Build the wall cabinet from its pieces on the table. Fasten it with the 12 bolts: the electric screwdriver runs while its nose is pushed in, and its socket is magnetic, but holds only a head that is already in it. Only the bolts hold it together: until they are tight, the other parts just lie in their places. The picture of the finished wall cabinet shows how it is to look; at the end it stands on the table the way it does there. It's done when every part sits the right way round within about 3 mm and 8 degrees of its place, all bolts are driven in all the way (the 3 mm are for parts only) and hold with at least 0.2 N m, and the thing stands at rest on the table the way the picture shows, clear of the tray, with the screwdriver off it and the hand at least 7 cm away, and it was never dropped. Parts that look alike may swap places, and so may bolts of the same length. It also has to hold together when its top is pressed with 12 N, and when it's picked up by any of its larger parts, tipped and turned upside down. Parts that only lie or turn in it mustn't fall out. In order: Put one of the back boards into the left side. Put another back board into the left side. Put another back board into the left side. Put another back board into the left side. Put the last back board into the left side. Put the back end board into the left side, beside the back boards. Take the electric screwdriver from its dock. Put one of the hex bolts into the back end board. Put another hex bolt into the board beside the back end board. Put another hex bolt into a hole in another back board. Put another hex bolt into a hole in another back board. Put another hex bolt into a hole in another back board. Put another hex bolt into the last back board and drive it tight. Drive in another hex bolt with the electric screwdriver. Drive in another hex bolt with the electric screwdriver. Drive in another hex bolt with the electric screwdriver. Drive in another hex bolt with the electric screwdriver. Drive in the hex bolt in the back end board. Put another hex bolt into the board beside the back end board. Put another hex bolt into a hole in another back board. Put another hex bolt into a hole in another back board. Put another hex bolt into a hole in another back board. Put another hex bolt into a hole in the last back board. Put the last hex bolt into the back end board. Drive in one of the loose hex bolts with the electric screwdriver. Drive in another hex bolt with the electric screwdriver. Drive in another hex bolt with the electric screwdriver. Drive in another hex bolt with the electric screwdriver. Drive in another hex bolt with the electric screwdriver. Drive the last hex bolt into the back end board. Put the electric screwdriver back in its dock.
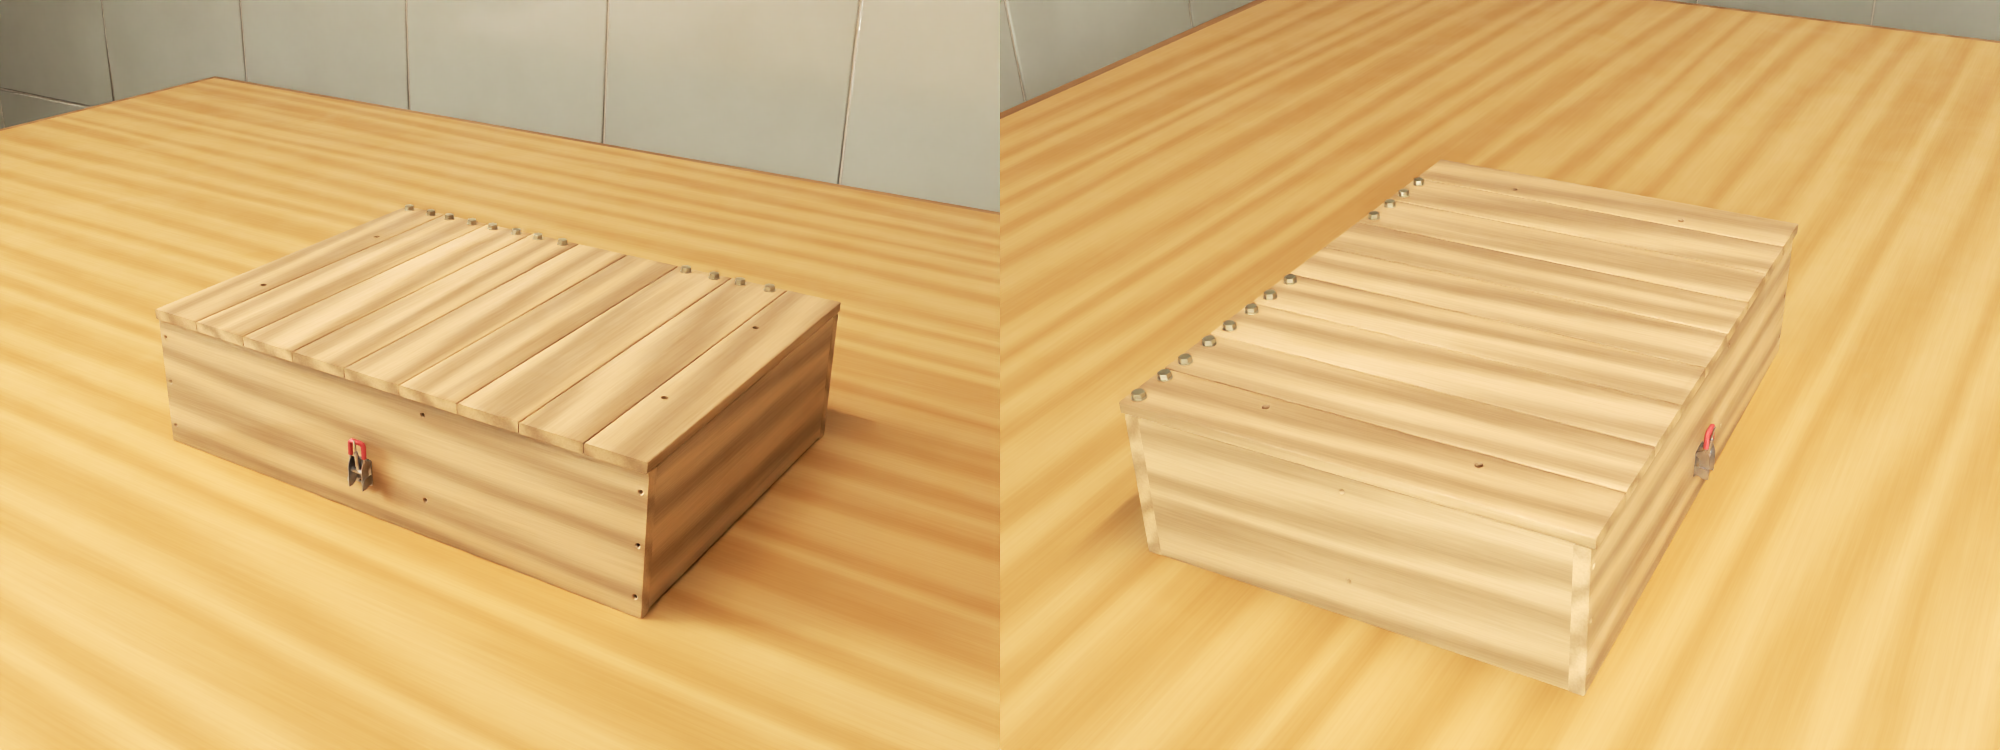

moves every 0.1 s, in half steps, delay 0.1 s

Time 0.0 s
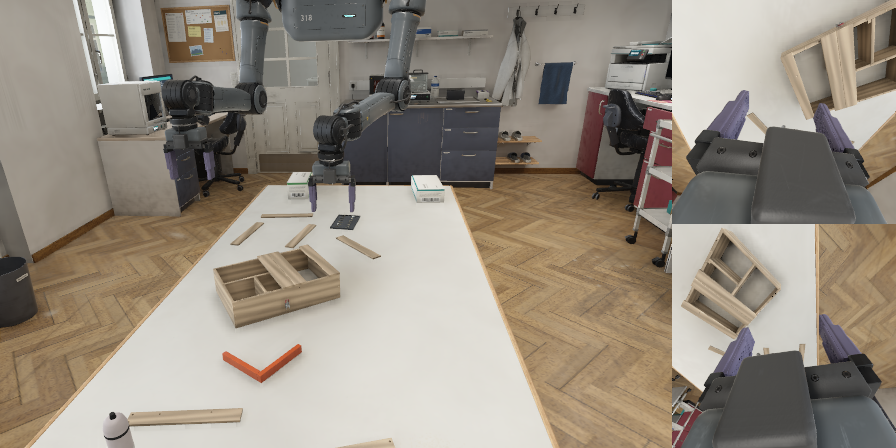C521 R401577542500600500401500512094e429535627 L495602536500600500401500513094e544534611

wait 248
R502502501500500500486 L503500500500500500486
R506506505500502500500 L510498500
R515514510 L521496499500498500500
R531526519500504500500 L540494498500496500500
R544538528500508500500 L557490499498496499500
R554548538500510500500 L575488499497494500500
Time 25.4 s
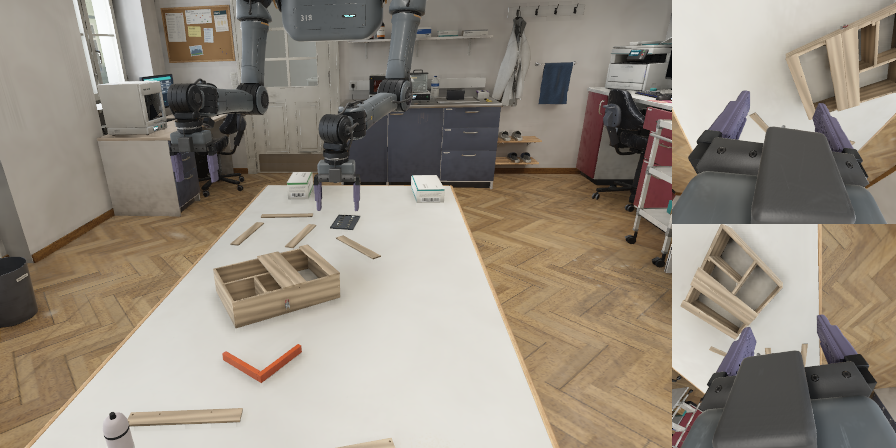C521 R406581545500600500401500515080e431537633 L502601536500600500401500511080e548536615

R559554545500512500500 L588484496497492500500
R561556546500512500500 L593482495498492499500
R563558543500512500500 L593482495498492499500
R564556541500512500500 L591484496497492500500
R567556544500512500500 L591484498497492500500
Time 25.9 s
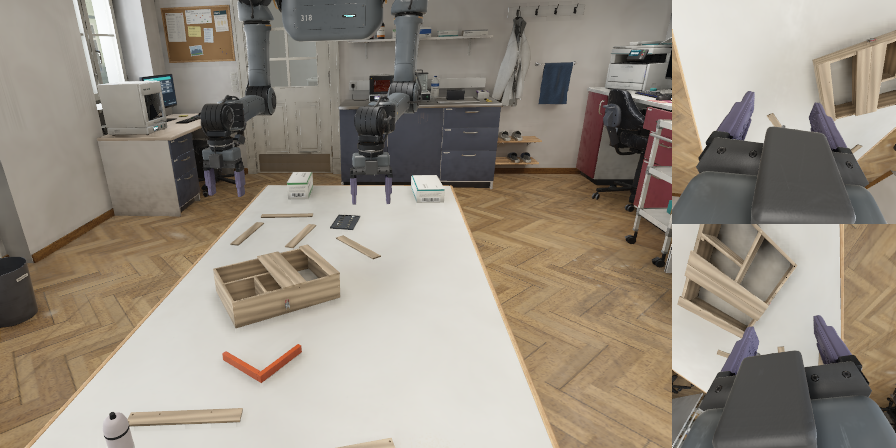C521 R423597557500600500404500526080e435539647 L526596535500600498400500504080e556538623

R566556545498512499500 L588484499498492499500
R566556542498512499500 L584484498498492499500
R566554542500510500500 L577486497498494499500
R563552543500510500500 L564490497498496499500
R556546539500510500500 L545494498498496499500
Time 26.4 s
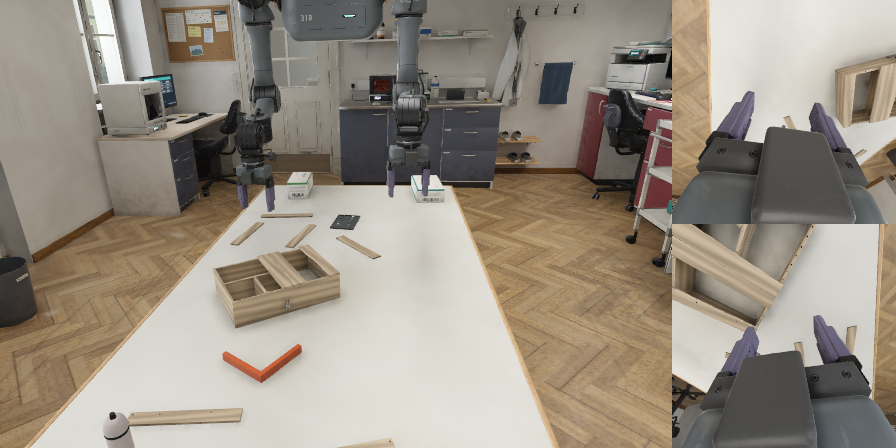C521 R442612569500600500407500537080e439538658 L550592535500600496400500497080e558538627

R549538532500508500500 L527496498
R535526520500506500500 L511498499
R521516512
R509508505
L500500500
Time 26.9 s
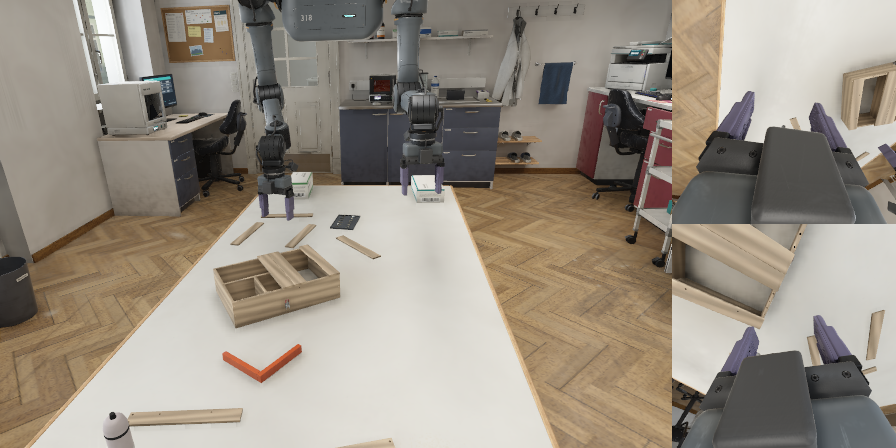C521 R452620575500600499409500542080e440538660 L555591534500600495400500496080e558538627

hold
hold
R499500502500502500500
hold
R500500500
hold
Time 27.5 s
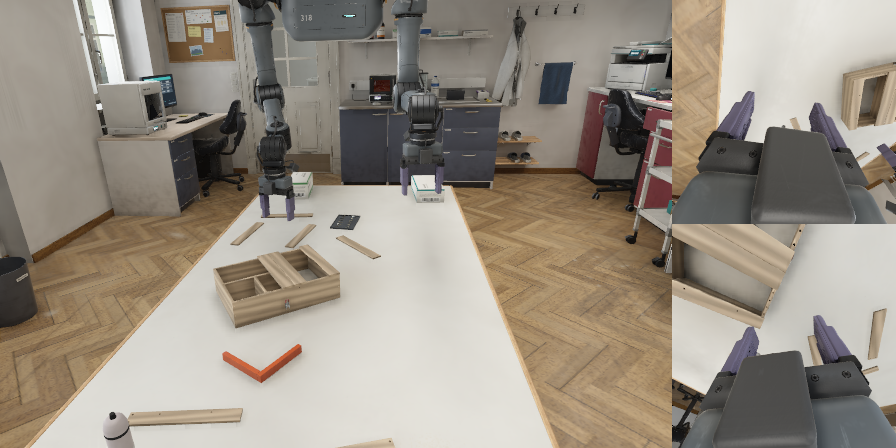C521 R452621575500600499410500543080e441538660 L555591534500600495400500496080e558538627

B499500502
B497499508
B493498517
B488497526
B483497535
B480496544
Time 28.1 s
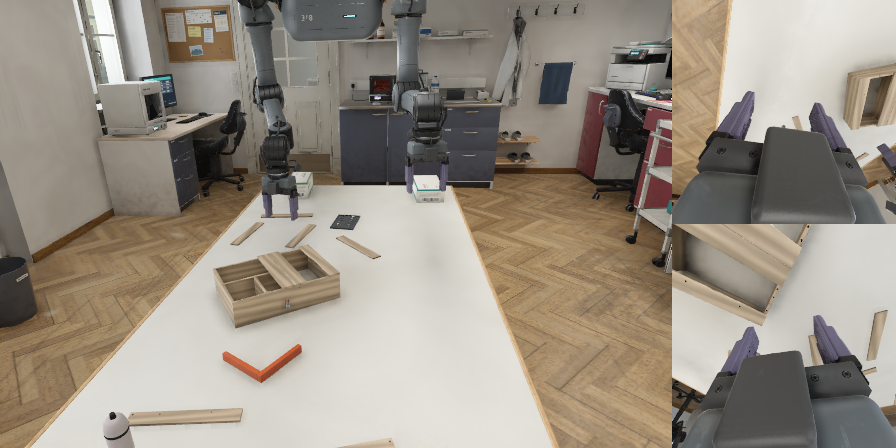C521 R456620577500600499407500537080e440538661 L562591542501600495401500489080e560538637

B477494552
B474493558
B472493564
B469492570
B468491573
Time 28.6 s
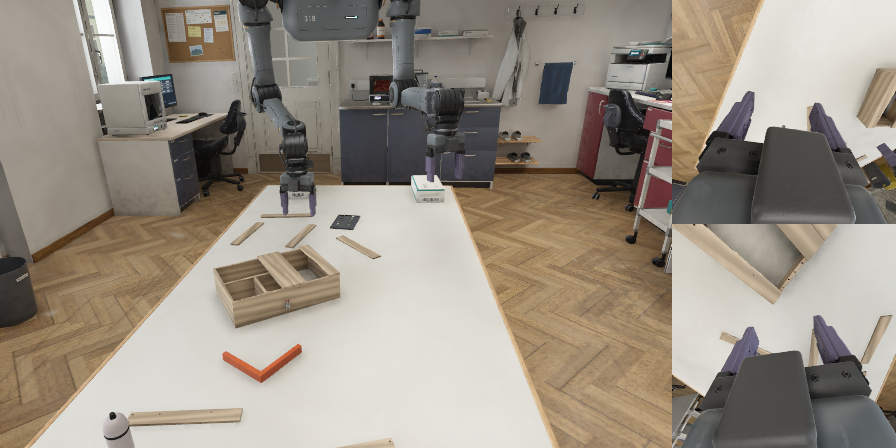C521 R472621584500600500401500516080e436538662 L582591573502600496405500468080e558538667

B466490576
B465490578
B465491579
B466491578
B467491576
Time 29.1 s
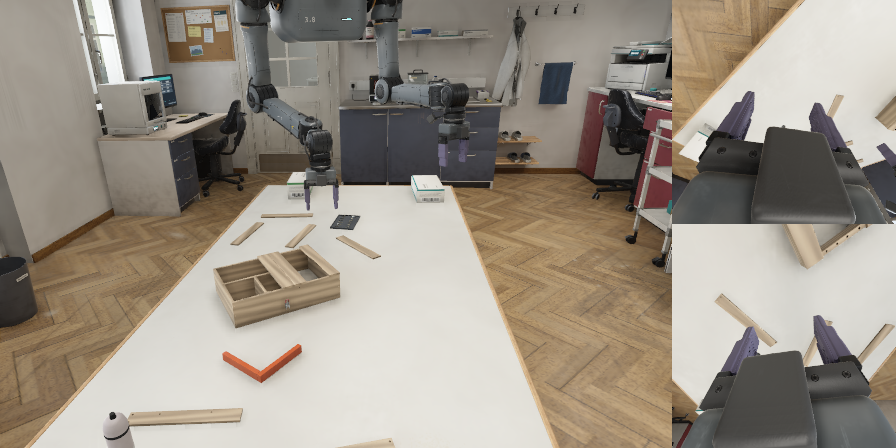C521 R489621598500600500401500486080e432538662 L597591621503600496419500441080e547538704

B468491573
B469491570
B471492565
B474493559
B477495552
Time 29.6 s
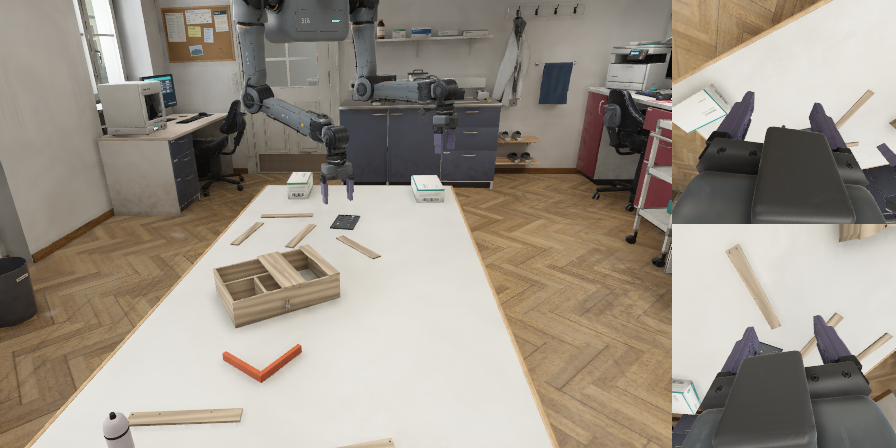C521 R500621615500600500409500459080e428538661 L598591666504600497438500421080e528538731

B480496545
B484496536
B488497527
B492498519
B496499510
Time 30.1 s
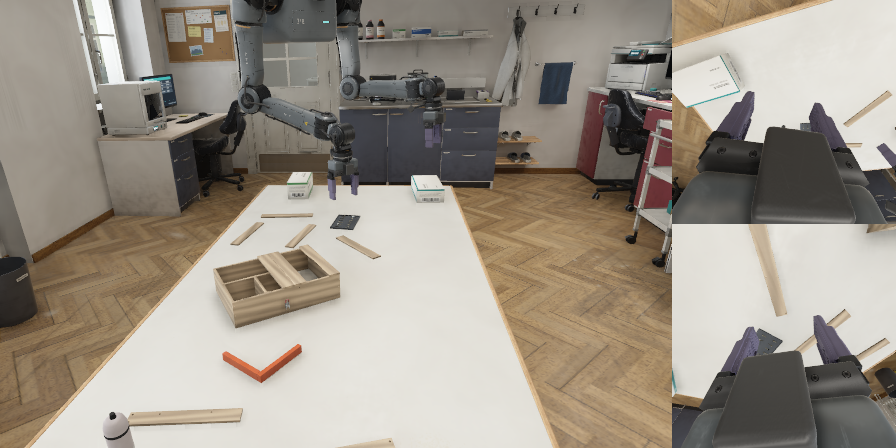C521 R504621625500600500416500447080e426538660 L594591690504600498450500413080e516538743

hold
hold
hold
hold
hold
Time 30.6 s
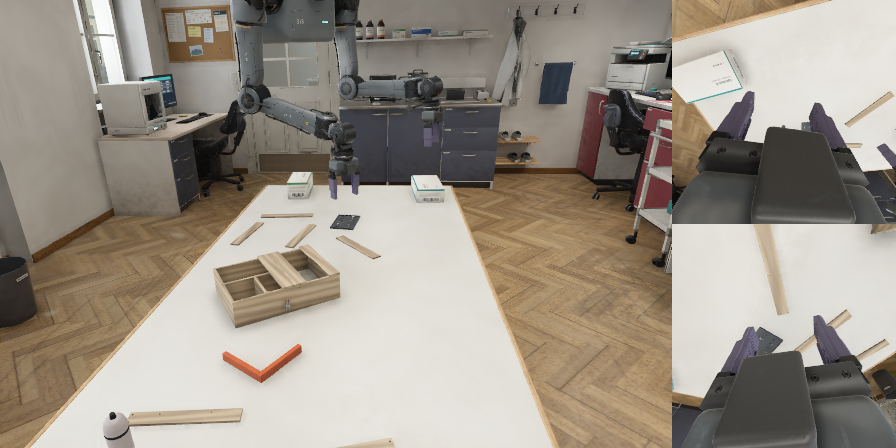C521 R504621625500600500416500446080e426538660 L593591692504600498451500413080e516538743

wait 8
R500502500 L500502500
R500514500e500514500 L500514500e500514500
R500530500e500532500 L500530500e500532500
R500542500e498546500 L500542500e500546500
R500550500e498552500 L500550500e500552500
R500554500e498556500 L500554500e500556500
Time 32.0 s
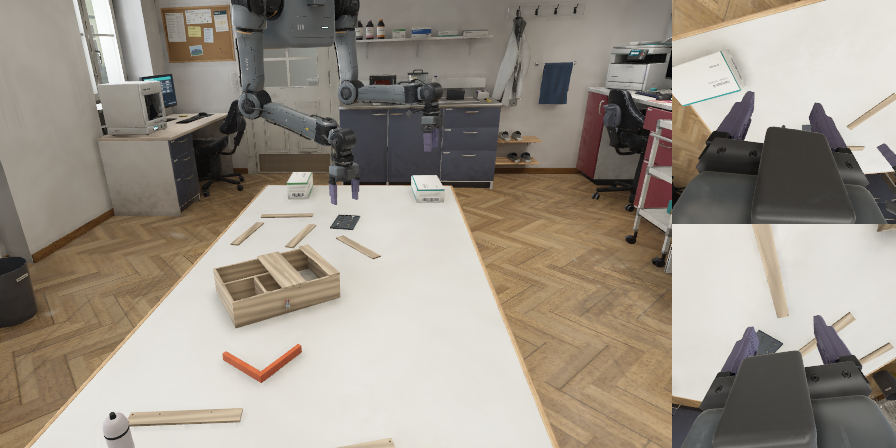C521 R504627625500600500416500446080e426544660 L593597692504600498451500413080e516544743

R500550500e498556502 L500550500e500556500
R500540500e498552502 L500538500e498552500
R500524500e498538502 L500524500e498538498
hold
hold
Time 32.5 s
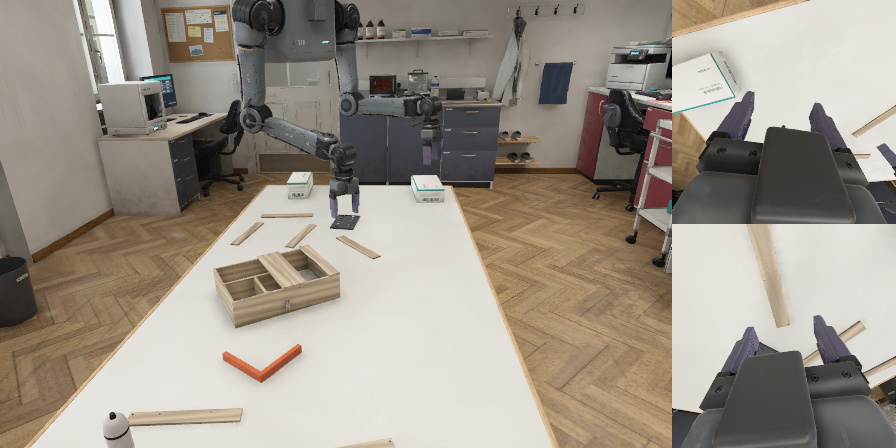C521 R504639625500600500416500446080e426556660 L593609692504600498451500413080e516557743

hold
R500502500
hold
hold
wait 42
R504500500
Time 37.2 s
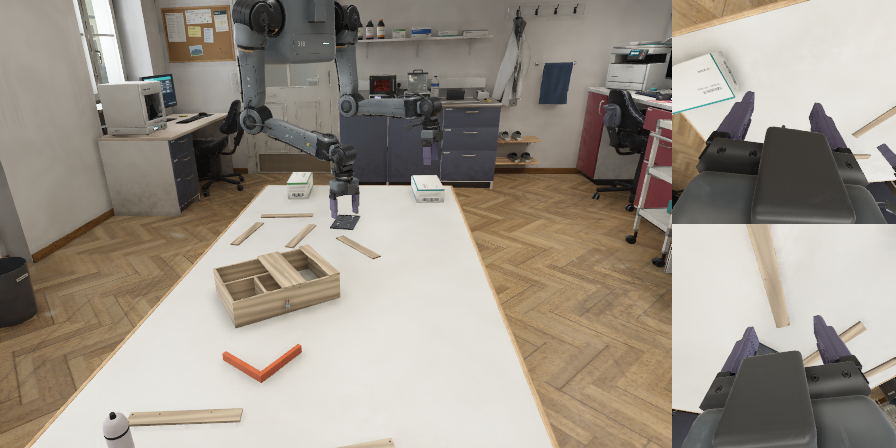C521 R504639625500600500416500446080e426556660 L593609692504600498451500413080e516557743

R508500503500498500500
R511500505
R511500505500498500500
R510500503500498500500
R508502503500498500500
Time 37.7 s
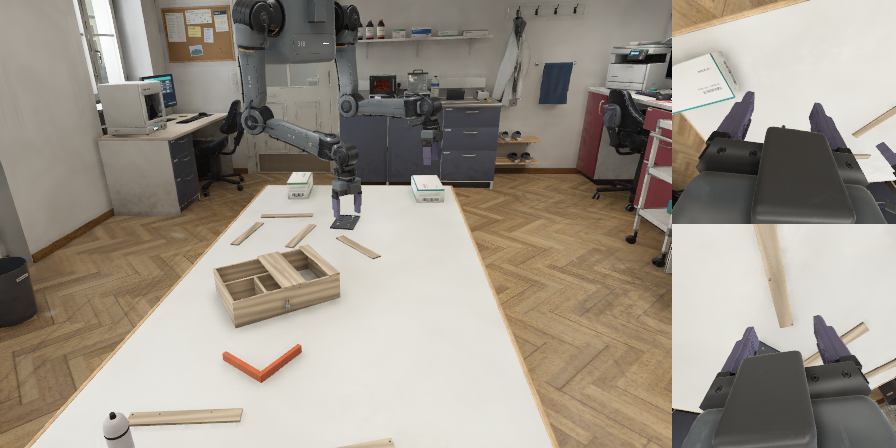C521 R507639626500600500417500444080e428556659 L593609692504600498451500413080e516557743

R506502503
hold
hold
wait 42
R500502498500500500467
R503508494
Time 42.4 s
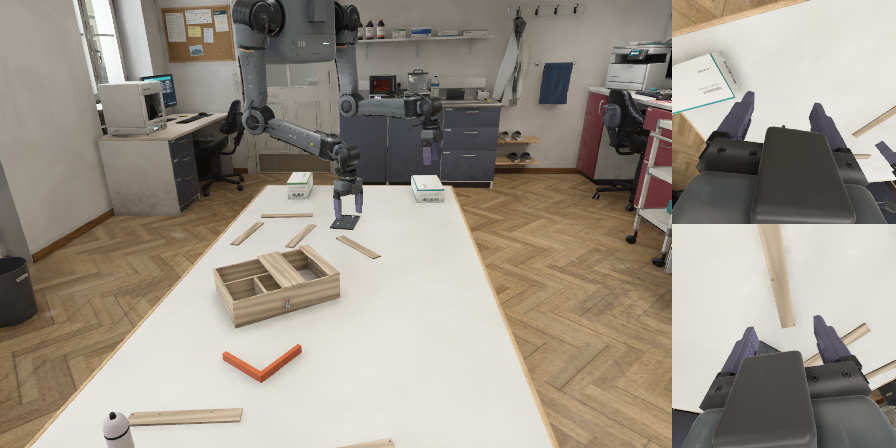C521 R508639627500600500417500444080e429556659 L593609692504600498451500413080e516557743

R507518491
R512534481
R517548474
R522556470
R522558468500498498500
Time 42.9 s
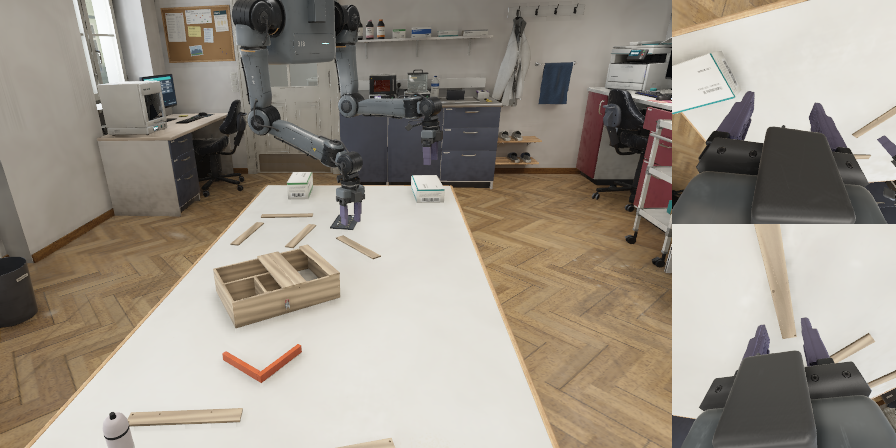C521 R510647623500600500417500444047e435557658 L593609692504600498451500413080e516557743

R518554472
R511550479500500500500
R507542489
R504532497
R500524500
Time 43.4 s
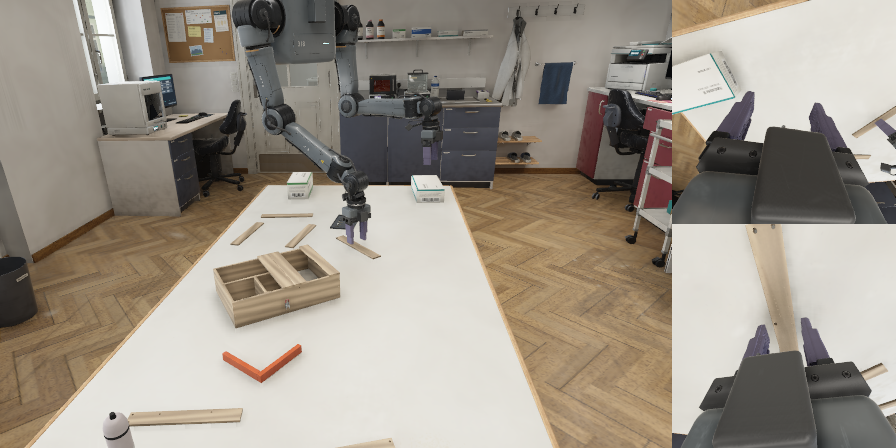C521 R514661616500600500418500443047e449555651 L593609691504600498451500413080e516557743

R500518502
R502512500
R500508500
hold
hold
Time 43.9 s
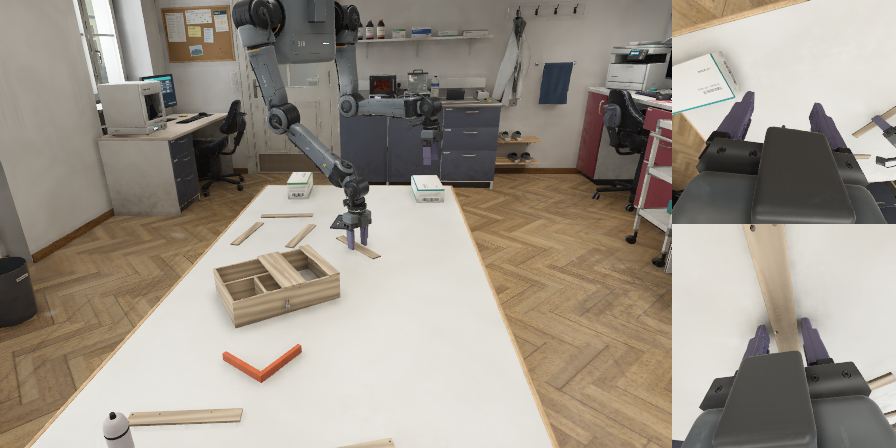C521 R514666616501600500418501443047e452555649 L593609692504600498451500413080e516557743

hold
hold
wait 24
R500502500
hold
R502504500
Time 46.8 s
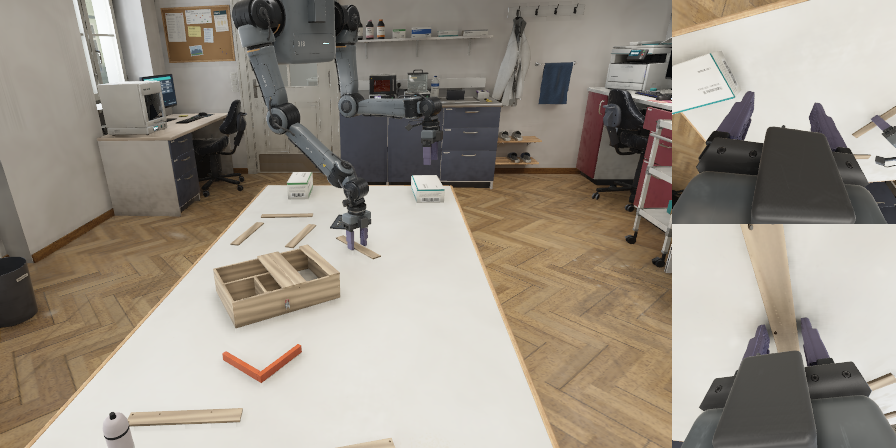C521 R514667616501600500418500443047e452555649 L593609692504600498451500413080e516557743

hold
hold
hold
hold
hold
hold
hold
R500502500500500500478
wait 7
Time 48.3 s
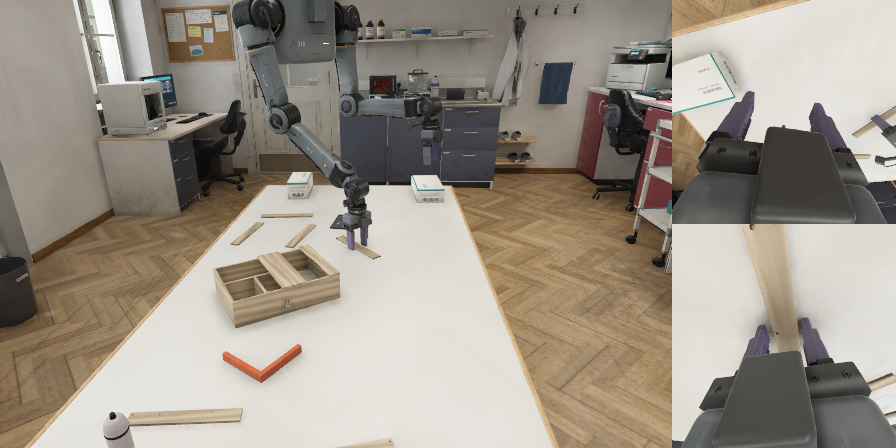C521 R515667617500600500418500443047e453554649 L593609692504600498451500413080e516557743

hold
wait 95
L500500500500500500514
R498498498 L492500499
R498492498 L482502496502502498500
R498478500 L465506492506504499500
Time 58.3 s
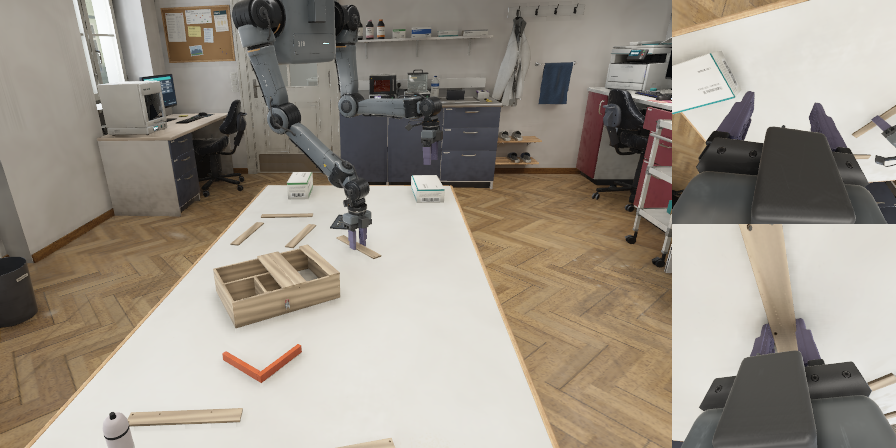C521 R515666616500600500418500443033e452555649 L592609691504600498451501413080e515557745

R500466500 L447510487508504497500
R499458496 L429512485510506497500
R497450490500498500500 L418512482510508497500
R495440477500496502500 L414510479508508497500
R492436469500496504500 L414514481508508499500
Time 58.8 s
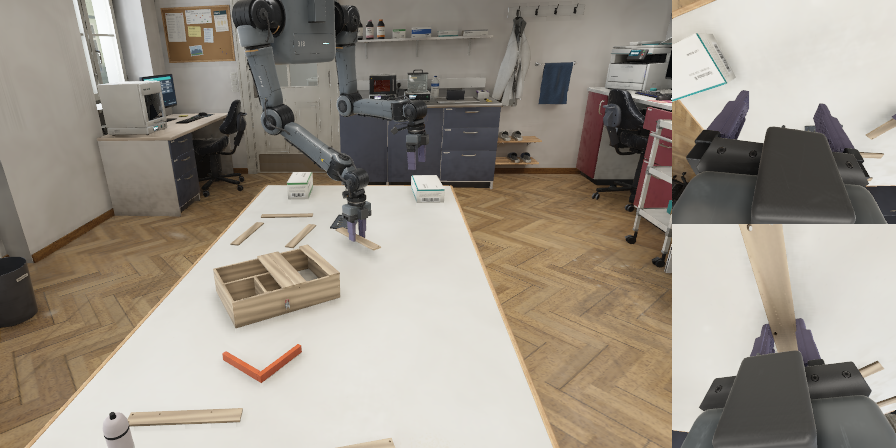C521 R514655615500600500418500442033e444556652 L574612687508599507446510416094e515556756

R491432459498496504500 L416516480506508499500
R490430452497494506500 L412518479502510500500
R488430450500494504500 L408520481500510502500
R490430450500494502500 L404518480498510502500
R488432450500494502500 L403518482496510503500
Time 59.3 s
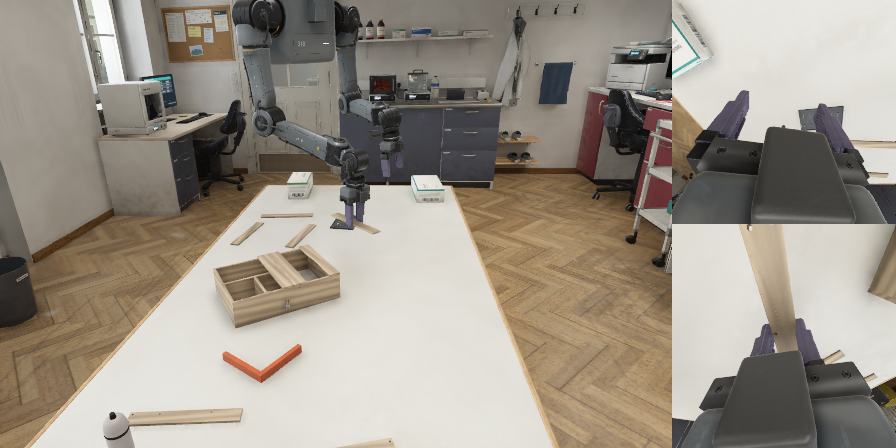C521 R511635602497600498421497438033e438557648 L549617682510599509439513422094e516555763

R488432450500496500500 L401520482493512507500
R486432448499496496500 L399520484493512507500
R486436450499496494500 L399520484493510509500
R487444456499496494500 L409520487495510509500
R491452461499496494500 L421518486495510509500
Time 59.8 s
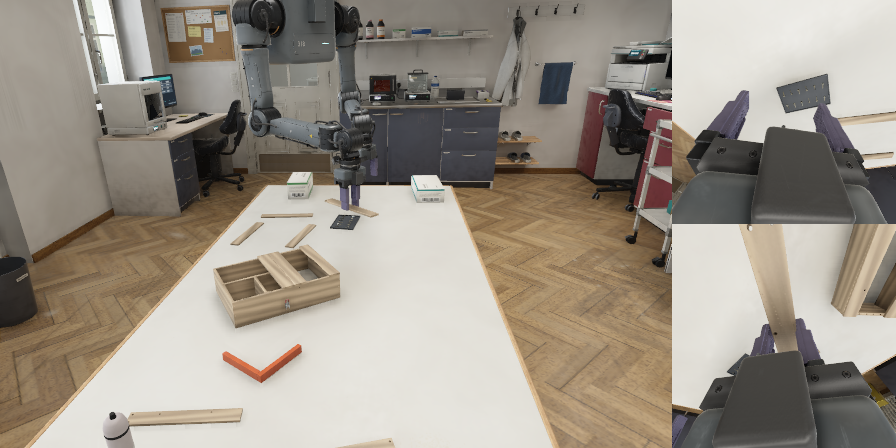C521 R507616589500600498424499435033e437557646 L522622677504600503431505428094e512555765

R493466471499498496500 L443514491495508507500
R494478481499500496500 L462508495
R497488492498500498500 L480502500498502502500
R498496498 L494500499
R500500500
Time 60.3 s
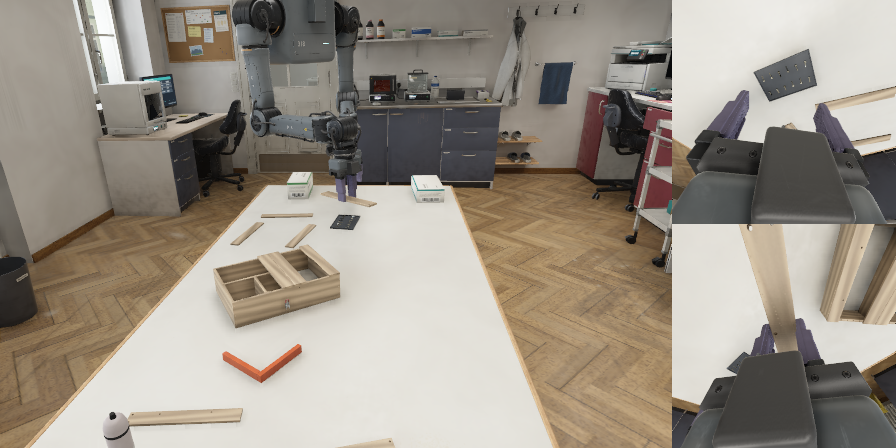C521 R506609583504600496425501434033e437557646 L510625675500600500427500432094e511555765

hold
hold
hold
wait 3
B502496499
B505490497
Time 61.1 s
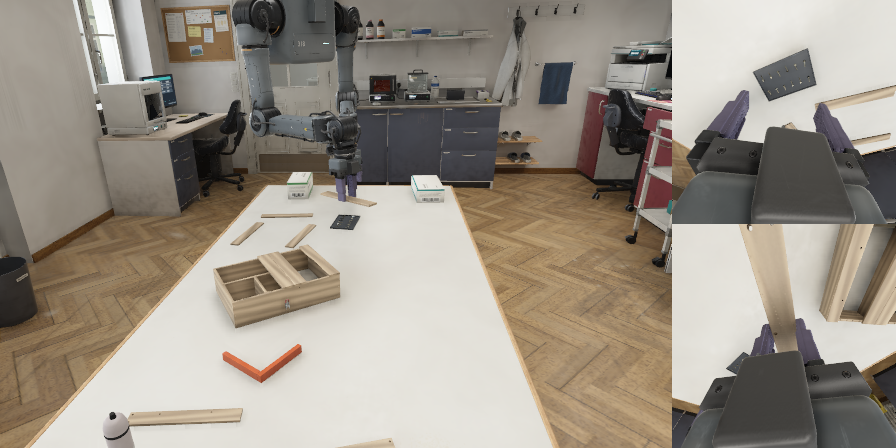C521 R506609583504600496425500434033e437557646 L510625675500600500427500432094e511555765

B508482494
B511475492
B514468490
B517461488
B519456486
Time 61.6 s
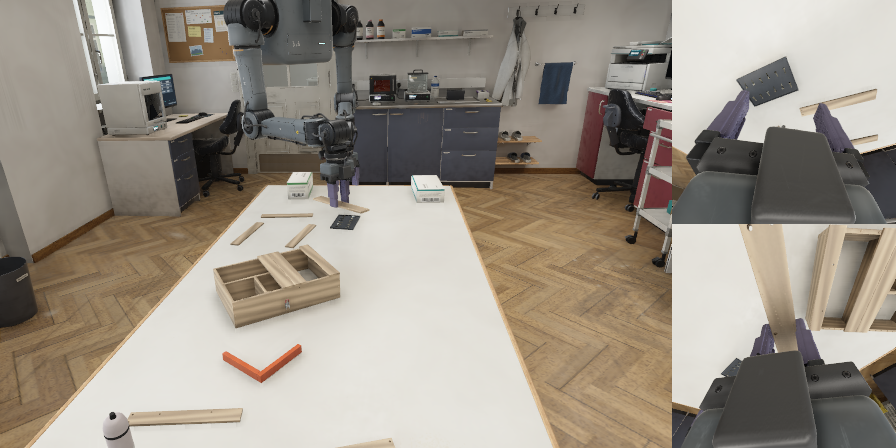C521 R497609565504600496423501436033e431557630 L504625657500600500425500434094e508555746

B521451485
B523447484
B525443482
B525441481
B526438480
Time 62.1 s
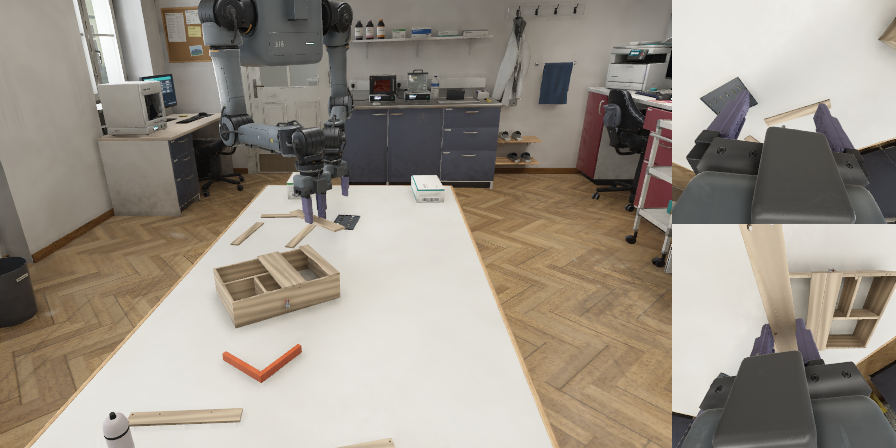C521 R478609531504600496419500442033e416557601 L492625623500600500420500439094e501555712

B527437480
B527437481
B527438481
B526439481
B525442481
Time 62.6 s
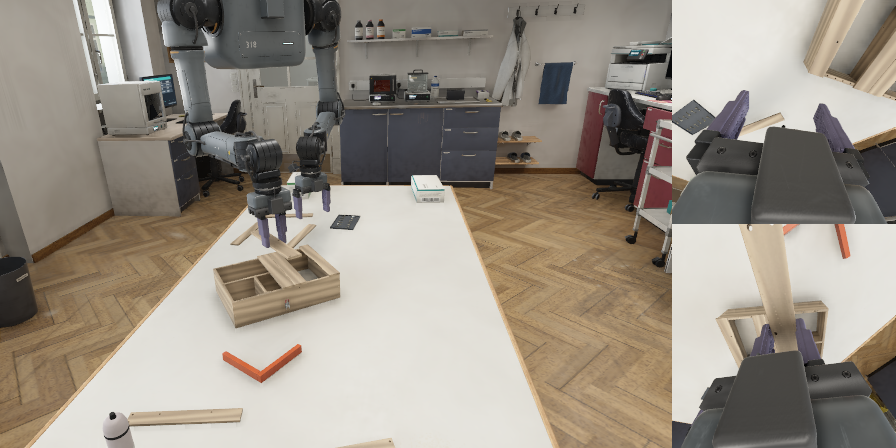C521 R454609494503600496415501448033e398557568 L474625584500600500416500446094e490555672

B524445483
B522449484
B520454485
B518459487
B515465489
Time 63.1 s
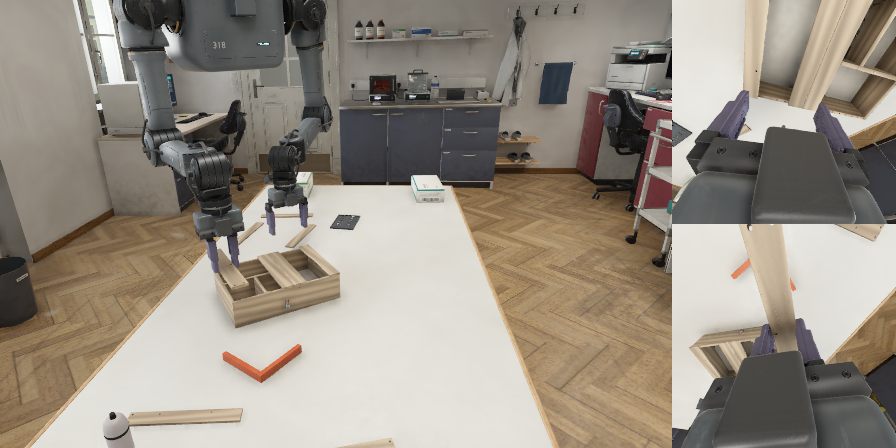C521 R432609466503600495412500453033e381557544 L458625555500600500413500451094e480555642

B513472491
B510479493
B506486496
B503493498
hold
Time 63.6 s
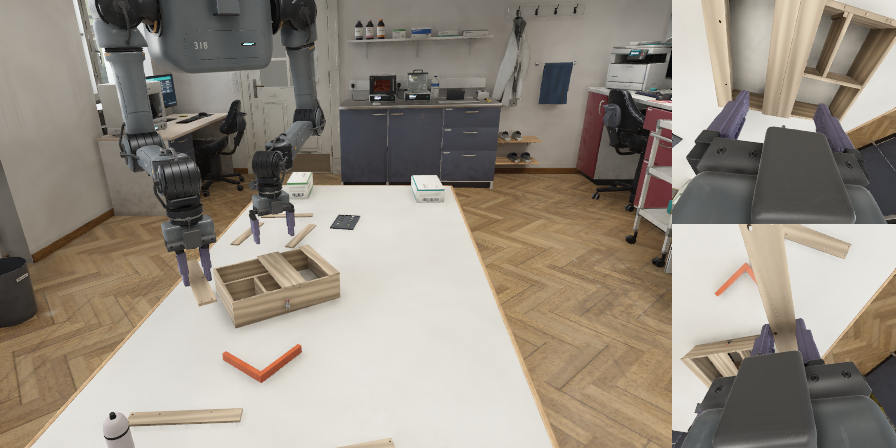C521 R423609455503600495410500455033e374557534 L452625544500600500412500453094e475555630

hold
hold
hold
hold
hold
hold
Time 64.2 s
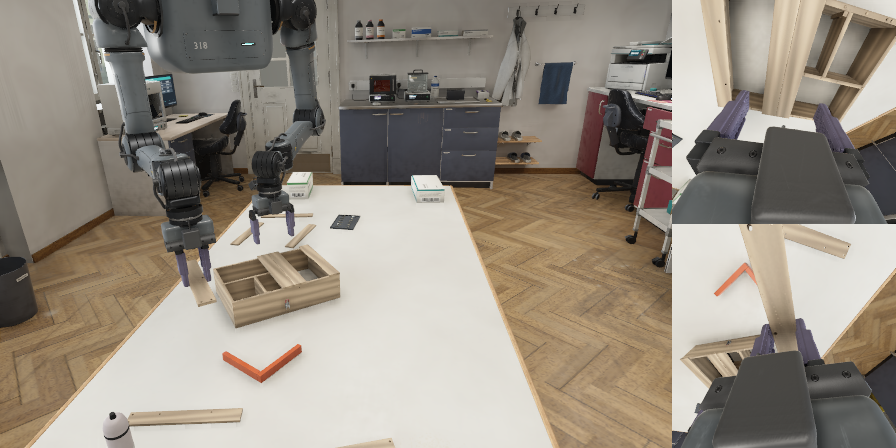C521 R424609456503600495410500456033e374557534 L452625544500600500412500453094e476555630

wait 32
L500502500
L500510500
L500520500
L502532500500502500500
L502542498
L501550496500504500500
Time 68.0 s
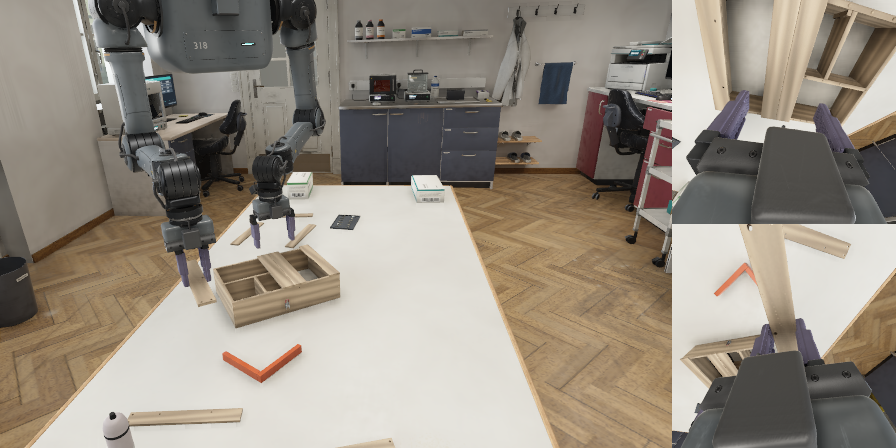C521 R424609456503600495410500456033e374557534 L452630544500600500411500454094e475555628

L501552494
L504550497
L502546502
L500540502
L500532498
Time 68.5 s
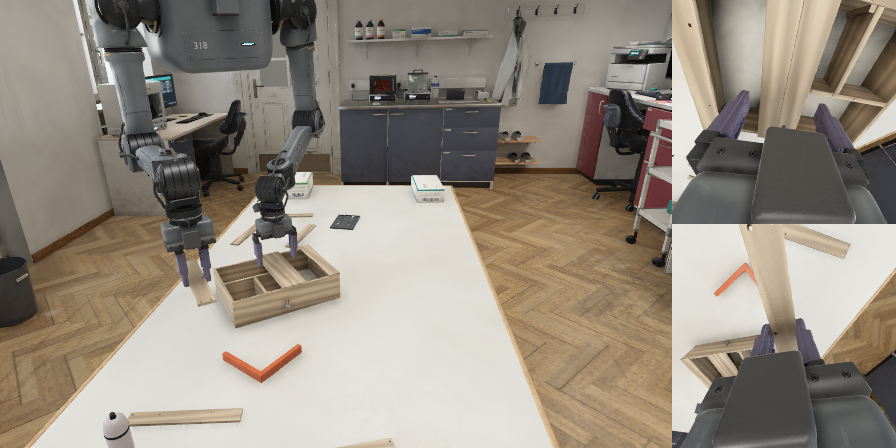C521 R424609456503600495410500456033e374557534 L453644544500600500411500455094e475556624

L500524498
L500516502
L500512502
L500506500
L500502500
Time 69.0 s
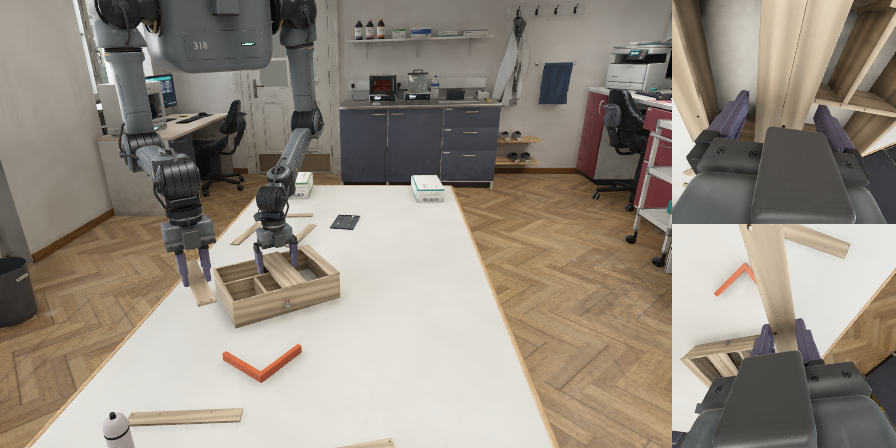C521 R424609456503600495410500455033e374557534 L453650543500600500411500455094e474556622

L500500500500500500464
hold
hold
hold
hold
hold
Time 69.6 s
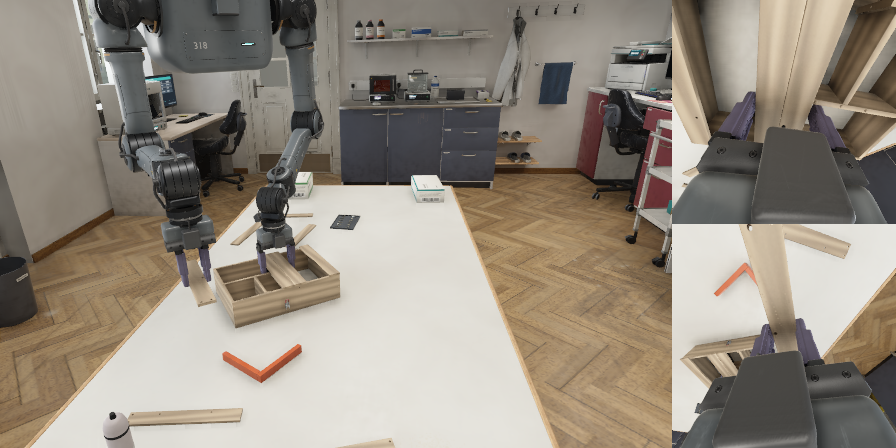C521 R424609456503600495410500456033e374557534 L453650544500600500411500455070e474556622

hold
hold
hold
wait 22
L500498500
L500494500
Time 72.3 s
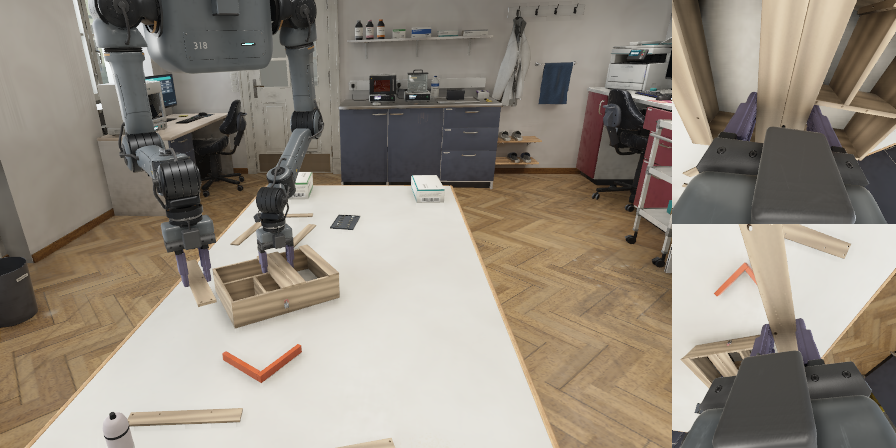C521 R424609456503600495410500456033e374557534 L453650543500600500411500455070e474556622

L500486500
L502478500
L502464500
L502456500
L505454503498504500500
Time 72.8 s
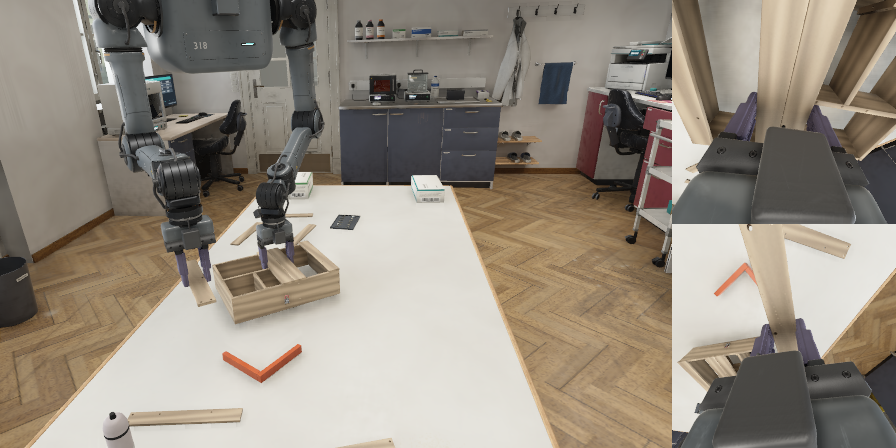C521 R424609456503600495410500456033e374557534 L453645544500600501411500455070e475556624

L511458509498510500500
L525470521500518500500
L538480529500524500500
L548490538500528500500
L555496545500532500500
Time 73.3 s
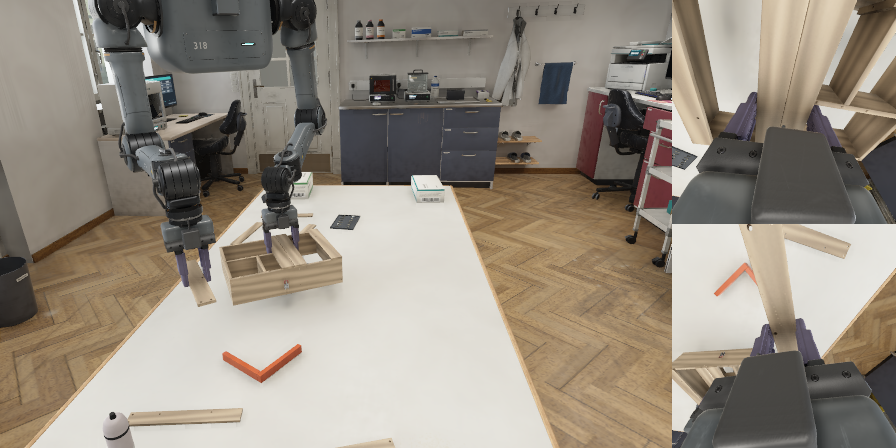C521 R424609456503600495410501455033e374557534 L459636549500600500404500471070e478554634

L557498548500532500500
L555498549500528500500
L555500549500526500500
L560500550498524500500e520482540
L562498552498520500500
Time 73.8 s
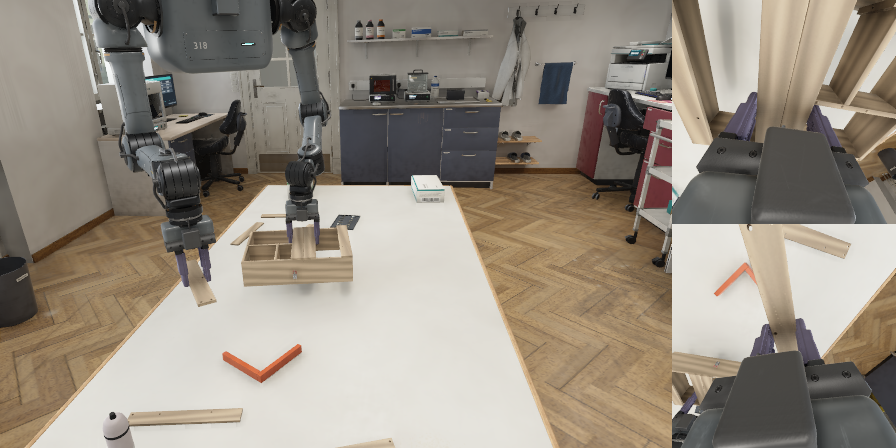C521 R424609456503600495410500455033e374557534 L475636563499600501400499500070e481549647

L562498554500520500500
L558498552502520500500
L560500552500518498500
L560500552500516498500
L560498554500516500500
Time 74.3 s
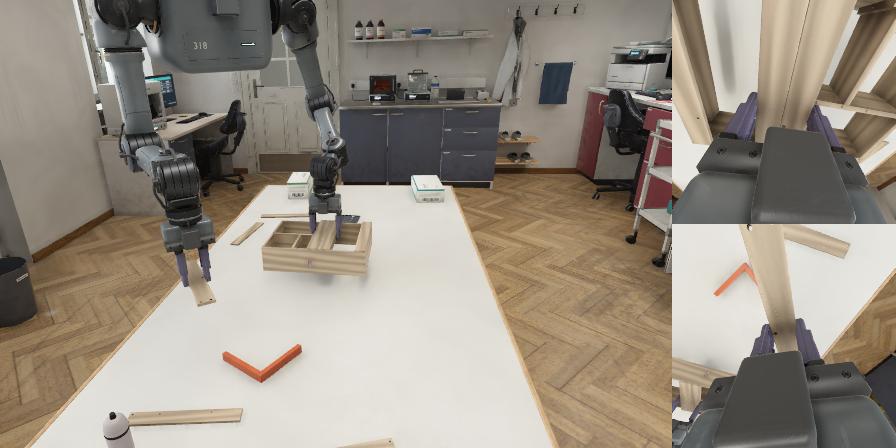C521 R424609455503600495410500456033e374557534 L492637577500600500402500520070e488543657

L558498552500516502500
L560500552500514500500
L557502546500514500500
L549502544500512500500
L537498531500508500500
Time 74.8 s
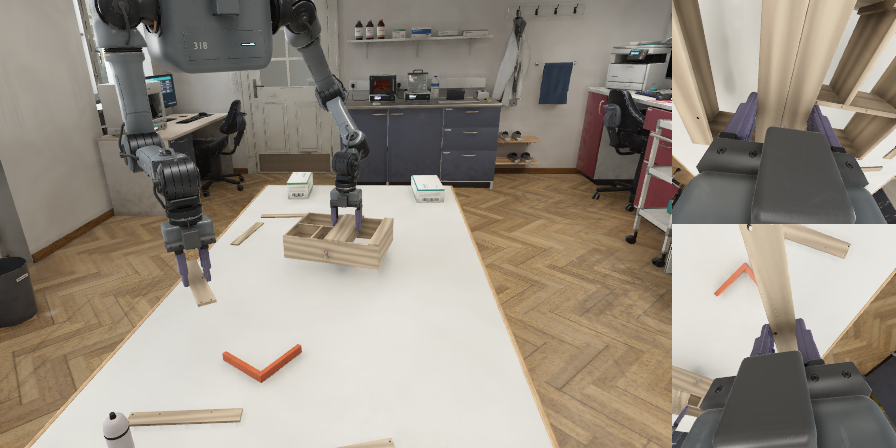C521 R424609456503600495410500455033e374557534 L508638592499600501406499535070e497536663

L523498521500506500500
L509498509
hold
L500496500
hold
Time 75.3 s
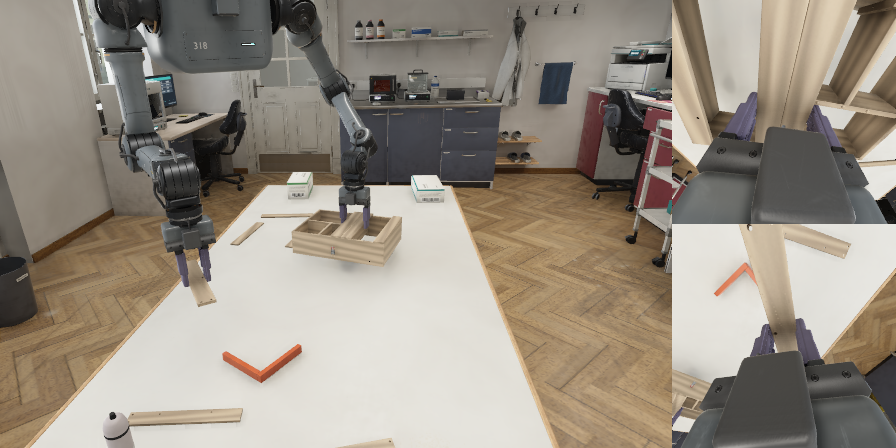C521 R424609456503600495410500456033e374557534 L512638595500600501408500538070e499534665

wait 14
L500498500
L500504502
L500512502
L500522500
L500528500
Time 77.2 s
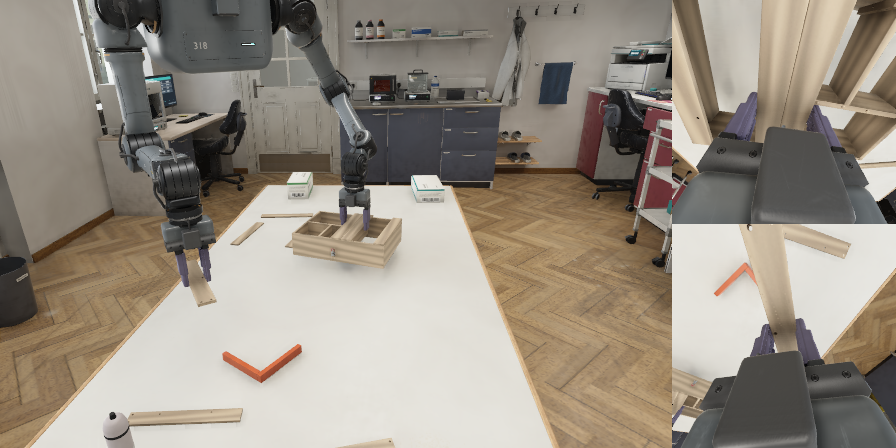C521 R424609456503600495410500456033e374557534 L512641596500600501408500538070e498535664

L500528500
L502524502
L502518502
L500510500
L498506498
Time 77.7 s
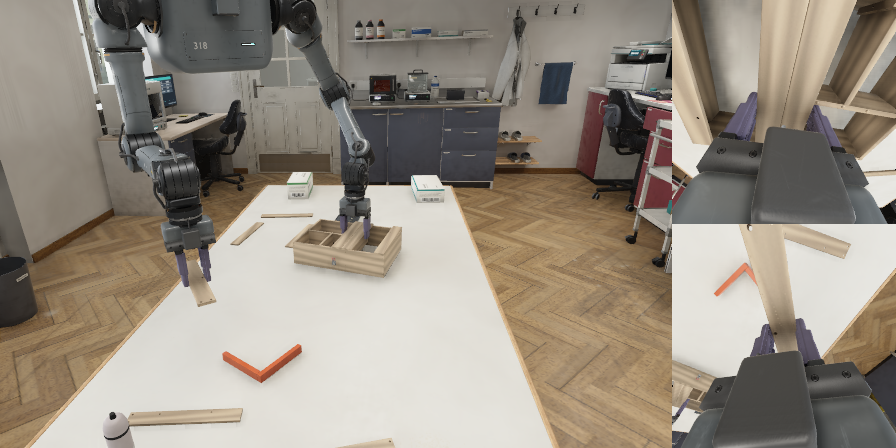C521 R424609456503600495410500455033e374557534 L512648596500600501408499538070e498537661

L500504498
L500504500
L500502502
L500500502
hold
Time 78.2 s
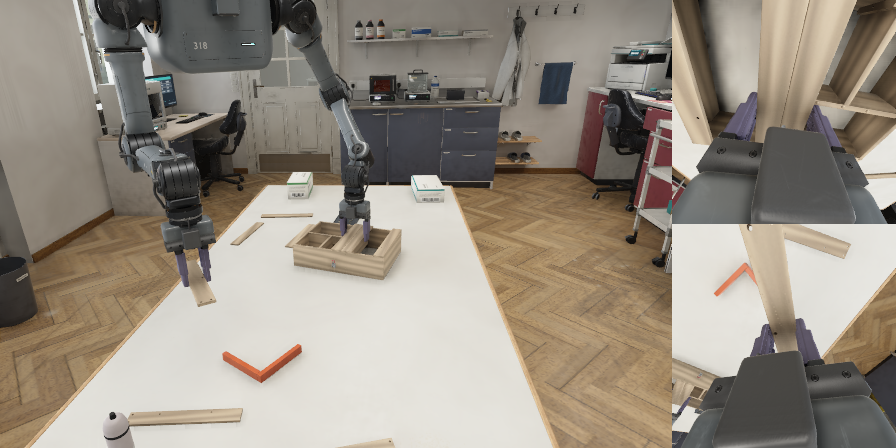C521 R424609456503600495410500456033e374557534 L512650596500600500408500538070e498537661

L500498500
L500502500500500500521
hold
L500500500
hold
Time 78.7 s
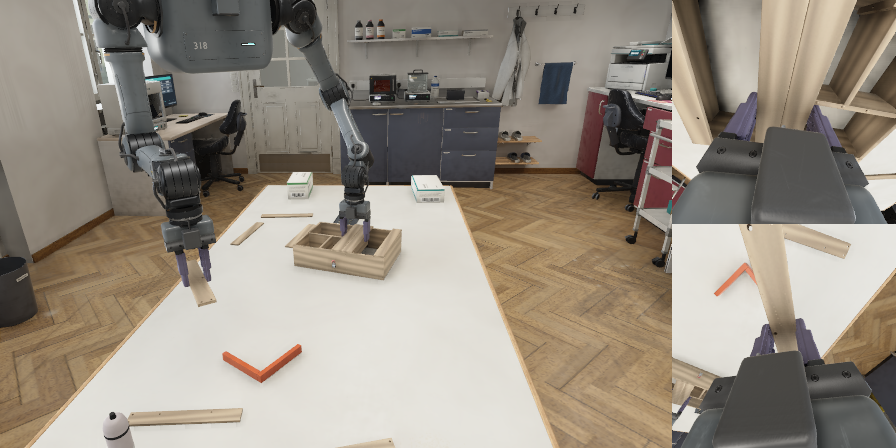C521 R424609456503600495410500456033e374557534 L512650596500600500408500538081e498537661

hold
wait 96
R502500500498498500500 L500498500
R504500501494494499500 L500492500
R509498505487488496500 L500482500
R515496508477480491500 L500472500
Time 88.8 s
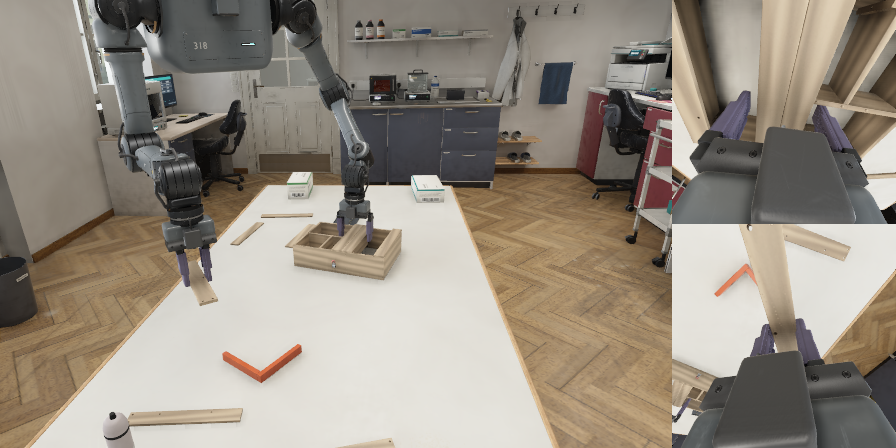C521 R425609456504600492412499452033e372557536 L512649596500600500408500538091e498536662

R522496511468472490500 L501462496498502500466
R526494512462466487500 L500454486494506501500
R530492514458462486500 L500454470486514498500
R534490515456458486500 L497456450473524496500
R535488517456458486500 L494458432463532495500
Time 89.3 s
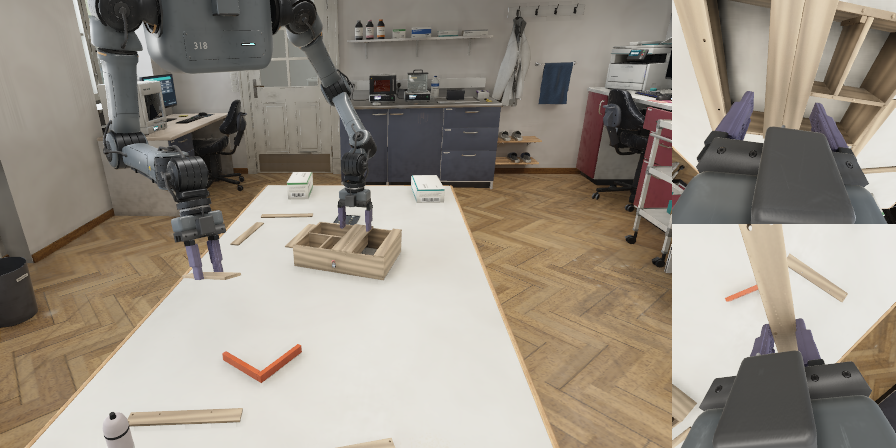C521 R432608459521590463430487430033e352555541 L512637591501600492411504545068e501531667

R535488519458458486500 L496460414455540496500e514480514
R535488521458458486500 L497460404449546495500
R535486521456458486500 L494458400445546494500
R535486521456458486500 L490456400445546494500
R536488523458458486500 L488454401445548494500
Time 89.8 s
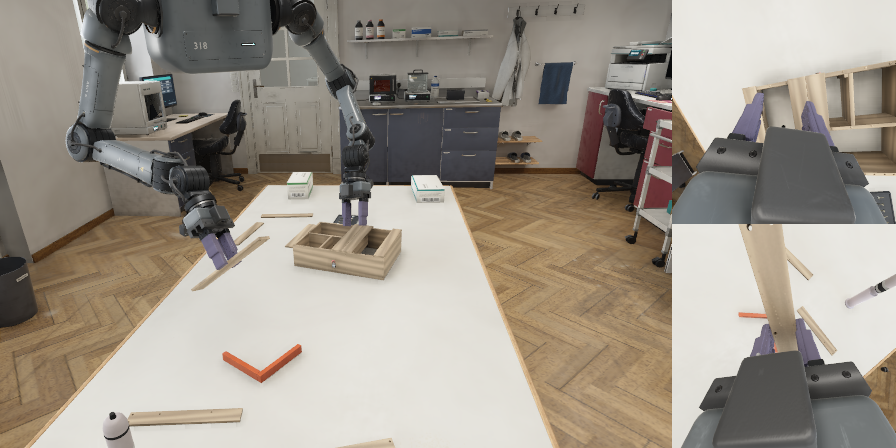C521 R441604465551565444459462417033e336549538 L510625566493586449436535568057e505528667

R536486525458458488500 L488452401445548494500
R536486527458458488500 L488452403445546494500
R534486528460456487500 L487452405447546493500
R534486529460456487500 L485452407447546493500
R535486531460456487500 L485454409445548494500
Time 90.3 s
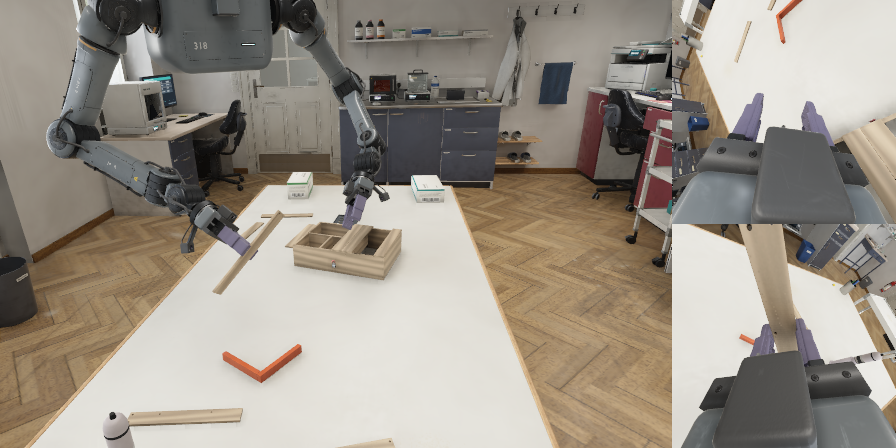C521 R451601473580536451486433427033e331546530 L506612539467553422470573561057e513535653

R535488535462454487500 L484454413445548494500
R535488535464454487500 L486450413447546493500
R533486536464454487500 L484450417449546495500
R534488538466454487500 L487454425451544495500
R533490536466452489500 L489462433457538496500
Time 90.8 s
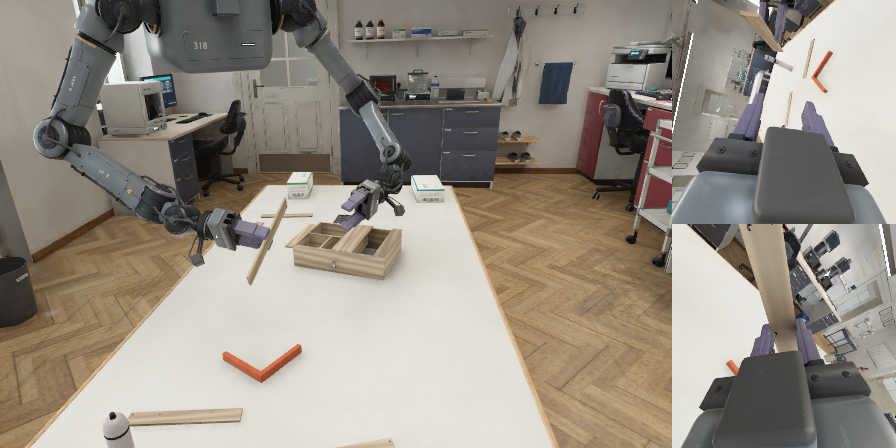C521 R461598483598511482502411454033e334544516 L501599516433514427495597523057e525537618

R534490538468450488500 L492472447467530497500
R532490540470450488500 L497480464477520497500
R535492546472448488500 L499488482488512498500e502482439
R535494548474446488500
R532494544476450489500
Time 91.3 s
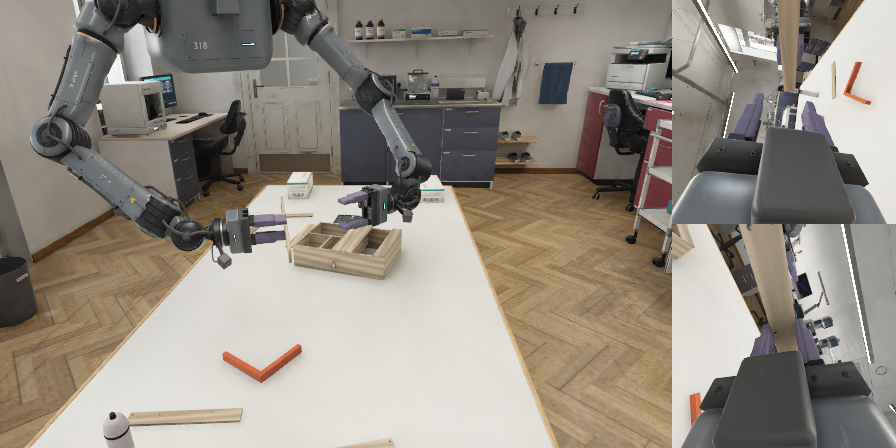C521 R470595494596500528505401484033e349541496 L500593505419500441501600500057e528532594

R528494541481456491500
R521494531485464494500
R513496518489474495500
R505498509494486499500
R503500506498494500500
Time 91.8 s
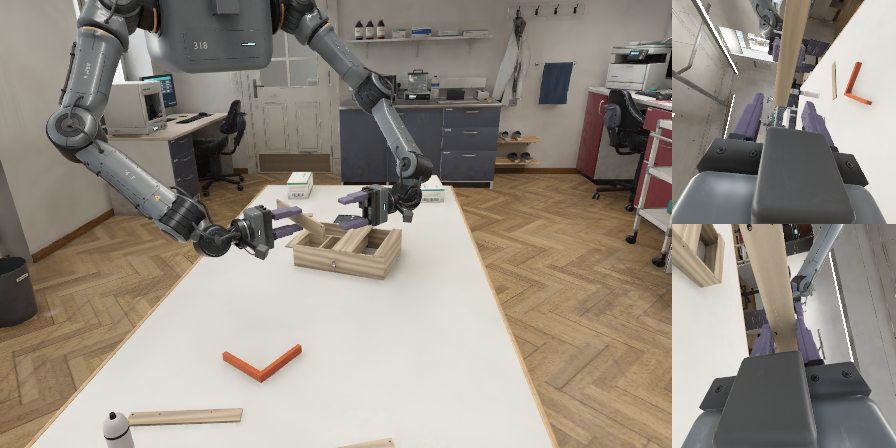C521 R475594502581500558500400500033e364536485 L500593505419501441501600500057e528532594

hold
hold
hold
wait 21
L500500500500500498488
L492498497
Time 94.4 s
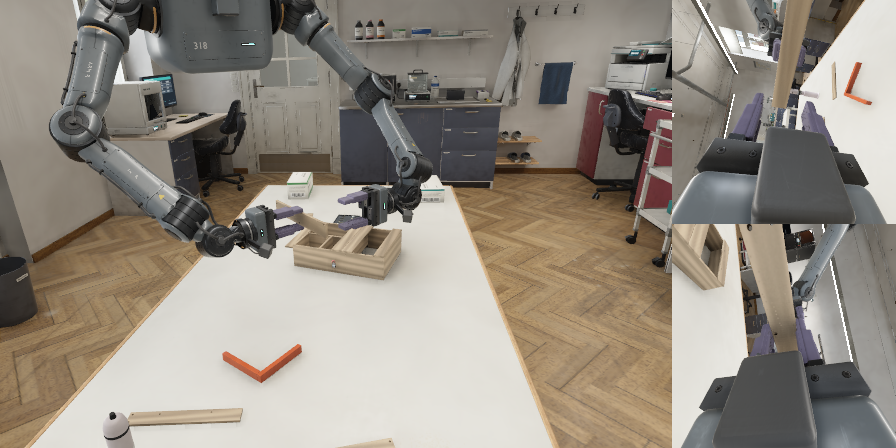C521 R476594502580501559500400501033e364536485 L500593505419501441501600500057e528532594

L481498493
L464500489
L449500485
L445498480498498500500
L449498479
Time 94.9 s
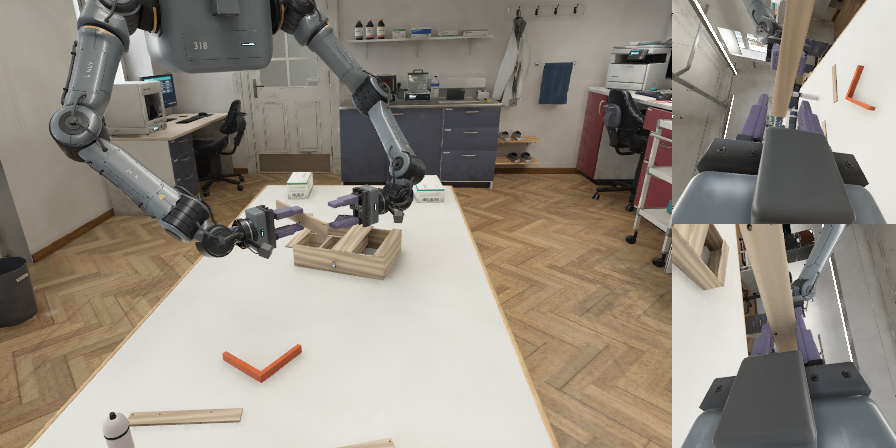C521 R476594502580501559500400501033e364536485 L491593502419501441501600500045e524536597

L459500480
L471502480
L480500485
L484500488
L489500491
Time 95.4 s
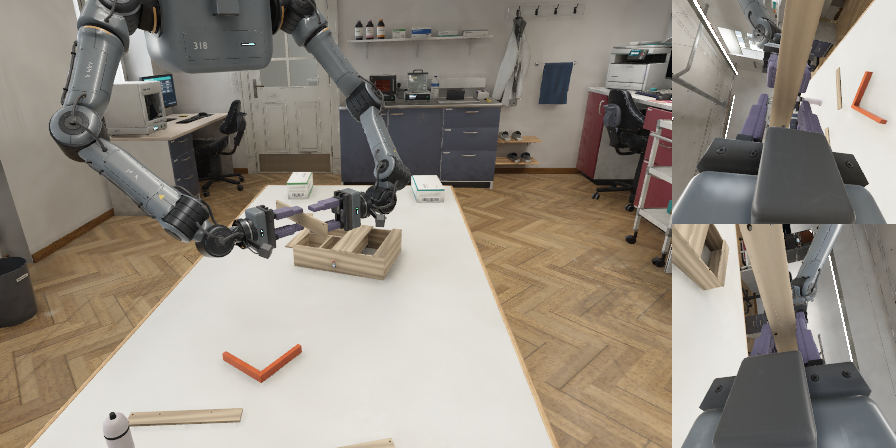C521 R476594502580501559500400501033e364536485 L482593497420501440501600499045e521538596

L495500493
hold
L500500500
hold
hold
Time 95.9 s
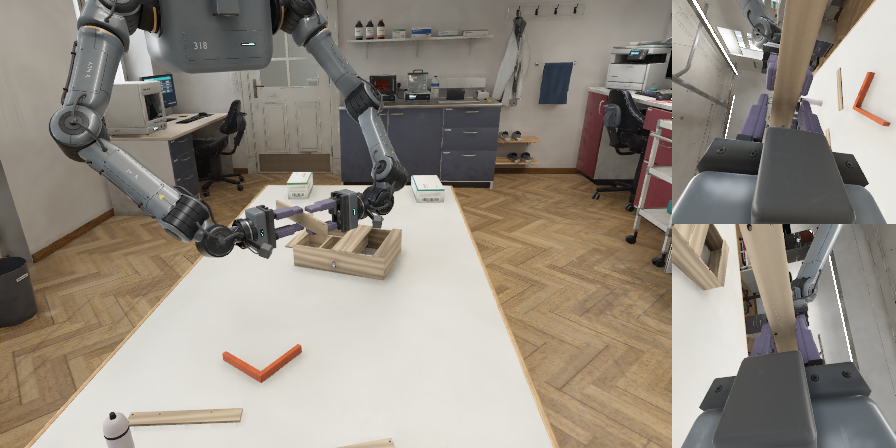C521 R476594502580501559500400501033e364536485 L480593496420501440501600499045e520539595

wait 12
L498500498
hold
hold
hold
hold
hold
hold
hold
hold
L500500500500500500480
hold
hold
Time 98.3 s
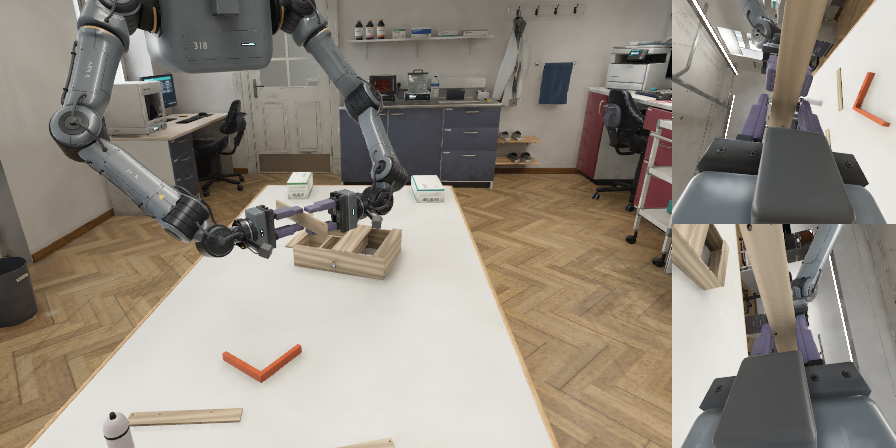C521 R476594502580501559500400501033e364536485 L480593496420501440501600499045e520539595

hold
hold
hold
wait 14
R500500500502500500515
hold
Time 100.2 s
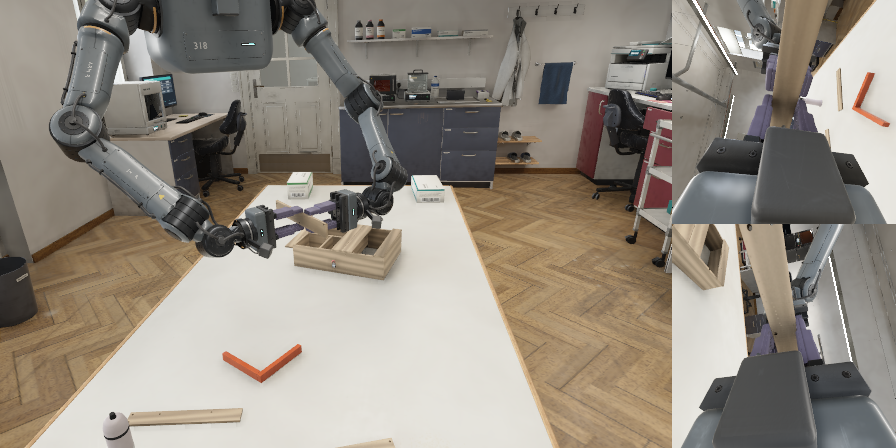C521 R476594502580500559500400500033e365536485 L480593496420501440501600500034e520539595

hold
hold
hold
hold
hold
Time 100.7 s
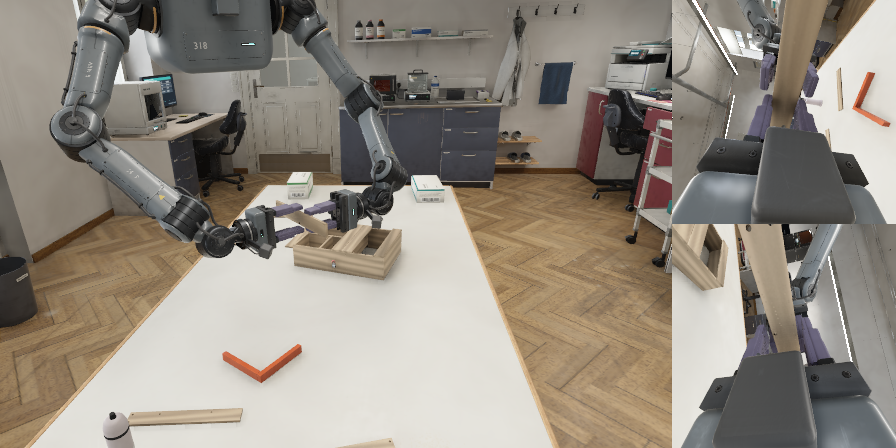C521 R476594502580500559500400500048e365536485 L480593496420501440501600499034e520539595

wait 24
L502500502
R493500495 L505500503
R486500490 L512502510
R478500485 L519508522501504496500
R471500480500500500532 L527514535502506488500
R464500473 L533524550503512475500
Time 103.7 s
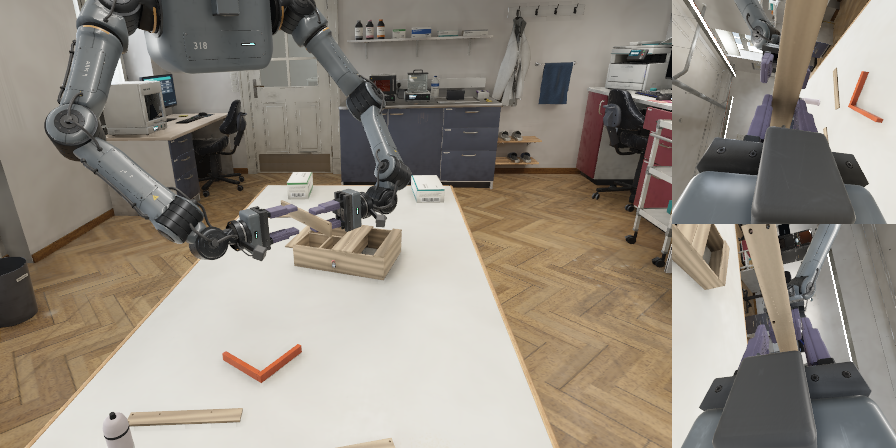C521 R471594499581500559500400500048e362535484 L484595501419505442506600500034e523537597

R457502468500504502500 L537536563503518465500e539470517
R458502461501514508500 L543544573506522457500
R458506459502524514500 L543550579507526451500
R461512455505540520500 L546552580507526449500
R464514448512554525500 L548554580509526446500
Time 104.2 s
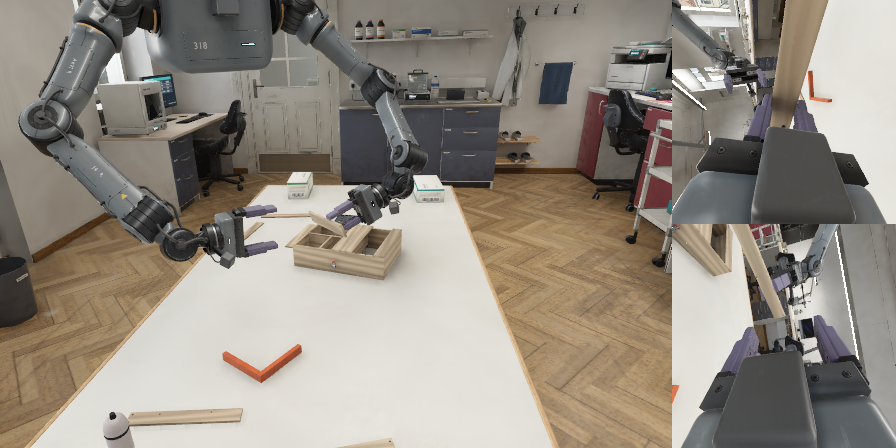C521 R460595488590508543510401497080e345533488 L496607521419543460547588499034e535526604

R462514445518566530500 L546554584509526446500
R464514443525572531500 L548550582507526449500
R464514444532576526500 L550550582507526449500
R466514448536576523500 L553550577507526447500
R467516454539574521500 L555550577509526446500
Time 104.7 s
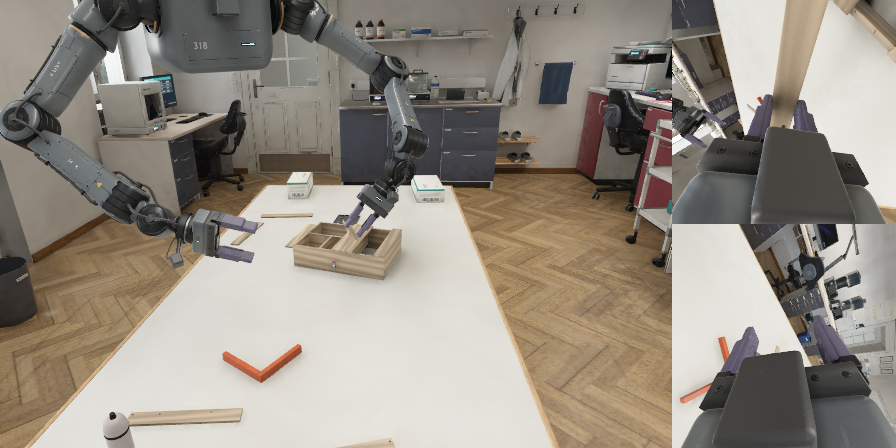C521 R449599473594531484523411460080e325534506 L510622544444581483583554487034e542518613

R466516456543574518500 L553550575509526446500
R466516460547574516500 L553546575507526447500
R467516466546572514500 L551542576507524449500
R466516471548570513500 L548536566506522455500
R466514472550570513500 L540528551505518463500
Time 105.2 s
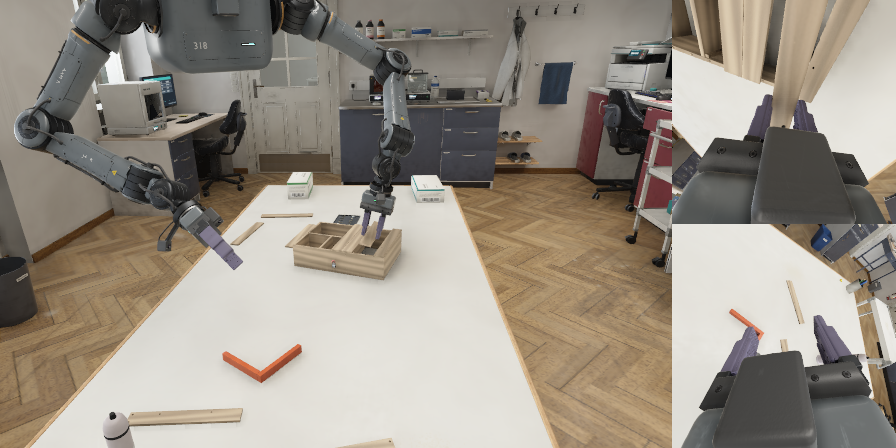C521 R439604463562560449492441420080e325541520 L524634565487599498594512467034e544514620

R468516476552570511500 L527520535502512473500
R471516480552568511500 L516512524502508484500
R469516480552566511500
R471512480552566511500 L502500502
R472512486554566511500
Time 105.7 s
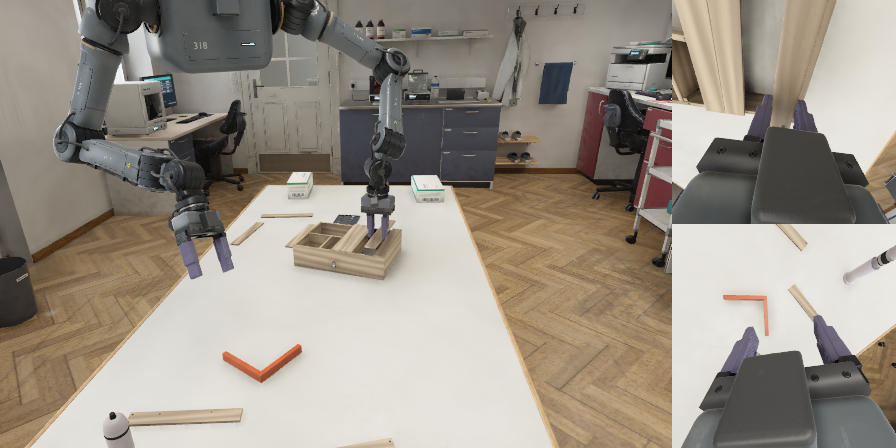C521 R430607457523588459441479422080e344552531 L528637570501600500592499461034e544515622

R475510491554562511500
R479508495548554509500
R485506496540544509500
R492504497527530506500
R500502498517518504500
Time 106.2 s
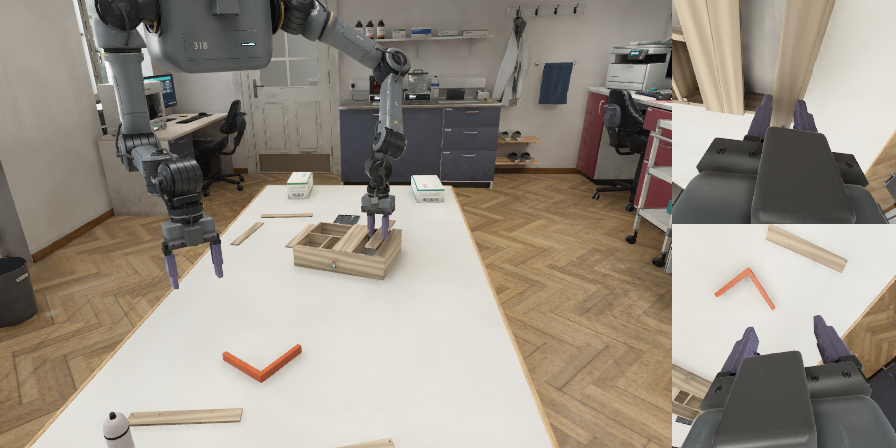C521 R424609455504600492412499452080e374557535 L528637570500600500592499461034e544514622

R500500500
hold
R500500502500500500500
hold
hold
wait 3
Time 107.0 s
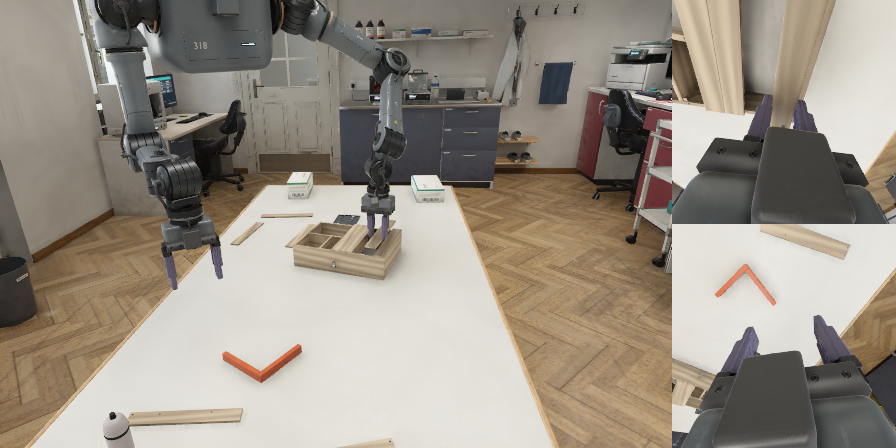C521 R424609455503600495410500456080e376557534 L528637570500600500592500461034e544514622

B496499500
B484498500
L496502503 B472496500
B468495500
B475496500
hold
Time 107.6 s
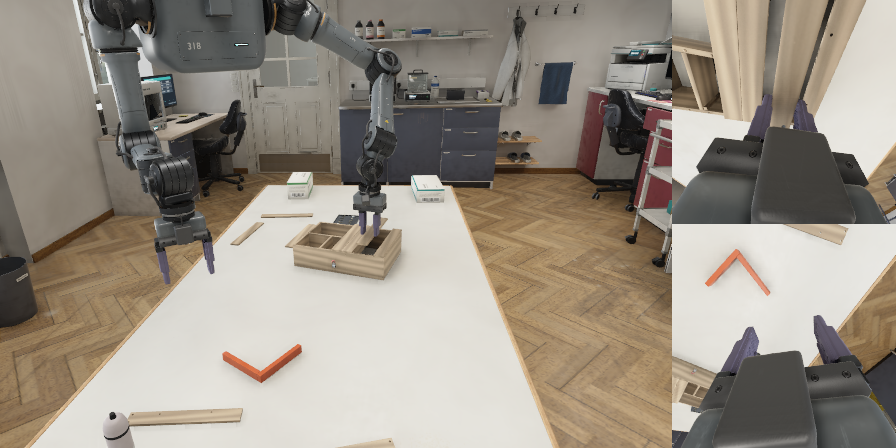C521 R415609464502600495410500456080e366557543 L519638579500600500592500461034e535515631

hold
hold
hold
hold
hold
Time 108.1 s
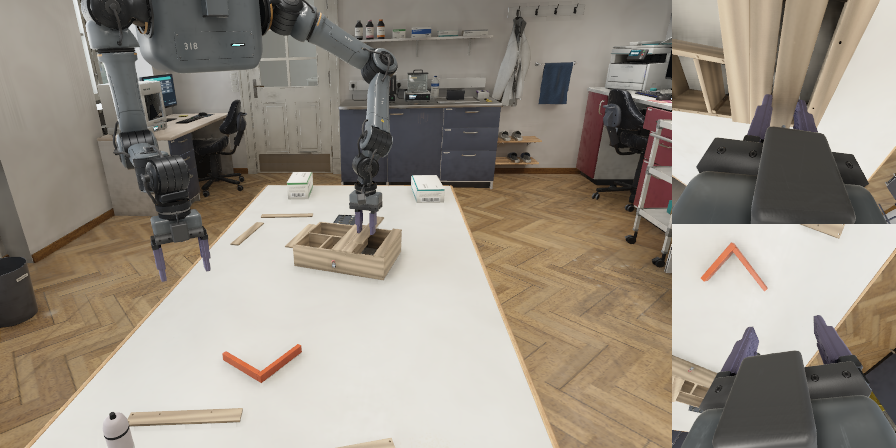C521 R415609464503600495410500456080e367557543 L519637579500600500592500461034e535515631

hold
hold
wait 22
L500504500
L498508500
L498516500498500500500
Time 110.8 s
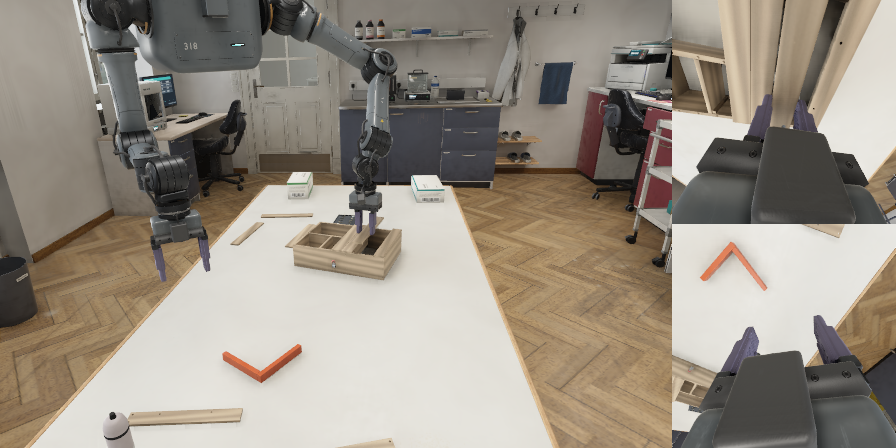C521 R415609464503600495410500456080e366557543 L519638579500600500592500461034e534515631

L500524500
L498526500
L498524500498500500500
L500518500
L500510500
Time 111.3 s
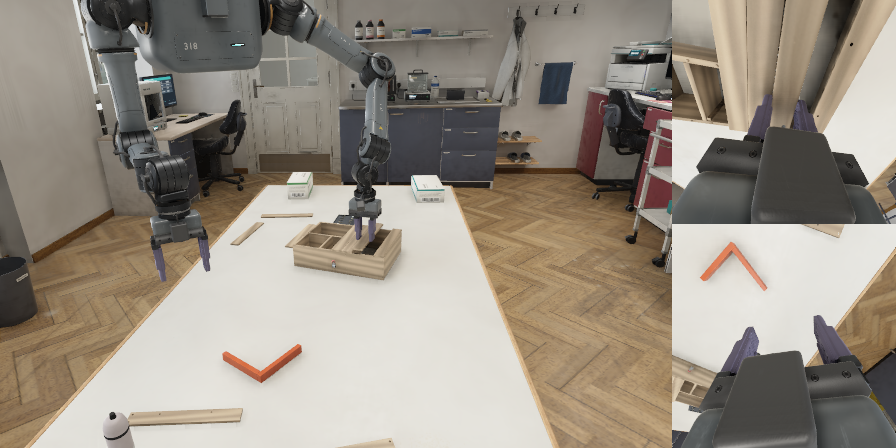C521 R415609464503600495410500456080e366557543 L519644579500600498592499461034e532518629

L500506500
hold
L498502502
L496502501
hold
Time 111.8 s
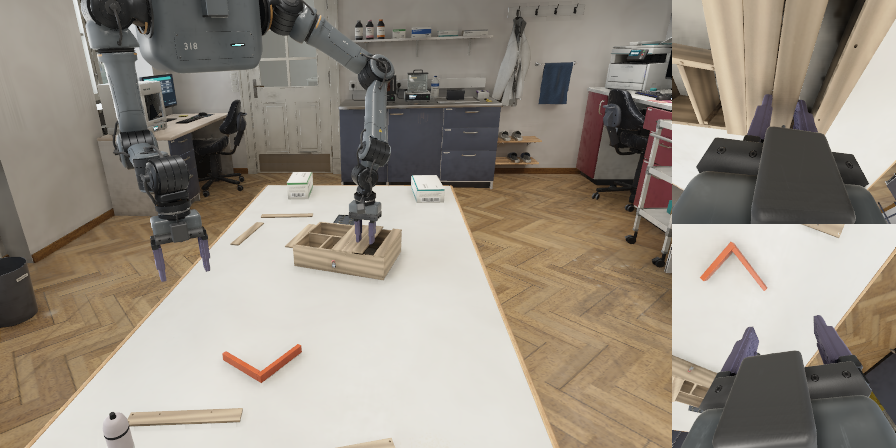C521 R415609464503600495410500456080e366557543 L519646580500600498592499461034e532519629

L498502500
L500504502
hold
hold
L500502500500500500514
L500502500500500500508
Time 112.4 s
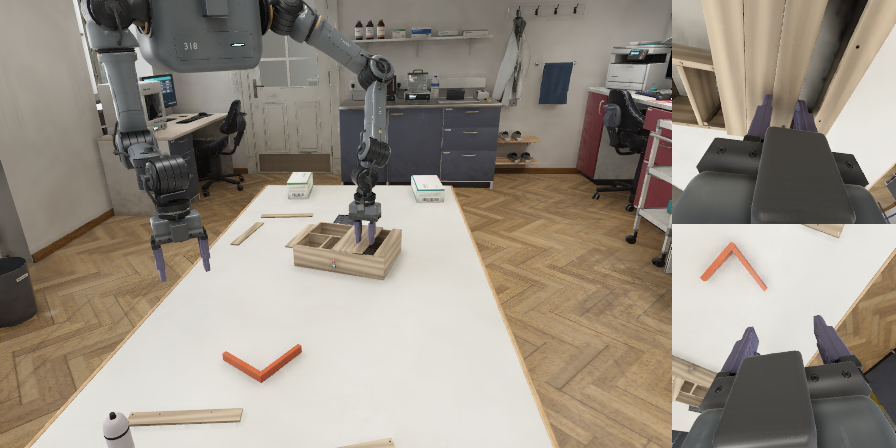C521 R415609464503600495410500456080e366557543 L519646580500600498592499462034e532519629

hold
hold
L498502500
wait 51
L500500500
L500496500
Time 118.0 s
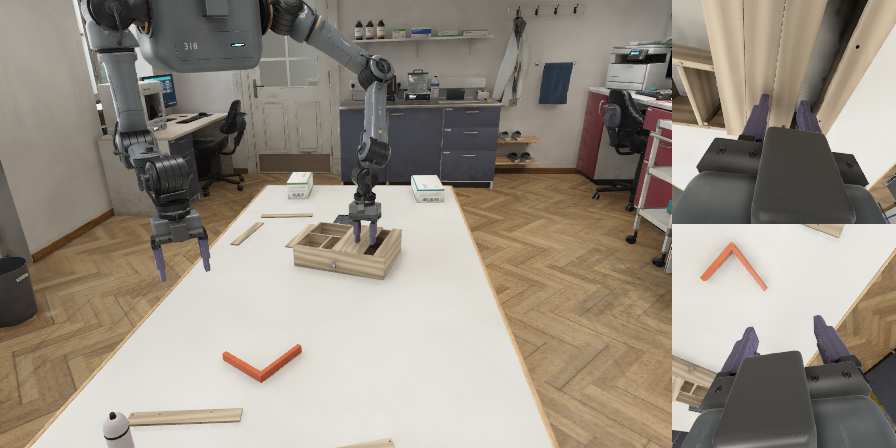C521 R415609464503600495410500456080e366557543 L519646580500600498592499461042e532519629

L506492497500500498500
L517492494499500496500
L527496488501500494500
L529498488501500492500
L521502489
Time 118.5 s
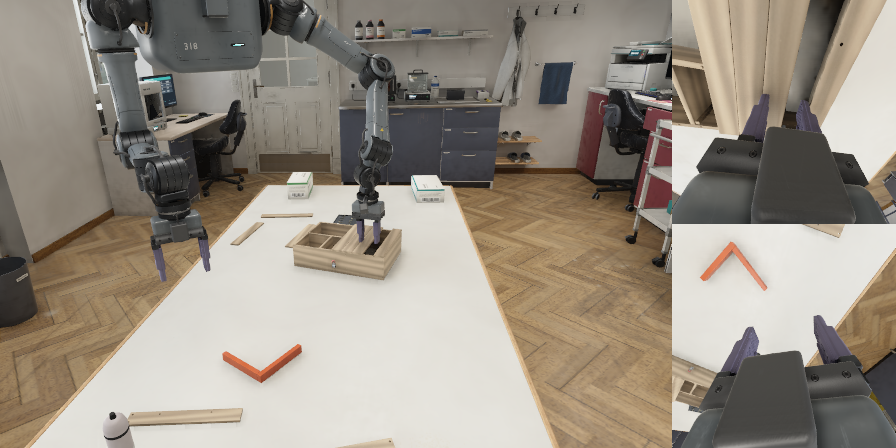C521 R415609464503600495410500456080e366557543 L523645578504600498592495461042e533518628

L510508497
L502510500
L498508500
hold
hold
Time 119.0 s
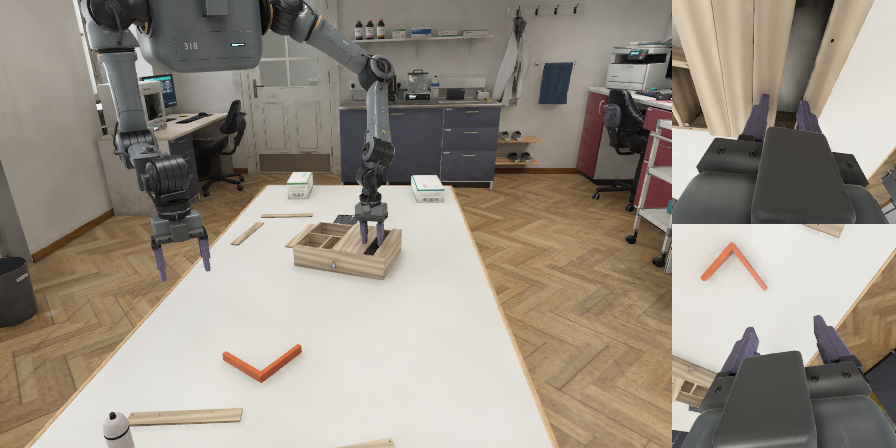C521 R415609464503600495410500456080e366557543 L525646577504600498592495461042e532519627

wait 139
R501504506500496500500 L500500500
R502510514500490500500 L500494500500500498539
R506522529500480502500 L500482500498498498500
R512532545500468502500 L499470496496494499500
R517544560502456502500 L500464484490484499500
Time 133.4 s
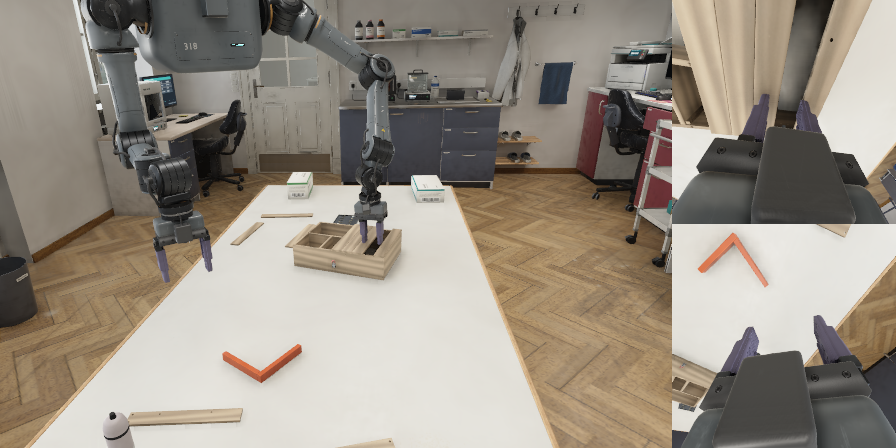C521 R416613469502600495416499445080e364557546 L525643577505600497593494462047e533517629

R518550570502450502500 L498462470482472501500
R519554576502446502500 L494462456474456502500
R519556576502444502500 L494464442464440503500
R519554576502444502500 L495466436460432506500
R517552576502446502500 L497468438461428508500
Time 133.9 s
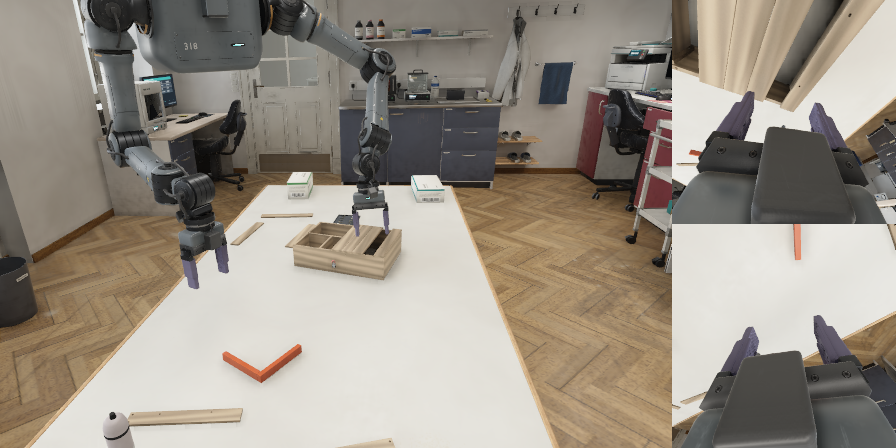C521 R421627489502600498454499411080e356557550 L523633565509597476600491505081e533515638

R516546570502452502500 L500468443461426512500
R512540559502458500500 L501468451464426517500
R510530541502468500500 L504468459466426519500
R506520525500480500500 L505470461469424521500
R504510514500490500500 L505472465471424524500
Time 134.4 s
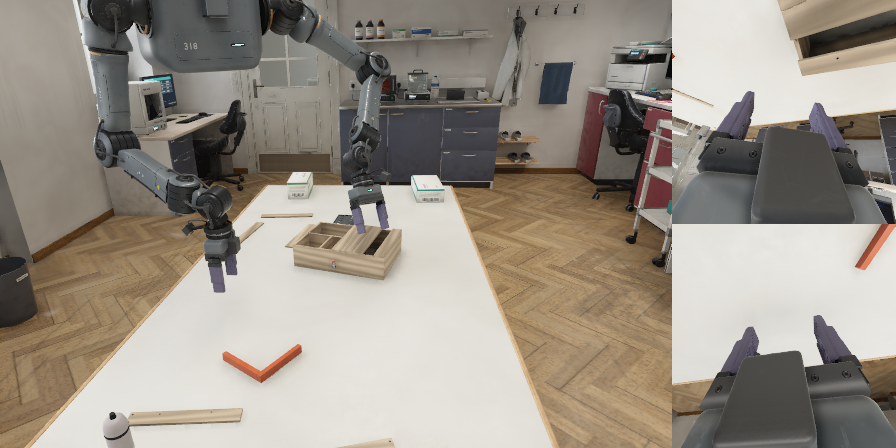C521 R424638505500600500492500400080e351556546 L524623551522587456570517569081e529519643

L506472469471426526500
L509474477474426528500
L509476481476424530500
L510478482478424529500
L510480486480424531500e484522498
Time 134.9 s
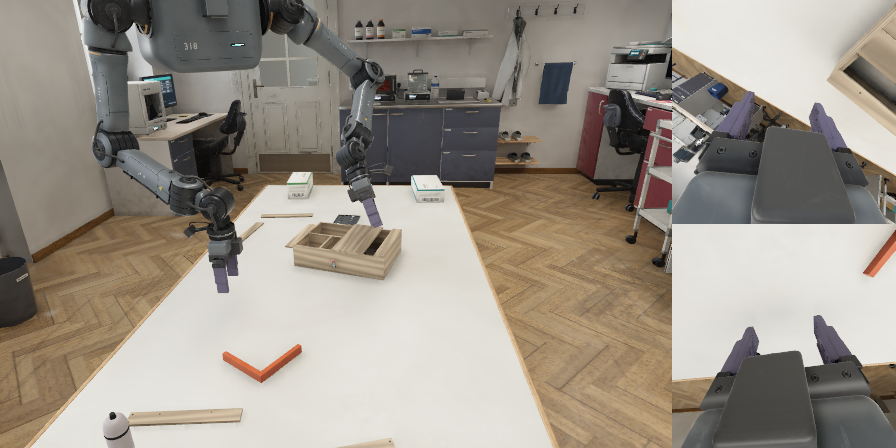C521 R425639506500600500494500400080e351556546 L527616543533583455500548588081e524525645

L509482493482424533500
L510484497482422533500
L506488499484422532500
L506490499489422534500
L506492501491422534500
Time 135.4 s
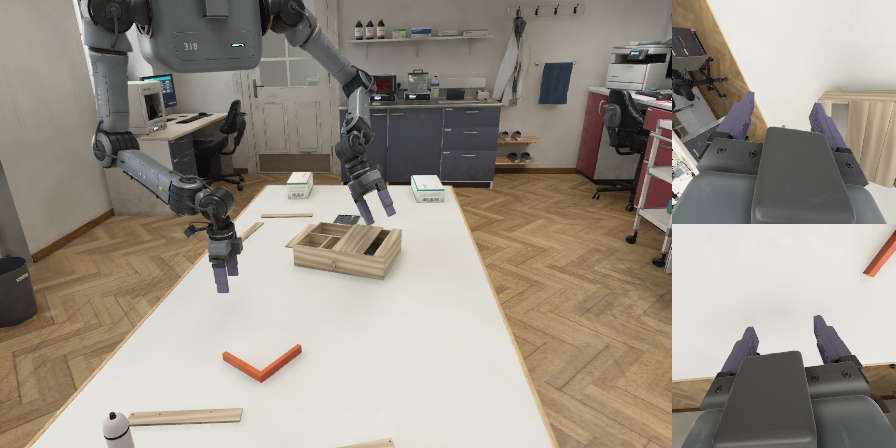C521 R425639506500600500494500400080e351556546 L529611542536587468429548550081e514535644

L505492503493422533500
L503494508495420533500
L499496508497420533500
L497498508499420533500
L493500511501422532500
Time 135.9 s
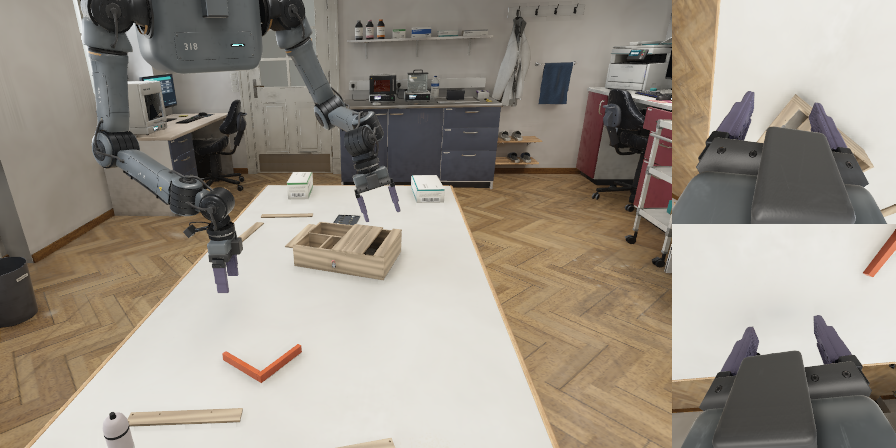C521 R425639506500600500494500400080e351556546 L530610544526595484404524487081e491551634

L493498509502430530500
L493496505504440526500
L496496503504456518500
L500496500501472510500
L500498502501486506500
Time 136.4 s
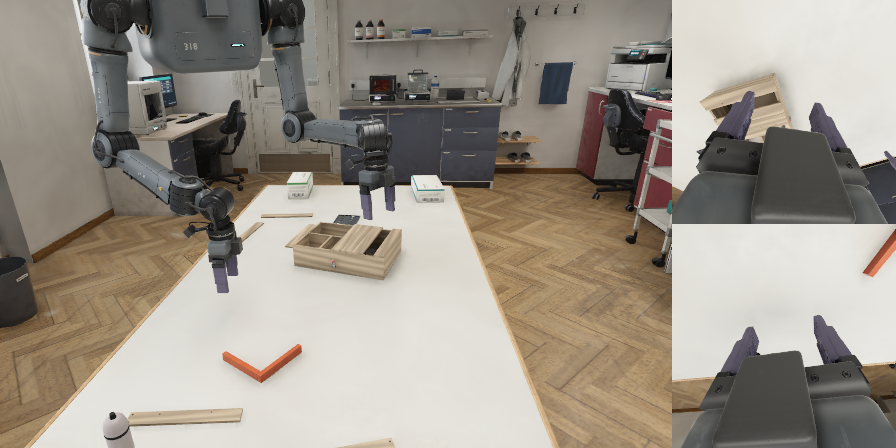C521 R425639506500600500494500400080e351556546 L528610547505600496427501431081e468556612

L500498500500496502500
hold
hold
hold
hold
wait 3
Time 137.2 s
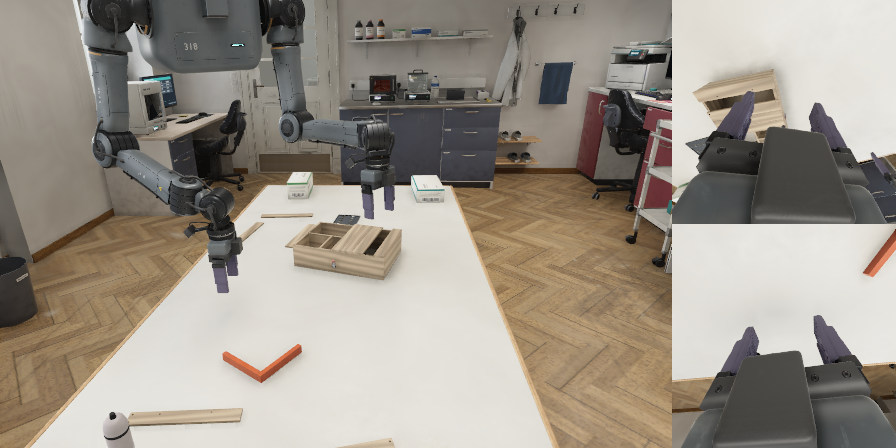C521 R425639506500600500494500400080e351556546 L528609547503600496430500428081e467556612

B499501505
B496503512
B493504521
B491505529
B489507536
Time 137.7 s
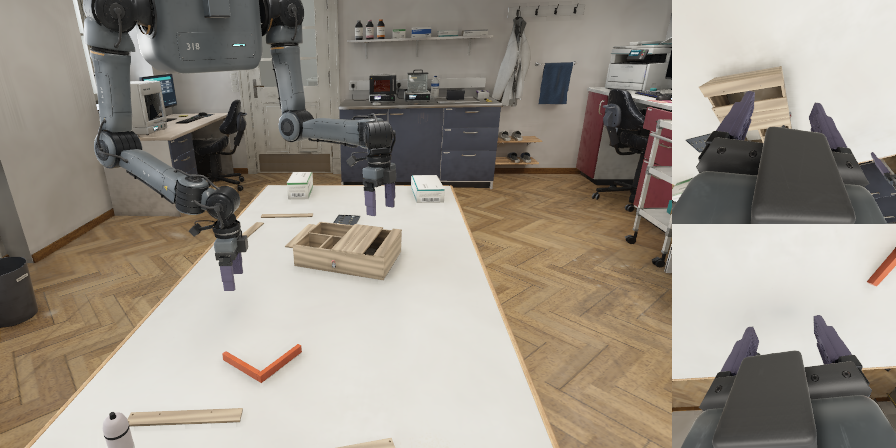C521 R430639511500600500500500400080e353556546 L530609558504600497435500424081e466556618

B486509543
B484510549
B482510556
B480511561
B479512566
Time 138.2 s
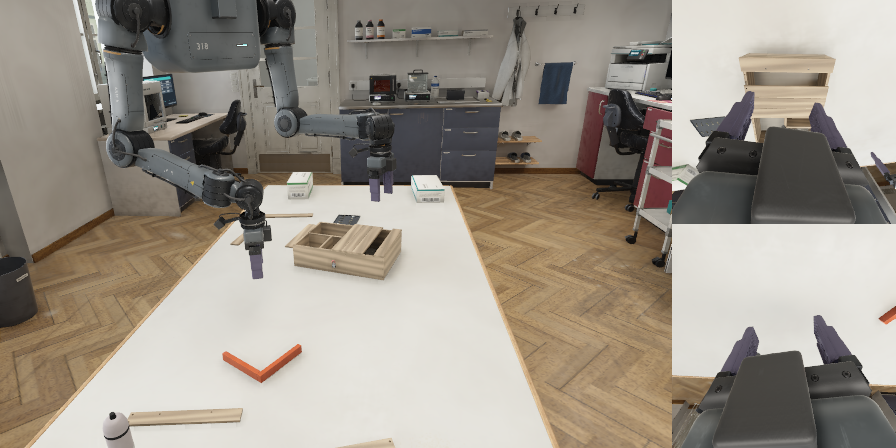C521 R444639528500600500520500402080e362556547 L534609594504600497451500413081e458556641

B477513570
B476514574
B475514577
B474514579
B474514580
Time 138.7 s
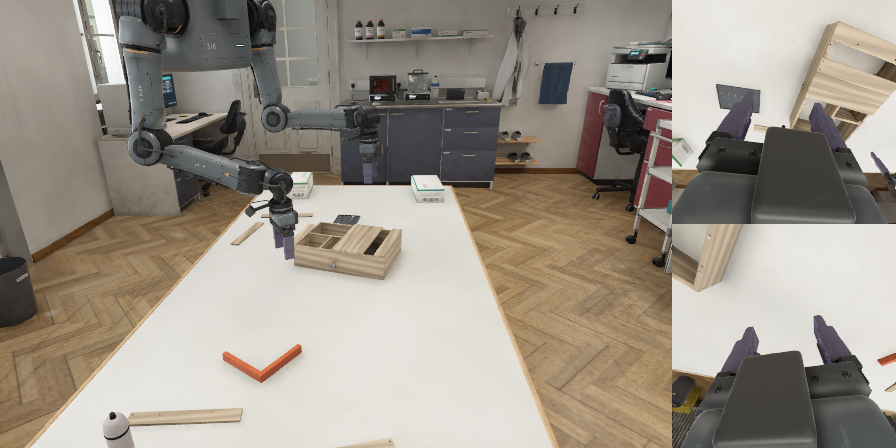C521 R459639557500600500548500412080e375556552 L525609646505600498478500402081e440556669

B474514581
B474514580
B474514578
B475514576
B477514573
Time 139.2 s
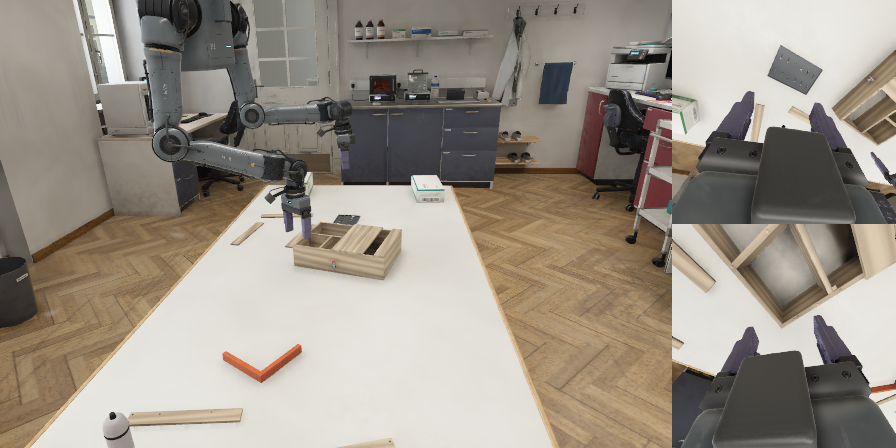C521 R464639591500600500572500431080e386556560 L500609696505600500509500400081e412556691

B478513570
B479512565
B481511560
B483510554
B485509547
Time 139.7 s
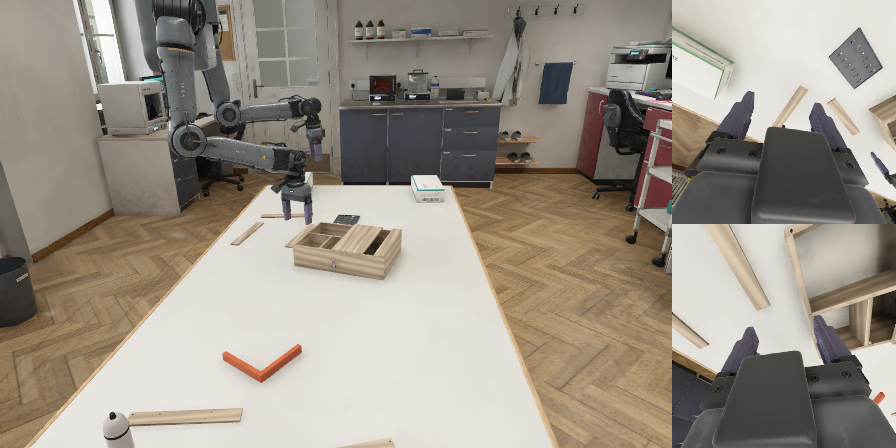C521 R461639618500600500587500451080e393556569 L470609729505600501533500406081e386556703

B487508541
B489507534
B491505526
B494503518
B497502510
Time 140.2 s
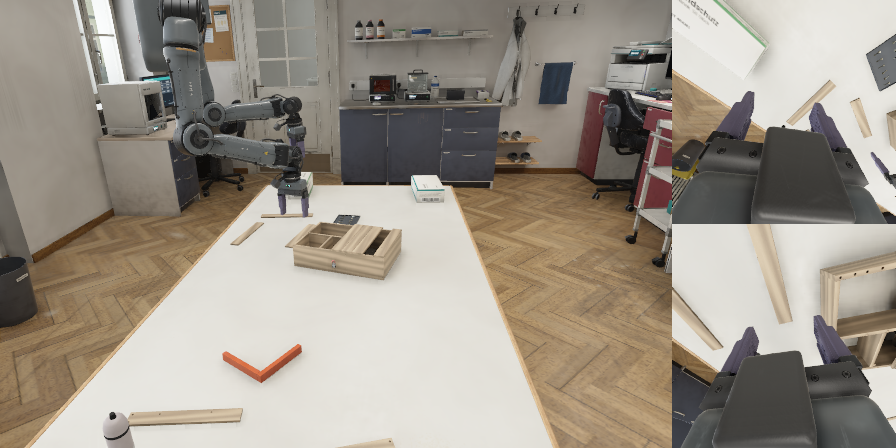C521 R457639631500600500592500462080e395556574 L453609742505600502544500410081e372556706

hold
hold
hold
hold
hold
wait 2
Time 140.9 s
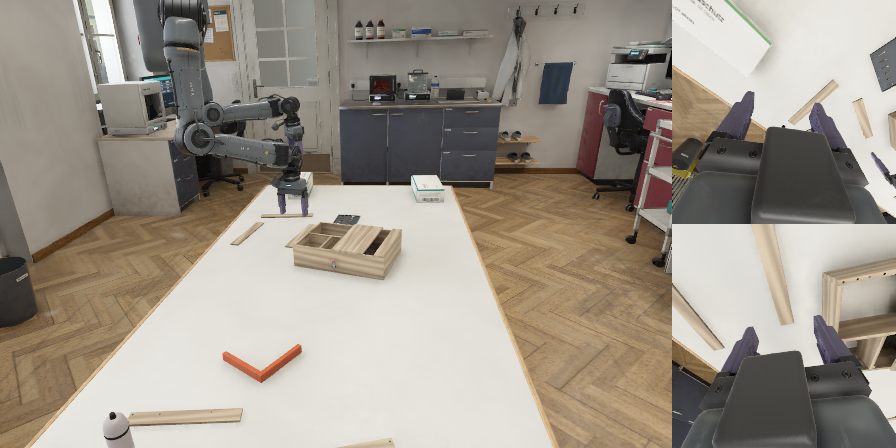C521 R457639632500600500592500462080e395556575 L452609743505600502545500411081e371556706

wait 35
R500502500500500500466
R500508504
R502518508500498500500
R504534512
R505548518500496500500
R505556522500496500500
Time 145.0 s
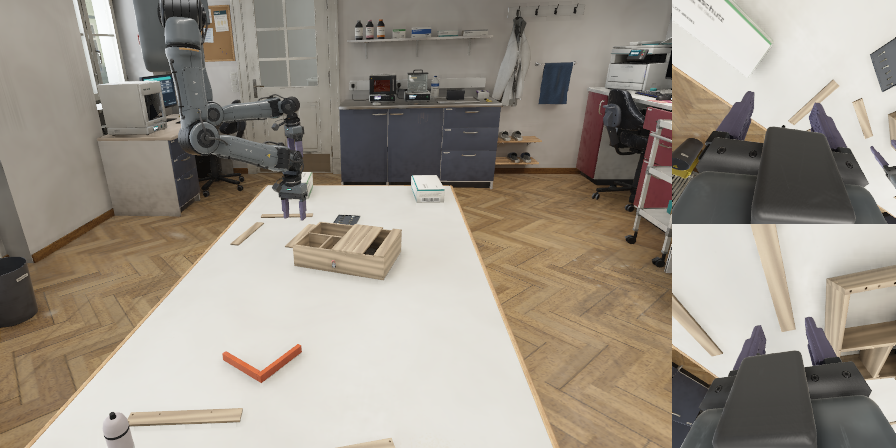C521 R457647635500600500593500464046e400556576 L452609743505600502545500411081e371556706

R506560521500496500500
R505558518
R502550513502498499500
R502540508
R502530504
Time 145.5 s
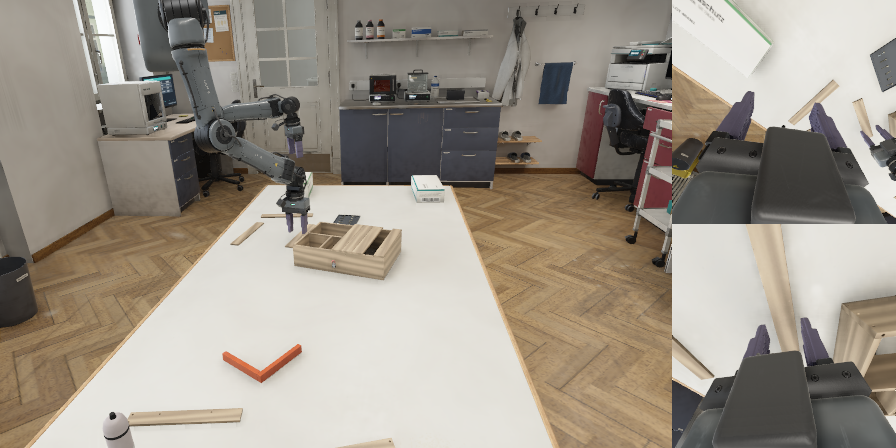C521 R458661639500600501594501466046e409556584 L452609743505600502545500411081e371556706

R503522501
R500516500
R498510501
R498506501
hold
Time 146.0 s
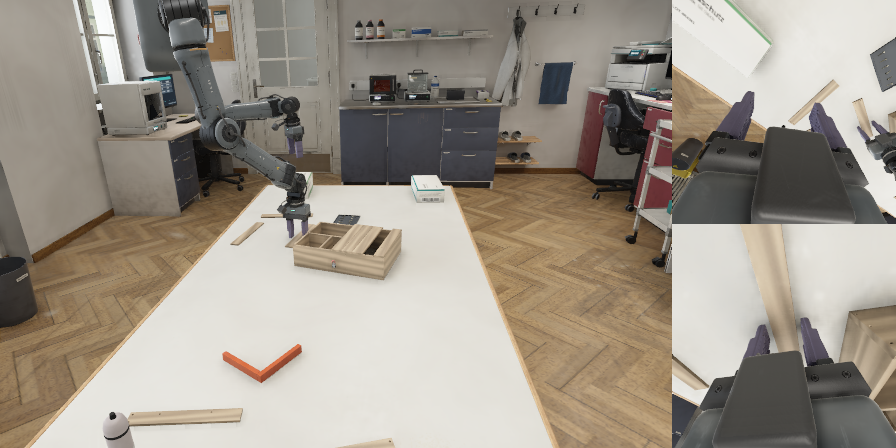C521 R458666639500600501594500466046e411556586 L452609743505600502545500411081e371556706

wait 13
R500502500
hold
R500502500
hold
hold
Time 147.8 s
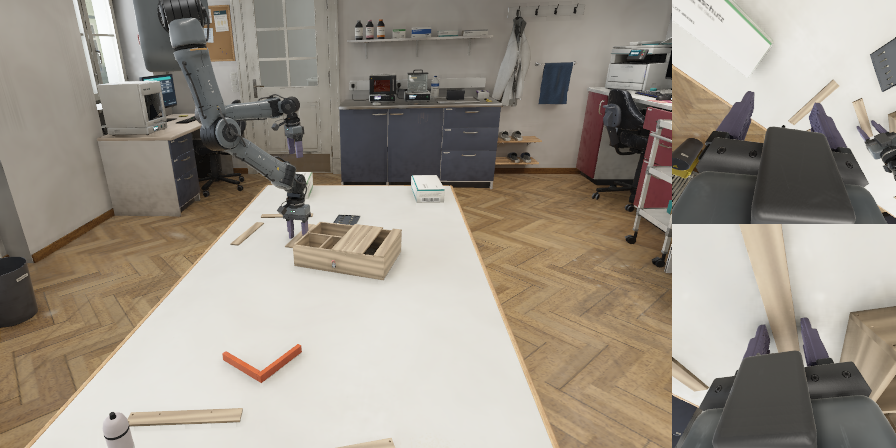C521 R458666639500600501594500466046e411556586 L452609743505600502545500411081e371556706

hold
hold
hold
hold
hold
R500500500500500500478
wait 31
R500498500
R500492500
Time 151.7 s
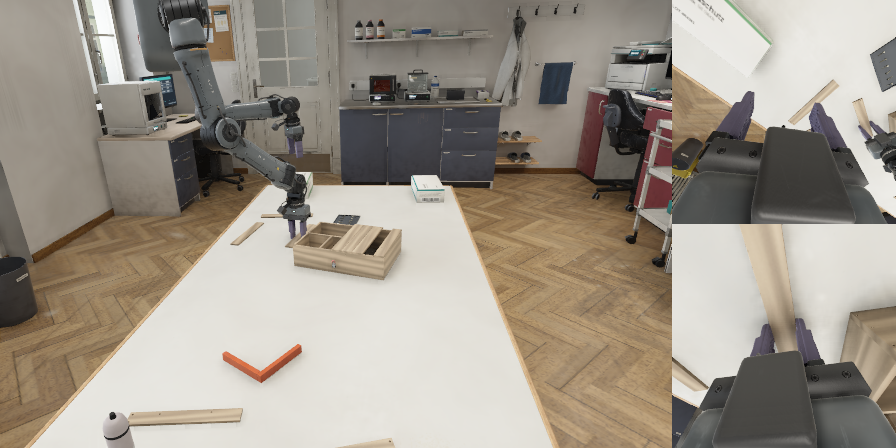C521 R458666639500600501594500466033e411556586 L452609743505600502545500411081e371556706

R501482497
R502472499
R504460498
R505446497
R508436489
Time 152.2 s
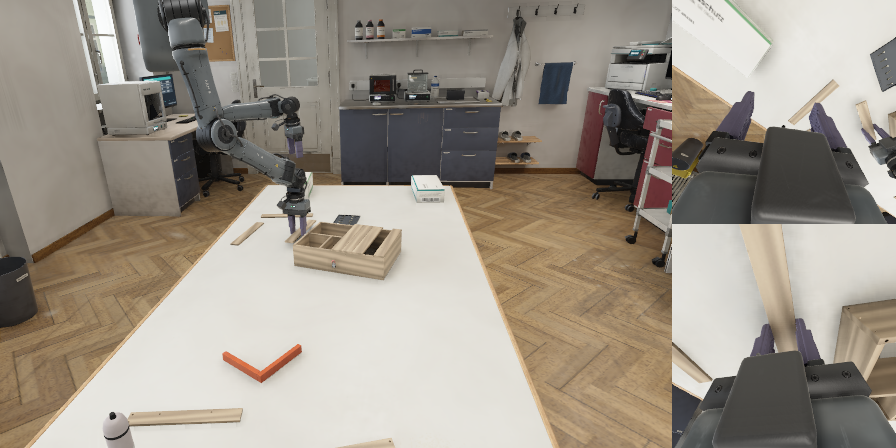C521 R459658639500600501594500466033e407556581 L452609743505600502545500411081e371556706

R513432482
R521438471
R529450460
R537464450
R545478439498502501500
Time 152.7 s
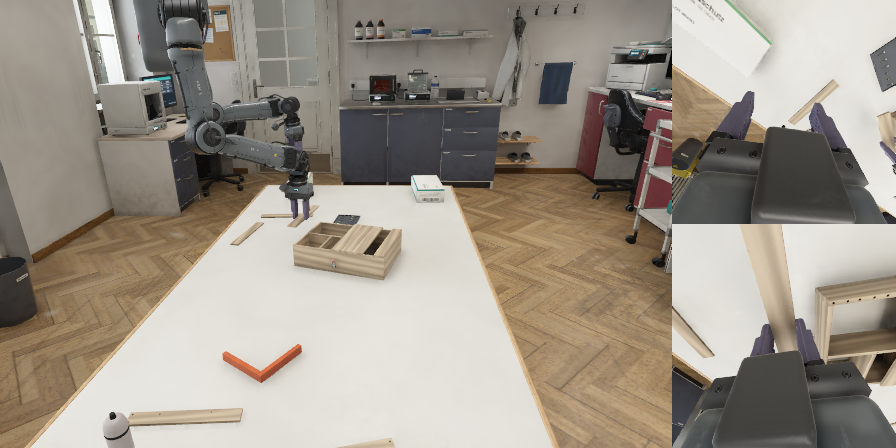C521 R465642631500600501594500466033e402556577 L452609743505600502545500411081e371556706

R552488431
R555492427500502500500
R557494426500502500500
R556494429500502500500
R556494429500502500500
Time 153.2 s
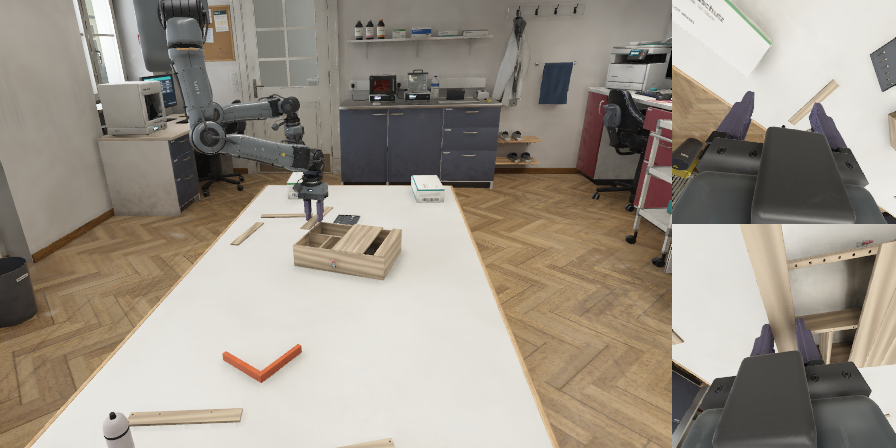C521 R479639611499600501593501464033e407555575 L452609743505600502545500411081e371556706

R554496425
R548496431499502498500
R539494444499504498500
R529496460
R520498474
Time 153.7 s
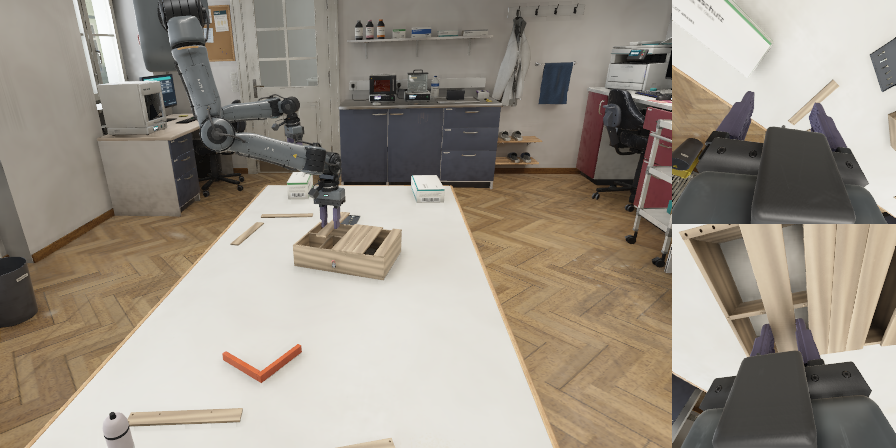C521 R492637593500600501593500462033e415553571 L452609743505600502545500411081e371556706

R511498483
hold
hold
hold
hold
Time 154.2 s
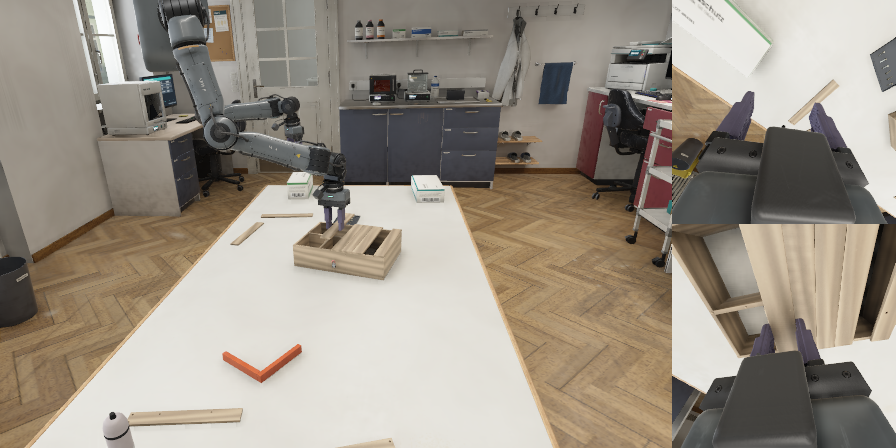C521 R494637590500600500593500462033e416553571 L452609743505600502545500411081e371556706

hold
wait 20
R500506500
R500512500499500503500
R500520500
R500524500498500501500
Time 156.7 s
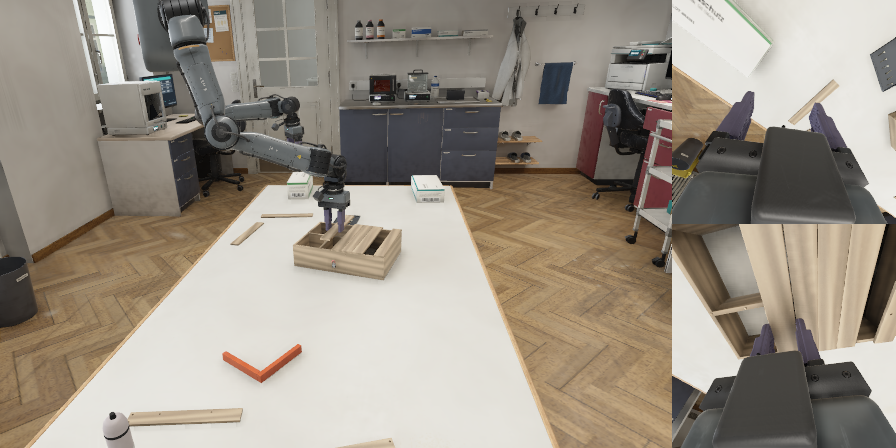C521 R494640590499600500593501462033e418552571 L452609743505600502545500411081e371556706

R500524500
R502520499
R502514499
R500510500
R500506500498500501500
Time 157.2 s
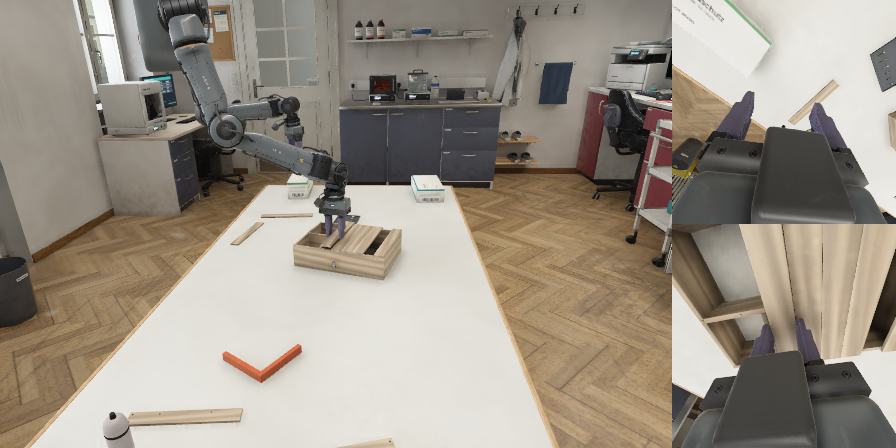C521 R494645590499600499593501462033e420552570 L452609743505600502545500411081e371556706

R502502499
hold
R502502499
R500504500
R500504500
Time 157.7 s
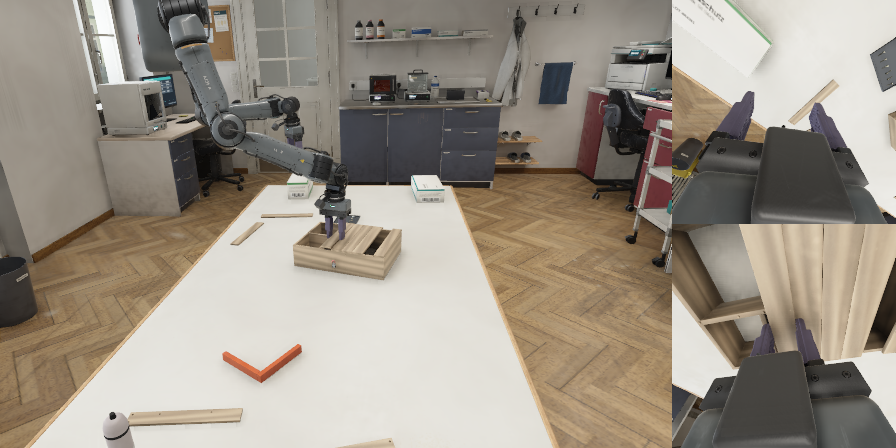C521 R495646590498600498593501462033e421551570 L452609743505600502545500411081e371556706

hold
R497504499
hold
R497504499500500500514
R497504499500500500508
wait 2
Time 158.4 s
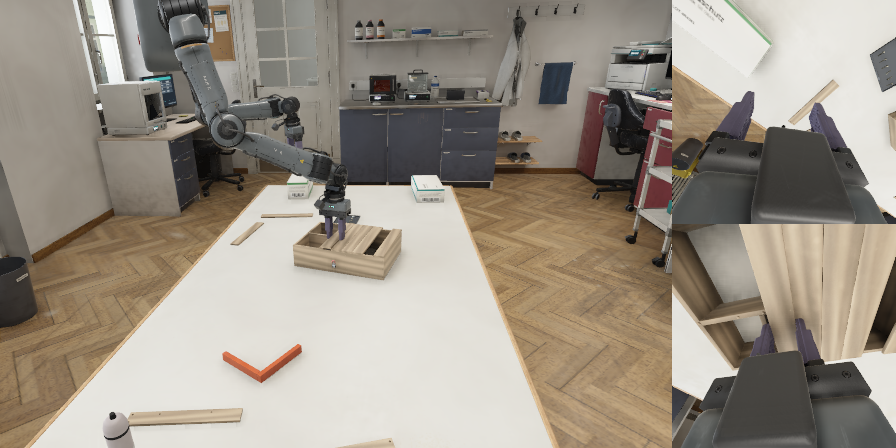C521 R494646590499600499593500462044e421551570 L452609743505600502545500411081e371556706

hold
R502504499
hold
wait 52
R498502501
R496498502
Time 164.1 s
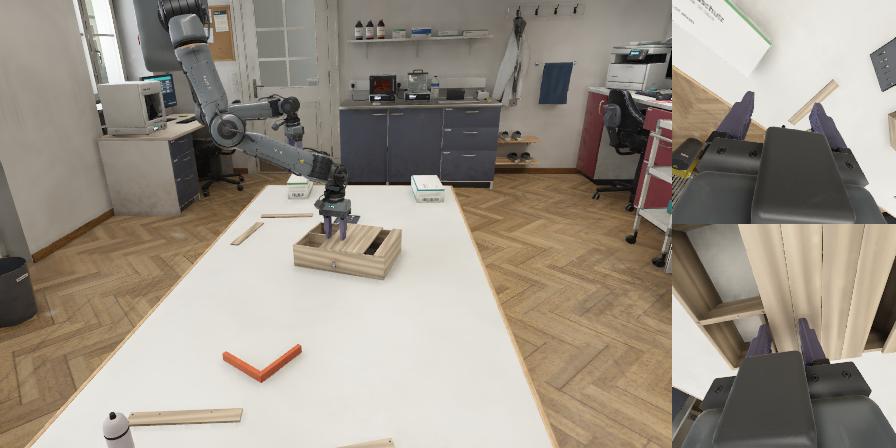C521 R495646590499600498593500462042e421551570 L452609743505600502545500411081e371556706

R489494505502500504500
R482490509505500504500
R476494510505500504500
R474500511505500504500
R482506509
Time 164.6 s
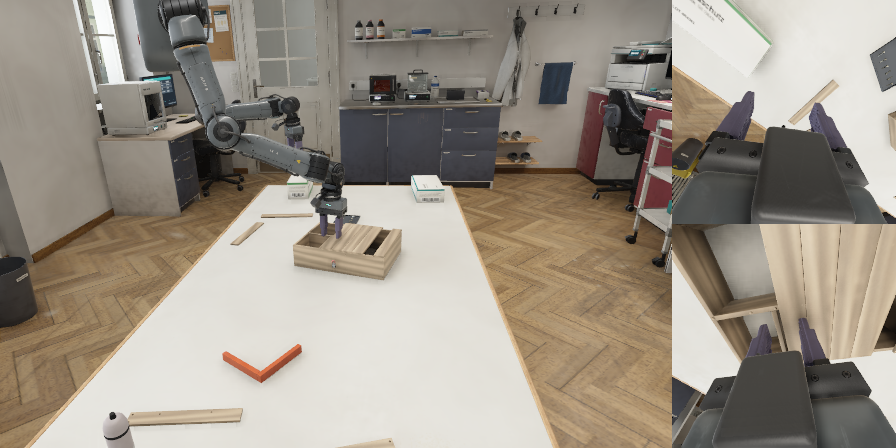C521 R490644592496600502593505462041e417553571 L452609743505600502545500411081e371556706

R491510505501500502500
R496508502
R500506500
hold
hold
hold
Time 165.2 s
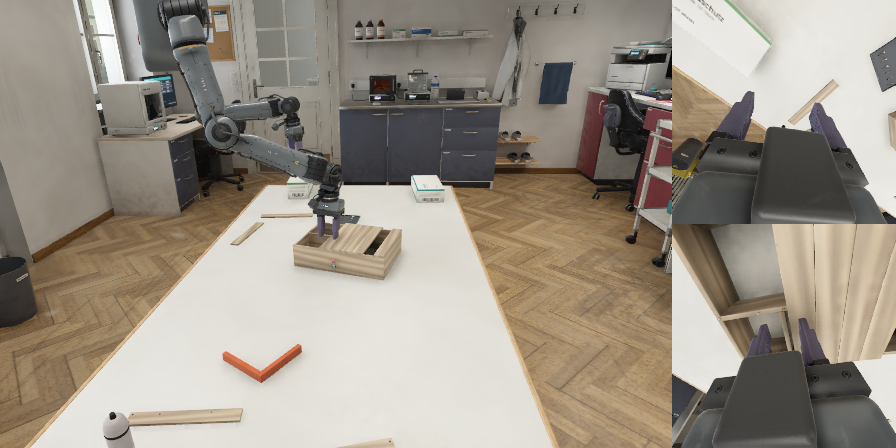C521 R489646593495600502592505462041e417553571 L452609743505600502545500411081e371556706

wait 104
R500502500
R500496500501500502539
R499486503
R497476504500502500500
R487472514500510500500
R475474526500518500500
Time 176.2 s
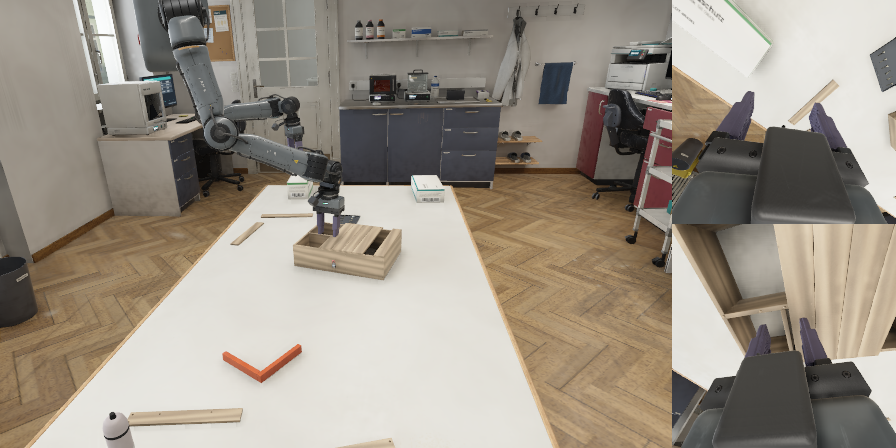C521 R488642593495600502592506461058e413554573 L452609743505600502545500411081e371556706

R461482542499524498500
R448492551497534499500
R441500560497540499500
R439504565499542498500
R437504566498542496500
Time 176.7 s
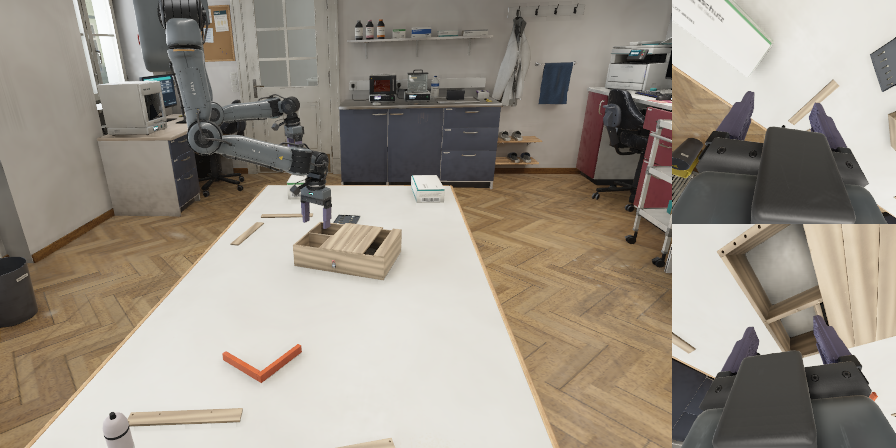C521 R475638607497600502576504435080e397557578 L452609743504600502545500411081e371556706

R437506566496542497500
R441506560497538499500
R449504549499534498500
R460502536499526498500
R473502523500516500500
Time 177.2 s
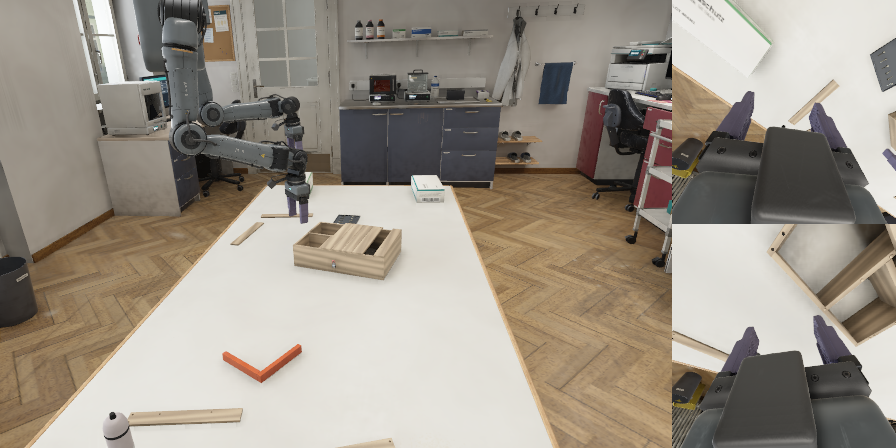C521 R459640623499600501547501412080e388556577 L452609743504600502545500411081e371556706

R488500511500508500500
R496500505
hold
hold
hold
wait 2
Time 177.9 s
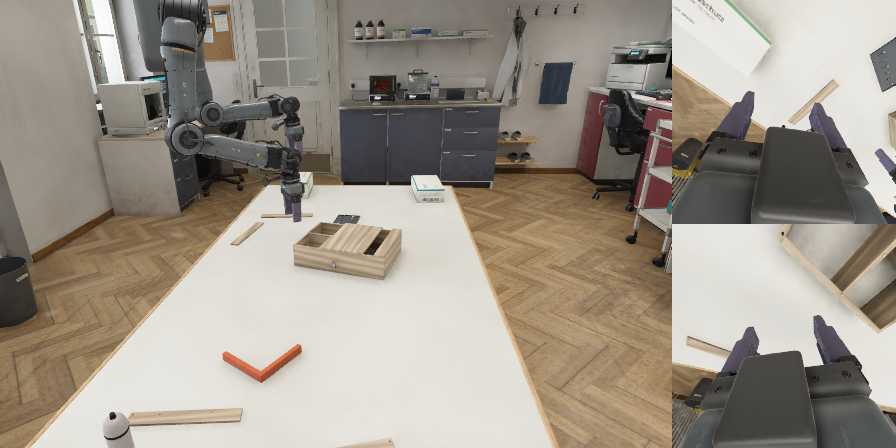C521 R456640626500600501542501409080e387556576 L452609743505600502545500411081e371556706

hold
B499500501
B496499507
B491497517
B485496528
B479494539
B474492548
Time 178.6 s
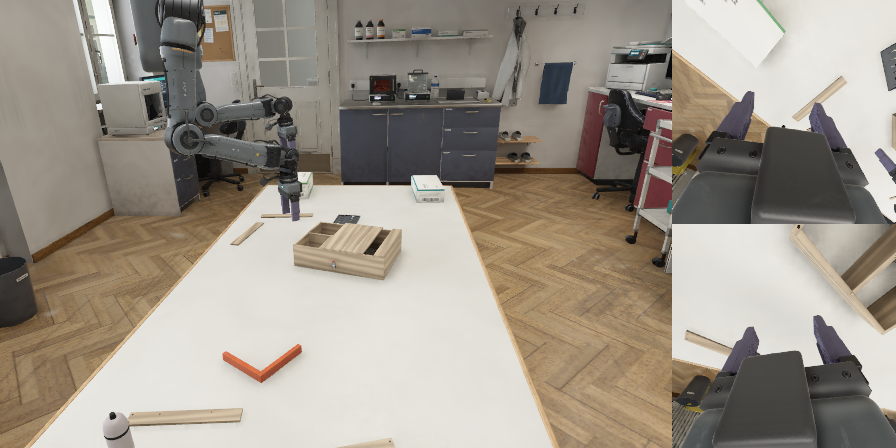C521 R452640630500600501550501413080e387556575 L438609746504600502552500415081e360556703

B469490556
B466489562
B463488568
R500500498 B461487572
B460487575
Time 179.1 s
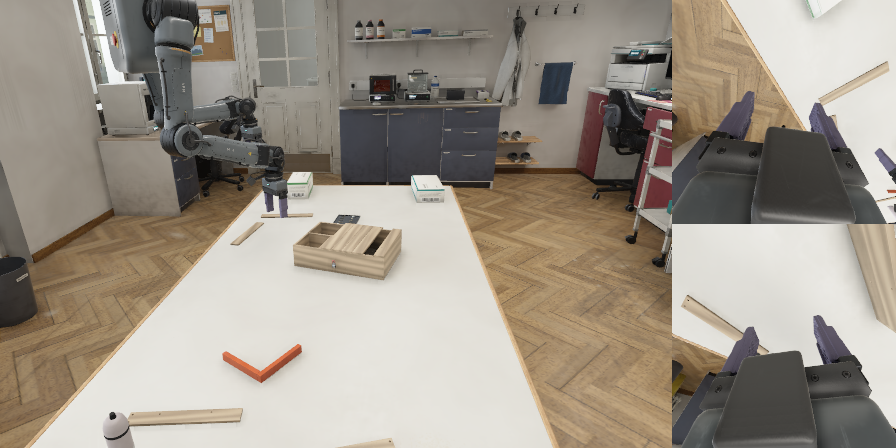C521 R437640638499600500569501428080e387556569 L394609747504600503572500430081e330556686

B459487577
B459486576
B460486574
B462487571
B465489565
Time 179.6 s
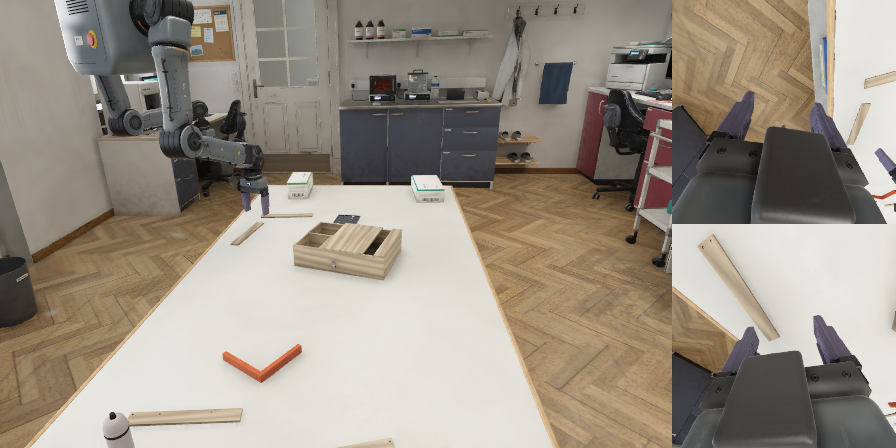C521 R417640643499600500587501451080e390556562 L345609735503600504589499454081e301556658

B469490559
B473491552
B477493543
B481495533
B487497523
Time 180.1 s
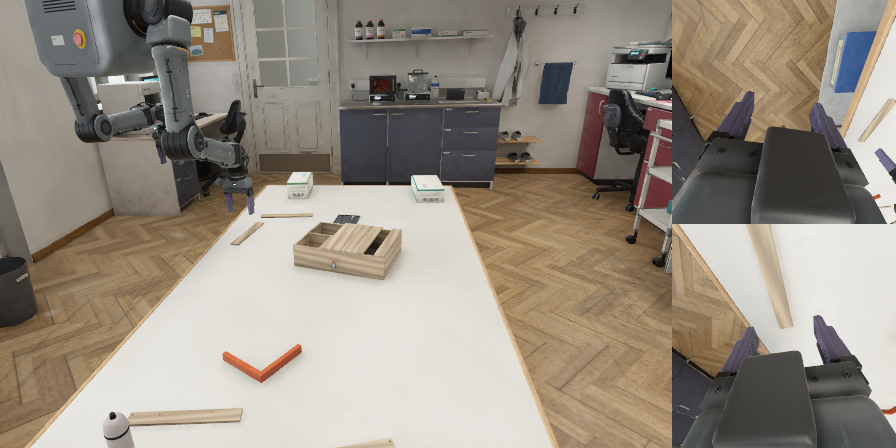C521 R404640643499600500595501468080e392556559 L316609720502600505596500471081e287556636

B493498513
hold
hold
hold
hold
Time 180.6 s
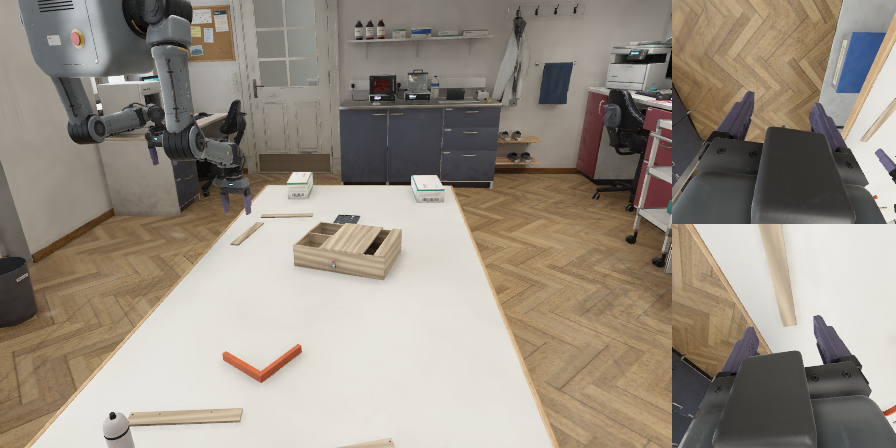C521 R402640643499600500596501471080e393556558 L313609718502600505596500473081e285556634

hold
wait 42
R500500500500500500467
R501508503
R502518505
R505534510
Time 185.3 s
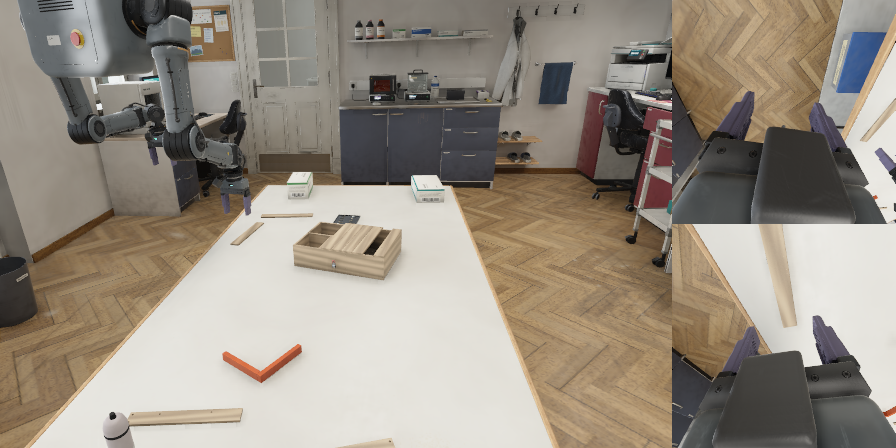C521 R403642643499600500596501471063e393556559 L313609718502600505596500473081e285556634

R507550515
R509558521
R509558521503498499500
R507554515
R507546509
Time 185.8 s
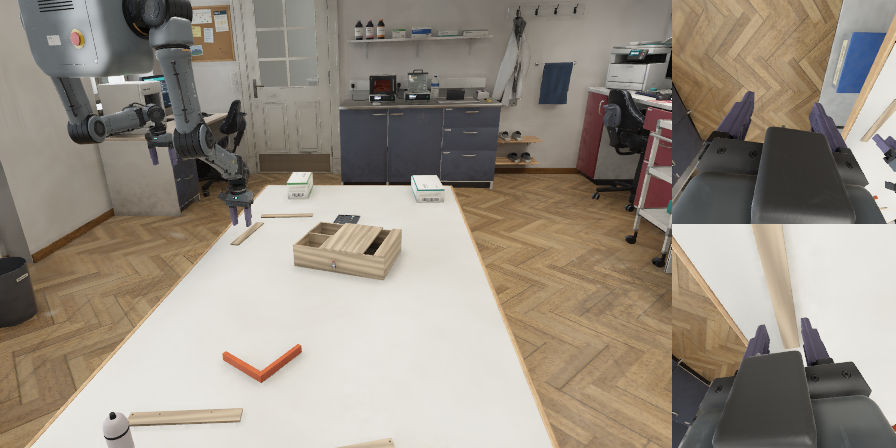C521 R405657648500600501596500471047e397557570 L313609718502600505596500473081e285556634

R504538506
R501532503
R498522499
R498516499500500500500
R500510500
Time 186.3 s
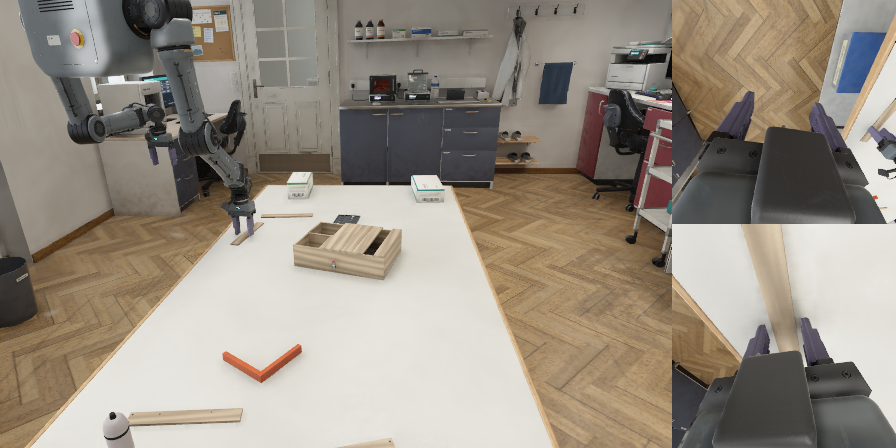C521 R405665649500600501596501472047e398557576 L313609718502600505596500473081e285556634

R500504500
hold
R501502498
hold
hold
hold
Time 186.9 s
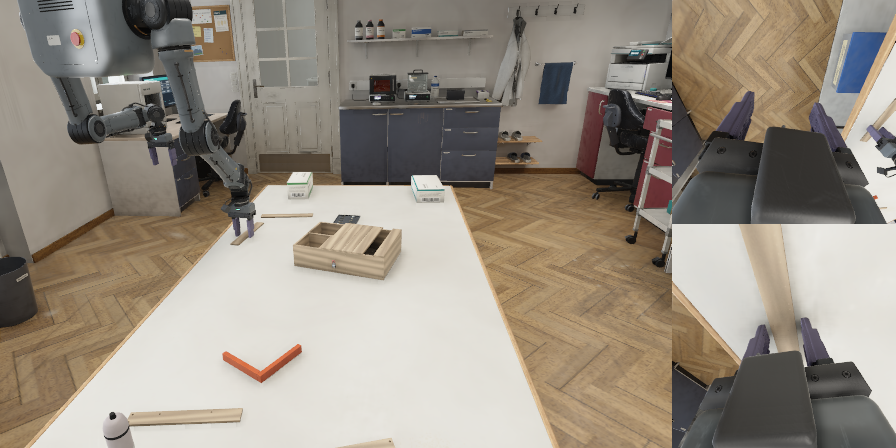C521 R405666649500600501596500472047e398557577 L313609718502600505596500473081e285556634

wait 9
R500500500500500500478
hold
hold
hold
hold
hold
hold
hold
hold
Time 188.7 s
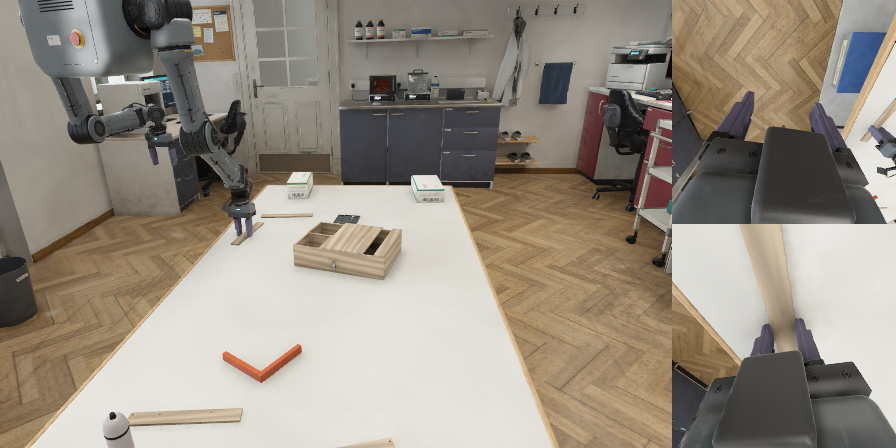C521 R405666649500600501596500472034e398557577 L313609718502600505596500473081e285556634

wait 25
R500496500
R500492500
R500484500
R503474499
R513468494
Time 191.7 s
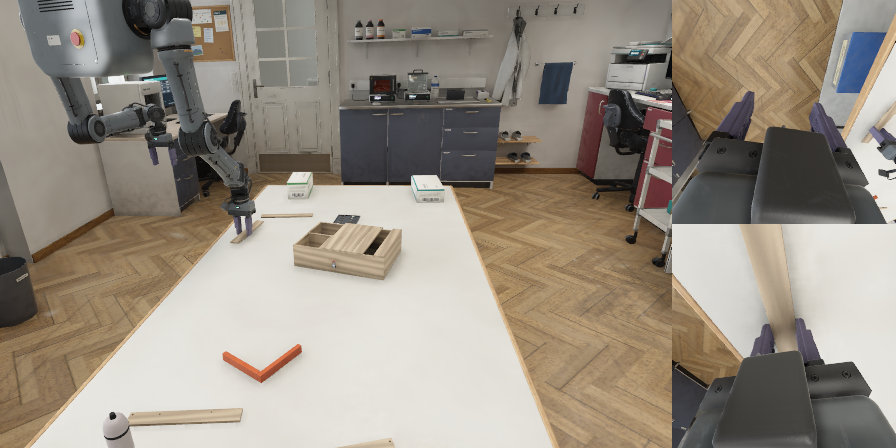C521 R405662648500600501596500472034e398557574 L313609718502600505596500473081e285556634

R526466488500498500500
R545466478
R563470470500498500500
R573474466500496500500
R577476465
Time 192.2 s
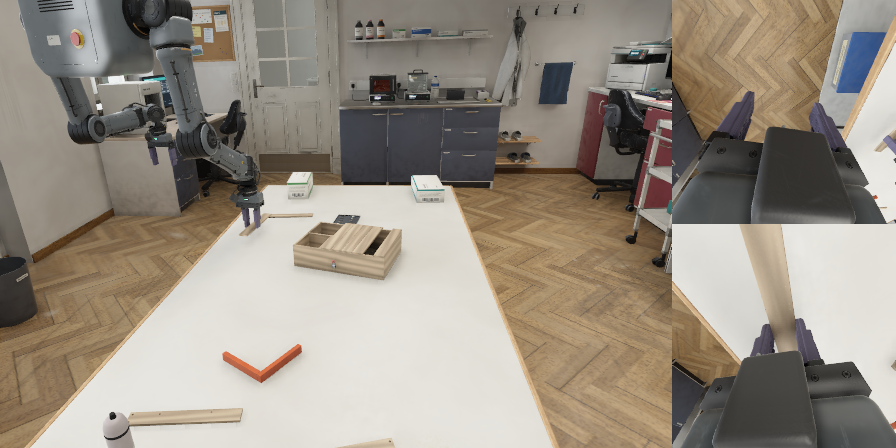C521 R419653642500600501597501474034e400556565 L313609718502600505596500473081e285556634

R580478464500498500500
R579480462497496501500
R581480460
R582478465500496500500
R581478462
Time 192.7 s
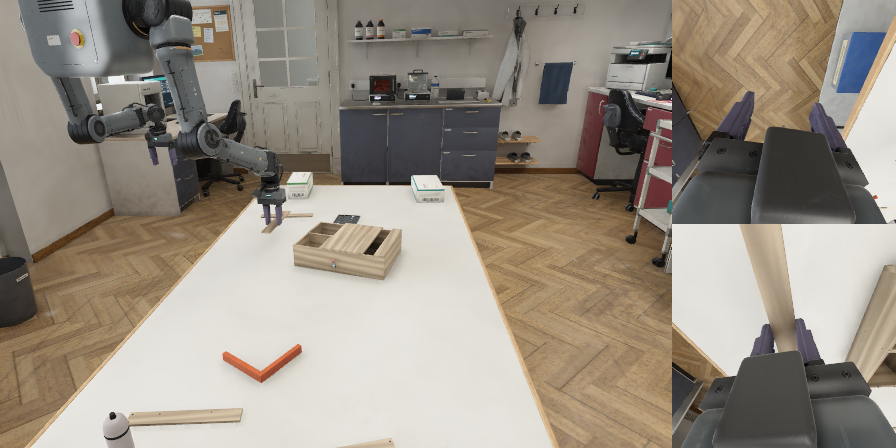C521 R442647631499600500597501477034e404555562 L313609718502600505596500473081e285556634

R581480462500496500500
R581480462
R581478462500498500500
R581478462500496500500
R579478462
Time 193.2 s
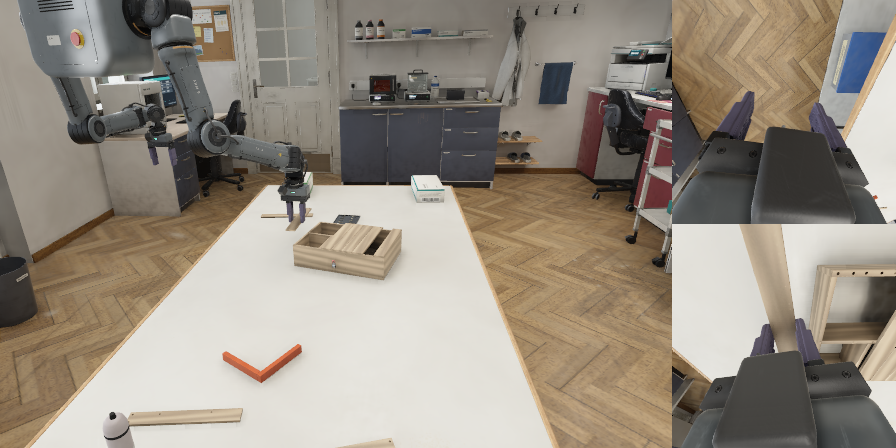C521 R464641621499600501598501480034e411554562 L313609718502600505596500473081e285556634

R573480466498498499500
R563484470498498499500
R546490479
R528494487
R514496492501498498500
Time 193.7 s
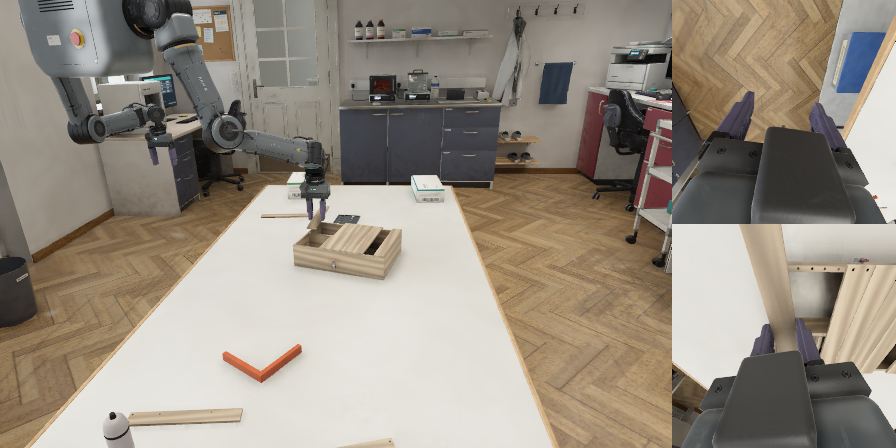C521 R480637614499600500598501482034e420551564 L313609718502600505596500473081e285556634

hold
R501500498500500500500
hold
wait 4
B501499499
B504492494
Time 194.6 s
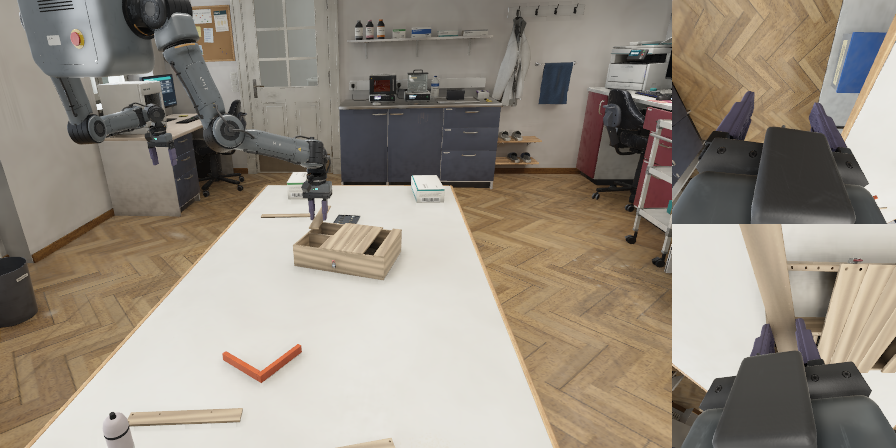C521 R480637613500600500598500482034e420551563 L313609718502600505596500473081e285556634

B509479485
B515466475
B519456468
B522450463
B523448462
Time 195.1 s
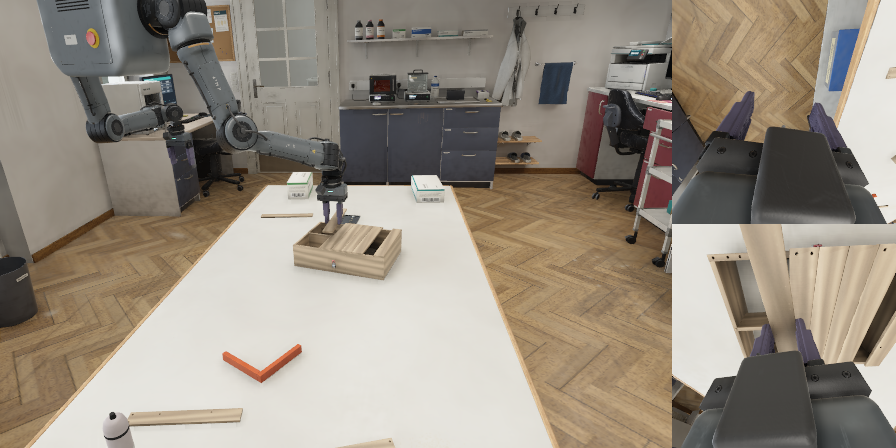C521 R500637600500600500597500474034e438551553 L342609718502600505594500465081e311556637

R500500500 B522450464
B519457468
B514467475
B509479484
B504492494
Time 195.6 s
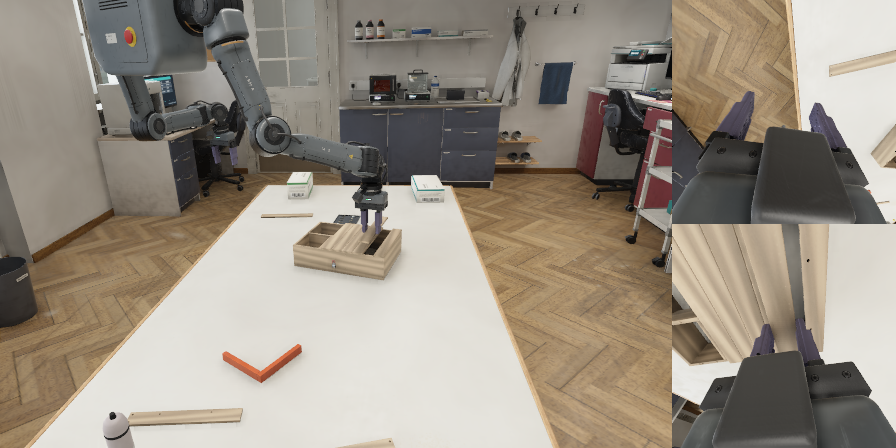C521 R527637577500600500593500462034e457551540 L384609714503600504589500454081e340556638

hold
hold
hold
hold
hold
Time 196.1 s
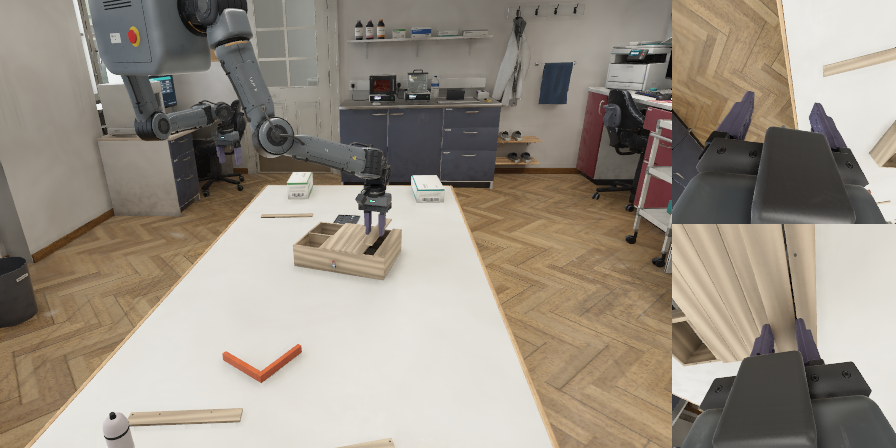C521 R527637577500600500592500462034e457551541 L385609714502600504589500454081e340556638

hold
hold
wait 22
R500502500
R500508500
R500514500
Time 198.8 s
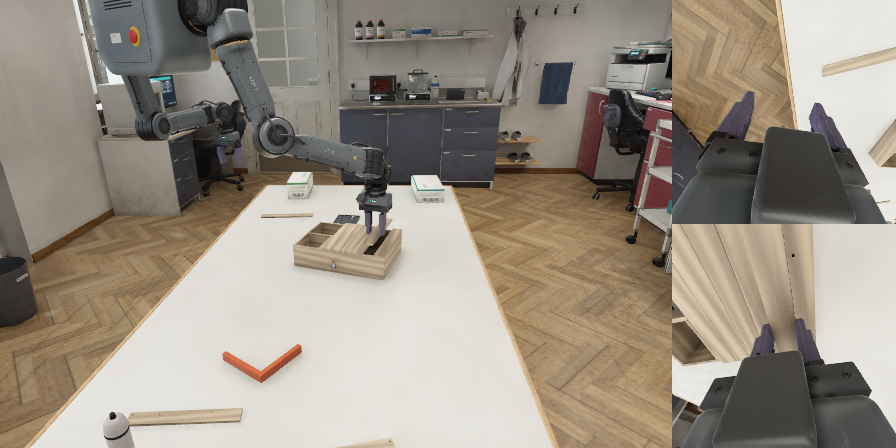C521 R527638577500600500592500462034e458551540 L385609714503600504589500454081e341556638

R500522500498500502500
R500526500
R500524502
R500518500
R500510500
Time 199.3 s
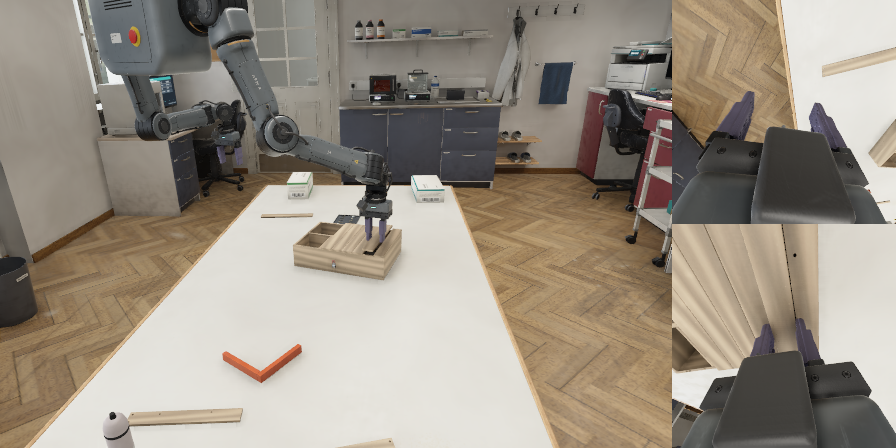C521 R527644577499600499592501462034e460550541 L385609714503600504589500454081e341556638

R502504498
R502504498
hold
R502500500
R502500500
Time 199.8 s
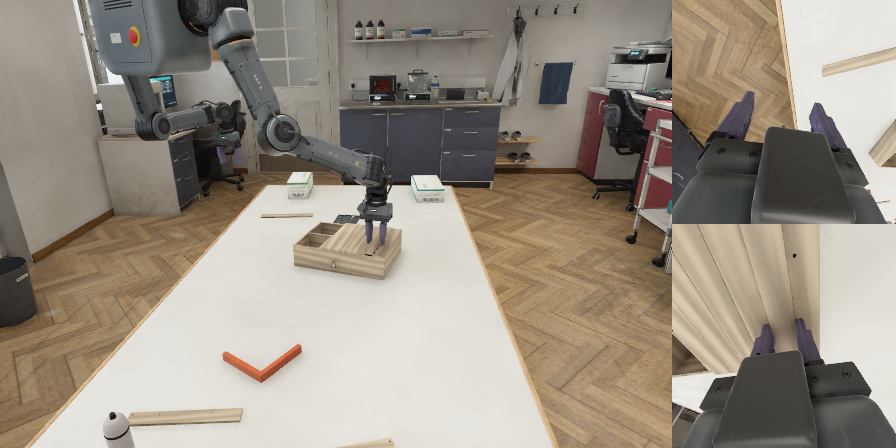C521 R527645577499600499592501462033e461550541 L385609714503600504589500454081e341556638

R502502500
R500502500
hold
R500502500
hold
hold
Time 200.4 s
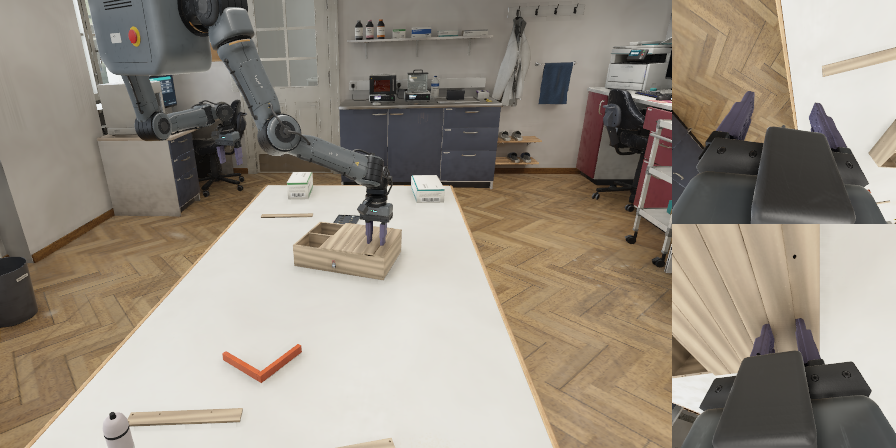C521 R527646577499600499592501462033e461550541 L385609714503600504589500454081e341556638

hold
R500502500500500500514
R500502500500500500508
hold
hold
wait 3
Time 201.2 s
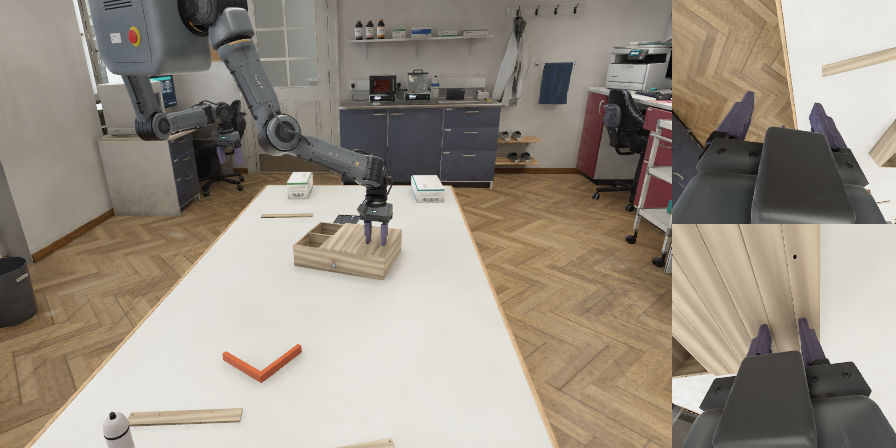C521 R527646577499600499592501462041e461550541 L385609714503600504589500454081e341556638

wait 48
R498500502
R498498502
R496494501
R489492504502500502500
R480494509503500505500
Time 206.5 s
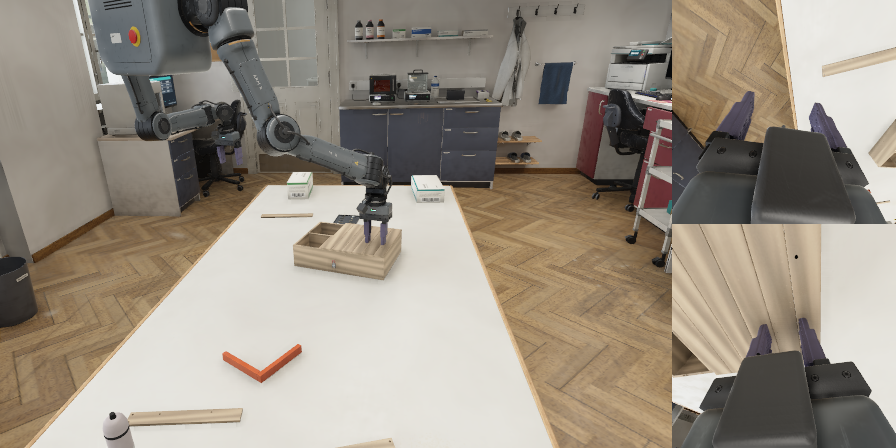C521 R526645577498600500592501462041e460550541 L385609714503600504589500454081e341556638

R474498510505500507500
R476502509
R487506504502500502500
R495508503
R500508502
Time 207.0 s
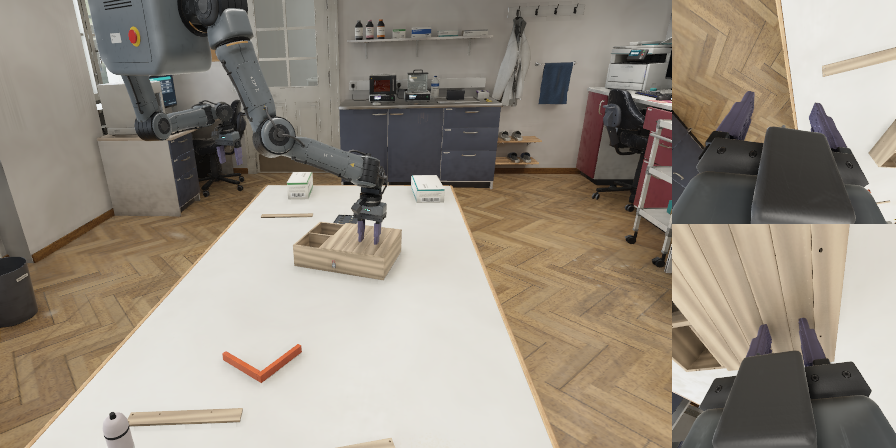C521 R521645579495600502592506462041e458551542 L385609714503600504589500454081e341556638

hold
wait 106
R498502502
R498496502500500500539
R496484501
R495474503500502502500
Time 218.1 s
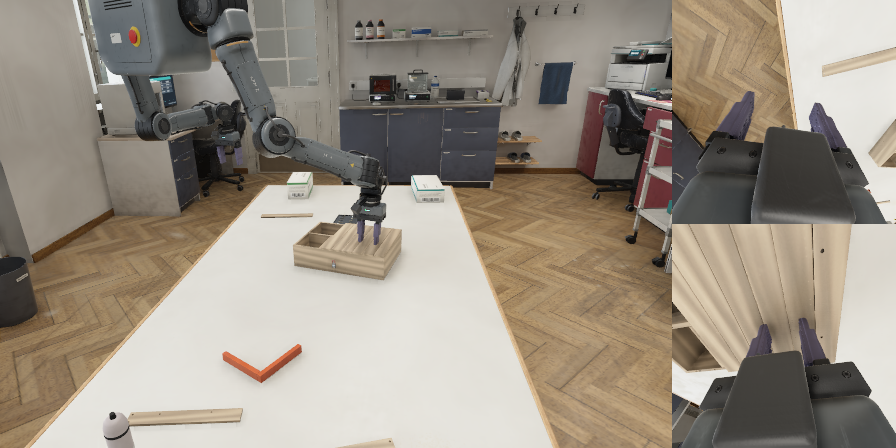C521 R521645579495600502592505462041e457552542 L385609714503600504589500454081e341556638

R486472510500508502500
R473472520500514500500
R453482531500522500500
R439492541500530500500
R432500550498534500500
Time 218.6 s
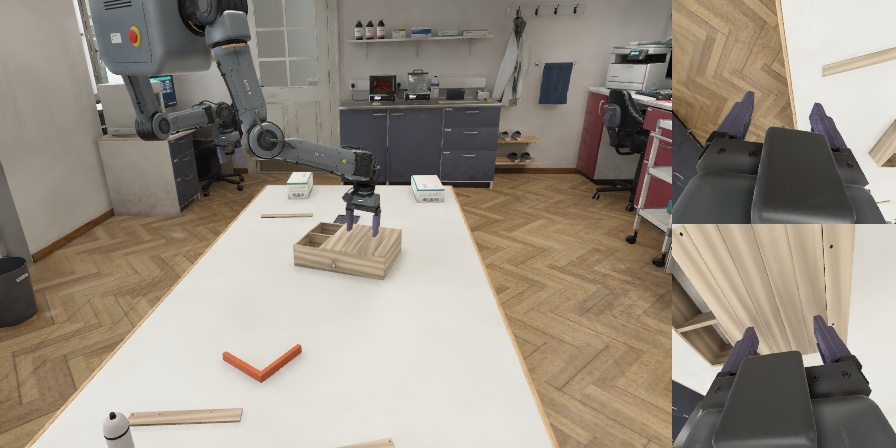C521 R515638584495600503588505452080e448554544 L385609714503600504589500454081e341556638

R427504552498536500500
R425504551498538498500
R423504551498538498500
R423502551500538500500
R423500551500538500500
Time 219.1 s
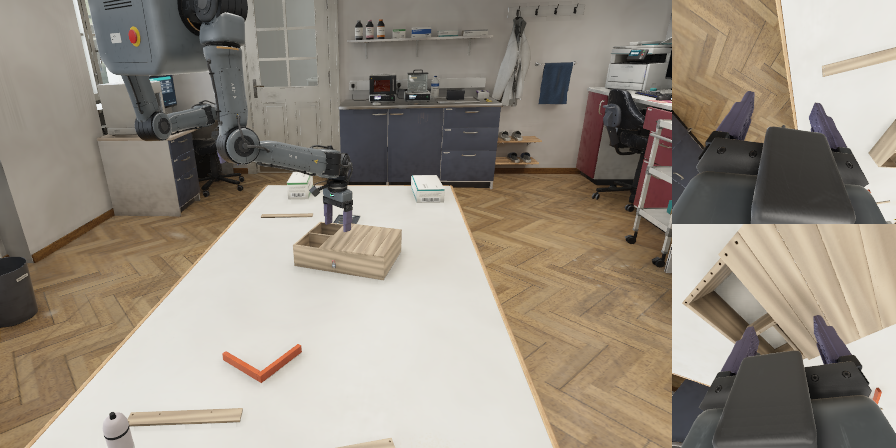C521 R492639600497600502563504422080e429556544 L385609714502600504589500454081e341556638

R425498551498538498500
R427498552498536498500
R425500551498536500500
R423502551498538500500
R421502553500538500500
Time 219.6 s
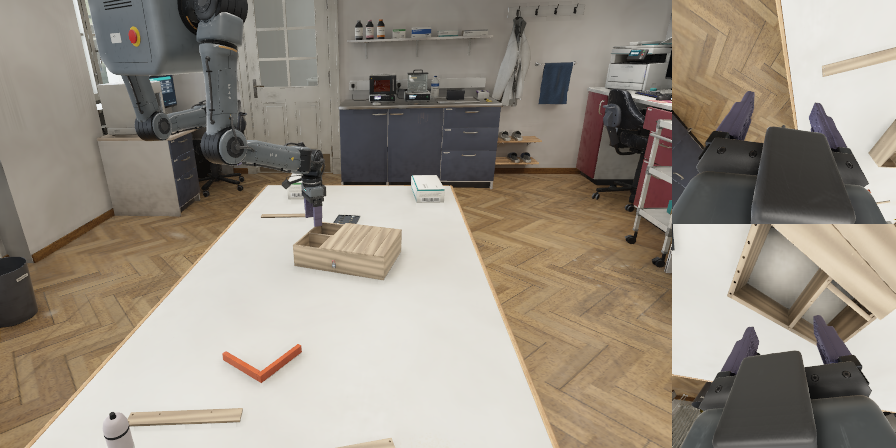C521 R471638614499600501530502405080e424556542 L385609714503600504589500454081e341556638

R423502553500536500500
R432502548498532500500
R443502540498528498500
R459502528500522498500
R475500516500514500500
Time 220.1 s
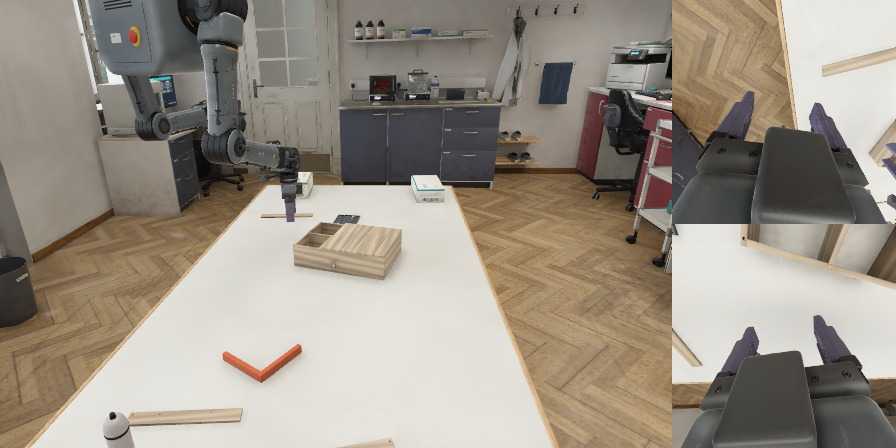C521 R453639627501600500499500400080e424556546 L385609714502600504589500454081e341556638

R487500508
hold
hold
hold
hold
hold
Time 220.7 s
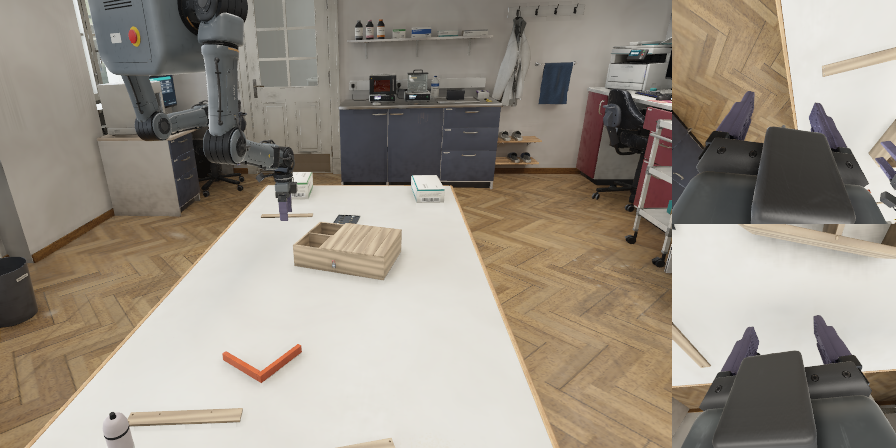C521 R450639629500600500495500400080e424556547 L385609714503600504589500454081e341556638

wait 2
B501501500
B505507500
B512516500
B519525500
B526532499
B531539499
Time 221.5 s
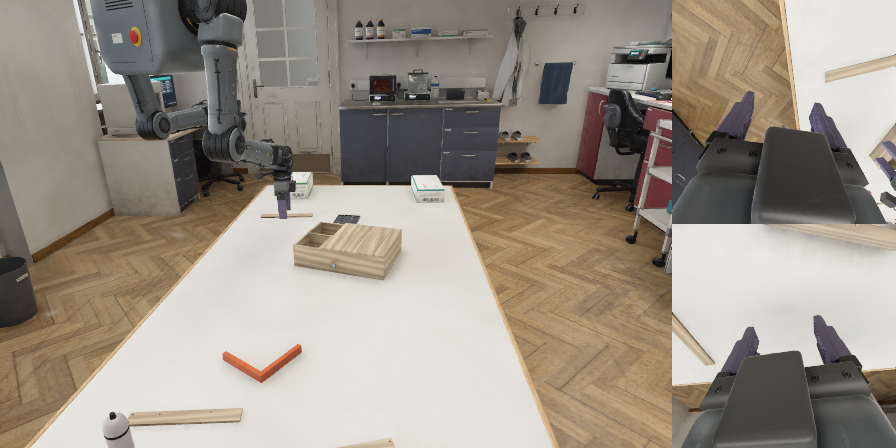C521 R447639638500600500495500400080e420556559 L382609724503600504589500454081e337556650

B535544500
B538548500
B539549499
B539549499
B538548499
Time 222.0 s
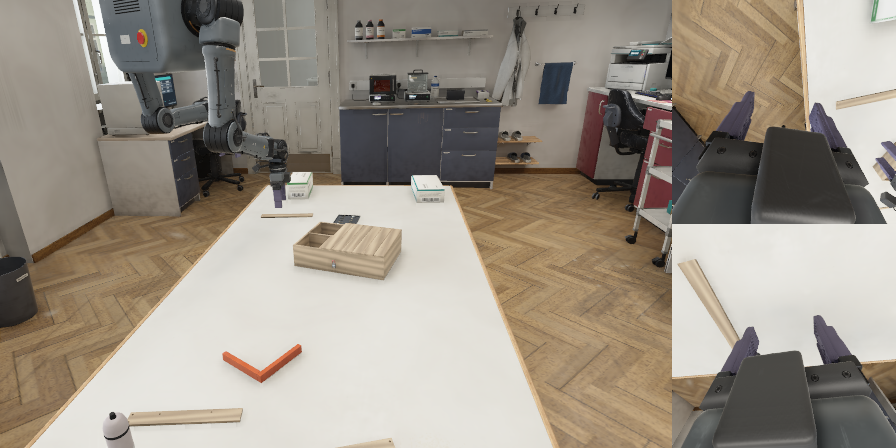C521 R440639667500600500494501400080e414556585 L375609753503600504589500454081e331556676

B535545500
B532541500
B527534499
B521526499
B514518500
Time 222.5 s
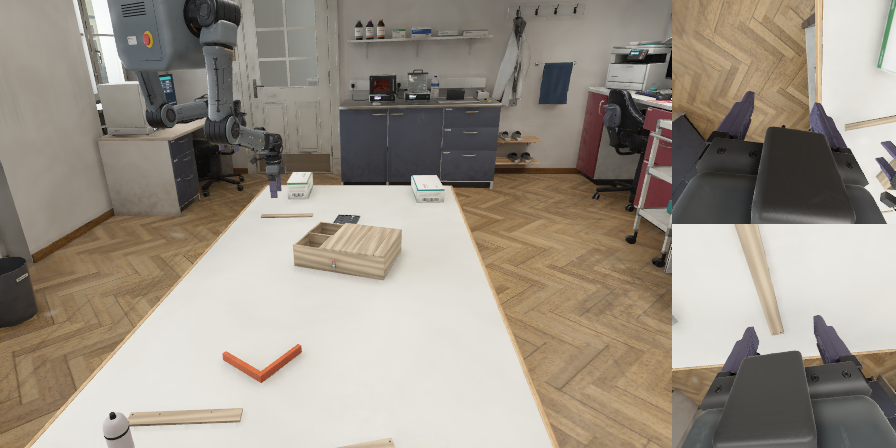C521 R432639699500600500494501400080e405556618 L367609785503600504588500453081e322556709

B507510500
hold
hold
hold
hold
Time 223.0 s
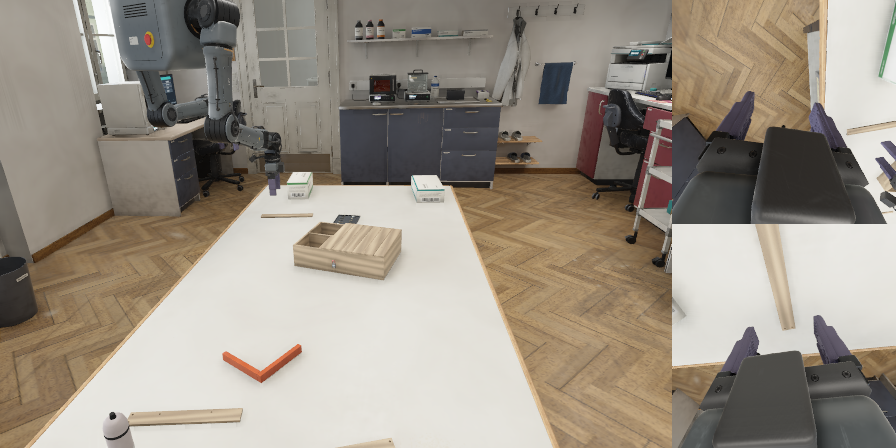C521 R431639702500600500494500400080e404556620 L366609788503600504588500453081e322556712

hold
hold
hold
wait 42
R500504500500500500467
R502512500
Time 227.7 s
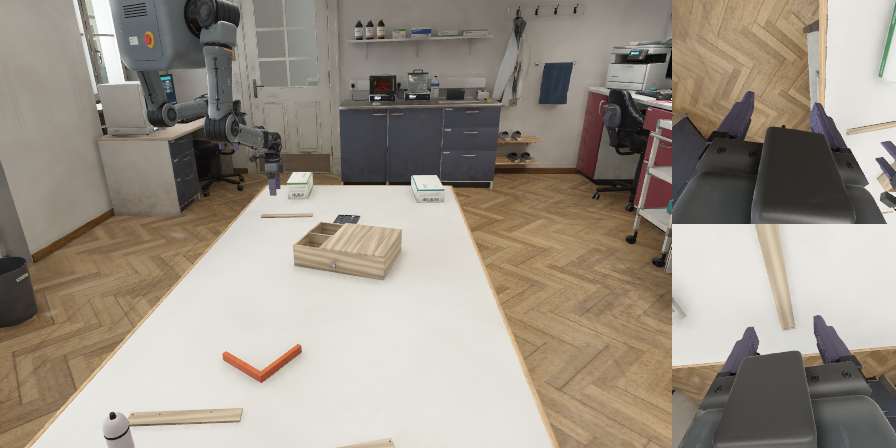C521 R431639703500600500494500400080e404556621 L366609789503600504588500453081e321556712

R504524501
R508540501
R510554501500498500500
R512562500
R510562499
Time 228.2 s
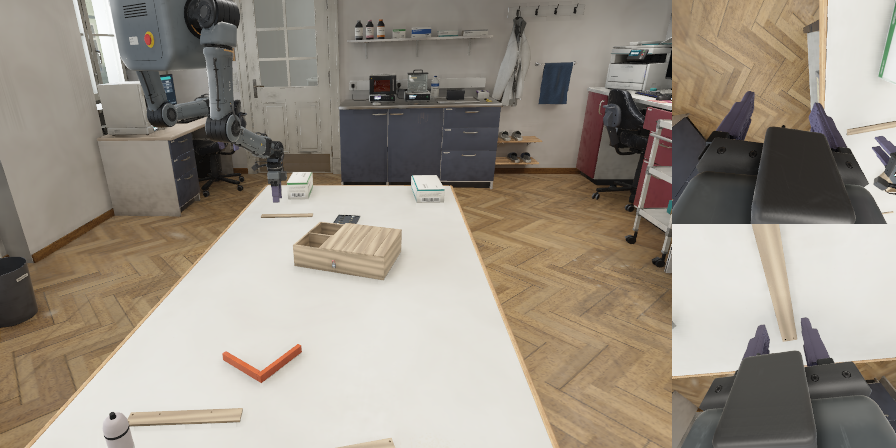C521 R433652703500600500495500400047e405557627 L366609789503600504588500453081e321556712

R506554499
R504544501
R502534500
R502526500
R500520500
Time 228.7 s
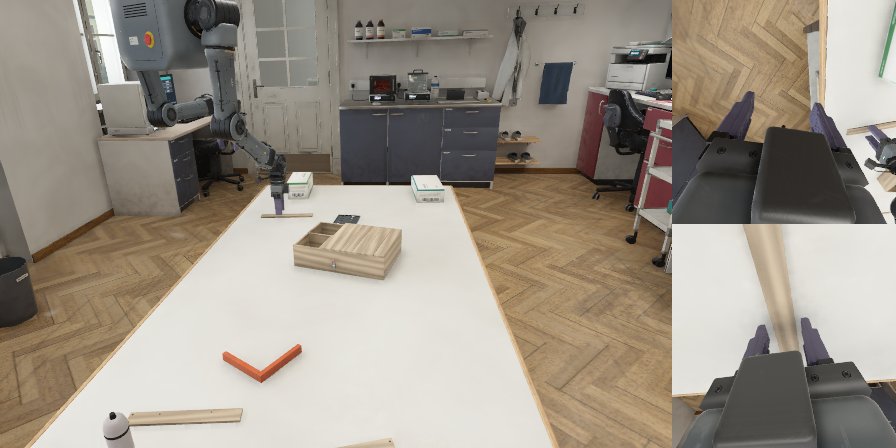C521 R434663703500600500495500400047e407557634 L366609789503600504588500453081e321556712

R500514500
R502508500
R502504500
hold
hold
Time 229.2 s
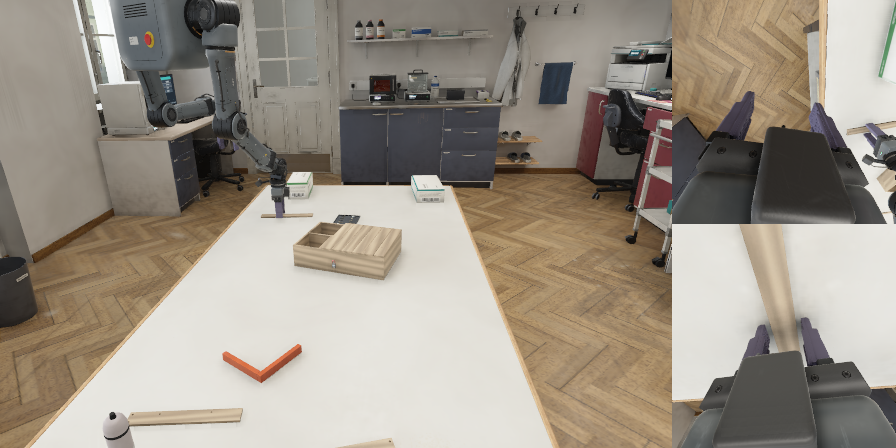C521 R435666703500600500495500400047e408557635 L366609789503600504588500453081e321556712

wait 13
R500502500
R500504500
hold
hold
hold
hold
hold
hold
hold
R500500500500498500478
hold
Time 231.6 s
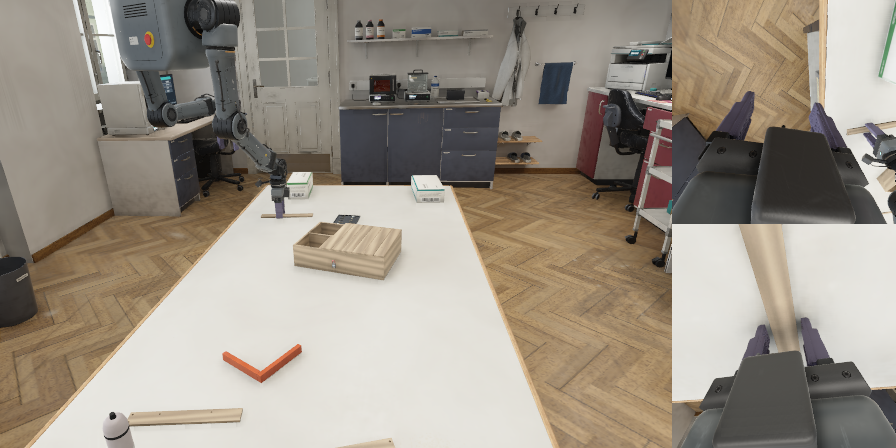C521 R435666703500600500495500400047e408557636 L366609789503600504588500453081e321556712

hold
hold
hold
hold
hold
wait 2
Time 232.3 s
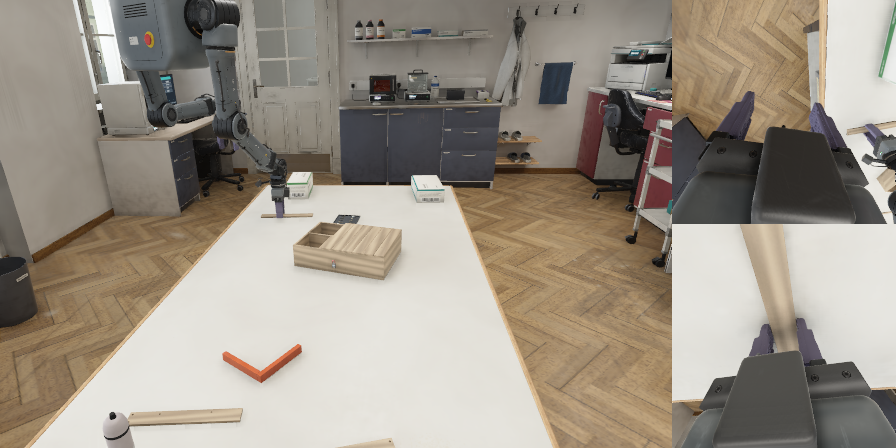C521 R435666703500600500496500400034e408557636 L366609789503600504588500453081e321556712

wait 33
R500498500
R500492502
R500486500
R500474498
R503460494
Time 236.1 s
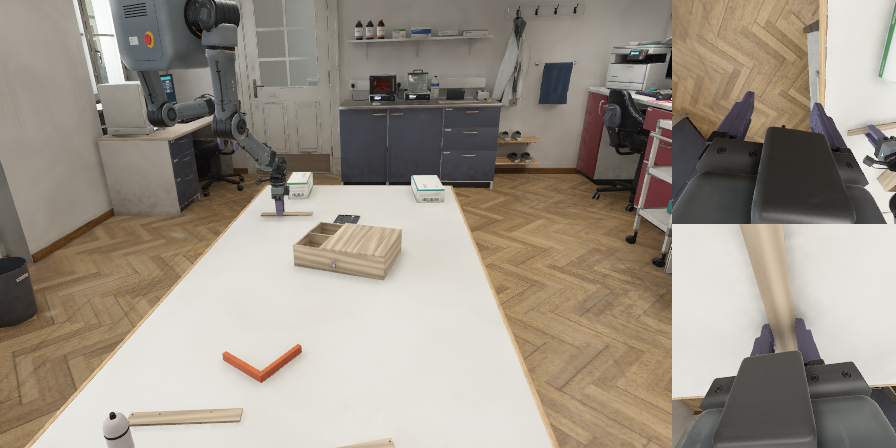C521 R435663703500600500496500400034e407557633 L366609789503600504588500453081e321556712

R506448487
R511438479
R516434472500496500500
R519436466500490500500
R522448463500480500500
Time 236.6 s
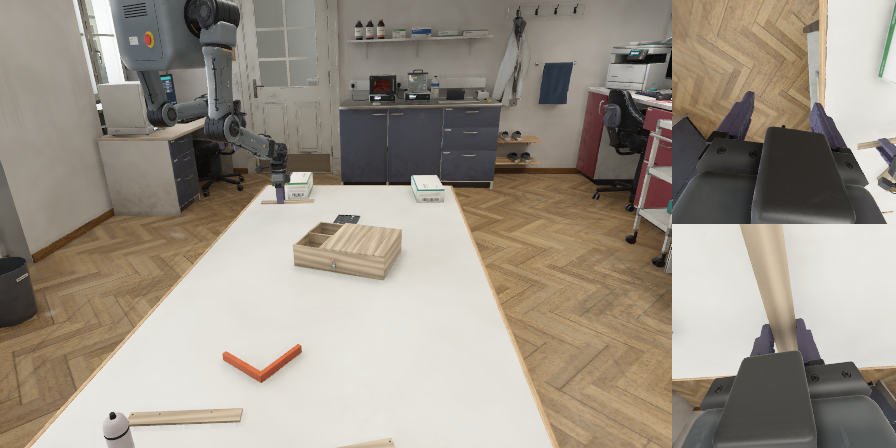C521 R438646697500600501500501400034e403556620 L366609789503600504588500453081e322556712

R526462459500468500500
R526480459500454502500
R526492459498446500500
R526498459500442500500
R526500459500440500500e516494474
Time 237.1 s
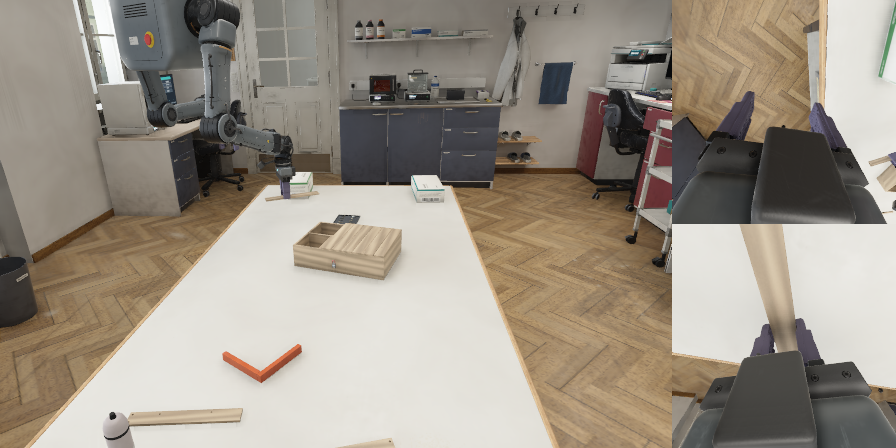C521 R444640687500600500538500407034e404555612 L366609789503600504588500453081e322556712

R525498457500440500500
R525496457500440500500
R524498459500440502500
R524498459500440502500
R527498457500440500500
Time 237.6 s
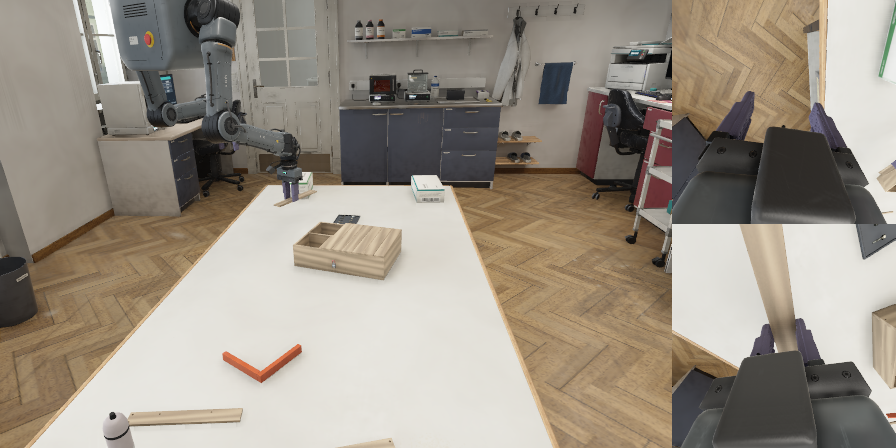C521 R452639673499600501586501449034e409553604 L366609789503600504588500453081e321556712

R527500457500440500500
R529500456500440500500e545488468
R527500457500440500500
R527498455500440500500
R525498457500442500500
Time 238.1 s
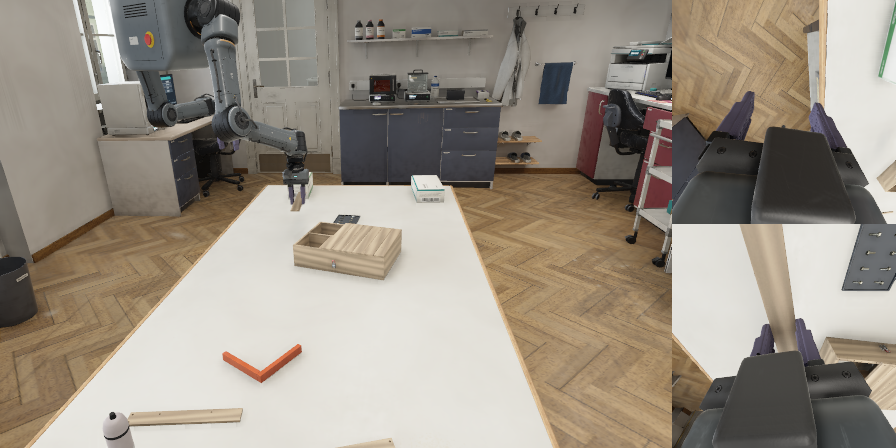C521 R459639661500600500600500506034e421549594 L366609789503600504588500453081e321556712

R525498455500442500500
R525498455500440502500
R524498459500440502500
R524498461500440500500
R524498459500440500500
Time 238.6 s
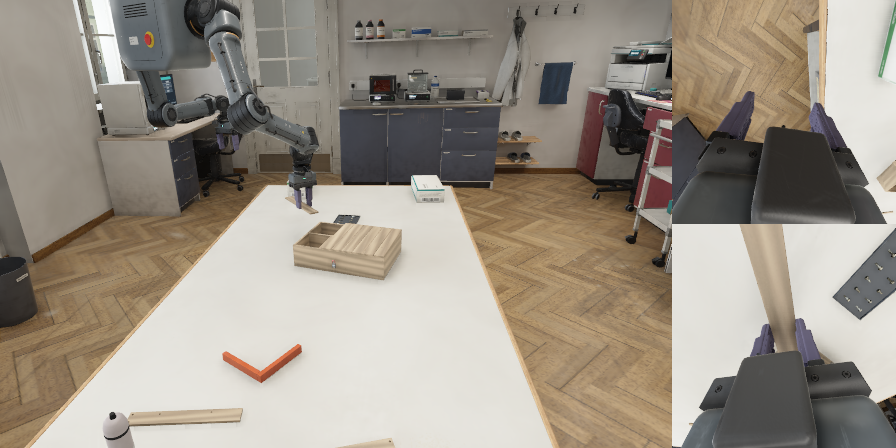C521 R466639648499600500580501560034e436540584 L366609789503600504588500453081e321556712

R526498459500440500500
R528498460500440500500
R527500457500440500500e538462477
R525500457500442500500
R525498457500442500500
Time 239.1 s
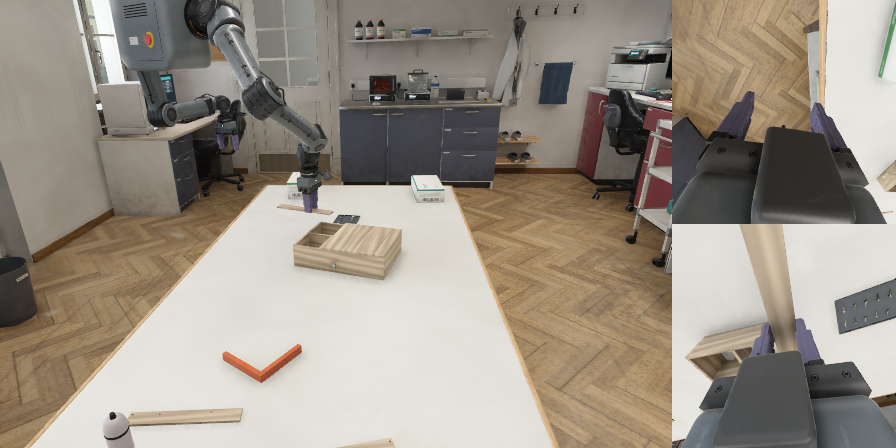C521 R474639637499600499533501594034e448529578 L366609789503600504588500453081e322556712

R527496457500440500500
R525496457500440500500
R523498457502440500500
R522498459502440500500
R525496457500440500500
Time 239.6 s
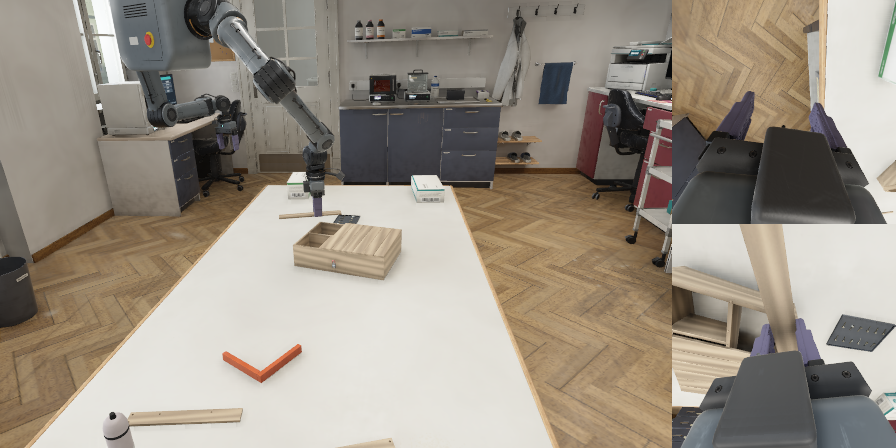C521 R480638626500600500481500598034e457519575 L366609789503600504588500453081e322556712

R525496457500440500500
R525498457500440500500e521468497
R527498457500440500500
R526500459500440500500
R526500461500442500500
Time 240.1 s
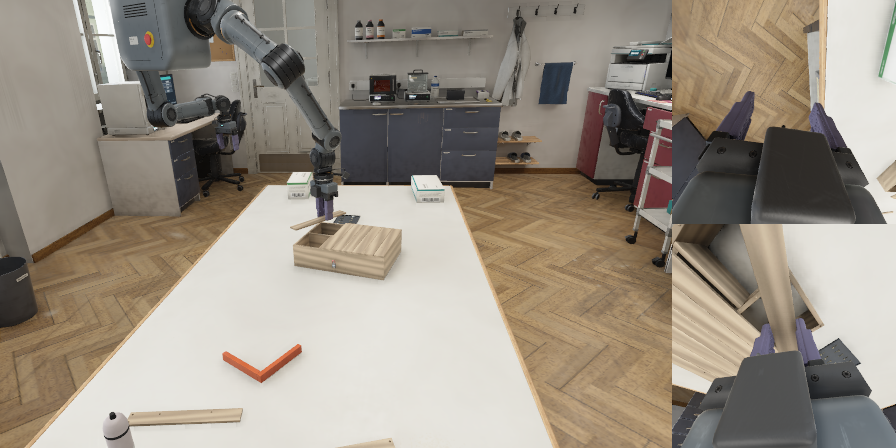C521 R488637613500600500426500567034e465508574 L366609789503600504588500453081e321556712

R519500464500450500500
R517498470500460500500
R509498481500472500500
R508500489500484498500
hold
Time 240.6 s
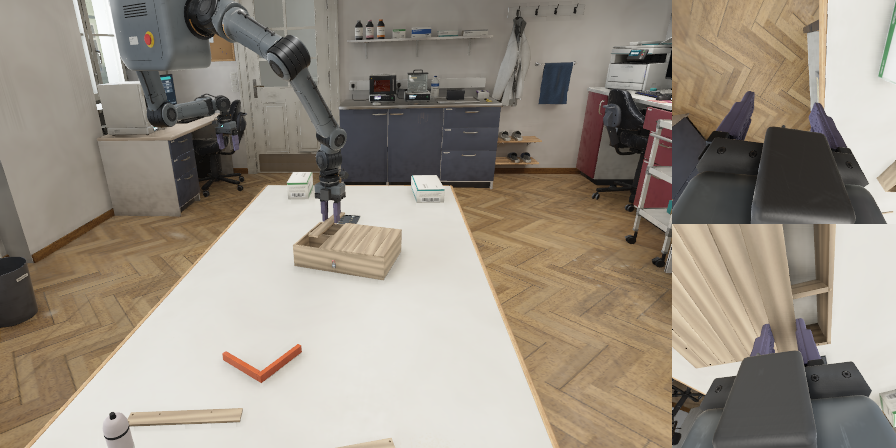C521 R493637607500600500407500538034e468504575 L366609789503600504588500453081e321556712

R500500498
R500498500500500500500
hold
R500500500
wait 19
R500502500
R500506500
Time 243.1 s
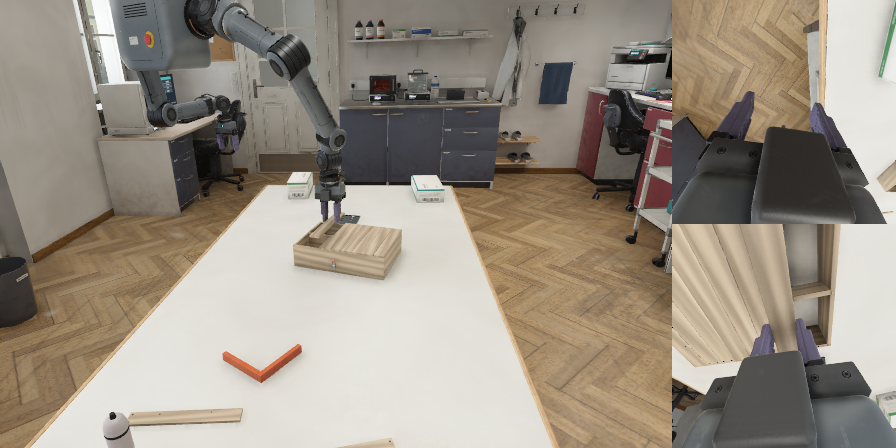C521 R493637606501600500407500538034e468504575 L366609789503600504588500453081e321556712

R500512502
R500520502
R502526500502500498500
R500526500
R500520500502500498500
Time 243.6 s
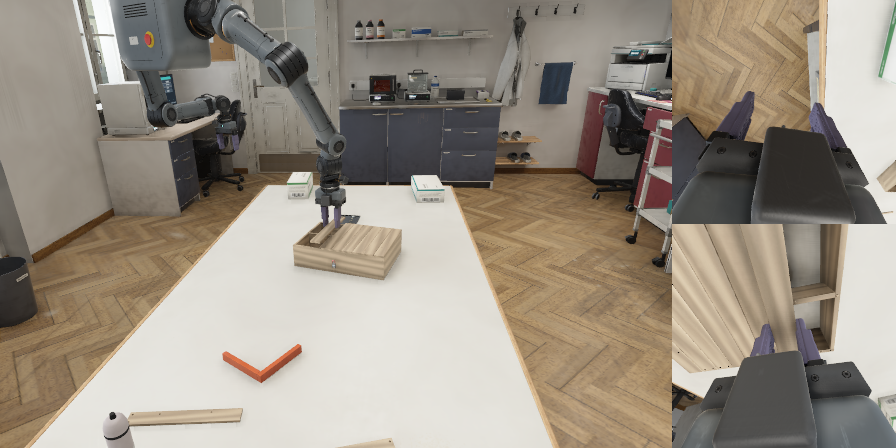C521 R493643606501600501407501538034e465509576 L366609789503600504588500453081e321556712

R502514502
R502508498
R502504498
R504502501
hold
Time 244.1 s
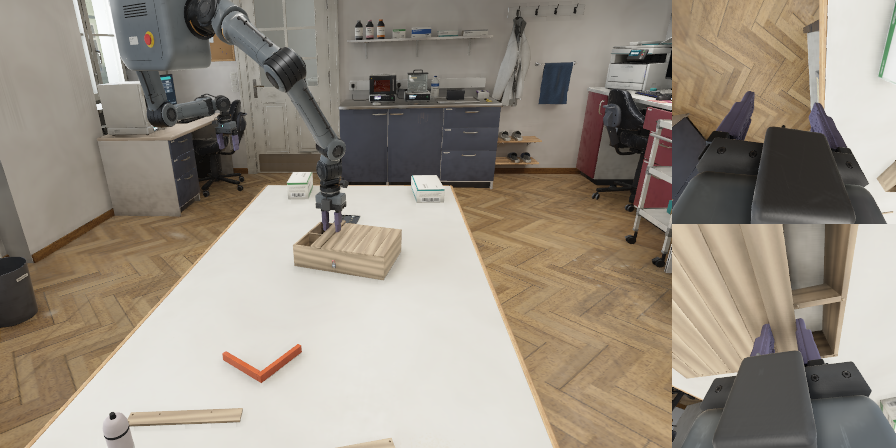C521 R493645607502600502407501538034e464512577 L366609789503600504588500453081e321556712

R502502500
hold
R500502500
R500502500
hold
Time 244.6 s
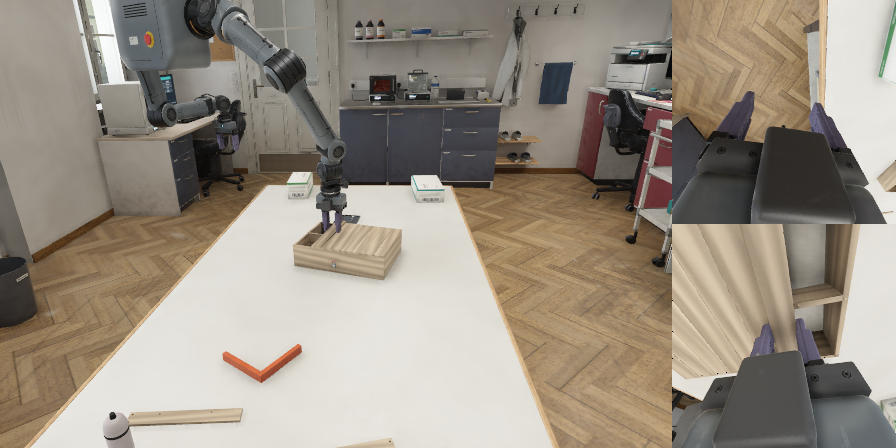C521 R493646607501600502407501538034e464512577 L366609789503600504588500453081e321556712

hold
R502502498500498500515
R502502498500498500508
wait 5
R507502497
hold
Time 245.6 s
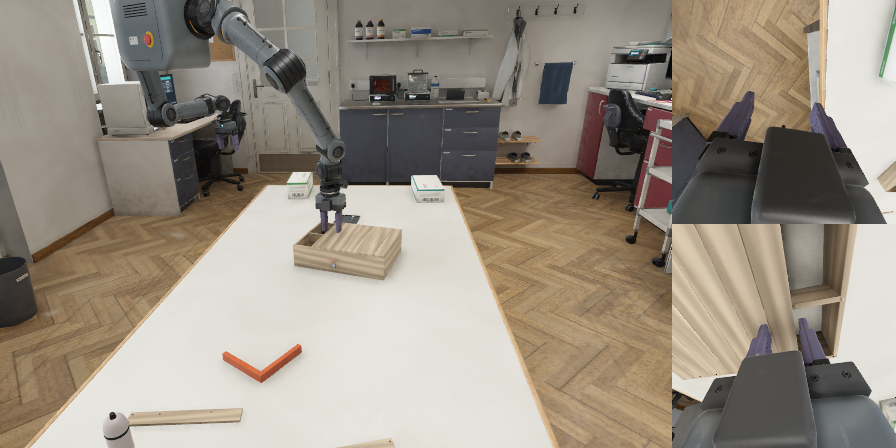C521 R493646607501600502407501537041e464512577 L366609789503600504588500453081e321556712

hold
hold
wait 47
R498498502
R496494501
R489492504499500504500
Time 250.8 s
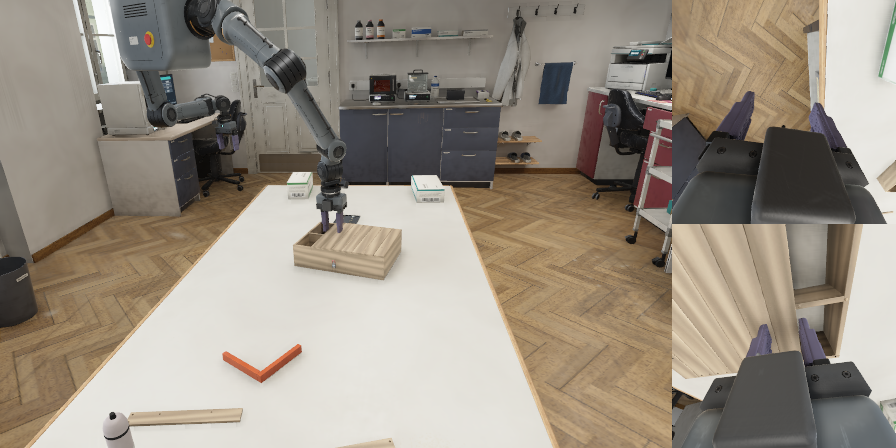C521 R493645607502600502407501537042e465512577 L366609789503600504588500453081e321556712

R479492507499500506500
R474498512501500508500
R472502510501500508500
R483506508
R493508503500500502500
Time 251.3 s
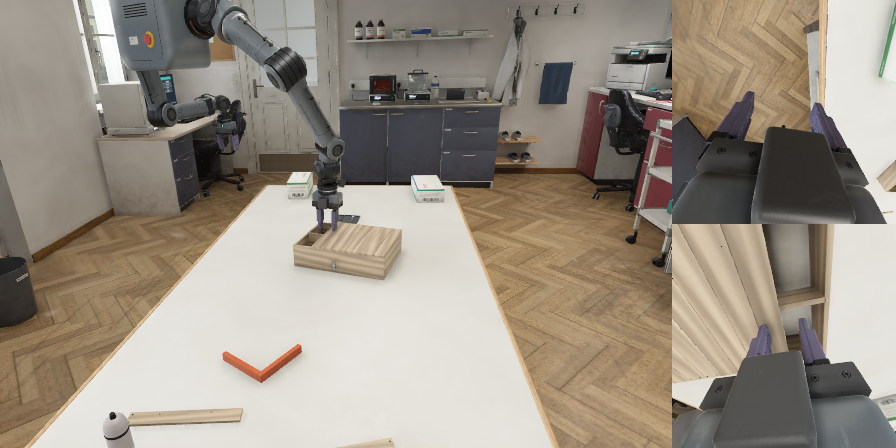C521 R488645609496600502407496537042e465512577 L366609789503600504588500453081e321556712

R498508500
R500506500
hold
hold
hold
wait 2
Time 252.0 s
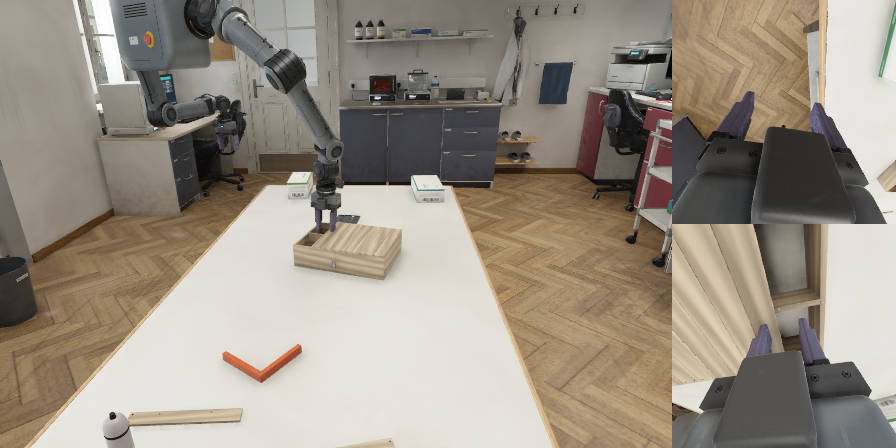C521 R487646609496600501407496537041e464512577 L366609789503600504588500453081e321556712

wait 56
R498504500
R498498500
R500490500500500502539e499494494
R504476503
R509464507500498500500
R521456521500496498500
R533454537500494498500
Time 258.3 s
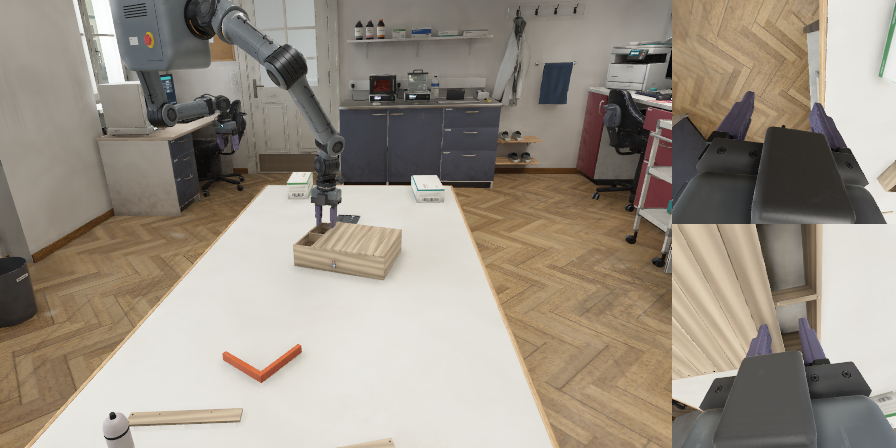C521 R488639610496600501407495536042e467507576 L366609789503600504588500453081e322556712

R545458551500492500500
R554462561500490500500
R559464563500488498500
R561464564498488498500
R561464564498488498500
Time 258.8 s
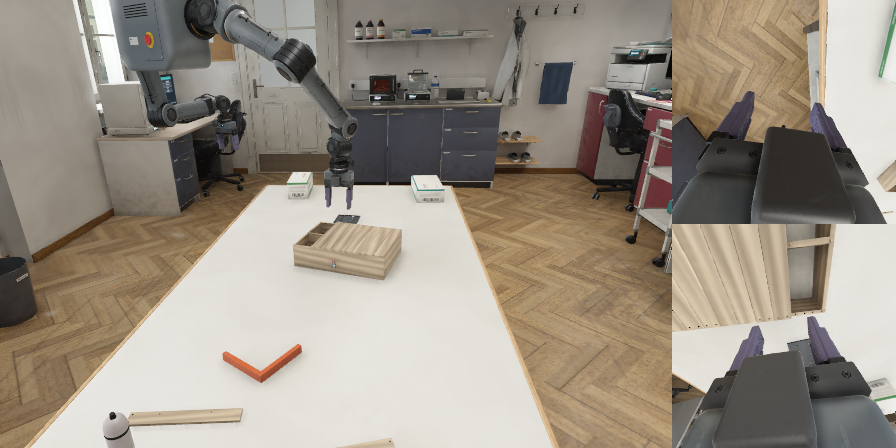C521 R503628626497600501404497527079e473507583 L366609789503600504588500453081e322556712

R561464566500488498500
R559462565498488498500
R557462563498488498500
R550468558500488498500
R538476546500492498500
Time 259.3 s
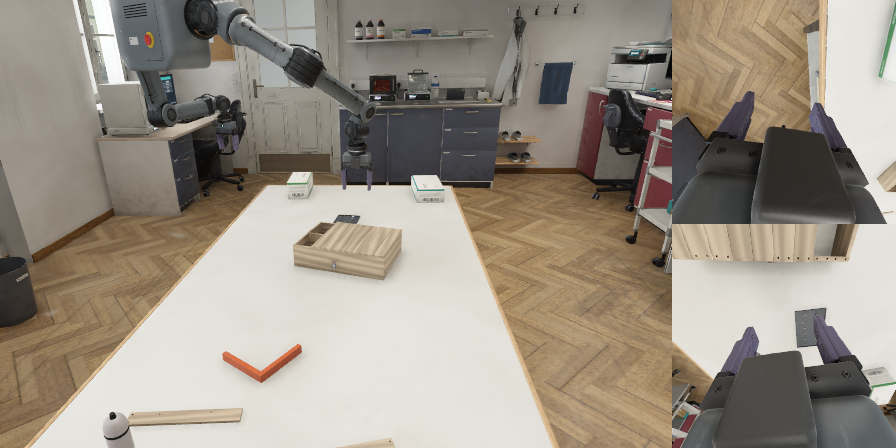C521 R519617644499600500401499516080e478512596 L366609789503600504588500453081e322556712

R526486532498494498500
R515492518
R507496507
hold
hold
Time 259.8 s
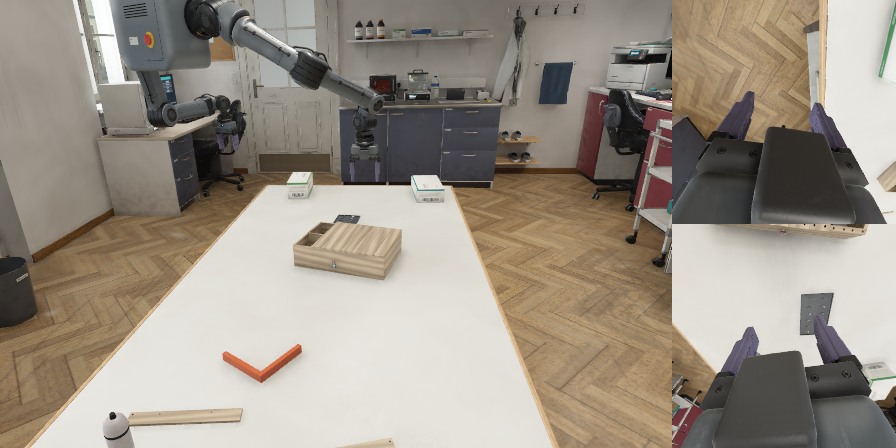C521 R524614650500600500401500512080e480513601 L366609789503600504588500453081e322556712

hold
hold
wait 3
B501498497
B504493490
B507486482
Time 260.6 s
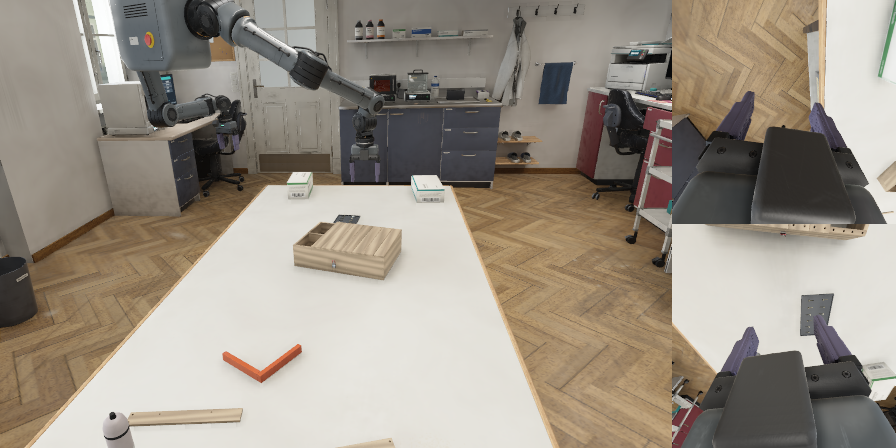C521 R525615648500600500401500513080e480513599 L369609788502600504588500452081e324556712

B511479474
B514473467
B516468460
B518463453
B521458446
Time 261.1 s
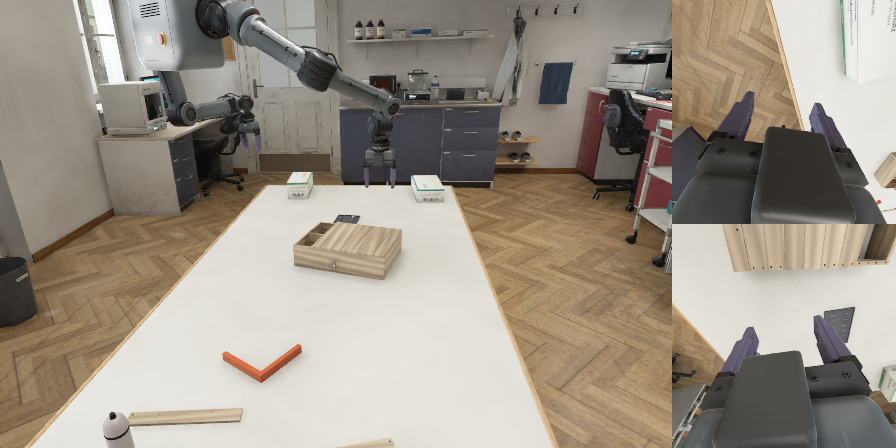C521 R539614620500600500404500527080e488513578 L404609781503600504580500440081e349556712

B523454441
B525449436
B526445431
B527442427
B527440424
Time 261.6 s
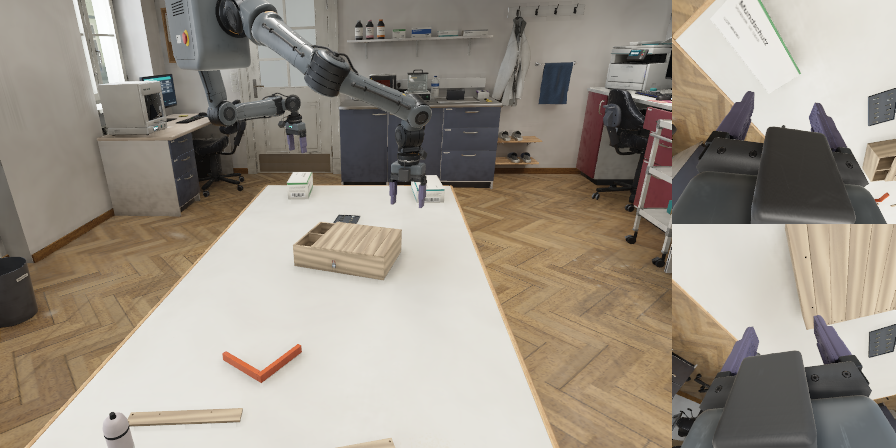C521 R555614566500600500414500550080e495513539 L466609756504600503562500422081e394556704

B528439422
R499500498 B529437421
B529437420
B529436420
B529437421
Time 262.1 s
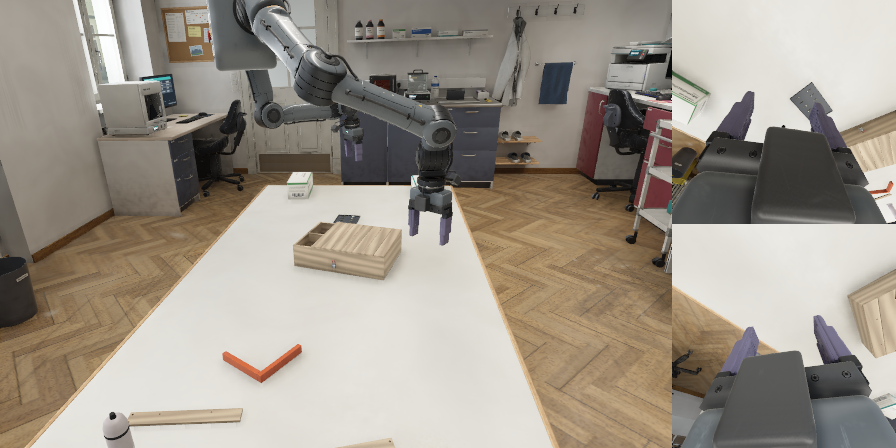C521 R556614504500600500431500572080e491513500 L522609712505600502538500408081e434556685

B529439423
B528442426
B526444429
B525447433
B524451438
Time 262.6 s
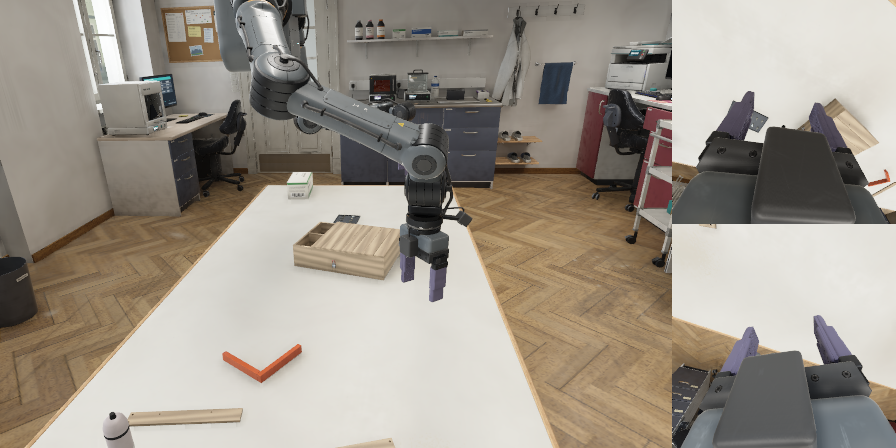C521 R535614438500600500457500590080e470513449 L568609645505600500508500400081e480556642

B522455443
B520459448
B517465455
B515471462
B512477470
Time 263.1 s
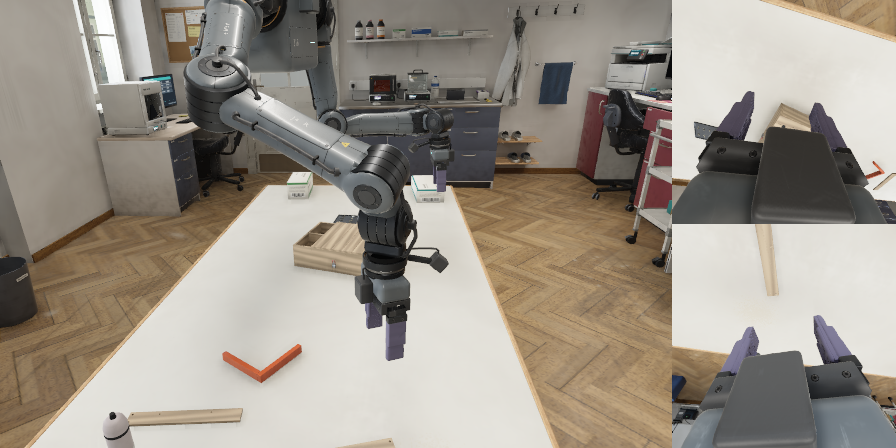C521 R513614401500600500475500597080e451513426 L585609599505600499488500401081e497556613

B509484477
B505494485
B502500493
hold
hold
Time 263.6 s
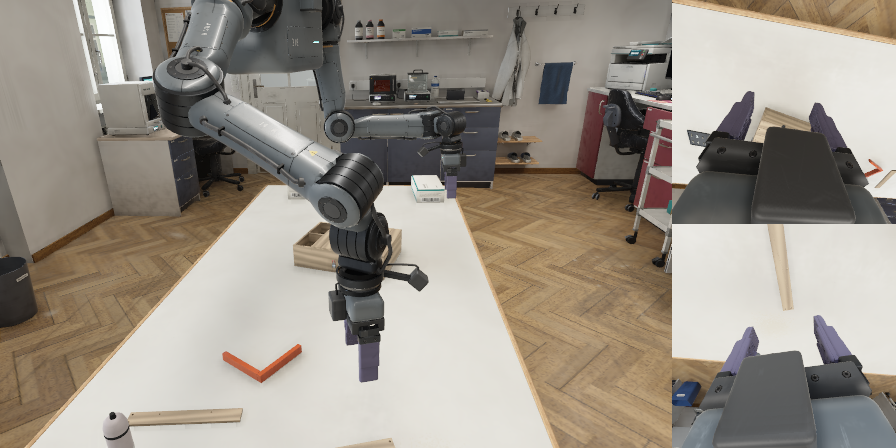C521 R506615395500600500480500598080e446513422 L588609589505600499484500401081e501556607

hold
hold
hold
hold
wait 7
R500504500 L500504500
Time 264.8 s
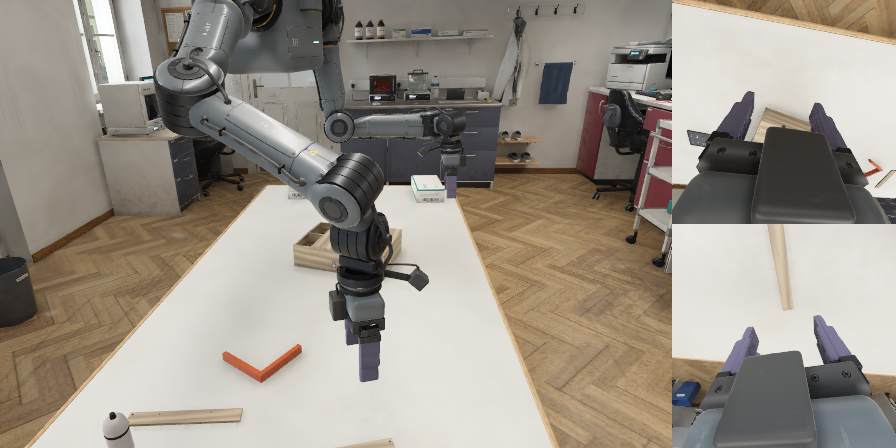C521 R506614395500600500480500598080e446513422 L588609589505600499484500401081e501556607

R500516500e500516500 L500516500e500516500
R500530500e498532499 L500530500e499532497
R499542502e498544499 L499542502e499546497
R500550500e498552499 L500550500e499554497
R500558500e498560499 L500558500e499562497
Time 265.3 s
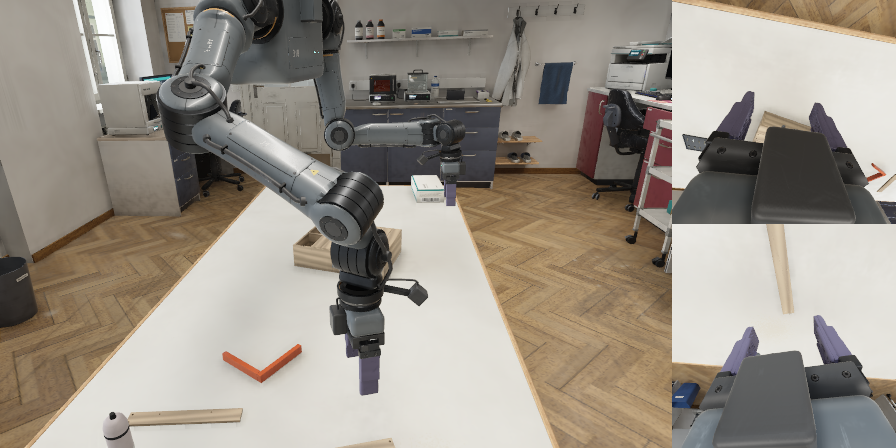C521 R506624395500600500480500598080e446523422 L588619589505600499484499401081e501565607

R500560500e497560496 L500560500e500568496
R500556500e497558492 L500556500e500570491
R500548500e496552491 L500548500e500570487
R501534498e495542488 L500536500e499562484
R501520498e495528488 L501522498e499548484
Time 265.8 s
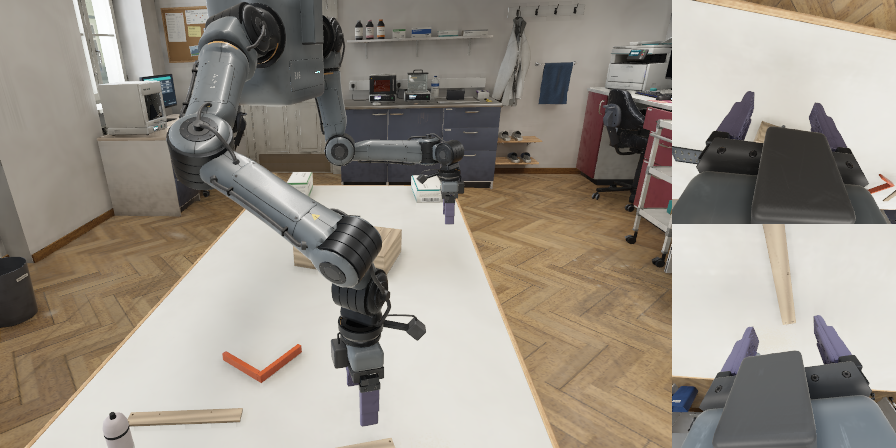C521 R506637395500600500480500598080e446534423 L588632589504600498483499401081e501575609

hold
hold
R500500500
hold
hold
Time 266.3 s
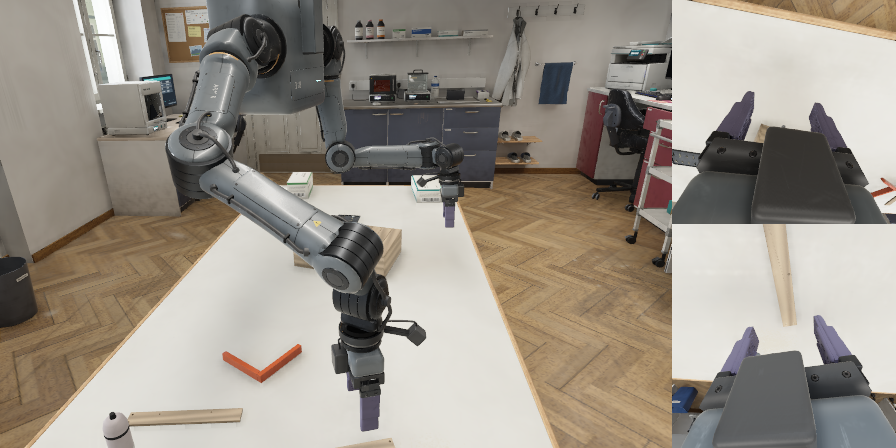C521 R506639395500600500480500598080e446538422 L588634589505600499484500401081e501580607

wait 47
R500500500500500500466
R496506500
R489516499
R479532498
R468548497500502500500
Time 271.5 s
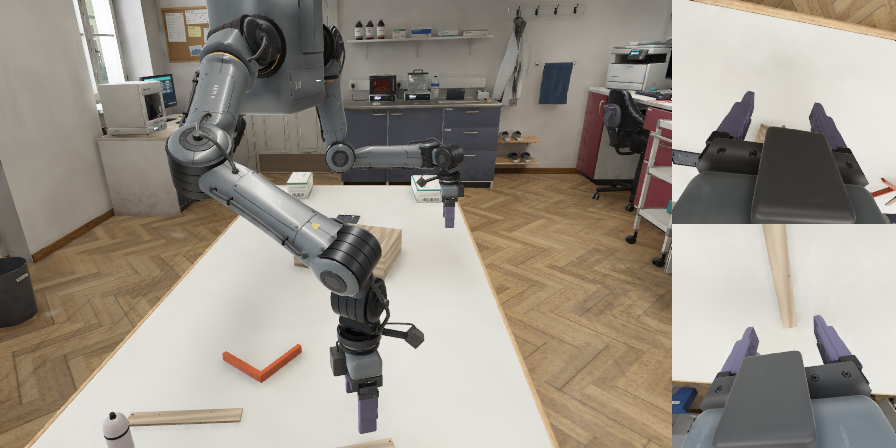C521 R505641395500600500480500598077e445539423 L588634588505600499484500401081e501581607

R463556497
R462560496
R465558498498502499500
R472552497
R483544498
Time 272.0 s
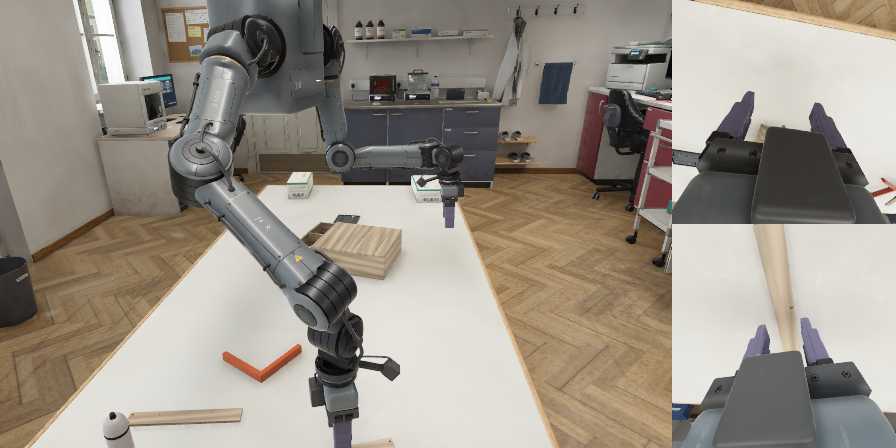C521 R495657394500600500482500598046e444544426 L588634589505600499484500401081e501581607

R494536499
R498526499
R499520497
R501514498
R502508501
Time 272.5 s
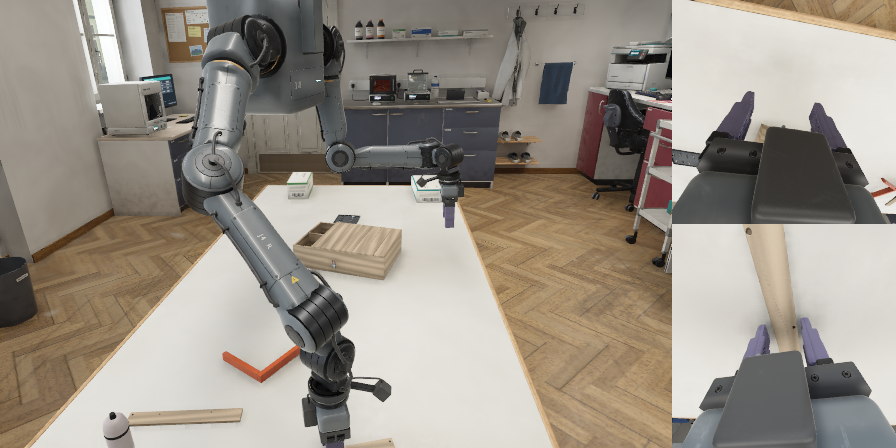C521 R493665393500600499482501598046e448548429 L588634588505600499484500401081e501581607

R500504500
hold
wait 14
R500502500
hold
hold
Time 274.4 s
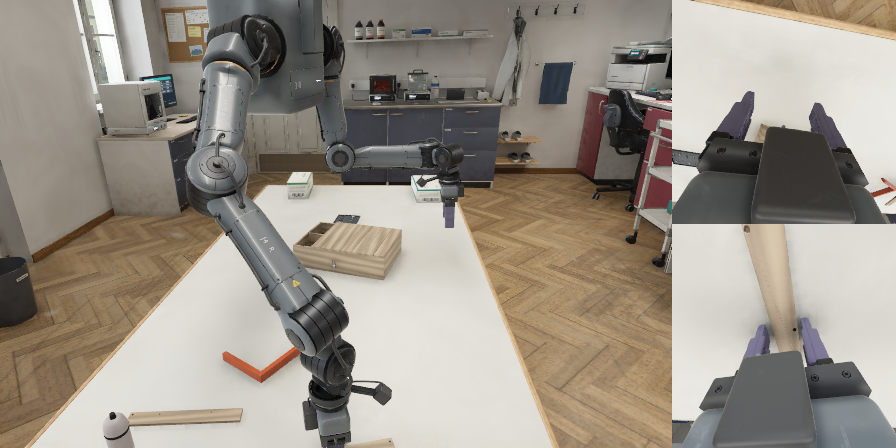C521 R493667393500600499482501598046e449548429 L588634588505600499484500401081e501581607

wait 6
R500500500500500500478
hold
hold
hold
hold
hold
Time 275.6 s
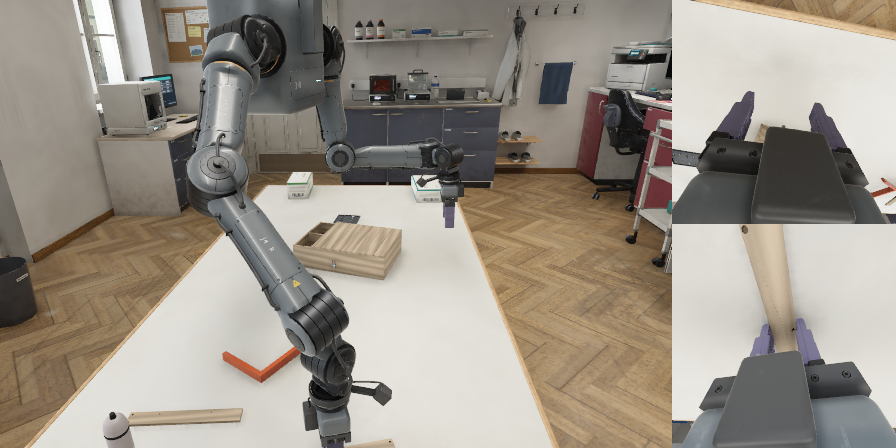C521 R493666393500600499482501598034e449548429 L588634588505600499484500401081e501581607

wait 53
L500500500500502500476
R500494500 L500498496496506494500
R500486500 L501496489491512487500
R499478502501502498500 L501496480485524477500
R503470508504502497500 L504496471479538467500
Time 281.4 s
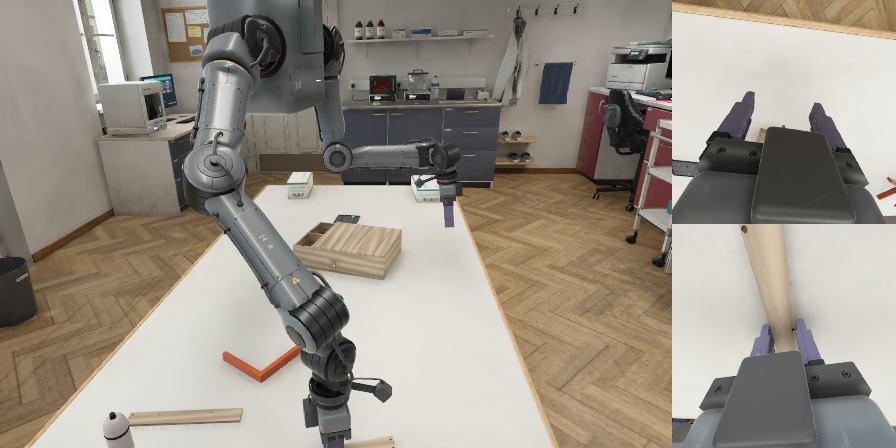C521 R494664394501600499482501598034e446547428 L589633586515599491473496404065e497581610

R512464524505506494500 L503492463475548456500
R523462539508510488500 L504488457473554448500e449498597
R530468560512514481500 L498486454472558445500
R539472574516518477500 L497482449473560442500
R546474582519520476500e457498510 L495480448478558437500
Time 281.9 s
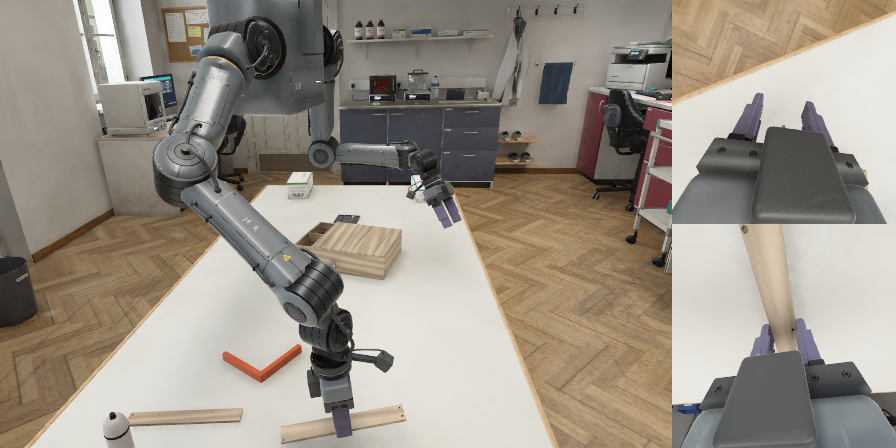C521 R500654407514599508493493600034e435542426 L589630573543577453427500432057e485580632

R549476585522520475500 L493480452481556436500
R548476587523520476500 L494480454483556436500e501492530
R550474588523518476500 L493480456483554436500
R548474587524516479500 L491480455486552435500
R546476586528514480500 L488482458487552433500
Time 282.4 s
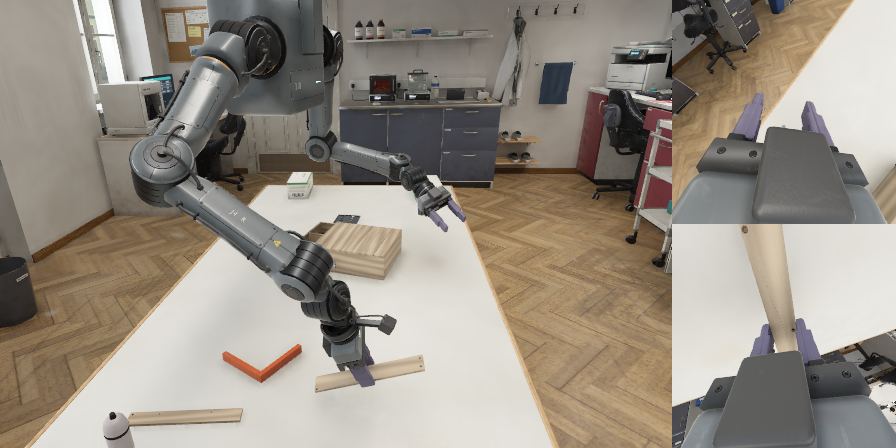C521 R514647431538590523507472596034e426544429 L587624560545538419414544474057e487577641

R547478584531512480500 L486482457487552433500
R547478584531510482500e494534530 L485482459489552434500
R545474588532508485500 L482484460489552434500
R547472589534506486500 L481486461486554435500
R547470589536504487500 L480486461486554439500
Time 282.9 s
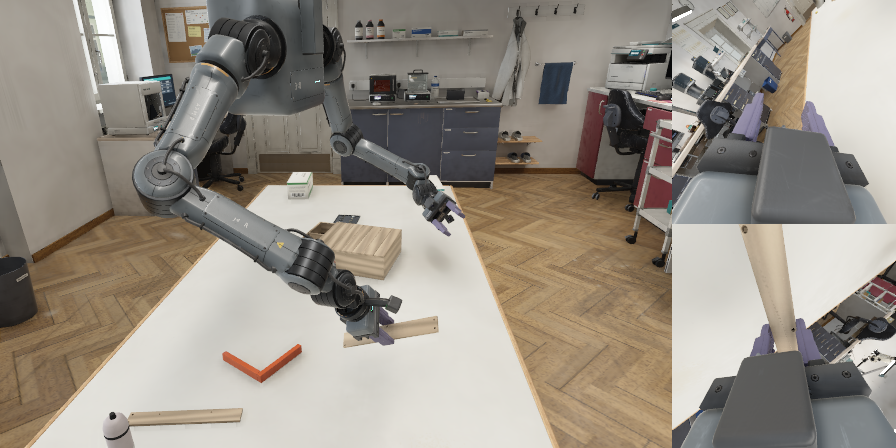C521 R526640455554572544509443582034e425552437 L581620548511507401453588501057e515572643

R547470589535502489500 L481486466487554442500
R541472583534500490500 L482490473488548449500
R538474580533498492500 L487492478489540459500e609448432
R535476581534496495500 L487496482495530470500
R538476584536494496500 L493498487497520480500
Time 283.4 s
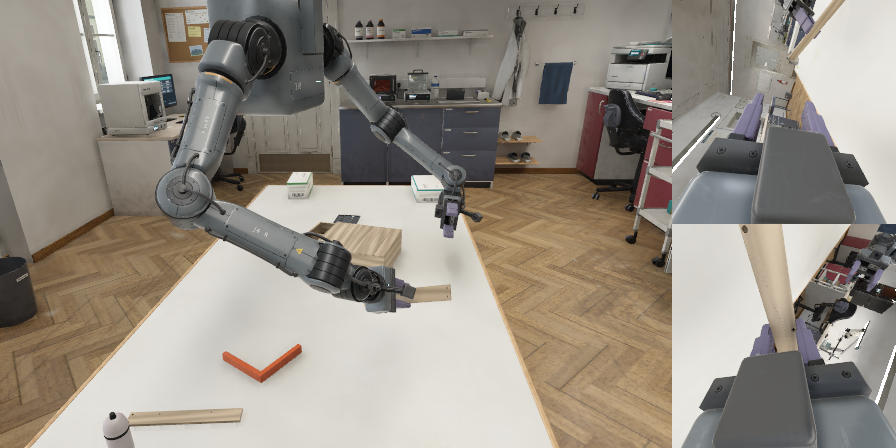C521 R538633479559549565503419558034e432562444 L577617541473500404496600501057e546559629

R539472587538490497500e555534532 L496500496498512490500
R540470585537488498500
R537470586533486501500 L497500496
R534472589532484503500
R534470584534480504500
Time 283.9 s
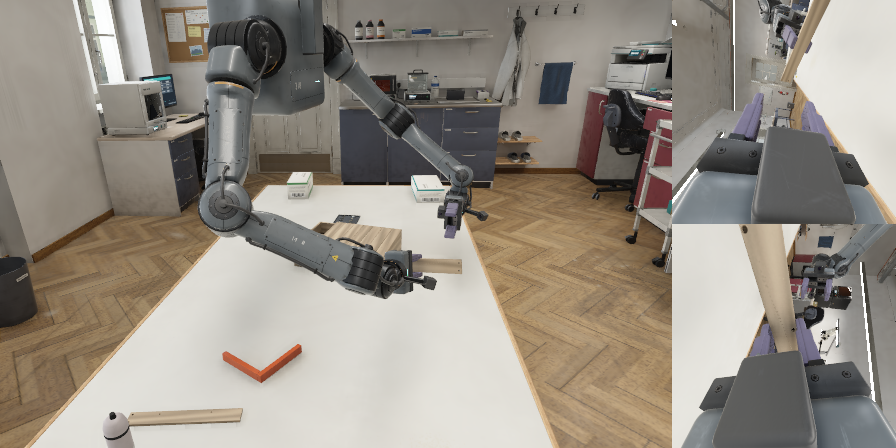C521 R549625504550523583498404527034e449570453 L577617541468501405501600501057e549557626

R536468579531478505500
R535472569527480505500
R526480560522482505500 L500500500
R518486545516488504500
R513490527510492503500
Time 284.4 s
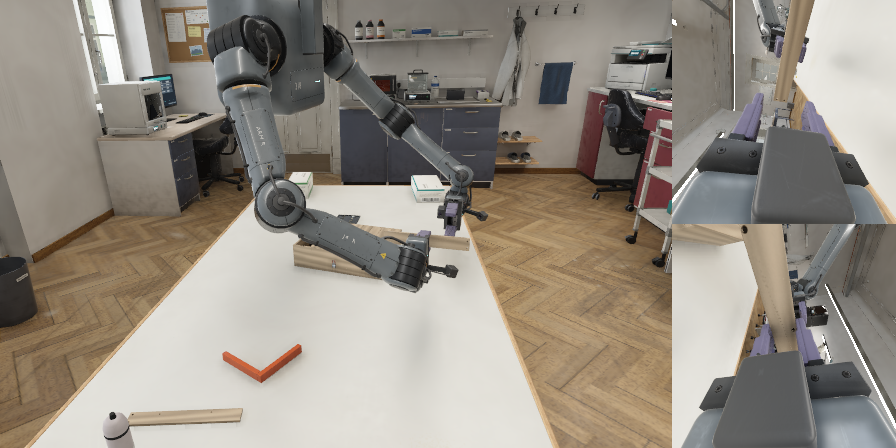C521 R557618522534502594500400503034e472570459 L577617541468501405501600501057e549557626

R505496512
R503498504502498501500
R499500502
hold
hold
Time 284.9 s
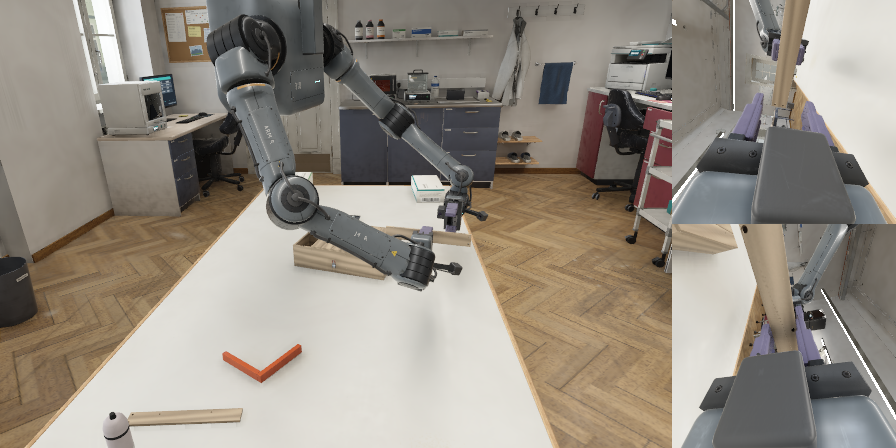C521 R558618524532500595500400500034e476570460 L577617541468501405501600501057e549557626

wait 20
L500500500500500500488
L497500496
L494498490
L486498479
L478500469
L470500458
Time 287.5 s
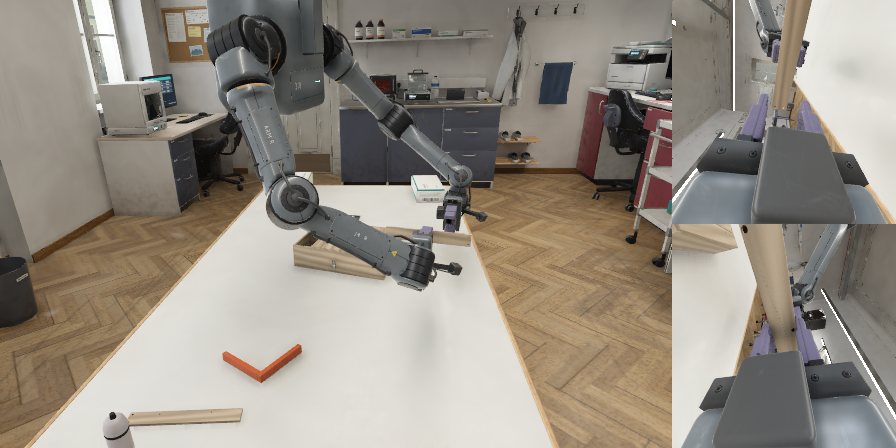C521 R558618524532500595500400500034e476570460 L574617537468501405501600501045e547559626

L467498454
L471498456
L478498460
L485498468
L490500475
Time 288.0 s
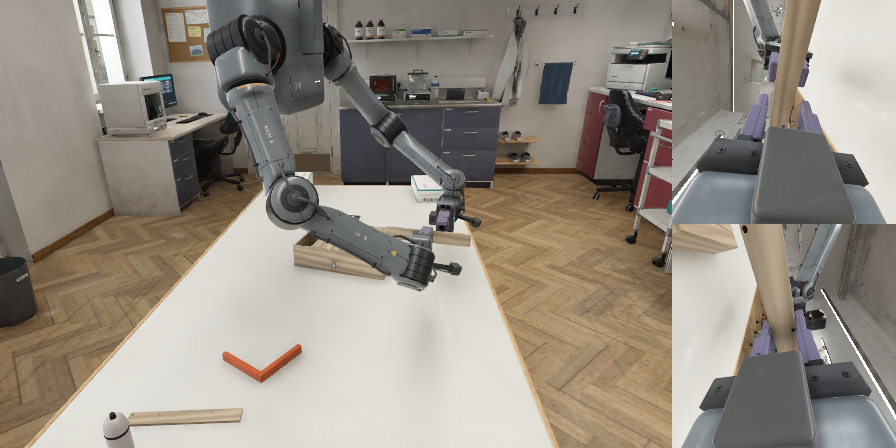C521 R558618523532500595500400500034e476570460 L567617525467501405501600501045e541564625

L495500479
L496502485
L498500490
L498500495
hold
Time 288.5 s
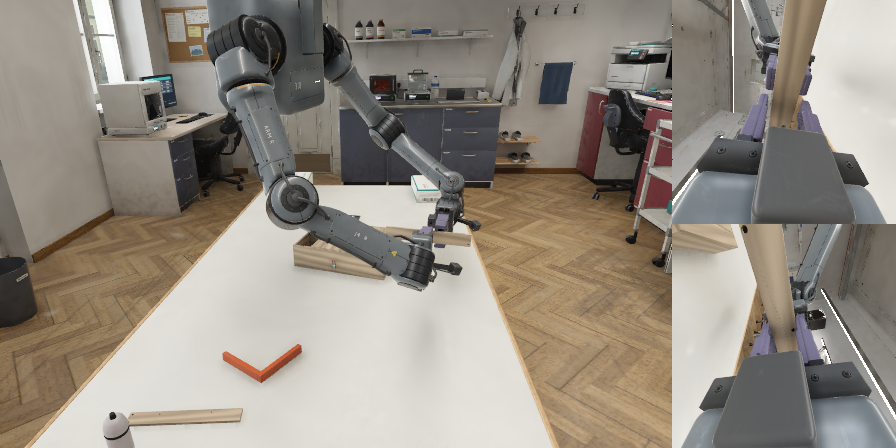C521 R558618523532500595500400500034e476570460 L565617521468501405501600501045e541565622

hold
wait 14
L499500497
hold
hold
hold
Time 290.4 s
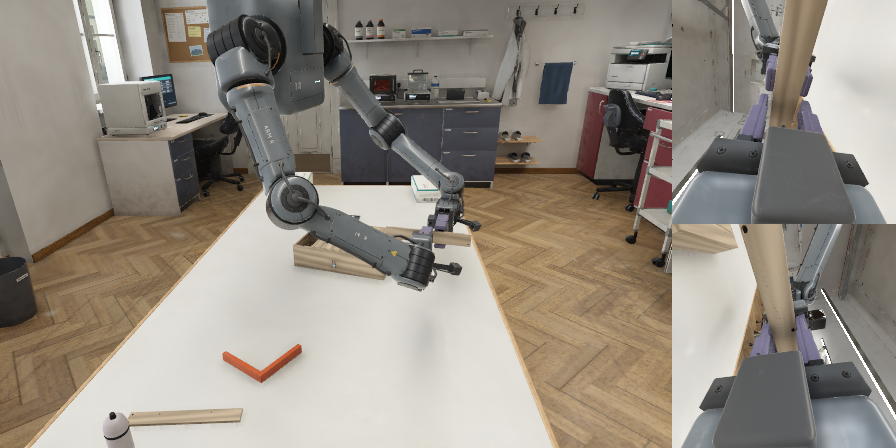C521 R558618524532500595500400500034e476570460 L565617521468501405501600501045e541565622

hold
hold
hold
hold
hold
L500500500500500500480
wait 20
R500500500500500500515
hold
hold
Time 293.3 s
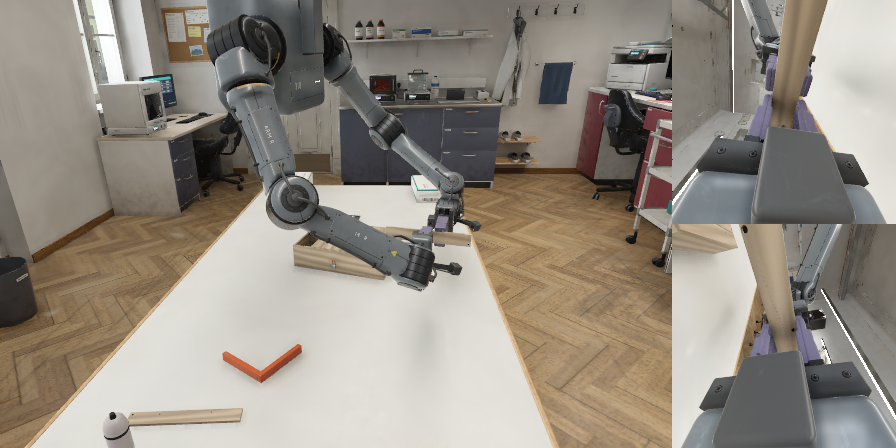C521 R558618523532500595500400500034e476570460 L565617521468501405501600501034e541565622

hold
hold
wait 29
R498500495 L502500505
R496500489 L505500512
R493500478 L505502521502498496500
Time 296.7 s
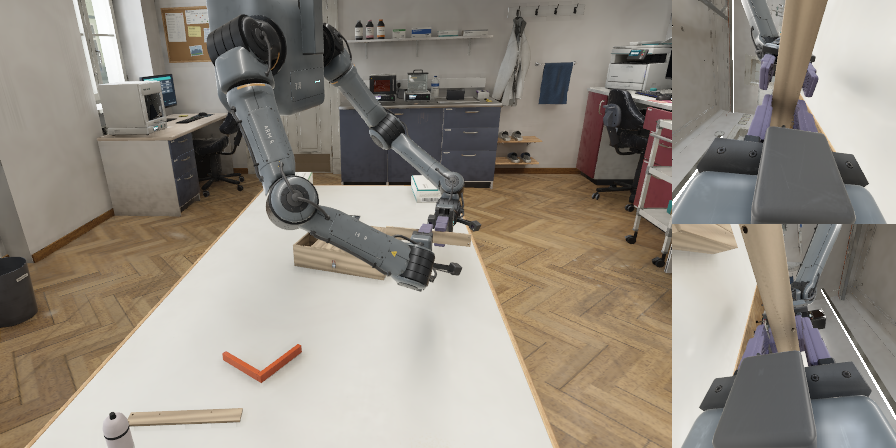C521 R557618523532500595500400500049e475569459 L565617521468501405501600501034e541564623

R489500468500500500531 L504506527506496492500
R483500458 L501512534513492487500e463514555
R482500451499502502500 L499516538520486479500
R484504443492508507500 L497520541527476473500
R487510442486514515500 L496520543532470472500
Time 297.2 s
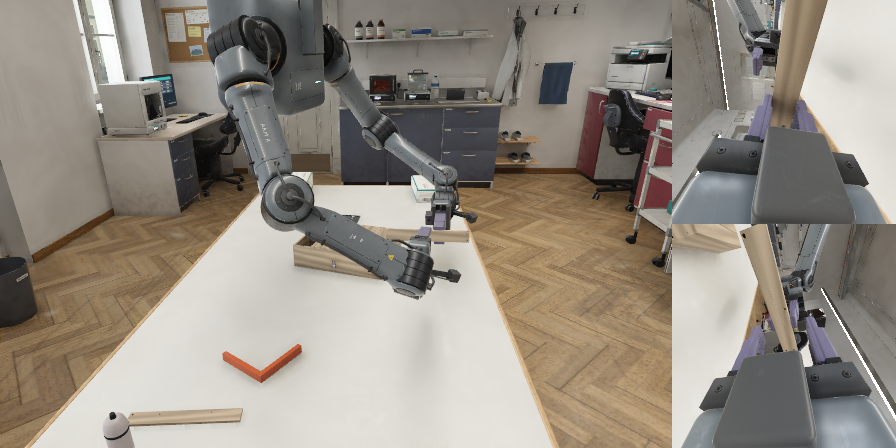C521 R554618512534502594502400502074e470568453 L566620530477517404514598514034e529568640

R490516439480526526500 L496522543535464475500
R496518437475538537500 L499522542534458481500
R497518436477550542500 L497520541533456488500
R498516434482562545500 L497518541533454492500
R499514439489570544500 L497518541534452499500
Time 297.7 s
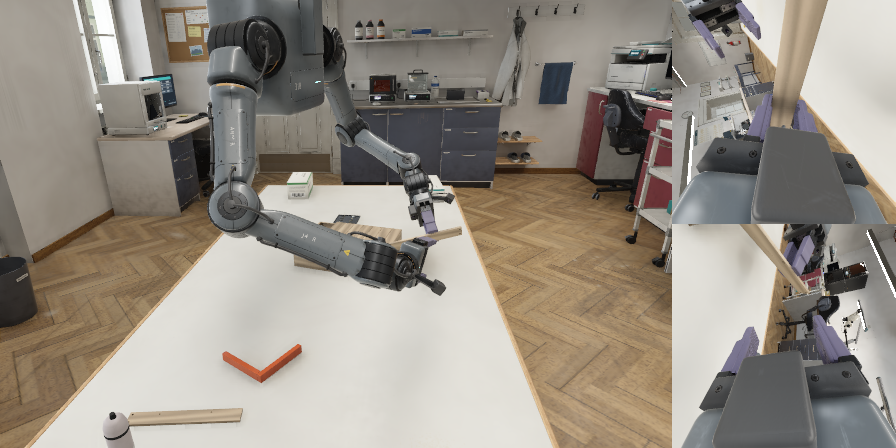C521 R552622496554531578531406515080e447569452 L565625541513547413520585548034e510568656

R498512441496574543500 L497518541533450506500
R497510445504576540500 L497518541530450511500e436512490
R498510445510578539500 L494516538528450516500
R496510451515578537500 L490516538528452521500
R497510453519578534500 L490518538526452524500
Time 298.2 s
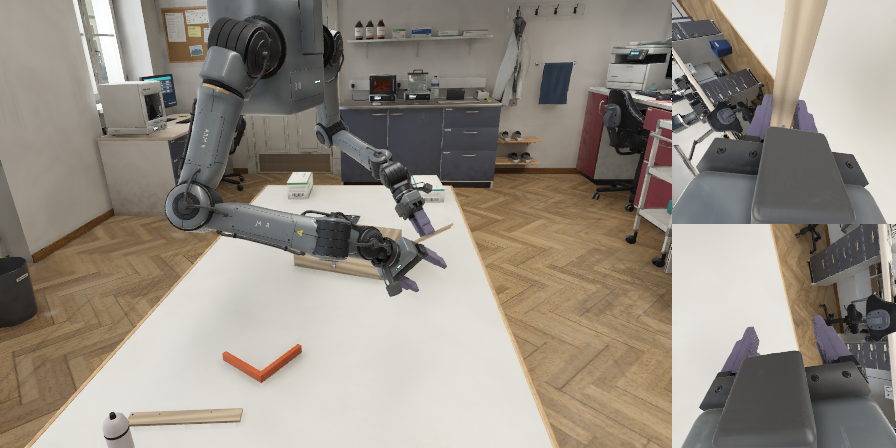C521 R550625478574562526567431474080e424573469 L564630554544574449480564575034e490570655

R495510457521578533500 L486518536524454528500
R493510461522578531500e518524579 L484516532520456531500e481522453
R491510464525578531500 L485514530519456534500
R489510468528578530500 L485514530517458538500
R491510469528578528500 L485512526514458539500
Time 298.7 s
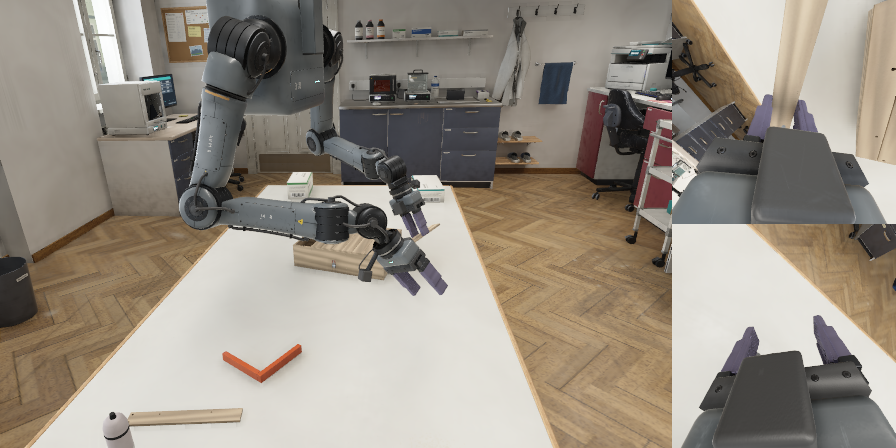C521 R547628466557582492541463417080e430579488 L560634564534593484434536566034e483576641

R491510469528576528500 L481512524511460539500
R491510473530576529500 L482512522509466536500
R492508476531576527500 L483510516506472532500
R493506483528568525500 L490506511504480522500
R496506487523554521500 L496504504504488513500
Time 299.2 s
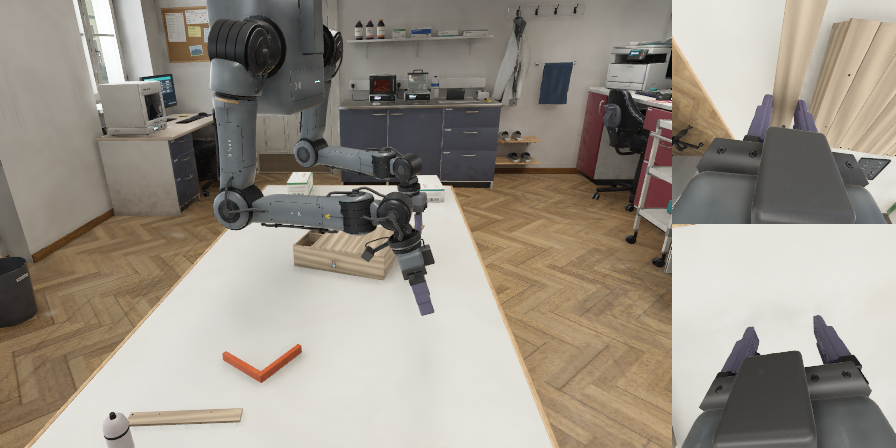C521 R544630458524596487477493403080e447582493 L555637571504600499409504542034e477580621

R498504490517538515500 L496502503503494508500
R500500496511524510500
R499500497504512504500
L501500498
R502500501500500500500
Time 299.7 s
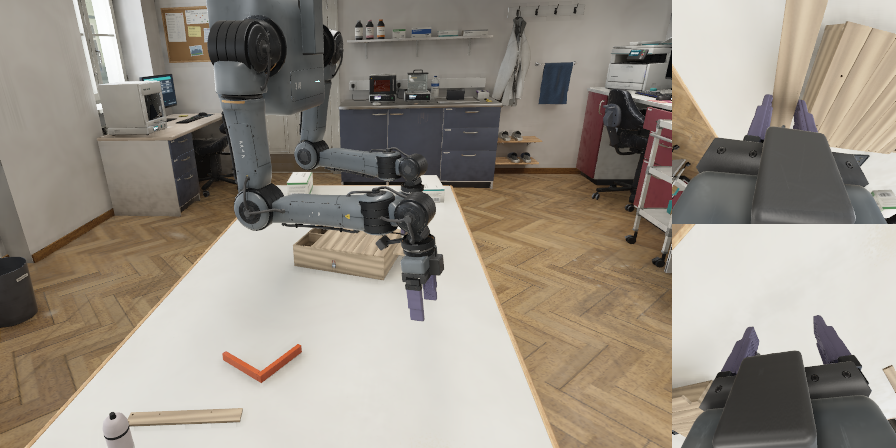C521 R543630456511599494452500412080e453582493 L555637572499600500407499538034e478581620

hold
hold
hold
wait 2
B498500500
B492502500
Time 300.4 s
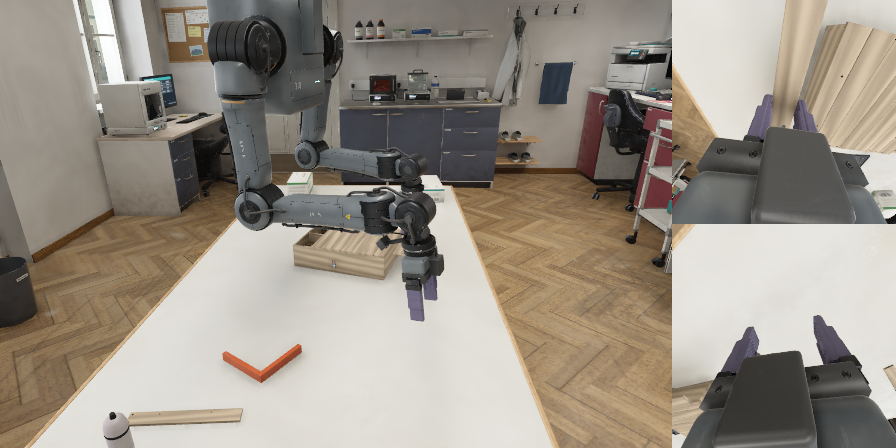C521 R543630456512599494452500412080e453582493 L555637572499600500408499538034e477581620

B481504500
B470505500
B460507500
B452509500
B445510500
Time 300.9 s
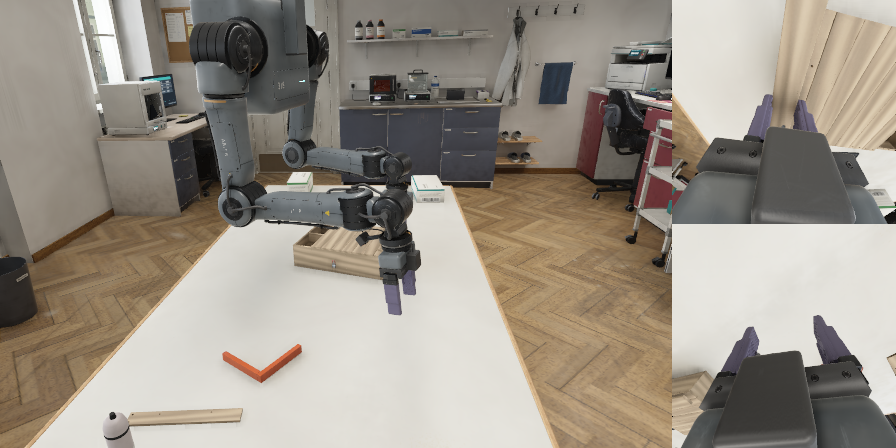C521 R527630465511599494452500412080e438582502 L539637581499600500408499538034e462581629

B441510501
B438511501
B437511500
R499500502 B439511500
B442510500
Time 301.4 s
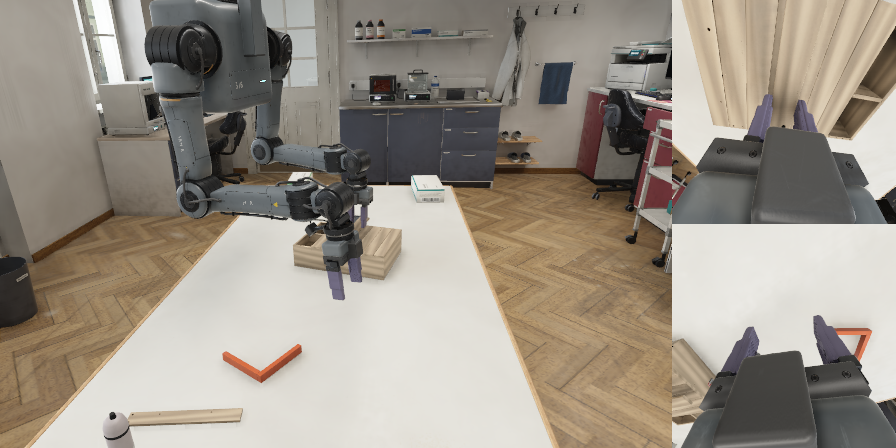C521 R496630482511599494452500412080e407582519 L508637598499600500407499538034e431581646

B447510500
B454508500
B463507500
L504498497 B472505500
B483503500
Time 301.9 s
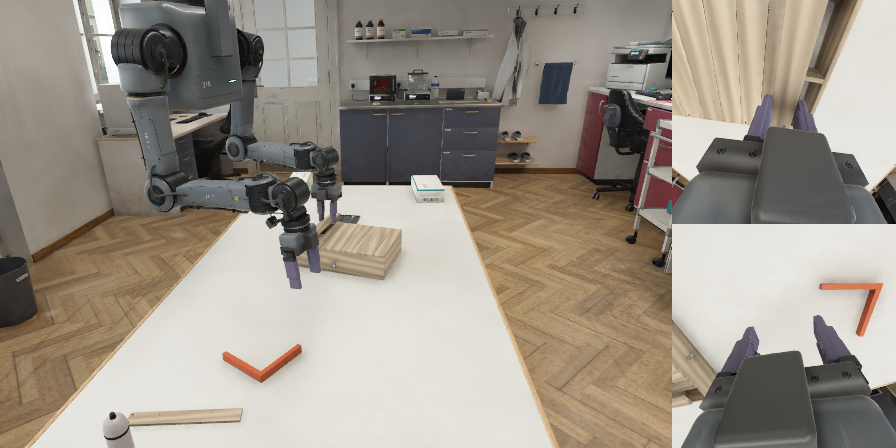C521 R475630494511599494452500412080e386582531 L487637610499600500407499538034e409581657

B493501500
hold
hold
hold
hold
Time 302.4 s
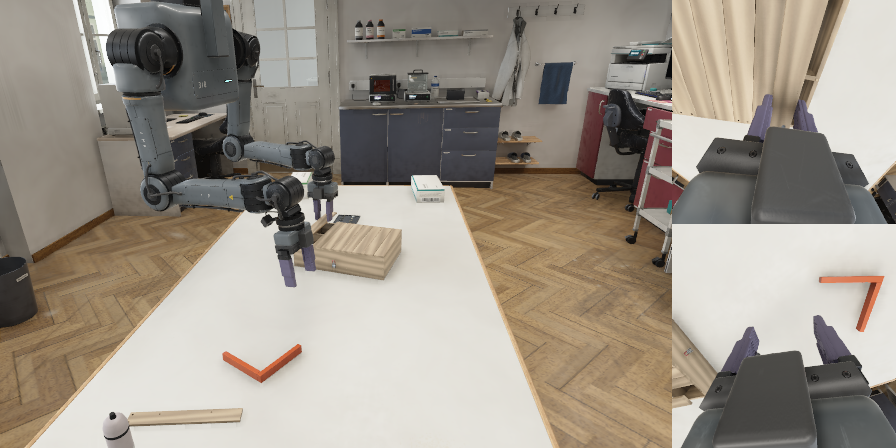C521 R474630495511599494452500412080e384582531 L486637611499600500407499538034e408581658

hold
hold
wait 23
L500504500
L499510502
L499518502501500498500
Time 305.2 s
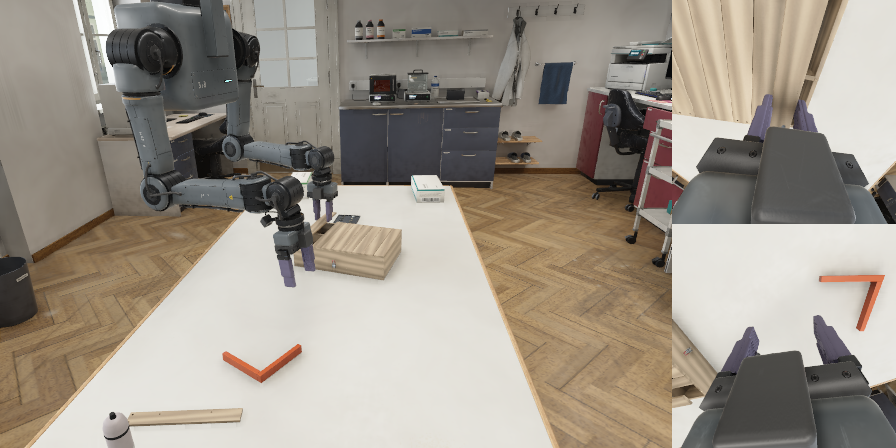C521 R474630495511599494452500412080e384582532 L485638611499600500407499538034e408581658

L499524502504500497500
L501526503
L500524500
L500518500
L501510498501500498500
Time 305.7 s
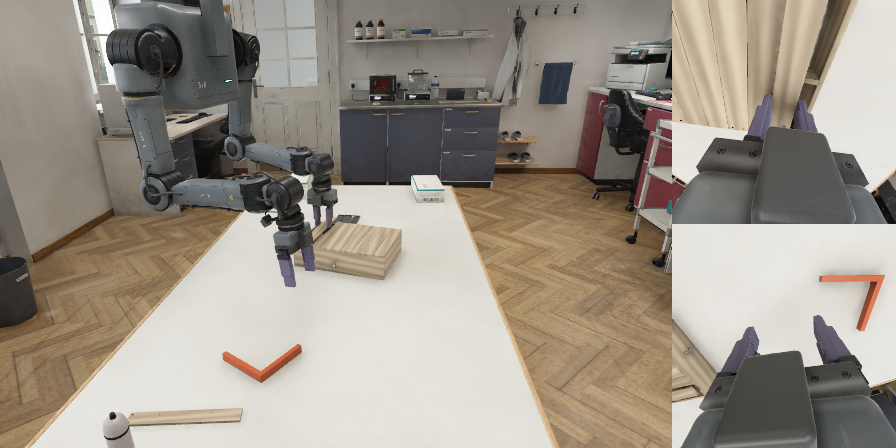C521 R474630495511599494452500412080e384582532 L485644611500600502407499538034e409581660

L503506499
hold
L501502498
hold
L502502501500500500500
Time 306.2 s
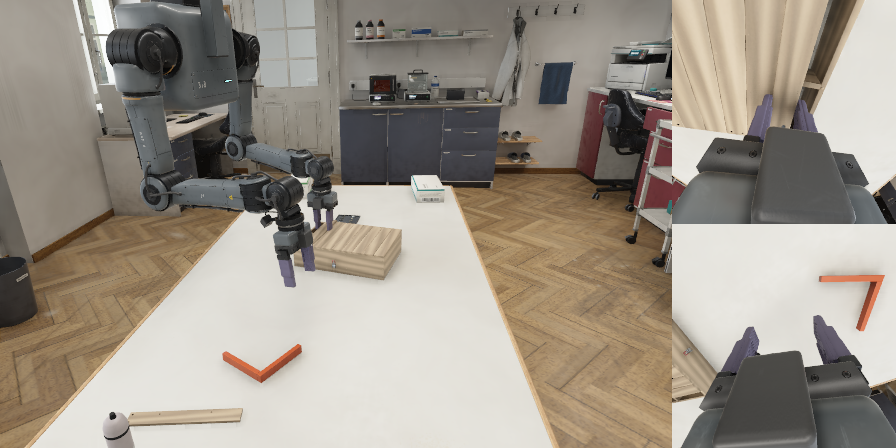C521 R474630495511599494452500412080e384582532 L486646611501600502408500538034e410581661

L500502500
L500502500
hold
L500502500
L500502500500500500514
L500502500500500500508
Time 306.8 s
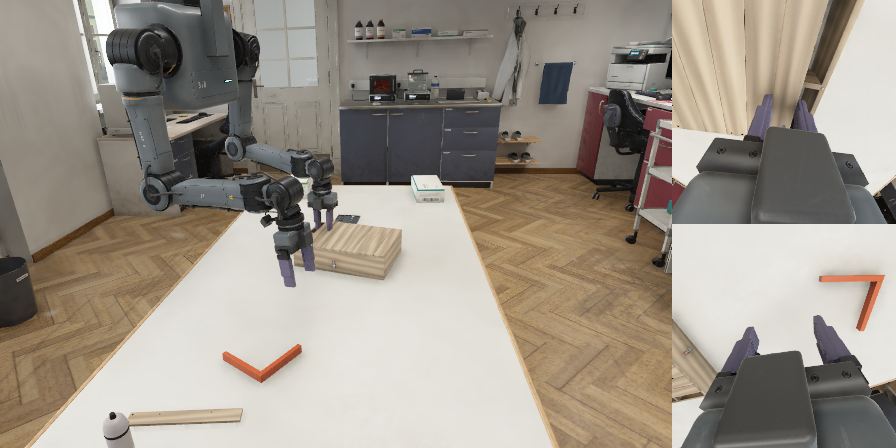C521 R474630495511599494452500412080e384582532 L486646611500600502408500538034e410581660

hold
hold
hold
hold
hold
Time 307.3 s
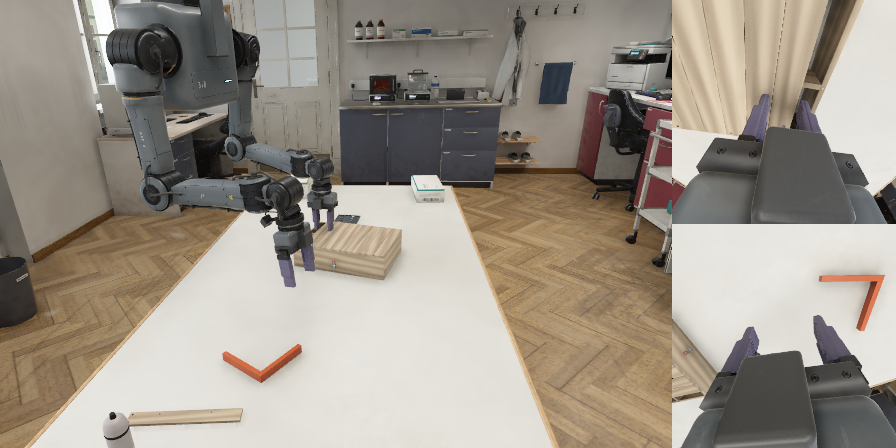C521 R474630495511599494452500412080e384582532 L485646611500600502408500538041e410581660

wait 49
L500498500
L500496500
L495494502502500501500
L483492507502500505500
L475494510501500507500
L473500509499500506500
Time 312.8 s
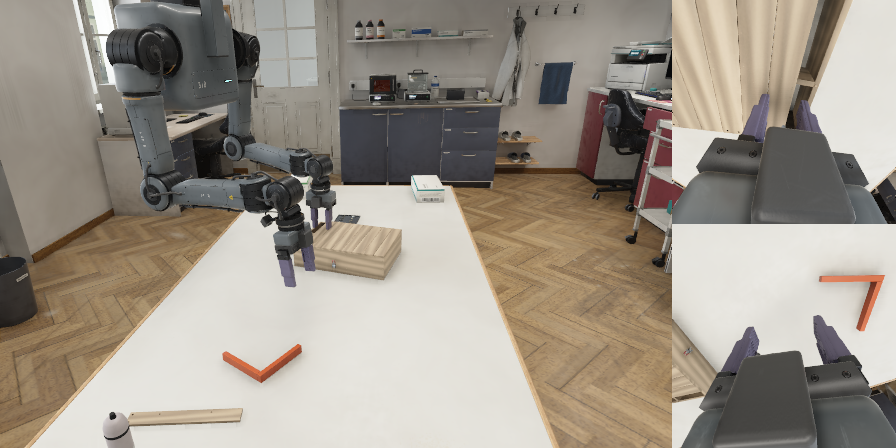C521 R474630495511599494452500412080e384582532 L482644612498600502408497538042e407580660

L478506507499500506500
L489508504
L497508501
L500508500
hold
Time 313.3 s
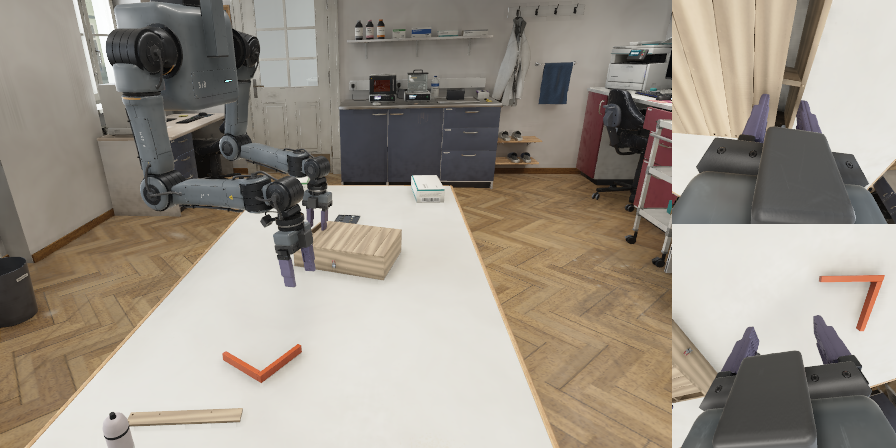C521 R474630495511599494452500412080e384582532 L479646613495600502408495538041e405580660

hold
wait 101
R496500495 L500502500
R490502488500498500500 L500496500502500501539
R480504477501494503500 L500486500502498501500
R469504464501490503500 L504472502500494500500
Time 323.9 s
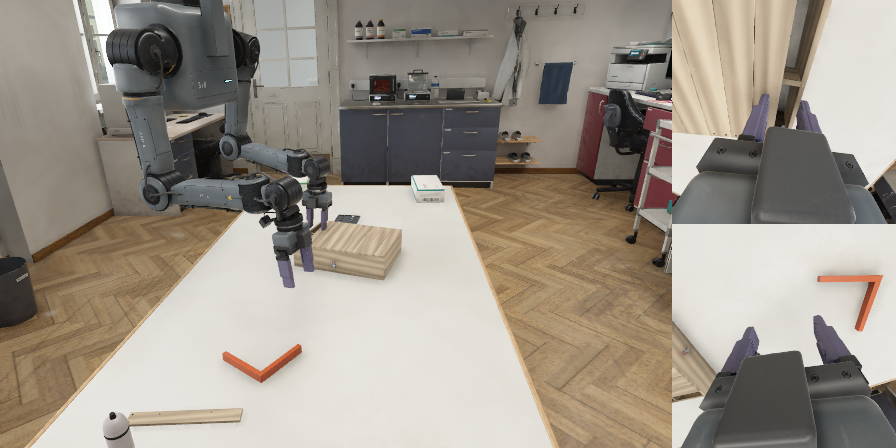C521 R472631493511599494453500411080e384582532 L479645613495600503408494538042e405580660

R459508448501488503500 L513468502498484499500
R449512436501486503500 L523468507498470499500
R445512432500484504500 L538472513497452496500
R443510431500482504500 L550480516496434495500
R441510430500482504500 L557486520496422495500
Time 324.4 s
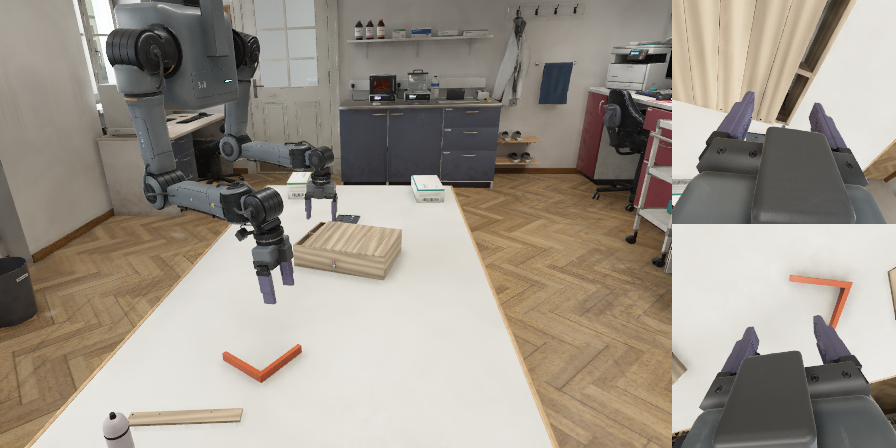C521 R459633477509600497466500406080e384582535 L486637615497600499400497508080e407581656

R443510426500484504500 L563488521496416494500
R443508426500484504500 L570488522496414494500
R442506428500484504500 L570488522496414494500
R442510428500484504500 L567488523496416494500
R440514429502484505500 L566488525496416494500
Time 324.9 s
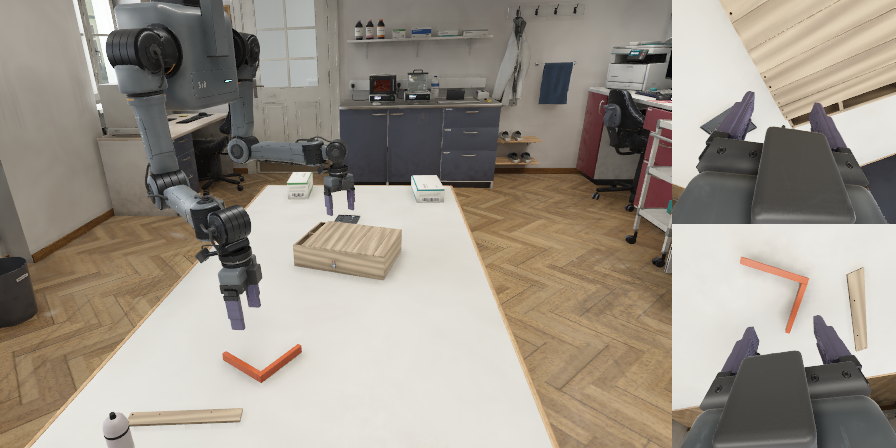C521 R443635456505600498482499402080e388581530 L504633622505600495426500433080e417582653

R441514430502484505500 L561490522496422494500
R442512428500484504500 L551492519496434494500
R446508434500486504500 L536494514497452496500
R452506444501488503500 L523494507499468497500
R467504459499490502500 L513496505499484497500
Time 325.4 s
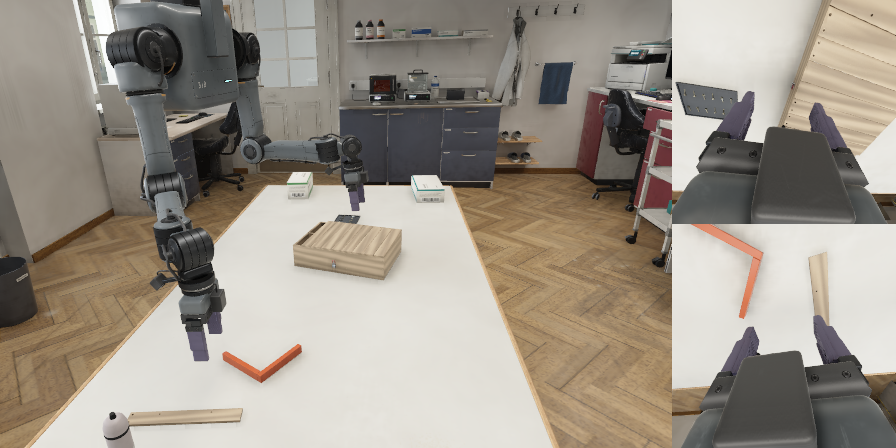C521 R428639439501600500496500400080e389580519 L517631627511599497477500403080e426582652

R480502474499494502500 L505500503500494500500
R488502487
hold
hold
hold
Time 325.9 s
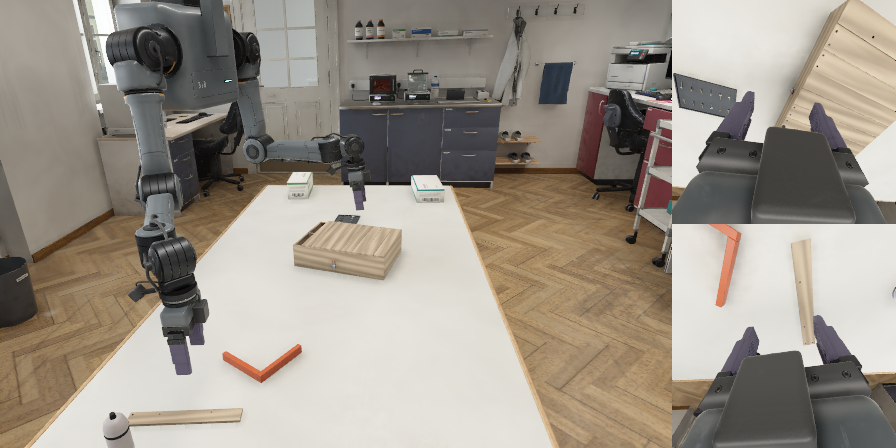C521 R423639432500600500501500400080e389579514 L519631627512599498485500401080e428581653

hold
R500500500500498500500
hold
R500500500500500500500
B499499500
B495492500
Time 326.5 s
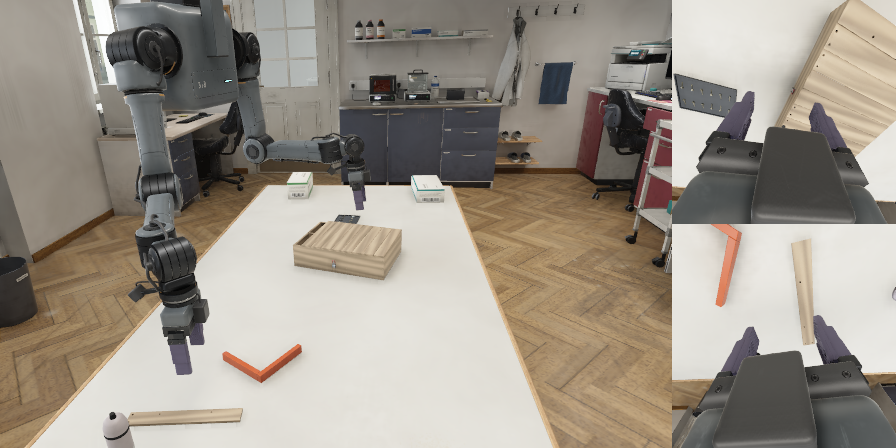C521 R423639432500600500501500400080e388579514 L519631627512599498484500401080e428581653

B487480500
B479469500
B476465500
B479469500
B487480500
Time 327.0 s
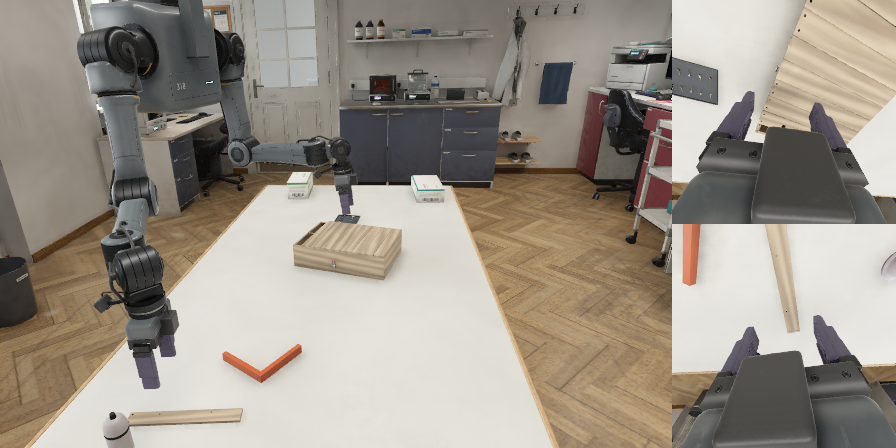C521 R407639420500600500501500400080e374579503 L503631615512599498484500401080e413581642

hold
L508496506
hold
hold
hold
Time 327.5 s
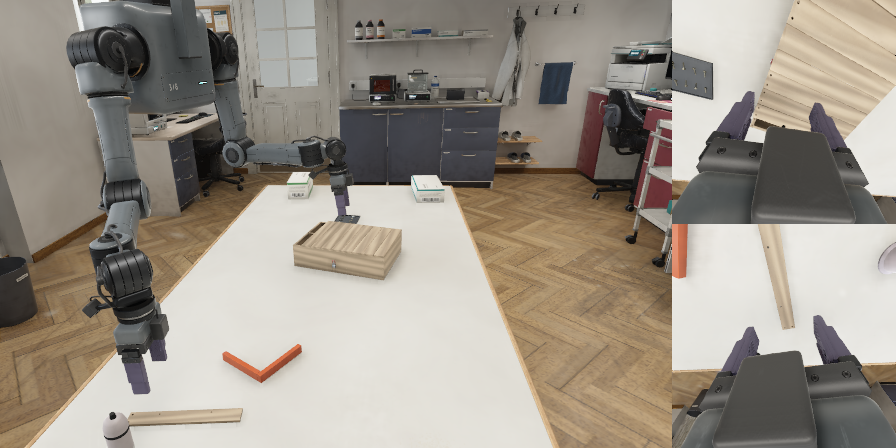C521 R407639420500600500501500400080e372579502 L503631615512599498484500401080e412581641

hold
hold
hold
hold
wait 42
R502504501500500500464
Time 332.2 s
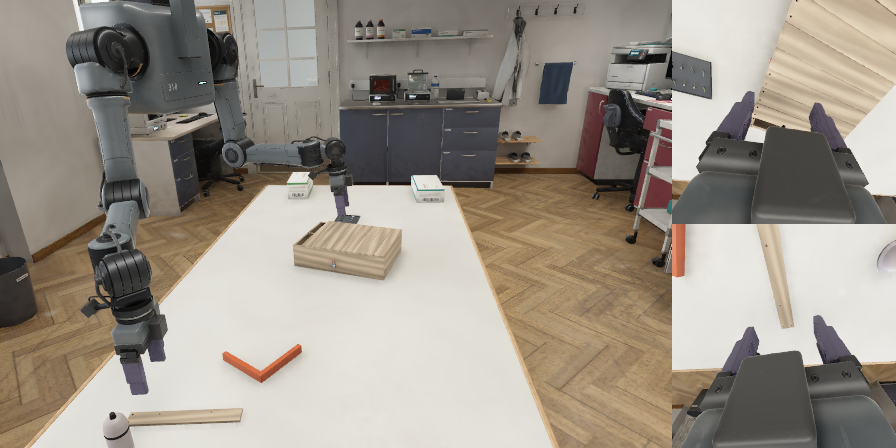C521 R407639420500600500501500400080e372579502 L503631615512599498484500401080e412581640

R504512502
R506526501
R511542501
R515554501
R518560500
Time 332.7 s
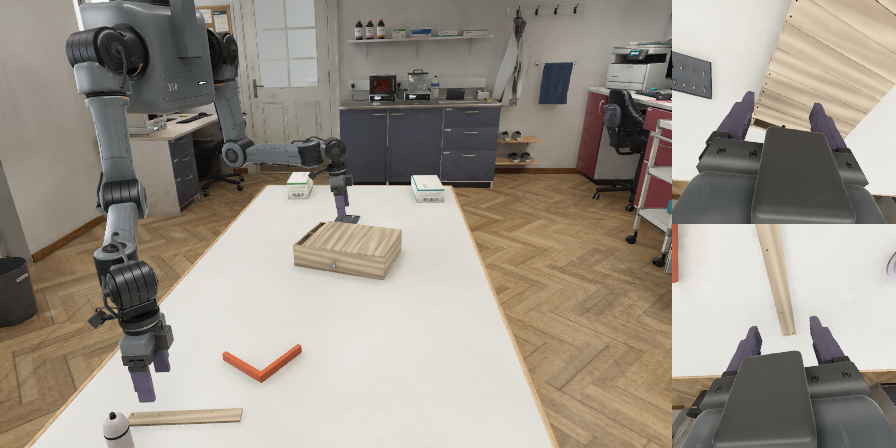C521 R409649420500600501501501400056e371578500 L503631615512599498484500401080e412581640

R515558501
R511552501
R508544502
R504534500
R501526498
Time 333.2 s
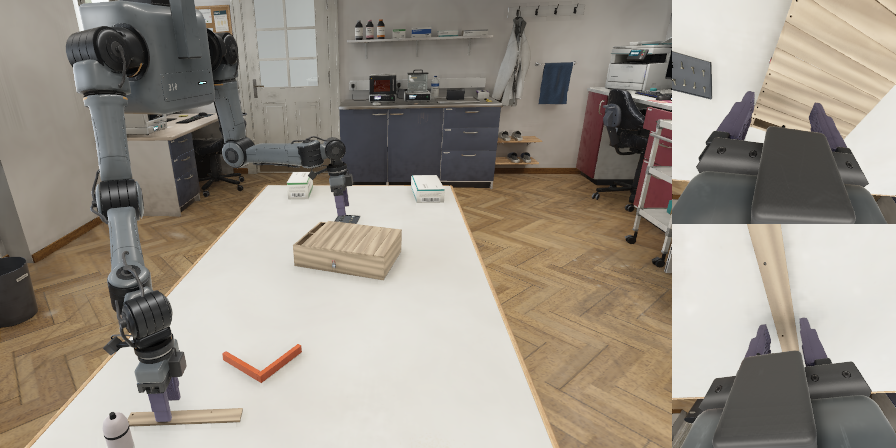C521 R412662420500600500501500400044e372577494 L503631615512599498484500401080e412581640

R500520500
R500512500
R500506500
R498504499
hold
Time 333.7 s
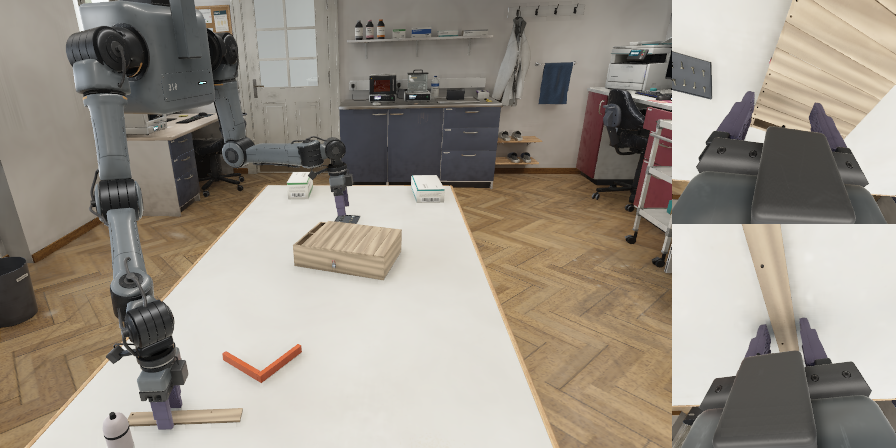C521 R412666420500600500501500400044e372576493 L503631615512599498484500401080e412581640

R500500500
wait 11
R500500500499500502478
hold
R500500500500500500500
hold
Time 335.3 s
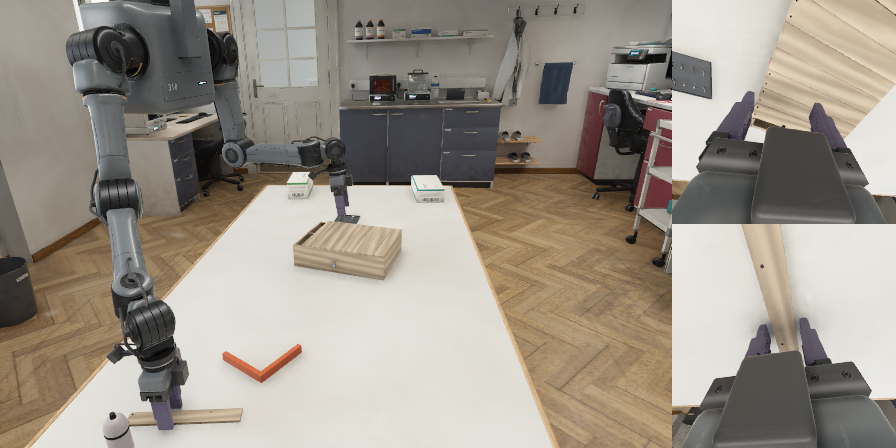C521 R412666420500600500502500400044e372576493 L503631615512599498484500401080e412581640

hold
hold
hold
hold
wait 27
R500494500
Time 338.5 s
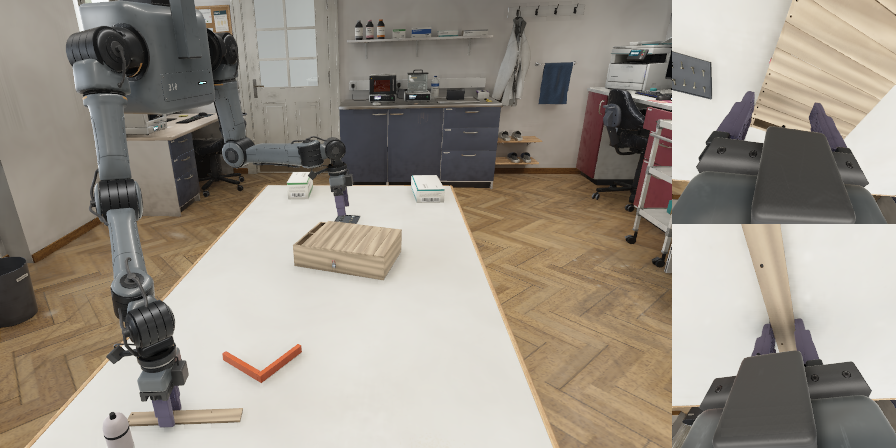C521 R412666420500600500501500400031e372576493 L503631615512599498484500401080e412581640

R499486502
R500478504500502500500
R500470509500506500500
R506466523500514500500
R512466542502524501500
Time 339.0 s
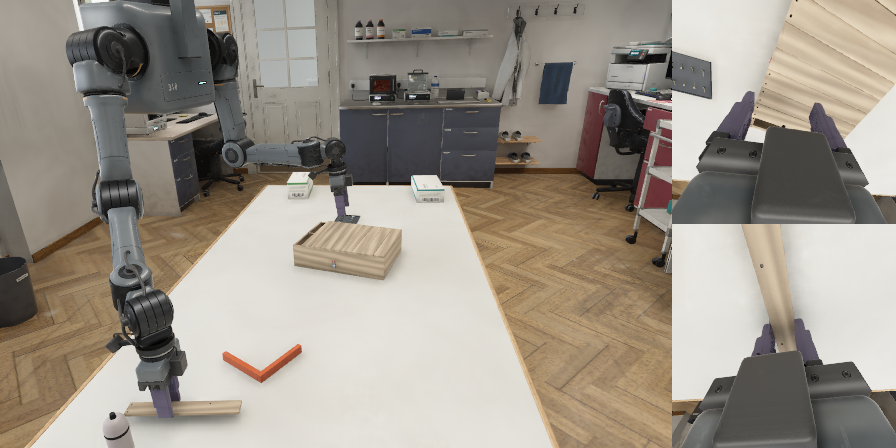C521 R412659423500600500496500400031e371578499 L503631615512599498484500401080e412581640

R518472565502536501500
R525480582500544500500
R525484591500550500500
R525484591500552500500
R526484590500552500500
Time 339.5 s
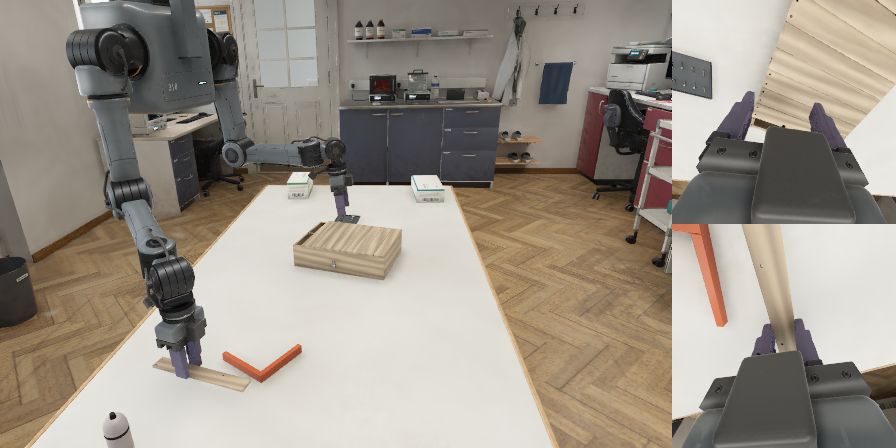C521 R419652445500600500454500411031e368582518 L503631615512599498484500401080e412581640

R525484591502552501500
R524484593503554499500
R527482592500554500500
R527482592500552500500
R527484588500552500500
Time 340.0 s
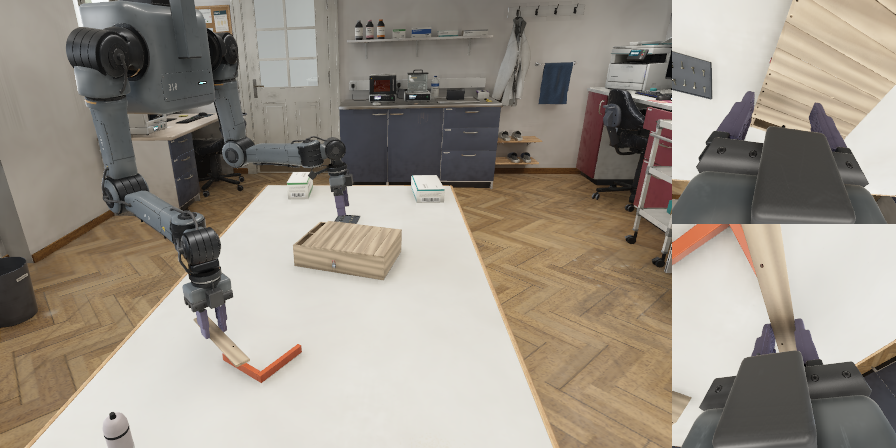C521 R426647471500600500416500446031e358581528 L503631615512599498484500401080e412581640

R527486588502552501500
R528486591502552501500
R528484591501554498500
R528482591501554498500
R528482591500552500500
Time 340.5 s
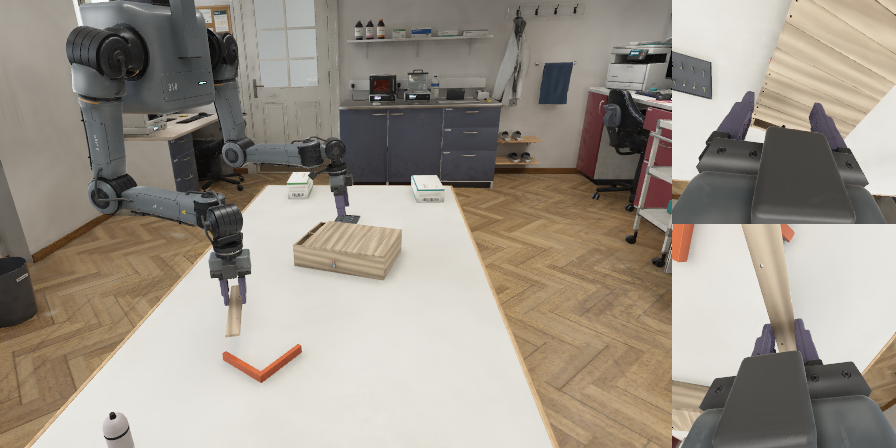C521 R434643496501600500400501495031e352581525 L503631615512599498484500401080e412581640

R527482588502552501500
R524482589502552501500
R524482590500552500500
R520484580500548500500
R517488567503540499500
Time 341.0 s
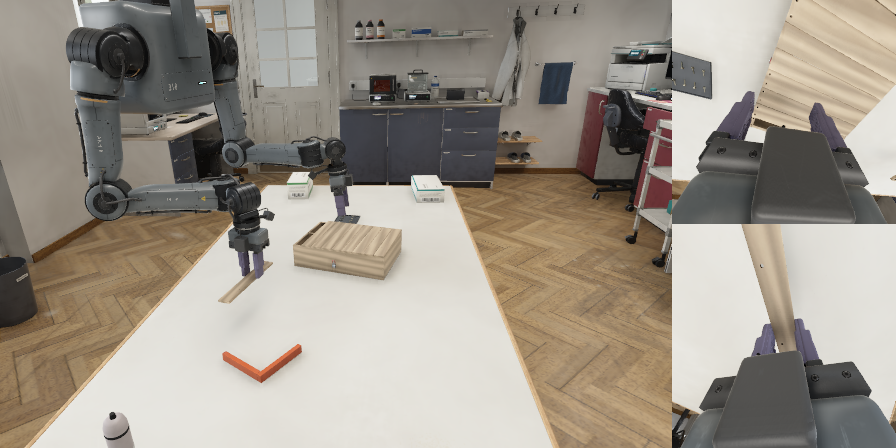C521 R441638520500600499410501543031e358581512 L503631615512599498484500401080e412581640

R515490550503528499500
R511494532500518500500
R504496513
R501498503
hold
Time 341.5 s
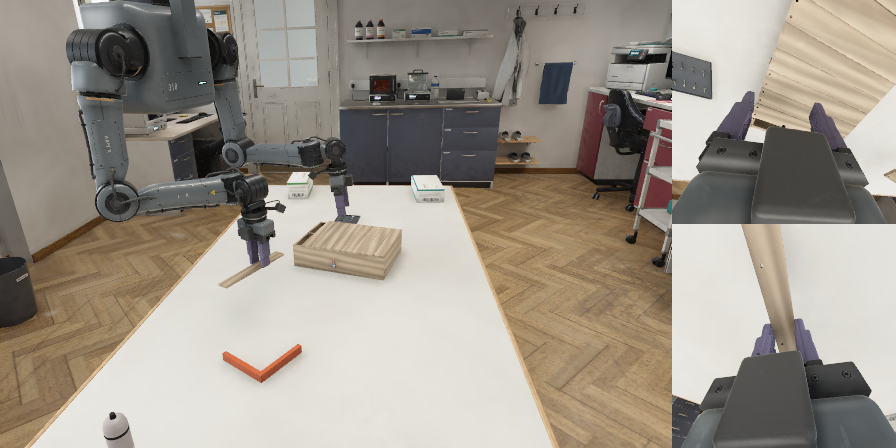C521 R443637528501600500417501556031e363581510 L503631615512599498484500401080e412581640

hold
hold
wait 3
B500502501
B501510504
B502521509
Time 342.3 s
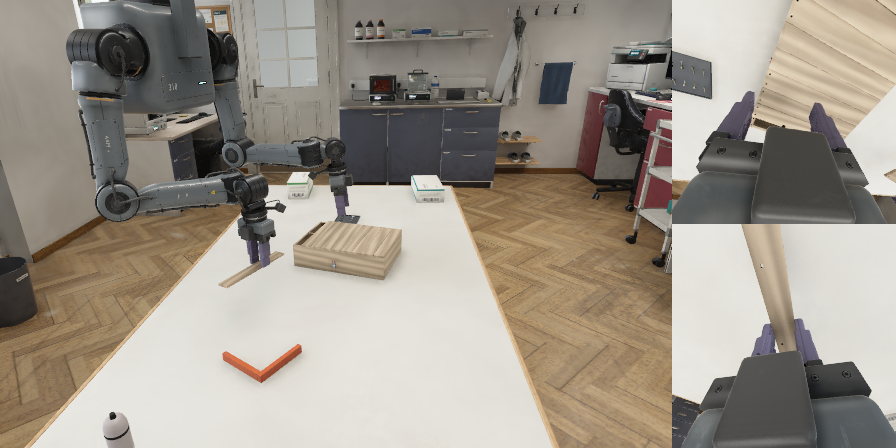C521 R443637528501600500417501556031e363581511 L503631615512599498485500401080e412581641

B503533514
B504543518
B504551521
B505557523
B505561525
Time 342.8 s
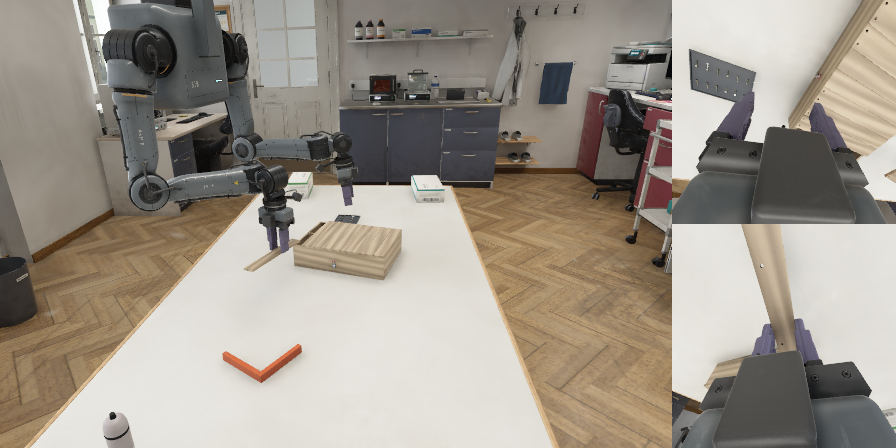C521 R457637558501600500413501549031e379581534 L510631649512599499492500400080e418581668

B505563526
B505562525
B504559524
B504554522
B504546520
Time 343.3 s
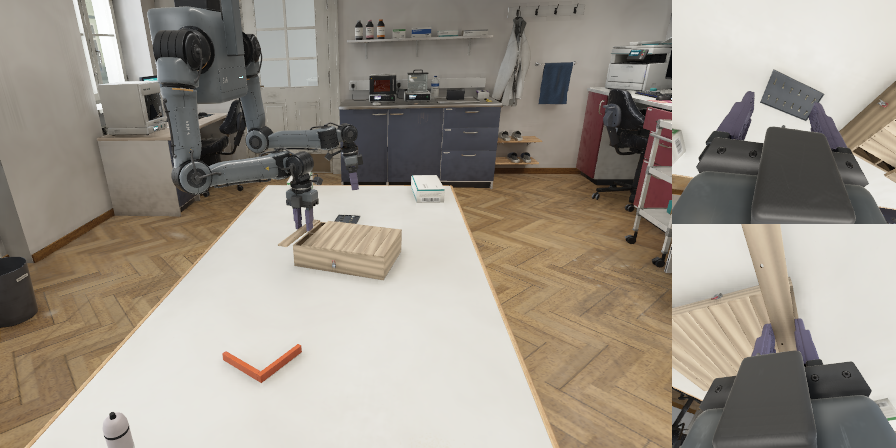C521 R472637598501600500409501541031e396581566 L516631694512599500502500400080e422581703

B503537516
B502527511
B501516507
hold
hold
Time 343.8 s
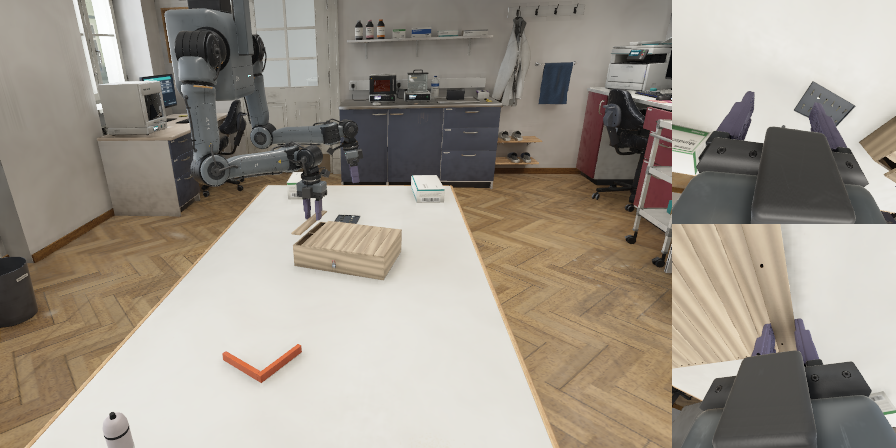C521 R477637614501600500407501537031e402581579 L517630711512599501506500400080e422581716

hold
hold
hold
hold
hold
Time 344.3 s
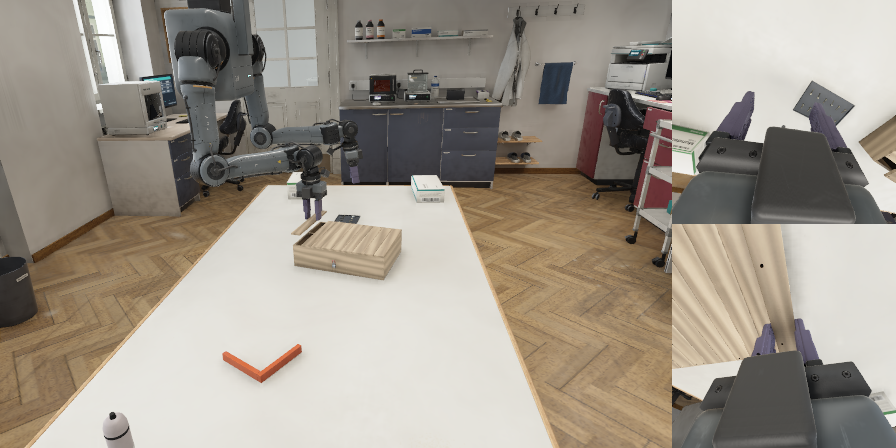C521 R477637613501600500407501537031e402581579 L517631710512599501505500400080e422581716

hold
hold
hold
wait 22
R500506500
R502512501
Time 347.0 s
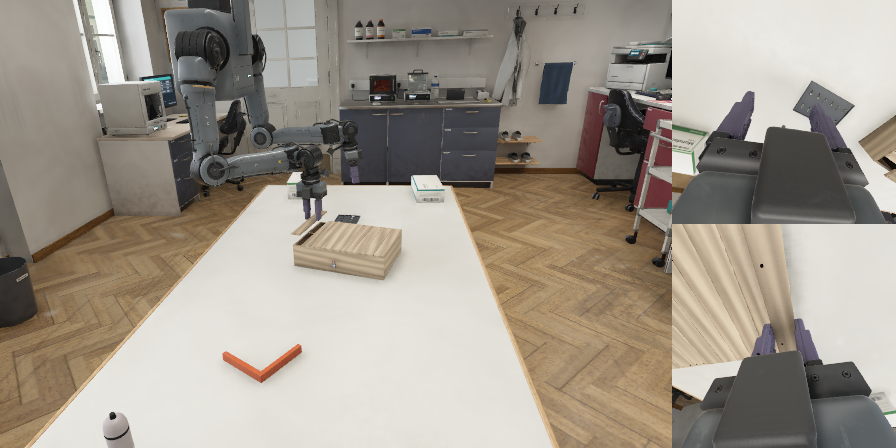C521 R477637613501600500407501537031e402581579 L517631710512599501506500400080e422581716

R500520503501500498500
R500526503
R499526502503502500500
R500522503
R500516500
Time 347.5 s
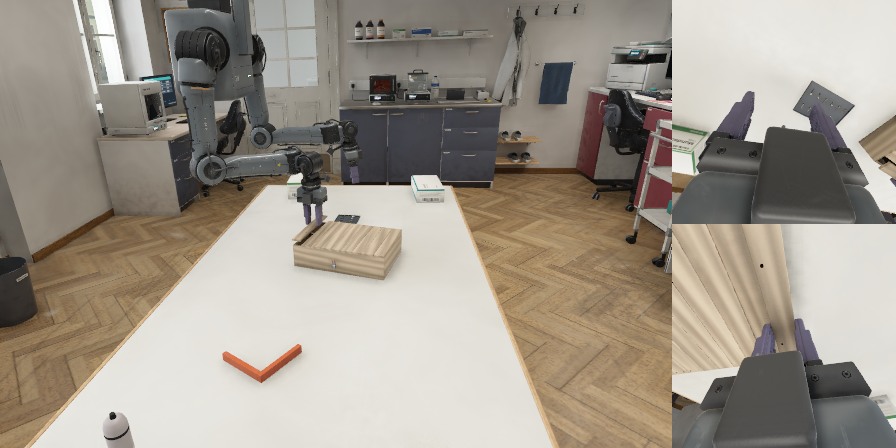C521 R477643613501600502407500538031e397582591 L517631710512599501506500400080e422581716

R501510498
hold
R503502500
hold
R500502500
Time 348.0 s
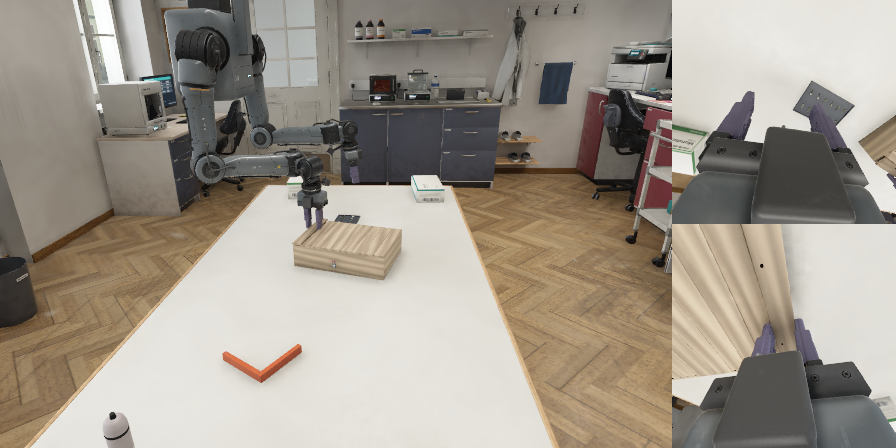C521 R477645613501600502407501538031e397582593 L517631710512599501506500400080e422581716

R500502500
R500502500
R500502500
R500502500
hold
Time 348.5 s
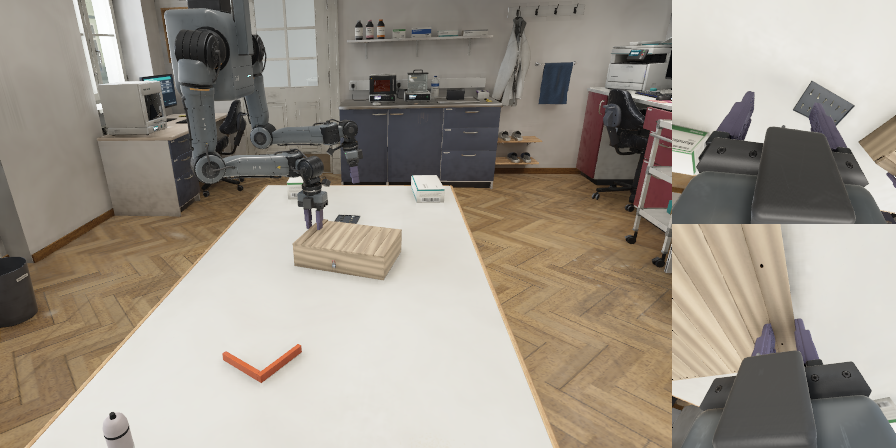C521 R477646613501600502407501538031e396582594 L517631710512599501506500400080e422581716

R500500500501500498514
R500500500501500498508
R500500500500500500500
R500500500
hold
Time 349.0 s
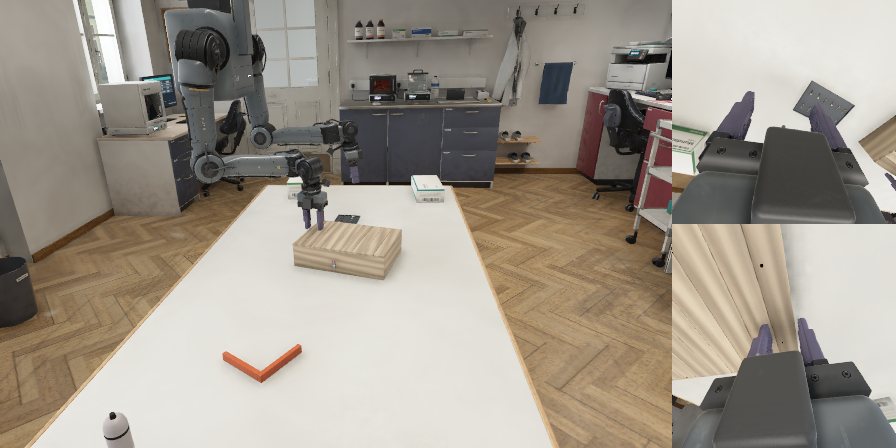C521 R477646613502600502407501538045e396582595 L517631710512599501506500400080e422581716

hold
hold
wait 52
R500496500
R497494500
R489492504499500504500
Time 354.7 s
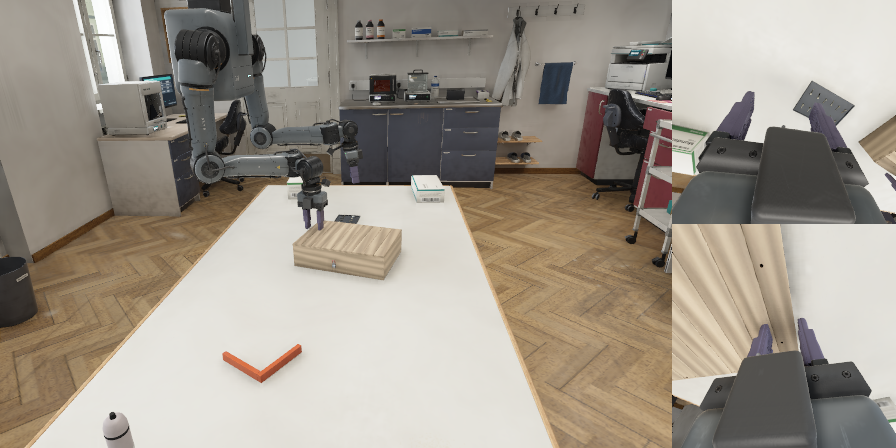C521 R477645613502600502407501538039e396582593 L517631710512599501506500400080e422581716

R480492509499500507500
R478496508499500507500
R475502508501500508500
R485508506
R495510503
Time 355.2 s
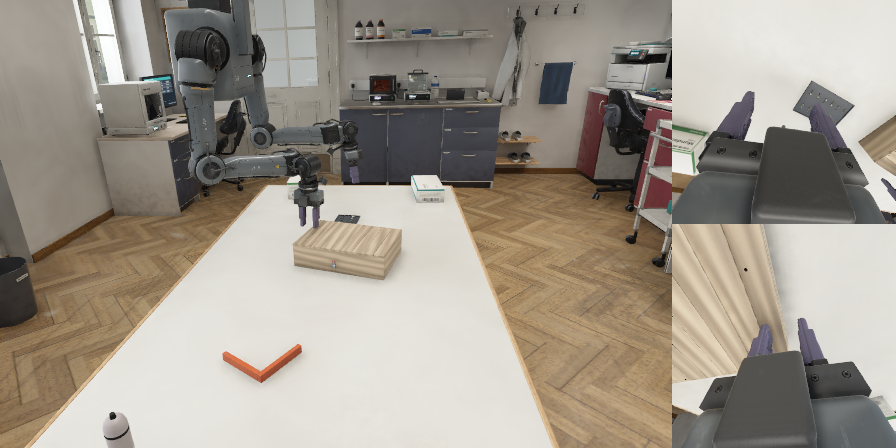C521 R472644615496600502408496538039e397582588 L517631710512599501506500400080e422581716

R497508503
hold
R500504500
hold
hold
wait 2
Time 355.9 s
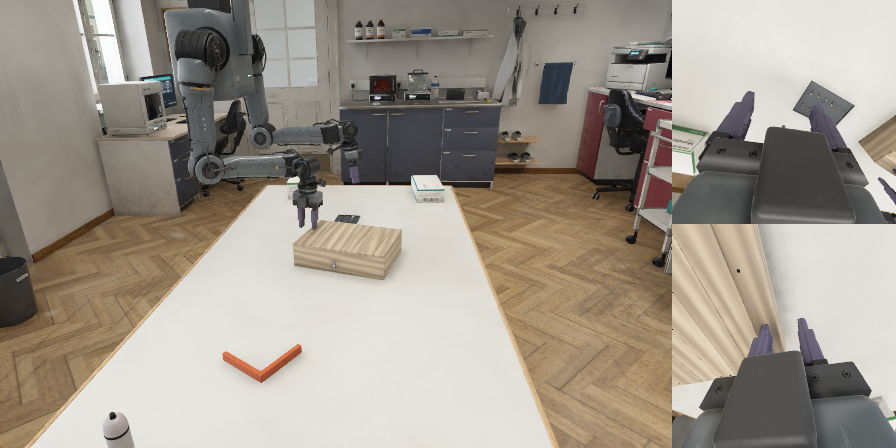C521 R471646616496600502408496538039e396582589 L517631710512599501506500400080e422581716

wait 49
R500498500e500496503 L500496500
R500486500e500484503 L500484500e500484500
R500470500e500468503 L500468500e500468500
R501456498e500454503 L500456500e500454497
R501448498e499444504 L500448500e500444497
R500442500e499436504 L500442500e500438497
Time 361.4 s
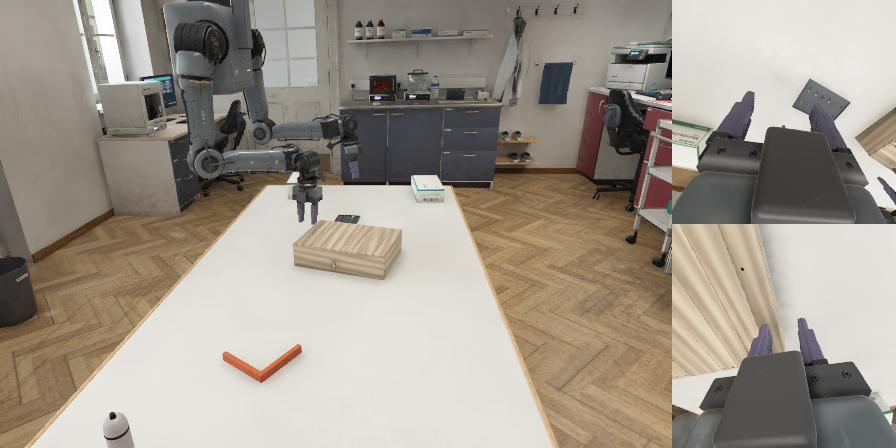C521 R471639615496600502408495538039e396576589 L517624710512599500505500400080e422575716

R499440502e499432507 L500442500e501432496
R499444502e500428513 L500446500e501428493
R498452499e502430520 L500454500e502430491
R498462499e504438524 L497464500e503436493
R500476500e504452524 L498478499e503450493
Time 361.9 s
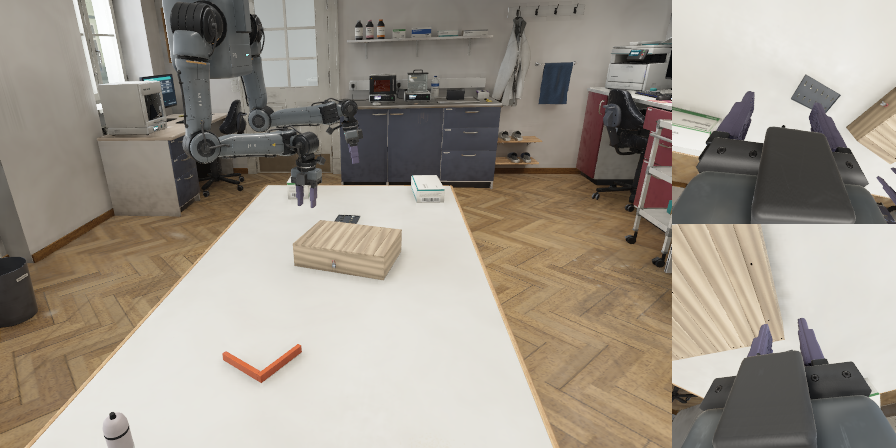C521 R471623615496600503408495538039e396560587 L517607710512599500505499400080e422560717

Re502472517
L500500500
hold
hold
hold
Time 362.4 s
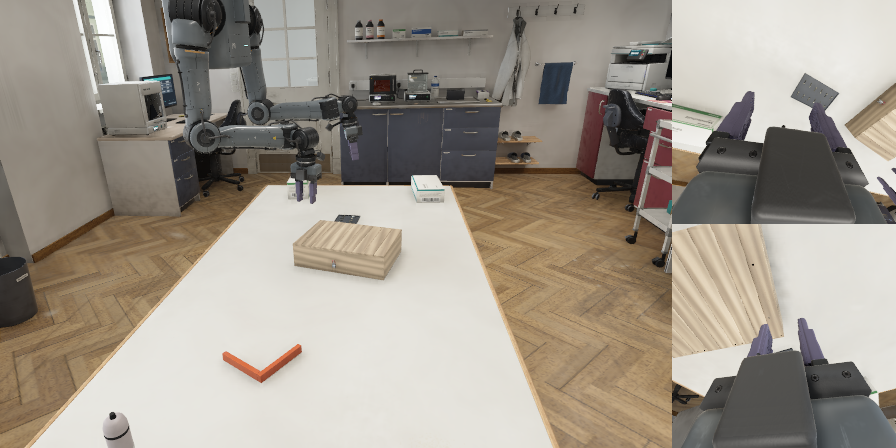C521 R471621615496600502408495538039e396557590 L517606710512599500506500400080e422557716

hold
L500500500
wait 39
L500500500500500500496
R500496500 L497500507
R500490500500500500540 L493500518500502500500
R500478500500500500540 L485498534500506503506
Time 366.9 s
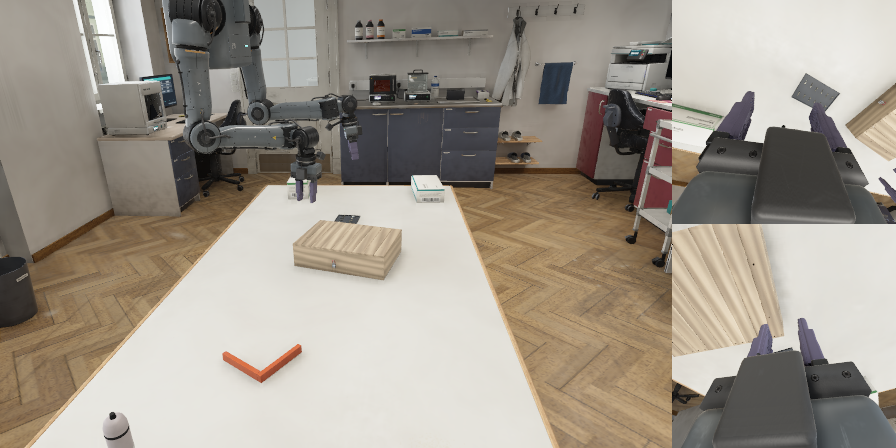C521 R471620615496600502407496538039e397557588 L516606712512599500505500400076e421557716

R500466500500498500540 L476496555502508504500
R505460491498490499539 L468496574502510504500
R509462482498480499500 L461496587502512507500
R522472466500464497500 L460494594502512507500
R534484448499446494500 L463494596503512505500
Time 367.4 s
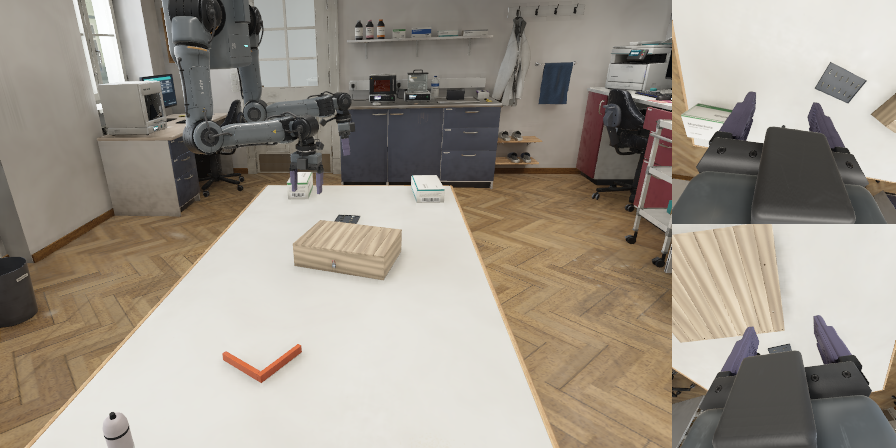C521 R473611612497600500404497526080e401556576 L508605730508600501496501400076e416557718

R540494435499432494500 L462496595503512505500
R544498427497426495500 L459498595503512505500
R548498425497424495500 L460500597503512505500
R548498425497424495500 L460498597505510504500
R548496428497422495500 L460496597503510503500
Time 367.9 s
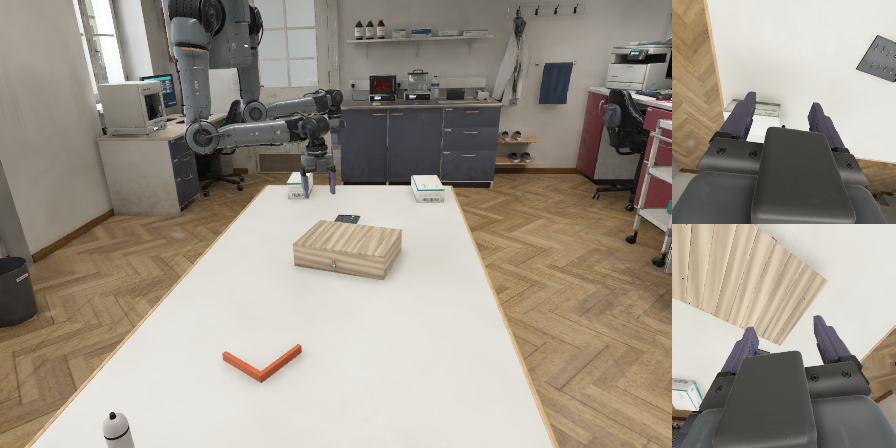C521 R486609592503600498411502454080e399557582 L496604760503600503483503402076e414557718

R548494428497420497500 L459496595503510503500
R550496429496422499500 L463496593503510503500
R544498436496426499500 L462496595503510503500
R533498450498442499500 L459496595503508503500
R524500468498460499500 L457498594503506503500
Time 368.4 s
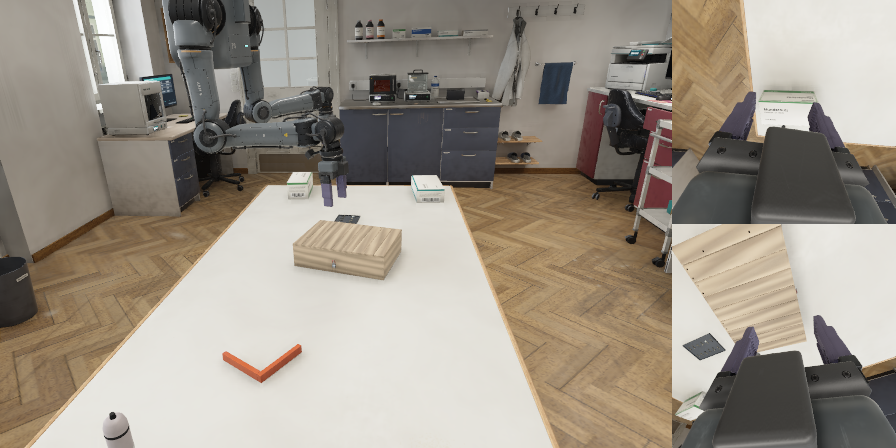C521 R498608574505600499462501407080e407557588 L485603787502600504473505404076e419557722

R514502483497478500500 L458498592502508501500
R506500492 L458496592502508501500
L458494592500506500500
L458494592499506502500
L460496591497506503500
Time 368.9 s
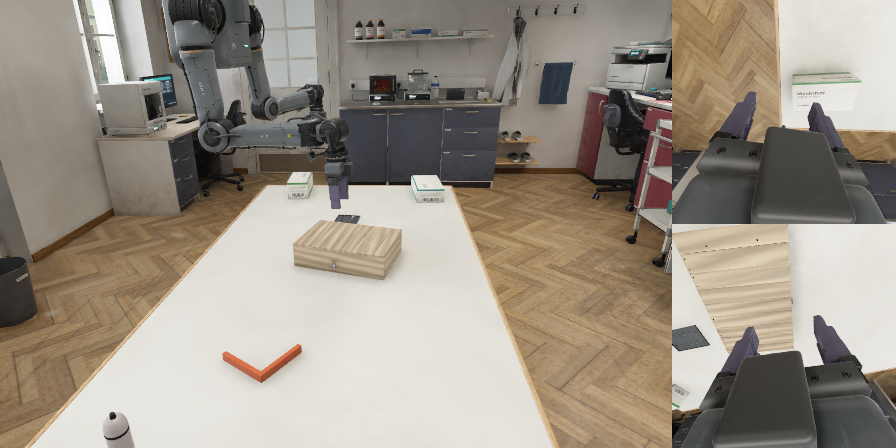C521 R500609571505600499472500404080e409557587 L473602813501600504467504406076e426554733

L460498591496506502500
L462498585497506500500
L465496575497504500500
L473498555497502500500
L481498536499502502500
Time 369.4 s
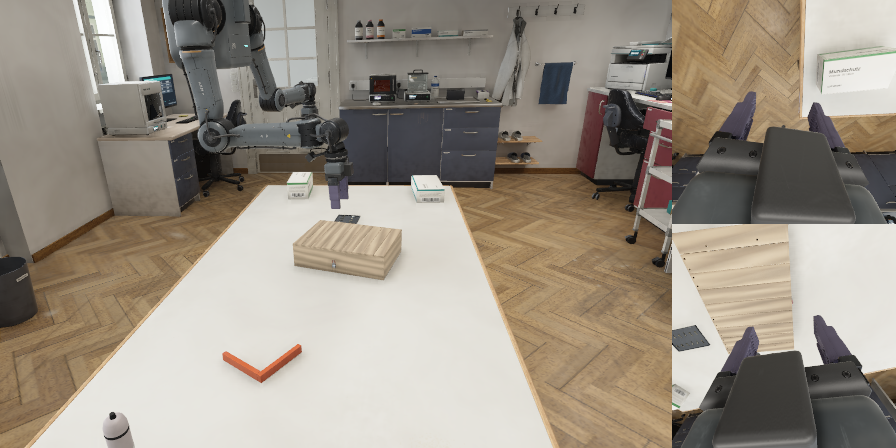C521 R500609572505600499471500404080e409557587 L463601834500600499462500407076e430547750

L491500518
hold
hold
hold
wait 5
B501500498
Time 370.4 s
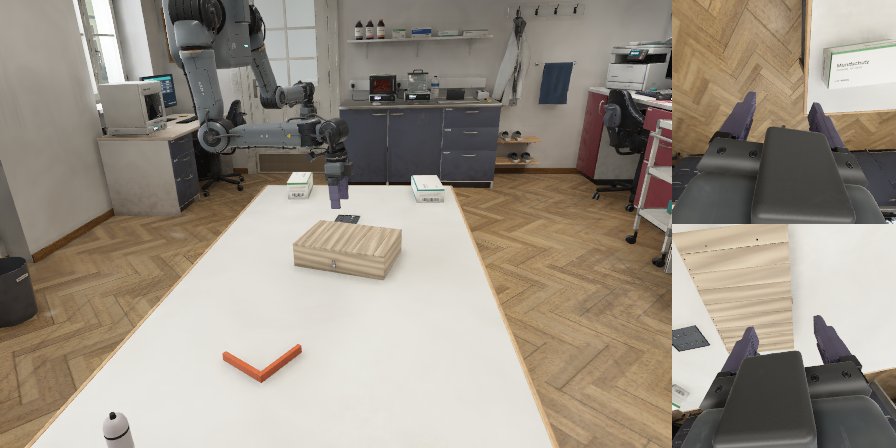C521 R500609571505600499471500404080e409557587 L462601837500600500462499408076e430546752

B502500495
B503501491
B504502487
B505502483
B506502479
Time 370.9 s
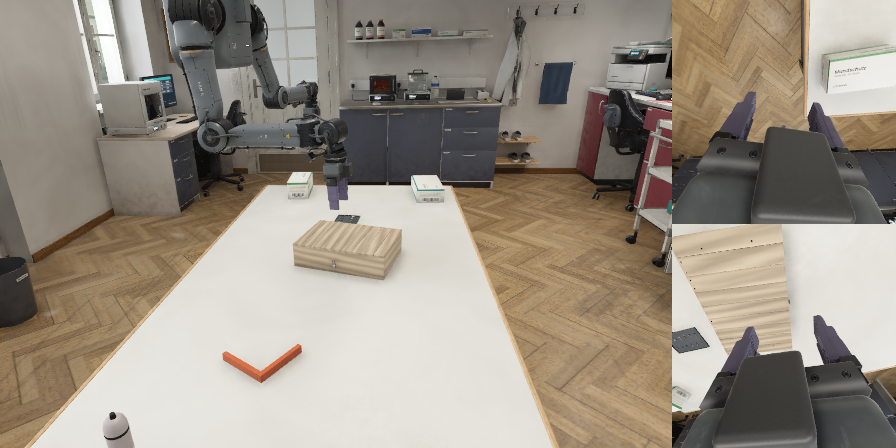C521 R498609568505600499468500405080e408557587 L470601835500600500459499409076e436546751

B508502475
B510503472
B511504468
B511504464
B512504461
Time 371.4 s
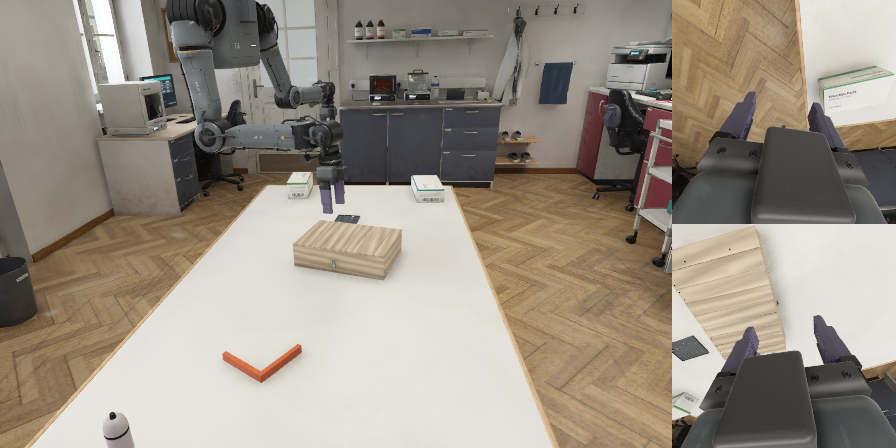C521 R495609560505600498459500409080e406557588 L491601828500600500450499413076e449546748

L498500499 B514504458
B515504454
B516505450
B517505447
B518505445
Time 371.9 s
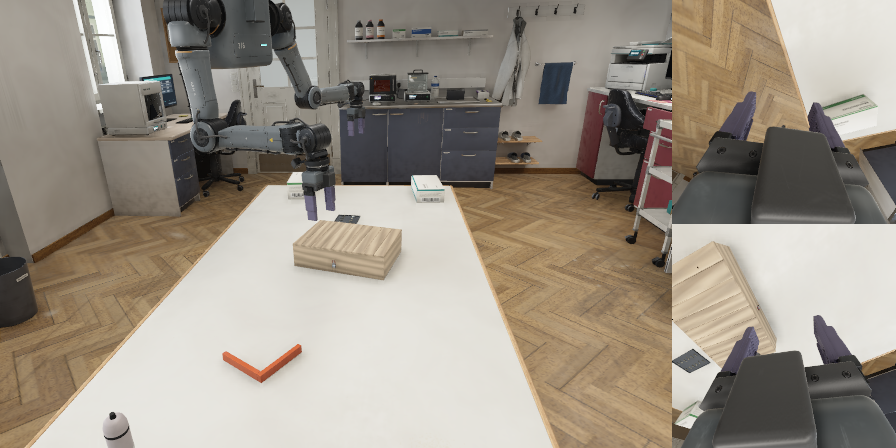C521 R484609545505600497443500418080e402557589 L532601808499600500435499424076e478546736

B519505442
B520506439
B521506436
B521506433
B522506431
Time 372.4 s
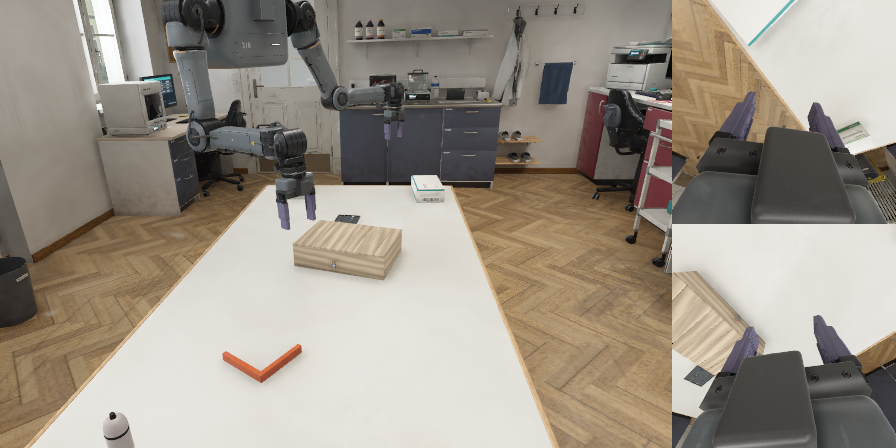C521 R468609529504600496425500434080e398557591 L576601773499600500419499442076e507546716

B523507429
B524507427
B525507425
B525506423
B525506421
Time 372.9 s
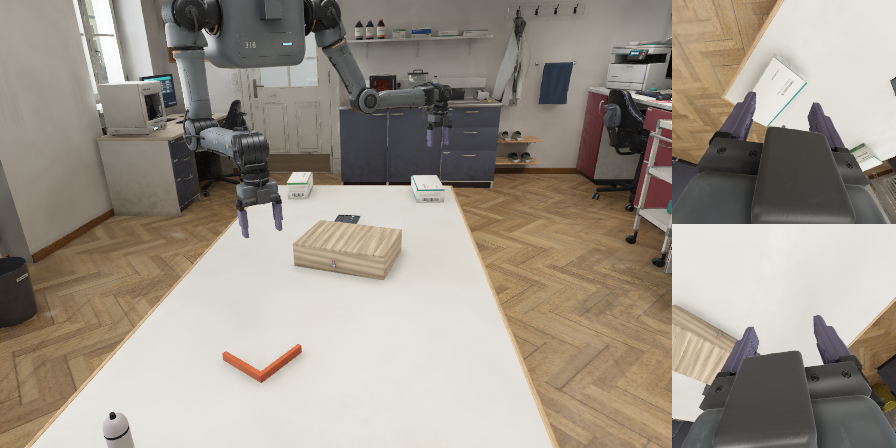C521 R443609515503600495409500458080e394557594 L617601719499600500406499467076e534546683

B526507420
L500500500 B527508419
B527508418
B527507417
B527507416
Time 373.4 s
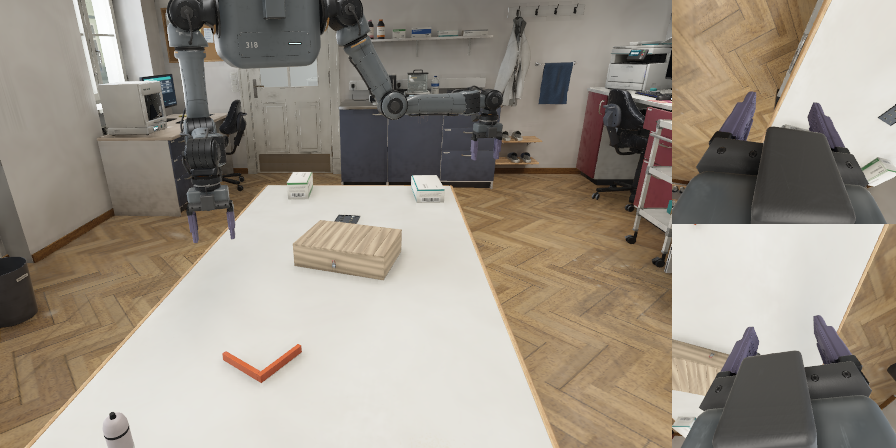C521 R414609509501600495401501488080e392557599 L642601649499600500400499498076e552546640

B528507415
B528507415
B528507415
B528507415
B527508415
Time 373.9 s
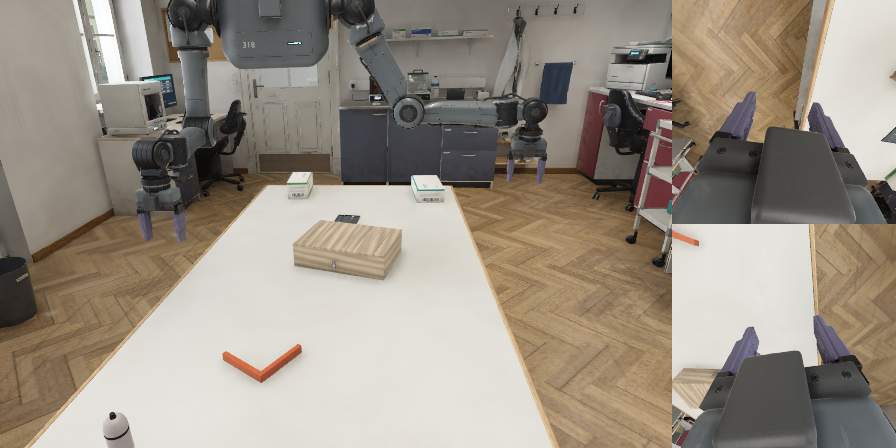C521 R381609513499600495402500522080e390557605 L643601570499600501405499531076e555546591

B527508415
B527507416
B528507417
B527507418
B527507418
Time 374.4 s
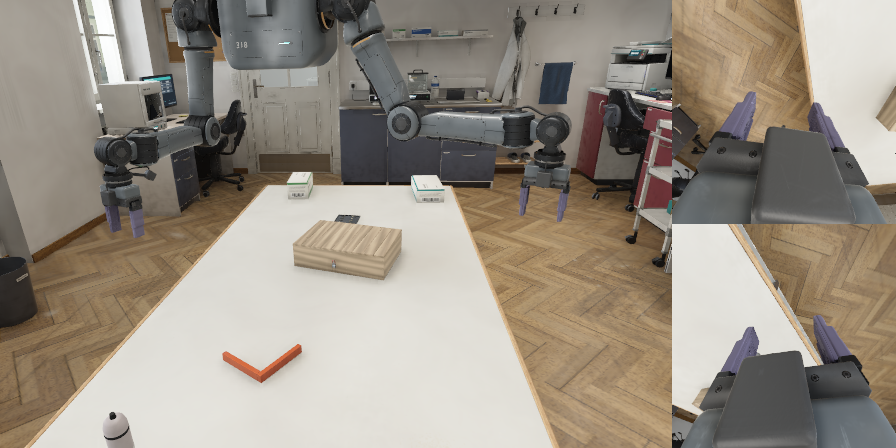C521 R352609527497600495415500552080e391557611 L619601496500600501420499560076e543546544

B526507420
B525507421
B525507423
B525507425
B524507426
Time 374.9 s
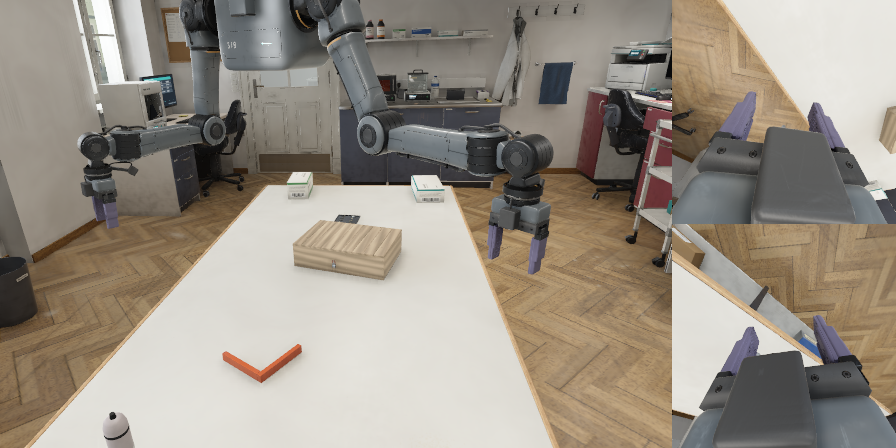C521 R331609548496600496435500576080e394557616 L575601437500600501442499582076e518546507

B523506428
B522506431
B522506433
B521506436
B520506439
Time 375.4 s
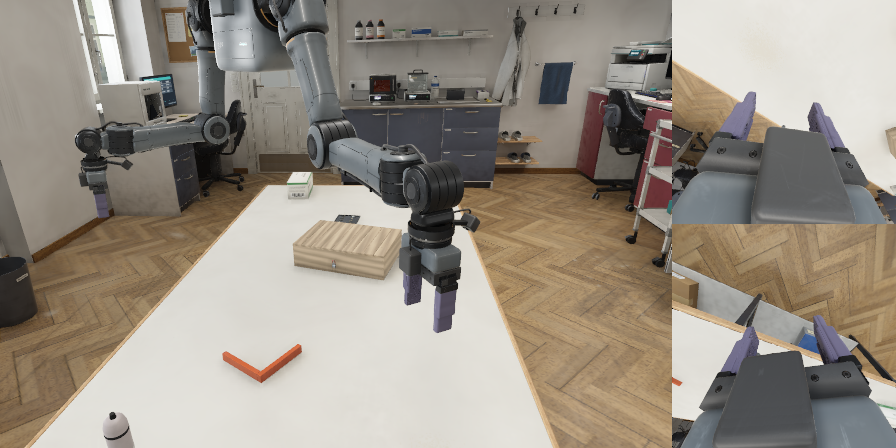C521 R318609571495600497458500591080e397557620 L523601399500600501467499594076e487546481

B519506441
B518505443
B517505447
B516505450
B515505453
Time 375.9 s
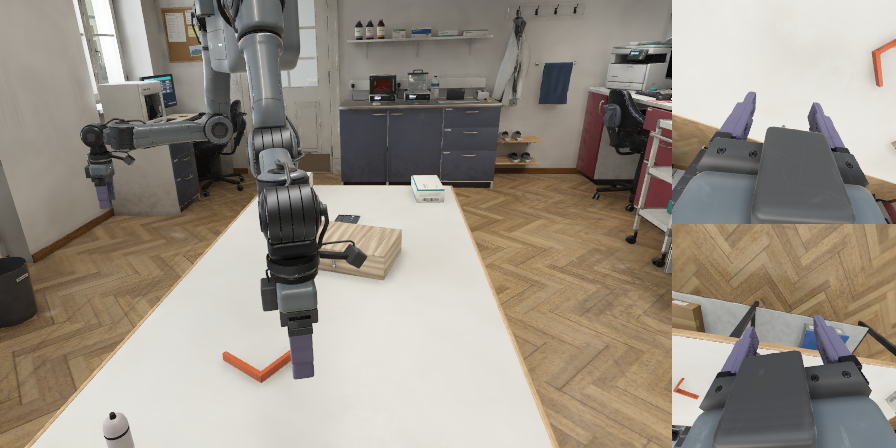C521 R313609592495600498478500598080e401557622 L475601379500600501488499599076e459546467

B514504457
B513504460
B512504463
B511503467
B510503471
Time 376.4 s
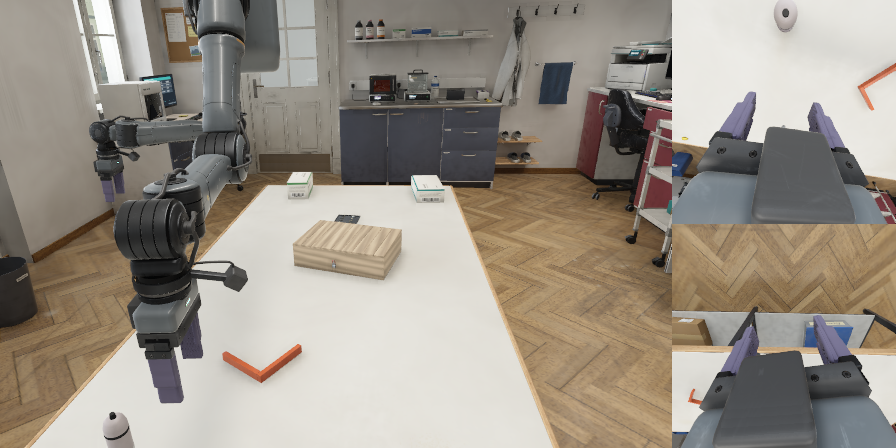C521 R312609607494600499494500600080e403557624 L438601371500600501504499600076e437546462

B508503475
B506502479
B505502482
B505501486
B504501490
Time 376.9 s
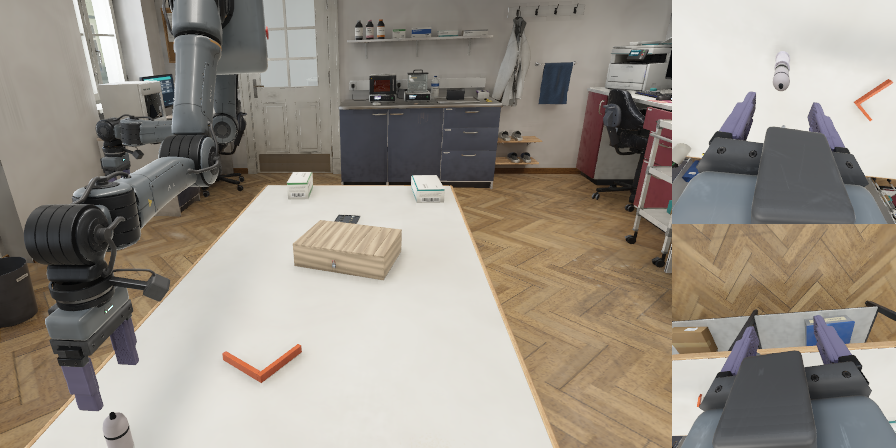C521 R312609616494600500503500600080e404557624 L417601369500600501513499599076e426546460

B502501494
hold
hold
hold
hold
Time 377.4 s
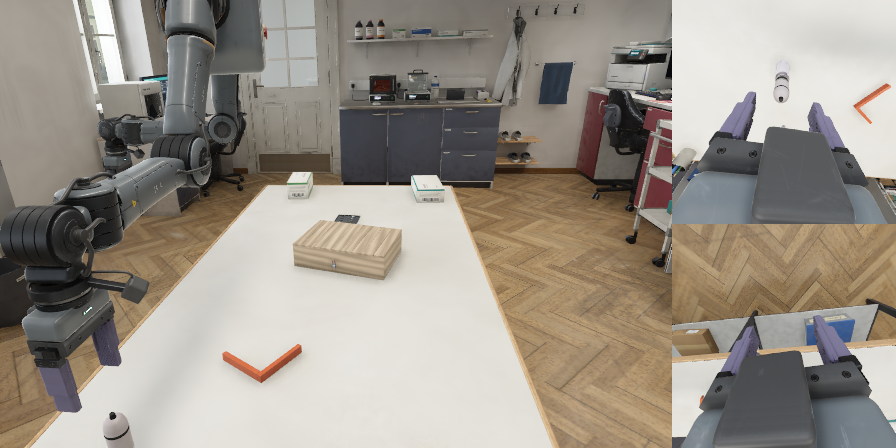C521 R313609617494600500504500600080e405557624 L414601369500600501514499599076e424546460

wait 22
L500500500500500500482
L504506499
L508514497
L512526496
L515538494500498500500
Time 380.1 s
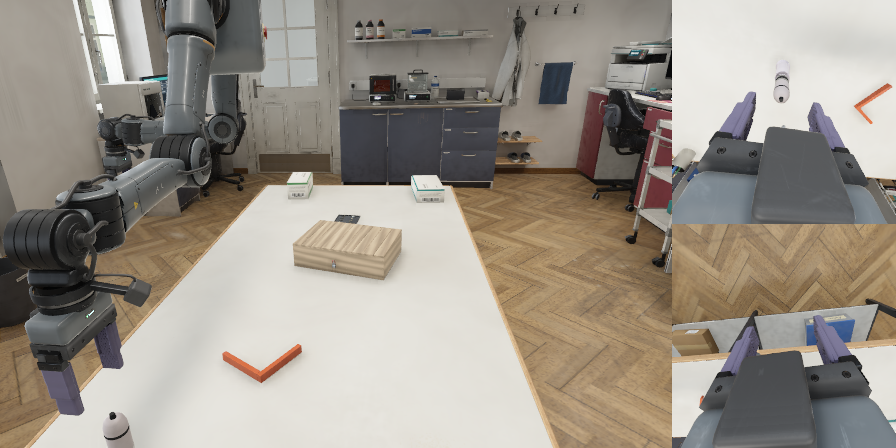C521 R313609617495600500504500600080e405557624 L415603369500600501514499599067e425546459

L516550495
L513556498
L509560498
L504562499
L503562500
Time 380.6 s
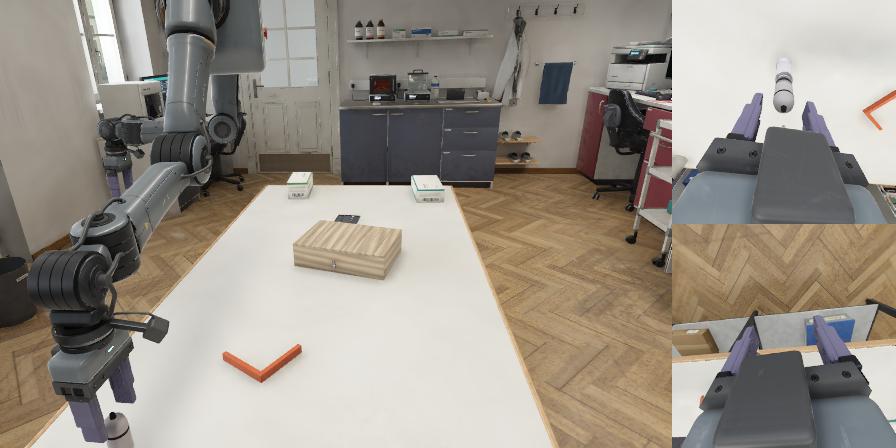C521 R313609617494600500504500600080e405557624 L419619368500600501514499599058e426544456

L500558503
L498548501
L500536500
L500522497
L500512500
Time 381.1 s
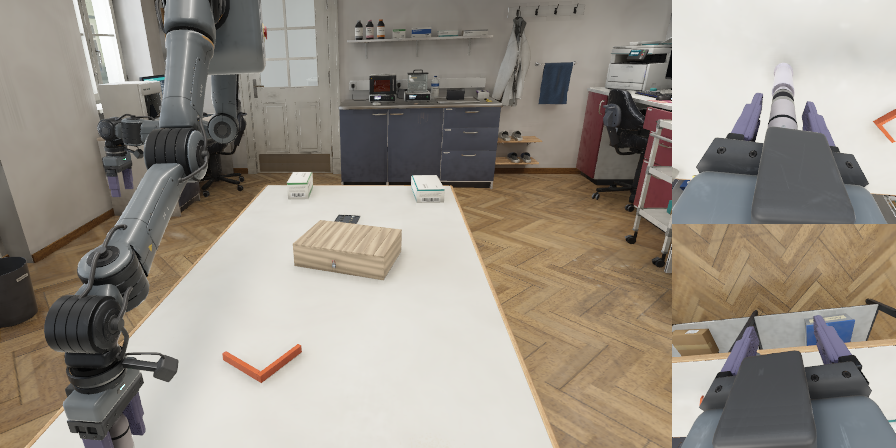C521 R313609617494600500504500600080e405557624 L419632368500600501514499599058e425541451

L500504500
hold
hold
L500500500500498500462
L500500500
hold
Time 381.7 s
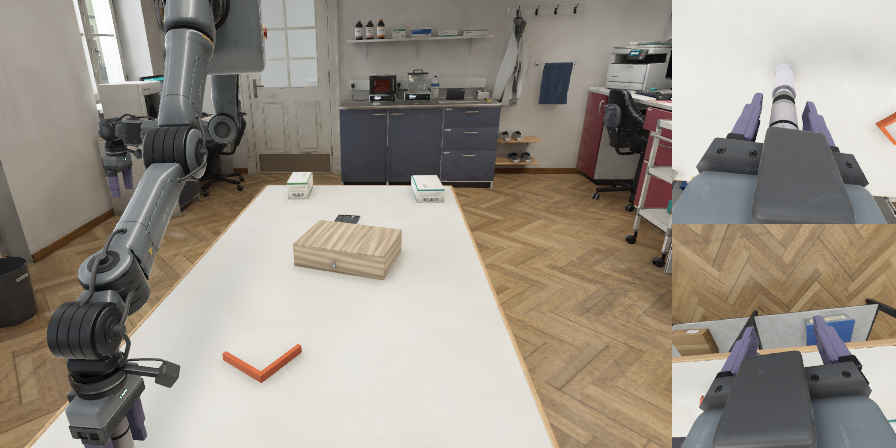C521 R313609617494600500504500600080e405557624 L419633368500600501513499599058e425541450

hold
hold
hold
hold
hold
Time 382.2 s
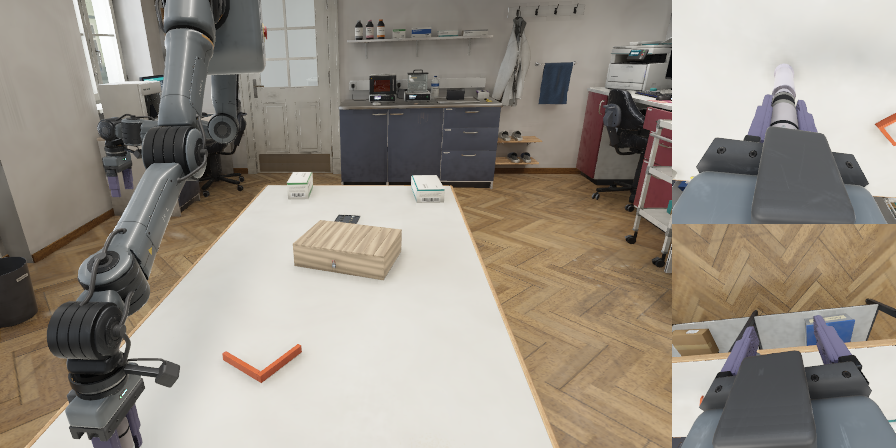C521 R313609617494600500504500600080e405557624 L419633368500600501513499599033e425541450

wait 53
R502500499500500500480
R512502499 L500496500
R526502498502498499500 L500490500
R546504495 L502478499
R567504492502496499500 L502462499
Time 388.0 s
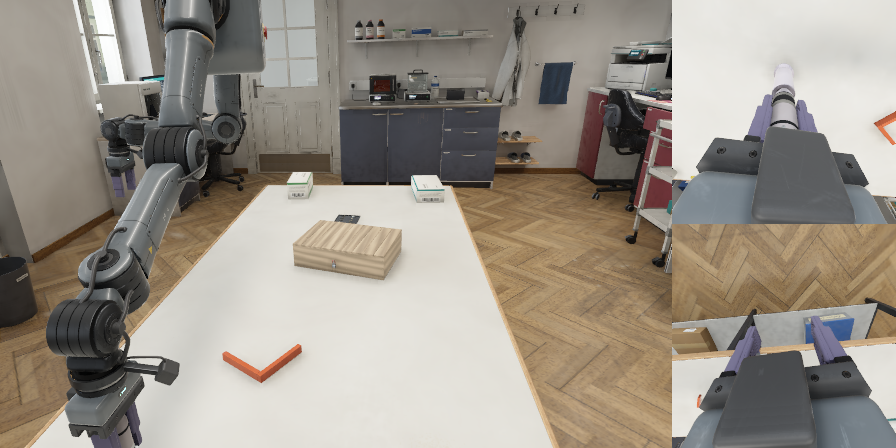C521 R318609617495600501504499600060e410557626 L419631368500600501513499599033e426542452

R584506492503494498500 L502444499
R592508493506496498500 L500430497
R595510494508496497500 L498420497
R596512495508494497500 L497416500
R595514496509494498500 L491422512500500500500
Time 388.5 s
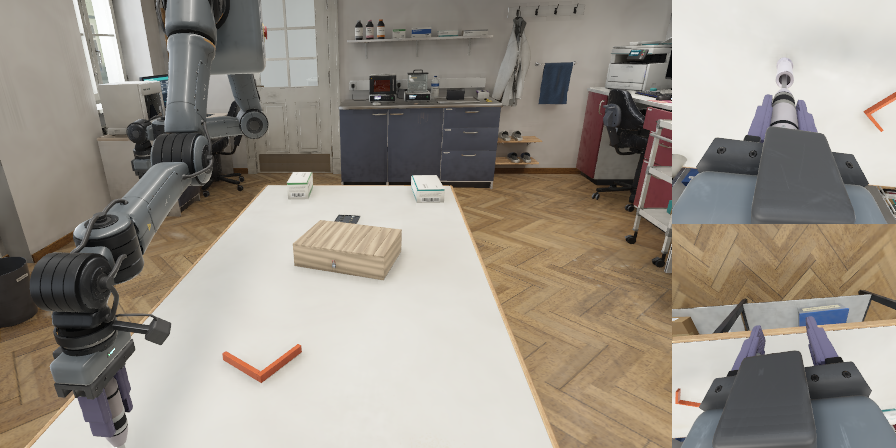C521 R344611615497600506498494600060e431554638 L418611368500600500513500599033e426546458

R596516498512494499500 L482432523497496500500
R594518502512492499500 L470454543494492499500
R592518503513492498500 L457472560494490499500
R595520504514494499500 L447488572493488498500
R595522506513492500500 L440496580492486499500
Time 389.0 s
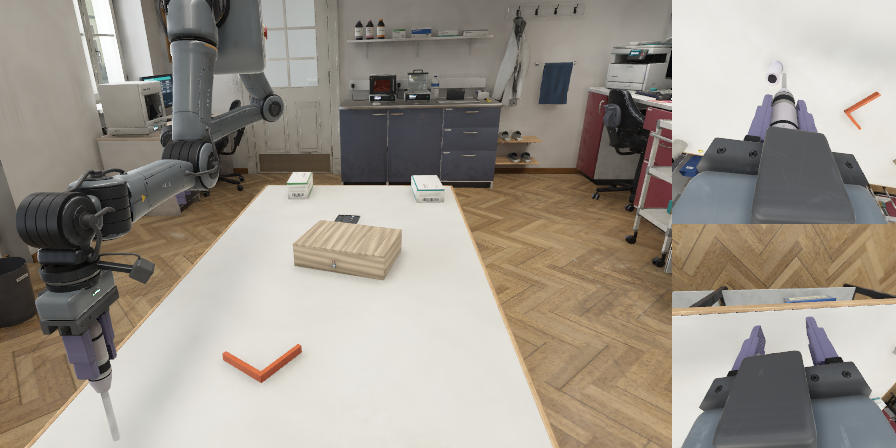C521 R371616615496598519492481598060e434542665 L409600381502600495505505600033e426552473

R594526509509492498500 L438498584491486502500
R591528512508492497500 L440496583490486503500
R588532511503492498500 L440494580488486504500
R585534514498490497500 L439494578488486504500
R585536514494490495500 L437496580486488505500
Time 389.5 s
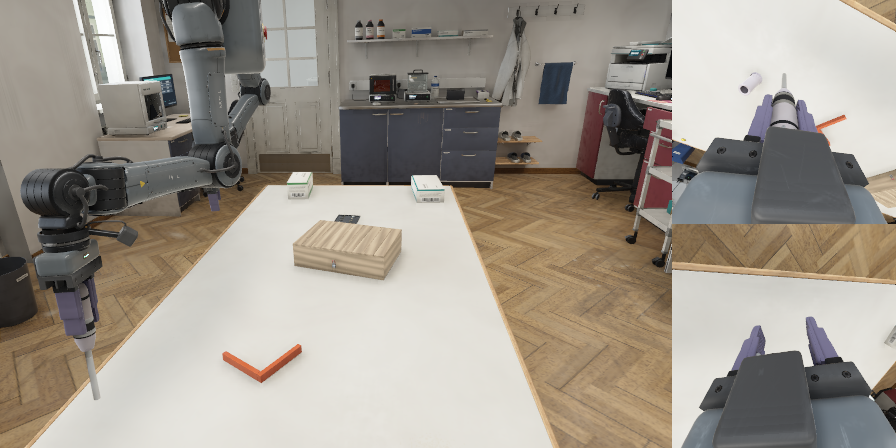C521 R396625619496597524483476596060e425532681 L392599405501599484491516598033e434556492

R582538513488490494500 L437496580486488508500
R580540517482490496500 L436496578486488511500
R578538517479490496500 L438494577485490514500
R568536514479490496500 L436494575484490515500
R556532511480492497500 L433496570485490516500
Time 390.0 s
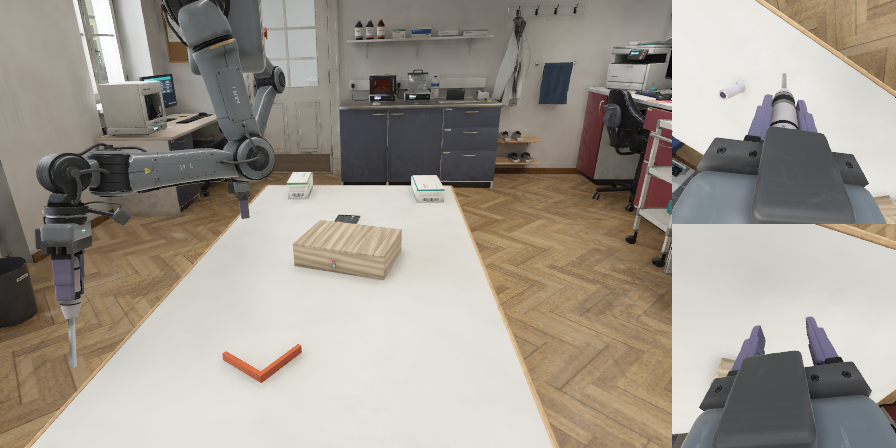C521 R418635624499600508473492596060e440523685 L374597427494595469478529593033e453553492

R539522508483496498500 L433496568486494518500
R525512506489498498500 L430496570486494521500e511470394
R510506503 L431496572488496524500
R502502499 L436496571491498524500
L434494572496500525500
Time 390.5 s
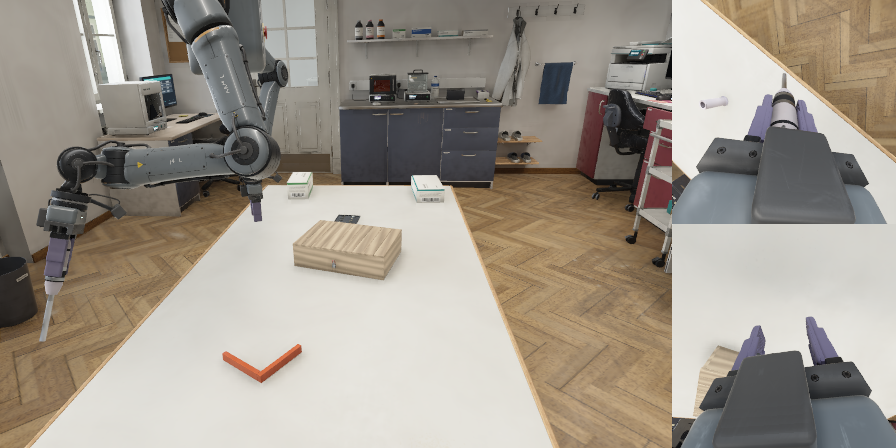C521 R425639625500600499471500596060e441520687 L356597447477587457466534588033e454544464

L428494571502502526500
L424496575510508527500
L425496574519512528500e514550622
L434498565525512524500
L444498549524512519500
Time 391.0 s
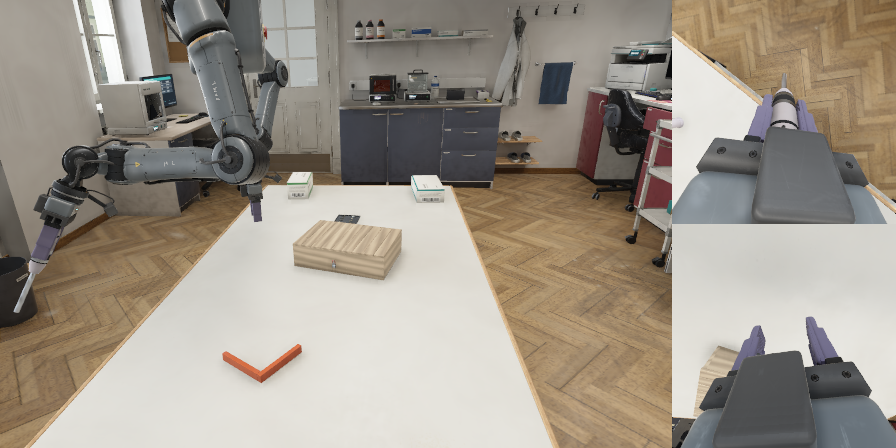C521 R425639625500600500471500596060e441520687 L337596466455584468465516592033e450550474

L461496532519510516500
L479498518514508509500
L494498505
hold
L500498497
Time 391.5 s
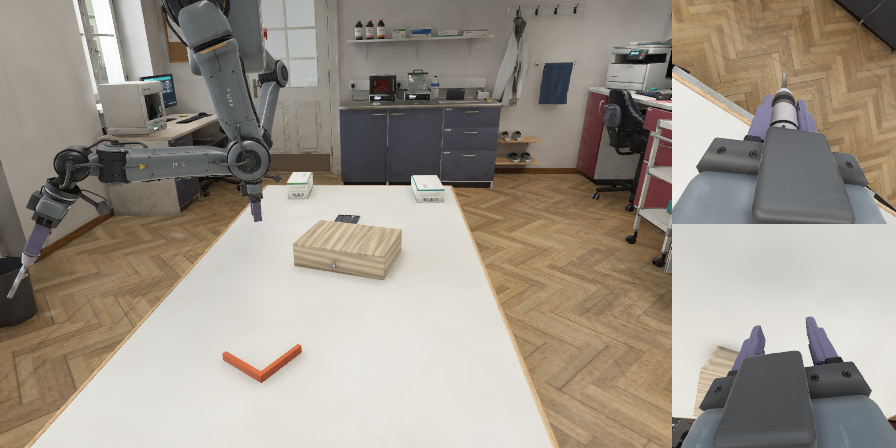C521 R424639625500600500471500596060e441520687 L330596473446582483471500596033e448555501

hold
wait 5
B499500501
B496499506
B492498514
B488497523
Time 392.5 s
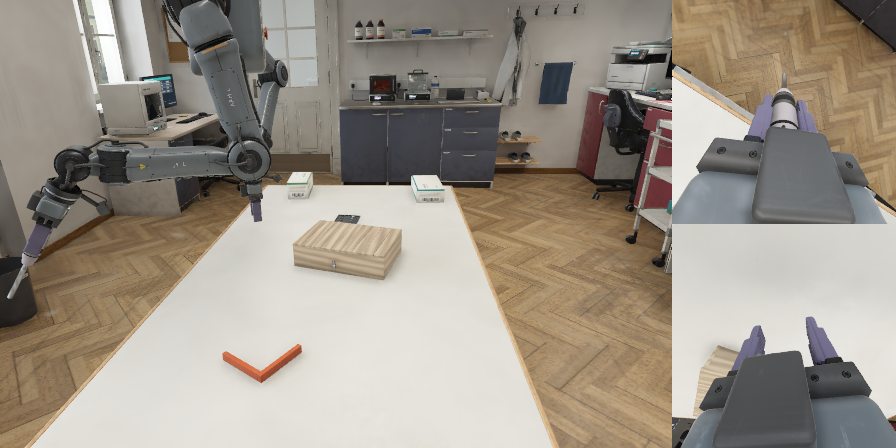C521 R425639625500600500470500595060e440520688 L332596472446582482469500595033e451555501

B483496530
B479494537
B475493544
B472492550
B469491556
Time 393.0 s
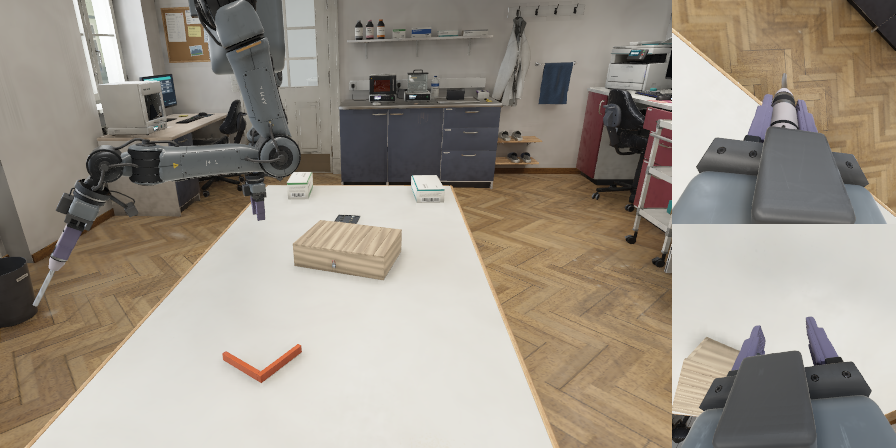C521 R426639629500600500457500590060e432520693 L356596464449582475456500590033e472555511

B466490562
B463489567
B460488571
B459488574
B458487576
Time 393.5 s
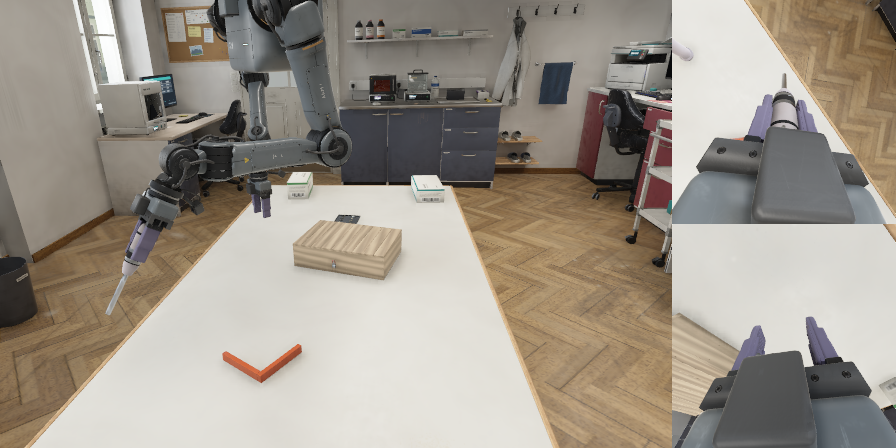C521 R429639635500600500435500576060e418520699 L403596458457582463435500576033e503555534

B457486578
B455486580
B455486581
B456486580
B456486579
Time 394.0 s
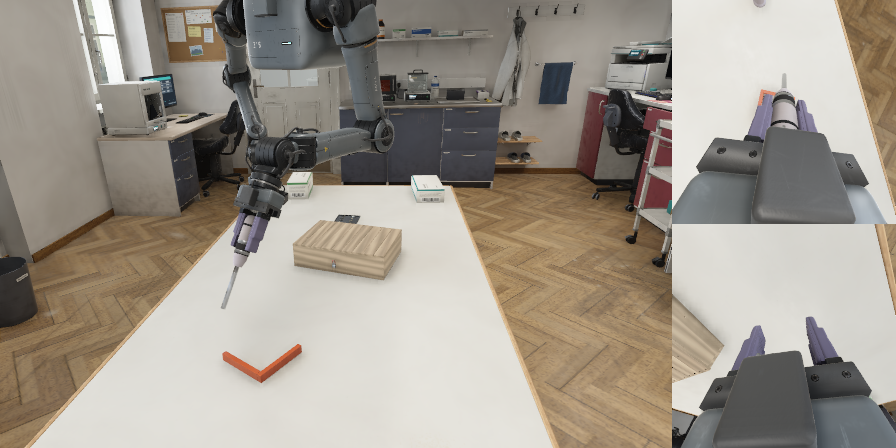C521 R429639644500600500415500553060e399520701 L459596467470582452415500553033e531555570

B457487578
B459488575
B461488571
L498498499 B463488567
B465490563
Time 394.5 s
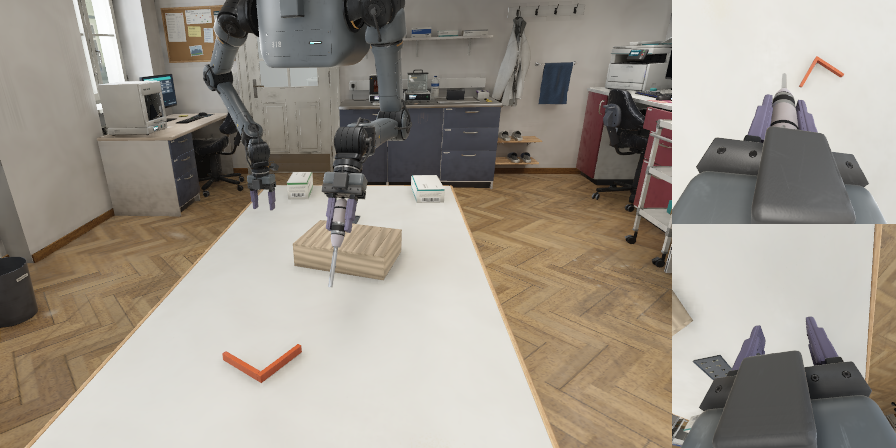C521 R427639652500600500403500526060e382520698 L507596491486582445403500526033e546555610

B468491558
B471492552
B474493545
B478494538
B483495531
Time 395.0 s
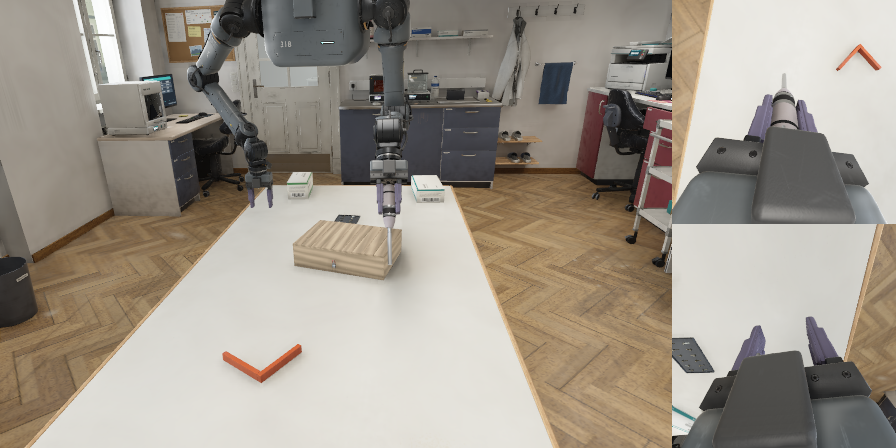C521 R424639657500600500400500507060e372520694 L533596514496582443400500507033e549555634

B487497524
B491498516
B495499509
B498501504
B498504507
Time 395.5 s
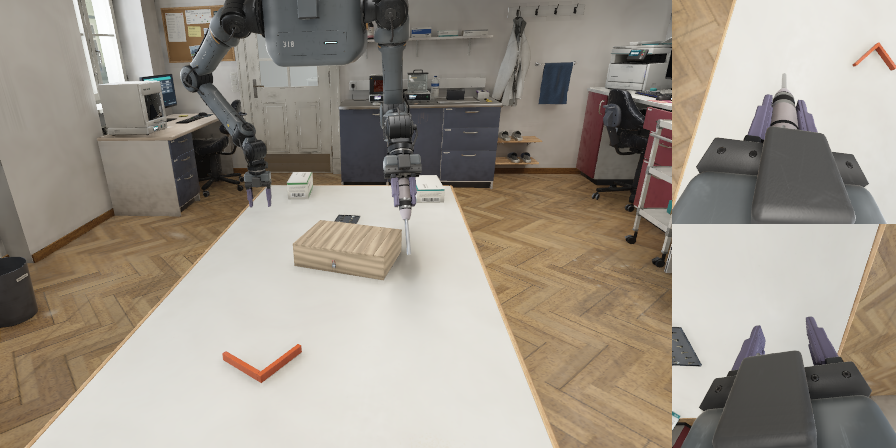C521 R423639658500600500400500499060e368520691 L543596525501582443400500498033e549555647

B496507514
B493511523
B491515531
B489519538
B486522544
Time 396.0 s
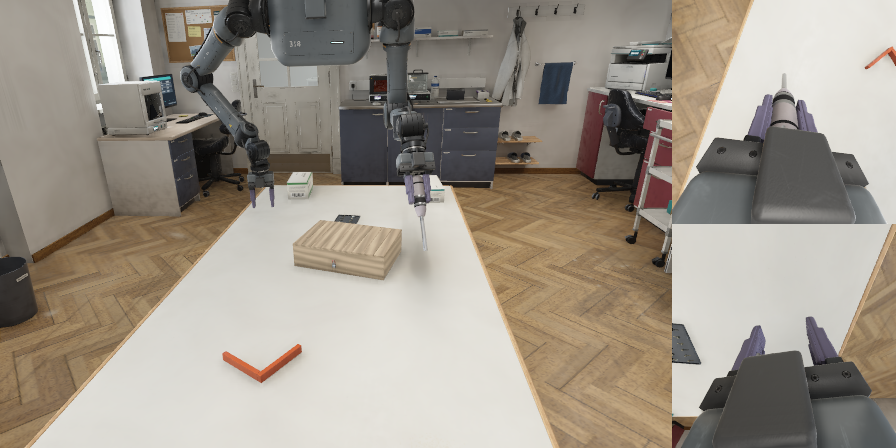C521 R428639656500600500400500490060e372520683 L559596533506582444400500490033e556555656

B484524551
B482527557
B481530562
B479532567
B477533570
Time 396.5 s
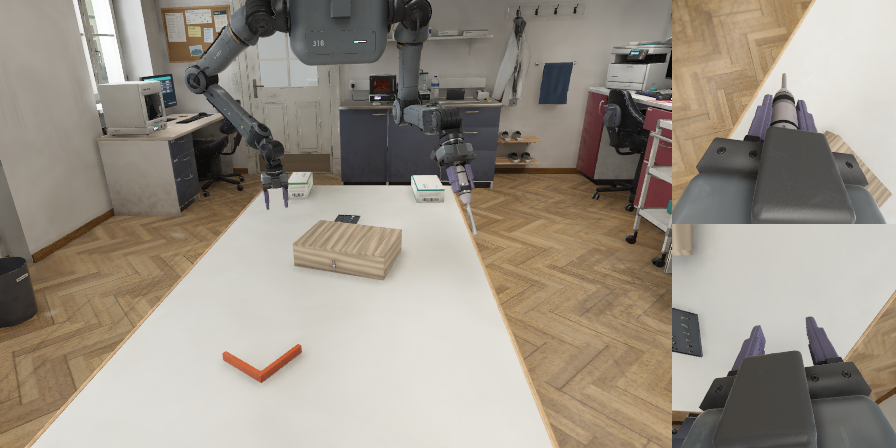C521 R444639651500600500405500469060e383520665 L598596560518582446405500469033e569555681

B476535574
B476537577
B475538579
B474538580
B474538580
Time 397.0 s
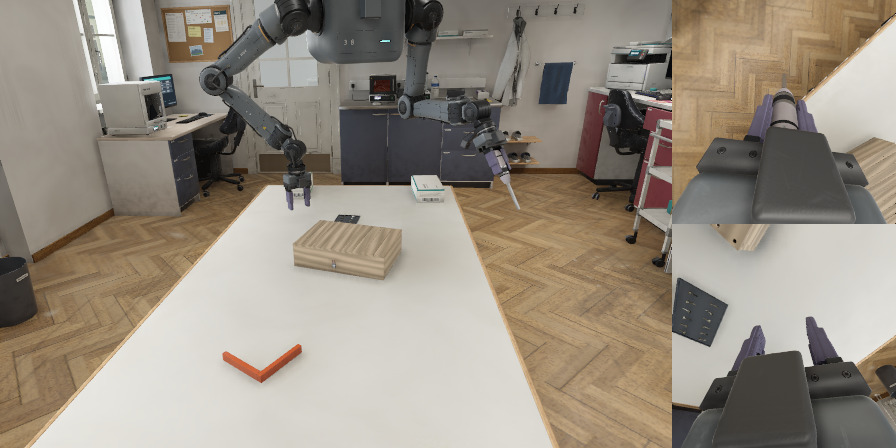C521 R466639651501600500418500443060e404520646 L640596609533582454418500442033e576555717

R498500501 B474538580
B474537580
B475537578
B477536574
B478534571
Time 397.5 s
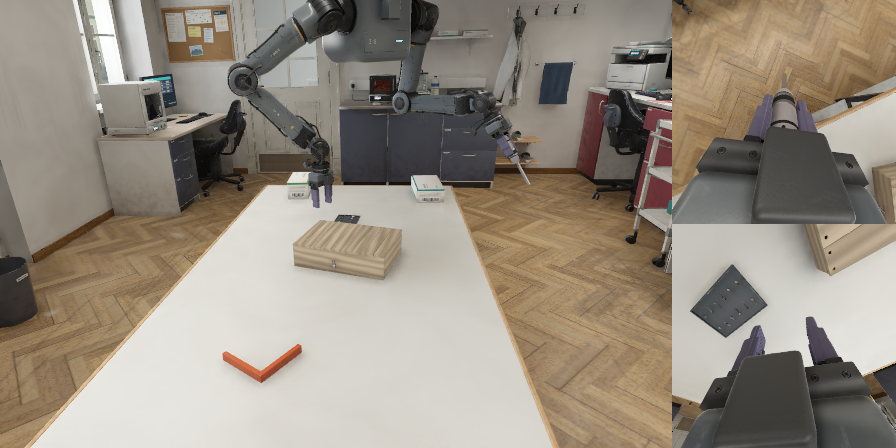C521 R487639658500600500440500420060e430520635 L666596671545582466440500420033e573555754

B478532568
B480530563
B482527557
B484525552
B486522546
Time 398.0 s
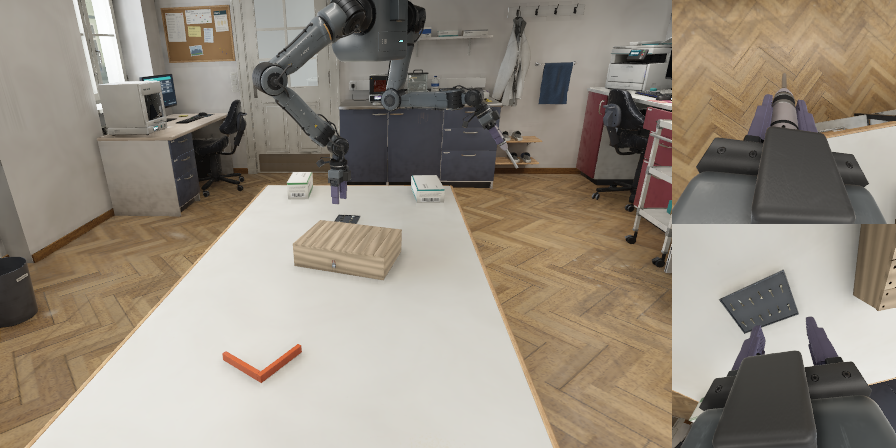C521 R502639668500600500461500408060e451520631 L672596724552582478461500408033e562555781

B488519539
B491516532
B493512525
B495508517
B497504509
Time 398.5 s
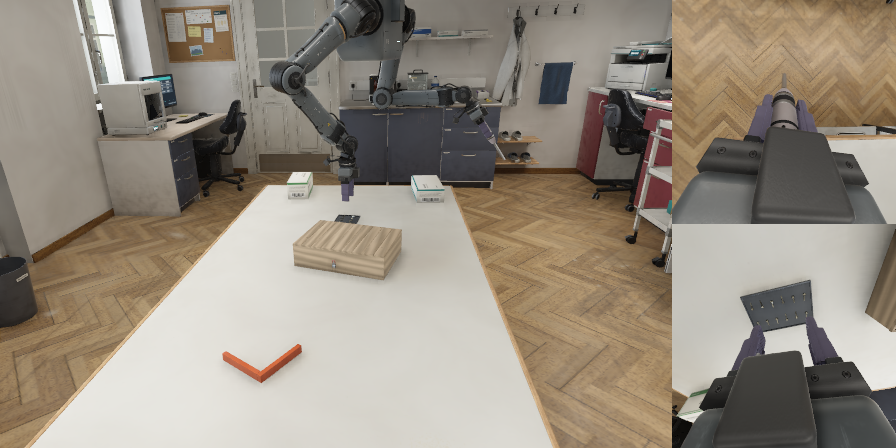C521 R509639675500600500473500404060e462520631 L670596753555582485474500404033e555555793

hold
hold
hold
hold
hold
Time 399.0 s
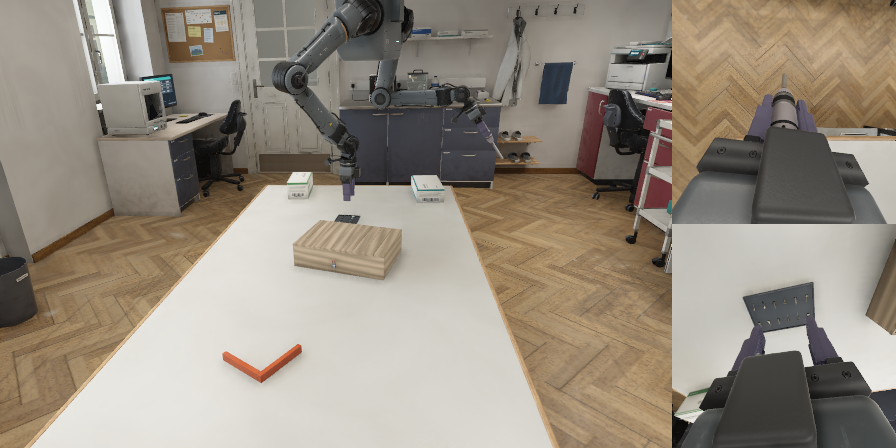C521 R509639675500600500474500403060e462520631 L670596754555582486474500403033e554555793

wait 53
R500502500501500498460
R502506505500498494460
R503514510499496487460
R504526517498494473500
R506538522495492459467
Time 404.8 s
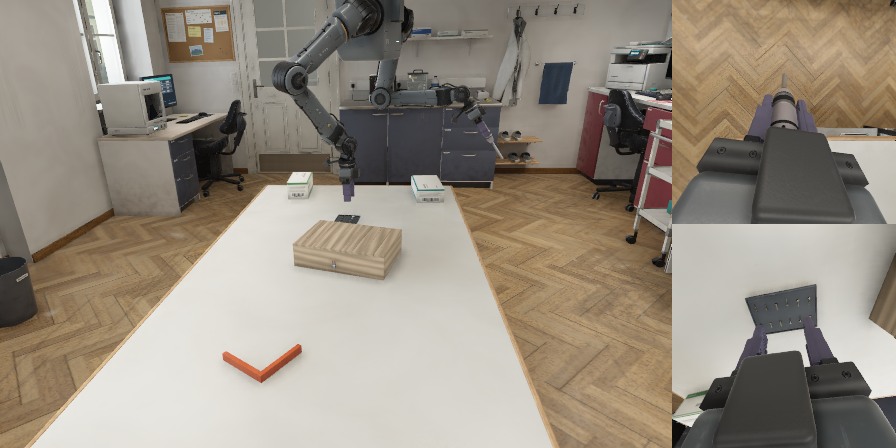C521 R509641676508600500476502403039e462521634 L670596754555582486475500403033e554555793

R507544526490490449500
R509546527488490444500
R511542526487490445500
R511534521489490453500
R509522516493494467500
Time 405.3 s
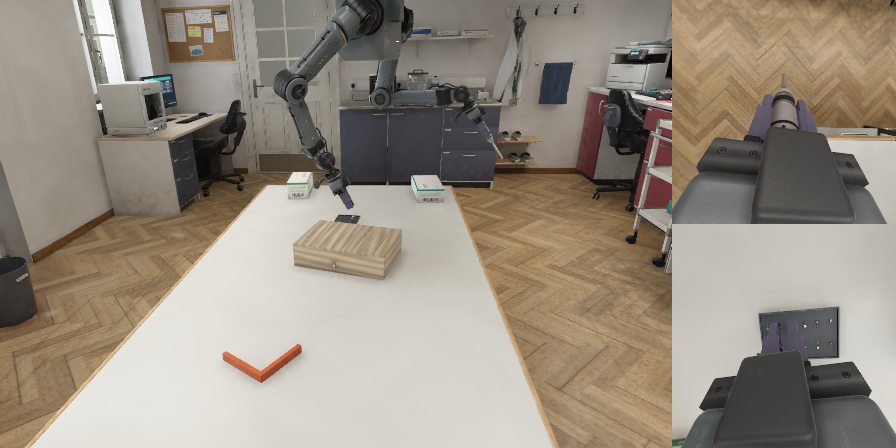C521 R512653683554584494487502401013e462532653 L670596755555582486475500403033e554555793

R505512510497498481500
R503506503497498492500
hold
hold
hold
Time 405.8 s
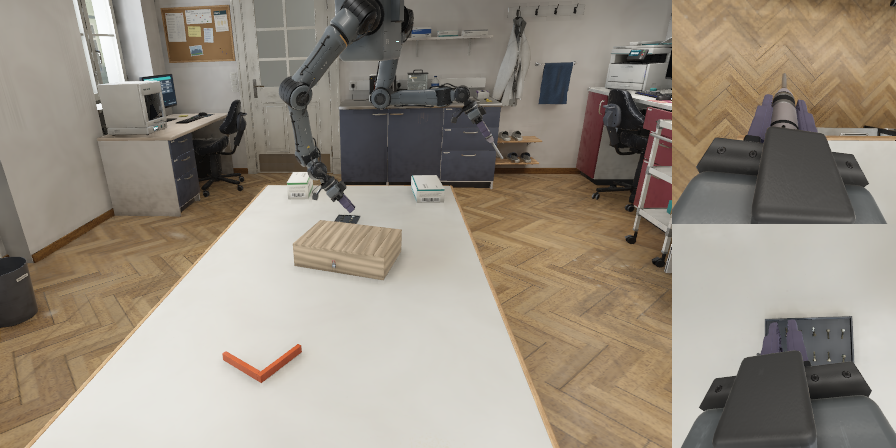C521 R513656685564576493489500401013e464534658 L670596754555582486474500403033e554555793

hold
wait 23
R500504500
R502508501500502500500
R504516501
R508524501500502500500
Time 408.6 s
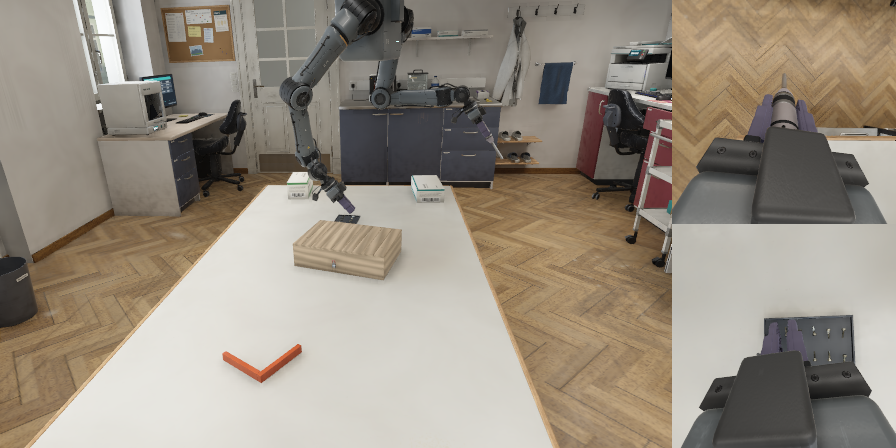C521 R513658685564577493488500401013e465536660 L670596755555582486475500403033e554555793

R507528498500502500500
R506524500500502500500
R502518501
R500512500
R501508498
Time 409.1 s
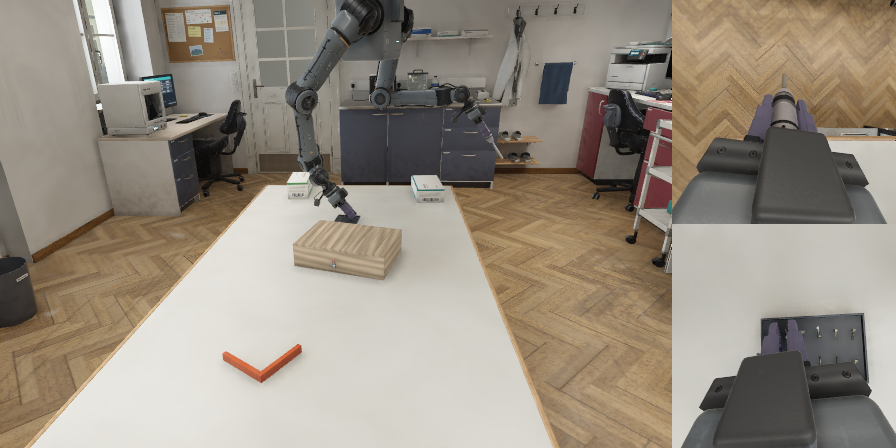C521 R514664685564576492487500401013e468539664 L670596755555582486474500403033e554555793

hold
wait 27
R502504501500500500487
hold
hold
hold
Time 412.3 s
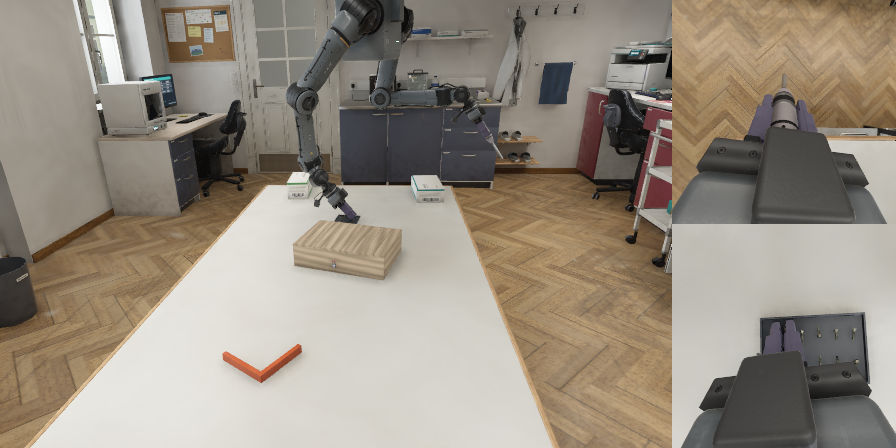C521 R514664685564576492487500401006e469540665 L670596754555582486475500403033e554555793

R503502499
R503500499
R501494498499500502500
R494484493496496505500
R486476482492490510500
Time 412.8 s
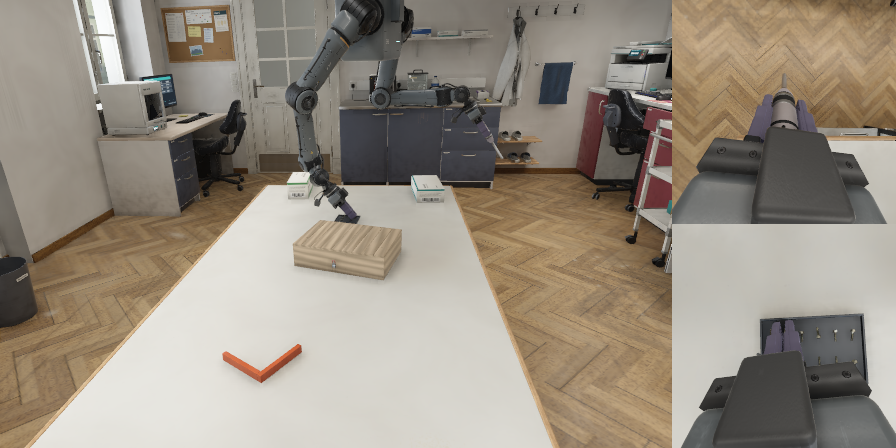C521 R514662684563577492488499401006e467538662 L670596755555582486474500403033e554555793

R476472463485480518500
R469468447478472524500
R462470433476464529500e492458406
R455474429476458534500
R455472424481454533500
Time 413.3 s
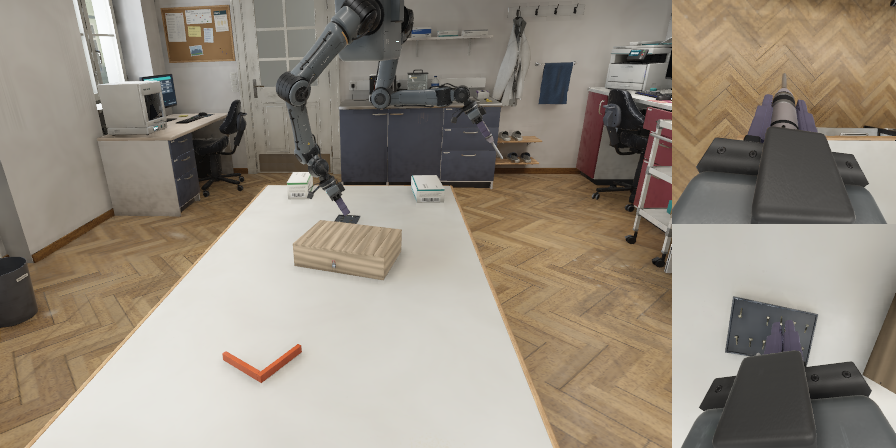C521 R504654669545589491520480404006e463527640 L670596754555582486474500403033e554555793

R456470427485450533500
R456470425487446534500
R456470425489446532500
R454470426493444534500
R455472429496444533500
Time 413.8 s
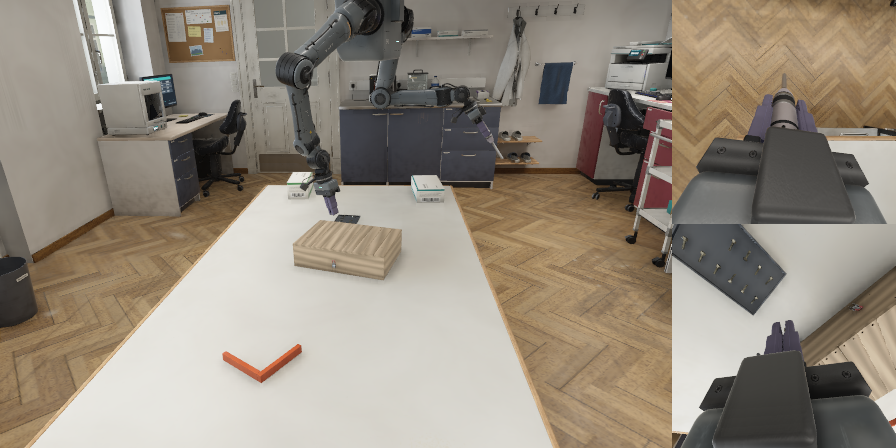C521 R491645648517598496571484431006e469510615 L670596755555582486475500403033e554555793

R459474435495450528500
R465478446497456525500
R476486463499468519500
R487492478500482511500
R497496492
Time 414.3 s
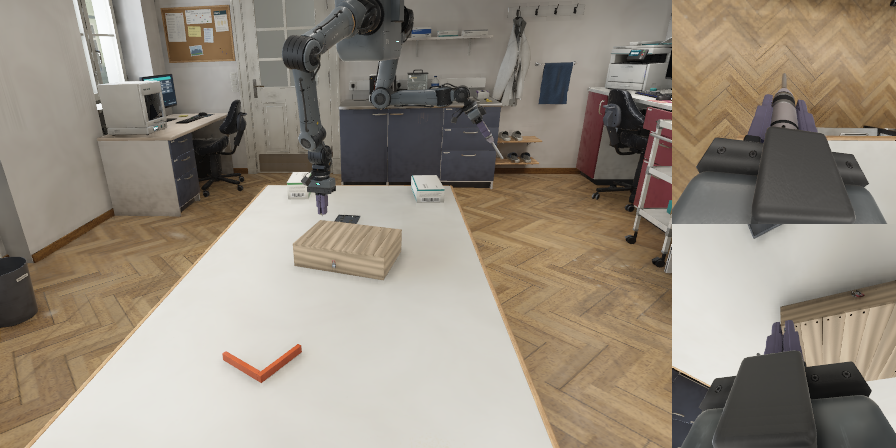C521 R482640635499600496592500461006e475501605 L670596754555582486474500403033e554555793

R501500498499498502500
hold
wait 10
R500500500
hold
hold
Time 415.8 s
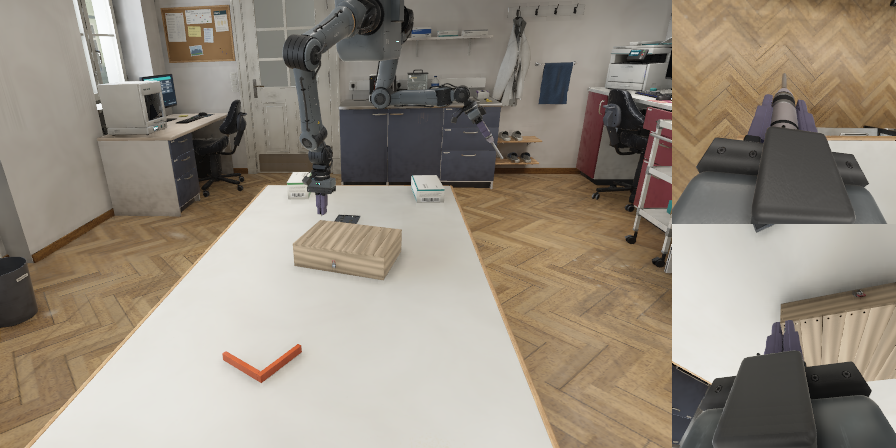C521 R482640634498600496593501462006e475501605 L670596755555582486474500403033e554555793

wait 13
R499504497
R498510495
R498514493
R500514494
R501512496
R500508500
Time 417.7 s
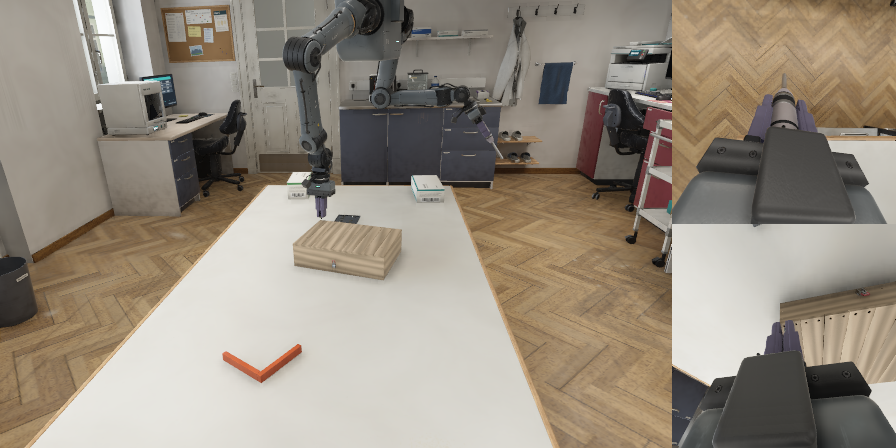C521 R482643633498600496593501462006e475503606 L670596755555582486475500403033e554555793

R501506503
R502504501
R502504501492502503500
R502506501480502507500
R503506503470500510500
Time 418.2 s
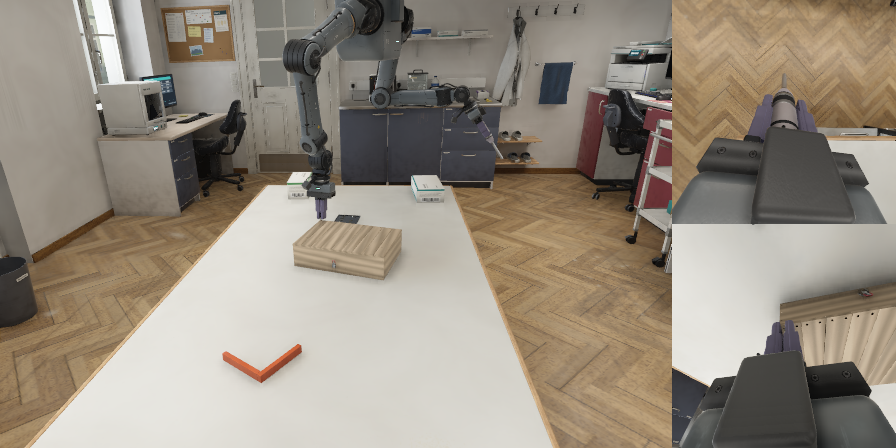C521 R482644633496600491592501461006e474506608 L670596754555582486475500403033e554555793

R503504503464498514500
R501506503462500515500
R502506501462500515500
R501506503466500515500
R501506503475500509500
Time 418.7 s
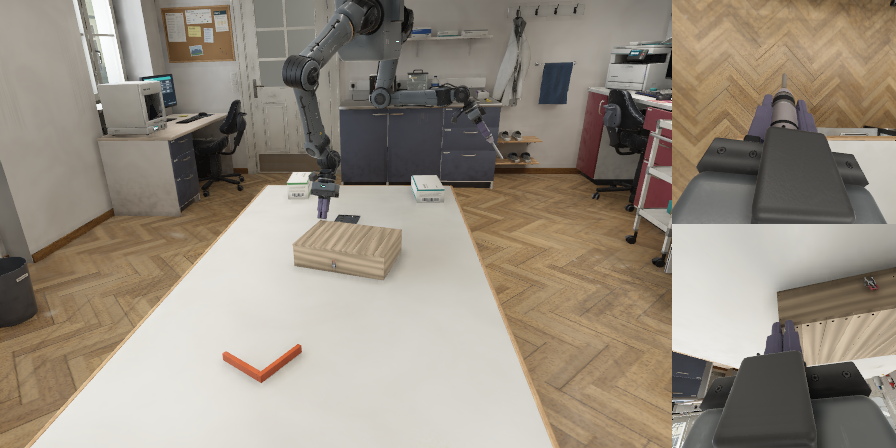C521 R482645634482589458592501462006e473521620 L670596755555582486475500403033e554555793

R501504503485500505500
R500500500492500503500
hold
hold
hold
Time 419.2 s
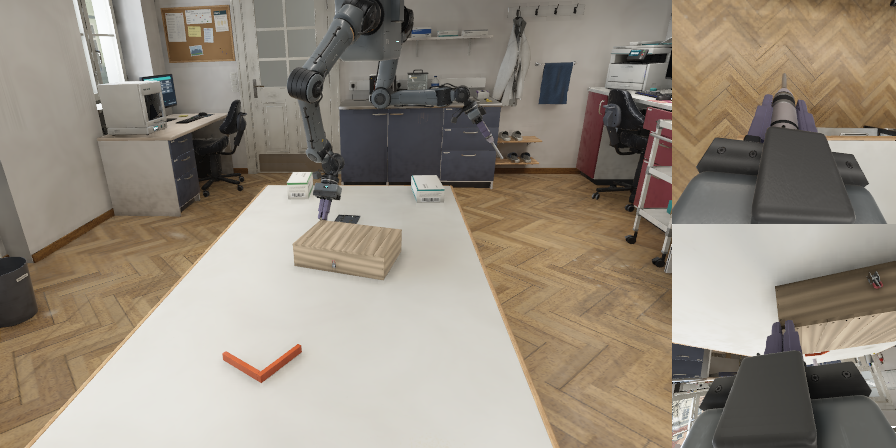C521 R482645634479583449592500462006e475525623 L670596755555582486474500403033e554555793

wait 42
R502502501
R502502501500500500514
R500500500500500500504
hold
R500498500
R502494501501500498506
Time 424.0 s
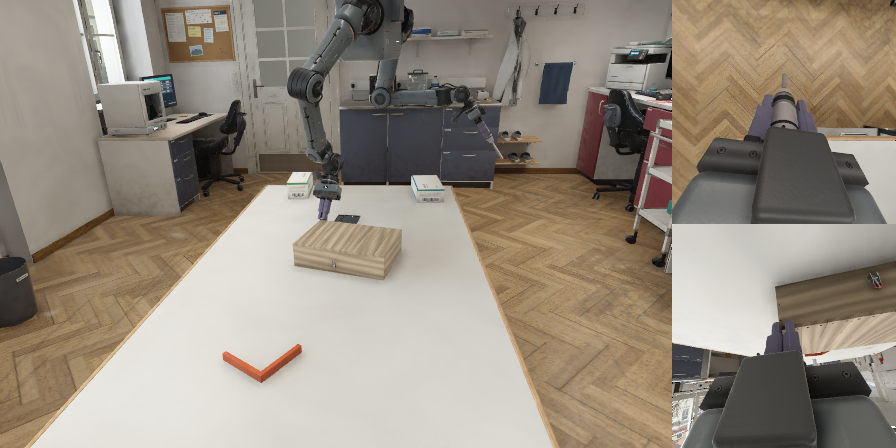C521 R482646634479583449592500462014e475525623 L670596755555582486474500403033e554555793

R504488506501502496500
R508486514502506490500
R515494527507514477500
R525502540509522465500e491492501
R535512548515532452500
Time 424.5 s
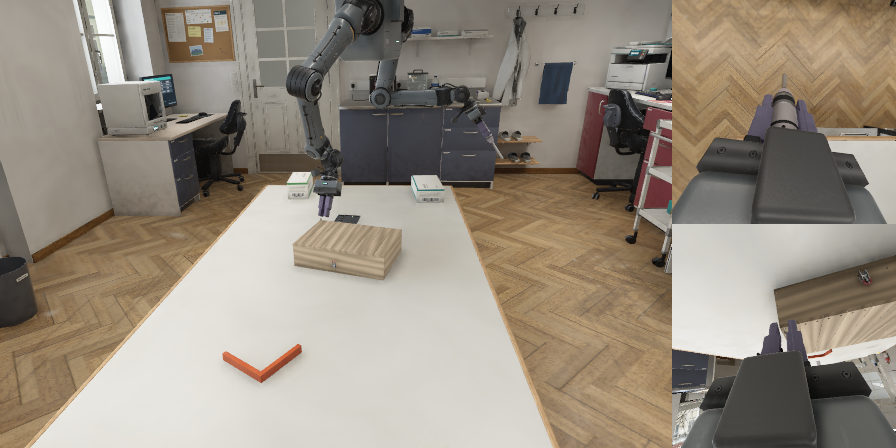C521 R485643638486588454588490454013e473523622 L670596755555582486474500403033e554555793

R543520555521540442500
R541522559524544439500
R541524561528544440500
R544522562532546441500
R545520561535546443500
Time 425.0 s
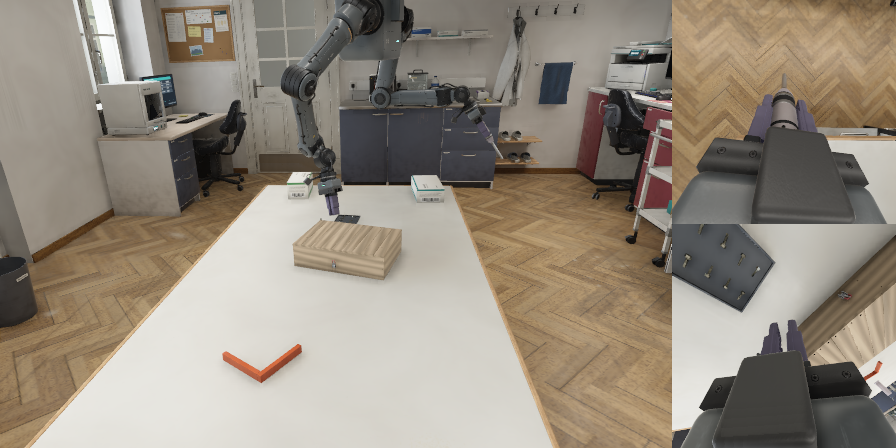C521 R496649654522594473549465420013e468525630 L670596755555582486475500403033e554555793

R543520560540546447500
R539520558543544450500
R535518552539538455500
R529516546536532463500e503532553
R519512533527522474500
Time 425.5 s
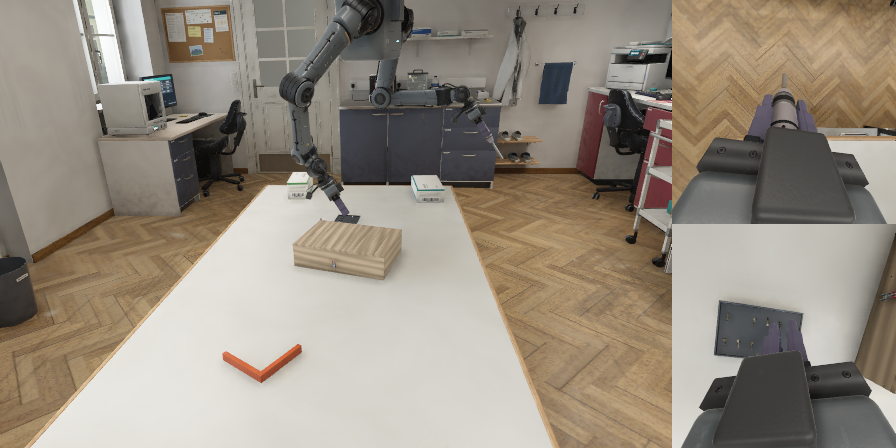C521 R507655670557582490498489401013e467533644 L670596755555582486475500403033e554555793

R512506518517514485500
R505502509
hold
hold
hold
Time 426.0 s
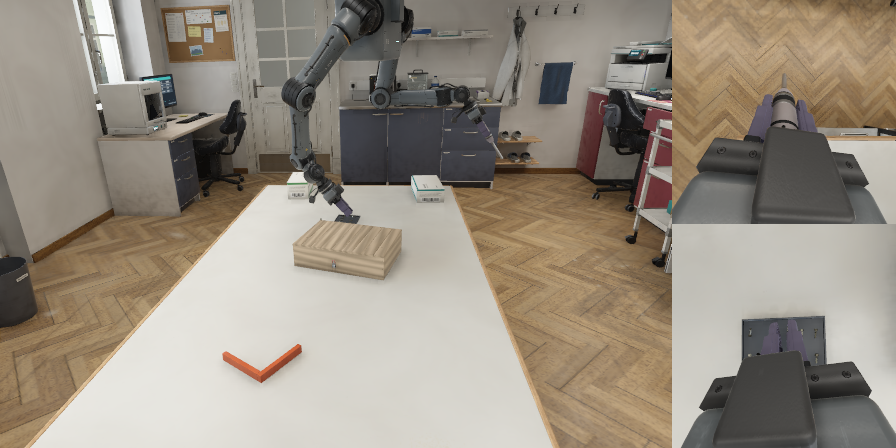C521 R510656674564577493488500401013e467535648 L670596754555582486474500403033e554555793

hold
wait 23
R503506499
R503512497500502500500
R505518498500504500500
R506524500500506500500
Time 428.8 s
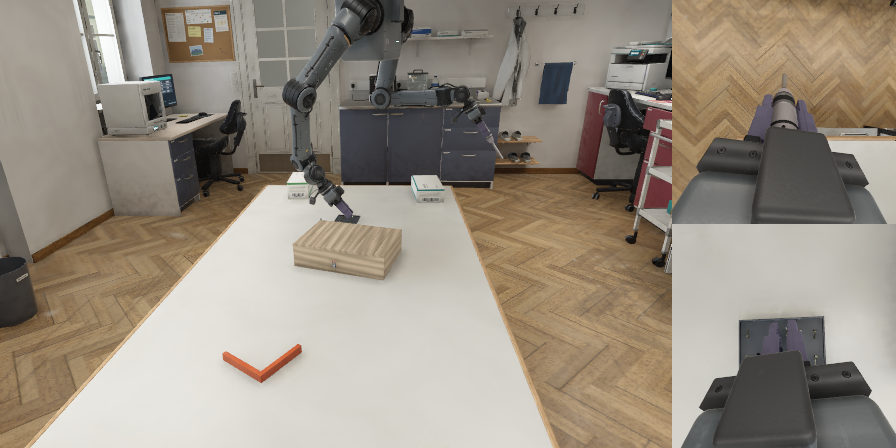C521 R510658674564577492487500401013e468536650 L670596754555582486475500403033e554555793

R506526500
R504522500500502500500
R503516497500502500500
R500512500
hold
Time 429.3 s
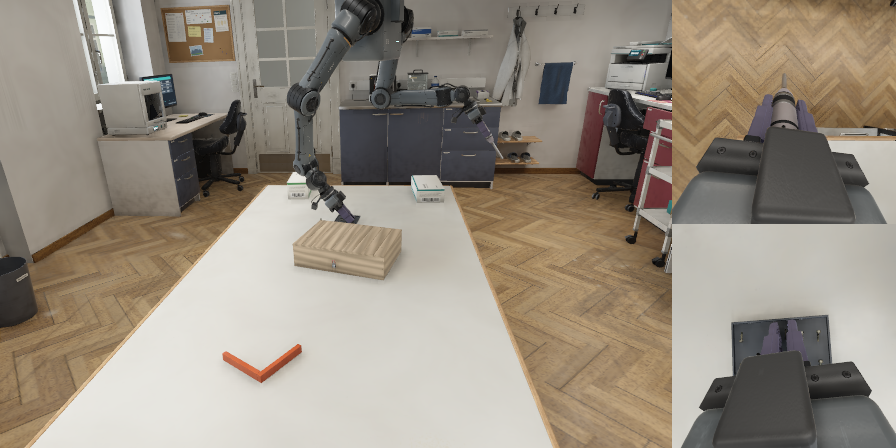C521 R511664674564576490484500401013e471540655 L670596755555582486475500403033e554555793

R500502500
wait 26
R500504500500500500487
hold
hold
hold
hold
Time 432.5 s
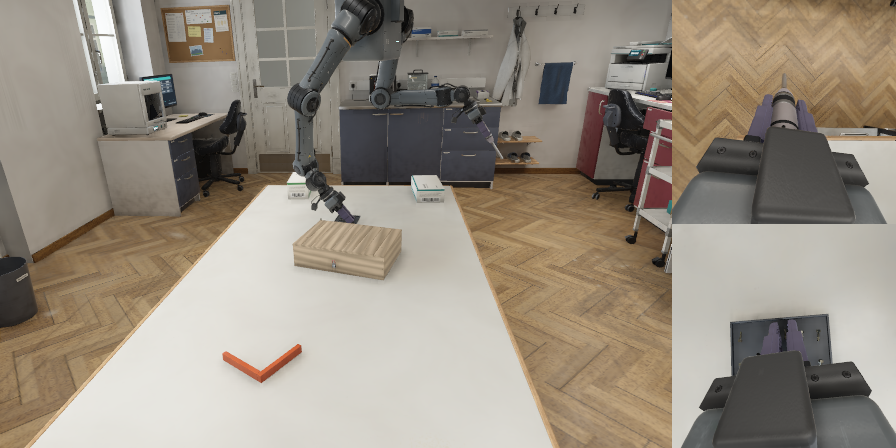C521 R511664673564576490484500401006e471540656 L670596754555582486474500403033e554555793

hold
R501502503
R501498503
R501490498499498504500
R495480490494492509500
R487470478488484515500
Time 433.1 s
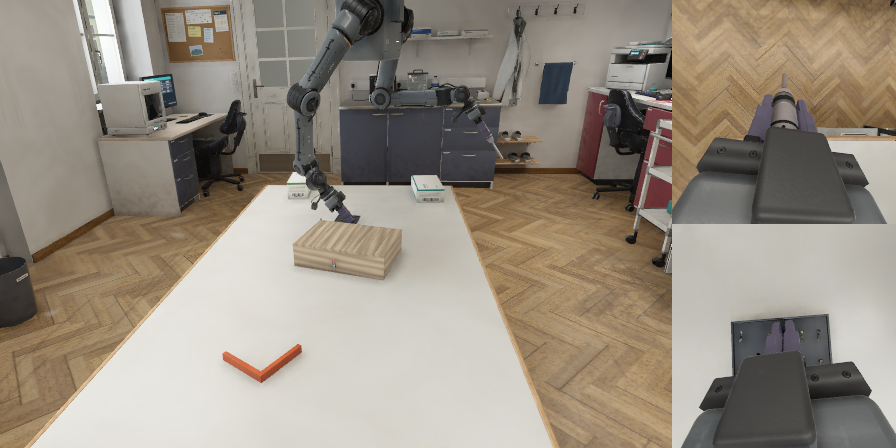C521 R511662673562578490486499401006e469538651 L670596755555582486474500403033e554555793

R480462464482474523500
R473458455477464532500
R469456443474456539500e508444398
R465458437475448542500
R462462427478440545500
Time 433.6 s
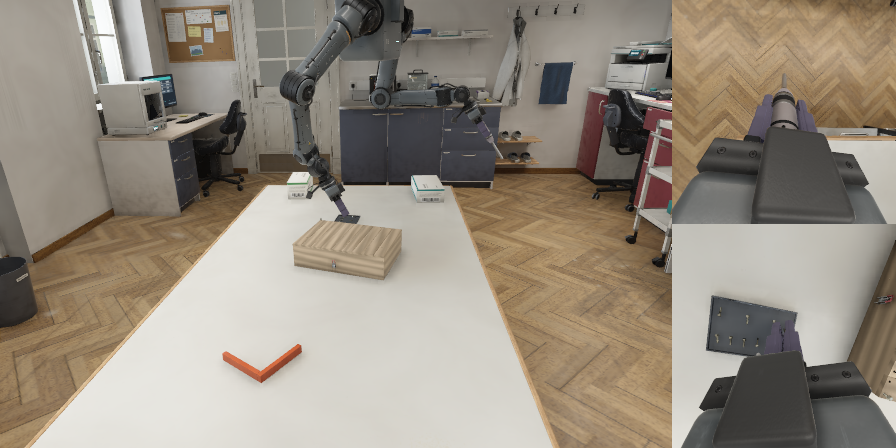C521 R503651661541591490522479405006e469523626 L670596755555582486475500403033e554555793

R462466421482434545500
R466470418490430543500
R467476420495430539500
R470482428500436532500
R475488443503450525500
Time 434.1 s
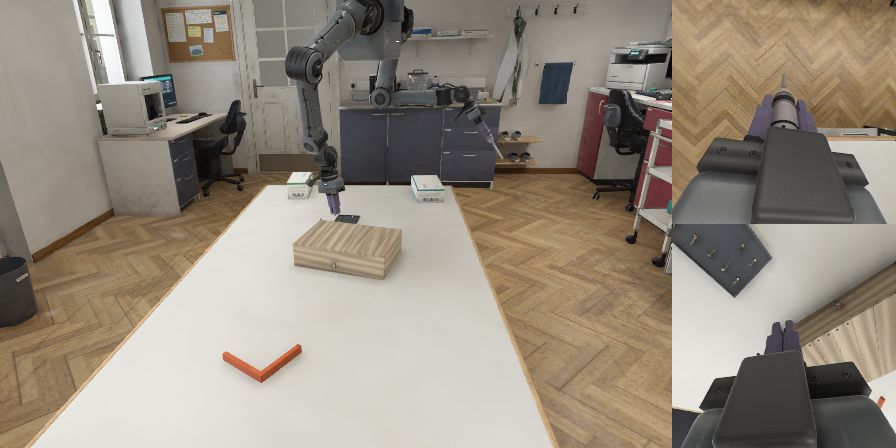C521 R493642639508599494581490442006e478505605 L670596754555582486475500403033e554555793

R485492462504468517500
R493496480503482510500
R498500493
hold
hold
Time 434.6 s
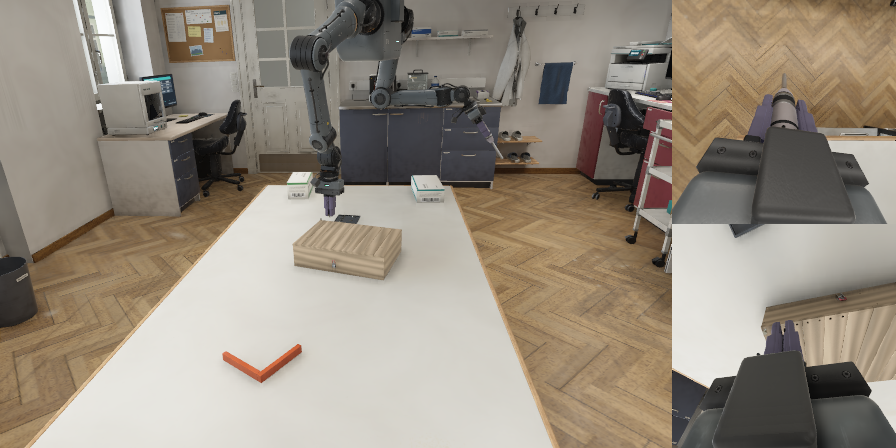C521 R490641631498600496592501462006e480502602 L670596755555582486474500403033e554555793

hold
R500500500
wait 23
R499506497
R498512495
R498514495
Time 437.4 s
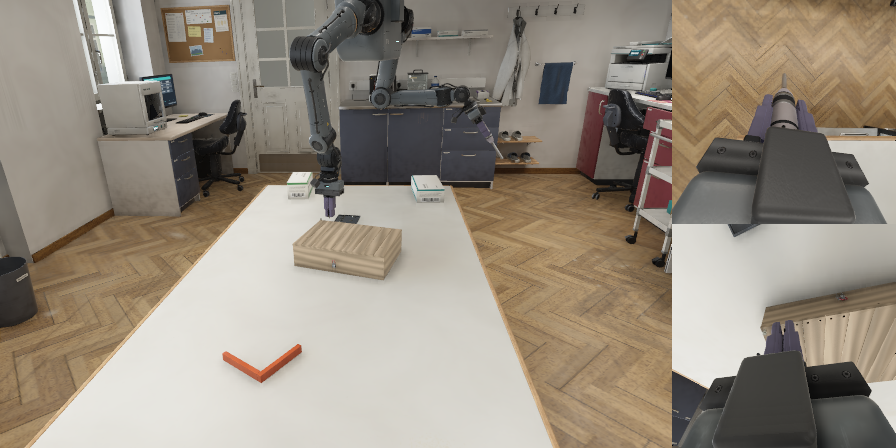C521 R490642631498600496592500461006e480503602 L670596754555582486475500403033e554555793

R498512495500498500500
R501508498
R502506501
R502506501
R501506503496500500500
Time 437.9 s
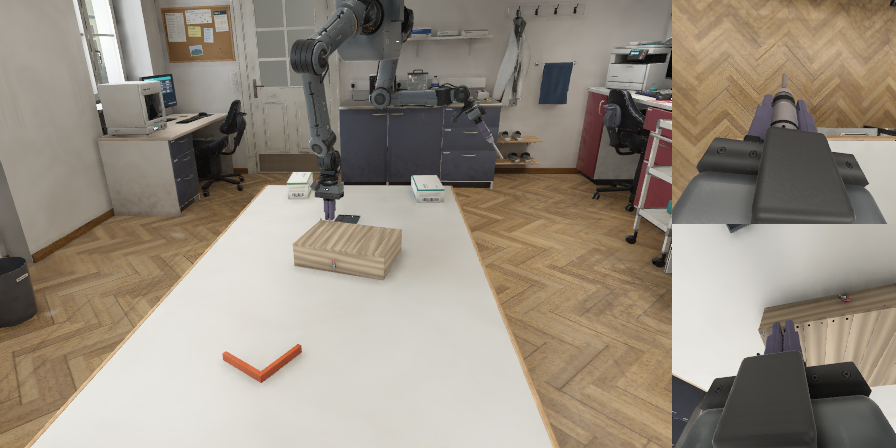C521 R490644630498600496593500462006e480504603 L670596754555582486474500403033e554555793

R501506503485500505500
R500504504476500512500
R501506503469500514500
R501506503462500515500
R500506500462500515500
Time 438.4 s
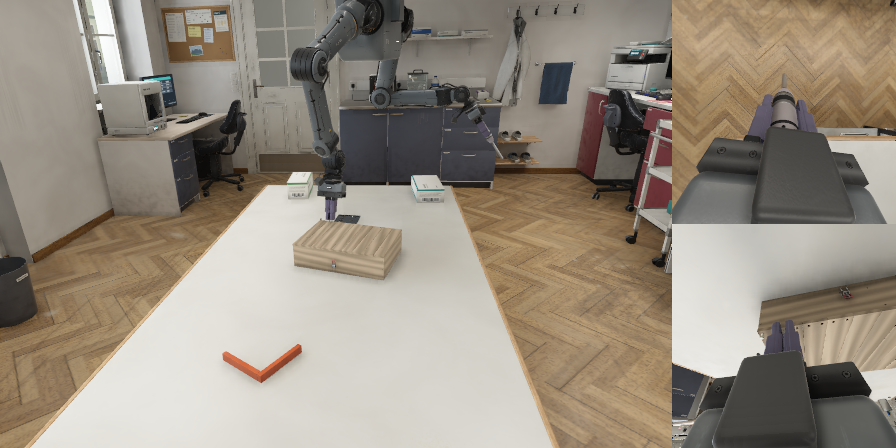C521 R490645630488595471593500462006e480513609 L670596755555582486475500403033e554555793

R500506500464500516500
R499506502470500512500
R502502501477500508500
hold
hold
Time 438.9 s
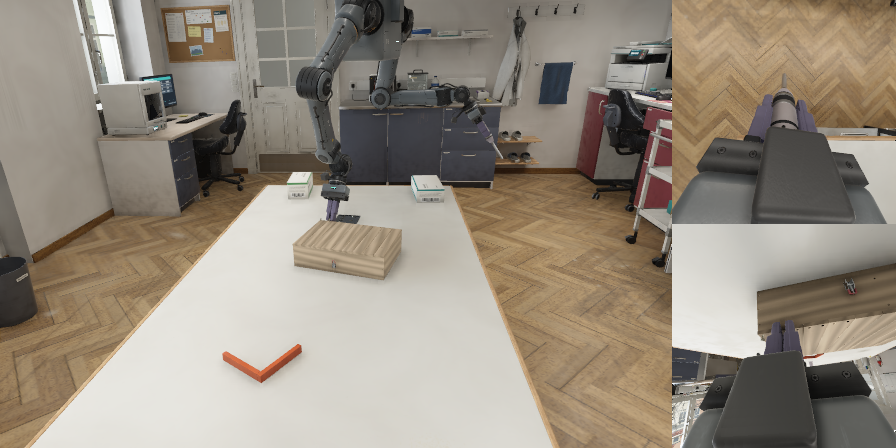C521 R490646631479584450593500462006e482524616 L670596755555582486475500403033e554555793

hold
hold
hold
hold
hold
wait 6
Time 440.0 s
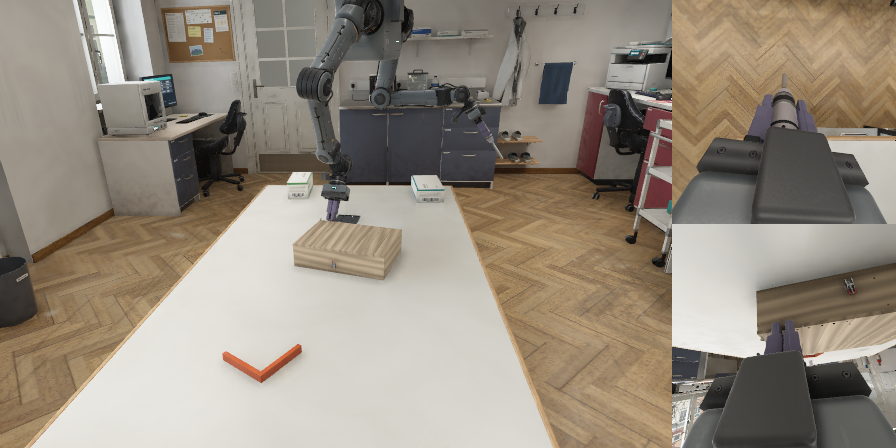C521 R490646631479584450593500462006e482525616 L670596755555582486474500403033e554555793

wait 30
R500502500500500500515
R500502500500500500504
R500500500
R500498500
R500496500498500499507
R501490503499504497500
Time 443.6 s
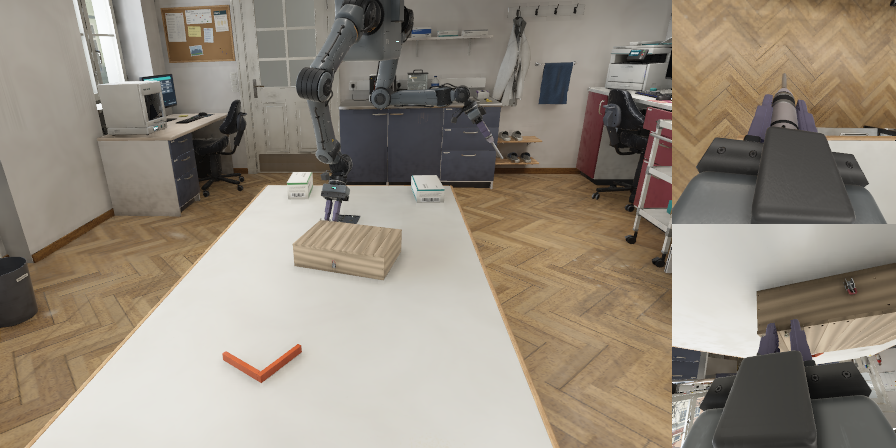C521 R490645631479584449593500462013e483525616 L670596754555582486474500403033e554555793

R505486510500506494500
R505488519501516486500
R507494531505528472500
R508504546508540458500e486500508
R509516555510550446500
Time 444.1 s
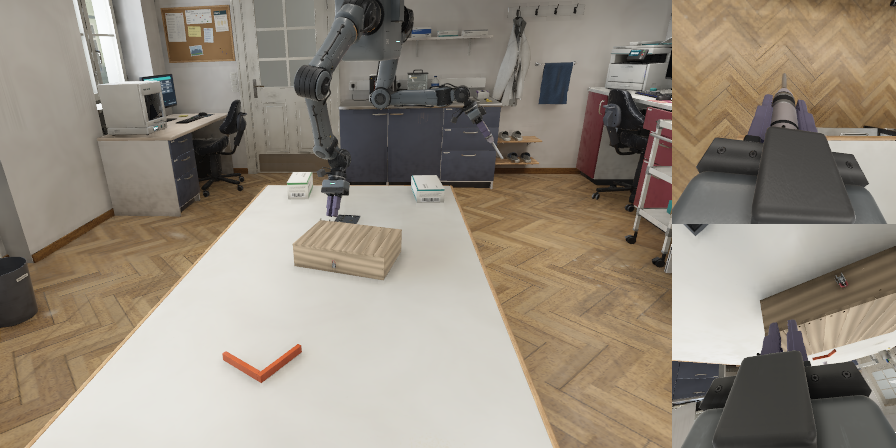C521 R491644638488589456580483443013e480524616 L670596754555582486474500403033e554555793

R512522558516554437500
R512522558521554435500
R513522559527552436500
R515522562532550435500
R515524562533548438500
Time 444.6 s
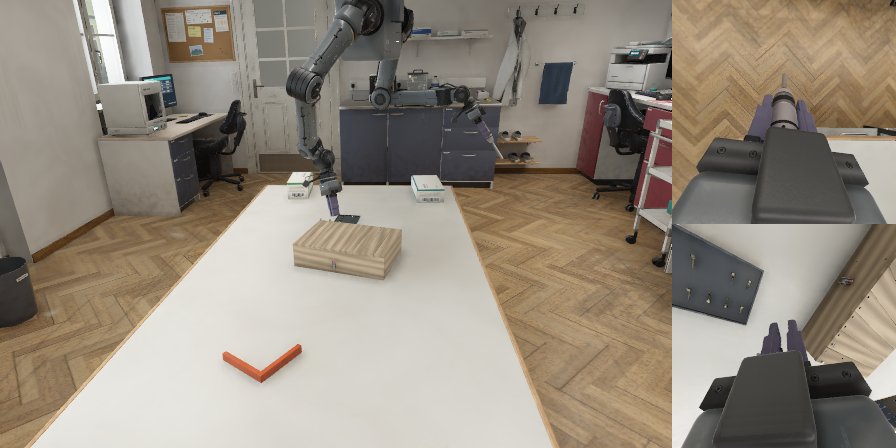C521 R495650655526593474523468408013e472526626 L670596754555582486474500403033e554555793

R513524561534544440500
R512522556534538447500
R508518550531532454500
R505514536524524466500
R501508526514516480500
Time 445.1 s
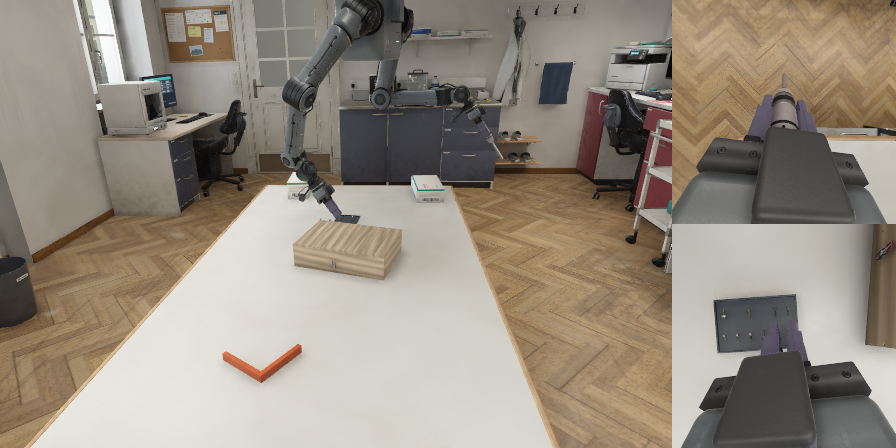C521 R498656669560579485480496402013e468535647 L670596755555582486475500403033e554555793

R502504511508508490500
R500502504
hold
hold
hold
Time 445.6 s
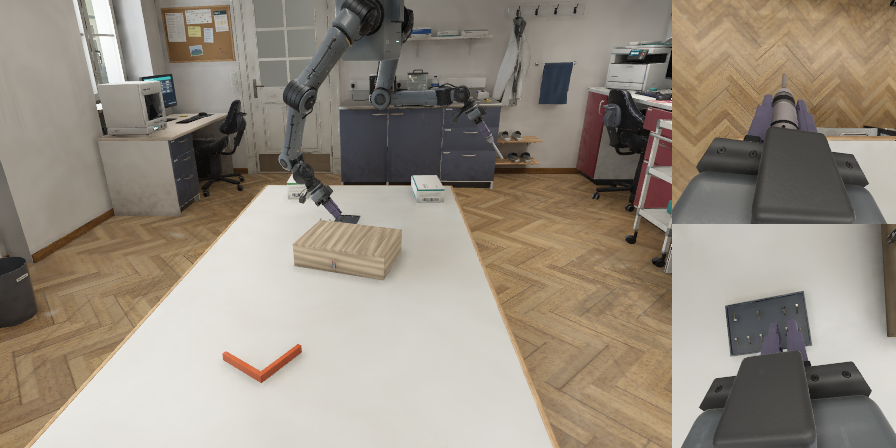C521 R498656671562577485476501403013e468536651 L670596755555582486474500403033e554555793

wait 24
R503504499
R503510499500502500500
R505520498500504500500
R504526500500504500500
R504524500e520520527
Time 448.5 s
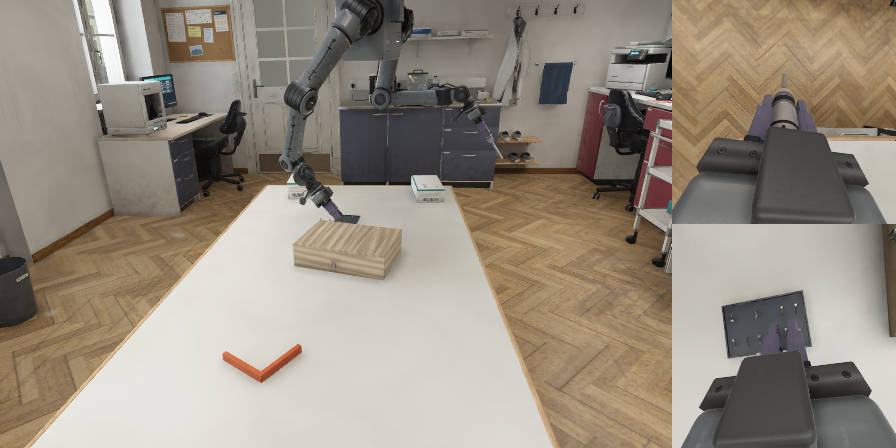C521 R499659670562577484475501403013e470539655 L670596754555582486475500403033e554555793

R503520499500502500500
R503516499
R501512503
hold
R500504500
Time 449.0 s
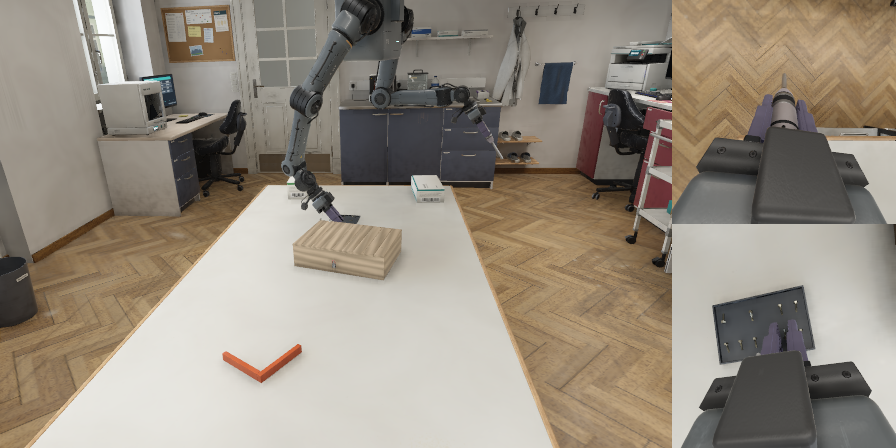C521 R499664670562577483473501404013e473542659 L670596755555582486474500403033e554555793

hold
hold
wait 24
R501504498500500500487
hold
hold
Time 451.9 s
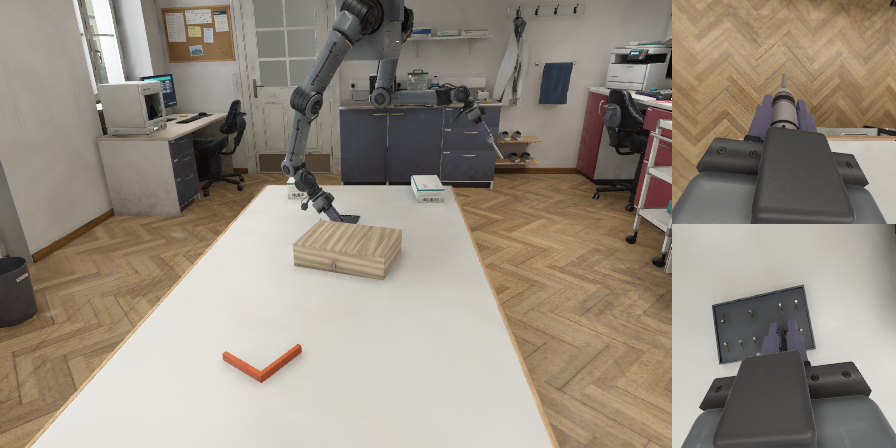C521 R499664670563576483473501404013e473542660 L670596755555582486475500403033e554555793

hold
hold
hold
hold
R501500503
R501496503
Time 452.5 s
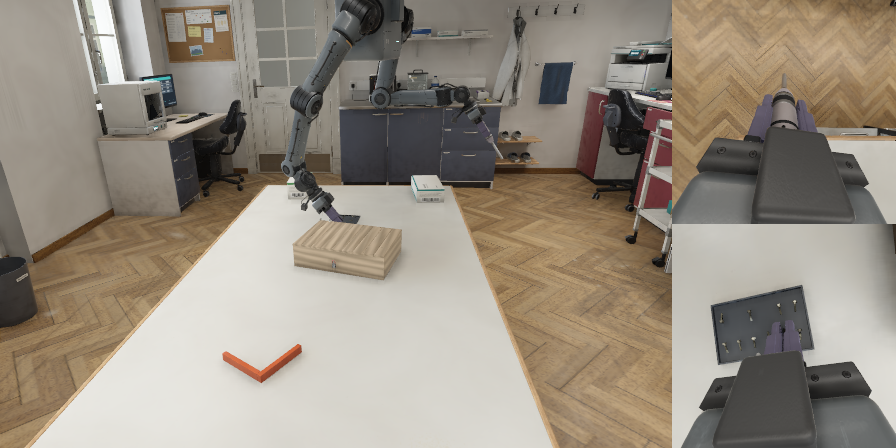C521 R499664670562576483473500404006e473542660 L670596754555582486474500403033e554555793

R500486496495496507500
R497476486487492512500
R491468473479484522500
R486462464470474533500
R487458452467464541500
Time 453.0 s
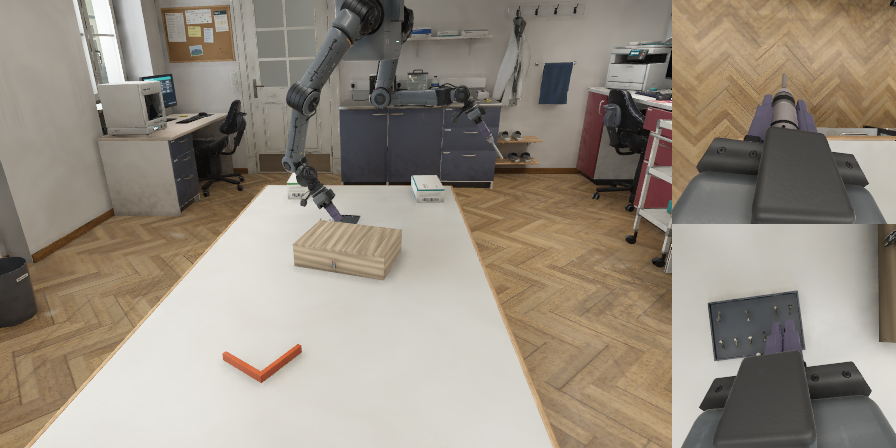C521 R498658666553582478484485402006e469535644 L670596755555582486475500403033e554555793

R489458446469458546500
R493462441475452546500
R495468442485446544500
R498472439495444541500
R501476438502442537500
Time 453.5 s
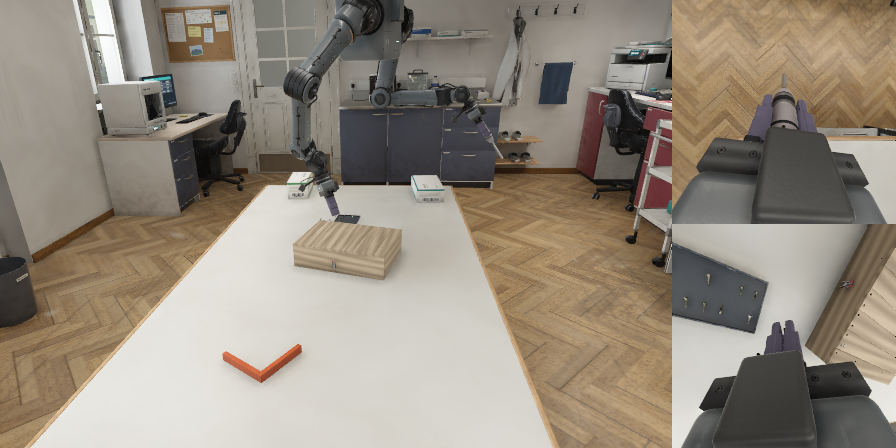C521 R495647650527594477538467414006e474520619 L670596755555582486474500403033e554555793

R508480436508440535500
R510482435511438532500
R511484440512444529500
R510488448511452526500
R509494461510464519500
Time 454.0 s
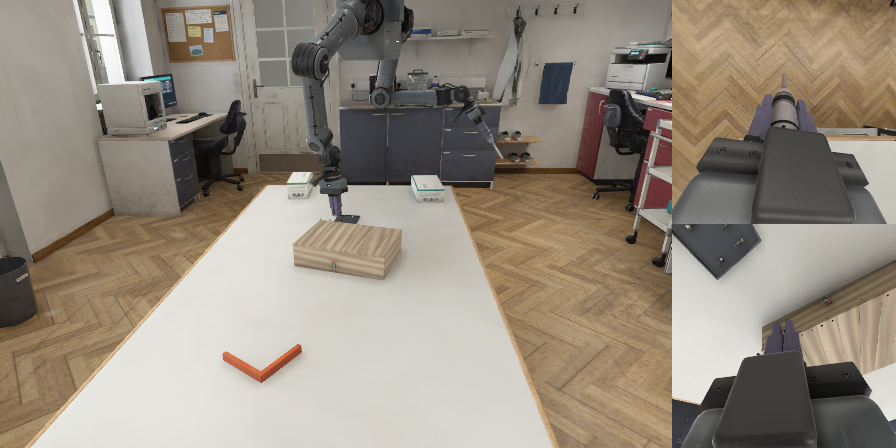C521 R496641633505600492585492448006e483504601 L670596754555582486475500403033e554555793

R508496473506478511500
R503498486502488505500
hold
hold
hold
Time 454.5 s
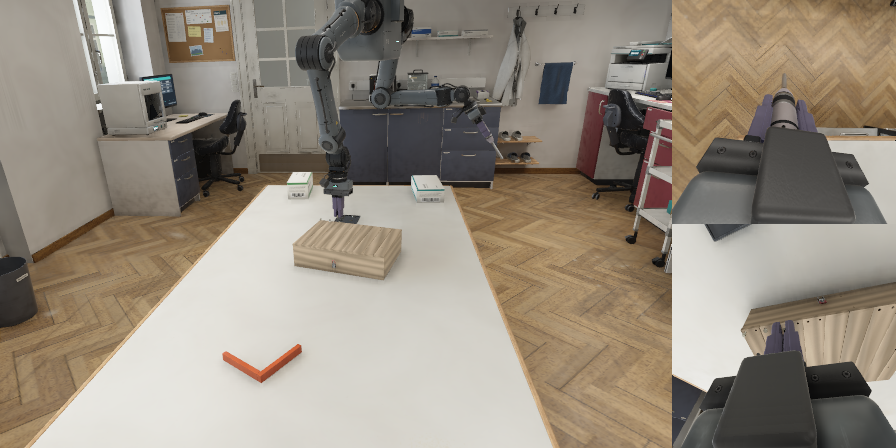C521 R498640628498600496593500462006e485502600 L670596755555582486474500403033e554555793

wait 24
R500502500
R501506498
R500512496
R500514496
R500512496
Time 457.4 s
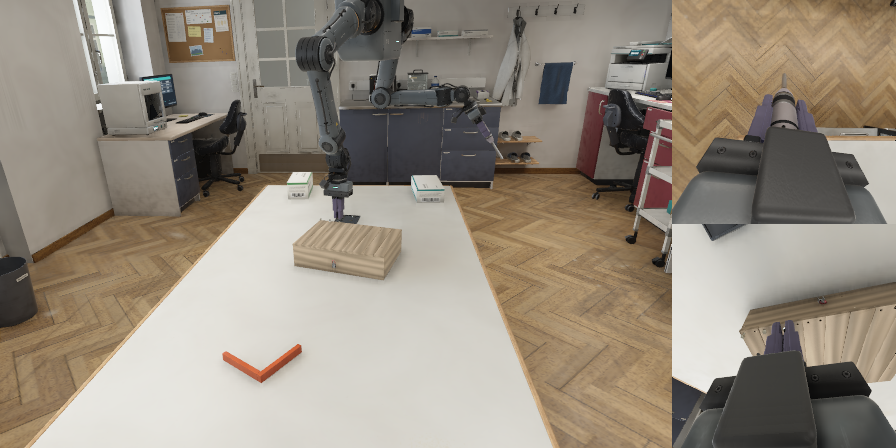C521 R497642627498600496593500462006e485503600 L670596754555582486475500403033e554555793

R501508498
R502506501
R501504503499500502500
R501506503495500502500
R501508503485500505500
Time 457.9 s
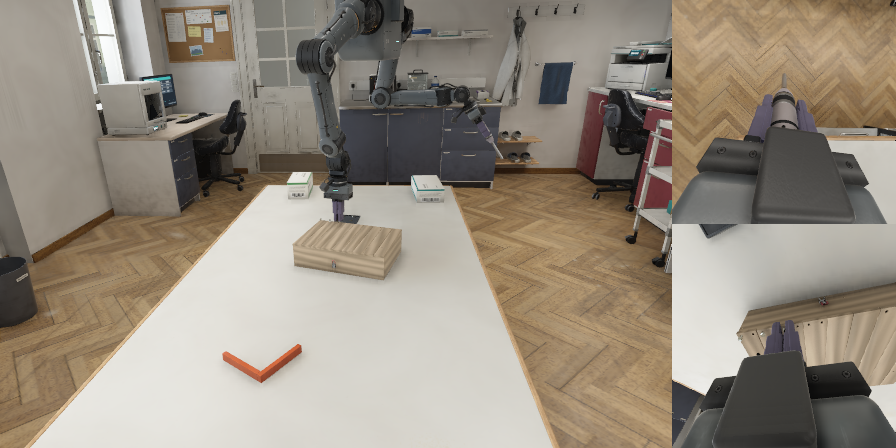C521 R497644627498600496593501462006e485504601 L670596754555582486474500403033e554555793

R503508503475500509500e509532510
R503510503469500514500
R502510505466500515500
R500512504464500514500
R499510504464500514500
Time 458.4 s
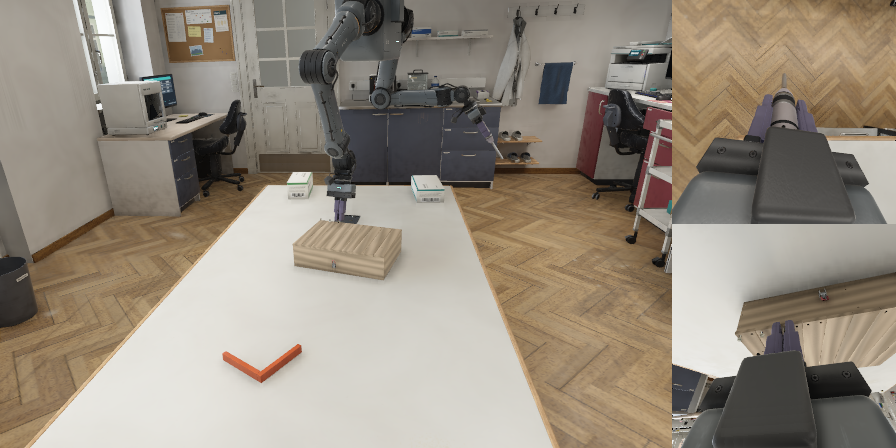C521 R498645627487594468593500462006e487516606 L670596754555582486475500403033e554555793

R500508504471500512500
R501506503479500509500
R501504503490500505500
hold
hold
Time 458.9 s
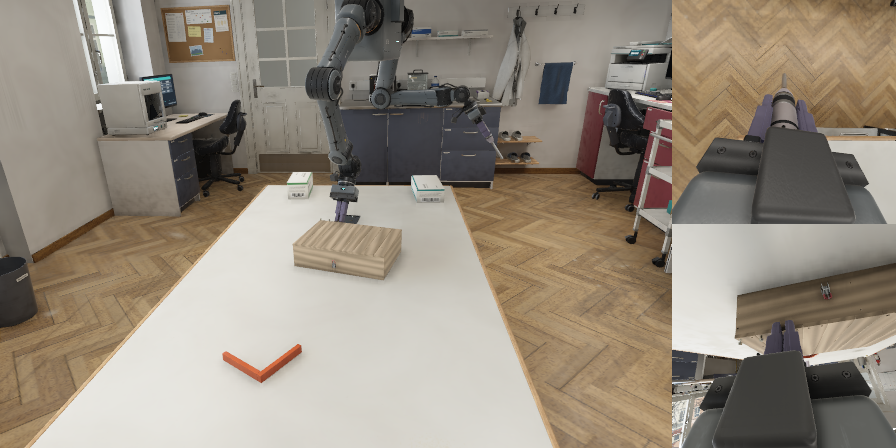C521 R498646627479584449593500462006e490524611 L670596755555582486474500403033e554555793

hold
hold
hold
hold
hold
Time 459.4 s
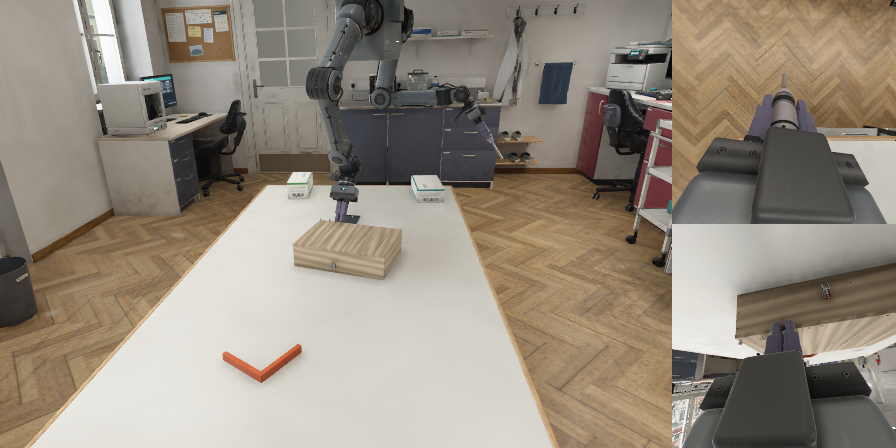C521 R498646627479584449593500462006e490524611 L670596754555582486474500403033e554555793

hold
hold
hold
hold
hold
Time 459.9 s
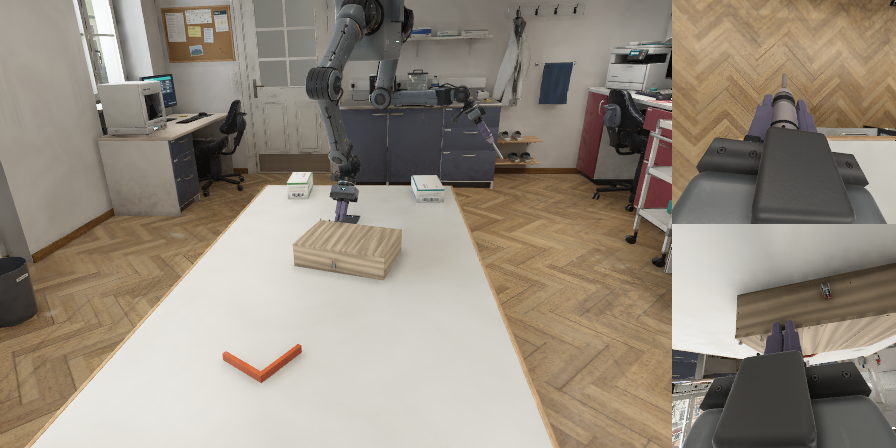C521 R498646627479584449593500462006e490524611 L670596754555582486474500403033e554555793

hold
hold
hold
hold
hold
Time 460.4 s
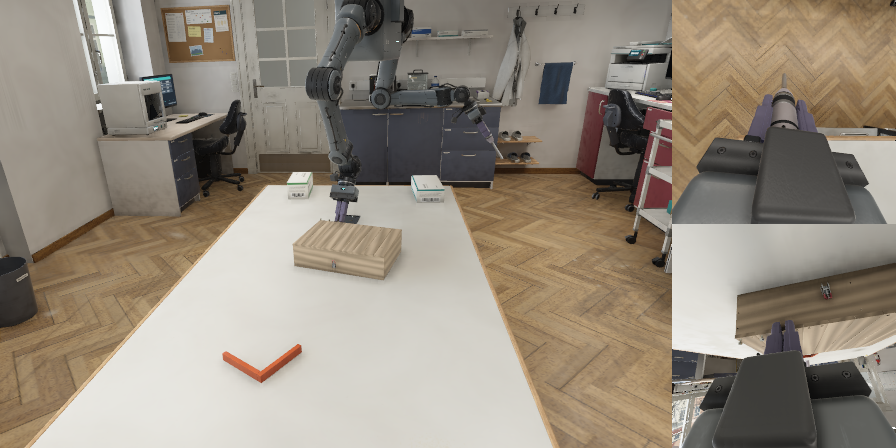C521 R498646627479584449593500462006e490524611 L670596754555582486474500403033e554555793

hold
hold
hold
hold
hold
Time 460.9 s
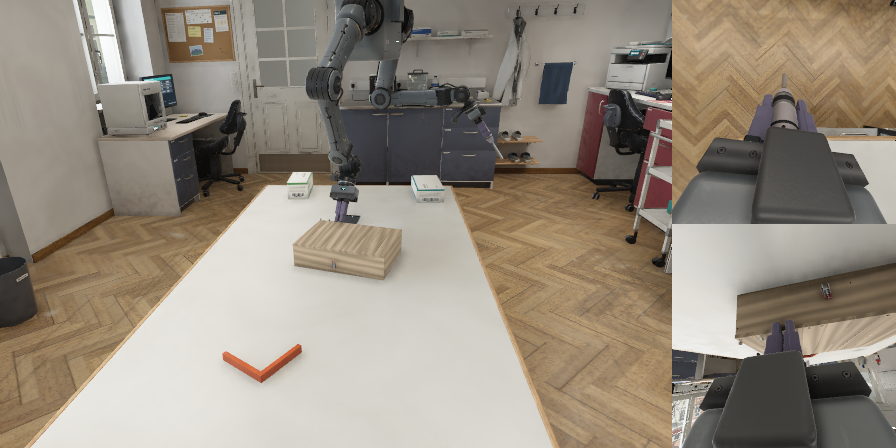C521 R498646627479584449593500462006e490524611 L670596754555582486474500403033e554555793

hold
hold
hold
hold
hold
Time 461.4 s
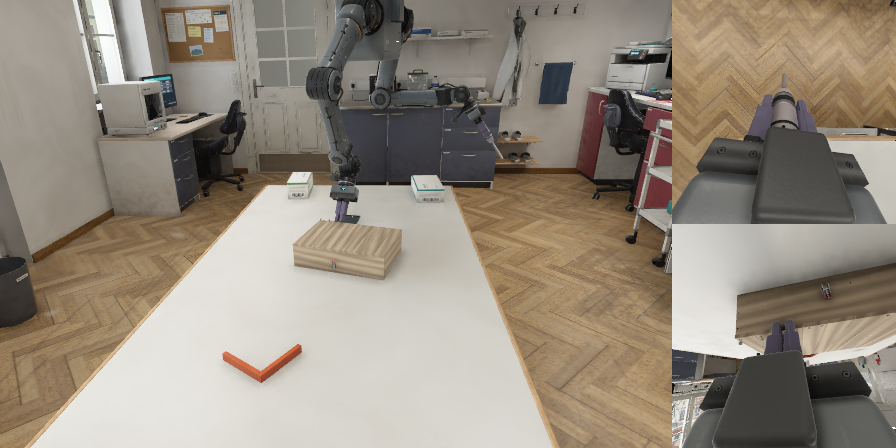C521 R498646627479584449593500462006e490524611 L670596754555582486474500403033e554555793

hold
hold
hold
hold
hold
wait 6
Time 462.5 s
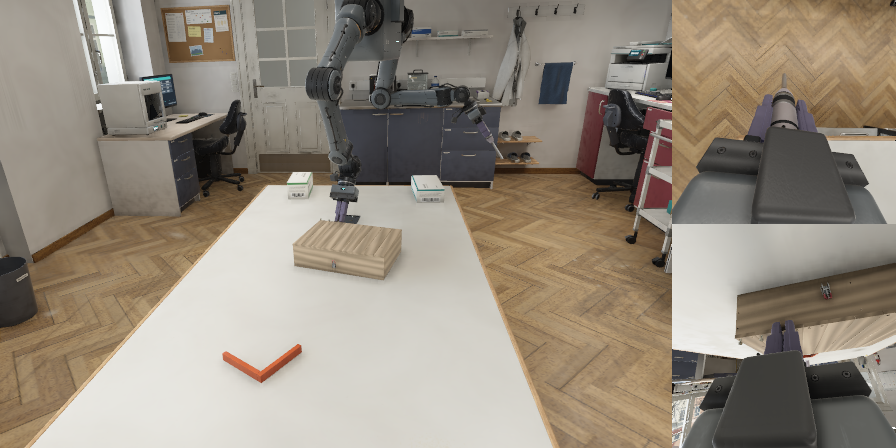C521 R498646627479584449593500462006e490524611 L670596754555582486474500403033e554555793

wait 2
R500500500
R500500500500500500514
R500500500500500500504
hold
R500498500
R499494502500502500507
R500488504501502498500
R499486514504506495500
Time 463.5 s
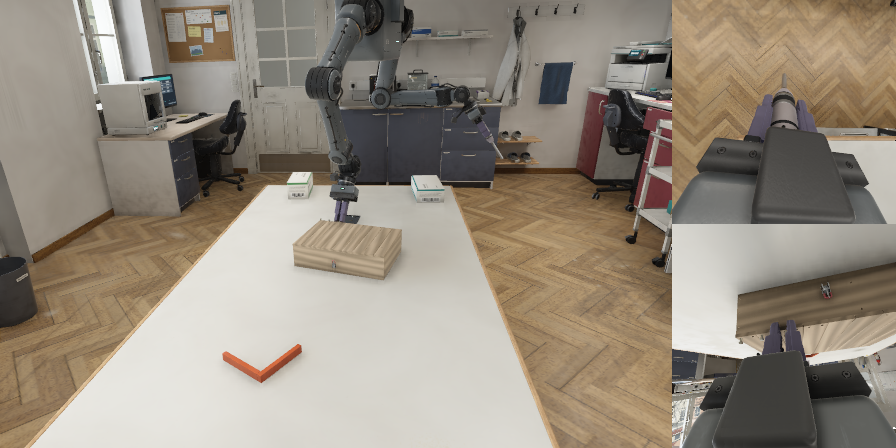C521 R498645628479584450592500462010e489523610 L670596755555582486474500403033e554555793

R493490529510516491500
R488496547517526485500
R486504563523534475500
R487510572525542465500
R491514574525546454500
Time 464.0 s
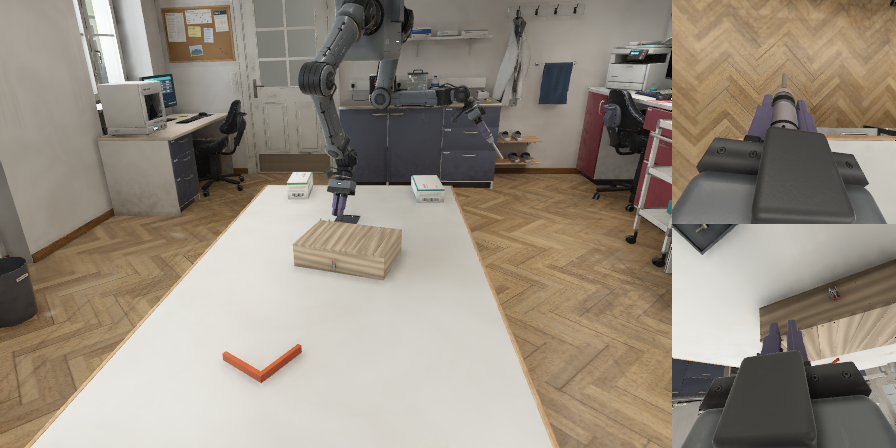C521 R495644640484593467580493441013e482519611 L670596754555582486474500403033e554555793

R495518573523546447500
R499518568518544443500
R504518562517544440500
R508518557518544438500
R511518554519546441500
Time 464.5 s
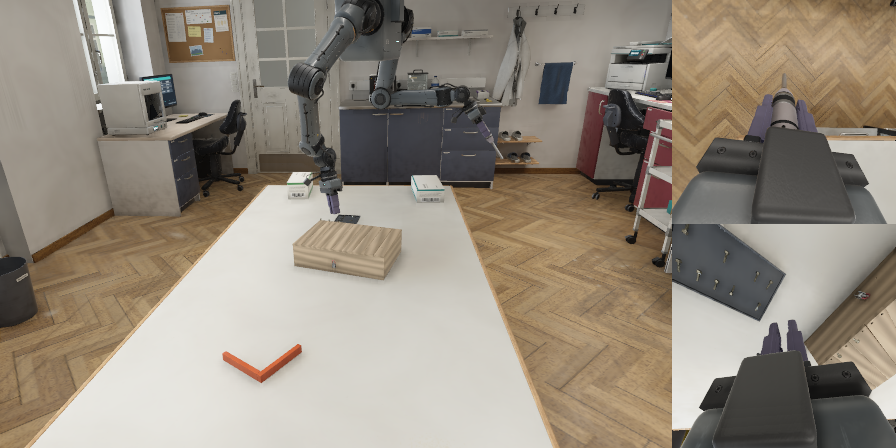C521 R495649659525596485538476410013e473525624 L670596755555582486474500403033e554555793

R515518555522548444500
R516518553526548450500
R513518548526542461500
R511518539524534473500
R508514524517524483500
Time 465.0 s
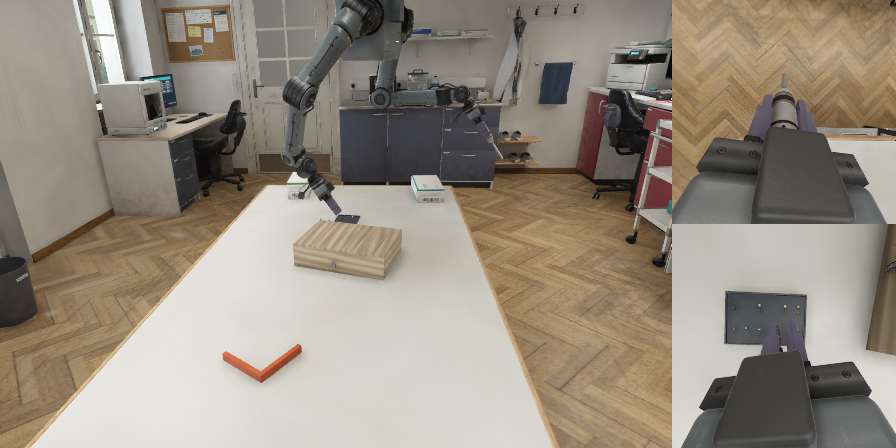C521 R499654674559579486487493401013e468536649 L670596755555582486474500403033e554555793

R504508512510514491500
hold
hold
R502500501500500500500
R502500501
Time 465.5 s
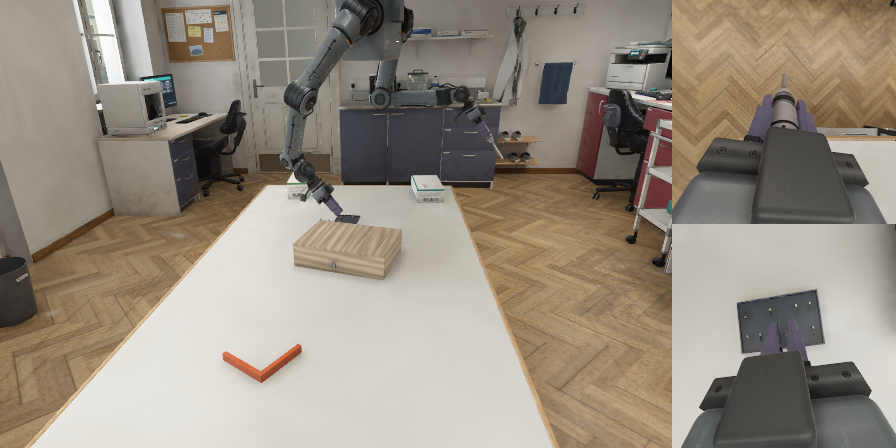C521 R499656676563576486478500402013e468537653 L670596754555582486474500403033e554555793

hold
hold
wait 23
R503504499
R504510500500502500500
R507520498
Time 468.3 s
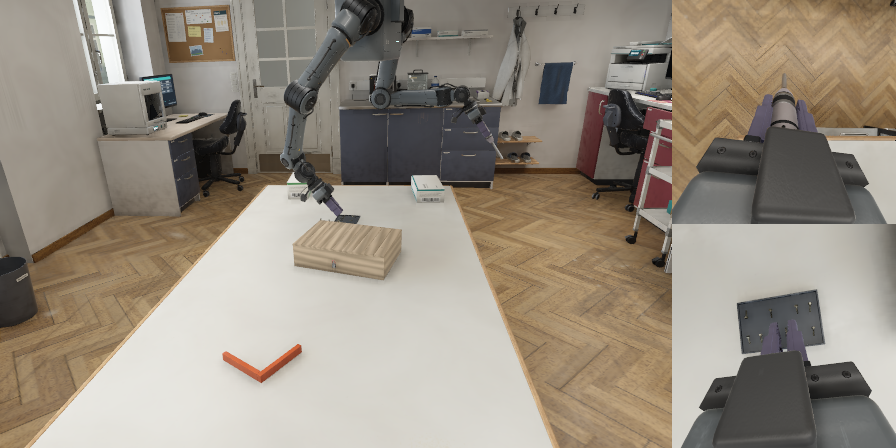C521 R500656676563576486478500403013e469538654 L670596754555582486475500403033e554555793

R506526500
R505526498500502500500
R504522500
R502518501
R500512500
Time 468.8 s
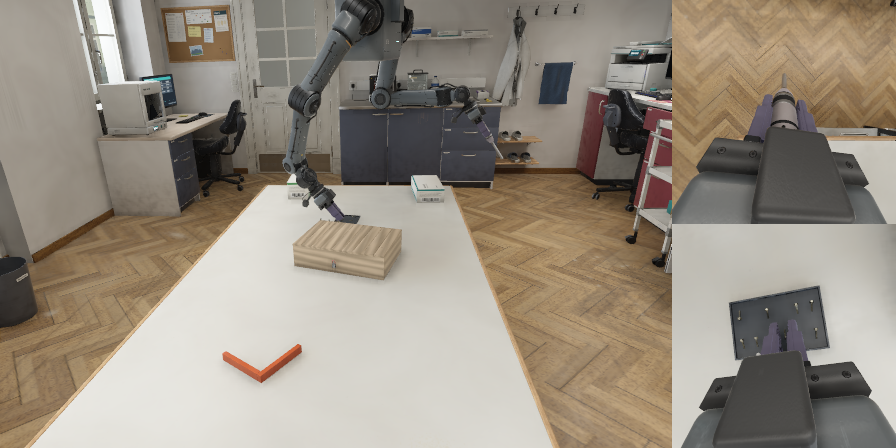C521 R501663676563576485476501403013e472542661 L670596755555582486475500403033e554555793

R501506498
R503504499
hold
hold
hold
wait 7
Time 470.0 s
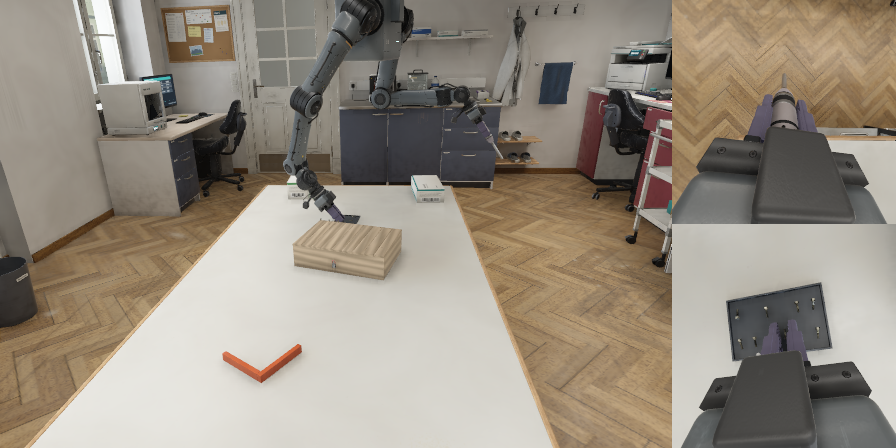C521 R501664676563576485476500403013e473542662 L670596754555582486474500403033e554555793

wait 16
R503504499500500500487
hold
hold
R502504501
hold
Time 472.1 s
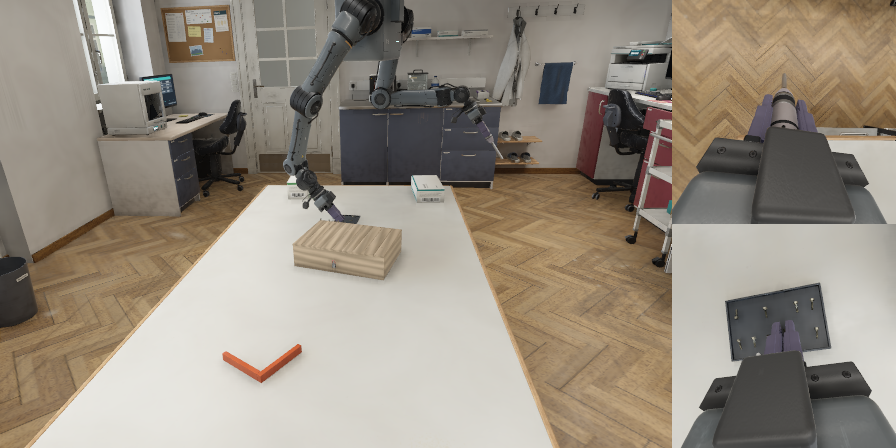C521 R501664676563576485476500403006e473542662 L670596754555582486475500403033e554555793

hold
R501502503
R504498501
R503490497499498502500e499494474
R503478486493494506500
R505470476487486512500
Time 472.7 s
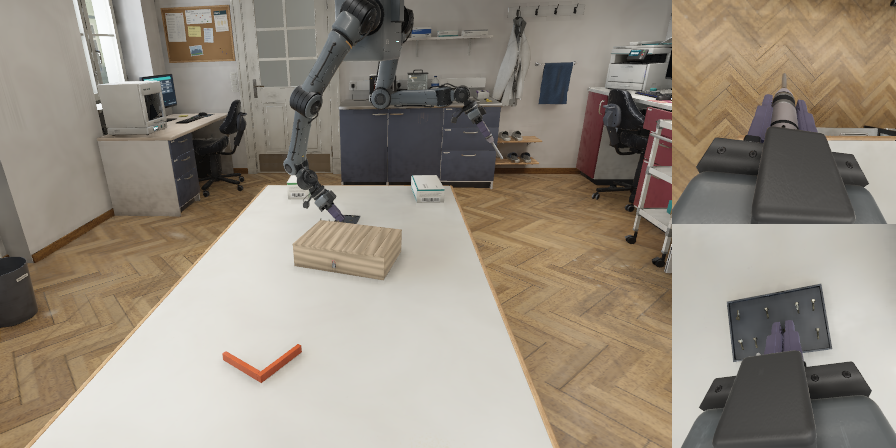C521 R501663676562577485477500403006e472542659 L670596755555582486474500403033e554555793

R508464464480478518500
R511458451475470525500
R513456439475462531500
R512460430475456535500
R512464425479450537500
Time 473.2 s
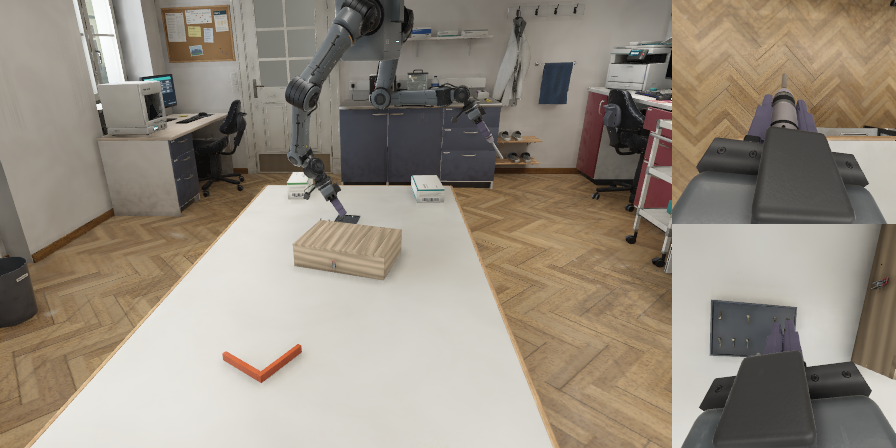C521 R504651662547586483508476403006e473529629 L670596755555582486475500403033e554555793

R510468426485446539500
R508474424488444541500
R508480424493442540500
R507484421500438539500
R505488422502438537500
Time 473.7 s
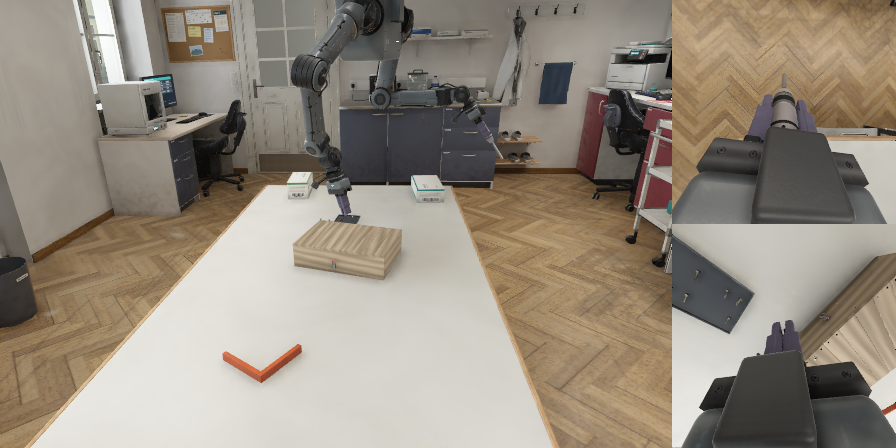C521 R506643640520597489565479427006e482510605 L670596755555582486475500403033e554555793

R504490431505444532500
R501492447505456526500
R499496463504472517500
R500500478503484510500
hold
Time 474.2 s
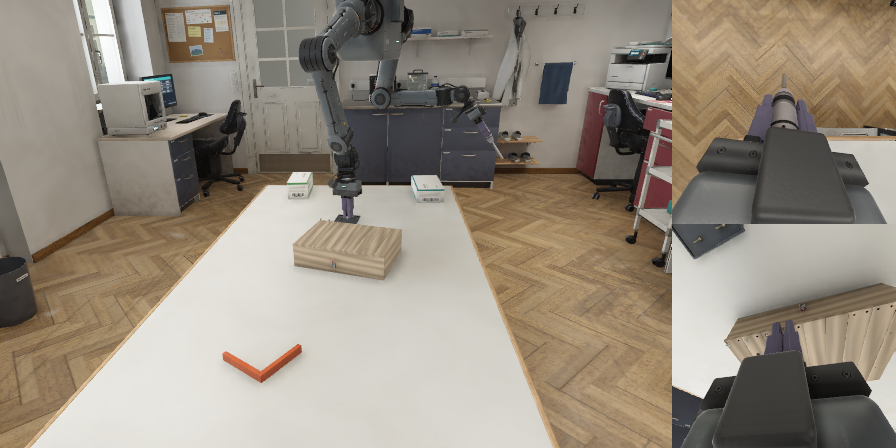C521 R506641625499600497592500461006e487502599 L670596754555582486474500403033e554555793

hold
hold
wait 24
R501502498
R501506496
R501510496
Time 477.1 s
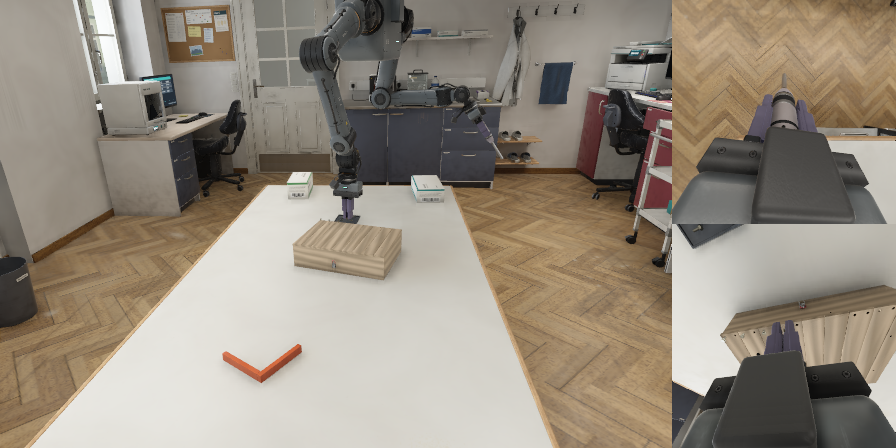C521 R506641624498600497592501462006e488503599 L670596755555582486474500403033e554555793

R500512496
R499512497
R500508500
R499504502
R500502500497500501500
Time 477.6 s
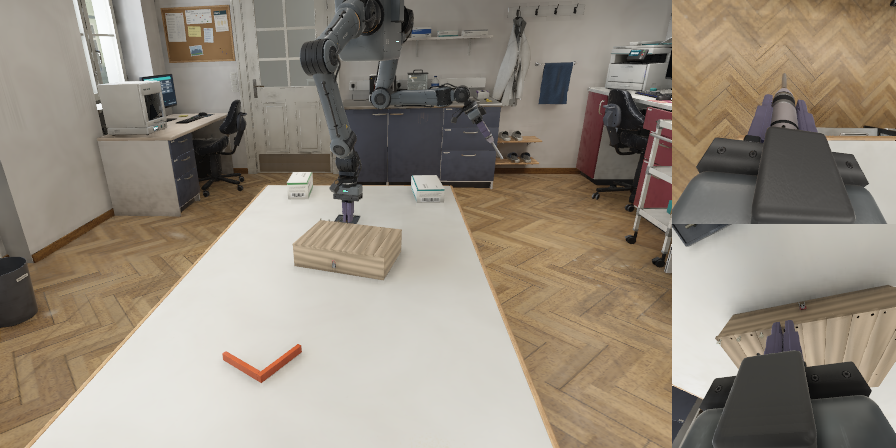C521 R506644624498600497592501462006e488505599 L670596755555582486475500403033e554555793

R500504500493500502500
R502504501483500506500
R501504503474500511500e512528509
R501504503466500515500
R503506503464500514500
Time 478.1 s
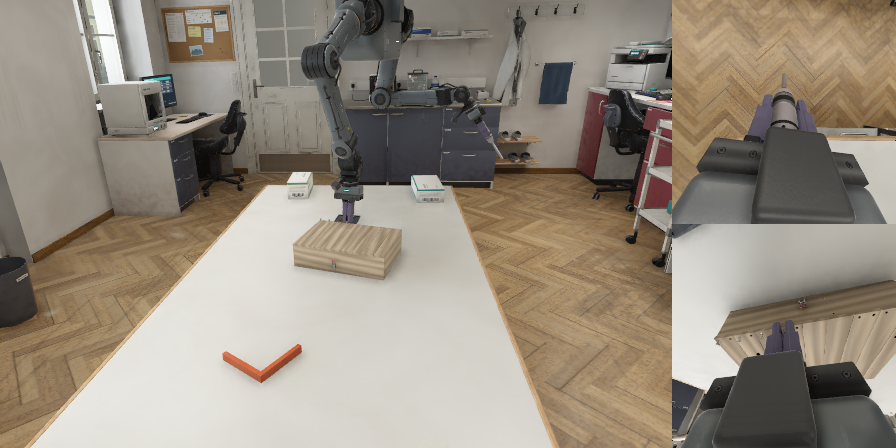C521 R506645624492598481592500462006e490511602 L670596755555582486475500403033e554555793

R501506503464500514500
R501506503464500514500
R501504503471500512500
R502502501479500509500
hold
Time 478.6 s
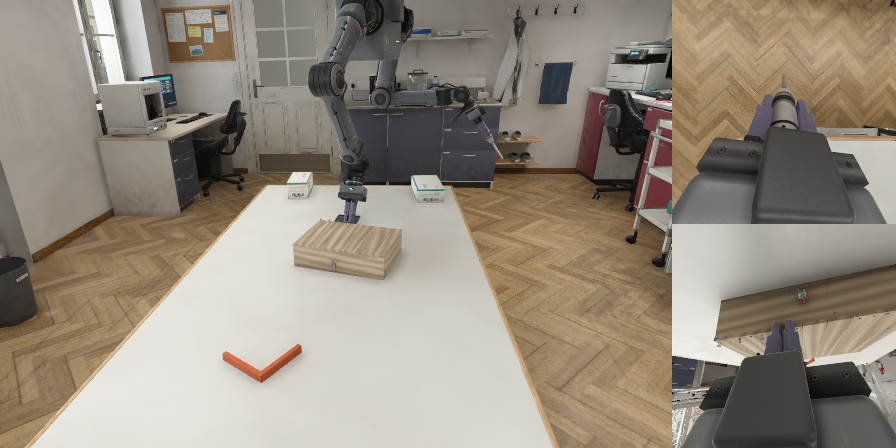C521 R506645624480585452592500462006e493524609 L670596755555582486474500403033e554555793

hold
hold
hold
hold
hold
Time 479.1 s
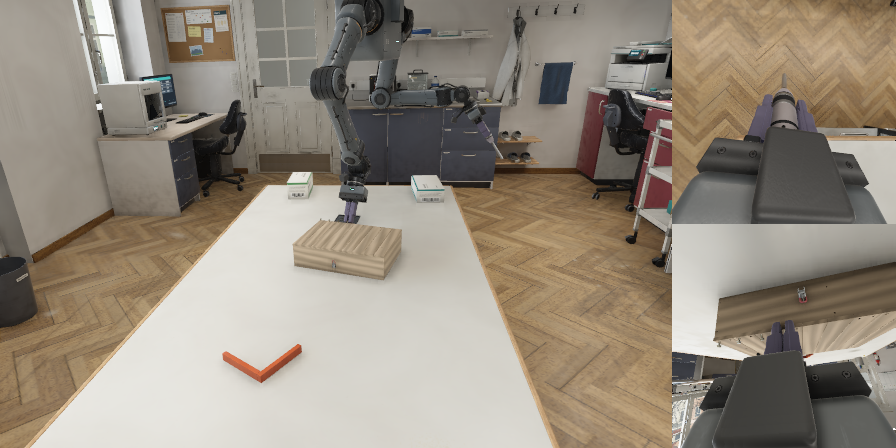C521 R506645624479584450592500462006e493524609 L670596754555582486474500403033e554555793

hold
hold
hold
hold
hold
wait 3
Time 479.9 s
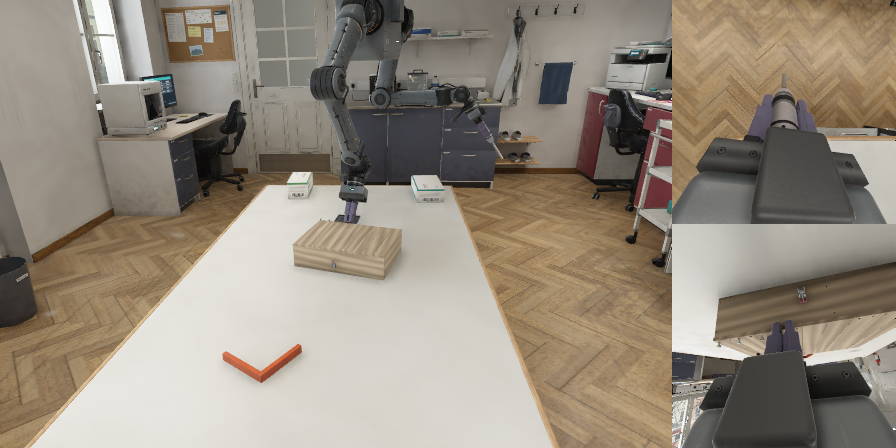C521 R506645624479584450592500462006e493524609 L670596754555582486474500403033e554555793

hold
hold
hold
hold
hold
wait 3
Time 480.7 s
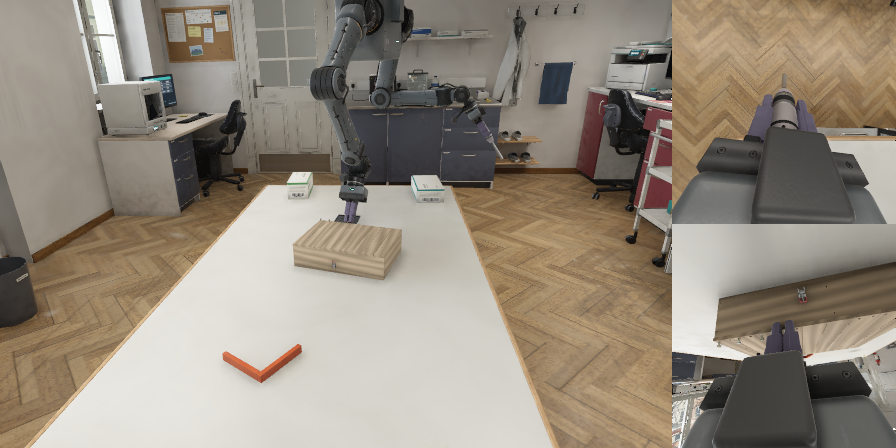C521 R506645624479584450592500462006e493524609 L670596754555582486474500403033e554555793

hold
hold
hold
hold
hold
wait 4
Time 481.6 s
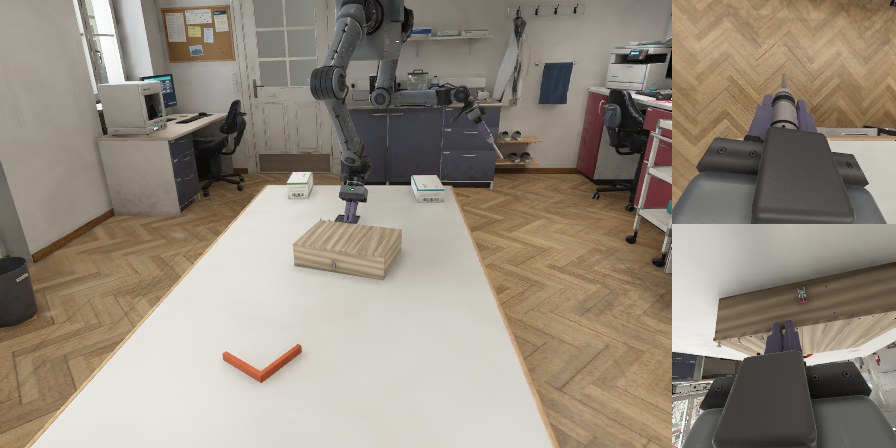C521 R506645624479584450592500462006e493524609 L670596754555582486474500403033e554555793

hold
hold
hold
hold
hold
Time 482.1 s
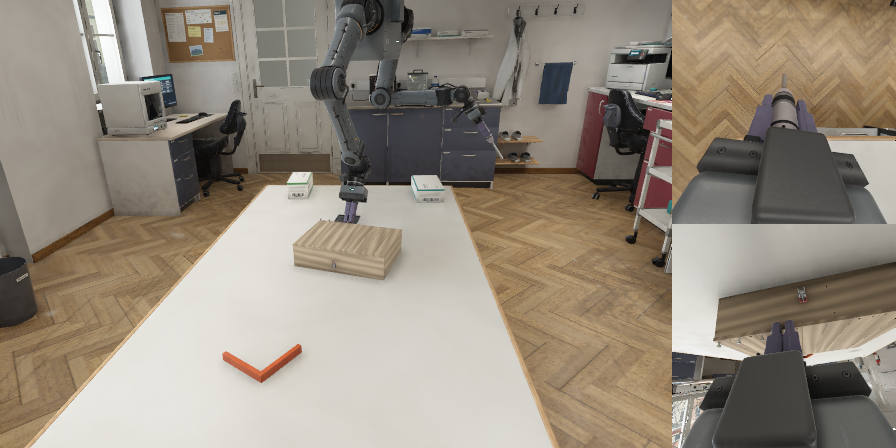C521 R506645624479584450592500462006e493524609 L670596754555582486474500403033e554555793

hold
hold
hold
hold
hold
R500502500
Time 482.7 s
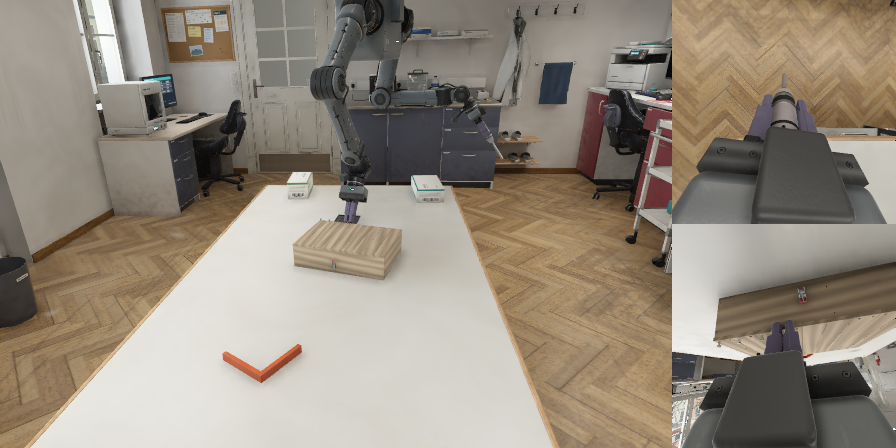C521 R506645624479584450592500462006e493524609 L670596754555582486474500403033e554555793

R502502501500500500514
R502500501500500500504
hold
R500498500
R499494502499498502500
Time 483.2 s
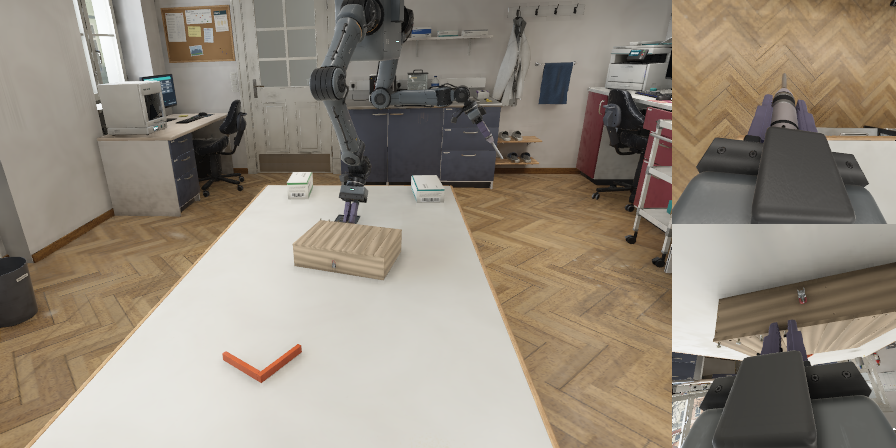C521 R506646624479584450592500462020e493524609 L670596755555582486474500403033e554555793

R498488506501496503493
R495486513504490506500
R489490523509478514500
R484496537517464524500
R476504551524450531500
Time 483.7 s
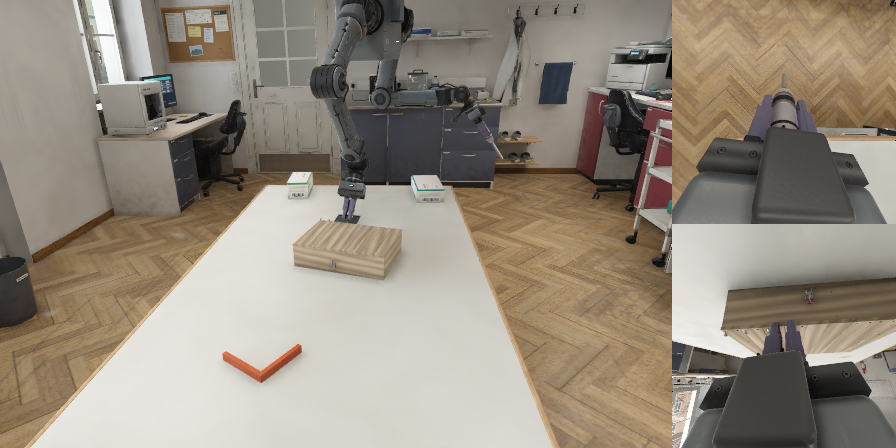C521 R504643629478585452597513479010e494523608 L670596754555582486475500403033e554555793

R476510561533442537500
R477516568541440538500
R482520574548442536500
R485522578553446534500
R490524580557448531500
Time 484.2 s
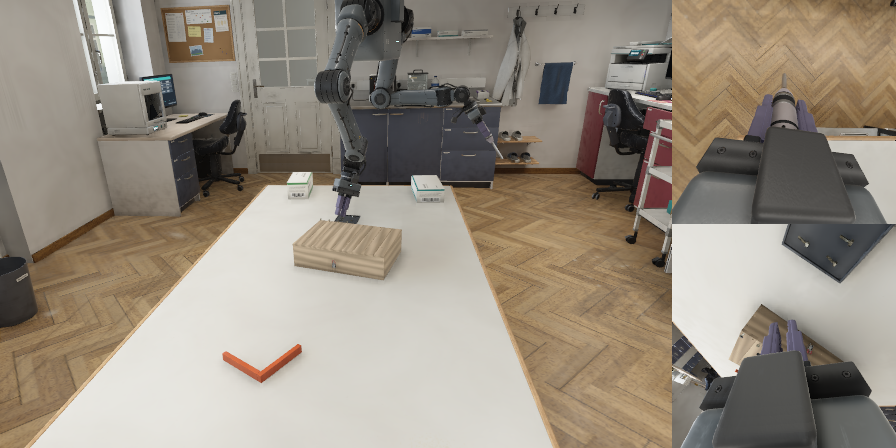C521 R498647649469592475581539544013e498528611 L670596754555582486475500403033e554555793

R498522581557452529500
R506520584557458529500
R510520583557460529500
R510520579556462526500e567548543
R510518573549468523500
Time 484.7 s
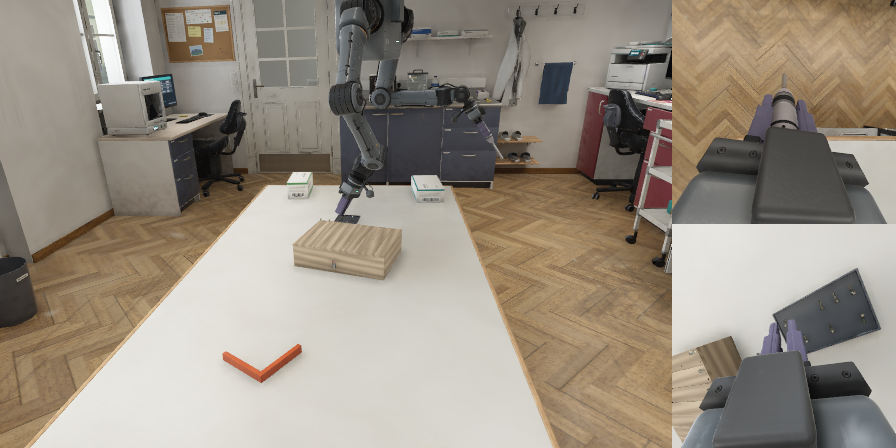C521 R499653671449586508543518589013e511539619 L670596755555582486475500403033e554555793

R509516559540476520500
R505512543527484513500
R504506523517492507500
R503502508507496503500
hold
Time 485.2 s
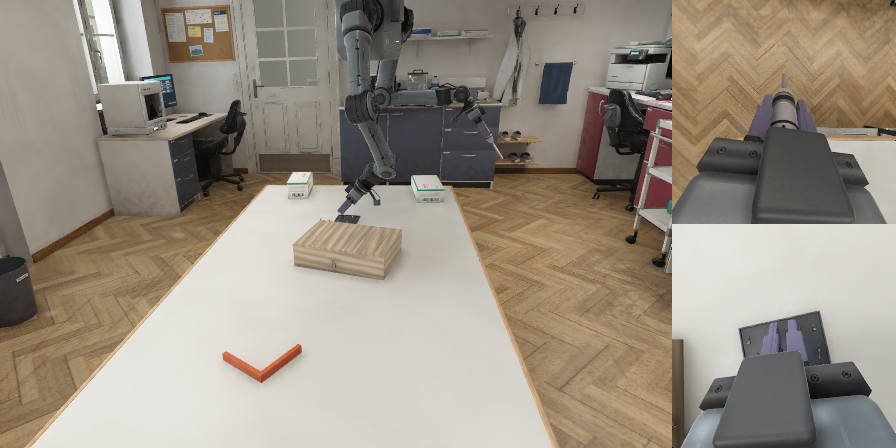C521 R501656681438576518528500596013e520546628 L670596754555582486474500403033e554555793

R502500501
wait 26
R500502500
R500506500
R497512501
R495522502
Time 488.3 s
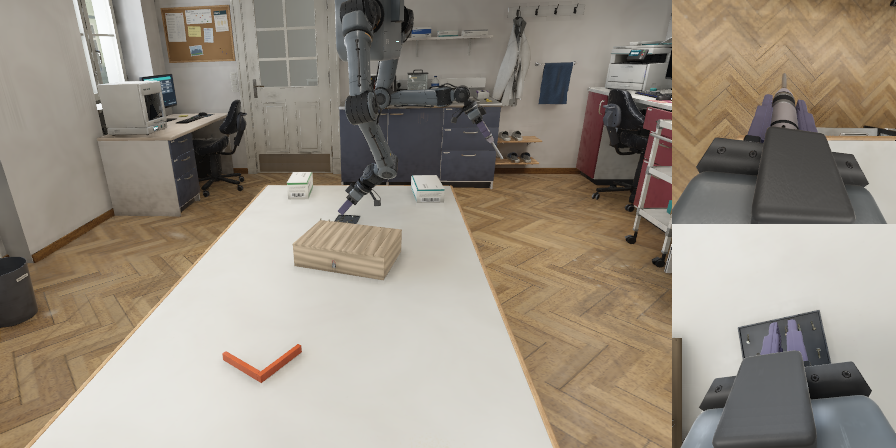C521 R501657681438576518528500596013e520546629 L670596754555582486475500403033e554555793

R495526502
R496524500500498500500
R498518499
R500514500
R499510502
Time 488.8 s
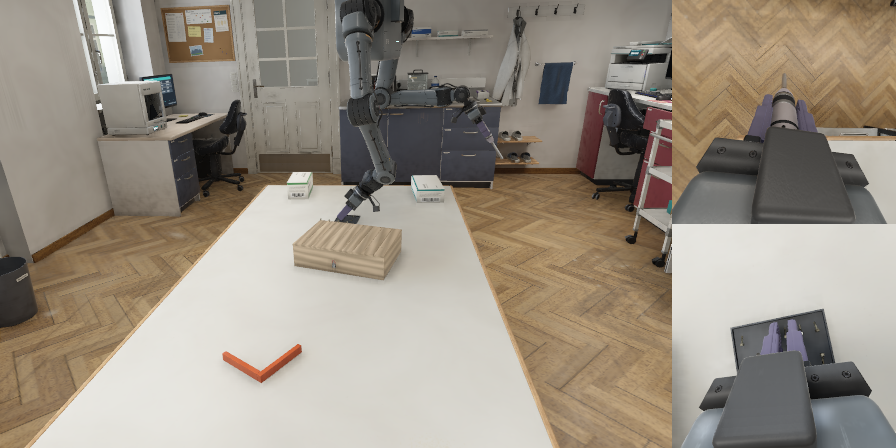C521 R499663681438576518528500596013e522548634 L670596755555582486475500403033e554555793

R499506502
R500504500
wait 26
R500504500500500500487
hold
hold
hold
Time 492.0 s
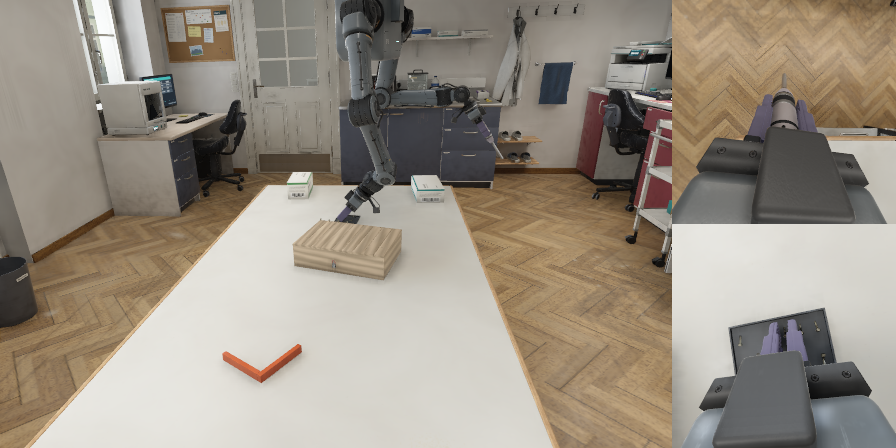C521 R499664681437576518527500596011e522549634 L670596754555582486475500403033e554555793

hold
hold
hold
R499498502
R503492499499504497500
R507482488494510498500
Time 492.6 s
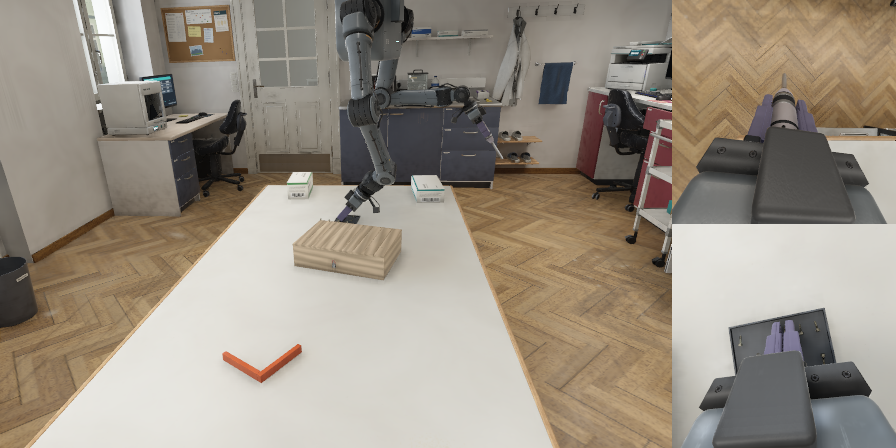C521 R500663681438577518528500596006e522548633 L670596755555582486474500403033e554555793

R515474474488518497500
R524472460480528496500
R532470446474540494500
R536470435471548493500
R537470427467552491500
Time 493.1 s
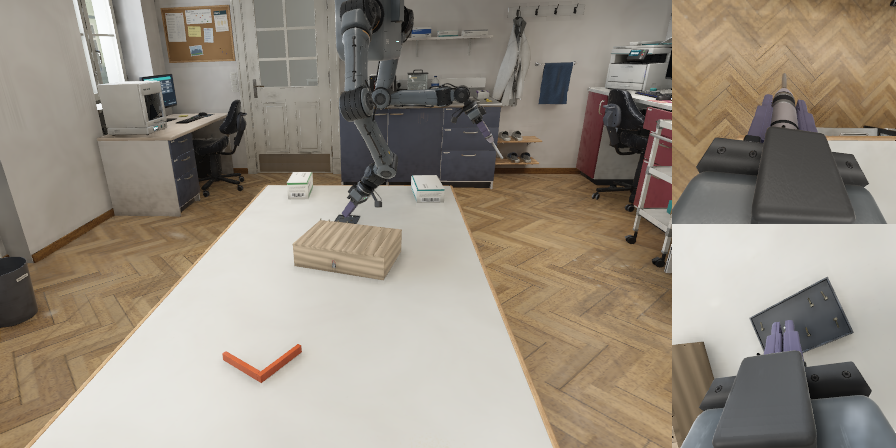C521 R507655669448583520557517580006e513539619 L670596754555582486474500403033e554555793

R539472423468554489500
R540476419470556488500
R541476417471556486500
R541476417472556485500
R541480417472556483500
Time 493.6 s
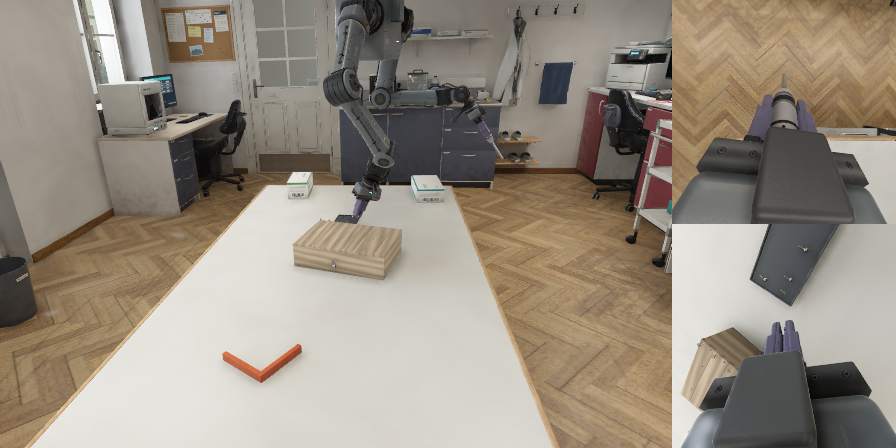C521 R518647646469594516591525532006e502524606 L670596754555582486474500403033e554555793

R542480415473556481500
R541480411474556479500
R538480409476554480500
R532482418478548480500
R525486430481540482500
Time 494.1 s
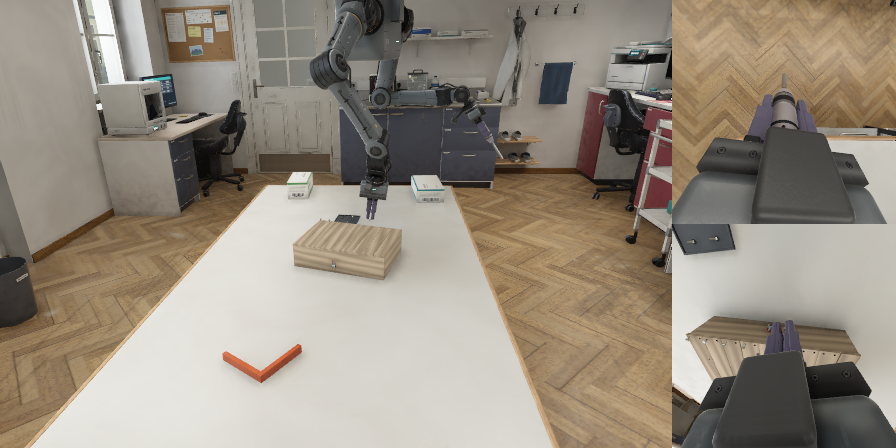C521 R528642622492600502597509477006e494511600 L670596754555582486474500403033e554555793

R516492453488528487500
R512496470494516493500
R505498487497508497500
hold
hold
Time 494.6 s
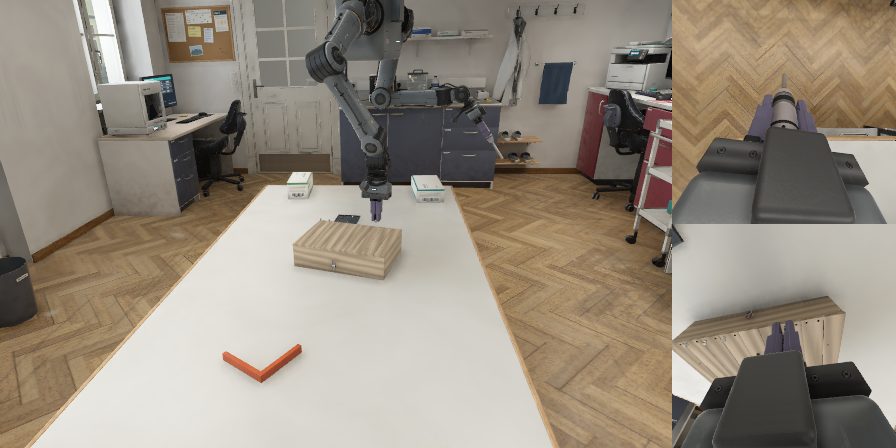C521 R530640615499600497592500462006e492508599 L670596755555582486474500403033e554555793

hold
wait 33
R500502500
R499508497
R498512495
R498514493
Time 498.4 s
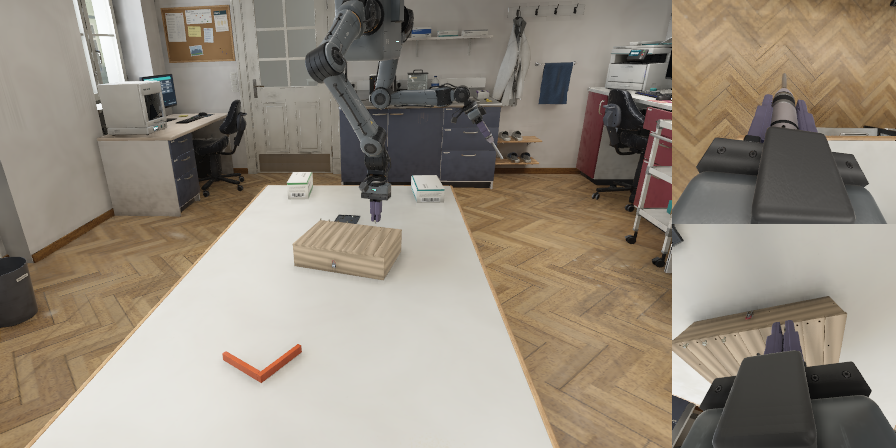C521 R530642615499600497593500462006e492509600 L670596755555582486475500403033e554555793

R500512496
R503508499
hold
R502506501497498501500
R502508501493498502500
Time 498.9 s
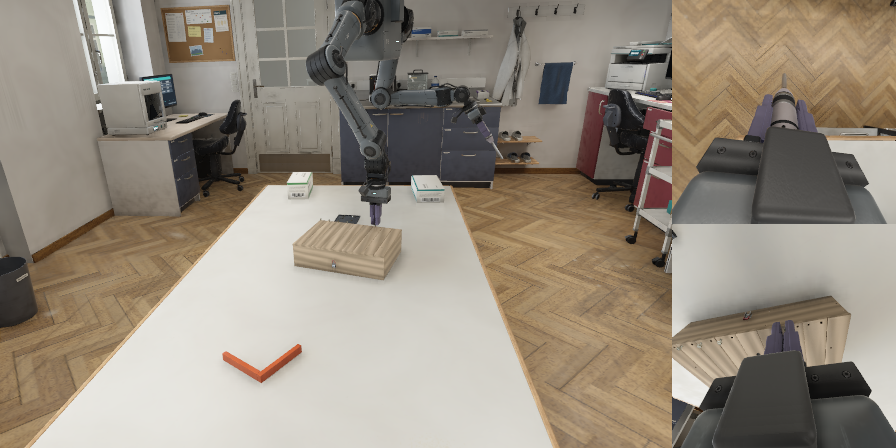C521 R530644614498600497593501462006e493510600 L670596754555582486474500403033e554555793

R502508501483500506500
R502510501472500511500
R502510501467500513500
R501510503466500515500
R500510504464500514500
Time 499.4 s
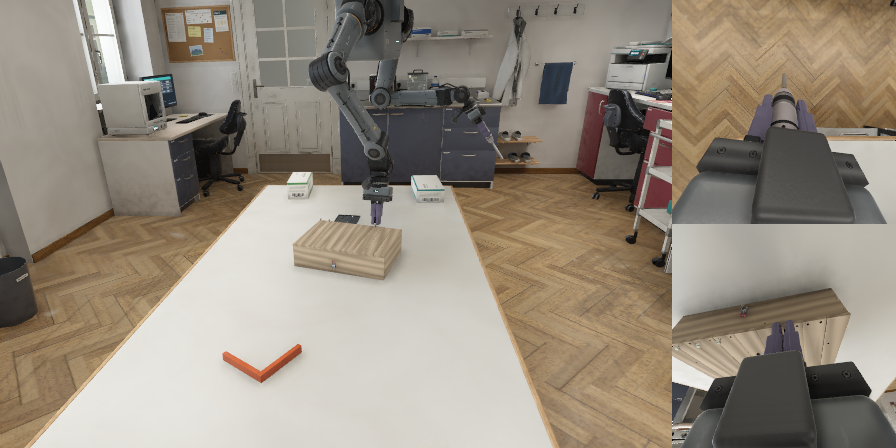C521 R530644614489596474593500463006e495519604 L670596754555582486475500403033e554555793

R500510504466500515500
R500506504471500512500
R503506503480500507500
R502502501490500505500
hold
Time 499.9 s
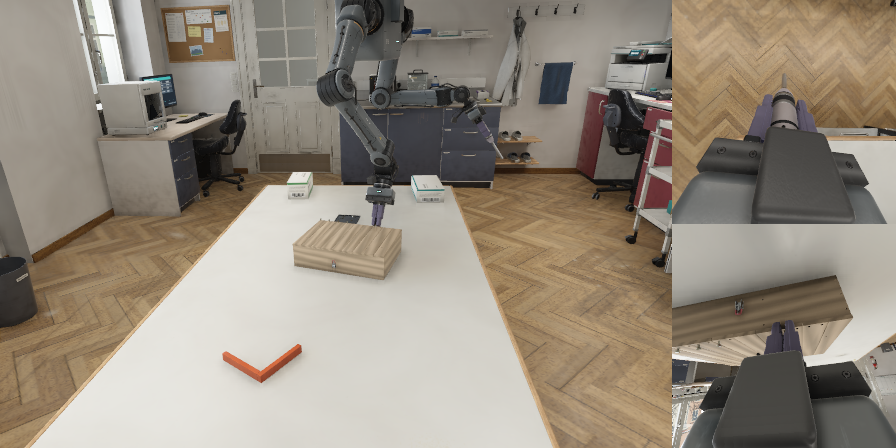C521 R530646614479584449593500463006e500528611 L670596755555582486474500403033e554555793

hold
hold
hold
hold
hold
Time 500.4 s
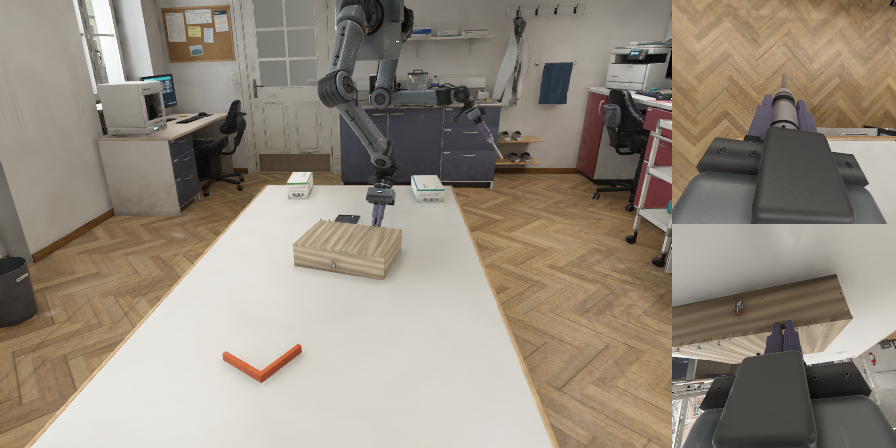C521 R530645614479583449593501463006e500528611 L670596754555582486474500403033e554555793

hold
hold
hold
hold
hold
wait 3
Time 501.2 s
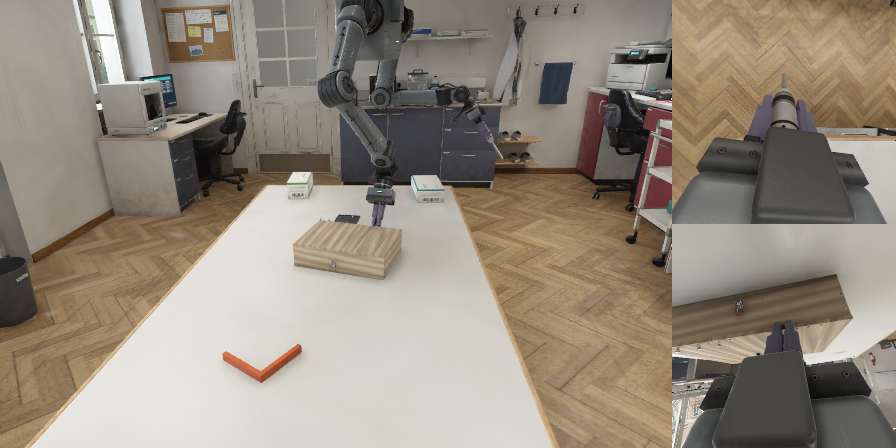C521 R530645614479583449593501463006e500528611 L670596754555582486474500403033e554555793

hold
hold
hold
hold
hold
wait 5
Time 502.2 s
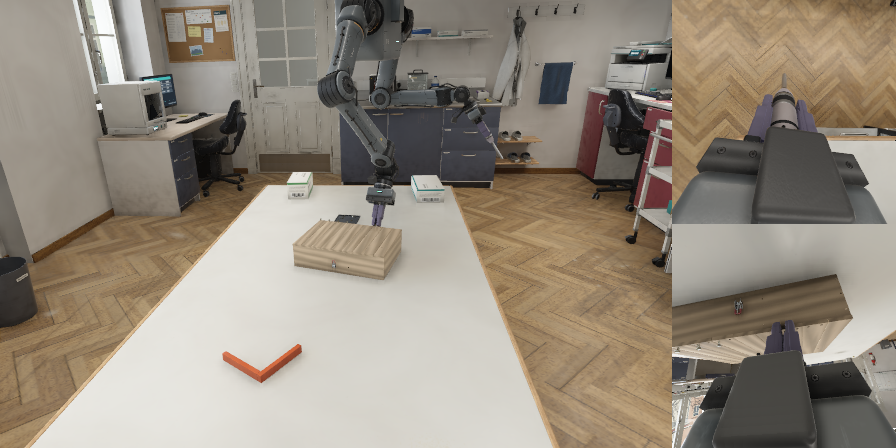C521 R530645614479583449593501463006e500528611 L670596754555582486474500403033e554555793

hold
hold
hold
hold
hold
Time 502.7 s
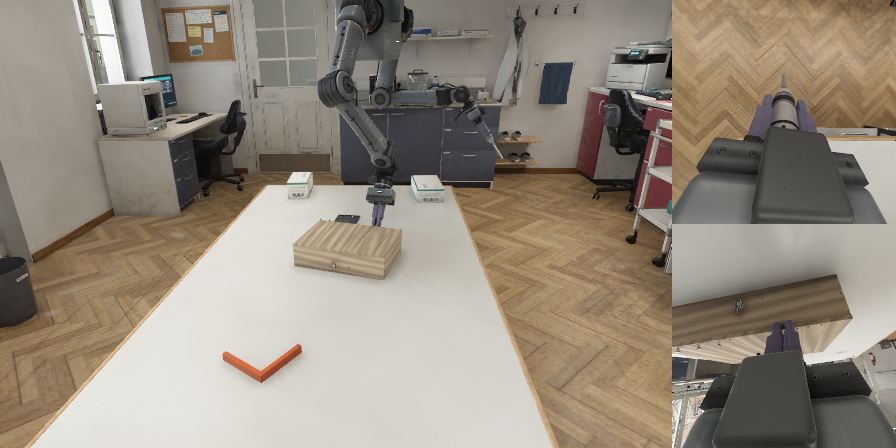C521 R530645614479583449593501463006e500528611 L670596754555582486474500403033e554555793

hold
hold
hold
hold
hold
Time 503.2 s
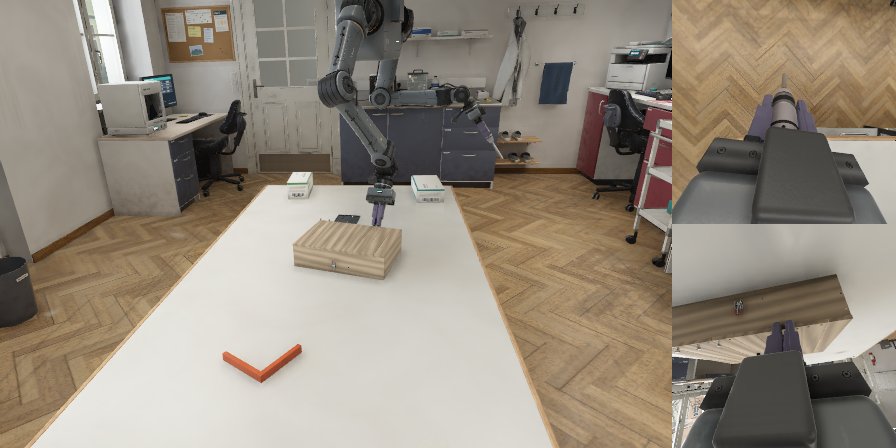C521 R530645614479583449593501463006e500528611 L670596754555582486474500403033e554555793

hold
hold
hold
hold
hold
hold
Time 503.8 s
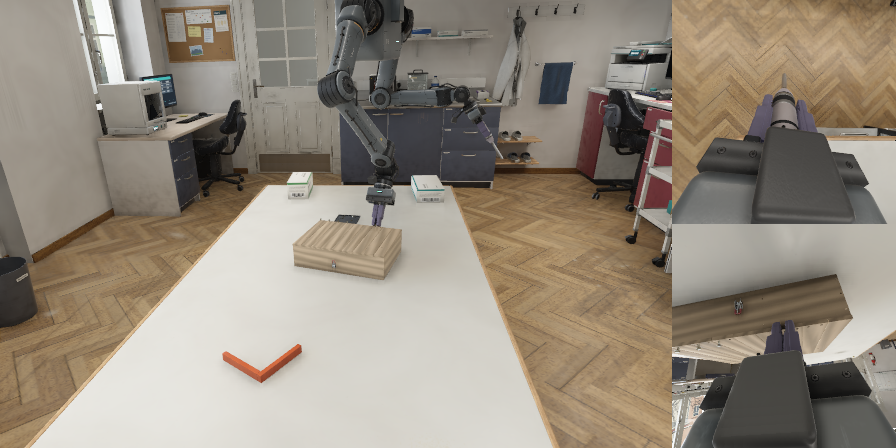C521 R530645614479583449593501463006e500528611 L670596754555582486474500403033e554555793

hold
hold
hold
hold
hold
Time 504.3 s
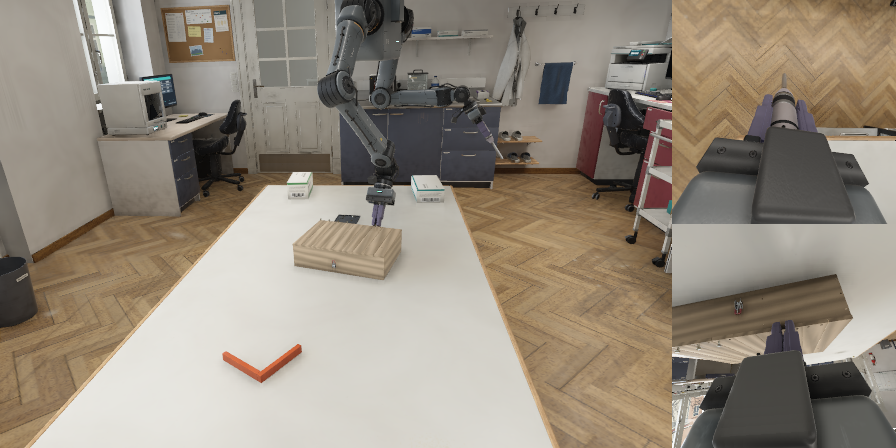C521 R530645614479583449593501463006e500528611 L670596754555582486474500403033e554555793

R499502502500500500515
R499502502500500500504
R502498501
R502496501
R499492502500500500492
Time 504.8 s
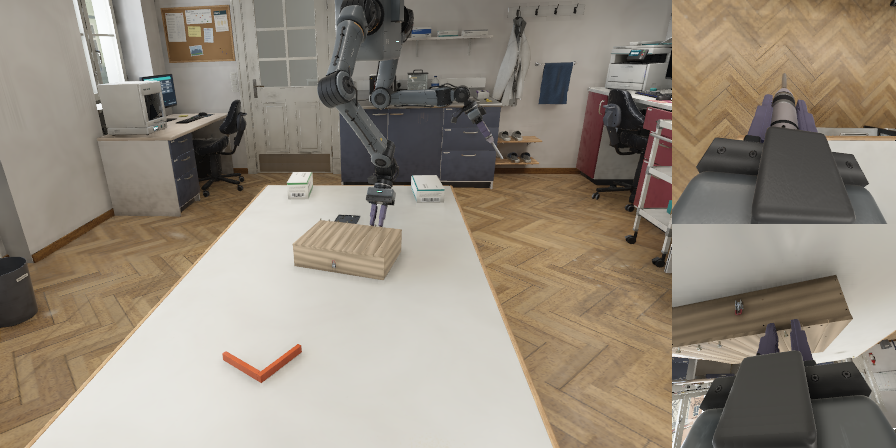C521 R531645614479584449593501463021e500528611 L670596755555582486474500403033e554555793

R498488506502498501500
R490486515504490506500
R481488527508480514500
R469494541514470520500
R457502554518460526500
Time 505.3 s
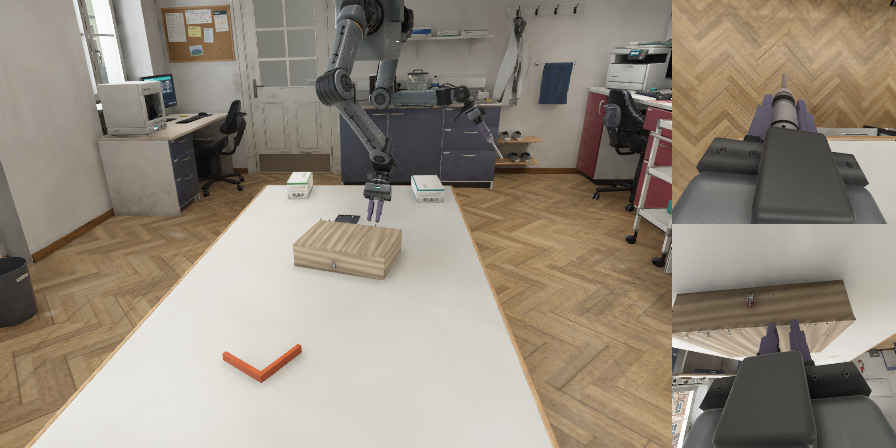C521 R526642621478585452597512477013e498527610 L670596754555582486475500403033e554555793

R452508563523454530500
R451510569529452531500
R454514574535452531500e516510504
R459518578540452531500
R465520583544454530500
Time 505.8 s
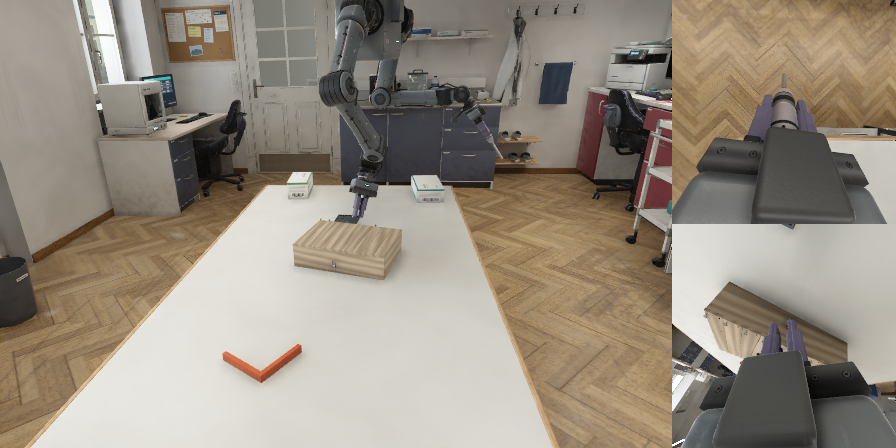C521 R513645640473590466588538530013e501529611 L670596754555582486475500403033e554555793

R466522586547454527500
R469522591550456526500
R474520593552458527500
R477520596556458528500
R478520599556460528500
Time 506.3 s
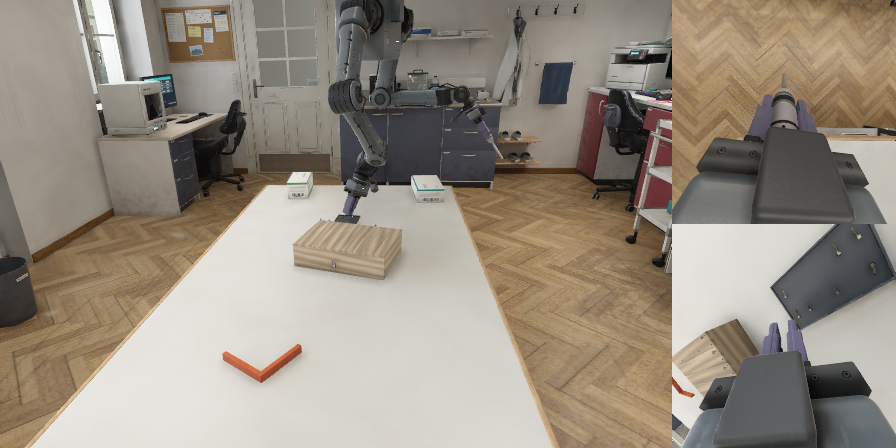C521 R505652665457590496554529579013e509537617 L670596755555582486475500403033e554555793

R482518594552464527500
R489516584547470523500
R493512566537478516500
R496508543523486511500
R499506523514492508500
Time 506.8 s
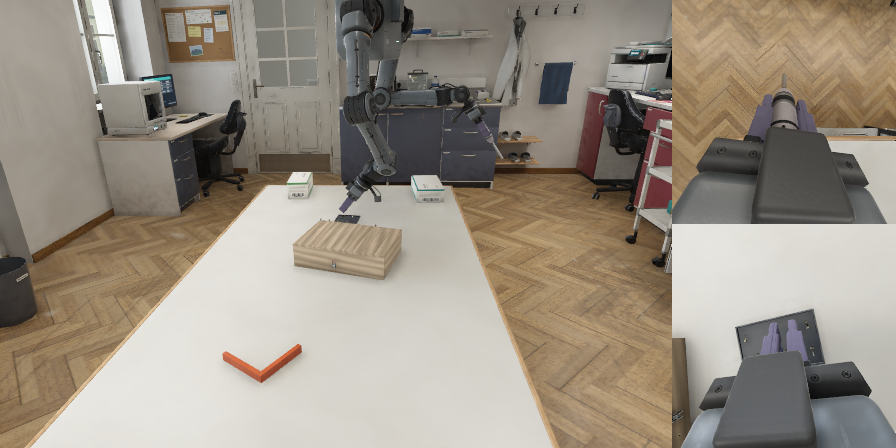C521 R502656686439578515527502596013e520547631 L670596755555582486475500403033e554555793

hold
hold
hold
hold
hold
hold
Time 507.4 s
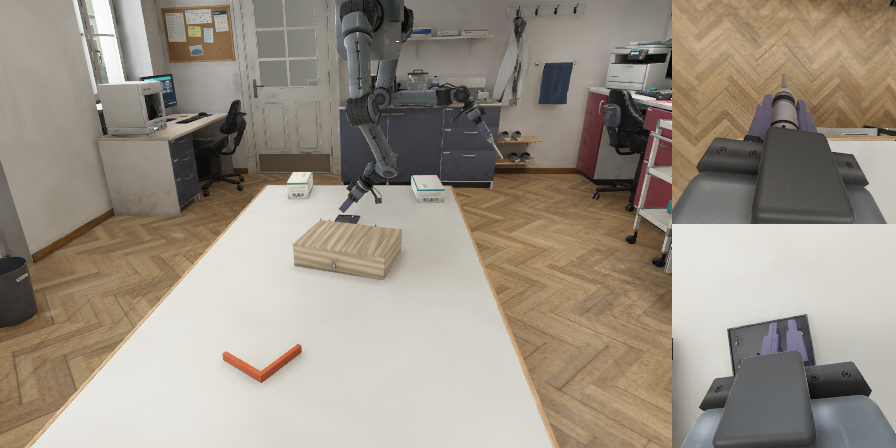C521 R502656686438576517526500597013e521548632 L670596755555582486474500403033e554555793

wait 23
R500502500
R500506500
R497514501
R495522502
R495526502
R497524503
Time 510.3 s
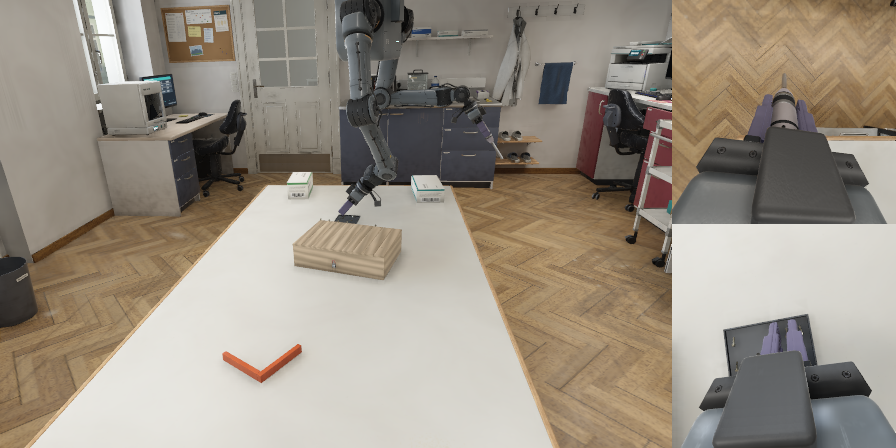C521 R501661687437576517526500597013e522549635 L670596755555582486475500403033e554555793

R499518502
R500514500
R501510498
hold
R502502501
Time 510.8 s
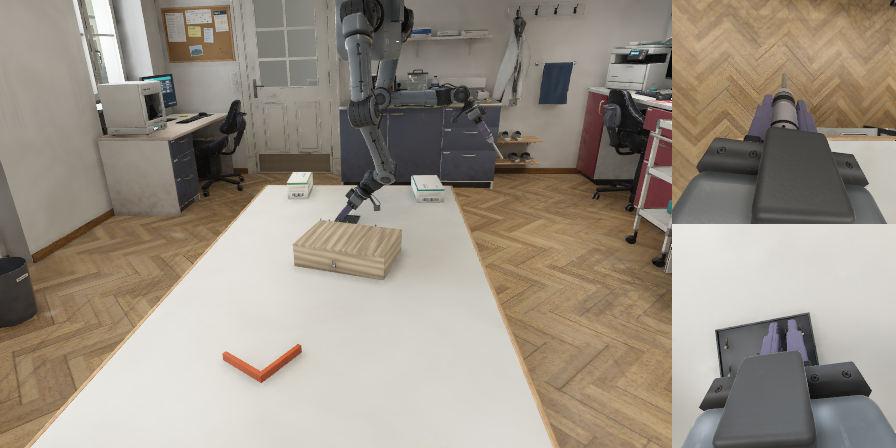C521 R501664687437576517526500597013e523550638 L670596754555582486474500403033e554555793

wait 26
R503502499500500500487
hold
hold
hold
hold
hold
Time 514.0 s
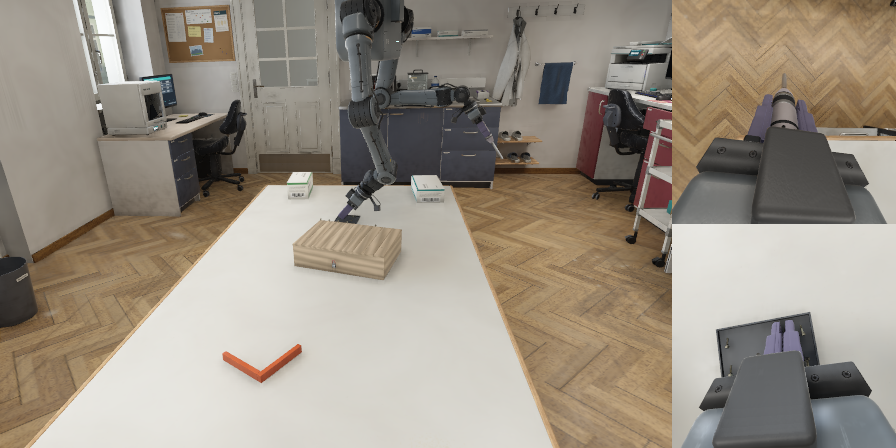C521 R501664687437576517526500597006e523550638 L670596754555582486474500403033e554555793

hold
R502498501
R504492500499502497500
R508484490494508498500
R514478475490516498500
R523474457484526496500
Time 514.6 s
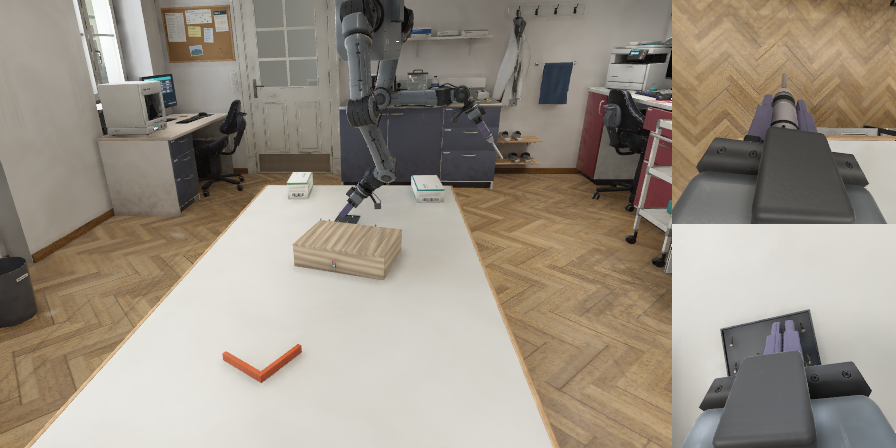C521 R502661684440578517532504595006e520548633 L670596755555582486474500403033e554555793

R532472441476536495500
R538472431472544494500
R544474425471550491500
R547476419469552490500
R545476417469552490500
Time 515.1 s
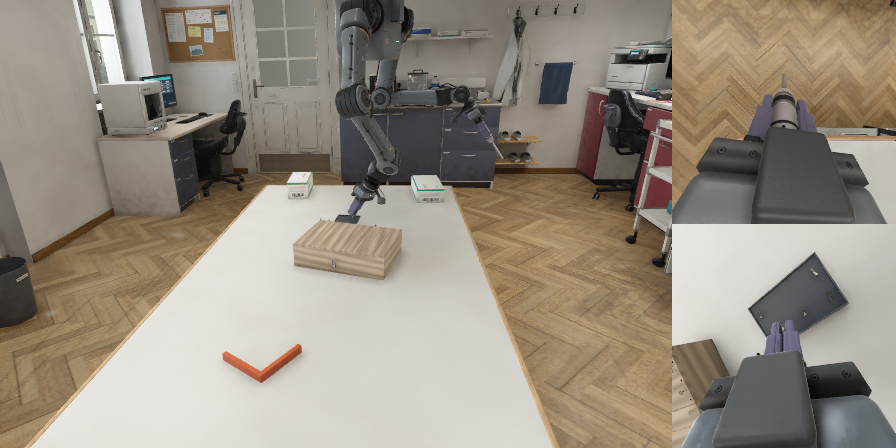C521 R513653665454587519569522569006e511537617 L670596754555582486474500403033e554555793

R545476417472552489500
R544476414474552485500
R545478412472552483500
R545482412474552483500
R544484410476550484500
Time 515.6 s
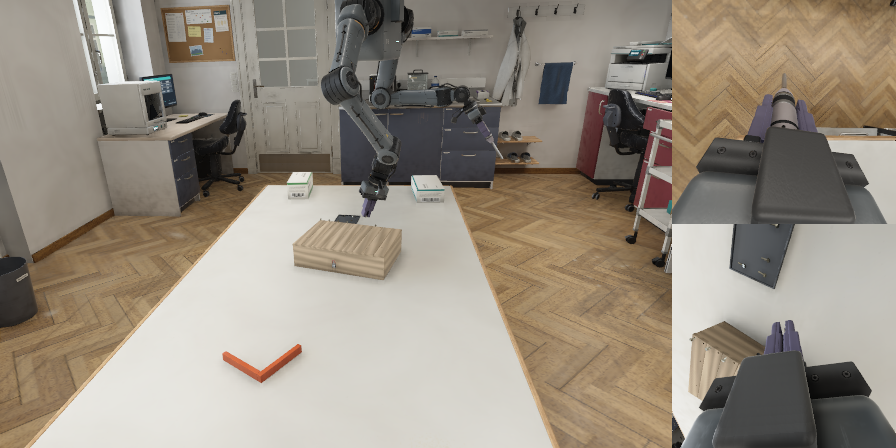C521 R526646641474596513595523519006e501523606 L670596754555582486474500403033e554555793

R542482409477548482500
R539484410479548483500
R538486418481544482500
R532486429483538483500
R523486442486530486500
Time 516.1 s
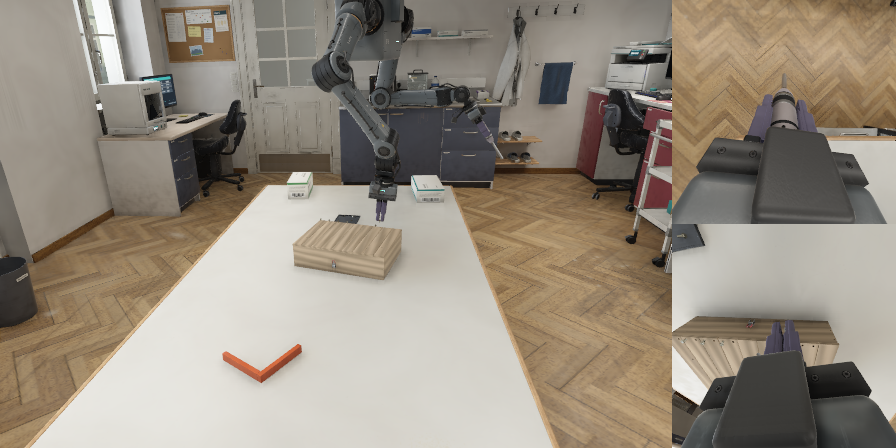C521 R536642617493600501596507473006e496513601 L670596754555582486474500403033e554555793

R517492462491520490500
R511496478495512496500
R506498491499506497500
hold
R500500500500500500500
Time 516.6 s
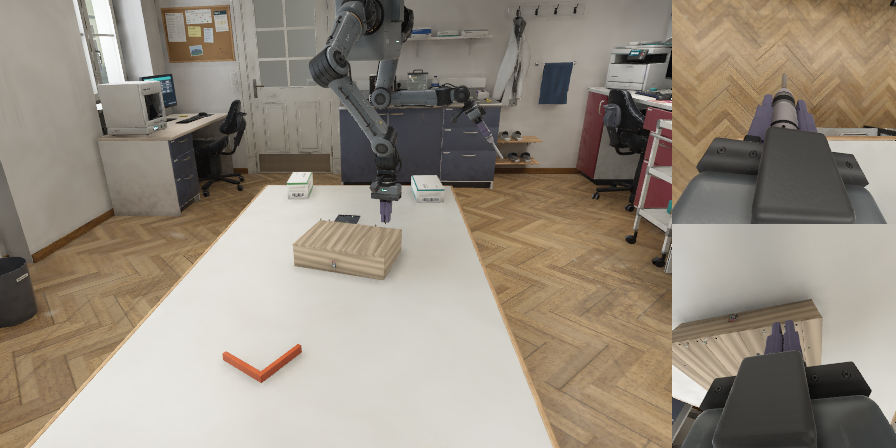C521 R539640611498600497593500462006e495511600 L670596754555582486474500403033e554555793

hold
hold
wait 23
R499506497
R498512495
R499514497
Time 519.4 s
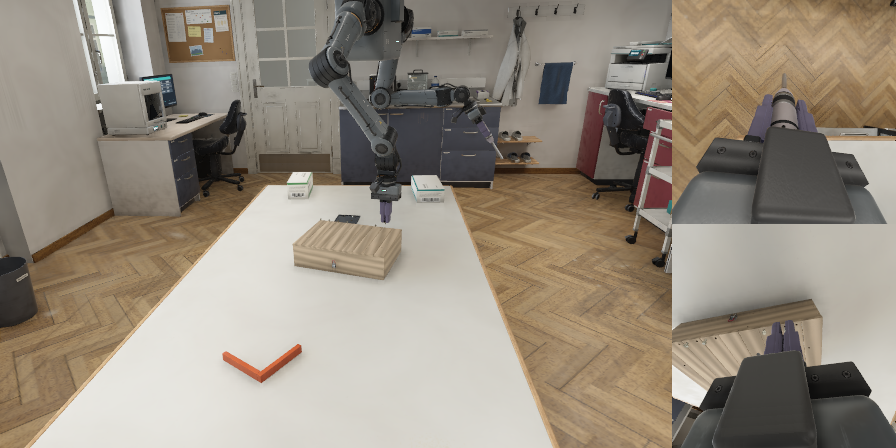C521 R538641611498600497593500462006e495512600 L670596754555582486475500403033e554555793

R499512497
R501510498
R500506500
R500504500497500501500
R499506502
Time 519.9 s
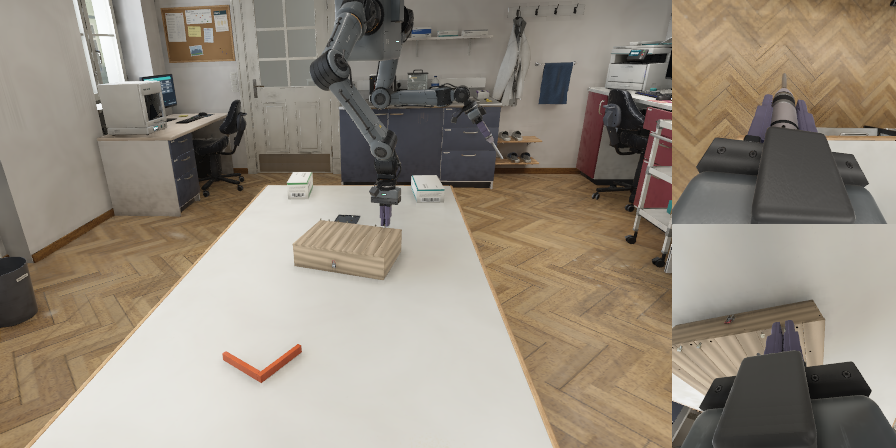C521 R538644611498600496593500462006e495514601 L670596754555582486474500403033e554555793

R499508502488500504500
R499508502475500509500
R501510503467500513500
R503508503464500516500
R502508505464500516500
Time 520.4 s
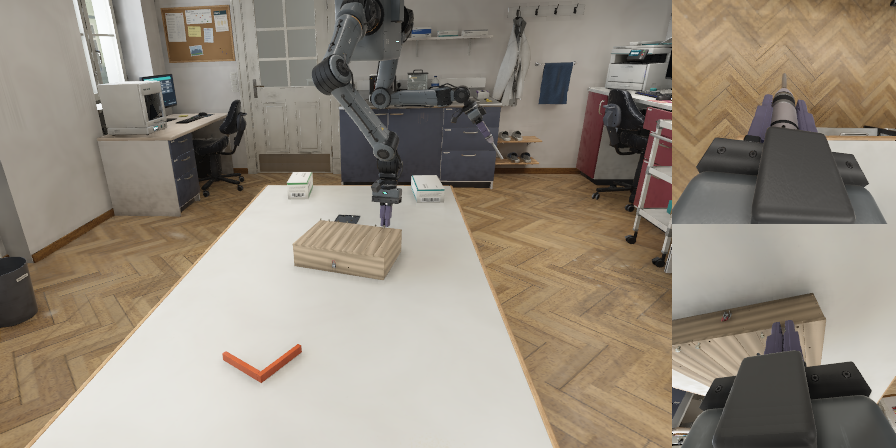C521 R538644610490596475593500462006e498521605 L670596754555582486475500403033e554555793

R502508505466500515500
R500508504472500511500
R501506503477500508500
R502504501487500506500
hold
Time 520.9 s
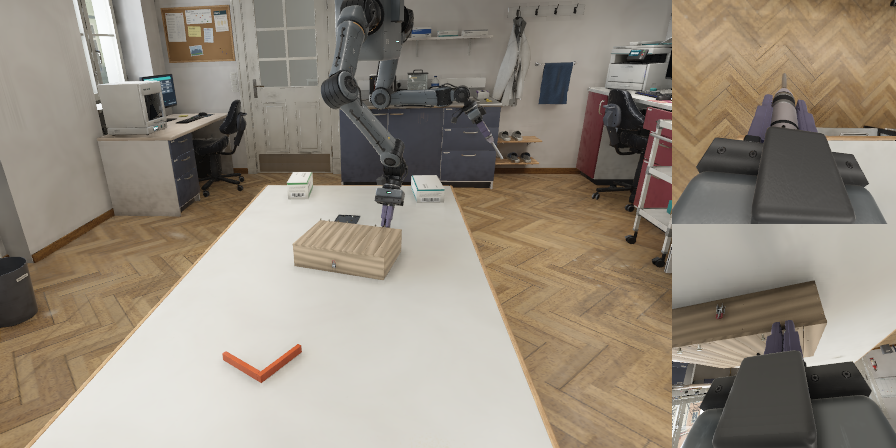C521 R538646611479584450593501462006e503531612 L670596755555582486475500403033e554555793

hold
hold
hold
hold
hold
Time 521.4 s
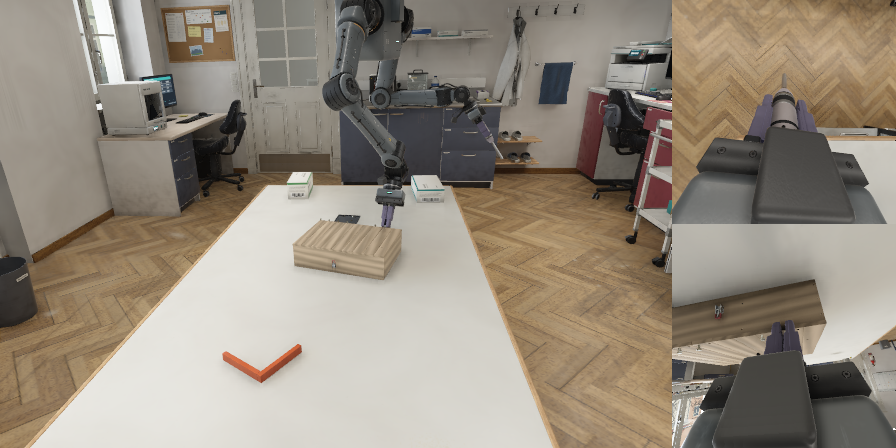C521 R539646611479584449593501462006e503531612 L670596754555582486474500403033e554555793

hold
hold
hold
hold
hold
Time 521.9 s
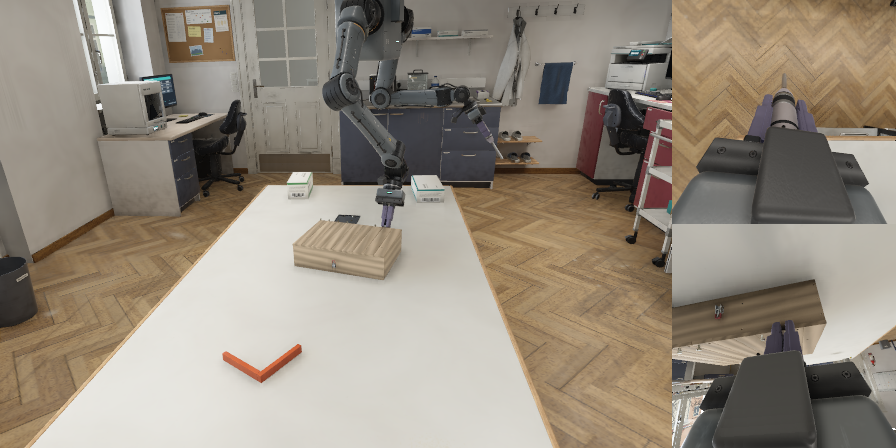C521 R539646611479584449593501462006e503531612 L670596755555582486474500403033e554555793

hold
hold
hold
hold
hold
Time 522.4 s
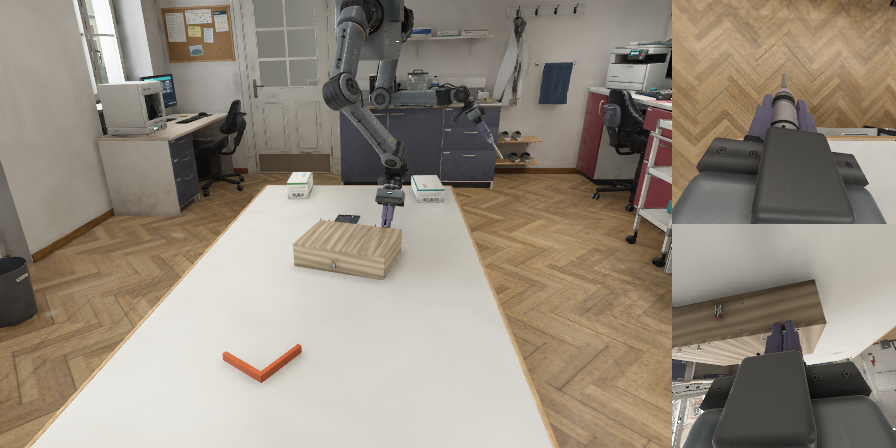C521 R539646611479584449593501462006e503531612 L670596755555582486474500403033e554555793

hold
hold
hold
hold
hold
hold
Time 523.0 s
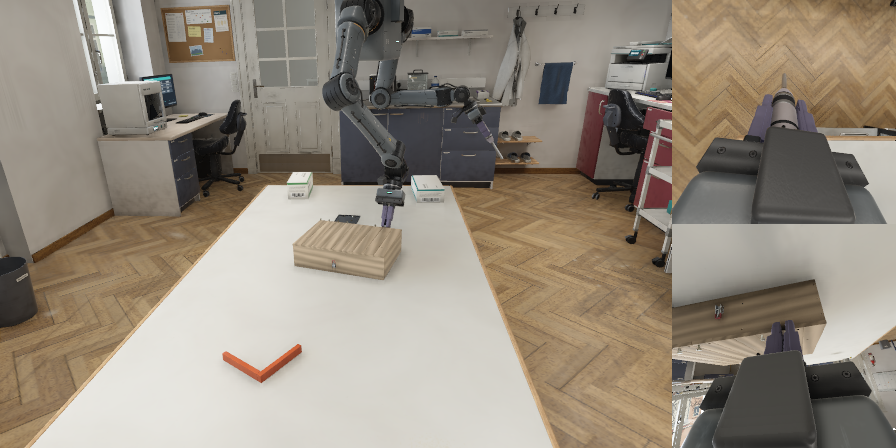C521 R539646611479584449593501462006e503531612 L670596755555582486474500403033e554555793

hold
hold
hold
hold
hold
hold
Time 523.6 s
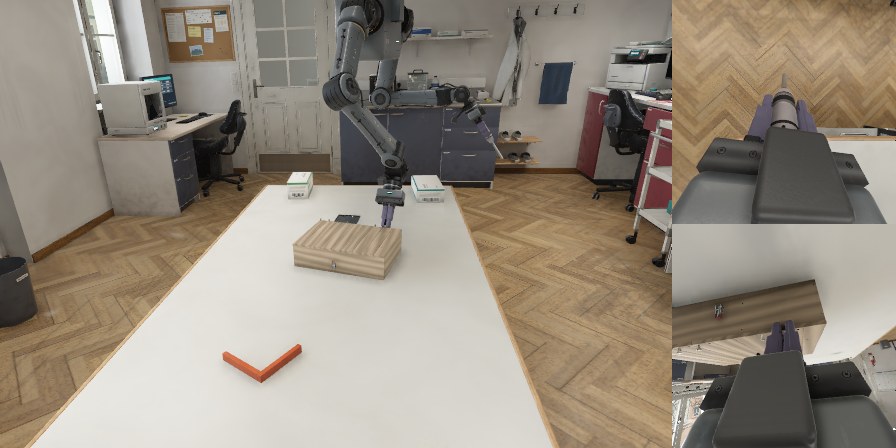C521 R539646611479584449593501462006e503531612 L670596755555582486474500403033e554555793

hold
hold
hold
hold
hold
hold
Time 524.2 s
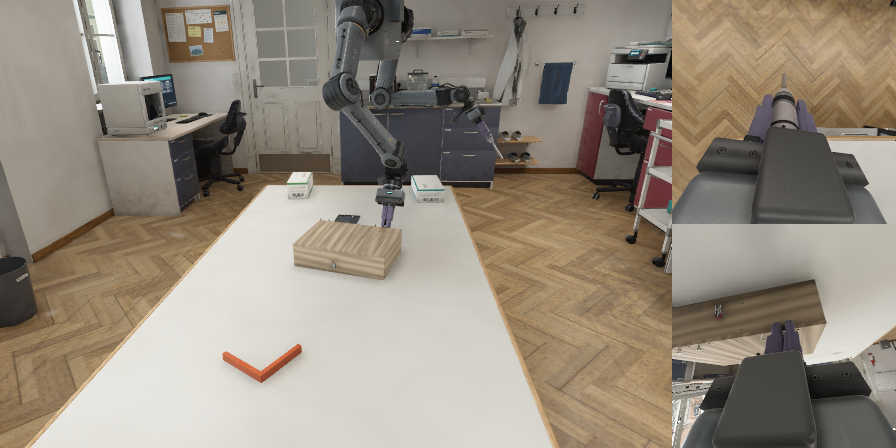C521 R539646611479584449593501462006e503531612 L670596755555582486474500403033e554555793

hold
hold
hold
hold
hold
hold
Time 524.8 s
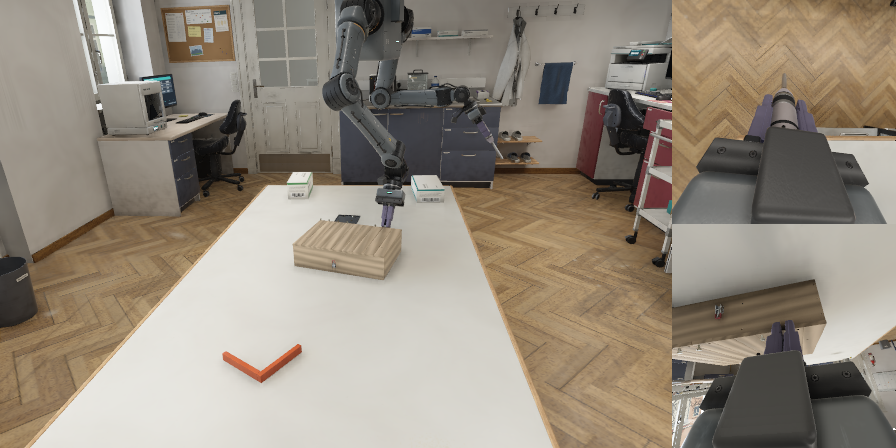C521 R539646611479584449593501462006e503531612 L670596755555582486474500403033e554555793

hold
hold
hold
hold
hold
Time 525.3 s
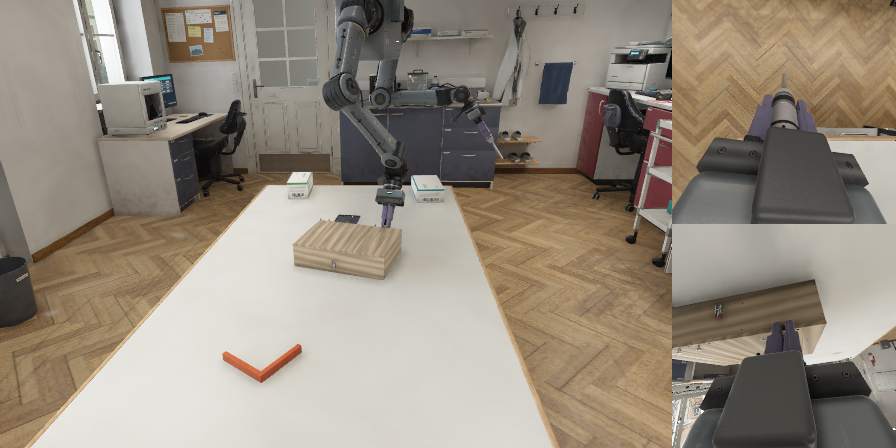C521 R539646611479584449593501462006e503531612 L670596755555582486474500403033e554555793

hold
hold
hold
hold
hold
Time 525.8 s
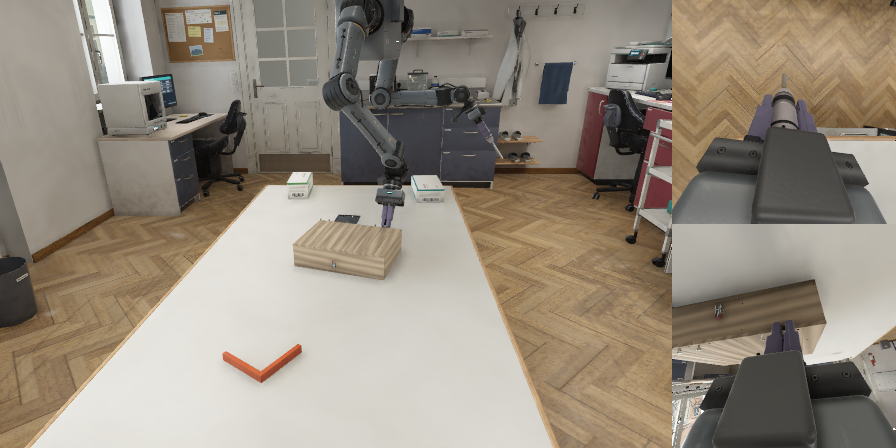C521 R539646611479584449593501462006e503531612 L670596755555582486474500403033e554555793

hold
hold
hold
hold
hold
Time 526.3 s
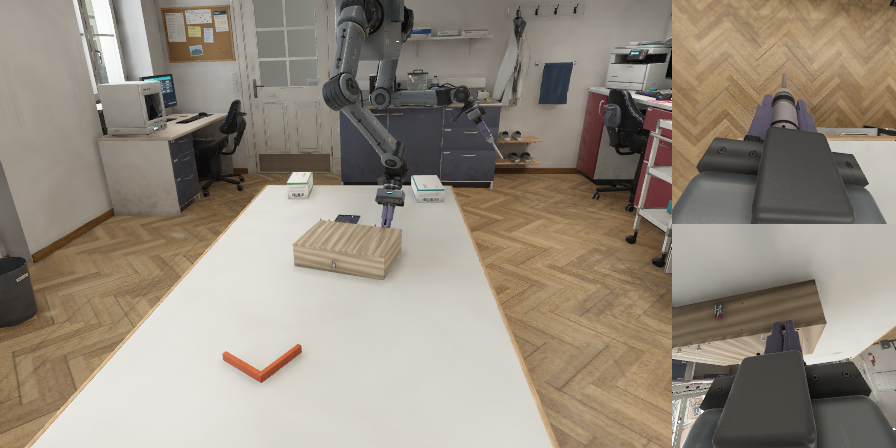C521 R539646611479584449593501462006e503531612 L670596755555582486474500403033e554555793

hold
hold
hold
hold
hold
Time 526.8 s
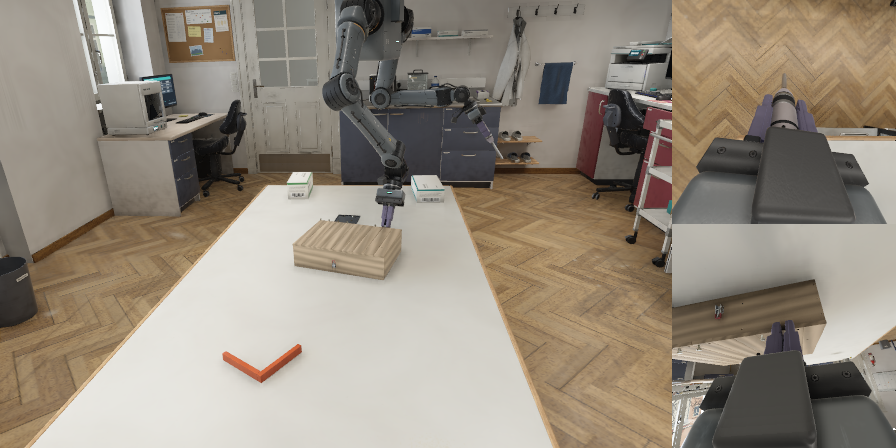C521 R539646611479584449593501462006e503531612 L670596755555582486474500403033e554555793

hold
R500502500500500500515
R500502500500500500504
hold
R500496500
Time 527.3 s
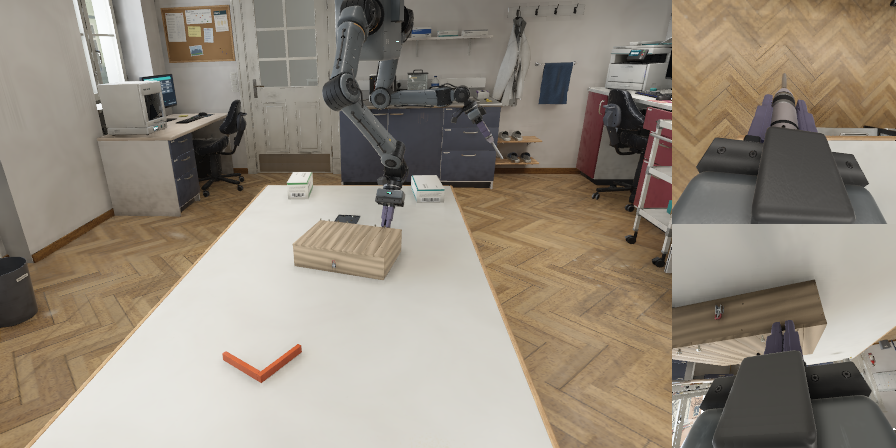C521 R538646611479584449593501462006e504531612 L670596755555582486474500403033e554555793

R501492503
R503486508501502498500
R508484518504504495500
R517484533509506488500
R528484550514510482500
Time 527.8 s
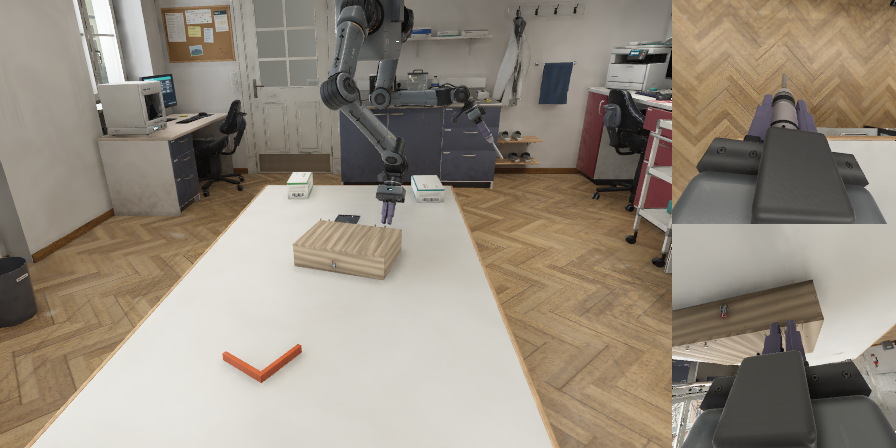C521 R541642615482586453591498460010e501530611 L670596754555582486474500403033e554555793

R536488566521514474500e490488492
R544492575525516469500
R547492577528518468500
R547492583530520467490
R546490587534520468500
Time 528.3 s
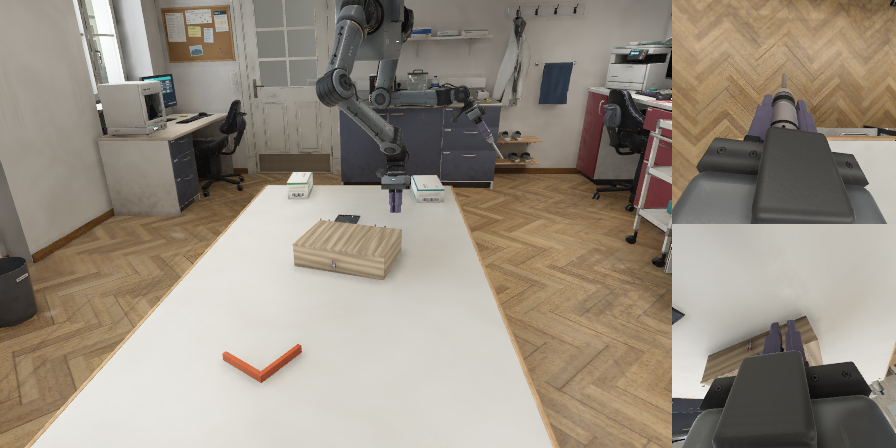C521 R552640636502597477581484443010e498527610 L670596754555582486474500403033e554555793

R547488589537518467500
R550486592539520466500
R550486597541522467500
R552486602543522467500
R550486601545520468500
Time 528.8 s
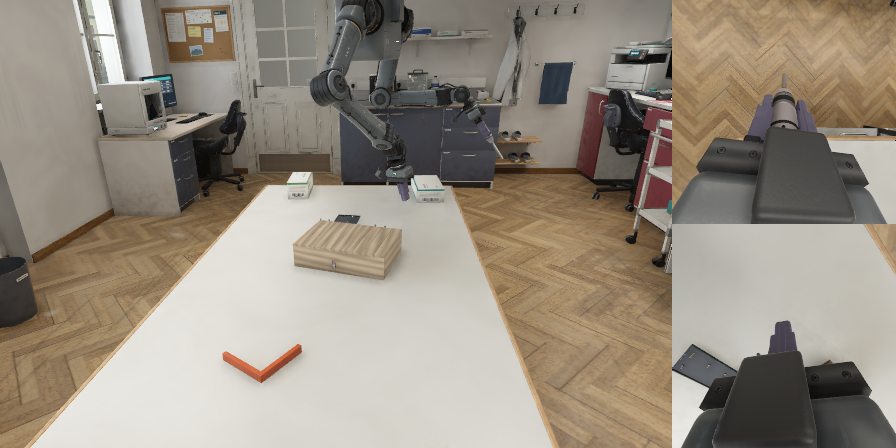C521 R566636663531595510562488423000e493529613 L670596754555582486475500403033e554555793

R545486588541518473500
R536486572531514480500
R525488551523510485500
R514494529514506491500
R506498511e504502500
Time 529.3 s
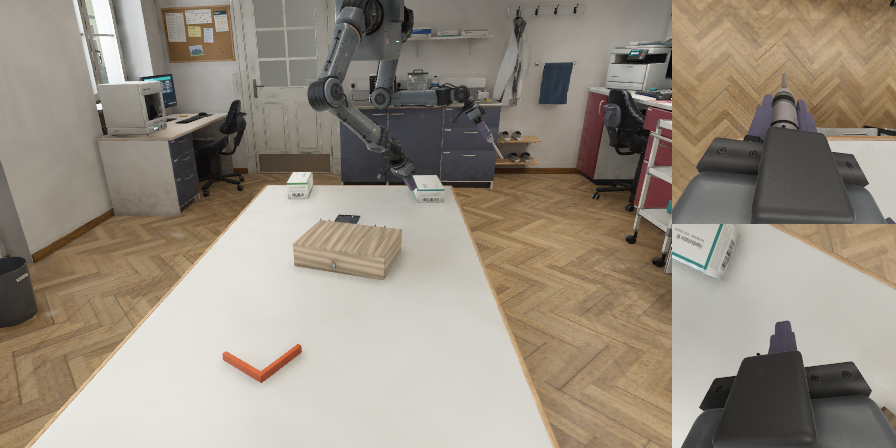C521 R575633680549582529551500414000e491533619 L670596755555582486474500403033e554555793

hold
hold
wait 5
B500499499
B500493498
B500483495
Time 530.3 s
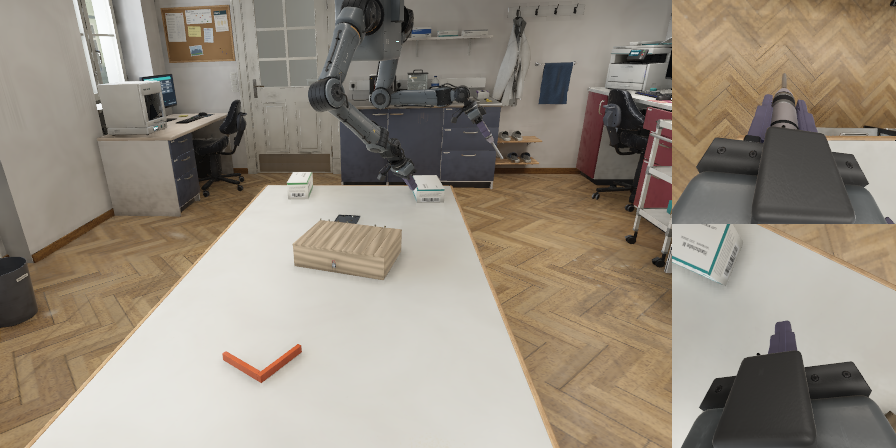C521 R575633680549582530551500414000e491533618 L670596754555582486474500403033e554555792

B499473491
B499464488
B498457486
B498450483
B498444481
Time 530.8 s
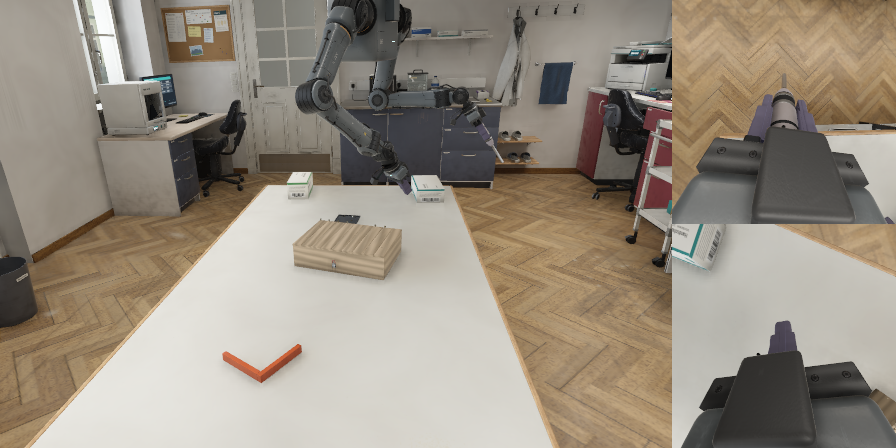C521 R564633662551582527547500412000e476533602 L662596732554582483470500405033e547555773

B498439480
B498436479
B497434478
B497434478
B497435478
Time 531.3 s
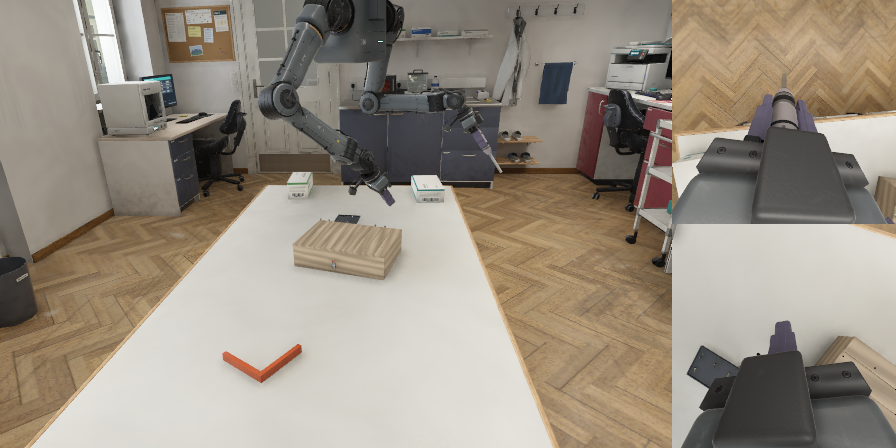C521 R542633629553582523540500408000e449533575 L645596690553582479463500407033e534555740

B498438479
B498441480
B498446482
B498453484
B499460487
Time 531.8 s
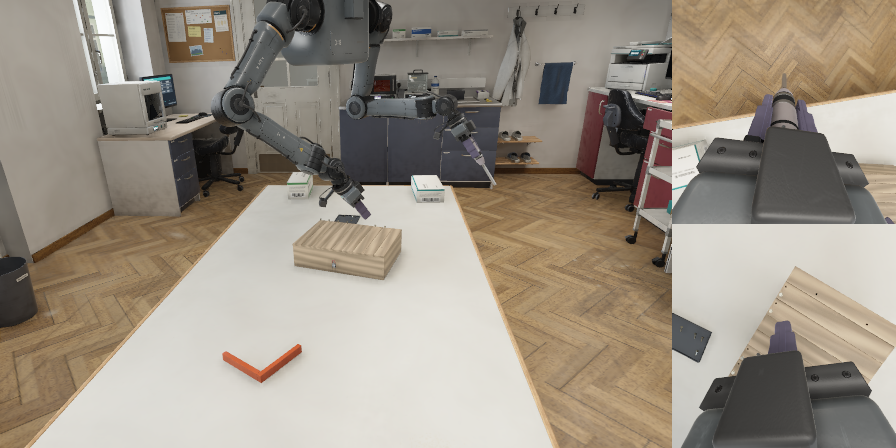C521 R520633601554582519533500406000e427533557 L628596655551582475456500410033e522555716

B499468490
B499478492
B500487495
hold
hold
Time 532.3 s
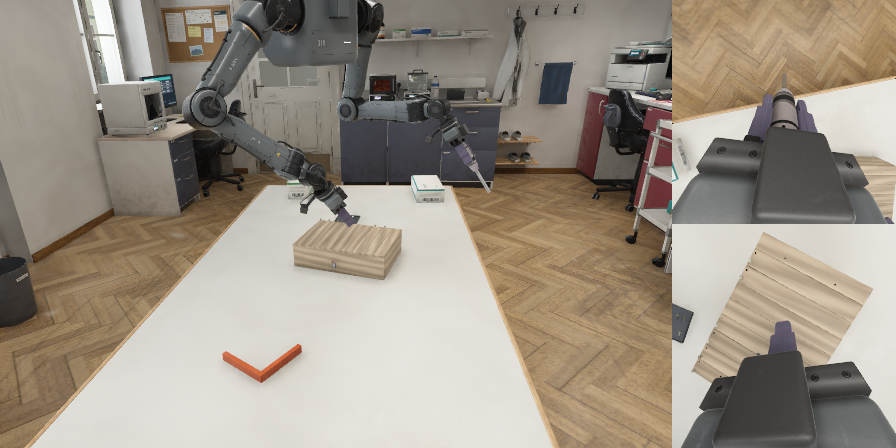C521 R508633588555582517530500404000e413533547 L617596637550582473453500412033e515555702

hold
hold
hold
hold
hold
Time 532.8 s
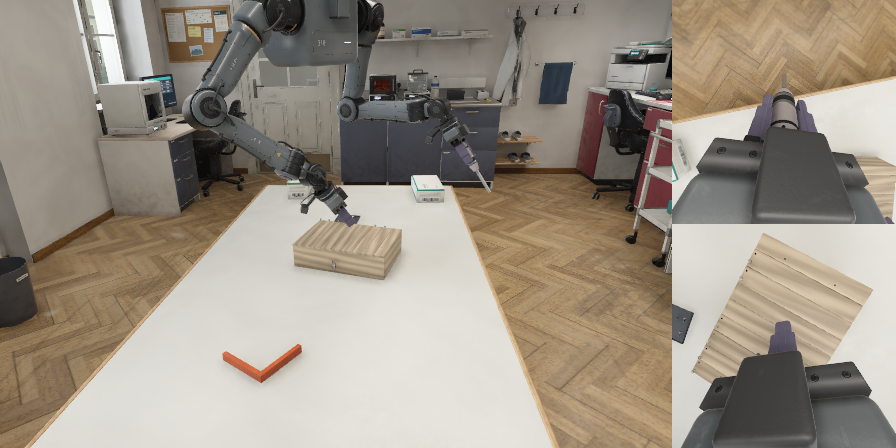C521 R508633588555582517530500405000e413533547 L618596638550582473453500412033e515555702

hold
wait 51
R502504500 L492500497499498504500
R504512503 L483500494499498508500
R507522505 L465500487500494514500
R509532505500498500500 L446502482501490524500
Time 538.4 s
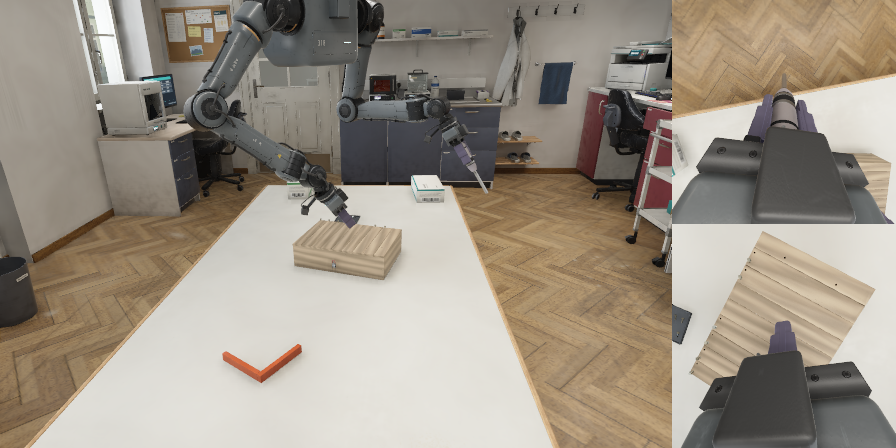C521 R509635589555582517530500405000e415535549 L613596636545585474455497411033e514555701

R507536505 L433504474500488530500
R508534503500498500500 L422504467497484534500
R506526503 L412504464497480534500
R502516502 L409506461500478532500
R500510502 L406508463500478528500
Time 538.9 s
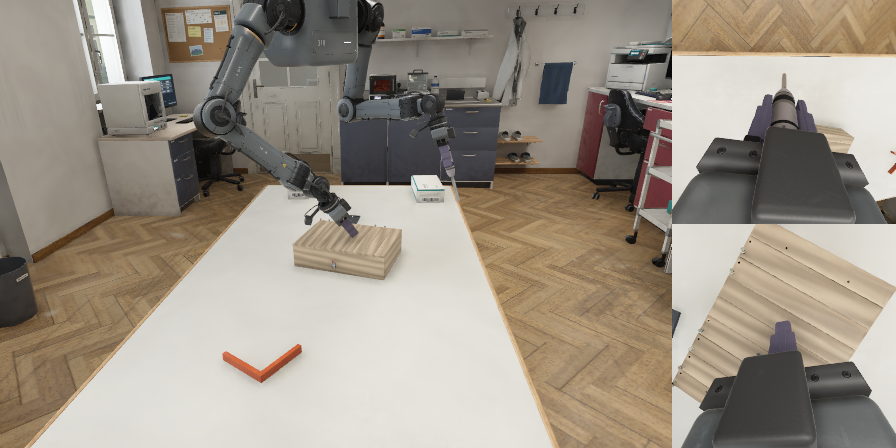C521 R511643590555582518531500405000e418539552 L591598627521595479473485405033e516555702

R502508500 L407510461500476526500
R500506500 L407514459501472522500
R500506500 L409518455503470519500
L413522458506468517500
L417520460508468515500
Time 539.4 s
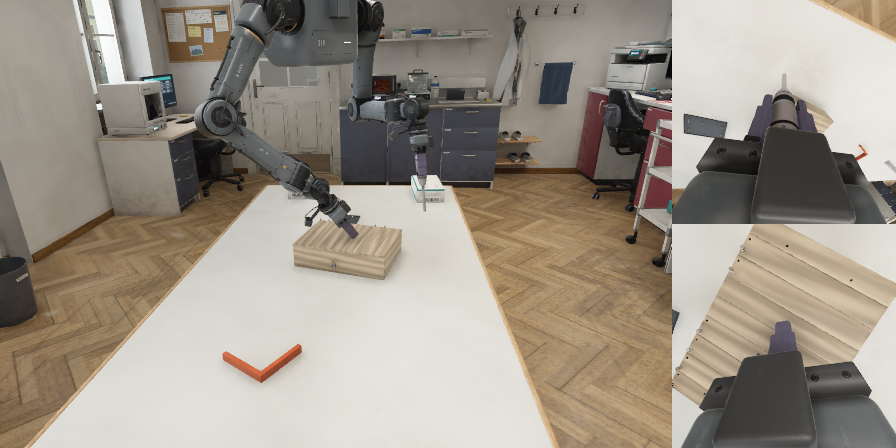C521 R511644590555582518531500405000e419540552 L565603616507599485503485401033e527556704

L421520461511468512500
L423520461511468510500
L430518464511470508500
L436516469511474508500
L455512478507480505500
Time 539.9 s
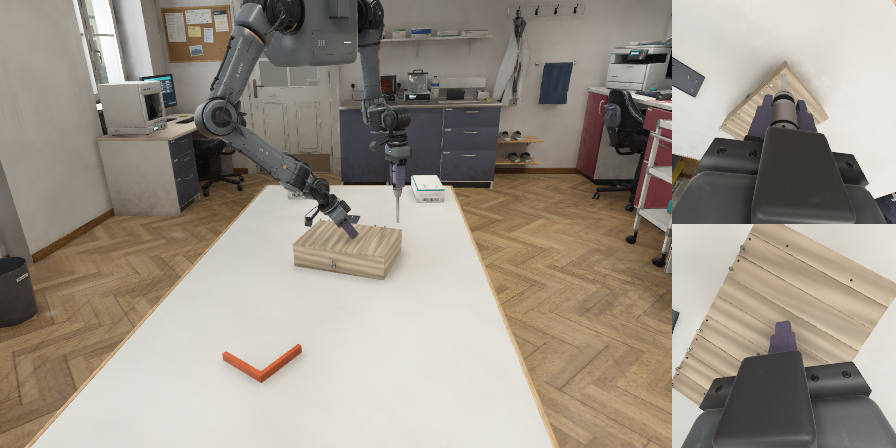C521 R511644590555582518531500405000e419540552 L545608606501600497532497405033e537557693

L471508488506488503500
L487504494504494501500
hold
hold
hold
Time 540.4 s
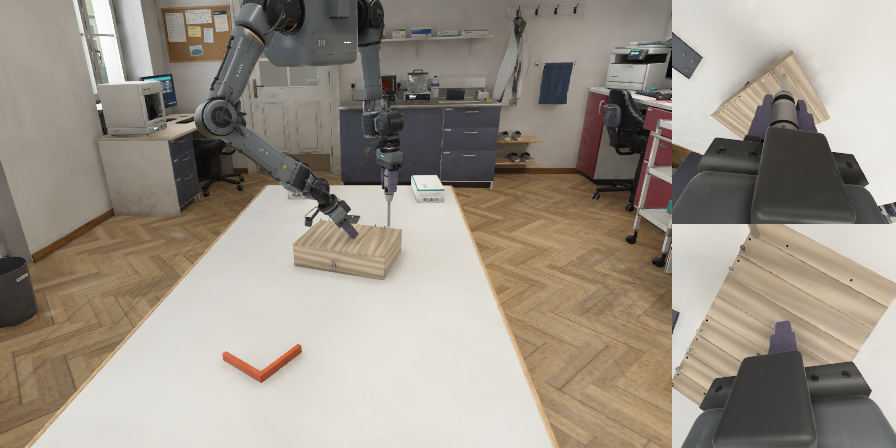C521 R511644590555582518531500405000e419540552 L541610604500600500538500408033e537557690

hold
hold
hold
hold
hold
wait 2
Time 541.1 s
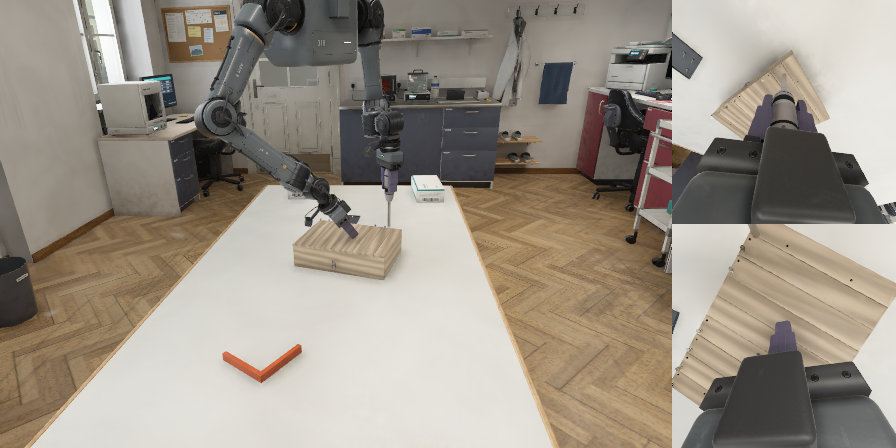C521 R511644590555582518531500405000e419540552 L541610604500600500538500408033e537557690

hold
hold
hold
hold
hold
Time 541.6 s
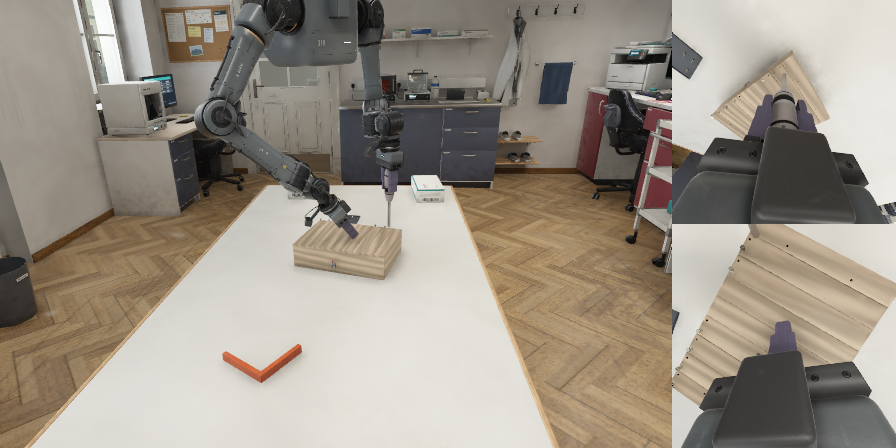C521 R511644590555582518531500405000e419540552 L541610604500600500538500408033e537557690

hold
hold
hold
hold
hold
hold
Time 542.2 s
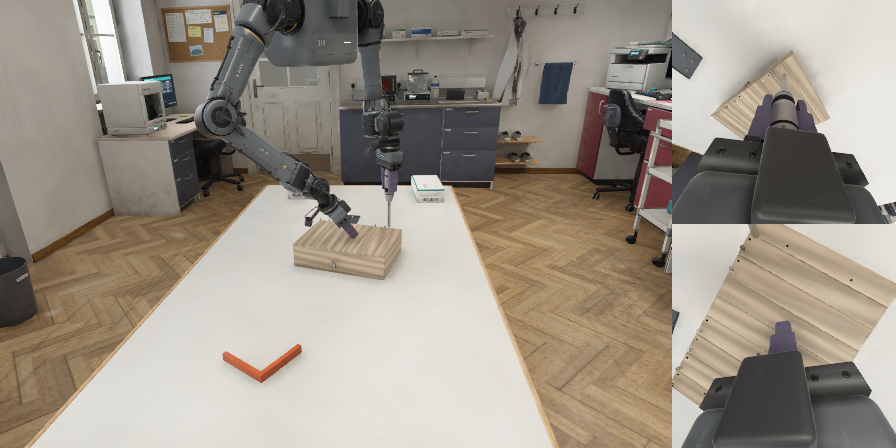C521 R511644590555582518531500405000e419540552 L541610604500600500538500408033e537557690

hold
hold
hold
hold
hold
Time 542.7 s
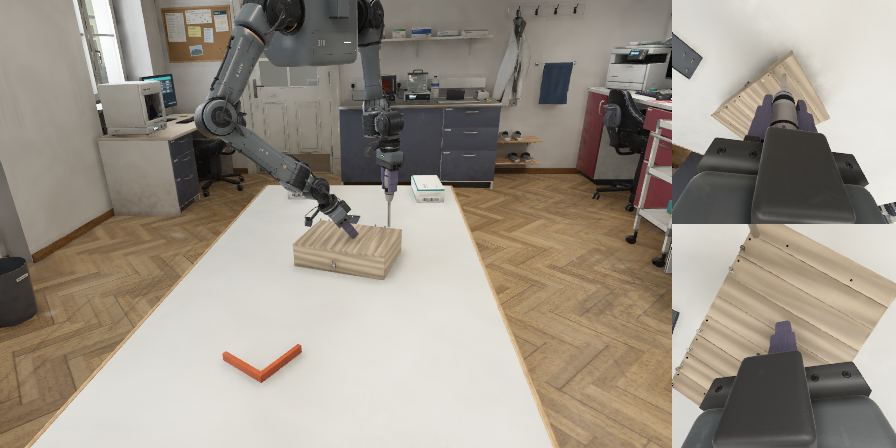C521 R511644590555582518531500405000e419540552 L541610604500600500538500408033e537557690

hold
hold
hold
hold
hold
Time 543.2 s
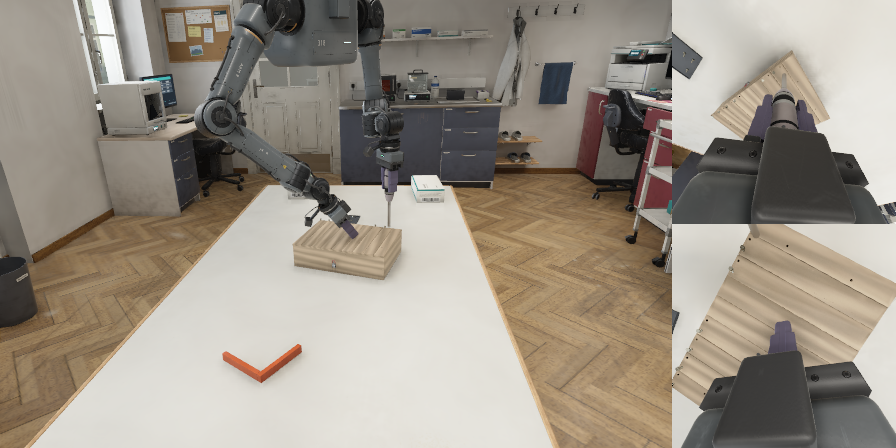C521 R511644590555582518531500405000e419540552 L541610604500600500538500408033e537557690

hold
hold
hold
hold
hold
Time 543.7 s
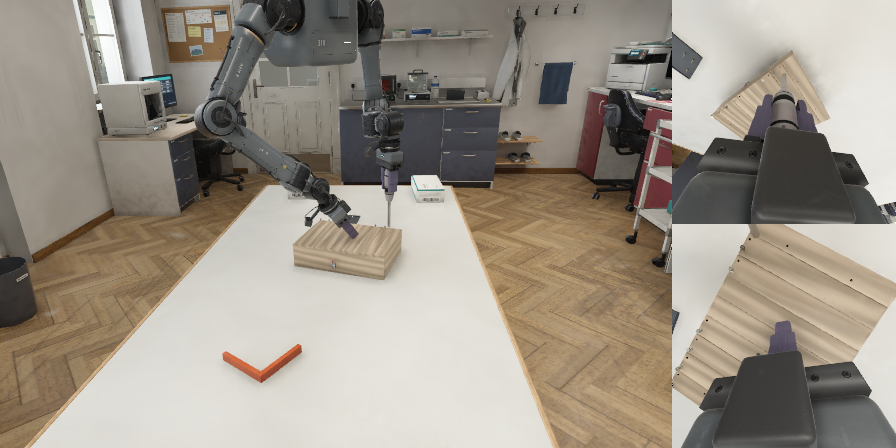C521 R511644590555582518531500405000e419540552 L541610604500600500538500408033e537557690

hold
hold
hold
L497498508
L494500515
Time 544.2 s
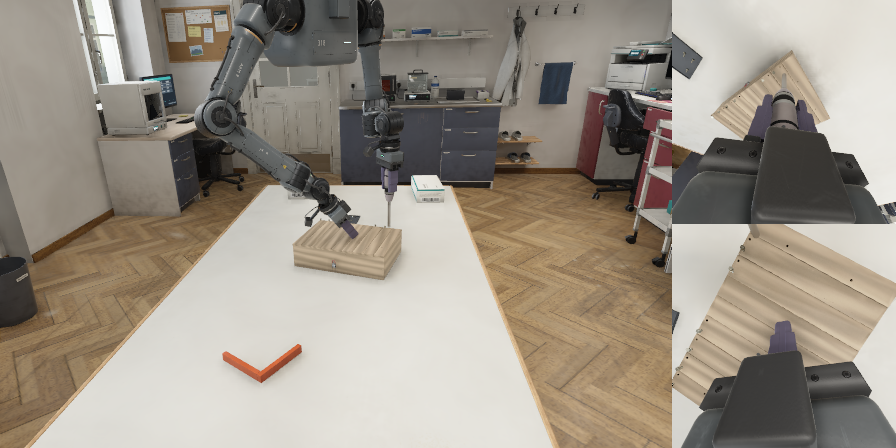C521 R511644590555582518531500405000e419540552 L541610604500600500538500408033e537557690

L491502523500500502500
L488502525
L491502519
L497502508
L499502504
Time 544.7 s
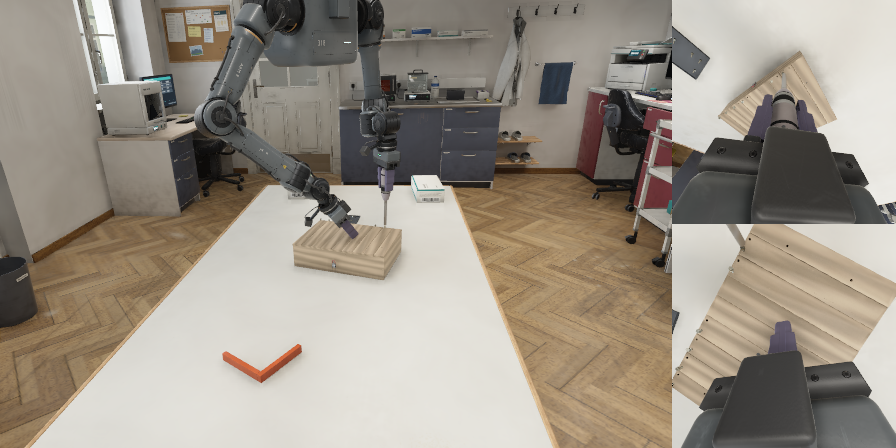C521 R511644590555582518531500405000e419540552 L538610609500600500538500408033e536557695

L500502502
L500504500
L502506500
L502504500
L500502500
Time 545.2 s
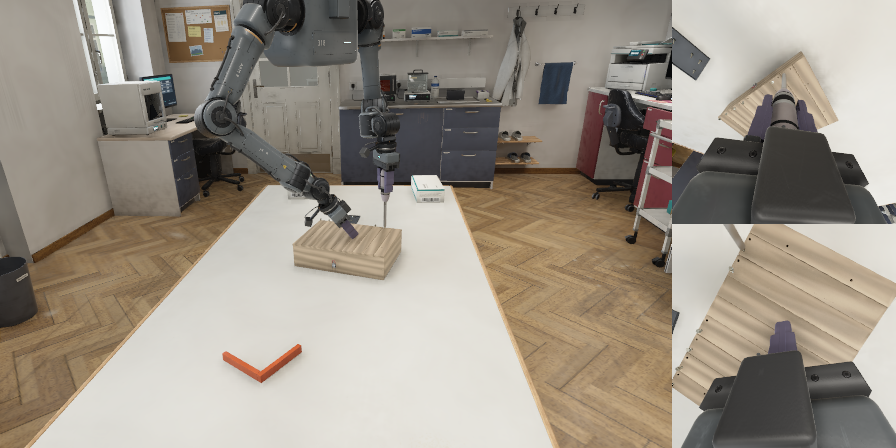C521 R511644590555582518531500405000e419540552 L538612609500600500538500408033e535557695

L500504500
L502504500
L500506500
L500508500
L500508500
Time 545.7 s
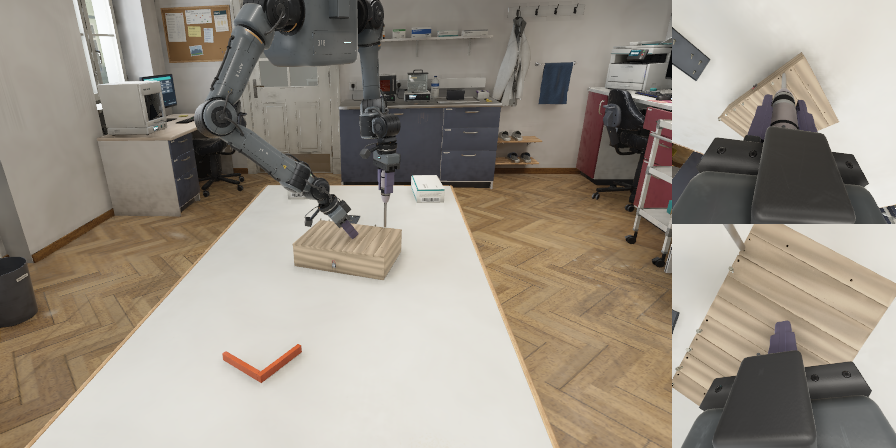C521 R511644590555582518531500405000e419540552 L538613609500600501538501408033e535557695

L500508500
hold
L500506502
hold
hold
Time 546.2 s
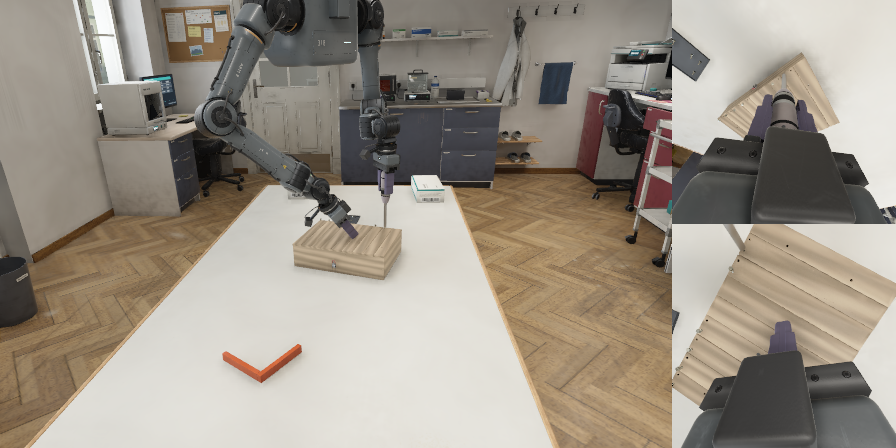C521 R511644590555582518531500405000e419540552 L538613609500600500538501408033e535557695

hold
hold
hold
hold
hold
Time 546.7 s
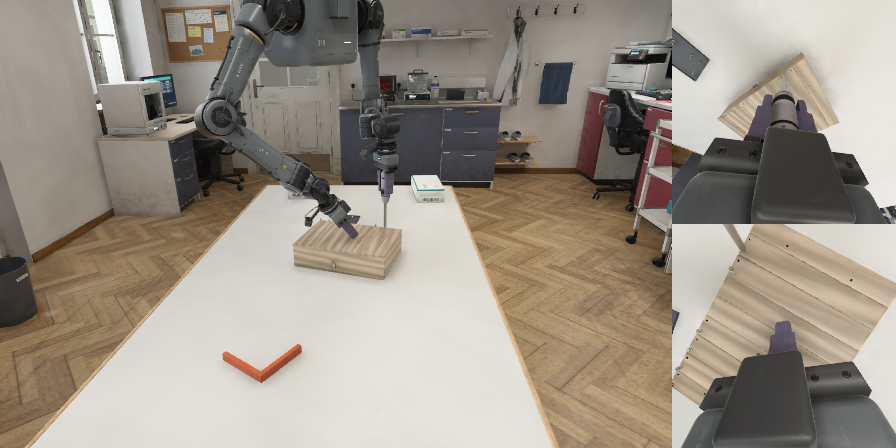C521 R511644590555582518531500405000e419540552 L538613609500600500538501408033e535557695

hold
hold
hold
hold
hold
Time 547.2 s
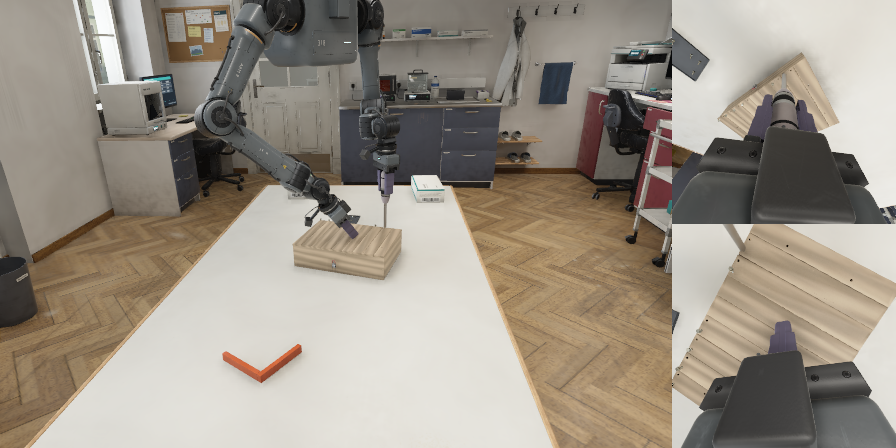C521 R511644590555582518531500405000e419540552 L538613609500600500538501408033e535557695

hold
hold
L500506502
L500508502
hold
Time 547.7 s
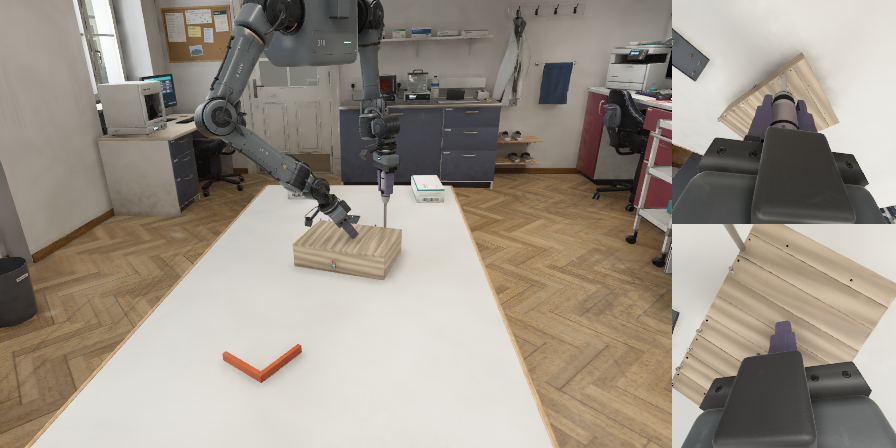C521 R511644590555582518531500405000e419540552 L538613610500600500538500408033e534557695

hold
L500508500
hold
hold
L500506502498500500500
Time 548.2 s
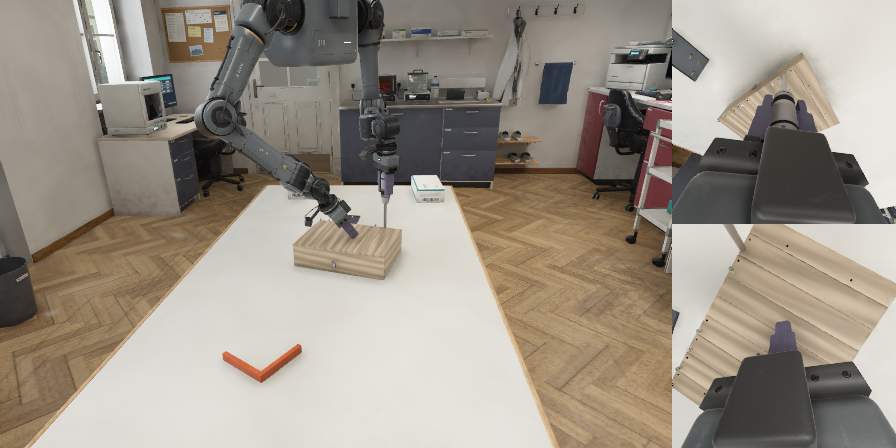C521 R511644590555582518531500405000e419540552 L538614609499600501538501408033e534557695

hold
hold
L500508500
hold
hold
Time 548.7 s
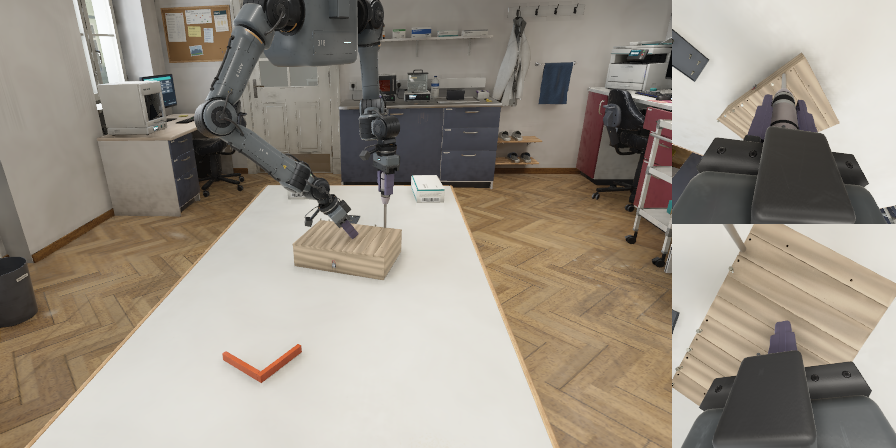C521 R511644590555582518531500405000e419540552 L538614609500600501538501408033e534557695

L500506502
hold
hold
hold
hold
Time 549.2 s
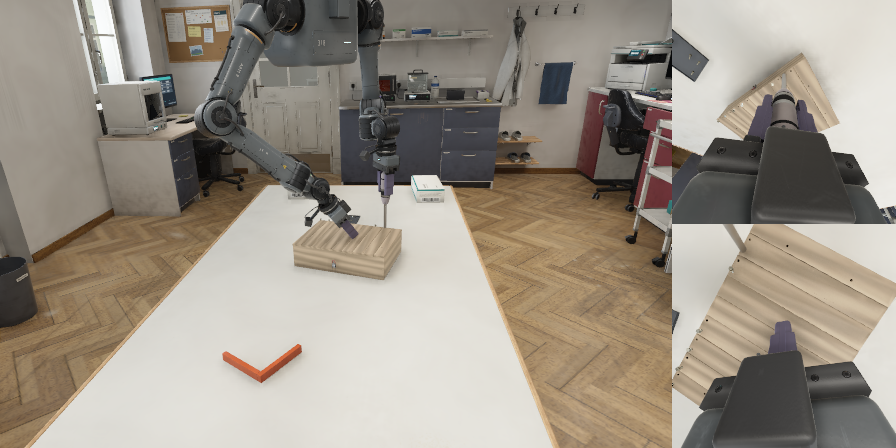C521 R511644590555582518531500405000e419540552 L538614609500600500538500408033e534557695

L500508502
hold
hold
hold
L500506500
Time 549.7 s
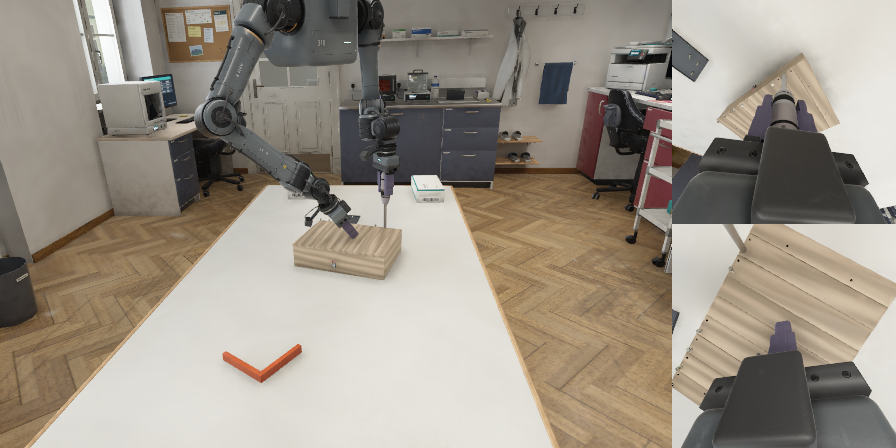C521 R511644590555582518531500405000e419540552 L538614610500600500538500408033e534557695

hold
L500508500
hold
hold
hold
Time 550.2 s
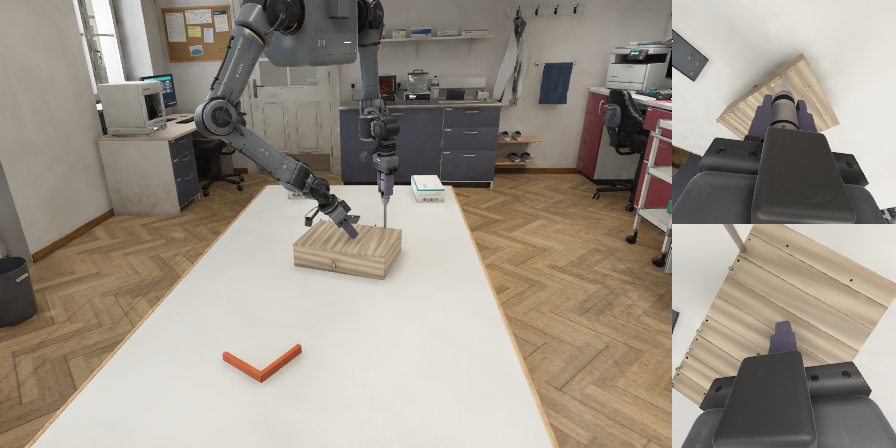C521 R511644590555582518531500405000e419540552 L538614609500600501539501408033e534557695

hold
hold
hold
hold
hold
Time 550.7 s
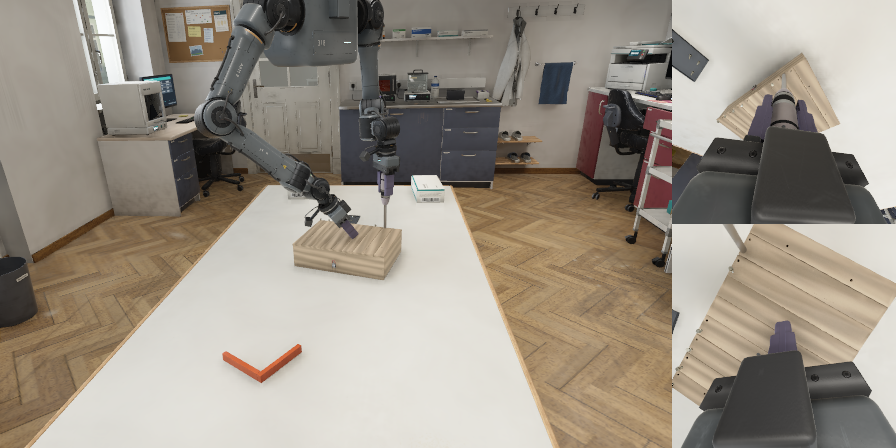C521 R511644590555582518531500405000e419540552 L538614609500600501538501408033e534557695

hold
hold
hold
hold
hold
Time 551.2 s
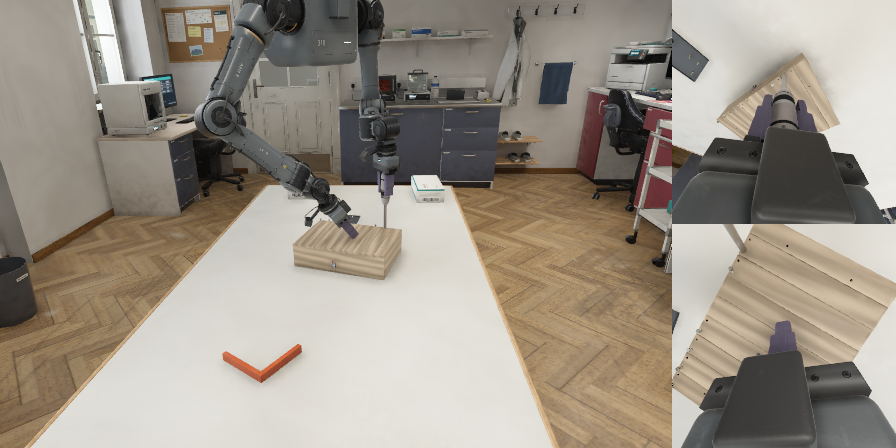C521 R511644590555582518531500405000e419540552 L538614609500600501538501408033e534557695

hold
hold
hold
hold
hold
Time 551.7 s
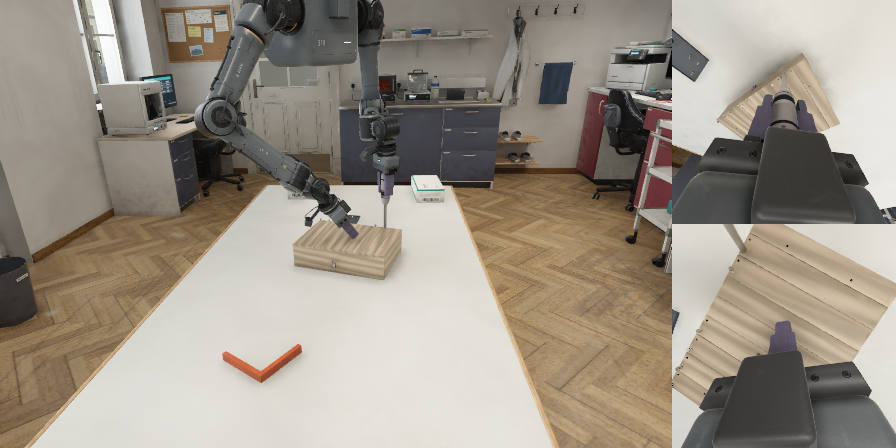C521 R511644590555582518531500405000e419540552 L538614609500600501538501408033e534557695

hold
hold
hold
hold
hold
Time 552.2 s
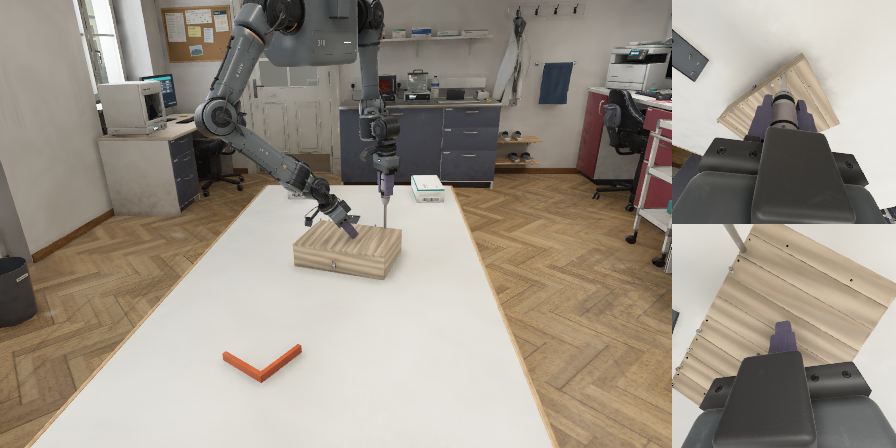C521 R511644590555582518531500405000e419540552 L538614609500600501538501408033e534557695

hold
hold
hold
hold
hold
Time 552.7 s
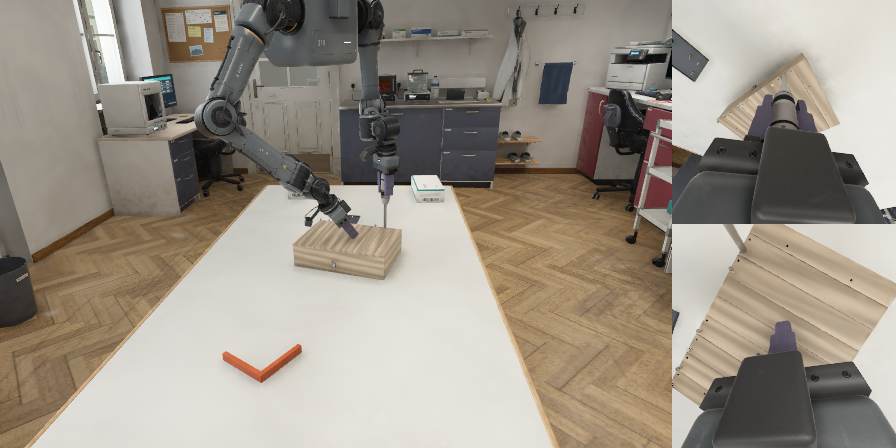C521 R511644590555582518531500405000e419540552 L538614609500600501538501408033e534557695

hold
hold
hold
hold
hold
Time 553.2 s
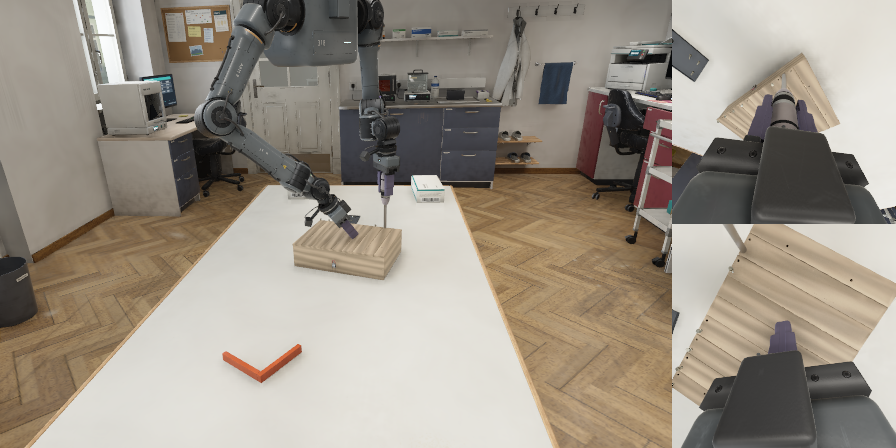C521 R511644590555582518531500405000e419540552 L538614609500600501538501408033e534557695

hold
hold
hold
hold
hold
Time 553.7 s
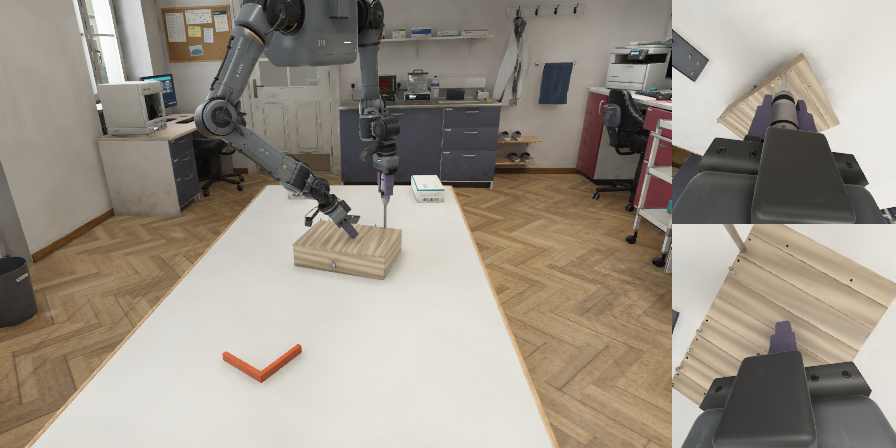C521 R511644590555582518531500405000e419540552 L538614609500600501538501408033e534557695

hold
L500494502
L500476502
L493476505
L483484508
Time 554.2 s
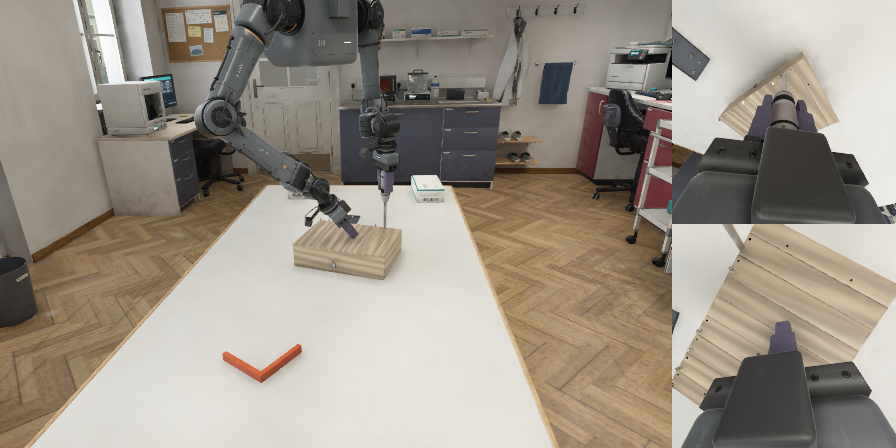C521 R511644590555582518531500405000e419540552 L538611610500600500538500408033e536557696

L472494514
L464498515
L470500512
L485502508
L494502503
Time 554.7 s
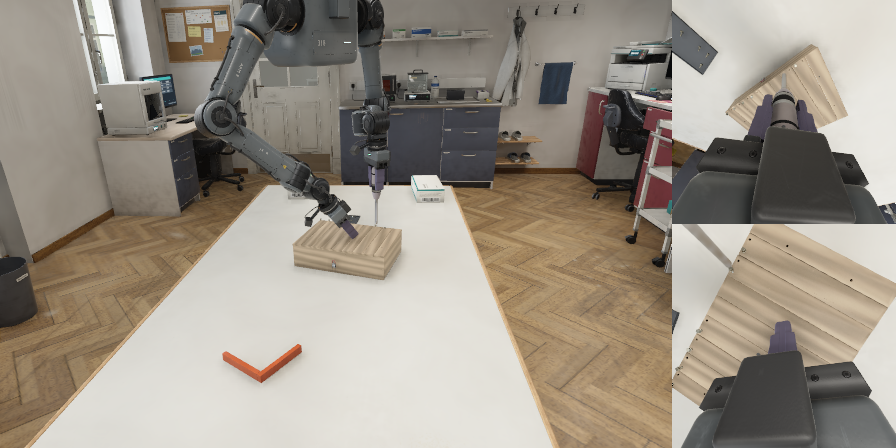C521 R511644590555582518531500405000e419540552 L530610613500600500538500408033e538556699

L498502500
L500502498
L500504500
L500504500
L502504500
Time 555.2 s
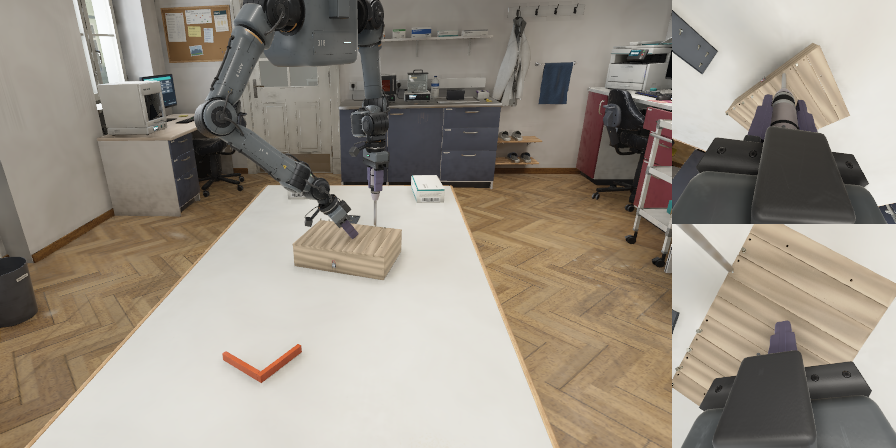C521 R511644590555582518531500405000e419540552 L530612613500600500538500408033e537556698

L502506502
L500508502
L500506500
L500506500
L500508502
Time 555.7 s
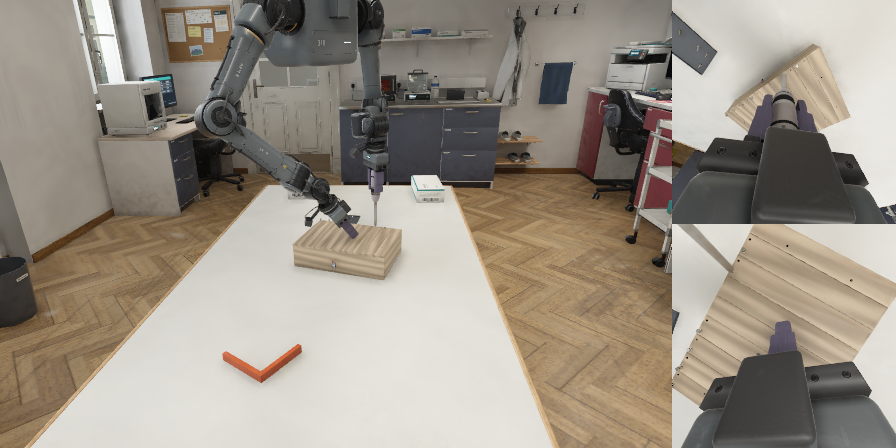C521 R511644590555582518531500405000e419540552 L530613613500600500538500408033e537556698

hold
L500506500
hold
L500506500
hold
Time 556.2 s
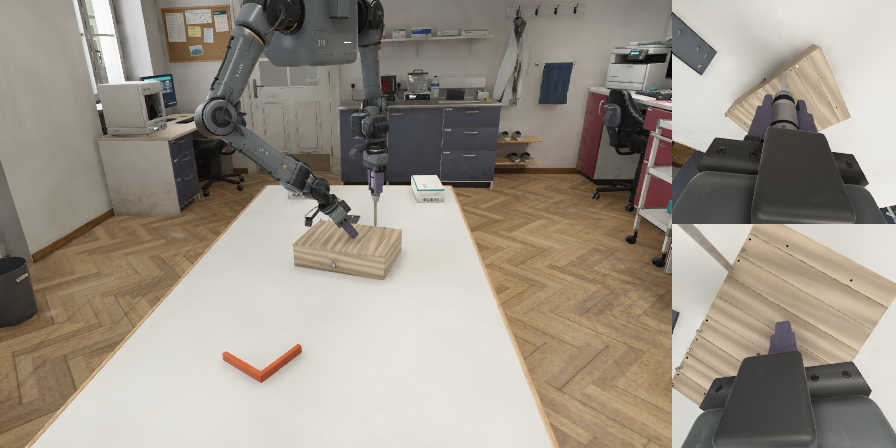C521 R511644590555582518531500405000e419540552 L530613613500600500538500408033e536556698

hold
hold
hold
hold
hold
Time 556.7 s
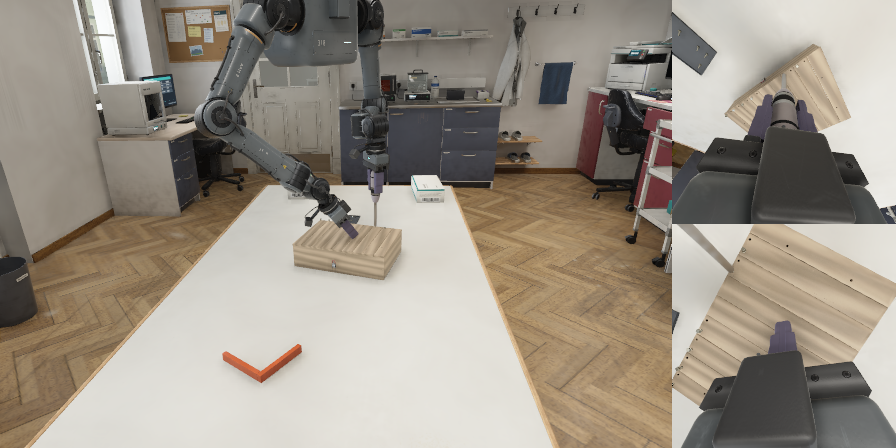C521 R511644590555582518531500405000e419540552 L530613613500600500538500408033e536556698

hold
hold
hold
hold
hold
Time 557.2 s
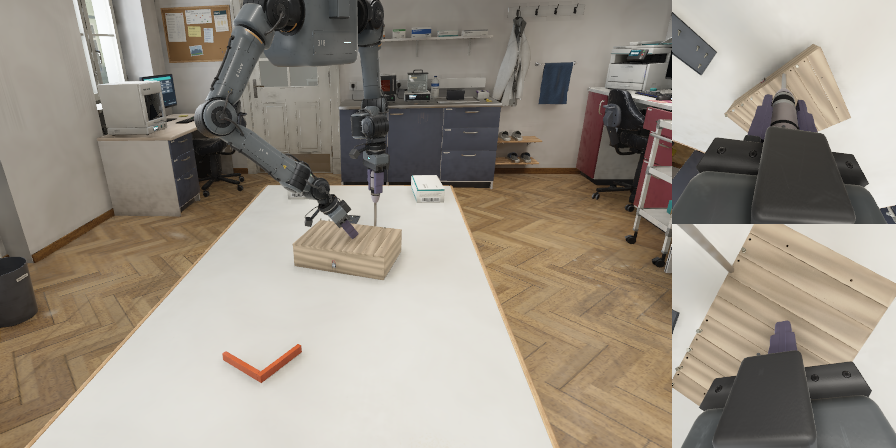C521 R511644590555582518531500405000e419540552 L530613613500600500538500408033e536556698

hold
L502506502
hold
L500508500
L500508500
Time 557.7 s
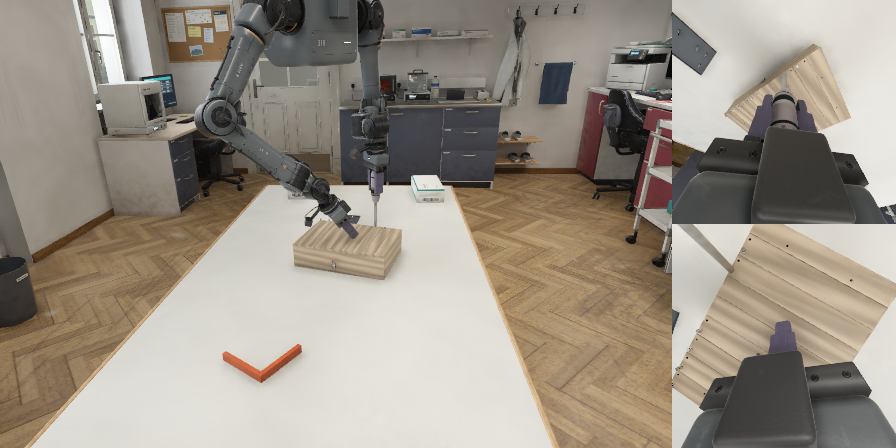C521 R511644590555582518531500405000e419540552 L530614613500600500538500408033e535556698

hold
hold
hold
L500508500
hold
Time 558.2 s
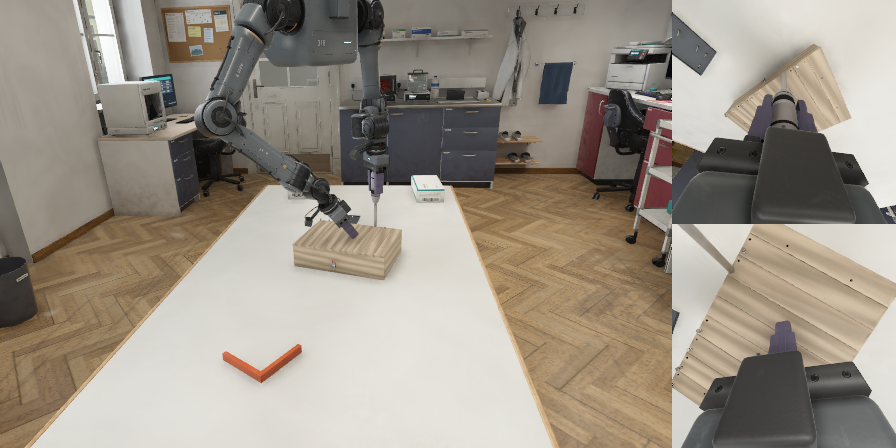C521 R511644590555582518531500405000e419540552 L530614613500600500538500408033e535556698

hold
hold
L500508502
hold
hold
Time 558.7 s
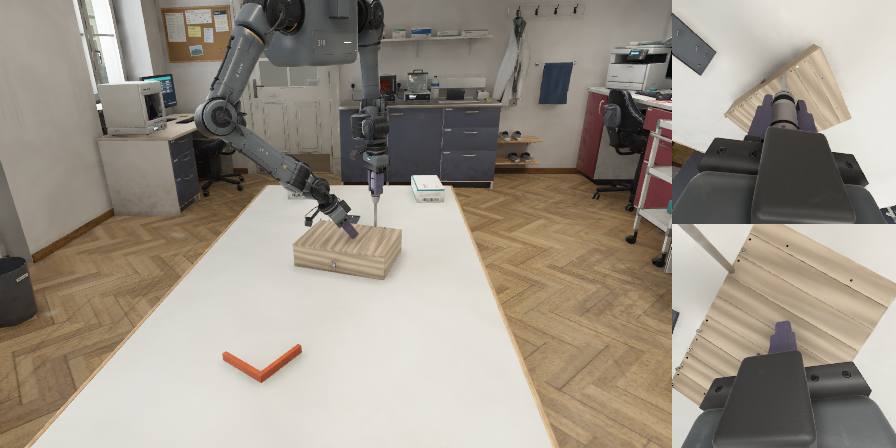C521 R511644590555582518531500405000e419540552 L530614613500600500538500408033e535556698

hold
L500508500
hold
hold
hold
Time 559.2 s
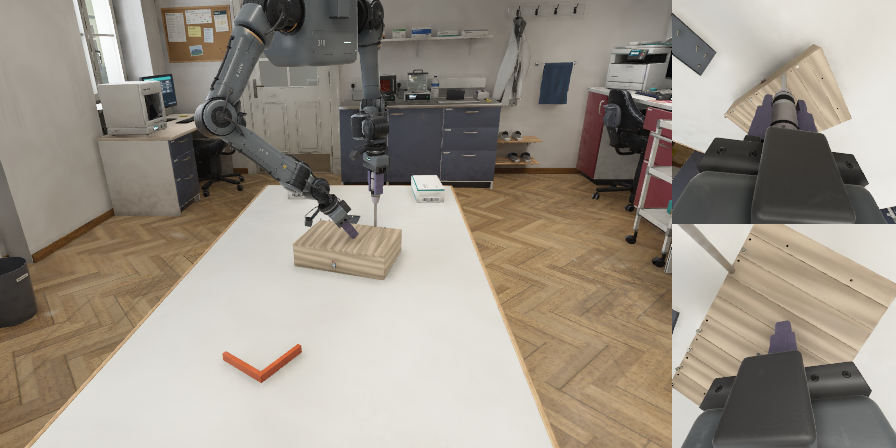C521 R511644590555582518531500405000e419540552 L530614613500600500538501408033e535556698

L500508502
hold
hold
hold
hold
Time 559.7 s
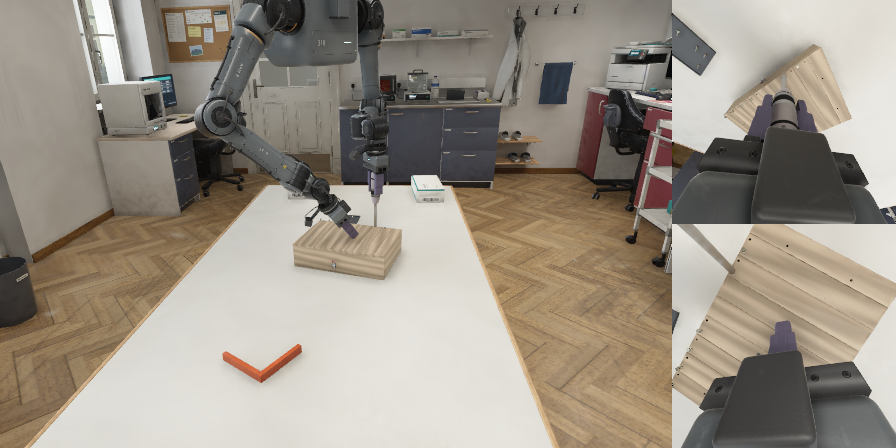C521 R511644590555582518531500405000e419540552 L530614613500600500538500408033e535556698

hold
hold
hold
L500508500
hold
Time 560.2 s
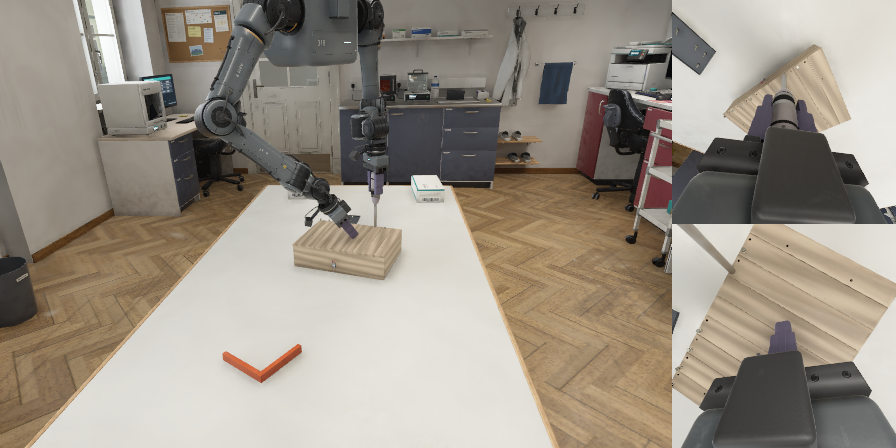C521 R511644590555582518531500405000e419540552 L530615613500600500539500408033e535556698

hold
hold
hold
hold
L500508502
hold
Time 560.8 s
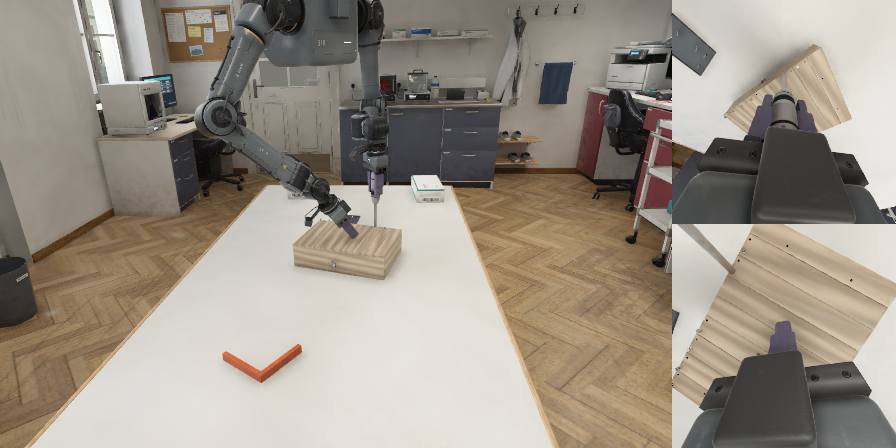C521 R511644590555582518531500405000e419540552 L530615613500600500538500408033e535556698

hold
hold
hold
hold
hold
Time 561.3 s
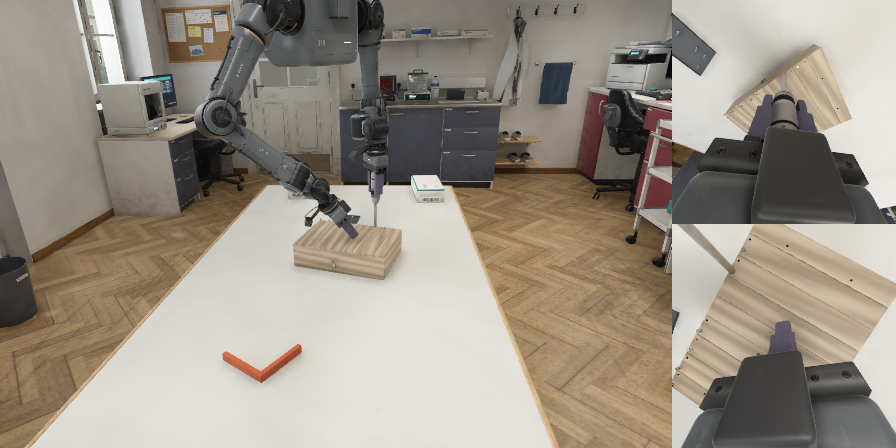C521 R511644590555582518531500405000e419540552 L530615613500600500538500408033e535556698

hold
hold
hold
hold
hold
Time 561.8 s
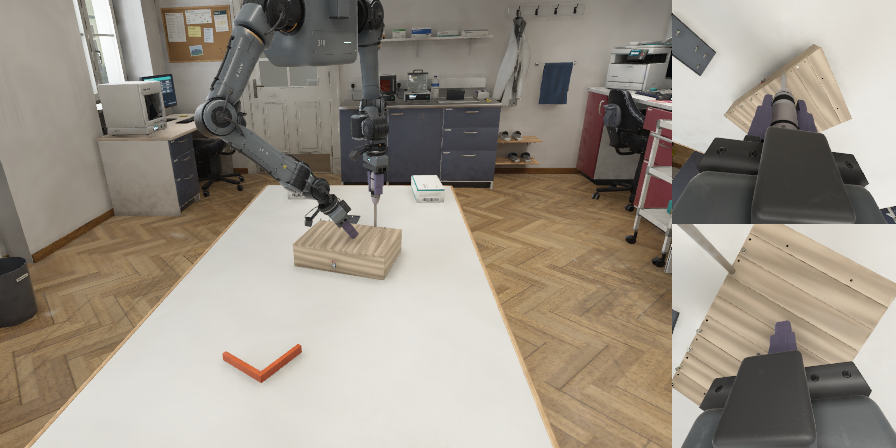C521 R511644590555582518531500405000e419540552 L530615613500600500538500408033e535556698

hold
hold
hold
hold
hold
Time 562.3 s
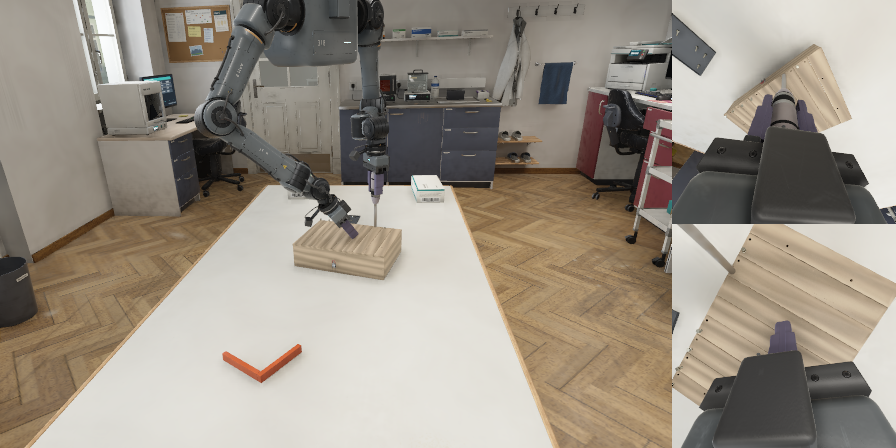C521 R511644590555582518531500405000e419540552 L530615613500600500538500408033e535556698

hold
hold
hold
hold
hold
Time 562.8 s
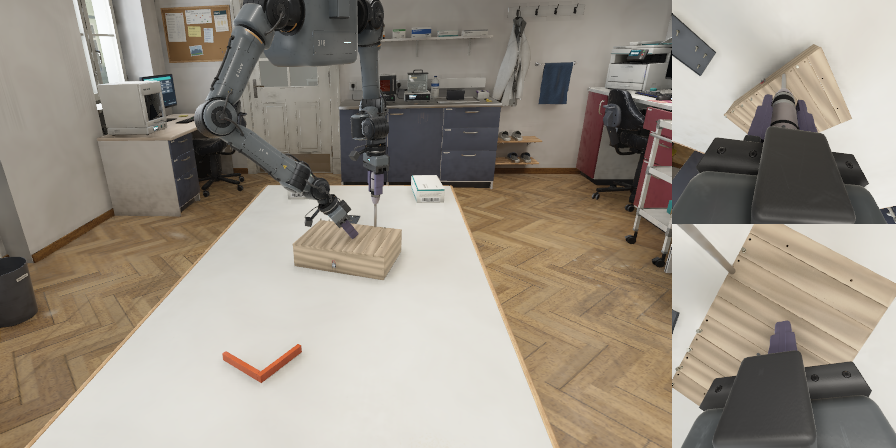C521 R511644590555582518531500405000e419540552 L530615613500600500538500408033e535556698

hold
hold
hold
hold
hold
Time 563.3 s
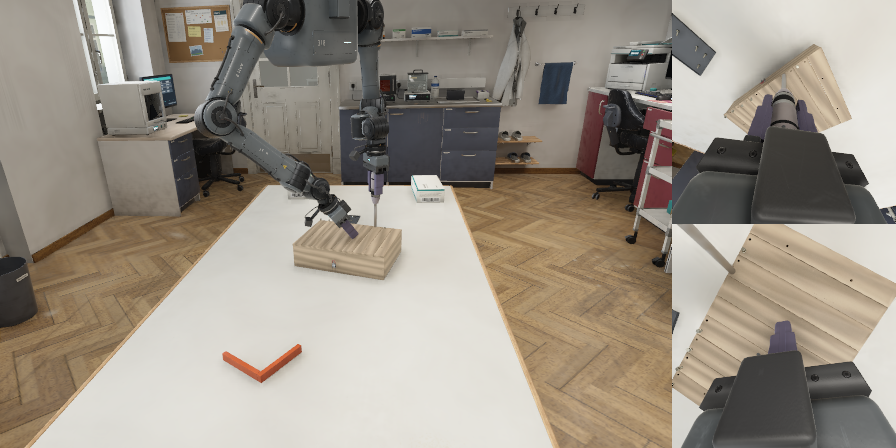C521 R511644590555582518531500405000e419540552 L530615613500600500538500408033e535556698

hold
hold
hold
hold
hold
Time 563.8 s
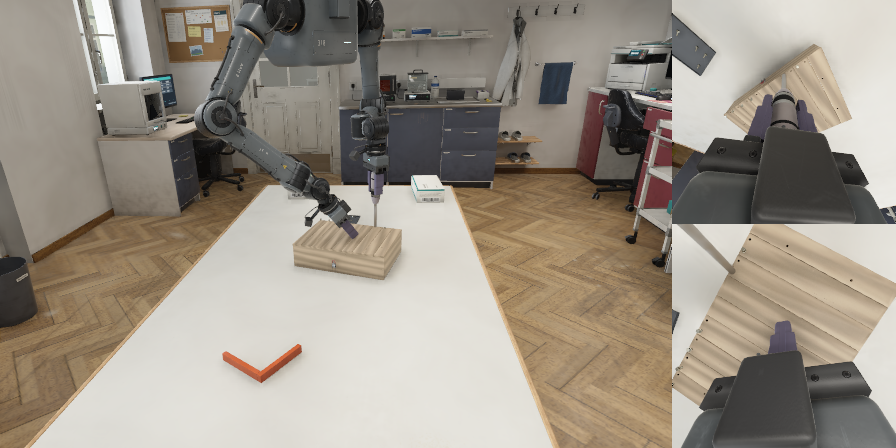C521 R511644590555582518531500405000e419540552 L530615613500600500538500408033e535556698

L500502502
L502484500
L498470502
L487478504
L475492507
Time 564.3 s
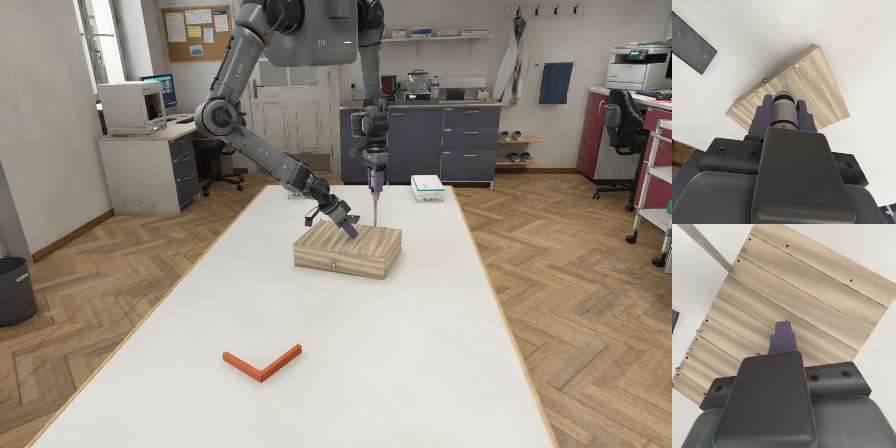C521 R511644590555582518531500405000e419540552 L530610613500600500538500408033e539556699

L454496508
L440496510
L434498513
L436498513
L450498509
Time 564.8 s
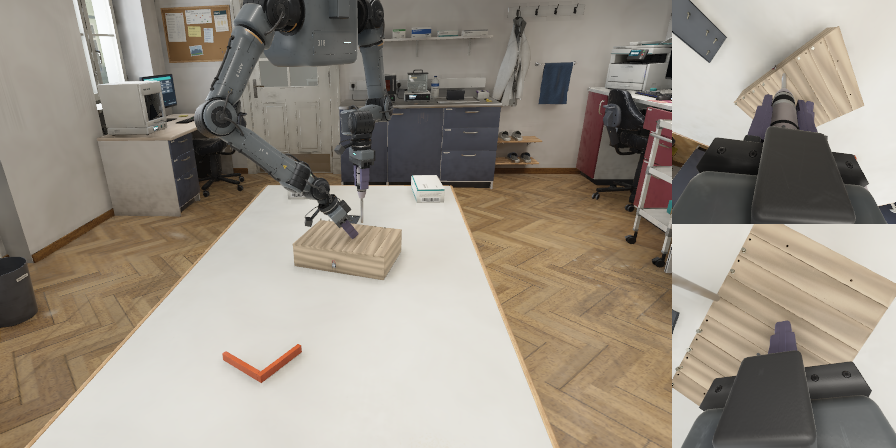C521 R511644590555582518531500405000e419540552 L515610616500600500538500408033e542556697

L469498506
L485498504
L496498501
hold
hold
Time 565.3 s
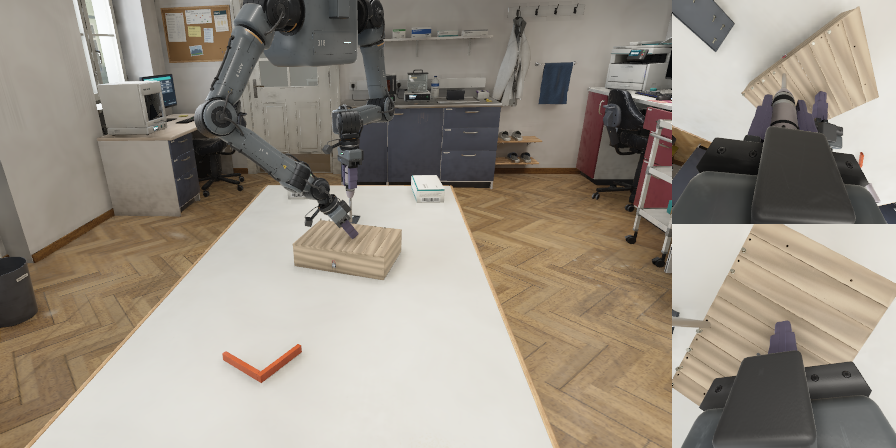C521 R511644590555582518531500405000e419540552 L509610617500600500538500408033e542556696

hold
hold
hold
hold
hold
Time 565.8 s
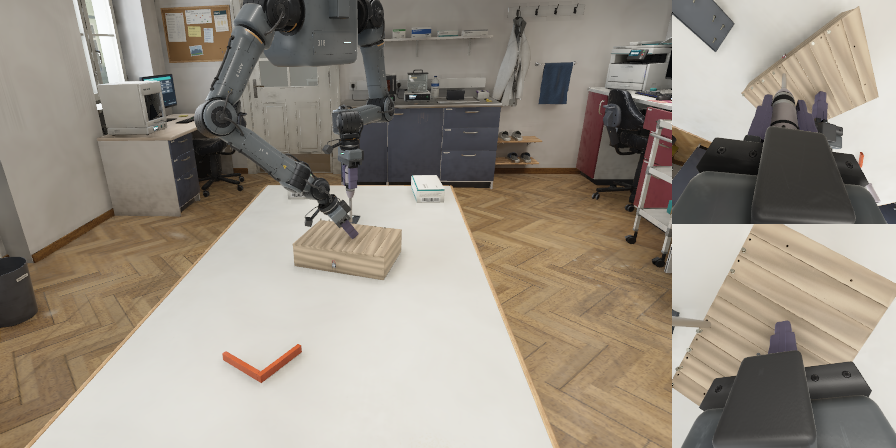C521 R511644590555582518531500405000e419540552 L509610617500600500538500408033e542556696

hold
hold
hold
hold
hold
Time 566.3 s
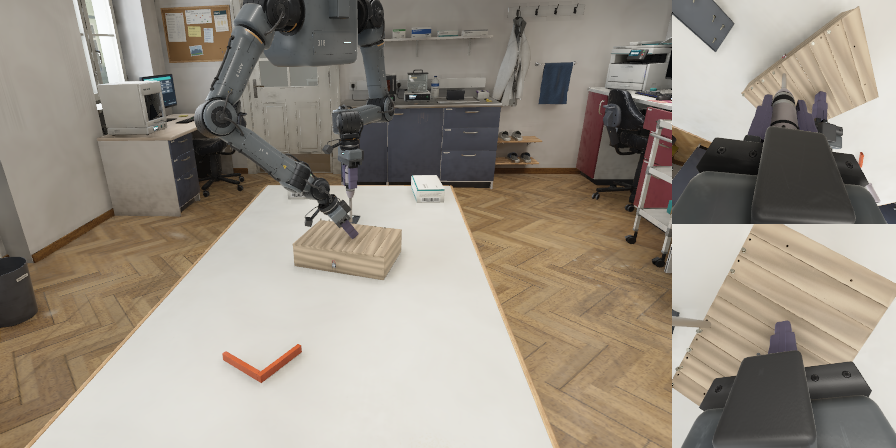C521 R511644590555582518531500405000e419540552 L509610617500600500538500408033e542556696

hold
hold
hold
hold
hold
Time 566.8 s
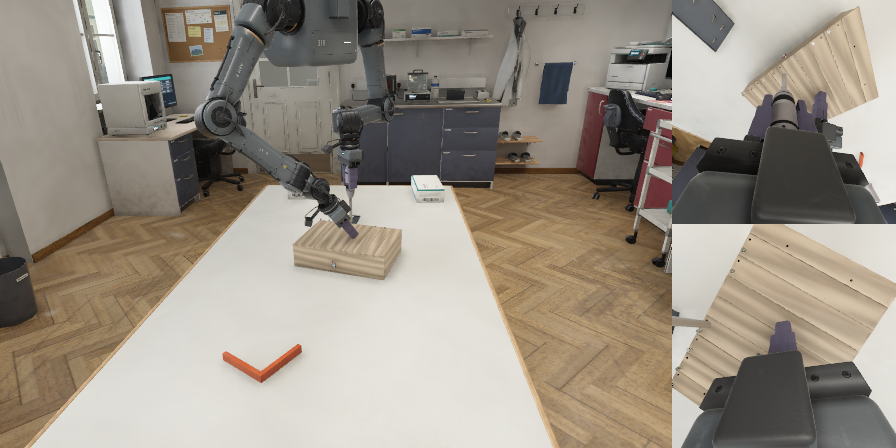C521 R511644590555582518531500405000e419540552 L509610617500600500538500408033e542556696

hold
hold
hold
hold
hold
hold
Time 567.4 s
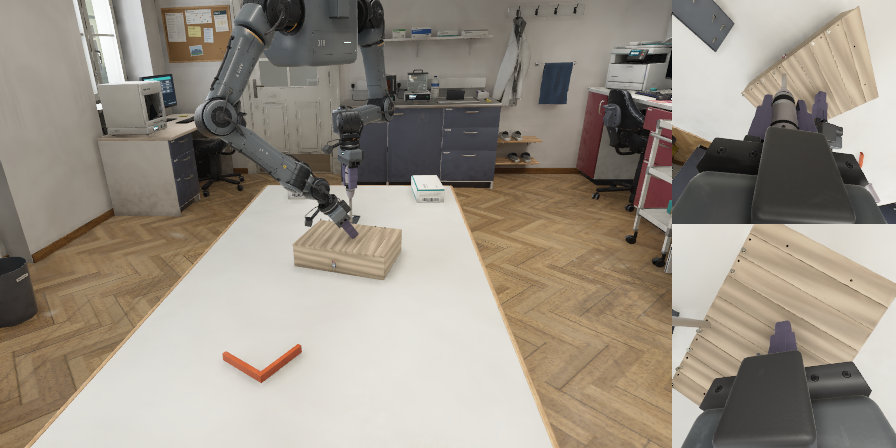C521 R511644590555582518531500405000e419540552 L509610617500600500538500408033e542556696

hold
hold
hold
hold
hold
hold
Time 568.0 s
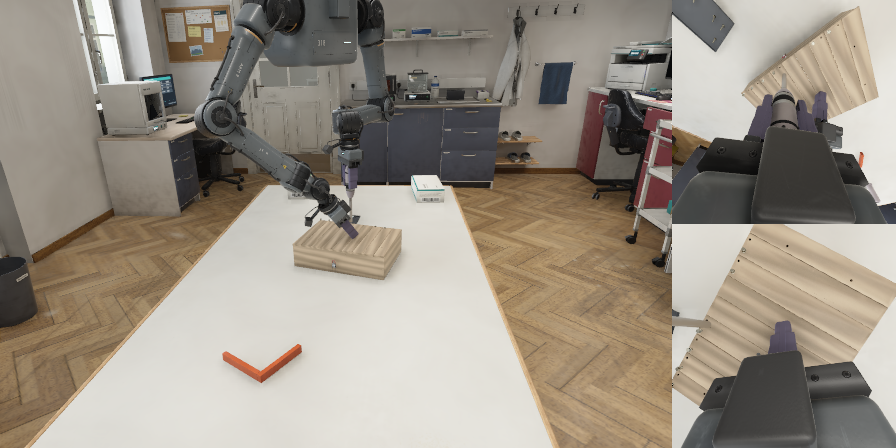C521 R511644590555582518531500405000e419540552 L509610617500600500538500408033e542556696

hold
hold
hold
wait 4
L500498502
L497500510
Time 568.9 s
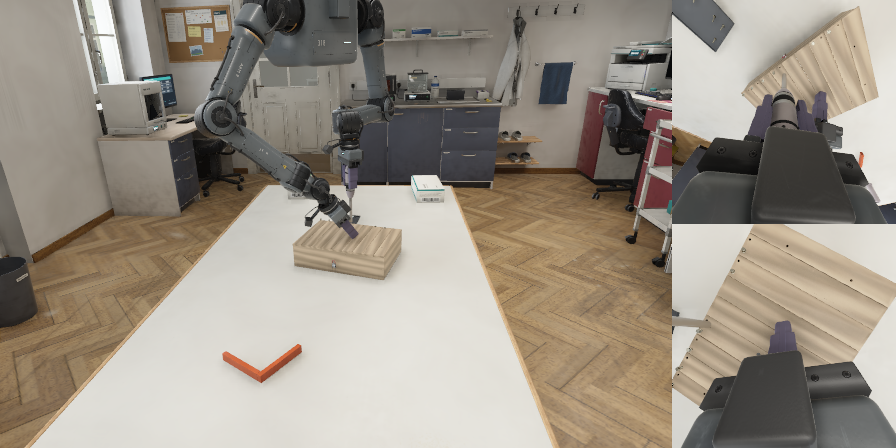C521 R511644590555582518531500405000e419540552 L509610617500600500538500408033e542556696

L491502519
L487502524
L487504524
L492502517
L497502508
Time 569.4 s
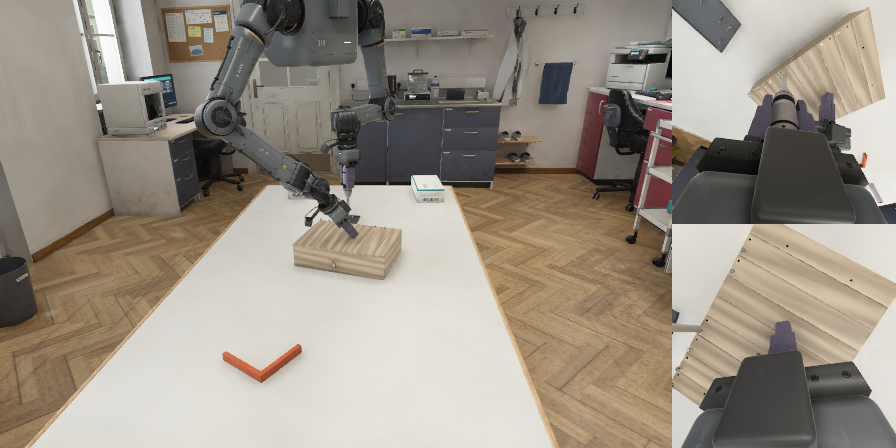C521 R511644590555582518531500405000e419540552 L506611622500600500538500408033e544555699

L500502500
L498502500
L500502500
L502504500
L502504500
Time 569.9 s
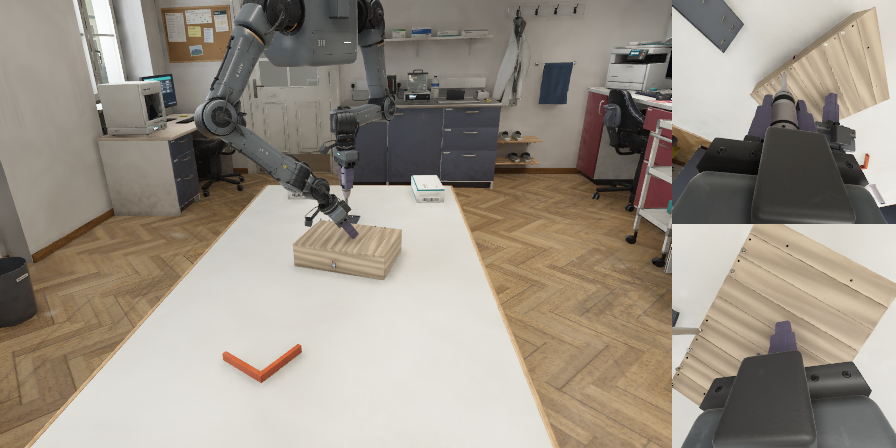C521 R511644590555582518531500405000e419540552 L506612623500600500538500408033e543555699

L502506502
L502508502
L500510502
L500510502
L500510502
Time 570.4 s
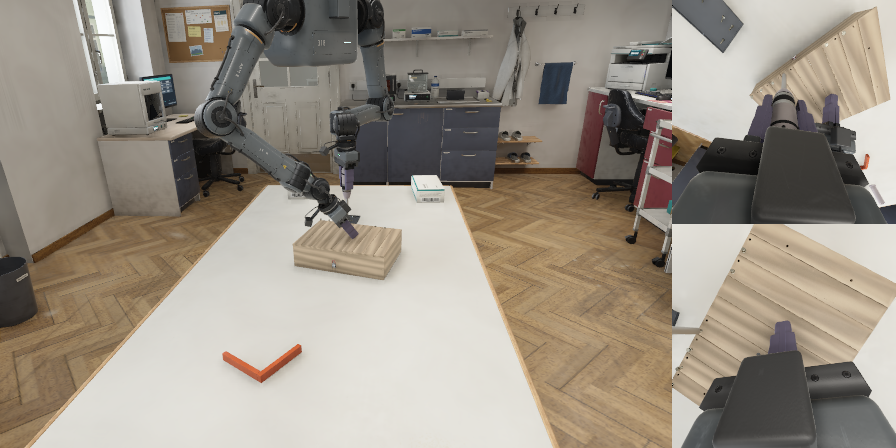C521 R511644590555582518531500405000e419540552 L506612623500600500539500408033e542555700

L502510502
L502510502
hold
L500512502
hold
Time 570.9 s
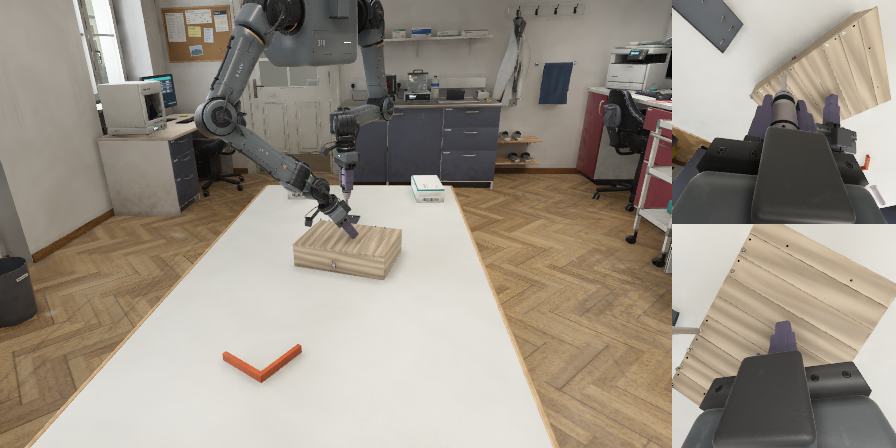C521 R511644590555582518531500405000e419540552 L506613622500600500539500408033e542555700

hold
hold
hold
hold
hold
hold
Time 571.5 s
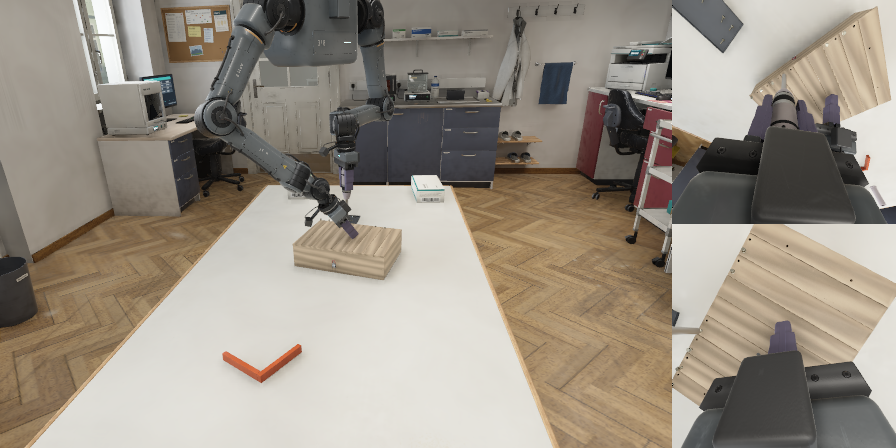C521 R511644590555582518531500405000e419540552 L506613622500600500538500408033e542555699

hold
hold
hold
hold
hold
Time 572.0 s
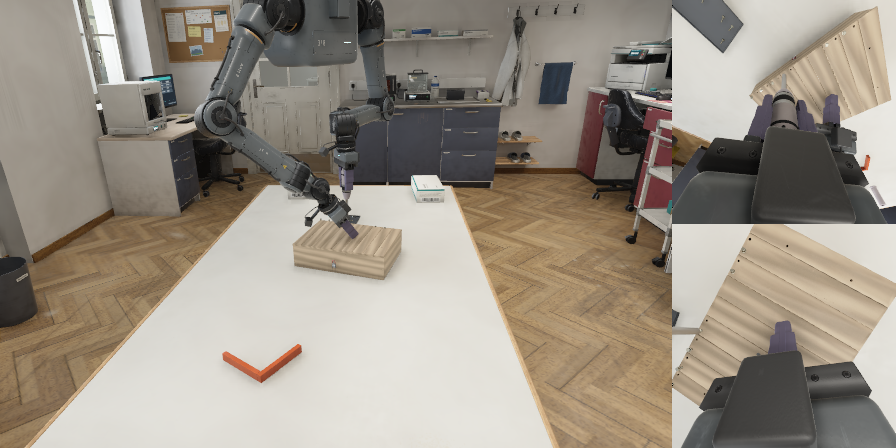C521 R511644590555582518531500405000e419540552 L506613622500600500538500408033e542555699

hold
L500508502
L500506502
L500502502
hold
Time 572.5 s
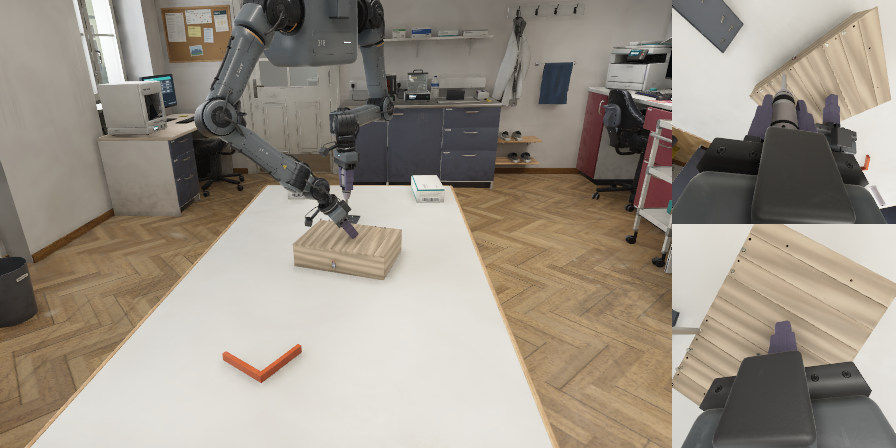C521 R511644590555582518531500405000e419540552 L506613622500600500538500408033e543555699

L502504500
L504504499
L504504501
L504504503
L503504505
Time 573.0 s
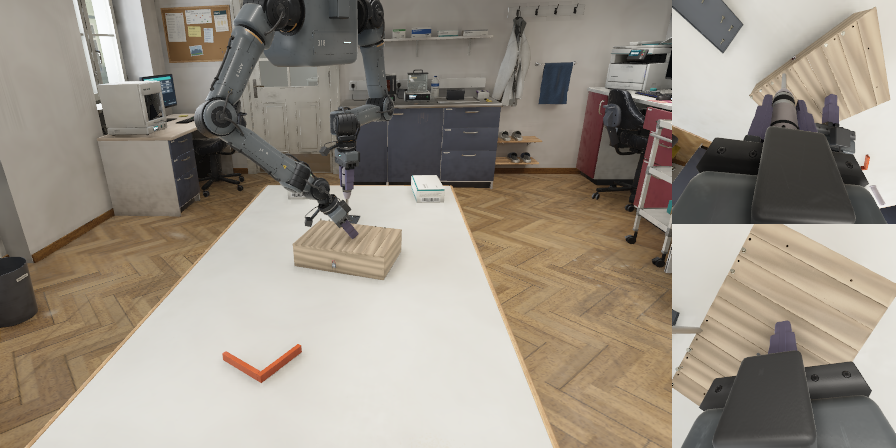C521 R511644590555582518531500405000e419540552 L506612622500600500538500408033e542555700

L499502504
L497502506
L497502504
L495504503
L496504499
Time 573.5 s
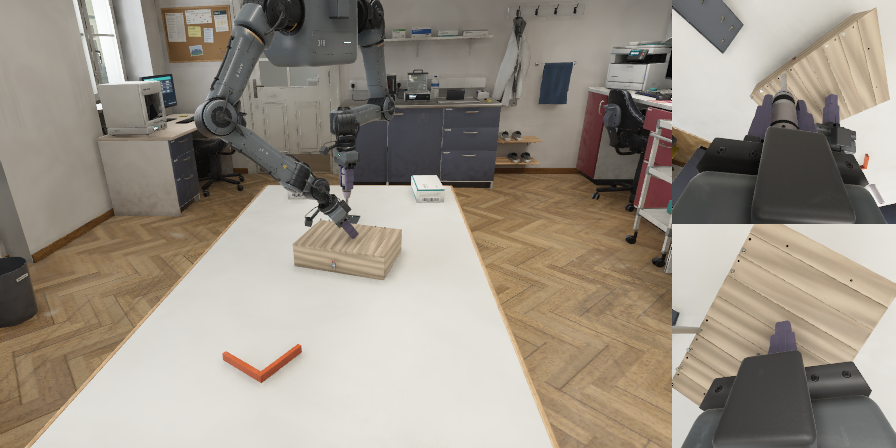C521 R511644590555582518531500405000e419540552 L506612623500600499538499408033e543555700

L496502497
L499502496
L501502496
hold
L502502498
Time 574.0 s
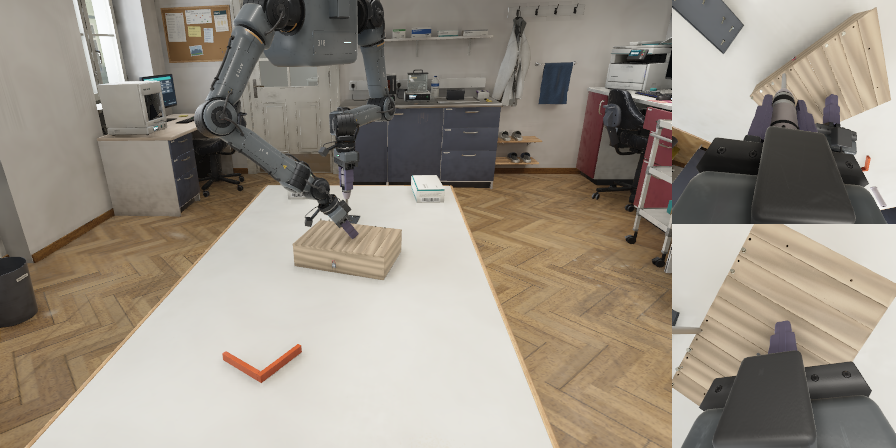C521 R511644590555582518531500405000e419540552 L506612622500600501538501408033e543555699

L502504500
hold
L500506502
L500508502
hold
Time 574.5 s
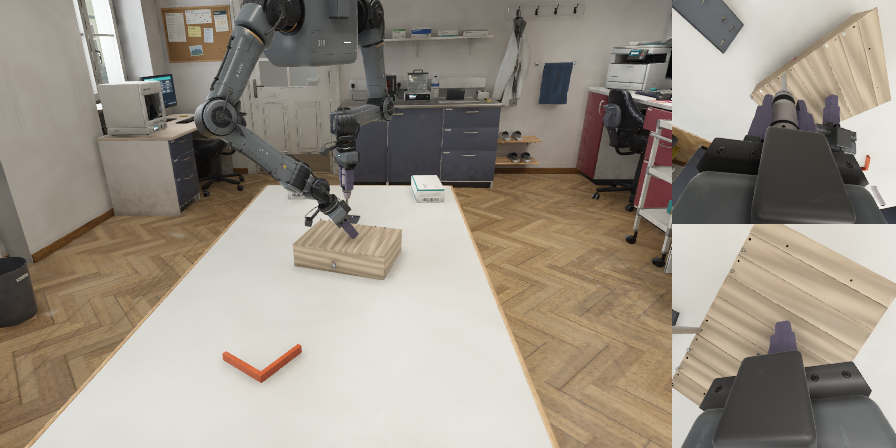C521 R511644590555582518531500405000e419540552 L506613623500600500538500408033e542555700

L500508502
hold
hold
hold
hold
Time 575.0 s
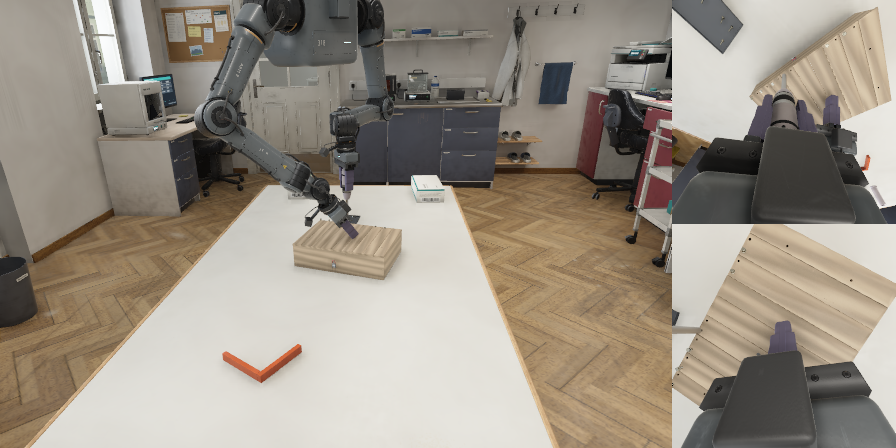C521 R511644590555582518531500405000e419540552 L506613623500600500538500408033e542555700

hold
hold
hold
hold
hold
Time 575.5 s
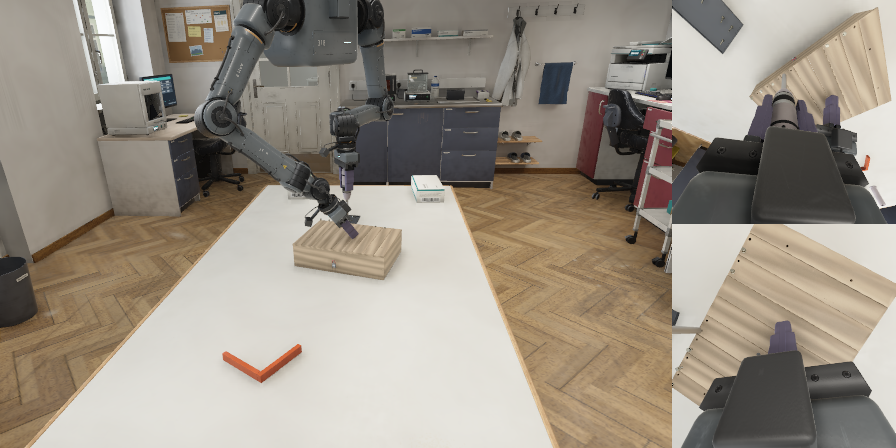C521 R511644590555582518531500405000e419540552 L506613623500600500538500408033e542555700

hold
hold
hold
hold
hold
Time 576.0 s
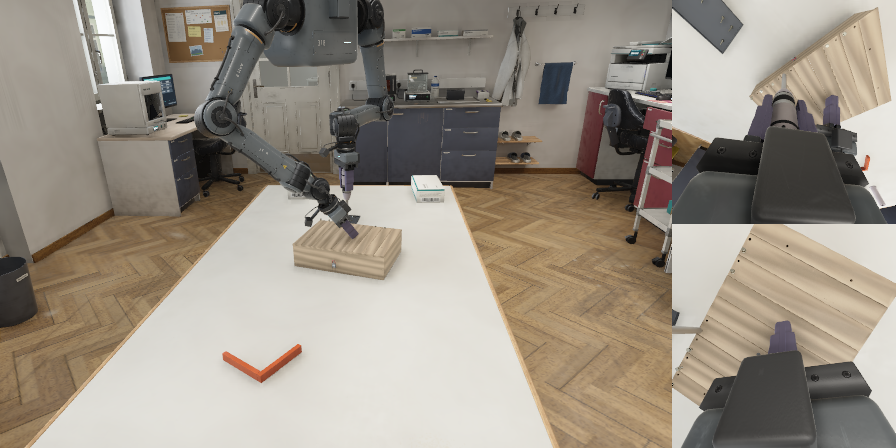C521 R511644590555582518531500405000e419540552 L506613623500600500538500408033e542555700

L500506500
L500508500
hold
hold
L500508502
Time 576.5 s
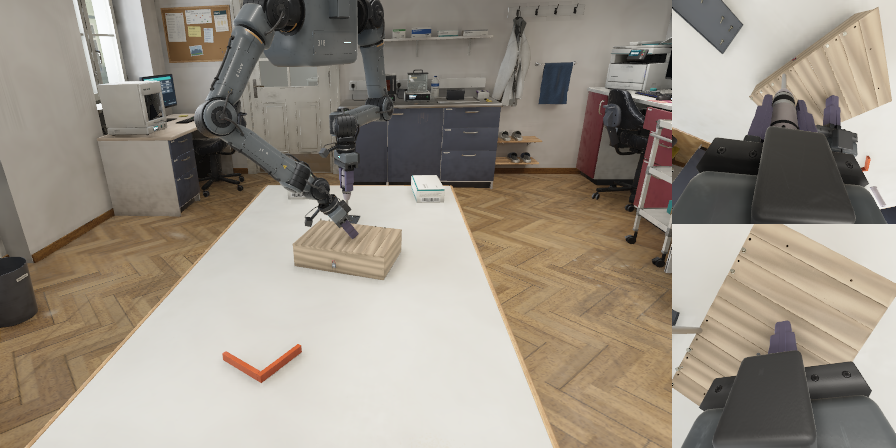C521 R511644590555582518531500405000e419540552 L506614623500600500538500408033e541555700

hold
hold
hold
hold
hold
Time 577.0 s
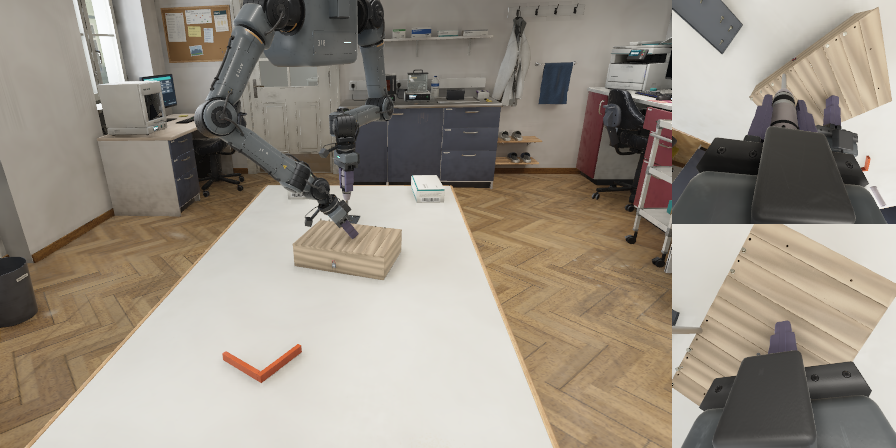C521 R511644590555582518531500405000e419540552 L506614623500600500538500408033e542555700

L500508500
hold
hold
hold
hold
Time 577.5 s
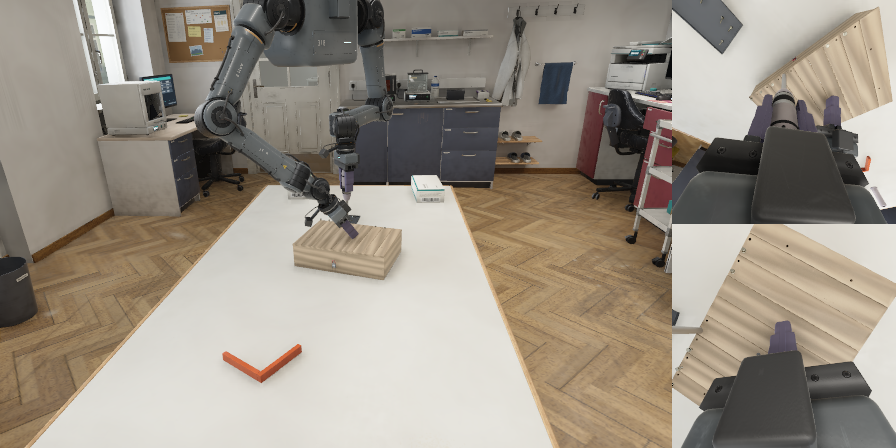C521 R511644590555582518531500405000e419540552 L506614623500600500538500408033e541556700

hold
hold
L500508502
hold
hold
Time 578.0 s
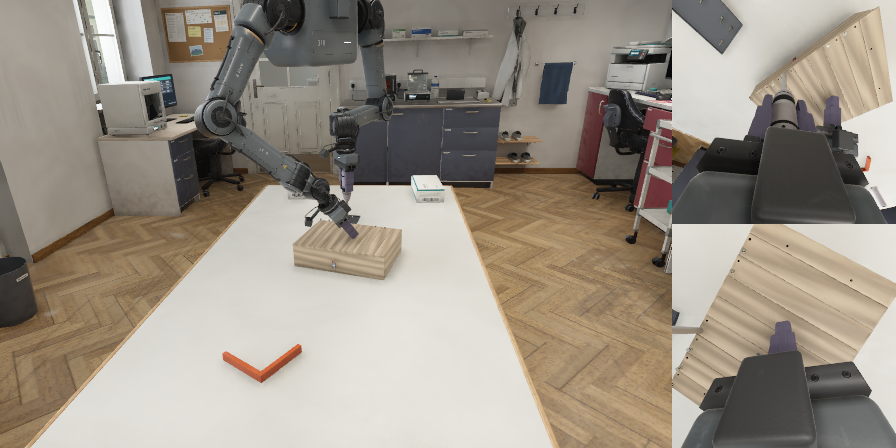C521 R511644590555582518531500405000e419540552 L506614623500600500538500408033e541555700

L500506500
hold
L500508502
hold
hold
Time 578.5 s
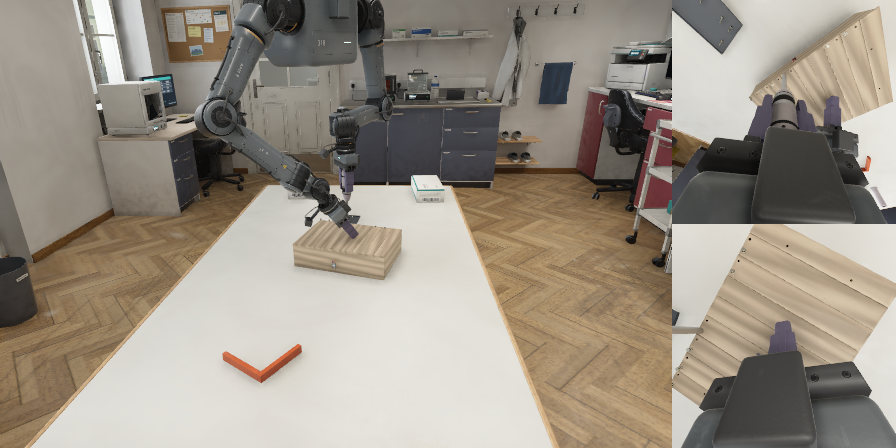C521 R511644590555582518531500405000e419540552 L506614623500600500538500408033e541556701

hold
hold
L502508502
hold
hold
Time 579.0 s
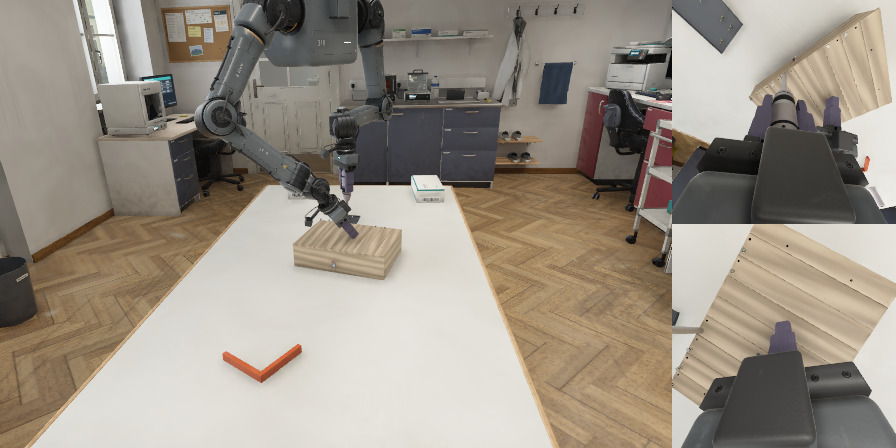C521 R511644590555582518531500405000e419540552 L506615623500600500539500408033e540556701

hold
hold
L500508500
hold
hold
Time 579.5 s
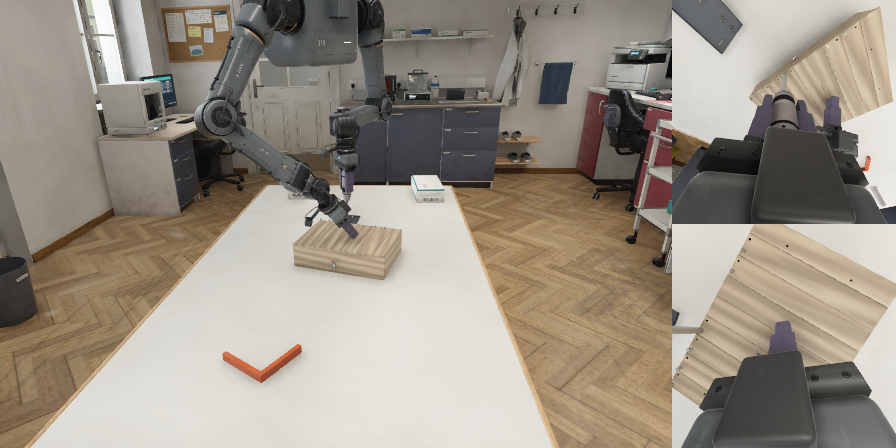C521 R511644590555582518531500405000e419540552 L506615623500600500538500408033e541556701

hold
hold
hold
hold
hold
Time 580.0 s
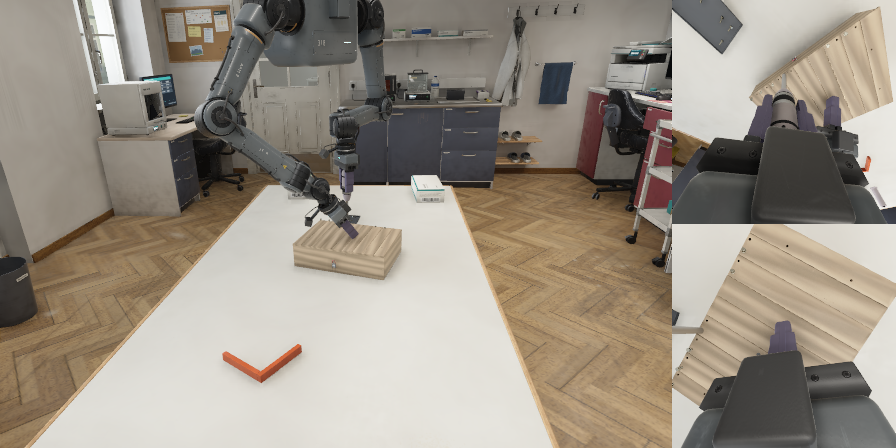C521 R511644590555582518531500405000e419540552 L506615623500600500538500408033e541556701

hold
hold
hold
hold
hold
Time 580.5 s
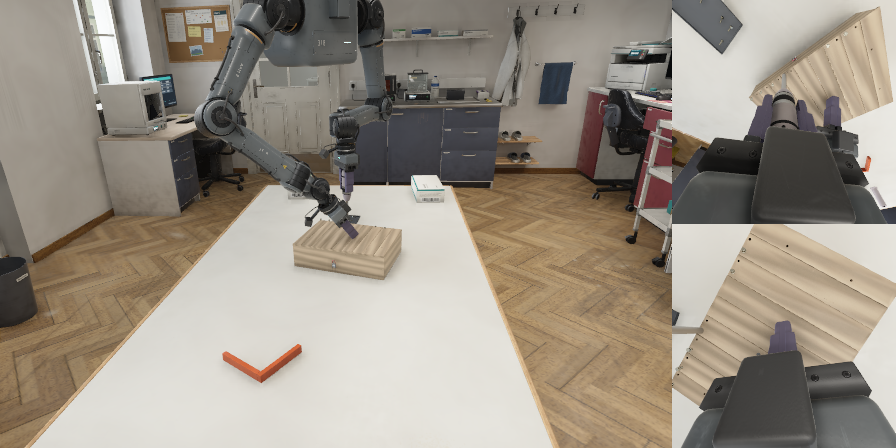C521 R511644590555582518531500405000e419540552 L506615623500600500538500408033e541556701

hold
hold
hold
hold
hold
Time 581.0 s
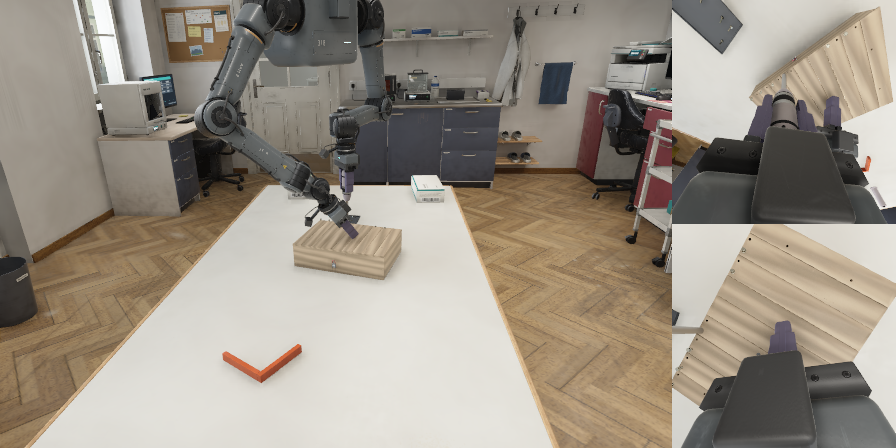C521 R511644590555582518531500405000e419540552 L506615623500600500538500408033e541556701

hold
hold
hold
hold
hold
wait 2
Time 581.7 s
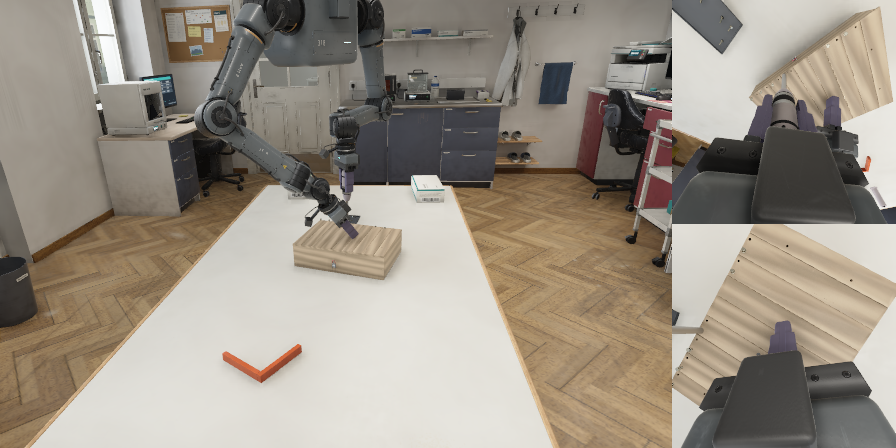C521 R511644590555582518531500405000e419540552 L506615623500600500538500408033e541556701

hold
hold
hold
hold
hold
hold
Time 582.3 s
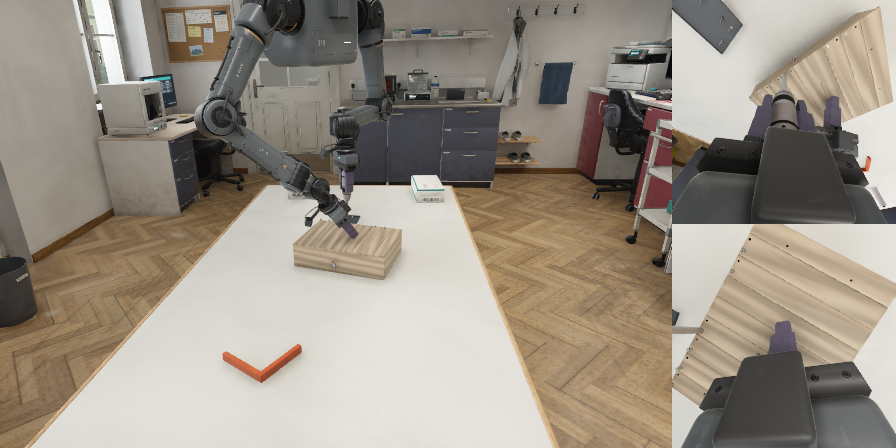C521 R511644590555582518531500405000e419540552 L506615623500600500538500408033e540556701

hold
hold
hold
L500506500
L500492500
L498476500
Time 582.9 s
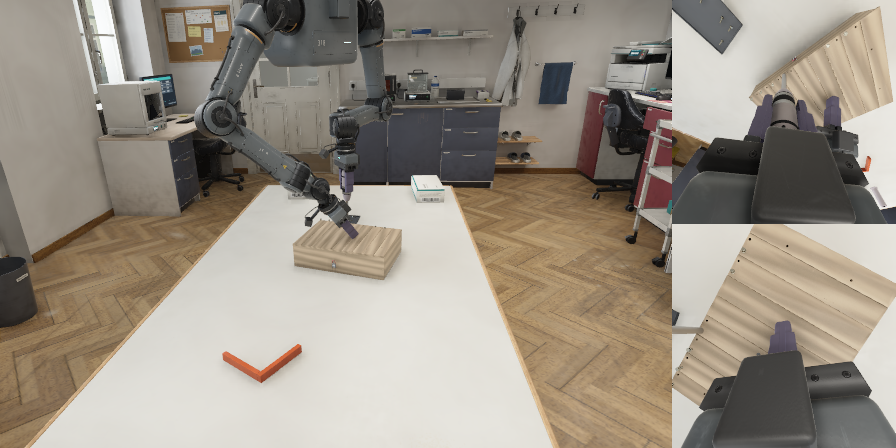C521 R511644590555582518531500405000e419540552 L506613623500600500538500408033e542555700

L492480503
L481490507
L470496510
L462498513
L472498510
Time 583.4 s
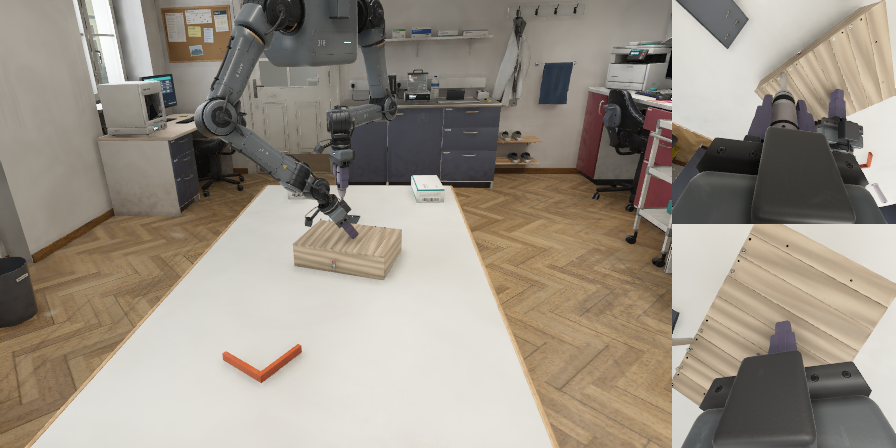C521 R511644590555582518531500405000e419540552 L499611625500600500538500408033e545555697

L487500506
L495502503
L497502504
L500502502
L500502500
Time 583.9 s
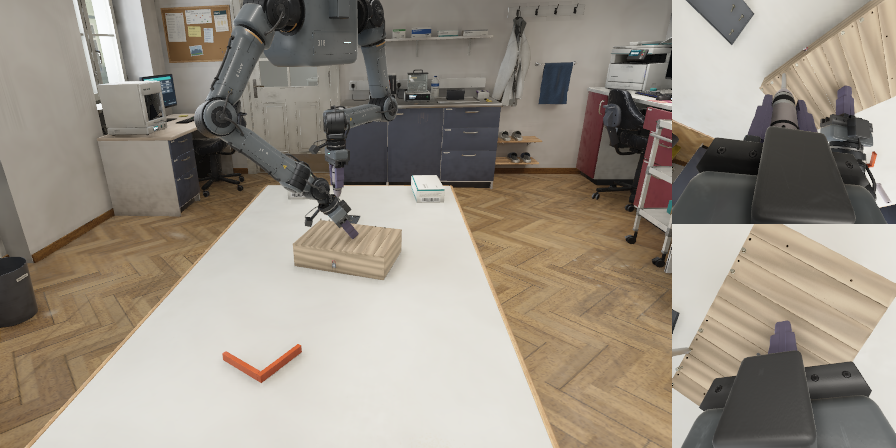C521 R511644590555582518531500405000e419540552 L497612626500600500538500408033e544555697

L500504500
L500504502
L502504502
L502504500
L500506502
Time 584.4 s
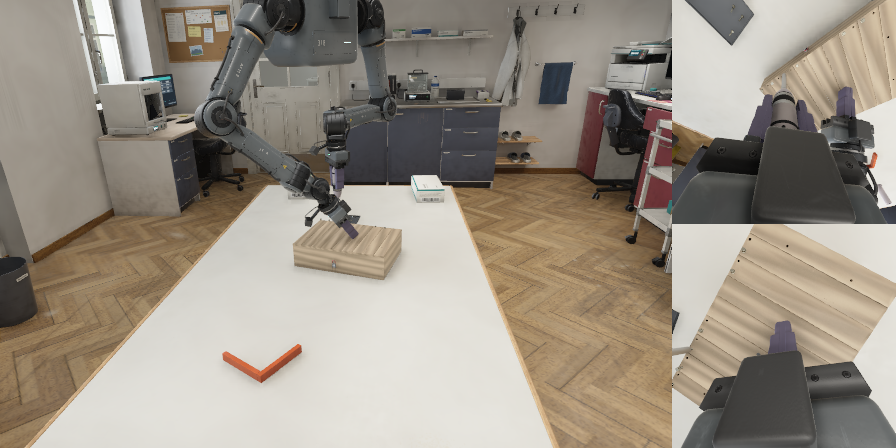C521 R511644590555582518531500405000e419540552 L498612626500600500538500408033e544555698

L500508502
L500508502
L500508500
L500508502
hold
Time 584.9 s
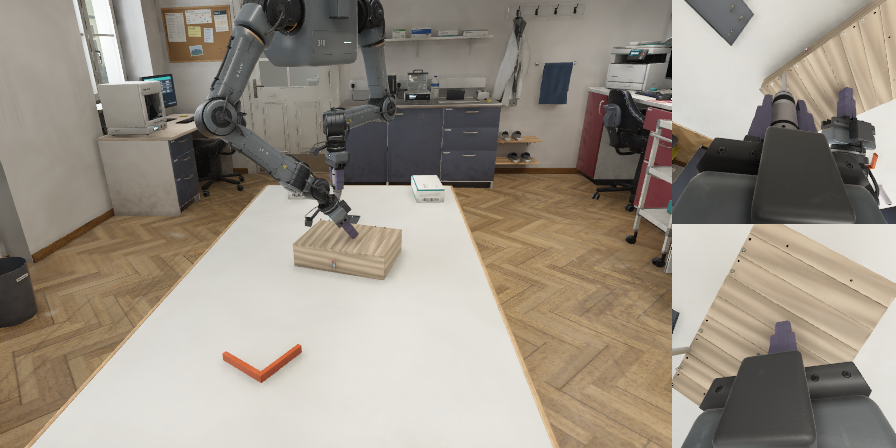C521 R511644590555582518531500405000e419540552 L498613626500600500538500408033e543555698

hold
hold
hold
hold
hold
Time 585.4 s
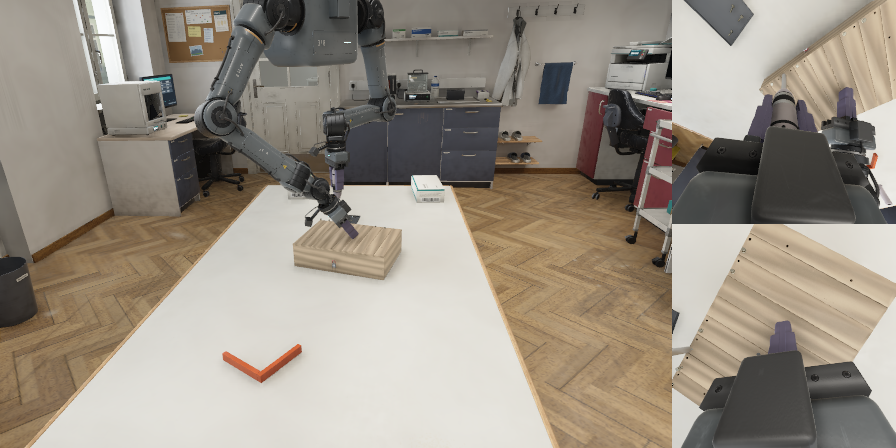C521 R511644590555582518531500405000e419540552 L498613626500600500538500408033e544555698

hold
hold
hold
hold
hold
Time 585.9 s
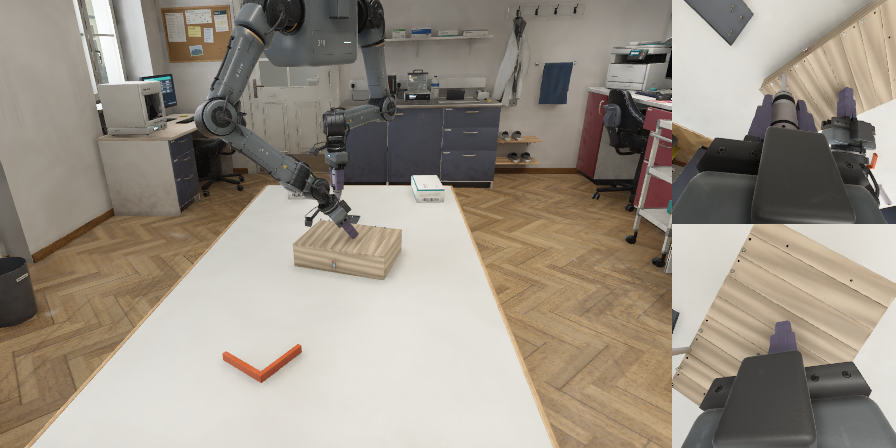C521 R511644590555582518531500405000e419540552 L498613626500600500538500408033e543555698

hold
L500506502
hold
L500508502
hold
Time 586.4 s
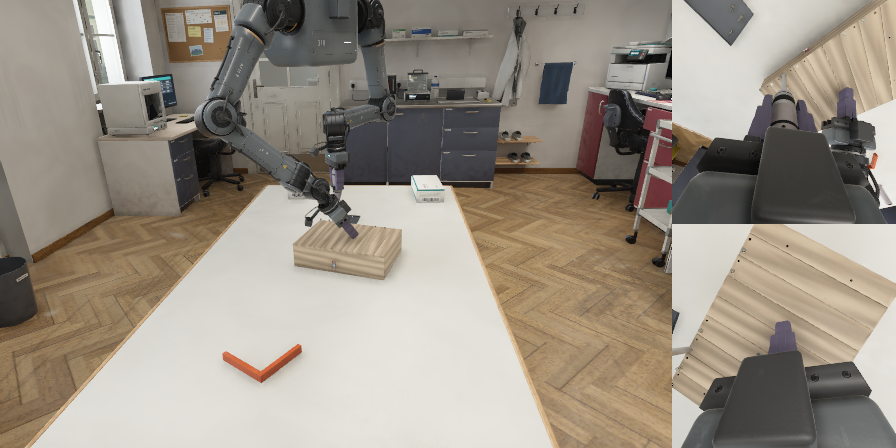C521 R511644590555582518531500405000e419540552 L498614626500600500538500408033e543555698

L500508502
L502508500
hold
L500508502
hold
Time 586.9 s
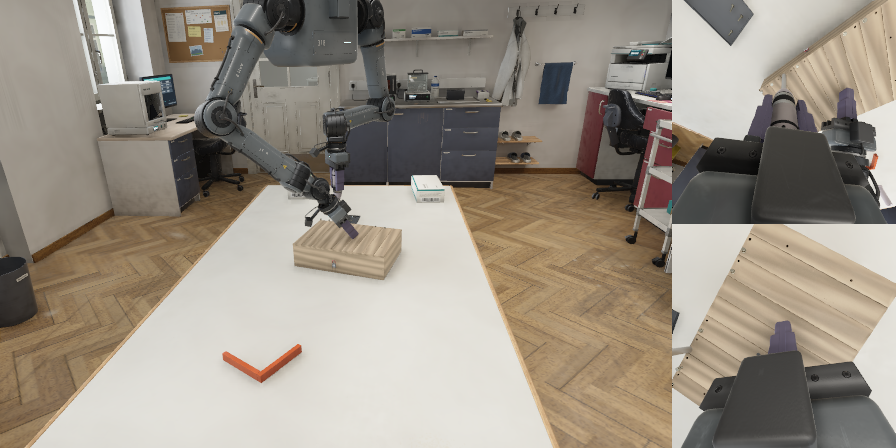C521 R511644590555582518531500405000e419540552 L498614626500600500538500408033e542556699

hold
hold
hold
L500508502
hold
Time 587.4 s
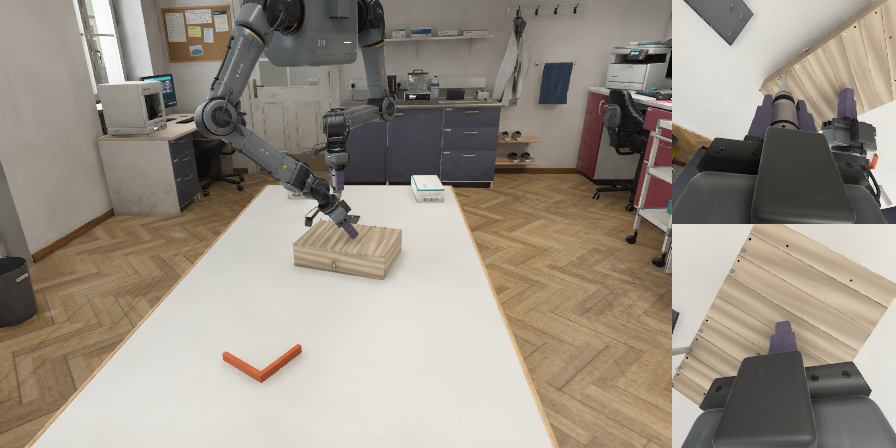C521 R511644590555582518531500405000e419540552 L498614626500600500538500408033e542556699

L500508502
hold
hold
hold
hold
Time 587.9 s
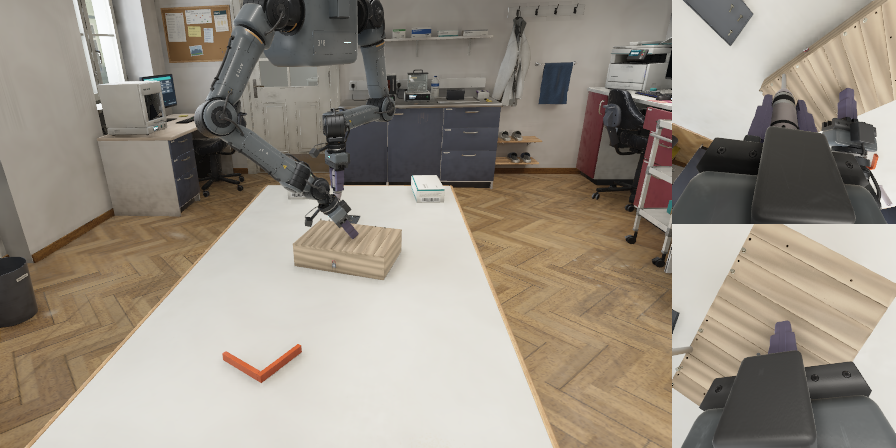C521 R511644590555582518531500405000e419540552 L498614626500600500538500408033e542556699

hold
hold
L500508500
hold
hold
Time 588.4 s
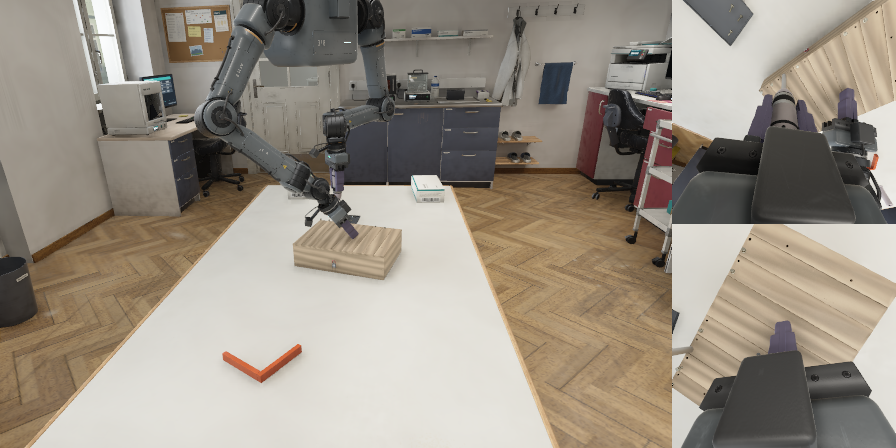C521 R511644590555582518531500405000e419540552 L498614626500600500538500408033e542556698

hold
L500508502
hold
hold
hold
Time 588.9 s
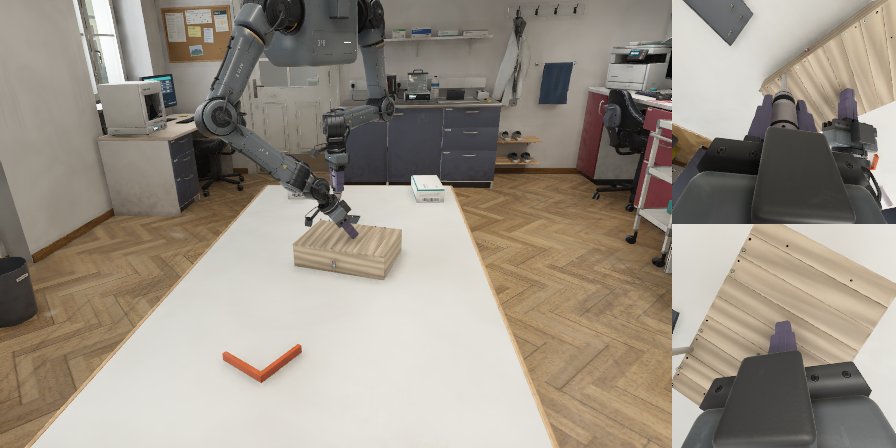C521 R511644590555582518531500405000e419540552 L498615626500600500538500408033e542556699

hold
hold
hold
hold
hold
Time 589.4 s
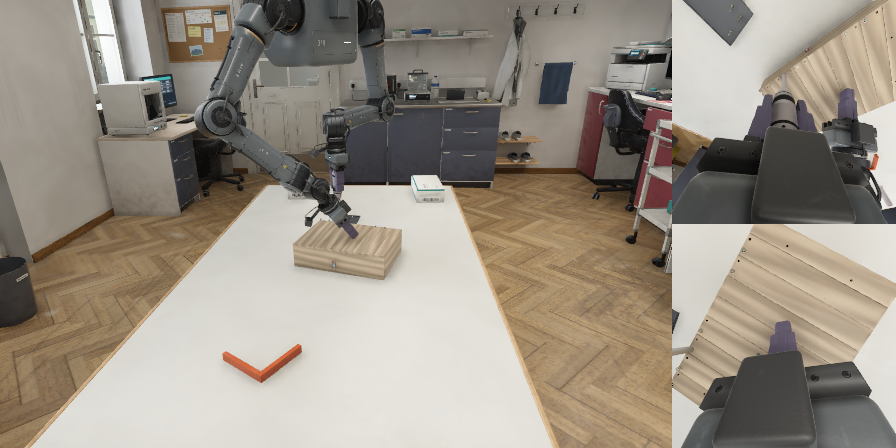C521 R511644590555582518531500405000e419540552 L498615626500600500538500408033e542556698

hold
L500508502
hold
hold
hold
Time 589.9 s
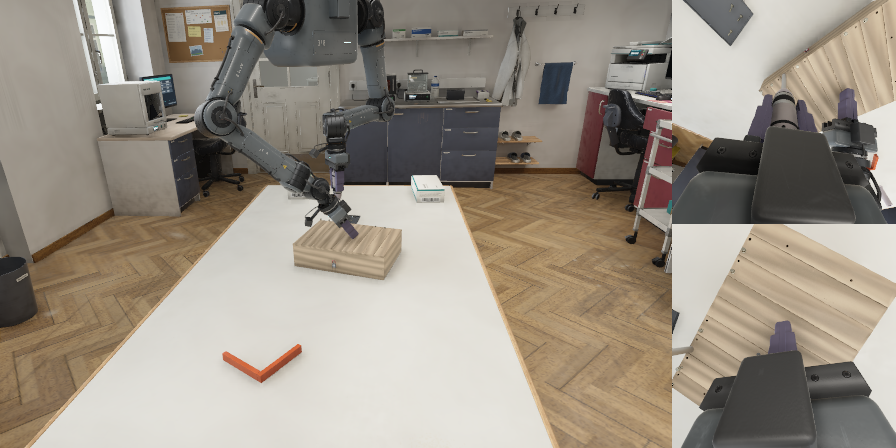C521 R511644590555582518531500405000e419540552 L498615626500600500538500408033e542556699

hold
hold
hold
hold
hold
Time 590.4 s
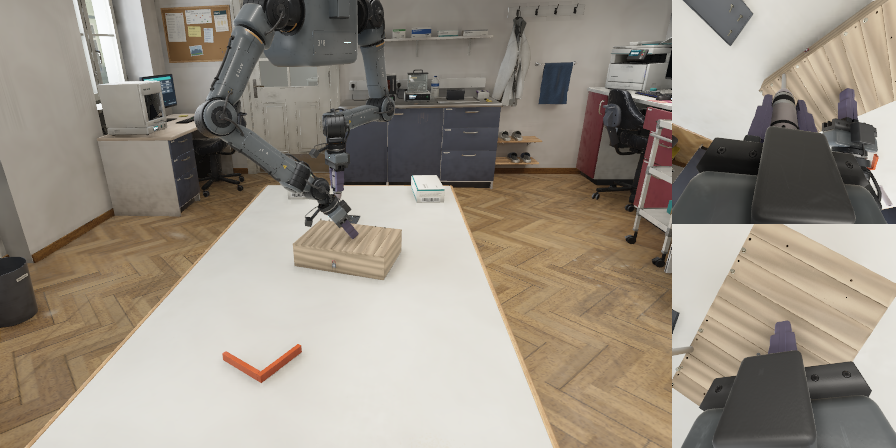C521 R511644590555582518531500405000e419540552 L498615626500600500538500408033e542556699

hold
hold
hold
hold
hold
hold
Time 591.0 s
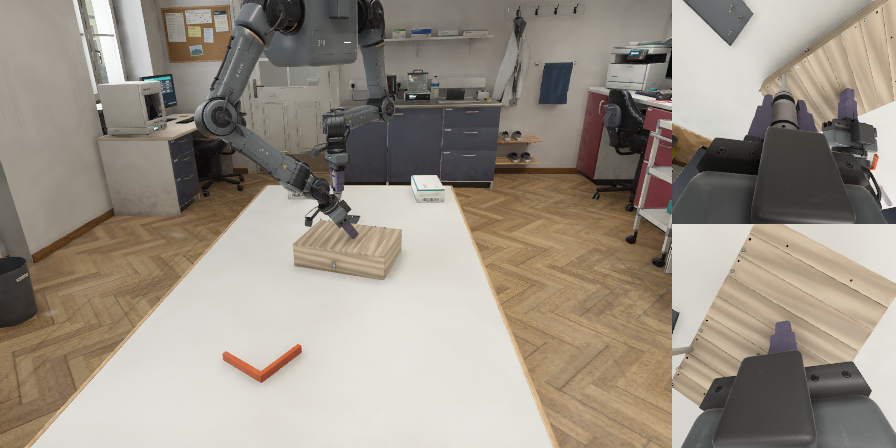C521 R511644590555582518531500405000e419540552 L498615626500600500538500408033e542556699

hold
hold
hold
hold
hold
hold
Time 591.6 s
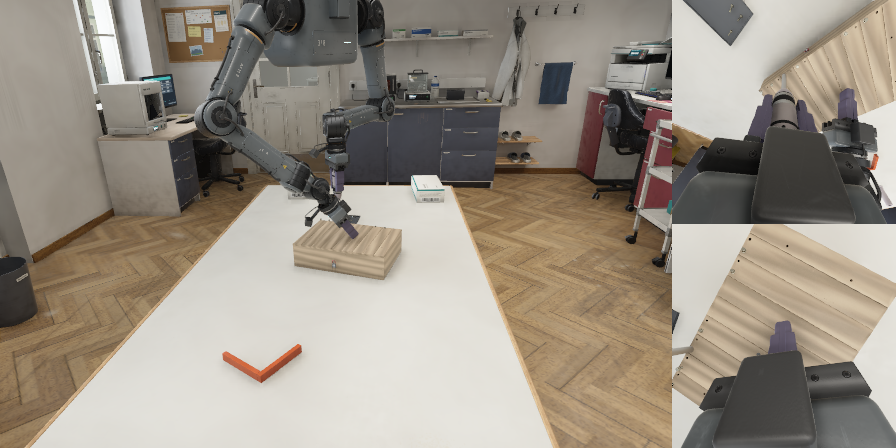C521 R511644590555582518531500405000e419540552 L498615626500600500538500408033e542556699

hold
hold
hold
hold
hold
hold
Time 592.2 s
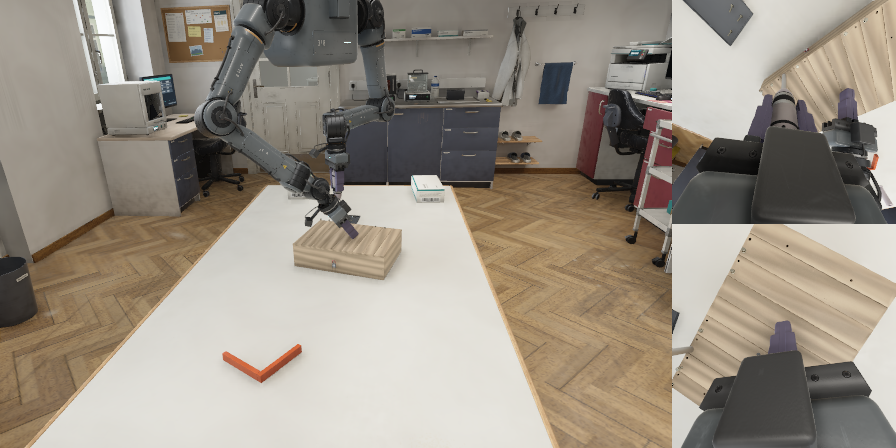C521 R511644590555582518531500405000e419540552 L498615626500600500538500408033e542556699

hold
hold
hold
hold
hold
hold
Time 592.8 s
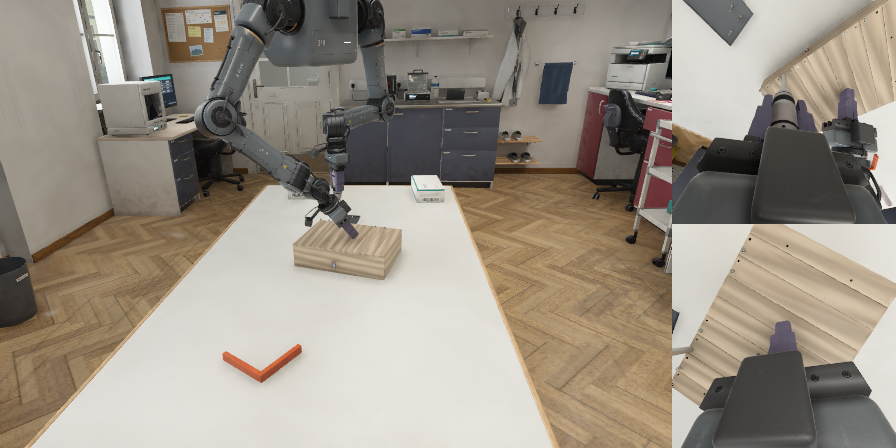C521 R511644590555582518531500405000e419540552 L498615626500600500538500408033e542556699

hold
L500496500
L500478500
L494476503
L485484508
L476494511
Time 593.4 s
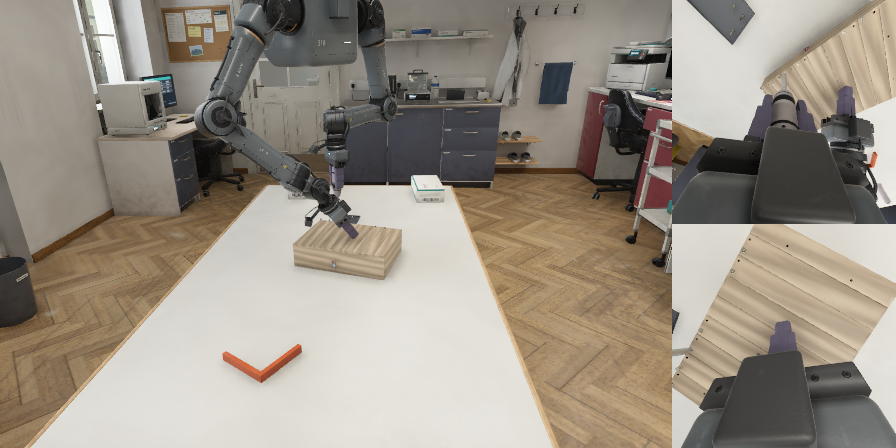C521 R511644590555582518531500405000e419540552 L496611626500600500538500408033e546555696

L466498513
L470500512
L481500507
L491502505
L495502503
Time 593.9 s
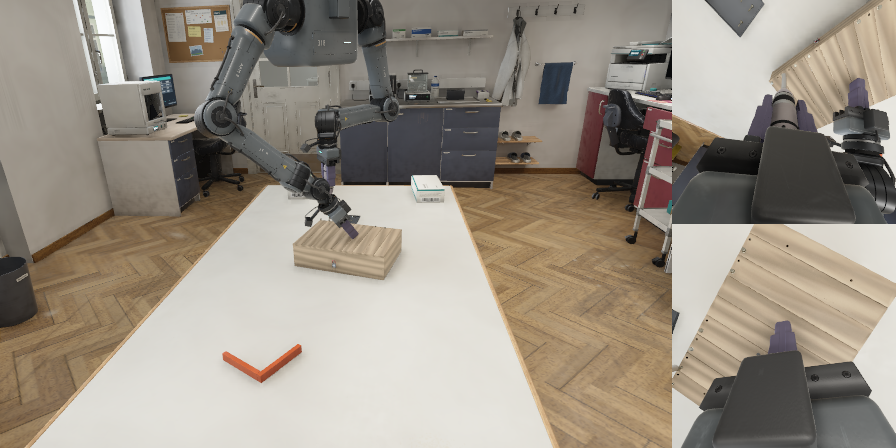C521 R511644590555582518531500405000e419540552 L490611629500600500538500408033e545555694

L500502502
L500502500
L500504500
L500504500
L500504500
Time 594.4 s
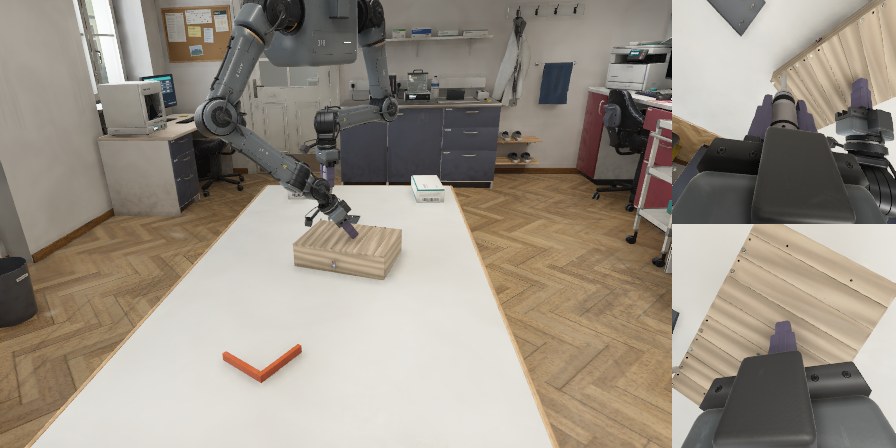C521 R511644590555582518531500405000e419540552 L489612629500600500538500408033e545556694

L502506500
L502508500
L504508501
L504508501
L504508501
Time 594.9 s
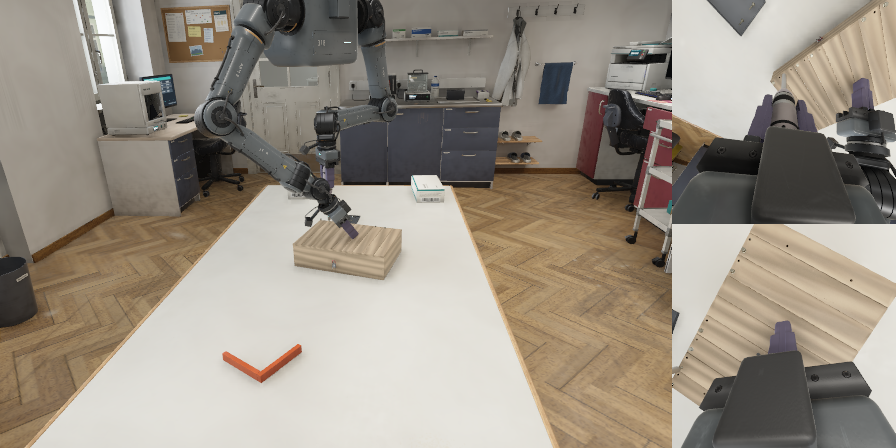C521 R511644590555582518531500405000e419540552 L489612629500600500538500408033e544556695

L500508500
L500510500
hold
hold
hold
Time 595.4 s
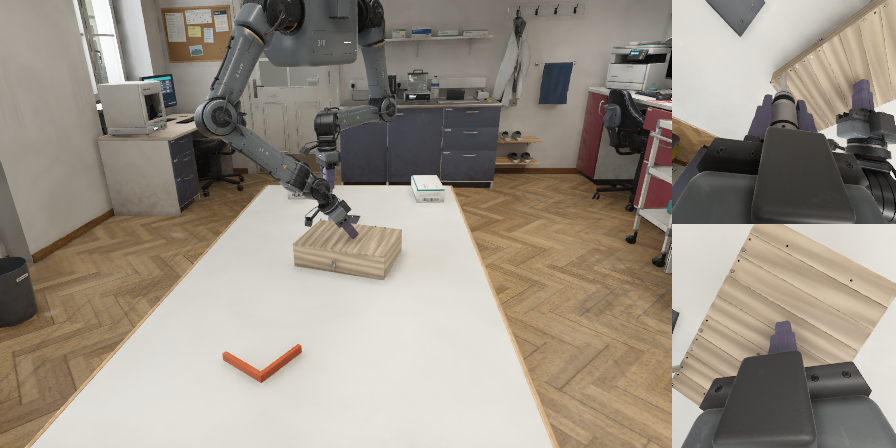C521 R511644590555582518531500405000e419540552 L490613629500600500538500408033e543556695

hold
hold
hold
hold
hold
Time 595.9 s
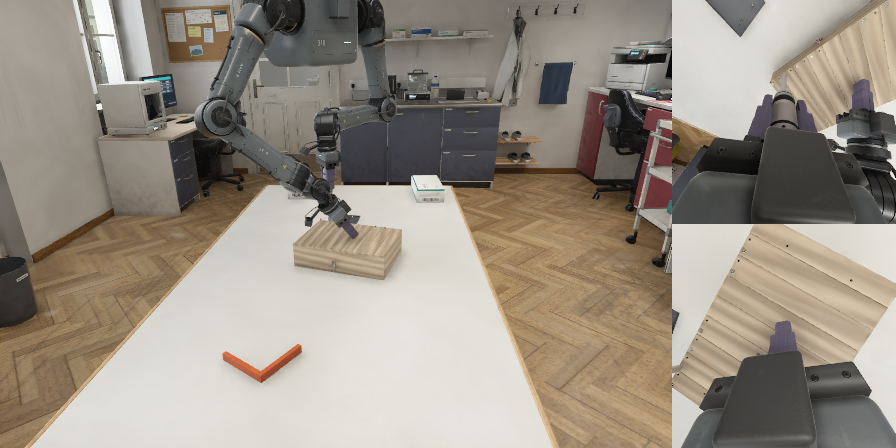C521 R511644590555582518531500405000e419540552 L490613629500600500538500408033e543556695

hold
hold
hold
hold
hold
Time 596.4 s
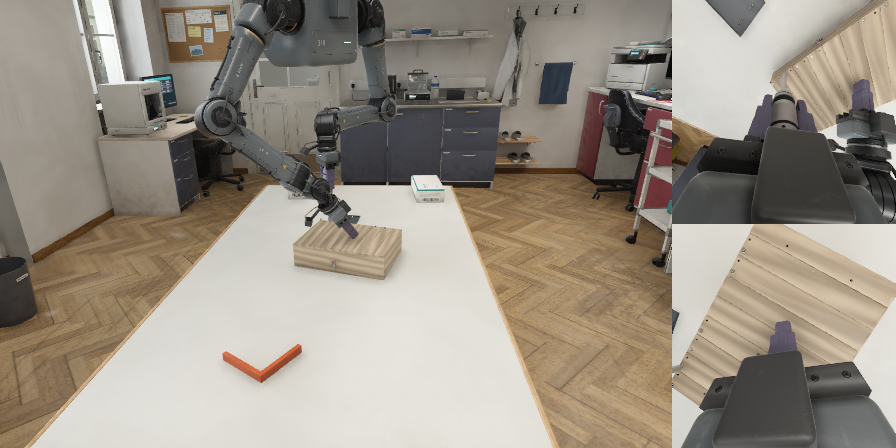C521 R511644590555582518531500405000e419540552 L490613629500600500538500408033e543556695

hold
L502506502
L502508502
hold
L500508500
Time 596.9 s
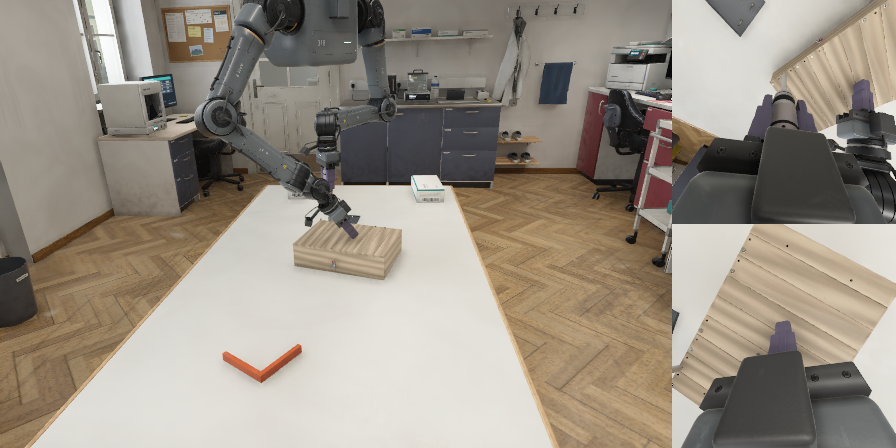C521 R511644590555582518531500405000e419540552 L490614629500600500538500408033e543556696

hold
L500508502
hold
hold
hold
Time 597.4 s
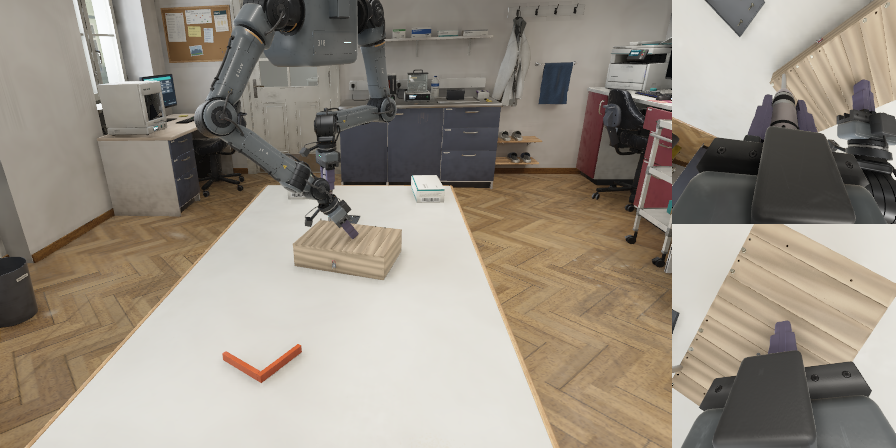C521 R511644590555582518531500405000e419540552 L490614629500600500538500408033e543556696

hold
hold
L500508502
hold
hold
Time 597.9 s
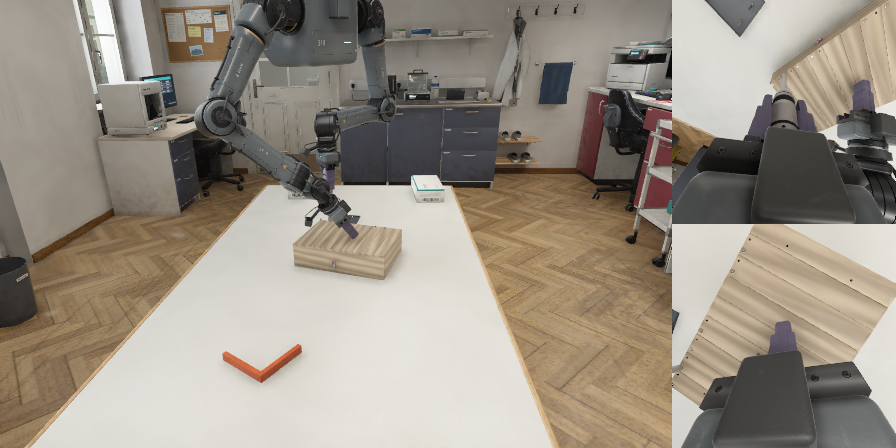C521 R511644590555582518531500405000e419540552 L489614629500600500538500408033e543556696

hold
hold
hold
hold
hold
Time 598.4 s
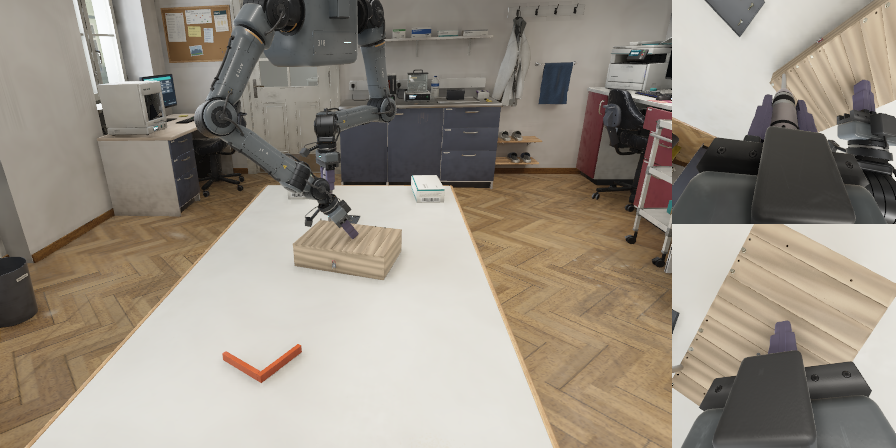C521 R511644590555582518531500405000e419540552 L489614629500600500538500408033e543556696

L500508500
hold
hold
hold
hold
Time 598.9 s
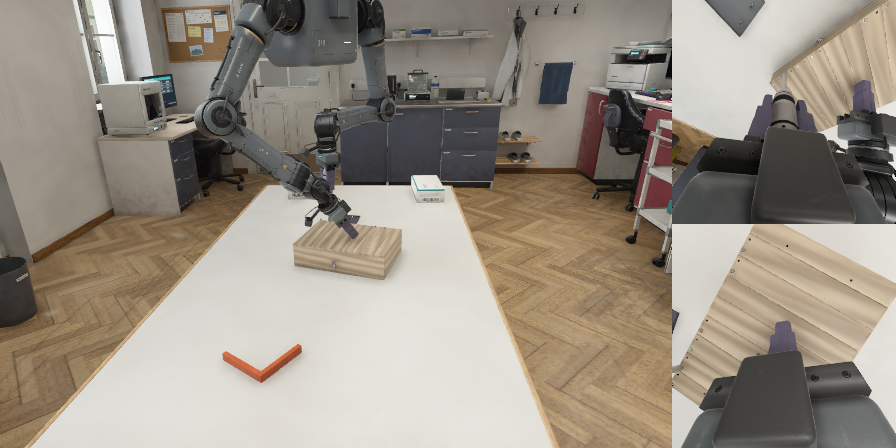C521 R511644590555582518531500405000e419540552 L489614629500600500538500408033e543556696

L500508502
hold
L502508502
hold
hold
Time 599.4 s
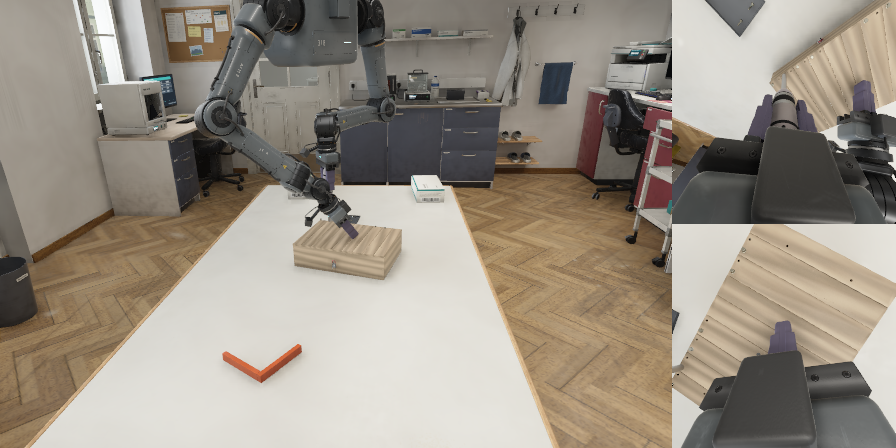C521 R511644590555582518531500405000e419540552 L490615629500600500539500408033e542556696

L502510500
hold
hold
hold
hold
L500510502
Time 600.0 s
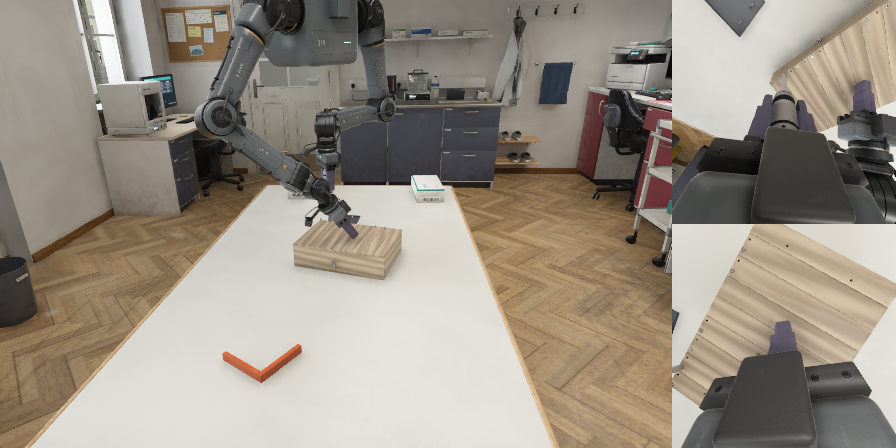C521 R511644590555582518531500405000e419540552 L490615629500600500538500408033e542556696

hold
hold
hold
hold
hold
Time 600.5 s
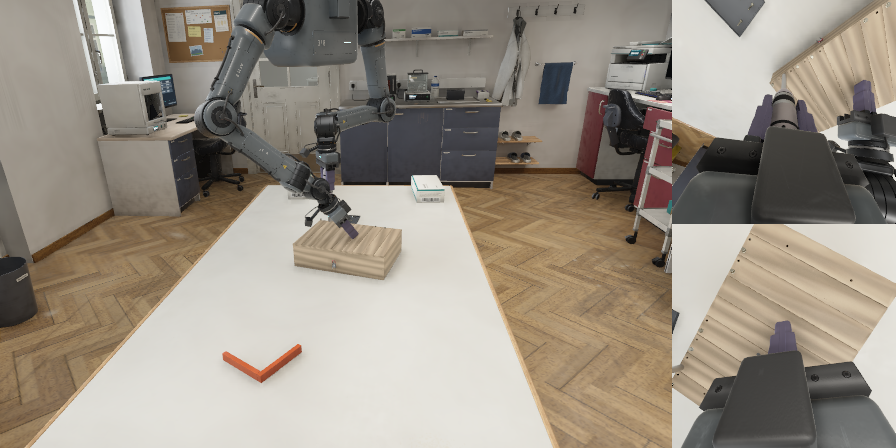C521 R511644590555582518531500405000e419540552 L489615629500600500538500408033e543556696

hold
hold
hold
hold
hold
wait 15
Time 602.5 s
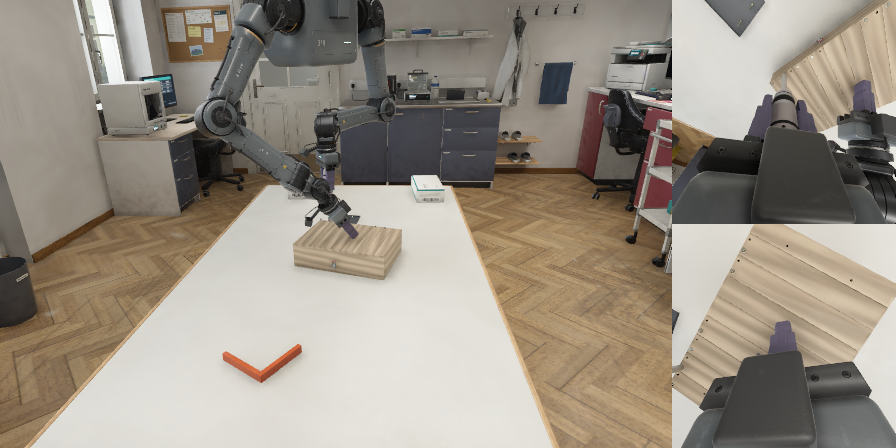C521 R511644590555582518531500405000e419540552 L489615629500600500538500408033e543556696

hold
hold
hold
hold
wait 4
L502504500
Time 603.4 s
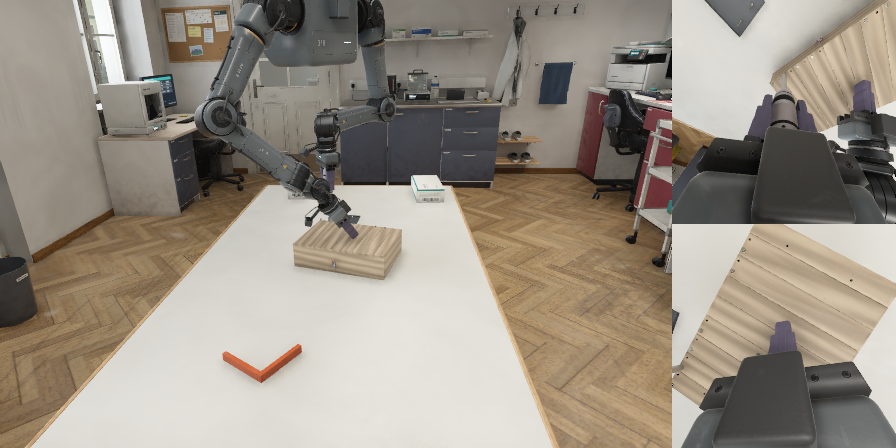C521 R511644590555582518531500405000e419540552 L489615629500600500538500408033e543556696

L502488500
L498474502
L489478505
L479490507
L466498511
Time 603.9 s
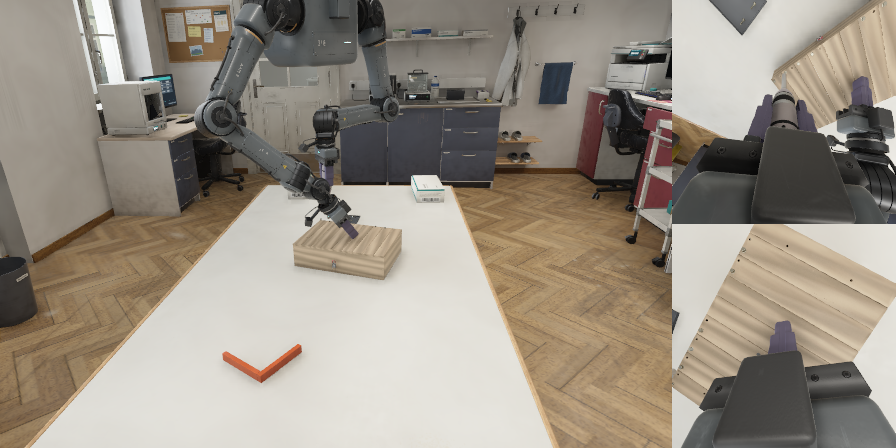C521 R511644590555582518531500405000e419540552 L488611630500600500538500408033e546556693

L464498513
L476500511
L489502505
L496502501
L500502500
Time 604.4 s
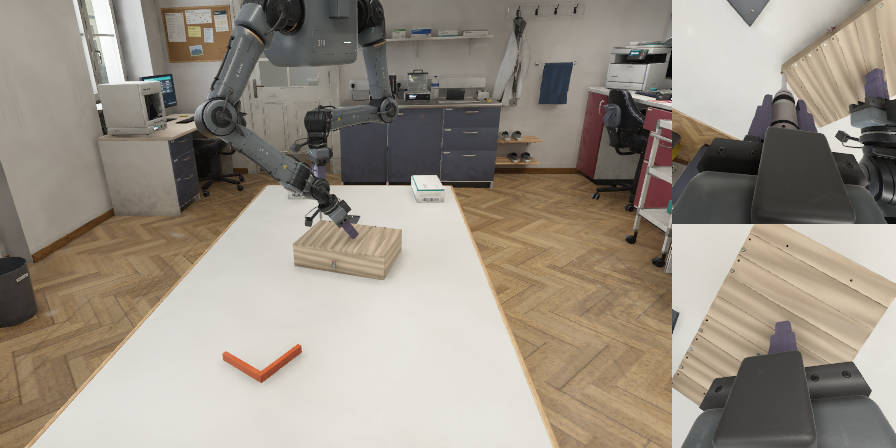C521 R511644590555582518531500405000e419540552 L481611632500600500538500408033e544556690

L502502500
L502504502
L500504502
L500506500
L500506500
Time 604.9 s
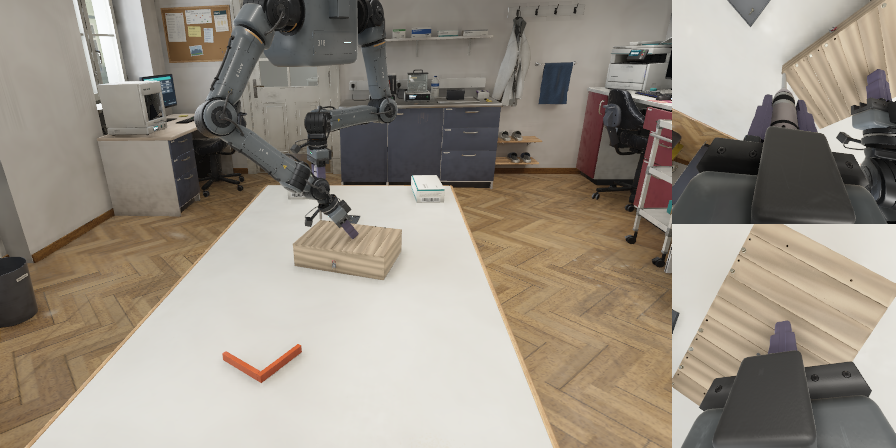C521 R511644590555582518531500405000e419540552 L481612632500600500538500408033e543556691

L500506500
L502508500
L502508500
L502508500
L500508500
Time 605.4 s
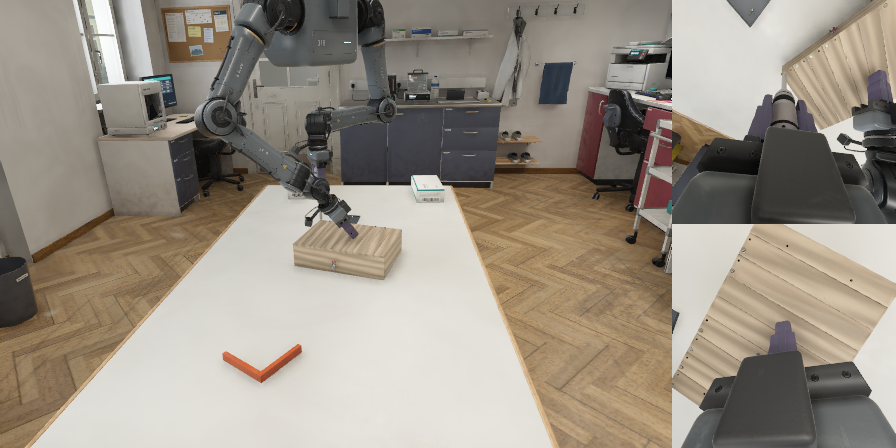C521 R511644590555582518531500405000e419540552 L482613632500600500538500408033e543556692

L500508500
hold
hold
hold
hold
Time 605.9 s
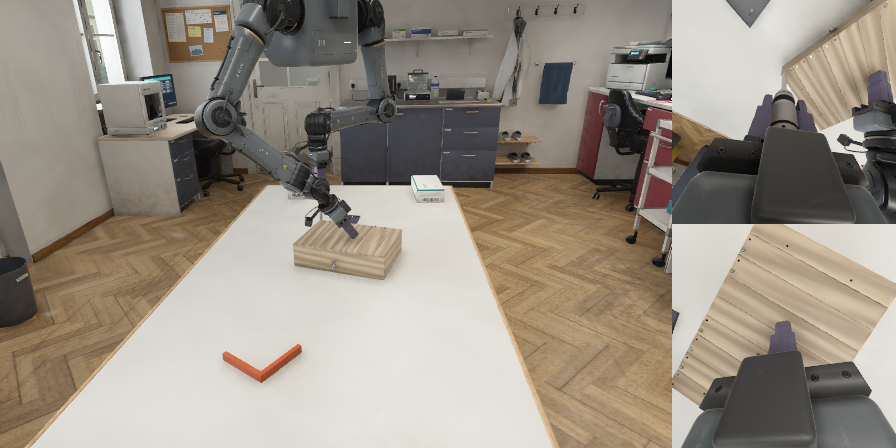C521 R511644590555582518531500405000e419540552 L482613632500600500538500408033e542556692

hold
hold
hold
hold
hold
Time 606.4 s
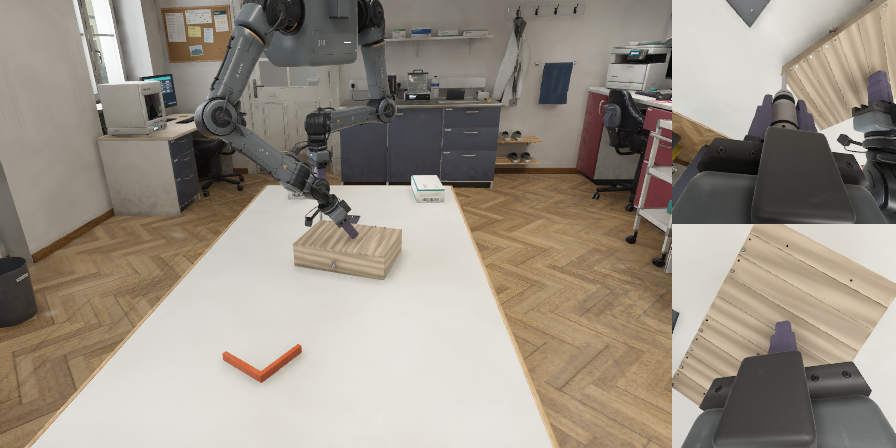C521 R511644590555582518531500405000e419540552 L482613632500600500538500408033e542556692

hold
hold
L500506500
hold
L500506500
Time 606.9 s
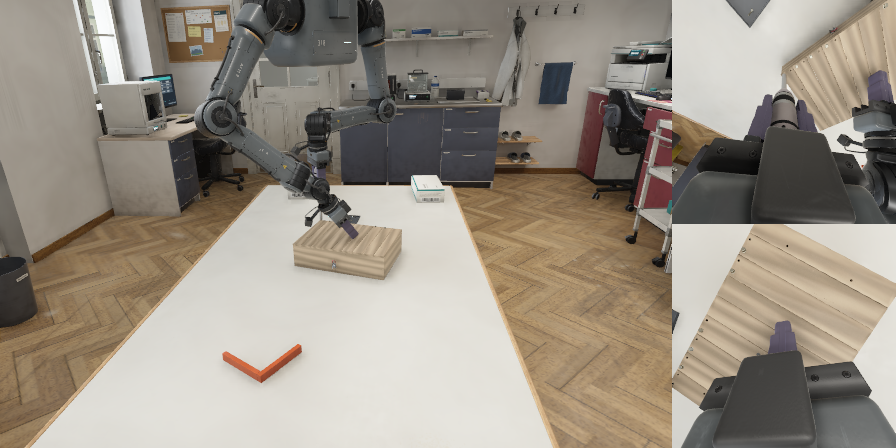C521 R511644590555582518531500405000e419540552 L482613632500600500538500408033e542556692

hold
L500508500
hold
L500508502
hold
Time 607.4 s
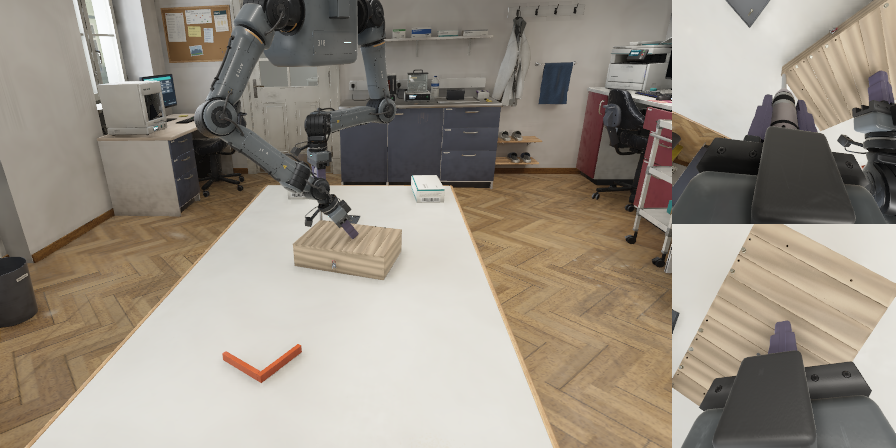C521 R511644590555582518531500405000e419540552 L482614632500600500538500408033e542556692

hold
hold
hold
L500508500
hold
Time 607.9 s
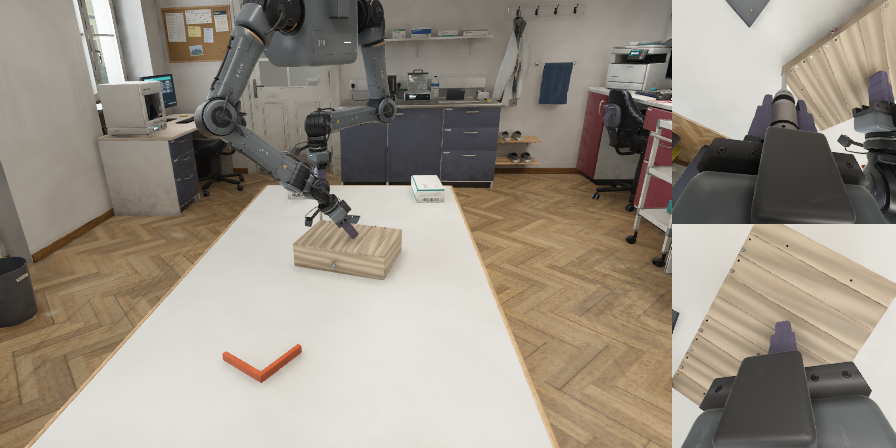C521 R511644590555582518531500405000e419540552 L482614632500600500538500408033e542556692

hold
L502506502
hold
hold
L500508500
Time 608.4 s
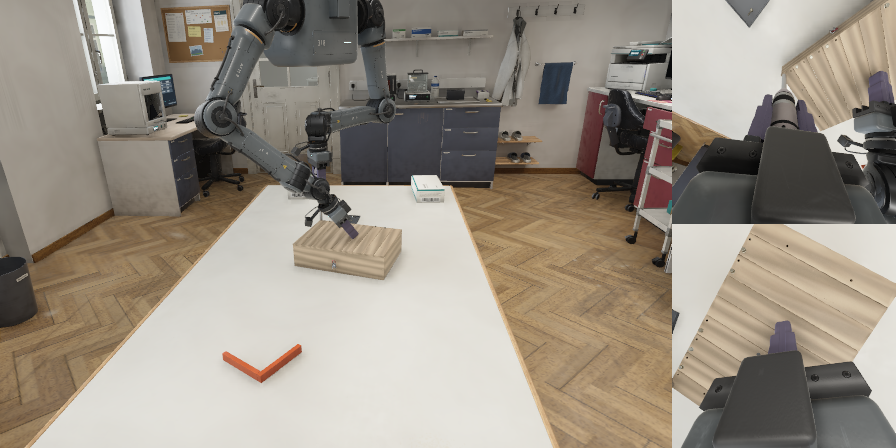C521 R511644590555582518531500405000e419540552 L482614633500600500538500408033e542556693

hold
hold
hold
hold
L500506502
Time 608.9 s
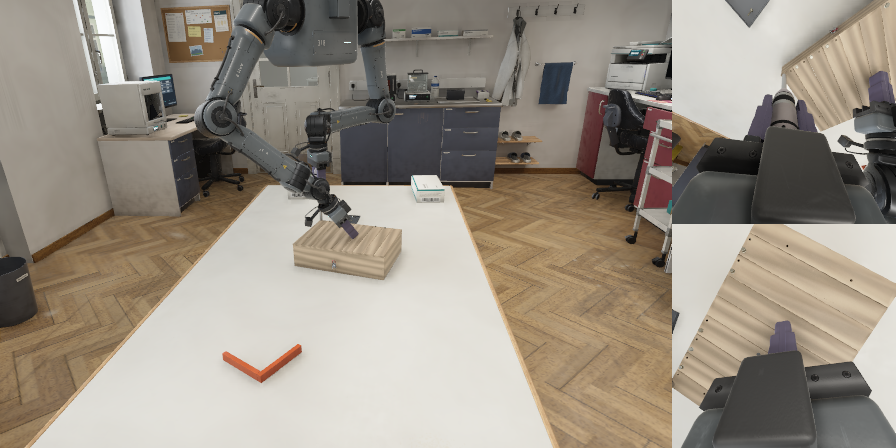C521 R511644590555582518531500405000e419540552 L482614632500600500538500408033e542556692

hold
hold
L500508500
hold
hold
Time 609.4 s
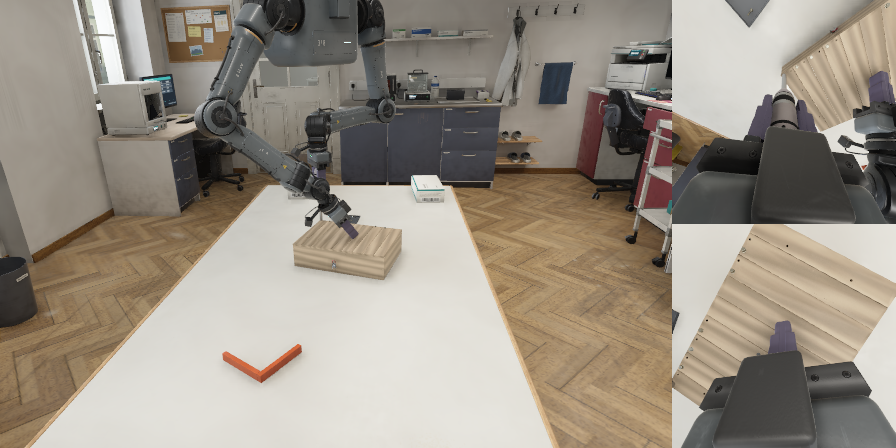C521 R511644590555582518531500405000e419540552 L482615632500600500538500408033e542556692

hold
hold
hold
hold
hold
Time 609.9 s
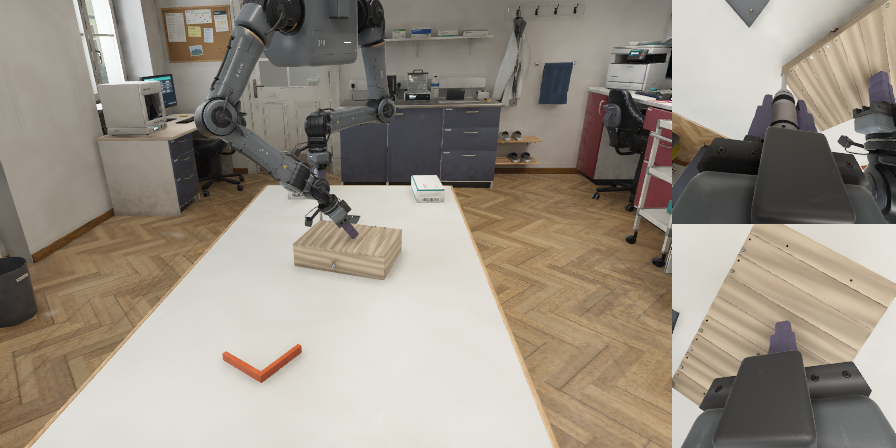C521 R511644590555582518531500405000e419540552 L482615632500600500538500408033e542556693

hold
hold
hold
hold
hold
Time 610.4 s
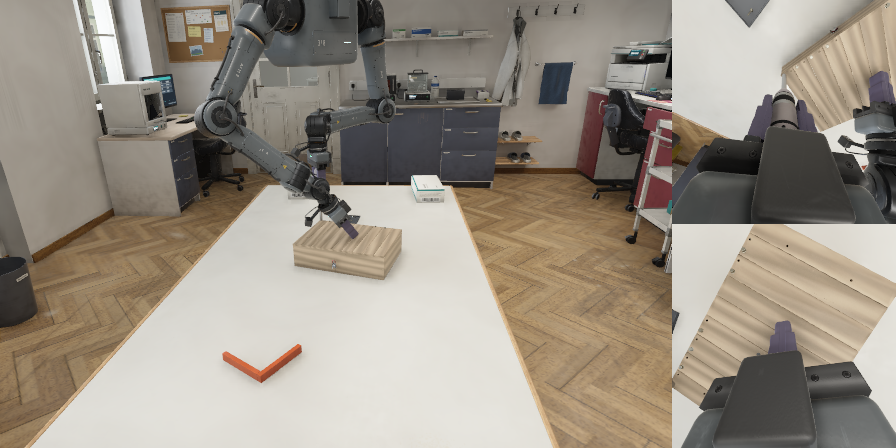C521 R511644590555582518531500405000e419540552 L482615632500600500538500408033e542556692

hold
hold
L500508502
hold
hold
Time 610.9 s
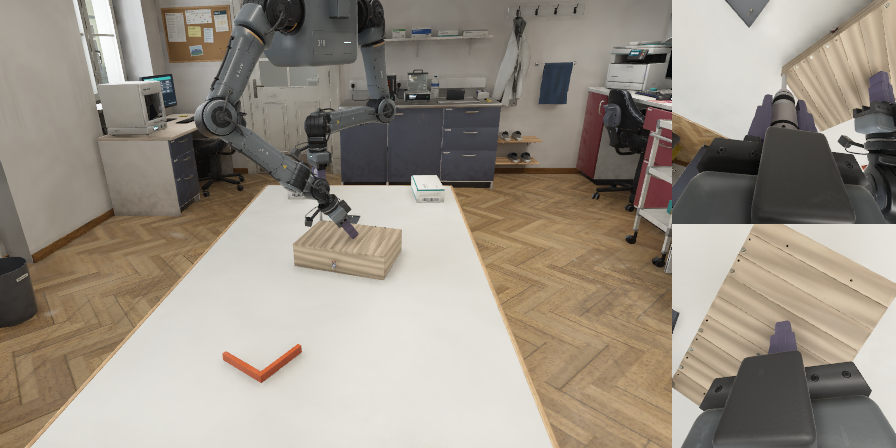C521 R511644590555582518531500405000e419540552 L482615632501600500538500408033e542556692

hold
hold
hold
hold
hold
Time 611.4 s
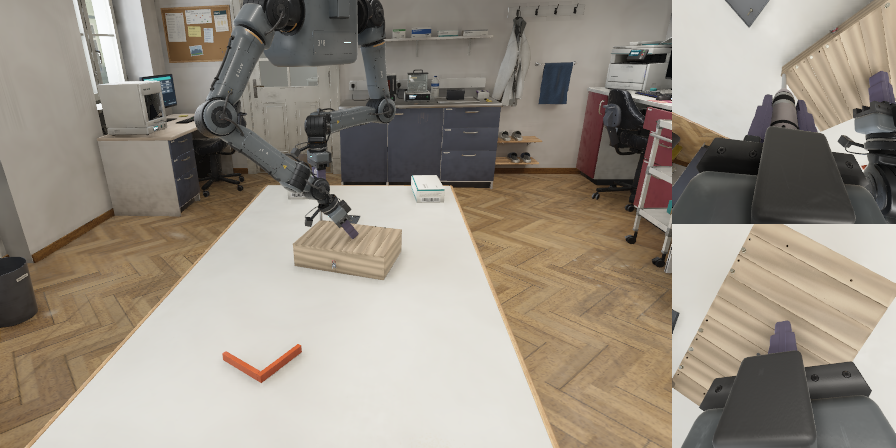C521 R511644590555582518531500405000e419540552 L482615633501600500538500408033e542556692

hold
hold
hold
hold
hold
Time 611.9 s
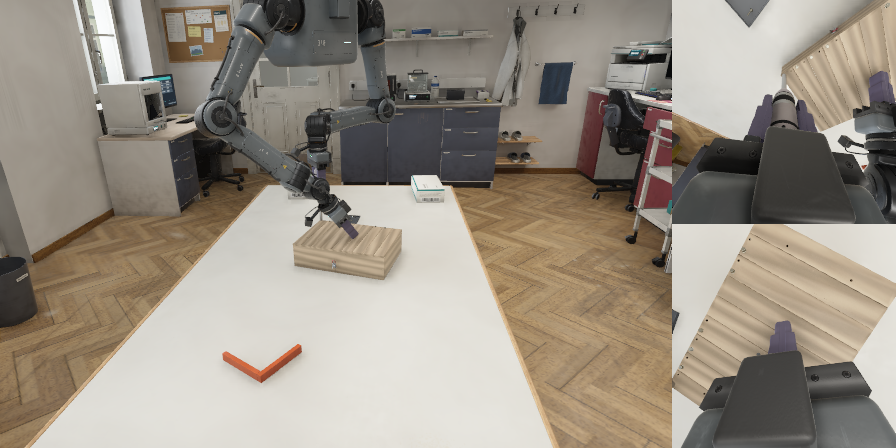C521 R511644590555582518531500405000e419540552 L482615633500600500538500408033e542556692

hold
hold
hold
hold
hold
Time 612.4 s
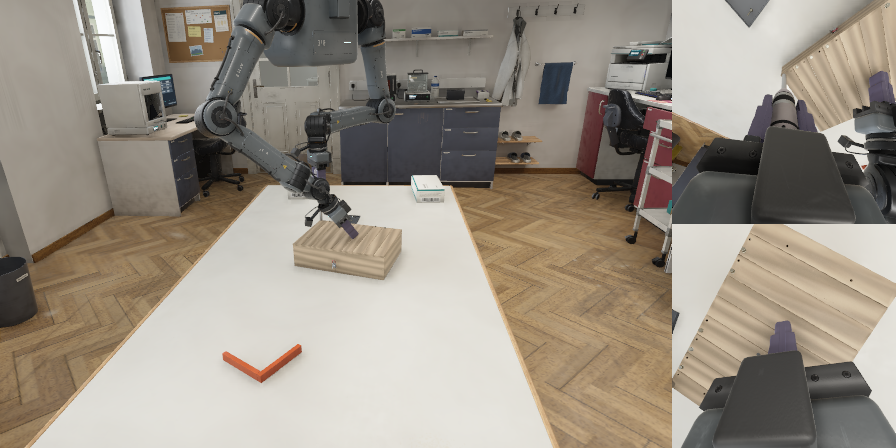C521 R511644590555582518531500405000e419540552 L482615633500600500538500408033e542556693

hold
hold
hold
hold
hold
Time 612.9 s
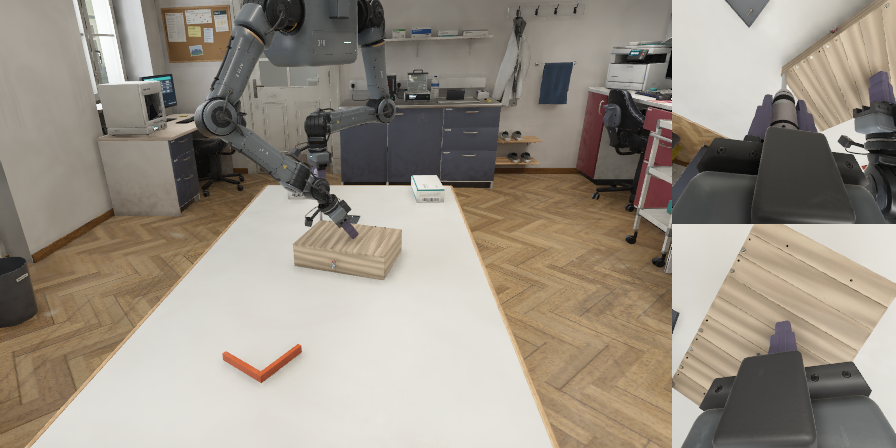C521 R511644590555582518531500405000e419540552 L482615632501600500538500408033e542556692

hold
hold
hold
hold
hold
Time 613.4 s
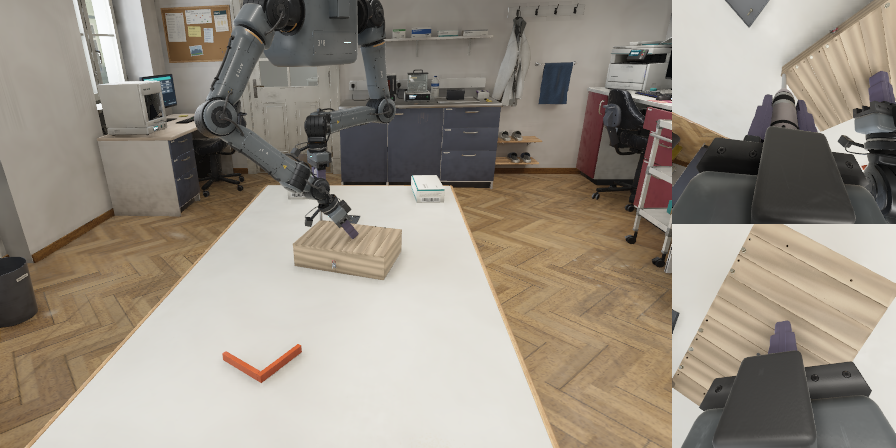C521 R511644590555582518531500405000e419540552 L482615632500600500538500408033e542556692

hold
hold
hold
hold
hold
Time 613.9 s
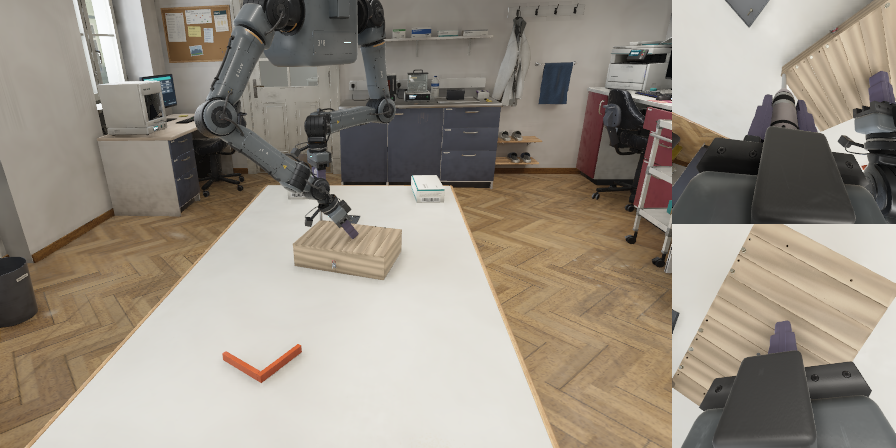C521 R511644590555582518531500405000e419540552 L482615632501600500538500408033e542556692

hold
hold
hold
hold
hold
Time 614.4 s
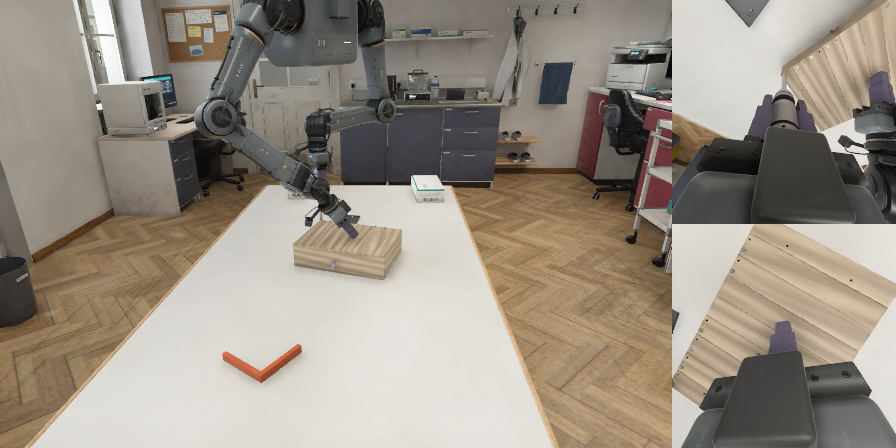C521 R511644590555582518531500405000e419540552 L482615632501600500538500408033e542556693

hold
hold
hold
hold
hold
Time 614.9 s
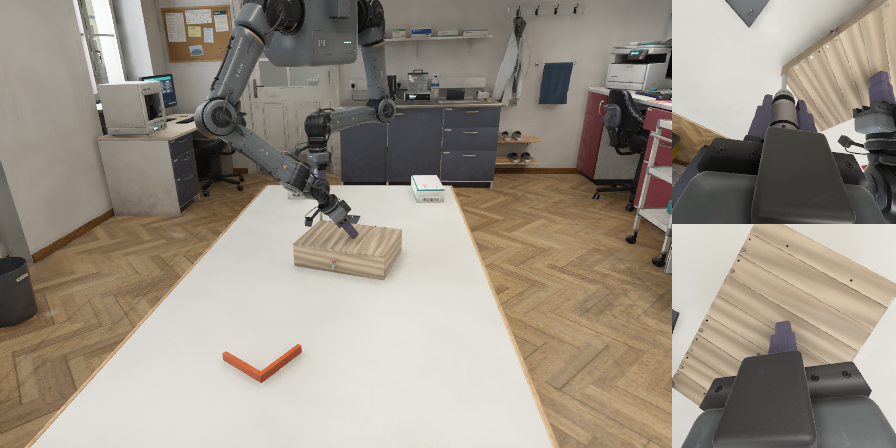C521 R511644590555582518531500405000e419540552 L482615632501600500538500408033e542556692

hold
hold
hold
hold
hold
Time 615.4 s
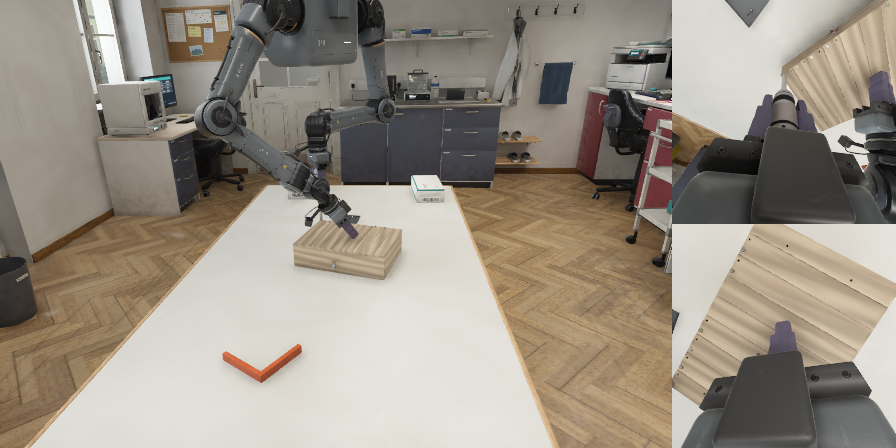C521 R511644590555582518531500405000e419540552 L482615632501600500538500408033e542556692

hold
hold
hold
hold
hold
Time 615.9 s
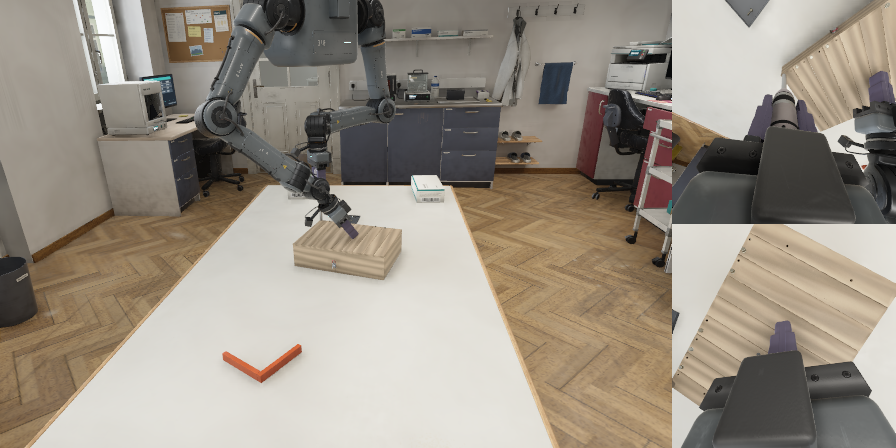C521 R511644590555582518531500405000e419540552 L482615632500600500538500408033e542556693

hold
hold
hold
hold
hold
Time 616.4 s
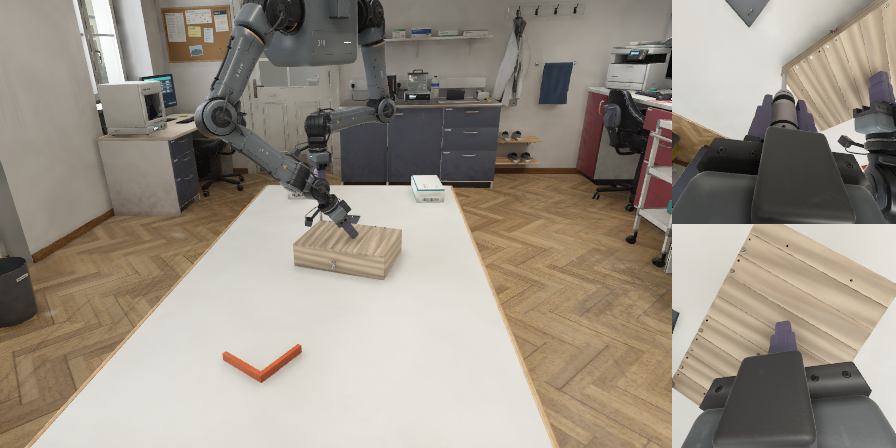C521 R511644590555582518531500405000e419540552 L482615632500600500538500408033e542556692

hold
L500500500
L500482500
L500472500
R500502500 L500474502
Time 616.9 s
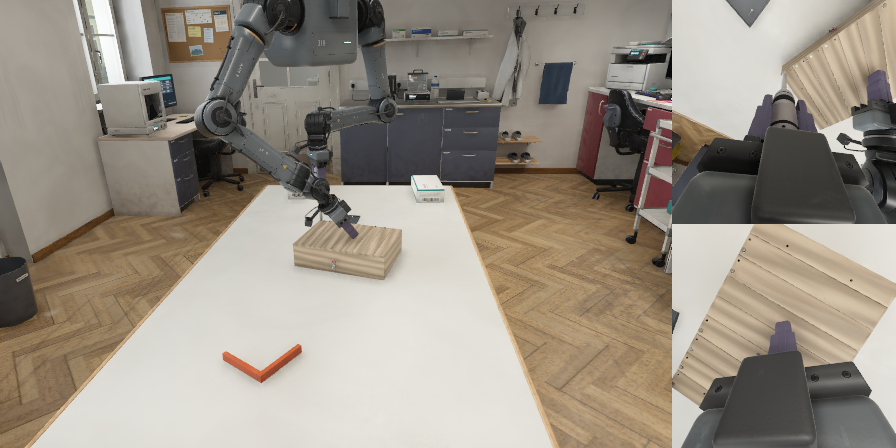C521 R511644590555582518531500405000e419540552 L482611632500600500538500408033e544556690

R498496500500500502540 L506478501
R494484501500502502540 L516476500500504500500
R482474501499508506540 L536474501502508498500
R462472501500516512540 L556476502502514498500
R437476499499524518540 L576482503500518498500
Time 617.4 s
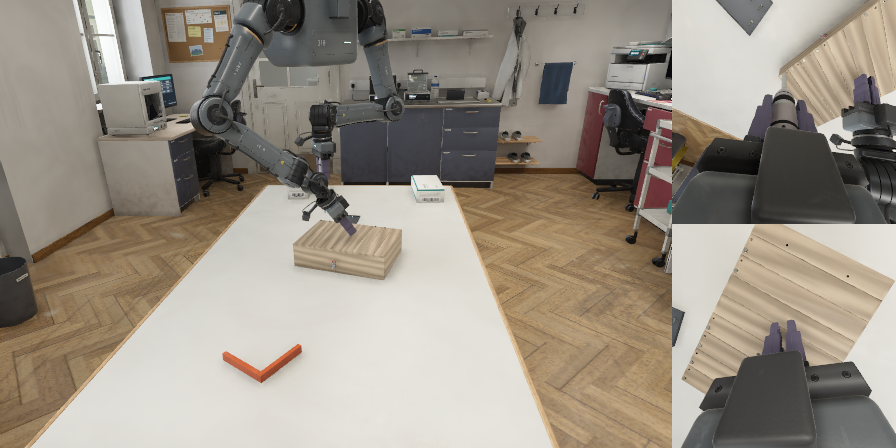C521 R506639590551585515525502403025e414536551 L490605633501600501532500405033e552554691

R415480502501532524535 L591486503501522496500
R400486506502538529500 L598488504499522494500
R394490505502538529500 L601490502497522492500
R394492509502536527500e461468503 L603492500497522490500
R391494511502536527500 L601494500497522490500
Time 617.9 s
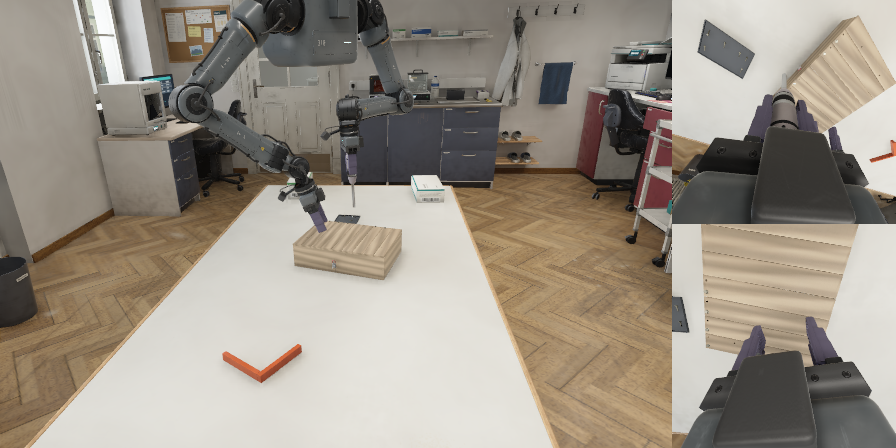C521 R479635592531595503490506401060e401527552 L517601633506600498512498401033e563549704

R389498515505534525500 L601494502496520487500
R388504519505530525500 L599494502494520485500
R395506518503528525500 L601494502494520483500e527472538
R407504517503526525500 L602496504494518483500
R425504516501520520500 L604498506492518483500
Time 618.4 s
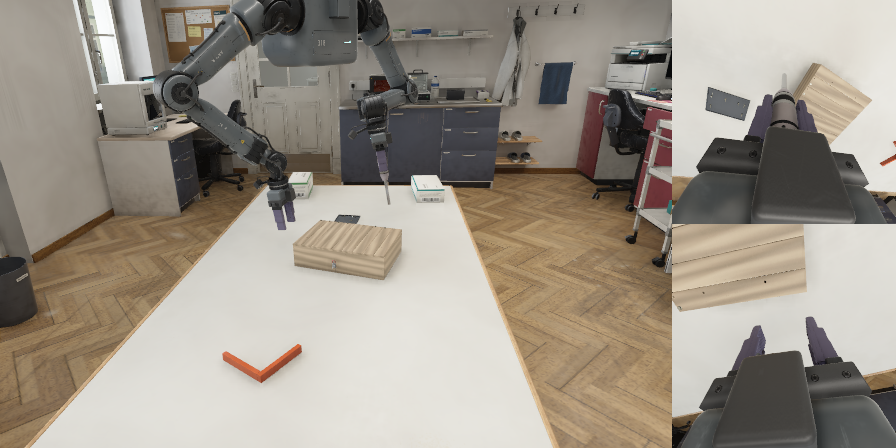C521 R450635596507600500460503408060e393520554 L545600634519598491491493401033e568542717

R450504511500512514500 L600498506493518481500
R471502506501506508500 L596494503493516481500
L599492498495516481500
R498500500 L595492497497516481500
L599494502497514481500
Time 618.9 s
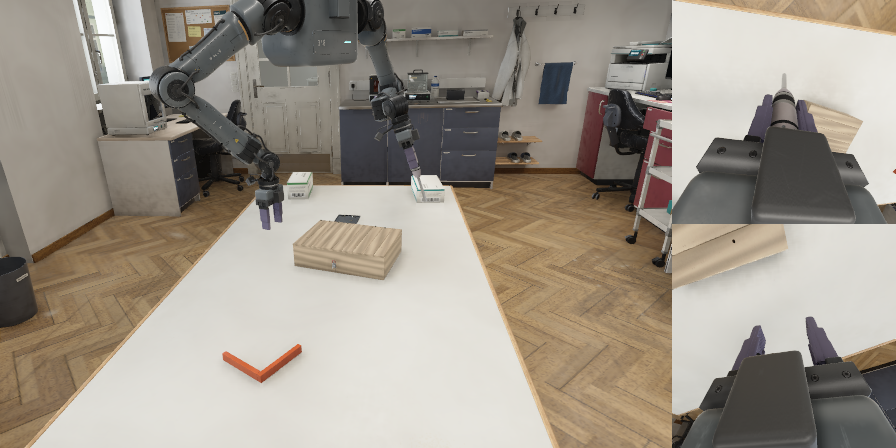C521 R442635598500600500455501411060e392519555 L573598634533593481473490404033e551543730

L600494506497514481500
L598496510499512482500
L602494508500512484500
L604494506500512484500
L596498507500512484500
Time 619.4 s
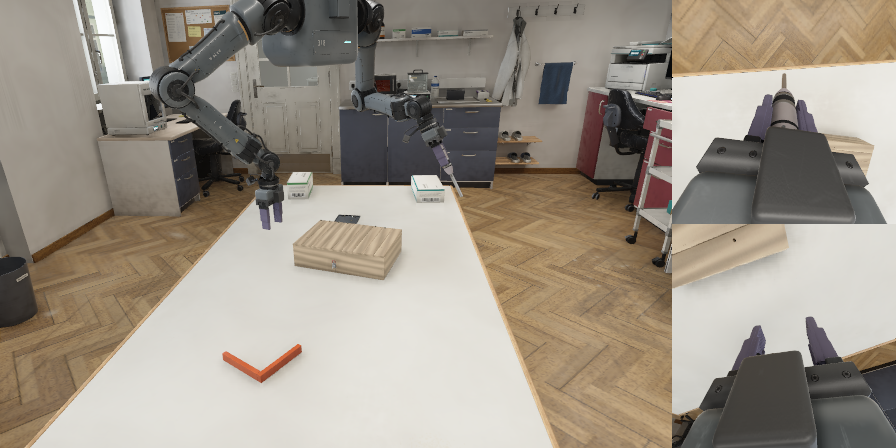C521 R442635598500600500455501411060e392519555 L601597636545586476460495409033e527549725

L584496508500510486500
L570494506501508490500
L546496502501506494500
L526496502501504496500
L510498503
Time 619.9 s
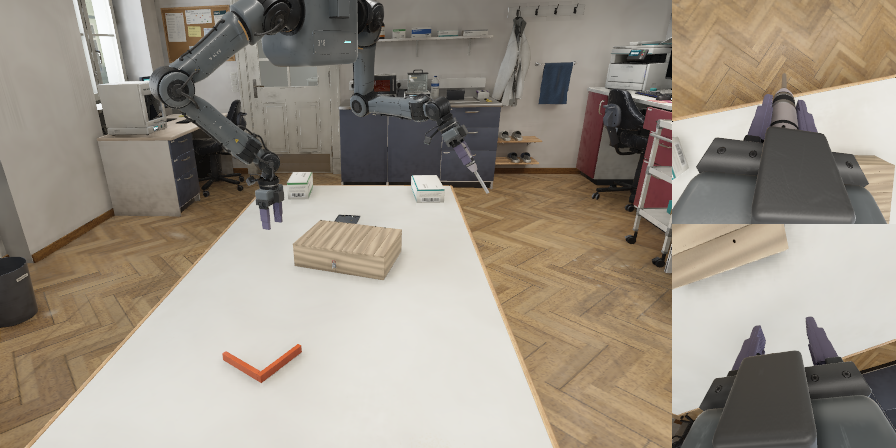C521 R442635598500600500455501411060e392519555 L617597638550582473453500412033e528552719

hold
R500500500
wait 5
B500502501
B500509503
L502498500 B500518505
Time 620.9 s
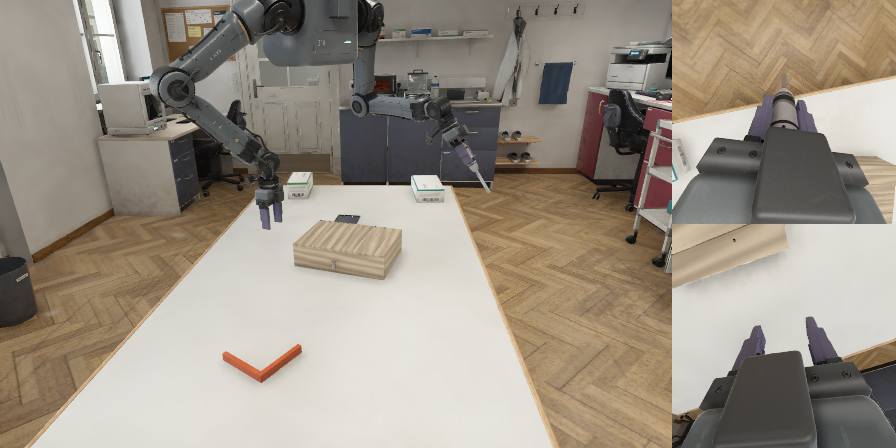C521 R443635598500600500455500411060e393519556 L618597639550582473453500412033e529552720

B501528508
B501537511
B500545514
B500551516
B500557518
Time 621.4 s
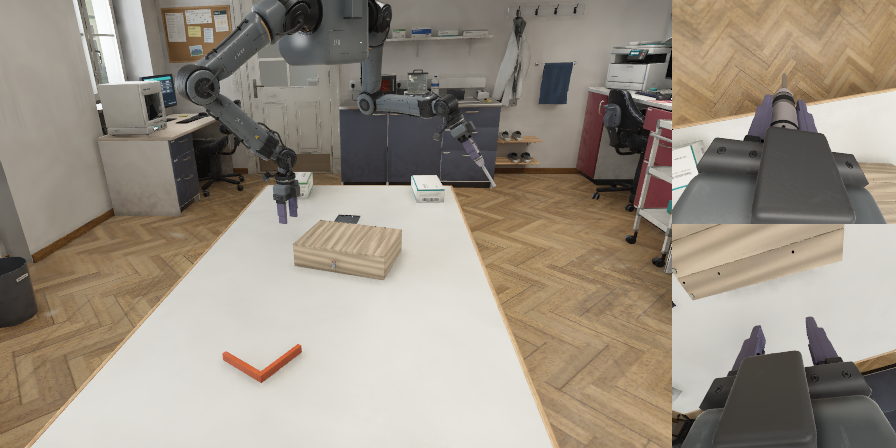C521 R459635614500600501459501409060e410519569 L632597663551582476457500410033e539552739

B501562519
B501565519
B500566520
B500567521
B500566520
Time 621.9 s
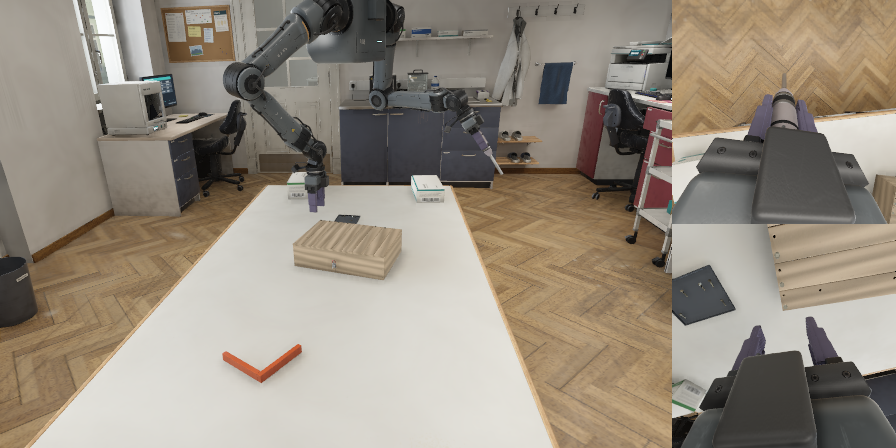C521 R483635641500600501467501406060e439519593 L652597703553582480464500407033e554552772

B500563519
B500559518
B500554517
B500548515
B501541513
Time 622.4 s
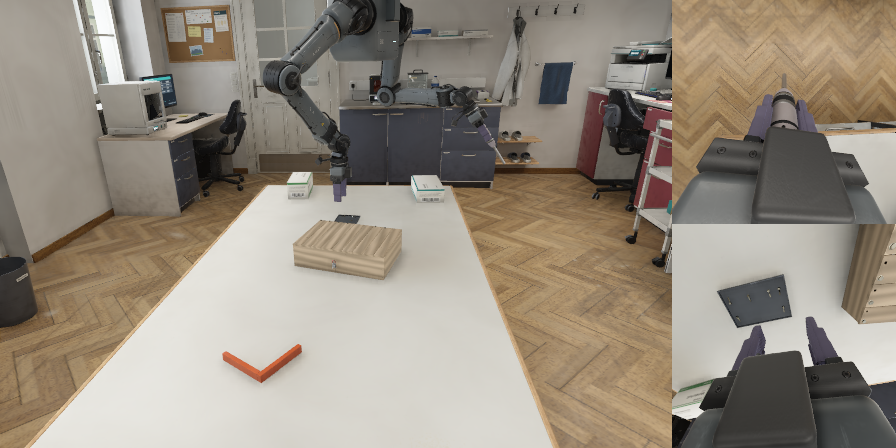C521 R502635665500600501473501404060e458519612 L666596738554582483470500405033e562552797

B501533510
B500525507
B500515505
B500506502
hold
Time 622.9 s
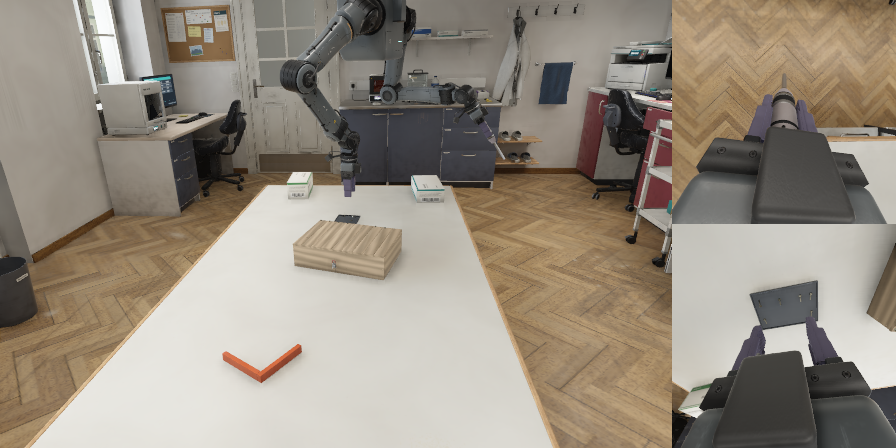C521 R510635677500600501476501403060e470519624 L672596755555582485473500404033e567552814

hold
hold
hold
hold
hold
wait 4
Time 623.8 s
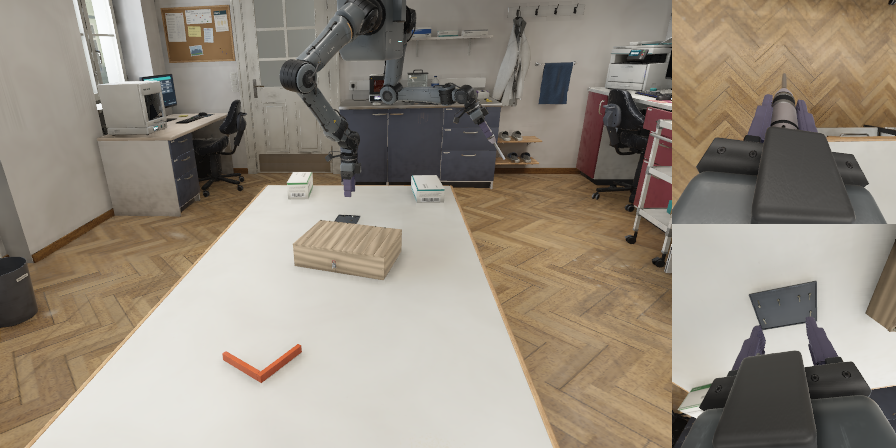C521 R510635677500600501475501403060e470519624 L672596754555582485473500404033e567552814

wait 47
R500500500500500500460
R499502504504492501460
R496504509507482505460
R496508518514464507460
R492512527522444510470
R488514532528428511500
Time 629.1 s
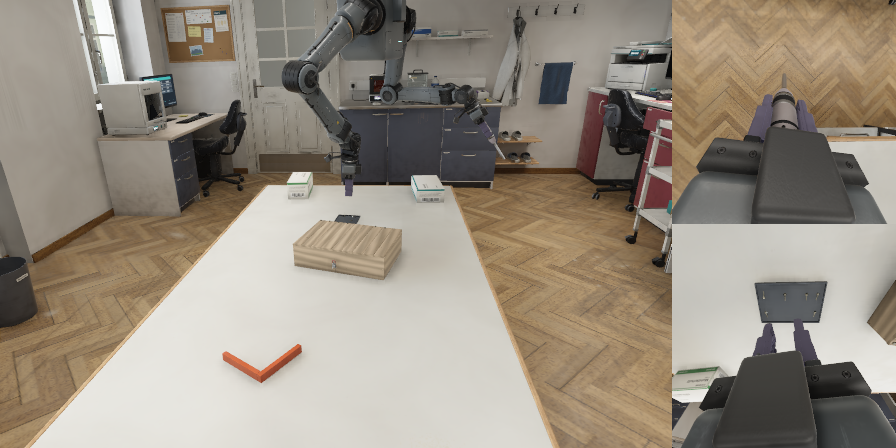C521 R508637681494599510503510401020e473520623 L672597754555582485473500404033e567552814

R486516537533418510500
R485516535534414506500
R486516531536414501500
R491516524536414496500
R496518516533416493500
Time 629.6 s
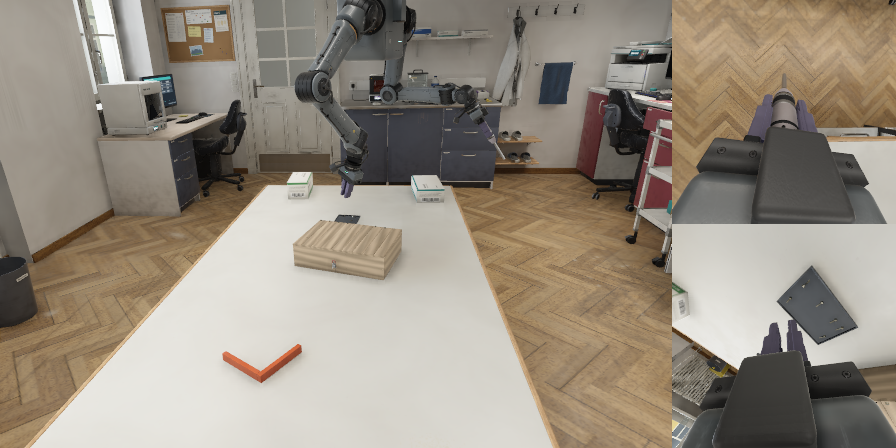C521 R504641689475593528572537441013e484529623 L672596754555582485473500404033e567552814

R497518507529416490500
R496520499528414487500
R498522489528414487500
R503522480528414487500
R505522470529414490500
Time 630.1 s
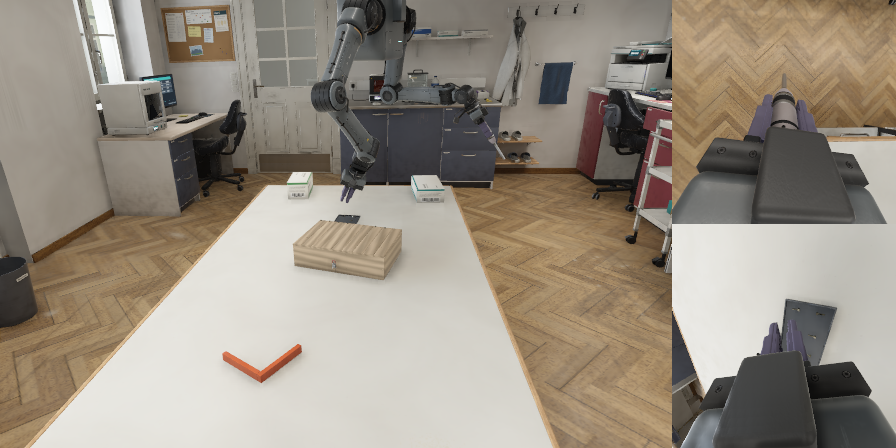C521 R504647687462589527592532524013e496536622 L672596754555582485473500404033e567552814

R508522462530414494500
R509522452532416499500
R510520446535420504500
R508518445534428506500
R508518450531436508500
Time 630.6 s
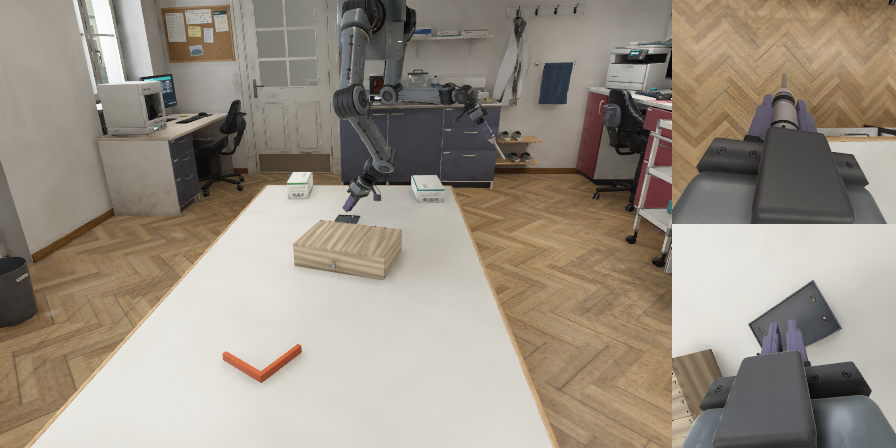C521 R507653673444581518545512588013e514541623 L672596754555582485473500404033e567552814

R507514460525454507500
R505510474517472506500
R500504487507484503500
R501502498502494501500
R500500500
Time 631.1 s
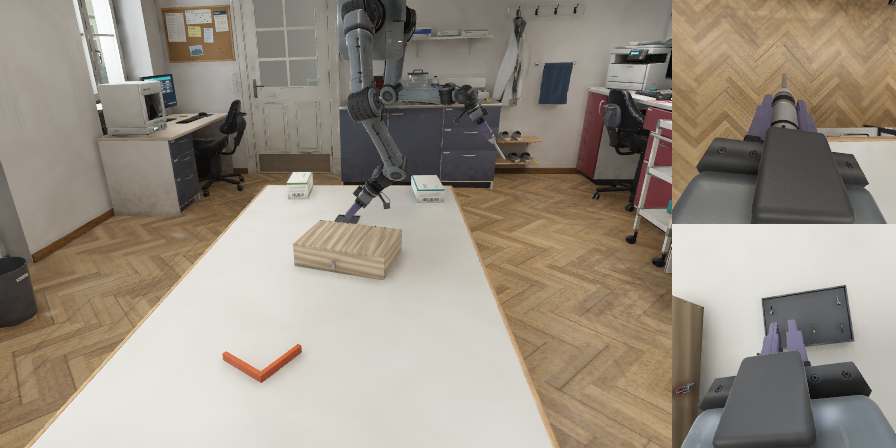C521 R508656667437577513520500598013e522543626 L672596754555582485473500404033e567552814

hold
hold
hold
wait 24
R500506500
R498512499
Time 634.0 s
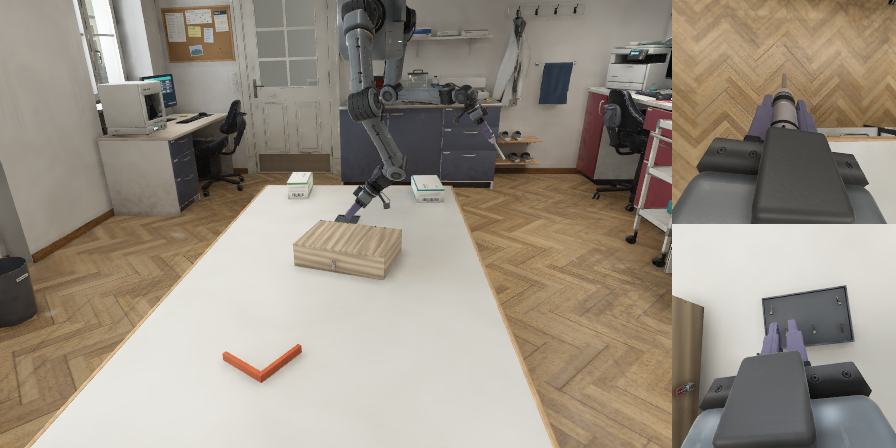C521 R508656667437577513521500598013e522543626 L672597754555582485473500404033e567552814

R497520501
R495526502
R497526503
R498522499
R501516498
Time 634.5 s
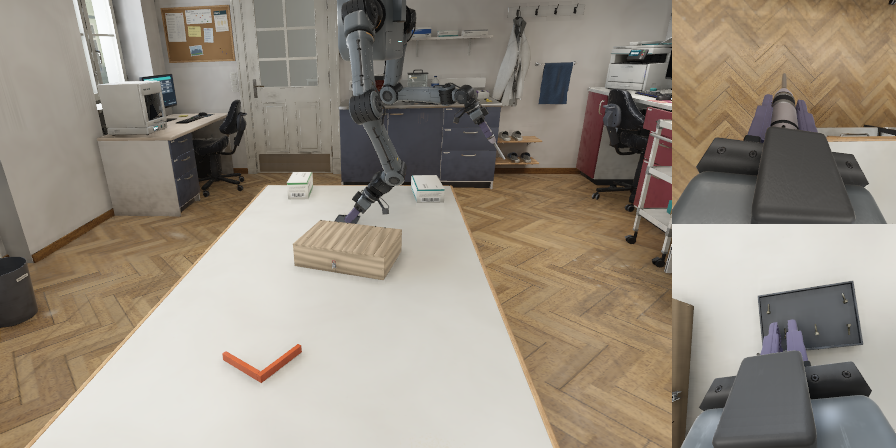C521 R507663667437576513521500598013e524546631 L672596754555582485473500404033e567552814

R500512500
hold
R500504500
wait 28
R500504500500500500487
hold
hold
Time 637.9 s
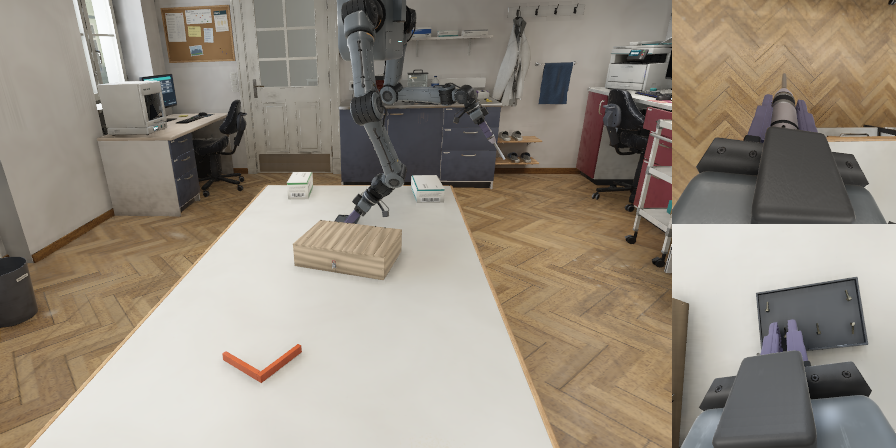C521 R507664667437576513521500598013e525547632 L672596754555582485473500404033e567552814

hold
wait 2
R499502502
R499498502
R497490501498504499500
R490476498496514500500
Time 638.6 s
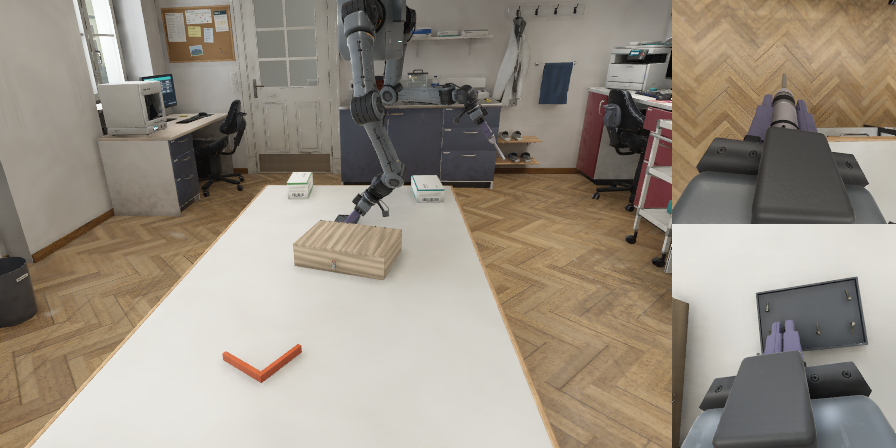C521 R507663668437576513521500598006e524546631 L672596754555582485473500404033e567552814

R481466495490528503500
R469462491483544504500
R462460488476558502500
R456458481470568500500
R454460474467576496500
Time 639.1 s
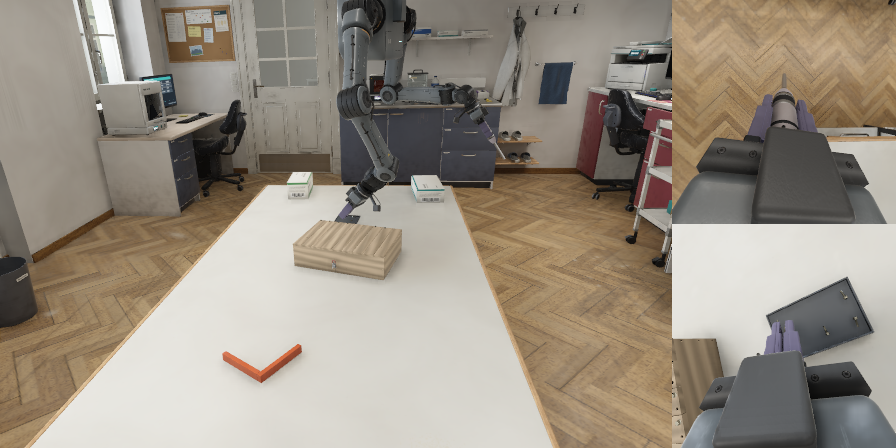C521 R499653665443579524557516581006e506535618 L672596754555582485473500404033e567552814

R458464465464578489500
R464470454460576483500
R472476443459574478500
R482480434459570474500
R489482426459564474500
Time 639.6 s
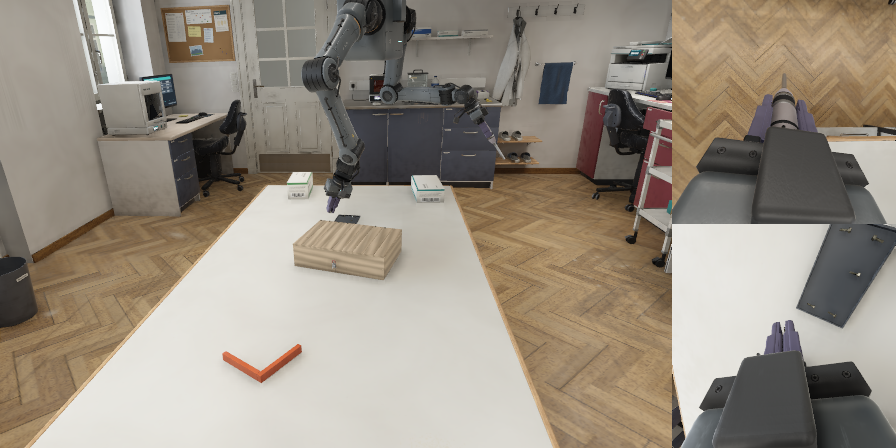C521 R488644653474594523596523514006e483510607 L672596754555582485473500404033e567552814

R493486423462556477500
R495488428467546481500
R495492440473536486500
R497496458482524491500
R498498476491514495500
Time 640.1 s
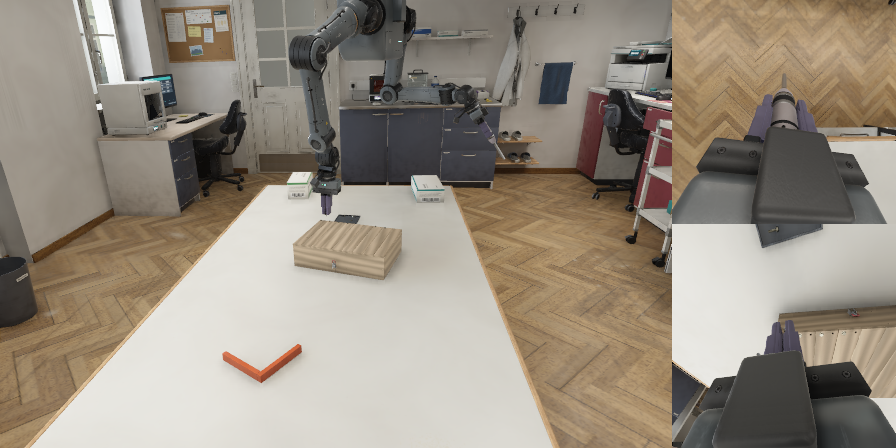C521 R486641635497600499594503466006e479501605 L672597754555582485473500404033e567552814

R500500489
R501502496498500499500
hold
hold
hold
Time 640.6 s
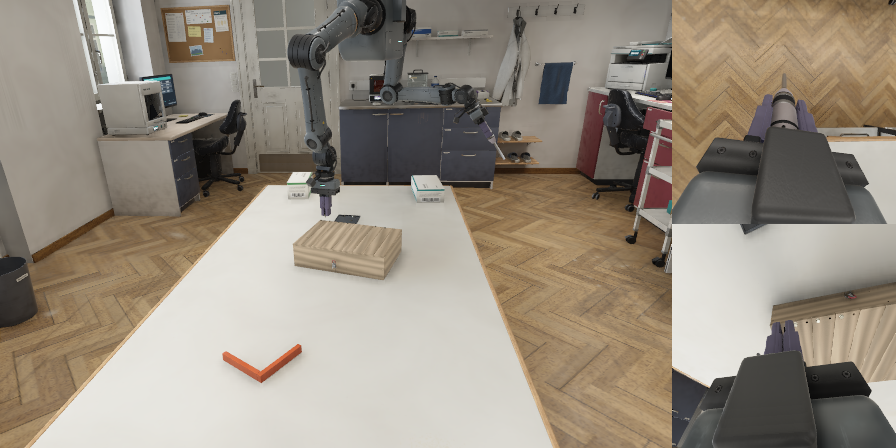C521 R486641632498600497593500462006e479501605 L672596754555582485473500404033e567552814

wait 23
R500502500
R500508496
R498512495
R500514496
R501512498
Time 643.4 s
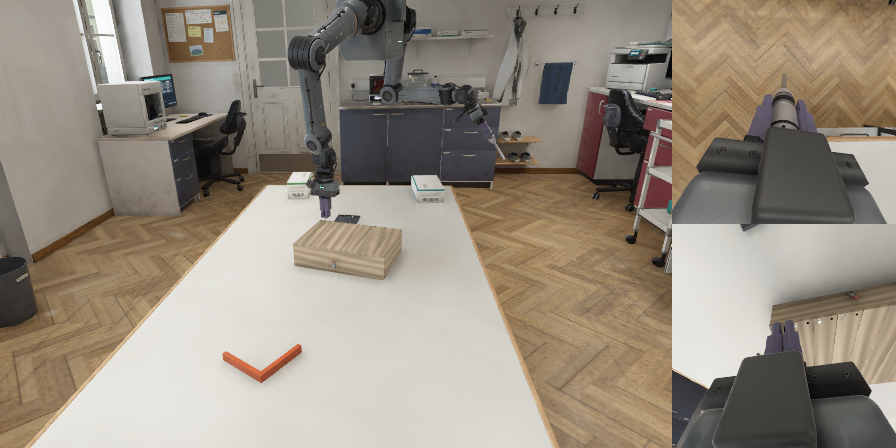C521 R486643631498600497593500462006e478503606 L672597754555582485473500404033e567552814

R502508501
R502506501
R501506503497500501500
R503508503492500504500
R502508505482500508500
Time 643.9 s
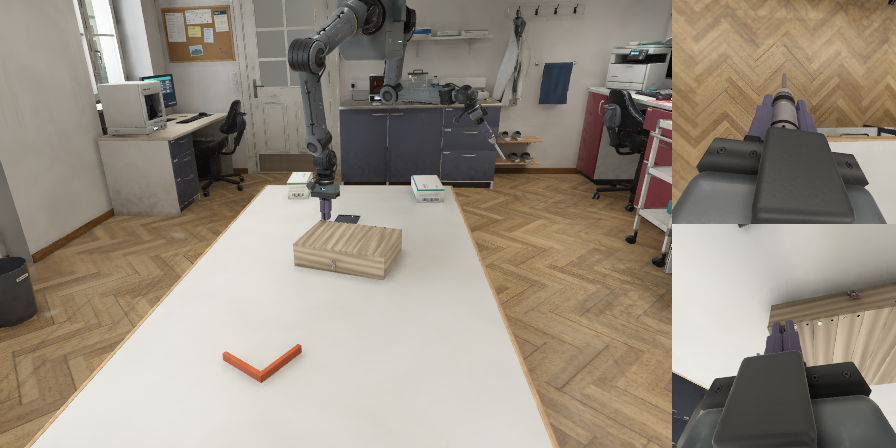C521 R486644631497600493593500462006e478504607 L672597754555582485473500404033e567552814

R502506505472500511500
R502508505467500513500e499544525
R502508505465500513500
R502508505465500513500
R502508505467500513500
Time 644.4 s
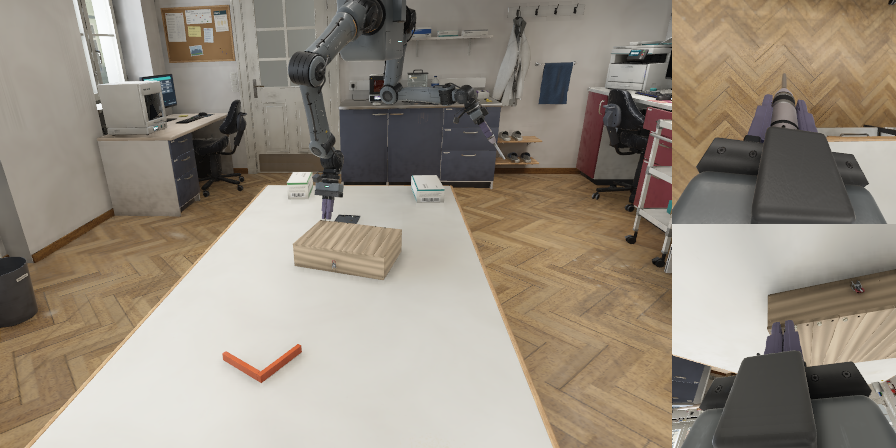C521 R486645632484591461593500462006e478516615 L672597754555582485473500404033e567552814

R501508503476500512500
R501506503485500507500
hold
hold
hold
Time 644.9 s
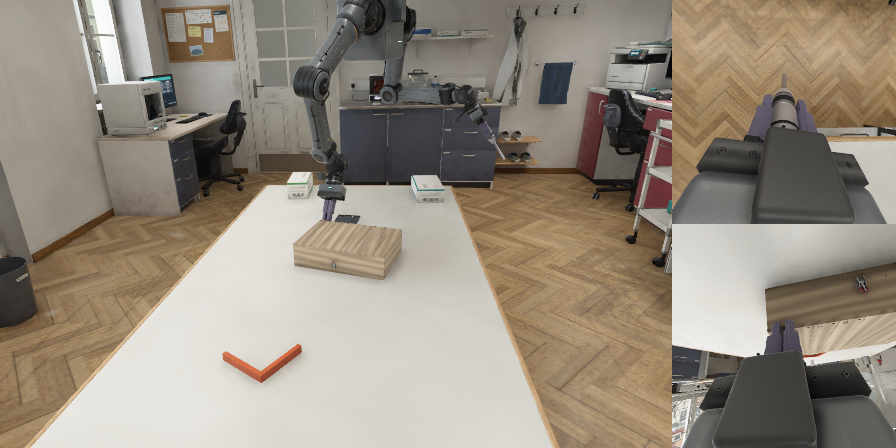C521 R486646632479584450593500462006e480524620 L672596754555582485473500404033e567552814

hold
hold
hold
hold
hold
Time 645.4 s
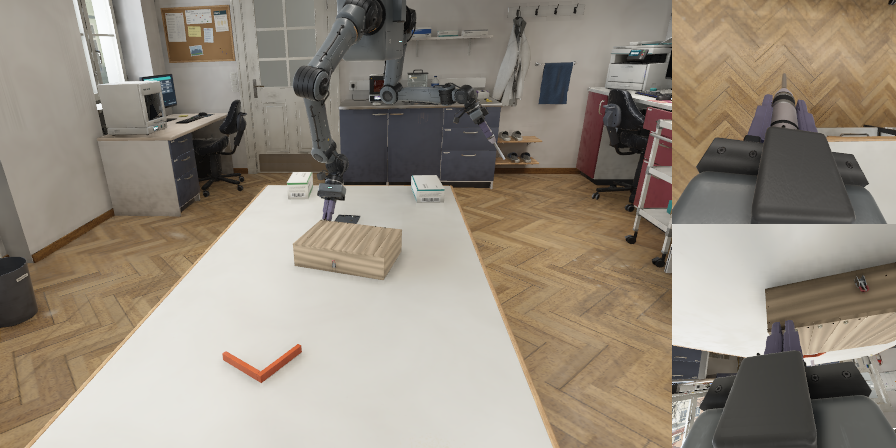C521 R486646632479584450593500462006e480524620 L672596754555582485473500404033e567552814

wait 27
R500502500
R500502500500500500514
R500502500500500500504
R500500500
R500496500
R502492501499500502507
R505486504500498506500
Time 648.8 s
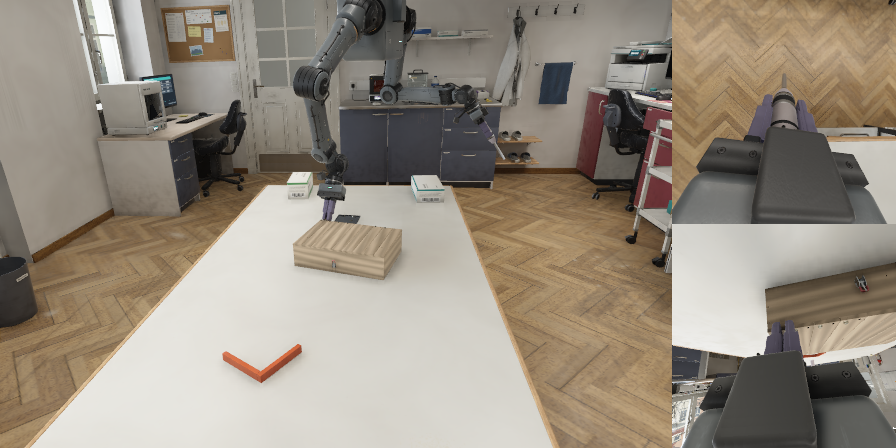C521 R486645632479584449593500462006e480524620 L672597754555582485473500404033e567552814

R510488512504494517500
R520492520511486532500
R528498523517480545500
R529506524522476549500
R529512526526474550500
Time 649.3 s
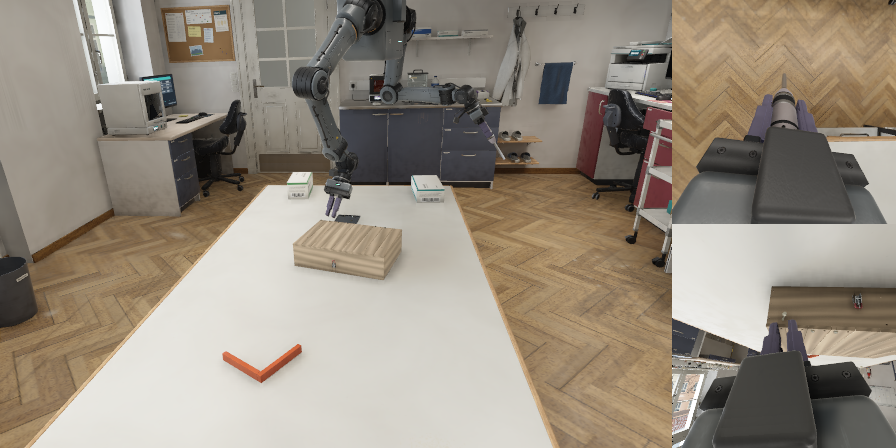C521 R492643637462580454592529476013e477527625 L672596754555582485473500404033e567552814

R532516535538470553500
R534518545550466555500
R532518552560464546500
R531520559566464535500
R527518564570462524500
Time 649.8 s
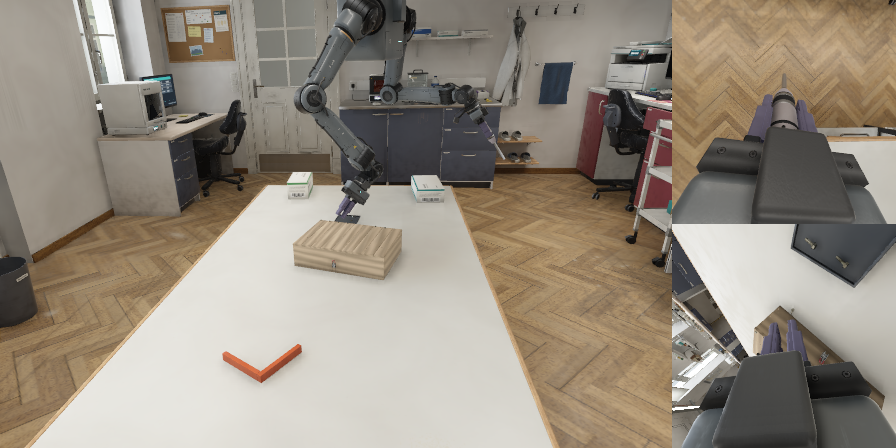C521 R501648648438574472569568527013e479542652 L672596754555582485473500404033e567552814

R530518569573462515500
R526520574576460509500
R526522578576460503500
R523518575570462496500
R520514565562466493500e529514526
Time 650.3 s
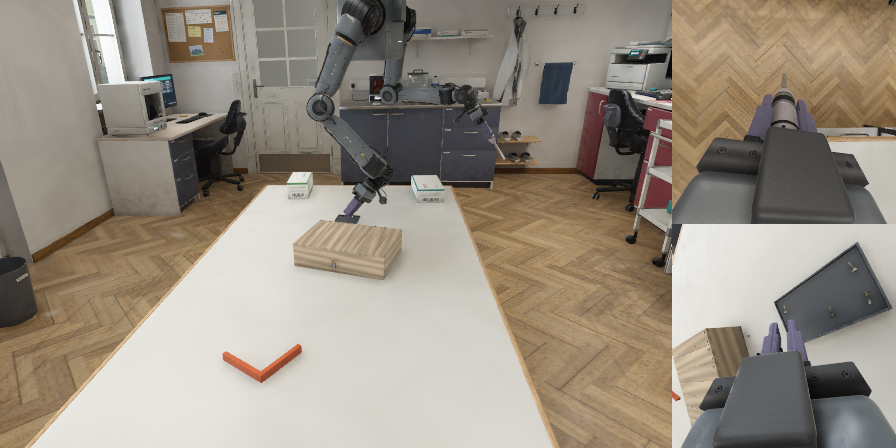C521 R508654668435576502539531587013e488550666 L672596754555582485473500404033e567552814

R514510548547474494500
R511506532530484494500
R507502515514492497500
hold
hold
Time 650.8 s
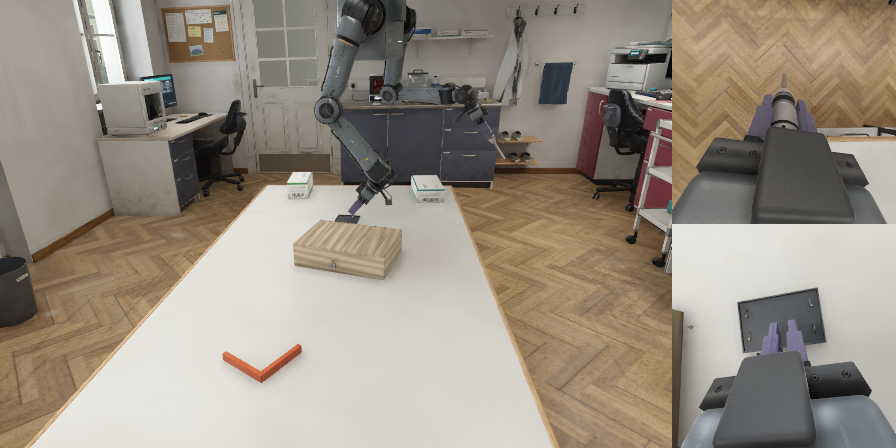C521 R511656678437577515523500597013e492552669 L672597754555582485473500404033e567552814

hold
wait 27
R500502500
R500506500
R497512501
R496520500500502500500
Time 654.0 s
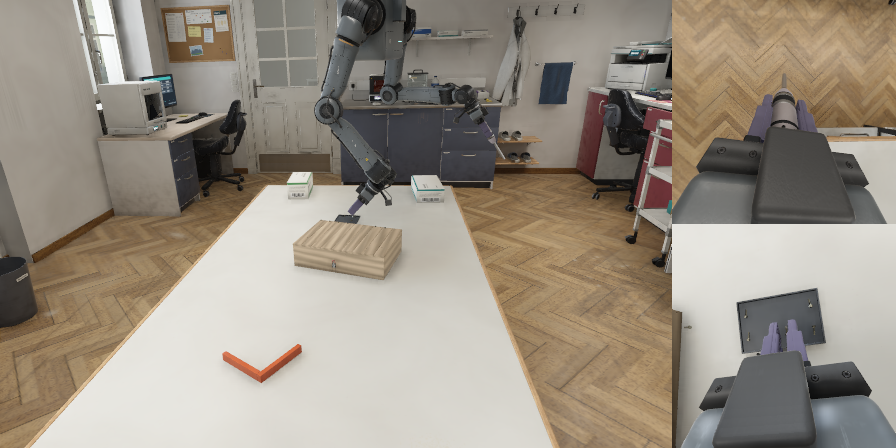C521 R511657678437577515523500597013e493552667 L672596754555582485473500404033e567552814

R494526500
R496526500500502500500
R497522501
R499514502
R500508500
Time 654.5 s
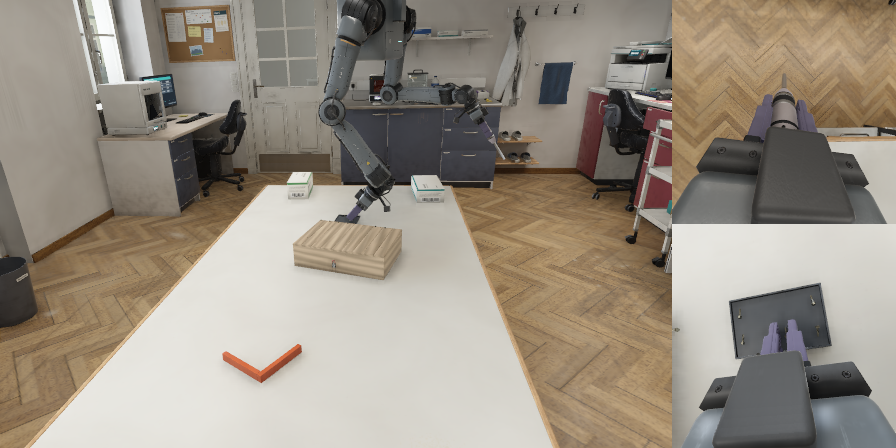C521 R509663679437576515524500597013e496553664 L672596754555582485473500404033e567552814

R502506501
hold
hold
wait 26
R499504502501500498487
hold
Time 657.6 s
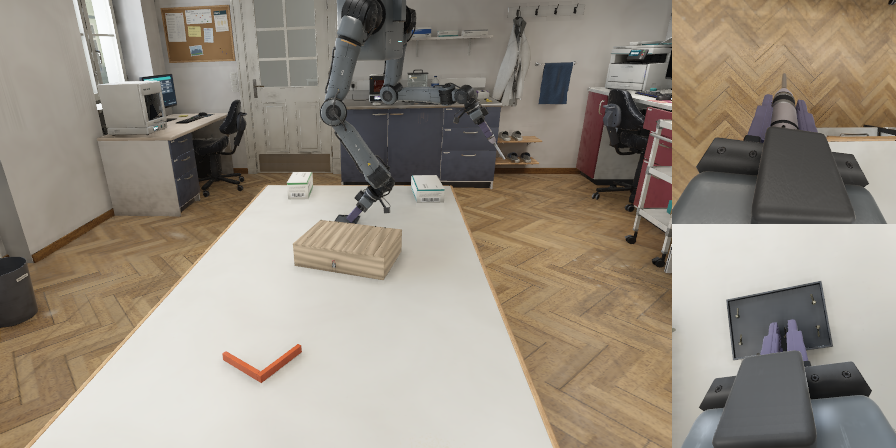C521 R509664679438576516524500597013e497553664 L672597754555582485473500404033e567552814

hold
hold
hold
hold
hold
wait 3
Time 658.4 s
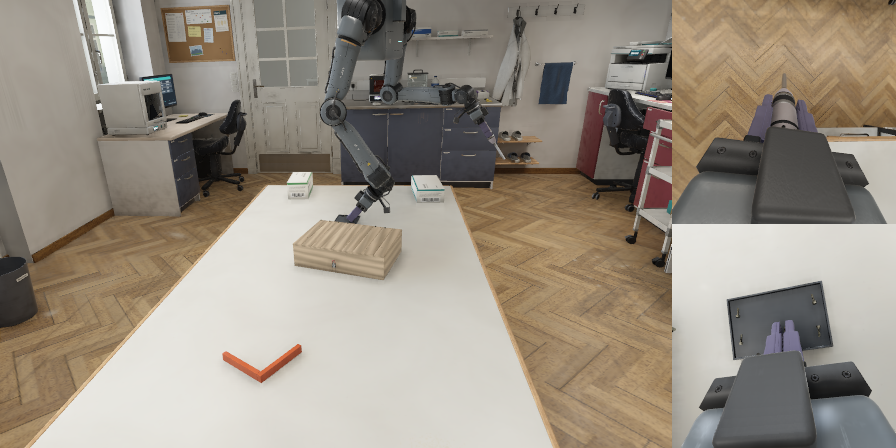C521 R509664678438577515524500597006e497553663 L672597754555582485473500404033e567552814

hold
R501500503
R499496502
R502484494490502503500
R506470483477506504500
R514458473458510504500
R519448462439514503500
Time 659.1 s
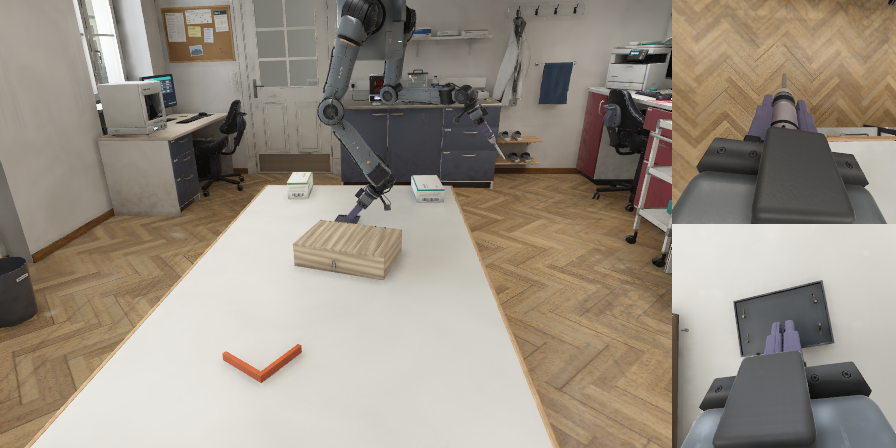C521 R511659676437577508528513595006e492551665 L672596754555582485473500404033e567552814

R521442450429520497500
R521440444427524485500
R514448439432530470500
R509460437441534457500
R498470437456538447500
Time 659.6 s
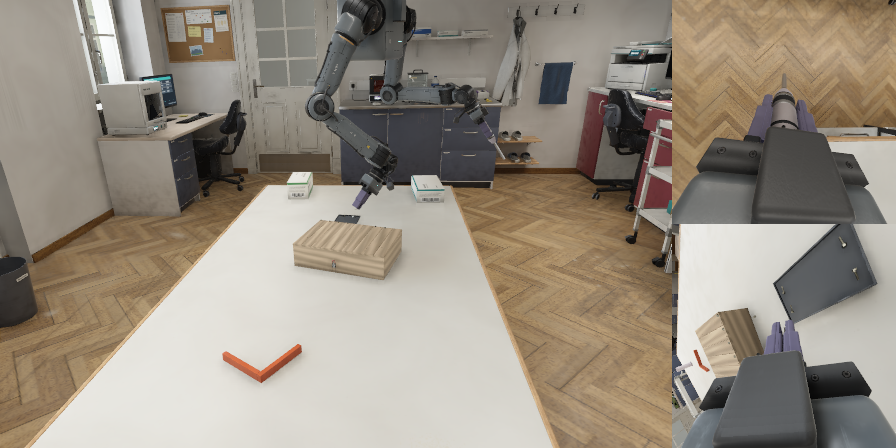C521 R515644662447580472555558560006e481543649 L672596754555582485473500404033e567552814

R490478441472540443500
R479486443485544443500
R467494441495552440500e496396379
R456500436504560444500
R446502433514562452500e476400440
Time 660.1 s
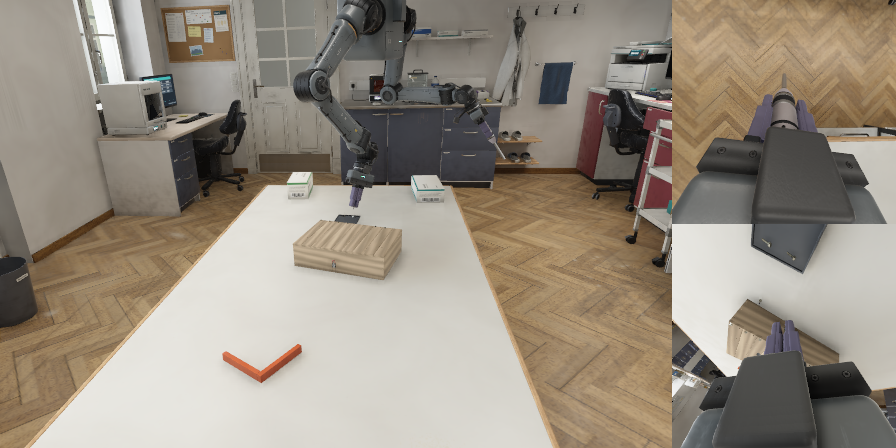C521 R509639645480594471596525514006e478518616 L672596754555582485473500404033e567552814

R445504435520560463500
R450504441522554474500
R457504456521544484500
R470504472514530490500
R485504484508516496500
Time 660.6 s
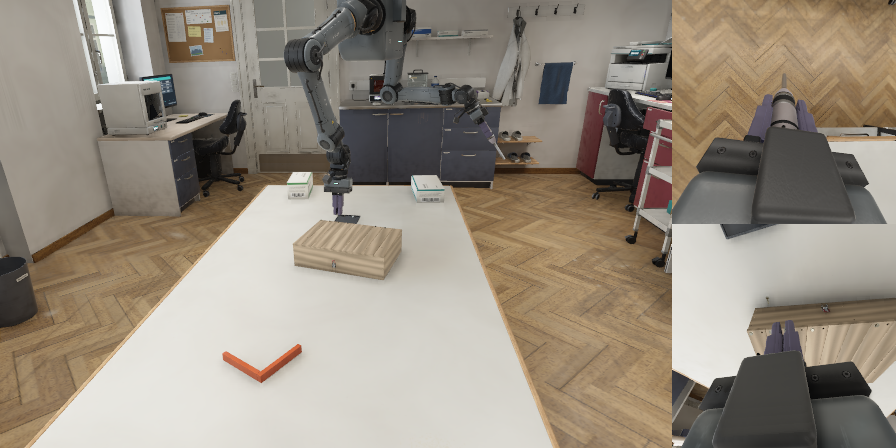C521 R495640630497600494594501467006e476501607 L672597754554582485473500404033e567552814

hold
R501500498500502500500
hold
hold
hold
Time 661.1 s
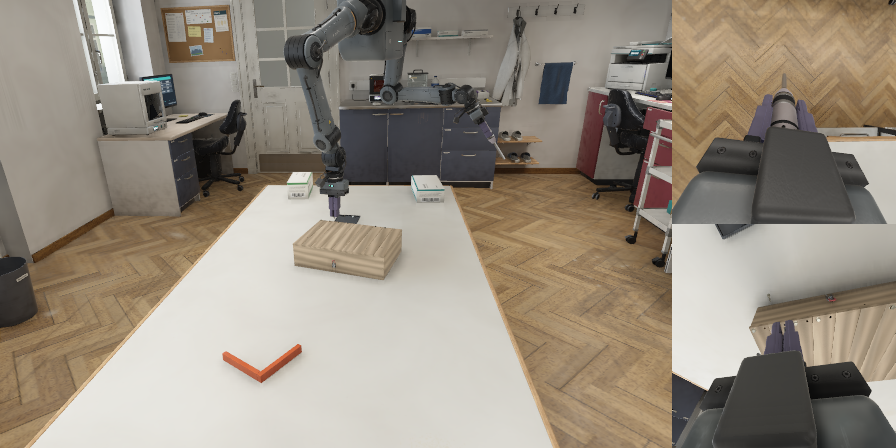C521 R494641629498600496593500462006e476501607 L672596754555582485473500404033e567552814

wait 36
R498504499
R499510497
R500514496
R501512496
R500510500
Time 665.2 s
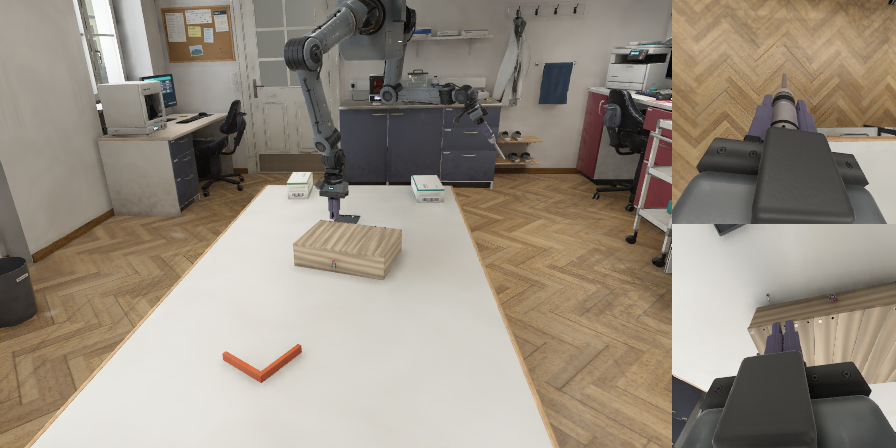C521 R494643628498600496593500462006e476503608 L672596754555582485473500404033e567552814

R500508500
R501504503
R501502503497500501500
R501504503490500505500
R501504503478500509500
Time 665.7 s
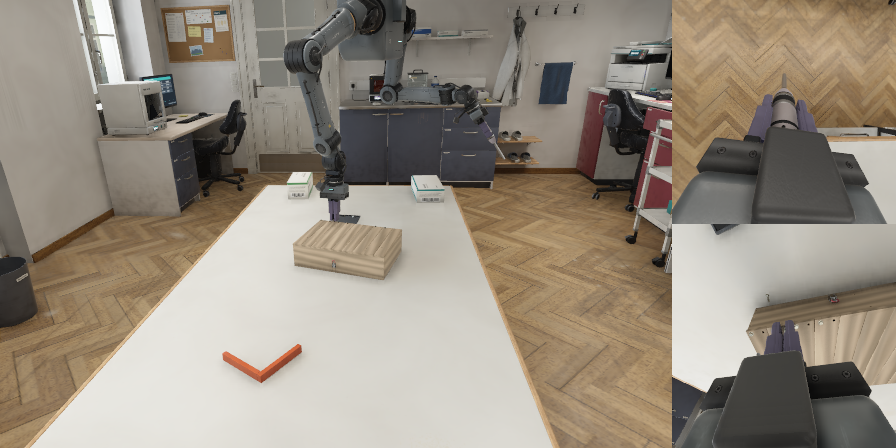C521 R494644628496600492593501462006e475505610 L672597754555582485473500404033e567552814

R501506503470500512500
R501506503465500515500
R501508503463500514500
R501508503465500515500
R501508503472500513500
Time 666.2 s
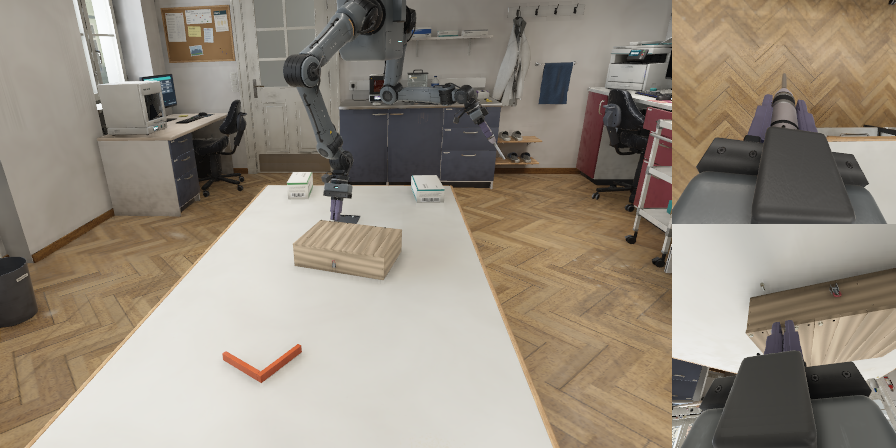C521 R494645629483590459593500462006e474518619 L672597754555582485473500404033e567552814

R501506503479500509500
R502502501487500506500
hold
hold
hold
hold
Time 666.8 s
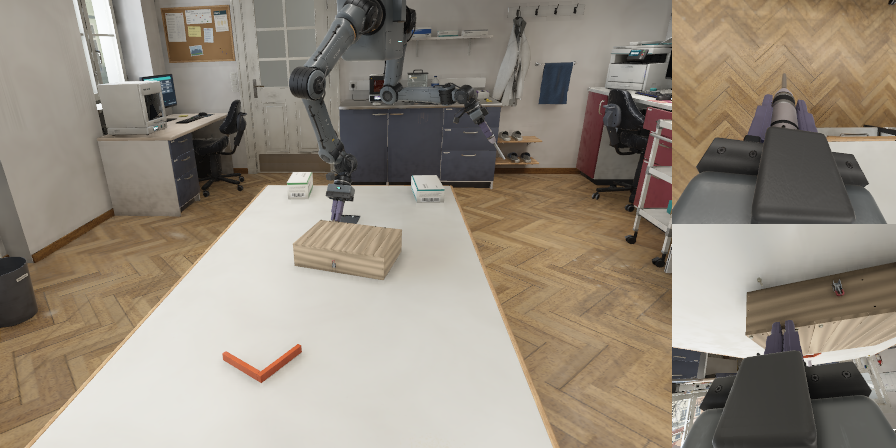C521 R494645629479584450592501462006e477524623 L672597754555582485473500404033e567552814

hold
hold
hold
R502500501498500499500
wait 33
R500502500
R500502500500500500515
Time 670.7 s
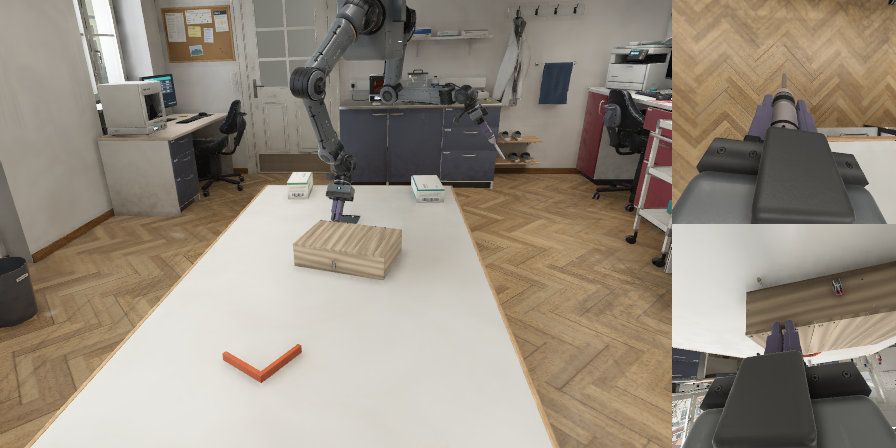C521 R494645629479583449592500462006e477524623 L672597754555582485473500404033e567552814

R500502500500500500504
hold
R500498500
R501496498500500500492
R500492504501502498500
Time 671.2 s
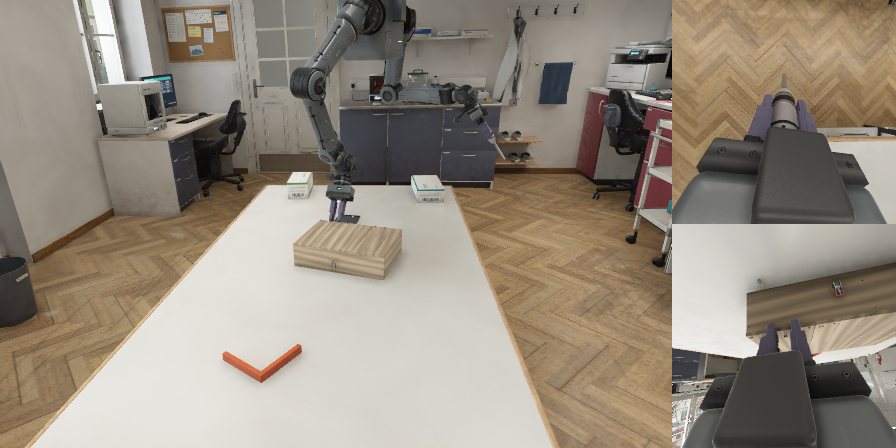C521 R494645629479584449592500462010e477524623 L672596754555582485473500404033e567552814

R502488511502504494500
R509490527502512484500
R517496547505522470500
R525506571509532454500
R529516581511542442500
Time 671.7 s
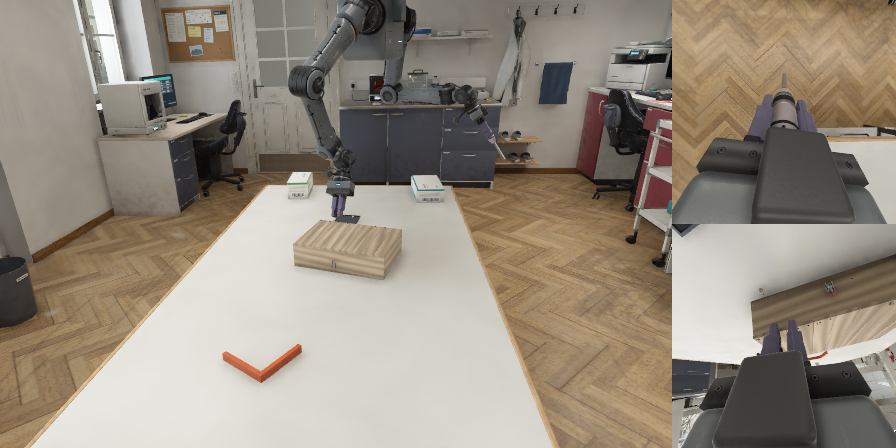C521 R497644637488588454585486450013e474524625 L672596754555582485473500404033e567552814

R530520590515548437500
R531520593519550437500
R533520596524552436500e480522559
R531520595528552438500
R530520597531552439500
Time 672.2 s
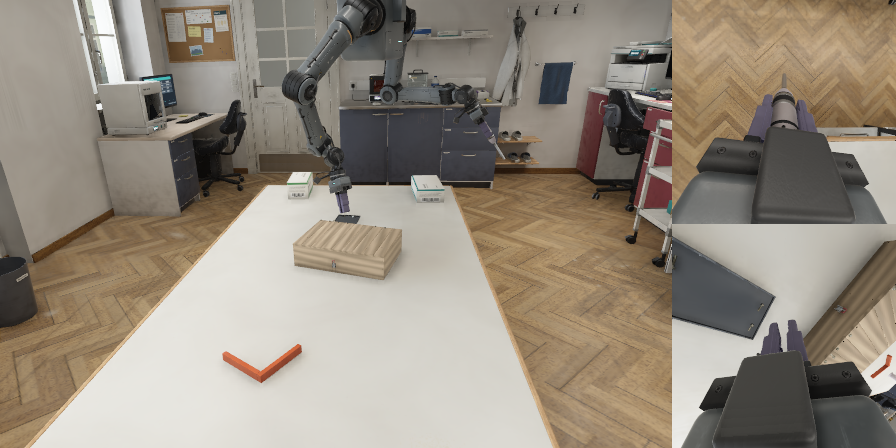C521 R506649663524592468533461414013e468530641 L672596754555582485473500404033e567552814

R528520596537552441500
R528520590539548446500
R526518578537542454500
R520514561530532464500
R513508539519520477500
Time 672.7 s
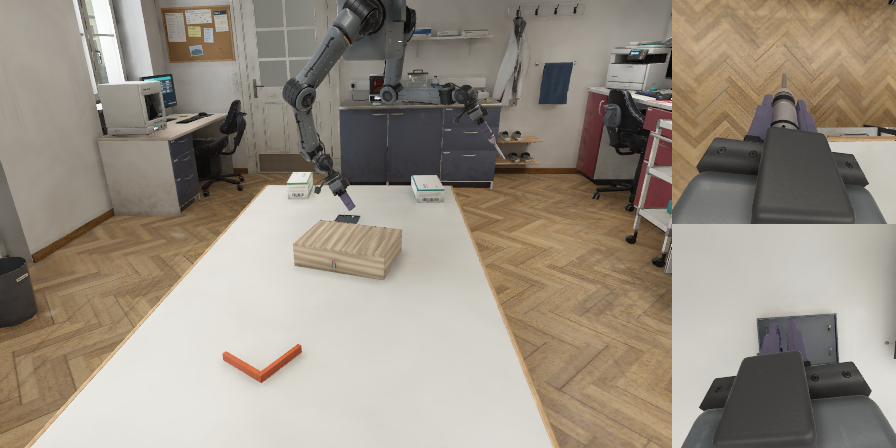C521 R513655688557580479477491403013e468537664 L672596754555582485473500404033e567552814

R506504517511510489500
hold
hold
R500500500500500500500
hold
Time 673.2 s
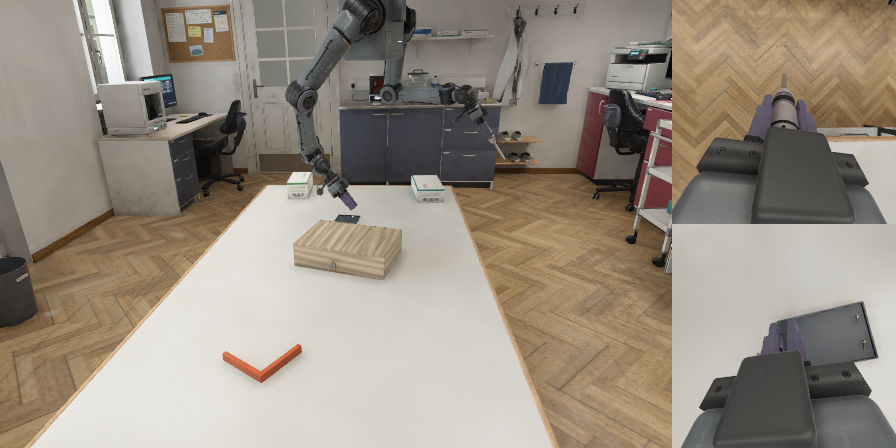C521 R515656691561577481470500405013e468538667 L672597754555582485473500404033e567552814

hold
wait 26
R503504499
R503512497
R506520496500498500500
R508528496
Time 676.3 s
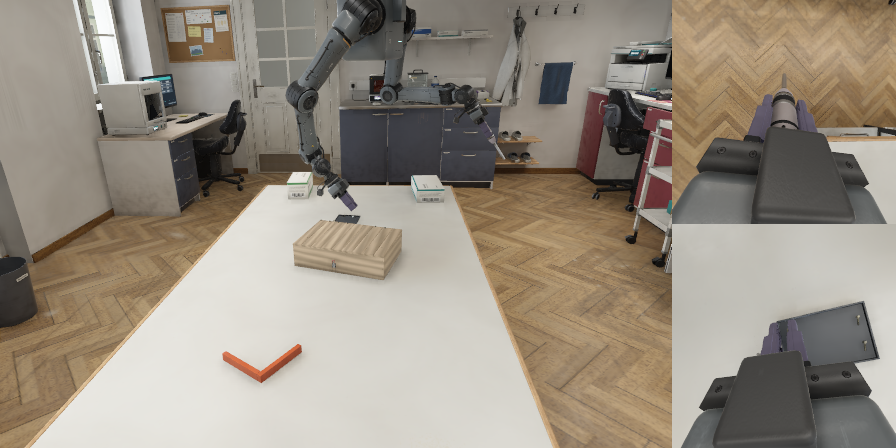C521 R515657691561577481470500405013e470539668 L672596754555582485473500404033e567552814

R507526498
R502518501
R498512499
R500506496
R500502494
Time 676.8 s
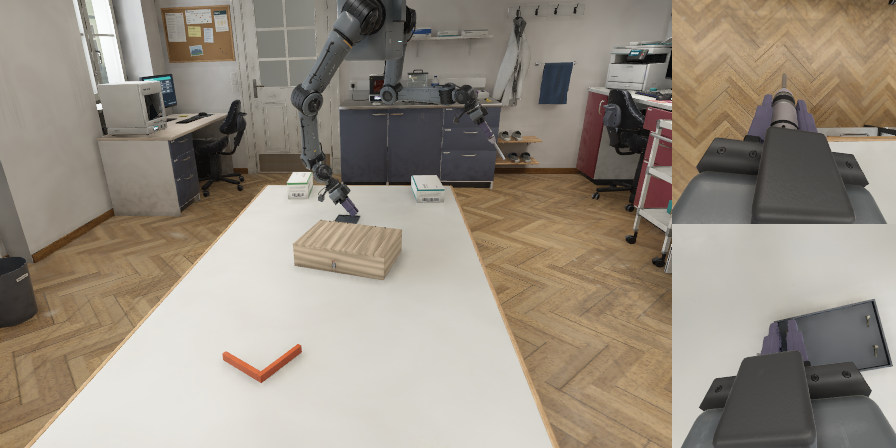C521 R516663690561577481471500404013e473542671 L672596754555582485473500404033e567552814

R497500490
R495500490
R495500490
R496500492e504502489
R500500496
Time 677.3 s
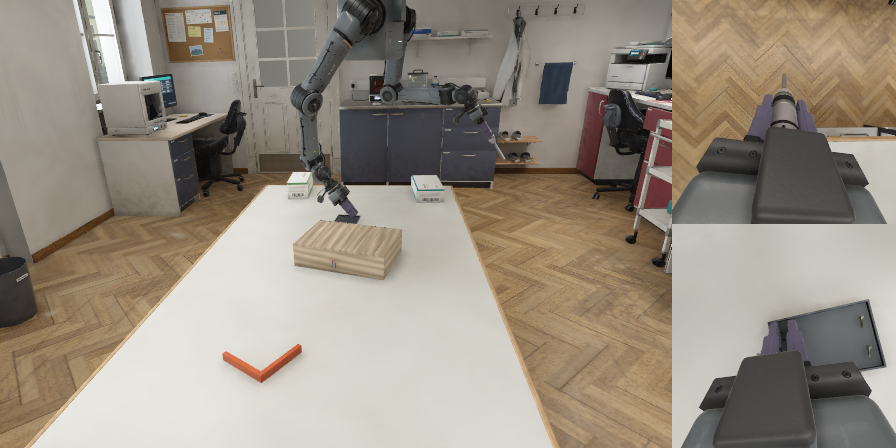C521 R515663688561577481470500404013e473542669 L672597754555582485473500404033e567552814

R501496498501498498500
R499490502500496500500
R499484504500486500500
R499478504500468500500
R497476503500456500500
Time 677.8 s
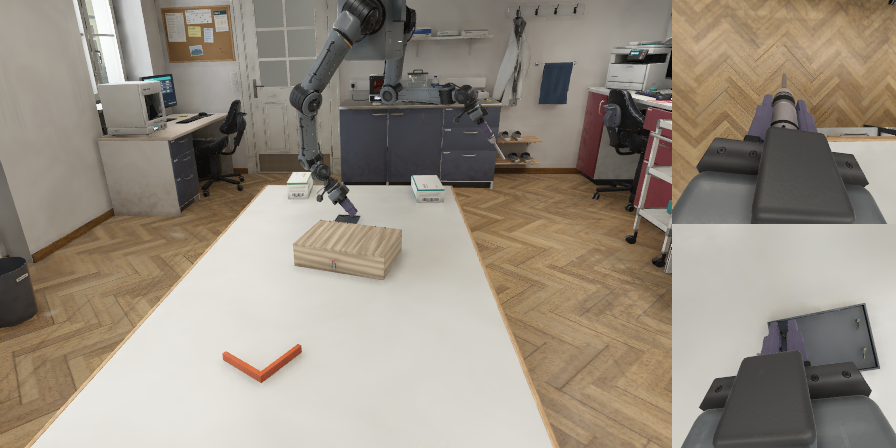C521 R515660688563577487479500402013e471539661 L672596754555582485473500404033e567552814

R495478502500460500500
R496484505500472500500
R496494505501486498500
hold
R502500501
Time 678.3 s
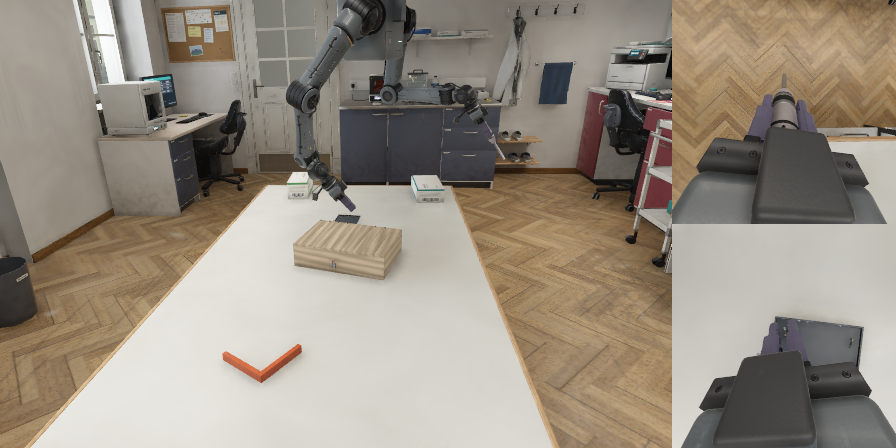C521 R513656689564576504505500400013e471537651 L672597754555582485473500404033e567552814

hold
hold
hold
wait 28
R502504501
R504508501500498500500
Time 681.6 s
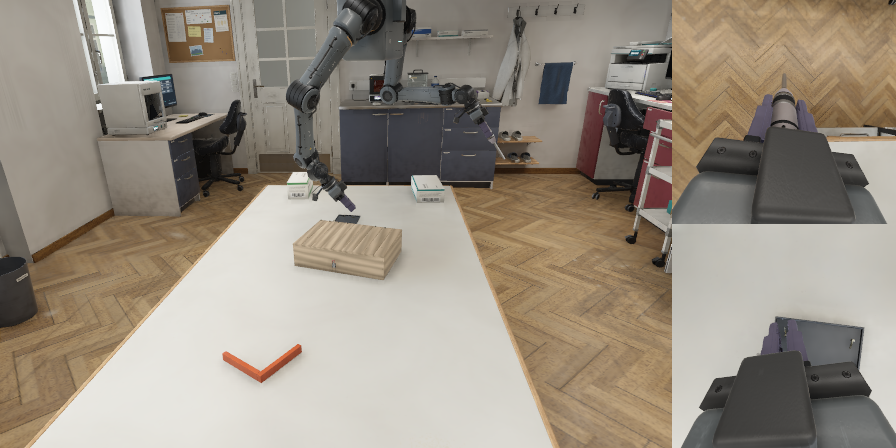C521 R513656689565576504505500400013e471537651 L672597754555582485473500404033e567552814

R506516502500496500500
R508524501500494500500
R507526503
R506524502500498500500
R502518501
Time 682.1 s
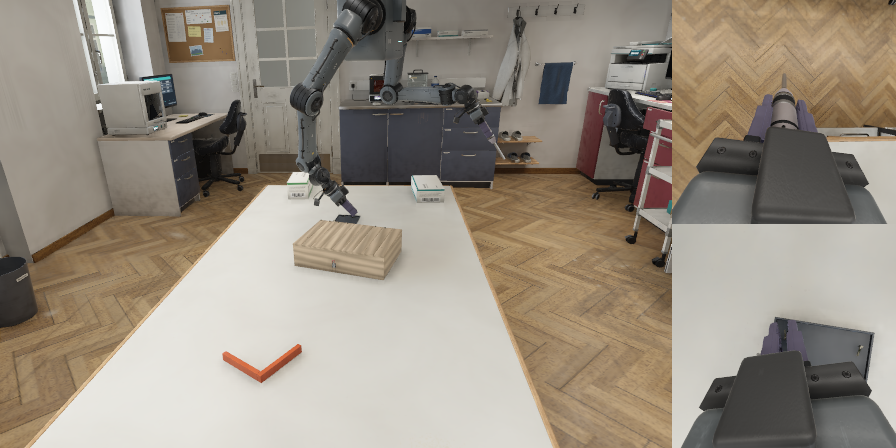C521 R515662689565576506509500400013e474540655 L672596754555582485473500404033e567552814

R500512500
hold
R500504500
hold
hold
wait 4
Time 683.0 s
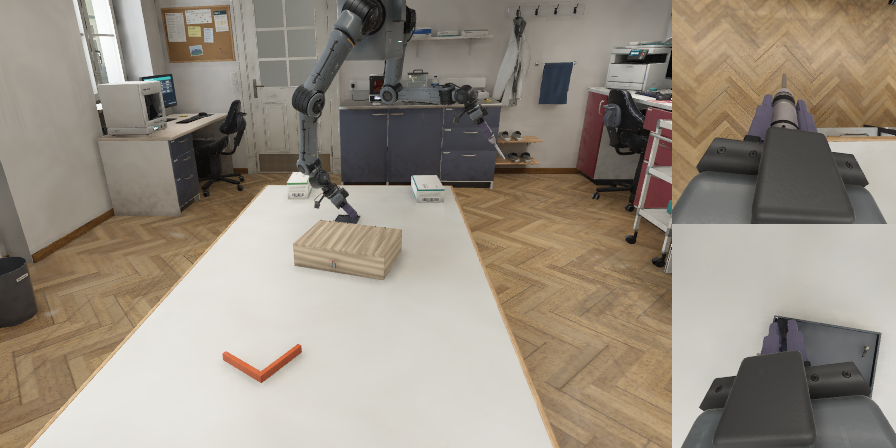C521 R515664689565576506509500400013e475541657 L672597754555582485473500404033e567552814

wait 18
R502498501
R500492500
R498484499
R496476500
R496472500
R494474500
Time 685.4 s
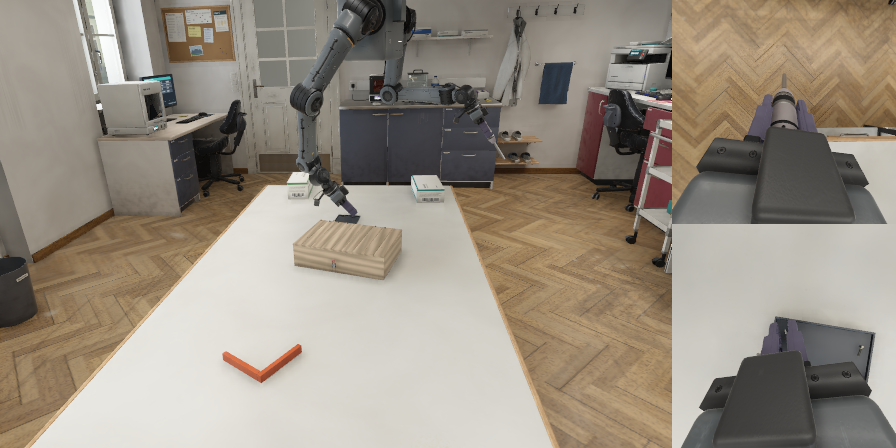C521 R515660689565576506509500400013e473539654 L672596754555582485473500404033e567552814

R494482500
R496490499
R500496500500500500500
hold
hold
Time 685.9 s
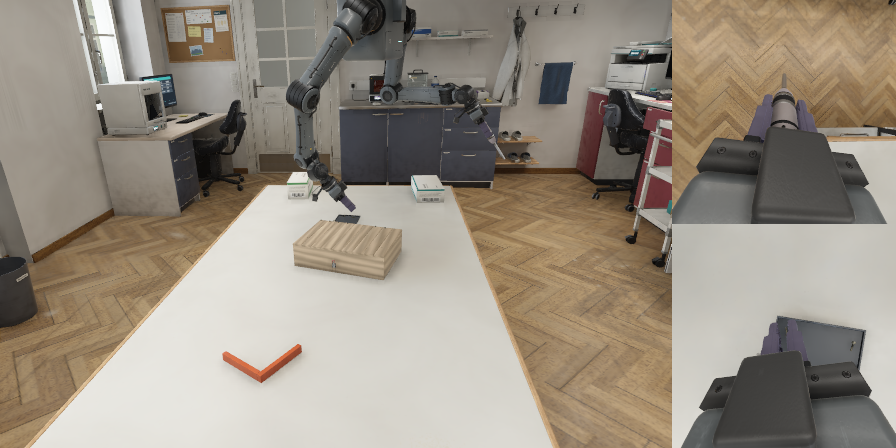C521 R513656689564576506509500400013e471536650 L672596754555582485473500404033e567552814

hold
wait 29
R503506499
R504514500
R506520500
R506524502
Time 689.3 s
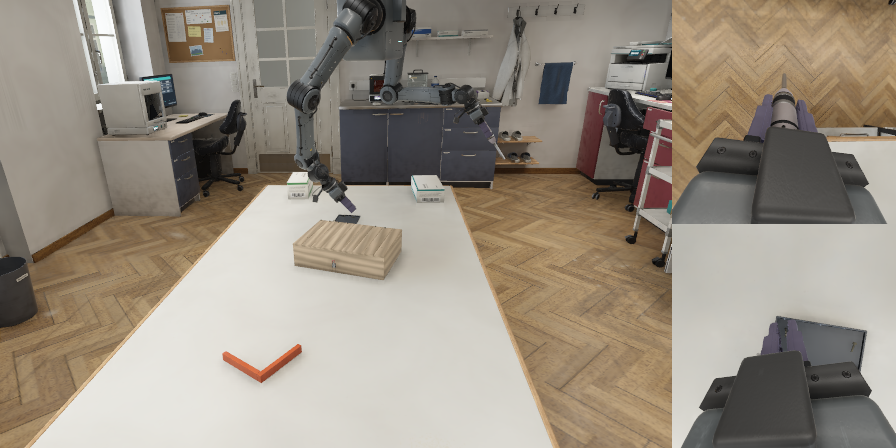C521 R514658689564576506509500400013e472538652 L672596754555582485473500404033e567552814

R504524501
R504520501
R503516499
R503510499
R501506498
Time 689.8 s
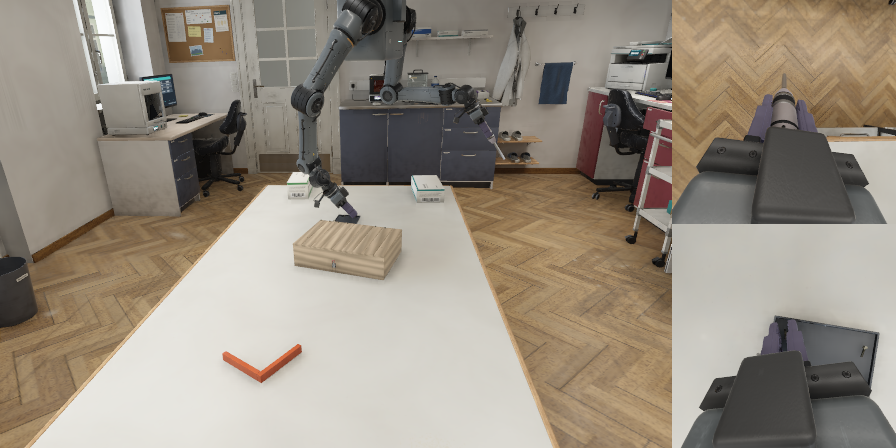C521 R515664689564576506509500400013e474541656 L672596754555582485473500404033e567552814

R500504500
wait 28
R500504500499500502487
hold
hold
hold
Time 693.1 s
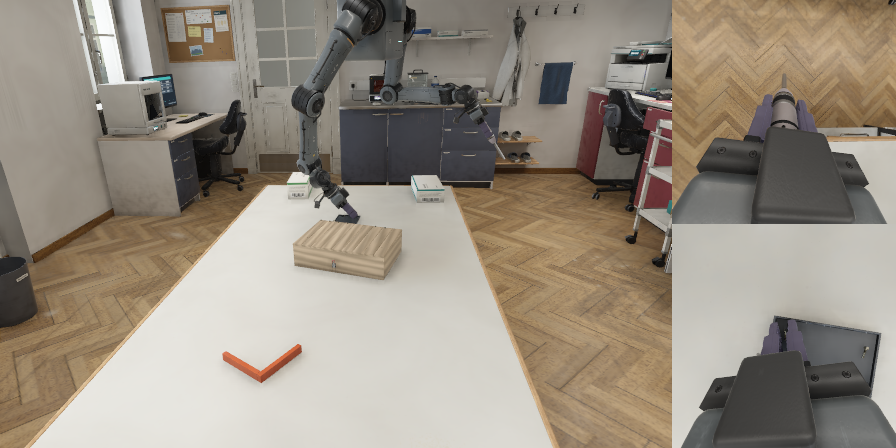C521 R515664689564576506509500400007e475541657 L672597754555582485473500404033e567552814

hold
R501500498
R501496498
R501488492497498503500
R499478480493496506500e495484457
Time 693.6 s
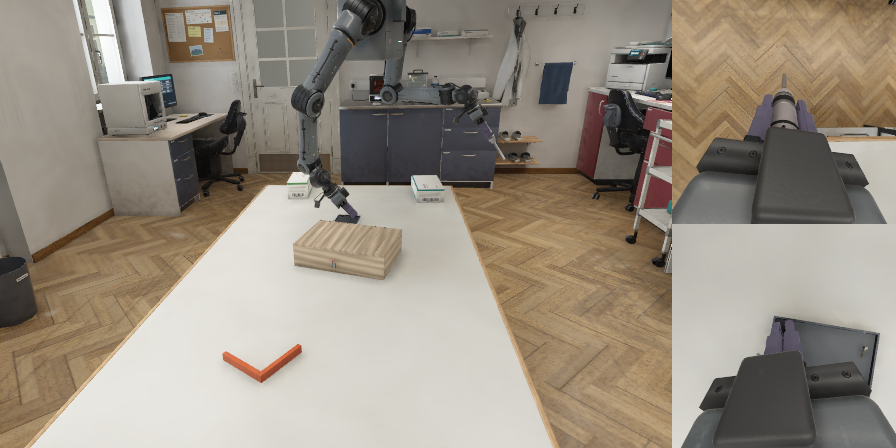C521 R515663688563577505509499400006e474540654 L672596754555582485473500404033e567552814

R496470460488490510500
R493468440479484516500
R489466426474478522500
R489466417471474526500
R487468410473470526500
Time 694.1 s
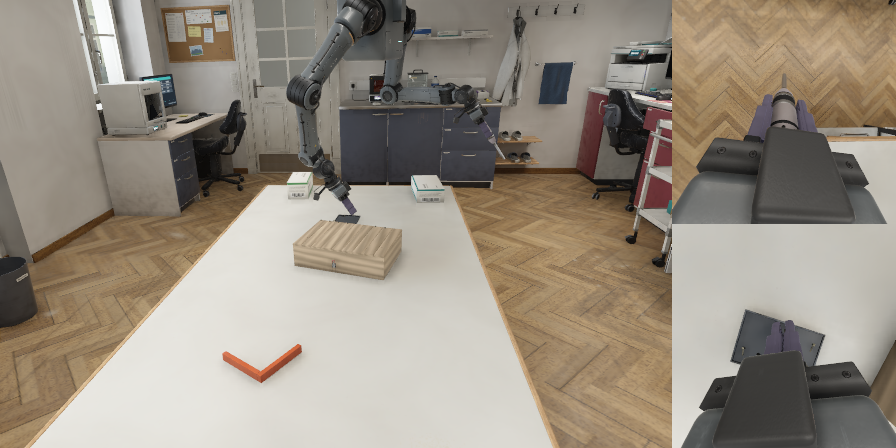C521 R512654671548587498528482406006e473529633 L672596754555582485473500404033e567552814

R486468412477466528500
R485468409480460531500
R482470406484456532500
R480474405488452532500
R479478407492448533500
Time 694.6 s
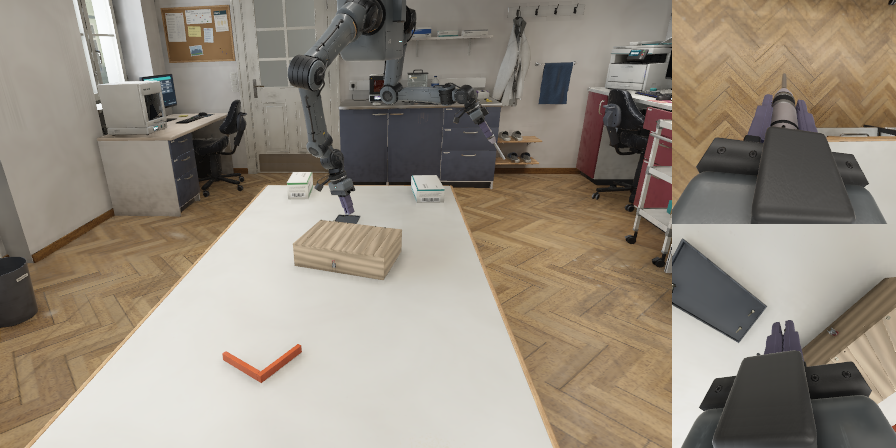C521 R507645645523597495568480429006e479512611 L672596754555582485473500404033e567552814

R480482416496450533500
R482486427499456532500
R487492444499466525500
R493496463501476515500
R496498483501486509500
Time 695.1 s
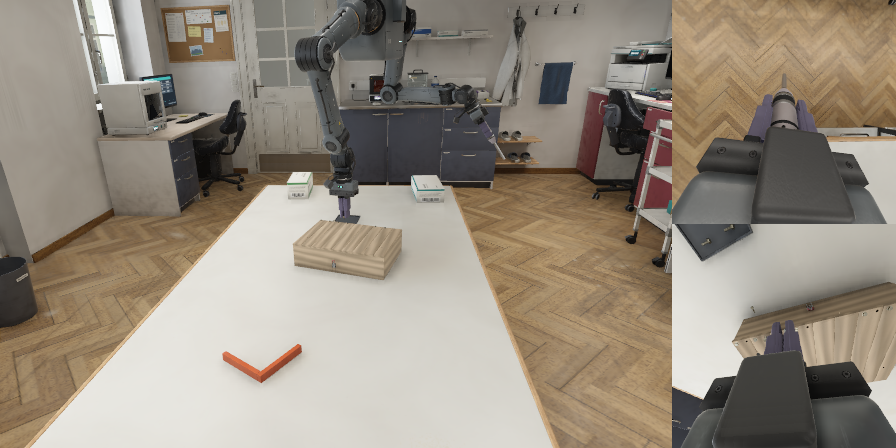C521 R503641627500600497592499460006e484502602 L672596754555582485473500404033e567552814

R498498493
R501500498
hold
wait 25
R500502500
R499508497
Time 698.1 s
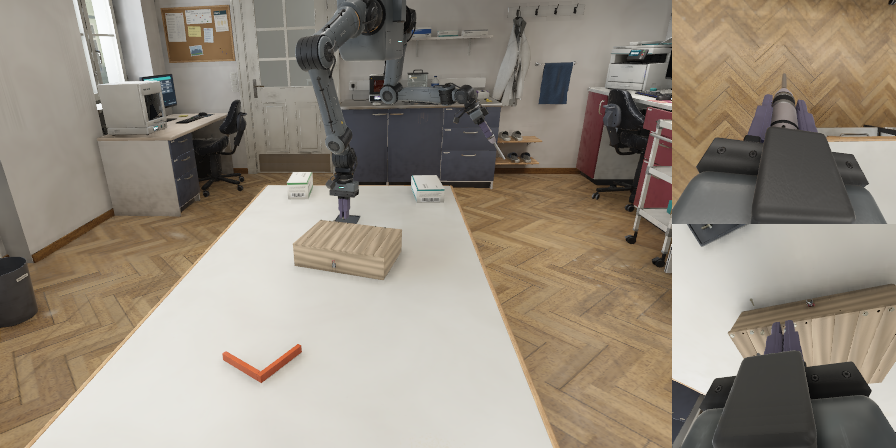C521 R503641626498600497593501462006e485502602 L672596754555582485473500404033e567552814

R500512496
R501512496
R500510500
R499508502
hold
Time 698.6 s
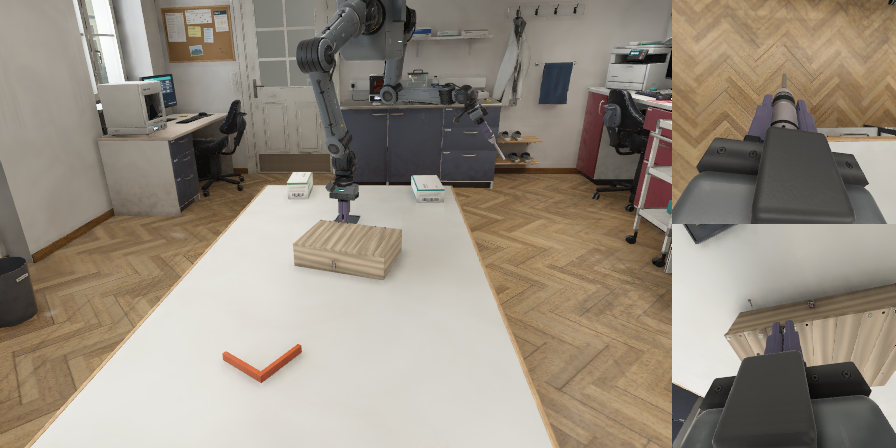C521 R503644625498600497593501462006e485504603 L672596754555582485473500404033e567552814

R501504503497500501500
R501506503490500503500
R501508503480500507500
R501508503472500513500e508534514
R501510503467500513500
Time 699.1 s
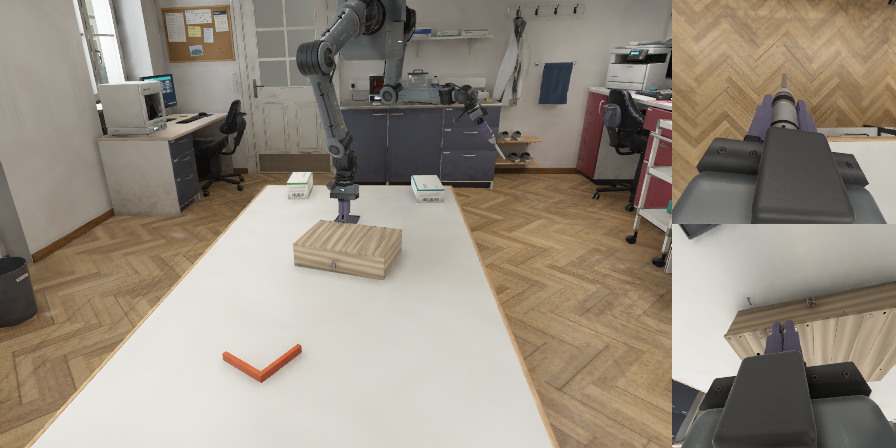C521 R503644625493599485593500462006e485508605 L672597754555582485473500404033e567552814

R501510503465500513500
R501512503465500515500
R503512503467500513500
R503512503475500510500
R503510503485500505500
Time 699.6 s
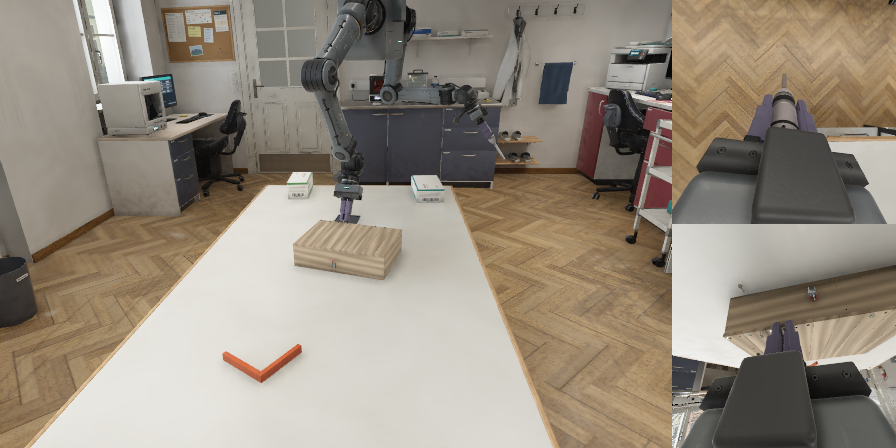C521 R503645626480586453593500462006e488522612 L672597754555582485473500404033e567552814

hold
R501510503503500499500
R501510503503500499500
hold
hold
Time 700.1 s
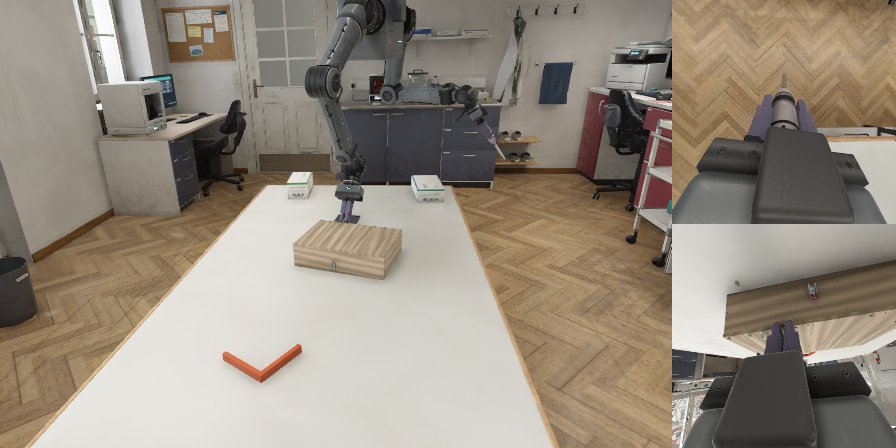C521 R503645626478583449592500462006e489523613 L672597754555582485473500404033e567552814

hold
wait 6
R501506503
R502504501
R502498501
R501492503
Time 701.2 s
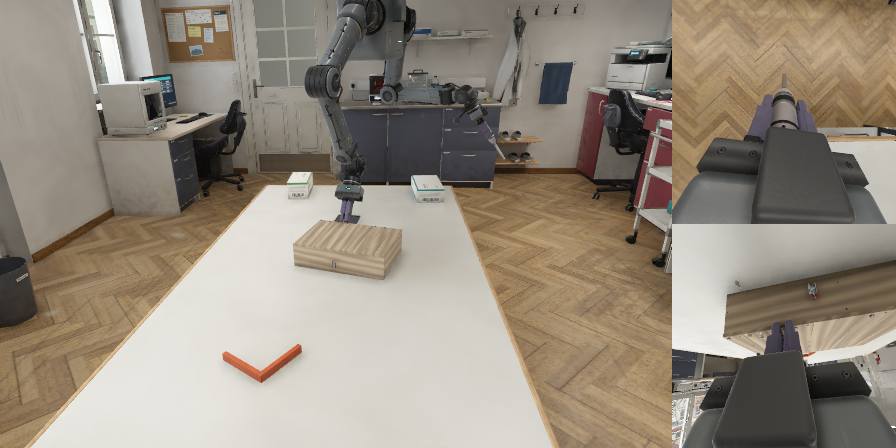C521 R503645626479584449592500462006e489523613 L672597754555582485473500404033e567552814

R500492500503500499500
R500494500505500498500
R502496501520500493500
R503496499535500485500
R499492497546500481500
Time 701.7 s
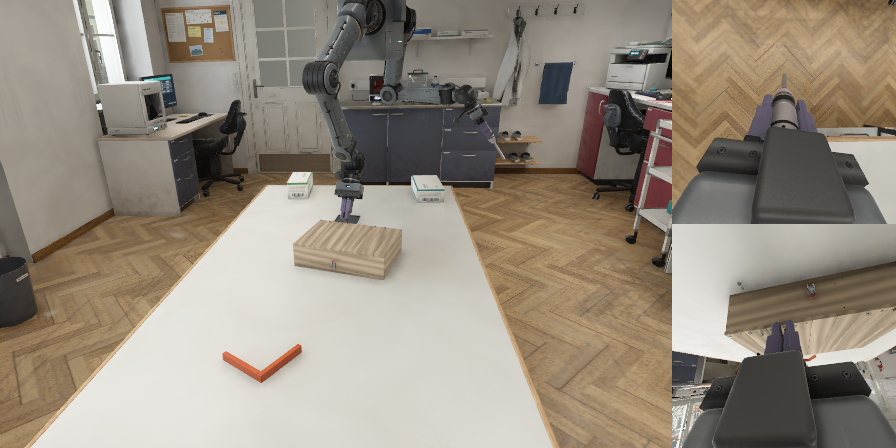C521 R503643626483590459593500462006e486515609 L672596754555582485473500404033e567552814

R499490502553500479500
R502490505546500481500
R501492503533502487500
R499496502519500494500
R502498501507500498500
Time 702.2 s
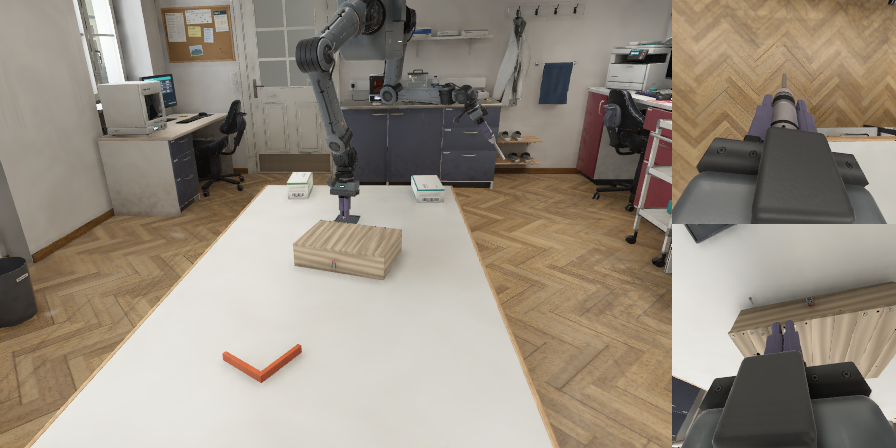C521 R503641626498600495592501462006e484502602 L672596754555582485473500404033e567552814

hold
R500500500
hold
hold
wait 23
R501504498
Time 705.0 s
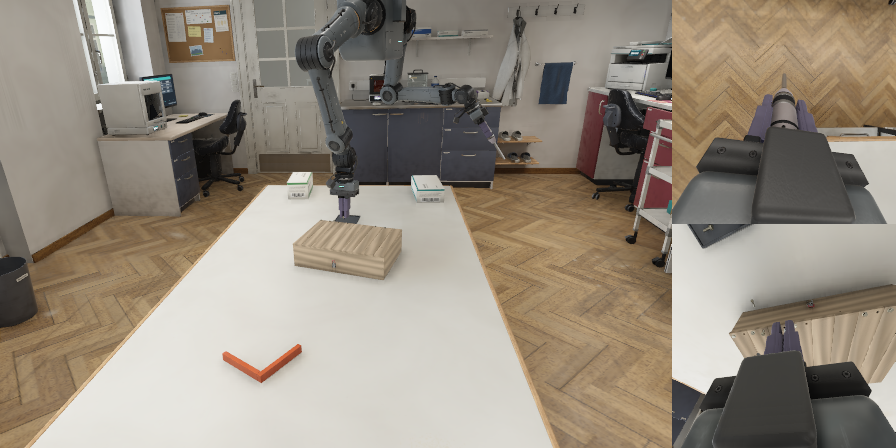C521 R503641626498600497592501462006e484502602 L672596754555582485473500404033e567552814

R500508496
R498512493
R498512495
R501510498
R502508501
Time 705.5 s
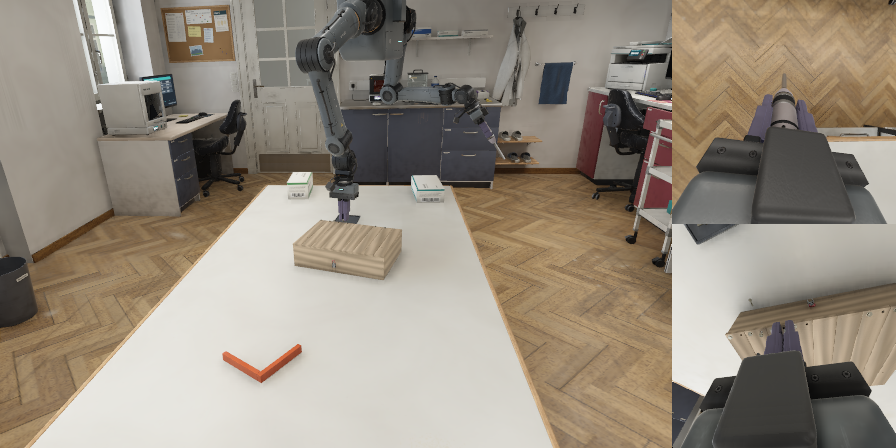C521 R503643625498600497592501462006e485504603 L672596754555582485473500404033e567552814

R502506501
R500504500498500499500
R502506501490500503500
R500508500478500509500
R499508502467500513500
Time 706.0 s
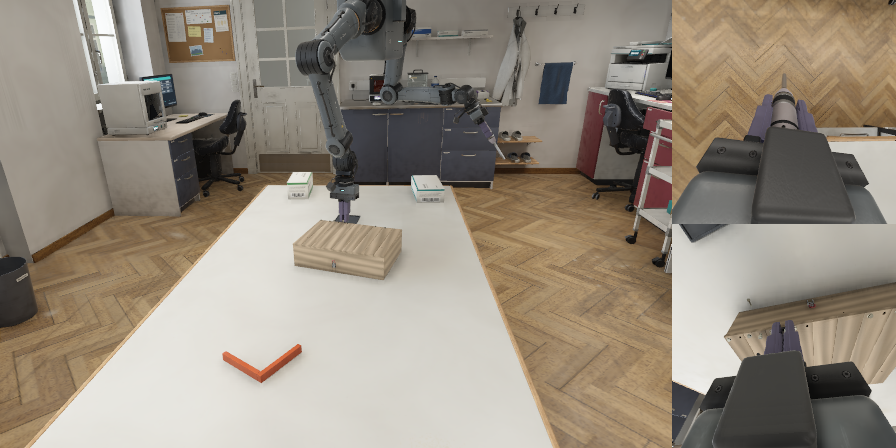C521 R503644625495599488592500462006e485506605 L672597754555582485473500404033e567552814

R499510502462500516500
R501510503464500516500e512554526
R502510505467500515500
R503510503470500512500
R500510504478500509500
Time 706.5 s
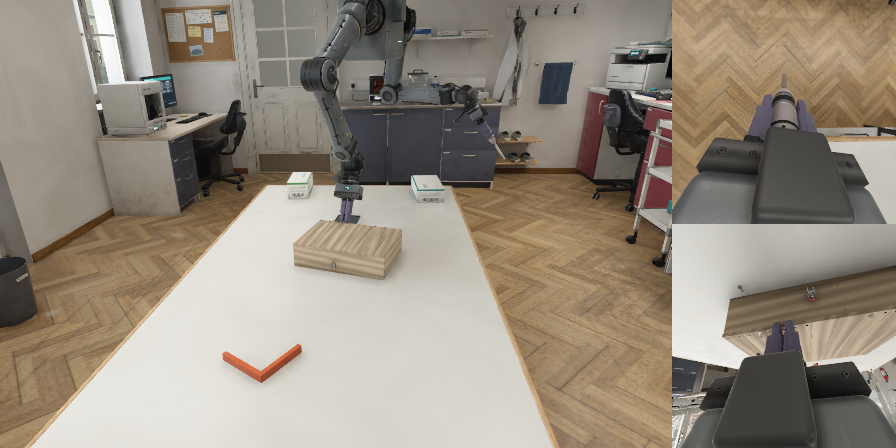C521 R503645625481587454592501462006e487520612 L672597754555582485473500404033e567552814

R501508503488500504500
R501508503
hold
hold
hold
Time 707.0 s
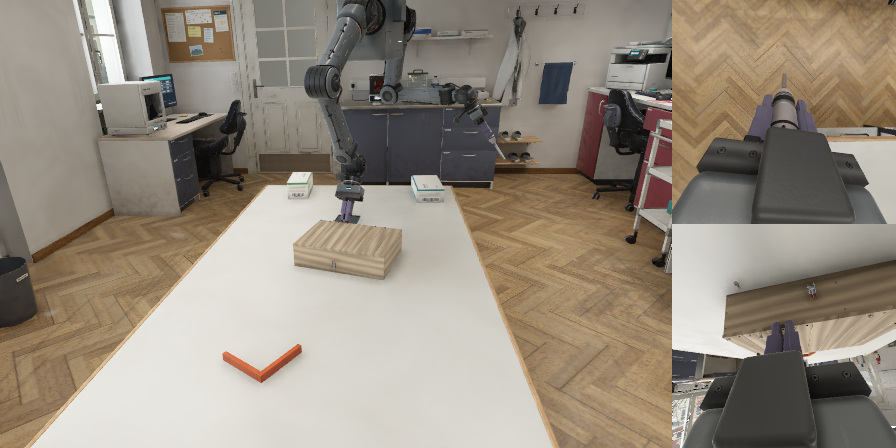C521 R503645626479583449592500462006e489523613 L672597754555582485473500404033e567552814

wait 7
R501506503
R499504502
R499498502
R499494502
R500492500503500499500
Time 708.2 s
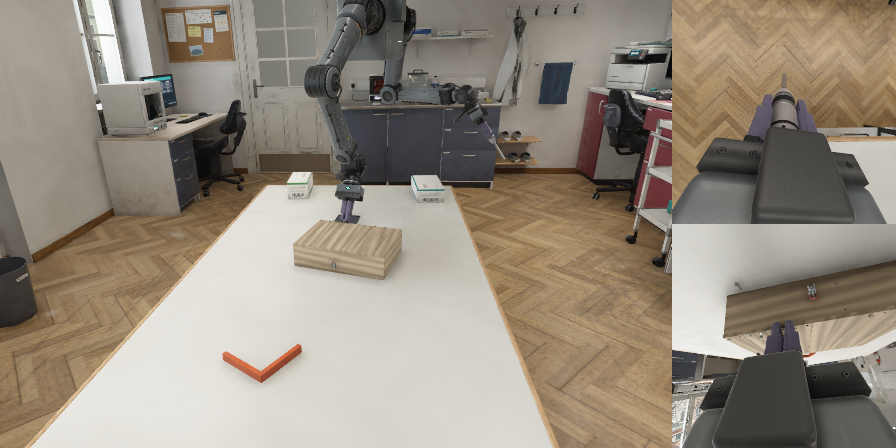C521 R503644626479584450592500462006e489522613 L672596754555582485473500404033e567552814

R501494498507500498500
R500494500520500493500
R502494501535500485500
R501492498546500481500
R500490500553500479500
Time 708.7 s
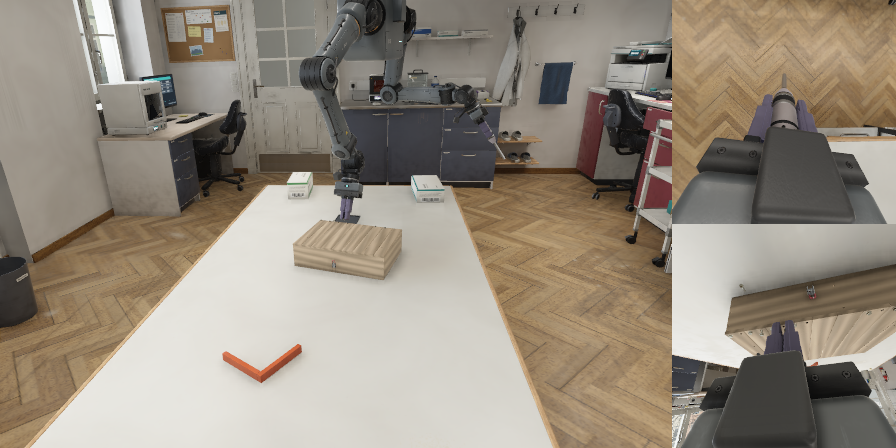C521 R503643626486594467592500462006e485511607 L672596754555582485473500404033e567552814

R501490503546500481500
R501490503533500487500
R501494503517500494500
hold
hold
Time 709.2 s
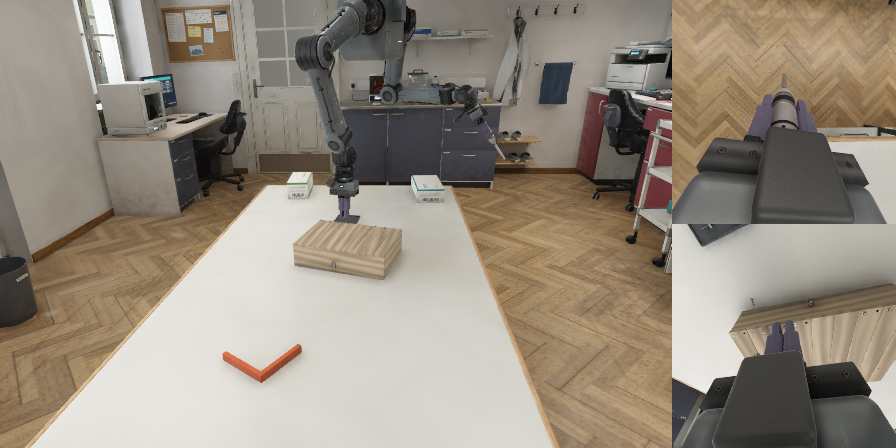C521 R503640626498600497592501462006e484501602 L672596754555582485473500404033e567552814

hold
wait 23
R500502500
R499508497
R498512495
R498514495
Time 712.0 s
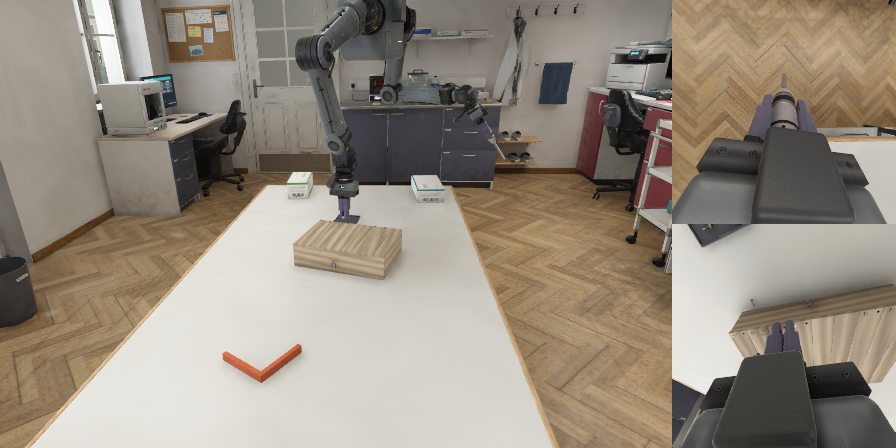C521 R503642626498600497593501462006e484502603 L672596754555582485473500404033e567552814

R499512497
R499510502
R502506501
R502504501
R502504501496500500500
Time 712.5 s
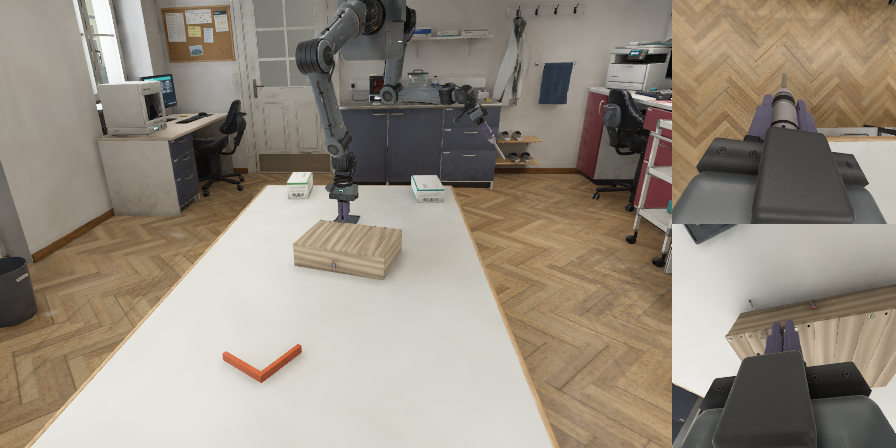C521 R502644625498600497593501462006e484504604 L672596754555582485473500404033e567552814

R502504501483500506500
R502506501472500511500
R504506501465500513500
R504506501463500514500
R502506501463500514500
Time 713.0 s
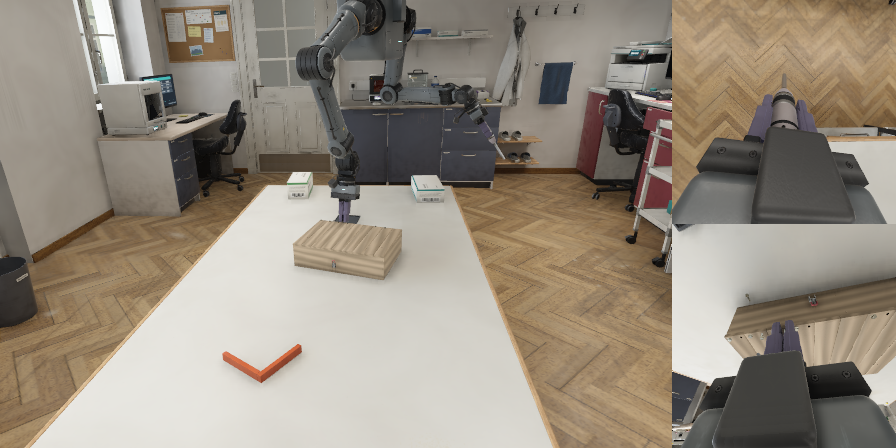C521 R502645625490597478593501462006e484510607 L672597754555582485473500404033e567552814

R502506501465500513500
R502506501472500511500
R502504501482500508500
R502500501490500503500
hold
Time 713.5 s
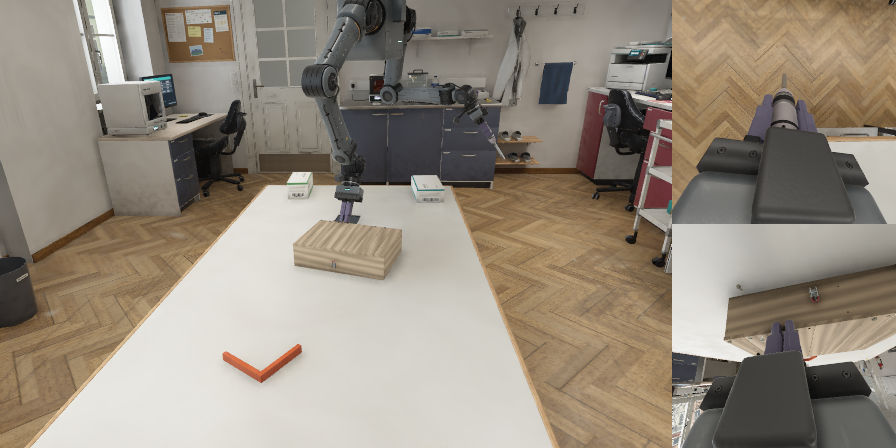C521 R502646626479584450592501462006e487523614 L672596754555582485473500404033e567552814

hold
hold
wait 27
R500502500500500500514
R500502500500500500504
hold
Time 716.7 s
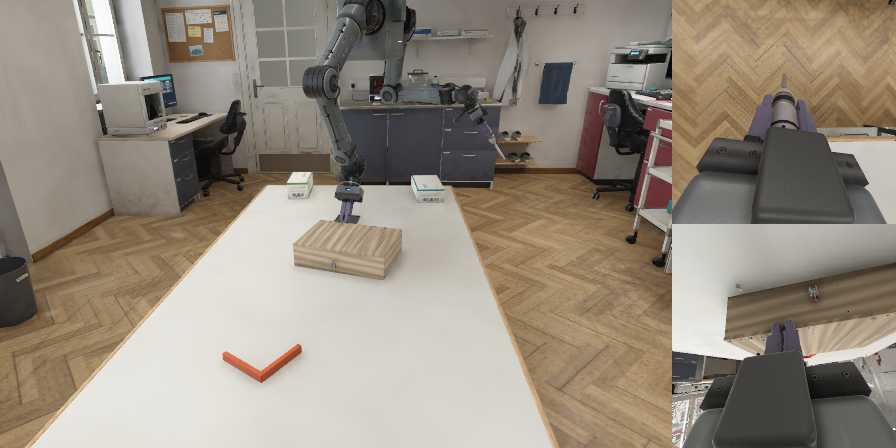C521 R502646626479584450592500462006e488524614 L672596754555582485473500404033e567552814

R501498498
R499496497500500500493
R499492502502498501500
R501488509503494503500
R499488521510486508500
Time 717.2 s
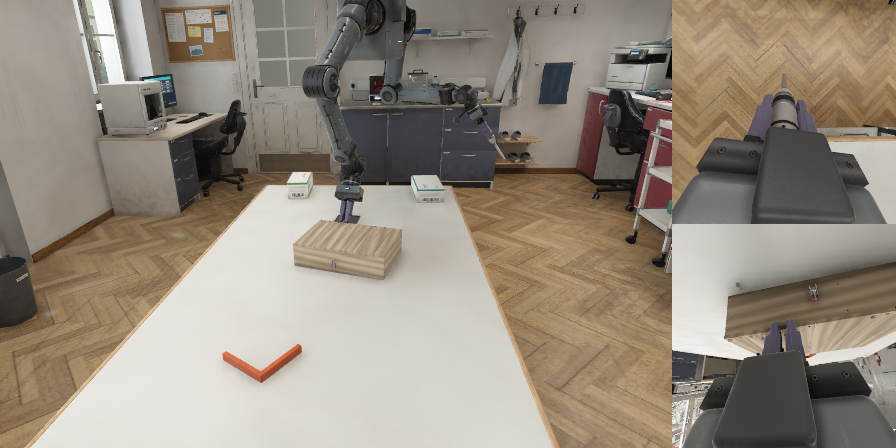C521 R502645626479584450593501463013e487522613 L672597754555582485473500404033e567552814

R497490535519476511500
R494498551529464519500
R490506560537454527500
R489512564541446528500e509504499
R487516563543444529500
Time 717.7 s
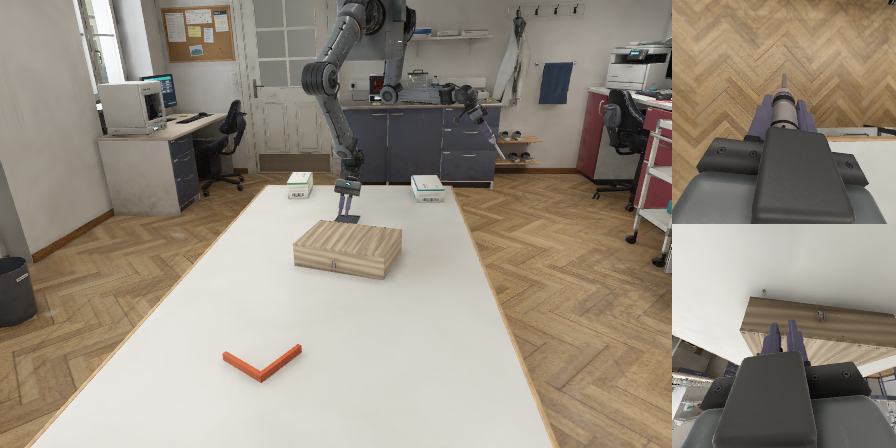C521 R501644639477591466597523498013e488521612 L672596754555582485473500404033e567552814

R488520560544444531500
R487520557545444534500
R489522551549444533500
R491522548555448531500
R493522542557452530500
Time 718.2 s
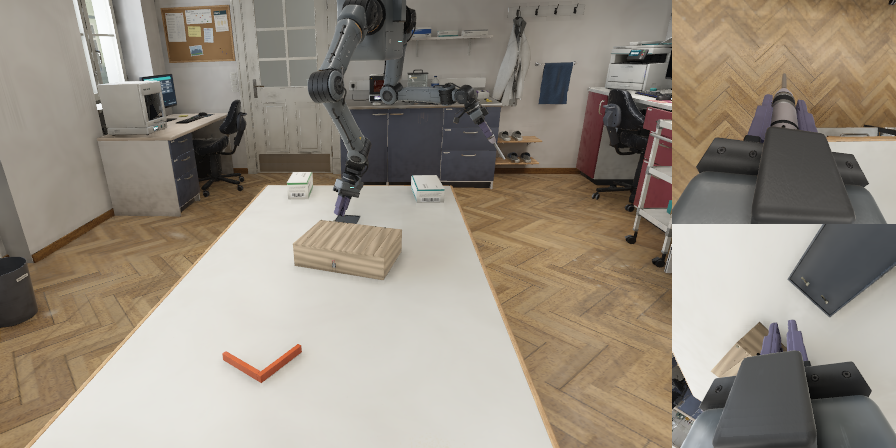C521 R498650654462592491571536561013e495529616 L672597754555582485473500404033e567552814

R494524538560456527500
R496522533558464522500
R498516527549472516500
R499510519536480511500
R498506510523488507500
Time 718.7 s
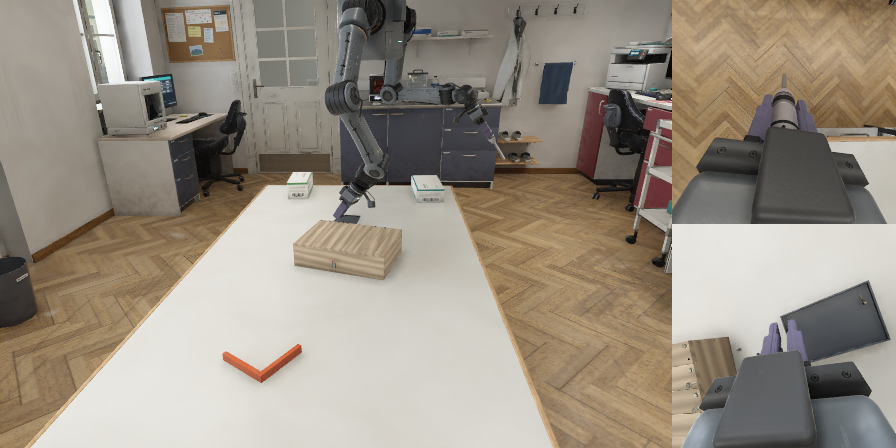C521 R496655663443581517540509591013e506537621 L672596754555582485473500404033e567552814

R499504504511494504500
hold
hold
hold
hold
hold
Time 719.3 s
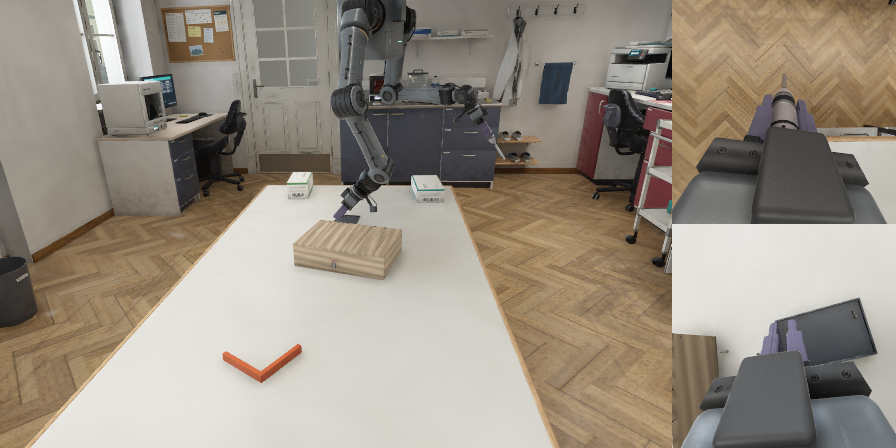C521 R496656664439576522534500594013e509540623 L672596754555582485473500404033e567552814

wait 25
R497508501500498500500
R496516500500496500500
R497524501500494500500
R497526501500494500500
R497520501
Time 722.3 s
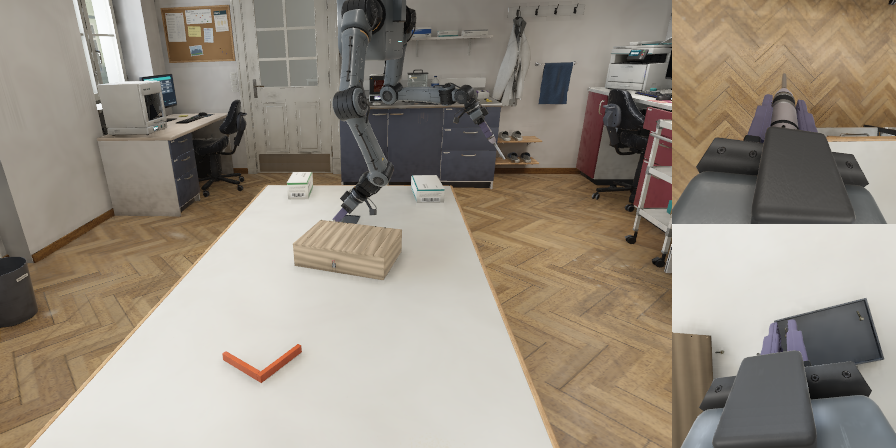C521 R495661665438576520530500595013e512543626 L672596754555582485473500404033e567552814

R498514499
hold
R501502503
R502502507
R503502510
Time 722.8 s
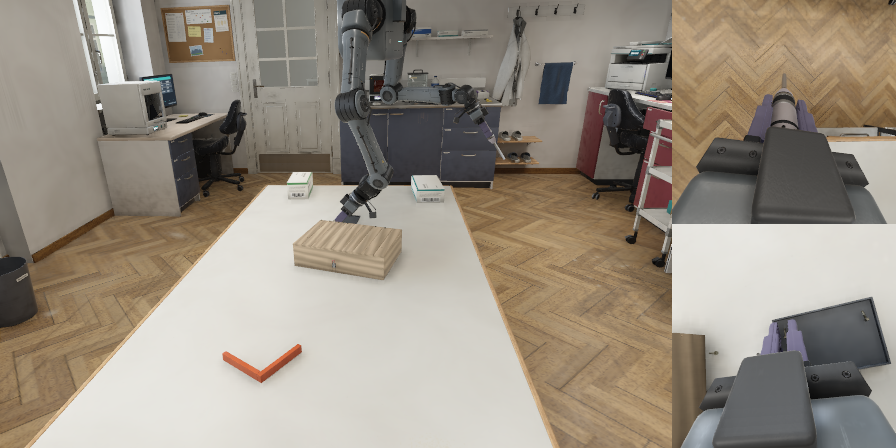C521 R495663665438576519530500595013e512544628 L672597754555582485473500404033e567552814

R505500510
R505500508
R502500505
R501498503
R500492500500498500500
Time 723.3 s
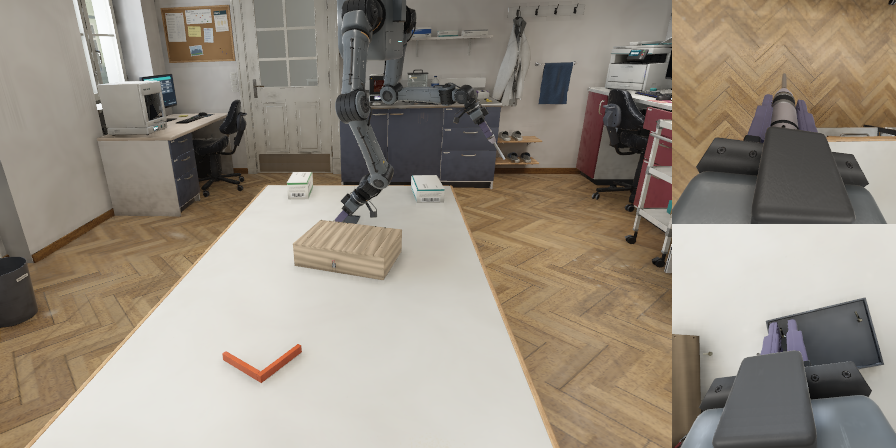C521 R496662667438576519530500595013e513544629 L672596754555582485473500404033e567552814

R501488498500492500500
R504480495500474500500
R507474494500458500500
R508478495500458500500
R503482497500466500500
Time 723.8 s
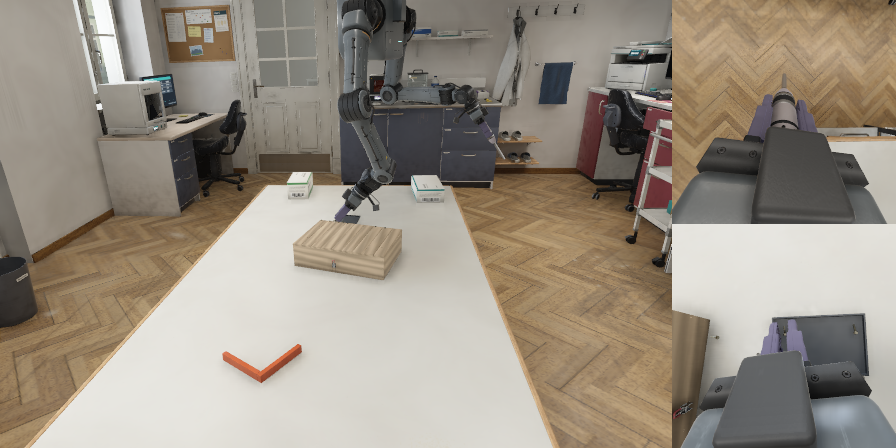C521 R497657666436576503504500600013e516544628 L672596754555582485473500404033e567552814

R501490498500480500500
hold
R501500498
hold
hold
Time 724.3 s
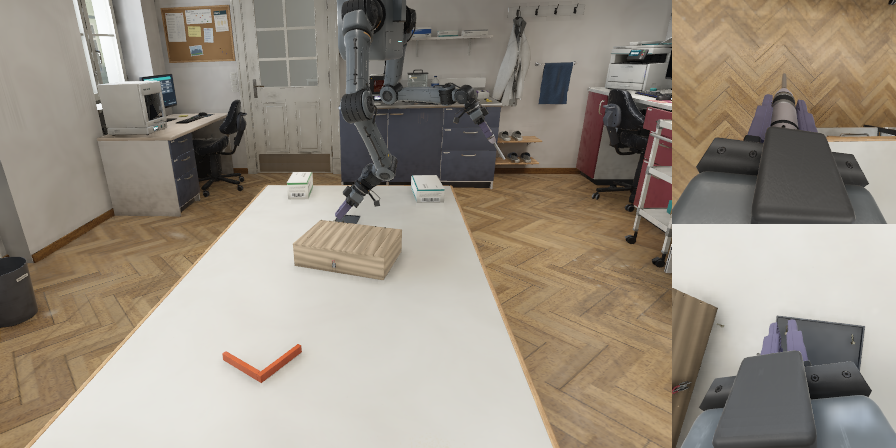C521 R497656666436577497495500600013e517544628 L672596754555582485473500404033e567552814

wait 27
R499504502500502500500
R497508501500508500500
R494516500500514500500
R490526498500520500500
R492528499500520500500
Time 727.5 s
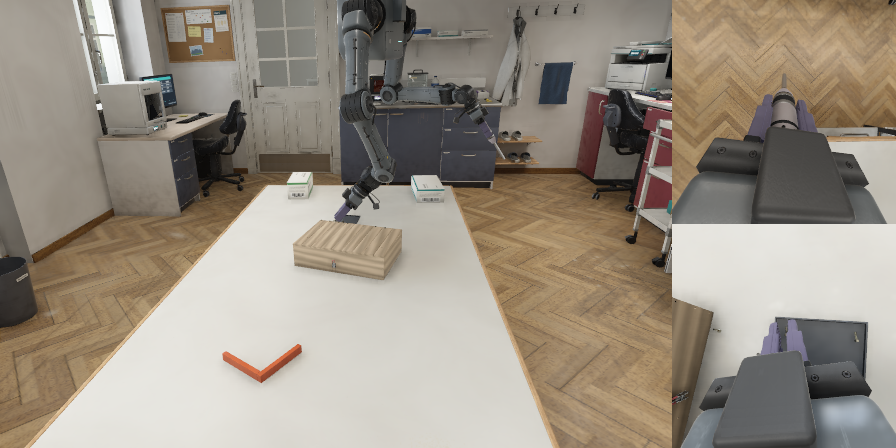C521 R496660666435576504506500600013e516545629 L672596754555582485473500404033e567552814

R497524501500516500500
R500518500
R502512501501502498500
R499506502
R499504502
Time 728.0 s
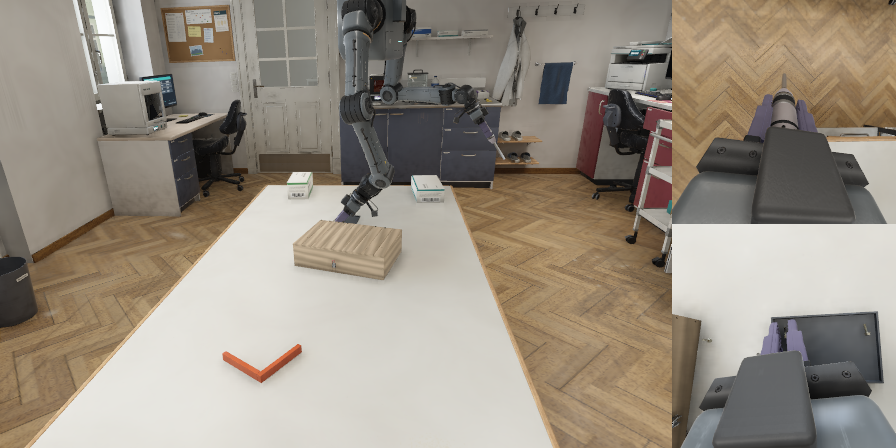C521 R495664666436577509513500599013e516546631 L672596754555582485473500404033e567552814

hold
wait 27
R500504500500502500487
hold
R500504500500500500500
hold
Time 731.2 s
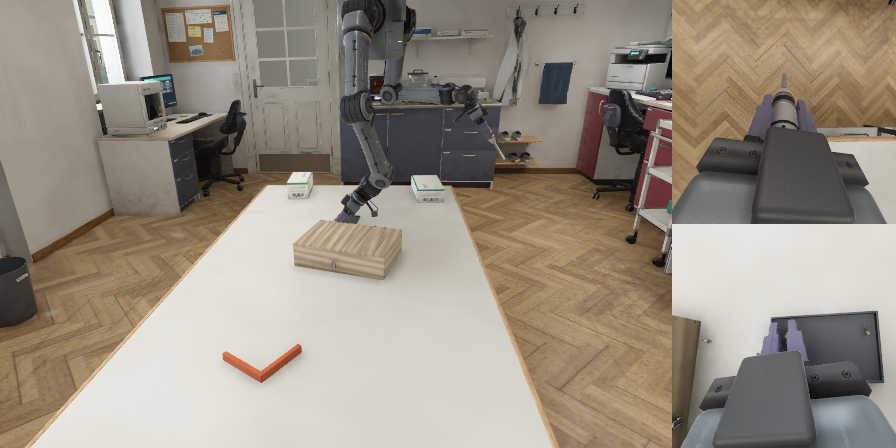C521 R495664665436576509514500599009e516546631 L672597754555582485473500404033e567552814

R499504502
hold
R499502502
R499498502
R500492500498502499500
R502482494495510502500
R505472491490520503500
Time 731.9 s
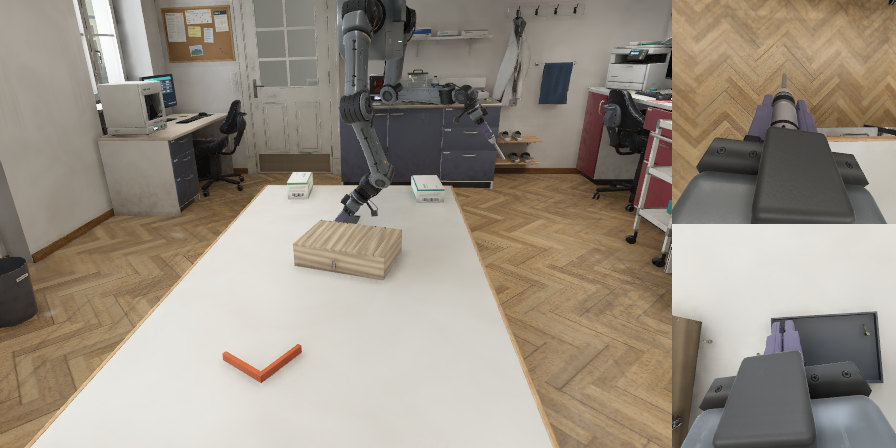C521 R495663665436577509515501599006e515545629 L672596754555582485473500404033e567552814

R512464485480534503500
R517460477471548502500
R523460468465560496500
R524462460464570489500
R523466451463574480500
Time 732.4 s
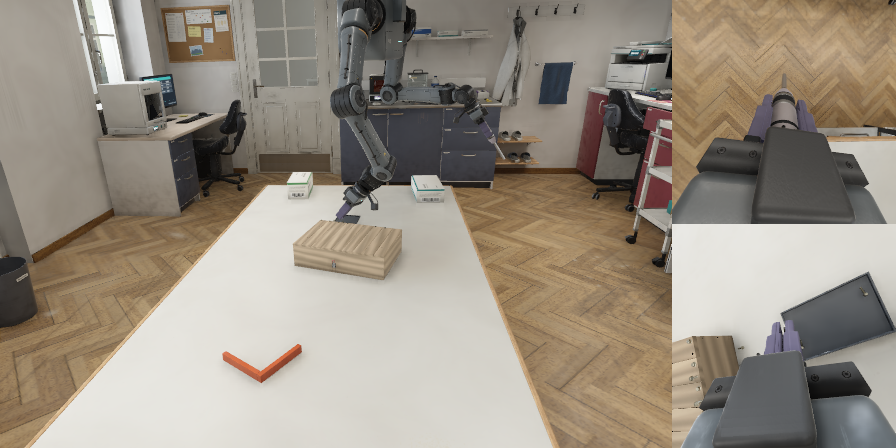C521 R500652659443581516556523580006e503534618 L672596754555582485473500404033e567552814

R526472443463574473500
R528476438464574470500
R529478430466572466500
R530480421465572468500
R527480416468570471500
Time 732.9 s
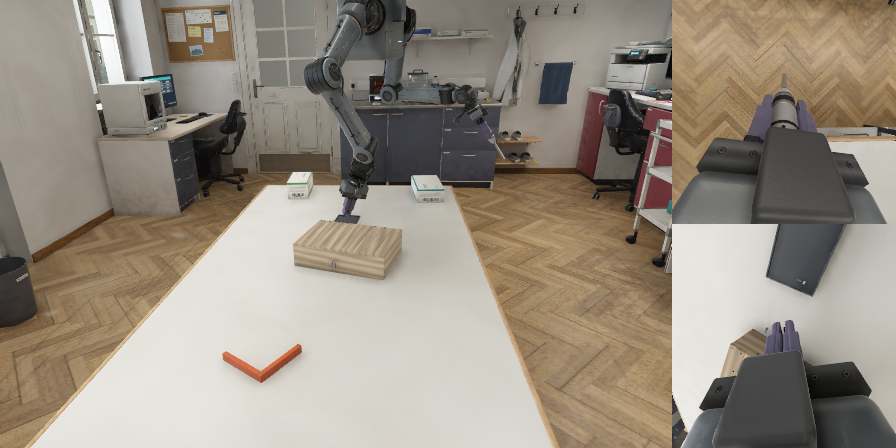C521 R505645644475596515595522521006e488516608 L672596754555582485473500404033e567552814

R519484420472562477500
R511488430476550485500
R506492449483536489500
R505496470489522494500
R503498486
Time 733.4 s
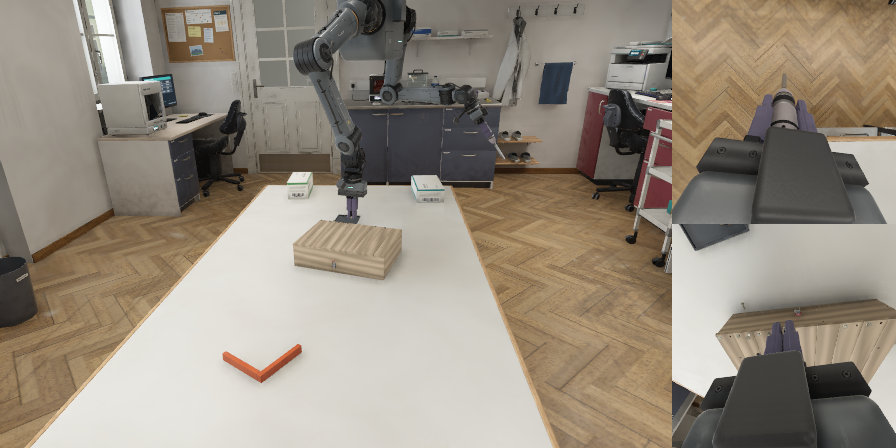C521 R510640624498600497593501464006e483503604 L672596754555582485473500404033e567552814

hold
R500500500500500500500
hold
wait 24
R501502498
R500508496
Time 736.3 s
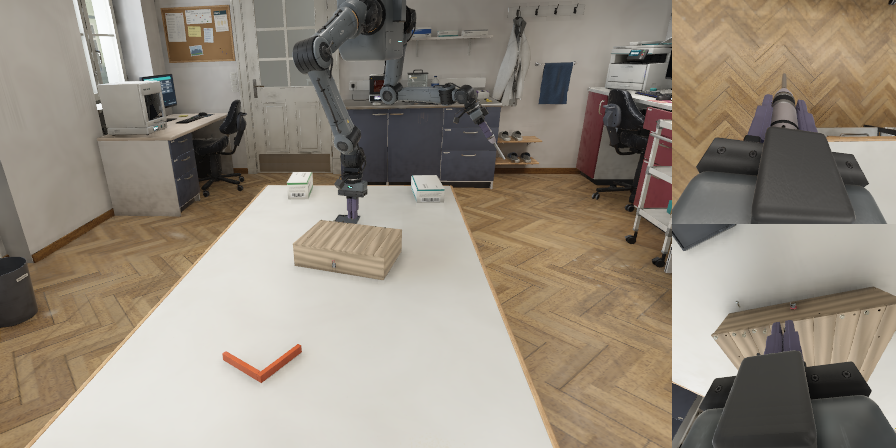C521 R510641623498600496593500462006e483503604 L672596754555582485473500404033e567552814

R500512494
R500514494
R501512496
R501508498
R502506501
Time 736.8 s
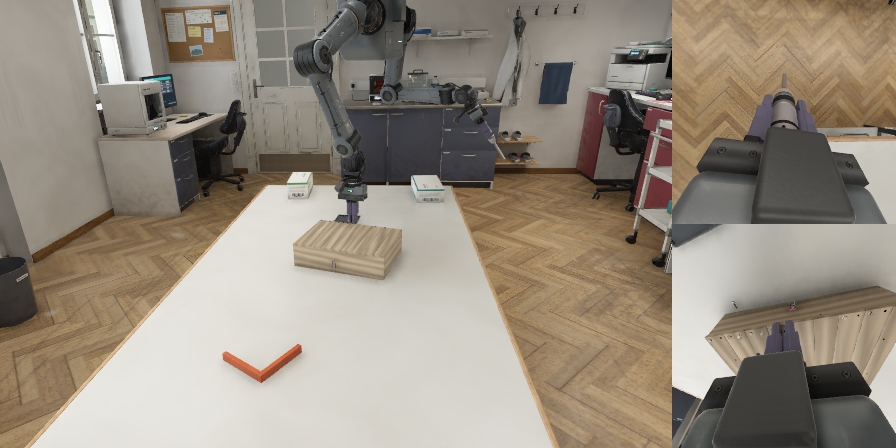C521 R510644621498600496593501462006e483505605 L672596754555582485473500404033e567552814

R501504503
R500504504495500502500
R500506504485500507500
R500506504475500510500
R501506503470500512500
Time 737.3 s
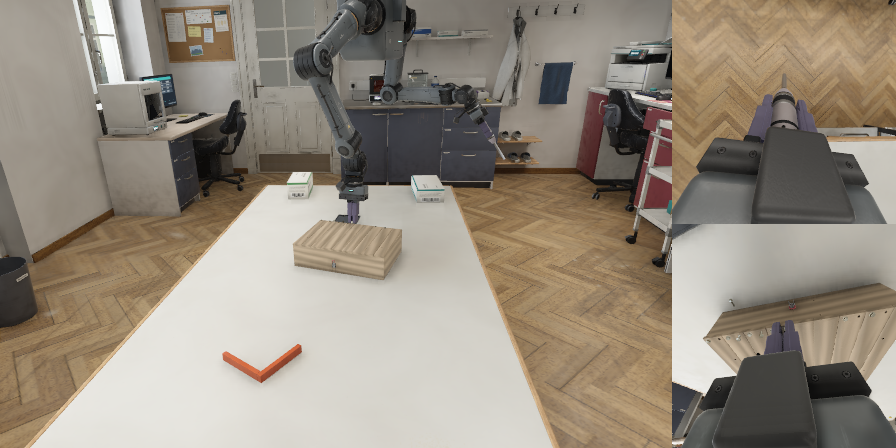C521 R510644622493598484593500462006e483509607 L672597754555582485473500404033e567552814

R501508503465500515500
R501510503464500516500
R501508503467500515500
R499508502472500511500
R500506500480502507500
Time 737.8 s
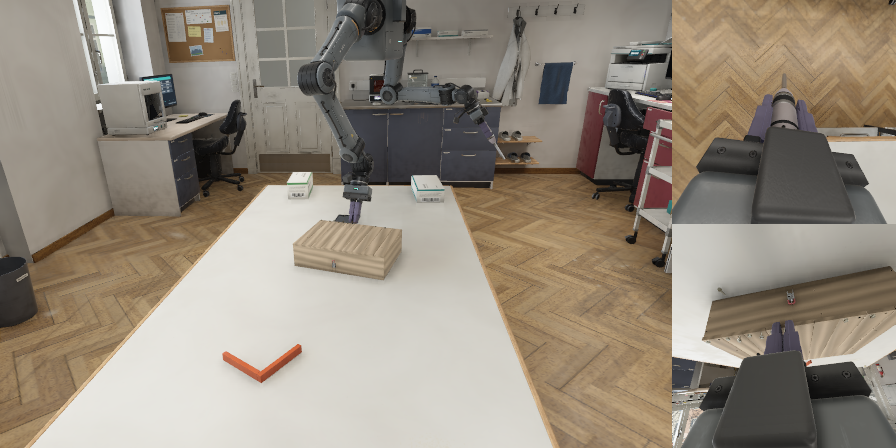C521 R511645622480586453593500462006e486523615 L672597754555582485473500404033e567552814

R500500500
R500498500497500501500
hold
hold
hold
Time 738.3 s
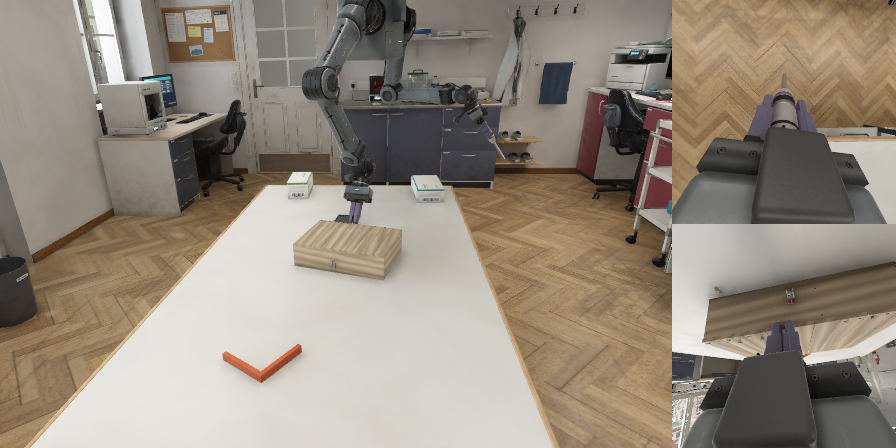C521 R511645622479583449592500462006e487525616 L672596754555582485473500404033e567552814

hold
hold
hold
hold
hold
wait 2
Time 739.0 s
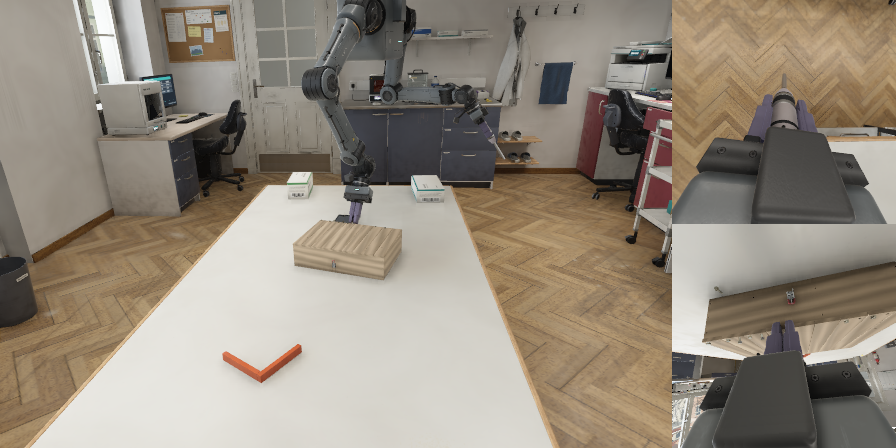C521 R511645622479583449592500462006e487525616 L672596754555582485473500404033e567552814

hold
hold
hold
hold
hold
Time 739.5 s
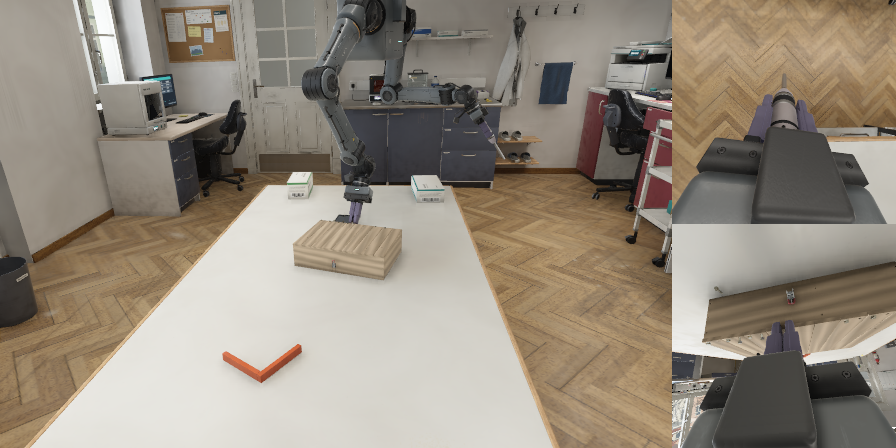C521 R511645622479583449592500462006e487525616 L672596754555582485473500404033e567552814

hold
hold
hold
hold
hold
hold
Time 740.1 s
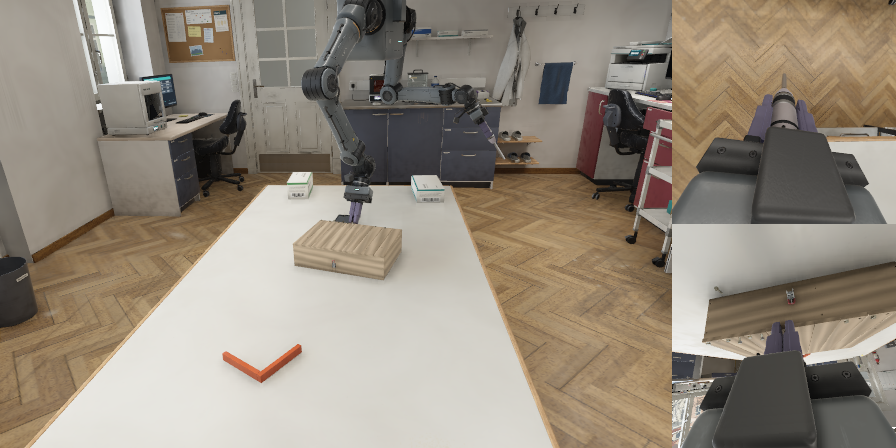C521 R511645622479583449592500462006e487525616 L672596754555582485473500404033e567552814

hold
hold
hold
hold
hold
hold
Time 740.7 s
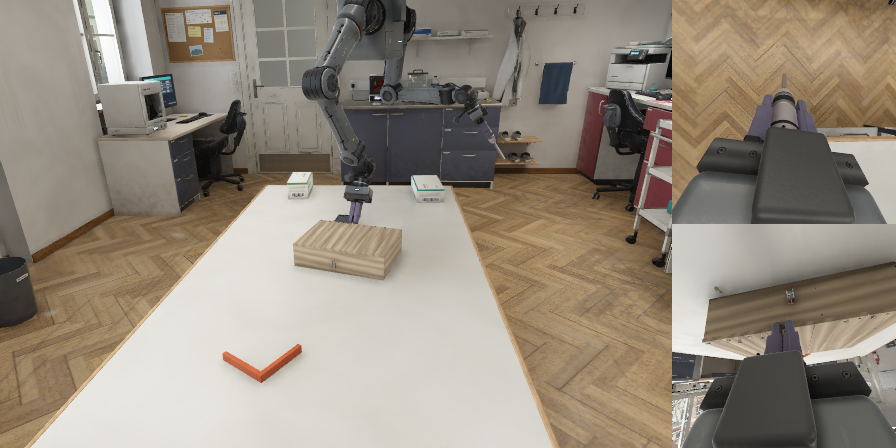C521 R511645622479583449592500462006e487525616 L672596754555582485473500404033e567552814

hold
hold
hold
R500502500
hold
R500502500500500500515
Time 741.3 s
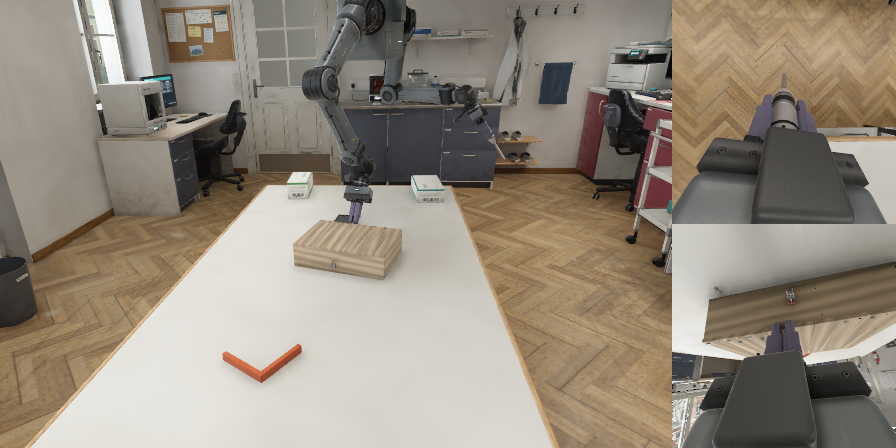C521 R511646622479583449592500462006e487525616 L672596754555582485473500404033e567552814

R500500500500500500504
hold
R502496501
R499494502502500501491
R500490506504498500500
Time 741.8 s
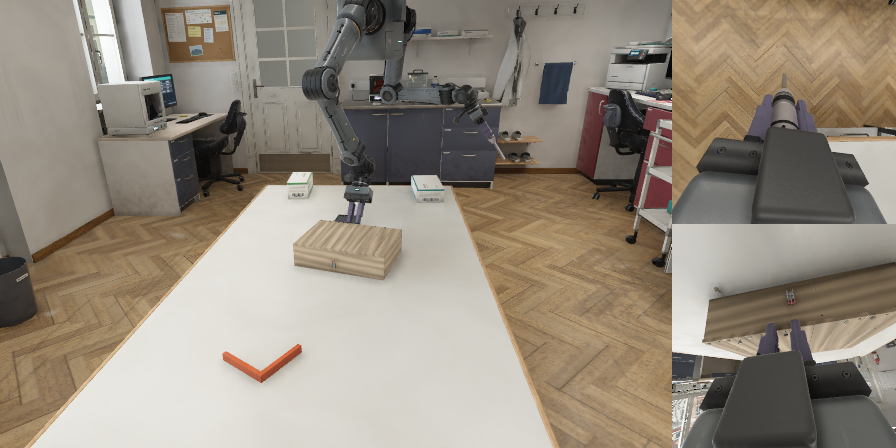C521 R511645623478583449592501462011e487524615 L672597754555582485473500404033e567552814

R498488516511494500500
R496490533523488502500
R492496550537480503500
R487504563551472506500
R481510572559464509500e500480483
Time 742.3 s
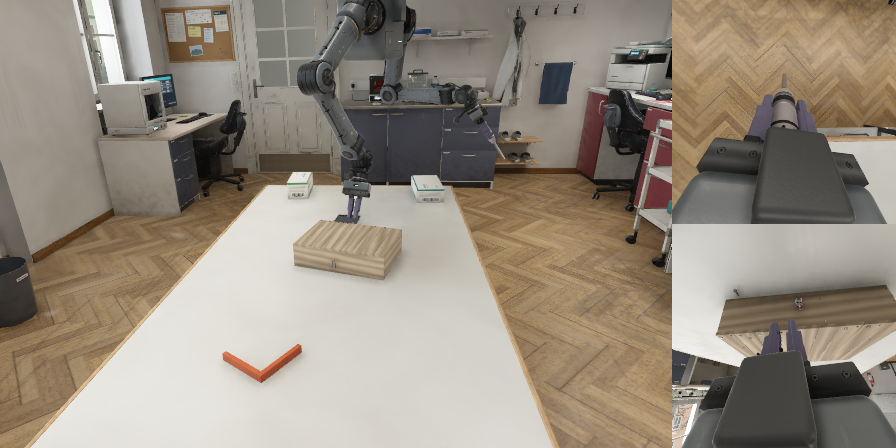C521 R509643631482593467596510475012e483518613 L672597754555582485473500404033e567552814

R482514577561458514500
R484516571559452518500
R486518565556448521500
R490520556553442524500
R496522550549438523500
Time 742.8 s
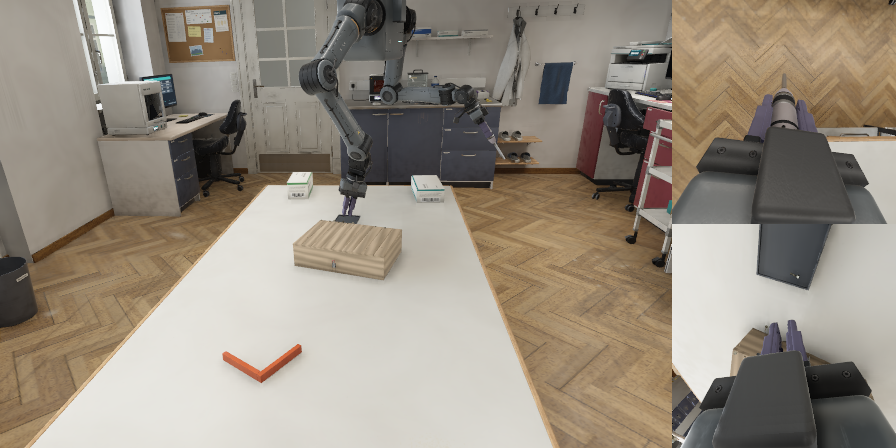C521 R504647650470595510592526529012e490523613 L672597754555582485473500404033e567552814

R501522543549436518500
R504524534548436516500
R507524526544440512500
R509520521538448508500
R509516516528460504500
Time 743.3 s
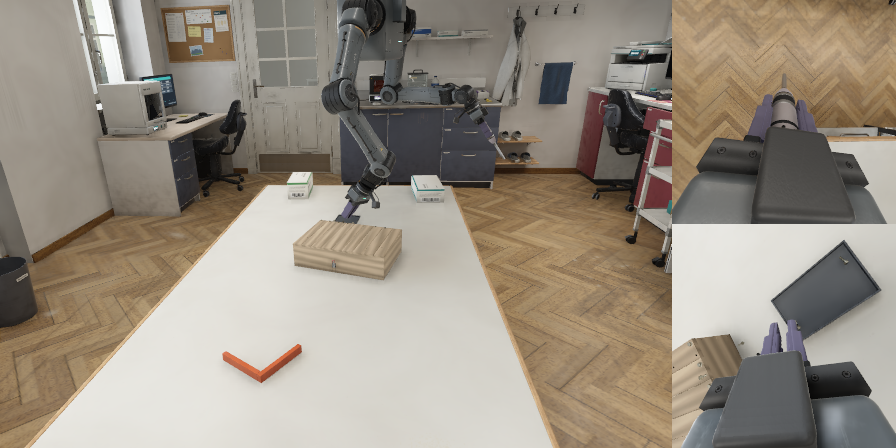C521 R505654660446581524554511583012e508538621 L672596754555582485473500404033e567552814

R505510508520474503500
R503506503512486502500
hold
R502502501
hold
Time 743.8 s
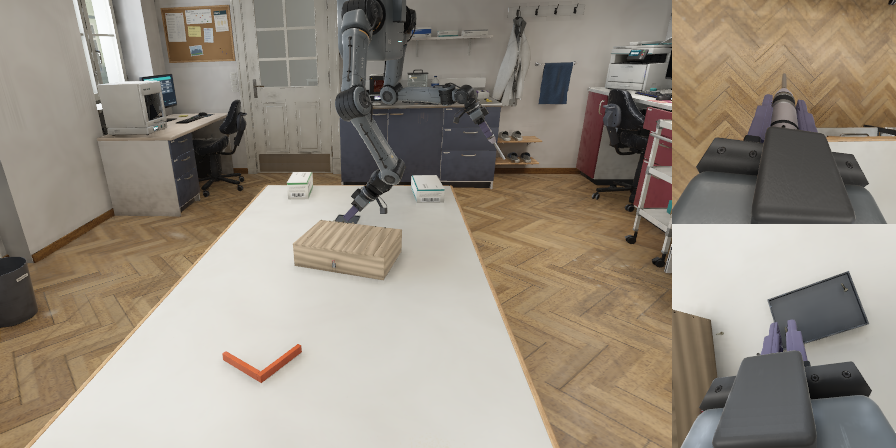C521 R506656662440576525539500592012e513541624 L672596754555582485473500404033e567552814

hold
hold
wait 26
R498508499500498500500
R496516500
R495524502501496498500
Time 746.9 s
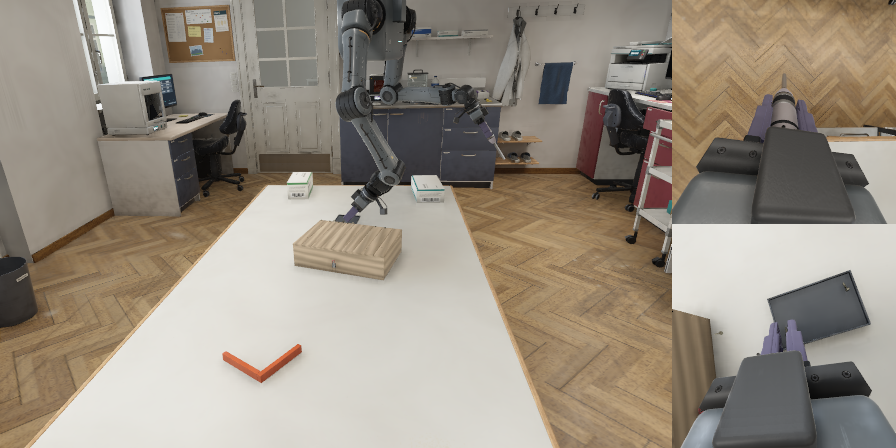C521 R506658662440576525538500592012e514542625 L672597754555582485473500404033e567552814

R494526500
R497520501500498500500
R500512500
R501506503
R501502503
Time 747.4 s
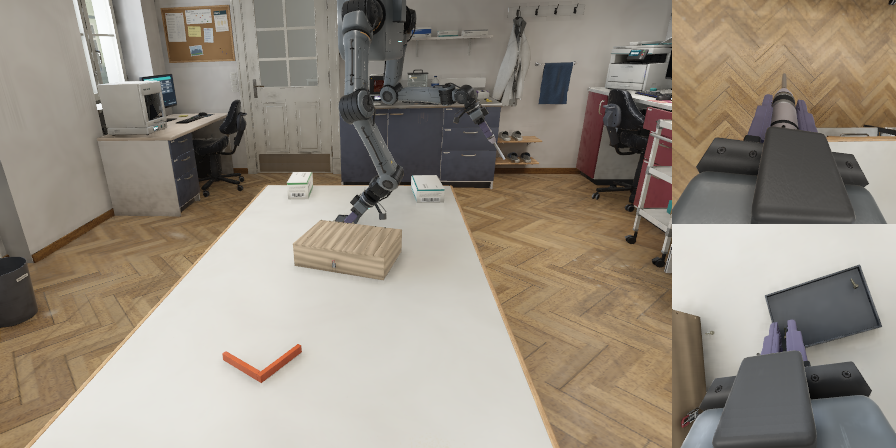C521 R505663662440576524536500593012e516545628 L672596754555582485473500404033e567552814

R502500505
R505500508
R505500510
R504502508
R502502505
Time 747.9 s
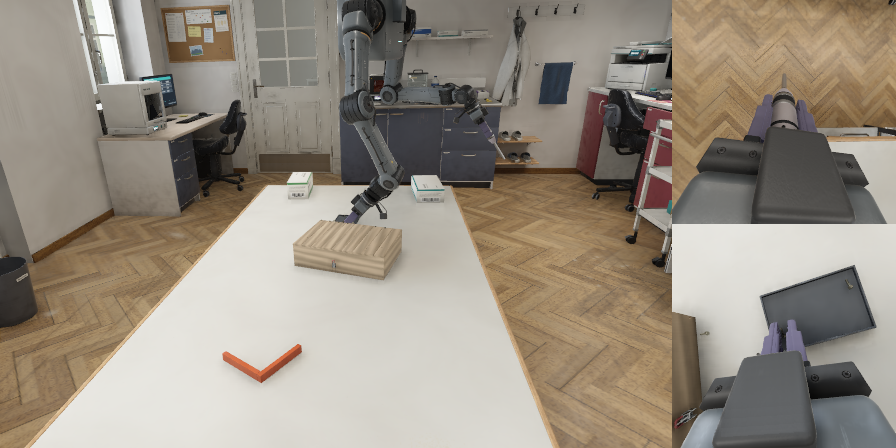C521 R506663664440576524536500593012e517545629 L672596754555582485473500404033e567552814

R501500503
R502492501500498500500
R501486498500492500500
R502478494500474500500
R503474493500458500500
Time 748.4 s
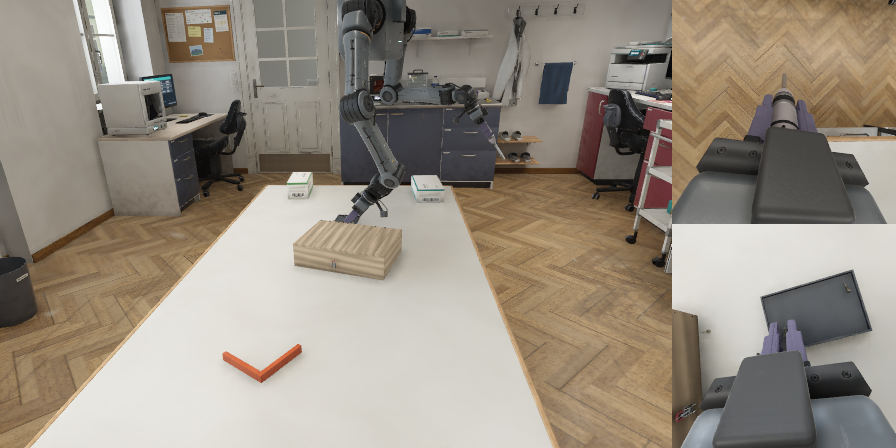C521 R506660664438576518527500596012e517545628 L672597754555582485473500404033e567552814

R507476494500458500500
R503482497500466500500
R501492496500480500500
R500498500
hold
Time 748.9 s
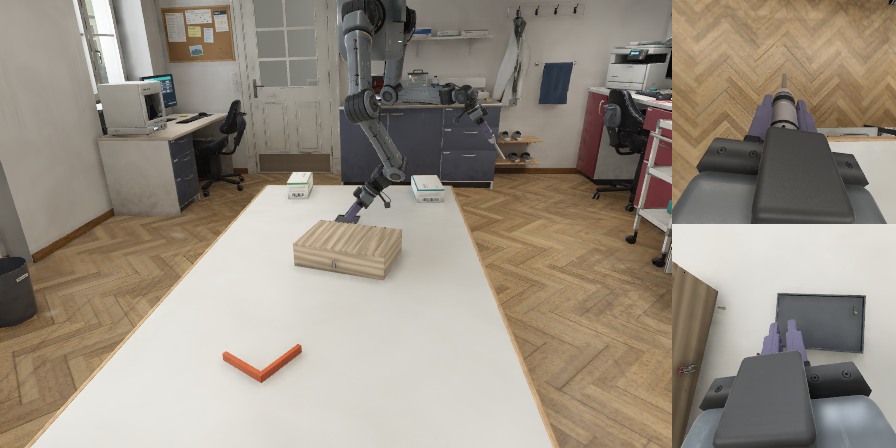C521 R507656663436577502502500600012e520545628 L672596754555582485473500404033e567552814

hold
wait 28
R500502500500504500500
R500508500500512500500
R495516502500524500500
R493524506500536500500
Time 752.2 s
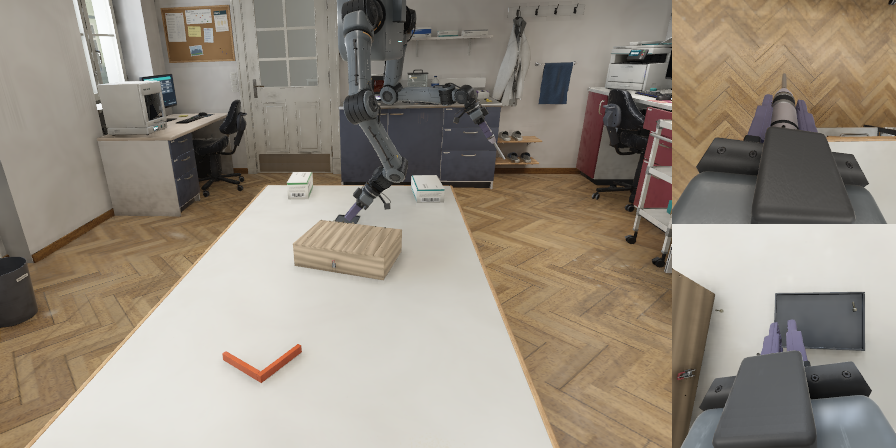C521 R507658663436576508512500599012e519545628 L672596754555582485473500404033e567552814

R494526504500536500500
R497524503500528500500
R497518503500516500500
R499512502
R502508501
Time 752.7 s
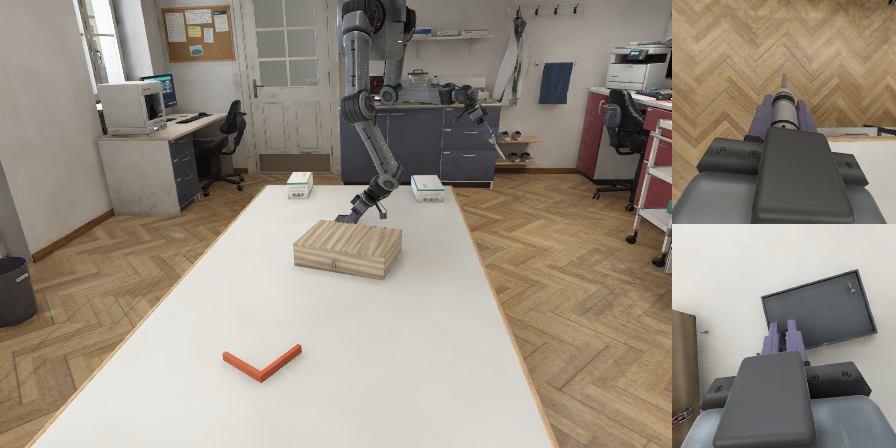C521 R505663664439576522533500594012e517546630 L672596754555582485473500404033e567552814

R503506499
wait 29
R501504498498500499488
hold
hold
hold
hold
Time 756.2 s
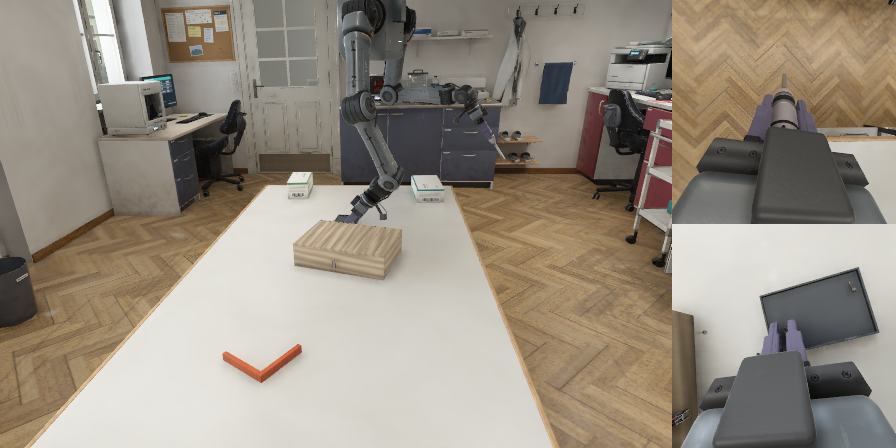C521 R505664664439576521533500594007e518546631 L672597754555582485473500404033e567552814

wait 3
R500502500
R500498500
R503490497499504497500
R510478491495510496500
R516470480488518491500
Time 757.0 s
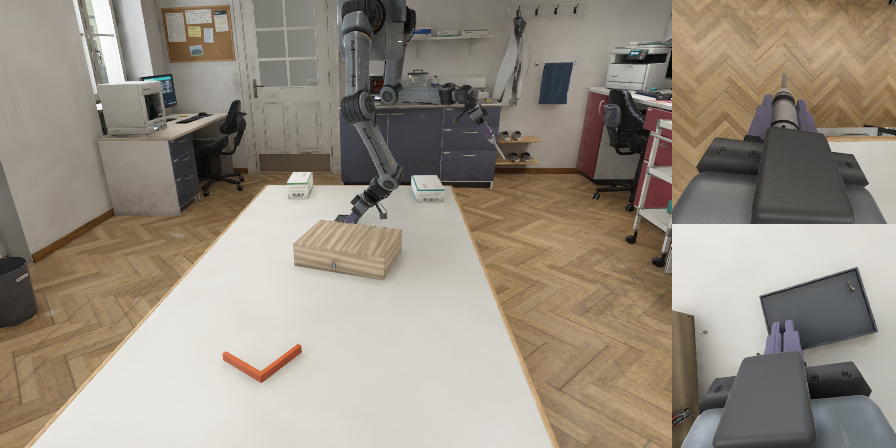C521 R506662664440577522535501594006e515544627 L672596754555582485473500404033e567552814

R524468471482532487500
R531466456477544483500
R540462445474554478500
R547460438475562476500
R549464433478566479500
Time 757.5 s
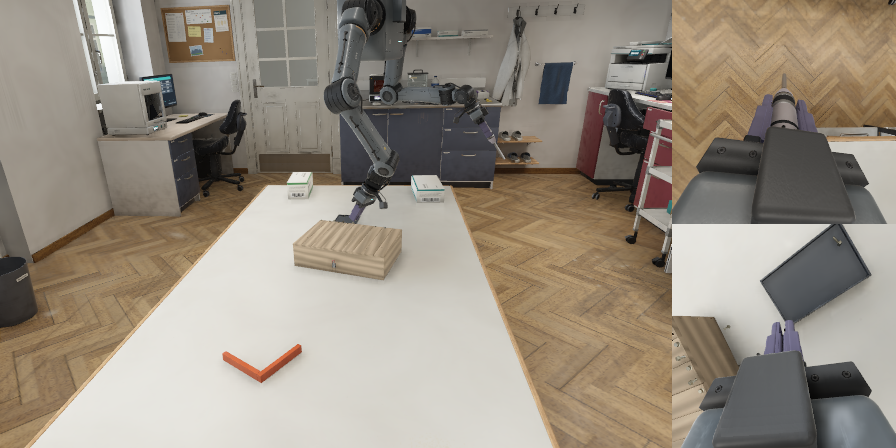C521 R514652652463590523569510571006e499528613 L672596754555582485473500404033e567552814

R551468427477568481500
R548472422477572483500
R547476415475572486500
R545480408474572490500
R542484411472568494500
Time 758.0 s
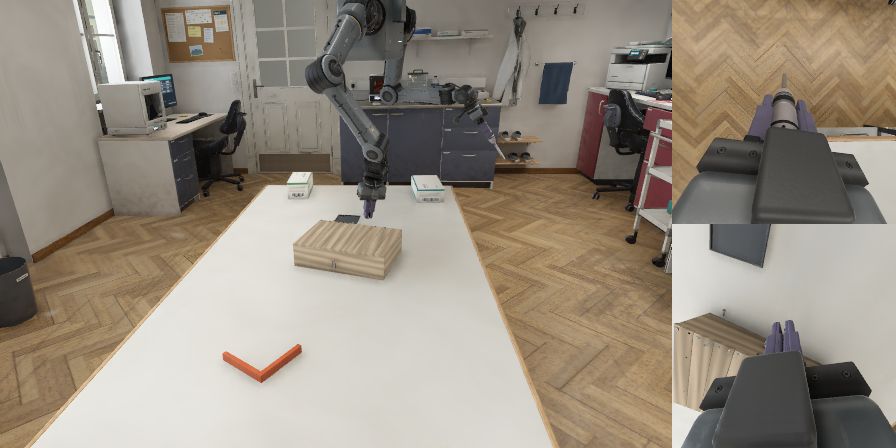C521 R527644630492598516599507509006e490514606 L672597754554582485473500404033e567552814

R537488420474560496500
R528490436477548498500
R518494458484532498500
R508496478492516499500
R503498493496506500500
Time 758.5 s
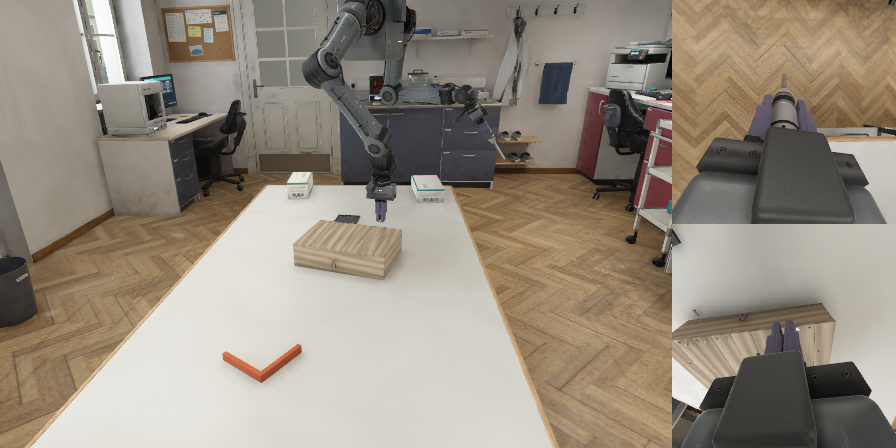C521 R535641613498600498593501463006e489512605 L672596754555582485473500404033e567552814

R501500498
R499502502500500500500
hold
R500500500
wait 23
R499506497
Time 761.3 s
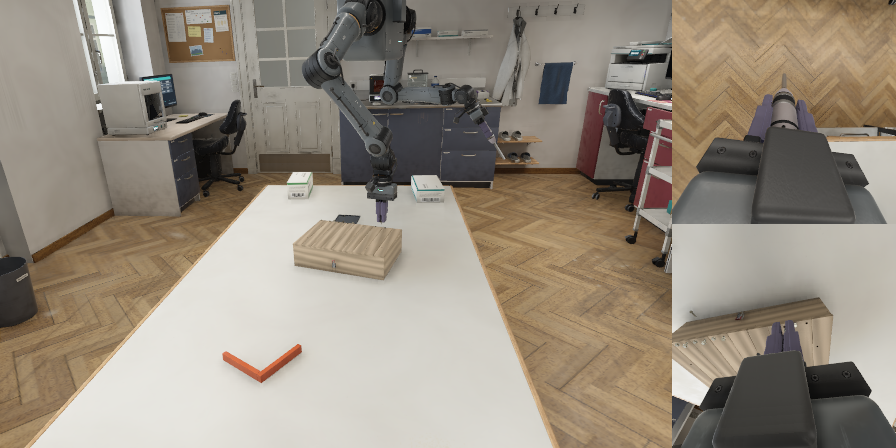C521 R535641613498600497593501462006e489512605 L672596754555582485473500404033e567552814

R498510493
R498512493
R500514496
R500512500
R501508503
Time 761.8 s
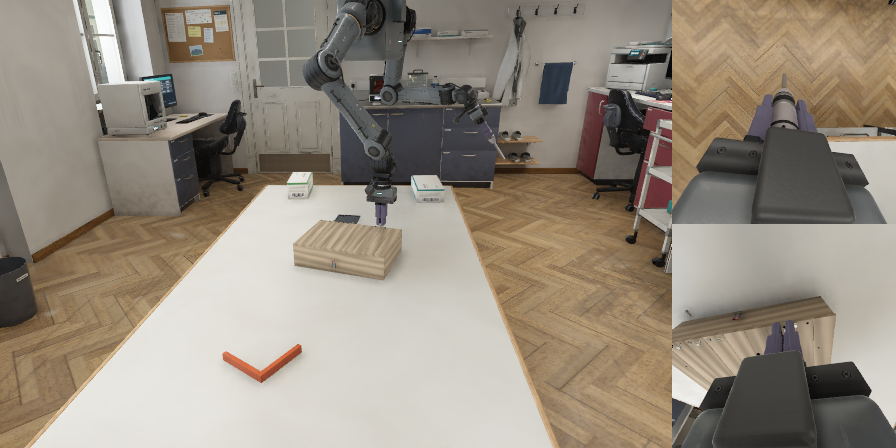C521 R535644611498600497593501462006e490515606 L672596754555582485473500404033e567552814

R501506503
R501508503497500501500
R501510503487500506500
R503510503475500510500
R503510503468500511500
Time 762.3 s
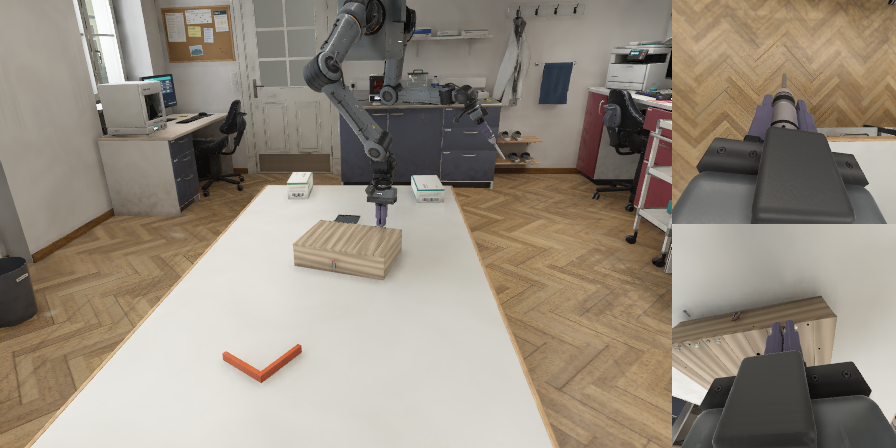C521 R535644612494599489592501462006e490517608 L672597754555582485473500404033e567552814

R503512503465500513500
R501512503465500515500
R502508501464500516500
R502506501472500513500
R502506501480500507500
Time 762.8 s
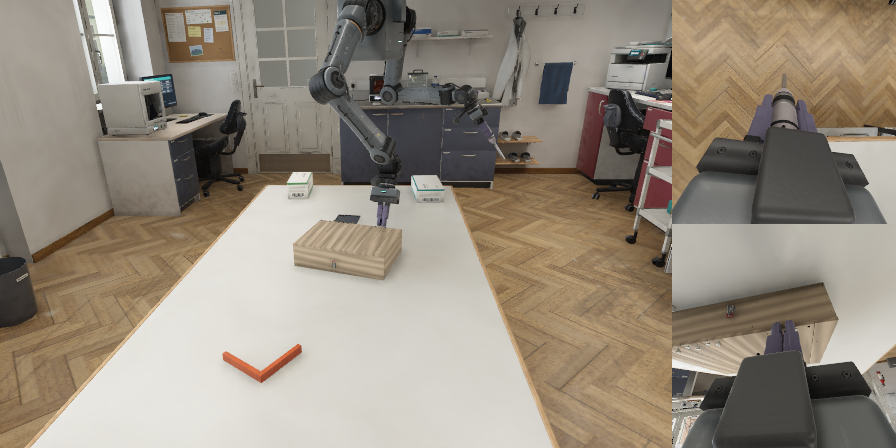C521 R535645612481588456592501462006e495529615 L672597754555582485473500404033e567552814

R502502501488500504500
hold
hold
hold
hold
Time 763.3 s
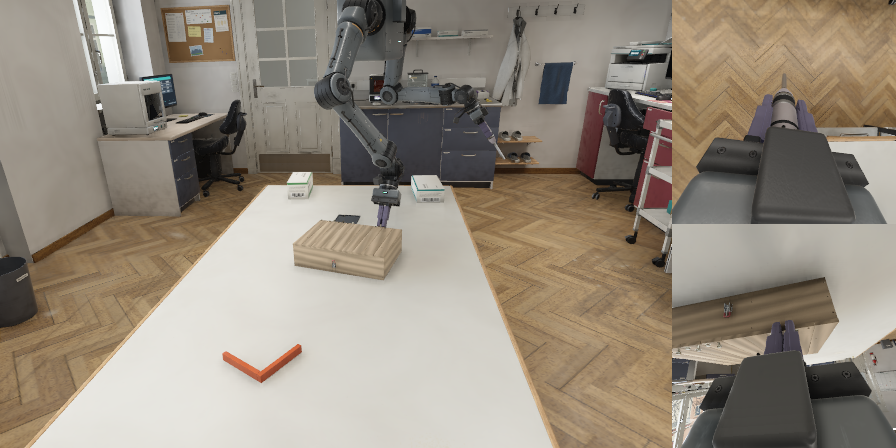C521 R535646612479584449592501462006e497530616 L672596754555582485473500404033e567552814

hold
hold
hold
hold
hold
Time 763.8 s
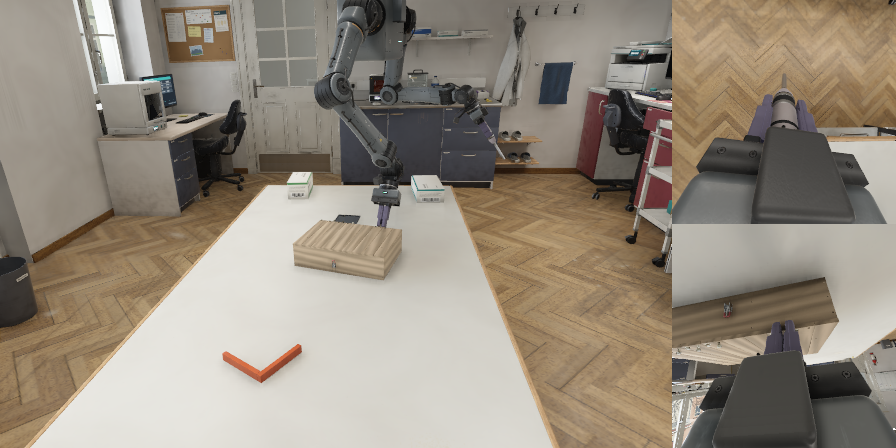C521 R535646612479584449592501462006e497530616 L672597754555582485473500404033e567552814

hold
hold
hold
hold
hold
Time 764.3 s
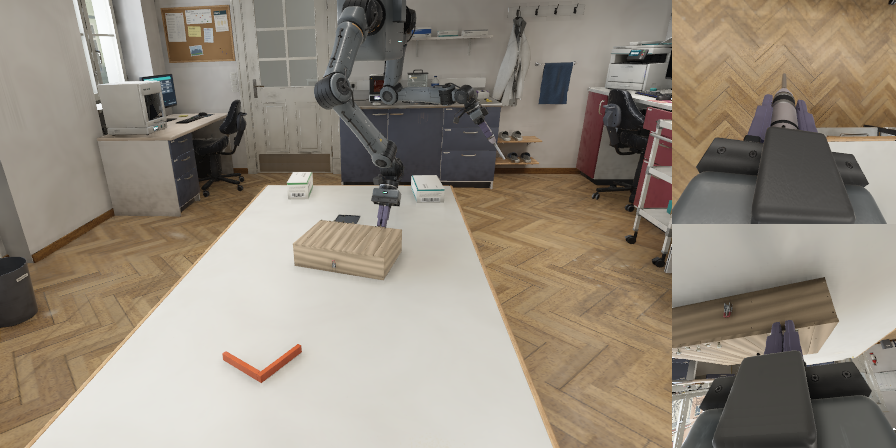C521 R535646612479584449592501462006e497530616 L672597754555582485473500404033e567552814

hold
hold
hold
hold
hold
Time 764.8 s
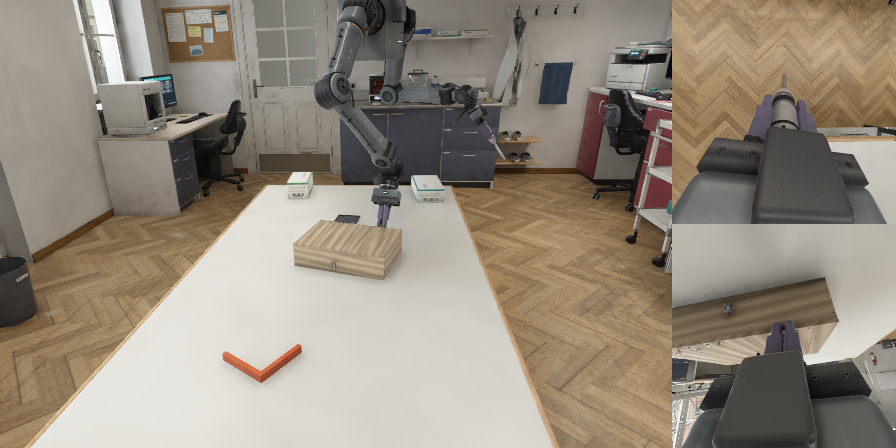C521 R535646612479584449592501462006e497530616 L672597754555582485473500404033e567552814

hold
hold
R500502500
R502502501500500500514
R502502501500500500504
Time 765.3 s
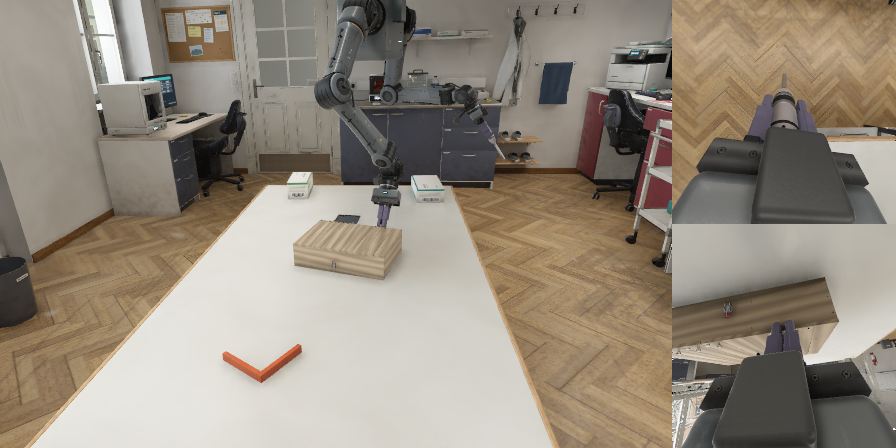C521 R535646612479584449592500462006e497530616 L672596754555582485473500404033e567552814

hold
R500500500
R502498494500500500494
R497490501502498501500
R495486509503494503500
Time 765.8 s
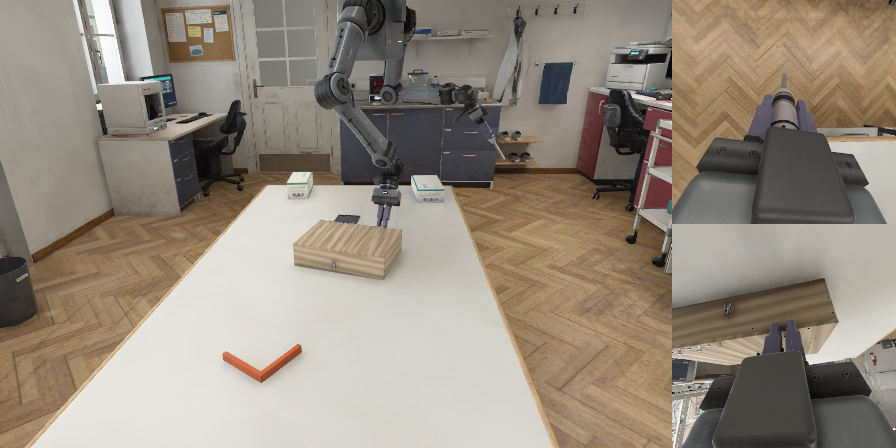C521 R535645612479584450592501462010e496530615 L672597754555582485473500404033e567552814

R486486525505484510500
R477490538508474518500
R463496554514462526500
R450504565520452533500
R446510576525446535500
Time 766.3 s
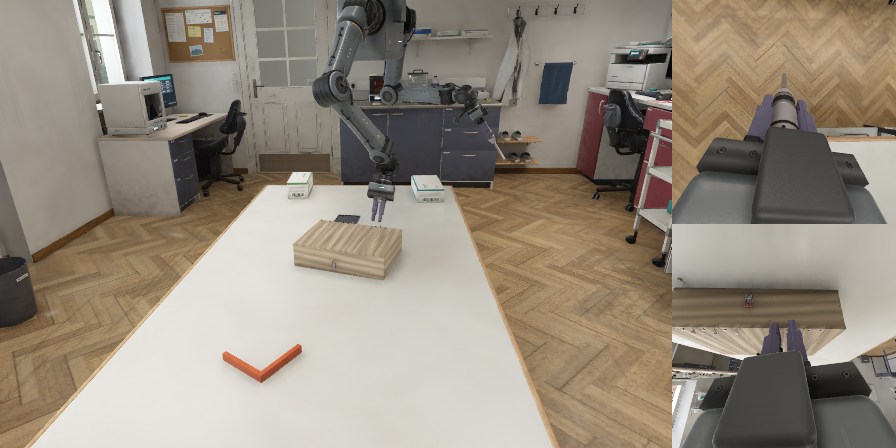C521 R528643623477584452597519487013e496529615 L672596754555582485473500404033e567552814

R448514583531444537500
R452516589535446537500
R455518592542448535500
R459518598547448535500
R466518603549450533500
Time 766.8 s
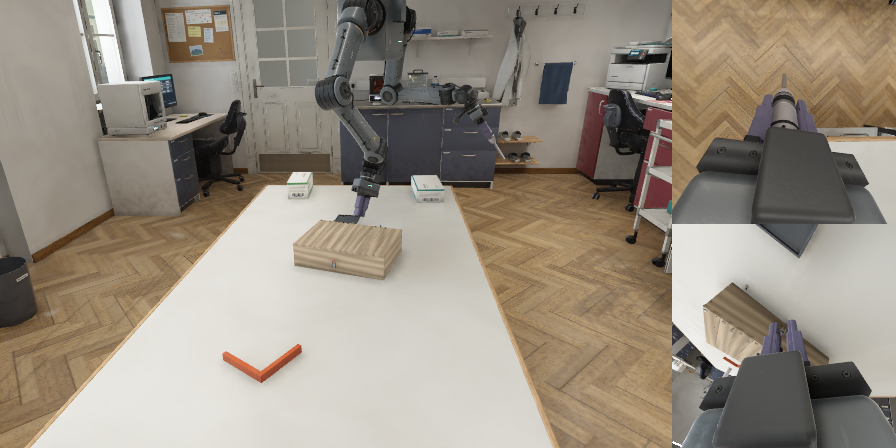C521 R514647647469589468577544547013e498534619 L672596754555582485473500404033e567552814

R471520605552454532500
R475522602552456532500
R477520600550458532500
R481518602551462530500
R485516592545468528500
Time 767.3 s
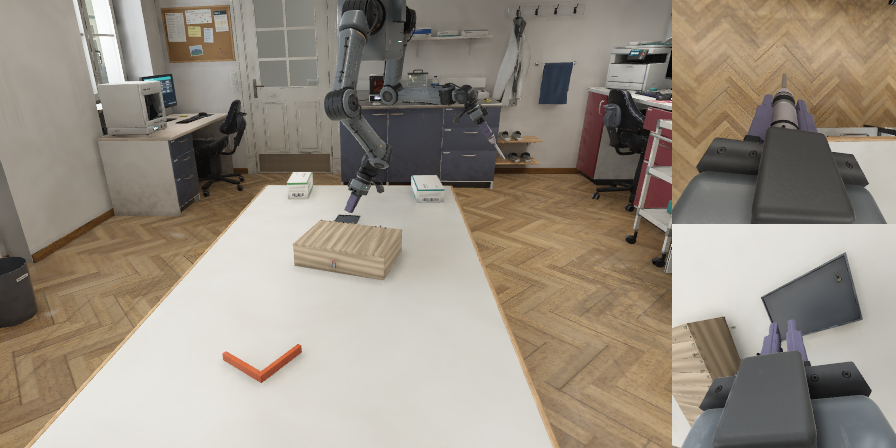C521 R507653675450587494533526591013e508546632 L672596754555582485473500404033e567552814

R487514581540472524500
R490510560532480518500
R495506537519488511500
R496502516511494506500
R498500506504498501500
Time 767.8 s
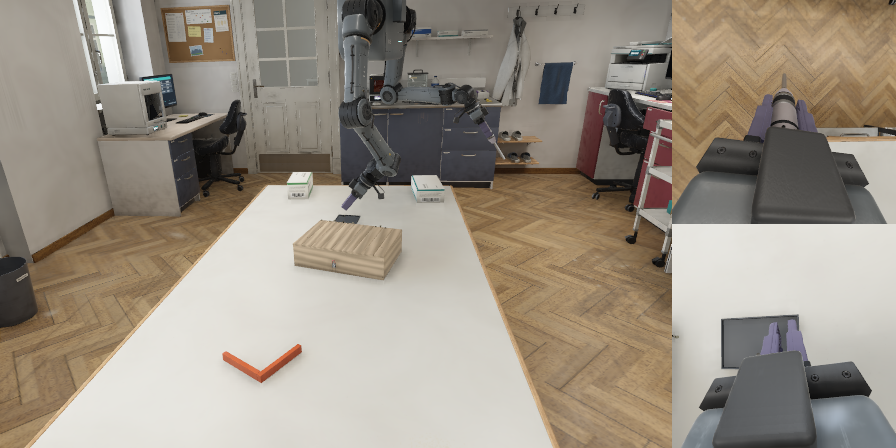C521 R504656692436577506511501599013e517552643 L672596754555582485473500404033e567552814

hold
R502500501
hold
hold
hold
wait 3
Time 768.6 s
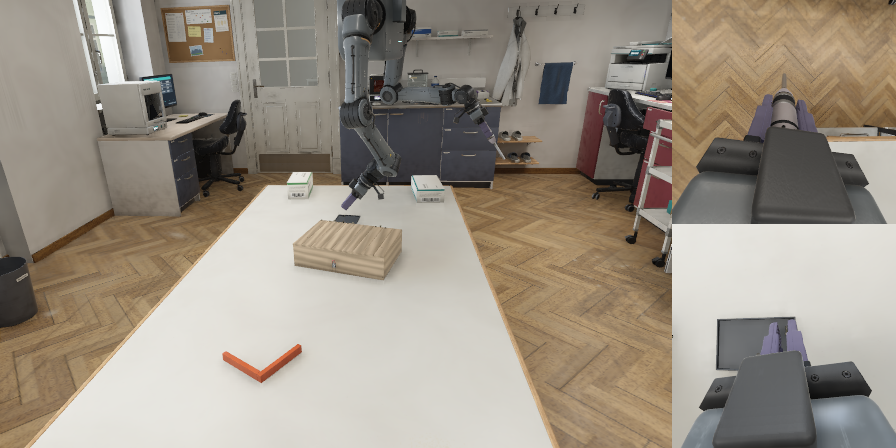C521 R504656692436576507511500599013e517552643 L672596754555582485473500404033e567552814

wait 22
R498506499
R496516500500502500500
R493522502500504500500
R493526502500506500500
R494524500
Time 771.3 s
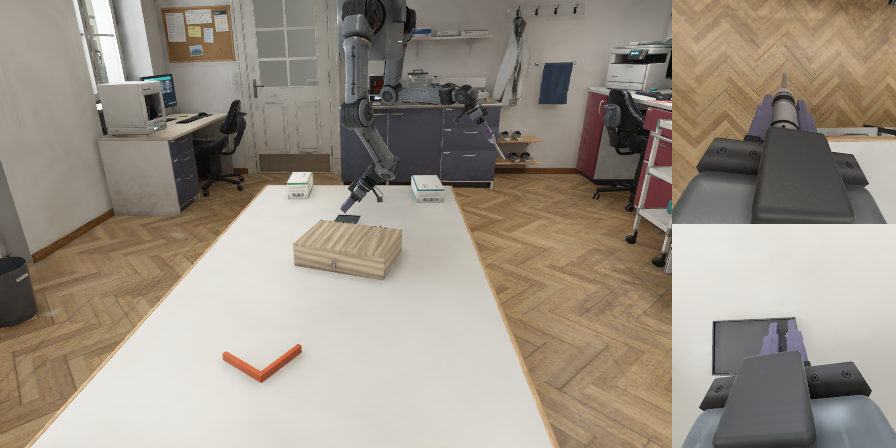C521 R503660692436576508513500599013e517553645 L672596754555582485473500404033e567552814

R498516499
R500508500
R501504496
R500502494
R499502491
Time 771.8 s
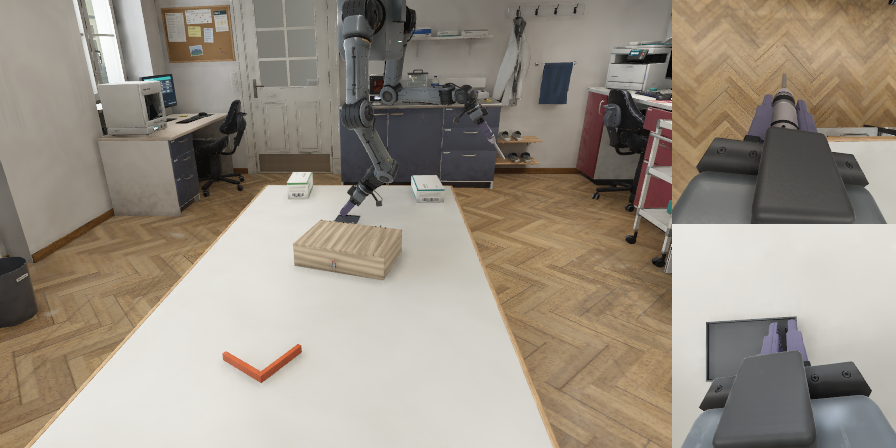C521 R502663692436576509514500599013e518553646 L672596754555582485473500404033e567552814

R499500491
R500500489
R501500492
R500500496
R500496500500502500500
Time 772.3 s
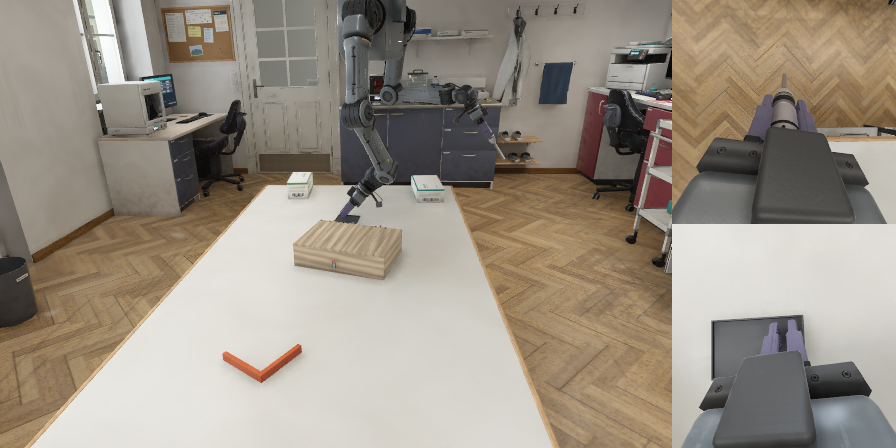C521 R502663689436576509514500599013e517553645 L672596754555582485473500404033e567552814

R500488500500504500500
R501482503500518500500
R505476504500536500500
R506476502500542500500
R507480503500540500500
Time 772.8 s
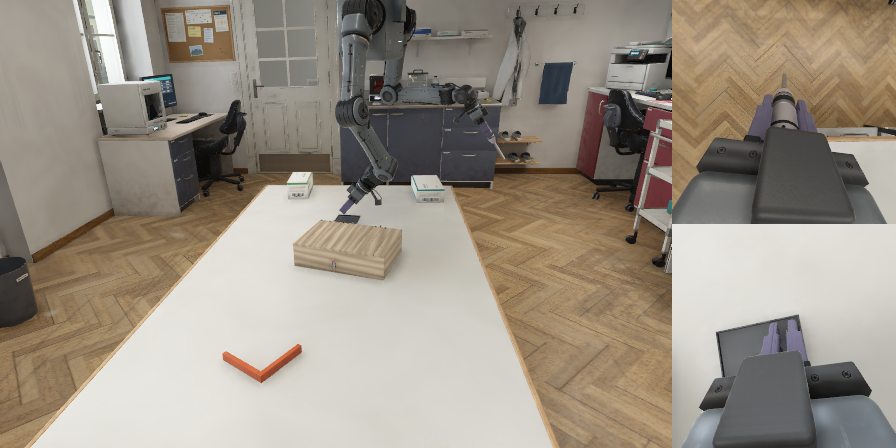C521 R502658690439576520532500595013e513550640 L672596754555582485473500404033e567552814

R505488504502528501500
R502494501
hold
hold
hold
hold
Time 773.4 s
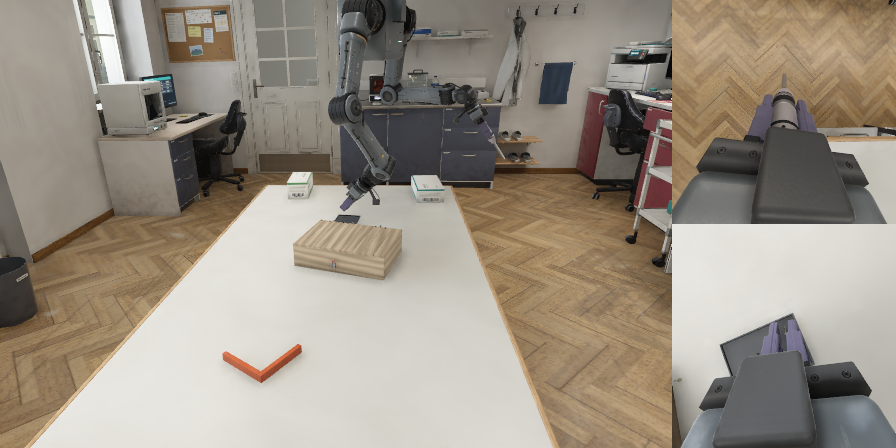C521 R503656690443576531547500588013e507547635 L672596754555582485473500404033e567552814

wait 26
R500502500
R499508502
R497514501500498500500
R495520502498494499500
R492526504
R495526502500496500500
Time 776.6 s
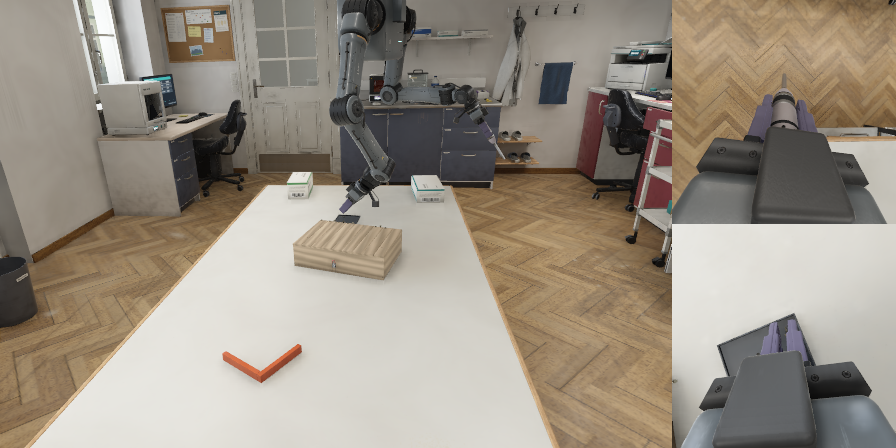C521 R502660691442576529545500589013e509549638 L672596754555582485473500404033e567552814

R498520499
R500514500501498498500
R500510500
R500506500
hold
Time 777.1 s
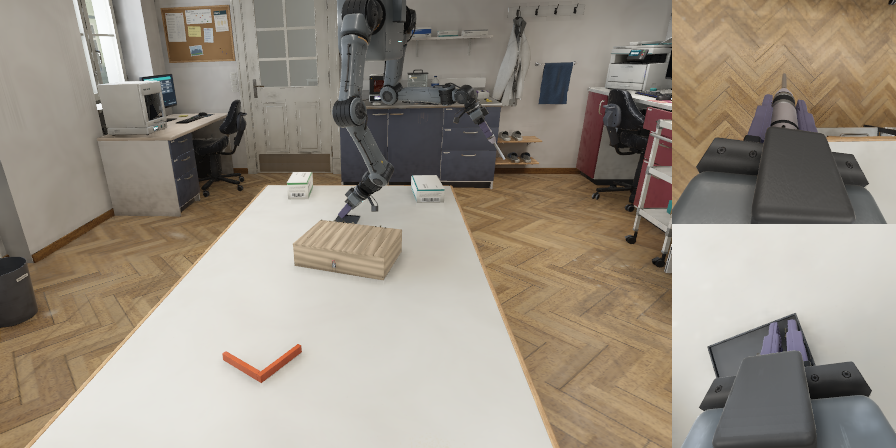C521 R501664691442576528543500590013e511550641 L672597754555582485473500404033e567552814

hold
R502504501
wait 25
R502504501500500500487
hold
hold
hold
hold
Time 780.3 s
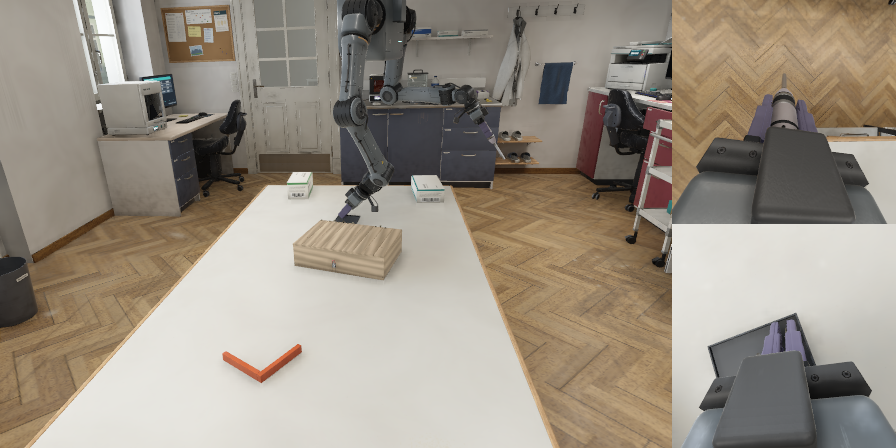C521 R501664690441576528543500590006e511550641 L672597754555582485473500404033e567552814

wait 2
R501502503
R501498503
R504490495496504499500
R510482485494508498500
R519478467491514496500
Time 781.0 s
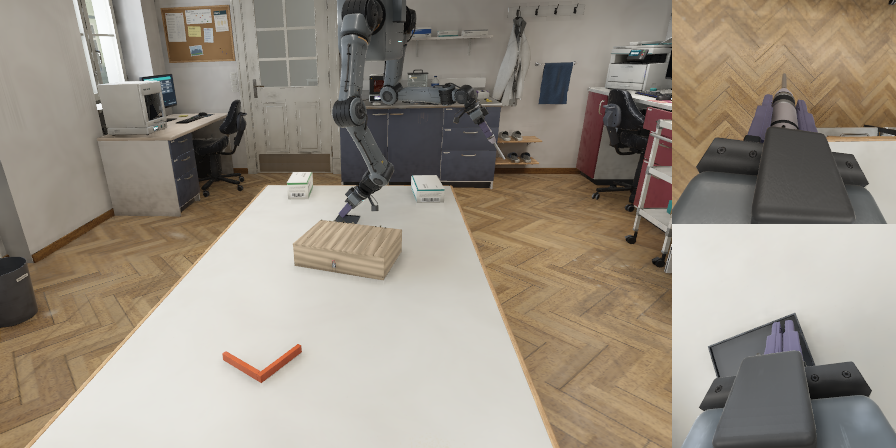C521 R502662690443577528545501589006e509549638 L672596754555582485473500404033e567552814

R527478450484522496500
R535478436479528494500e468468460
R540478427475534493500
R542480422475536493500
R541482419476536491500
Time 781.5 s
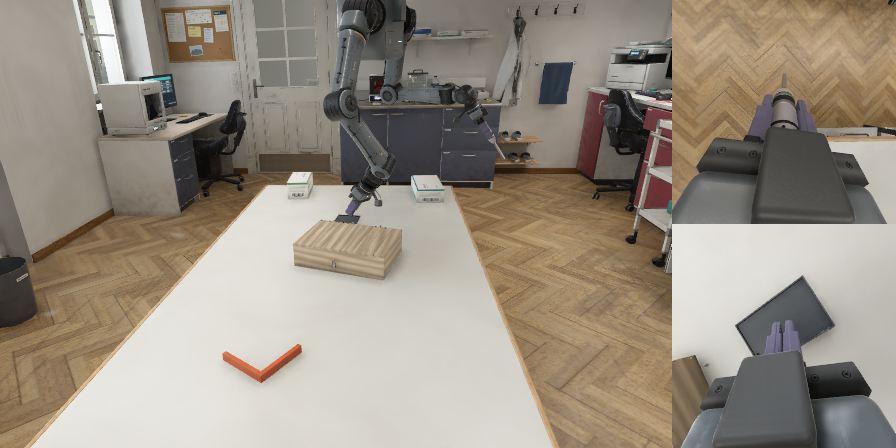C521 R511656673454585525566514574006e501540626 L672596754555582485473500404033e567552814

R541484419476538491500
R542484417476540491500
R543482420476538489500
R543480420476538489500
R543480420476540489500
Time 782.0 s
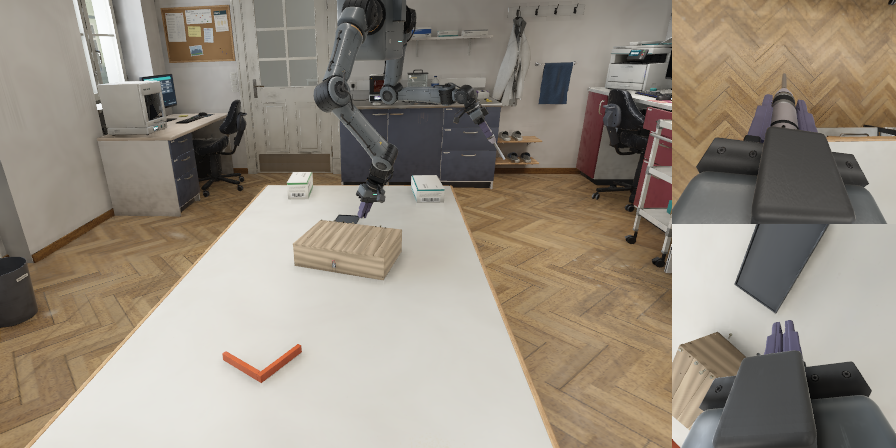C521 R522651651471594518589520540006e495530617 L672596754555582485473500404033e567552814

R540482421476542489500
R540484421478542490500
R543484420479542488500
R542482417482542487500
R537480418482542487500
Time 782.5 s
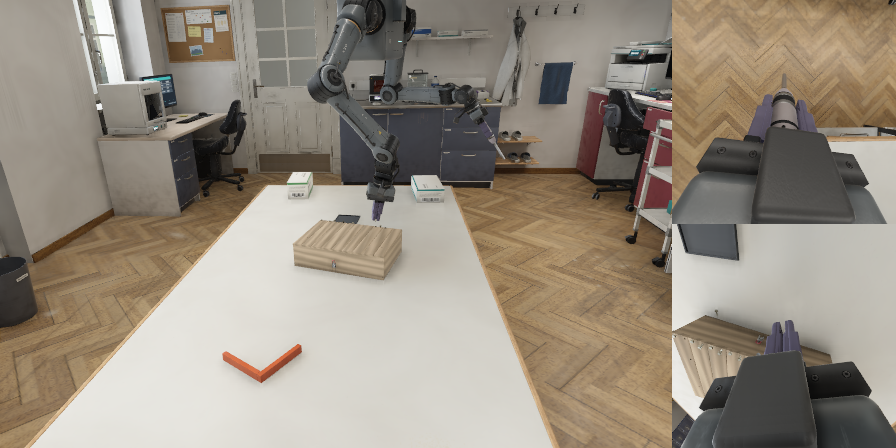C521 R534646628486599507599514497006e491522612 L672596754555582485473500404033e567552814

R535480423483540487500
R531484435487534489500
R525490452491526490500
R516492470494518493500
R506496485
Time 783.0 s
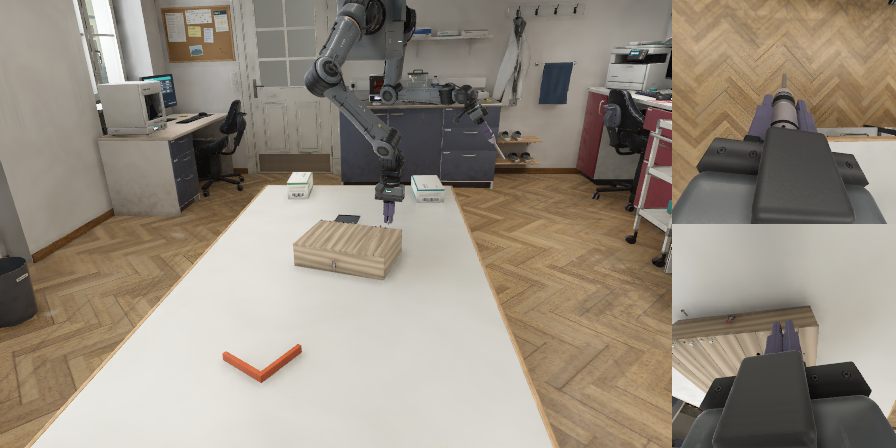C521 R542641611497600497593502464006e490519609 L672596754555582485473500404033e567552814

R502498494
hold
hold
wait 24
R501502498
R499508497501502498500
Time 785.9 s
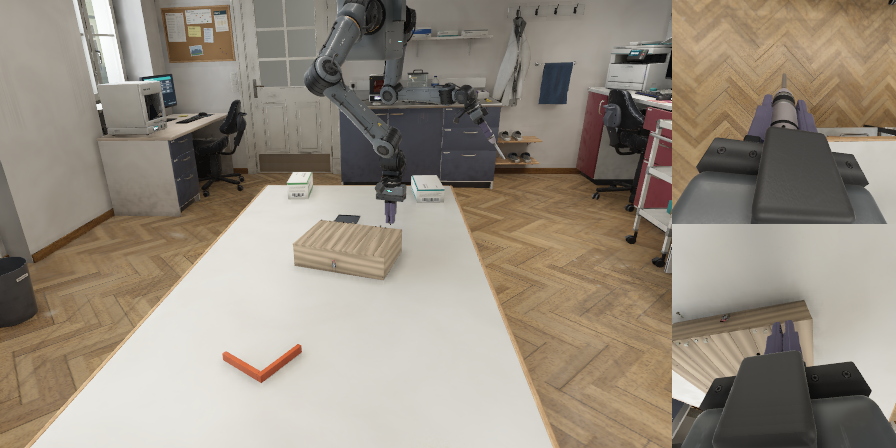C521 R542641609498600496593501463006e490518609 L672596754555582485473500404033e567552814

R500512496
R499514497
R503512499
R502508501
R502504501
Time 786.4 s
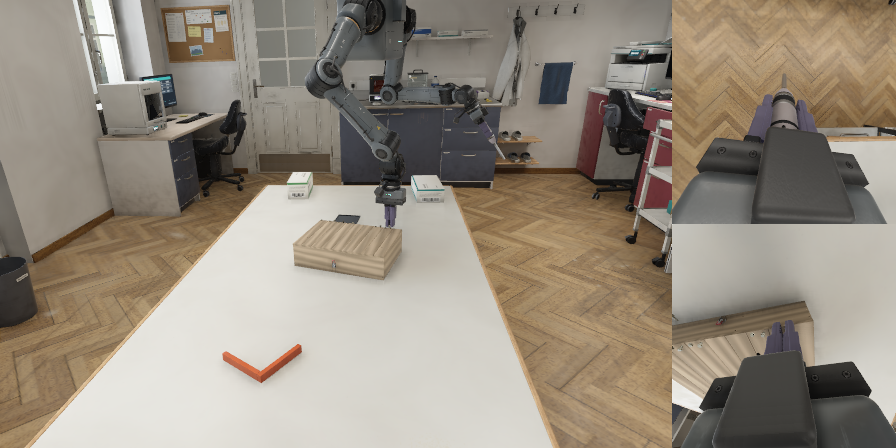C521 R542644609498600497592500462006e490520610 L672596754555582485473500404033e567552814

R500504500497500501500
R501506503492500504500
R501506503485500507500
R501506503474500512500
R501506503467500513500
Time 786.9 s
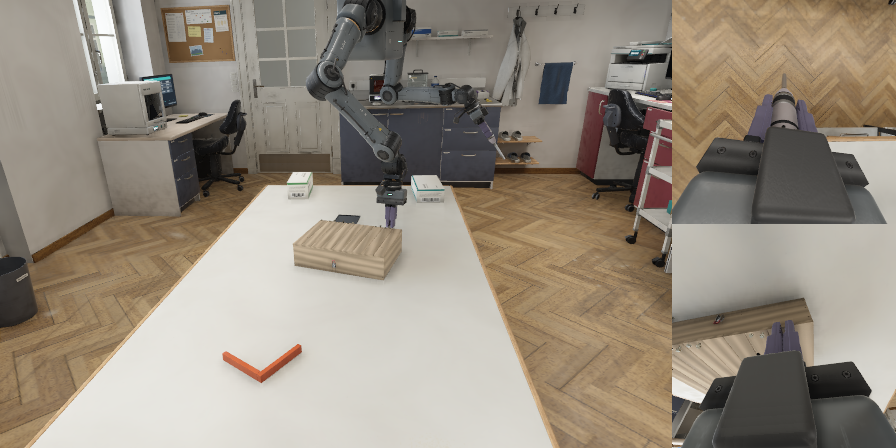C521 R542644608494599487592501462006e491522611 L672597754555582485473500404033e567552814

R501506503463500514500
R502508501462500516500
R502506501467500515500
R502506501475500510500
R502504501483500506500
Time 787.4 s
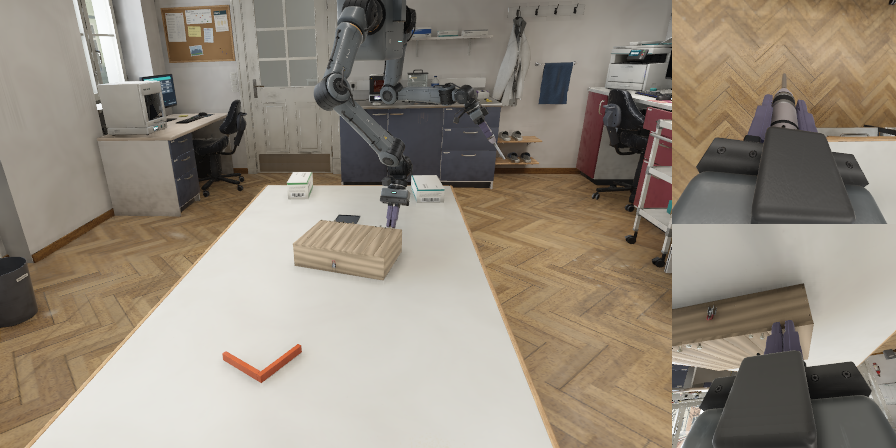C521 R543645609480587454592501462006e496531617 L672597754555582485473500404033e567552814

hold
hold
hold
hold
hold
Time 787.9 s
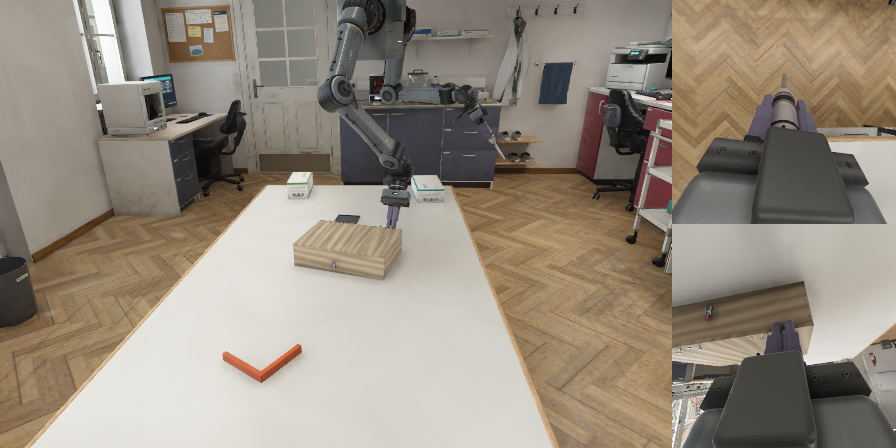C521 R543646609478584450592501462006e499533618 L672596754555582485473500404033e567552814

hold
hold
hold
hold
hold
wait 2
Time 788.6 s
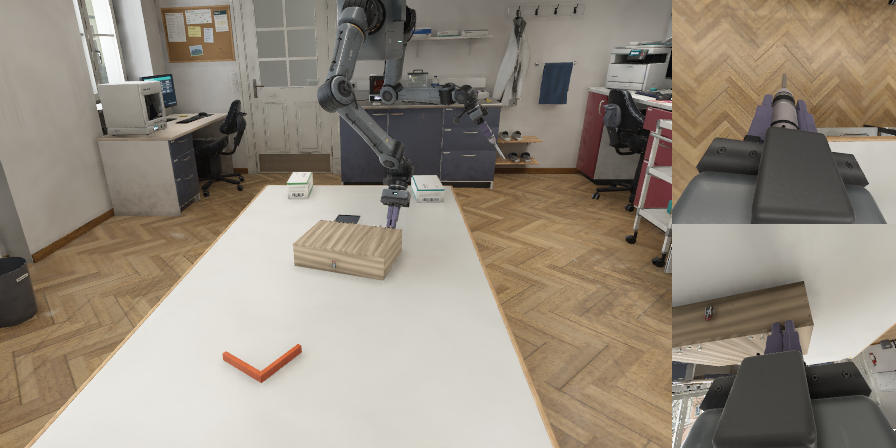C521 R543646609478584450592501461006e499533618 L672597754555582485473500404033e567552814

hold
hold
hold
hold
hold
hold
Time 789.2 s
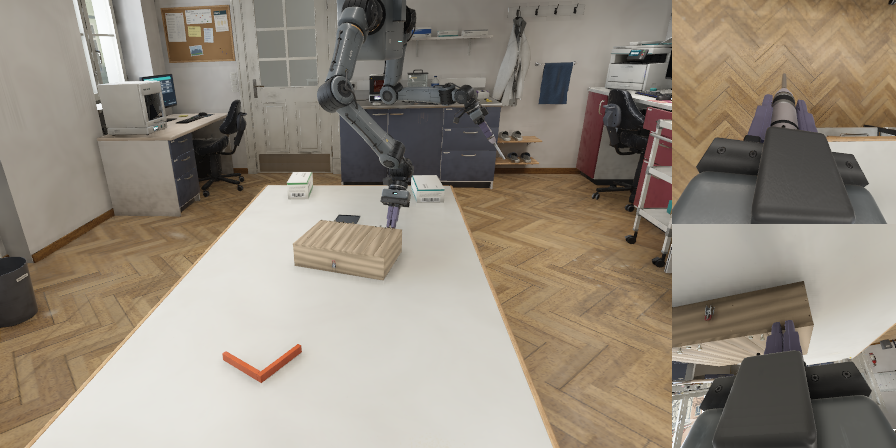C521 R543646609478584450592501461006e499533618 L672597754555582485473500404033e567552814

hold
hold
hold
hold
hold
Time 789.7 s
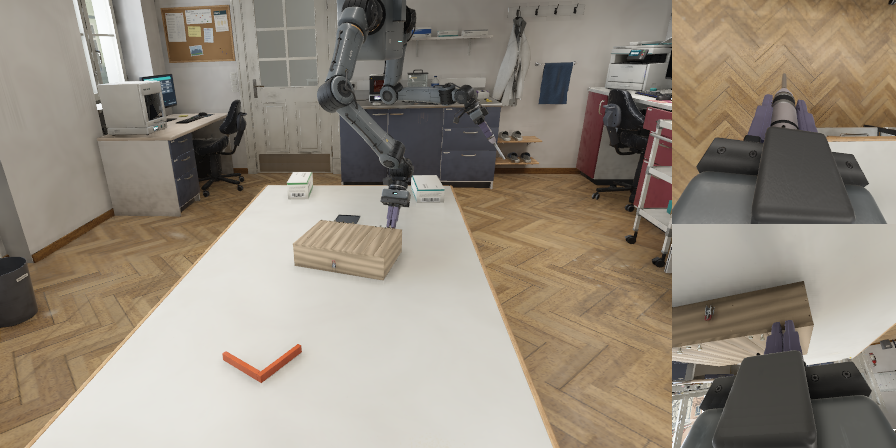C521 R543646609478584450592501461006e499533618 L672597754555582485473500404033e567552814

hold
hold
hold
hold
hold
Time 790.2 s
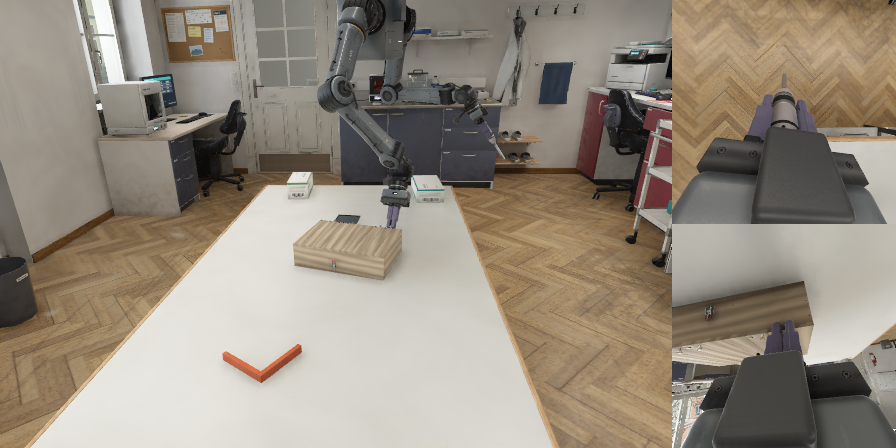C521 R543646609478584450592501461006e499533618 L672597754555582485473500404033e567552814

hold
hold
hold
hold
hold
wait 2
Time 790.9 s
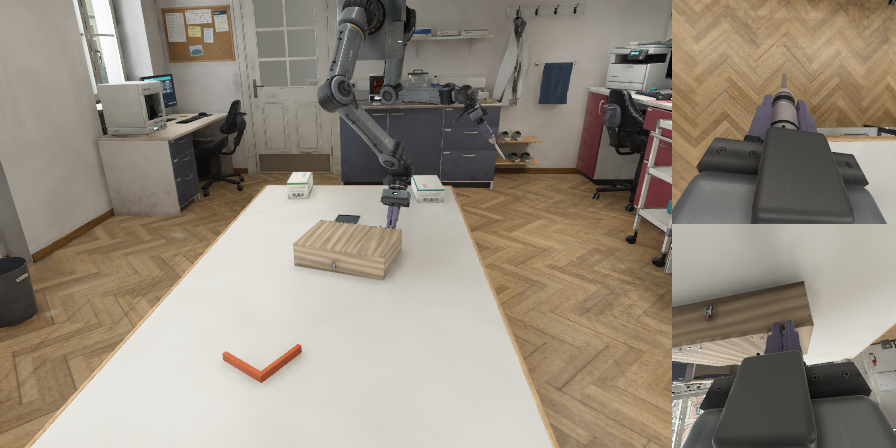C521 R543646609478584450592501461006e499533618 L672597754555582485473500404033e567552814

hold
hold
hold
hold
hold
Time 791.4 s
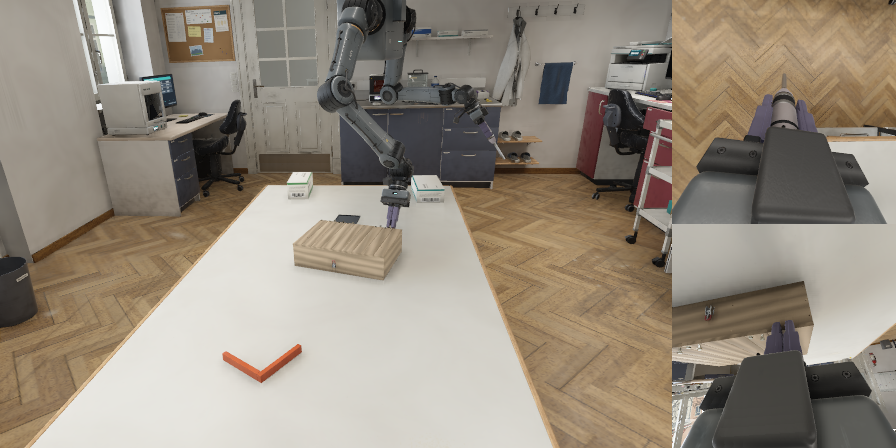C521 R543646609478584450592501461006e499533618 L672597754555582485473500404033e567552814

hold
hold
hold
hold
hold
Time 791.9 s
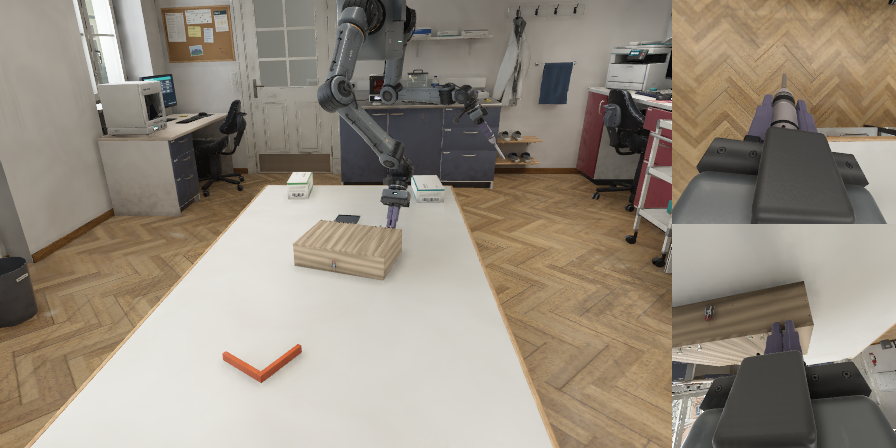C521 R543646609478584450592501461006e499533618 L672597754555582485473500404033e567552814

hold
hold
hold
hold
hold
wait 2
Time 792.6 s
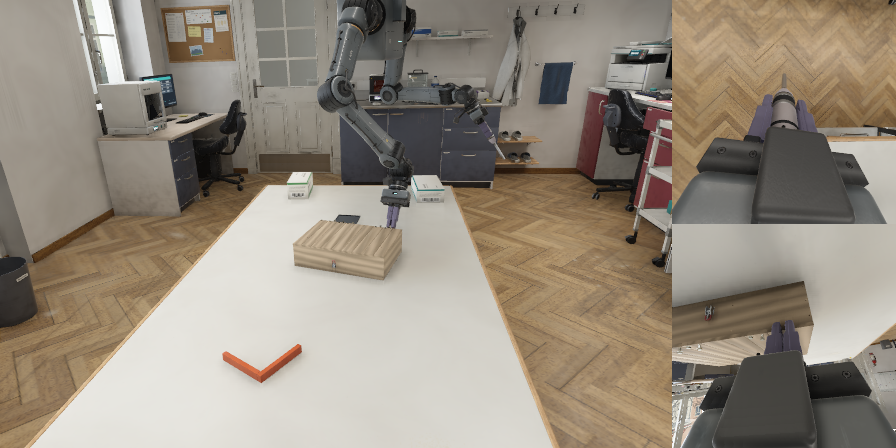C521 R543646609478584450592501461006e499533618 L672597754555582485473500404033e567552814

hold
hold
hold
hold
hold
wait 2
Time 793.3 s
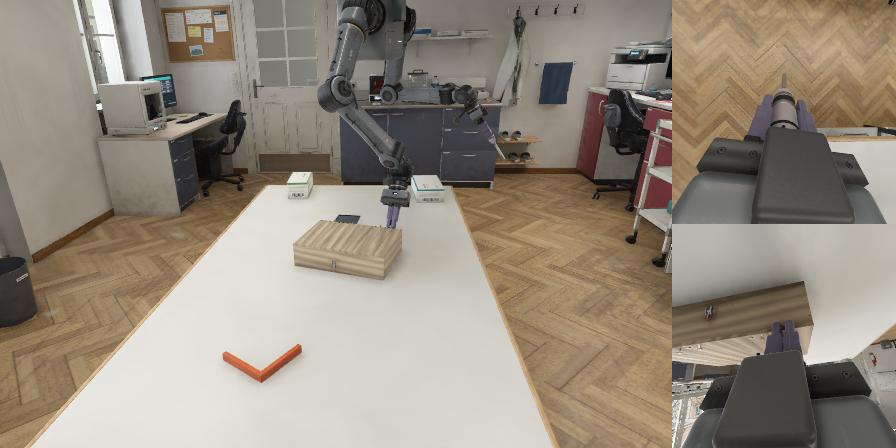C521 R543646609478584450592501461006e499533618 L672597754555582485473500404033e567552814

hold
hold
hold
hold
hold
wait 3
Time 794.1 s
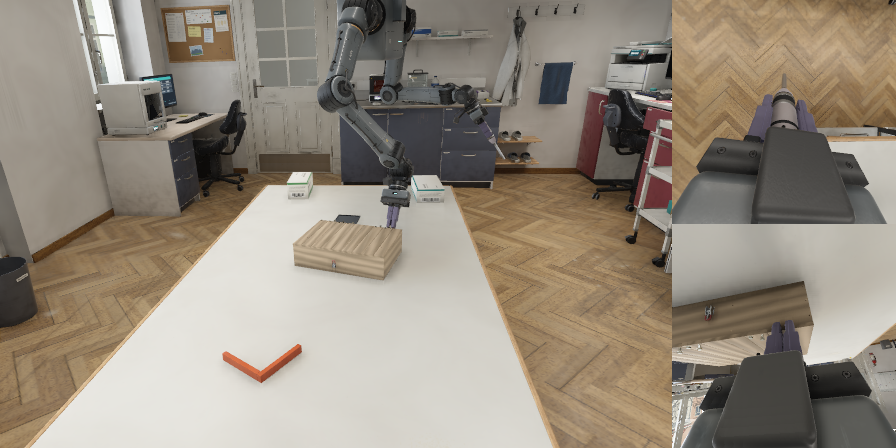C521 R543646609478584450592501461006e499533618 L672597754555582485473500404033e567552814

hold
hold
hold
hold
hold
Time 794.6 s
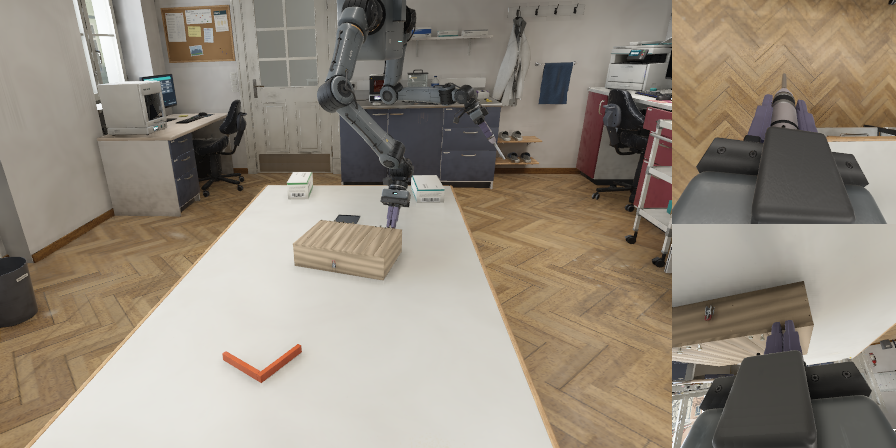C521 R543646609478584450592501461006e499533618 L672597754555582485473500404033e567552814

hold
hold
hold
hold
hold
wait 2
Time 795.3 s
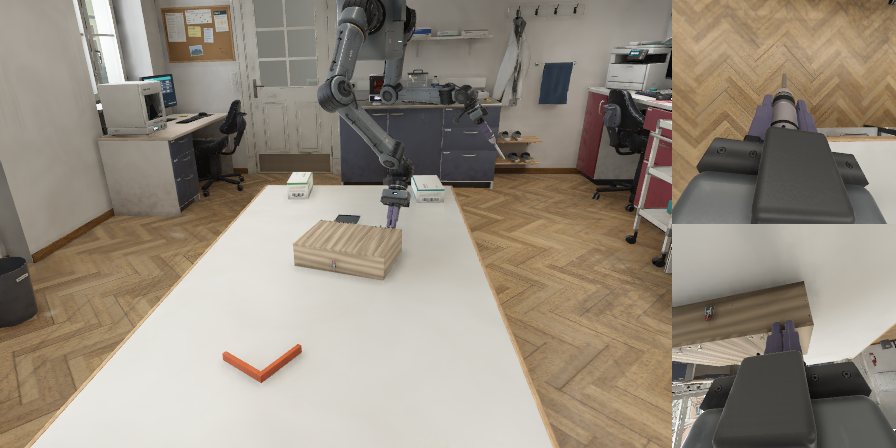C521 R543646609478584450592501461006e499533618 L672597754555582485473500404033e567552814

hold
hold
hold
hold
hold
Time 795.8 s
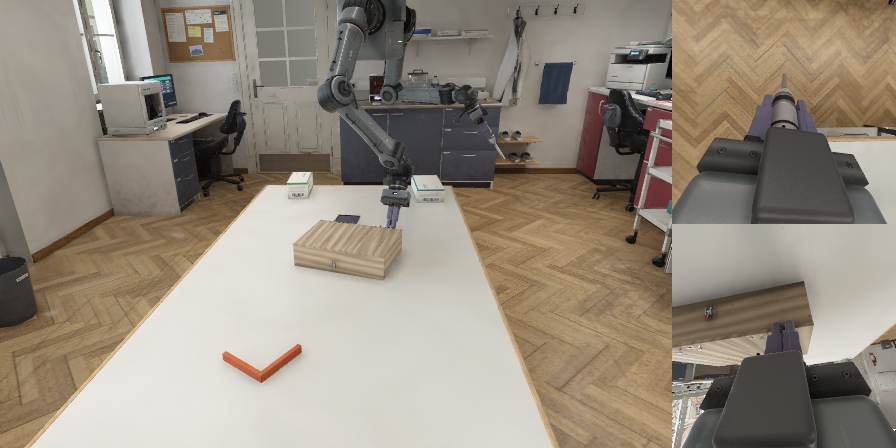C521 R543646609478584450592501461006e499533618 L672597754555582485473500404033e567552814

hold
hold
hold
hold
hold
hold
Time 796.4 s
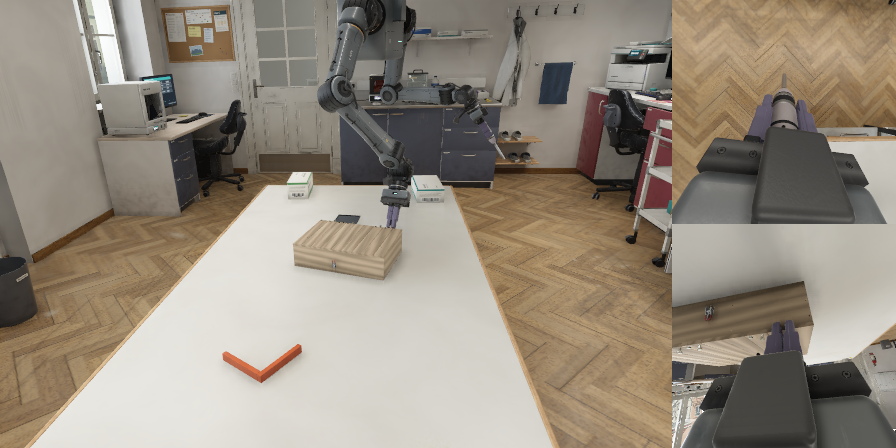C521 R543646609478584450592501461006e499533618 L672597754555582485473500404033e567552814

hold
hold
hold
hold
hold
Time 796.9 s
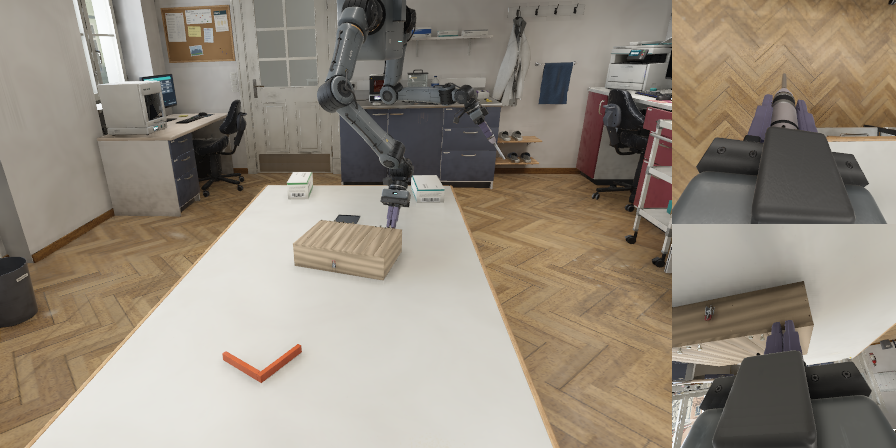C521 R543646609478584450592501461006e499533618 L672597754555582485473500404033e567552814

hold
hold
hold
hold
hold
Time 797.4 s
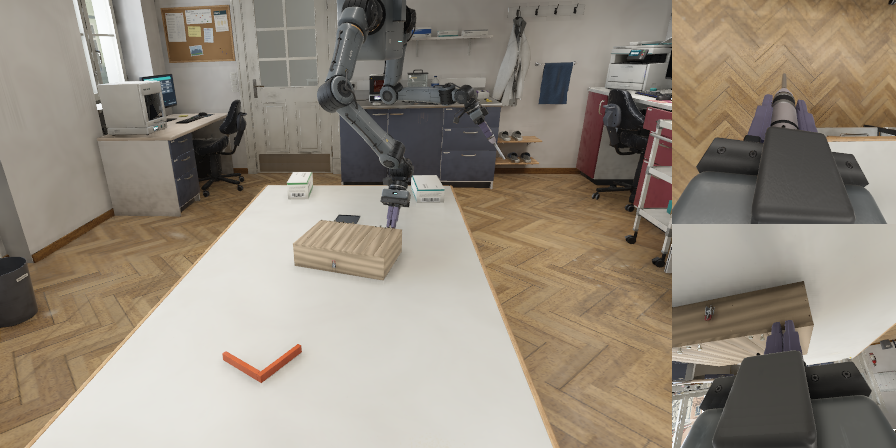C521 R543646609478584450592501461006e499533618 L672597754555582485473500404033e567552814

hold
hold
hold
hold
hold
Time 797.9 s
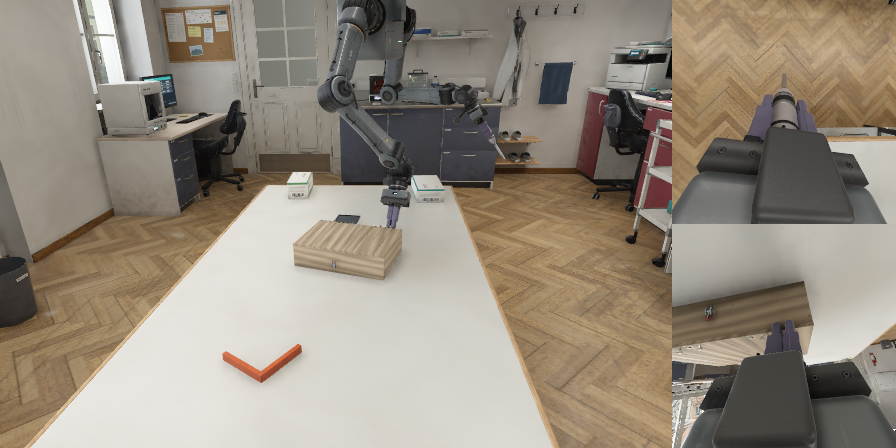C521 R543646609478584450592501461006e499533618 L672597754555582485473500404033e567552814

hold
hold
R502500501500500500515
R502500501500500500505
hold
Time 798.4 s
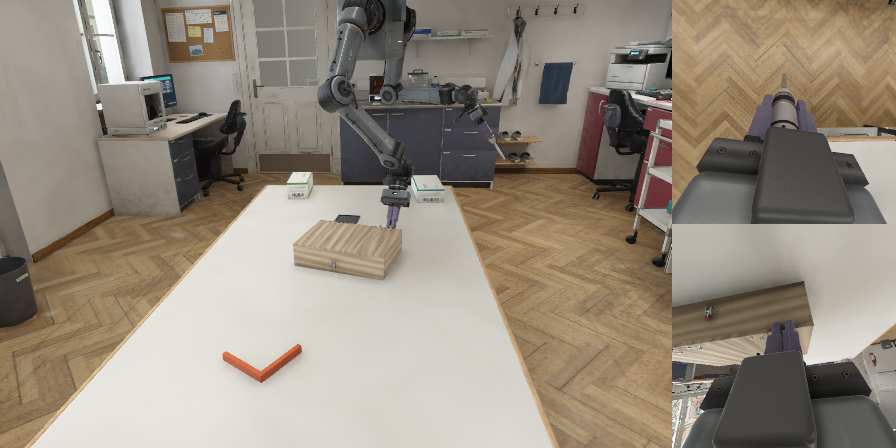C521 R543646609478584450592501461006e499533618 L672597754555582485473500404033e567552814

hold
hold
hold
hold
hold
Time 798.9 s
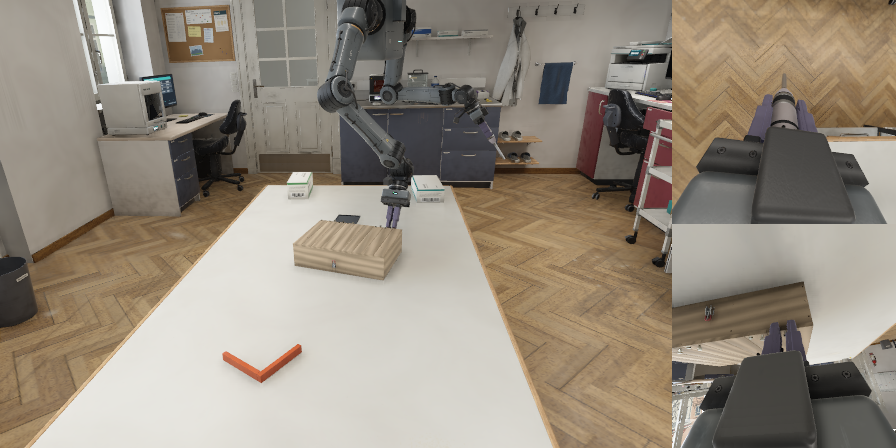C521 R543646609478584450592501461011e499533618 L672596754555582485473500404033e567552814

R500496500
R500490500
R499486502500500500509
R495482509503500499500
R489480517505500498500
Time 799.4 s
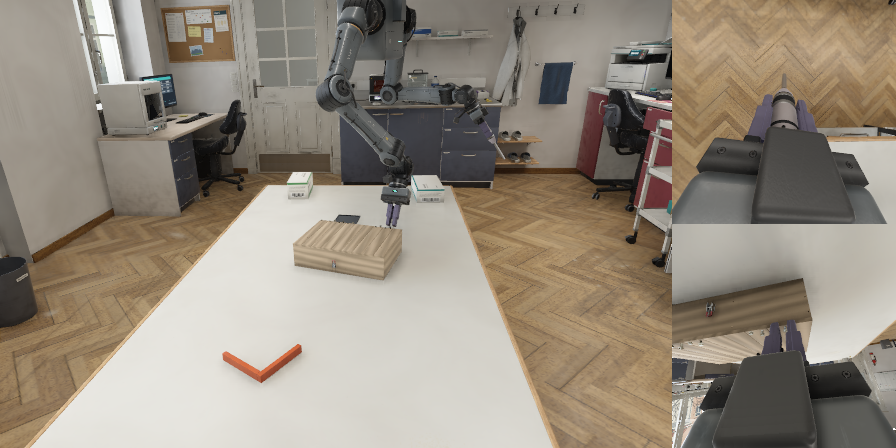C521 R543643610479584450592501462012e497532617 L672596754555582485473500404033e567552814

R474482529510500495500
R457488540517500494500
R441498548522500493500
R432504556526502493500
R427504562528502493500
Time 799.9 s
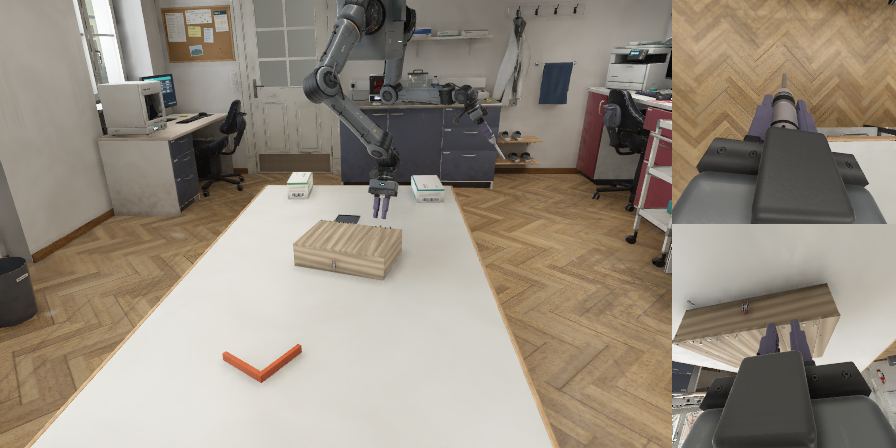C521 R530640622484593466592502461020e486523615 L672597754555582485473500404033e567552814

R426504560528502493500
R424504559527502491500
R423504557525500490500
R423504557523500489500
R426506554521500489500
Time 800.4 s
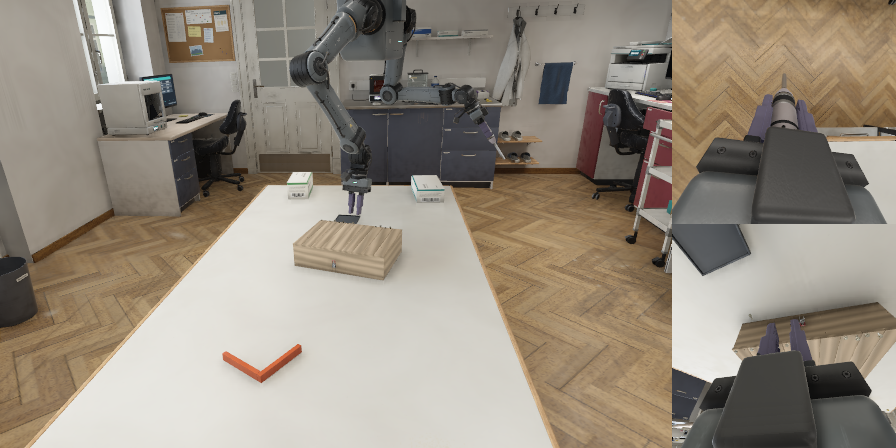C521 R508641638491599490592504461020e478511611 L672597754555582485473500404033e567552814

R434506546517498489500
R444506537512498490500
R461504524507500492500
R478504513504500495500
R492502505
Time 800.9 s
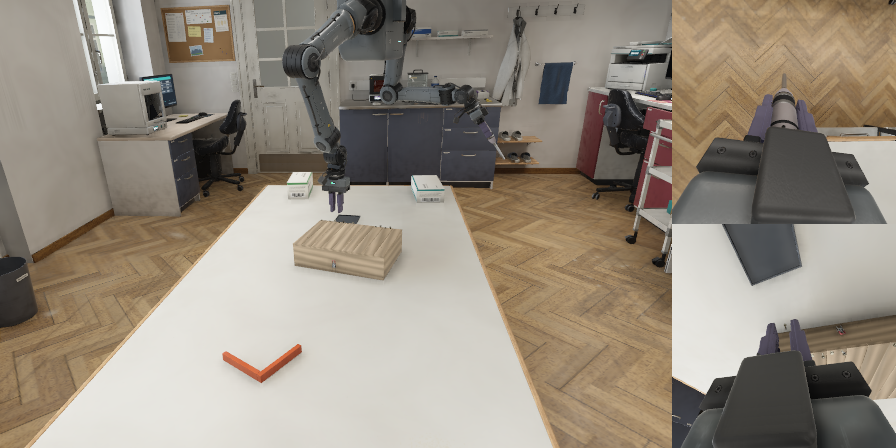C521 R495643647499600500592501462020e474507612 L672597754554582485473500404033e567552814

hold
hold
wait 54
R501504498500500500496
R498510493
R496518488
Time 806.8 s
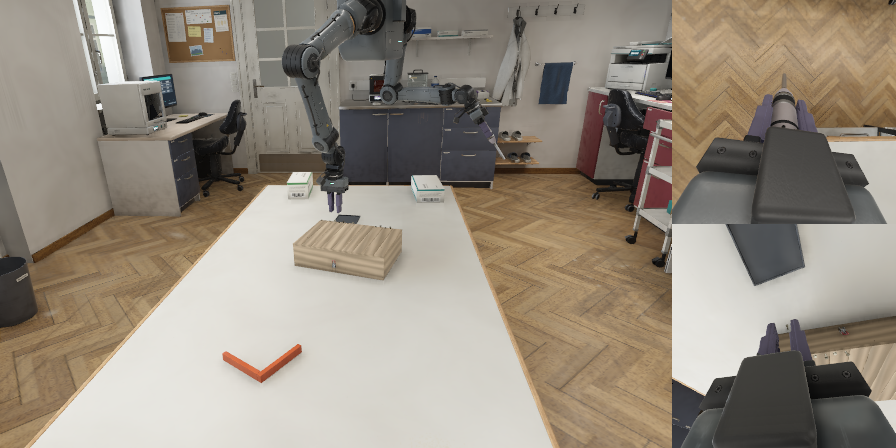C521 R495643647500600501593500462020e474508612 L672596754555582485473500404033e567552814

R492530482500500500507
R489536477
R490538475
R492540476
R493540480
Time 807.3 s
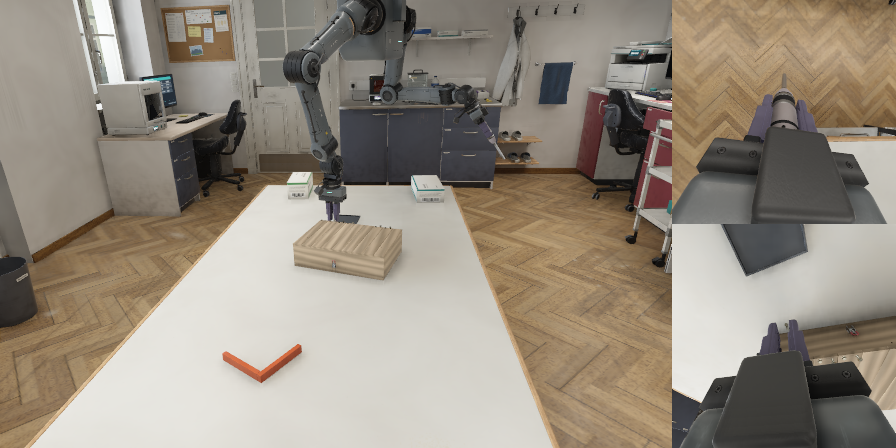C521 R492653641500600500593500462016e474514616 L672596754555582485473500404033e567552814

R495536485
R496532492
R498528495
R500526496
R499520497
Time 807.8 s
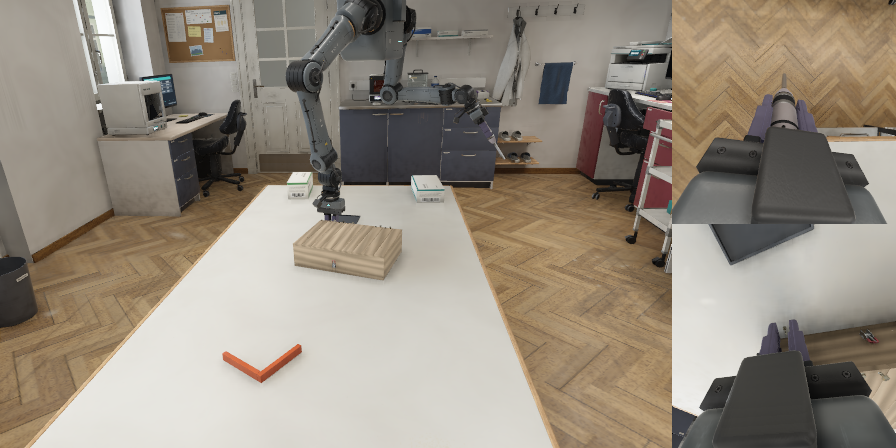C521 R491662638500600501593500462016e475521621 L672596754555582485473500404033e567552814

R500512500
R500506500
R501506498
R501506498
R500508500
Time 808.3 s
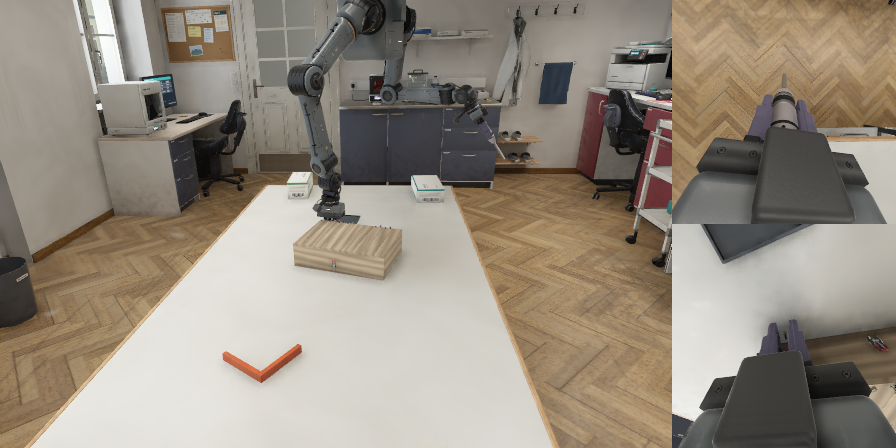C521 R491665638500600501593500462016e476522622 L672596754555582485473500404033e567552814

R500508500
R500506500
R500504500
hold
R501504503
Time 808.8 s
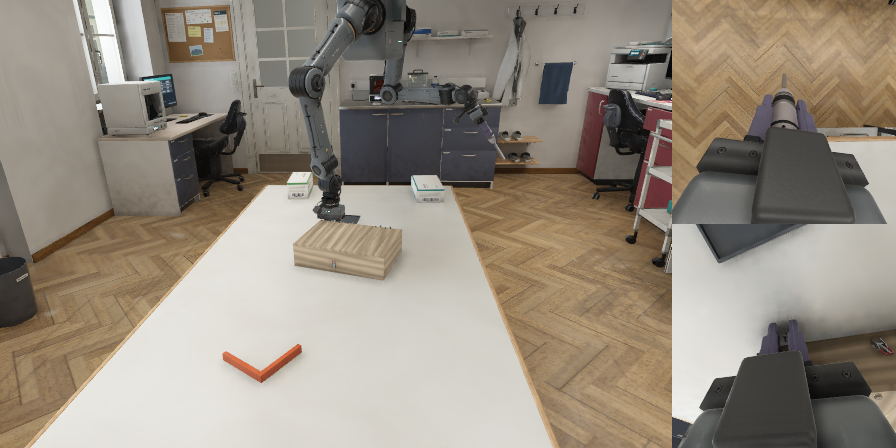C521 R491667637500600500593500462016e476524623 L672596754555582485473500404033e567552814

hold
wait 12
R501504503500502500484
hold
hold
hold
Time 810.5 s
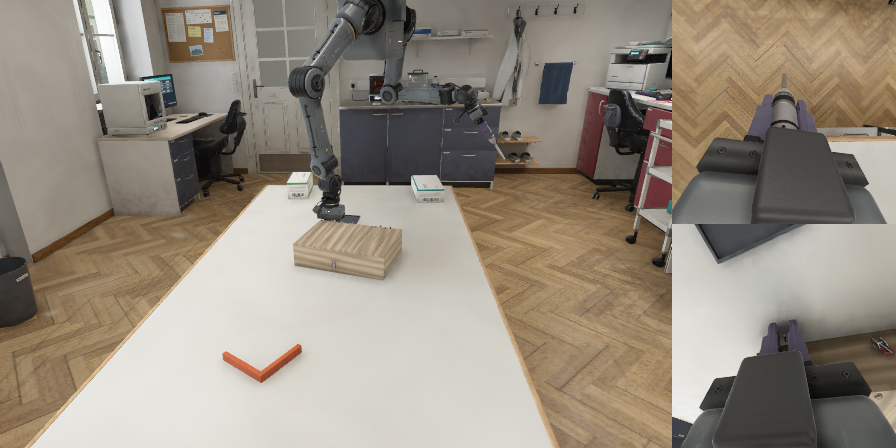C521 R491667637500600500592500461012e476524623 L672597754555582485473500404033e567552814

hold
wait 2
R503502503
R503498503
R504490506
R504480508
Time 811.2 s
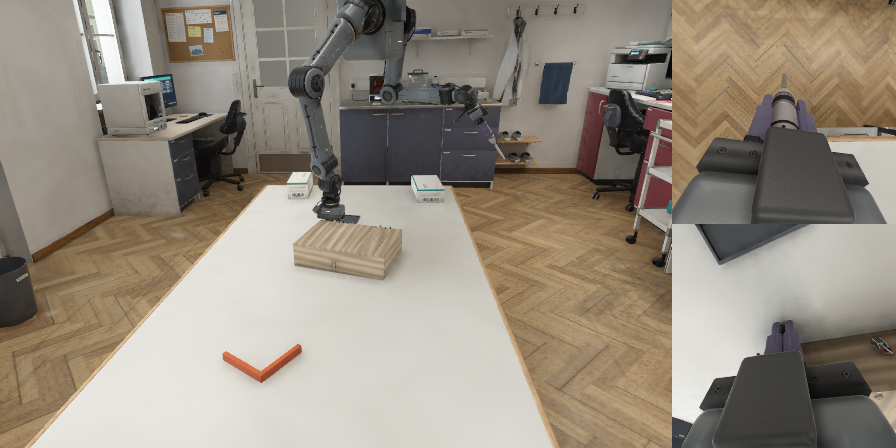C521 R491666638500600500592500461006e476523622 L672596754555582485473500404033e567552814

R505472515500496500500
R509468522500494500500
R511472532500484500500
R512478541499468497500
R513488550499450497500
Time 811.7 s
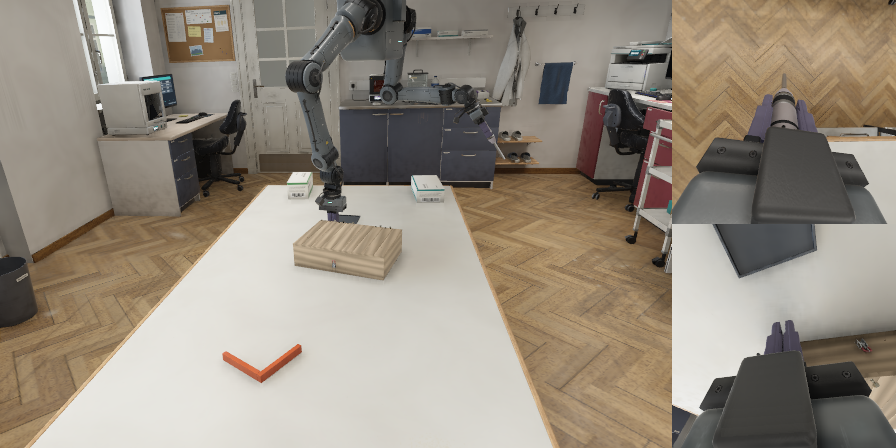C521 R493659644500600500596500471006e475519620 L672596754555582485473500404033e567552814

R511498555498436499500
R513502556498428499500
R513504556499424497500
R513504556501422498500
R515504557500422500500
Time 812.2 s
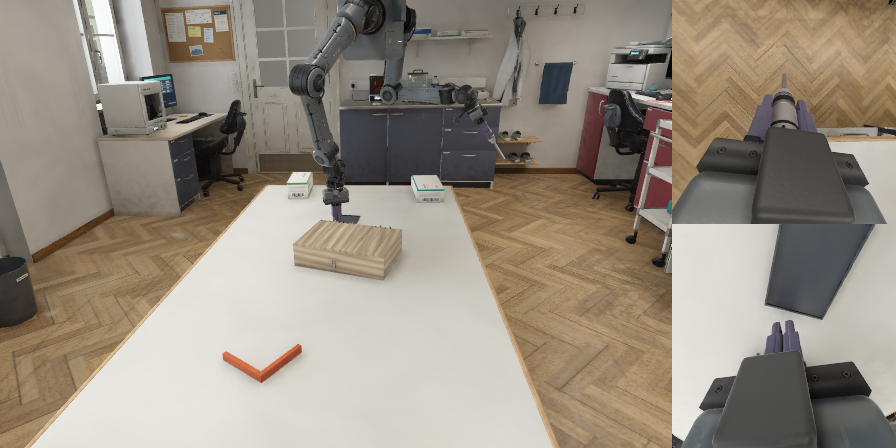C521 R496658659502600499593499536006e478524622 L672596754555582485473500404033e567552814

R518504554500422500500
R516506553501424503500
R515508546499428502500
R512506541499434502500
R510504531499450502500
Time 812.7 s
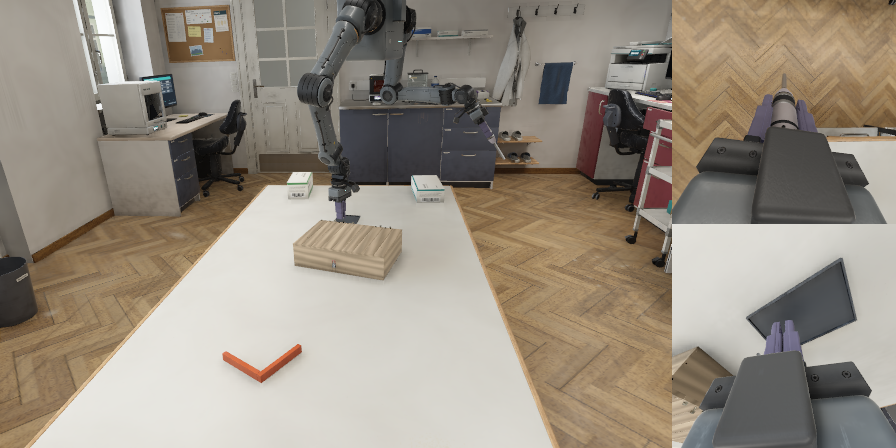C521 R501660673501600500546499589006e485532625 L672596754555582485473500404033e567552814

R507502520499468502500
R504500512500482500500
hold
hold
hold
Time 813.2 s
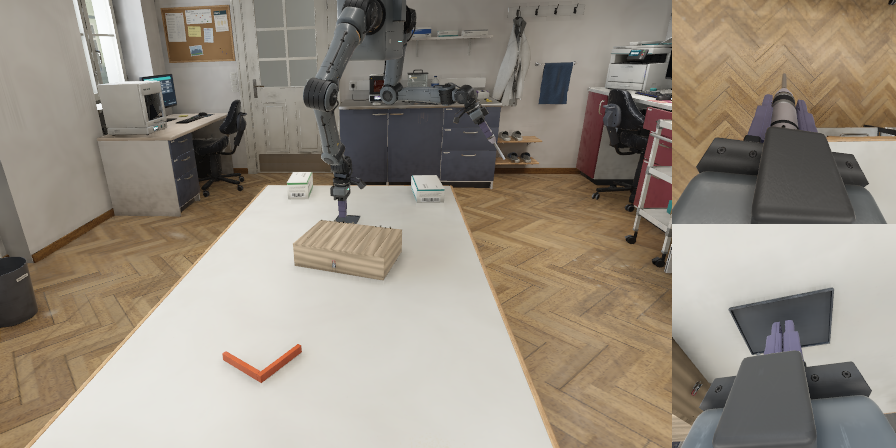C521 R503660678500600500525500597006e487533626 L672596754555582485473500404033e567552814

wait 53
R500502500
R500506500
R502510501
R502516501
R502518501
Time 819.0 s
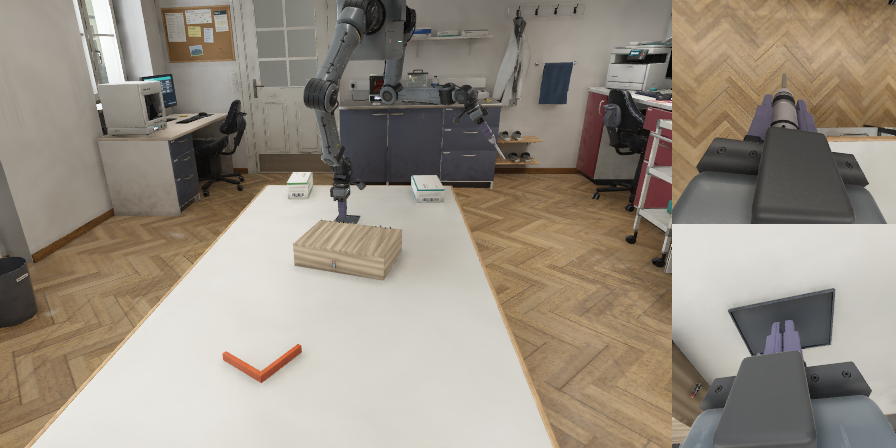C521 R503662678500600500525500597006e487535627 L672596754555582485473500404033e567552814

R502516501
R502514501
R501510498
R502506501
R502504501
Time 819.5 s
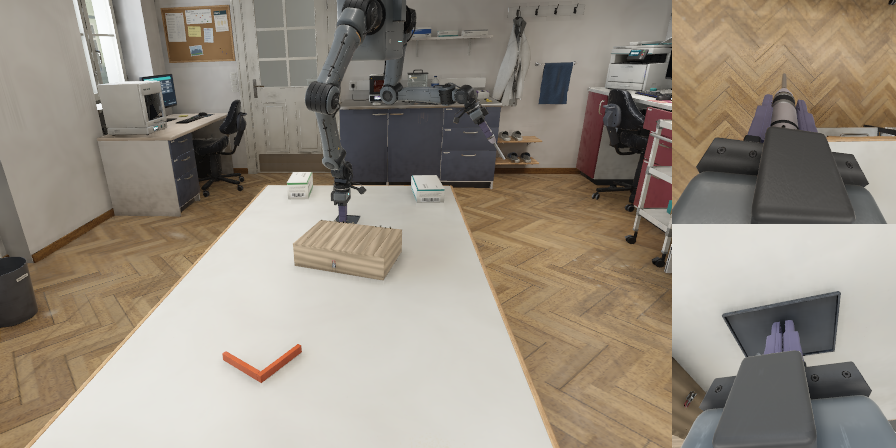C521 R503665678500600500525500597006e488537629 L672596754555582485473500404033e567552814

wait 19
R500500500500500500514
R500500500500500500507
hold
hold
hold
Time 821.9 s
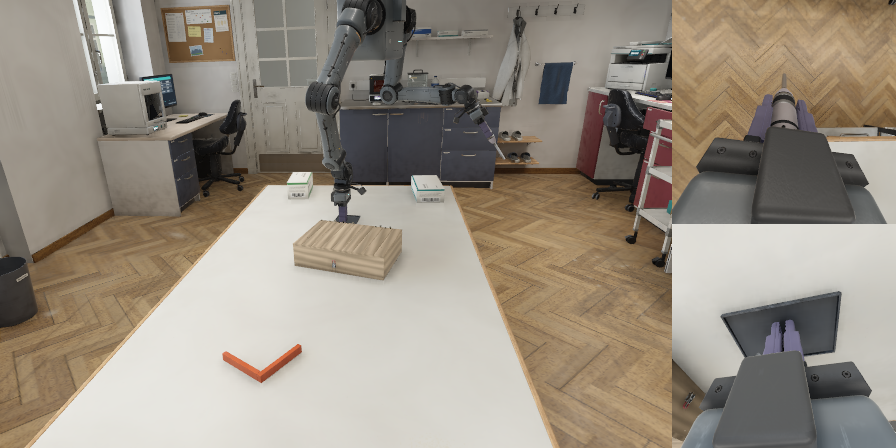C521 R503666678500600500525500597013e488537629 L672596754555582485473500404033e567552814

hold
hold
R500496500
R500492500
R501484498
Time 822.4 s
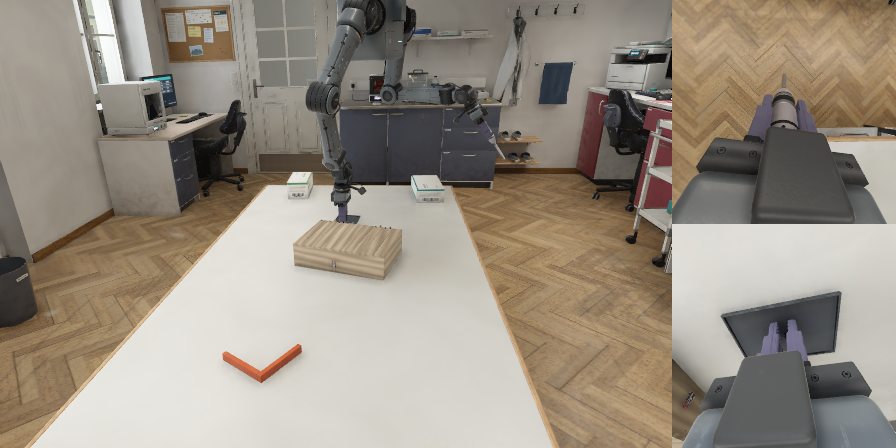C521 R503665678500600500525500597013e488536628 L672596754555582485473500404033e567552814

R500478500501508498500
R496474500502524494500
R492472504504540491500
R493472506505560487500
R493474506507576481500
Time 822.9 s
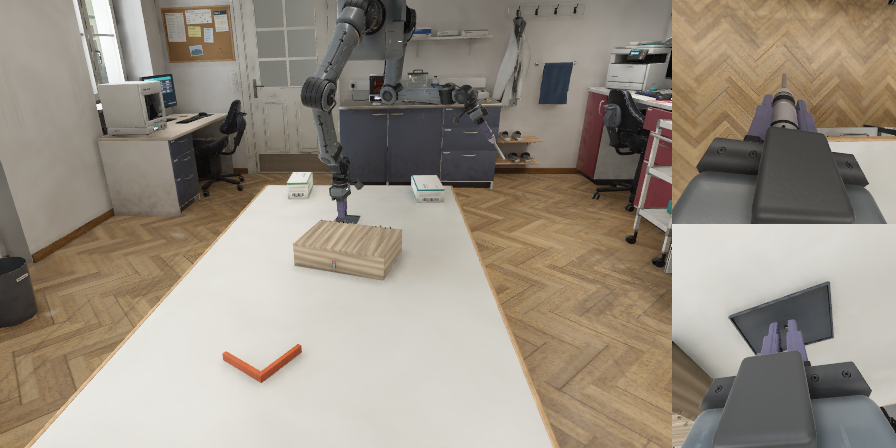C521 R502658678506600501547496588013e482531627 L672597754555582485473500404033e567552814

R493474506508584478500
R493476502510588478500
R494480500513588477500
R496486499513588477500
R498488499514588475500
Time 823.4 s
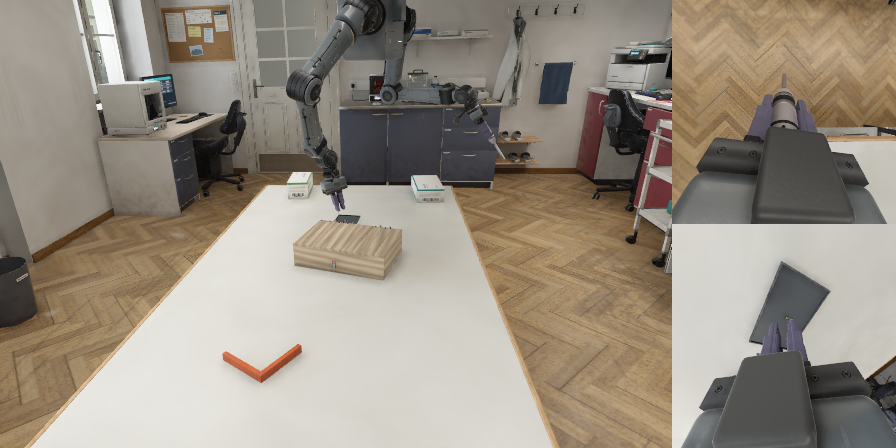C521 R500652679524597499592477532013e472527632 L672596754555582485473500404033e567552814

R502490501516586474500
R503494499521584474500
R506500496523580472500
R508504496525576473500
R510506497529574474500
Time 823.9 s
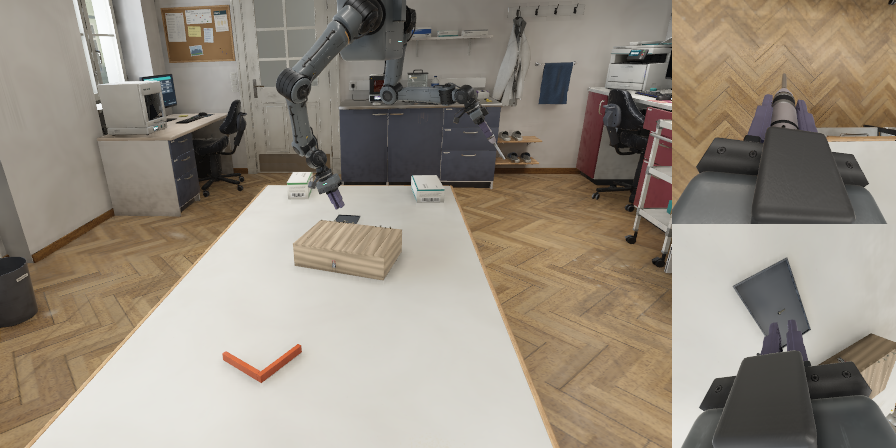C521 R500651679544589488571457445013e462527648 L672597754555582485473500404033e567552814

R511508498534572472500e493510540
R512510496537568471500
R515512495540566472500
R514514497542562473500
R511514498541556477500
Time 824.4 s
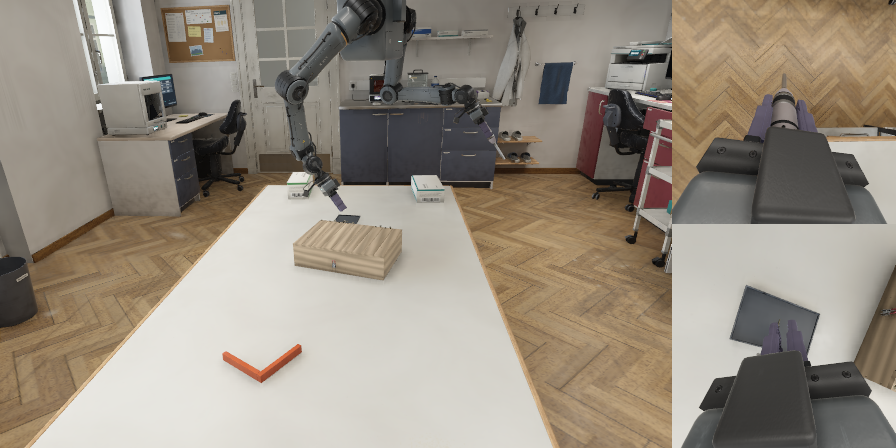C521 R504654678557581484508475404013e461530659 L672596754555582485473500404033e567552814

R509512499535544481500
R507508498525530486500
R505504498514518492500
hold
R502500501
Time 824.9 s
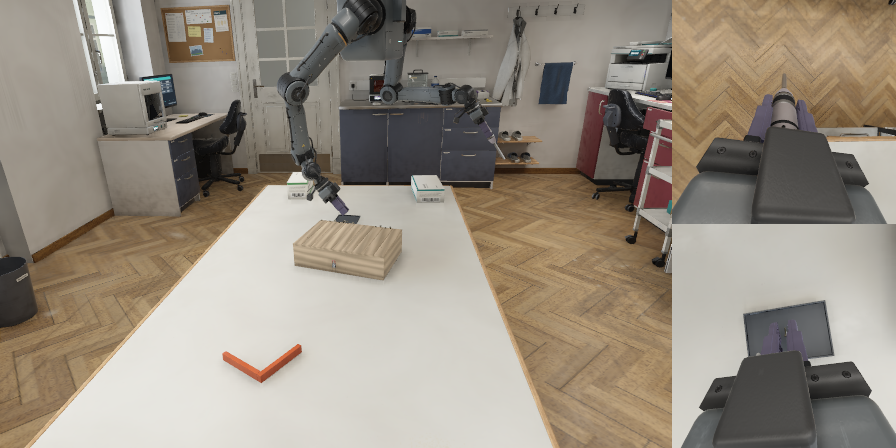C521 R506656678562576484475500403013e461531664 L672596754555582485473500404033e567552814

R502500501500500500500
hold
R500500500
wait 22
R502502501
R502508501
R504514500
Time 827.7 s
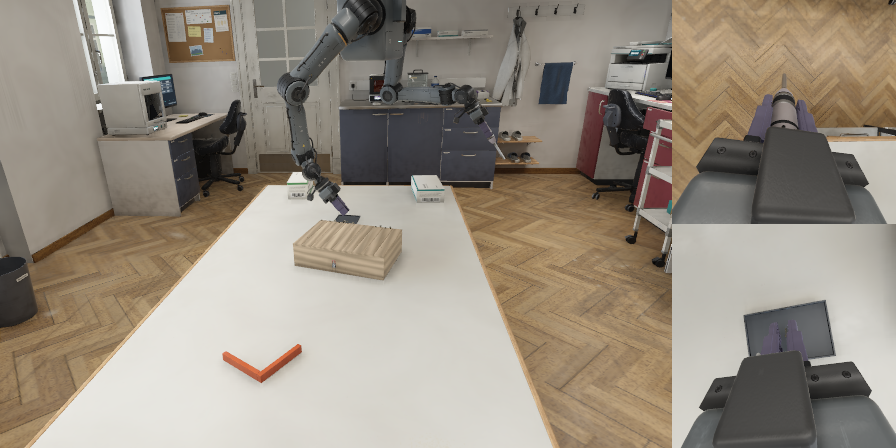C521 R506657678562576484475500403013e462532664 L672597754555582485473500404033e567552814

R507522498500502500500
R509526499
R506524500
R503518499
R500514500
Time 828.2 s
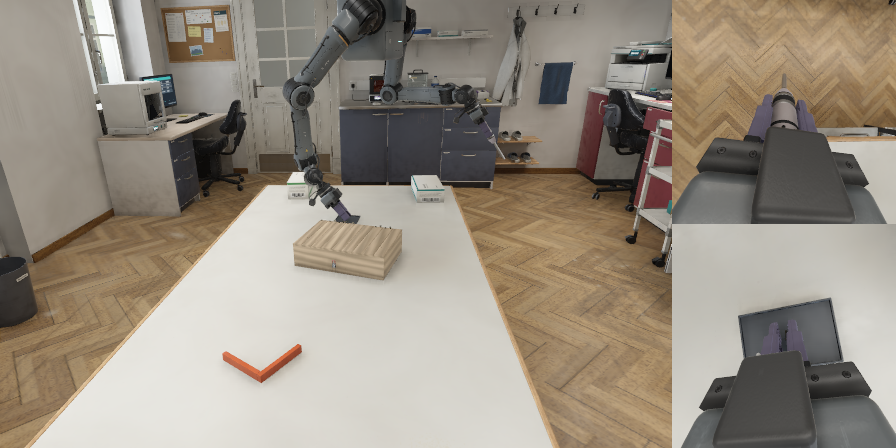C521 R507663678562576483474500403013e466536668 L672596754555582485473500404033e567552814

R499510502
R502506501
R501502498
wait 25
R501502498500500500487
hold
hold
hold
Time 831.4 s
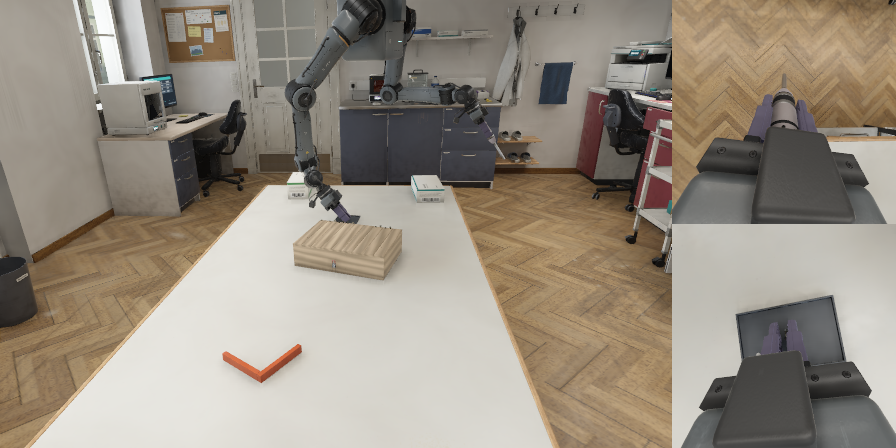C521 R507664678563576484474500403013e467537669 L672597754555582485473500404033e567552814

hold
hold
hold
R501500498
R501496498
R499486491496496505500
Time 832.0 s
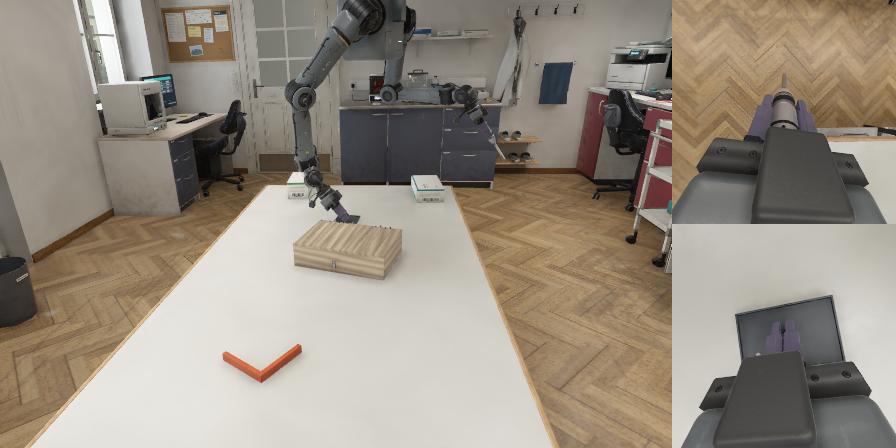C521 R507664678562576484474500403006e467537669 L672596754555582485473500404033e567552814

R493474480491488512500
R484466464483472522500
R477462447477458534500
R474460433476446542500
R472462427479438545500
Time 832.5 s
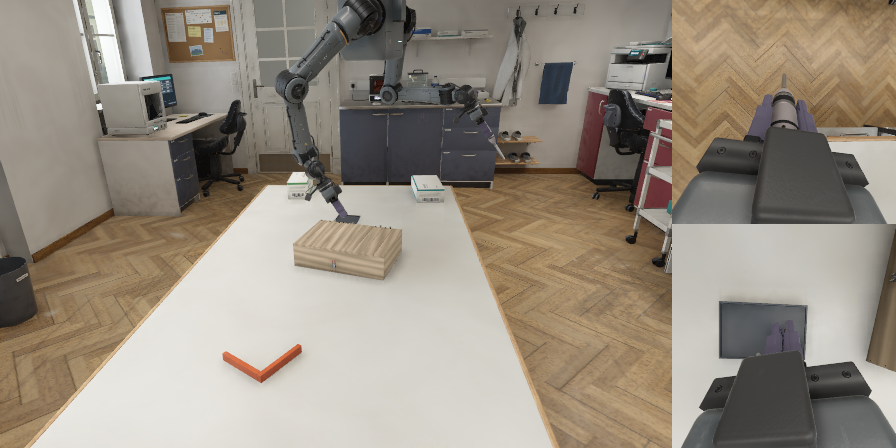C521 R502654666546588486508481402006e461525646 L672596754555582485473500404033e567552814

R470466427486436544500e526440373
R467470428491436541500
R465472427494436538500
R465474429497434537500
R467476430496436533500
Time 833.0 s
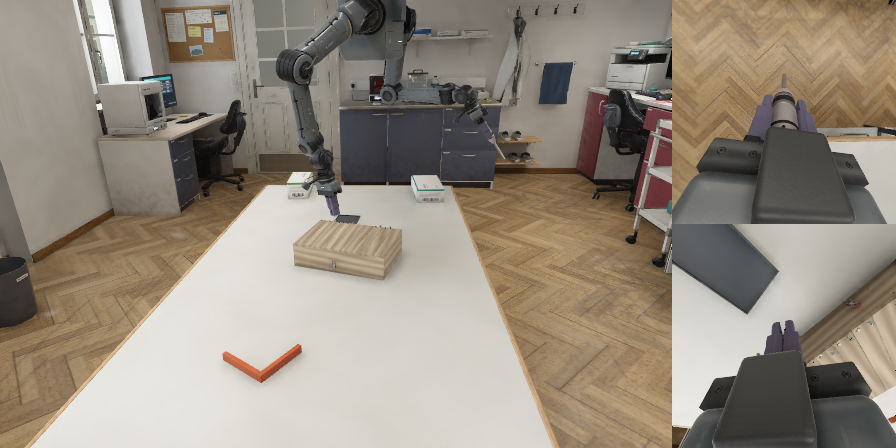C521 R492645645514599496571487430006e470508616 L672597754555582485473500404033e567552814

R471478434498442527500
R478484451499456519500
R487490467500472513500
R493496485500484506500
R500500494499494502500
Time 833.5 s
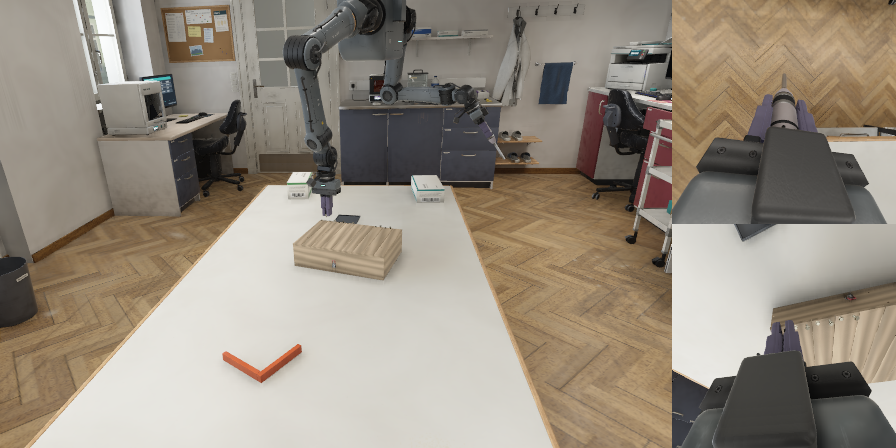C521 R487641633498600497592500461006e476501608 L672596754555582485473500404033e567552814

hold
hold
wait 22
R499504497
R498510495
R498514495
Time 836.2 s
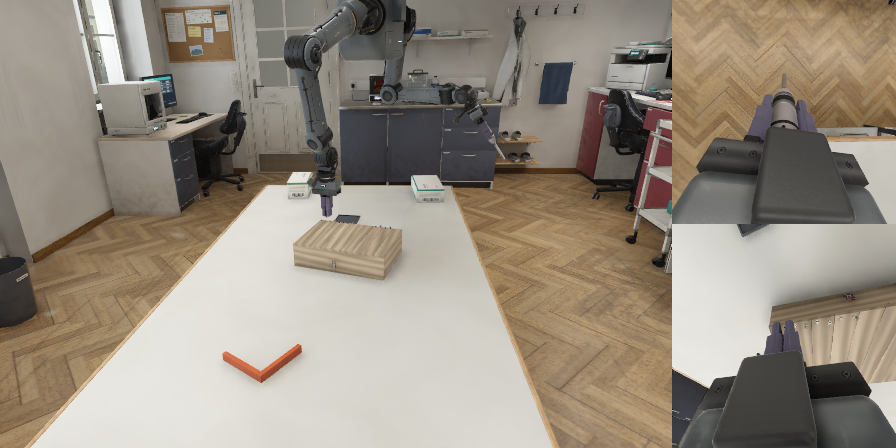C521 R487642632498600497592500462006e475502608 L672596754555582485473500404033e567552814

R497512497
R500508500
R499506502
R499504502497500501500
R499504502495500502500
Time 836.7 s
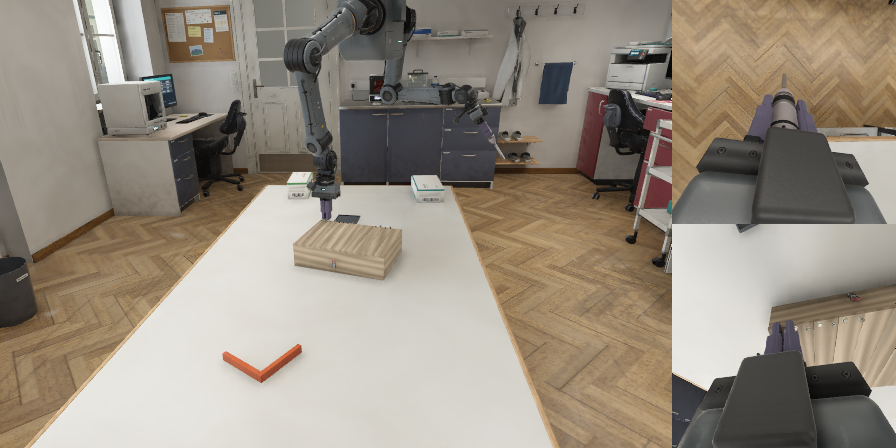C521 R486644632498600496592500462006e475504609 L672596754555582485473500404033e567552814

R501504503487500506500
R501504503477500511500
R501506503469500514500
R501506503465500515500
R501506503465500515500
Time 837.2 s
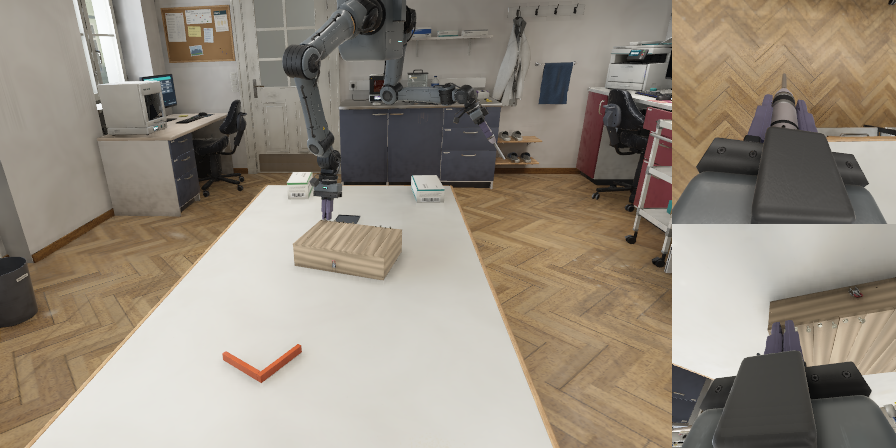C521 R487645632489596475592500462006e473512615 L672597754555582485473500404033e567552814

R501506503465500515500
R501506503470500512500
R501504503479500509500
R502502501490500505500
R502500501
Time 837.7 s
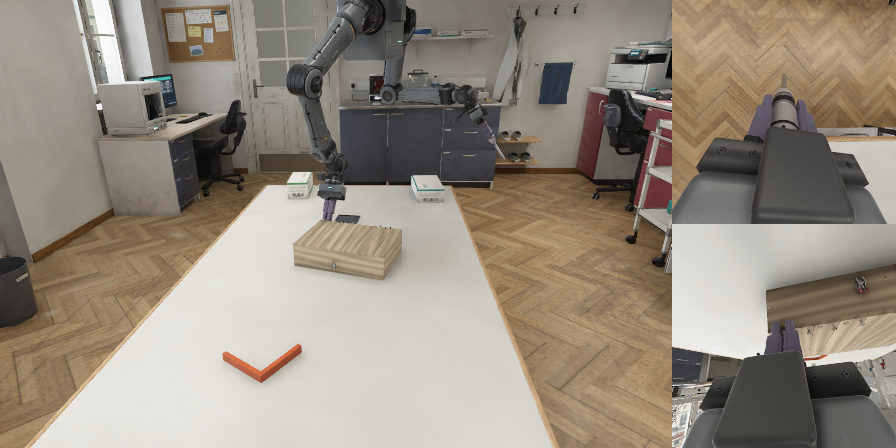C521 R487646632479584450592501462006e475524624 L672596754555582485473500404033e567552814

hold
hold
hold
hold
hold
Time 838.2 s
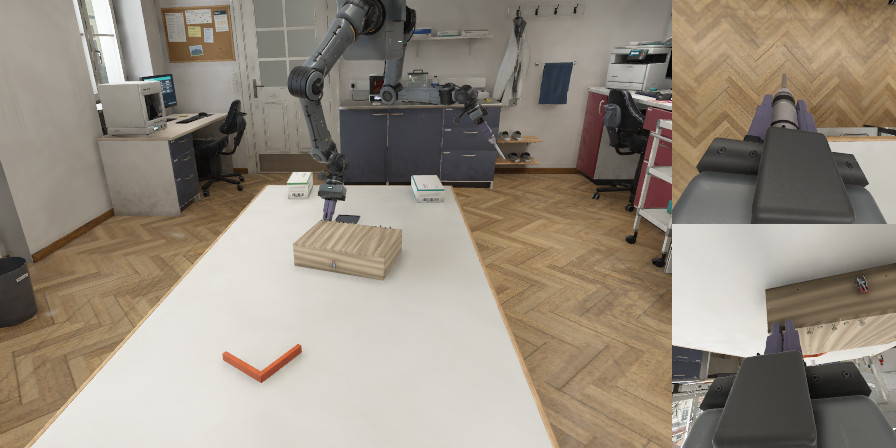C521 R487646632479584450592501462006e475524624 L672597754555582485473500404033e567552814

hold
hold
hold
hold
hold
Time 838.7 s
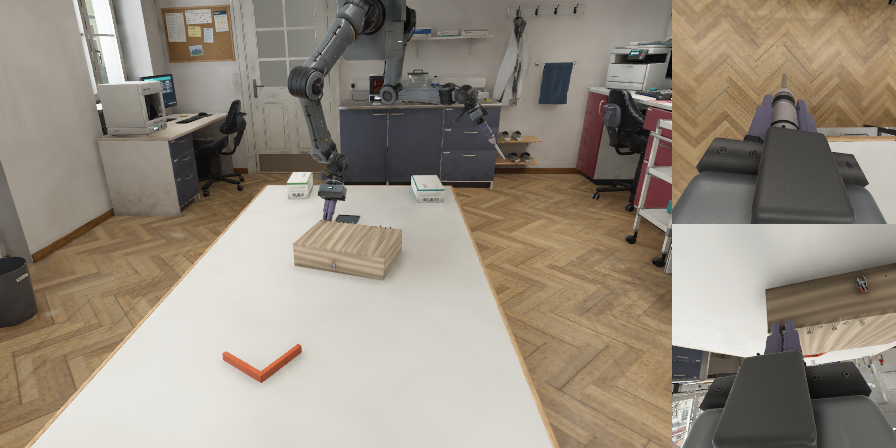C521 R487646632479584450592500462006e475524624 L672597754555582485473500404033e567552814

hold
hold
hold
hold
hold
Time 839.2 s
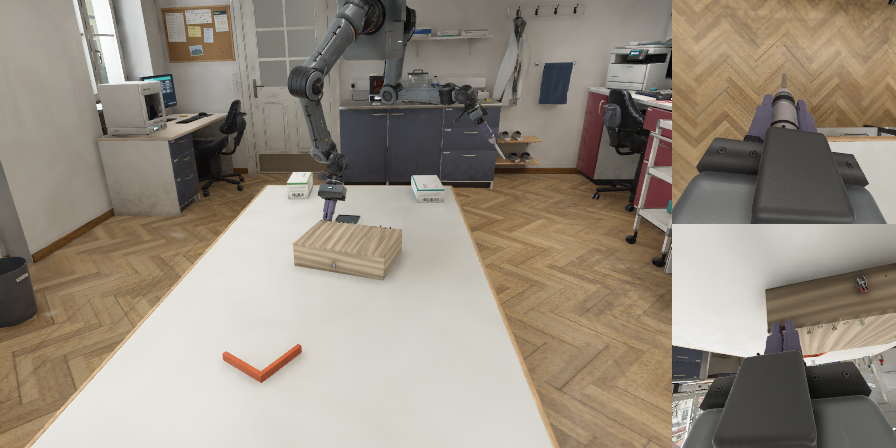C521 R487646632479584450592501462006e475524624 L672597754555582485473500404033e567552814

hold
hold
hold
hold
hold
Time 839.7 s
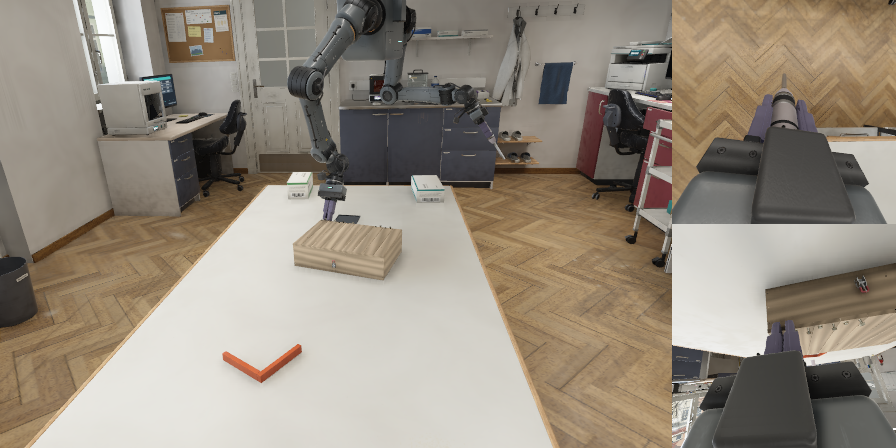C521 R487646632479584450592500462006e475524624 L672597754555582485473500404033e567552814

hold
hold
hold
hold
hold
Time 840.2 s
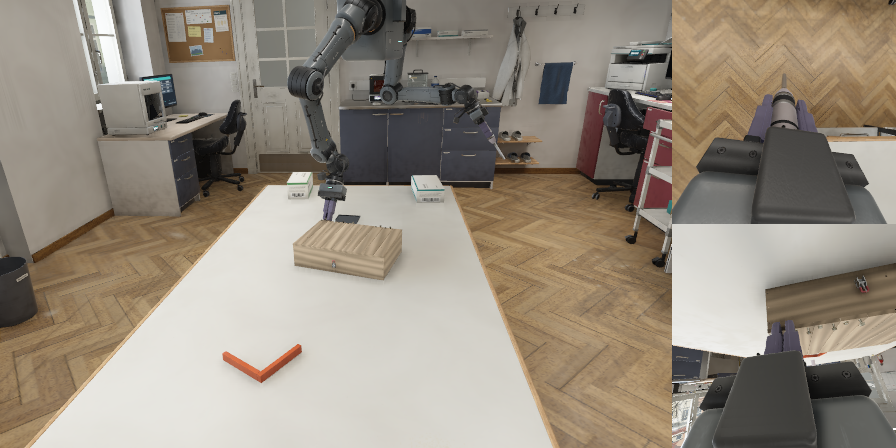C521 R487646632479584450592500462006e475524624 L672597754555582485473500404033e567552814

hold
hold
hold
hold
hold
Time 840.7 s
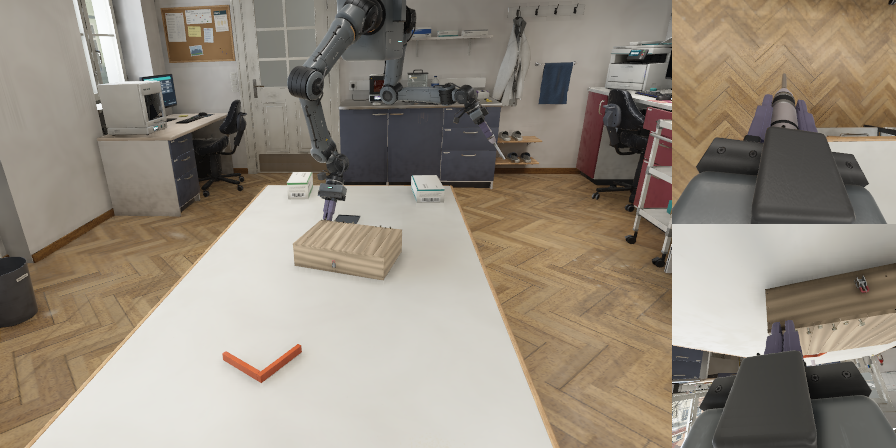C521 R487646632479584450592500462006e475524624 L672597754555582485473500404033e567552814

hold
hold
hold
hold
hold
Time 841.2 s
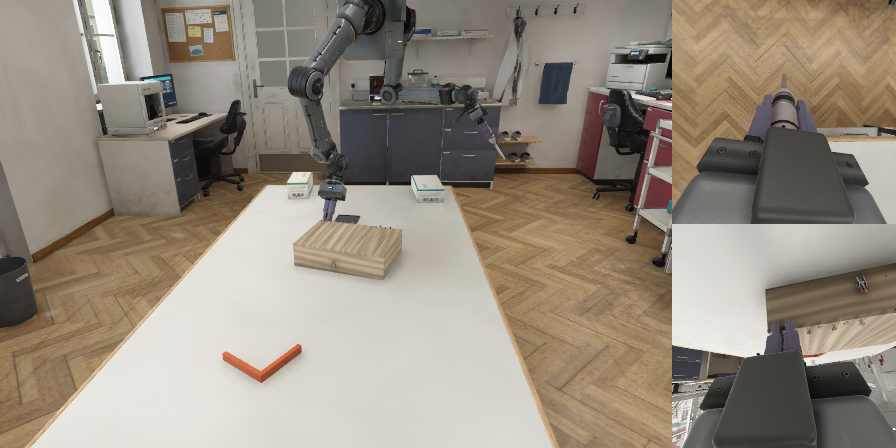C521 R487646632479584450592500462006e475524624 L672597754555582485473500404033e567552814

hold
hold
hold
hold
hold
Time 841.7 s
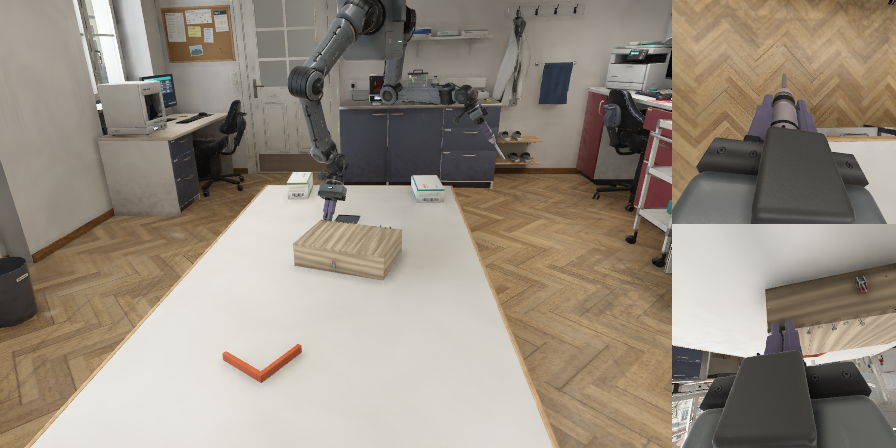C521 R487646632479584450592500462006e475524624 L672597754555582485473500404033e567552814

hold
hold
hold
hold
hold
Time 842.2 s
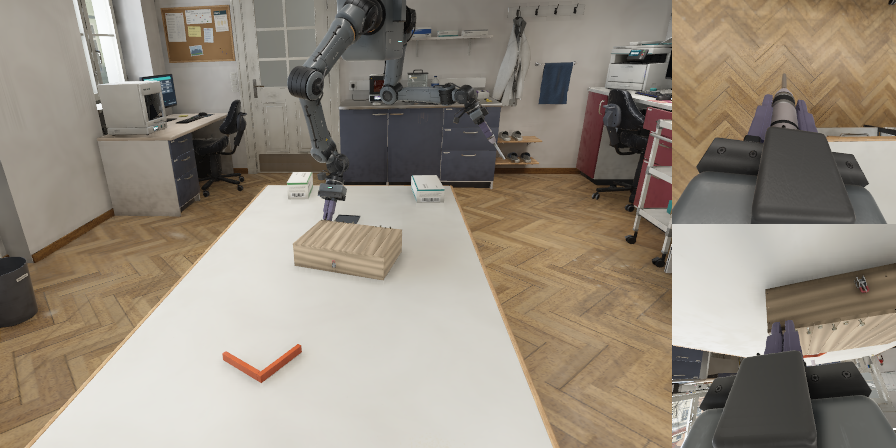C521 R487646632479584450592500462006e475524624 L672597754555582485473500404033e567552814

hold
hold
hold
hold
hold
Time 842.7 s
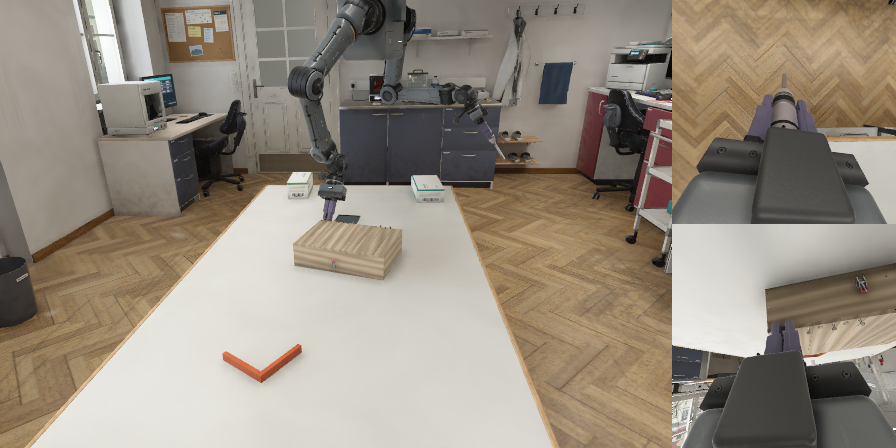C521 R487646632479584450592500462006e475524624 L672597754555582485473500404033e567552814

hold
hold
hold
hold
hold
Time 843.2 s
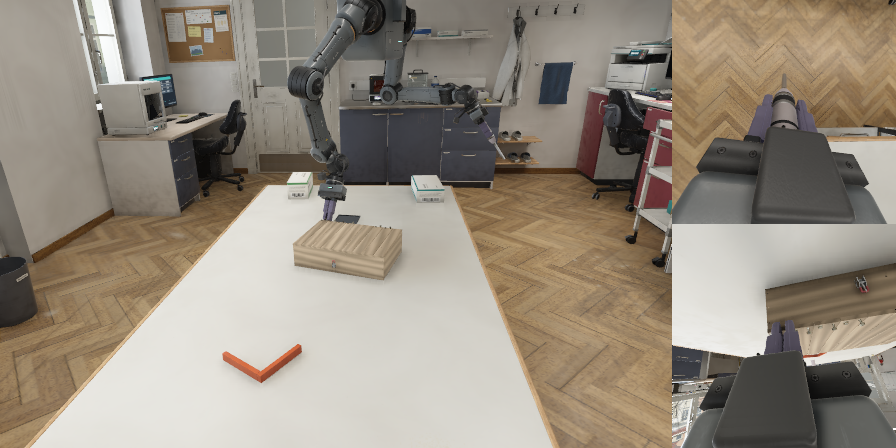C521 R487646632479584450592500462006e475524624 L672597754555582485473500404033e567552814

hold
hold
hold
hold
R500502500500500500514
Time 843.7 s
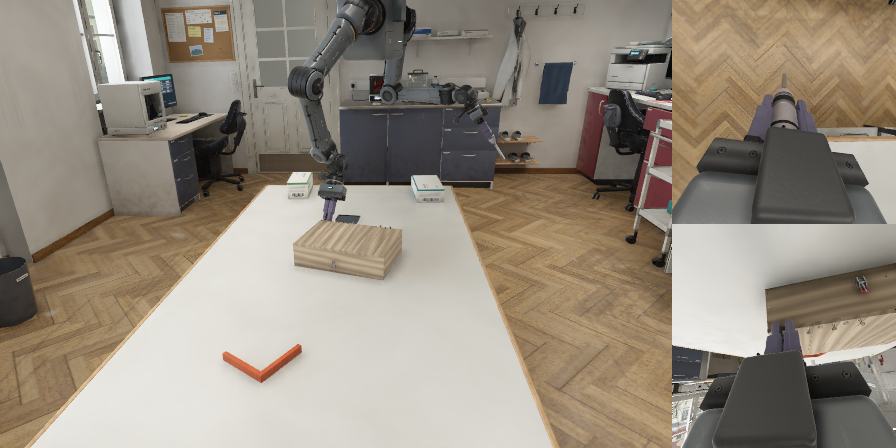C521 R487646632479584450592500462006e475524624 L672597754555582485473500404033e567552814

R500502500500500500505
hold
hold
hold
R501498496
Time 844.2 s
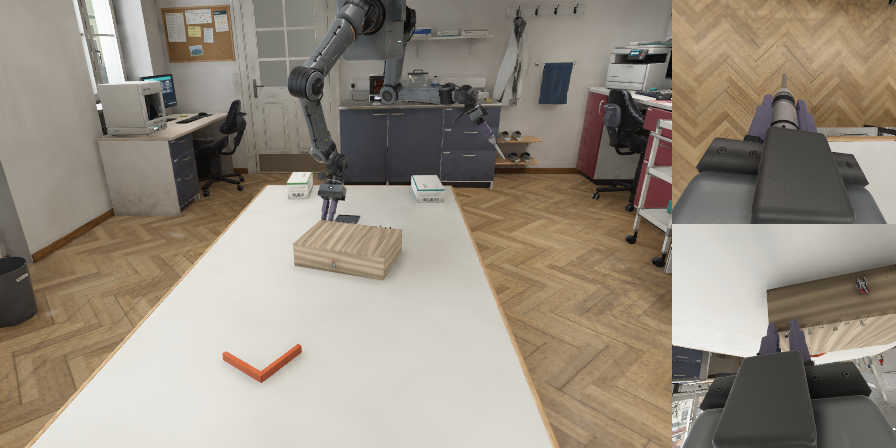C521 R487646633479584450592501462011e475524624 L672597754555582485473500404033e567552814

R501496498
R500492500
R501486503
R508480507501502498500
R520478516502502494500
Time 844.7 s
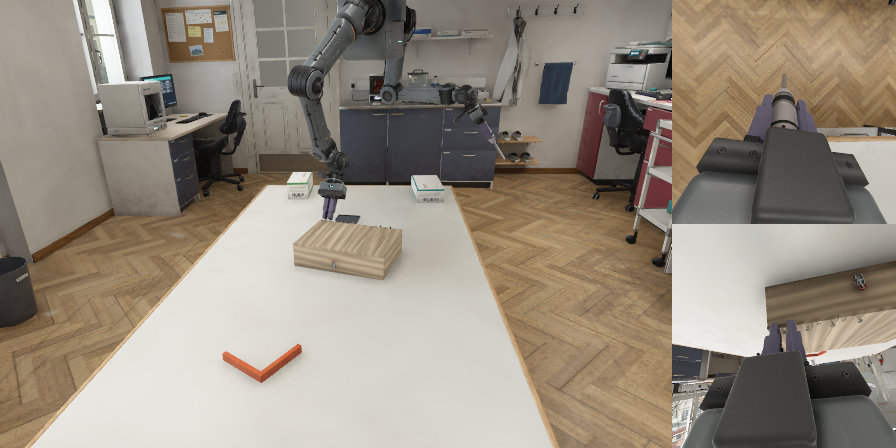C521 R487643633479584450592500461011e475523623 L672596754555582485473500404033e567552814

R539482527507504488500
R559486537511508481500
R577490546516512474500
R590494555518514468500
R598496558520514469500
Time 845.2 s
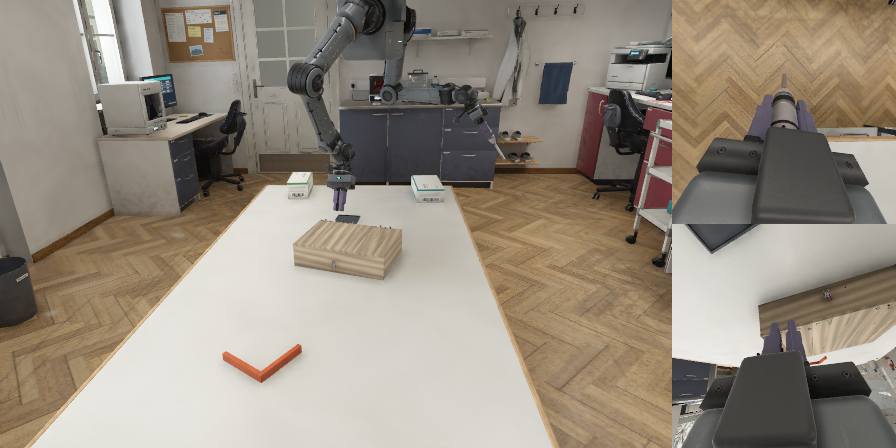C521 R503639643491591460588489454011e475522622 L672597754555582485473500404033e567552814

R600496559522514470489
R599494556523514468500
R596494557525514469500
R594494557526514471500e511514504
R594494557527514474500
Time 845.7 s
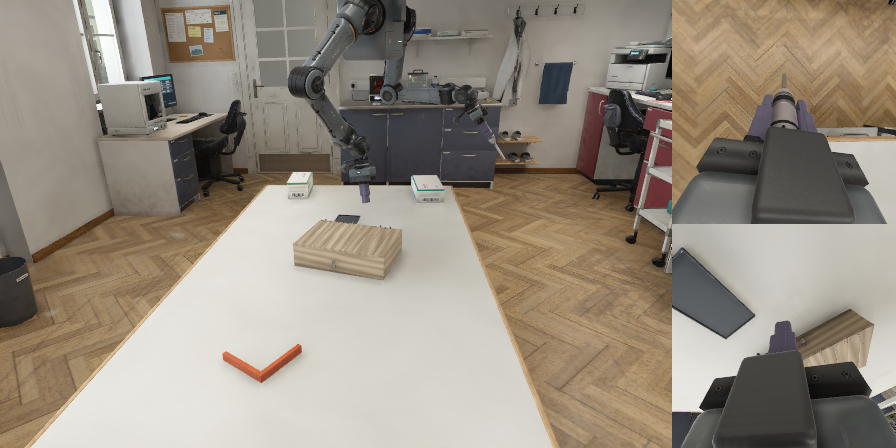C521 R530638659515597481575476438000e477525624 L672597754555582485473500404033e567552814

R594494557529514474500
R593492559531514475500
R595492559532514478500
R596492557531512480500
R594492557532512482500
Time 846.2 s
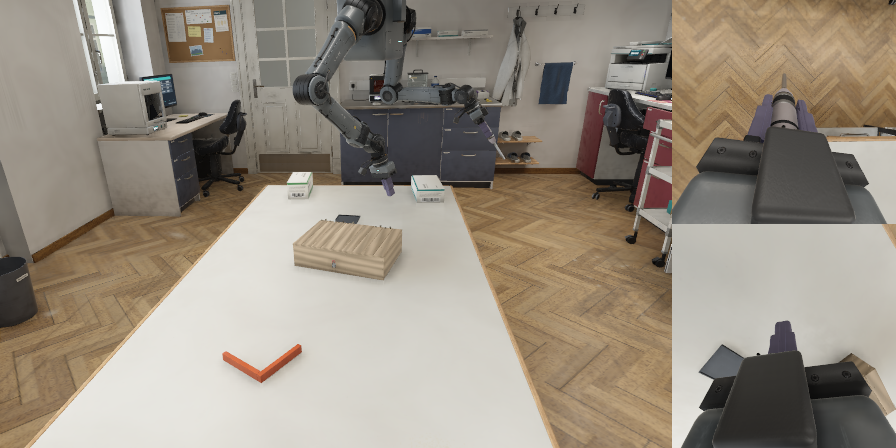C521 R556636675536593504560481422000e481532629 L672596754555582485473500404033e567552814

R590494555535510485500
R584494551533508487500
R569492543528508489500
R548494531520506493500
R530496518512502496500
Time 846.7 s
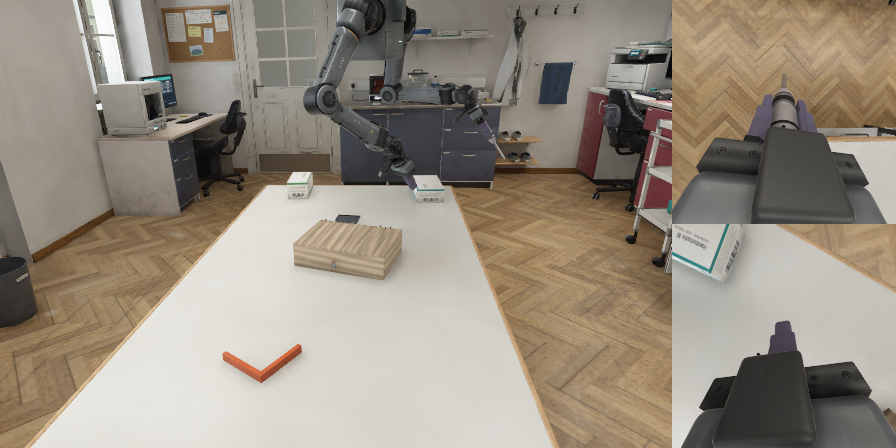C521 R579634689548583526551497414000e488540634 L672596754555582485473500404033e567552814

R512498507507500498500
hold
hold
hold
hold
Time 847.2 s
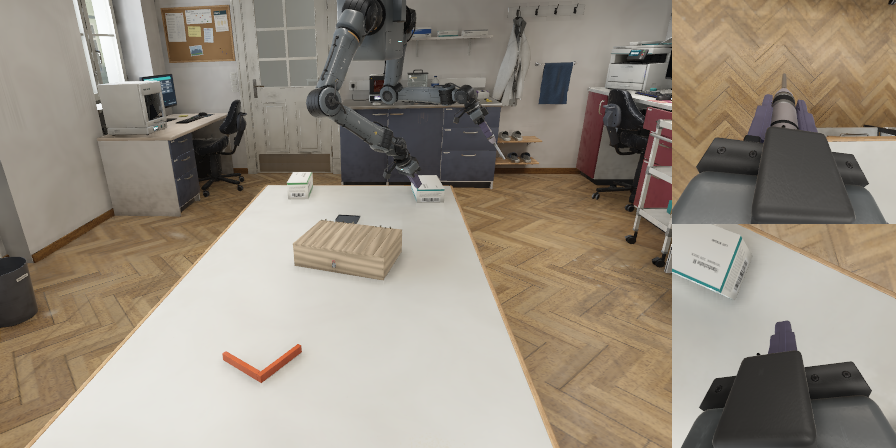C521 R581634691550582529550501414000e489541635 L672597754555582485473500404033e567552814

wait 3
B500499500
B500494498
B500486496
R500500496 B499476493
B499467491
B499460489
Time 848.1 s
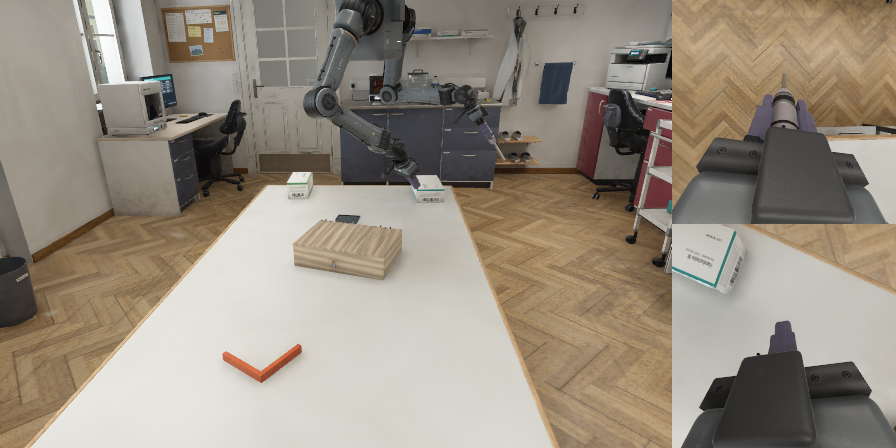C521 R577634683550582529549501413000e483541627 L669596745554582484471500404033e564552804

B498453487
B498447485
B498441483
B498437482
B498435481
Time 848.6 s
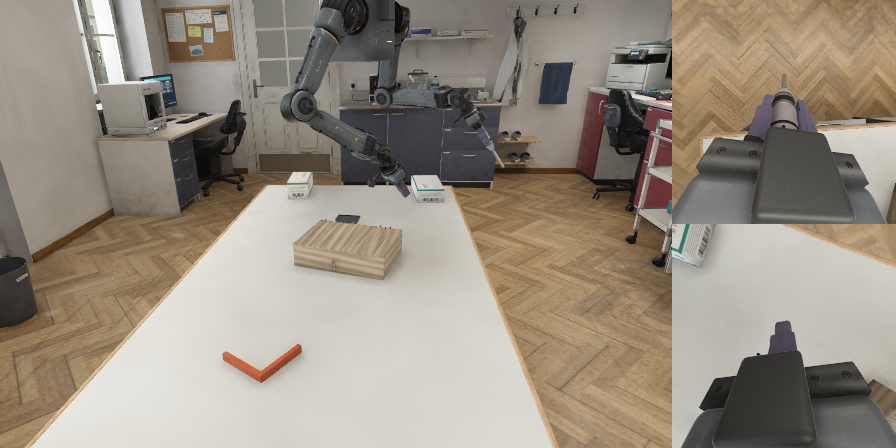C521 R561634655552582526544501410000e462541603 L656596712553582481466500406033e554552775

B497434481
B497433481
B498433481
B498435481
B498439482
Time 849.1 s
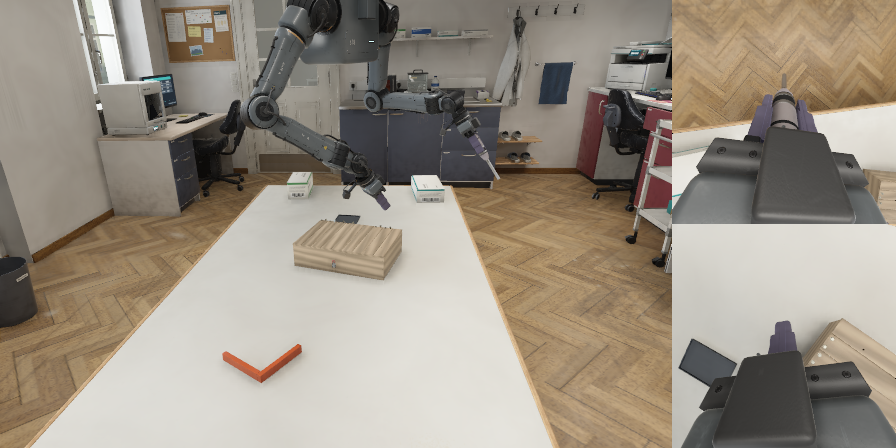C521 R537634621553582522537501407000e435541576 L636597670552582477459500409033e540552741

B498444484
B498449486
B498455487
B499462489
B499471491
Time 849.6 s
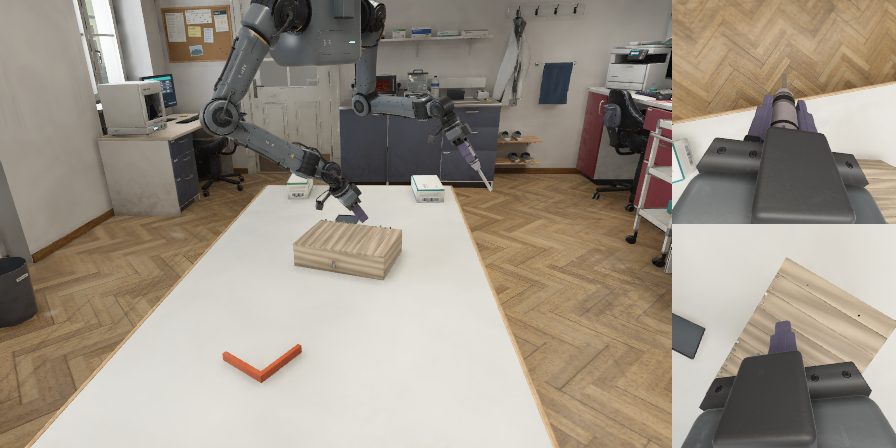C521 R516634595554582519532501405000e413541558 L618597639550582474454500411033e527552717

B499479494
B500488497
hold
hold
hold
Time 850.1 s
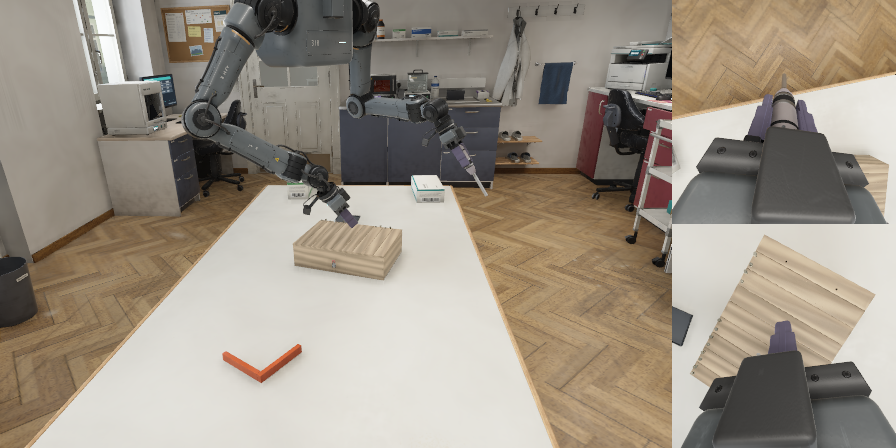C521 R511634589555582518530501405000e409541554 L613596631550582473452500412033e525552712

hold
hold
hold
hold
hold
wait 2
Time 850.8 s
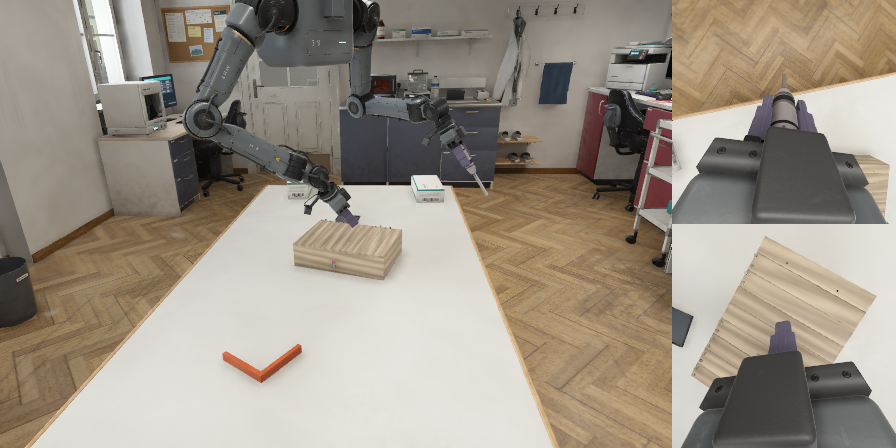C521 R511634589555582518530501405000e409541554 L613596631550582473452500412033e525552712

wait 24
R500502500 L498498500
R500510500 L487500494499496504500
R500520502 L473502488498490512500
R500532502 L455506478497484520500
R498540502 L438510469497478524500
R499534504 L422512463498474528500
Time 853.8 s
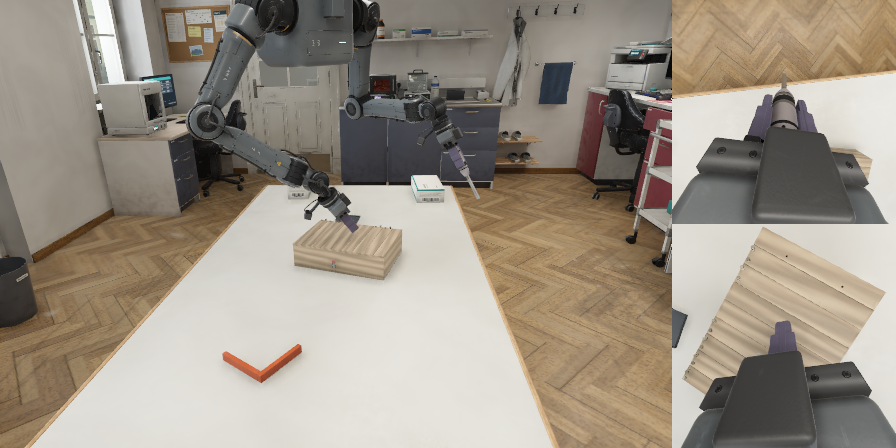C521 R511639589555582518530501405000e410542556 L605598627543587476461494408033e522553708

R502524502 L416512464498472530500
R502514500 L416512464500472530500
R500508500 L418512464502472529500
R500504500 L418514462502470527500
L416518462503470523500
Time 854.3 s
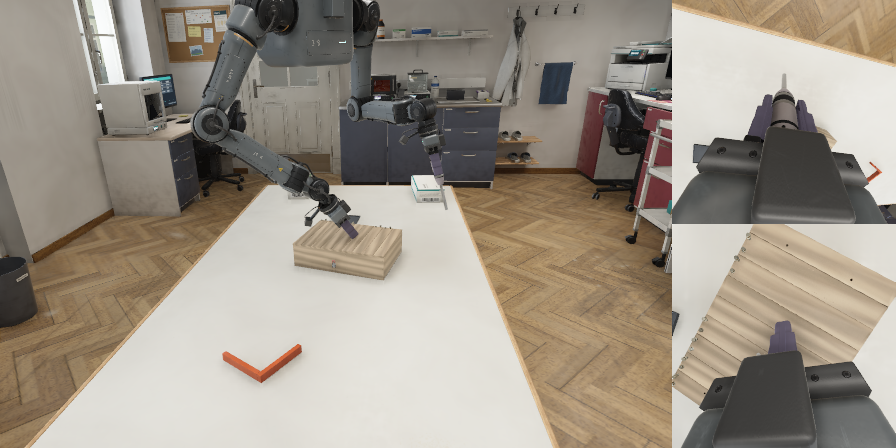C521 R511644590555582518530501405000e412544558 L580602616520597486494487401033e525555702

R500506500 L414518462505470521500
L416516464507470521500
L418514464505470519500
L420516467506472515500
L427514472507474511500
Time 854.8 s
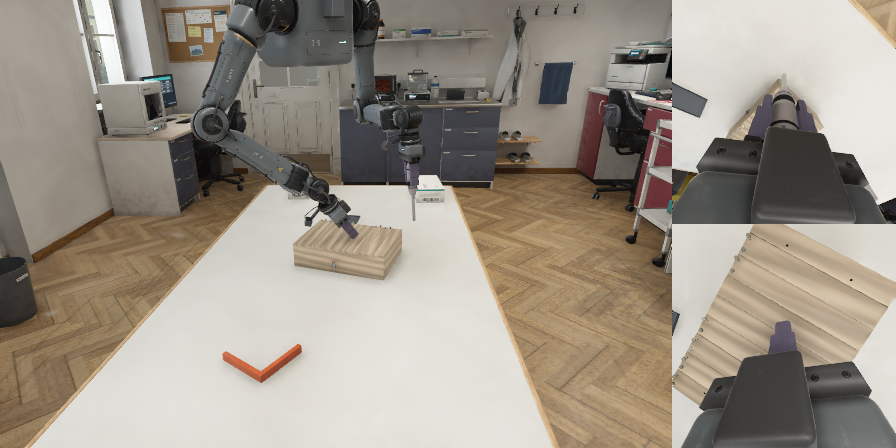C521 R511644590555582518530501405000e412544558 L556607606505600496525495403033e530556694

L439512475507478509500
L458508482505486507500
L475504490501492504500
L490500497500496502500
hold
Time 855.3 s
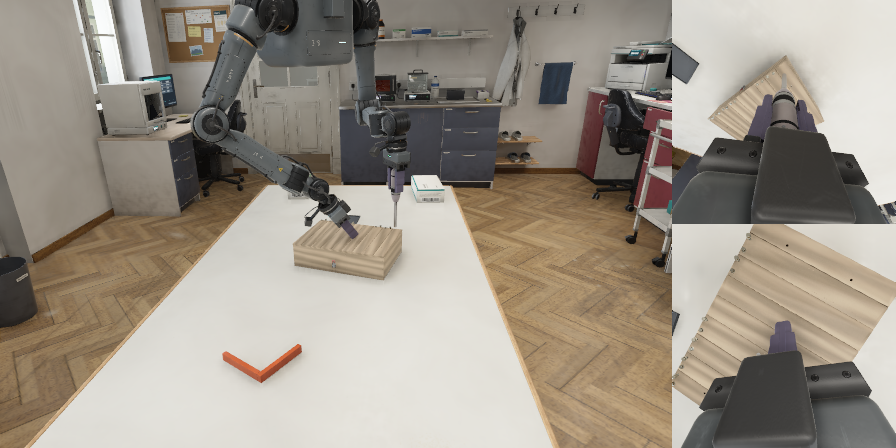C521 R511644590555582518530501405000e412544558 L545610602500600500537500407033e529557688

hold
hold
hold
hold
hold
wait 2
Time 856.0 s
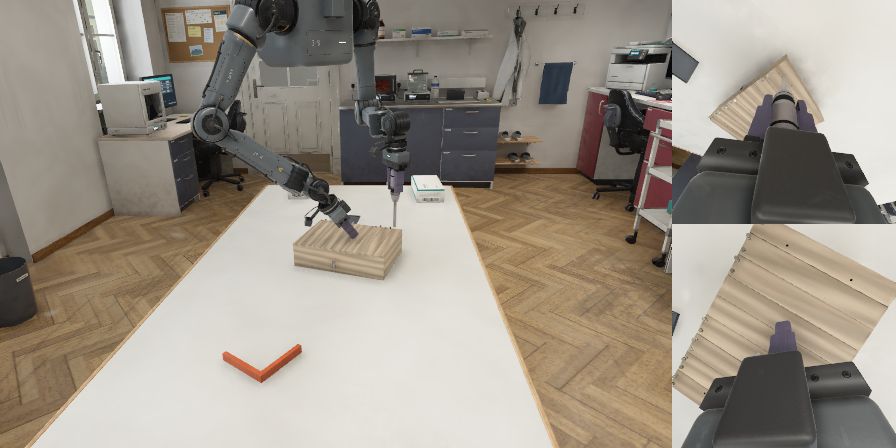C521 R511644590555582518530501405000e412544558 L546610602500600500537500407033e529557688

hold
hold
hold
hold
hold
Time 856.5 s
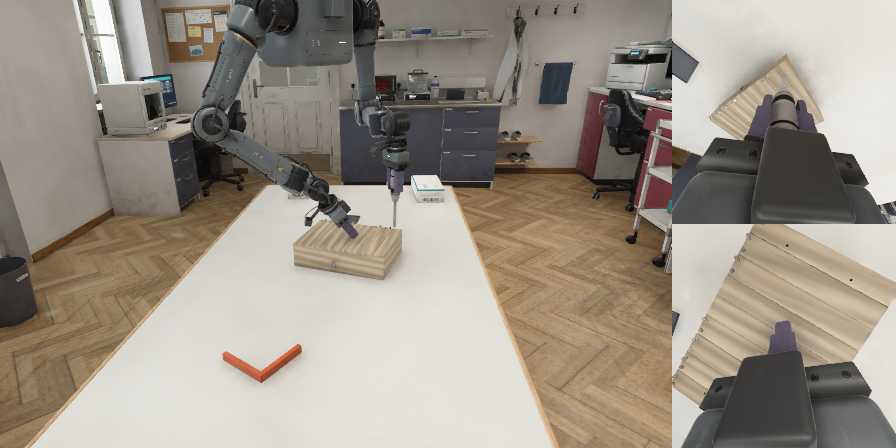C521 R511644590555582518530501405000e412544558 L546610602500600500537500407033e529557688

hold
hold
hold
hold
hold
hold
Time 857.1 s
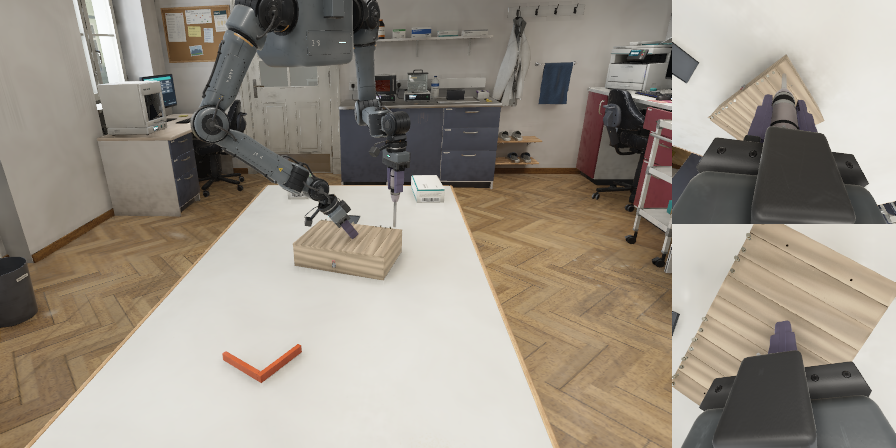C521 R511644590555582518530501405000e412544558 L546610602500600500537500407033e529557688

hold
hold
hold
hold
hold
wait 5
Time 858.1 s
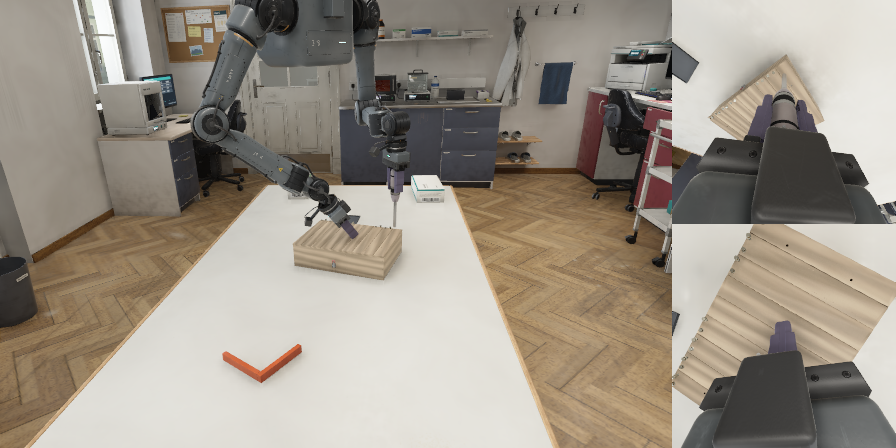C521 R511644590555582518530501405000e412544558 L546610602500600500537500407033e529557688

hold
hold
hold
hold
hold
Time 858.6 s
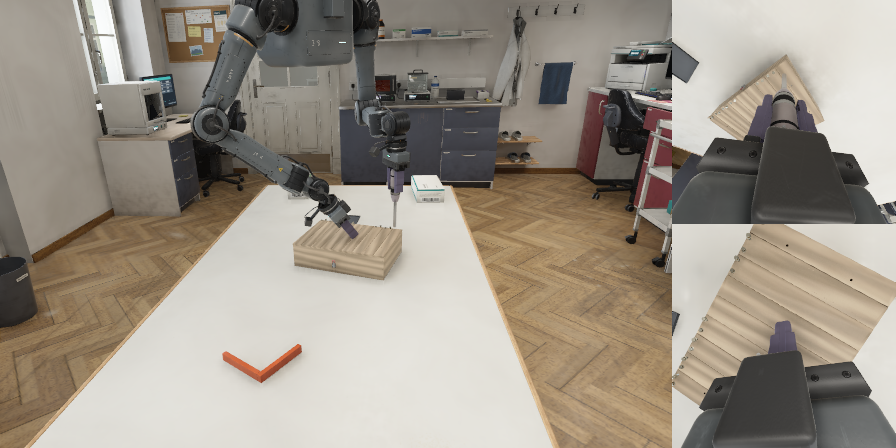C521 R511644590555582518530501405000e412544558 L546610602500600500537500407033e529557688

hold
L497500508
L494500515
L491500523
L489502525
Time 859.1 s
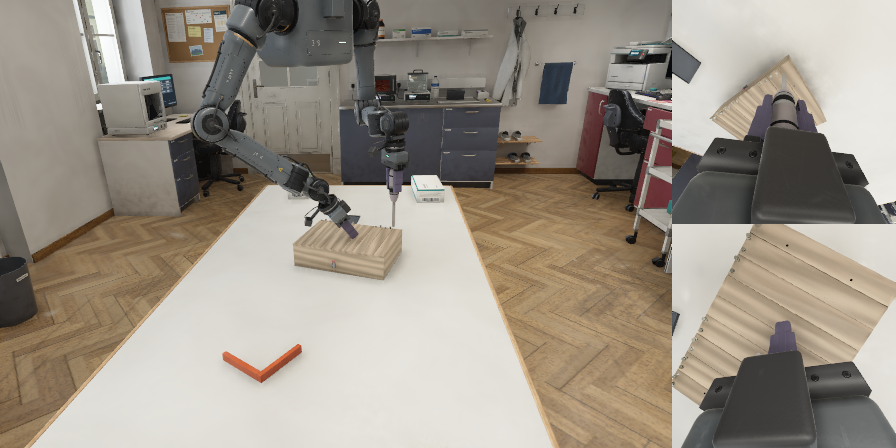C521 R511644590555582518530501405000e412544558 L545610604500600500537500407033e529557690

L491502519
L497502510
L500502502
L500502502
L500502500
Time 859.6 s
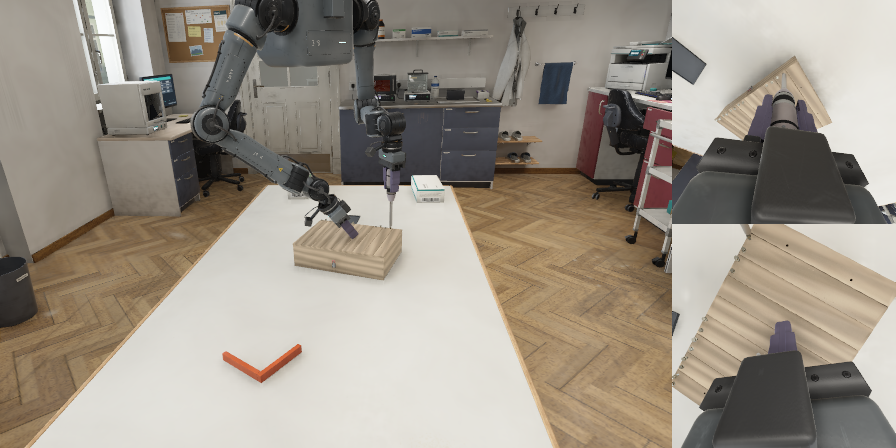C521 R511644590555582518530501405000e412544558 L543611607500600500537500407033e528556694

L502504500
L502504500
L500504500
L500506500
L500508502
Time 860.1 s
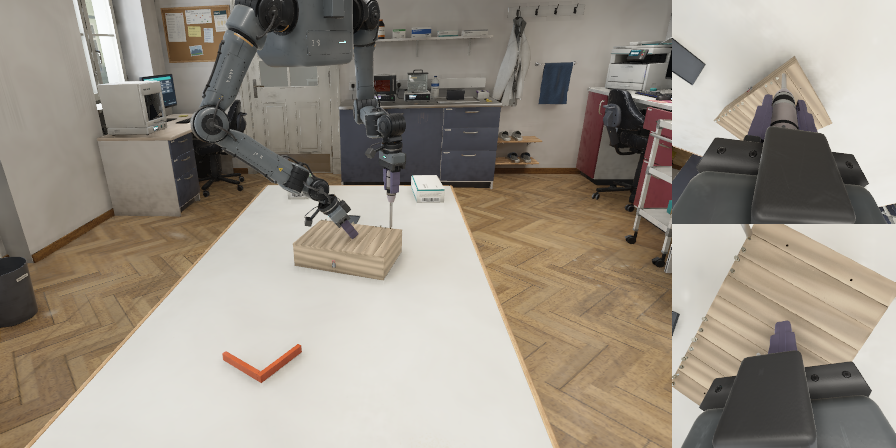C521 R511644590555582518530501405000e412544558 L543612607500600500537500407033e528556694

L500508502
L500508502
L502508502
L502510502500500500500
hold
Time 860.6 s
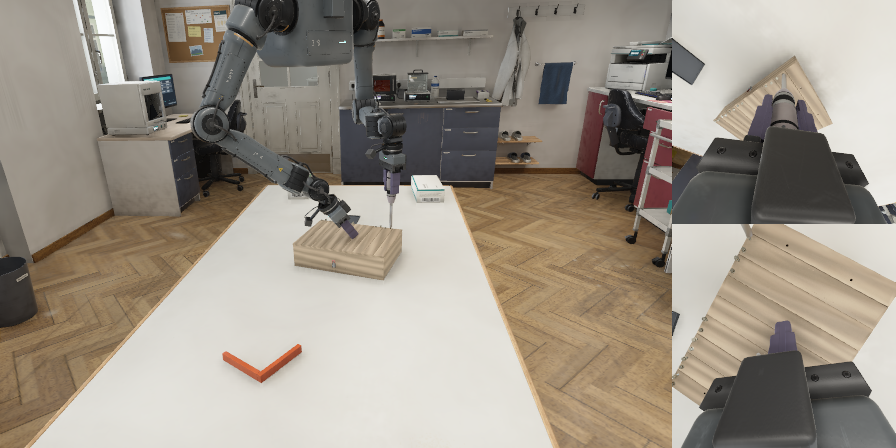C521 R511644590555582518530501405000e412544558 L543613607499600500537500407033e526556693

hold
hold
hold
hold
hold
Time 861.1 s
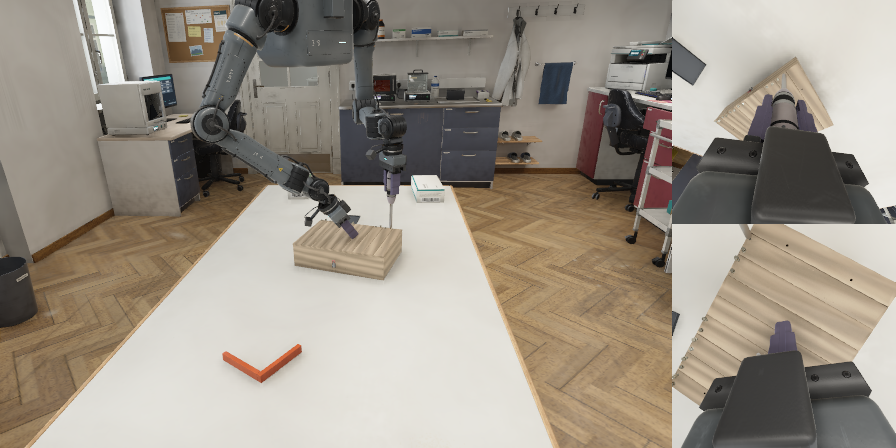C521 R511644590555582518530501405000e412544558 L543613607499600501537501407033e527556693

hold
hold
hold
hold
hold
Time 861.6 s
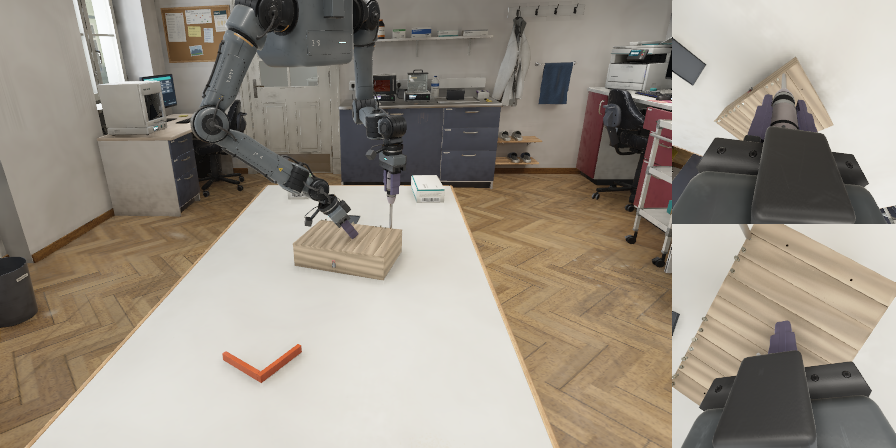C521 R511644590555582518530501405000e412544558 L543613607499600501537501407033e527556693

hold
hold
hold
L500506500
hold
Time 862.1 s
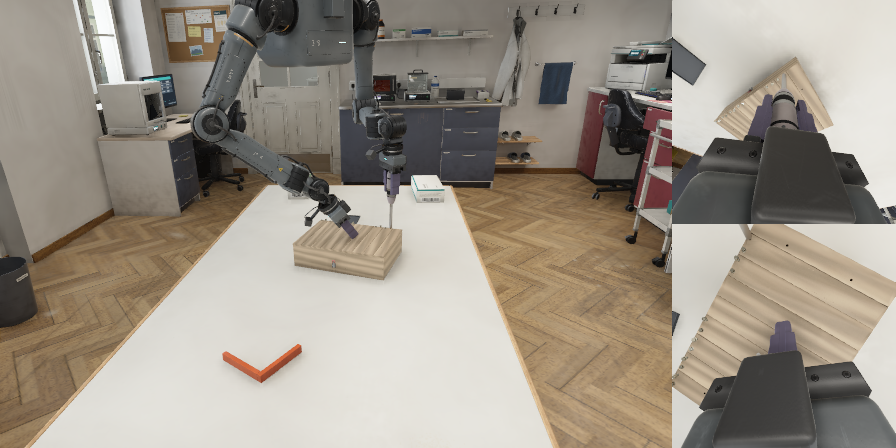C521 R511644590555582518530501405000e412544558 L543613607500600501537501407033e527556693

L500506500
L500506502
hold
hold
L500506500
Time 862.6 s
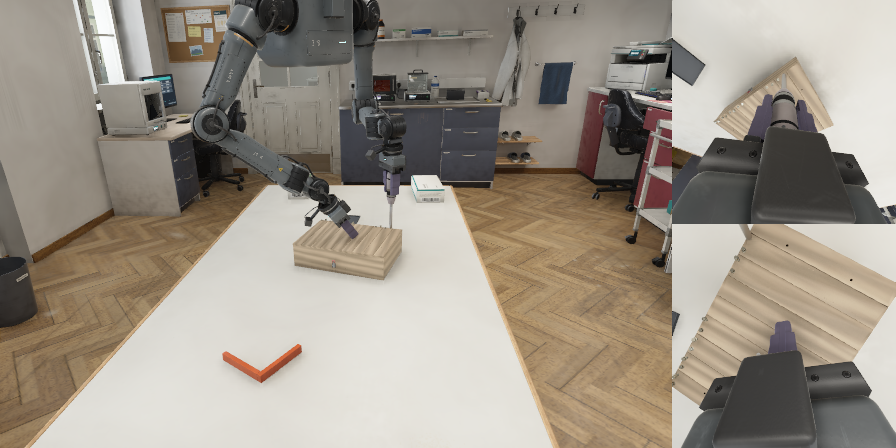C521 R511644590555582518530501405000e412544558 L543613607500600500537500407033e527556694

hold
L500506500
hold
L500506500
hold
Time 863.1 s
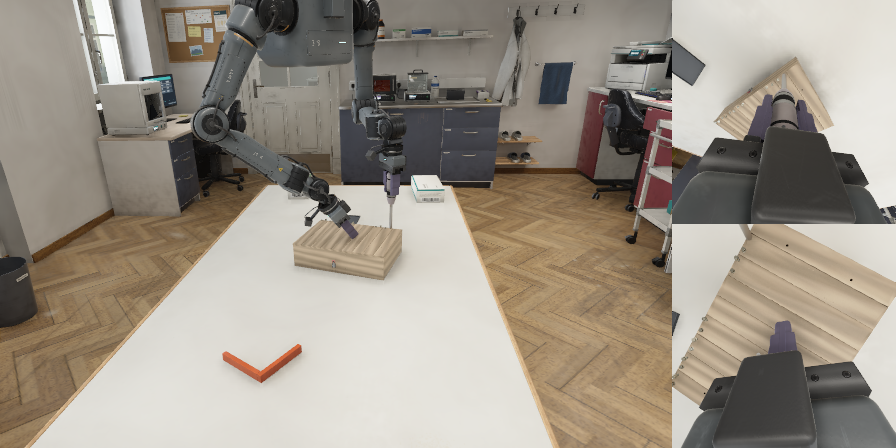C521 R511644590555582518530501405000e412544558 L543614607500600501537501407033e527556694

L500506500
hold
L500508500
hold
hold
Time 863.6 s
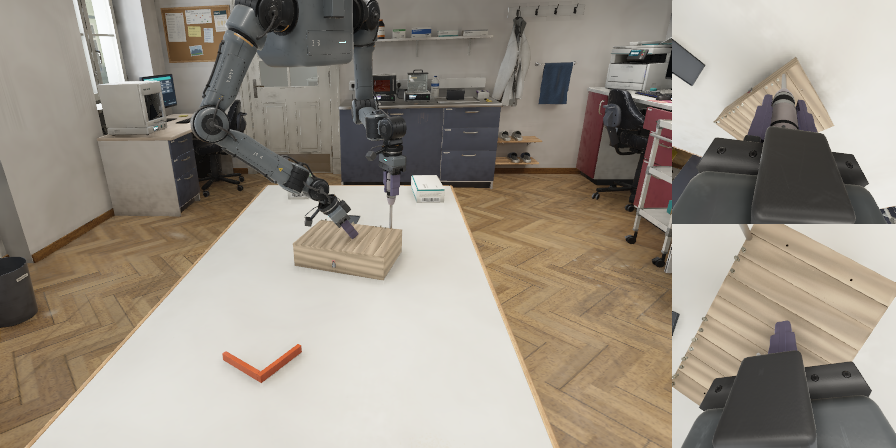C521 R511644590555582518530501405000e412544558 L543614607500600501537501407033e526556693

hold
hold
L500508500
hold
hold
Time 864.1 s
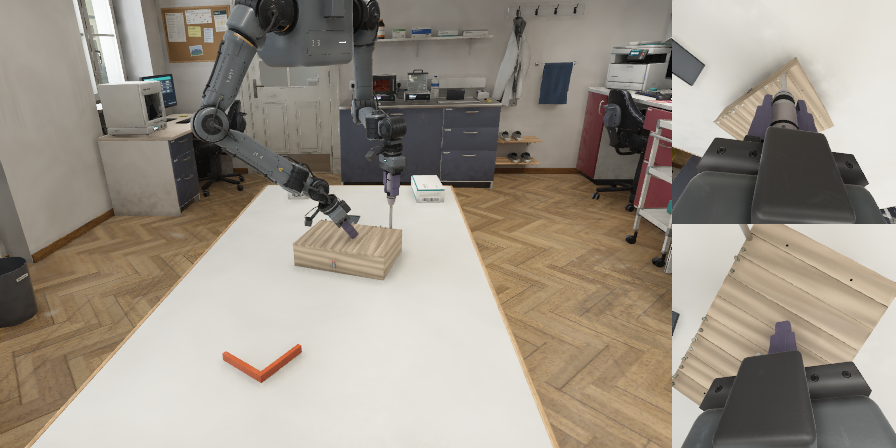C521 R511644590555582518530501405000e412544558 L543614607500600501537501407033e526556693

hold
hold
hold
hold
L500508502
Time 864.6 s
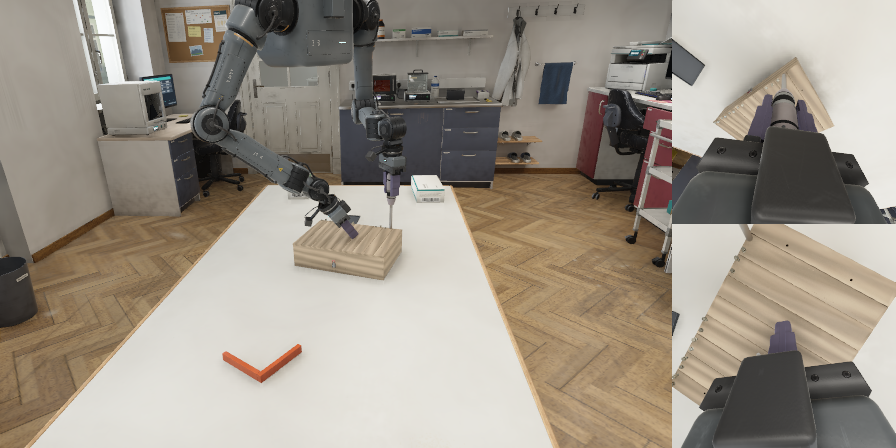C521 R511644590555582518530501405000e412544558 L543614607500600501537501407033e526556693

hold
L500506500
hold
hold
hold
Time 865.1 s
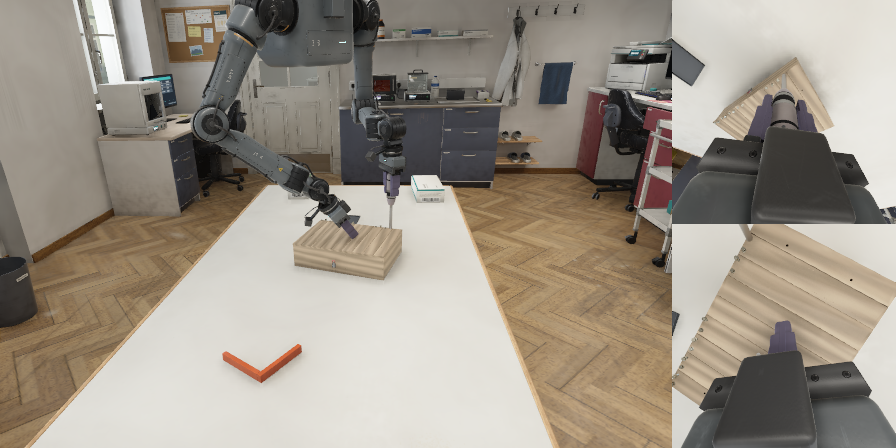C521 R511644590555582518530501405000e412544558 L543614607500600500537501407033e526556693

hold
hold
hold
hold
hold
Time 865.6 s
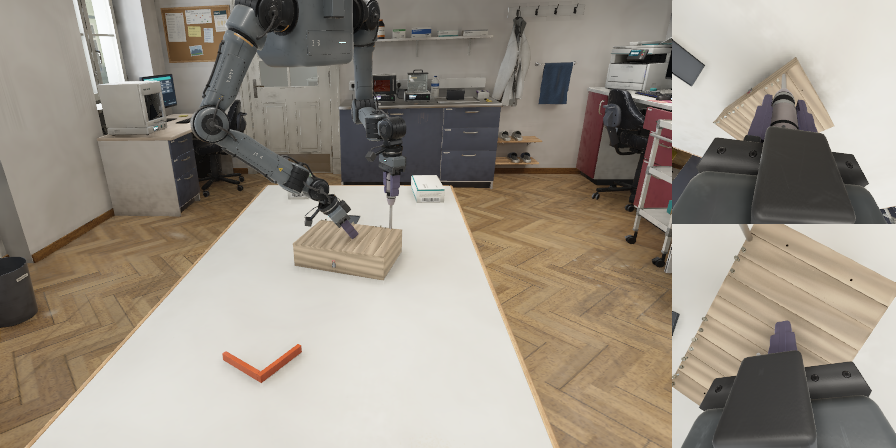C521 R511644590555582518530501405000e412544558 L543614607500600500537501407033e526556693

L500508500
hold
hold
hold
hold
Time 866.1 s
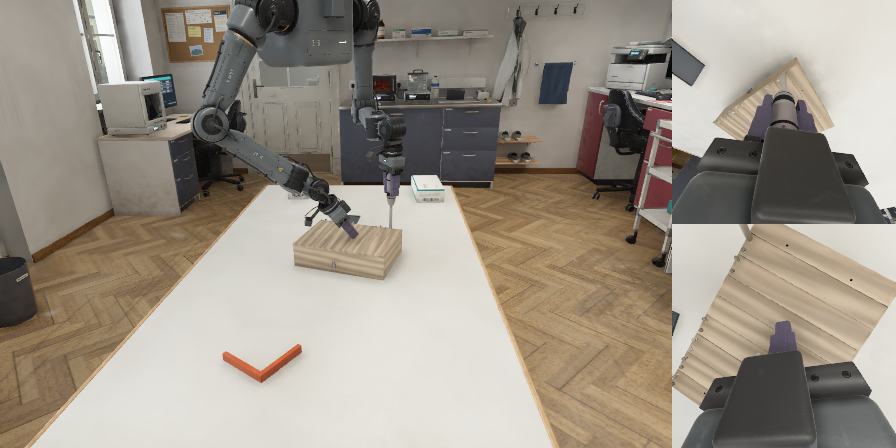C521 R511644590555582518530501405000e412544558 L543615607500600501537501407033e526556693

hold
hold
hold
hold
hold
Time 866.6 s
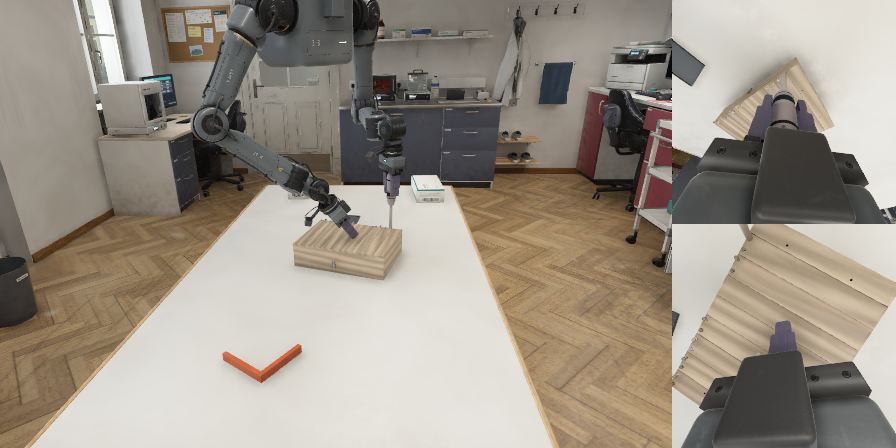C521 R511644590555582518530501405000e412544558 L543615607500600501537501407033e526556693

hold
hold
hold
hold
hold
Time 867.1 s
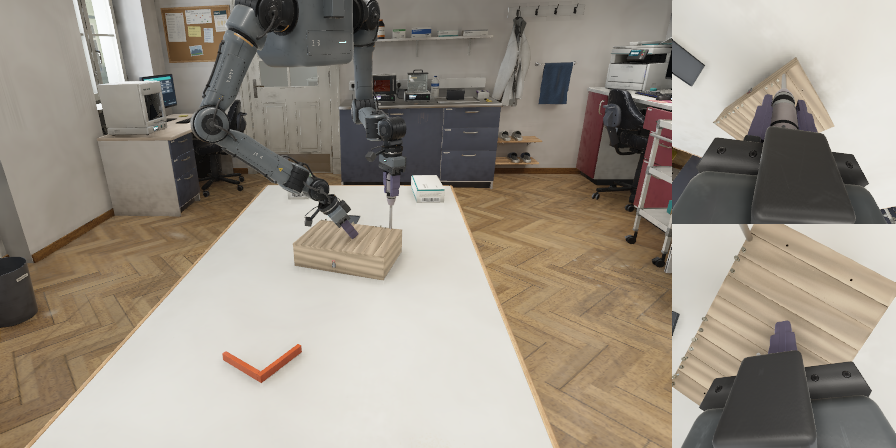C521 R511644590555582518530501405000e412544558 L543615607500600501537501407033e526556693

hold
hold
hold
hold
hold
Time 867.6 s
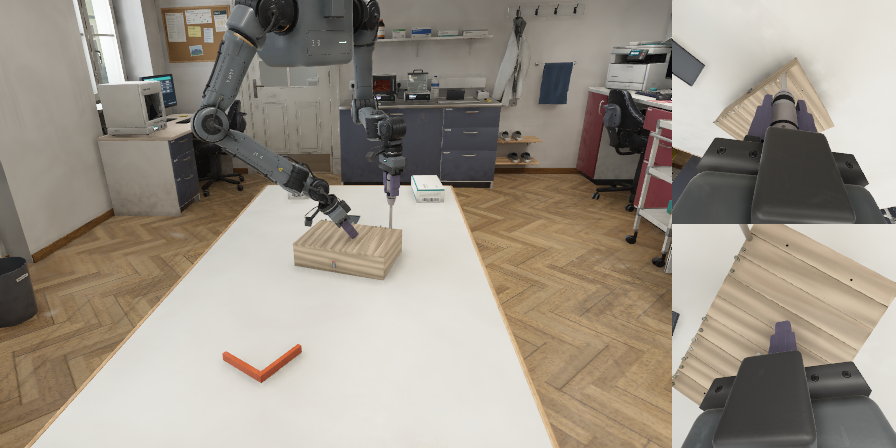C521 R511644590555582518530501405000e412544558 L543615607500600501537501407033e526556693

hold
hold
hold
hold
hold
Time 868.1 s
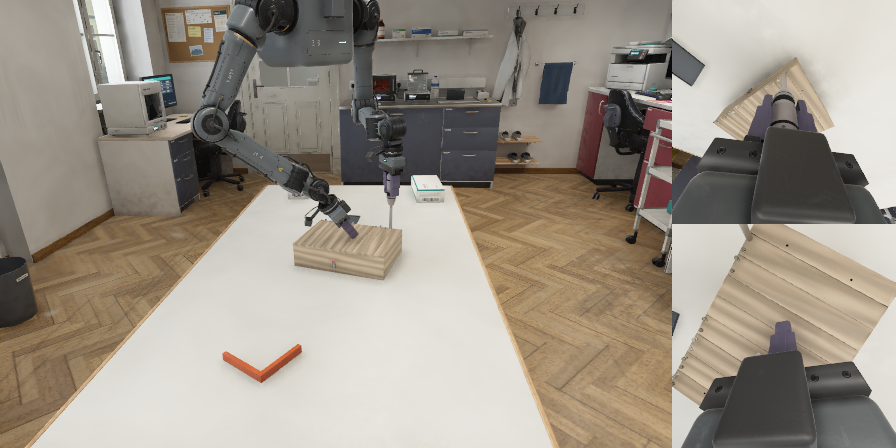C521 R511644590555582518530501405000e412544558 L543615607500600501537501407033e526556693

hold
L500502500
L500486500
L498476502
L489480507
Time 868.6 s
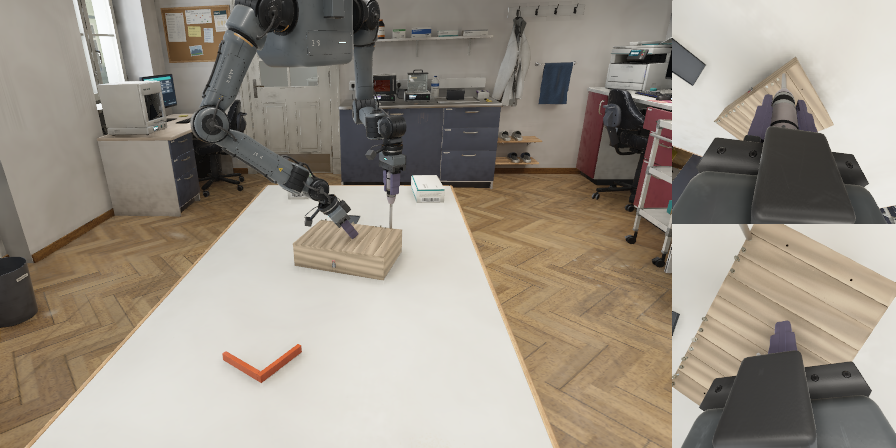C521 R511644590555582518530501405000e412544558 L543612607500600500537500407033e528556694

L478490511
L468496516
L466498515
L476498511
L490500503
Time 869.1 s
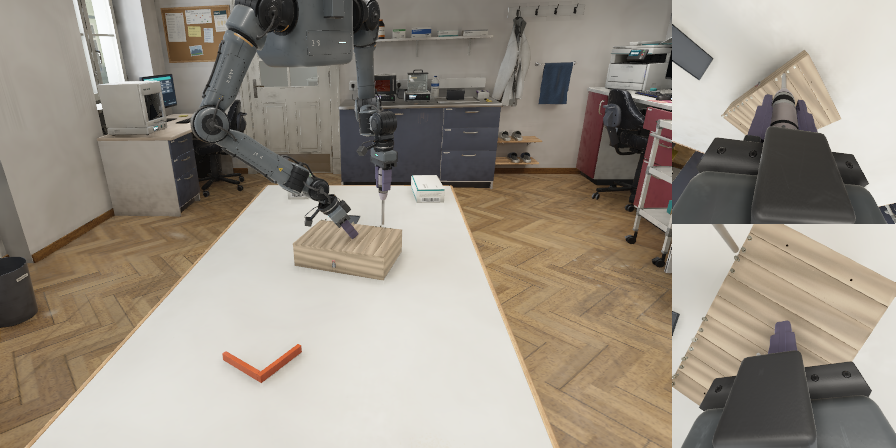C521 R511644590555582518530501405000e412544558 L535610611500600500537500407033e530555699

L498504502
L500504500
L500504500
L502504500
L500504500
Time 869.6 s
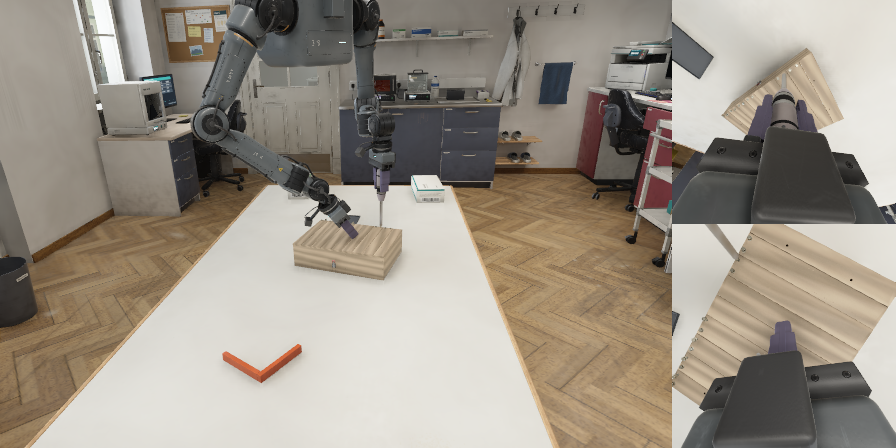C521 R511644590555582518530501405000e412544558 L535612611500600500537500407033e529555699

L500504500
L500508500
hold
L500508502
L500510502
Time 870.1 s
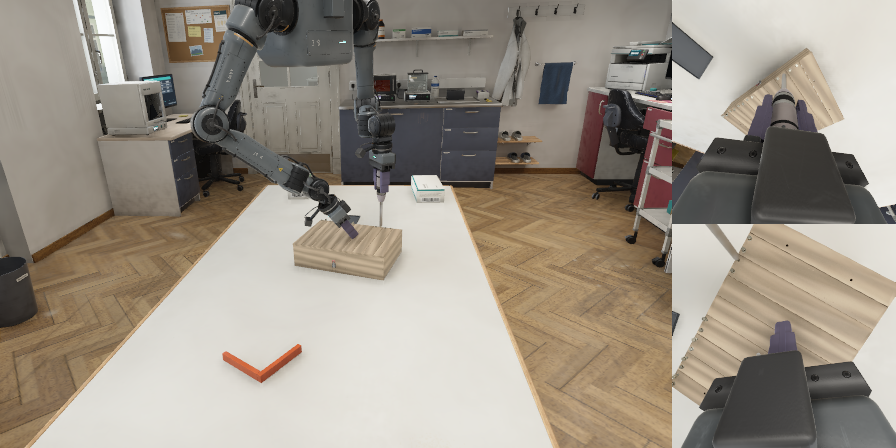C521 R511644590555582518530501405000e412544558 L535612611499600500537500407033e528555698

L500510502
L500510500
L500510502
hold
hold
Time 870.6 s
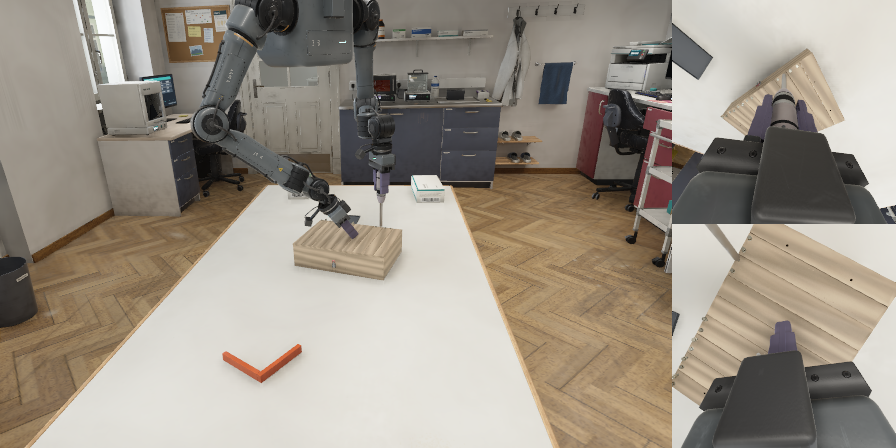C521 R511644590555582518530501405000e412544558 L535613611499600500537500407033e527556698

hold
hold
hold
hold
hold
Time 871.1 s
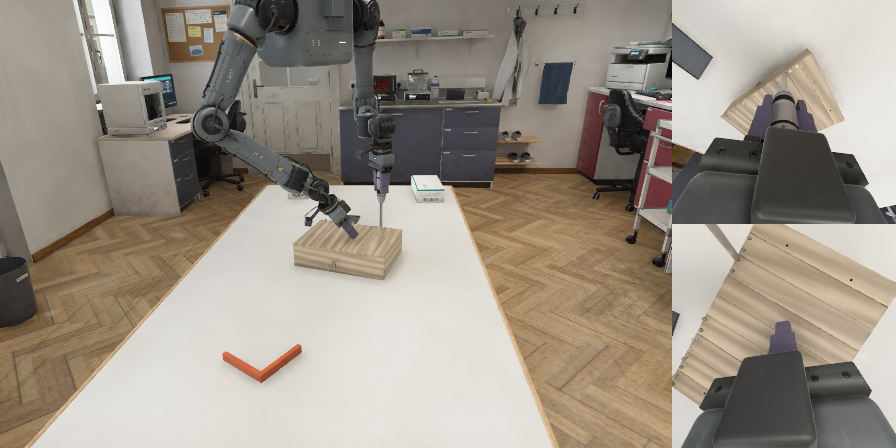C521 R511644590555582518530501405000e412544558 L535613611500600500537500407033e528555698

hold
hold
hold
hold
hold
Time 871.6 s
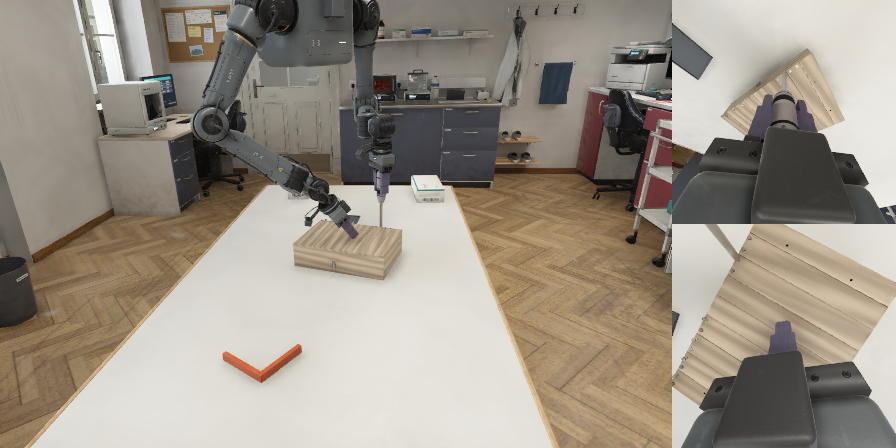C521 R511644590555582518530501405000e412544558 L535613611500600500537500407033e528555698

hold
hold
L500508502
hold
L500508500
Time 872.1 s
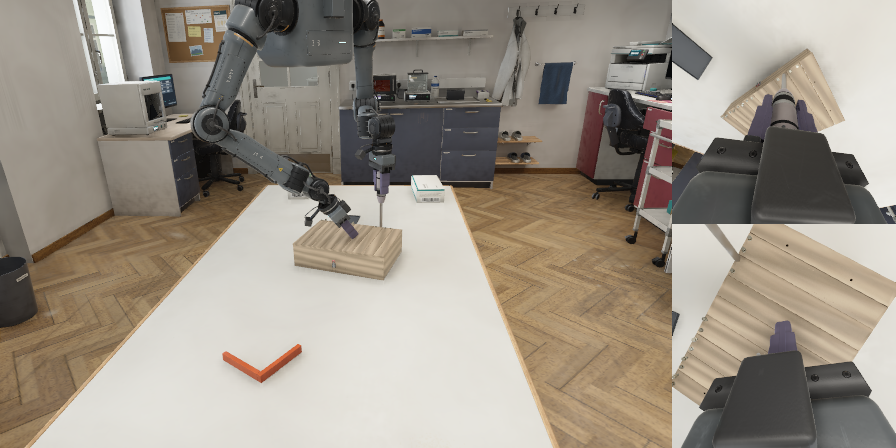C521 R511644590555582518530501405000e412544558 L535613611500600500537500407033e528555698

hold
hold
L500508502
hold
hold
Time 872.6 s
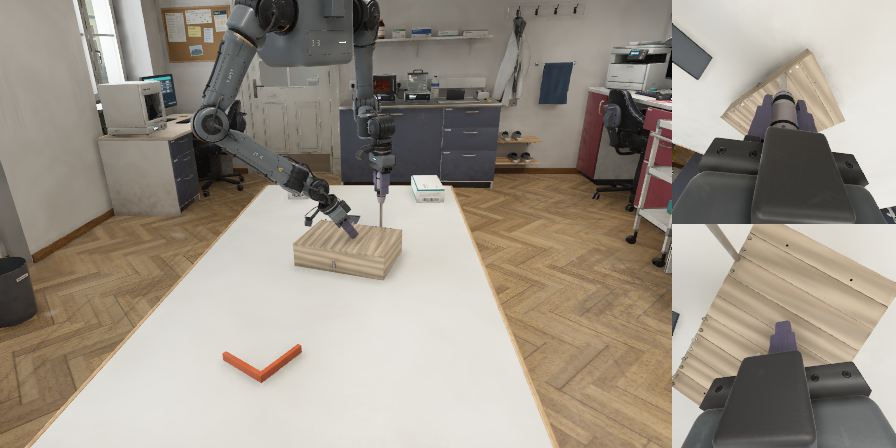C521 R511644590555582518530501405000e412544558 L535614611500600500537500407033e527556698

hold
L500508502
hold
hold
hold
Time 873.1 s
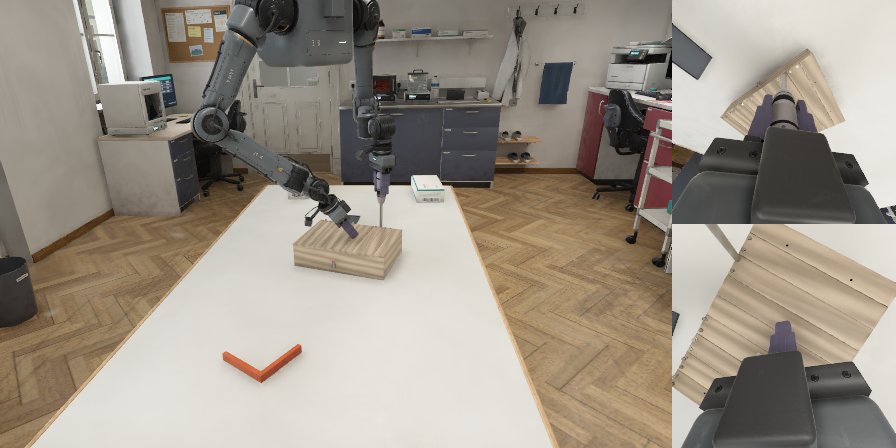C521 R511644590555582518530501405000e412544558 L535614611500600500537500407033e527556698

hold
L500508502
hold
hold
hold
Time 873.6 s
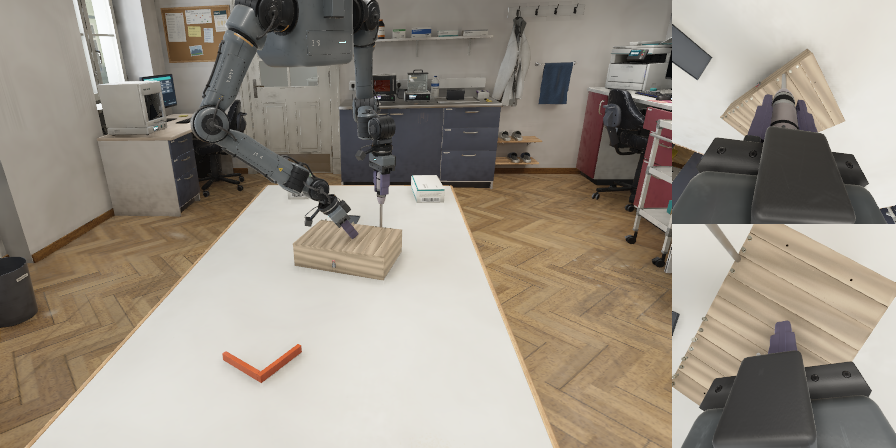C521 R511644590555582518530501405000e412544558 L535614611500600500537500407033e527556698

L500508502
hold
L500508502
hold
hold
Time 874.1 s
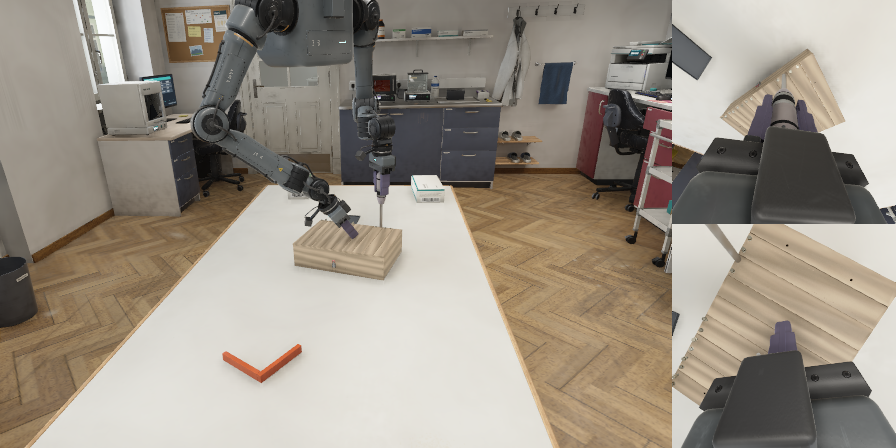C521 R511644590555582518530501405000e412544558 L535614611500600500537500407033e527556698

hold
L502508500
hold
hold
hold
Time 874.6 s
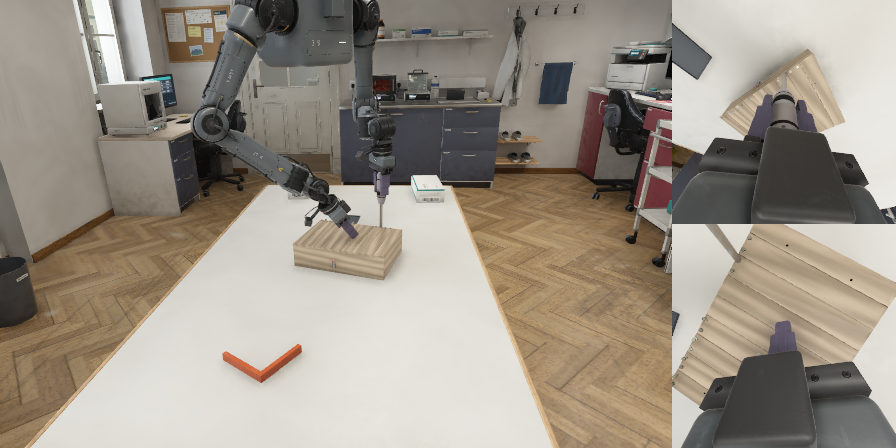C521 R511644590555582518530501405000e412544558 L535615611499600501538501408033e527556698

hold
hold
hold
hold
hold
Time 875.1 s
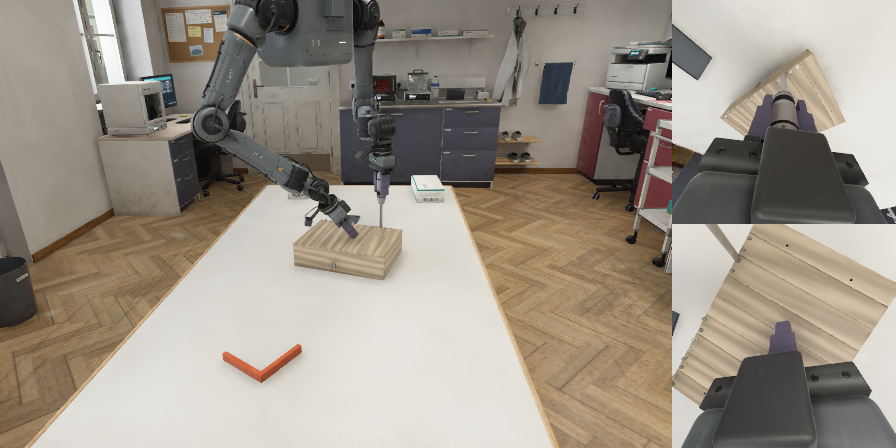C521 R511644590555582518530501405000e412544558 L535615611499600501537501407033e527556698

L500508502
hold
hold
hold
hold
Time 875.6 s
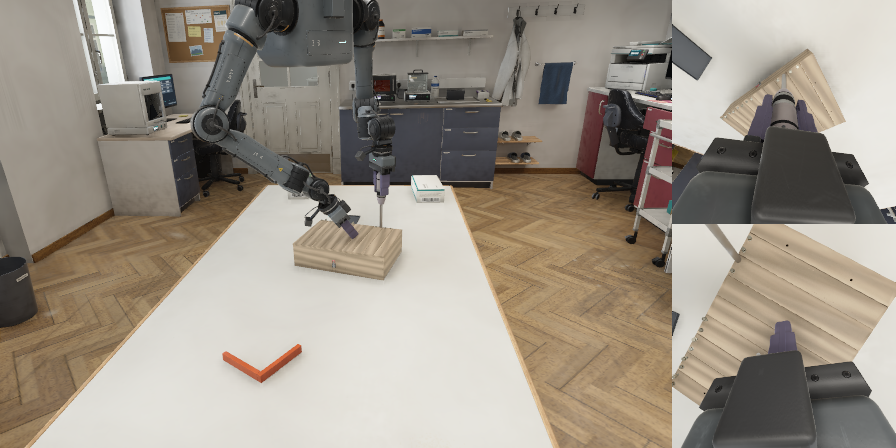C521 R511644590555582518530501405000e412544558 L535615611500600500537501407033e527556698

hold
hold
hold
hold
hold
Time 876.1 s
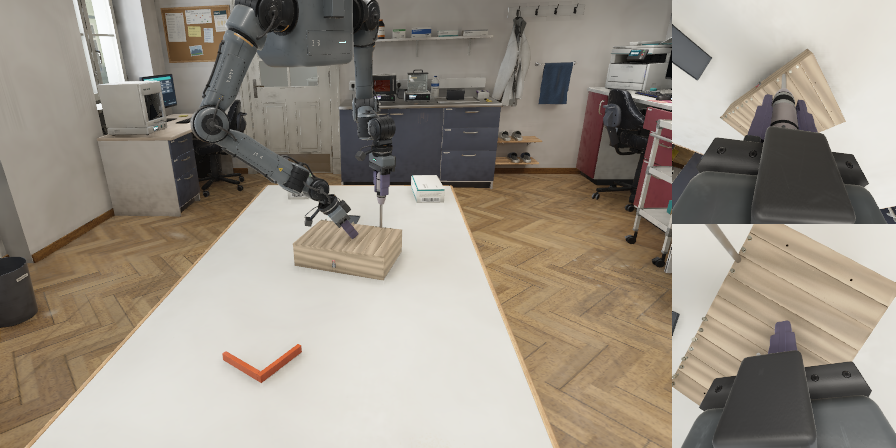C521 R511644590555582518530501405000e412544558 L535615611500600500537501407033e527556698

hold
hold
hold
hold
hold
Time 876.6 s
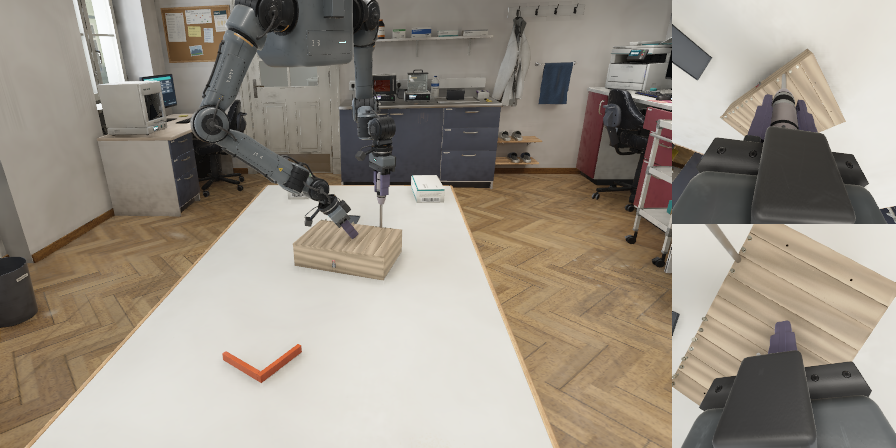C521 R511644590555582518530501405000e412544558 L535615611500600500537501407033e527556698

hold
hold
hold
hold
hold
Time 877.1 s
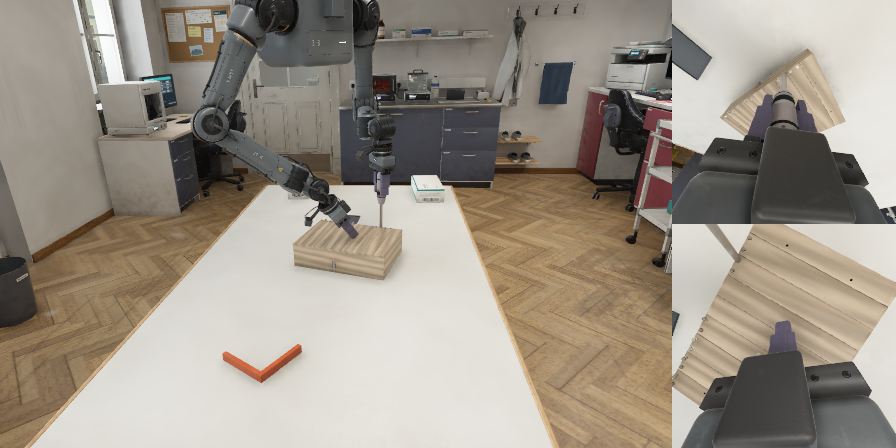C521 R511644590555582518530501405000e412544558 L535615611500600500537501407033e527556698

hold
hold
hold
hold
hold
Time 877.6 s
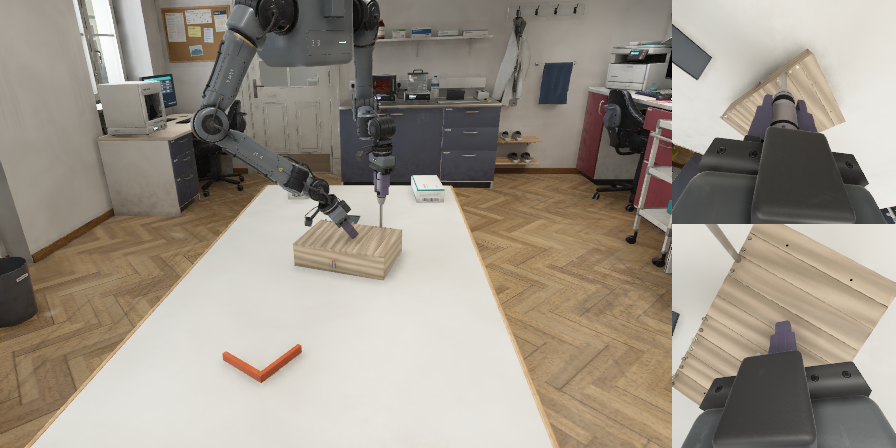C521 R511644590555582518530501405000e412544558 L535615611499600500537501407033e527556698

hold
hold
hold
hold
hold
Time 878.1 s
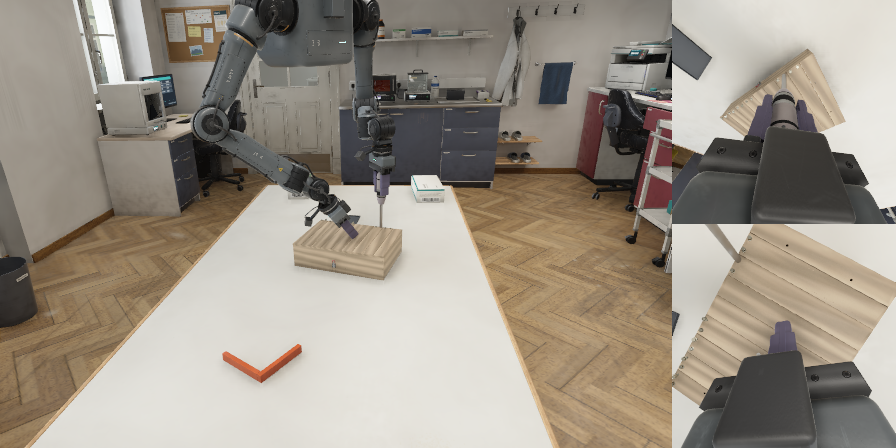C521 R511644590555582518530501405000e412544558 L535615611499600500537501407033e527556698

L500498502
L500478502
L495472503
L483480504
L469492508
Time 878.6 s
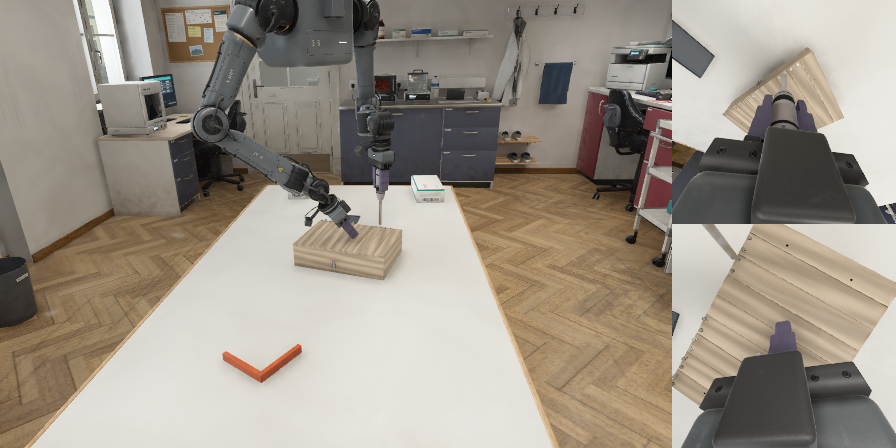C521 R511644590555582518530501405000e412544558 L533610611500600500537500407033e531555699

L448496511
L436498513
L431498515
L440498512
L458498510
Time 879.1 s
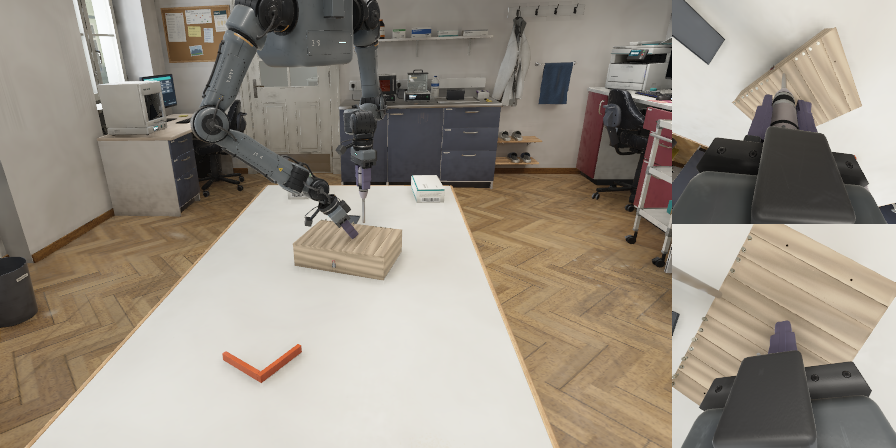C521 R511644590555582518530501405000e412544558 L517610615500600500537500407033e536554700

L475498507
hold
hold
hold
L500498500
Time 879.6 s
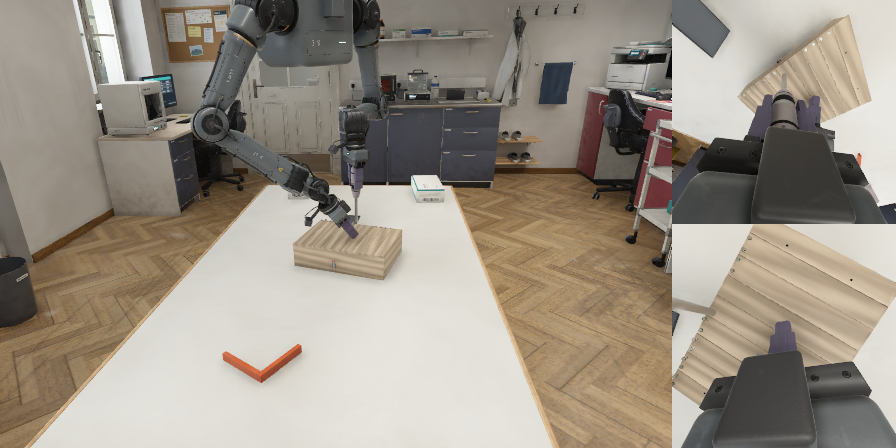C521 R511644590555582518530501405000e412544558 L514610616500600500537500407033e537554700

hold
hold
hold
hold
hold
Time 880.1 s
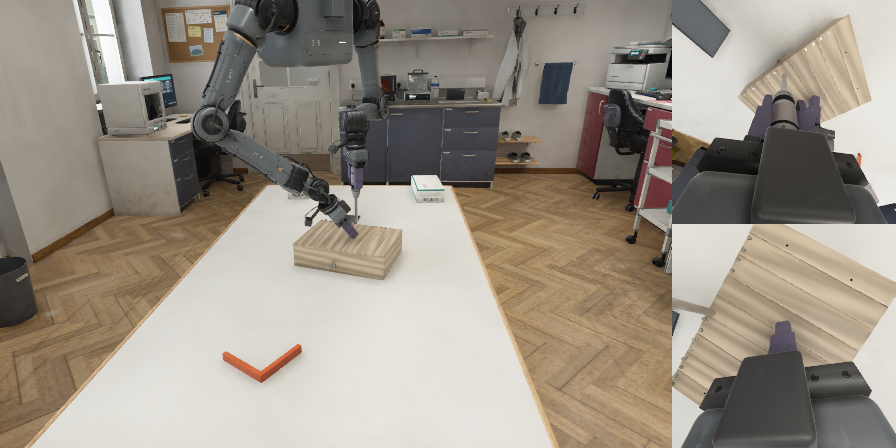C521 R511644590555582518530501405000e412544558 L514610616500600500537500407033e537554700

hold
hold
hold
hold
hold
hold
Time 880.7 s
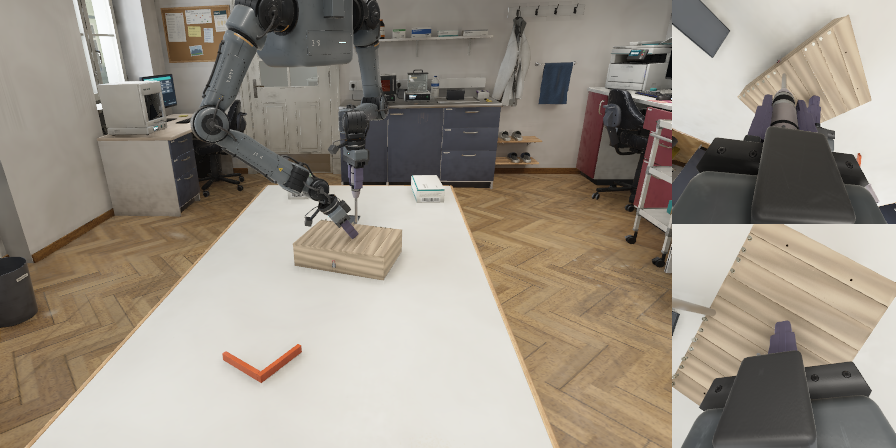C521 R511644590555582518530501405000e412544558 L514610616500600500537500407033e537554700

hold
hold
hold
hold
hold
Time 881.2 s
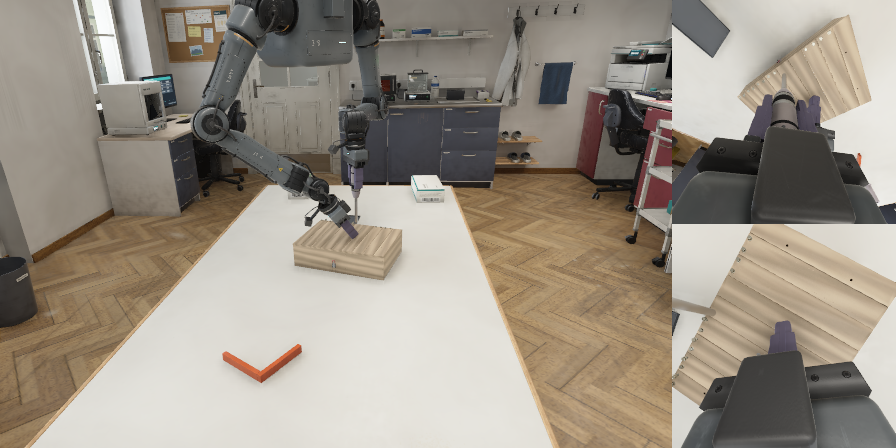C521 R511644590555582518530501405000e412544558 L514610616500600500537500407033e537554700

hold
hold
hold
hold
hold
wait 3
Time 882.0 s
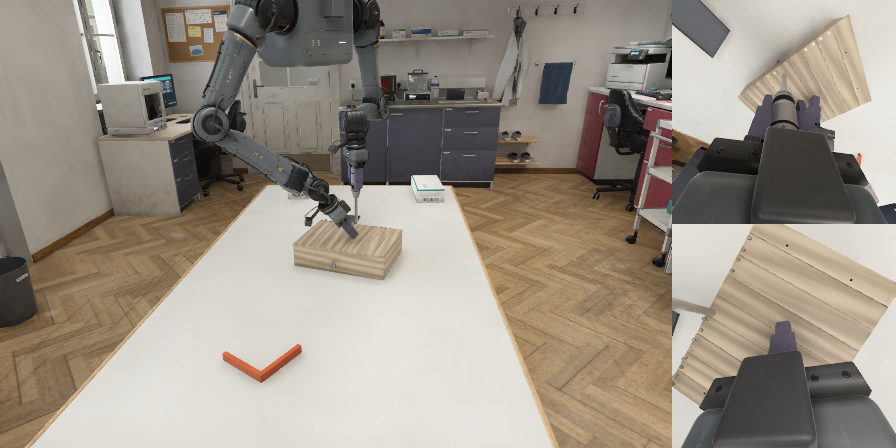C521 R511644590555582518530501405000e412544558 L514610616500600500537500407033e537554700

hold
hold
hold
hold
hold
hold
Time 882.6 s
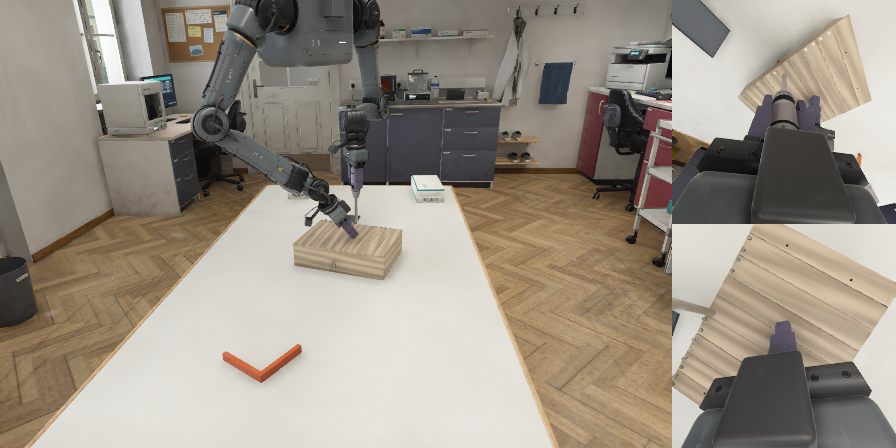C521 R511644590555582518530501405000e412544558 L514610616500600500537500407033e537554700

hold
hold
hold
hold
hold
L500498502
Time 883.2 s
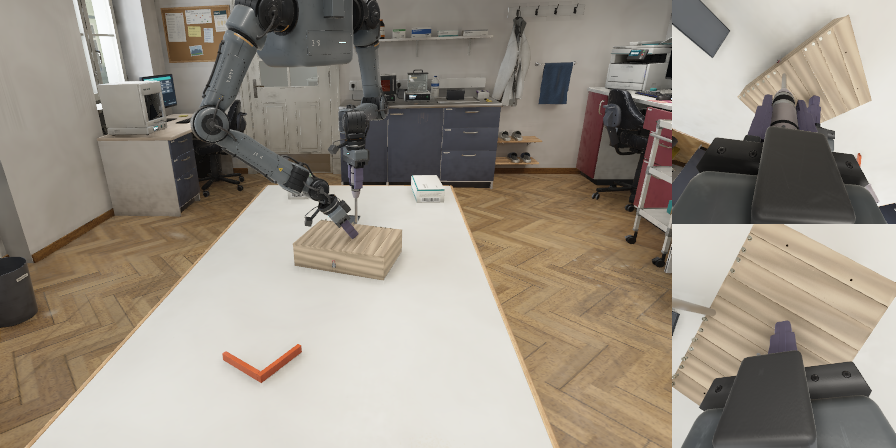C521 R511644590555582518530501405000e412544558 L514610616500600500537500407033e537554700

L494500511
L489500519
L487502522
L489502521
L494502513
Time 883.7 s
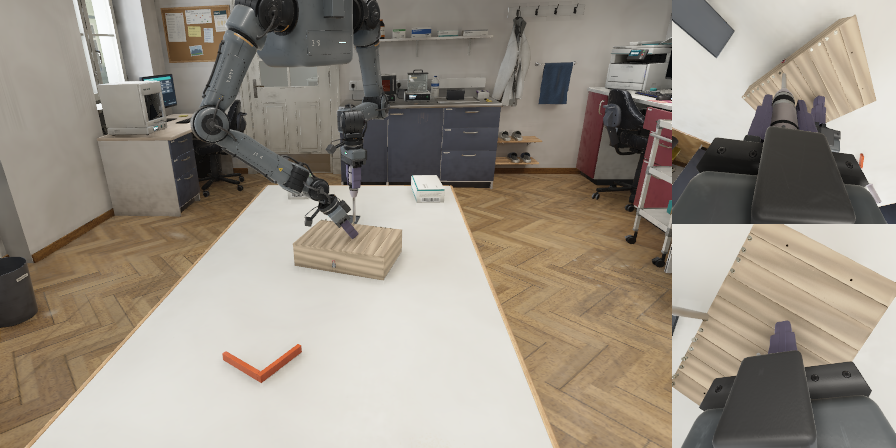C521 R511644590555582518530501405000e412544558 L511610619500600500537500407033e538553703

L499502506
L500504502
L500504502
L502504500
L502504500
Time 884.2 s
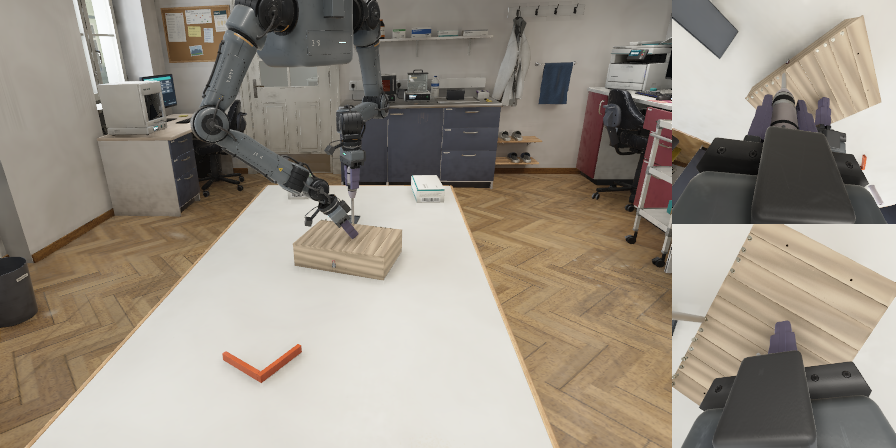C521 R511644590555582518530501405000e412544558 L511611621500600500537500407033e538553704

L500504500
L500504500
L500502498
L500504500
L498506500
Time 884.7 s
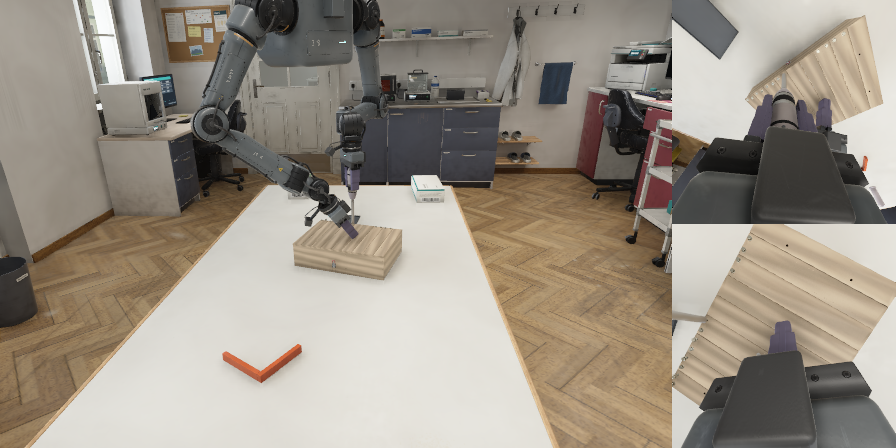C521 R511644590555582518530501405000e412544558 L511612621500600501537501407033e537553704

L498508502
hold
L500506500
L500508500
hold
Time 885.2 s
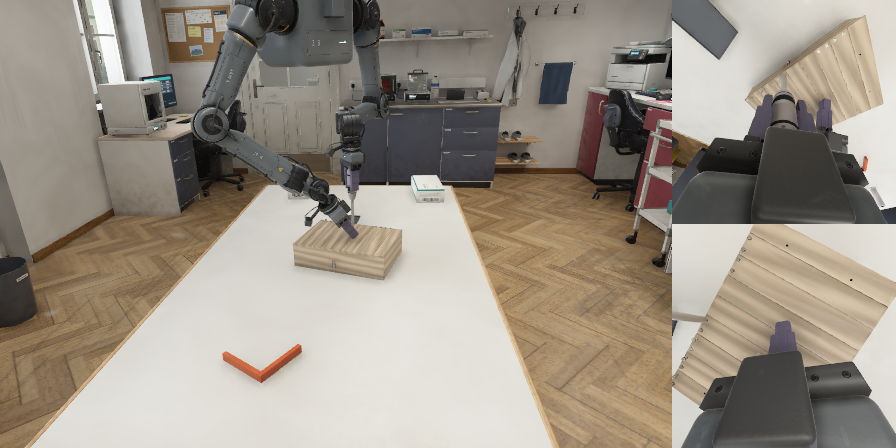C521 R511644590555582518530501405000e412544558 L511613621500600501537501407033e537553704

hold
hold
hold
hold
hold
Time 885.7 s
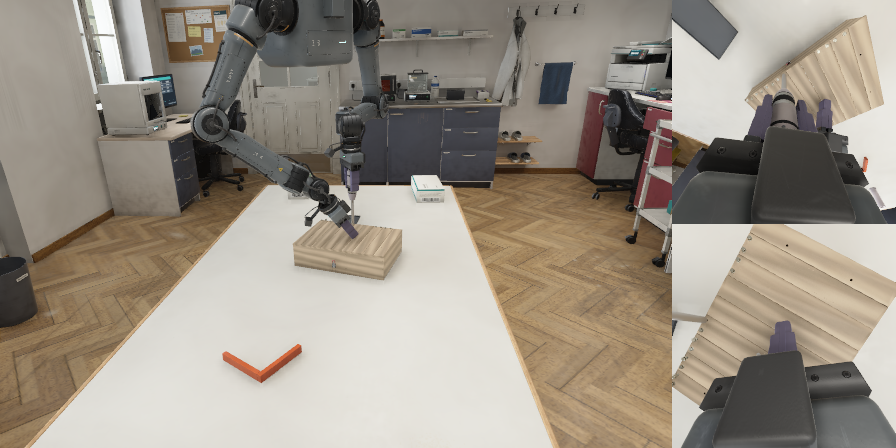C521 R511644590555582518530501405000e412544558 L511613621500600501537501407033e537553704

hold
hold
hold
hold
hold
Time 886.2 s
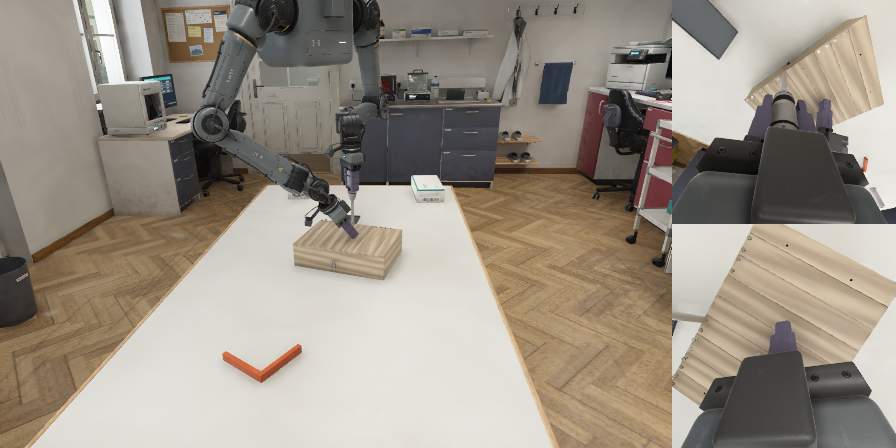C521 R511644590555582518530501405000e412544558 L511613621500600501537501407033e537553704

hold
hold
L500506500
hold
L500508502
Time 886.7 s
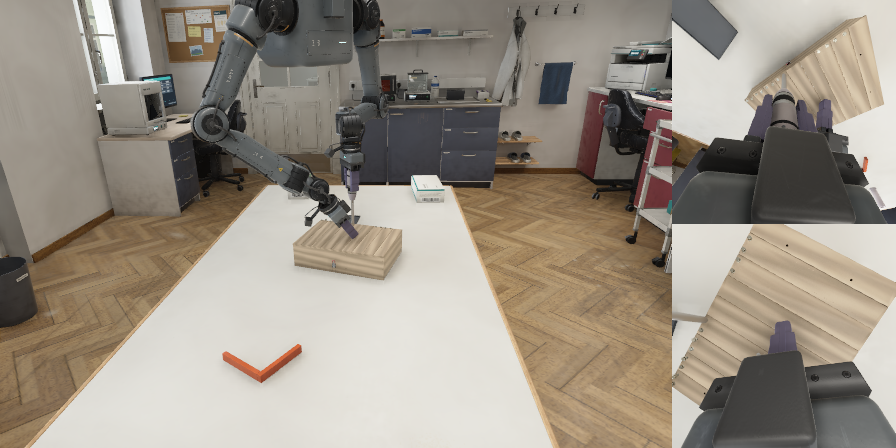C521 R511644590555582518530501405000e412544558 L511613621500600501537501407033e537553704

hold
hold
L500506500
hold
L500508500
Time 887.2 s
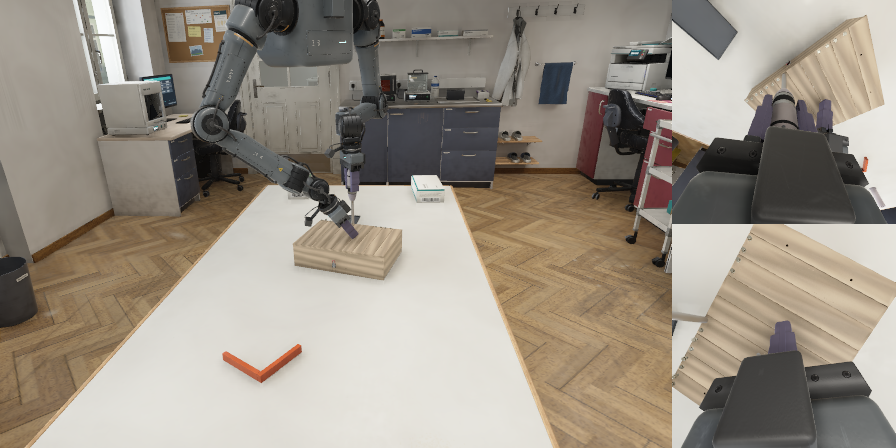C521 R511644590555582518530501405000e412544558 L511614621500600501537501407033e536553704

hold
hold
hold
hold
L500508500
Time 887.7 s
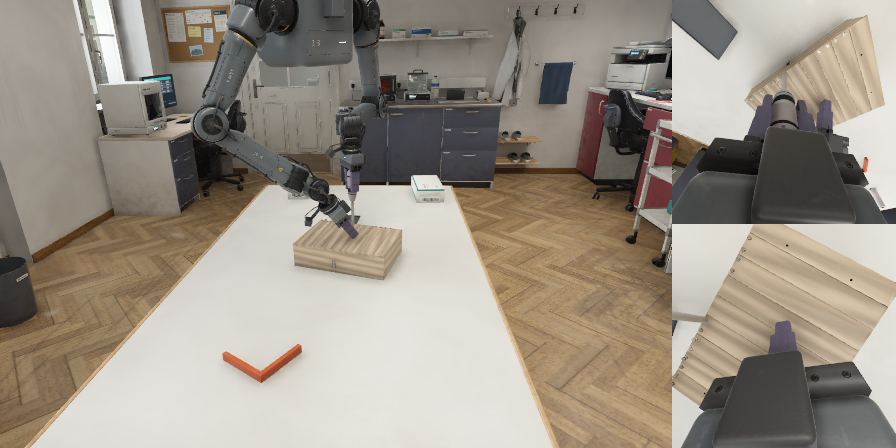C521 R511644590555582518530501405000e412544558 L511614621500600501537501407033e536553704

hold
hold
hold
L500508502
hold
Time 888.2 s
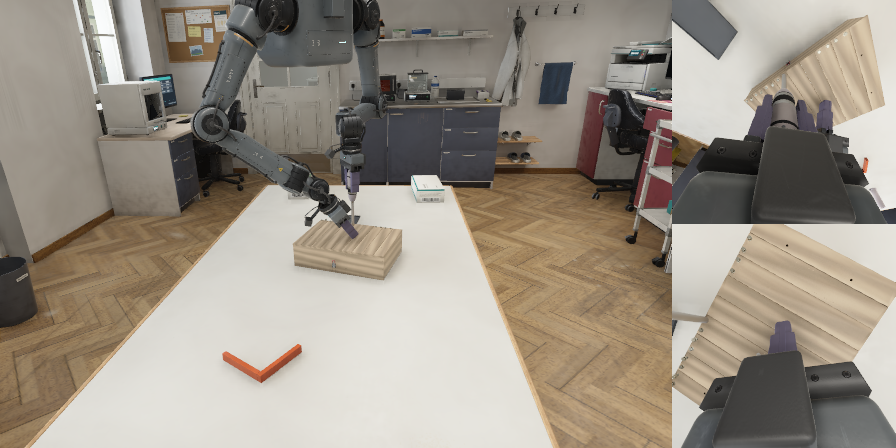C521 R511644590555582518530501405000e412544558 L511614621500600501537501407033e536553704

hold
hold
hold
hold
L500508500
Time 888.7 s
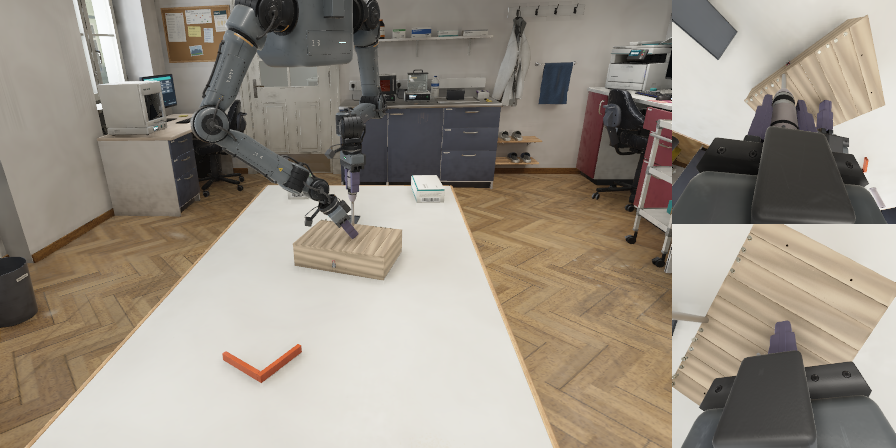C521 R511644590555582518530501405000e412544558 L511614621500600500537500407033e536553704

hold
hold
hold
hold
hold
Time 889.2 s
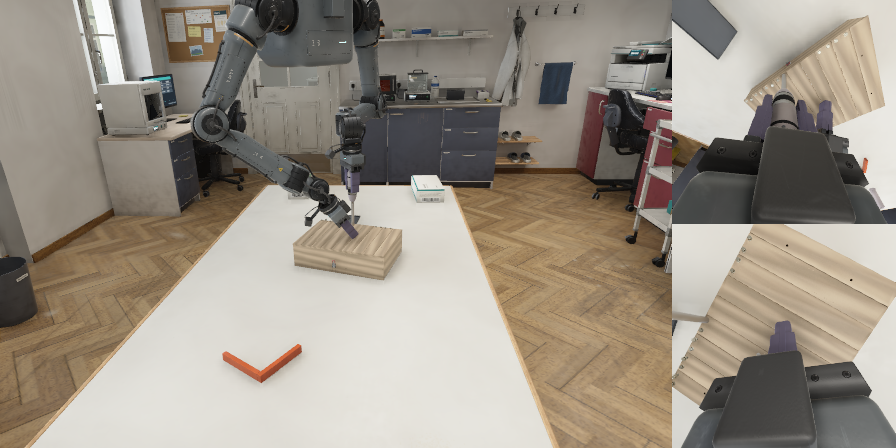C521 R511644590555582518530501405000e412544558 L511615621500600501538501408033e535553704

hold
hold
hold
hold
hold
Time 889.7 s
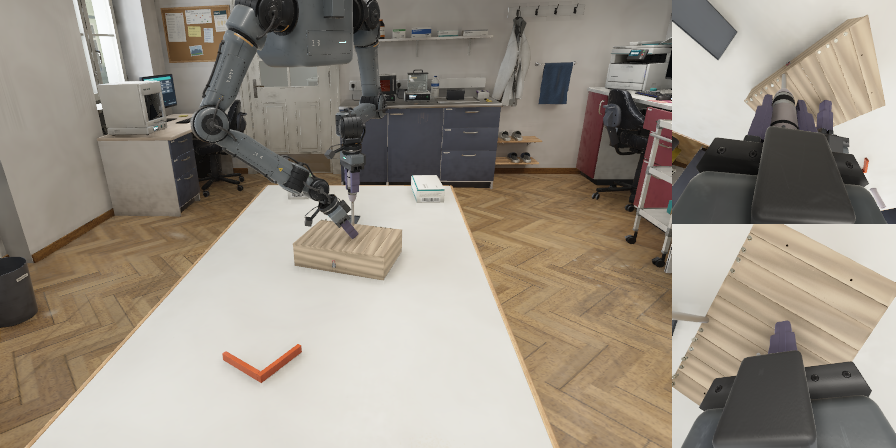C521 R511644590555582518530501405000e412544558 L511615621500600501537501407033e536553704

L500508502
hold
hold
hold
hold
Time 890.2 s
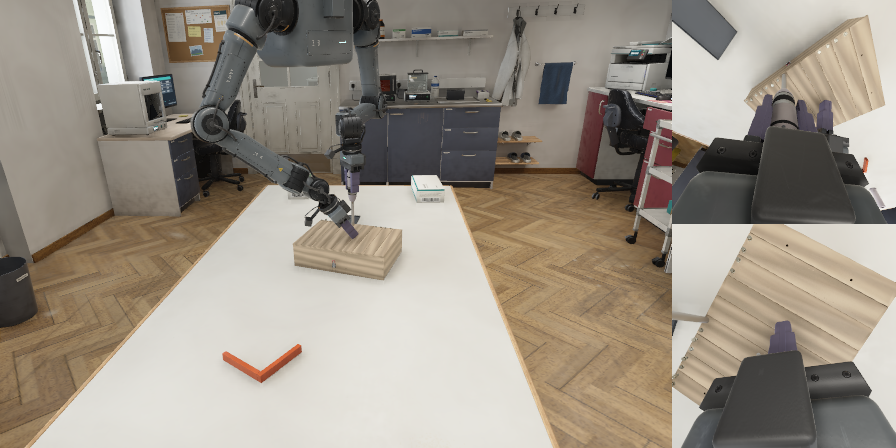C521 R511644590555582518530501405000e412544558 L511615621500600501537501407033e535553704

hold
hold
hold
hold
hold
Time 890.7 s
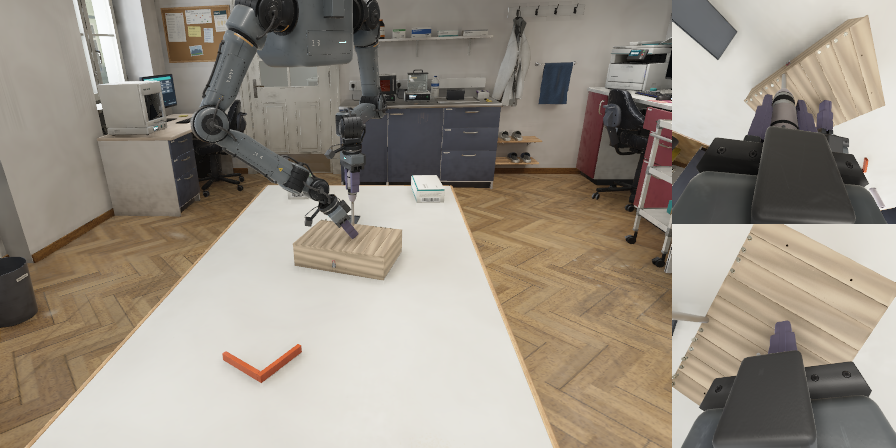C521 R511644590555582518530501405000e412544558 L511615621500600501537500407033e536553704

hold
hold
hold
hold
hold
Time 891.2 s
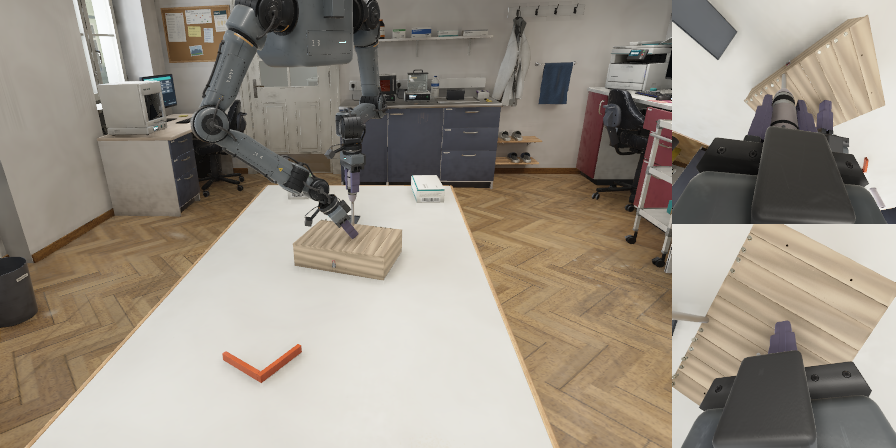C521 R511644590555582518530501405000e412544558 L511615621500600501537500407033e535553704

hold
hold
hold
hold
hold
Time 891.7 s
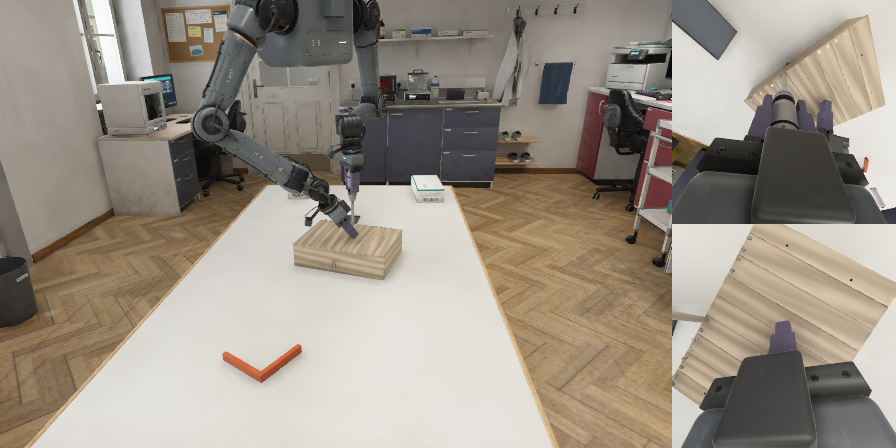C521 R511644590555582518530501405000e412544558 L511615621500600501537500407033e536553704

hold
hold
hold
hold
hold
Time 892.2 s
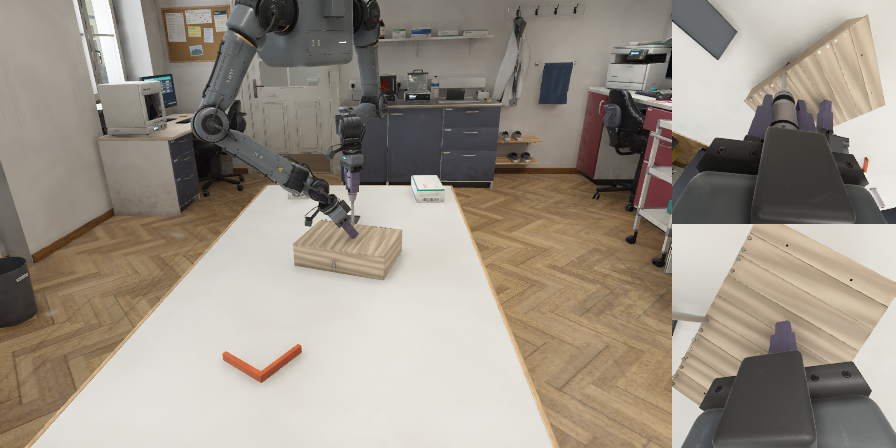C521 R511644590555582518530501405000e412544558 L511615621500600501537501407033e536553704

hold
hold
hold
hold
hold
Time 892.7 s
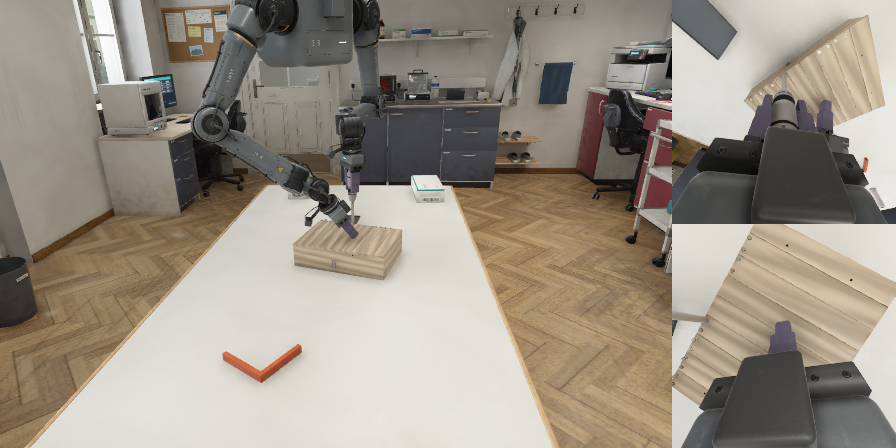C521 R511644590555582518530501405000e412544558 L511615621500600501537501407033e535553704

L500504502
L500490502
L498476502
L489480505
L481490507
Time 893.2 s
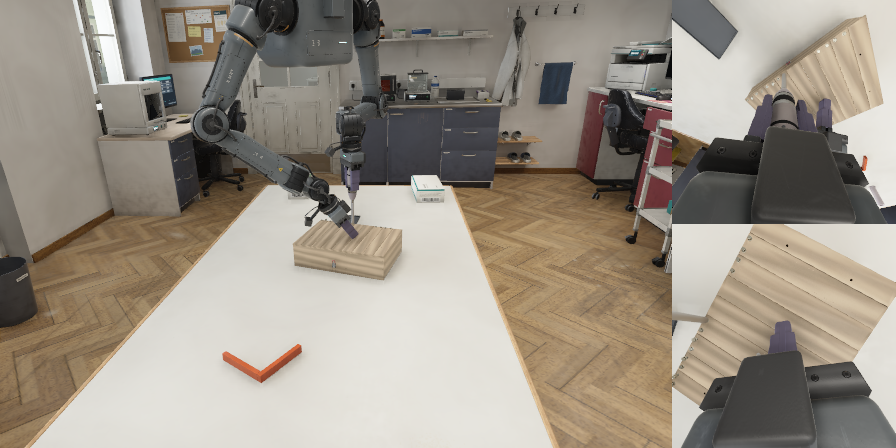C521 R511644590555582518530501405000e412544558 L510611621500600500537500407033e539553704

L468496512
L464496515
L474498513
L487500506
L496502501
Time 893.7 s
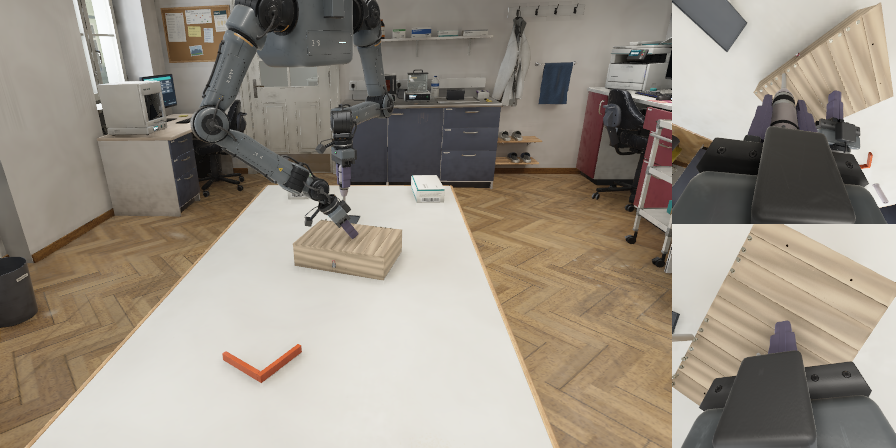C521 R511644590555582518530501405000e412544558 L503611624500600500537500407033e542553702

L498504500
L500504500
L502502500
L502504500
L500506500
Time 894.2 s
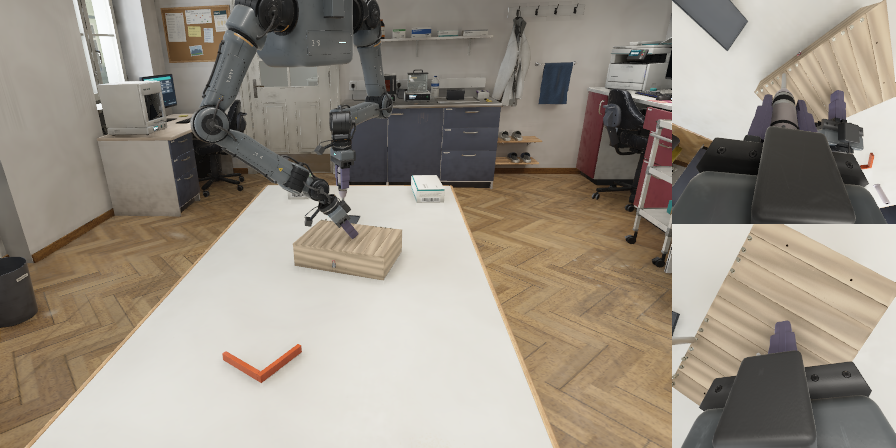C521 R511644590555582518530501405000e412544558 L502612624500600500537500407033e541553703

L500504502
L500504500
L500506502
L502508500
hold
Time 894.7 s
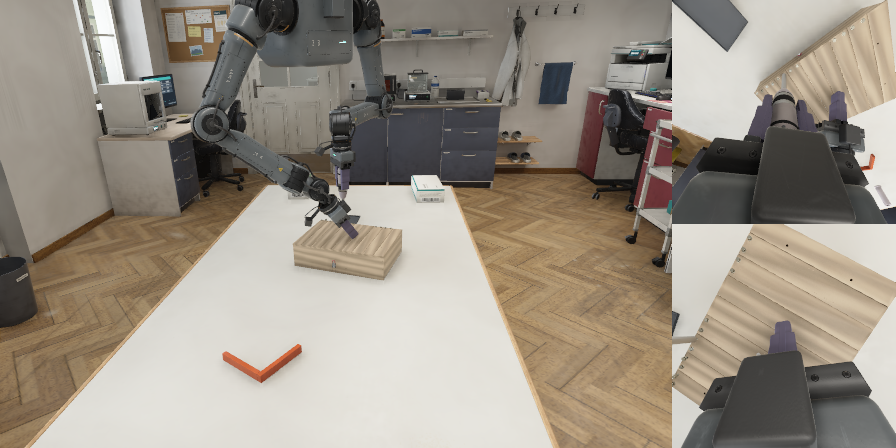C521 R511644590555582518530501405000e412544558 L503613624500600500537500407033e540553703

L500508500
L500508502
hold
hold
hold
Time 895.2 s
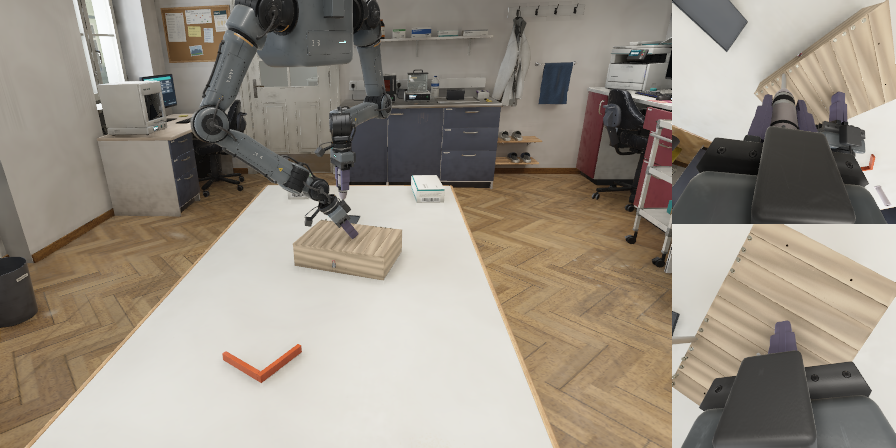C521 R511644590555582518530501405000e412544558 L502613624500600500537500407033e540553703

hold
hold
hold
hold
hold
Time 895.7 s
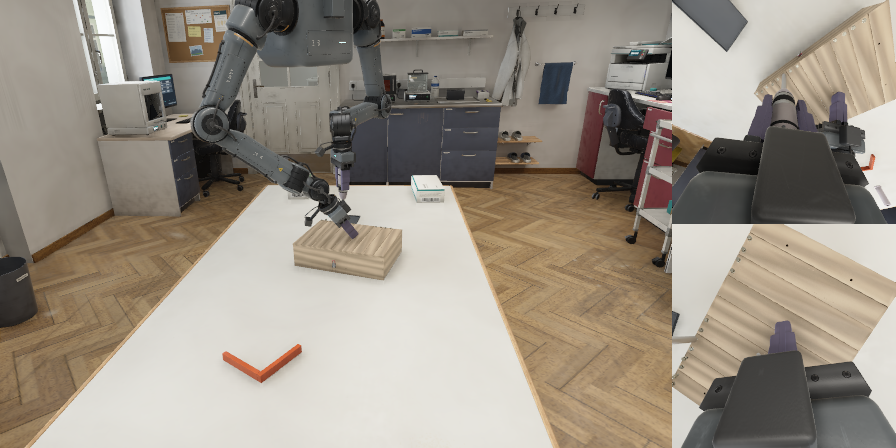C521 R511644590555582518530501405000e412544558 L502613624500600500537500407033e540553703

L500506502
hold
hold
hold
hold
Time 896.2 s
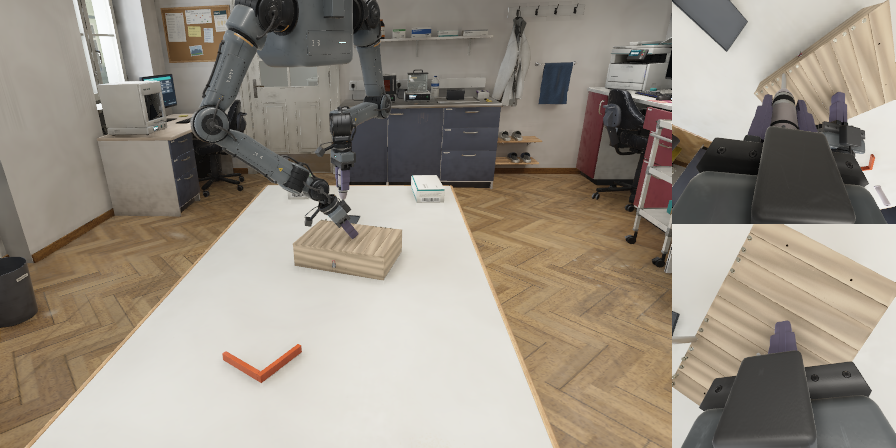C521 R511644590555582518530501405000e412544558 L503613624500600500537500407033e540553703

L500506502
hold
L500508500
hold
L502508500
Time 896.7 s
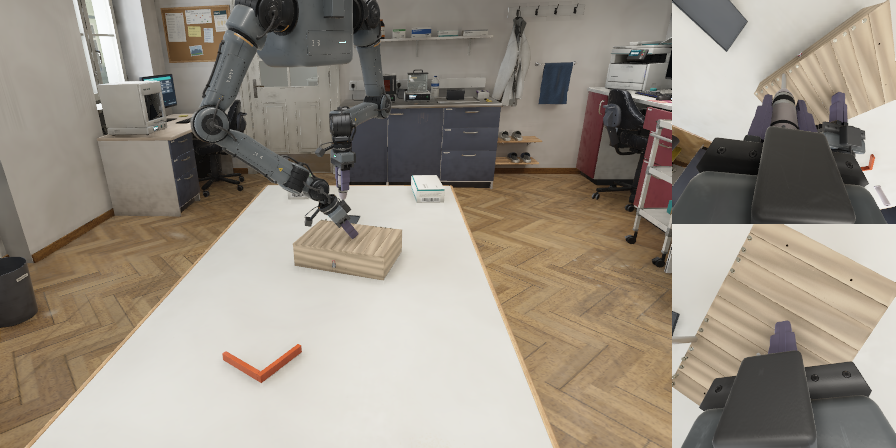C521 R511644590555582518530501405000e412544558 L502614624500600501537500407033e540553703

hold
L500508502
hold
hold
hold
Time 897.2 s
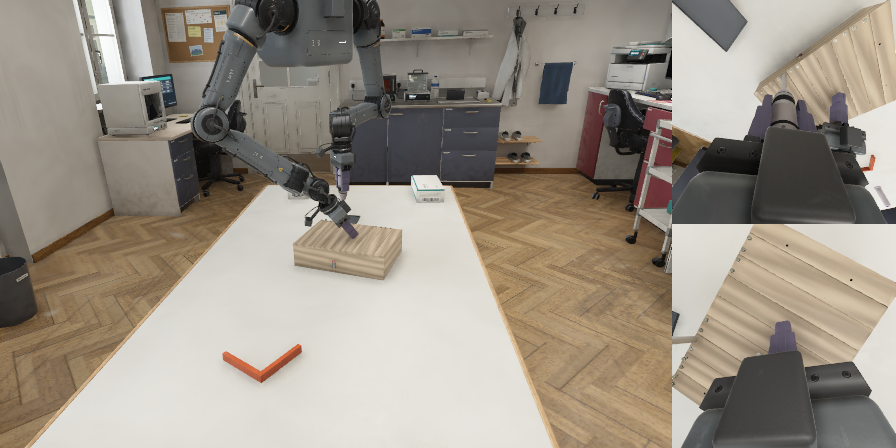C521 R511644590555582518530501405000e412544558 L503614624500600501537501407033e539553703

hold
L500508500
hold
hold
hold
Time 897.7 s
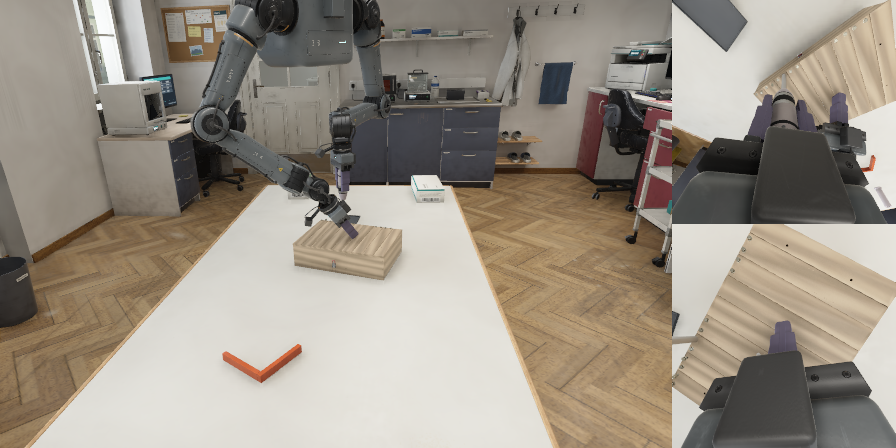C521 R511644590555582518530501405000e412544558 L503614624500600501537501407033e539553703

hold
L500508502
hold
hold
L500508500
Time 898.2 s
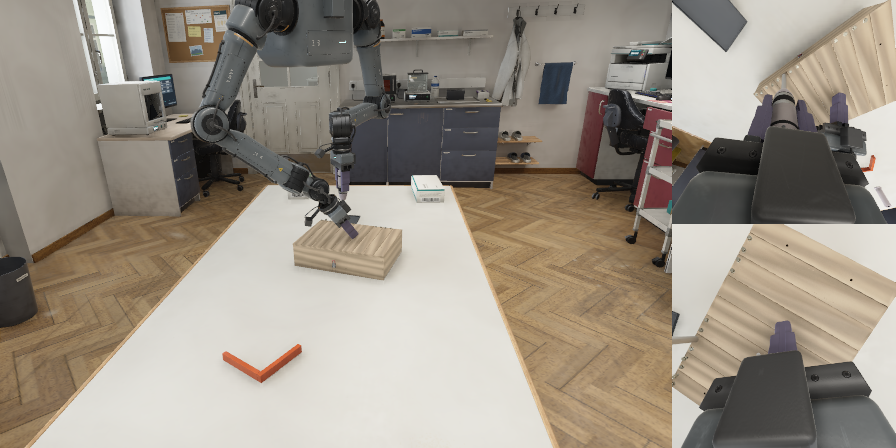C521 R511644590555582518530501405000e412544558 L503614624500600501537501407033e539553703

hold
hold
hold
hold
hold
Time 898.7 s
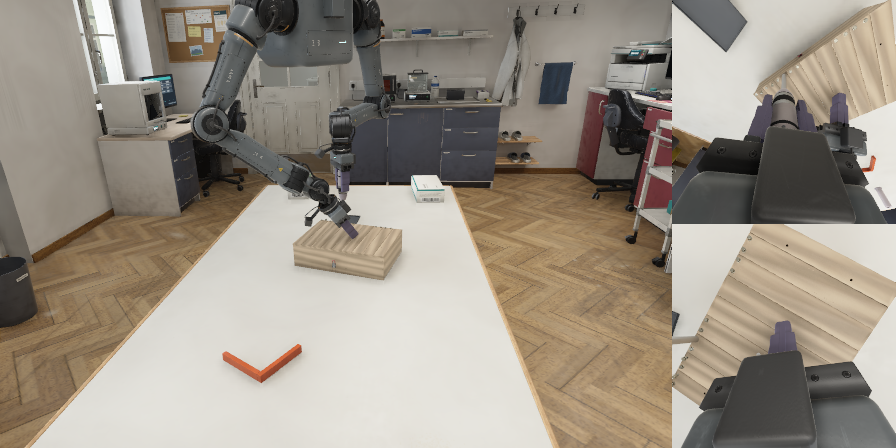C521 R511644590555582518530501405000e412544558 L502614624500600501537501407033e539553703

hold
hold
hold
L500508502
hold
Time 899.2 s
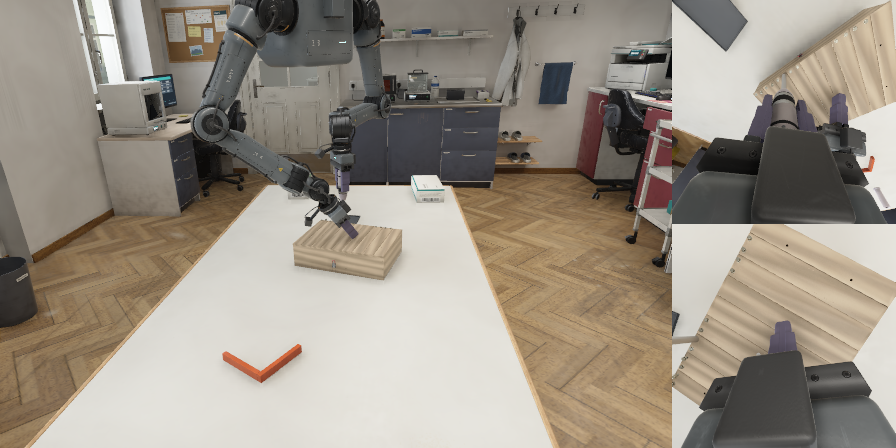C521 R511644590555582518530501405000e412544558 L502615624500600501538501407033e539553703

hold
hold
L500508500
hold
hold
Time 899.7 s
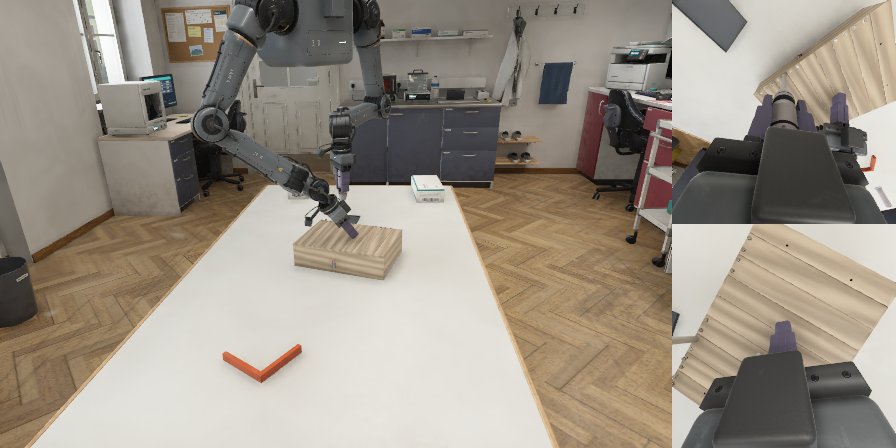C521 R511644590555582518530501405000e412544558 L502615624500600501537501407033e539553703

hold
hold
hold
hold
hold
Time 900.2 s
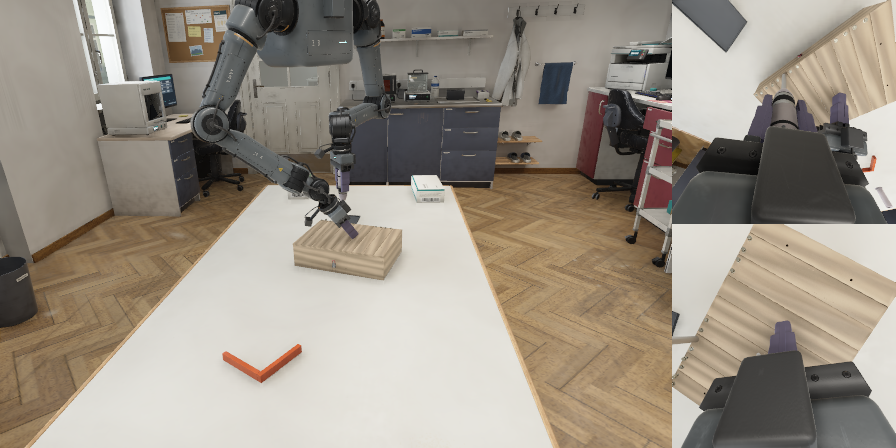C521 R511644590555582518530501405000e412544558 L502615624500600501537501407033e539553703

hold
hold
hold
hold
hold
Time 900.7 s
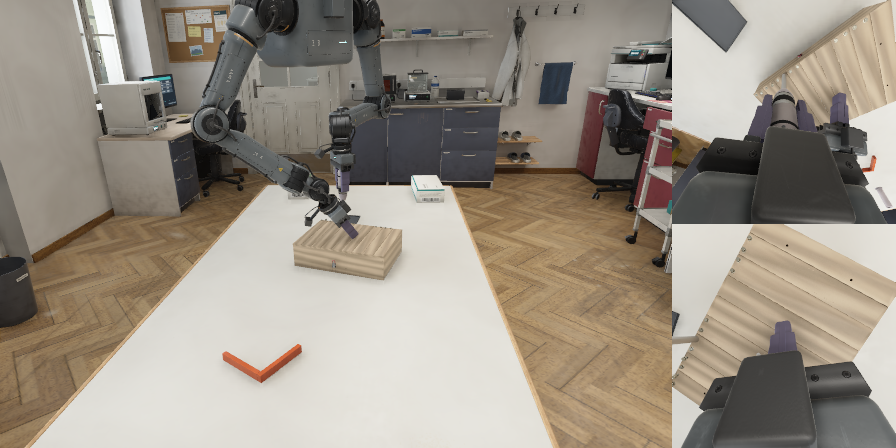C521 R511644590555582518530501405000e412544558 L502615624500600501538501407033e539553703

hold
hold
hold
hold
hold
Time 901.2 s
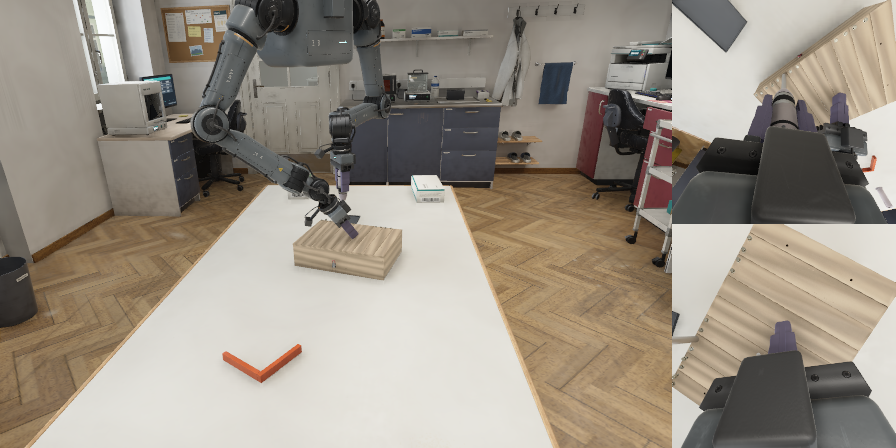C521 R511644590555582518530501405000e412544558 L502615624500600501538501407033e539553703

hold
hold
hold
hold
hold
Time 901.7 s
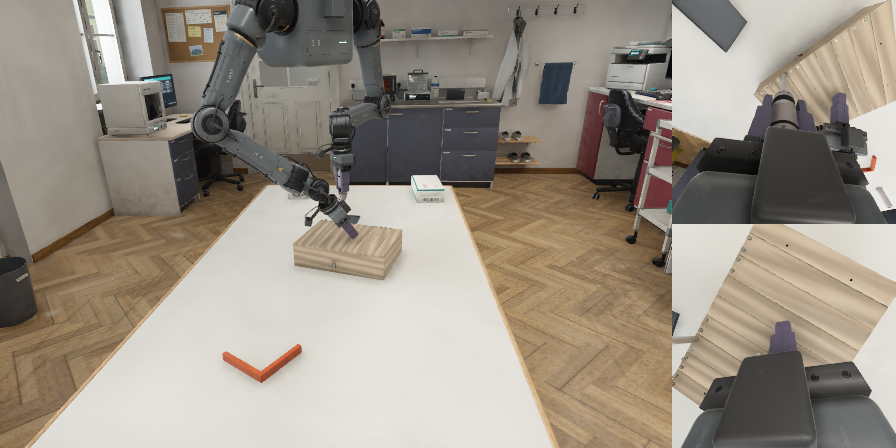C521 R511644590555582518530501405000e412544558 L502615624500600501538501407033e539553703

hold
hold
hold
hold
hold
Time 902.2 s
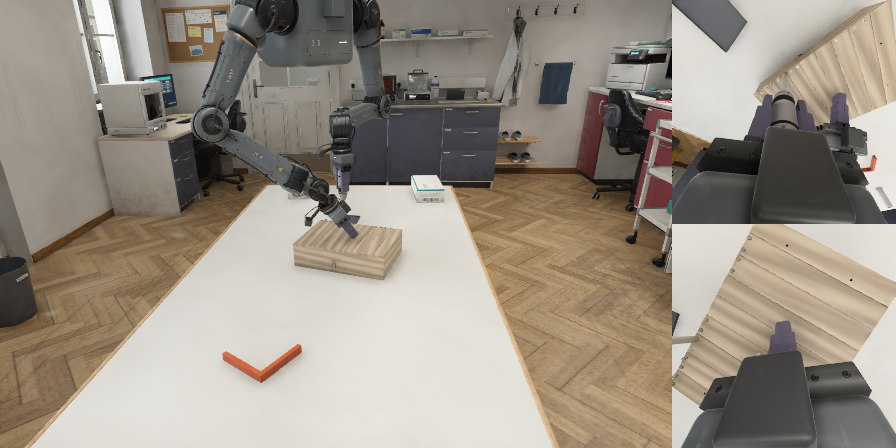C521 R511644590555582518530501405000e412544558 L502615624500600501538501407033e539553703

hold
hold
hold
hold
hold
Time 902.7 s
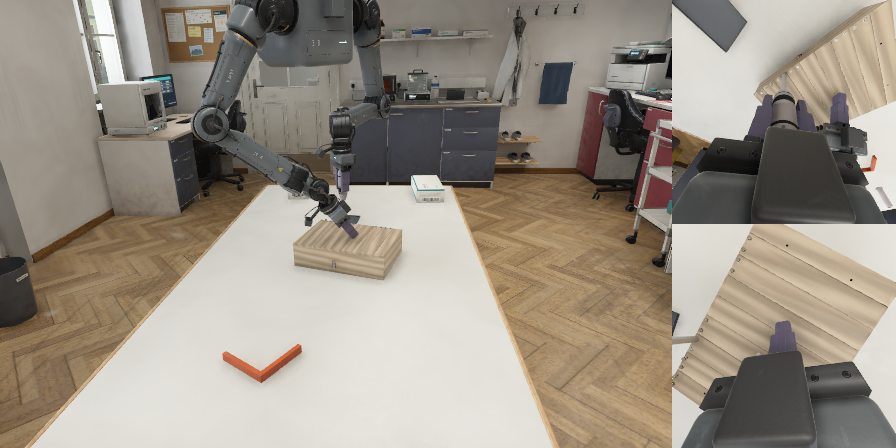C521 R511644590555582518530501405000e412544558 L502615624500600501537500407033e539553703

L500506500
L500490502
L498474502
L492478503
L479490507
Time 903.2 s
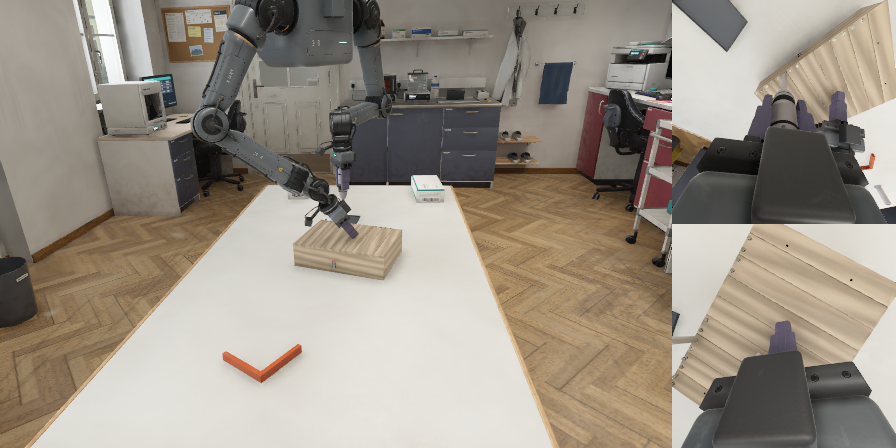C521 R511644590555582518530501405000e412544558 L502611624500600500537500407033e542553702

L470498512
L463498517
L474498513
L487500506
L496502501
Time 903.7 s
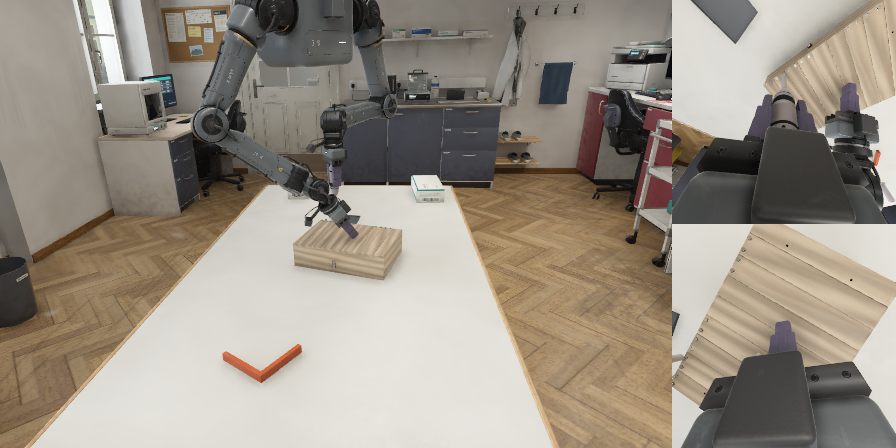C521 R511644590555582518530501405000e412544558 L495611627500600500537500407033e545553699

L498504500
L500504500
L502504502
L502504502
L502504500
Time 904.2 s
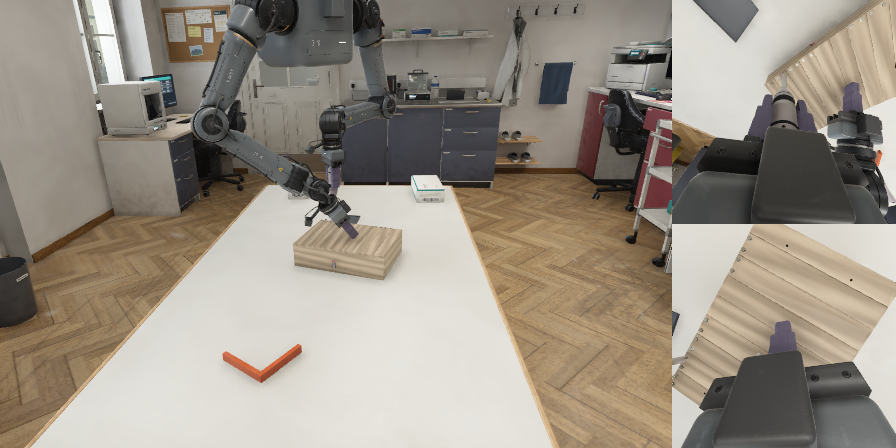C521 R511644590555582518530501405000e412544558 L494612628500600500537500407033e543553700

L502504500
L500506500
L500508500
L500508500
L500508502
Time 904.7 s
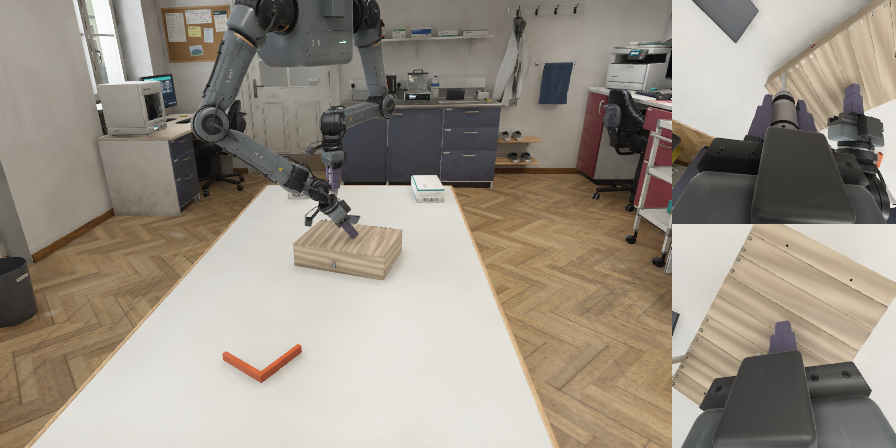C521 R511644590555582518530501405000e412544558 L494613628500600501537501407033e543553700

L500508502
L502508500
L500508500
hold
hold
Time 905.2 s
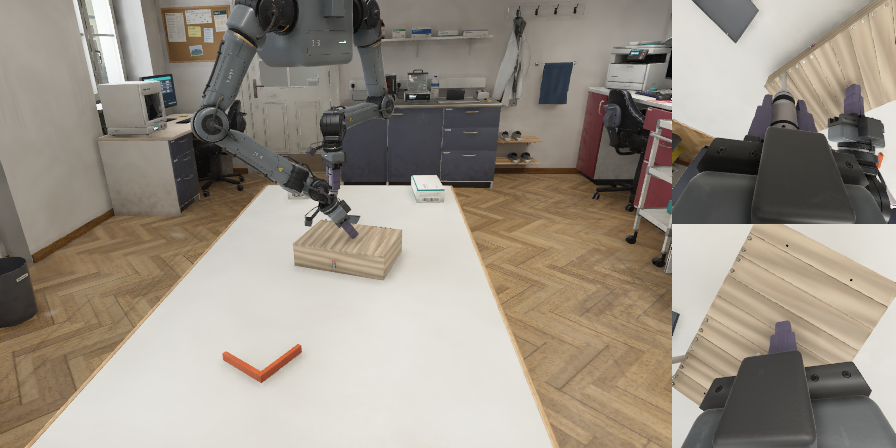C521 R511644590555582518530501405000e412544558 L494613628500600501538501407033e542553700

hold
hold
hold
hold
hold
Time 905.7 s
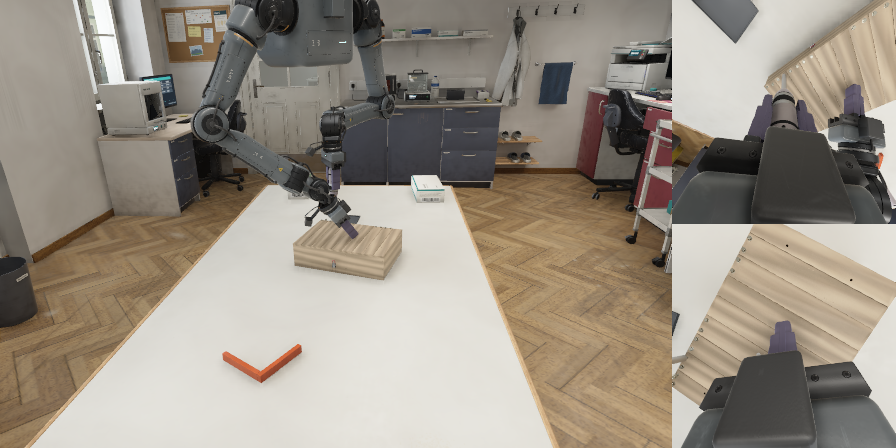C521 R511644590555582518530501405000e412544558 L494613628500600501537500407033e542553700

hold
hold
hold
hold
hold
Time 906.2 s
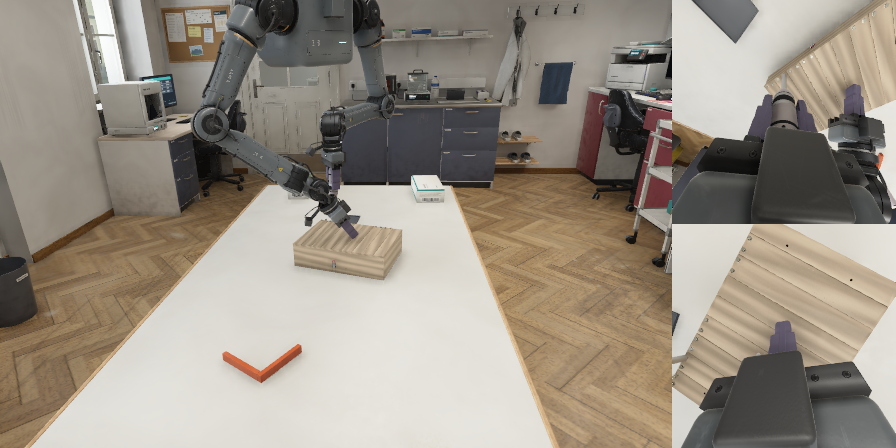C521 R511644590555582518530501405000e412544558 L494613628500600501537500407033e542553700

L500506502
L502508502
L500508502
hold
hold
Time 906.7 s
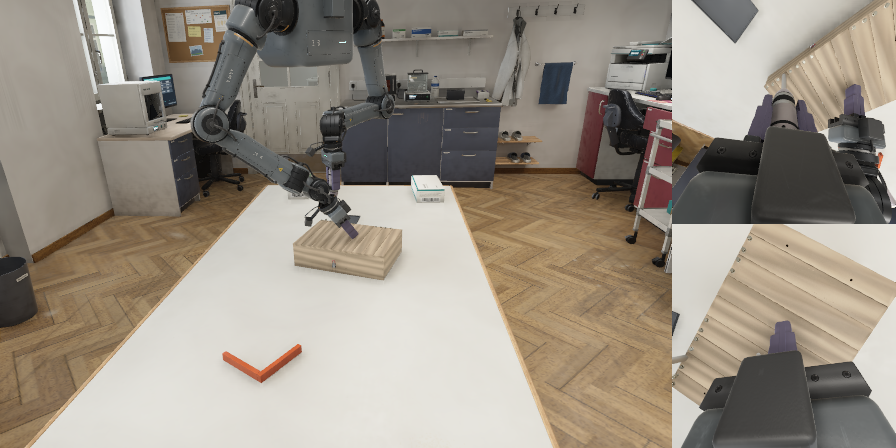C521 R511644590555582518530501405000e412544558 L494614628500600500537500407033e542553700

hold
L500508500
hold
hold
hold
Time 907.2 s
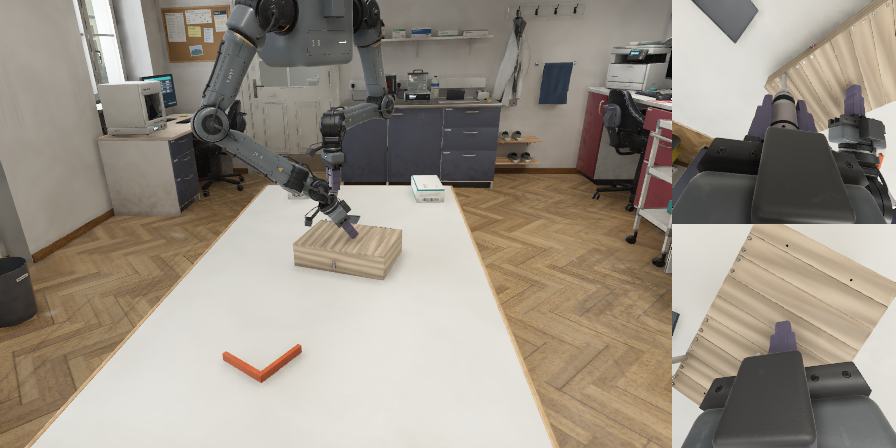C521 R511644590555582518530501405000e412544558 L494614628500600501537500407033e542553700

hold
L500508500
hold
hold
hold
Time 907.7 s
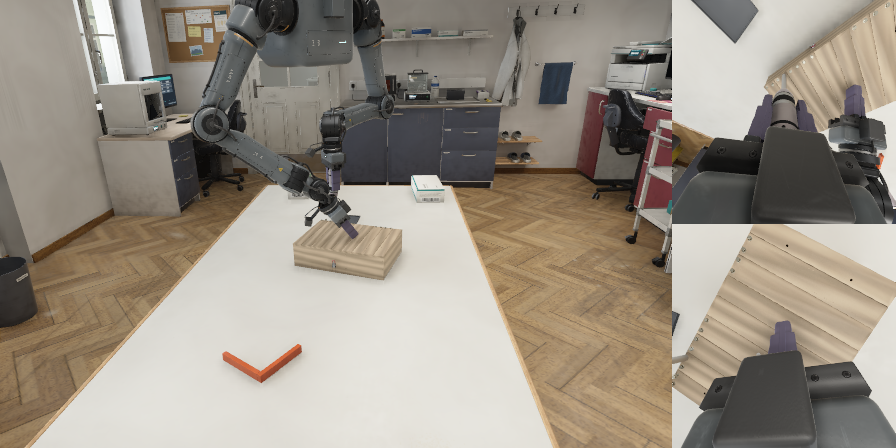C521 R511644590555582518530501405000e412544558 L494614628500600501537501407033e542553700

hold
hold
hold
L500508502
hold
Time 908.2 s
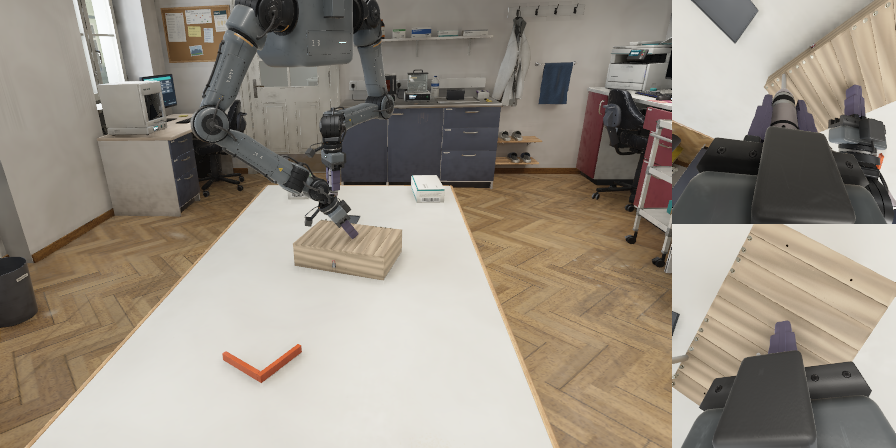C521 R511644590555582518530501405000e412544558 L494614628500600501537500407033e542553700

hold
hold
hold
hold
hold
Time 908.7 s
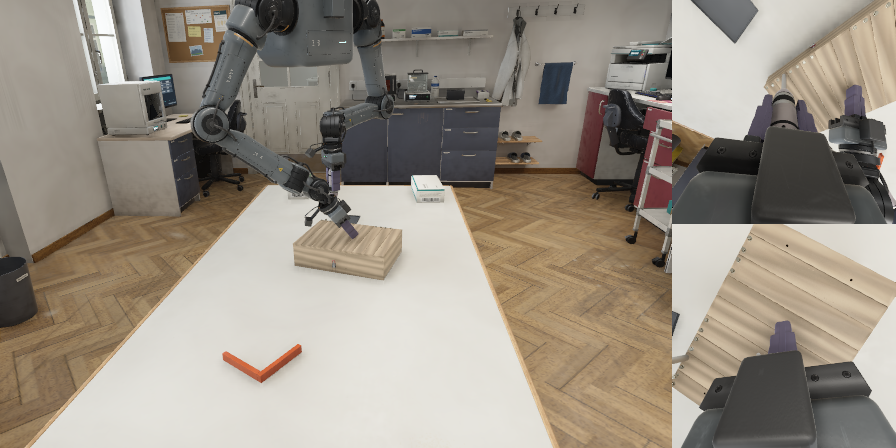C521 R511644590555582518530501405000e412544558 L494614628501600500537500407033e542553701

L500508500
hold
hold
hold
hold
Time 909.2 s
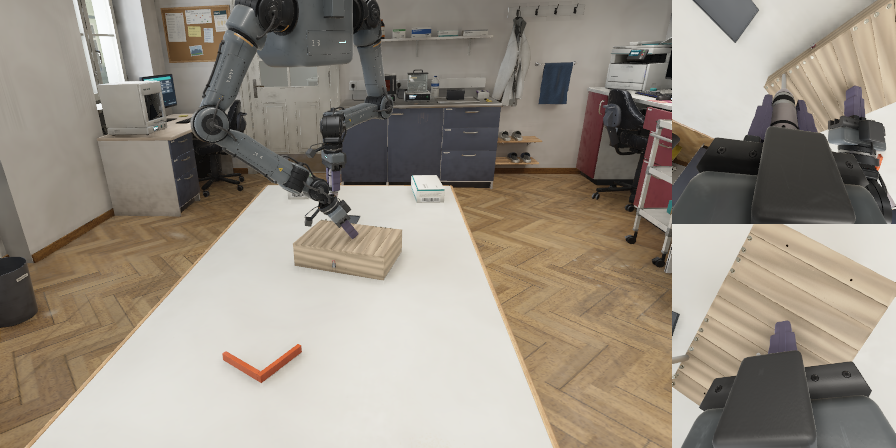C521 R511644590555582518530501405000e412544558 L494615628501600501537500407033e541553701

hold
hold
hold
L502508500
L500508500
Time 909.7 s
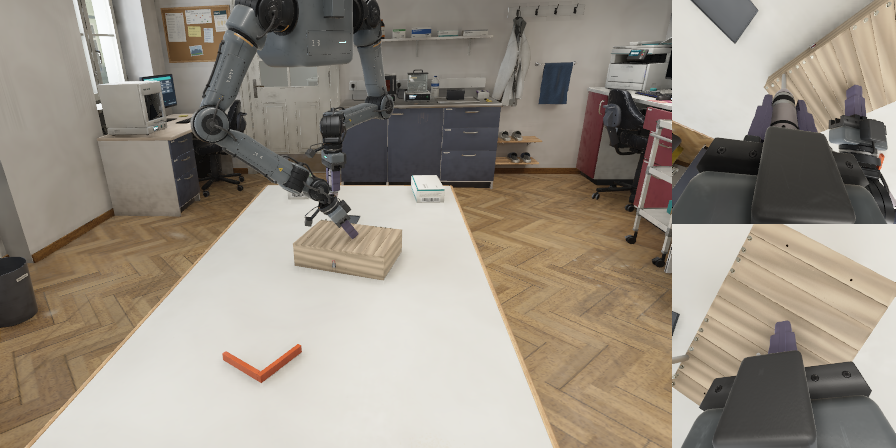C521 R511644590555582518530501405000e412544558 L494615628500600501537500407033e541553701

hold
hold
hold
hold
hold
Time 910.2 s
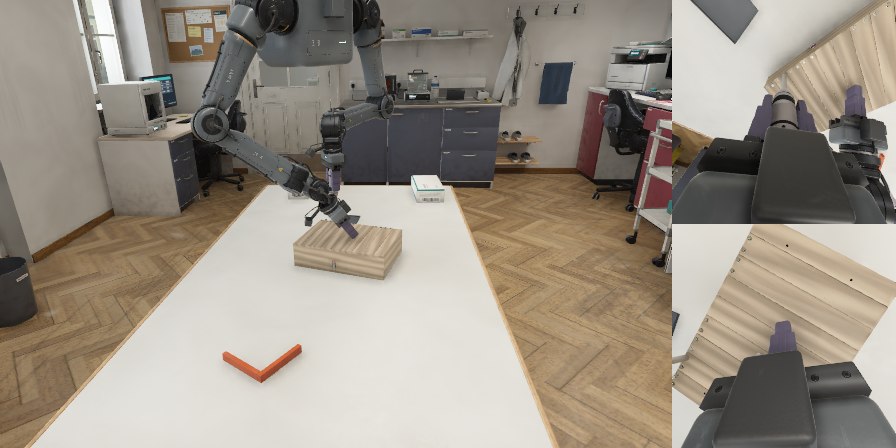C521 R511644590555582518530501405000e412544558 L494615628500600501537501407033e542553700

hold
hold
hold
hold
hold
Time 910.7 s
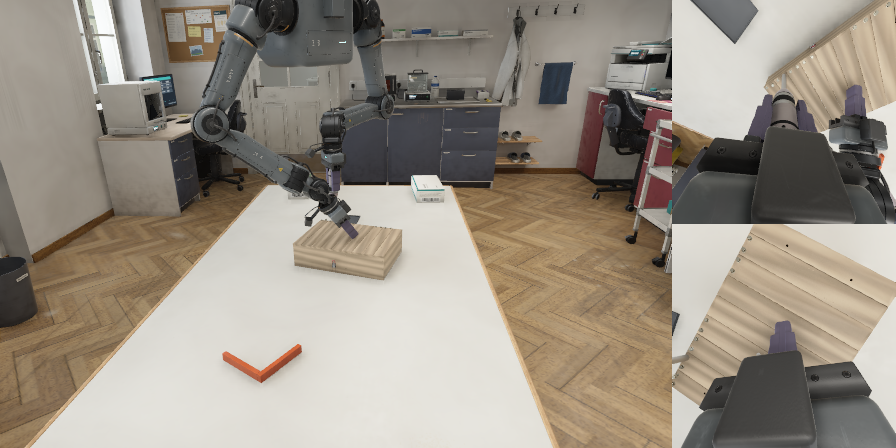C521 R511644590555582518530501405000e412544558 L494615628500600501537501407033e542553700

hold
hold
hold
hold
hold
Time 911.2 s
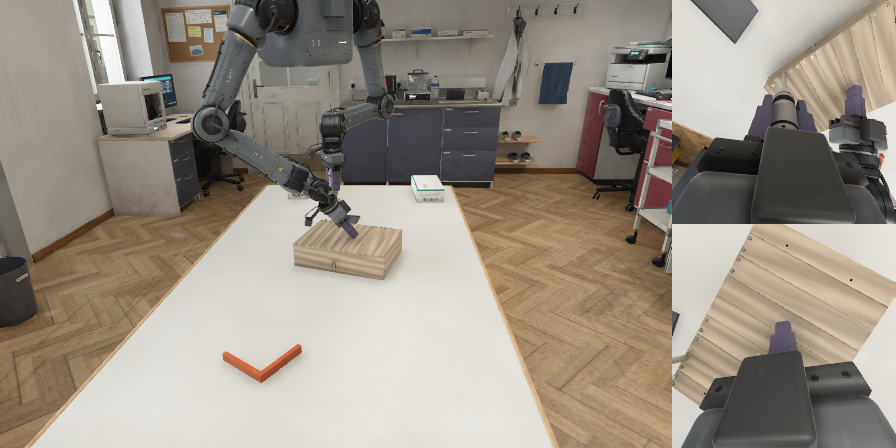C521 R511644590555582518530501405000e412544558 L494615628500600501537501407033e542553700

hold
hold
hold
hold
hold
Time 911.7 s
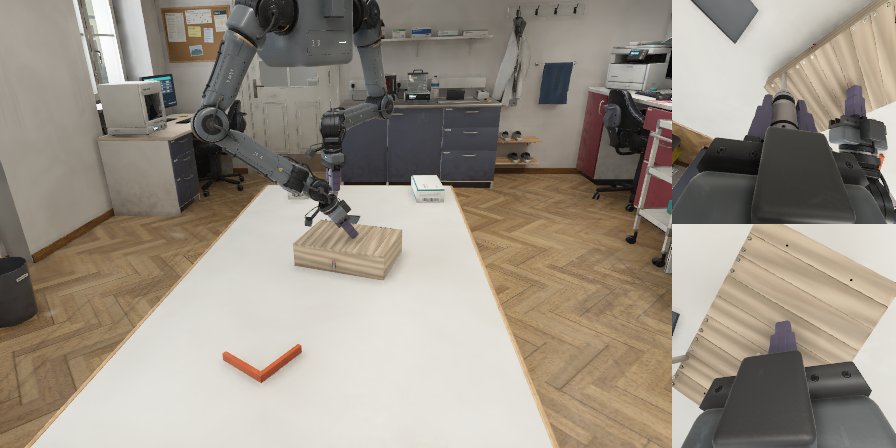C521 R511644590555582518530501405000e412544558 L494615628500600501537501407033e542553700

hold
hold
hold
hold
hold
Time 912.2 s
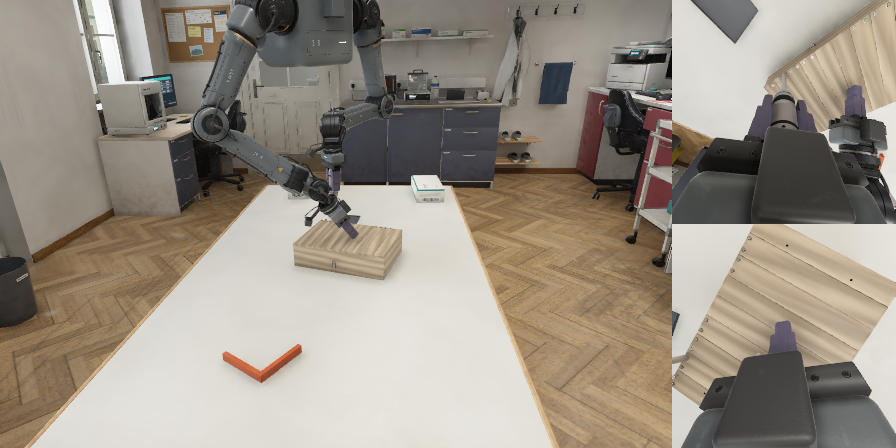C521 R511644590555582518530501405000e412544558 L494615628500600501537501407033e541553700

hold
hold
hold
hold
L500502502
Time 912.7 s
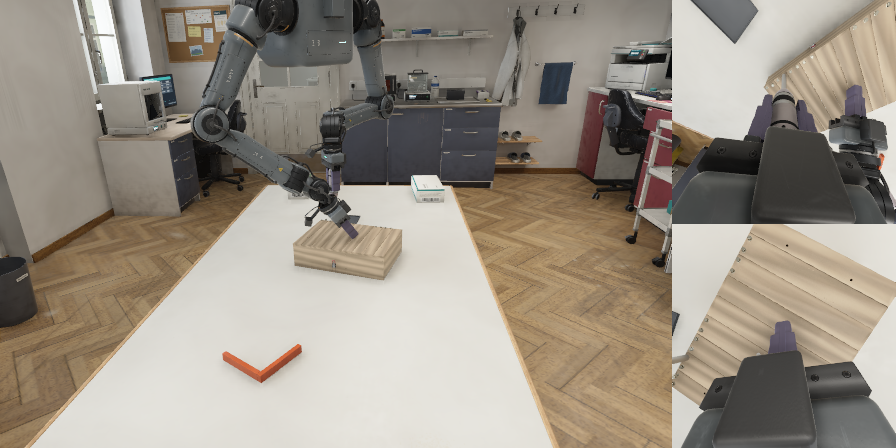C521 R511644590555582518530501405000e412544558 L494615628500600501537501407033e541553700

L500486502
L498476502
L487480506
L479490509
L468496514
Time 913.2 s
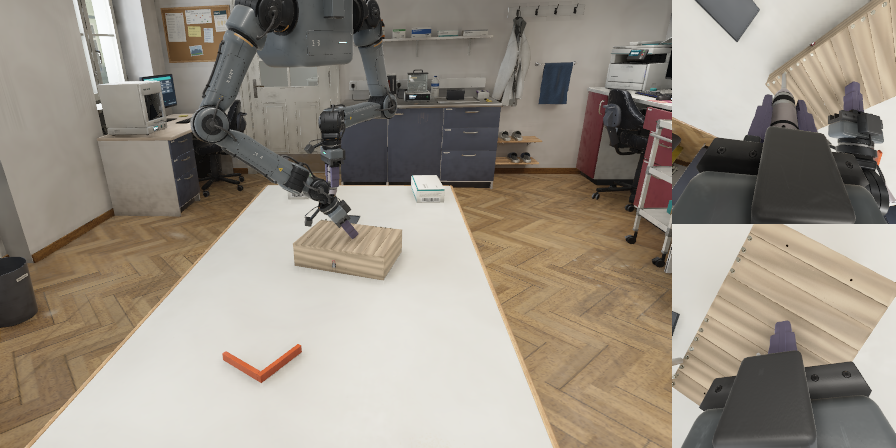C521 R511644590555582518530501405000e412544558 L492611629500600500537500407033e545553698

L468498514
L479500509
L492500503
L496502501
hold
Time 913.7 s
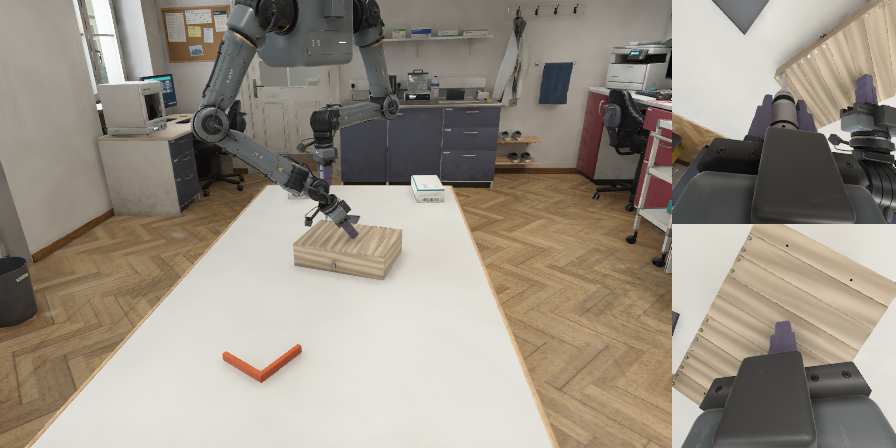C521 R511644590555582518530501405000e412544558 L487611631500600500537500407033e545553695

L500504500
L500504500
L500504500
L502506500
L502508500
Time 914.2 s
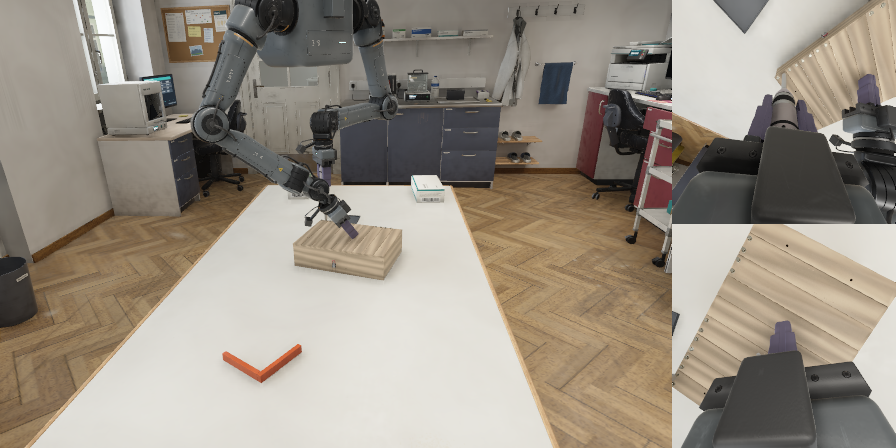C521 R511644590555582518530501405000e412544558 L486612631500600500537500407033e544554696

L502508502
L502508502
L502510502
L502510502
L502510502
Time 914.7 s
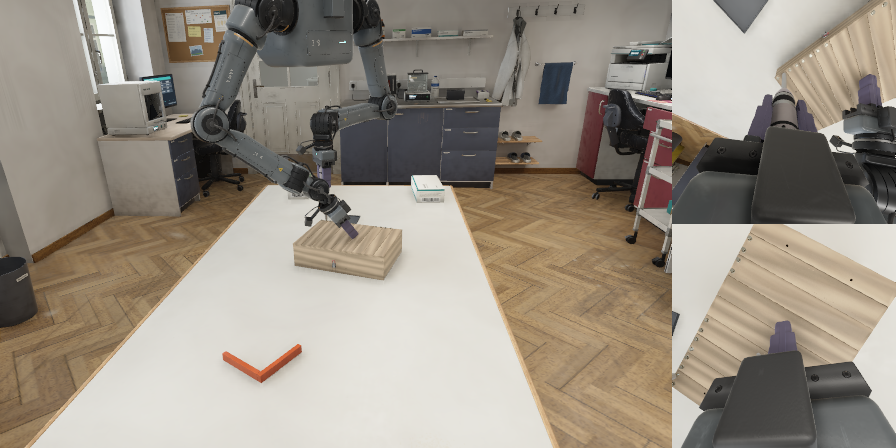C521 R511644590555582518530501405000e412544558 L486613631500600500537500407033e544554697

hold
L502508502
hold
hold
hold
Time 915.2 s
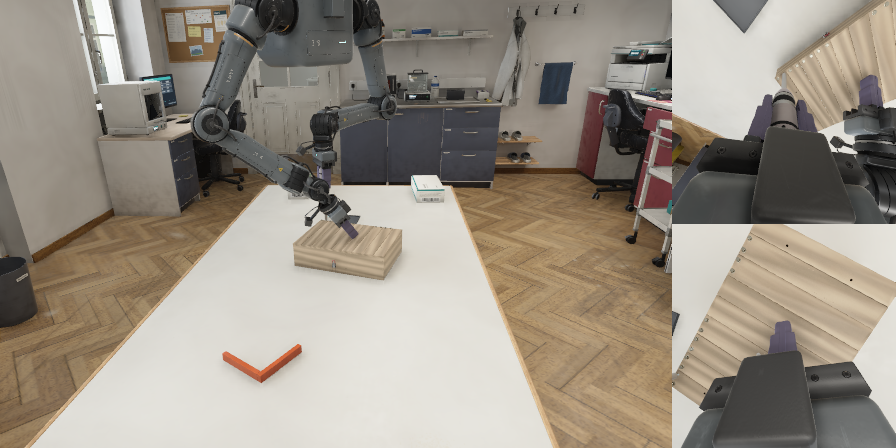C521 R511644590555582518530501405000e412544558 L486613631500600500537500407033e544554697

hold
hold
hold
hold
hold
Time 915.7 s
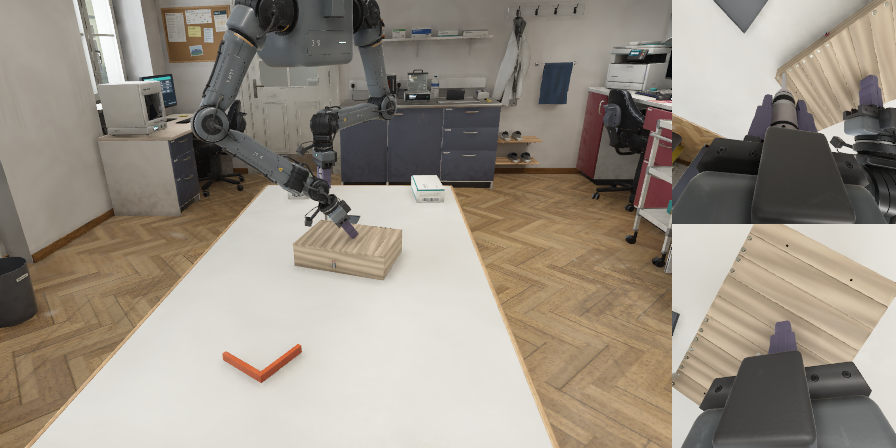C521 R511644590555582518530501405000e412544558 L486613631500600500537500407033e544554697

hold
hold
hold
hold
L504502501
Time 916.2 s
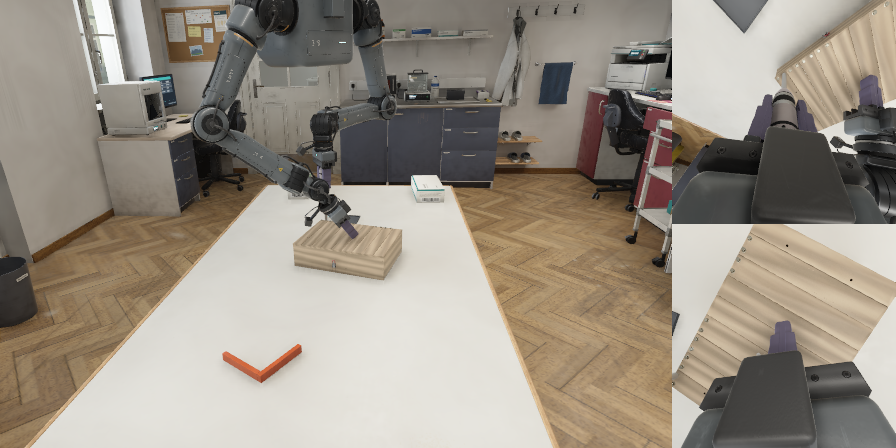C521 R511644590555582518530501405000e412544558 L486613631500600500537500407033e543554697

L502500500
L502498500
hold
L500500498
hold
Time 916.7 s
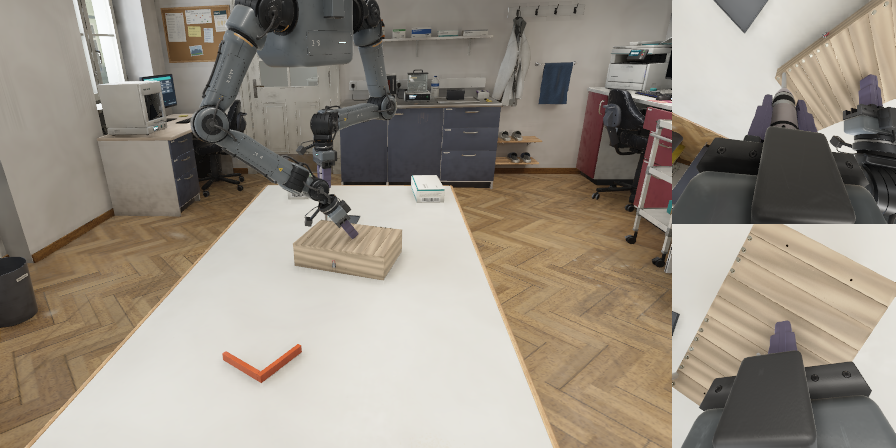C521 R511644590555582518530501405000e412544558 L486613631500600500537500407033e544554696

L502500498
L506498499
L506498503
hold
L501498504
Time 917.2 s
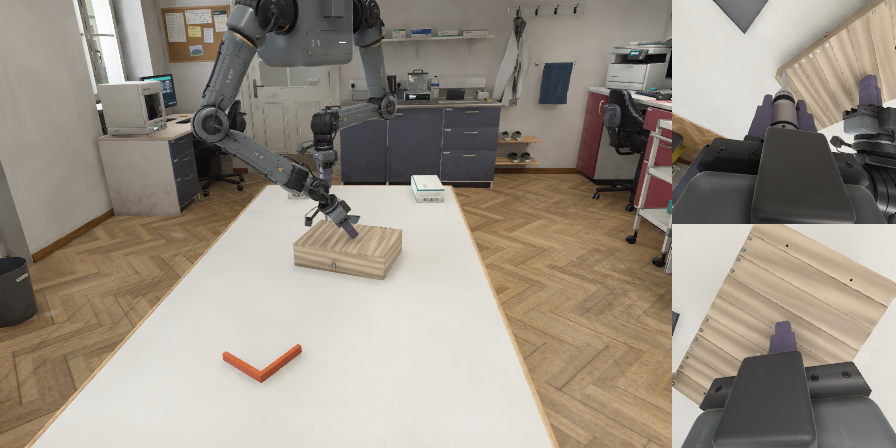C521 R511644590555582518530501405000e412544558 L487613631499600500537500407033e544553698

L501500504
L499500504
L497500504
L498500502
L498500500
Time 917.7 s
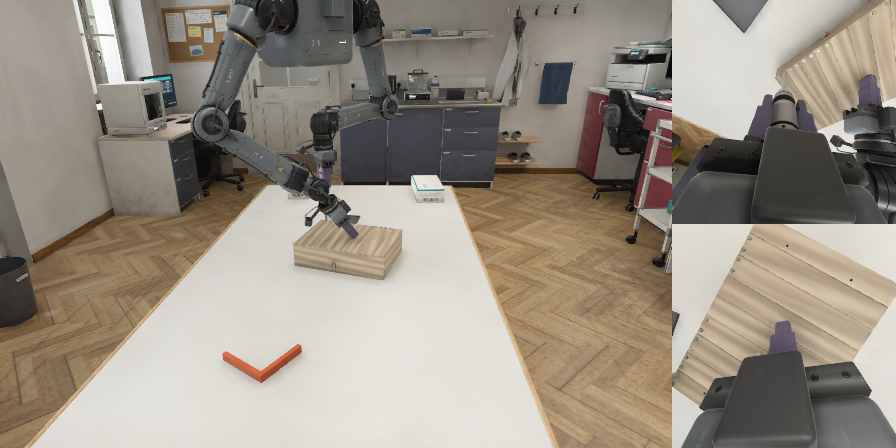C521 R511644590555582518530501405000e412544558 L486613631500600499537499407033e545553696

L498500498
L500500498
L502500498
L504502501
hold
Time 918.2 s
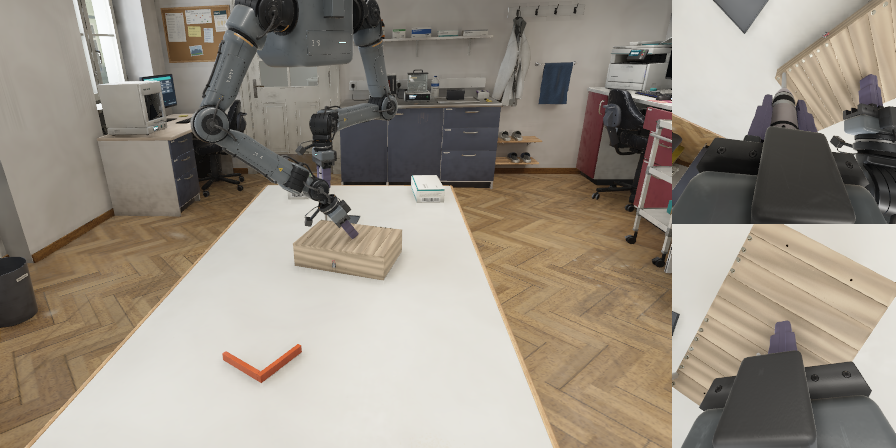C521 R511644590555582518530501405000e412544558 L486613631500600500537500407033e544554697

L502504502
L502506502
L502506500
L502506500
L502506500
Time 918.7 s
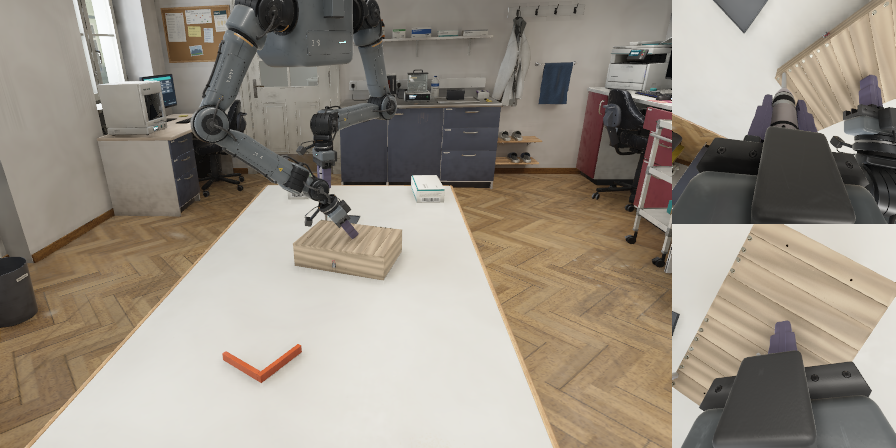C521 R511644590555582518530501405000e412544558 L486613631500600500537500407033e544554697

hold
hold
hold
hold
hold
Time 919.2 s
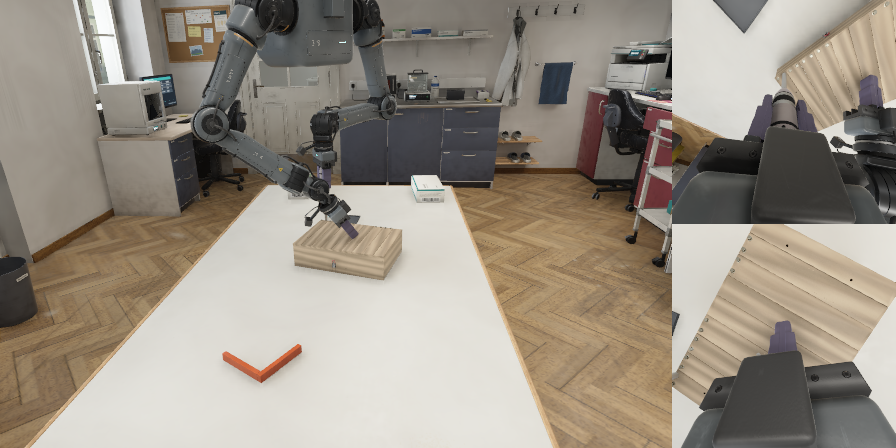C521 R511644590555582518530501405000e412544558 L486613631500600500537500407033e543554697

hold
hold
hold
hold
hold
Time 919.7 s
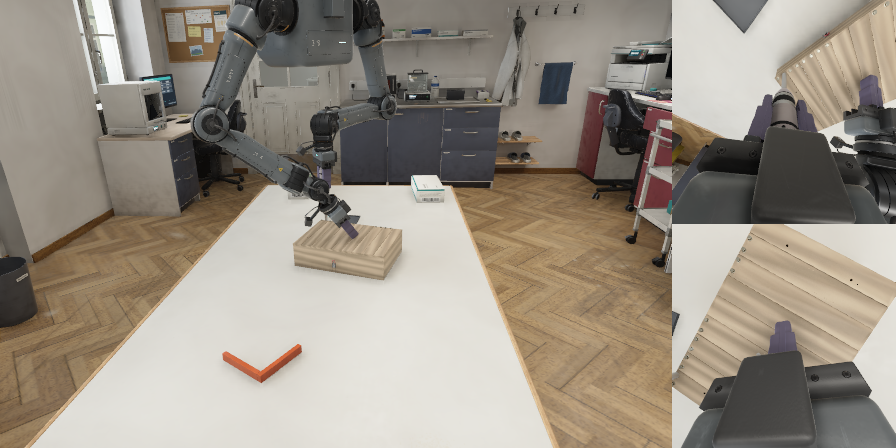C521 R511644590555582518530501405000e412544558 L486613631500600500537500407033e543554697

hold
hold
L502506500
hold
L502508500
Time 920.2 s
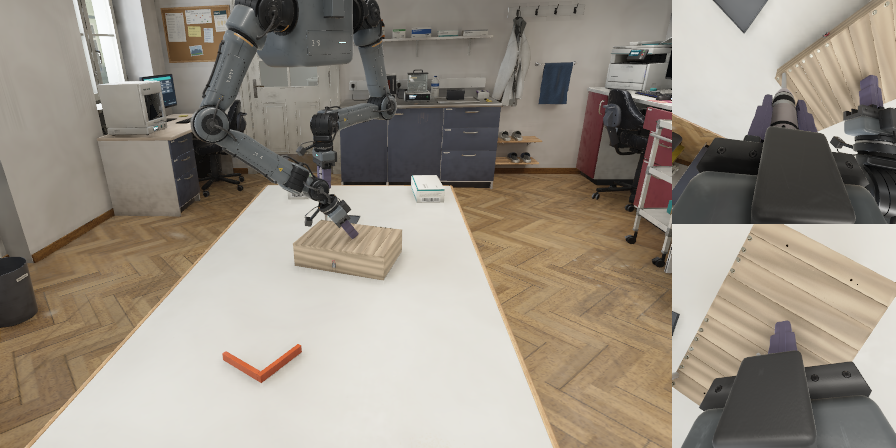C521 R511644590555582518530501405000e412544558 L486614631500600500537500407033e543554697

hold
L500506500
hold
hold
L502508500
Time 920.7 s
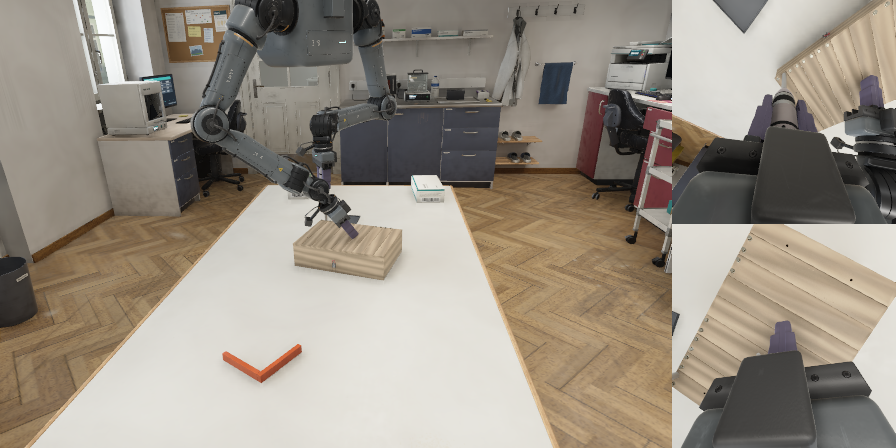C521 R511644590555582518530501405000e412544558 L486614631500600501537501407033e543554697

L502508502
hold
hold
hold
hold
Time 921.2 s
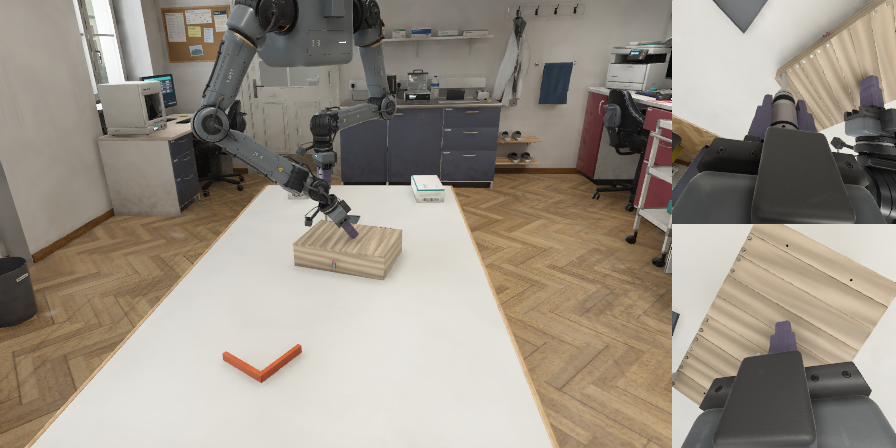C521 R511644590555582518530501405000e412544558 L486614631500600500537500407033e543554697

hold
hold
hold
L502508502
hold
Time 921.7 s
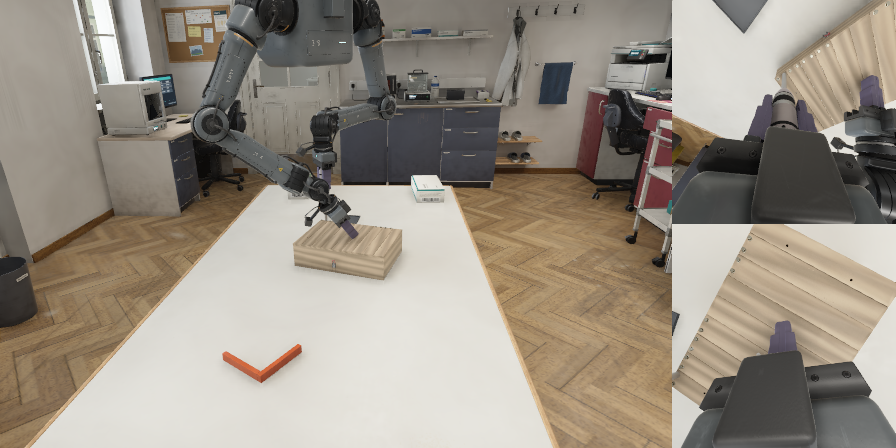C521 R511644590555582518530501405000e412544558 L486614631500600500537500407033e543554697

hold
L502506500
hold
hold
hold
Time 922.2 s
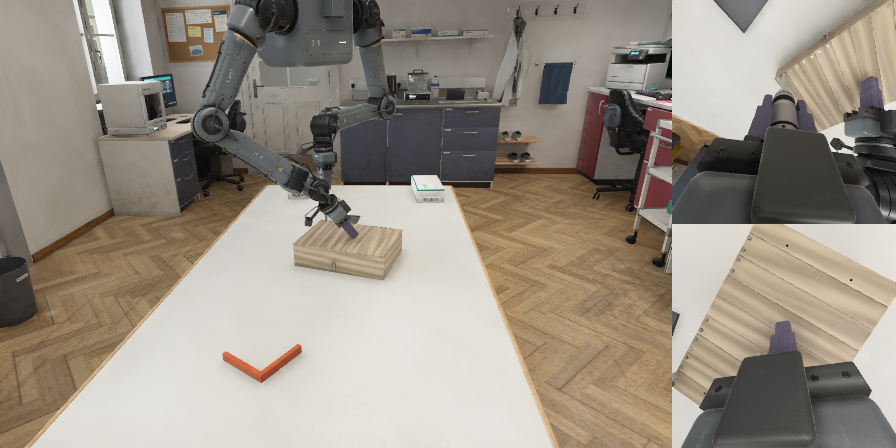C521 R511644590555582518530501405000e412544558 L486614631500600500538500407033e543554697

hold
hold
hold
L502508502
hold
hold
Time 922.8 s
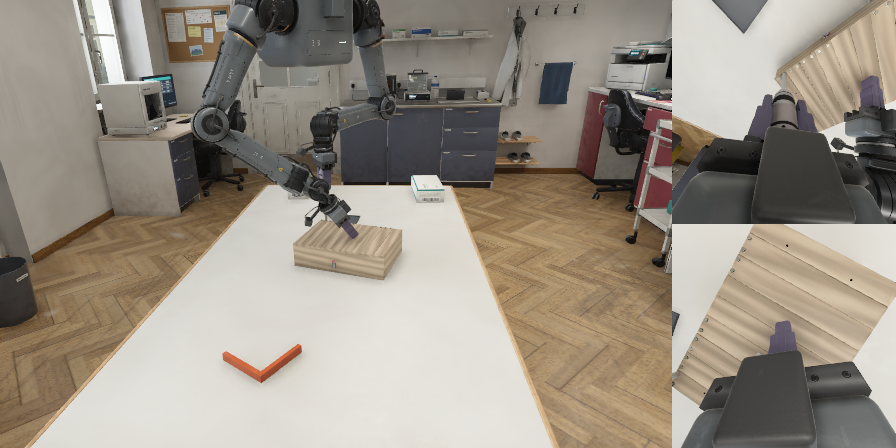C521 R511644590555582518530501405000e412544558 L486615631500600500537500407033e543554698

hold
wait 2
L502508500
hold
L500508500
hold
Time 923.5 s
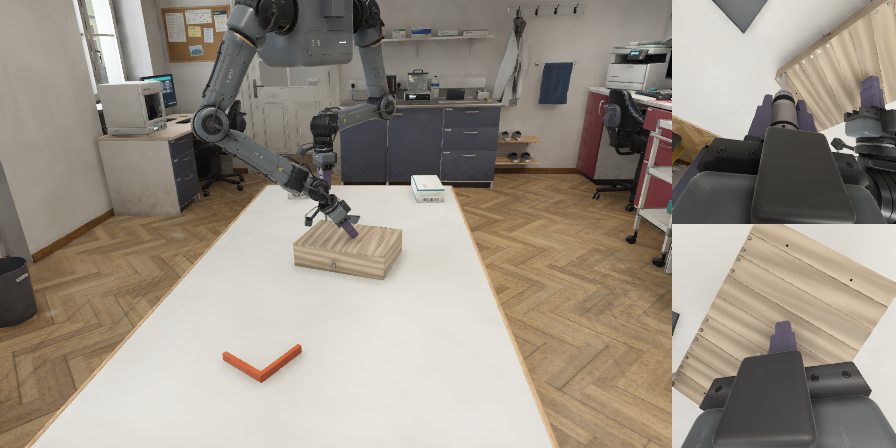C521 R511644590555582518530501405000e412544558 L486615631500600500537500407033e543554697

hold
hold
hold
hold
hold
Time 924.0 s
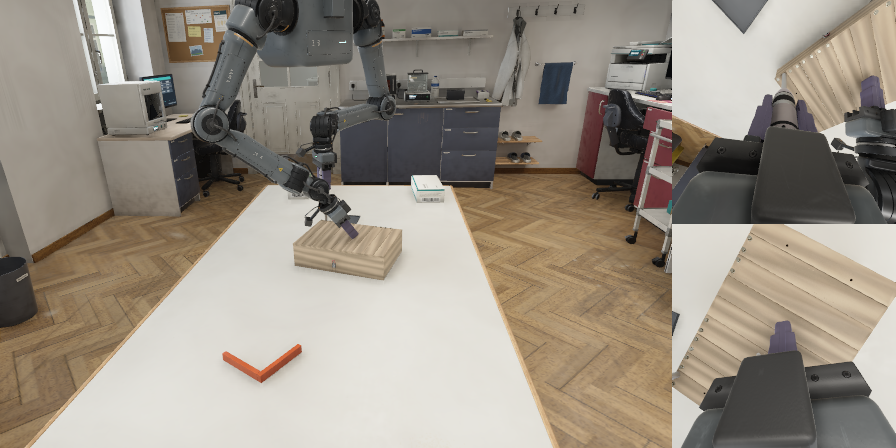C521 R511644590555582518530501405000e412544558 L486615631500600500537500407033e543554697

hold
hold
hold
hold
hold
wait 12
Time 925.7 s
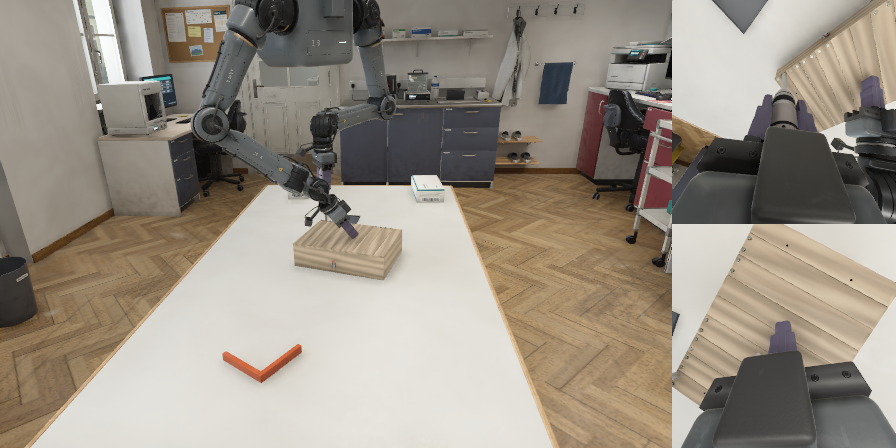C521 R511644590555582518530501405000e412544558 L486615631500600500537500407033e543554697

hold
hold
hold
hold
hold
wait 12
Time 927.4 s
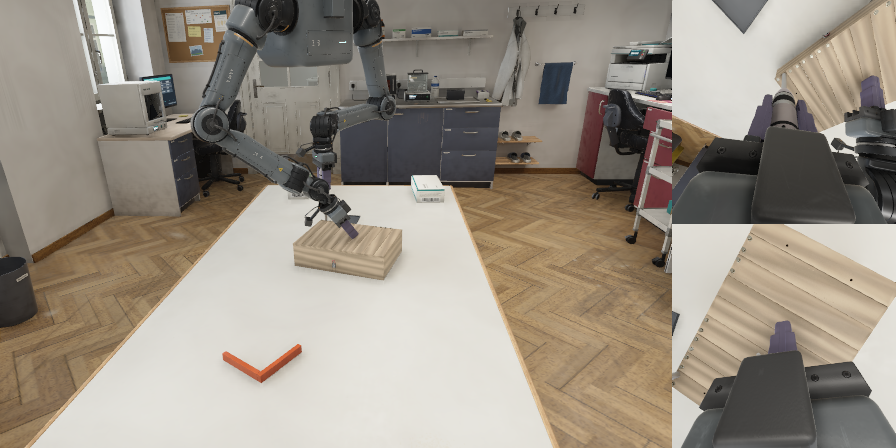C521 R511644590555582518530501405000e412544558 L486615631500600500537500407033e543554697

hold
hold
hold
hold
hold
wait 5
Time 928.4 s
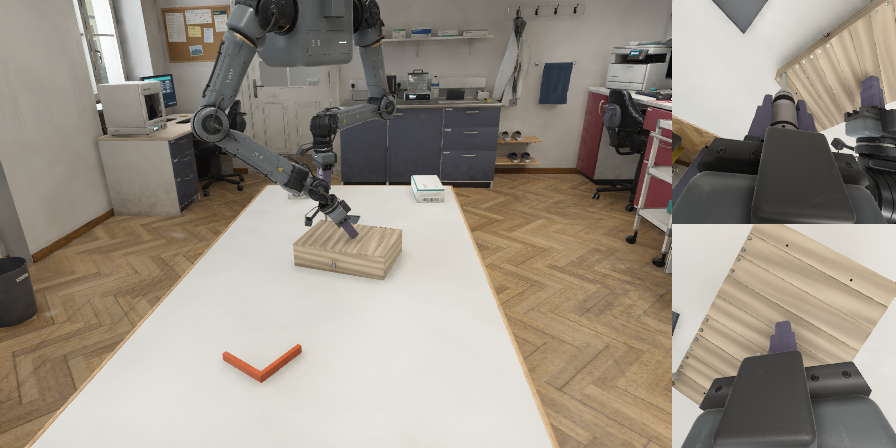C521 R511644590555582518530501405000e412544558 L486615631500600500537500407033e543554697

hold
hold
hold
hold
hold
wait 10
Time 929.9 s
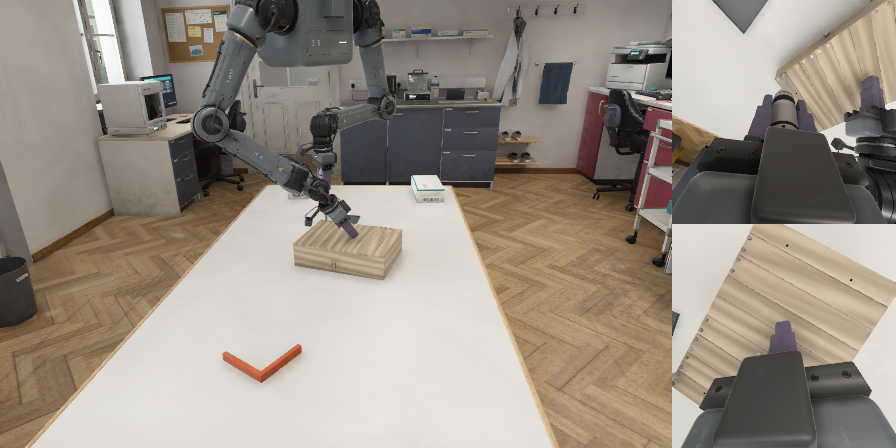C521 R511644590555582518530501405000e412544558 L486615631500600500537500407033e543554697

hold
hold
hold
hold
hold
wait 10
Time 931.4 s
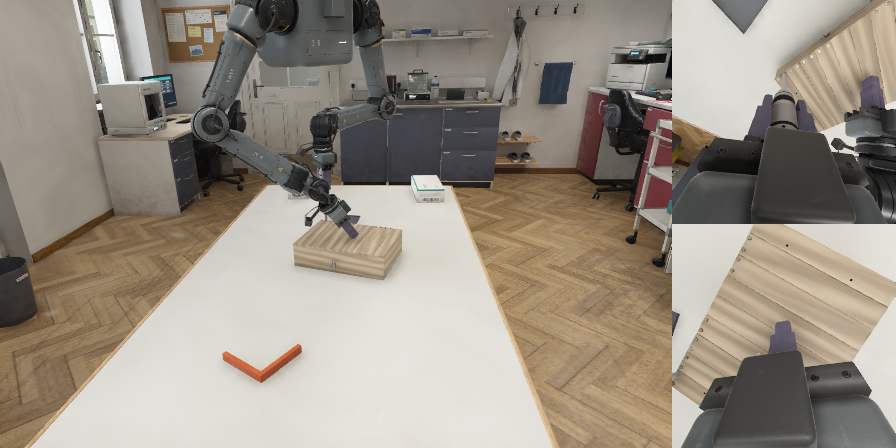C521 R511644590555582518530501405000e412544558 L486615631500600500537500407033e543554697

hold
hold
hold
hold
hold
hold
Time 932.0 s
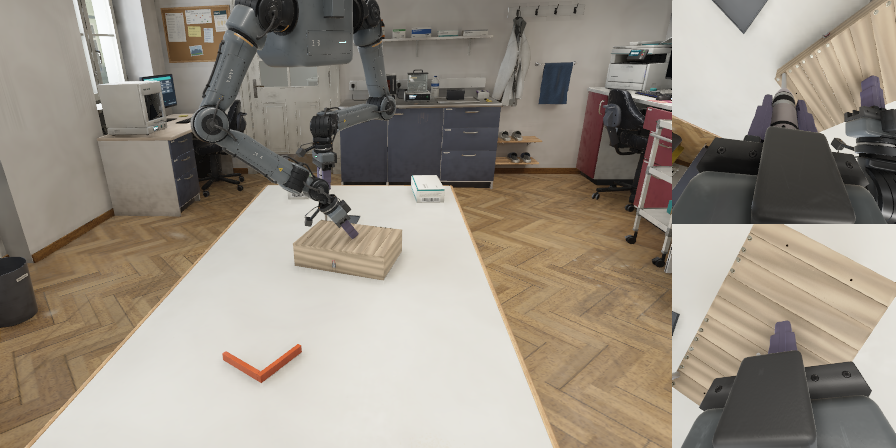C521 R511644590555582518530501405000e412544558 L486615631500600500537500407033e543554697

hold
hold
hold
hold
hold
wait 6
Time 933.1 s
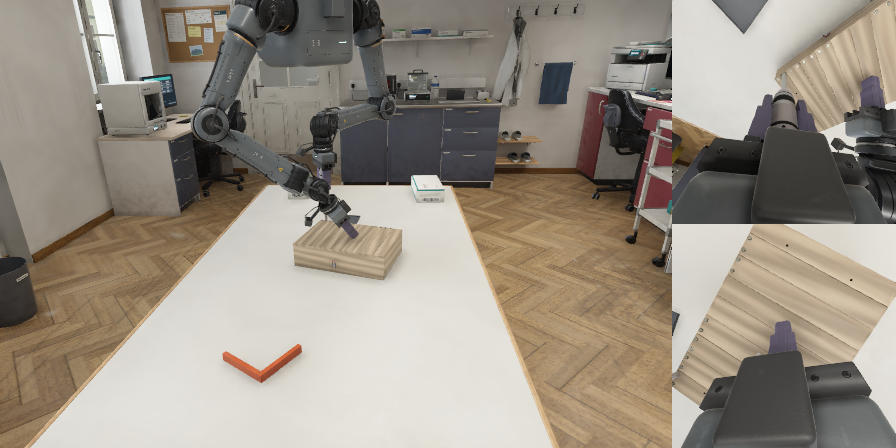C521 R511644590555582518530501405000e412544558 L486615631500600500537500407033e543554697

hold
hold
hold
hold
hold
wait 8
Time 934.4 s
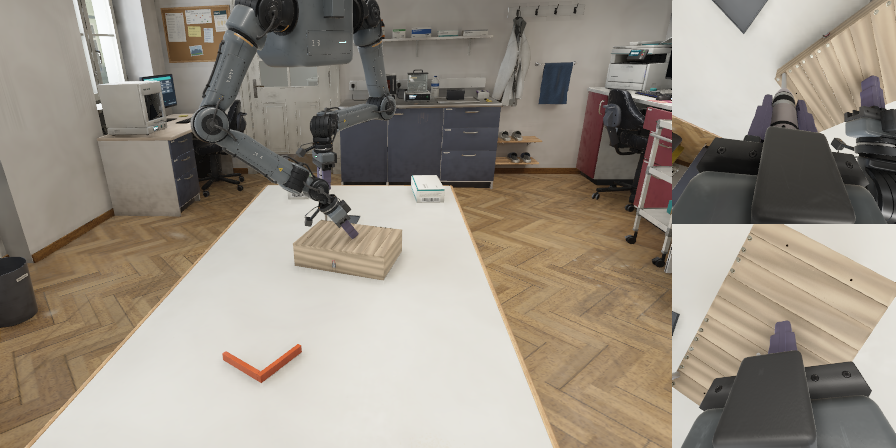C521 R511644590555582518530501405000e412544558 L486615631500600500537500407033e543554697

hold
hold
hold
hold
hold
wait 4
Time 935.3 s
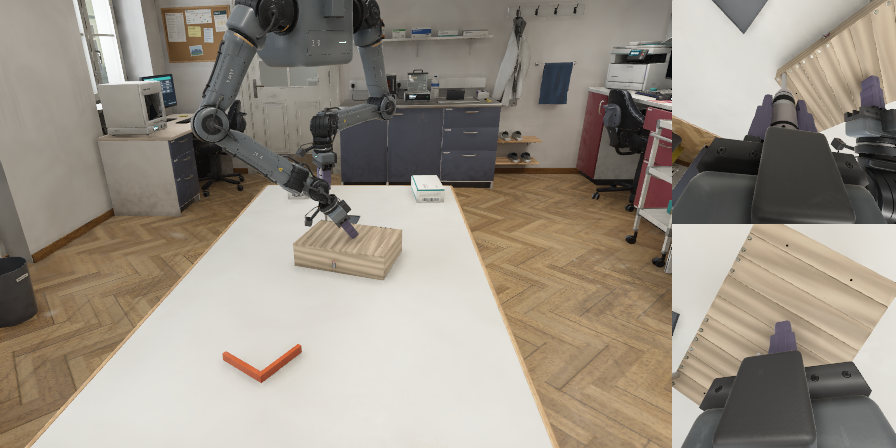C521 R511644590555582518530501405000e412544558 L486615631500600500537500407033e543554697

hold
hold
hold
hold
hold
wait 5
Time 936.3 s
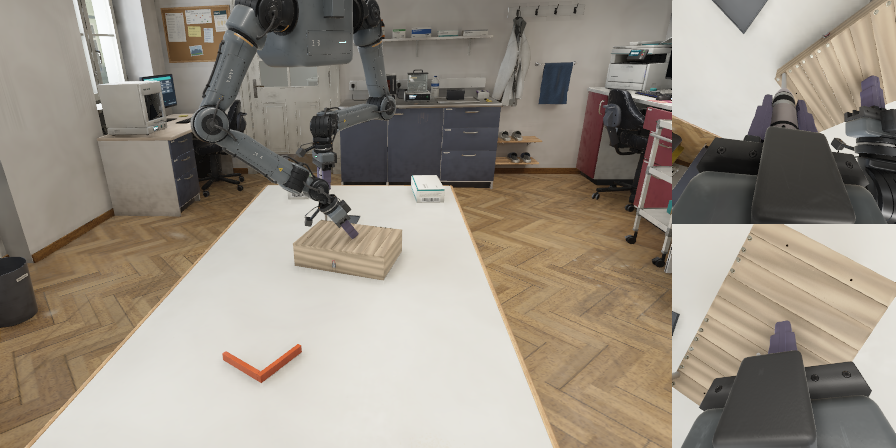C521 R511644590555582518530501405000e412544558 L486615631500600500537500407033e543554697

hold
L502498502
L502480502
R500504500 L502472502
R500502500 L500472500
R500496498500500500540 L504472501
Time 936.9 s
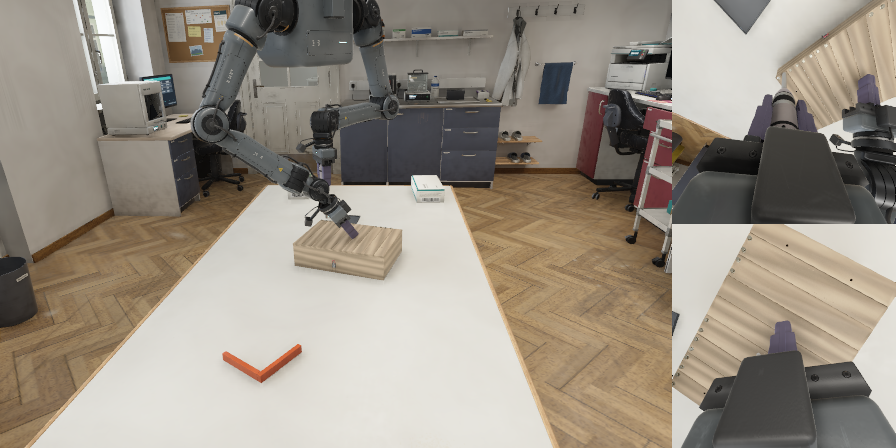C521 R511644590555582518530501405000e412544558 L487610631500600500537500407033e547553694

R501484496498502500540 L509466507500502500500e518494504
R502472484498508502540 L522466517500504502500
R503466464495516505540 L538470533499508504500
R504466442493524507540 L554480548497514504500
R507468422491534509540 L568490560497516504500
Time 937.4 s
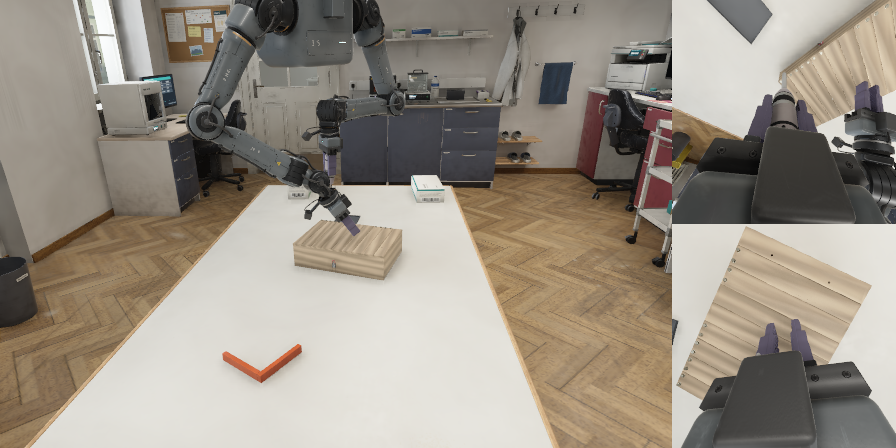C521 R511637582554584508519498402036e409542556 L495602638498600499531500405033e554548705

R507468408488540511540 L572494562499516504500
R505468404488542511529 L568498562499516504500
R505470406490542511500 L563498557497516504500
R506474414492538511500 L556498550498514502500e436462584
R507476422494534511500 L553498544500512500500e424476556
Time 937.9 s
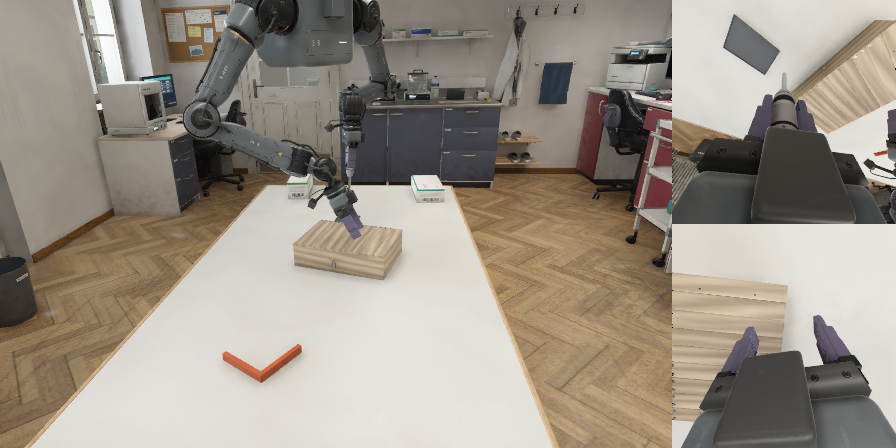C521 R513628557542589482481489402080e409541556 L513600655493600498516499401033e544535735

R506476426496532514500 L551500539500512500500e391482545
R503476434500530516500 L551500541500512500500
R505476438502530516500 L550502545502512498500
R510474431503534519500 L559502555502512498500
R512474427507536523500 L568502562502514498500
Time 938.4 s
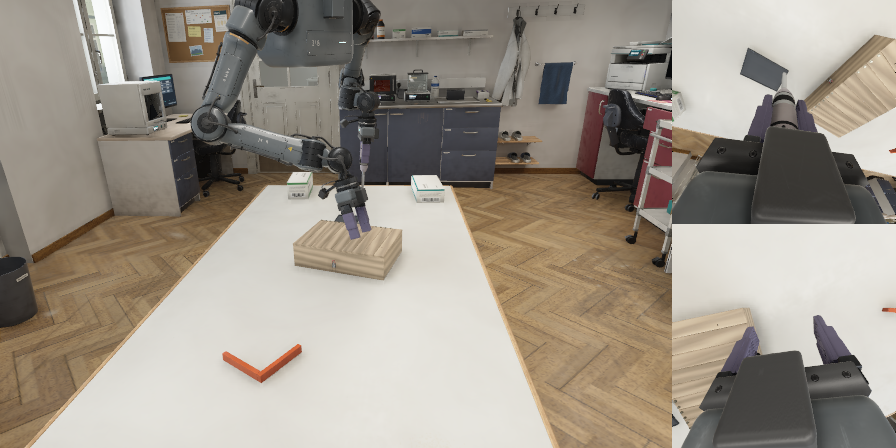C521 R515621537521594472454484412080e416547561 L528599666492600498504499400033e504530740

R510470427513538524500 L567502572504516499500
R518464432519538521500 L576500575504518499500e424506439
R524464443525534511500 L578498575506518499500e453514443
R527468451526528502500 L576500575506518499500
R525478467523520497500 L574500575504518499500e512530469
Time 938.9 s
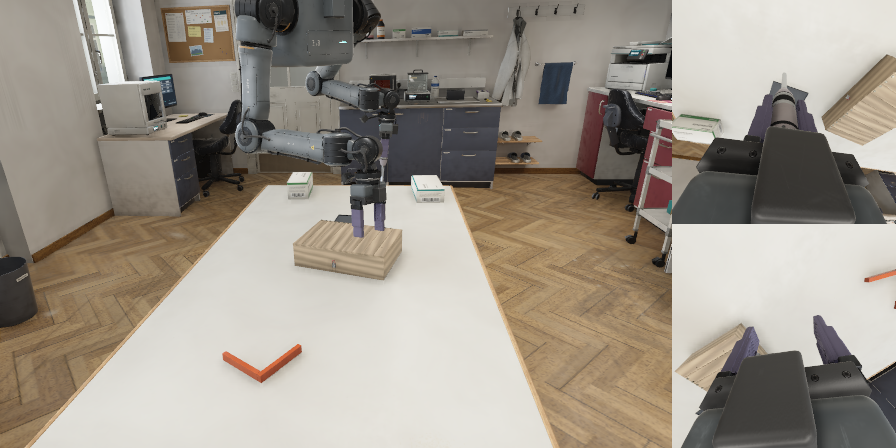C521 R520612520501599489430492429080e446557577 L549599687493600503486502401033e483533724

R521486483515512494500 L575496571504518499500
R513492492507504495500 L575496573506520497500
R505498497503502496500 L574500575506520497500
R500500498 L573500571504520499500
L575498573504520499500
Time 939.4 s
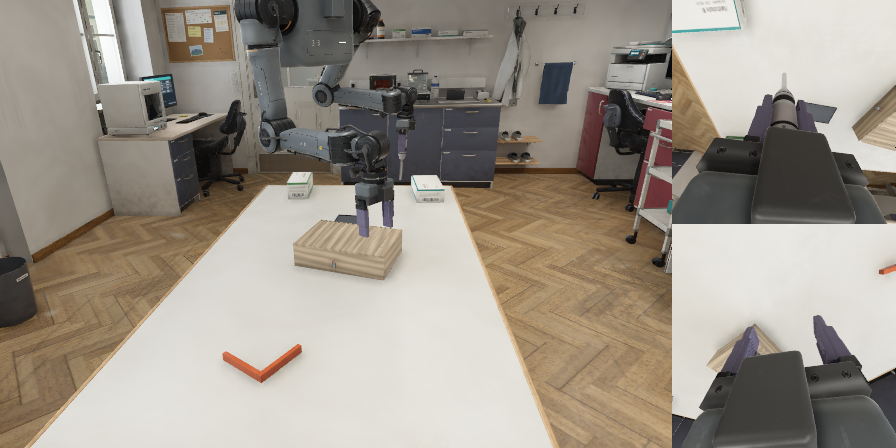C521 R523610517504600496426501433080e455557580 L570598707496600508467507406033e492542718

L578498575503520496500e558532478
L580500576502520498500
L580500576502522498500
L576496577500522498500
L574496575500522500500
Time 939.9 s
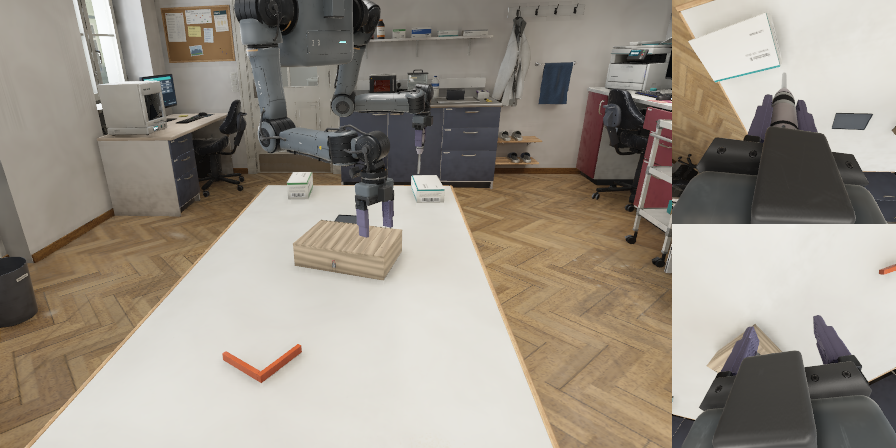C521 R523610517504600496426501433080e455557580 L592598728500600509449508414033e511551710

L576496575500522500500
L577498573498522500500
L573500573496522501500
L573500573494522501500
L575500573494522501500
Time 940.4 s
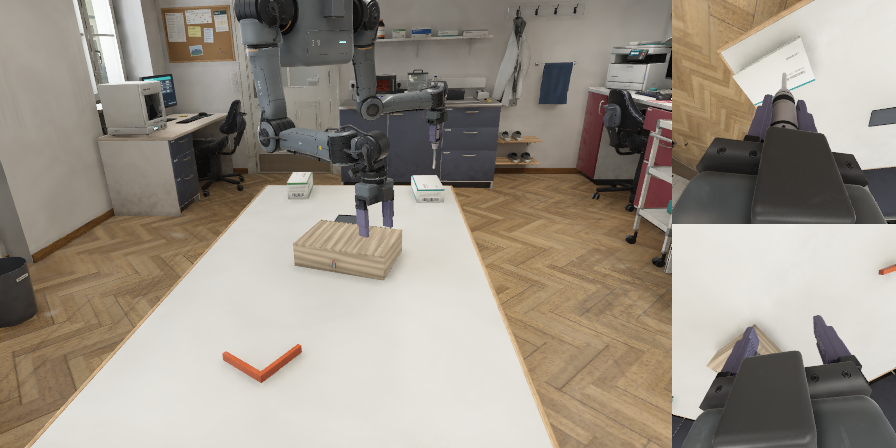C521 R523610517504600496426501433080e455557580 L613598749500600505432504427033e538553706

L572500566494520501500
L562498561494518501500
L546498547496514499500
L530496530498510500500
L514498514
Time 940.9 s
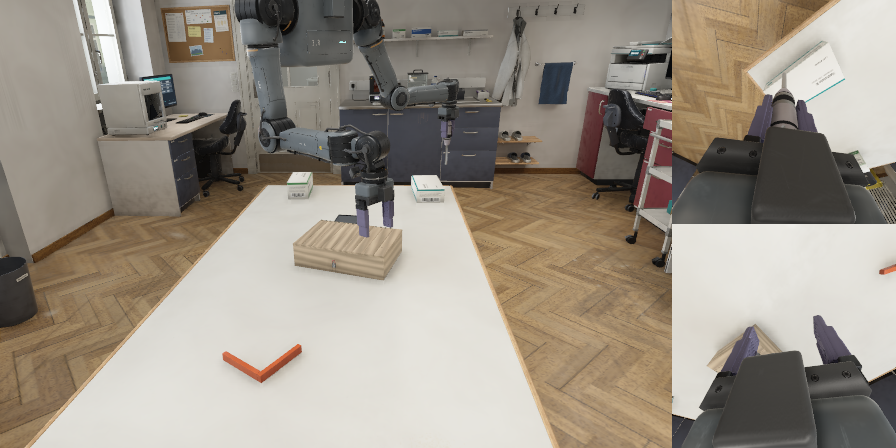C521 R523610517504600496426501433080e455557580 L627598763500600499421499439033e559545709

hold
L502500500
hold
hold
hold
hold
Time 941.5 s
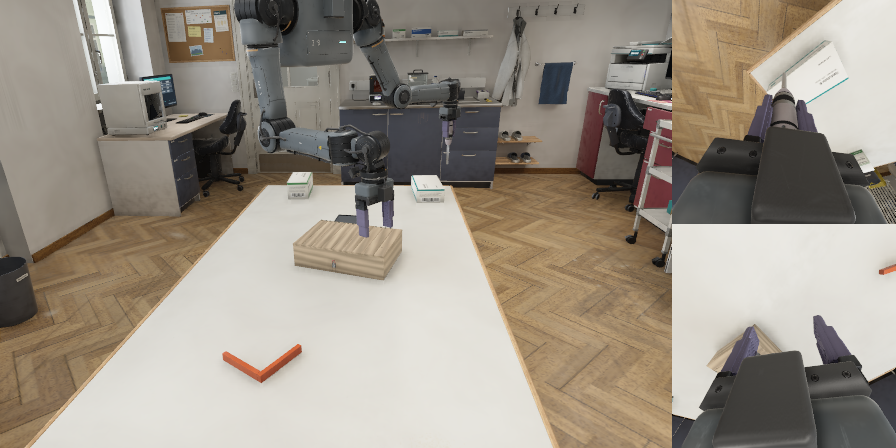C521 R523610517504600496426501433080e455557580 L628598764500600500421500439033e560544709

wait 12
L500498502
hold
hold
hold
hold
hold
hold
hold
hold
hold
hold
B501500498
B502500494
B503499489
B505498484
B507498480
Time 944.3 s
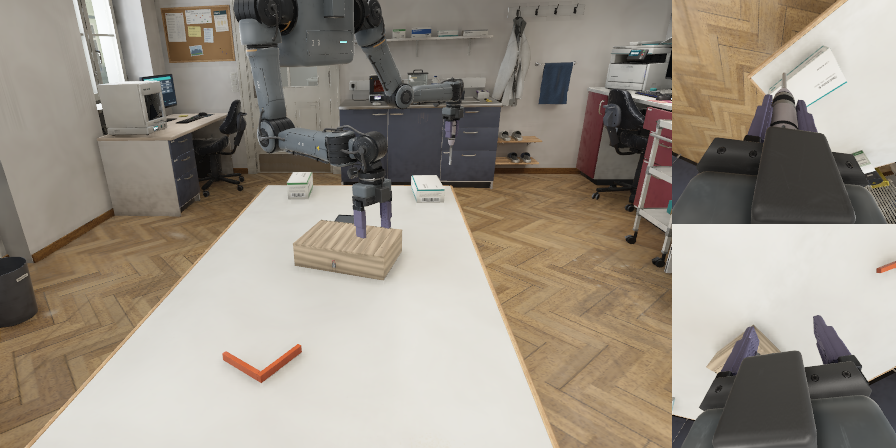C521 R520610515504600496424501435080e454557580 L633598758500600500419500441033e563544706

B508498475
B509498471
B511497466
B512497462
B513496458
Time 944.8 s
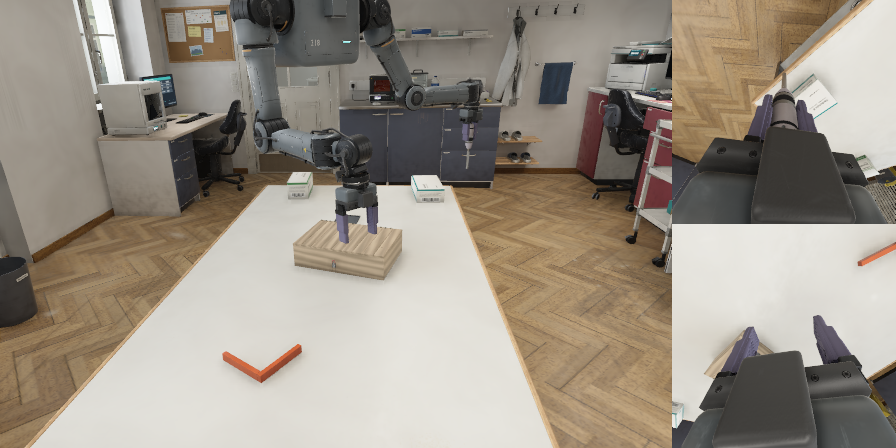C521 R508610506504600496416501445080e451557579 L649598734500600500412500452033e574544690

B515496454
B516496450
B517495446
B518494443
B519494439
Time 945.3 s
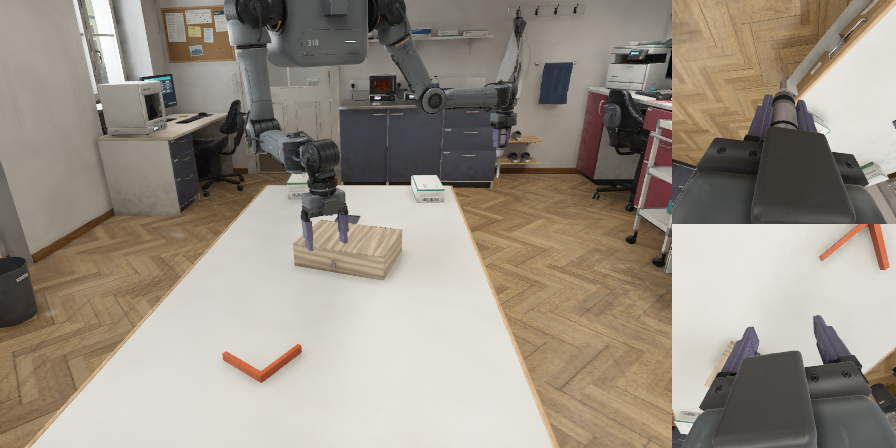C521 R486610495503600495407501463080e444557577 L670598690500600500405499470033e587544662

B521494436
B522494433
B522494431
B522493428
B523492425
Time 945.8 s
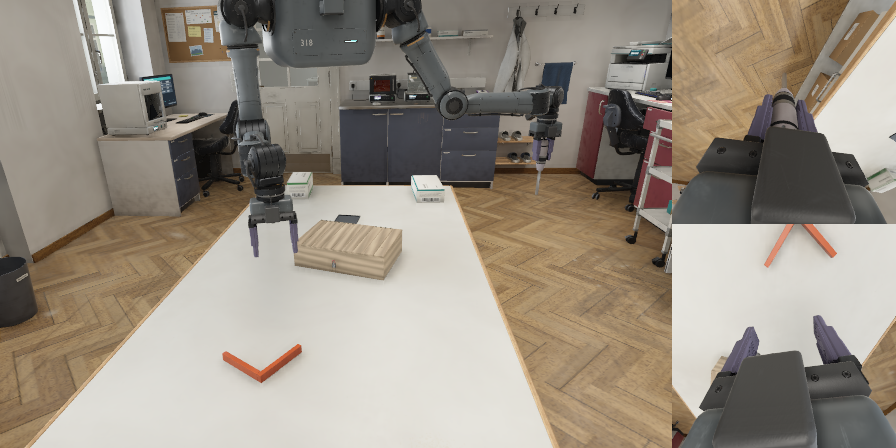C521 R454610487501600494401501489080e436557578 L683598628500600500400500496033e596544622

B524492423
B525493422
L500498500 B525493421
B526492419
B526491418
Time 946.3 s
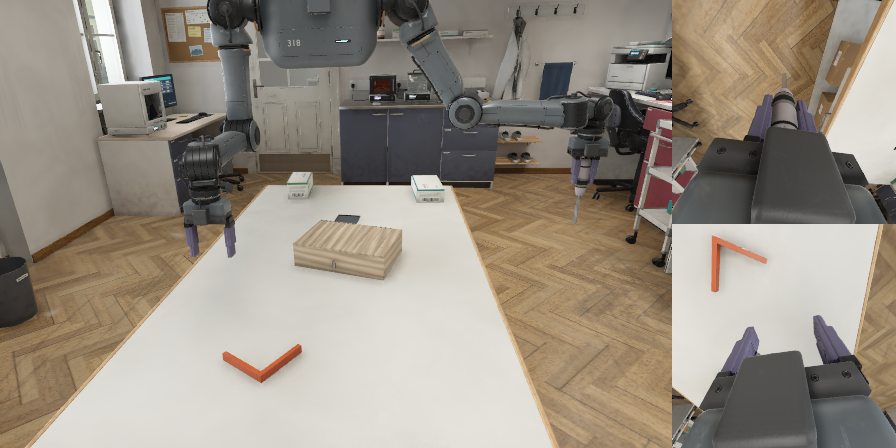C521 R417610489500600494402501519080e427557581 L677598553500600500404500527033e593544575

B526491416
B526492416
B527492416
B527492416
B527491416
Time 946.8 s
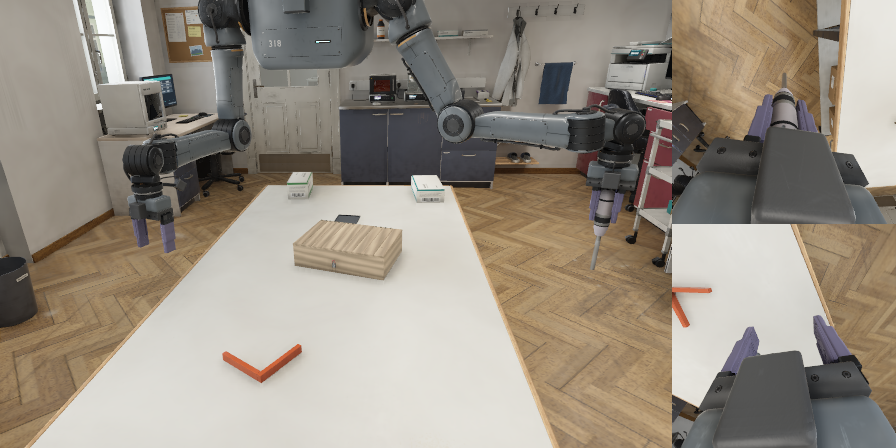C521 R379610504498600495413501550080e418557588 L646598480500600500417500556033e573544528

B526491417
B526492418
B526492418
B525492419
B525492421
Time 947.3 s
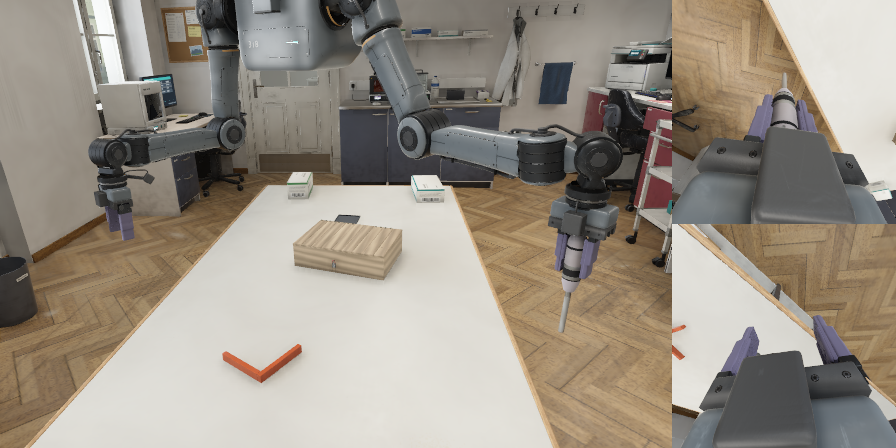C521 R348609529496600496434501575080e412557596 L594598421500600500440500580033e540544491

B524493423
B524493425
B523493427
B522493429
B521493432
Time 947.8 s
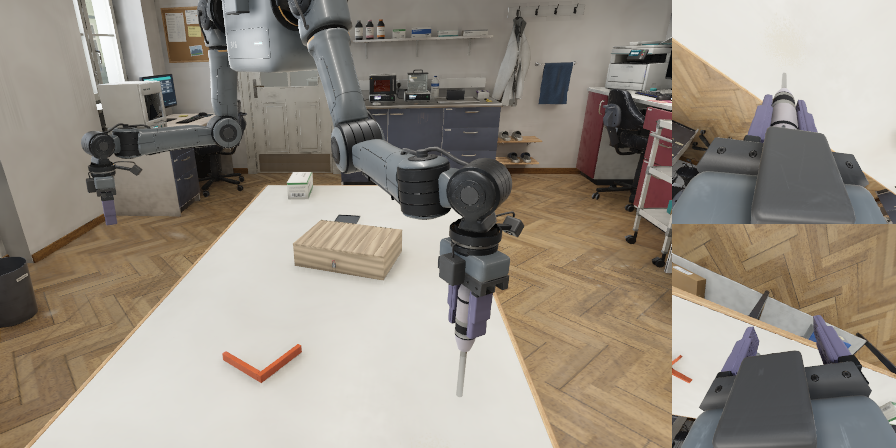C521 R329609560495600497458501591080e410557606 L534598386500600500465499594033e502544467

B521494435
B520494438
B519495441
B517495445
B516495449
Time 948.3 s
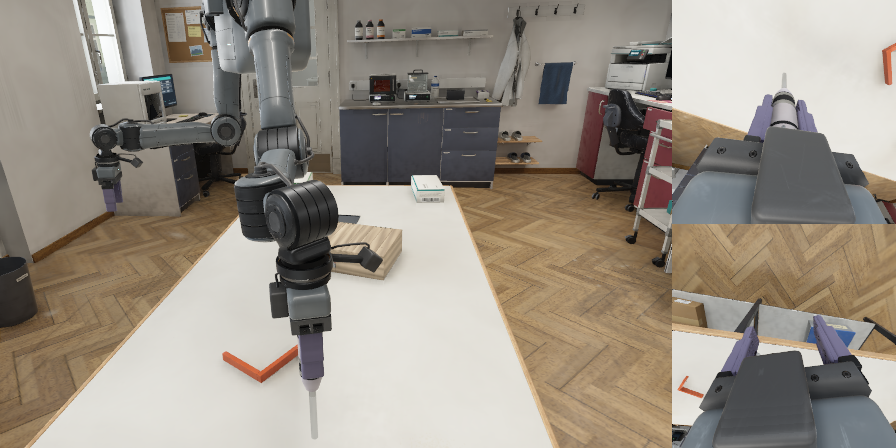C521 R321610588495600498481501598080e410557613 L478598370500600500488499599033e467544457

B515496452
B514496456
B513496460
B512497465
B510498469
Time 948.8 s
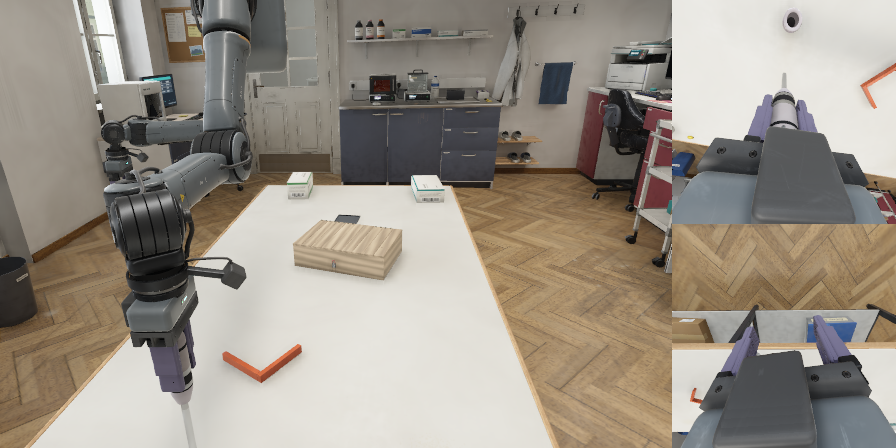C521 R319610609494600499497501600080e411557619 L438598368500600501505499600033e441544455

B508498473
B507498477
B506498482
B504499487
B503500492
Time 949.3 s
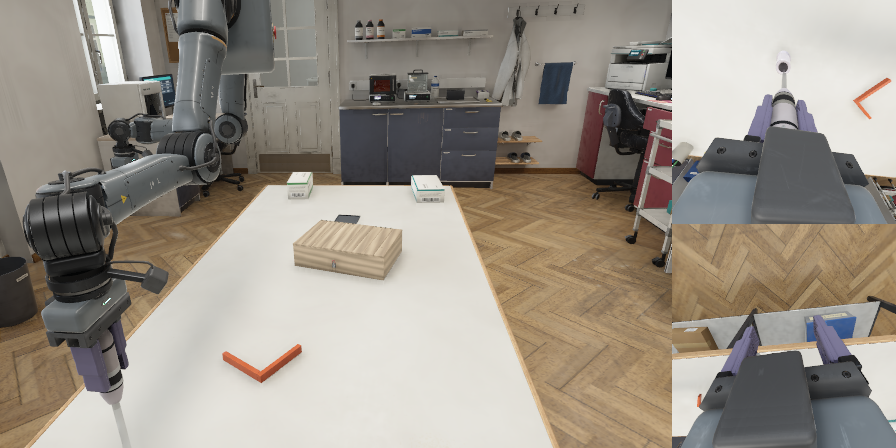C521 R319610618494600500505501600080e412557621 L419598369500600500513500599033e430544456

hold
hold
hold
hold
hold
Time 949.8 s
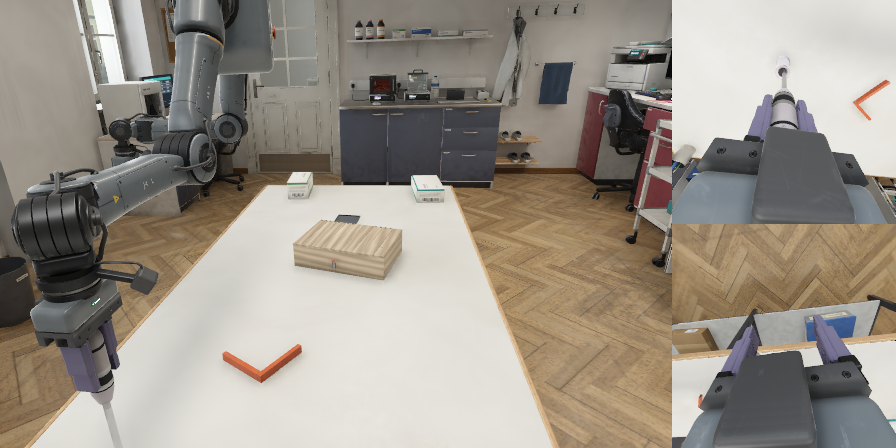C521 R319610619494600500506501600080e412557621 L417598369500600500514500599033e427544456

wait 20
L500500500
L500508500
L502518499
L503532498
L503548498
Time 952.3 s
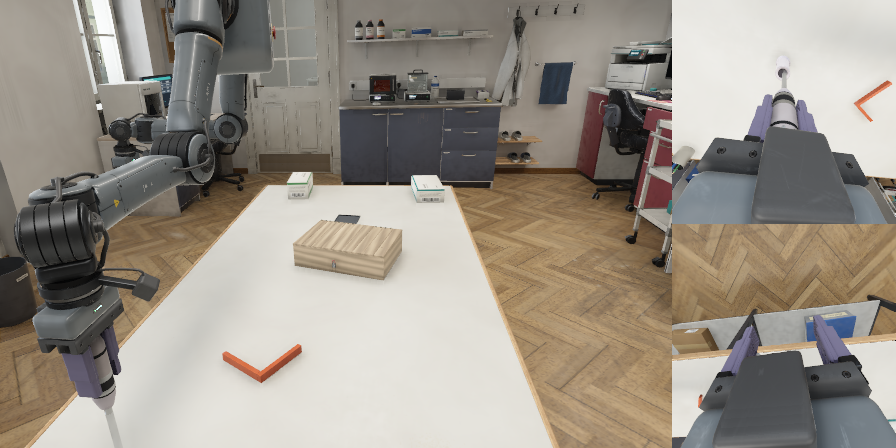C521 R319610619494600500506501600080e412557621 L418602369500600501514499599033e426544456

L503558498
L505560496
L505556496
L502552496
L502544496
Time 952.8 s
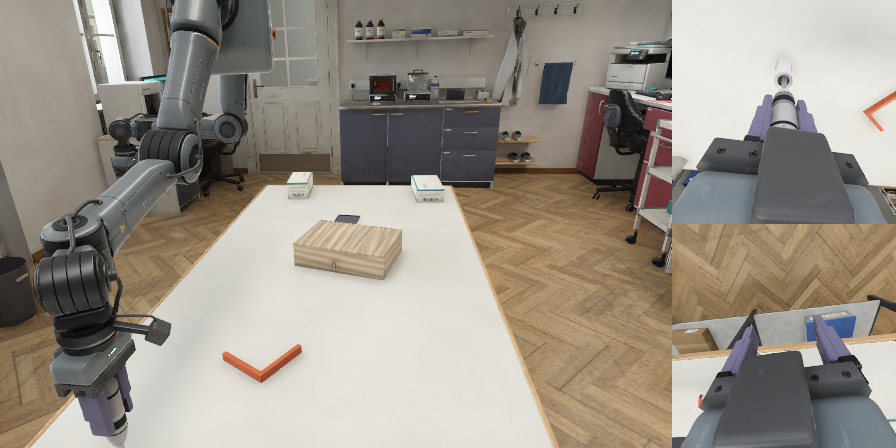C521 R319610619494600500506501600080e412557621 L418619368500600501514499599033e421542454

L500536497
L500530500
L500528500
L502524499
L503522498
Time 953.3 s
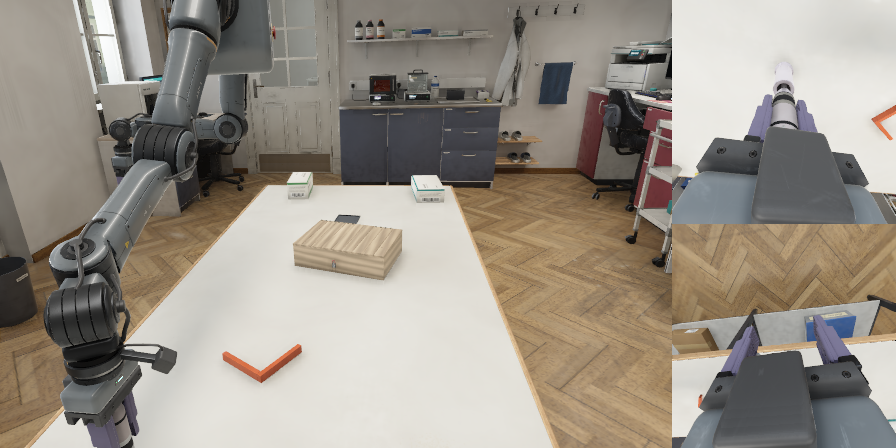C521 R319610619494600500506501600080e412557621 L419629368500600501514499599033e421540451

L502520499
L498514501
L497508500
L499508498
L502506499
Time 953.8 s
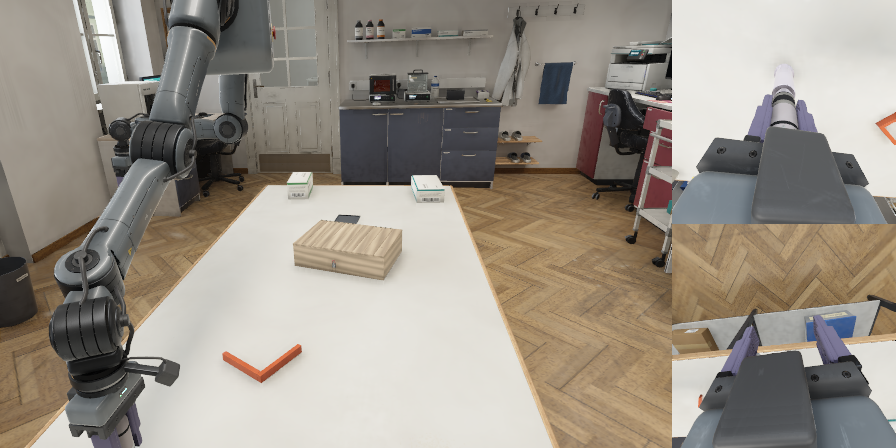C521 R319610619494600500506501600080e412557621 L419633368500600500514500599033e421538448

hold
L500502500
L500504500500500500525
hold
hold
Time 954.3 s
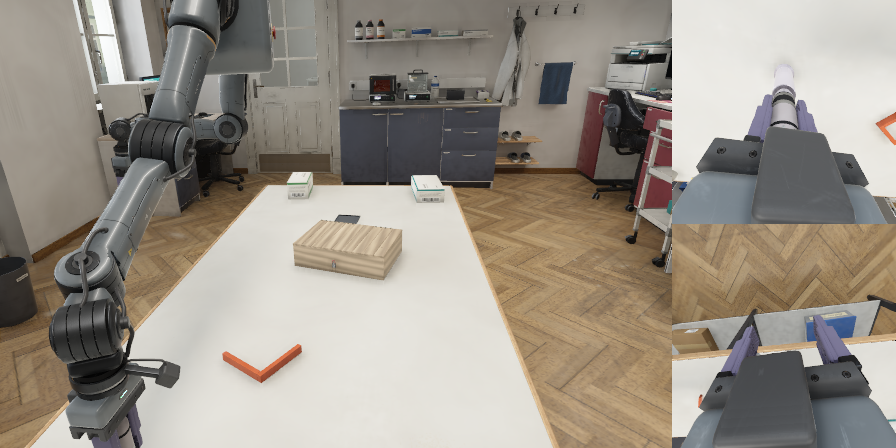C521 R319610619494600500506501600080e412557621 L419633368500600501514499599035e421538448

L500504500
hold
hold
hold
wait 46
L500492500
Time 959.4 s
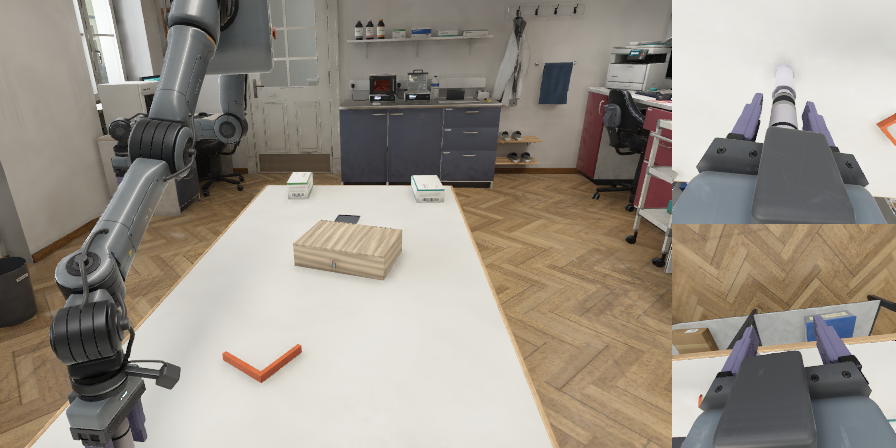C521 R319610619494600500506501600080e412557621 L419634368500600501514499599058e421538448

L500480500
L500462500e493512518
L500444500
L499428498
L498422501500500500522
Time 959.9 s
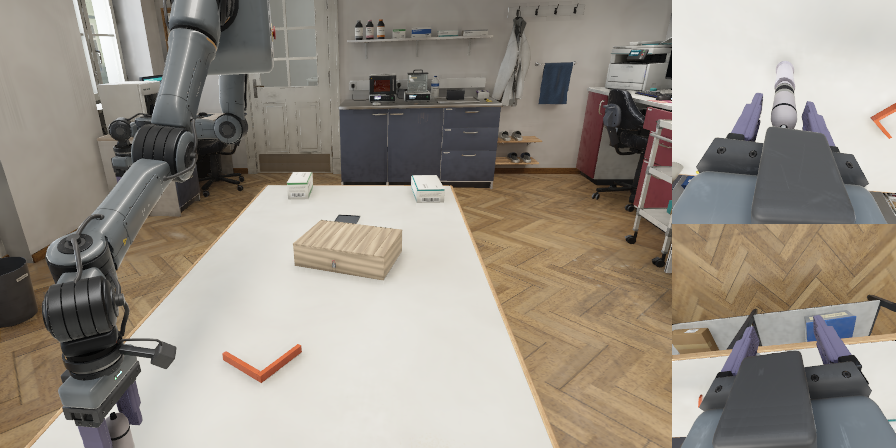C521 R319610619494600500506501600080e412557621 L419621368500600500514500599058e421542453

L493426508500498500500
L485438519501496502500
L469456539502494506500
L453472554503492510500
L441486568503490510500
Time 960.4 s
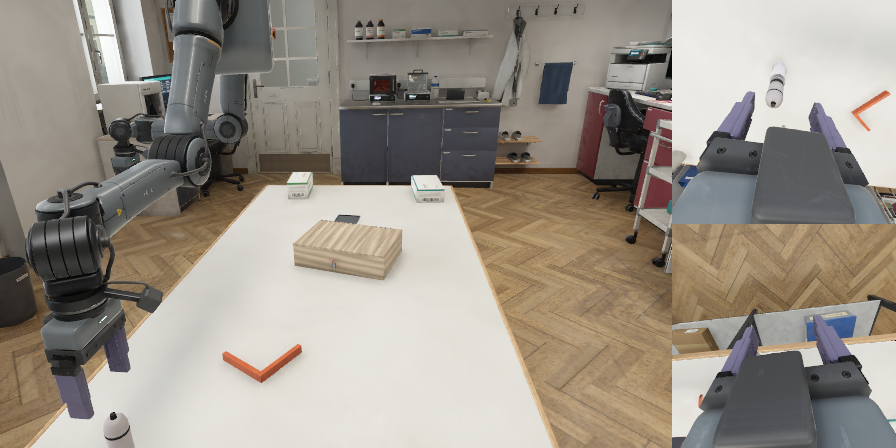C521 R319610619494600500506501600080e412557621 L412605375495600500509500600080e424548463

L436494577503488510500
L432502583505488509500
L431504584506490508500e495516552
L429502585508490507500
L430500587508490504500
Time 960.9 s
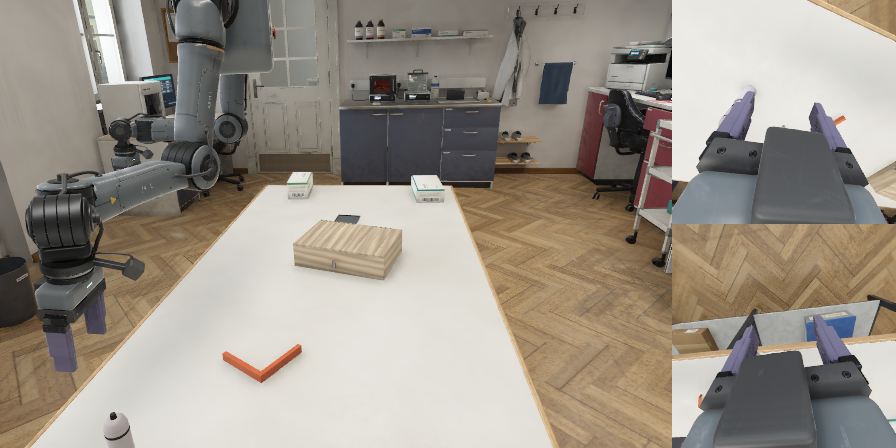C521 R319610619494600500506501600080e412557621 L393605398487599503498497600080e423554479

L432502588508490501500
L432502588510490500500
L436502587510492497500
L440502586509492495500e518504514
L442504582506492495500
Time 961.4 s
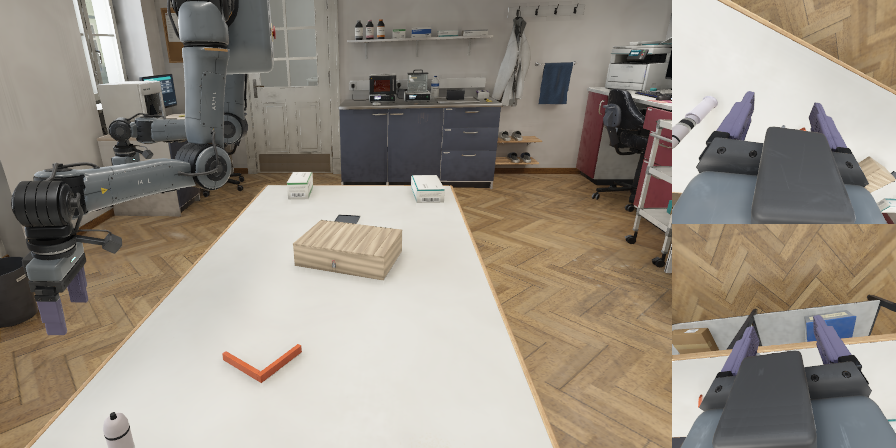C521 R319610619494600500506501600080e412557621 L375605423489599510489489599080e427556487

L441504578506492495500
L443506577506494495500
L443506577504494495500
L444506578499494496500e495500504
L444508581498494497500
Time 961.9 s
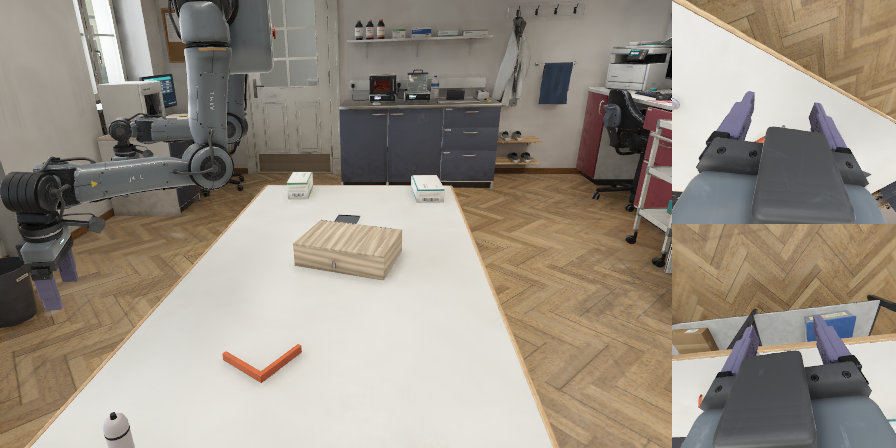C521 R319610619494600500506501600080e412557621 L360607443493599512482487598080e427556489

L444508581498494497500
L443506580496494498500
L443504580492494499500
L444504581492492499500
L447504576492494499500
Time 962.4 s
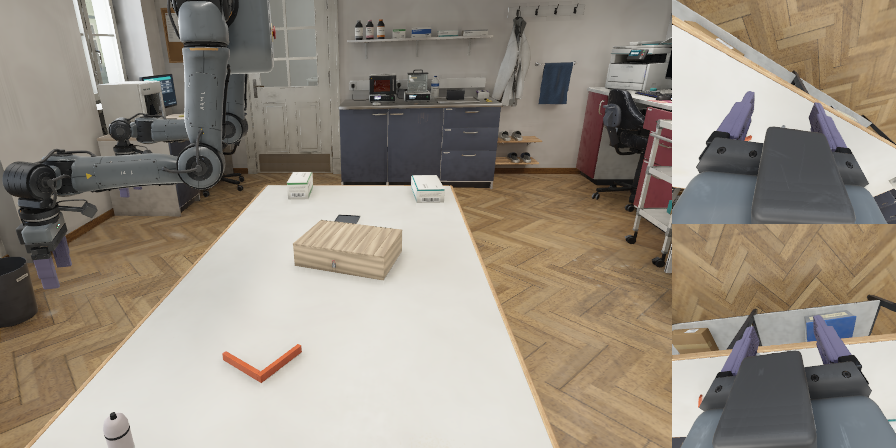C521 R319610619494600500506501600080e412557621 L344608466495600506476493597080e424556491

L454504565490496500500
L467502548493496500500
L479502531
L489502516498500501500
L496500505
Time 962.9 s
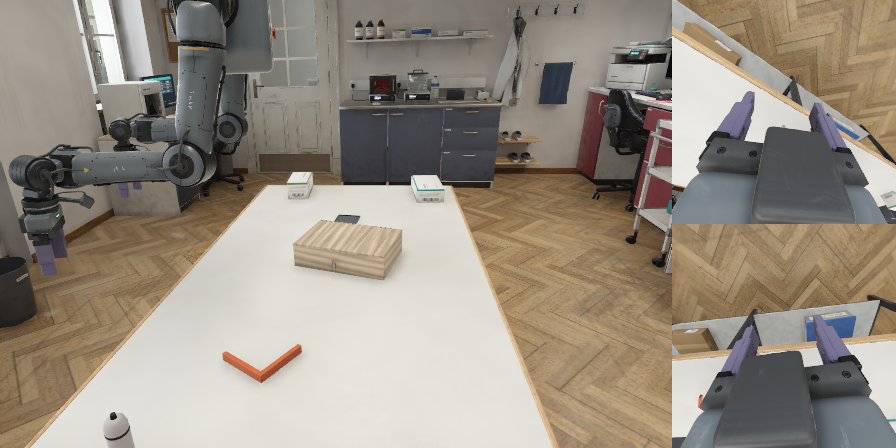C521 R319610619494600500506501600080e412557621 L335609480495600499472500596080e417555493

L500500500
hold
hold
hold
hold
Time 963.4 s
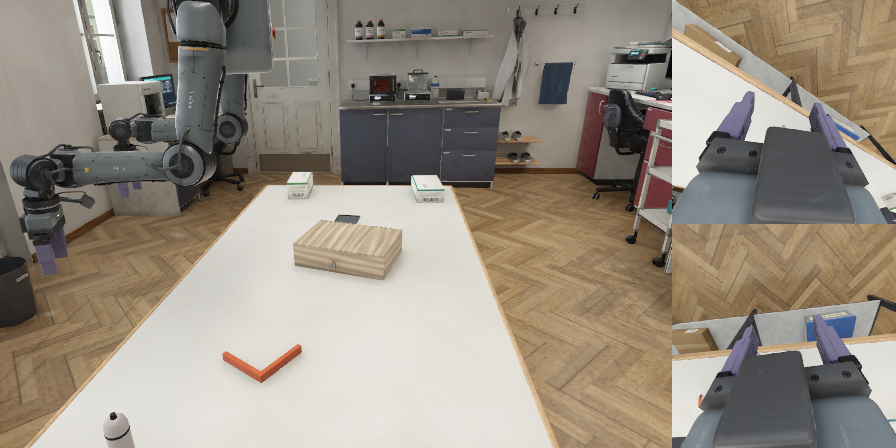C521 R319610619494600500506501600080e412557621 L335609480495600499472500596080e417555493

hold
hold
hold
hold
hold
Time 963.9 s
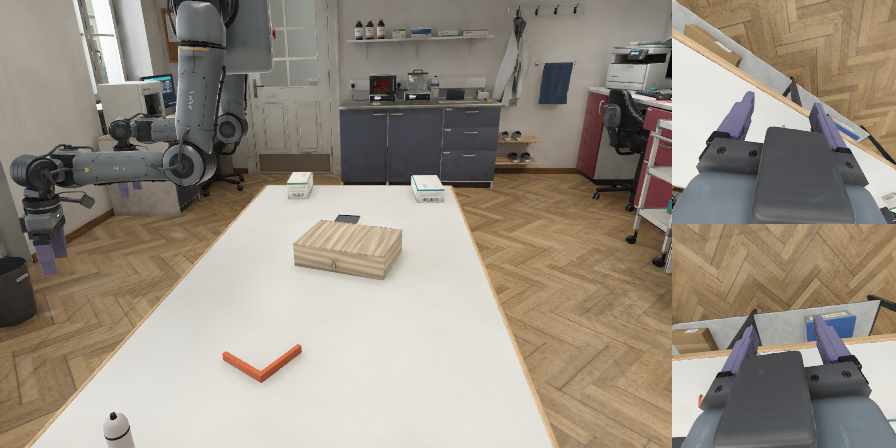C521 R319610619494600500506501600080e412557621 L335609480495600499472500596080e417555493

done
